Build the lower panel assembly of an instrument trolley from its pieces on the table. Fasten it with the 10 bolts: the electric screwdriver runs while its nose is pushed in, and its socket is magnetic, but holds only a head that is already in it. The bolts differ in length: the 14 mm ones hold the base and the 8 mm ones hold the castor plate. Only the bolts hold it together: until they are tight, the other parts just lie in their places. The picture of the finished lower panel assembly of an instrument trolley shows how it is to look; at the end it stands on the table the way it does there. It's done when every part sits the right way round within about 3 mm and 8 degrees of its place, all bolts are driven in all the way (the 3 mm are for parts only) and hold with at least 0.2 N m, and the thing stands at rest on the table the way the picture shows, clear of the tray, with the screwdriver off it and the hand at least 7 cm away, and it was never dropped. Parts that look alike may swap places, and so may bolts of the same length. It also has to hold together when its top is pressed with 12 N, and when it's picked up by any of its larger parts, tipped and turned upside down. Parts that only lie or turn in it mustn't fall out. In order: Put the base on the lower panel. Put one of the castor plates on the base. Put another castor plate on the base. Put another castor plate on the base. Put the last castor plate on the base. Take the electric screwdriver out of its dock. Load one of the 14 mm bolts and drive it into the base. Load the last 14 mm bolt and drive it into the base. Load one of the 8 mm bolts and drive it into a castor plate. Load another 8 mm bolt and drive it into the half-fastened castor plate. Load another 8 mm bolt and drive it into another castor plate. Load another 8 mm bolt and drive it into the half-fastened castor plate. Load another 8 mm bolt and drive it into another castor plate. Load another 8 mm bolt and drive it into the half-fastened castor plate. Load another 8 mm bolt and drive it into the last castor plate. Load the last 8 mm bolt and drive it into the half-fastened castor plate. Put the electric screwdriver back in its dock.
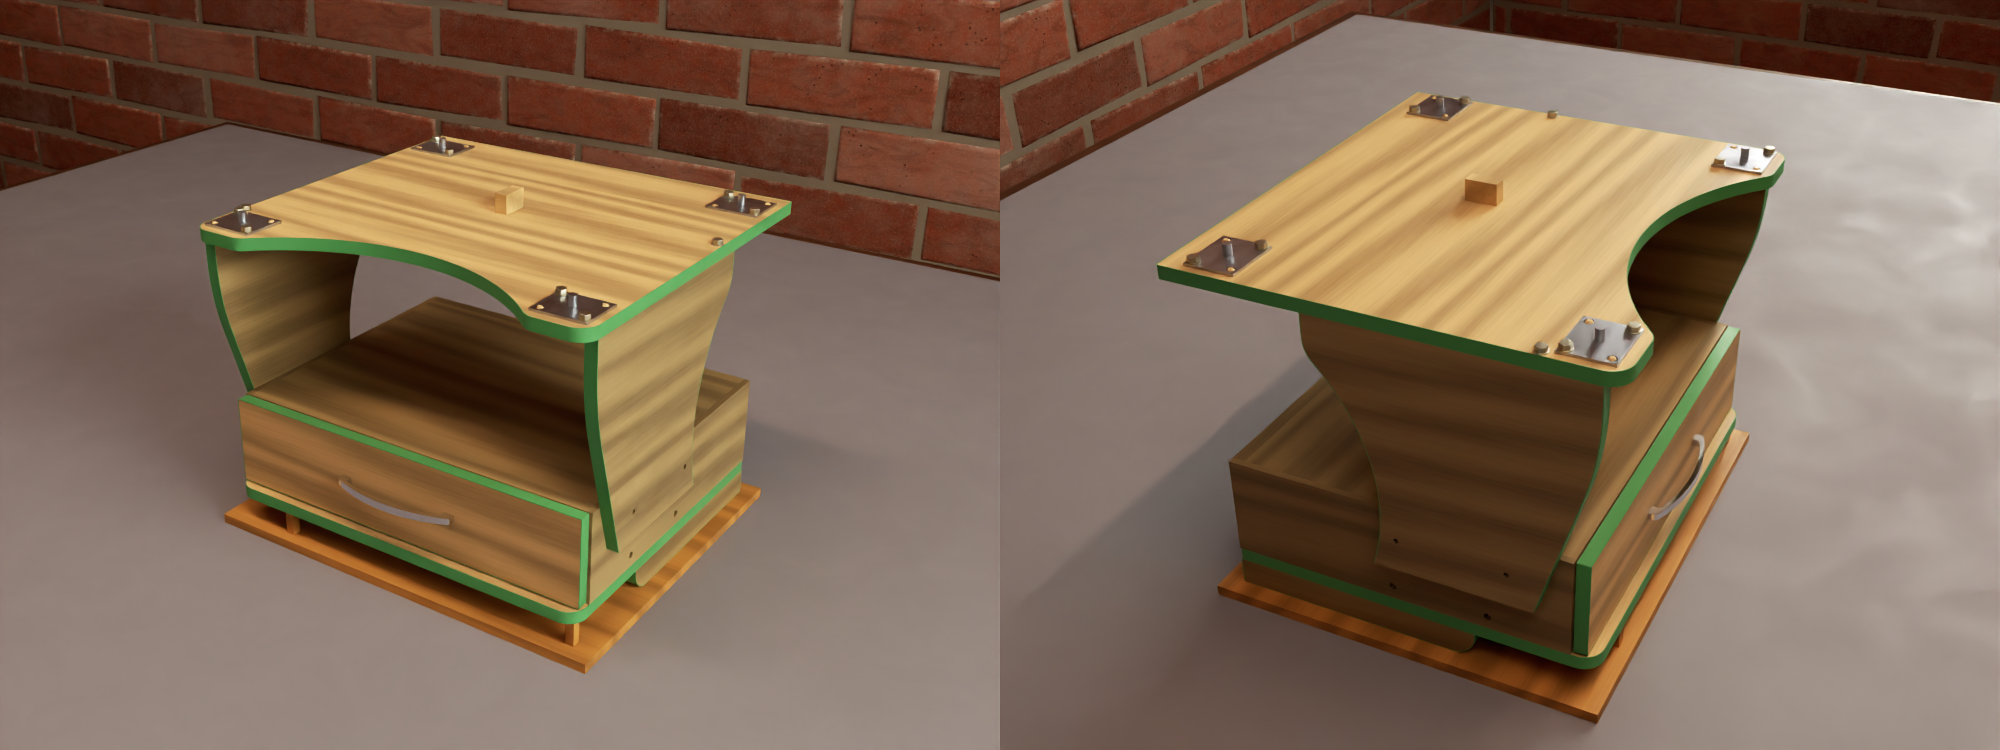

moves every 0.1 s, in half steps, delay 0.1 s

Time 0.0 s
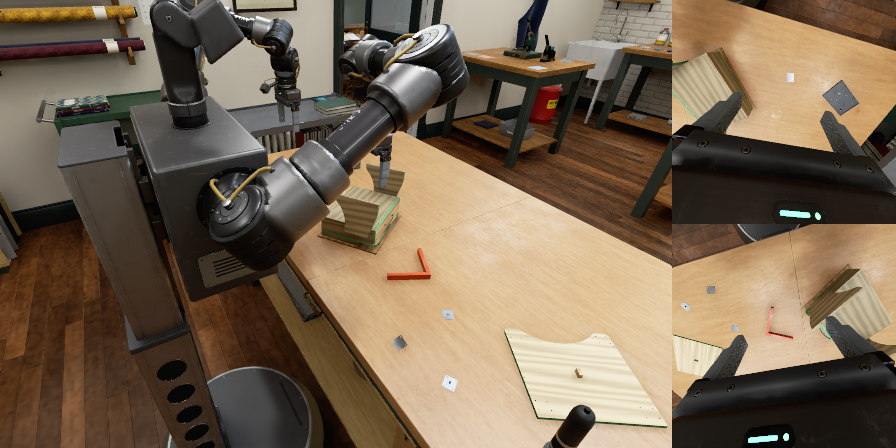C534 R522610470500600500451500587110e538530411 L460611570500600500451500587110e401524557

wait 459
R499500503 L494500500 B500500507
R492500513500496500500e480482509 L478500504500496500500 B500500521
R480500528500492500500e456462520 L453500511500492500500 B500500537
R468496541499488498500e440454528 L431500514500488500500 B500500551
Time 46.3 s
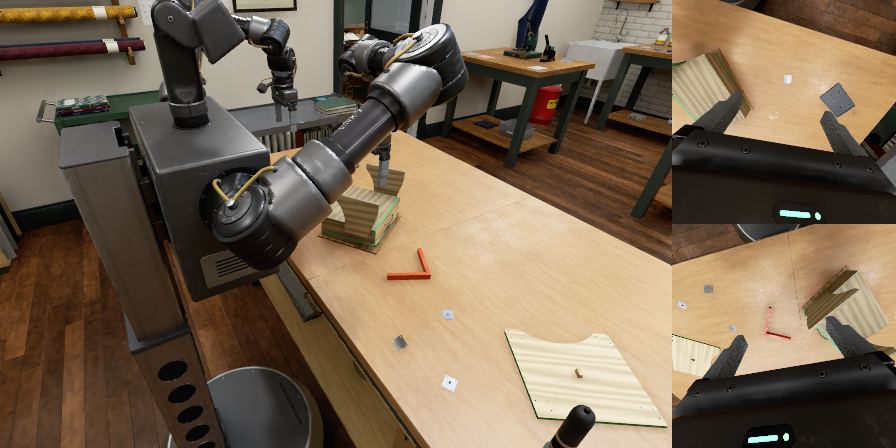C534 R521610473499600500448499585110e536529414 L455611570500600500448500585110e395524557

R463496543499486498500e438460529 L424502513499488498500 B500500561
R467498538500488500500e445472524 L432502506500488500500 B500500568
R478500523501492502500 L452500496500490500500 B500500570
R489500510e475490507 L474496492 B500500569
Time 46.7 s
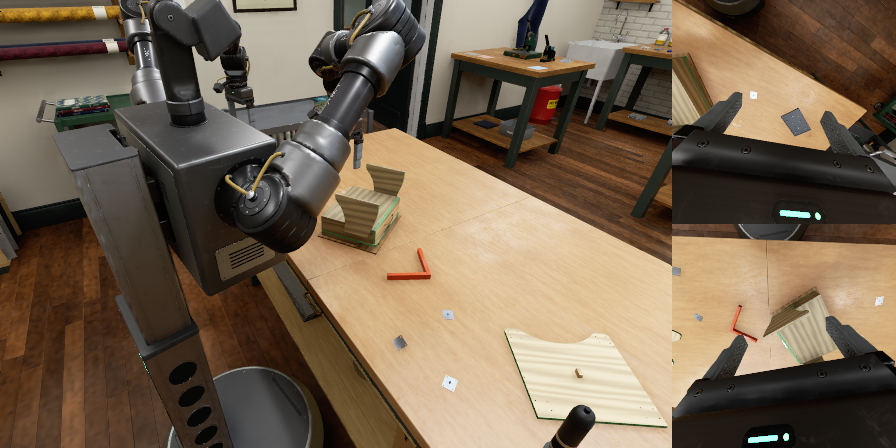C534 R501610497500600500428500569110e522521438 L413611575501600499428501569110e358528548

R498500501502498499500 B500500564
R507500495502500499500 L508498499501502502500 B500500556
R517500489500504500500e528510496 L528500507501504502500 B500500544
R532500482500508500500e547520496 L549500512501508502500 B500500529
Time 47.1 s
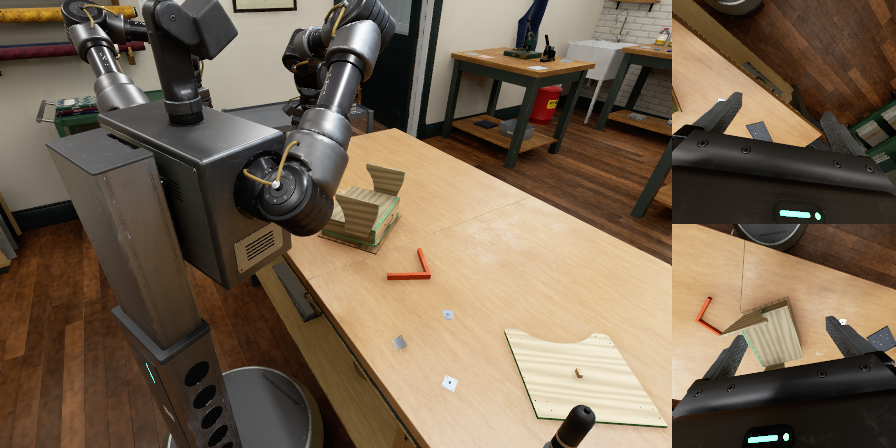C534 R483609511500600500415500552110e512520457 L379611568501600500415501553110e331529532

R546500475500512500500e564528494 L570498517500512500500 B500500513
R551502471501514502500e569532490 L579498518498514501500
R543502472501512502500e559528492 L569498513500512500500
R527500480500508500500e540524494 L544500510500508500500
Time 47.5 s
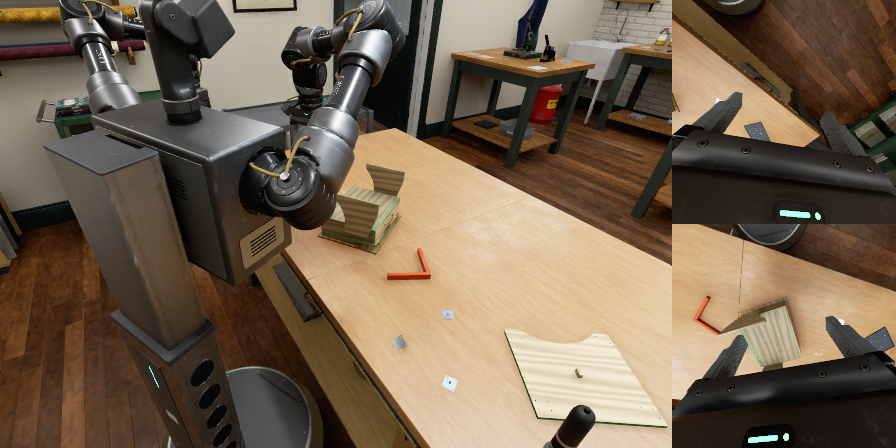C534 R485609510500600500416500554110e522525461 L383611570500600499416500554110e335525532

R509498490e528532507 L518500504
L501500502
hold
hold
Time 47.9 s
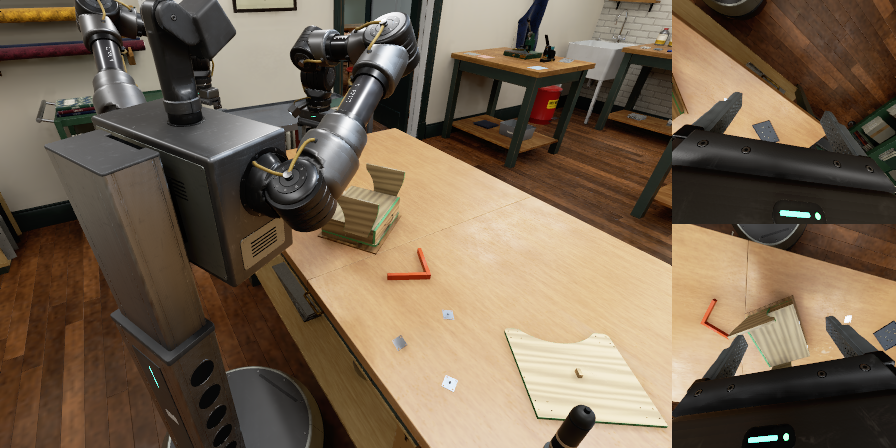C534 R488609508500600500418499557110e528530461 L389611571500600499418500557110e341524535

hold
hold
hold
hold
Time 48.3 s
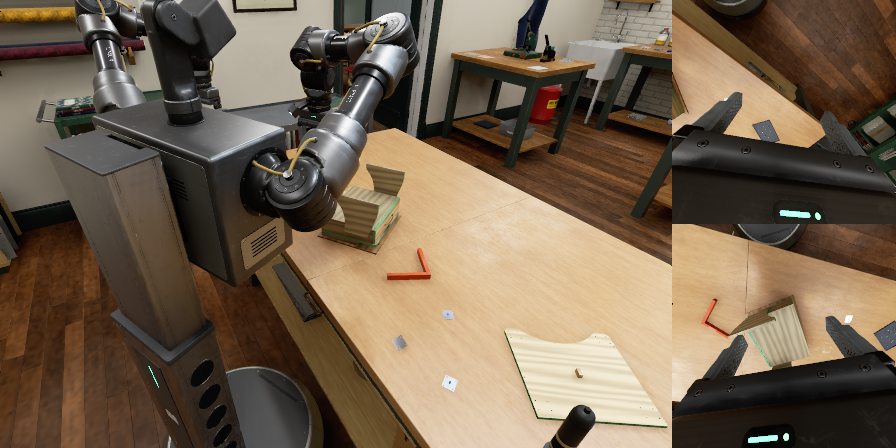C534 R489610508500600500418500557110e528530461 L389611571500600499418500557110e341524534

hold
hold
hold
hold
hold
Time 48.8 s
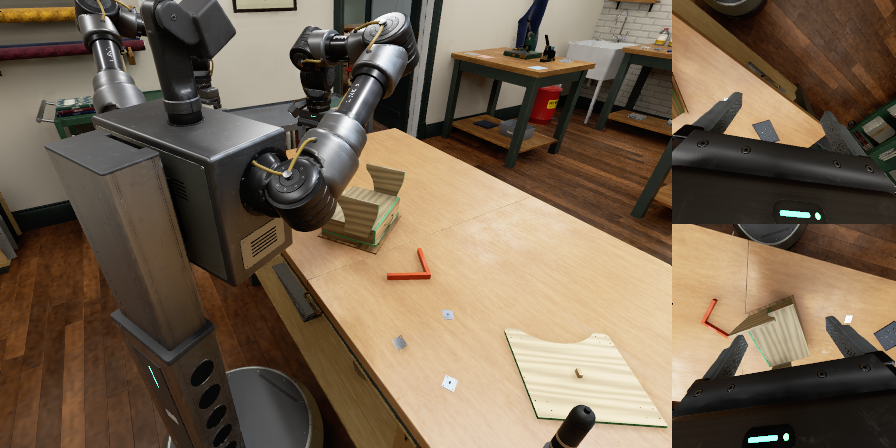C534 R489610508500600500418500557110e528530461 L389611571500600499418500557110e341524534

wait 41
R503500497
R514504491500504500500e510490488
R527510480500510500500e518482474
R545516465500518500500e531478461
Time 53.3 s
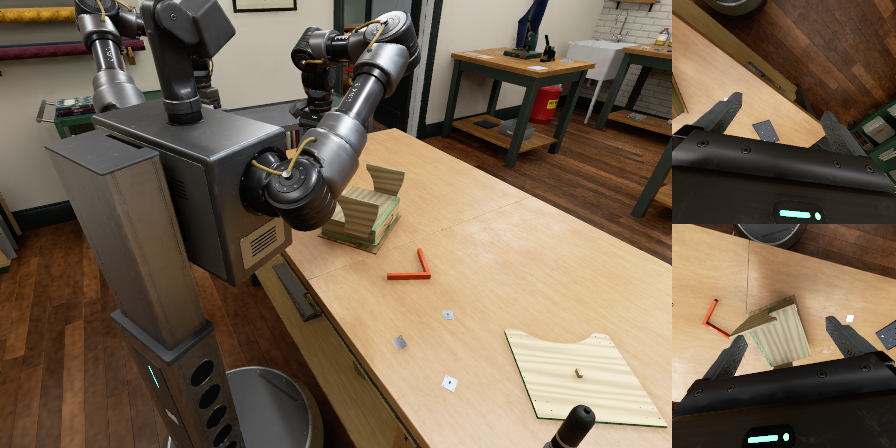C534 R490610507500600500419500559110e529530460 L389611571500600499418501557110e341524535

R556522454500522500500e540478452
R566526448500526500500e551486447
R569530445500530500500
R571530443500532500500
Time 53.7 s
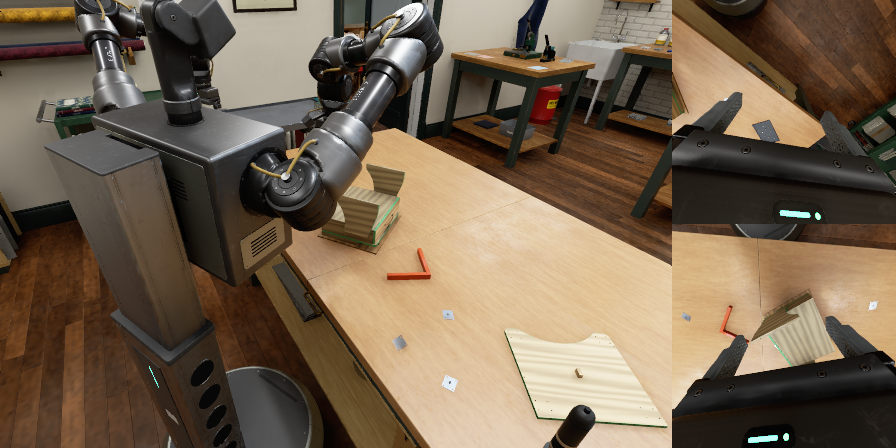C534 R502615497500600501430500571110e537526451 L389611571500600499418501557110e341524534

R570530441500532500500
R570528441500534500500
R569528439498536501494
R567526439498536501500e556520437
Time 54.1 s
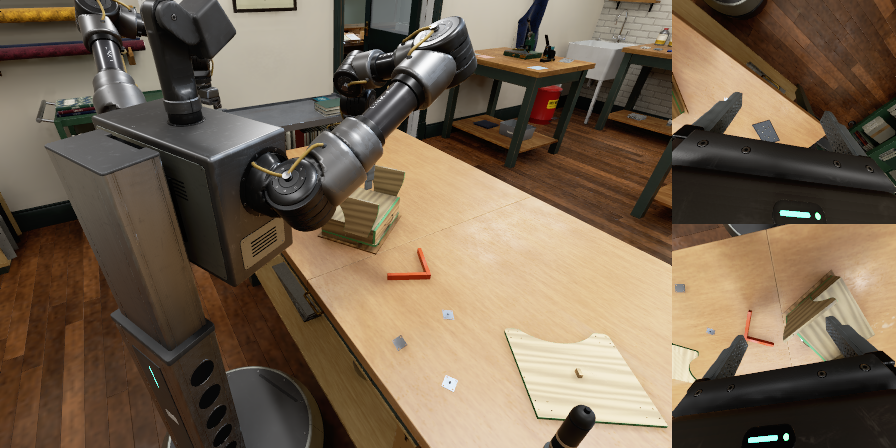C534 R516621485500600501449499586110e550530440 L389611571500600499418501557110e341524534

R566526440500538500460
R567528438500540500460
R567528438500538500460
R569530439500540500460e542526427
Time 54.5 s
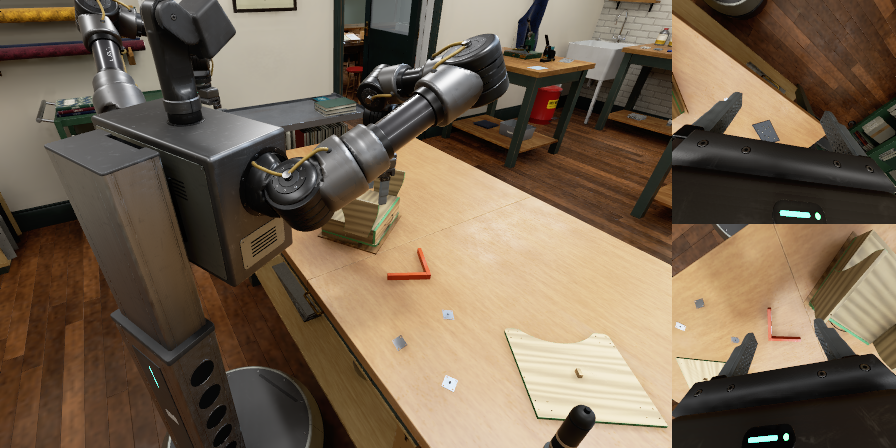C534 R530627472500600501474499597073e562535427 L389611571500600499418501557110e341524534

R570528441500540500460
R572526440500542500473
R571526438500542500500
R571528438499542498500
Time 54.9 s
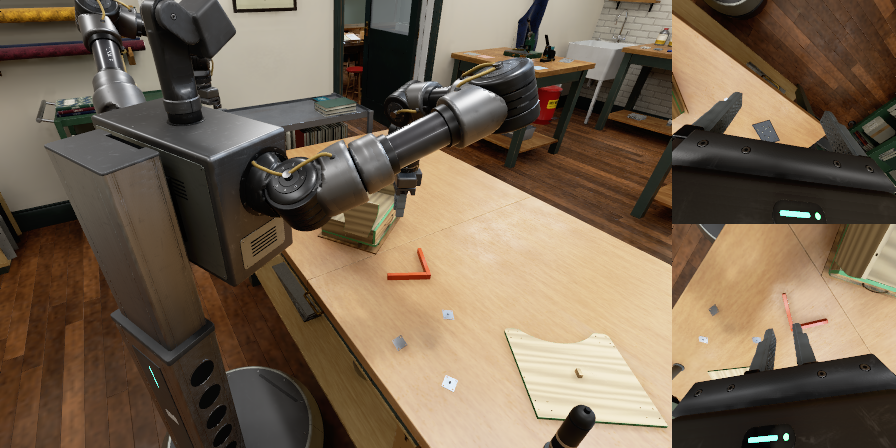C534 R544633460499600501503499600024e570542411 L389611571500600499418501557110e341524535

R572530440497542499500
R573530444498542501500e516532426
R574530446500542500500
R573528444499544498500
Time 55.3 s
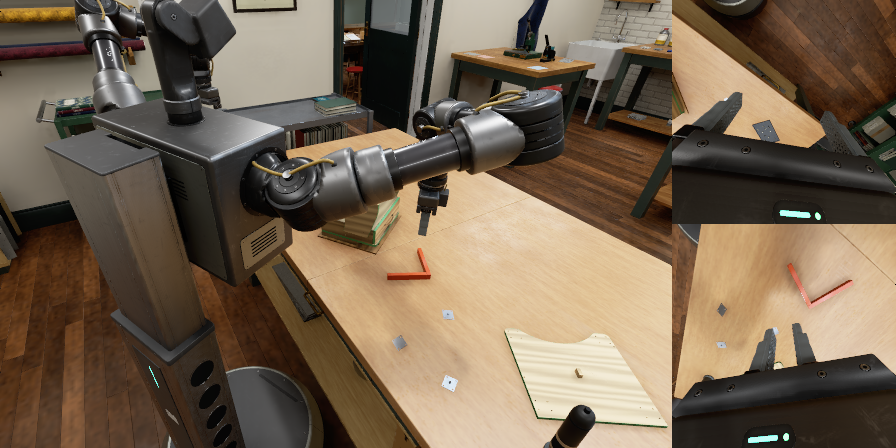C534 R559639448499600500533500595024e575549394 L389611571500600499418501557110e341524535

R571530443499544498500
R571532443499542498500
R573534444500540500500
R573534444500542500500e497530446
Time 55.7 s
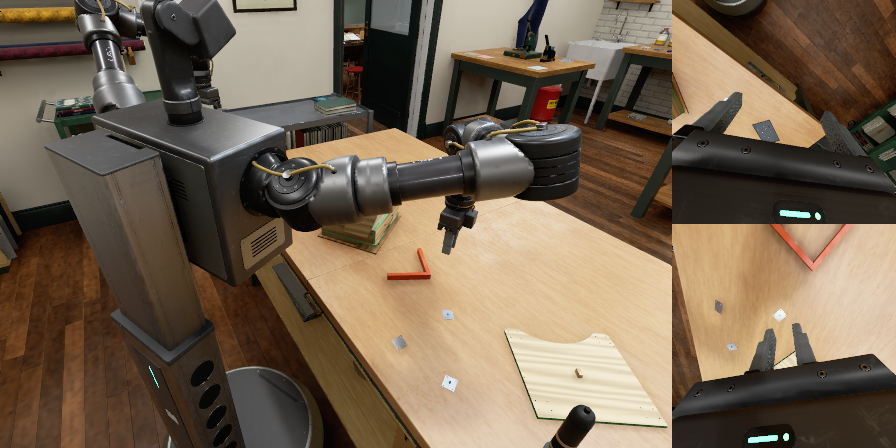C534 R574645436500600500560500580024e576557380 L389611571500600499418501557110e341524534

R571530444499542498500
R566528448499540498500
R566530446499540498500
R568532446499538498500
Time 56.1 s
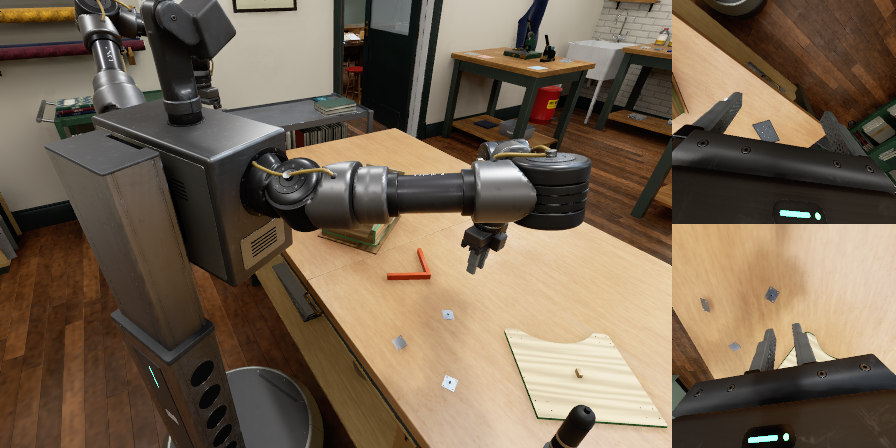C534 R588652424499600500581500559024e576564370 L389611571500600499418501557110e341524534

R569532445499538498500
R571532444500536500500
R571530444502536499500
R571530443499536498500
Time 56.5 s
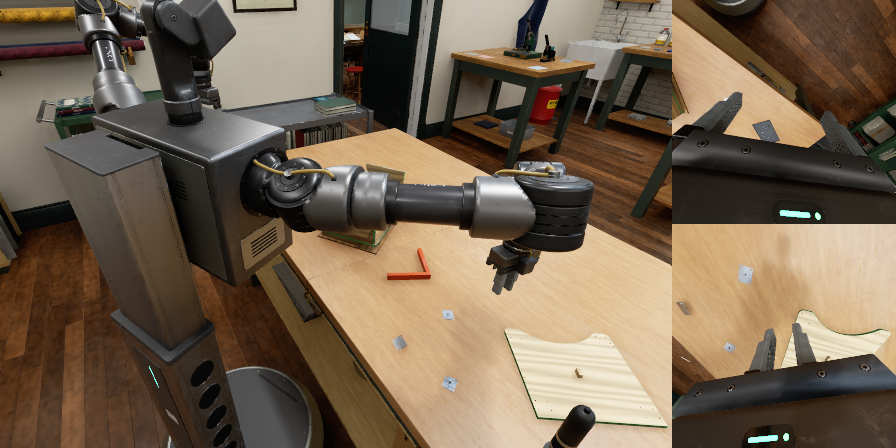C534 R603658413499600500593501536024e575569364 L389611571500600499418500557110e341524534

R569532443499534498500
R567534444499532498500e503524501
R567536444499530498500
R567536444499528498500
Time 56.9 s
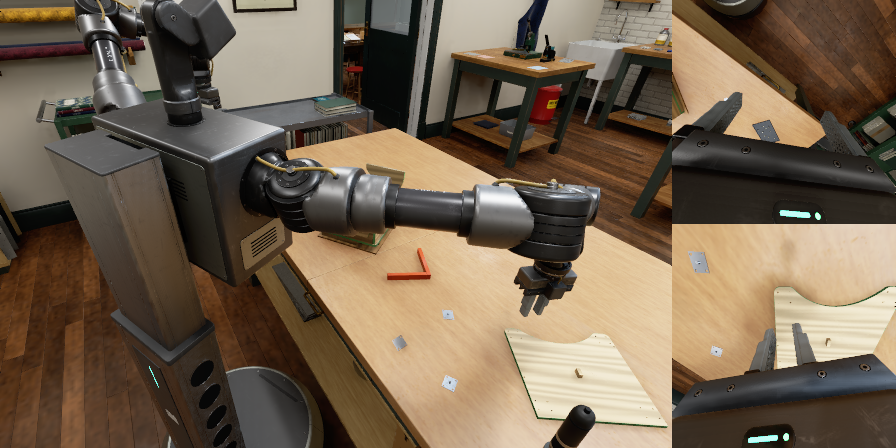C534 R617665401500600500599500512024e575573363 L389611571500600499418501557110e341524534

R569536445499526498500
R569536443499522498500e511536536
R565538445500516500500 Le501498502
R558542449e512550564
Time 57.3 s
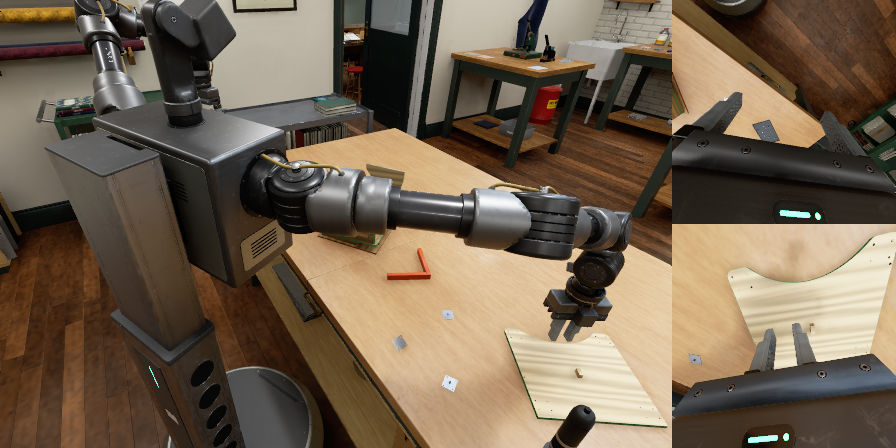C534 R631673389500600500600500494024e577578369 L389611571500600499418501557110e341524534

R551540458
R537536467499500498500
R525520482e499544545
R512512491
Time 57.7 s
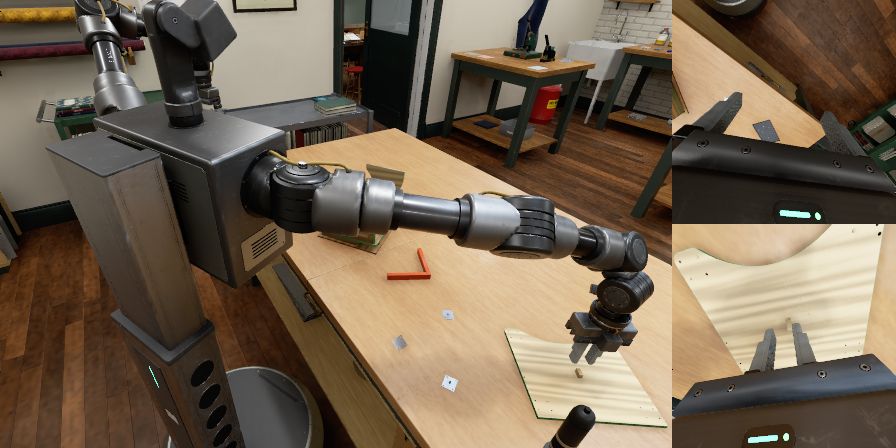C534 R640680381500600500600500492024e579589382 L389611571500600499418500557110e341524534

hold
hold
hold
hold
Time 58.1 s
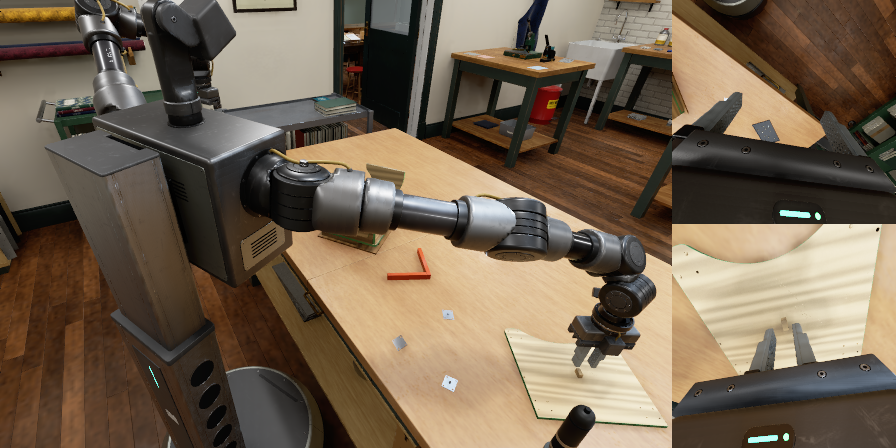C534 R641681380500600500600500492024e579593385 L389611571500600499418500557110e341524534

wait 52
R499508498
R501518497500500500503
R502526495
R502530495502500499495
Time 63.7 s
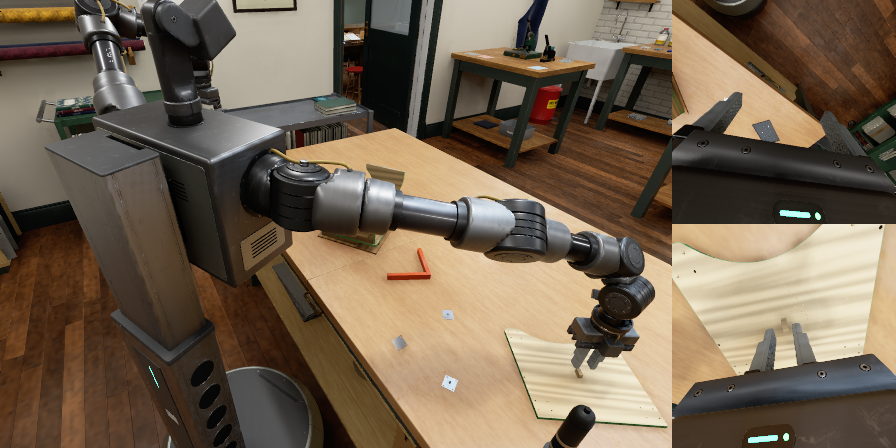C534 R641683380500600500600500492025e578594386 L389611571500600499418500557110e341524534

R501528496
R501522496500500500491
R500516500
R500510500
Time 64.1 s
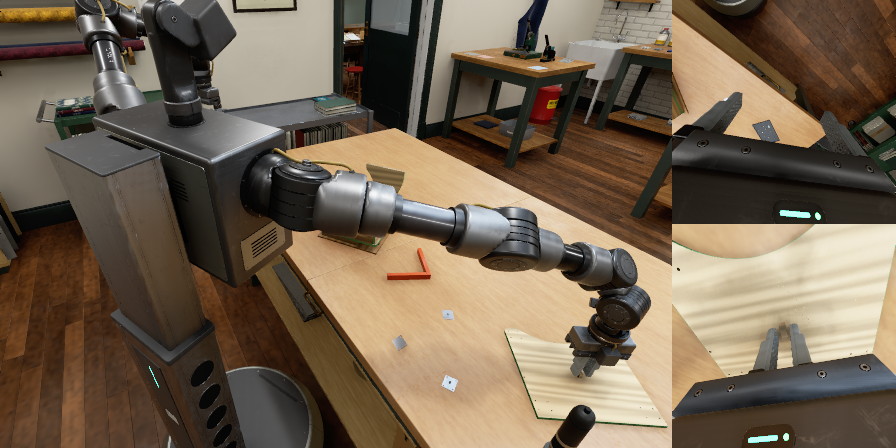C534 R641689379500600500600500492018e577599387 L389611571500600499418500557110e341524534

R501504502
hold
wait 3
R500500500500500500482
hold
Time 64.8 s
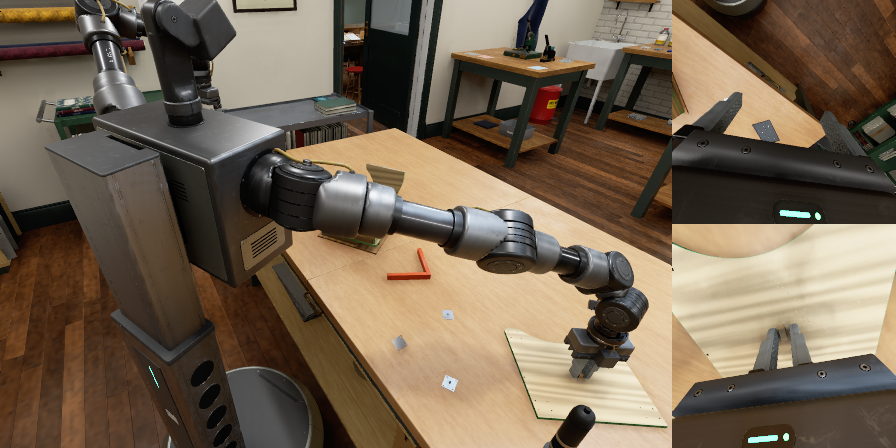C534 R641690379500600500600500492018e577601388 L389611571500600499418500557110e341524534

hold
hold
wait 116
R500496500
R498488501
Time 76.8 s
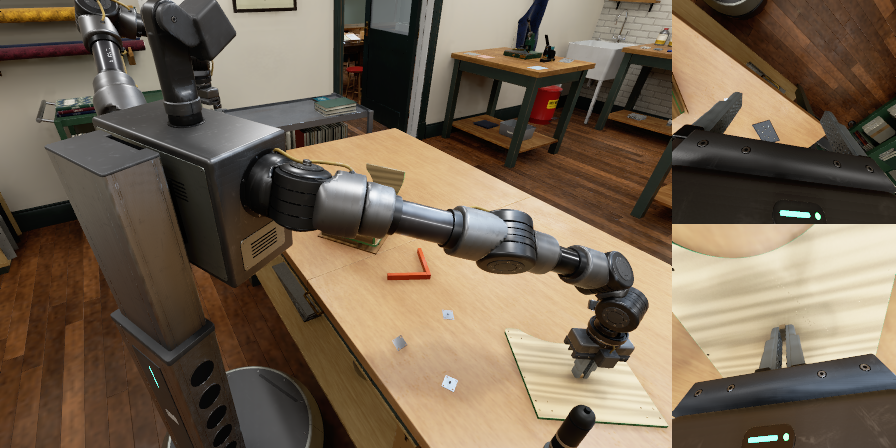C534 R641690379500600500600500492008e577601388 L389611571500600499418500557110e341524534

R492470507499504498500
R482454519500508500500
R469440537501512502500
R457436552501516502500
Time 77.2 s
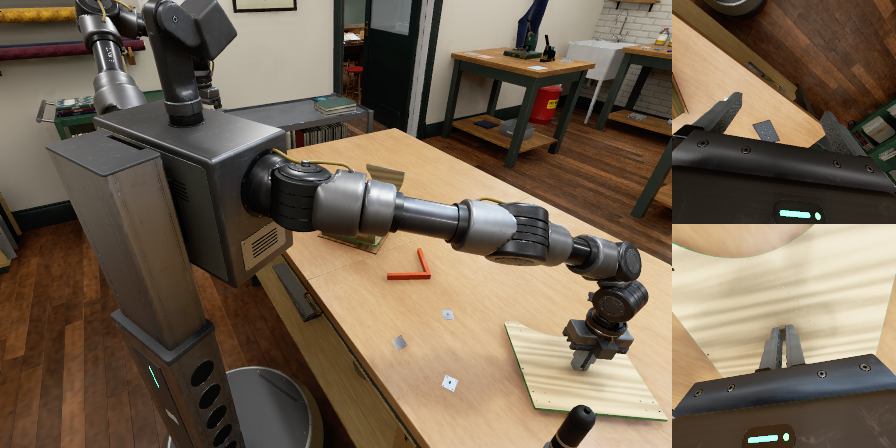C534 R639684381500600500599500489008e578594383 L389611571500600499418500557110e341524534

R452436562502520499500
R447440566502522499500
R447448566501524502500
R447454570501524502500
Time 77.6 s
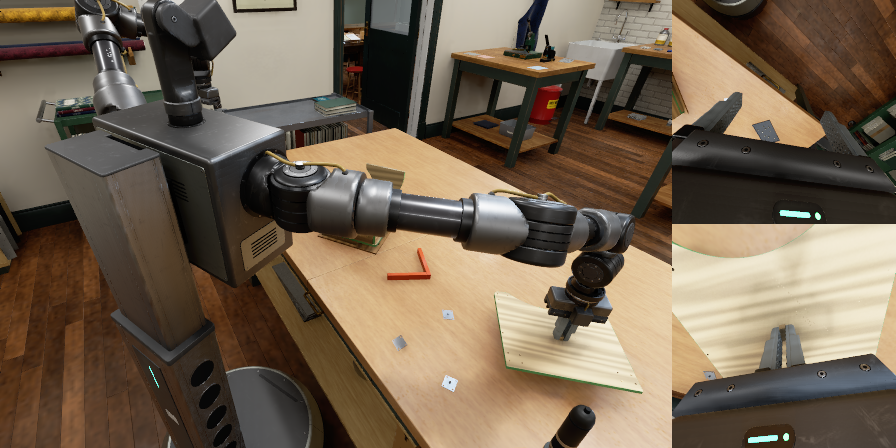C534 R629672394501600500597499474008e577582370 L389611571500600499418500557110e341524534

R445456571501526502500
R442456570500526500500e499478498
R443456572500528500500e502468510 Le501498502
R446460573501528502500
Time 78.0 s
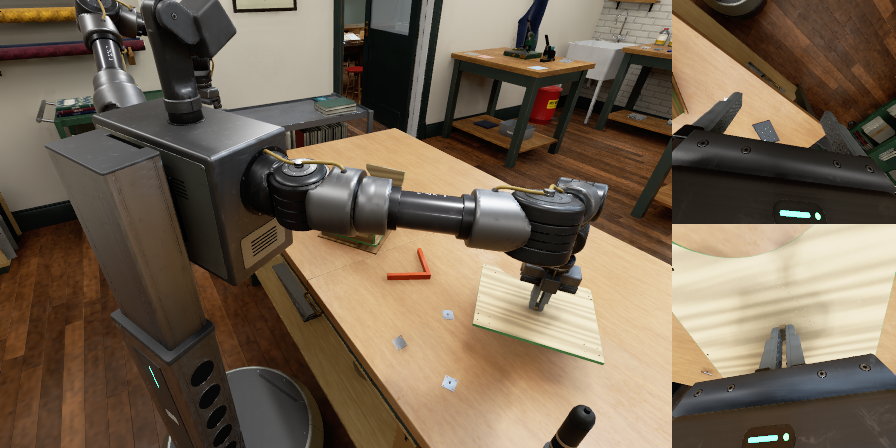C534 R618663408501600499590499457008e577578367 L389611571500600499418500557110e341523535

R447462572501528502500e505470526
R446460573501528502500e505462532
R444462574501530502500
R442460570500530500500e502464540
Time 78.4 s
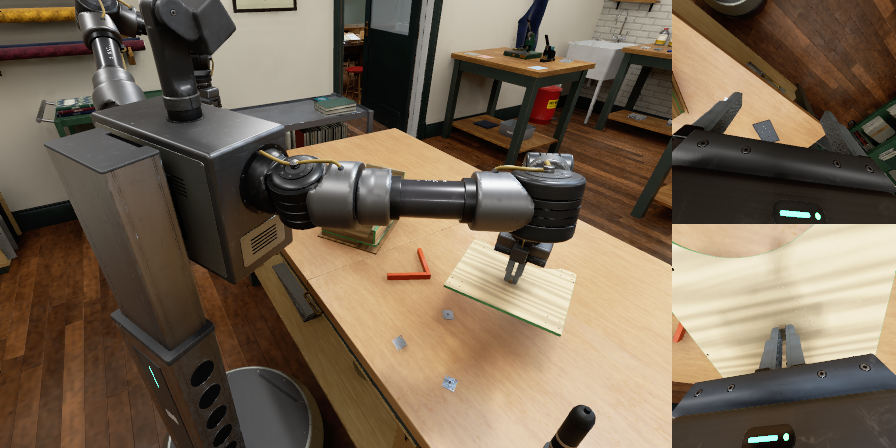C534 R607655423501600500579499439008e577571372 L389611571500600499418500557110e341523535

R443458572500530500500
R444458569500532500500e499456549
R444462569501532502500
R444466569501532502500e499464556
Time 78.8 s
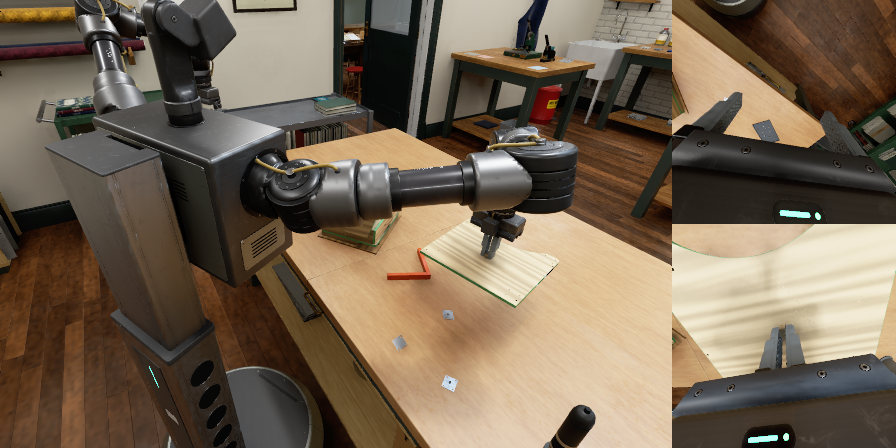C534 R596647438501600500563499423008e578564381 L389611571500600500418500557110e341524534

R446468573500530500500e495458563
R445464577500532500500
R445464577500532500500
R441466577500532500500e483464572
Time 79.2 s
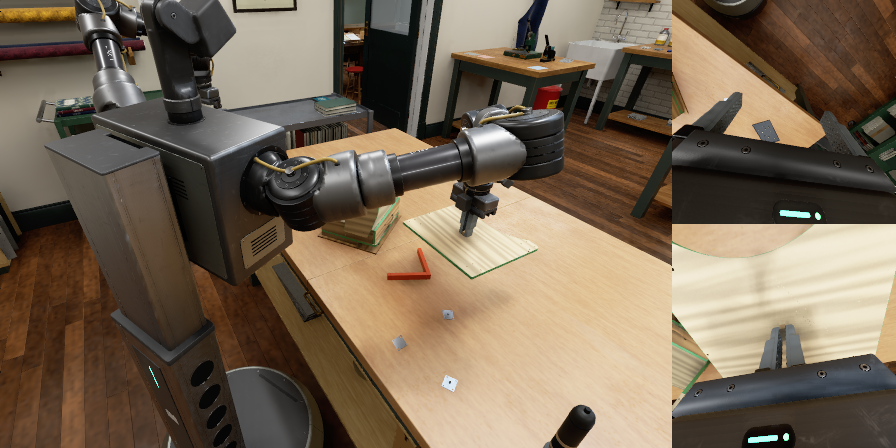C534 R585641453501600499544499410008e577556394 L389611571500600499418500557110e341523535

R440470575500530500500e477456572
R439468573500530500500
R440466570501530502500
R443468572501530502500e473468567
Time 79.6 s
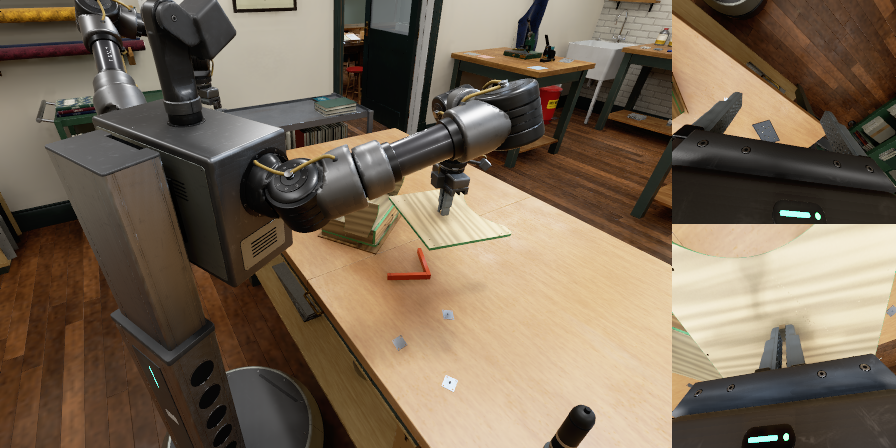C534 R572634468501600499523499403008e573549408 L389611571500600499418500557110e341524534

R446470573500530500500e465462572
R446472575502530499500
R444476574500530500500
R441476572500528500500e462486571
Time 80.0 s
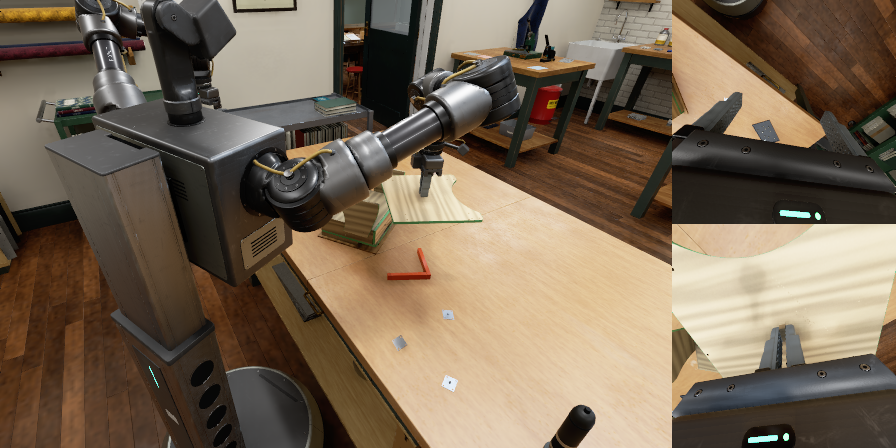C534 R561629484500600500501500400008e567543423 L389611571500600499418500557110e341524534

R439480573500526500500e452478573
R436482576502526499500e446474573
R437484578500526500500
R437484578500526500500
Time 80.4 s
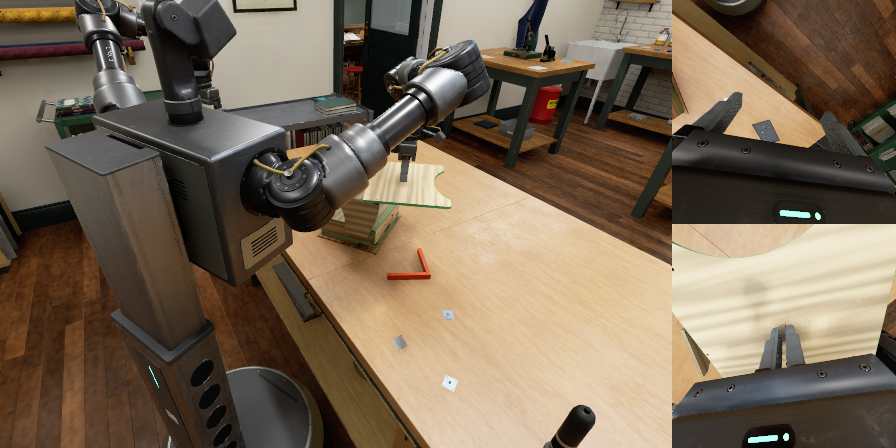C534 R549625499500600499481499402008e558539438 L389611571500600499418500557110e341524534

R441486577500524500500
R441486579502522499500
R441492577502520499500e426498567
R439498573502520499500e421496563
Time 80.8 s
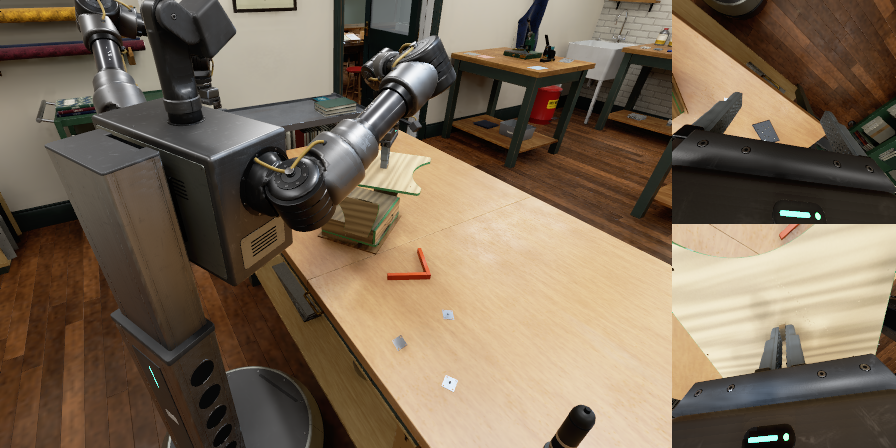C534 R536623515500600499464499407008e545540454 L389611571500600499418500557110e341524535

R442508570500516500500
R446522568500512500500
R457542558
R470552545
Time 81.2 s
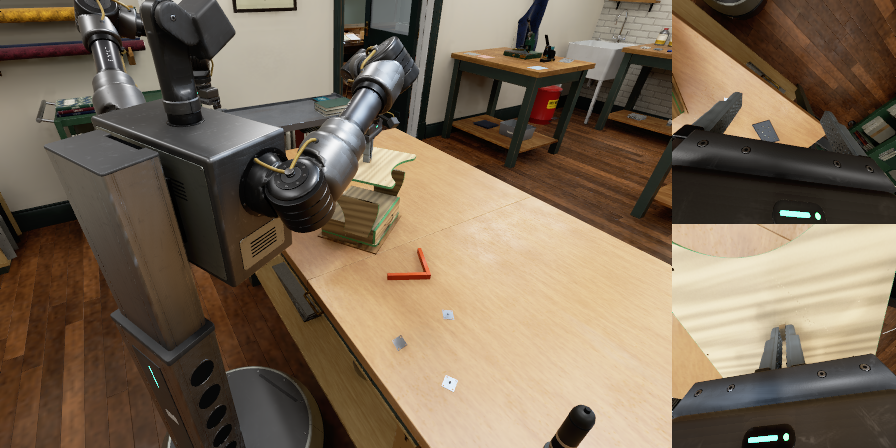C534 R525626530500600499454499411008e529542467 L389611571500600500418500557110e341524534

R482550528
R490536514
R497518503
R498504501
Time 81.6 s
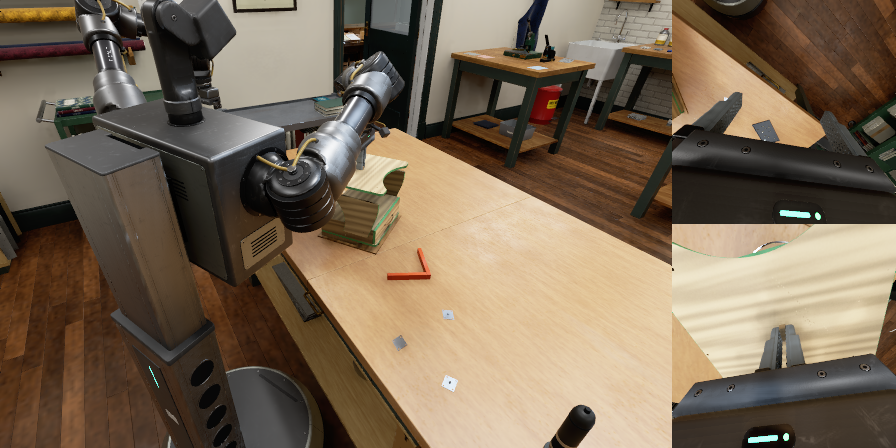C534 R521635535500600499454499411008e523551474 L389611571500600499418500557110e341524534

hold
hold
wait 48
R500500500
R500504500
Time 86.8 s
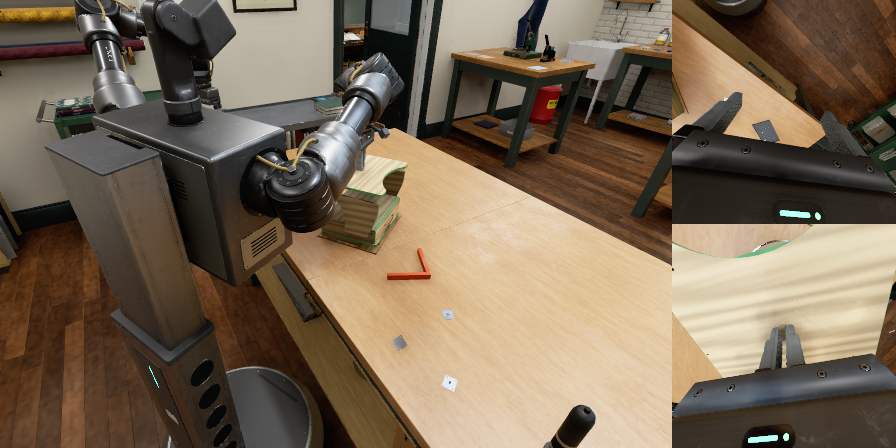C534 R521635535500600499455499411008e523551474 L389611571500600499418500557110e341524534

R500510500
R501518504503502501500
R501520504
R501518502
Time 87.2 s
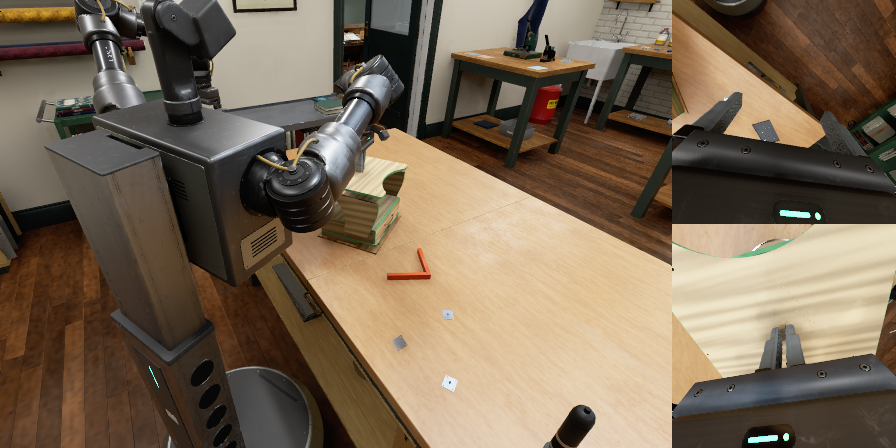C534 R521638536500600500454500411008e524553475 L389611571500600499418500557110e341524534

R500512500
R500506500
R499502498
R499500498
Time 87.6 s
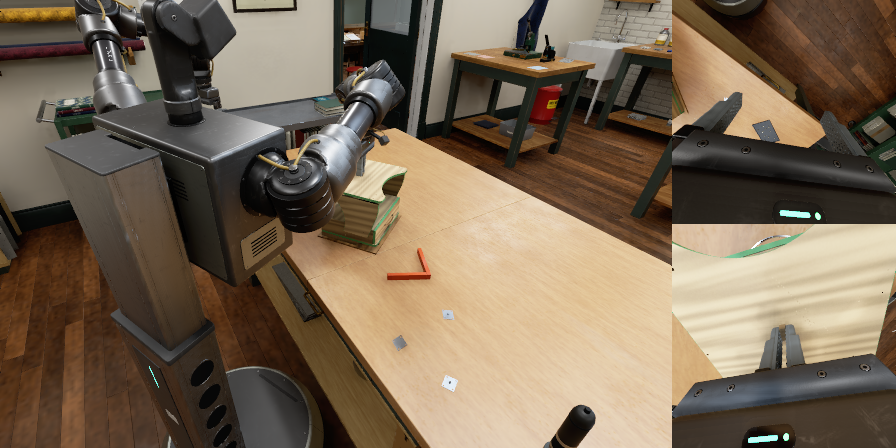C534 R522641536500600500454500411008e524555475 L389611571500600499418500557110e341524534

hold
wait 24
R502500499
R501502497
R501502497
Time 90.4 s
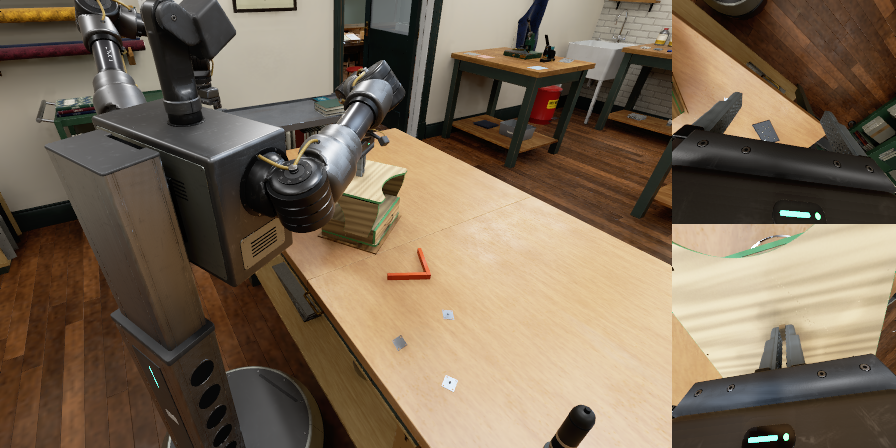C534 R522641536500600500454500411008e524555475 L389611571500600499418500557110e341524534

R499502498
hold
R499502498
R499502498
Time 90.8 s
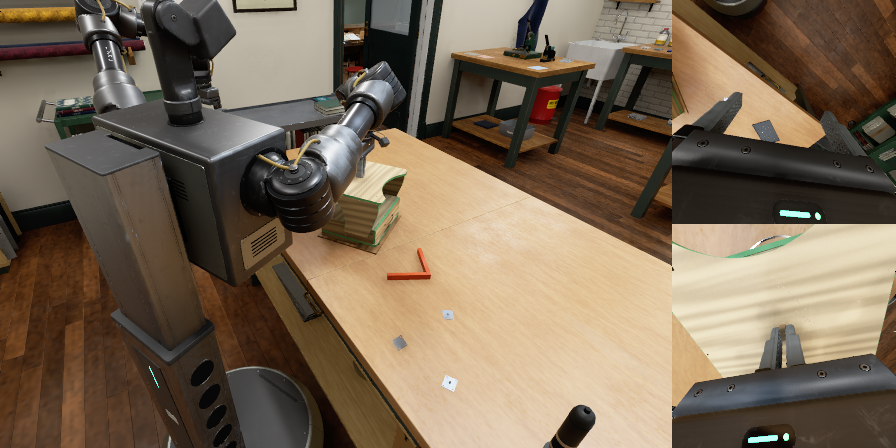C534 R522642536500600500454500411008e525556475 L389611571500600499418500557110e341524534

R499504498
R500498500
hold
hold
hold
hold
hold
R499498498
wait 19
R500500500500500500514
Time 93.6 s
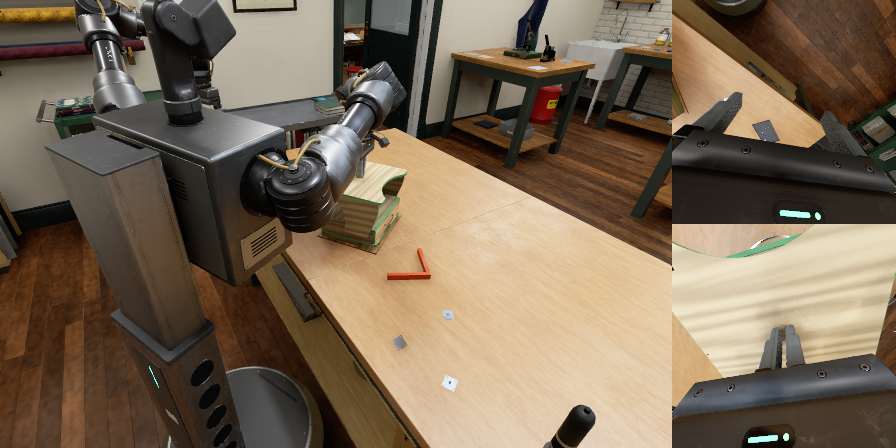C534 R522642536500600500454500411008e525556475 L389611571500600499418500557110e341524534

R500500500500500500513
hold
hold
hold
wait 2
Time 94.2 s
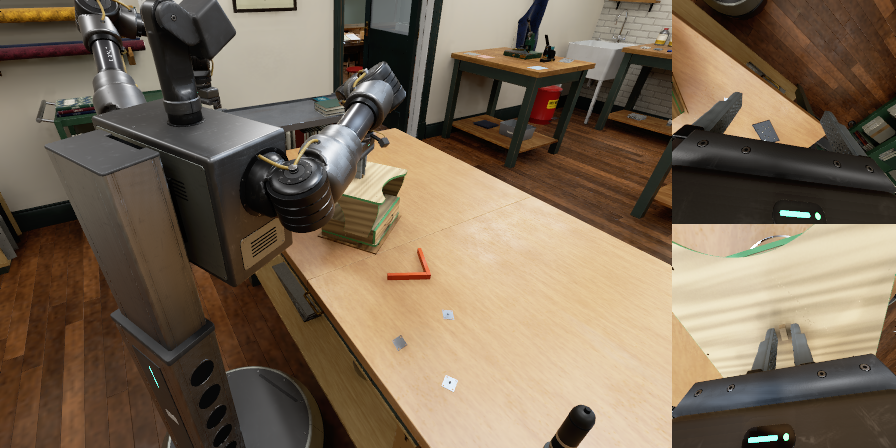C534 R522642536500600500454500411021e525556475 L389611571500600499418500557110e341524534

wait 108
R499494498
R499486496
R504470492
R510456486500498500500
R520448467500496500500
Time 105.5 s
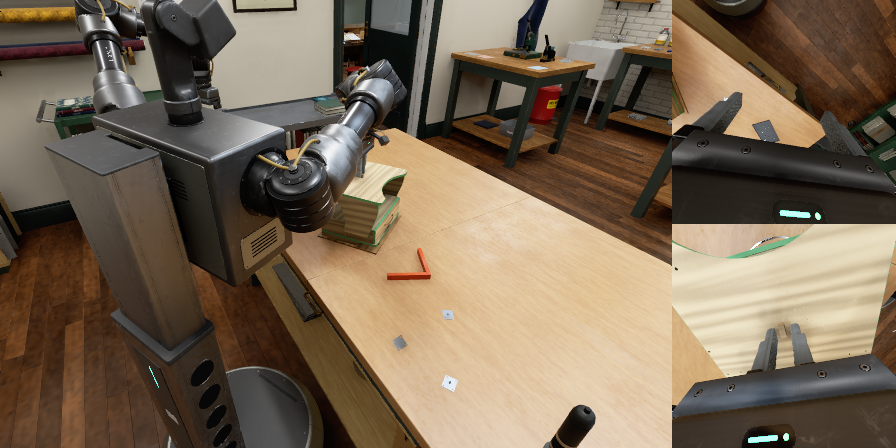C534 R522639535500600500454500411021e525554474 L389611571500600499418500557110e341524534

R526452448500496500500
R537464431500494500500
R544482422500494500500
R548496417498494501500
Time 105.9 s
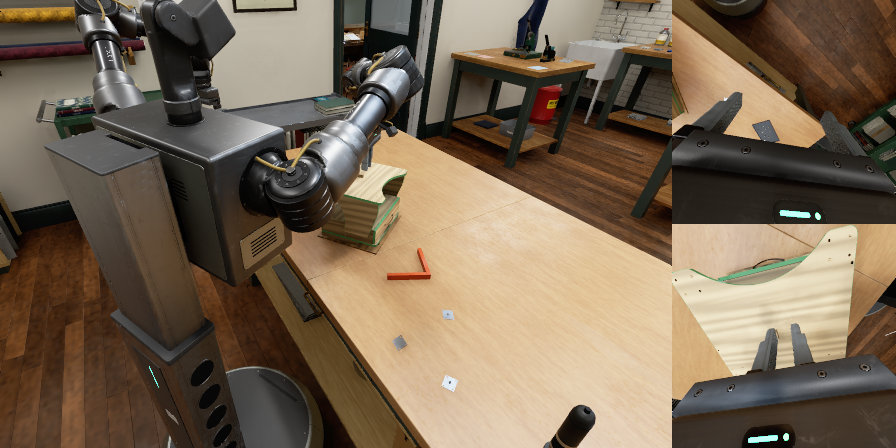C534 R527630526500600500457500410021e535546465 L389611571500600499418501557110e341524534

R547504413498492501497e570484430
R545512413498492501507
R543518414500492500505
R545524418500492500500
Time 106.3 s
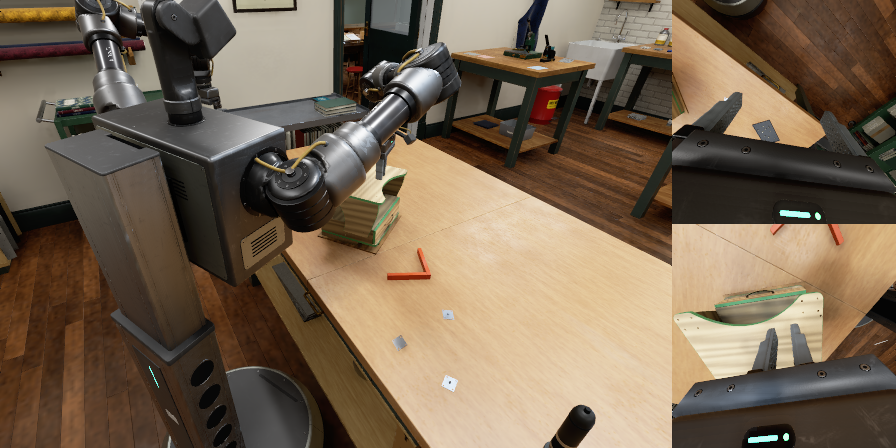C534 R536631508500600500461500408018e550542450 L389611571500600499418501557110e341524534

R545526420498492501500
R544526422498492501500
R542526421498490501500e541508432
R542528417500490500500
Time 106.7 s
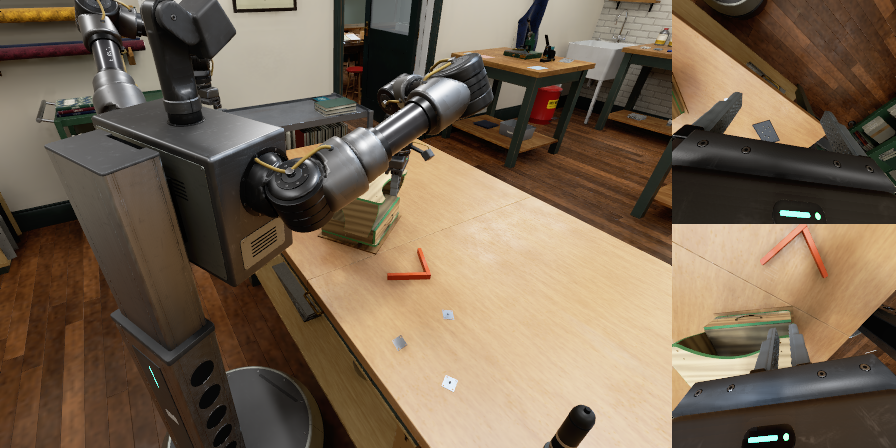C534 R545636492500600500467500406016e562545436 L389611571500600499418501557110e341524534

R541530415500492500500
R543532414500492500500
R541536415500492500500
R540540415499492498500e528522426
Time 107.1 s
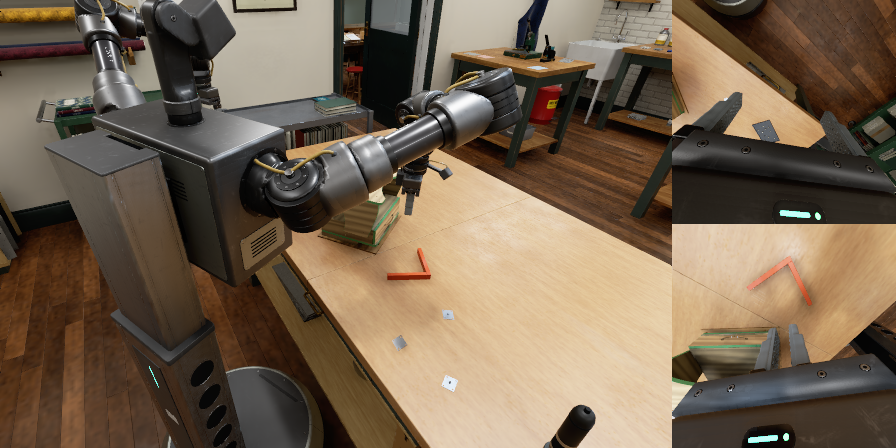C534 R554642475500600500473500404016e570548420 L389611571500600499418501557110e341524534

R538542418497492499500
R539544420498490501500e527546422
R542548421500492500500
R543548425500492500500
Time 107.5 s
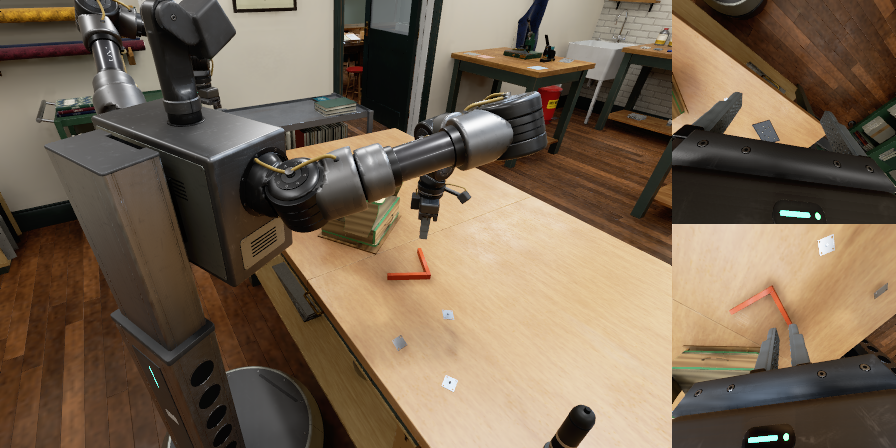C534 R562651458500600500479500402016e576555404 L389611571500600499418501557110e341524534

R540548428500492500500
R539554433500494500500e509552431
R539560433499494498500
R536564436499494498500e503560437
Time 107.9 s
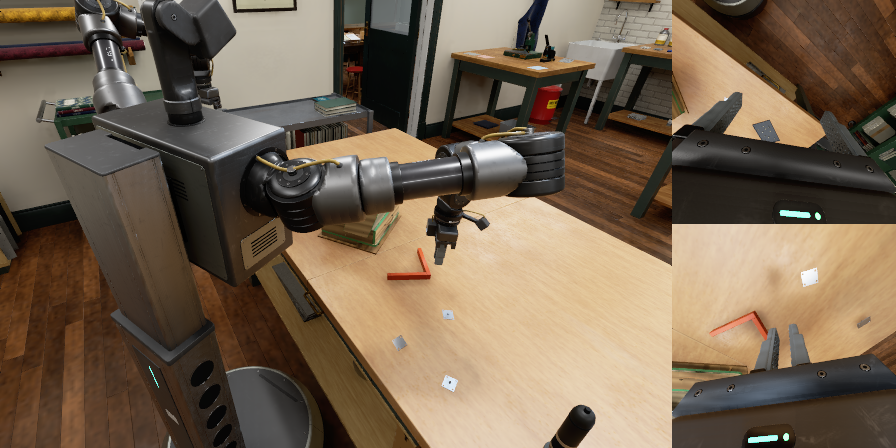C534 R570661443500600500485500401016e579565389 L389611571500600499418500557110e341524535

R532566442500494500500
R524572449
R517574460e496548472
R509558473
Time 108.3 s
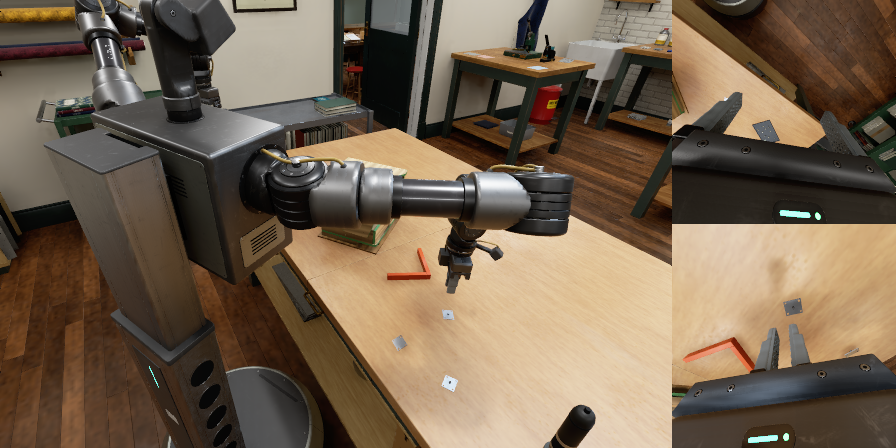C534 R577675430499600499488499401016e579575378 L389611571500600499418500557110e341523535

R505538483
R501514496
hold
R498500501
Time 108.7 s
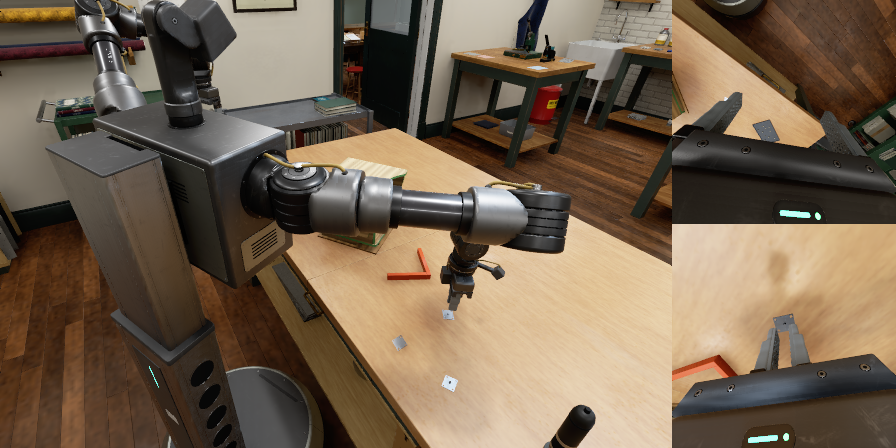C534 R578684426500600499488499401016e578581376 L389611571500600500418500557110e341524534

hold
R500500500
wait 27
R500502500
R498508501
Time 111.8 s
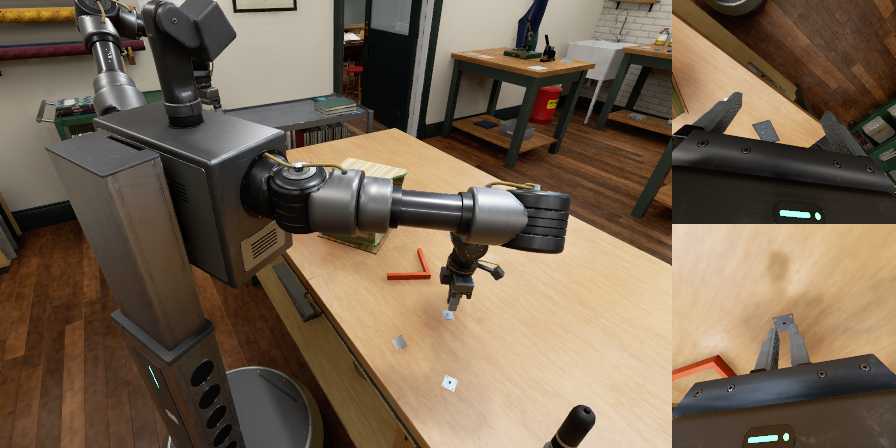C534 R578684426500600500488500401016e578581376 L389611571500600499418500557110e341524534

R497516499
R497526499e499520504
R499532498
R499528498
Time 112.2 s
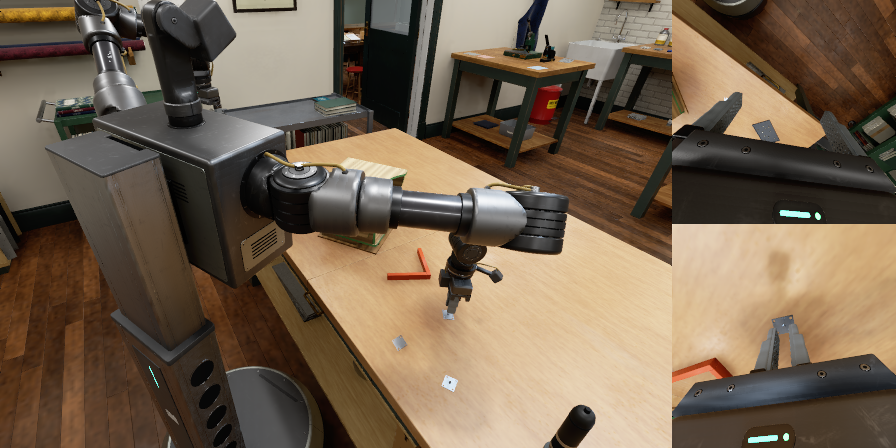C534 R578687426500600499488499401016e578583376 L389611571500600499418500557110e341524534

R499520498
R499512498
R500506500
hold
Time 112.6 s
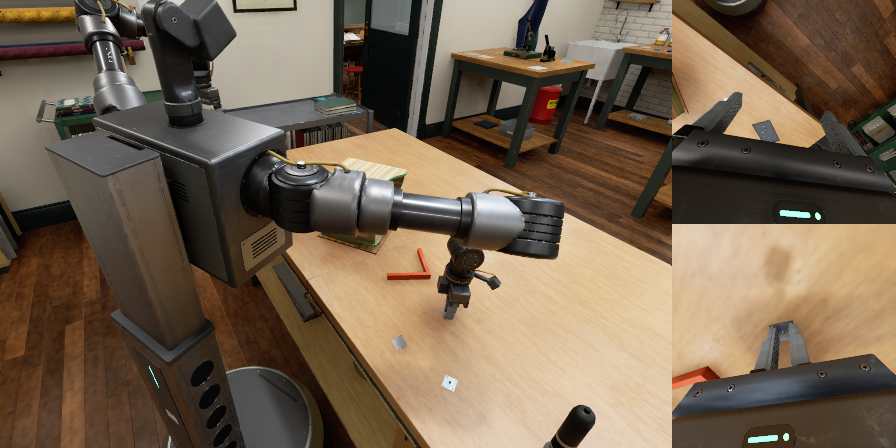C534 R578692426500600499488499401016e578586377 L389611571500600499418500557110e341524534

hold
R500500500
hold
hold
R500500500500500500485
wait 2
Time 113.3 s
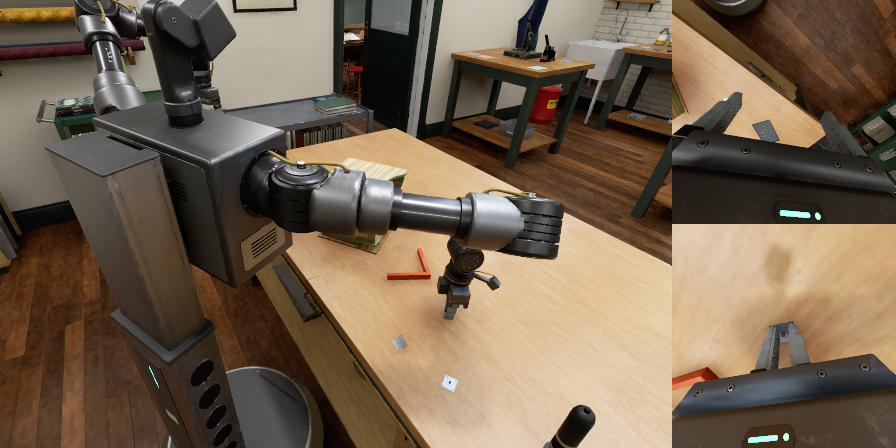C534 R578692426500600500488500401007e578586378 L389611571500600499418500557110e341524534

hold
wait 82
R500496500
R498490501
R494474502
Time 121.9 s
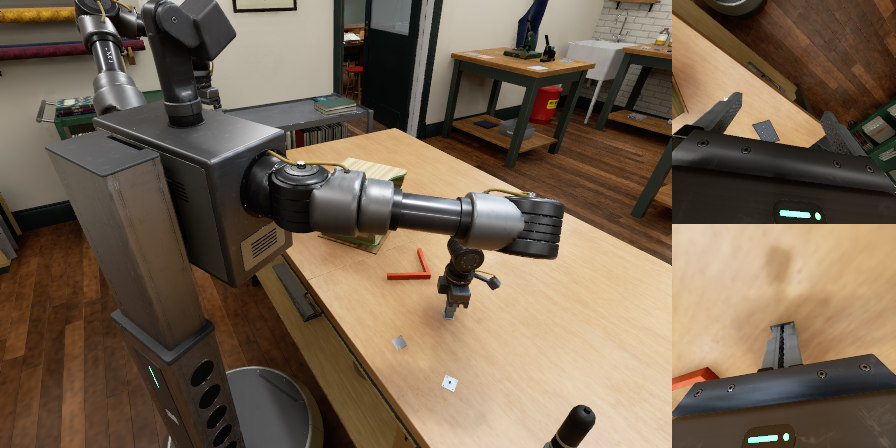C534 R578692426500600500488500401004e578586378 L389611571500600499418500557110e341524534

R489456506
R481438518500502500500
R469428532500506500500
R461426544497506499500
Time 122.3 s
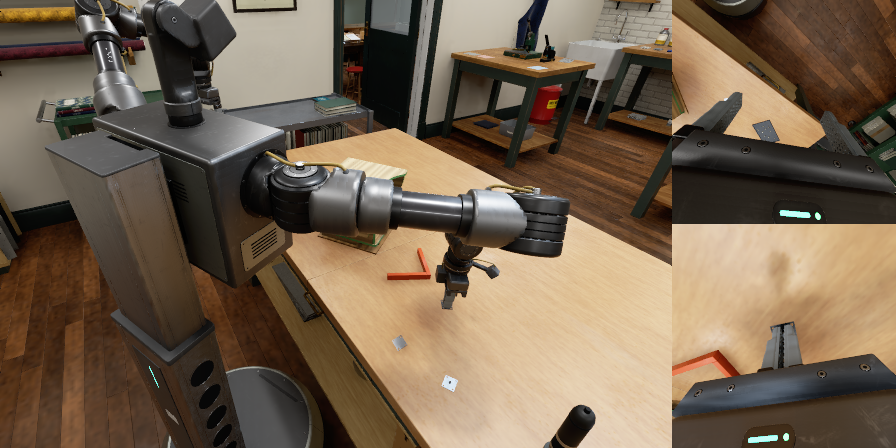C534 R575682429500600500487500401004e578582376 L389611571500600499418500557110e341524534

R456430550498506501500
R453438553498506501500
R450444556500506500500
R446448558500506500500e499454573
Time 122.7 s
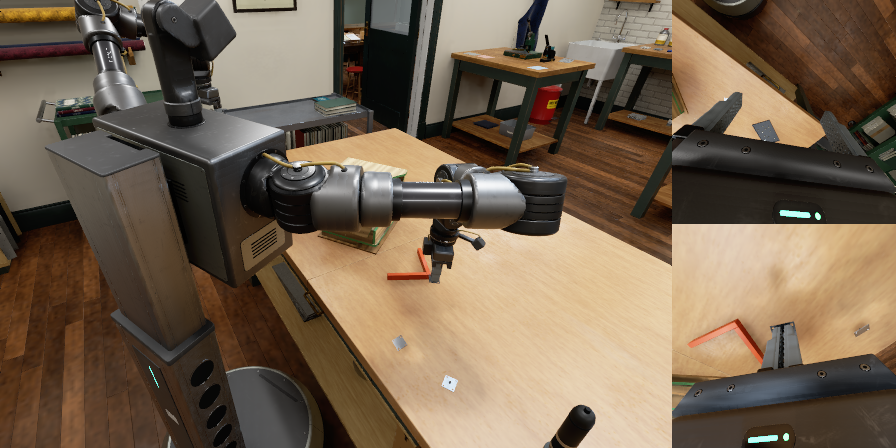C534 R566668439501600500483500402004e579577383 L389611571500600499418500557110e341524534

R445448558500508500500
R443446561498508501500e490442578
R443446561499508503500e484438580
R443450561501508502500
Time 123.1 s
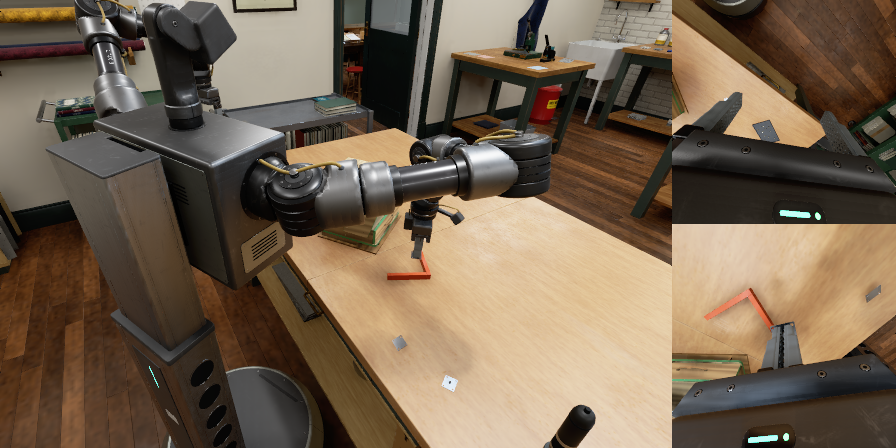C534 R555657451501600499477500403004e578567399 L389611571500600499418500557110e341525534

R443452559500508500500
R445458558500508500500e476462575
R445458560500508500500
R444460563500508500500e461448574
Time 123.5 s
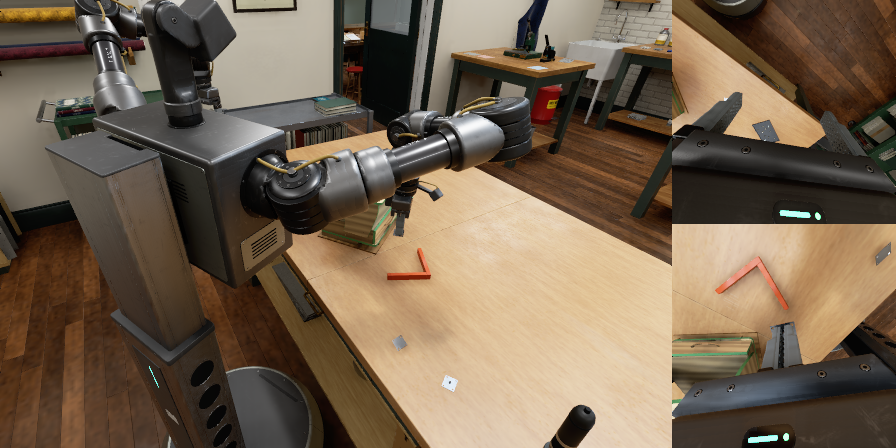C534 R543647464501600499471500404004e574557415 L389611571500600499418500557110e341524534

R442458563500508500500e454444572
R438458565500508500500
R435460566501508502500
R438464565501508502500
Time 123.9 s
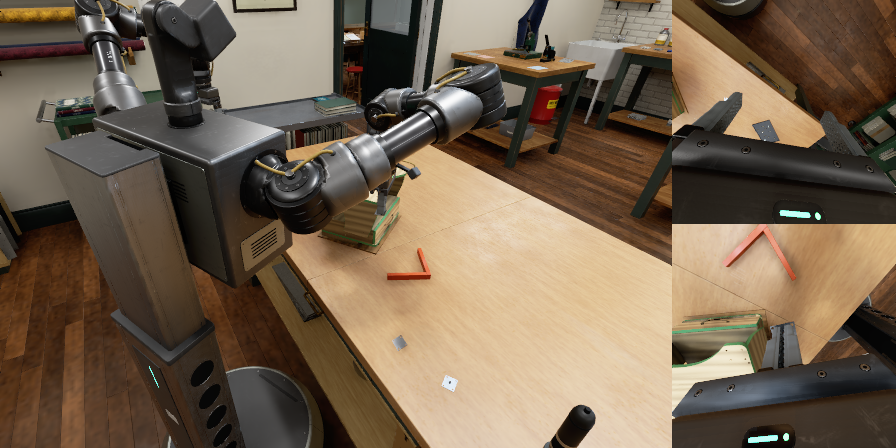C534 R531639477501600499466499406004e565547430 L389611571500600499418500557110e341524534

R441464566500506500500e448472561
R440466564500506500500
R437468566500506500500
R437470566500508500500
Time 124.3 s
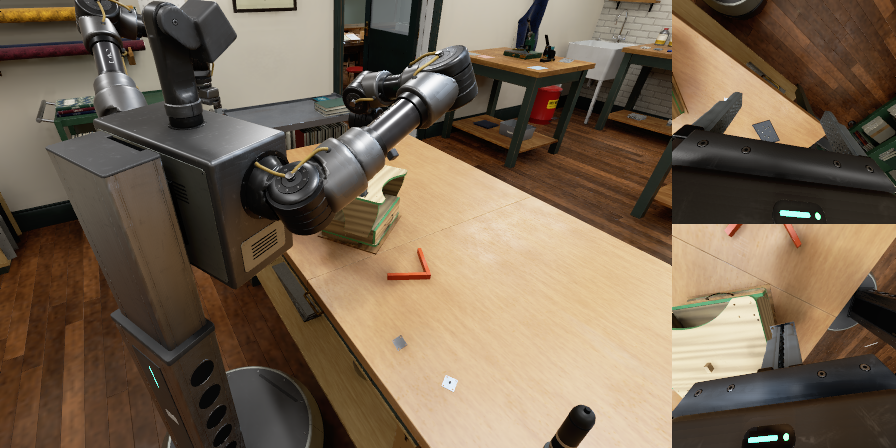C534 R519632490501600499461499408004e555542444 L389611571500600499418500557110e341525534

R439476567502508499500
R439480567502506499500e437486555
R438486565500506500500
R440494564
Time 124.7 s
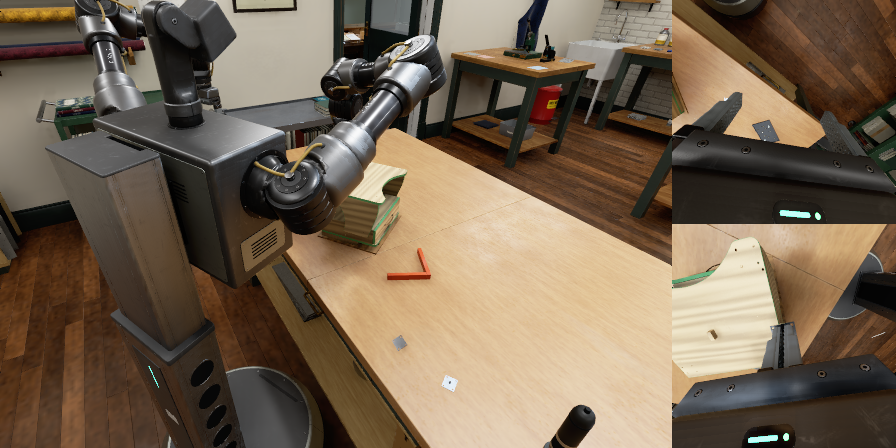C534 R506627504501600499457499410004e542539456 L389611571500600499418500557110e341524534

R440504564501504502500
R449518559
R458532547502502499500
R473536531
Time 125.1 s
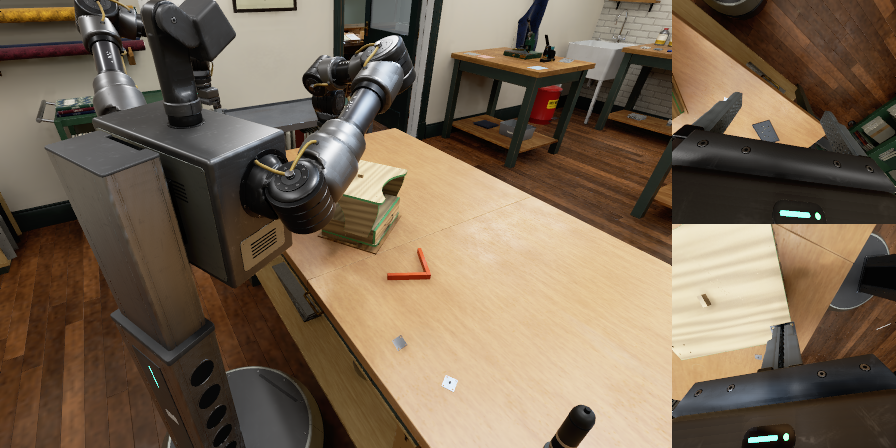C534 R494629517500600498455499411004e528541467 L389611571500600499418500557110e341524534

R483532519
R493520509
hold
R500500500
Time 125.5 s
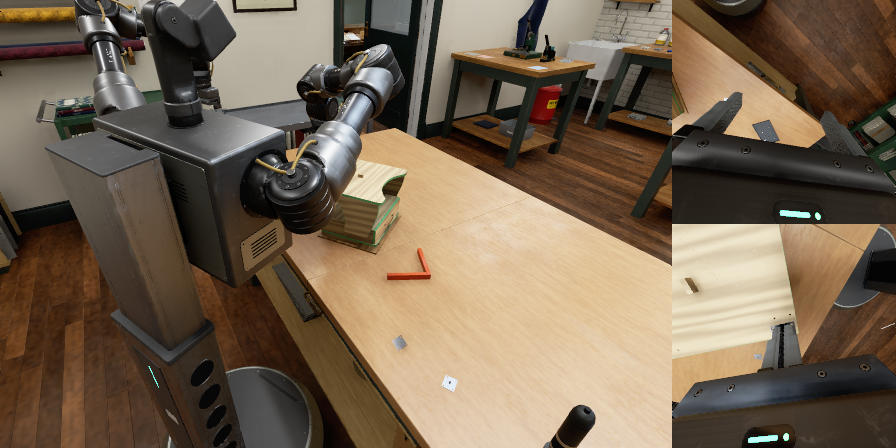C534 R491635521501600499454500411004e523546472 L389611571500600499418500557110e341524534

hold
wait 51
R500502500
R501508502
R503516501
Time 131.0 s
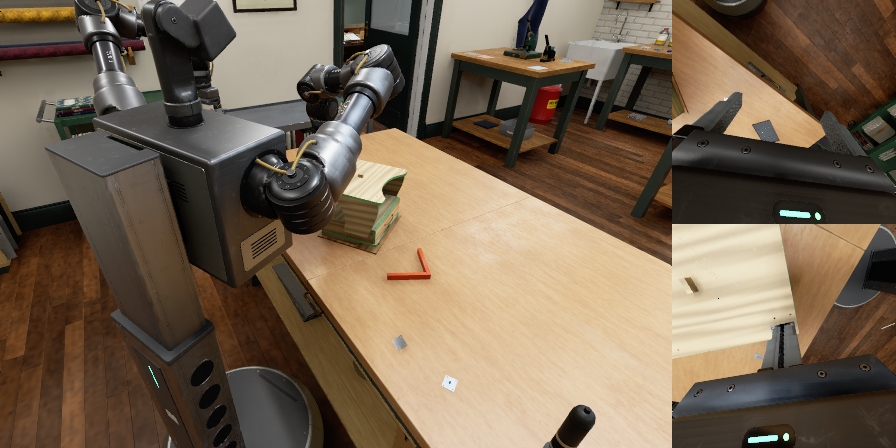C534 R491635521501600499454500411004e523546472 L389611571500600499418500557110e341524534

R503526501e501510504
R502528499
R499524498
R497516499
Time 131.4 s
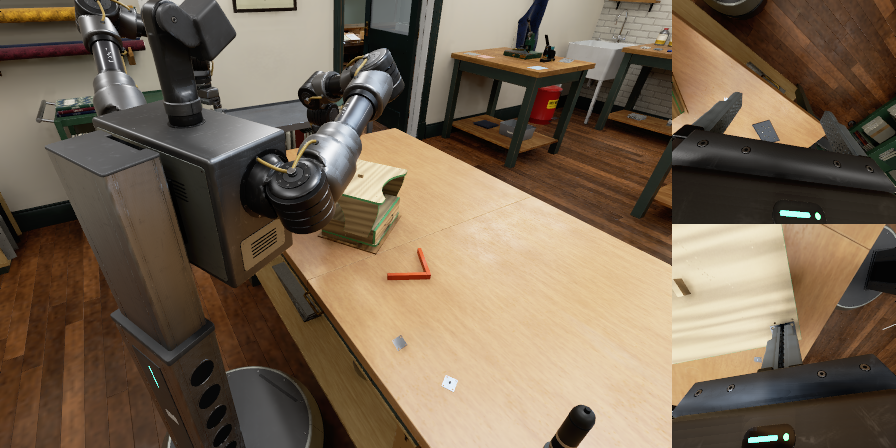C534 R491640521501600499454500411004e523549473 L389611571500600499418500557110e341524534

R499508498
R499504498
hold
hold
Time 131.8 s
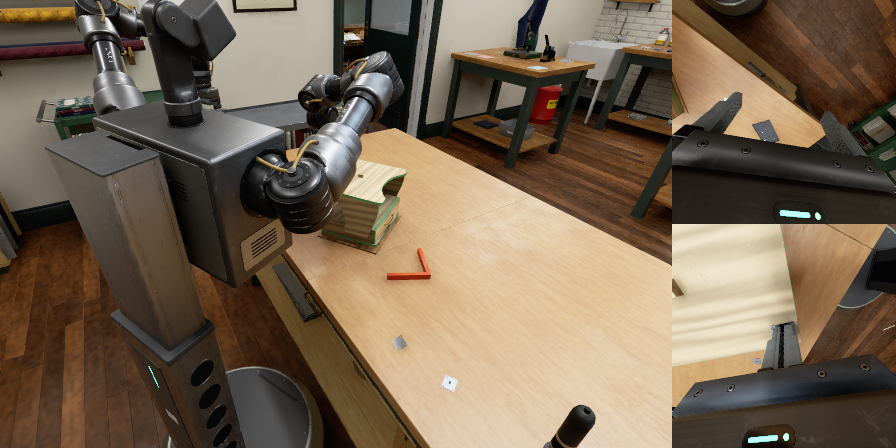C534 R491642521501600499454500411004e524550473 L389611571500600499418500557110e341524534

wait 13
R500502500
R502504499
R502506499
R502504499
R502502499
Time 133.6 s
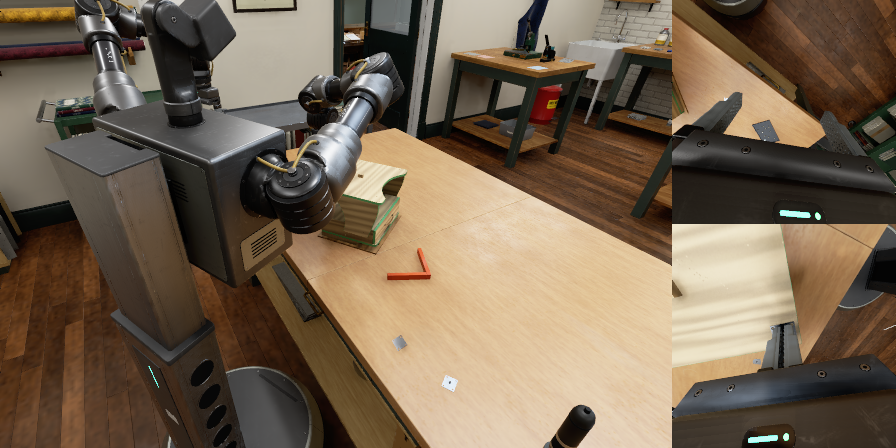C534 R491642521501600499454500411004e524551473 L389611571500600499418500557110e341524534

hold
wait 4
R500500500500500500515
R500500500500500500509
hold
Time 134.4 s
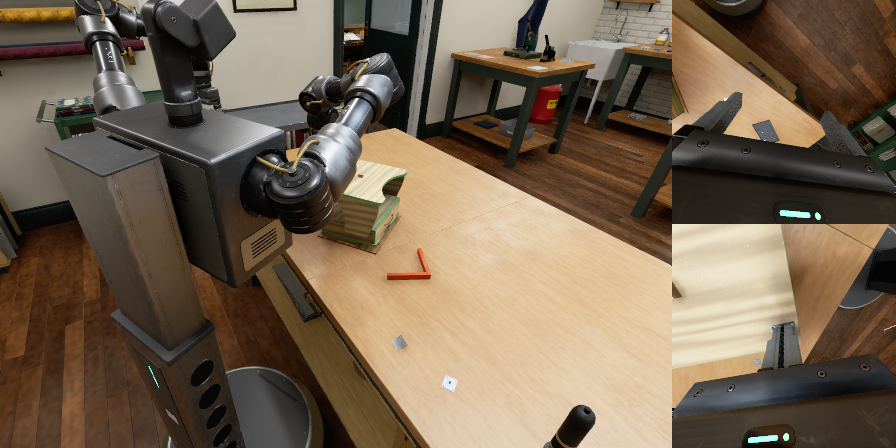C534 R491643521501600499454500411004e524551474 L389611571500600499418500557110e341524534

hold
R500496500
R501490497
R501478497500500500504
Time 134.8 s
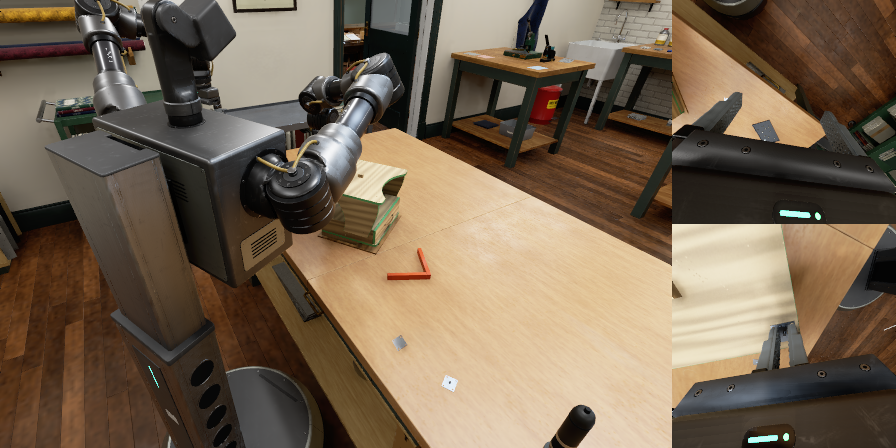C534 R491642521501600499454500411013e524551474 L389611571500600499418500557110e341524534

R501468497
R499466498500500500506
R499472498
R499484498
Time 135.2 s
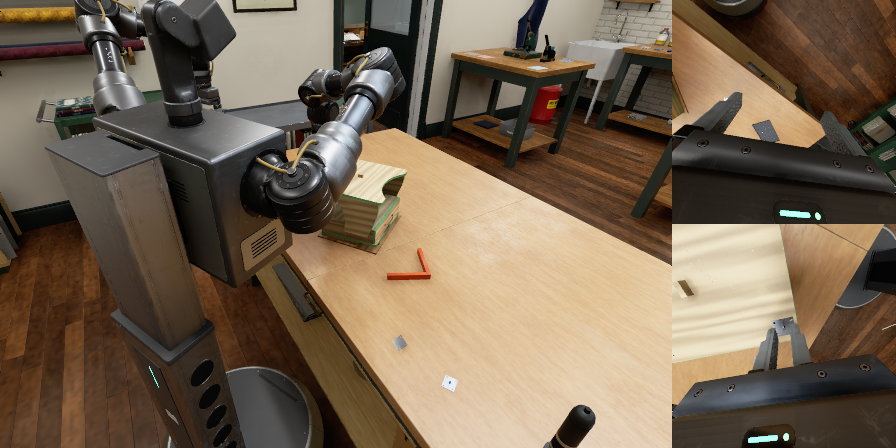C534 R492637520501600499454500411019e524547472 L389611571500600499418500557110e341524534

hold
R500498500
hold
hold
hold
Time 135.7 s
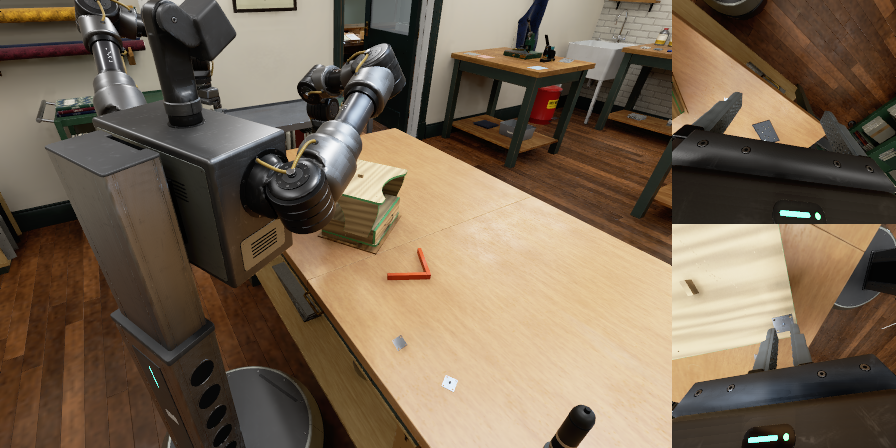C534 R491635520501600499454500411019e524546472 L389611571500600499418500557110e341524534

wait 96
R500494500
R499484498
R501476497
R501476497
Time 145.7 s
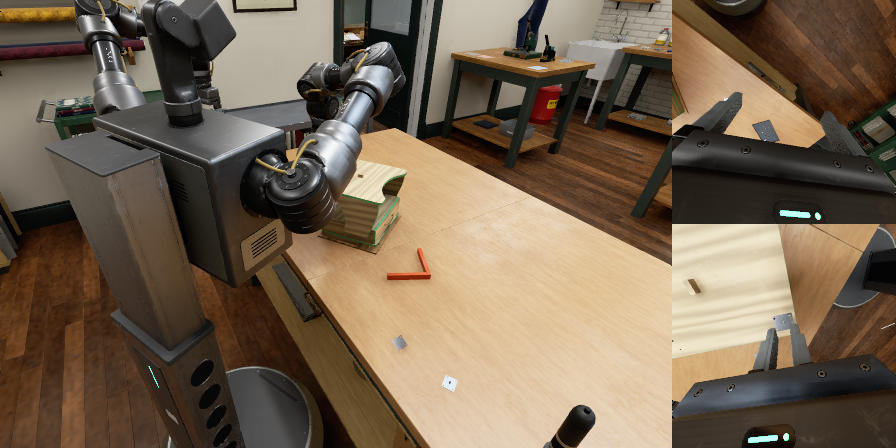C534 R491633520501600499454500411019e523545471 L389611571500600499418500557110e341524534

R501482497
hold
hold
hold
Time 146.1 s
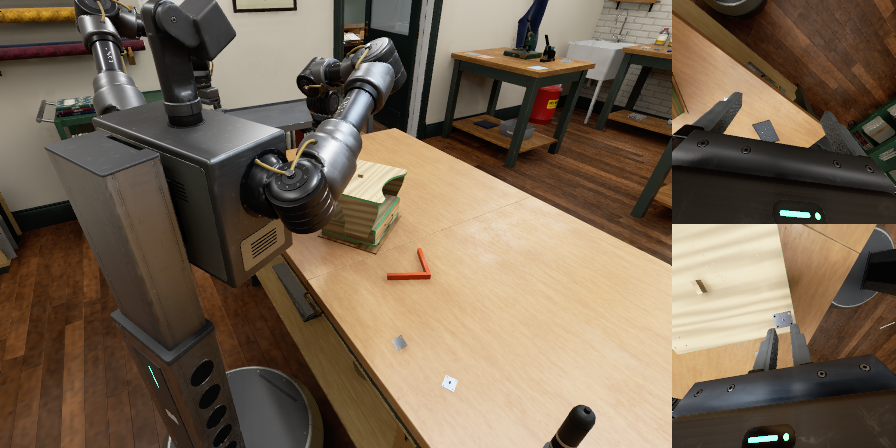C534 R492630520501600499454500411019e524543470 L389611571500600499418500557110e341524534

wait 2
L502500499 B500500497
R509500495500502500500 L511500502500502500500 B500500486
R524500485501506502500 L534500507500506500500 B500500469
R543500472501512502500 L565498508500512500500 B500500453
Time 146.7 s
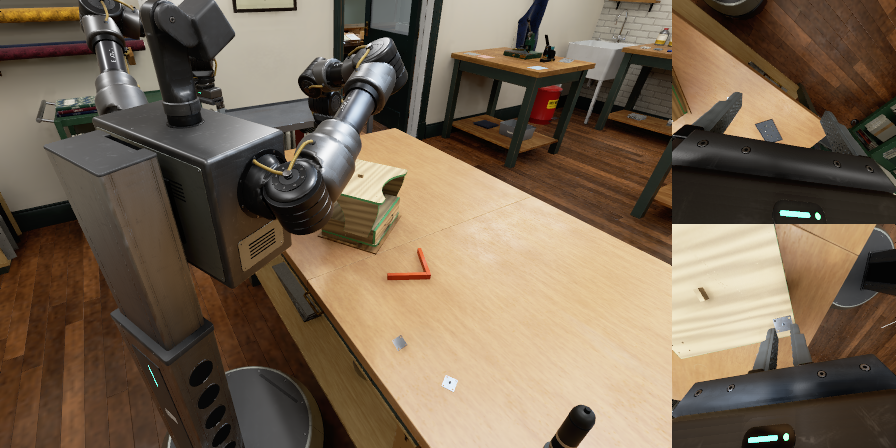C534 R495630517501600499451500413019e525543469 L394611572501600499420501560110e344524536

R554502461501514502500e547494466 L583498506501514502500 B500500441
R549502459500512500500 L577496500501512502500 B500500436
R530498466500510500500 L552498496500508500500 B500500435
R505496485500504500500 B500500443
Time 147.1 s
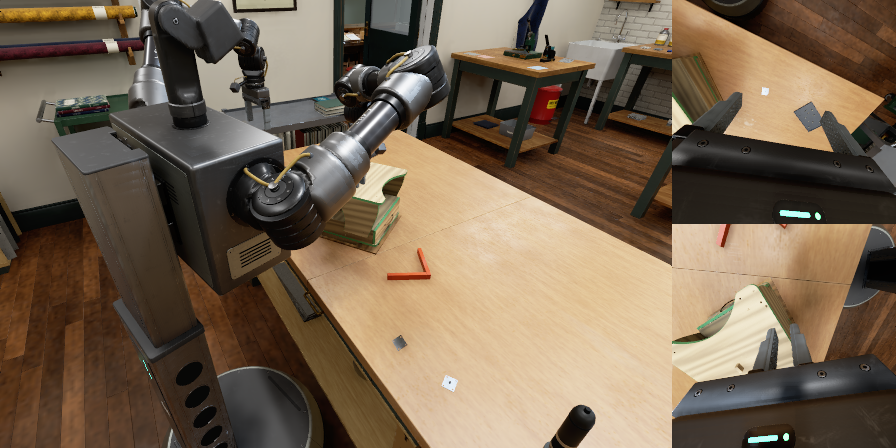C534 R521630494500600499430500429019e540542444 L438611573499600499439500579110e378522548

R488498507500498500500 L486500503 B500500453
R477500525499494498500 L458500509499494498500 B500500470
R470500541499490498500 L436502512499488498500 B500500486
R463498552500486500500 L424502515500486500500
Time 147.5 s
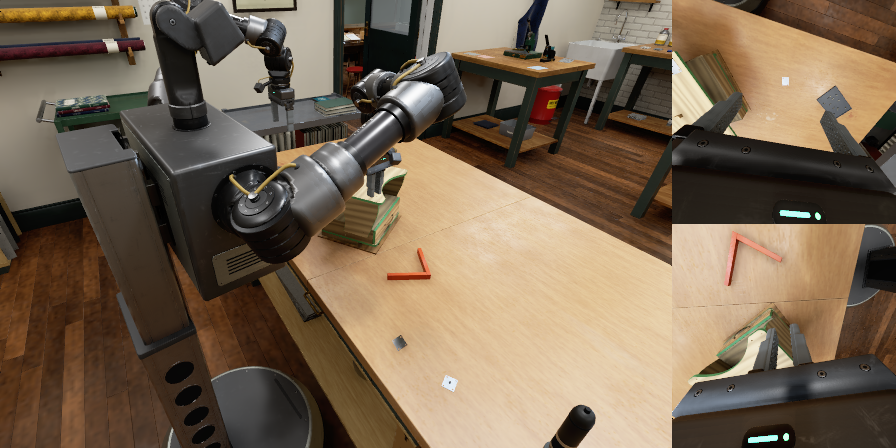C534 R528630484500600499423500437019e543542427 L453611571500600499447501585110e396522553

R466498546500488500500 L428500513500488500500
R477500530500492500500 L451498507500492500500
R491500512500496500500 L478498499
L497498497
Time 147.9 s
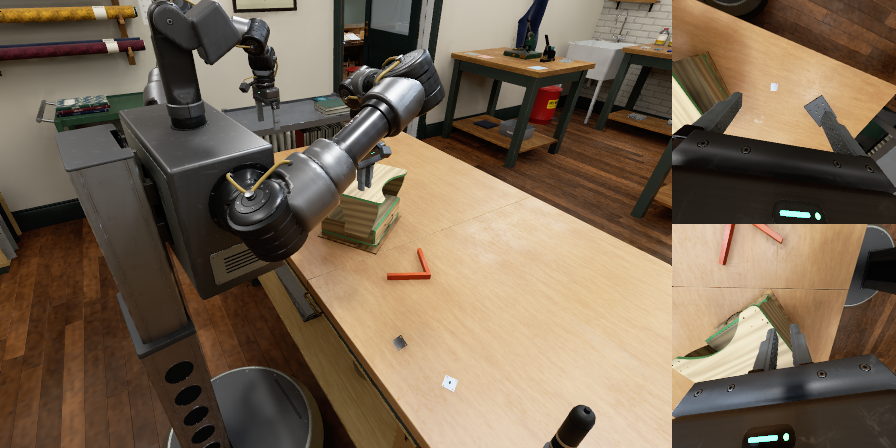C534 R521630492501600499428500431019e537543434 L441611573500600499441501581110e385524553

R502500499
hold
hold
L498500501
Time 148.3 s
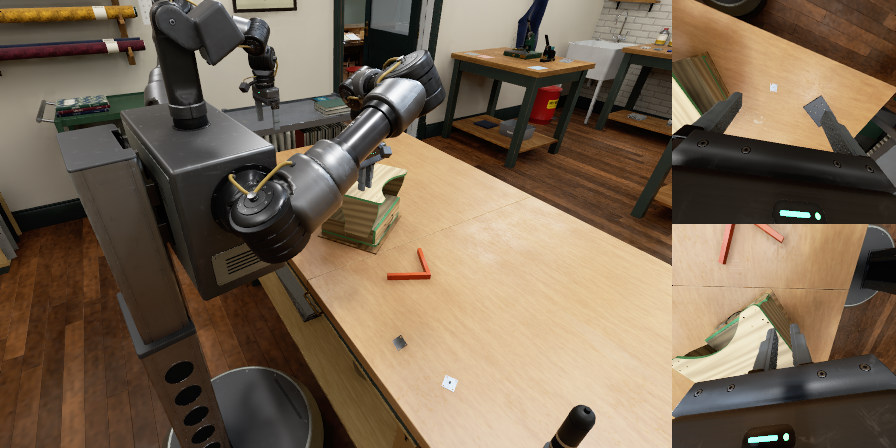C534 R522630492500600499428500431019e536543435 L441611573500600499441501581110e384524553

hold
hold
hold
hold
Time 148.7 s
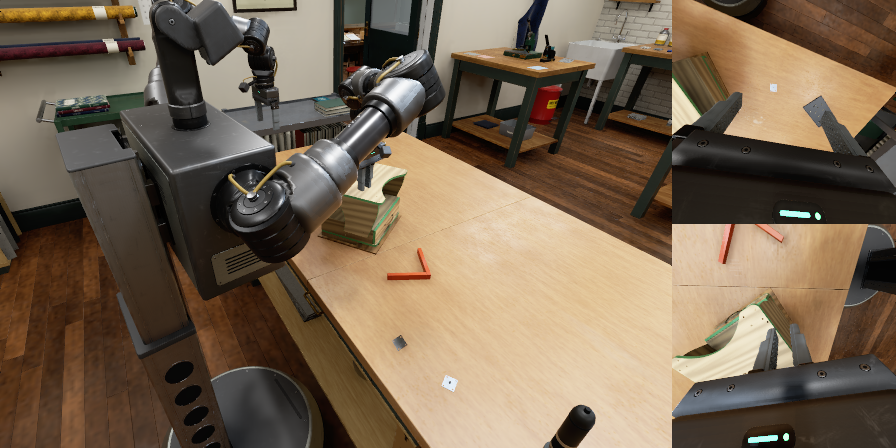C534 R521630492500600499428500431019e536543435 L441611573500600499441501581110e384524553

hold
hold
hold
hold
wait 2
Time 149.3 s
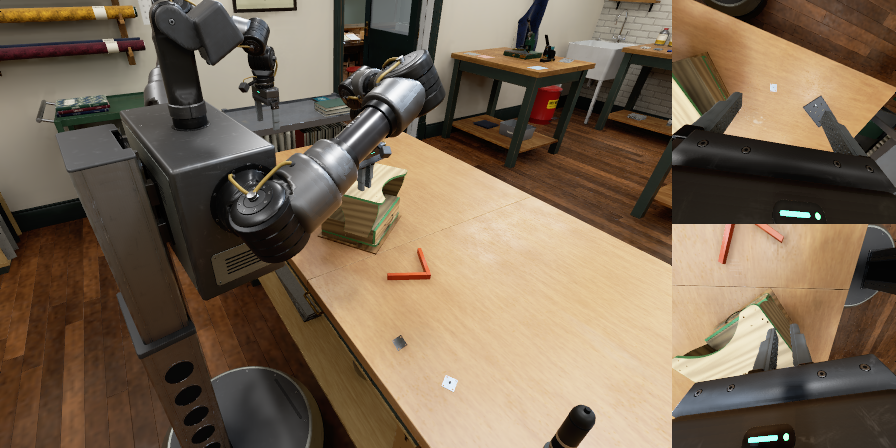C534 R521630492500600499428500431019e536543435 L441611573500600499441501581110e384524553

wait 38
R501500497
R503504486500504500500
R511510471500508500500
R521520448500512500500
R532530429500518500500
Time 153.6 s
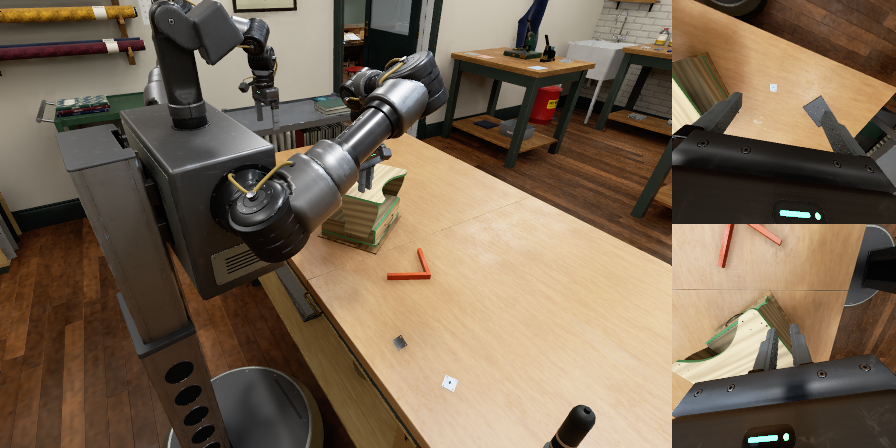C534 R522631489500600499426500433019e538544433 L441611573500600499441501581110e384524553

R534534418500524500500
R533532416500526500500
R531532416500528500500e551518430
R533534416500528500503
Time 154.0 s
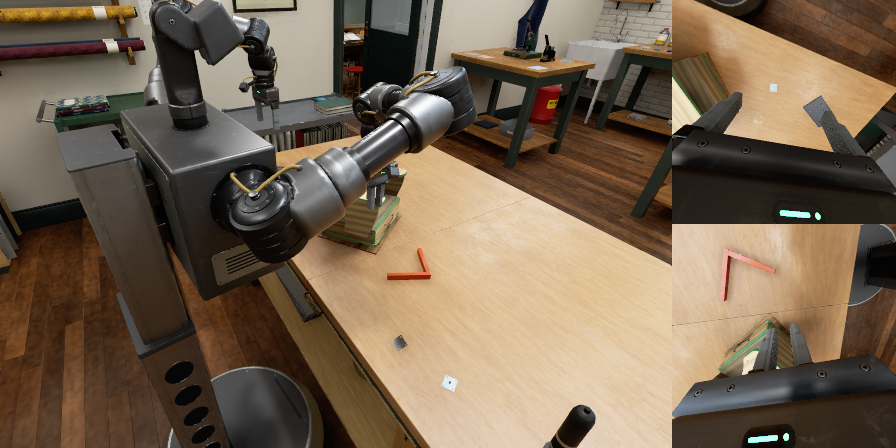C534 R529637474501600499417500445019e550548420 L441611573500600499441501581110e384524553

R533536416500530500500
R533538414498532501500
R530534413498532501500
R529532411500532500494e532522418
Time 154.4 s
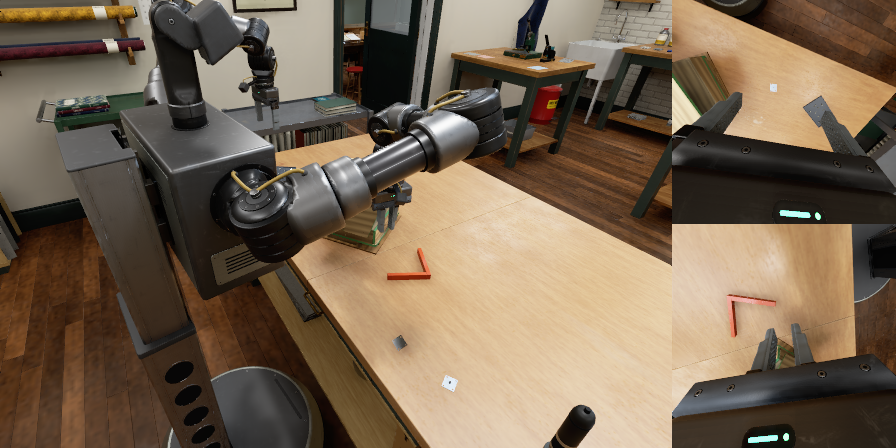C534 R535644457501600500407500464022e559553405 L441611573500600499441501581110e384524553

R532532412500534500500
R534534411500534500500
R533534414500534500500
R530534413500534500500e515524412
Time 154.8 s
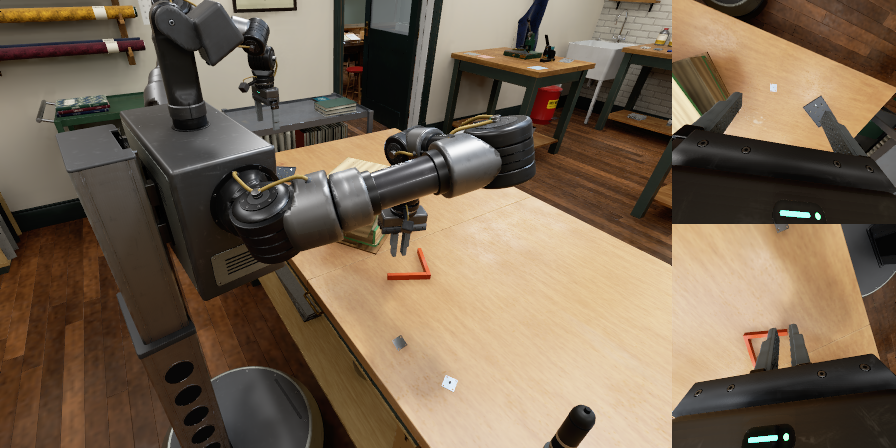C534 R542651438500600500401500487016e565558388 L441611573500600499441501581110e384524553

R529534415500534500500
R529534415500532500500
R531538414500532500500
R534538413500532500500
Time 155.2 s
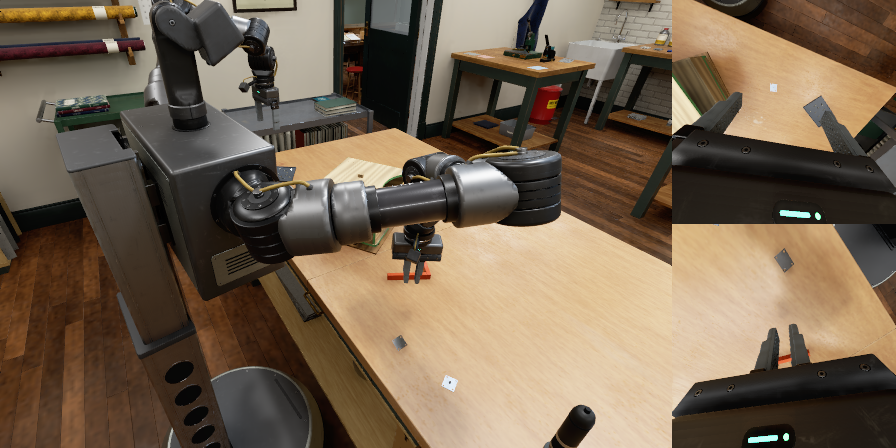C534 R548659421500600500401500511016e568564369 L441611573500600499441501581110e384524553

R534540413500530500500e489528406
R533540414500530500500
R532540418500528500500
R531540421500526500500
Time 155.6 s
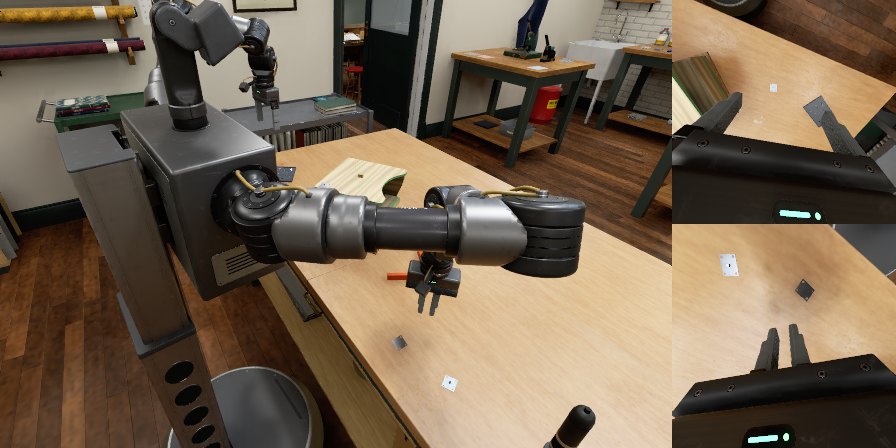C534 R555667403500600500405500533016e566571349 L441611573500600499441501581110e384524553

R532542423500524500500
R531546421500520500500
R530548425500514500500
R525546434500508500500
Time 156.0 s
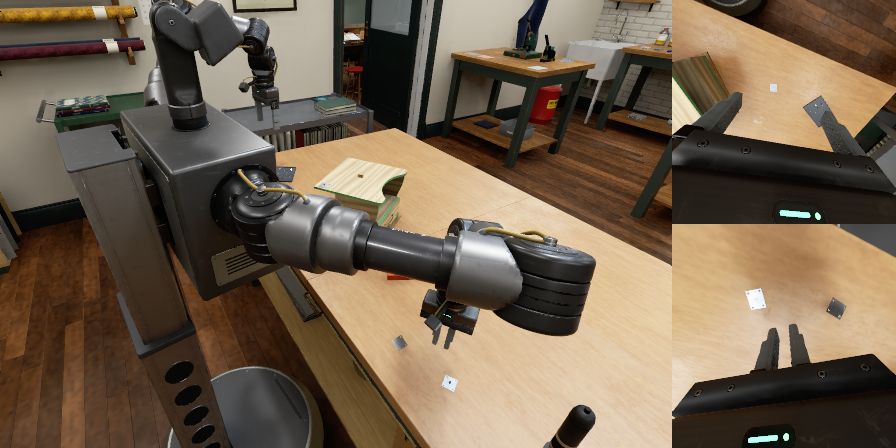C534 R561676387499600500412499548016e560577333 L441611573500600499441501581110e384524553

R519538453
R511526471
R506512487499500498500
hold
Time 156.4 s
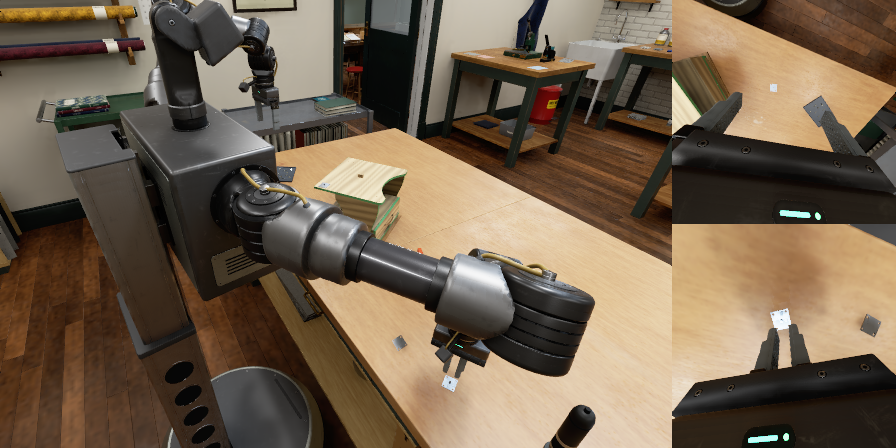C534 R565684376499600500414499551016e556582325 L441611573500600499441501581110e384524553

hold
R498500501
hold
hold
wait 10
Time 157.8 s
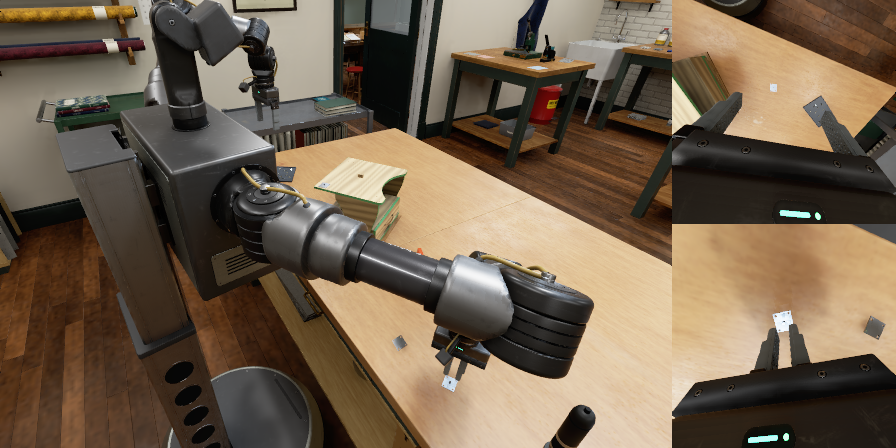C534 R566684376500600500414500551016e556582325 L441611573500600499441501581110e384524553

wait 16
R501504502
R501510504
R501520504
R503528501
R503528501
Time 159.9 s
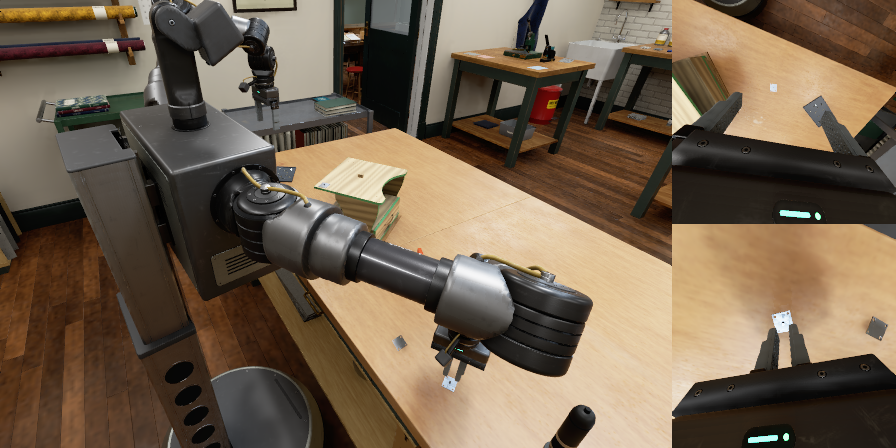C534 R566686376500600500414500551016e557583326 L441611573500600499441501581110e384524553

R502522499
R502516499
R500510500
R499506503
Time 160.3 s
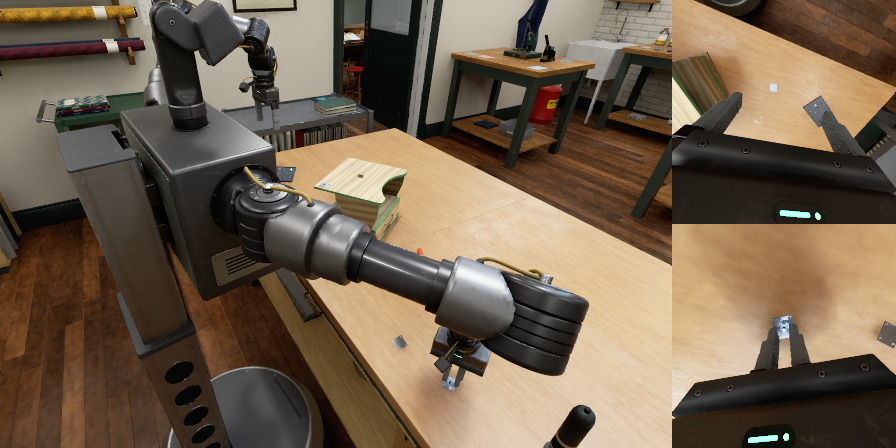C534 R566691376500600500414500551016e557585328 L441611573500600499441501581110e384524553

hold
hold
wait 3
R499500498500500500485
hold
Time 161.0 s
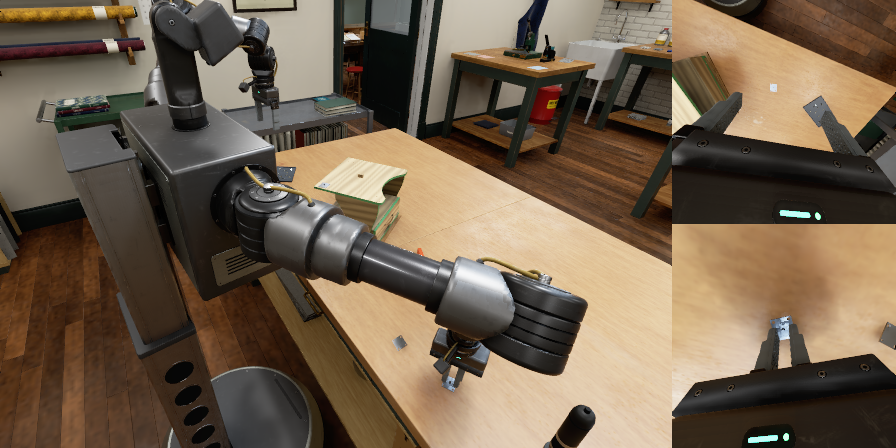C534 R566692376500600500414500551016e558585328 L441611573500600499441501581110e384524553

R500500500
hold
hold
hold
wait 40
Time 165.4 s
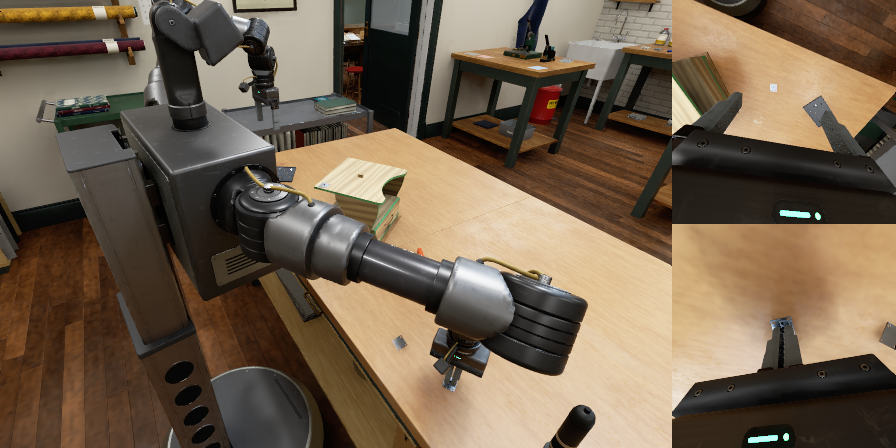C534 R566692376500600500414500551004e558585328 L441611573500600499441501581110e384524553

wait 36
R500496500
R501490502
R499476509
R495460521
R490446538
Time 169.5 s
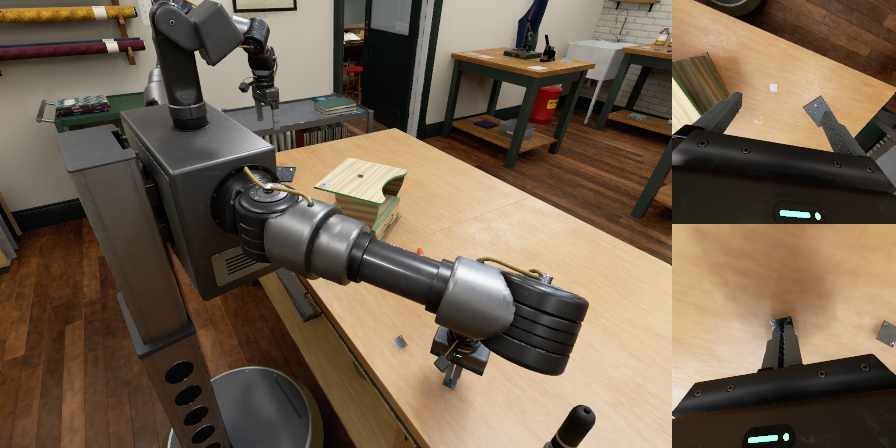C534 R566690377500600500414500551004e558585328 L441611573500600499441501581110e384524553

R484438555
R483438566
R483444570498498501500
R482448574
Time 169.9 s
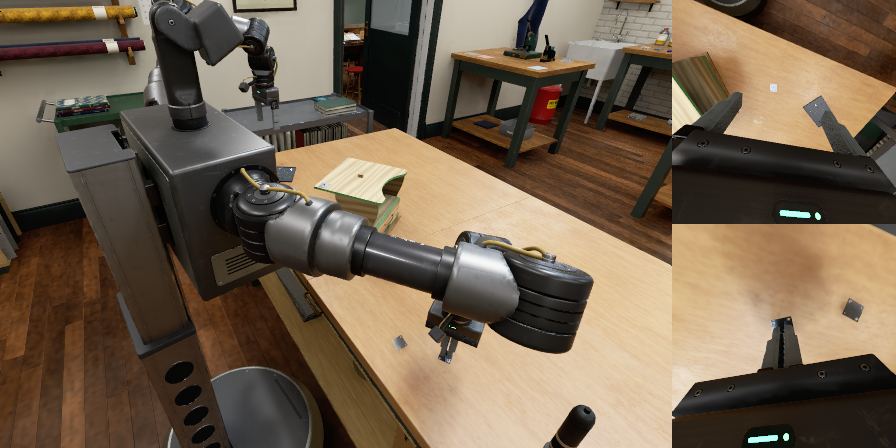C534 R563678387500600500414500551004e560580333 L441611573500600499441501581110e384524553

R481446577501498502500
R480446580
R475450579500498500500e518462579
R475454579
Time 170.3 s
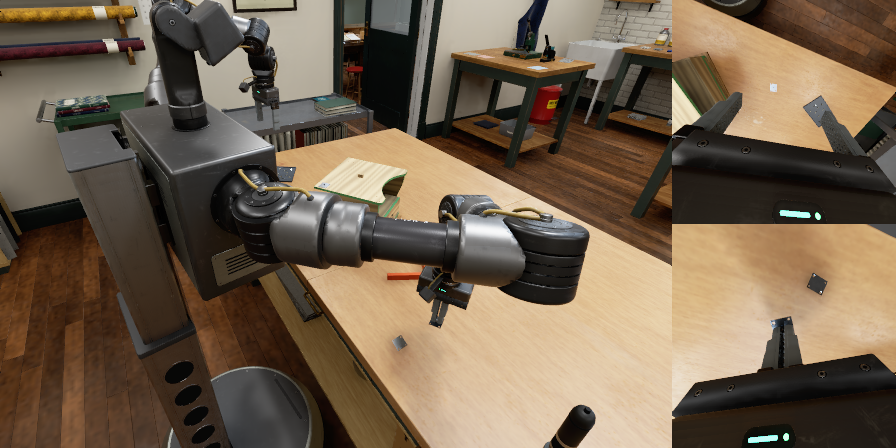C534 R560667403500600500414500550004e565574347 L441611573500600499441501581110e384524553

R479454582500498500500e508448586
R480454586
R481454590e499452592
R480456586500498500500
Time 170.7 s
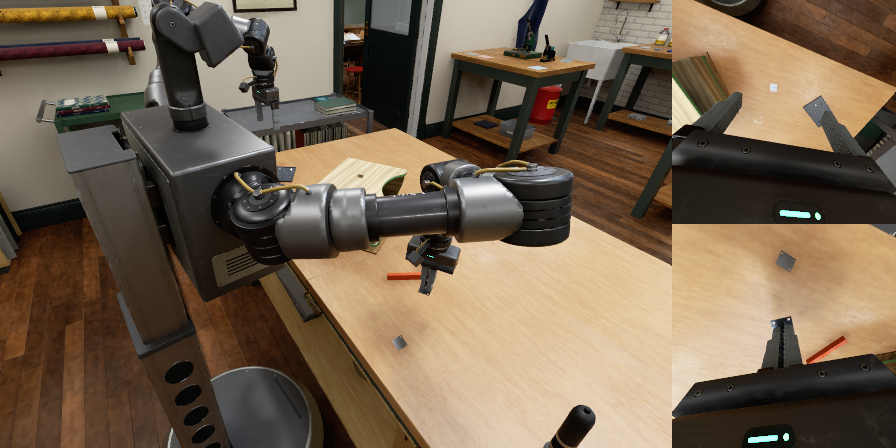C534 R555657420500600500413500549004e567565365 L441611573500600499441501581110e384525553

R481458581
R478460580502498499500e486462578
R477462585503498501500e477450583
R474464588
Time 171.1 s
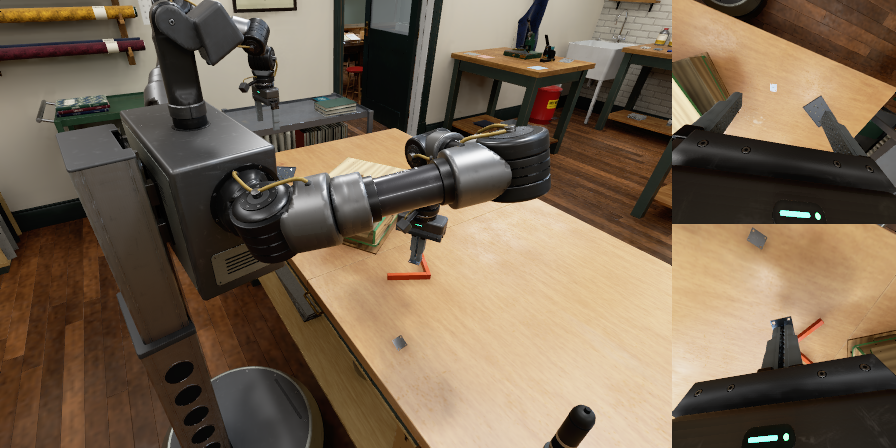C534 R551649437500600500412500548004e566557382 L441611573500600499441501581110e384524553

R474464586500498500500
R476462585
R478462580e466474572
R477464583502498499500
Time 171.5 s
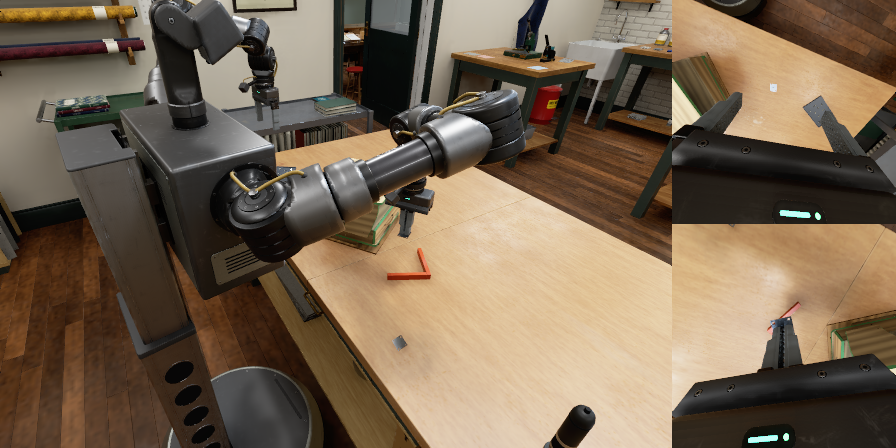C534 R546641455500600500412500547004e560550399 L441611573500600499441501581110e384524553

R477466583
R476468585
R474472586500498500500
R473476589e447488577
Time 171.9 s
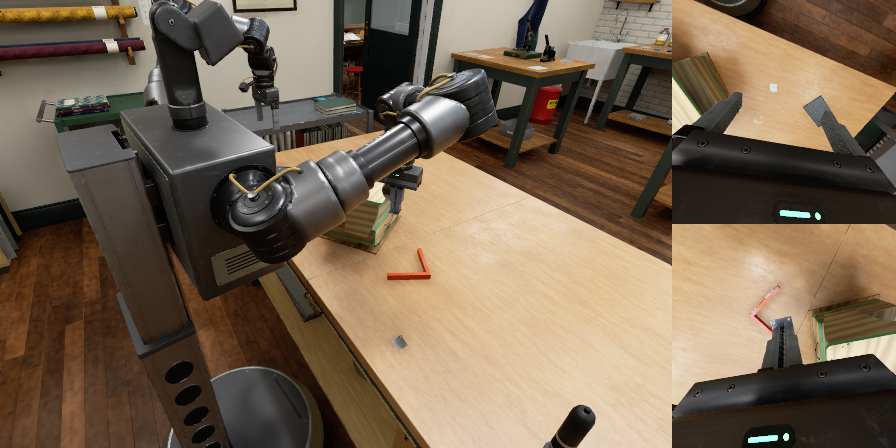C534 R541634472500600501412500547004e552546414 L441611573500600499441501581110e384524553

R474482588
R476494587
R476508581
R482518562
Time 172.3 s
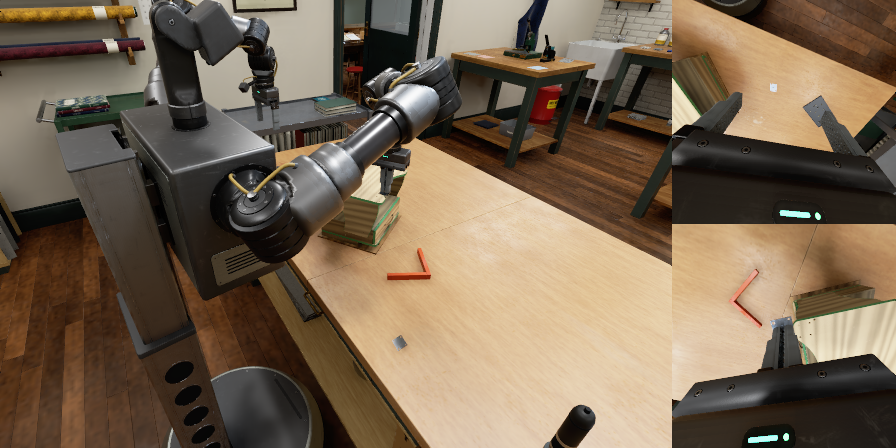C534 R536630490500600500411500546004e541545430 L441611573500600499441501581110e384524553

R491520539
R498514518
hold
hold
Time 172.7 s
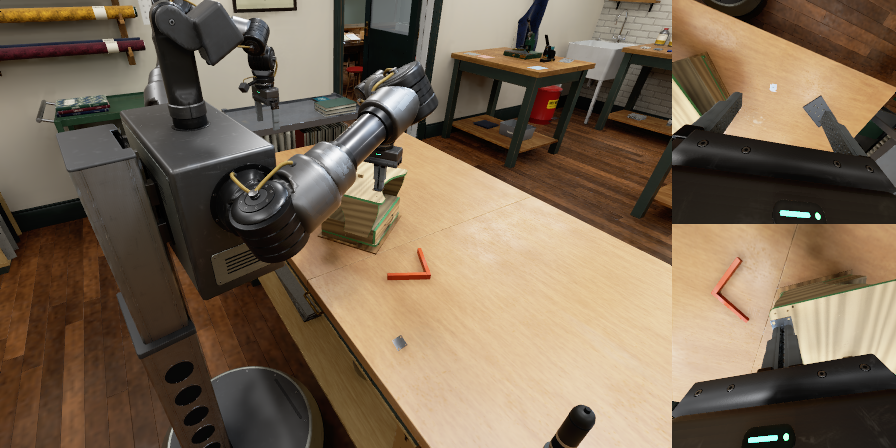C534 R533634500500600500411500546004e535549439 L441611573500600499441501581110e384524553

hold
hold
hold
hold
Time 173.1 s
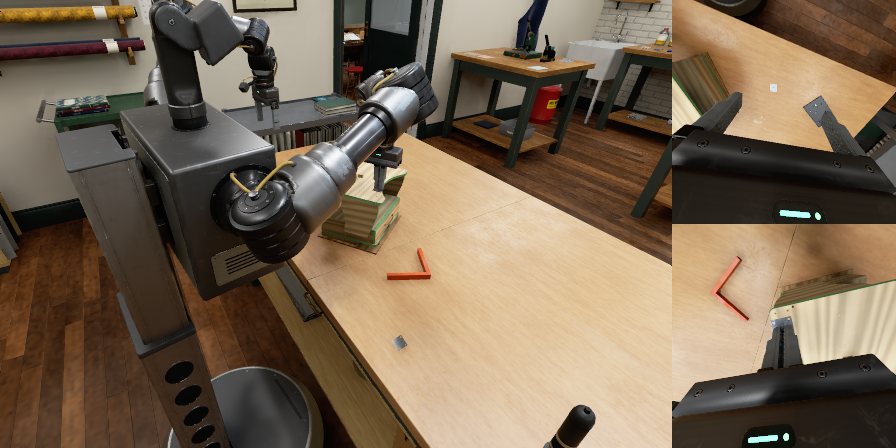C534 R534634500500600501411500546004e535549439 L441611573500600499441501581110e384524553

hold
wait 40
R500504500
R500512500
R501522497
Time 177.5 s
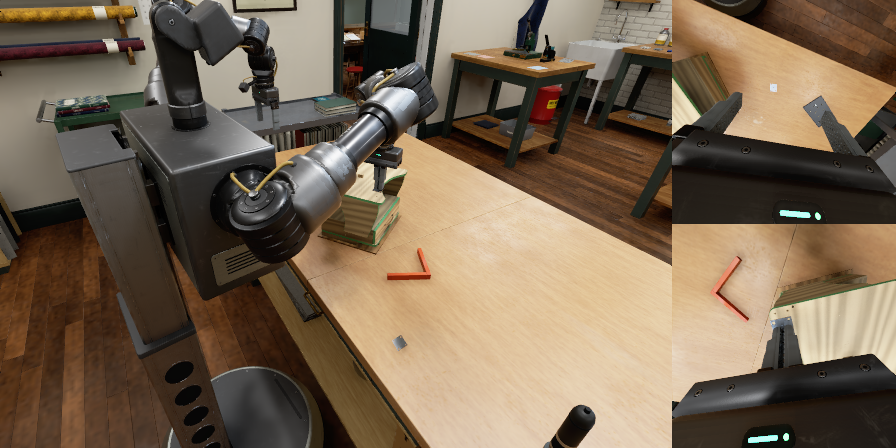C534 R534634500500600501411500546004e535549439 L441611573500600499441501581110e384524553

R501528497
R501530497
R502526499
R501518502e501506502
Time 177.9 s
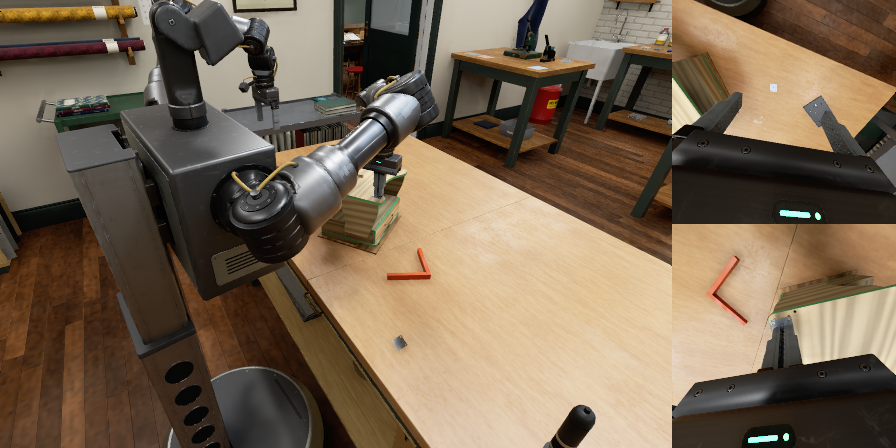C534 R534640499500600500411500546004e536553439 L441611573500600499441501581110e384524553

R501510502
hold
hold
hold
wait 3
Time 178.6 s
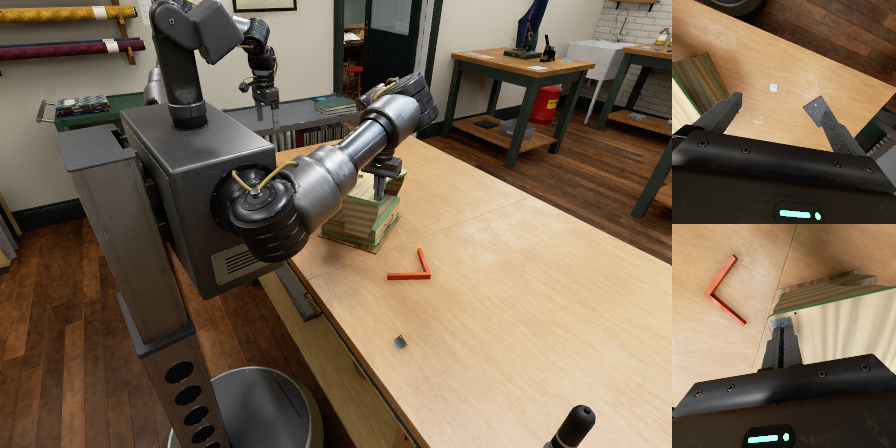C534 R534642500500600501411500546004e536554440 L441611573500600499441501581110e384524553

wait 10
R500502500
hold
R500504500
hold
hold
R500502500
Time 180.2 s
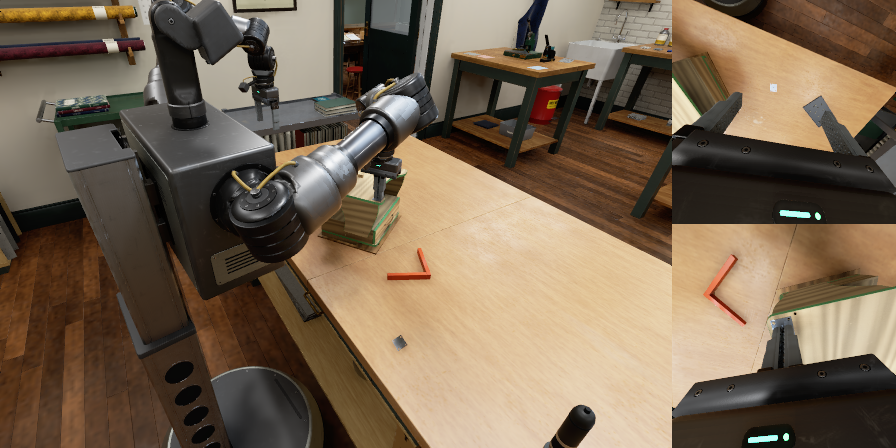C534 R534642500500600501411500546004e536554440 L441611573500600499441501581110e384524553

hold
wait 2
R500500500500500500515
R500500500500500500509
hold
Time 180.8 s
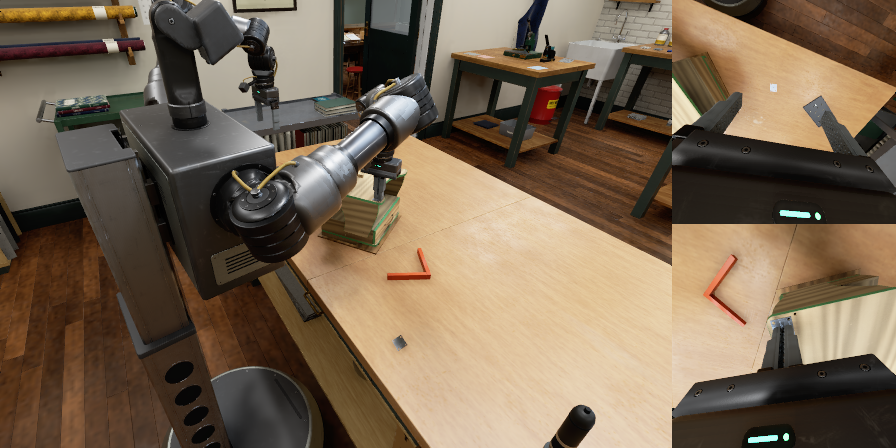C534 R534642500500600500411500546004e536554440 L441611573500600499441501581110e384524553

hold
hold
R500494500
R500486500500500500504
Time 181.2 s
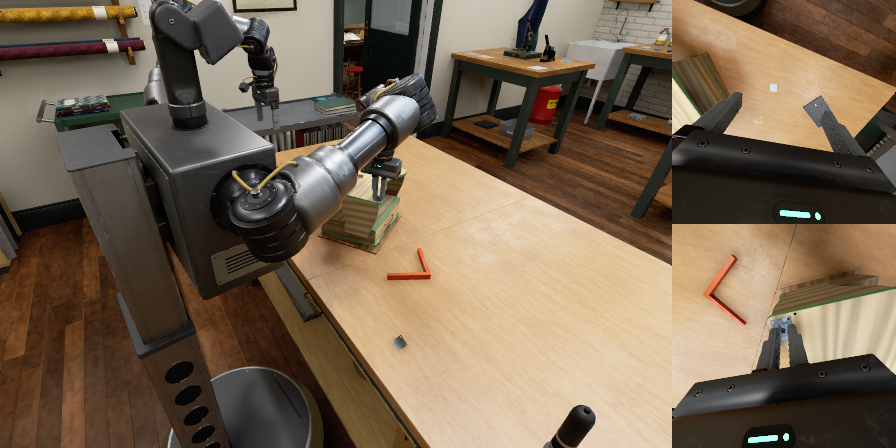C534 R534642500500600500411500546013e536554440 L441611573500600499441501581110e384524553

R500474500
R500466500500500500506
R500468500
R500476500
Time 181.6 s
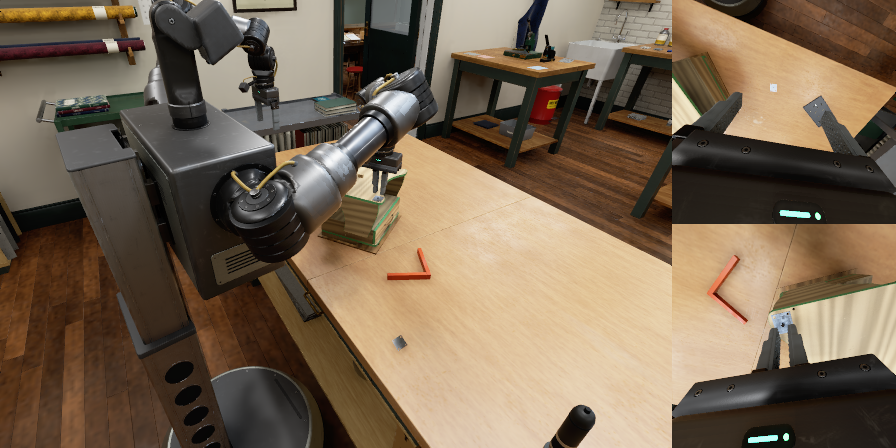C534 R534637500500600501411500546013e535552440 L441611573500600499441501581110e384524553

R499488498
hold
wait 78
R500496500 L500496500
R500484500e499480498 L500484500e500486500
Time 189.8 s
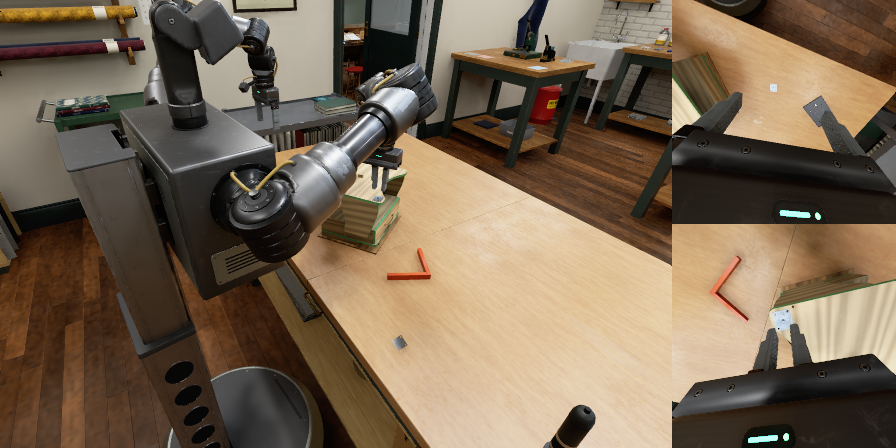C534 R534635500500600500411500546019e535550439 L441611573500600499441501581110e384524553

R500466500 L499468498e500468500
R500452500e502450499 L499452498e500452500
R499444498e502444499 L499444498e501442502
R500438500e502438499 L500436500e501436502
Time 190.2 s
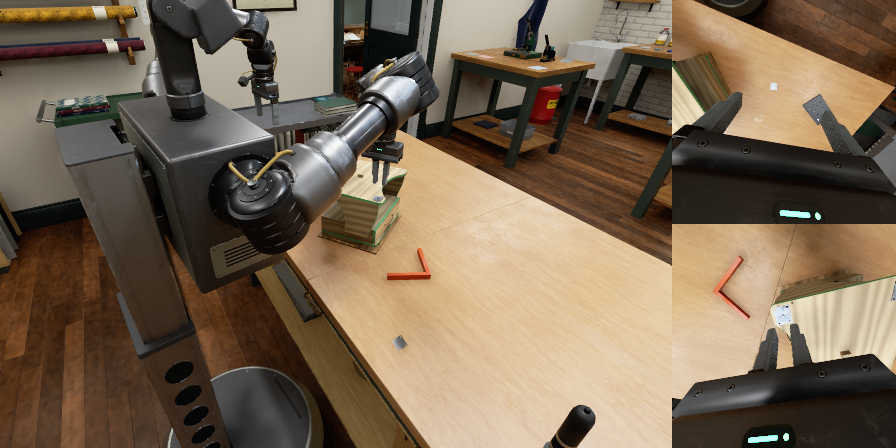C534 R534629500500600500411500546019e534543439 L441605573500600499441501581110e384518553

R500438500e503436501 L500436500e499434504
R500444500e504440501 L500442500e500438506
R500454500e507450502 L499454498e500446511
R500468500e508466504 L499470498e500460511
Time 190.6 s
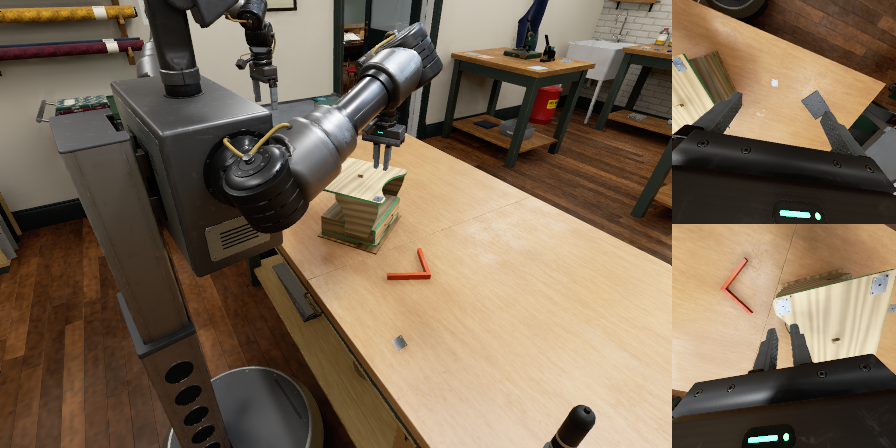C534 R534616500500600501411500546019e534531439 L441592573500600499441501581110e384507552

hold
hold
hold
hold
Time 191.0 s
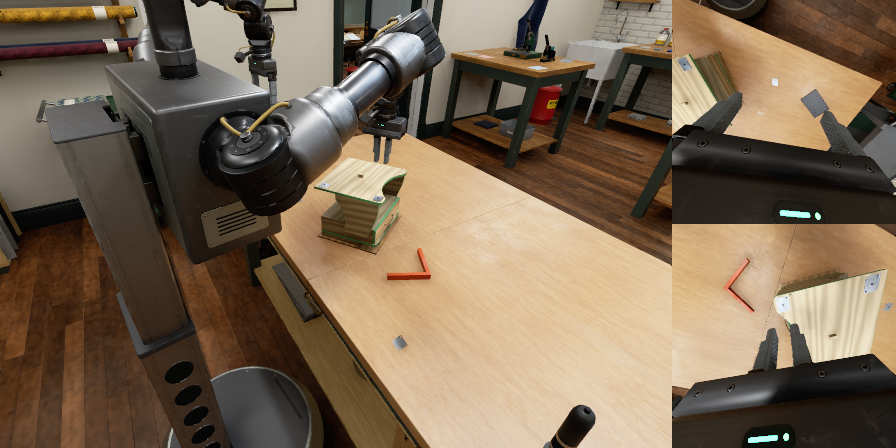C534 R534613500500600501411500546019e534527439 L441589573500600499441501581110e384502553

hold
hold
L500498500
R503500497 L504498501 B500500495
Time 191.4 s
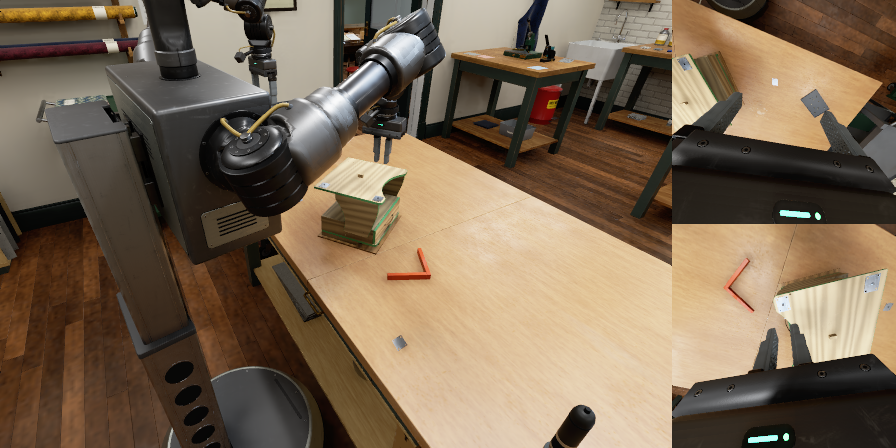C534 R534612500500600501411500546019e534527439 L441589573500600499441501581110e384502553

R509500488500502500500 L516498498500502500500 B500500484
R522498473500506500500 L538500493500508500500 B500500469
R534500454500510500500 L563498486500512500500 B500500454
R539502443501512502500 L575496479501512502500 B500500442
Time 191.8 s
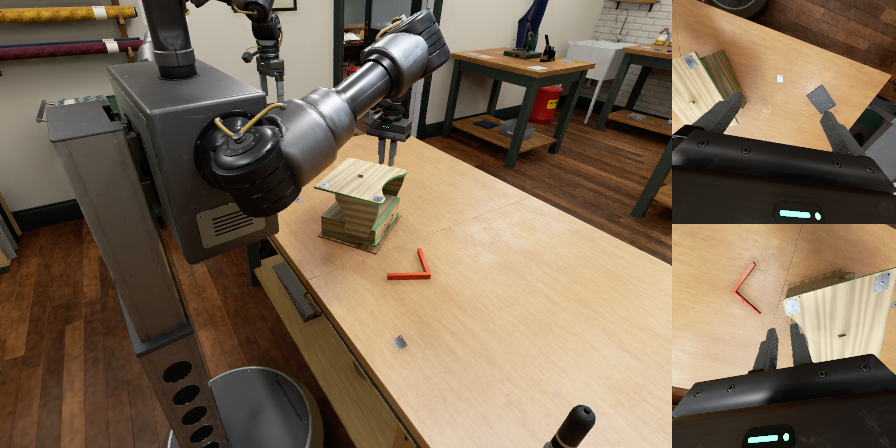C534 R539612493501600500414501551019e537527432 L451589572500600499447501585110e393501554

R535502443503512501500 L572496476501512502500 B500500434
R521498452502510499500 L554498478500510500500 B500500430
R509496465500508500500e514490469 L532498484499508498500 B500500428
R498496484 L512498491 B500500432
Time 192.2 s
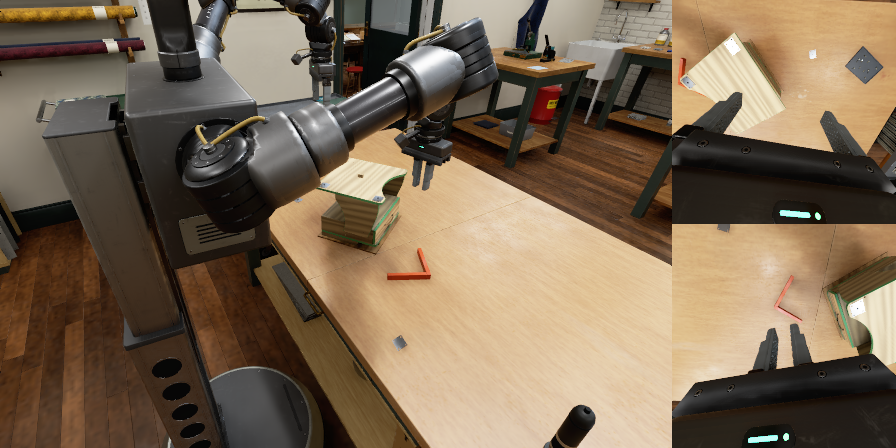C534 R557613457501600501431500573019e544527398 L494589557499600499472501596110e433499553

R494498502 L496500501501500497500 B500500438
R494500519500496500500 L481502511500496500500 B500500449
R494500536500492500500 L466500525500492500500 B500500462
R491500552500490500500 L453500536500490500500 B500500477
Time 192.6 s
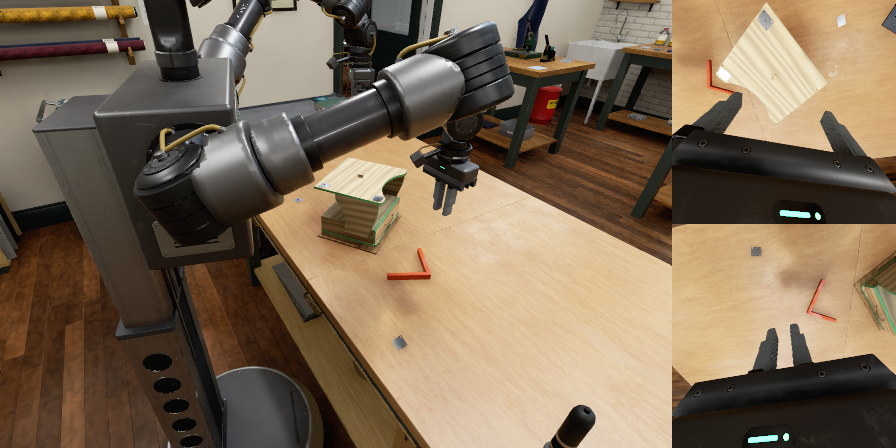C534 R562612431500600501447499585019e539526375 L519588541499600500490500600110e459499549

R489498564497488499500 L442500545499488498500
R488496566497488499500 L440500545499488498500
R489498553499490498500 L450500537500490500500
R494500530500494500500 L471500521500494500500
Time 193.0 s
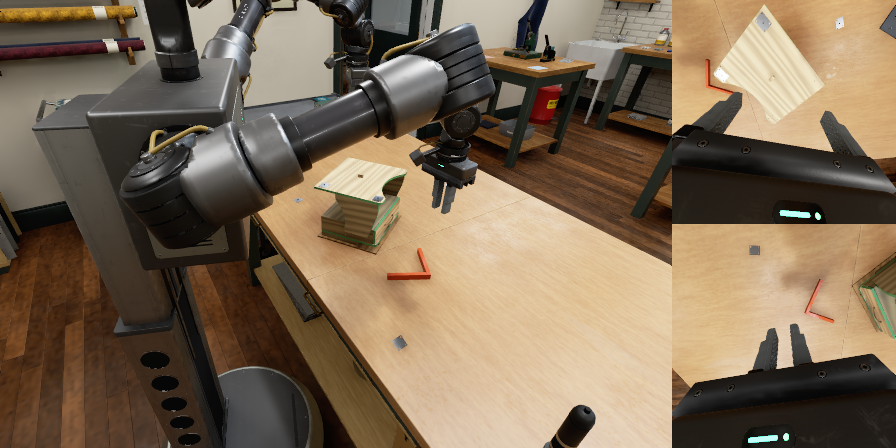C534 R561612437500600500443500582019e535527382 L514588545500600499487501599110e454501553

L489498504501496502500
hold
R503500497502500499500
hold
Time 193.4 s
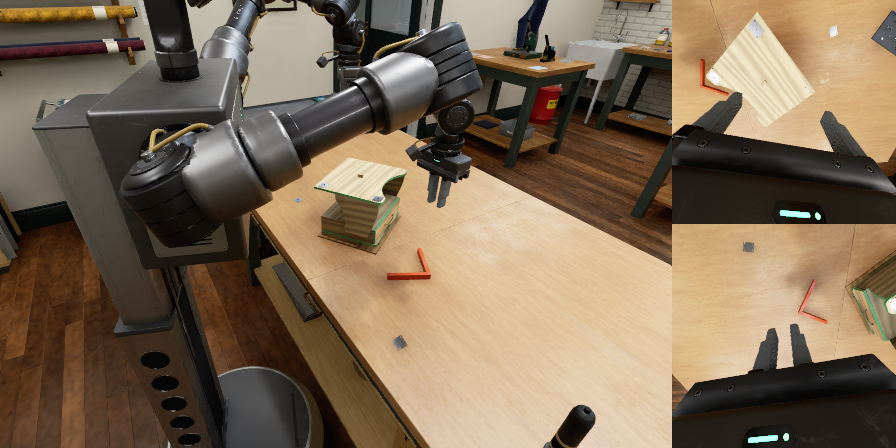C534 R560612440500600500441500581019e534527386 L510588548500600499483501599110e449501555

R498498505 L497502503
hold
hold
L501498497
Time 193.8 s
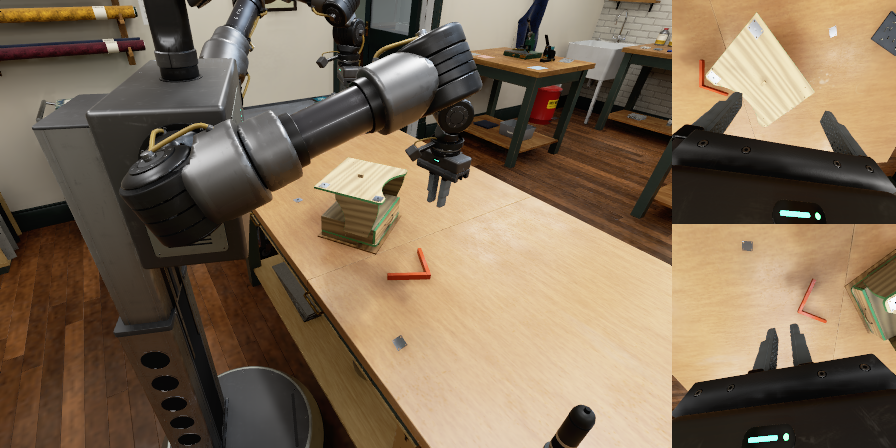C534 R560612441501600501441500581019e534527386 L509589548499600499483501599110e450501555

hold
hold
hold
hold
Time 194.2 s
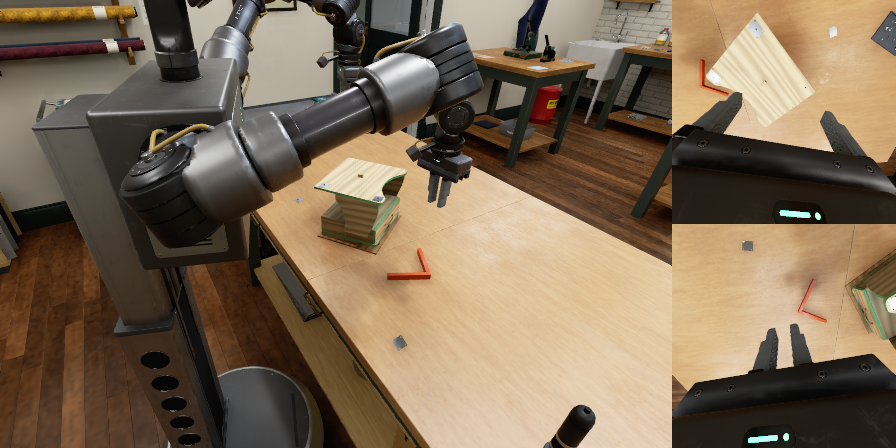C534 R560612441501600501441500581019e534527386 L509588548499600499483501599110e450501555

hold
hold
hold
hold
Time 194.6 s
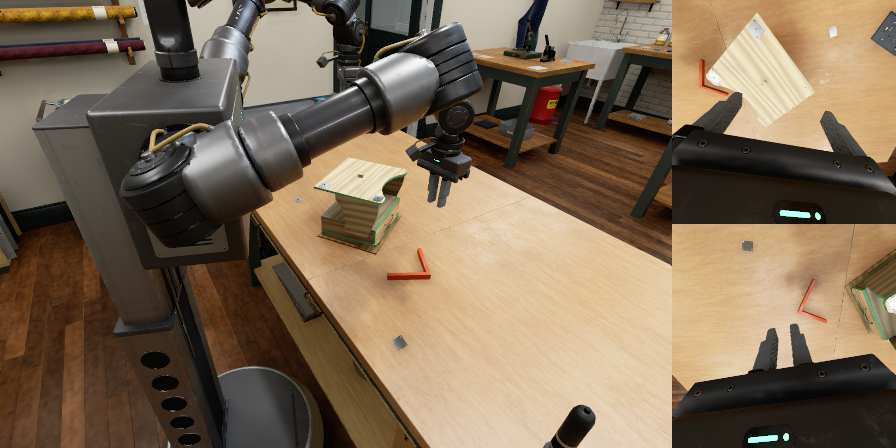C534 R560612441501600501441500581019e534527386 L509588548499600499483501599110e450501555

hold
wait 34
R499504498500498500500
R497512492500490500500
R494524483500476500500
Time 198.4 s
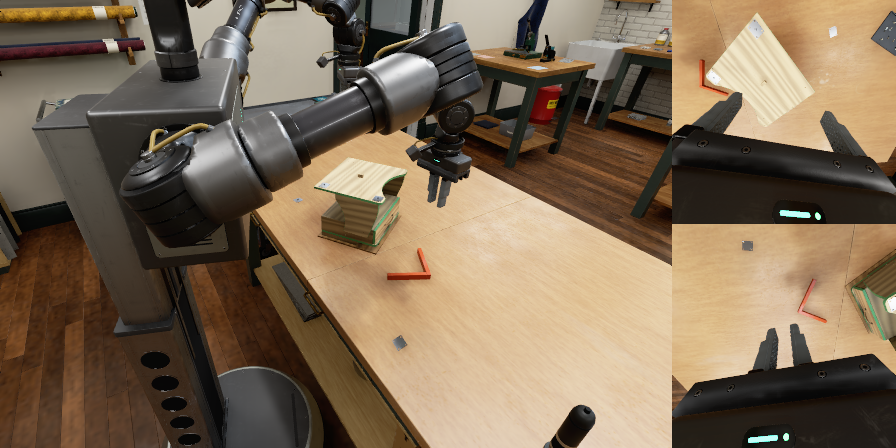C534 R560612441501600501441500581019e534527386 L509588548499600499483501599110e450501555

R491538476500460500500
R488550468500446500500
R485552465500438500500
R483552466500434500508
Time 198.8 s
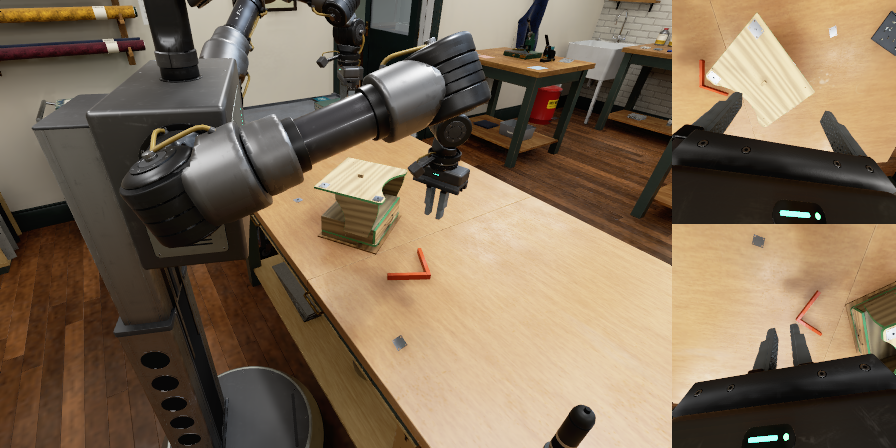C534 R558620437500600501422500563019e536530381 L509588548499600499483501599110e450501555

R482552468500432500500e508508480
R483552470500432500524
R485548471500432500500
R485544471500434500505
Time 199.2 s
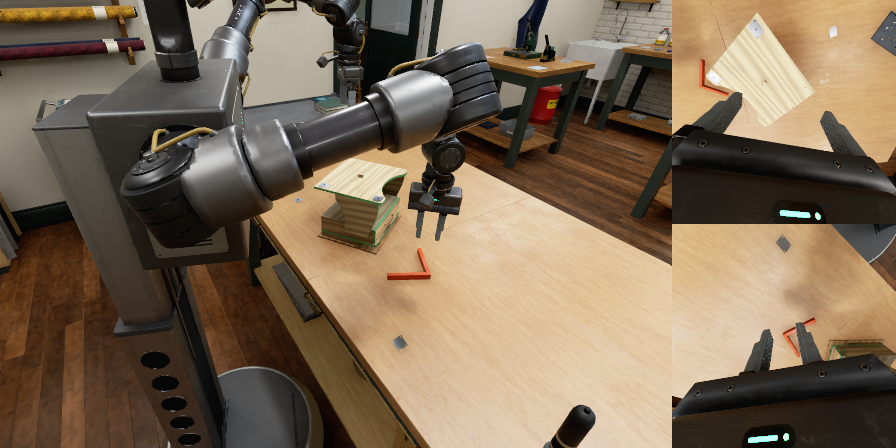C534 R555631430500600501402500519041e538532377 L509588548499600499483501599110e450501555

R485544471500432500500
R485546469500432500500
R485546471500434500500
R483548472499434498500e510528486
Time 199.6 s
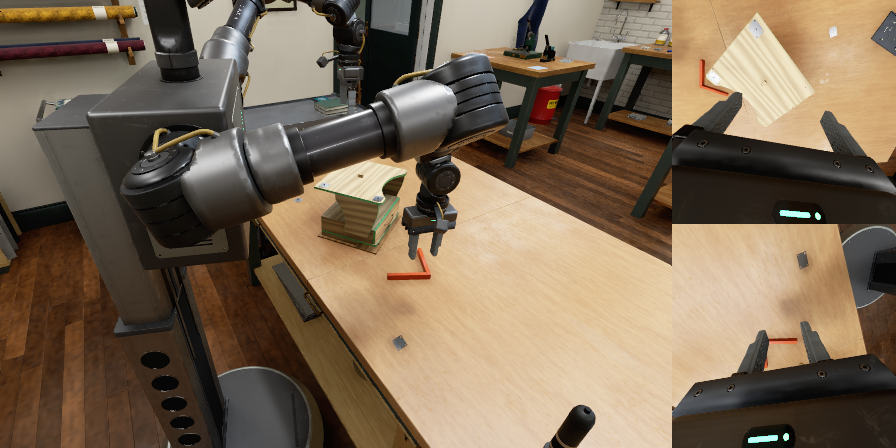C534 R552640424500600500404500471046e540535374 L509588548499600499483501599110e450501555

R482548475500432500500
R484548474500432500500e512540481
R487548471500432500500e511542477
R488548468500434500500e511546473
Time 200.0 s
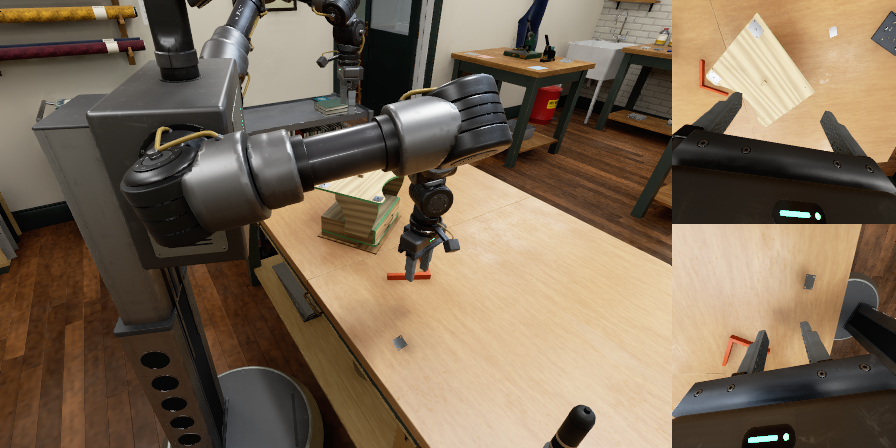C534 R548650419500600500429500430046e542541371 L509588548499600499483501599110e450501555

R488550468500432500500e508546476
R488552468499432498500e508550474
R487556471499432498500e507560472
R487556471500432500500e506568464
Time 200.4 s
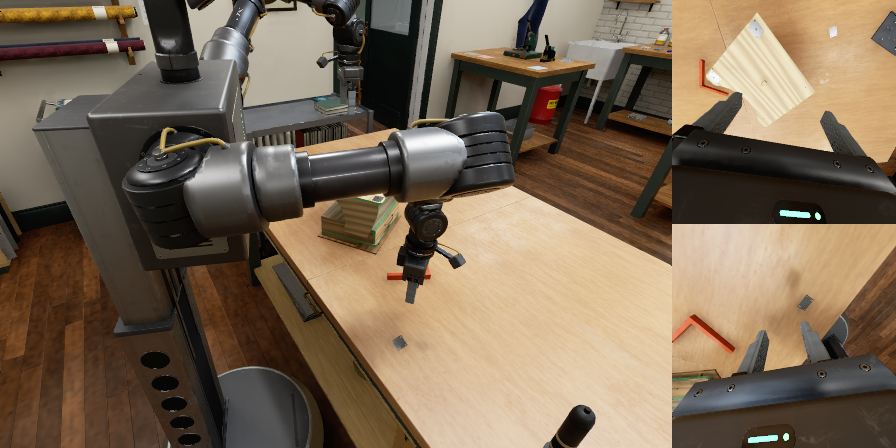C534 R546661412500600500469500405046e544551365 L509589548499600499483501599110e449502555

R487560469500434500500e502570465 Le503494503
R484564468500438500500e499570467
R485566469500448500500
R484570474500462500500e493562479
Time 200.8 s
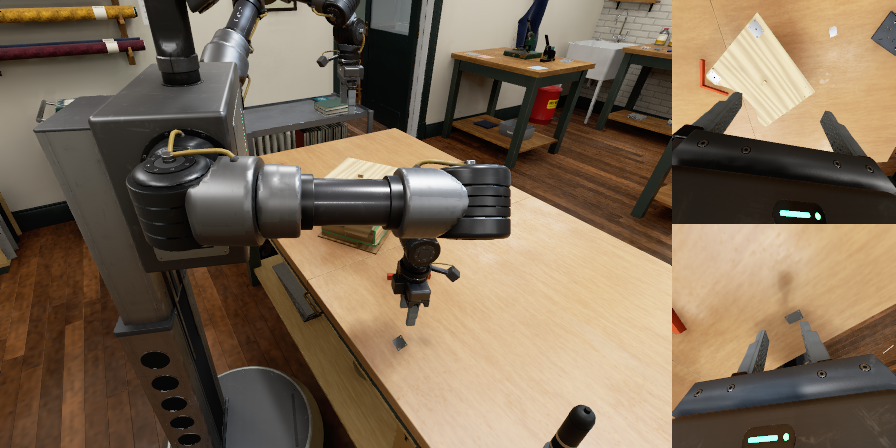C534 R543672406500600500516500401046e544565358 L510588548499600499483500599110e449501555

R489550483500478500500e494554479
R494530489
R498514494
hold
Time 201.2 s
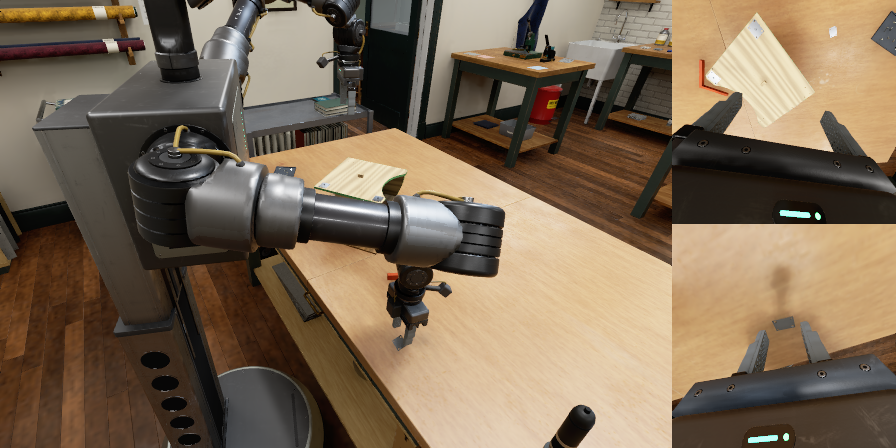C534 R541684402499600499534500406046e543575355 L509589548499600499483501599110e449502555

hold
hold
hold
hold
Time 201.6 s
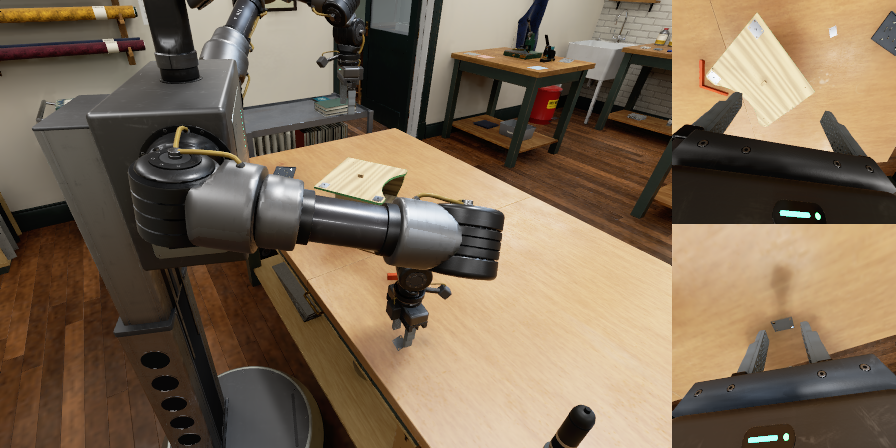C534 R541684402500600499533500406046e543576355 L509588548499600499483501599110e449501555

hold
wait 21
R500504500
R501510502
R501520502
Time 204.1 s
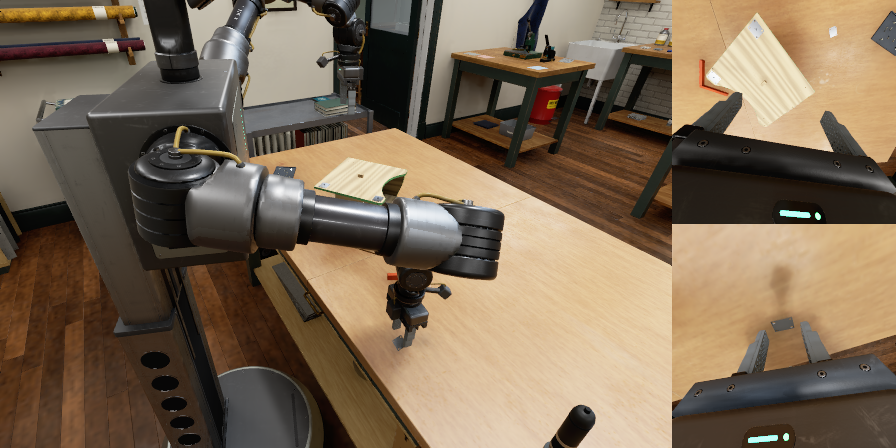C534 R541684402500600500533500406046e543576355 L509588548499600499483501599110e449501555

R501526504
R501528502
R501522502
R500518500
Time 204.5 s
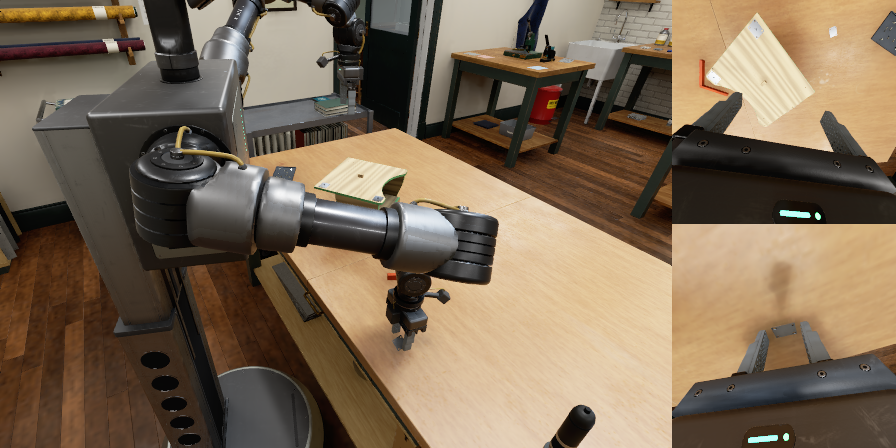C534 R541689402500600499533500406046e542579356 L509588548499600499483501599110e449501555

R502512499
R502508499
hold
hold
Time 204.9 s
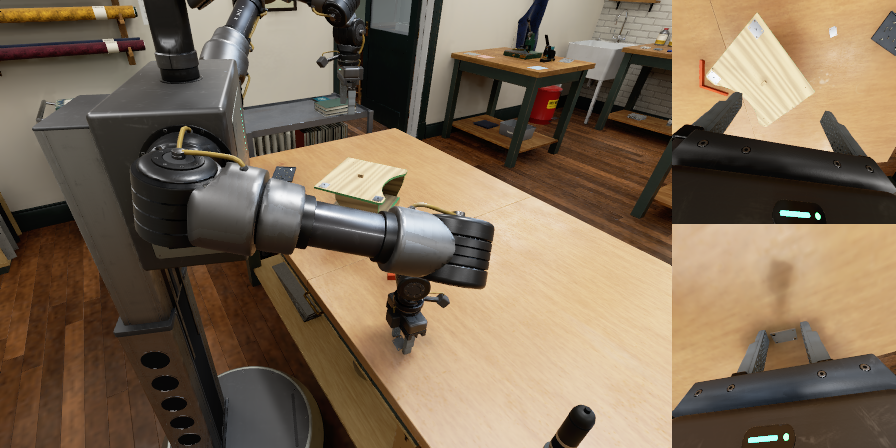C534 R541692402500600499533500406046e542582357 L509588548499600499483501599110e449501555

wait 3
R500498500500500500460
R500498500500500500460
R500500500500500500460
R500500500500500500464
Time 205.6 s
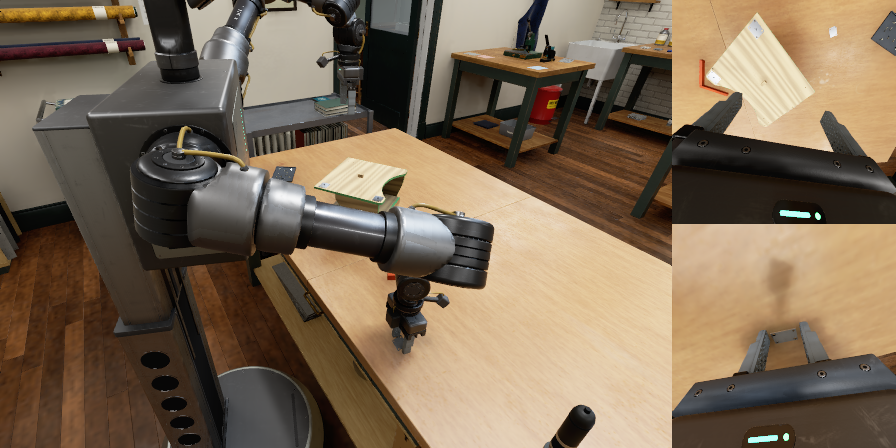C534 R541692402500600499533500406036e542582357 L509588548499600499483501599110e449501555

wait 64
L499500503500498500500
L496498512499496498500
L491496522501494497500
L488496532501490496500e476498509
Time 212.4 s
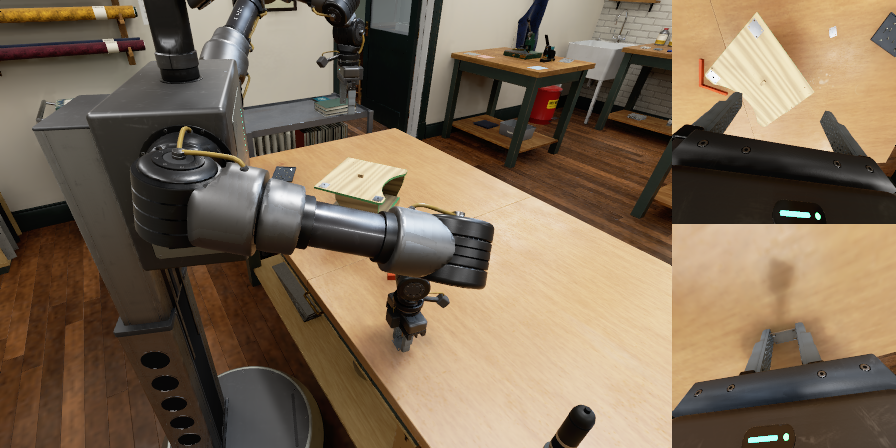C534 R541692402500600500533500406032e542582357 L509588549500600499482501598110e449502555

L483496540501486496500
L477496549500484494500e462504512
L472498557500482494500e454508513
L468500565499478492500e448510515
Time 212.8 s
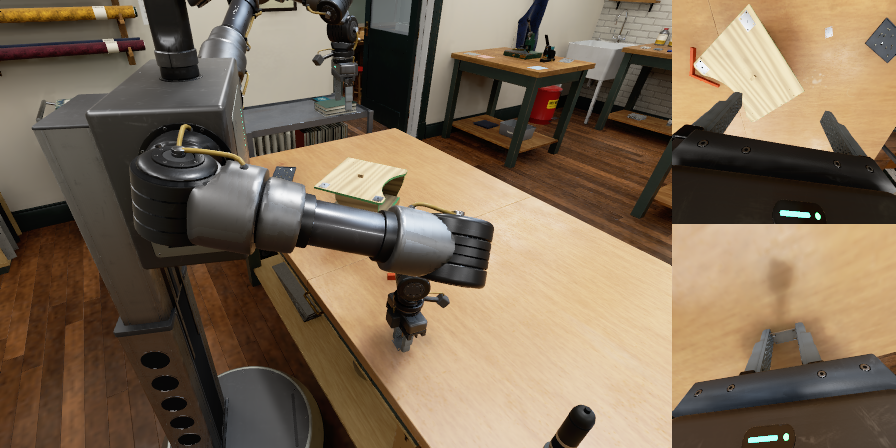C534 R541692402500600499533500406032e542581357 L506588557503600499473501596110e443502558

L461504569497476492500e444514516
L454510572497474491500e438520518
L447518572497474491500
L444526574495472491500e437534521
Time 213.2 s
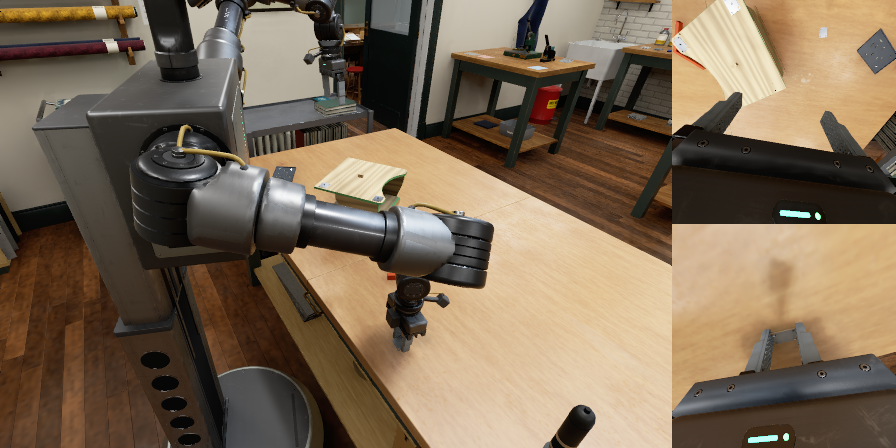C534 R541692402500600499533500406032e542581357 L498588571510600498458506591110e431505561

L440536570494472494500
L439546567494472494500e441544519
L438558559491472493500
L440568552489474493500
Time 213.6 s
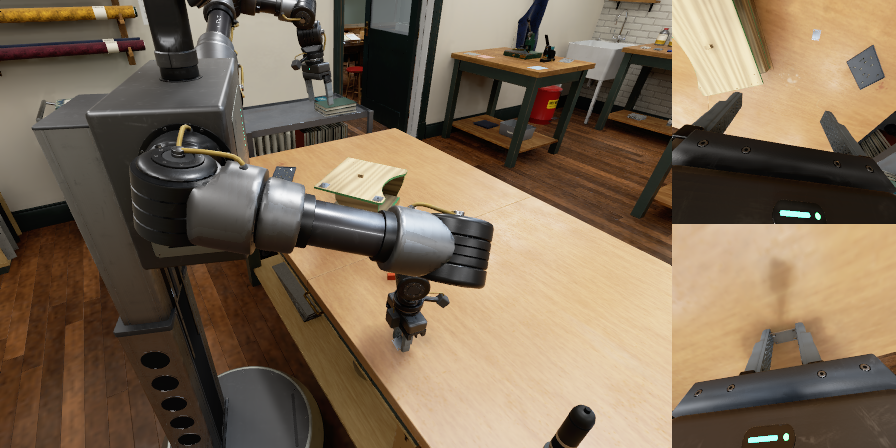C534 R541692402500600499533500406032e542581357 L486595586516599496441513580110e418514566

L441580543488476496500
L448588534489478498500e464570517
L457596522487480498500e473578518
L466602512487484500500e483580519
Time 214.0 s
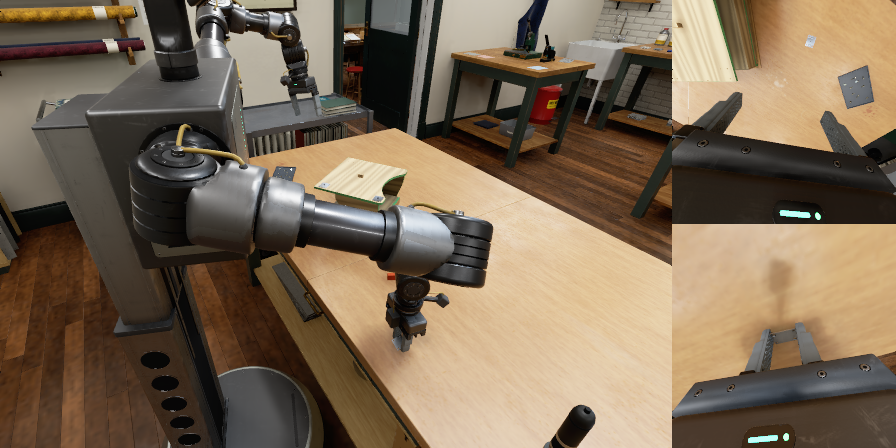C534 R541692402500600499533500406032e542582357 L474611595521597491429522567110e408527570

L475604503488486502500e493576517
L483604495488490502500e504576516
L494600489491494503500e514572514
L502596487491498505500e524568513
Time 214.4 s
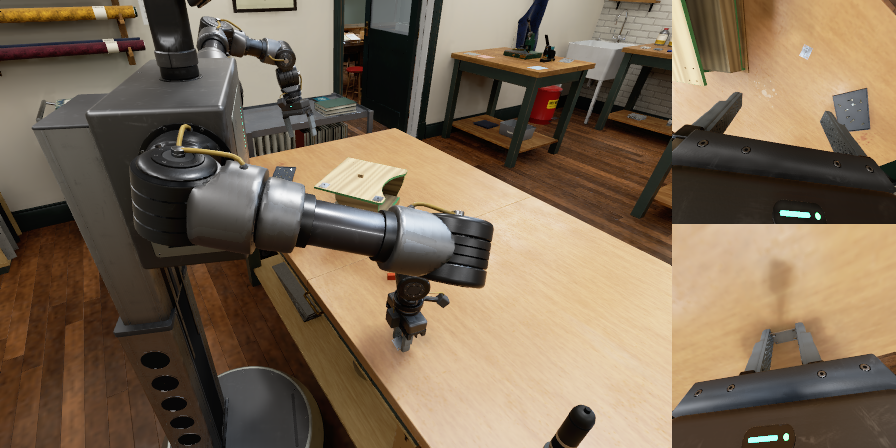C534 R541692402500600499533500406032e542581357 L469632596522596483423528557110e406544573

L509590484494500506500
L513582483496502508500
L519570487498504507500
L520562491501506508500
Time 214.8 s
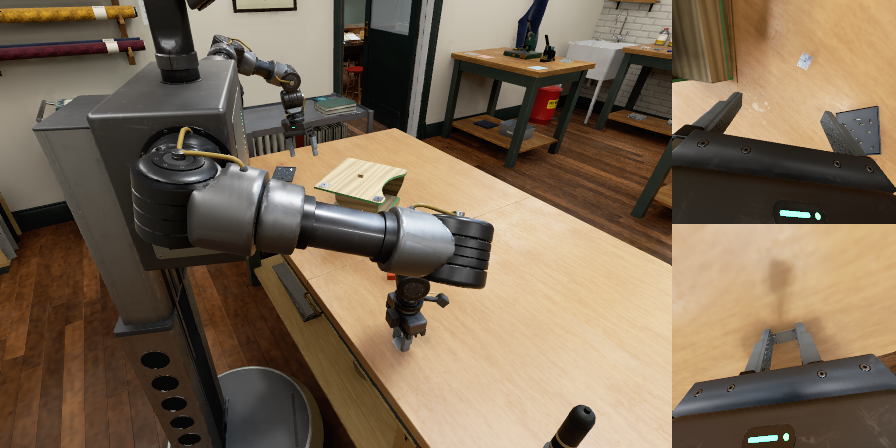C534 R541692402500600499533500406032e542582357 L470651593518596478421528555110e413556576

L524552496505508507500e548534504
L526542501507510508500e552520502
L524530508509510507500e552508502
L528520513511510507500
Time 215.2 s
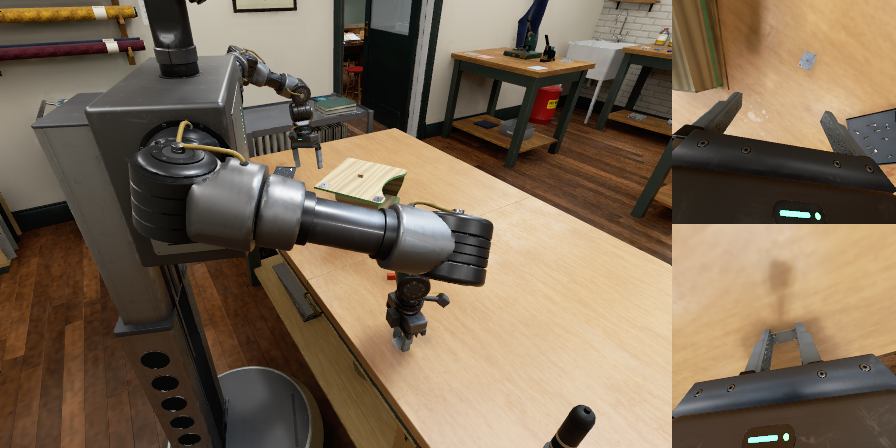C534 R541692402500600499533500406032e541581357 L475663592512597479423522560110e423563577

L524512519512508509500e547498502
L519506523512508509500
L522494530513508506500e542484500
L518490532515508505500
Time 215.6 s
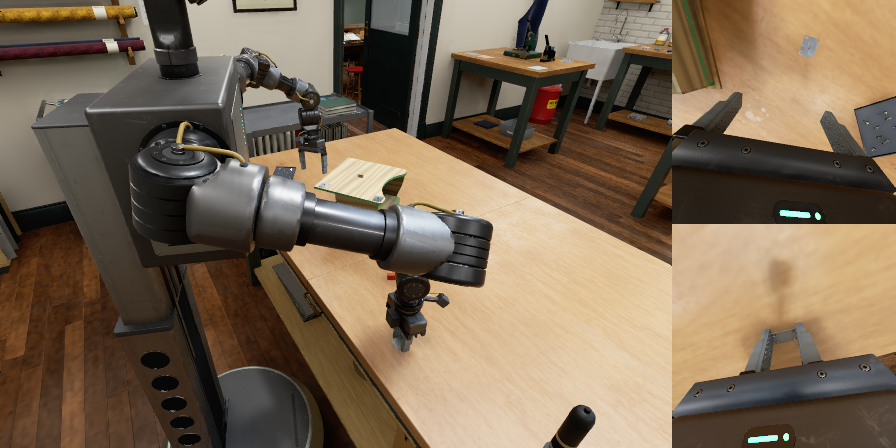C534 R541692402500600499533499406032e541581357 L480666596506599485426514566110e432564577

L515492529513506506500e532484499
L510490528513506506500
L511484526510504505500e523484498
Re498496501 L507486521508504504500
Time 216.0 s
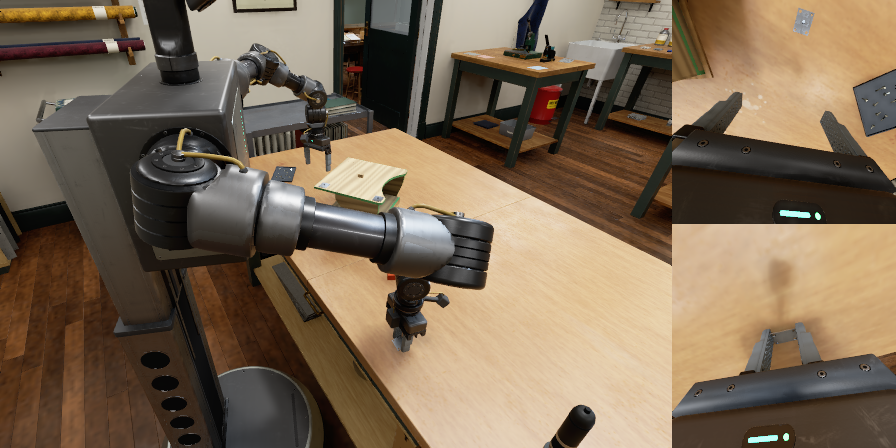C534 R541692402500600499533499406032e542582357 L483665602502600494429506570110e439561576

L504490516507502502500
L504494511
L500500506503500501500
hold
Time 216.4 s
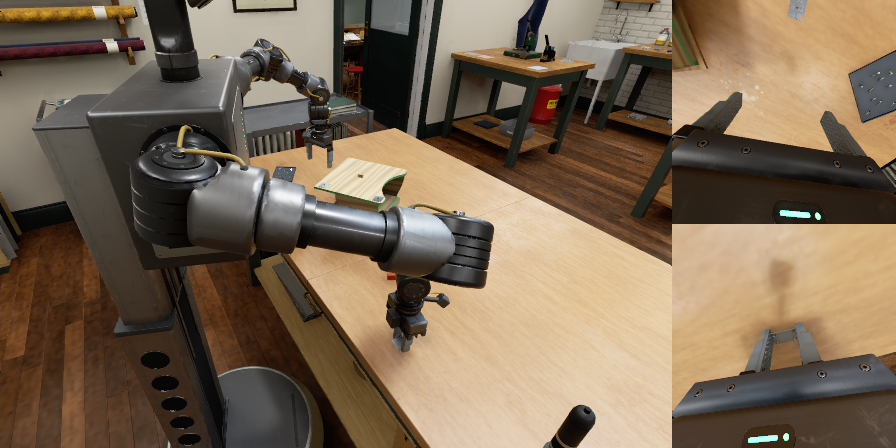C534 R541692402500600499533500406032e542582357 L485662605501600499430501572110e442558576

hold
L499498498
hold
hold
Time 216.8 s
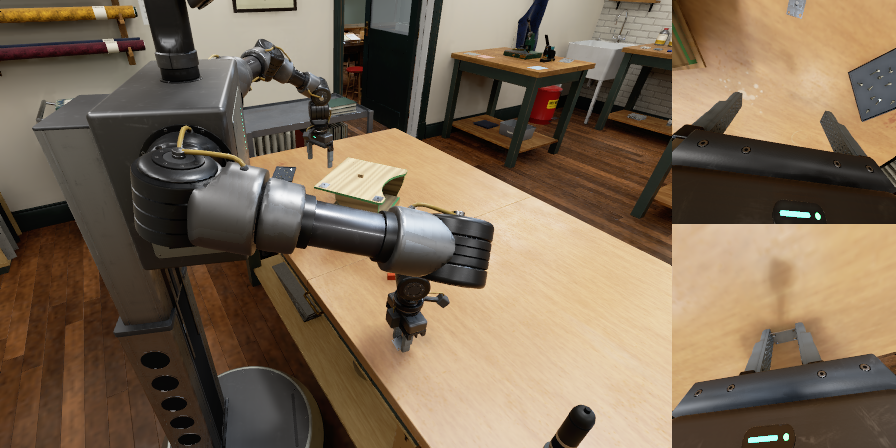C534 R541692402500600499533500406032e542582357 L485662606500600499430501572110e443558576

hold
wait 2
L494502496
L489506487
L478514474500500500474e463514505
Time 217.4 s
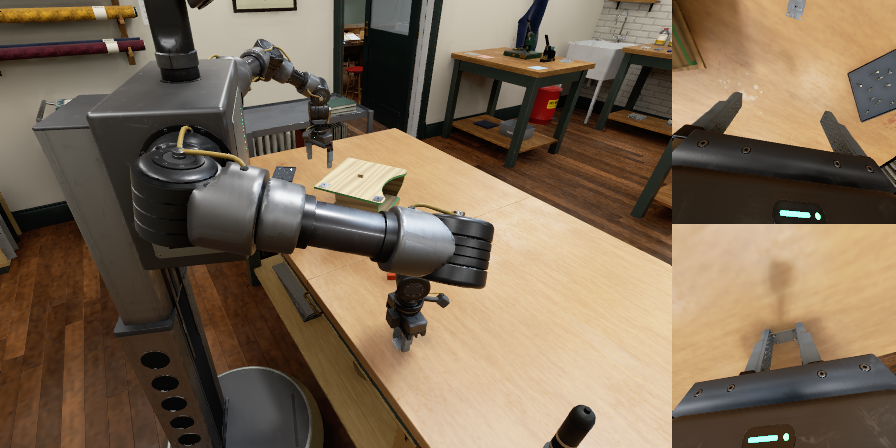C534 R541692402500600499533500406032e542582357 L484663605500600499430501572110e442558576

L463522458
L451528447500500500460
L447532441499500498460
L441538438500502500460
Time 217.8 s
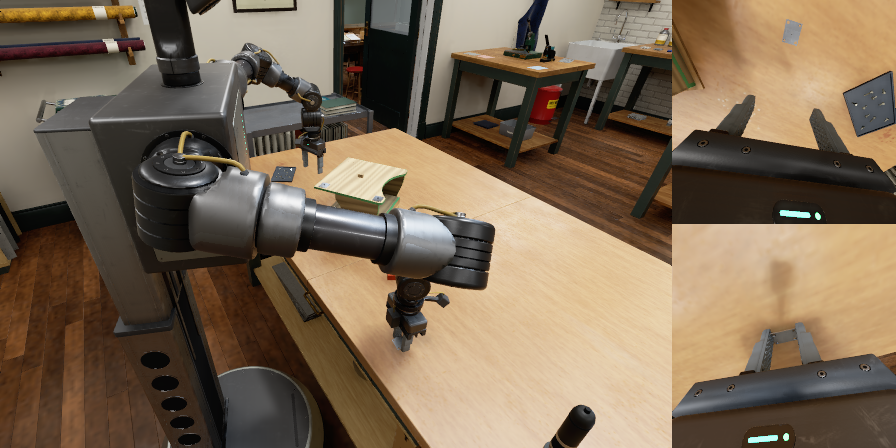C534 R541692403500600500533500406032e542582356 L476667597500600500430500572070e432561577

L446542439500502500460
L454548444500500500467
L462554454
L474548469
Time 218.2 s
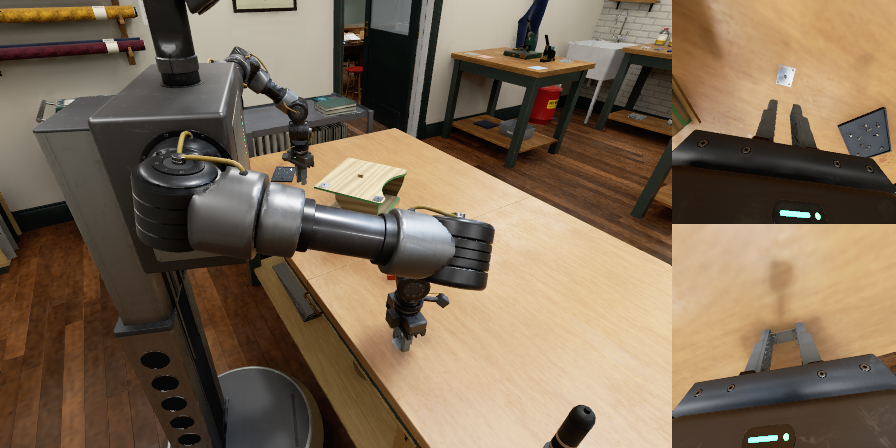C534 R541692402500600500533500406032e542582356 L466677585500600500431500572016e423564577

L484538480
L494522489
hold
hold
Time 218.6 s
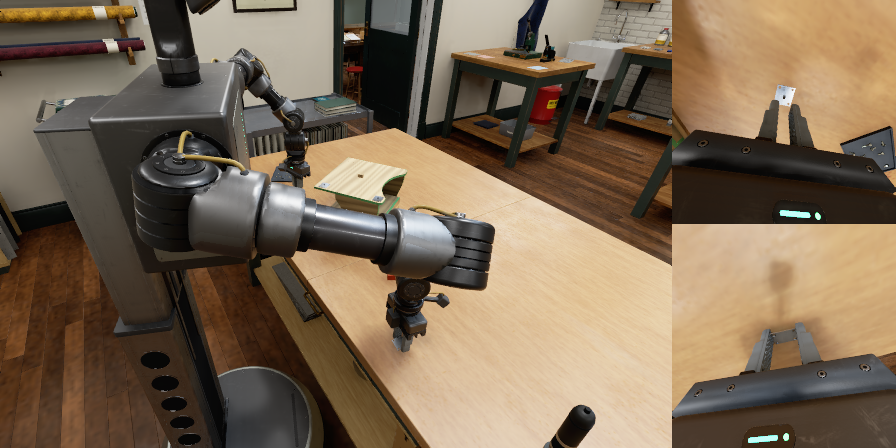C534 R541692402500600499533500406032e542582356 L463684581500600500431500572015e425565577

hold
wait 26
L500500500
L500508500
L500516500
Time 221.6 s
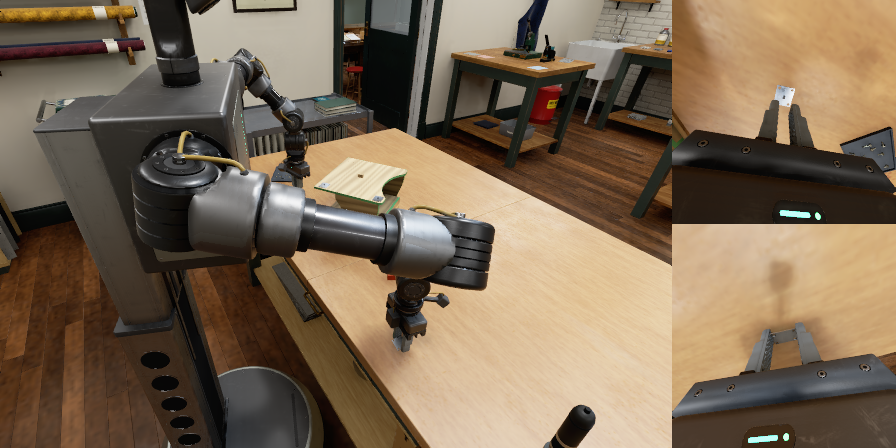C534 R541692402500600499533500406032e542582356 L463684581500600500431500572015e425565577

L500524500
L501528502e517514500
L502526499
L502520499
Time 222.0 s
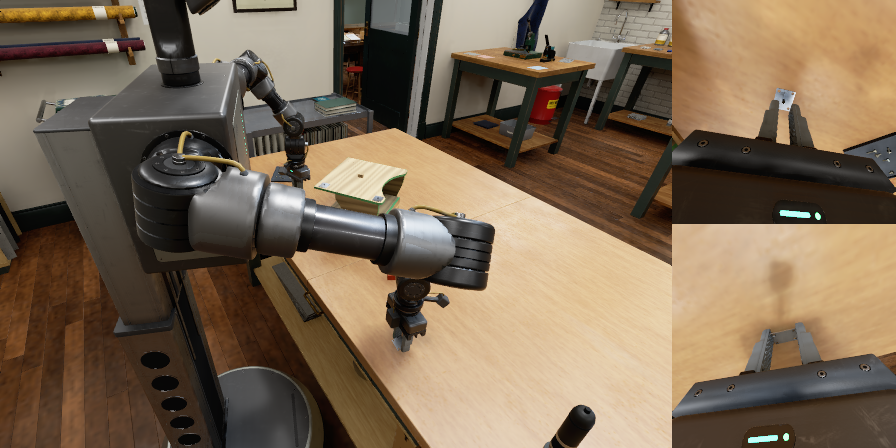C534 R541692402500600500533500406032e542582356 L463688581500600500431500572015e429567577

L502512499e506508498
L500508500
hold
hold
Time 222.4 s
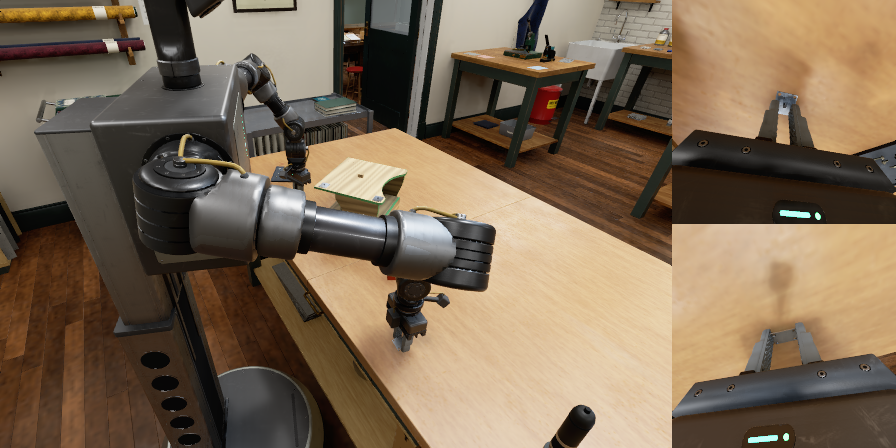C534 R541692402500600499533500406032e542582356 L463691581500600500431500572015e430569577

L500500500
hold
hold
L500498500500500500485
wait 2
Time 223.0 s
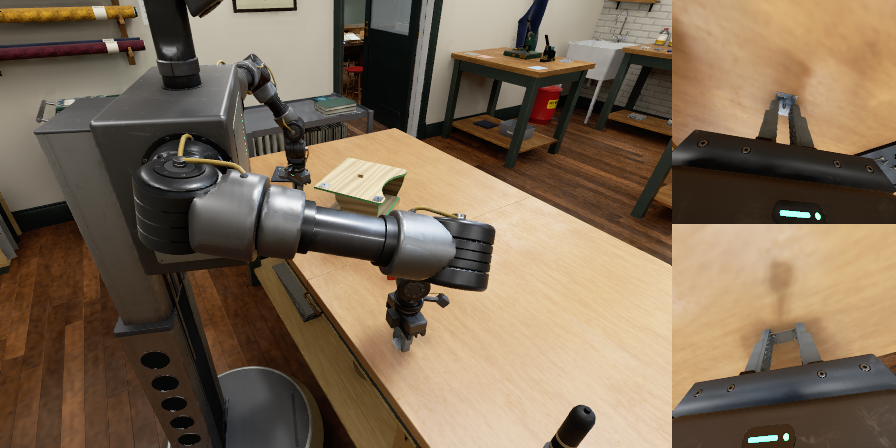C534 R541692402500600499533500406032e542582356 L463691581500600500431500572010e430569577

hold
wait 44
L499494498
L501484497500506500500
L503464497500520500500
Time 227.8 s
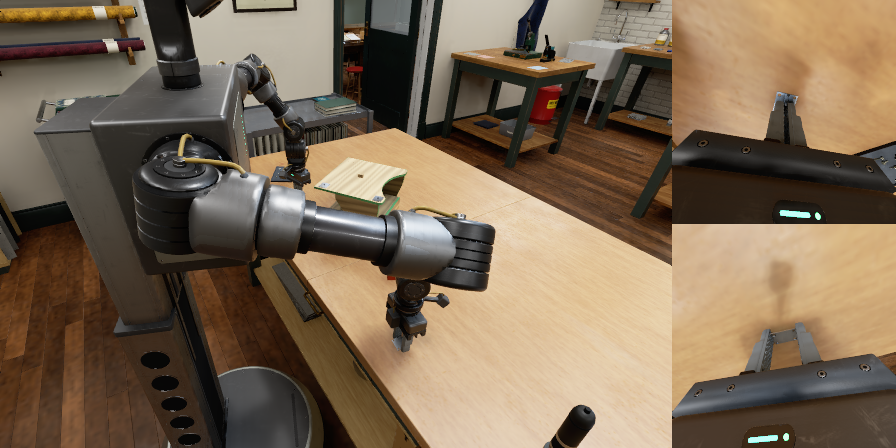C534 R541692402500600499533500406032e542582356 L463691581500600500431500572003e430569577

L507444495500536500500
L516430496500552500500
L523424498500562500500
L526430497498568501500
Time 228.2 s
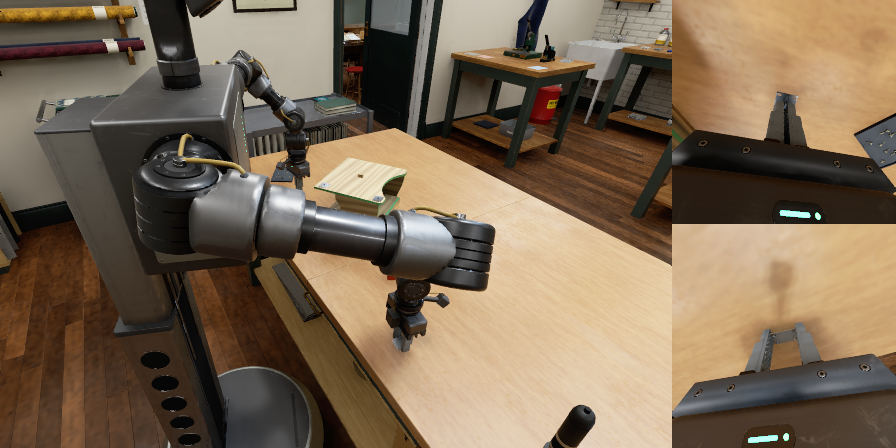C534 R541692402500600499533500406032e542582356 L465681581501600500449500586003e422566577

L530438494499570503500
L533444492501570502500
L536444489500572500500
L534446488500570500500
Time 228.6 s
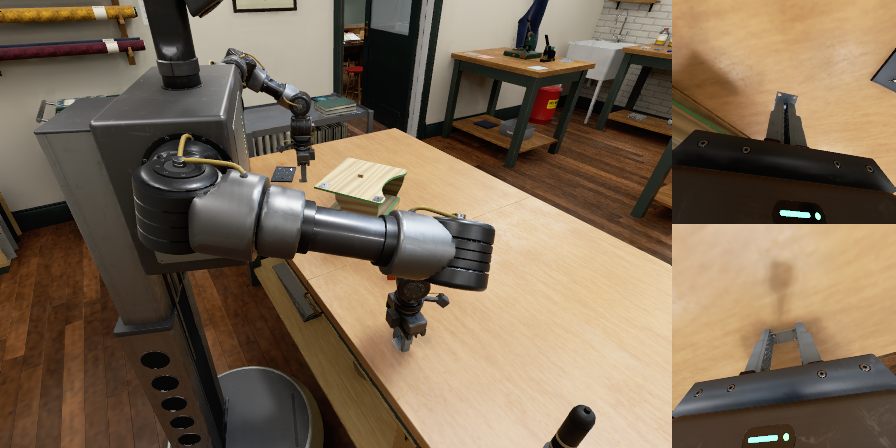C534 R541692402500600499533500406032e542582356 L471667580501600499496501600003e420564577

L536448489500570500500
L539452490501570502500
L542454491501570502500
L540456492500570500500
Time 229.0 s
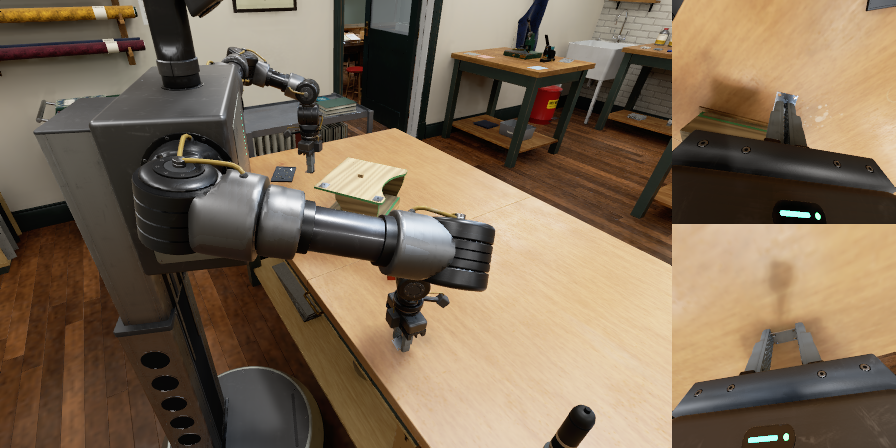C534 R541692402500600499533500406032e542582356 L478657578500600499545500589003e423563577

L540454492498570501500
L540454492498570501500
L543454489500572500500
L545456488500572500500
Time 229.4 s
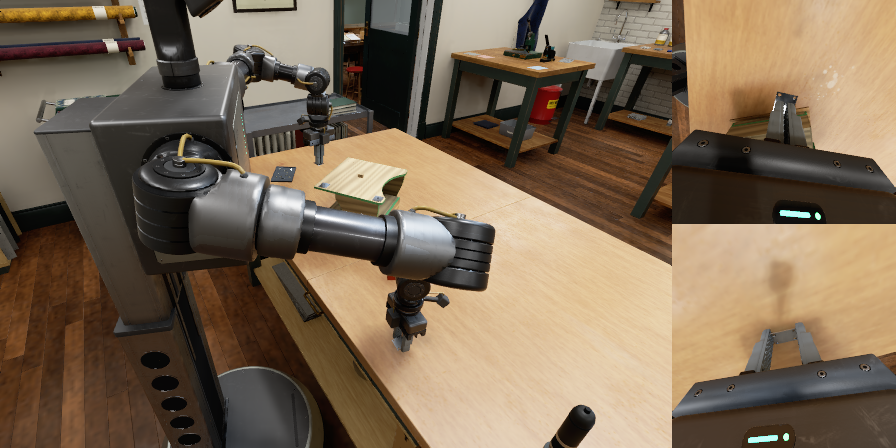C534 R541692402500600499533500406032e542582356 L486647576500600499582501557003e430560577

L548458485500572500500
L551458484500572500500
L553458483500570500500e552462492
L562456484499570498500e561444486
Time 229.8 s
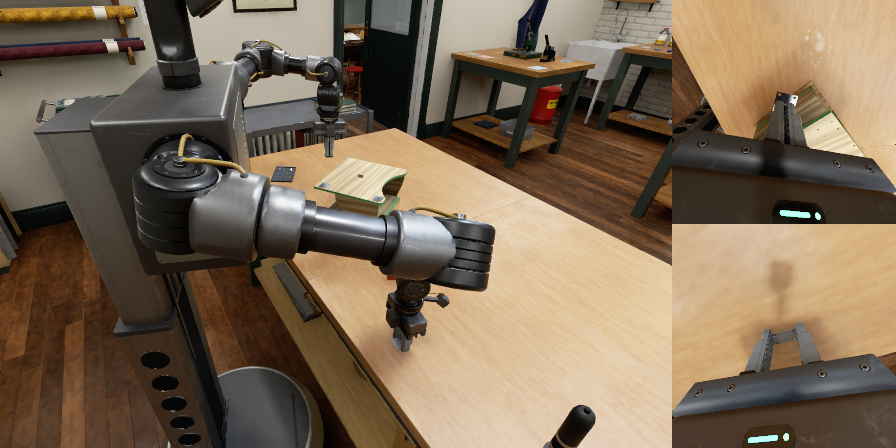C534 R541692402500600499533500406032e542582356 L496639573500600499600501509003e438557576

L567462486499564498500
L571478485500554500500
L562500484500540500500
L543514489500524500500
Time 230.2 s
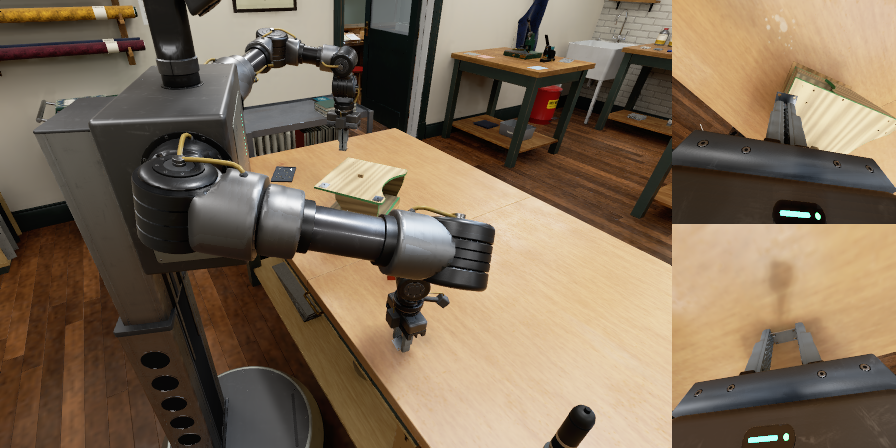C534 R541692402500600500533500406032e542582356 L509631570500600498593500464003e452548573

L523518494
L508510499499502498500
L502502499
hold
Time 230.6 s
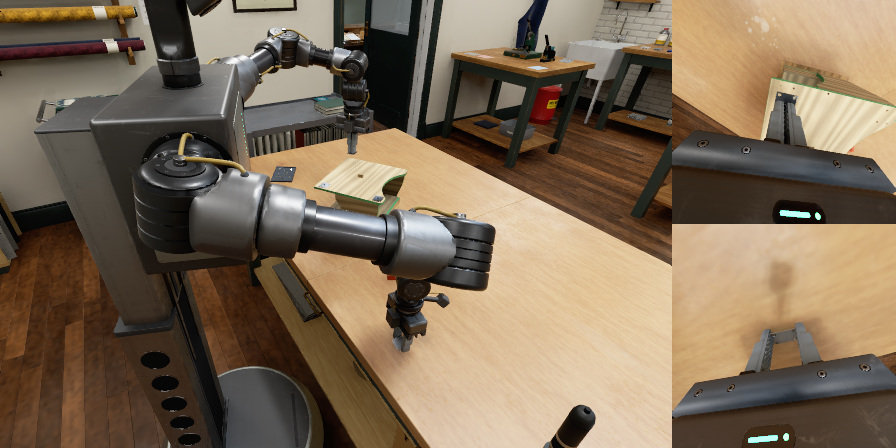C534 R541692402500600499533500406032e542582356 L516634568499600498589500454003e458548571

hold
hold
hold
hold
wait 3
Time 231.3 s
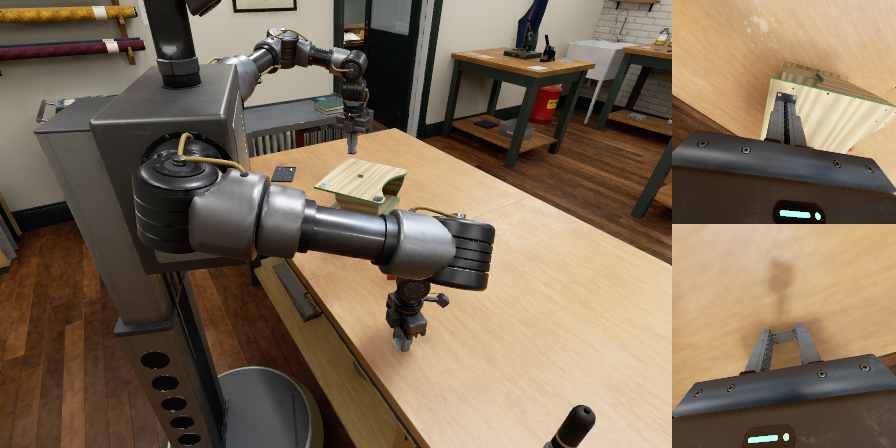C534 R541692402500600499533500406032e542582356 L516634568500600498589499454003e458548571

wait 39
L499504498
L499510498
L500518500
L501524502e508502497
L501526502
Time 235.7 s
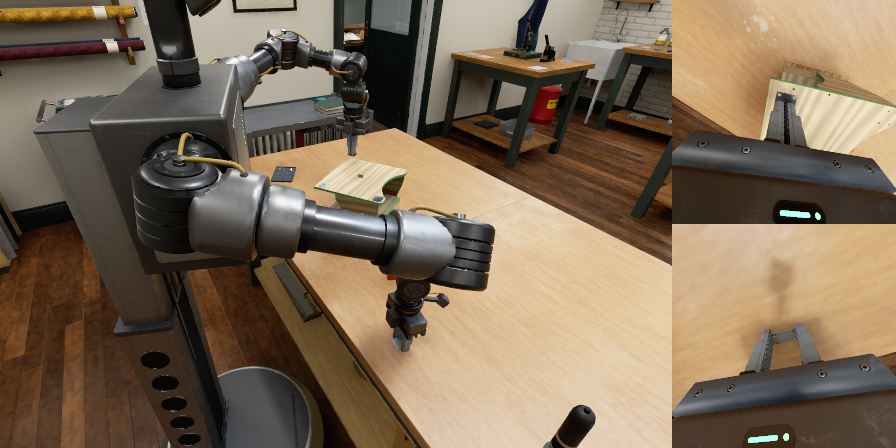C534 R541692402500600499533500406032e542582356 L516636568500600498589499454003e458549571

L500522500
L499516498
L500508500
hold
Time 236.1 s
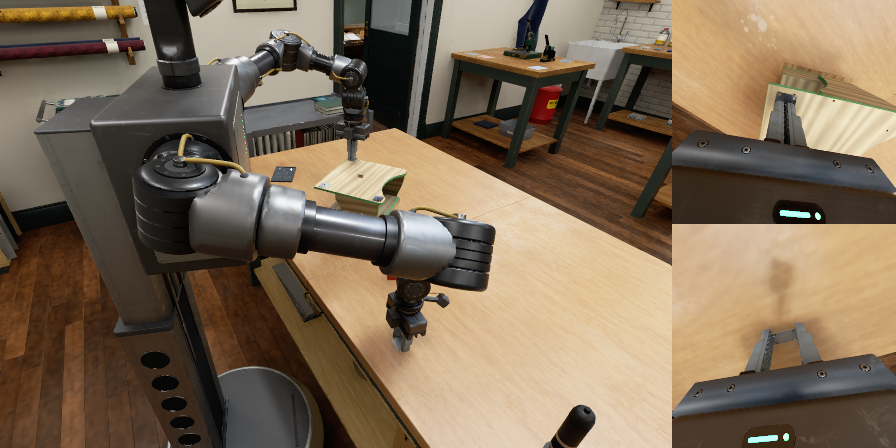C534 R541692402500600499533500406032e542582356 L516641568500600498589499454003e459550571

hold
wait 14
L497502499
L497504499
L500506500
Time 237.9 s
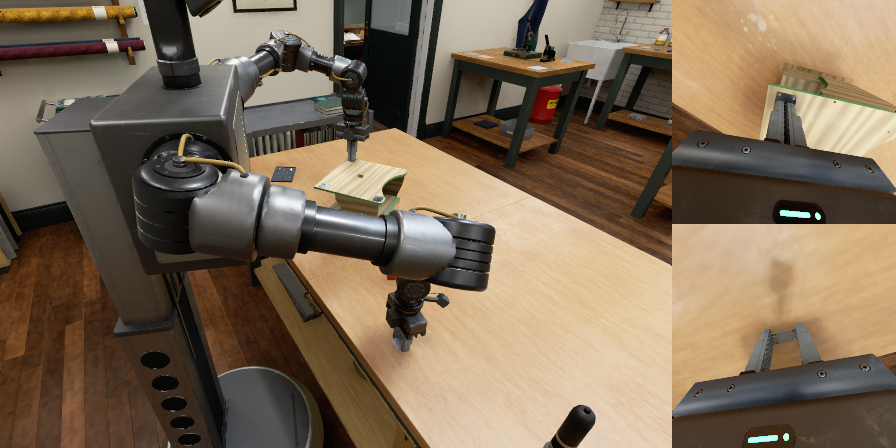C534 R541692402500600499533500406032e542582356 L516641568500600498589499454003e459550571

hold
hold
hold
hold
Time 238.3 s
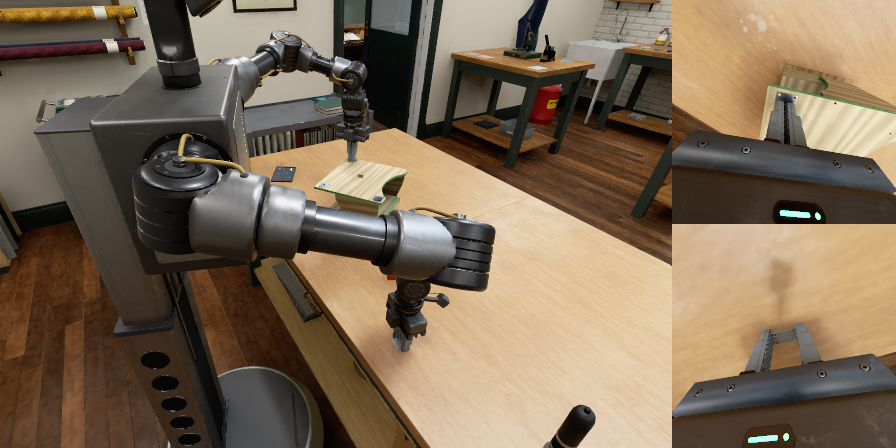C534 R541692402500600499533500406032e542582356 L516642568500600498589499454003e460551571

hold
hold
L500500500500500500515
L500500500500500500509
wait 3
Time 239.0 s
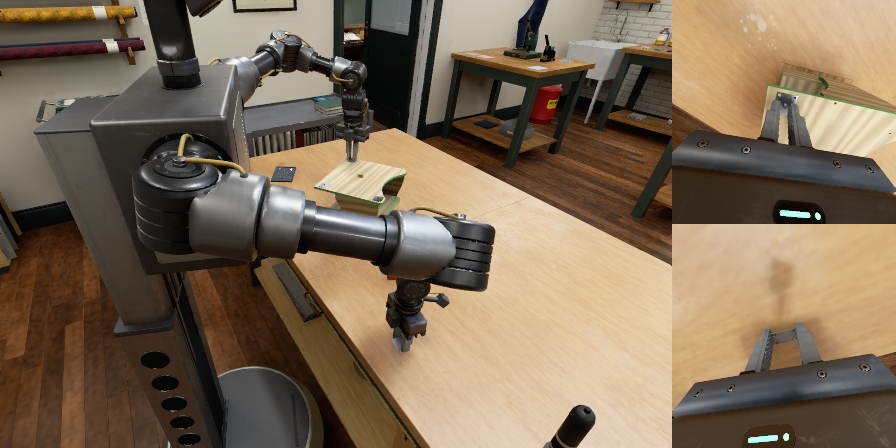C534 R541692402500600499533500406032e542582356 L516642568500600498589499454012e460551571

L500496500
L500490500500500500504
L499478498
L499468498500500500506
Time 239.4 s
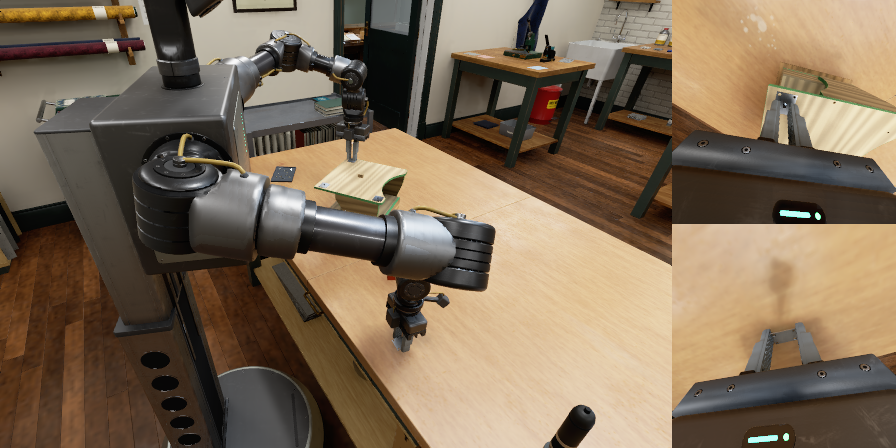C534 R541692402500600499533500406032e542582356 L516641569500600498589499454016e459550571

L500470500
L502476499
L502486499
hold
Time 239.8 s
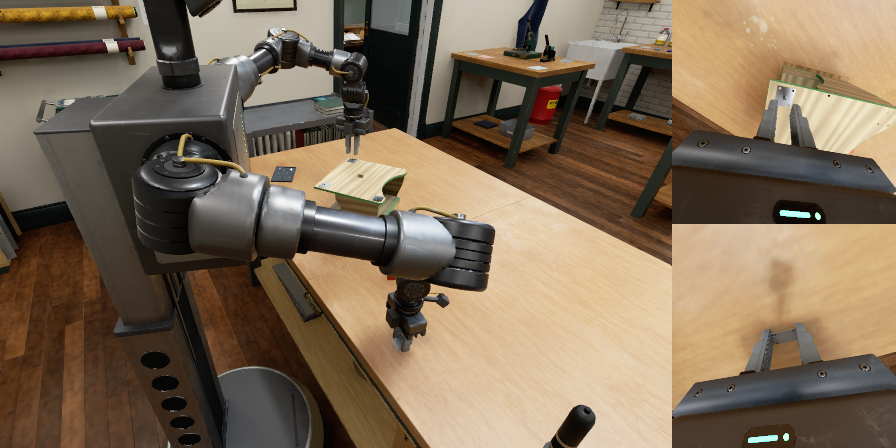C534 R541692402500600499533500406032e542582356 L516635568500600498589499454018e459548571

hold
hold
hold
hold
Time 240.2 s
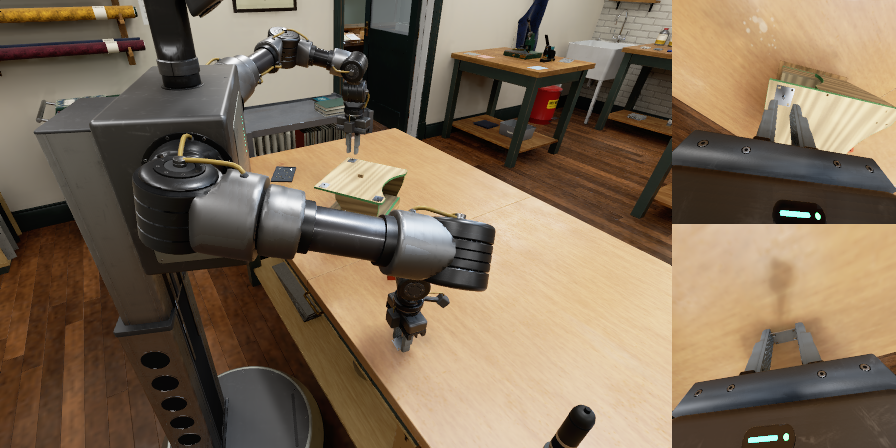C534 R541692402500600499533500406032e542582356 L516635568500600498589499454018e459548571

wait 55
L501496491498500501500
R499496498 L503490480496502501500
R498486501 L508480457490502502500
R499476503502498499500 L512472434482504502500
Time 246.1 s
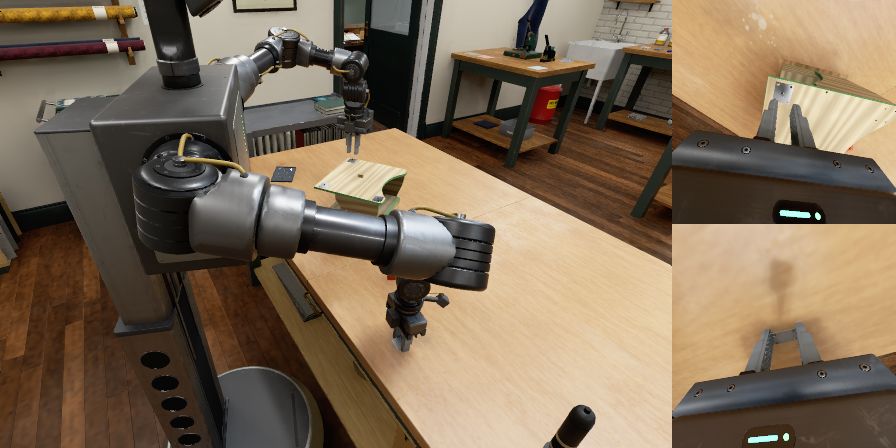C534 R541692402500600499533500406032e542582356 L517634567500600497589499454018e459547571

R498464505506498500500 L516472415476504504500
R498454505511496502500 L518476404474506505503
R498444511518496504500 L520478401470506505500e529492487
R500438517525494506500 L520480401468504505496
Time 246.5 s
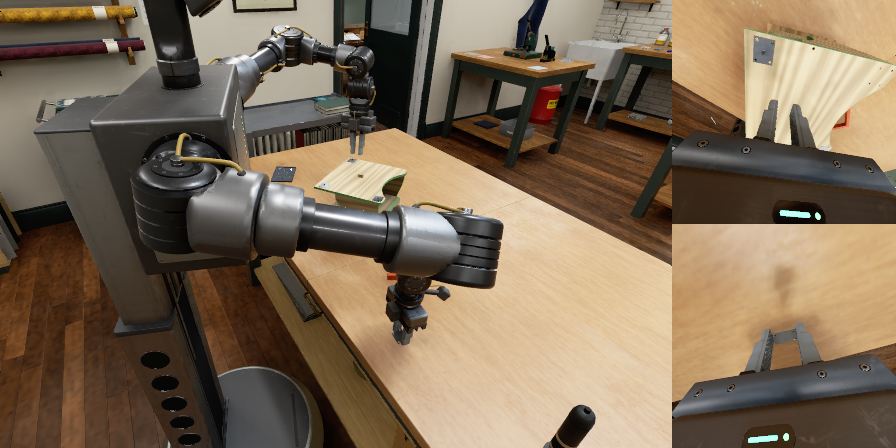C534 R541685403500600503535503406032e543578352 L520629551497598482587494452018e463546569

R499434522534490507500 L520480401467504503500
R498432524541488507500 L519482400465506504500
R497430527545488507500 L521482399463506503500
R497432527549488506500 L526484397463506503500
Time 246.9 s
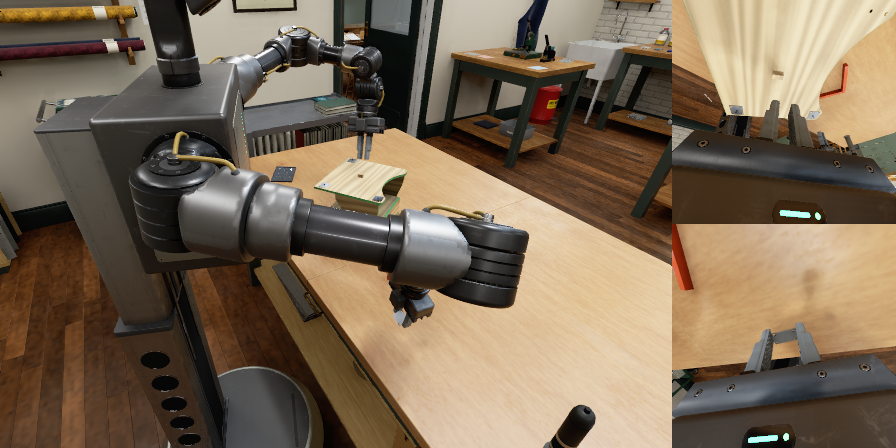C534 R541672407495597525540525412032e543571338 L524625531493592461586486451014e469546566

R497434527551488505500 L526484397463506503500
R497434527550488503500 L525482398461504504500e529522487
R499436526550488503500 L520480401461504504500
R499436526549490501500 L514480403462504501500
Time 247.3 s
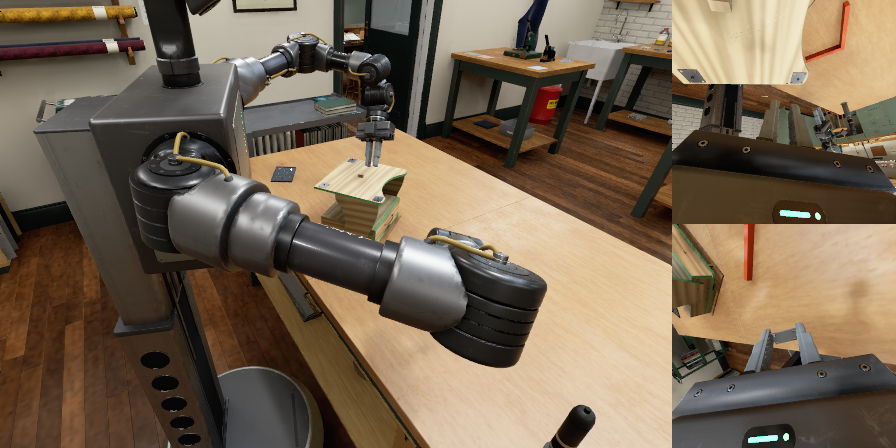C534 R540658413489583555546554429032e538572320 L529621510489579439584475452014e475551564

R497438527549492501500 L517482405462504501500
R498438530551492501500 L522484403462502501500
R500436530551492501500e478532470 L523484400464502500500
R500434530551494499500 L520484401466502500500
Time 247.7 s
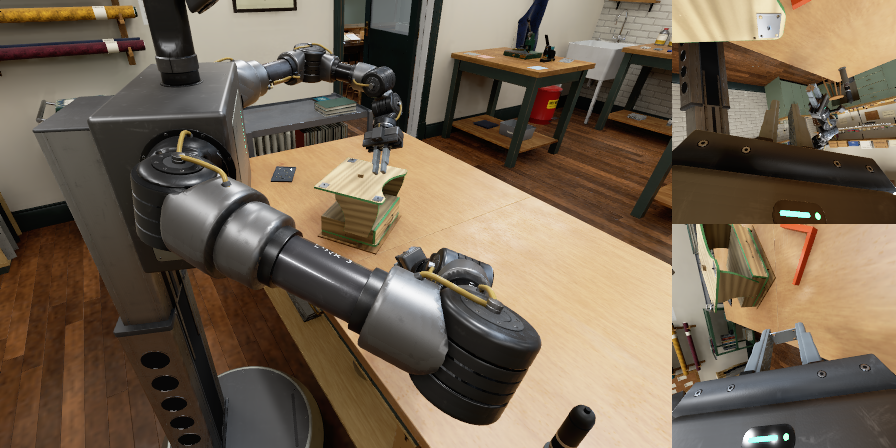C534 R540645419484559579550574455032e532577309 L532617490485560421583465457014e480558561

R500432530551494499500 L516484403467502501500
R499430532550496497500 L516486403467502501500e527552475
R498432537546496498500 L518488402470502500500
R497436539540498498500 L522492403474500499500
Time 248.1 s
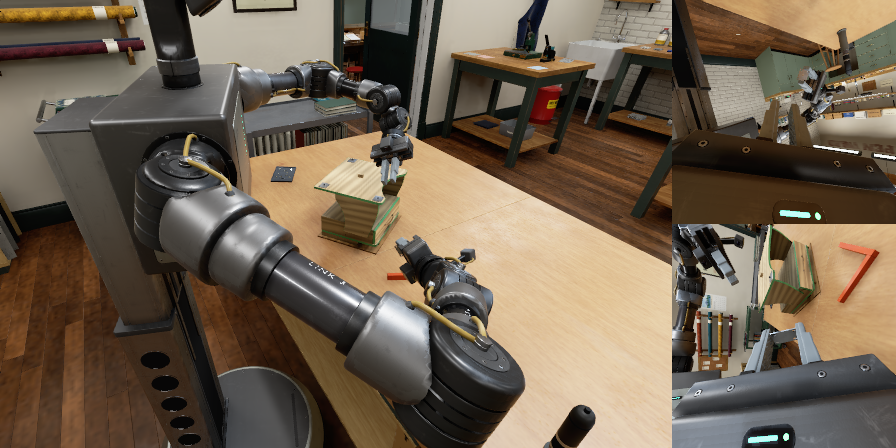C534 R540631425481528594552584486032e528584306 L536614470483541410583457465014e486569557

R500444540532498499500 L524492406480498499500
R503450537525500499500 L520492408485498501500
R503462533517500500500 L515492424
R501476525 L509496448496500499500
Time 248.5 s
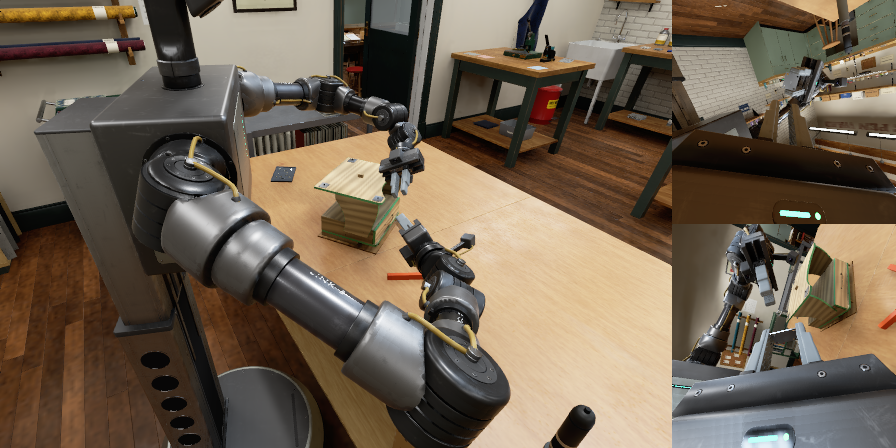C534 R540619433479506598553584506032e528591309 L540612450482527405583452471014e493579548

R500488517e509496514 L503498473
hold
R499498503500500500500
L500500500
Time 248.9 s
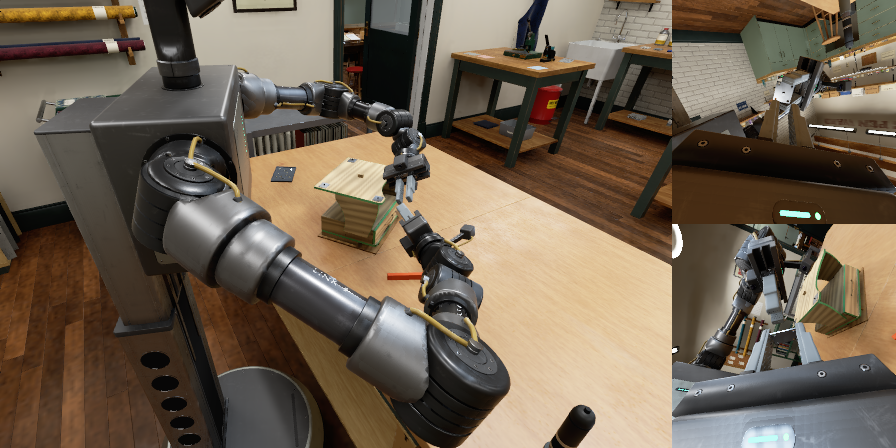C534 R540615436480502598553584509032e529591312 L541612443482525405583452471014e496581544

hold
hold
hold
hold
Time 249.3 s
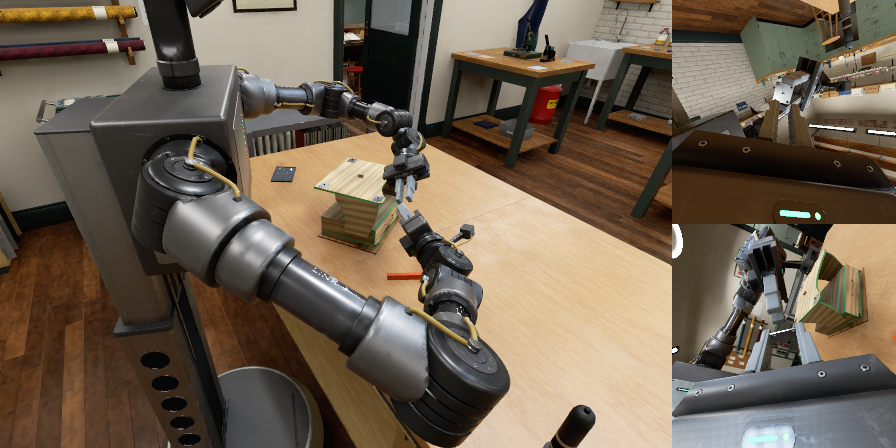C534 R540615436479502598553584509032e529591312 L541612443482525405583451472014e496581545

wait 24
L499500498500500500503
L498502494
L498506488
L496508482500500500495
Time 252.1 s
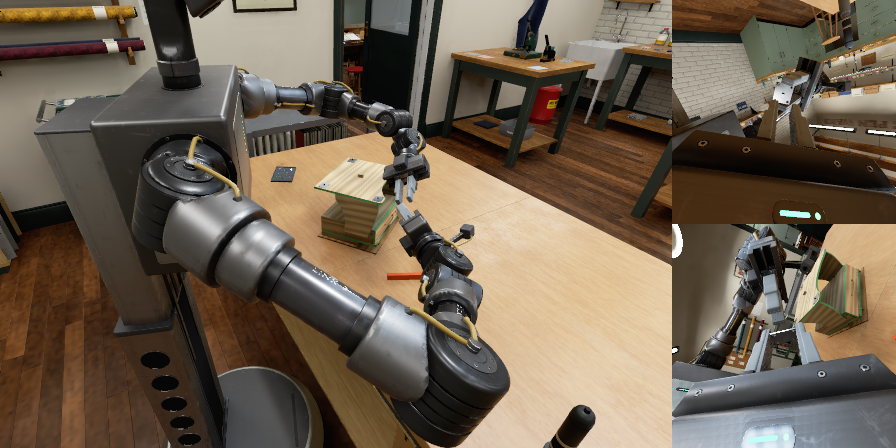C534 R540615436479502598553584509032e529591312 L541612443482526405583451472017e496581544

L494510479
L495510481
L496508484500498500505
L497504486
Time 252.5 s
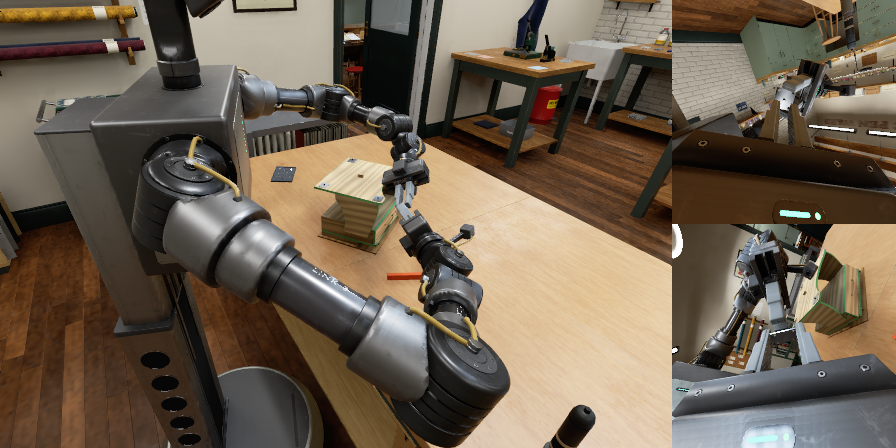C534 R540615436479502598553584509032e529591312 L540614439482526405583452471012e498583543

L497502486500500500500
L498502490
L497502492
hold
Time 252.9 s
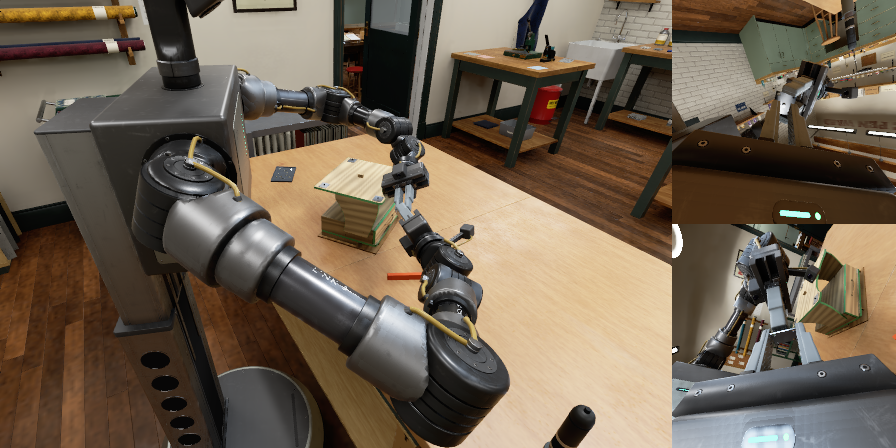C534 R540615437479502598553584509032e529591312 L540615436483526405583452472012e498584541

hold
hold
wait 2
L500500500500500500488
hold
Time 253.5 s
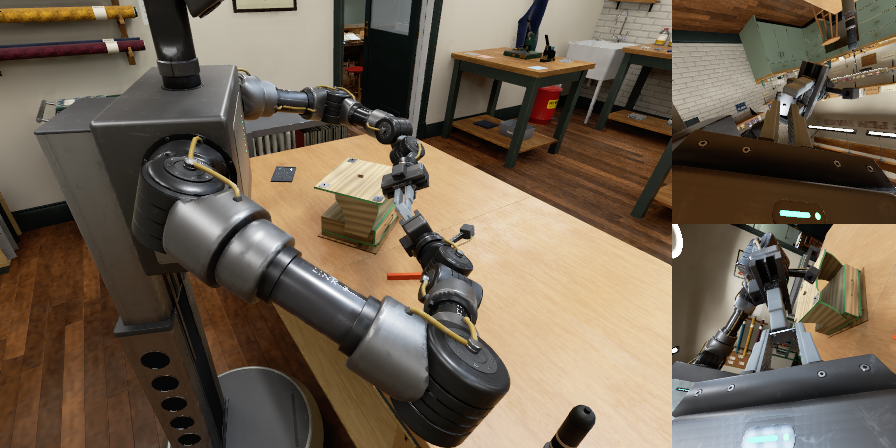C534 R540615436479502598553584509032e529591312 L539615436483526405583452472012e498584541

hold
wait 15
R500500500500500500514
R500500500500500500511
hold
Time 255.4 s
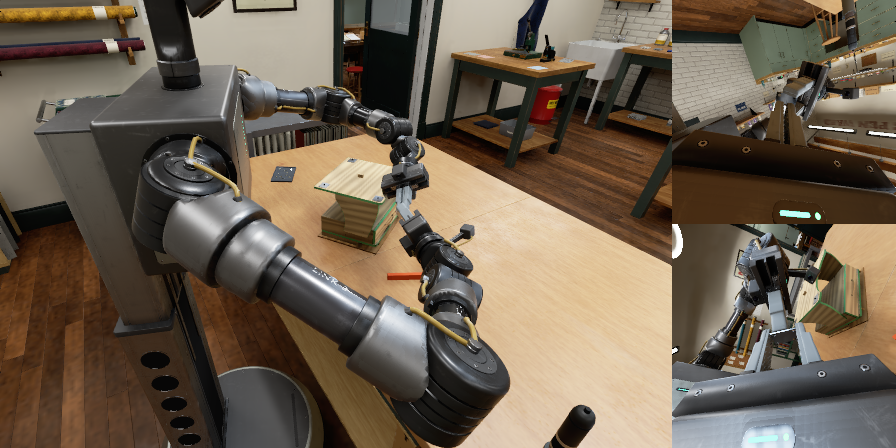C534 R540615436479502598553584509032e529591312 L539615436483526405583452472003e498584541

hold
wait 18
R501500497 L501498504
R503498490 L501498508
R506498476 L504496522502500499500
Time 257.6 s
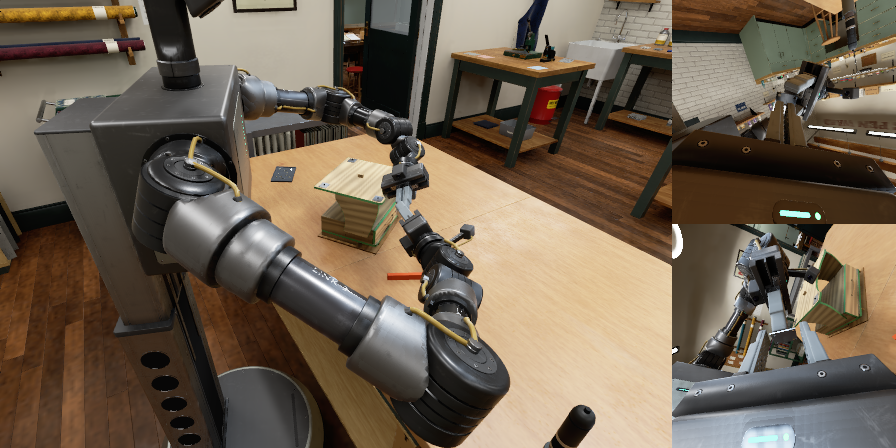C534 R540615436479502598553584509043e529591312 L540615436483526405583452472003e498584541

R512498462498500501500 L506494540
R520498444492500501500 L510496562508500499500
R527496428484500504500 L511502583515500501500
R532498418475502507500 L515504595525498499500e487432530
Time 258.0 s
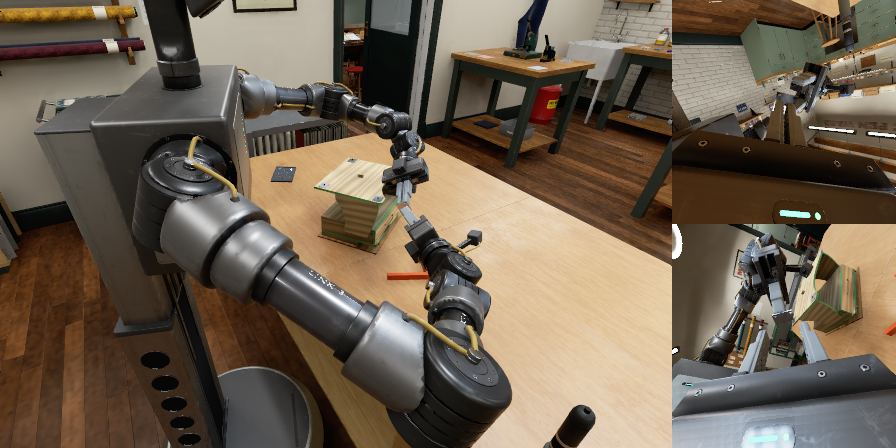C534 R543615429480504598553585507043e527588306 L541614444483528406583452471003e496581545

R538500416465502508503 L515508599532498499500
R541502415459504511500 L516508598538498499500
R543504412455506512512e492416471 L516510596540498500500
R545506412451506511500 L518512598542496500500
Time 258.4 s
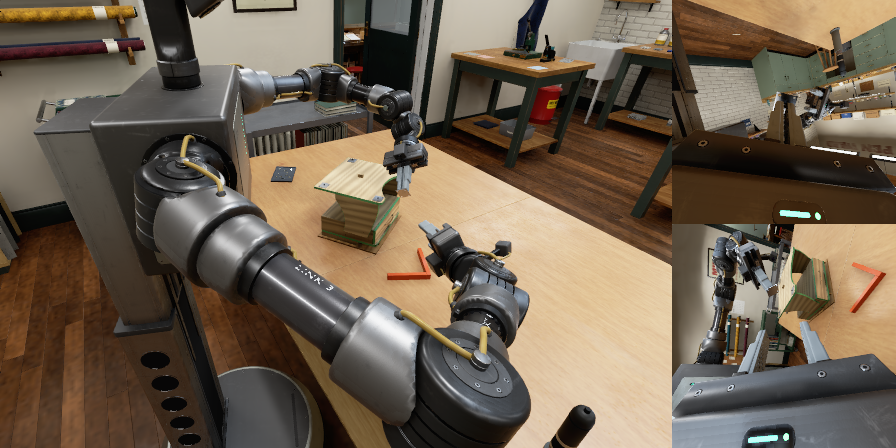C534 R550615412481525595548587487046e524576297 L544615463484546413583458463003e494567550

R548506410448508510503 L518514598544496499500
R546508411448512510500 L517518600546496498500
R546506409446514509500 L520514603548494498500
R547506406446516509500 L519516606550494497500
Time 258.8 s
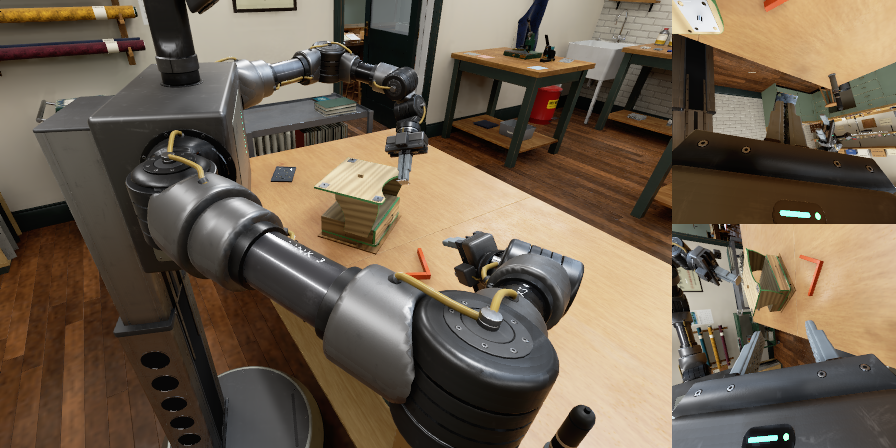C534 R559616393483554583539581455058e523560294 L548618483488570430584470455003e494553549

R548504404445516507500 L515518607550494497500
R549506406444518505500e515430535 L514520608548494498500
R548508410444520505500 L516518609545494496500
R546510411448520502500 L516518609543494495500
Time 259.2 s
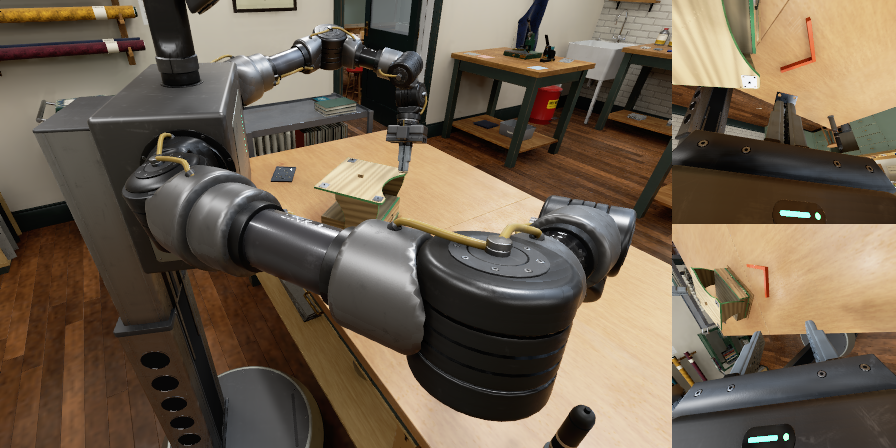C534 R569617374488580559527560425058e525546297 L551621505492589456586484452003e496543546

R548510408449520499500 L515518607543492495500e505476485
R546510405453520498500 L514520603541494496500
R546508403454520497500e516466545 L519522599537494495500
R547508402458520496500 L519530593528496496500
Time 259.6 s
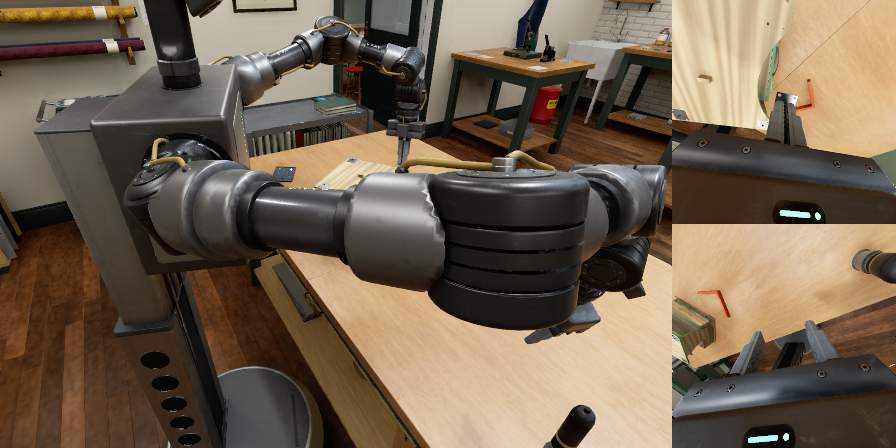C534 R578619355494595530514531406058e528537306 L554625527496598482588495453003e497539543

R551506407462518495500 L519536582521496494500
R549514412468514494500 L513538565514498497500
R545524420477508496500 L507530544e506532500
R533528437487504498500 L503518520
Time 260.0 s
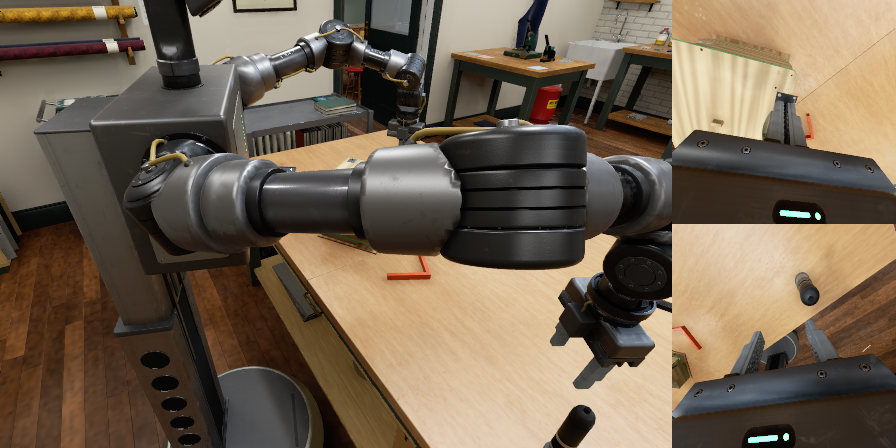C534 R588621335499600506501506400058e531534313 L558632544499600497589499455003e499542542

R521522458
R511514479 L500500500
hold
hold
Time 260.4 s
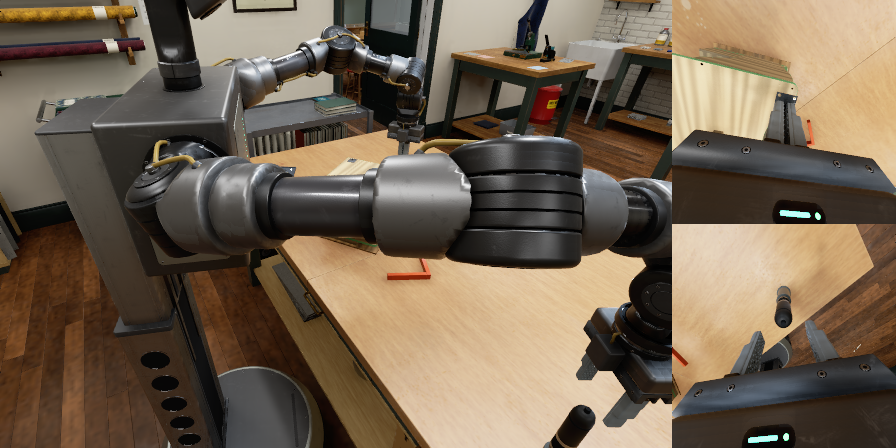C534 R593625326499600500499500400058e534538317 L558634547499600498589500455003e500545542

R501498502499500498500
hold
hold
hold
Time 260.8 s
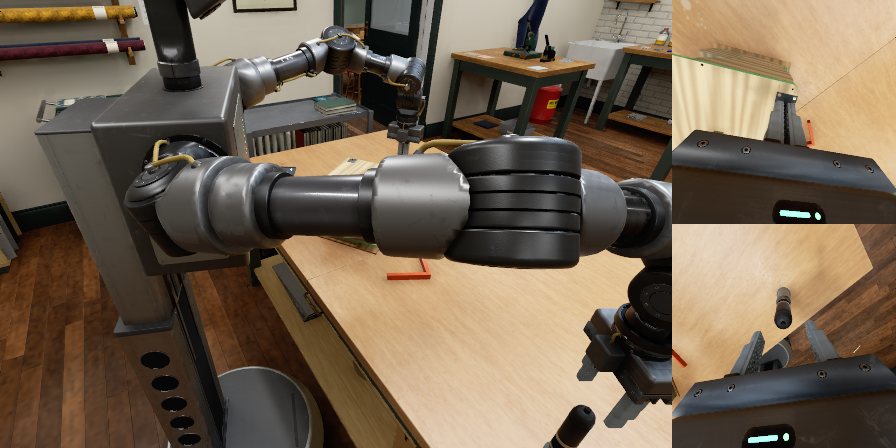C534 R593625326500600500499500400058e534538316 L558634547499600498589500455003e500545542

R498500501
hold
hold
hold
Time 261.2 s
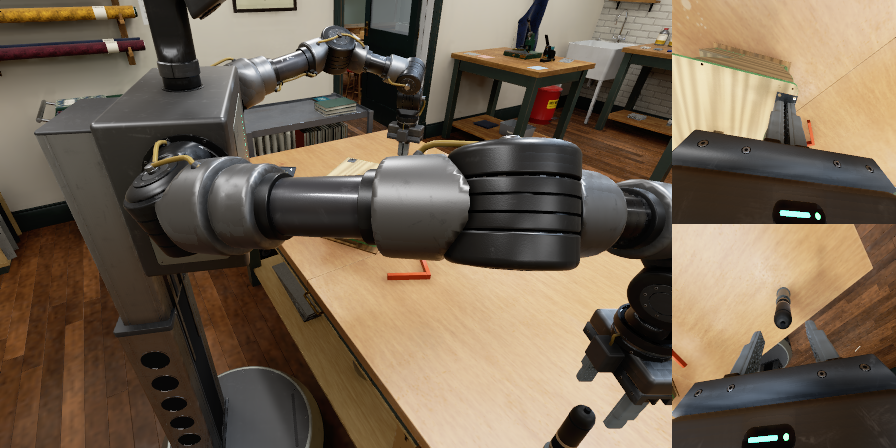C534 R593625326500600500499500400058e534538316 L558634547499600498589500455003e500545542

hold
hold
hold
R500500500
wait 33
L500504500
L500508500
L500518500
L499524498
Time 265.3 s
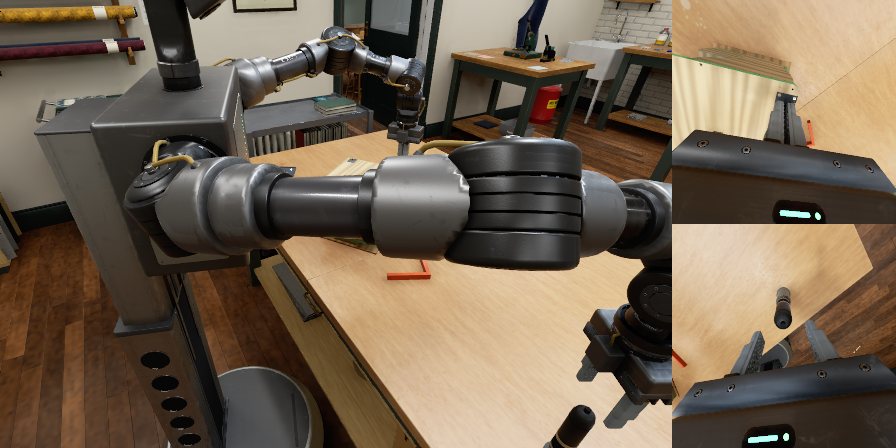C534 R593625326500600500499500400058e534538316 L558635547499600498589500455003e500546542

L500526500
L501522502
L500518500
L500510500
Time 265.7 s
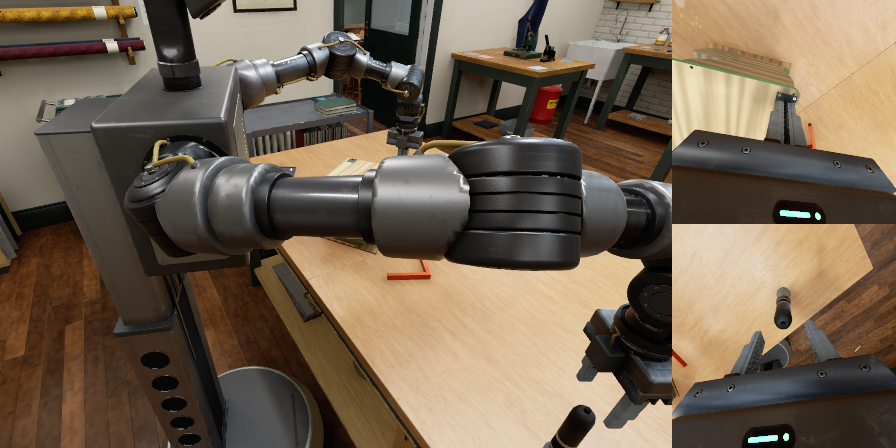C534 R593625326500600500499500400058e534538316 L558640547499600498589500455003e501549542

L498504501
L498502501
hold
L500500500
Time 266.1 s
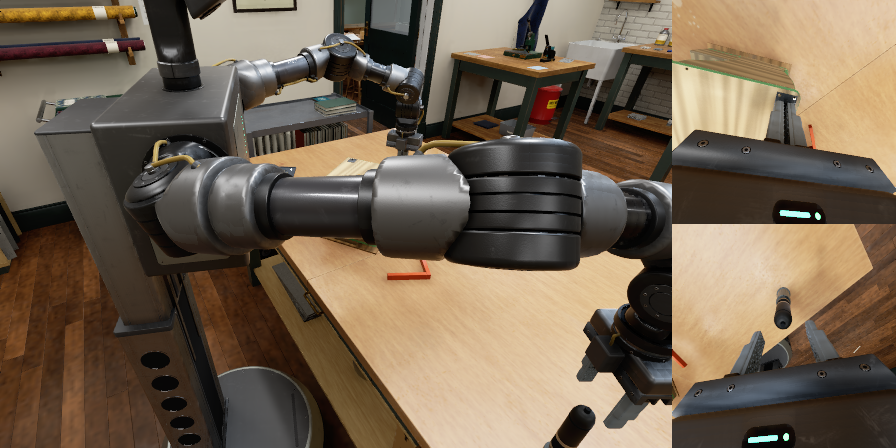C534 R593625326500600500499500400058e534538316 L558641547499600498589500455003e501550542

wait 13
L498502501
L497504499
L497504499
L497504499
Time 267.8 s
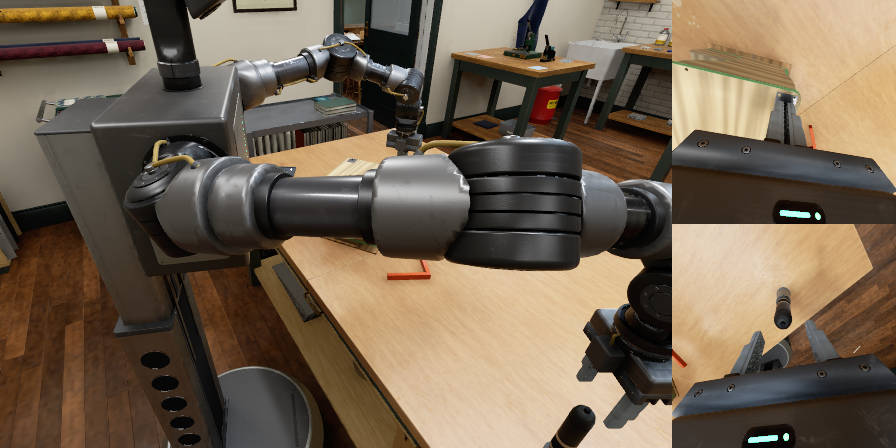C534 R593625326500600500499500400058e534538316 L558642547499600498589500455003e500550542

L497502499500500500500
hold
hold
hold
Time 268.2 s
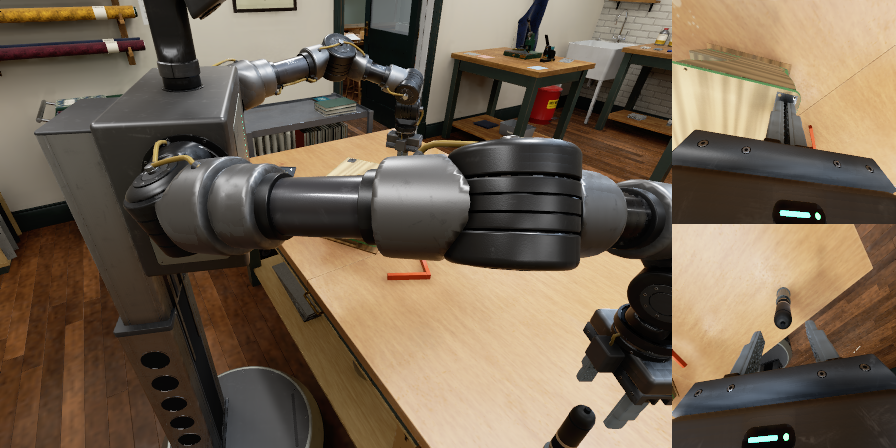C534 R593625326500600500499500400058e534538316 L558642547500600499589500455003e500550542

hold
L498502501500500500514
L498502501500500500509
hold
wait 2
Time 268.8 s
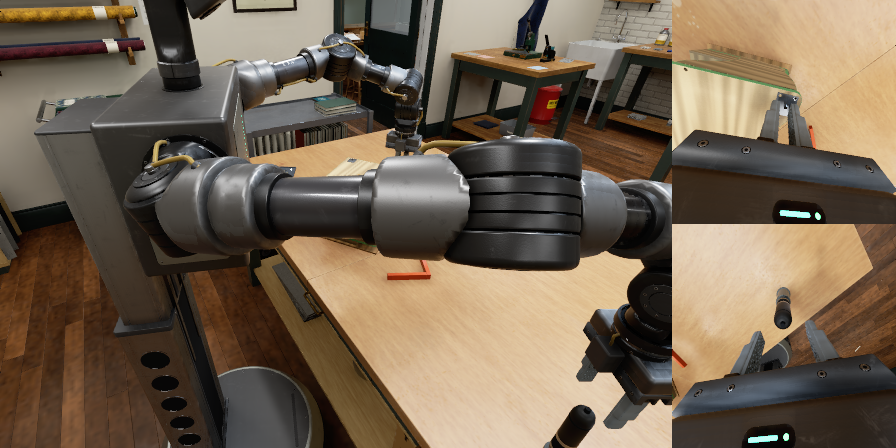C534 R593625326500600500499500400058e534538316 L558642547500600499589500455012e500550543

hold
L499496498
L499490498
L500482500500500500504
L501470502
L503466503500500500506
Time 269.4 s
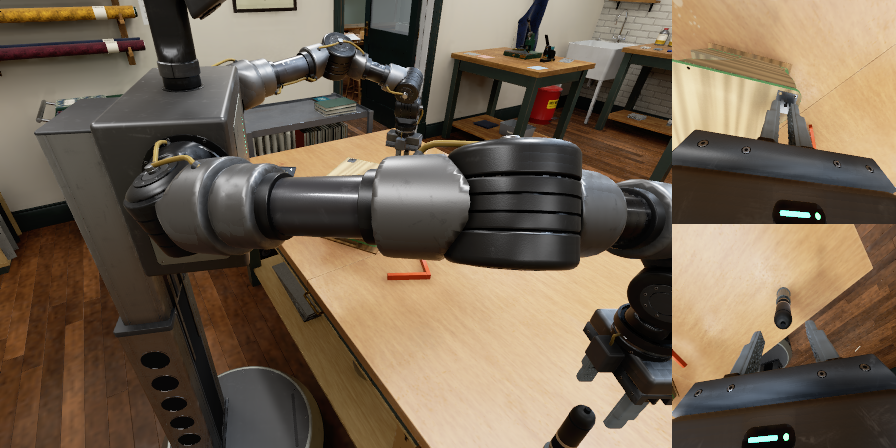C534 R593625326500600500499500400058e534538316 L558641547500600499589500455012e500549543

L503472501
L500484500
L500492500
hold
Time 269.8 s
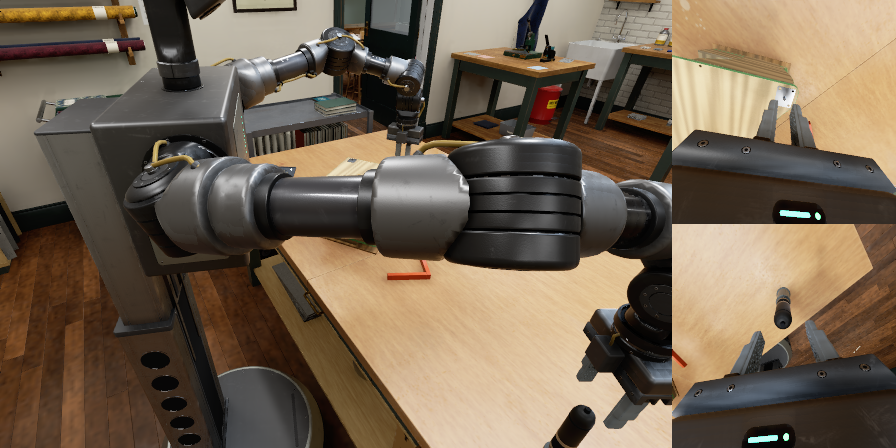C534 R593625326500600500499500400058e534538316 L558635547500600499589500455018e500546542

hold
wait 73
R498508501
R498520501
R497540499
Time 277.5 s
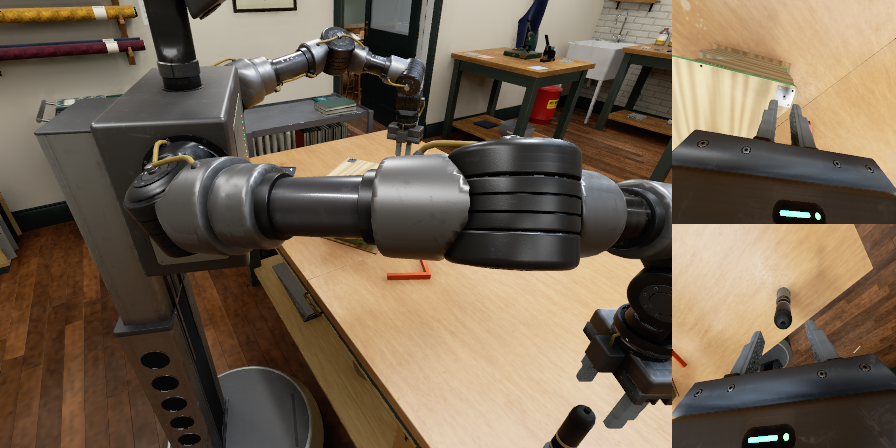C534 R593626326500600500499500400058e534538316 L558635547500600499589500455018e500546542

R497556499e507544491
R497564499
R499564498500500500496
R500562500
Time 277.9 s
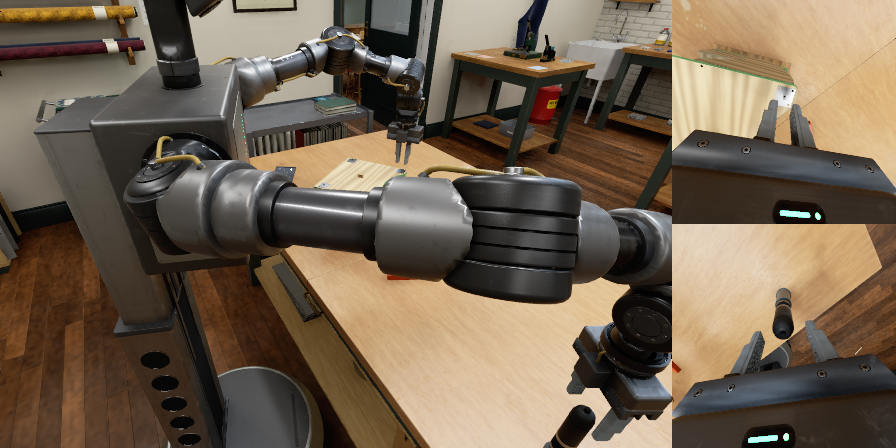C534 R593636326500600500500500400058e535546315 L558635547500600499589500455018e500545542

R501556502500500500490
R501544502e505538502
R501534502
R500524500
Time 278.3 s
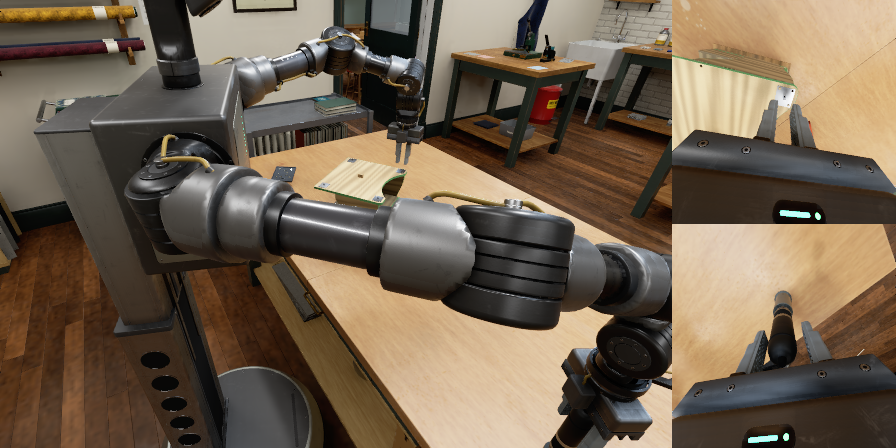C534 R593647326500600500500500400048e537554316 L558635547500600499589500455018e500545542

R498514501
hold
R498500501500500500503
R500500500
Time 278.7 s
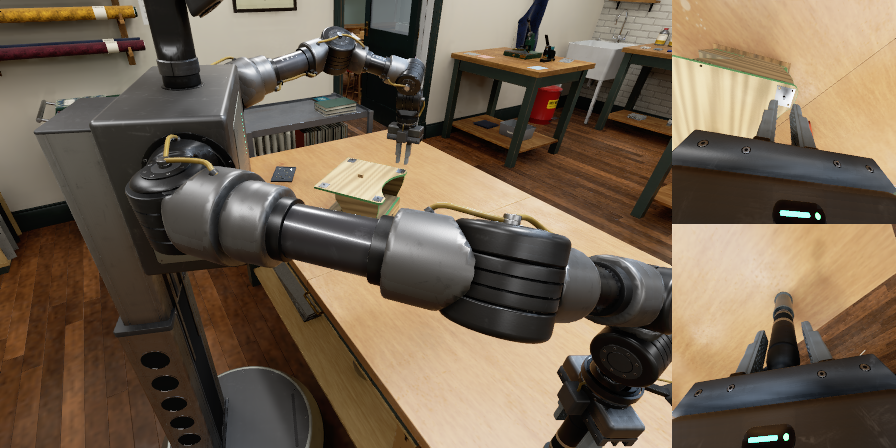C534 R593651326500600500499500400048e537557316 L558635547500600499589500455018e500545542

hold
R500500500500500500496
hold
hold
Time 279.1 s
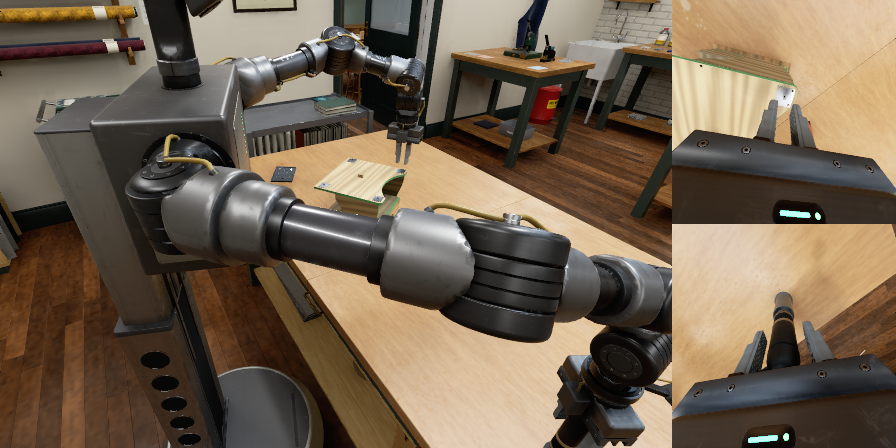C534 R593651326500600500499500400051e537557316 L558635547500600499589500455018e500545542

hold
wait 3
R500500500500500500460
R500500500500500500460
R500500500500500500460
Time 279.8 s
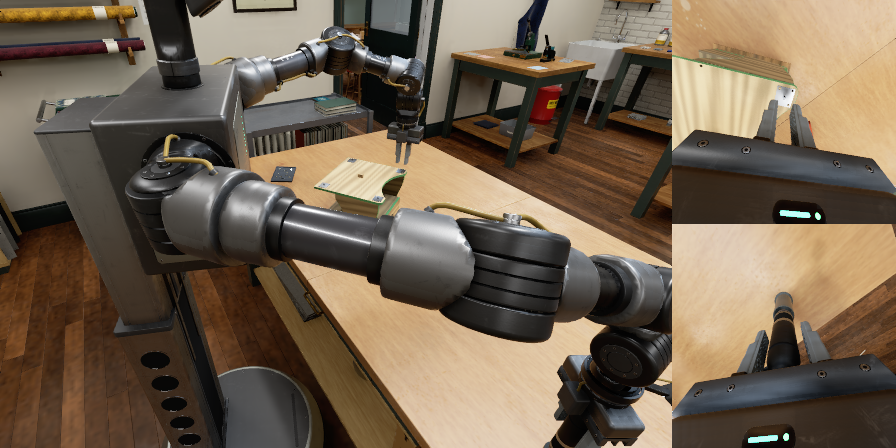C534 R593651326500600500499500400045e537557316 L558635547500600499589500455018e500545542

R500500500500500500462
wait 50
L500498500
R498492501 L500490500
R499484503 L498480501
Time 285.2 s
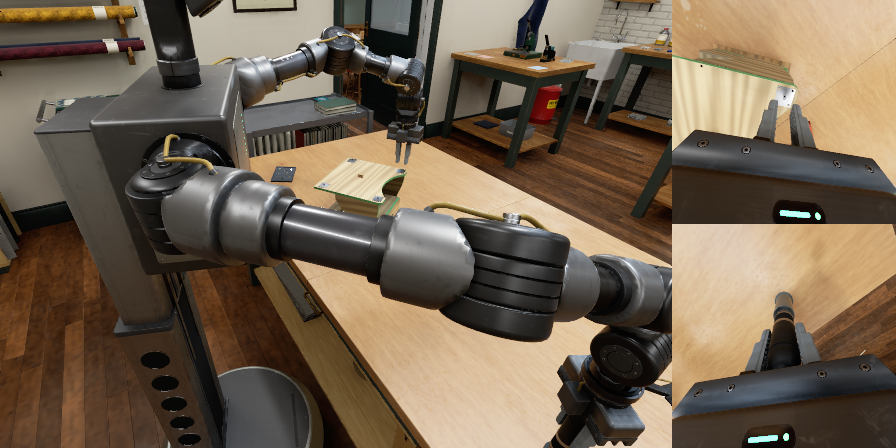C534 R593651326500600500499500400032e537557316 L558635547500600499589500455018e500545542

R499464503 L497474499
R499444503 L496474499
R498432501 L496482501
R497428499
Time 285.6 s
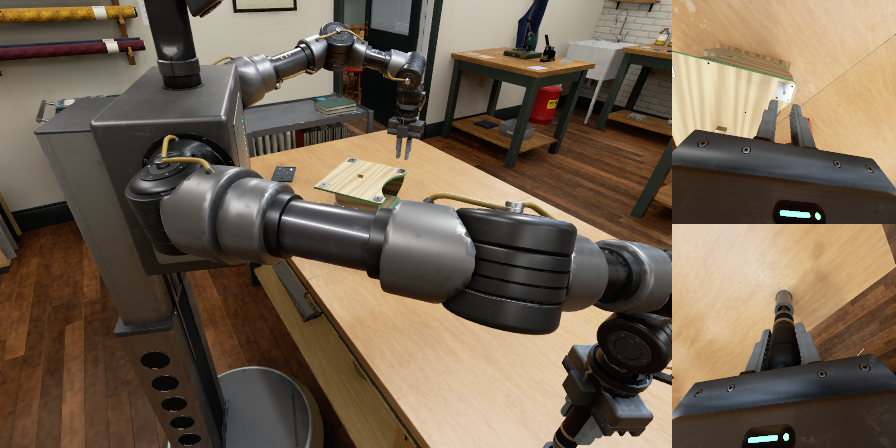C534 R593643326500600500499500400032e536553315 L558630547500600499589500455018e499543542

R497428497
R498428501
R498426501
R496424501
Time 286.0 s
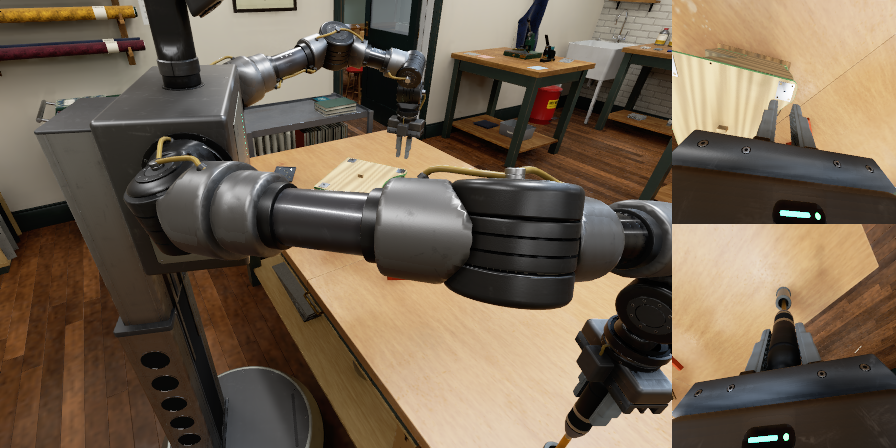C534 R592629326500600500499500400032e534544314 L558629547500600499589500455018e499542542

R496426499
R497432499
R500448500e493464509
R503464501
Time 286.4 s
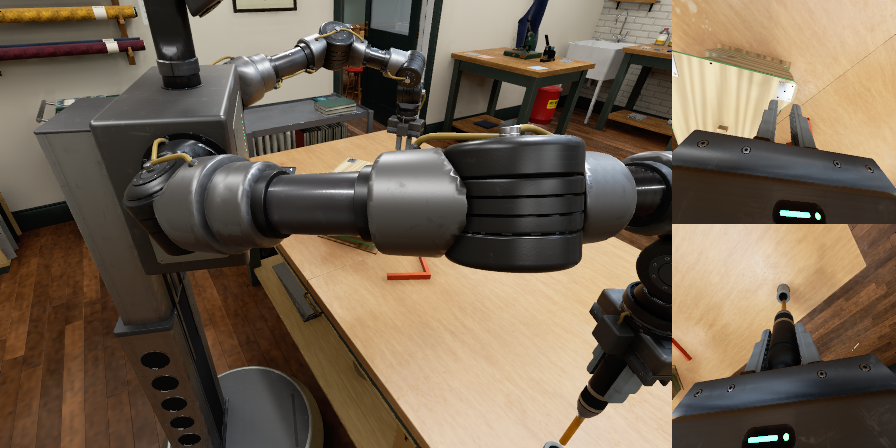C534 R592615326500600500499500400032e533536315 L558629547500600499589500455018e499542542

R501482502
R500492500
hold
hold
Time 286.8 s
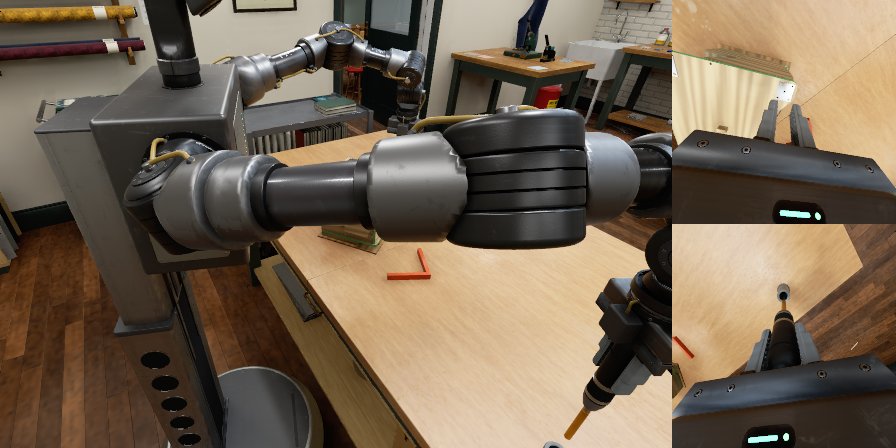C534 R592612326500600500499500400032e532533316 L558629547500600499589500455018e499542542

hold
hold
B500500498
R495498493 L504500494 B500500493
R489498481499504498500 L514500484500504500500 B499500485
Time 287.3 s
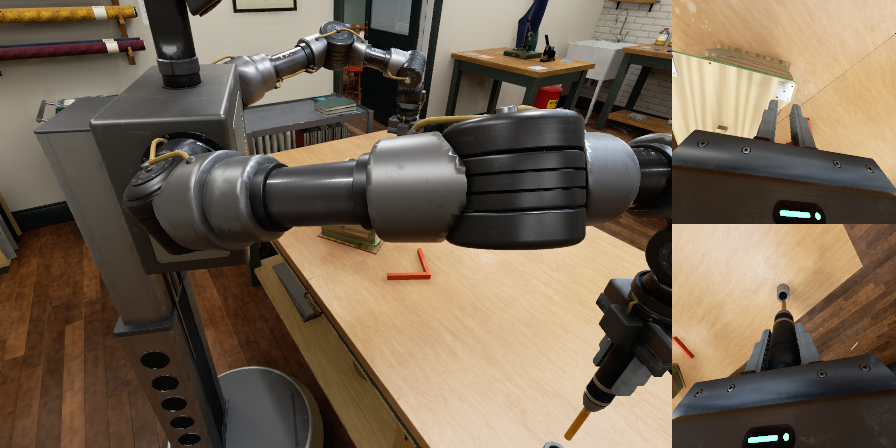C534 R592612326500600500499500400032e532533316 L558629547500600499589500455018e499542542

R481498464499506498500 L525498470500506500500 B498500475
R472498453502508499500 L532496459500508500500 B498500466
R469498450503508501500e472494459 L532496452500508500500 B498500459
R470498453502508499500 L529498456502508499500 B497500453
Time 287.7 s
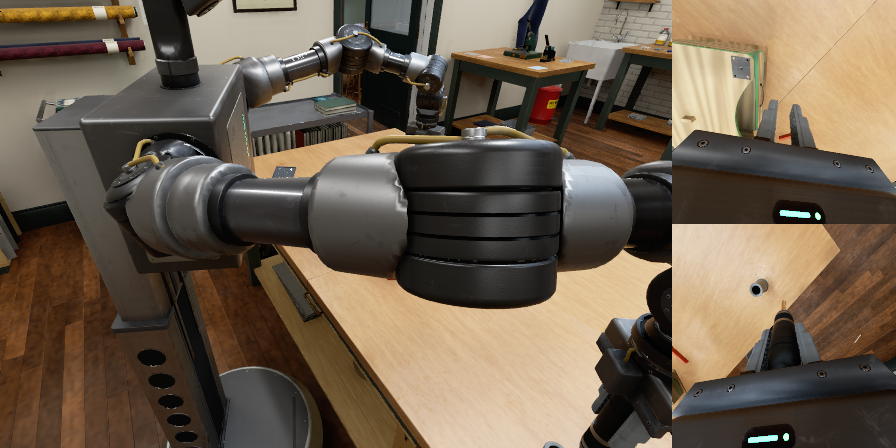C534 R579611305500600500486500401032e521532302 L573629528499600498583499444018e511543531

R469498462500506500500 L526500461500508500500 B496500445
R467494467500506500500 L521500465500506500500 B496500439
R468496469500506500500 L517498464500506500500 B496500434
R471498472500506500500 L515498465500506500500 B496500429
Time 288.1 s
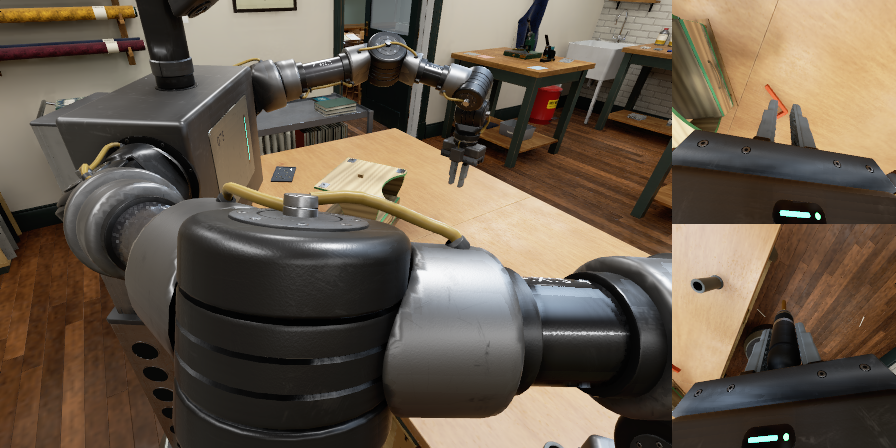C534 R549612273500600500466500406032e493532281 L592630492499600498569500427018e531544505

R470498475500506500500 L512500464500506500500 B495500423
R472496480500506500500 L508498469 B495500422
R474496488 L504498477499504498500 B495500418
R481496494500502500500 L501496485 B495500418
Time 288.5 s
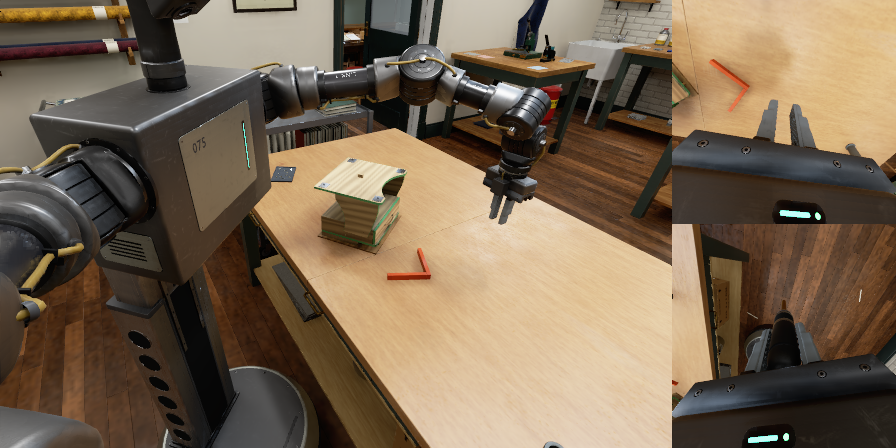C534 R505612244500600500441500419032e453532265 L605630443498600499547500412018e547546470

R487494498498502501500 L500500489 B494500417
R494494500 L501500496500502500500 B495500418
B495500419
R503498501 L499500504500500500500 B495500421
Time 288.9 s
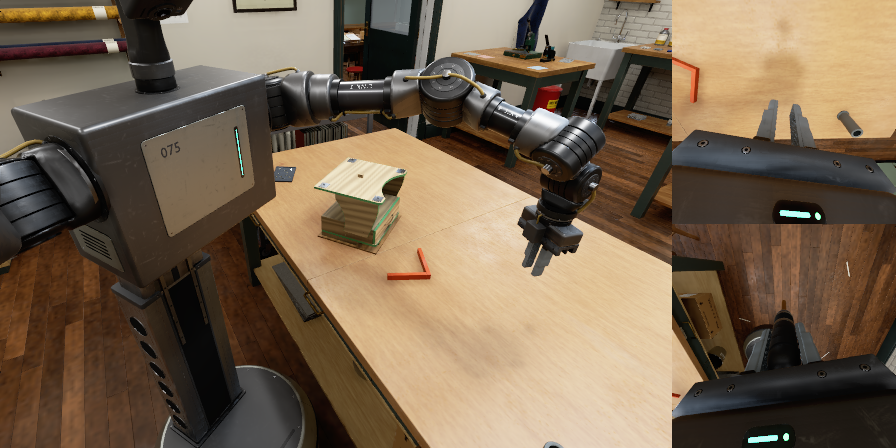C534 R456612228500600499423499437032e411533261 L604629395498600499522500402018e553546435

R508498504500498500500 L500500511 B495500424
R515496505 L502498518500496500500 B496500429
R525494506500496500500 L507498525 B496500433
R531496504500496500500 L511500530500496500500 B496500440
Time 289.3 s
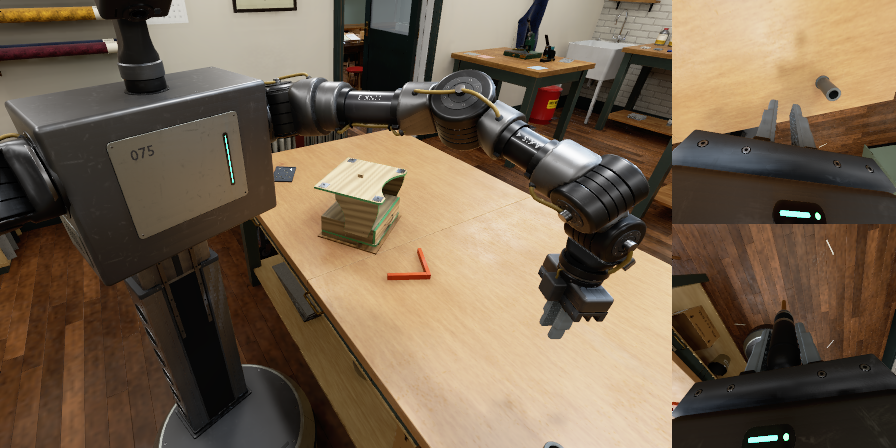C534 R413612225500600500411500455032e376533268 L593629357498600500502500400018e553546405

R537496503500494500500 L513500536499494498500 B496500447
R541496502500494500500 L514500539500494500500 B497500454
R545496501498494501500 L517500541498494501500 B497500460
R545496496498494501500 L519502542500494500500 B498500468
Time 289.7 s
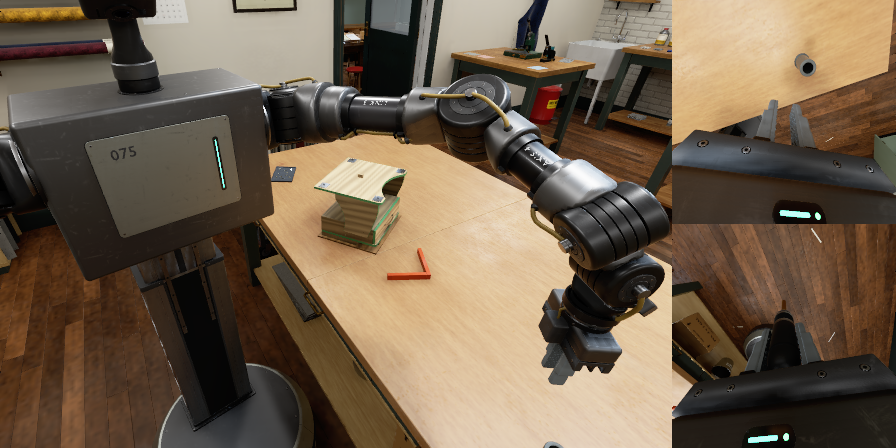C534 R390612228500600500406500465032e357532276 L584629338499600500490500401018e553545390

R549496495500492500500 L523500545500492500500 B498500478
R556496495500492500500 L526500548500492500500 B499500486
R560496495500492500500 L525500552498492501500
R556496497500492500500 L525500551498492501500
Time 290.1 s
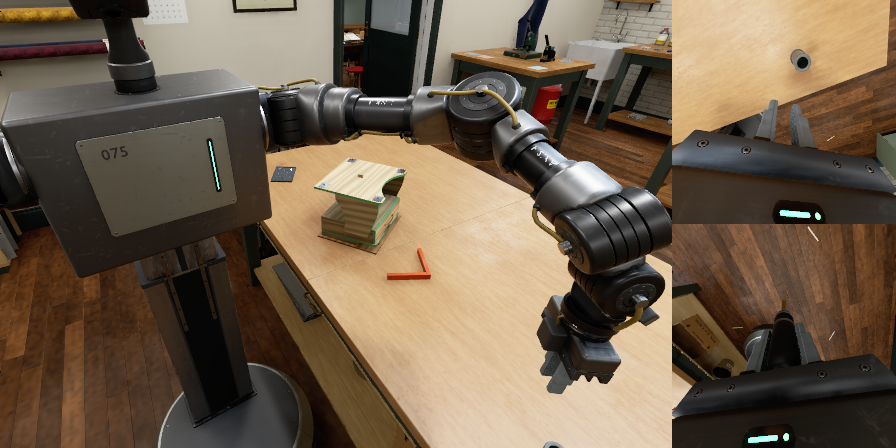C534 R388612228500600500406500466032e355532279 L583629337499600500489500401018e555544389

R544496499500494500500 L519502542501494502500
R525496499498496501500 L510500526501496502500
R508498499 L502498510
hold
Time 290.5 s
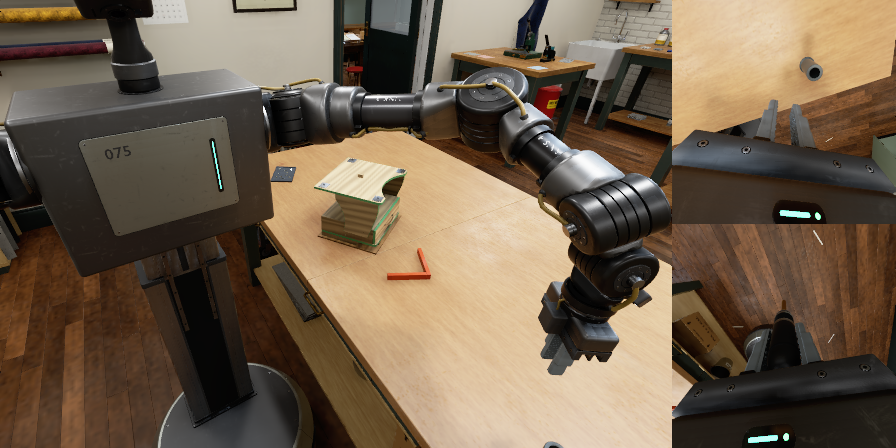C534 R397611228499600499408499462032e363533279 L587630344498600499493499400018e560543396

hold
R501498502
hold
hold
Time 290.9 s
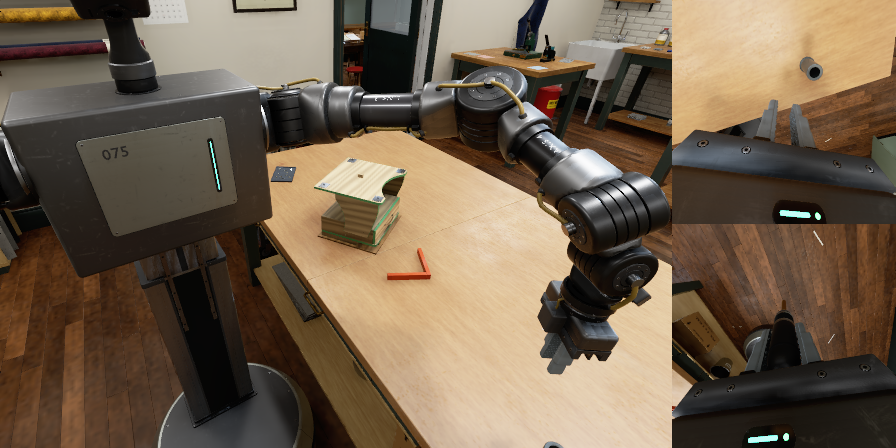C534 R396612227500600499408499462032e363533279 L587629344498600500493499400018e560543397

hold
hold
hold
hold
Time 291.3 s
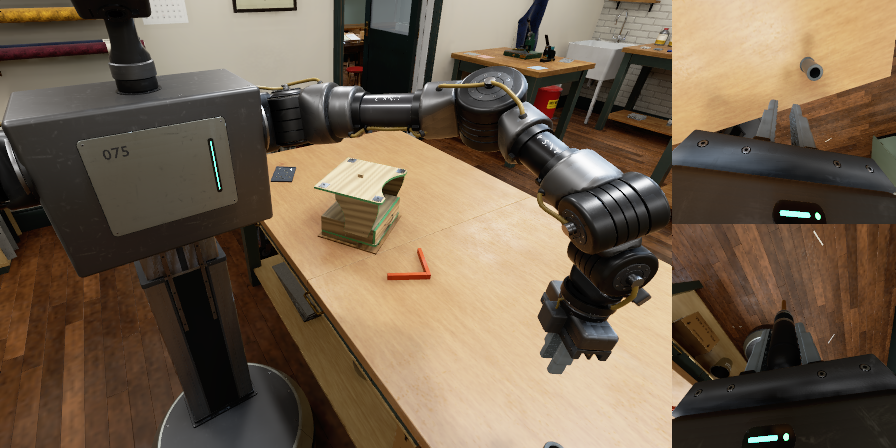C534 R396612227500600499408499462032e364533279 L587629344498600500493499400018e560543397

hold
hold
hold
hold
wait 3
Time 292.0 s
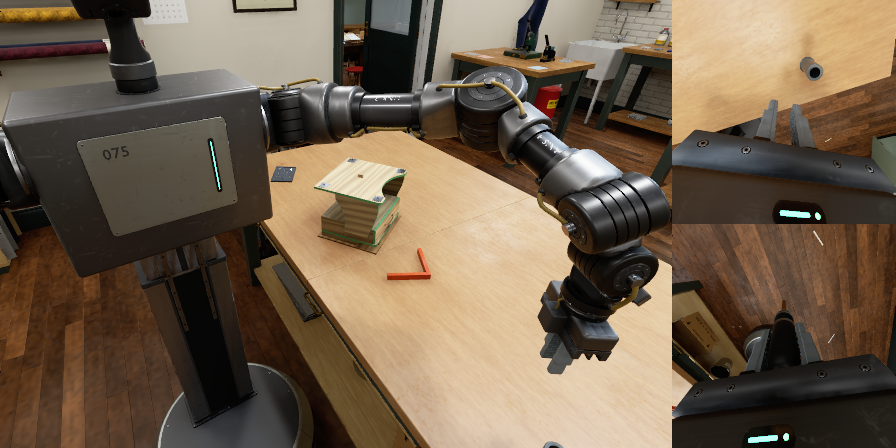C534 R396612227500600499408499462032e364533279 L587630344498600500493499400018e560543397

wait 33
B496500499
R498498501 L499500498 B489500498
R493496505 L495498498 B479500496
R486492507 L493494498 B469500494
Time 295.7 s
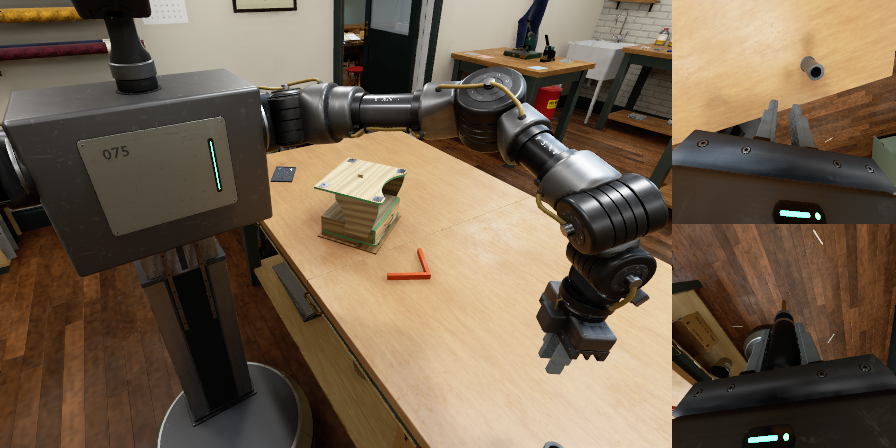C534 R395612229499600500407499462032e362533280 L586630345498600500493500400018e559543398

R480490509499502498500 L490492497499502498500 B460500492
R482492509 L490494495 B452501490
R485496505500502500500 L491498493500502500500 B446501488
R488496502498502501500 L493498492 B440501489
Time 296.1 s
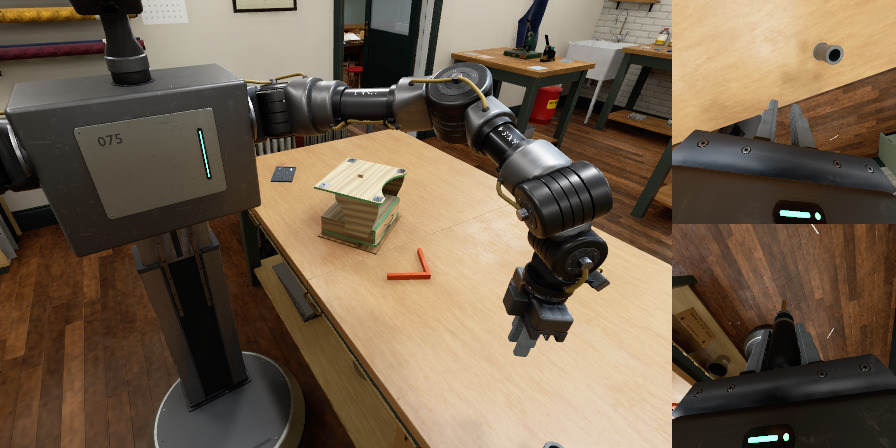C534 R380612244500600500406500465032e348533296 L574630353498600500490500401018e549543407

L500498500 B436501490
L501498504 B433501489
R498494505 L499498503498502501500 B431501488
B431501488
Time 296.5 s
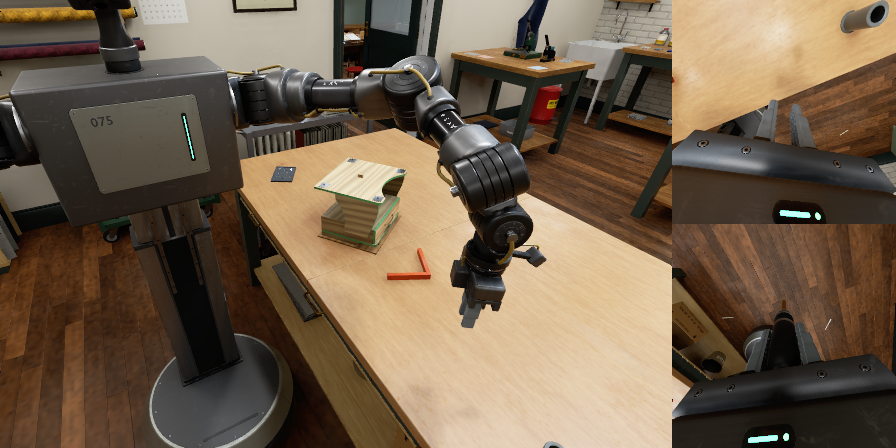C534 R358612268499600499405499469032e328532322 L557630370498600500486500401018e533543424

R496498501 L497500499 B432501488
B435501488
R503498501 L503502501 B439501489
R508498497 L505502502 B443501491
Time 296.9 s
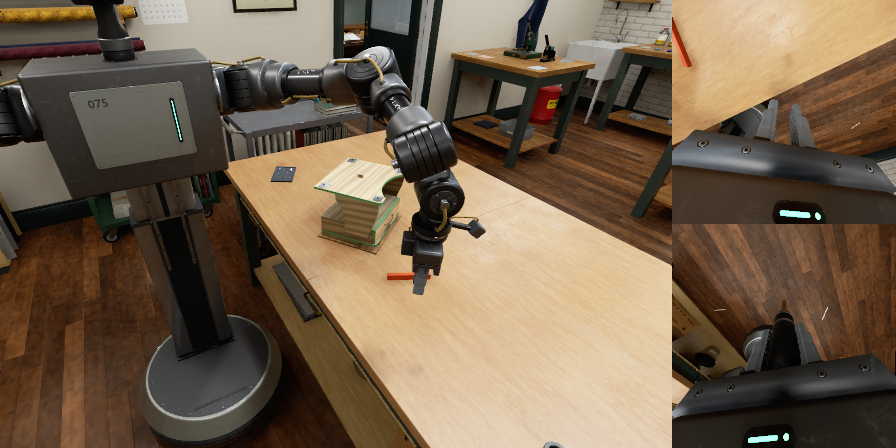C534 R336612296500600499404499473032e309533350 L539629389498600500481499402018e518543444

R510498498 L506502506500498500500 B450500492
R510498498 L506500506 B458500493
R510498498 L506502506 B467500494
R509502495 L506504500 B475500495
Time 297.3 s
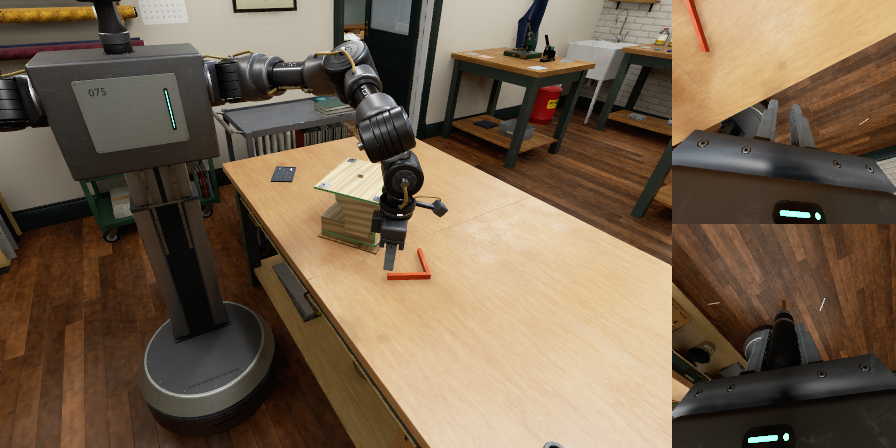C534 R323611317500600499403499475032e297533371 L528629406498600499479499402018e508543462

R509502495502498499500 L504502501 B485500497
R512500493 L506502504500498500500
R517500494 L510504509 B499500503
R523500494501496502500 L514504516500496500500 B501500509
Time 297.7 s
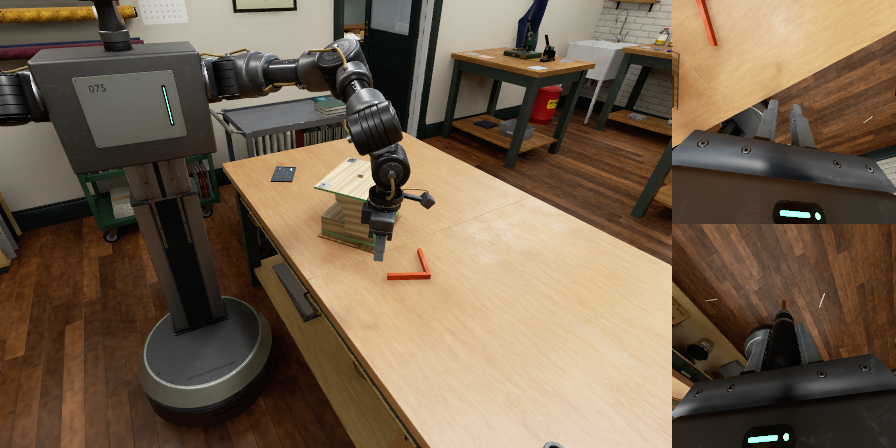C534 R319611324500600499403500475032e294533378 L524629412498600499479499402018e505543468

R530498495501494502500 L518502525500494500500 B501500516
R537494497498494501500 L519498534500494500500 B501500522
R542494498498494501500 L521498539500494500500 B501500528
R540494498500494500500 L518498538500494500500 B501500533
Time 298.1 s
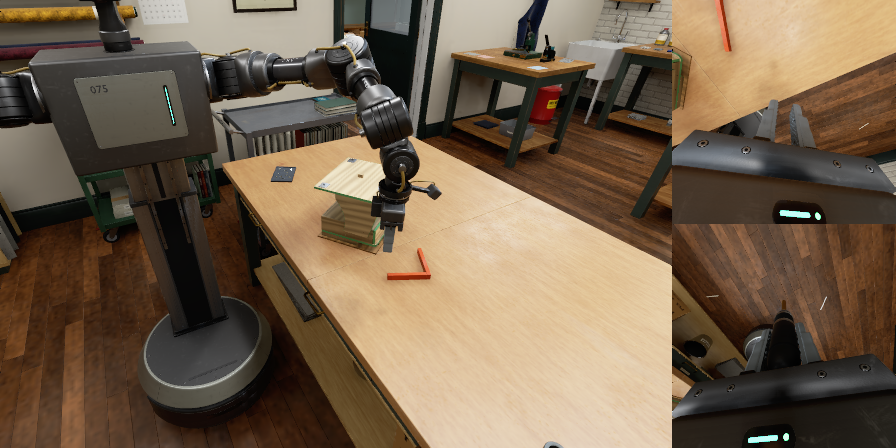C534 R333612320499600500405499468032e305533375 L532630424498600500486499401018e510543479

R539498496500494500500 L517500536500494500500 B501500540
R539498496 L515502535501496502500 B501500545
R539498501500494500500 L513500536500494500500 B502500550
R536496504500494500500 L511500536500494500500 B502500555
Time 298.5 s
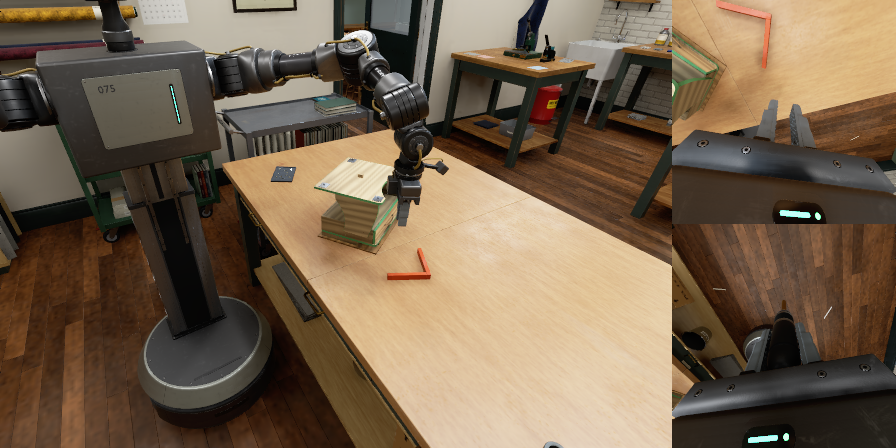C534 R364612318500600499411499454032e330534369 L543629451498600500502500400018e515543503

R536496504498494501500 L508500535500496500500 B502500560
R532496506498496501500 L506500534500496500500 B502500564
R528496507499496498500 L503498531500496500500 B502500569
R527496509500496500500 L502498529500496500500 B502500572
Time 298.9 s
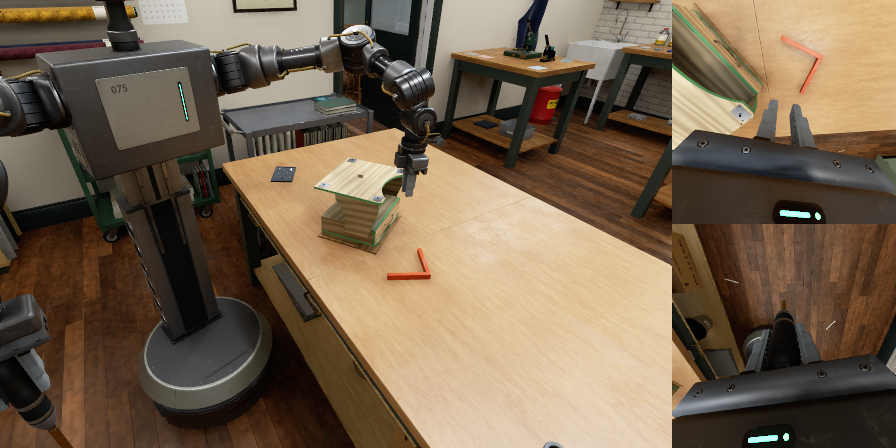C534 R405612322499600499423499436032e363535367 L552630490499600499523500403018e515543535

R523496511500496500500 L499498526500496500500 B502500575
R520496510500496500500 L498500524500496500500 B502500578
R516496509 L497500522 B503500580
R514496510500498500500 L496498518500498500500 B503500582
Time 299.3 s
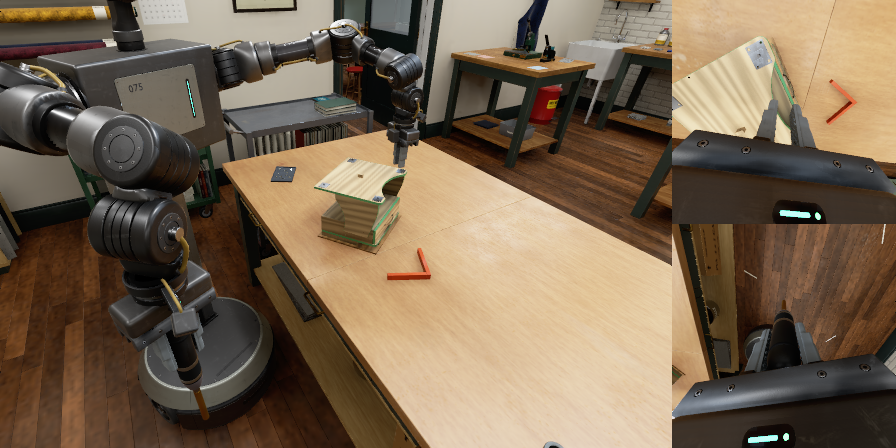C534 R452612338500600499442499419032e401536373 L552630537499600499547500411018e506543573

R512496509 L495498515500498500500 B503500583
R509496507499498498500 L495498510500498500500 B502500584
R505496507e501492504 L495498510 B502500586
R502496506499498498500 L493498509499498498500 B503500587
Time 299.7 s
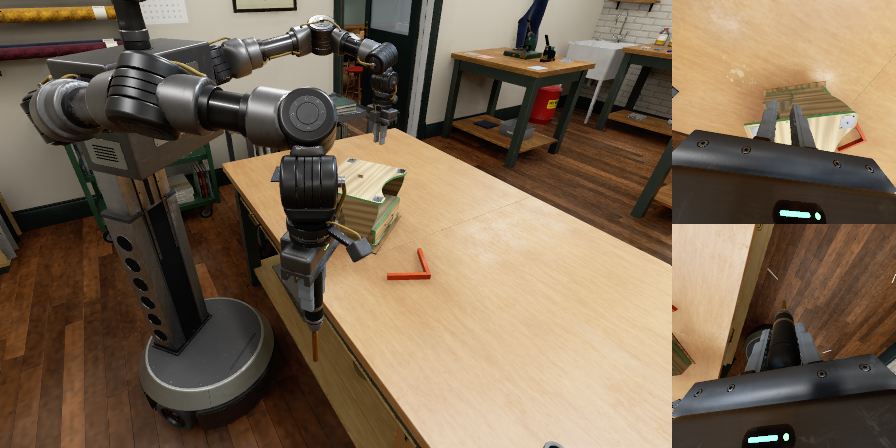C534 R495612366500600499465500406032e437536389 L539630585499600499568500427018e485543608

B503500585
R501496502 B503500586
R497496499 L501500497 B502500583
R496498495 L502498495 B503500583
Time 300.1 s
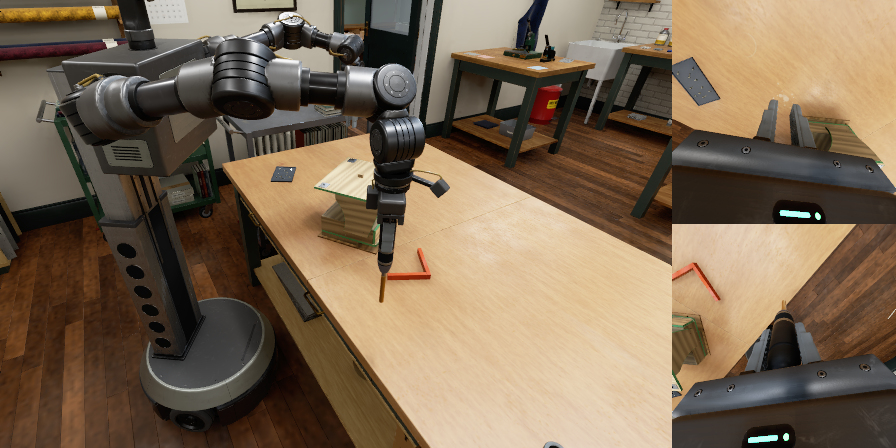C534 R529612405501600499491499400032e466536411 L514630628500600498585499447018e455543636

R493496492500502500500 L504498492500502500500 B503500579
R493496488 L507498491 B502500577
R493498486500502500500 L509500490500502500500 B502500575
R492496484500502500500 L511498490500502500500e515492488 B502500571
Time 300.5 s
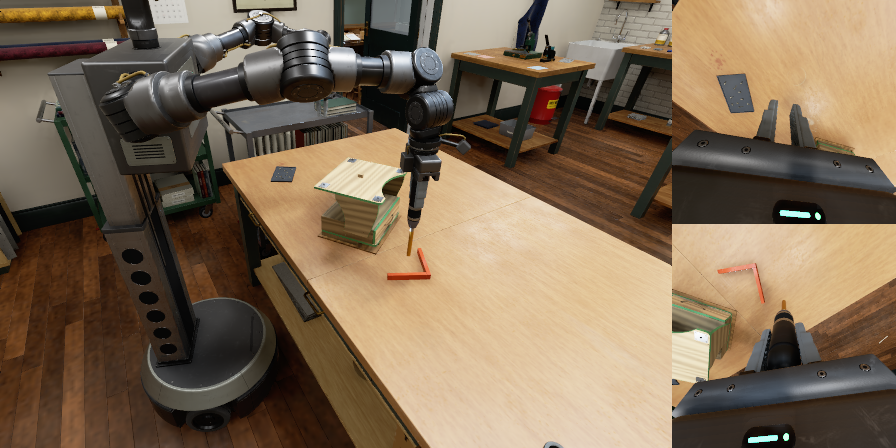C534 R549612446501600500514500401032e487535437 L483630659500600498595499469018e424543653

R493496481500504500500 L513498489500504500500 B502500568
R494498477 L517498488 B502500564
R493498475500504500500 L519498487500504500500 B502500559
R494496472500504500500 L525498487500504500500 B502500553
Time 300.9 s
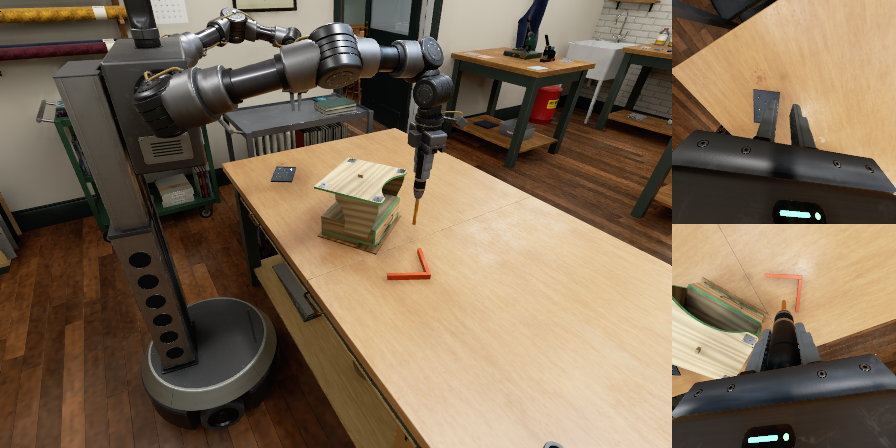C534 R558612481501600500533499405032e500535459 L453630678500600498599499487018e397542660

R497498467500504500500 L527498486500504500500 B502500549
R499498467500504500500 L529500485500504500500 B502500544
R499498467500506500500 L529500487500506500500 B501500539
R498496465500506500500 L529500487500506500500 B501500532
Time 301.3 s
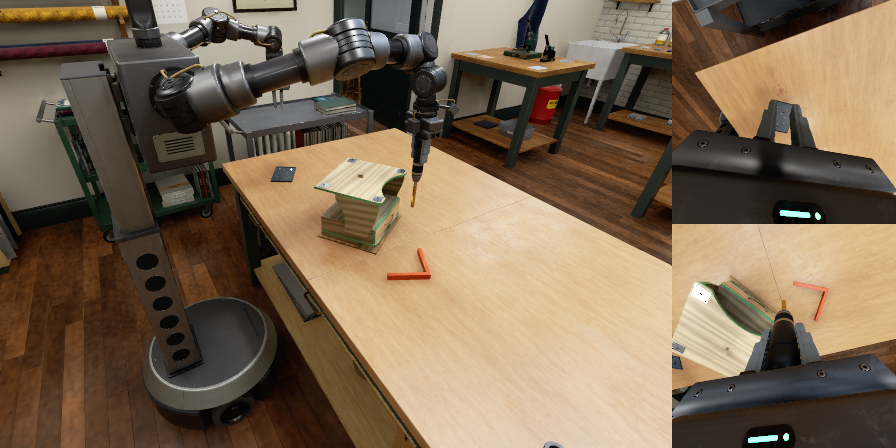C534 R561612504501600499544499410032e508534474 L433630687500600498600499499018e380542662

R497496463500506500500 L531498487500506500500 B501500527
R498498460500506500500 L536498487502506499500 B501500520
R500500460 L538498486502506499500 B500500514
R501498457501506502500 L538498486500506500500 B500500508
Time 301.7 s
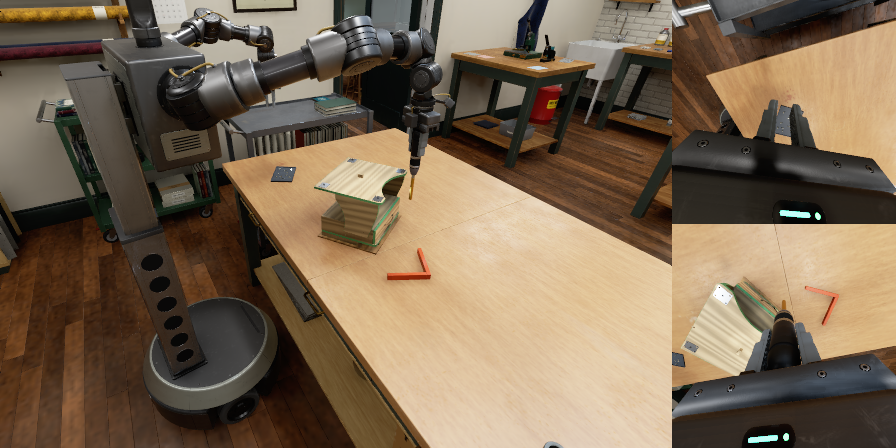C534 R561612514501600499547499412032e511533478 L425630690501600498600499503018e374543661

R500496460503506501500 L536498487
R500496464500506500500 L532500488500504500500
R499498473 L523500492500504500500
R498498484500502500500 L513500495
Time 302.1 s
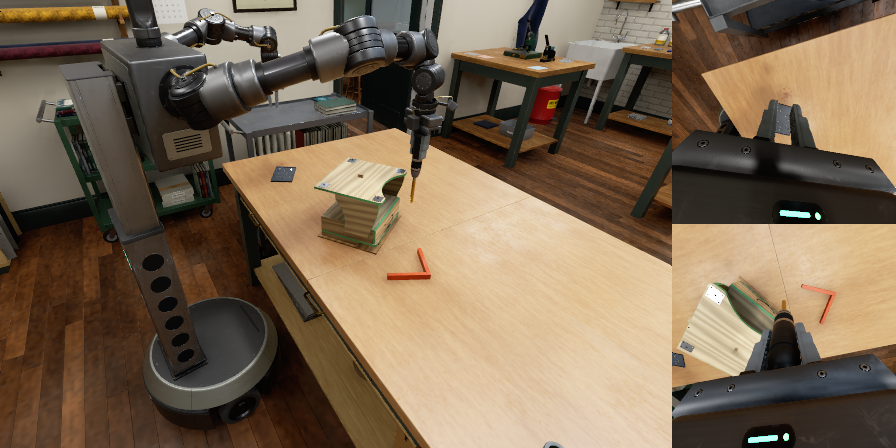C534 R562612508500600500545500411032e512532472 L430630689501600498600500501018e379543658

L506500498500502500500
hold
R498496501
hold
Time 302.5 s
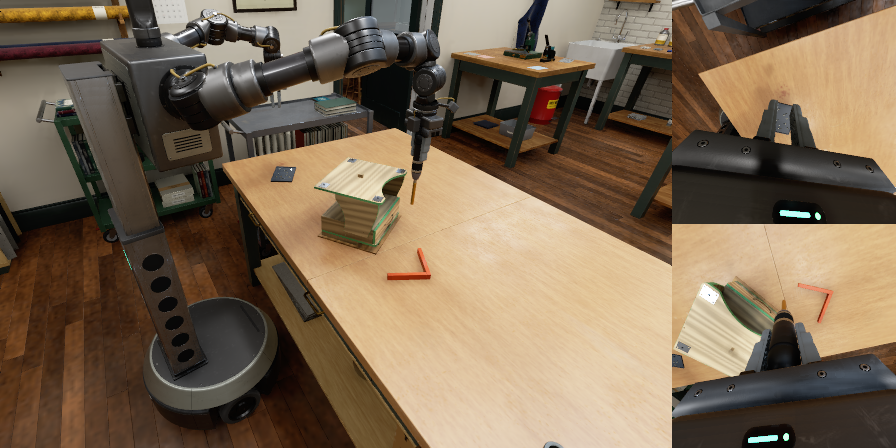C534 R562612506500600500544500410032e512532470 L432630688500600498600500499018e381543657

hold
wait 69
L500506494500494500500
L502516487500484500500
L506530476500468500500
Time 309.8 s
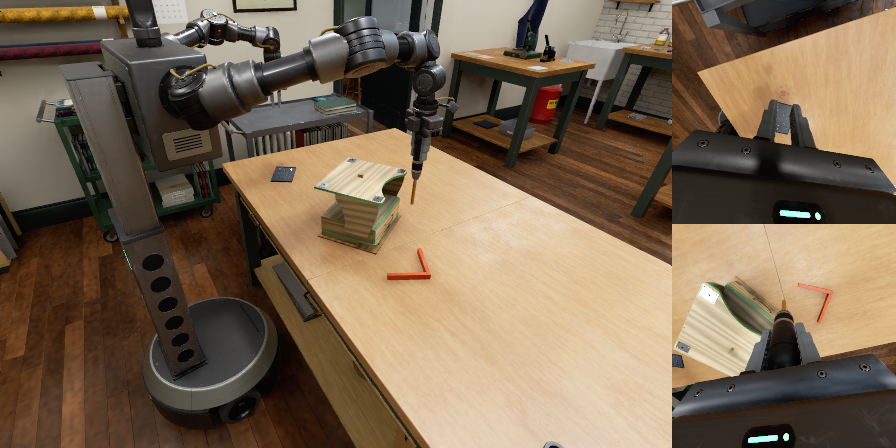C534 R562612506500600500544500410032e512532470 L432630687501600498600500502018e381543658

L509540467500454500500
L512546462500442500500
L511550460501436502503
L512550462501434502500
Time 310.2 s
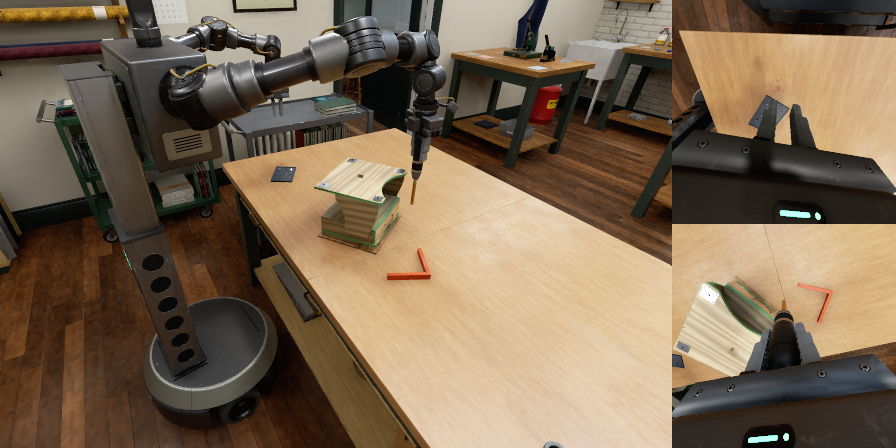C534 R561612506500600500544500410032e512532470 L434639680500600498593500536018e380549659

L511550460500432500492
L510548462500430500500
L508546463500432500490
L509544465500434500500e506532498
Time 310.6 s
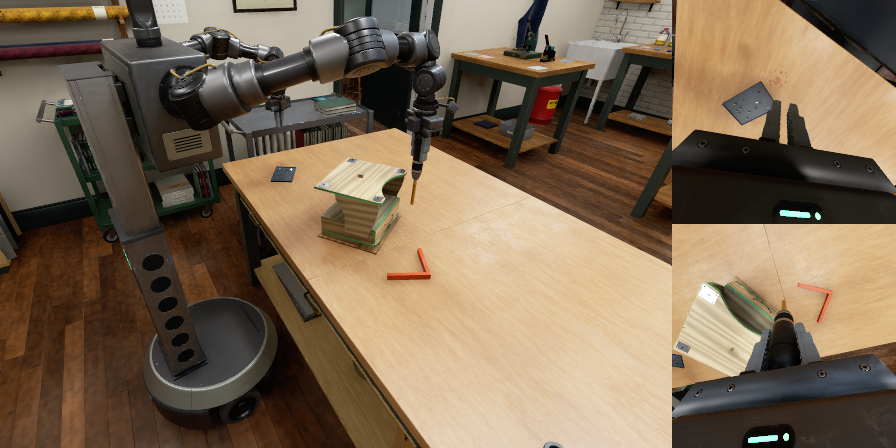C534 R562612506500600500544500410032e512532470 L437649673500600499566501575008e381558659

Re500500500 L509540467500434500500
L507538468500434500500
L509538465500432500500
L504548464500432500500e509536495
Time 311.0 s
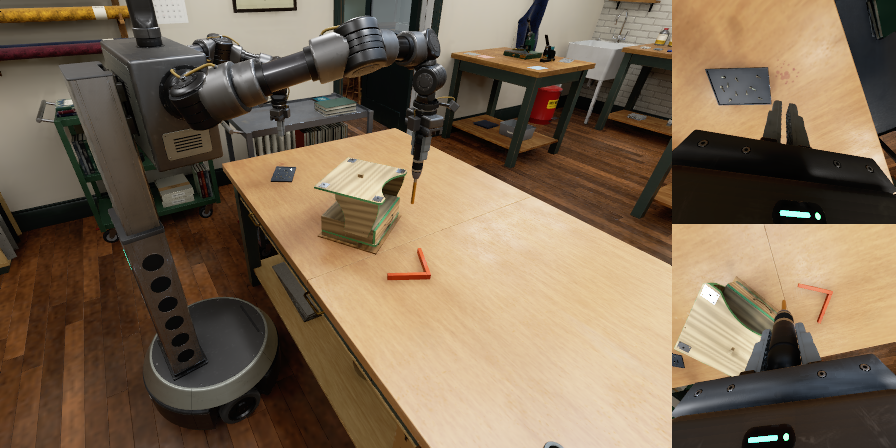C534 R562612506500600500544500410032e512532470 L438657666500600499524501597008e383564658

L509546465500432500500
L508548463500432500500
L508548463500434500500
L505550462502434499500
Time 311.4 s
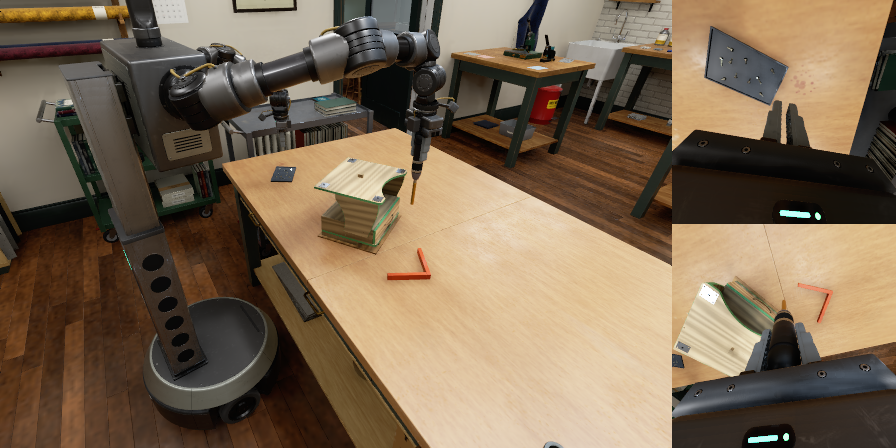C534 R562612506500600500544500410032e512533470 L440667658500600499476501597008e385572657

L506554464502434499500
L509560465500444500500
L511562466500454500500
L509552471500470500500
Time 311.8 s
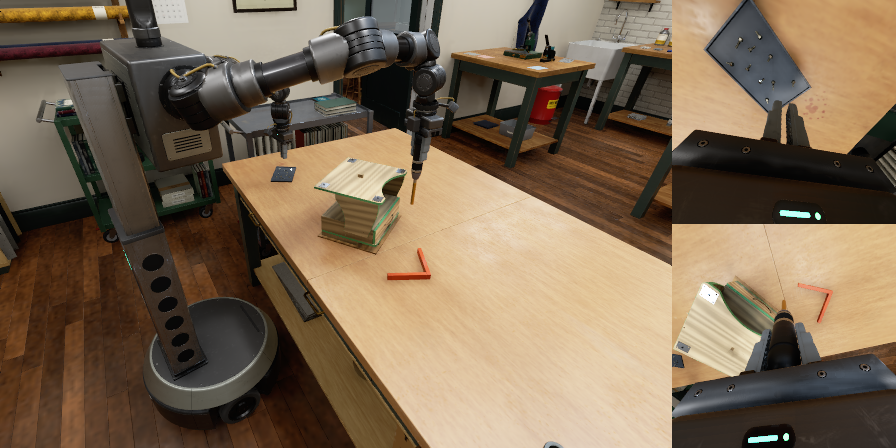C534 R561612506500600500544500410032e512533470 L442679651500600499438500578008e387582654

L504536482
L501520491499496498500
hold
L497500499
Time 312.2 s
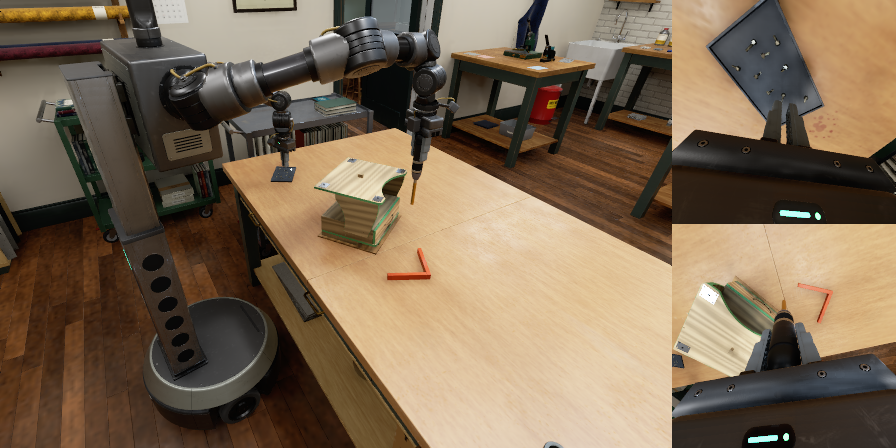C534 R562612506500600500544500410032e512533470 L443686647500600499430501572008e389589651

hold
hold
hold
hold
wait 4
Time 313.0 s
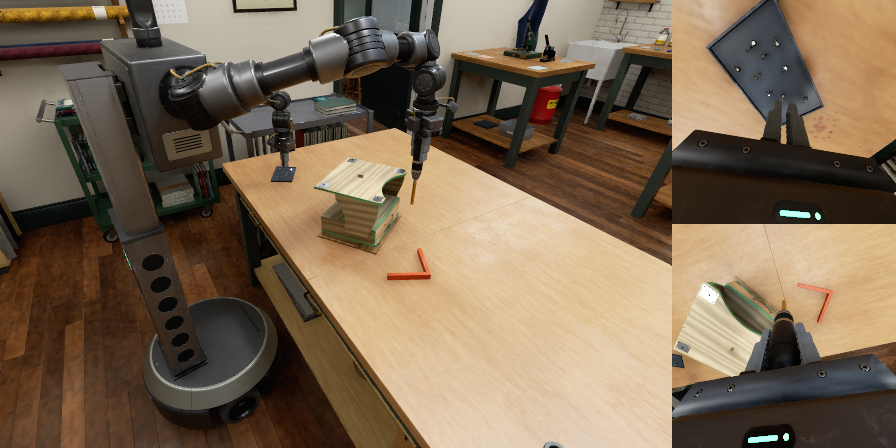C534 R562612506500600500544500410032e512533470 L443686647500600499430501572008e389589651

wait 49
L500504500
L501508502
L502514499
L506518498
L506518498
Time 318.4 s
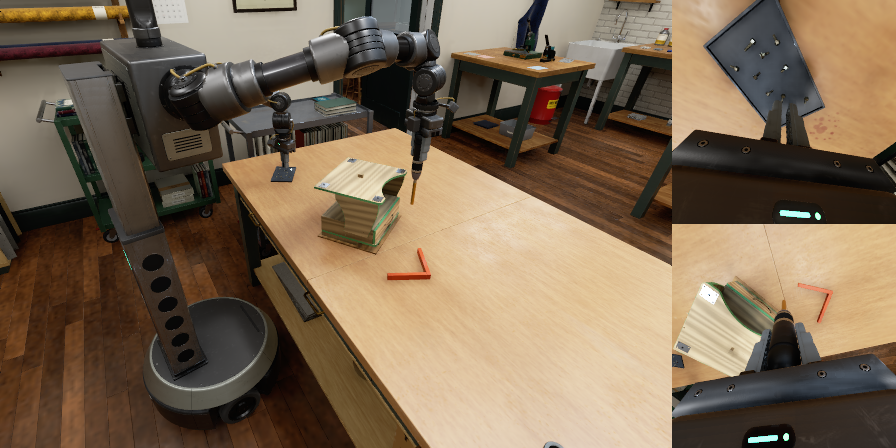C534 R561612506500600500544500410032e512533470 L443687647500600499430501572008e389590650

L504512499
L503506501
L500502500
hold
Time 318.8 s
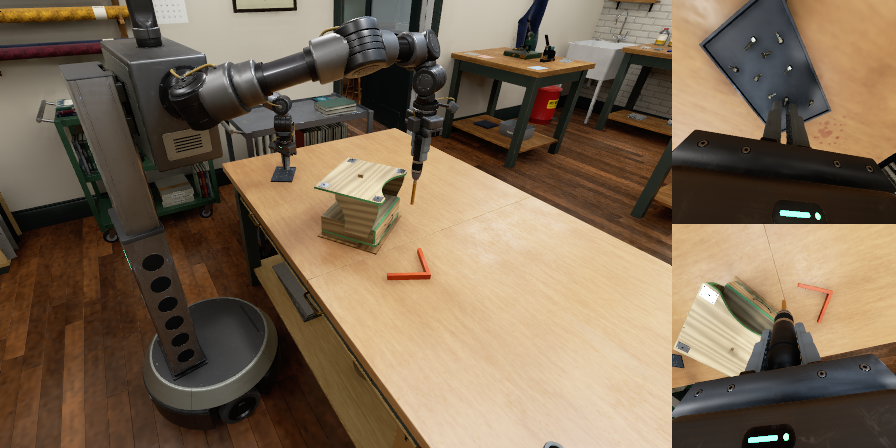C534 R562612506500600500544500410032e512533470 L444690647500600499430501572008e391591649

hold
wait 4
L498502501
L498504501
L498506501
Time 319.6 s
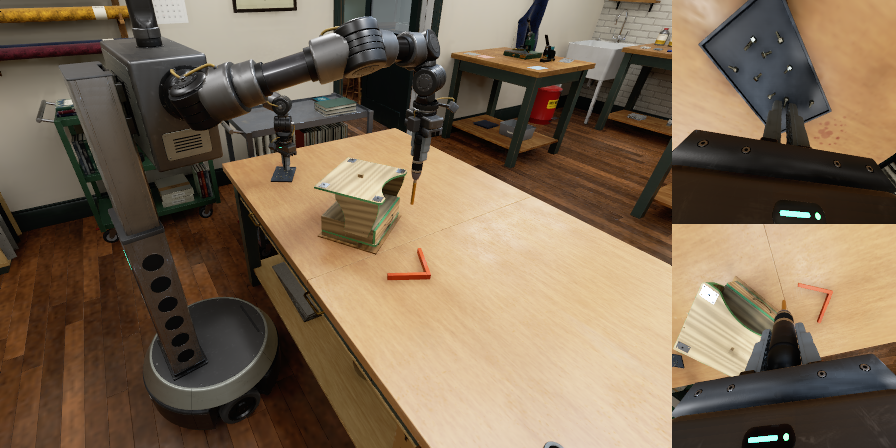C534 R562612506500600500544500410032e512533470 L444691647500600499430501572008e391592649

L500504500
L502504499
L502504499
L500506500
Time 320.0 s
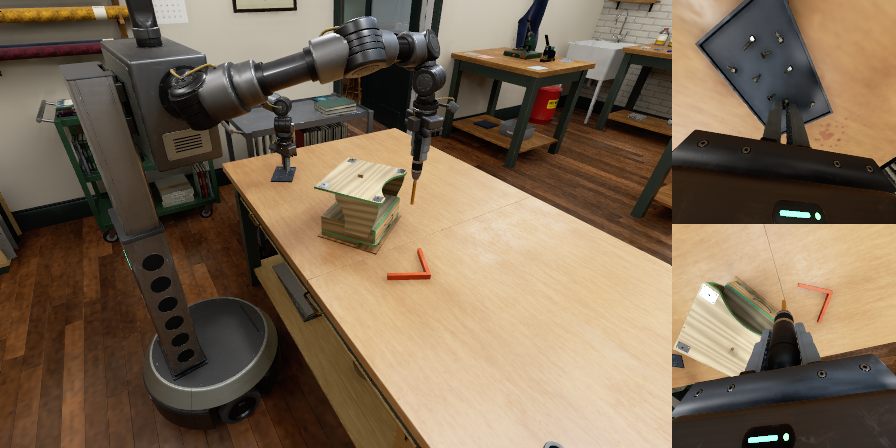C534 R561612506500600500544500410032e512533470 L444692647500600499430501572008e391592648

L500500500
hold
hold
hold
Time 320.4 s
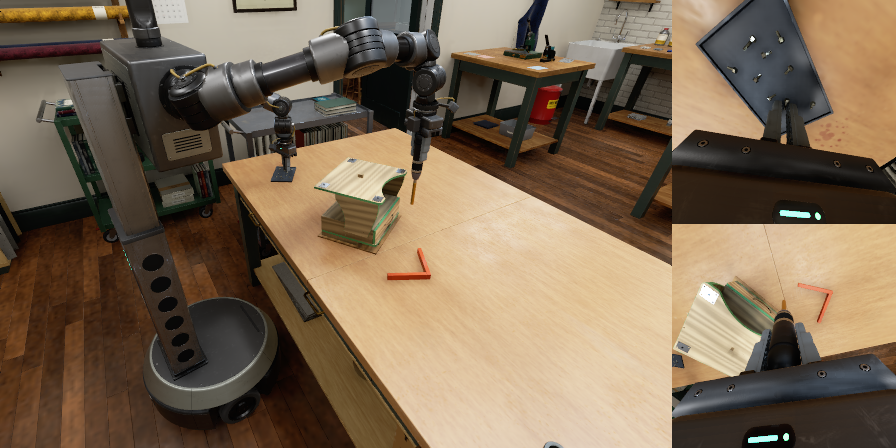C534 R561612506500600500544500410032e512533470 L444692647500600499430501572008e391592648

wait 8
L498500501500500500492
hold
hold
hold
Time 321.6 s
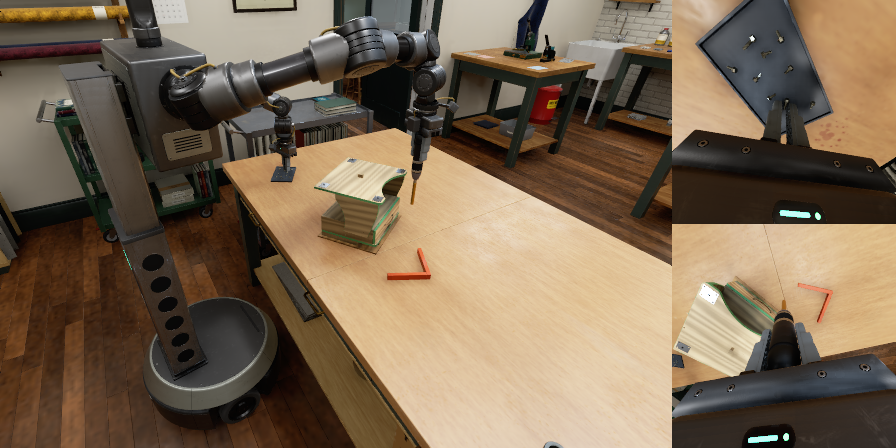C534 R562612506500600500544500410032e512533470 L444692647500600499430501572003e391592648

hold
hold
hold
hold
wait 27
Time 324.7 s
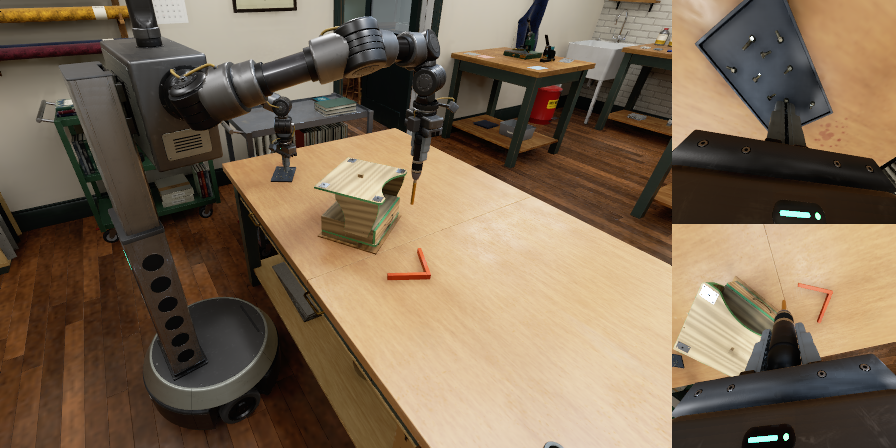C534 R561612506500600500544500410032e512533470 L444692647500600499430501572002e391592648

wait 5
R498492501 L499496498
R496484501500498500500 L499492498
R495474504500496500500 L501480497499504498500
R491464505500494500500e489470506 L502466493499510498500
R488454509500492500500 L504458488498524494500
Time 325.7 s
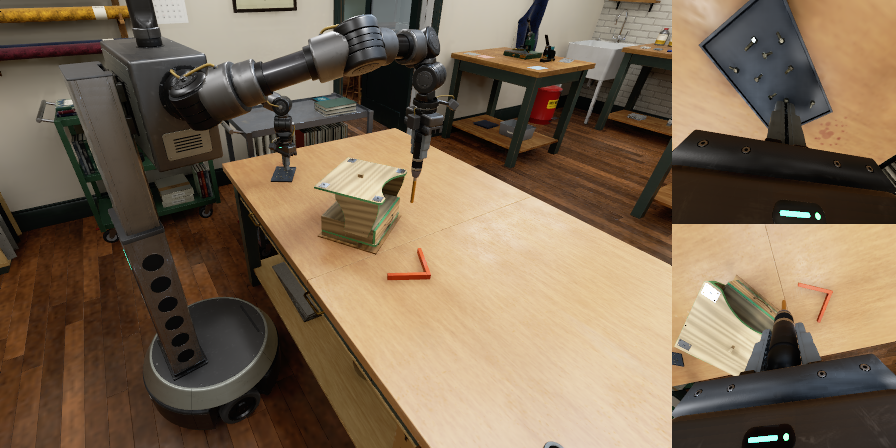C534 R561609506500600500546500411032e512531470 L444690647500600499431501572002e391592649

R483448511500490500500 L506458481494540489500
R479448514500488500500 L506460476491552486500
R475448520500488500500e479454507 L504464475492560484500
R471450525500486500500 L504470475493564481500
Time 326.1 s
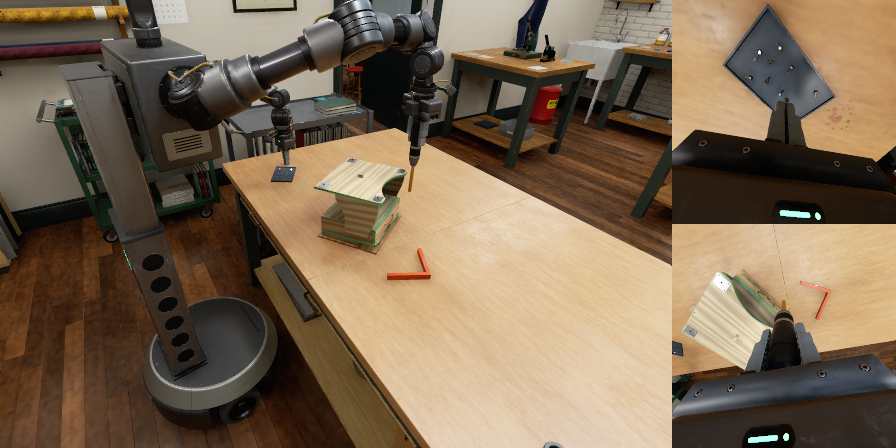C534 R558600508500600500552500414032e509524471 L446681643506600495452507587002e387586653

R467454527500486500500 L506474476494564479500
R463458528500486500500 L507476478496564476500e470482517
R462464531500484500500 L508476476497562475500
R460466536500484500500e479466512 L508474476499562475500
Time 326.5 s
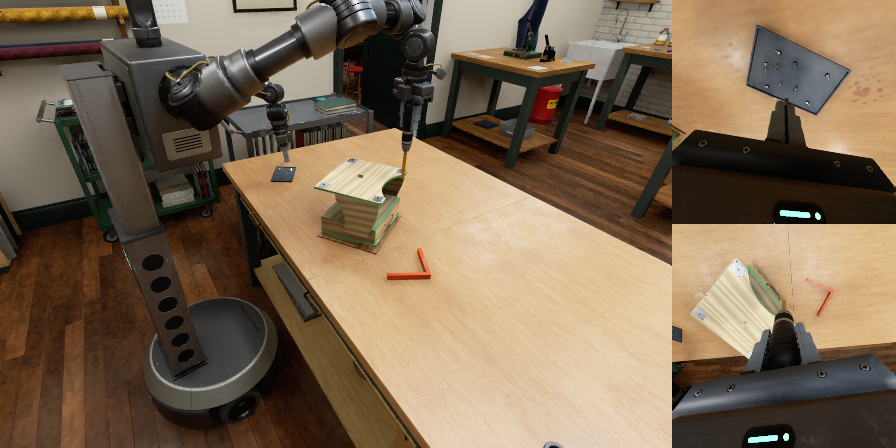C534 R552591514500600500560500420032e506516473 L447676639516598486497515599002e381583657

R456470537500484500500e474462516 L508476476501562474500
R454470538500484500500 L508476476504562471500
R452472539500484500500 L507478478504560471500
R452476539500484500500 L508480476506558468500
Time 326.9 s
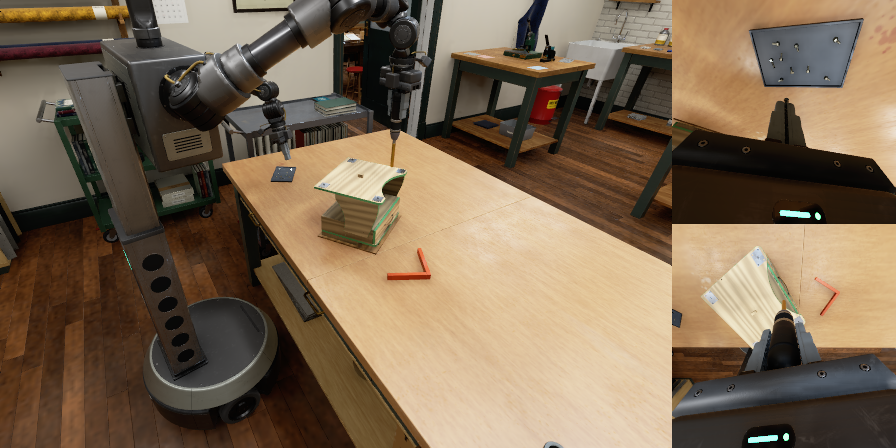C534 R544585521501600500569499427032e501509475 L449671634527594478542510590002e375580659

R454478538500482500500 L508482476507558468500e477490508
R453482540500482500500 L508482476511558466500
R451482541500482500500 L507478478511556466500
R450484539501482502500 L504480477512554464500
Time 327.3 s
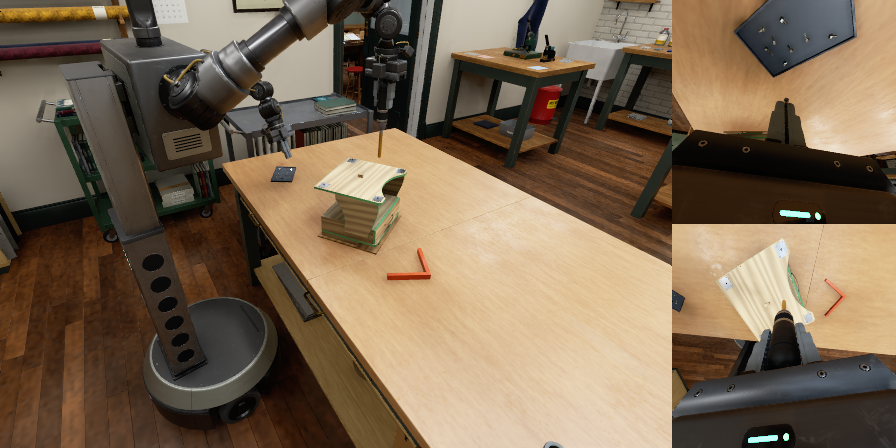C534 R534581529501600500577499436032e499505478 L451667629536588470576491565002e371578661

R450484539501482502500 L504480477514554463500
R450486539500482500500 L507480478516552462500
R453490540500482500500 L509478478515552460500
R454492542500482500500 L506480476517550460500
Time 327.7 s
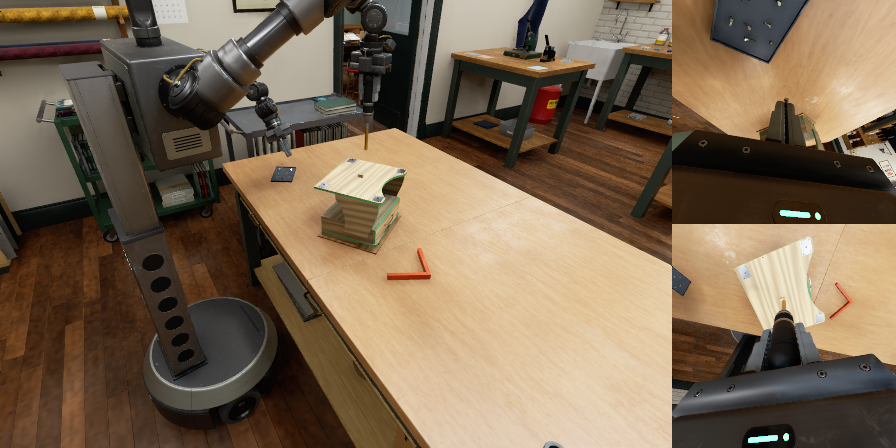C534 R524578538500600500585500447032e496503482 L452663624545581462588465530002e366578662

R449492542500482500500 L506480476519550459500
R449492542500482500500e480488526 L506480476521548458500e487498505
R451492541500482500500 L506478476522546456500
R453494540500482500500 L507478478523544453500
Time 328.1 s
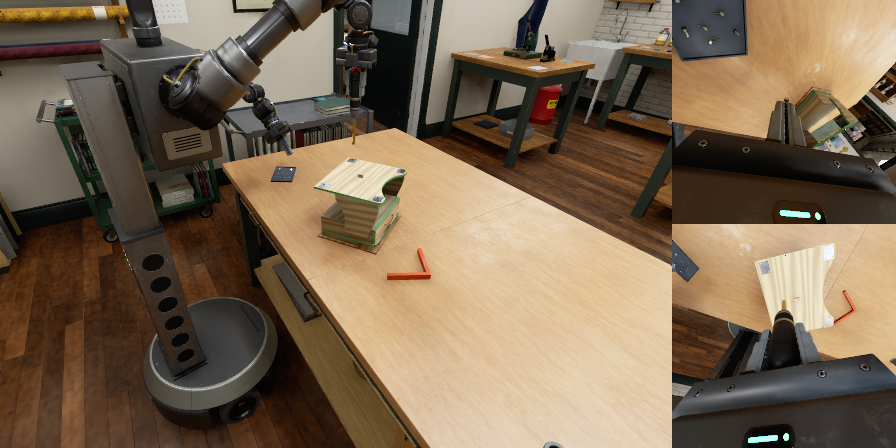C534 R514577547501600500591499458032e493501487 L454659620553572455578438493002e363579663

R452494539500484500500 L507480478523544453500
R452498539501484502500 L507482478525542453500
R450500539501484502500 L507480478525540453500
R448502538500484500500 L507480478527538452500e494504500
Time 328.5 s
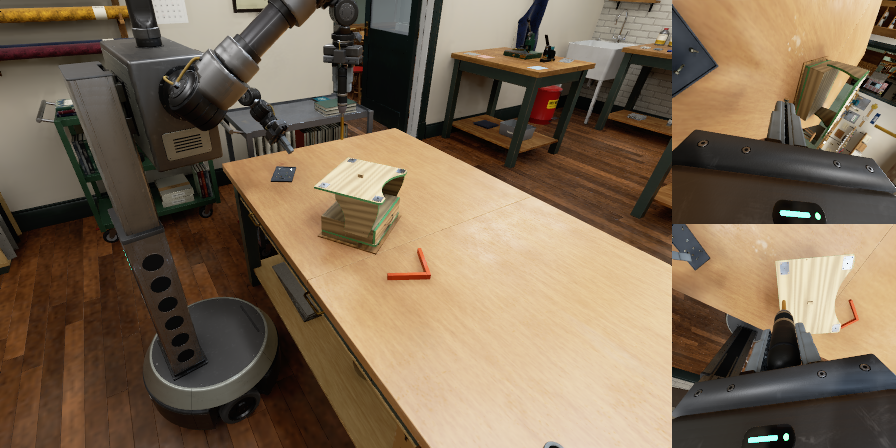C534 R505576555500600500595499470032e489500494 L455654615560561449547421461002e360580663

R449502535500484500500 L509478478529534451500
R450502537502484499500 L508478476528534449500
R453502540500484500500 L506478476528532449500
R454502542500486500500 L506478476530530449500
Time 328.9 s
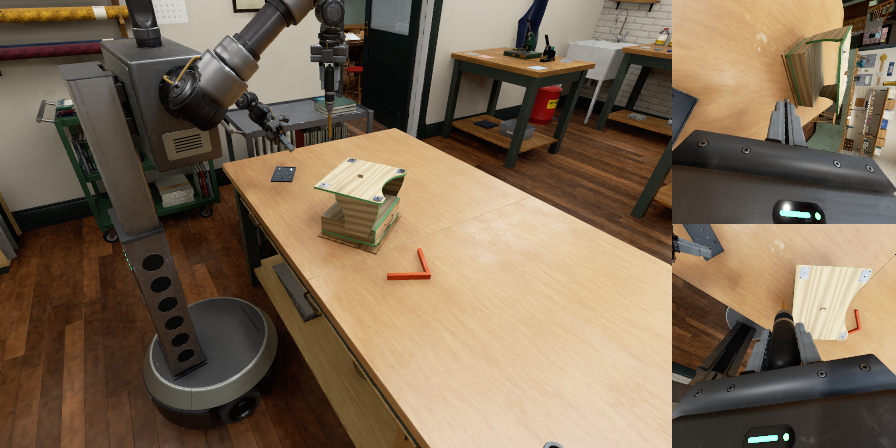C534 R494577563500600500598500481032e486499500 L457650610566550444506422437002e359581663

R454502542500486500500 L508478474532528448500
R453502540502488499500 L509478471532526448500e506508498
R450502539500488500500 L511476471532524448500
R454504538500488500500 L511476473532520448500
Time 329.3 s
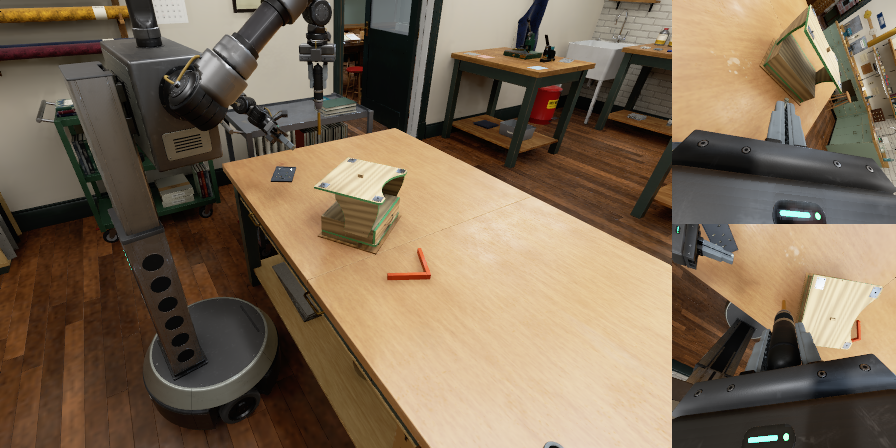C534 R485578572501600500600499491032e482500508 L458646605570538440466443425002e359584663

R455504540501490502500e471500538 L511478473531518450500
R459508538501492502500 L513476470530516453500
R458510532 L514474461529514456500
R462512529 L519474453522512462500
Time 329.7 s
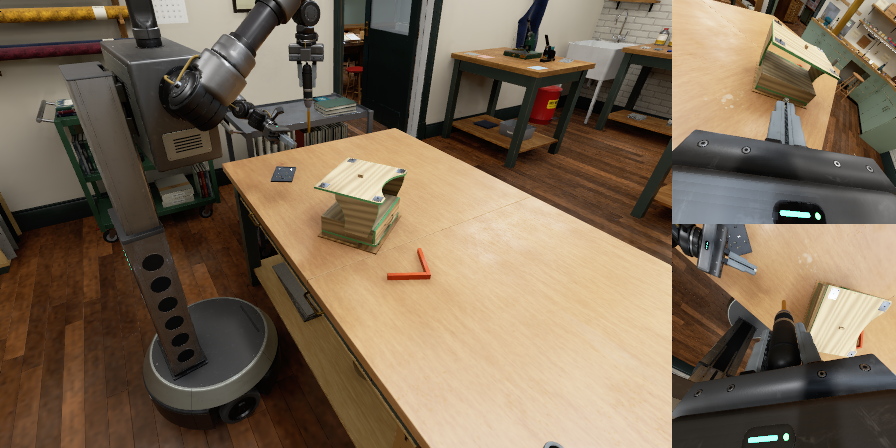C534 R476580580500600500600500498032e476500516 L461641600573526437442477422002e361586662

R466508525502498499500 L526476444516508475500
R473508520 L526482448510504486500
R478508516 L520488461e531502491
R486506509 L510494480
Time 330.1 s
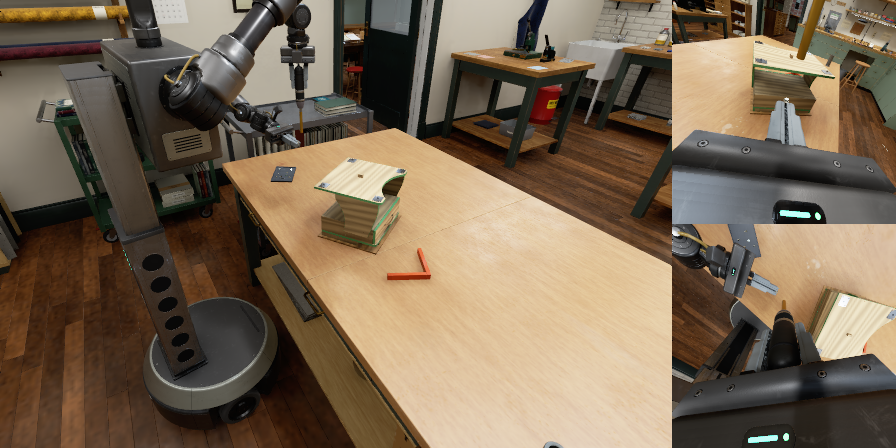C534 R469582585500600500600500500032e472502522 L466636589574520436434500425002e367589660

R493502505
L499500498
hold
hold
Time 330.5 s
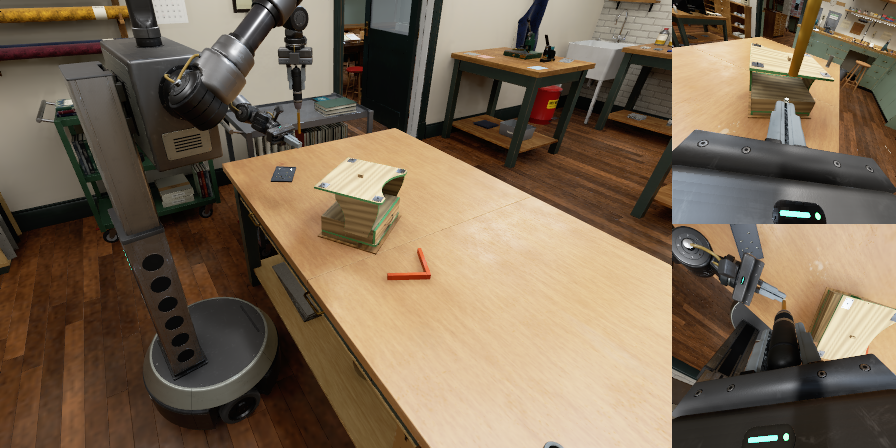C534 R467583587500600501600500500032e472503523 L467636587574519436434500424002e369589659

L500500500
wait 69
R499502498
R499510498
R501520497
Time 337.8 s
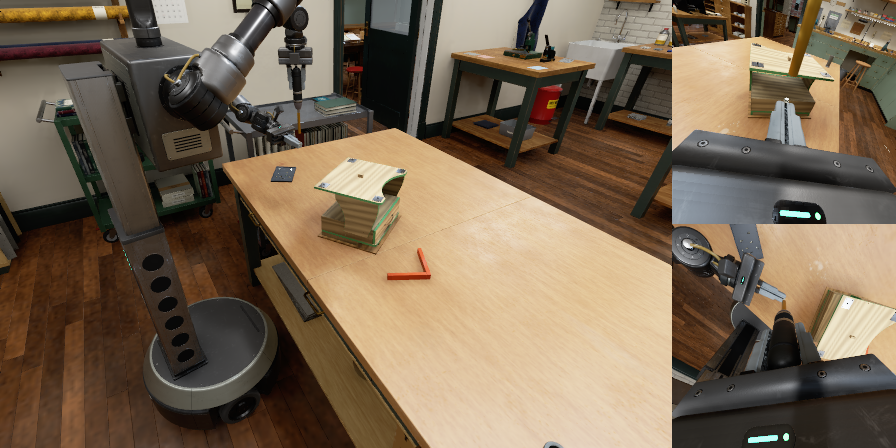C534 R467584587500600501600500500032e472503523 L467636587574519436434500424002e369589659

R501526496
R501524497
R499518498
R499510498
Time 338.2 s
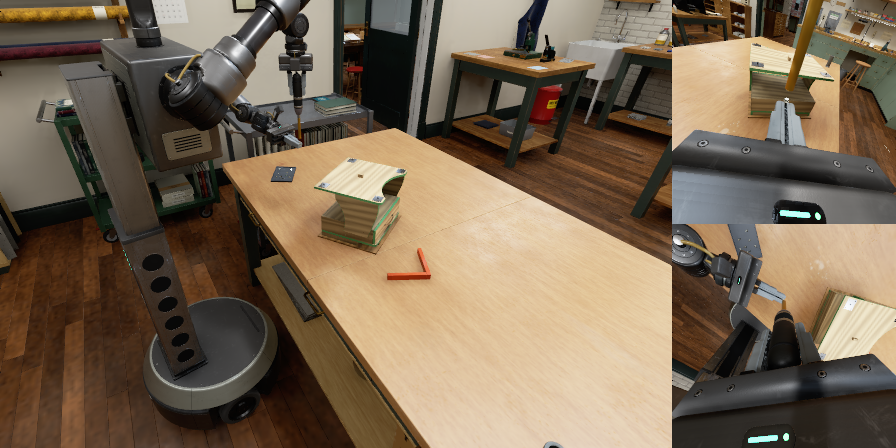C534 R467589586500600501600500499032e474506524 L467636587574519436434500424002e369589659

R497504499
hold
hold
hold
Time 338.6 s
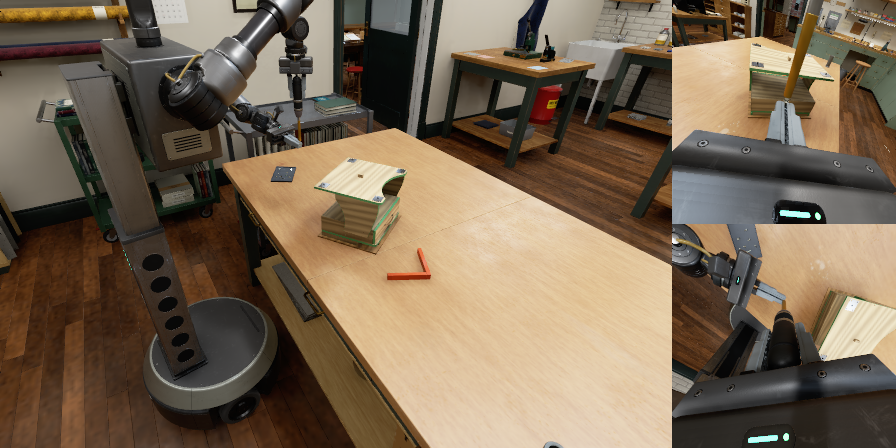C534 R467591586500600501600500500032e475507524 L467636587574519436434500424002e369589659

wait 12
R500500500
R500502500
R500504500
R500504500
R500504500
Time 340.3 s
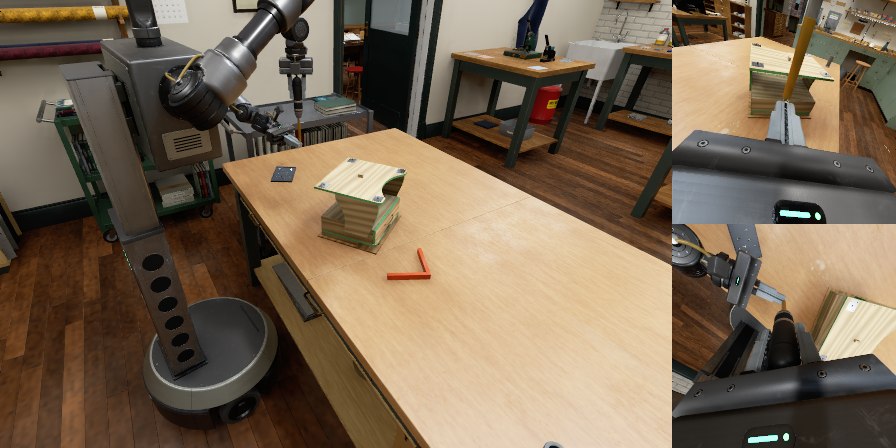C534 R467591586500600501600500500032e475507525 L467636587574519436434500424002e369589659

R500502500
R499504498
R499506498
R500508500 L500494500499500498500
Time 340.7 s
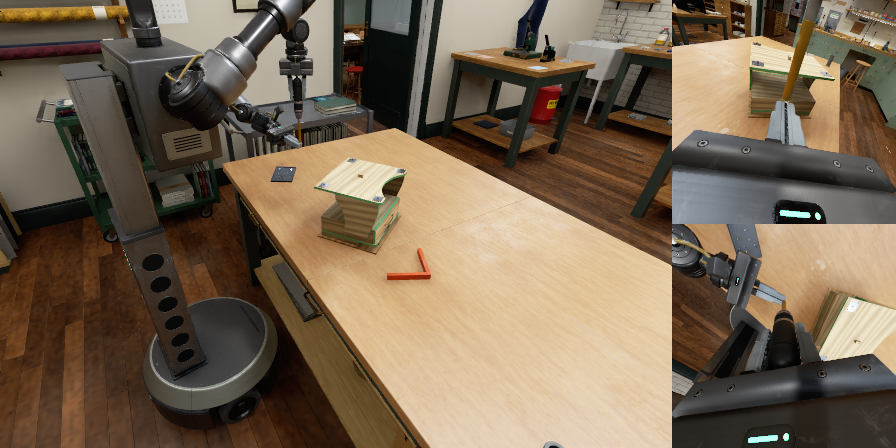C534 R467592586500600500600500500032e475508525 L467636587574520436435500424002e369589659

R500508500
hold
R499506498
R499504498
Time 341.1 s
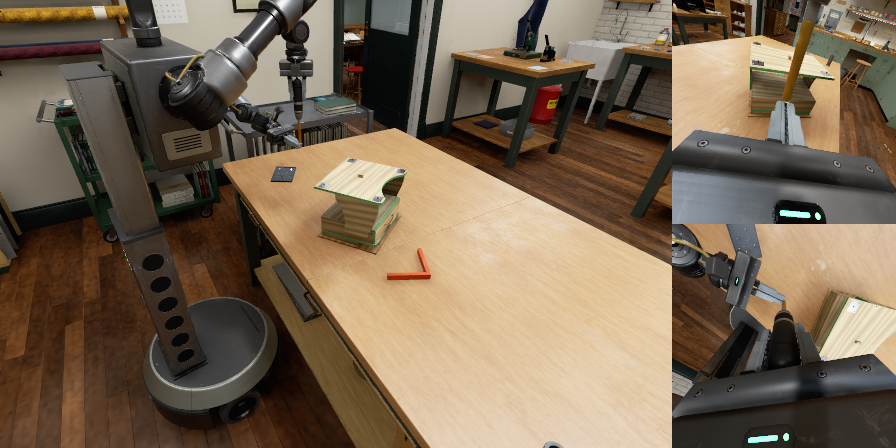C534 R467593587500600500600500500032e476508525 L467636587574520436435500424002e369589659

R499498498
R501494497 L499496498
R501492497
R500490500
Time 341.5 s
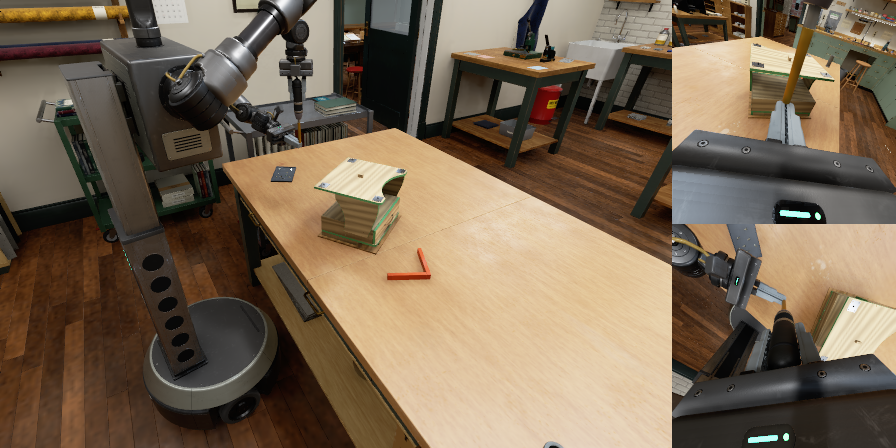C534 R467592586500600500600500500032e476508525 L467635587574519436435500424001e369589659

R500492500499500498500
hold
hold
hold
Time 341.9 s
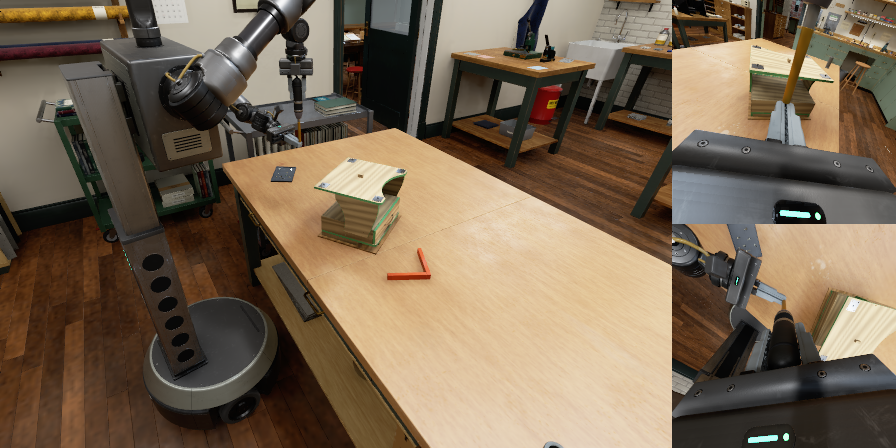C534 R467592586500600500600500500032e475508525 L467635587574519436435500424002e369589659

hold
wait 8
R499498498
R499500498 L497506499501500502515
L497506499501500502510
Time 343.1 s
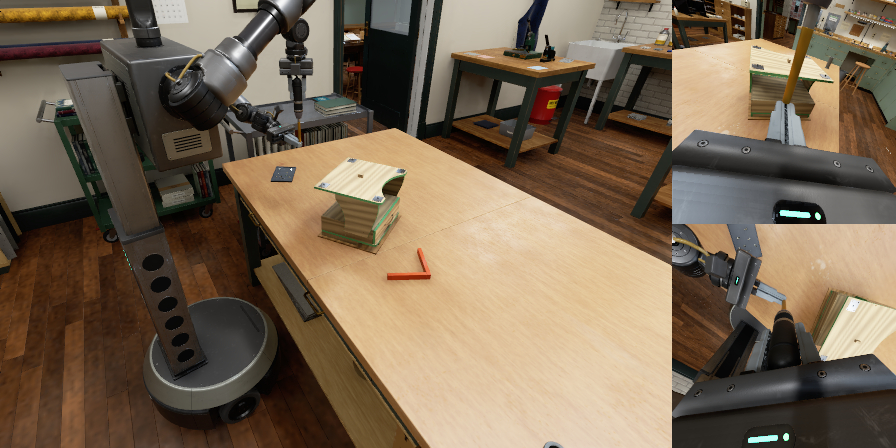C534 R467592586500600500600500500032e476508525 L467635587574518436435500424002e369589659

hold
hold
L500500500
hold
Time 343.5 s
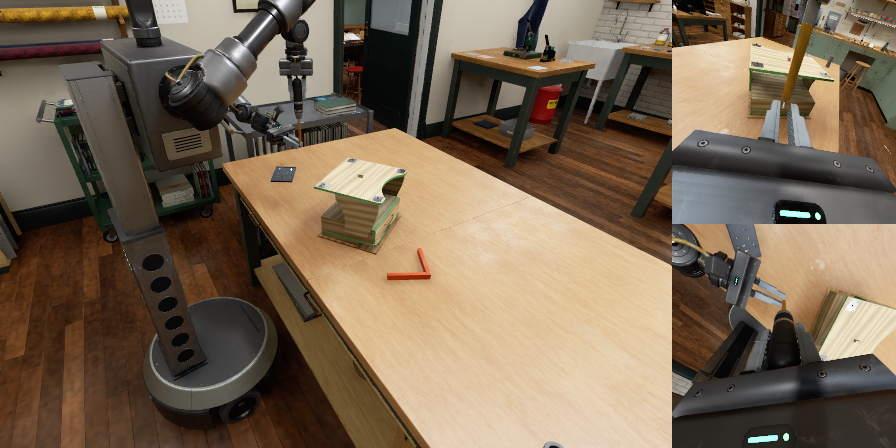C534 R467592586501600500600499500032e475508525 L467636587574519436435500424012e369589659

hold
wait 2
R497496499
R497494499
R499488498
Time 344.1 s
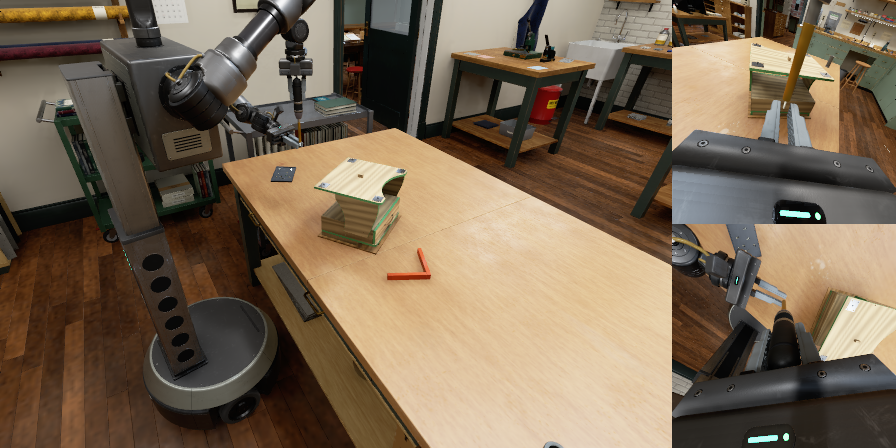C534 R467592586500600500600500500032e475508525 L467636587574519436435500424012e369589659

R499482498
R499480498
R499482498
R499484498
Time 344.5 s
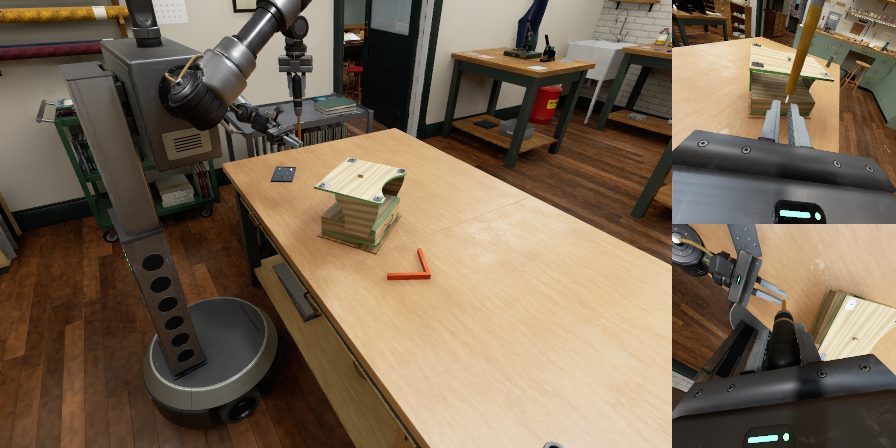C534 R467589586500600500600500500032e474506524 L467636587574519436434500424012e369589659

R499486498
hold
hold
hold
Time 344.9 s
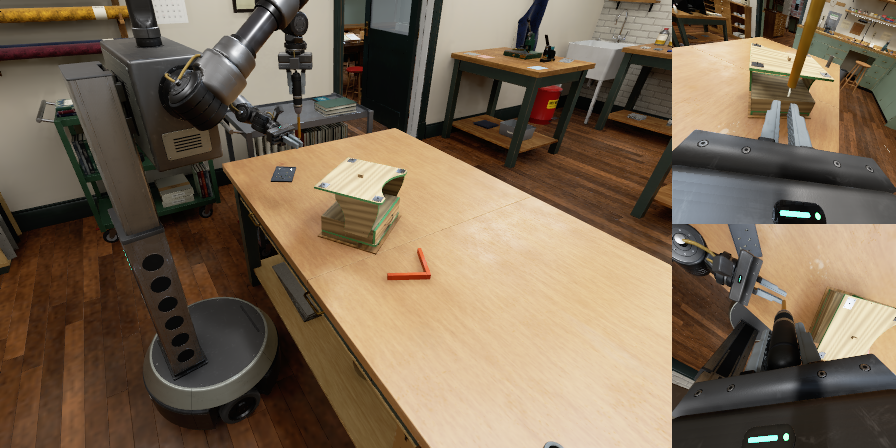C534 R467587586500600500600500500032e474505524 L467636587574519436435500424012e369589659

R500498500
hold
hold
hold
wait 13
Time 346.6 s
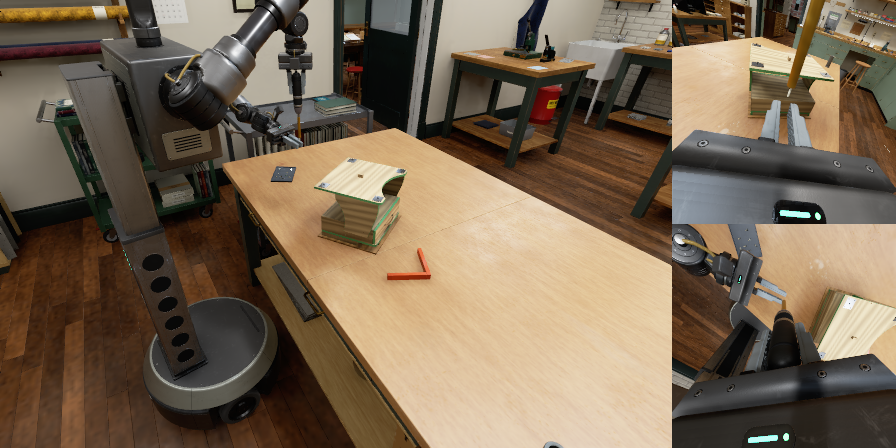C534 R467587586500600500600500500032e474505524 L467636587574519436435500424012e369589659

hold
hold
hold
hold
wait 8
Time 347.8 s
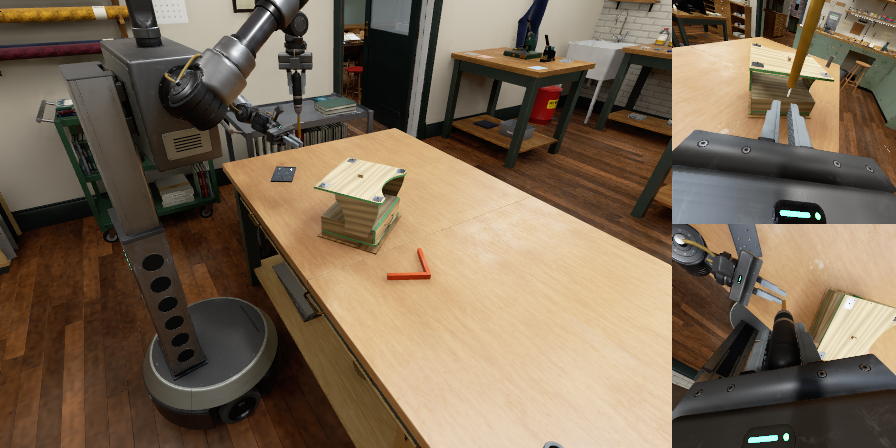C534 R467587586500600500600500500032e474505524 L467636587574519436435500424012e369589659

hold
hold
hold
hold
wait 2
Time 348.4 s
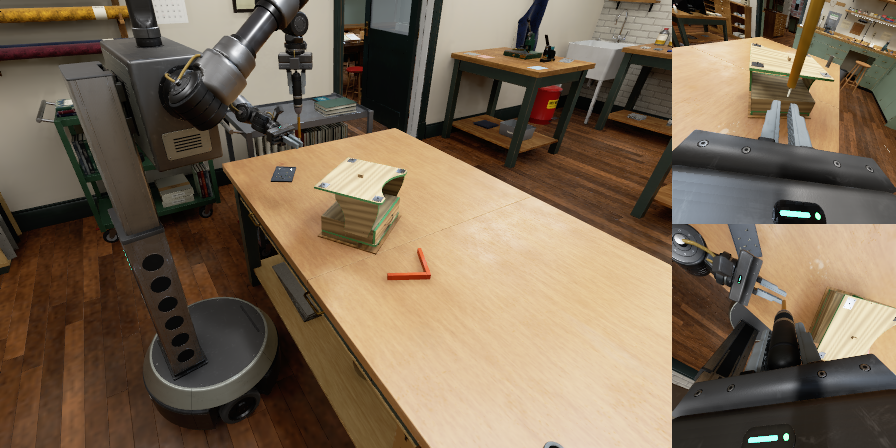C534 R467587586500600500600500500032e474505524 L467636587574519436435500424012e369589659

hold
hold
hold
hold
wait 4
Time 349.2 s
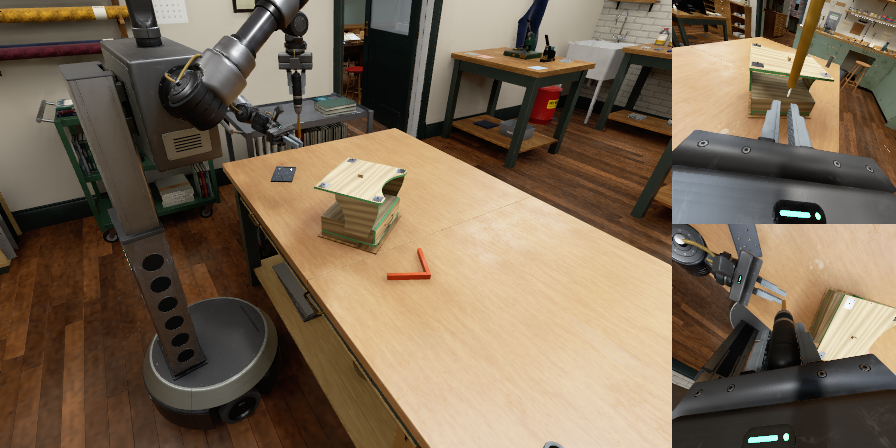C534 R467587586500600500600500500032e474505524 L467636587574519436435500424012e369589659

hold
hold
hold
hold
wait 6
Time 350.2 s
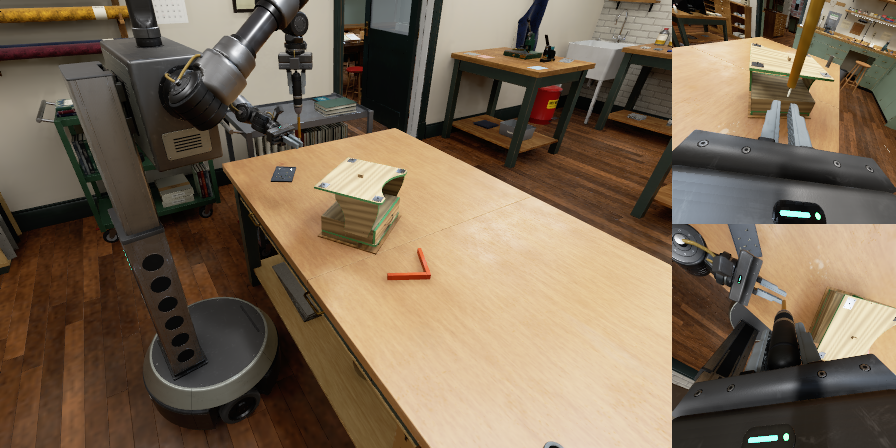C534 R467587586500600500600500500032e474505524 L467636587574519436435500424012e369589659

hold
hold
hold
hold
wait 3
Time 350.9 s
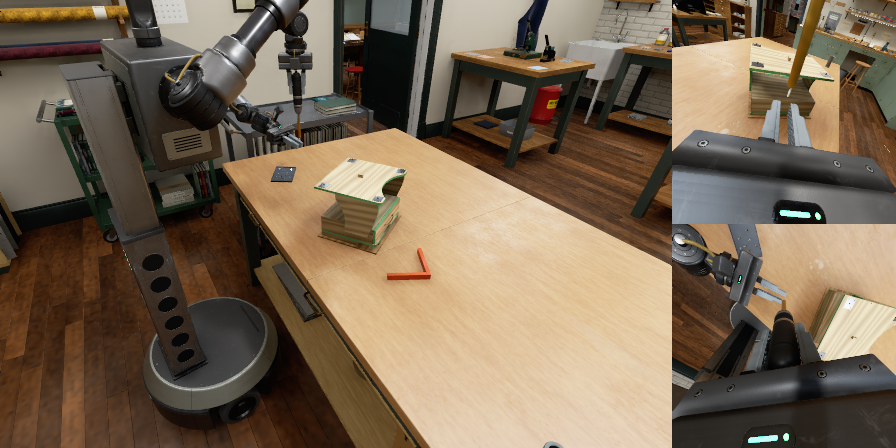C534 R467587586500600500600500500032e474505524 L467636587574519436435500424012e369589659

hold
hold
hold
hold
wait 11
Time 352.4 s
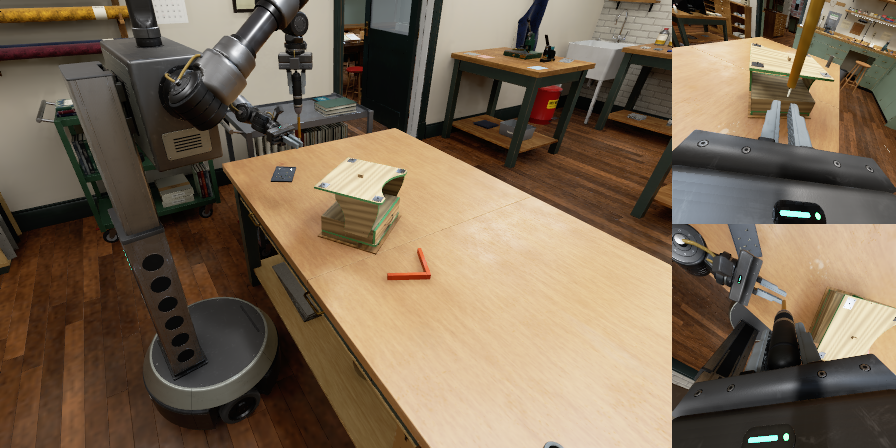C534 R467587586500600500600500500032e474505524 L467636587574519436435500424012e369589659

hold
hold
hold
hold
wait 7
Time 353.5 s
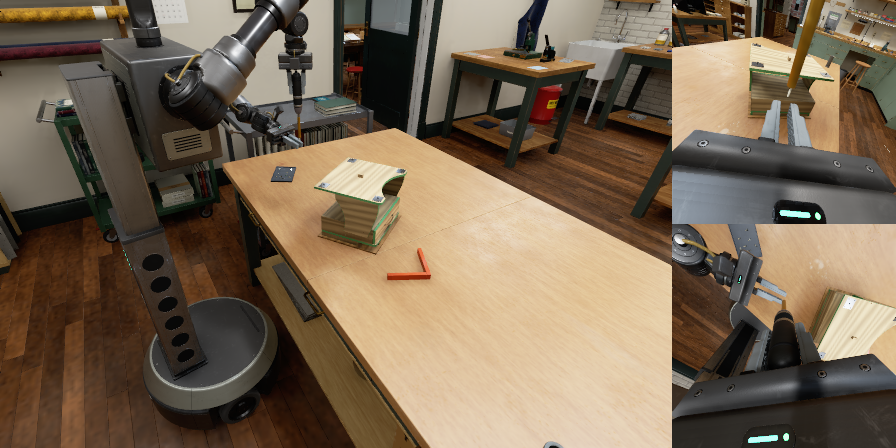C534 R467587586500600500600500500032e474505524 L467636587574519436435500424012e369589659

hold
hold
hold
hold
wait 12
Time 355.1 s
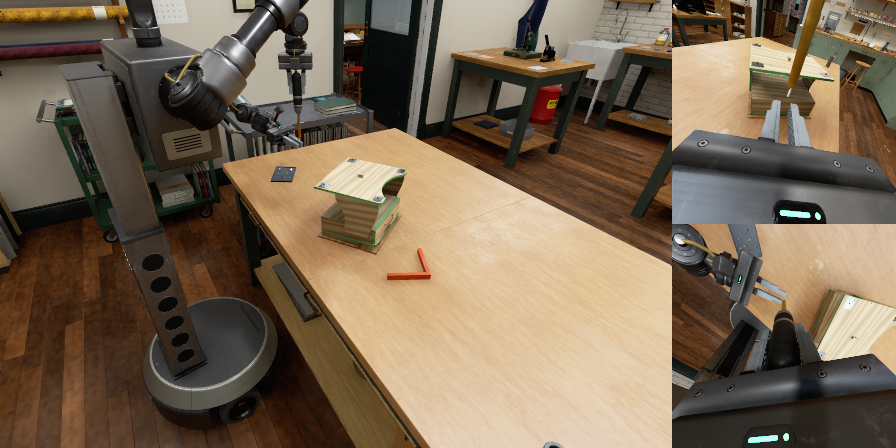C534 R467587586500600500600500500032e474505524 L467636587574519436435500424012e369589659

hold
hold
hold
hold
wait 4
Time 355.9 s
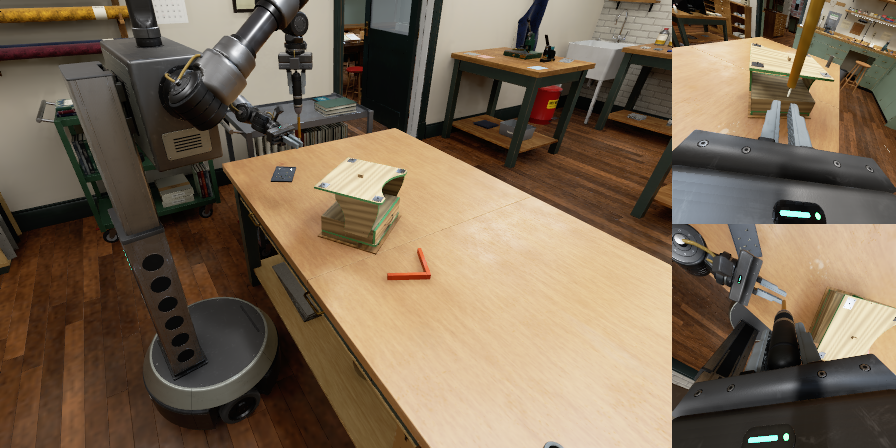C534 R467587586500600500600500500032e474505524 L467636587574519436435500424012e369589659

hold
hold
hold
hold
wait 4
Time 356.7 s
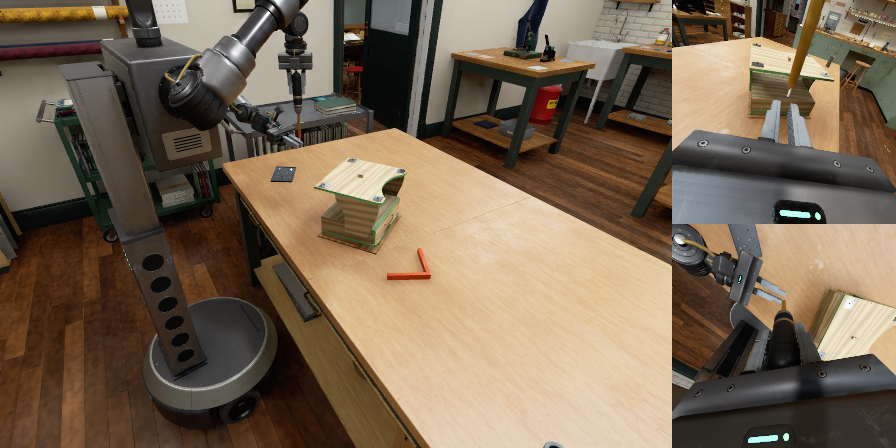C534 R467587586500600500600500500032e474505524 L467636587574519436435500424012e369589659

hold
hold
hold
hold
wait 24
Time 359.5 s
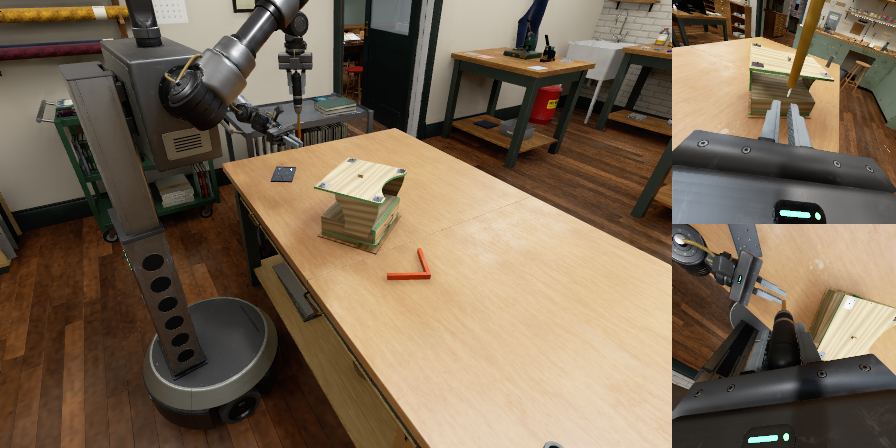C534 R467587586500600500600500500032e474505524 L467636587574519436435500424012e369589659

hold
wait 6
R501498497 L498498501
R511496494 L495498504
R526496490 L491498510
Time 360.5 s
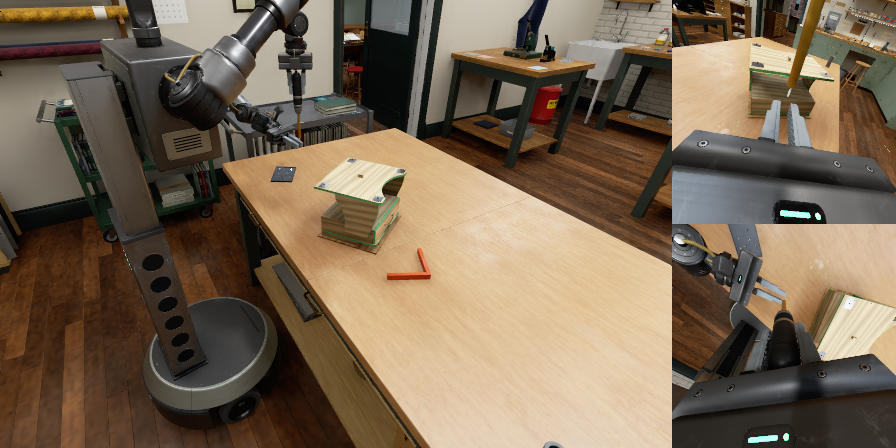C534 R467587586500600500600500500032e474505524 L467636587574519436435500424012e369589659

R550494484 L482500519498498505500
R568496477 L473504527492496513500
R579502471 L475512530483492530500
R585508469 L479518529475488543500
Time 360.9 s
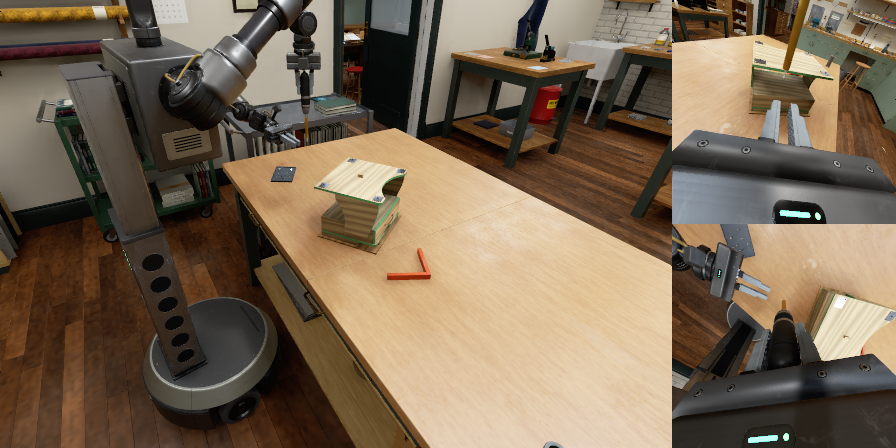C534 R476587583500600500600500500032e477505520 L463636590574521436436495424012e365587660

R590510472 L482524528472484551500
R593508475 L485526524468480554500e495476508
R589508476 L485528524467478557500
R587508475 L485526524468474558503
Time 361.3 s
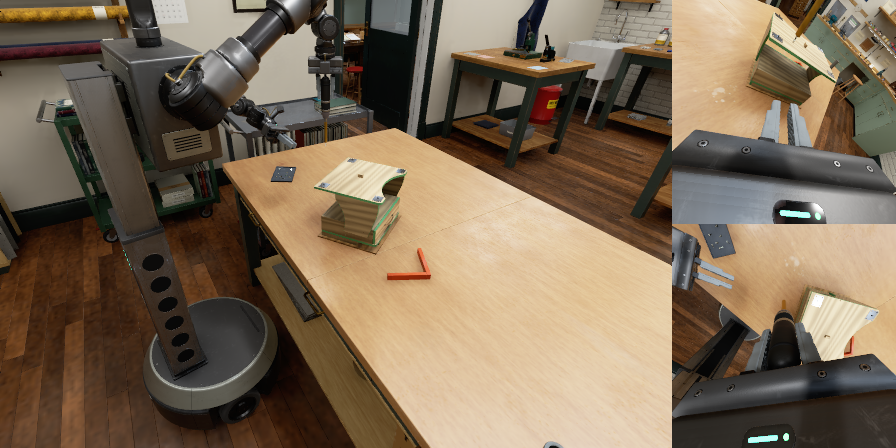C534 R494589577500600500600500500032e484507515 L460641596572533439452461422012e361584662

R589506476 L487526522470472558500
R589506476 L487524517471470555497
R591508476 L489526517473468554500
R590512474 L490526519473464554500
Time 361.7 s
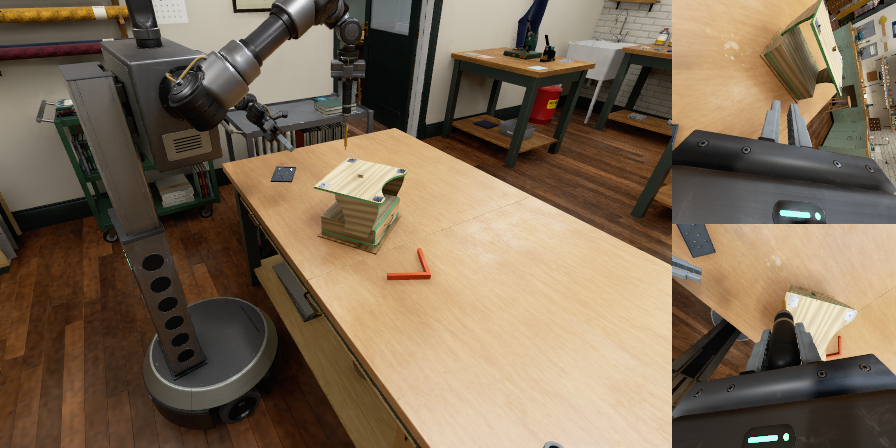C534 R513591572500600500600500500032e487511514 L457646601567548443489431428012e361580663

R586514473 L490524519474462552500e515482501
R575512477e517536513 L490524519474460552500
R553508483 L490522519476458551500
R531506491 L490522519478456551500
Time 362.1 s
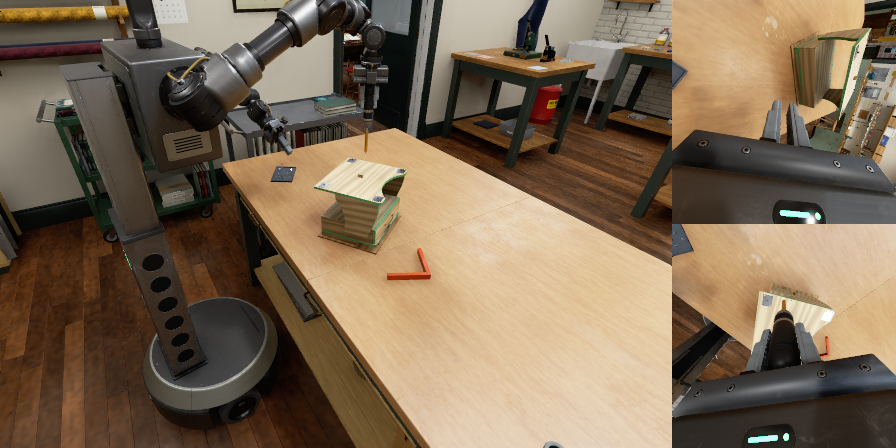C534 R530594567500600500600500500032e491517515 L455651605560562449534423446008e364577663

R511502496 L489522517479454548500
L489520517480452545500
L490520519482450545500
L490522519482450545500
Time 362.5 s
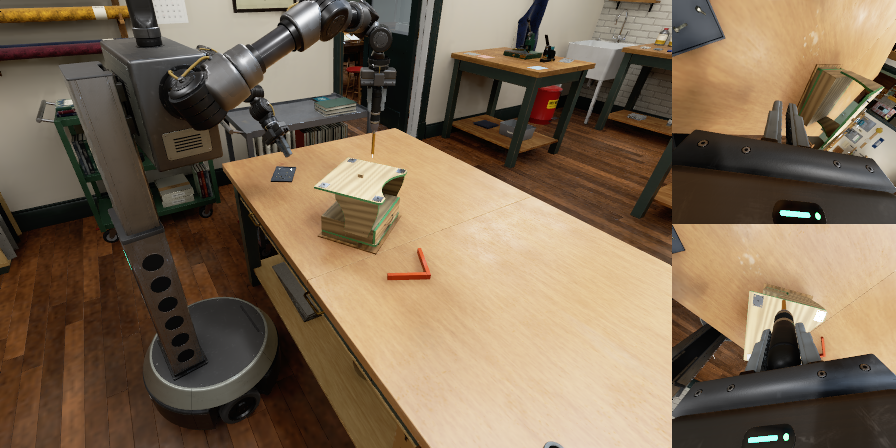C534 R534595566500600500600500500032e491519517 L453656608551574457572435475008e367575663

L492522518485448542500
L489522517487446541500
L488522515489444540500e533492490
Re501506504 L489524517489442540500
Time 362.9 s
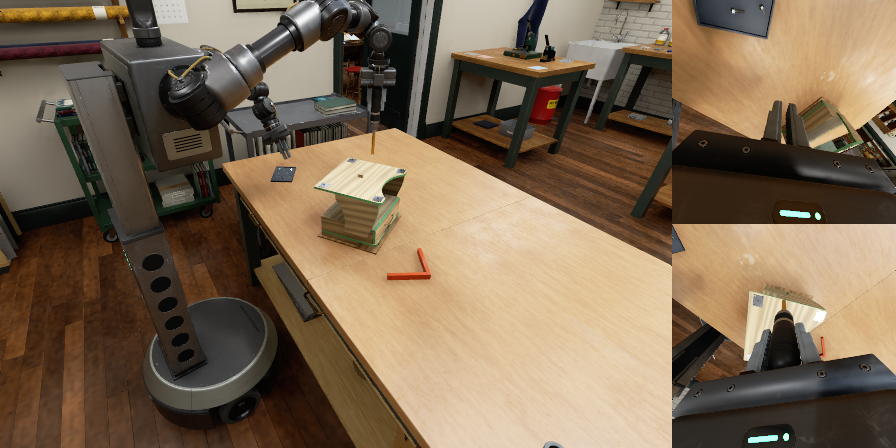C534 R534595566500600500600500500032e491519517 L451661612542584465591460512008e372575661

L488524515493440539500
L488526515494440536500
L490524514495440534500
L490526514496438531500e537504485
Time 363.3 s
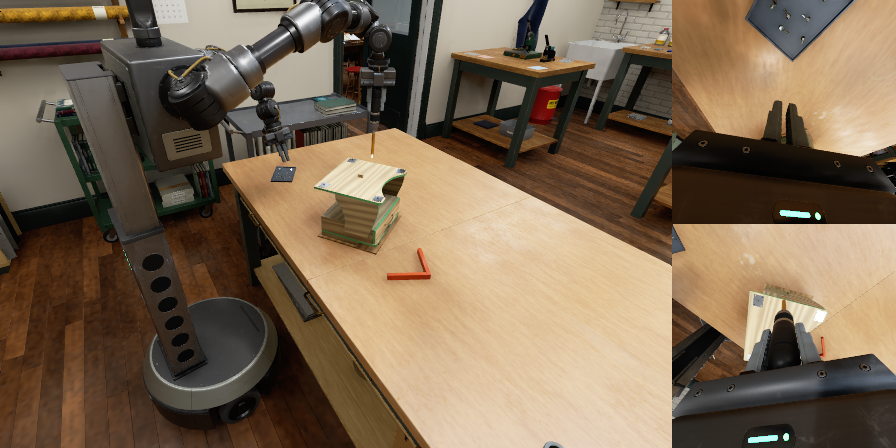C534 R534595566500600500600500500032e492520517 L449666616530592475585487552008e379575659

L489524517500438530500
L490524519502438529500
L490524519503436526500
L488526519505434526500
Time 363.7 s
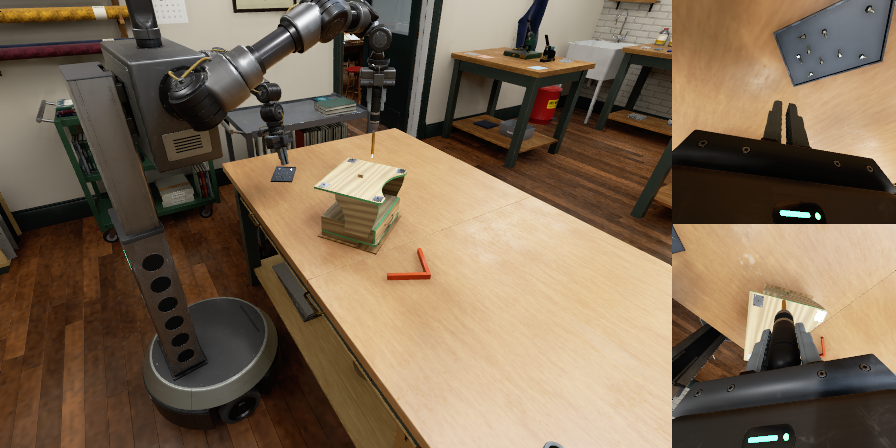C534 R534595566500600500600500500032e492520517 L447671619518597484556503583008e386576656

L488528519509436524500
L488532519510438522500
L487540517511446517500e530522476
L490546519509456512500
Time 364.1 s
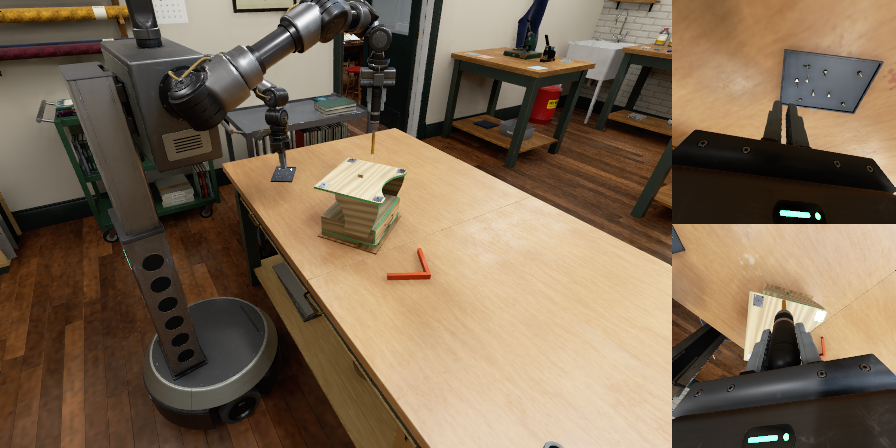C534 R534595566500600500600500500032e492520517 L445677623506600495512505599008e392580651

L493542515505474507500
L495530510501488504500
L498514505
L498504501
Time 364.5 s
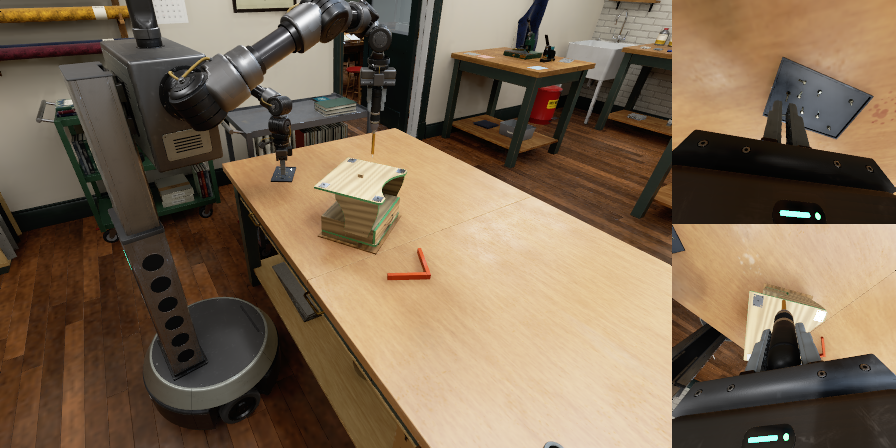C534 R534595566500600500600500500032e492520517 L443685626500600499490501599008e395585648

L500500500502500499500
hold
hold
hold
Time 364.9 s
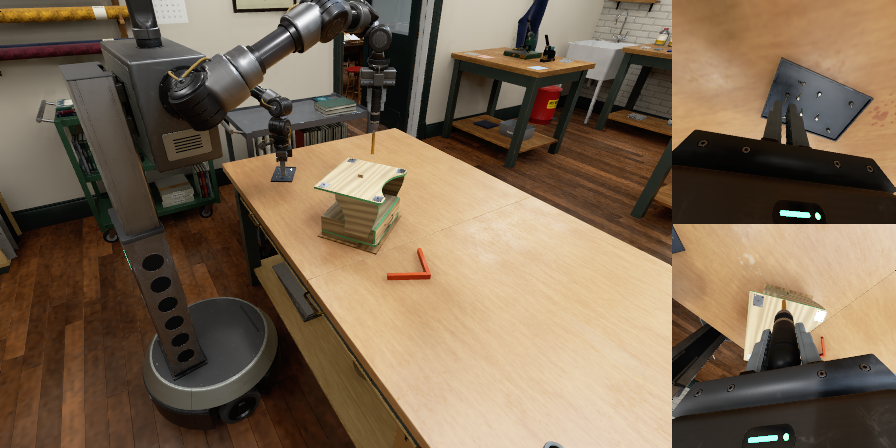C534 R534595566500600500600500500032e492520517 L443686626500600500490500599008e395586648

hold
hold
hold
hold
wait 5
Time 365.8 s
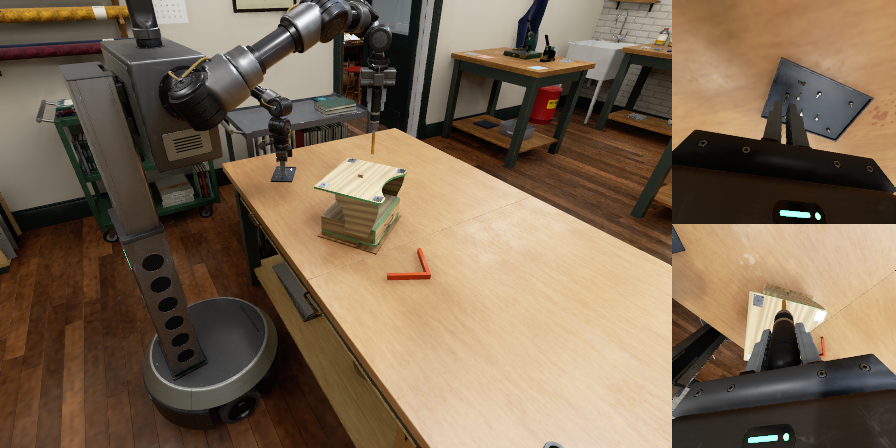C534 R534595566500600500600500500032e492520517 L443686626500600500490500599008e395586648

hold
hold
hold
hold
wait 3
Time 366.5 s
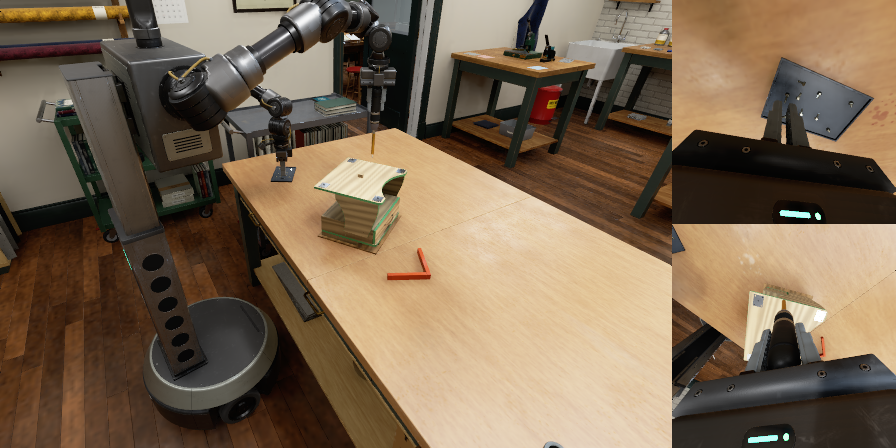C534 R534595566500600500600500500032e492520517 L443686626500600500490500599008e395586648

hold
hold
hold
hold
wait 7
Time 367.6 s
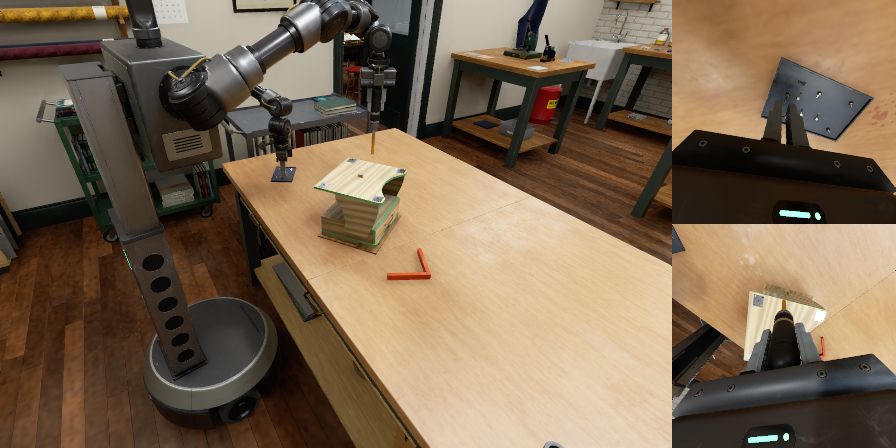C534 R534595566500600500600500500032e492520517 L443686626500600500490500599008e395586648

hold
hold
hold
hold
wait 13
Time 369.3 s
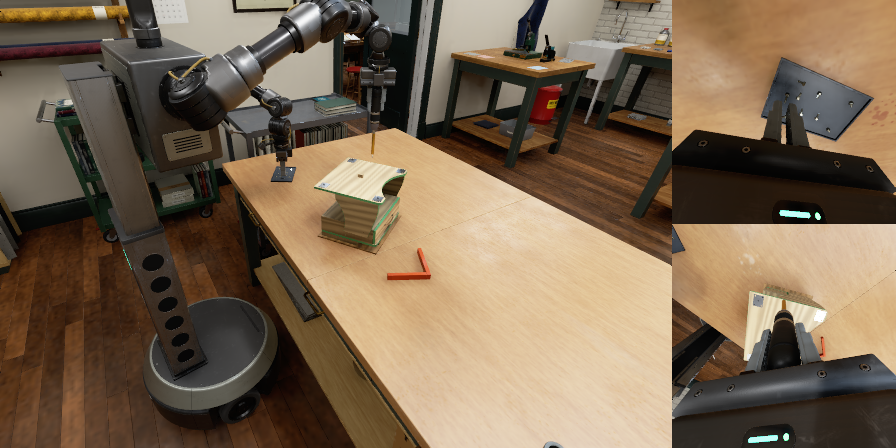C534 R534595566500600500600500500032e492520517 L443686626500600500490500599008e395586648

hold
hold
hold
hold
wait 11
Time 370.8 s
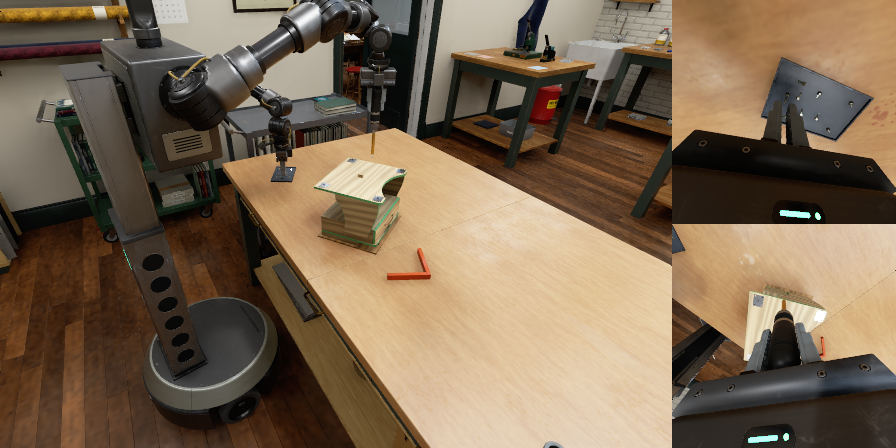C534 R534595566500600500600500500032e492520517 L443686626500600500490500599008e395586648

hold
hold
hold
hold
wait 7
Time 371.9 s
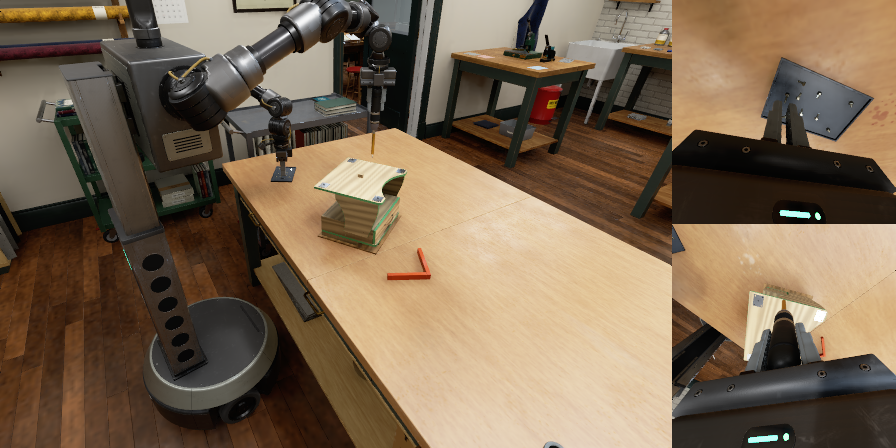C534 R534595566500600500600500500032e492520517 L443686626500600500490500599008e395586648

hold
hold
hold
hold
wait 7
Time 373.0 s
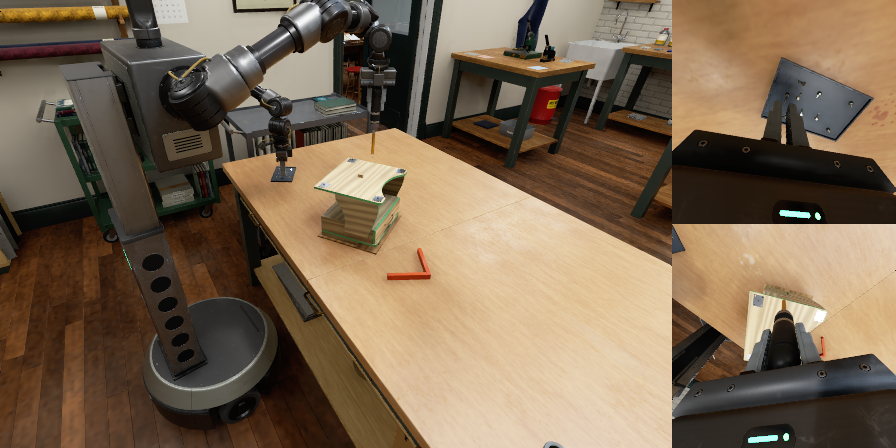C534 R534595566500600500600500500032e492520517 L443686626500600500490500599008e395586648

hold
hold
hold
hold
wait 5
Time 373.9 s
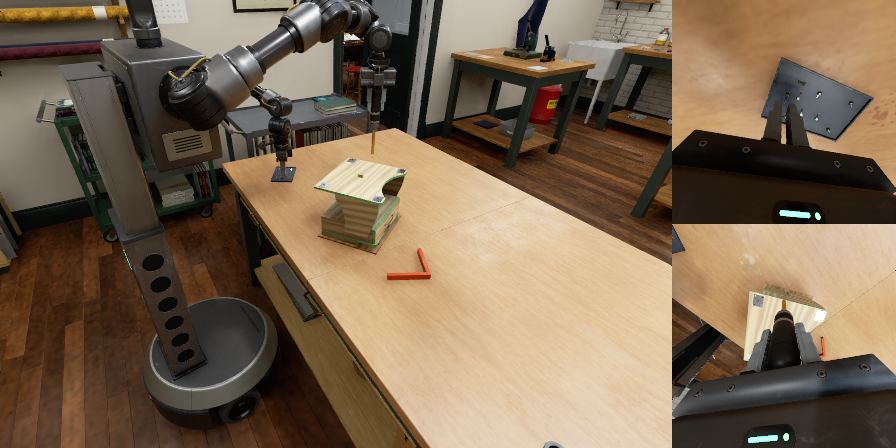C534 R534595566500600500600500500032e492520517 L443686626500600500490500599008e395586648

hold
hold
hold
hold
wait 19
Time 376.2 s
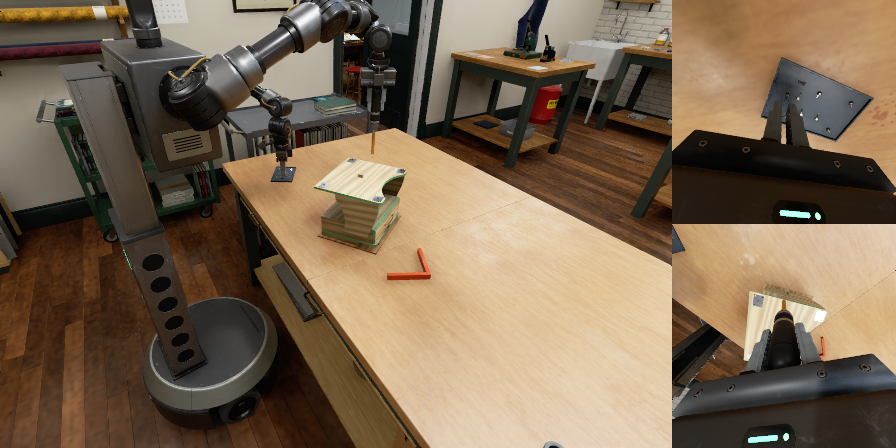C534 R534595566500600500600500500032e492520517 L443686626500600500490500599008e395586648

hold
hold
hold
hold
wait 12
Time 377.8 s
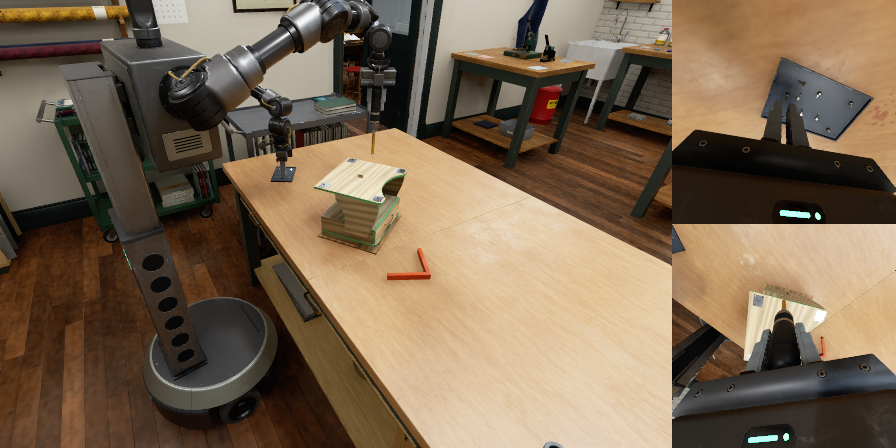C534 R534595566500600500600500500032e492520517 L443686626500600500490500599008e395586648

hold
hold
hold
hold
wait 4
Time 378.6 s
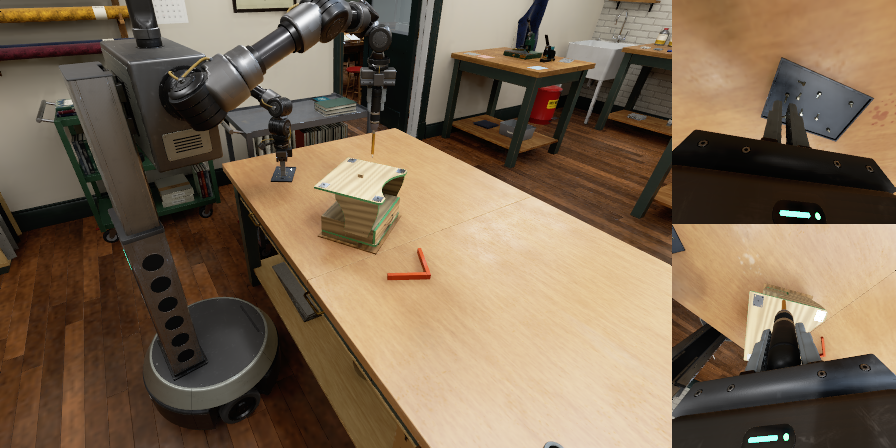C534 R534595566500600500600500500032e492520517 L443686626500600500490500599008e395586648

hold
hold
hold
hold
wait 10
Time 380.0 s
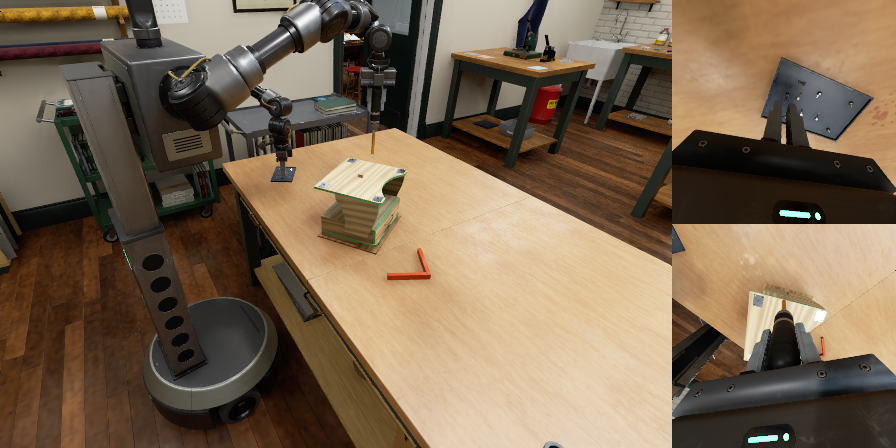C534 R534595566500600500600500500032e492520517 L443686626500600500490500599008e395586648

hold
hold
hold
hold
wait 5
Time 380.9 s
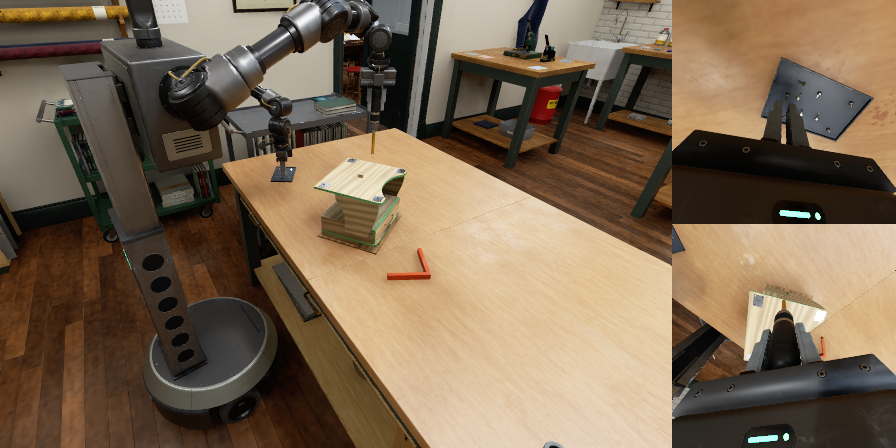C534 R534595566500600500600500500032e492520517 L443686626500600500490500599008e395586648

hold
hold
hold
hold
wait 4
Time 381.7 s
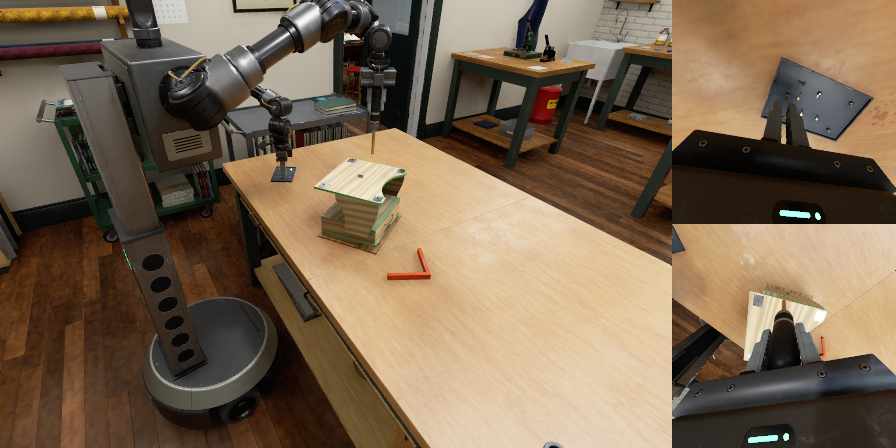C534 R534595566500600500600500500032e492520517 L443686626500600500490500599008e395586648

hold
hold
hold
hold
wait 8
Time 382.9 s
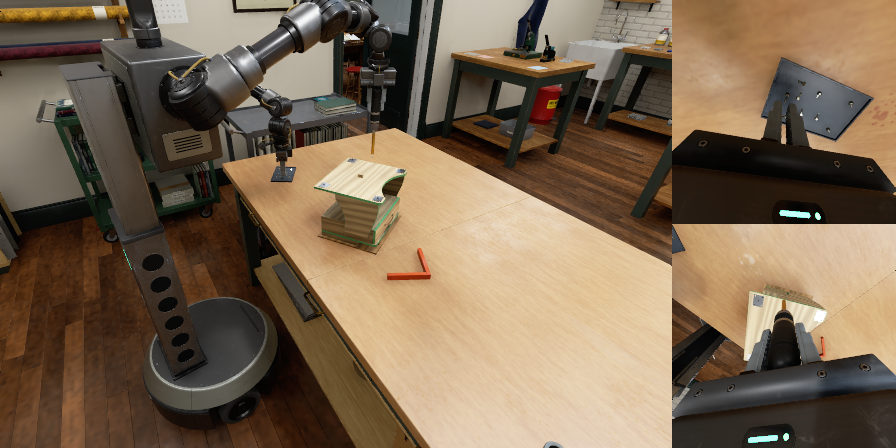C534 R534595566500600500600500500032e492520517 L443686626500600500490500599008e395586648

hold
hold
hold
hold
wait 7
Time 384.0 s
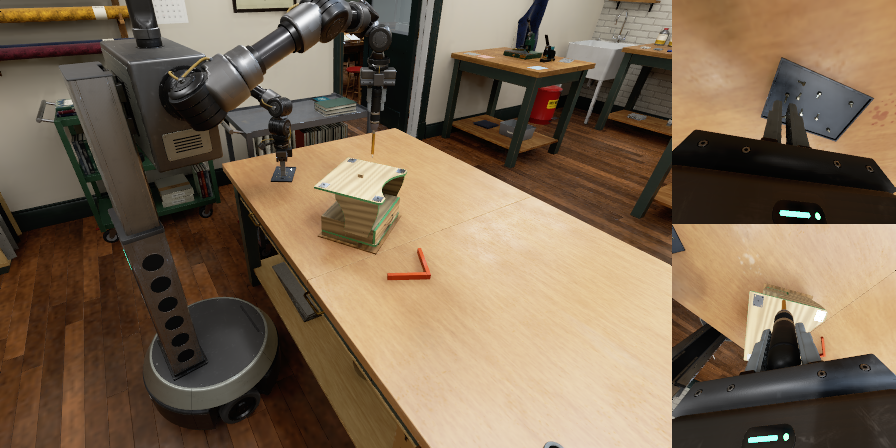C534 R534595566500600500600500500032e492520517 L443686626500600500490500599008e395586648

hold
hold
hold
hold
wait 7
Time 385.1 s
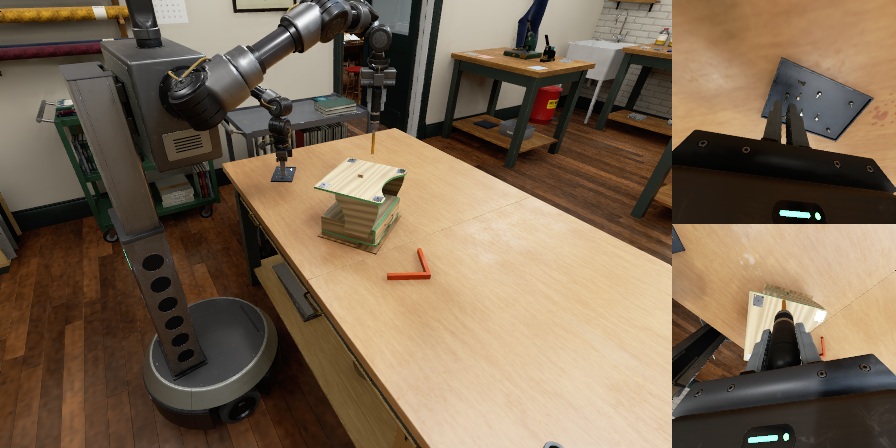C534 R534595566500600500600500500032e492520517 L443686626500600500490500599008e395586648

hold
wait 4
R497500499 L497502499
R494506496 L498508501
R492512495 L498514501
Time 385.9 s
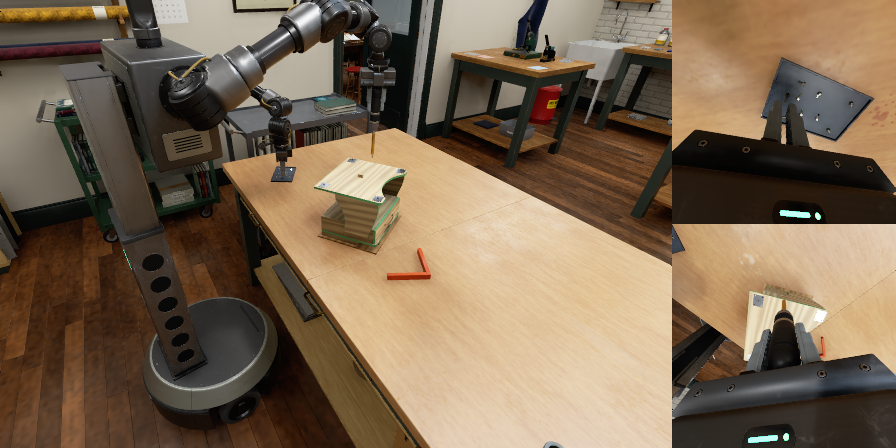C534 R534595566500600500600500500032e492520517 L443686626500600500490500599008e395586648

R492514495 L498520501
R494510496 L498520501
R495506498 L500516500
R497502499 L500510500
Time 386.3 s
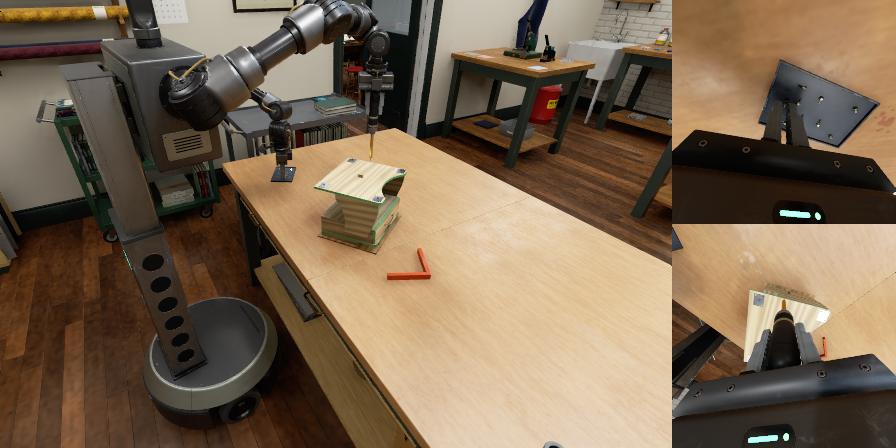C534 R533598565500600500600500500032e494521514 L443690627500600500490500599008e395588647

L500506500
R499498498
hold
hold
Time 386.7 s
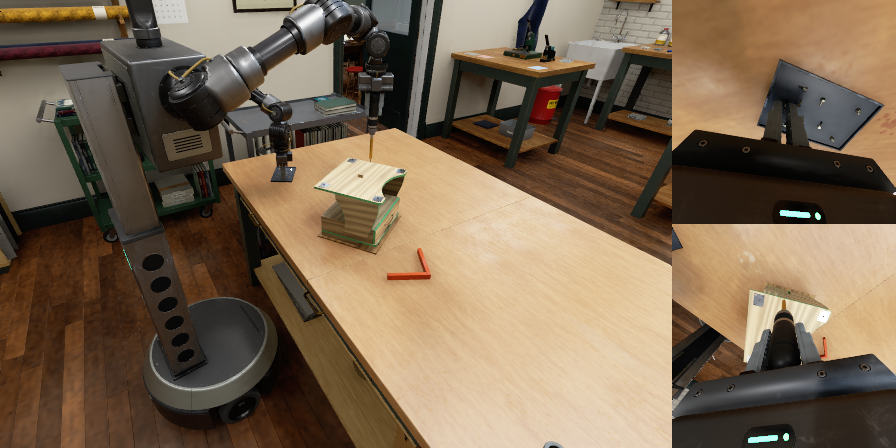C534 R533599565500600500600500500032e494521514 L443691627500600500490500599008e396589647

L500500500500500500492
hold
hold
hold
hold
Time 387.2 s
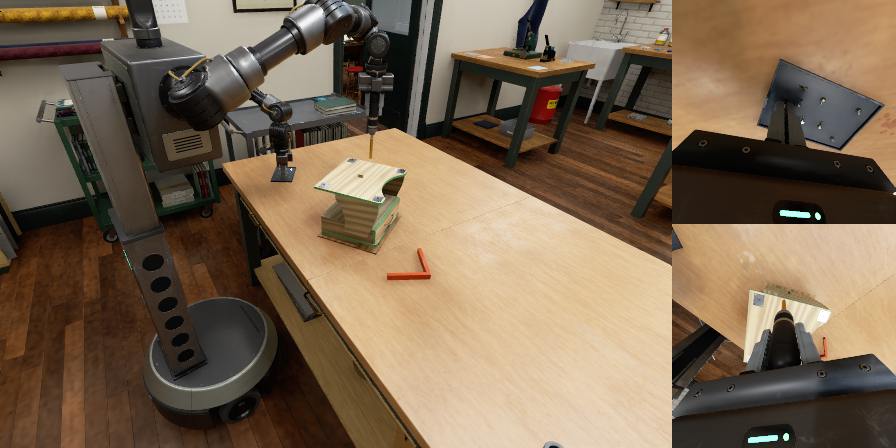C534 R533599565500600500600500500032e494521514 L443691627500600500490500599002e396589646

hold
hold
hold
hold
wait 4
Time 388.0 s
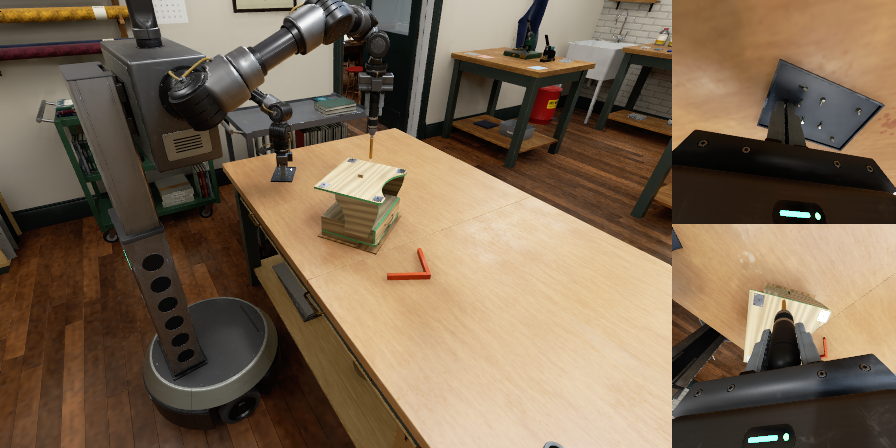C534 R533599565500600500600500500032e494521514 L443691627500600500490500599002e396589646

hold
hold
hold
hold
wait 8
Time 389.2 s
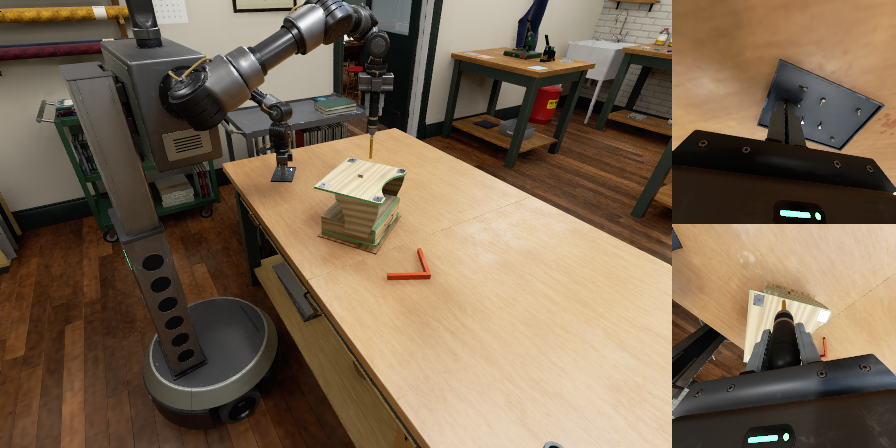C534 R533599565500600500600500500032e494521514 L443691627500600500490500599002e396589646

hold
hold
hold
hold
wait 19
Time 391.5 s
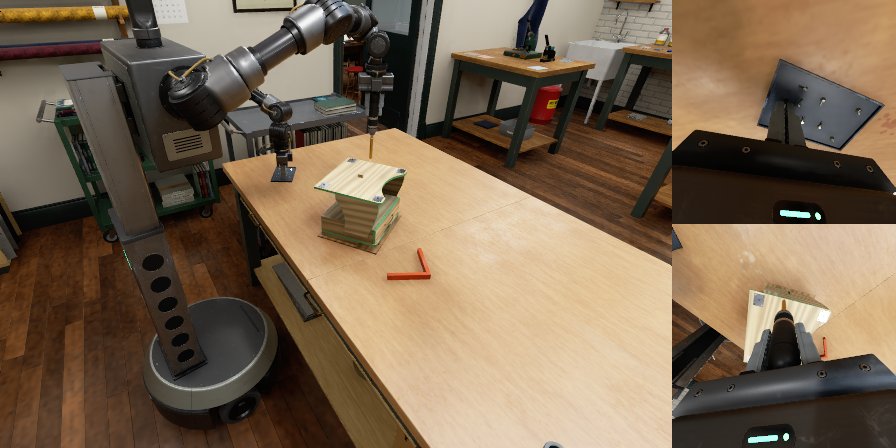C534 R533599565500600500600500500032e494521514 L443691627500600500490500599002e396589646

hold
hold
hold
hold
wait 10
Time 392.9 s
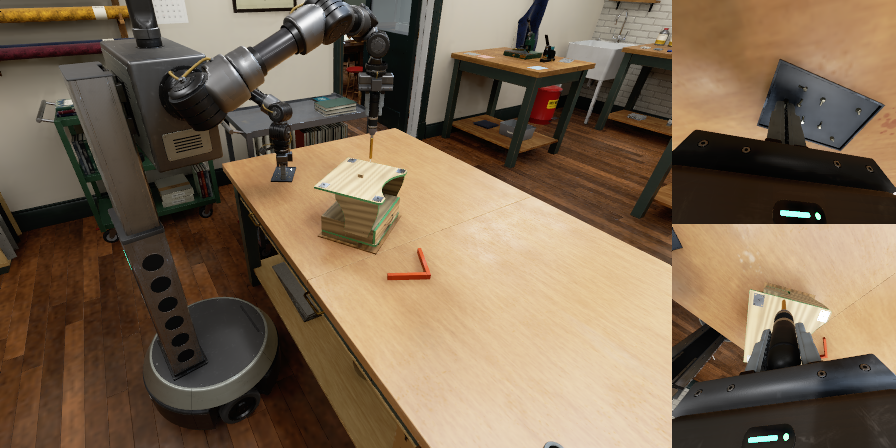C534 R533599565500600500600500500032e494521514 L443691627500600500490500599002e396589646

hold
hold
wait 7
R500498500
R500500500
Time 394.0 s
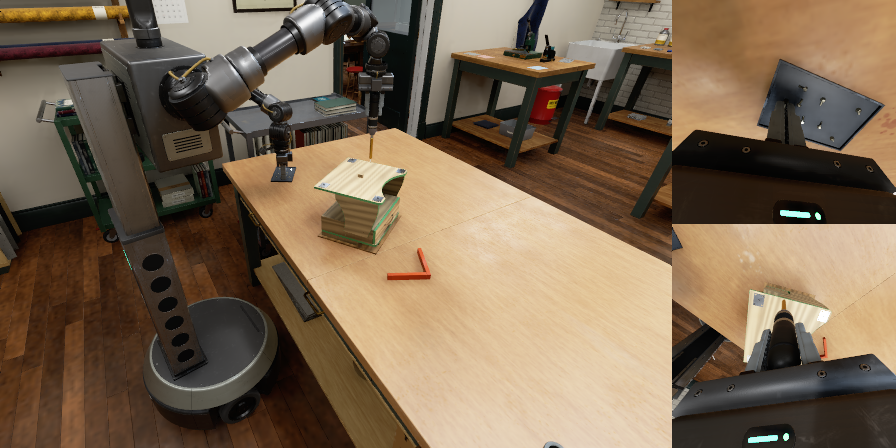C534 R533599565500600500600500500032e494521514 L443691627500600500490500599002e396589646

R500502500
R498504501
R498504501
R498504501
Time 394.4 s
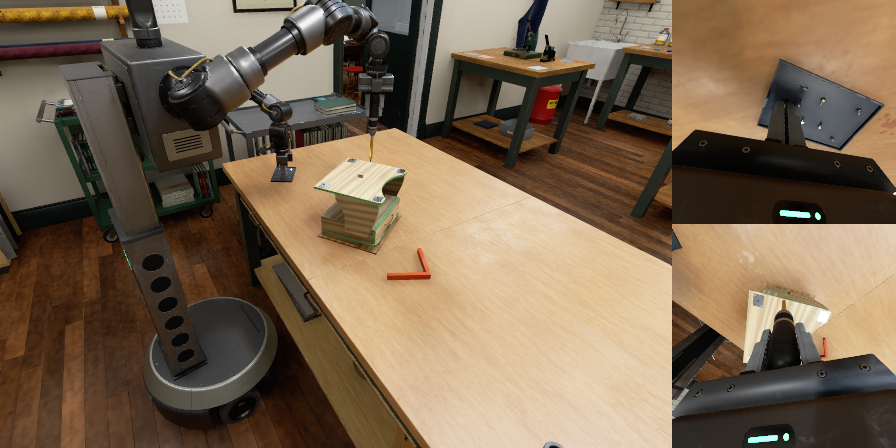C534 R533600565501600500600499500032e494521514 L443691627500600500490500599002e396589646

R498504501
hold
R497502499
R497502499
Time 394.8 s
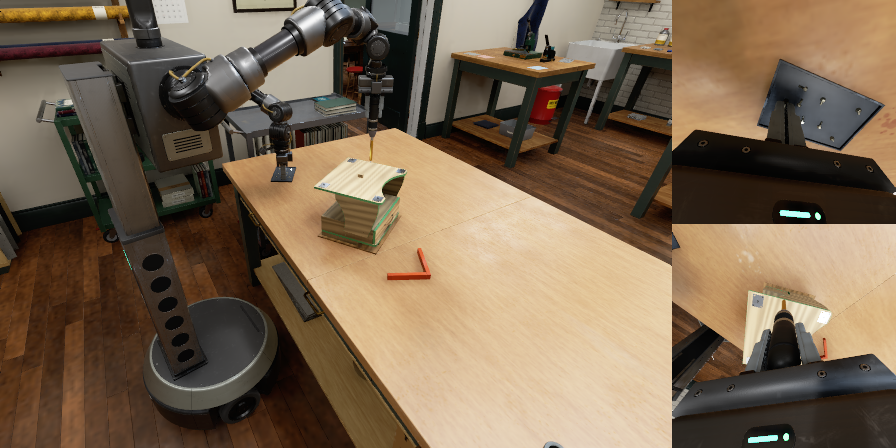C534 R533601565501600500600499500032e494522514 L443691627500600500490500599002e396589646

R499504498
R499502498501500502500
R500498500500500500500
R498498501
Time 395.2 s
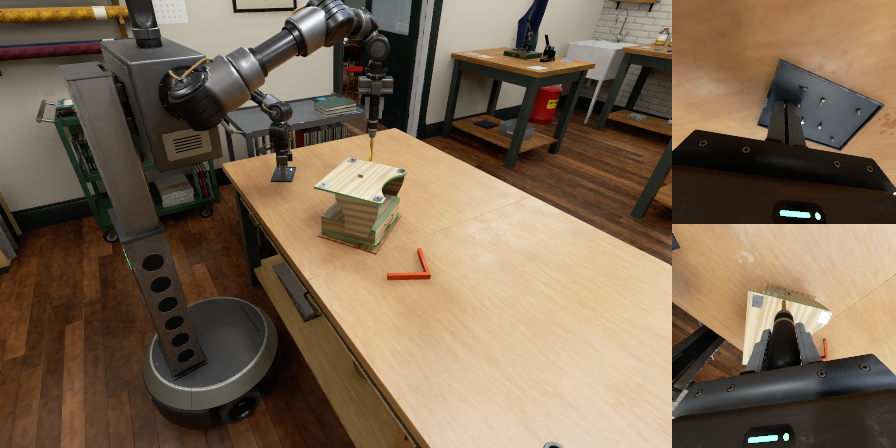C534 R533601565501600500600499499032e495522513 L443691627500600500490500599002e396589646

hold
hold
R500498500501500502500
hold
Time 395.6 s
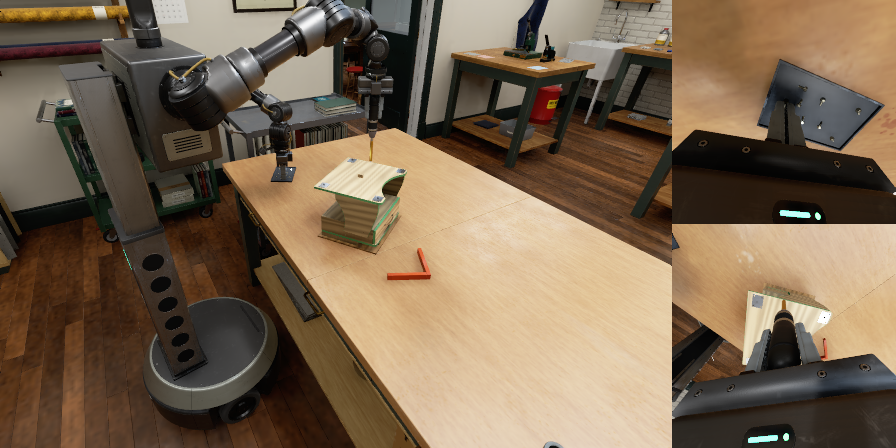C534 R533601565501600500600499500032e495522514 L443691627500600500490500599002e396589646

hold
hold
R497498499
R497500499
R497504499
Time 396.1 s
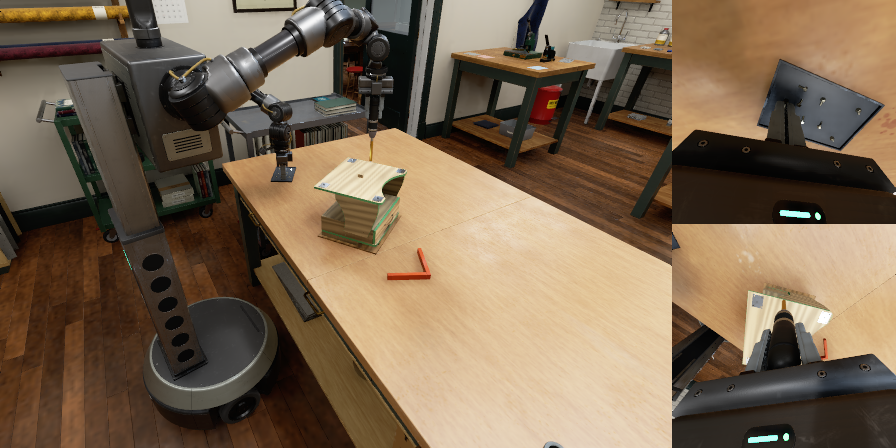C534 R533601565501600500600499500032e495522514 L443691627500600500490500599002e396589646

R498506501
R498508501
R498508501
hold
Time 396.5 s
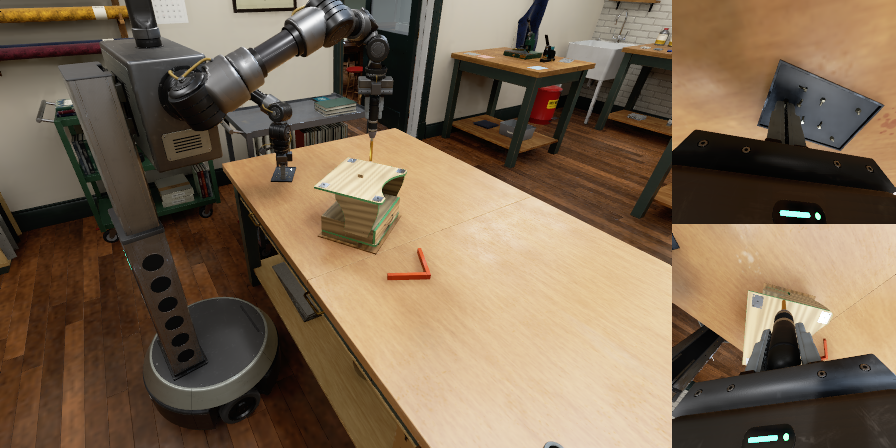C534 R533602565501600500600499499032e495523514 L443691627500600500490500599002e396589646

R500508500
hold
R498508501
R498508501
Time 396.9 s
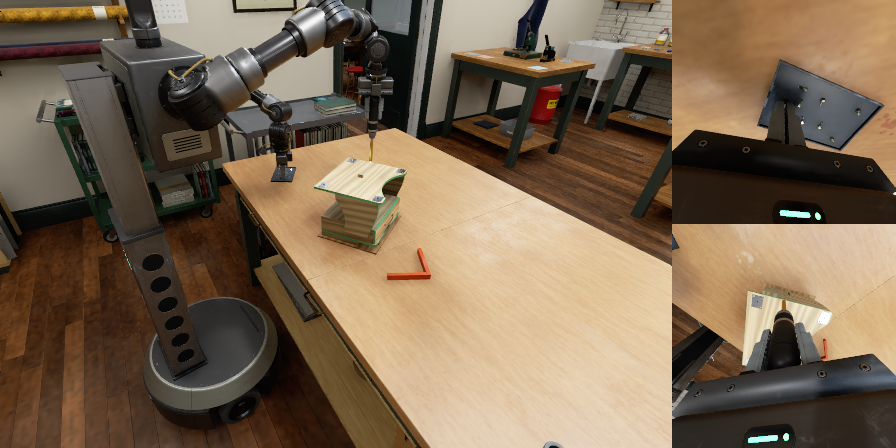C534 R533602565501600500600499499032e495523514 L443691627500600500490500599002e396589646

R498510501
hold
hold
hold
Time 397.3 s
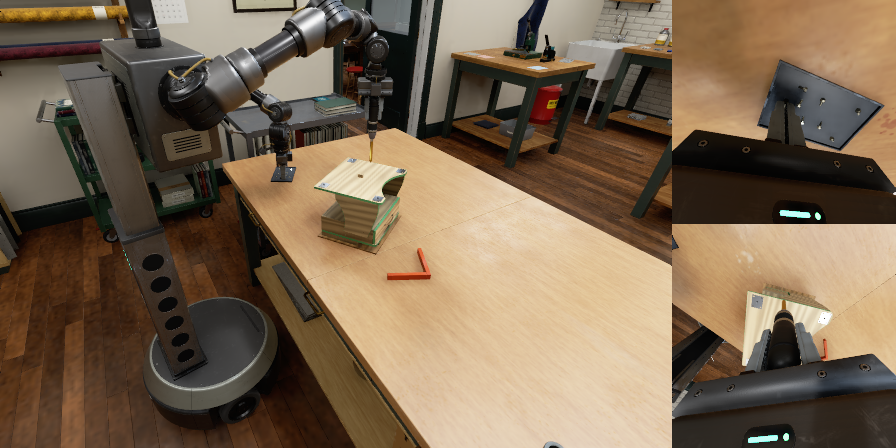C534 R533602565501600500600499499032e495523514 L443691627500600500490500599002e396589646

R500508500
R500510500
hold
hold
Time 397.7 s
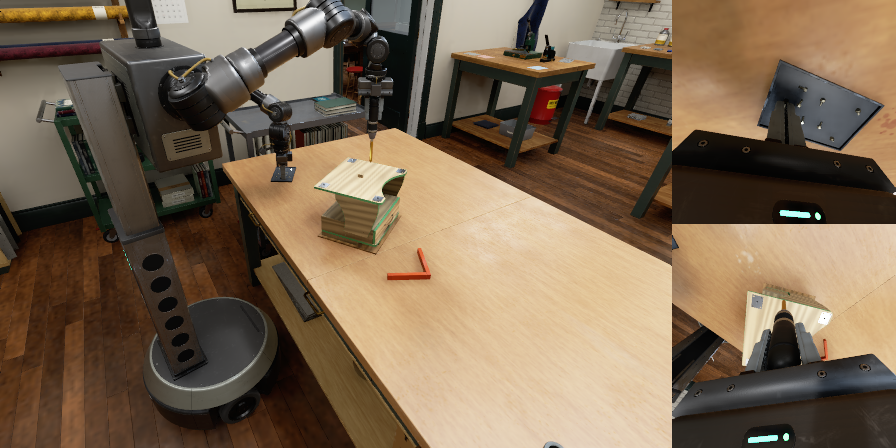C534 R533603565501600500600499499032e495523514 L443691627500600500490500599002e396589646

hold
R498510501
hold
hold
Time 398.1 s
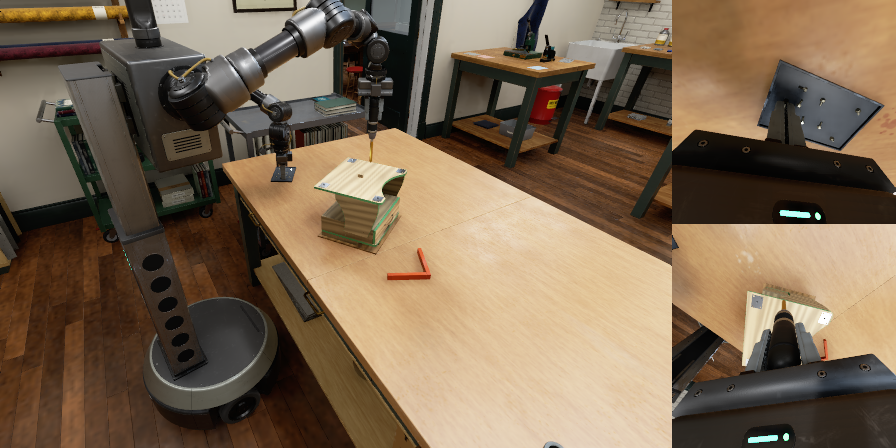C534 R533603565501600500600499499032e495523514 L443691627500600500490500599002e396589646

hold
hold
R500510500
hold
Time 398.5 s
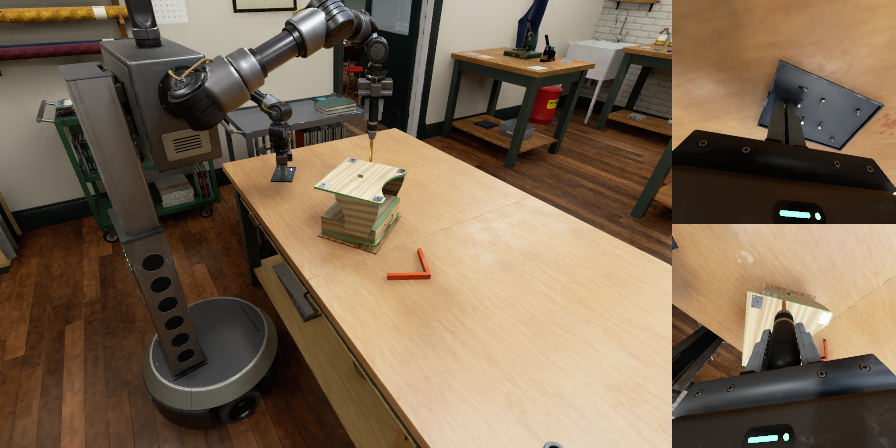C534 R533603565501600500600499499032e495523514 L443691627500600500490500599002e396589646

hold
hold
hold
R498510501
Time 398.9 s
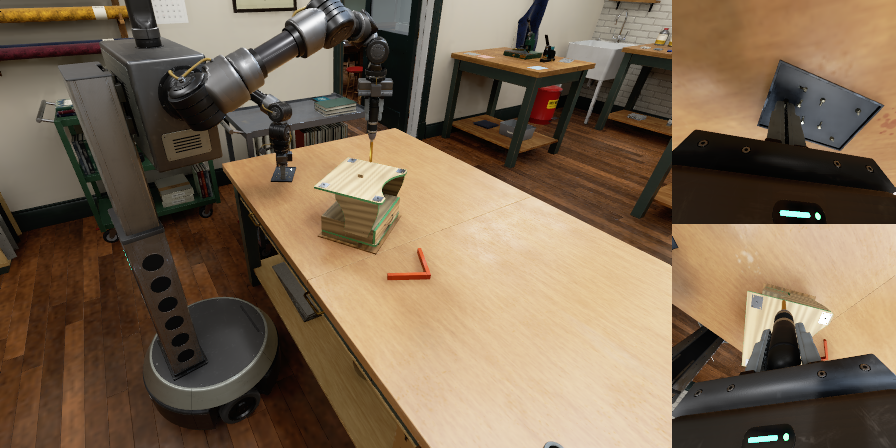C534 R533603565501600500600499499032e496523514 L443691627500600500490500599002e396589646

hold
hold
R500510500
hold
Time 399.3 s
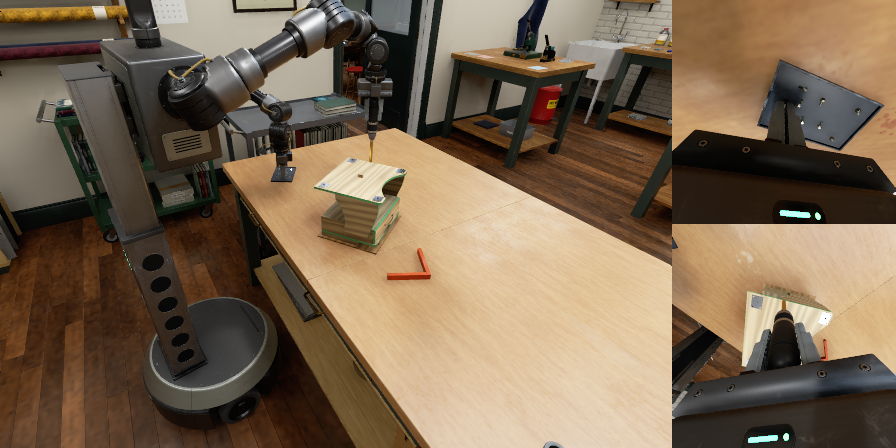C534 R533603565501600500600499499032e496523513 L443691627500600500490500599002e396589646

hold
hold
hold
hold
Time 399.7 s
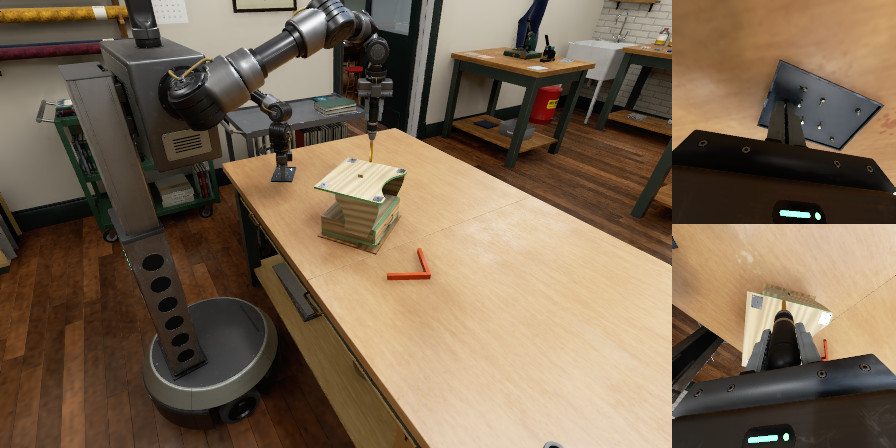C534 R533603565501600500600499499032e496524513 L443691627500600500490500599002e396589646

R498510501
hold
hold
R500510500
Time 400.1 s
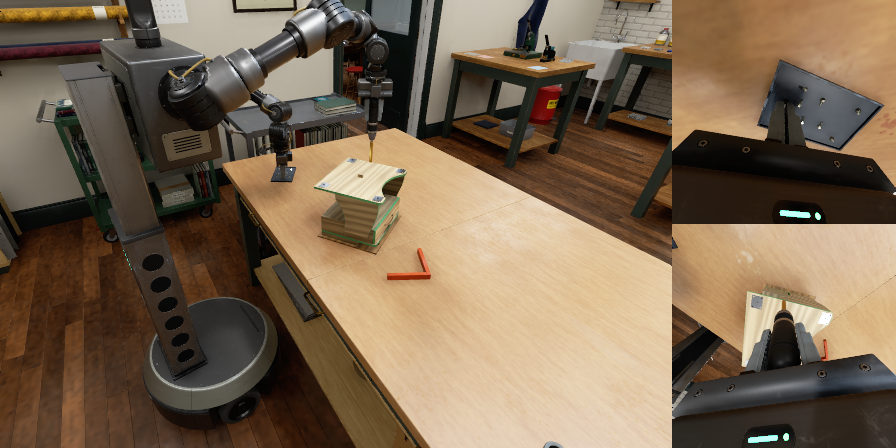C534 R533603565501600500600499499032e496524513 L443691627500600500490500599002e396589646

hold
hold
hold
hold
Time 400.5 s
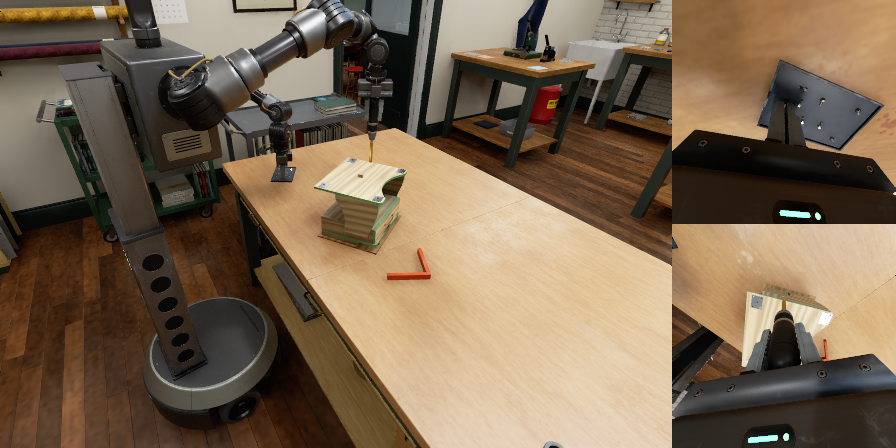C534 R533604565501600500600499499032e496524513 L443691627500600500490500599002e396589646

R498510501
hold
hold
R500510500
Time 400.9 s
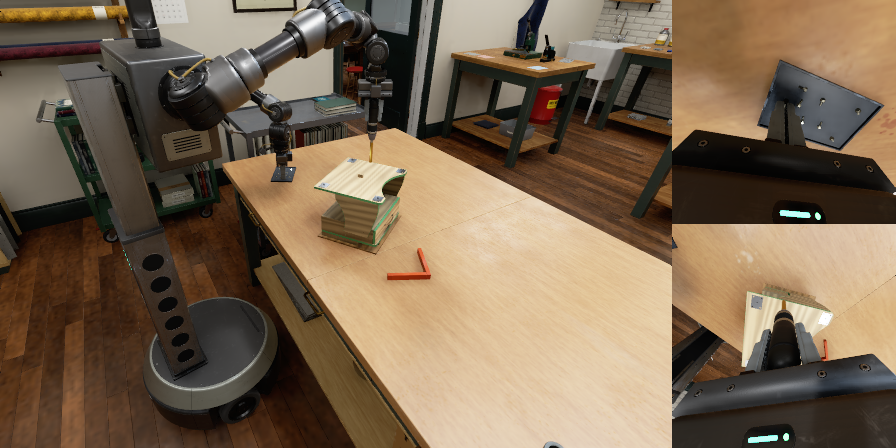C534 R533604565501600500600499499032e496524513 L443691627500600500490500599002e396589646

hold
hold
hold
hold
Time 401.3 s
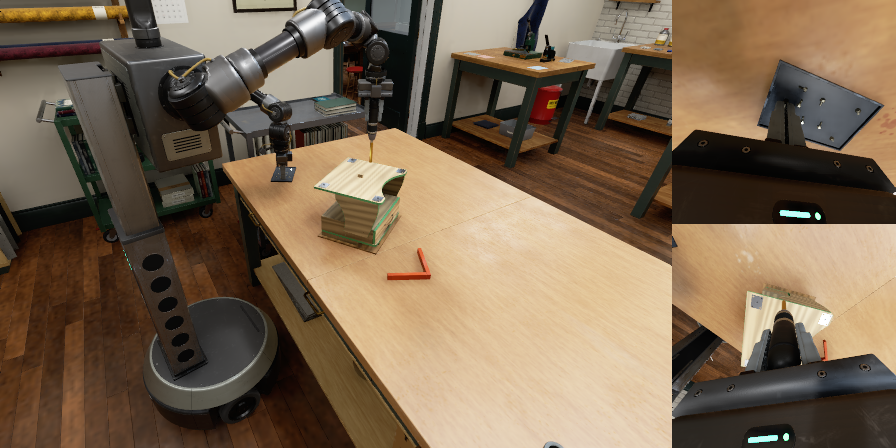C534 R533604565501600500600499500032e496524513 L443691627500600500490500599002e396589646

hold
hold
hold
hold
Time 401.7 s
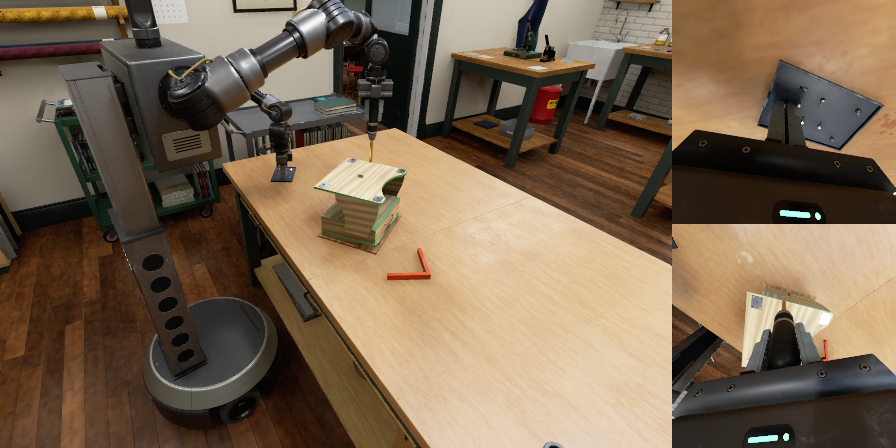C534 R533604565501600500600499499032e496524513 L443691627500600500490500599002e396589646

hold
hold
hold
hold
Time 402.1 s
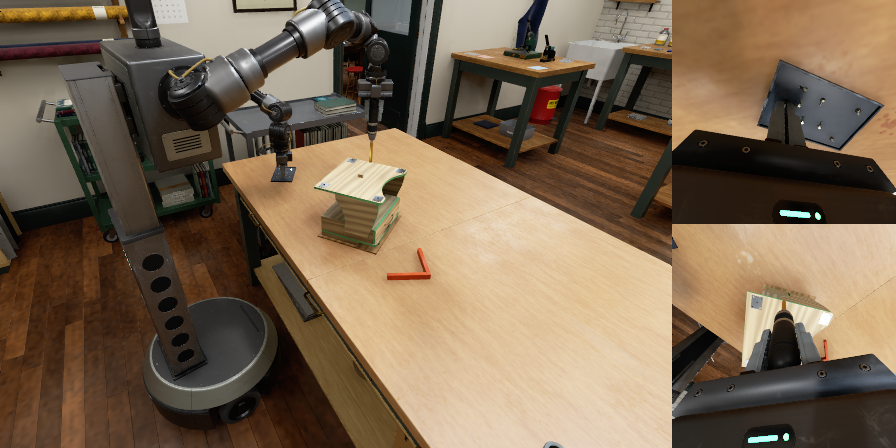C534 R533604565501600500600499499032e496524513 L443691627500600500490500599002e396589646

hold
hold
hold
hold
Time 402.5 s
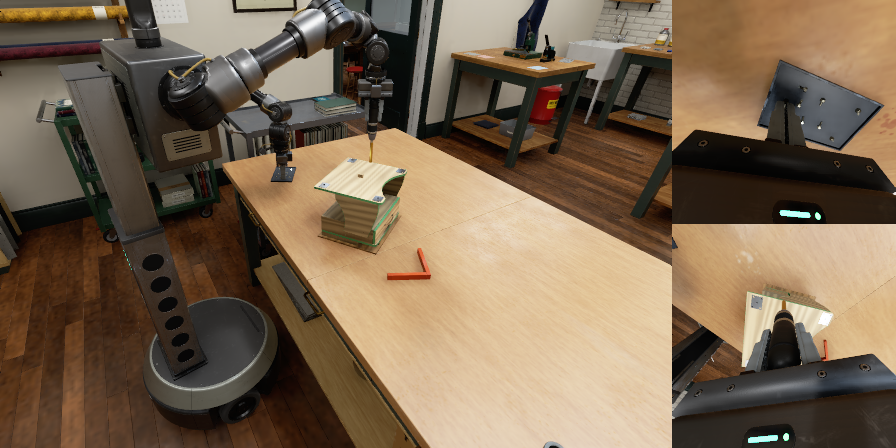C534 R533604565501600500600499499032e496524513 L443691627500600500490500599002e396589646

hold
hold
hold
hold
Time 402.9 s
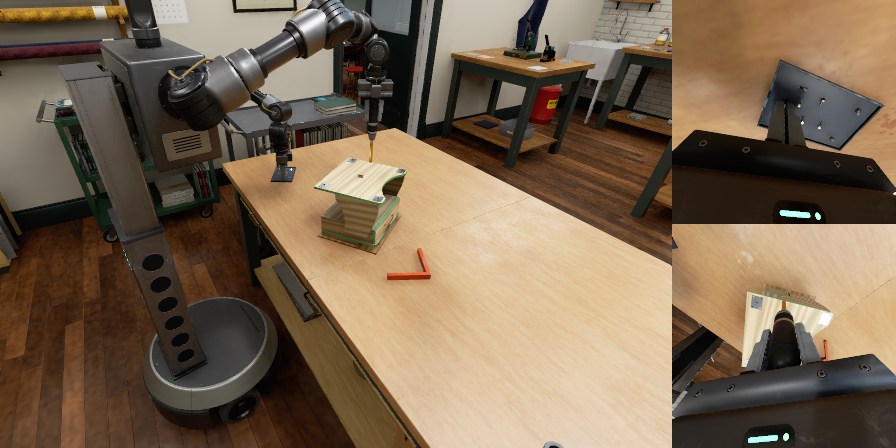C534 R533604565501600500600499499032e496524513 L443691627500600500490500599002e396589646

hold
hold
hold
hold
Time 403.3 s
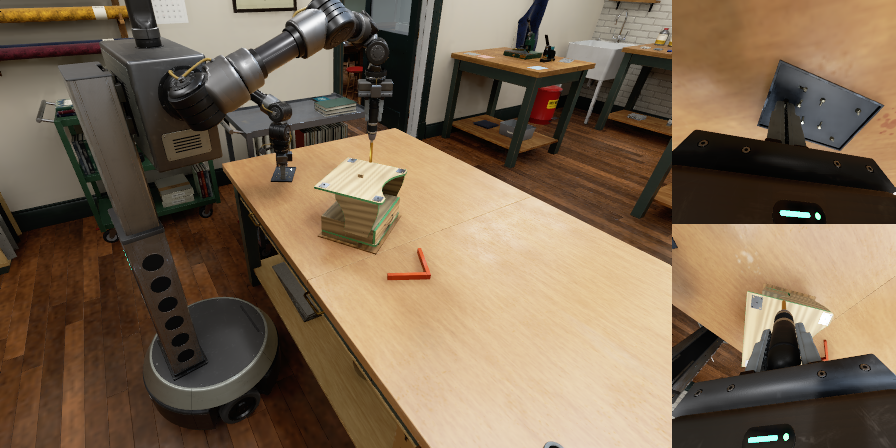C534 R533604565501600500600499499032e496524513 L443691627500600500490500599002e396589646

hold
hold
hold
hold
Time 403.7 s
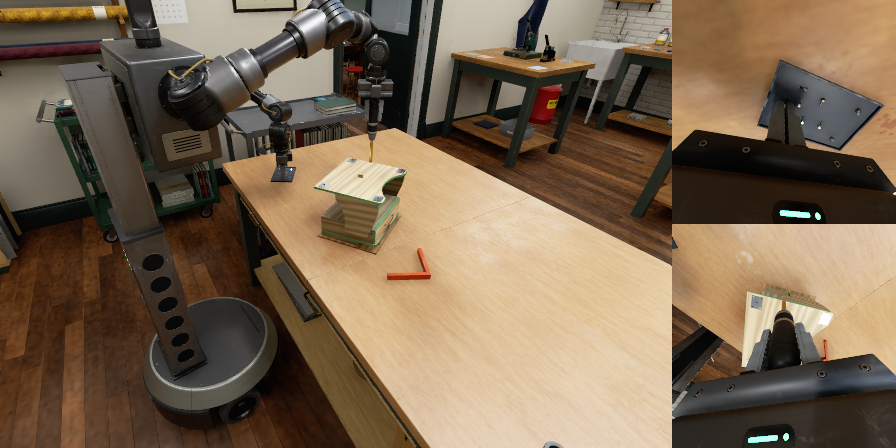C534 R533604565501600500600499499032e496524513 L443691627500600500490500599002e396589646

hold
hold
hold
hold
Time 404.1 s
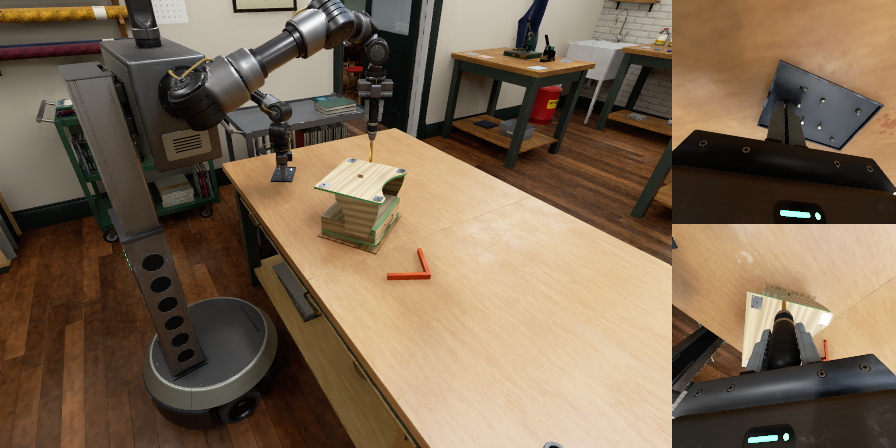C534 R533604565501600500600499499032e496524513 L443691627500600500490500599002e396589646

hold
hold
hold
hold
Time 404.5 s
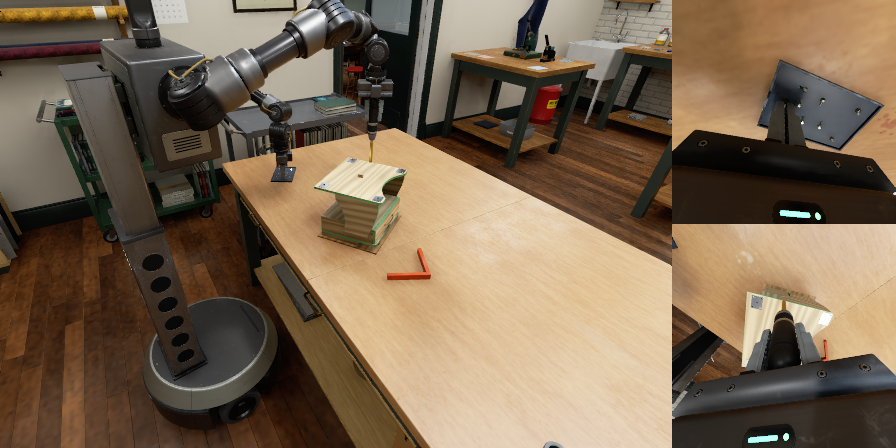C534 R533604565501600500600499499032e496524513 L443691627500600500490500599002e396589646

hold
hold
hold
hold
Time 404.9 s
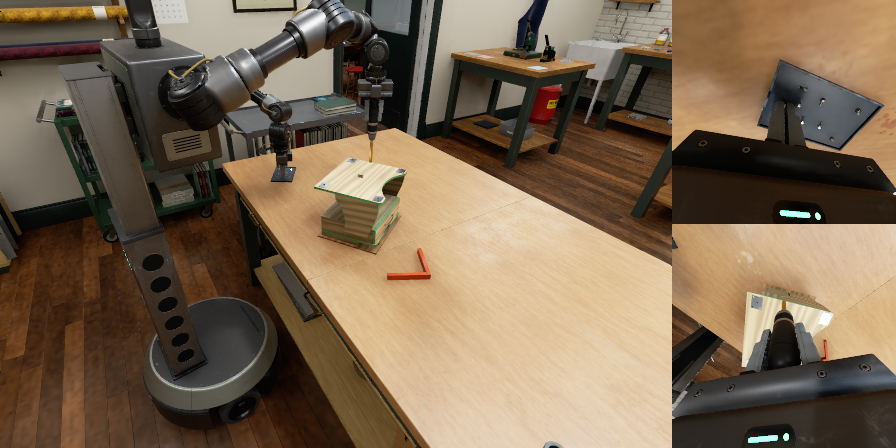C534 R533604565501600500600499499032e496524513 L443691627500600500490500599002e396589646

hold
hold
hold
hold
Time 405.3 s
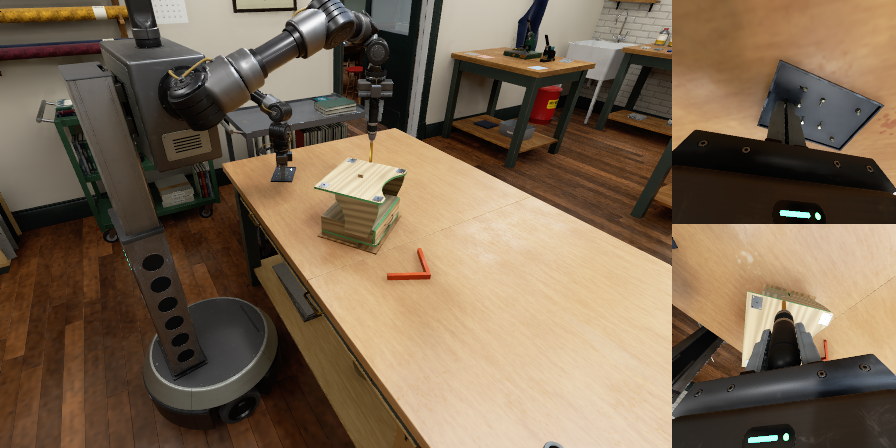C534 R533604565501600500600499499032e496524513 L443691627500600500490500599002e396589646

hold
hold
hold
hold
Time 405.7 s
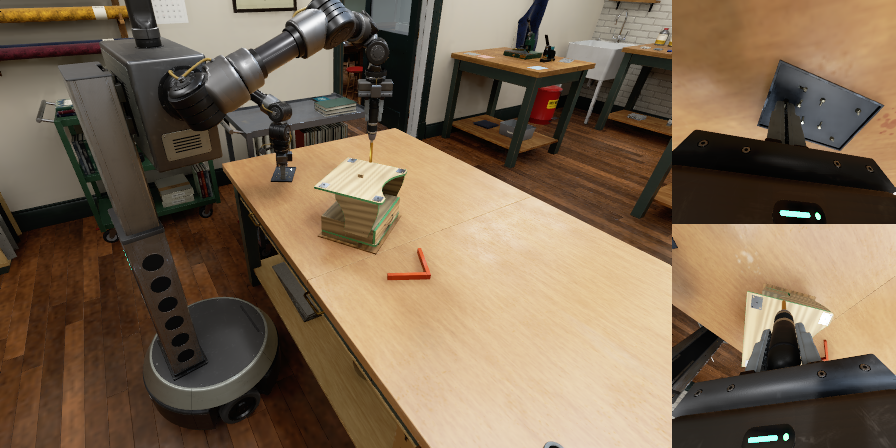C534 R533604565501600500600499499032e496524513 L443691627500600500490500599002e396589646

hold
hold
hold
hold
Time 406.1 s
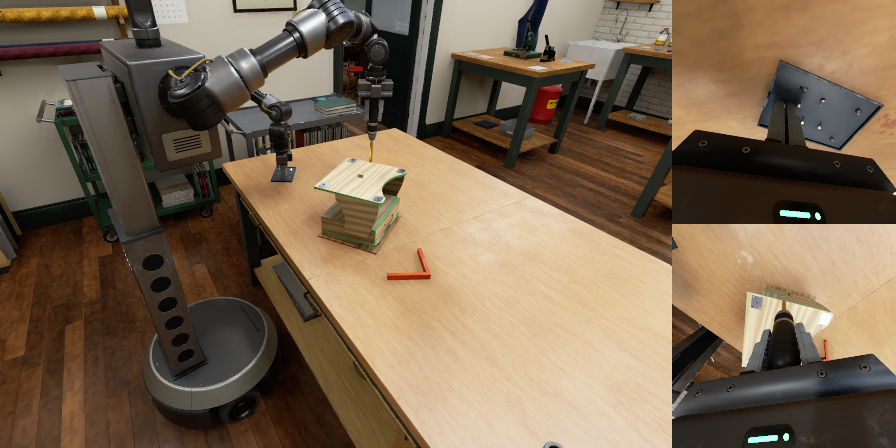C534 R533604565501600500600499499032e496524513 L443691627500600500490500599002e396589646

hold
hold
hold
L502496499
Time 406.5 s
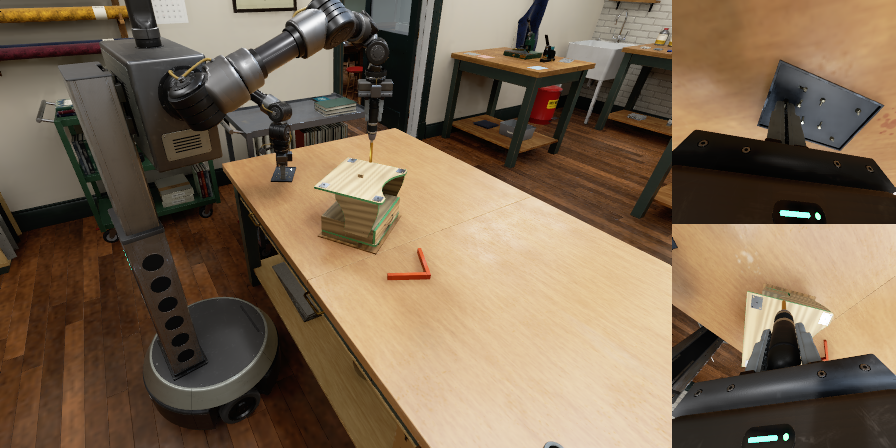C534 R533604565501600500600499499032e496524513 L443691627500600500490500599002e396589646

R498506501 L502492499
R500504500 L504478499499506498500
R500502500 L505466496497514497500
R496498499 L507458491495530491500
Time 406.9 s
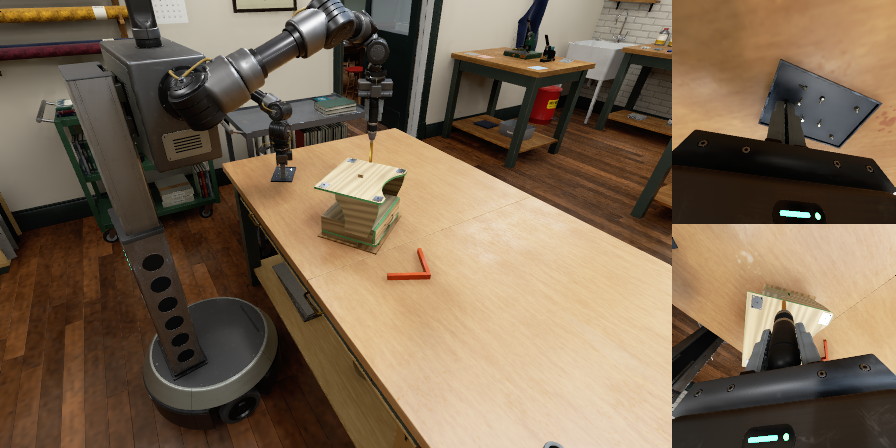C534 R533603565501600500600499499032e496524514 L443689626500600500491500600002e395588647

R492490501 L509458484491546486500
R488482502501498502500 L508460482489558481500
R484476502 L506464481490564478500
R474468505499496504500 L507468483493566475500e465474526
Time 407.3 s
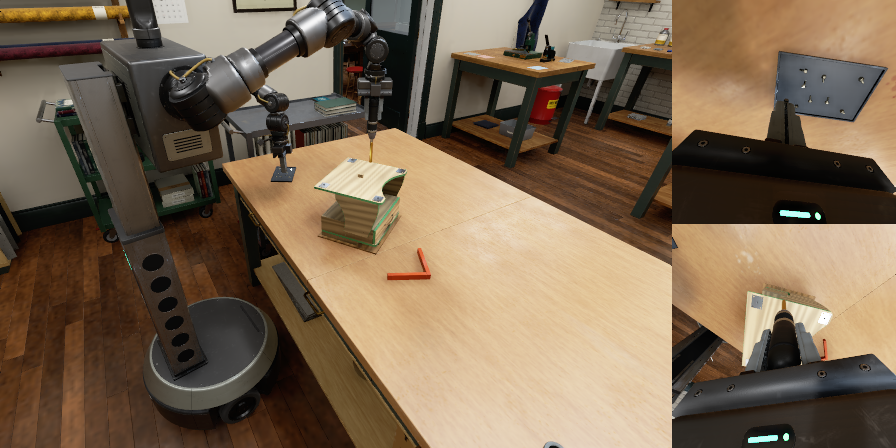C534 R533602565502600500600498500032e495522513 L445681624508599493521505598002e391583652

R469470507498494501500 L507470483494566472500
R465472510499494498500 L508472482496566472500
R467476510500494500500 L508472482500564470500
R465476510500494500500 L510472481501562468500
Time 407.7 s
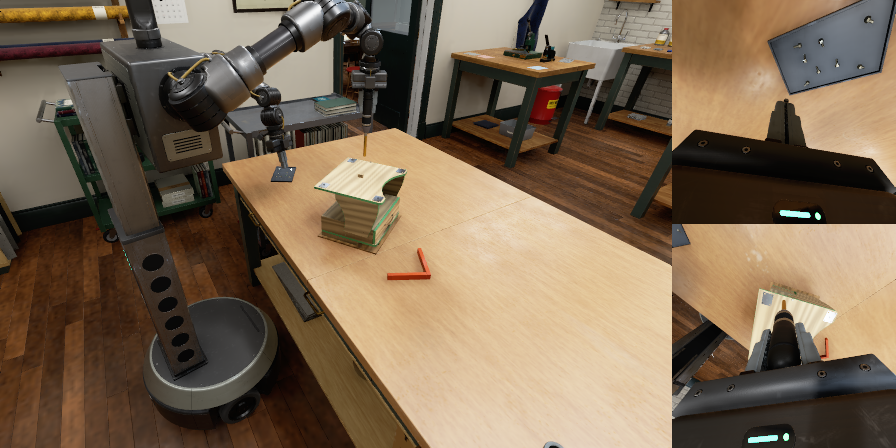C534 R526597567500600500600500503032e493518513 L447674620521596482563501577002e383578657

R460480512500494500500 L510472481502562465500
R454480514500492500500 L508474482504562464500e467490514
R452480515500492500500 L508474482508560463500
R454482513500492500500 L508474482509558461500
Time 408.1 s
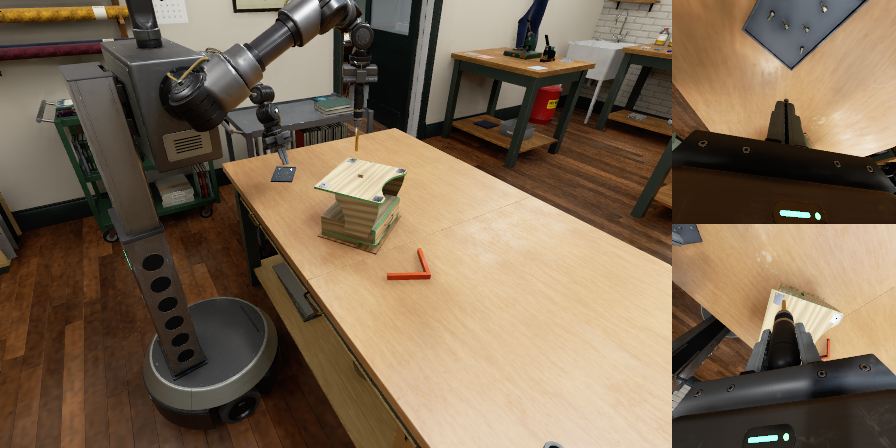C534 R519593569500600500600500508032e490514513 L449669617533590472589481542002e377577660

R455484512500492500500 L508476482511556460500
R458482513500492500500 L508476482513554459500
R458482513500492500500 L511474483514554457500
R456484514500492500500 L511476483515554454500e477500506
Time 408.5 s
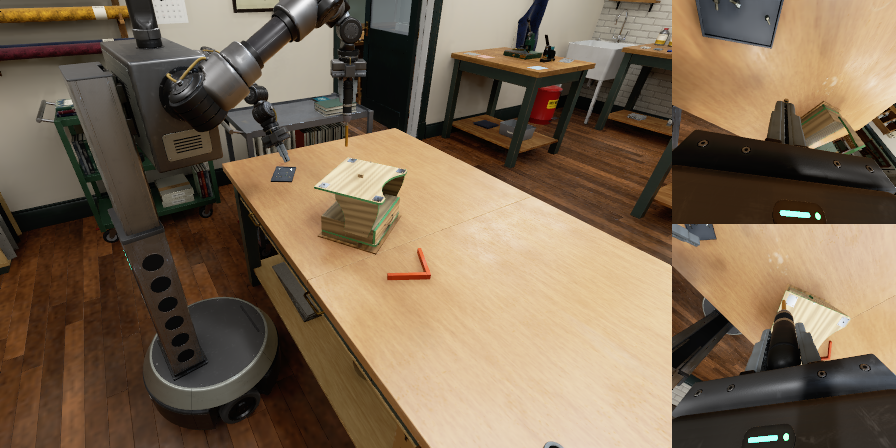C534 R510589572501600500599499514032e488511513 L451664613544582463588453503002e370576662

R455486516500492500500 L508478482517550453500
R455484516498492501500 L508478482519548453500
R456484514498490501500 L508478482521546452500
R457484516500490500500 L509476484522544449500
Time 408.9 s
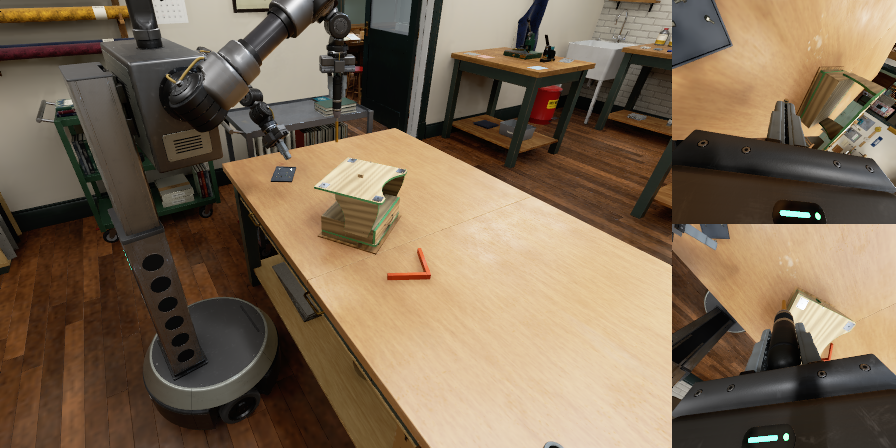C534 R501587576501600499598500520032e484509515 L453659609554570454563430467002e366577663

R454484514501492502500 L510476481523544447500
R454484514500492500500 L512474481525540446500
R456486514500492500500 L510476481527538446500e491510499
R456488514500492500500 L510474481529536445500
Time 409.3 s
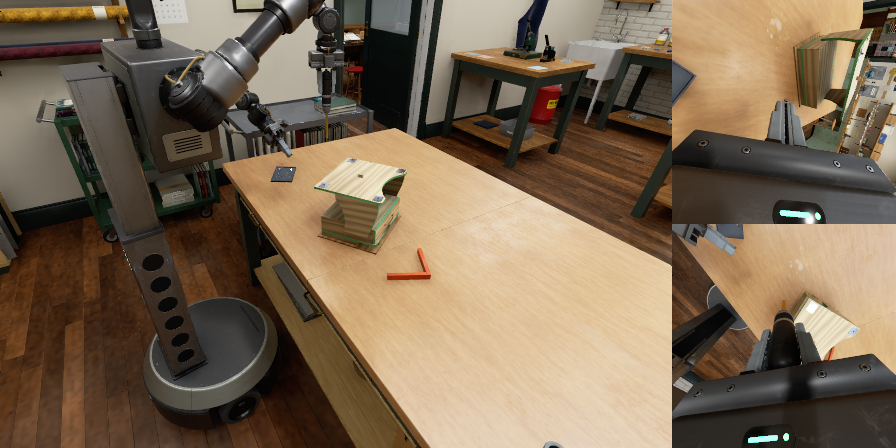C534 R492584579500600499597500526032e481506517 L455654606562557447521422441002e362580663

R456490514501492502500 L510474480529534445500
R454492513500492500500 L510474480529530445500
R454494513500494500500 L510472480530528442500
R452496513500496500500 L511470479532526442500
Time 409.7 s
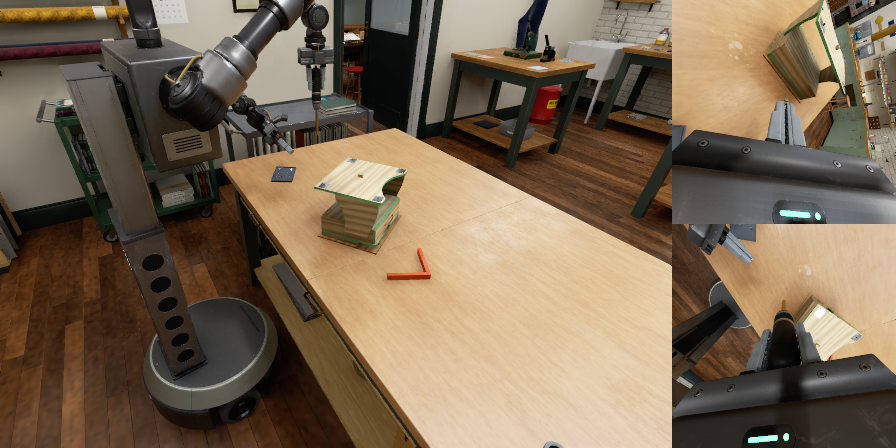C534 R483582582500600499595500531032e477505519 L457649602569543441476437426002e361582663

R454498513500496500500 L511472477532522442500e506516494
R457498511500496500500 L512470474532520442500
R461498510500496500500 L513470472533518443500
R467500508 L519468465527514452500
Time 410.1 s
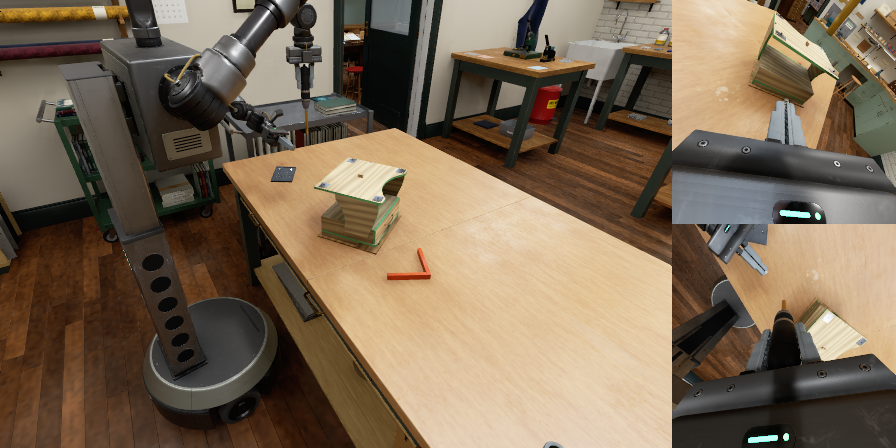C534 R473582585501600499594500534032e474504522 L459643598573527437444472422002e362586662

R477502506500498500500 L526466461519508465500
R483504506 L528472460510504480500
R485504505 L523482464
L515490476
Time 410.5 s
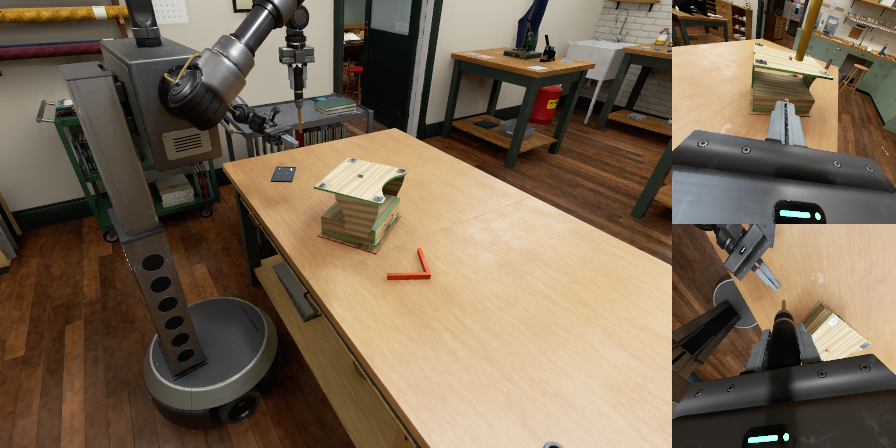C534 R468583586501600499593500536032e472504524 L464636590575517436435499424002e366588660

R494498500 L505494490500500500500
hold
hold
hold
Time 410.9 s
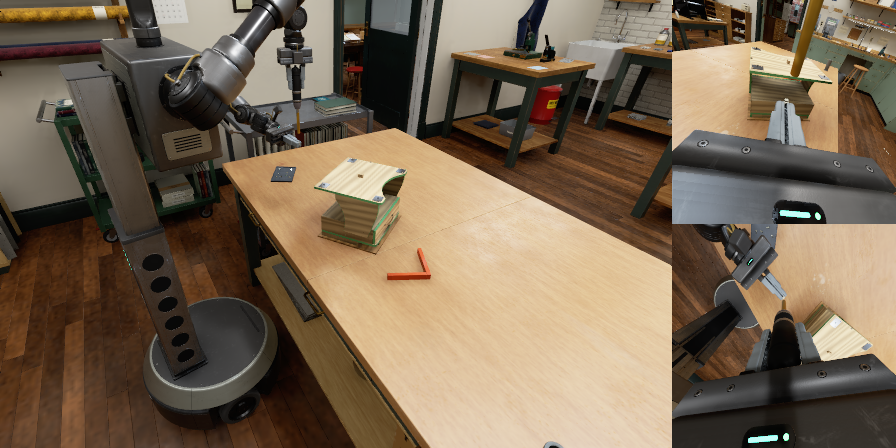C534 R466583587501600499593500536032e472504525 L466635587575516435435500424002e369589659

hold
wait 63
R500500500
R500504500
R499510503
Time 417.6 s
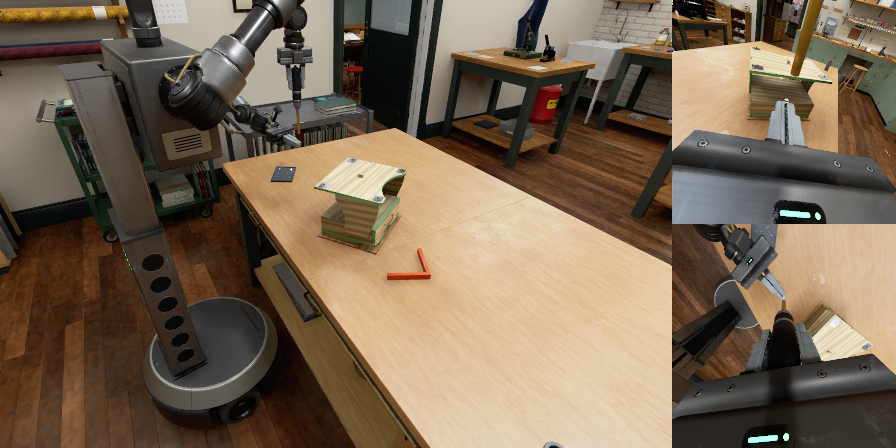C534 R466583587501600499593500536032e472504525 L466635587575516435435500424002e368589659

R499520503
R499526503
R499524503
R498516501
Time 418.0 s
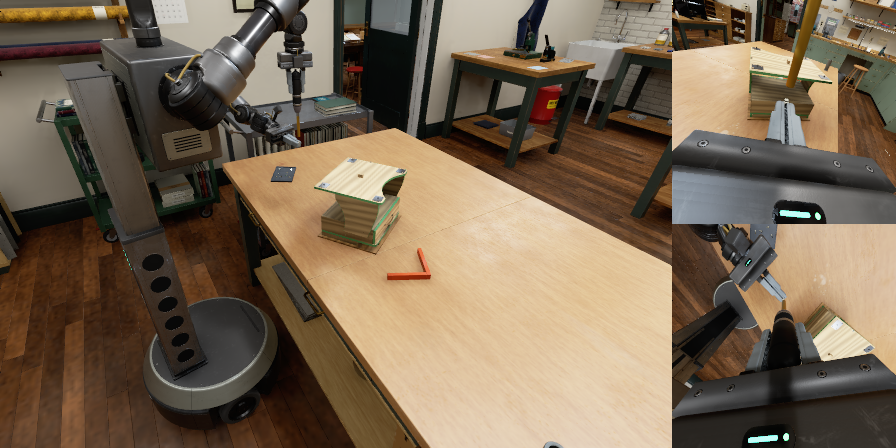C534 R466587587501600499593500536032e473507526 L466635587575516435435500424002e368589659

R497508499
R497504499
R498500501
hold
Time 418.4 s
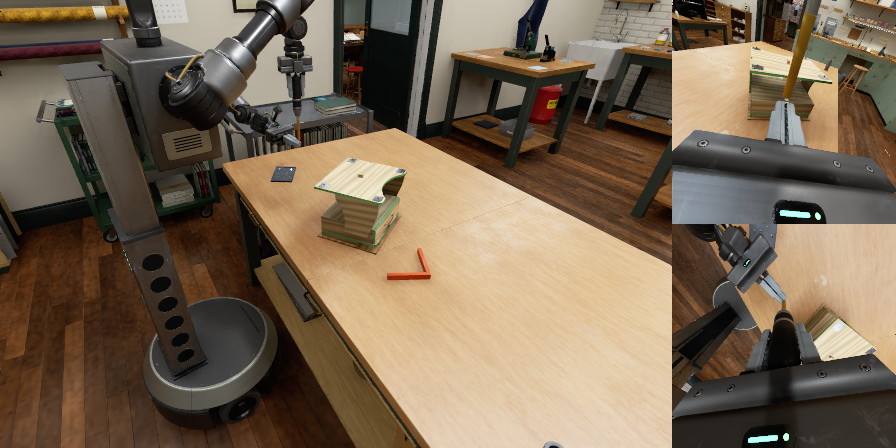C534 R466590588501600499593500536032e474508527 L466635587575516435435500424002e368589659

hold
hold
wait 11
R499500498
R499502496
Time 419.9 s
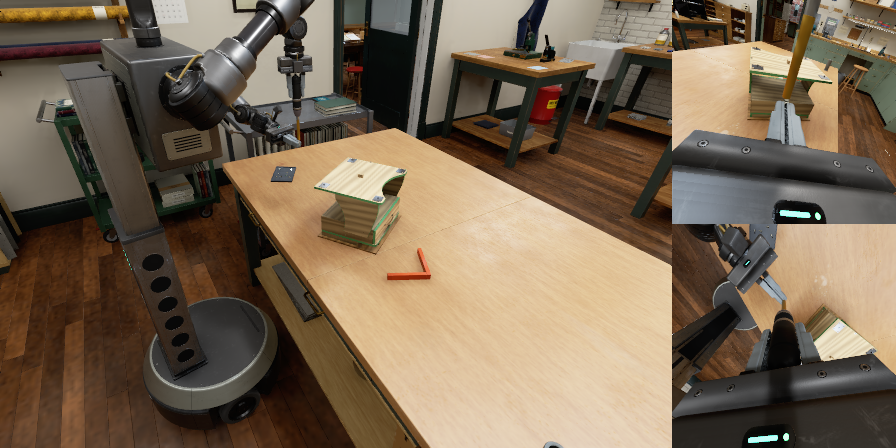C534 R466590588501600499593500536032e474508527 L466635587575516435435500424002e368589659

R499502496
R499502498
R499502498
R499504498
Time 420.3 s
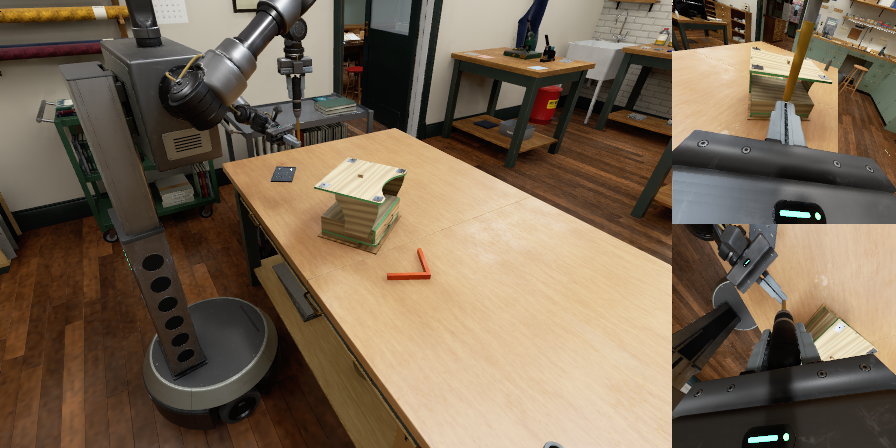C534 R466591588501600499593500536032e474509527 L466635587575516435435500424002e368589659

R501504496
R501506496
R501508496
R499508498
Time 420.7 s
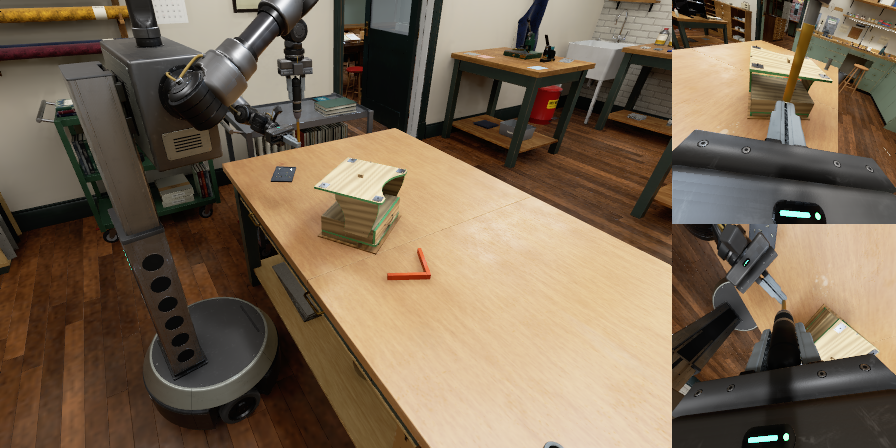C534 R466592587500600500593500536032e475509526 L466636587574517436435500424002e369589659

hold
hold
R499502498
R499498496
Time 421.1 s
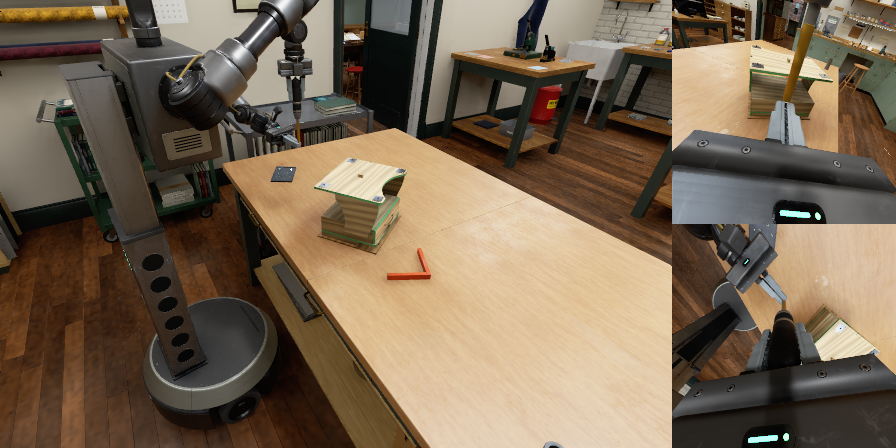C534 R466592587500600499593500536032e475510527 L466636587574517436435500424002e369589659

R499496498
R497494499
hold
hold
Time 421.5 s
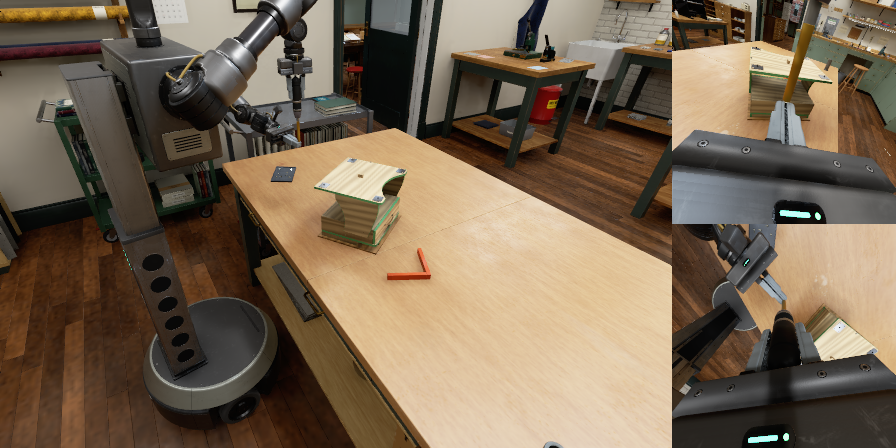C534 R466591587501600499593499535032e475509527 L466635587575516435435500424002e369589659

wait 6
R499498498
hold
hold
hold
hold
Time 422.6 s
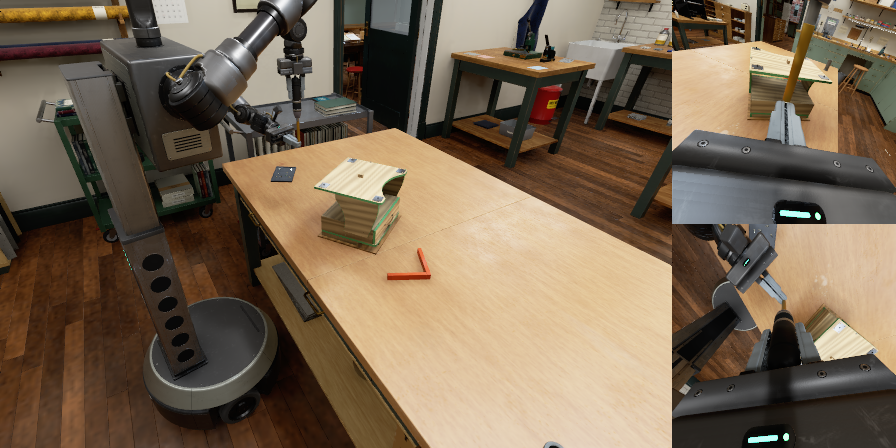C534 R466591587501600499593499536032e475509527 L466635587575516435435500424002e368589659

R499502498
R500506500
R500510500
R499510498
R499508498
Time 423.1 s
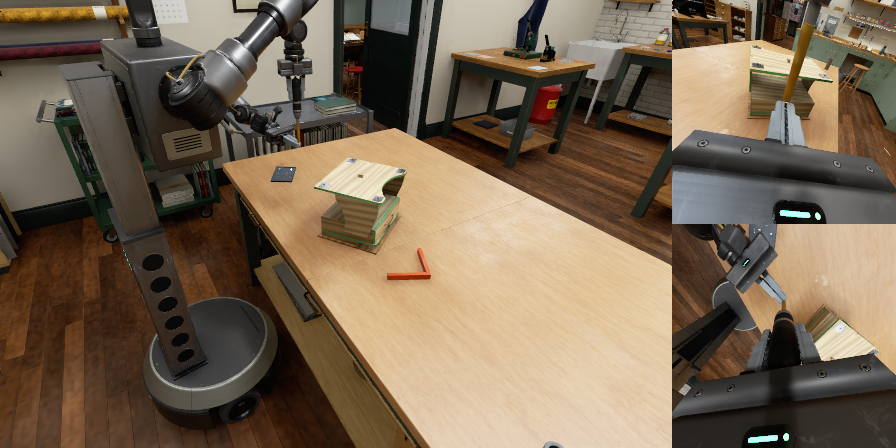C534 R466592587501600499593500536032e475510527 L466636587575517436435499424002e369589659

R499506498
R499502498
R499498498
R499492498
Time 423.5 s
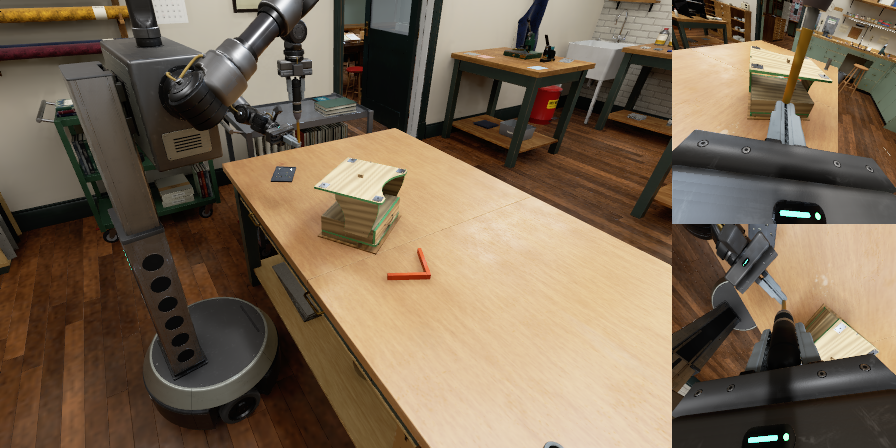C534 R466593587501600499593499536032e475510527 L466635587574517435434500424001e369589659

R499490498
R499490498
hold
hold
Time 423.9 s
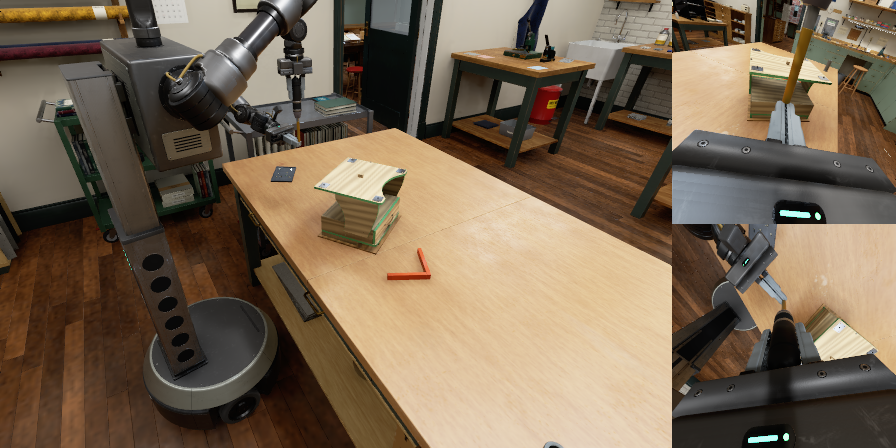C534 R466592587501600499593499536032e475509527 L466634587575516435435500424001e369589659

hold
hold
hold
hold
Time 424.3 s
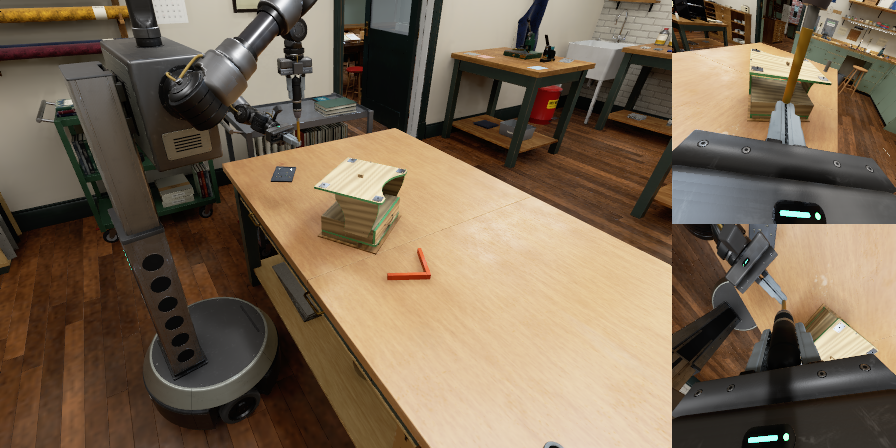C534 R466591587501600499593499536032e475509527 L466634587575516435435500424001e368589659

hold
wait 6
R500498500
R500500500 L498506501503500501514
L498506501503500501510
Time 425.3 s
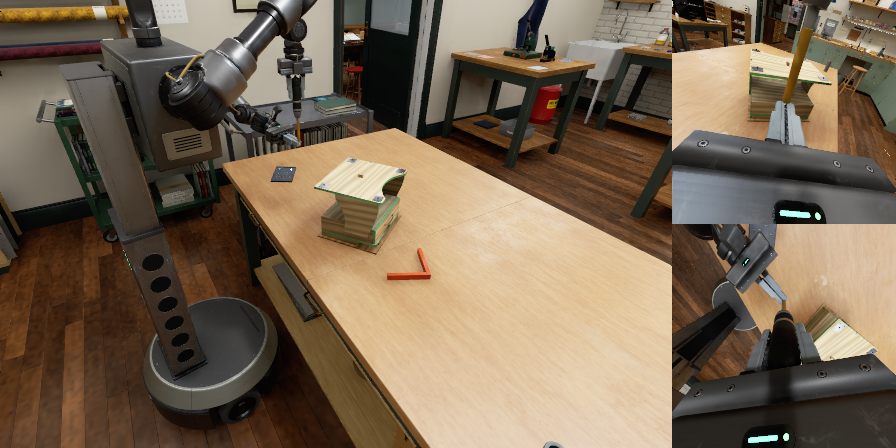C534 R466591587501600499593500536032e475509527 L466634587575516435435500424002e368589659

L499504498
L499502498
hold
hold
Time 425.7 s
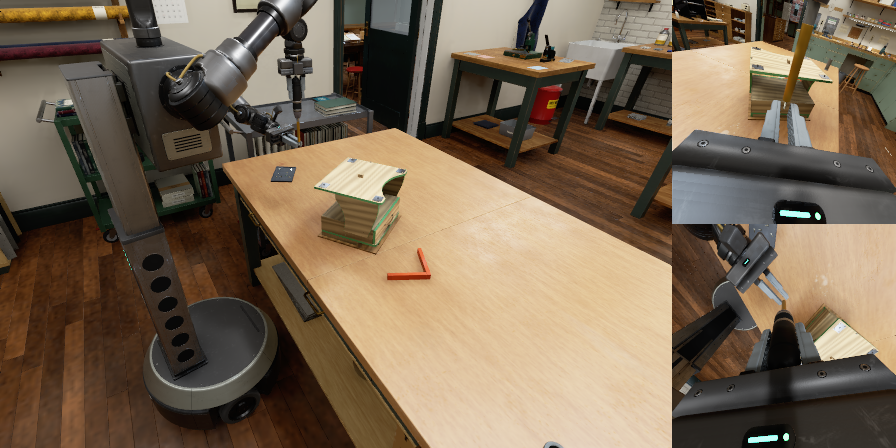C534 R466592587501600499593500536032e475509527 L466635587575517436435500424012e369589659

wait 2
R500496500
R500494500
R500490500
R499486498
R499482498
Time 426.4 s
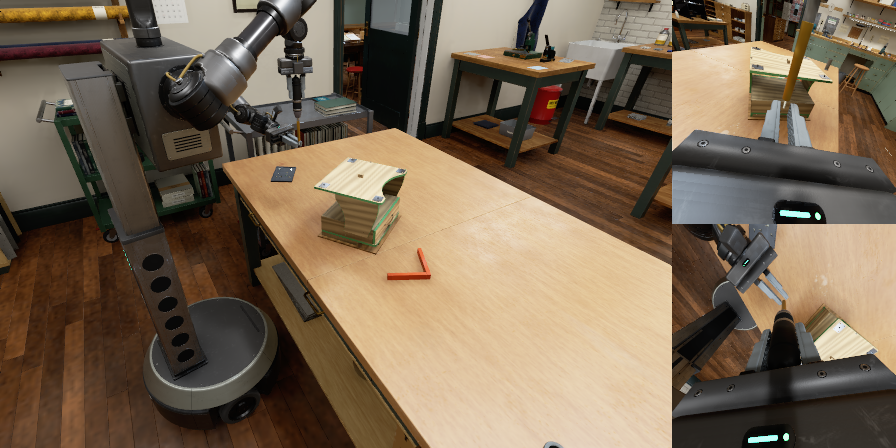C534 R466591587501600499593500536032e474509527 L466635587575517436435500424012e369589659

R497480499
R497482499
R499486498
R499490498
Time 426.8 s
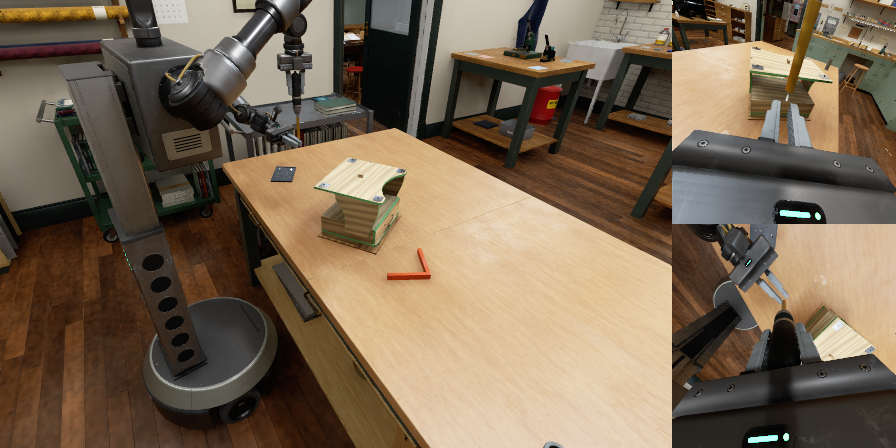C534 R466588587501600499593500536032e473507526 L466635587575517436435500424012e369589659

hold
hold
R499498498
hold
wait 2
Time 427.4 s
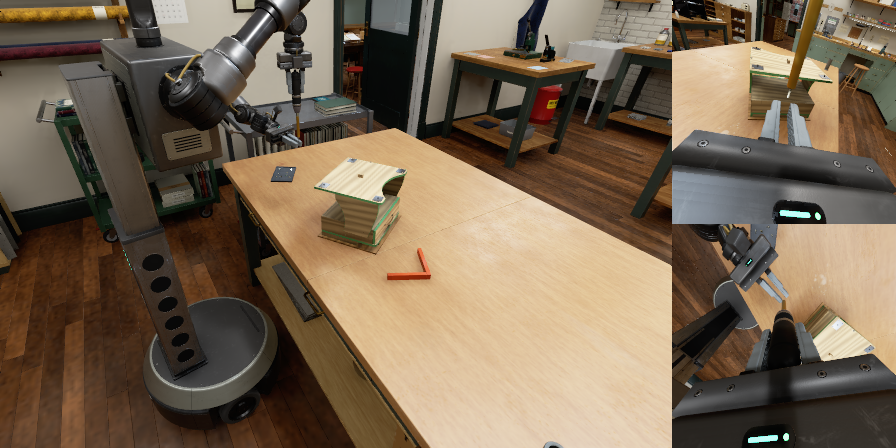C534 R466587587501600499593500536032e473506526 L466635587575517436435500424012e369589659

hold
hold
hold
hold
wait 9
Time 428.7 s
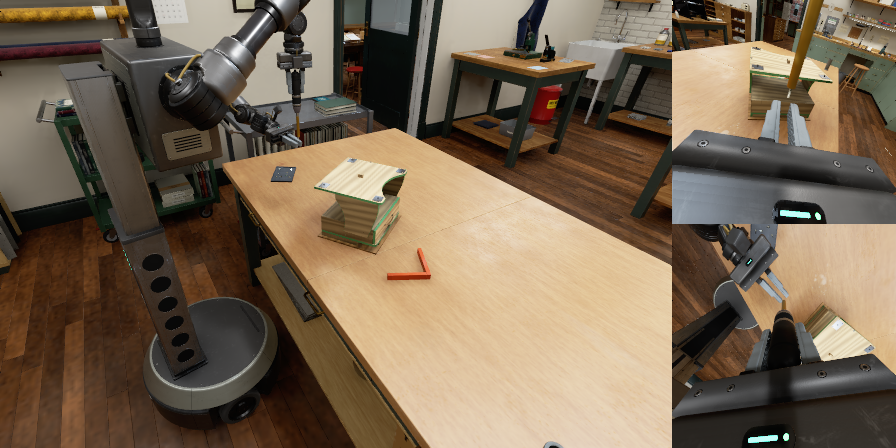C534 R466587587501600499593500536032e473506526 L466635587575517436435500424012e369589659

hold
hold
hold
hold
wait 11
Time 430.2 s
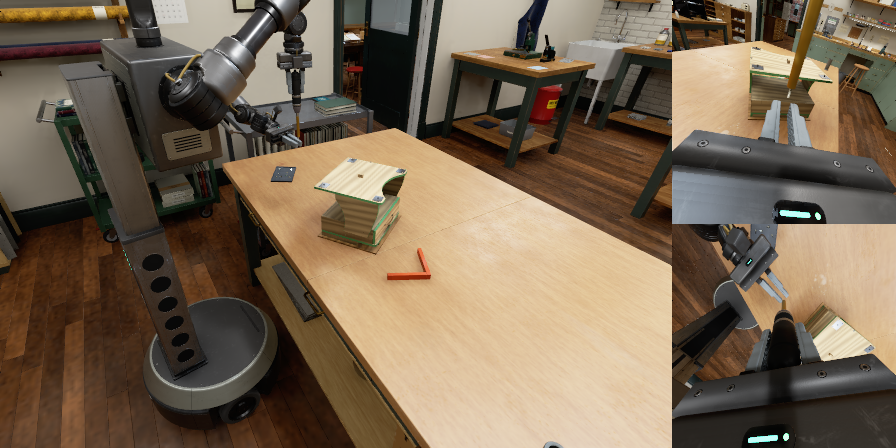C534 R466587587501600499593500536032e473506526 L466635587575517436435500424012e369589659

hold
hold
hold
hold
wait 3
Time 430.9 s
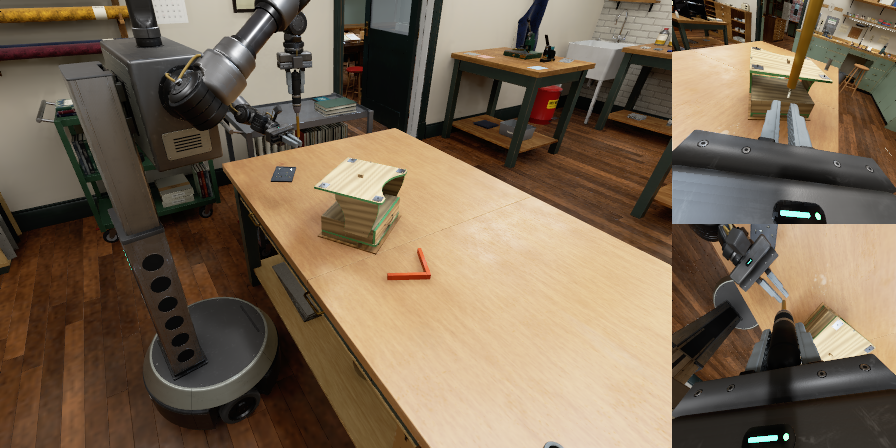C534 R466587587501600499593500536032e473506526 L466635587575517436435500424012e369589659

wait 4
R504498492 L498500501
R510498481 L495500504
R522496462e524490466 L486502514499500503500
R535494443 L476508528500500506500e477482513
R548494427 L470520545504498518500
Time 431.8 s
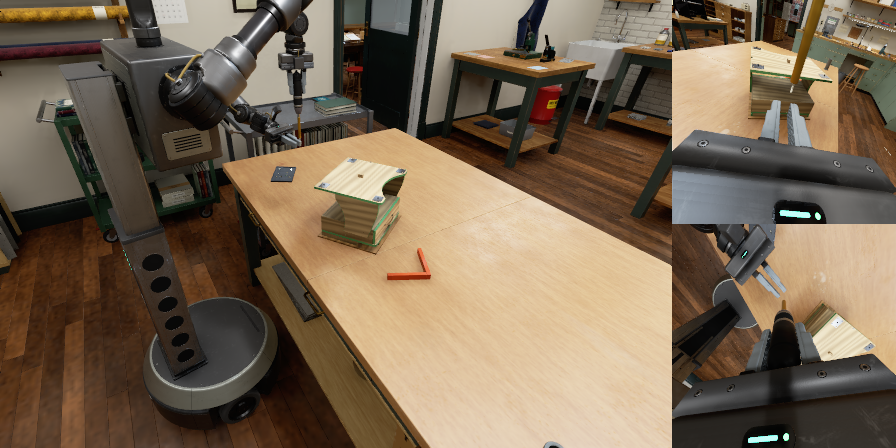C534 R468587584501600499593500536032e476506522 L465635589574517435435500424012e367588660

R556498420 L467534561510496533500
R557504418 L468548569513492548500
R555504416 L469560568517488558500
R556502414 L471564566519486563503
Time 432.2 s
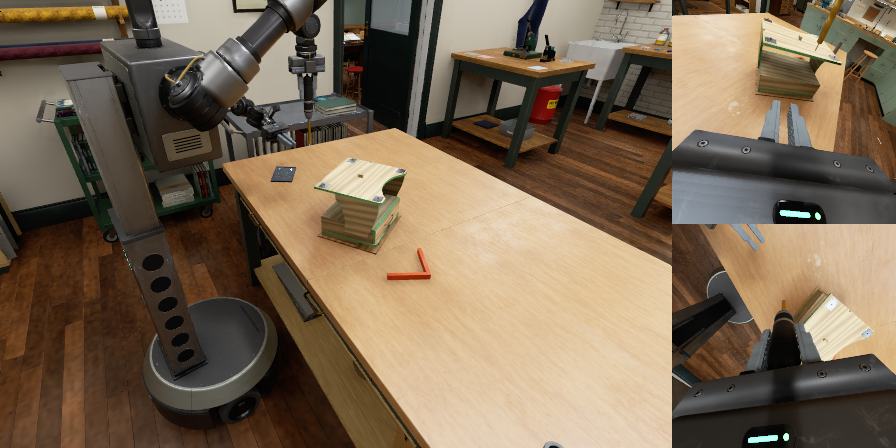C534 R479587568501600499593500536032e486504508 L458642600571535439438490422012e362580663

R559500411e536496412 L472564563521484565500
R561500410 L474560565525480563497
R560502412 L474558565526478561500
R557506416 L475558566528474560500e566476482
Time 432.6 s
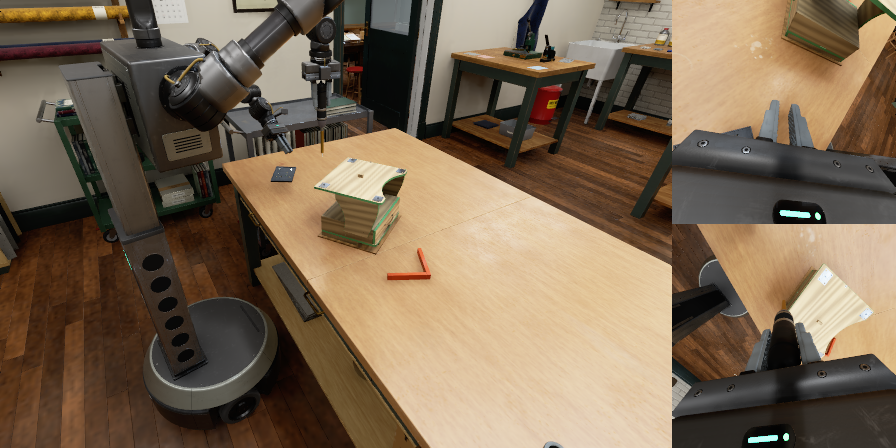C534 R491588550501600499593500536032e495504490 L453655613553571454455478413015e368568663

R557508418e522510420 L475560566530472559500
R555508418 L475562566531472557500e591494465
R556506420e518504426 L477564566534472554500
R555510416 L477576559532474546500e587532453
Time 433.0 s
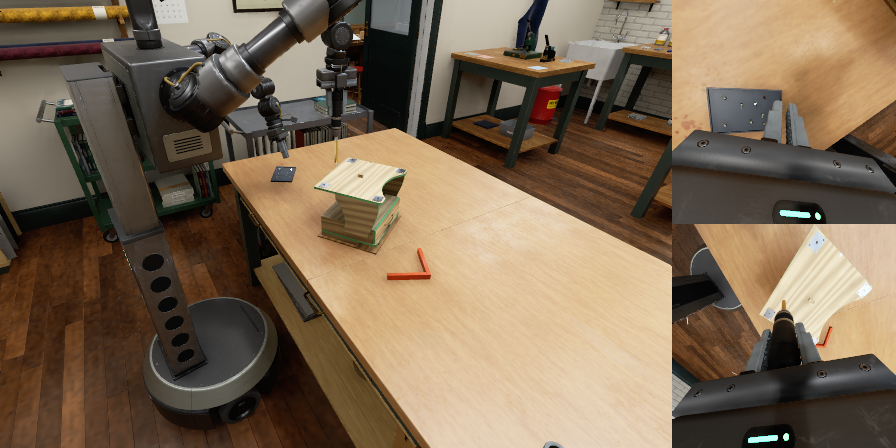C534 R503589533501600499593500536032e499507473 L448667627526594478481483403008e383564659

R555502418 L482572556526480535500e564550460
R552506415e507514425 L481568543517486524500
R551504418 L489548529510492511500
R552508420 L495532515
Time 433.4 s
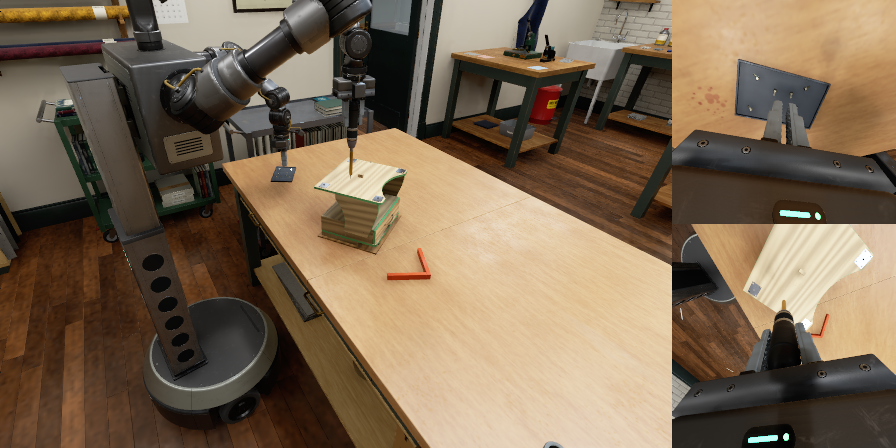C534 R514591516500600499593500536032e501510457 L444681639502600497499497400008e396572651

R552510421
R546508434
R532508454
R518506474
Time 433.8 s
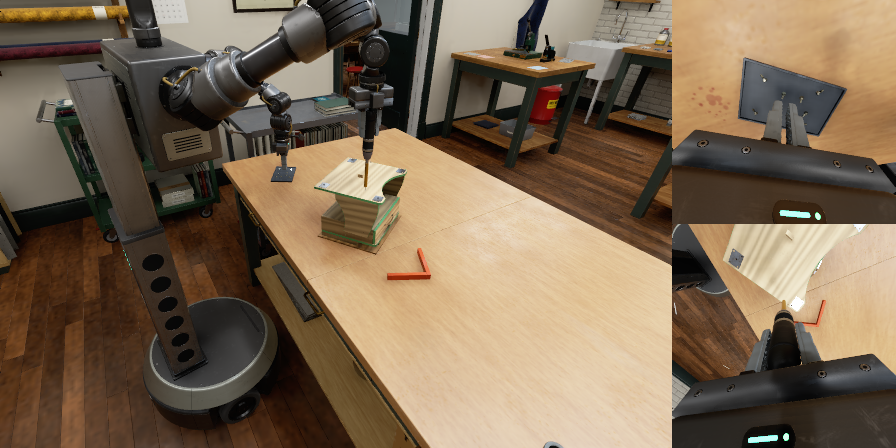C534 R524594500500600499593500536032e502514445 L443685641500600499500499400008e398574649

hold
hold
R499496503
hold
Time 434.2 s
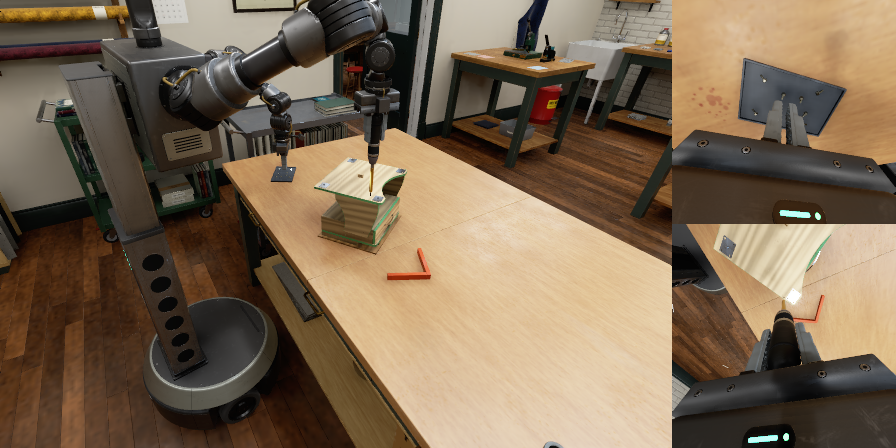C534 R527595497500600499593500536032e502516442 L443685641500600499500499400008e398574649

hold
hold
hold
hold
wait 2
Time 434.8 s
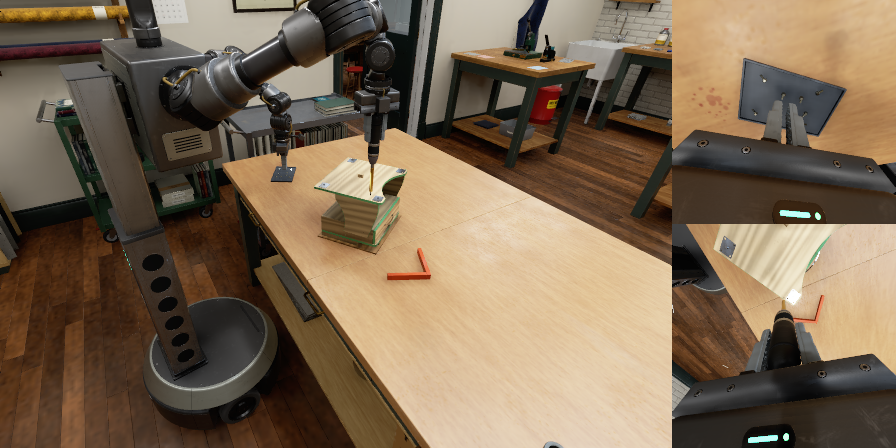C534 R527595497500600499593500536032e502516443 L443685641500600499500499400008e398574649

hold
hold
hold
hold
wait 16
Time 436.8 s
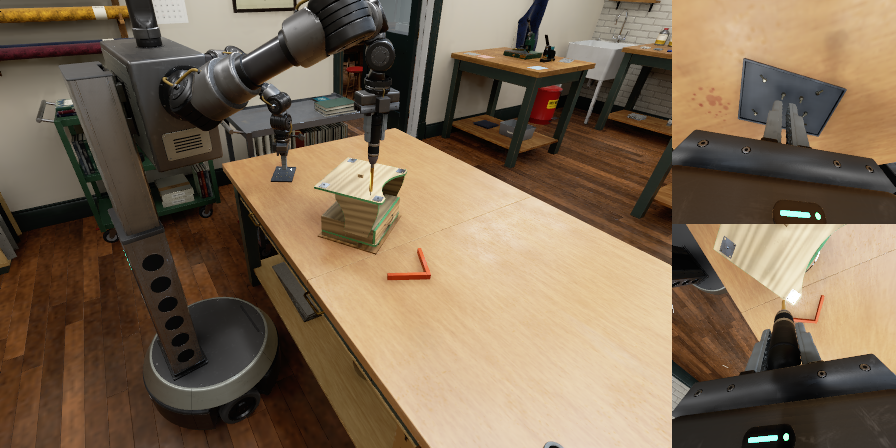C534 R527595497500600499593500536032e502516443 L443685641500600499500499400008e398574649

hold
hold
hold
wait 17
R498502501 L498506501
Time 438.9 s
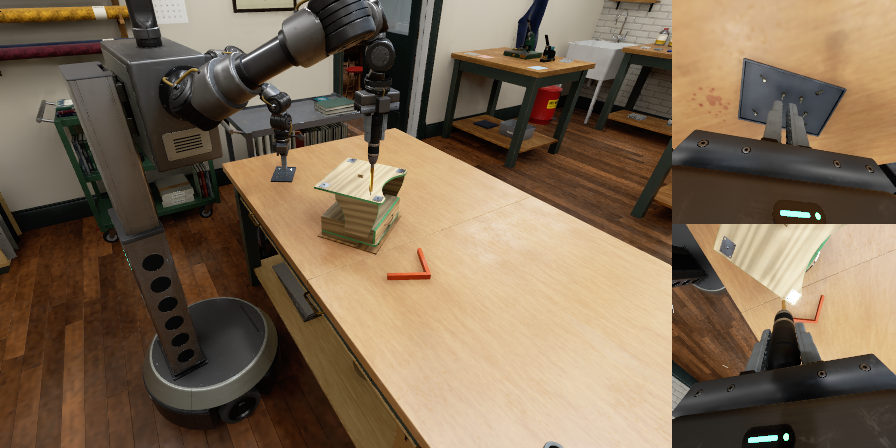C534 R527595497500600499593500536032e502516443 L443685641500600499500499400008e398574649

R498508501 L499512503
R498514501 L499520503
R501516502 L499522504
R498510501e501500502 L497520503
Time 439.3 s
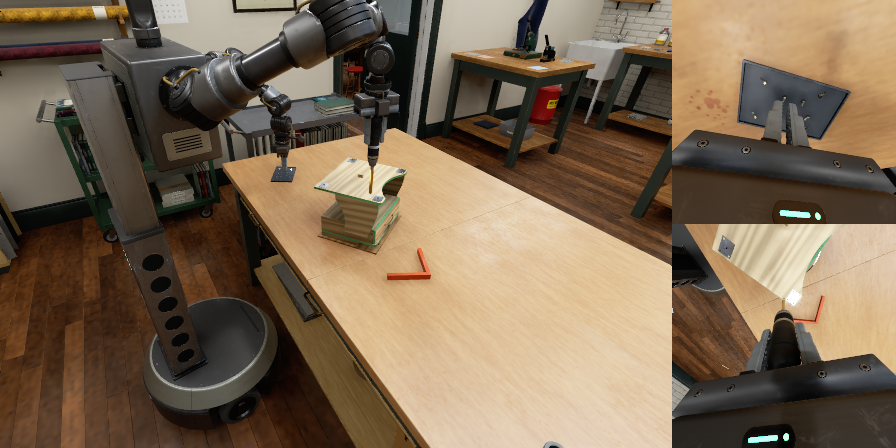C534 R527597497501600499593500536032e502517443 L443688641500600499500499400008e398576649

R497504499 L499514504
L501510502
L500506500
hold
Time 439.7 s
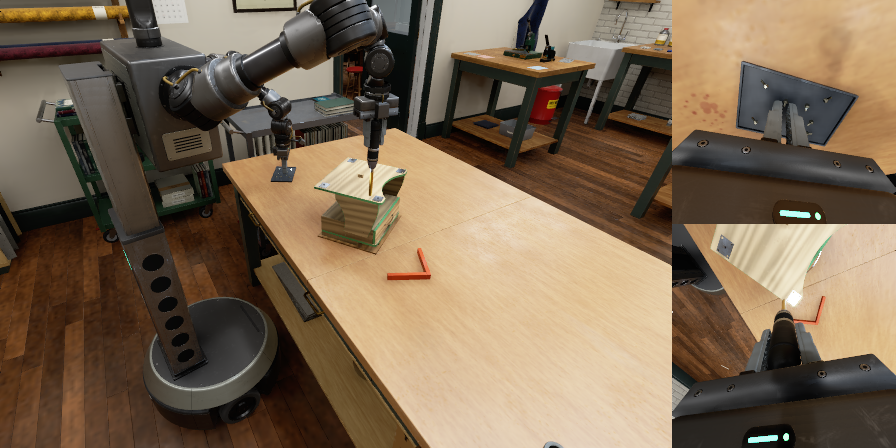C534 R527598497501600499593500536032e503517443 L443691642500600499500499400008e399579648

hold
L500500500500500500492
hold
hold
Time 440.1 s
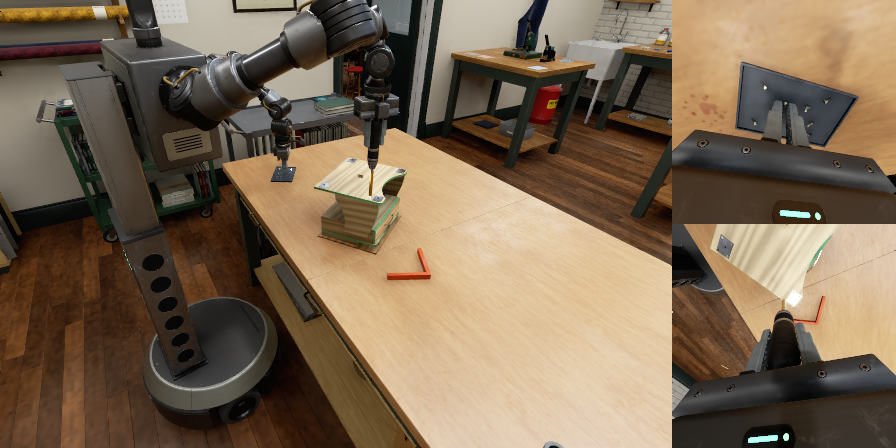C534 R527599497500600499593500536032e503517443 L443691642500600499500499400007e399579648

hold
hold
hold
hold
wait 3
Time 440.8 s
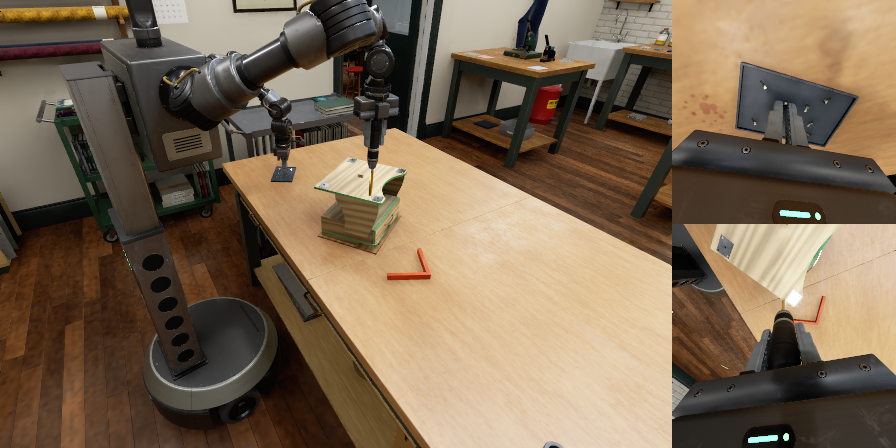C534 R527599497500600499593500536032e503517443 L443691642500600499500499400006e399579648

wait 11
L498500501500500500515
L498500501500500500505
hold
L499500498
L499496498500500500490
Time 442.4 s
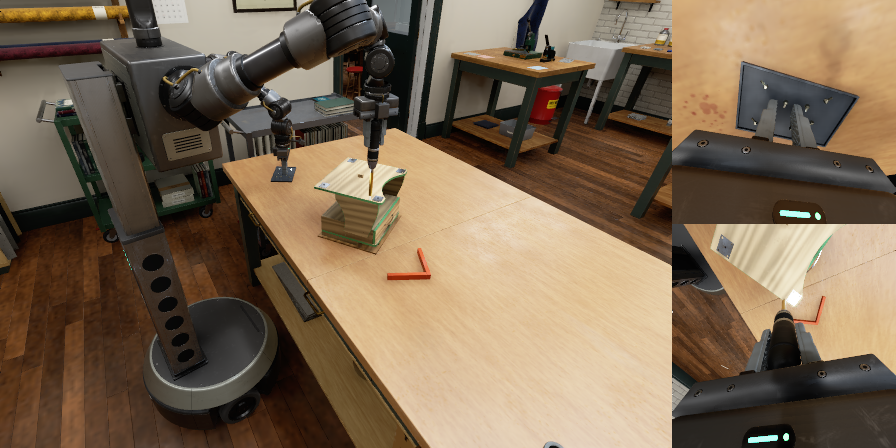C534 R527599497500600499593500536032e503517443 L443691642500600499500499400021e399579648

L499490498
L498482501500500500488
L497476503
L499474503
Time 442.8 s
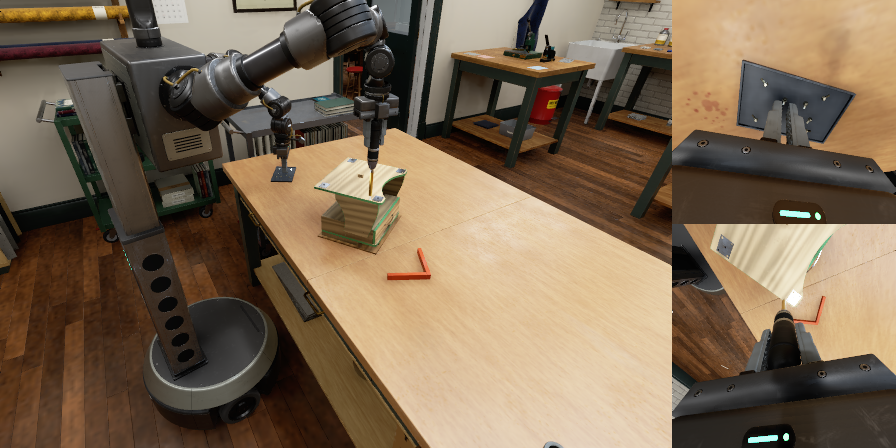C534 R527599497500600499593500536032e503517443 L443689642500600499500499400008e398578648

L501480502
L500488500
hold
hold
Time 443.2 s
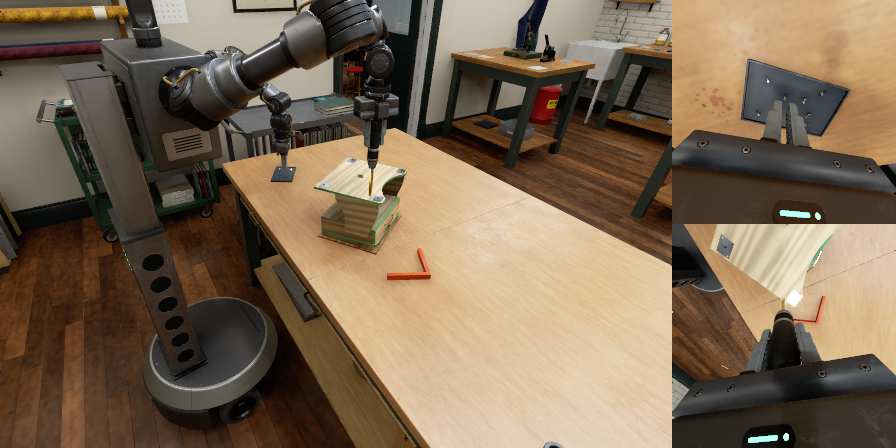C534 R527599497500600499593500536032e503517443 L443686642500600499500499400008e398575649

hold
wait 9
R499498503
R499500504
hold
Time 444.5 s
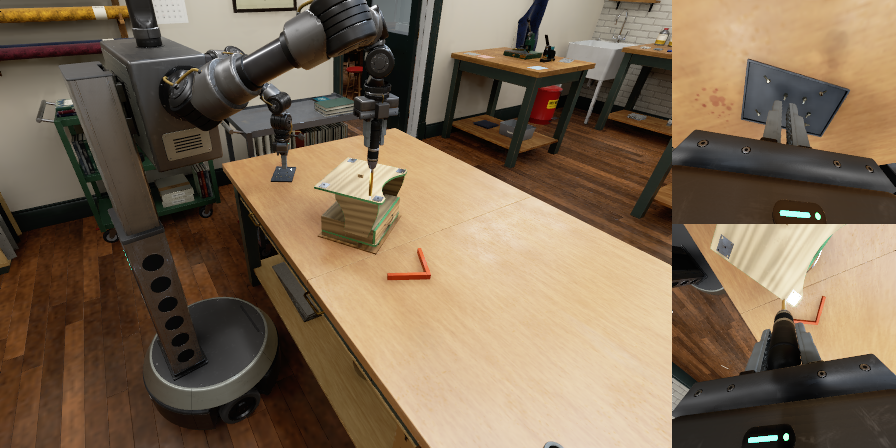C534 R527599497500600499593500536032e503517443 L443686642500600499500499400008e398574649

R501502502
R500502500
R499502498
R500498500
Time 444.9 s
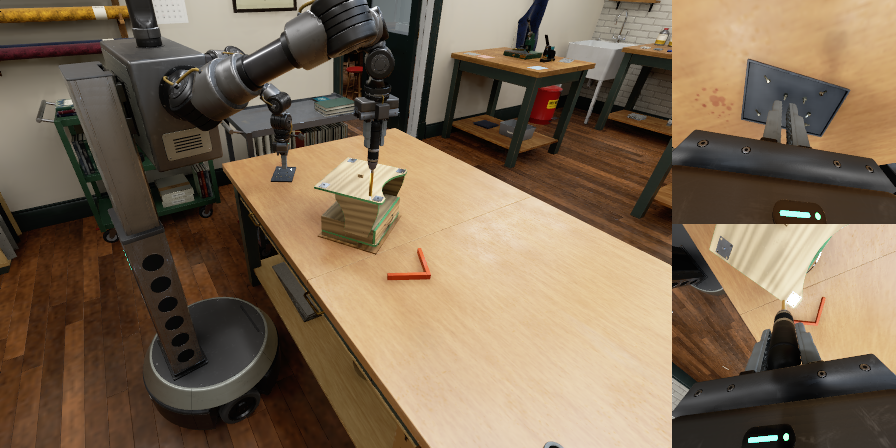C534 R527599498500600499593500536032e503517443 L443686642500600499500499400008e398574649

R498496501
hold
hold
hold
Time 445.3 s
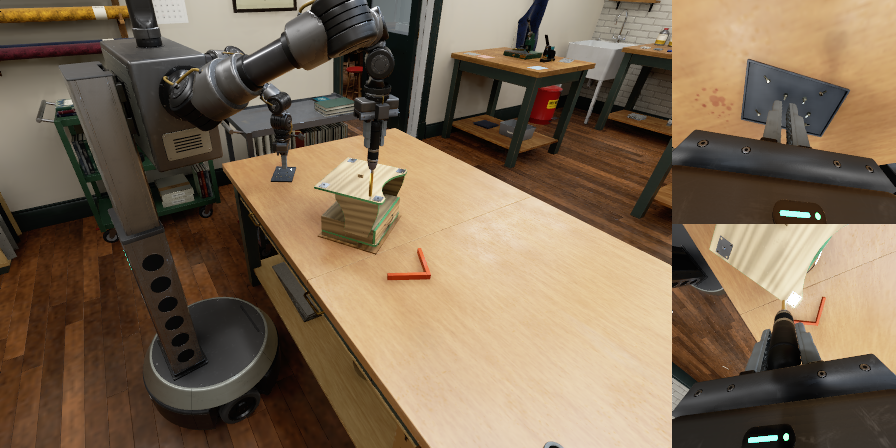C534 R527599497500600499593500536032e503517443 L443686642500600499500499400008e398574649

hold
hold
hold
hold
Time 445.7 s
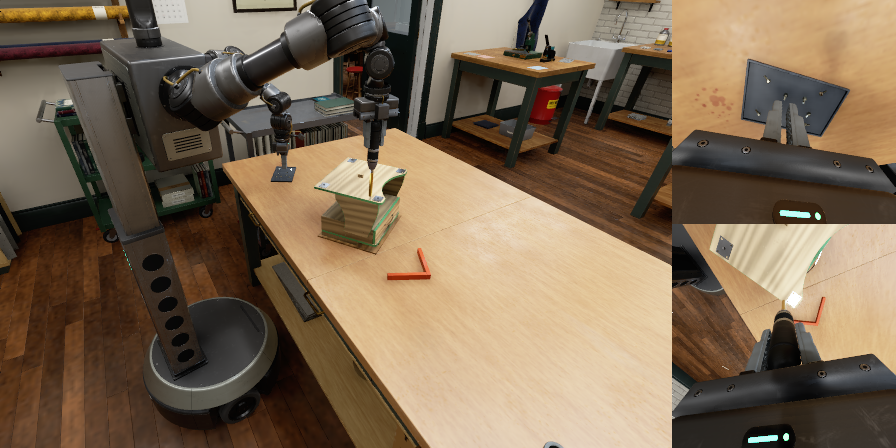C534 R527599497500600499593500536032e503517443 L443686642500600499500499400008e398574649

hold
R499496498
hold
hold
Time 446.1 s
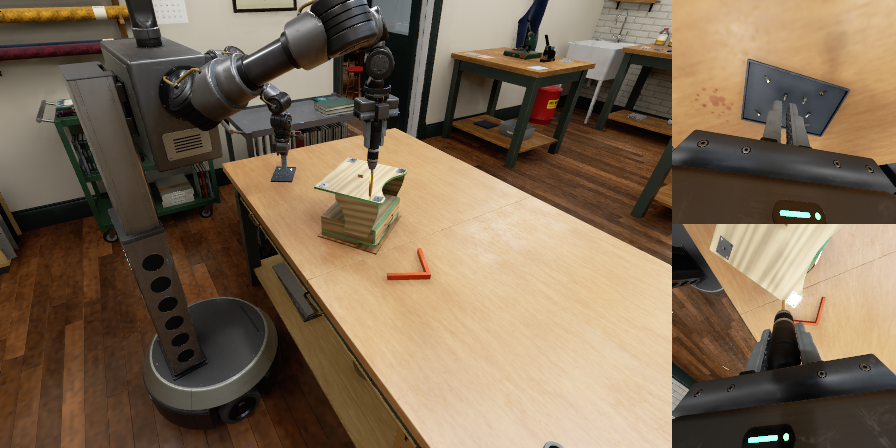C534 R527599497500600499593500536032e503517443 L443686642500600499500499400008e398574649

R500500500
R500502500
R498502501
R498504501
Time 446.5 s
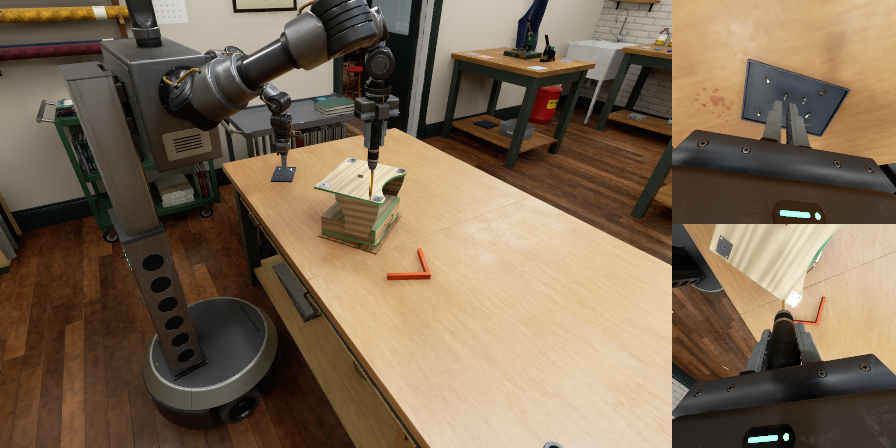C534 R527600497500600499593500536032e503518443 L443686642500600499500499400008e398574649

R498504501
R500504500
R500502500
R500502500
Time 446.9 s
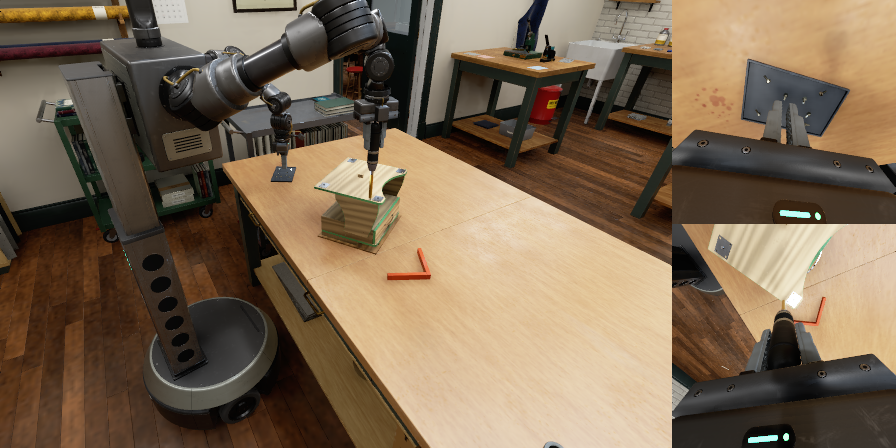C534 R527601497500600499593500536032e503518443 L443686642500600499500499400008e398574649

R498502501
R498502501
hold
hold
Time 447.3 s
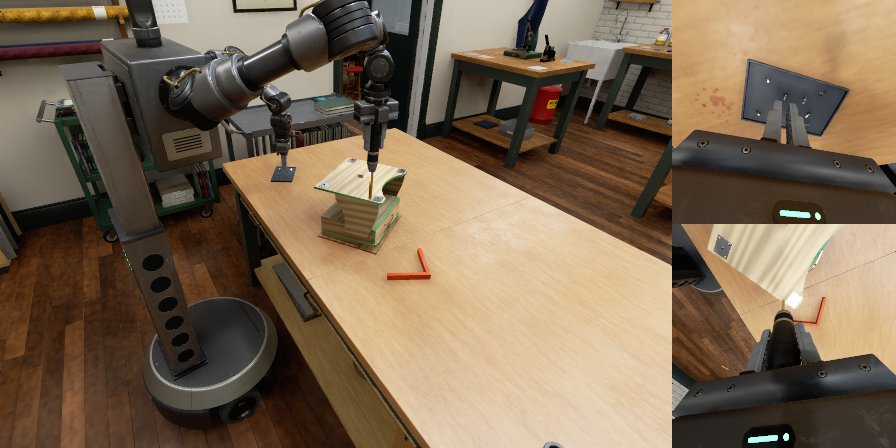C534 R527601497500600499593500536032e504518443 L443685642500600499500499400008e398574649

R500498500
hold
hold
hold
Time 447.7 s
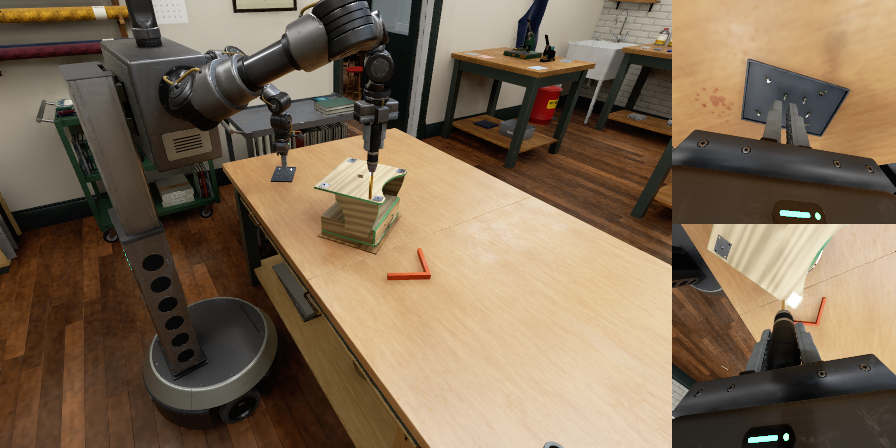C534 R527601497500600499593500536032e504519443 L443686642500600499500499400008e398575649

hold
hold
hold
hold
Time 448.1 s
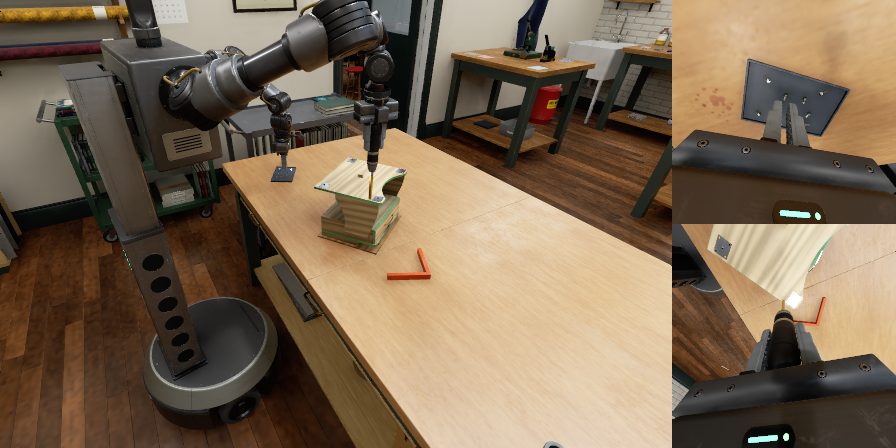C534 R527601497500600499593500536032e504519443 L443686642500600499500499400008e398574649

hold
R500502500
R500506500
R500508500
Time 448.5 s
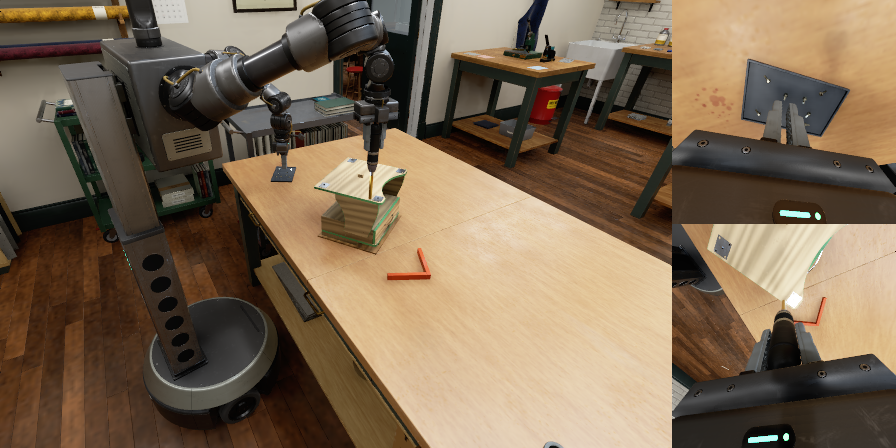C534 R527601497500600499593500536032e504519443 L443685642500600499500499400008e398574649

hold
R500506500
R500508500
hold
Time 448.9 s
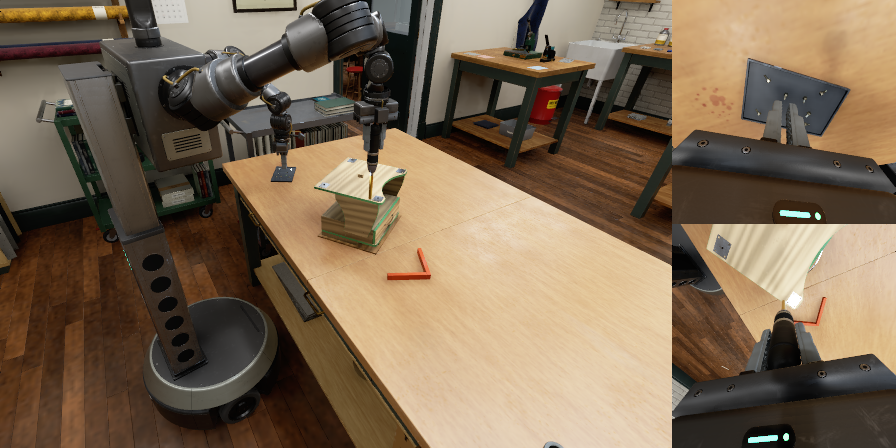C534 R527602498501600499593500536032e504519444 L443686642500600499500499400008e398574649

hold
hold
R502508499
hold
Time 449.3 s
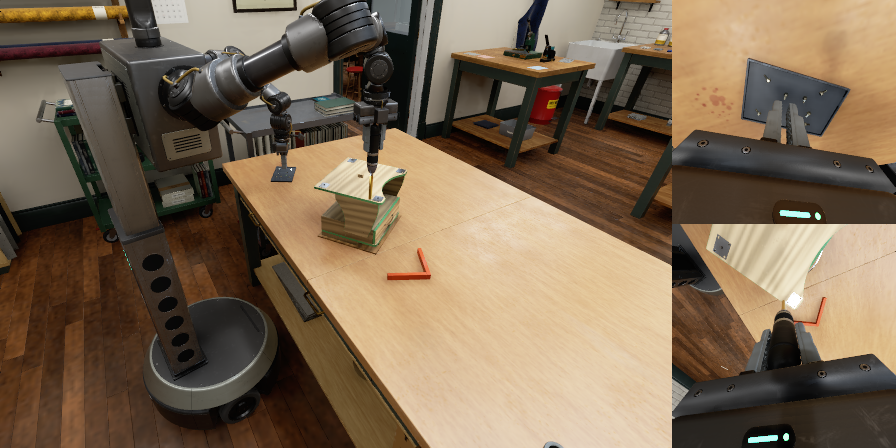C534 R527602497501600499593500536032e504519443 L443685642500600499500499400008e398575649

hold
R500508500
hold
hold
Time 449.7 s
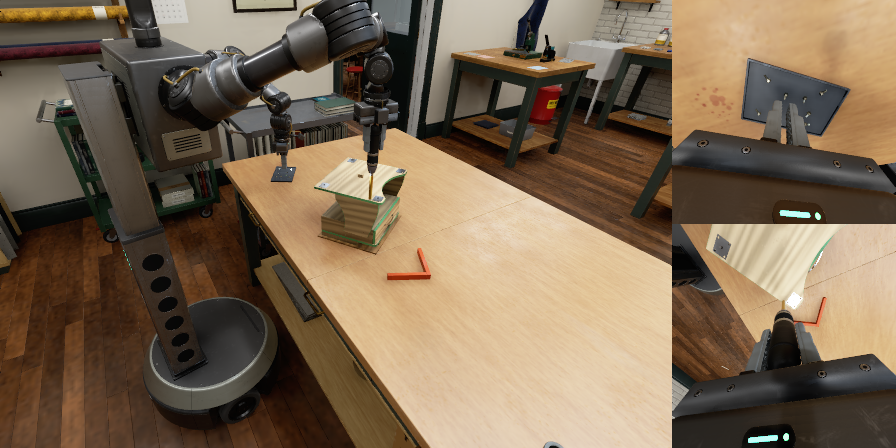C534 R527602498501600499593500536032e504519444 L443686642500600499500499400008e398575649

hold
R502508499
hold
R500508500
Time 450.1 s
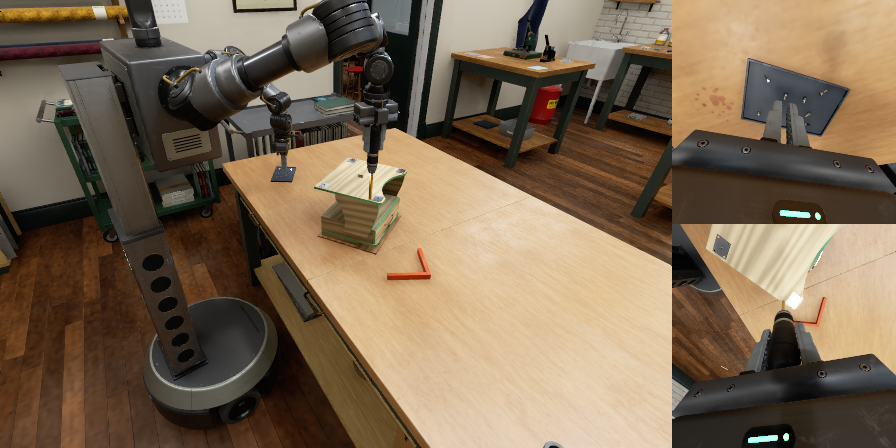C534 R527603498501600499593500536032e504519444 L443685642500600499500499400008e398575649

R500508500
hold
R502508499
hold
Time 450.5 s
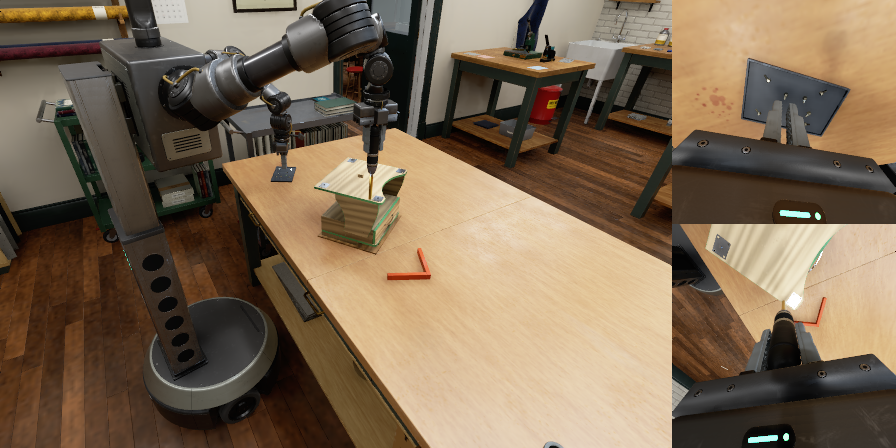C534 R527603498501600499593500536032e504519444 L443685642500600499500499400008e398574649

hold
hold
R500508500
R500510500
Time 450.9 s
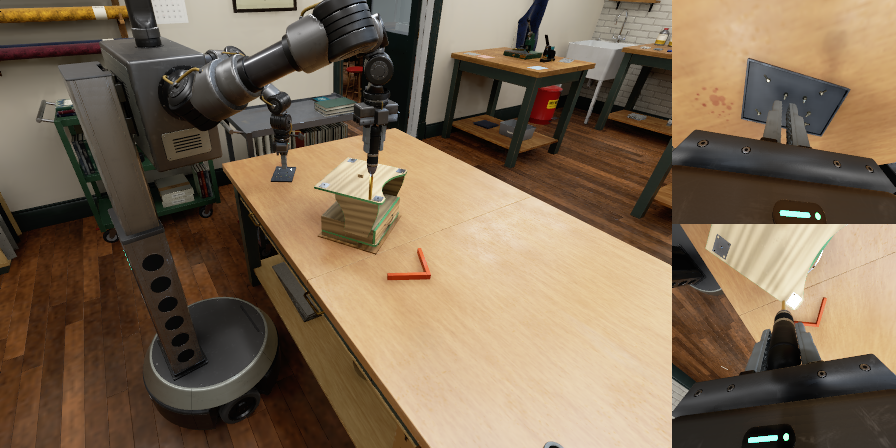C534 R527603498501600499593500536032e504519444 L443685642500600499500499400008e398574649

hold
R502508499
hold
hold
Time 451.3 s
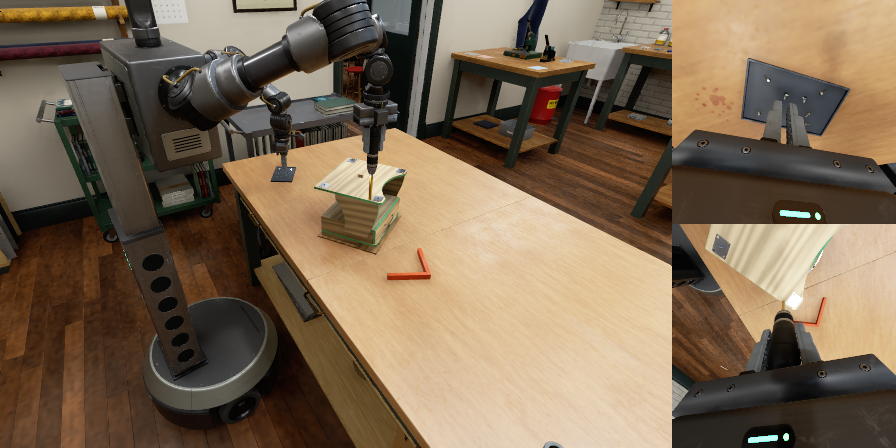C534 R527603498501600499593500536032e504520444 L443685642500600499500499400008e398574649

hold
hold
hold
R500510500
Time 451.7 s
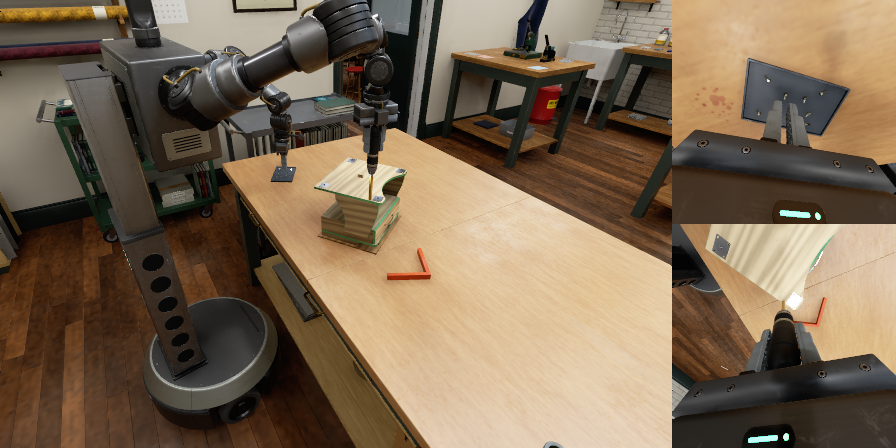C534 R527603497501600499593500536032e504520443 L443685642500600499500499400008e398574649

hold
R502508499
hold
hold
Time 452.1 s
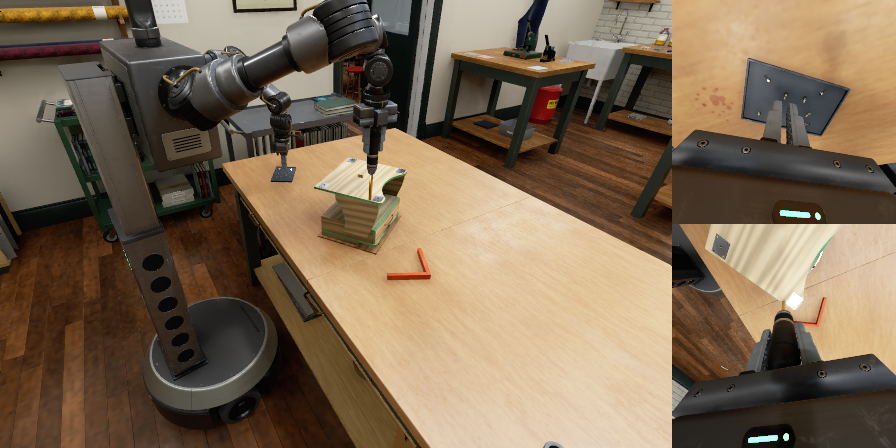C534 R527603498501600499593500536032e504520444 L443685642500600499500499400008e398574649

hold
hold
R500508500
R500510500
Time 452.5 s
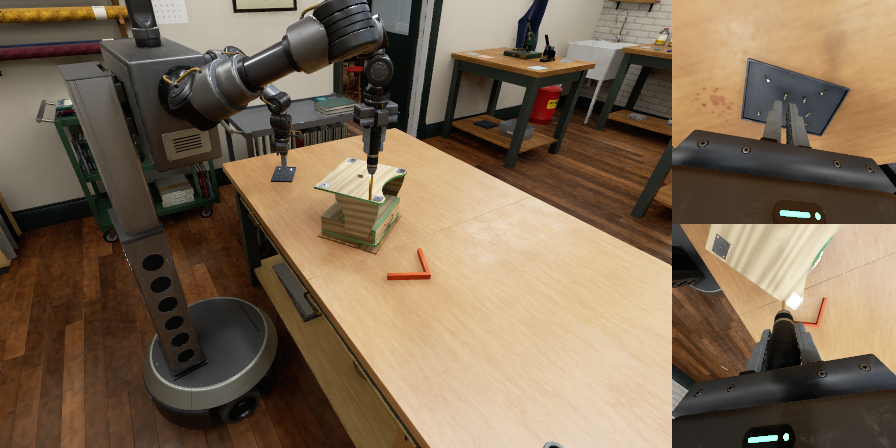C534 R527603498501600499593500536032e504520444 L443685642500600499500499400008e398574649

hold
hold
hold
hold
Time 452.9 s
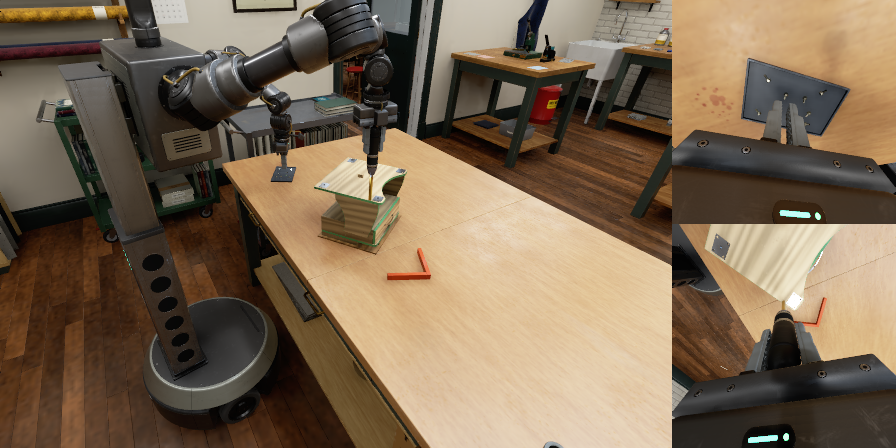C534 R527604498501600499593500536032e504520444 L443685642500600499500499400008e398574649

hold
hold
R502508499
hold
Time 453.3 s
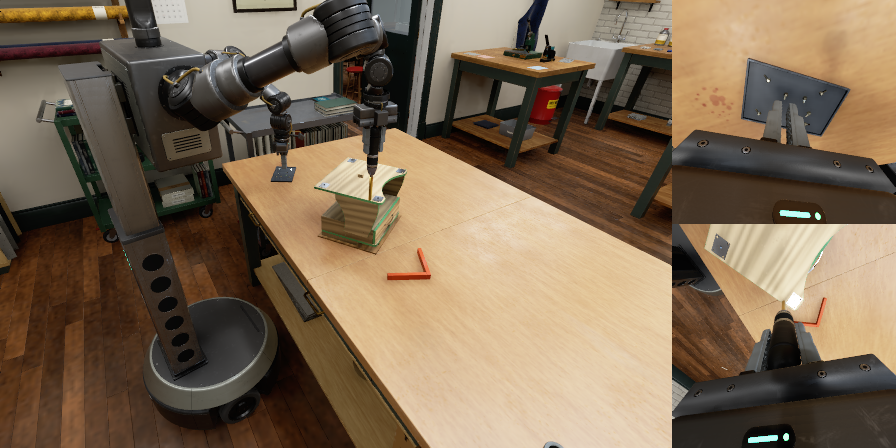C534 R527604498501600499593500536032e504520444 L443685642500600499500499400008e398574649

hold
R500510500
hold
hold
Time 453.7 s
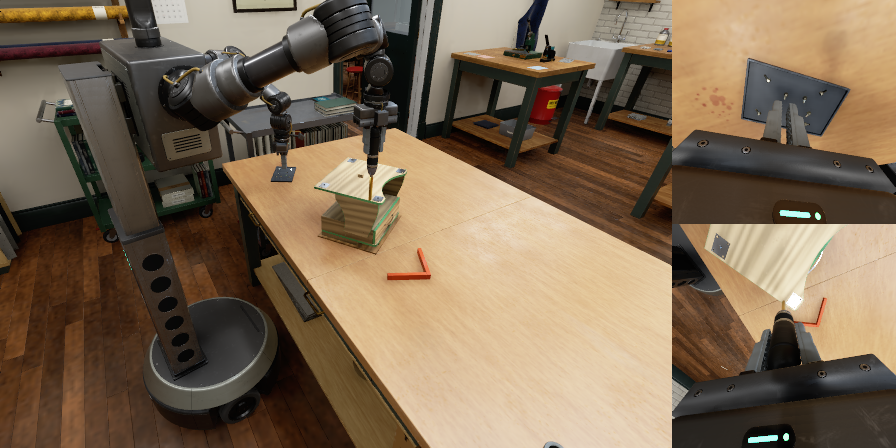C534 R527604498501600499593500536032e504520444 L443685642500600499500499400008e398574649

R502508499
hold
R502510499
hold
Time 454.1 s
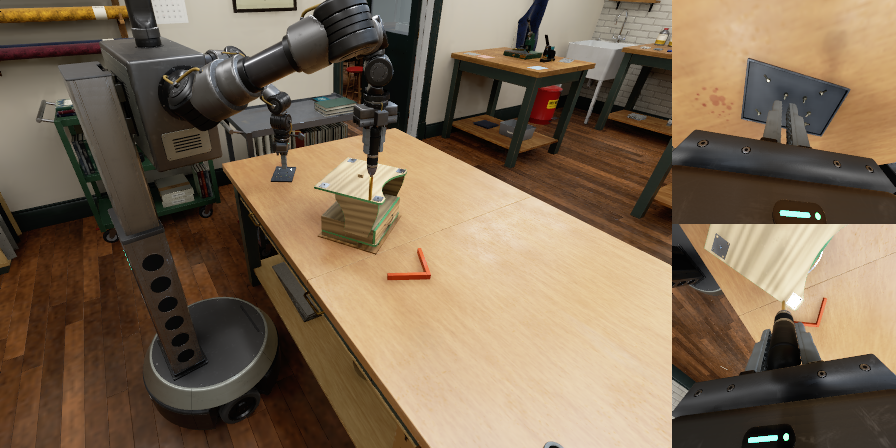C534 R527604498501600499593500536032e504520444 L443685642500600499500499400008e398574649

hold
hold
hold
hold
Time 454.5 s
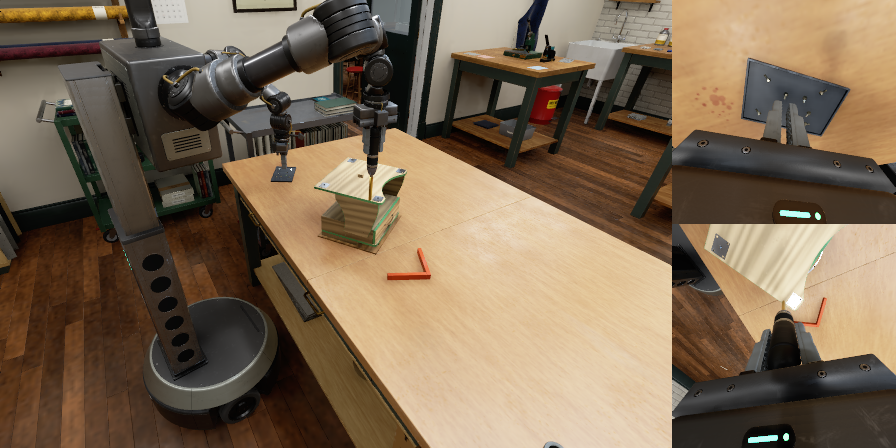C534 R527604498501600499593500536032e504520444 L443685642500600499500499400008e398574649

hold
Re523562487
hold
R503510497
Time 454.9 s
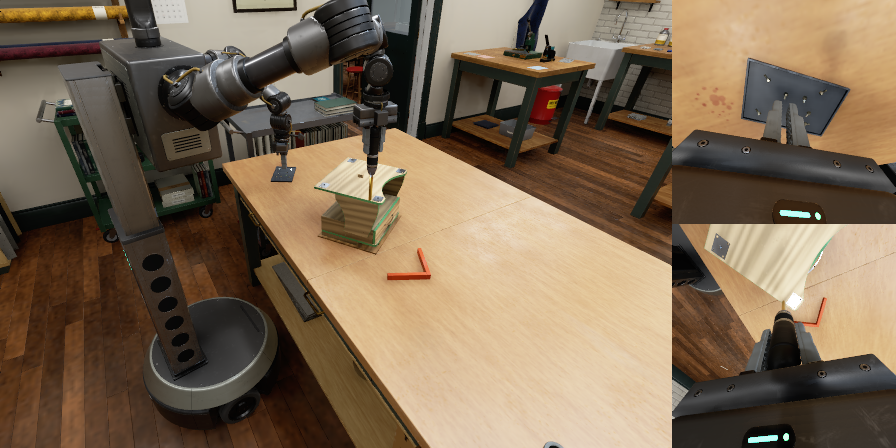C534 R527604498501600498593500536032e506523443 L443685642500600499500499400008e398575649

hold
hold
hold
hold
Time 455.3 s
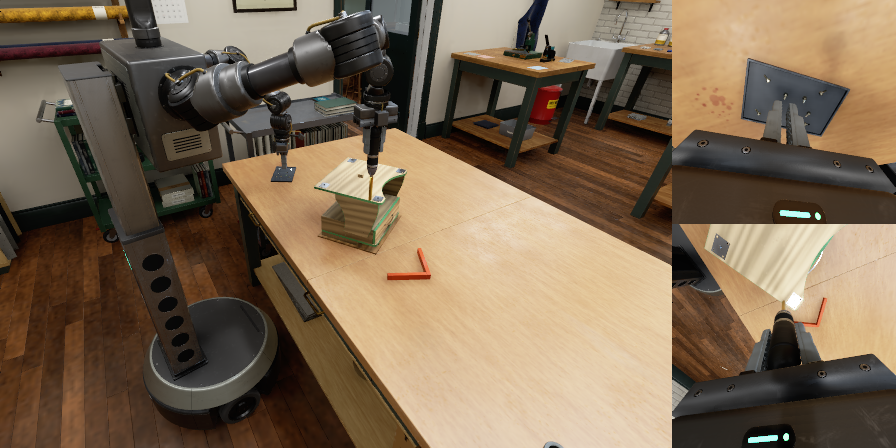C534 R527604497501600499593500536032e507527442 L443685642500600499500499400008e398575649

hold
hold
hold
hold
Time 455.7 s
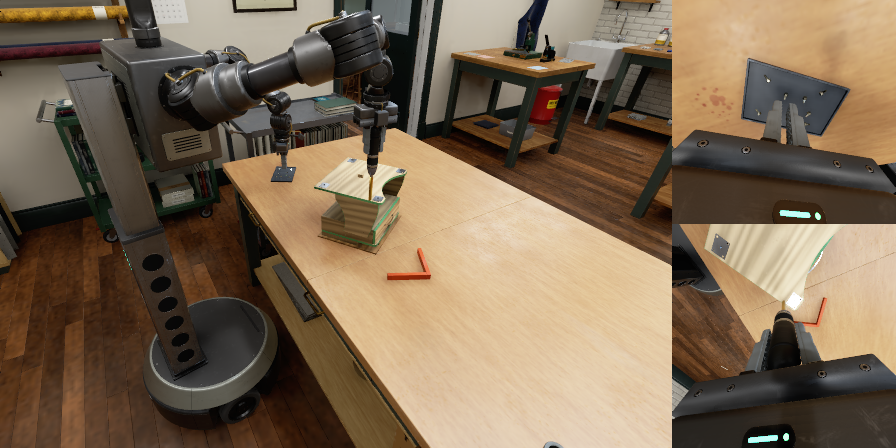C534 R527604498501600499593500536032e507527442 L443685642500600499500499400008e398575649

hold
hold
hold
hold
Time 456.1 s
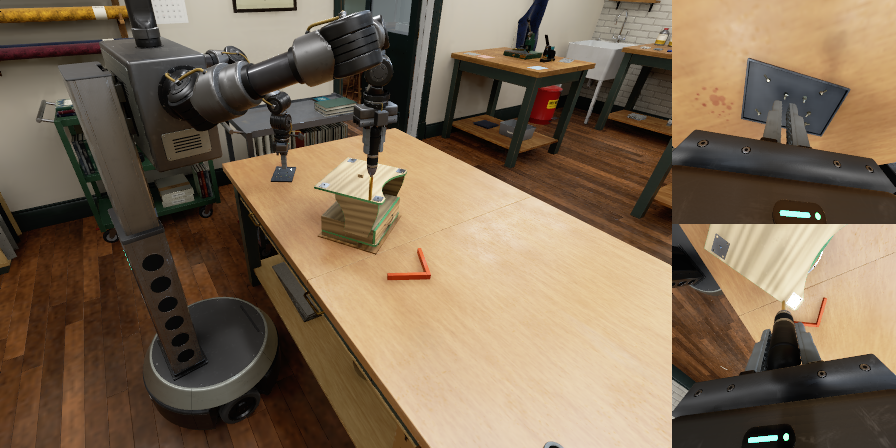C534 R527604498501600499593500536032e507527442 L443685642500600499500499400008e398575649

hold
hold
hold
hold
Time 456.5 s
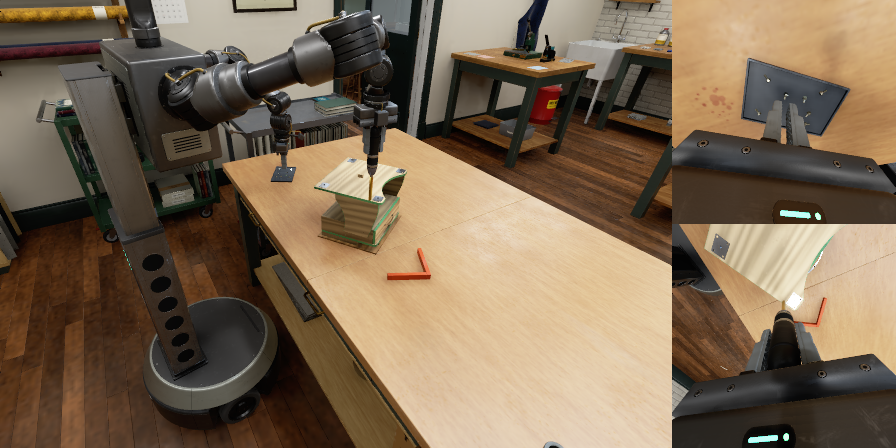C534 R527604498501600499593500536032e507527442 L443685642500600499500499400008e398575649

hold
hold
hold
hold
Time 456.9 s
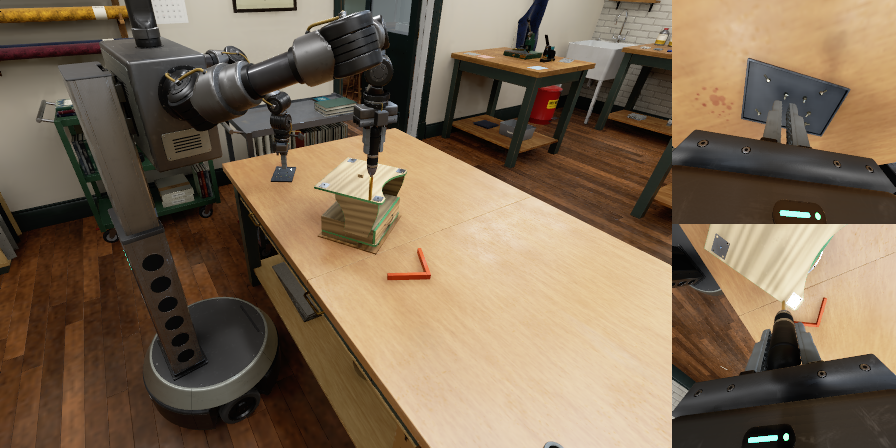C534 R527604498501600499593500536032e507527442 L443685642500600499500499400008e398575649

hold
hold
hold
hold
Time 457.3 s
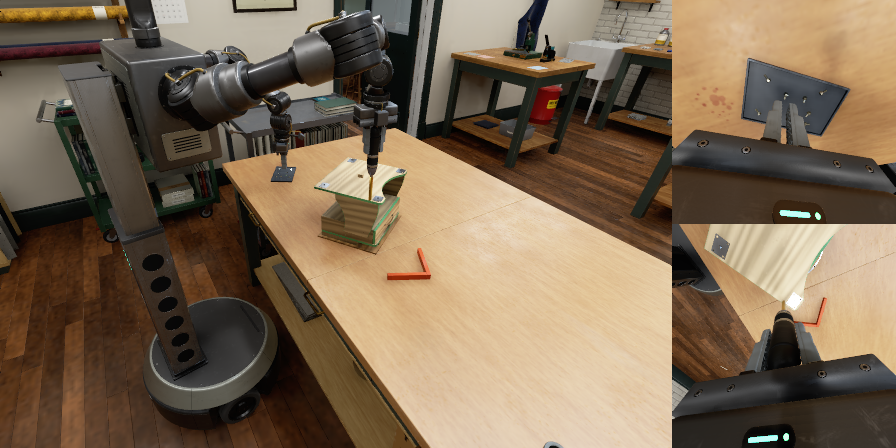C534 R527604498501600499593500536032e507527442 L443685642500600499500499400008e398575649

hold
hold
hold
hold
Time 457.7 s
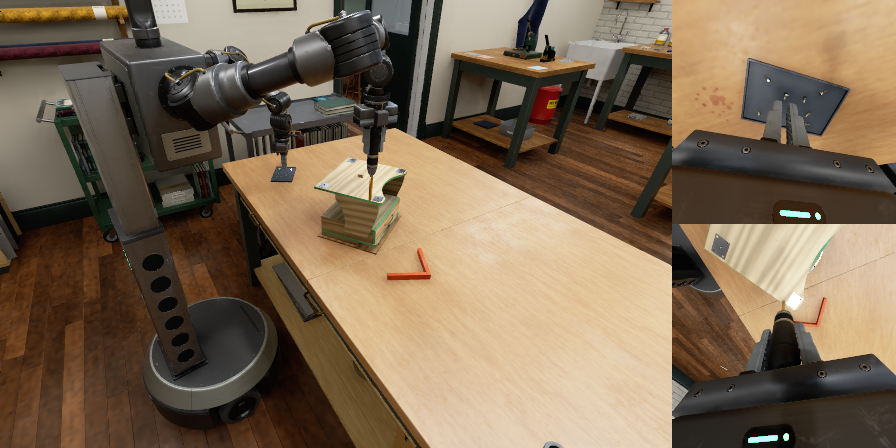C534 R527604498501600499593500536032e507527442 L443685642500600499500499400008e398575649

hold
hold
hold
hold
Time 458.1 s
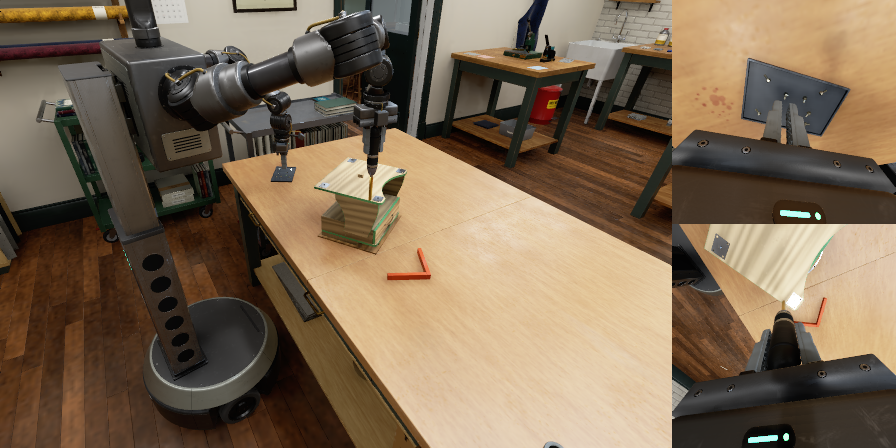C534 R527604498501600499593500536032e507527442 L443685642500600499500499400008e398575649

hold
hold
hold
hold
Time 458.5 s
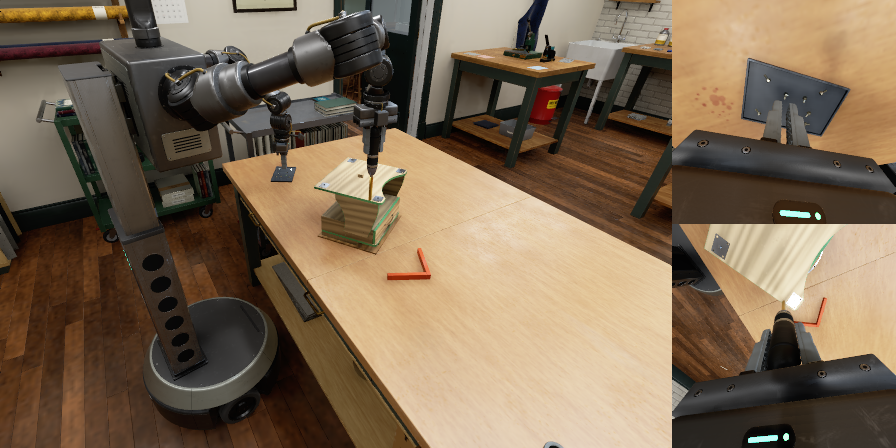C534 R527604498501600499593500536032e507527442 L443685642500600499500499400008e398575649

hold
hold
hold
hold
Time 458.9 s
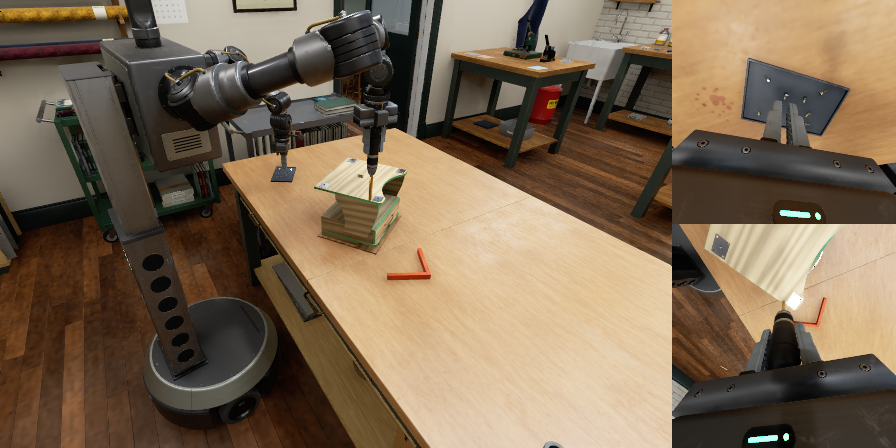C534 R527604498501600499593500536032e507527442 L443685642500600499500499400008e398575649

hold
hold
hold
hold
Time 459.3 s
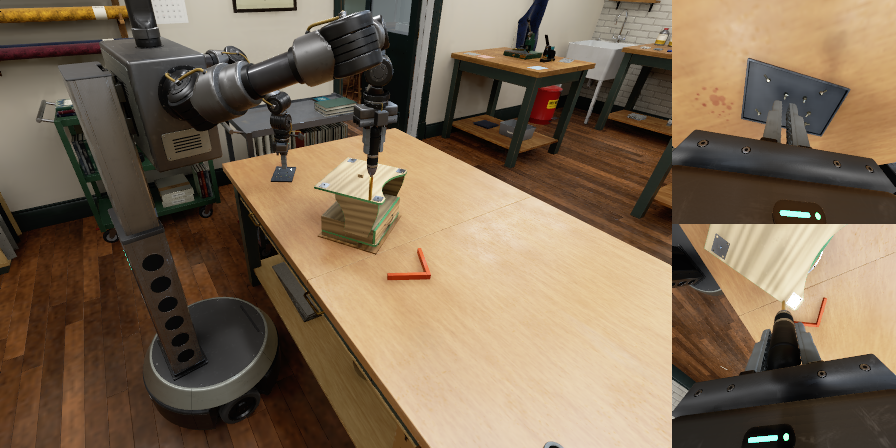C534 R527604498501600499593500536032e507527442 L443685642500600499500499400008e398575649

hold
hold
hold
hold
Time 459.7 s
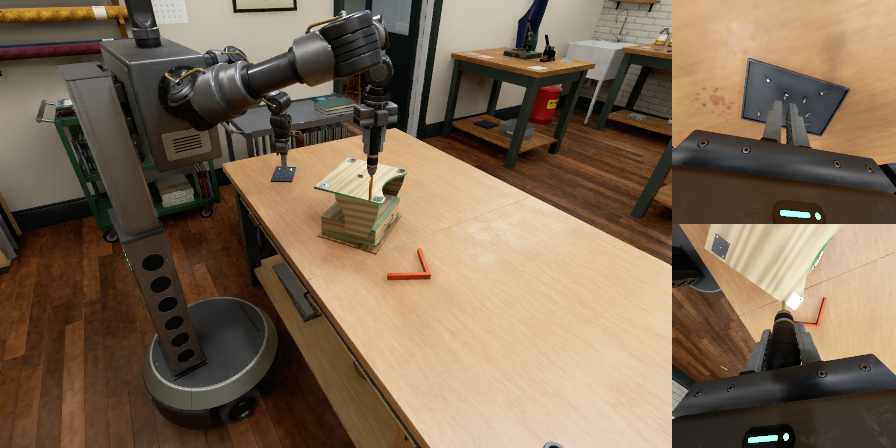C534 R527604498501600499593500536032e507527442 L443685642500600499500499400008e398575649

hold
hold
hold
hold
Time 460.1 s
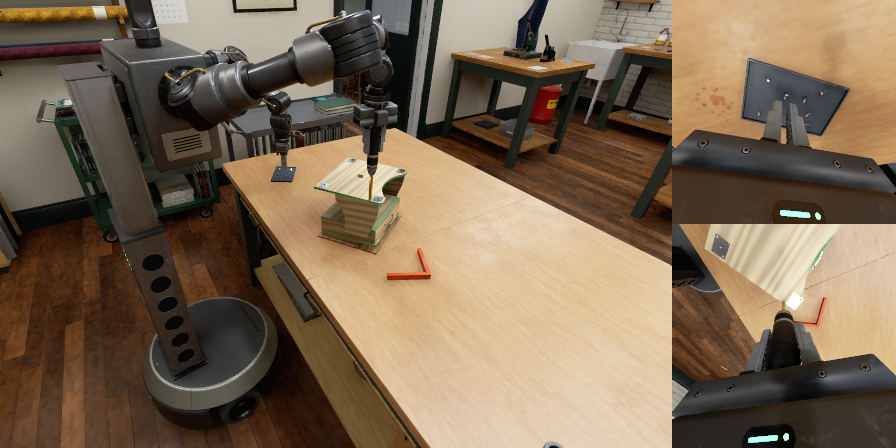C534 R527604498501600499593500536032e507527442 L443685642500600499500499400008e398575649

hold
hold
hold
hold
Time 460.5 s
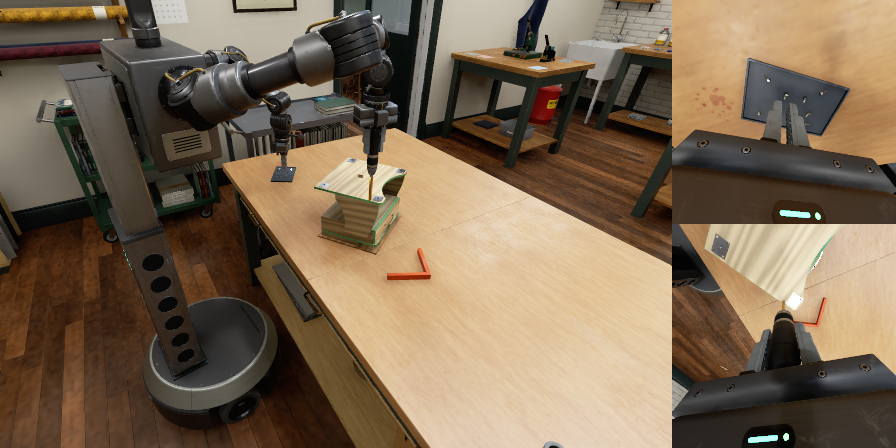C534 R527604498501600499593500536032e507527442 L443685642500600499500499400008e398575649

hold
hold
hold
hold
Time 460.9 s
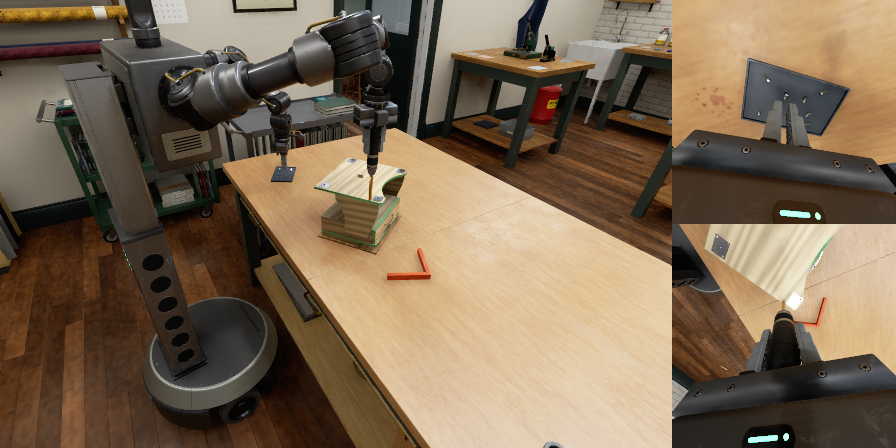C534 R527604498501600499593500536032e507527442 L443685642500600499500499400008e398575649

hold
hold
hold
hold
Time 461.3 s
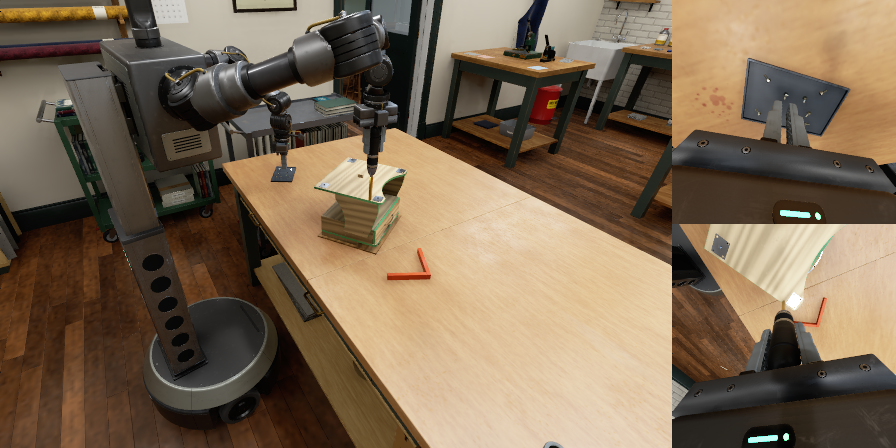C534 R527604498501600499593500536032e507527442 L443685642500600499500499400008e398575649

hold
hold
hold
hold
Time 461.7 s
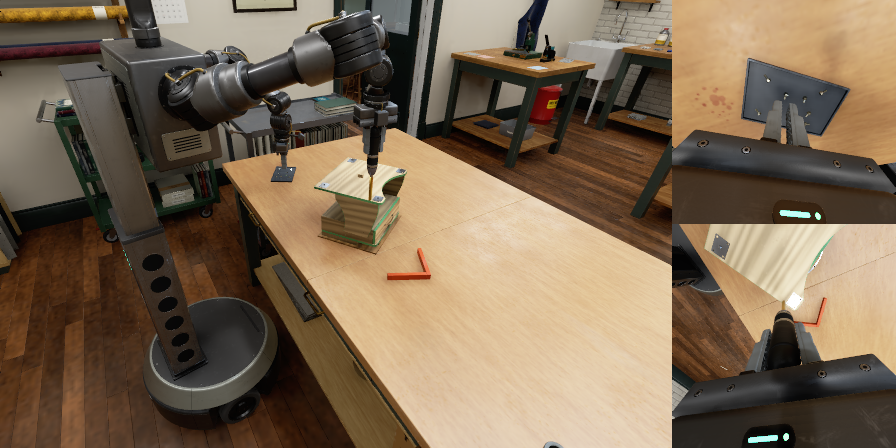C534 R527604498501600499593500536032e507527442 L443685642500600499500499400008e398575649

hold
hold
hold
hold
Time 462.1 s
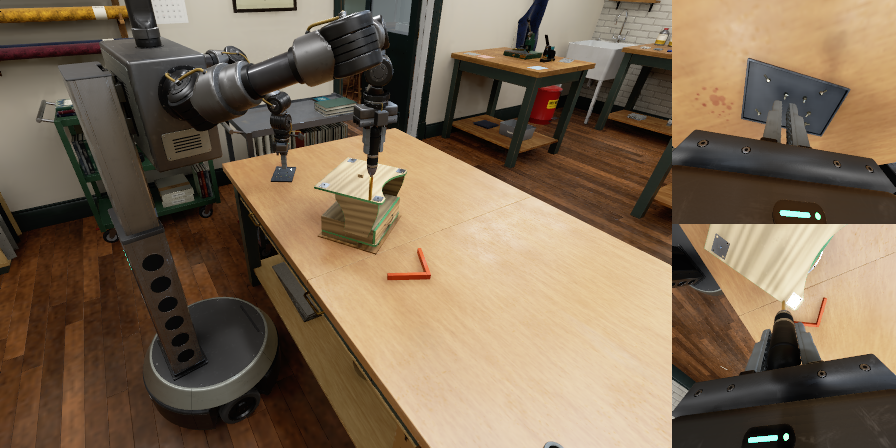C534 R527604498501600499593500536032e507527442 L443685642500600499500499400008e398575649

hold
hold
hold
hold
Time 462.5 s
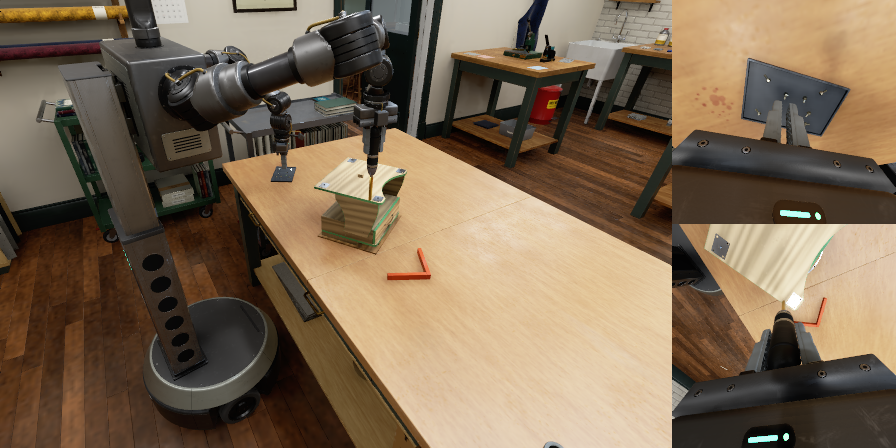C534 R527604498501600499593500536032e507527442 L443685642500600499500499400008e398575649

hold
hold
hold
hold
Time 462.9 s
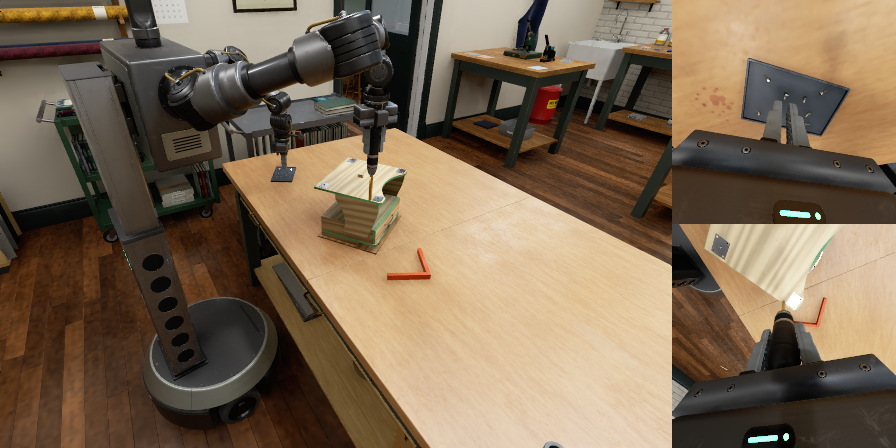C534 R527604498501600499593500536032e507527442 L443685642500600499500499400008e398575649

hold
hold
hold
hold
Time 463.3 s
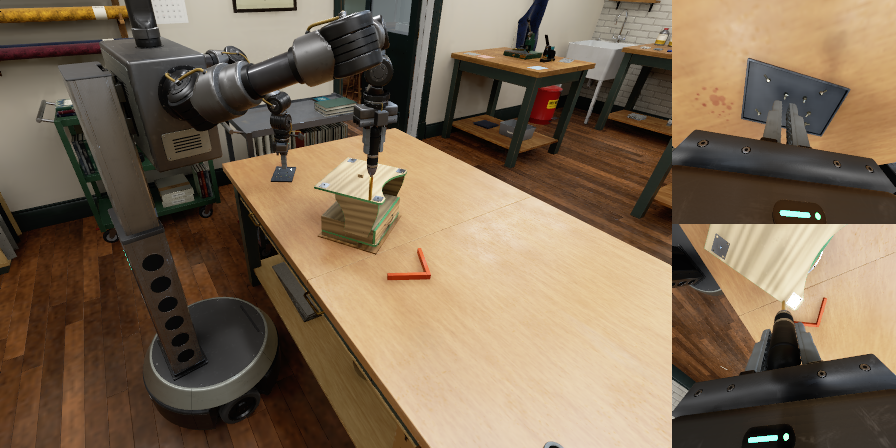C534 R527604498501600499593500536032e507527442 L443685642500600499500499400008e398575649

hold
hold
hold
hold
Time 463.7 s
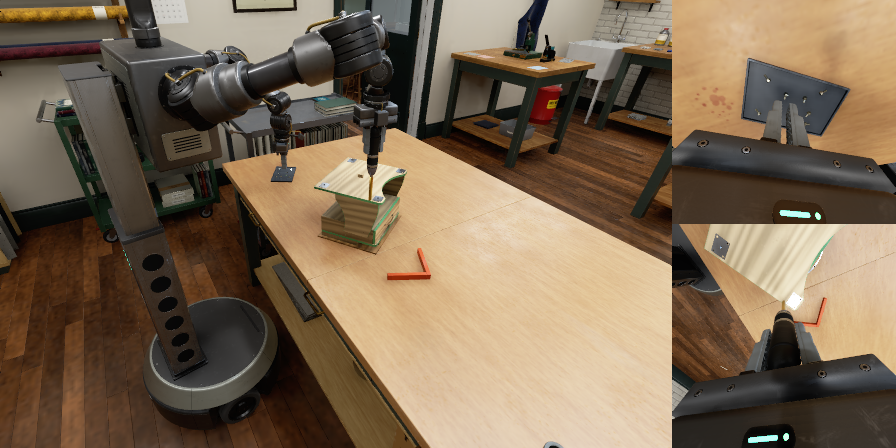C534 R527604498501600499593500536032e507527442 L443685642500600499500499400008e398575649

hold
hold
hold
hold
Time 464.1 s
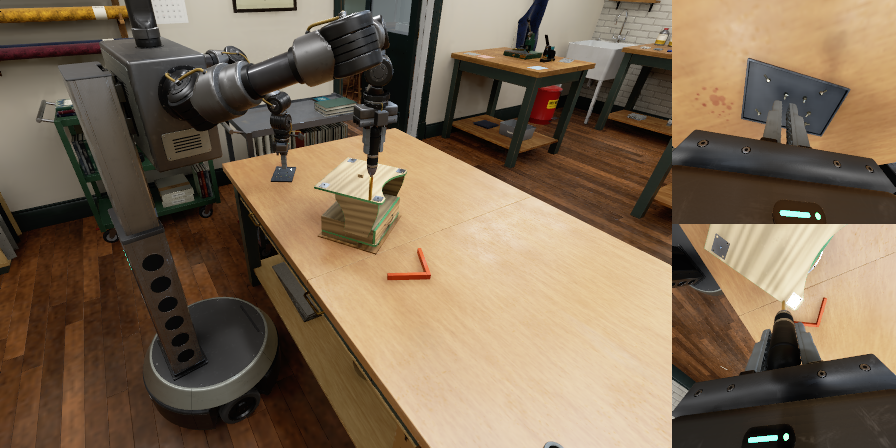C534 R527604498501600499593500536032e507527442 L443685642500600499500499400008e398575649

hold
hold
hold
hold
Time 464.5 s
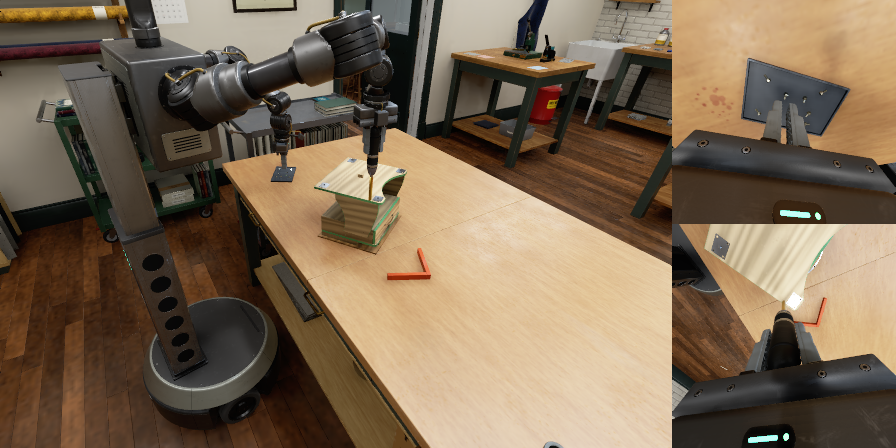C534 R527604498501600499593500536032e507527442 L443685642500600499500499400008e398575649

hold
hold
hold
hold
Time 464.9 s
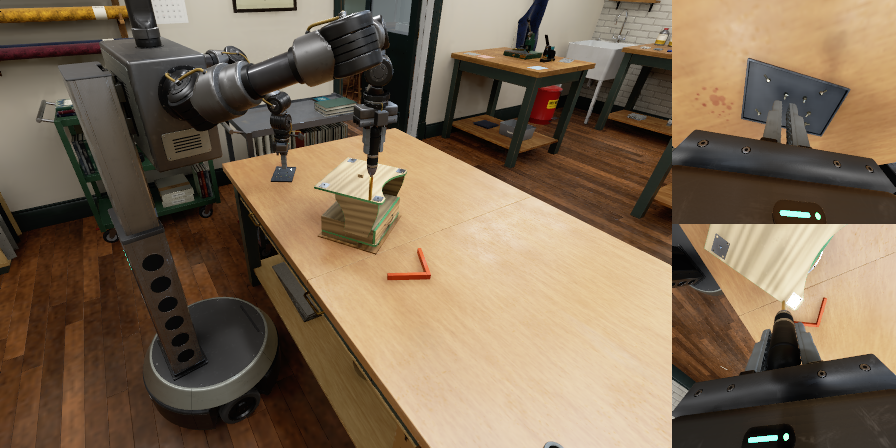C534 R527604498501600499593500536032e507527442 L443685642500600499500499400008e398575649

hold
hold
hold
hold
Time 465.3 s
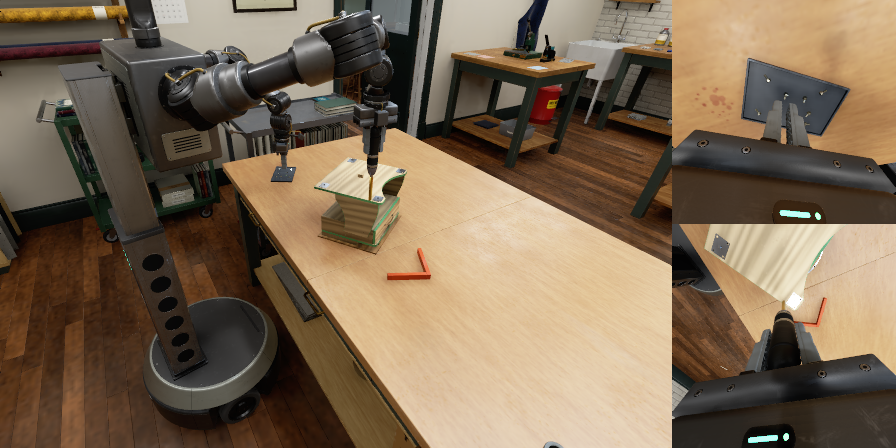C534 R527604498501600499593500536032e507527442 L443685642500600499500499400008e398575649

hold
hold
hold
hold
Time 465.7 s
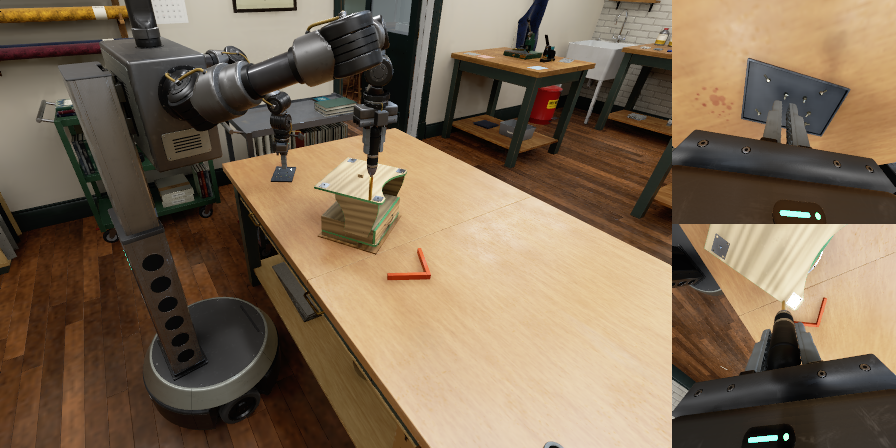C534 R527604498501600499593500536032e507527442 L443685642500600499500499400008e398575649

hold
hold
hold
hold
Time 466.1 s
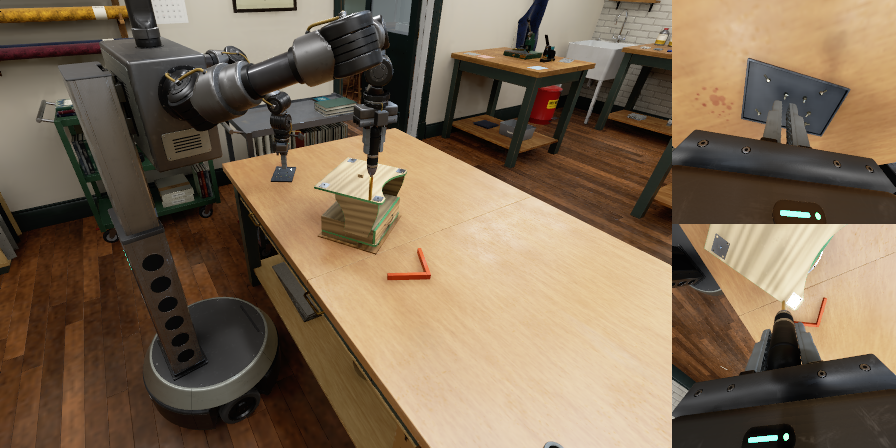C534 R527604498501600499593500536032e507527442 L443685642500600499500499400008e398575649

hold
hold
hold
hold
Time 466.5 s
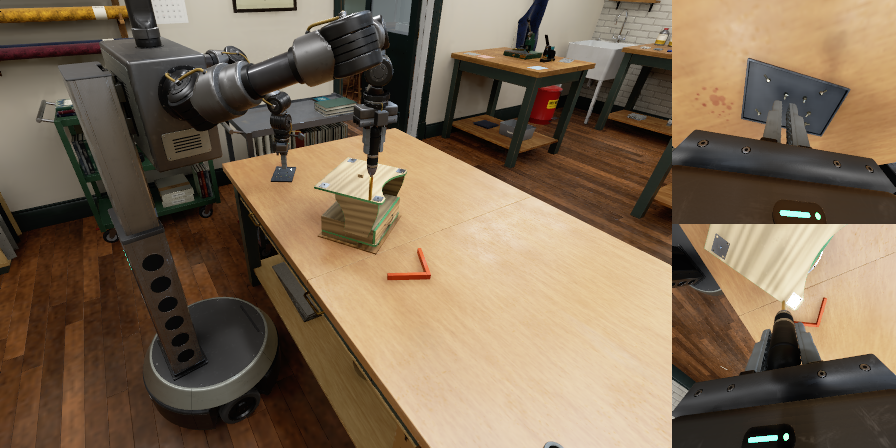C534 R527604498501600499593500536032e507527442 L443685642500600499500499400008e398575649

hold
hold
hold
hold
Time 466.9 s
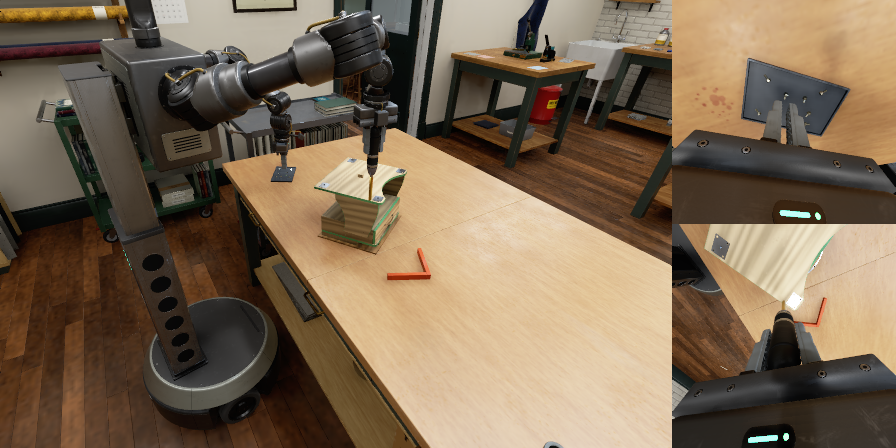C534 R527604498501600499593500536032e507527442 L443685642500600499500499400008e398575649

hold
L500504500
L500510500
L500518500
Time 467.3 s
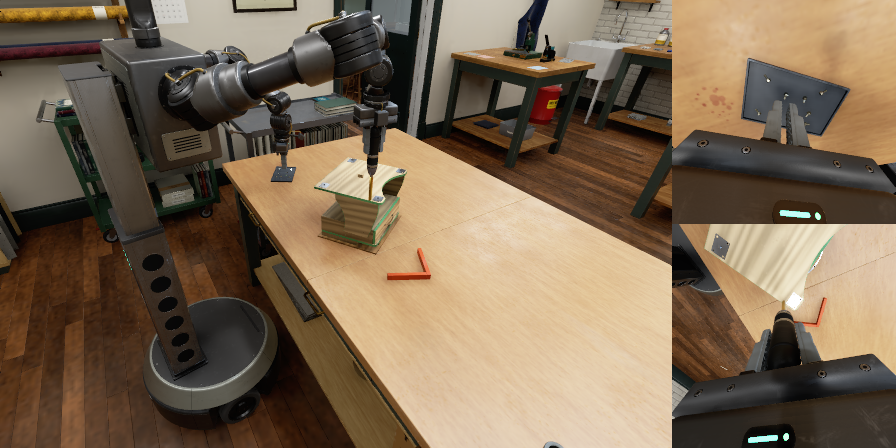C534 R527604498501600499593500536032e507527442 L443686642500600499500499400008e398575649

L501524502
L499524503
L499518503
L500512500e496516499
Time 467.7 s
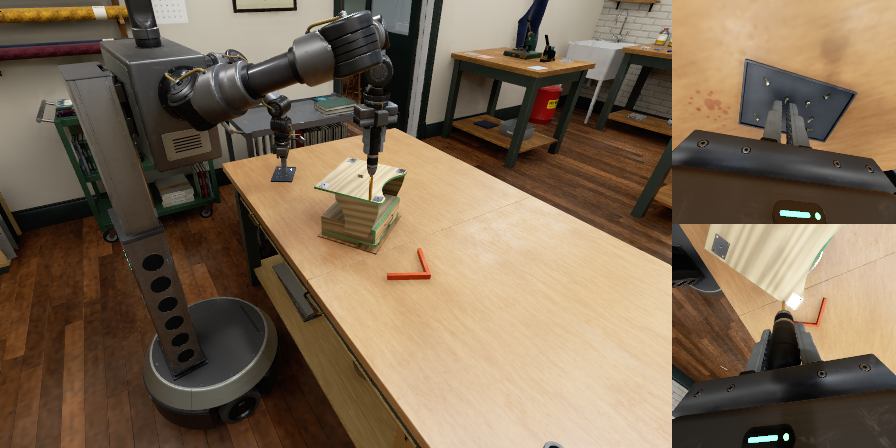C534 R527604498501600499593500536032e507527442 L442690642500600499500499400008e398578648

L502508499
Le494514500
hold
L500502500
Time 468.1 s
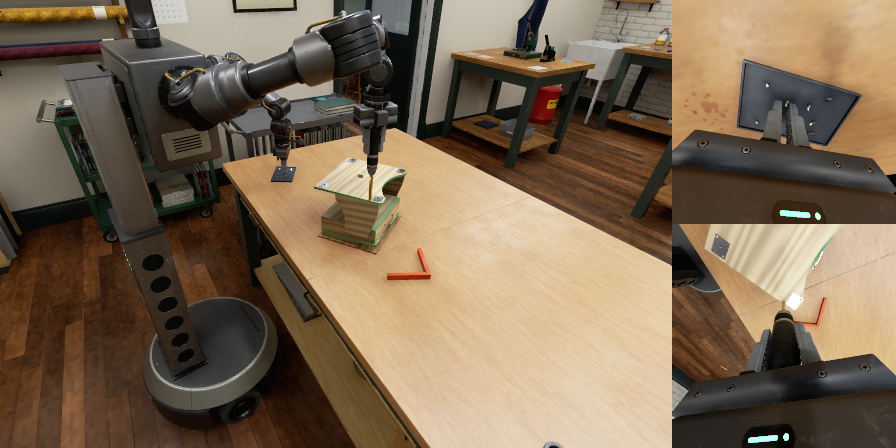C534 R527604498501600499593500536032e507527442 L442691642500600499500499400008e397581648

hold
hold
hold
L502500499500500500492
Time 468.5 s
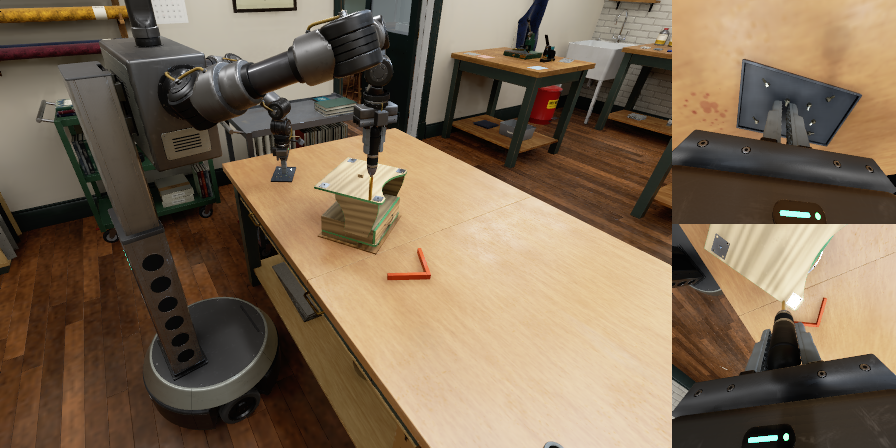C534 R527604498501600499593500536032e507527442 L442692642500600499500499400008e397581648

hold
hold
hold
hold
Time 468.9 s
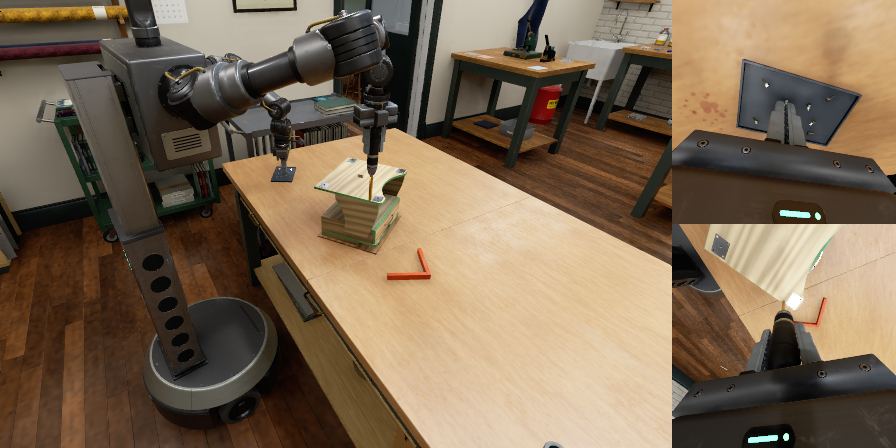C534 R527604498501600499593500536032e507527442 L442692642500600499500499400002e397581648

hold
hold
hold
hold
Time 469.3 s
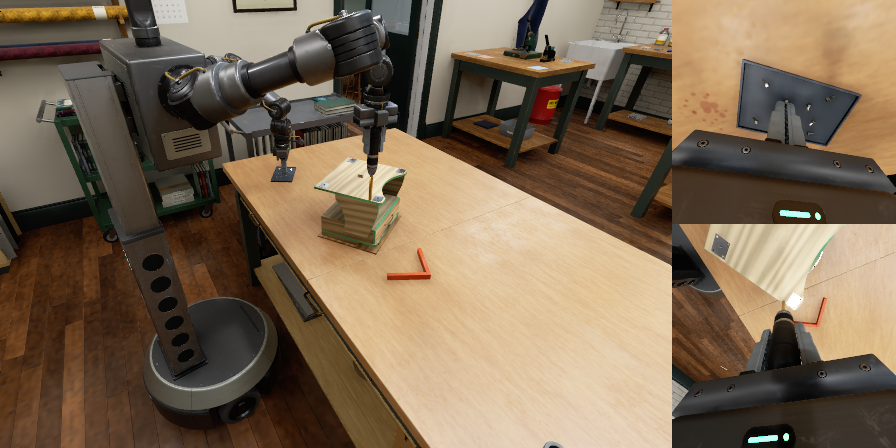C534 R527604498501600499593500536032e507527442 L442692642500600499500499400002e397581648

hold
hold
hold
hold
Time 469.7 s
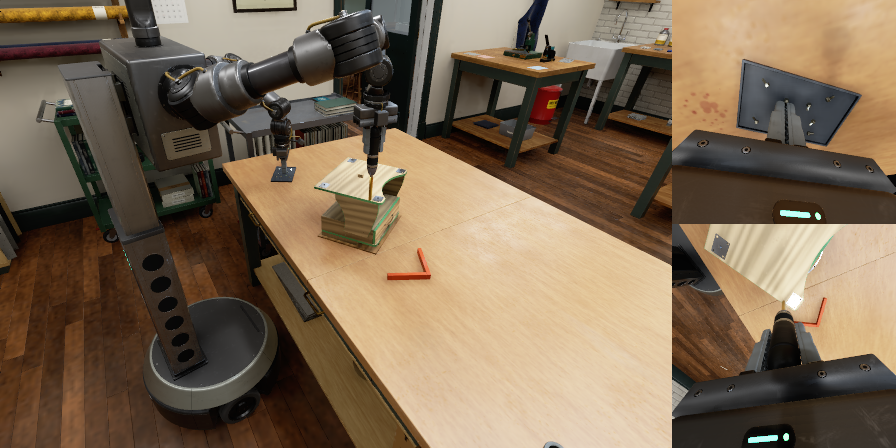C534 R527604498501600499593500536032e507527442 L442692642500600499500499400002e397581648

hold
hold
hold
hold
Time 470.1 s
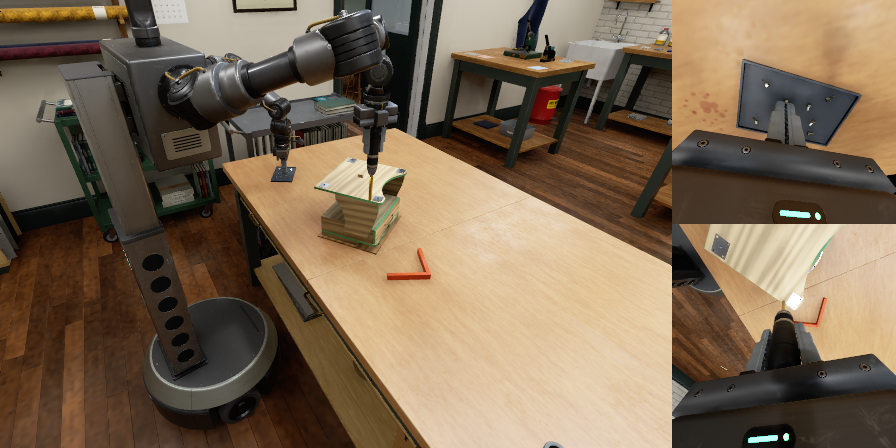C534 R527604498501600499593500536032e507527442 L442692642500600499500499400002e397581648

hold
hold
hold
hold
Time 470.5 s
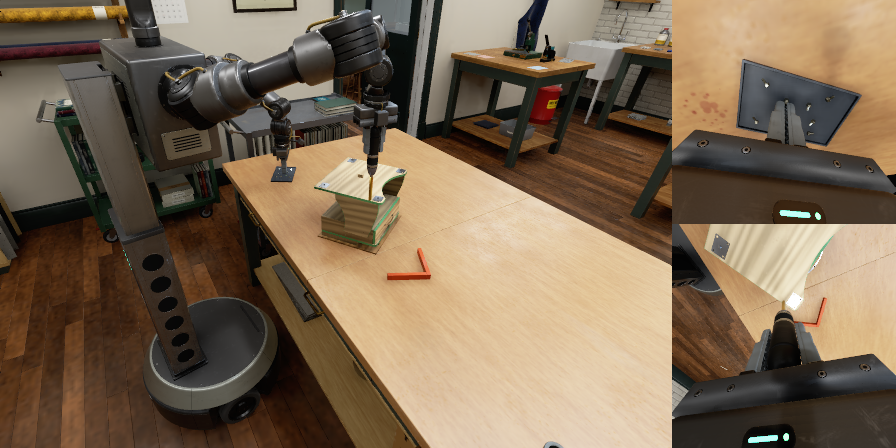C534 R527604498501600499593500536032e507527442 L442692642500600499500499400002e397581648

hold
hold
hold
hold
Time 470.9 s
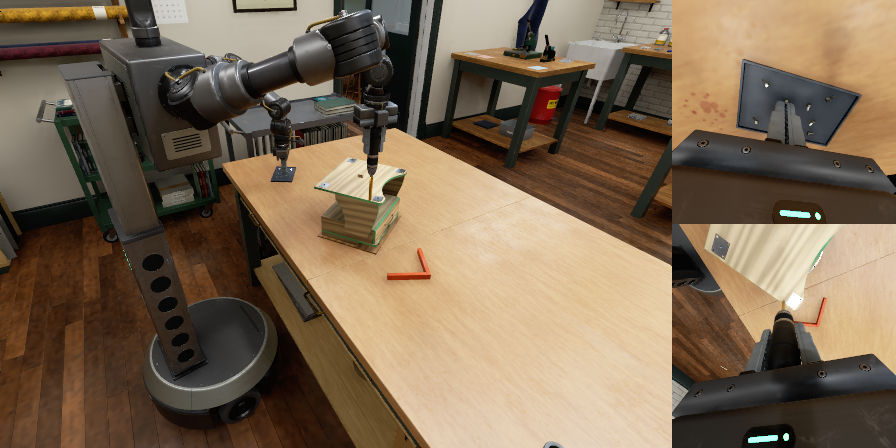C534 R527604498501600499593500536032e507527442 L442692642500600499500499400002e397581648

hold
hold
hold
hold
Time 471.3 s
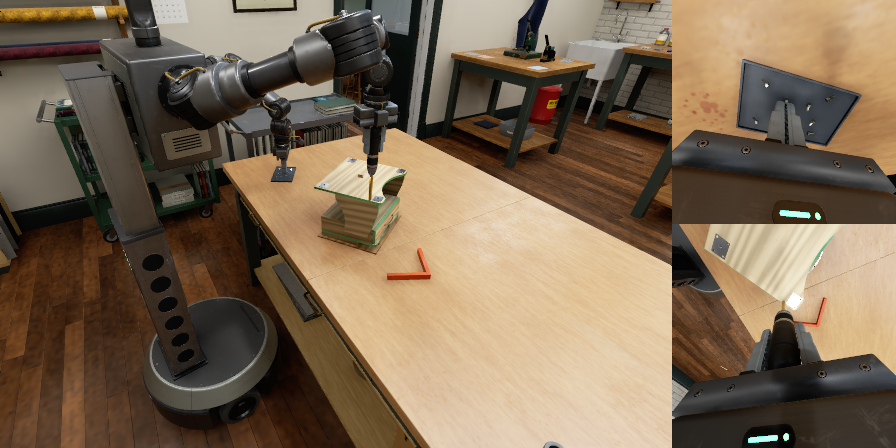C534 R527604498501600499593500536032e507527442 L442692642500600499500499400002e397581648

hold
hold
hold
hold
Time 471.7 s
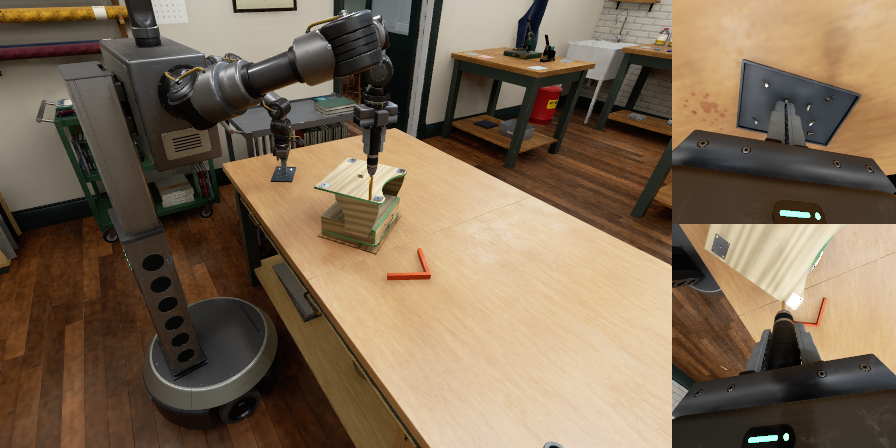C534 R527604498501600499593500536032e507527442 L442692642500600499500499400002e397581648

hold
hold
hold
hold
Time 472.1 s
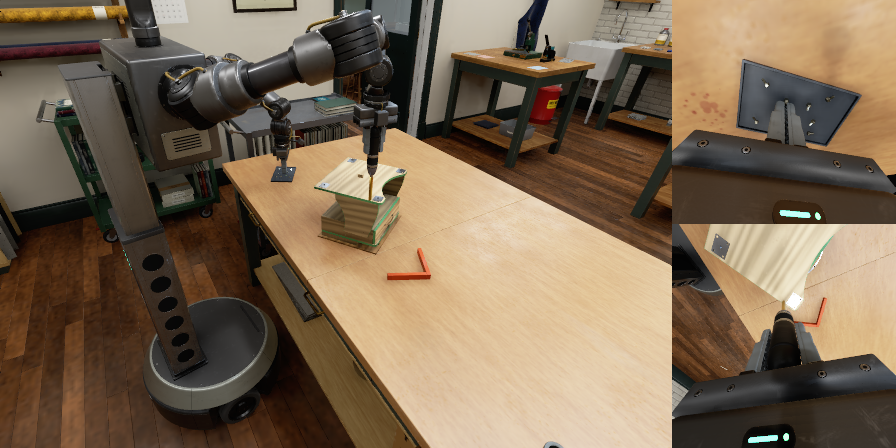C534 R527604498501600499593500536032e507527442 L442692642500600499500499400002e397581648

hold
hold
hold
hold
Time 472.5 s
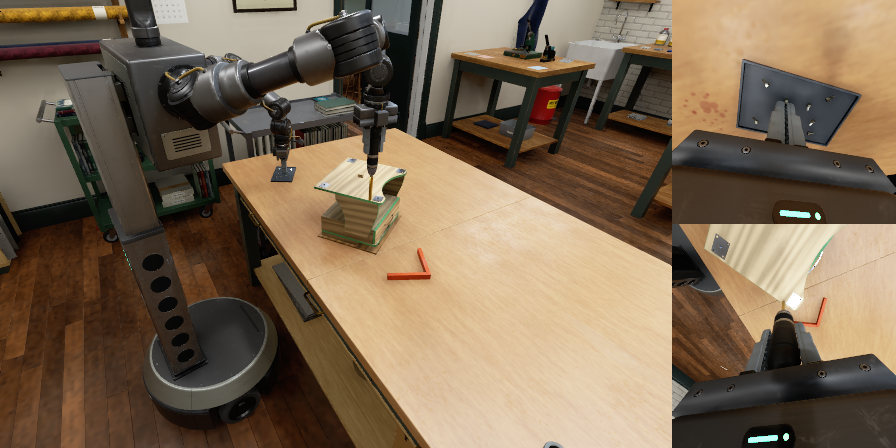C534 R527604498501600499593500536032e507527442 L442692642500600499500499400002e397581648

hold
R502506499
R502502499 L502496499
R499492503e492484503 L502490499
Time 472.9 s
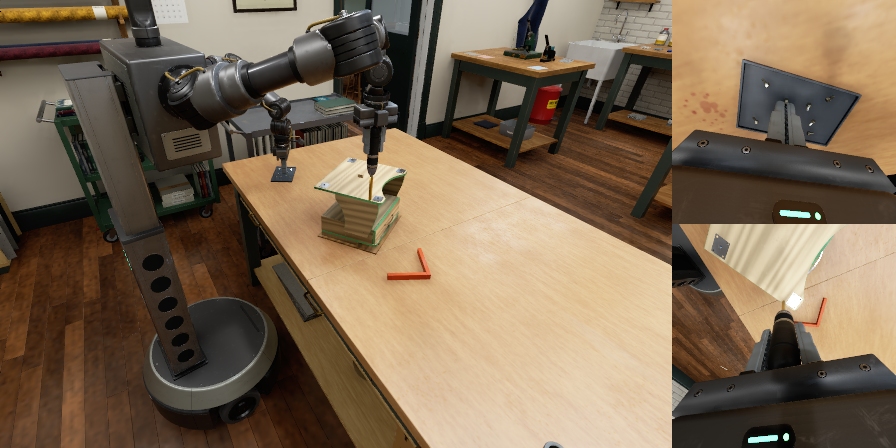C534 R527604498501600499593500536032e507527442 L442692642500600499500499400002e397581648

R491478512500502500500e489468510 L501480496497502499500
R480466528502506499500e485454523 L502470489496504495500
R466456553503508501500e482440538 L505460485492506490500
R455458563500512500500e480442552 L507454478489508487500
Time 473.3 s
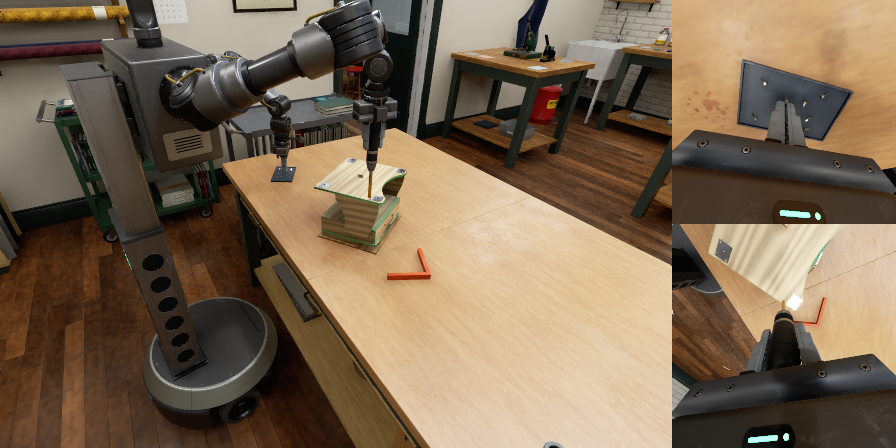C534 R526600500500600499594500534032e505521445 L443688641502600498499498400002e395578650

R450464573500514500500 L511448471484514480500
R449470576500516500500e486460562 L515444460482518473500
R447472577500516500500e480454567 L515444454480520467500
R444474575502518499500 L518446451479520465500
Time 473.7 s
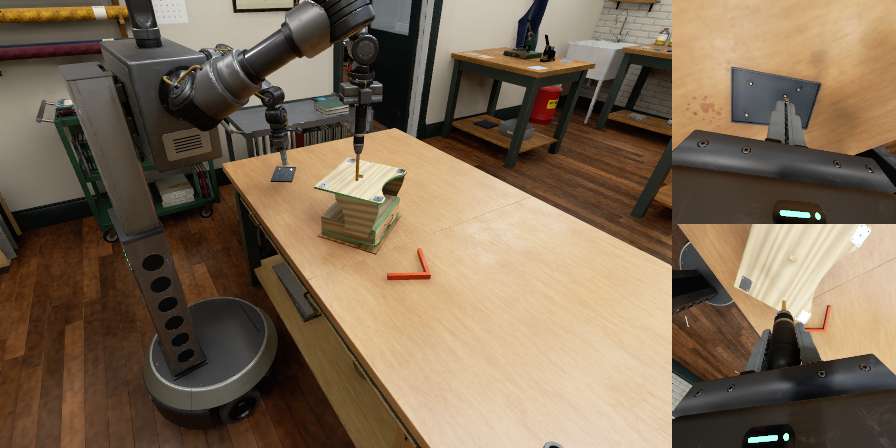C534 R516593514500600499597500525032e502511456 L445677635515598488489489401002e387573656

R444476574502518499500 L518448451478522463500
R446478573500518500500 L520448450478522461500
R448480574500520500500e483478570 L520450450479522459500
R449484576500520500500 L519450453481520458500
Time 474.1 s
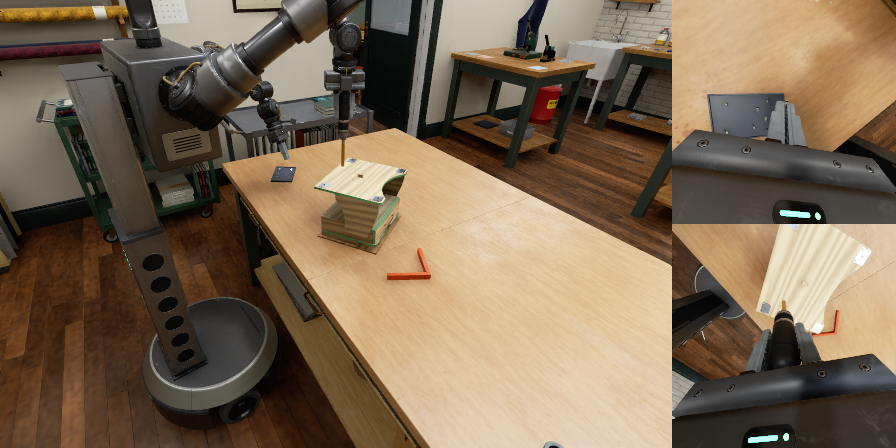C534 R505588530501600499599500512032e499506470 L449666625535589470470480406002e374572661

R448484579500520500500 L519450453482520456500
R448484579500520500500 L520450450482518456500
R448486579502520499500 L522450449484516455500
R449488578502518499500 L522450449486514456500
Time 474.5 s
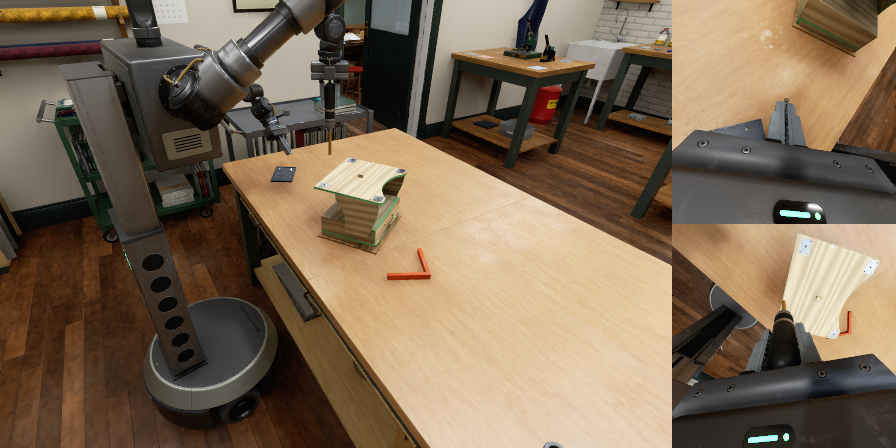C534 R495585546500600499600500497032e495503485 L453656615554570454452481414002e363576663

R450488573500518500500e466494572 L522452449486512456500e480532497
R447486572501518502500 L521454448487512458500
R444488575500516500500e452490568 L521454446488510460500
R447490577500516500500e442484570 L524456442490508465500
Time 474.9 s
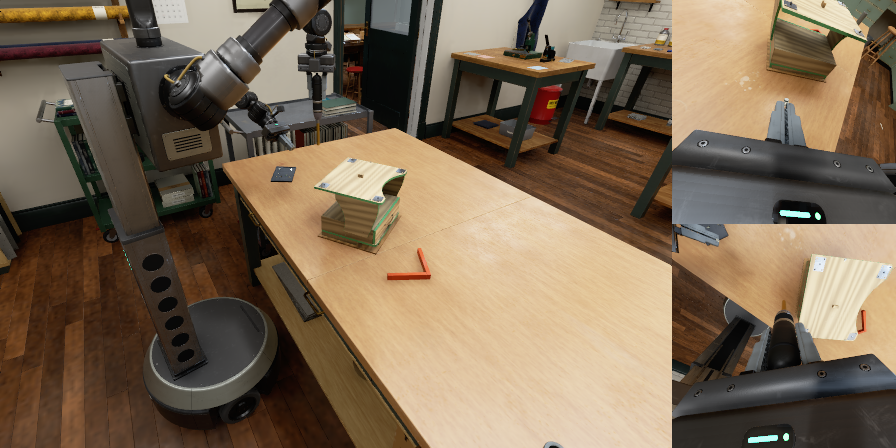C534 R484583561500600499599500484032e489502500 L458646605567546442439490421002e359582663

R449490576502514499500 L528462443492504473500
R451492575502512499500 L528470447496502482500
R452500573500508500500 L525476453498502488500
R459506562500504500500 L522484460
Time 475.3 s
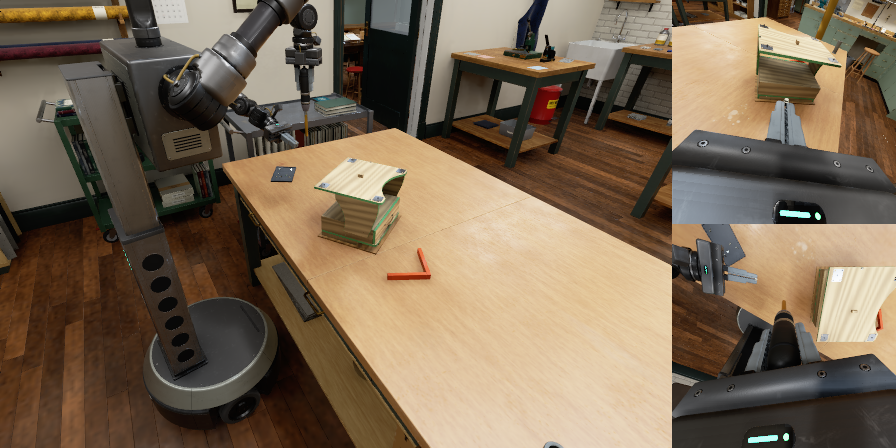C534 R473582577500600499597500474032e478501515 L463638594573529438435498424002e362588661

R470508545502502499500 L515490471499500496500
R482506526 L510494481
L505496490
R497498499
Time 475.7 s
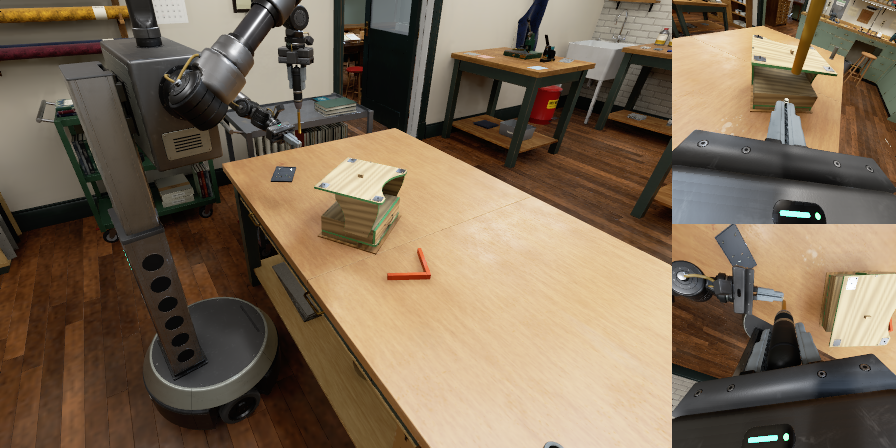C534 R467583588500600499596500472032e471503525 L467636588573526437435500424002e366591659

hold
hold
hold
R500498500
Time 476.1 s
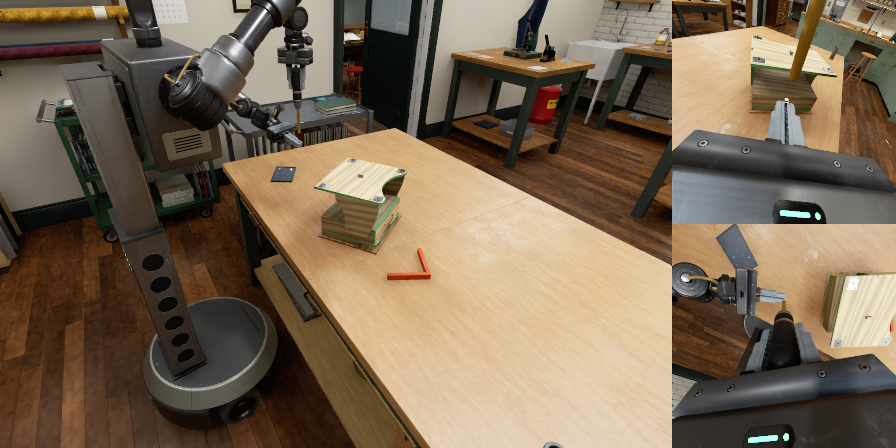C534 R466583587500600500596500472032e471503525 L467635587573526437435500424002e366591659

hold
hold
hold
hold
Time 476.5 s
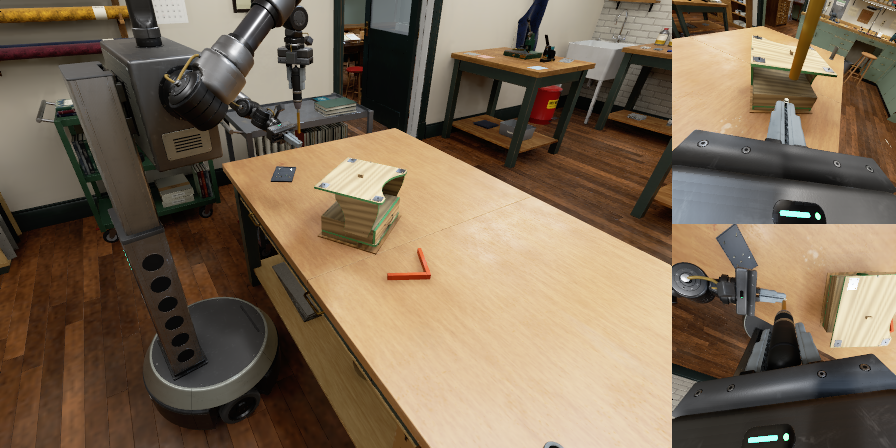C534 R467583588500600500596500472032e471503525 L467635587573526437435500424002e366590659

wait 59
R499504498
R501512497
R501520496
R502524495
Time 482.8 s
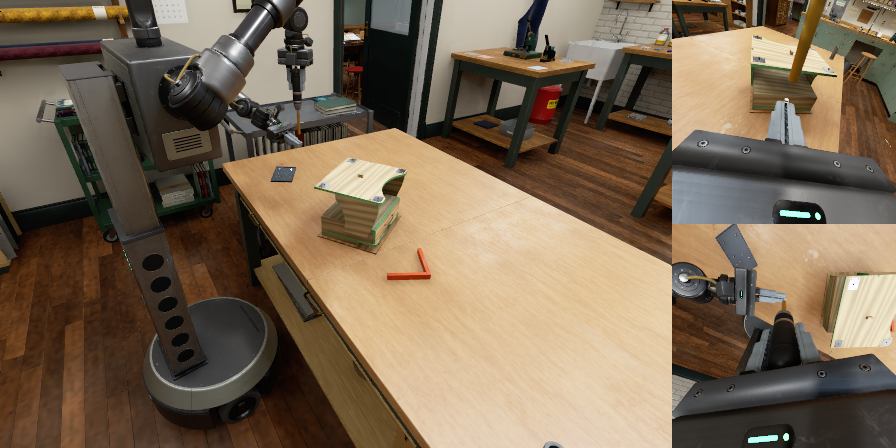C534 R467585587500600499596500472032e472504525 L467635587573526437435500424002e366590659

R501522496
R501516496
R499508498
R499504498
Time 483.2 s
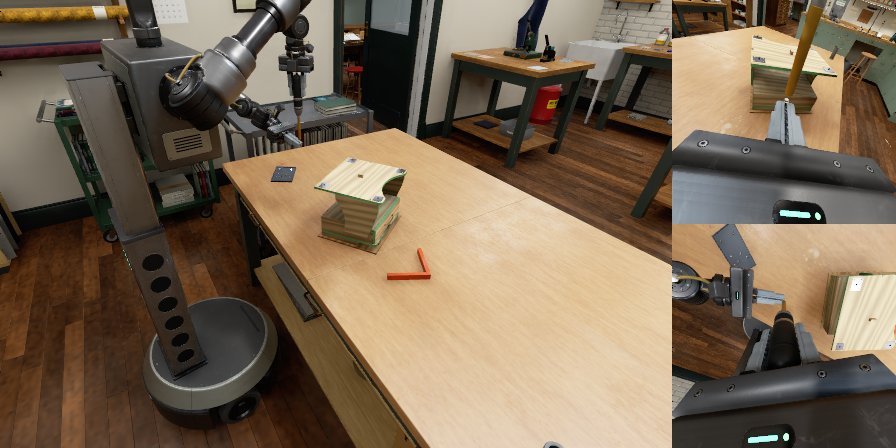C534 R467590587500600500596500472032e474507525 L467635587573526437435500424002e366590659

R500500500
hold
hold
hold
hold
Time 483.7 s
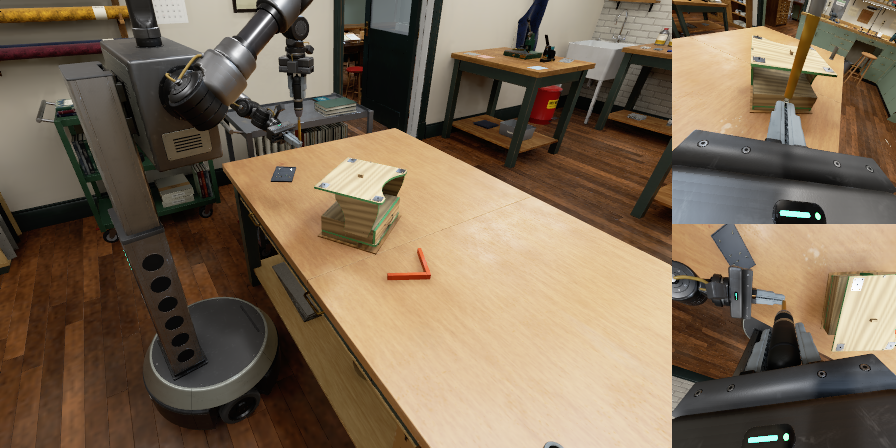C534 R467590587500600500596500472032e474507525 L467635587573526437435500424002e366590659

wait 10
R497500499
R497504499
R498504501
R500502500
R502502499
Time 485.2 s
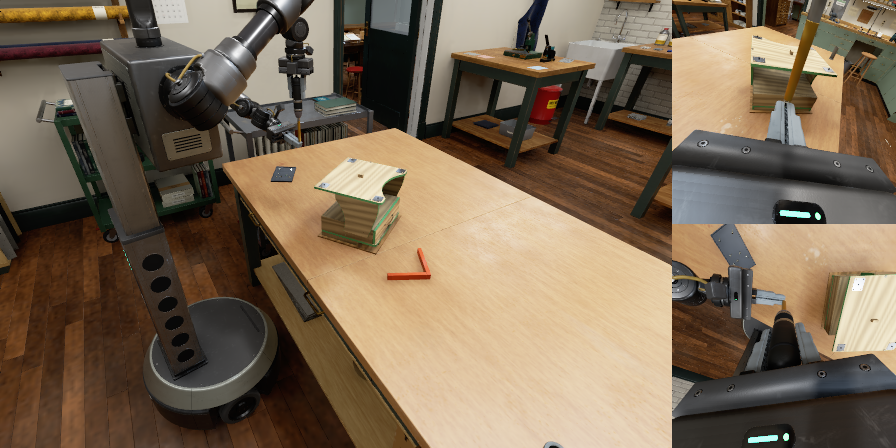C534 R467591587500600500596500472032e474508526 L467635587573526437435500424002e366590659

R502504499
R500504500
R499506498
R499508498
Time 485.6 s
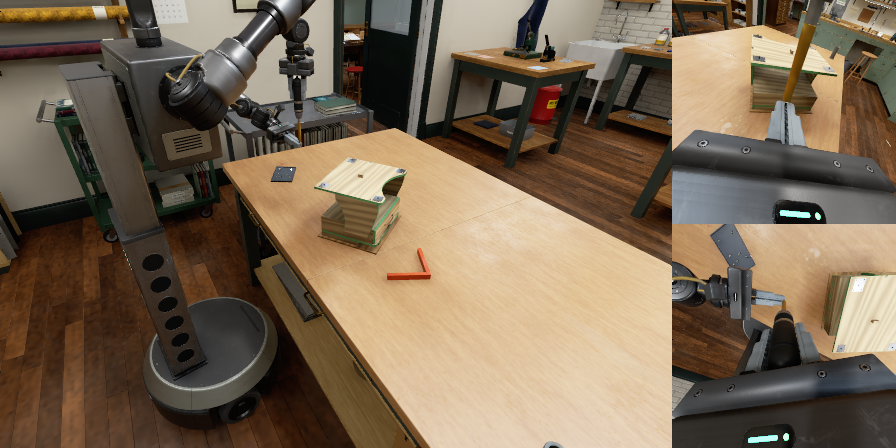C534 R467592587500600499596500472032e475508526 L467636587573527437435500424002e366591659

R499508498 L500494500
hold
hold
R499500498
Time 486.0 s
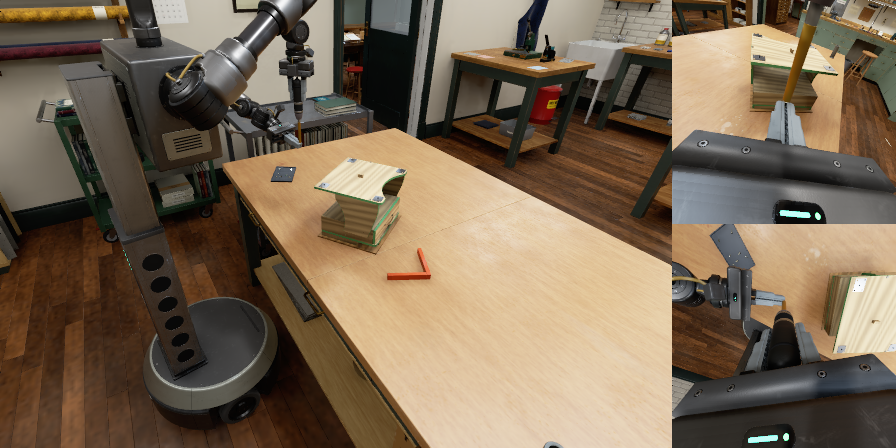C534 R467593587500600500596500472032e475509526 L467636587573527437435500424002e366590659

R500496500
R500490500
R497490499
R497492499
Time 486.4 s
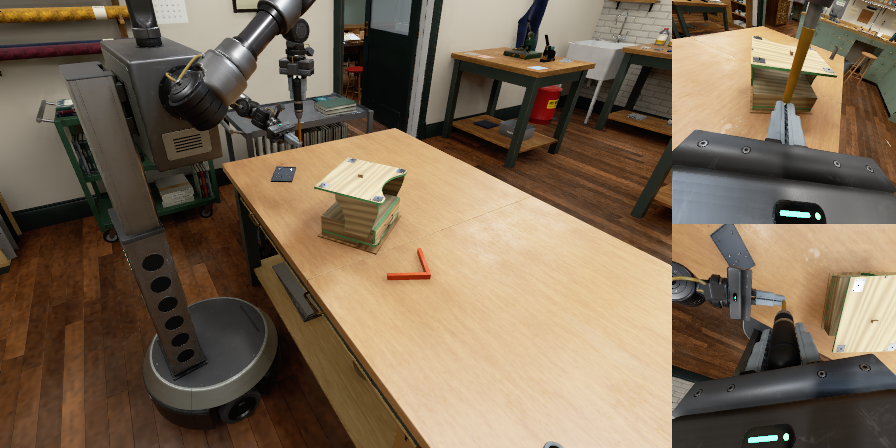C534 R467592587500600500596500472032e475508526 L467635587573526437435500424002e366590659

hold
hold
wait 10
R499498498
R499500498 L499506498501500502515
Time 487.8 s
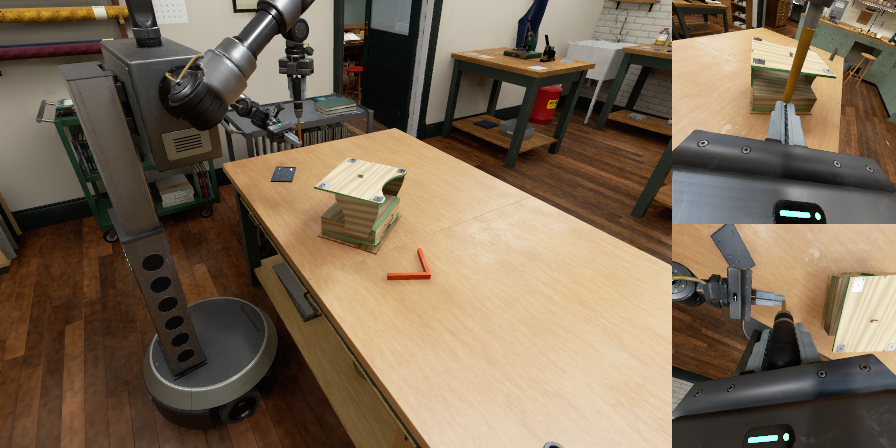C534 R467592587500600500596500472032e475508526 L467635587573526437435500424002e366590659

L499504498501500502510
hold
hold
hold
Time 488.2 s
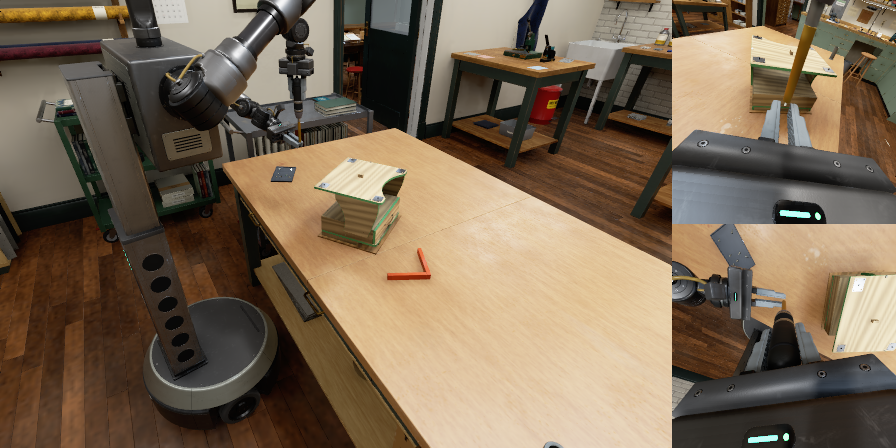C534 R467592587500600499596500472032e475508526 L467635587573526437435500424012e366590659

hold
L500500500
R500496500
R500492500
R500488500
R499484498
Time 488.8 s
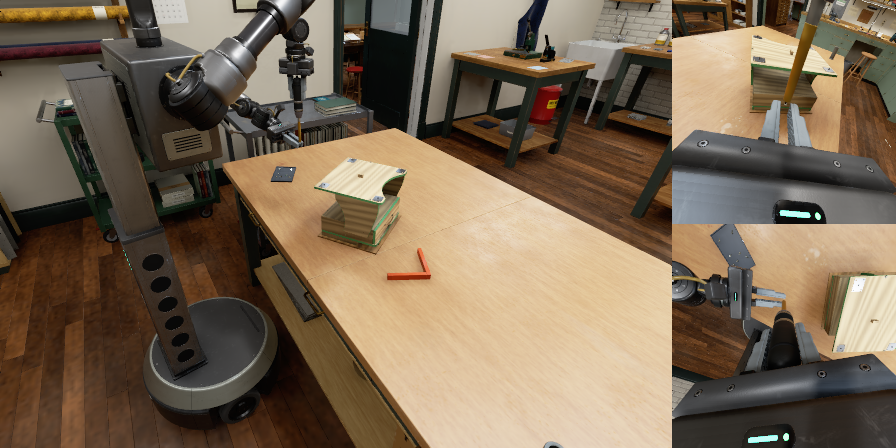C534 R467591587500600499596500472032e475508526 L467635587573526437435500424012e366590659

R499482498
R499480498
R500484500
R500488500
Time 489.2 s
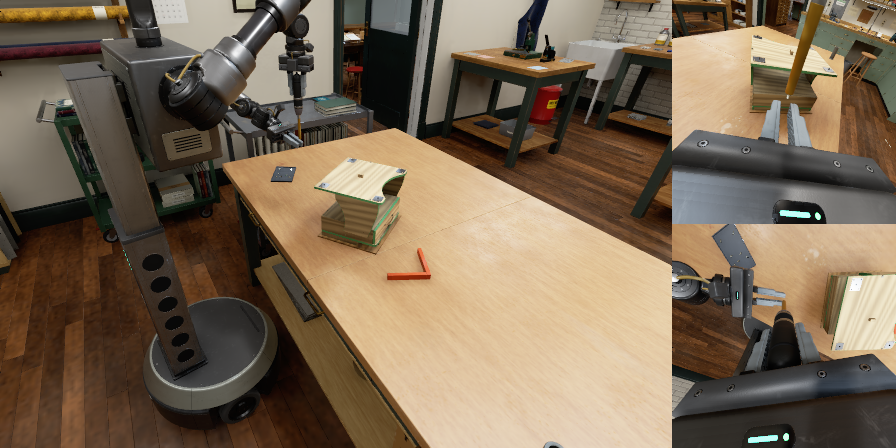C534 R467588587500600500596500472032e474506525 L467635587573526437435500424012e366590659

hold
hold
hold
hold
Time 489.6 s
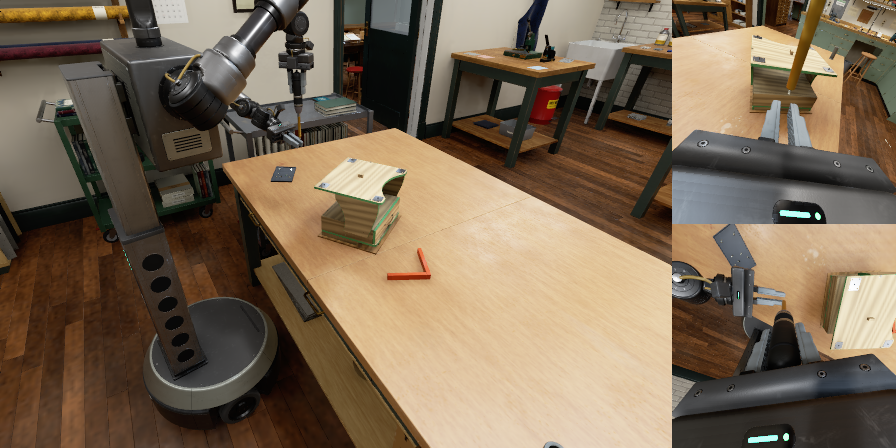C534 R467587587500600499596500472032e473506525 L467635587573526437435500424012e366590659

hold
hold
hold
R499496498
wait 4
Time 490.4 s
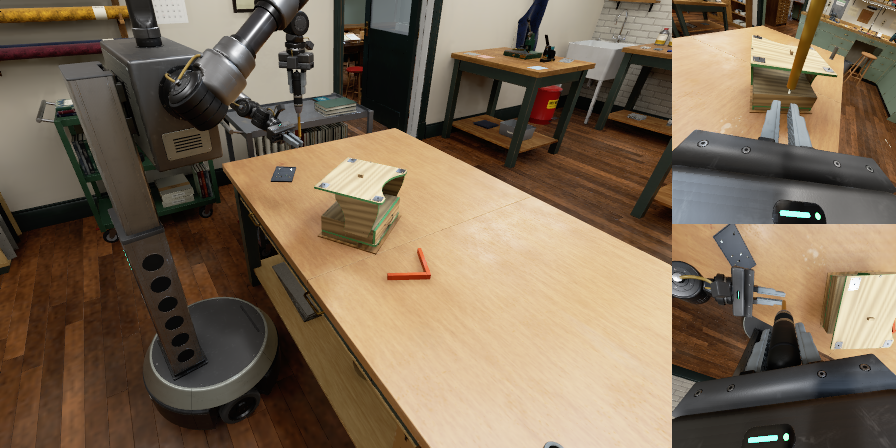C534 R467587587500600500596500472032e473505525 L467635587573526437435500424012e366590659

hold
hold
hold
hold
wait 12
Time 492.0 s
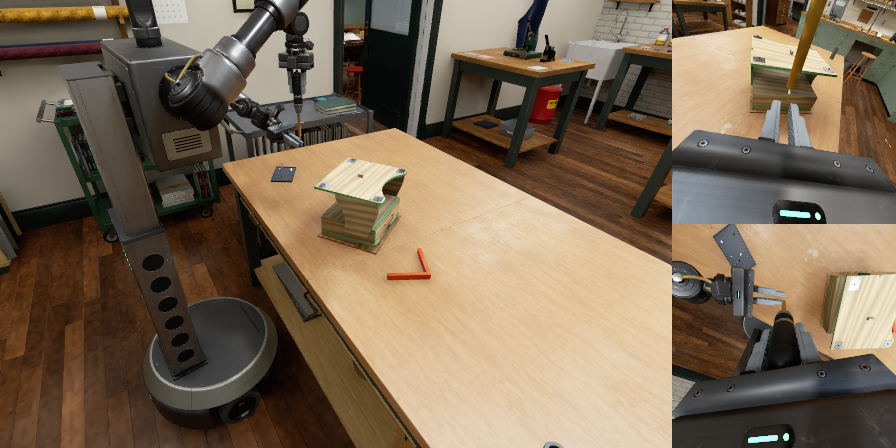C534 R467587587500600499596500472032e473505525 L467635587573526437435500424012e366590659

hold
hold
hold
hold
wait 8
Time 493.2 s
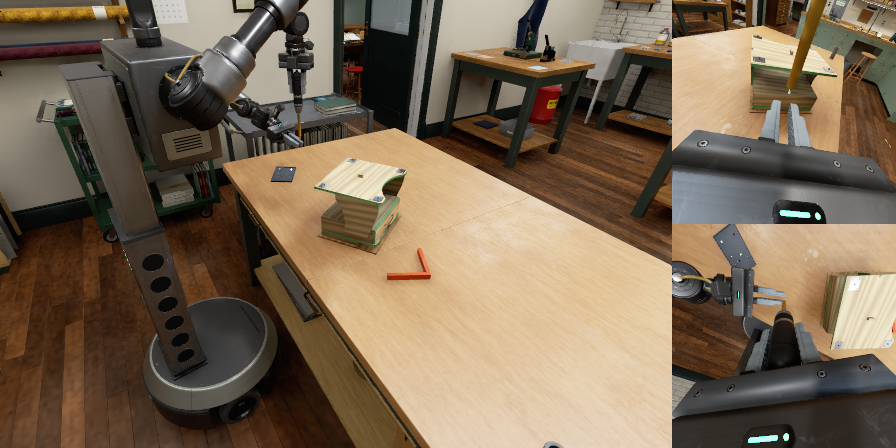C534 R467587587500600500596500472032e473505525 L467635587573526437435500424012e366590659

hold
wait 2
R502498499 L498500501
R514496497 L495498504
R531496491 L490498508
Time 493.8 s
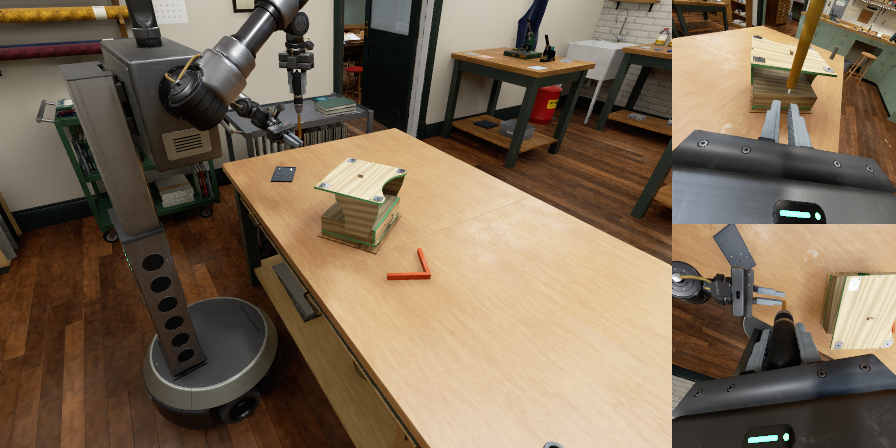C534 R468587587500600499596500472032e473505525 L467635587573526437435500424012e366590659

R555498482 L482500519498498507500
R576502475 L472508529495496515500
R588504472e525500474 L465520538491492529500
R592504471 L462534541486486543500e475468513
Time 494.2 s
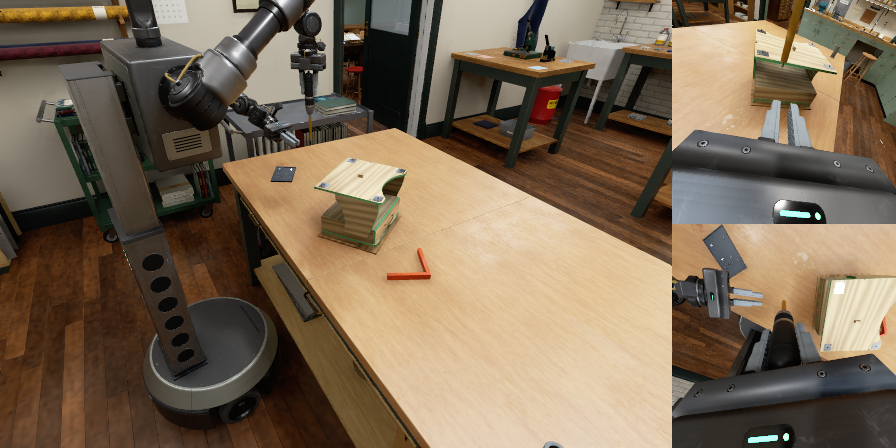C534 R480587583500600499596500472032e477506521 L463636592572530438437493423012e362589661

R592504471 L464536541483480553500
R594508470 L468536535482474557500
R595512470 L473538531483470559500
R594516470 L477538530485470559503
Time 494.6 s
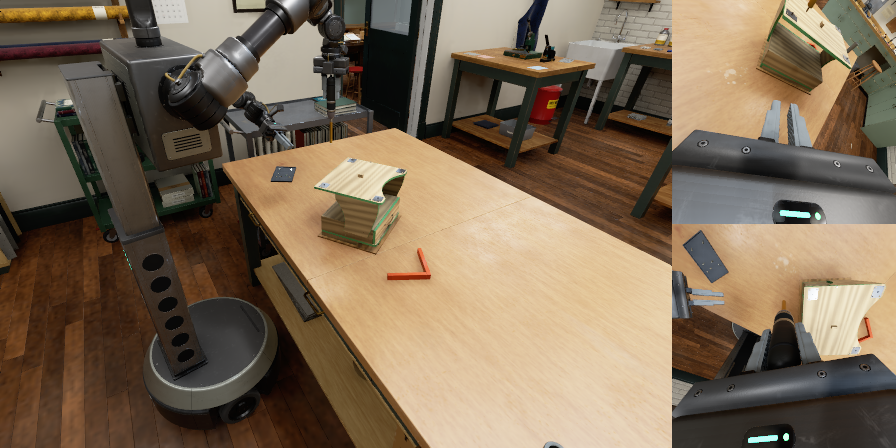C534 R499589577500600499596500472032e483507517 L455644600567549444458463417012e358582663

R590518472 L478538527487466558500
R583518476e523534500 L478538527488462555497
R560512483 L475538526489460553500e528476501
R536510489 L476536528491458552500
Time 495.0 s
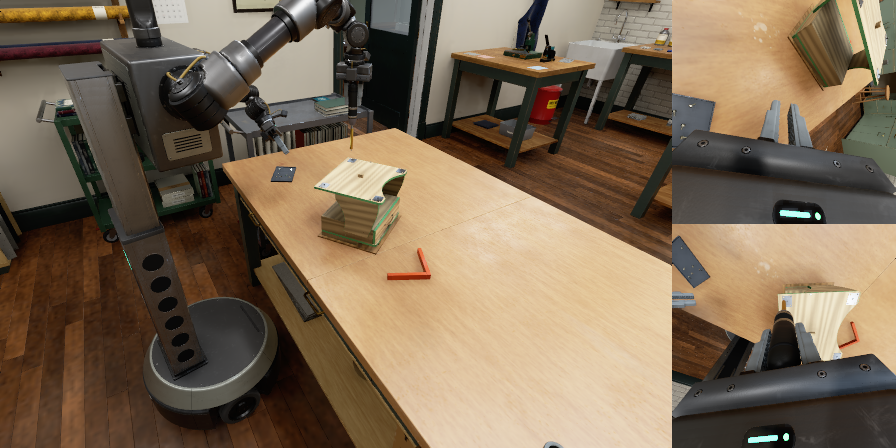C534 R517593572500600500596500472032e488512515 L451652606555569453498445416008e361578664

R516502496 L474536528493456551500
L474536528496454548500
L476536528499450545500
L477536525499448545500
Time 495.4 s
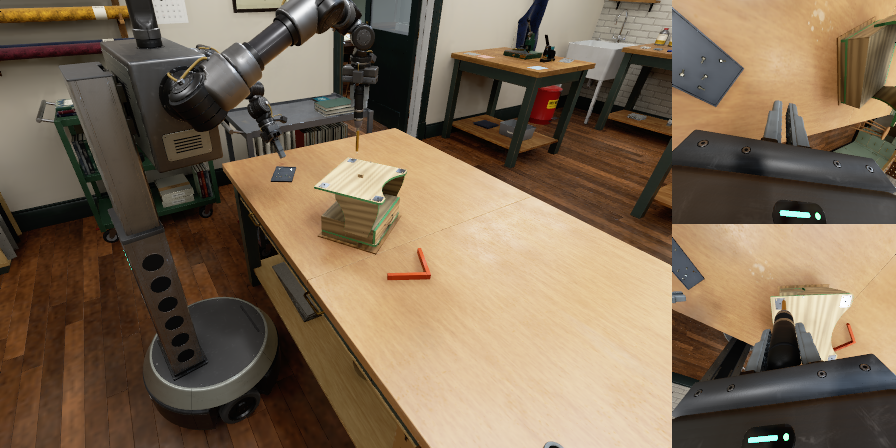C534 R520594571500600500596500472032e489515516 L446660612541584465543449426008e367575663

L479536525503448544500
L480534526504446541500
L479536529507444538500
R499498498 L477540530511444536500e554502478
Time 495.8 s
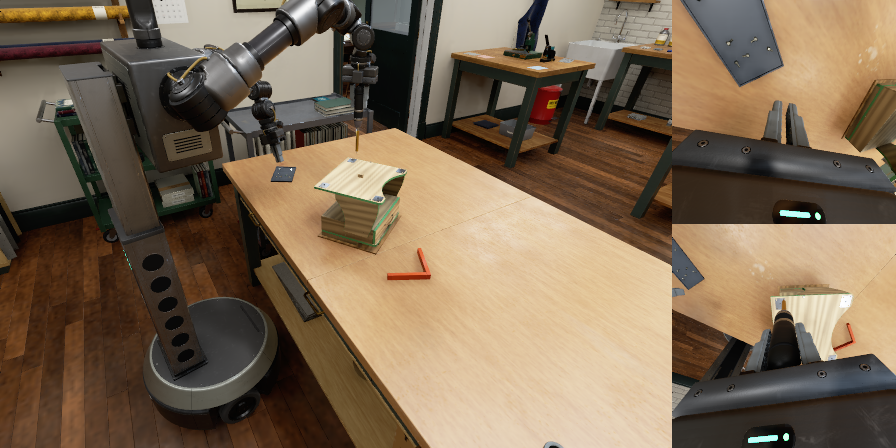C534 R520594571500600499596500472032e489515516 L442667617525595479580468449008e376574660

L474544528512444534500
L477546530515446531500
L477554530513452525500
L478556527511464519500
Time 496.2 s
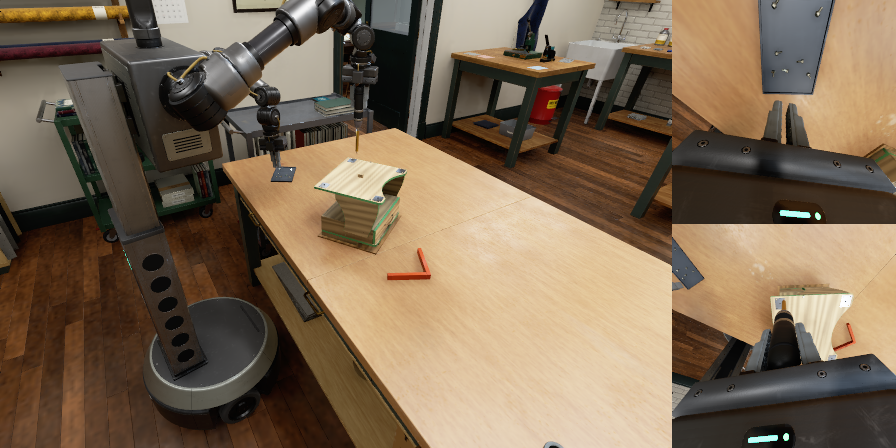C534 R520594571500600499596500472032e489515515 L437676624507600494598492483008e386576656

L483548519509478512500
L493532511504490505500
L499516504
hold
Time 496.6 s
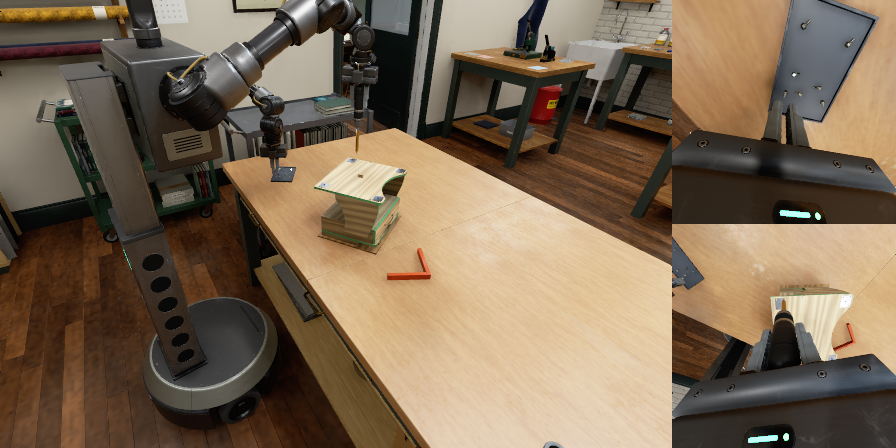C534 R520594571500600499596500472032e489515515 L434685627500600499600500497008e390582652

hold
hold
hold
hold
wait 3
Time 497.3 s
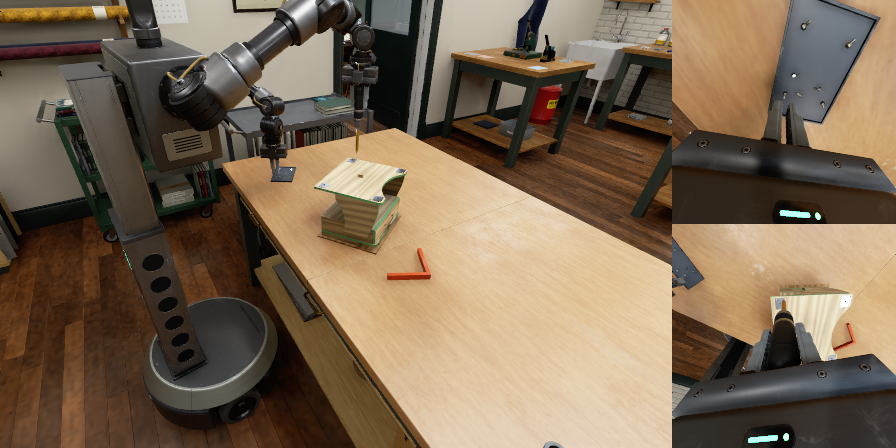C534 R520594571500600499596500472032e489515515 L434686627500600499600500497008e390583652

hold
hold
hold
hold
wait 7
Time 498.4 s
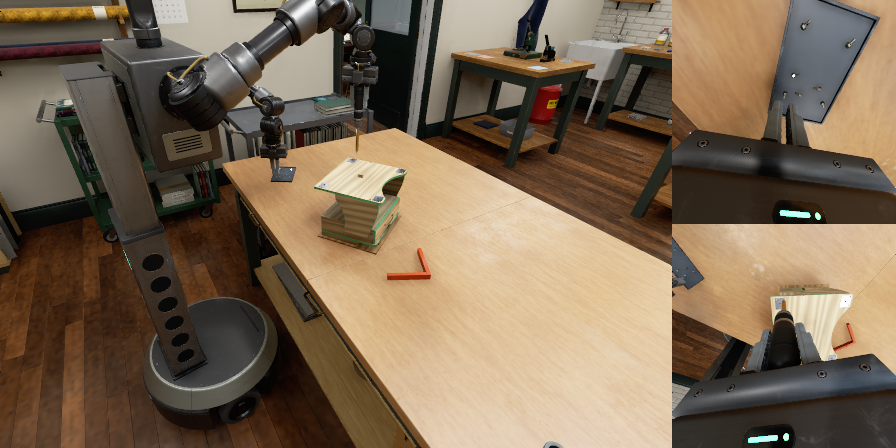C534 R520594571500600499596500472032e489515515 L434686627500600499600500497008e390583652

hold
hold
hold
hold
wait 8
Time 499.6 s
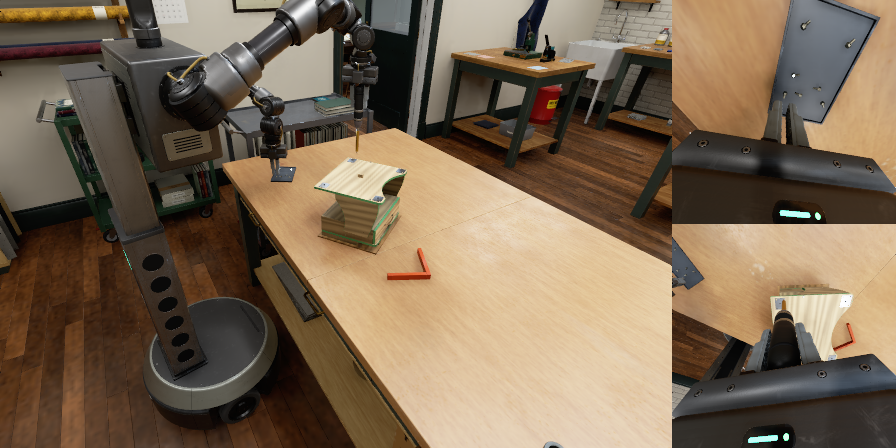C534 R520594571500600499596500472032e489515515 L434686627500600499600500497008e390583652

hold
hold
hold
hold
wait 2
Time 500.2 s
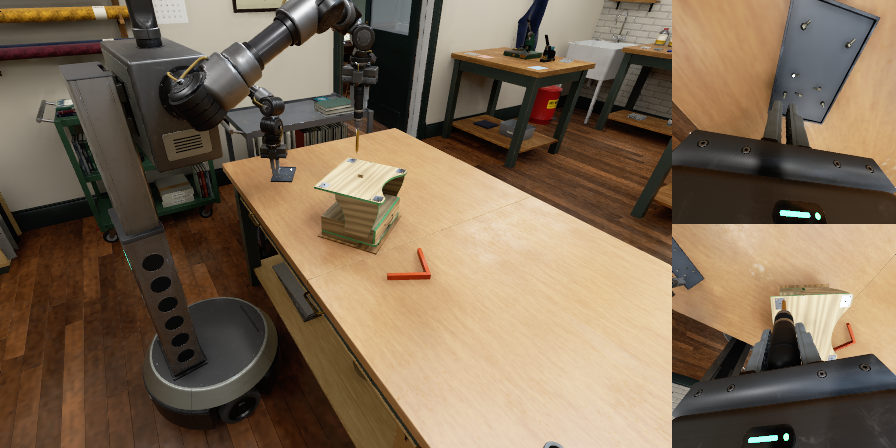C534 R520594571500600499596500472032e489515515 L434686627500600499600500497008e390583652

hold
hold
hold
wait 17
R498502501 L498502501
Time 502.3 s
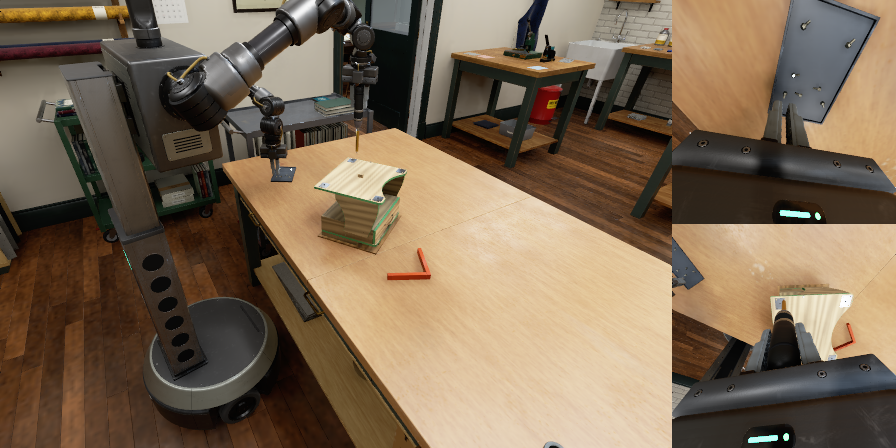C534 R520594571500600499596500472032e489515515 L434686627500600499600500497008e390583652

R498510501 L500510500
R498518501 L501518502
R498522501 L501524502
R497520499 L498522501
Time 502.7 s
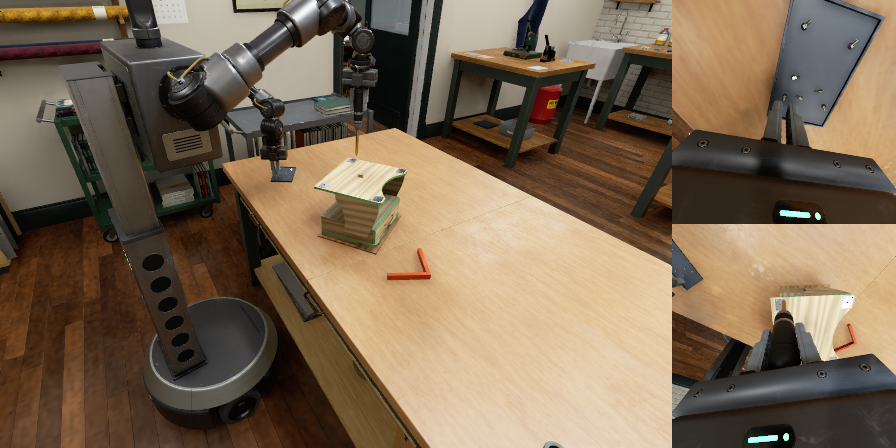C534 R520597571500600499596500472032e490516516 L435688628500600499600500497008e390584652

R497514499 L497516499
L499508498
L499504498
L500502500
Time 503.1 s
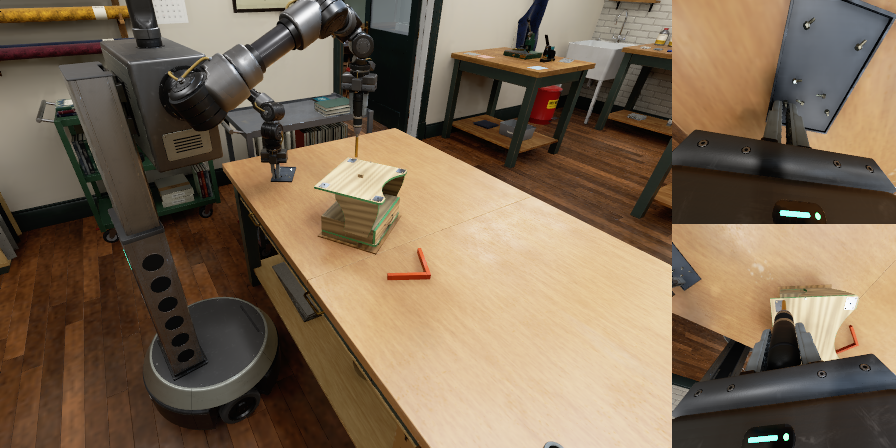C534 R520600571500600499596500472032e491518515 L434691628500600499600500497008e390586651

hold
R500498500
L499500498500500500492
hold
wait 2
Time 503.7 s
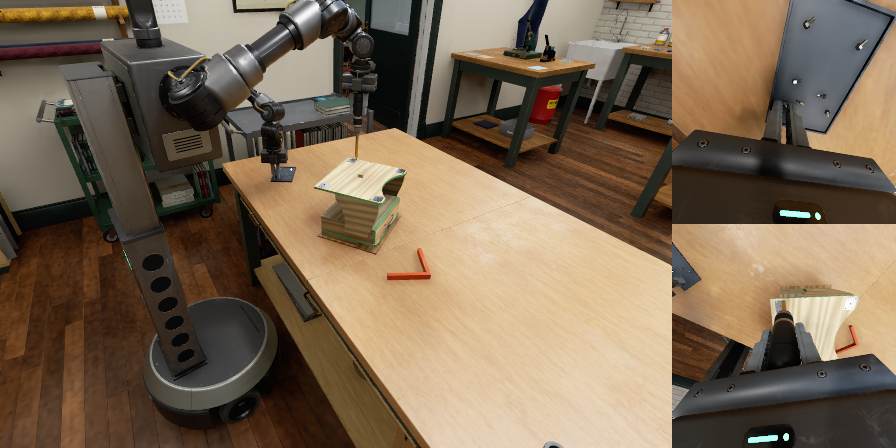C534 R520600571500600499596500472032e491518515 L435692627500600499600500497008e390587651

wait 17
L500500500500500500515
L500500500500500500505
hold
hold
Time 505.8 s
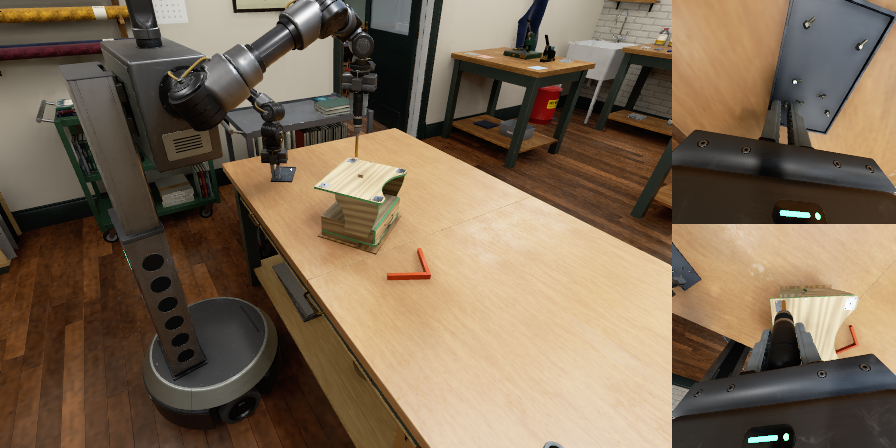C534 R520600571500600499596500472032e491518515 L435692628500600499600500497018e390587651

L496500499
hold
L498498501
L497494499
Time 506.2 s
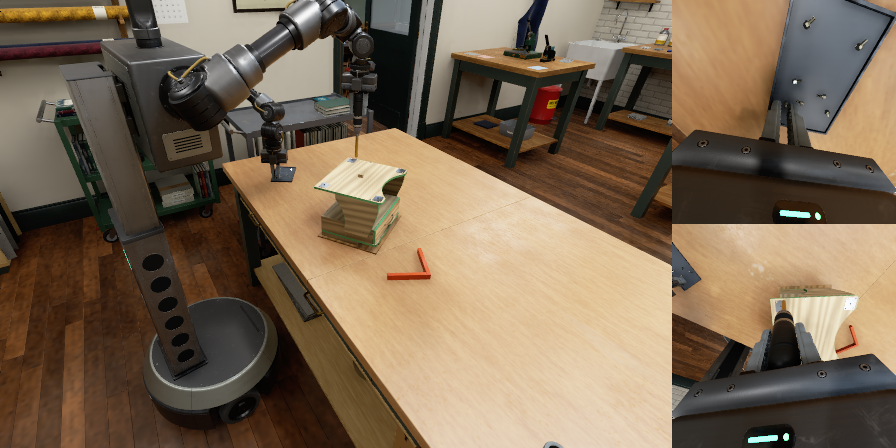C534 R520600571500600499596500472032e491518515 L434692628500600499600500497011e390587651

L497490499
L500480500500500500503
L500474500e502476506
L500474500
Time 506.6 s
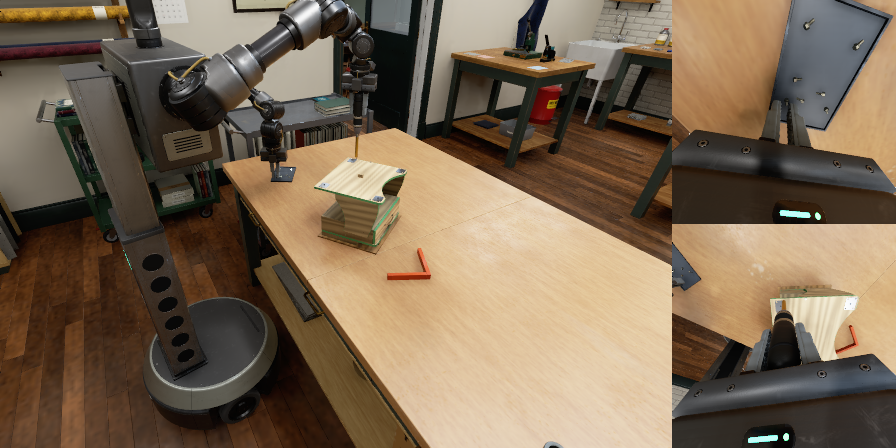C534 R520600571500600499596500472032e491518515 L434689628500600499600500497013e390586651

L497482499500500500495
hold
hold
hold
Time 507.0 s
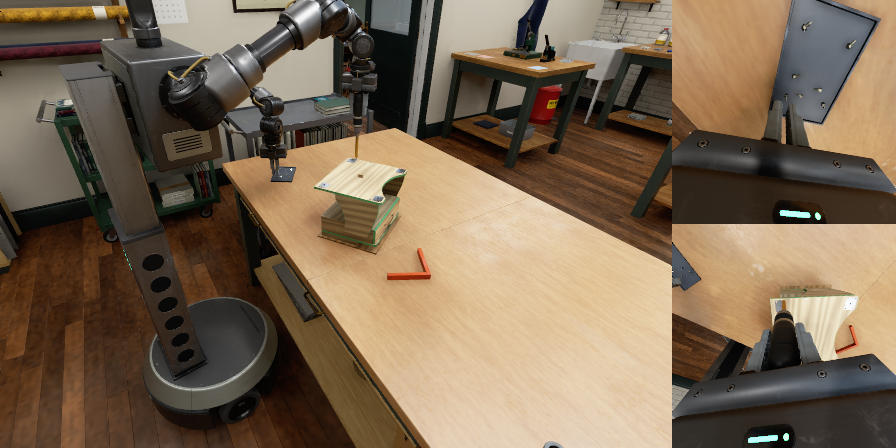C534 R520600571500600499596500472032e491518515 L434686628500600499600500497007e390582652

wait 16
R497496497
hold
L500498500
R499500498
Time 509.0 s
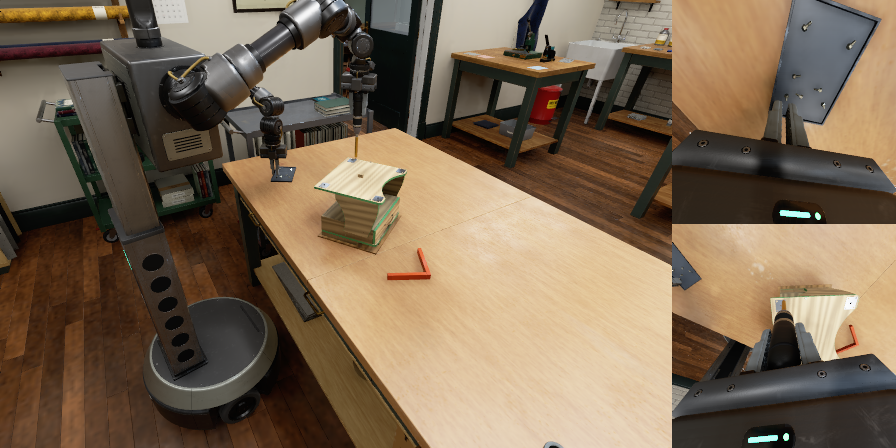C534 R520600571500600499596500472032e491517515 L434686627500600499600500497007e390582652

R499502498
R499502498
R500502500
R500502500
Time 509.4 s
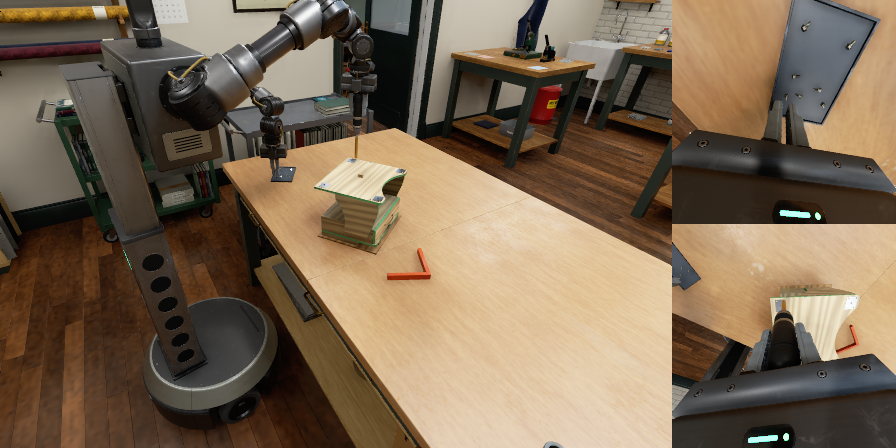C534 R520601571500600500596500472032e492518515 L434686628500600499600500497007e390582652

R500498500
hold
hold
hold
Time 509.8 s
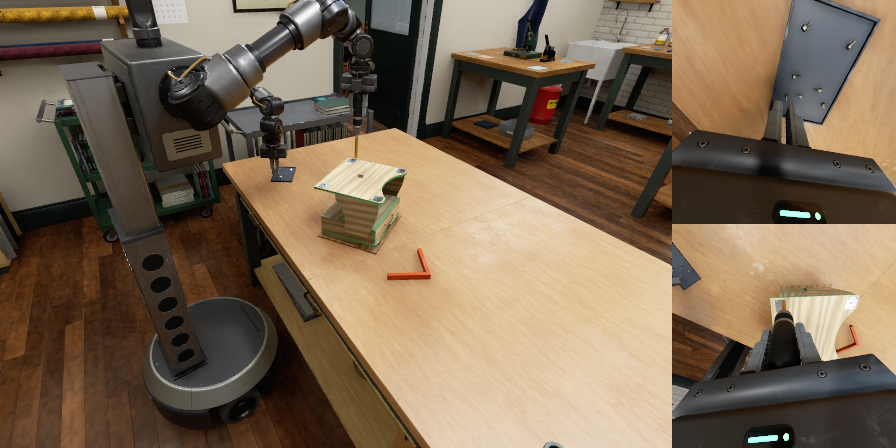C534 R520601571500600499596500472032e492518515 L434686628500600499600500497007e390582652

hold
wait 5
R500496500
R498494501
hold
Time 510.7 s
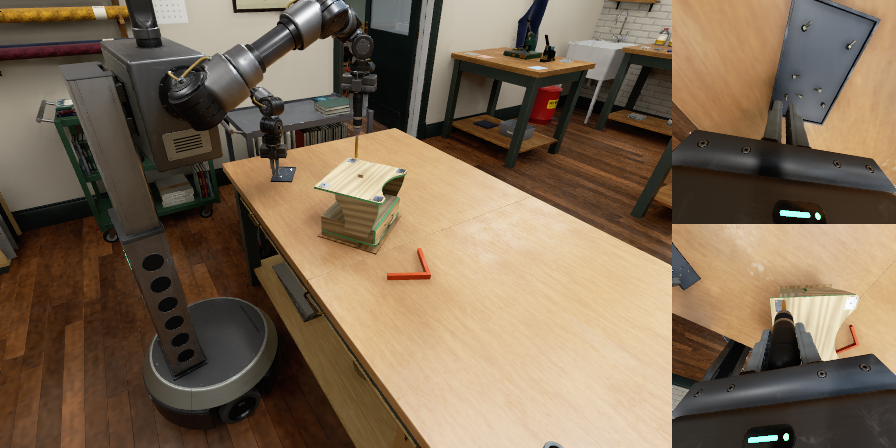C534 R520601571500600499596500472032e492518515 L434686628500600499600500497007e390582652

hold
R500500500
R502502499
R500504500
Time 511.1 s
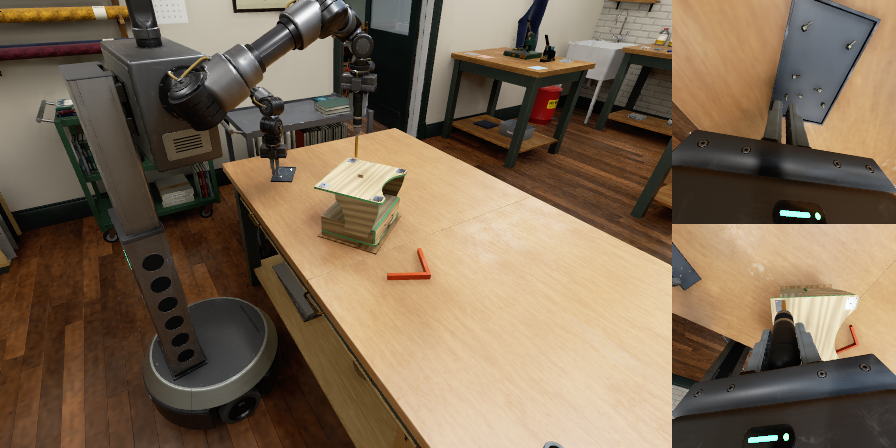C534 R520601571500600499596500472032e491518515 L434686628500600499600500497007e390582652

R500504500
R498502501
R498502501
hold
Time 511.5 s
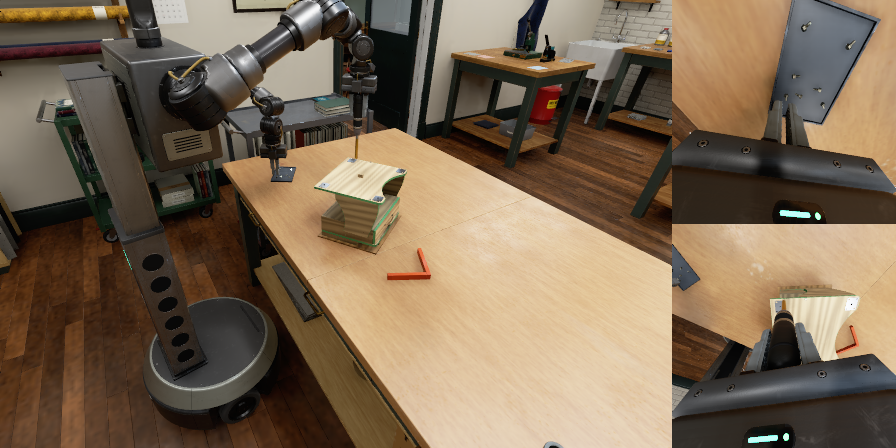C534 R520602571500600499596500472032e492518515 L434686628500600499600500497007e390582652

hold
R500498500
hold
hold
hold
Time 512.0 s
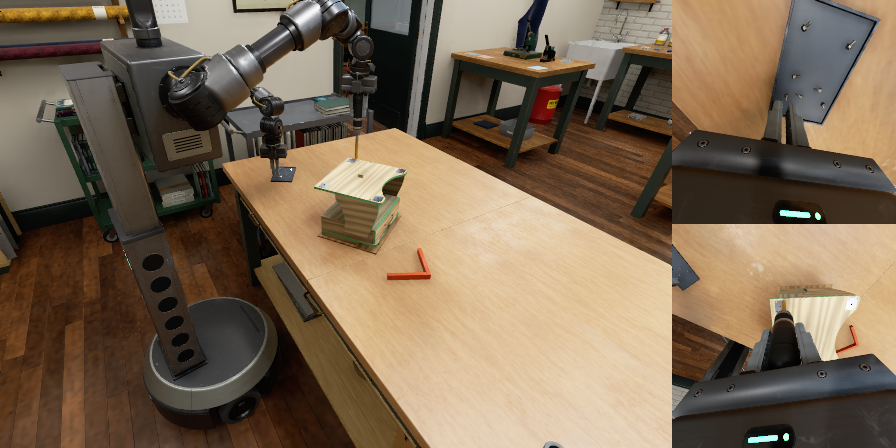C534 R520602571500600499596500472032e492519516 L434686628500600499600500497007e390582652

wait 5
R498502501
R498504501
R500508500
R500508500
R500508500
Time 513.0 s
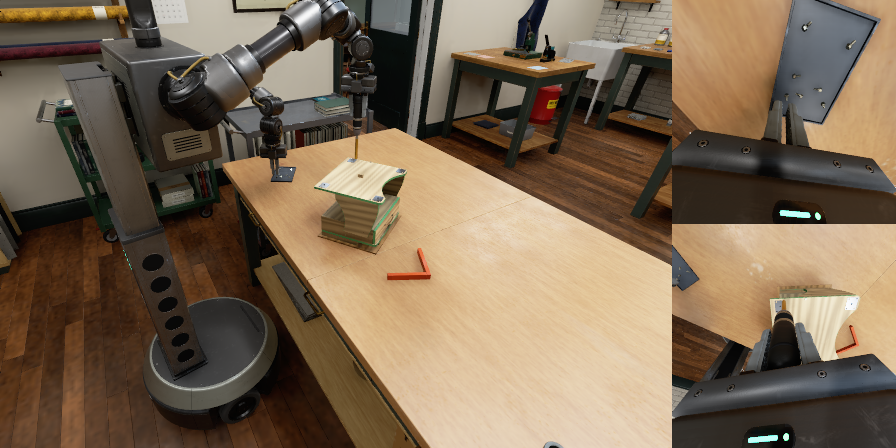C534 R520602571501600499596499472032e492519516 L434686627500600499600500497007e390582652

R500508500
R500508500
R500508500
R500510500
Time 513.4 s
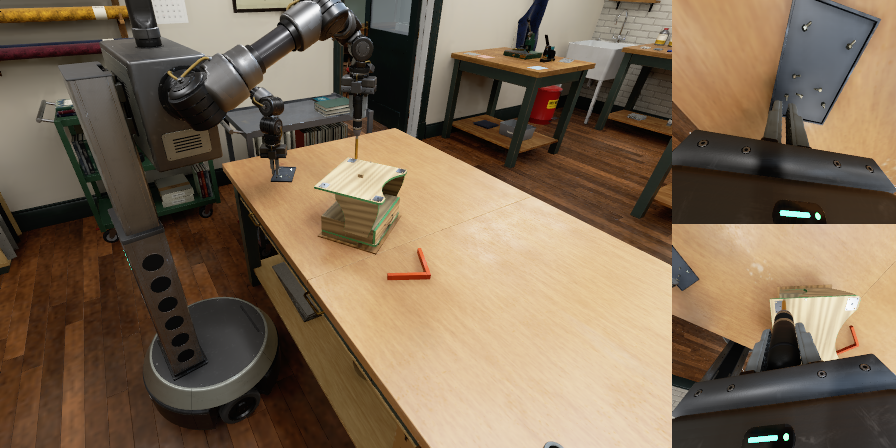C534 R520602571501600499596499472032e492519515 L434686627500600499600500497007e390582652

hold
hold
hold
R500510500
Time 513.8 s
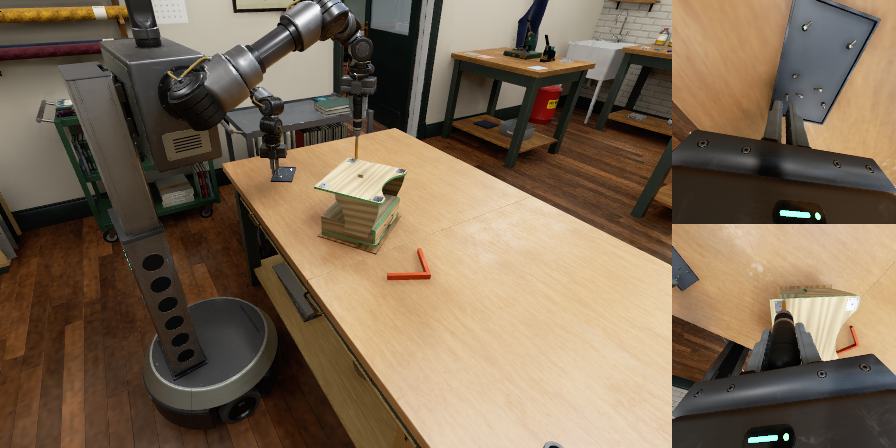C534 R520603571501600499596499472032e492519515 L434686627500600499600500497007e390582652

hold
hold
hold
R500510500
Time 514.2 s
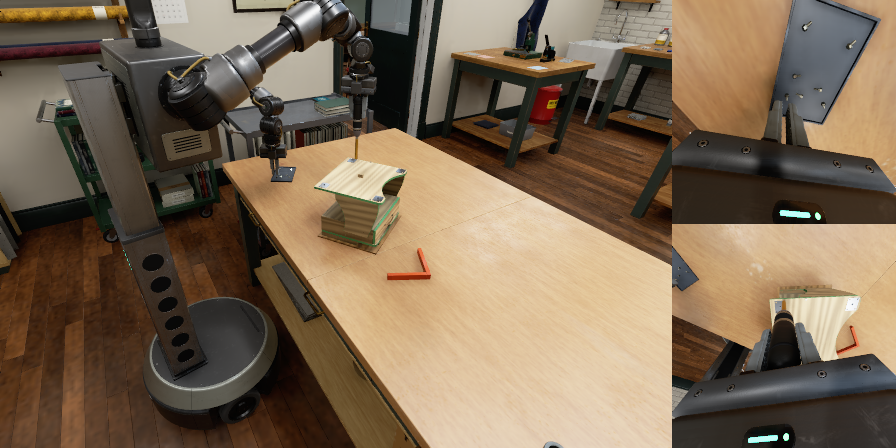C534 R520603571501600499596499472032e492519515 L434686627500600499600500497007e390582652

hold
R500510500
R500510500
hold
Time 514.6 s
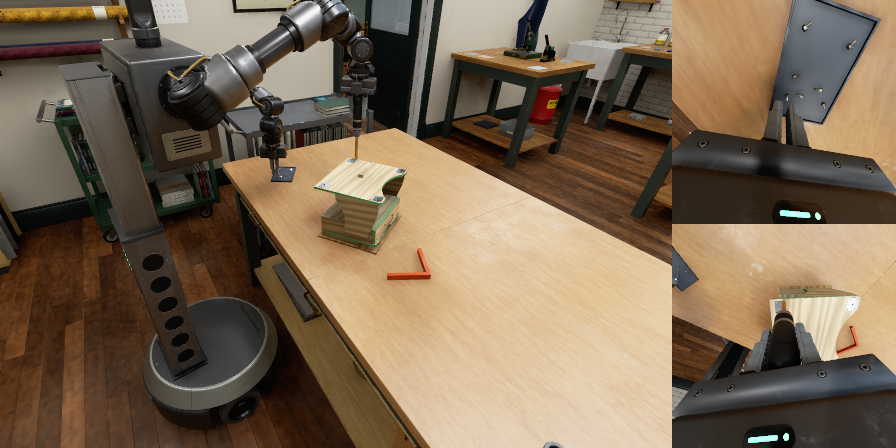C534 R520603571501600499596499472032e492519515 L434686627500600499600500497007e390582652

hold
R500510500
hold
R500510500
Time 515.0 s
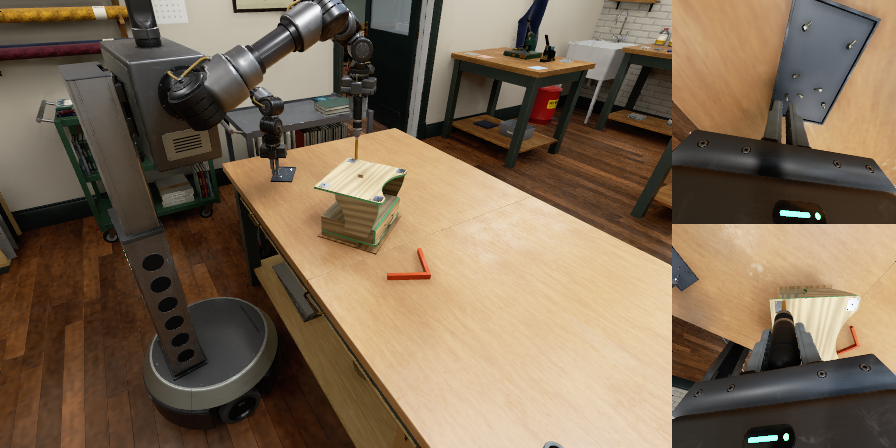C534 R520603571501600499596499472032e492519515 L434686627500600499600500497007e390582652

hold
R500512500
hold
R500510500
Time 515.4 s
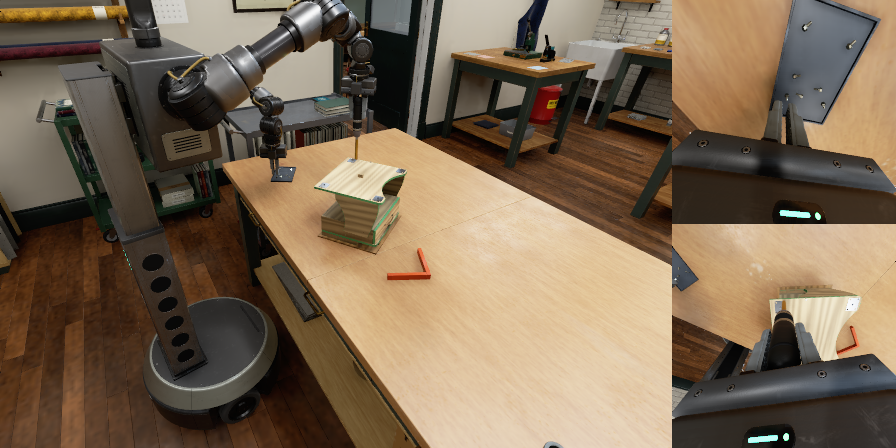C534 R520603571501600499596499472032e492520515 L434686627500600499600500497007e390582652

hold
hold
hold
R500510500
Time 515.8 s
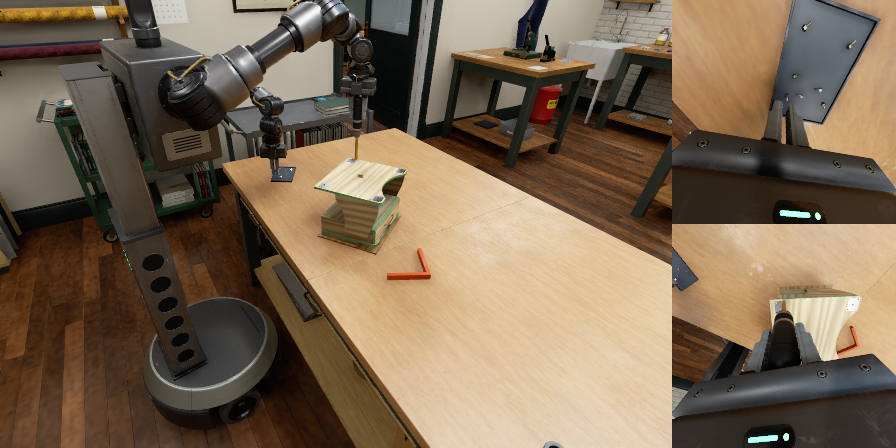C534 R520603571501600499596499472032e492520515 L434686627500600499600500497007e390582652

hold
hold
hold
R500512500
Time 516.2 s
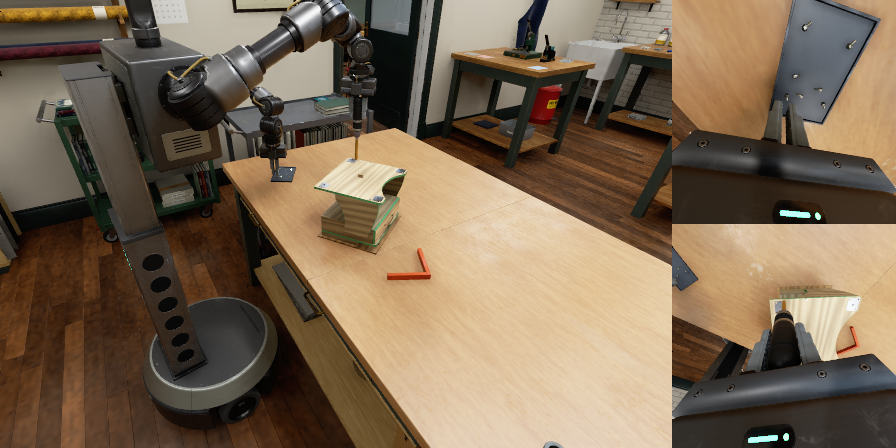C534 R520604571501600499596499472032e492520515 L434686627500600499600500497007e390582652

hold
R500510500
hold
hold
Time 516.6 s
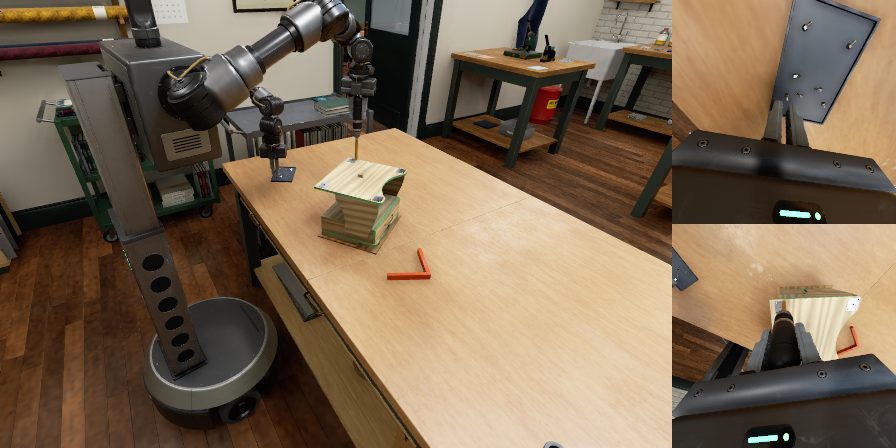C534 R520604571501600500596499472032e492520515 L434686627500600499600500497007e390582652

hold
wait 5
Re520540501
hold
hold
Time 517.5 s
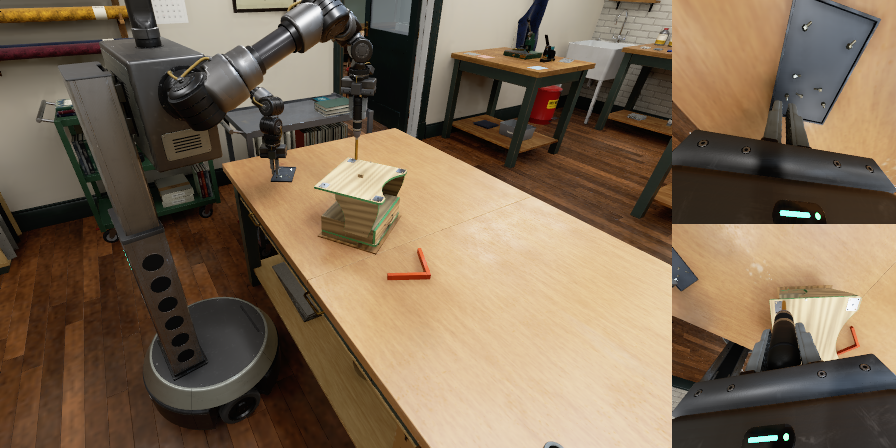C534 R520603571501600499596499472032e493522515 L434686627500600499600500497007e390582652

hold
hold
hold
hold
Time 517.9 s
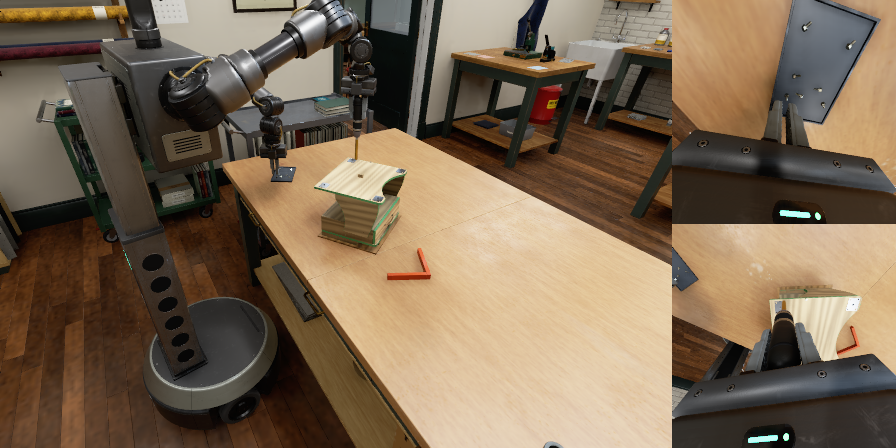C534 R520604571501600499596499472032e495524515 L434686627500600499600500497007e390582652

hold
hold
hold
hold
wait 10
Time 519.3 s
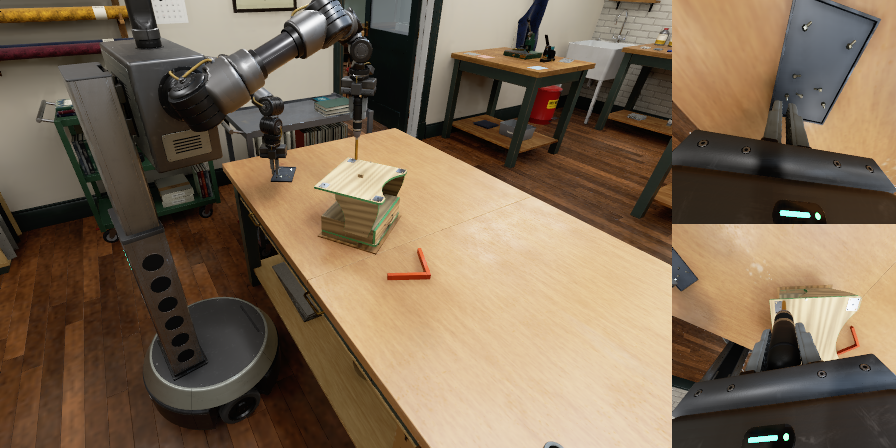C534 R520604571501600499596499472032e494524515 L434686627500600499600500497007e390582652

hold
hold
hold
hold
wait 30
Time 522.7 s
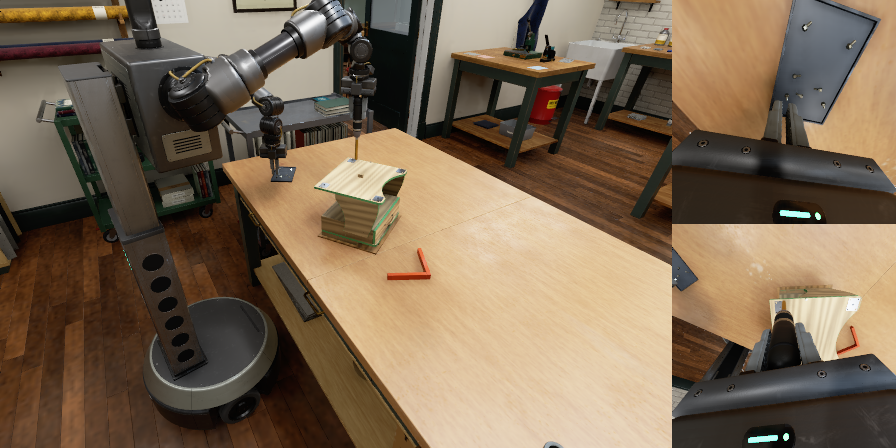C534 R520604571501600499596499472032e494524515 L434686627500600499600500497007e390582652

hold
hold
hold
hold
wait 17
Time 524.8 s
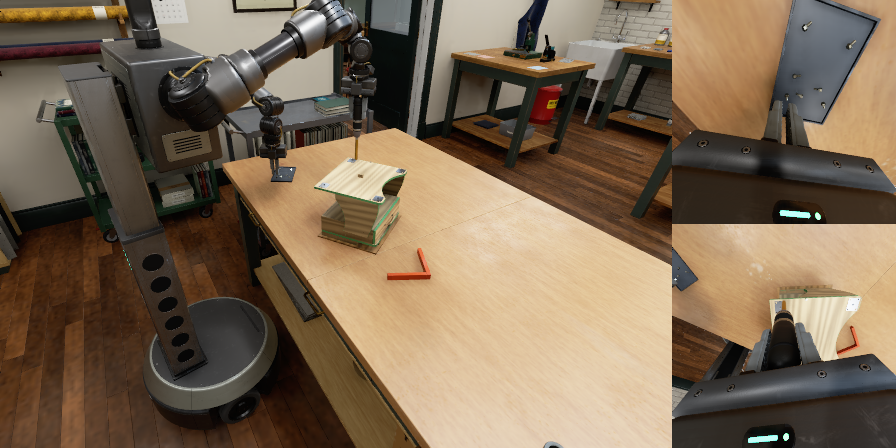C534 R520604571501600499596499472032e494524515 L434686627500600499600500497007e390582652

hold
hold
hold
hold
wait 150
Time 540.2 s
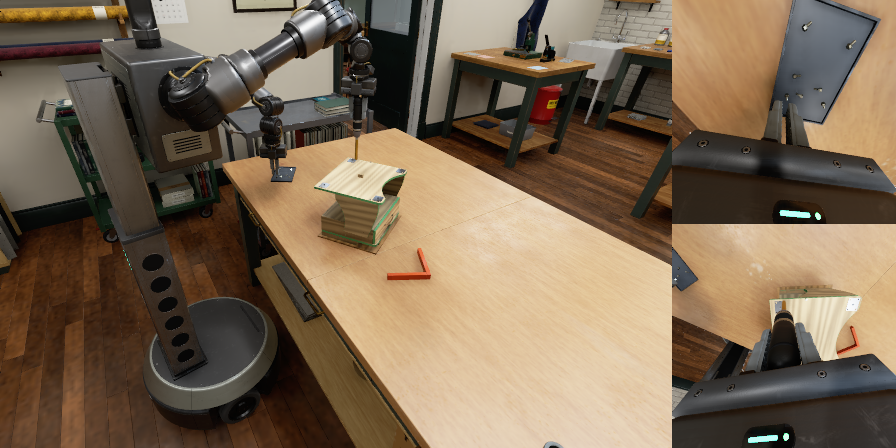C534 R520604571501600499596499472032e494524515 L434686627500600499600500497007e390582652

hold
L500498500500498500500
L502494499500492500500
L502494499500484500500
L506496498500474500500
L506502498500472500500
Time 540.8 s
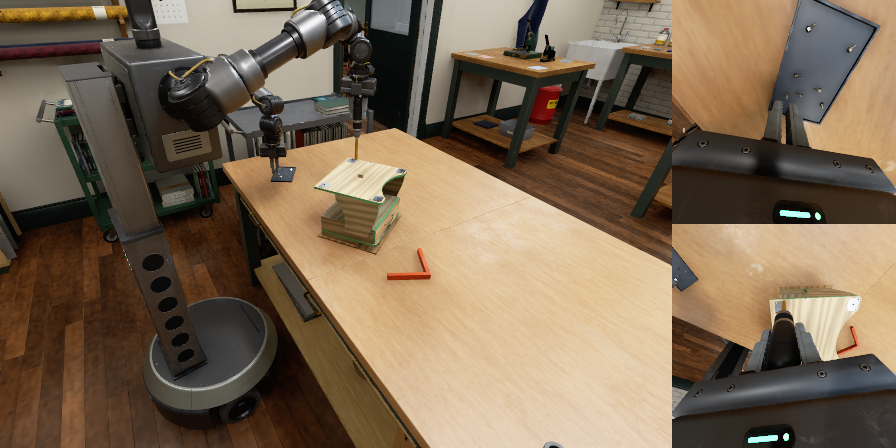C534 R520604571501600500596499472032e495524515 L434685627500600499600500505007e390582653

L508506497500478500500
L504508499500486500500
hold
L502502499
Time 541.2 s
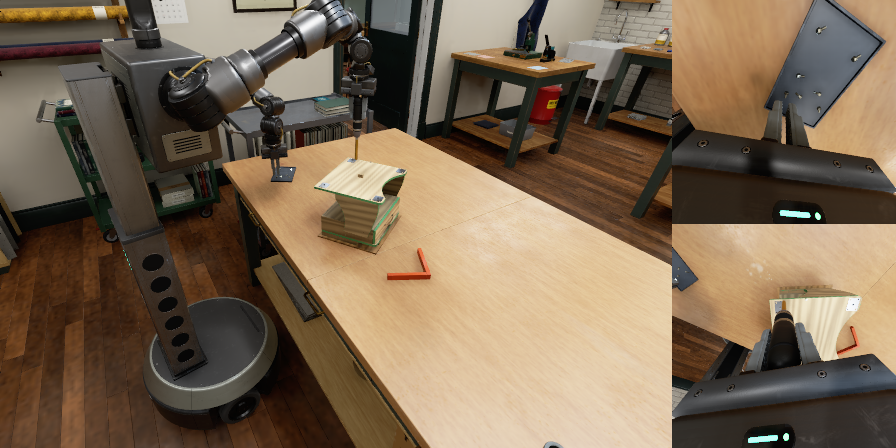C534 R520604571501600499596499472032e495524515 L435686627500600499598500519007e390584652

hold
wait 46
L501502502
L499508503
L499514503
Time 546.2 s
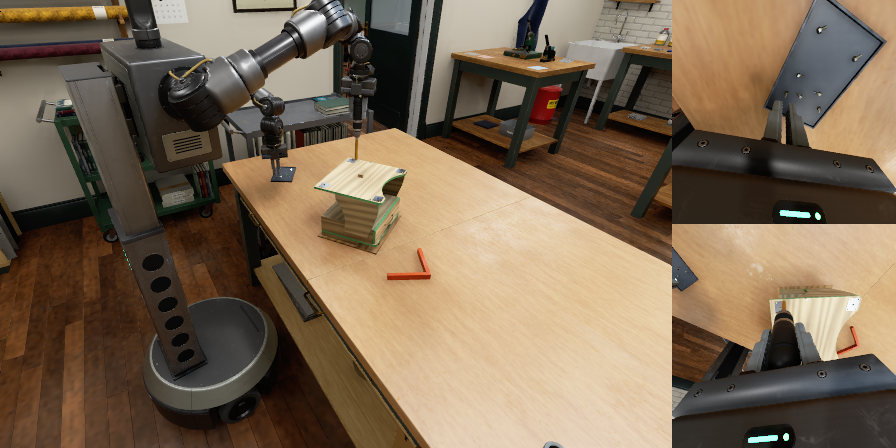C534 R520604571501600500596499472032e495524515 L435686627501600499598500519007e390584652

L501520504
L503522503
L503520501
L503514501
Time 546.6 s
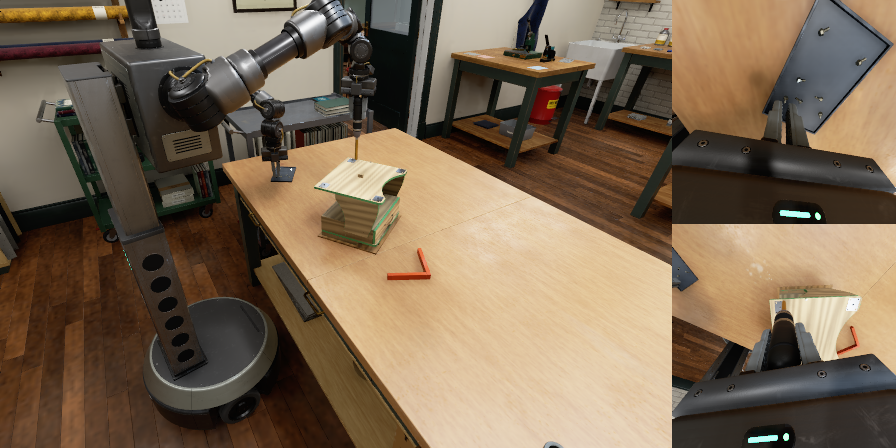C534 R520604571501600499596499472032e495524515 L435689627500600499598500519007e390586651

L503510501
L501508502
hold
hold
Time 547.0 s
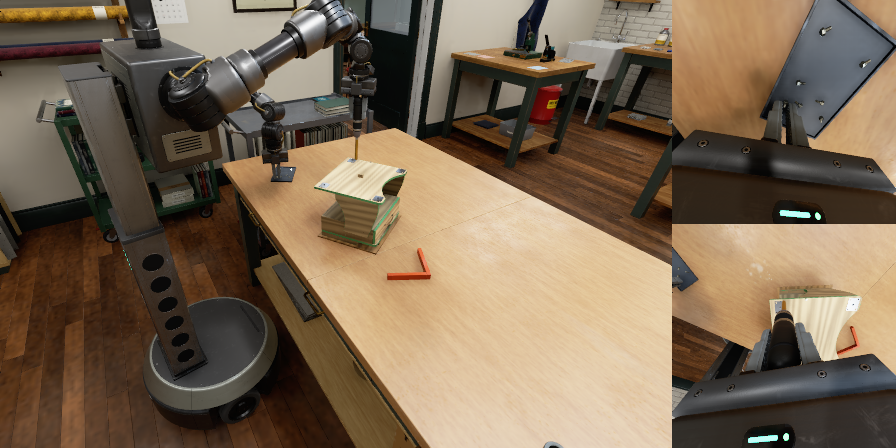C534 R520604571501600499596499472032e495524515 L435691628501600499598500519007e390588651

L502500499
hold
hold
hold
hold
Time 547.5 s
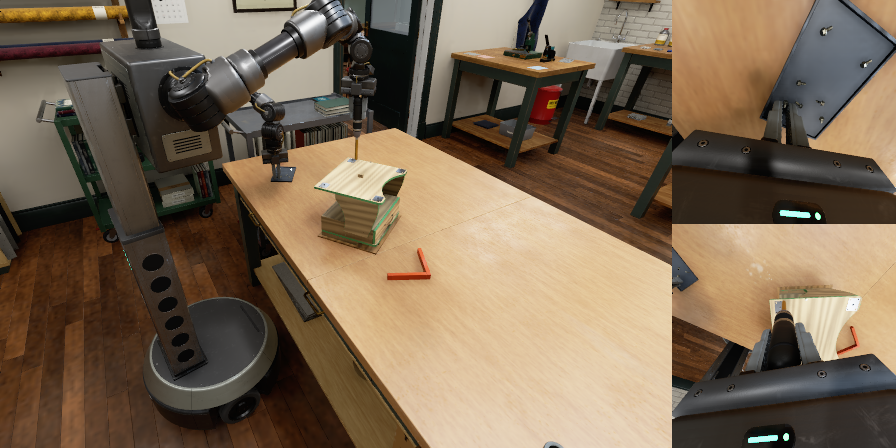C534 R520604571501600500596499472032e495524515 L435692627501600499598500519007e390588651

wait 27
L499502498
hold
L499500498
L501500497501500502493
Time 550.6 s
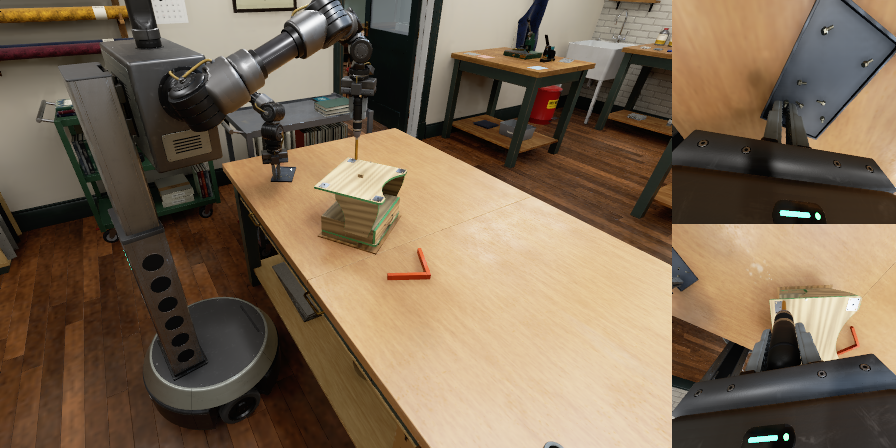C534 R520604571501600500596499472032e495524515 L435692627501600499598500519007e390588651

L502500499
hold
hold
hold
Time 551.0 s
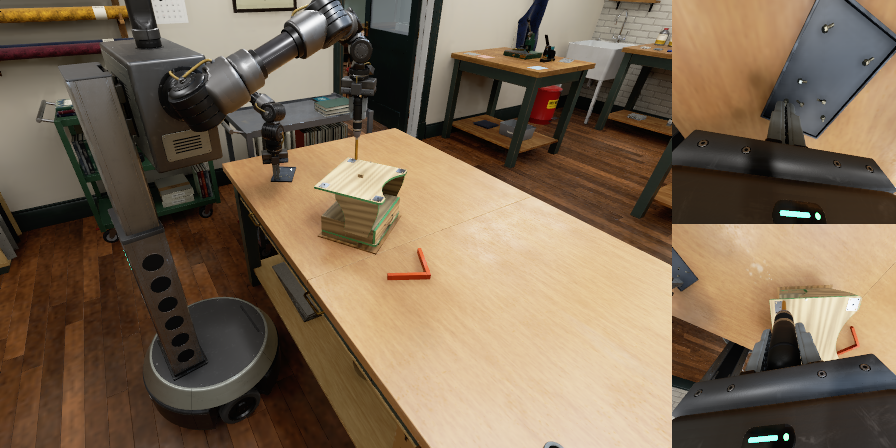C534 R520604571501600500596499472032e495524515 L435692627500600500598500519001e391588650

hold
hold
hold
hold
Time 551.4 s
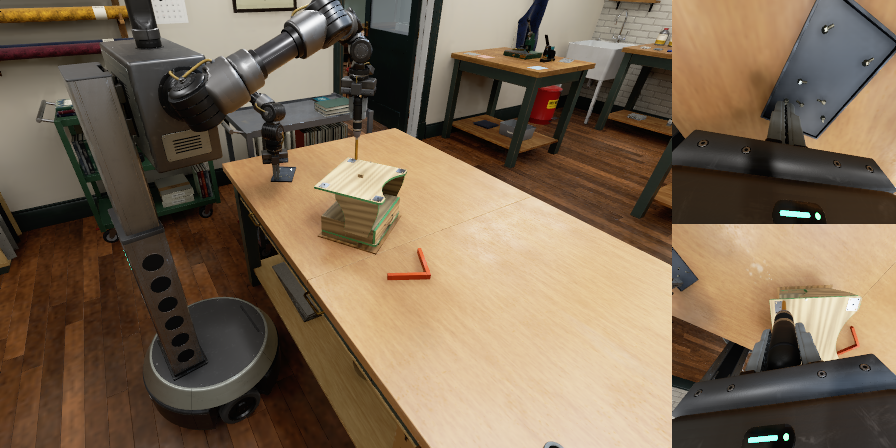C534 R520604571501600499596499472032e495524515 L435692627500600500598500519001e391588650

hold
hold
hold
hold
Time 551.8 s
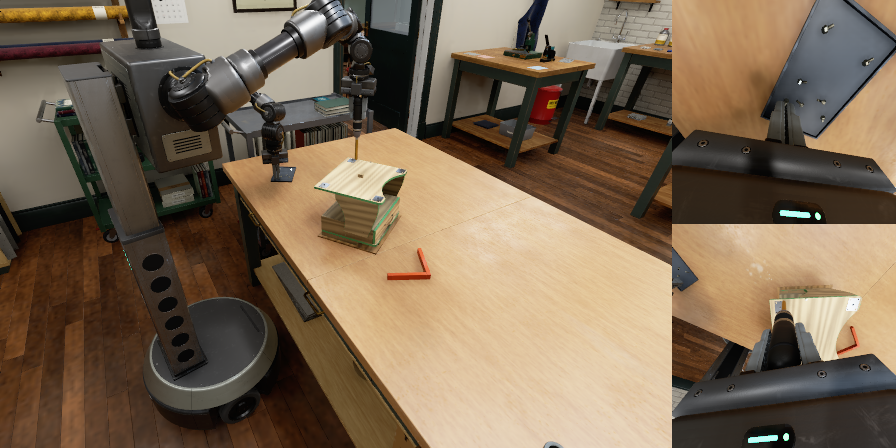C534 R520604571501600499596499472032e495524515 L435692627500600500598500519002e391588650

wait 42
R500508500 L500498500
R500506500 L500492500
R500500500 L503476497497506497500
R498496501 L508458493495516493500
R494490502501498502500 L514446486491530486500e477458523
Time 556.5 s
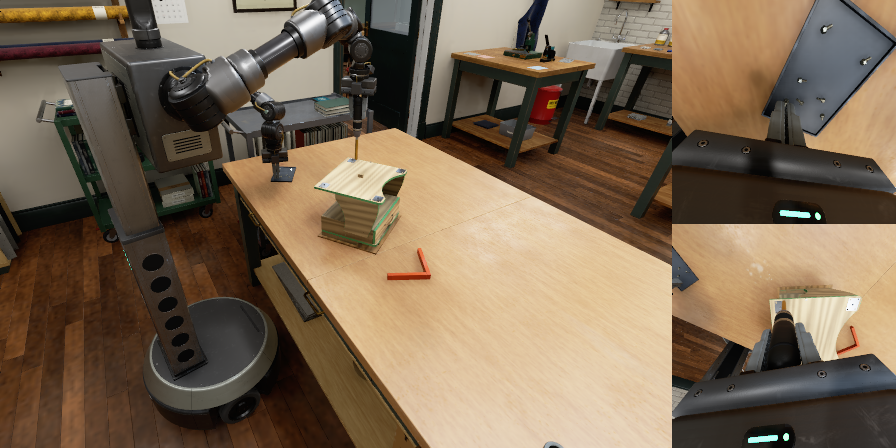C534 R520603571501600499596499472032e494524515 L435689627500600499598500518002e390587651

R488482502501496502500 L518442481488544479500
R478472504501494502500 L519448476486554473500
R467464508501494502500e481466500 L518454472487558469500
R463464509500492500500 L516458473488558466500
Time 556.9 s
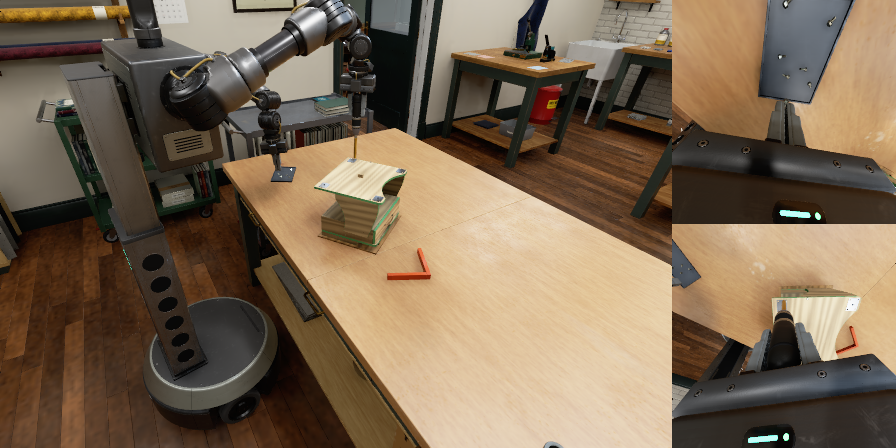C534 R518600572500600500597500474032e493521515 L439679623512599490599487490002e384579656

R463464509500490500500 L518460472491556463500
R462470512500488500500 L518462474495554462500
R460474512500488500500 L518464474496554459500
R456476514500486500500 L518464474500554458500
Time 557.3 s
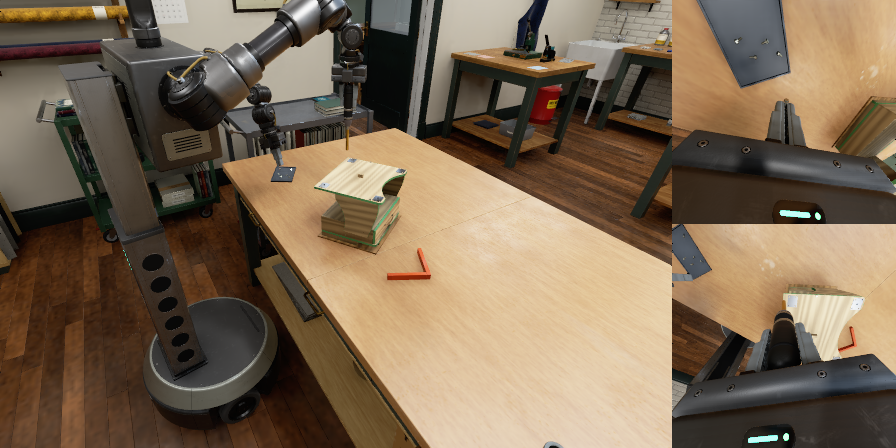C534 R511594574500600500598500481032e489515515 L443670618530592475580462454002e374577660

R454476514500486500500 L516464475501552455500e459500511
R450476516498486501500 L516464475504550452500
R448476515498486501500 L518464474506548451500
R448478515500486500500 L519466476509546450500
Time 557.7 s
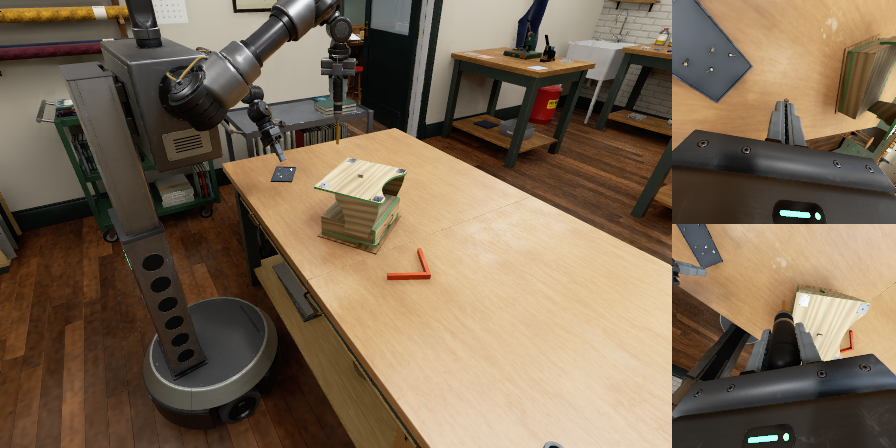C534 R501589577500600499600500491032e485511517 L446663612545580462543443430002e365577663

R448482515500484500500e476474504 L521464475511544447500
R450482514500484500500e468470505 L518466474513540447500
R449480512500486500500 L518464472514538446500
R447482513500486500500 L518466472516536443500
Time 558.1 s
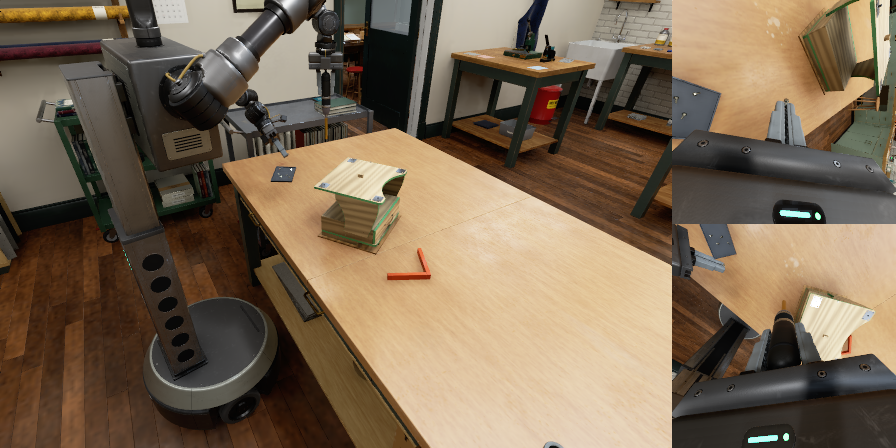C534 R491585580500600499600500501032e480506519 L451655607558565451497441419002e359580663

R449484512500488500500 L521462471515534441500
R452486513500488500500 L523464470517530441500
R452490513501488502500 L523462470521526439500
R452494513501490502500 L526460467521522439500e508522493
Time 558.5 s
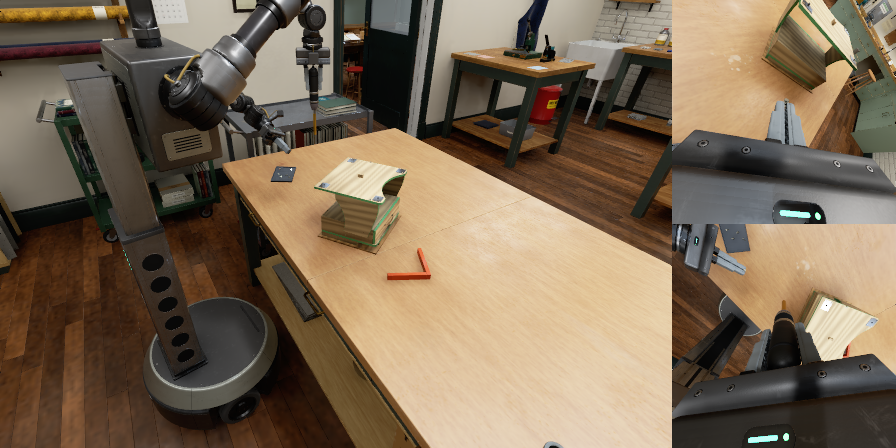C534 R480582583501600499599499511032e475503521 L455648602568545442457461419002e356585663

R450498516500492500500 L529458464519520442500
R458498513 L536460457516514456500
R467500510500496500500 L541466453511508471500
R475502507 L538474459507504483500
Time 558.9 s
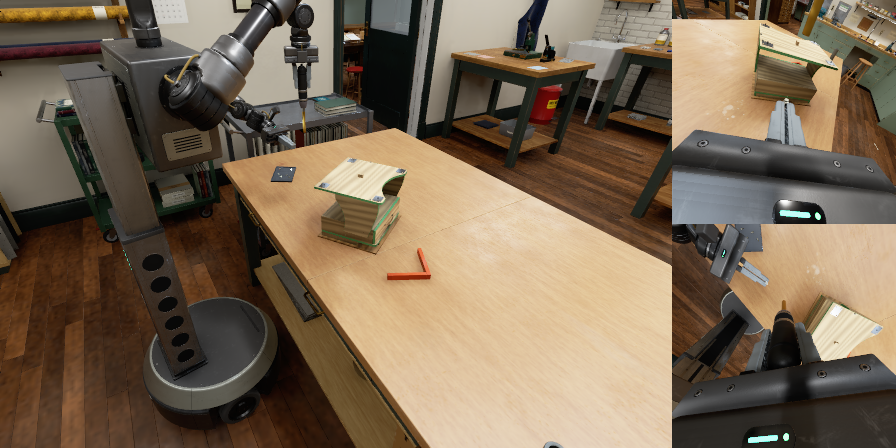C534 R471582586501600499599500516032e471503524 L461640594573525437436493423002e360590661

R482504504 L529486468
R490502502 L515492484
R494500502 L504496494
hold
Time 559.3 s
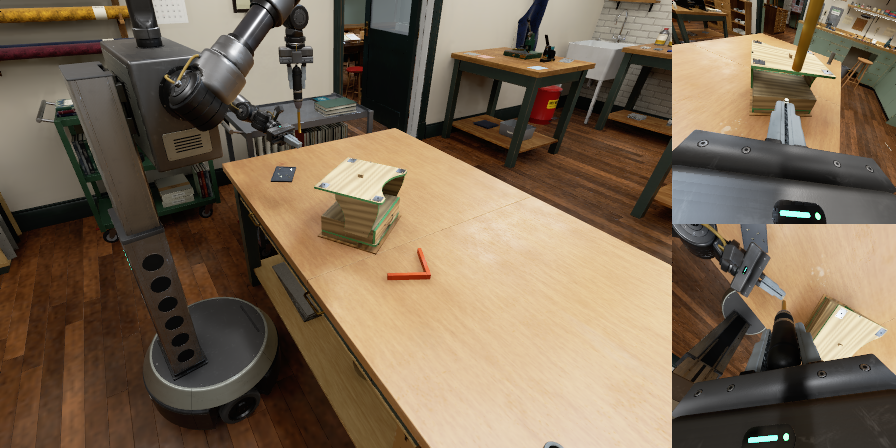C534 R467583587500600499598500518032e470503525 L467636588574522436435500424002e366592659

hold
hold
R501498497
hold
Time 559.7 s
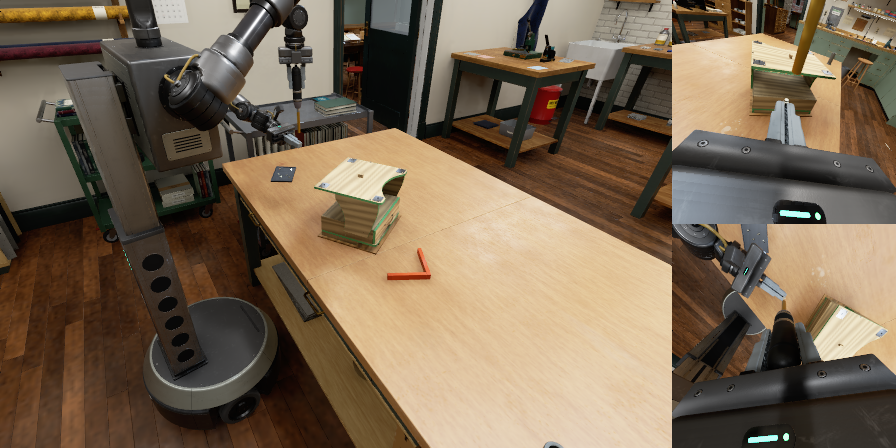C534 R467583588500600499598500518032e470503525 L467636588574522436435500424002e366592659

hold
hold
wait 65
R500506500
R498514501
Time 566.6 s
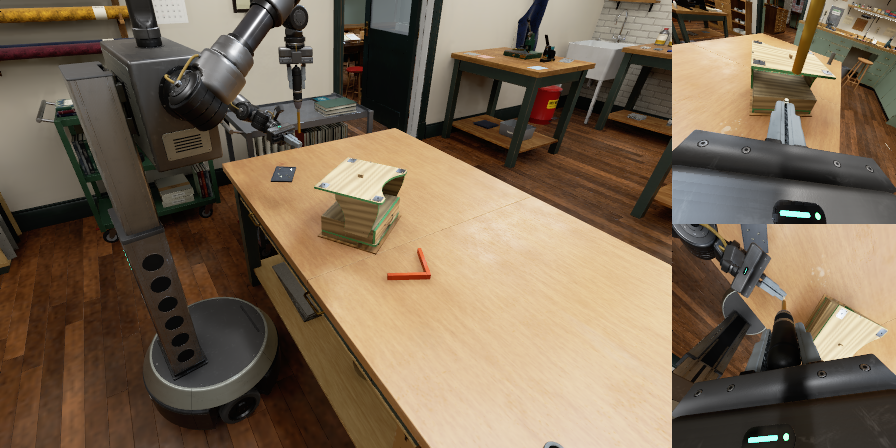C534 R467583587500600499598500517032e470503525 L467636588574522436435500424002e366592659

R498524501
R498528501
R498526501
R498522501
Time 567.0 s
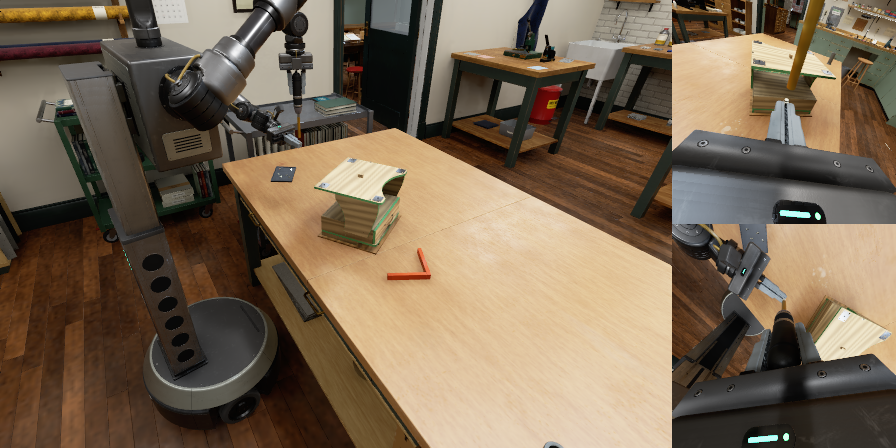C534 R467589588500600499598500518032e472506526 L467636588574522436435500424002e366592659

R500512500
R500506500
hold
hold
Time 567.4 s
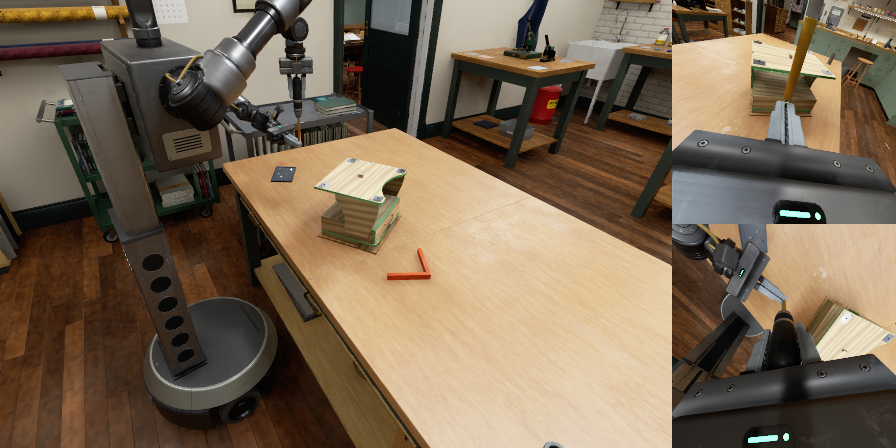C534 R467592588500600499598500517032e473508527 L467636588574522436435500424002e366592659

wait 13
R499498498
R499500498
R499502498
R501502497
R502502499
R502504499
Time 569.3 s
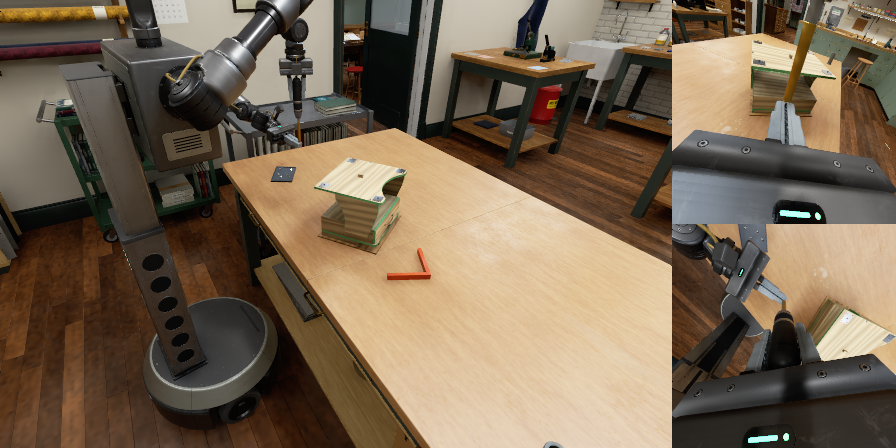C534 R467592588500600499598500518032e473508527 L467636588574522436435500424002e366592659

R499504498
R499504498
R497506499 L500494500499500498500
R497508497
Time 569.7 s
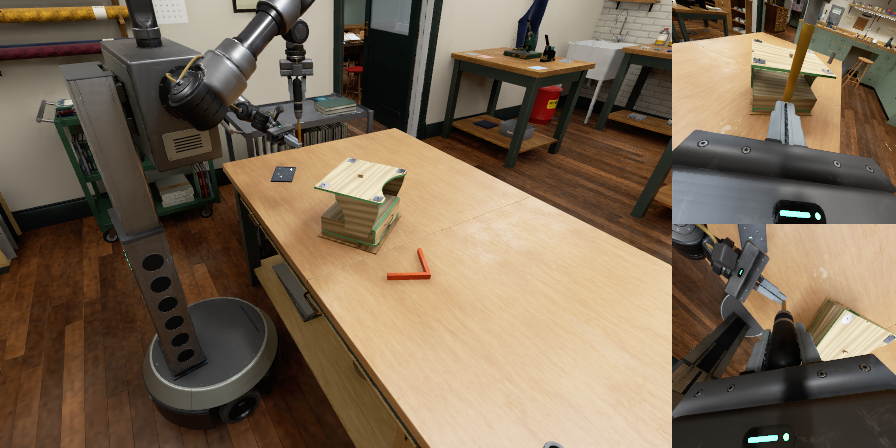C534 R467593588500600499598500517032e474509527 L467636588574522436435500424002e366592659

hold
hold
R499502498
R499498498 L499496498
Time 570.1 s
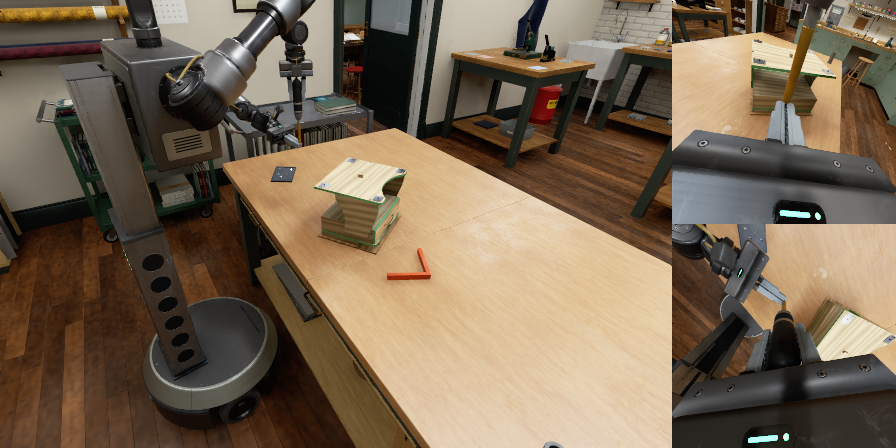C534 R467593588501600499598499518032e474509527 L467636588574522436435500424002e366591659

R499496498
R499494498
R499494498
hold
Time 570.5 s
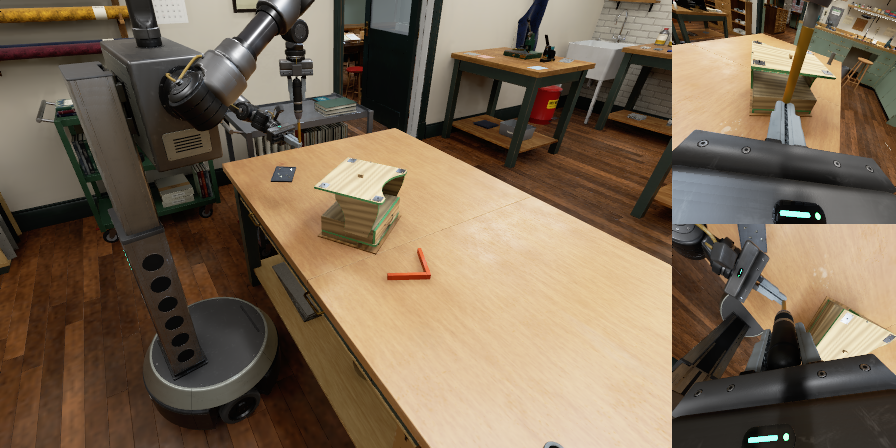C534 R467593588500600499598500517032e474509527 L467636588574521436435500424002e366592659

hold
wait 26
R499498498
L500502500500500500514
R499500498 L500502500500500500510
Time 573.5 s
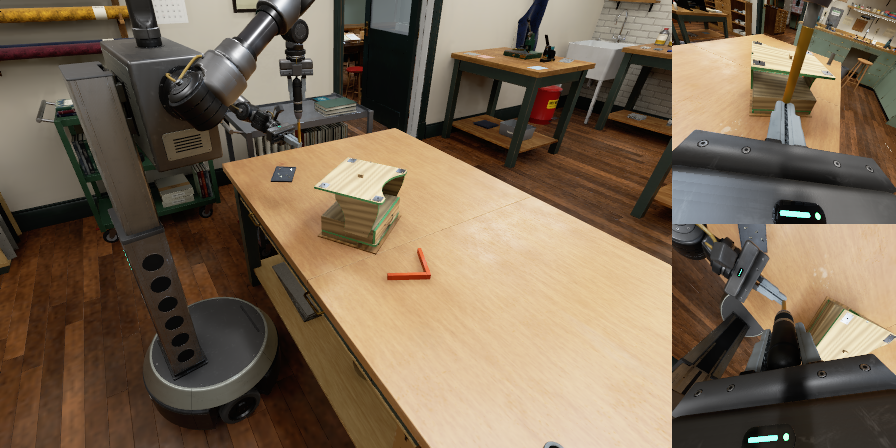C534 R467593588500600499598500518032e474509527 L467636588574521436435500424002e366592659

hold
hold
hold
hold
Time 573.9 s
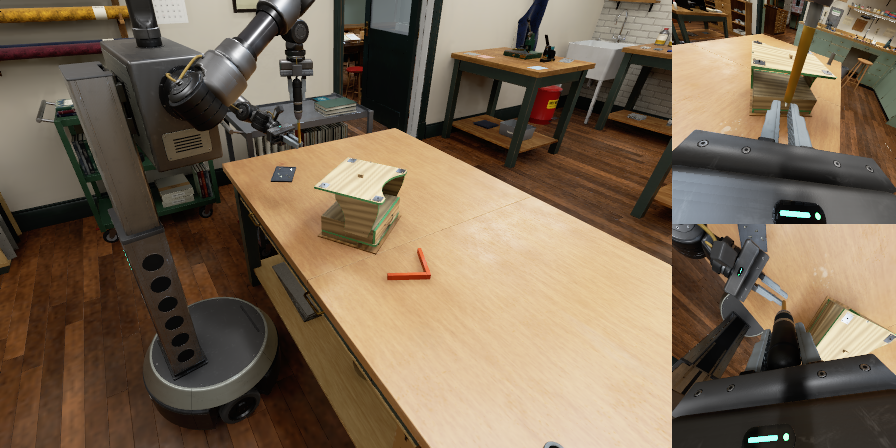C534 R467593588500600499598500517032e474509527 L467636588574521436435500424012e366592659

hold
R497494499
R497492499
R500486500
R502482499
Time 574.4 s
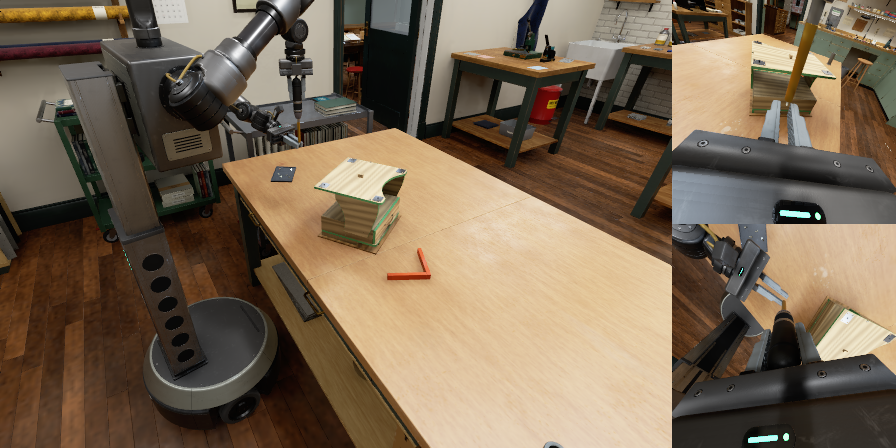C534 R466592588500600499598500518032e474508527 L467636588574521436435500424012e366592659

R502478499
R500480500
R500484500
R500490500
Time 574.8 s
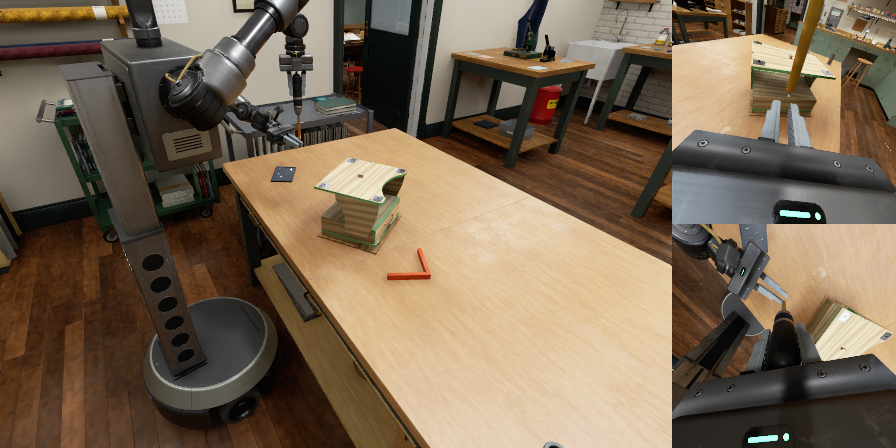C534 R467588588500600499598500518032e472507526 L467636588574521436435500424012e366592659

R499494498
R499496498
hold
hold
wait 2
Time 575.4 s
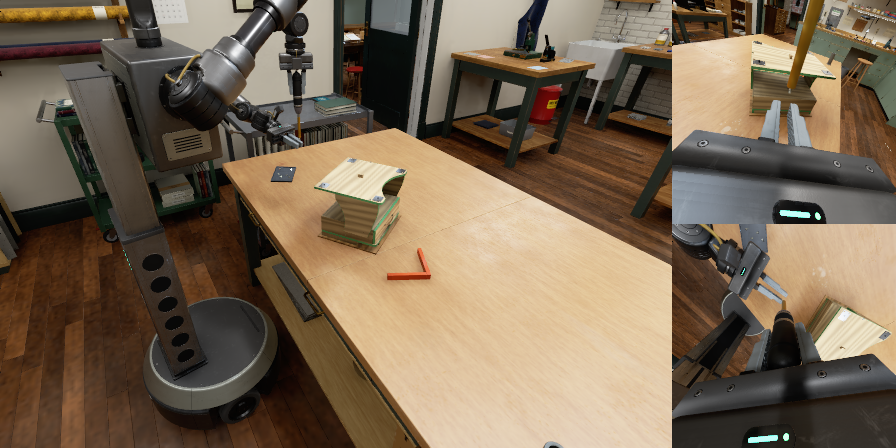C534 R467588588500600499598500518032e472506526 L467636588574521436435500424012e366592659

hold
hold
hold
hold
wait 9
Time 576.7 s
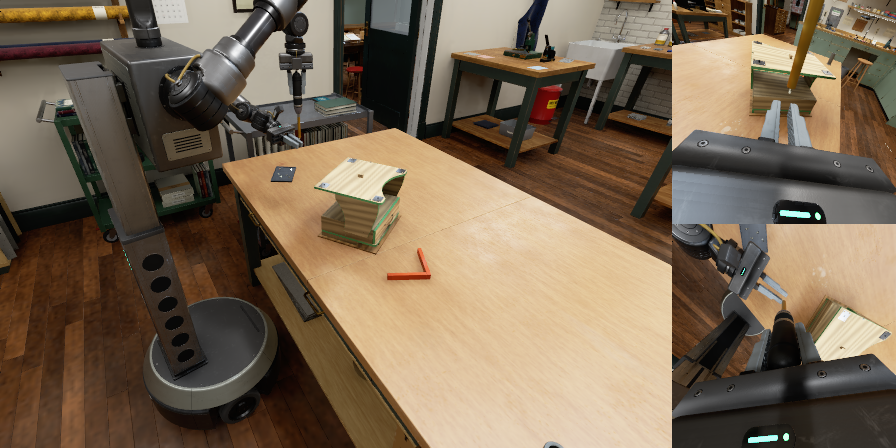C534 R467588588500600499598500518032e472506526 L467636588574521436435500424012e366592659

hold
hold
hold
hold
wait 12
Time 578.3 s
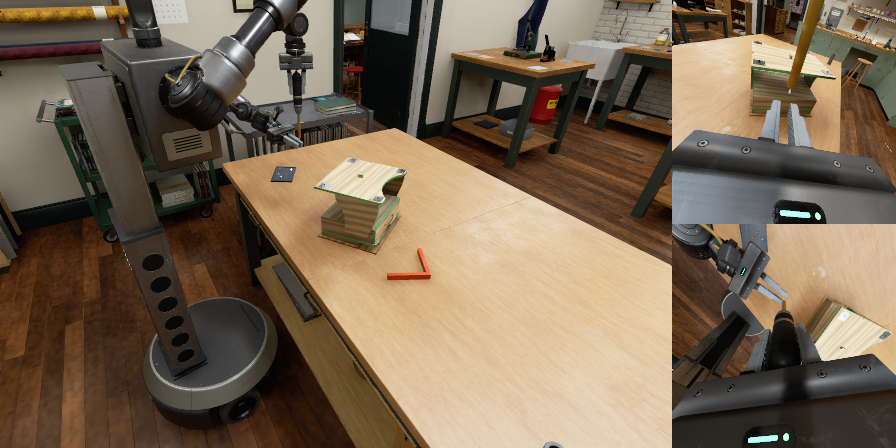C534 R467588588500600499598500518032e472506526 L467636588574521436435500424012e366592659

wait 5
R509496495 L496498501
R520496491 L491496505
R539496479e516492479 L481500513501500504500
R557500471 L473508525503500509500
R573502465 L462524541507498521500
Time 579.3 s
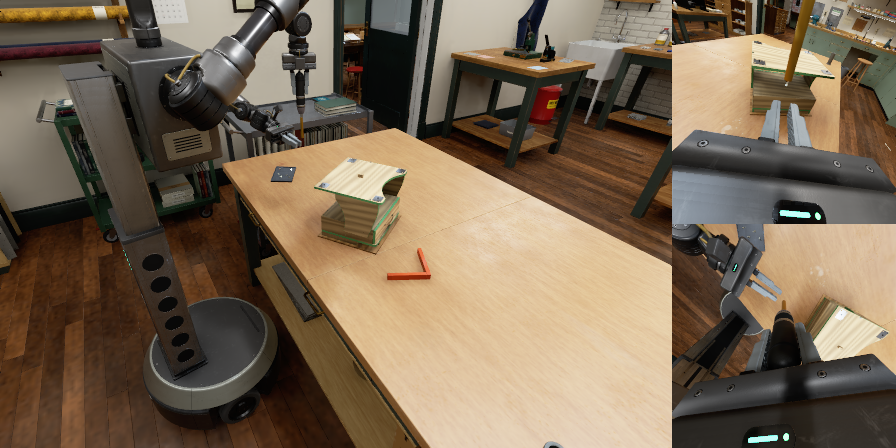C534 R471588586500600499598500518032e474505524 L465636589574522436435500424012e364591659

R578504463 L457540556512494532503
R583506464 L456556561516492545500
R583510466 L458562555520490555497e509440514
R584514467 L461564552524488559500
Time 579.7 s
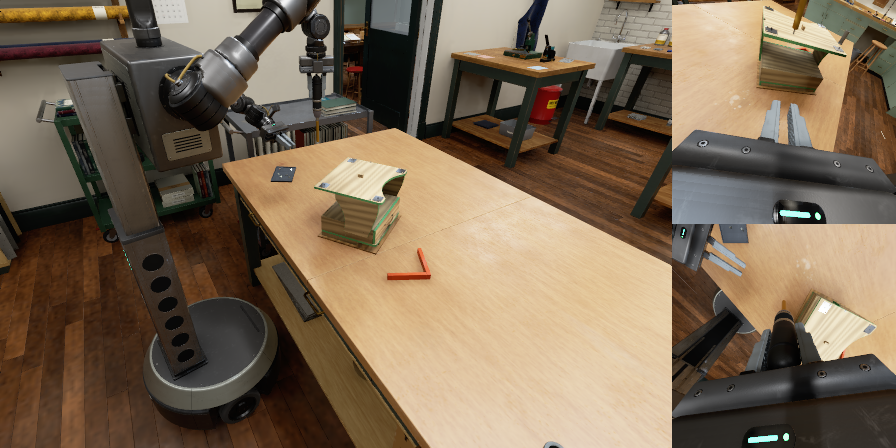C534 R486589579500600499598500518032e481506517 L457643599569542441438492422015e358584663

R585514465 L464564553526486559500
R581514466 L467564555527482558500
R574516469 L467564555527480558500
R556514478 L465562555531478557500
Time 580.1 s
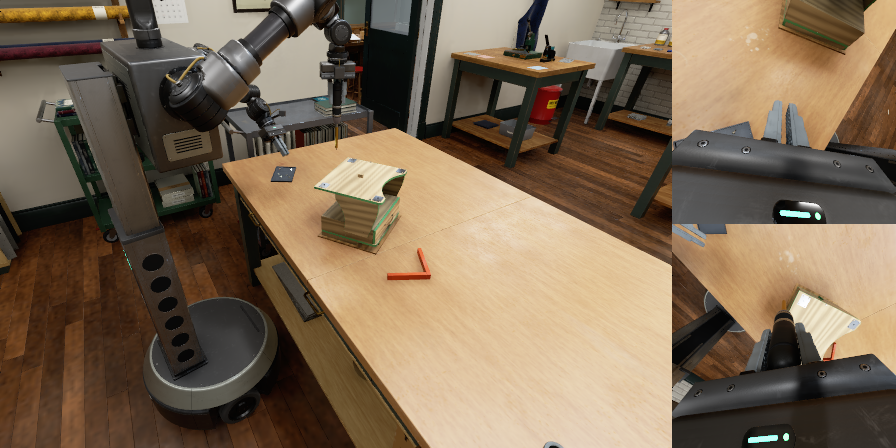C534 R504592572500600499598500518032e487509512 L449657610550575457452483414008e365573664

R538508486 L463562556533478556500
R519504493 L464564558534478554500e602482463
Re502496499 L467568557533478550500
L472570551530482540500
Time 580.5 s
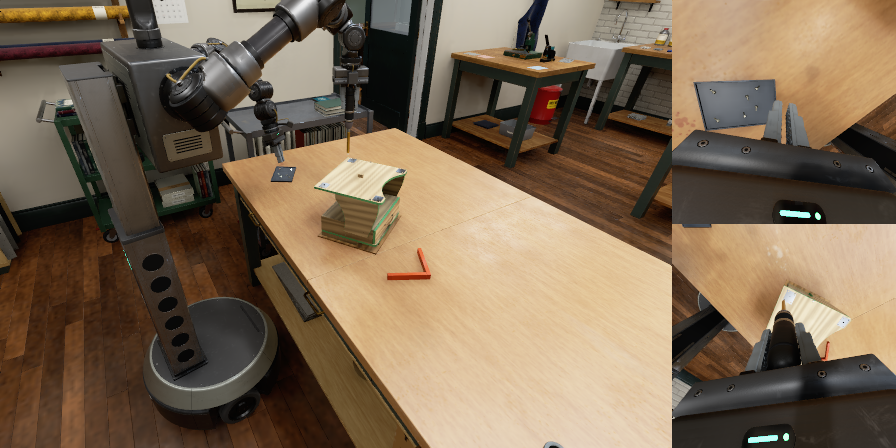C534 R513595568500600499598500517032e490511511 L442670622522596481472488405008e382568659

L475570543524486530500e557540464
L480560528515492518500
L488540515507496508500e507540489
L496520506
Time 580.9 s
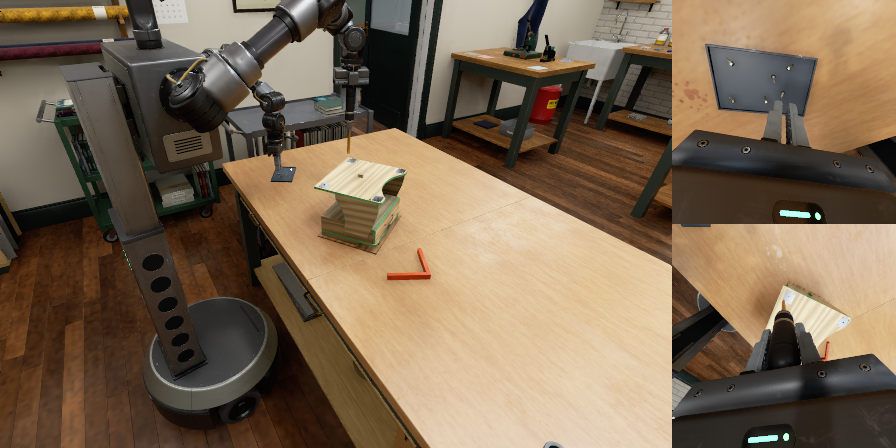C534 R513595568500600499598500518032e489511511 L437684631501600498484498401008e394574652

hold
hold
hold
L500500500
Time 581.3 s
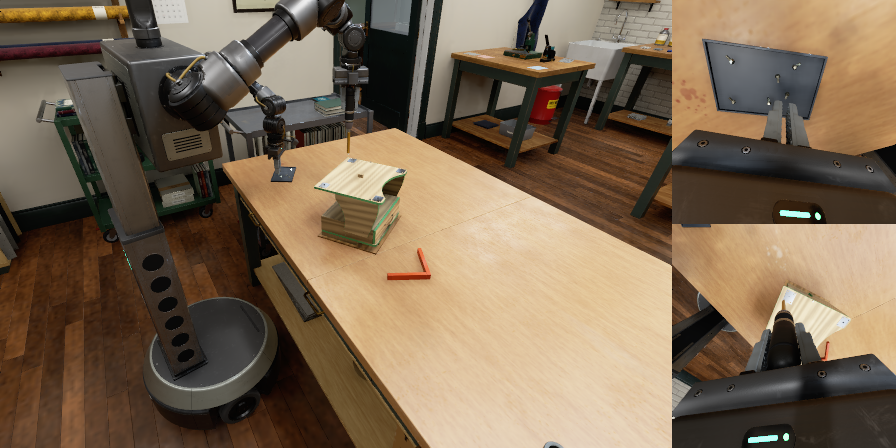C534 R512595568500600499598500518032e490511511 L437686632500600499485499401008e394577651

hold
hold
hold
hold
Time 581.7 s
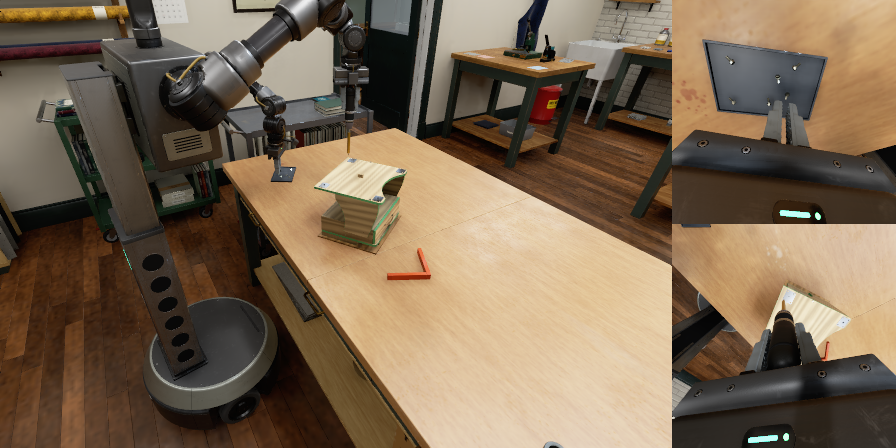C534 R513595568500600499598500518032e490511511 L437686632500600499485499401008e394577651

hold
hold
hold
hold
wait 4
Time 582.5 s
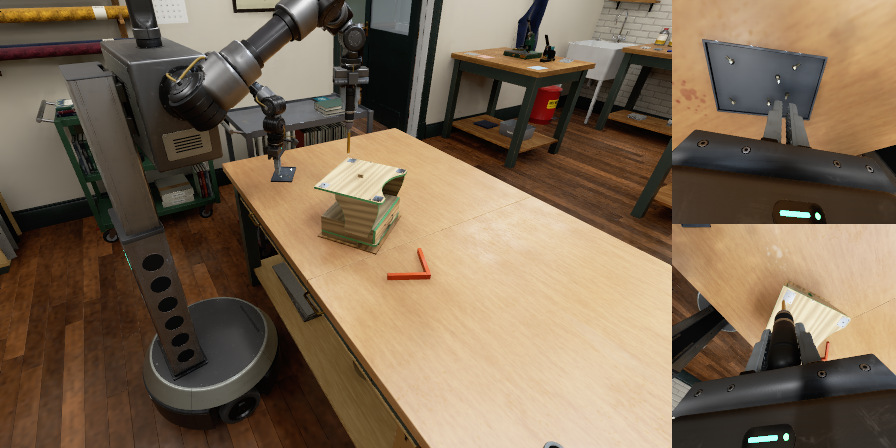C534 R513595568500600499598500518032e490511511 L437686632500600499485499401008e394577651

hold
hold
hold
hold
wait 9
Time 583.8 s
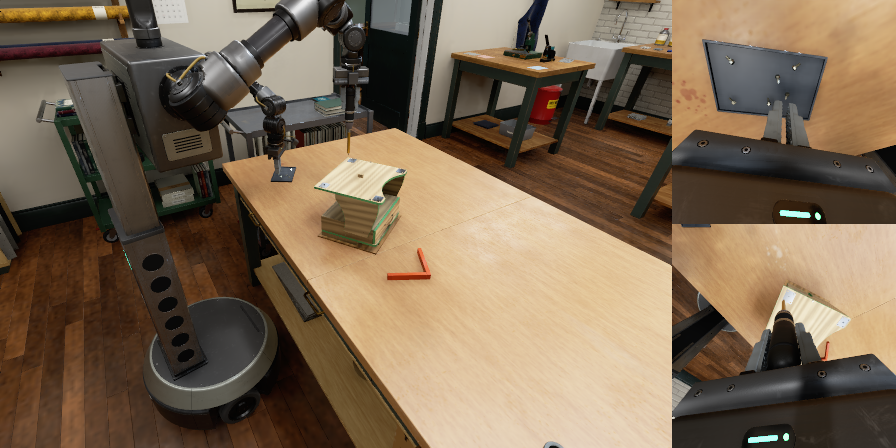C534 R513595568500600499598500518032e490511511 L437686632500600499485499401008e394577651

hold
hold
hold
hold
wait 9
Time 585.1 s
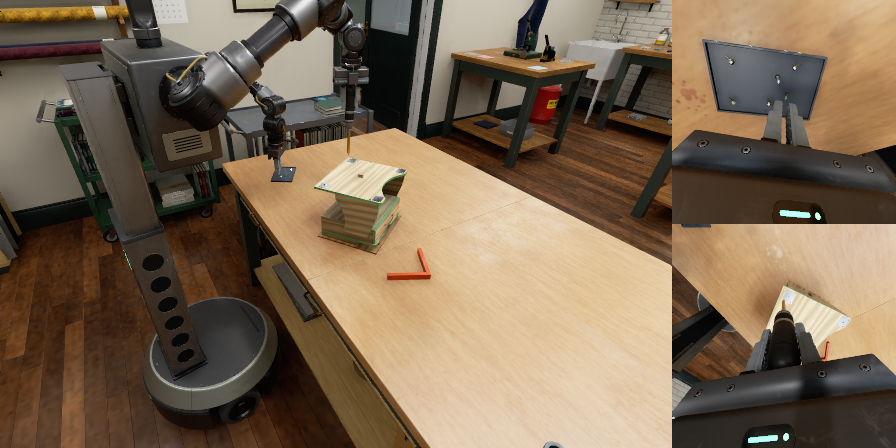C534 R513595568500600499598500518032e490511511 L437686632500600499485499401008e394577651

hold
hold
hold
hold
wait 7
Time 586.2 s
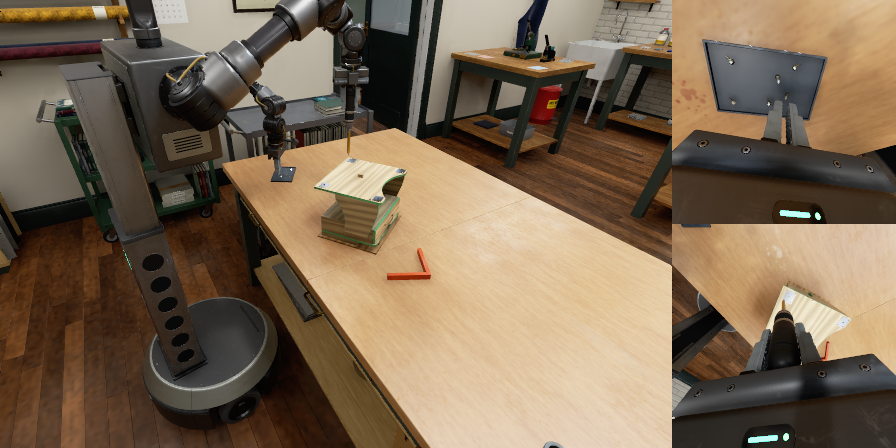C534 R513595568500600499598500518032e490511511 L437686632500600499485499401008e394577651

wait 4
R499500498 L499502498500502500500
R499508498 L499506498500506500500
R499516498e514516497 L499514498500510500500
R499520496 L500522500500512500500
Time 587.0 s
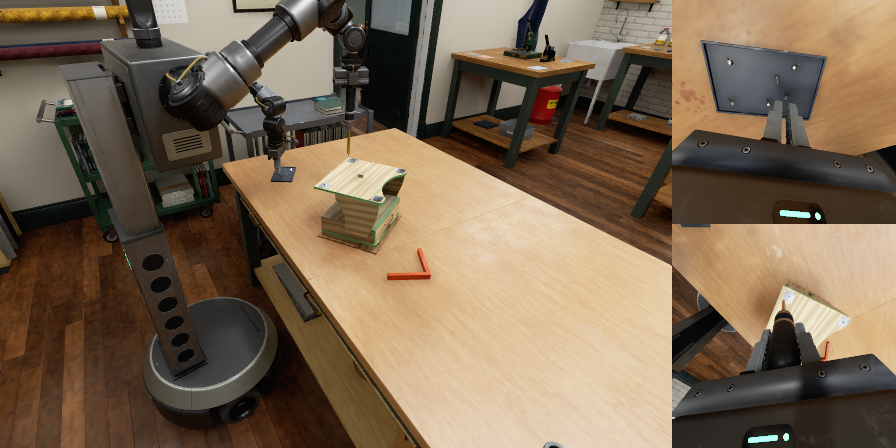C534 R513596568500600499598500517032e490511510 L437687632500600499483499401008e394577651

R501518496 L500524500500512500500
R499512498 L500518500
R497506499 L498510501
L498506501
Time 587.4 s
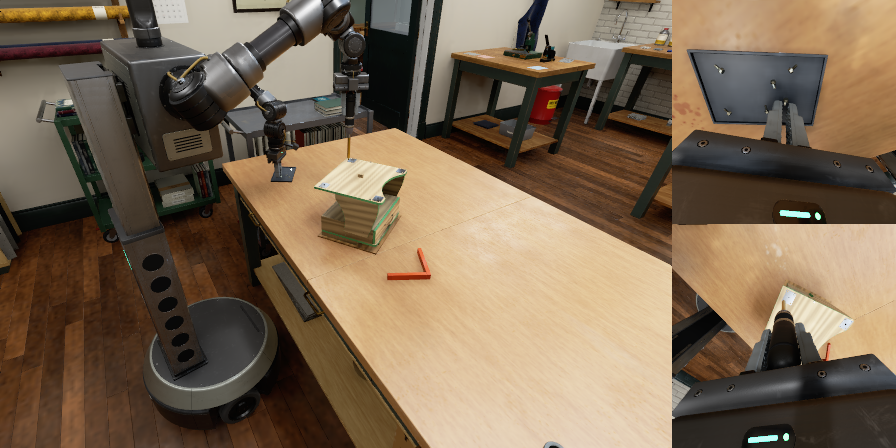C534 R513600568500600499598500517032e492514510 L437691632500600499476499403008e395580650

L497502499500502500500
L499502498
hold
hold
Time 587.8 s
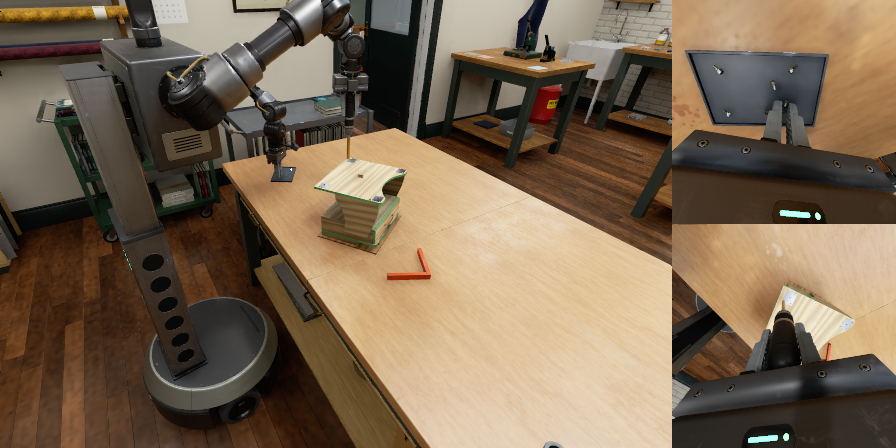C534 R512600568500600499598500518032e493514510 L437692632500600499475499403008e395580649

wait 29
L500502500500500500492
hold
hold
hold
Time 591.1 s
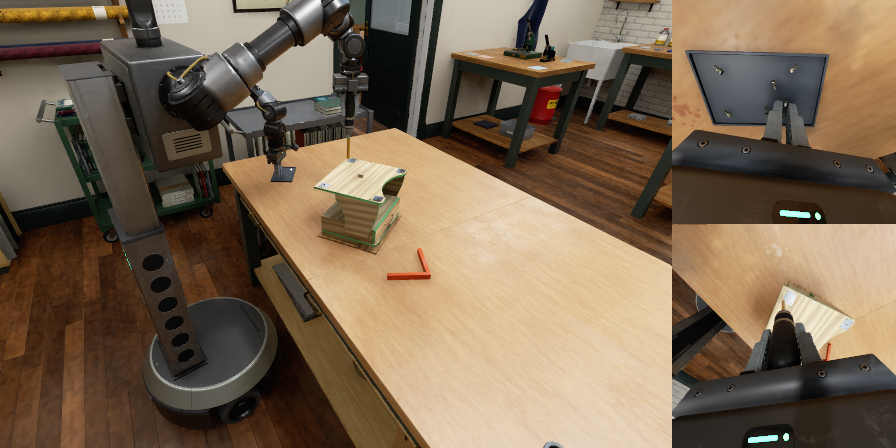C534 R512600568500600499598500518032e493514510 L437692632500600500475500403002e395580649

hold
hold
hold
hold
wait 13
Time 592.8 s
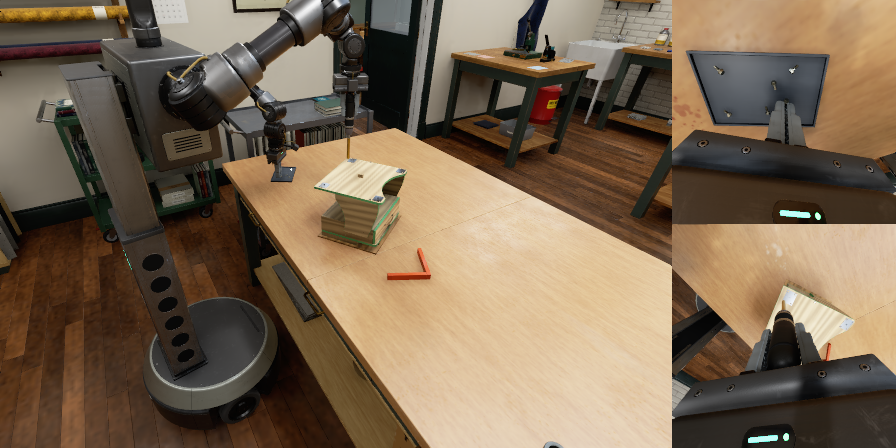C534 R512600568500600499598500518032e493514510 L437692632500600500475500403002e395580649

hold
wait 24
R500498500
R500500500
R500502500
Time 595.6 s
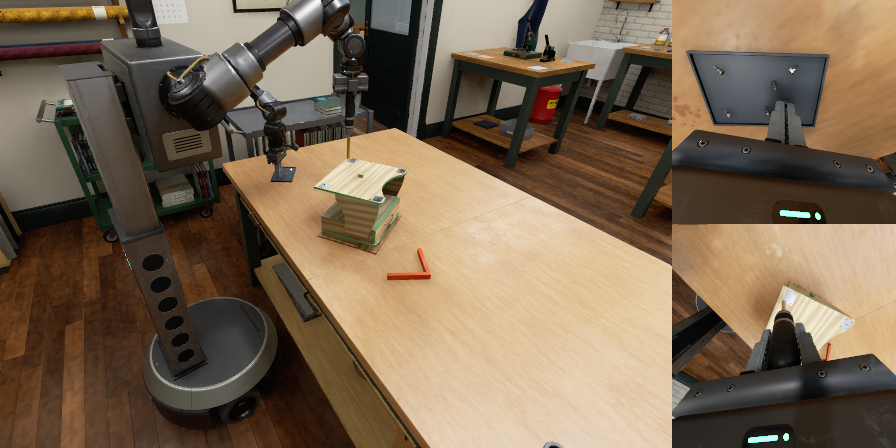C534 R513600568500600499598500518032e493514510 L437692632500600500475500403002e395580649

R501502502
R500502500
R500502500
R500502500
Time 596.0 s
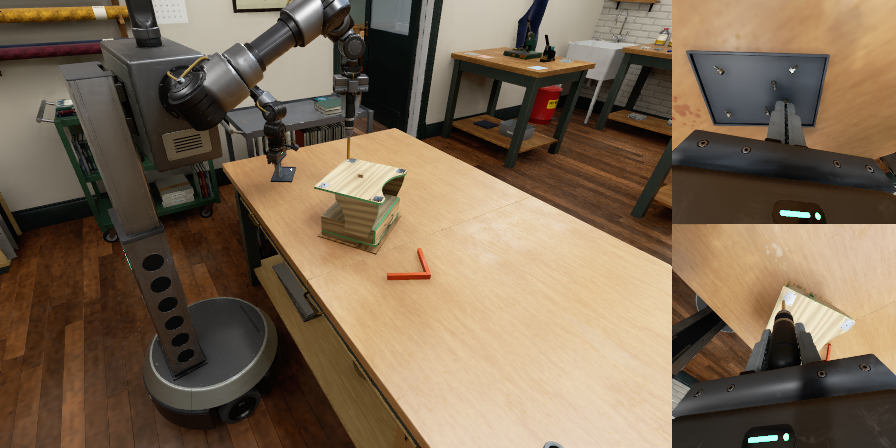C534 R513601568500600499598500518032e493515510 L437692632500600500475500403002e395580649

R500502500
hold
hold
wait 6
R500502500
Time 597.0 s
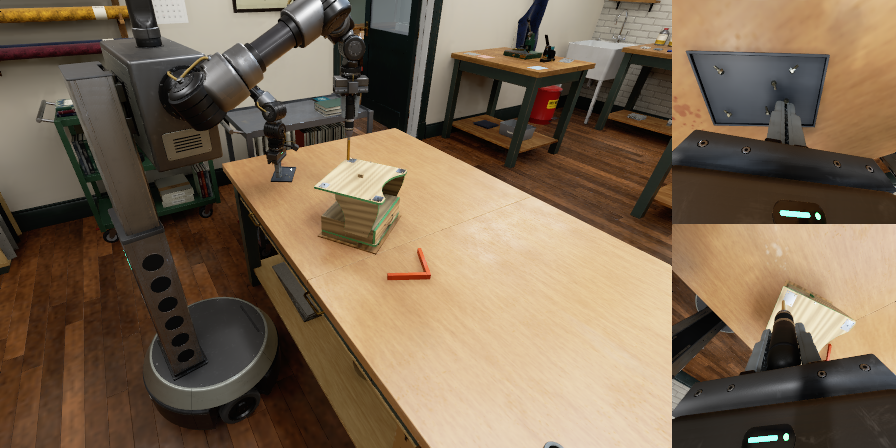C534 R513602568500600499598500518032e493515510 L437692632500600500475500403002e395580649

R500508500
R500512500
R500512500
L499502498
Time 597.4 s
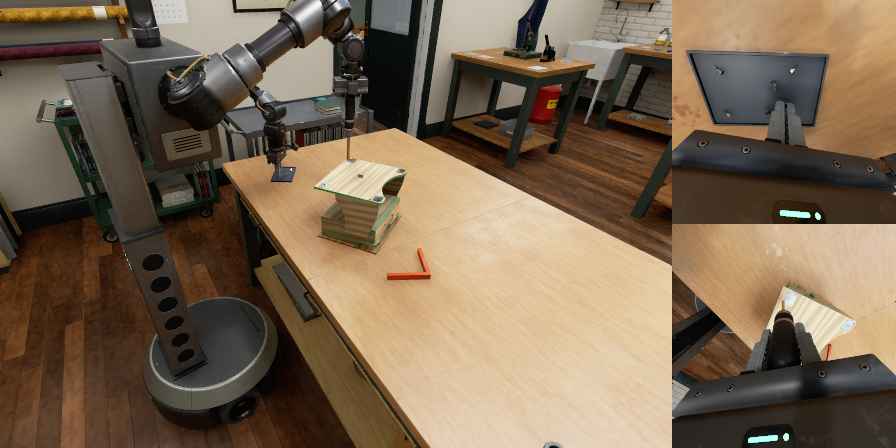C534 R512602568500600499598500517032e493516510 L437692632500600500475500403002e395580649

hold
hold
R500510500
hold
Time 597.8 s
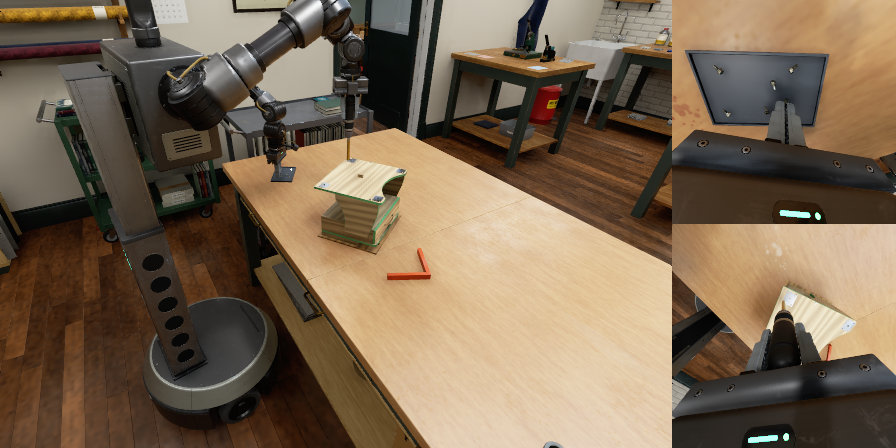C534 R512603568500600499598500517032e493516511 L437692632500600500475500403002e395580649

hold
hold
R502510499
hold
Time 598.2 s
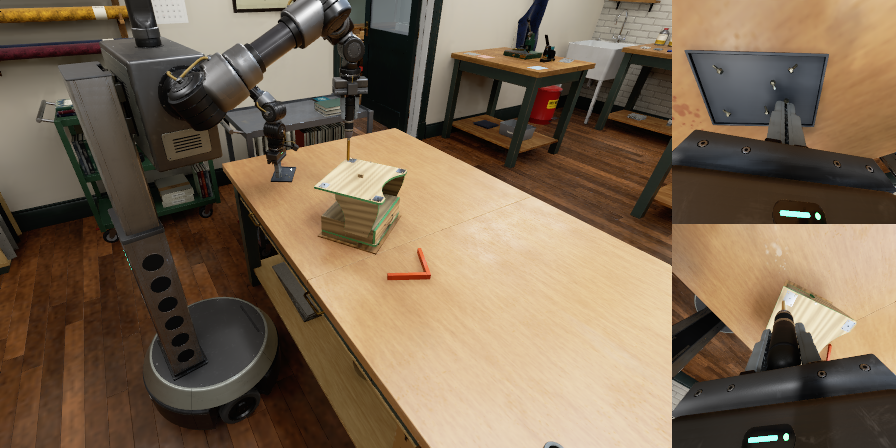C534 R512603568501600499598500517032e493516510 L437692632500600500475500403002e395580649

hold
R500510500
hold
hold
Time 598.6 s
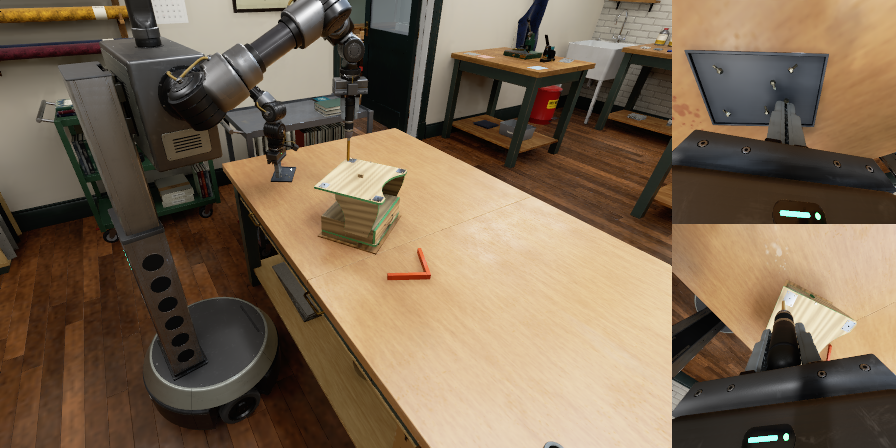C534 R512603568501600499598500517032e494516510 L437692632500600500475500403002e395580649

hold
R503510501
hold
hold
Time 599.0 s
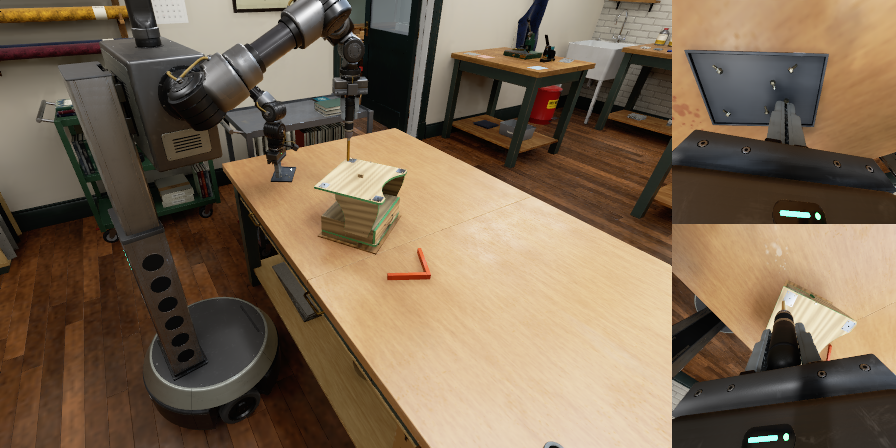C534 R512603568500600499598500517032e494516511 L437692631500600500475500403002e395580649

R500510500
hold
R500510500
hold
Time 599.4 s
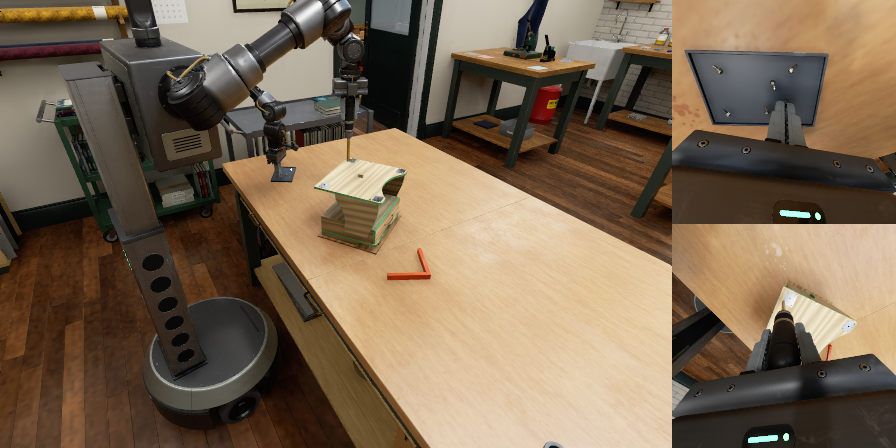C534 R512603568501600499598500518032e494516511 L437692631500600500475500403002e395580649

hold
hold
R502512499
hold
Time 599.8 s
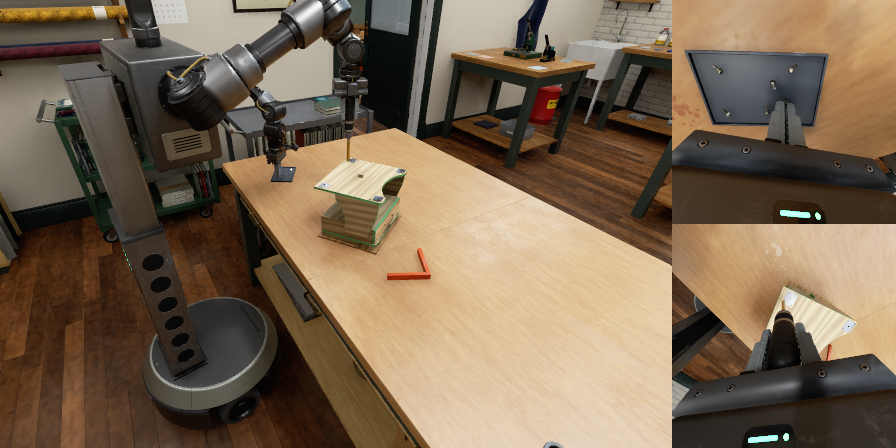C534 R512603568501600499598500517032e494516511 L437692631500600500475500403002e395580649

R502510499
hold
hold
hold
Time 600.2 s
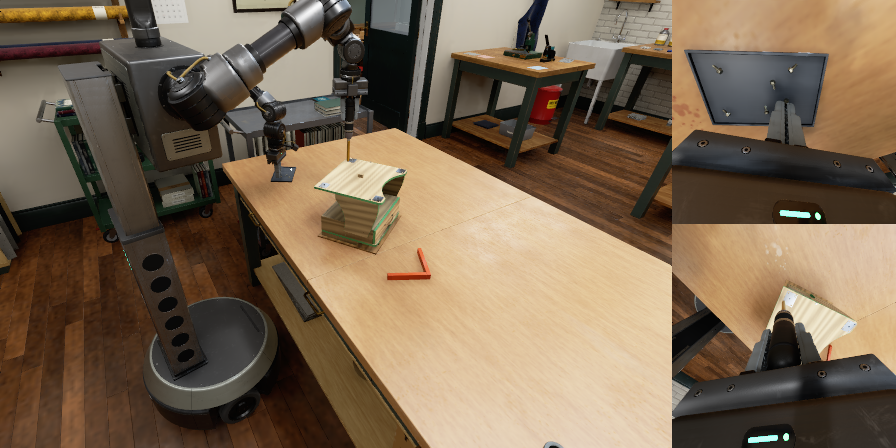C534 R512604568500600499598500518032e494517510 L437692631500600500475500403002e395580649

R501510502500500500500
hold
hold
hold
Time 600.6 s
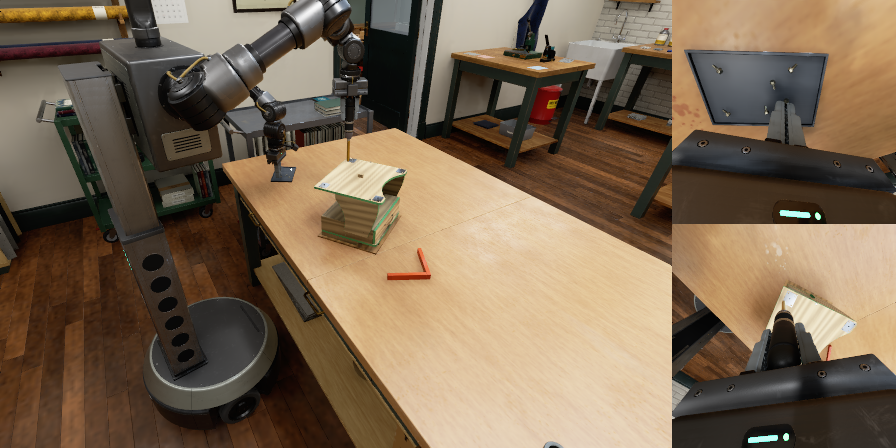C534 R512604568501600499598500518032e494517511 L437692631500600500475500403002e395580649

hold
hold
hold
R502512499
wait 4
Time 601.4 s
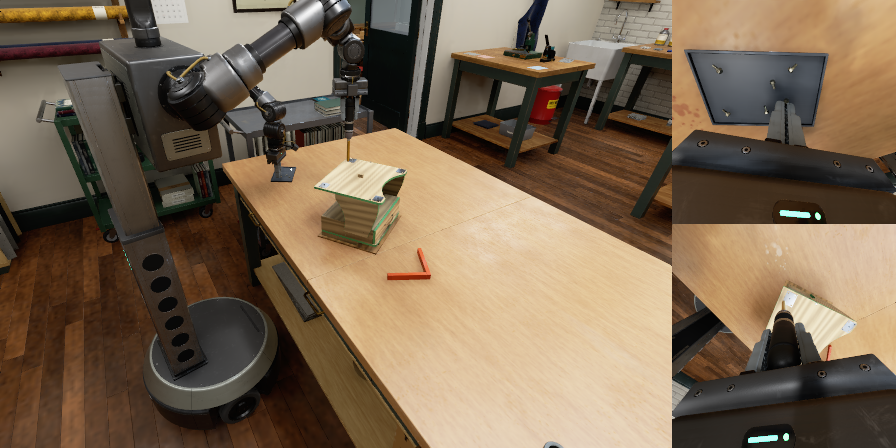C534 R512604568501600499598500518032e494517510 L437692631500600500475500403002e395580649

hold
hold
hold
hold
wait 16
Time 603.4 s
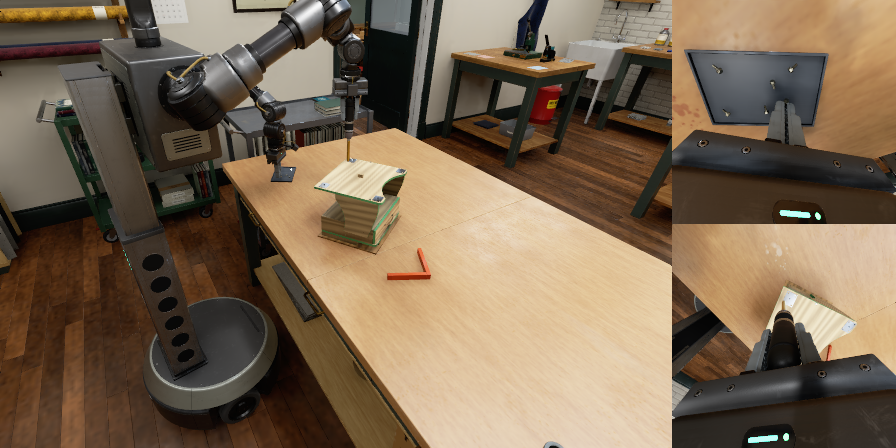C534 R512604568500600499598500518032e494517510 L437692631500600500475500403002e395580649

hold
hold
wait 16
R501508502 L500500500
R503504501 L502496499
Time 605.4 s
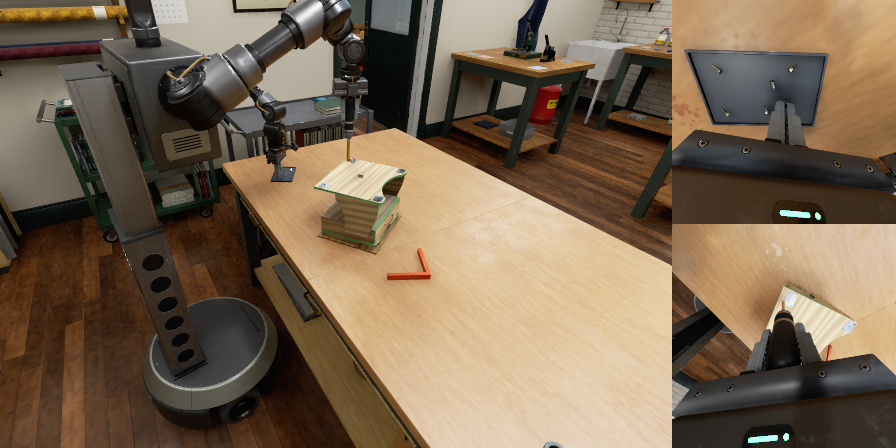C534 R512604568500600499598500518032e494517510 L437692631500600500475500403002e395580649

R498494501 L504480499499500496500
R494486500 L506460494495502493500
R482476504 L513442483488506485500
R469460509501498502500 L522426467479512476500
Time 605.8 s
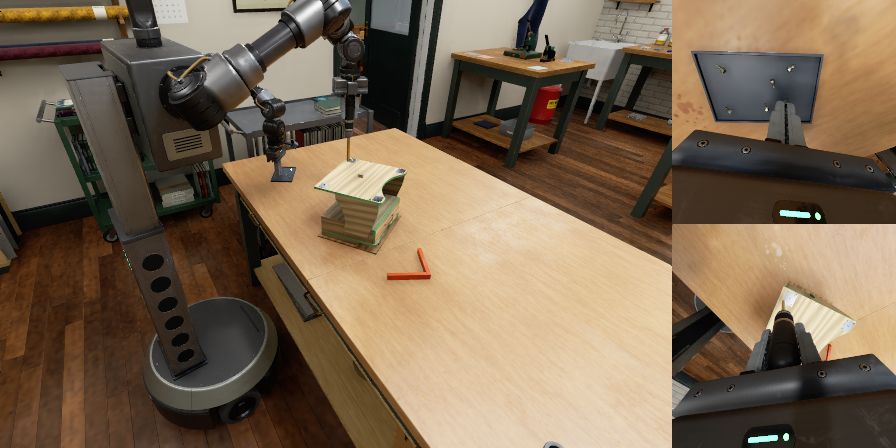C534 R512603568501600499598499518032e493516510 L437688631502600498474499403002e393578651

R456450514 L529422456472516463500
R447450519500498500500 L532424448467518455500
R443456525500496500500 L535430445465518449500
R438462529500496500500 L537430444465520445500
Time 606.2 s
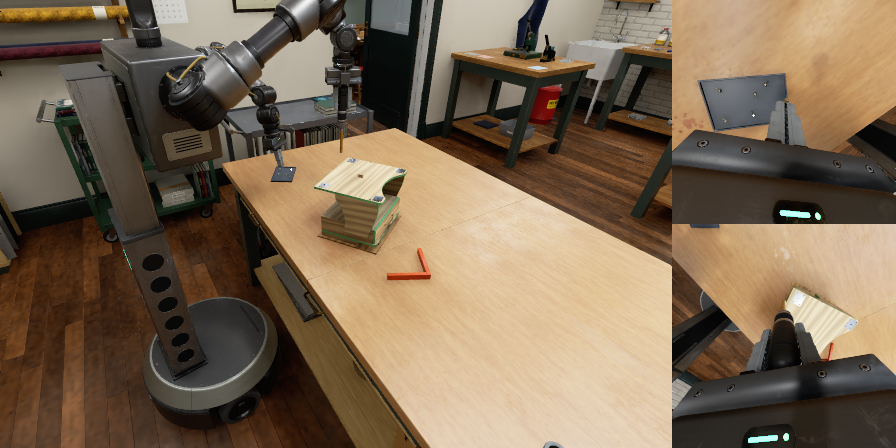C534 R505594570500600499598500519032e489510511 L443673623523595480463490408002e380572659

R437468527 L535428445467518444500
R435470526500496500500 L535428443468516441500e428530511
R432472525 L536426440468516441500
R432474525500496500500 L538426440470514441500
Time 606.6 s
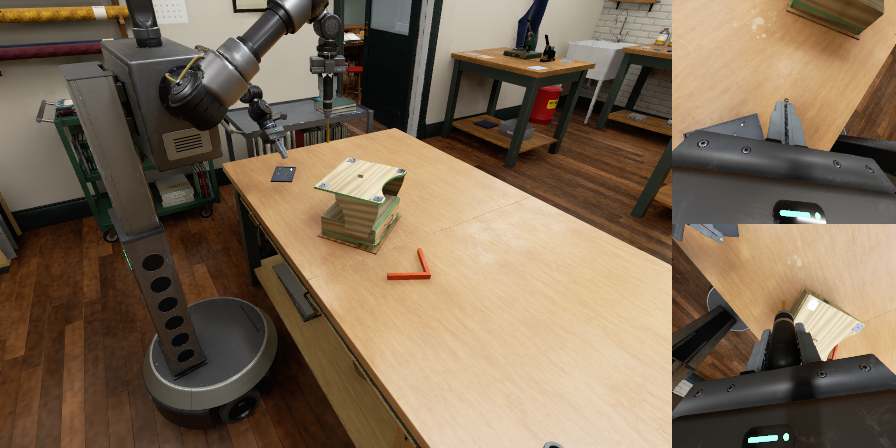C534 R492587576500600499598500521032e483506515 L450658611552573455447487416002e363576663

R432480525 L540430441473510442500
R434484528500498500500 L542434440476508445500
R437490527500498500500 L545440437482506456500
R443496525 L549450435487504469500
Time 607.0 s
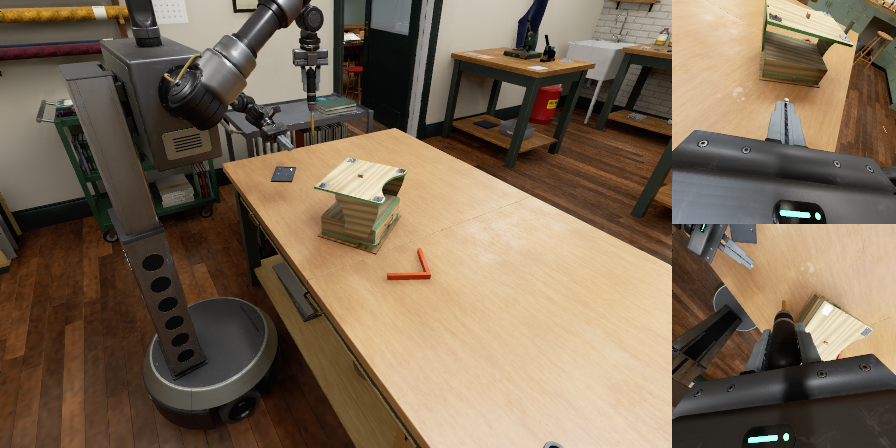C534 R478583582500600499597500523032e476503520 L458643599570538440436495423002e358586662

R454502519503498501500 L545464441491502482500
R466504512 L533482456
R479502507 L517494477
L507498489
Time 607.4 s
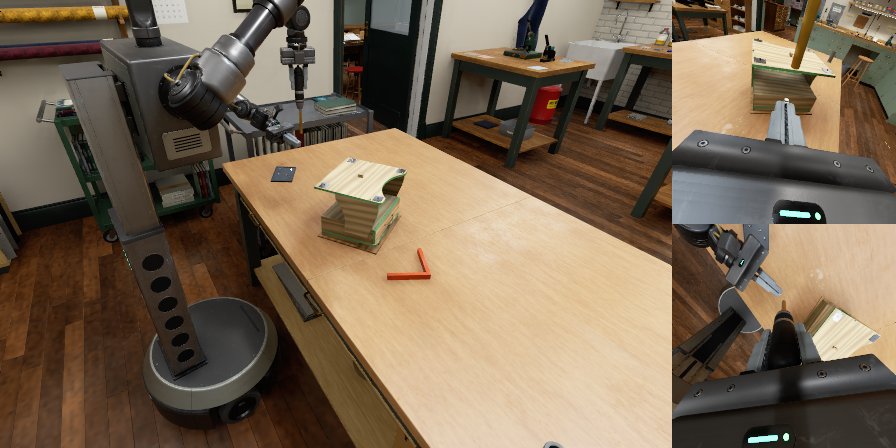C534 R468583586500600500597500525032e472504524 L466636588573523436434500424002e364592659

hold
R497496499
hold
hold
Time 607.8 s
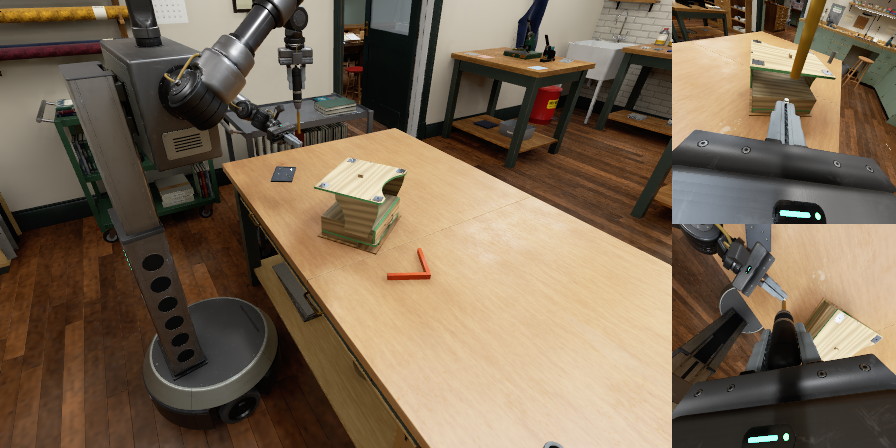C534 R467583587500600500597500525032e472504524 L467635587574523436435500424002e365593658

hold
hold
hold
hold
hold
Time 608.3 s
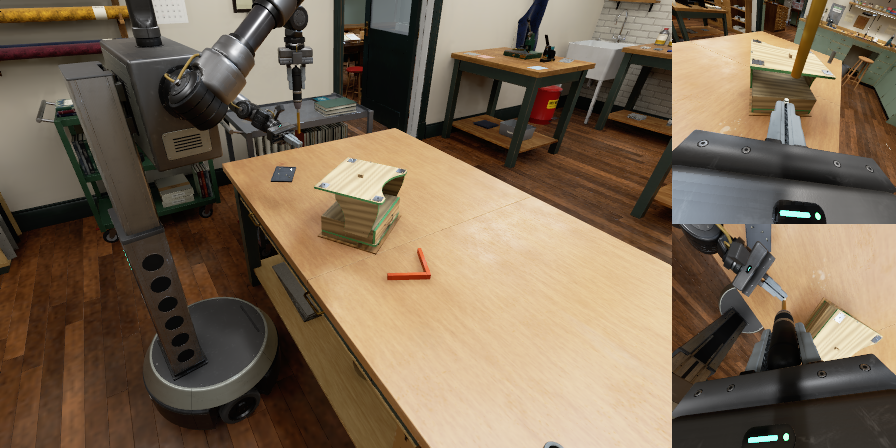C534 R467583587500600500597500525032e472504524 L467635587574523436435500424002e365593658

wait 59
R500500500
R500506500
R502514499
R504522499
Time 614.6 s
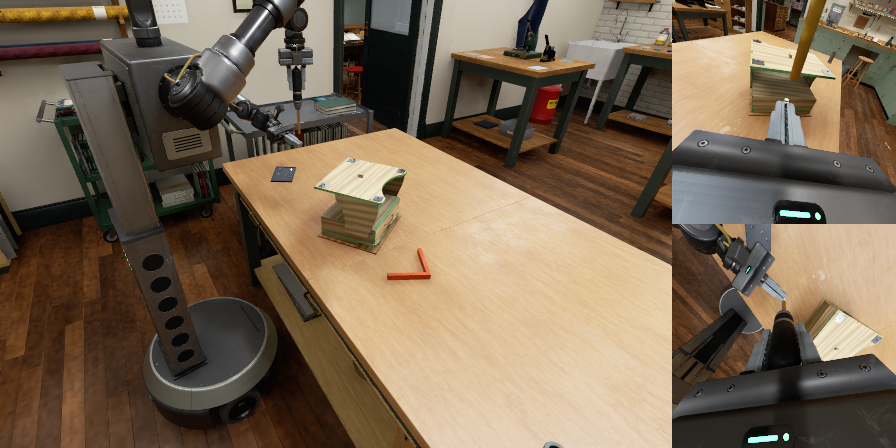C534 R467584587500600500597500525032e472504524 L467635587574523436435500424002e365593658

R504524501
R503522501
R500516500
R499510498
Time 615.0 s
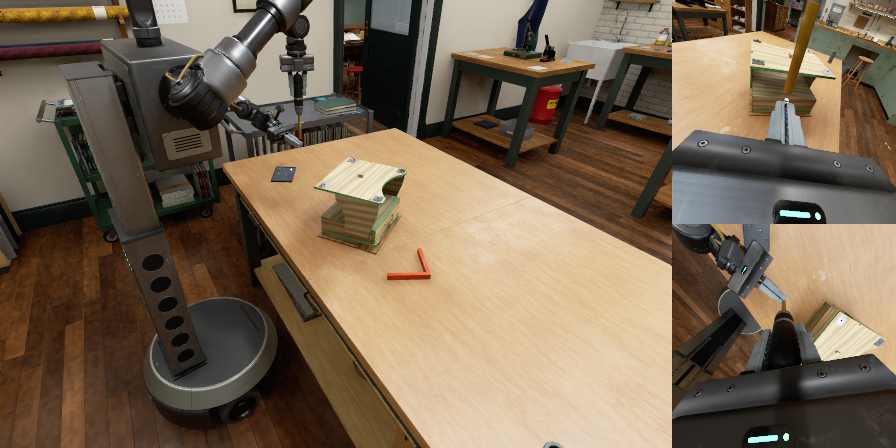C534 R468589587500600500597500525032e474507525 L467635587574523436435500424002e365593658

R499504498 L498498501
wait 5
R499498498
hold
hold
hold
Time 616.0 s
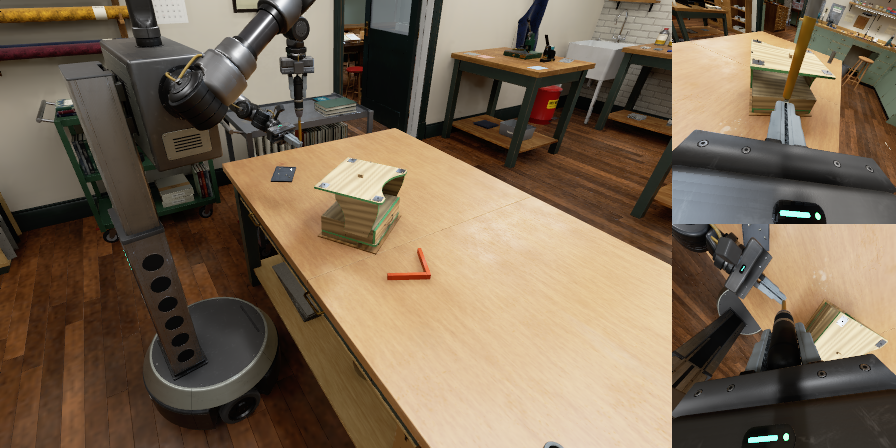C534 R468591587500600500597500525032e475508525 L467635587574523436435500424002e365593658

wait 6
R498500501
R496502501
R496502501
R498502501
R499502498
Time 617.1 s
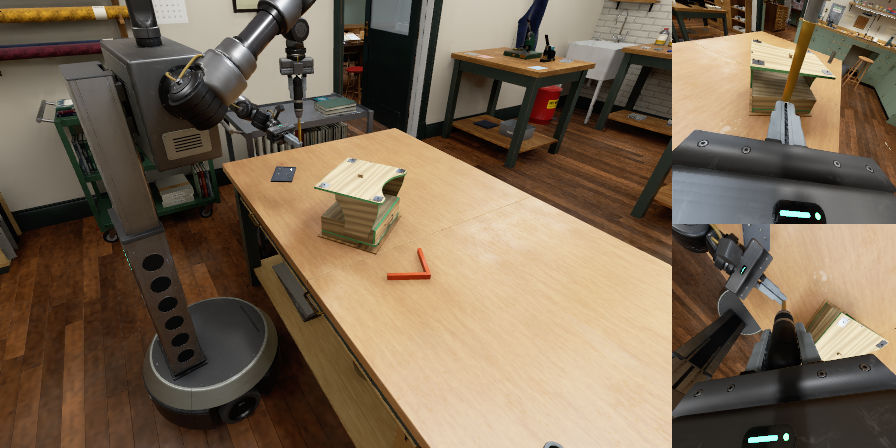C534 R467591587500600500597500525032e475508526 L467635587574523436435500424002e365593658

R499504498
R497506499
R498506501
R498508501
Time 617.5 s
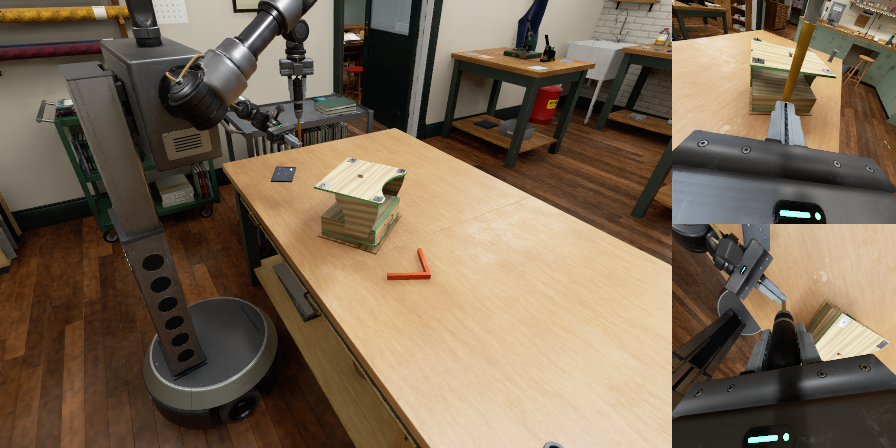C534 R467592587500600500597500525032e475509526 L467636587573524436435500424002e365593658

R497510499
R499508498
hold
R500502500
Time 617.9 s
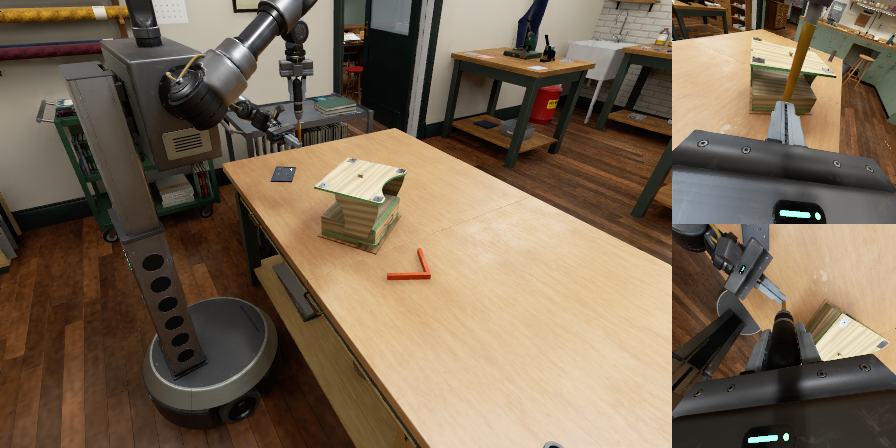C534 R467593587501600499597500525032e475509526 L467636587573524436435500424002e365592658

R498498501500500500500
R497494499
R497492499
hold
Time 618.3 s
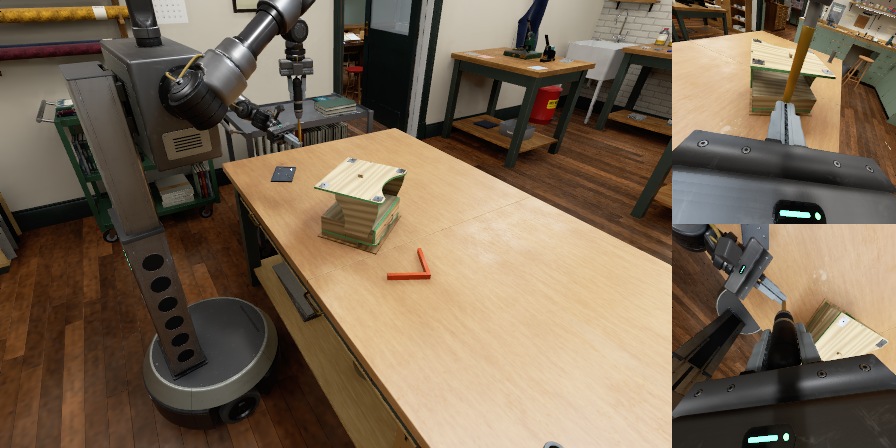C534 R467592587501600499597499525032e474509527 L467635587574523436435500424002e365592658

hold
hold
hold
hold
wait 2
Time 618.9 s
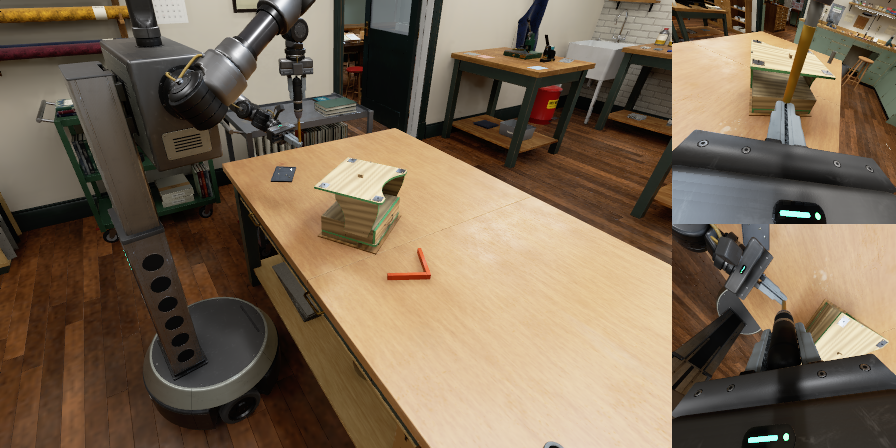C534 R467592587501600499597500525032e475508526 L467635587574523436435500424002e365593658

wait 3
L499500498
hold
hold
R499496498
R499494498
hold
hold
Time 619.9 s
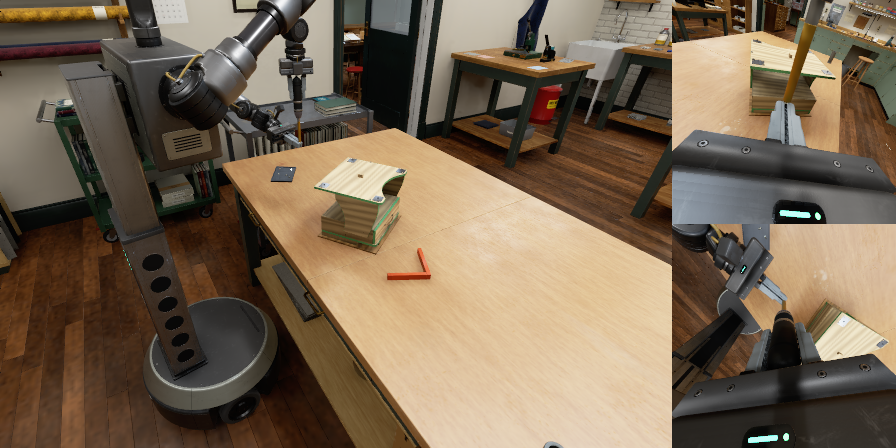C534 R467592587500600499597500525032e475508526 L467635587574523436435500424002e365593658

R500498500
hold
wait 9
R499500498
R500504500
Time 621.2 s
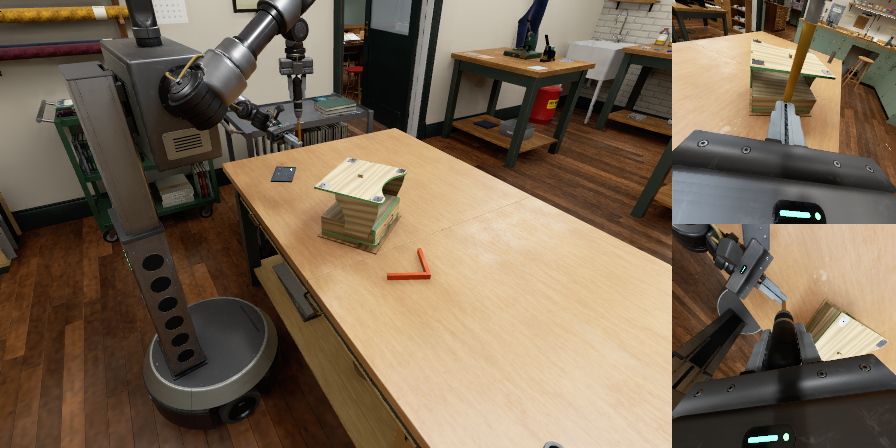C534 R467592587500600499597500525032e475508526 L467635587574523436435500424002e365593658

R500504500
R500504500
hold
hold
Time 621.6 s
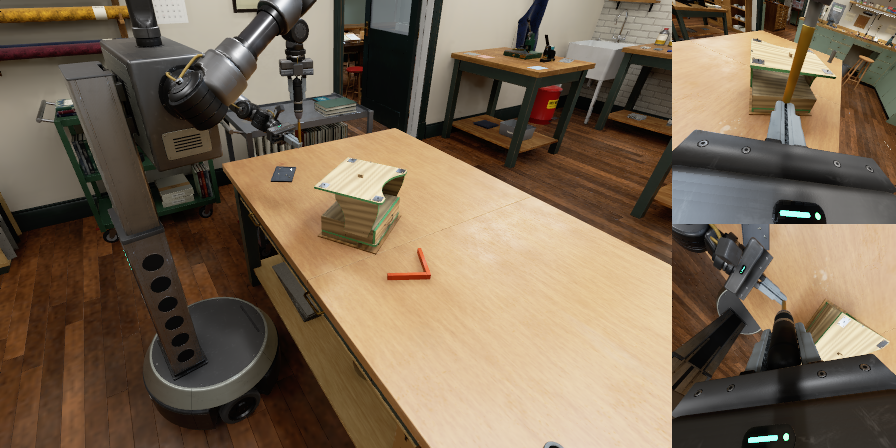C534 R467592587500600499597500525032e475509527 L467636587573524436435500424002e365593658

R499498498
R499494498
R499494498
hold
hold
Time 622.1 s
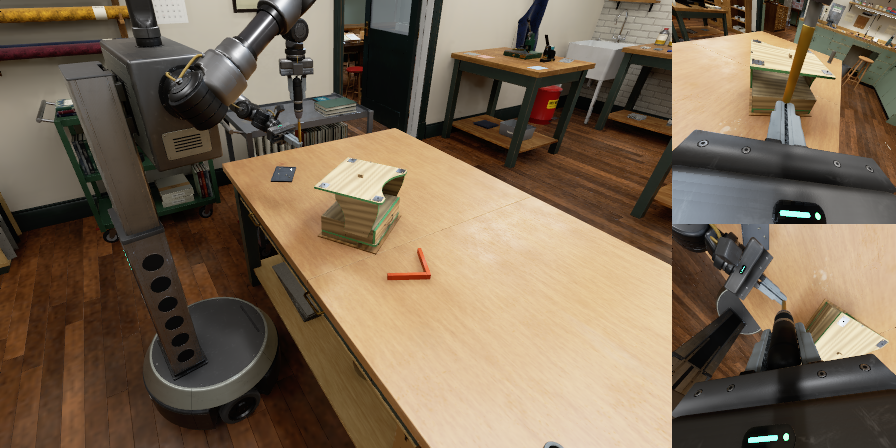C534 R467592587501600499597500525032e475508526 L467635587574523436435500424002e365593658

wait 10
R500496500
hold
R498496501
R498496501
hold
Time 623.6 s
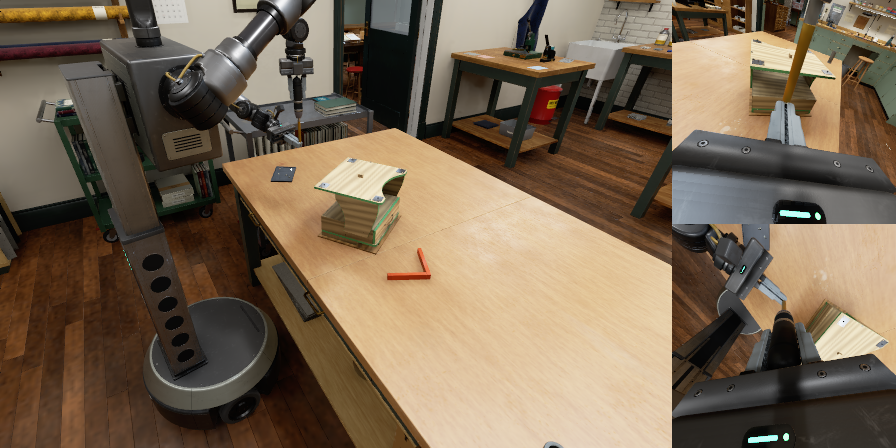C534 R467592587500600499597500525032e475508526 L467635587574523436435500424002e365593658

hold
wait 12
R499494498
R501492497500502500500
R501488497500506500500
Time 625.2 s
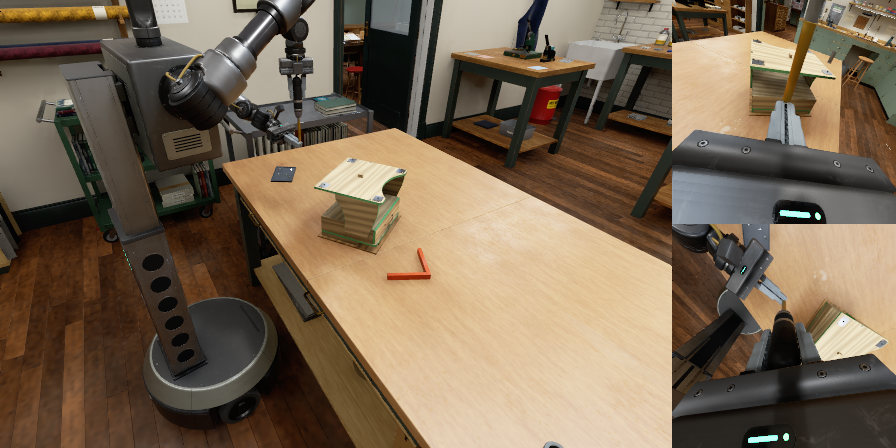C534 R467591587500600499597500525032e474508526 L467635587574523436435500424002e365593658

R500486500500512500500
R498484501500522500500
R498484501500530500500
R499482498500534500500e494492496 L500500500
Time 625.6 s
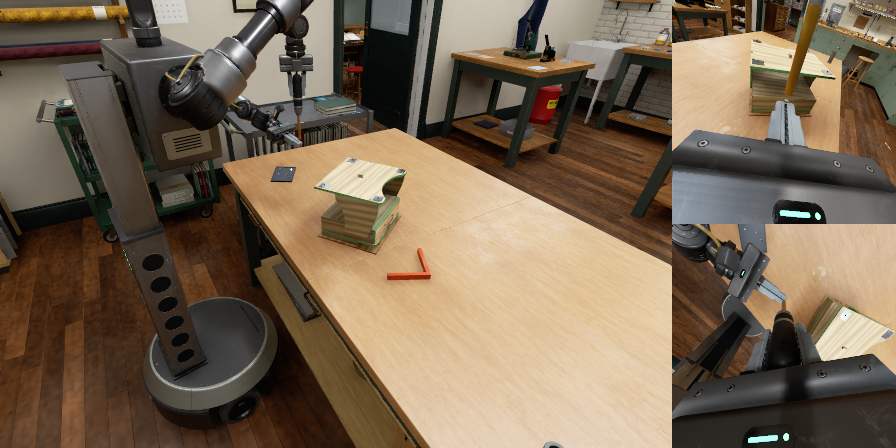C534 R467589587500600499599500513032e474508526 L467635587574523436435500424002e365593658

R501482497500534500500e489484493
R499482498500536500500
R498484501500534500500
R498486501500532500500e491492499
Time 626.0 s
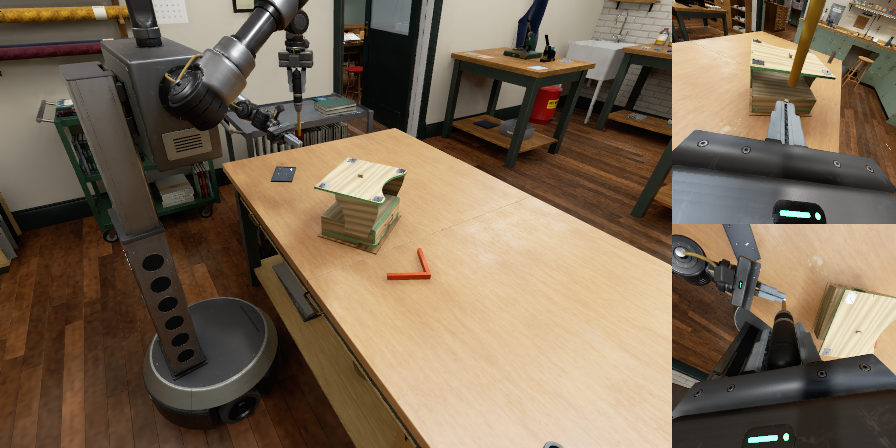C534 R467585587500600499599500488032e473506525 L467635587574523436435500424002e365593658

R500488500500528500500
R500488500500520500500e488486496
R500490500500512500500
R499494498
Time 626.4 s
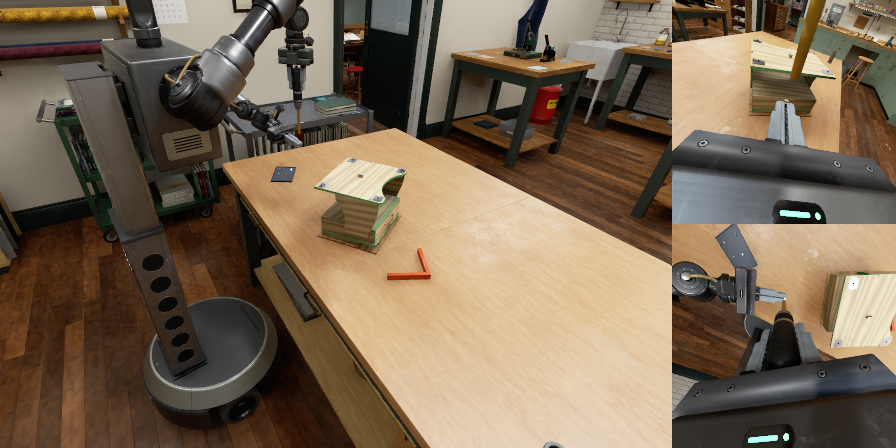C534 R467584588500600499596500471032e471504525 L467635587574523436435500424002e365593659

hold
hold
hold
hold
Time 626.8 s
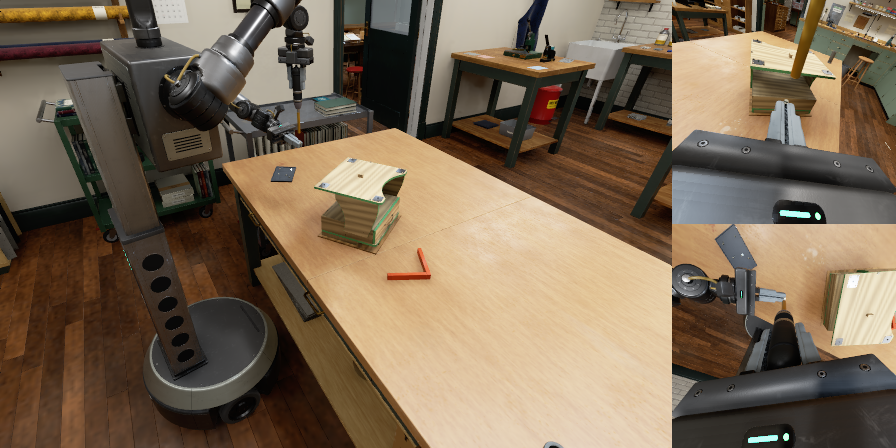C534 R467583587500600499595500470032e471504525 L467635587574523436435500424002e365593659

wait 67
L499500498499500498500
R501496497 L499500498496500495500
L501498497492500490500e498514494
L501498497490500489500
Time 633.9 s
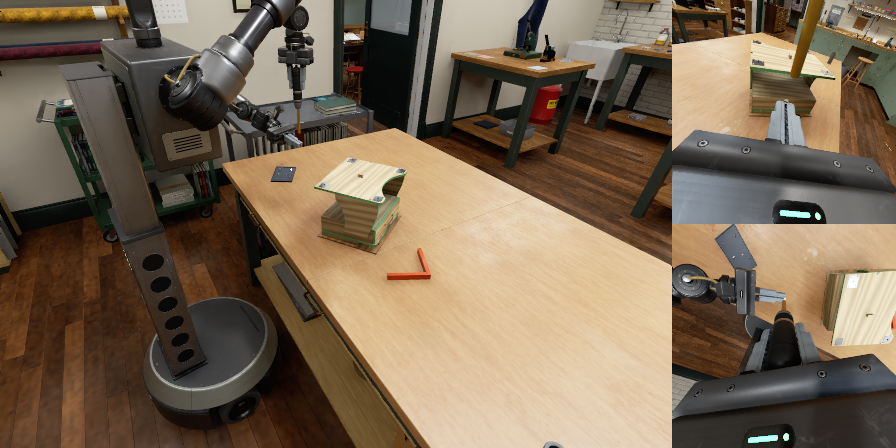C534 R467583587500600499595500470032e471504525 L467635587574521436435500424002e365594658

R500496500 L502498499489500487500
L500498500489500487500
L500498500492500490500
L500498500496500495500
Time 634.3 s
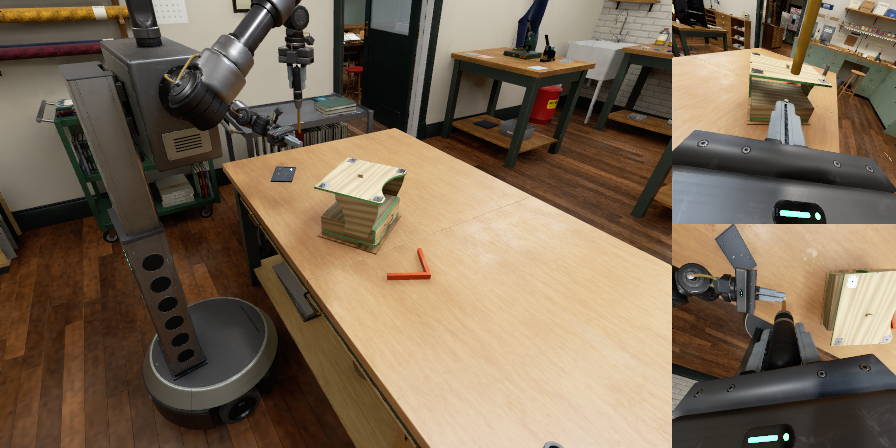C534 R467583587500600499595500470032e471503525 L468635587575510435434500425002e364598656

hold
R499498498
hold
hold
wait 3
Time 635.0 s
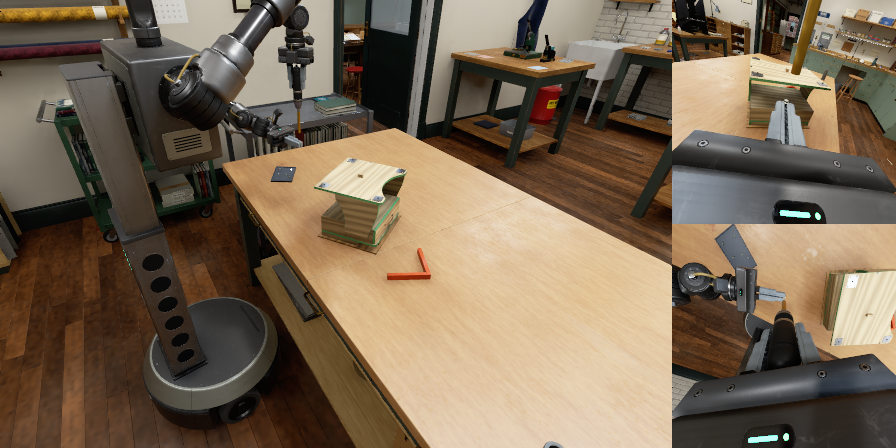C534 R467583587500600499595500470032e471503525 L468635587575508435434500424002e364599656

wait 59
R500500500
R500506500
R498516501
R498526501
R498526501
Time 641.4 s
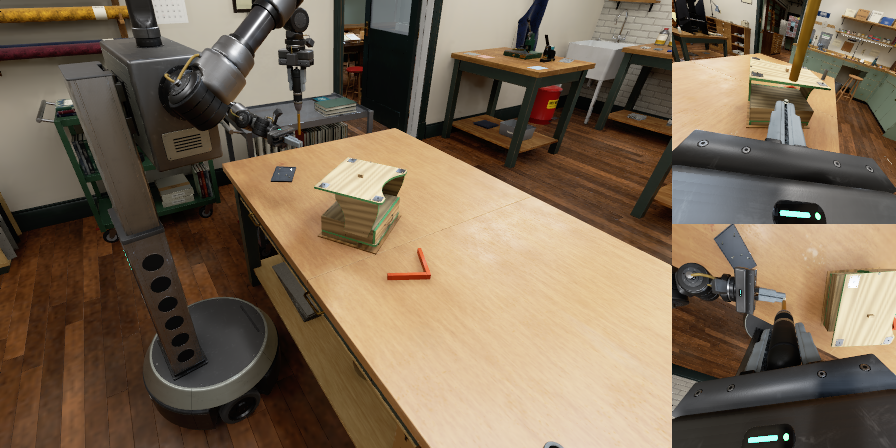C534 R467586587500600499595500470032e471504525 L468635587575508435434500424002e364599656

R500522500
R502514499
R502508499
R499504498
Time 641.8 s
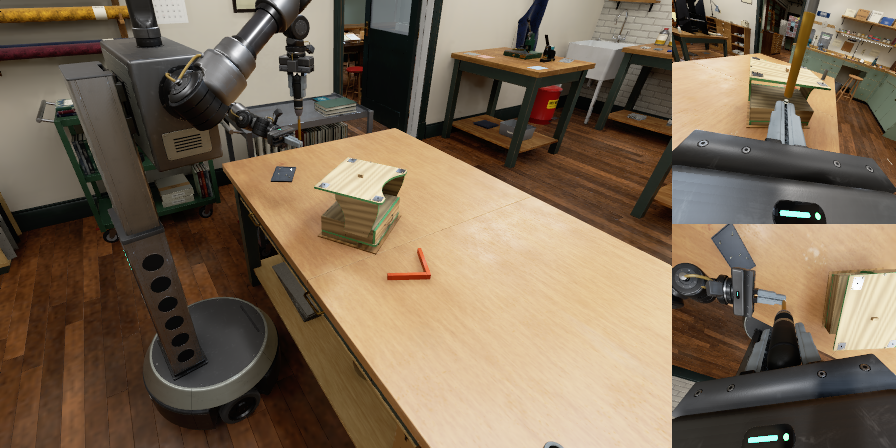C534 R467590588500600499595500470032e473507526 L468635587575508435434500424002e364599656

hold
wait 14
R501500497
hold
R503502497
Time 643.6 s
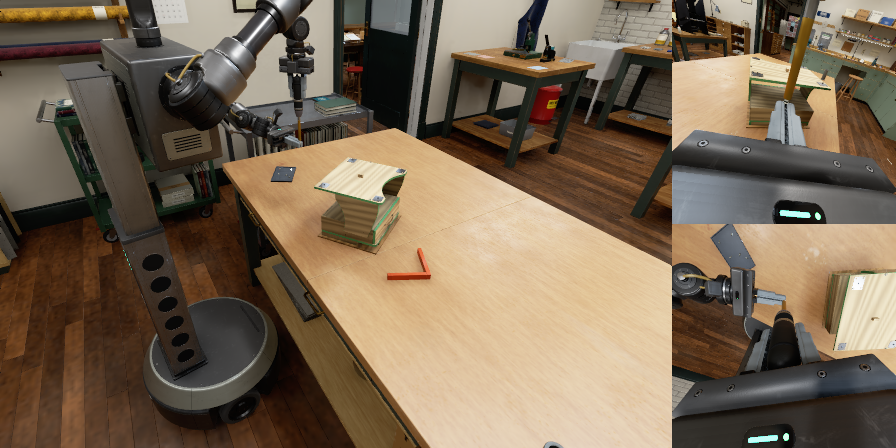C534 R467591588500600499595500470032e474508526 L468635587575508435434500424002e364599656

R501504497
R499504498
R498504501
R498504501
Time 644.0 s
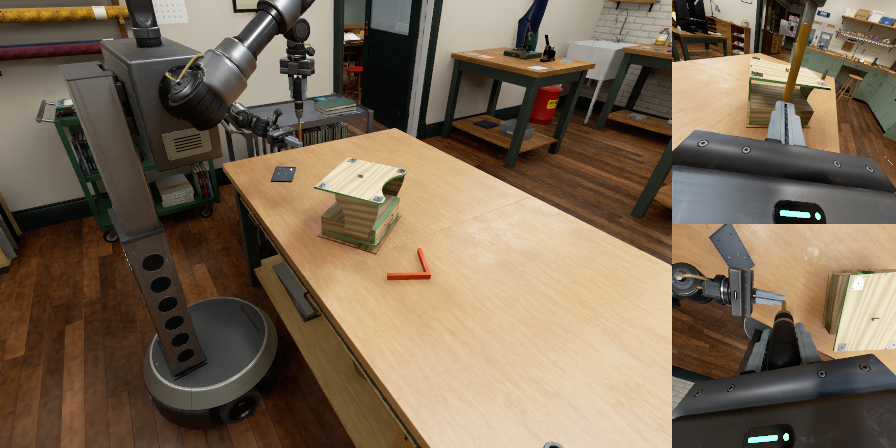C534 R468592587500600499595500470032e475508526 L468635587575508435434500424002e364599656

R500506500 L499496498499500498500
R502508499502500499500
hold
hold
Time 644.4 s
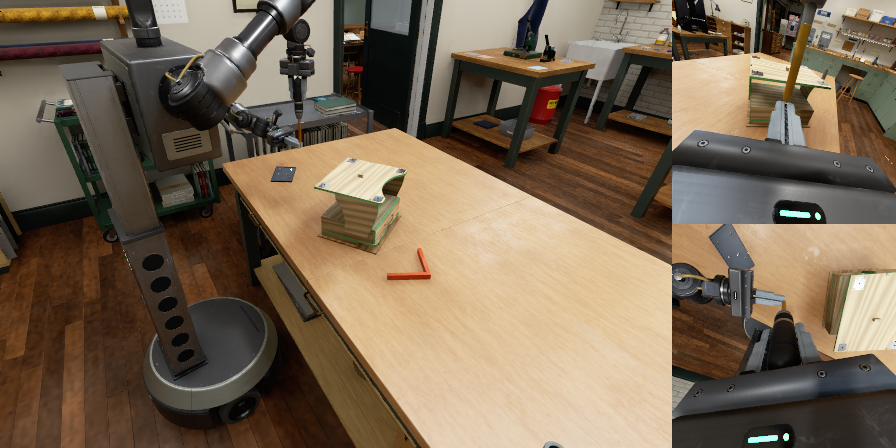C534 R467593587499600499595500470032e475509526 L467636587575508435435500424002e364600656

R500502500
R500498500
R500494500
R502492499
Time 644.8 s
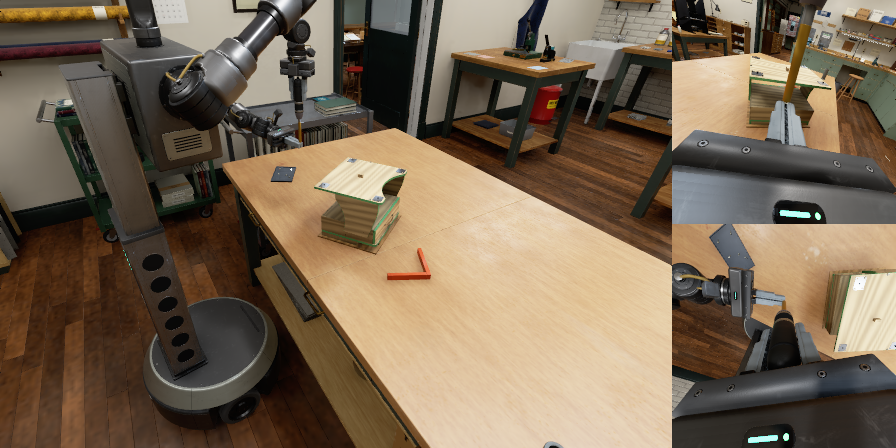C534 R468592587499600499595500470032e475509526 L468635587575508435435500424002e364600656

R502494499
hold
hold
hold
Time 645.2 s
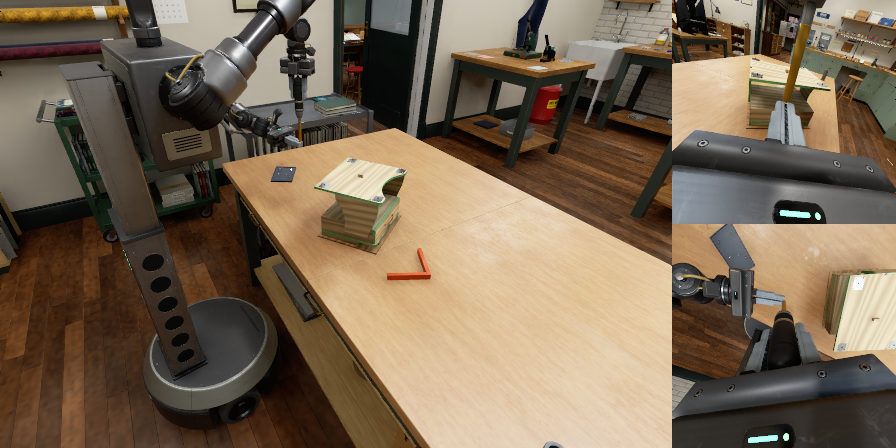C534 R468592587499600499595500470032e475508526 L468635587575507435435500424002e364600656

R500496500
hold
hold
hold
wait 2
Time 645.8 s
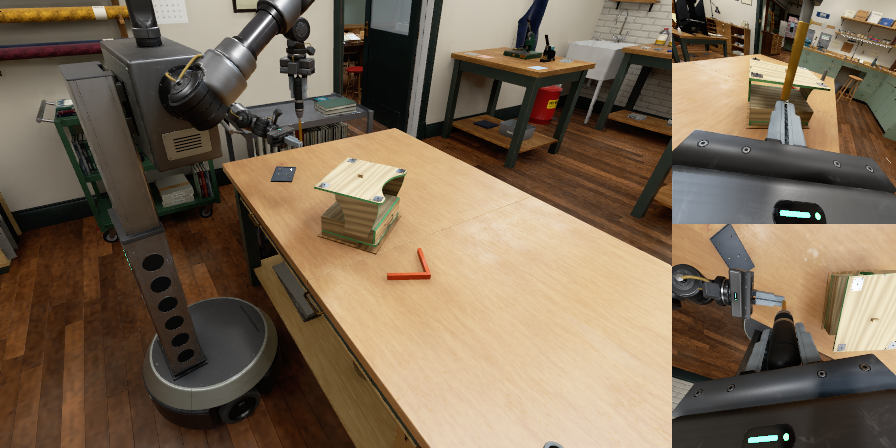C534 R468591587500600500595500470032e475508526 L468635587575507435434500425002e364600656

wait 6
R500496500
R500494500500502500500
R499490498500506500500
R499486498500512500500
R497482499500522500500
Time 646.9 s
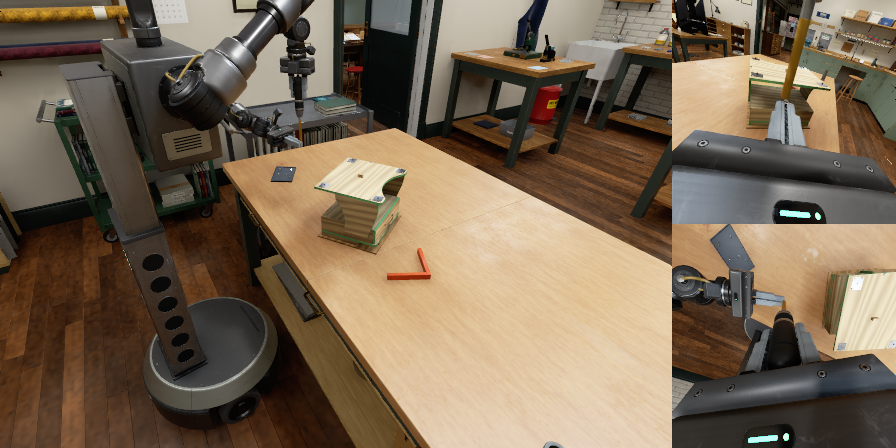C534 R468591587500600499595500468032e474508526 L468635587575507435434500424002e364600656

R497482499500528500500
R497482499500534500500 L500500500
R497482497500536500500e492490496
R497482499500536500500e488484496
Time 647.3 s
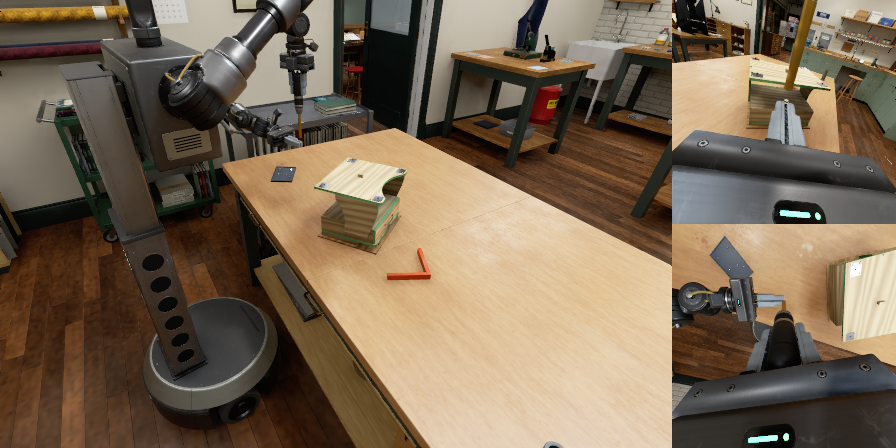C534 R468587587500600500587500451032e474507525 L468635587575507435434500424002e364600656

R499482498499534498500
R499484496500532500500e494490496
R499486496500528500500
R501488497500522500500
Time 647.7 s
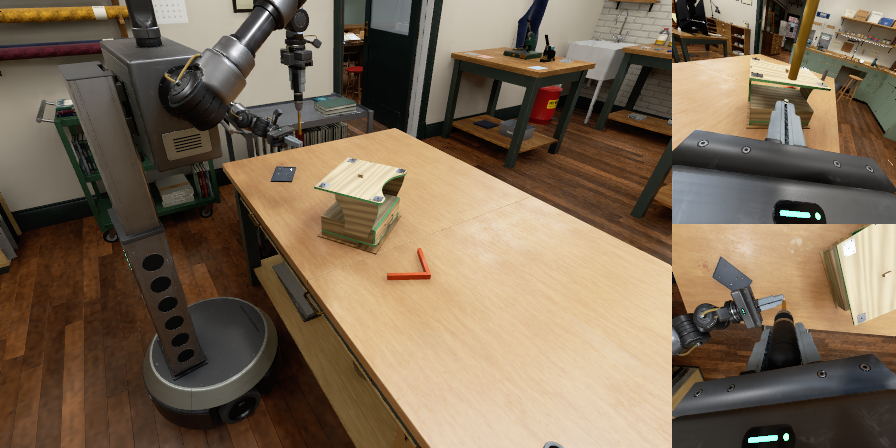C534 R467584587500600499573499431032e472505525 L468635587575507435434500424002e364600656

R502492499500512500500
R500496500
hold
hold
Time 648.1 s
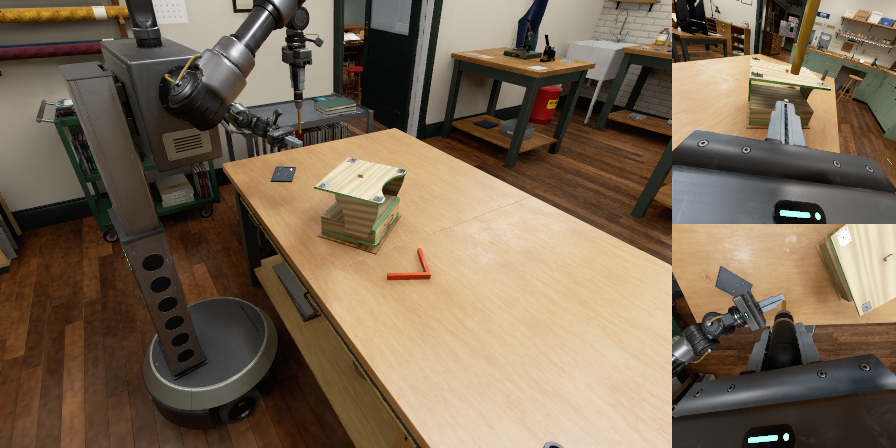C534 R467583587500600499565500424032e472504524 L468635587575507435434500424002e364600656

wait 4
R499498498500502500500
hold
hold
hold
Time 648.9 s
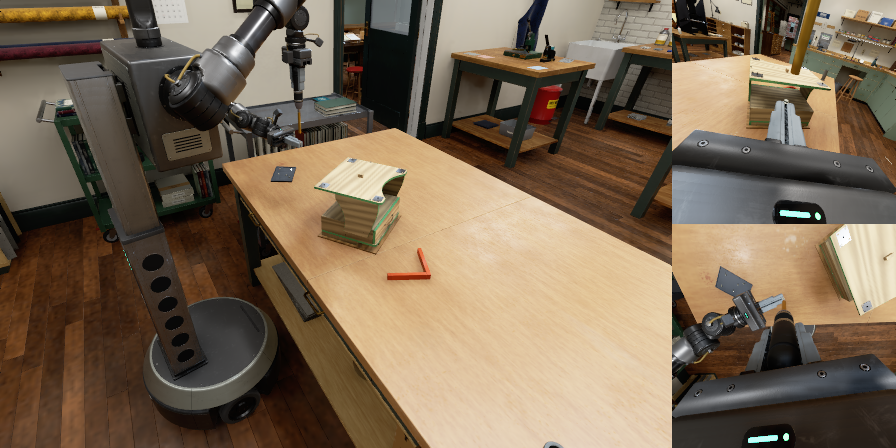C534 R467583587500600499565500424032e472504524 L468635587575507435434500424002e364600656

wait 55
R498502501
R498508501
R499518503
R499526503
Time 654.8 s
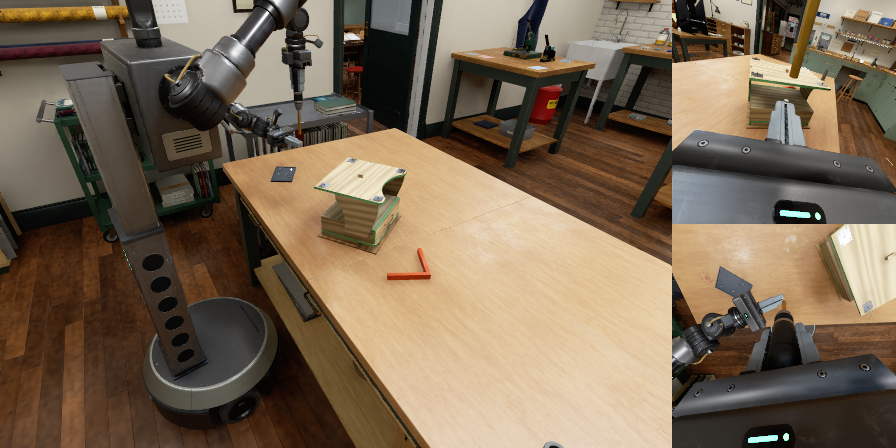C534 R467585587500600499565499424032e473505525 L468635587575507435434500424002e364600656

R499528503
R500522500
R499512498
R499506498
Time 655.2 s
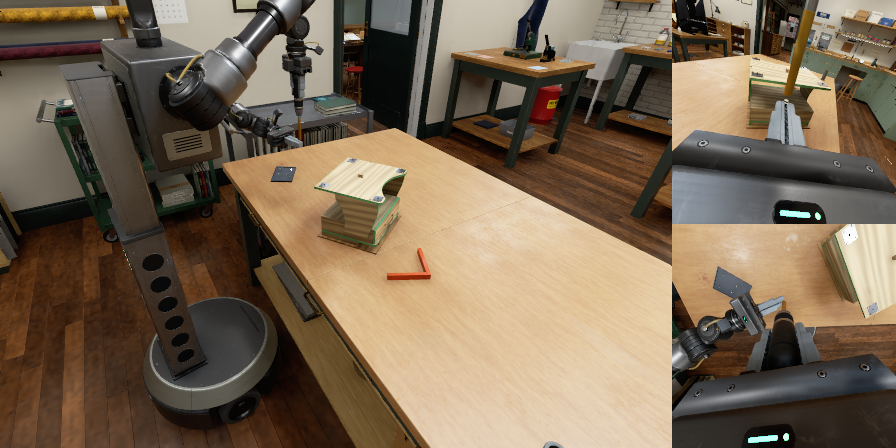C534 R467590587500600499565499424032e474508526 L468635587575507435434500424002e364600656

hold
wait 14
R499498498
R499500498
R499502498
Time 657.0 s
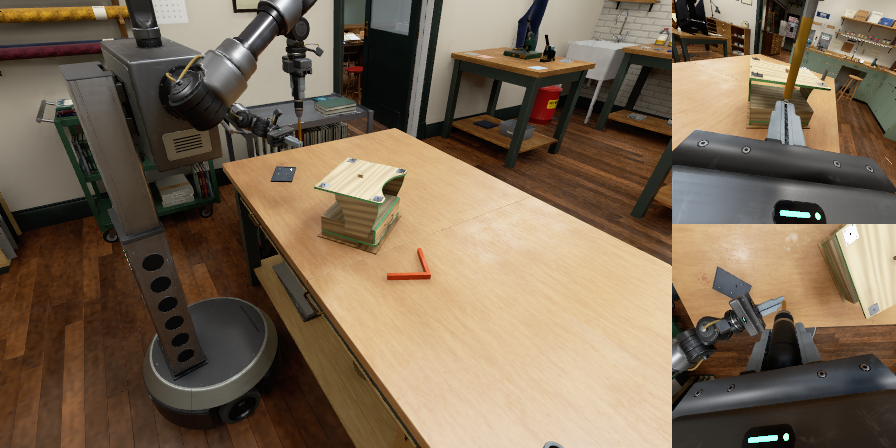C534 R467591587500600499565499424032e475509526 L468635587575507435434500424002e364600656

R500502500
R500502500
R499502498
R499504498
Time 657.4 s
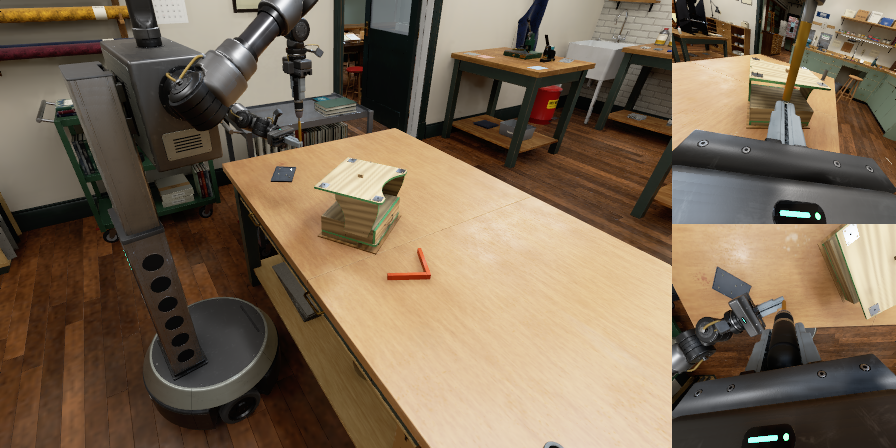C534 R467592587500600499565500424032e475509526 L468635587575507435434500424002e364600656

R499504498
R499506498
R499506498
R499506498
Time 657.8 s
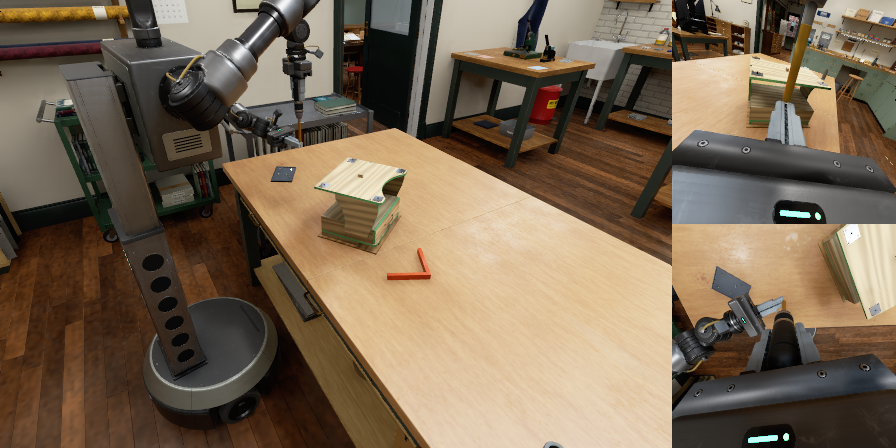C534 R467592587500600499564500424032e476510526 L468636587575508435434500424002e364600656

hold
R499502498
R500498500
R500496500
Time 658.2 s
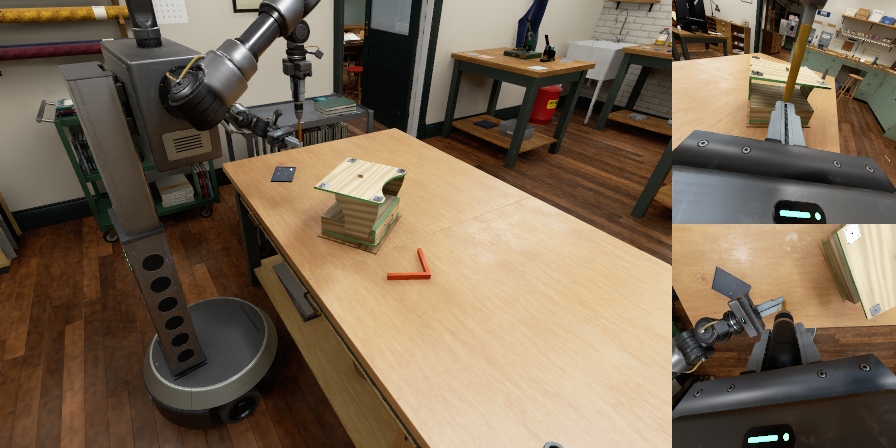C534 R467592587500600499564500424032e476510526 L468636587575508435434500424002e364600656

R500494500
R500494500
hold
hold
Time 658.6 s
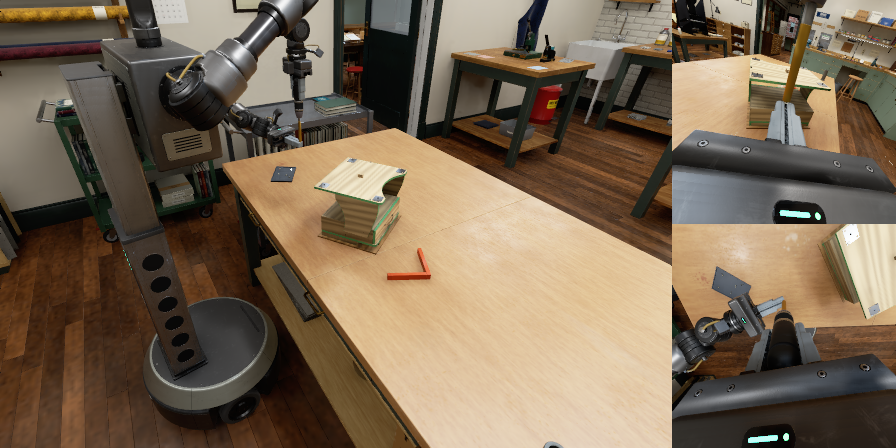C534 R467592587500600499565499424032e475509526 L468635587575507435434500424002e364600656

hold
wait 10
R499500498
R499506498
R498508501
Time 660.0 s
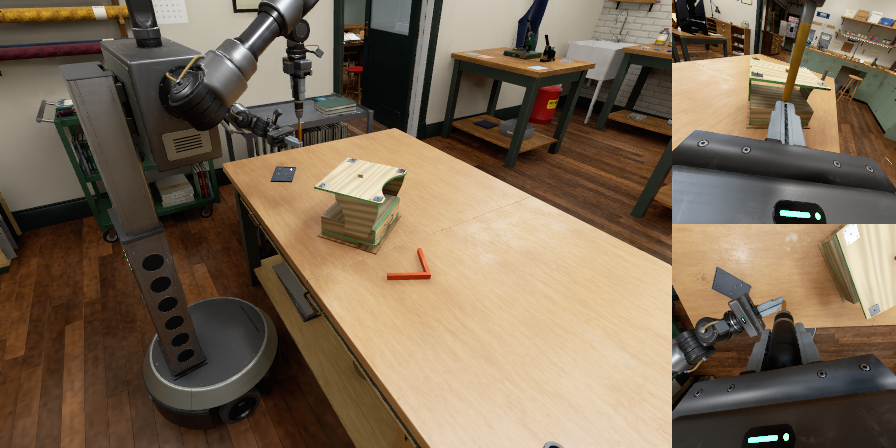C534 R467592587500600499565500424032e475509526 L468635587575507435434500424002e364600656

R498510501
hold
hold
R500500500
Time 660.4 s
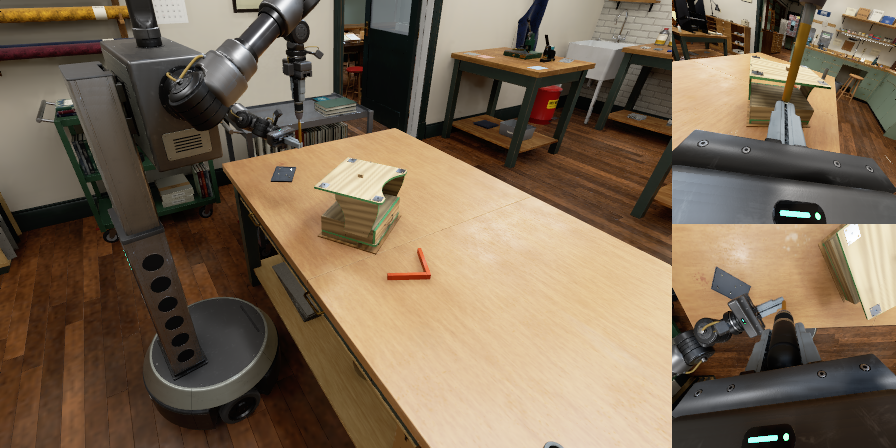C534 R467593588500600499564499424032e476510527 L467636587575508435434500424002e364600656

R500498500
R500494500
R498492501
hold
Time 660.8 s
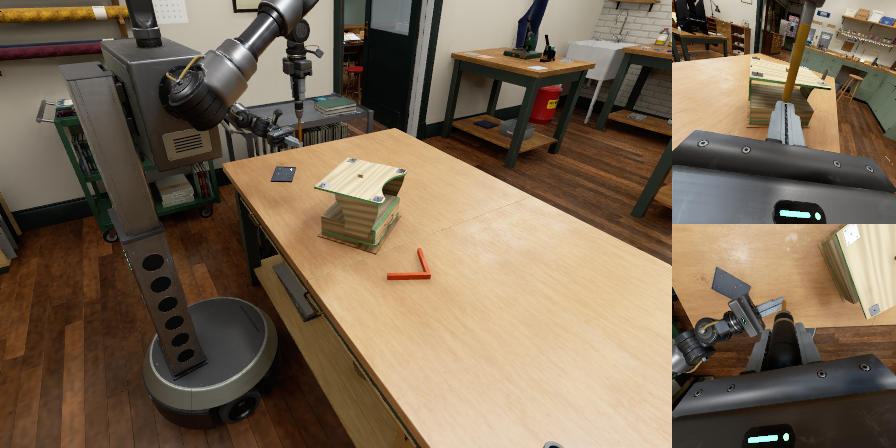C534 R467592588500600499564499424032e475510527 L468635587575507435434500424001e364600656

hold
hold
hold
hold
hold
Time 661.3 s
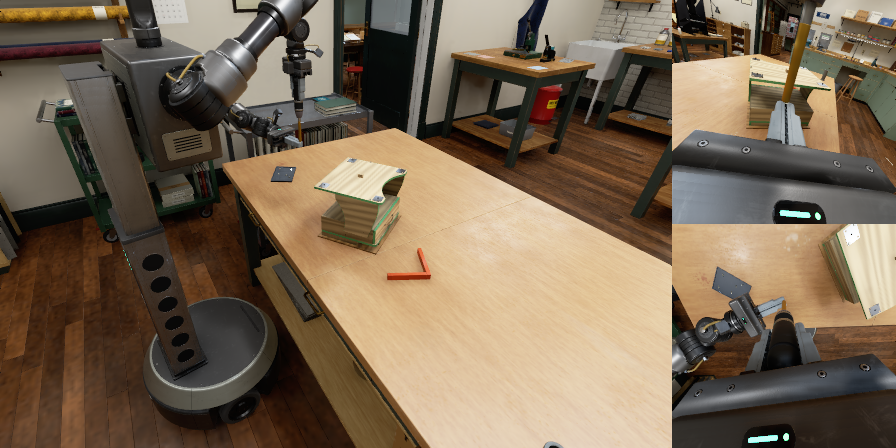C534 R467592588500600499565499424032e475510527 L468635587575507435434500424001e364600656

hold
hold
hold
hold
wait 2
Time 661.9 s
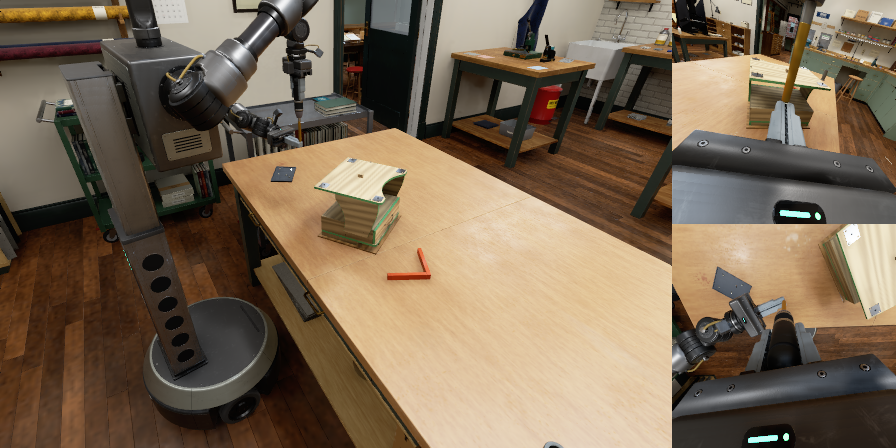C534 R467592588500600499565500424032e475510526 L468635587575507435434500424001e364600656

hold
hold
hold
R500496500
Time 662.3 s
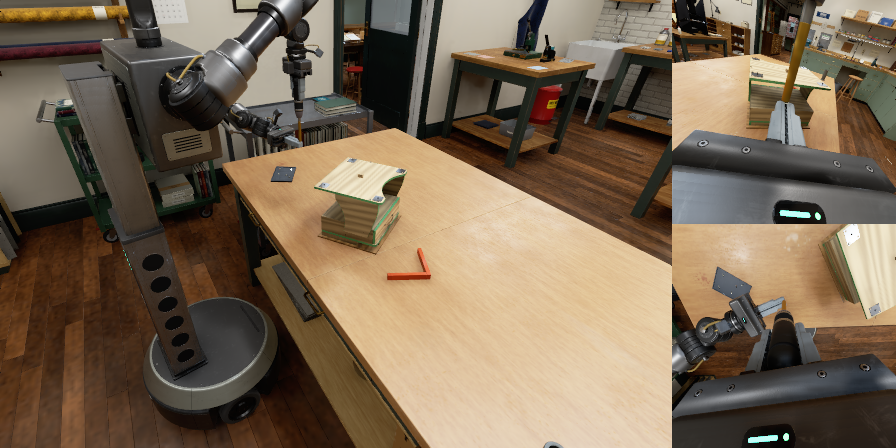C534 R467592588500600499565500424032e475510527 L468635587575507435434500424001e364600656

R500494500
R500490500500504500500
R499486498500512500500
R499482498502522499500e494488496
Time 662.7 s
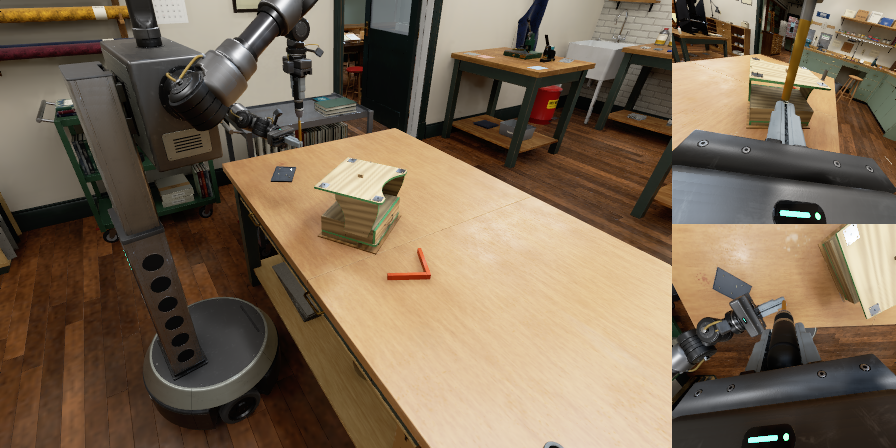C534 R467591588500600499564500423032e475509527 L468635587575507435434500424002e364600656

R499480498502530499500e489482493
R499480496500534500500
R497480497500534500500
R499480496500536500500e492486496
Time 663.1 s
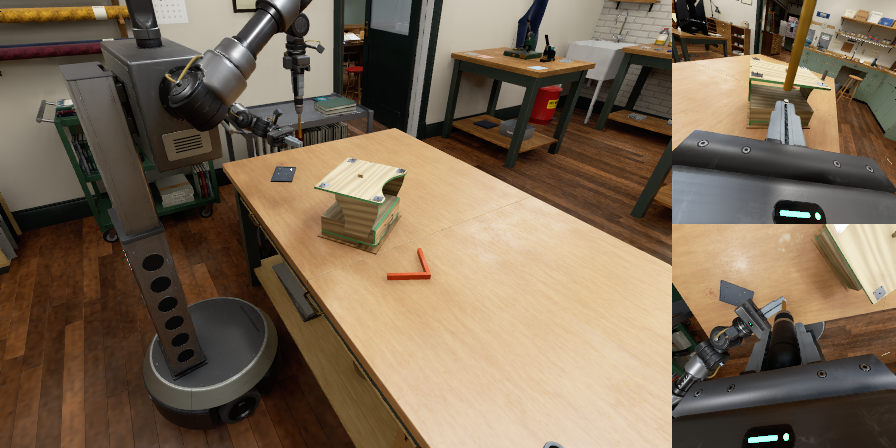C534 R467588588500600500548500412032e474507525 L468635587575507435434500424002e364600656

R499482498500534500500e487480494
R499482498500532500500
R499484498500528500500
R502488499500522500500
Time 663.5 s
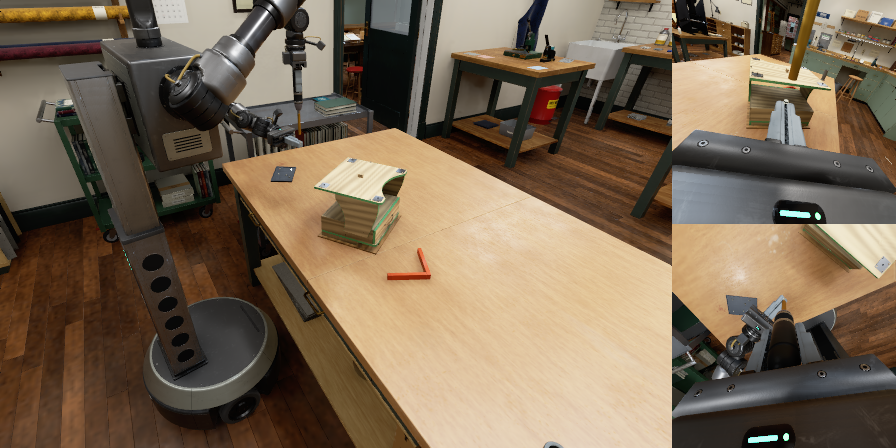C534 R467584587500600500525500403032e472504524 L468635587575507435434500425002e364600656

R503494501500512500500
R500496500
hold
hold
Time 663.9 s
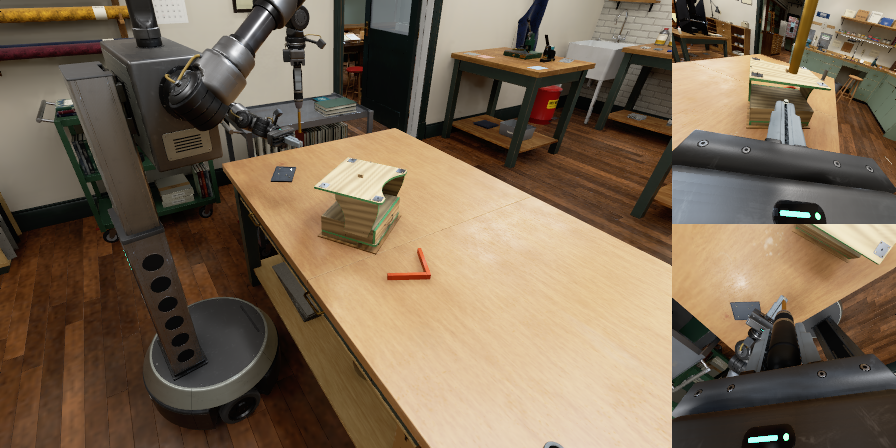C534 R467583588500600500515500401032e472504524 L468635587575507435434500424002e364600656

hold
hold
R500498500
R500498500500502500500
hold
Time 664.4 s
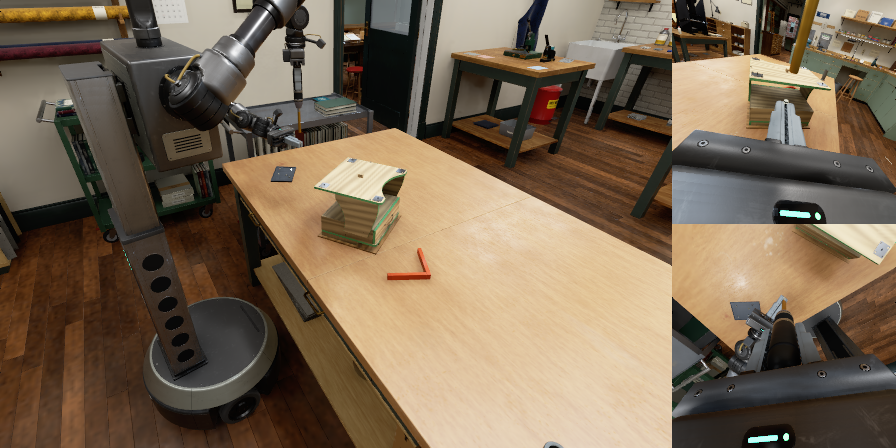C534 R467583587500600500515500401032e472504524 L468635587575507435434500424002e364600656

hold
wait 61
R499504498
R499512498
R499522498
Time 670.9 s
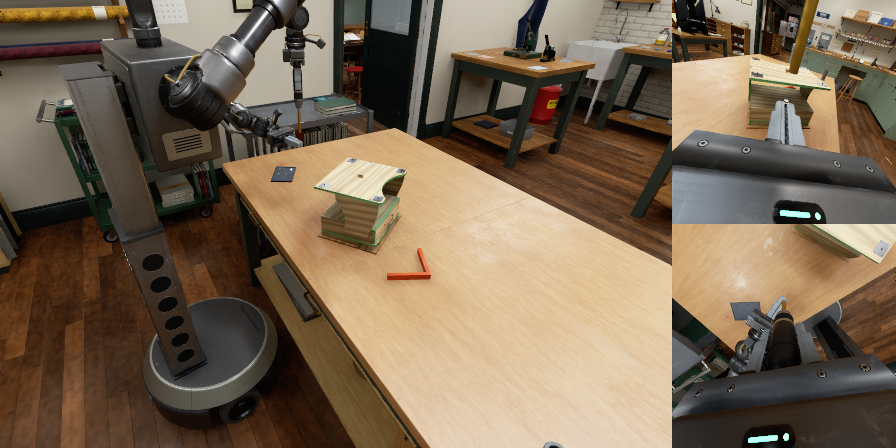C534 R467583587500600500514500401032e472504524 L468635587575507435434500424002e364600656

R500526500
R500524500e506508504
R499518498
R497512497
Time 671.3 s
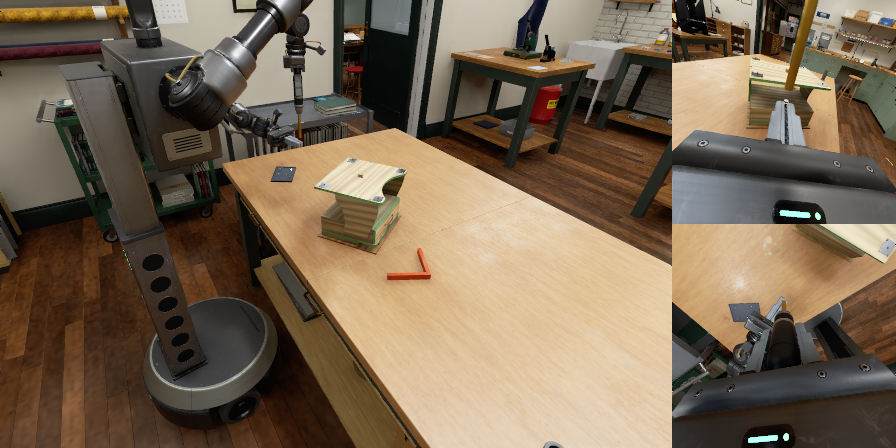C534 R467588588500600500514500401032e474507525 L468635587575507435434500424002e364600656

hold
R499500498
hold
hold
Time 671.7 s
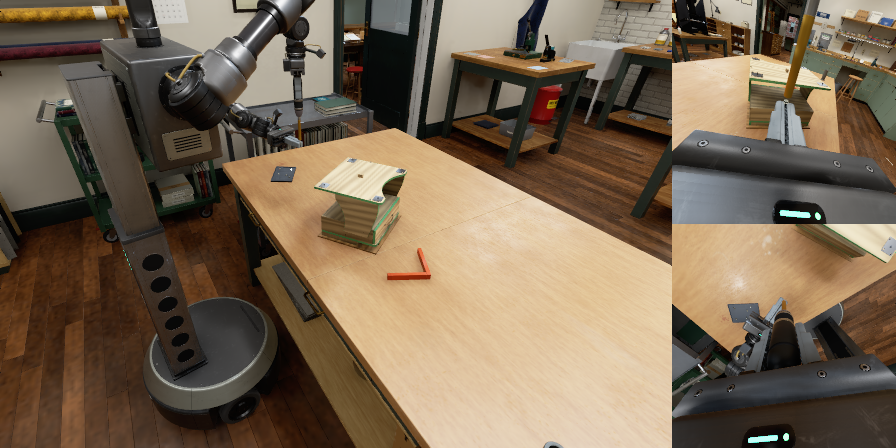C534 R467590587500600500514500401032e475508525 L468635587575507435434500424002e364600656

hold
hold
hold
R500498500
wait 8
R499500498
R497502499
R498504501
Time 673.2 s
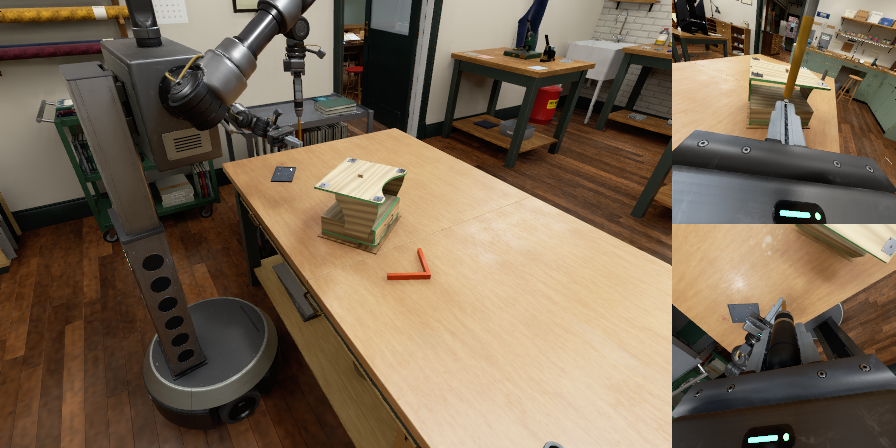C534 R467591587500600500514500401032e475508525 L468635587575507435434500424002e364600656

R500504500
R500504500
R500504500
R499504498
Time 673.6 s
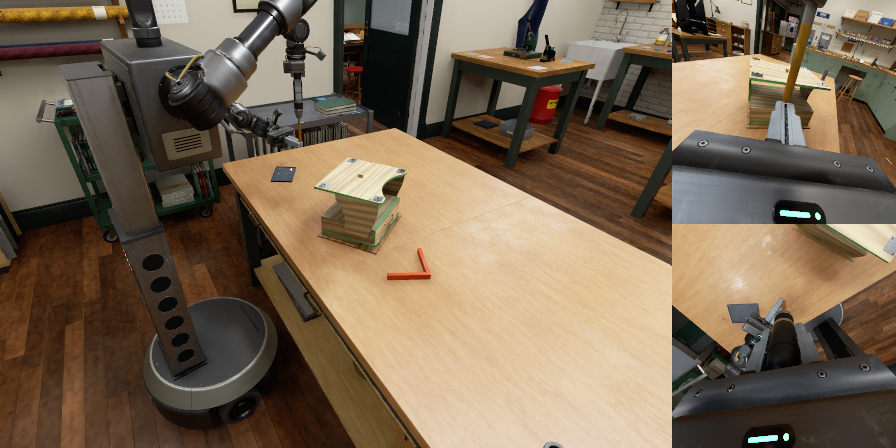C534 R467592587500600500514500401032e475509526 L468635587575507435434500424002e364600656

R499504498
R499506498
R499508498
hold
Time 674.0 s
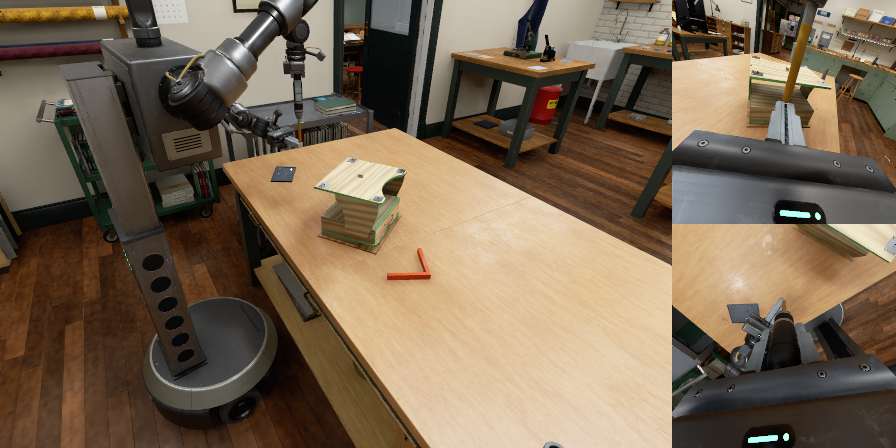C534 R467592587500600500514500401032e476509526 L468636587575508435434500424002e364600656

hold
hold
R497500499
R497498499
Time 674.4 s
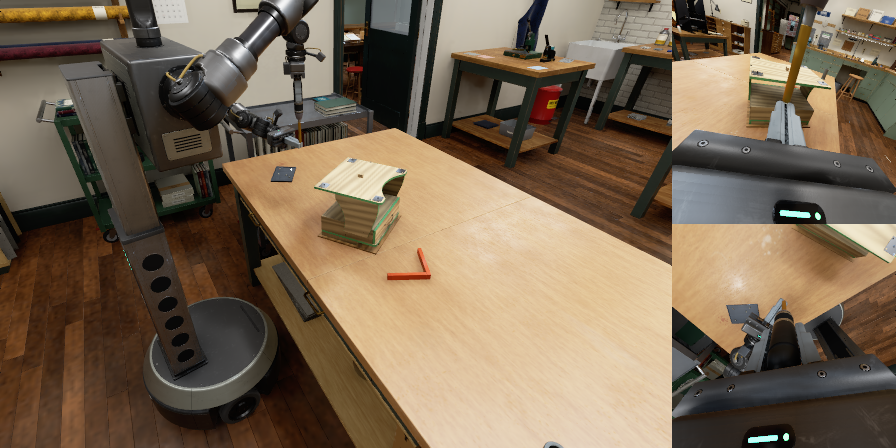C534 R467593587500600500514500401032e476509526 L468636587575508435434500425001e364600656

R497494499
hold
R500496500
R500498500
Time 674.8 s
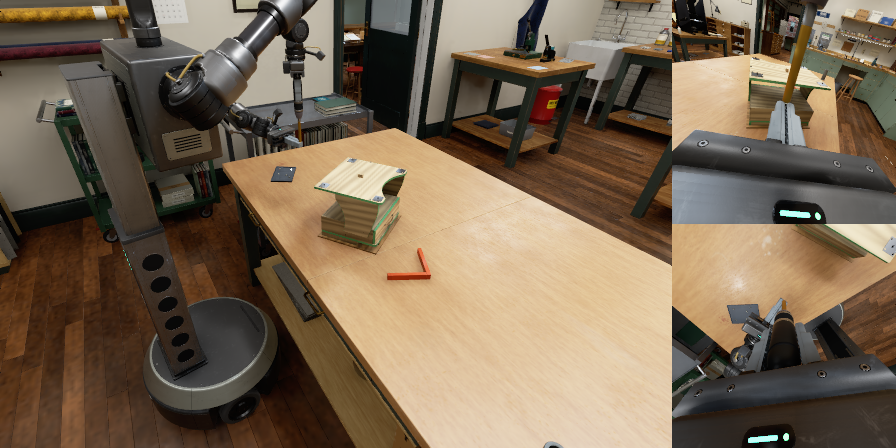C534 R467592587500600500514500401032e475509526 L468635587575507435434500425001e364599656

hold
hold
hold
hold
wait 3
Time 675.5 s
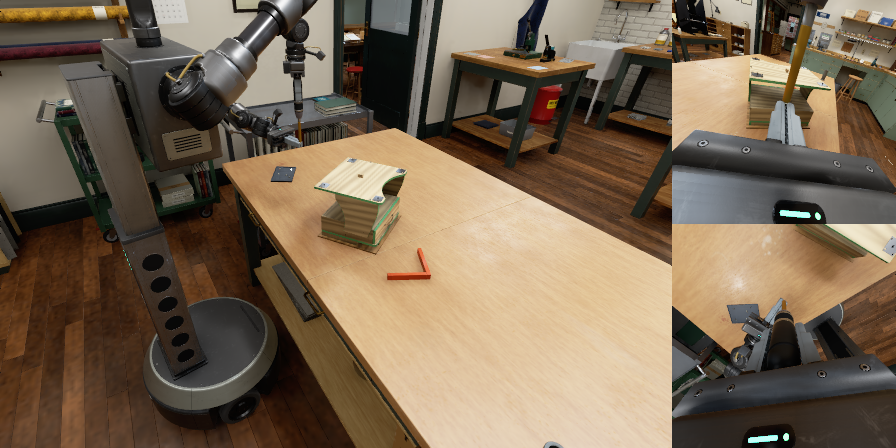C534 R467592587500600500514500401032e475509526 L468635587575507435434500425001e364600656

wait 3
R497500499
R498506501
R500510500
R500510500
R499510498
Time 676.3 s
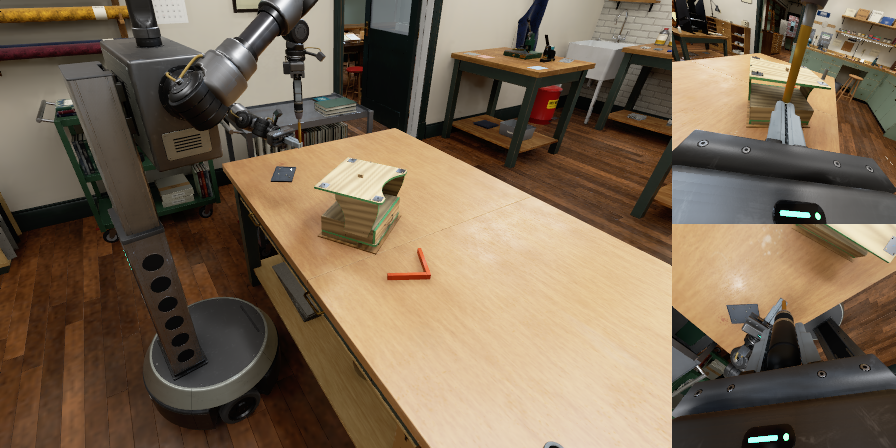C534 R467593587500600499514499401032e475509526 L467636587575508435434500424001e364600656

R499508498
R499504498
R499498498
R499496498
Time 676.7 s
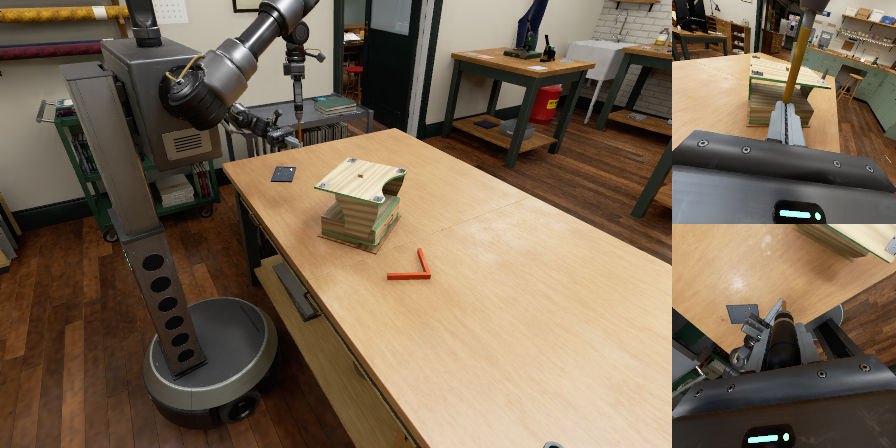C534 R467593587500600499514499401032e476510526 L468636587575508435434500425001e364600656

R499494498
R499494498
hold
hold
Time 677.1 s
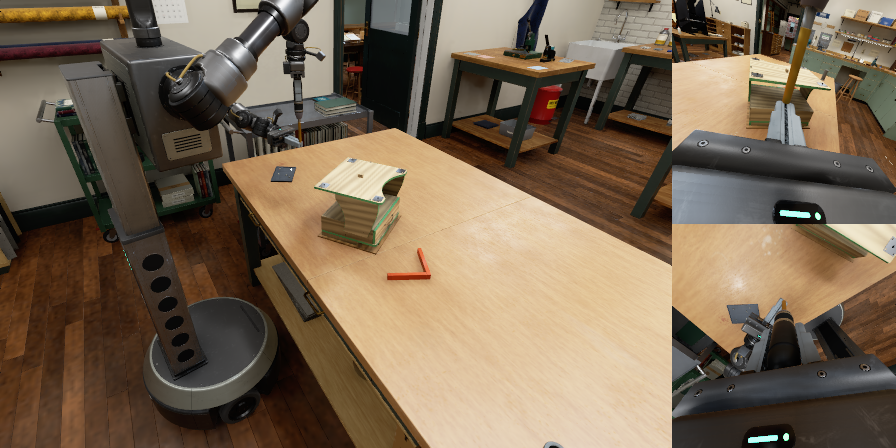C534 R467592587500600500514500401032e476509526 L468635587575507435434500425002e364600656

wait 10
R500496500
hold
R500494500
hold
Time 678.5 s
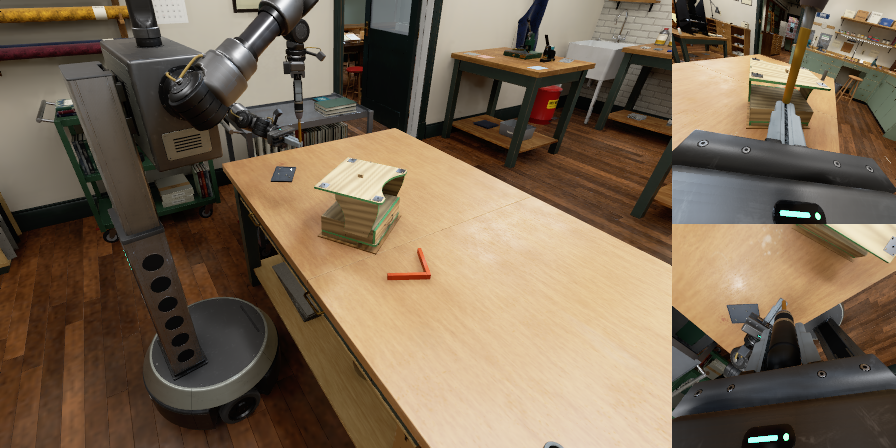C534 R467592587500600500514500401032e476509526 L468635587575507435434500425002e364600656

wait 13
R497498499 L499502498500500500514
L499502498500500500510
hold
R499498498
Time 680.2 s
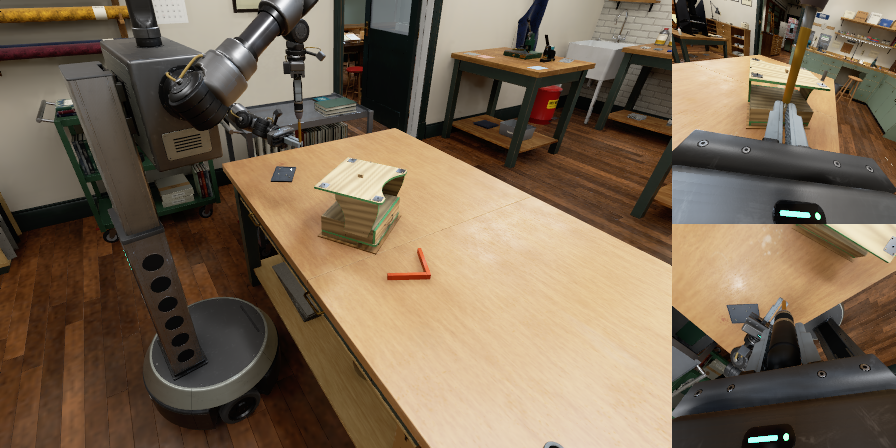C534 R467592587500600500514500401032e476509526 L468635587575507435434500425013e364600656

hold
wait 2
R500496500
R500492500
R500486500
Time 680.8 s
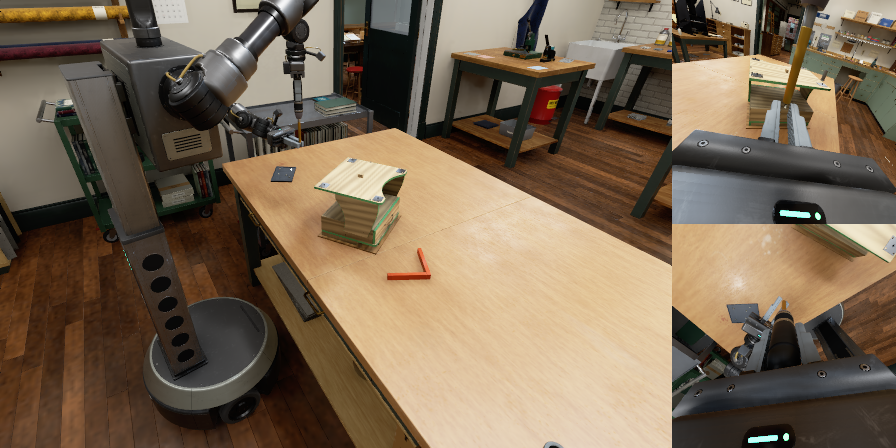C534 R467592587500600500514500401032e476509526 L468635587575507435434500425012e364600656

R499482498
R499480498
R499482498
R500484500
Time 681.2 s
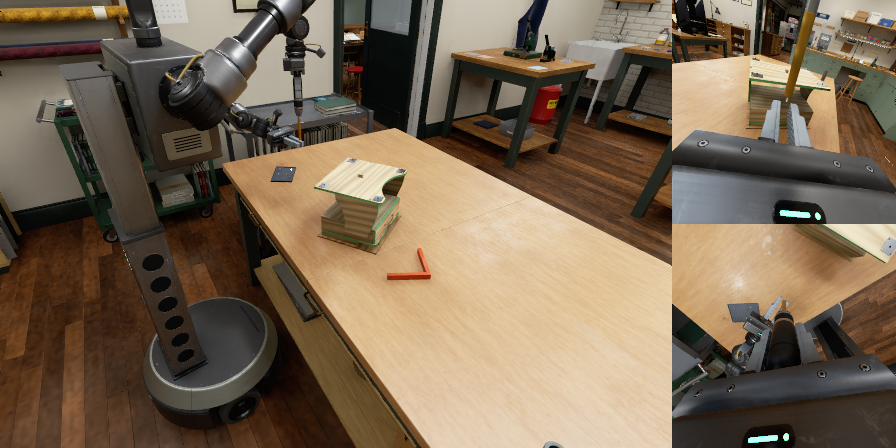C534 R467589587500600500514500401032e475507525 L468635587575507435434500425012e364600656

R501488502
hold
hold
hold
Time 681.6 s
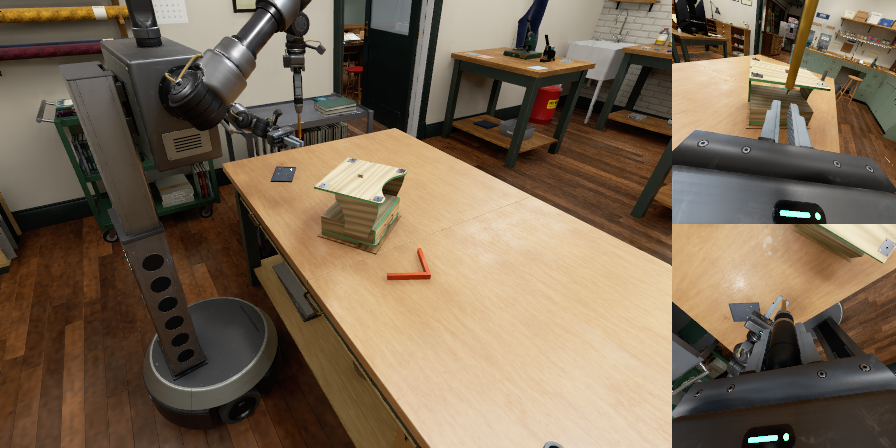C534 R467587587500600500514500401032e474506525 L468635587575507435434500424012e364600656

hold
hold
hold
hold
hold
R499496498
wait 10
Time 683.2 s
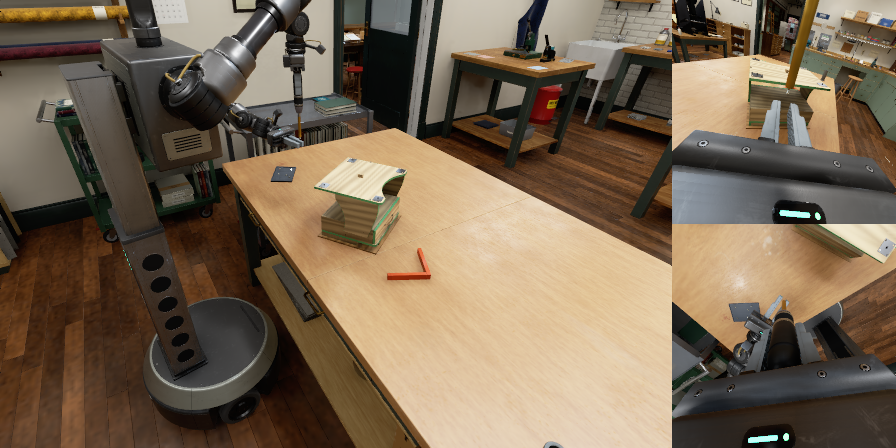C534 R467587587500600500514500401032e474506525 L468635587575507435434500425012e364600656

hold
hold
hold
hold
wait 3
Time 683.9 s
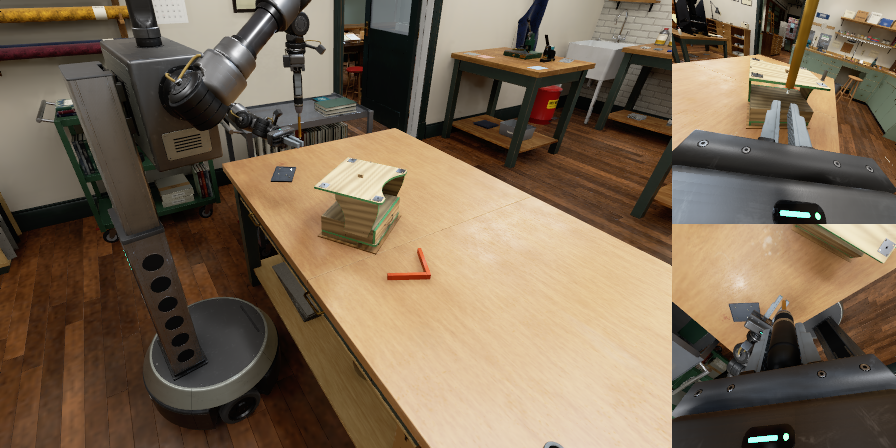C534 R467587587500600500514500401032e474506525 L468635587575507435434500425012e364600656

hold
hold
hold
hold
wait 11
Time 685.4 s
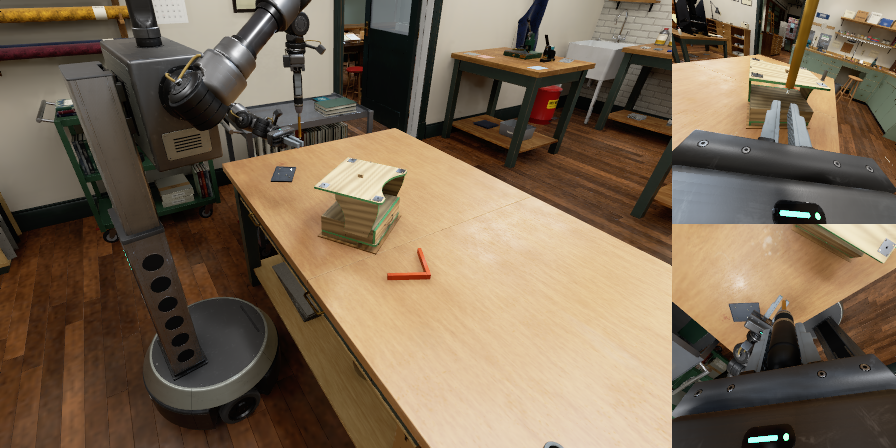C534 R467587587500600500514500401032e474506525 L468635587575507435434500425012e364600656

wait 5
R499498498 L498500501
R502498489 L497498503
R508496476 L492498507501498502500
R519498453 L483504517501498504500
R529500432 L473512527502500510500
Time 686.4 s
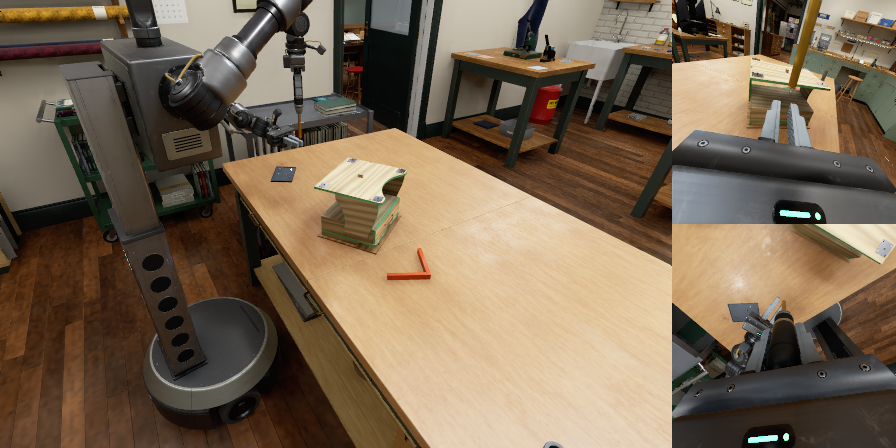C534 R468587585500600500514500401032e476506523 L467635588576507435435500424012e363599656

R535502419e547488430 L469526543504498524500
R537502419 L467540557507496538503
R537502419 L469550560509494550500
R537504419 L471556555510490558497
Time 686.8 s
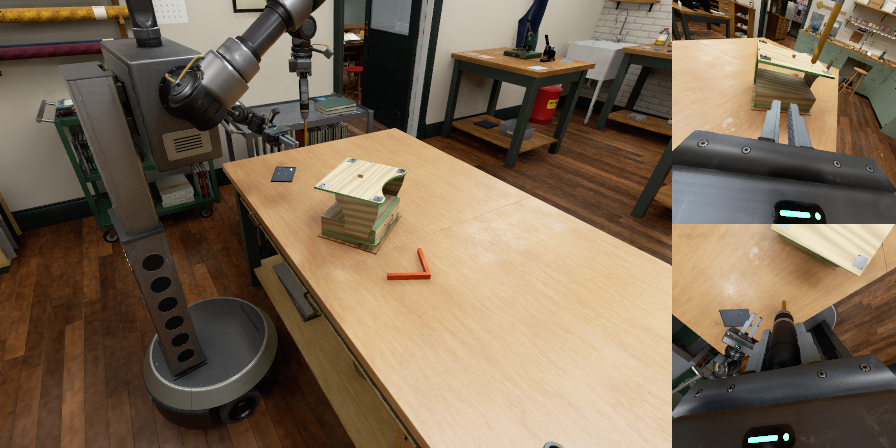C534 R474588570500600500514500401032e485504509 L461640596575521437437492423012e357594660

R538506416 L475554549514486561500
R540506411 L477554549516484562500e532438512
R536506411 L478552546518482562500
R533506414e526500418 L478552546517478560500
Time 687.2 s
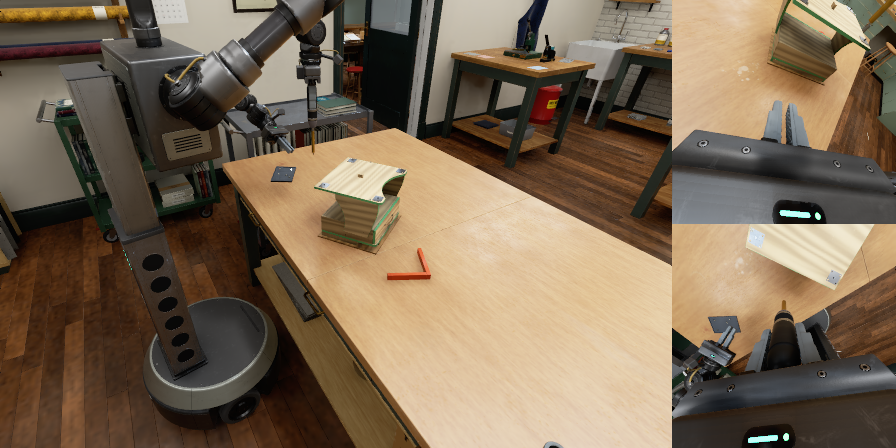C534 R482589553500600500514500401032e494505493 L456651607564555446451475417008e359583663

R533508416 L476552545519476559500
R533508420 L476552545522474556500
R535512419 L475554547524472555500
R533514422 L473554550526470554500
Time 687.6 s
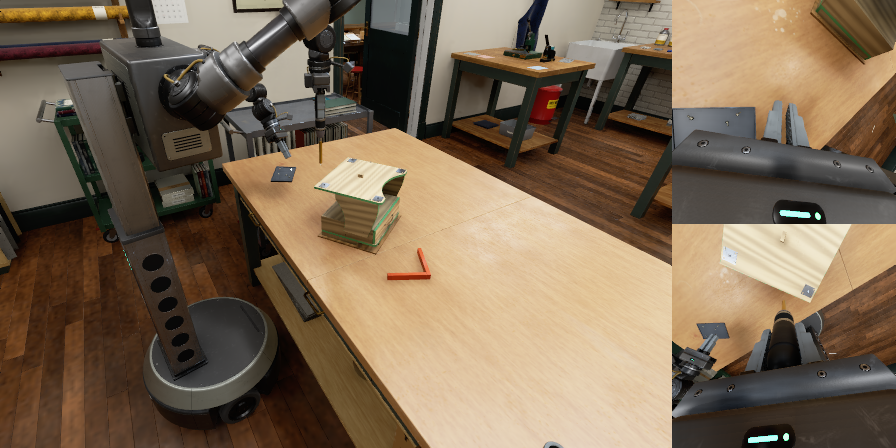C534 R489591536500600500514500401032e499506476 L451662616543583464477471407008e371574662

R527514439 L473558550530470553500
R518510462 L473562550530470549500
R508506482e498502484 L477566549527474539500
L482566545522478530500
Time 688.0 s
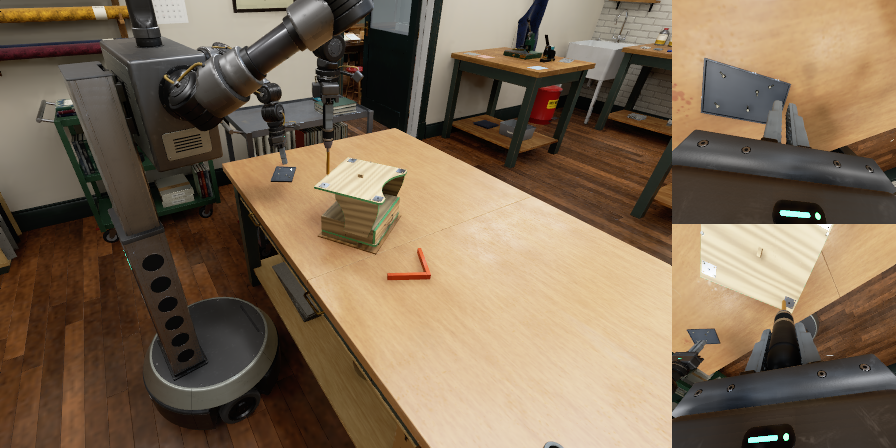C534 R495595523500600500514500401032e502510464 L446674627514598488506487401008e388572655

L486556531513488519500
L491538516507494508500
L494520506
hold
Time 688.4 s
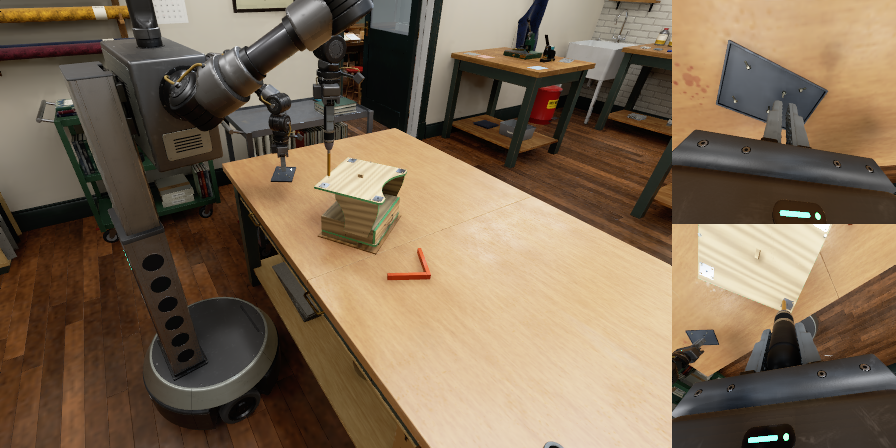C534 R495595523500600500514500401032e502510463 L443685634500600499518499402008e396578649

hold
hold
hold
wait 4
L500500500
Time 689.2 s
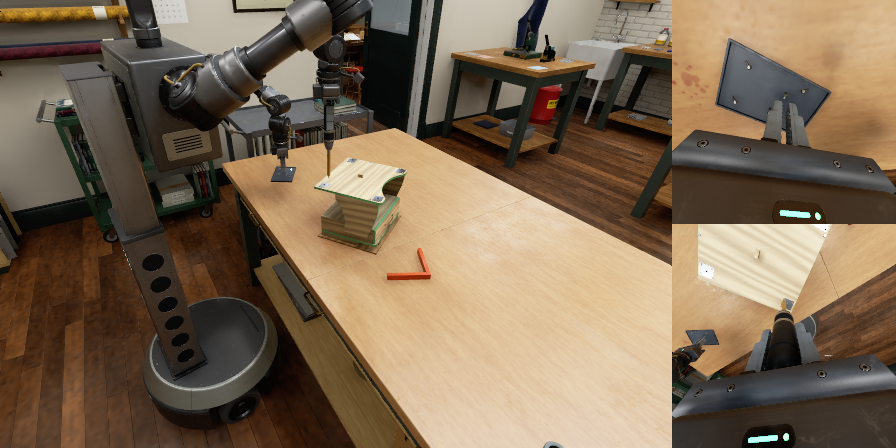C534 R495595522500600500514500401032e502510463 L442686634500600500518500402008e396579649

hold
hold
hold
hold
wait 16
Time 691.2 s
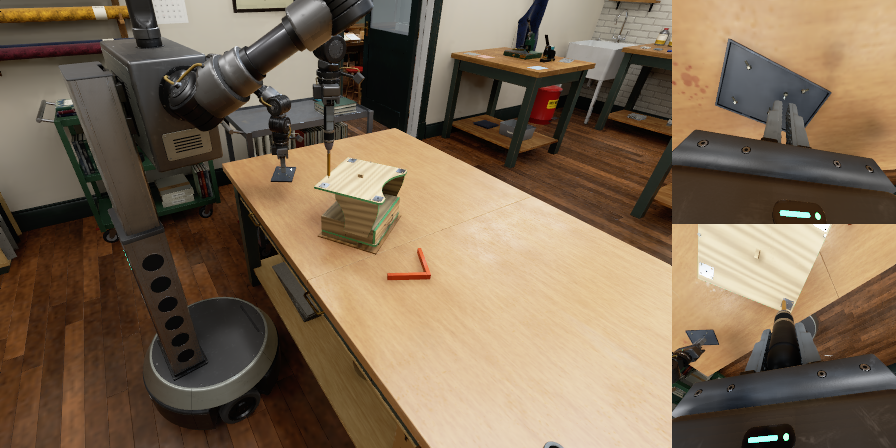C534 R495595523500600500514500401032e502510463 L443686634500600500518500402008e396579649

hold
hold
hold
hold
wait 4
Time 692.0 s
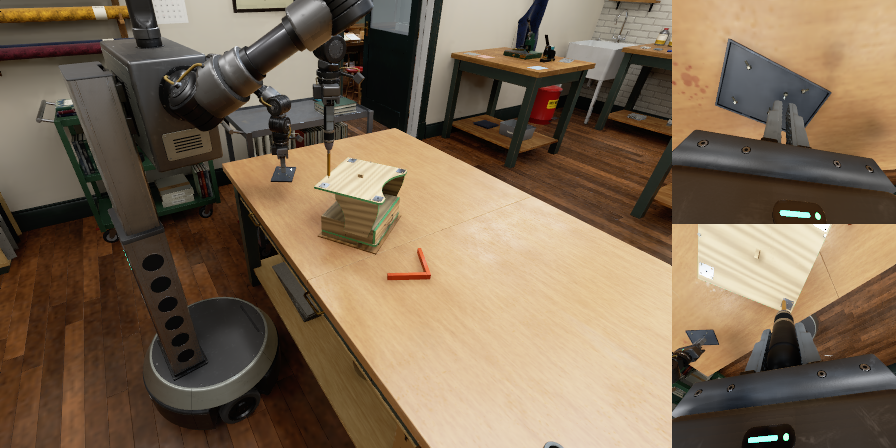C534 R495595523500600500514500401032e502510463 L443686634500600500518500402008e396579649

hold
hold
hold
hold
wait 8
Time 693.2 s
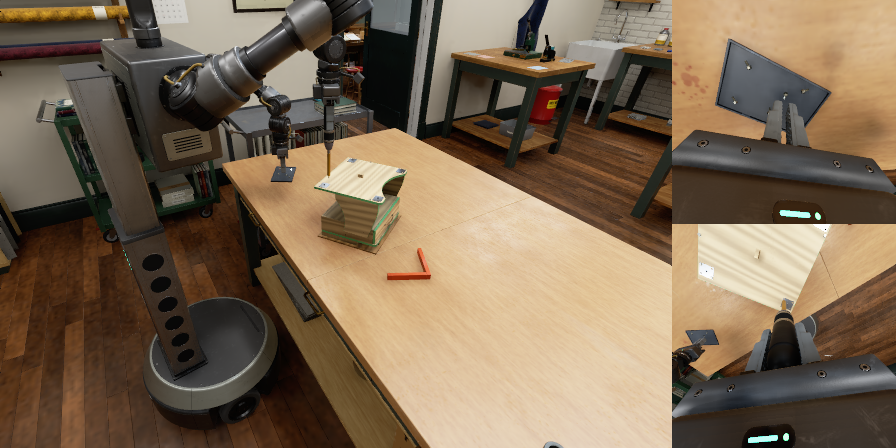C534 R495595523500600500514500401032e502510463 L443686634500600500518500402008e396579649

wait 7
L500500500
R498504501 L500504500500504500500
R498510501 L500510500500506500500
R500518500 L499518503500508500500
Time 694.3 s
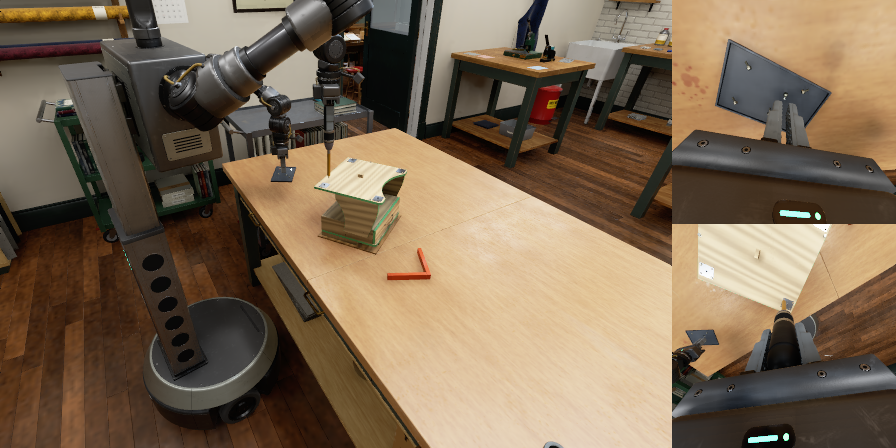C534 R495595523500600500514500401032e502510463 L443686634500600500517500401008e397579649

R503520501 L499522503500510500500
R502516499 L497520503
R499510498 L498514501500504500500
L497508499
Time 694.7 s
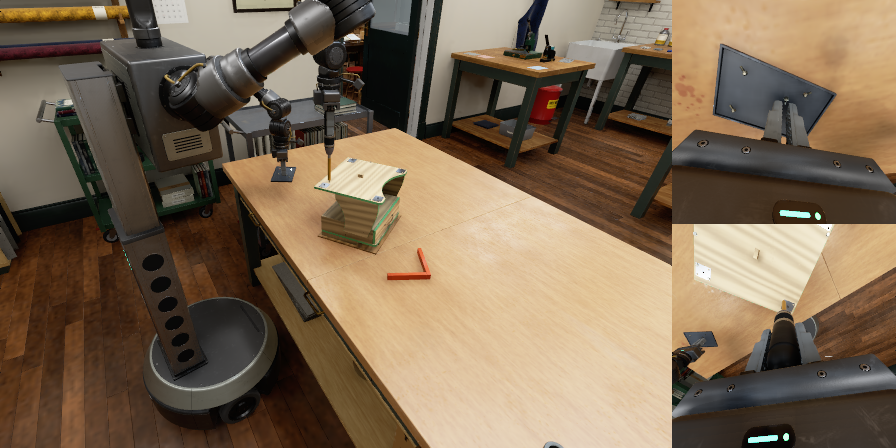C534 R495599523500600500514500401032e503512464 L443690634500600500511500401008e397581648

L499506498
hold
hold
R498498501
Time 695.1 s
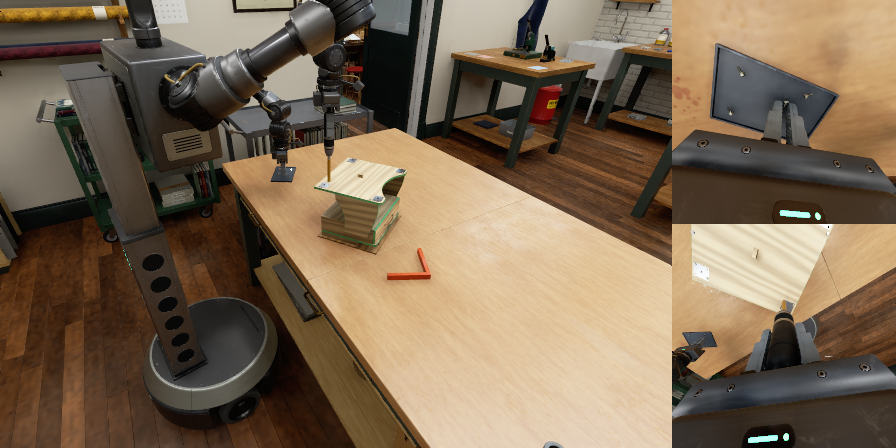C534 R495600522500600500514500401032e504513464 L442692634500600500511500401008e397582648

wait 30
L500500500500500500492
hold
hold
hold
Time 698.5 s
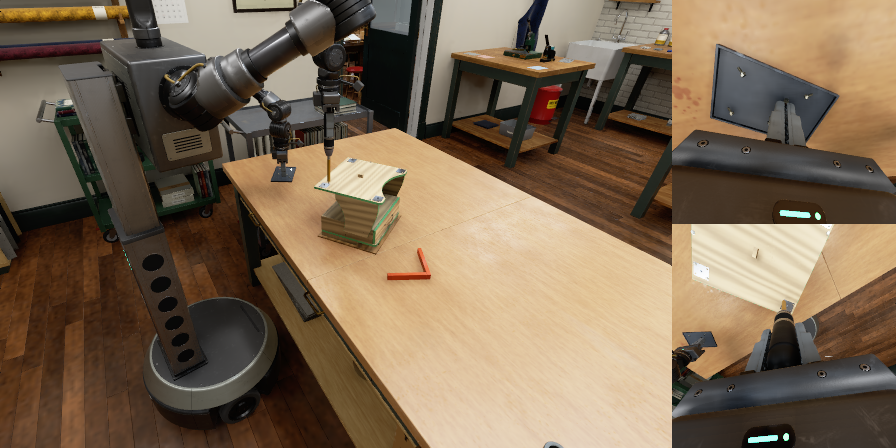C534 R495600523500600500514500401032e504513464 L443692634500600500511500401001e397582648

hold
hold
hold
hold
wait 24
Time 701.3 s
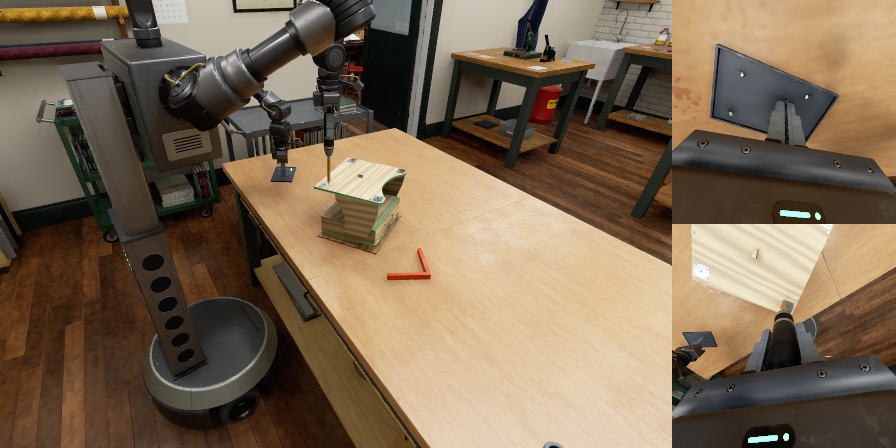C534 R495600523500600500514500401032e504513464 L443692634500600500511500401002e397582648

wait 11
R499498498
R499498496
hold
R499500498
hold
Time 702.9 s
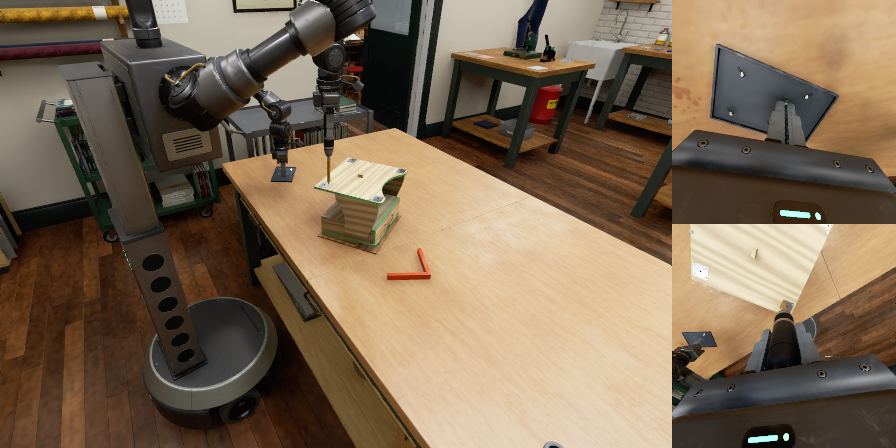C534 R495600522500600500514500401032e504513463 L443692634500600500511500401002e397582648

R497502499
R497502499
R500498500
R500498500
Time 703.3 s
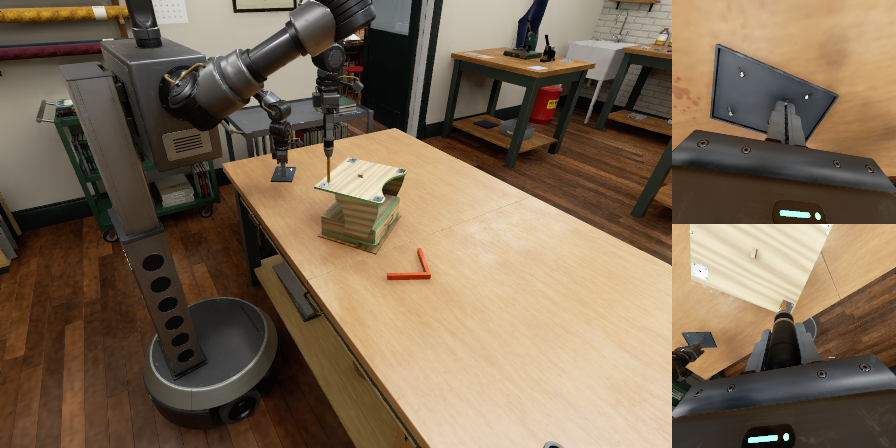C534 R495601522500600500514500401032e504513463 L443692634500600500511499401002e397582648

hold
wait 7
R500496500
R500494500
hold
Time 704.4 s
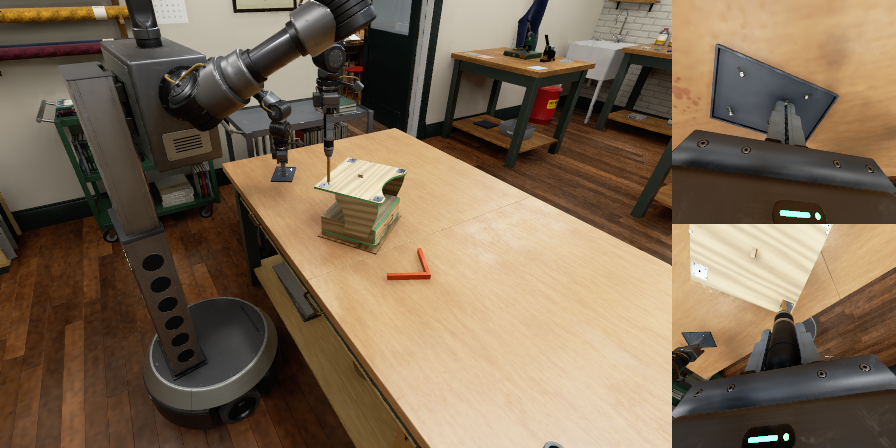C534 R495601522500600500514500401032e504513463 L443692634500600500511500401002e397582648

R498498501
R498502501
R500502500
R500502500
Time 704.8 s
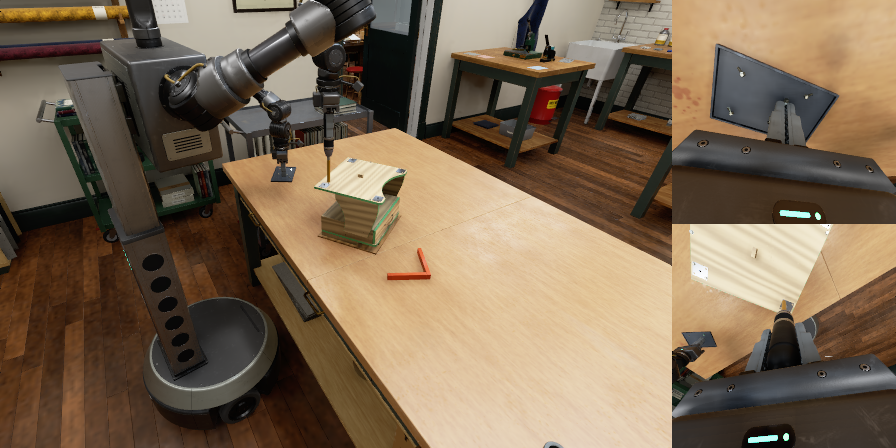C534 R495601522500600500514500401032e504513464 L443692634500600500511500401002e397582648

R500498500
hold
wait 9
R500496500
R501496502
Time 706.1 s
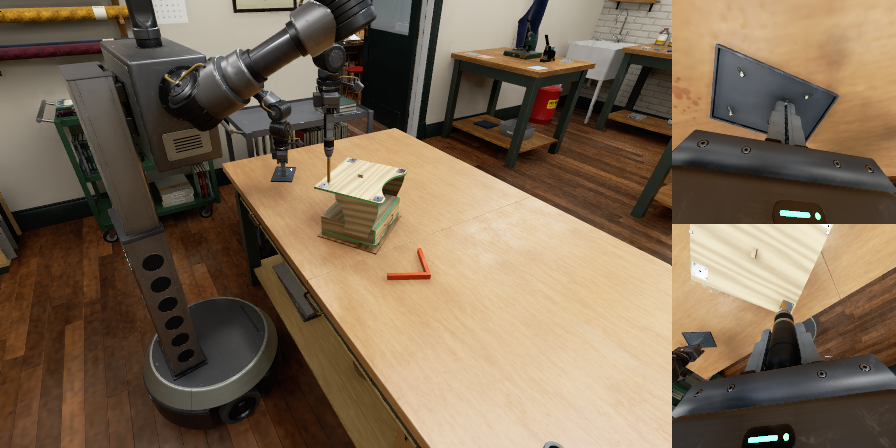C534 R495601522500600500514500401032e504513464 L443692634500600500511500401002e397582648

R501498502
R500502500
hold
R500502500
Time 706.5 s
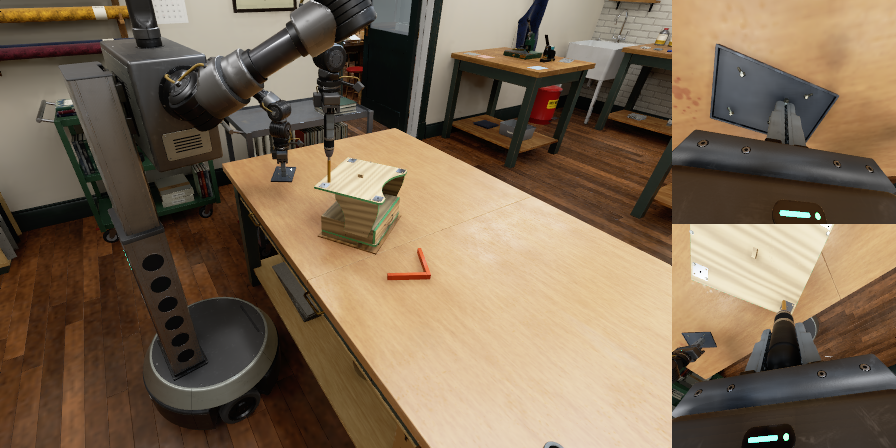C534 R495601522500600500514500401032e504513464 L443692634500600499511499401002e397582648

R500504500
R500504500
R500502500
R500498500
hold
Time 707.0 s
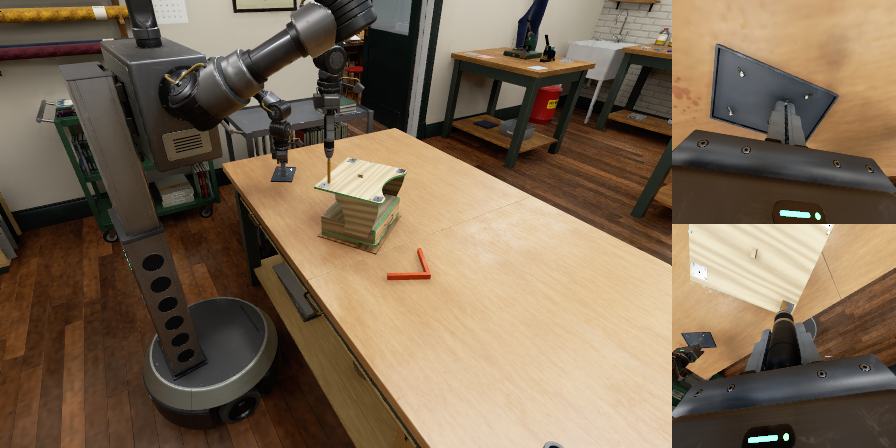C534 R495602522499600500514500401032e504514464 L442692634500600500511499401002e397582648

hold
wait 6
R499502498
R499506498
R500508500
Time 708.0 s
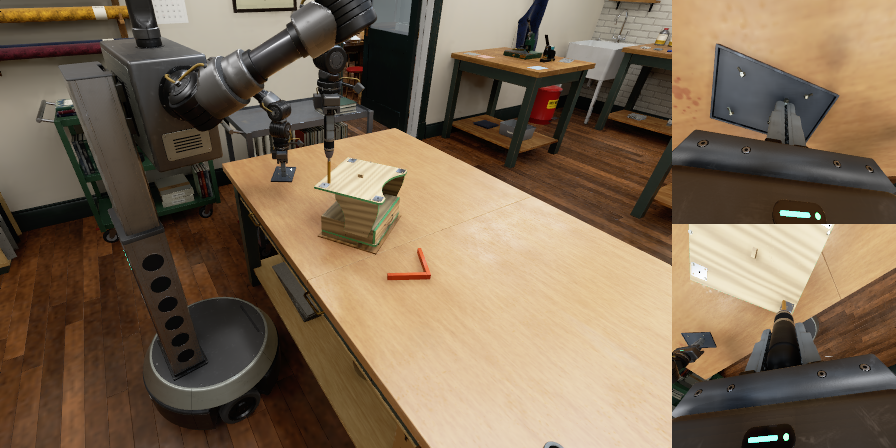C534 R495602522500600500514500401032e504514464 L442692634500600500511499401002e397582648

R500508500
hold
hold
R500508500
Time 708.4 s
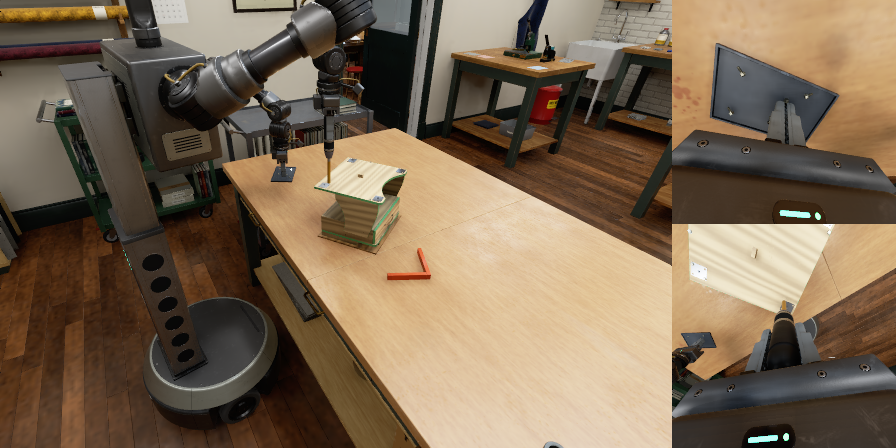C534 R495602522500600500514500401032e505514464 L442692634500600500511499401002e397582648

hold
R502506499499500498500
R502506499
R501508497
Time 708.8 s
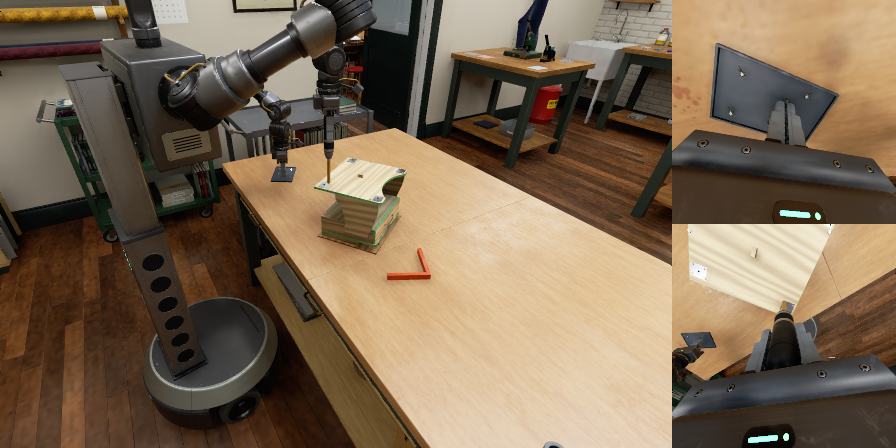C534 R495602522500600500514500401032e505514464 L442692634500600500511499401002e397582648

hold
hold
hold
R502508499
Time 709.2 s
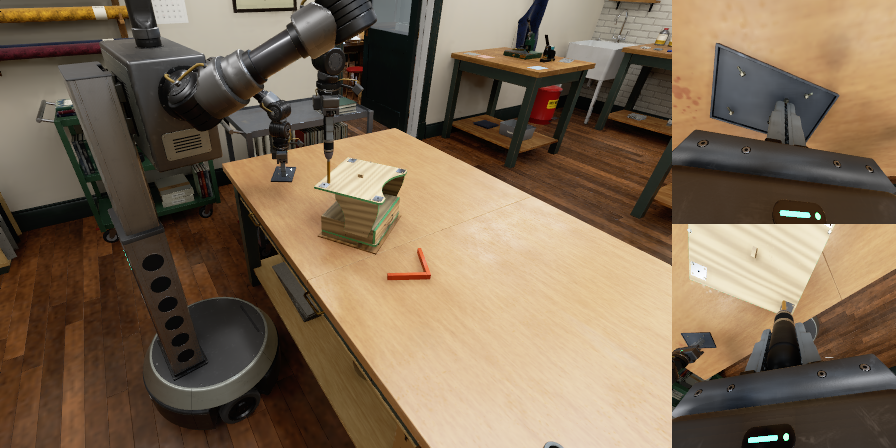C534 R495603522500600500514500401032e505515464 L442692634500600500511499401002e397582648

hold
hold
hold
hold
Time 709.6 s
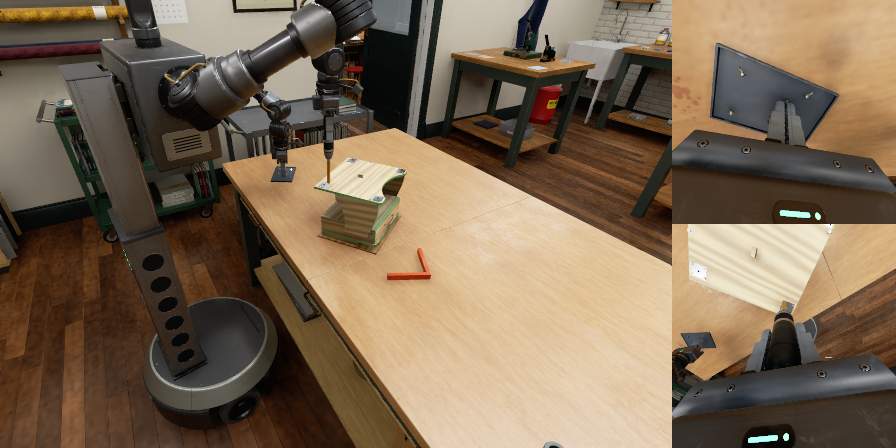C534 R495603522500600500514500401032e505515464 L442692634500600500511499401002e397582648

R504508499
hold
hold
R502510499
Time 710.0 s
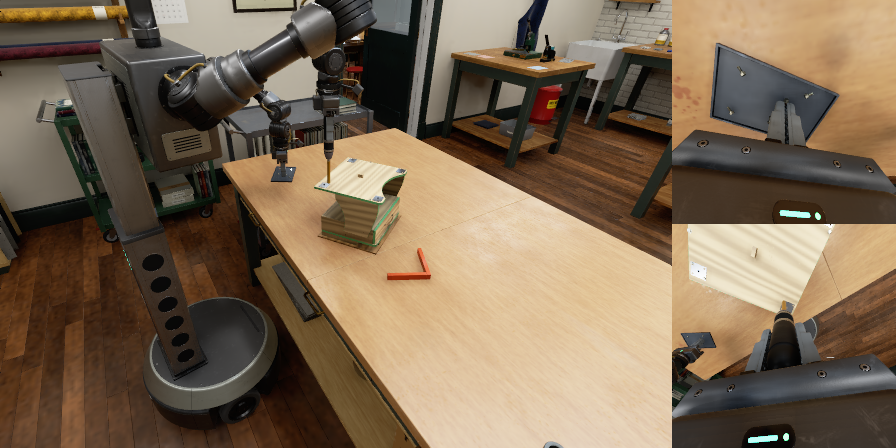C534 R495603522500600500514500401032e505515464 L442692634500600500511499401002e397582648

hold
R502508499
hold
hold
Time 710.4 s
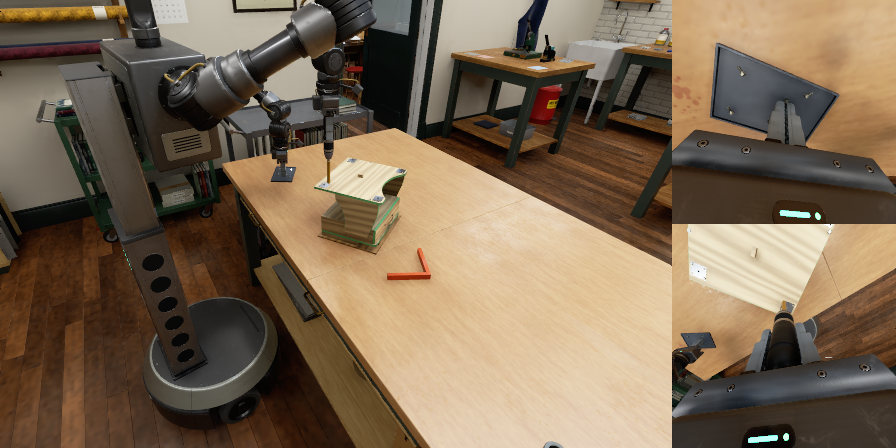C534 R495603522500600500514500401032e505515464 L442692634500600500511499401002e397582648

hold
hold
hold
hold
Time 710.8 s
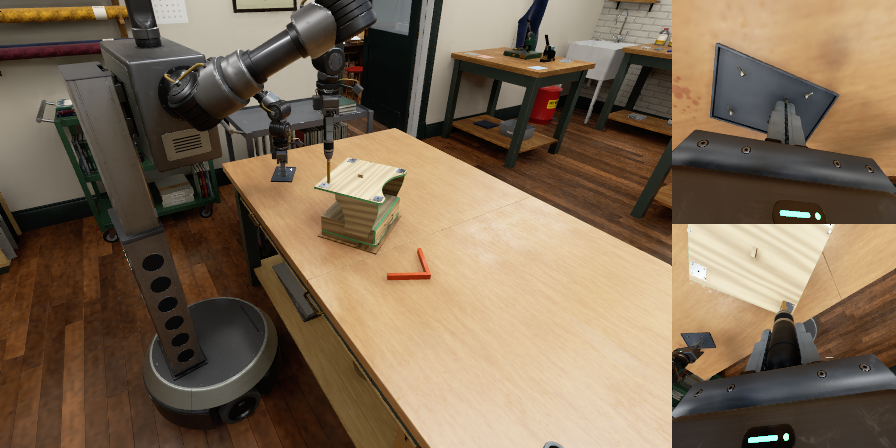C534 R495603522500600500514500401032e505515464 L442692634500600500511499401002e397582648

hold
hold
hold
hold
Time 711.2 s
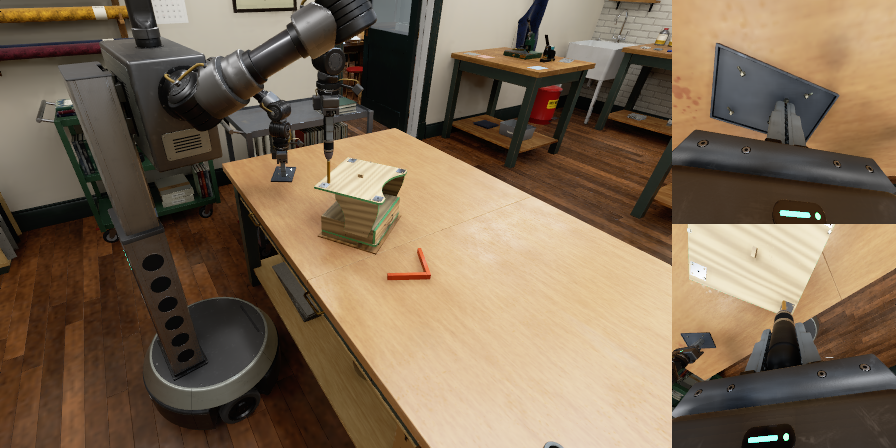C534 R495603522500600500514500401032e505515464 L442692634500600500511499401002e397582648

hold
hold
hold
hold
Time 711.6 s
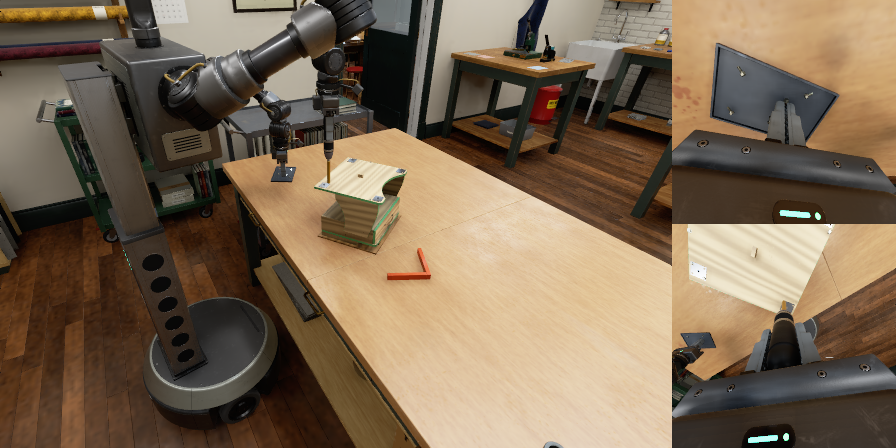C534 R495603522500600500514500401032e505515464 L442692634500600500511499401002e397582648

hold
hold
hold
hold
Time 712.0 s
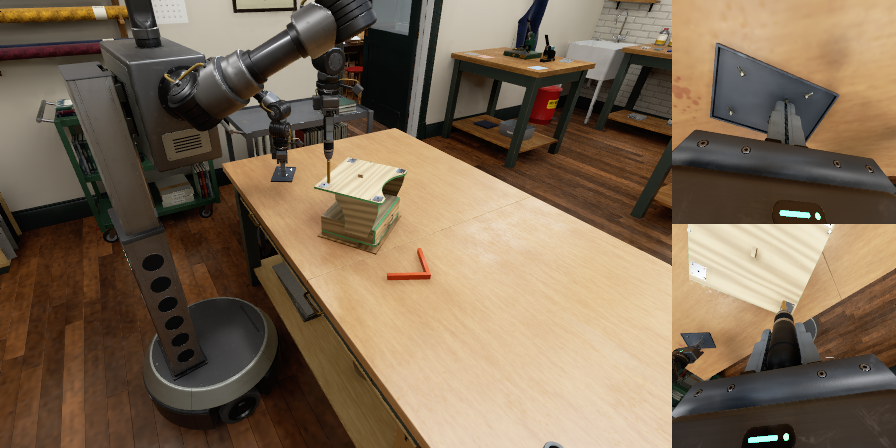C534 R495603522500600500514500401032e505515464 L442692634500600500511499401002e397582648

hold
hold
hold
hold
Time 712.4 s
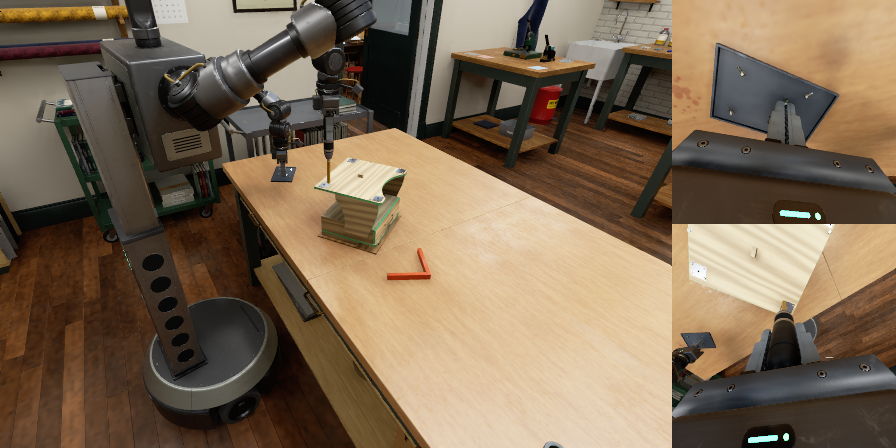C534 R495603522500600500514500401032e505515464 L442692634500600500511499401002e397582648

Re547602500
hold
hold
R506504498e504508492
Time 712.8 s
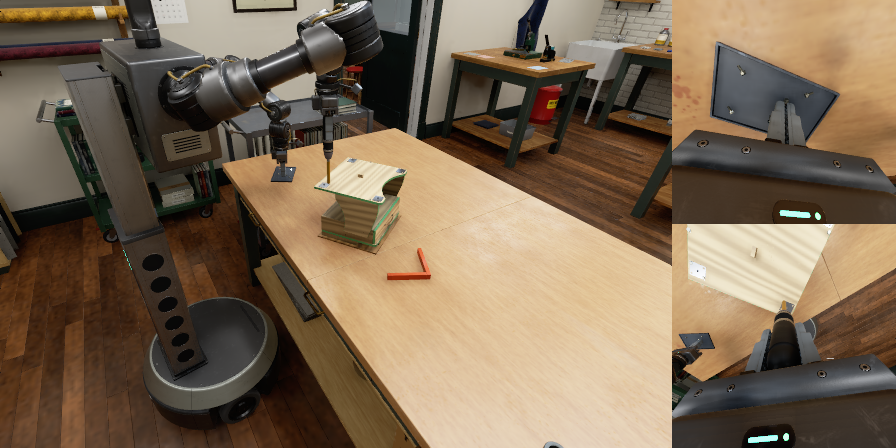C534 R495603522500600499515499401032e510525465 L442692634500600500511499401002e397583648

R501500497e496486495
R500496500
R502496499e494484500
hold
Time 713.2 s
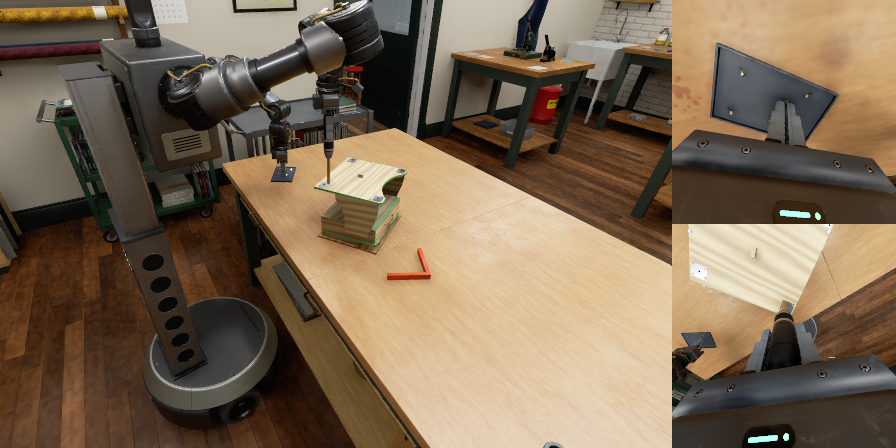C534 R495602522500600500514500401032e510525464 L442692634500600500511499401002e397582648

hold
hold
hold
hold
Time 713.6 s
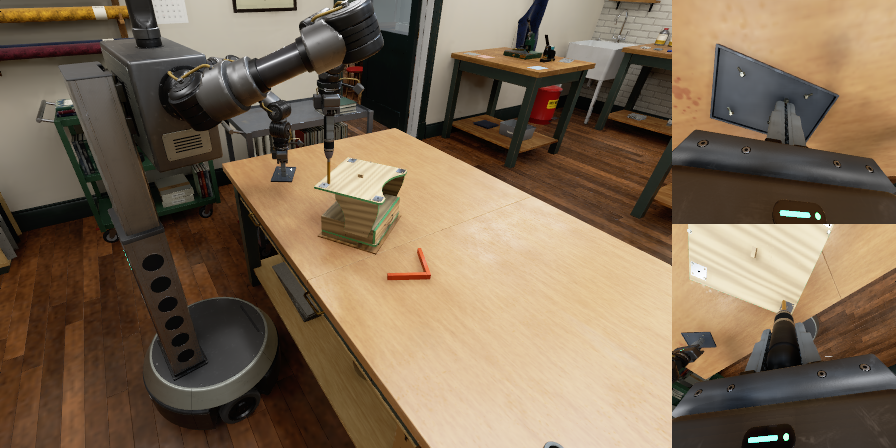C534 R495602522499600500514500401032e509524464 L442692634500600500511499401002e397582648

hold
R500502500
R500504500
R502506499
R502506499
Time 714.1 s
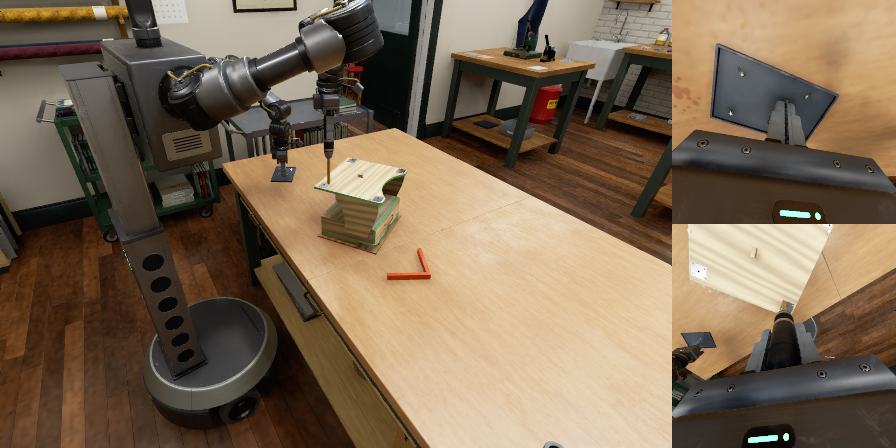C534 R495602522500600500514500401032e509524464 L442692634500600500511500401002e397582648

R502506499
R502508499
hold
hold
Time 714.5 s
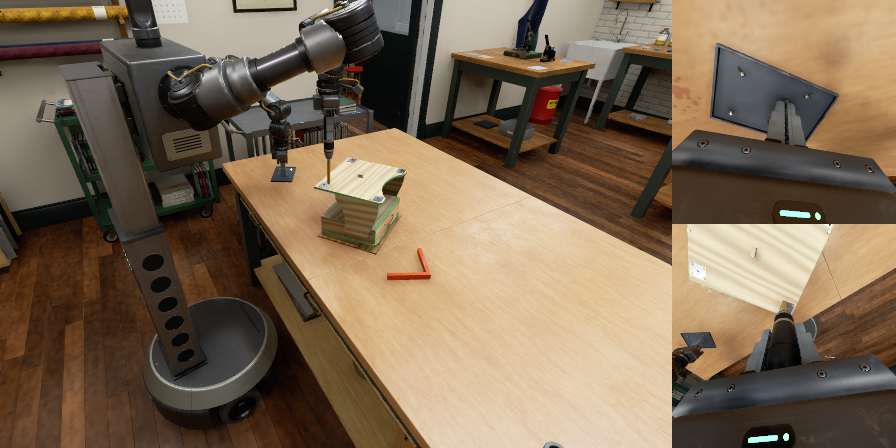C534 R495603522500600500514500401032e509524464 L442692634500600500511499401002e397582648

R502506499
R502508499
hold
hold
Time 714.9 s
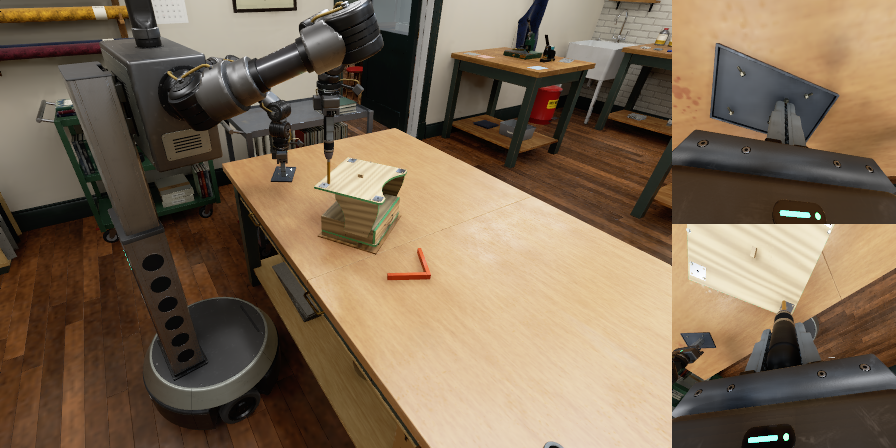C534 R495603522500600500514500401032e509524464 L442692634500600500511499401002e397582648

R502508499
hold
hold
R502508499
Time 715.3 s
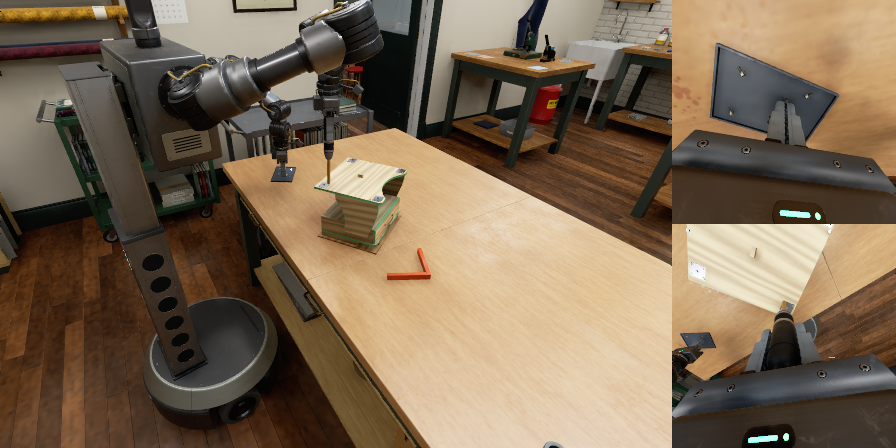C534 R495603522500600500514500401032e510524464 L442692634500600500511499401002e397582648

hold
hold
R502508499
hold
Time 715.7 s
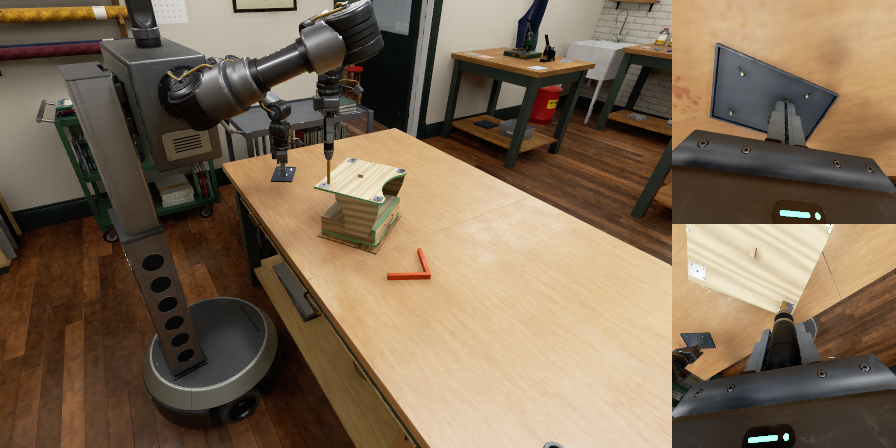C534 R495603522500600500514500401032e510524464 L442692634500600500511499401002e397582648

R502508499
hold
R502508499
hold
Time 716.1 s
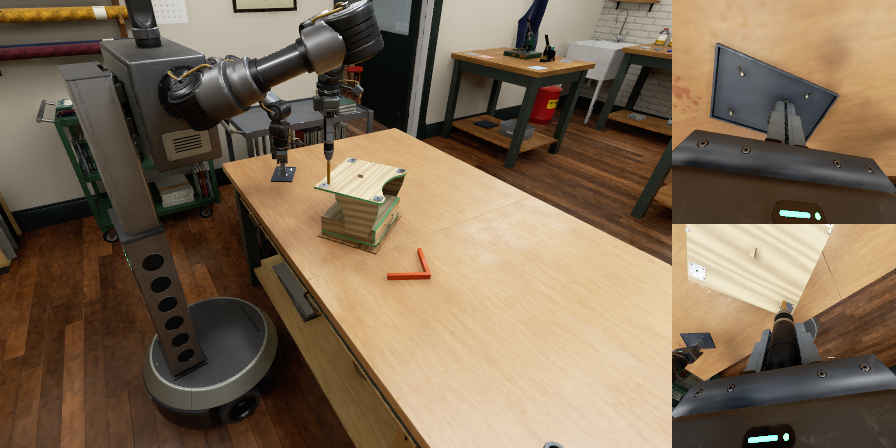C534 R495603522500600500514500401032e510525464 L442692634500600500511499401002e397582648

R502508499
hold
R502510499
hold
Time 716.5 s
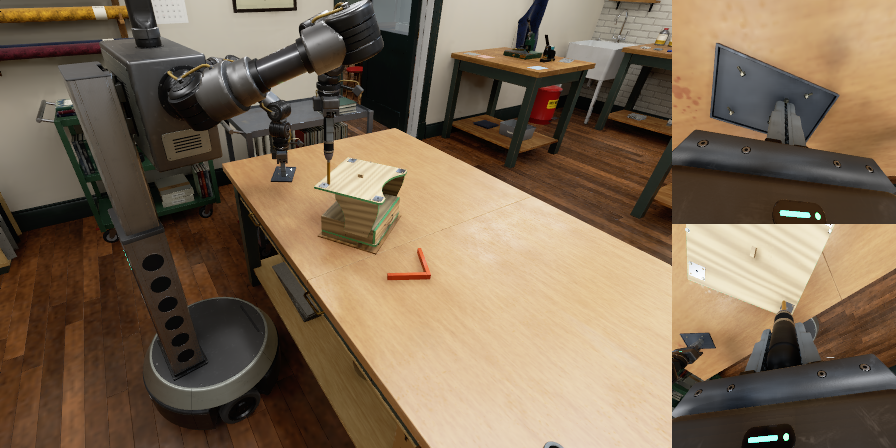C534 R495603522500600500514500401032e510525464 L442692634500600500511499401002e397582648

R502508499
hold
hold
hold
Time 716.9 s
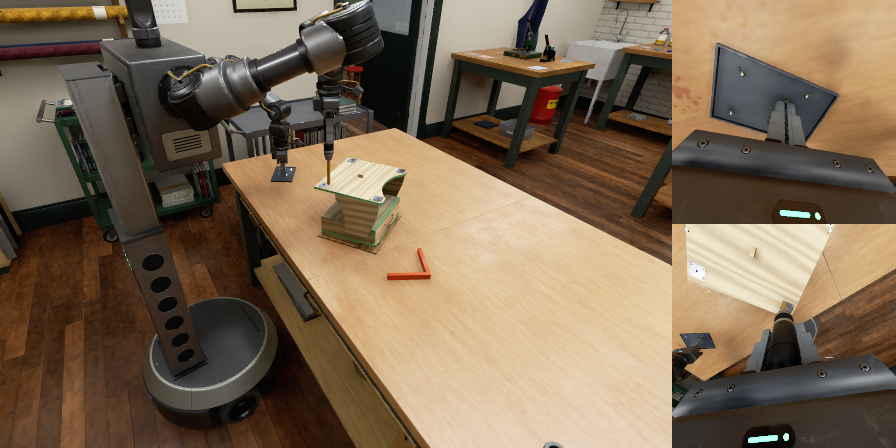C534 R495604522500600500515500401032e510525464 L442692634500600500511499401002e397582648

hold
hold
R502508499
hold
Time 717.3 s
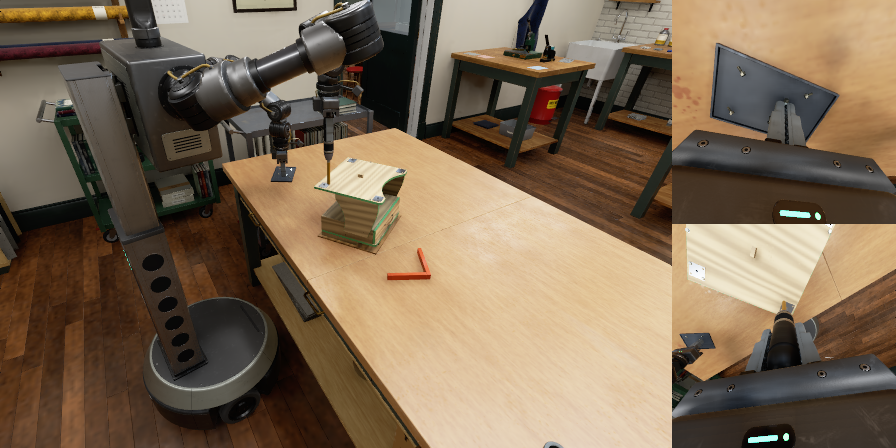C534 R495604522500600500514500401032e510525464 L442692634500600500511499401002e397582648

hold
R502510499
hold
R502508499
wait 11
Re511528502
hold
R504510499
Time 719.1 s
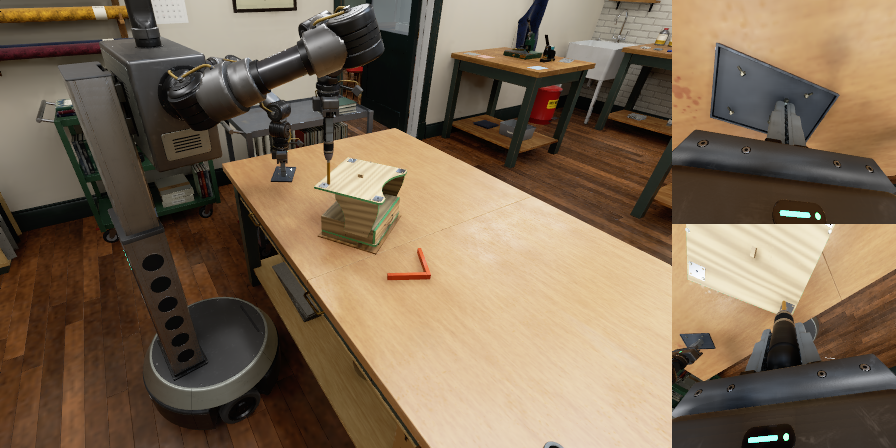C534 R495604522500600500514500401032e510526464 L442692634500600500511499401002e397582648

hold
hold
hold
hold
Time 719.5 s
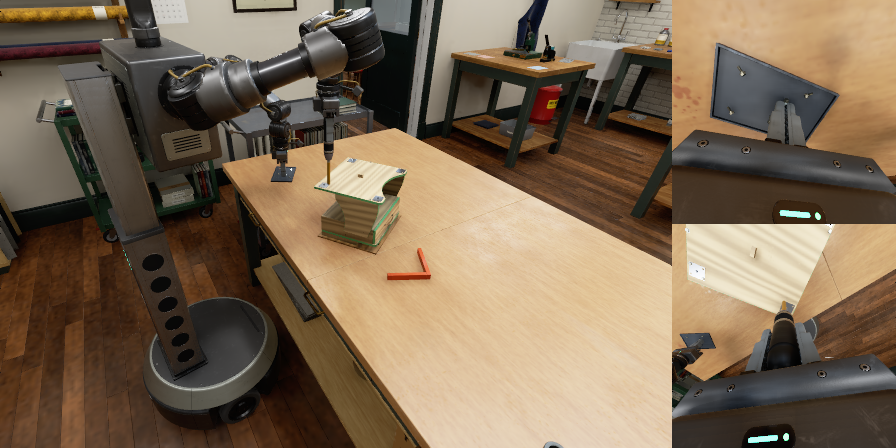C534 R495604522500600500514500401032e511528464 L442692634500600500511500401002e397582648

hold
hold
hold
hold
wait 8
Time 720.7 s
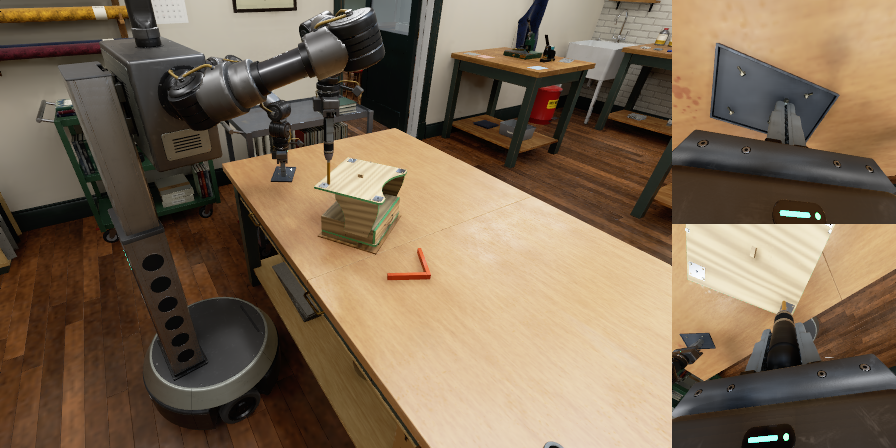C534 R495604522500600500514500401032e511528464 L442692634500600500511499401002e397582648

hold
hold
hold
hold
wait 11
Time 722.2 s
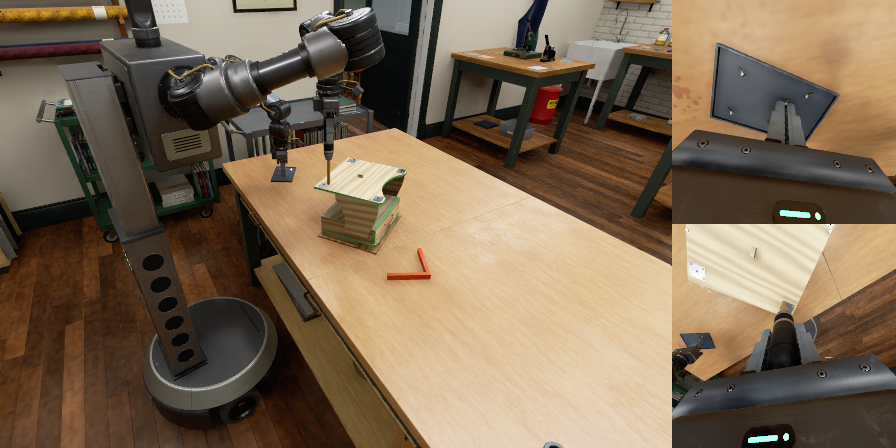C534 R495604522500600500514500401032e511528464 L442692634500600500511499401002e397582648

R502508499
R502504499e497494499 L502494499
R501494502e492482501 L503486497499502498500
R497480510e487466505 L505466492496504495500
R490468520e480450516 L507448485490508489500
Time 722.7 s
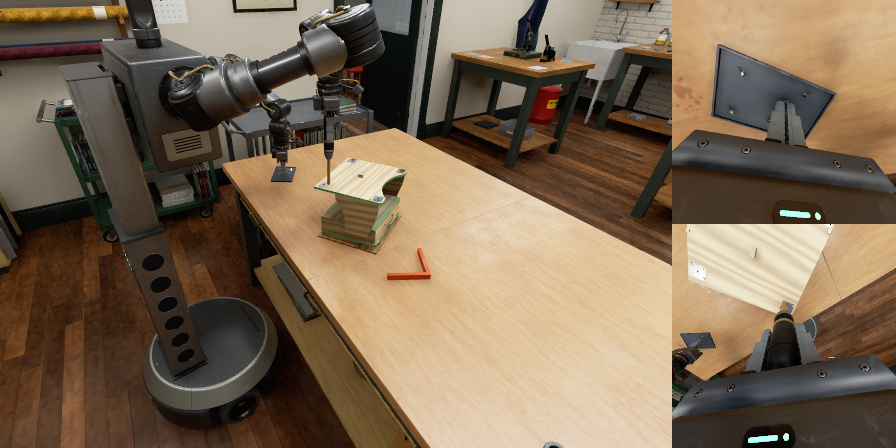C534 R495603522500600499514499401032e510526464 L443690634501600499510499400002e397582648

R481452543e469432532 L513428470483518476500
R471450561e458424549 L517420458476526464500
R466456576e452426566 L522420449471532455500
R464462583 L526426448469534450500
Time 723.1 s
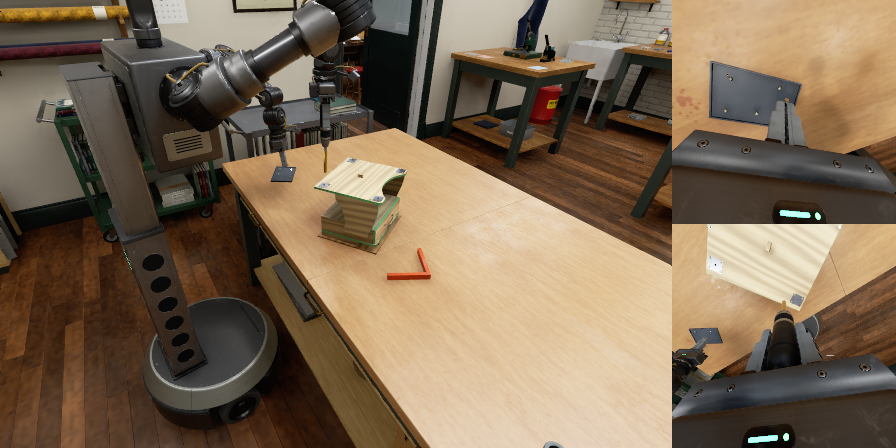C534 R491595532500600500514500401032e504514471 L446675627519597486495486401002e388574655

R464466583e455452576 L530432447472534446500
R462468584e451454575 L529436445475532443500
R460470583 L528436441476530441500
R456474584 L523436441480528439500
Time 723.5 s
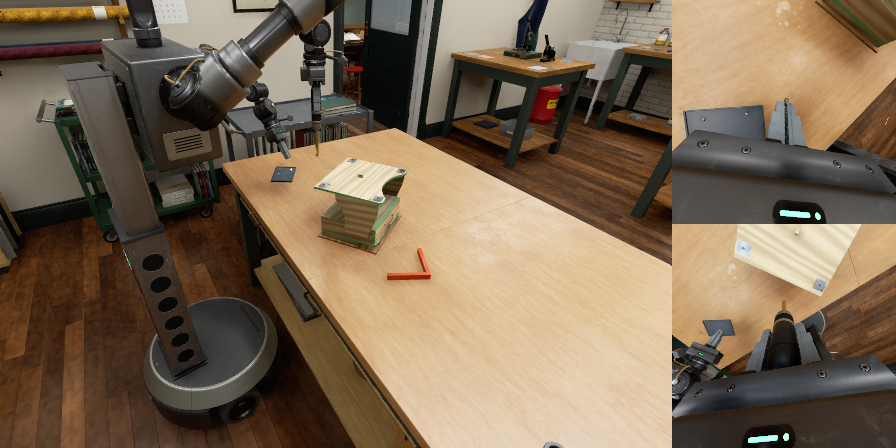C534 R484588549500600499514499401032e495503487 L452661616546580461465477409002e370574662

R457476588e456488578 L527434439481526437500
R461478586502502499500 L531432438483522436500
R463480586 L531432433484518438500
R462486584 L532434429488514443500
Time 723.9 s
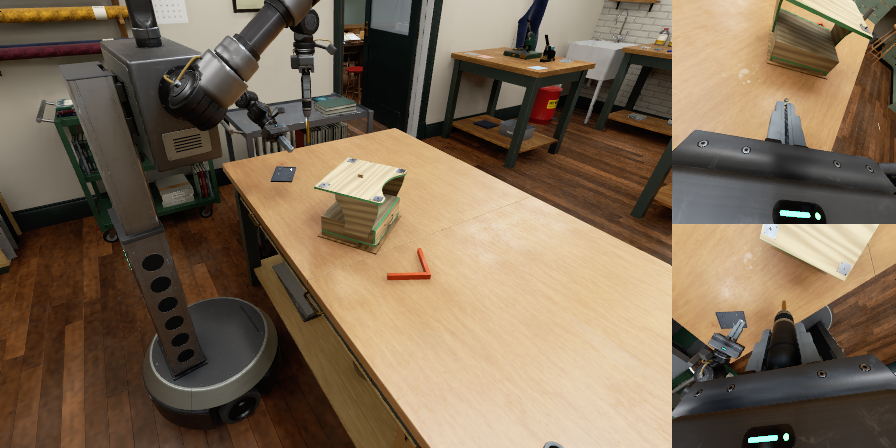C534 R475583567501600500513500401032e485500504 L457647604566549443441487420002e359582663

R463494581501500502500 L535442428491510457500
R466502576 L537456431494506472500
R476506558 L532474448497502486500e536514489
R483506536 L522488467
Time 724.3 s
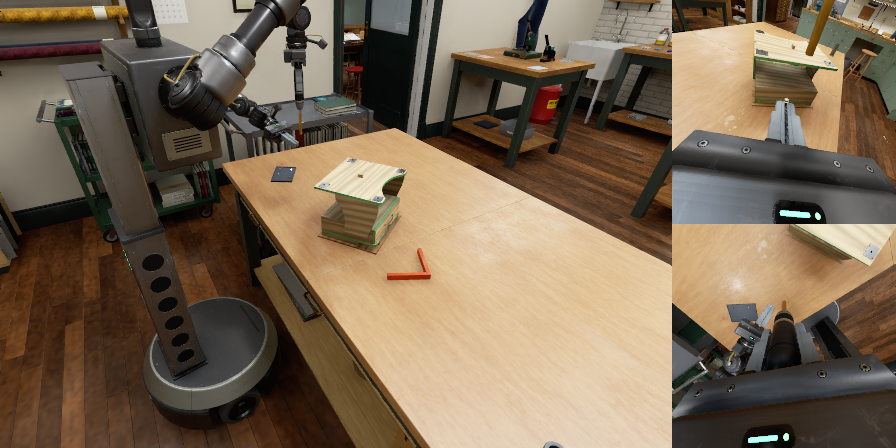C534 R468583584500600500513500401032e475502519 L464636590573527437435500424002e361590660

R493502515 L512496485
hold
hold
hold
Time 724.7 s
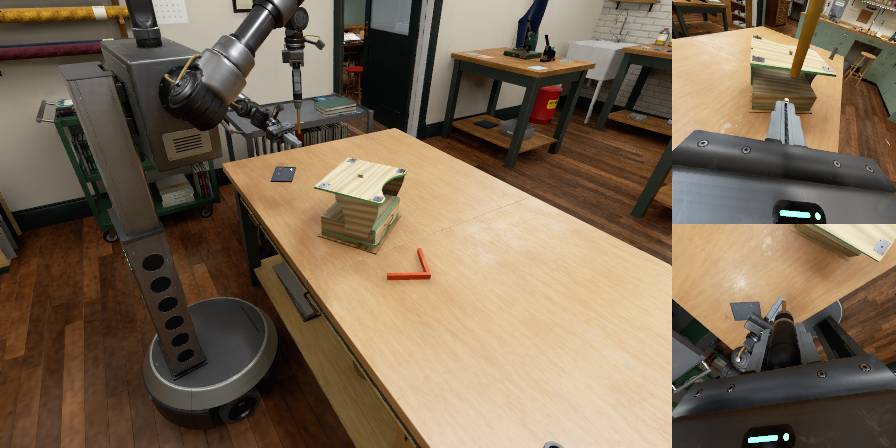C534 R467583587500600500513500401032e472504524 L466635587573526437435500424002e365591659

hold
hold
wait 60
R497504499
R497512499
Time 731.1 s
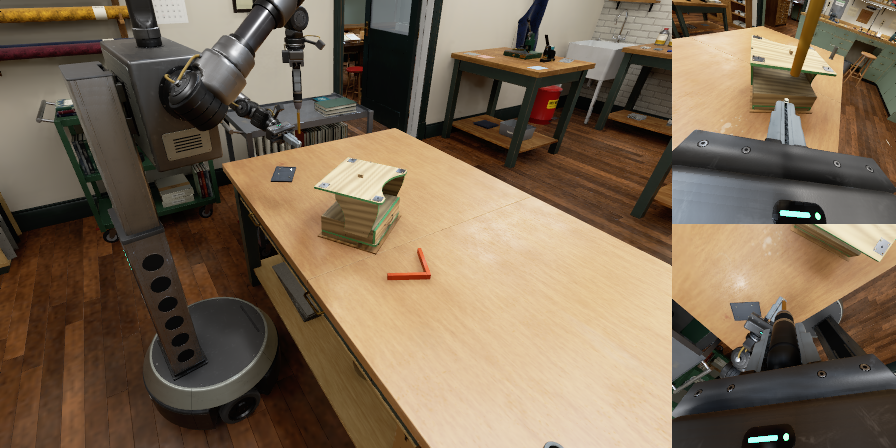C534 R467583587500600500513500401032e472504524 L466636587573526437435500424002e365591659

R498522501
R499526503e504510505
R498524501
R499518498
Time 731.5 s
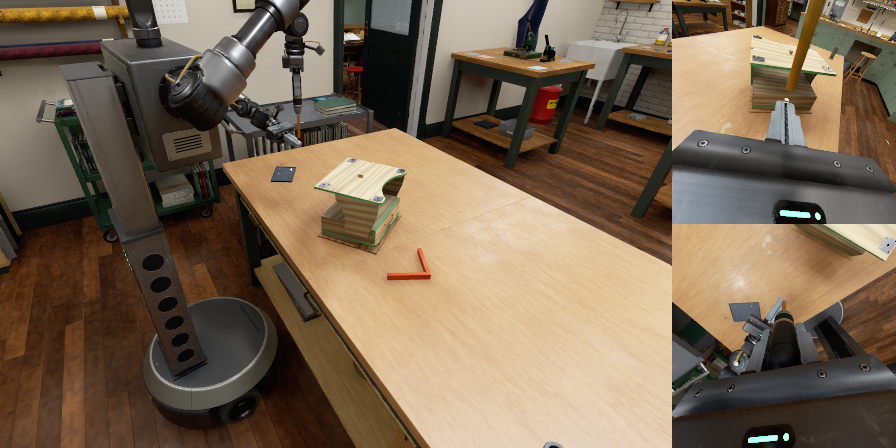C534 R466588587500600500513500401032e473506525 L466636587573526437435500424002e365591659

R497510499
L499498498
hold
hold
hold
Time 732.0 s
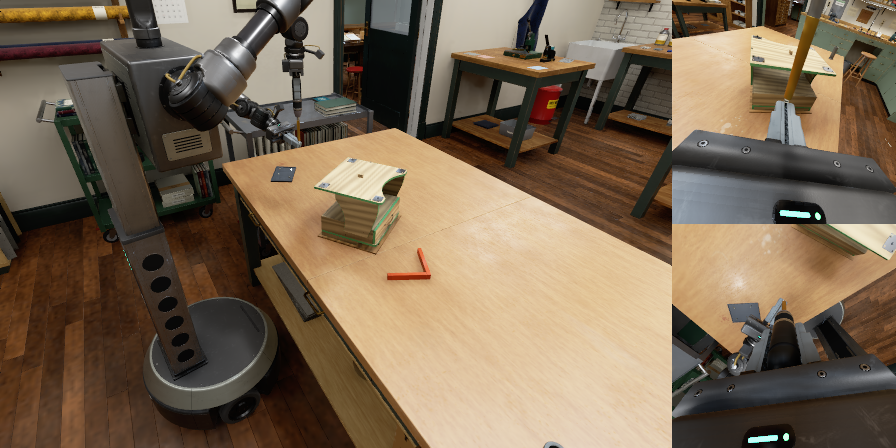C534 R466591587500600500513500401032e474507525 L466635587573526437435500424002e365591659

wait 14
R500500500
R500502500
hold
hold
hold
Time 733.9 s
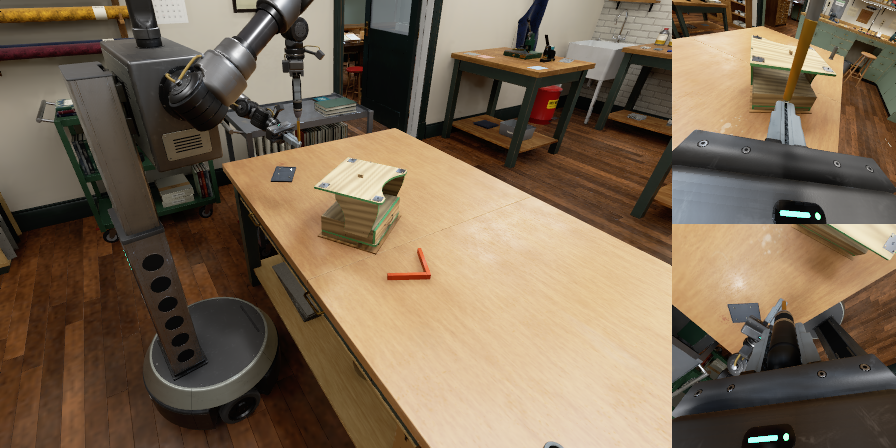C534 R466591587500600500513500401032e474507525 L466635587573526437435500424002e365591659

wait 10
R501498497
hold
hold
hold
hold
hold
hold
hold
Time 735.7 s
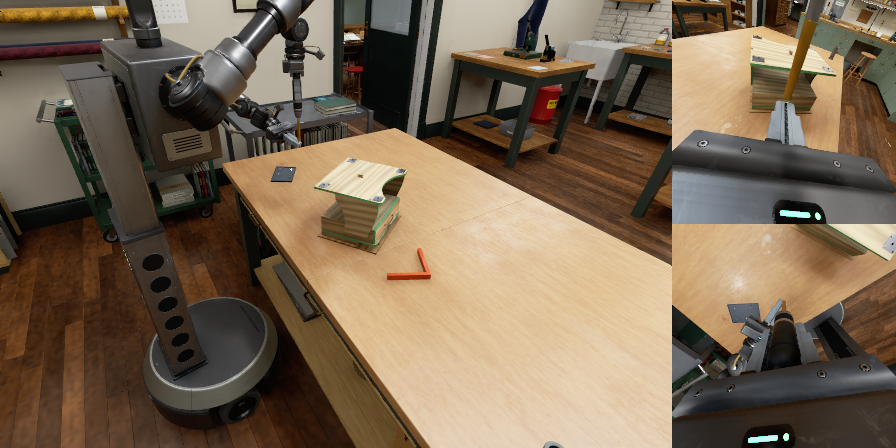C534 R466591587500600500513500401032e475507525 L466635587573526437435500424002e365591659

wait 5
R500500500
R500502500
R500504500
R499504498
R499504498
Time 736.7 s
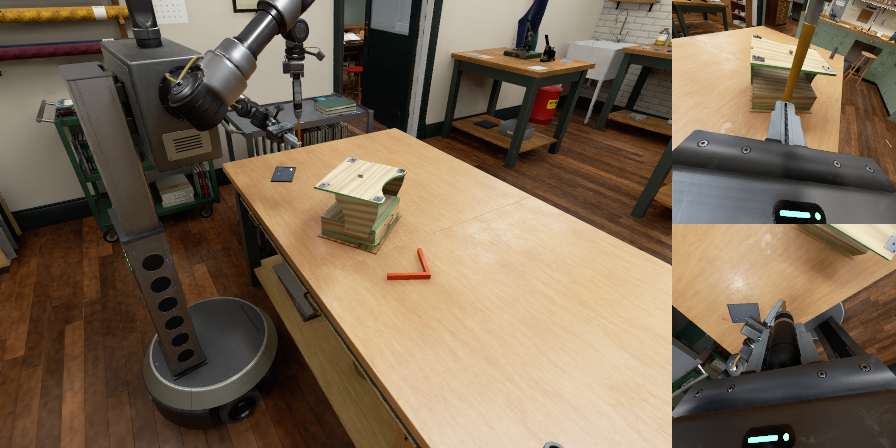C534 R466592587499600500513500401032e475508525 L466636587573526437435500424002e365591659

R501504497
R501506497
R501508497 L500494500
hold
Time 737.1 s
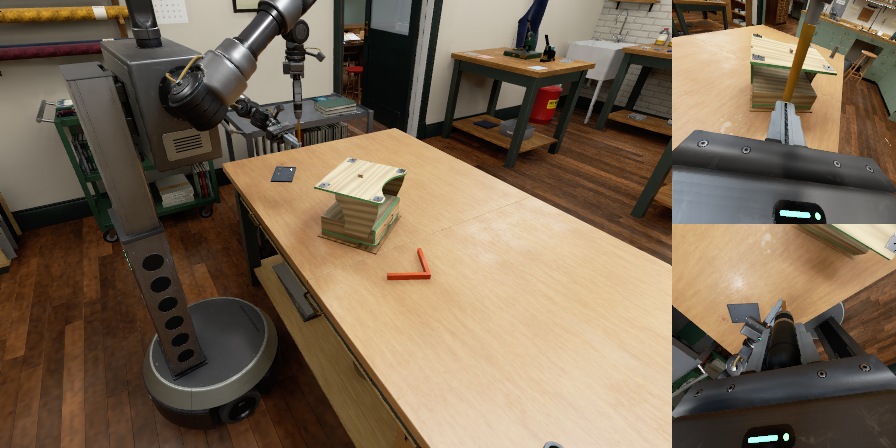C534 R467593587499600500513500401032e475508525 L466636587573527437435500424002e365591659

R499504498
R499502498
R499498498
R500494500
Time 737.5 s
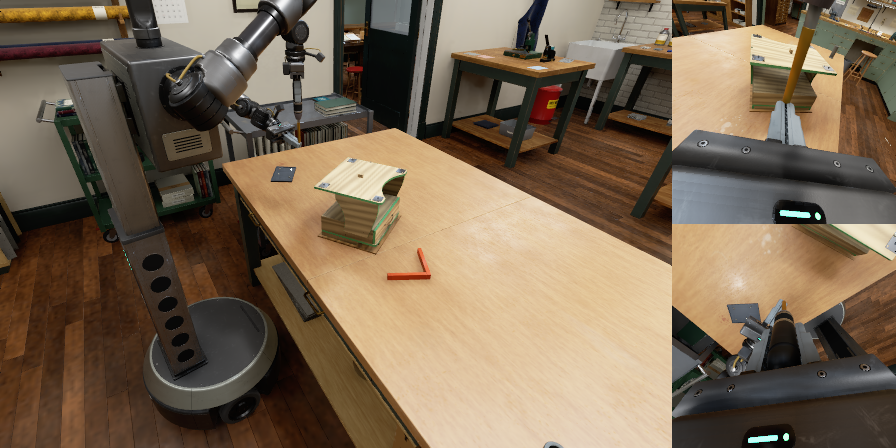C534 R467593587499600500513500401032e475508525 L466636587573527437435500424001e366591659

R500492500
R499494498
R499494498
hold
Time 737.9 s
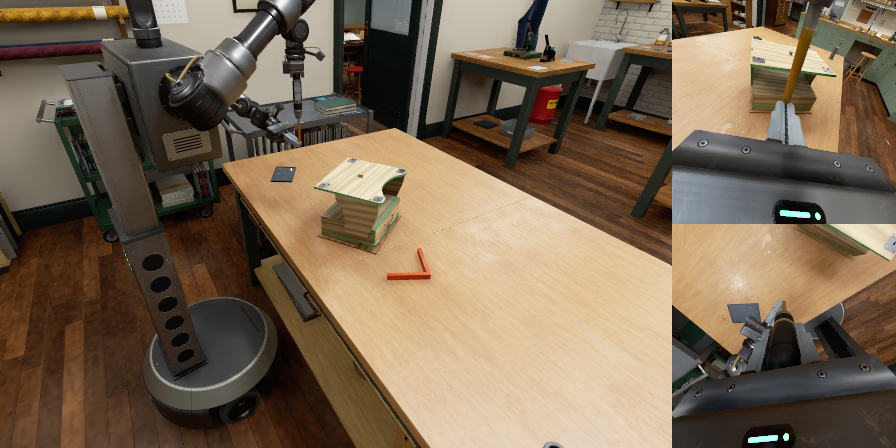C534 R467592587500600500513500401032e475508525 L466635587573526437435500424001e365591659

hold
hold
hold
hold
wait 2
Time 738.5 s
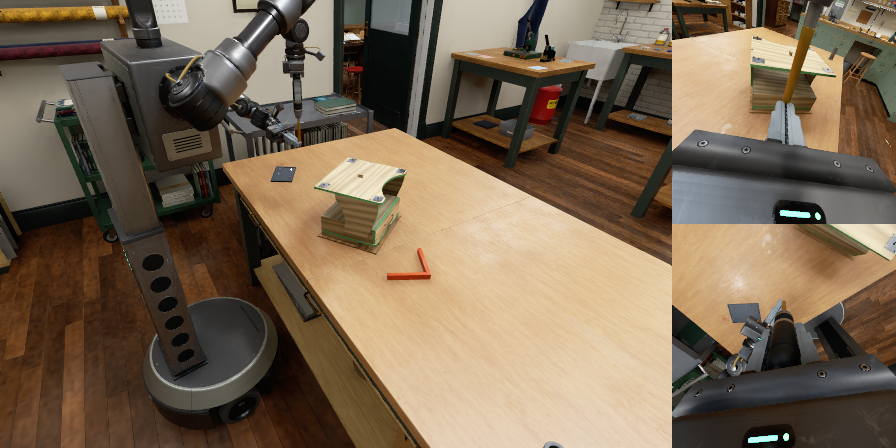C534 R467592587499600500513500401032e475508525 L466635587573526437435500424001e365591659

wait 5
R501498497
R501500497 L499502498500500500514
L499502498500500500511
hold
hold
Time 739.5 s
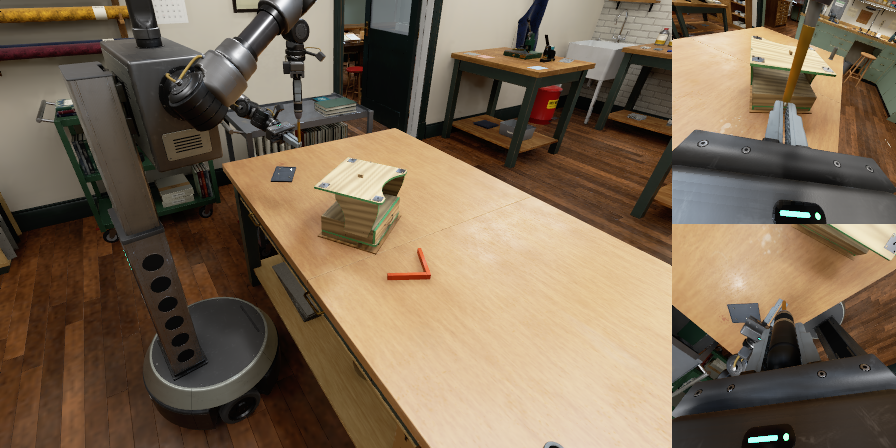C534 R467592587499600500513500401032e475508525 L466636587573526437435500424012e365591659

hold
hold
R500496500
R498494501
R497490499
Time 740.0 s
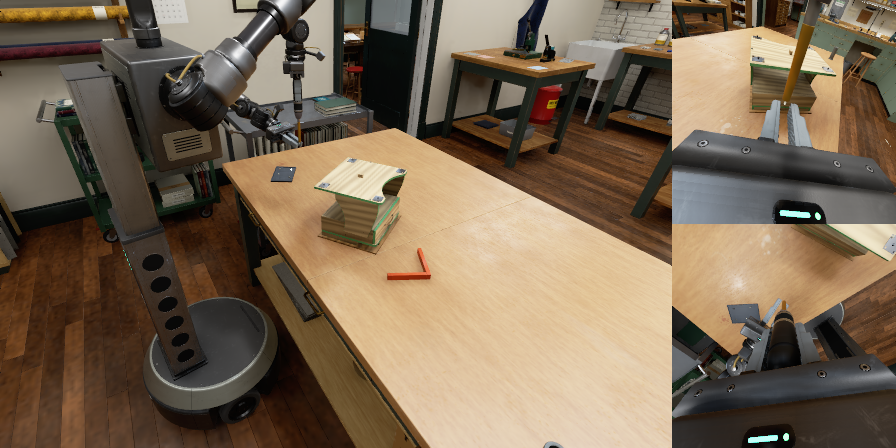C534 R467592587500600500513500401032e475508525 L466636587573526437435500424012e365591659

R497486499
R499482498
R500482500
R500484500
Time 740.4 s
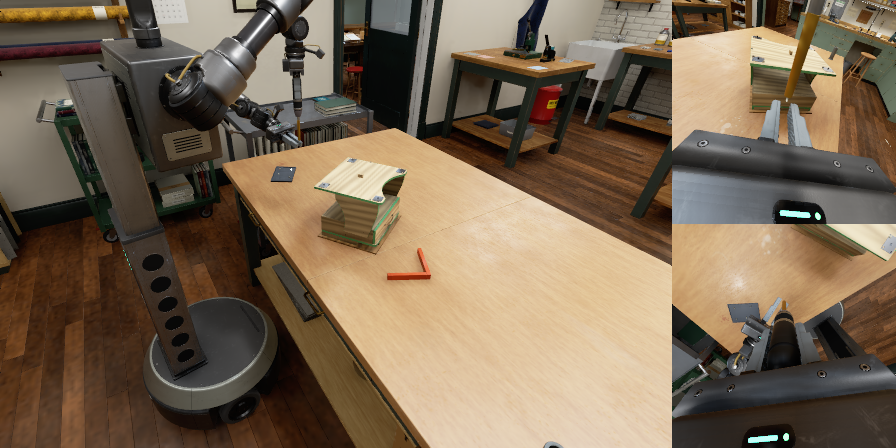C534 R467590587500600500513500401032e474507525 L466635587573526437435500424012e365591659

R497486499
hold
hold
hold
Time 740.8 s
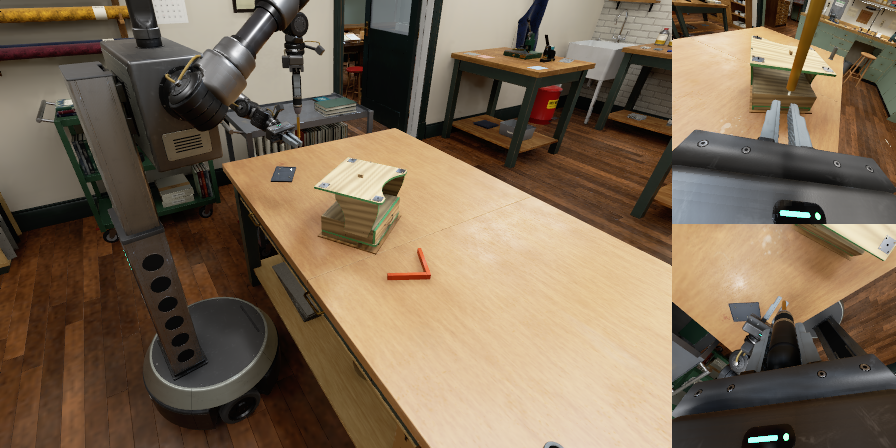C534 R466588587500600500513500401032e473505524 L466635587573526437435500424012e365591659

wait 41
R501496497 L498498501
R504496488 L497498503
R509494471 L493498509
R517496447 L483498519498498505500
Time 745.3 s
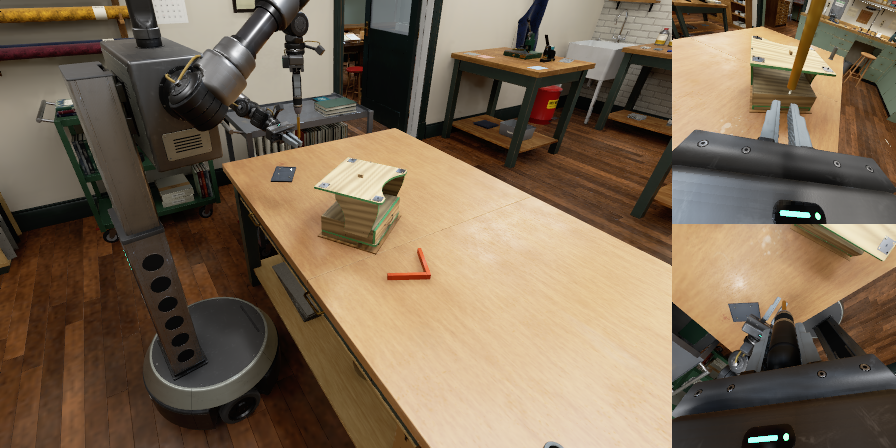C534 R467588586500600500513500401032e474505524 L466635588573526437435500424012e365591659

R524498425 L474502528495496510500
R527498416 L474510533487492522500
R528498413e543488425 L476520534479488535500
R528500413 L480522533472482546500
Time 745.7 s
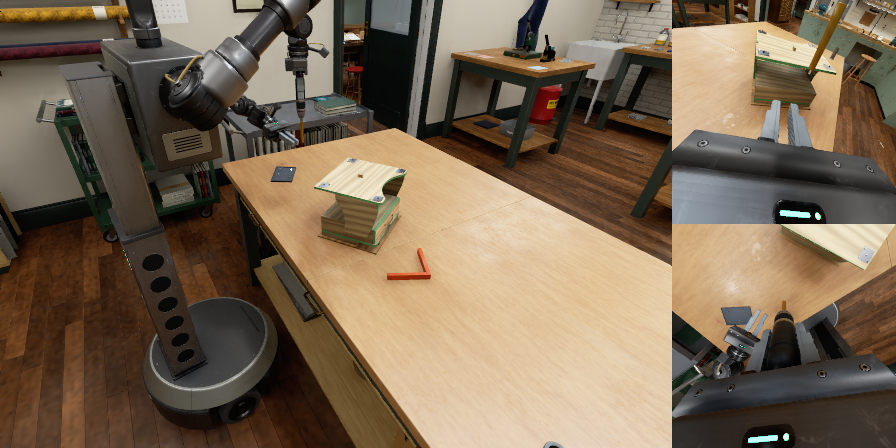C534 R471587573500600500513500401032e483504512 L462636593573529438437492423012e359589661

R529502415 L483522530470478551500
R529504411 L484522527468474554500
R529504409e532498418 L486524526468472554500e499480504
R530504406 L486524526470470553500
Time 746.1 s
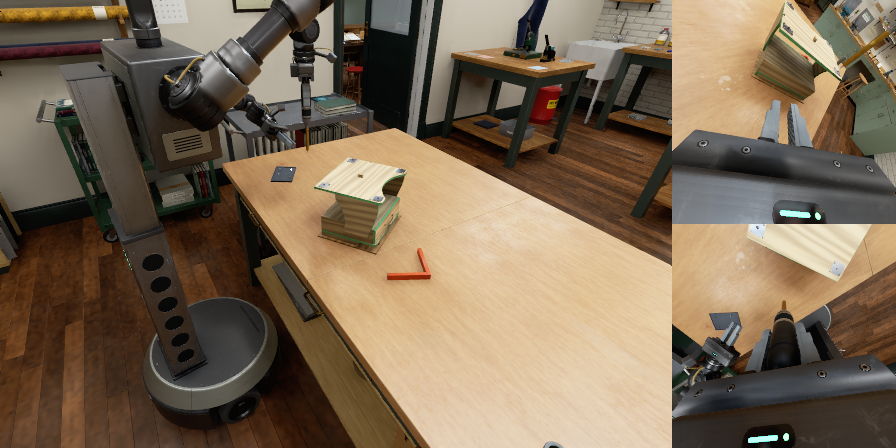C534 R477588555500600500513500401032e492503495 L458641599569541441459456420012e357586662

R531506408 L487524524472470551503
R528508413 L487522524472466551500
R525512416e516510422 L489522523472464551497
R524516419 L489524523473462550500
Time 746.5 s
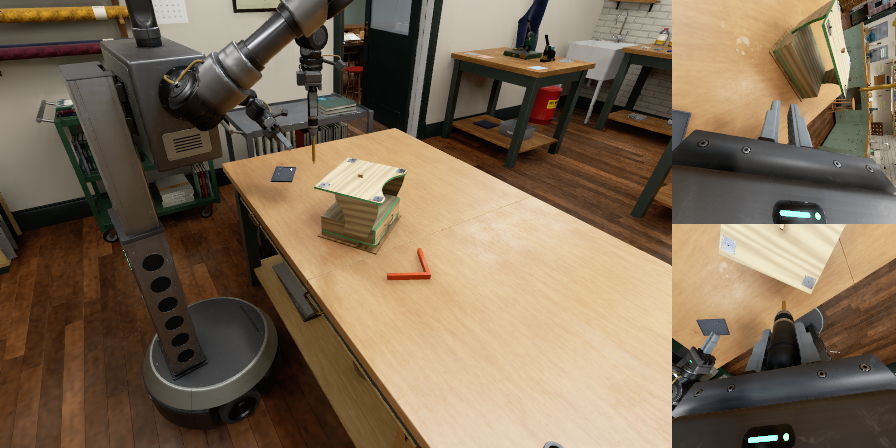C534 R483590536500600500513500401032e498504477 L456646605564554446497431428015e357583663

R521518422 L489526521475460549500
R516514439 L489524521475458549500
R511508460 L489522521477456547500e519484500
R505502485 L489520521478454546500
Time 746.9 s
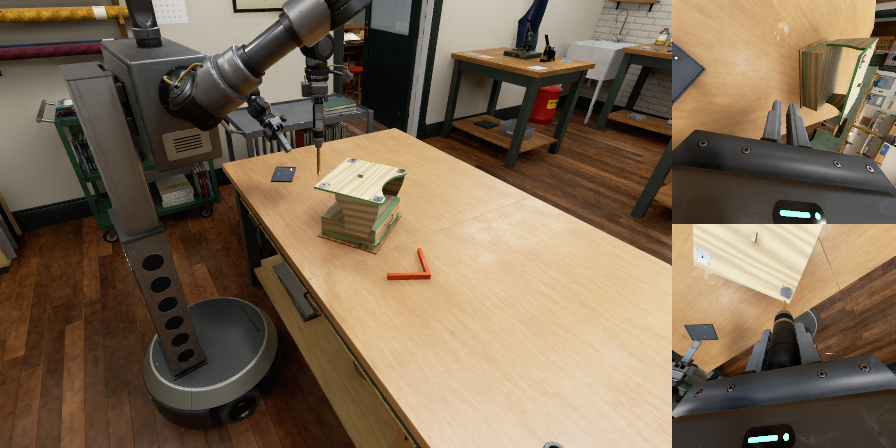C534 R487594521500600500513500401032e501508462 L453651609557566452541426447009e359581663

R499500498 L487522524480452545500
L487522524480452544500
L487520524481450543500
L487520522483448542500
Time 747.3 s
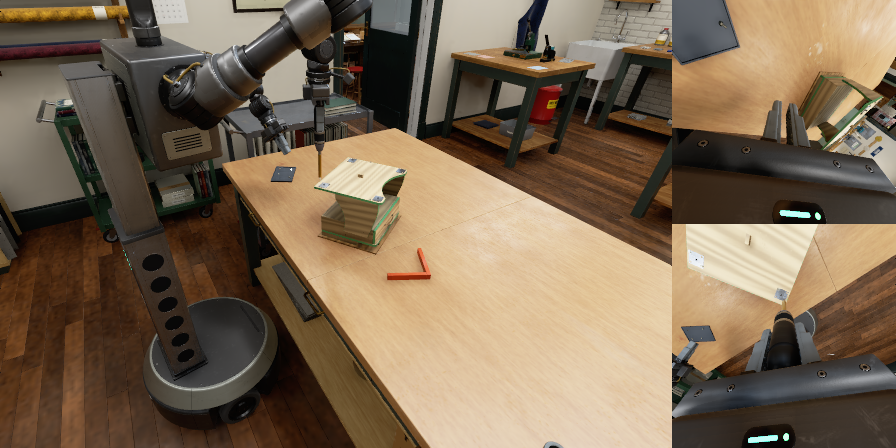C534 R488595519500600500513500401032e501508460 L451656614549577459576439478009e363579663

L488520519487446541500
L488520519486446539500
L489518521488444538500
L489520523490442536500
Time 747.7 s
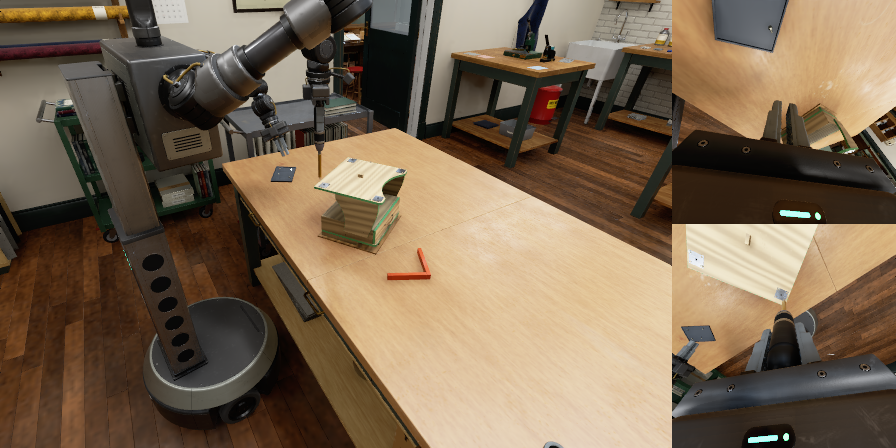C534 R488595519500600500513500401032e501508460 L448660618540586467592464516009e367579662

L490522520491440535500e531498493
L489524521493440534500
L489524521496440531500
L487524524498440529500
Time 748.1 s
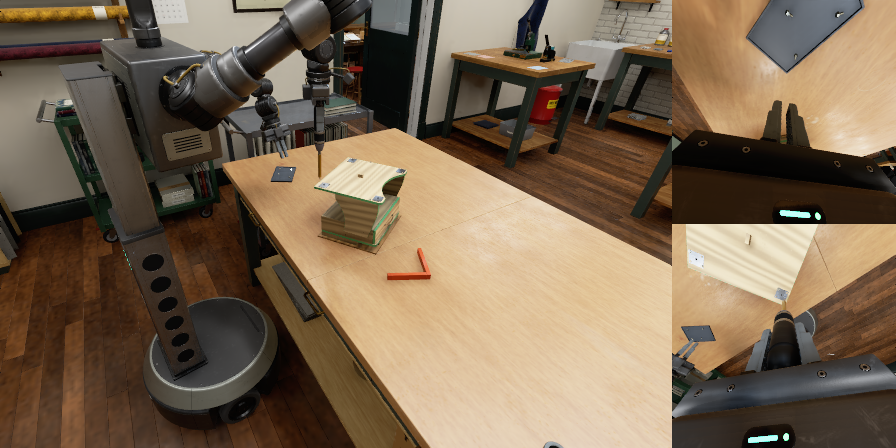C534 R488595519500600500513500401032e501509460 L446664623529592475583489555009e372579661

L487526524498440529500
L487526524499438528500
R500498500 L487526522503438525500
L487526522504436524500e529508487
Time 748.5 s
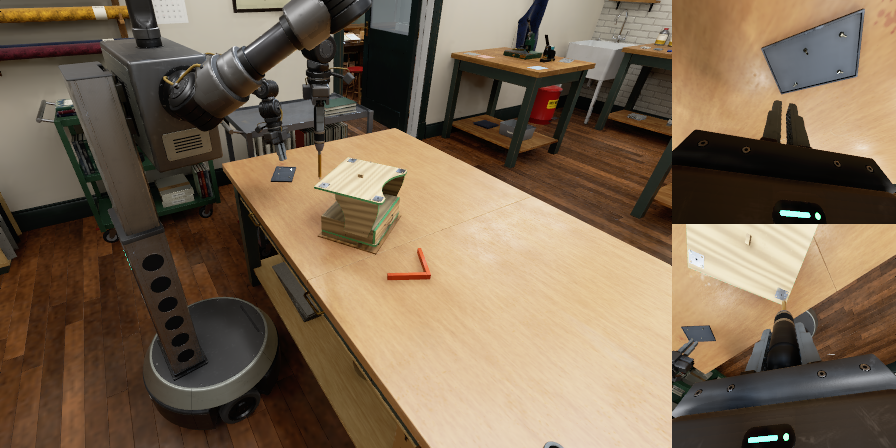C534 R488594519500600500513500401032e501509460 L444670627518597484552504585009e378581658

L485528524506436523500
L486530526507436521500
L485532524509440518500
L488536526508448516500
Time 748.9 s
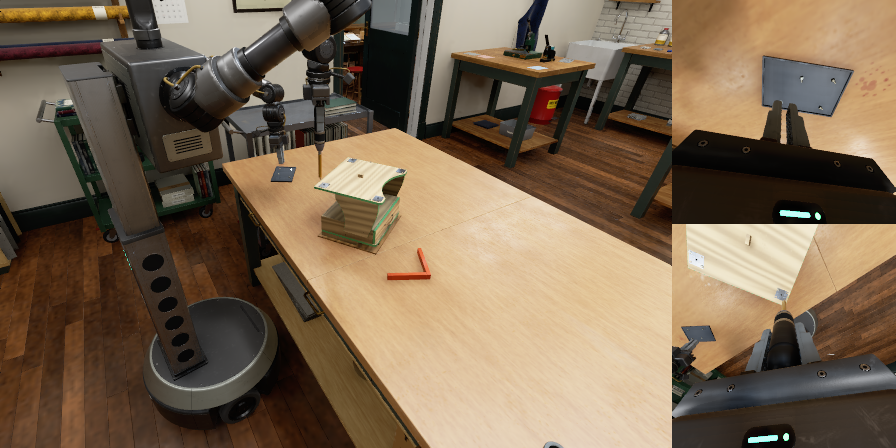C534 R488594519500600500513500401032e501509460 L441675632507600493509506599009e383584655

L490540525507462512500
L492538520504478505500
L493530515503492501500
L495516508
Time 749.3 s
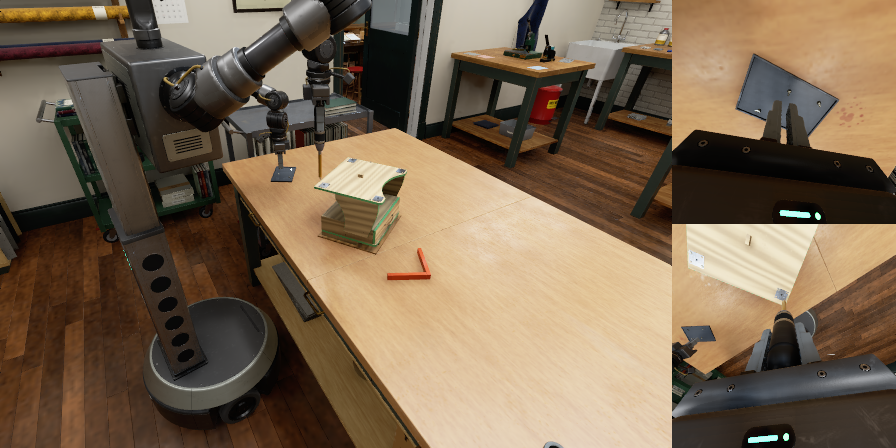C534 R488595519500600500513500401032e501509460 L439683637500600499480501598009e387589652

hold
hold
hold
hold
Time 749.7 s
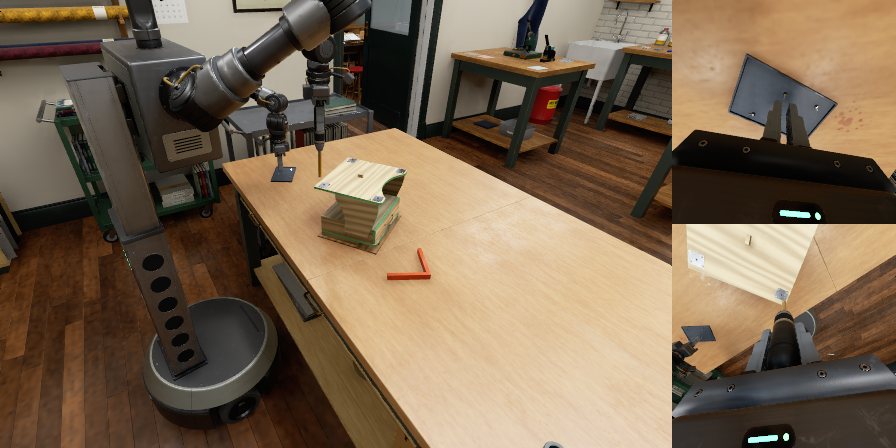C534 R488594519500600500513500401032e501509460 L438685638500600499479501598009e386590652

hold
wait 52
R498500501 L500502500
R498506501 L500506500
R496514501 L499514498
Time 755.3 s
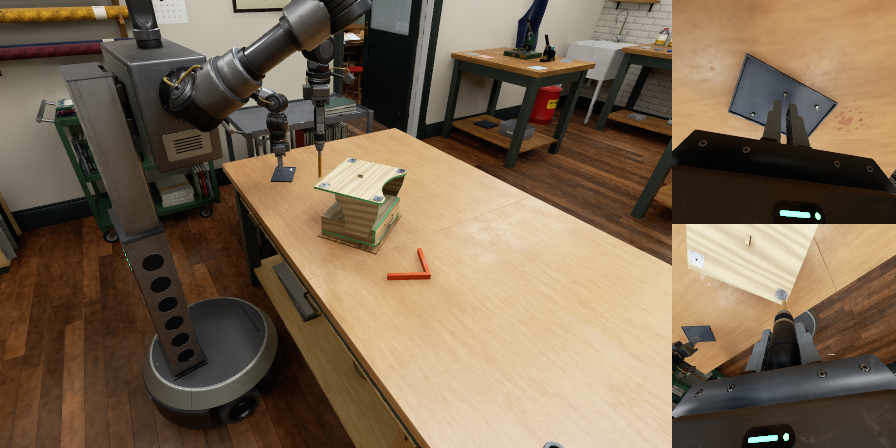C534 R488595519500600500513500401032e501509460 L439686638500600499479501598009e386590652

R497520499e506504511 L499520498
R497522499 L501524497
R497516499 L502520499
R497508499 L501516497
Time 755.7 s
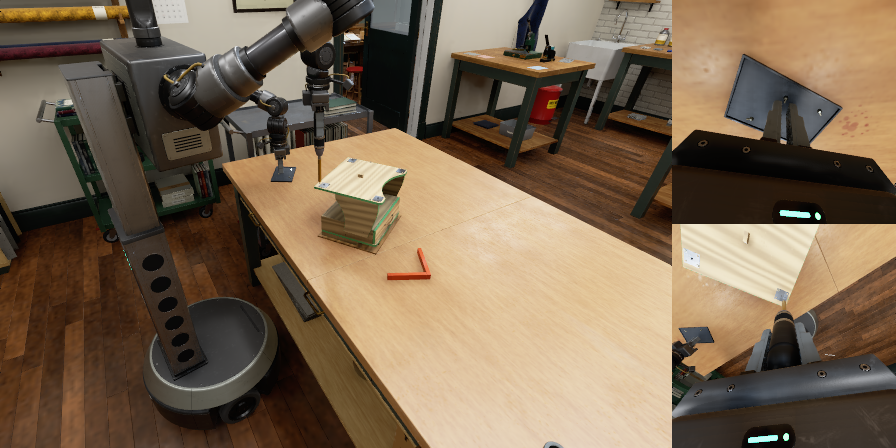C534 R488599519500600500513500401032e502510462 L439690638500600499479501598009e387592651

L500508500
L499506498
hold
hold
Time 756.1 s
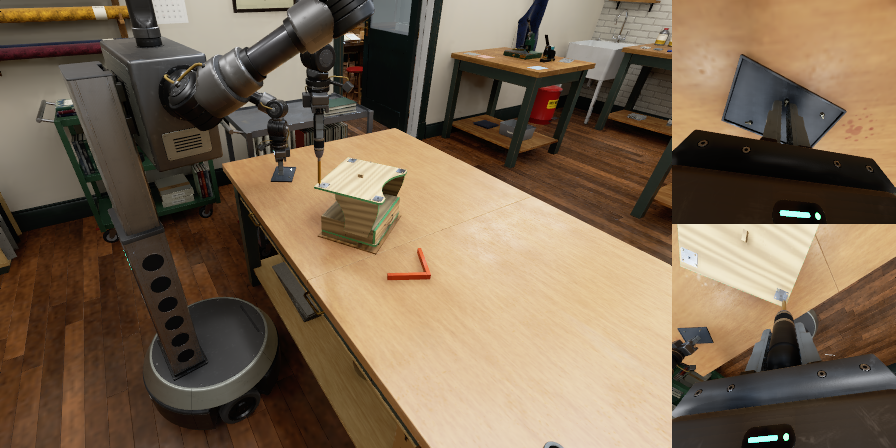C534 R488600519500600500513500401032e503511462 L439692638500600499479501598009e387593650

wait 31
L498500501
hold
hold
L498500501
L498500501500498500491
hold
L500500500500500500500
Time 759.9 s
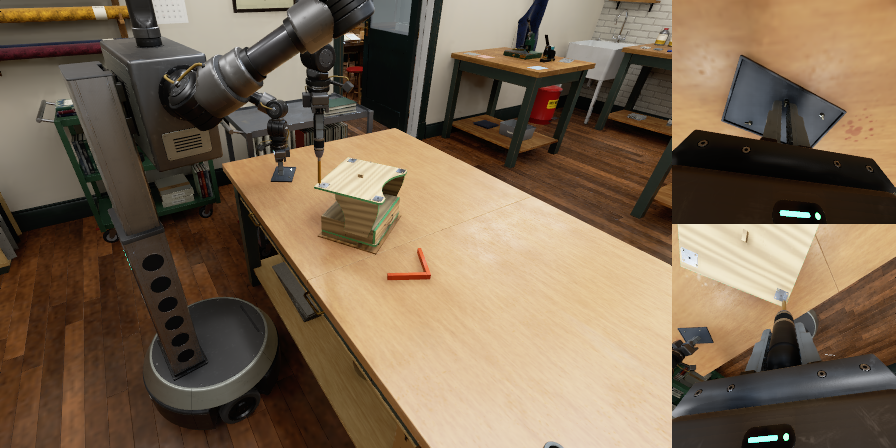C534 R488600519500600500513500401032e503511462 L439692638500600499479501598005e387593650

hold
hold
hold
hold
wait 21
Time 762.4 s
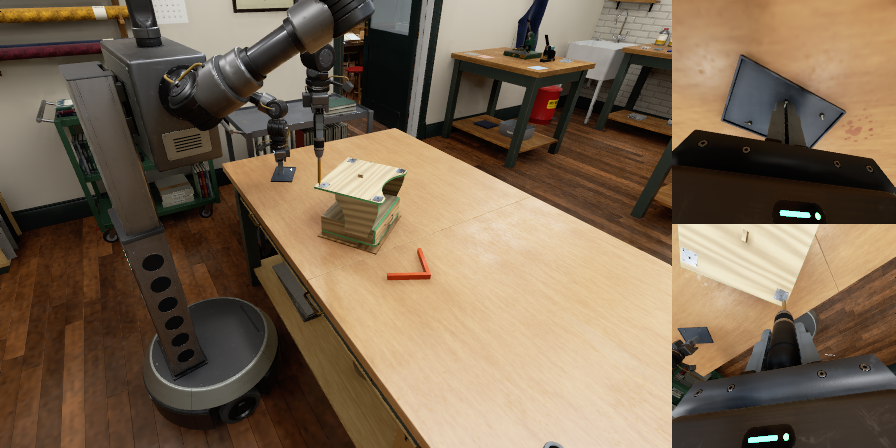C534 R488600519500600500513500401032e503511462 L439692638500600499479501598002e387593650

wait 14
R499500498
R497502497
hold
hold
hold
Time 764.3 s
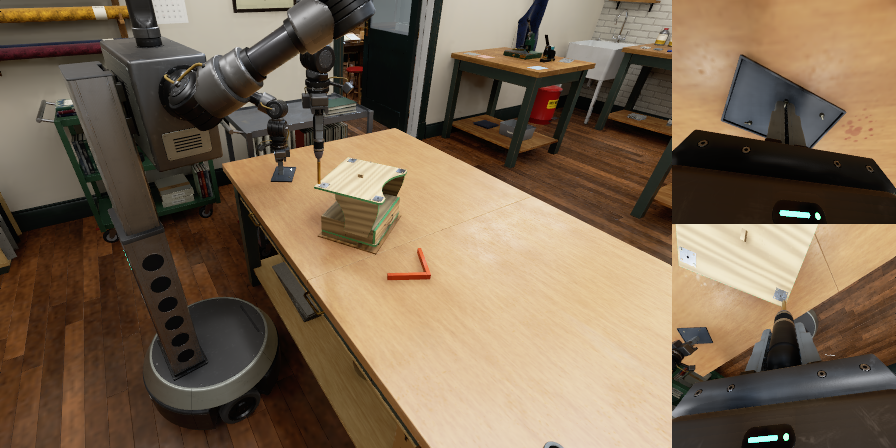C534 R487600519500600500513500401032e503511462 L439692638500600499479501598002e387593650

hold
R500498500
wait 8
R500500500
R500502500
hold
R498500501
R498500501
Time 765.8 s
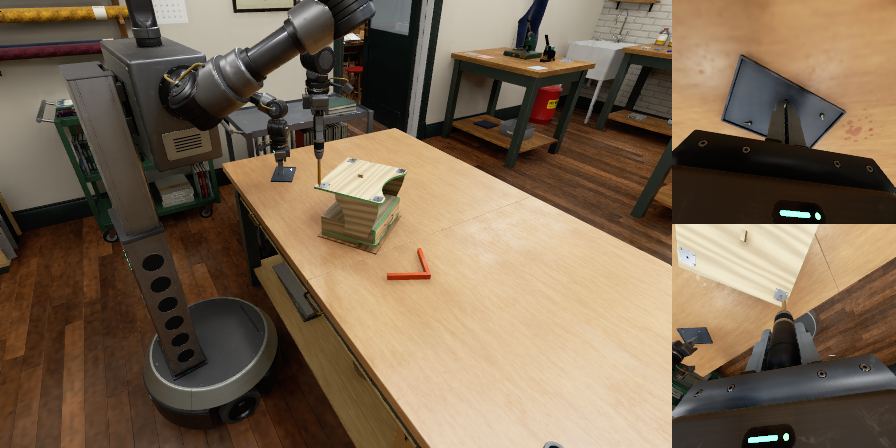C534 R488601519500600500513500401032e503512462 L439692638500600499479501598002e387593650

R500502500
R500502500
R500502500
hold
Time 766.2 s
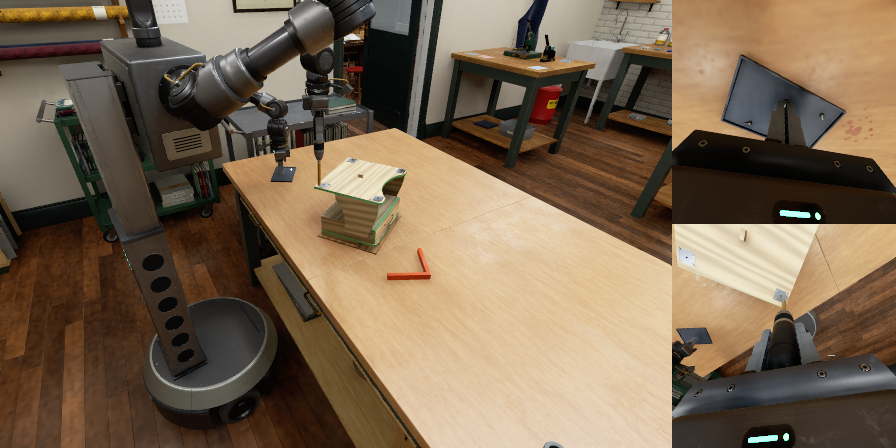C534 R488602519500600500513500401032e503512462 L439692638500600499479501598002e387593650

R500498500
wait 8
R500500500
R500504500
R500508500
R500508500
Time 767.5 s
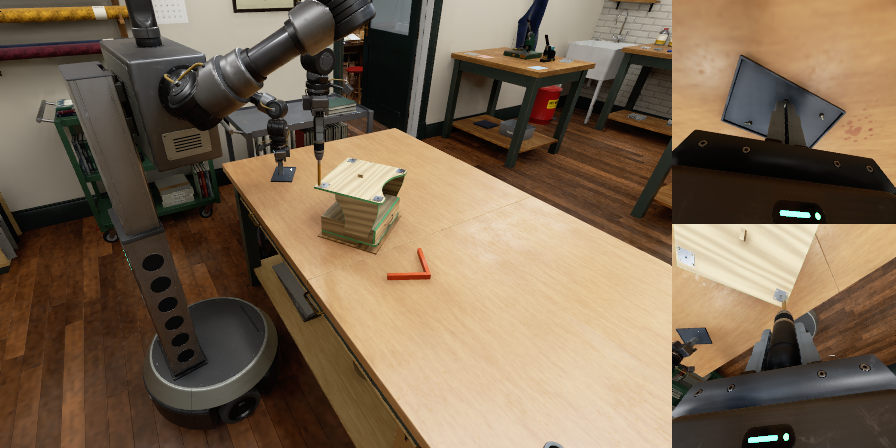C534 R488602519500600500513500401032e504512462 L439692638500600499479501598002e387593650

hold
R500506500
hold
R500506500
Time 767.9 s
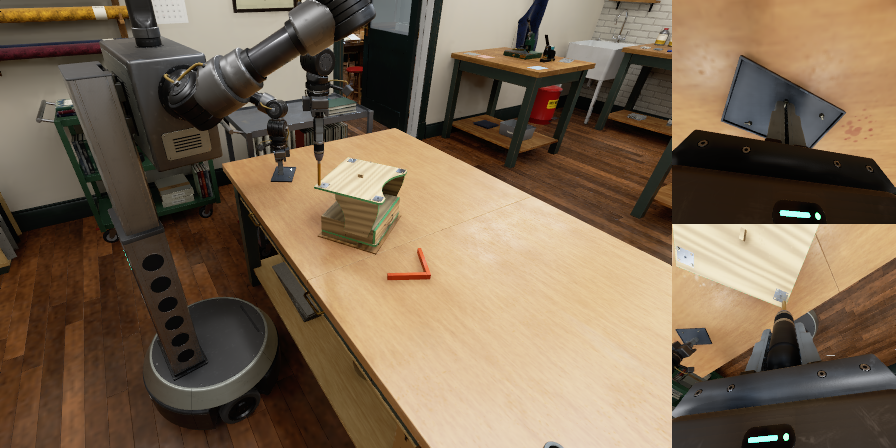C534 R487602519500600500513500401032e504513463 L439692638500600499479501598002e387593650

hold
R500508500
hold
hold
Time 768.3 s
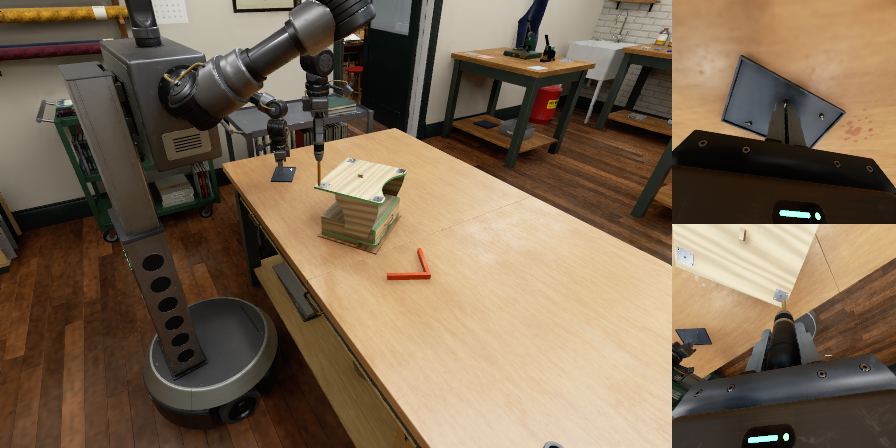C534 R487603519500600500513500401032e504513463 L439692638500600499479501598002e387593650

hold
hold
hold
R502508499
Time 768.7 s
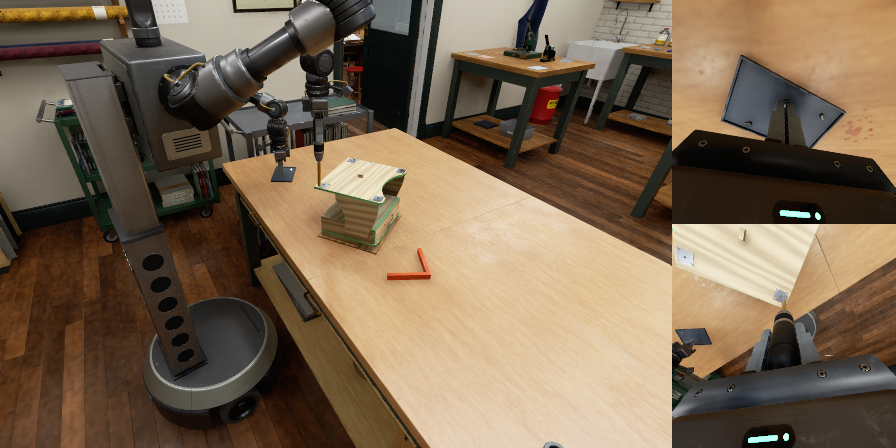C534 R487603519500600500513500401032e504513463 L439692638500600499479501598002e387593650

hold
hold
R500506500
hold
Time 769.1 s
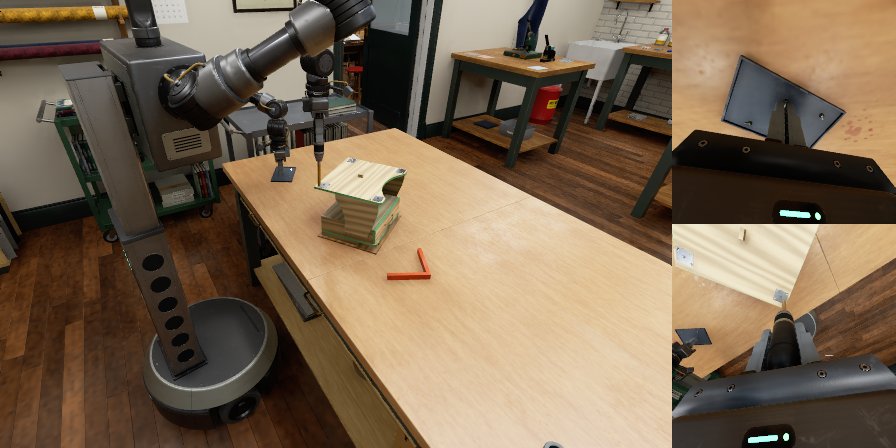C534 R487603519500600500513500401032e504513463 L439692638500600499479501598002e387593650

hold
hold
R500508500
hold
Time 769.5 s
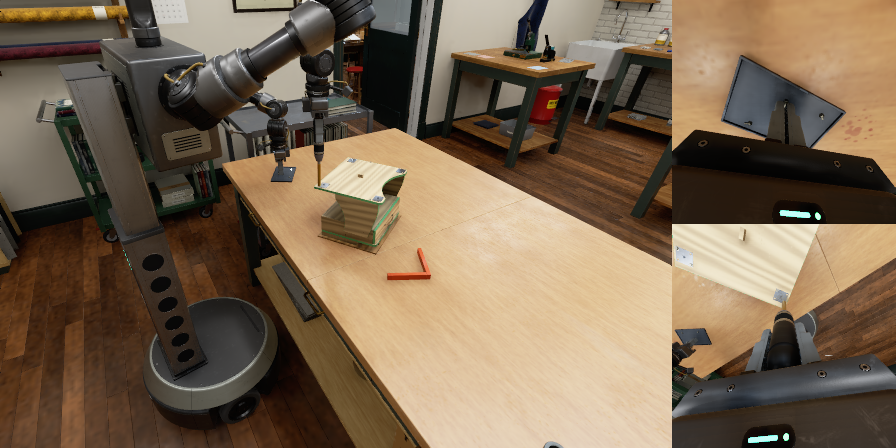C534 R487603519500600500513500401032e504513463 L439692638500600499479501598002e387593650

hold
hold
hold
hold
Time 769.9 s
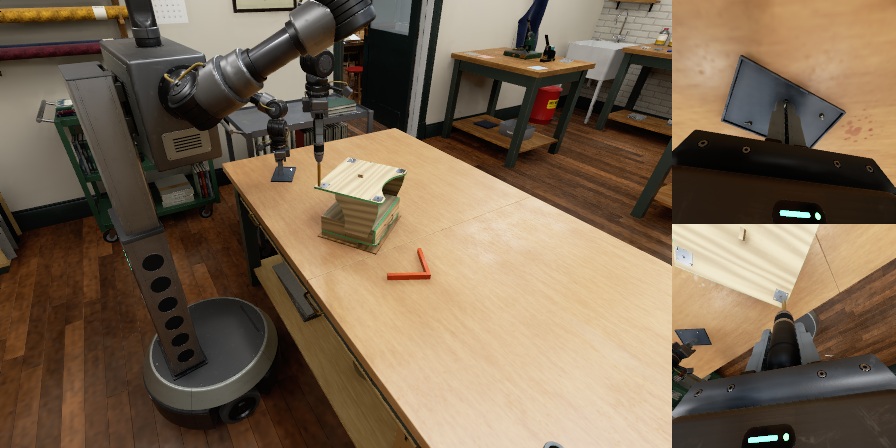C534 R487603519500600500513500401032e504513463 L439692638500600499479501598002e387593650

hold
R502508499
hold
hold
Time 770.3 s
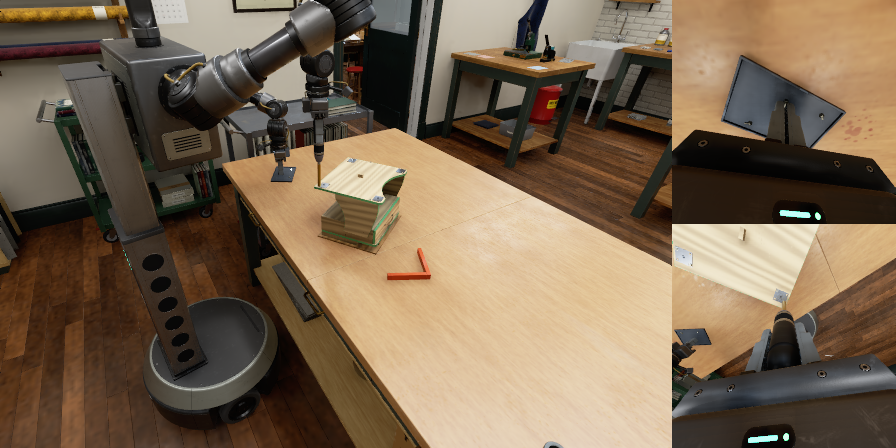C534 R487604519500600500513500401032e504513463 L439692638500600499479501598002e387593650

hold
hold
hold
hold
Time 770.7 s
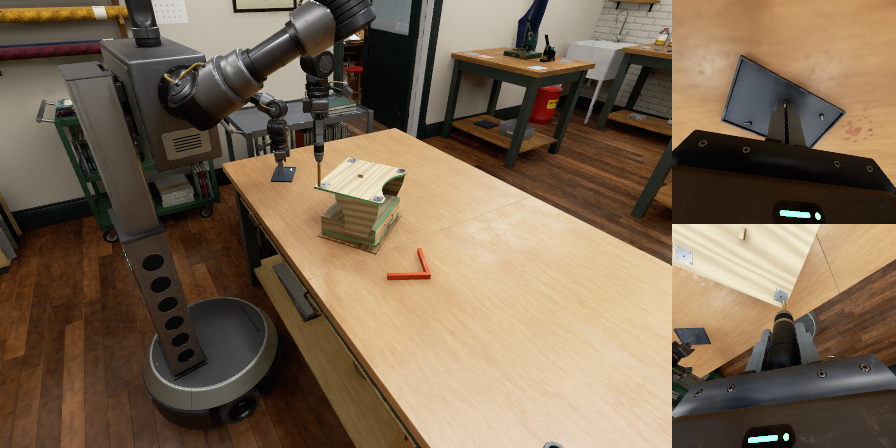C534 R487604519500600500514500401032e504513463 L439692638500600499479501598002e387593650

R500508500
hold
hold
hold
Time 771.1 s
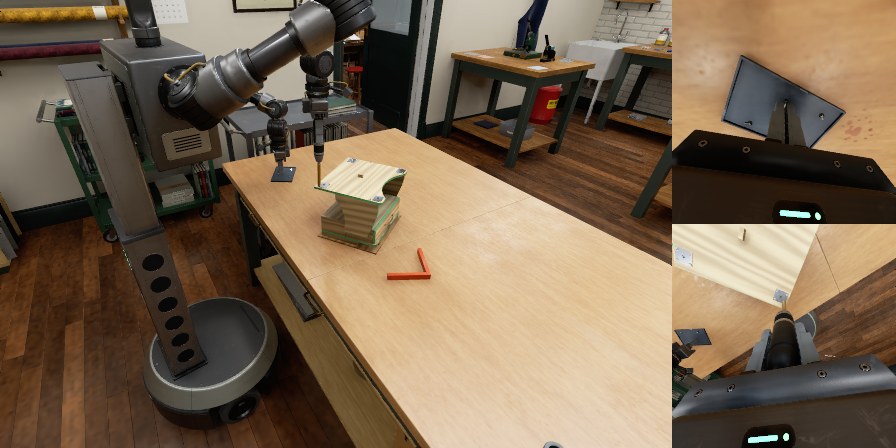C534 R487604519500600500513500401032e504513463 L439692638500600499479501598002e387593650

hold
hold
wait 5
Re555620504
hold
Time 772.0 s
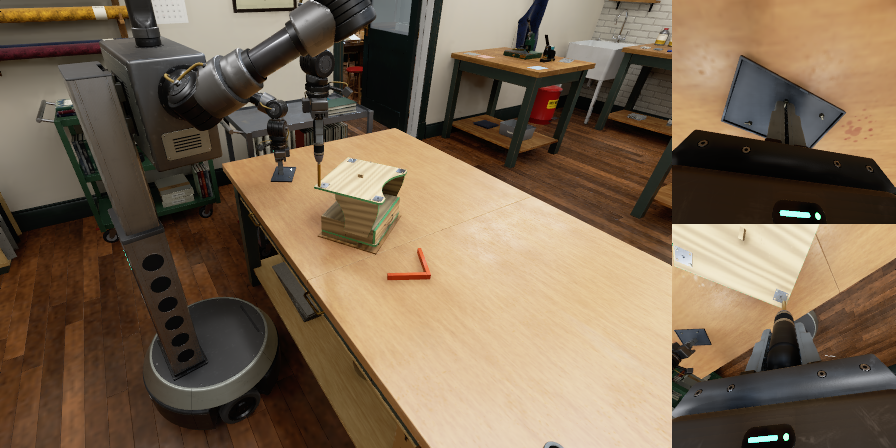C534 R487604519500600500513500401032e504513463 L439692638500600499479501598002e387593650

hold
R506508498
hold
hold
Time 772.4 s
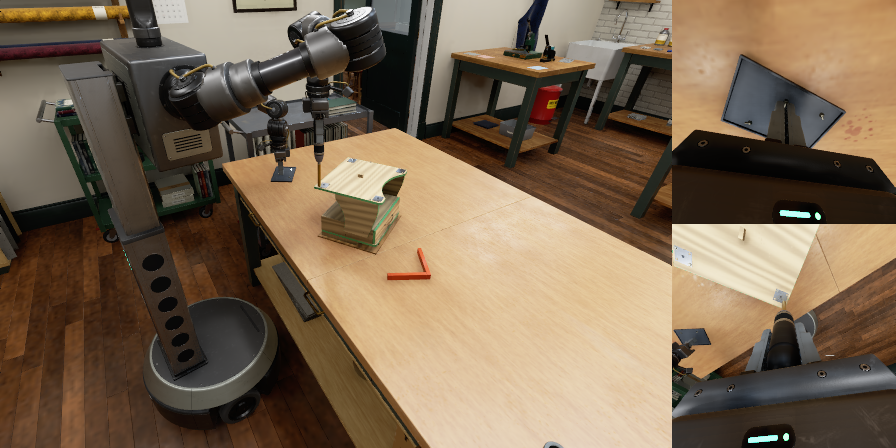C534 R488604519499600499514500401032e511528464 L439692638500600499479501598002e387593650

hold
hold
hold
hold
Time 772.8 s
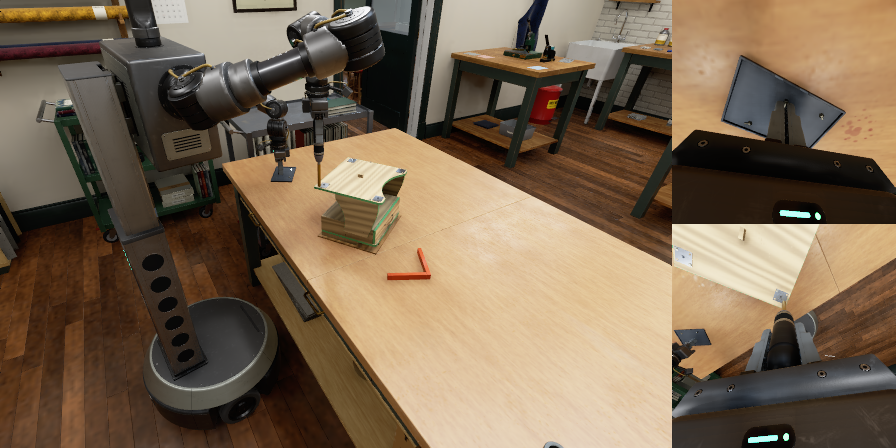C534 R487604519500600499513499401032e511528464 L439692638500600499479501598002e387593650

hold
hold
hold
hold
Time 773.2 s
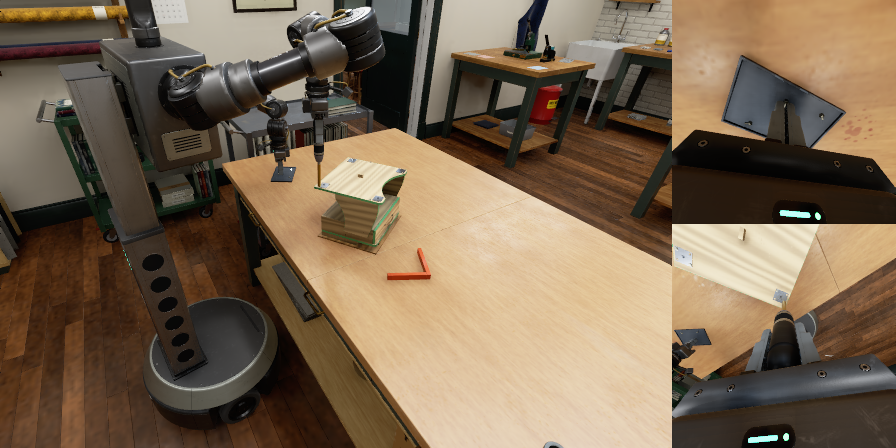C534 R487604519500600500513500401032e511528464 L439692638500600499479501598002e387593650

hold
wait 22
L500498500
R502504499 L500494500
R502502499e496490495 L502486499500502500500
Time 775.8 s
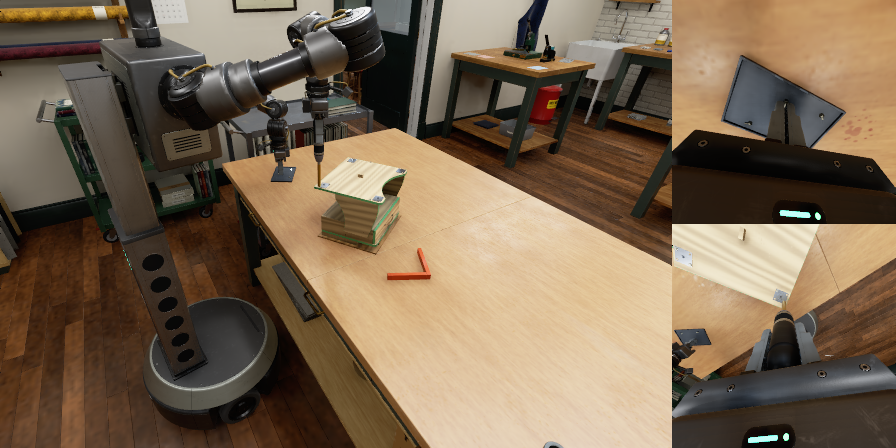C534 R487604519500600499513499401032e511528464 L439691638500600499479501598002e387593650

R499500498 L505472496499508498500
R498496501e493480498 L507458491496518495500
R498490505 L510452486495534491500
R497484510500502500500e489472504 L510454481491548488500
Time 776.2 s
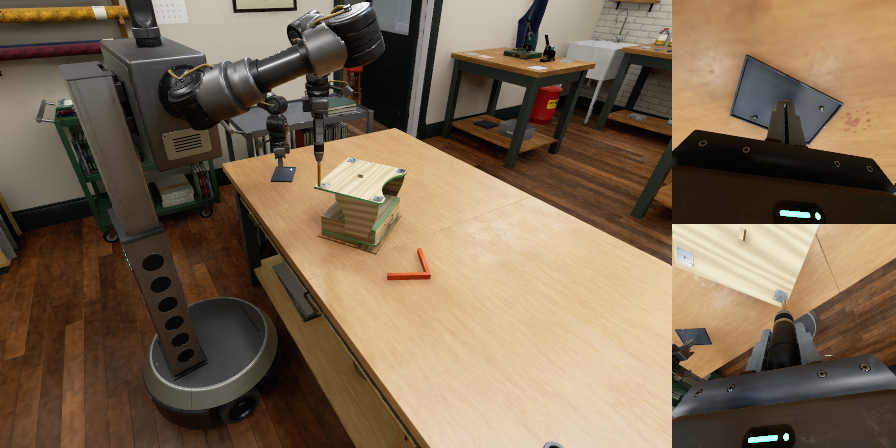C534 R487603519500600500513500401032e510525463 L439686637502600498485502599002e386590652

R496476512 L510462480492558484500
R493472515502502499500e482464504 L509466478493564479500
R489474523500504500500e480458516 L508470476494566477500
R488474532500506500500e475452526 L510472475496564476500
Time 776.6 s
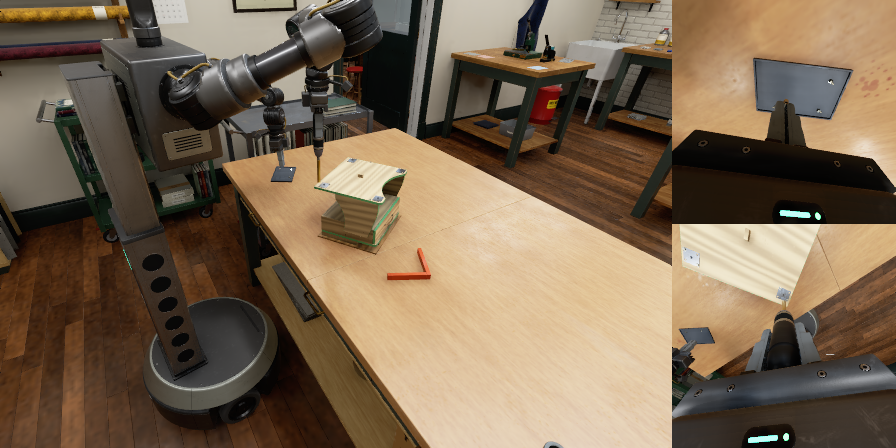C534 R487599521500600500512500401032e507519464 L442678633511599491524506597002e381585656

R490472536500506500500e472452529 L511476477497564475500
R490472538e470452530 L511478479499564473500
R486476539500506500500e469454532 L513474478501564472500
R485478540502508499500e471460536 L511472477502562471500
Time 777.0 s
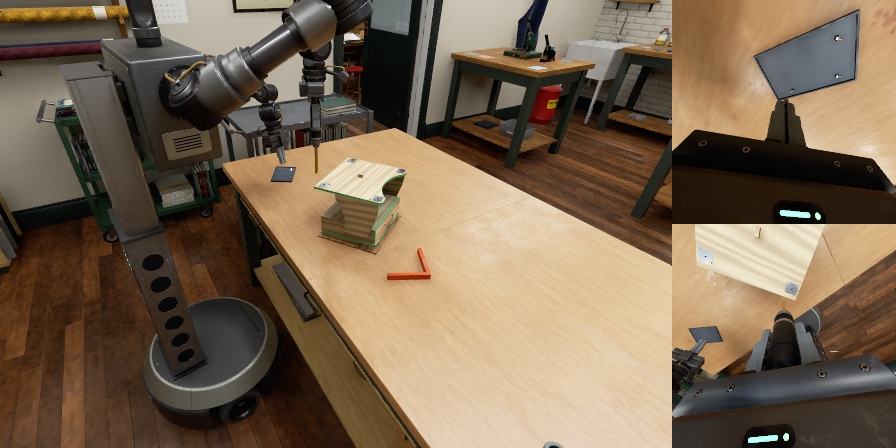C534 R485594528500600499509499400032e502510470 L444673628522596482566499575002e375582659

R487480541500508500500 L510474480504560469500
R488480543500506500500 L510476480505560466500
R487484545500506500500 L507478478509560465500
R487484547502508499500 L510478480510558464500
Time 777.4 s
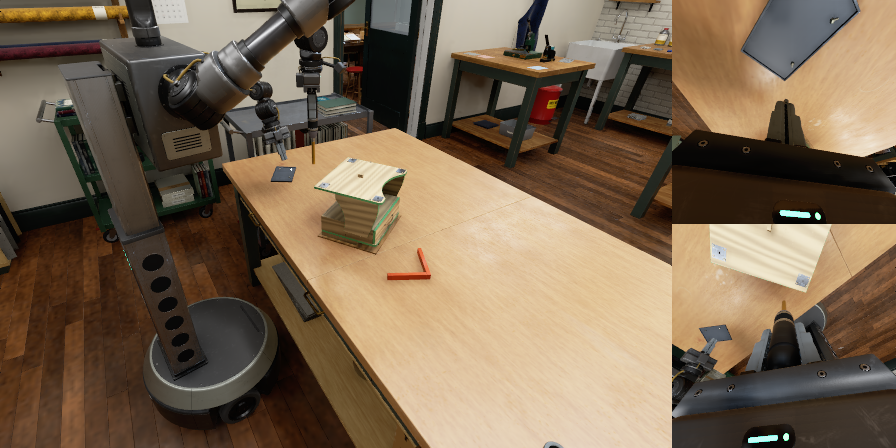C534 R482590536500600499504499400032e497504478 L446667624532590472589480540002e370580661

R487484547502508499500 L510478480512558464500
R486484543500508500500e480490539 L510480480512556462500e481494507
R486486543500508500500 L510478480515556460500
R486488543500508500500 L510476481517552458500
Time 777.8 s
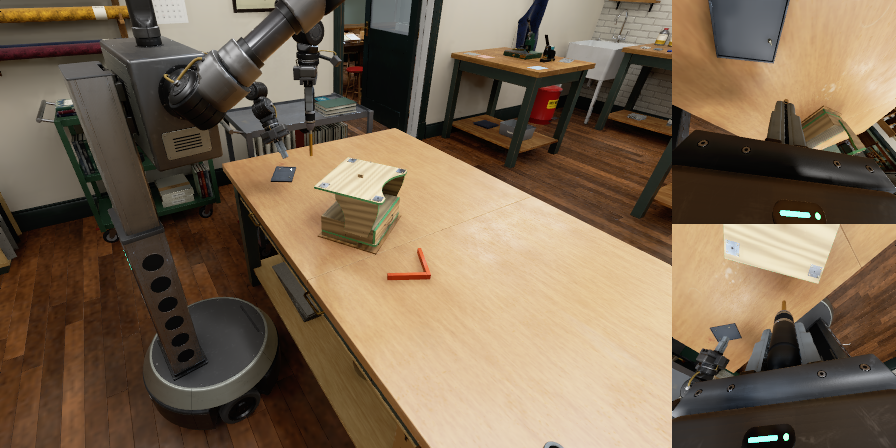C534 R479587546500600500498500400032e494502487 L448663619542583464589455500002e365580662

R485486548500508500500 L511476479517552458500
R485486548500508500500 L511478479519550457500
R485486546502508499500 L511476479520548455500
R486488543502508499500 L510474475522546454500
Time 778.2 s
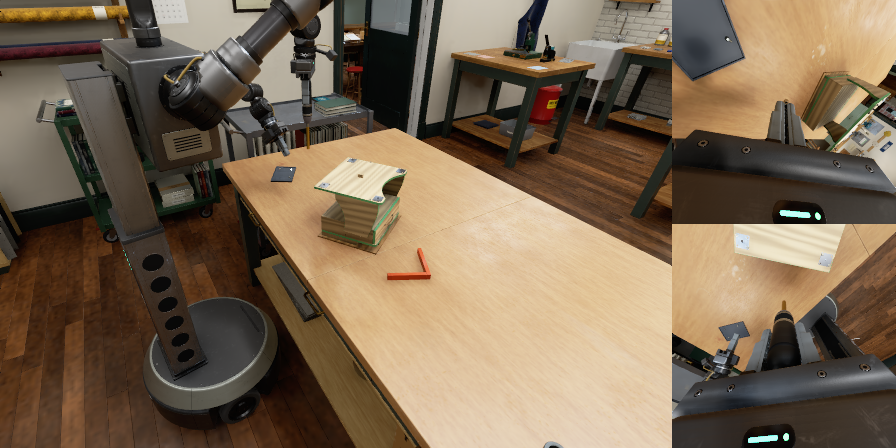C534 R477585556500600499492499400032e490501496 L451658616551574457566434463002e361580663

R484490544500506500500 L512474474523546453500
R484492544500506500500e471494543 L512476474525544453500
R485492548500506500500 L512476474525542451500
R487490547500508500500 L509476473527540450500
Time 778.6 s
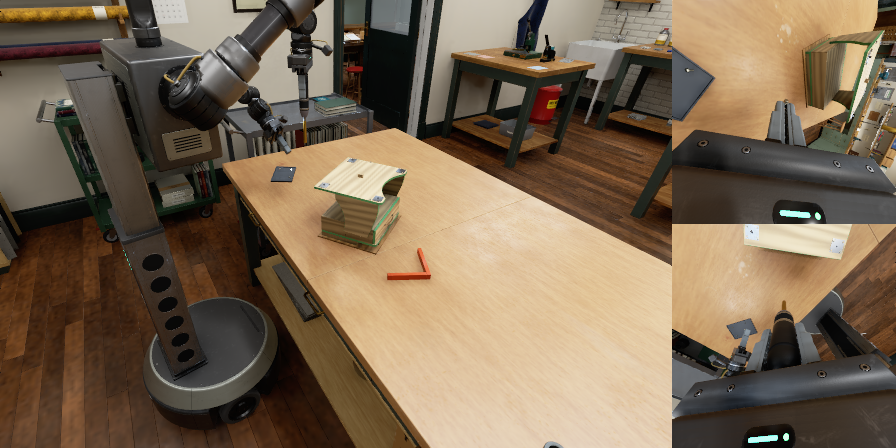C534 R474583565500600500487500401032e486501504 L453653610559564450525427436002e359581663

R485490546500508500500 L512474474528538449500e496506499
R486492543502506499500 L512474474528536447500
R488494543502504499500 L515474476528534447500
R487498541500504500500 L513476476530530447500
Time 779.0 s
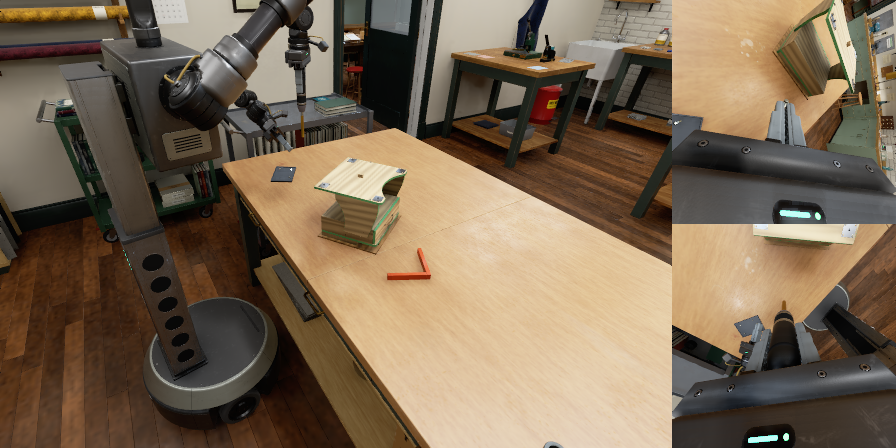C534 R471582575500600500482500402032e480501513 L456648605565551444481440422002e357583663

R487500541 L514474474532528446500
R488502536500502500500 L513474472532526446500e507510495
R491500527 L517472464530524449500
R493502517502502499500 L520470456528520454500
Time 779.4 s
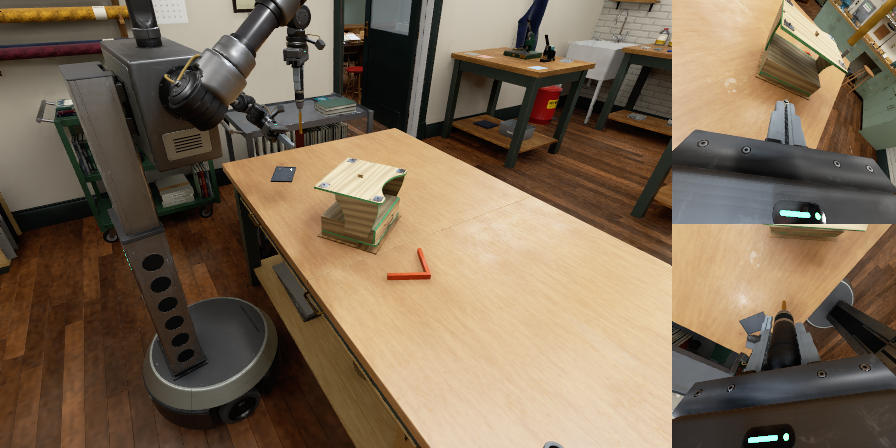C534 R468582583500600499480499402032e474502520 L458642600570538440447472420002e358585662

R494502513 L528468447520514467500
R496500512 L532470446512508481500
L530480459
R499498503 L521488475501500497500
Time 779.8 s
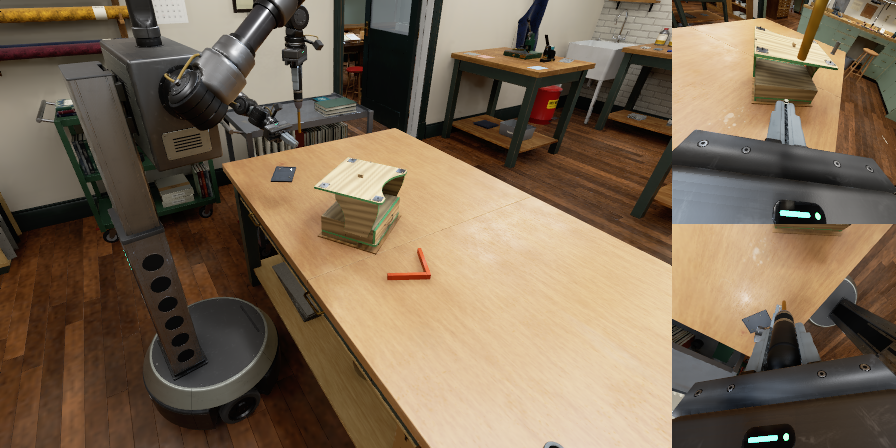C534 R467583587500600500479500402032e473503524 L464636590572530437435499424002e363588661

L510494488
hold
hold
hold
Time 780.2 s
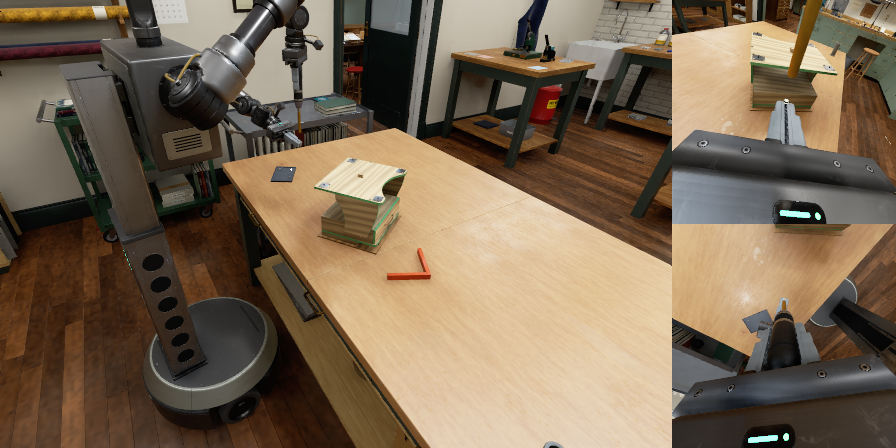C534 R467583587500600500479500402032e472504524 L467635587572529438435500424002e367588660

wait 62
R499500498
R499506498
R499516498
R497526497
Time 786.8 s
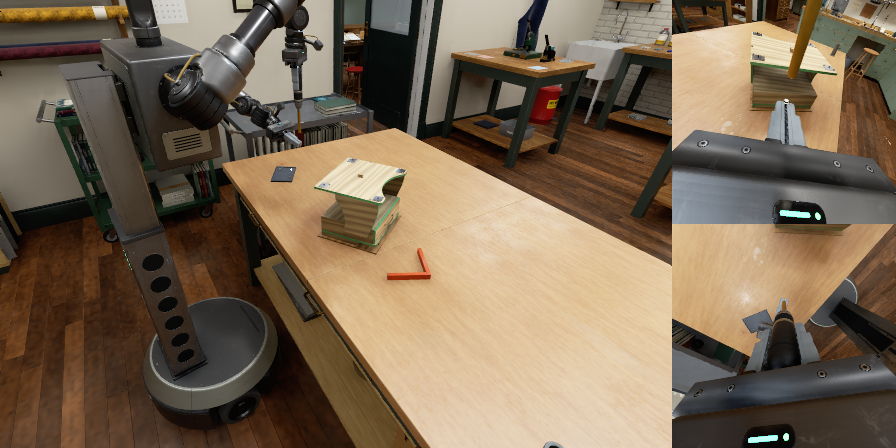C534 R467583587500600500479500402032e473504524 L467635587572529438435500424002e367588660

R496530495
R497526497
R499518498
R499510498
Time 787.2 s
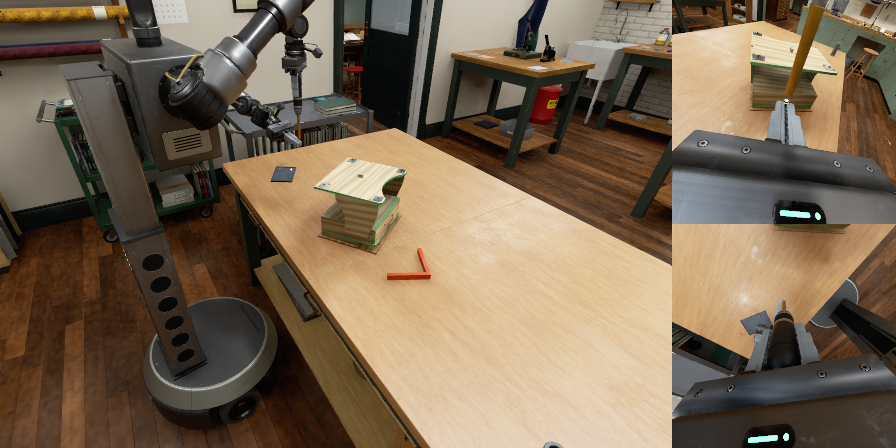C534 R467589587500600500479500402032e475507525 L467635587572529438435500424002e367588660

hold
hold
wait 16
R500500500
hold
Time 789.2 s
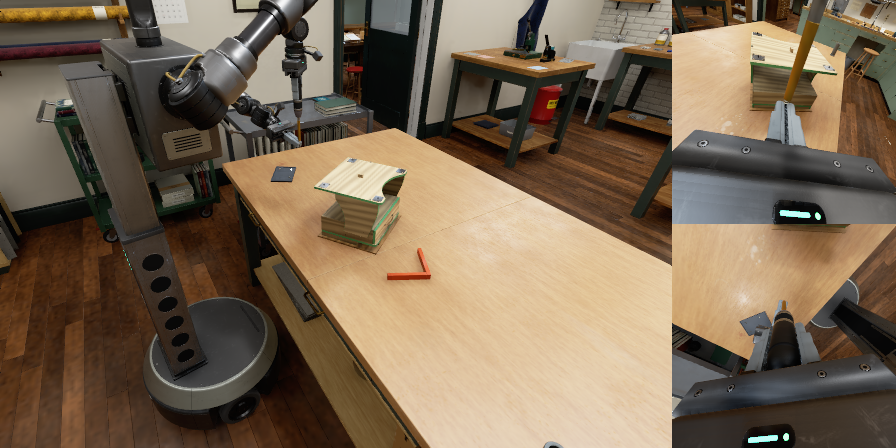C534 R467591587500600500479500402032e476508525 L467635587572529438435500424002e367588660

hold
hold
R498496501
hold
hold
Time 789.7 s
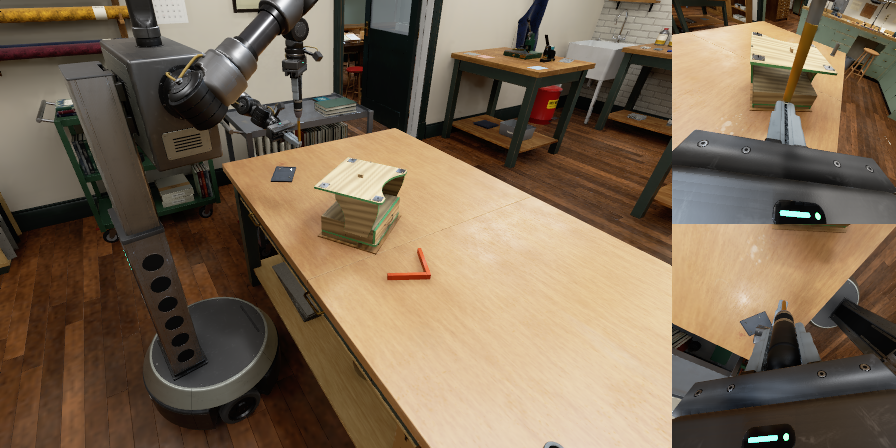C534 R467591587500600500479500402032e476508525 L467635587572529438435500424002e367588660

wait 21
R501500497
R501504497
R499504498
R498502501
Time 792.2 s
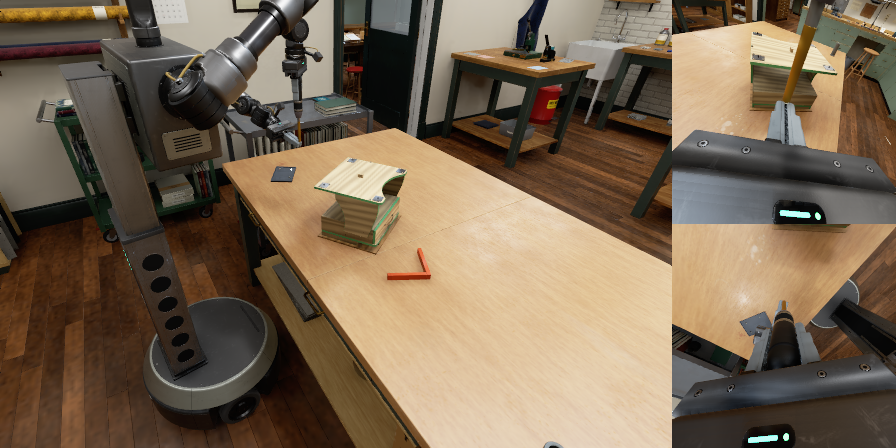C534 R467592587500600500479500402032e476509525 L467635587572529438435500424002e367588660

R498504501
R498506501
R500508500
R500508500500500500500
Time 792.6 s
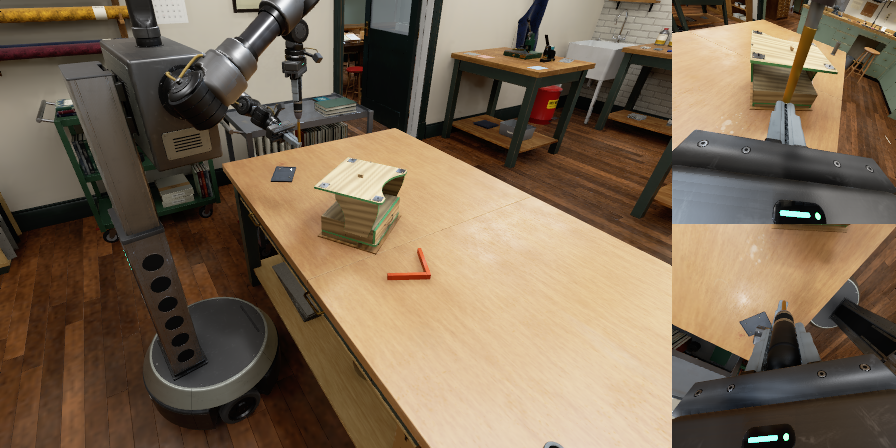C534 R467592587500600500479500402032e476509525 L466635587572530438435500424002e367588660

hold
hold
R499502498
R499498498
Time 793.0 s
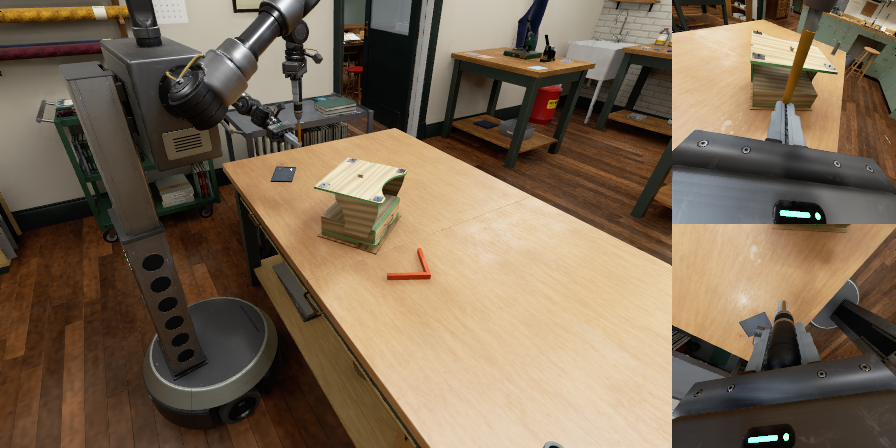C534 R467593587500600500479500402031e476509526 L467635587572530438435500424001e367588660

R499494498
R500492500
R498494501
hold
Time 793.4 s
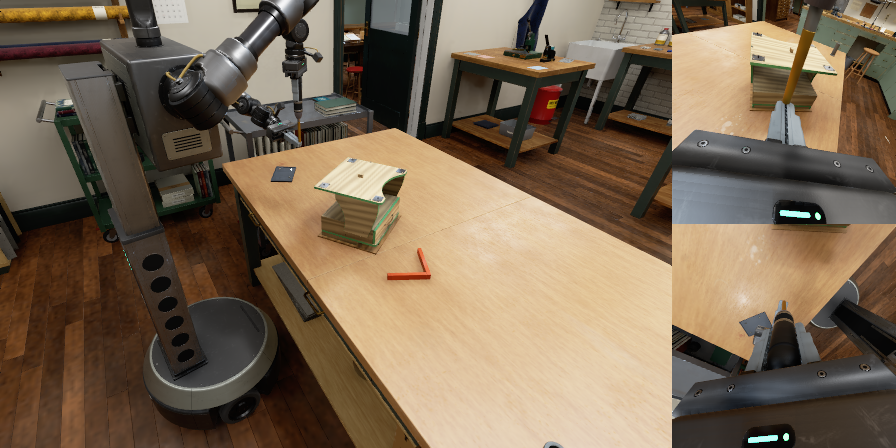C534 R467592587500600500479500402031e476509525 L467635587572529438435500424001e367588660

hold
hold
hold
hold
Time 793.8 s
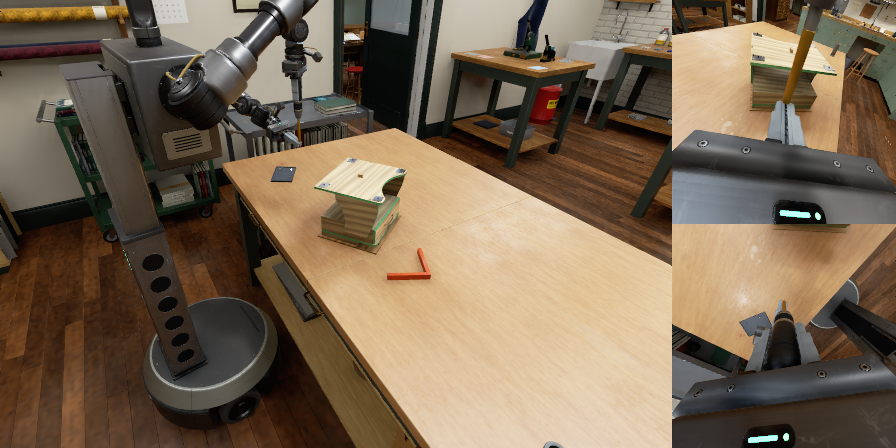C534 R467592587500600500479500402031e476509526 L467635587572529438435500424002e367588660

hold
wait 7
R499498498 L499502498500500500515
L499502498500500500510
hold
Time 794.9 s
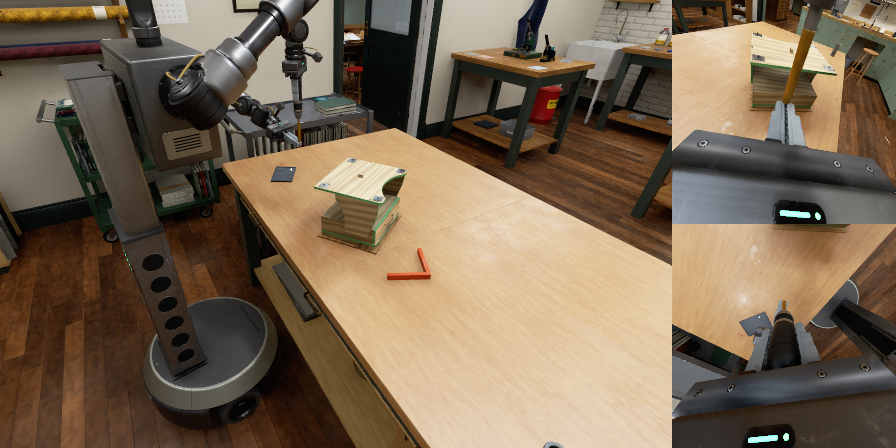C534 R467592587500600500479500402031e476509526 L467635587572529438435500424002e367588660

L500498500
hold
R500498500
hold
R500494500
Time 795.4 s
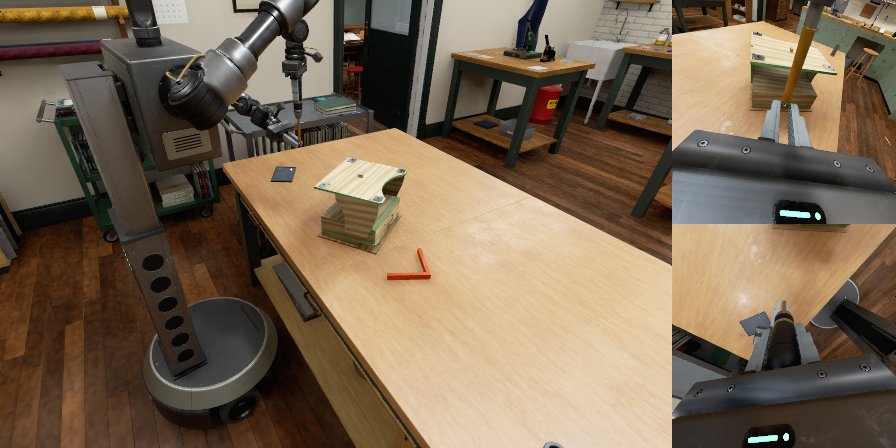C534 R467592587500600500479500402031e476509525 L467635587572529437435500424012e367588660

R499490498
R497486499
R497482499
R498478501
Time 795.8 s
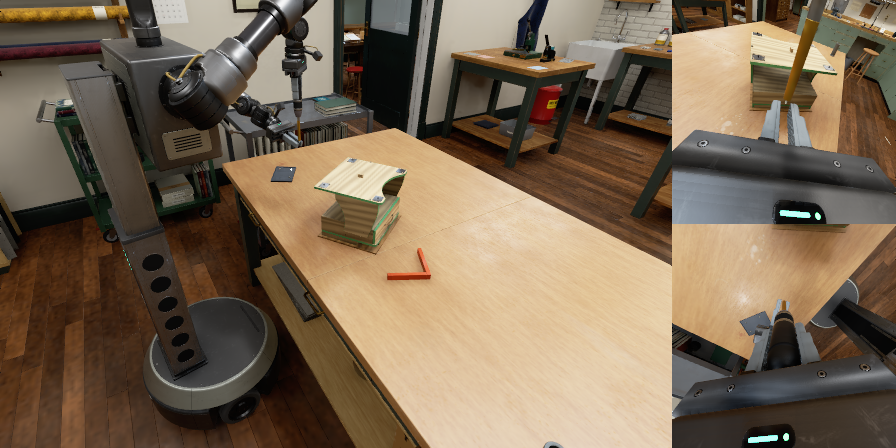C534 R466590587500600500479500402031e476508525 L467635587572529438435500424012e367588660

R500480500
R500484500
R499490498
hold
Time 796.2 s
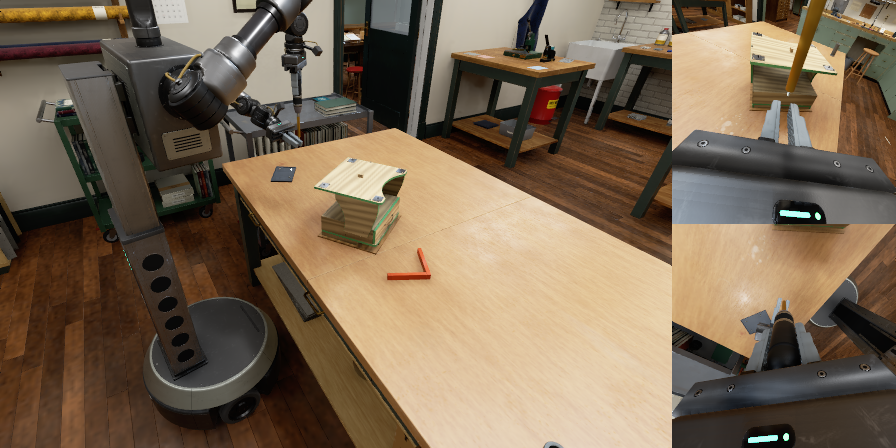C534 R466587587500600500479500402031e474506525 L467635587572529438435500424012e367588660

hold
hold
hold
hold
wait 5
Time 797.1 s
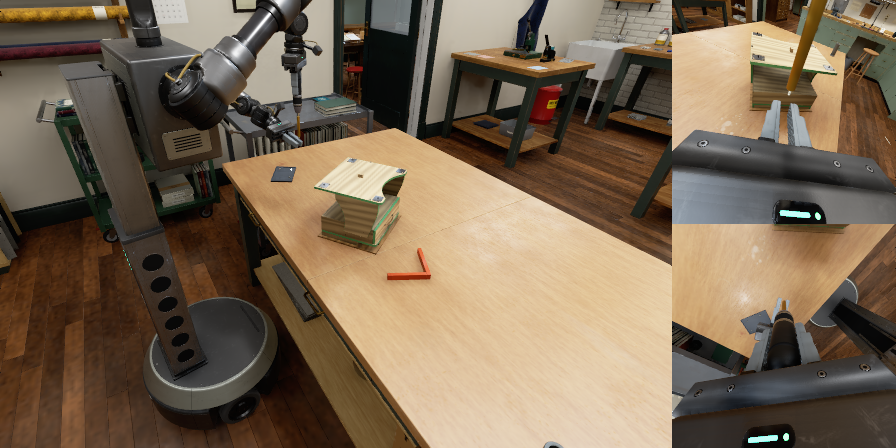C534 R466587587500600500479500402031e474506525 L467635587572529438435500424012e367588660

hold
hold
hold
hold
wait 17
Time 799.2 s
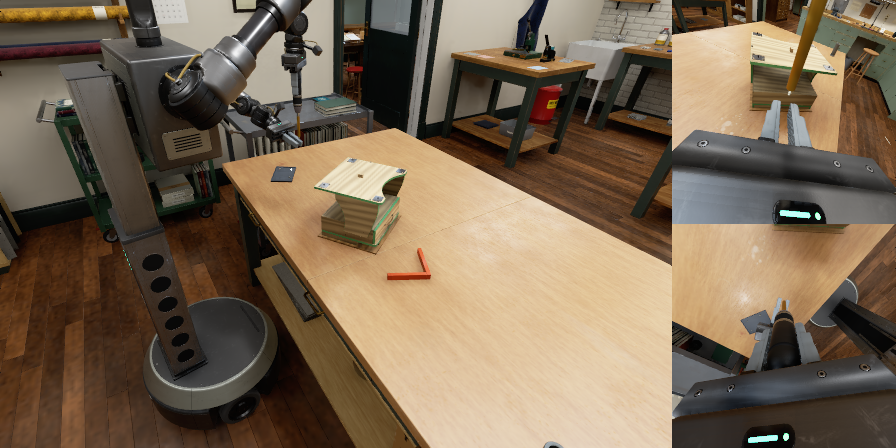C534 R466587587500600500479500402031e474506525 L467635587572529438435500424012e367588660

hold
hold
hold
hold
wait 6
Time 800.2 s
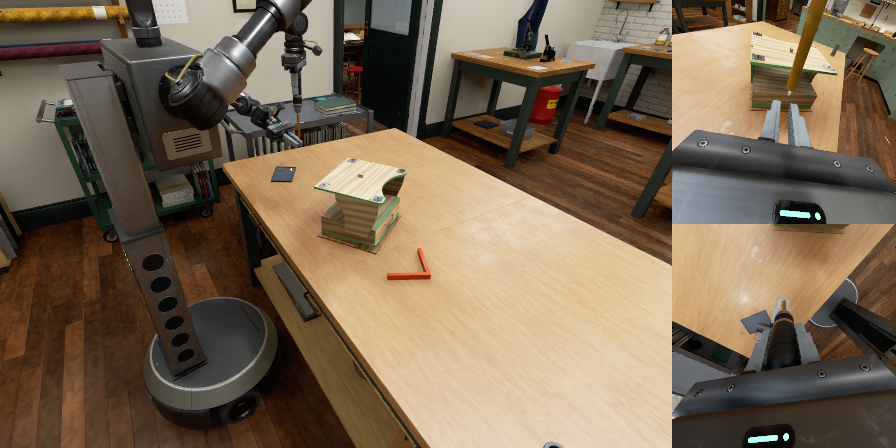C534 R466587587500600500479500402031e474506525 L467635587572529438435500424012e367588660

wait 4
R506496494 L496498501
R513496483e507492485 L493498505
R528496464 L486498516499500503500
R542494446 L478500527496498508500
R553494436 L477506536488492519500
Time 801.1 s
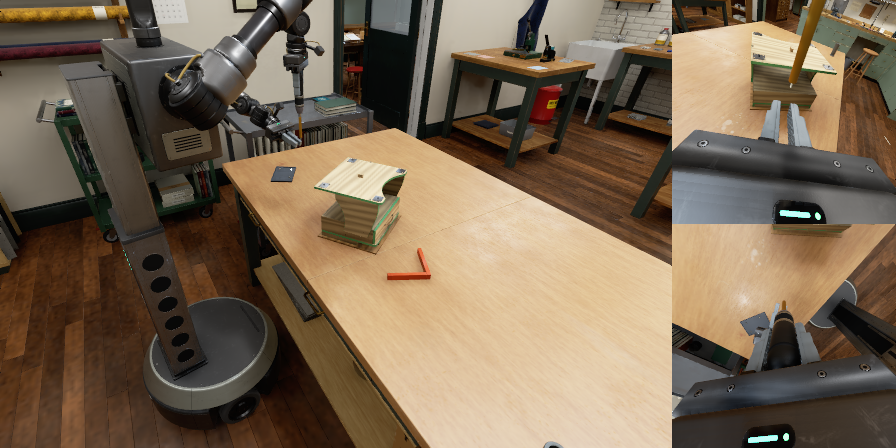C534 R469587584500600500479500402031e476505521 L465635589572529437435499424012e365588660

R558498430 L479514542477486532500e476480511
R557502428 L485520542473482542500
R558504426e541494430 L489524540469478550500
R556502426 L493522532467474550500
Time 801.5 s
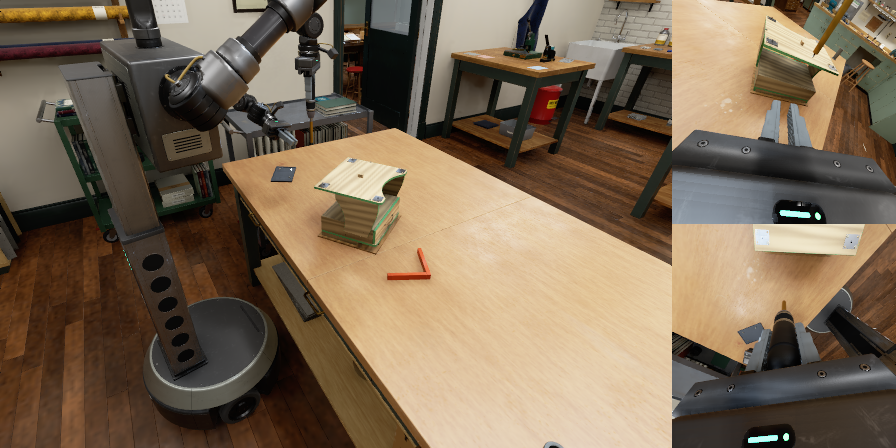C534 R481587570500600500479500402031e486505508 L461637597571536439444476421012e360584662

R556502425 L494520530467472550500
R556502425 L494518530467470550500
R557502428 L496520529468468552503
R558504430 L495520527468466552500
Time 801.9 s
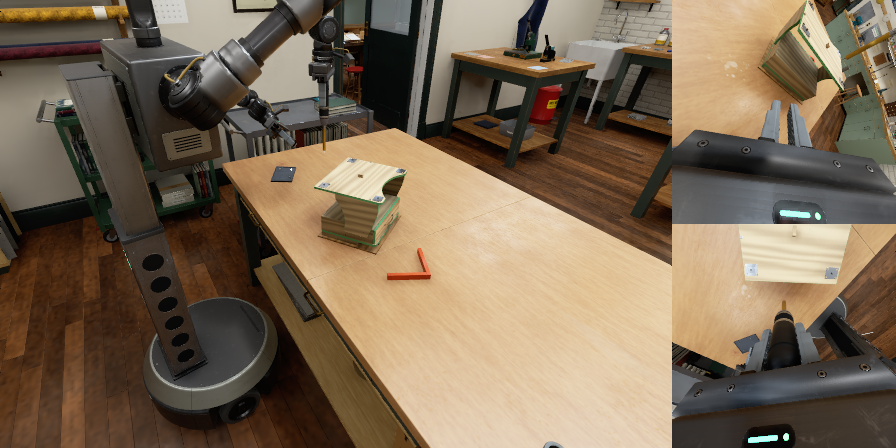C534 R492588555500600500479500402031e494504493 L460642603567547443474442423012e359582663

R560506430e519504436 L495518527469464550497
R562506431 L494518525469462550500
R562502431 L494518524470462547500
R560500431 L496518523472460546500
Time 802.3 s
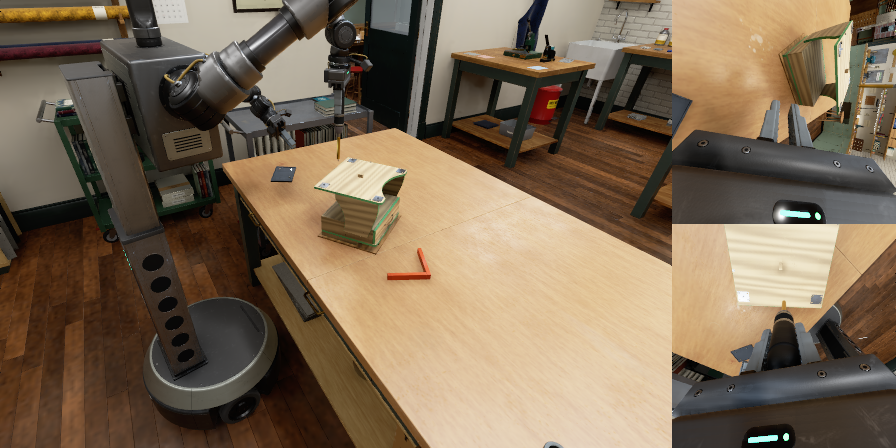C534 R505589540500600500479500402031e499506479 L459646609562558447517424437009e360580663

R560502430e507506444 L496520525472458546500
R558506430 L496520523474456546500
R556508431 L493520522474456546500e519488500
R555508429 L493518522476454545500
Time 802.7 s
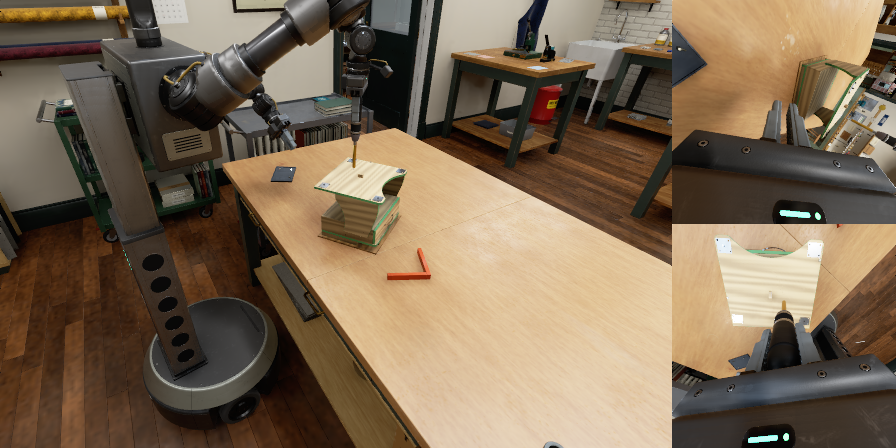C534 R517590526500600500479500402031e501508467 L458650614557567452557426464009e362580663

R557508428 L496520523477452542500
R558508430e506510457 L496520525479450542500
R556510433 L496520525479448542500
R547510442 L494518525481448541500
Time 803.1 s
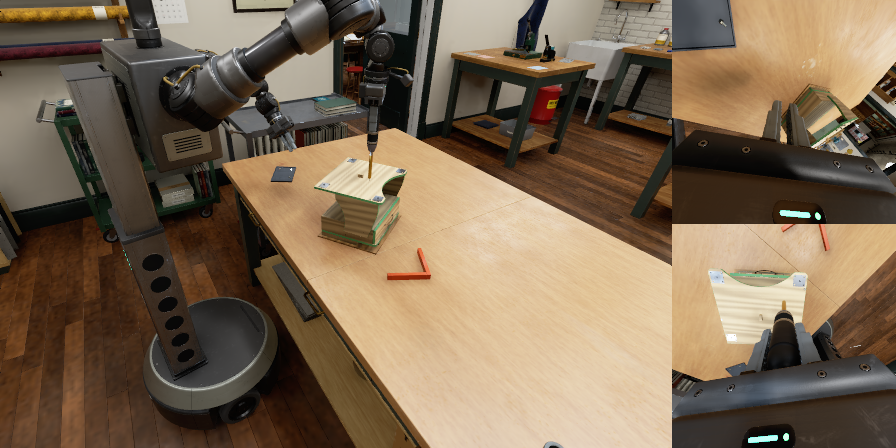C534 R529593511499600500479500402031e502511456 L457654619549576458584445499009e366578662

R534510454 L493520522482446538500
R521506471 L496518523484444538500
R511502483 L494518524486444537500
R504498492 L496518523485444535500
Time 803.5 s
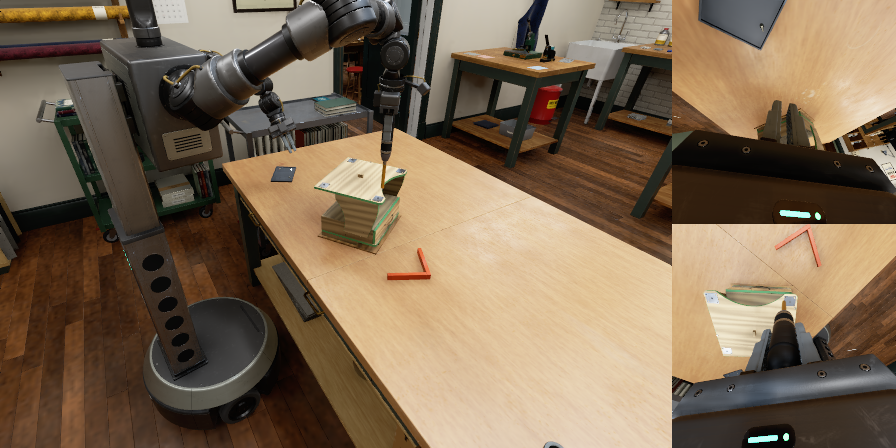C534 R537595501500600500479500402031e503514451 L456658623541584465588473539009e370578661

R499496498 L495520521486442533500
L494520524488440532500
L496518523490440531500
L494520524492440531500e528500490
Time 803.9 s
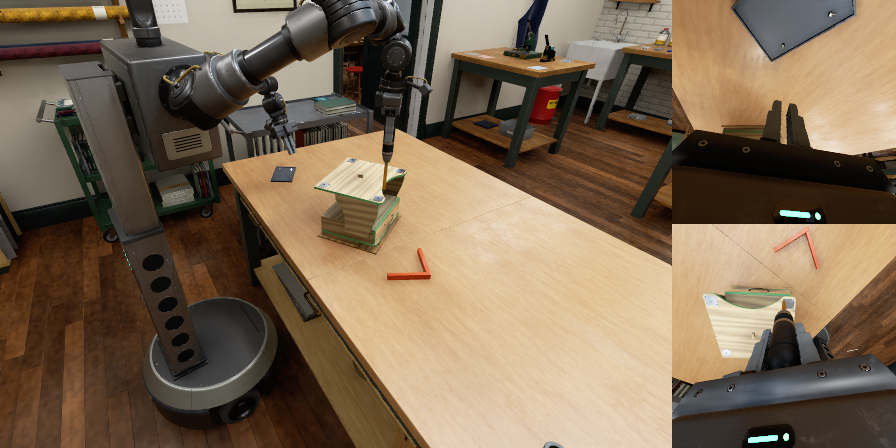C534 R537595500500600500479500402031e503514450 L455662628533590472568498573009e375580660

L494520525494440530500
L495518527495438527500
L496520525497438527500
L495522527498436524500
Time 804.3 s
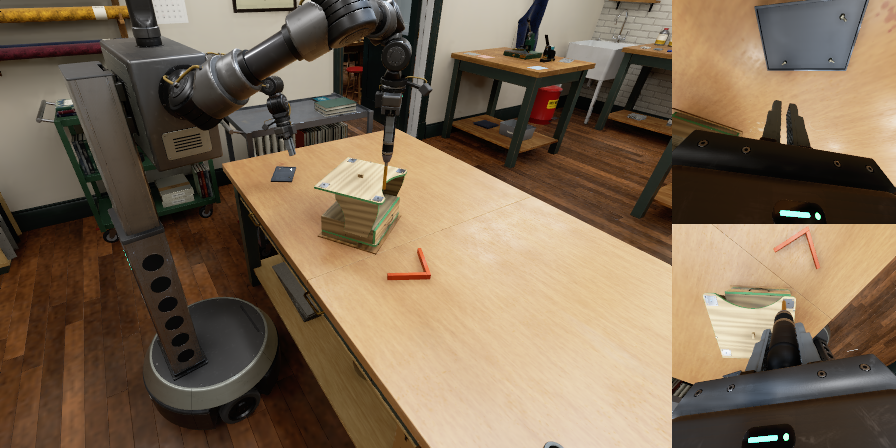C534 R537595500500600500479500402031e503514450 L454666633524595479530513595009e380581657

L496522529500438523500
L493522528501438521500
L496522525503438520500
L494522524502438518500
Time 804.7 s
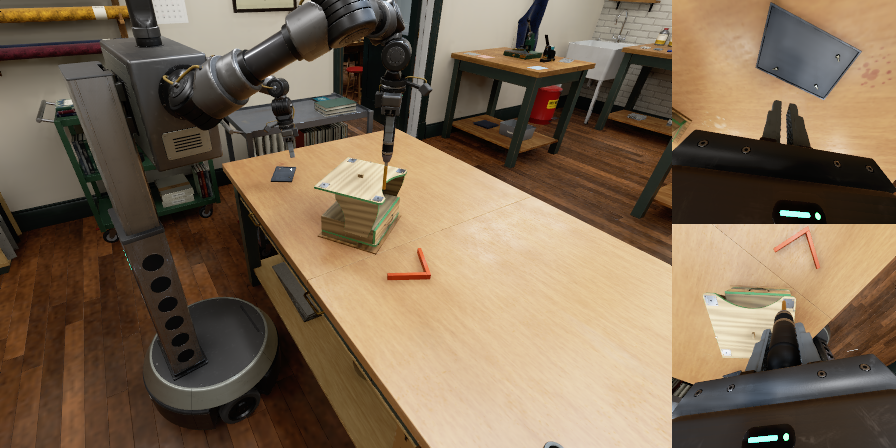C534 R537595501500600500479500402031e503514450 L453671639515598487484515597009e386583654

L496522523504440518500e530508483
L494524525505444515500
L494526525507448514500
L493534528506454511500
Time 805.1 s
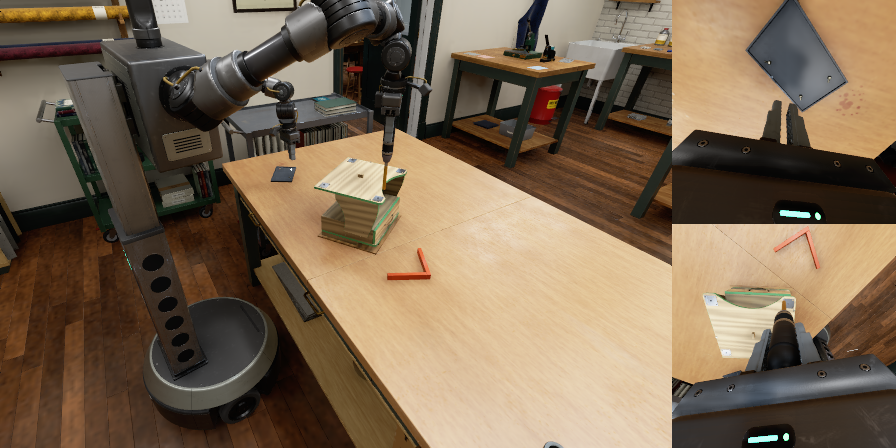C534 R537595500500600500479500402031e503514450 L452676644506600494443508582009e391586651

L497542533505460509500
L498540529504474505500
L499530520503488503500
L500518511
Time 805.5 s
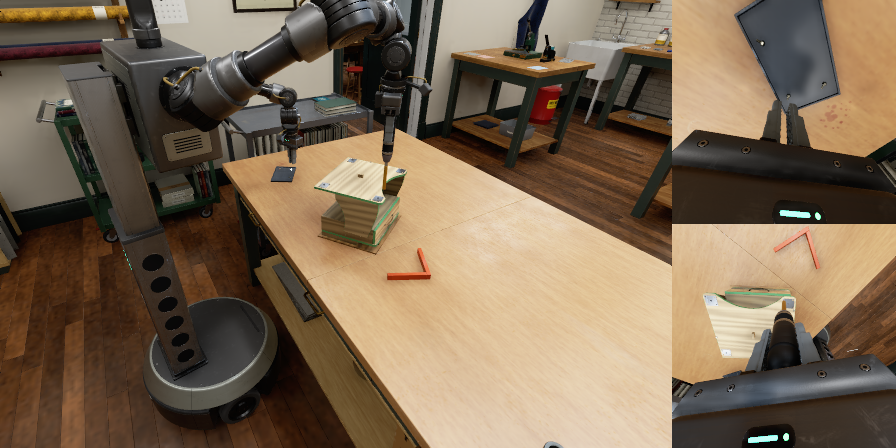C534 R537595501500600500479500402031e503514450 L451683650500600498422501563009e396590646

hold
hold
hold
hold
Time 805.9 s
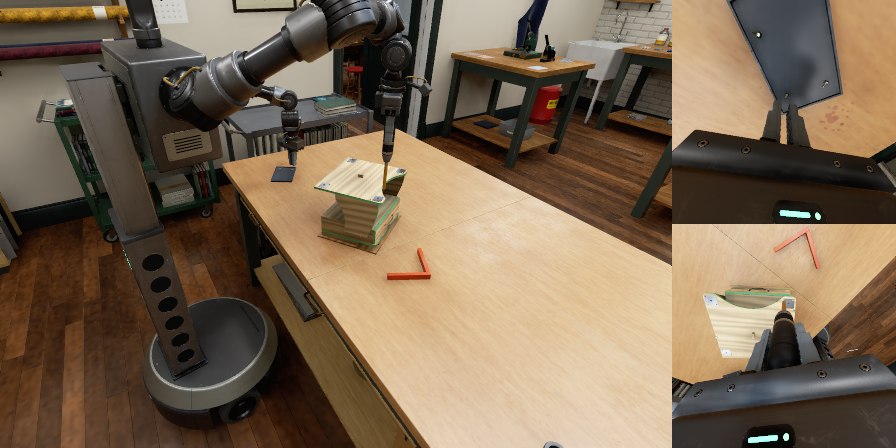C534 R537595500500600500479500402031e503514450 L451686651500600499421500562009e397592645

hold
hold
hold
hold
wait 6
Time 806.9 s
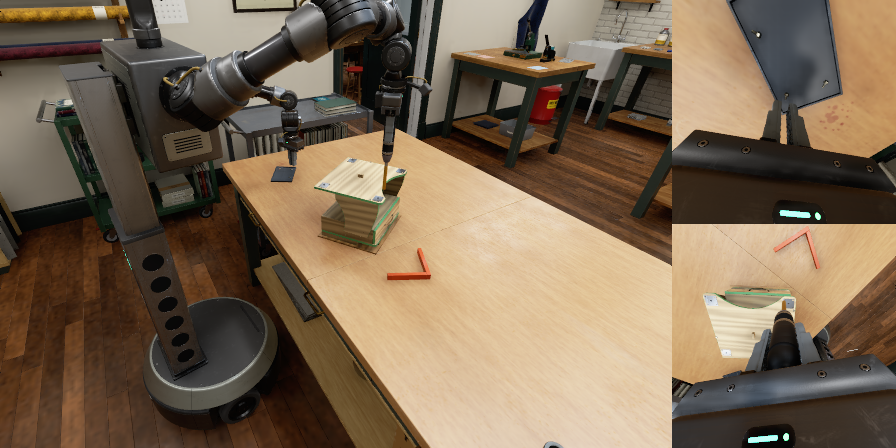C534 R537595501500600500479500402031e503514450 L451686651500600499421500562009e397592645

hold
hold
hold
hold
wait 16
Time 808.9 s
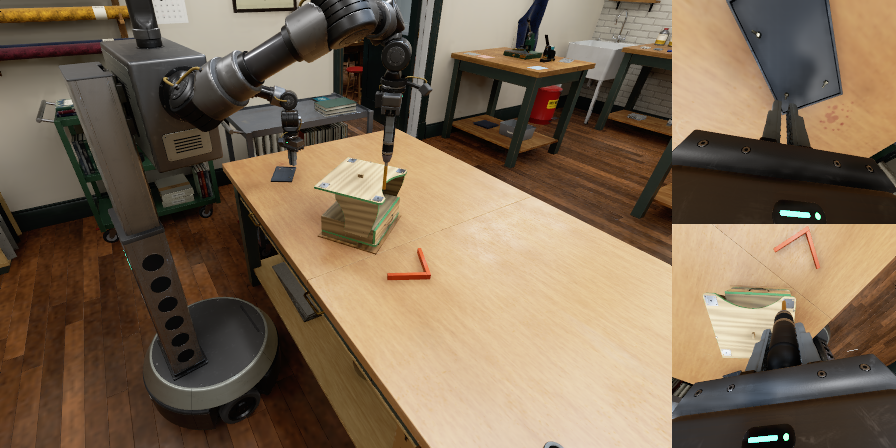C534 R537595501500600500479500402031e503514450 L451686651500600499421500562009e397592645

hold
hold
hold
hold
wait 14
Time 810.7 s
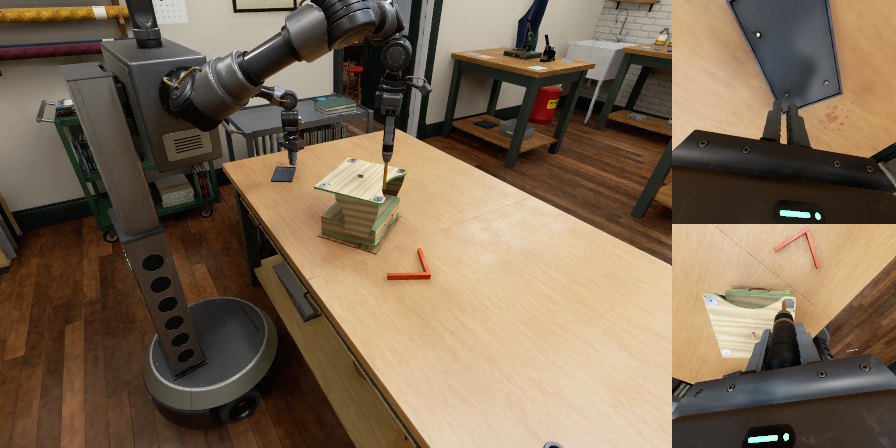C534 R537595501500600500479500402031e503514450 L451686651500600499421500562009e397592645

hold
hold
hold
hold
hold
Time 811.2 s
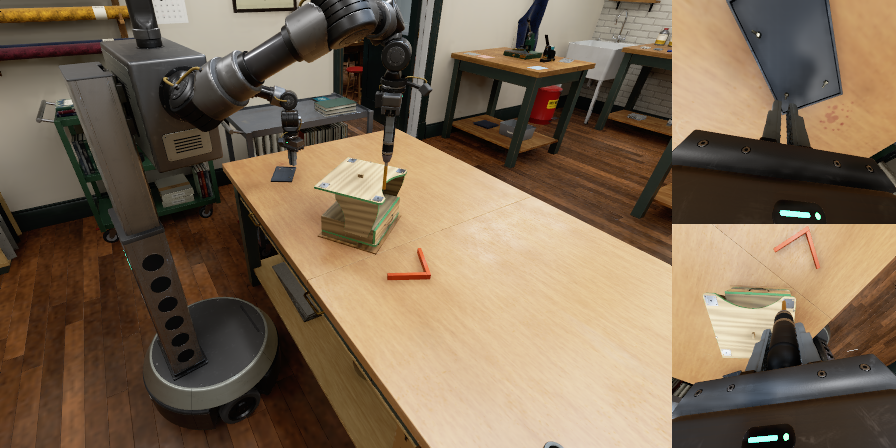C534 R537595501500600500479500402031e503514450 L451686651500600499421500562009e397592645

hold
R498500501 L497500499
R498506501e501496502 L494504496
R498512501 L491508493
R500516500 L489510487
R500520500 L486512484
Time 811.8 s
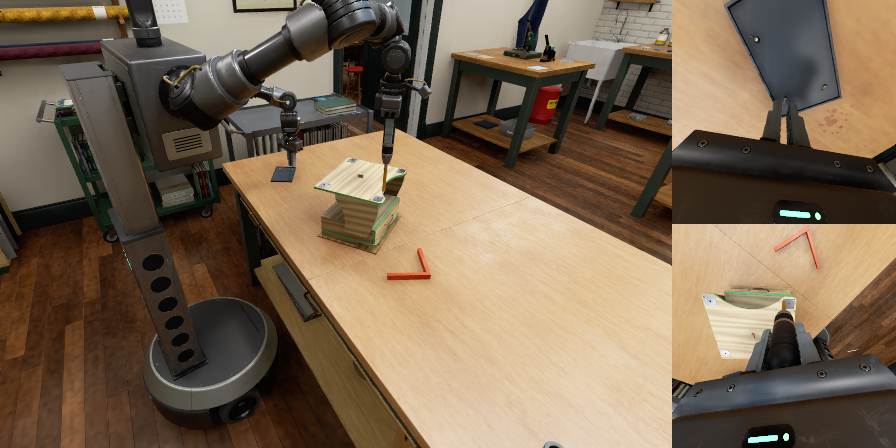C534 R537597501500600500479500402031e503514451 L450687650500600499422500562009e396592645

R500514500 L486512486
R497506499 L490510491
R497500499 L496508495
L499506498
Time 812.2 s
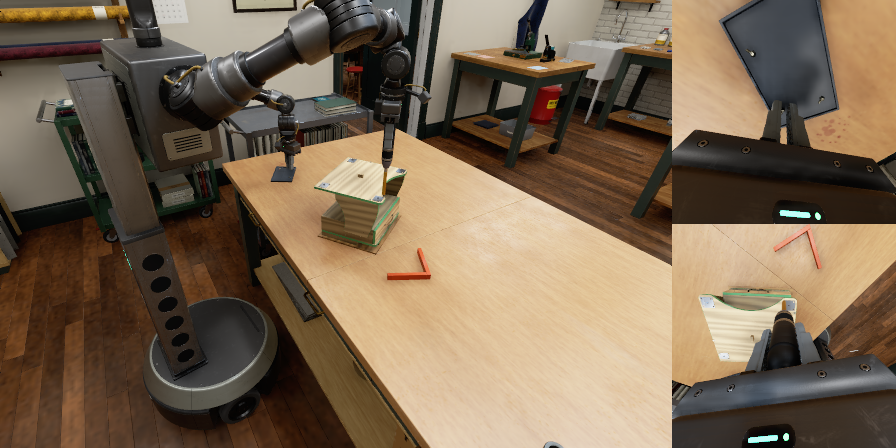C534 R537600501500600500479500402031e504516450 L448689647500600499421500562009e394594646

hold
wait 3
L498498501
hold
hold
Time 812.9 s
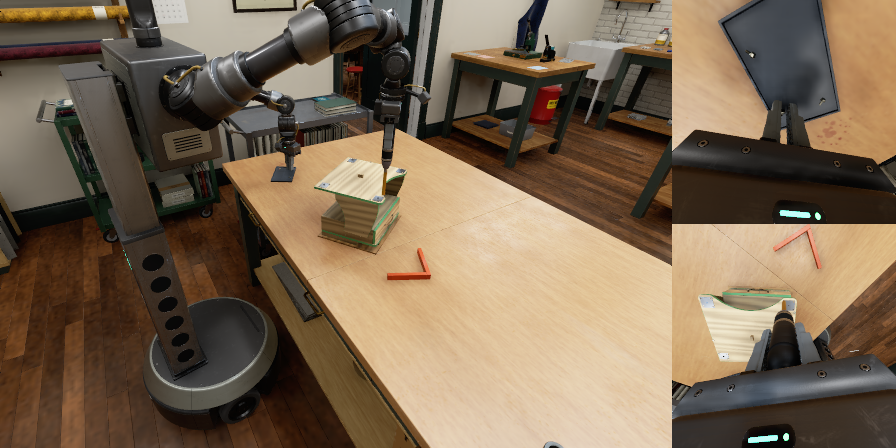C534 R537600501500600500479500402031e504516450 L448690647500600499422500562009e394594645

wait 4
L500500500
hold
L503502501
hold
L500500500
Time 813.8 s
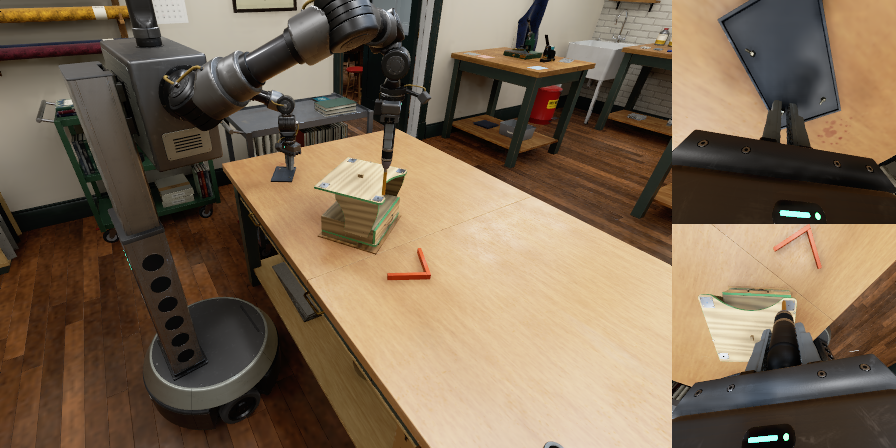C534 R537600501500600500479500402031e504516450 L449690648500600499421500562009e394594645

hold
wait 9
L498502501
hold
L498506501
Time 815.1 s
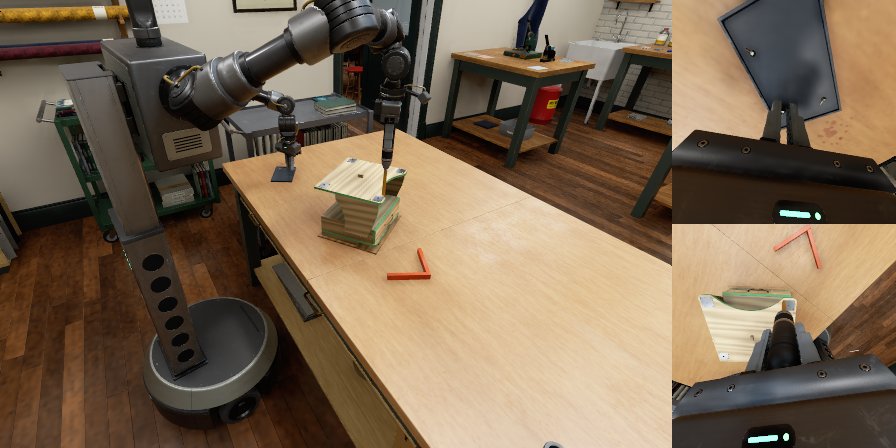C534 R537600501500600500479500402031e504516450 L448690648500600499422500562009e394595645

L500506500
L500506500
L500504500
hold
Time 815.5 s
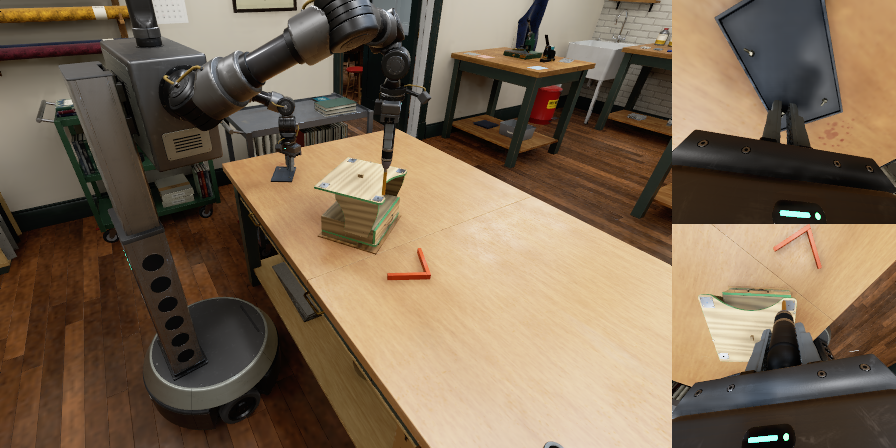C534 R537600501500600500479500402031e504516450 L448691648500600499422500562009e394595645

hold
L498500501500500500491
hold
hold
hold
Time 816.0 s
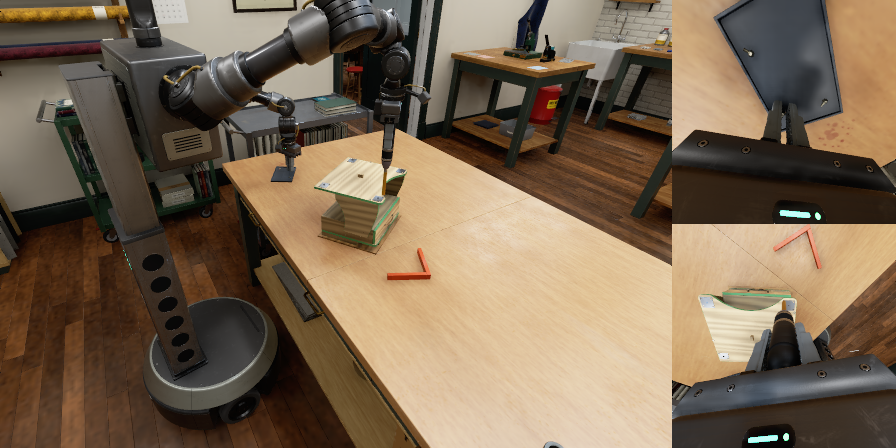C534 R537600501500600500479500402031e504516450 L448692648500600499422500562006e395595645

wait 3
L497496499
L493496498
L484496497
L481500494
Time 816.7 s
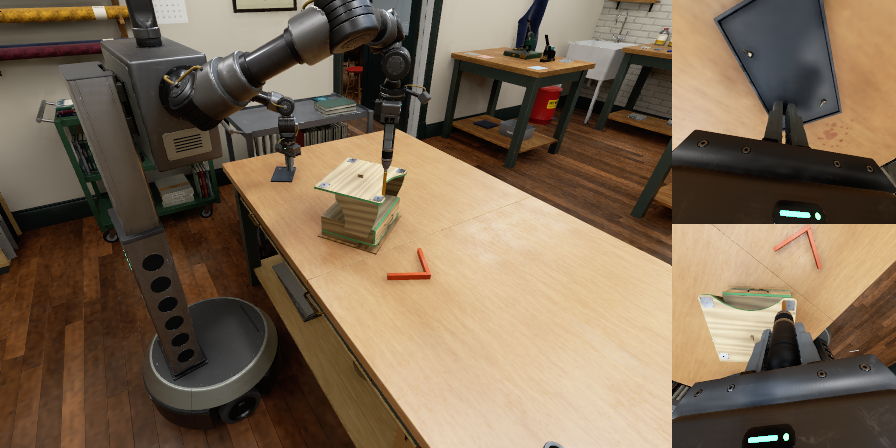C534 R537600501500600500479500402031e504516450 L448691648500600499421500562006e394595645

L486502497
L491502499
hold
L499500498500500500515
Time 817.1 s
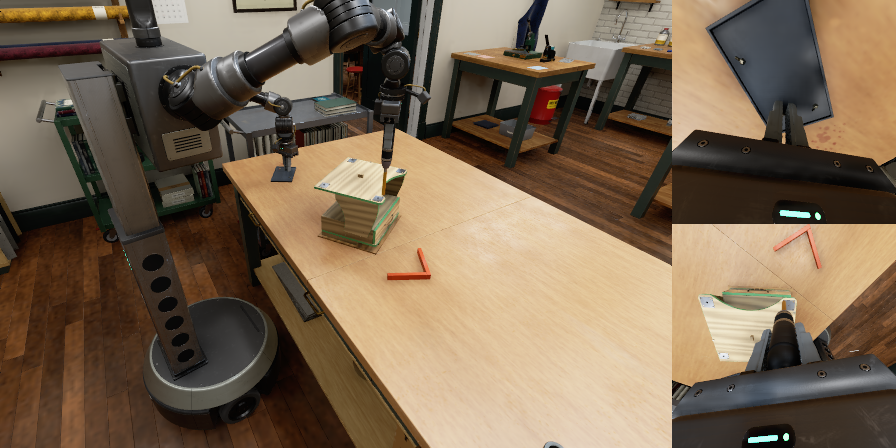C534 R537600501500600500479500402031e504516450 L445691647500600499422500562006e391596647

L499500498500500500504
hold
L498496501
L501492502
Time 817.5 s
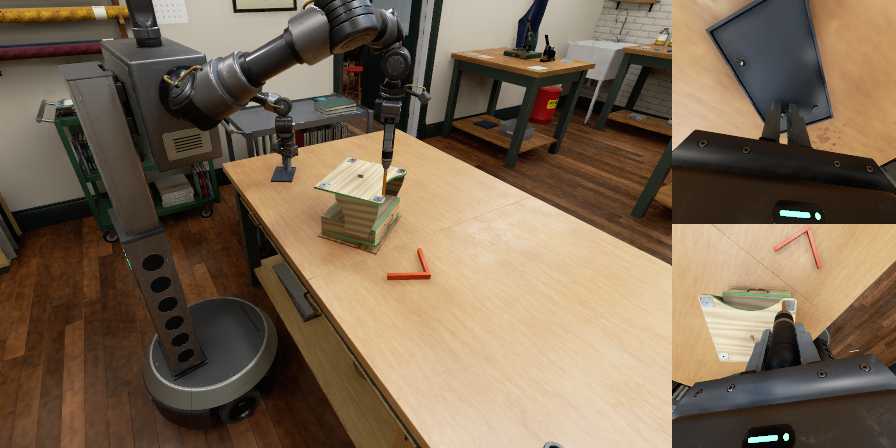C534 R537600501500600500479500402031e504516450 L445691647500600499422500562010e391596647

L505486507
L508482510
L509478514
L510480516500500500503
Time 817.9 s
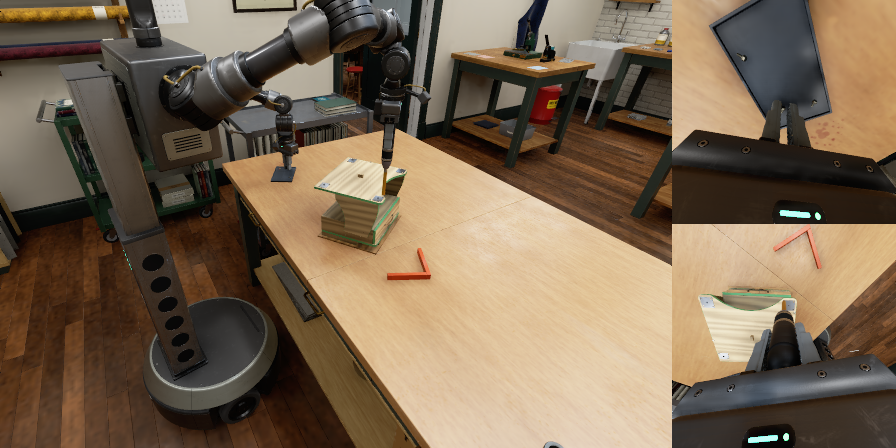C534 R537600501500600500479500402031e504516450 L446689648500600499421500562010e391594647

L509484514
L505492509
L501496504500500500496
L499498503
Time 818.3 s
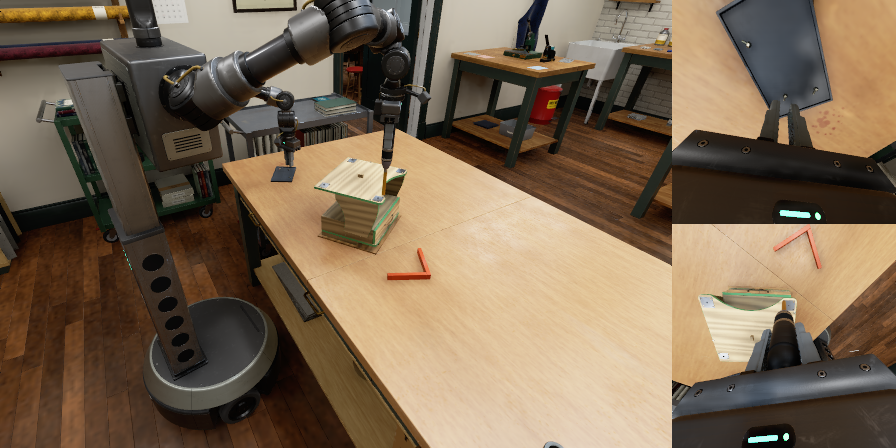C534 R537600501500600500479500402031e504516450 L448686650500600499422500562013e393592647

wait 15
R498498501
hold
hold
hold
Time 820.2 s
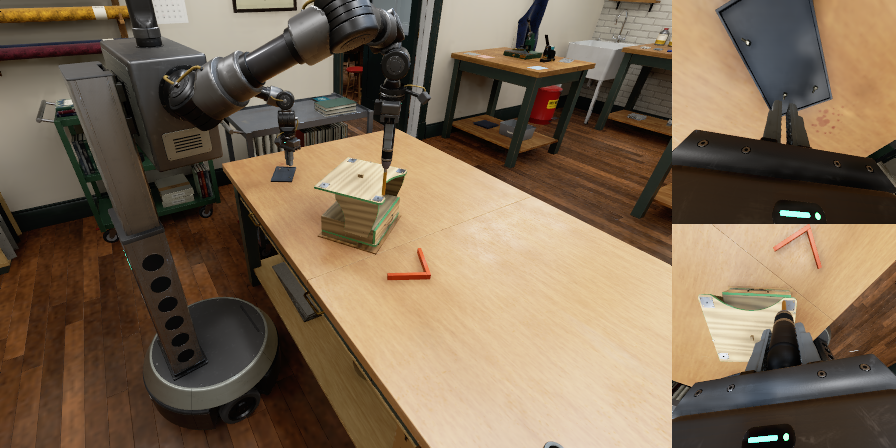C534 R537600501500600500479500402031e504516450 L448686651500600499421500562008e393592647

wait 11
R497498499
hold
hold
R500498500
hold
hold
hold
hold
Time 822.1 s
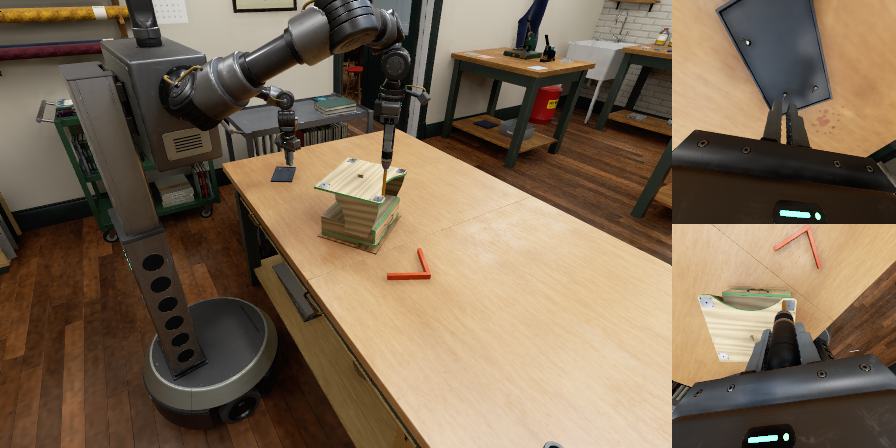C534 R537600501500600500479500402031e504516450 L448686651500600499421500562008e393592647

hold
hold
hold
hold
hold
R498496501
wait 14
R498500501
hold
R499500498
R499500498
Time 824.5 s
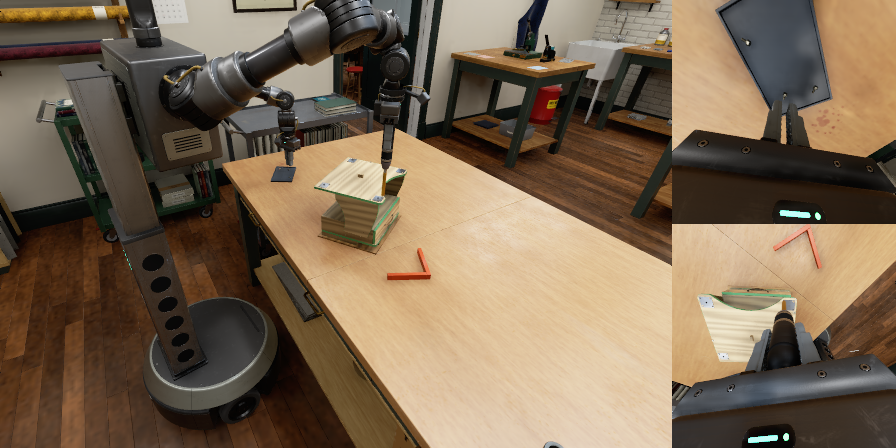C534 R537601501500600500479500402031e504516450 L448686651500600499421500562008e393592647

R497502499
R498502501
R498502501
hold
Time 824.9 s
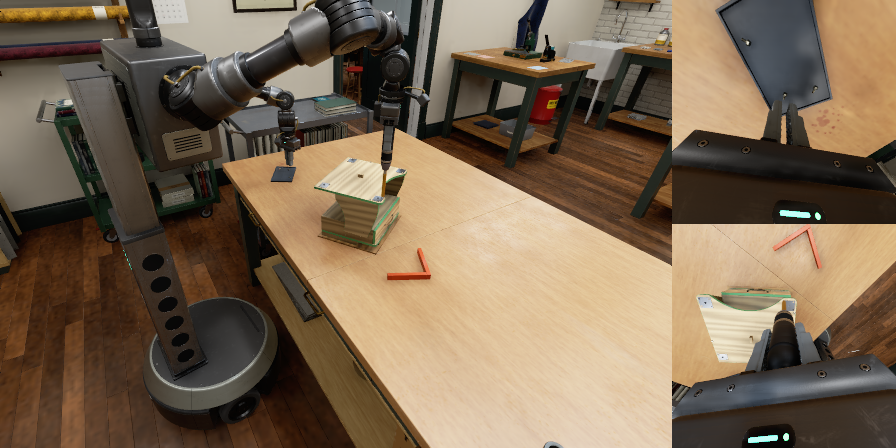C534 R537602500500600500479500402031e504517450 L448686651500600499421500562008e393592647

R500500500
R500498500
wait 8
R498502501
R498504501
R500508500
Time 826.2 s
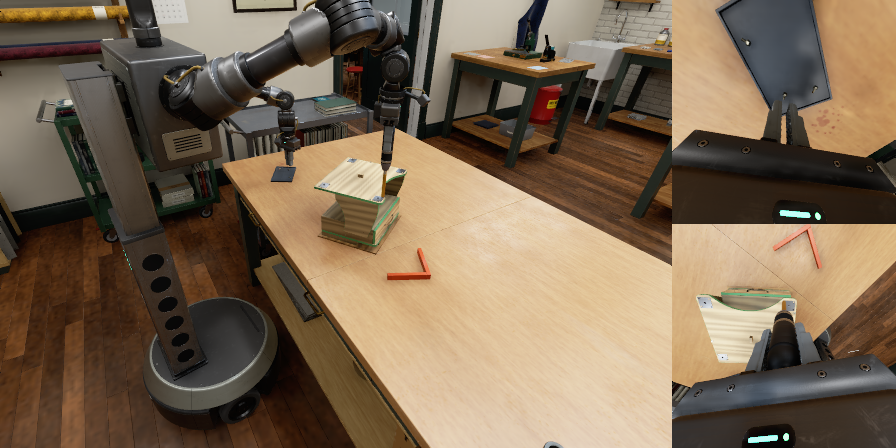C534 R537602501500600500479500402031e505517450 L448686651500600499421500562008e393592647

hold
hold
R500508500
hold
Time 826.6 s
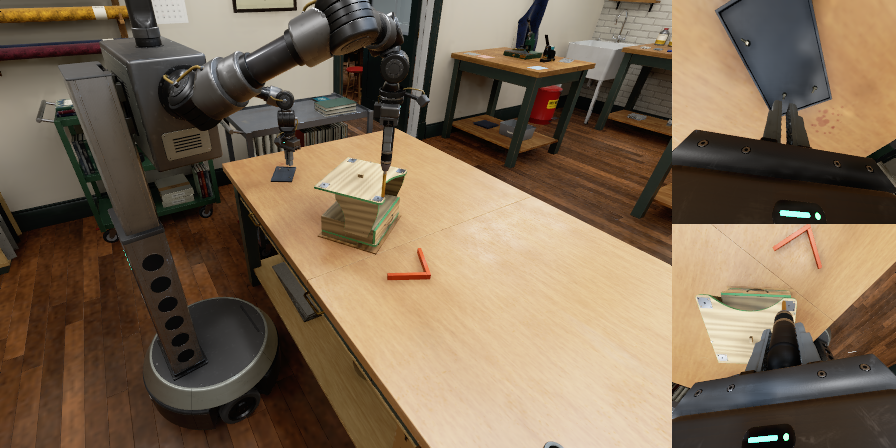C534 R537602501500600500479500402031e505517450 L448686651500600499421500562008e393592647

hold
R499508498
hold
hold
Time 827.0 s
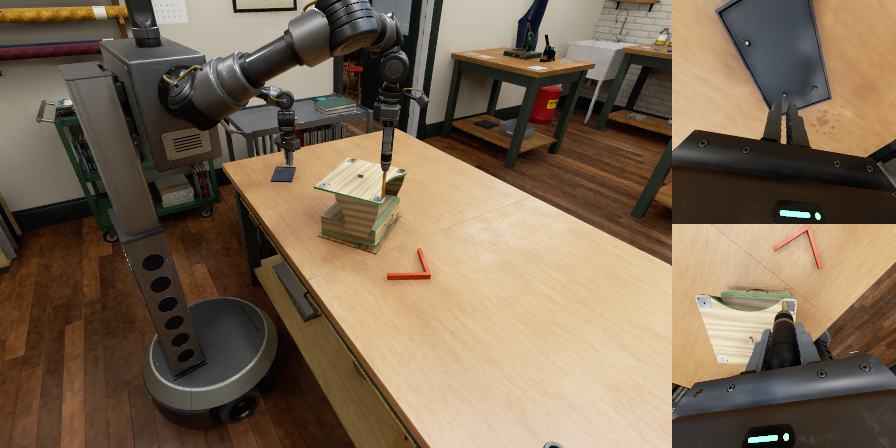C534 R537603501500600500479500402031e505517450 L447686651500600499421500562008e393592647

R500508500
hold
R500508500
hold
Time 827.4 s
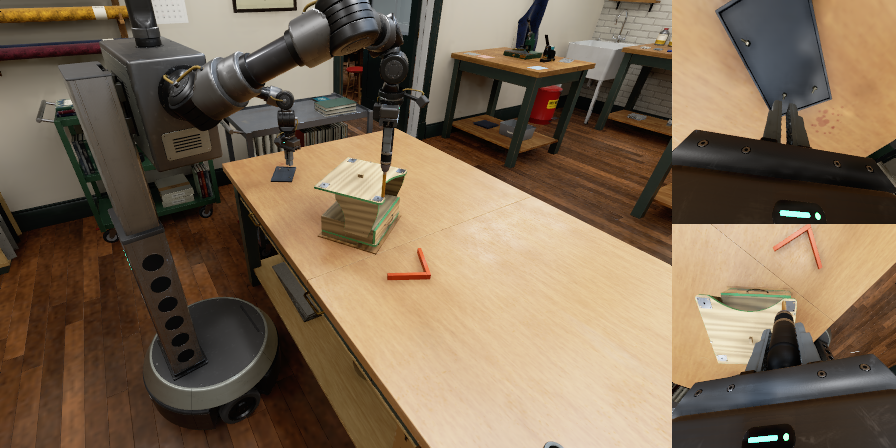C534 R537603501500600500479500402031e505518450 L447686651500600499421500562008e393592647

R502510499
hold
hold
hold
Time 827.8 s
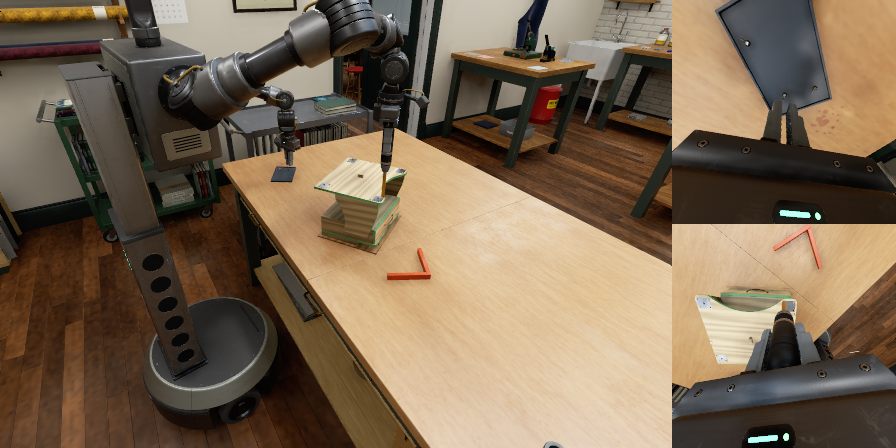C534 R537603501500600500479500402031e505518450 L447686651500600499421500562008e393592647

hold
hold
R500510500
hold
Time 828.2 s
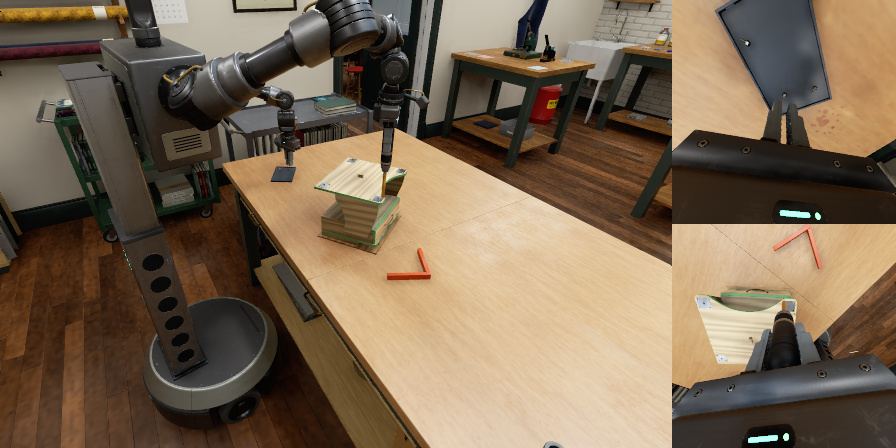C534 R537603501500600500479500402031e505518450 L447686651500600499421500562008e393592647

hold
hold
hold
hold
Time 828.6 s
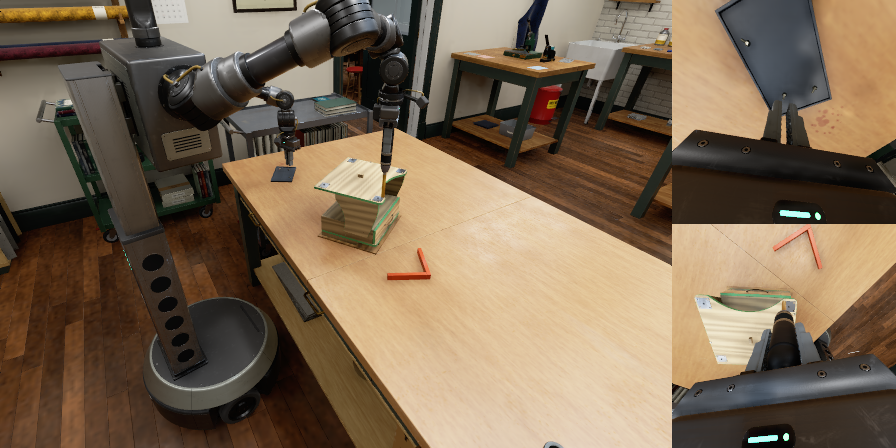C534 R537603501500600499479499402031e505518450 L447686651500600499421500562008e393592647

hold
hold
R499510498
hold
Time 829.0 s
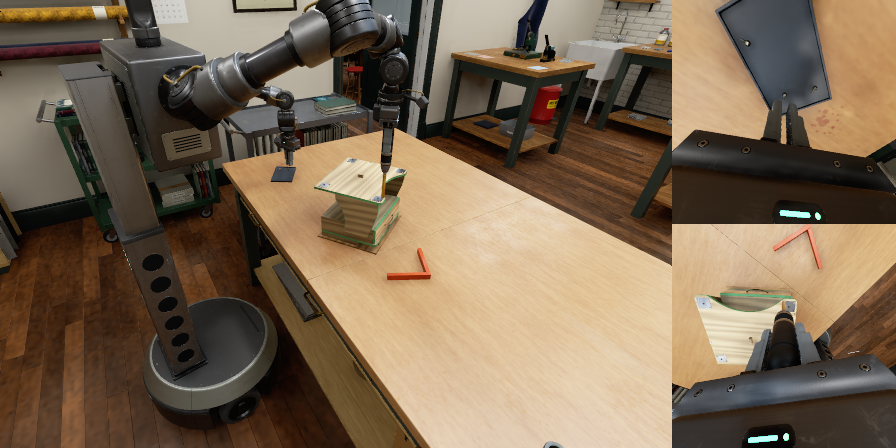C534 R537603501500600499479499402031e505518450 L447686651500600499421500562008e393592647

hold
R502508499
hold
hold
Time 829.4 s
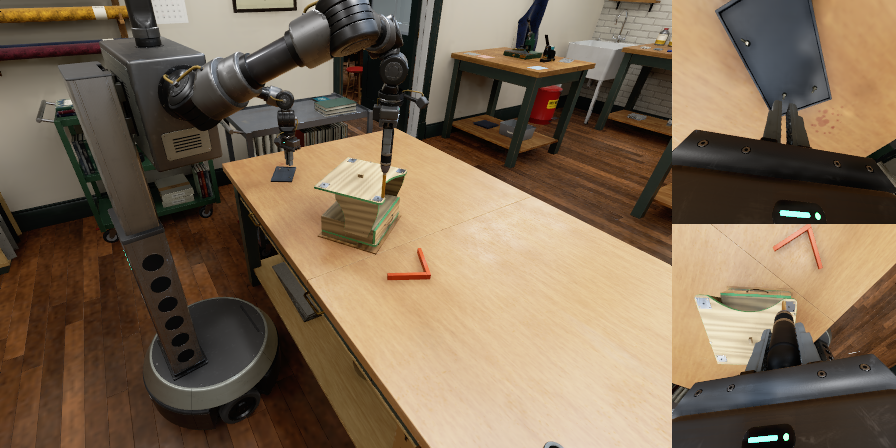C534 R537604501500600500479500402031e505518450 L447686651500600499421500562008e393592647

R500510500
hold
hold
hold
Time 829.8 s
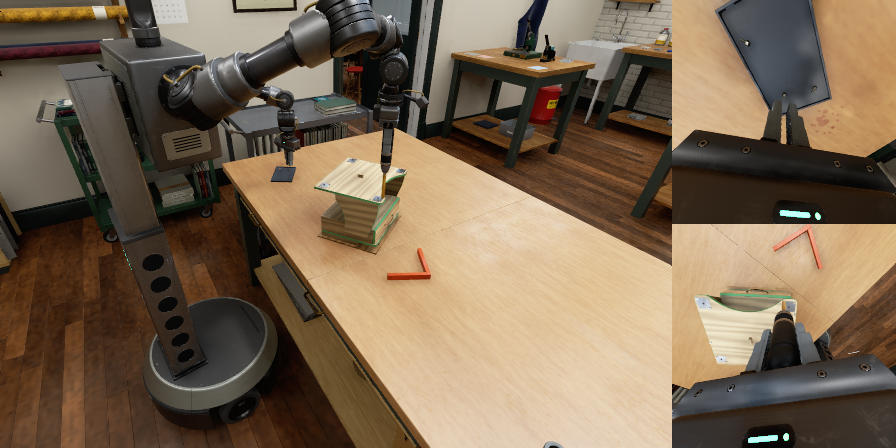C534 R537604501500600499480500402032e505518450 L447686651500600499421500562008e393592647

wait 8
Re531580480
hold
R502510495
hold
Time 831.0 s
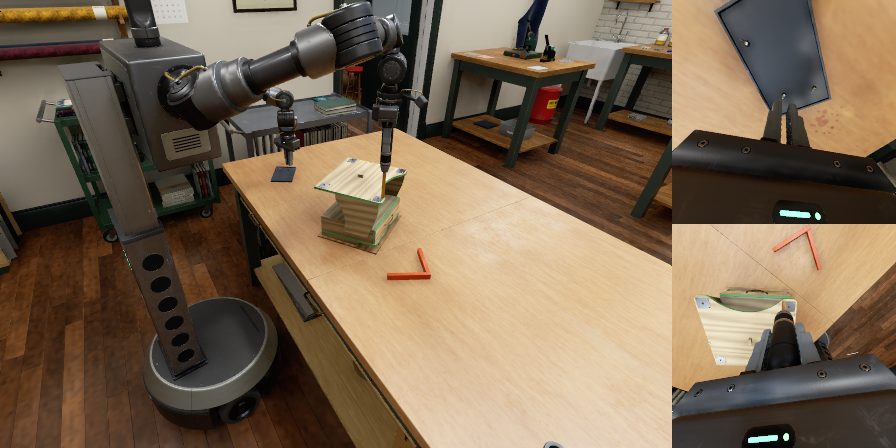C534 R537604501501600498480498402032e509526449 L447686651500600499421500562008e393592647

R499508498
hold
hold
hold
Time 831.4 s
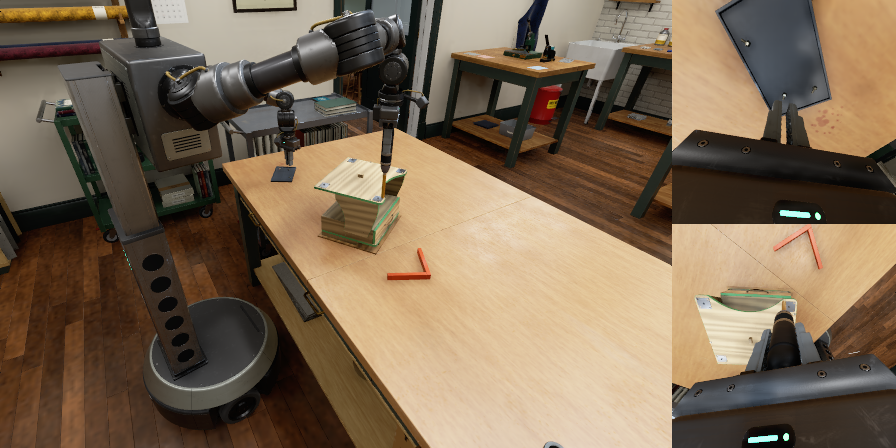C534 R537603501501600500480500402032e509527448 L447686651500600499421500562008e393592647

hold
hold
hold
hold
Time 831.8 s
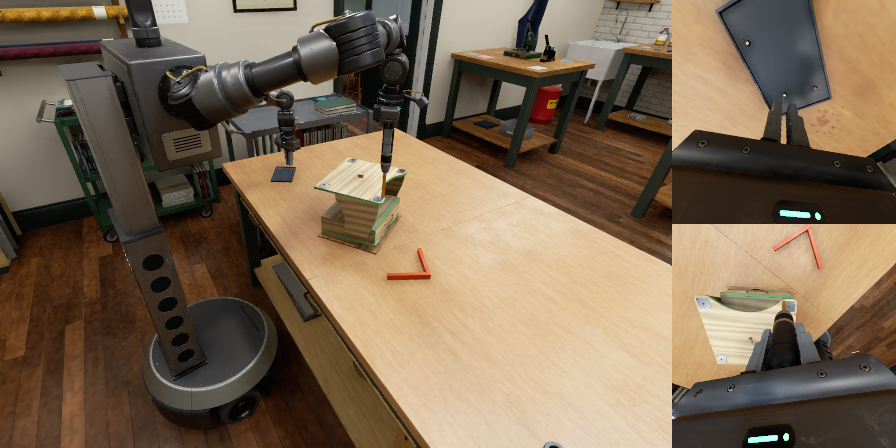C534 R537604501500600500479500402032e509527448 L447686651500600499421500562008e393592647

hold
hold
hold
hold
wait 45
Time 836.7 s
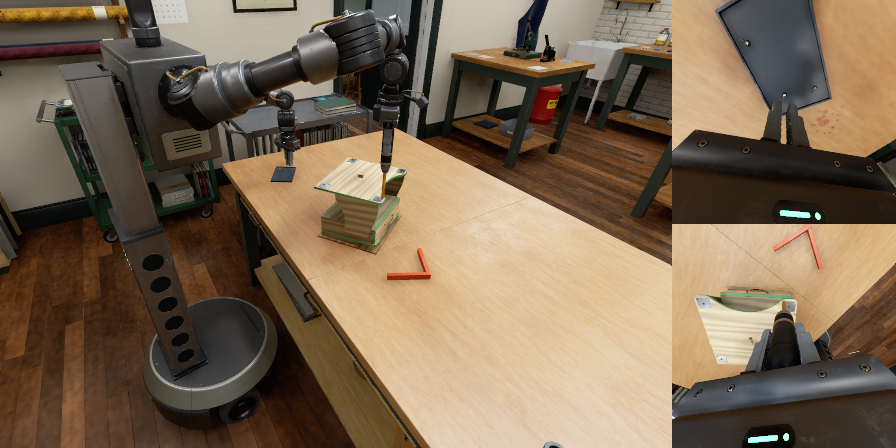C534 R537604501500600500479500402032e509527448 L447686651500600499421500562008e393592647

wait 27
L502504499
L502510499
L502516499
L504522499
L503522497
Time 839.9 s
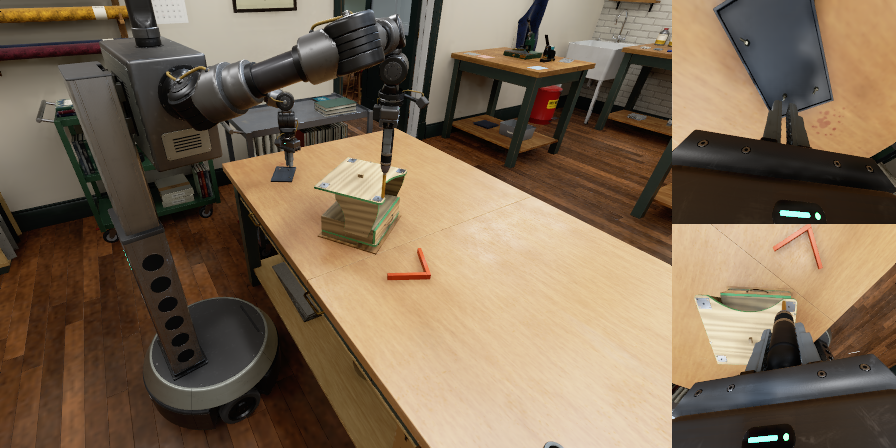C534 R537604501500600500479500402032e509527448 L448687651500600499421500562008e393593646

L501520497
L500512500
L501508502
hold
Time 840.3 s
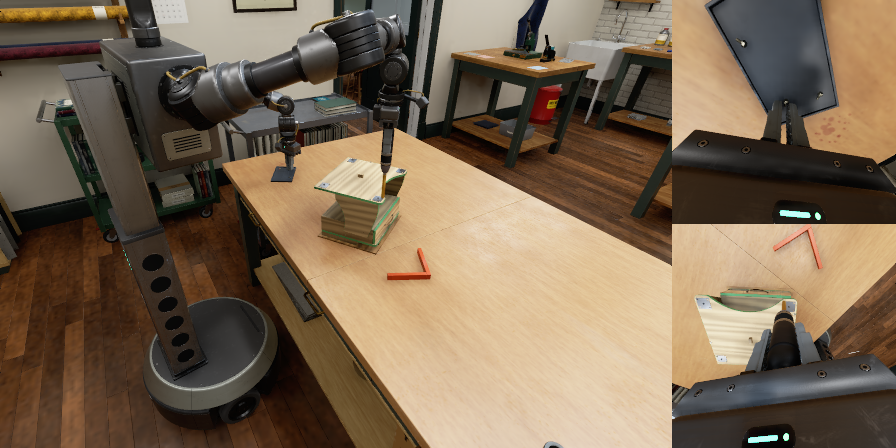C534 R537604501500600500479500402032e509527448 L448691650500600499421500562008e394595645

hold
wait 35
L501500502500500500492
hold
hold
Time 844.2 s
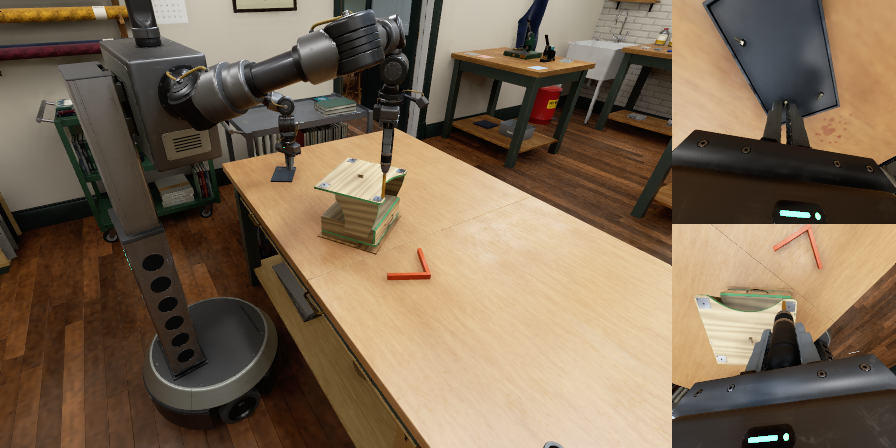C534 R537604501500600500479500402032e509527448 L448692651500600499421500562008e395595645

hold
hold
hold
hold
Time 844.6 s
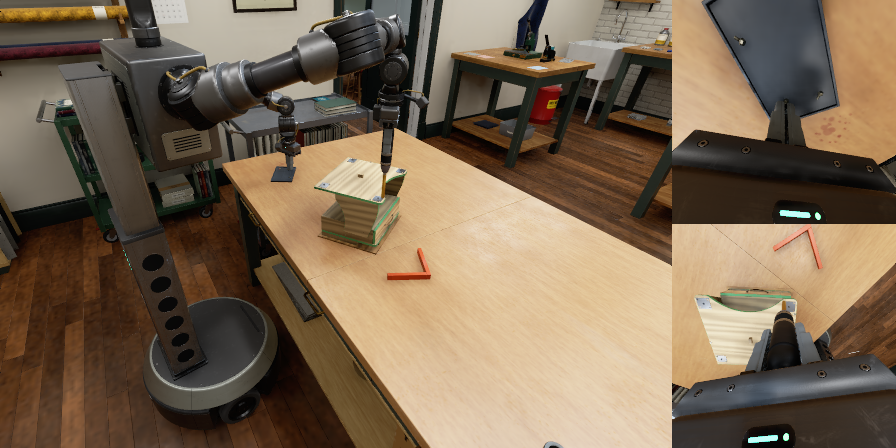C534 R537604501500600500479500402032e509527448 L448692651500600499421500562002e395595645

hold
hold
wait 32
R500506500 L502496499
R500502500 L501490497
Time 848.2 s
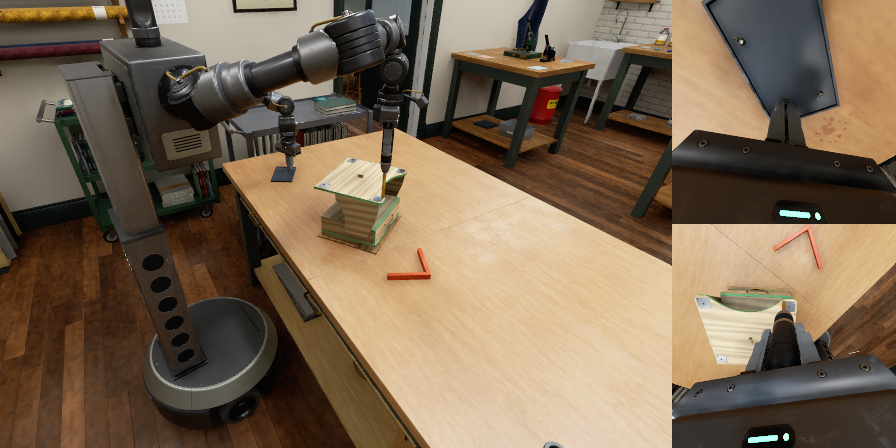C534 R537604501500600500479500402032e509527448 L448692651500600499421500562002e395595645

R498498501e497488503 L502478493499506498500
R497494503 L502466489497516497500
R492488507e492478507 L505458483495532493500
R488482513 L504458477494546489500
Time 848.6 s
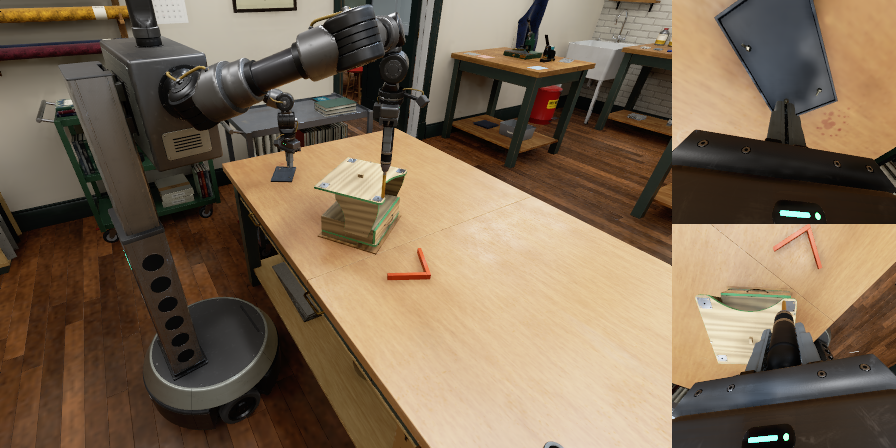C534 R537603501501600499479499402032e508525448 L448686649502600498426502568002e393593647

R480472522501498502500e488468513 L503462473493556486500
R472466529503496503500e486462516 L502466476492562484500
R471470532e484458521 L502472476493564481500
R470474534500496500500 L506476475494566479500
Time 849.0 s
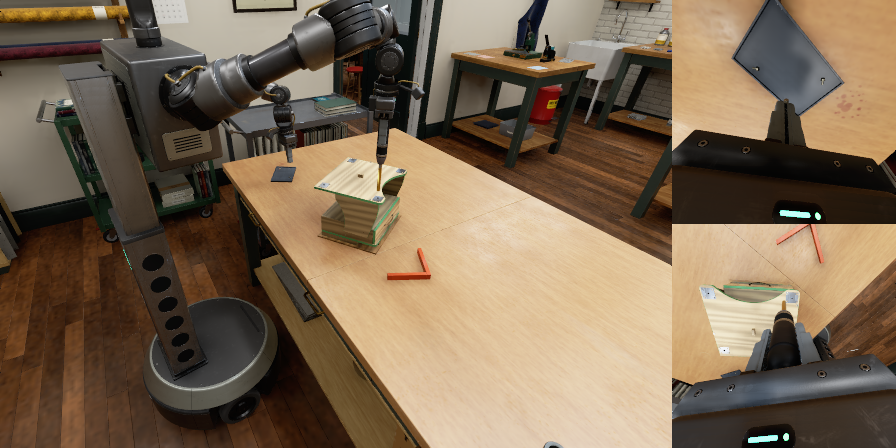C534 R533598505499600500481499402032e506520451 L449679644510599492460512591002e387589652

R469478537500496500500 L506476475496566478500
R468478541500496500500e489474527 L506476476500566477500
R466480542500496500500e484466533 L506476476501564474500
R463482543500494500500 L505476479501564474500
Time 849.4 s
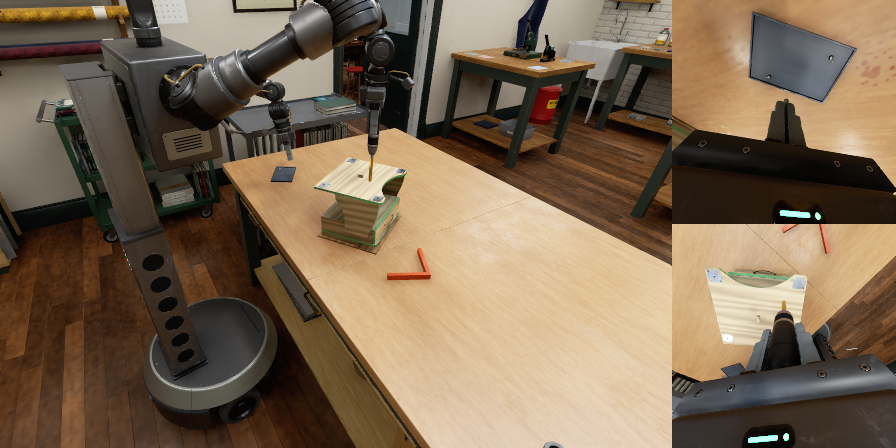C534 R527594513500600500484500401032e504514456 L451674639520597483508515599002e381586656

R462484541500494500500 L503476478503562473500e473484514
R462484541500494500500 L504478477507560472500
R464484543500494500500 L506478475508562469500
R464484543500494500500e489484534 L506480475508560469500
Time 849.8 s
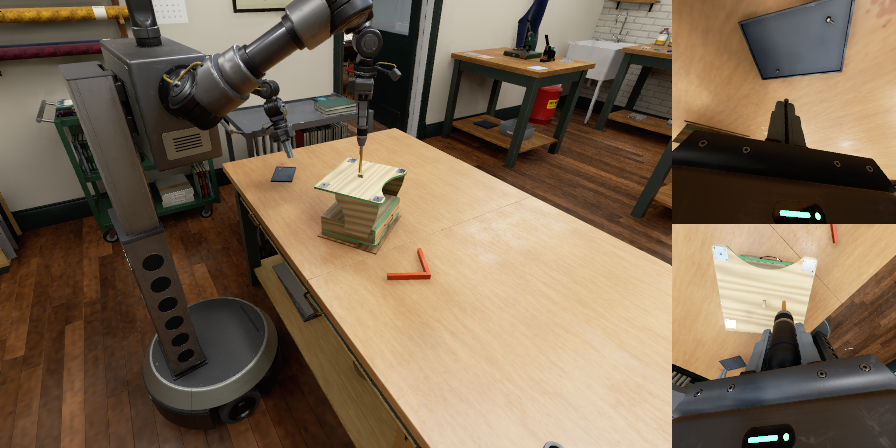C534 R519591522500600499488499401032e502509463 L452669635530592476551506586002e375583659

R464484543500494500500 L506480476509560467500
R463486543502494499500 L504480477510560464500
R463486543500494500500 L504480477512560464500e476490509
R464488541500494500500 L506480476514558463500
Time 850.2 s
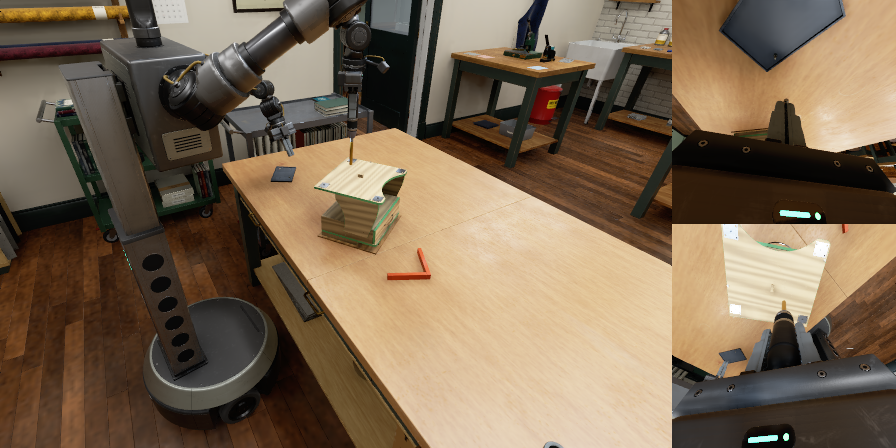C534 R512588531500600500492500400032e500507470 L453665630539586467581485556002e370582661

R464488543500494500500 L508478476518556462500
R465488545500494500500e486488539 L506480476517554460500
R465488545500494500500 L506480476519552459500
R463488543500494500500 L506482476521552458500
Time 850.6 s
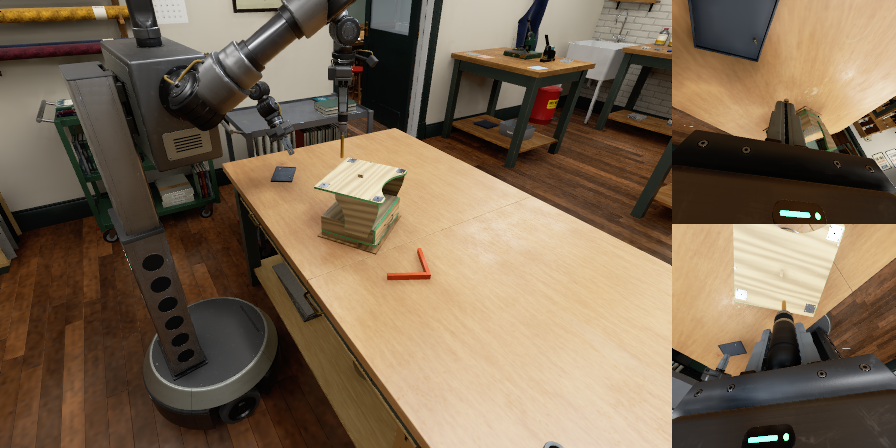C534 R505586540500600499496499400032e498505478 L455661625547579460588456518002e366581662

R463492543501494502500 L506480475522552456500
R466494542501494502500 L506480475522550456500
R466492542502494499500e482490538 L506480476524546455500
R464490543 L506478476526546454500
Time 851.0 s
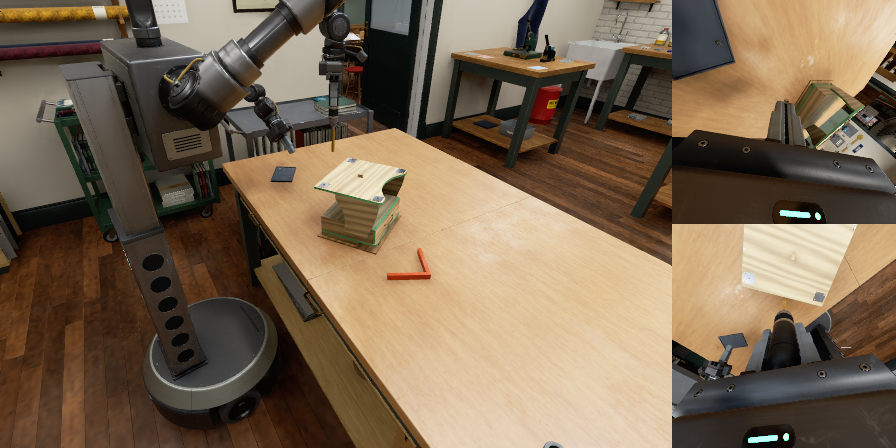C534 R498585549499600499500499400032e495503486 L456657620555570454570431479002e362581663

R462490541500496500500 L504478477527544452500
R459494545500494500500 L506476475527544452500e490500502
R459494547500494500500 L508478474529542451500
R463492545500494500500 L508478476530540449500
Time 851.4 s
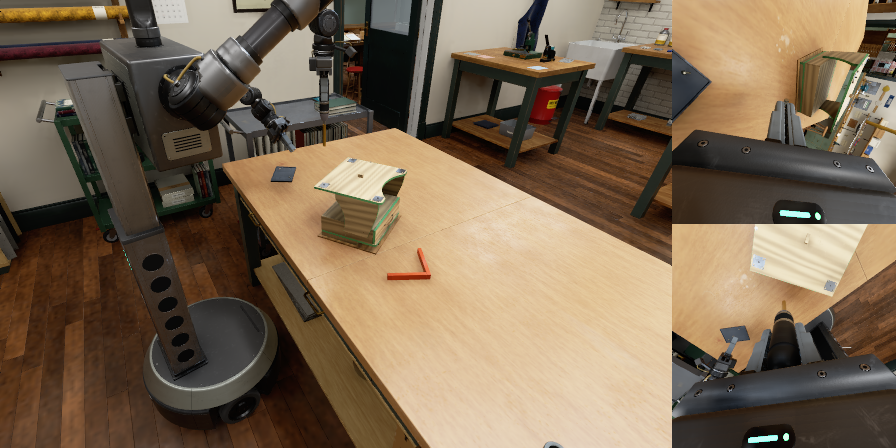C534 R490584558500600499504499400032e491502495 L457652615561560448533421448002e360582663

R463490545500494500500 L505480473530536449500
R463490545500494500500 L503478473530534449500
R464492543 L503480473531532450500
R466494540502496499500 L506480475532532448500e499506498
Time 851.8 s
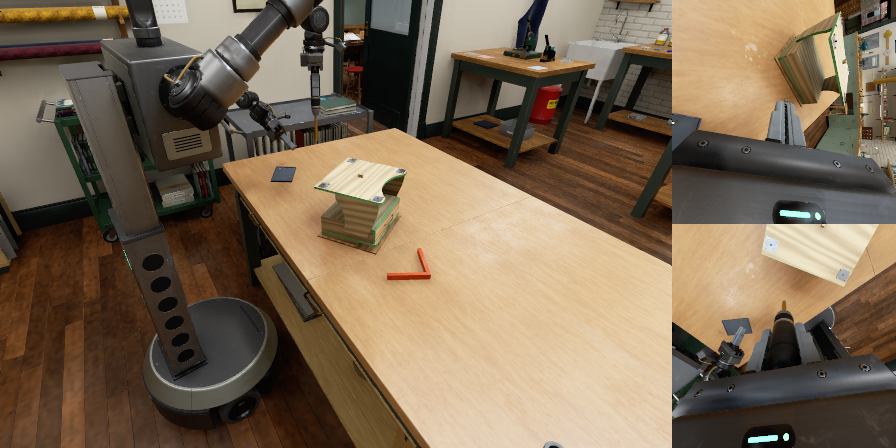C534 R483582567500600499508499400032e486501504 L459648610567548443489431428002e358583663

R467496539502496499500 L509478473532528448500
R469498539500496500500e469498537 L509478471533526450500
R469498539 L508478469532522452500
R469496537500498500500 L506478470530520453500
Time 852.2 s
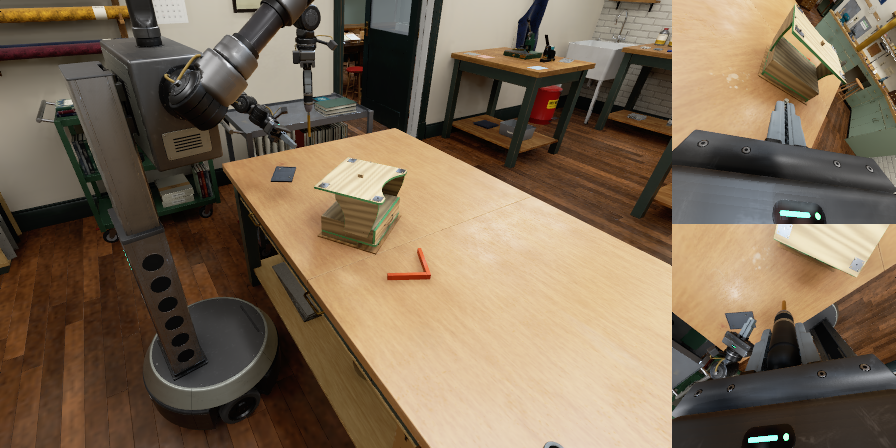C534 R476582576500600499510499401032e481501512 L460644604571537440454460421002e358585662

R470496534 L508476463529518456500
R471500532500498500500 L510474456526516459500
R476502528 L516474450521512469500e526506495
R478502523 L521478448514508480500
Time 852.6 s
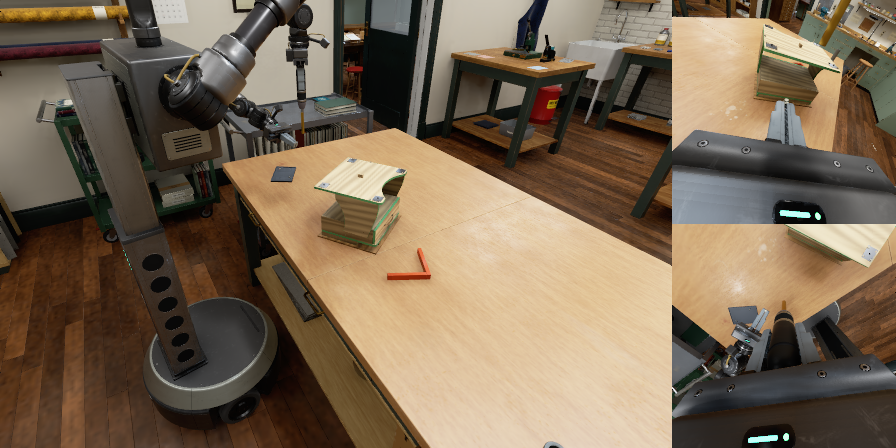C534 R470582583500600499512499401032e475502519 L462639596573527437437492423002e360588661

R483502519 L522482454507504489500
R487502517 L517488464
L510494480
R497500503
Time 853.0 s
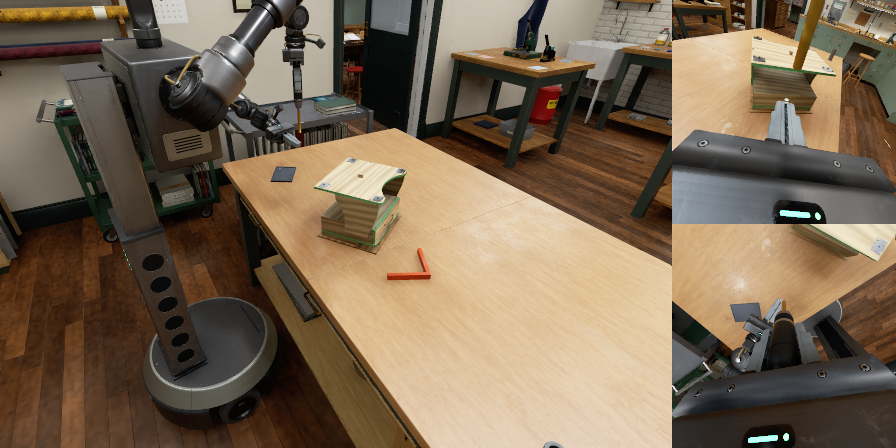C534 R467583587500600499512499401032e471503524 L466636588573525436434500425002e366589660

L500498500
hold
hold
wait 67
R498504501
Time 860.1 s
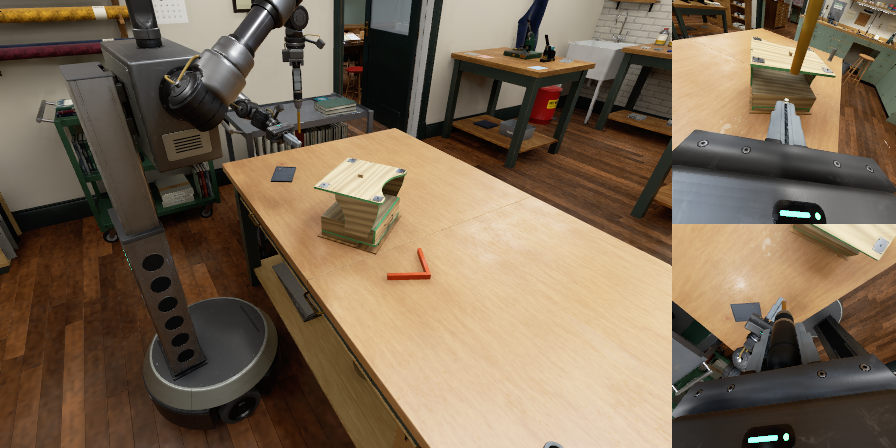C534 R467583587500600499512499401032e471504524 L466635588573525436434500424002e366589660

R496512501
R498522501
R500528500
R500528500
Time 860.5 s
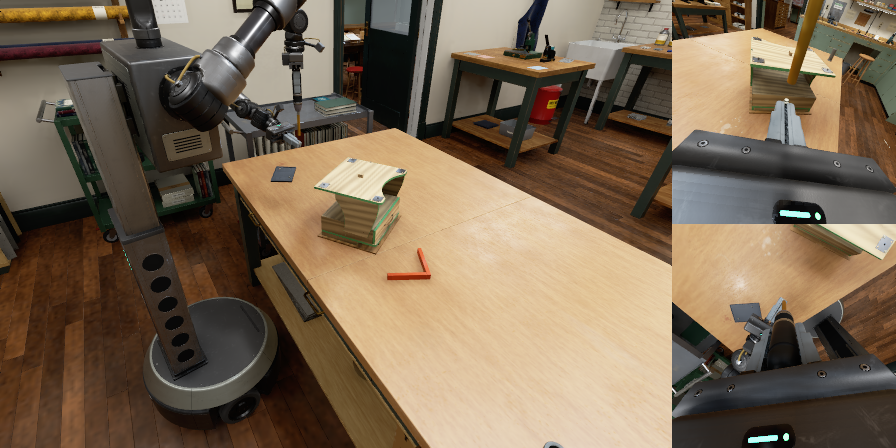C534 R467586588500600499512499401032e472505525 L466635588573525436434500424002e366589660

R498522501
R497512499
R496506499
hold
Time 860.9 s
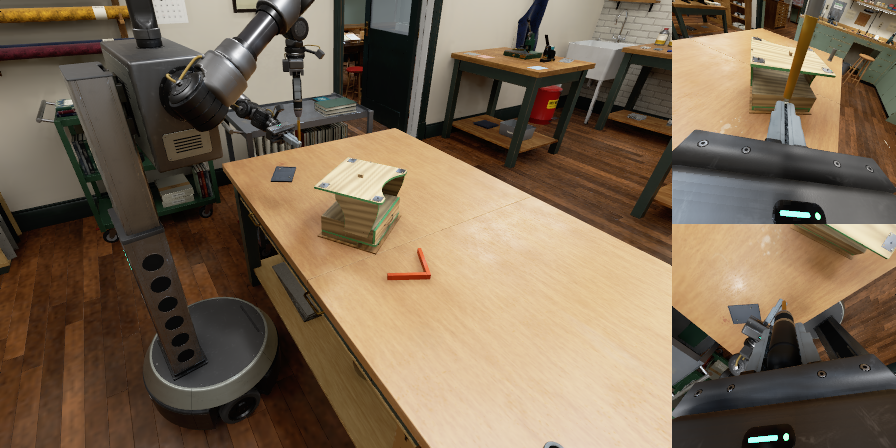C534 R466591588500600499512499401032e474508526 L466635588573525436434500424002e366589660

hold
hold
hold
hold
R499498498
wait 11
R499498498
R499502498
R499504498
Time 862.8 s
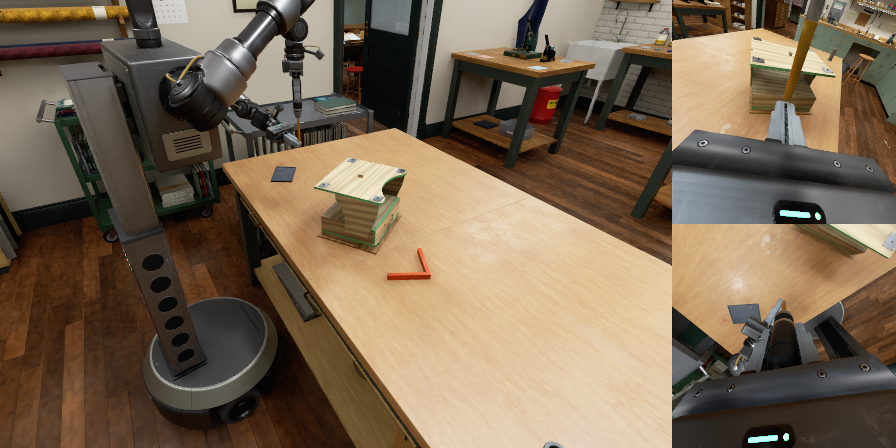C534 R466591588500600499512499401032e474508526 L466635588573525436434500424002e366589660

hold
R499502498
R499504498
R499506498
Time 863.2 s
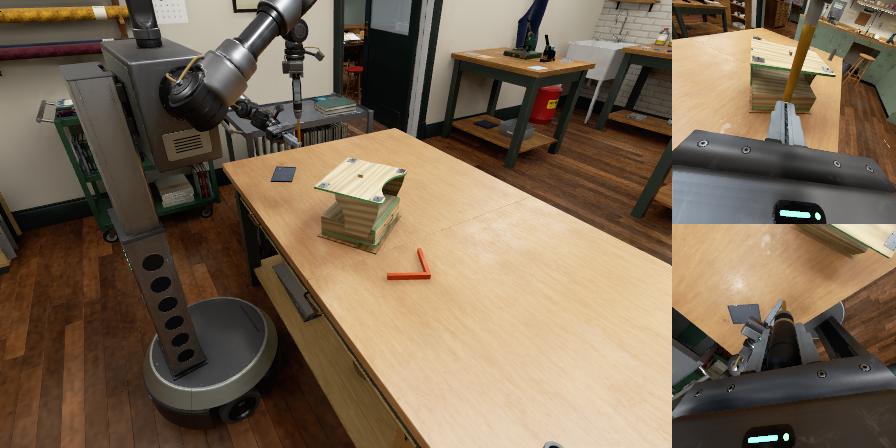C534 R466592588500600500512500401032e475509526 L466636588573525436434500424002e367589660

R499506498
R499506498
hold
R499502498
R499498498
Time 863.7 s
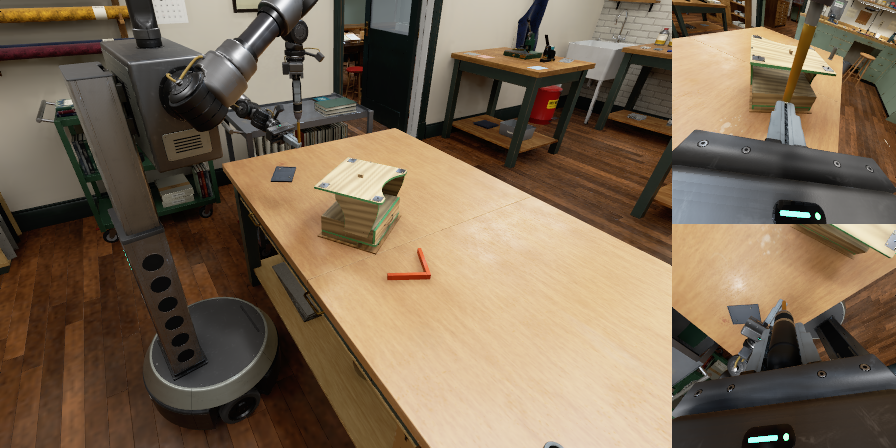C534 R466593588500600500512500401032e475509526 L466636588573526437434500424002e367589660

R499496498
R499494498
R499494498
hold
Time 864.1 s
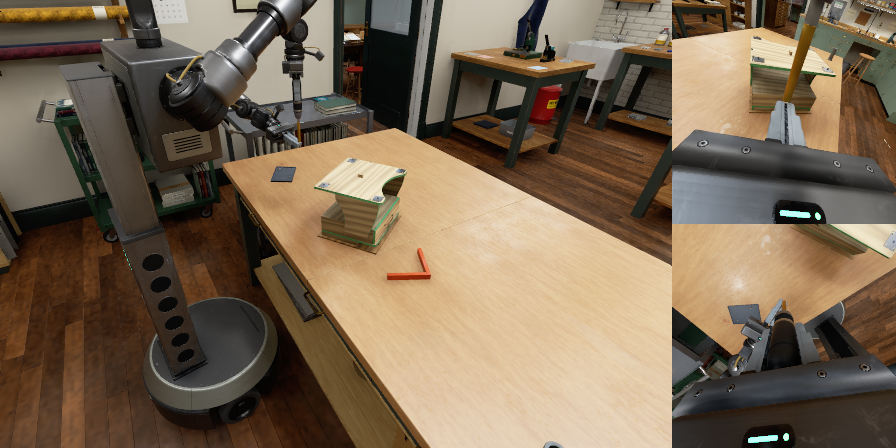C534 R466592587500600500512500401032e475509526 L466635587573525436434500425002e367589660

hold
hold
hold
hold
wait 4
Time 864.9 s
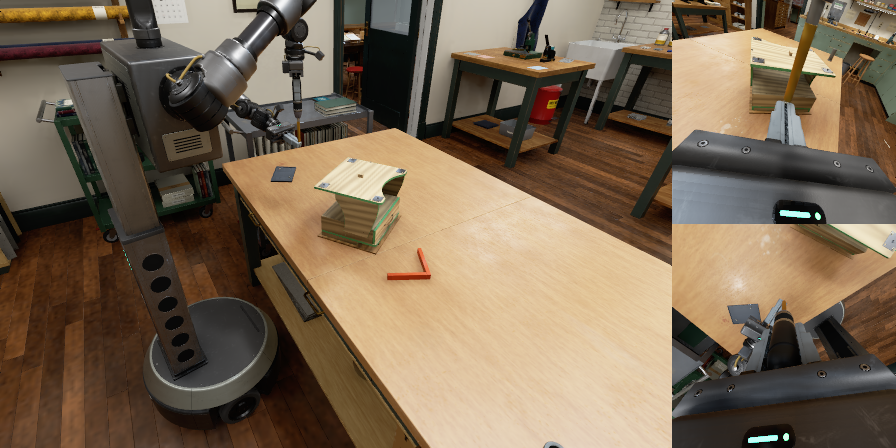C534 R466592587500600499512499401032e475509526 L466635588573525436434500424002e367589660

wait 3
R500500500
R500504500
R499510498
R501510497
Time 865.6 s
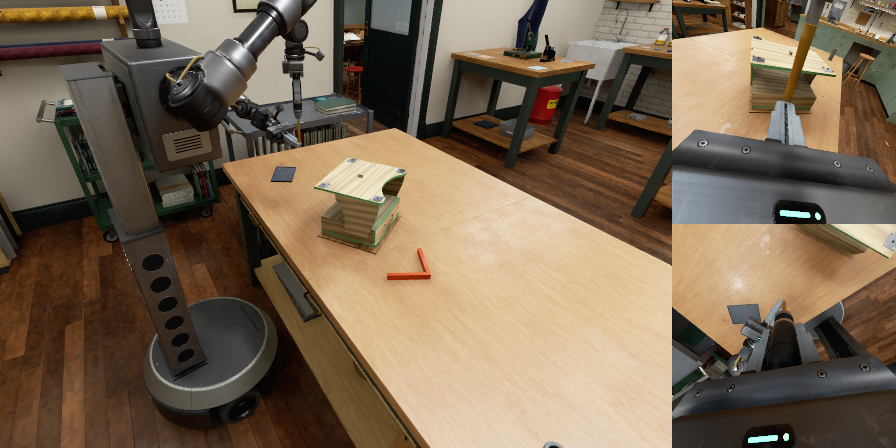C534 R466592587500600499512499401032e475509526 L466636588573525437435500424002e366589660

R501510497
hold
R499504498
R500498500
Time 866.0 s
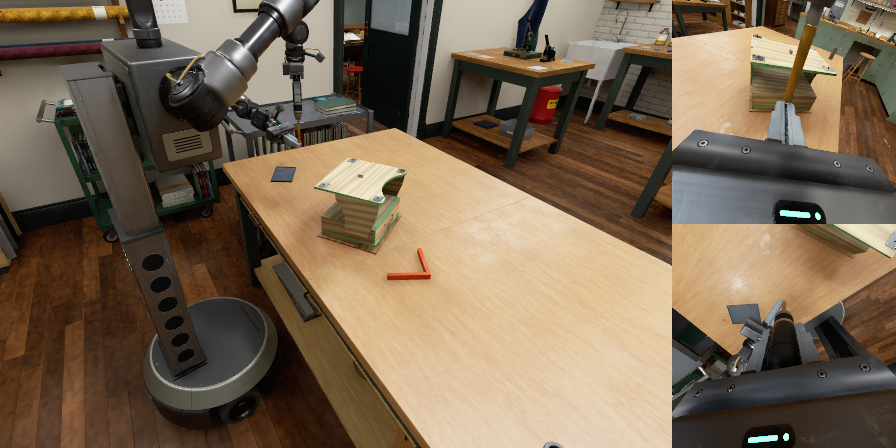C534 R466593587499600500512500401032e476510526 L466636587573526437434499424002e367589660

R500494500
R497492499
R497494499
Re497492499
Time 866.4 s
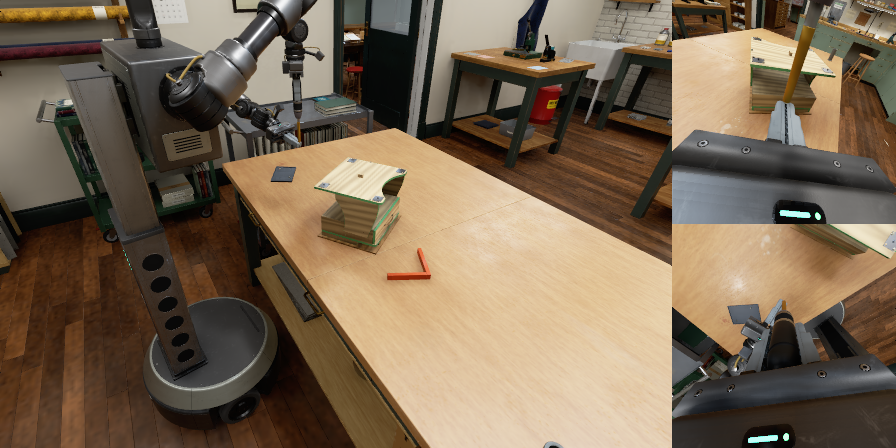C534 R466592587500600499512499401032e475509526 L466635587573525436434500425001e367589660

hold
R499496498
hold
hold
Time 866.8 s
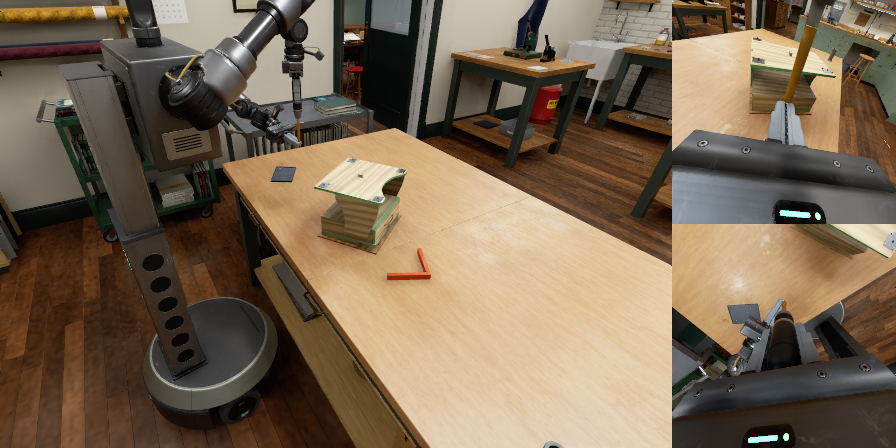C534 R466592587500600499512499401032e474508526 L466635588573525436434500424001e367589659

hold
hold
hold
hold
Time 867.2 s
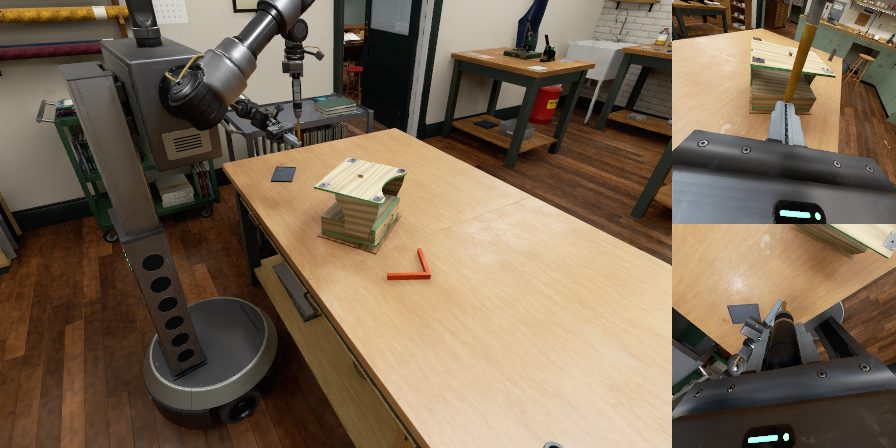C534 R466592587500600499512499401032e474508526 L466635588573525436434500424001e367589659

hold
hold
hold
hold
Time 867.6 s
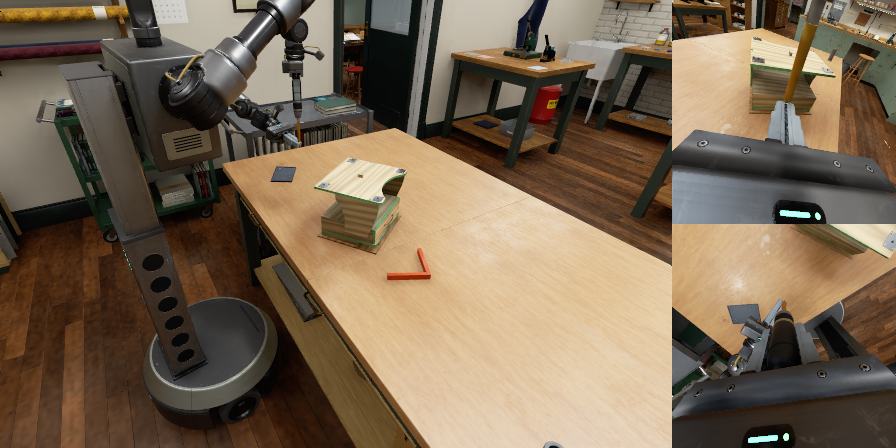C534 R466592587500600499512499401032e474508526 L466635588573525436434500424002e367589659

R500500500
R500502500
R500504500
R500504500
hold
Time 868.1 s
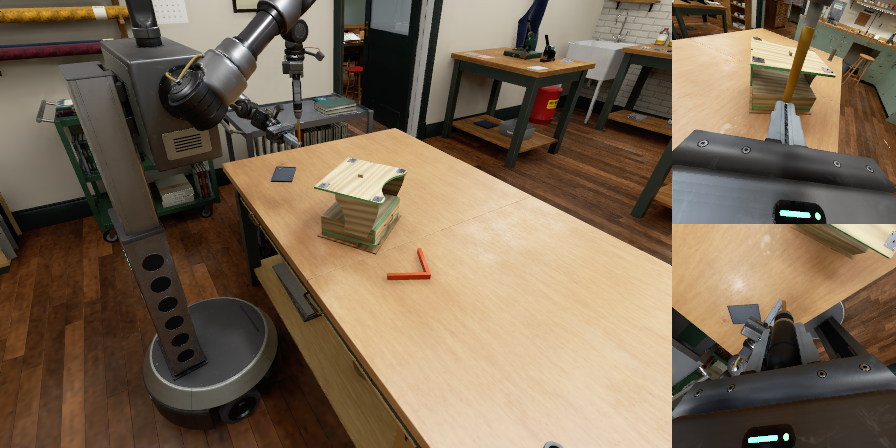C534 R466592588500600499512499401032e475509526 L466636588573525436434500424002e367589659

hold
R499496498
R499492498
hold
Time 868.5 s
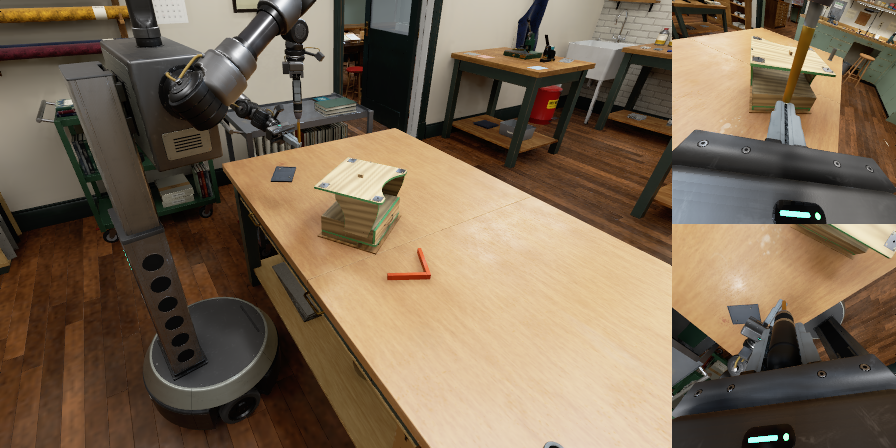C534 R466592588500600499512499401032e475509526 L466636588573525436434500424002e367589659

hold
hold
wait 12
R499494498
R499492498
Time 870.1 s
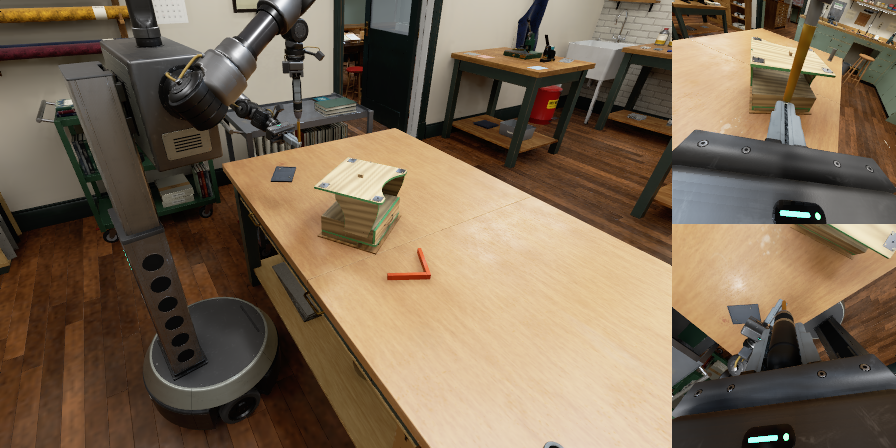C534 R466592588500600499512499401032e475508526 L466635588573525436434500424002e367589659

R500490500500504500500
R500488500500510500500
R499484498500518500500
R501482497502526499500
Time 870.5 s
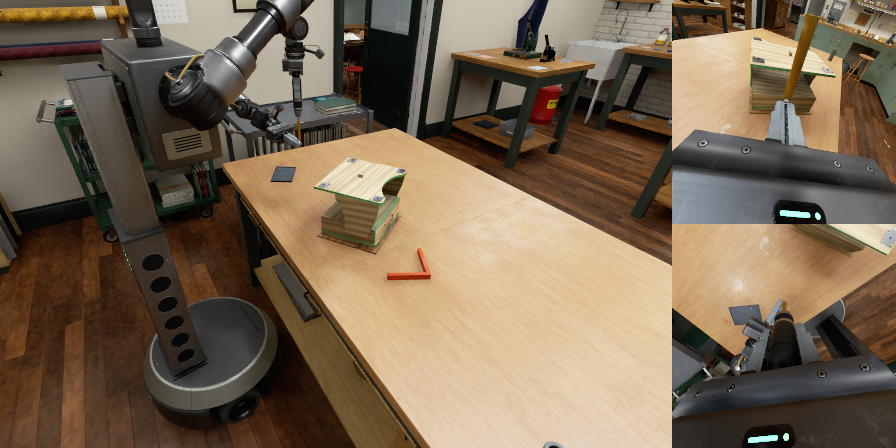C534 R466590587500600499507499400032e474508526 L466635588573525436434500424002e367589659

R501480497502532499500
R502482495500534500500e495488491
R501482496500536500500e488482491
R499482498500536500500
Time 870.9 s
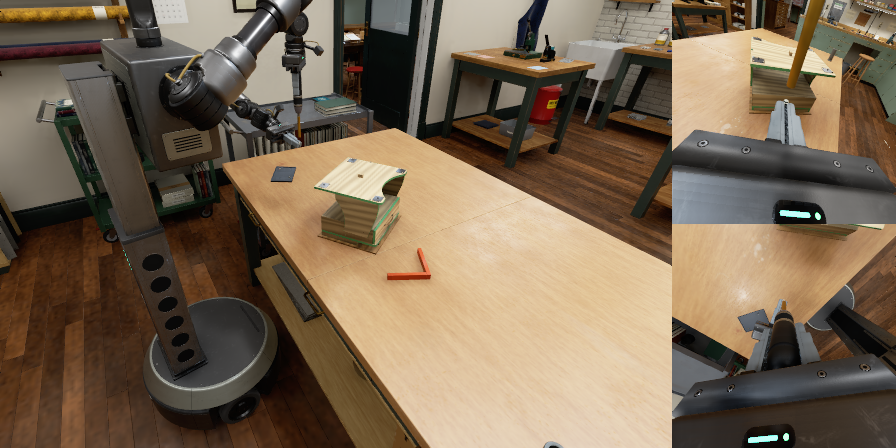C534 R467587587500600500484500401032e474506525 L466636587573525436434500424002e367589659

R499480498500534500500
R501484497500530500500
R504488499500522500500e497492497
R502492499500514500500
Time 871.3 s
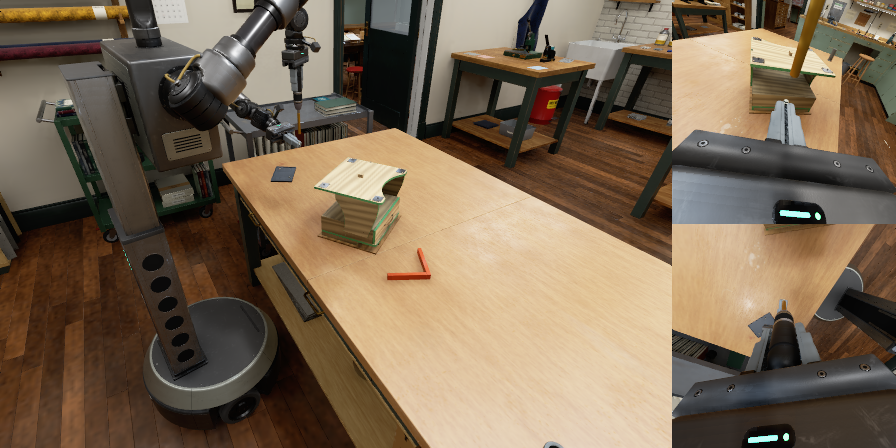C534 R467584587500600500462500407032e473505524 L466635588573525436434500424002e367589660

R500494500500508500500
hold
hold
hold
hold
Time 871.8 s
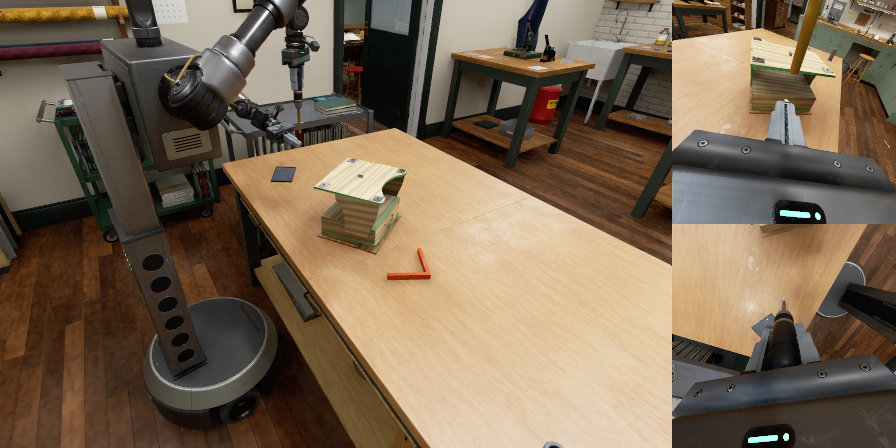C534 R467583587500600500458500409032e473504524 L466635588573525436434500424002e367589659

hold
R499498498
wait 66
L500500500499500498500
R498496501 L502498499499500496500
L504498499495500493500
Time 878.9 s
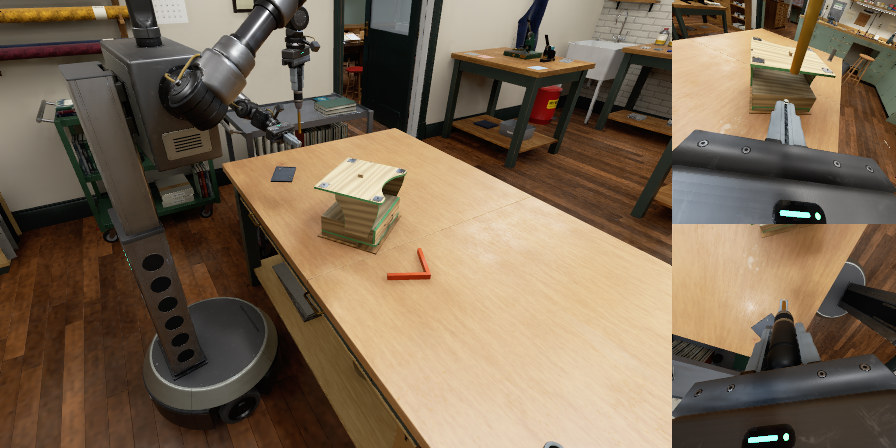C534 R467583587500600500458500409032e473504524 L466635588573524436434500424002e366589659

L504498499493500492500
L501500497493500492500
L501500497495500493500
hold
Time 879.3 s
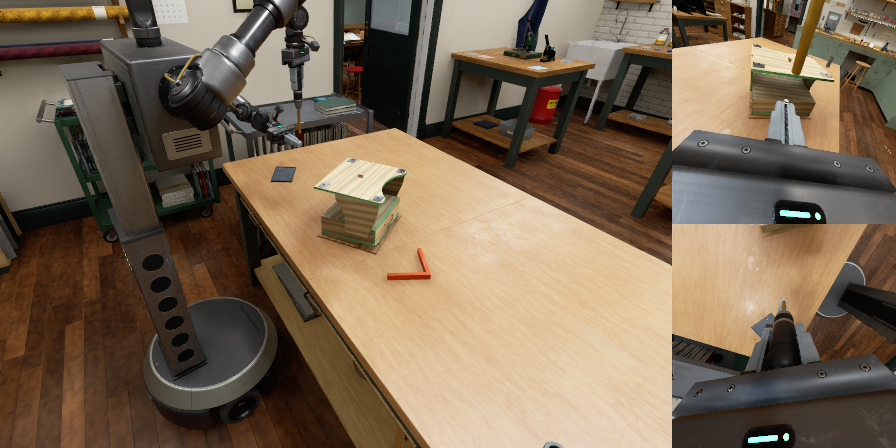C534 R467583587500600500458500409032e473504524 L467635588574518436434500424002e366592658

hold
L500498500
hold
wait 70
R499502498
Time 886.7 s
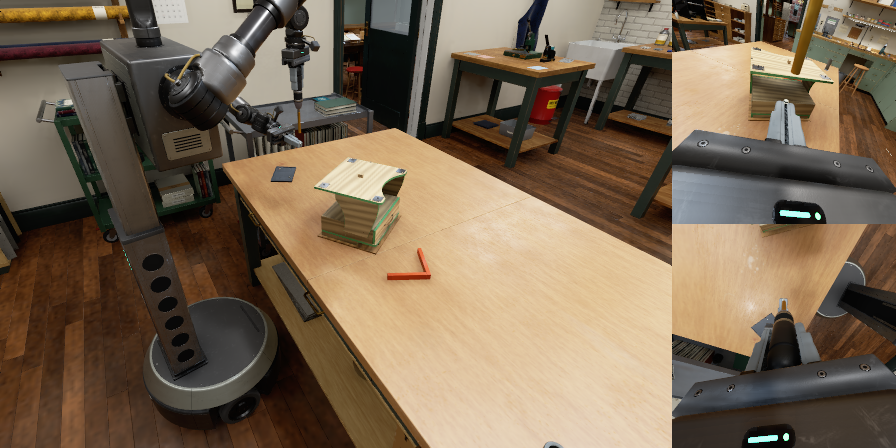C534 R467583587500600500458500409032e473504524 L467635587574516435434500425002e366593658

R499508498e501500497
R500518500
R499526503
R497528503
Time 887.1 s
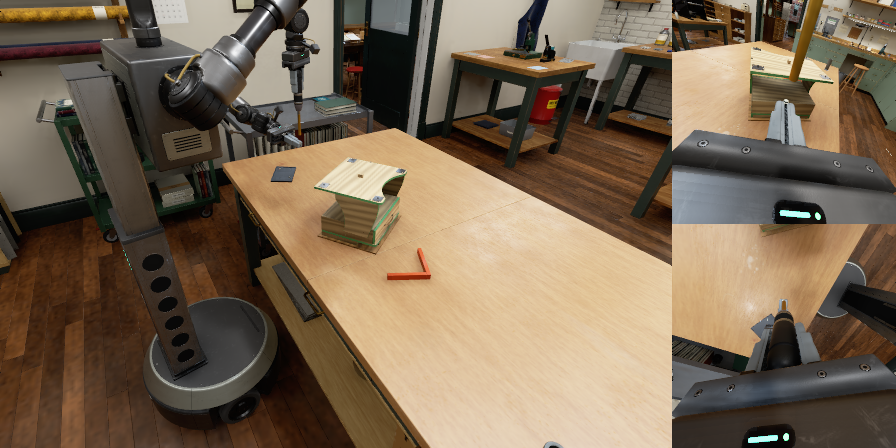C534 R467586587500600500458500409032e473505524 L467635587574516435434500425002e366593658

R497524503
R497516503
R498508501
R499502498
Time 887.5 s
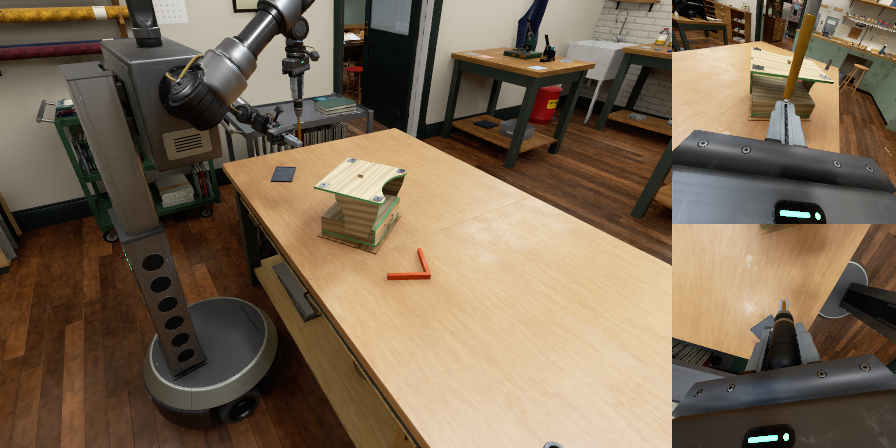C534 R467591588500600500458500409032e475508526 L467635587574516435434500425002e366593658

hold
R499498498
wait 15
R500498500
hold
hold
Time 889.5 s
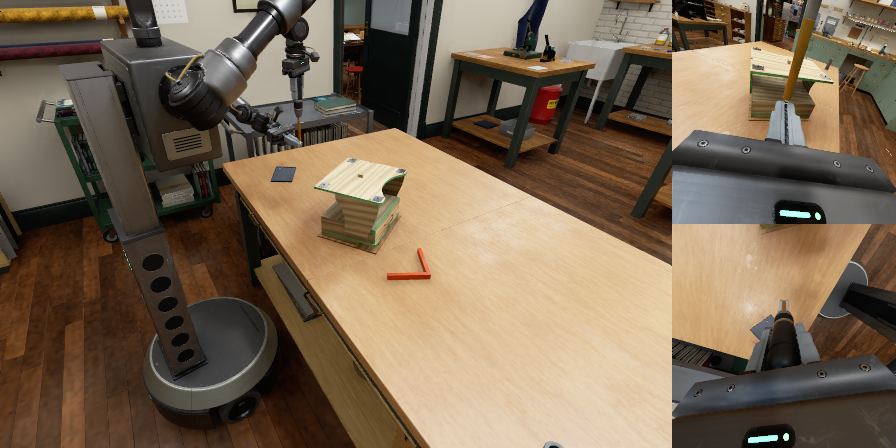C534 R467591588500600500458500409032e475508526 L467635587574516435434500425002e366593658

hold
R499498498
hold
hold
hold
R500498500
hold
hold
hold
hold
R499498498
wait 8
R499498498
hold
hold
hold
hold
R500500500
R499504498
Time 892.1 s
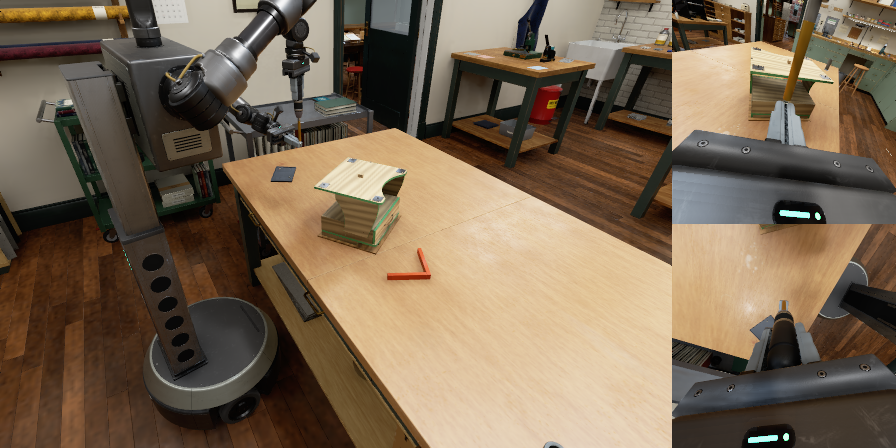C534 R467591587500600500458500409032e475508526 L467635587574516435434500425002e366593658

R499504498
R500504500
R500504500
R499506498
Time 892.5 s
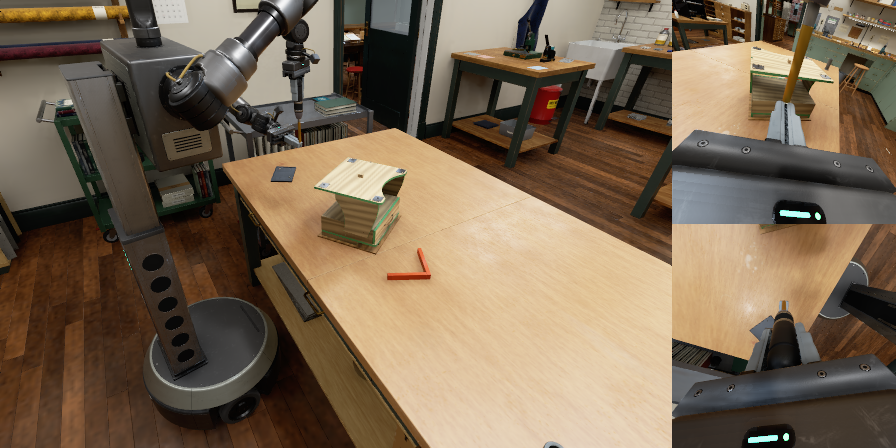C534 R467592587500600500458500409032e476509526 L467636587574517435434500424002e366593658

R499508498
R499508498
R499508498
R499506498
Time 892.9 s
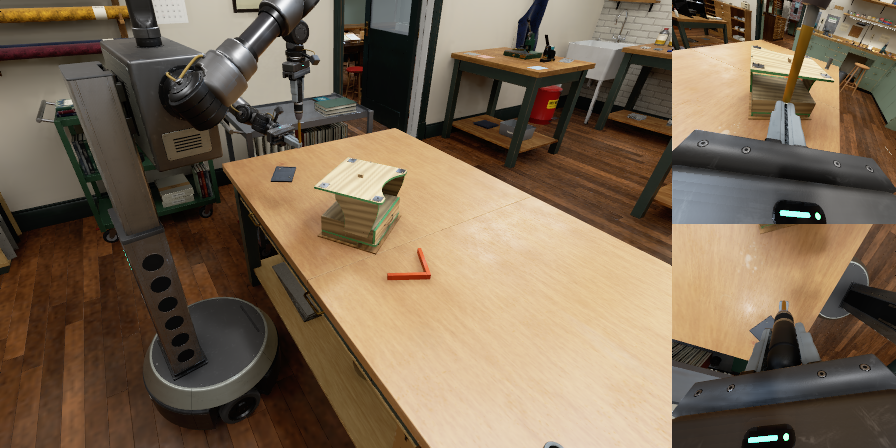C534 R467593587500600500458500409032e476509526 L467636587574517435434500424002e366593658

R499502498 L500494500
R501498497
R499494498
R499492498
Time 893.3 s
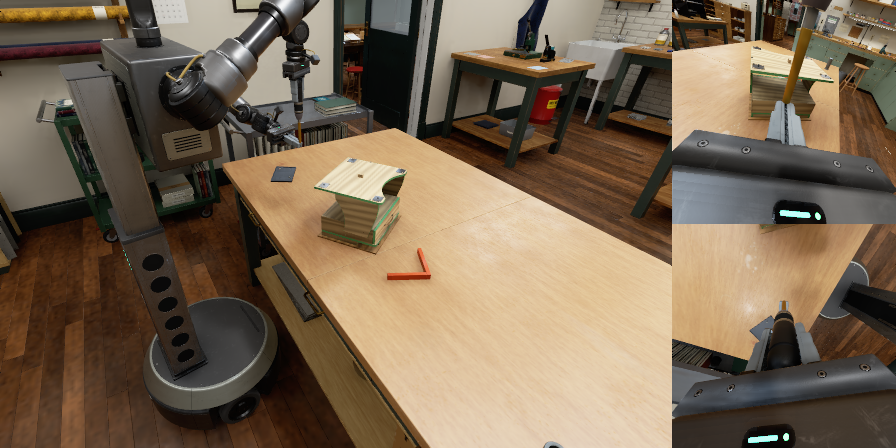C534 R467593587500600500458500409032e476509526 L467635587574517435434500425002e366593658

hold
hold
hold
hold
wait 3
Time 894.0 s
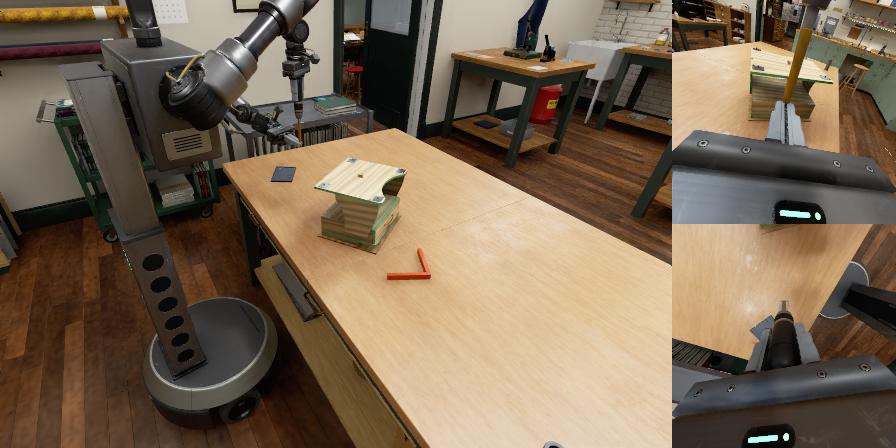C534 R467592587500600500458500409032e476509526 L467635587574516435434500425002e366593658

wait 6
R499496498
R499494498
hold
R500494500
hold
hold
hold
hold
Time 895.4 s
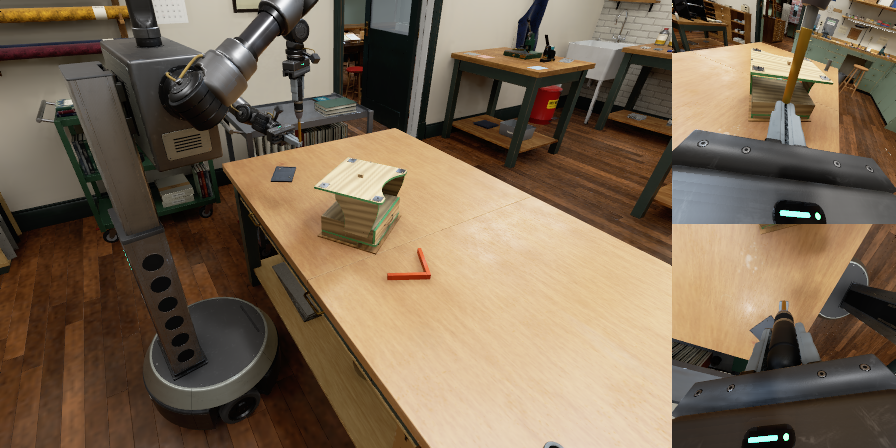C534 R467592587500600500458500409032e476509526 L467635587575516435434501425002e366593658

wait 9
R502498499 L499504498500500500514
L499504498500500500510
L499502498
hold
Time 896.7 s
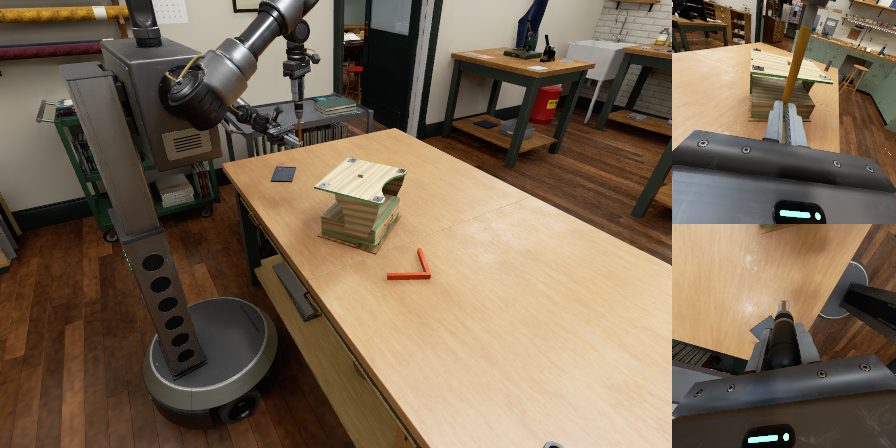C534 R467592587500600500458500409032e476509526 L467635587575516435434500425011e366593658

R497498499
hold
hold
R499496498
R499492498
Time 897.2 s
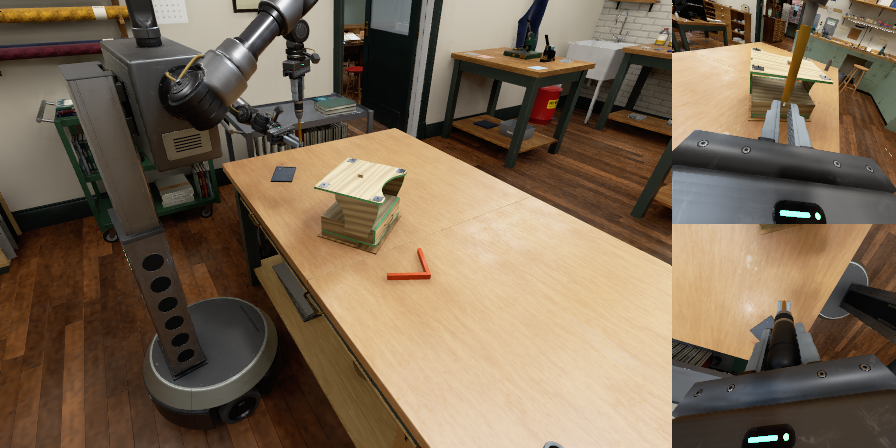C534 R467592587500600500458500409032e476509526 L467635587575516435434500425012e366593658

R499486498
R499482498
R499480498
R497482499
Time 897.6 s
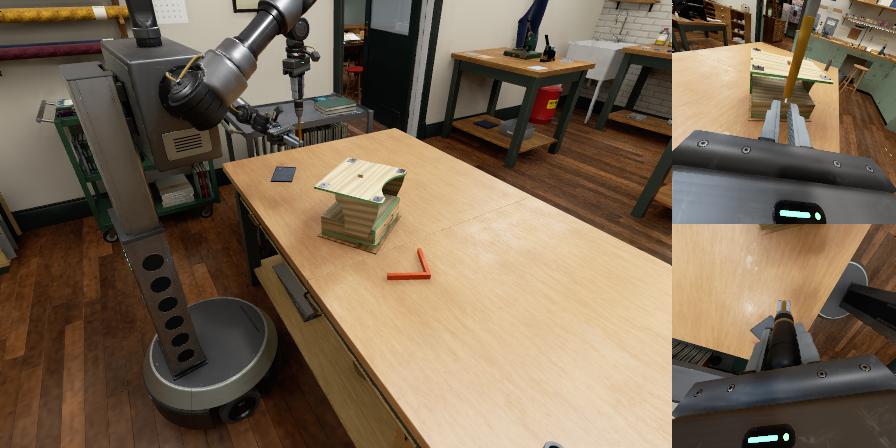C534 R467590587500600500458500409032e475508525 L467635587575516435434500425012e366593658

R497486499
R500490500
R500494500
hold
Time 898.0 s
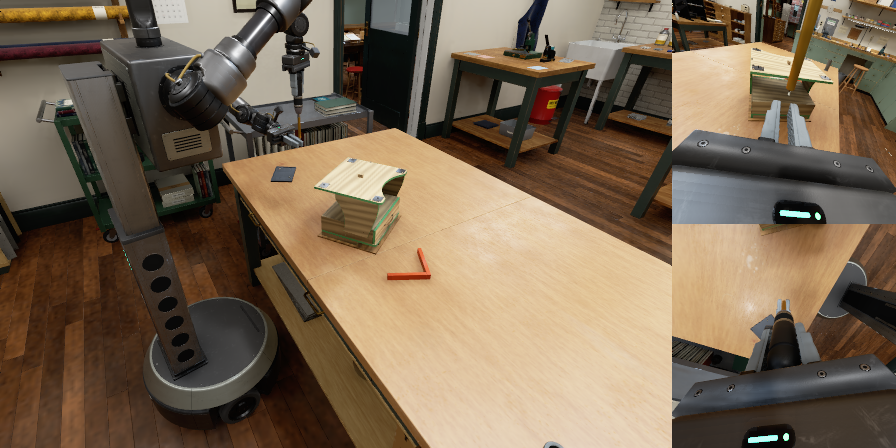C534 R467588587500600500458500409032e474506525 L467635587575516435434500425012e366593658

hold
hold
hold
hold
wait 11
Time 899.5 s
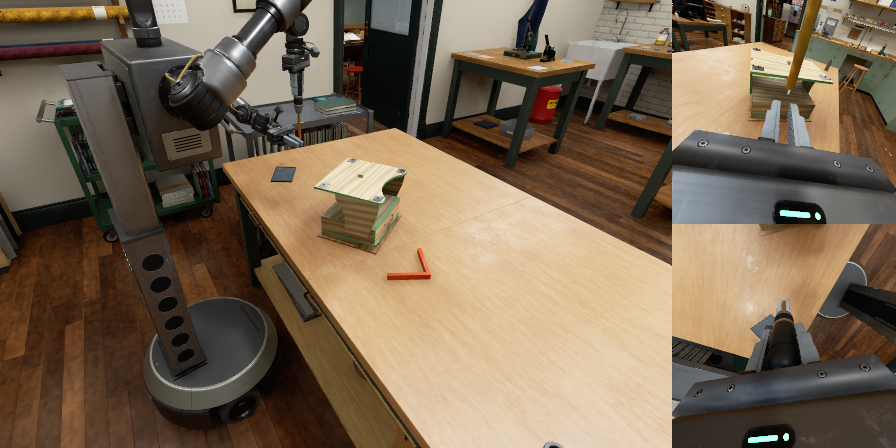C534 R467587587500600500458500409032e474506525 L467635587575516435434500425012e366593658

hold
hold
hold
hold
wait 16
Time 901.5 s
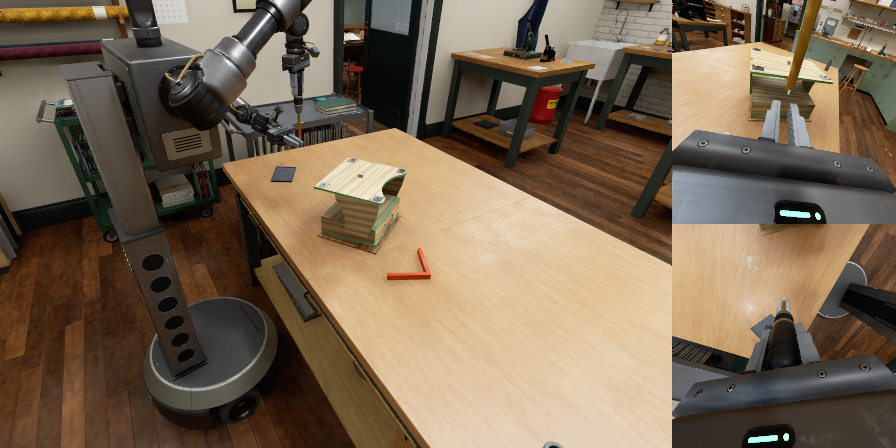C534 R467587587500600500458500409032e474506525 L467635587575516435434500425012e366593658

hold
R504496492 L496498501
R513496483 L493498505
R526494465 L485500512499498503500
R539494448e537486448 L478504523496498508500
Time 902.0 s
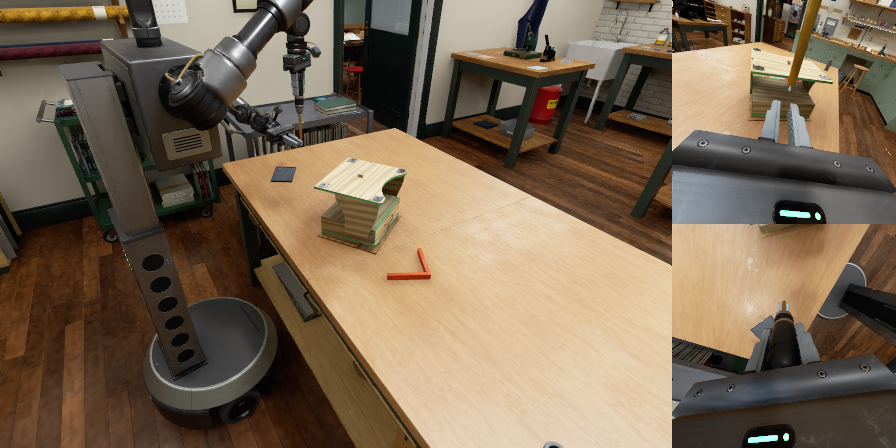C534 R469587585500600500458500409032e475506523 L466635588575516435434500424012e365593658

R546494434 L474508533489496517500
R550496427 L473514537481494530500
R551500424 L476520539474490541500
R552500426 L483520536469486550500
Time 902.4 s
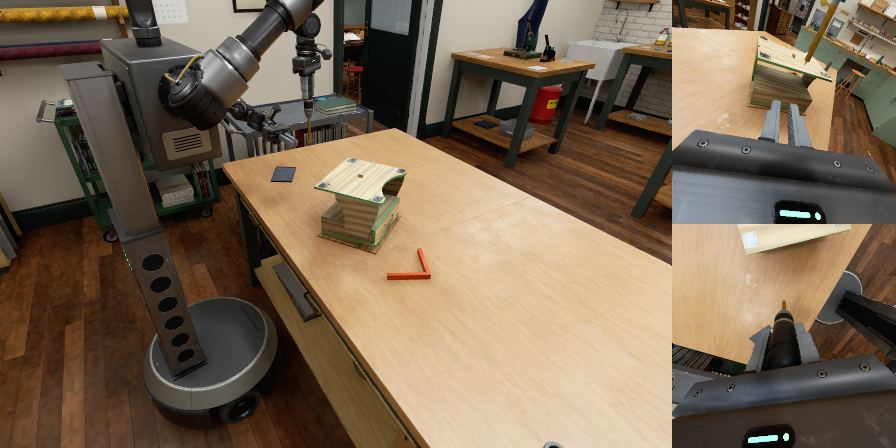C534 R478587572500600500458500409032e484504512 L461637595574522436439483423012e359591660

R552500426e534496428 L486522533466482553500e490478508
R553500428 L487520530465480555500
R550500427 L487520530467478555500
R550502427 L487520530467476555500
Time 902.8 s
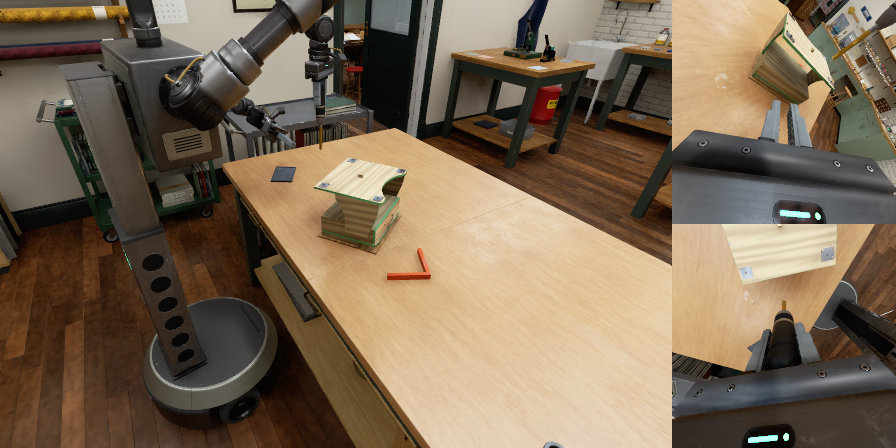C534 R489587557500600500458500409032e492504497 L458642602571534439462445425012e356587662

R550504427e524502430 L487518528467472555503
R552506426 L489518527467470555500
R552504426 L488518526468470554497
R550504427 L491518527470468551500
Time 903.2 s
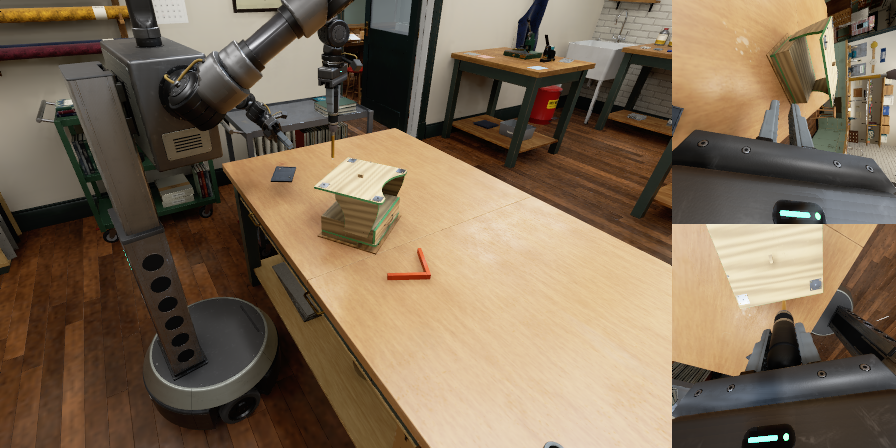C534 R500589542500600500458500409032e497505482 L456646608567547443502421438015e355584663

R548504427e511506430 L491518527472464551500
R549506425 L490520525472462551500e510484503
R550504427 L488520526472462551500
R552502426 L488520526473460550500
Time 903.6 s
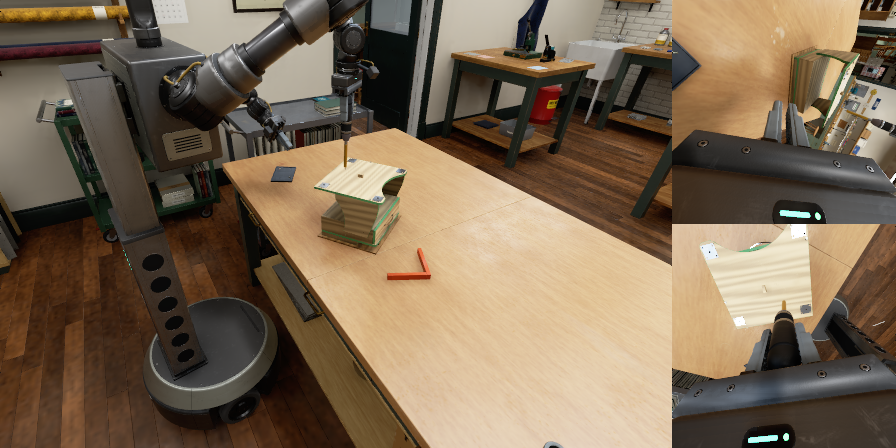C534 R510590527500600500458500409032e500507468 L454650613562559448545419462008e356581664

R550504427 L487522524473458548500
R549504423 L489520523474456546500
R547506425e500512441 L487520524477454547500
R549508429 L487518524478452546500
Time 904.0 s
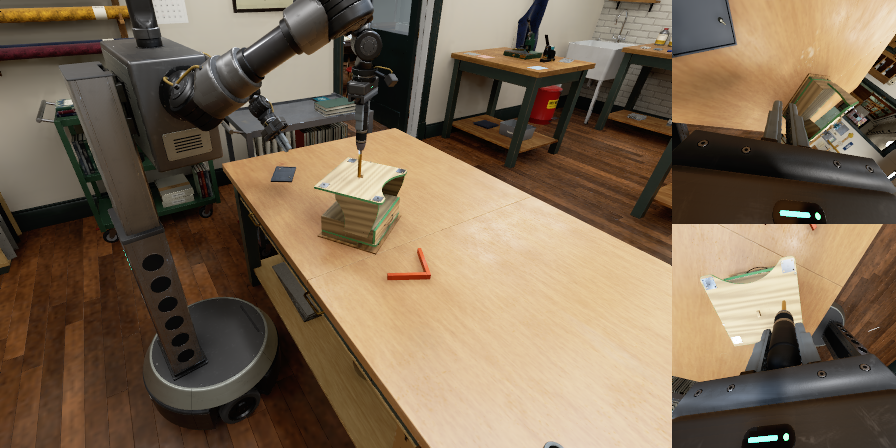C534 R520592511500600500458500409032e501510455 L452654618555569453577436495008e357580664

R543510438 L489518523480450544500
R533510450 L489518523481450543500
R521508465 L490518525483448540500
R511504479 L490516525483446540500e523490498
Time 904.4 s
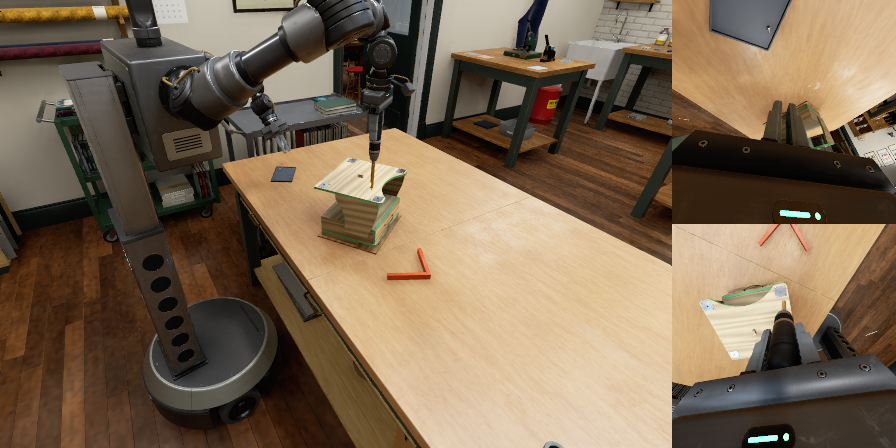C534 R528594499500600500458500409032e502514445 L449658623546579461588464532008e360579663

R505500490 L490518525485444540500
L491516527486444537500
L489520527488442536500
L488520526490442536500
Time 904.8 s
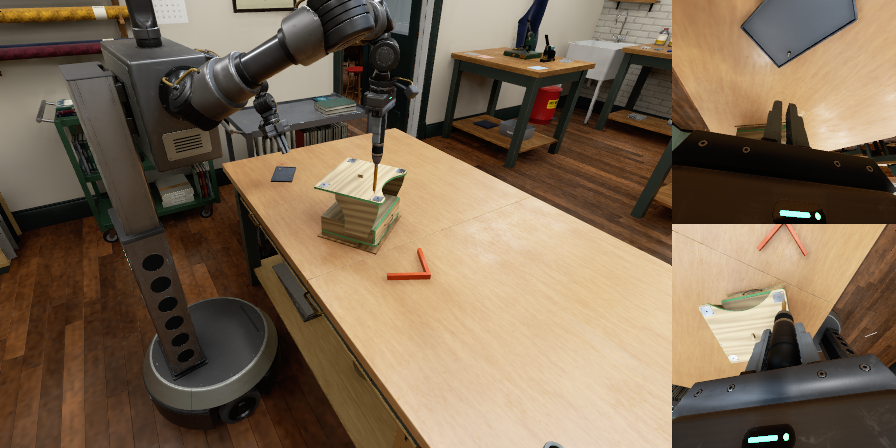C534 R530595497500600500458500409032e502515443 L447661628538587468574493567008e365578663

L487520524491440533500
R498498501 L487520524493440532500
L487520524494440530500e525500493
L487518524496438529500
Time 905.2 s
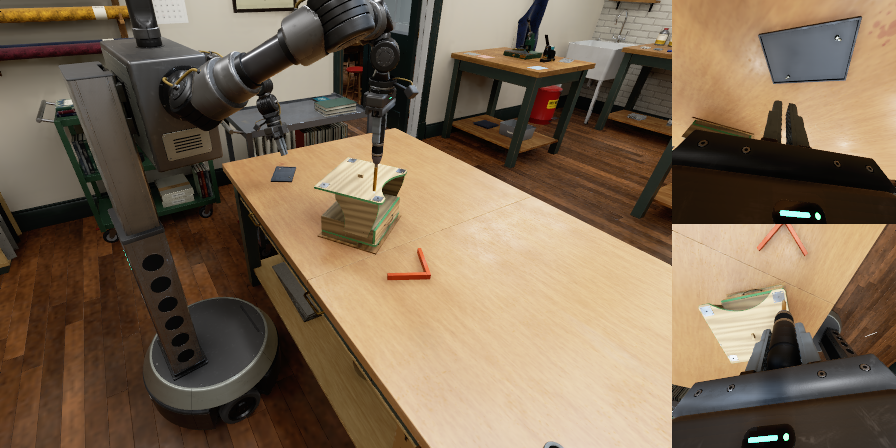C534 R530595497500600500458500409032e502515443 L445666633528593476539512591008e369579661

L487518524497438527500
L489518527499438526500
L489520527500440523500
L488522526502440523500
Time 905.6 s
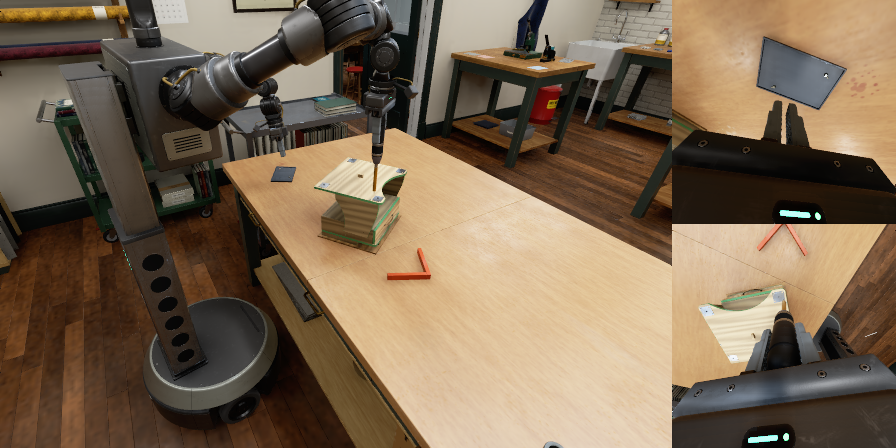C534 R530595497500600500458500409032e502515443 L443669639518597484493517598008e374580660

L486522526504440522500
L488520526505442519500
L489522527506444517500e524508489
L487526528507448514500
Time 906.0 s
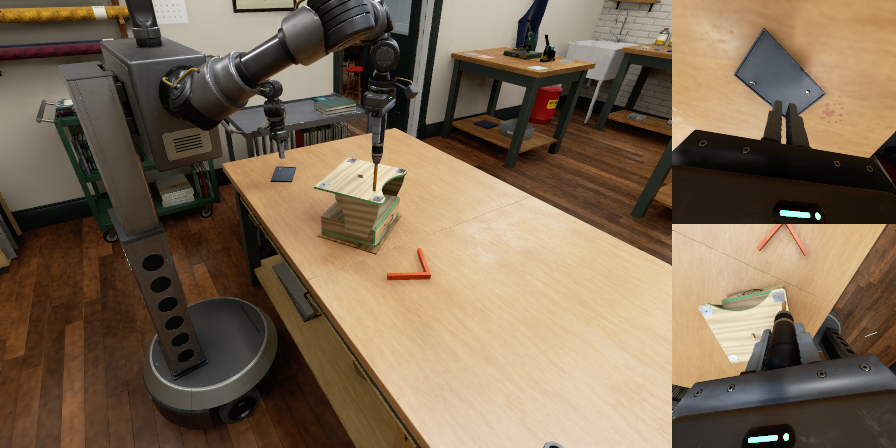C534 R530595497500600500458500409032e502515443 L440674644508599492451511587008e378583657

L488532532509454512500
L488540532506462511500
L489542529505472507500
L491534522503486503500
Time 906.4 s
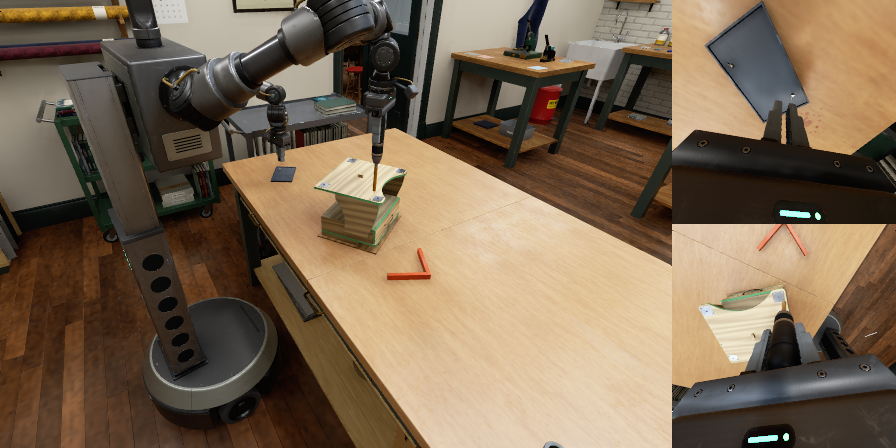C534 R530595497500600500458500409032e502515443 L438681650501600498426502568008e382586655

L494522513
L496508506
L499502503500500500500
hold
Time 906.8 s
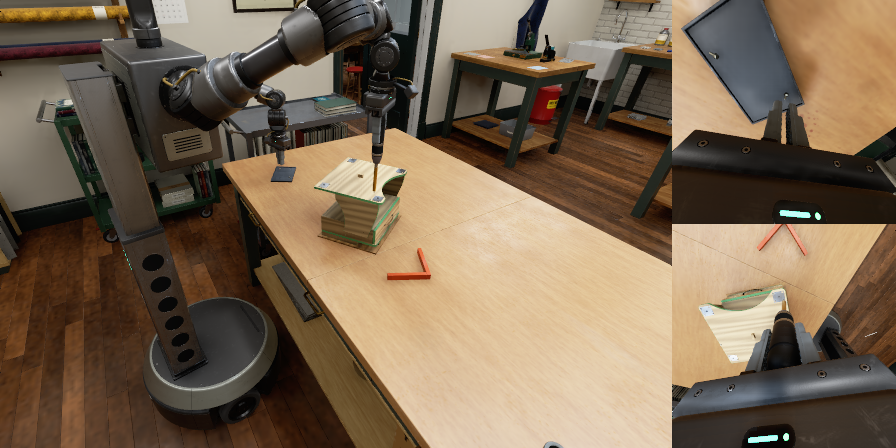C534 R530595497500600500458500409032e502515443 L437685653500600499424501565008e383589654

L500500500
hold
hold
hold
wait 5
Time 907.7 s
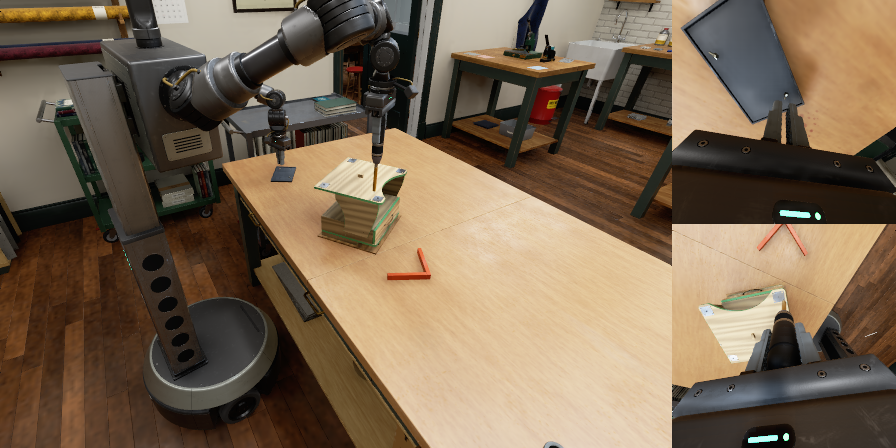C534 R530595497500600500458500409032e502515443 L437685653500600499424501565008e383589654

hold
hold
hold
hold
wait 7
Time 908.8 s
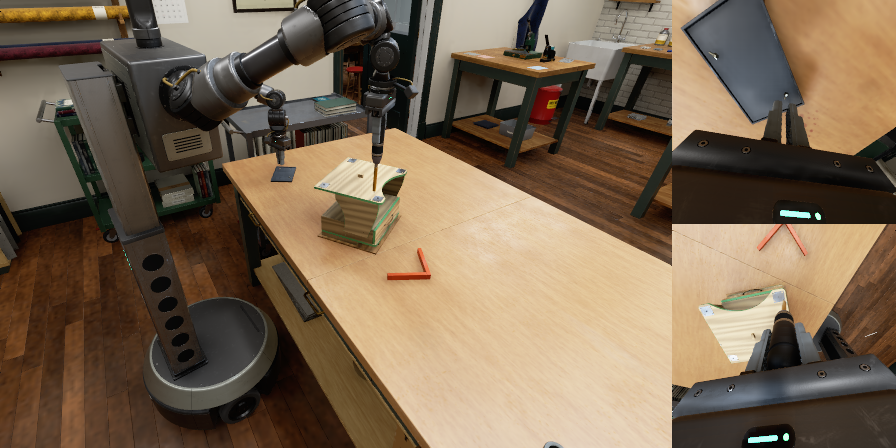C534 R530595497500600500458500409032e502515443 L437685653500600499424501565008e383589654

hold
hold
hold
hold
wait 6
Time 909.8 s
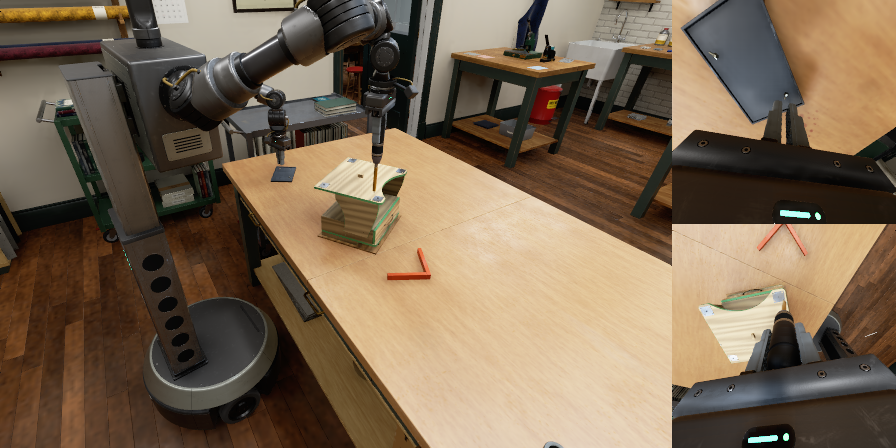C534 R530595497500600500458500409032e502515443 L437685653500600499424501565008e383589654

hold
hold
hold
hold
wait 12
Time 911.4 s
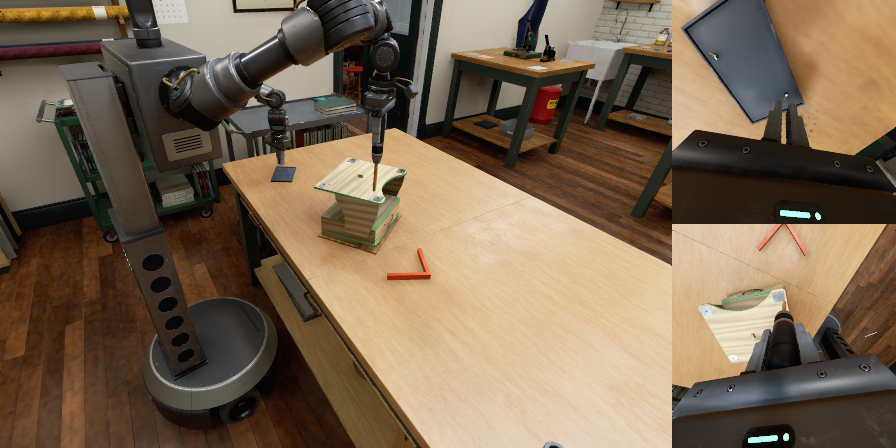C534 R530595497500600500458500409032e502515443 L437685653500600499424501565008e383589654

hold
hold
hold
hold
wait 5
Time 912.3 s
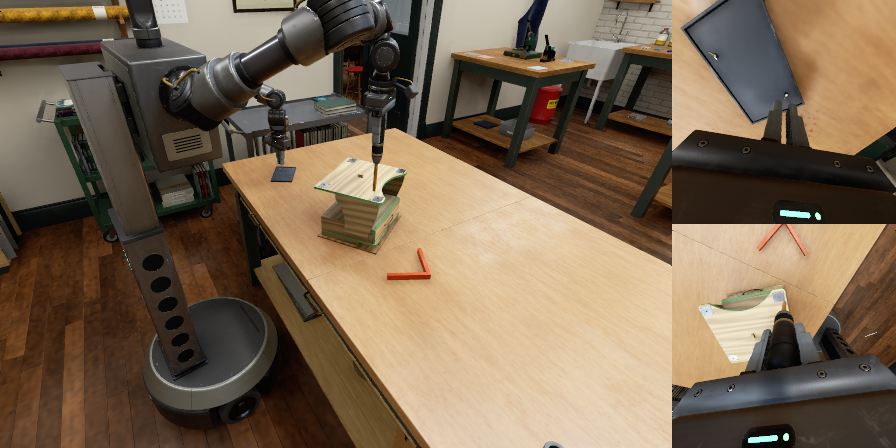C534 R530595497500600500458500409032e502515443 L437685653500600499424501565008e383589654

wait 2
R500502500e500496500 L499502498
R500510500 L497508497500500500505
R500516500 L496514495
R500522500 L495520493
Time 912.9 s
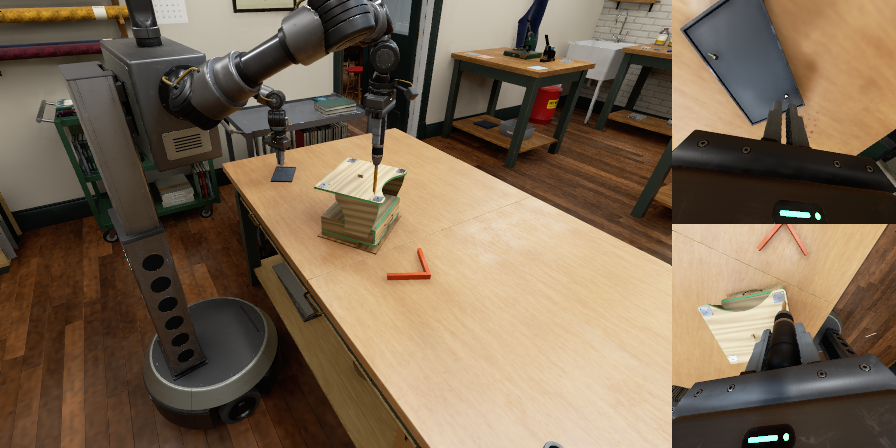C534 R530596497500600500458500409032e502515443 L437687652500600499424501565008e383589653

R500518500 L496518495
R498512501 L497512499500500500497
L498504501
hold
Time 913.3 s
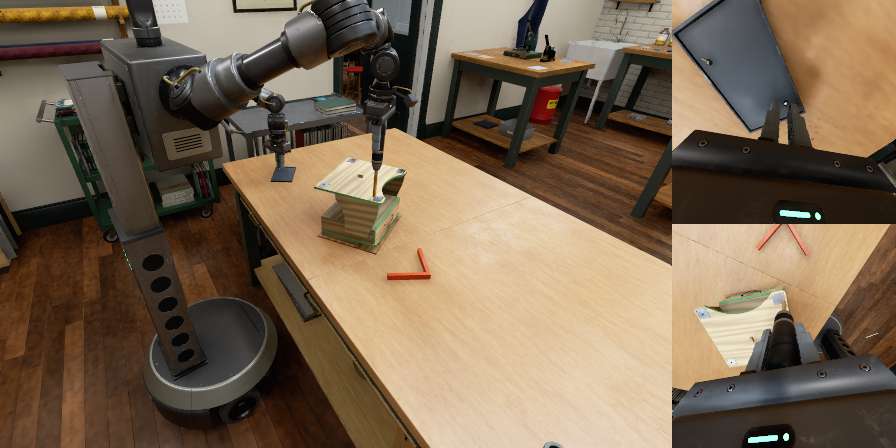C534 R530600497500600500458500409032e503517443 L437690652500600499424501565009e383591653

hold
hold
hold
hold
hold
hold
hold
R500498500
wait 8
L499502498
hold
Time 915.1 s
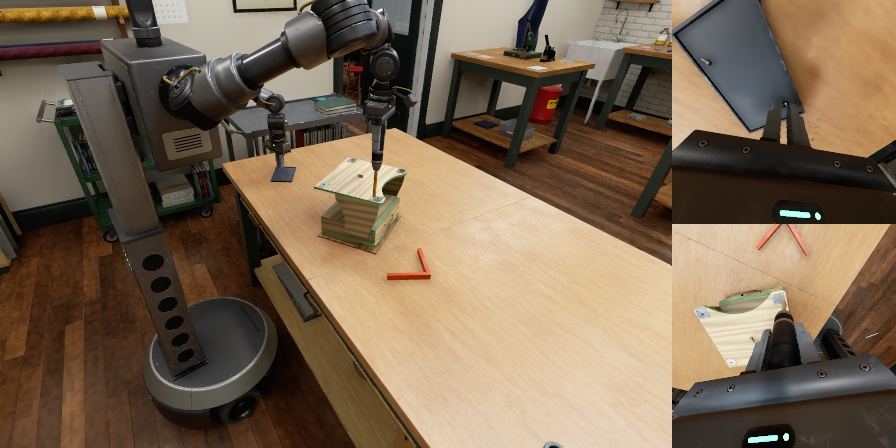C534 R530600497500600500458500409032e503517443 L436690652500600499424501565009e383591653

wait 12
L499502503
hold
hold
hold
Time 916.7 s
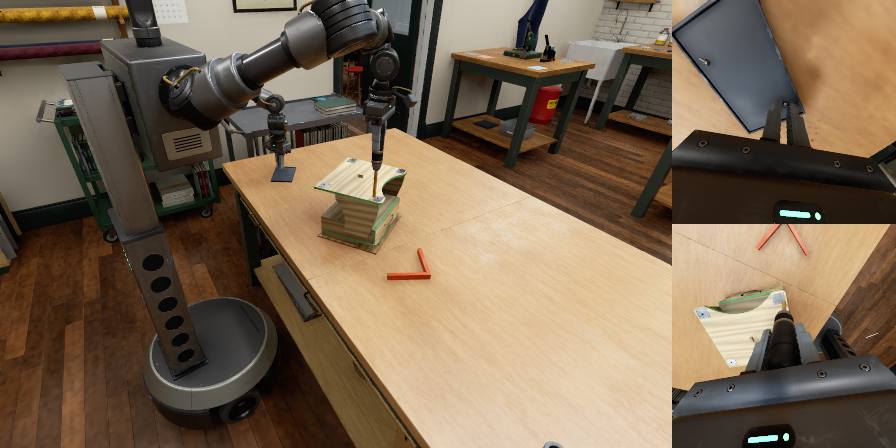C534 R530600497500600500458500409032e503517443 L436690652500600499424501565009e383592652

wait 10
L498500501
hold
L498504501
L500506500
L499506498
L497504499
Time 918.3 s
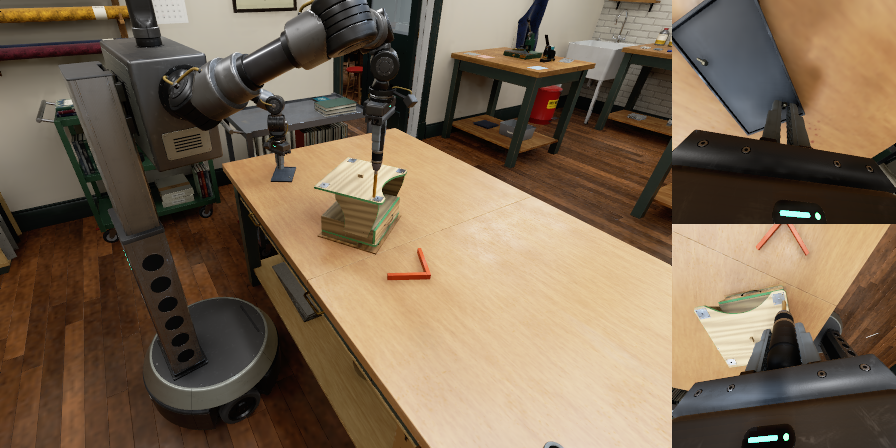C534 R530600497500600500458500409032e503517443 L436691652500600499424501565009e383592652

L497502499502500499500
hold
hold
hold
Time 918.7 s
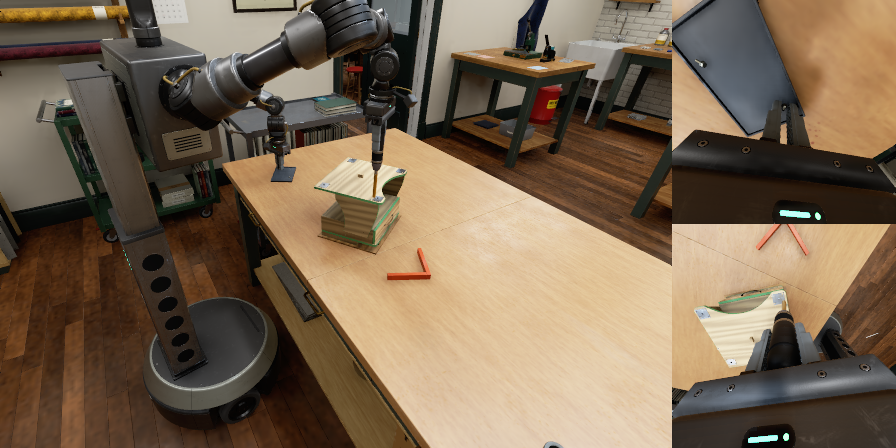C534 R530600497500600500458500409032e503517443 L436692652500600500424500565009e383593652

L500498500500500500491
hold
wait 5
L499500498
L499498496
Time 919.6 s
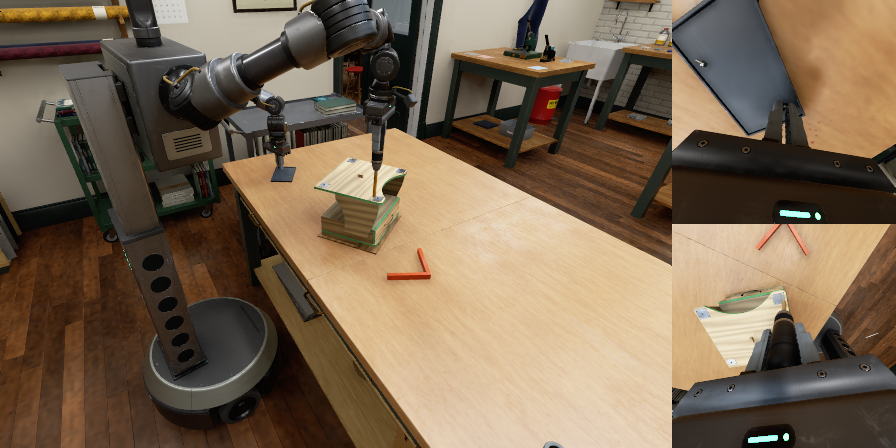C534 R530600497500600500458500409032e503517443 L436691652500600500424500565006e383593652

L499498492
L501500491
hold
hold
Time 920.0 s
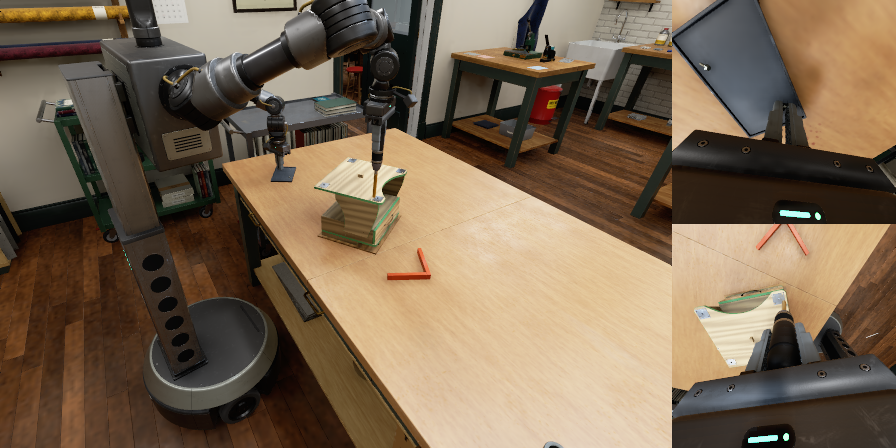C534 R530600497500600500458500409032e503517443 L436691650500600500424500565006e383593652

hold
L500500500500500500514
L497500499500500500504
L499498498
L500494500
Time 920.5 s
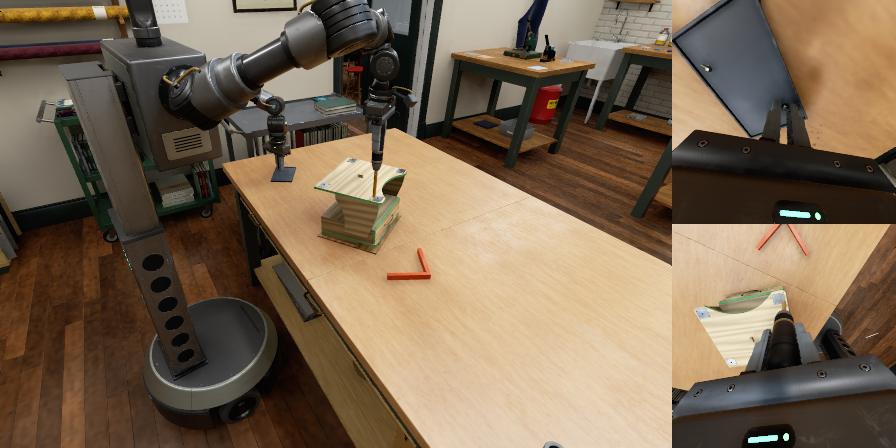C534 R530600497500600500458500409032e503517443 L436692650500600500424500565017e383593652

L501486502
L502478506
L503476508
L502478506
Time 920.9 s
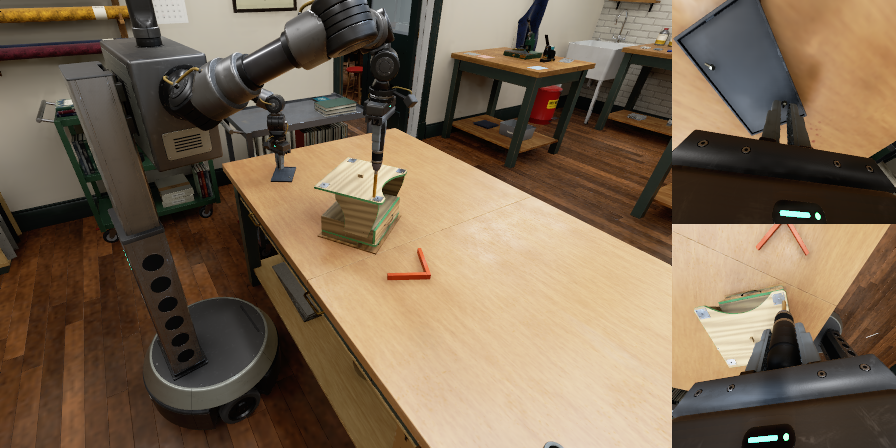C534 R530600497500600500458500409032e503517443 L437689650500600500424500565010e383591653

L501486504500500500503
hold
hold
L500498500500500500496
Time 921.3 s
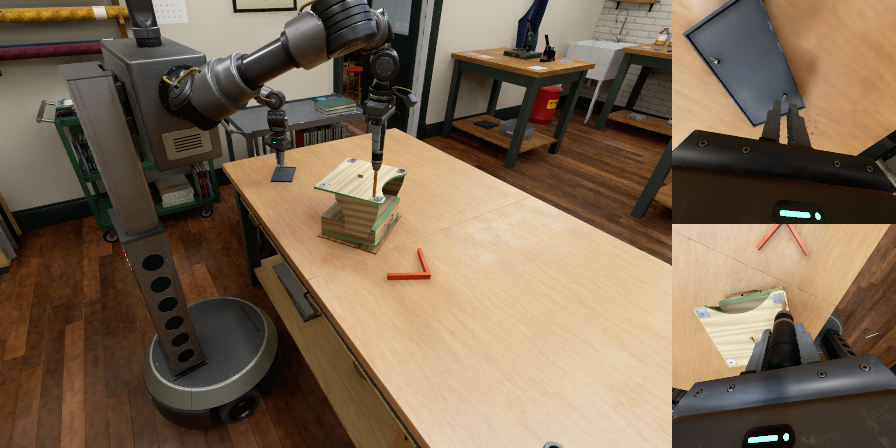C534 R530600497500600500458500409032e503517443 L437686651500600500424500565013e383590653

hold
hold
L500500500500500500505
hold
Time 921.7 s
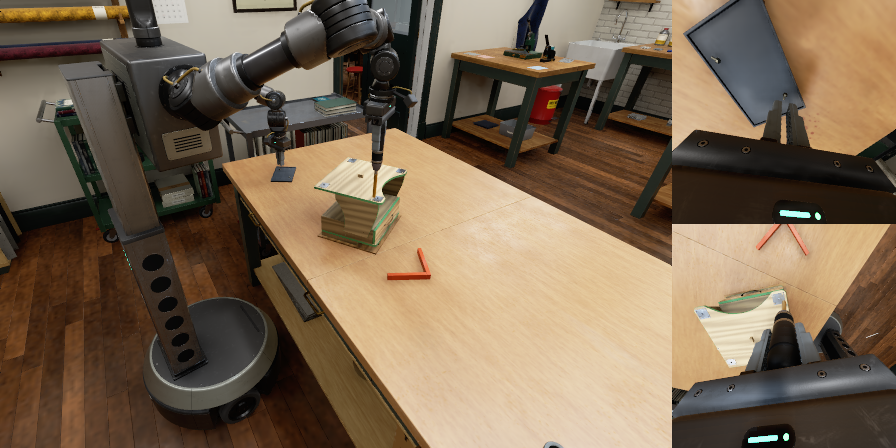C534 R530600497500600500458500409032e503517443 L437686651500600500424500565008e383590653

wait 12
R496498499
hold
hold
hold
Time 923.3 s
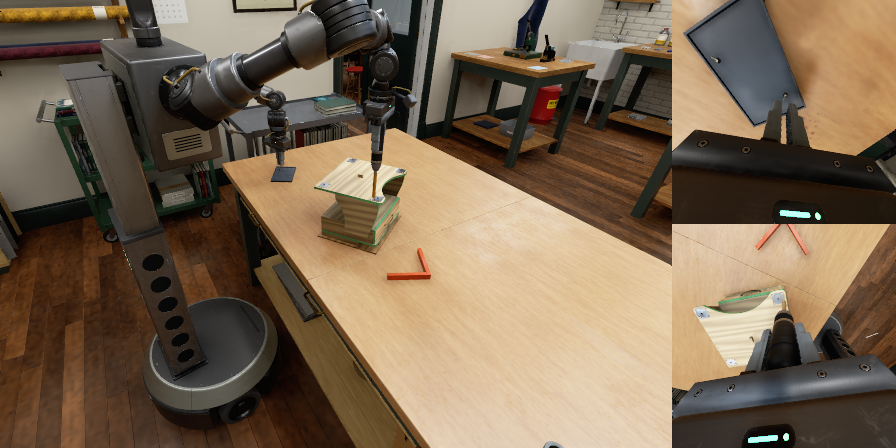C534 R529600497500600500458500409032e503517443 L437686651500600500424500565008e383590653

hold
hold
hold
hold
hold
hold
hold
hold
hold
hold
R498498501
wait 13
R498498501
R498500501
hold
R499500498
R499500498
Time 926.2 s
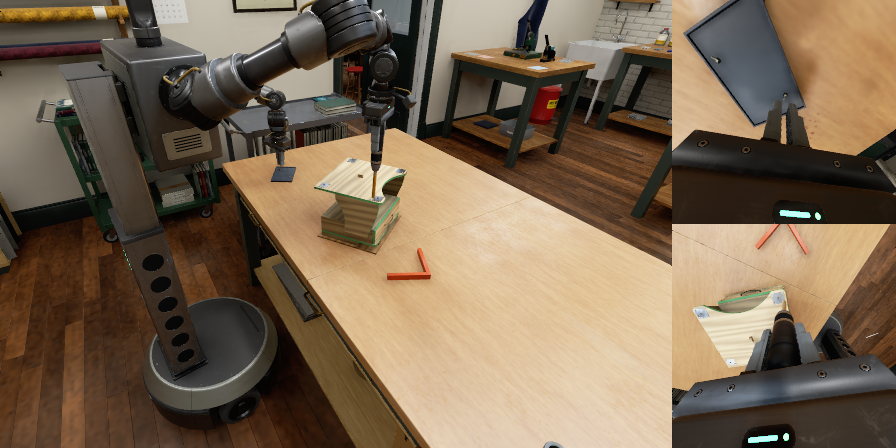C534 R529601497500600500458500409032e503517443 L437686651500600500424500565008e383590653

R498502501
hold
R498500501
hold
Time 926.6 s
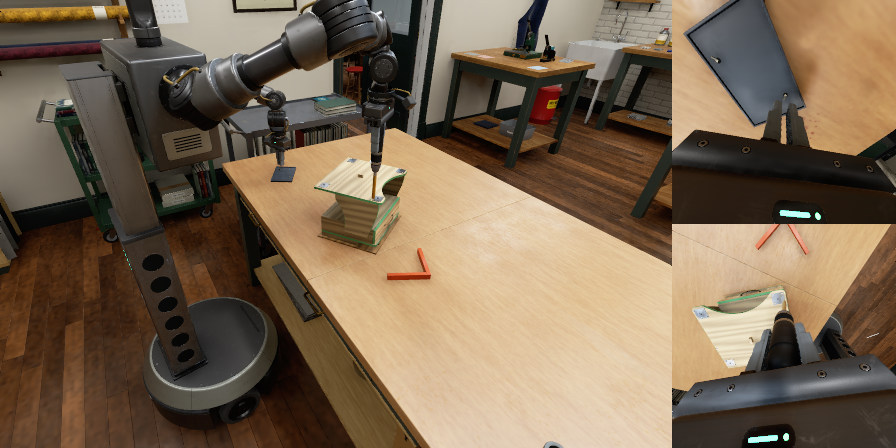C534 R529601497500600500458500409032e503518443 L437686651500600500424500565008e383590653

hold
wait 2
R498498501501500502500
hold
hold
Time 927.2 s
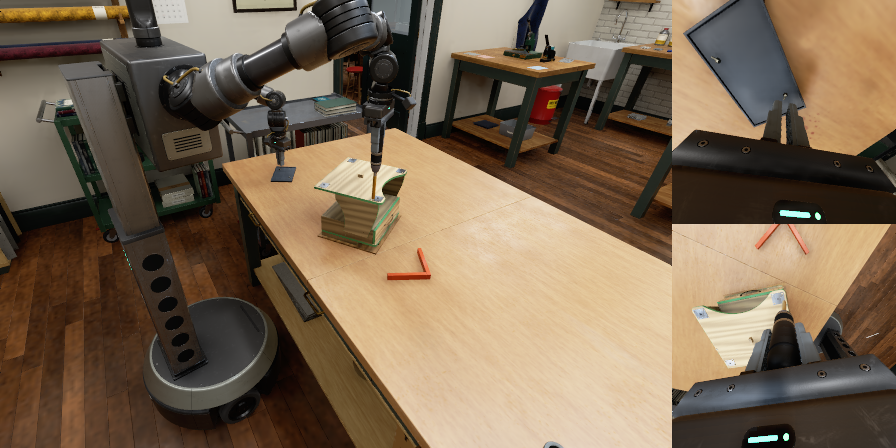C534 R529602497500600500458500409032e503518443 L437686651500600500424500565008e383590653

hold
hold
R498498501
R498502501
R498506501
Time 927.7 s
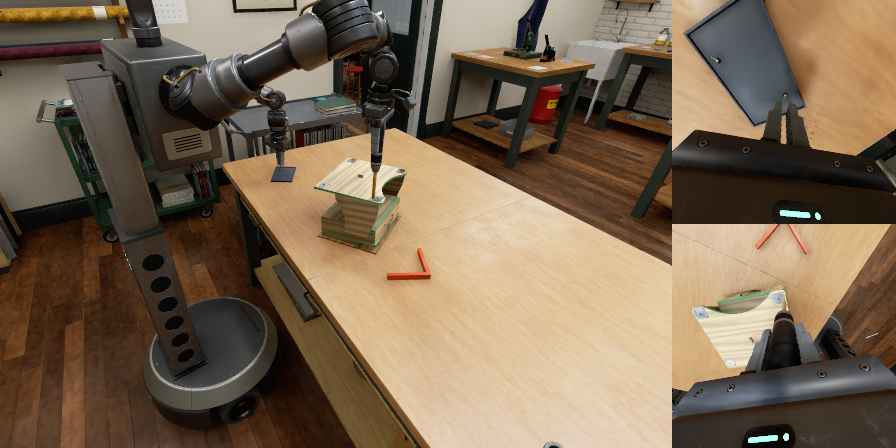C534 R529602497500600500458500409032e503518443 L437686651500600500424500565008e383590653

R498510501
hold
hold
hold
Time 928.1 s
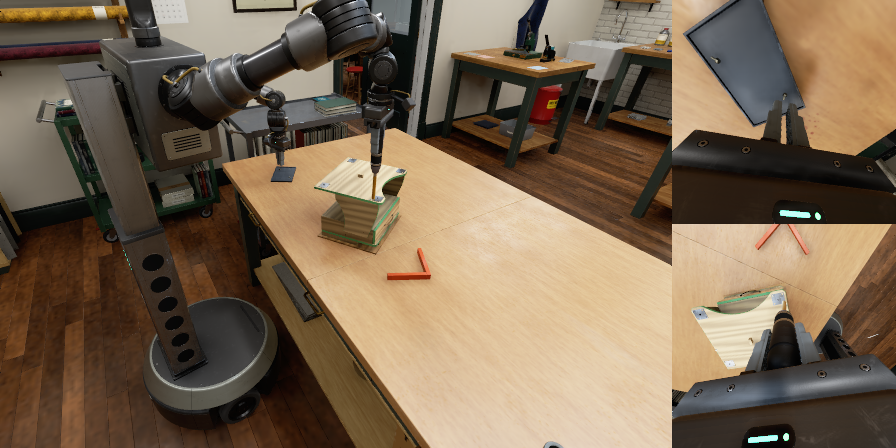C534 R529602497500600500458500409032e504518443 L437686651500600500424500565008e383590653

R497508499
hold
L500500500
R500508500
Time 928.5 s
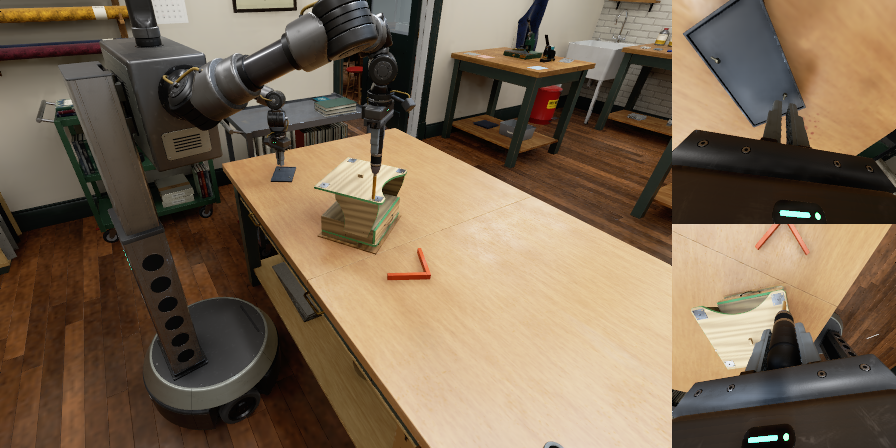C534 R529603497501600500458500409032e504519443 L437686651500600500424500565008e383590653

hold
hold
R498508501
hold
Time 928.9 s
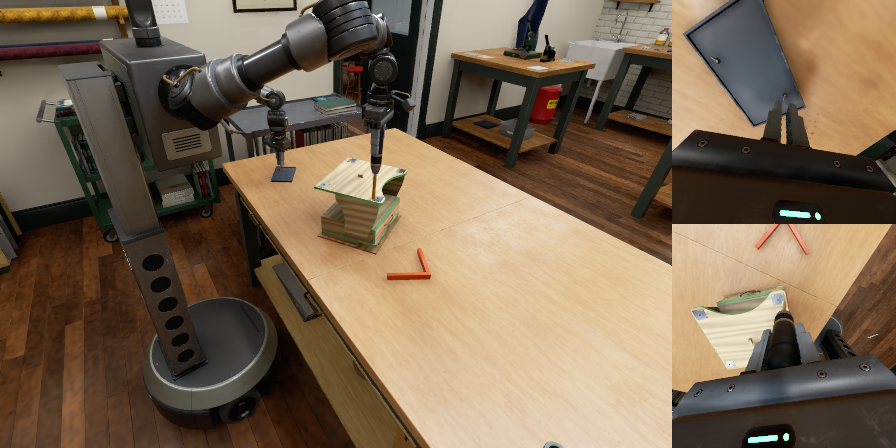C534 R529603497500600500458500409032e504519443 L437686651500600500424500565008e383590653

R497508499
hold
R500508500
R500510500
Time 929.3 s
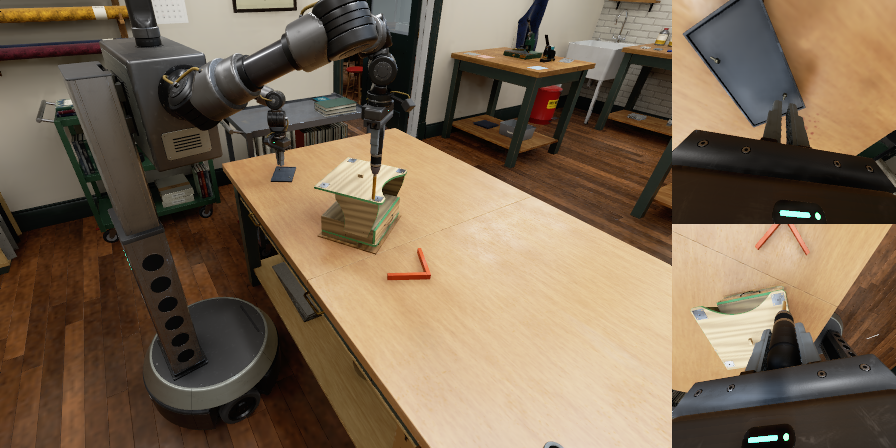C534 R529603497501600500458500409032e504519443 L437686651500600500424500565008e383590653

hold
hold
hold
hold
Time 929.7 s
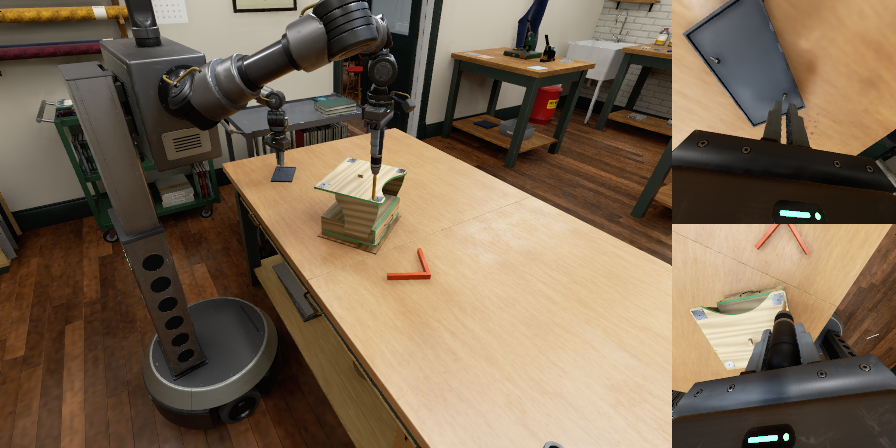C534 R529603497500600499458500409032e504519443 L437686651500600500424500565008e383590653

hold
hold
hold
R497510499
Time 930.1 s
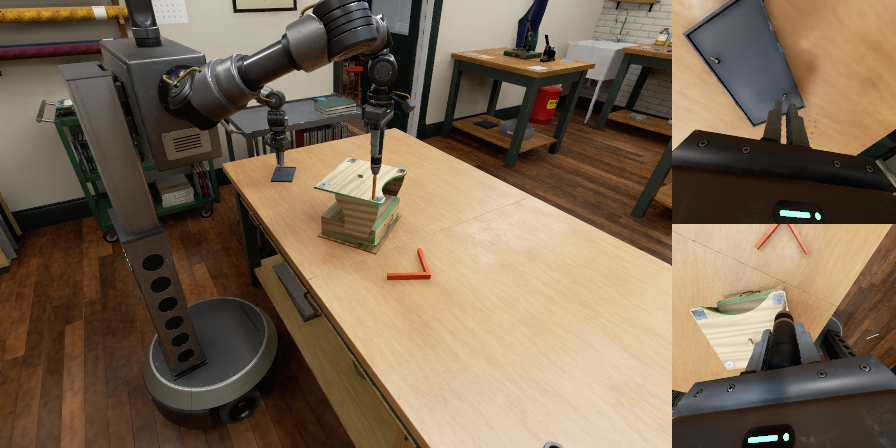C534 R529603497500600500458500409032e504519443 L437686651500600500424500565008e383590653

hold
R500508500
R500508500
hold
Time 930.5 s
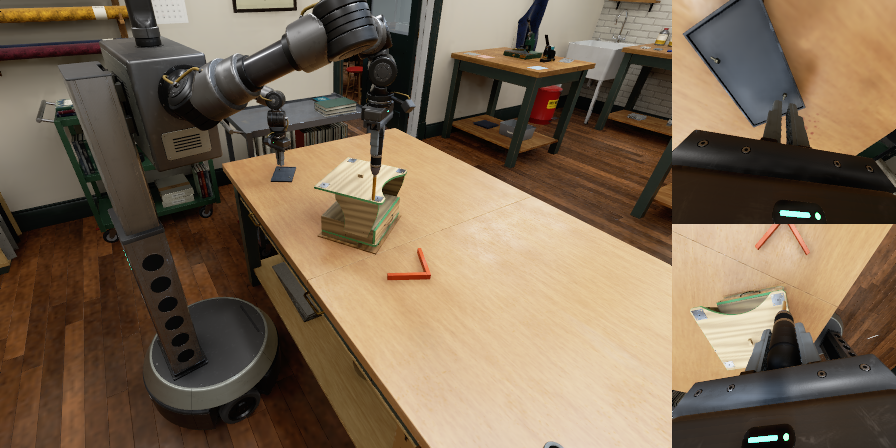C534 R529603497501600500458500409032e504519443 L437686651500600500424500565008e383590653

hold
hold
hold
R499510498
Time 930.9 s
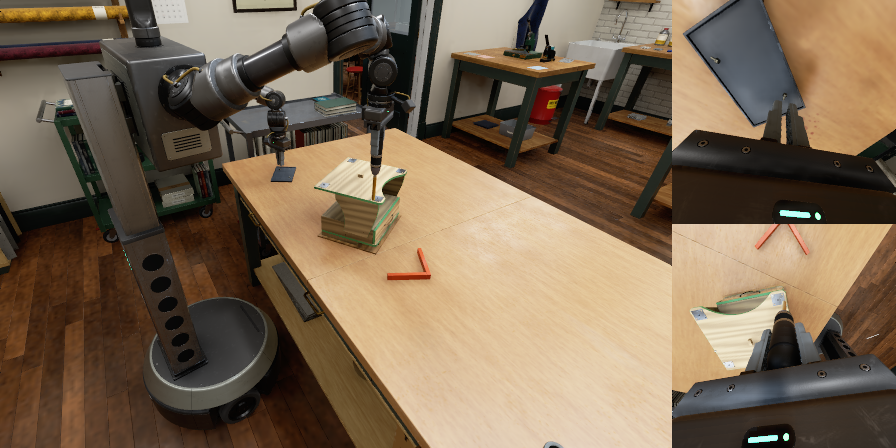C534 R529604497500600499458500409032e504519443 L437686651500600500424500565008e383590653

hold
hold
hold
hold
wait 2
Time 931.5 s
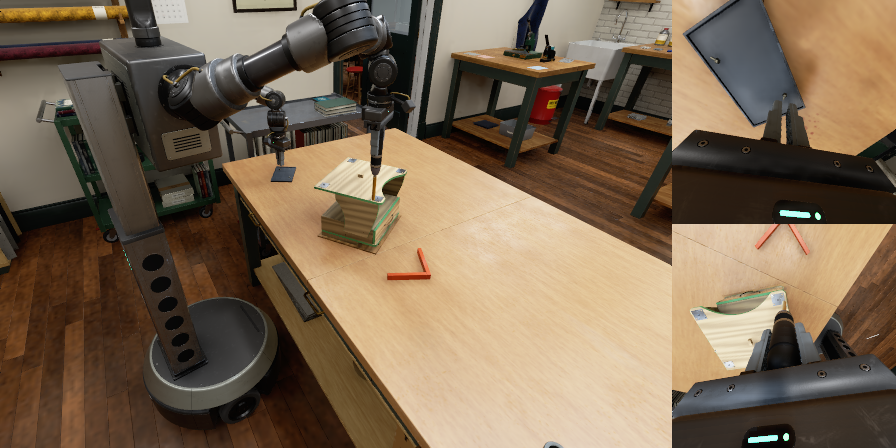C534 R529604497500600500458500409032e504519443 L437686651500600500424500565008e383590653

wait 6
Re527572486
hold
R501510497
hold
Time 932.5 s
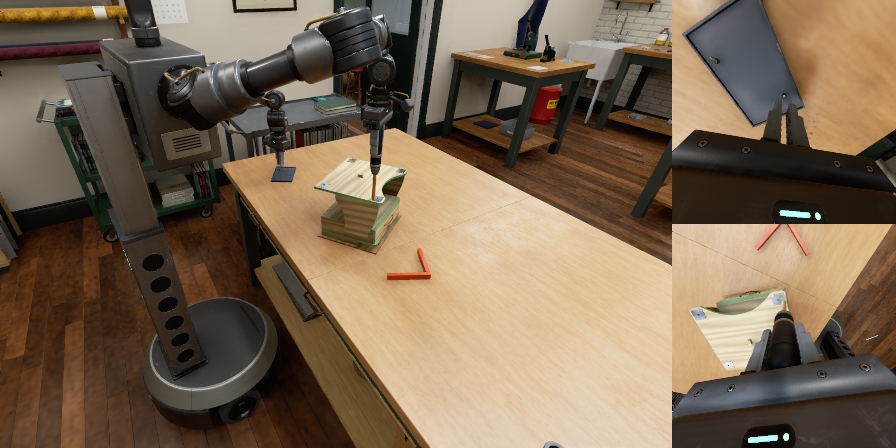C534 R529604497501600499458499409032e507527442 L437686651500600500424500565008e383590653

hold
hold
hold
hold
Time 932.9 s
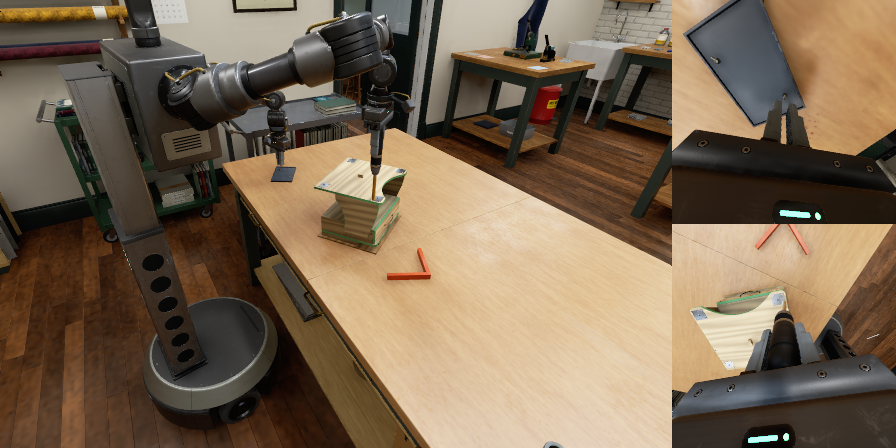C534 R529604497501600500458500409032e507528442 L437686651500600500424500565008e383590653

hold
hold
hold
hold
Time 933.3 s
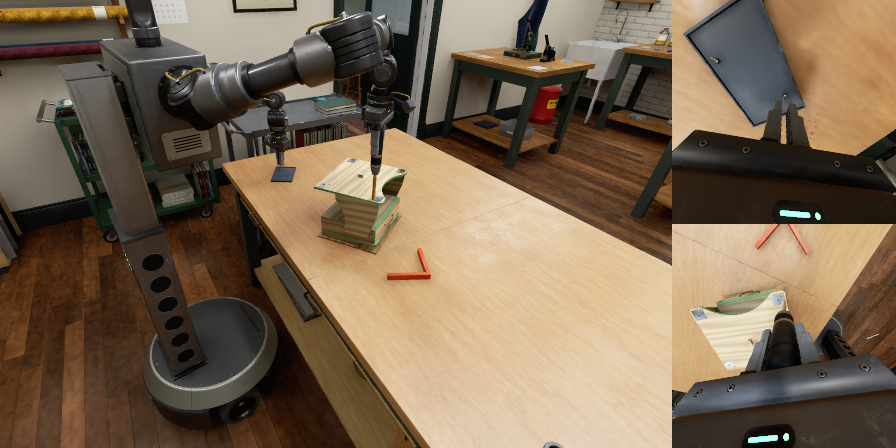C534 R529604497500600500458500409032e507528442 L437686651500600500424500565008e383590653

hold
hold
hold
hold
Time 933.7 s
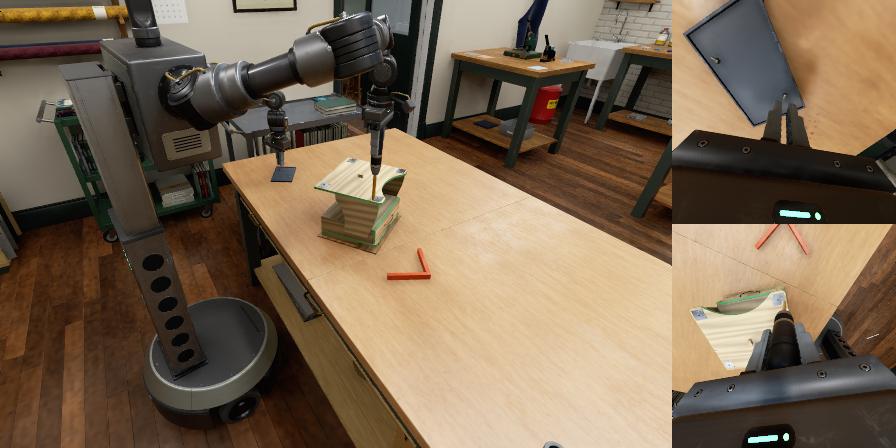C534 R529604497500600500458500409032e507528442 L437686651500600500424500565008e383590653

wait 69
L500502500
L502506499
L502514499
L502520499
L502524499
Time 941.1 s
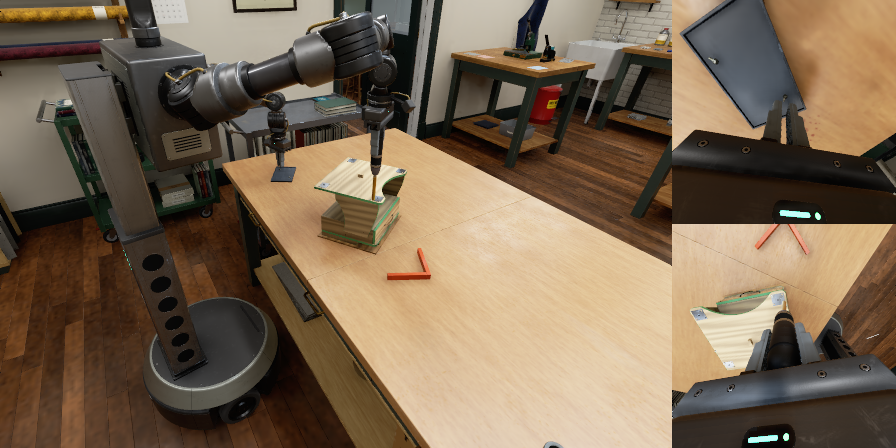C534 R529604497500600500458500409032e507528442 L437688651500600500424500565008e383591653

L502520499
L502516499
L502510499
hold
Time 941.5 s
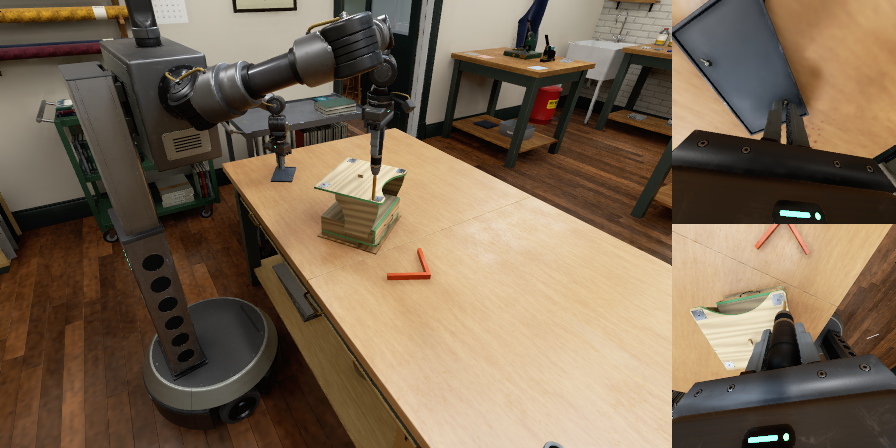C534 R529604497500600500458500409032e507528442 L437691651500600500424500565008e384593652

hold
hold
hold
hold
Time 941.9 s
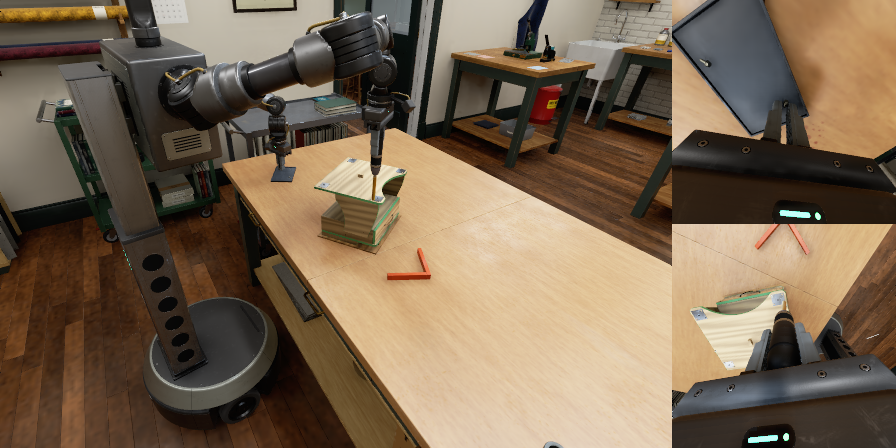C534 R529604497500600500458500409032e507528442 L437692651500600500424500565008e384593651

hold
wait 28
L503502501
hold
L505500502e506492500
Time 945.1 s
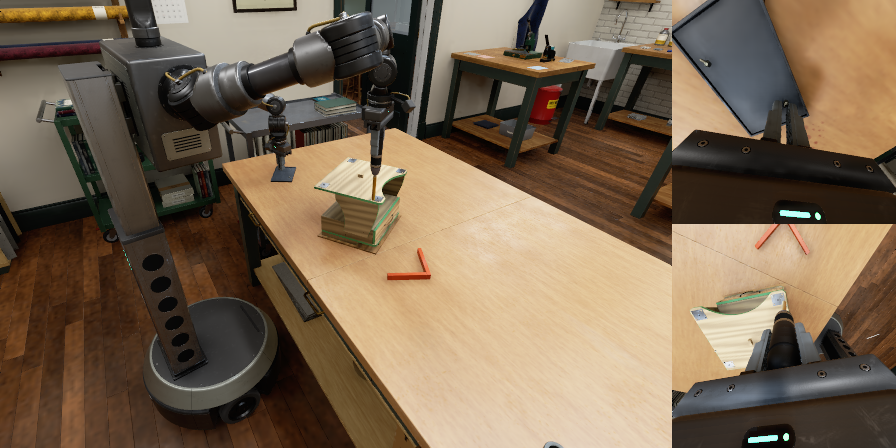C534 R529604497500600500458500409032e507528442 L437692651500600500424500565008e384593651

hold
hold
hold
L500500500500500500492
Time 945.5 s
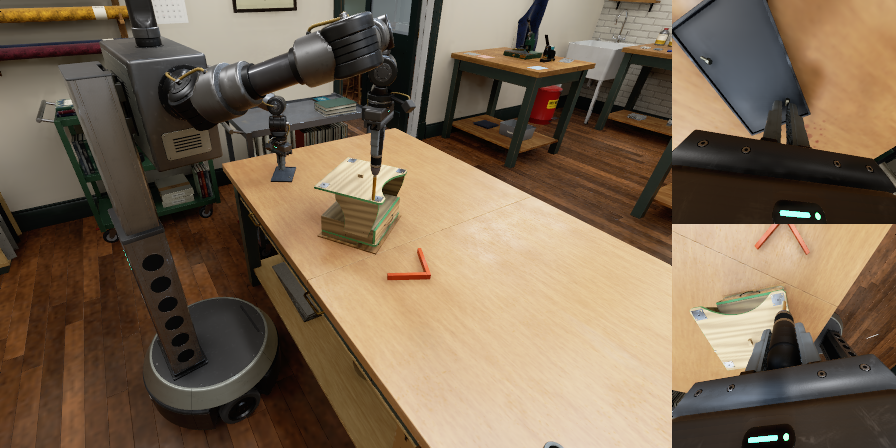C534 R529604497500600499458500409032e507528442 L438692651500600500424500565008e385592651

hold
hold
hold
hold
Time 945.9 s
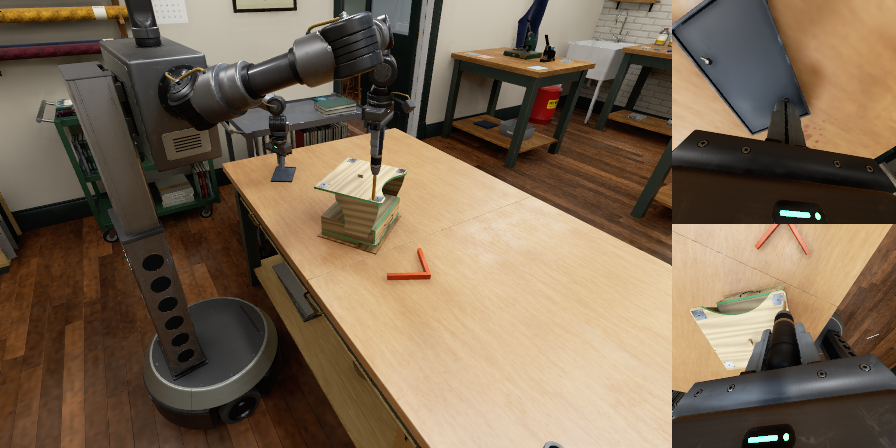C534 R529604497500600500458500409032e507528442 L438692651500600500424500565002e385592651

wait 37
L500498500
R500504500e497496499 L500494500
R498500501 L501480497497504499500
R495496504e494486502 L501466491497510499500
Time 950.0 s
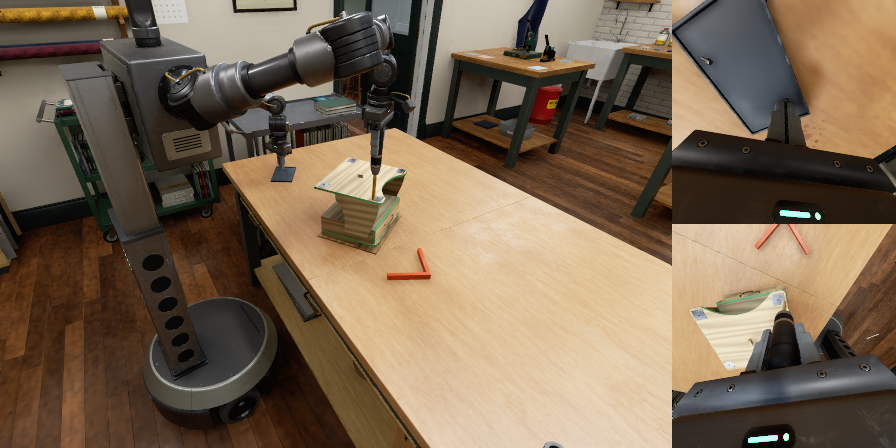C534 R529603497500600500458500409032e507527442 L438691651500600500424500565002e385592652

R492492507 L505456483496524495500
R491484510503498501500e493478505 L511456477495540491500
R487476517503496503500e490470508 L510460475493552488500
R480466528503494503500e487460517 L512466474492560484500
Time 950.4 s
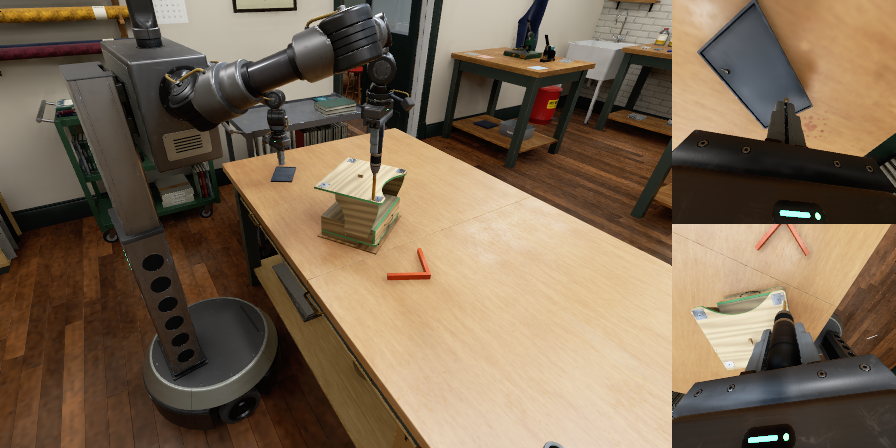C534 R529602498501600498458499409031e506524443 L439683648503600497436504576002e382587655

R476468534e485458524 L508472476494564483500
R475472537500494500500 L510472475495564481500
R474478539500492500500e492472531 L510474475497564480500
R474482539500492500500 L509476473498564477500
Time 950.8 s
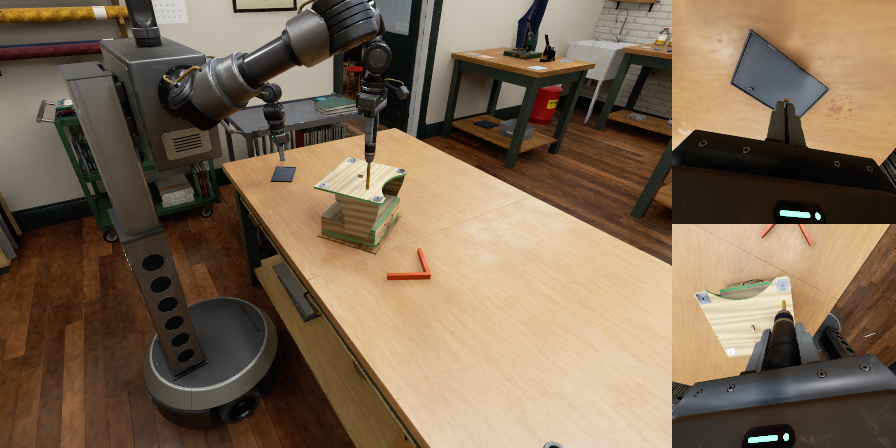C534 R524596504499600500461500408031e504516447 L441677643513599490476513596002e378583658

R470484541500492500500 L509478473500564477500
R466486542500492500500 L508478474502564476500
R467484544500492500500 L508478476503564473500
R469484543500492500500 L509478478505564473500e478484510
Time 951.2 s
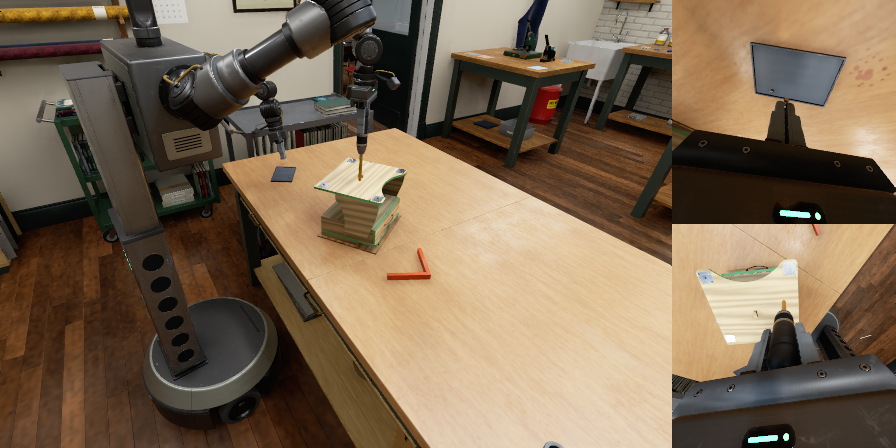C534 R519593513500600500467500406031e503512454 L443672638522596482523513596002e373580660

R469484543500490500500 L510478480506562470500
R469486543502490499500 L510476480508562469500
R467486544502490499500e490482538 L507478478510560469500
R466488546500490500500 L508480474510558469500
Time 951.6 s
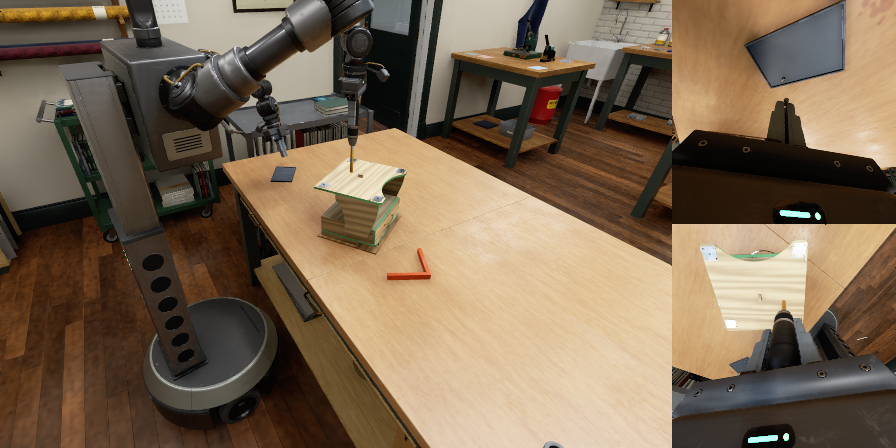C534 R512591522500600500473500404031e502510462 L445667633532591474565499576002e368578662

R466488546500490500500 L509480473513558466500
R466490546501490502500 L510478475515558465500
R467490544501490502500 L508478476514558463500
R469490543500490500500 L509480473516556462500e486494503
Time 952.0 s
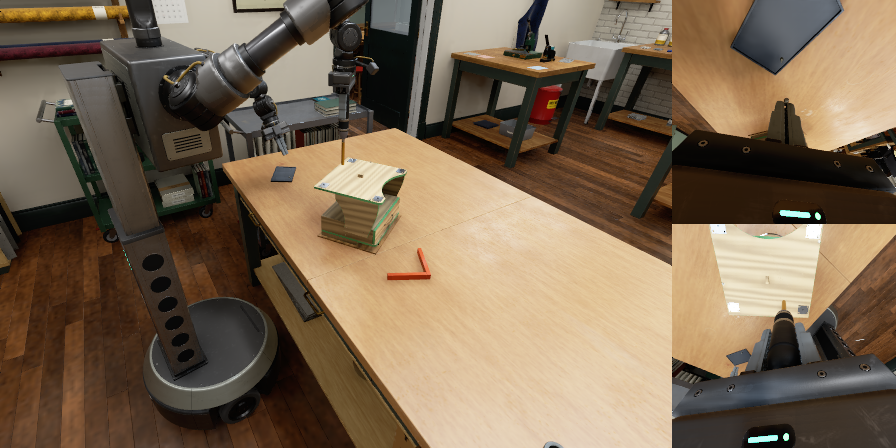C534 R505589531500600500480500402031e500507470 L447663628540585467587475543002e364577663

R466490542500490500500 L510482475518554462500
R466490542500490500500 L510480475520552461500
R466490542500490500500 L509480478521552458500
R465486545502490499500e477486542 L509480478521550458500
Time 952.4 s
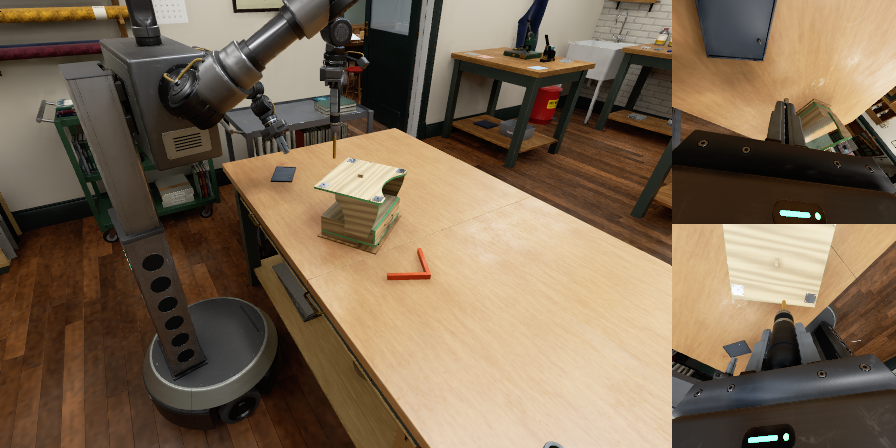C534 R499587540499600500487500401031e498505479 L449659623548578460586449503002e361576664

R468484546502490499500 L509482478523548458500
R470484545500490500500 L510480475524546455500
R468488546500490500500 L510480475526546454500e492500501
R466492548500490500500 L509480478526544454500
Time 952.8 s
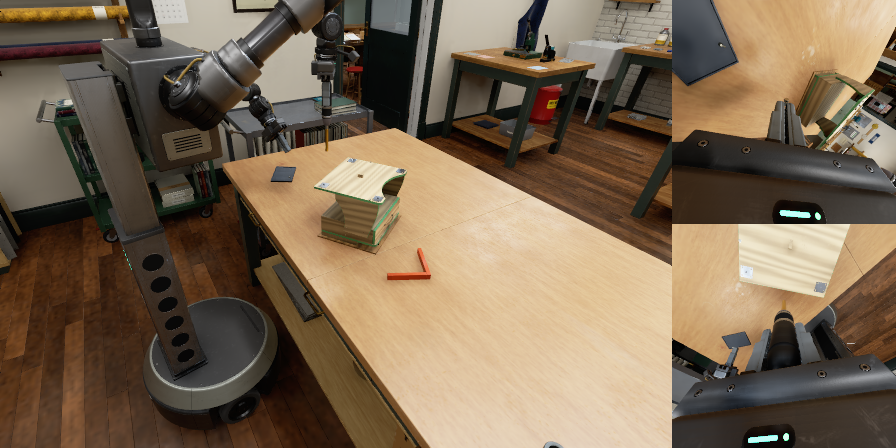C534 R492584550500600500495500400031e494503488 L452655619556569454561428467002e359578664

R466492546500490500500 L509480478526542454500
R466492546500490500500 L508480474528540454500
R467492544502492499500 L508478474529538451500
R469492543502492499500 L507480472531538450500
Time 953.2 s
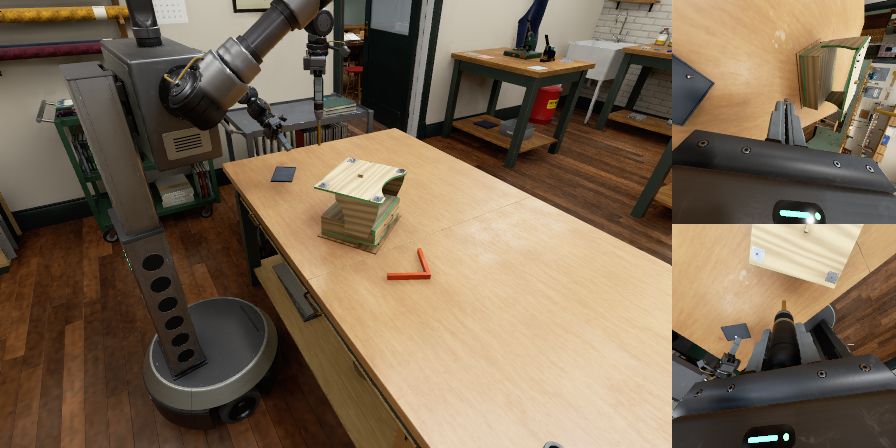C534 R486583559500600500502500400031e490502497 L454651614562559448522424439002e357578664

R471494543500492500500 L509482473531536450500
R471496543500492500500 L509480473531534450500e504506499
R469494543500492500500 L510478475531530450500
R466492542500492500500 L514476474531528450500
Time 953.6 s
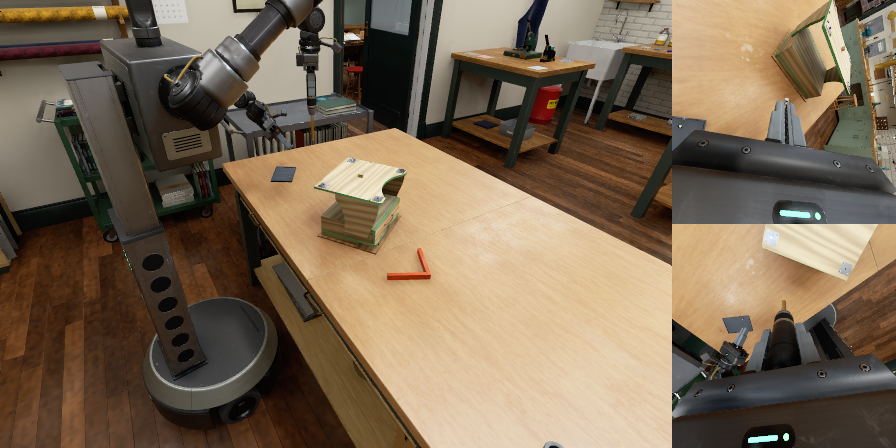C534 R479582568500600500507500400031e485501506 L455647608567548443479439424002e357580664

R467492539500494500500 L514476469532526452500
R469496537502496499500e470496534 L514476467532524452500
R472500536502496499500 L515476465529522456500
R474502535 L520476461527520458500
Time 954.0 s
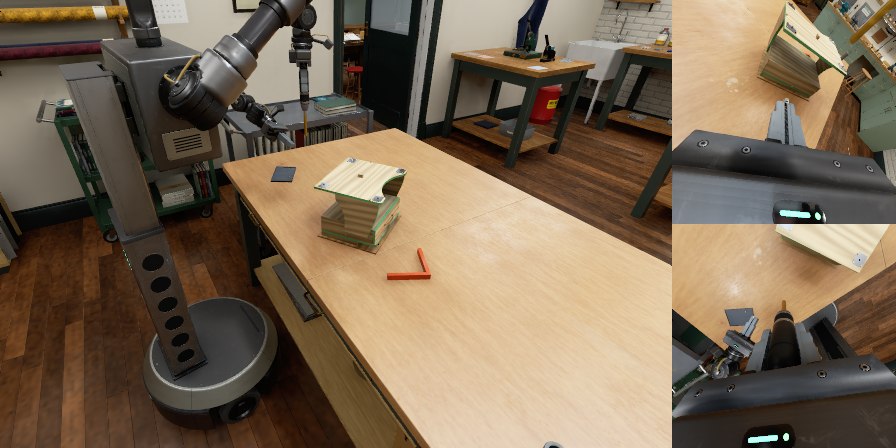C534 R473582577500600500512500401031e479501514 L458642602571538440448470420002e358582663

R476502534500498500500 L525474453522514467500
R480502528 L531476444515508476500
R485502523 L530482449508506487500e543506489
R487502517 L526490459
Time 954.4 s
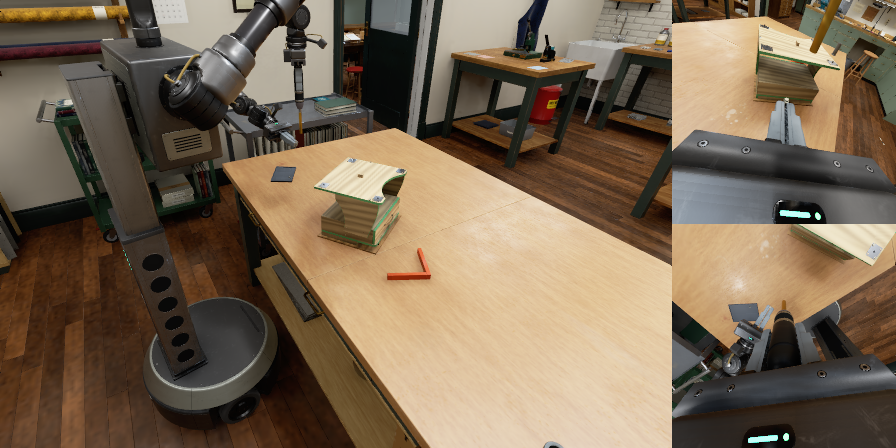C534 R468582584500600500513500401031e474502521 L463637593573530438436497423002e364585661

R491500510 L517494477502500499500
R495500504
hold
hold
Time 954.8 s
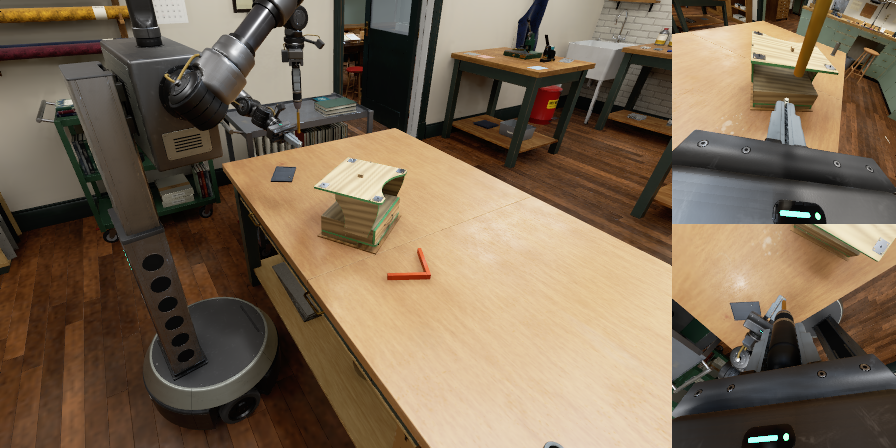C534 R466583587500600500513500401031e472503523 L467636587572529438435500424002e369585660

hold
hold
hold
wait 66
R500502500
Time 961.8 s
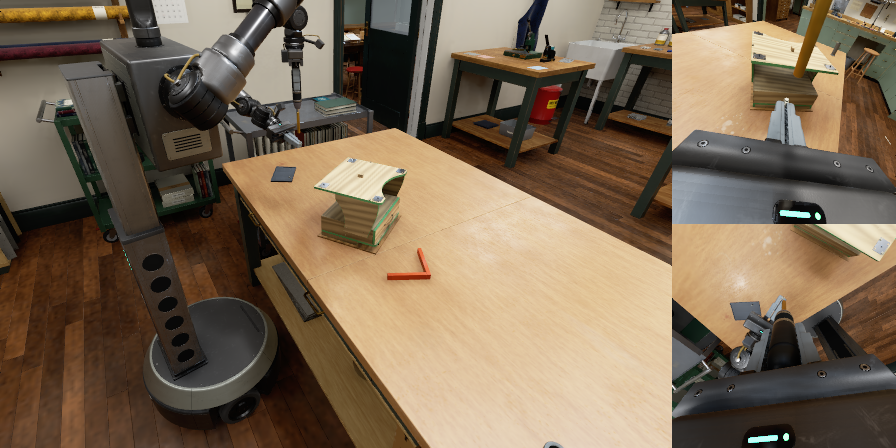C534 R466583587500600500513500401031e472503523 L467636587572529438435500424002e369585660

R501508502
R501518502
R501526502
R502528499
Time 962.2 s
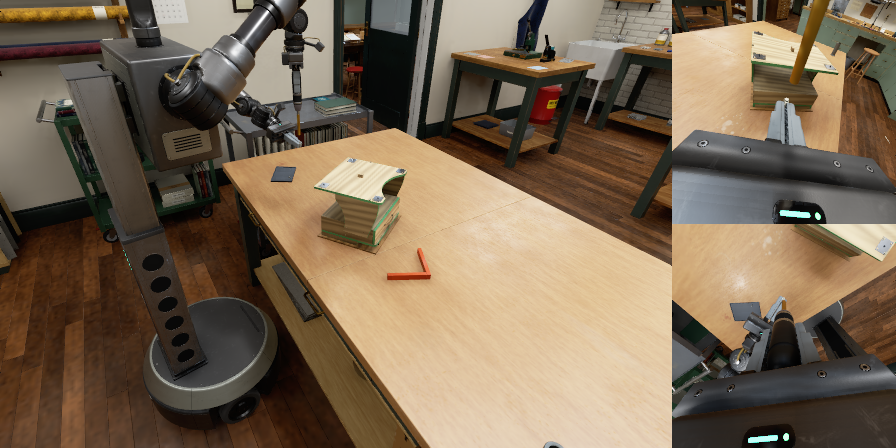C534 R466586587500600500513500401031e473504524 L467636587572529438435500424002e369585660

R502524499
R500514500
R500506500
hold
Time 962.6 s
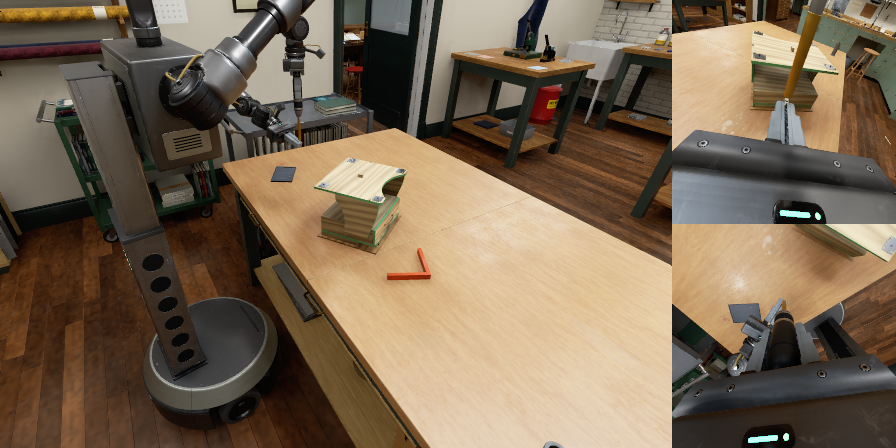C534 R467591587500600500513500401031e475507525 L467636587572529438435500424002e369585660

hold
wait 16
R499502498
hold
hold
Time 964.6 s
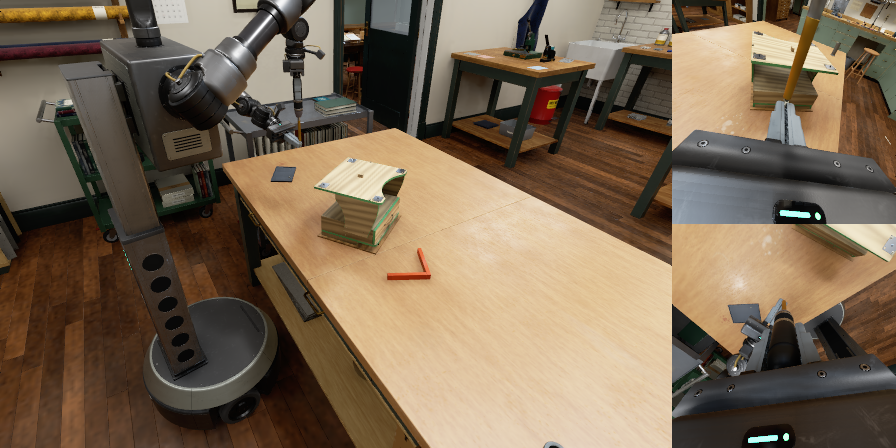C534 R467591587500600500513500401031e475508525 L467636587572529438435500424002e369585660

hold
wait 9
R499500498
R499502498
R499504498
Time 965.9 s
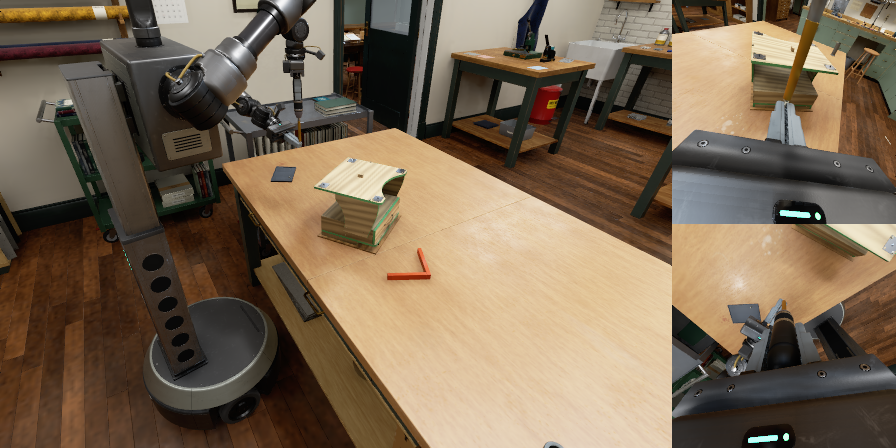C534 R467592587500600500513500401031e475508525 L467636587572529438435500424002e369585660

R499504498
R499504498
R500506500
R500508500
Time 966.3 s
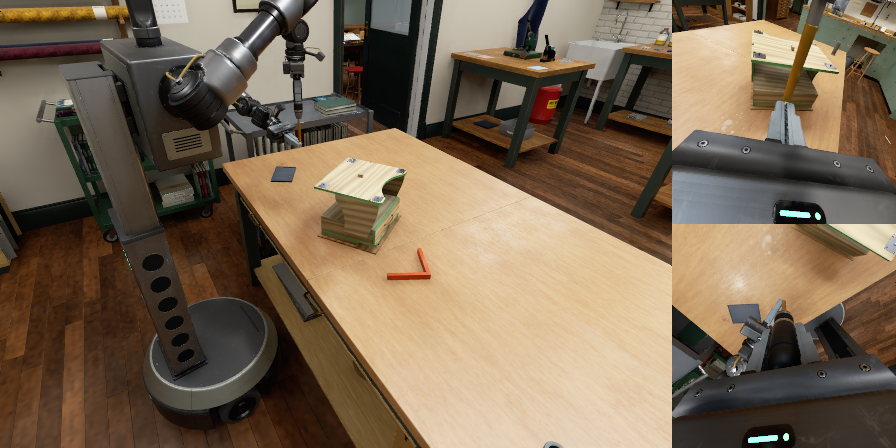C534 R467592587500600500513500401031e476509525 L467636587572530438435499424002e369585660

R500508500
R500508500
hold
R499504498
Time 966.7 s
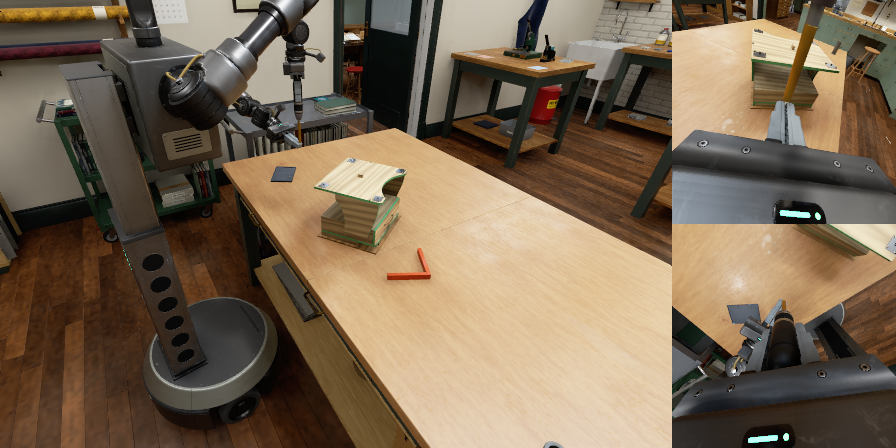C534 R467593587500600500513500401031e476509526 L467636588572530438435499424001e369585660

R499500498
R497496499
R497494499
R497494499
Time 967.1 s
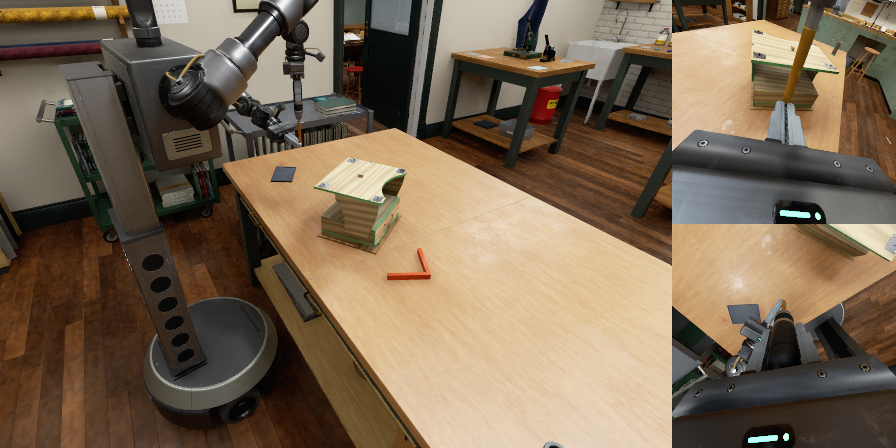C534 R467593587500600500513500401031e476509526 L467636587572530438435500424002e369585660

hold
R499496498
hold
hold
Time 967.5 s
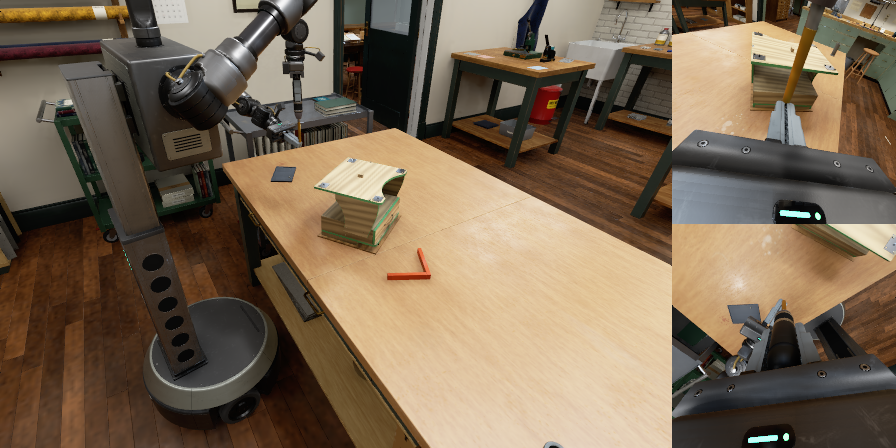C534 R467592587500600500513500401031e476509525 L467635587572529437435500424002e369585660

L498502501500500500500
R498496501499500503500
hold
hold
hold
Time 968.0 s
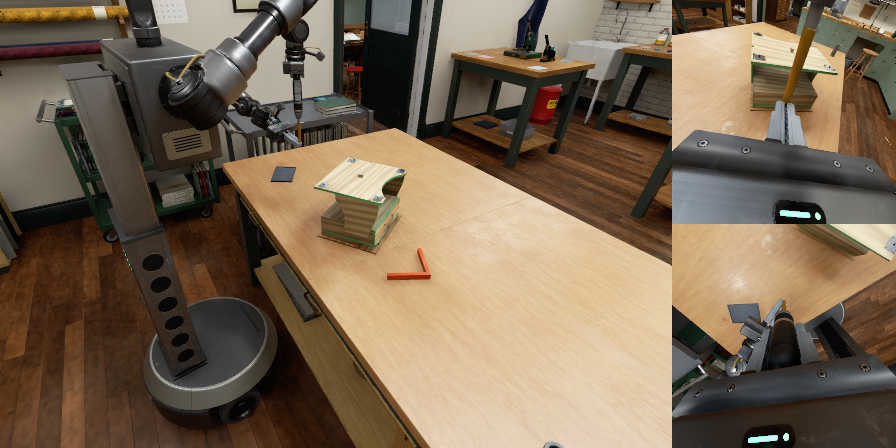C534 R467592587500600500513500401031e476509526 L467635588572529437435500424002e369585660

hold
hold
R499496498
hold
hold
R499498496
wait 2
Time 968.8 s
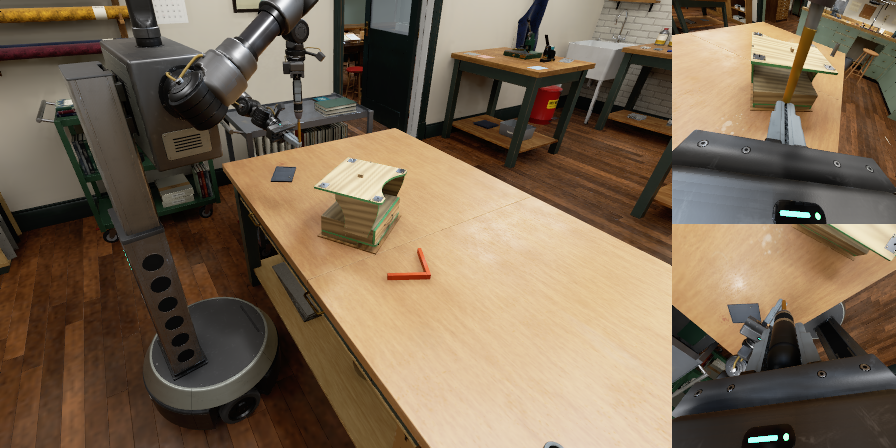C534 R467592587500600500513500401031e476509525 L467636588572529437435500424002e369585660

R499496498
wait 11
R497498499 L499500498500500500515
L499500498500500500510
hold
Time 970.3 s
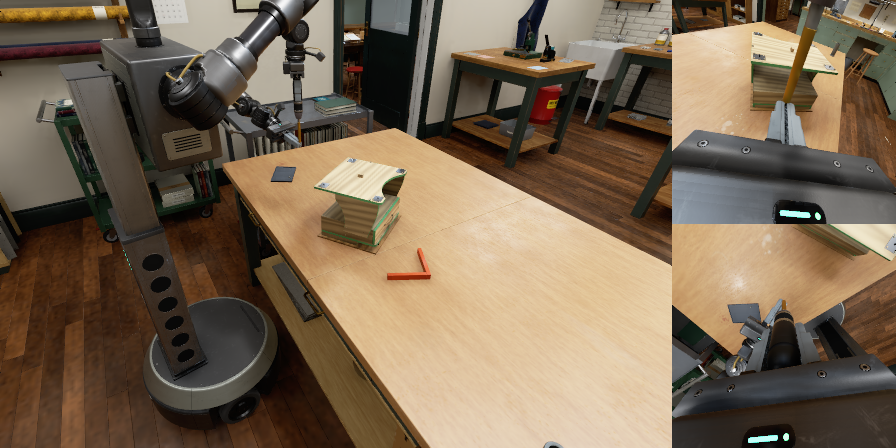C534 R467592587500600500513500401031e476509525 L467636587572529437435500424002e369585660

R500498500
hold
hold
hold
R500496500 L500500500
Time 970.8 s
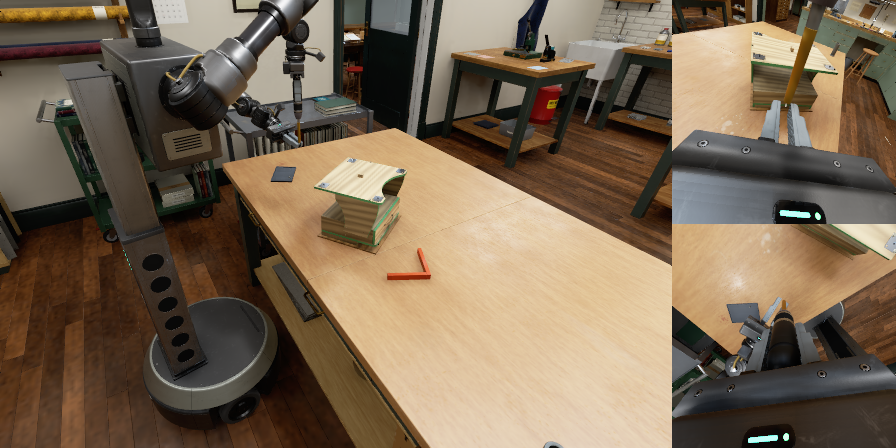C534 R467593587499600500513500401031e476509526 L467636587572529437435500424012e369585660

R500492500
R499486498
R501484497
R501482497
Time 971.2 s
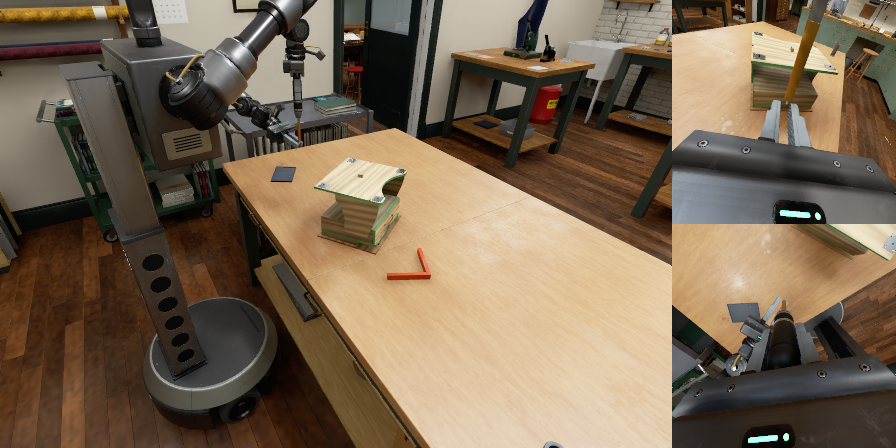C534 R467591587499600500513500401031e475508525 L467636588572529437435500424012e369586660

R499482498
R498484501
R500488500
R500492500
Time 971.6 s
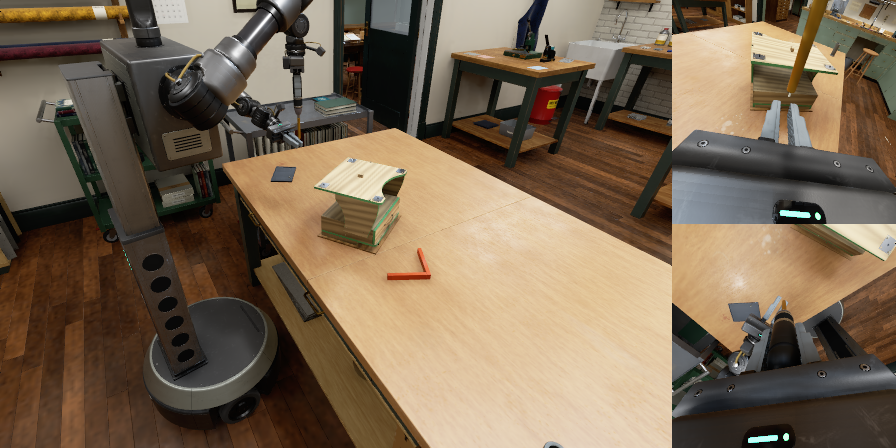C534 R467588587499600500513500401031e474507525 L467636587572529437435500424012e369586660

hold
hold
hold
hold
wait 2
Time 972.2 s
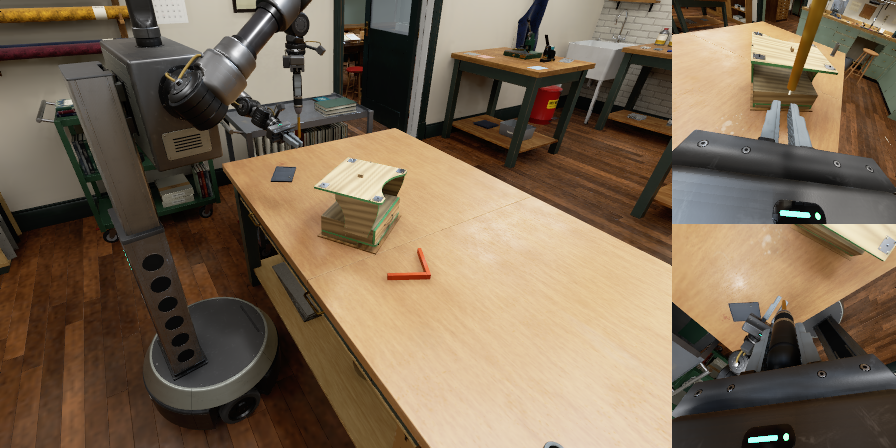C534 R467588587499600500513500401031e474506525 L467636588572529437435500424012e369586660

hold
hold
hold
hold
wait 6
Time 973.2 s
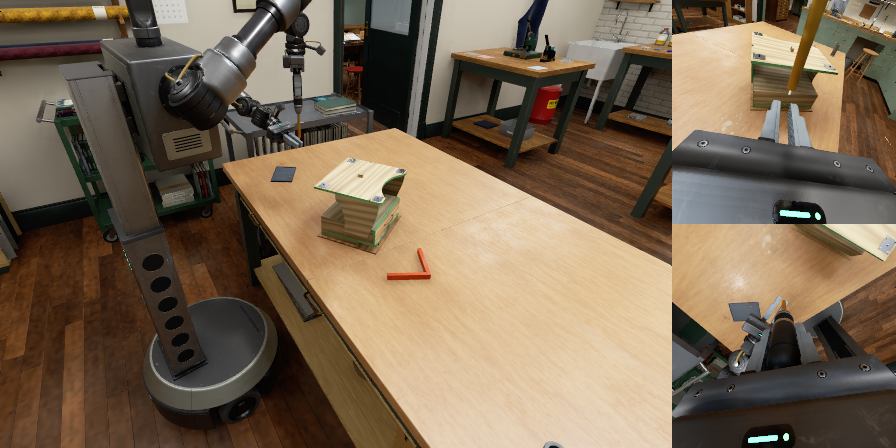C534 R467588587499600500513500401031e474506525 L467636588572529437435500424012e369586660

hold
hold
hold
hold
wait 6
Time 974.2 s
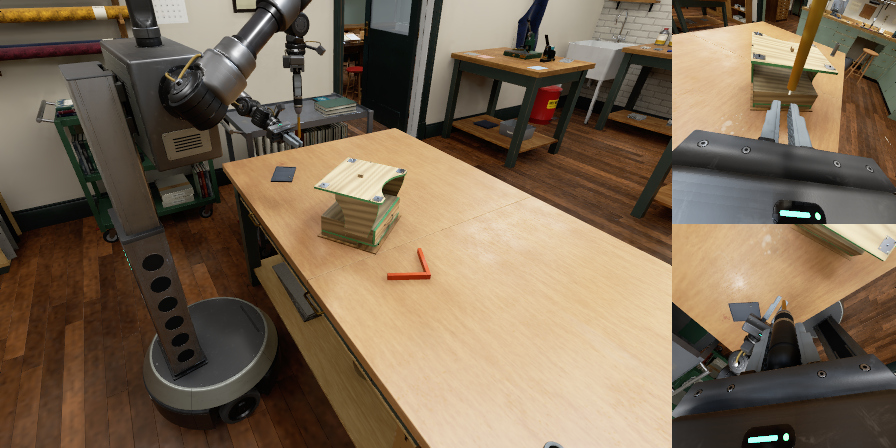C534 R467588587499600500513500401031e474506525 L467636588572529437435500424012e369586660

hold
hold
hold
hold
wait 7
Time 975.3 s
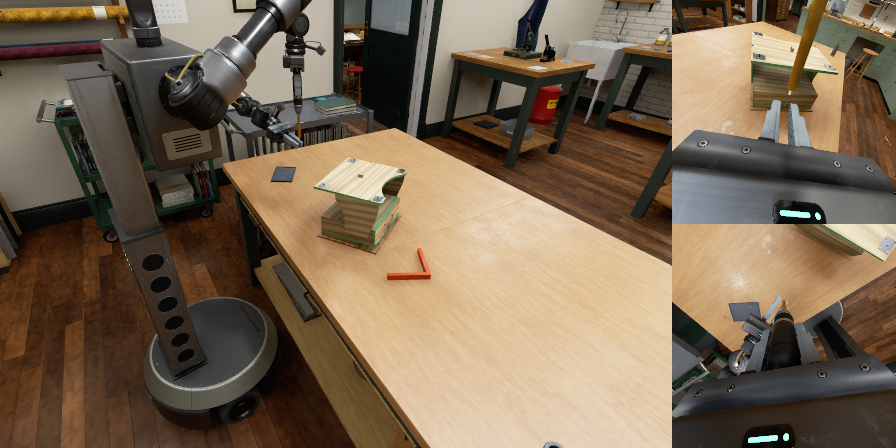C534 R467588587499600500513500401031e474506525 L467636588572529437435500424012e369586660

hold
hold
hold
hold
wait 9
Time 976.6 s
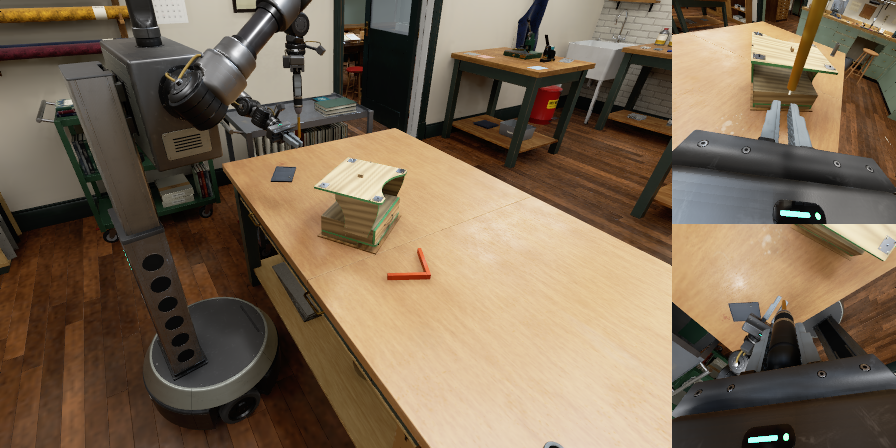C534 R467588587499600500513500401031e474506525 L467636588572529437435500424012e369586660

hold
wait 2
L498498501
L495496504
L487496511499498504500
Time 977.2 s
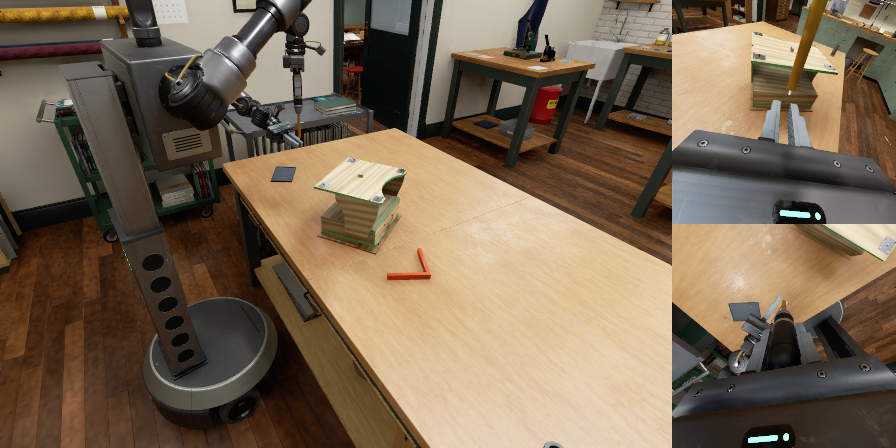C534 R467588587499600500513500401031e474506525 L467636588572529437435500424012e369585660

L478500523495496510500
L476510532490492520500
L478524538483486536500
L483532536477480549500
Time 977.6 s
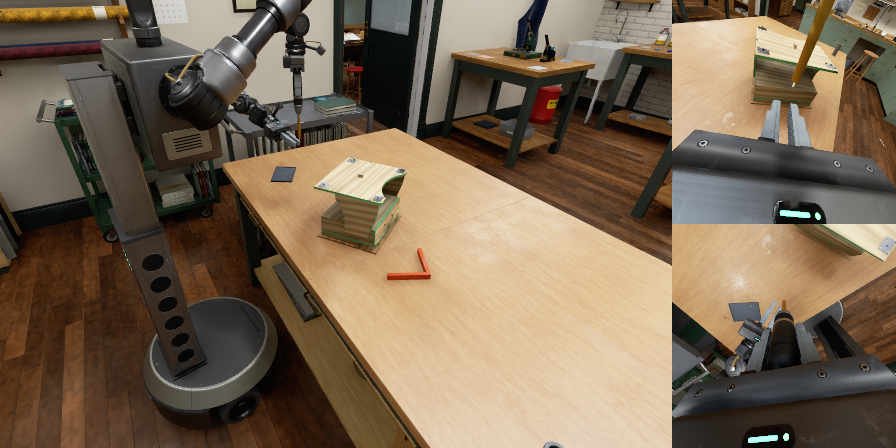C534 R467588587499600500513500401031e474506525 L463636592572532439437492422012e364583662

L487534534475476556500e502474506
L489534529476472558503
L492532526478468557500
L493532522477466555500
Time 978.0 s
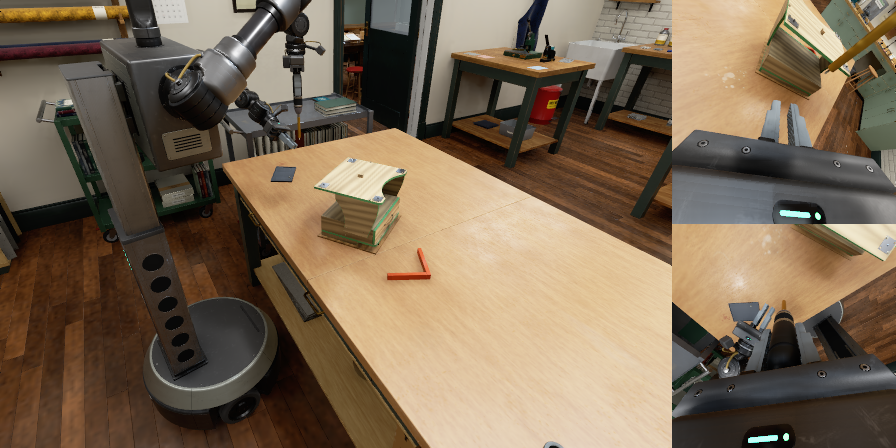C534 R467588587499600500513500401031e474506525 L460643599567548443460459418012e364579663

L491532522479464554494
L489532523479460554500e525480497
L490530525480456552500
L491532522482454551500
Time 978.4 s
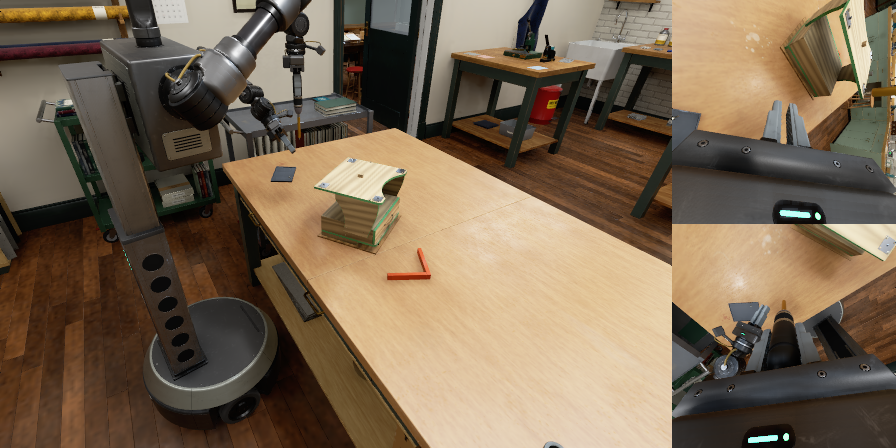C534 R467588587499600500513500401031e474506525 L458650604558564450501438421008e368576662

L491530522486454550500
L493530522487452547500
L495530521489450546500
L495530521491448546500e544490486
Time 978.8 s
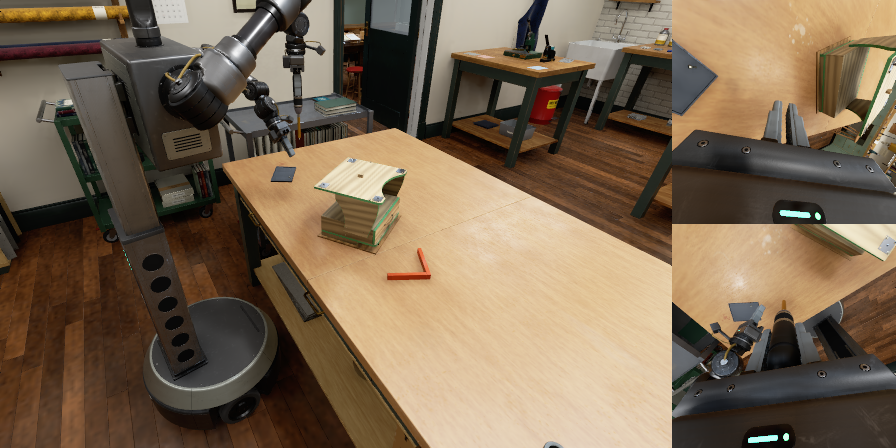C534 R467588587499600500513500401031e474506525 L457656609548578460547439437008e373574661

L493530522492446543500
L490530520493444541500
L493530522497444539500
L493530522498442537500
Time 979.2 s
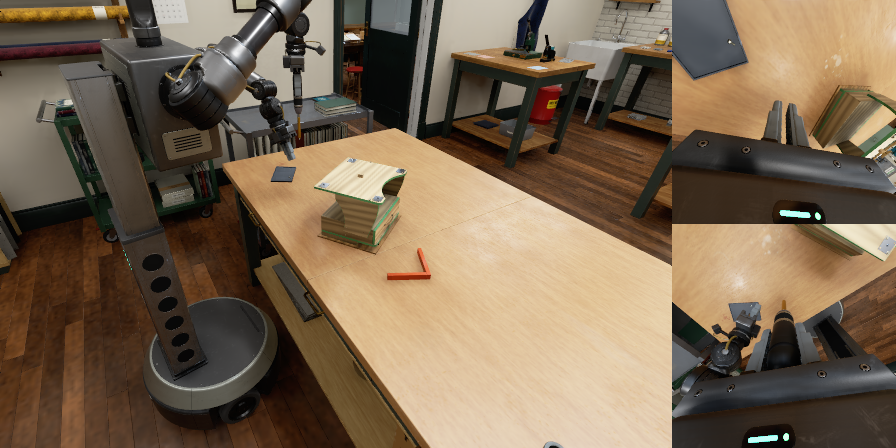C534 R467588587499600500513500401031e474506525 L455663613535589471583456466008e381573658

L492530524502440535500e545500477
L492530524503440533500
L494532524505440532500
L490538520507438531500
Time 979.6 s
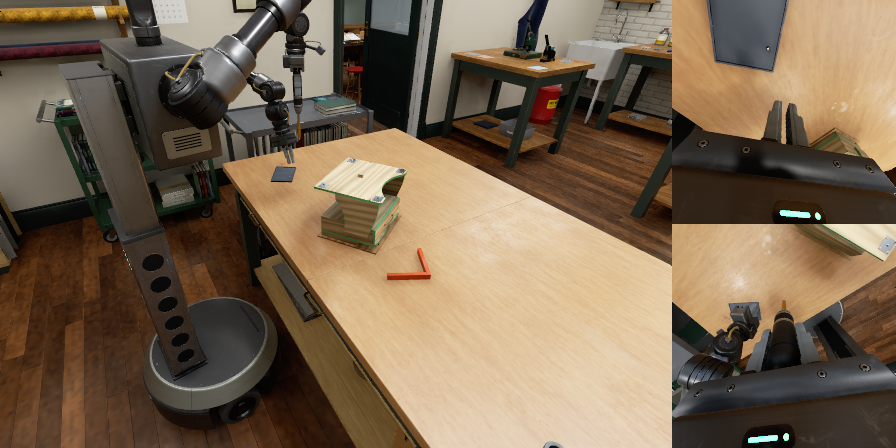C534 R467588587499600500513500401031e474506525 L454669618521596482598479504008e390574654

L489538521510436528500
L489540523513442523500
L491548527511450519500
L494550524509462514500
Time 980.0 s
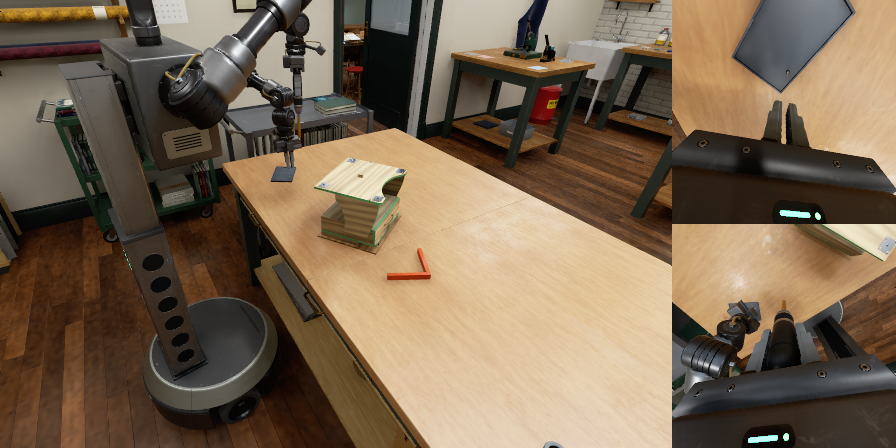C534 R467588587499600500513500401031e474506525 L452677623506600494589497545008e398579648

L496540518505478509500
L498524511503490503500
L498510505
hold
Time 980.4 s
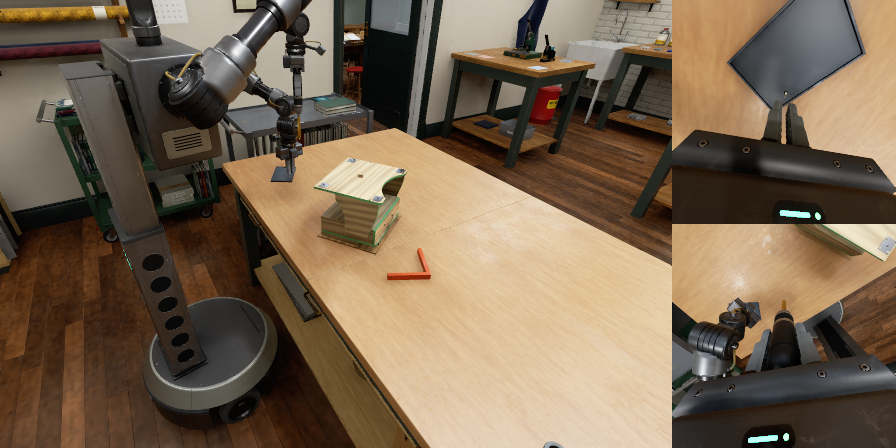C534 R467588587499600500513500401031e474506525 L451685627500600499579501561008e402585643

hold
hold
hold
hold
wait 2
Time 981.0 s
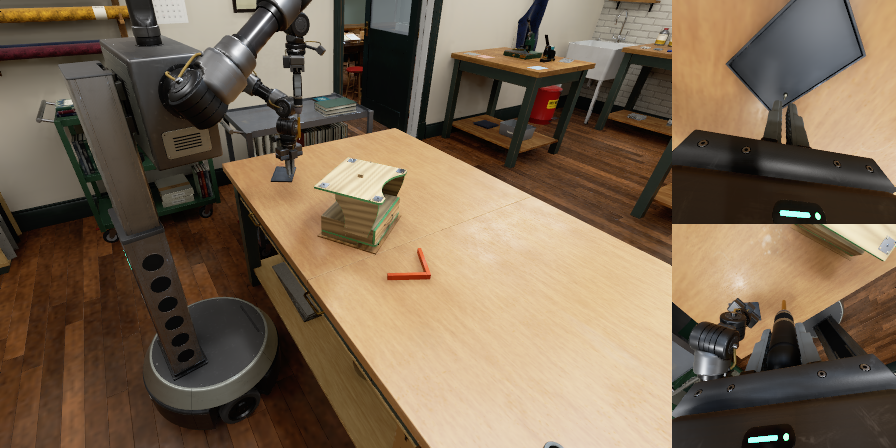C534 R467588587499600500513500401031e474506525 L451686627500600499579500562008e402585643

hold
hold
hold
hold
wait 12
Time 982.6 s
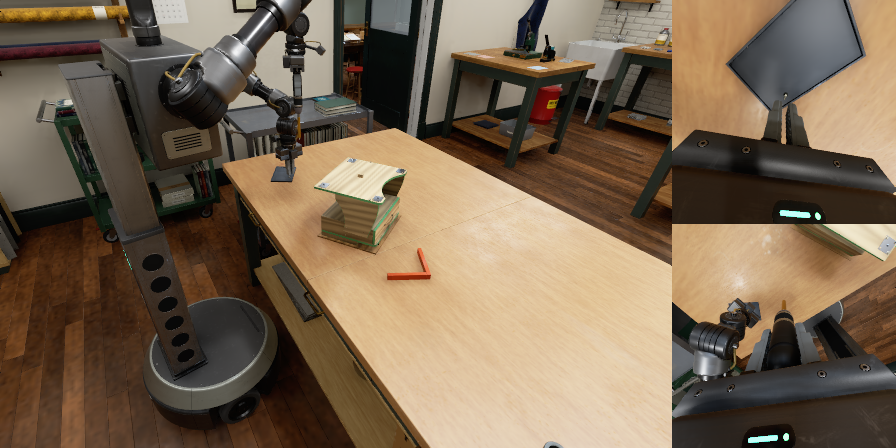C534 R467588587499600500513500401031e474506525 L451686627500600499579500562008e402585643

hold
hold
hold
hold
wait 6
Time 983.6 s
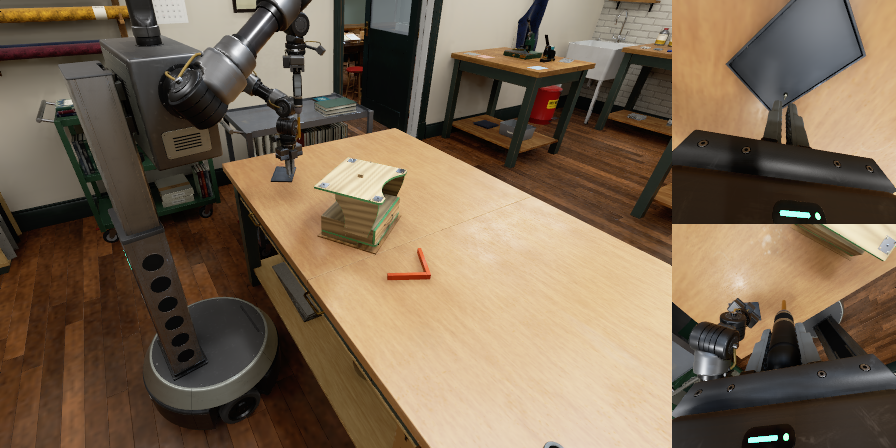C534 R467588587499600500513500401031e474506525 L451686627500600499579500562008e402585643

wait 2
L496502501500498500500e503494501
L493504505500492500505
L491506510500486500500
L486510514500480500500
L486514514500480500500
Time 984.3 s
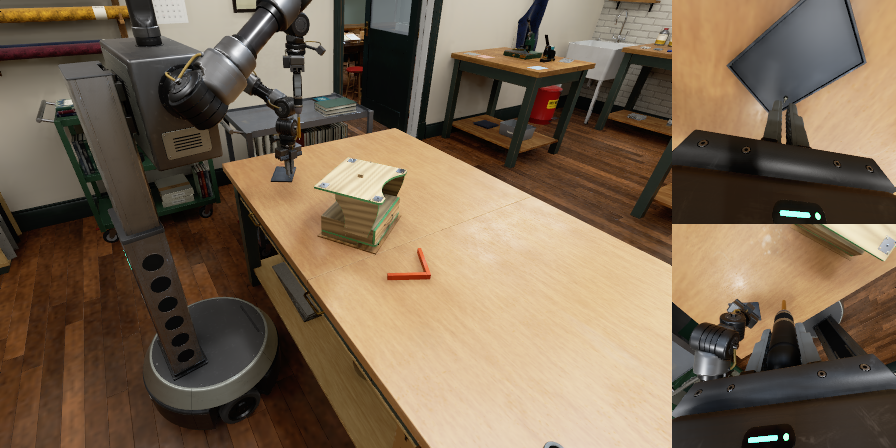C534 R467588587499600500513500401031e474506525 L450686628500600499576500565008e401584644

L489516510500484500500
L494512506500490500500
hold
L500502500
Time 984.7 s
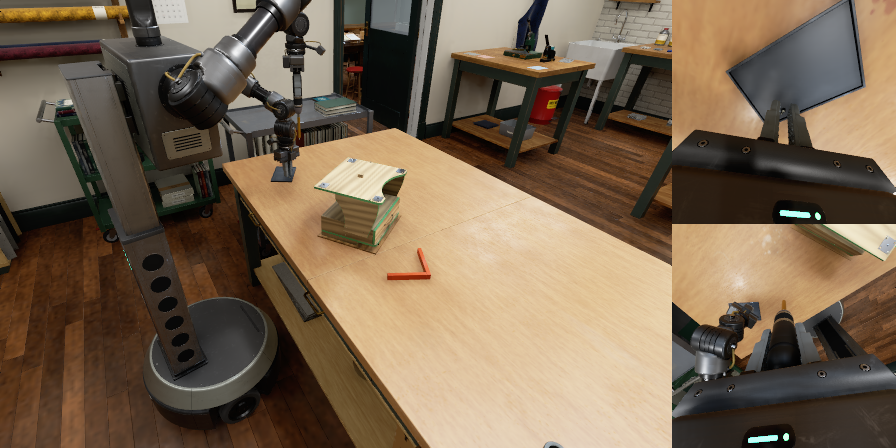C534 R467588587499600500513500401031e474506525 L448689630500600499568501574013e399587645

L499502498500500500503
L499500498
hold
L500498500500500500494
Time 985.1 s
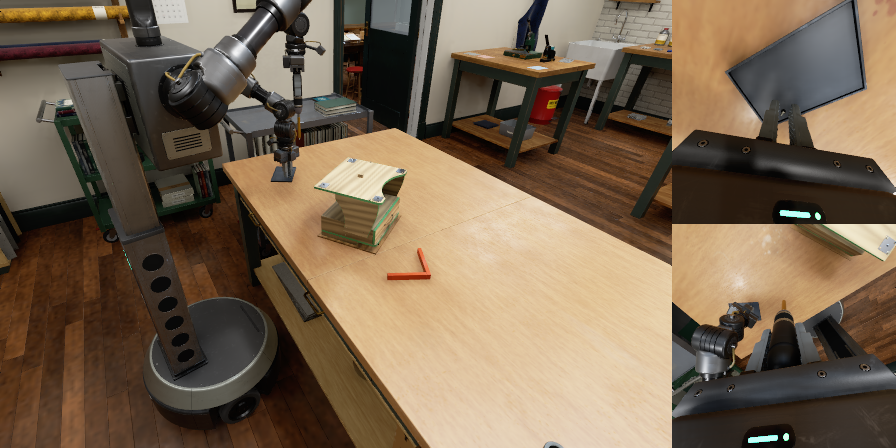C534 R467588587499600500513500401031e474506525 L448690630500600499567501574016e399587645

hold
hold
hold
hold
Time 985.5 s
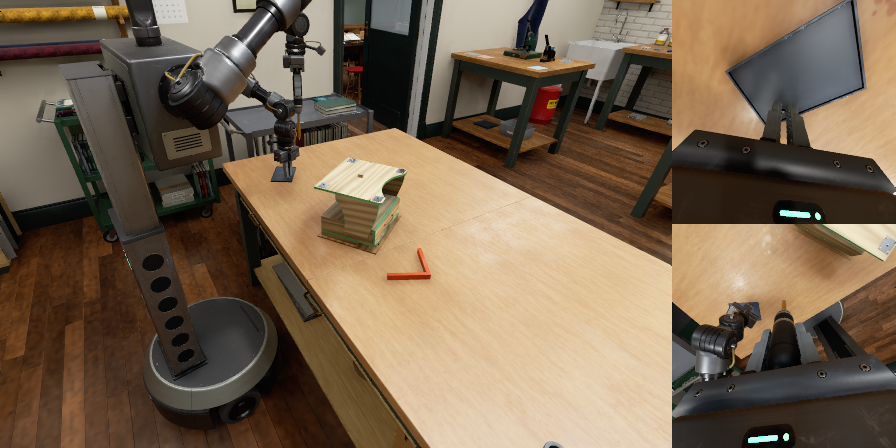C534 R467588587499600500513500401031e474506525 L448690630500600499567501574009e399587645

hold
hold
hold
hold
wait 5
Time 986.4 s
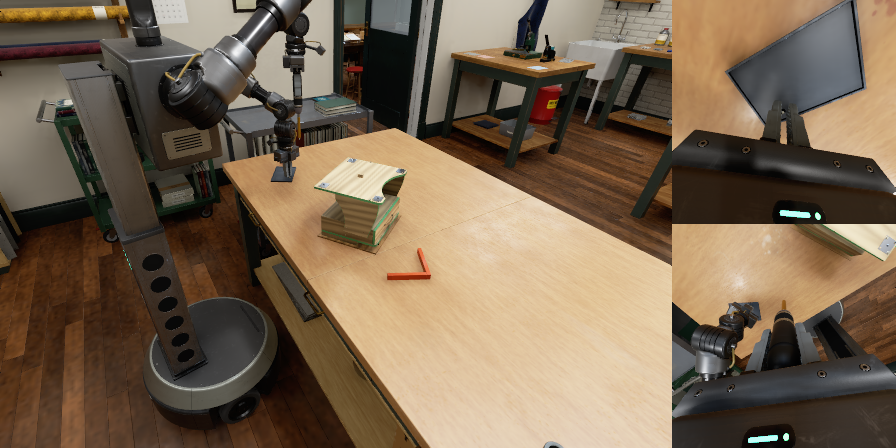C534 R467588587499600500513500401031e474506525 L448690630500600499567501574009e399587645

L502500499
L504502499
hold
hold
hold
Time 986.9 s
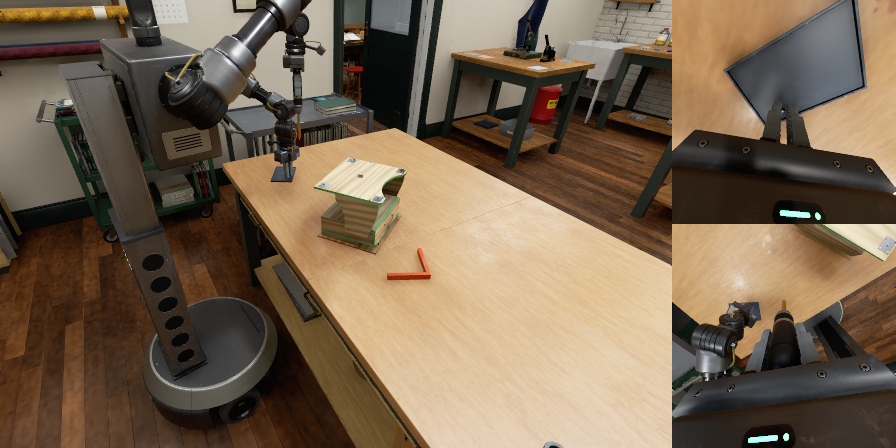C534 R467588587499600500513500401031e474506525 L448690630500600499567501574009e399588644

hold
hold
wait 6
L498498501
hold
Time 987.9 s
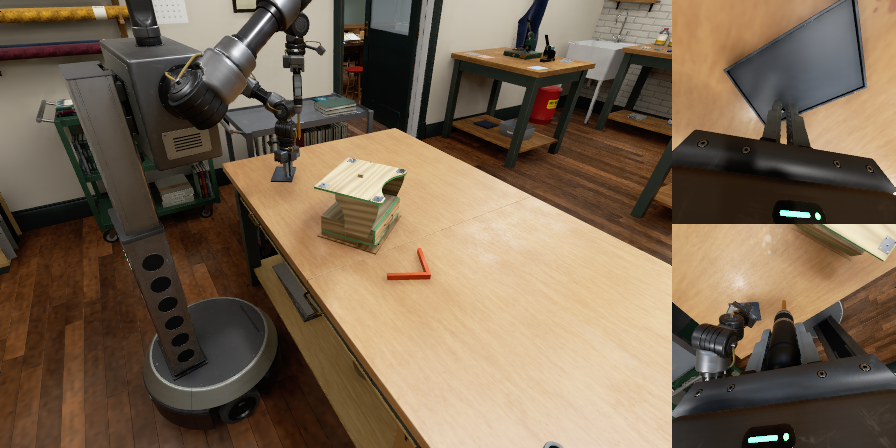C534 R467588587499600500513500401031e474506525 L448690630500600499567501574009e399587644

L498498501
hold
hold
hold
hold
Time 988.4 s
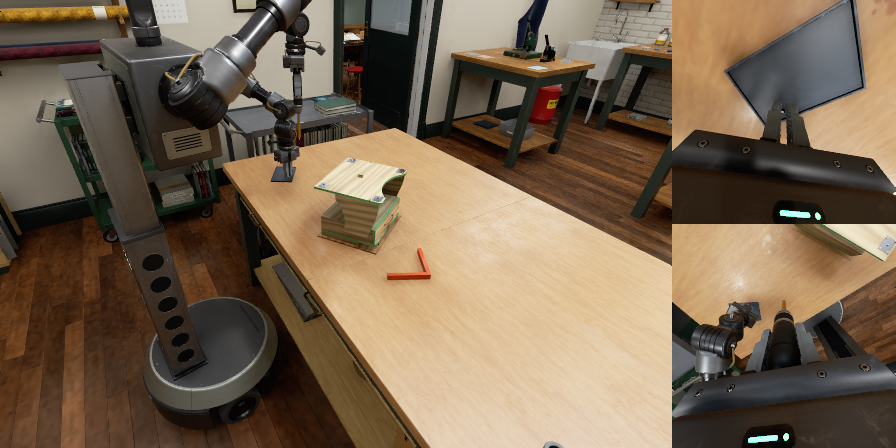C534 R467588587499600500513500401031e474506525 L448690630500600499567501574009e399587645

hold
hold
hold
hold
hold
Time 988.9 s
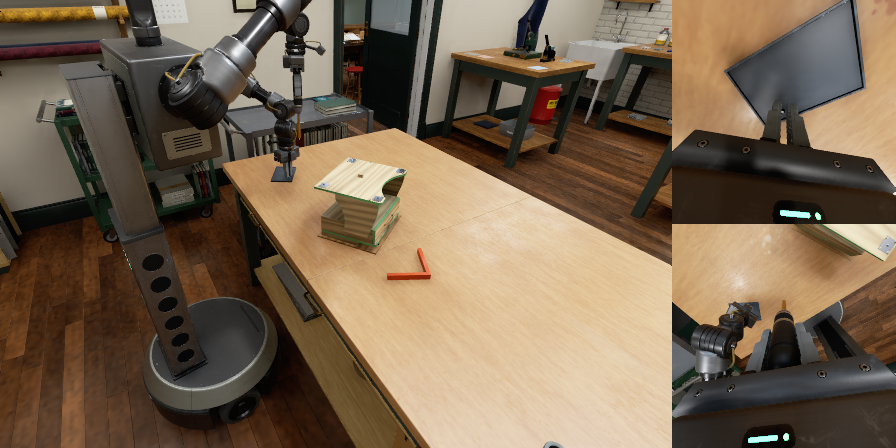C534 R467588587499600500513500401031e474506525 L448690630500600499567501574009e399587645

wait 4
L500504500502500499500
L500506500
L499508498
hold
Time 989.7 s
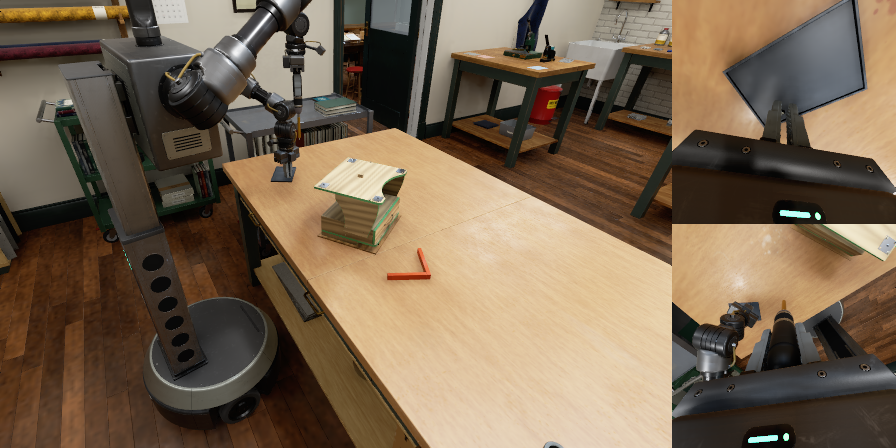C534 R467588587499600500513500401031e474506525 L448691630500600500567500574009e399588644

L500502500
hold
L500500500500500500491
hold
hold
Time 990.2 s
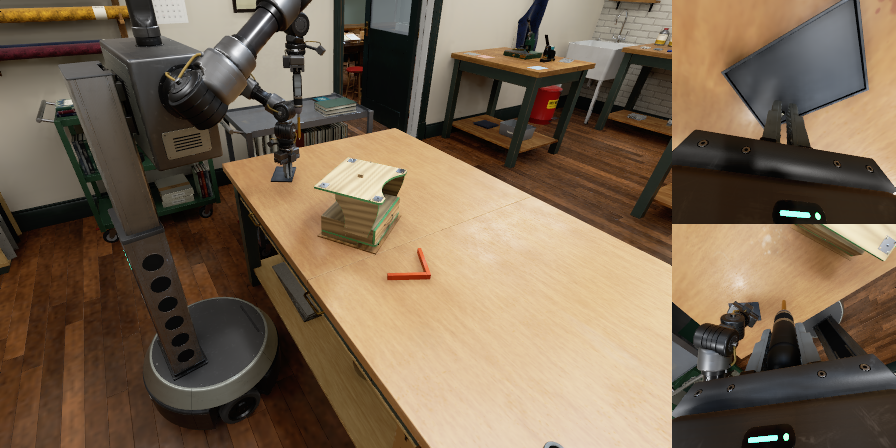C534 R467588587499600500513500401031e474506525 L448691630500600500567500574009e399588644

hold
hold
hold
hold
L496498499
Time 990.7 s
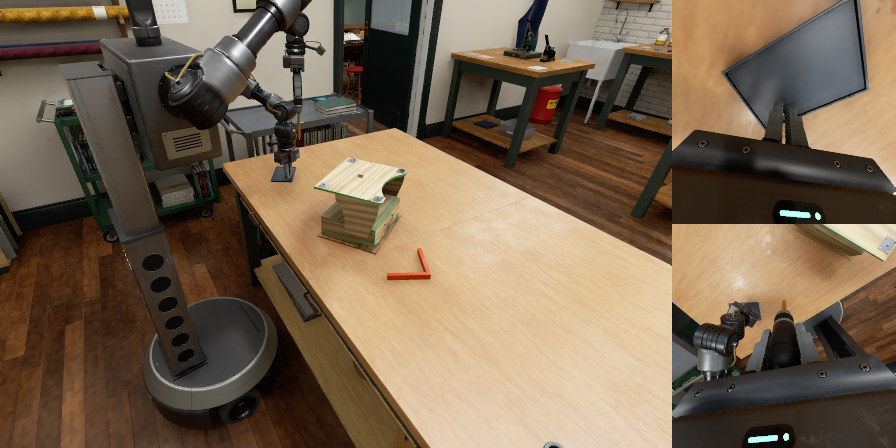C534 R467588587499600500513500401031e474506525 L448691630500600500567500574006e399588644

L490498502
L482498502
L479500501
L483502500
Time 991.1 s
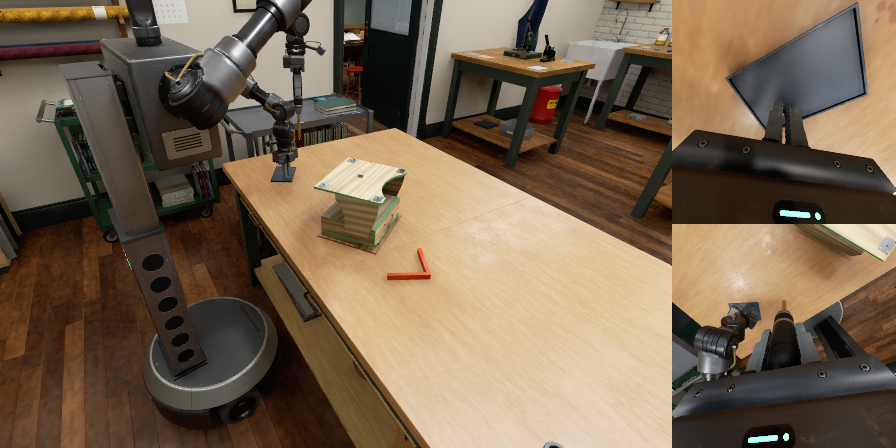C534 R467588587499600500513500401031e474506525 L445691631500600500567500574006e398588645

hold
hold
L498500501500500500514
L498500501500500500504
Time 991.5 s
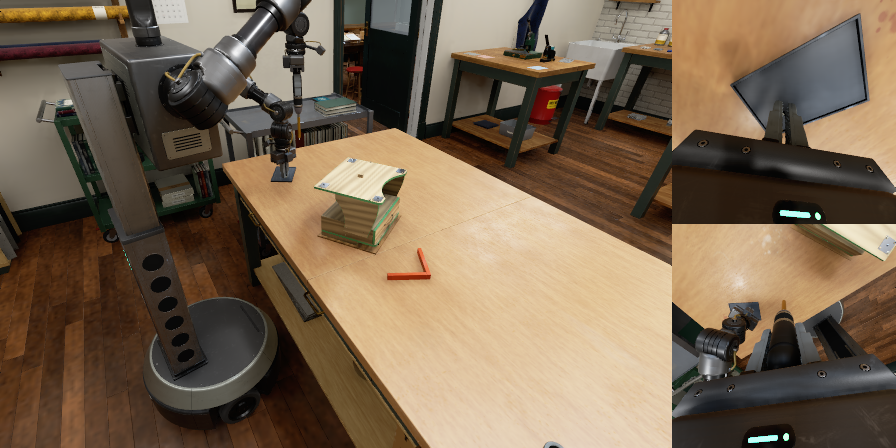C534 R467588587499600500513500401031e474506525 L444691631500600500567500574006e396588646

hold
L499496498
L502490495500504500500
L505482492500508500500
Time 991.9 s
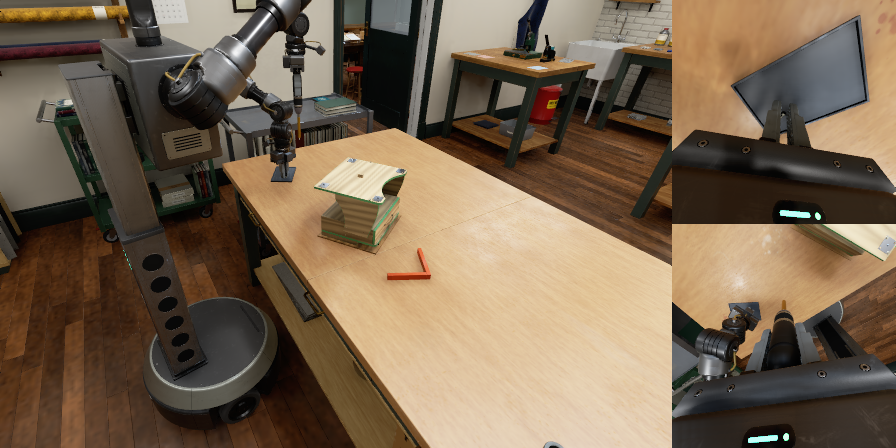C534 R467588587499600500513500401031e474506525 L444691631500600500567500574010e396588647

L509480488500514500500
L512480485500520500500
L510482486500520500500
L509486488500516500500
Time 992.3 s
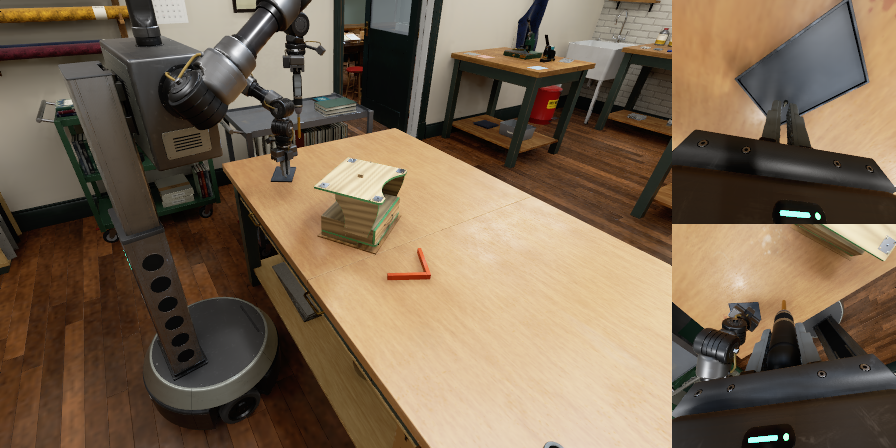C534 R467588587499600500513500401031e474506525 L446687628500600500575500566010e397586646

L505492492500510500500
hold
hold
hold
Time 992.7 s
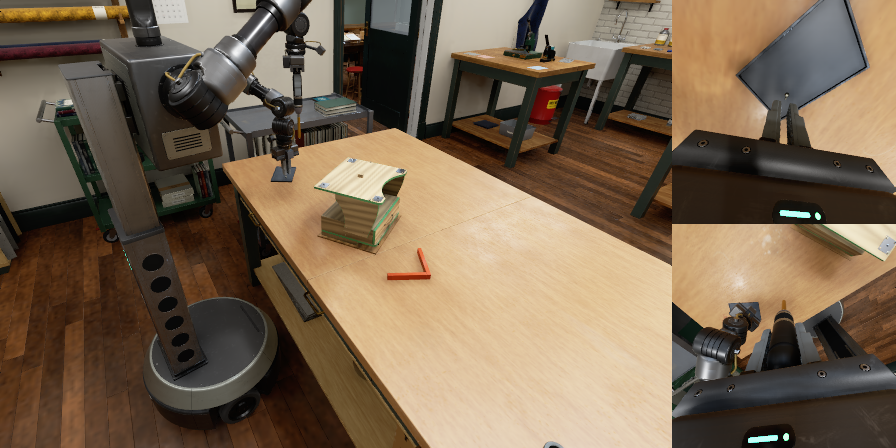C534 R467588587499600500513500401031e474506525 L447686627500600500579500561010e399584646

hold
hold
hold
hold
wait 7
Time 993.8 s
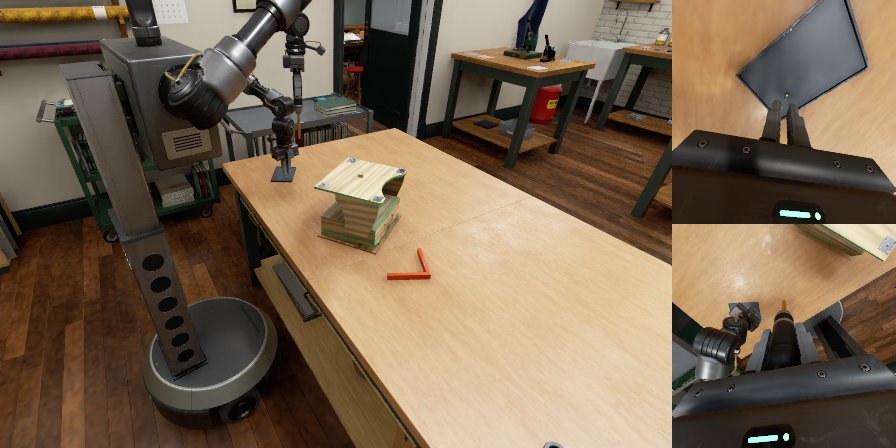C534 R467588587499600500513500401031e474506525 L447686627500600500579500562010e399584646

hold
hold
hold
hold
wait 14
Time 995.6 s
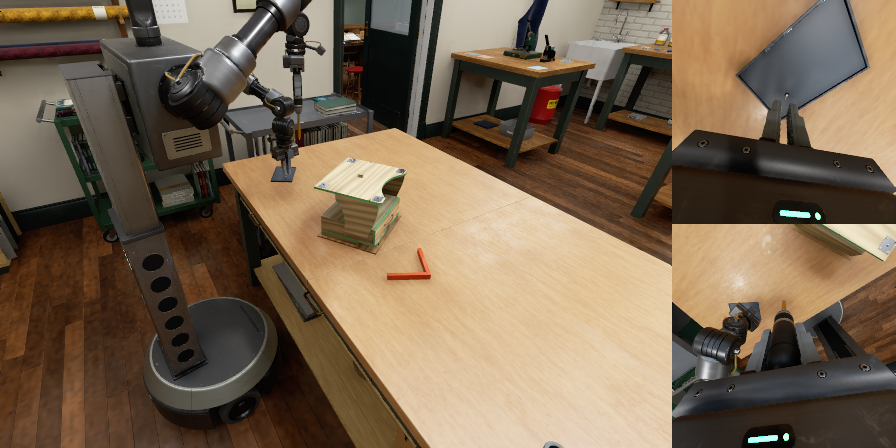C534 R467588587499600500513500401031e474506525 L447686627500600500579500561010e399584646

hold
hold
hold
hold
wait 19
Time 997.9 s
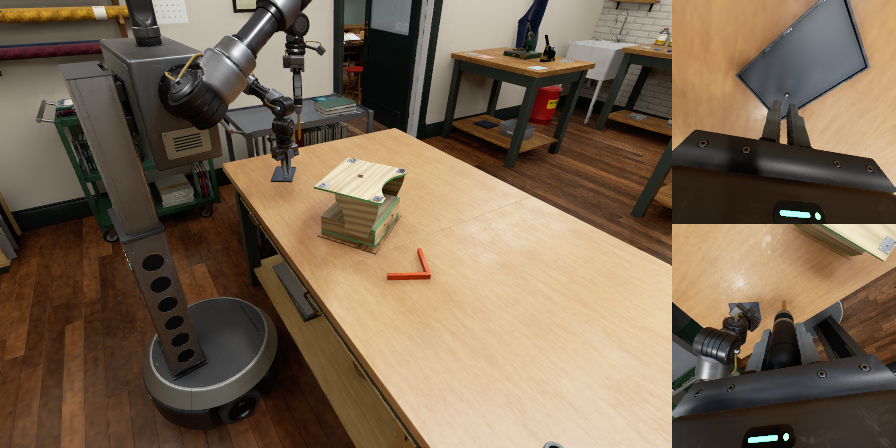C534 R467588587499600500513500401031e474506525 L447686627500600500579500561010e399584646

hold
hold
hold
hold
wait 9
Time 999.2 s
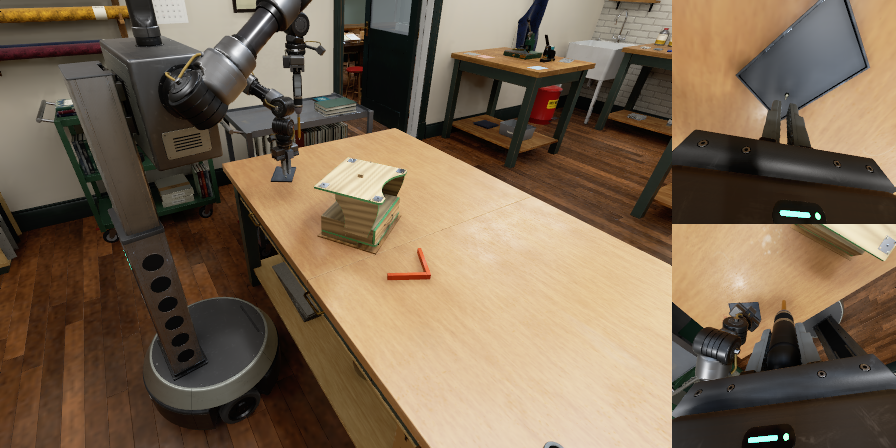C534 R467588587499600500513500401031e474506525 L447686627500600500579500561010e399584646

L500504500500502500500
L502510499
L502518499500504500500
L500524500500506500500
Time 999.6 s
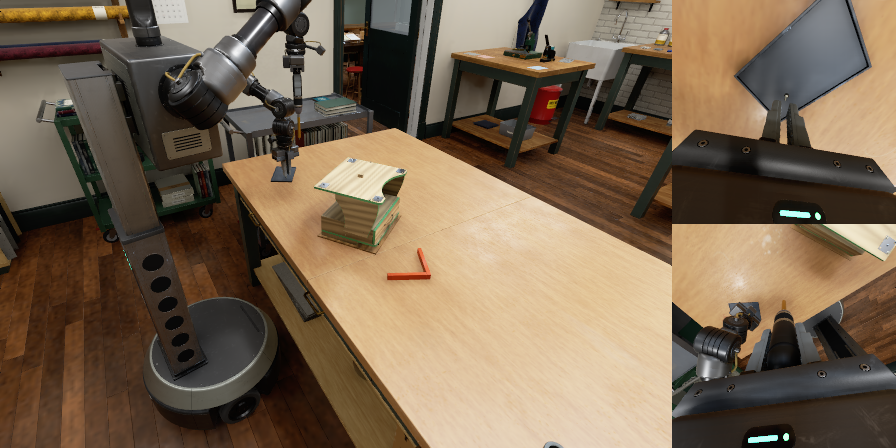C534 R467588587499600500513500401031e474506525 L447687627500600500580500561010e399585645

L500522500
L500514500
L500508500
L499504498
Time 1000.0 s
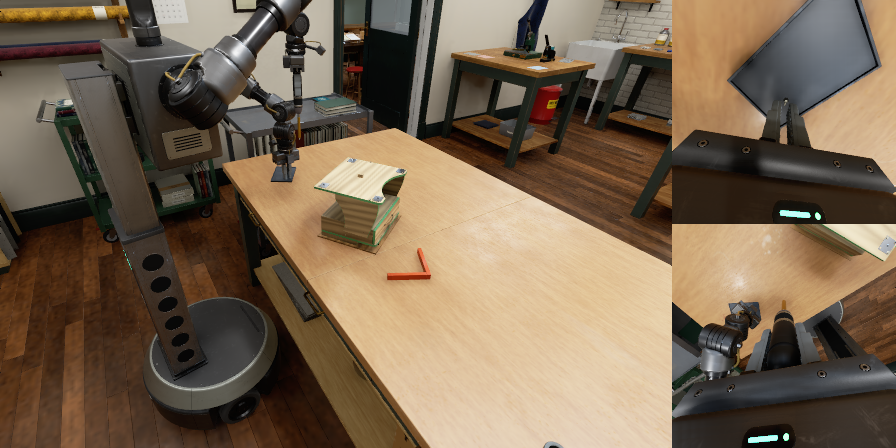C534 R467588587499600500513500401031e474506525 L447691627500600500581500559010e399588644

L499502498
hold
hold
hold
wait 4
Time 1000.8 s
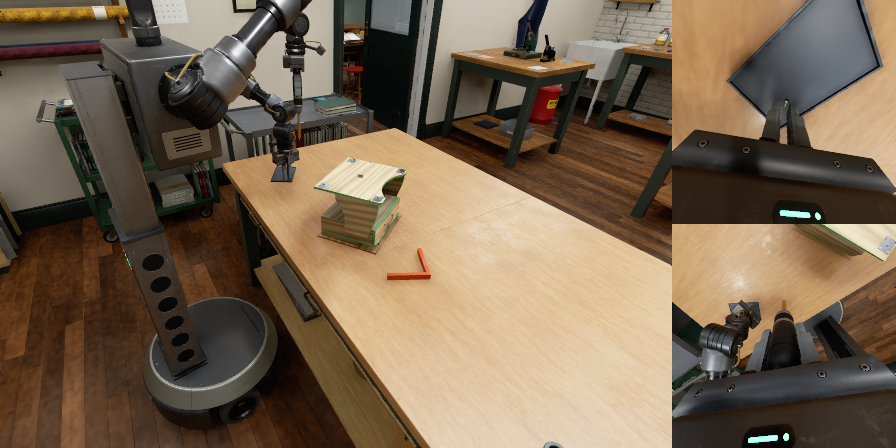C534 R467588587499600500513500401031e474506525 L447692627500600500581500559010e399588644

hold
hold
hold
hold
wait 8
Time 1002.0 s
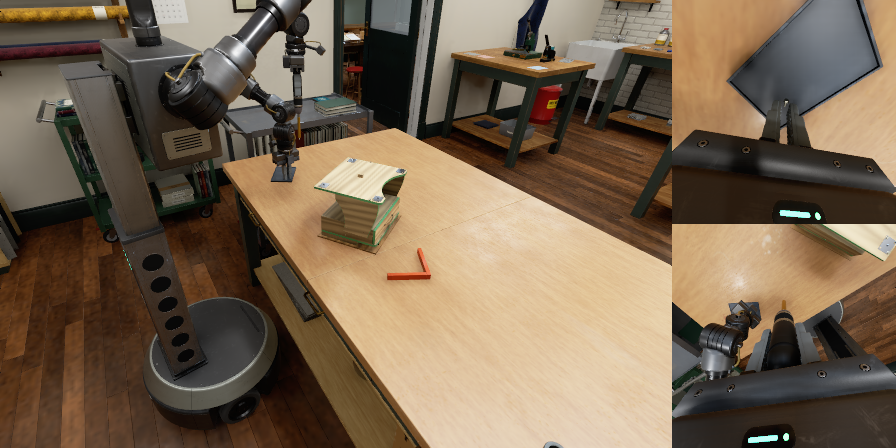C534 R467588587499600500513500401031e474506525 L447692627500600500581500559010e399588644

hold
hold
hold
hold
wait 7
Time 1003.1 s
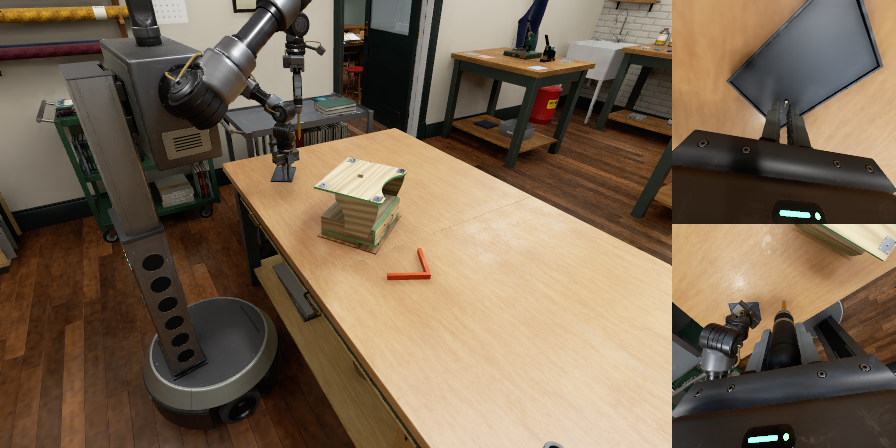C534 R467588587499600500513500401031e474506525 L447692627500600500581500559010e399588644

hold
hold
L500500500500500500490
hold
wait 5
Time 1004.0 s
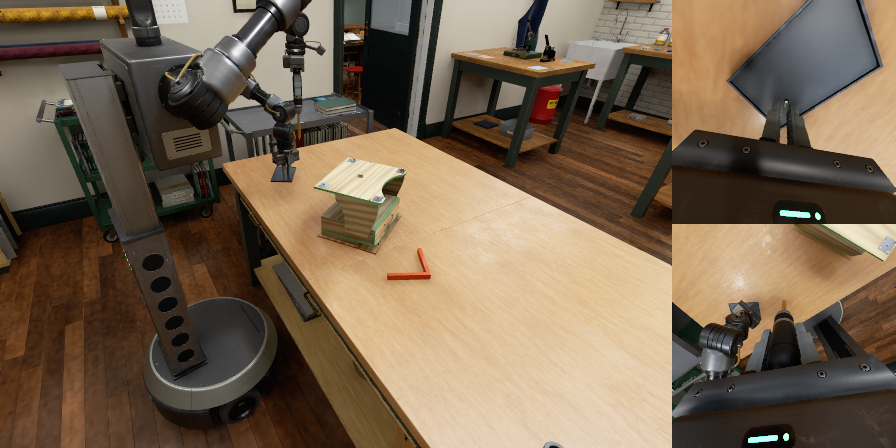C534 R467588587499600500513500401031e474506525 L447692627500600500581500559009e400588644

hold
hold
hold
hold
hold
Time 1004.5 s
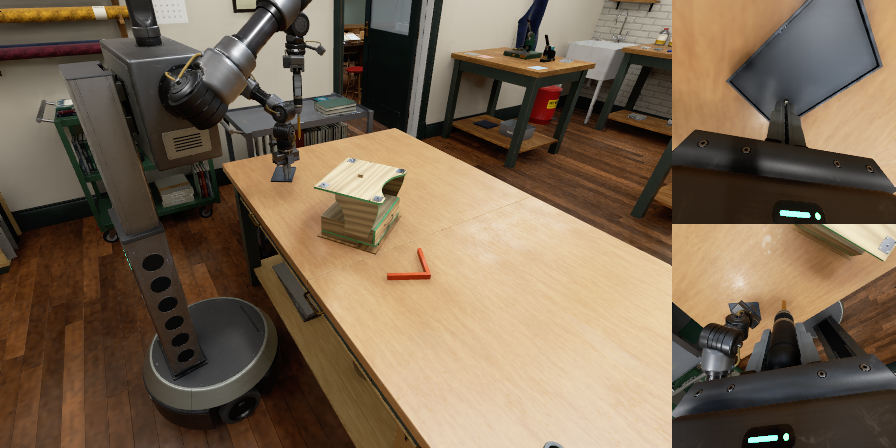C534 R467588587499600500513500401031e474506525 L447692627500600500581500559002e400588644

hold
hold
hold
hold
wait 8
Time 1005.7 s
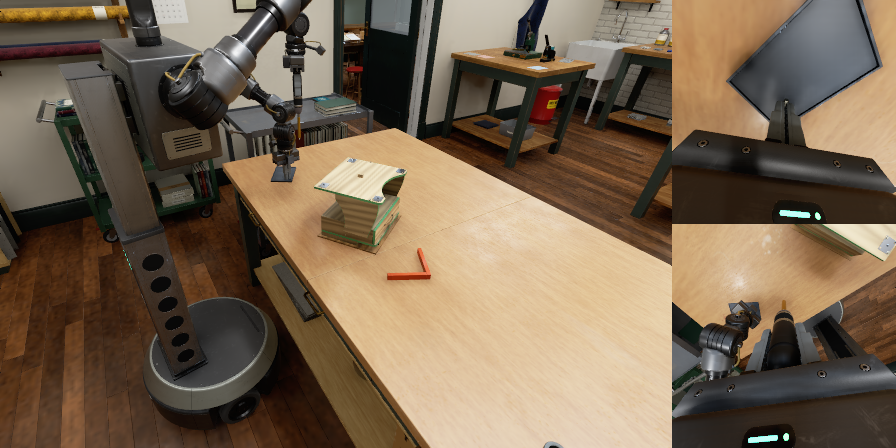C534 R467588587499600500513500401031e474506525 L447692627500600500581500559002e400588644

hold
hold
hold
hold
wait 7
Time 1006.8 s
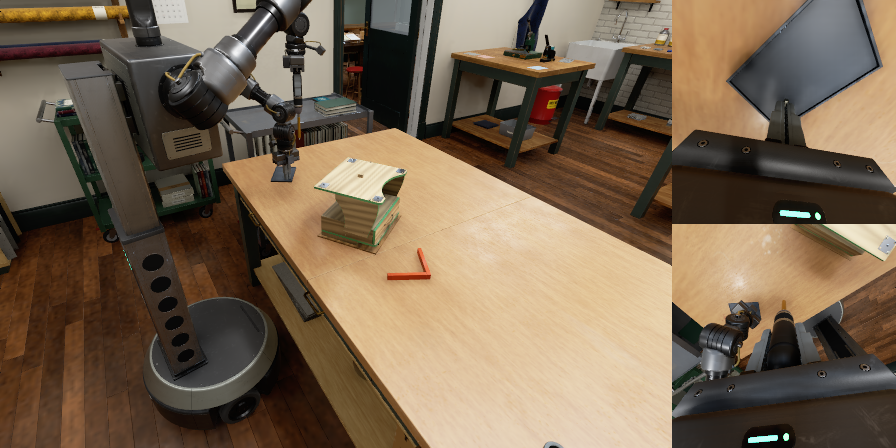C534 R467588587499600500513500401031e474506525 L447692627500600500581500559002e400588644

hold
hold
hold
hold
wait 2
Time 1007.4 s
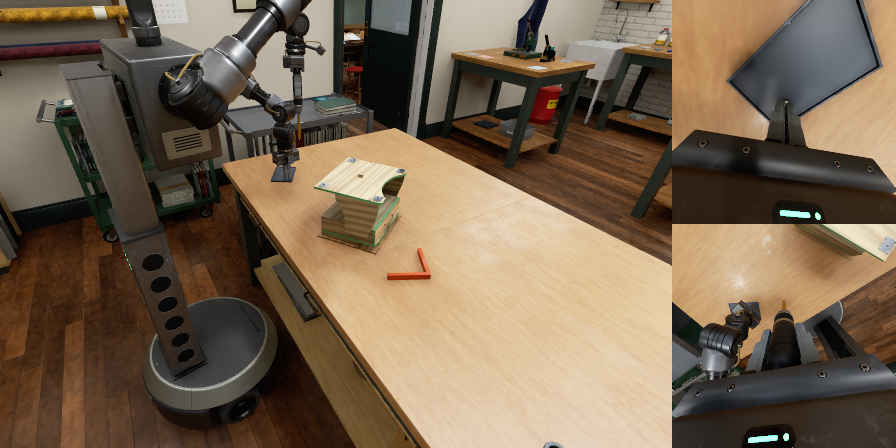C534 R467588587499600500513500401031e474506525 L447692627500600500581500559002e400588644

hold
hold
hold
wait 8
L498494501
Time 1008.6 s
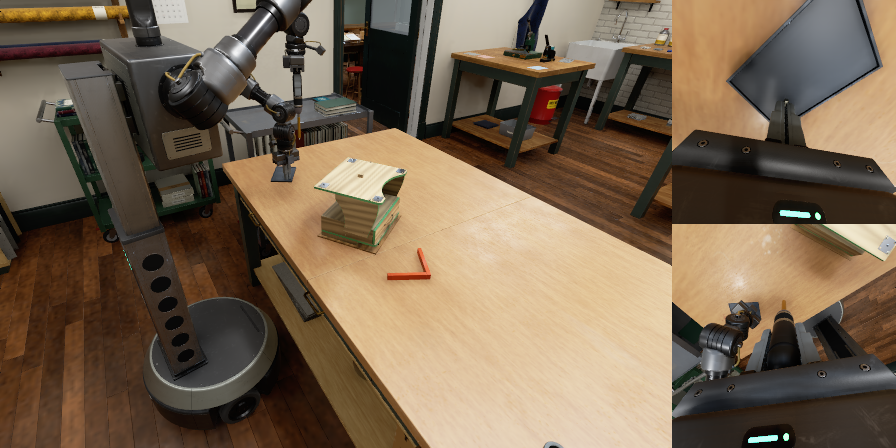C534 R467588587499600500513500401031e474506525 L447692627500600500581500559002e400588644

L498484501
L500466500
L502450499e501462515
L502436499
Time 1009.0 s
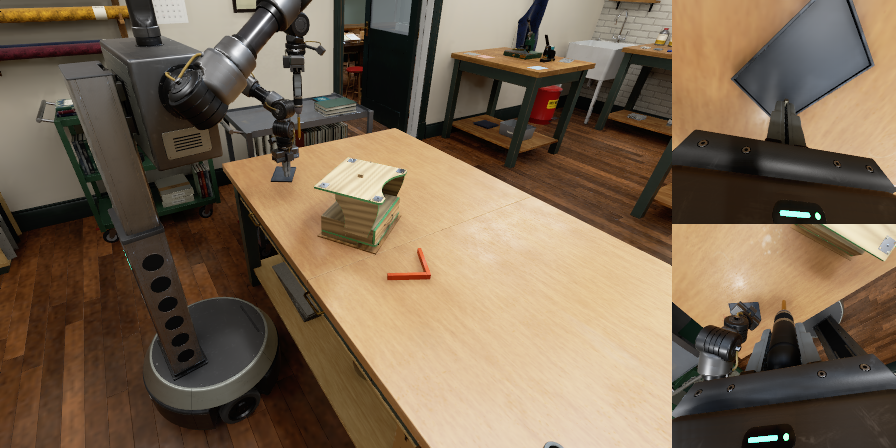C534 R467588587499600500513500401031e474506525 L447687627500600500581500559002e399586645

L500436500
L500448500
L498468501
hold
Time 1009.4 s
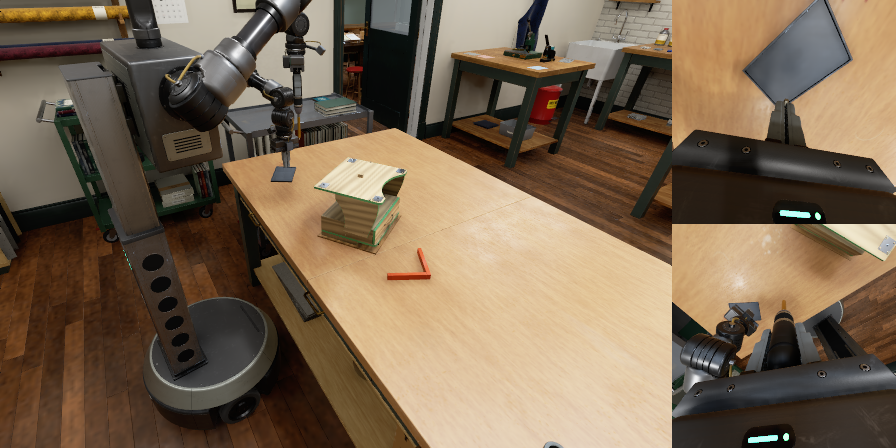C534 R467588587499600500513500401031e474507525 L447676627500600500581500559002e398578648

hold
hold
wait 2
L500498500
R499490498e497484499 L500492500
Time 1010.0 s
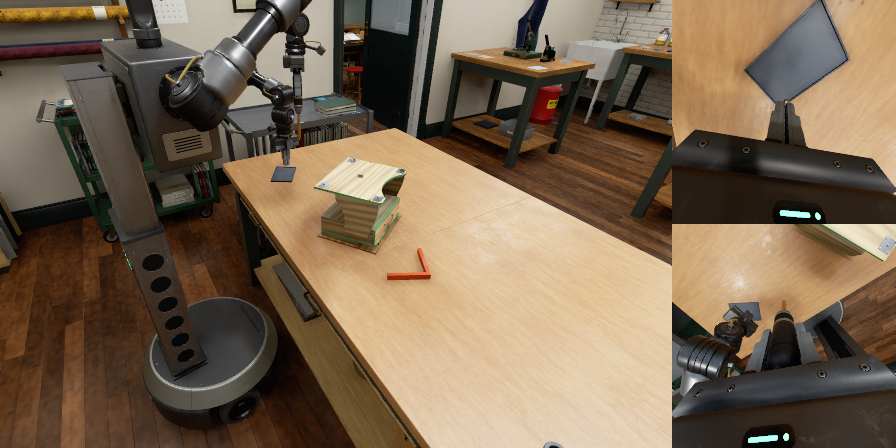C534 R467588587499600500513500401031e474507525 L447675628500600500581500559002e398577649

R499474498e497470499 L500476500
R499458498e497456499 L499460498e500460500
R497446499e500448500 L499448498e500448500
R499438498e501438502 L497440499e500440500
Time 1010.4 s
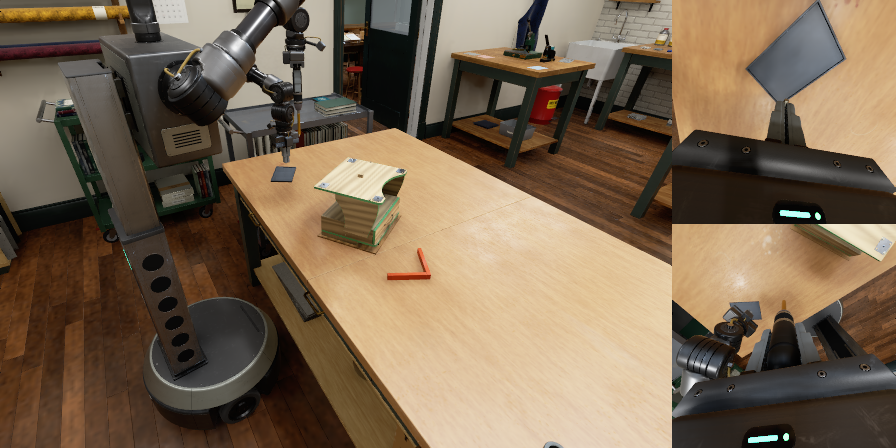C534 R467583587499600500513500401031e474502524 L447670628500600500581500559002e398572649

R499436498e503434501 L500438500e499438498
R500438500e505434502 L500438500e499440498
R500444500e506440504 L500446500e501446496
R500458500e508450505 L499460498
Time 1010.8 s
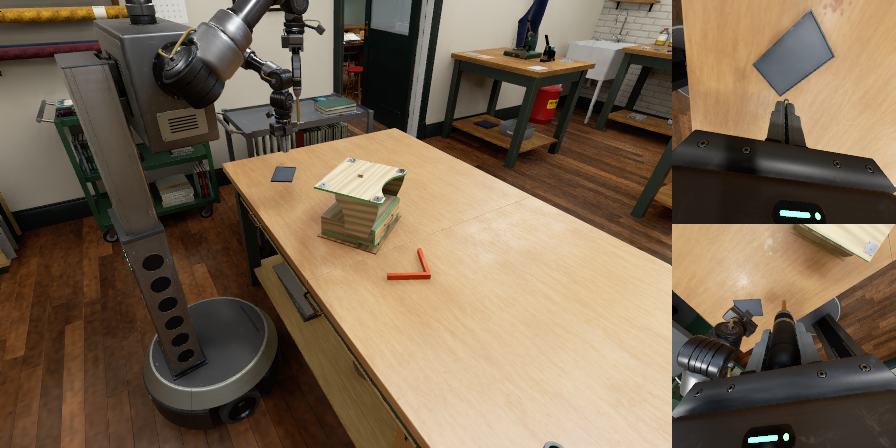C534 R467571587499600500513500401031e473490524 L447658628500600500581500559002e398560649

R500474500e508466505 L499476498
Le499492496
hold
hold
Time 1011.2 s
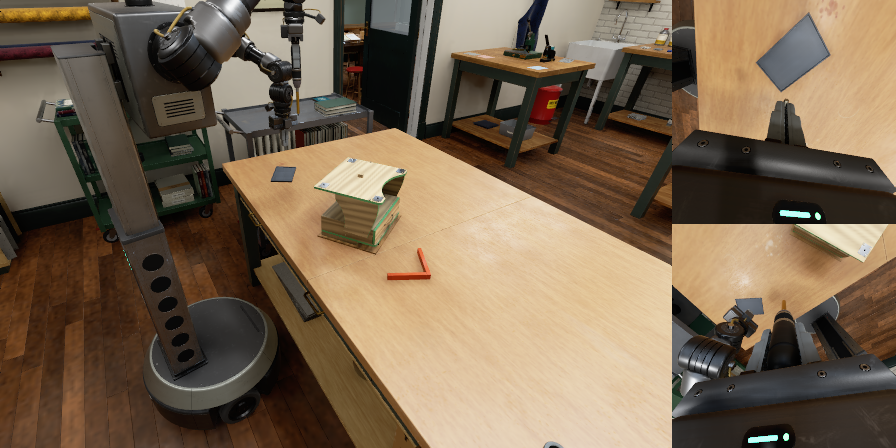C534 R467565587499600500513500401031e474483525 L447652627500600500581500559002e399553648

hold
hold
hold
B500500502
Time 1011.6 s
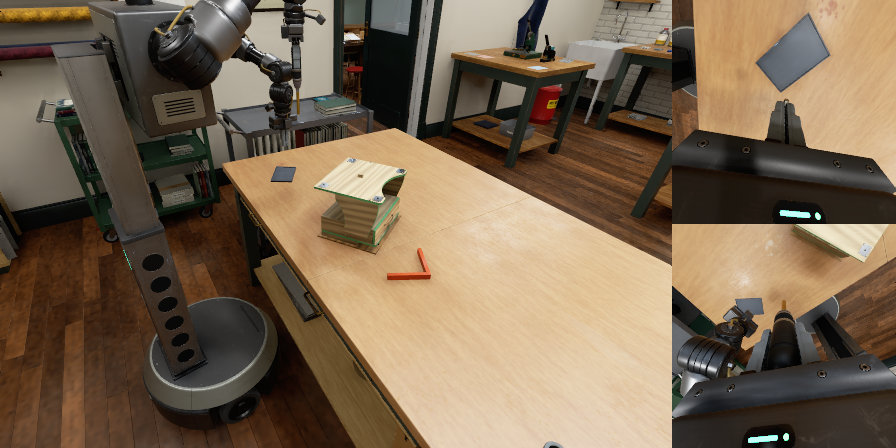C534 R467565587499600500513500401031e474483525 L447652628500600500581500559002e398554648

R495498504500498500500 L493498505 B500500511
R483498519500494500500 L478498514500496500500 B500500527
R466496536499490498500 L455500529500490500500 B500500545
R451496547499486498500 L436502536497486499500 B500500558
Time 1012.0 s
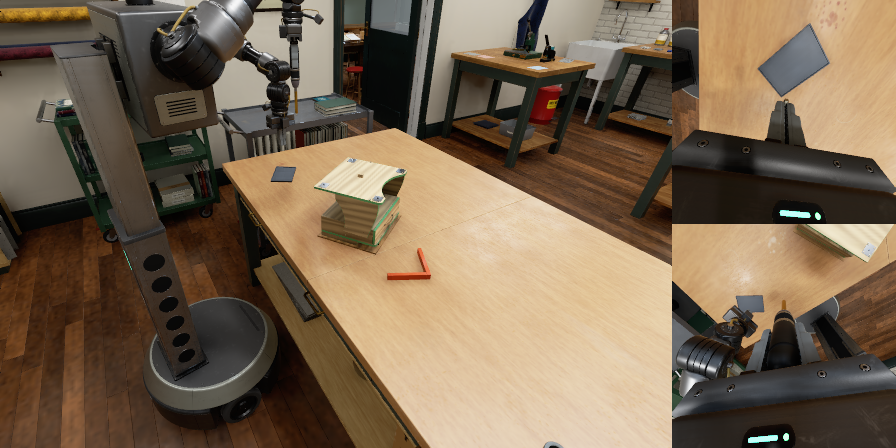C534 R464565591499600500519500402031e472483530 L442652631500600500578500562002e392554650

R446496545499486498500 L432500531497486499500 B500500564
R460496530502490499500 L449498518500490500500 B500500564
B500500556
R514496486503502501500 L514496491501502502500 B500500545
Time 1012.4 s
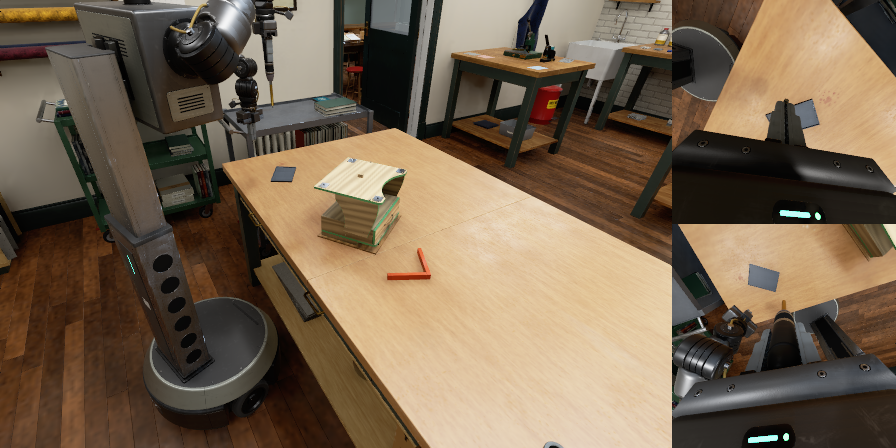C534 R436565615500600499544499410031e457484553 L405653647500600499559500581002e354554656

R538498476501508502500 L543496484501508502500 B500500528
R553498470501512502500 L562498484501512502500 B500500512
R557498469500512500500 L569500486500512500500
R545498473500510500500 L557500488502510499500
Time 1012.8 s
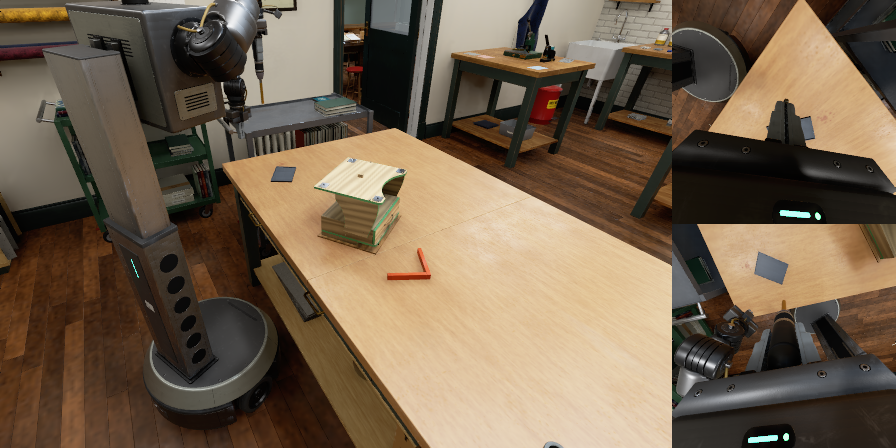C534 R431565617500600500549500413031e457484560 L398652648500600499554501584002e346554653

R527498482500508500500 L535498490502508499500
R509496488 L515498495
hold
hold
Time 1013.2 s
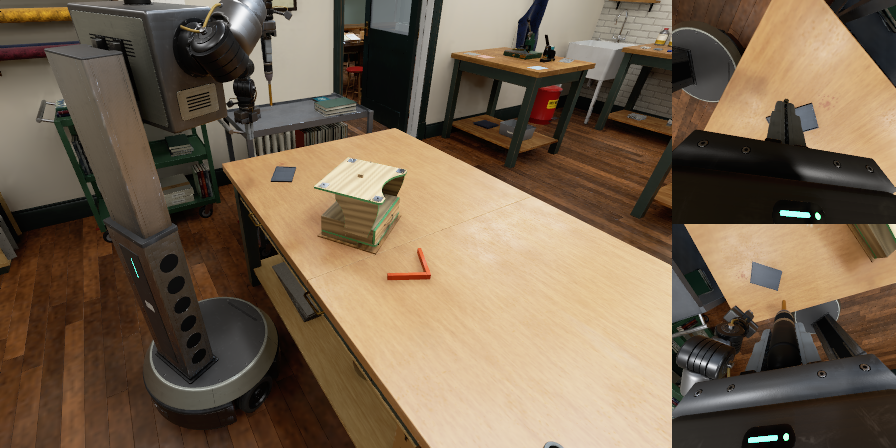C534 R438565613499600500543501410031e465483556 L407652646500600500559500581002e354555650

L500500500
R504498499
hold
hold
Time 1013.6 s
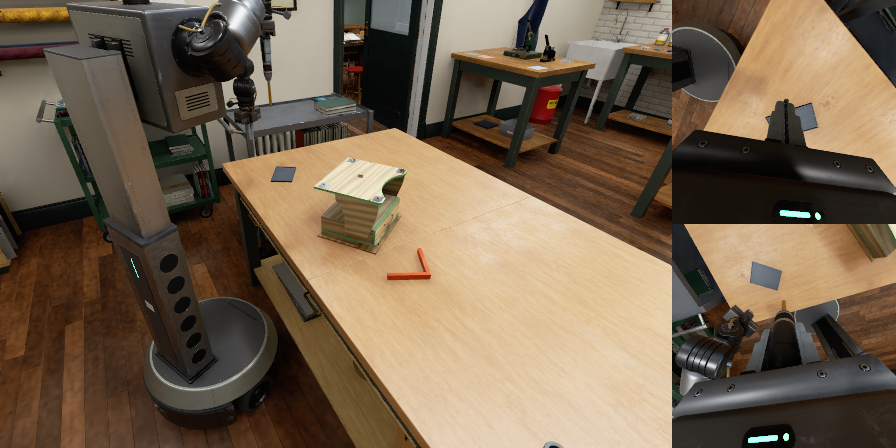C534 R438565613500600500544500410031e465483556 L407652646500600500559500581002e354555650

hold
hold
hold
hold
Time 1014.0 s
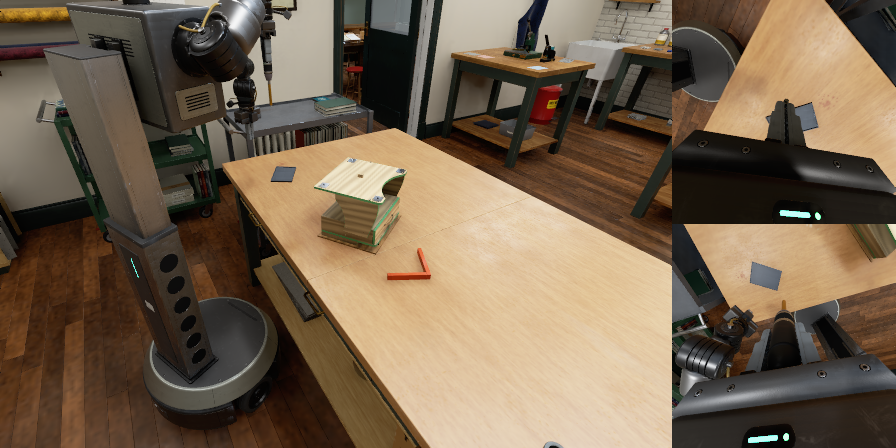C534 R438565613500600500544500410031e465483556 L407652646500600500559500581002e354555650

hold
hold
hold
hold
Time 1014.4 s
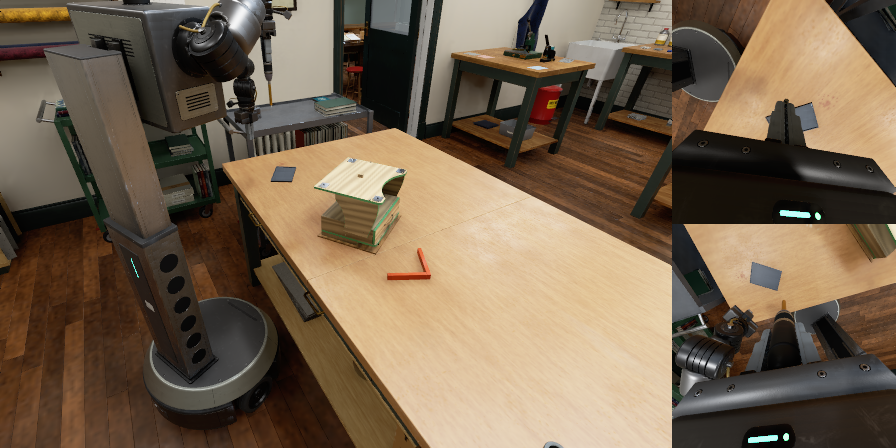C534 R438565613500600500544500410031e465483556 L407652646500600500559500581002e354555650

hold
hold
hold
hold
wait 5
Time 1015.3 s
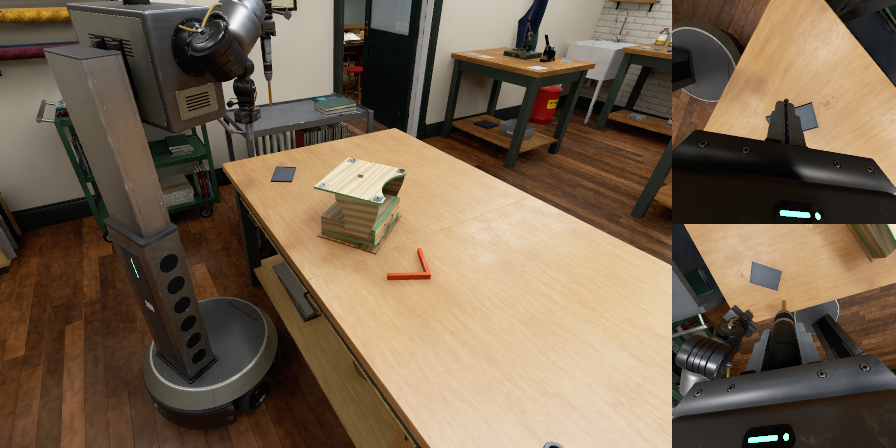C534 R438565613500600500544500410031e465483556 L407652646500600500559500581002e354555650

hold
hold
hold
hold
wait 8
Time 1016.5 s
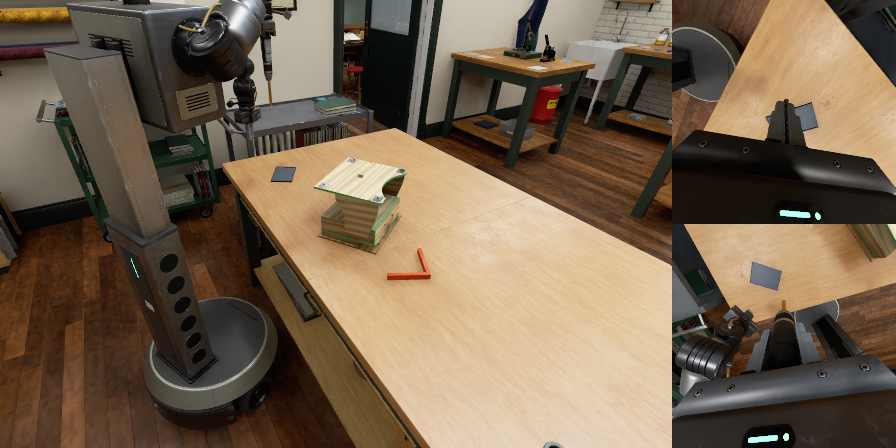C534 R438565613500600500544500410031e465483556 L407652646500600500559500581002e354555650

hold
hold
hold
hold
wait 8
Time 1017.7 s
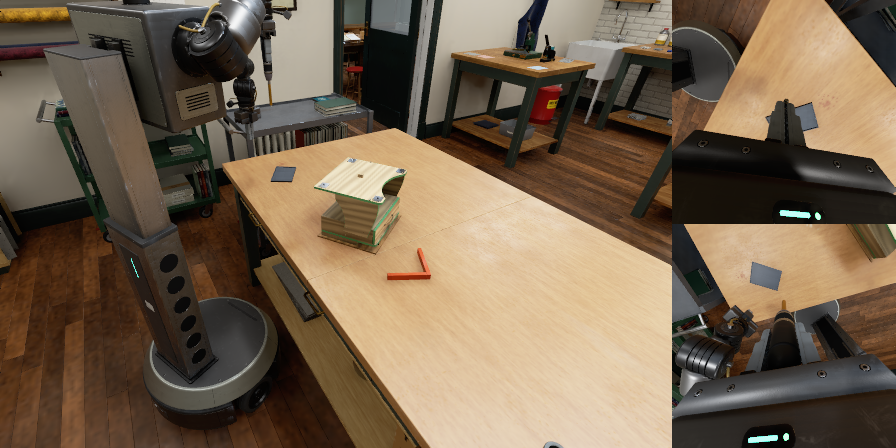C534 R438565613500600500544500410031e465483556 L407652646500600500559500581002e354555650

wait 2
R503498497
R512498493
R529500485
R550502473
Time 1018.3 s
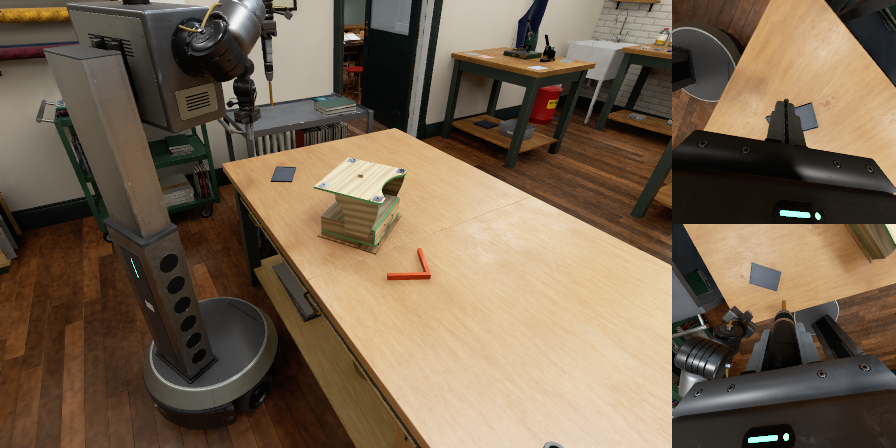C534 R440565612500600500544500410031e466483556 L407652646500600500559500581002e354555650

R565506464
R579510459
R584514457
R582516456
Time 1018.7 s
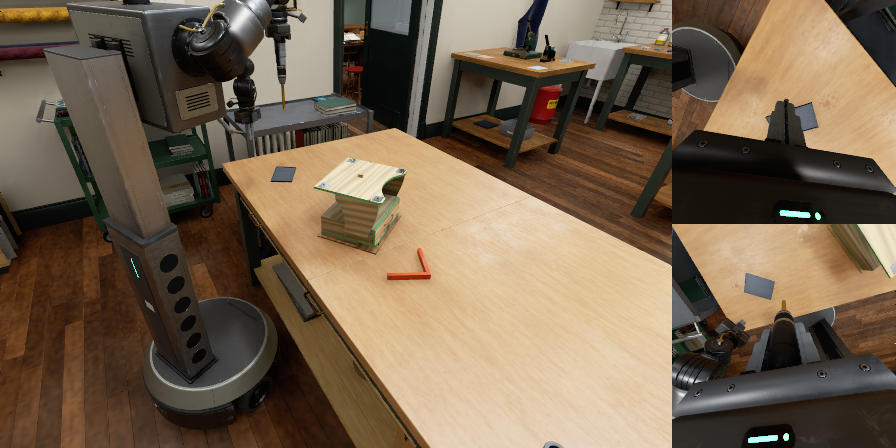C534 R454567605500600500544501410031e477483549 L407652646500600500559500581002e354555650

R580516456e558504454
R582518457
R585518459
R587518453
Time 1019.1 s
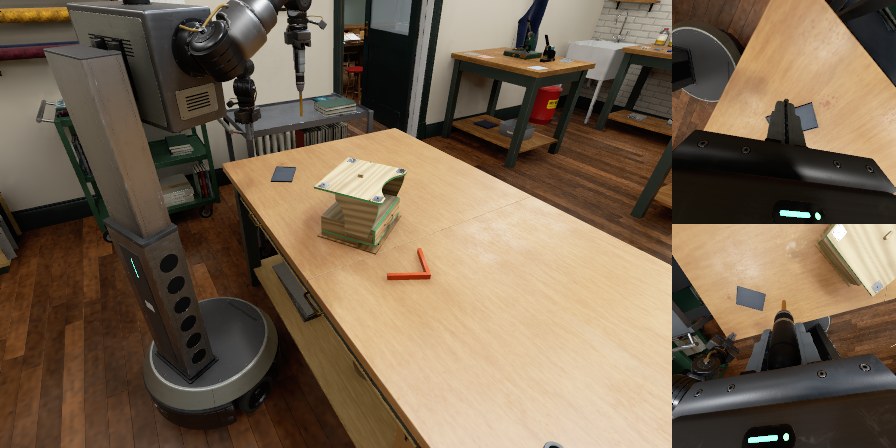C534 R471571597500600500544500410031e490485540 L407652646500600500559500581002e354555650

R587514452
R585512452e542506446
R585510452
R581510454
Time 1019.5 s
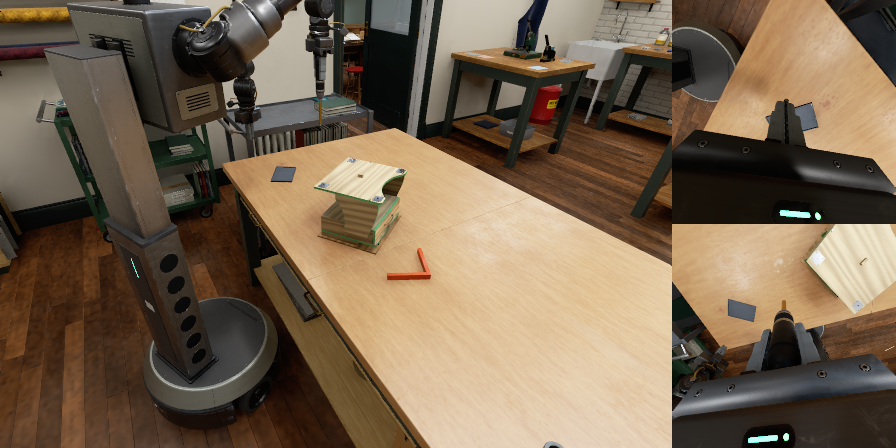C534 R489575587499600500544500410031e500488529 L407652646500600500559500581002e354555650

R581514454
R582516457
R585520459e526514459
R585520459
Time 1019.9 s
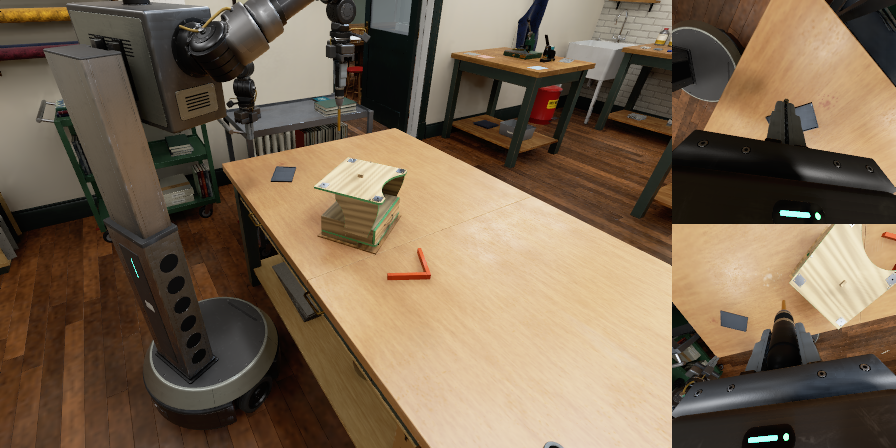C534 R506578578499600500544500410031e508491519 L407652646500600500559500581002e354555650

R582520462
R582518462e529528468
R582518462
R581518460
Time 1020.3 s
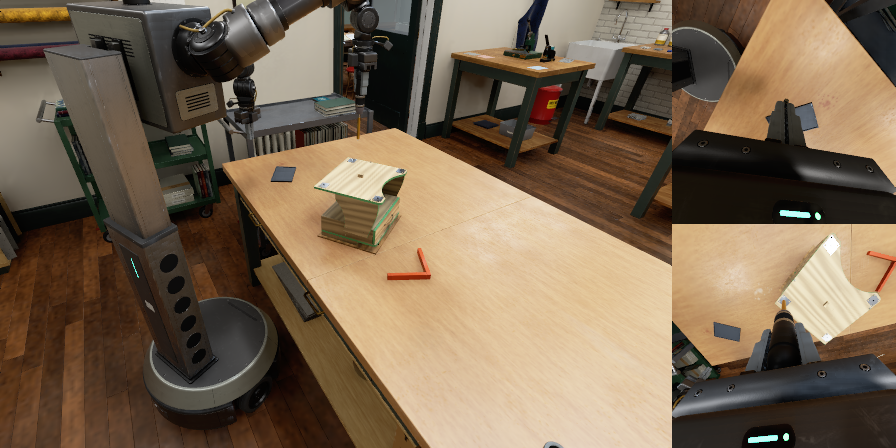C534 R523583570499600500544500410031e513495511 L407652646500600500559500581002e354555650

R581520458
R579518459
R580518456e518532481
R580518456
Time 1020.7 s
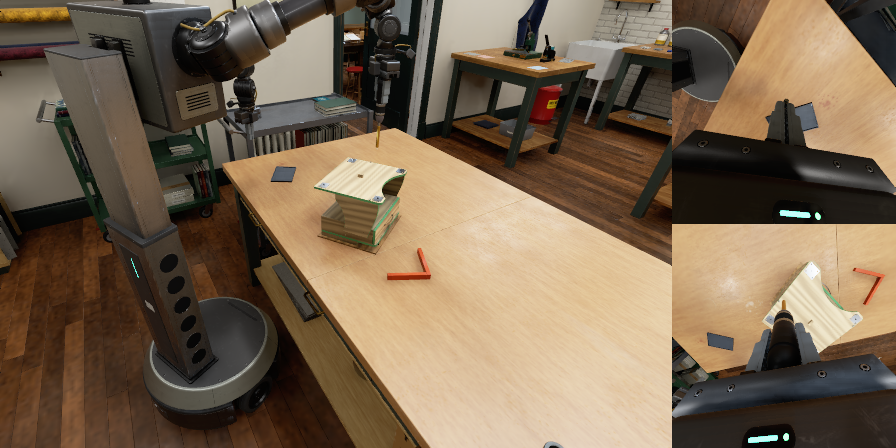C534 R540587561499600500544500410031e517500506 L407652646500600500559500581002e354555650

R580522456
R575522460
R566522465e511532502
R549514476
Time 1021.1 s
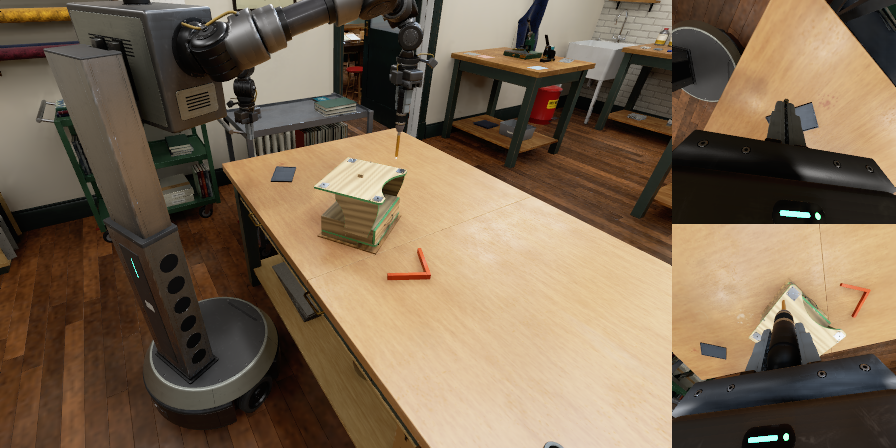C534 R556592552499600500544500410031e520506504 L407652646500600500559500581002e354555650

R531508485
hold
hold
R498496501
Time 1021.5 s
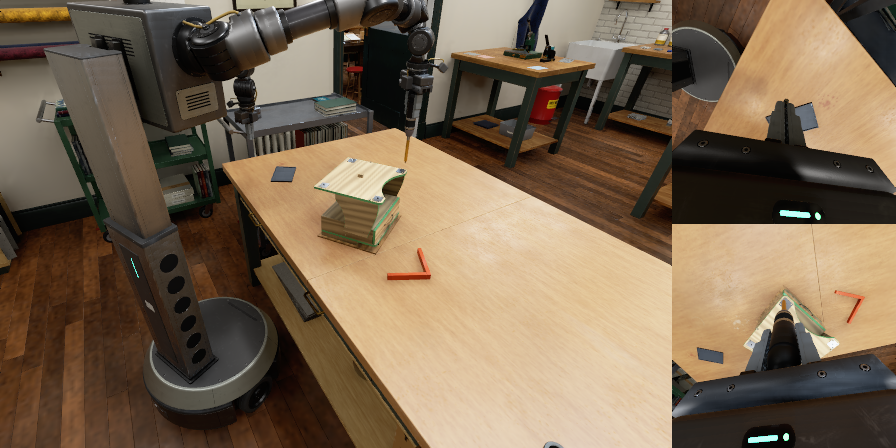C534 R562594550499600500544500410031e521510505 L407652646500600500559500581002e354555650

hold
hold
hold
hold
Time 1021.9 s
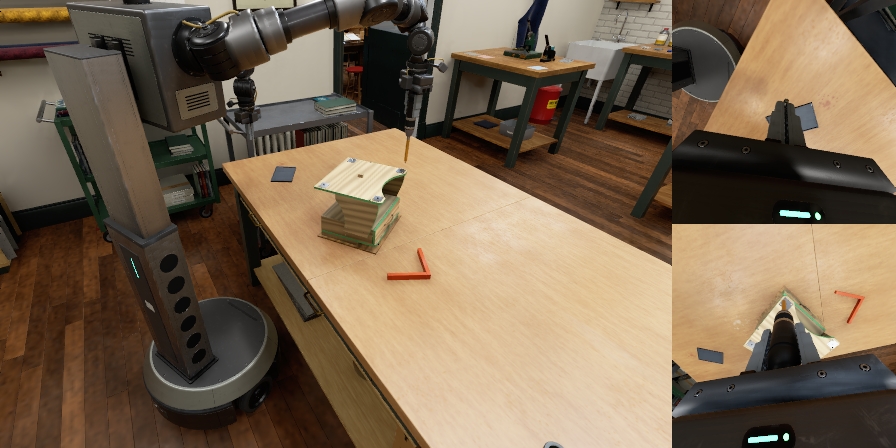C534 R562594550500600500544500410031e521510505 L407652646500600500559500581002e354555650

hold
hold
hold
hold
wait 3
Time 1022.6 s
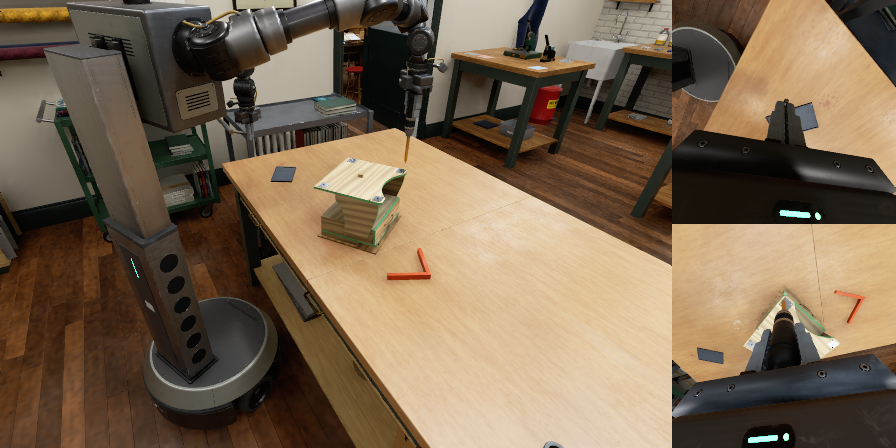C534 R562594550500600500544500410031e521510505 L407652646500600500559500581002e354555650

hold
hold
hold
hold
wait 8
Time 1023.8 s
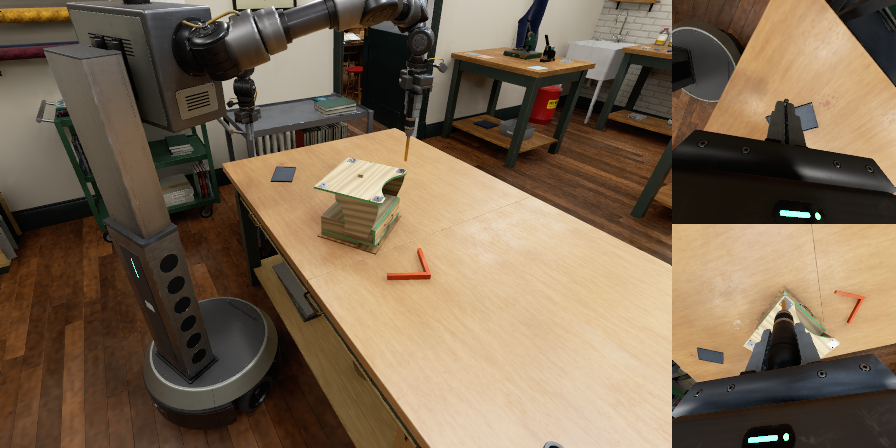C534 R562594550500600500544500410031e521510505 L407652646500600500559500581002e354555650

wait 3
R499502498
R501508497
R501516497
R503520497
R501518496
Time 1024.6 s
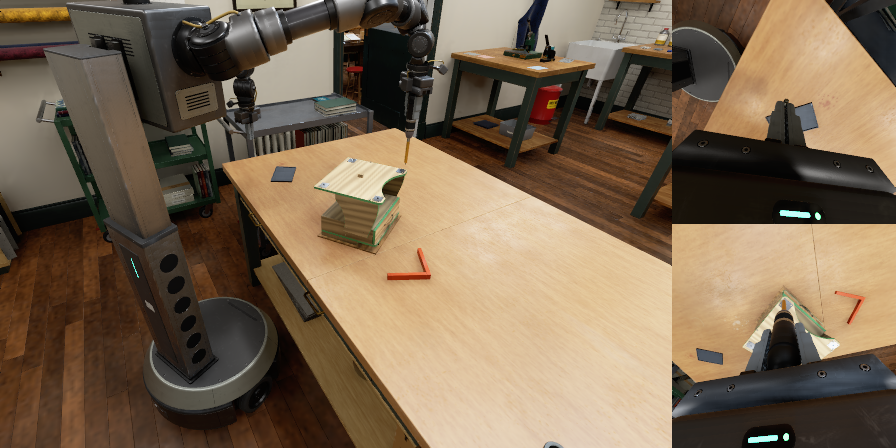C534 R562596549500600500544500410031e521511505 L407652646500600500559500581002e354555650

R499512498
R497506499
R499502498
hold
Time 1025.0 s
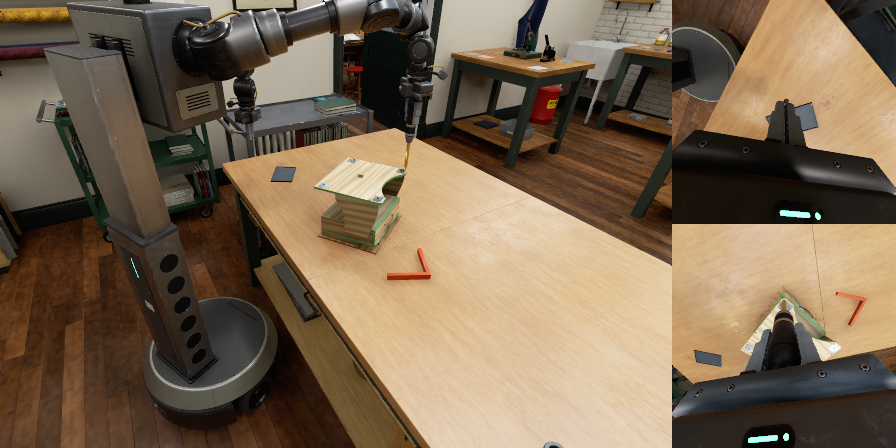C534 R562600549500600500544500410031e522513505 L407652646500600500559500581002e354555650

hold
hold
hold
hold
hold
R498498501
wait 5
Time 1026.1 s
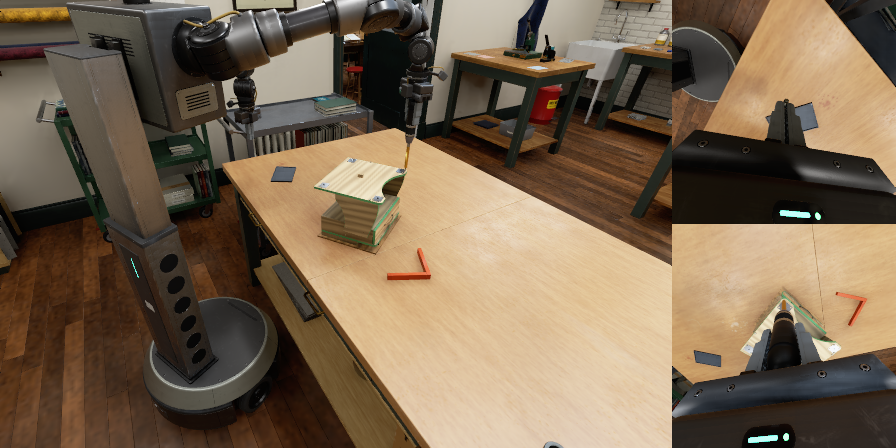C534 R562600549500600500544500410031e522514505 L407652646500600500559500581002e354555650

R497498499
hold
R497498499
hold
hold
hold
hold
hold
hold
hold
hold
hold
hold
hold
hold
R498496501
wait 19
R498498501
hold
hold
hold
hold
hold
hold
R499498498
R499500498
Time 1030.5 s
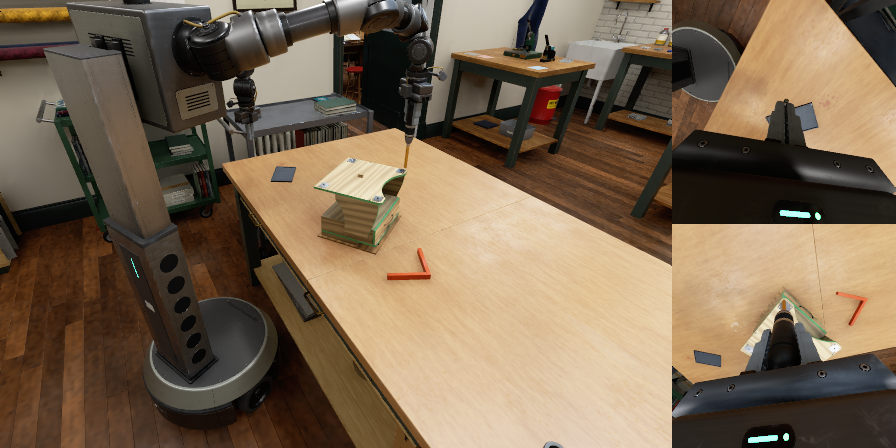C534 R562600549500600500544500410031e522514505 L407652646500600500559500581002e354555650

R497502499
R497504499
R500498500
R500498500
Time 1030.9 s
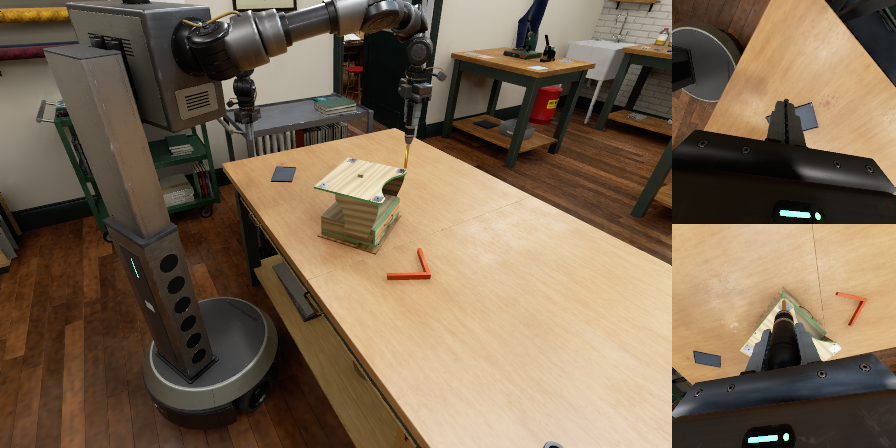C534 R562601549500600500544500410031e522514504 L407652646500600500559500581002e354555650

hold
hold
hold
R497494499
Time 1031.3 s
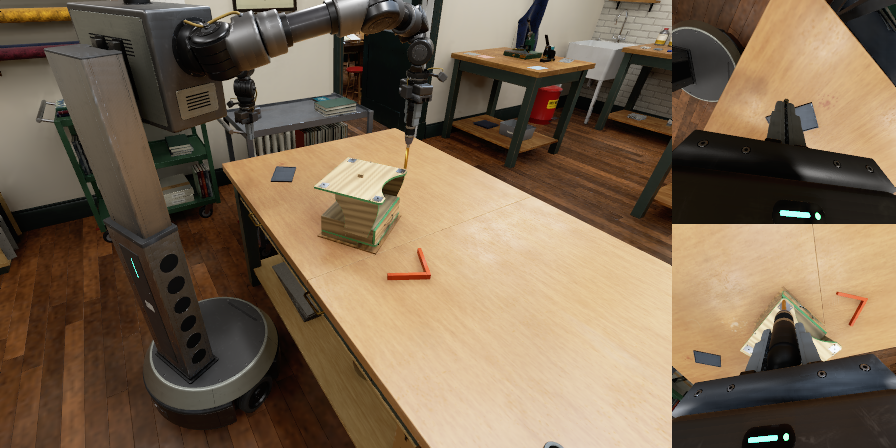C534 R562601549499600500544500410031e522514504 L407652646500600500559500581002e354555650

hold
hold
hold
R498496501
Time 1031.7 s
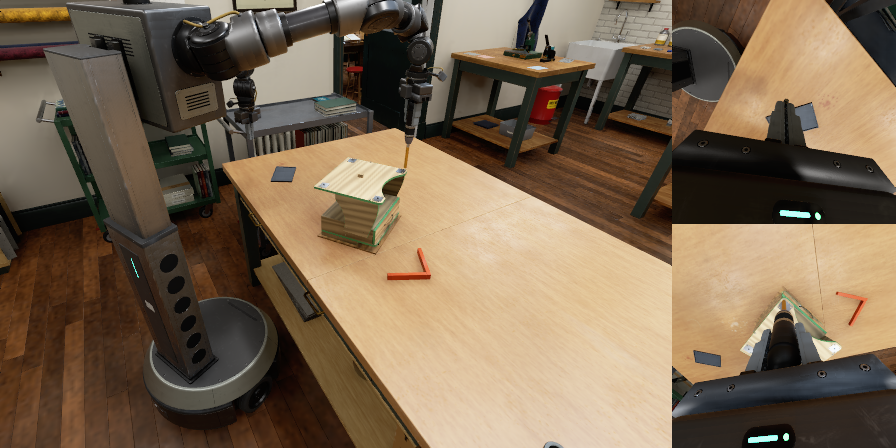C534 R562601549500600500544500410031e522514504 L407652646500600500559500581002e354555650

R498492501
hold
hold
hold
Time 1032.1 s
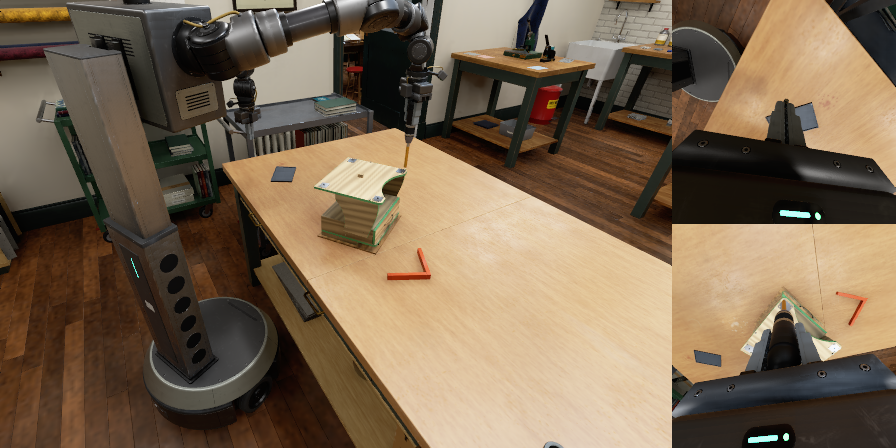C534 R562600549500600500544500410031e522513504 L407652646500600500559500581002e354555650

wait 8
R497496499
hold
R498498501
R498500501
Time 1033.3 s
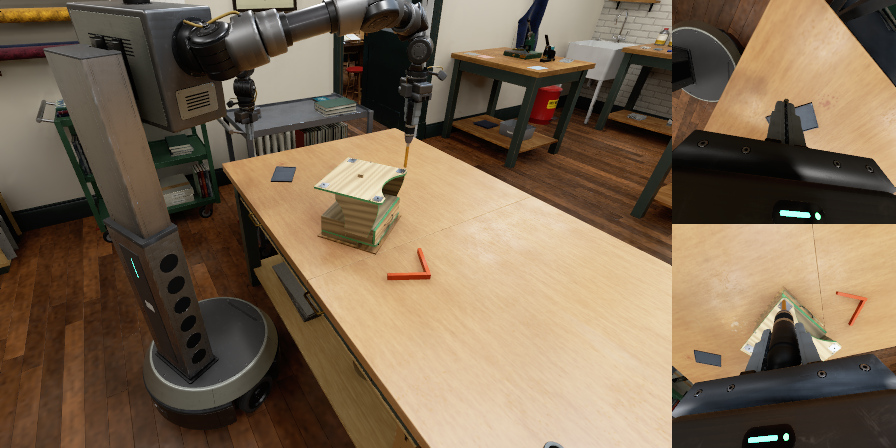C534 R562600549500600500544500410031e522513504 L407652646500600500559500581002e354555650

R498502501e503512501
R500502500
R500502500
R498498501
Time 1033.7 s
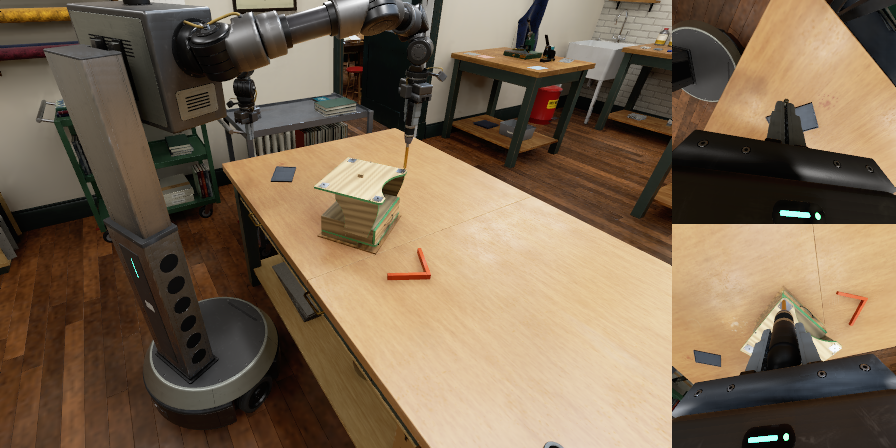C534 R562601549499600500544500410031e522515504 L407652646500600500559500581002e354555650

hold
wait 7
R500496500
R500494500
hold
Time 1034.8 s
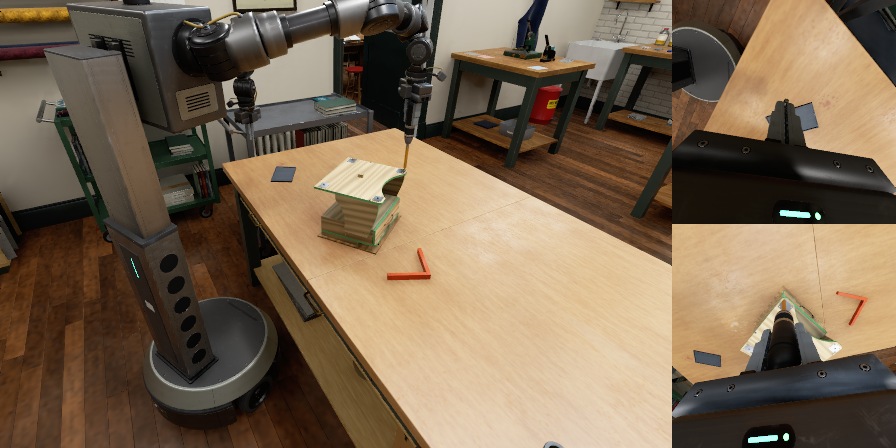C534 R562601549500600500544500410031e522515504 L407652646500600500559500581002e354555650

hold
hold
hold
R500496500
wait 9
R497498499
R497498497
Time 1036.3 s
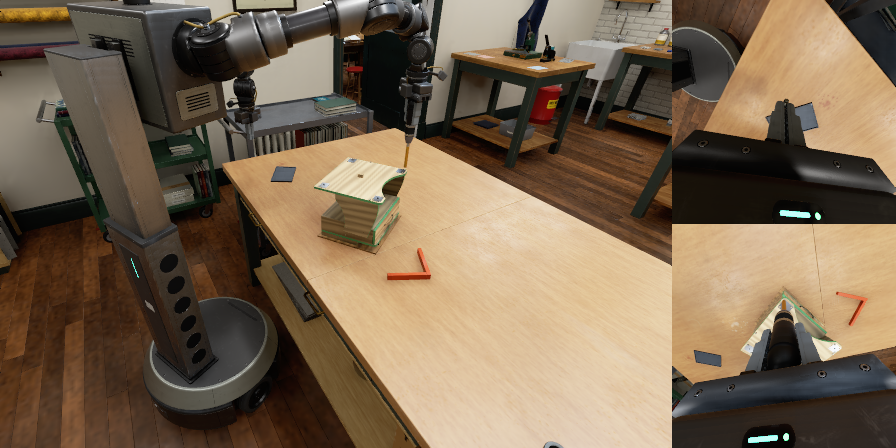C534 R562600549500600500544500410031e522515504 L407652646500600500559500581002e354555650

hold
R499496498
hold
hold
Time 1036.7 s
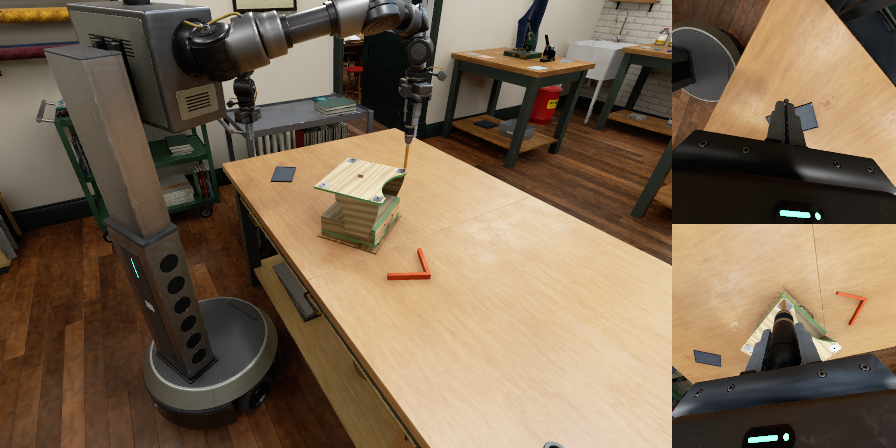C534 R562600549500600500544500410031e522515504 L407652646500600500559500581002e354555650

hold
hold
hold
hold
hold
hold
hold
hold
hold
R498498501
hold
hold
R500496500
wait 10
R498500501
hold
R499502498
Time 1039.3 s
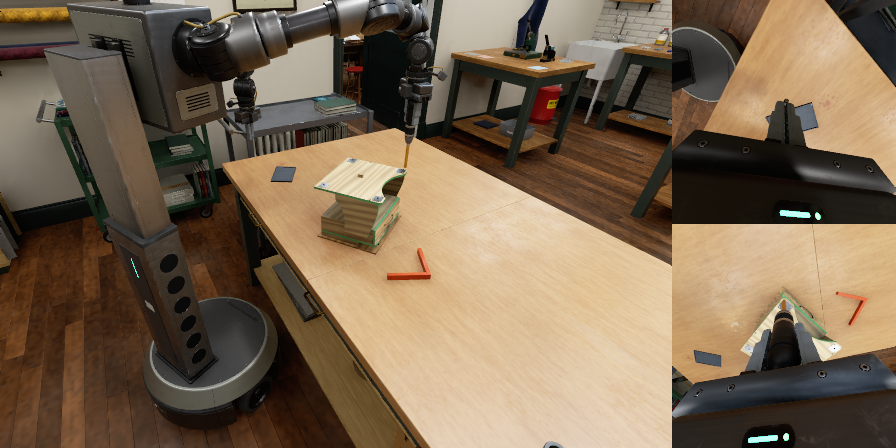C534 R562600549500600500544500410031e522515504 L407652646500600500559500581002e354555650

R499502498
R498496501
R498494501
hold
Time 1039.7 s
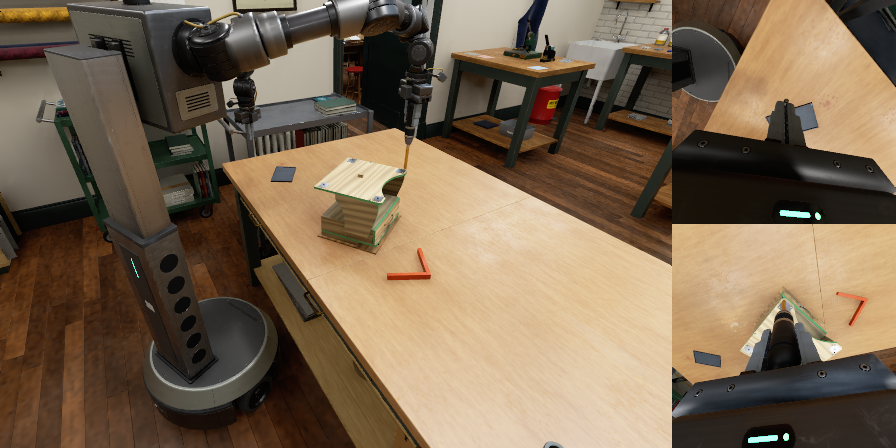C534 R562601549499600500544500410031e523515504 L407652646500600500559500581002e354555650

hold
hold
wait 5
R499494498
hold
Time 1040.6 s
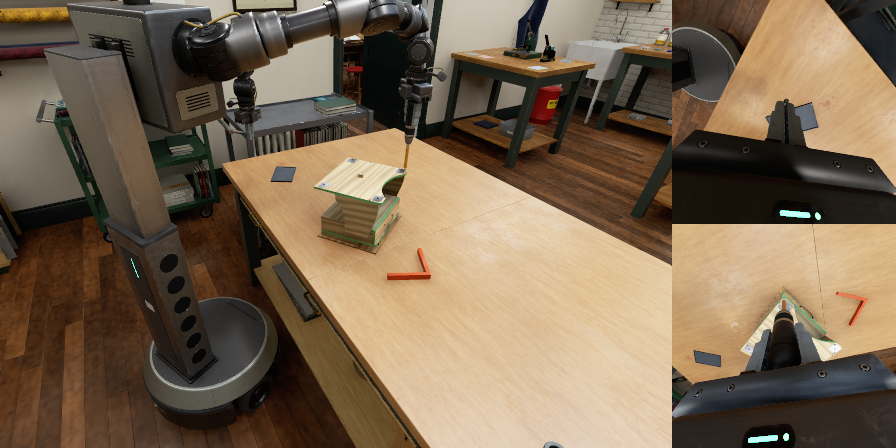C534 R562601549500600500544500410031e523515504 L407652646500600500559500581002e354555650

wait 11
R498496501
hold
hold
R498496501
hold
hold
hold
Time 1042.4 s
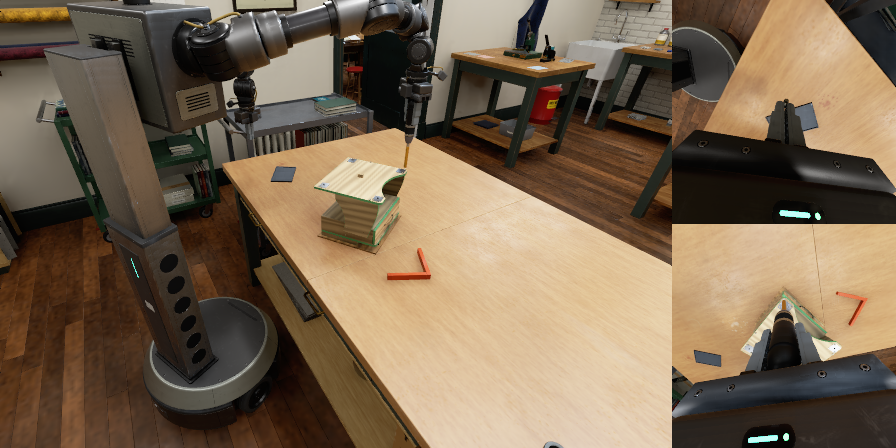C534 R562600549500600500544500410031e522515504 L407652646500600500559500581002e354555650

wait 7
R498498501
R498500501
R498502501
hold
R500500500
R500498500
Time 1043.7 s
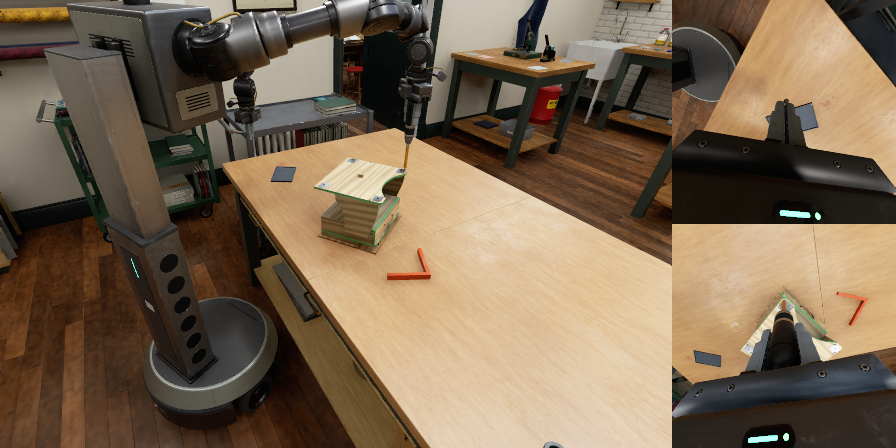C534 R562601549500600500544500410031e522515505 L407652646500600500559500581002e354555650

hold
hold
R498496501
hold
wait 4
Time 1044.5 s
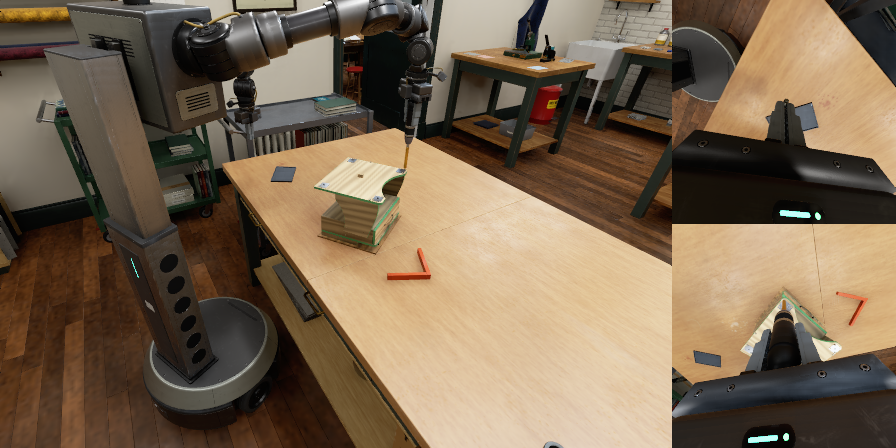C534 R562601549500600500544500410031e522515505 L407652646500600500559500581002e354555650

R500494500
hold
R499494498
hold
hold
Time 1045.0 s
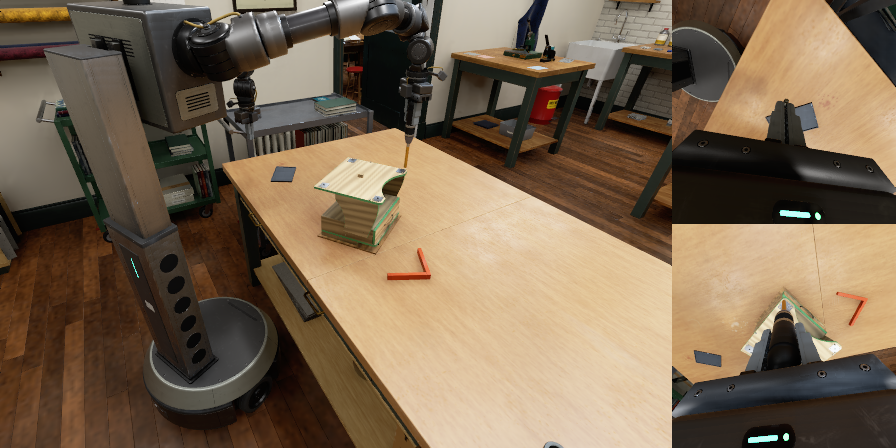C534 R562600549500600500544500410031e522515505 L407652646500600500559500581002e354555650

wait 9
R497496499
hold
R497498499
hold
hold
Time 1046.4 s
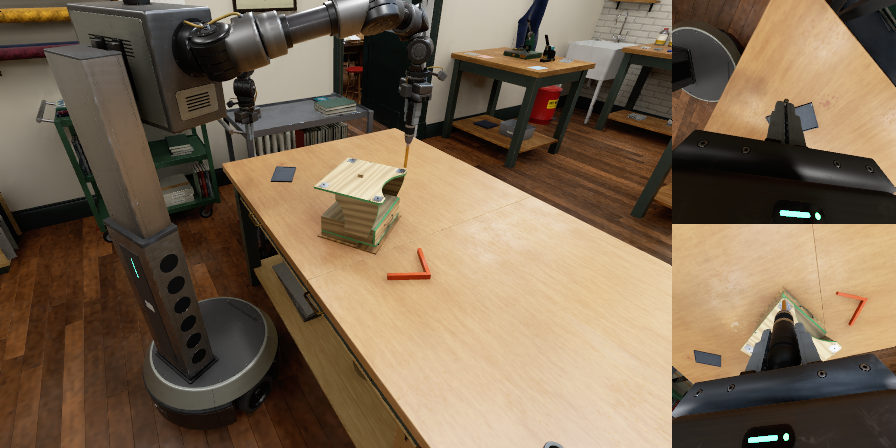C534 R562600549500600500544500410031e522515504 L407652646500600500559500581002e354555650

hold
hold
hold
hold
hold
hold
hold
hold
hold
R499496498
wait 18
R497496499
hold
hold
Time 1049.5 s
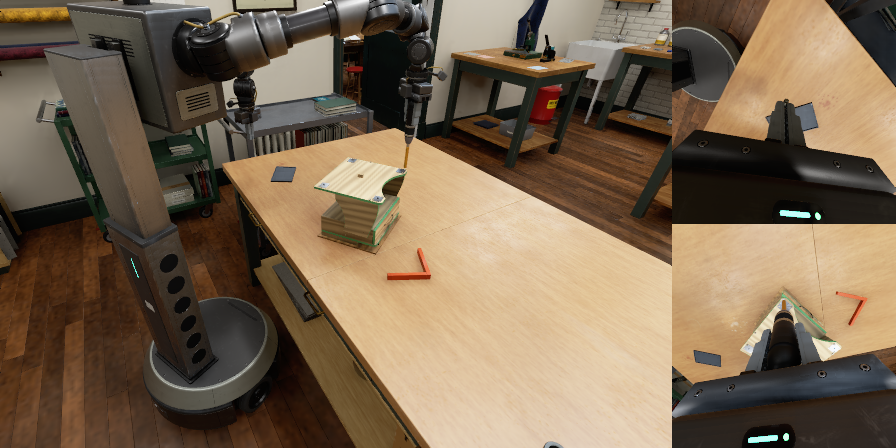C534 R562600549500600500544500410031e523515504 L407652646500600500559500581002e354555650

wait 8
R498498501
R498500501
R498502501
R498502501
R498502501
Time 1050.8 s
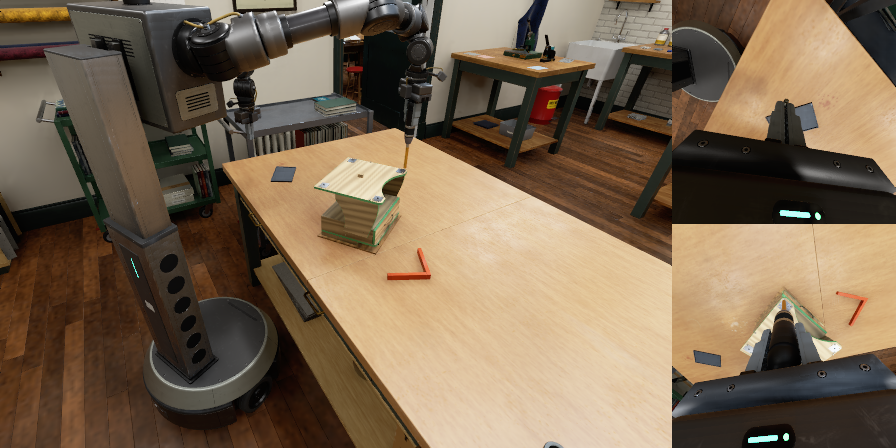C534 R562601549500600500544500410031e523515504 L407652646500600500559500581002e354555650

R498504501
R500498500
hold
hold
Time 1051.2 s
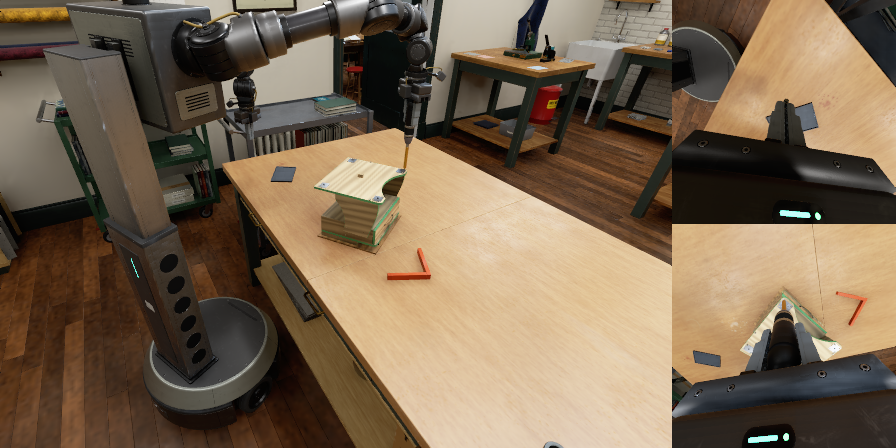C534 R562601549500600500544500410031e523515504 L407652646500600500559500581002e354555650

hold
hold
hold
hold
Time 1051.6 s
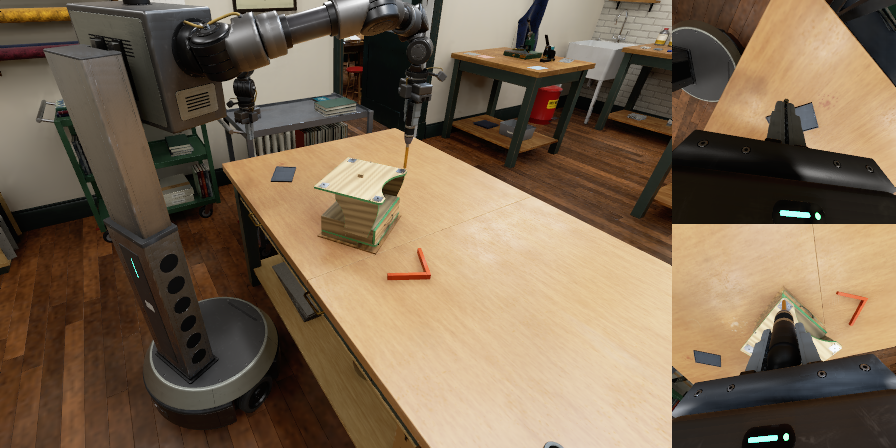C534 R562601549500600500544500410031e523515504 L407652646500600500559500581002e354555650

hold
hold
R498494501
R498492501
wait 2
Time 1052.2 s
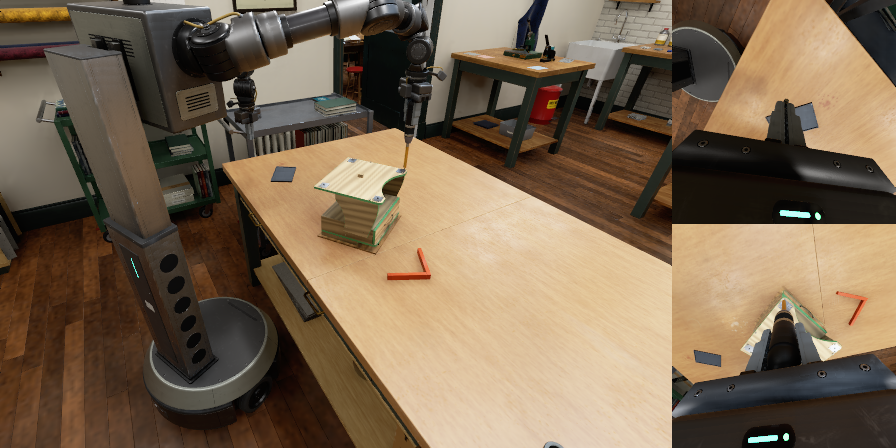C534 R562600549499600500544500410031e522515504 L407652646500600500559500581002e354555650

R500496500
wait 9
R500498500
R502500499
hold
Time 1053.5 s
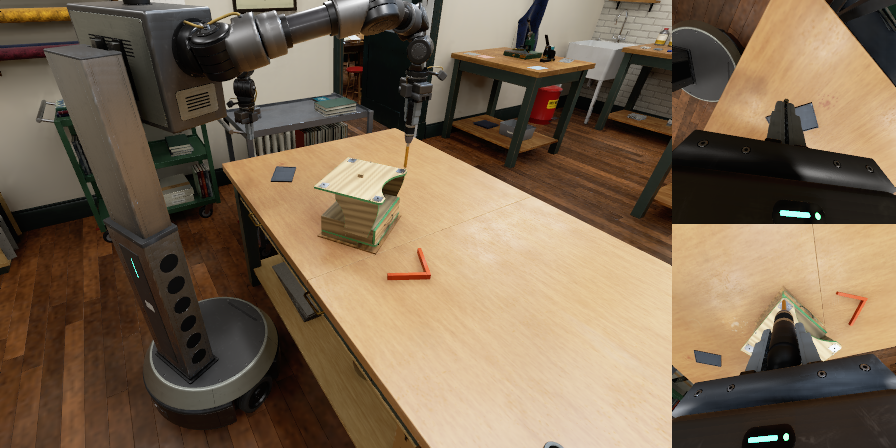C534 R562600549500600500544500410031e522515504 L407652646500600500559500581002e354555650

hold
R497496499
R497496499
hold
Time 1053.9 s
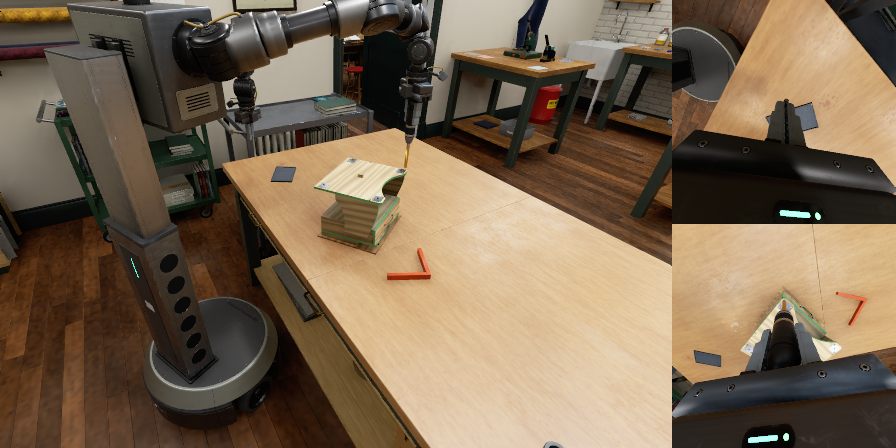C534 R562600549500600500544500410031e522515504 L407652646500600500559500581002e354555650

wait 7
R500498500
R500500500
R500502500
R497502499
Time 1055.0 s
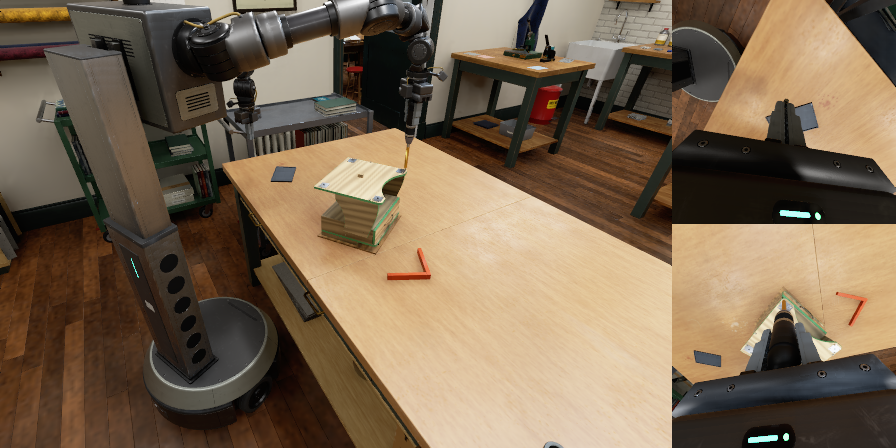C534 R562601549499600500544500410031e522515505 L407652646500600500559500581002e354555650

R497498499
hold
hold
R500496500
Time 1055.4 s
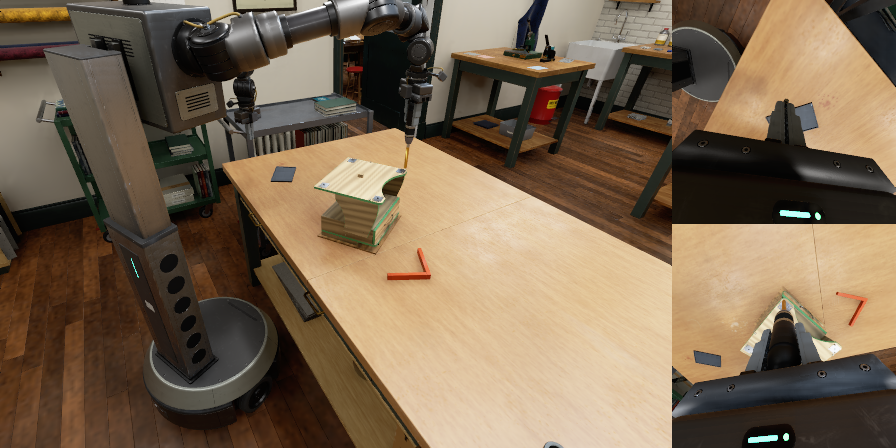C534 R562601549500600500544500410031e523515504 L407652646500600500559500581002e354555650

hold
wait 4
R500496500
R500494500
hold
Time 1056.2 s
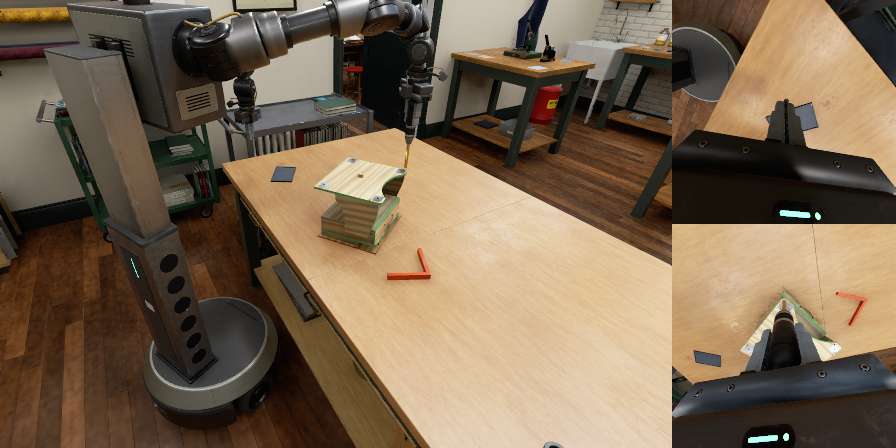C534 R562600549499600500544500410031e522515504 L407652646500600500559500581002e354555650

hold
R497496499
hold
hold
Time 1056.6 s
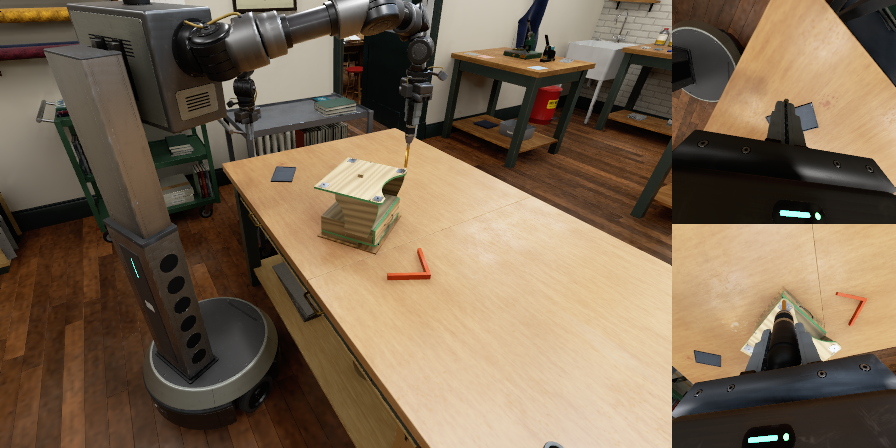C534 R562600549500600500544500410031e522515504 L407652646500600500559500581002e354555650

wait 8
R496498501
hold
hold
hold
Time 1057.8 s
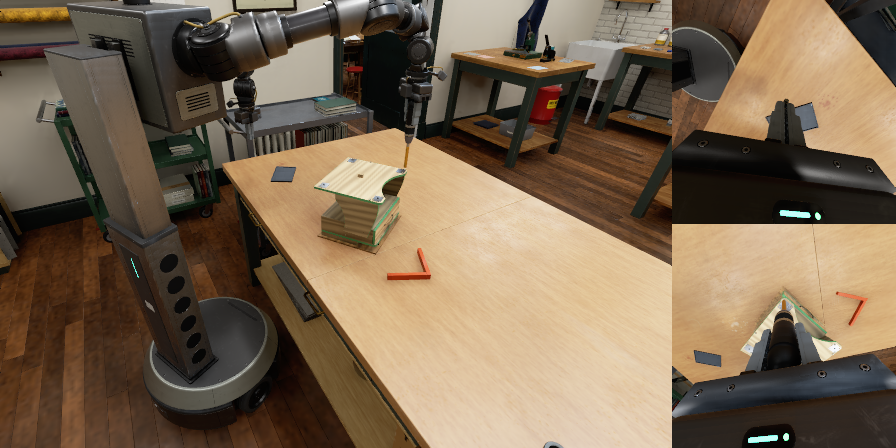C534 R562600549500600500544500410031e522515504 L407652646500600500559500581002e354555650

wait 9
R497496499
hold
hold
hold
hold
hold
hold
hold
R497498499
hold
hold
hold
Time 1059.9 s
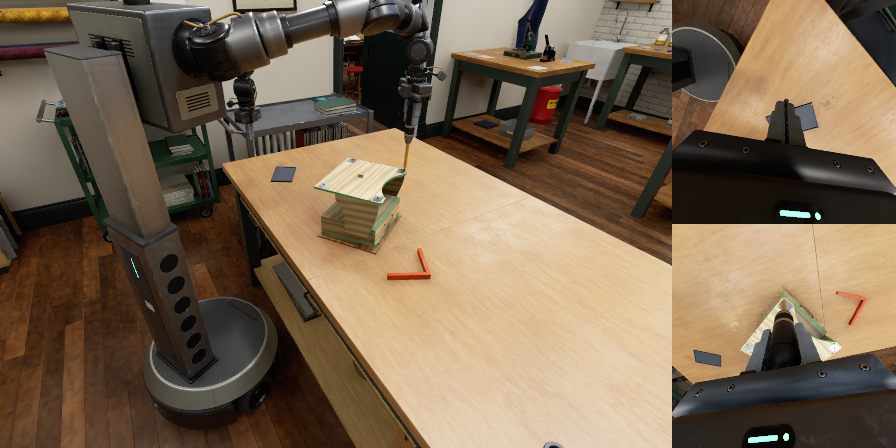C534 R562600549500600500544500410031e523515504 L407652646500600500559500581002e354555650

hold
hold
R498498501
hold
hold
R498496501
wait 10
R500500500
R500502500
R498502501
R498498501
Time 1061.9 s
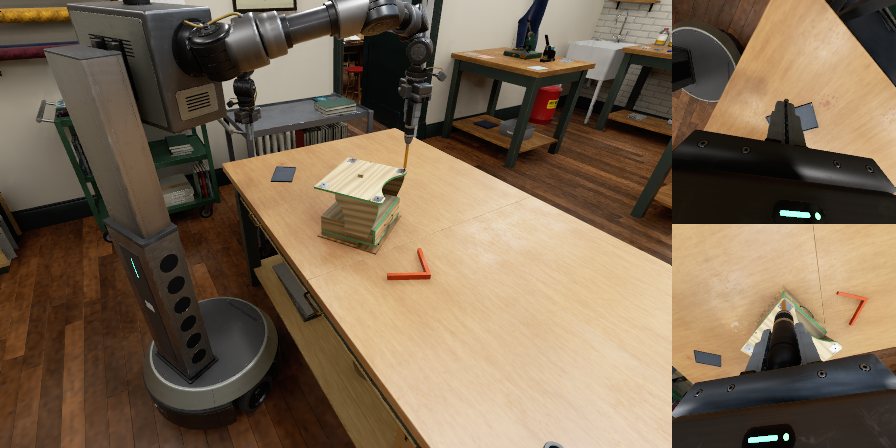C534 R562601549499600500544500410031e523515504 L407652646500600500559500581002e354555650

hold
hold
hold
hold
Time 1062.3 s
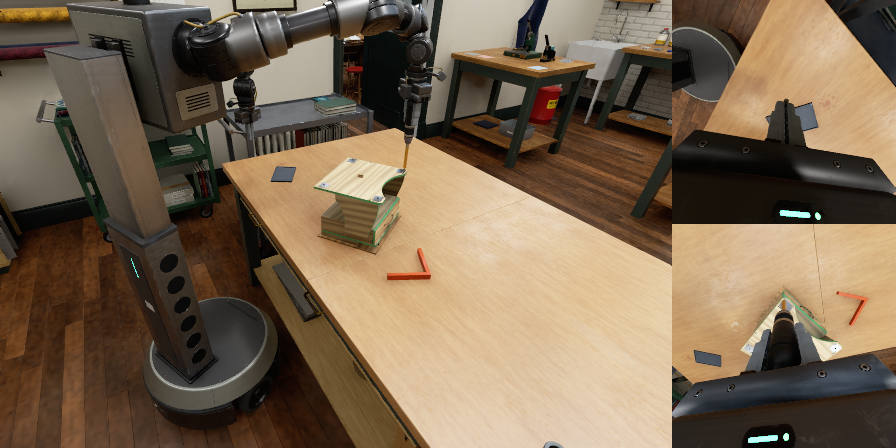C534 R562601549499600500544500410031e523515504 L407652646500600500559500581002e354555650

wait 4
R499496498
R497494499
hold
hold
hold
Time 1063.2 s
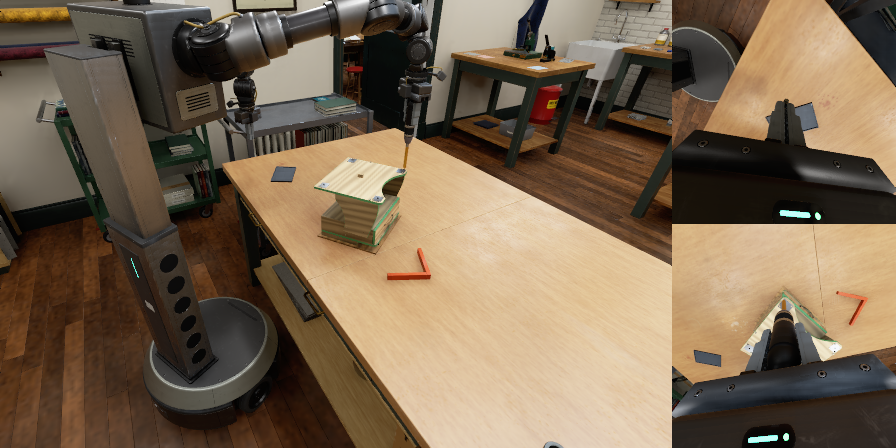C534 R562600549499600500544500410031e523515504 L407652646500600500559500581002e354555650

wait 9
R500496500
R503496497
R502496495
hold
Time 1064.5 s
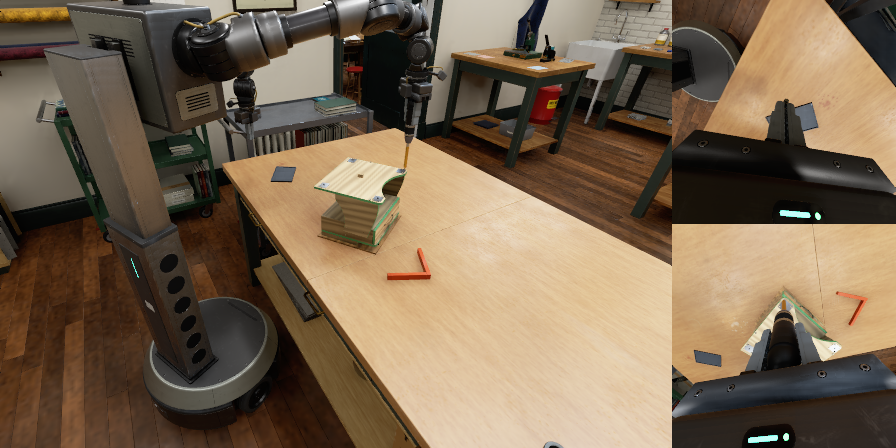C534 R562600549500600500544500410031e522515504 L407652646500600500559500581002e354555650

hold
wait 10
R500498500
R500500500
R498502501
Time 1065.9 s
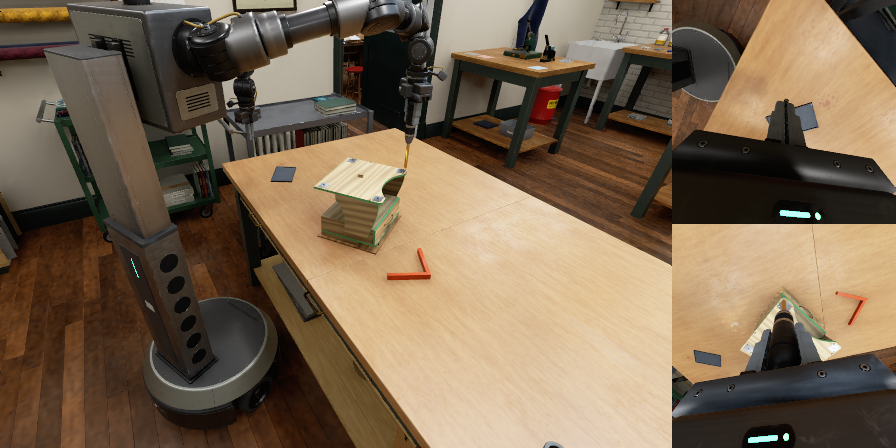C534 R562600549500600500544500410031e523515504 L407652646500600500559500581002e354555650

R498504501
hold
R500498500
hold
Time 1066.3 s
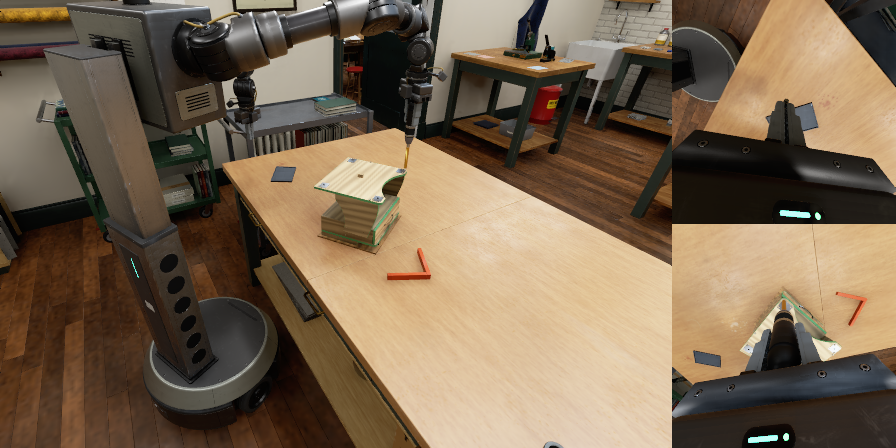C534 R562601549500600500544500410031e523515504 L407652646500600500559500581002e354555650

hold
hold
R497498499
hold
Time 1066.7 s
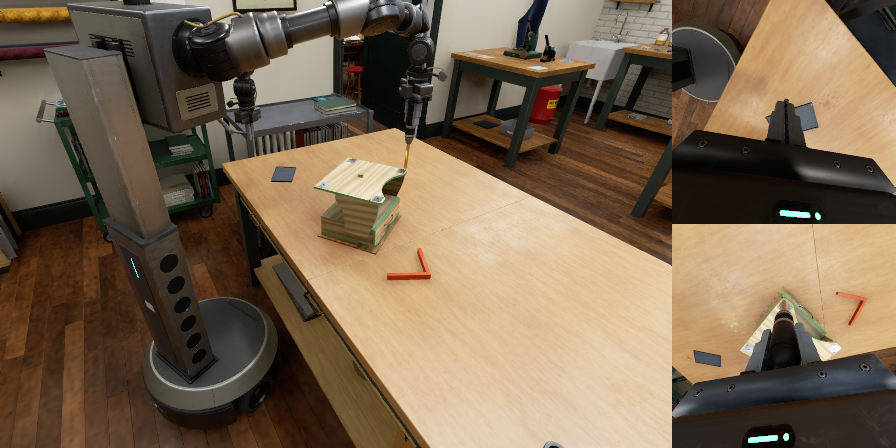C534 R562601549499600500544500410031e523515504 L407652646500600500559500581002e354555650

hold
hold
hold
R498496501
R498494501
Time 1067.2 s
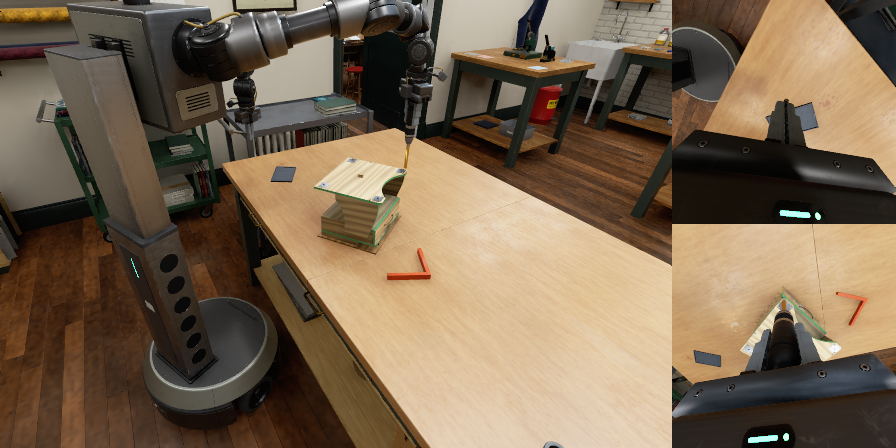C534 R562601549500600500544500410031e523515504 L407652646500600500559500581002e354555650

hold
R498494501
hold
hold
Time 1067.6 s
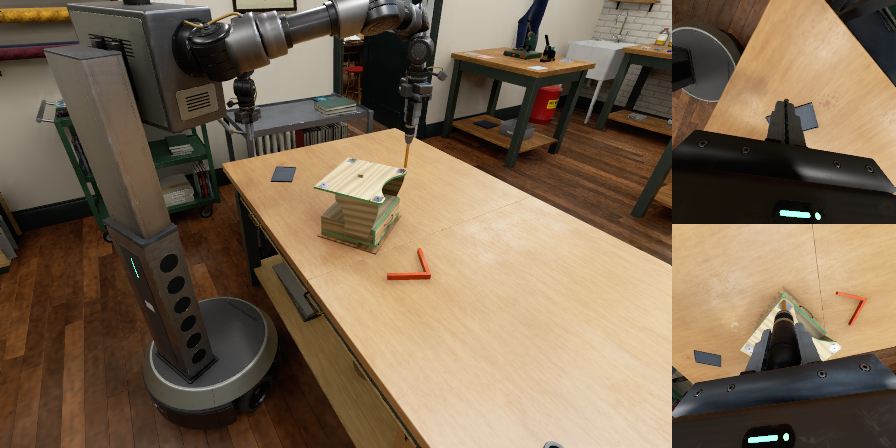C534 R562600549500600500544500410031e523515504 L407652646500600500559500581002e354555650

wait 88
R497498499
R497500499
R499502498
hold
hold
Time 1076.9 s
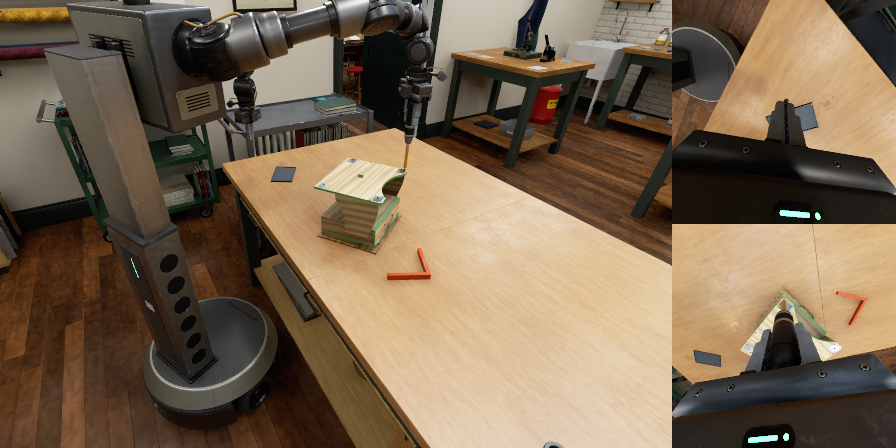C534 R562601549500600500544500410031e523515504 L407652646500600500559500581002e354555650

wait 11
R501498502
hold
hold
hold
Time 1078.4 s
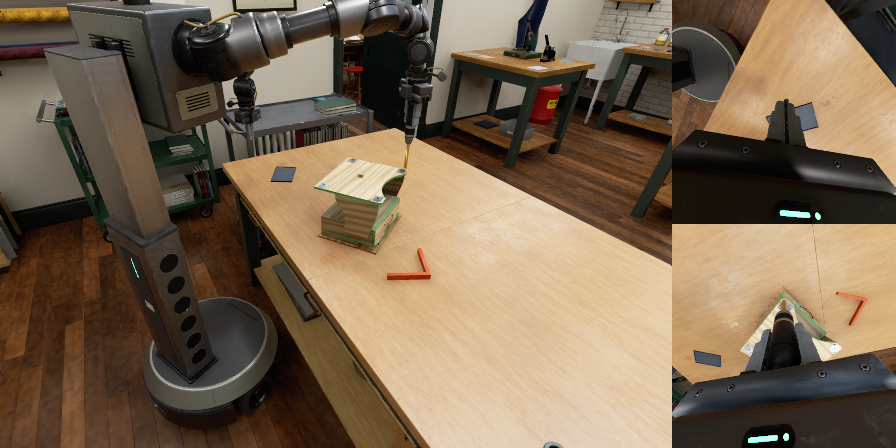C534 R562601549499600500544500410031e523516504 L407652646500600500559500581002e354555650

hold
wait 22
R497496499
R497494499
hold
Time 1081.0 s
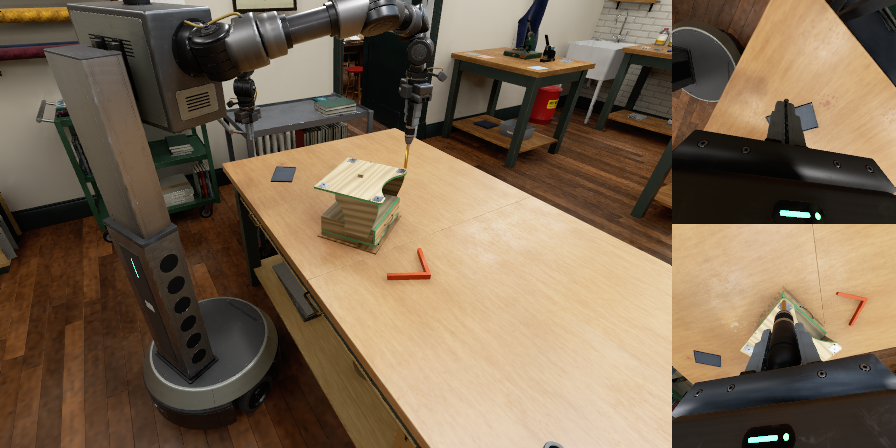C534 R562601549500600500544500410031e523515504 L407652646500600500559500581002e354555650

hold
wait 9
R499500498
R500502500
hold
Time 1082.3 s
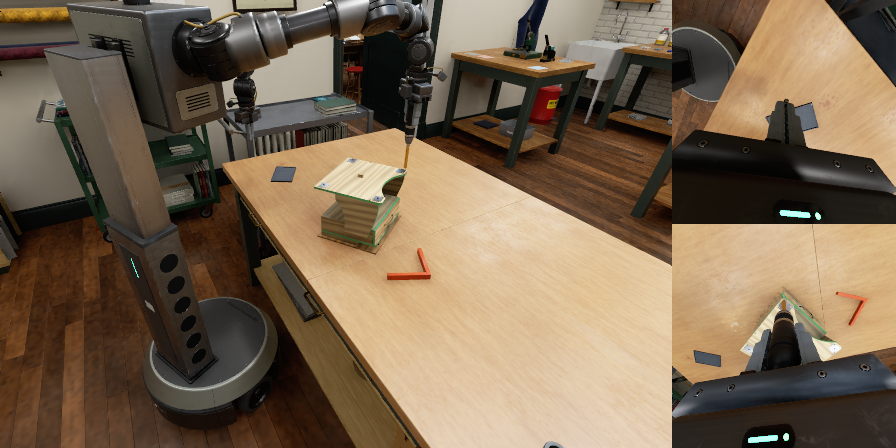C534 R562601549500600500544500410031e523515504 L407652646500600500559500581002e354555650

hold
hold
hold
R497498499
hold
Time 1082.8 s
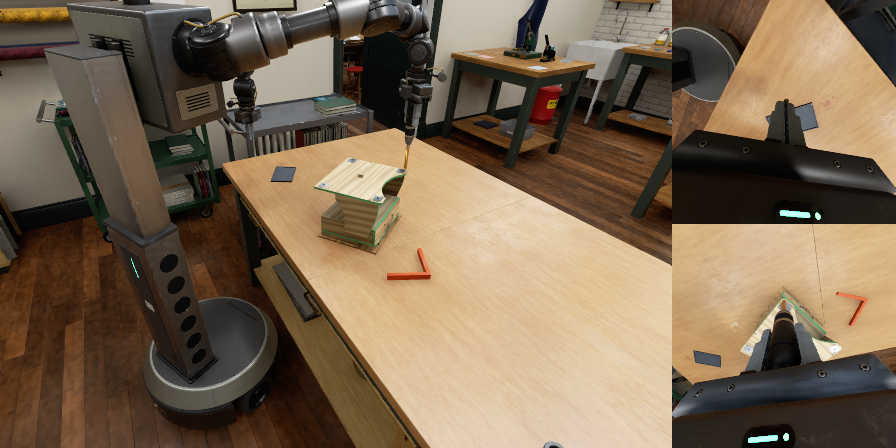C534 R562601549499600500544500410031e523516504 L407652646500600500559500581002e354555650

hold
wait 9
R500498500
hold
hold
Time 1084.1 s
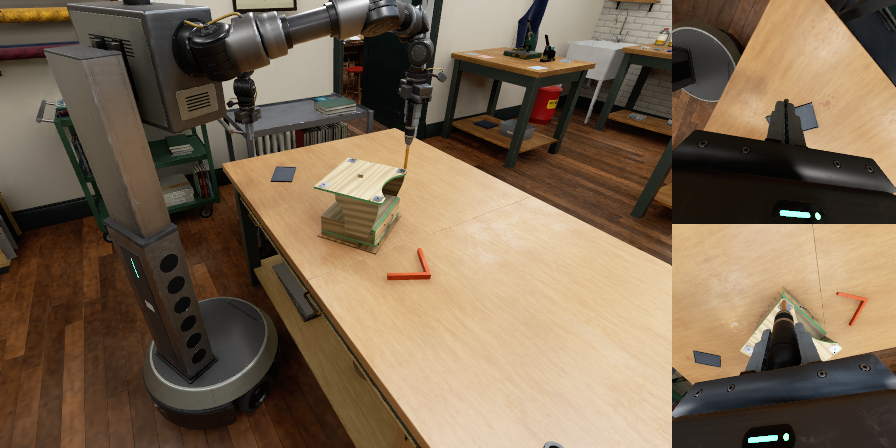C534 R562601549500600500544500410031e523516504 L407652646500600500559500581002e354555650

R499500498
hold
hold
hold
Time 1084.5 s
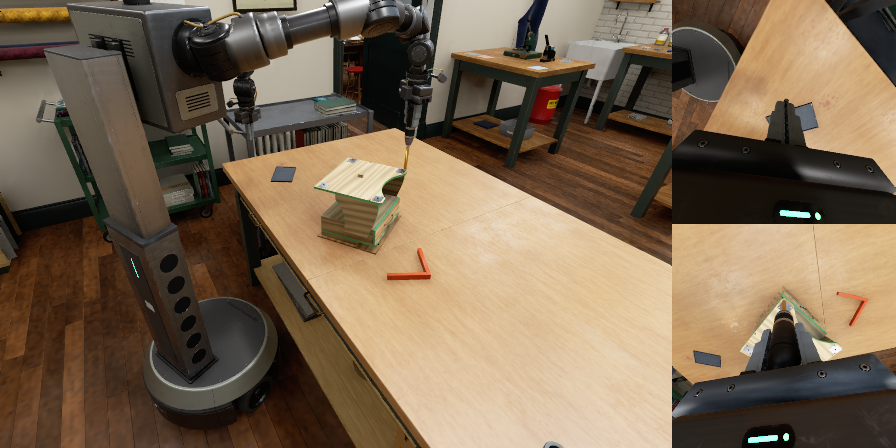C534 R562602549499600500544501410031e523516504 L407652646500600500559500581002e354555650

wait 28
R498500501
R498506501
R500508500
R499510498
hold
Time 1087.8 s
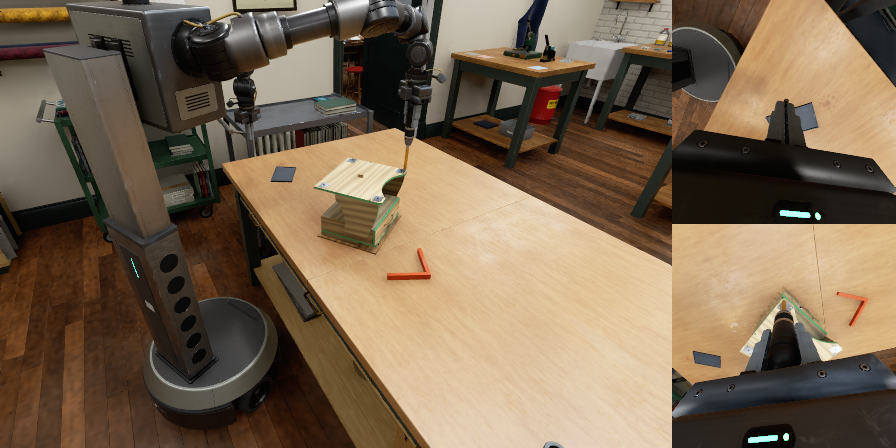C534 R562602549500600500544500410031e523516504 L407652646500600500559500581002e354555650

hold
R502508499
hold
hold
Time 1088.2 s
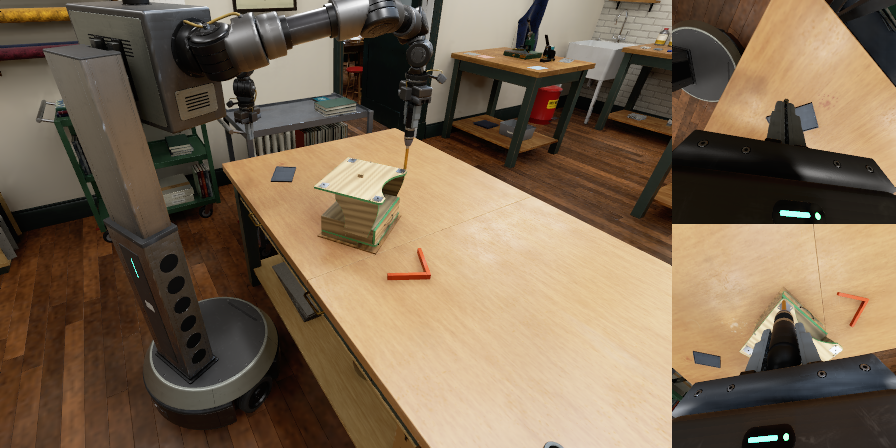C534 R562602549500600500544501410031e523517504 L407652646500600500559500581002e354555650

R502508499
hold
R501510497
hold
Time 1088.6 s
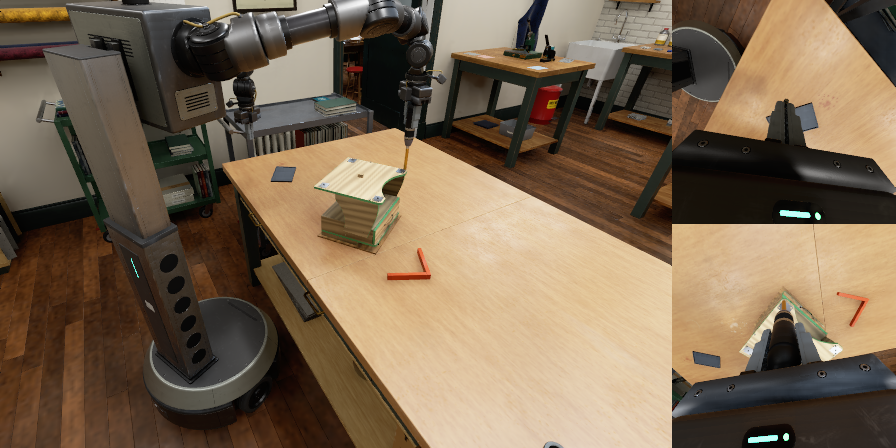C534 R562603549500600500544500410031e523517504 L407652646500600500559500581002e354555650

hold
hold
hold
R500510500
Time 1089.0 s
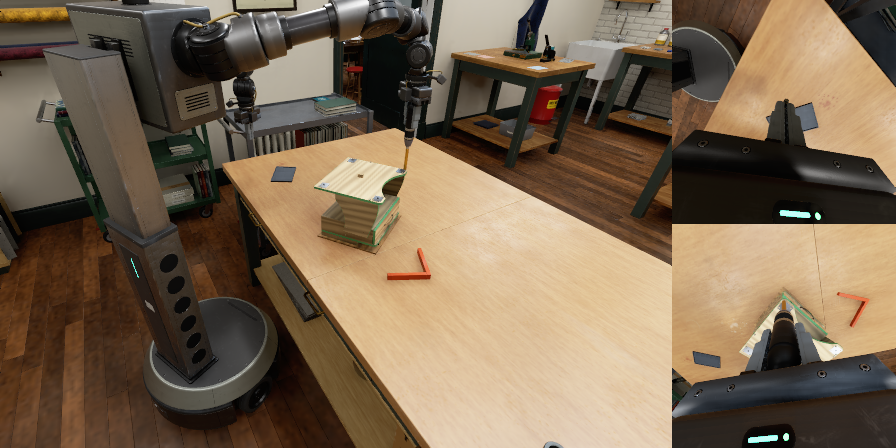C534 R562603549500600500544501410031e523517504 L407652646500600500559500581002e354555650

hold
hold
R502508499
hold
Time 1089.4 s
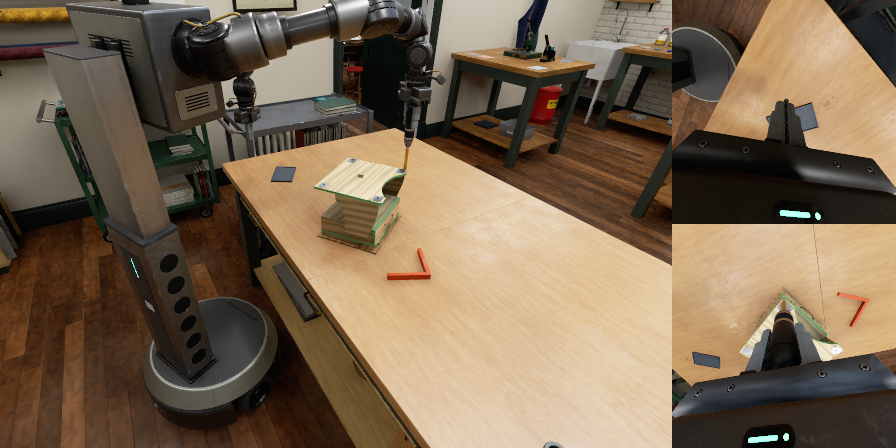C534 R562603549500600500544500410031e523517504 L407652646500600500559500581002e354555650

hold
R501510497
hold
hold
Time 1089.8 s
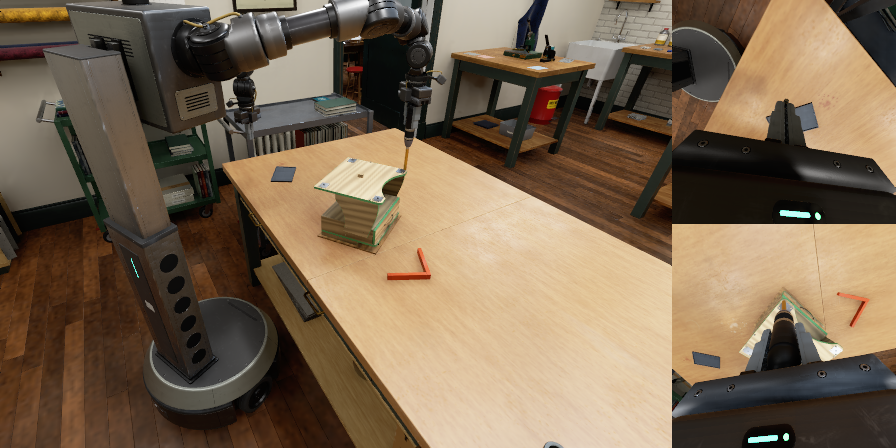C534 R562603549500600500544500410031e523517504 L407652646500600500559500581002e354555650

hold
R502510499
hold
hold
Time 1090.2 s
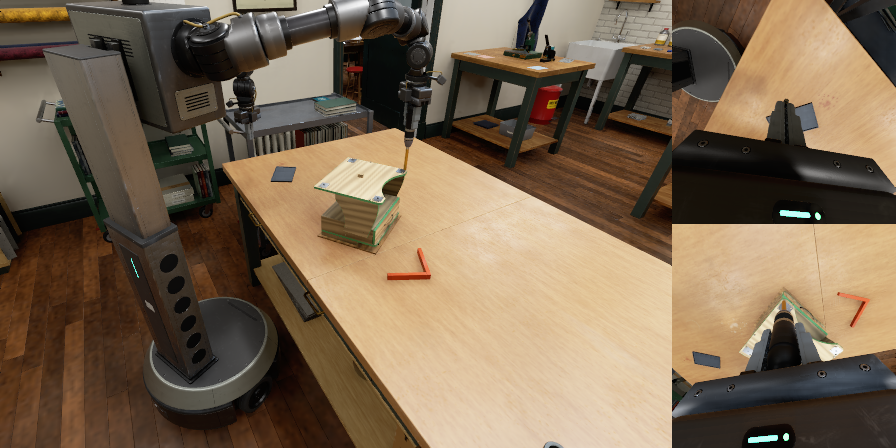C534 R562603549500600500544501410031e523517504 L407652646500600500559500581002e354555650

hold
hold
R502510499
hold
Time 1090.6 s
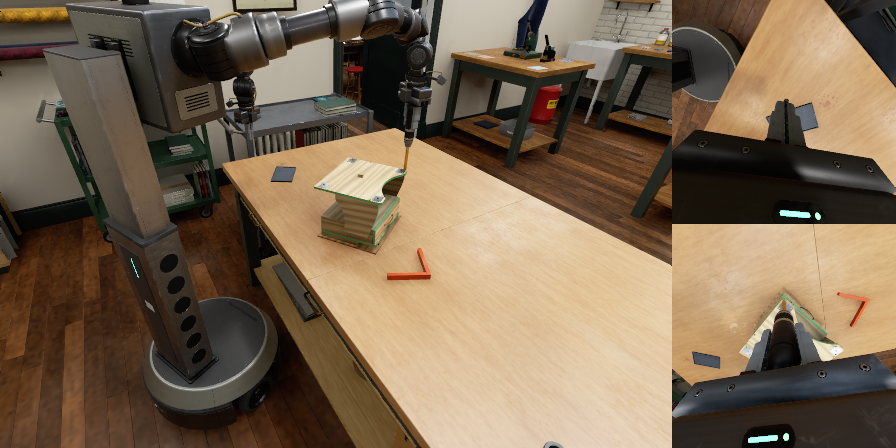C534 R562603549500600500544500410031e523517504 L407652646500600500559500581002e354555650

hold
hold
R501510497
hold
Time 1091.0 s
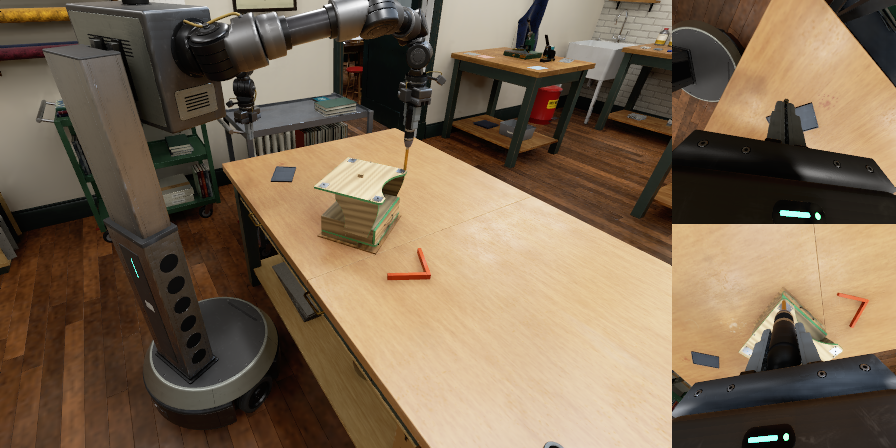C534 R562604549500600500545500410031e523517505 L407652646500600500559500581002e354555650

hold
R502510499
hold
hold
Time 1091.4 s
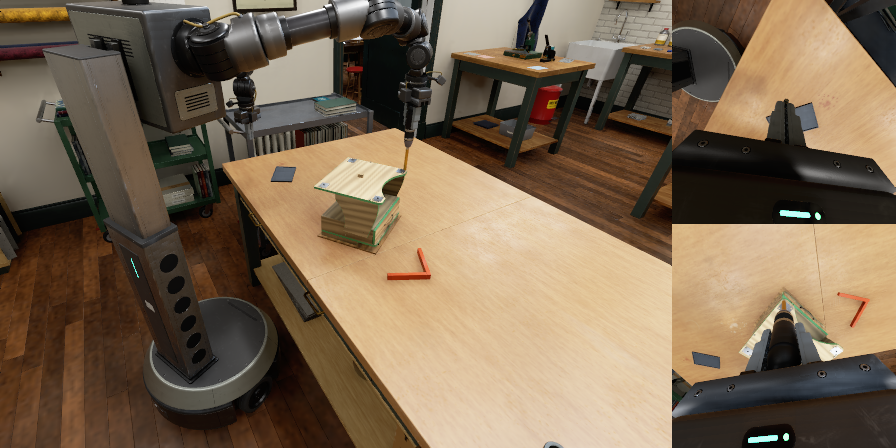C534 R562604549500600500544500410031e523517504 L407652646500600500559500581002e354555650

hold
hold
hold
hold
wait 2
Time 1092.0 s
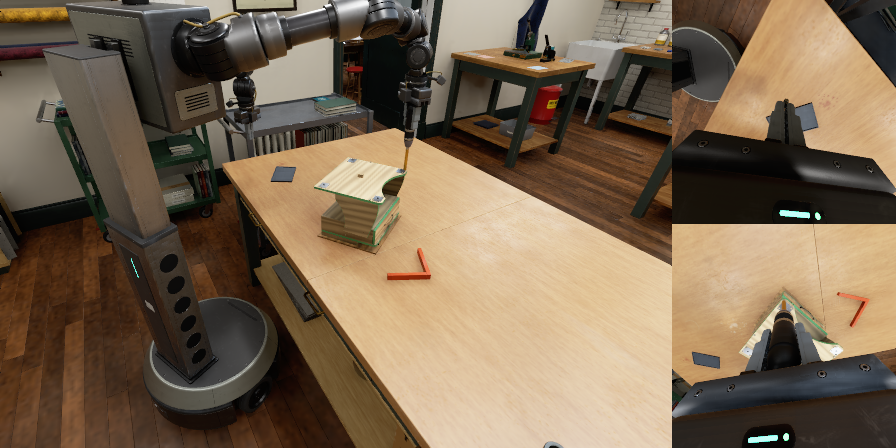C534 R562604549500600500544500410031e523517504 L407652646500600500559500581002e354555650

Re516574490
hold
hold
hold
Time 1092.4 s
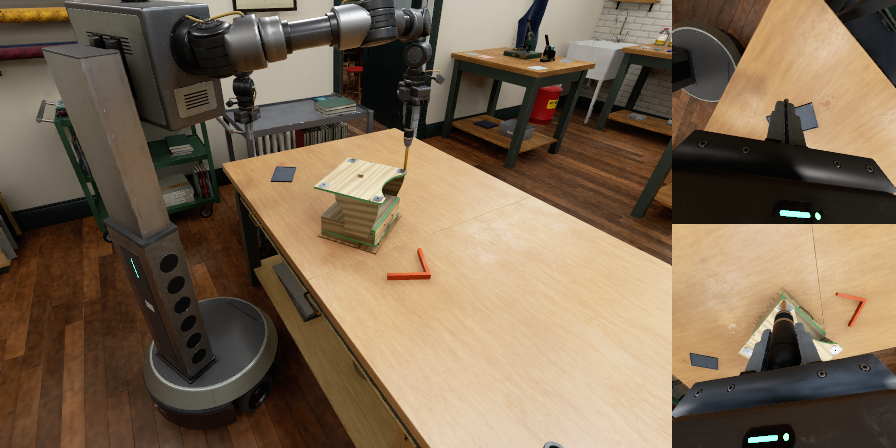C534 R562604550501600499544499410031e524524505 L407652646500600500559500581002e354554650

hold
hold
hold
hold
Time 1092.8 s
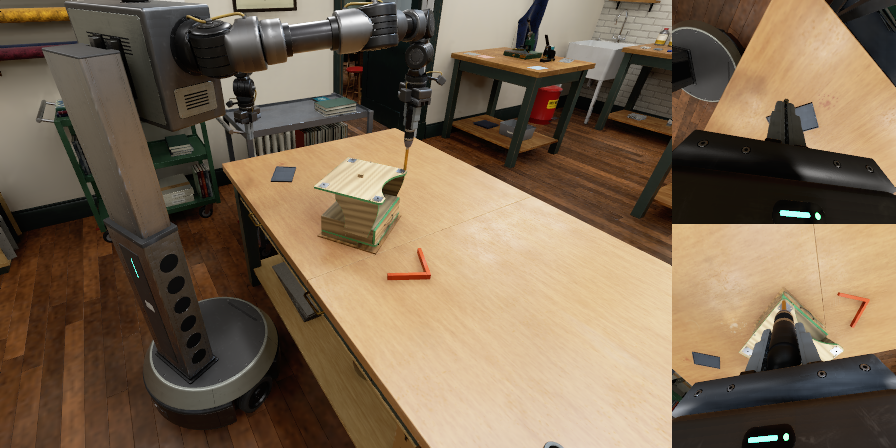C534 R562604549500600500544500410031e525526503 L407652646500600500559500581002e354554650

hold
hold
R501508497 L503498497499504498500
R501502497 L507496491499508496500
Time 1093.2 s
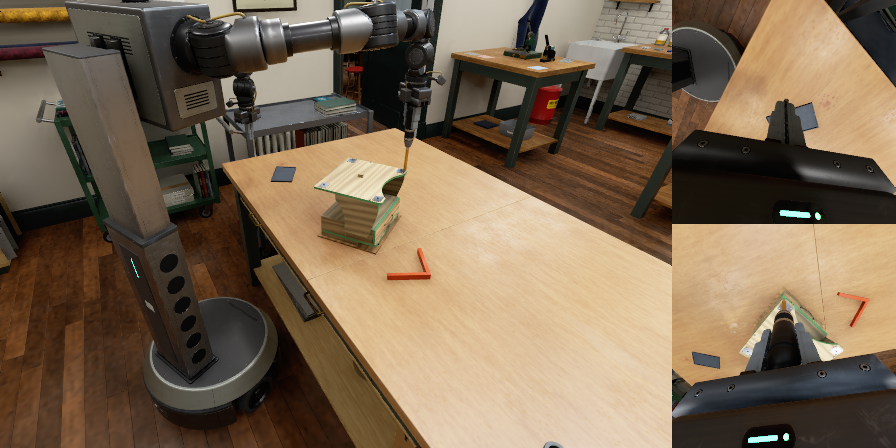C534 R562604549500600500544500410031e525526503 L407652646500600500559500580002e354554650

R496492499 L514492484497518492500
R487480505 L518488479497532486500
R471470515e496464495 L517486477498542482500
R448456527501502502500e492452501 L515486477496548478500
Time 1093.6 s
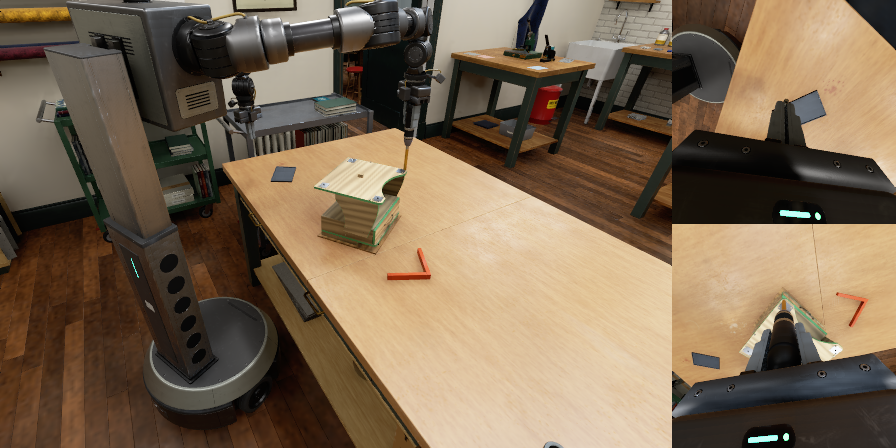C534 R561602550501600500544499410031e525525502 L410650642507600498572497569002e352554651

R428458537e490450502 L513488478497552475500
R417466541e489450504 L512490481501554472500
R414472544500502500500e485446512 L515490482502554471500
R418478543e482448519 L515492482504554471500
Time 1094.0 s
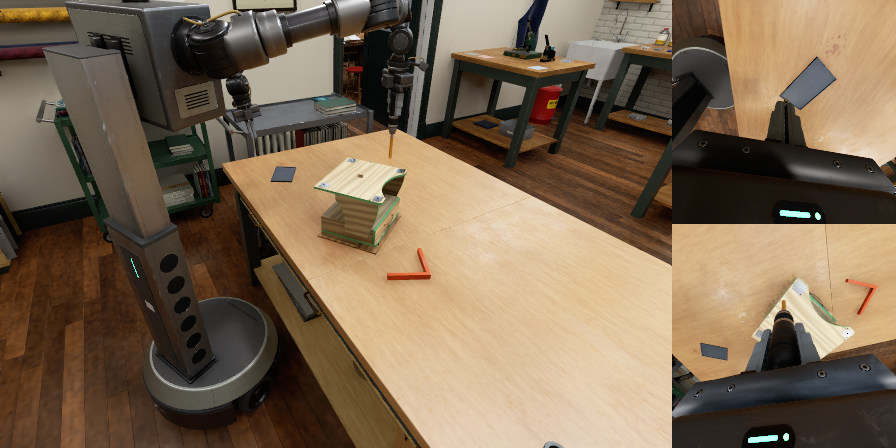C534 R546594557501600500543500410031e523515502 L413648638522597492590482539002e345553653

R419478540 L517490481506552470500
R418474543499502503500e484472527 L517488481508552469500
R414478544e482470532 L514490480510550469500
R414484546500502500500e478468538 L514490480512550468500
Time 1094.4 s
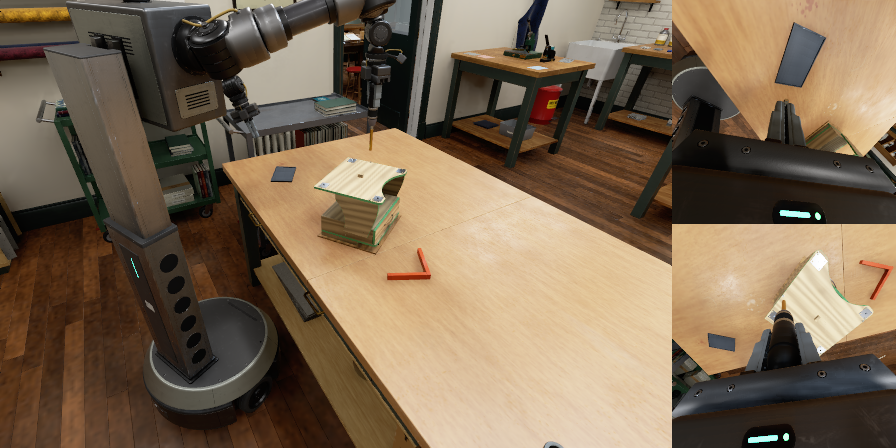C534 R530590566500600500541500409031e520507507 L417646634538591485592462502002e337553654

R414488544500504500500 L512492481514550467500
R415488541 L513490483517548466500
R416488539500502500500 L515490482519546463500
R414488538500502500500e477486542 L515490482521546463500
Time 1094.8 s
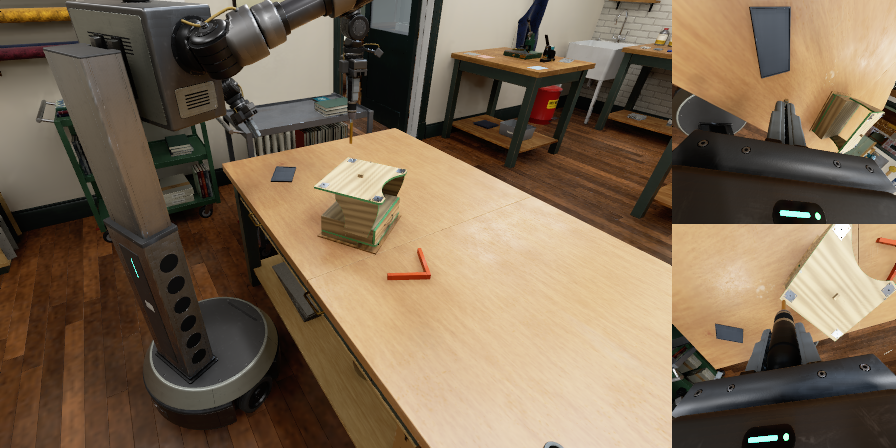C534 R512588575500600499539499408031e516502515 L419644631552583479576444467002e330556654

R411488541 L515488484523544464500
R412486545500502500500e466482553 L516488486525542463500
R412484545500502500500e458470554 L515488484526540461500
R411482543501504502500e453468553 L515488484528538460500
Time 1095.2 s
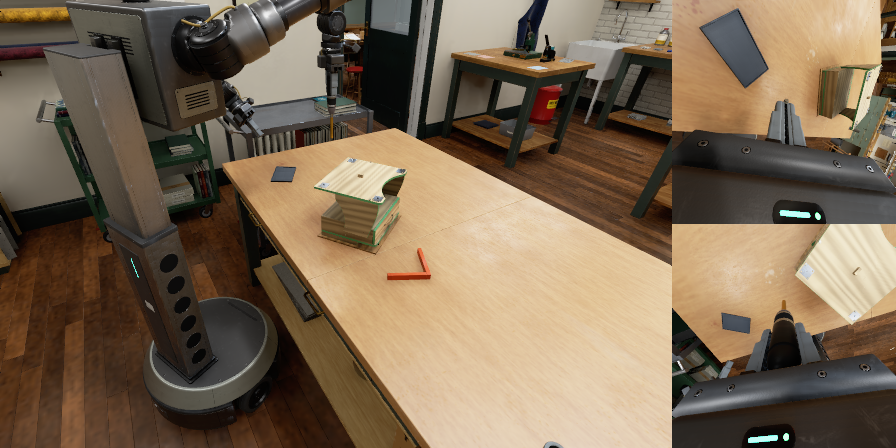C534 R495586584500600499538499407031e510499525 L423641627565571473545436438002e325559653

R412482540 L513488483530536459500
R413486542500502500500 L515488482532536459500
R416488543500502500500 L517488481533534461500e494518496
R416490545500502500500 L517488483534530460500
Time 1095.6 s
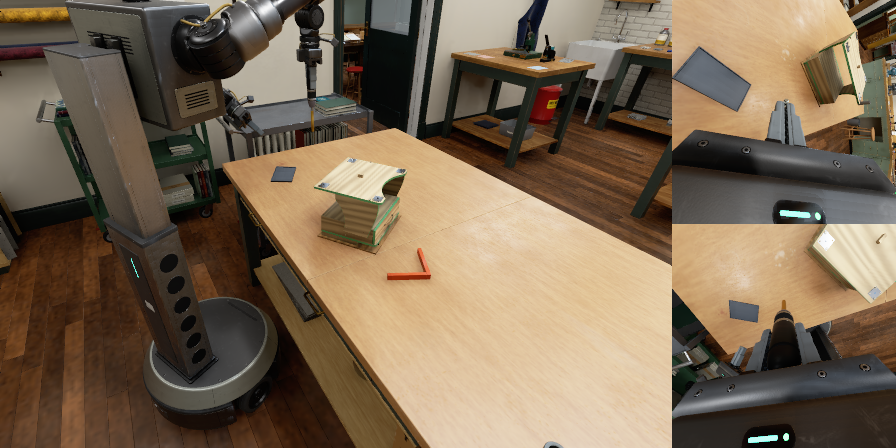C534 R477583593500600499536499407031e501495537 L426639624576557469508444417002e321563652

R416492545500502500500e445494554 L515488484534528458500
R414490544 L515488482534526458500
R411490543500502500500 L516490479536524459500
R415492541 L519492476536520459500
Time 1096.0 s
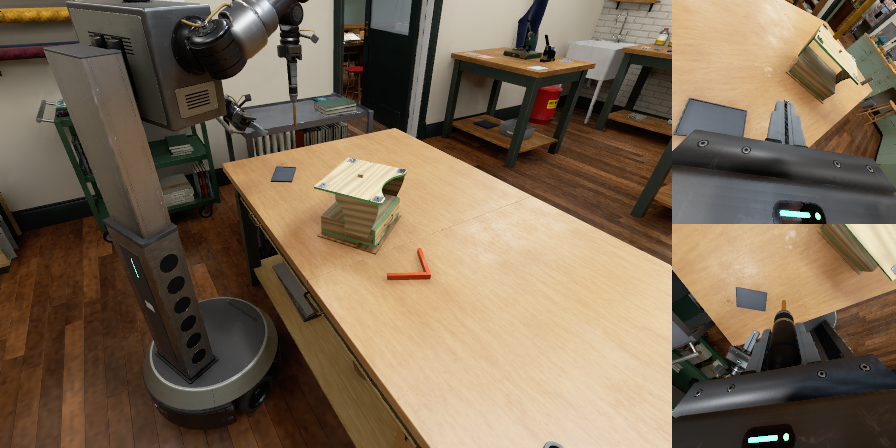C534 R459581602500600499535499406031e489494548 L429637620584542465478468408002e321568650

R419496540 L525492474531518463500
R423502541e438504541 L529492475527514469500
R436508534 L531494474520510478500
R456510525 L527500480510504488500
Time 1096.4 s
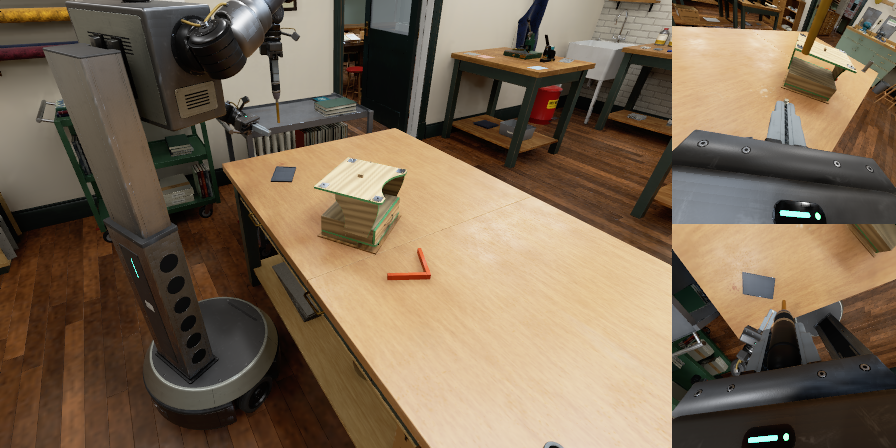C534 R443581611500600499534499406031e476495559 L435635615588528463462496408002e324574648

R475506513 L521500486
L511498494502500499500
hold
hold
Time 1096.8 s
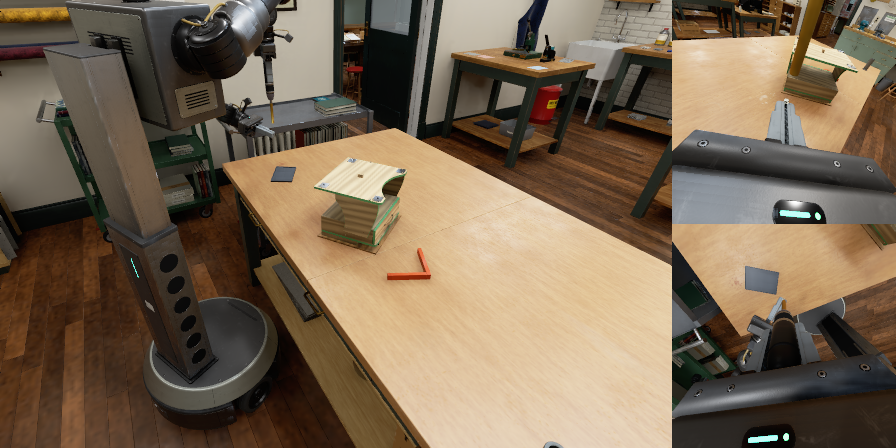C534 R438583613500600499534499406031e470496563 L438635613589526462461500408002e327577647

R500498500
hold
hold
R499498498501500502500
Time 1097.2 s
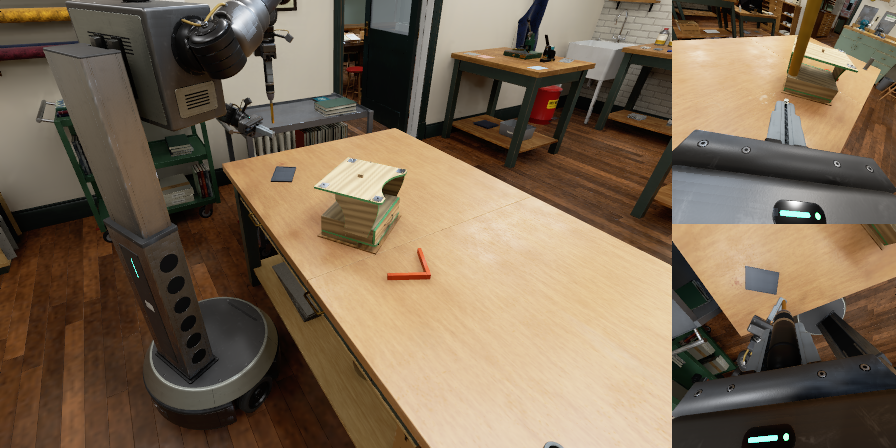C534 R438583613500600499534499406031e470497563 L438635613589527462461500408002e327576647

hold
hold
hold
R500496500
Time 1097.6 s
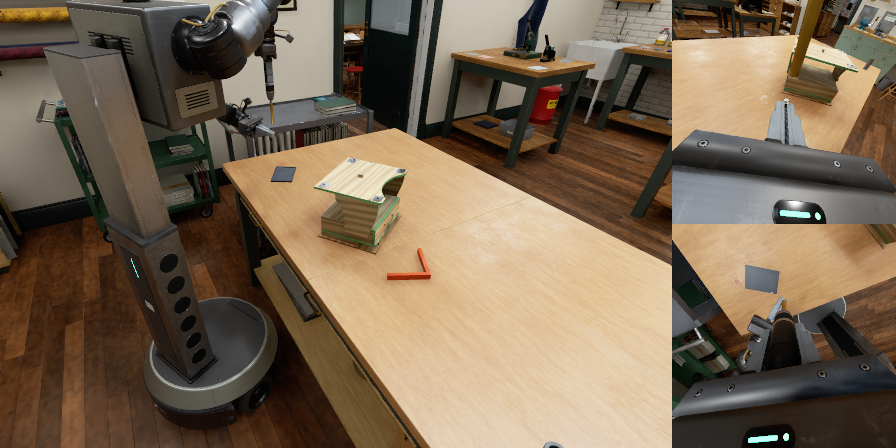C534 R438583613499600499534500406031e471497562 L438635613589527462461500408002e327576647

hold
hold
hold
hold
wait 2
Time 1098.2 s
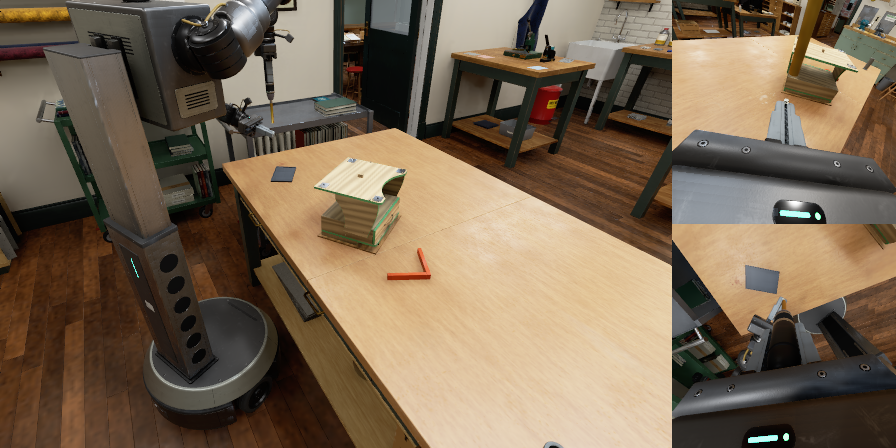C534 R438583613499600499534500406031e471497562 L438635613589527462461500408002e327576647

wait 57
R499502498
R497508499
R495516498
R495524498
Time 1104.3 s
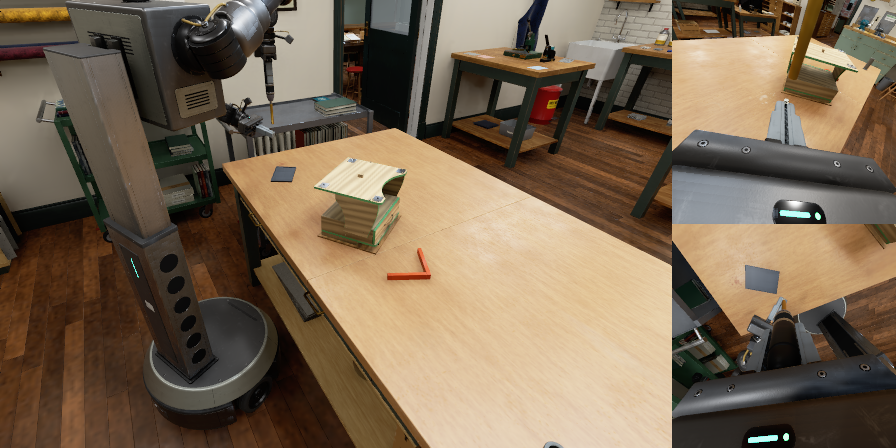C534 R438584613499600500534500406031e471497563 L438635613589527462461500408002e327576647

R497528499
R500526500
R502516499
R501510497
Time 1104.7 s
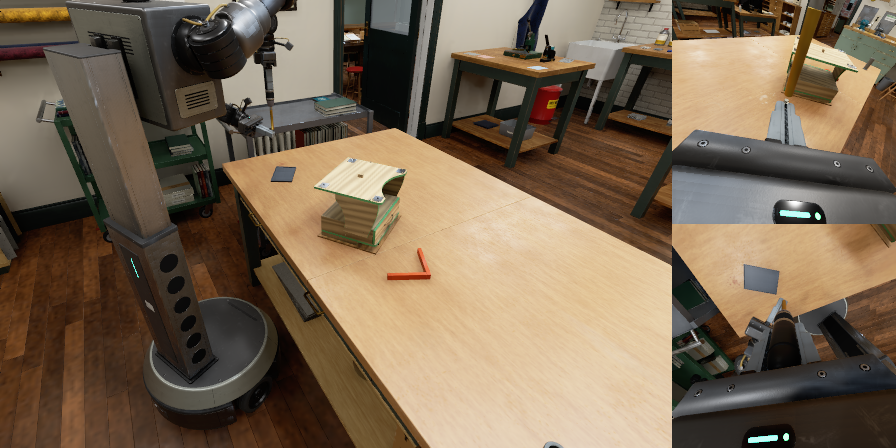C534 R438590613499600499534500406031e471501564 L438635613589527462461500408002e327576647

hold
R500500500
hold
hold
hold
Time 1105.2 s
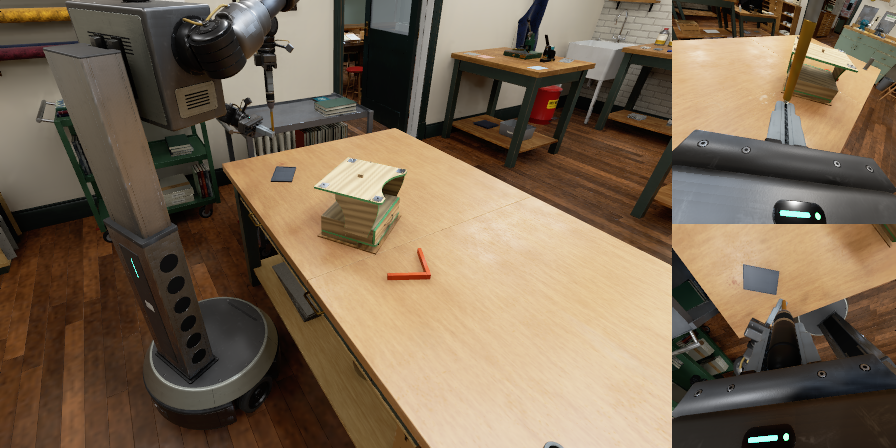C534 R438591613499600499534500406031e472502564 L438635613589527462461500408002e327576647

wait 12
R497498499
R497502499
R497504499
R500504500
R500504500
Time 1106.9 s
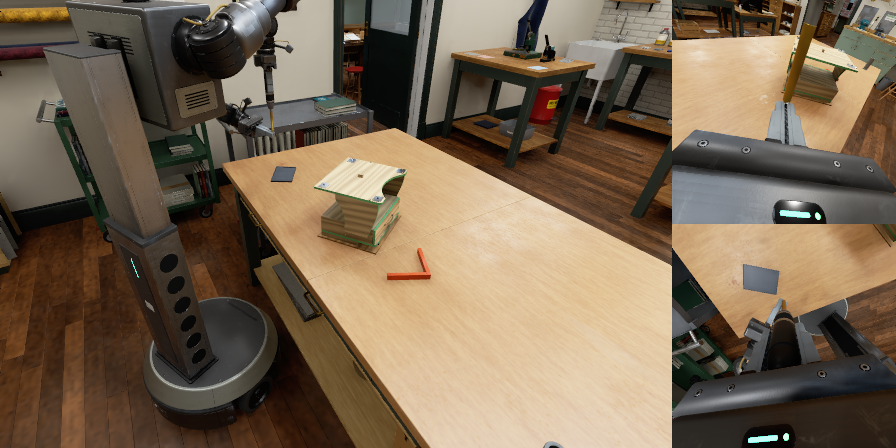C534 R438591613499600499534500406031e471502565 L438635613589527462461500408002e327576647

R499506498
R499508498
R499508498
R499508498
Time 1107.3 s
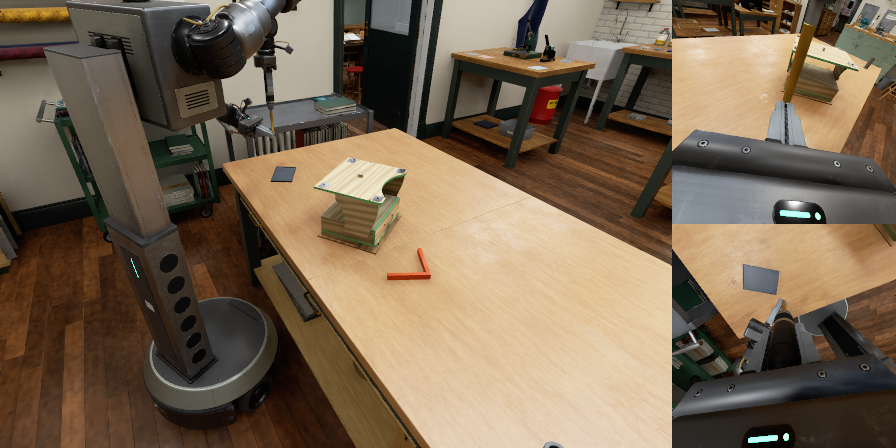C534 R438592613499600499534500406031e471503565 L438636613589527462461500408002e327576647

R499508498
hold
R499500498
R499496498
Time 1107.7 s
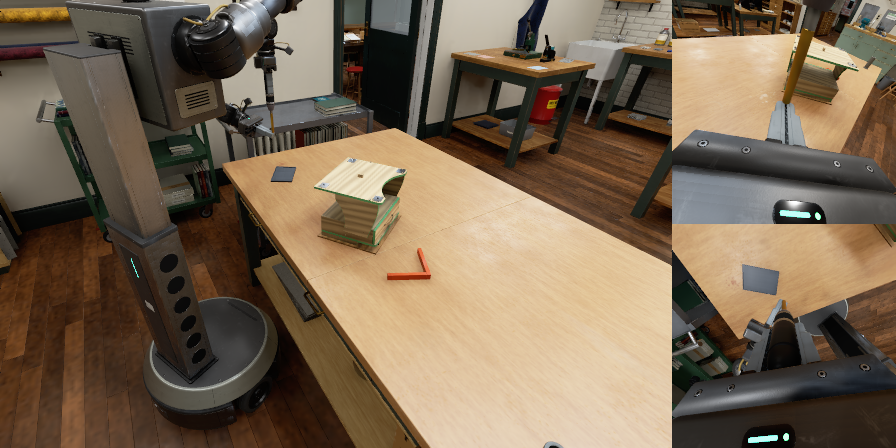C534 R438593613500600499534499406031e471503565 L438635613589527462461500408001e327576647

R499492498e497490497
R499492498
hold
hold
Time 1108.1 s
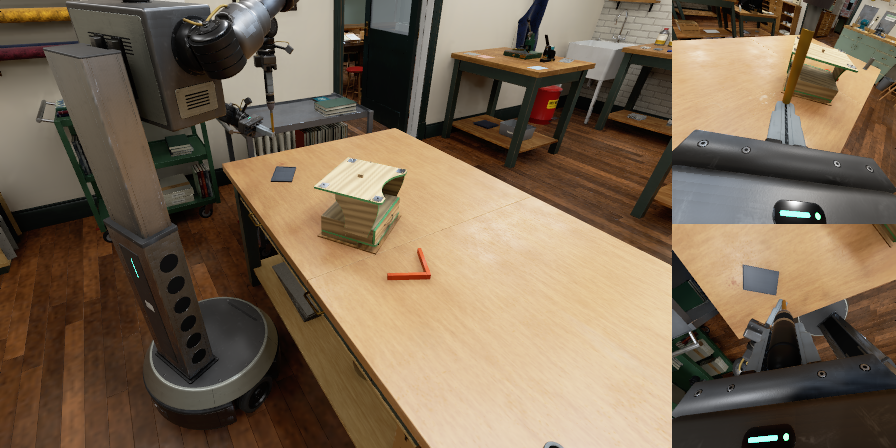C534 R438592613500600499534500406031e471502565 L438635613589527462461500408001e327576647

hold
hold
hold
hold
hold
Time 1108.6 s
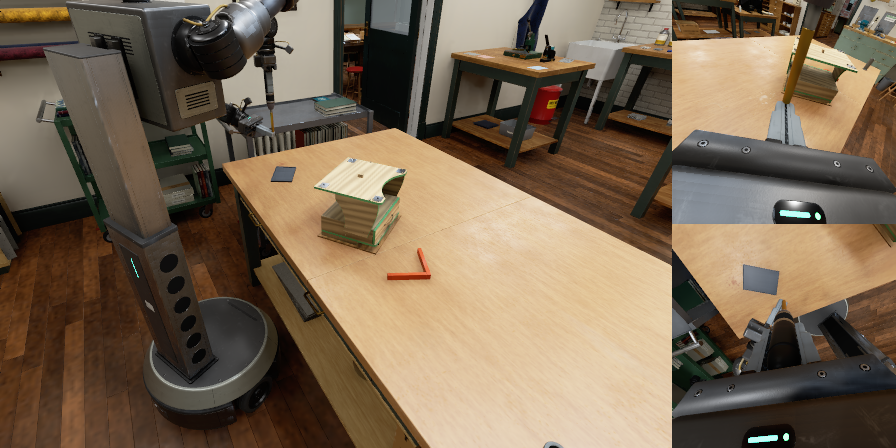C534 R438592613500600500534500406031e471502565 L438635613589526462461500408001e327576647

hold
hold
hold
hold
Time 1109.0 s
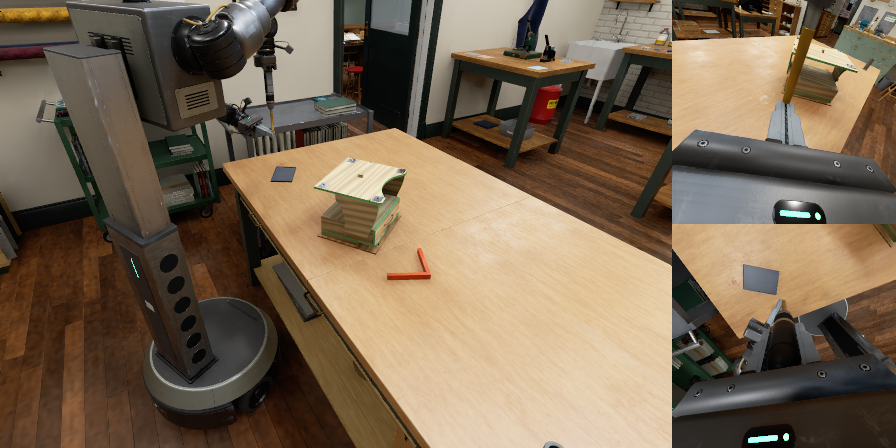C534 R438592613499600500534500406031e471502565 L438635613589526462461500408001e327576647

hold
hold
hold
R497498499 L500500500500500500514
L500500500500500500511
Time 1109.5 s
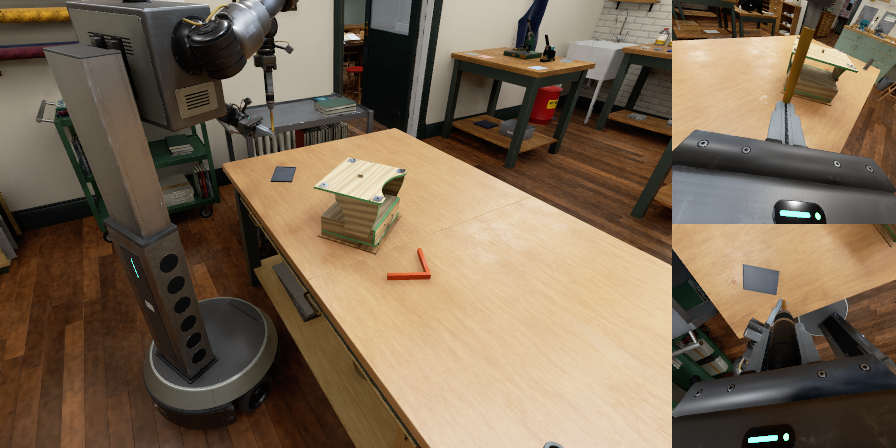C534 R438592613499600500534500406031e471502565 L438635613589526462461500408001e327576647

hold
R502498499
hold
hold
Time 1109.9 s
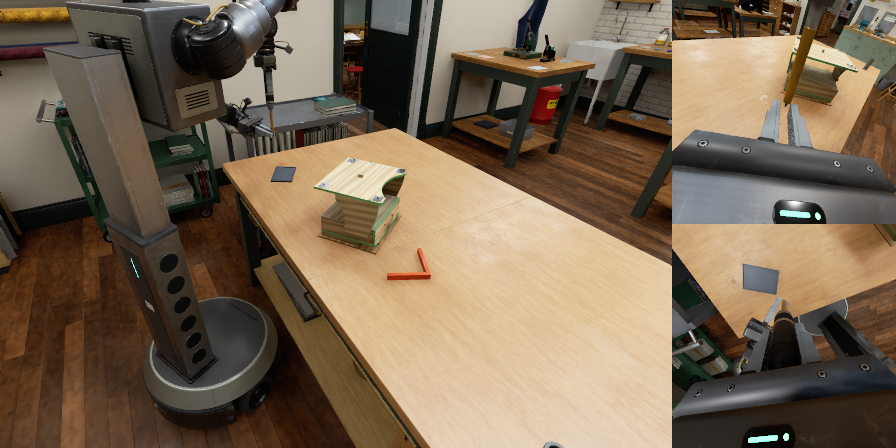C534 R438592613499600499534500406031e471502565 L438635613589526462461500408012e327577647

hold
R497494499 L499500498
R498492501
R500486500
R502482499
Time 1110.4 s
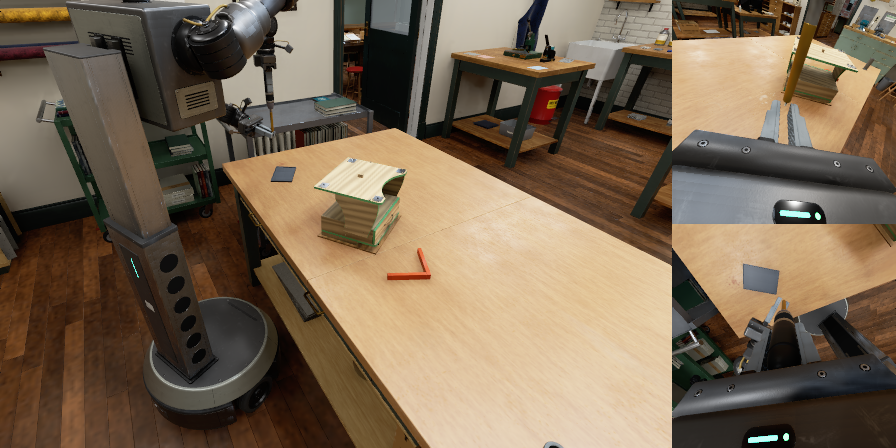C534 R438591613499600499534500406031e471502565 L438635613589526462461500408012e327577647

R499480498
R499482498
R499486498
R499490498
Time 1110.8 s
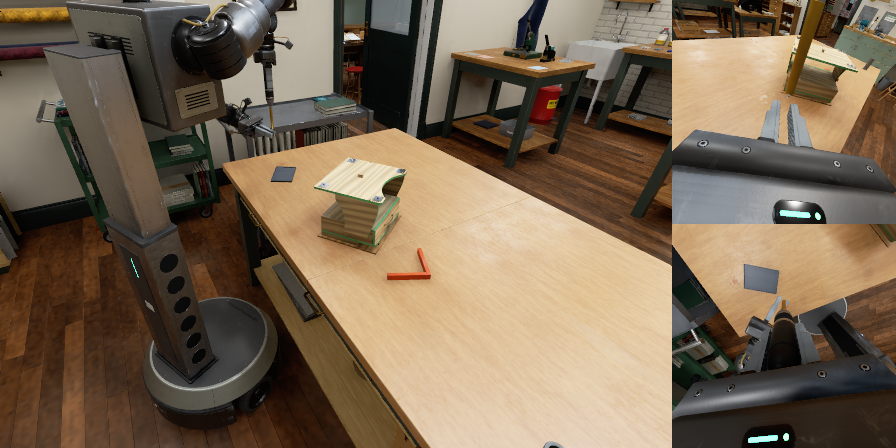C534 R438588613499600499534500406031e471500564 L438635613589526462461500408012e327577647

R500494500
R500496500
hold
hold
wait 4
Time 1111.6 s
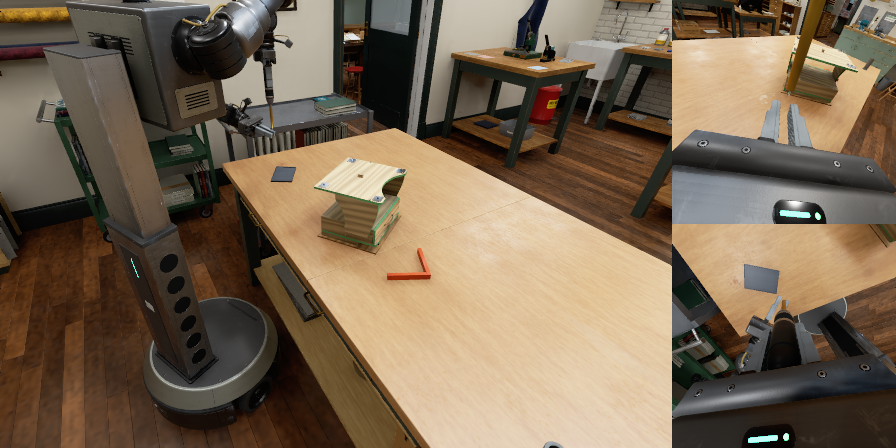C534 R438587613499600499534500406031e471499563 L438635613589526462461500408012e327577647

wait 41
R501496497
R510496492 L494498502
R524494485 L489496504e493488505
R547494472 L472492510504500505500
R567494461 L457488516510502511500
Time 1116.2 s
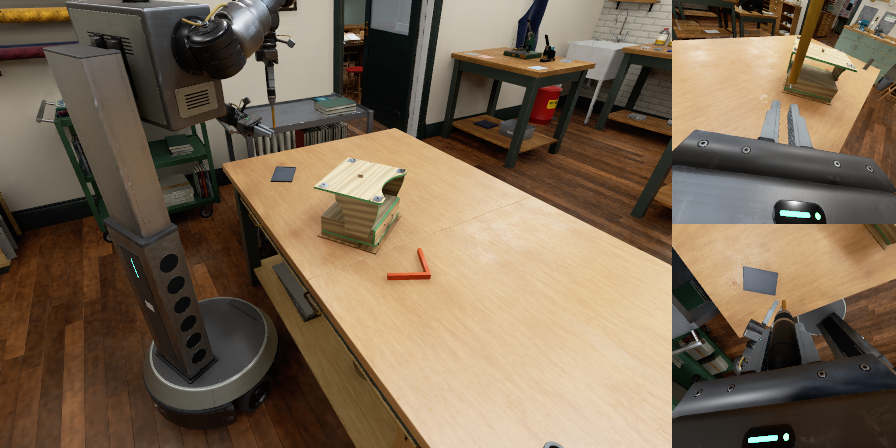C534 R441587611499600500534500406031e473499562 L436635614589527462461500408012e326576647

R581496454 L438484522521504522500
R589498453 L426480520529508534500
R591500452e565494445 L421478518535510545500
R590504450 L421480518540514551500
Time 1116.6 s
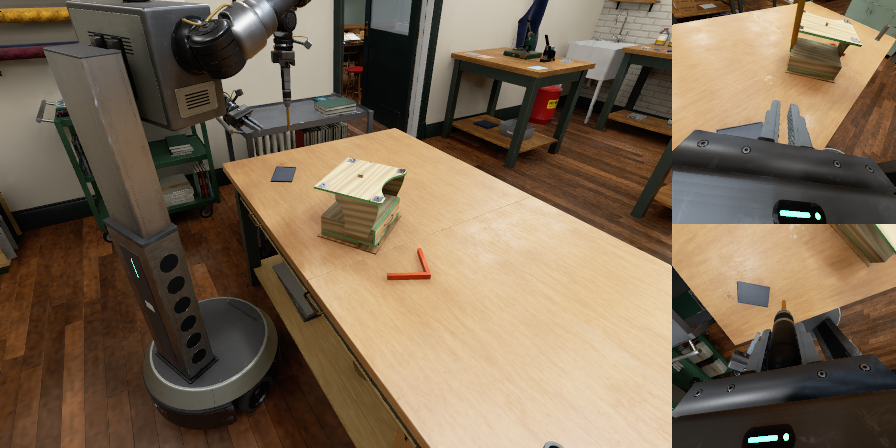C534 R458587602499600500534500406031e486498553 L423631618581548466457507410012e319562652

R587502452 L423482517541518553500e508394516
R587500453 L422482520541520555500
R587500453 L423482522539520556500e545406507
R585500452 L426480525538520557500e565410502
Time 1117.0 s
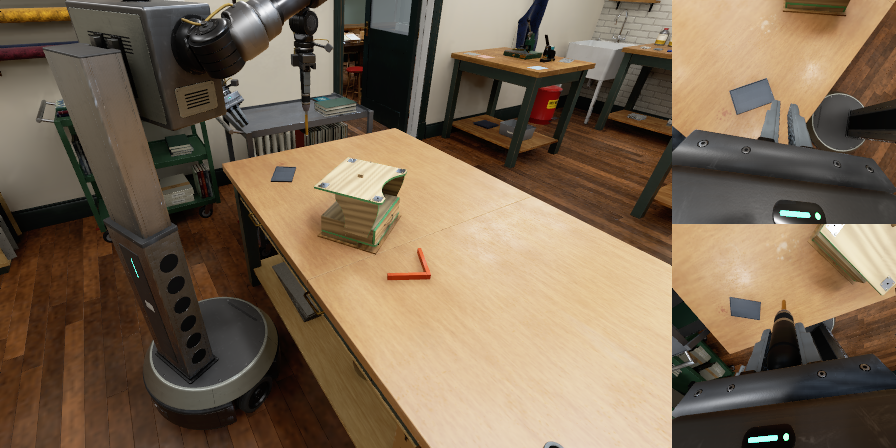C534 R476587593499600499534500406031e499498541 L407628622554581476443514419012e319541656

R582504451 L425476523534522558500
R580508452e535508438 L417472524532522559500
R580504450 L416462526527520550500e557432488
R580502445 L418464526521516541500e528456490
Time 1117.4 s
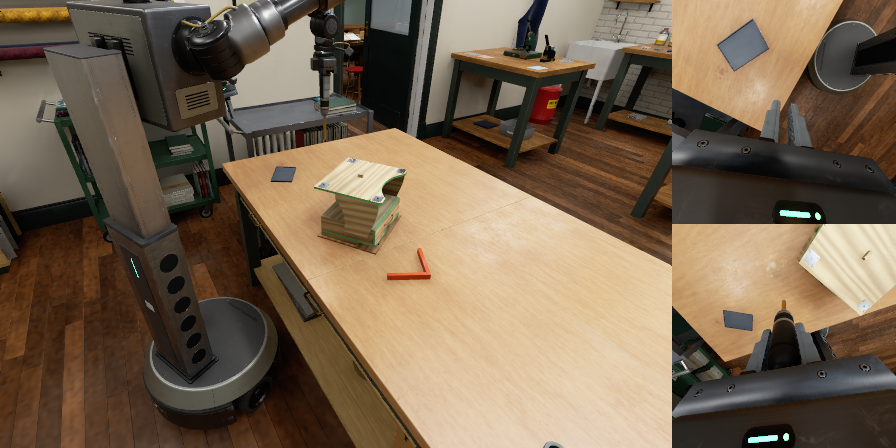C534 R493589583499600499534500406031e508499528 L392622627516598492428506431012e332523655

R578500446 L435470519512510528500
R580500450 L454480514
R580500452 L477490508502502506500
R580500452e520502448 L492498503
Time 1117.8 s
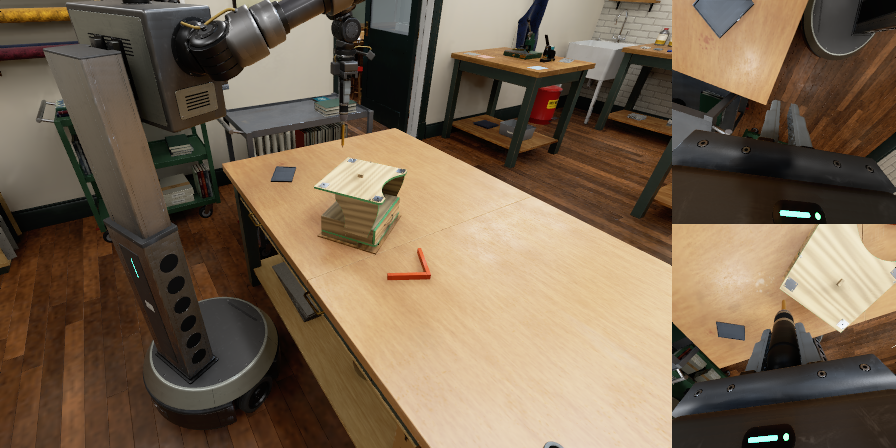C534 R510590572499600499534500406031e514500515 L380617630501600499424500435012e333516653

R580502452
R582504451
R583506449
R585504448
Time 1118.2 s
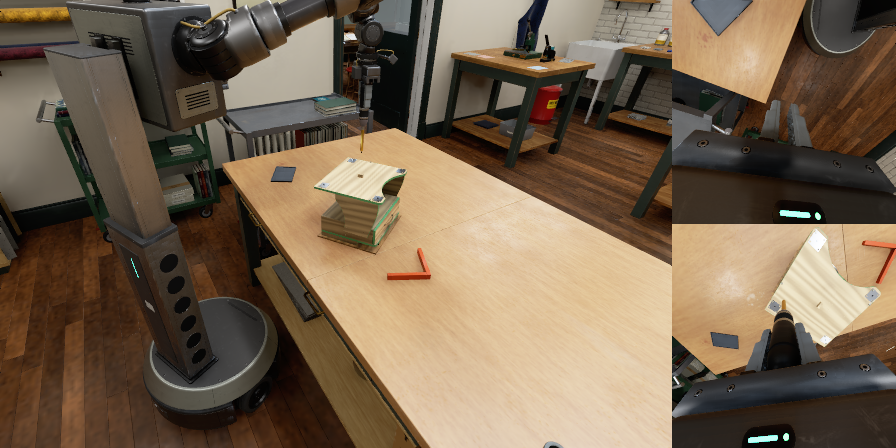C534 R526591562499600499534500406031e518502505 L380617630500600499423500436012e333515653

R585504448e509506467
R584504450
R580508452
R574510456e512526481
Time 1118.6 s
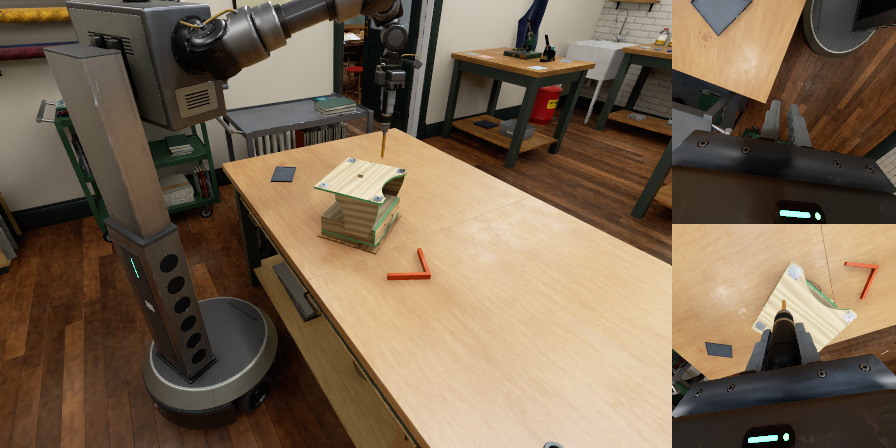C534 R544592551499600499534500406031e521504498 L380617630500600499423500436012e333515653

R556510467
R535506479
R514502491
hold
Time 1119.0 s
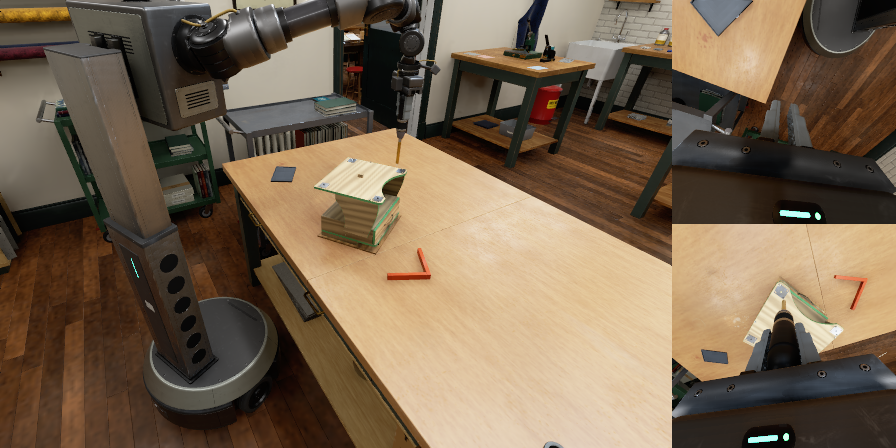C534 R554595545499600499534500406031e522508496 L380617630500600499423499436012e333515654

hold
hold
R500498500
hold
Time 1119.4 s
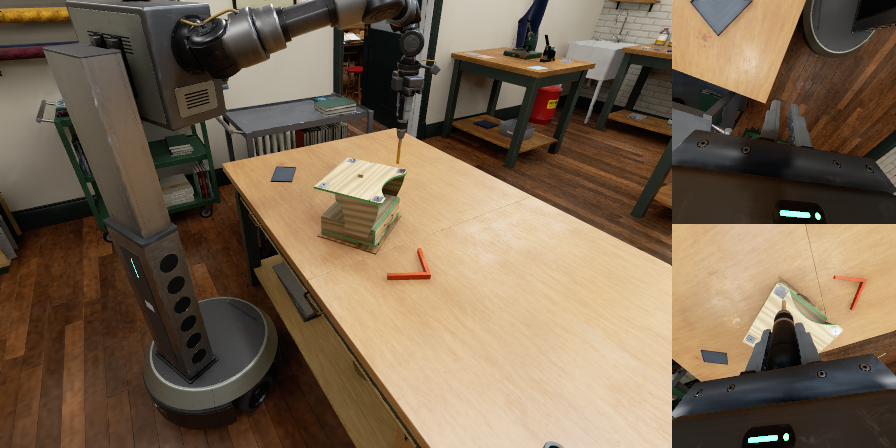C534 R554594545499600499534500406031e522508496 L380617631500600499423499436012e333515654

hold
hold
hold
hold
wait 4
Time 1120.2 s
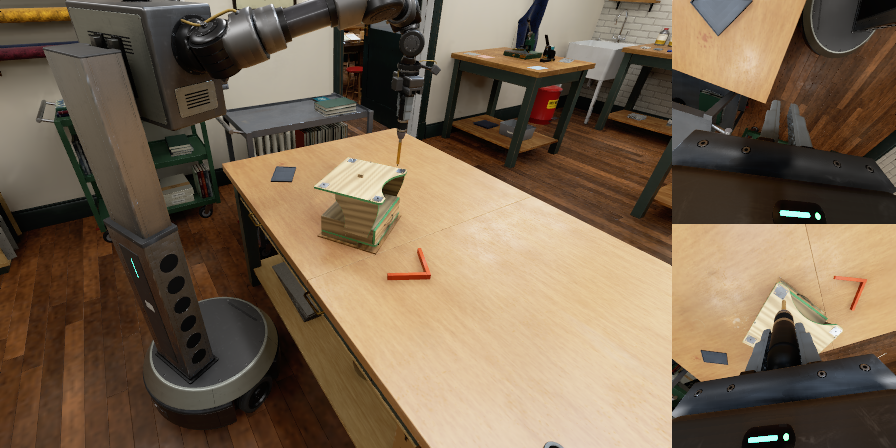C534 R554595545499600499534500406031e522508496 L380617630500600499423499436012e333515654

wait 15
R500502500
R499510503
R499516503
R501520502
R501518502
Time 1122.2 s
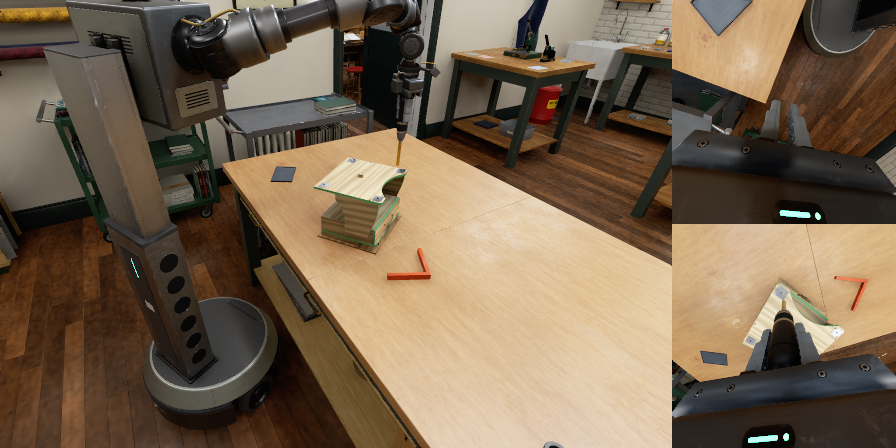C534 R554597545499600499534500406031e523509496 L380617630500600499423500436012e333515654

R499512503
R499504503
hold
hold
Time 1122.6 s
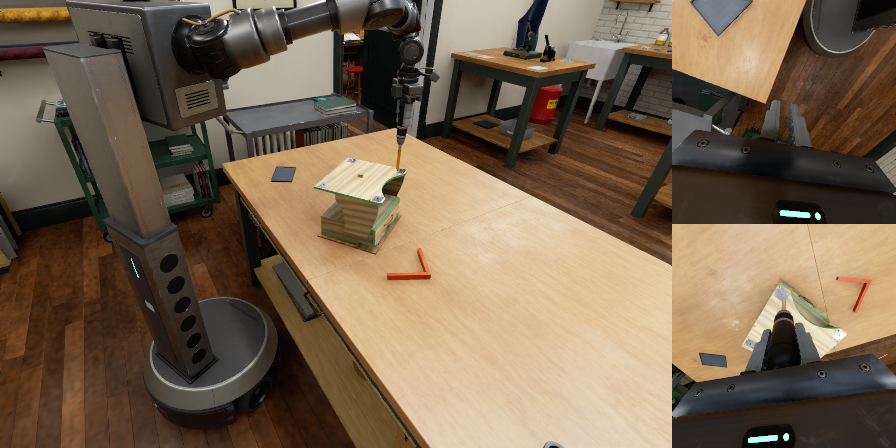C534 R555600546499600499534500406031e523511497 L380617630500600499423499436012e333515654

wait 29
R497498499
R497500499
hold
hold
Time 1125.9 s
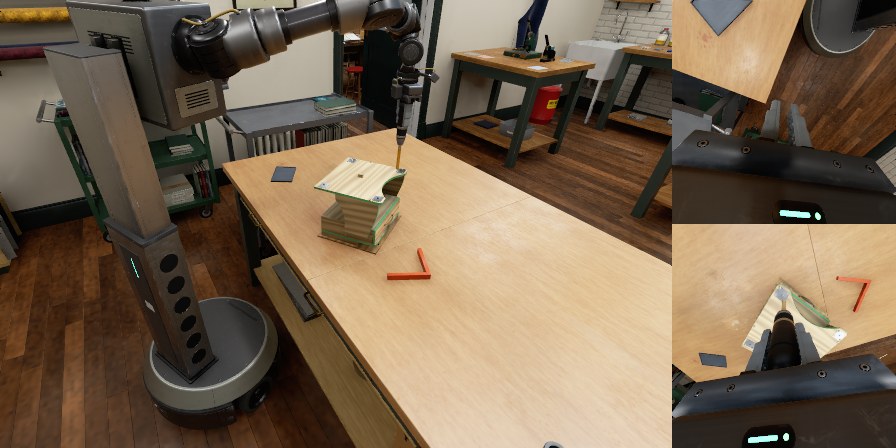C534 R555600546499600499534500406031e523511497 L380617630500600499423499436012e333515654

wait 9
R500498500
R500500500
hold
hold
hold
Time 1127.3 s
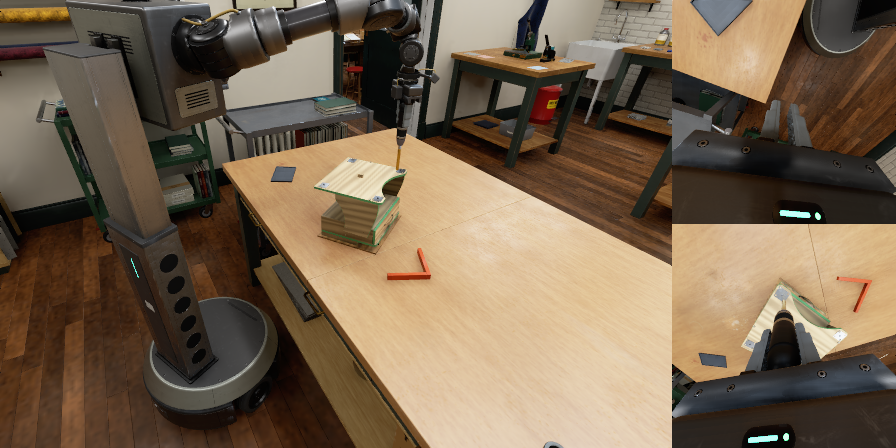C534 R555601546499600499534500406031e523512497 L380617630500600499423499436012e333515654

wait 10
R498500501
hold
R499502503e502512499
hold
R500500500
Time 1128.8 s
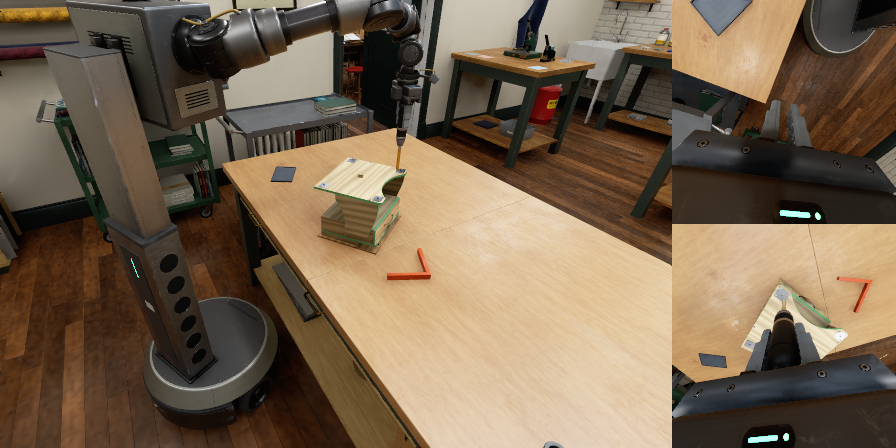C534 R555601546499600499534500406031e524513497 L380617630500600499423500436012e333515653

R499500498
hold
R498496501
hold
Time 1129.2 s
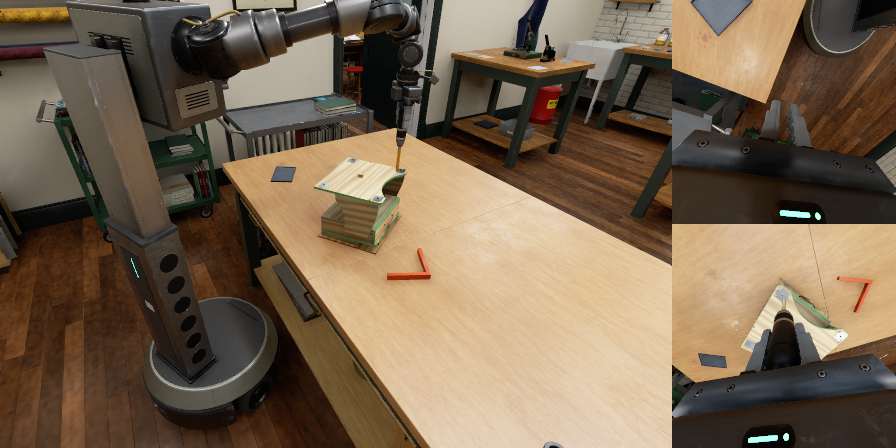C534 R554602546499600499534500406031e524514497 L380617630500600499423500436012e333515653

hold
R500498500
hold
hold
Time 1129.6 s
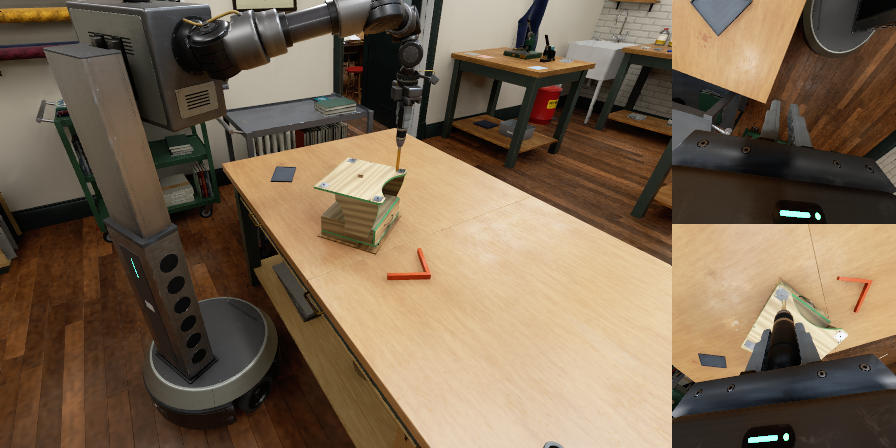C534 R555602546499600499534499406031e524514497 L380617631500600499423499436012e333515653

hold
hold
hold
R498500501
R498504501
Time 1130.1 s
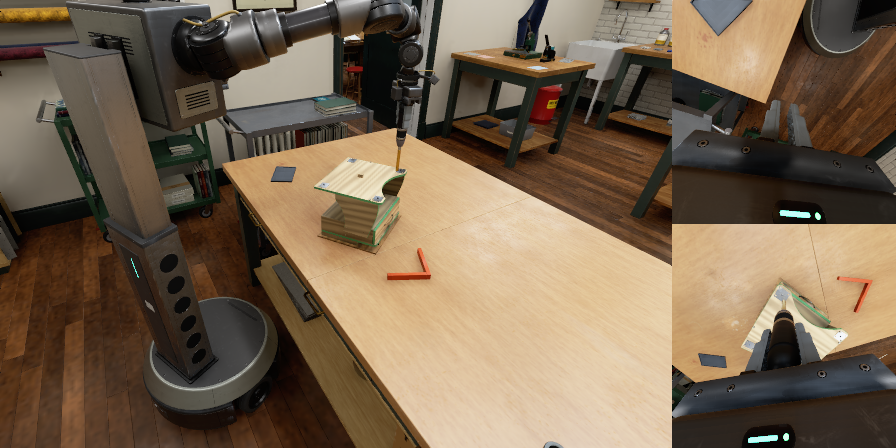C534 R555602546499600499534500406031e524514497 L380617630500600499423499436012e333515653

R500508500
R500510500
hold
hold
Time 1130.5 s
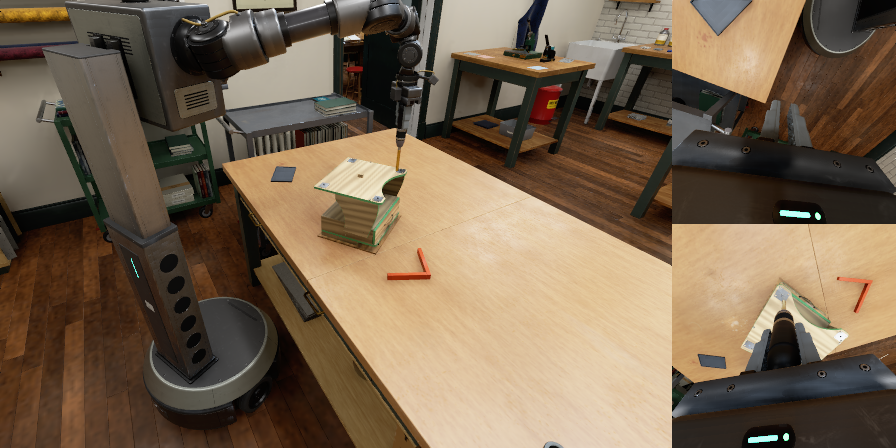C534 R554602546500600499534499406031e524514497 L379617630500600499423500436012e333515653

R500508500
hold
R500510500
hold
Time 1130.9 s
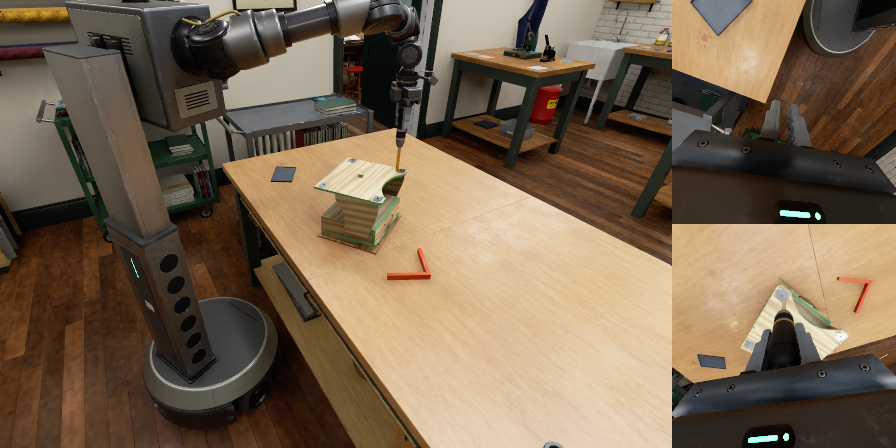C534 R554602546500600499534499406031e524514497 L380617630500600499423500436012e333515653

hold
hold
hold
R502510499
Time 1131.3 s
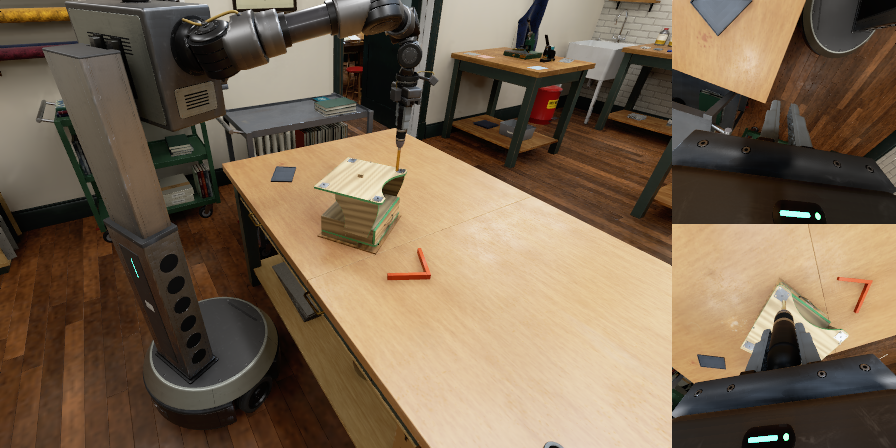C534 R554603546500600499534499406031e524514498 L380617630500600499423500436012e333515653

hold
hold
hold
R500510500
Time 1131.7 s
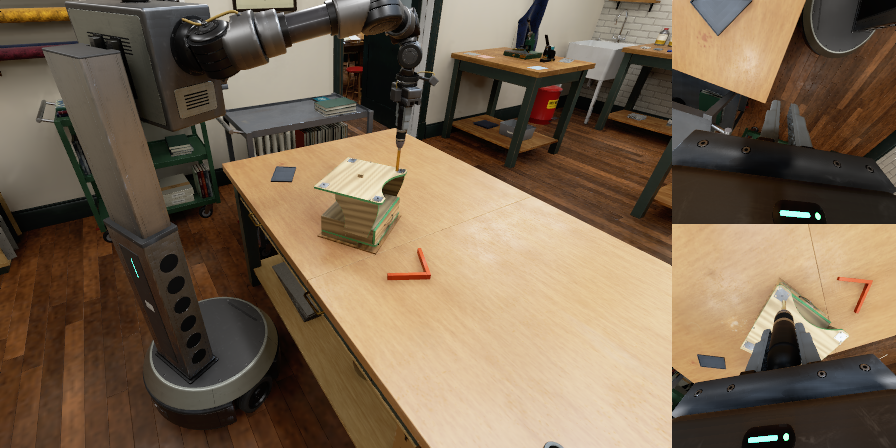C534 R554603546499600499534499406031e524514498 L379617630500600499423500436012e333515653

hold
hold
hold
R502510499
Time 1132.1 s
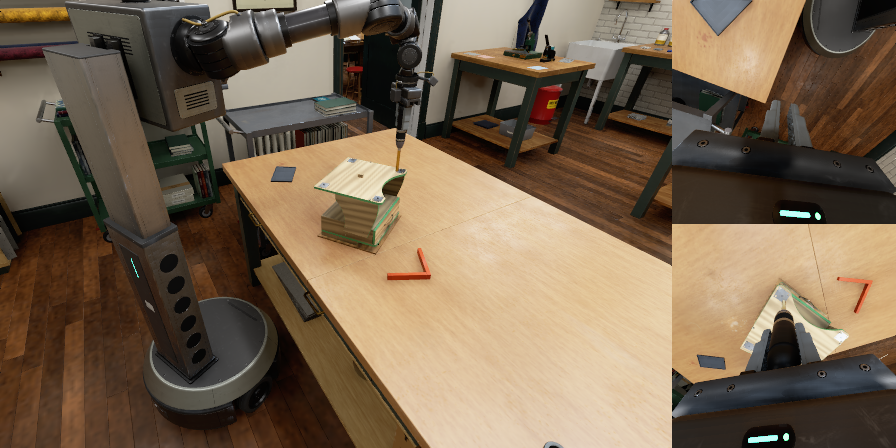C534 R554603546500600499534499406031e524515498 L379617630500600499423500436012e333515653

hold
hold
hold
R500510500
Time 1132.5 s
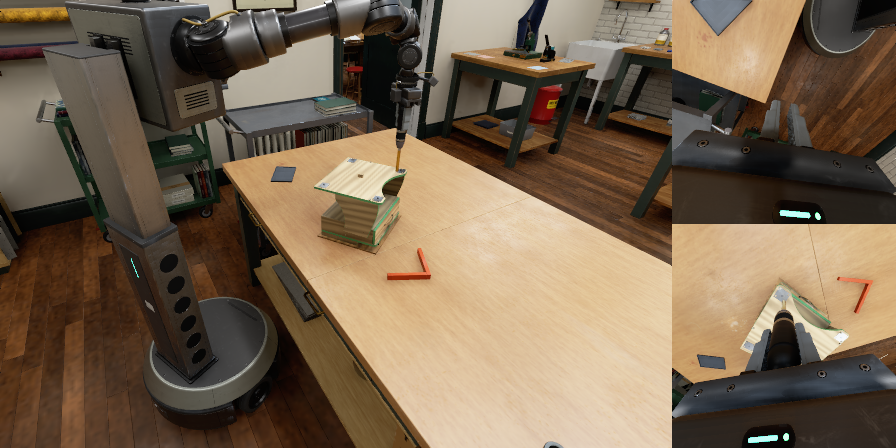C534 R554603546500600499534499406031e524515498 L379617630500600499423500436012e333515653

hold
hold
R502510499
hold
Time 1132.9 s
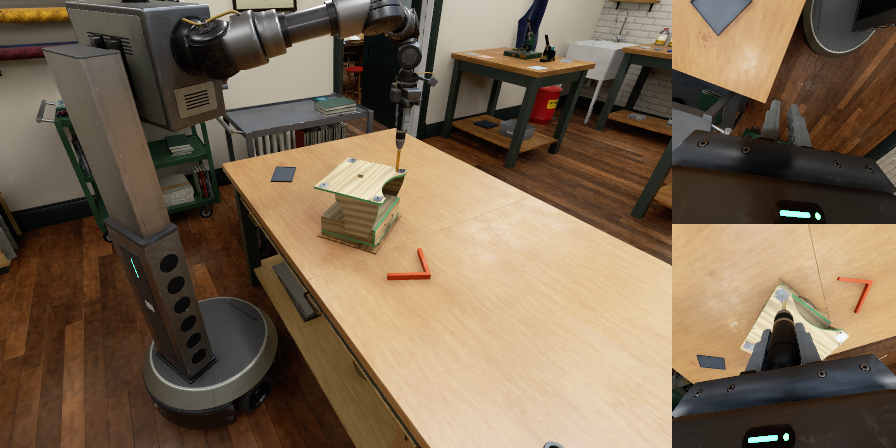C534 R554603546500600499534499406031e524515498 L379617630500600499423500436012e333515653

hold
hold
hold
R500510500
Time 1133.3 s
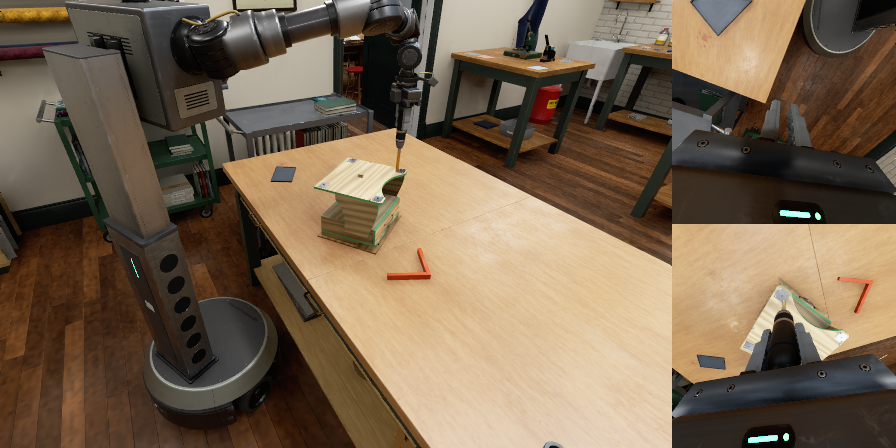C534 R554604546500600499534499406031e524515498 L379617630500600499423500436012e333515653

hold
hold
R502510499
hold
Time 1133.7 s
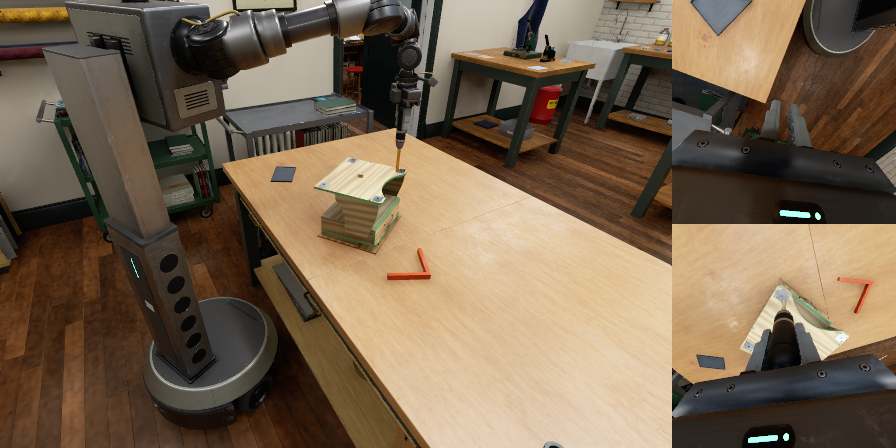C534 R554604546500600499535499406031e524515497 L379617630500600499423500436012e333515653

hold
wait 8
Re517588481
hold
hold
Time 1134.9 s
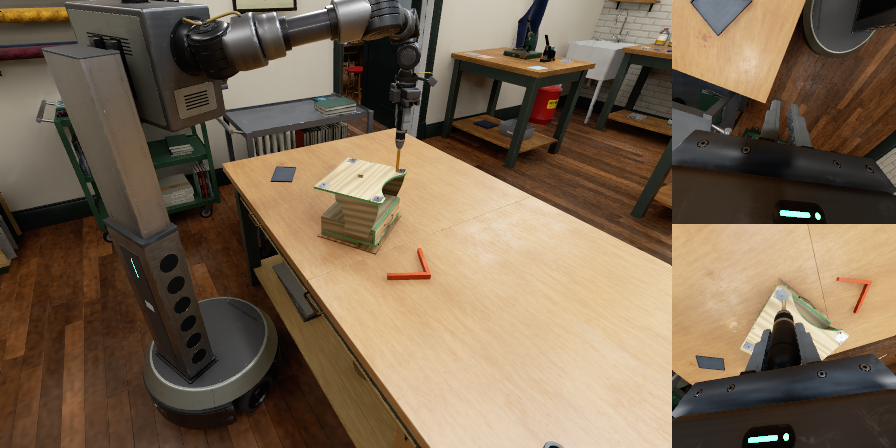C534 R554604547501600497535497406031e524518498 L379617630500600499423500436012e333515653

R504512494505502502500
hold
hold
hold
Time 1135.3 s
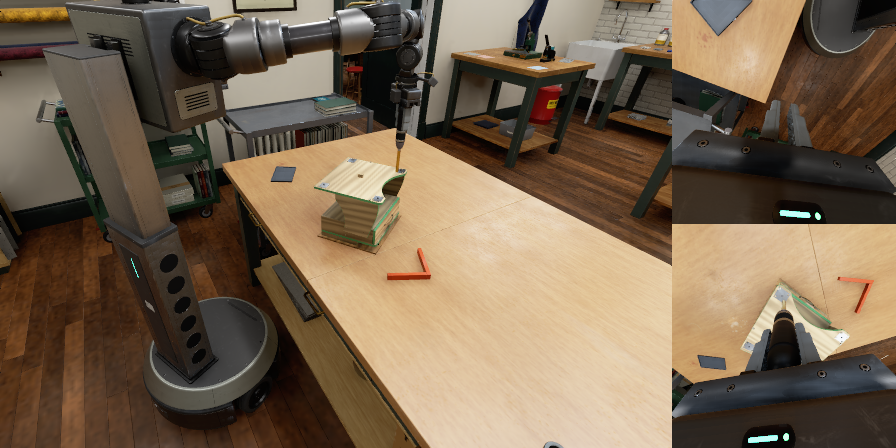C534 R554604546500600499534499406031e526525495 L379617630500600499423500436012e333515653

hold
R503512501501500502500
hold
hold
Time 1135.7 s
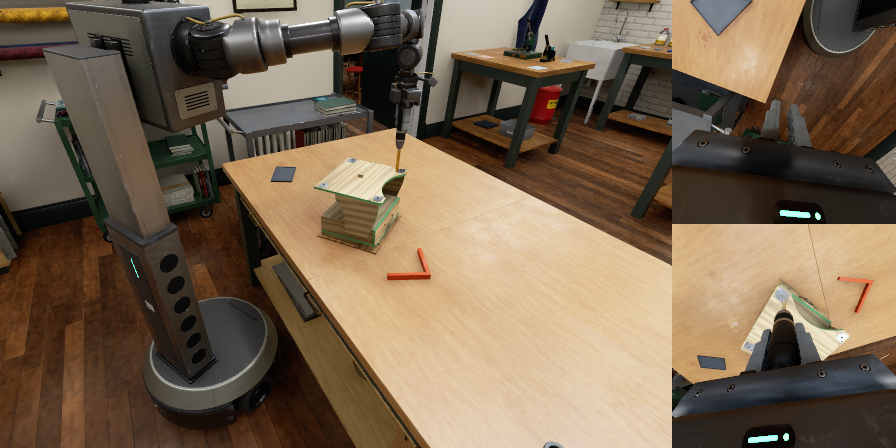C534 R554604546500600499534499406031e526525495 L379617630500600499423500436012e333515653

hold
L503500501
hold
hold
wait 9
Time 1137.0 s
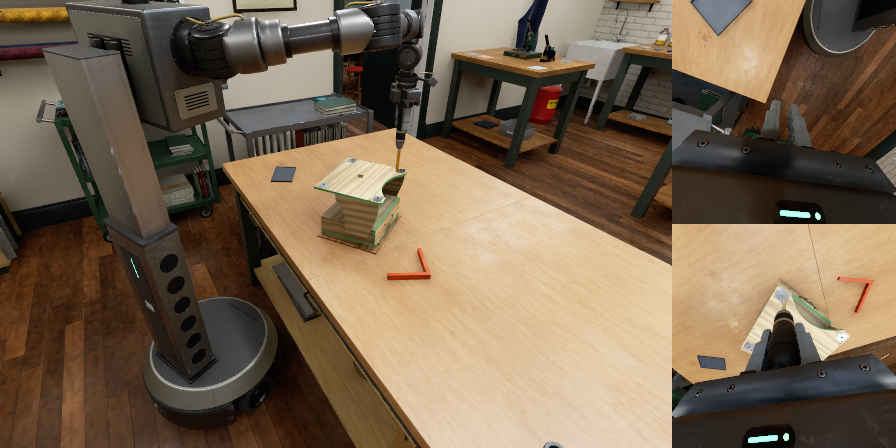C534 R554604546500600499534499406031e526525496 L379617630500600499423500436012e333515653

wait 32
R502510499
R502506499
R502496499e499488496
R500476500
R498454501
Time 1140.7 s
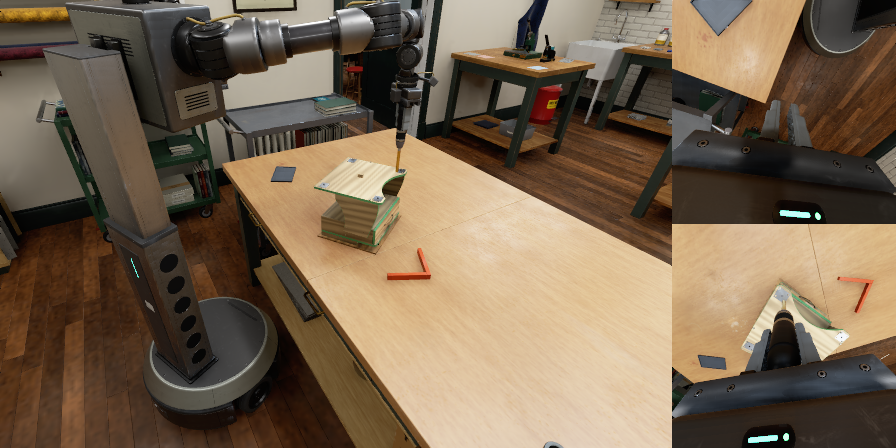C534 R554603546500600499534499406031e526524495 L380617630500600499423500436012e333515653

R498430501
R496424499e486430503
R496436499e486440503
R499458498
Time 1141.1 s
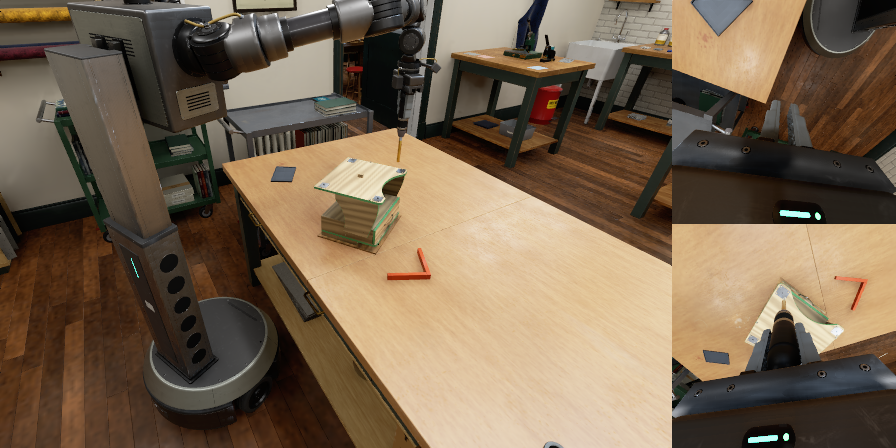C534 R554592546499600500534500406031e524514495 L380617630500600499423499436012e333515653

R501482497e494480502
hold
hold
hold
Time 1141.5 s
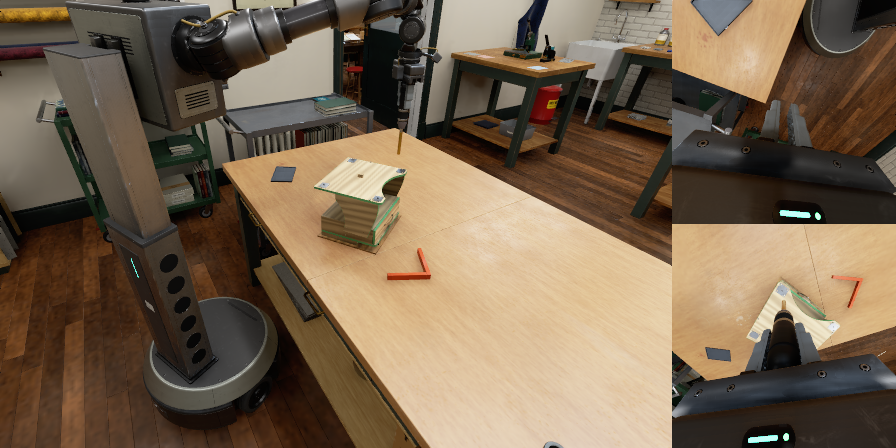C534 R554586546499600499534500406031e523509495 L380617631500600499423499436012e333515653

R498496501
hold
R498496505 L496500499 B500500505
R495498517500498500500 L489500500500498500500 B499500514
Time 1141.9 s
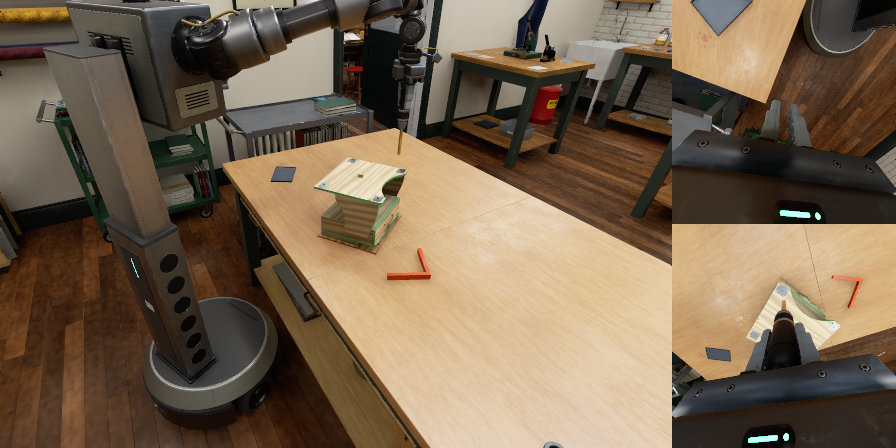C534 R554586546499600500534500406031e523509496 L380617630500600499423500436012e333515653

R490498538500494500500 L475500503500494500500 B499500525
R482496556500490500500 L461500504500492500500 B498500536
R476494564499490498500 L453502504499490498500 B498500546
R474494563499490498500 L454502502499490498500 B497500554
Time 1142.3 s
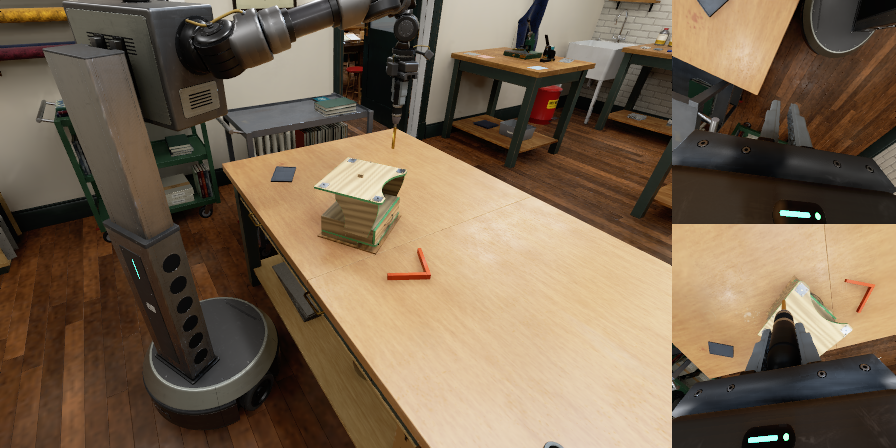C534 R550587564499600500544500410031e521509512 L368616630499600500430499429012e319515650

R473496554499492498500 L458502496500490500500 B497500561
R477496542500492500500 L465500491500492500500 B497500568
R479496535500494500500 L471498491500494500500 B496500573
R479498531500494500500 L476498492500494500500 B496500577
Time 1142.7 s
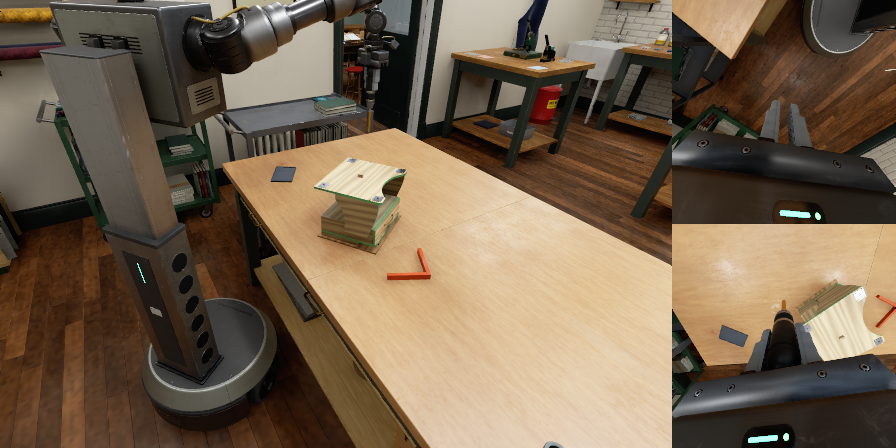C534 R530586606500600499564499423031e512509548 L337617625500600499450499413012e285516636

R478496523 L478500493 B496500578
R482496515502496499500 L485500493500498500500 B496500580
R490496508 L492500495500498500500 B496500579
B496500576
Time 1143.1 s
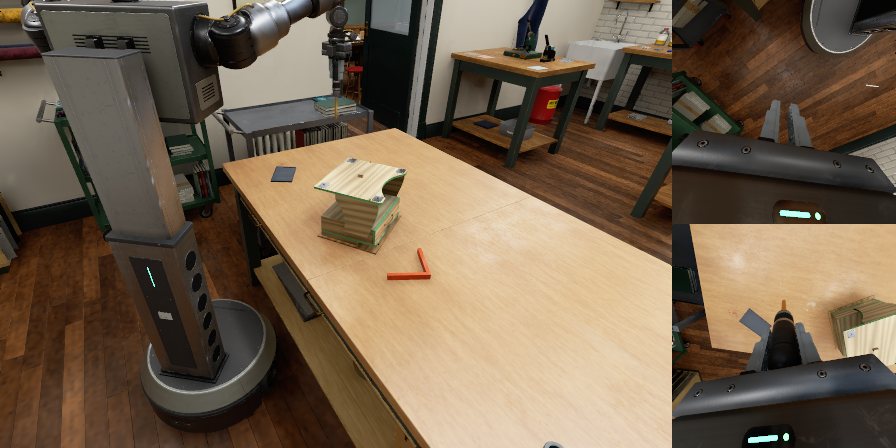C534 R497586644500600499582499443031e493509584 L306617611501600499475499403012e253517608

R508496493500502500500 L506498500 B496500572
R517498488 L512498504501502502500 B497500568
R522498486500504500500 L514498510501504502500 B497500562
R530498483500506500500 L516500515500506500500 B497500553
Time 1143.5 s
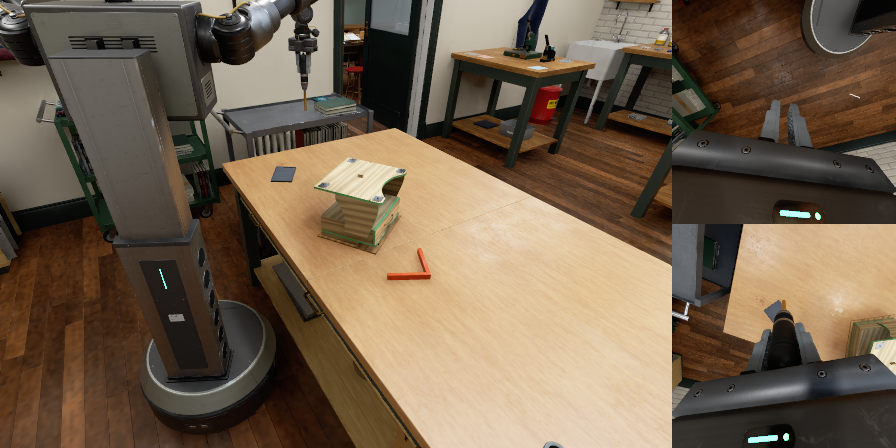C534 R464586666500600499593499463031e474509607 L285617593501600499497499400012e234517580

R539498478501508502500 L521500518500508500500 B498500544
R548498474501508502500 L525498521500508500500 B498500534
R556498471500508500500 L528498526500508500500e528492530 B499500524
R560498472500508500500 L530498530500510500500 B499500514
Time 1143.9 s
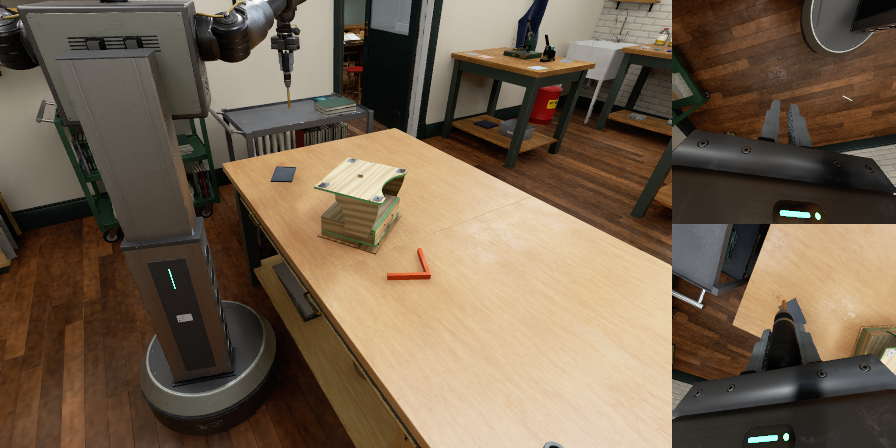C534 R448586674500600499596500471031e467509617 L276617584501600499505499400012e228516564

R560498472500510500500 L531500531500510500500 B498500504
R554500474498510501500 L527500527500508500500 B492500500
R541498477 L521498518500506500500 B484500500
R521494482500502500500 L510496505 B474500502
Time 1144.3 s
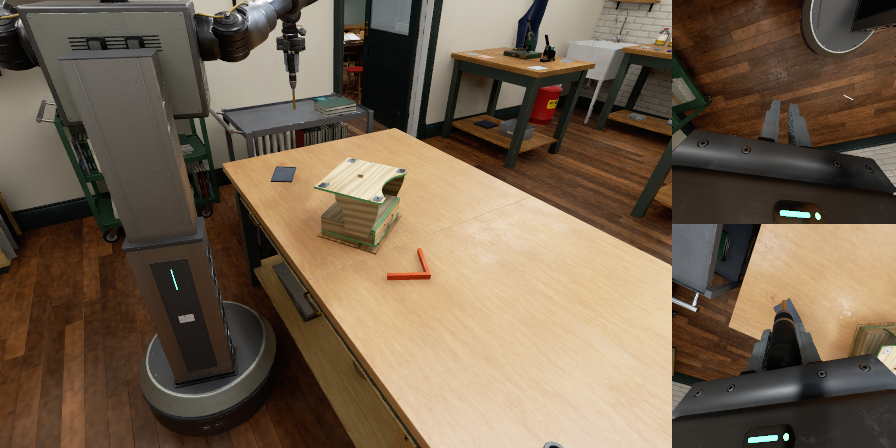C534 R456587670500600499594500467031e475509612 L281617587501600499501499400012e233515566

R503490486 B465500503
L496498489 B457500503
R494492494502500499500 B450500504
B443500504
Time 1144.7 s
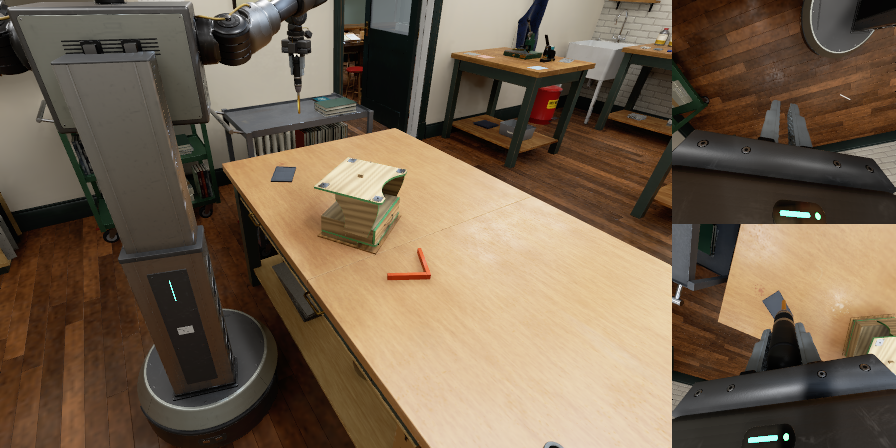C534 R462587654500600499594500466031e480510598 L285617574501600499500499400012e238515553

R499498498 L501498497 B438500504
R502496495 B435500504
B433499504
B431499504
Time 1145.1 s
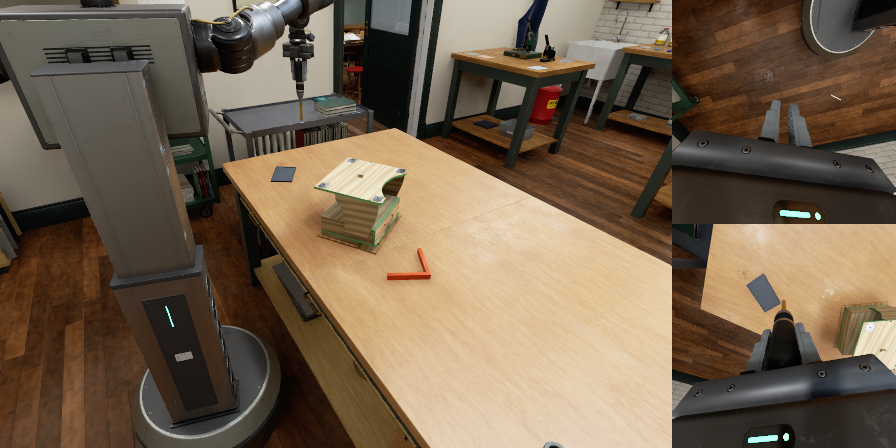C534 R466587630500600499594500467031e485510574 L291617547501600499502499400012e243515526

B430500503
R501496497 L500500500 B432500502
L503500501 B434500503
L502500499 B438500504
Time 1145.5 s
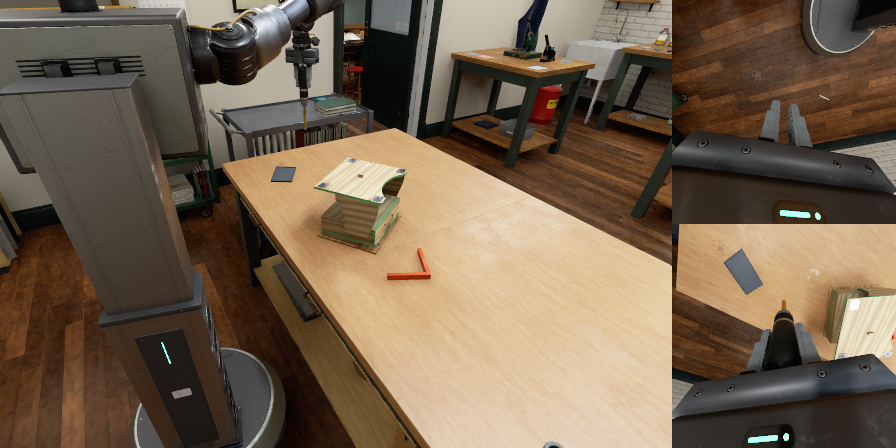C534 R472586602500600499595499468031e492510546 L297617517501600499503499400012e250515495

B442500503
B449500503
B456500503
L499502504500500500500 B463500502
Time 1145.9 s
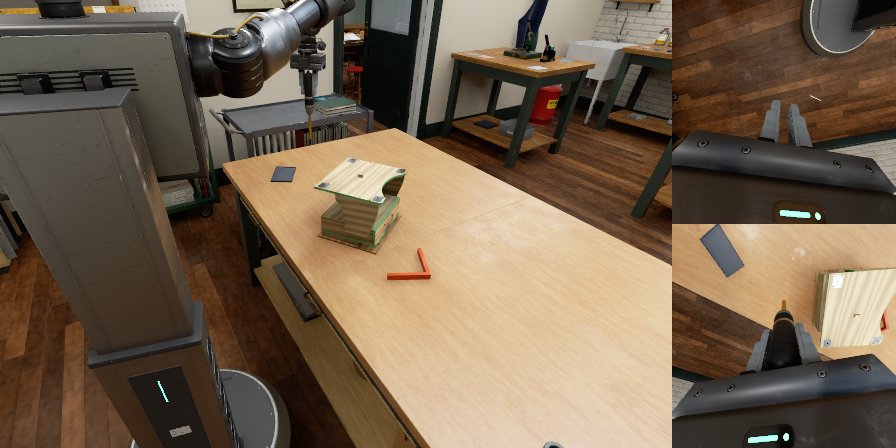C534 R478586578500600499595500469031e498510523 L304617492501600499504499400012e257515470

B473500502
R501502504 B482500501
R503502503 L500500506 B491500500
R505500502500502500500 L501502508500502500500 B498500496
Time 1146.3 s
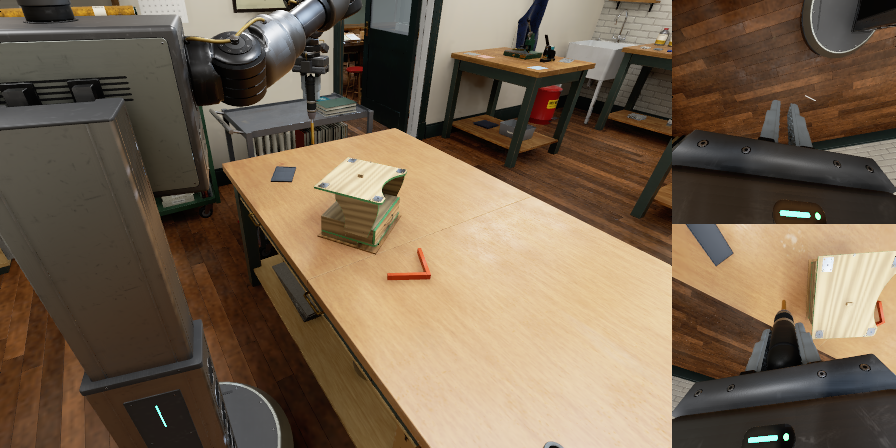C534 R480586566500600500595500470031e501510511 L307617479500600500504500400012e260516457

R512500498 L504502511 B501500490
R524500489500504500500 L512502515500504500500 B501500481
R539498479500506500500e529496479 L521498518500506500500 B500500473
R549496472501508502500 L528496518500508500500 B500500465
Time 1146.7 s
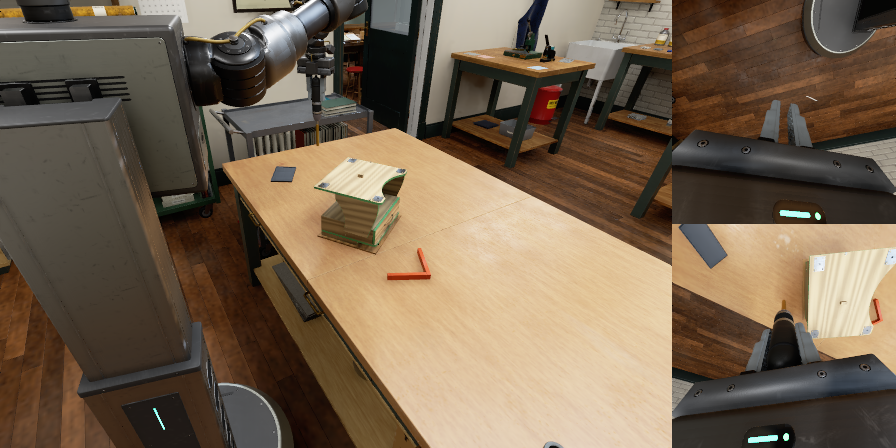C534 R487587563501600499594499466031e506510506 L310617484501600500500500400012e263515462

R549496470501508502500 L528496520500508500500 B500500458
R542498470500508500500 L526498518500508500500 B500500451
R535498473498508501500 L524500519500508500500 B501500444
R532498471498508501500 L521502516500506500500 B501500438
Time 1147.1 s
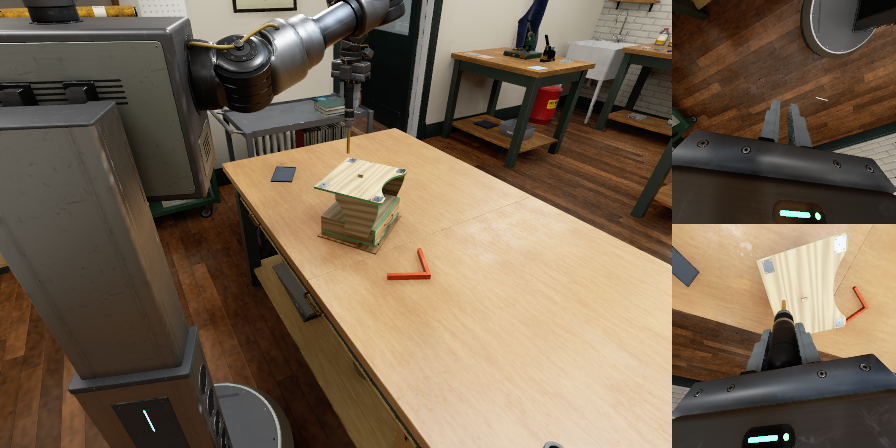C534 R515586544500600500587500450031e526510486 L327617497501600499482499402012e277516481

R528496473500506500500 L522500513500506500500 B501500433
R526498472499504498500 L522498509500506500500 B500500428
R523496470500504500500 L521498505502506499500e522494509 B500500423
R518496472500504500500 L518498502502504499500 B500500421
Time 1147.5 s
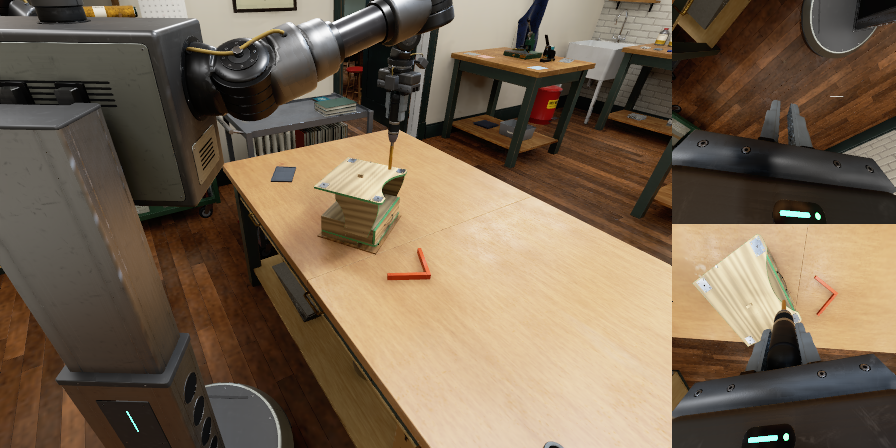C534 R547586512500600499572499430031e544510453 L353617512500600499459499409012e301516506

R511496479502504499500 L513498502 B501500420
R505498483 L509500501500502500500 B501500418
R502496489500502500500 L505500502 B501500416
R501496491500502500500 L504500501500502500500 B501500417
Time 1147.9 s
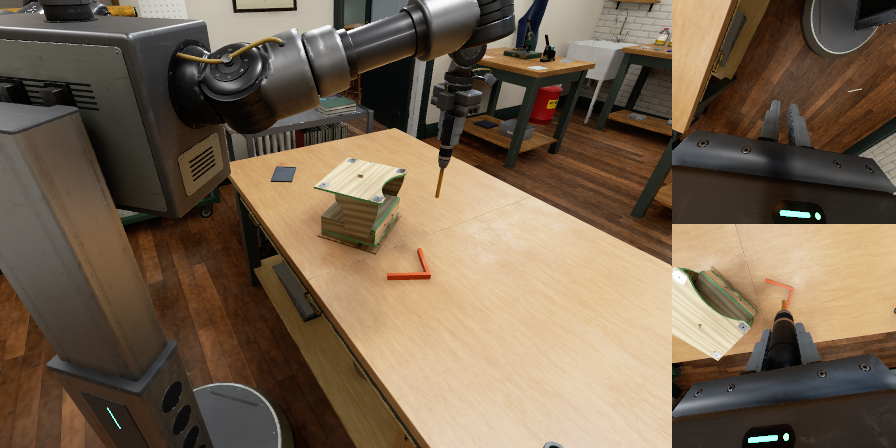C534 R573587467500600500550500414031e554510411 L386617519500600499436500423012e334515526

B501500417
R498496501 L497500497 B500500421
R495496510500498500500 L491498499 B500500424
R493496517 L486500503500498500500 B501500428
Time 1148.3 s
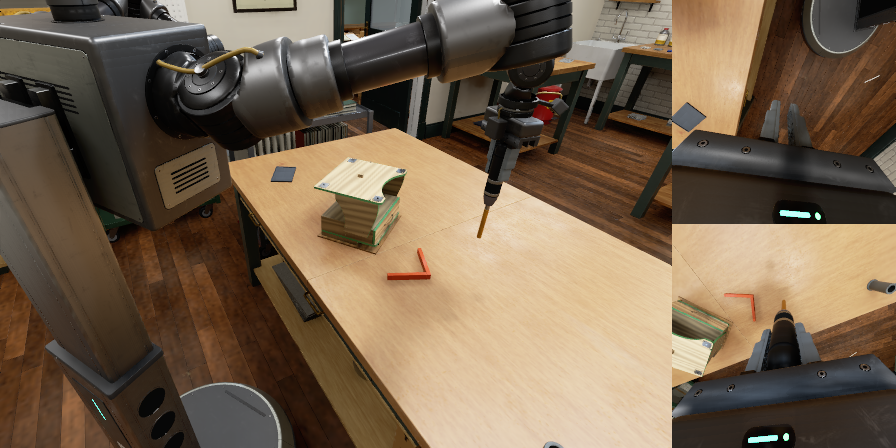C534 R585587421499600500527500404031e553510371 L417617518500600499419499442012e368515538

R493494522499496498500 L483500506500496500500 B501500431
R497496527 L481502507500496500500 B500500437
R499496528500496500500 L481500505500496500500 B500500443
R499496532500494500500 L477498506500494500500 B501500450
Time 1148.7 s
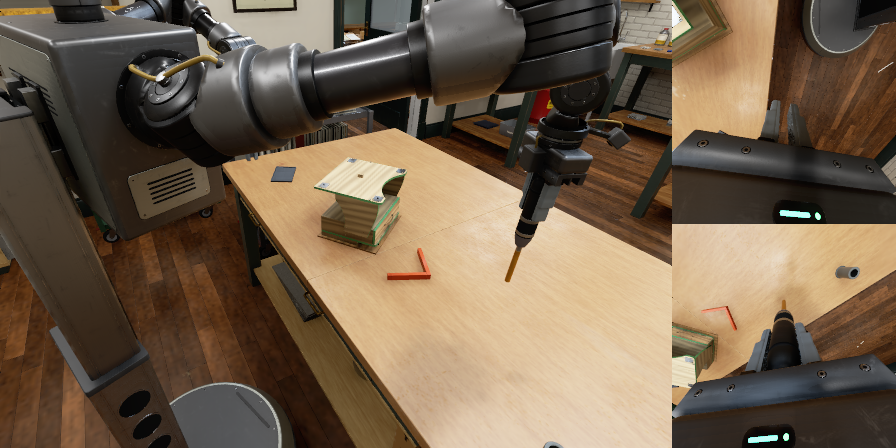C534 R586586386500600500508500400031e544509343 L439617513500600499409499458012e396515542

R501496538500494500500 L476498509500494500500 B501500456
R501496544500494500500e511504536 L473500514499494498500 B500500463
R504496547500494500500 L471502515499494498500 B500500471
R505496549500492500500 L469502515500492500500 B500500480
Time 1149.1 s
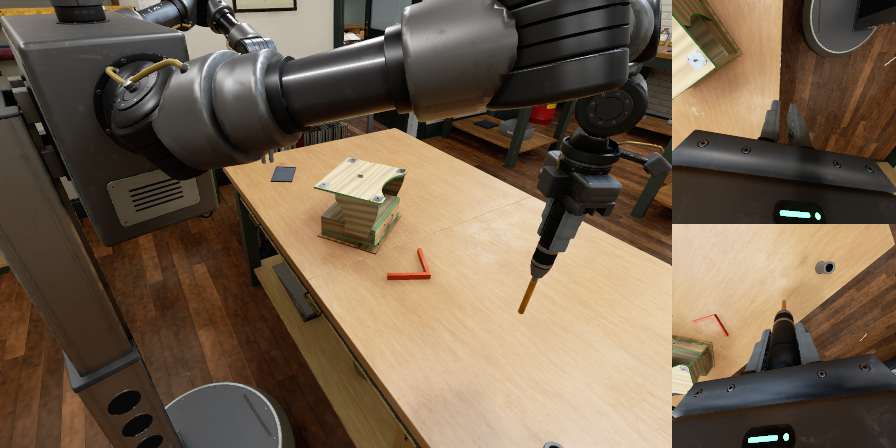C534 R584587367499600500499500400031e538509330 L450617508500600499406500467012e411515543

R504496552500492500500 L467500514500492500500 B500500488
R506498553499492498500 L468500516500492500500
R505496549499492498500 L469500515500492500500
R504494539 L476500511
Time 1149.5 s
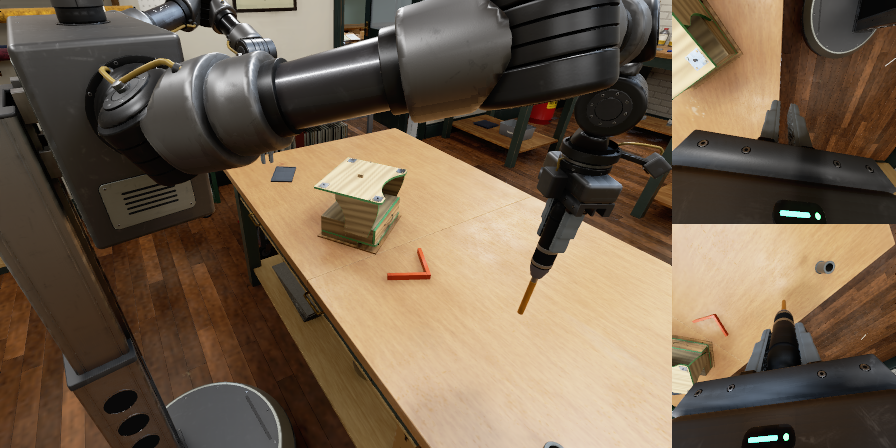C534 R584587370499600500500500400031e538509333 L448617509500600499406500466012e411516545

R499496522500498500500 L487500505500498500500
R499498509 L494498500
hold
hold
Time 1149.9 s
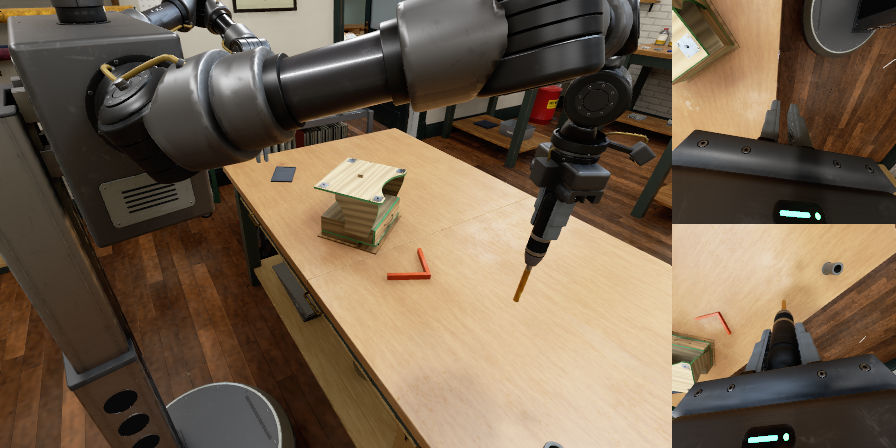C534 R585586376500600500503500400031e539508338 L445617510500600499407500463012e408516547

hold
hold
hold
hold
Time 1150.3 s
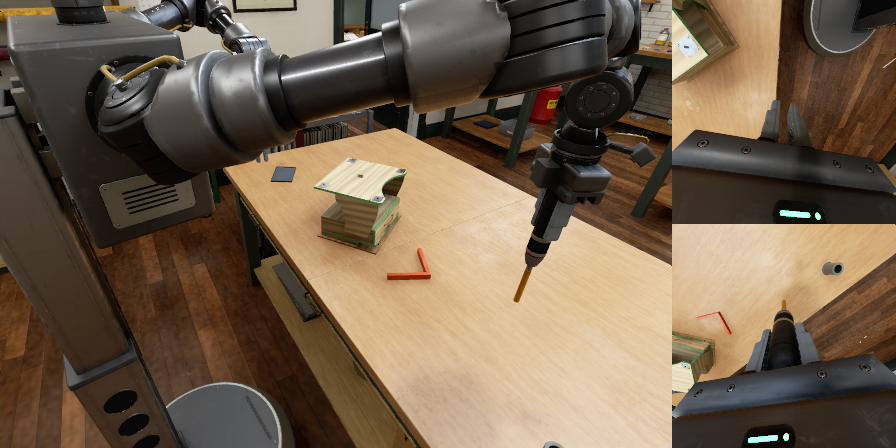C534 R585586376500600500503500400031e539508338 L445617510500600499407500463012e408516547

hold
hold
hold
hold
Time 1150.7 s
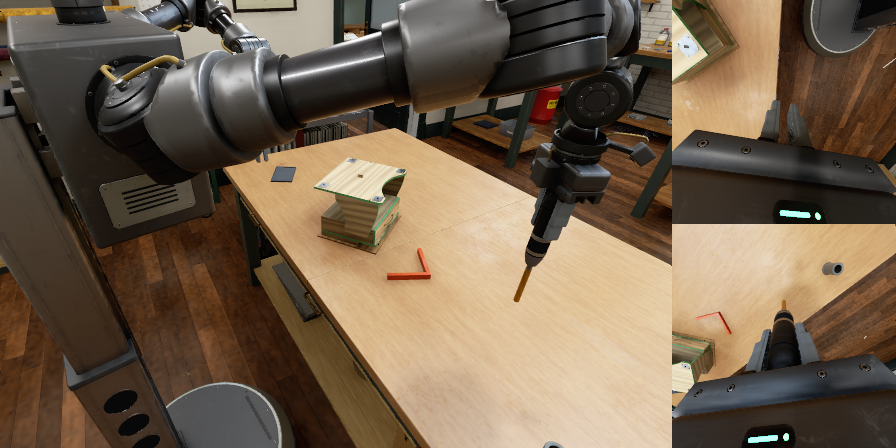C534 R585586376500600500503500400031e539508338 L445617510500600499407500463012e408516547

hold
hold
hold
hold
hold
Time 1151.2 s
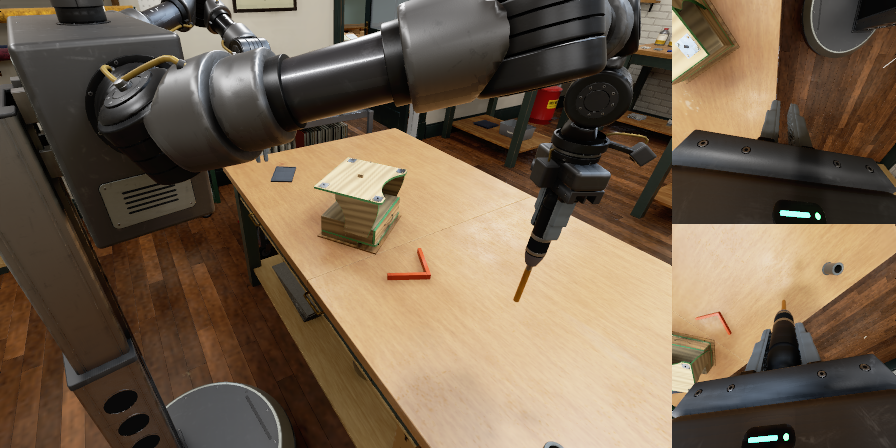C534 R585586376500600500503500400031e539508338 L445617510500600499407500463012e408516547

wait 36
R501502491500502500500
R503506480500504500500e497500486
R506516457500508500500e495500474
R509526437500512500500
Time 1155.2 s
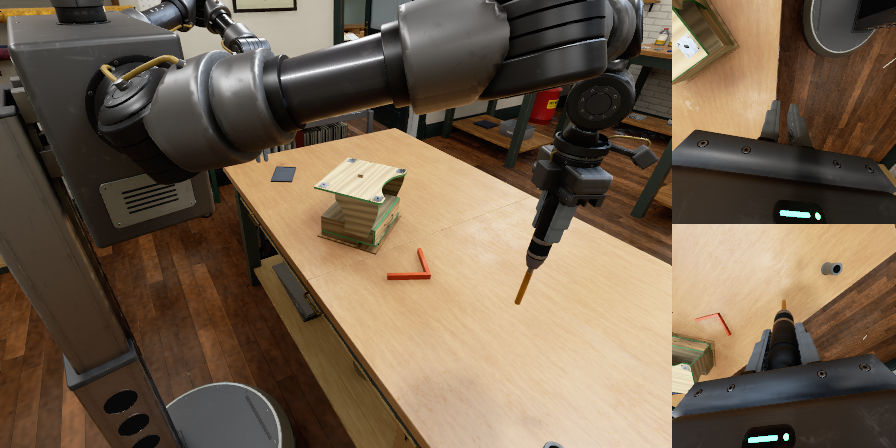C534 R585587374500600500501500400031e539509337 L445617510500600499407500463012e408516547

R510536422500516500500
R513538419500518500500
R515540418500520500500
R516540420500520500500
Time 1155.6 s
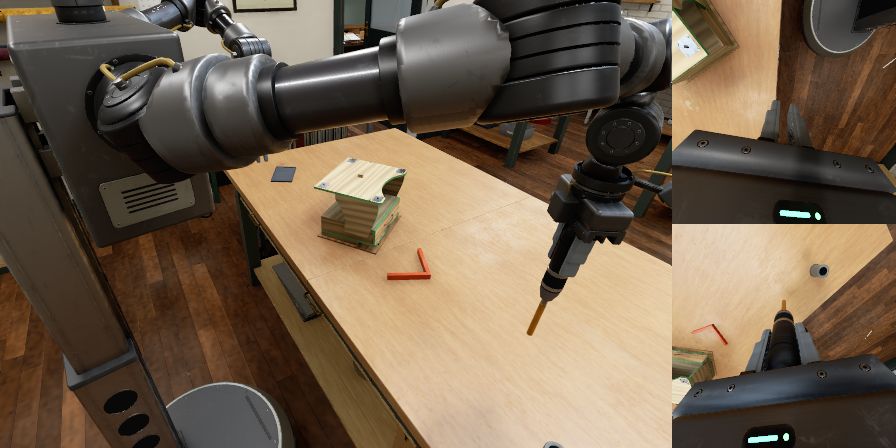C534 R587594360499600500491500400031e537512328 L445617510500600499407500463012e408516547

R511540419500520500500
R507542421500520500500
R509544424500518500500
R511548426500518500500
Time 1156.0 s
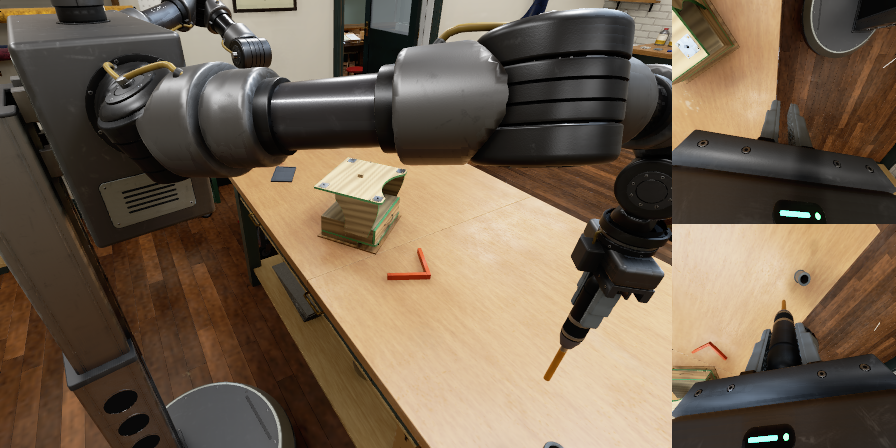C534 R590603343499600500477500403031e536519320 L445617510500600499407500463012e408516547

R514550433500516500500
R510554439499512498500
R506544457499506498500
R502530476e501530496
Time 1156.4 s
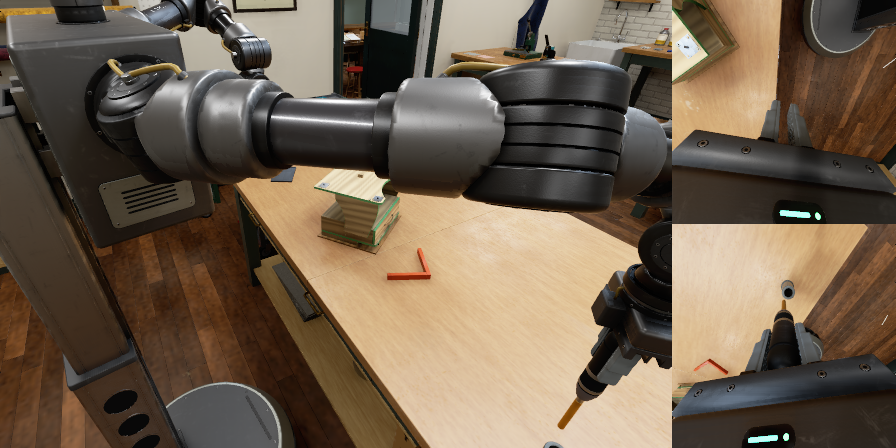C534 R593614329499600501466500406031e536526317 L445617510500600499407500463012e408516547

R499514492500502500500
R497504497
hold
hold
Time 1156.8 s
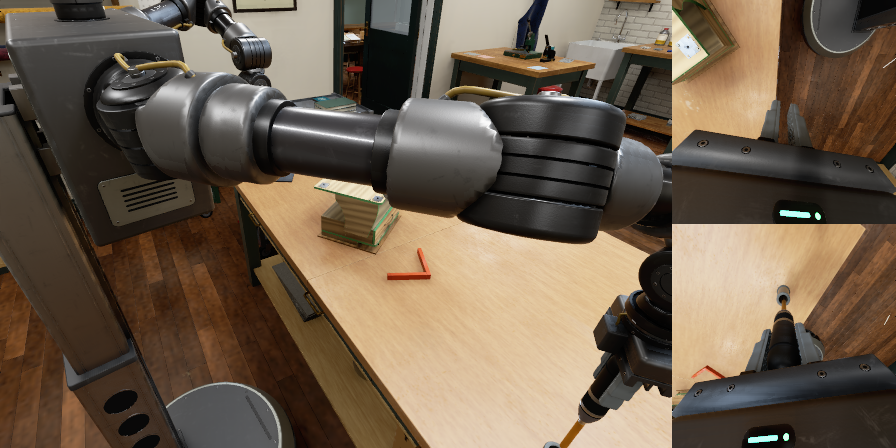C534 R593619326499600500465500406031e536530316 L445617510500600499407500463012e408515547

hold
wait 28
R500498500
R500502500
R498508501
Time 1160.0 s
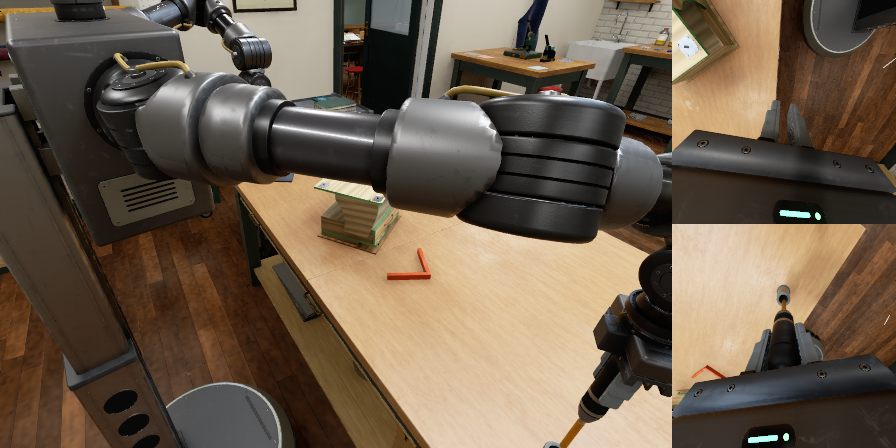C534 R593619326499600500465500406031e536530316 L445617510500600499407500463012e408515547

R496520501
R496532501
R498540501
R500546500
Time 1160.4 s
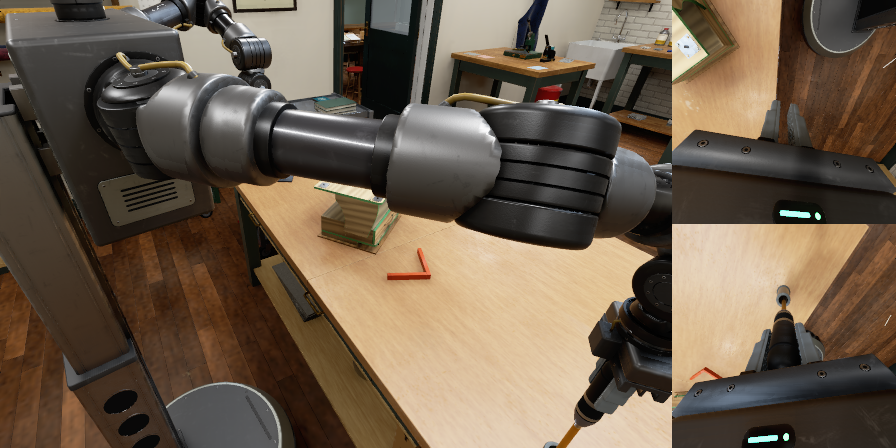C534 R593623326499600500465500406031e536532317 L445617510500600499407500463012e408515547

R500550500
R498554501
R498552501
R497552499
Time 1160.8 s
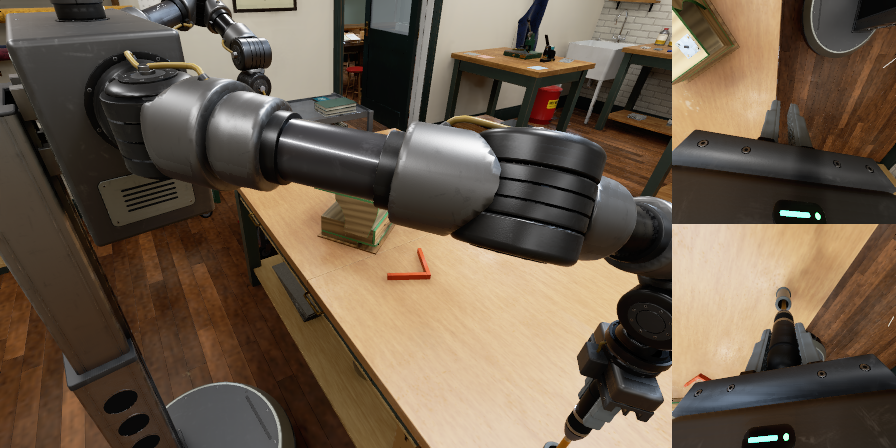C534 R593634326499600500465500406031e537538319 L445617510500600499407500463012e408515547

R500548500
R500542500
R499530503
R498518501
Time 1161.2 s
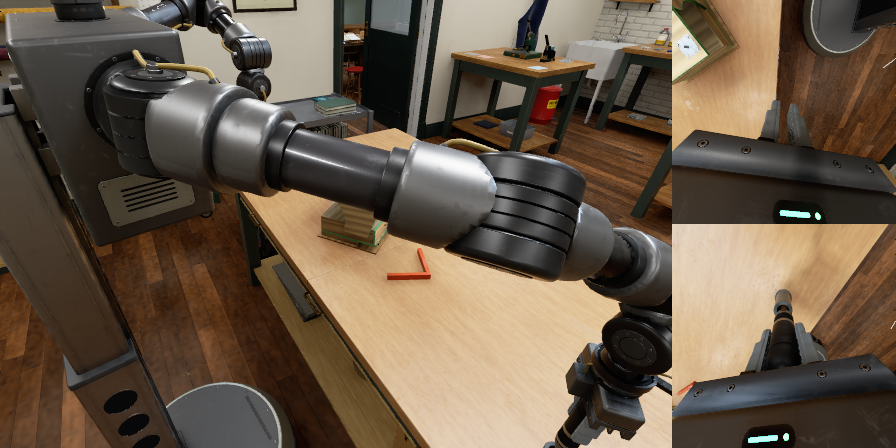C534 R593645326499600501465500406031e538545323 L445617510500600499407500463012e408515547

R498506501
hold
hold
hold
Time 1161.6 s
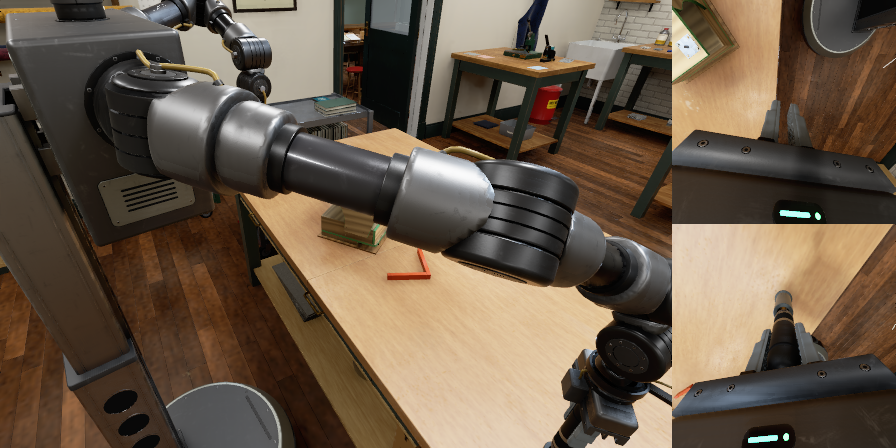C534 R593648326499600500465500406031e538547323 L445617510500600499407500463012e408515547

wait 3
R500500500
R500504500
R498506501
R499506498
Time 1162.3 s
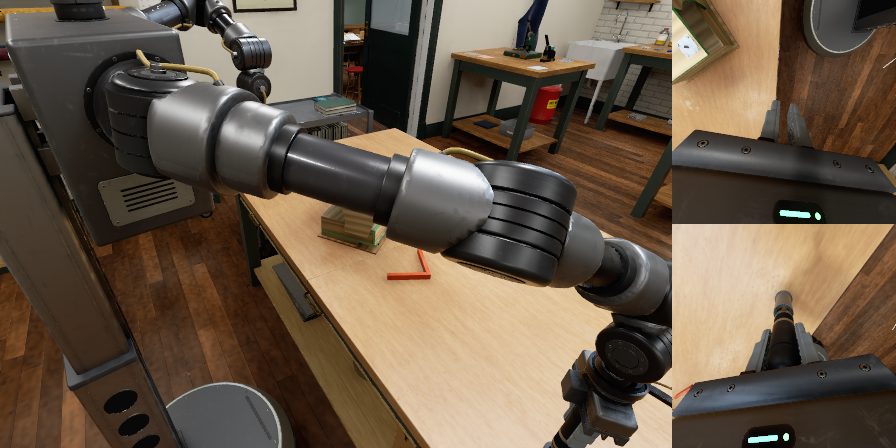C534 R593648326499600501465500406031e538547324 L445617510500600499407500463012e408515547

R499506498
R498508501
R499508503
R498506501
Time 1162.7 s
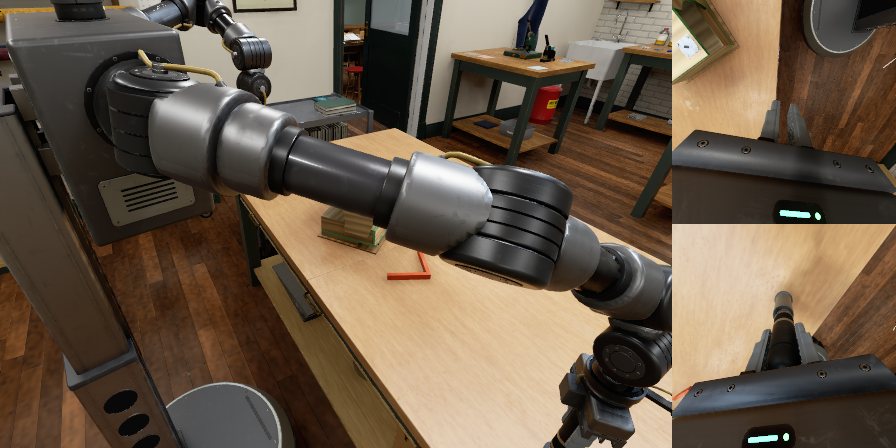C534 R593650326499600501465500406031e538549324 L445617510500600499407500463012e408515547

R500506500
R498496501
hold
R499498498
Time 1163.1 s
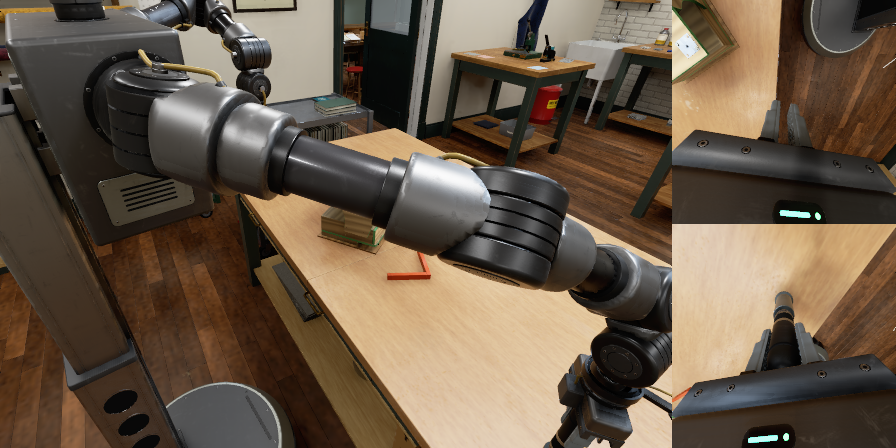C534 R593651326499600500465500406031e538550325 L445617510500600499407500463012e408515547

R499498498
hold
hold
hold
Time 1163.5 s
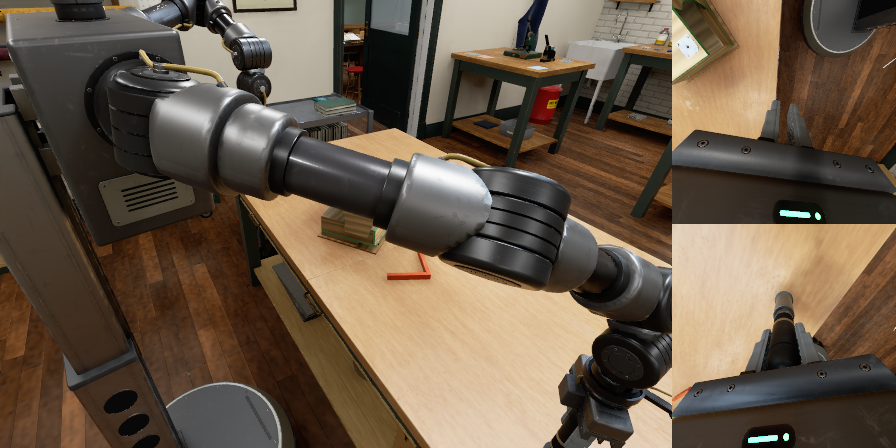C534 R593651326499600501465500406031e538550325 L445617510500600499407500463012e408515547

R498498501498500501523
R497500499
hold
hold
hold
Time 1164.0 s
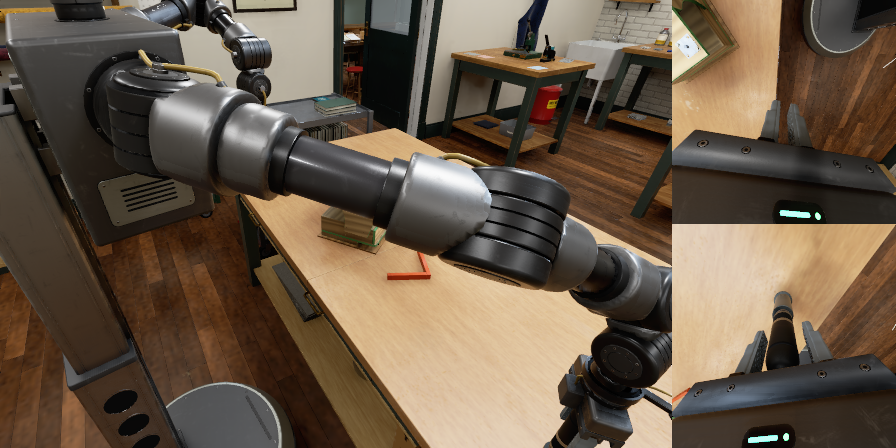C534 R592651326499600500465500406054e538550325 L445617510500600499407500463012e408515547

hold
hold
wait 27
R500496500
R502488499
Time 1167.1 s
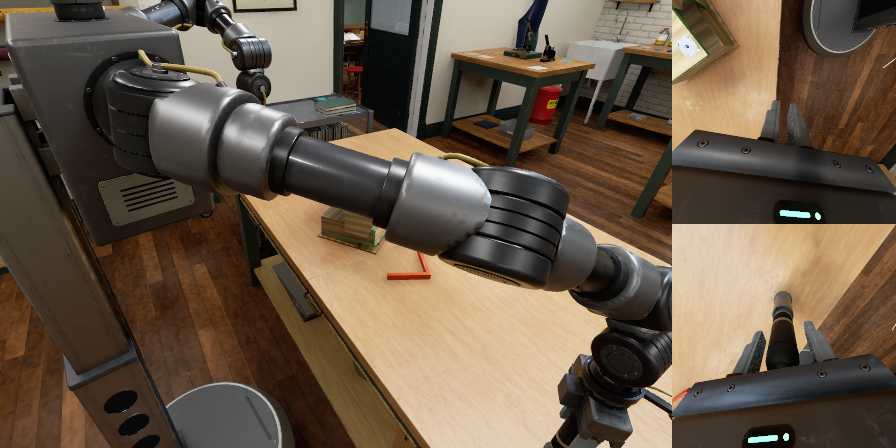C534 R592651326499600500465499406054e538550325 L445617510500600499407500463012e408515547

R502474499
R500454500
R500438500
R498430501
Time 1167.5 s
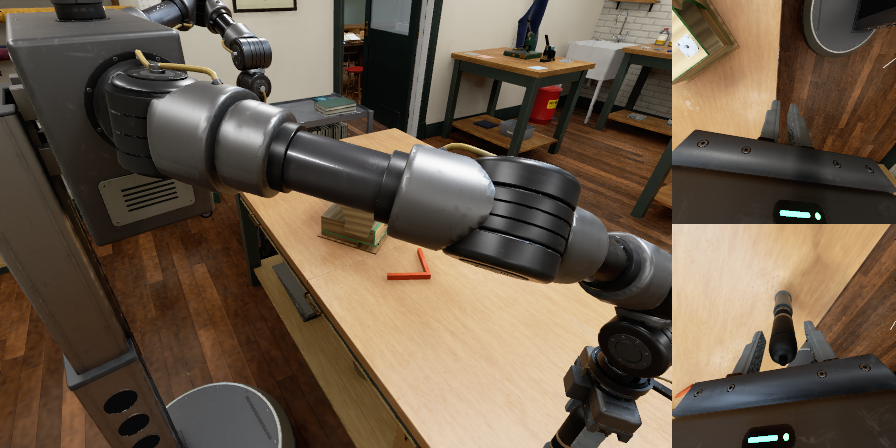C534 R593644326499600500465500406054e538546323 L445617510500600499407500463012e408515547

R496430501
R499434503
R501442502
R500458500
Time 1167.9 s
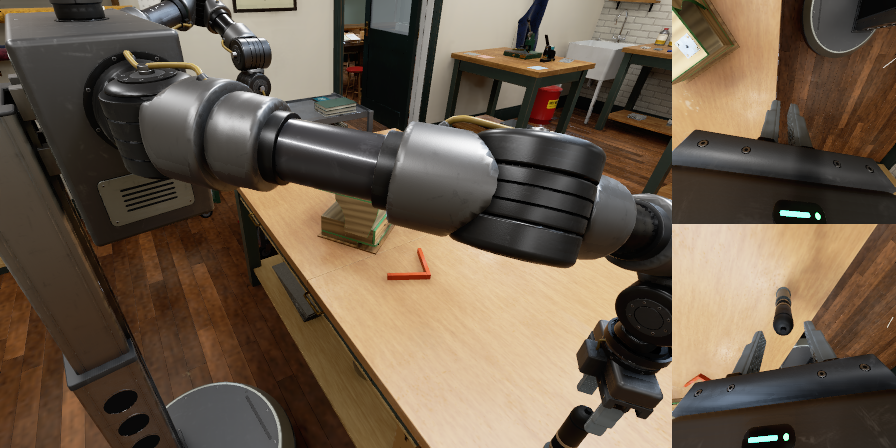C534 R593630326499600500465500406054e537537318 L445617510500600499407500463012e408515547

R497476499
R497490499
hold
hold
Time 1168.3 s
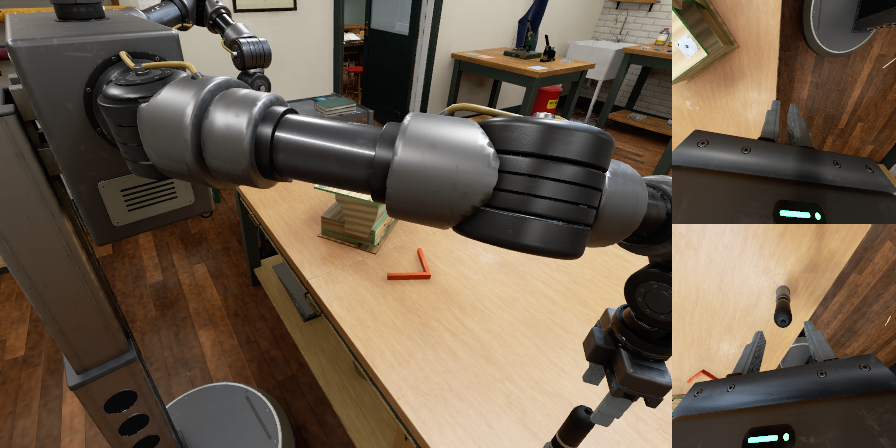C534 R592626326499600500465499406054e536534317 L445617510500600499407500463012e408515547

hold
hold
hold
hold
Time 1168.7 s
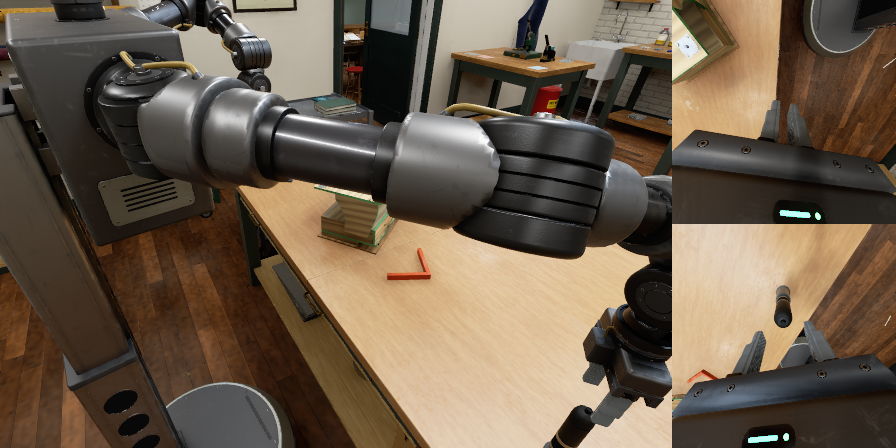C534 R592626326499600500465499406054e537534317 L445617510500600499407500463012e408515547

hold
hold
hold
hold
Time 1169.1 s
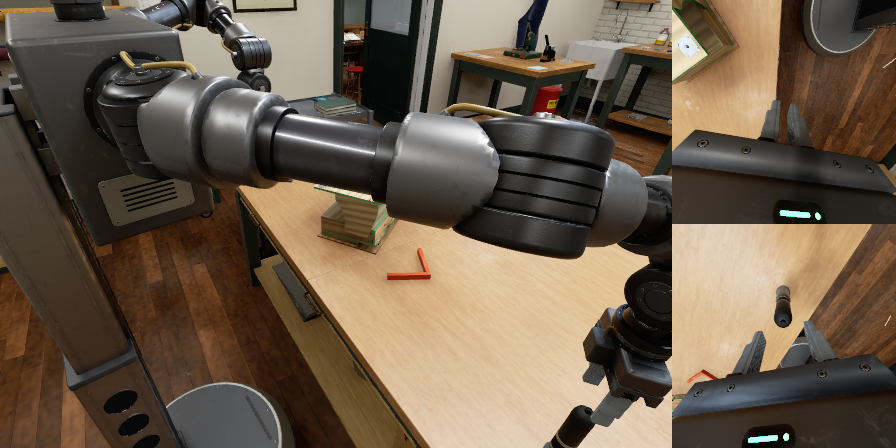C534 R592626326499600500465499406054e537534317 L445617510500600499407500463012e408515547

done
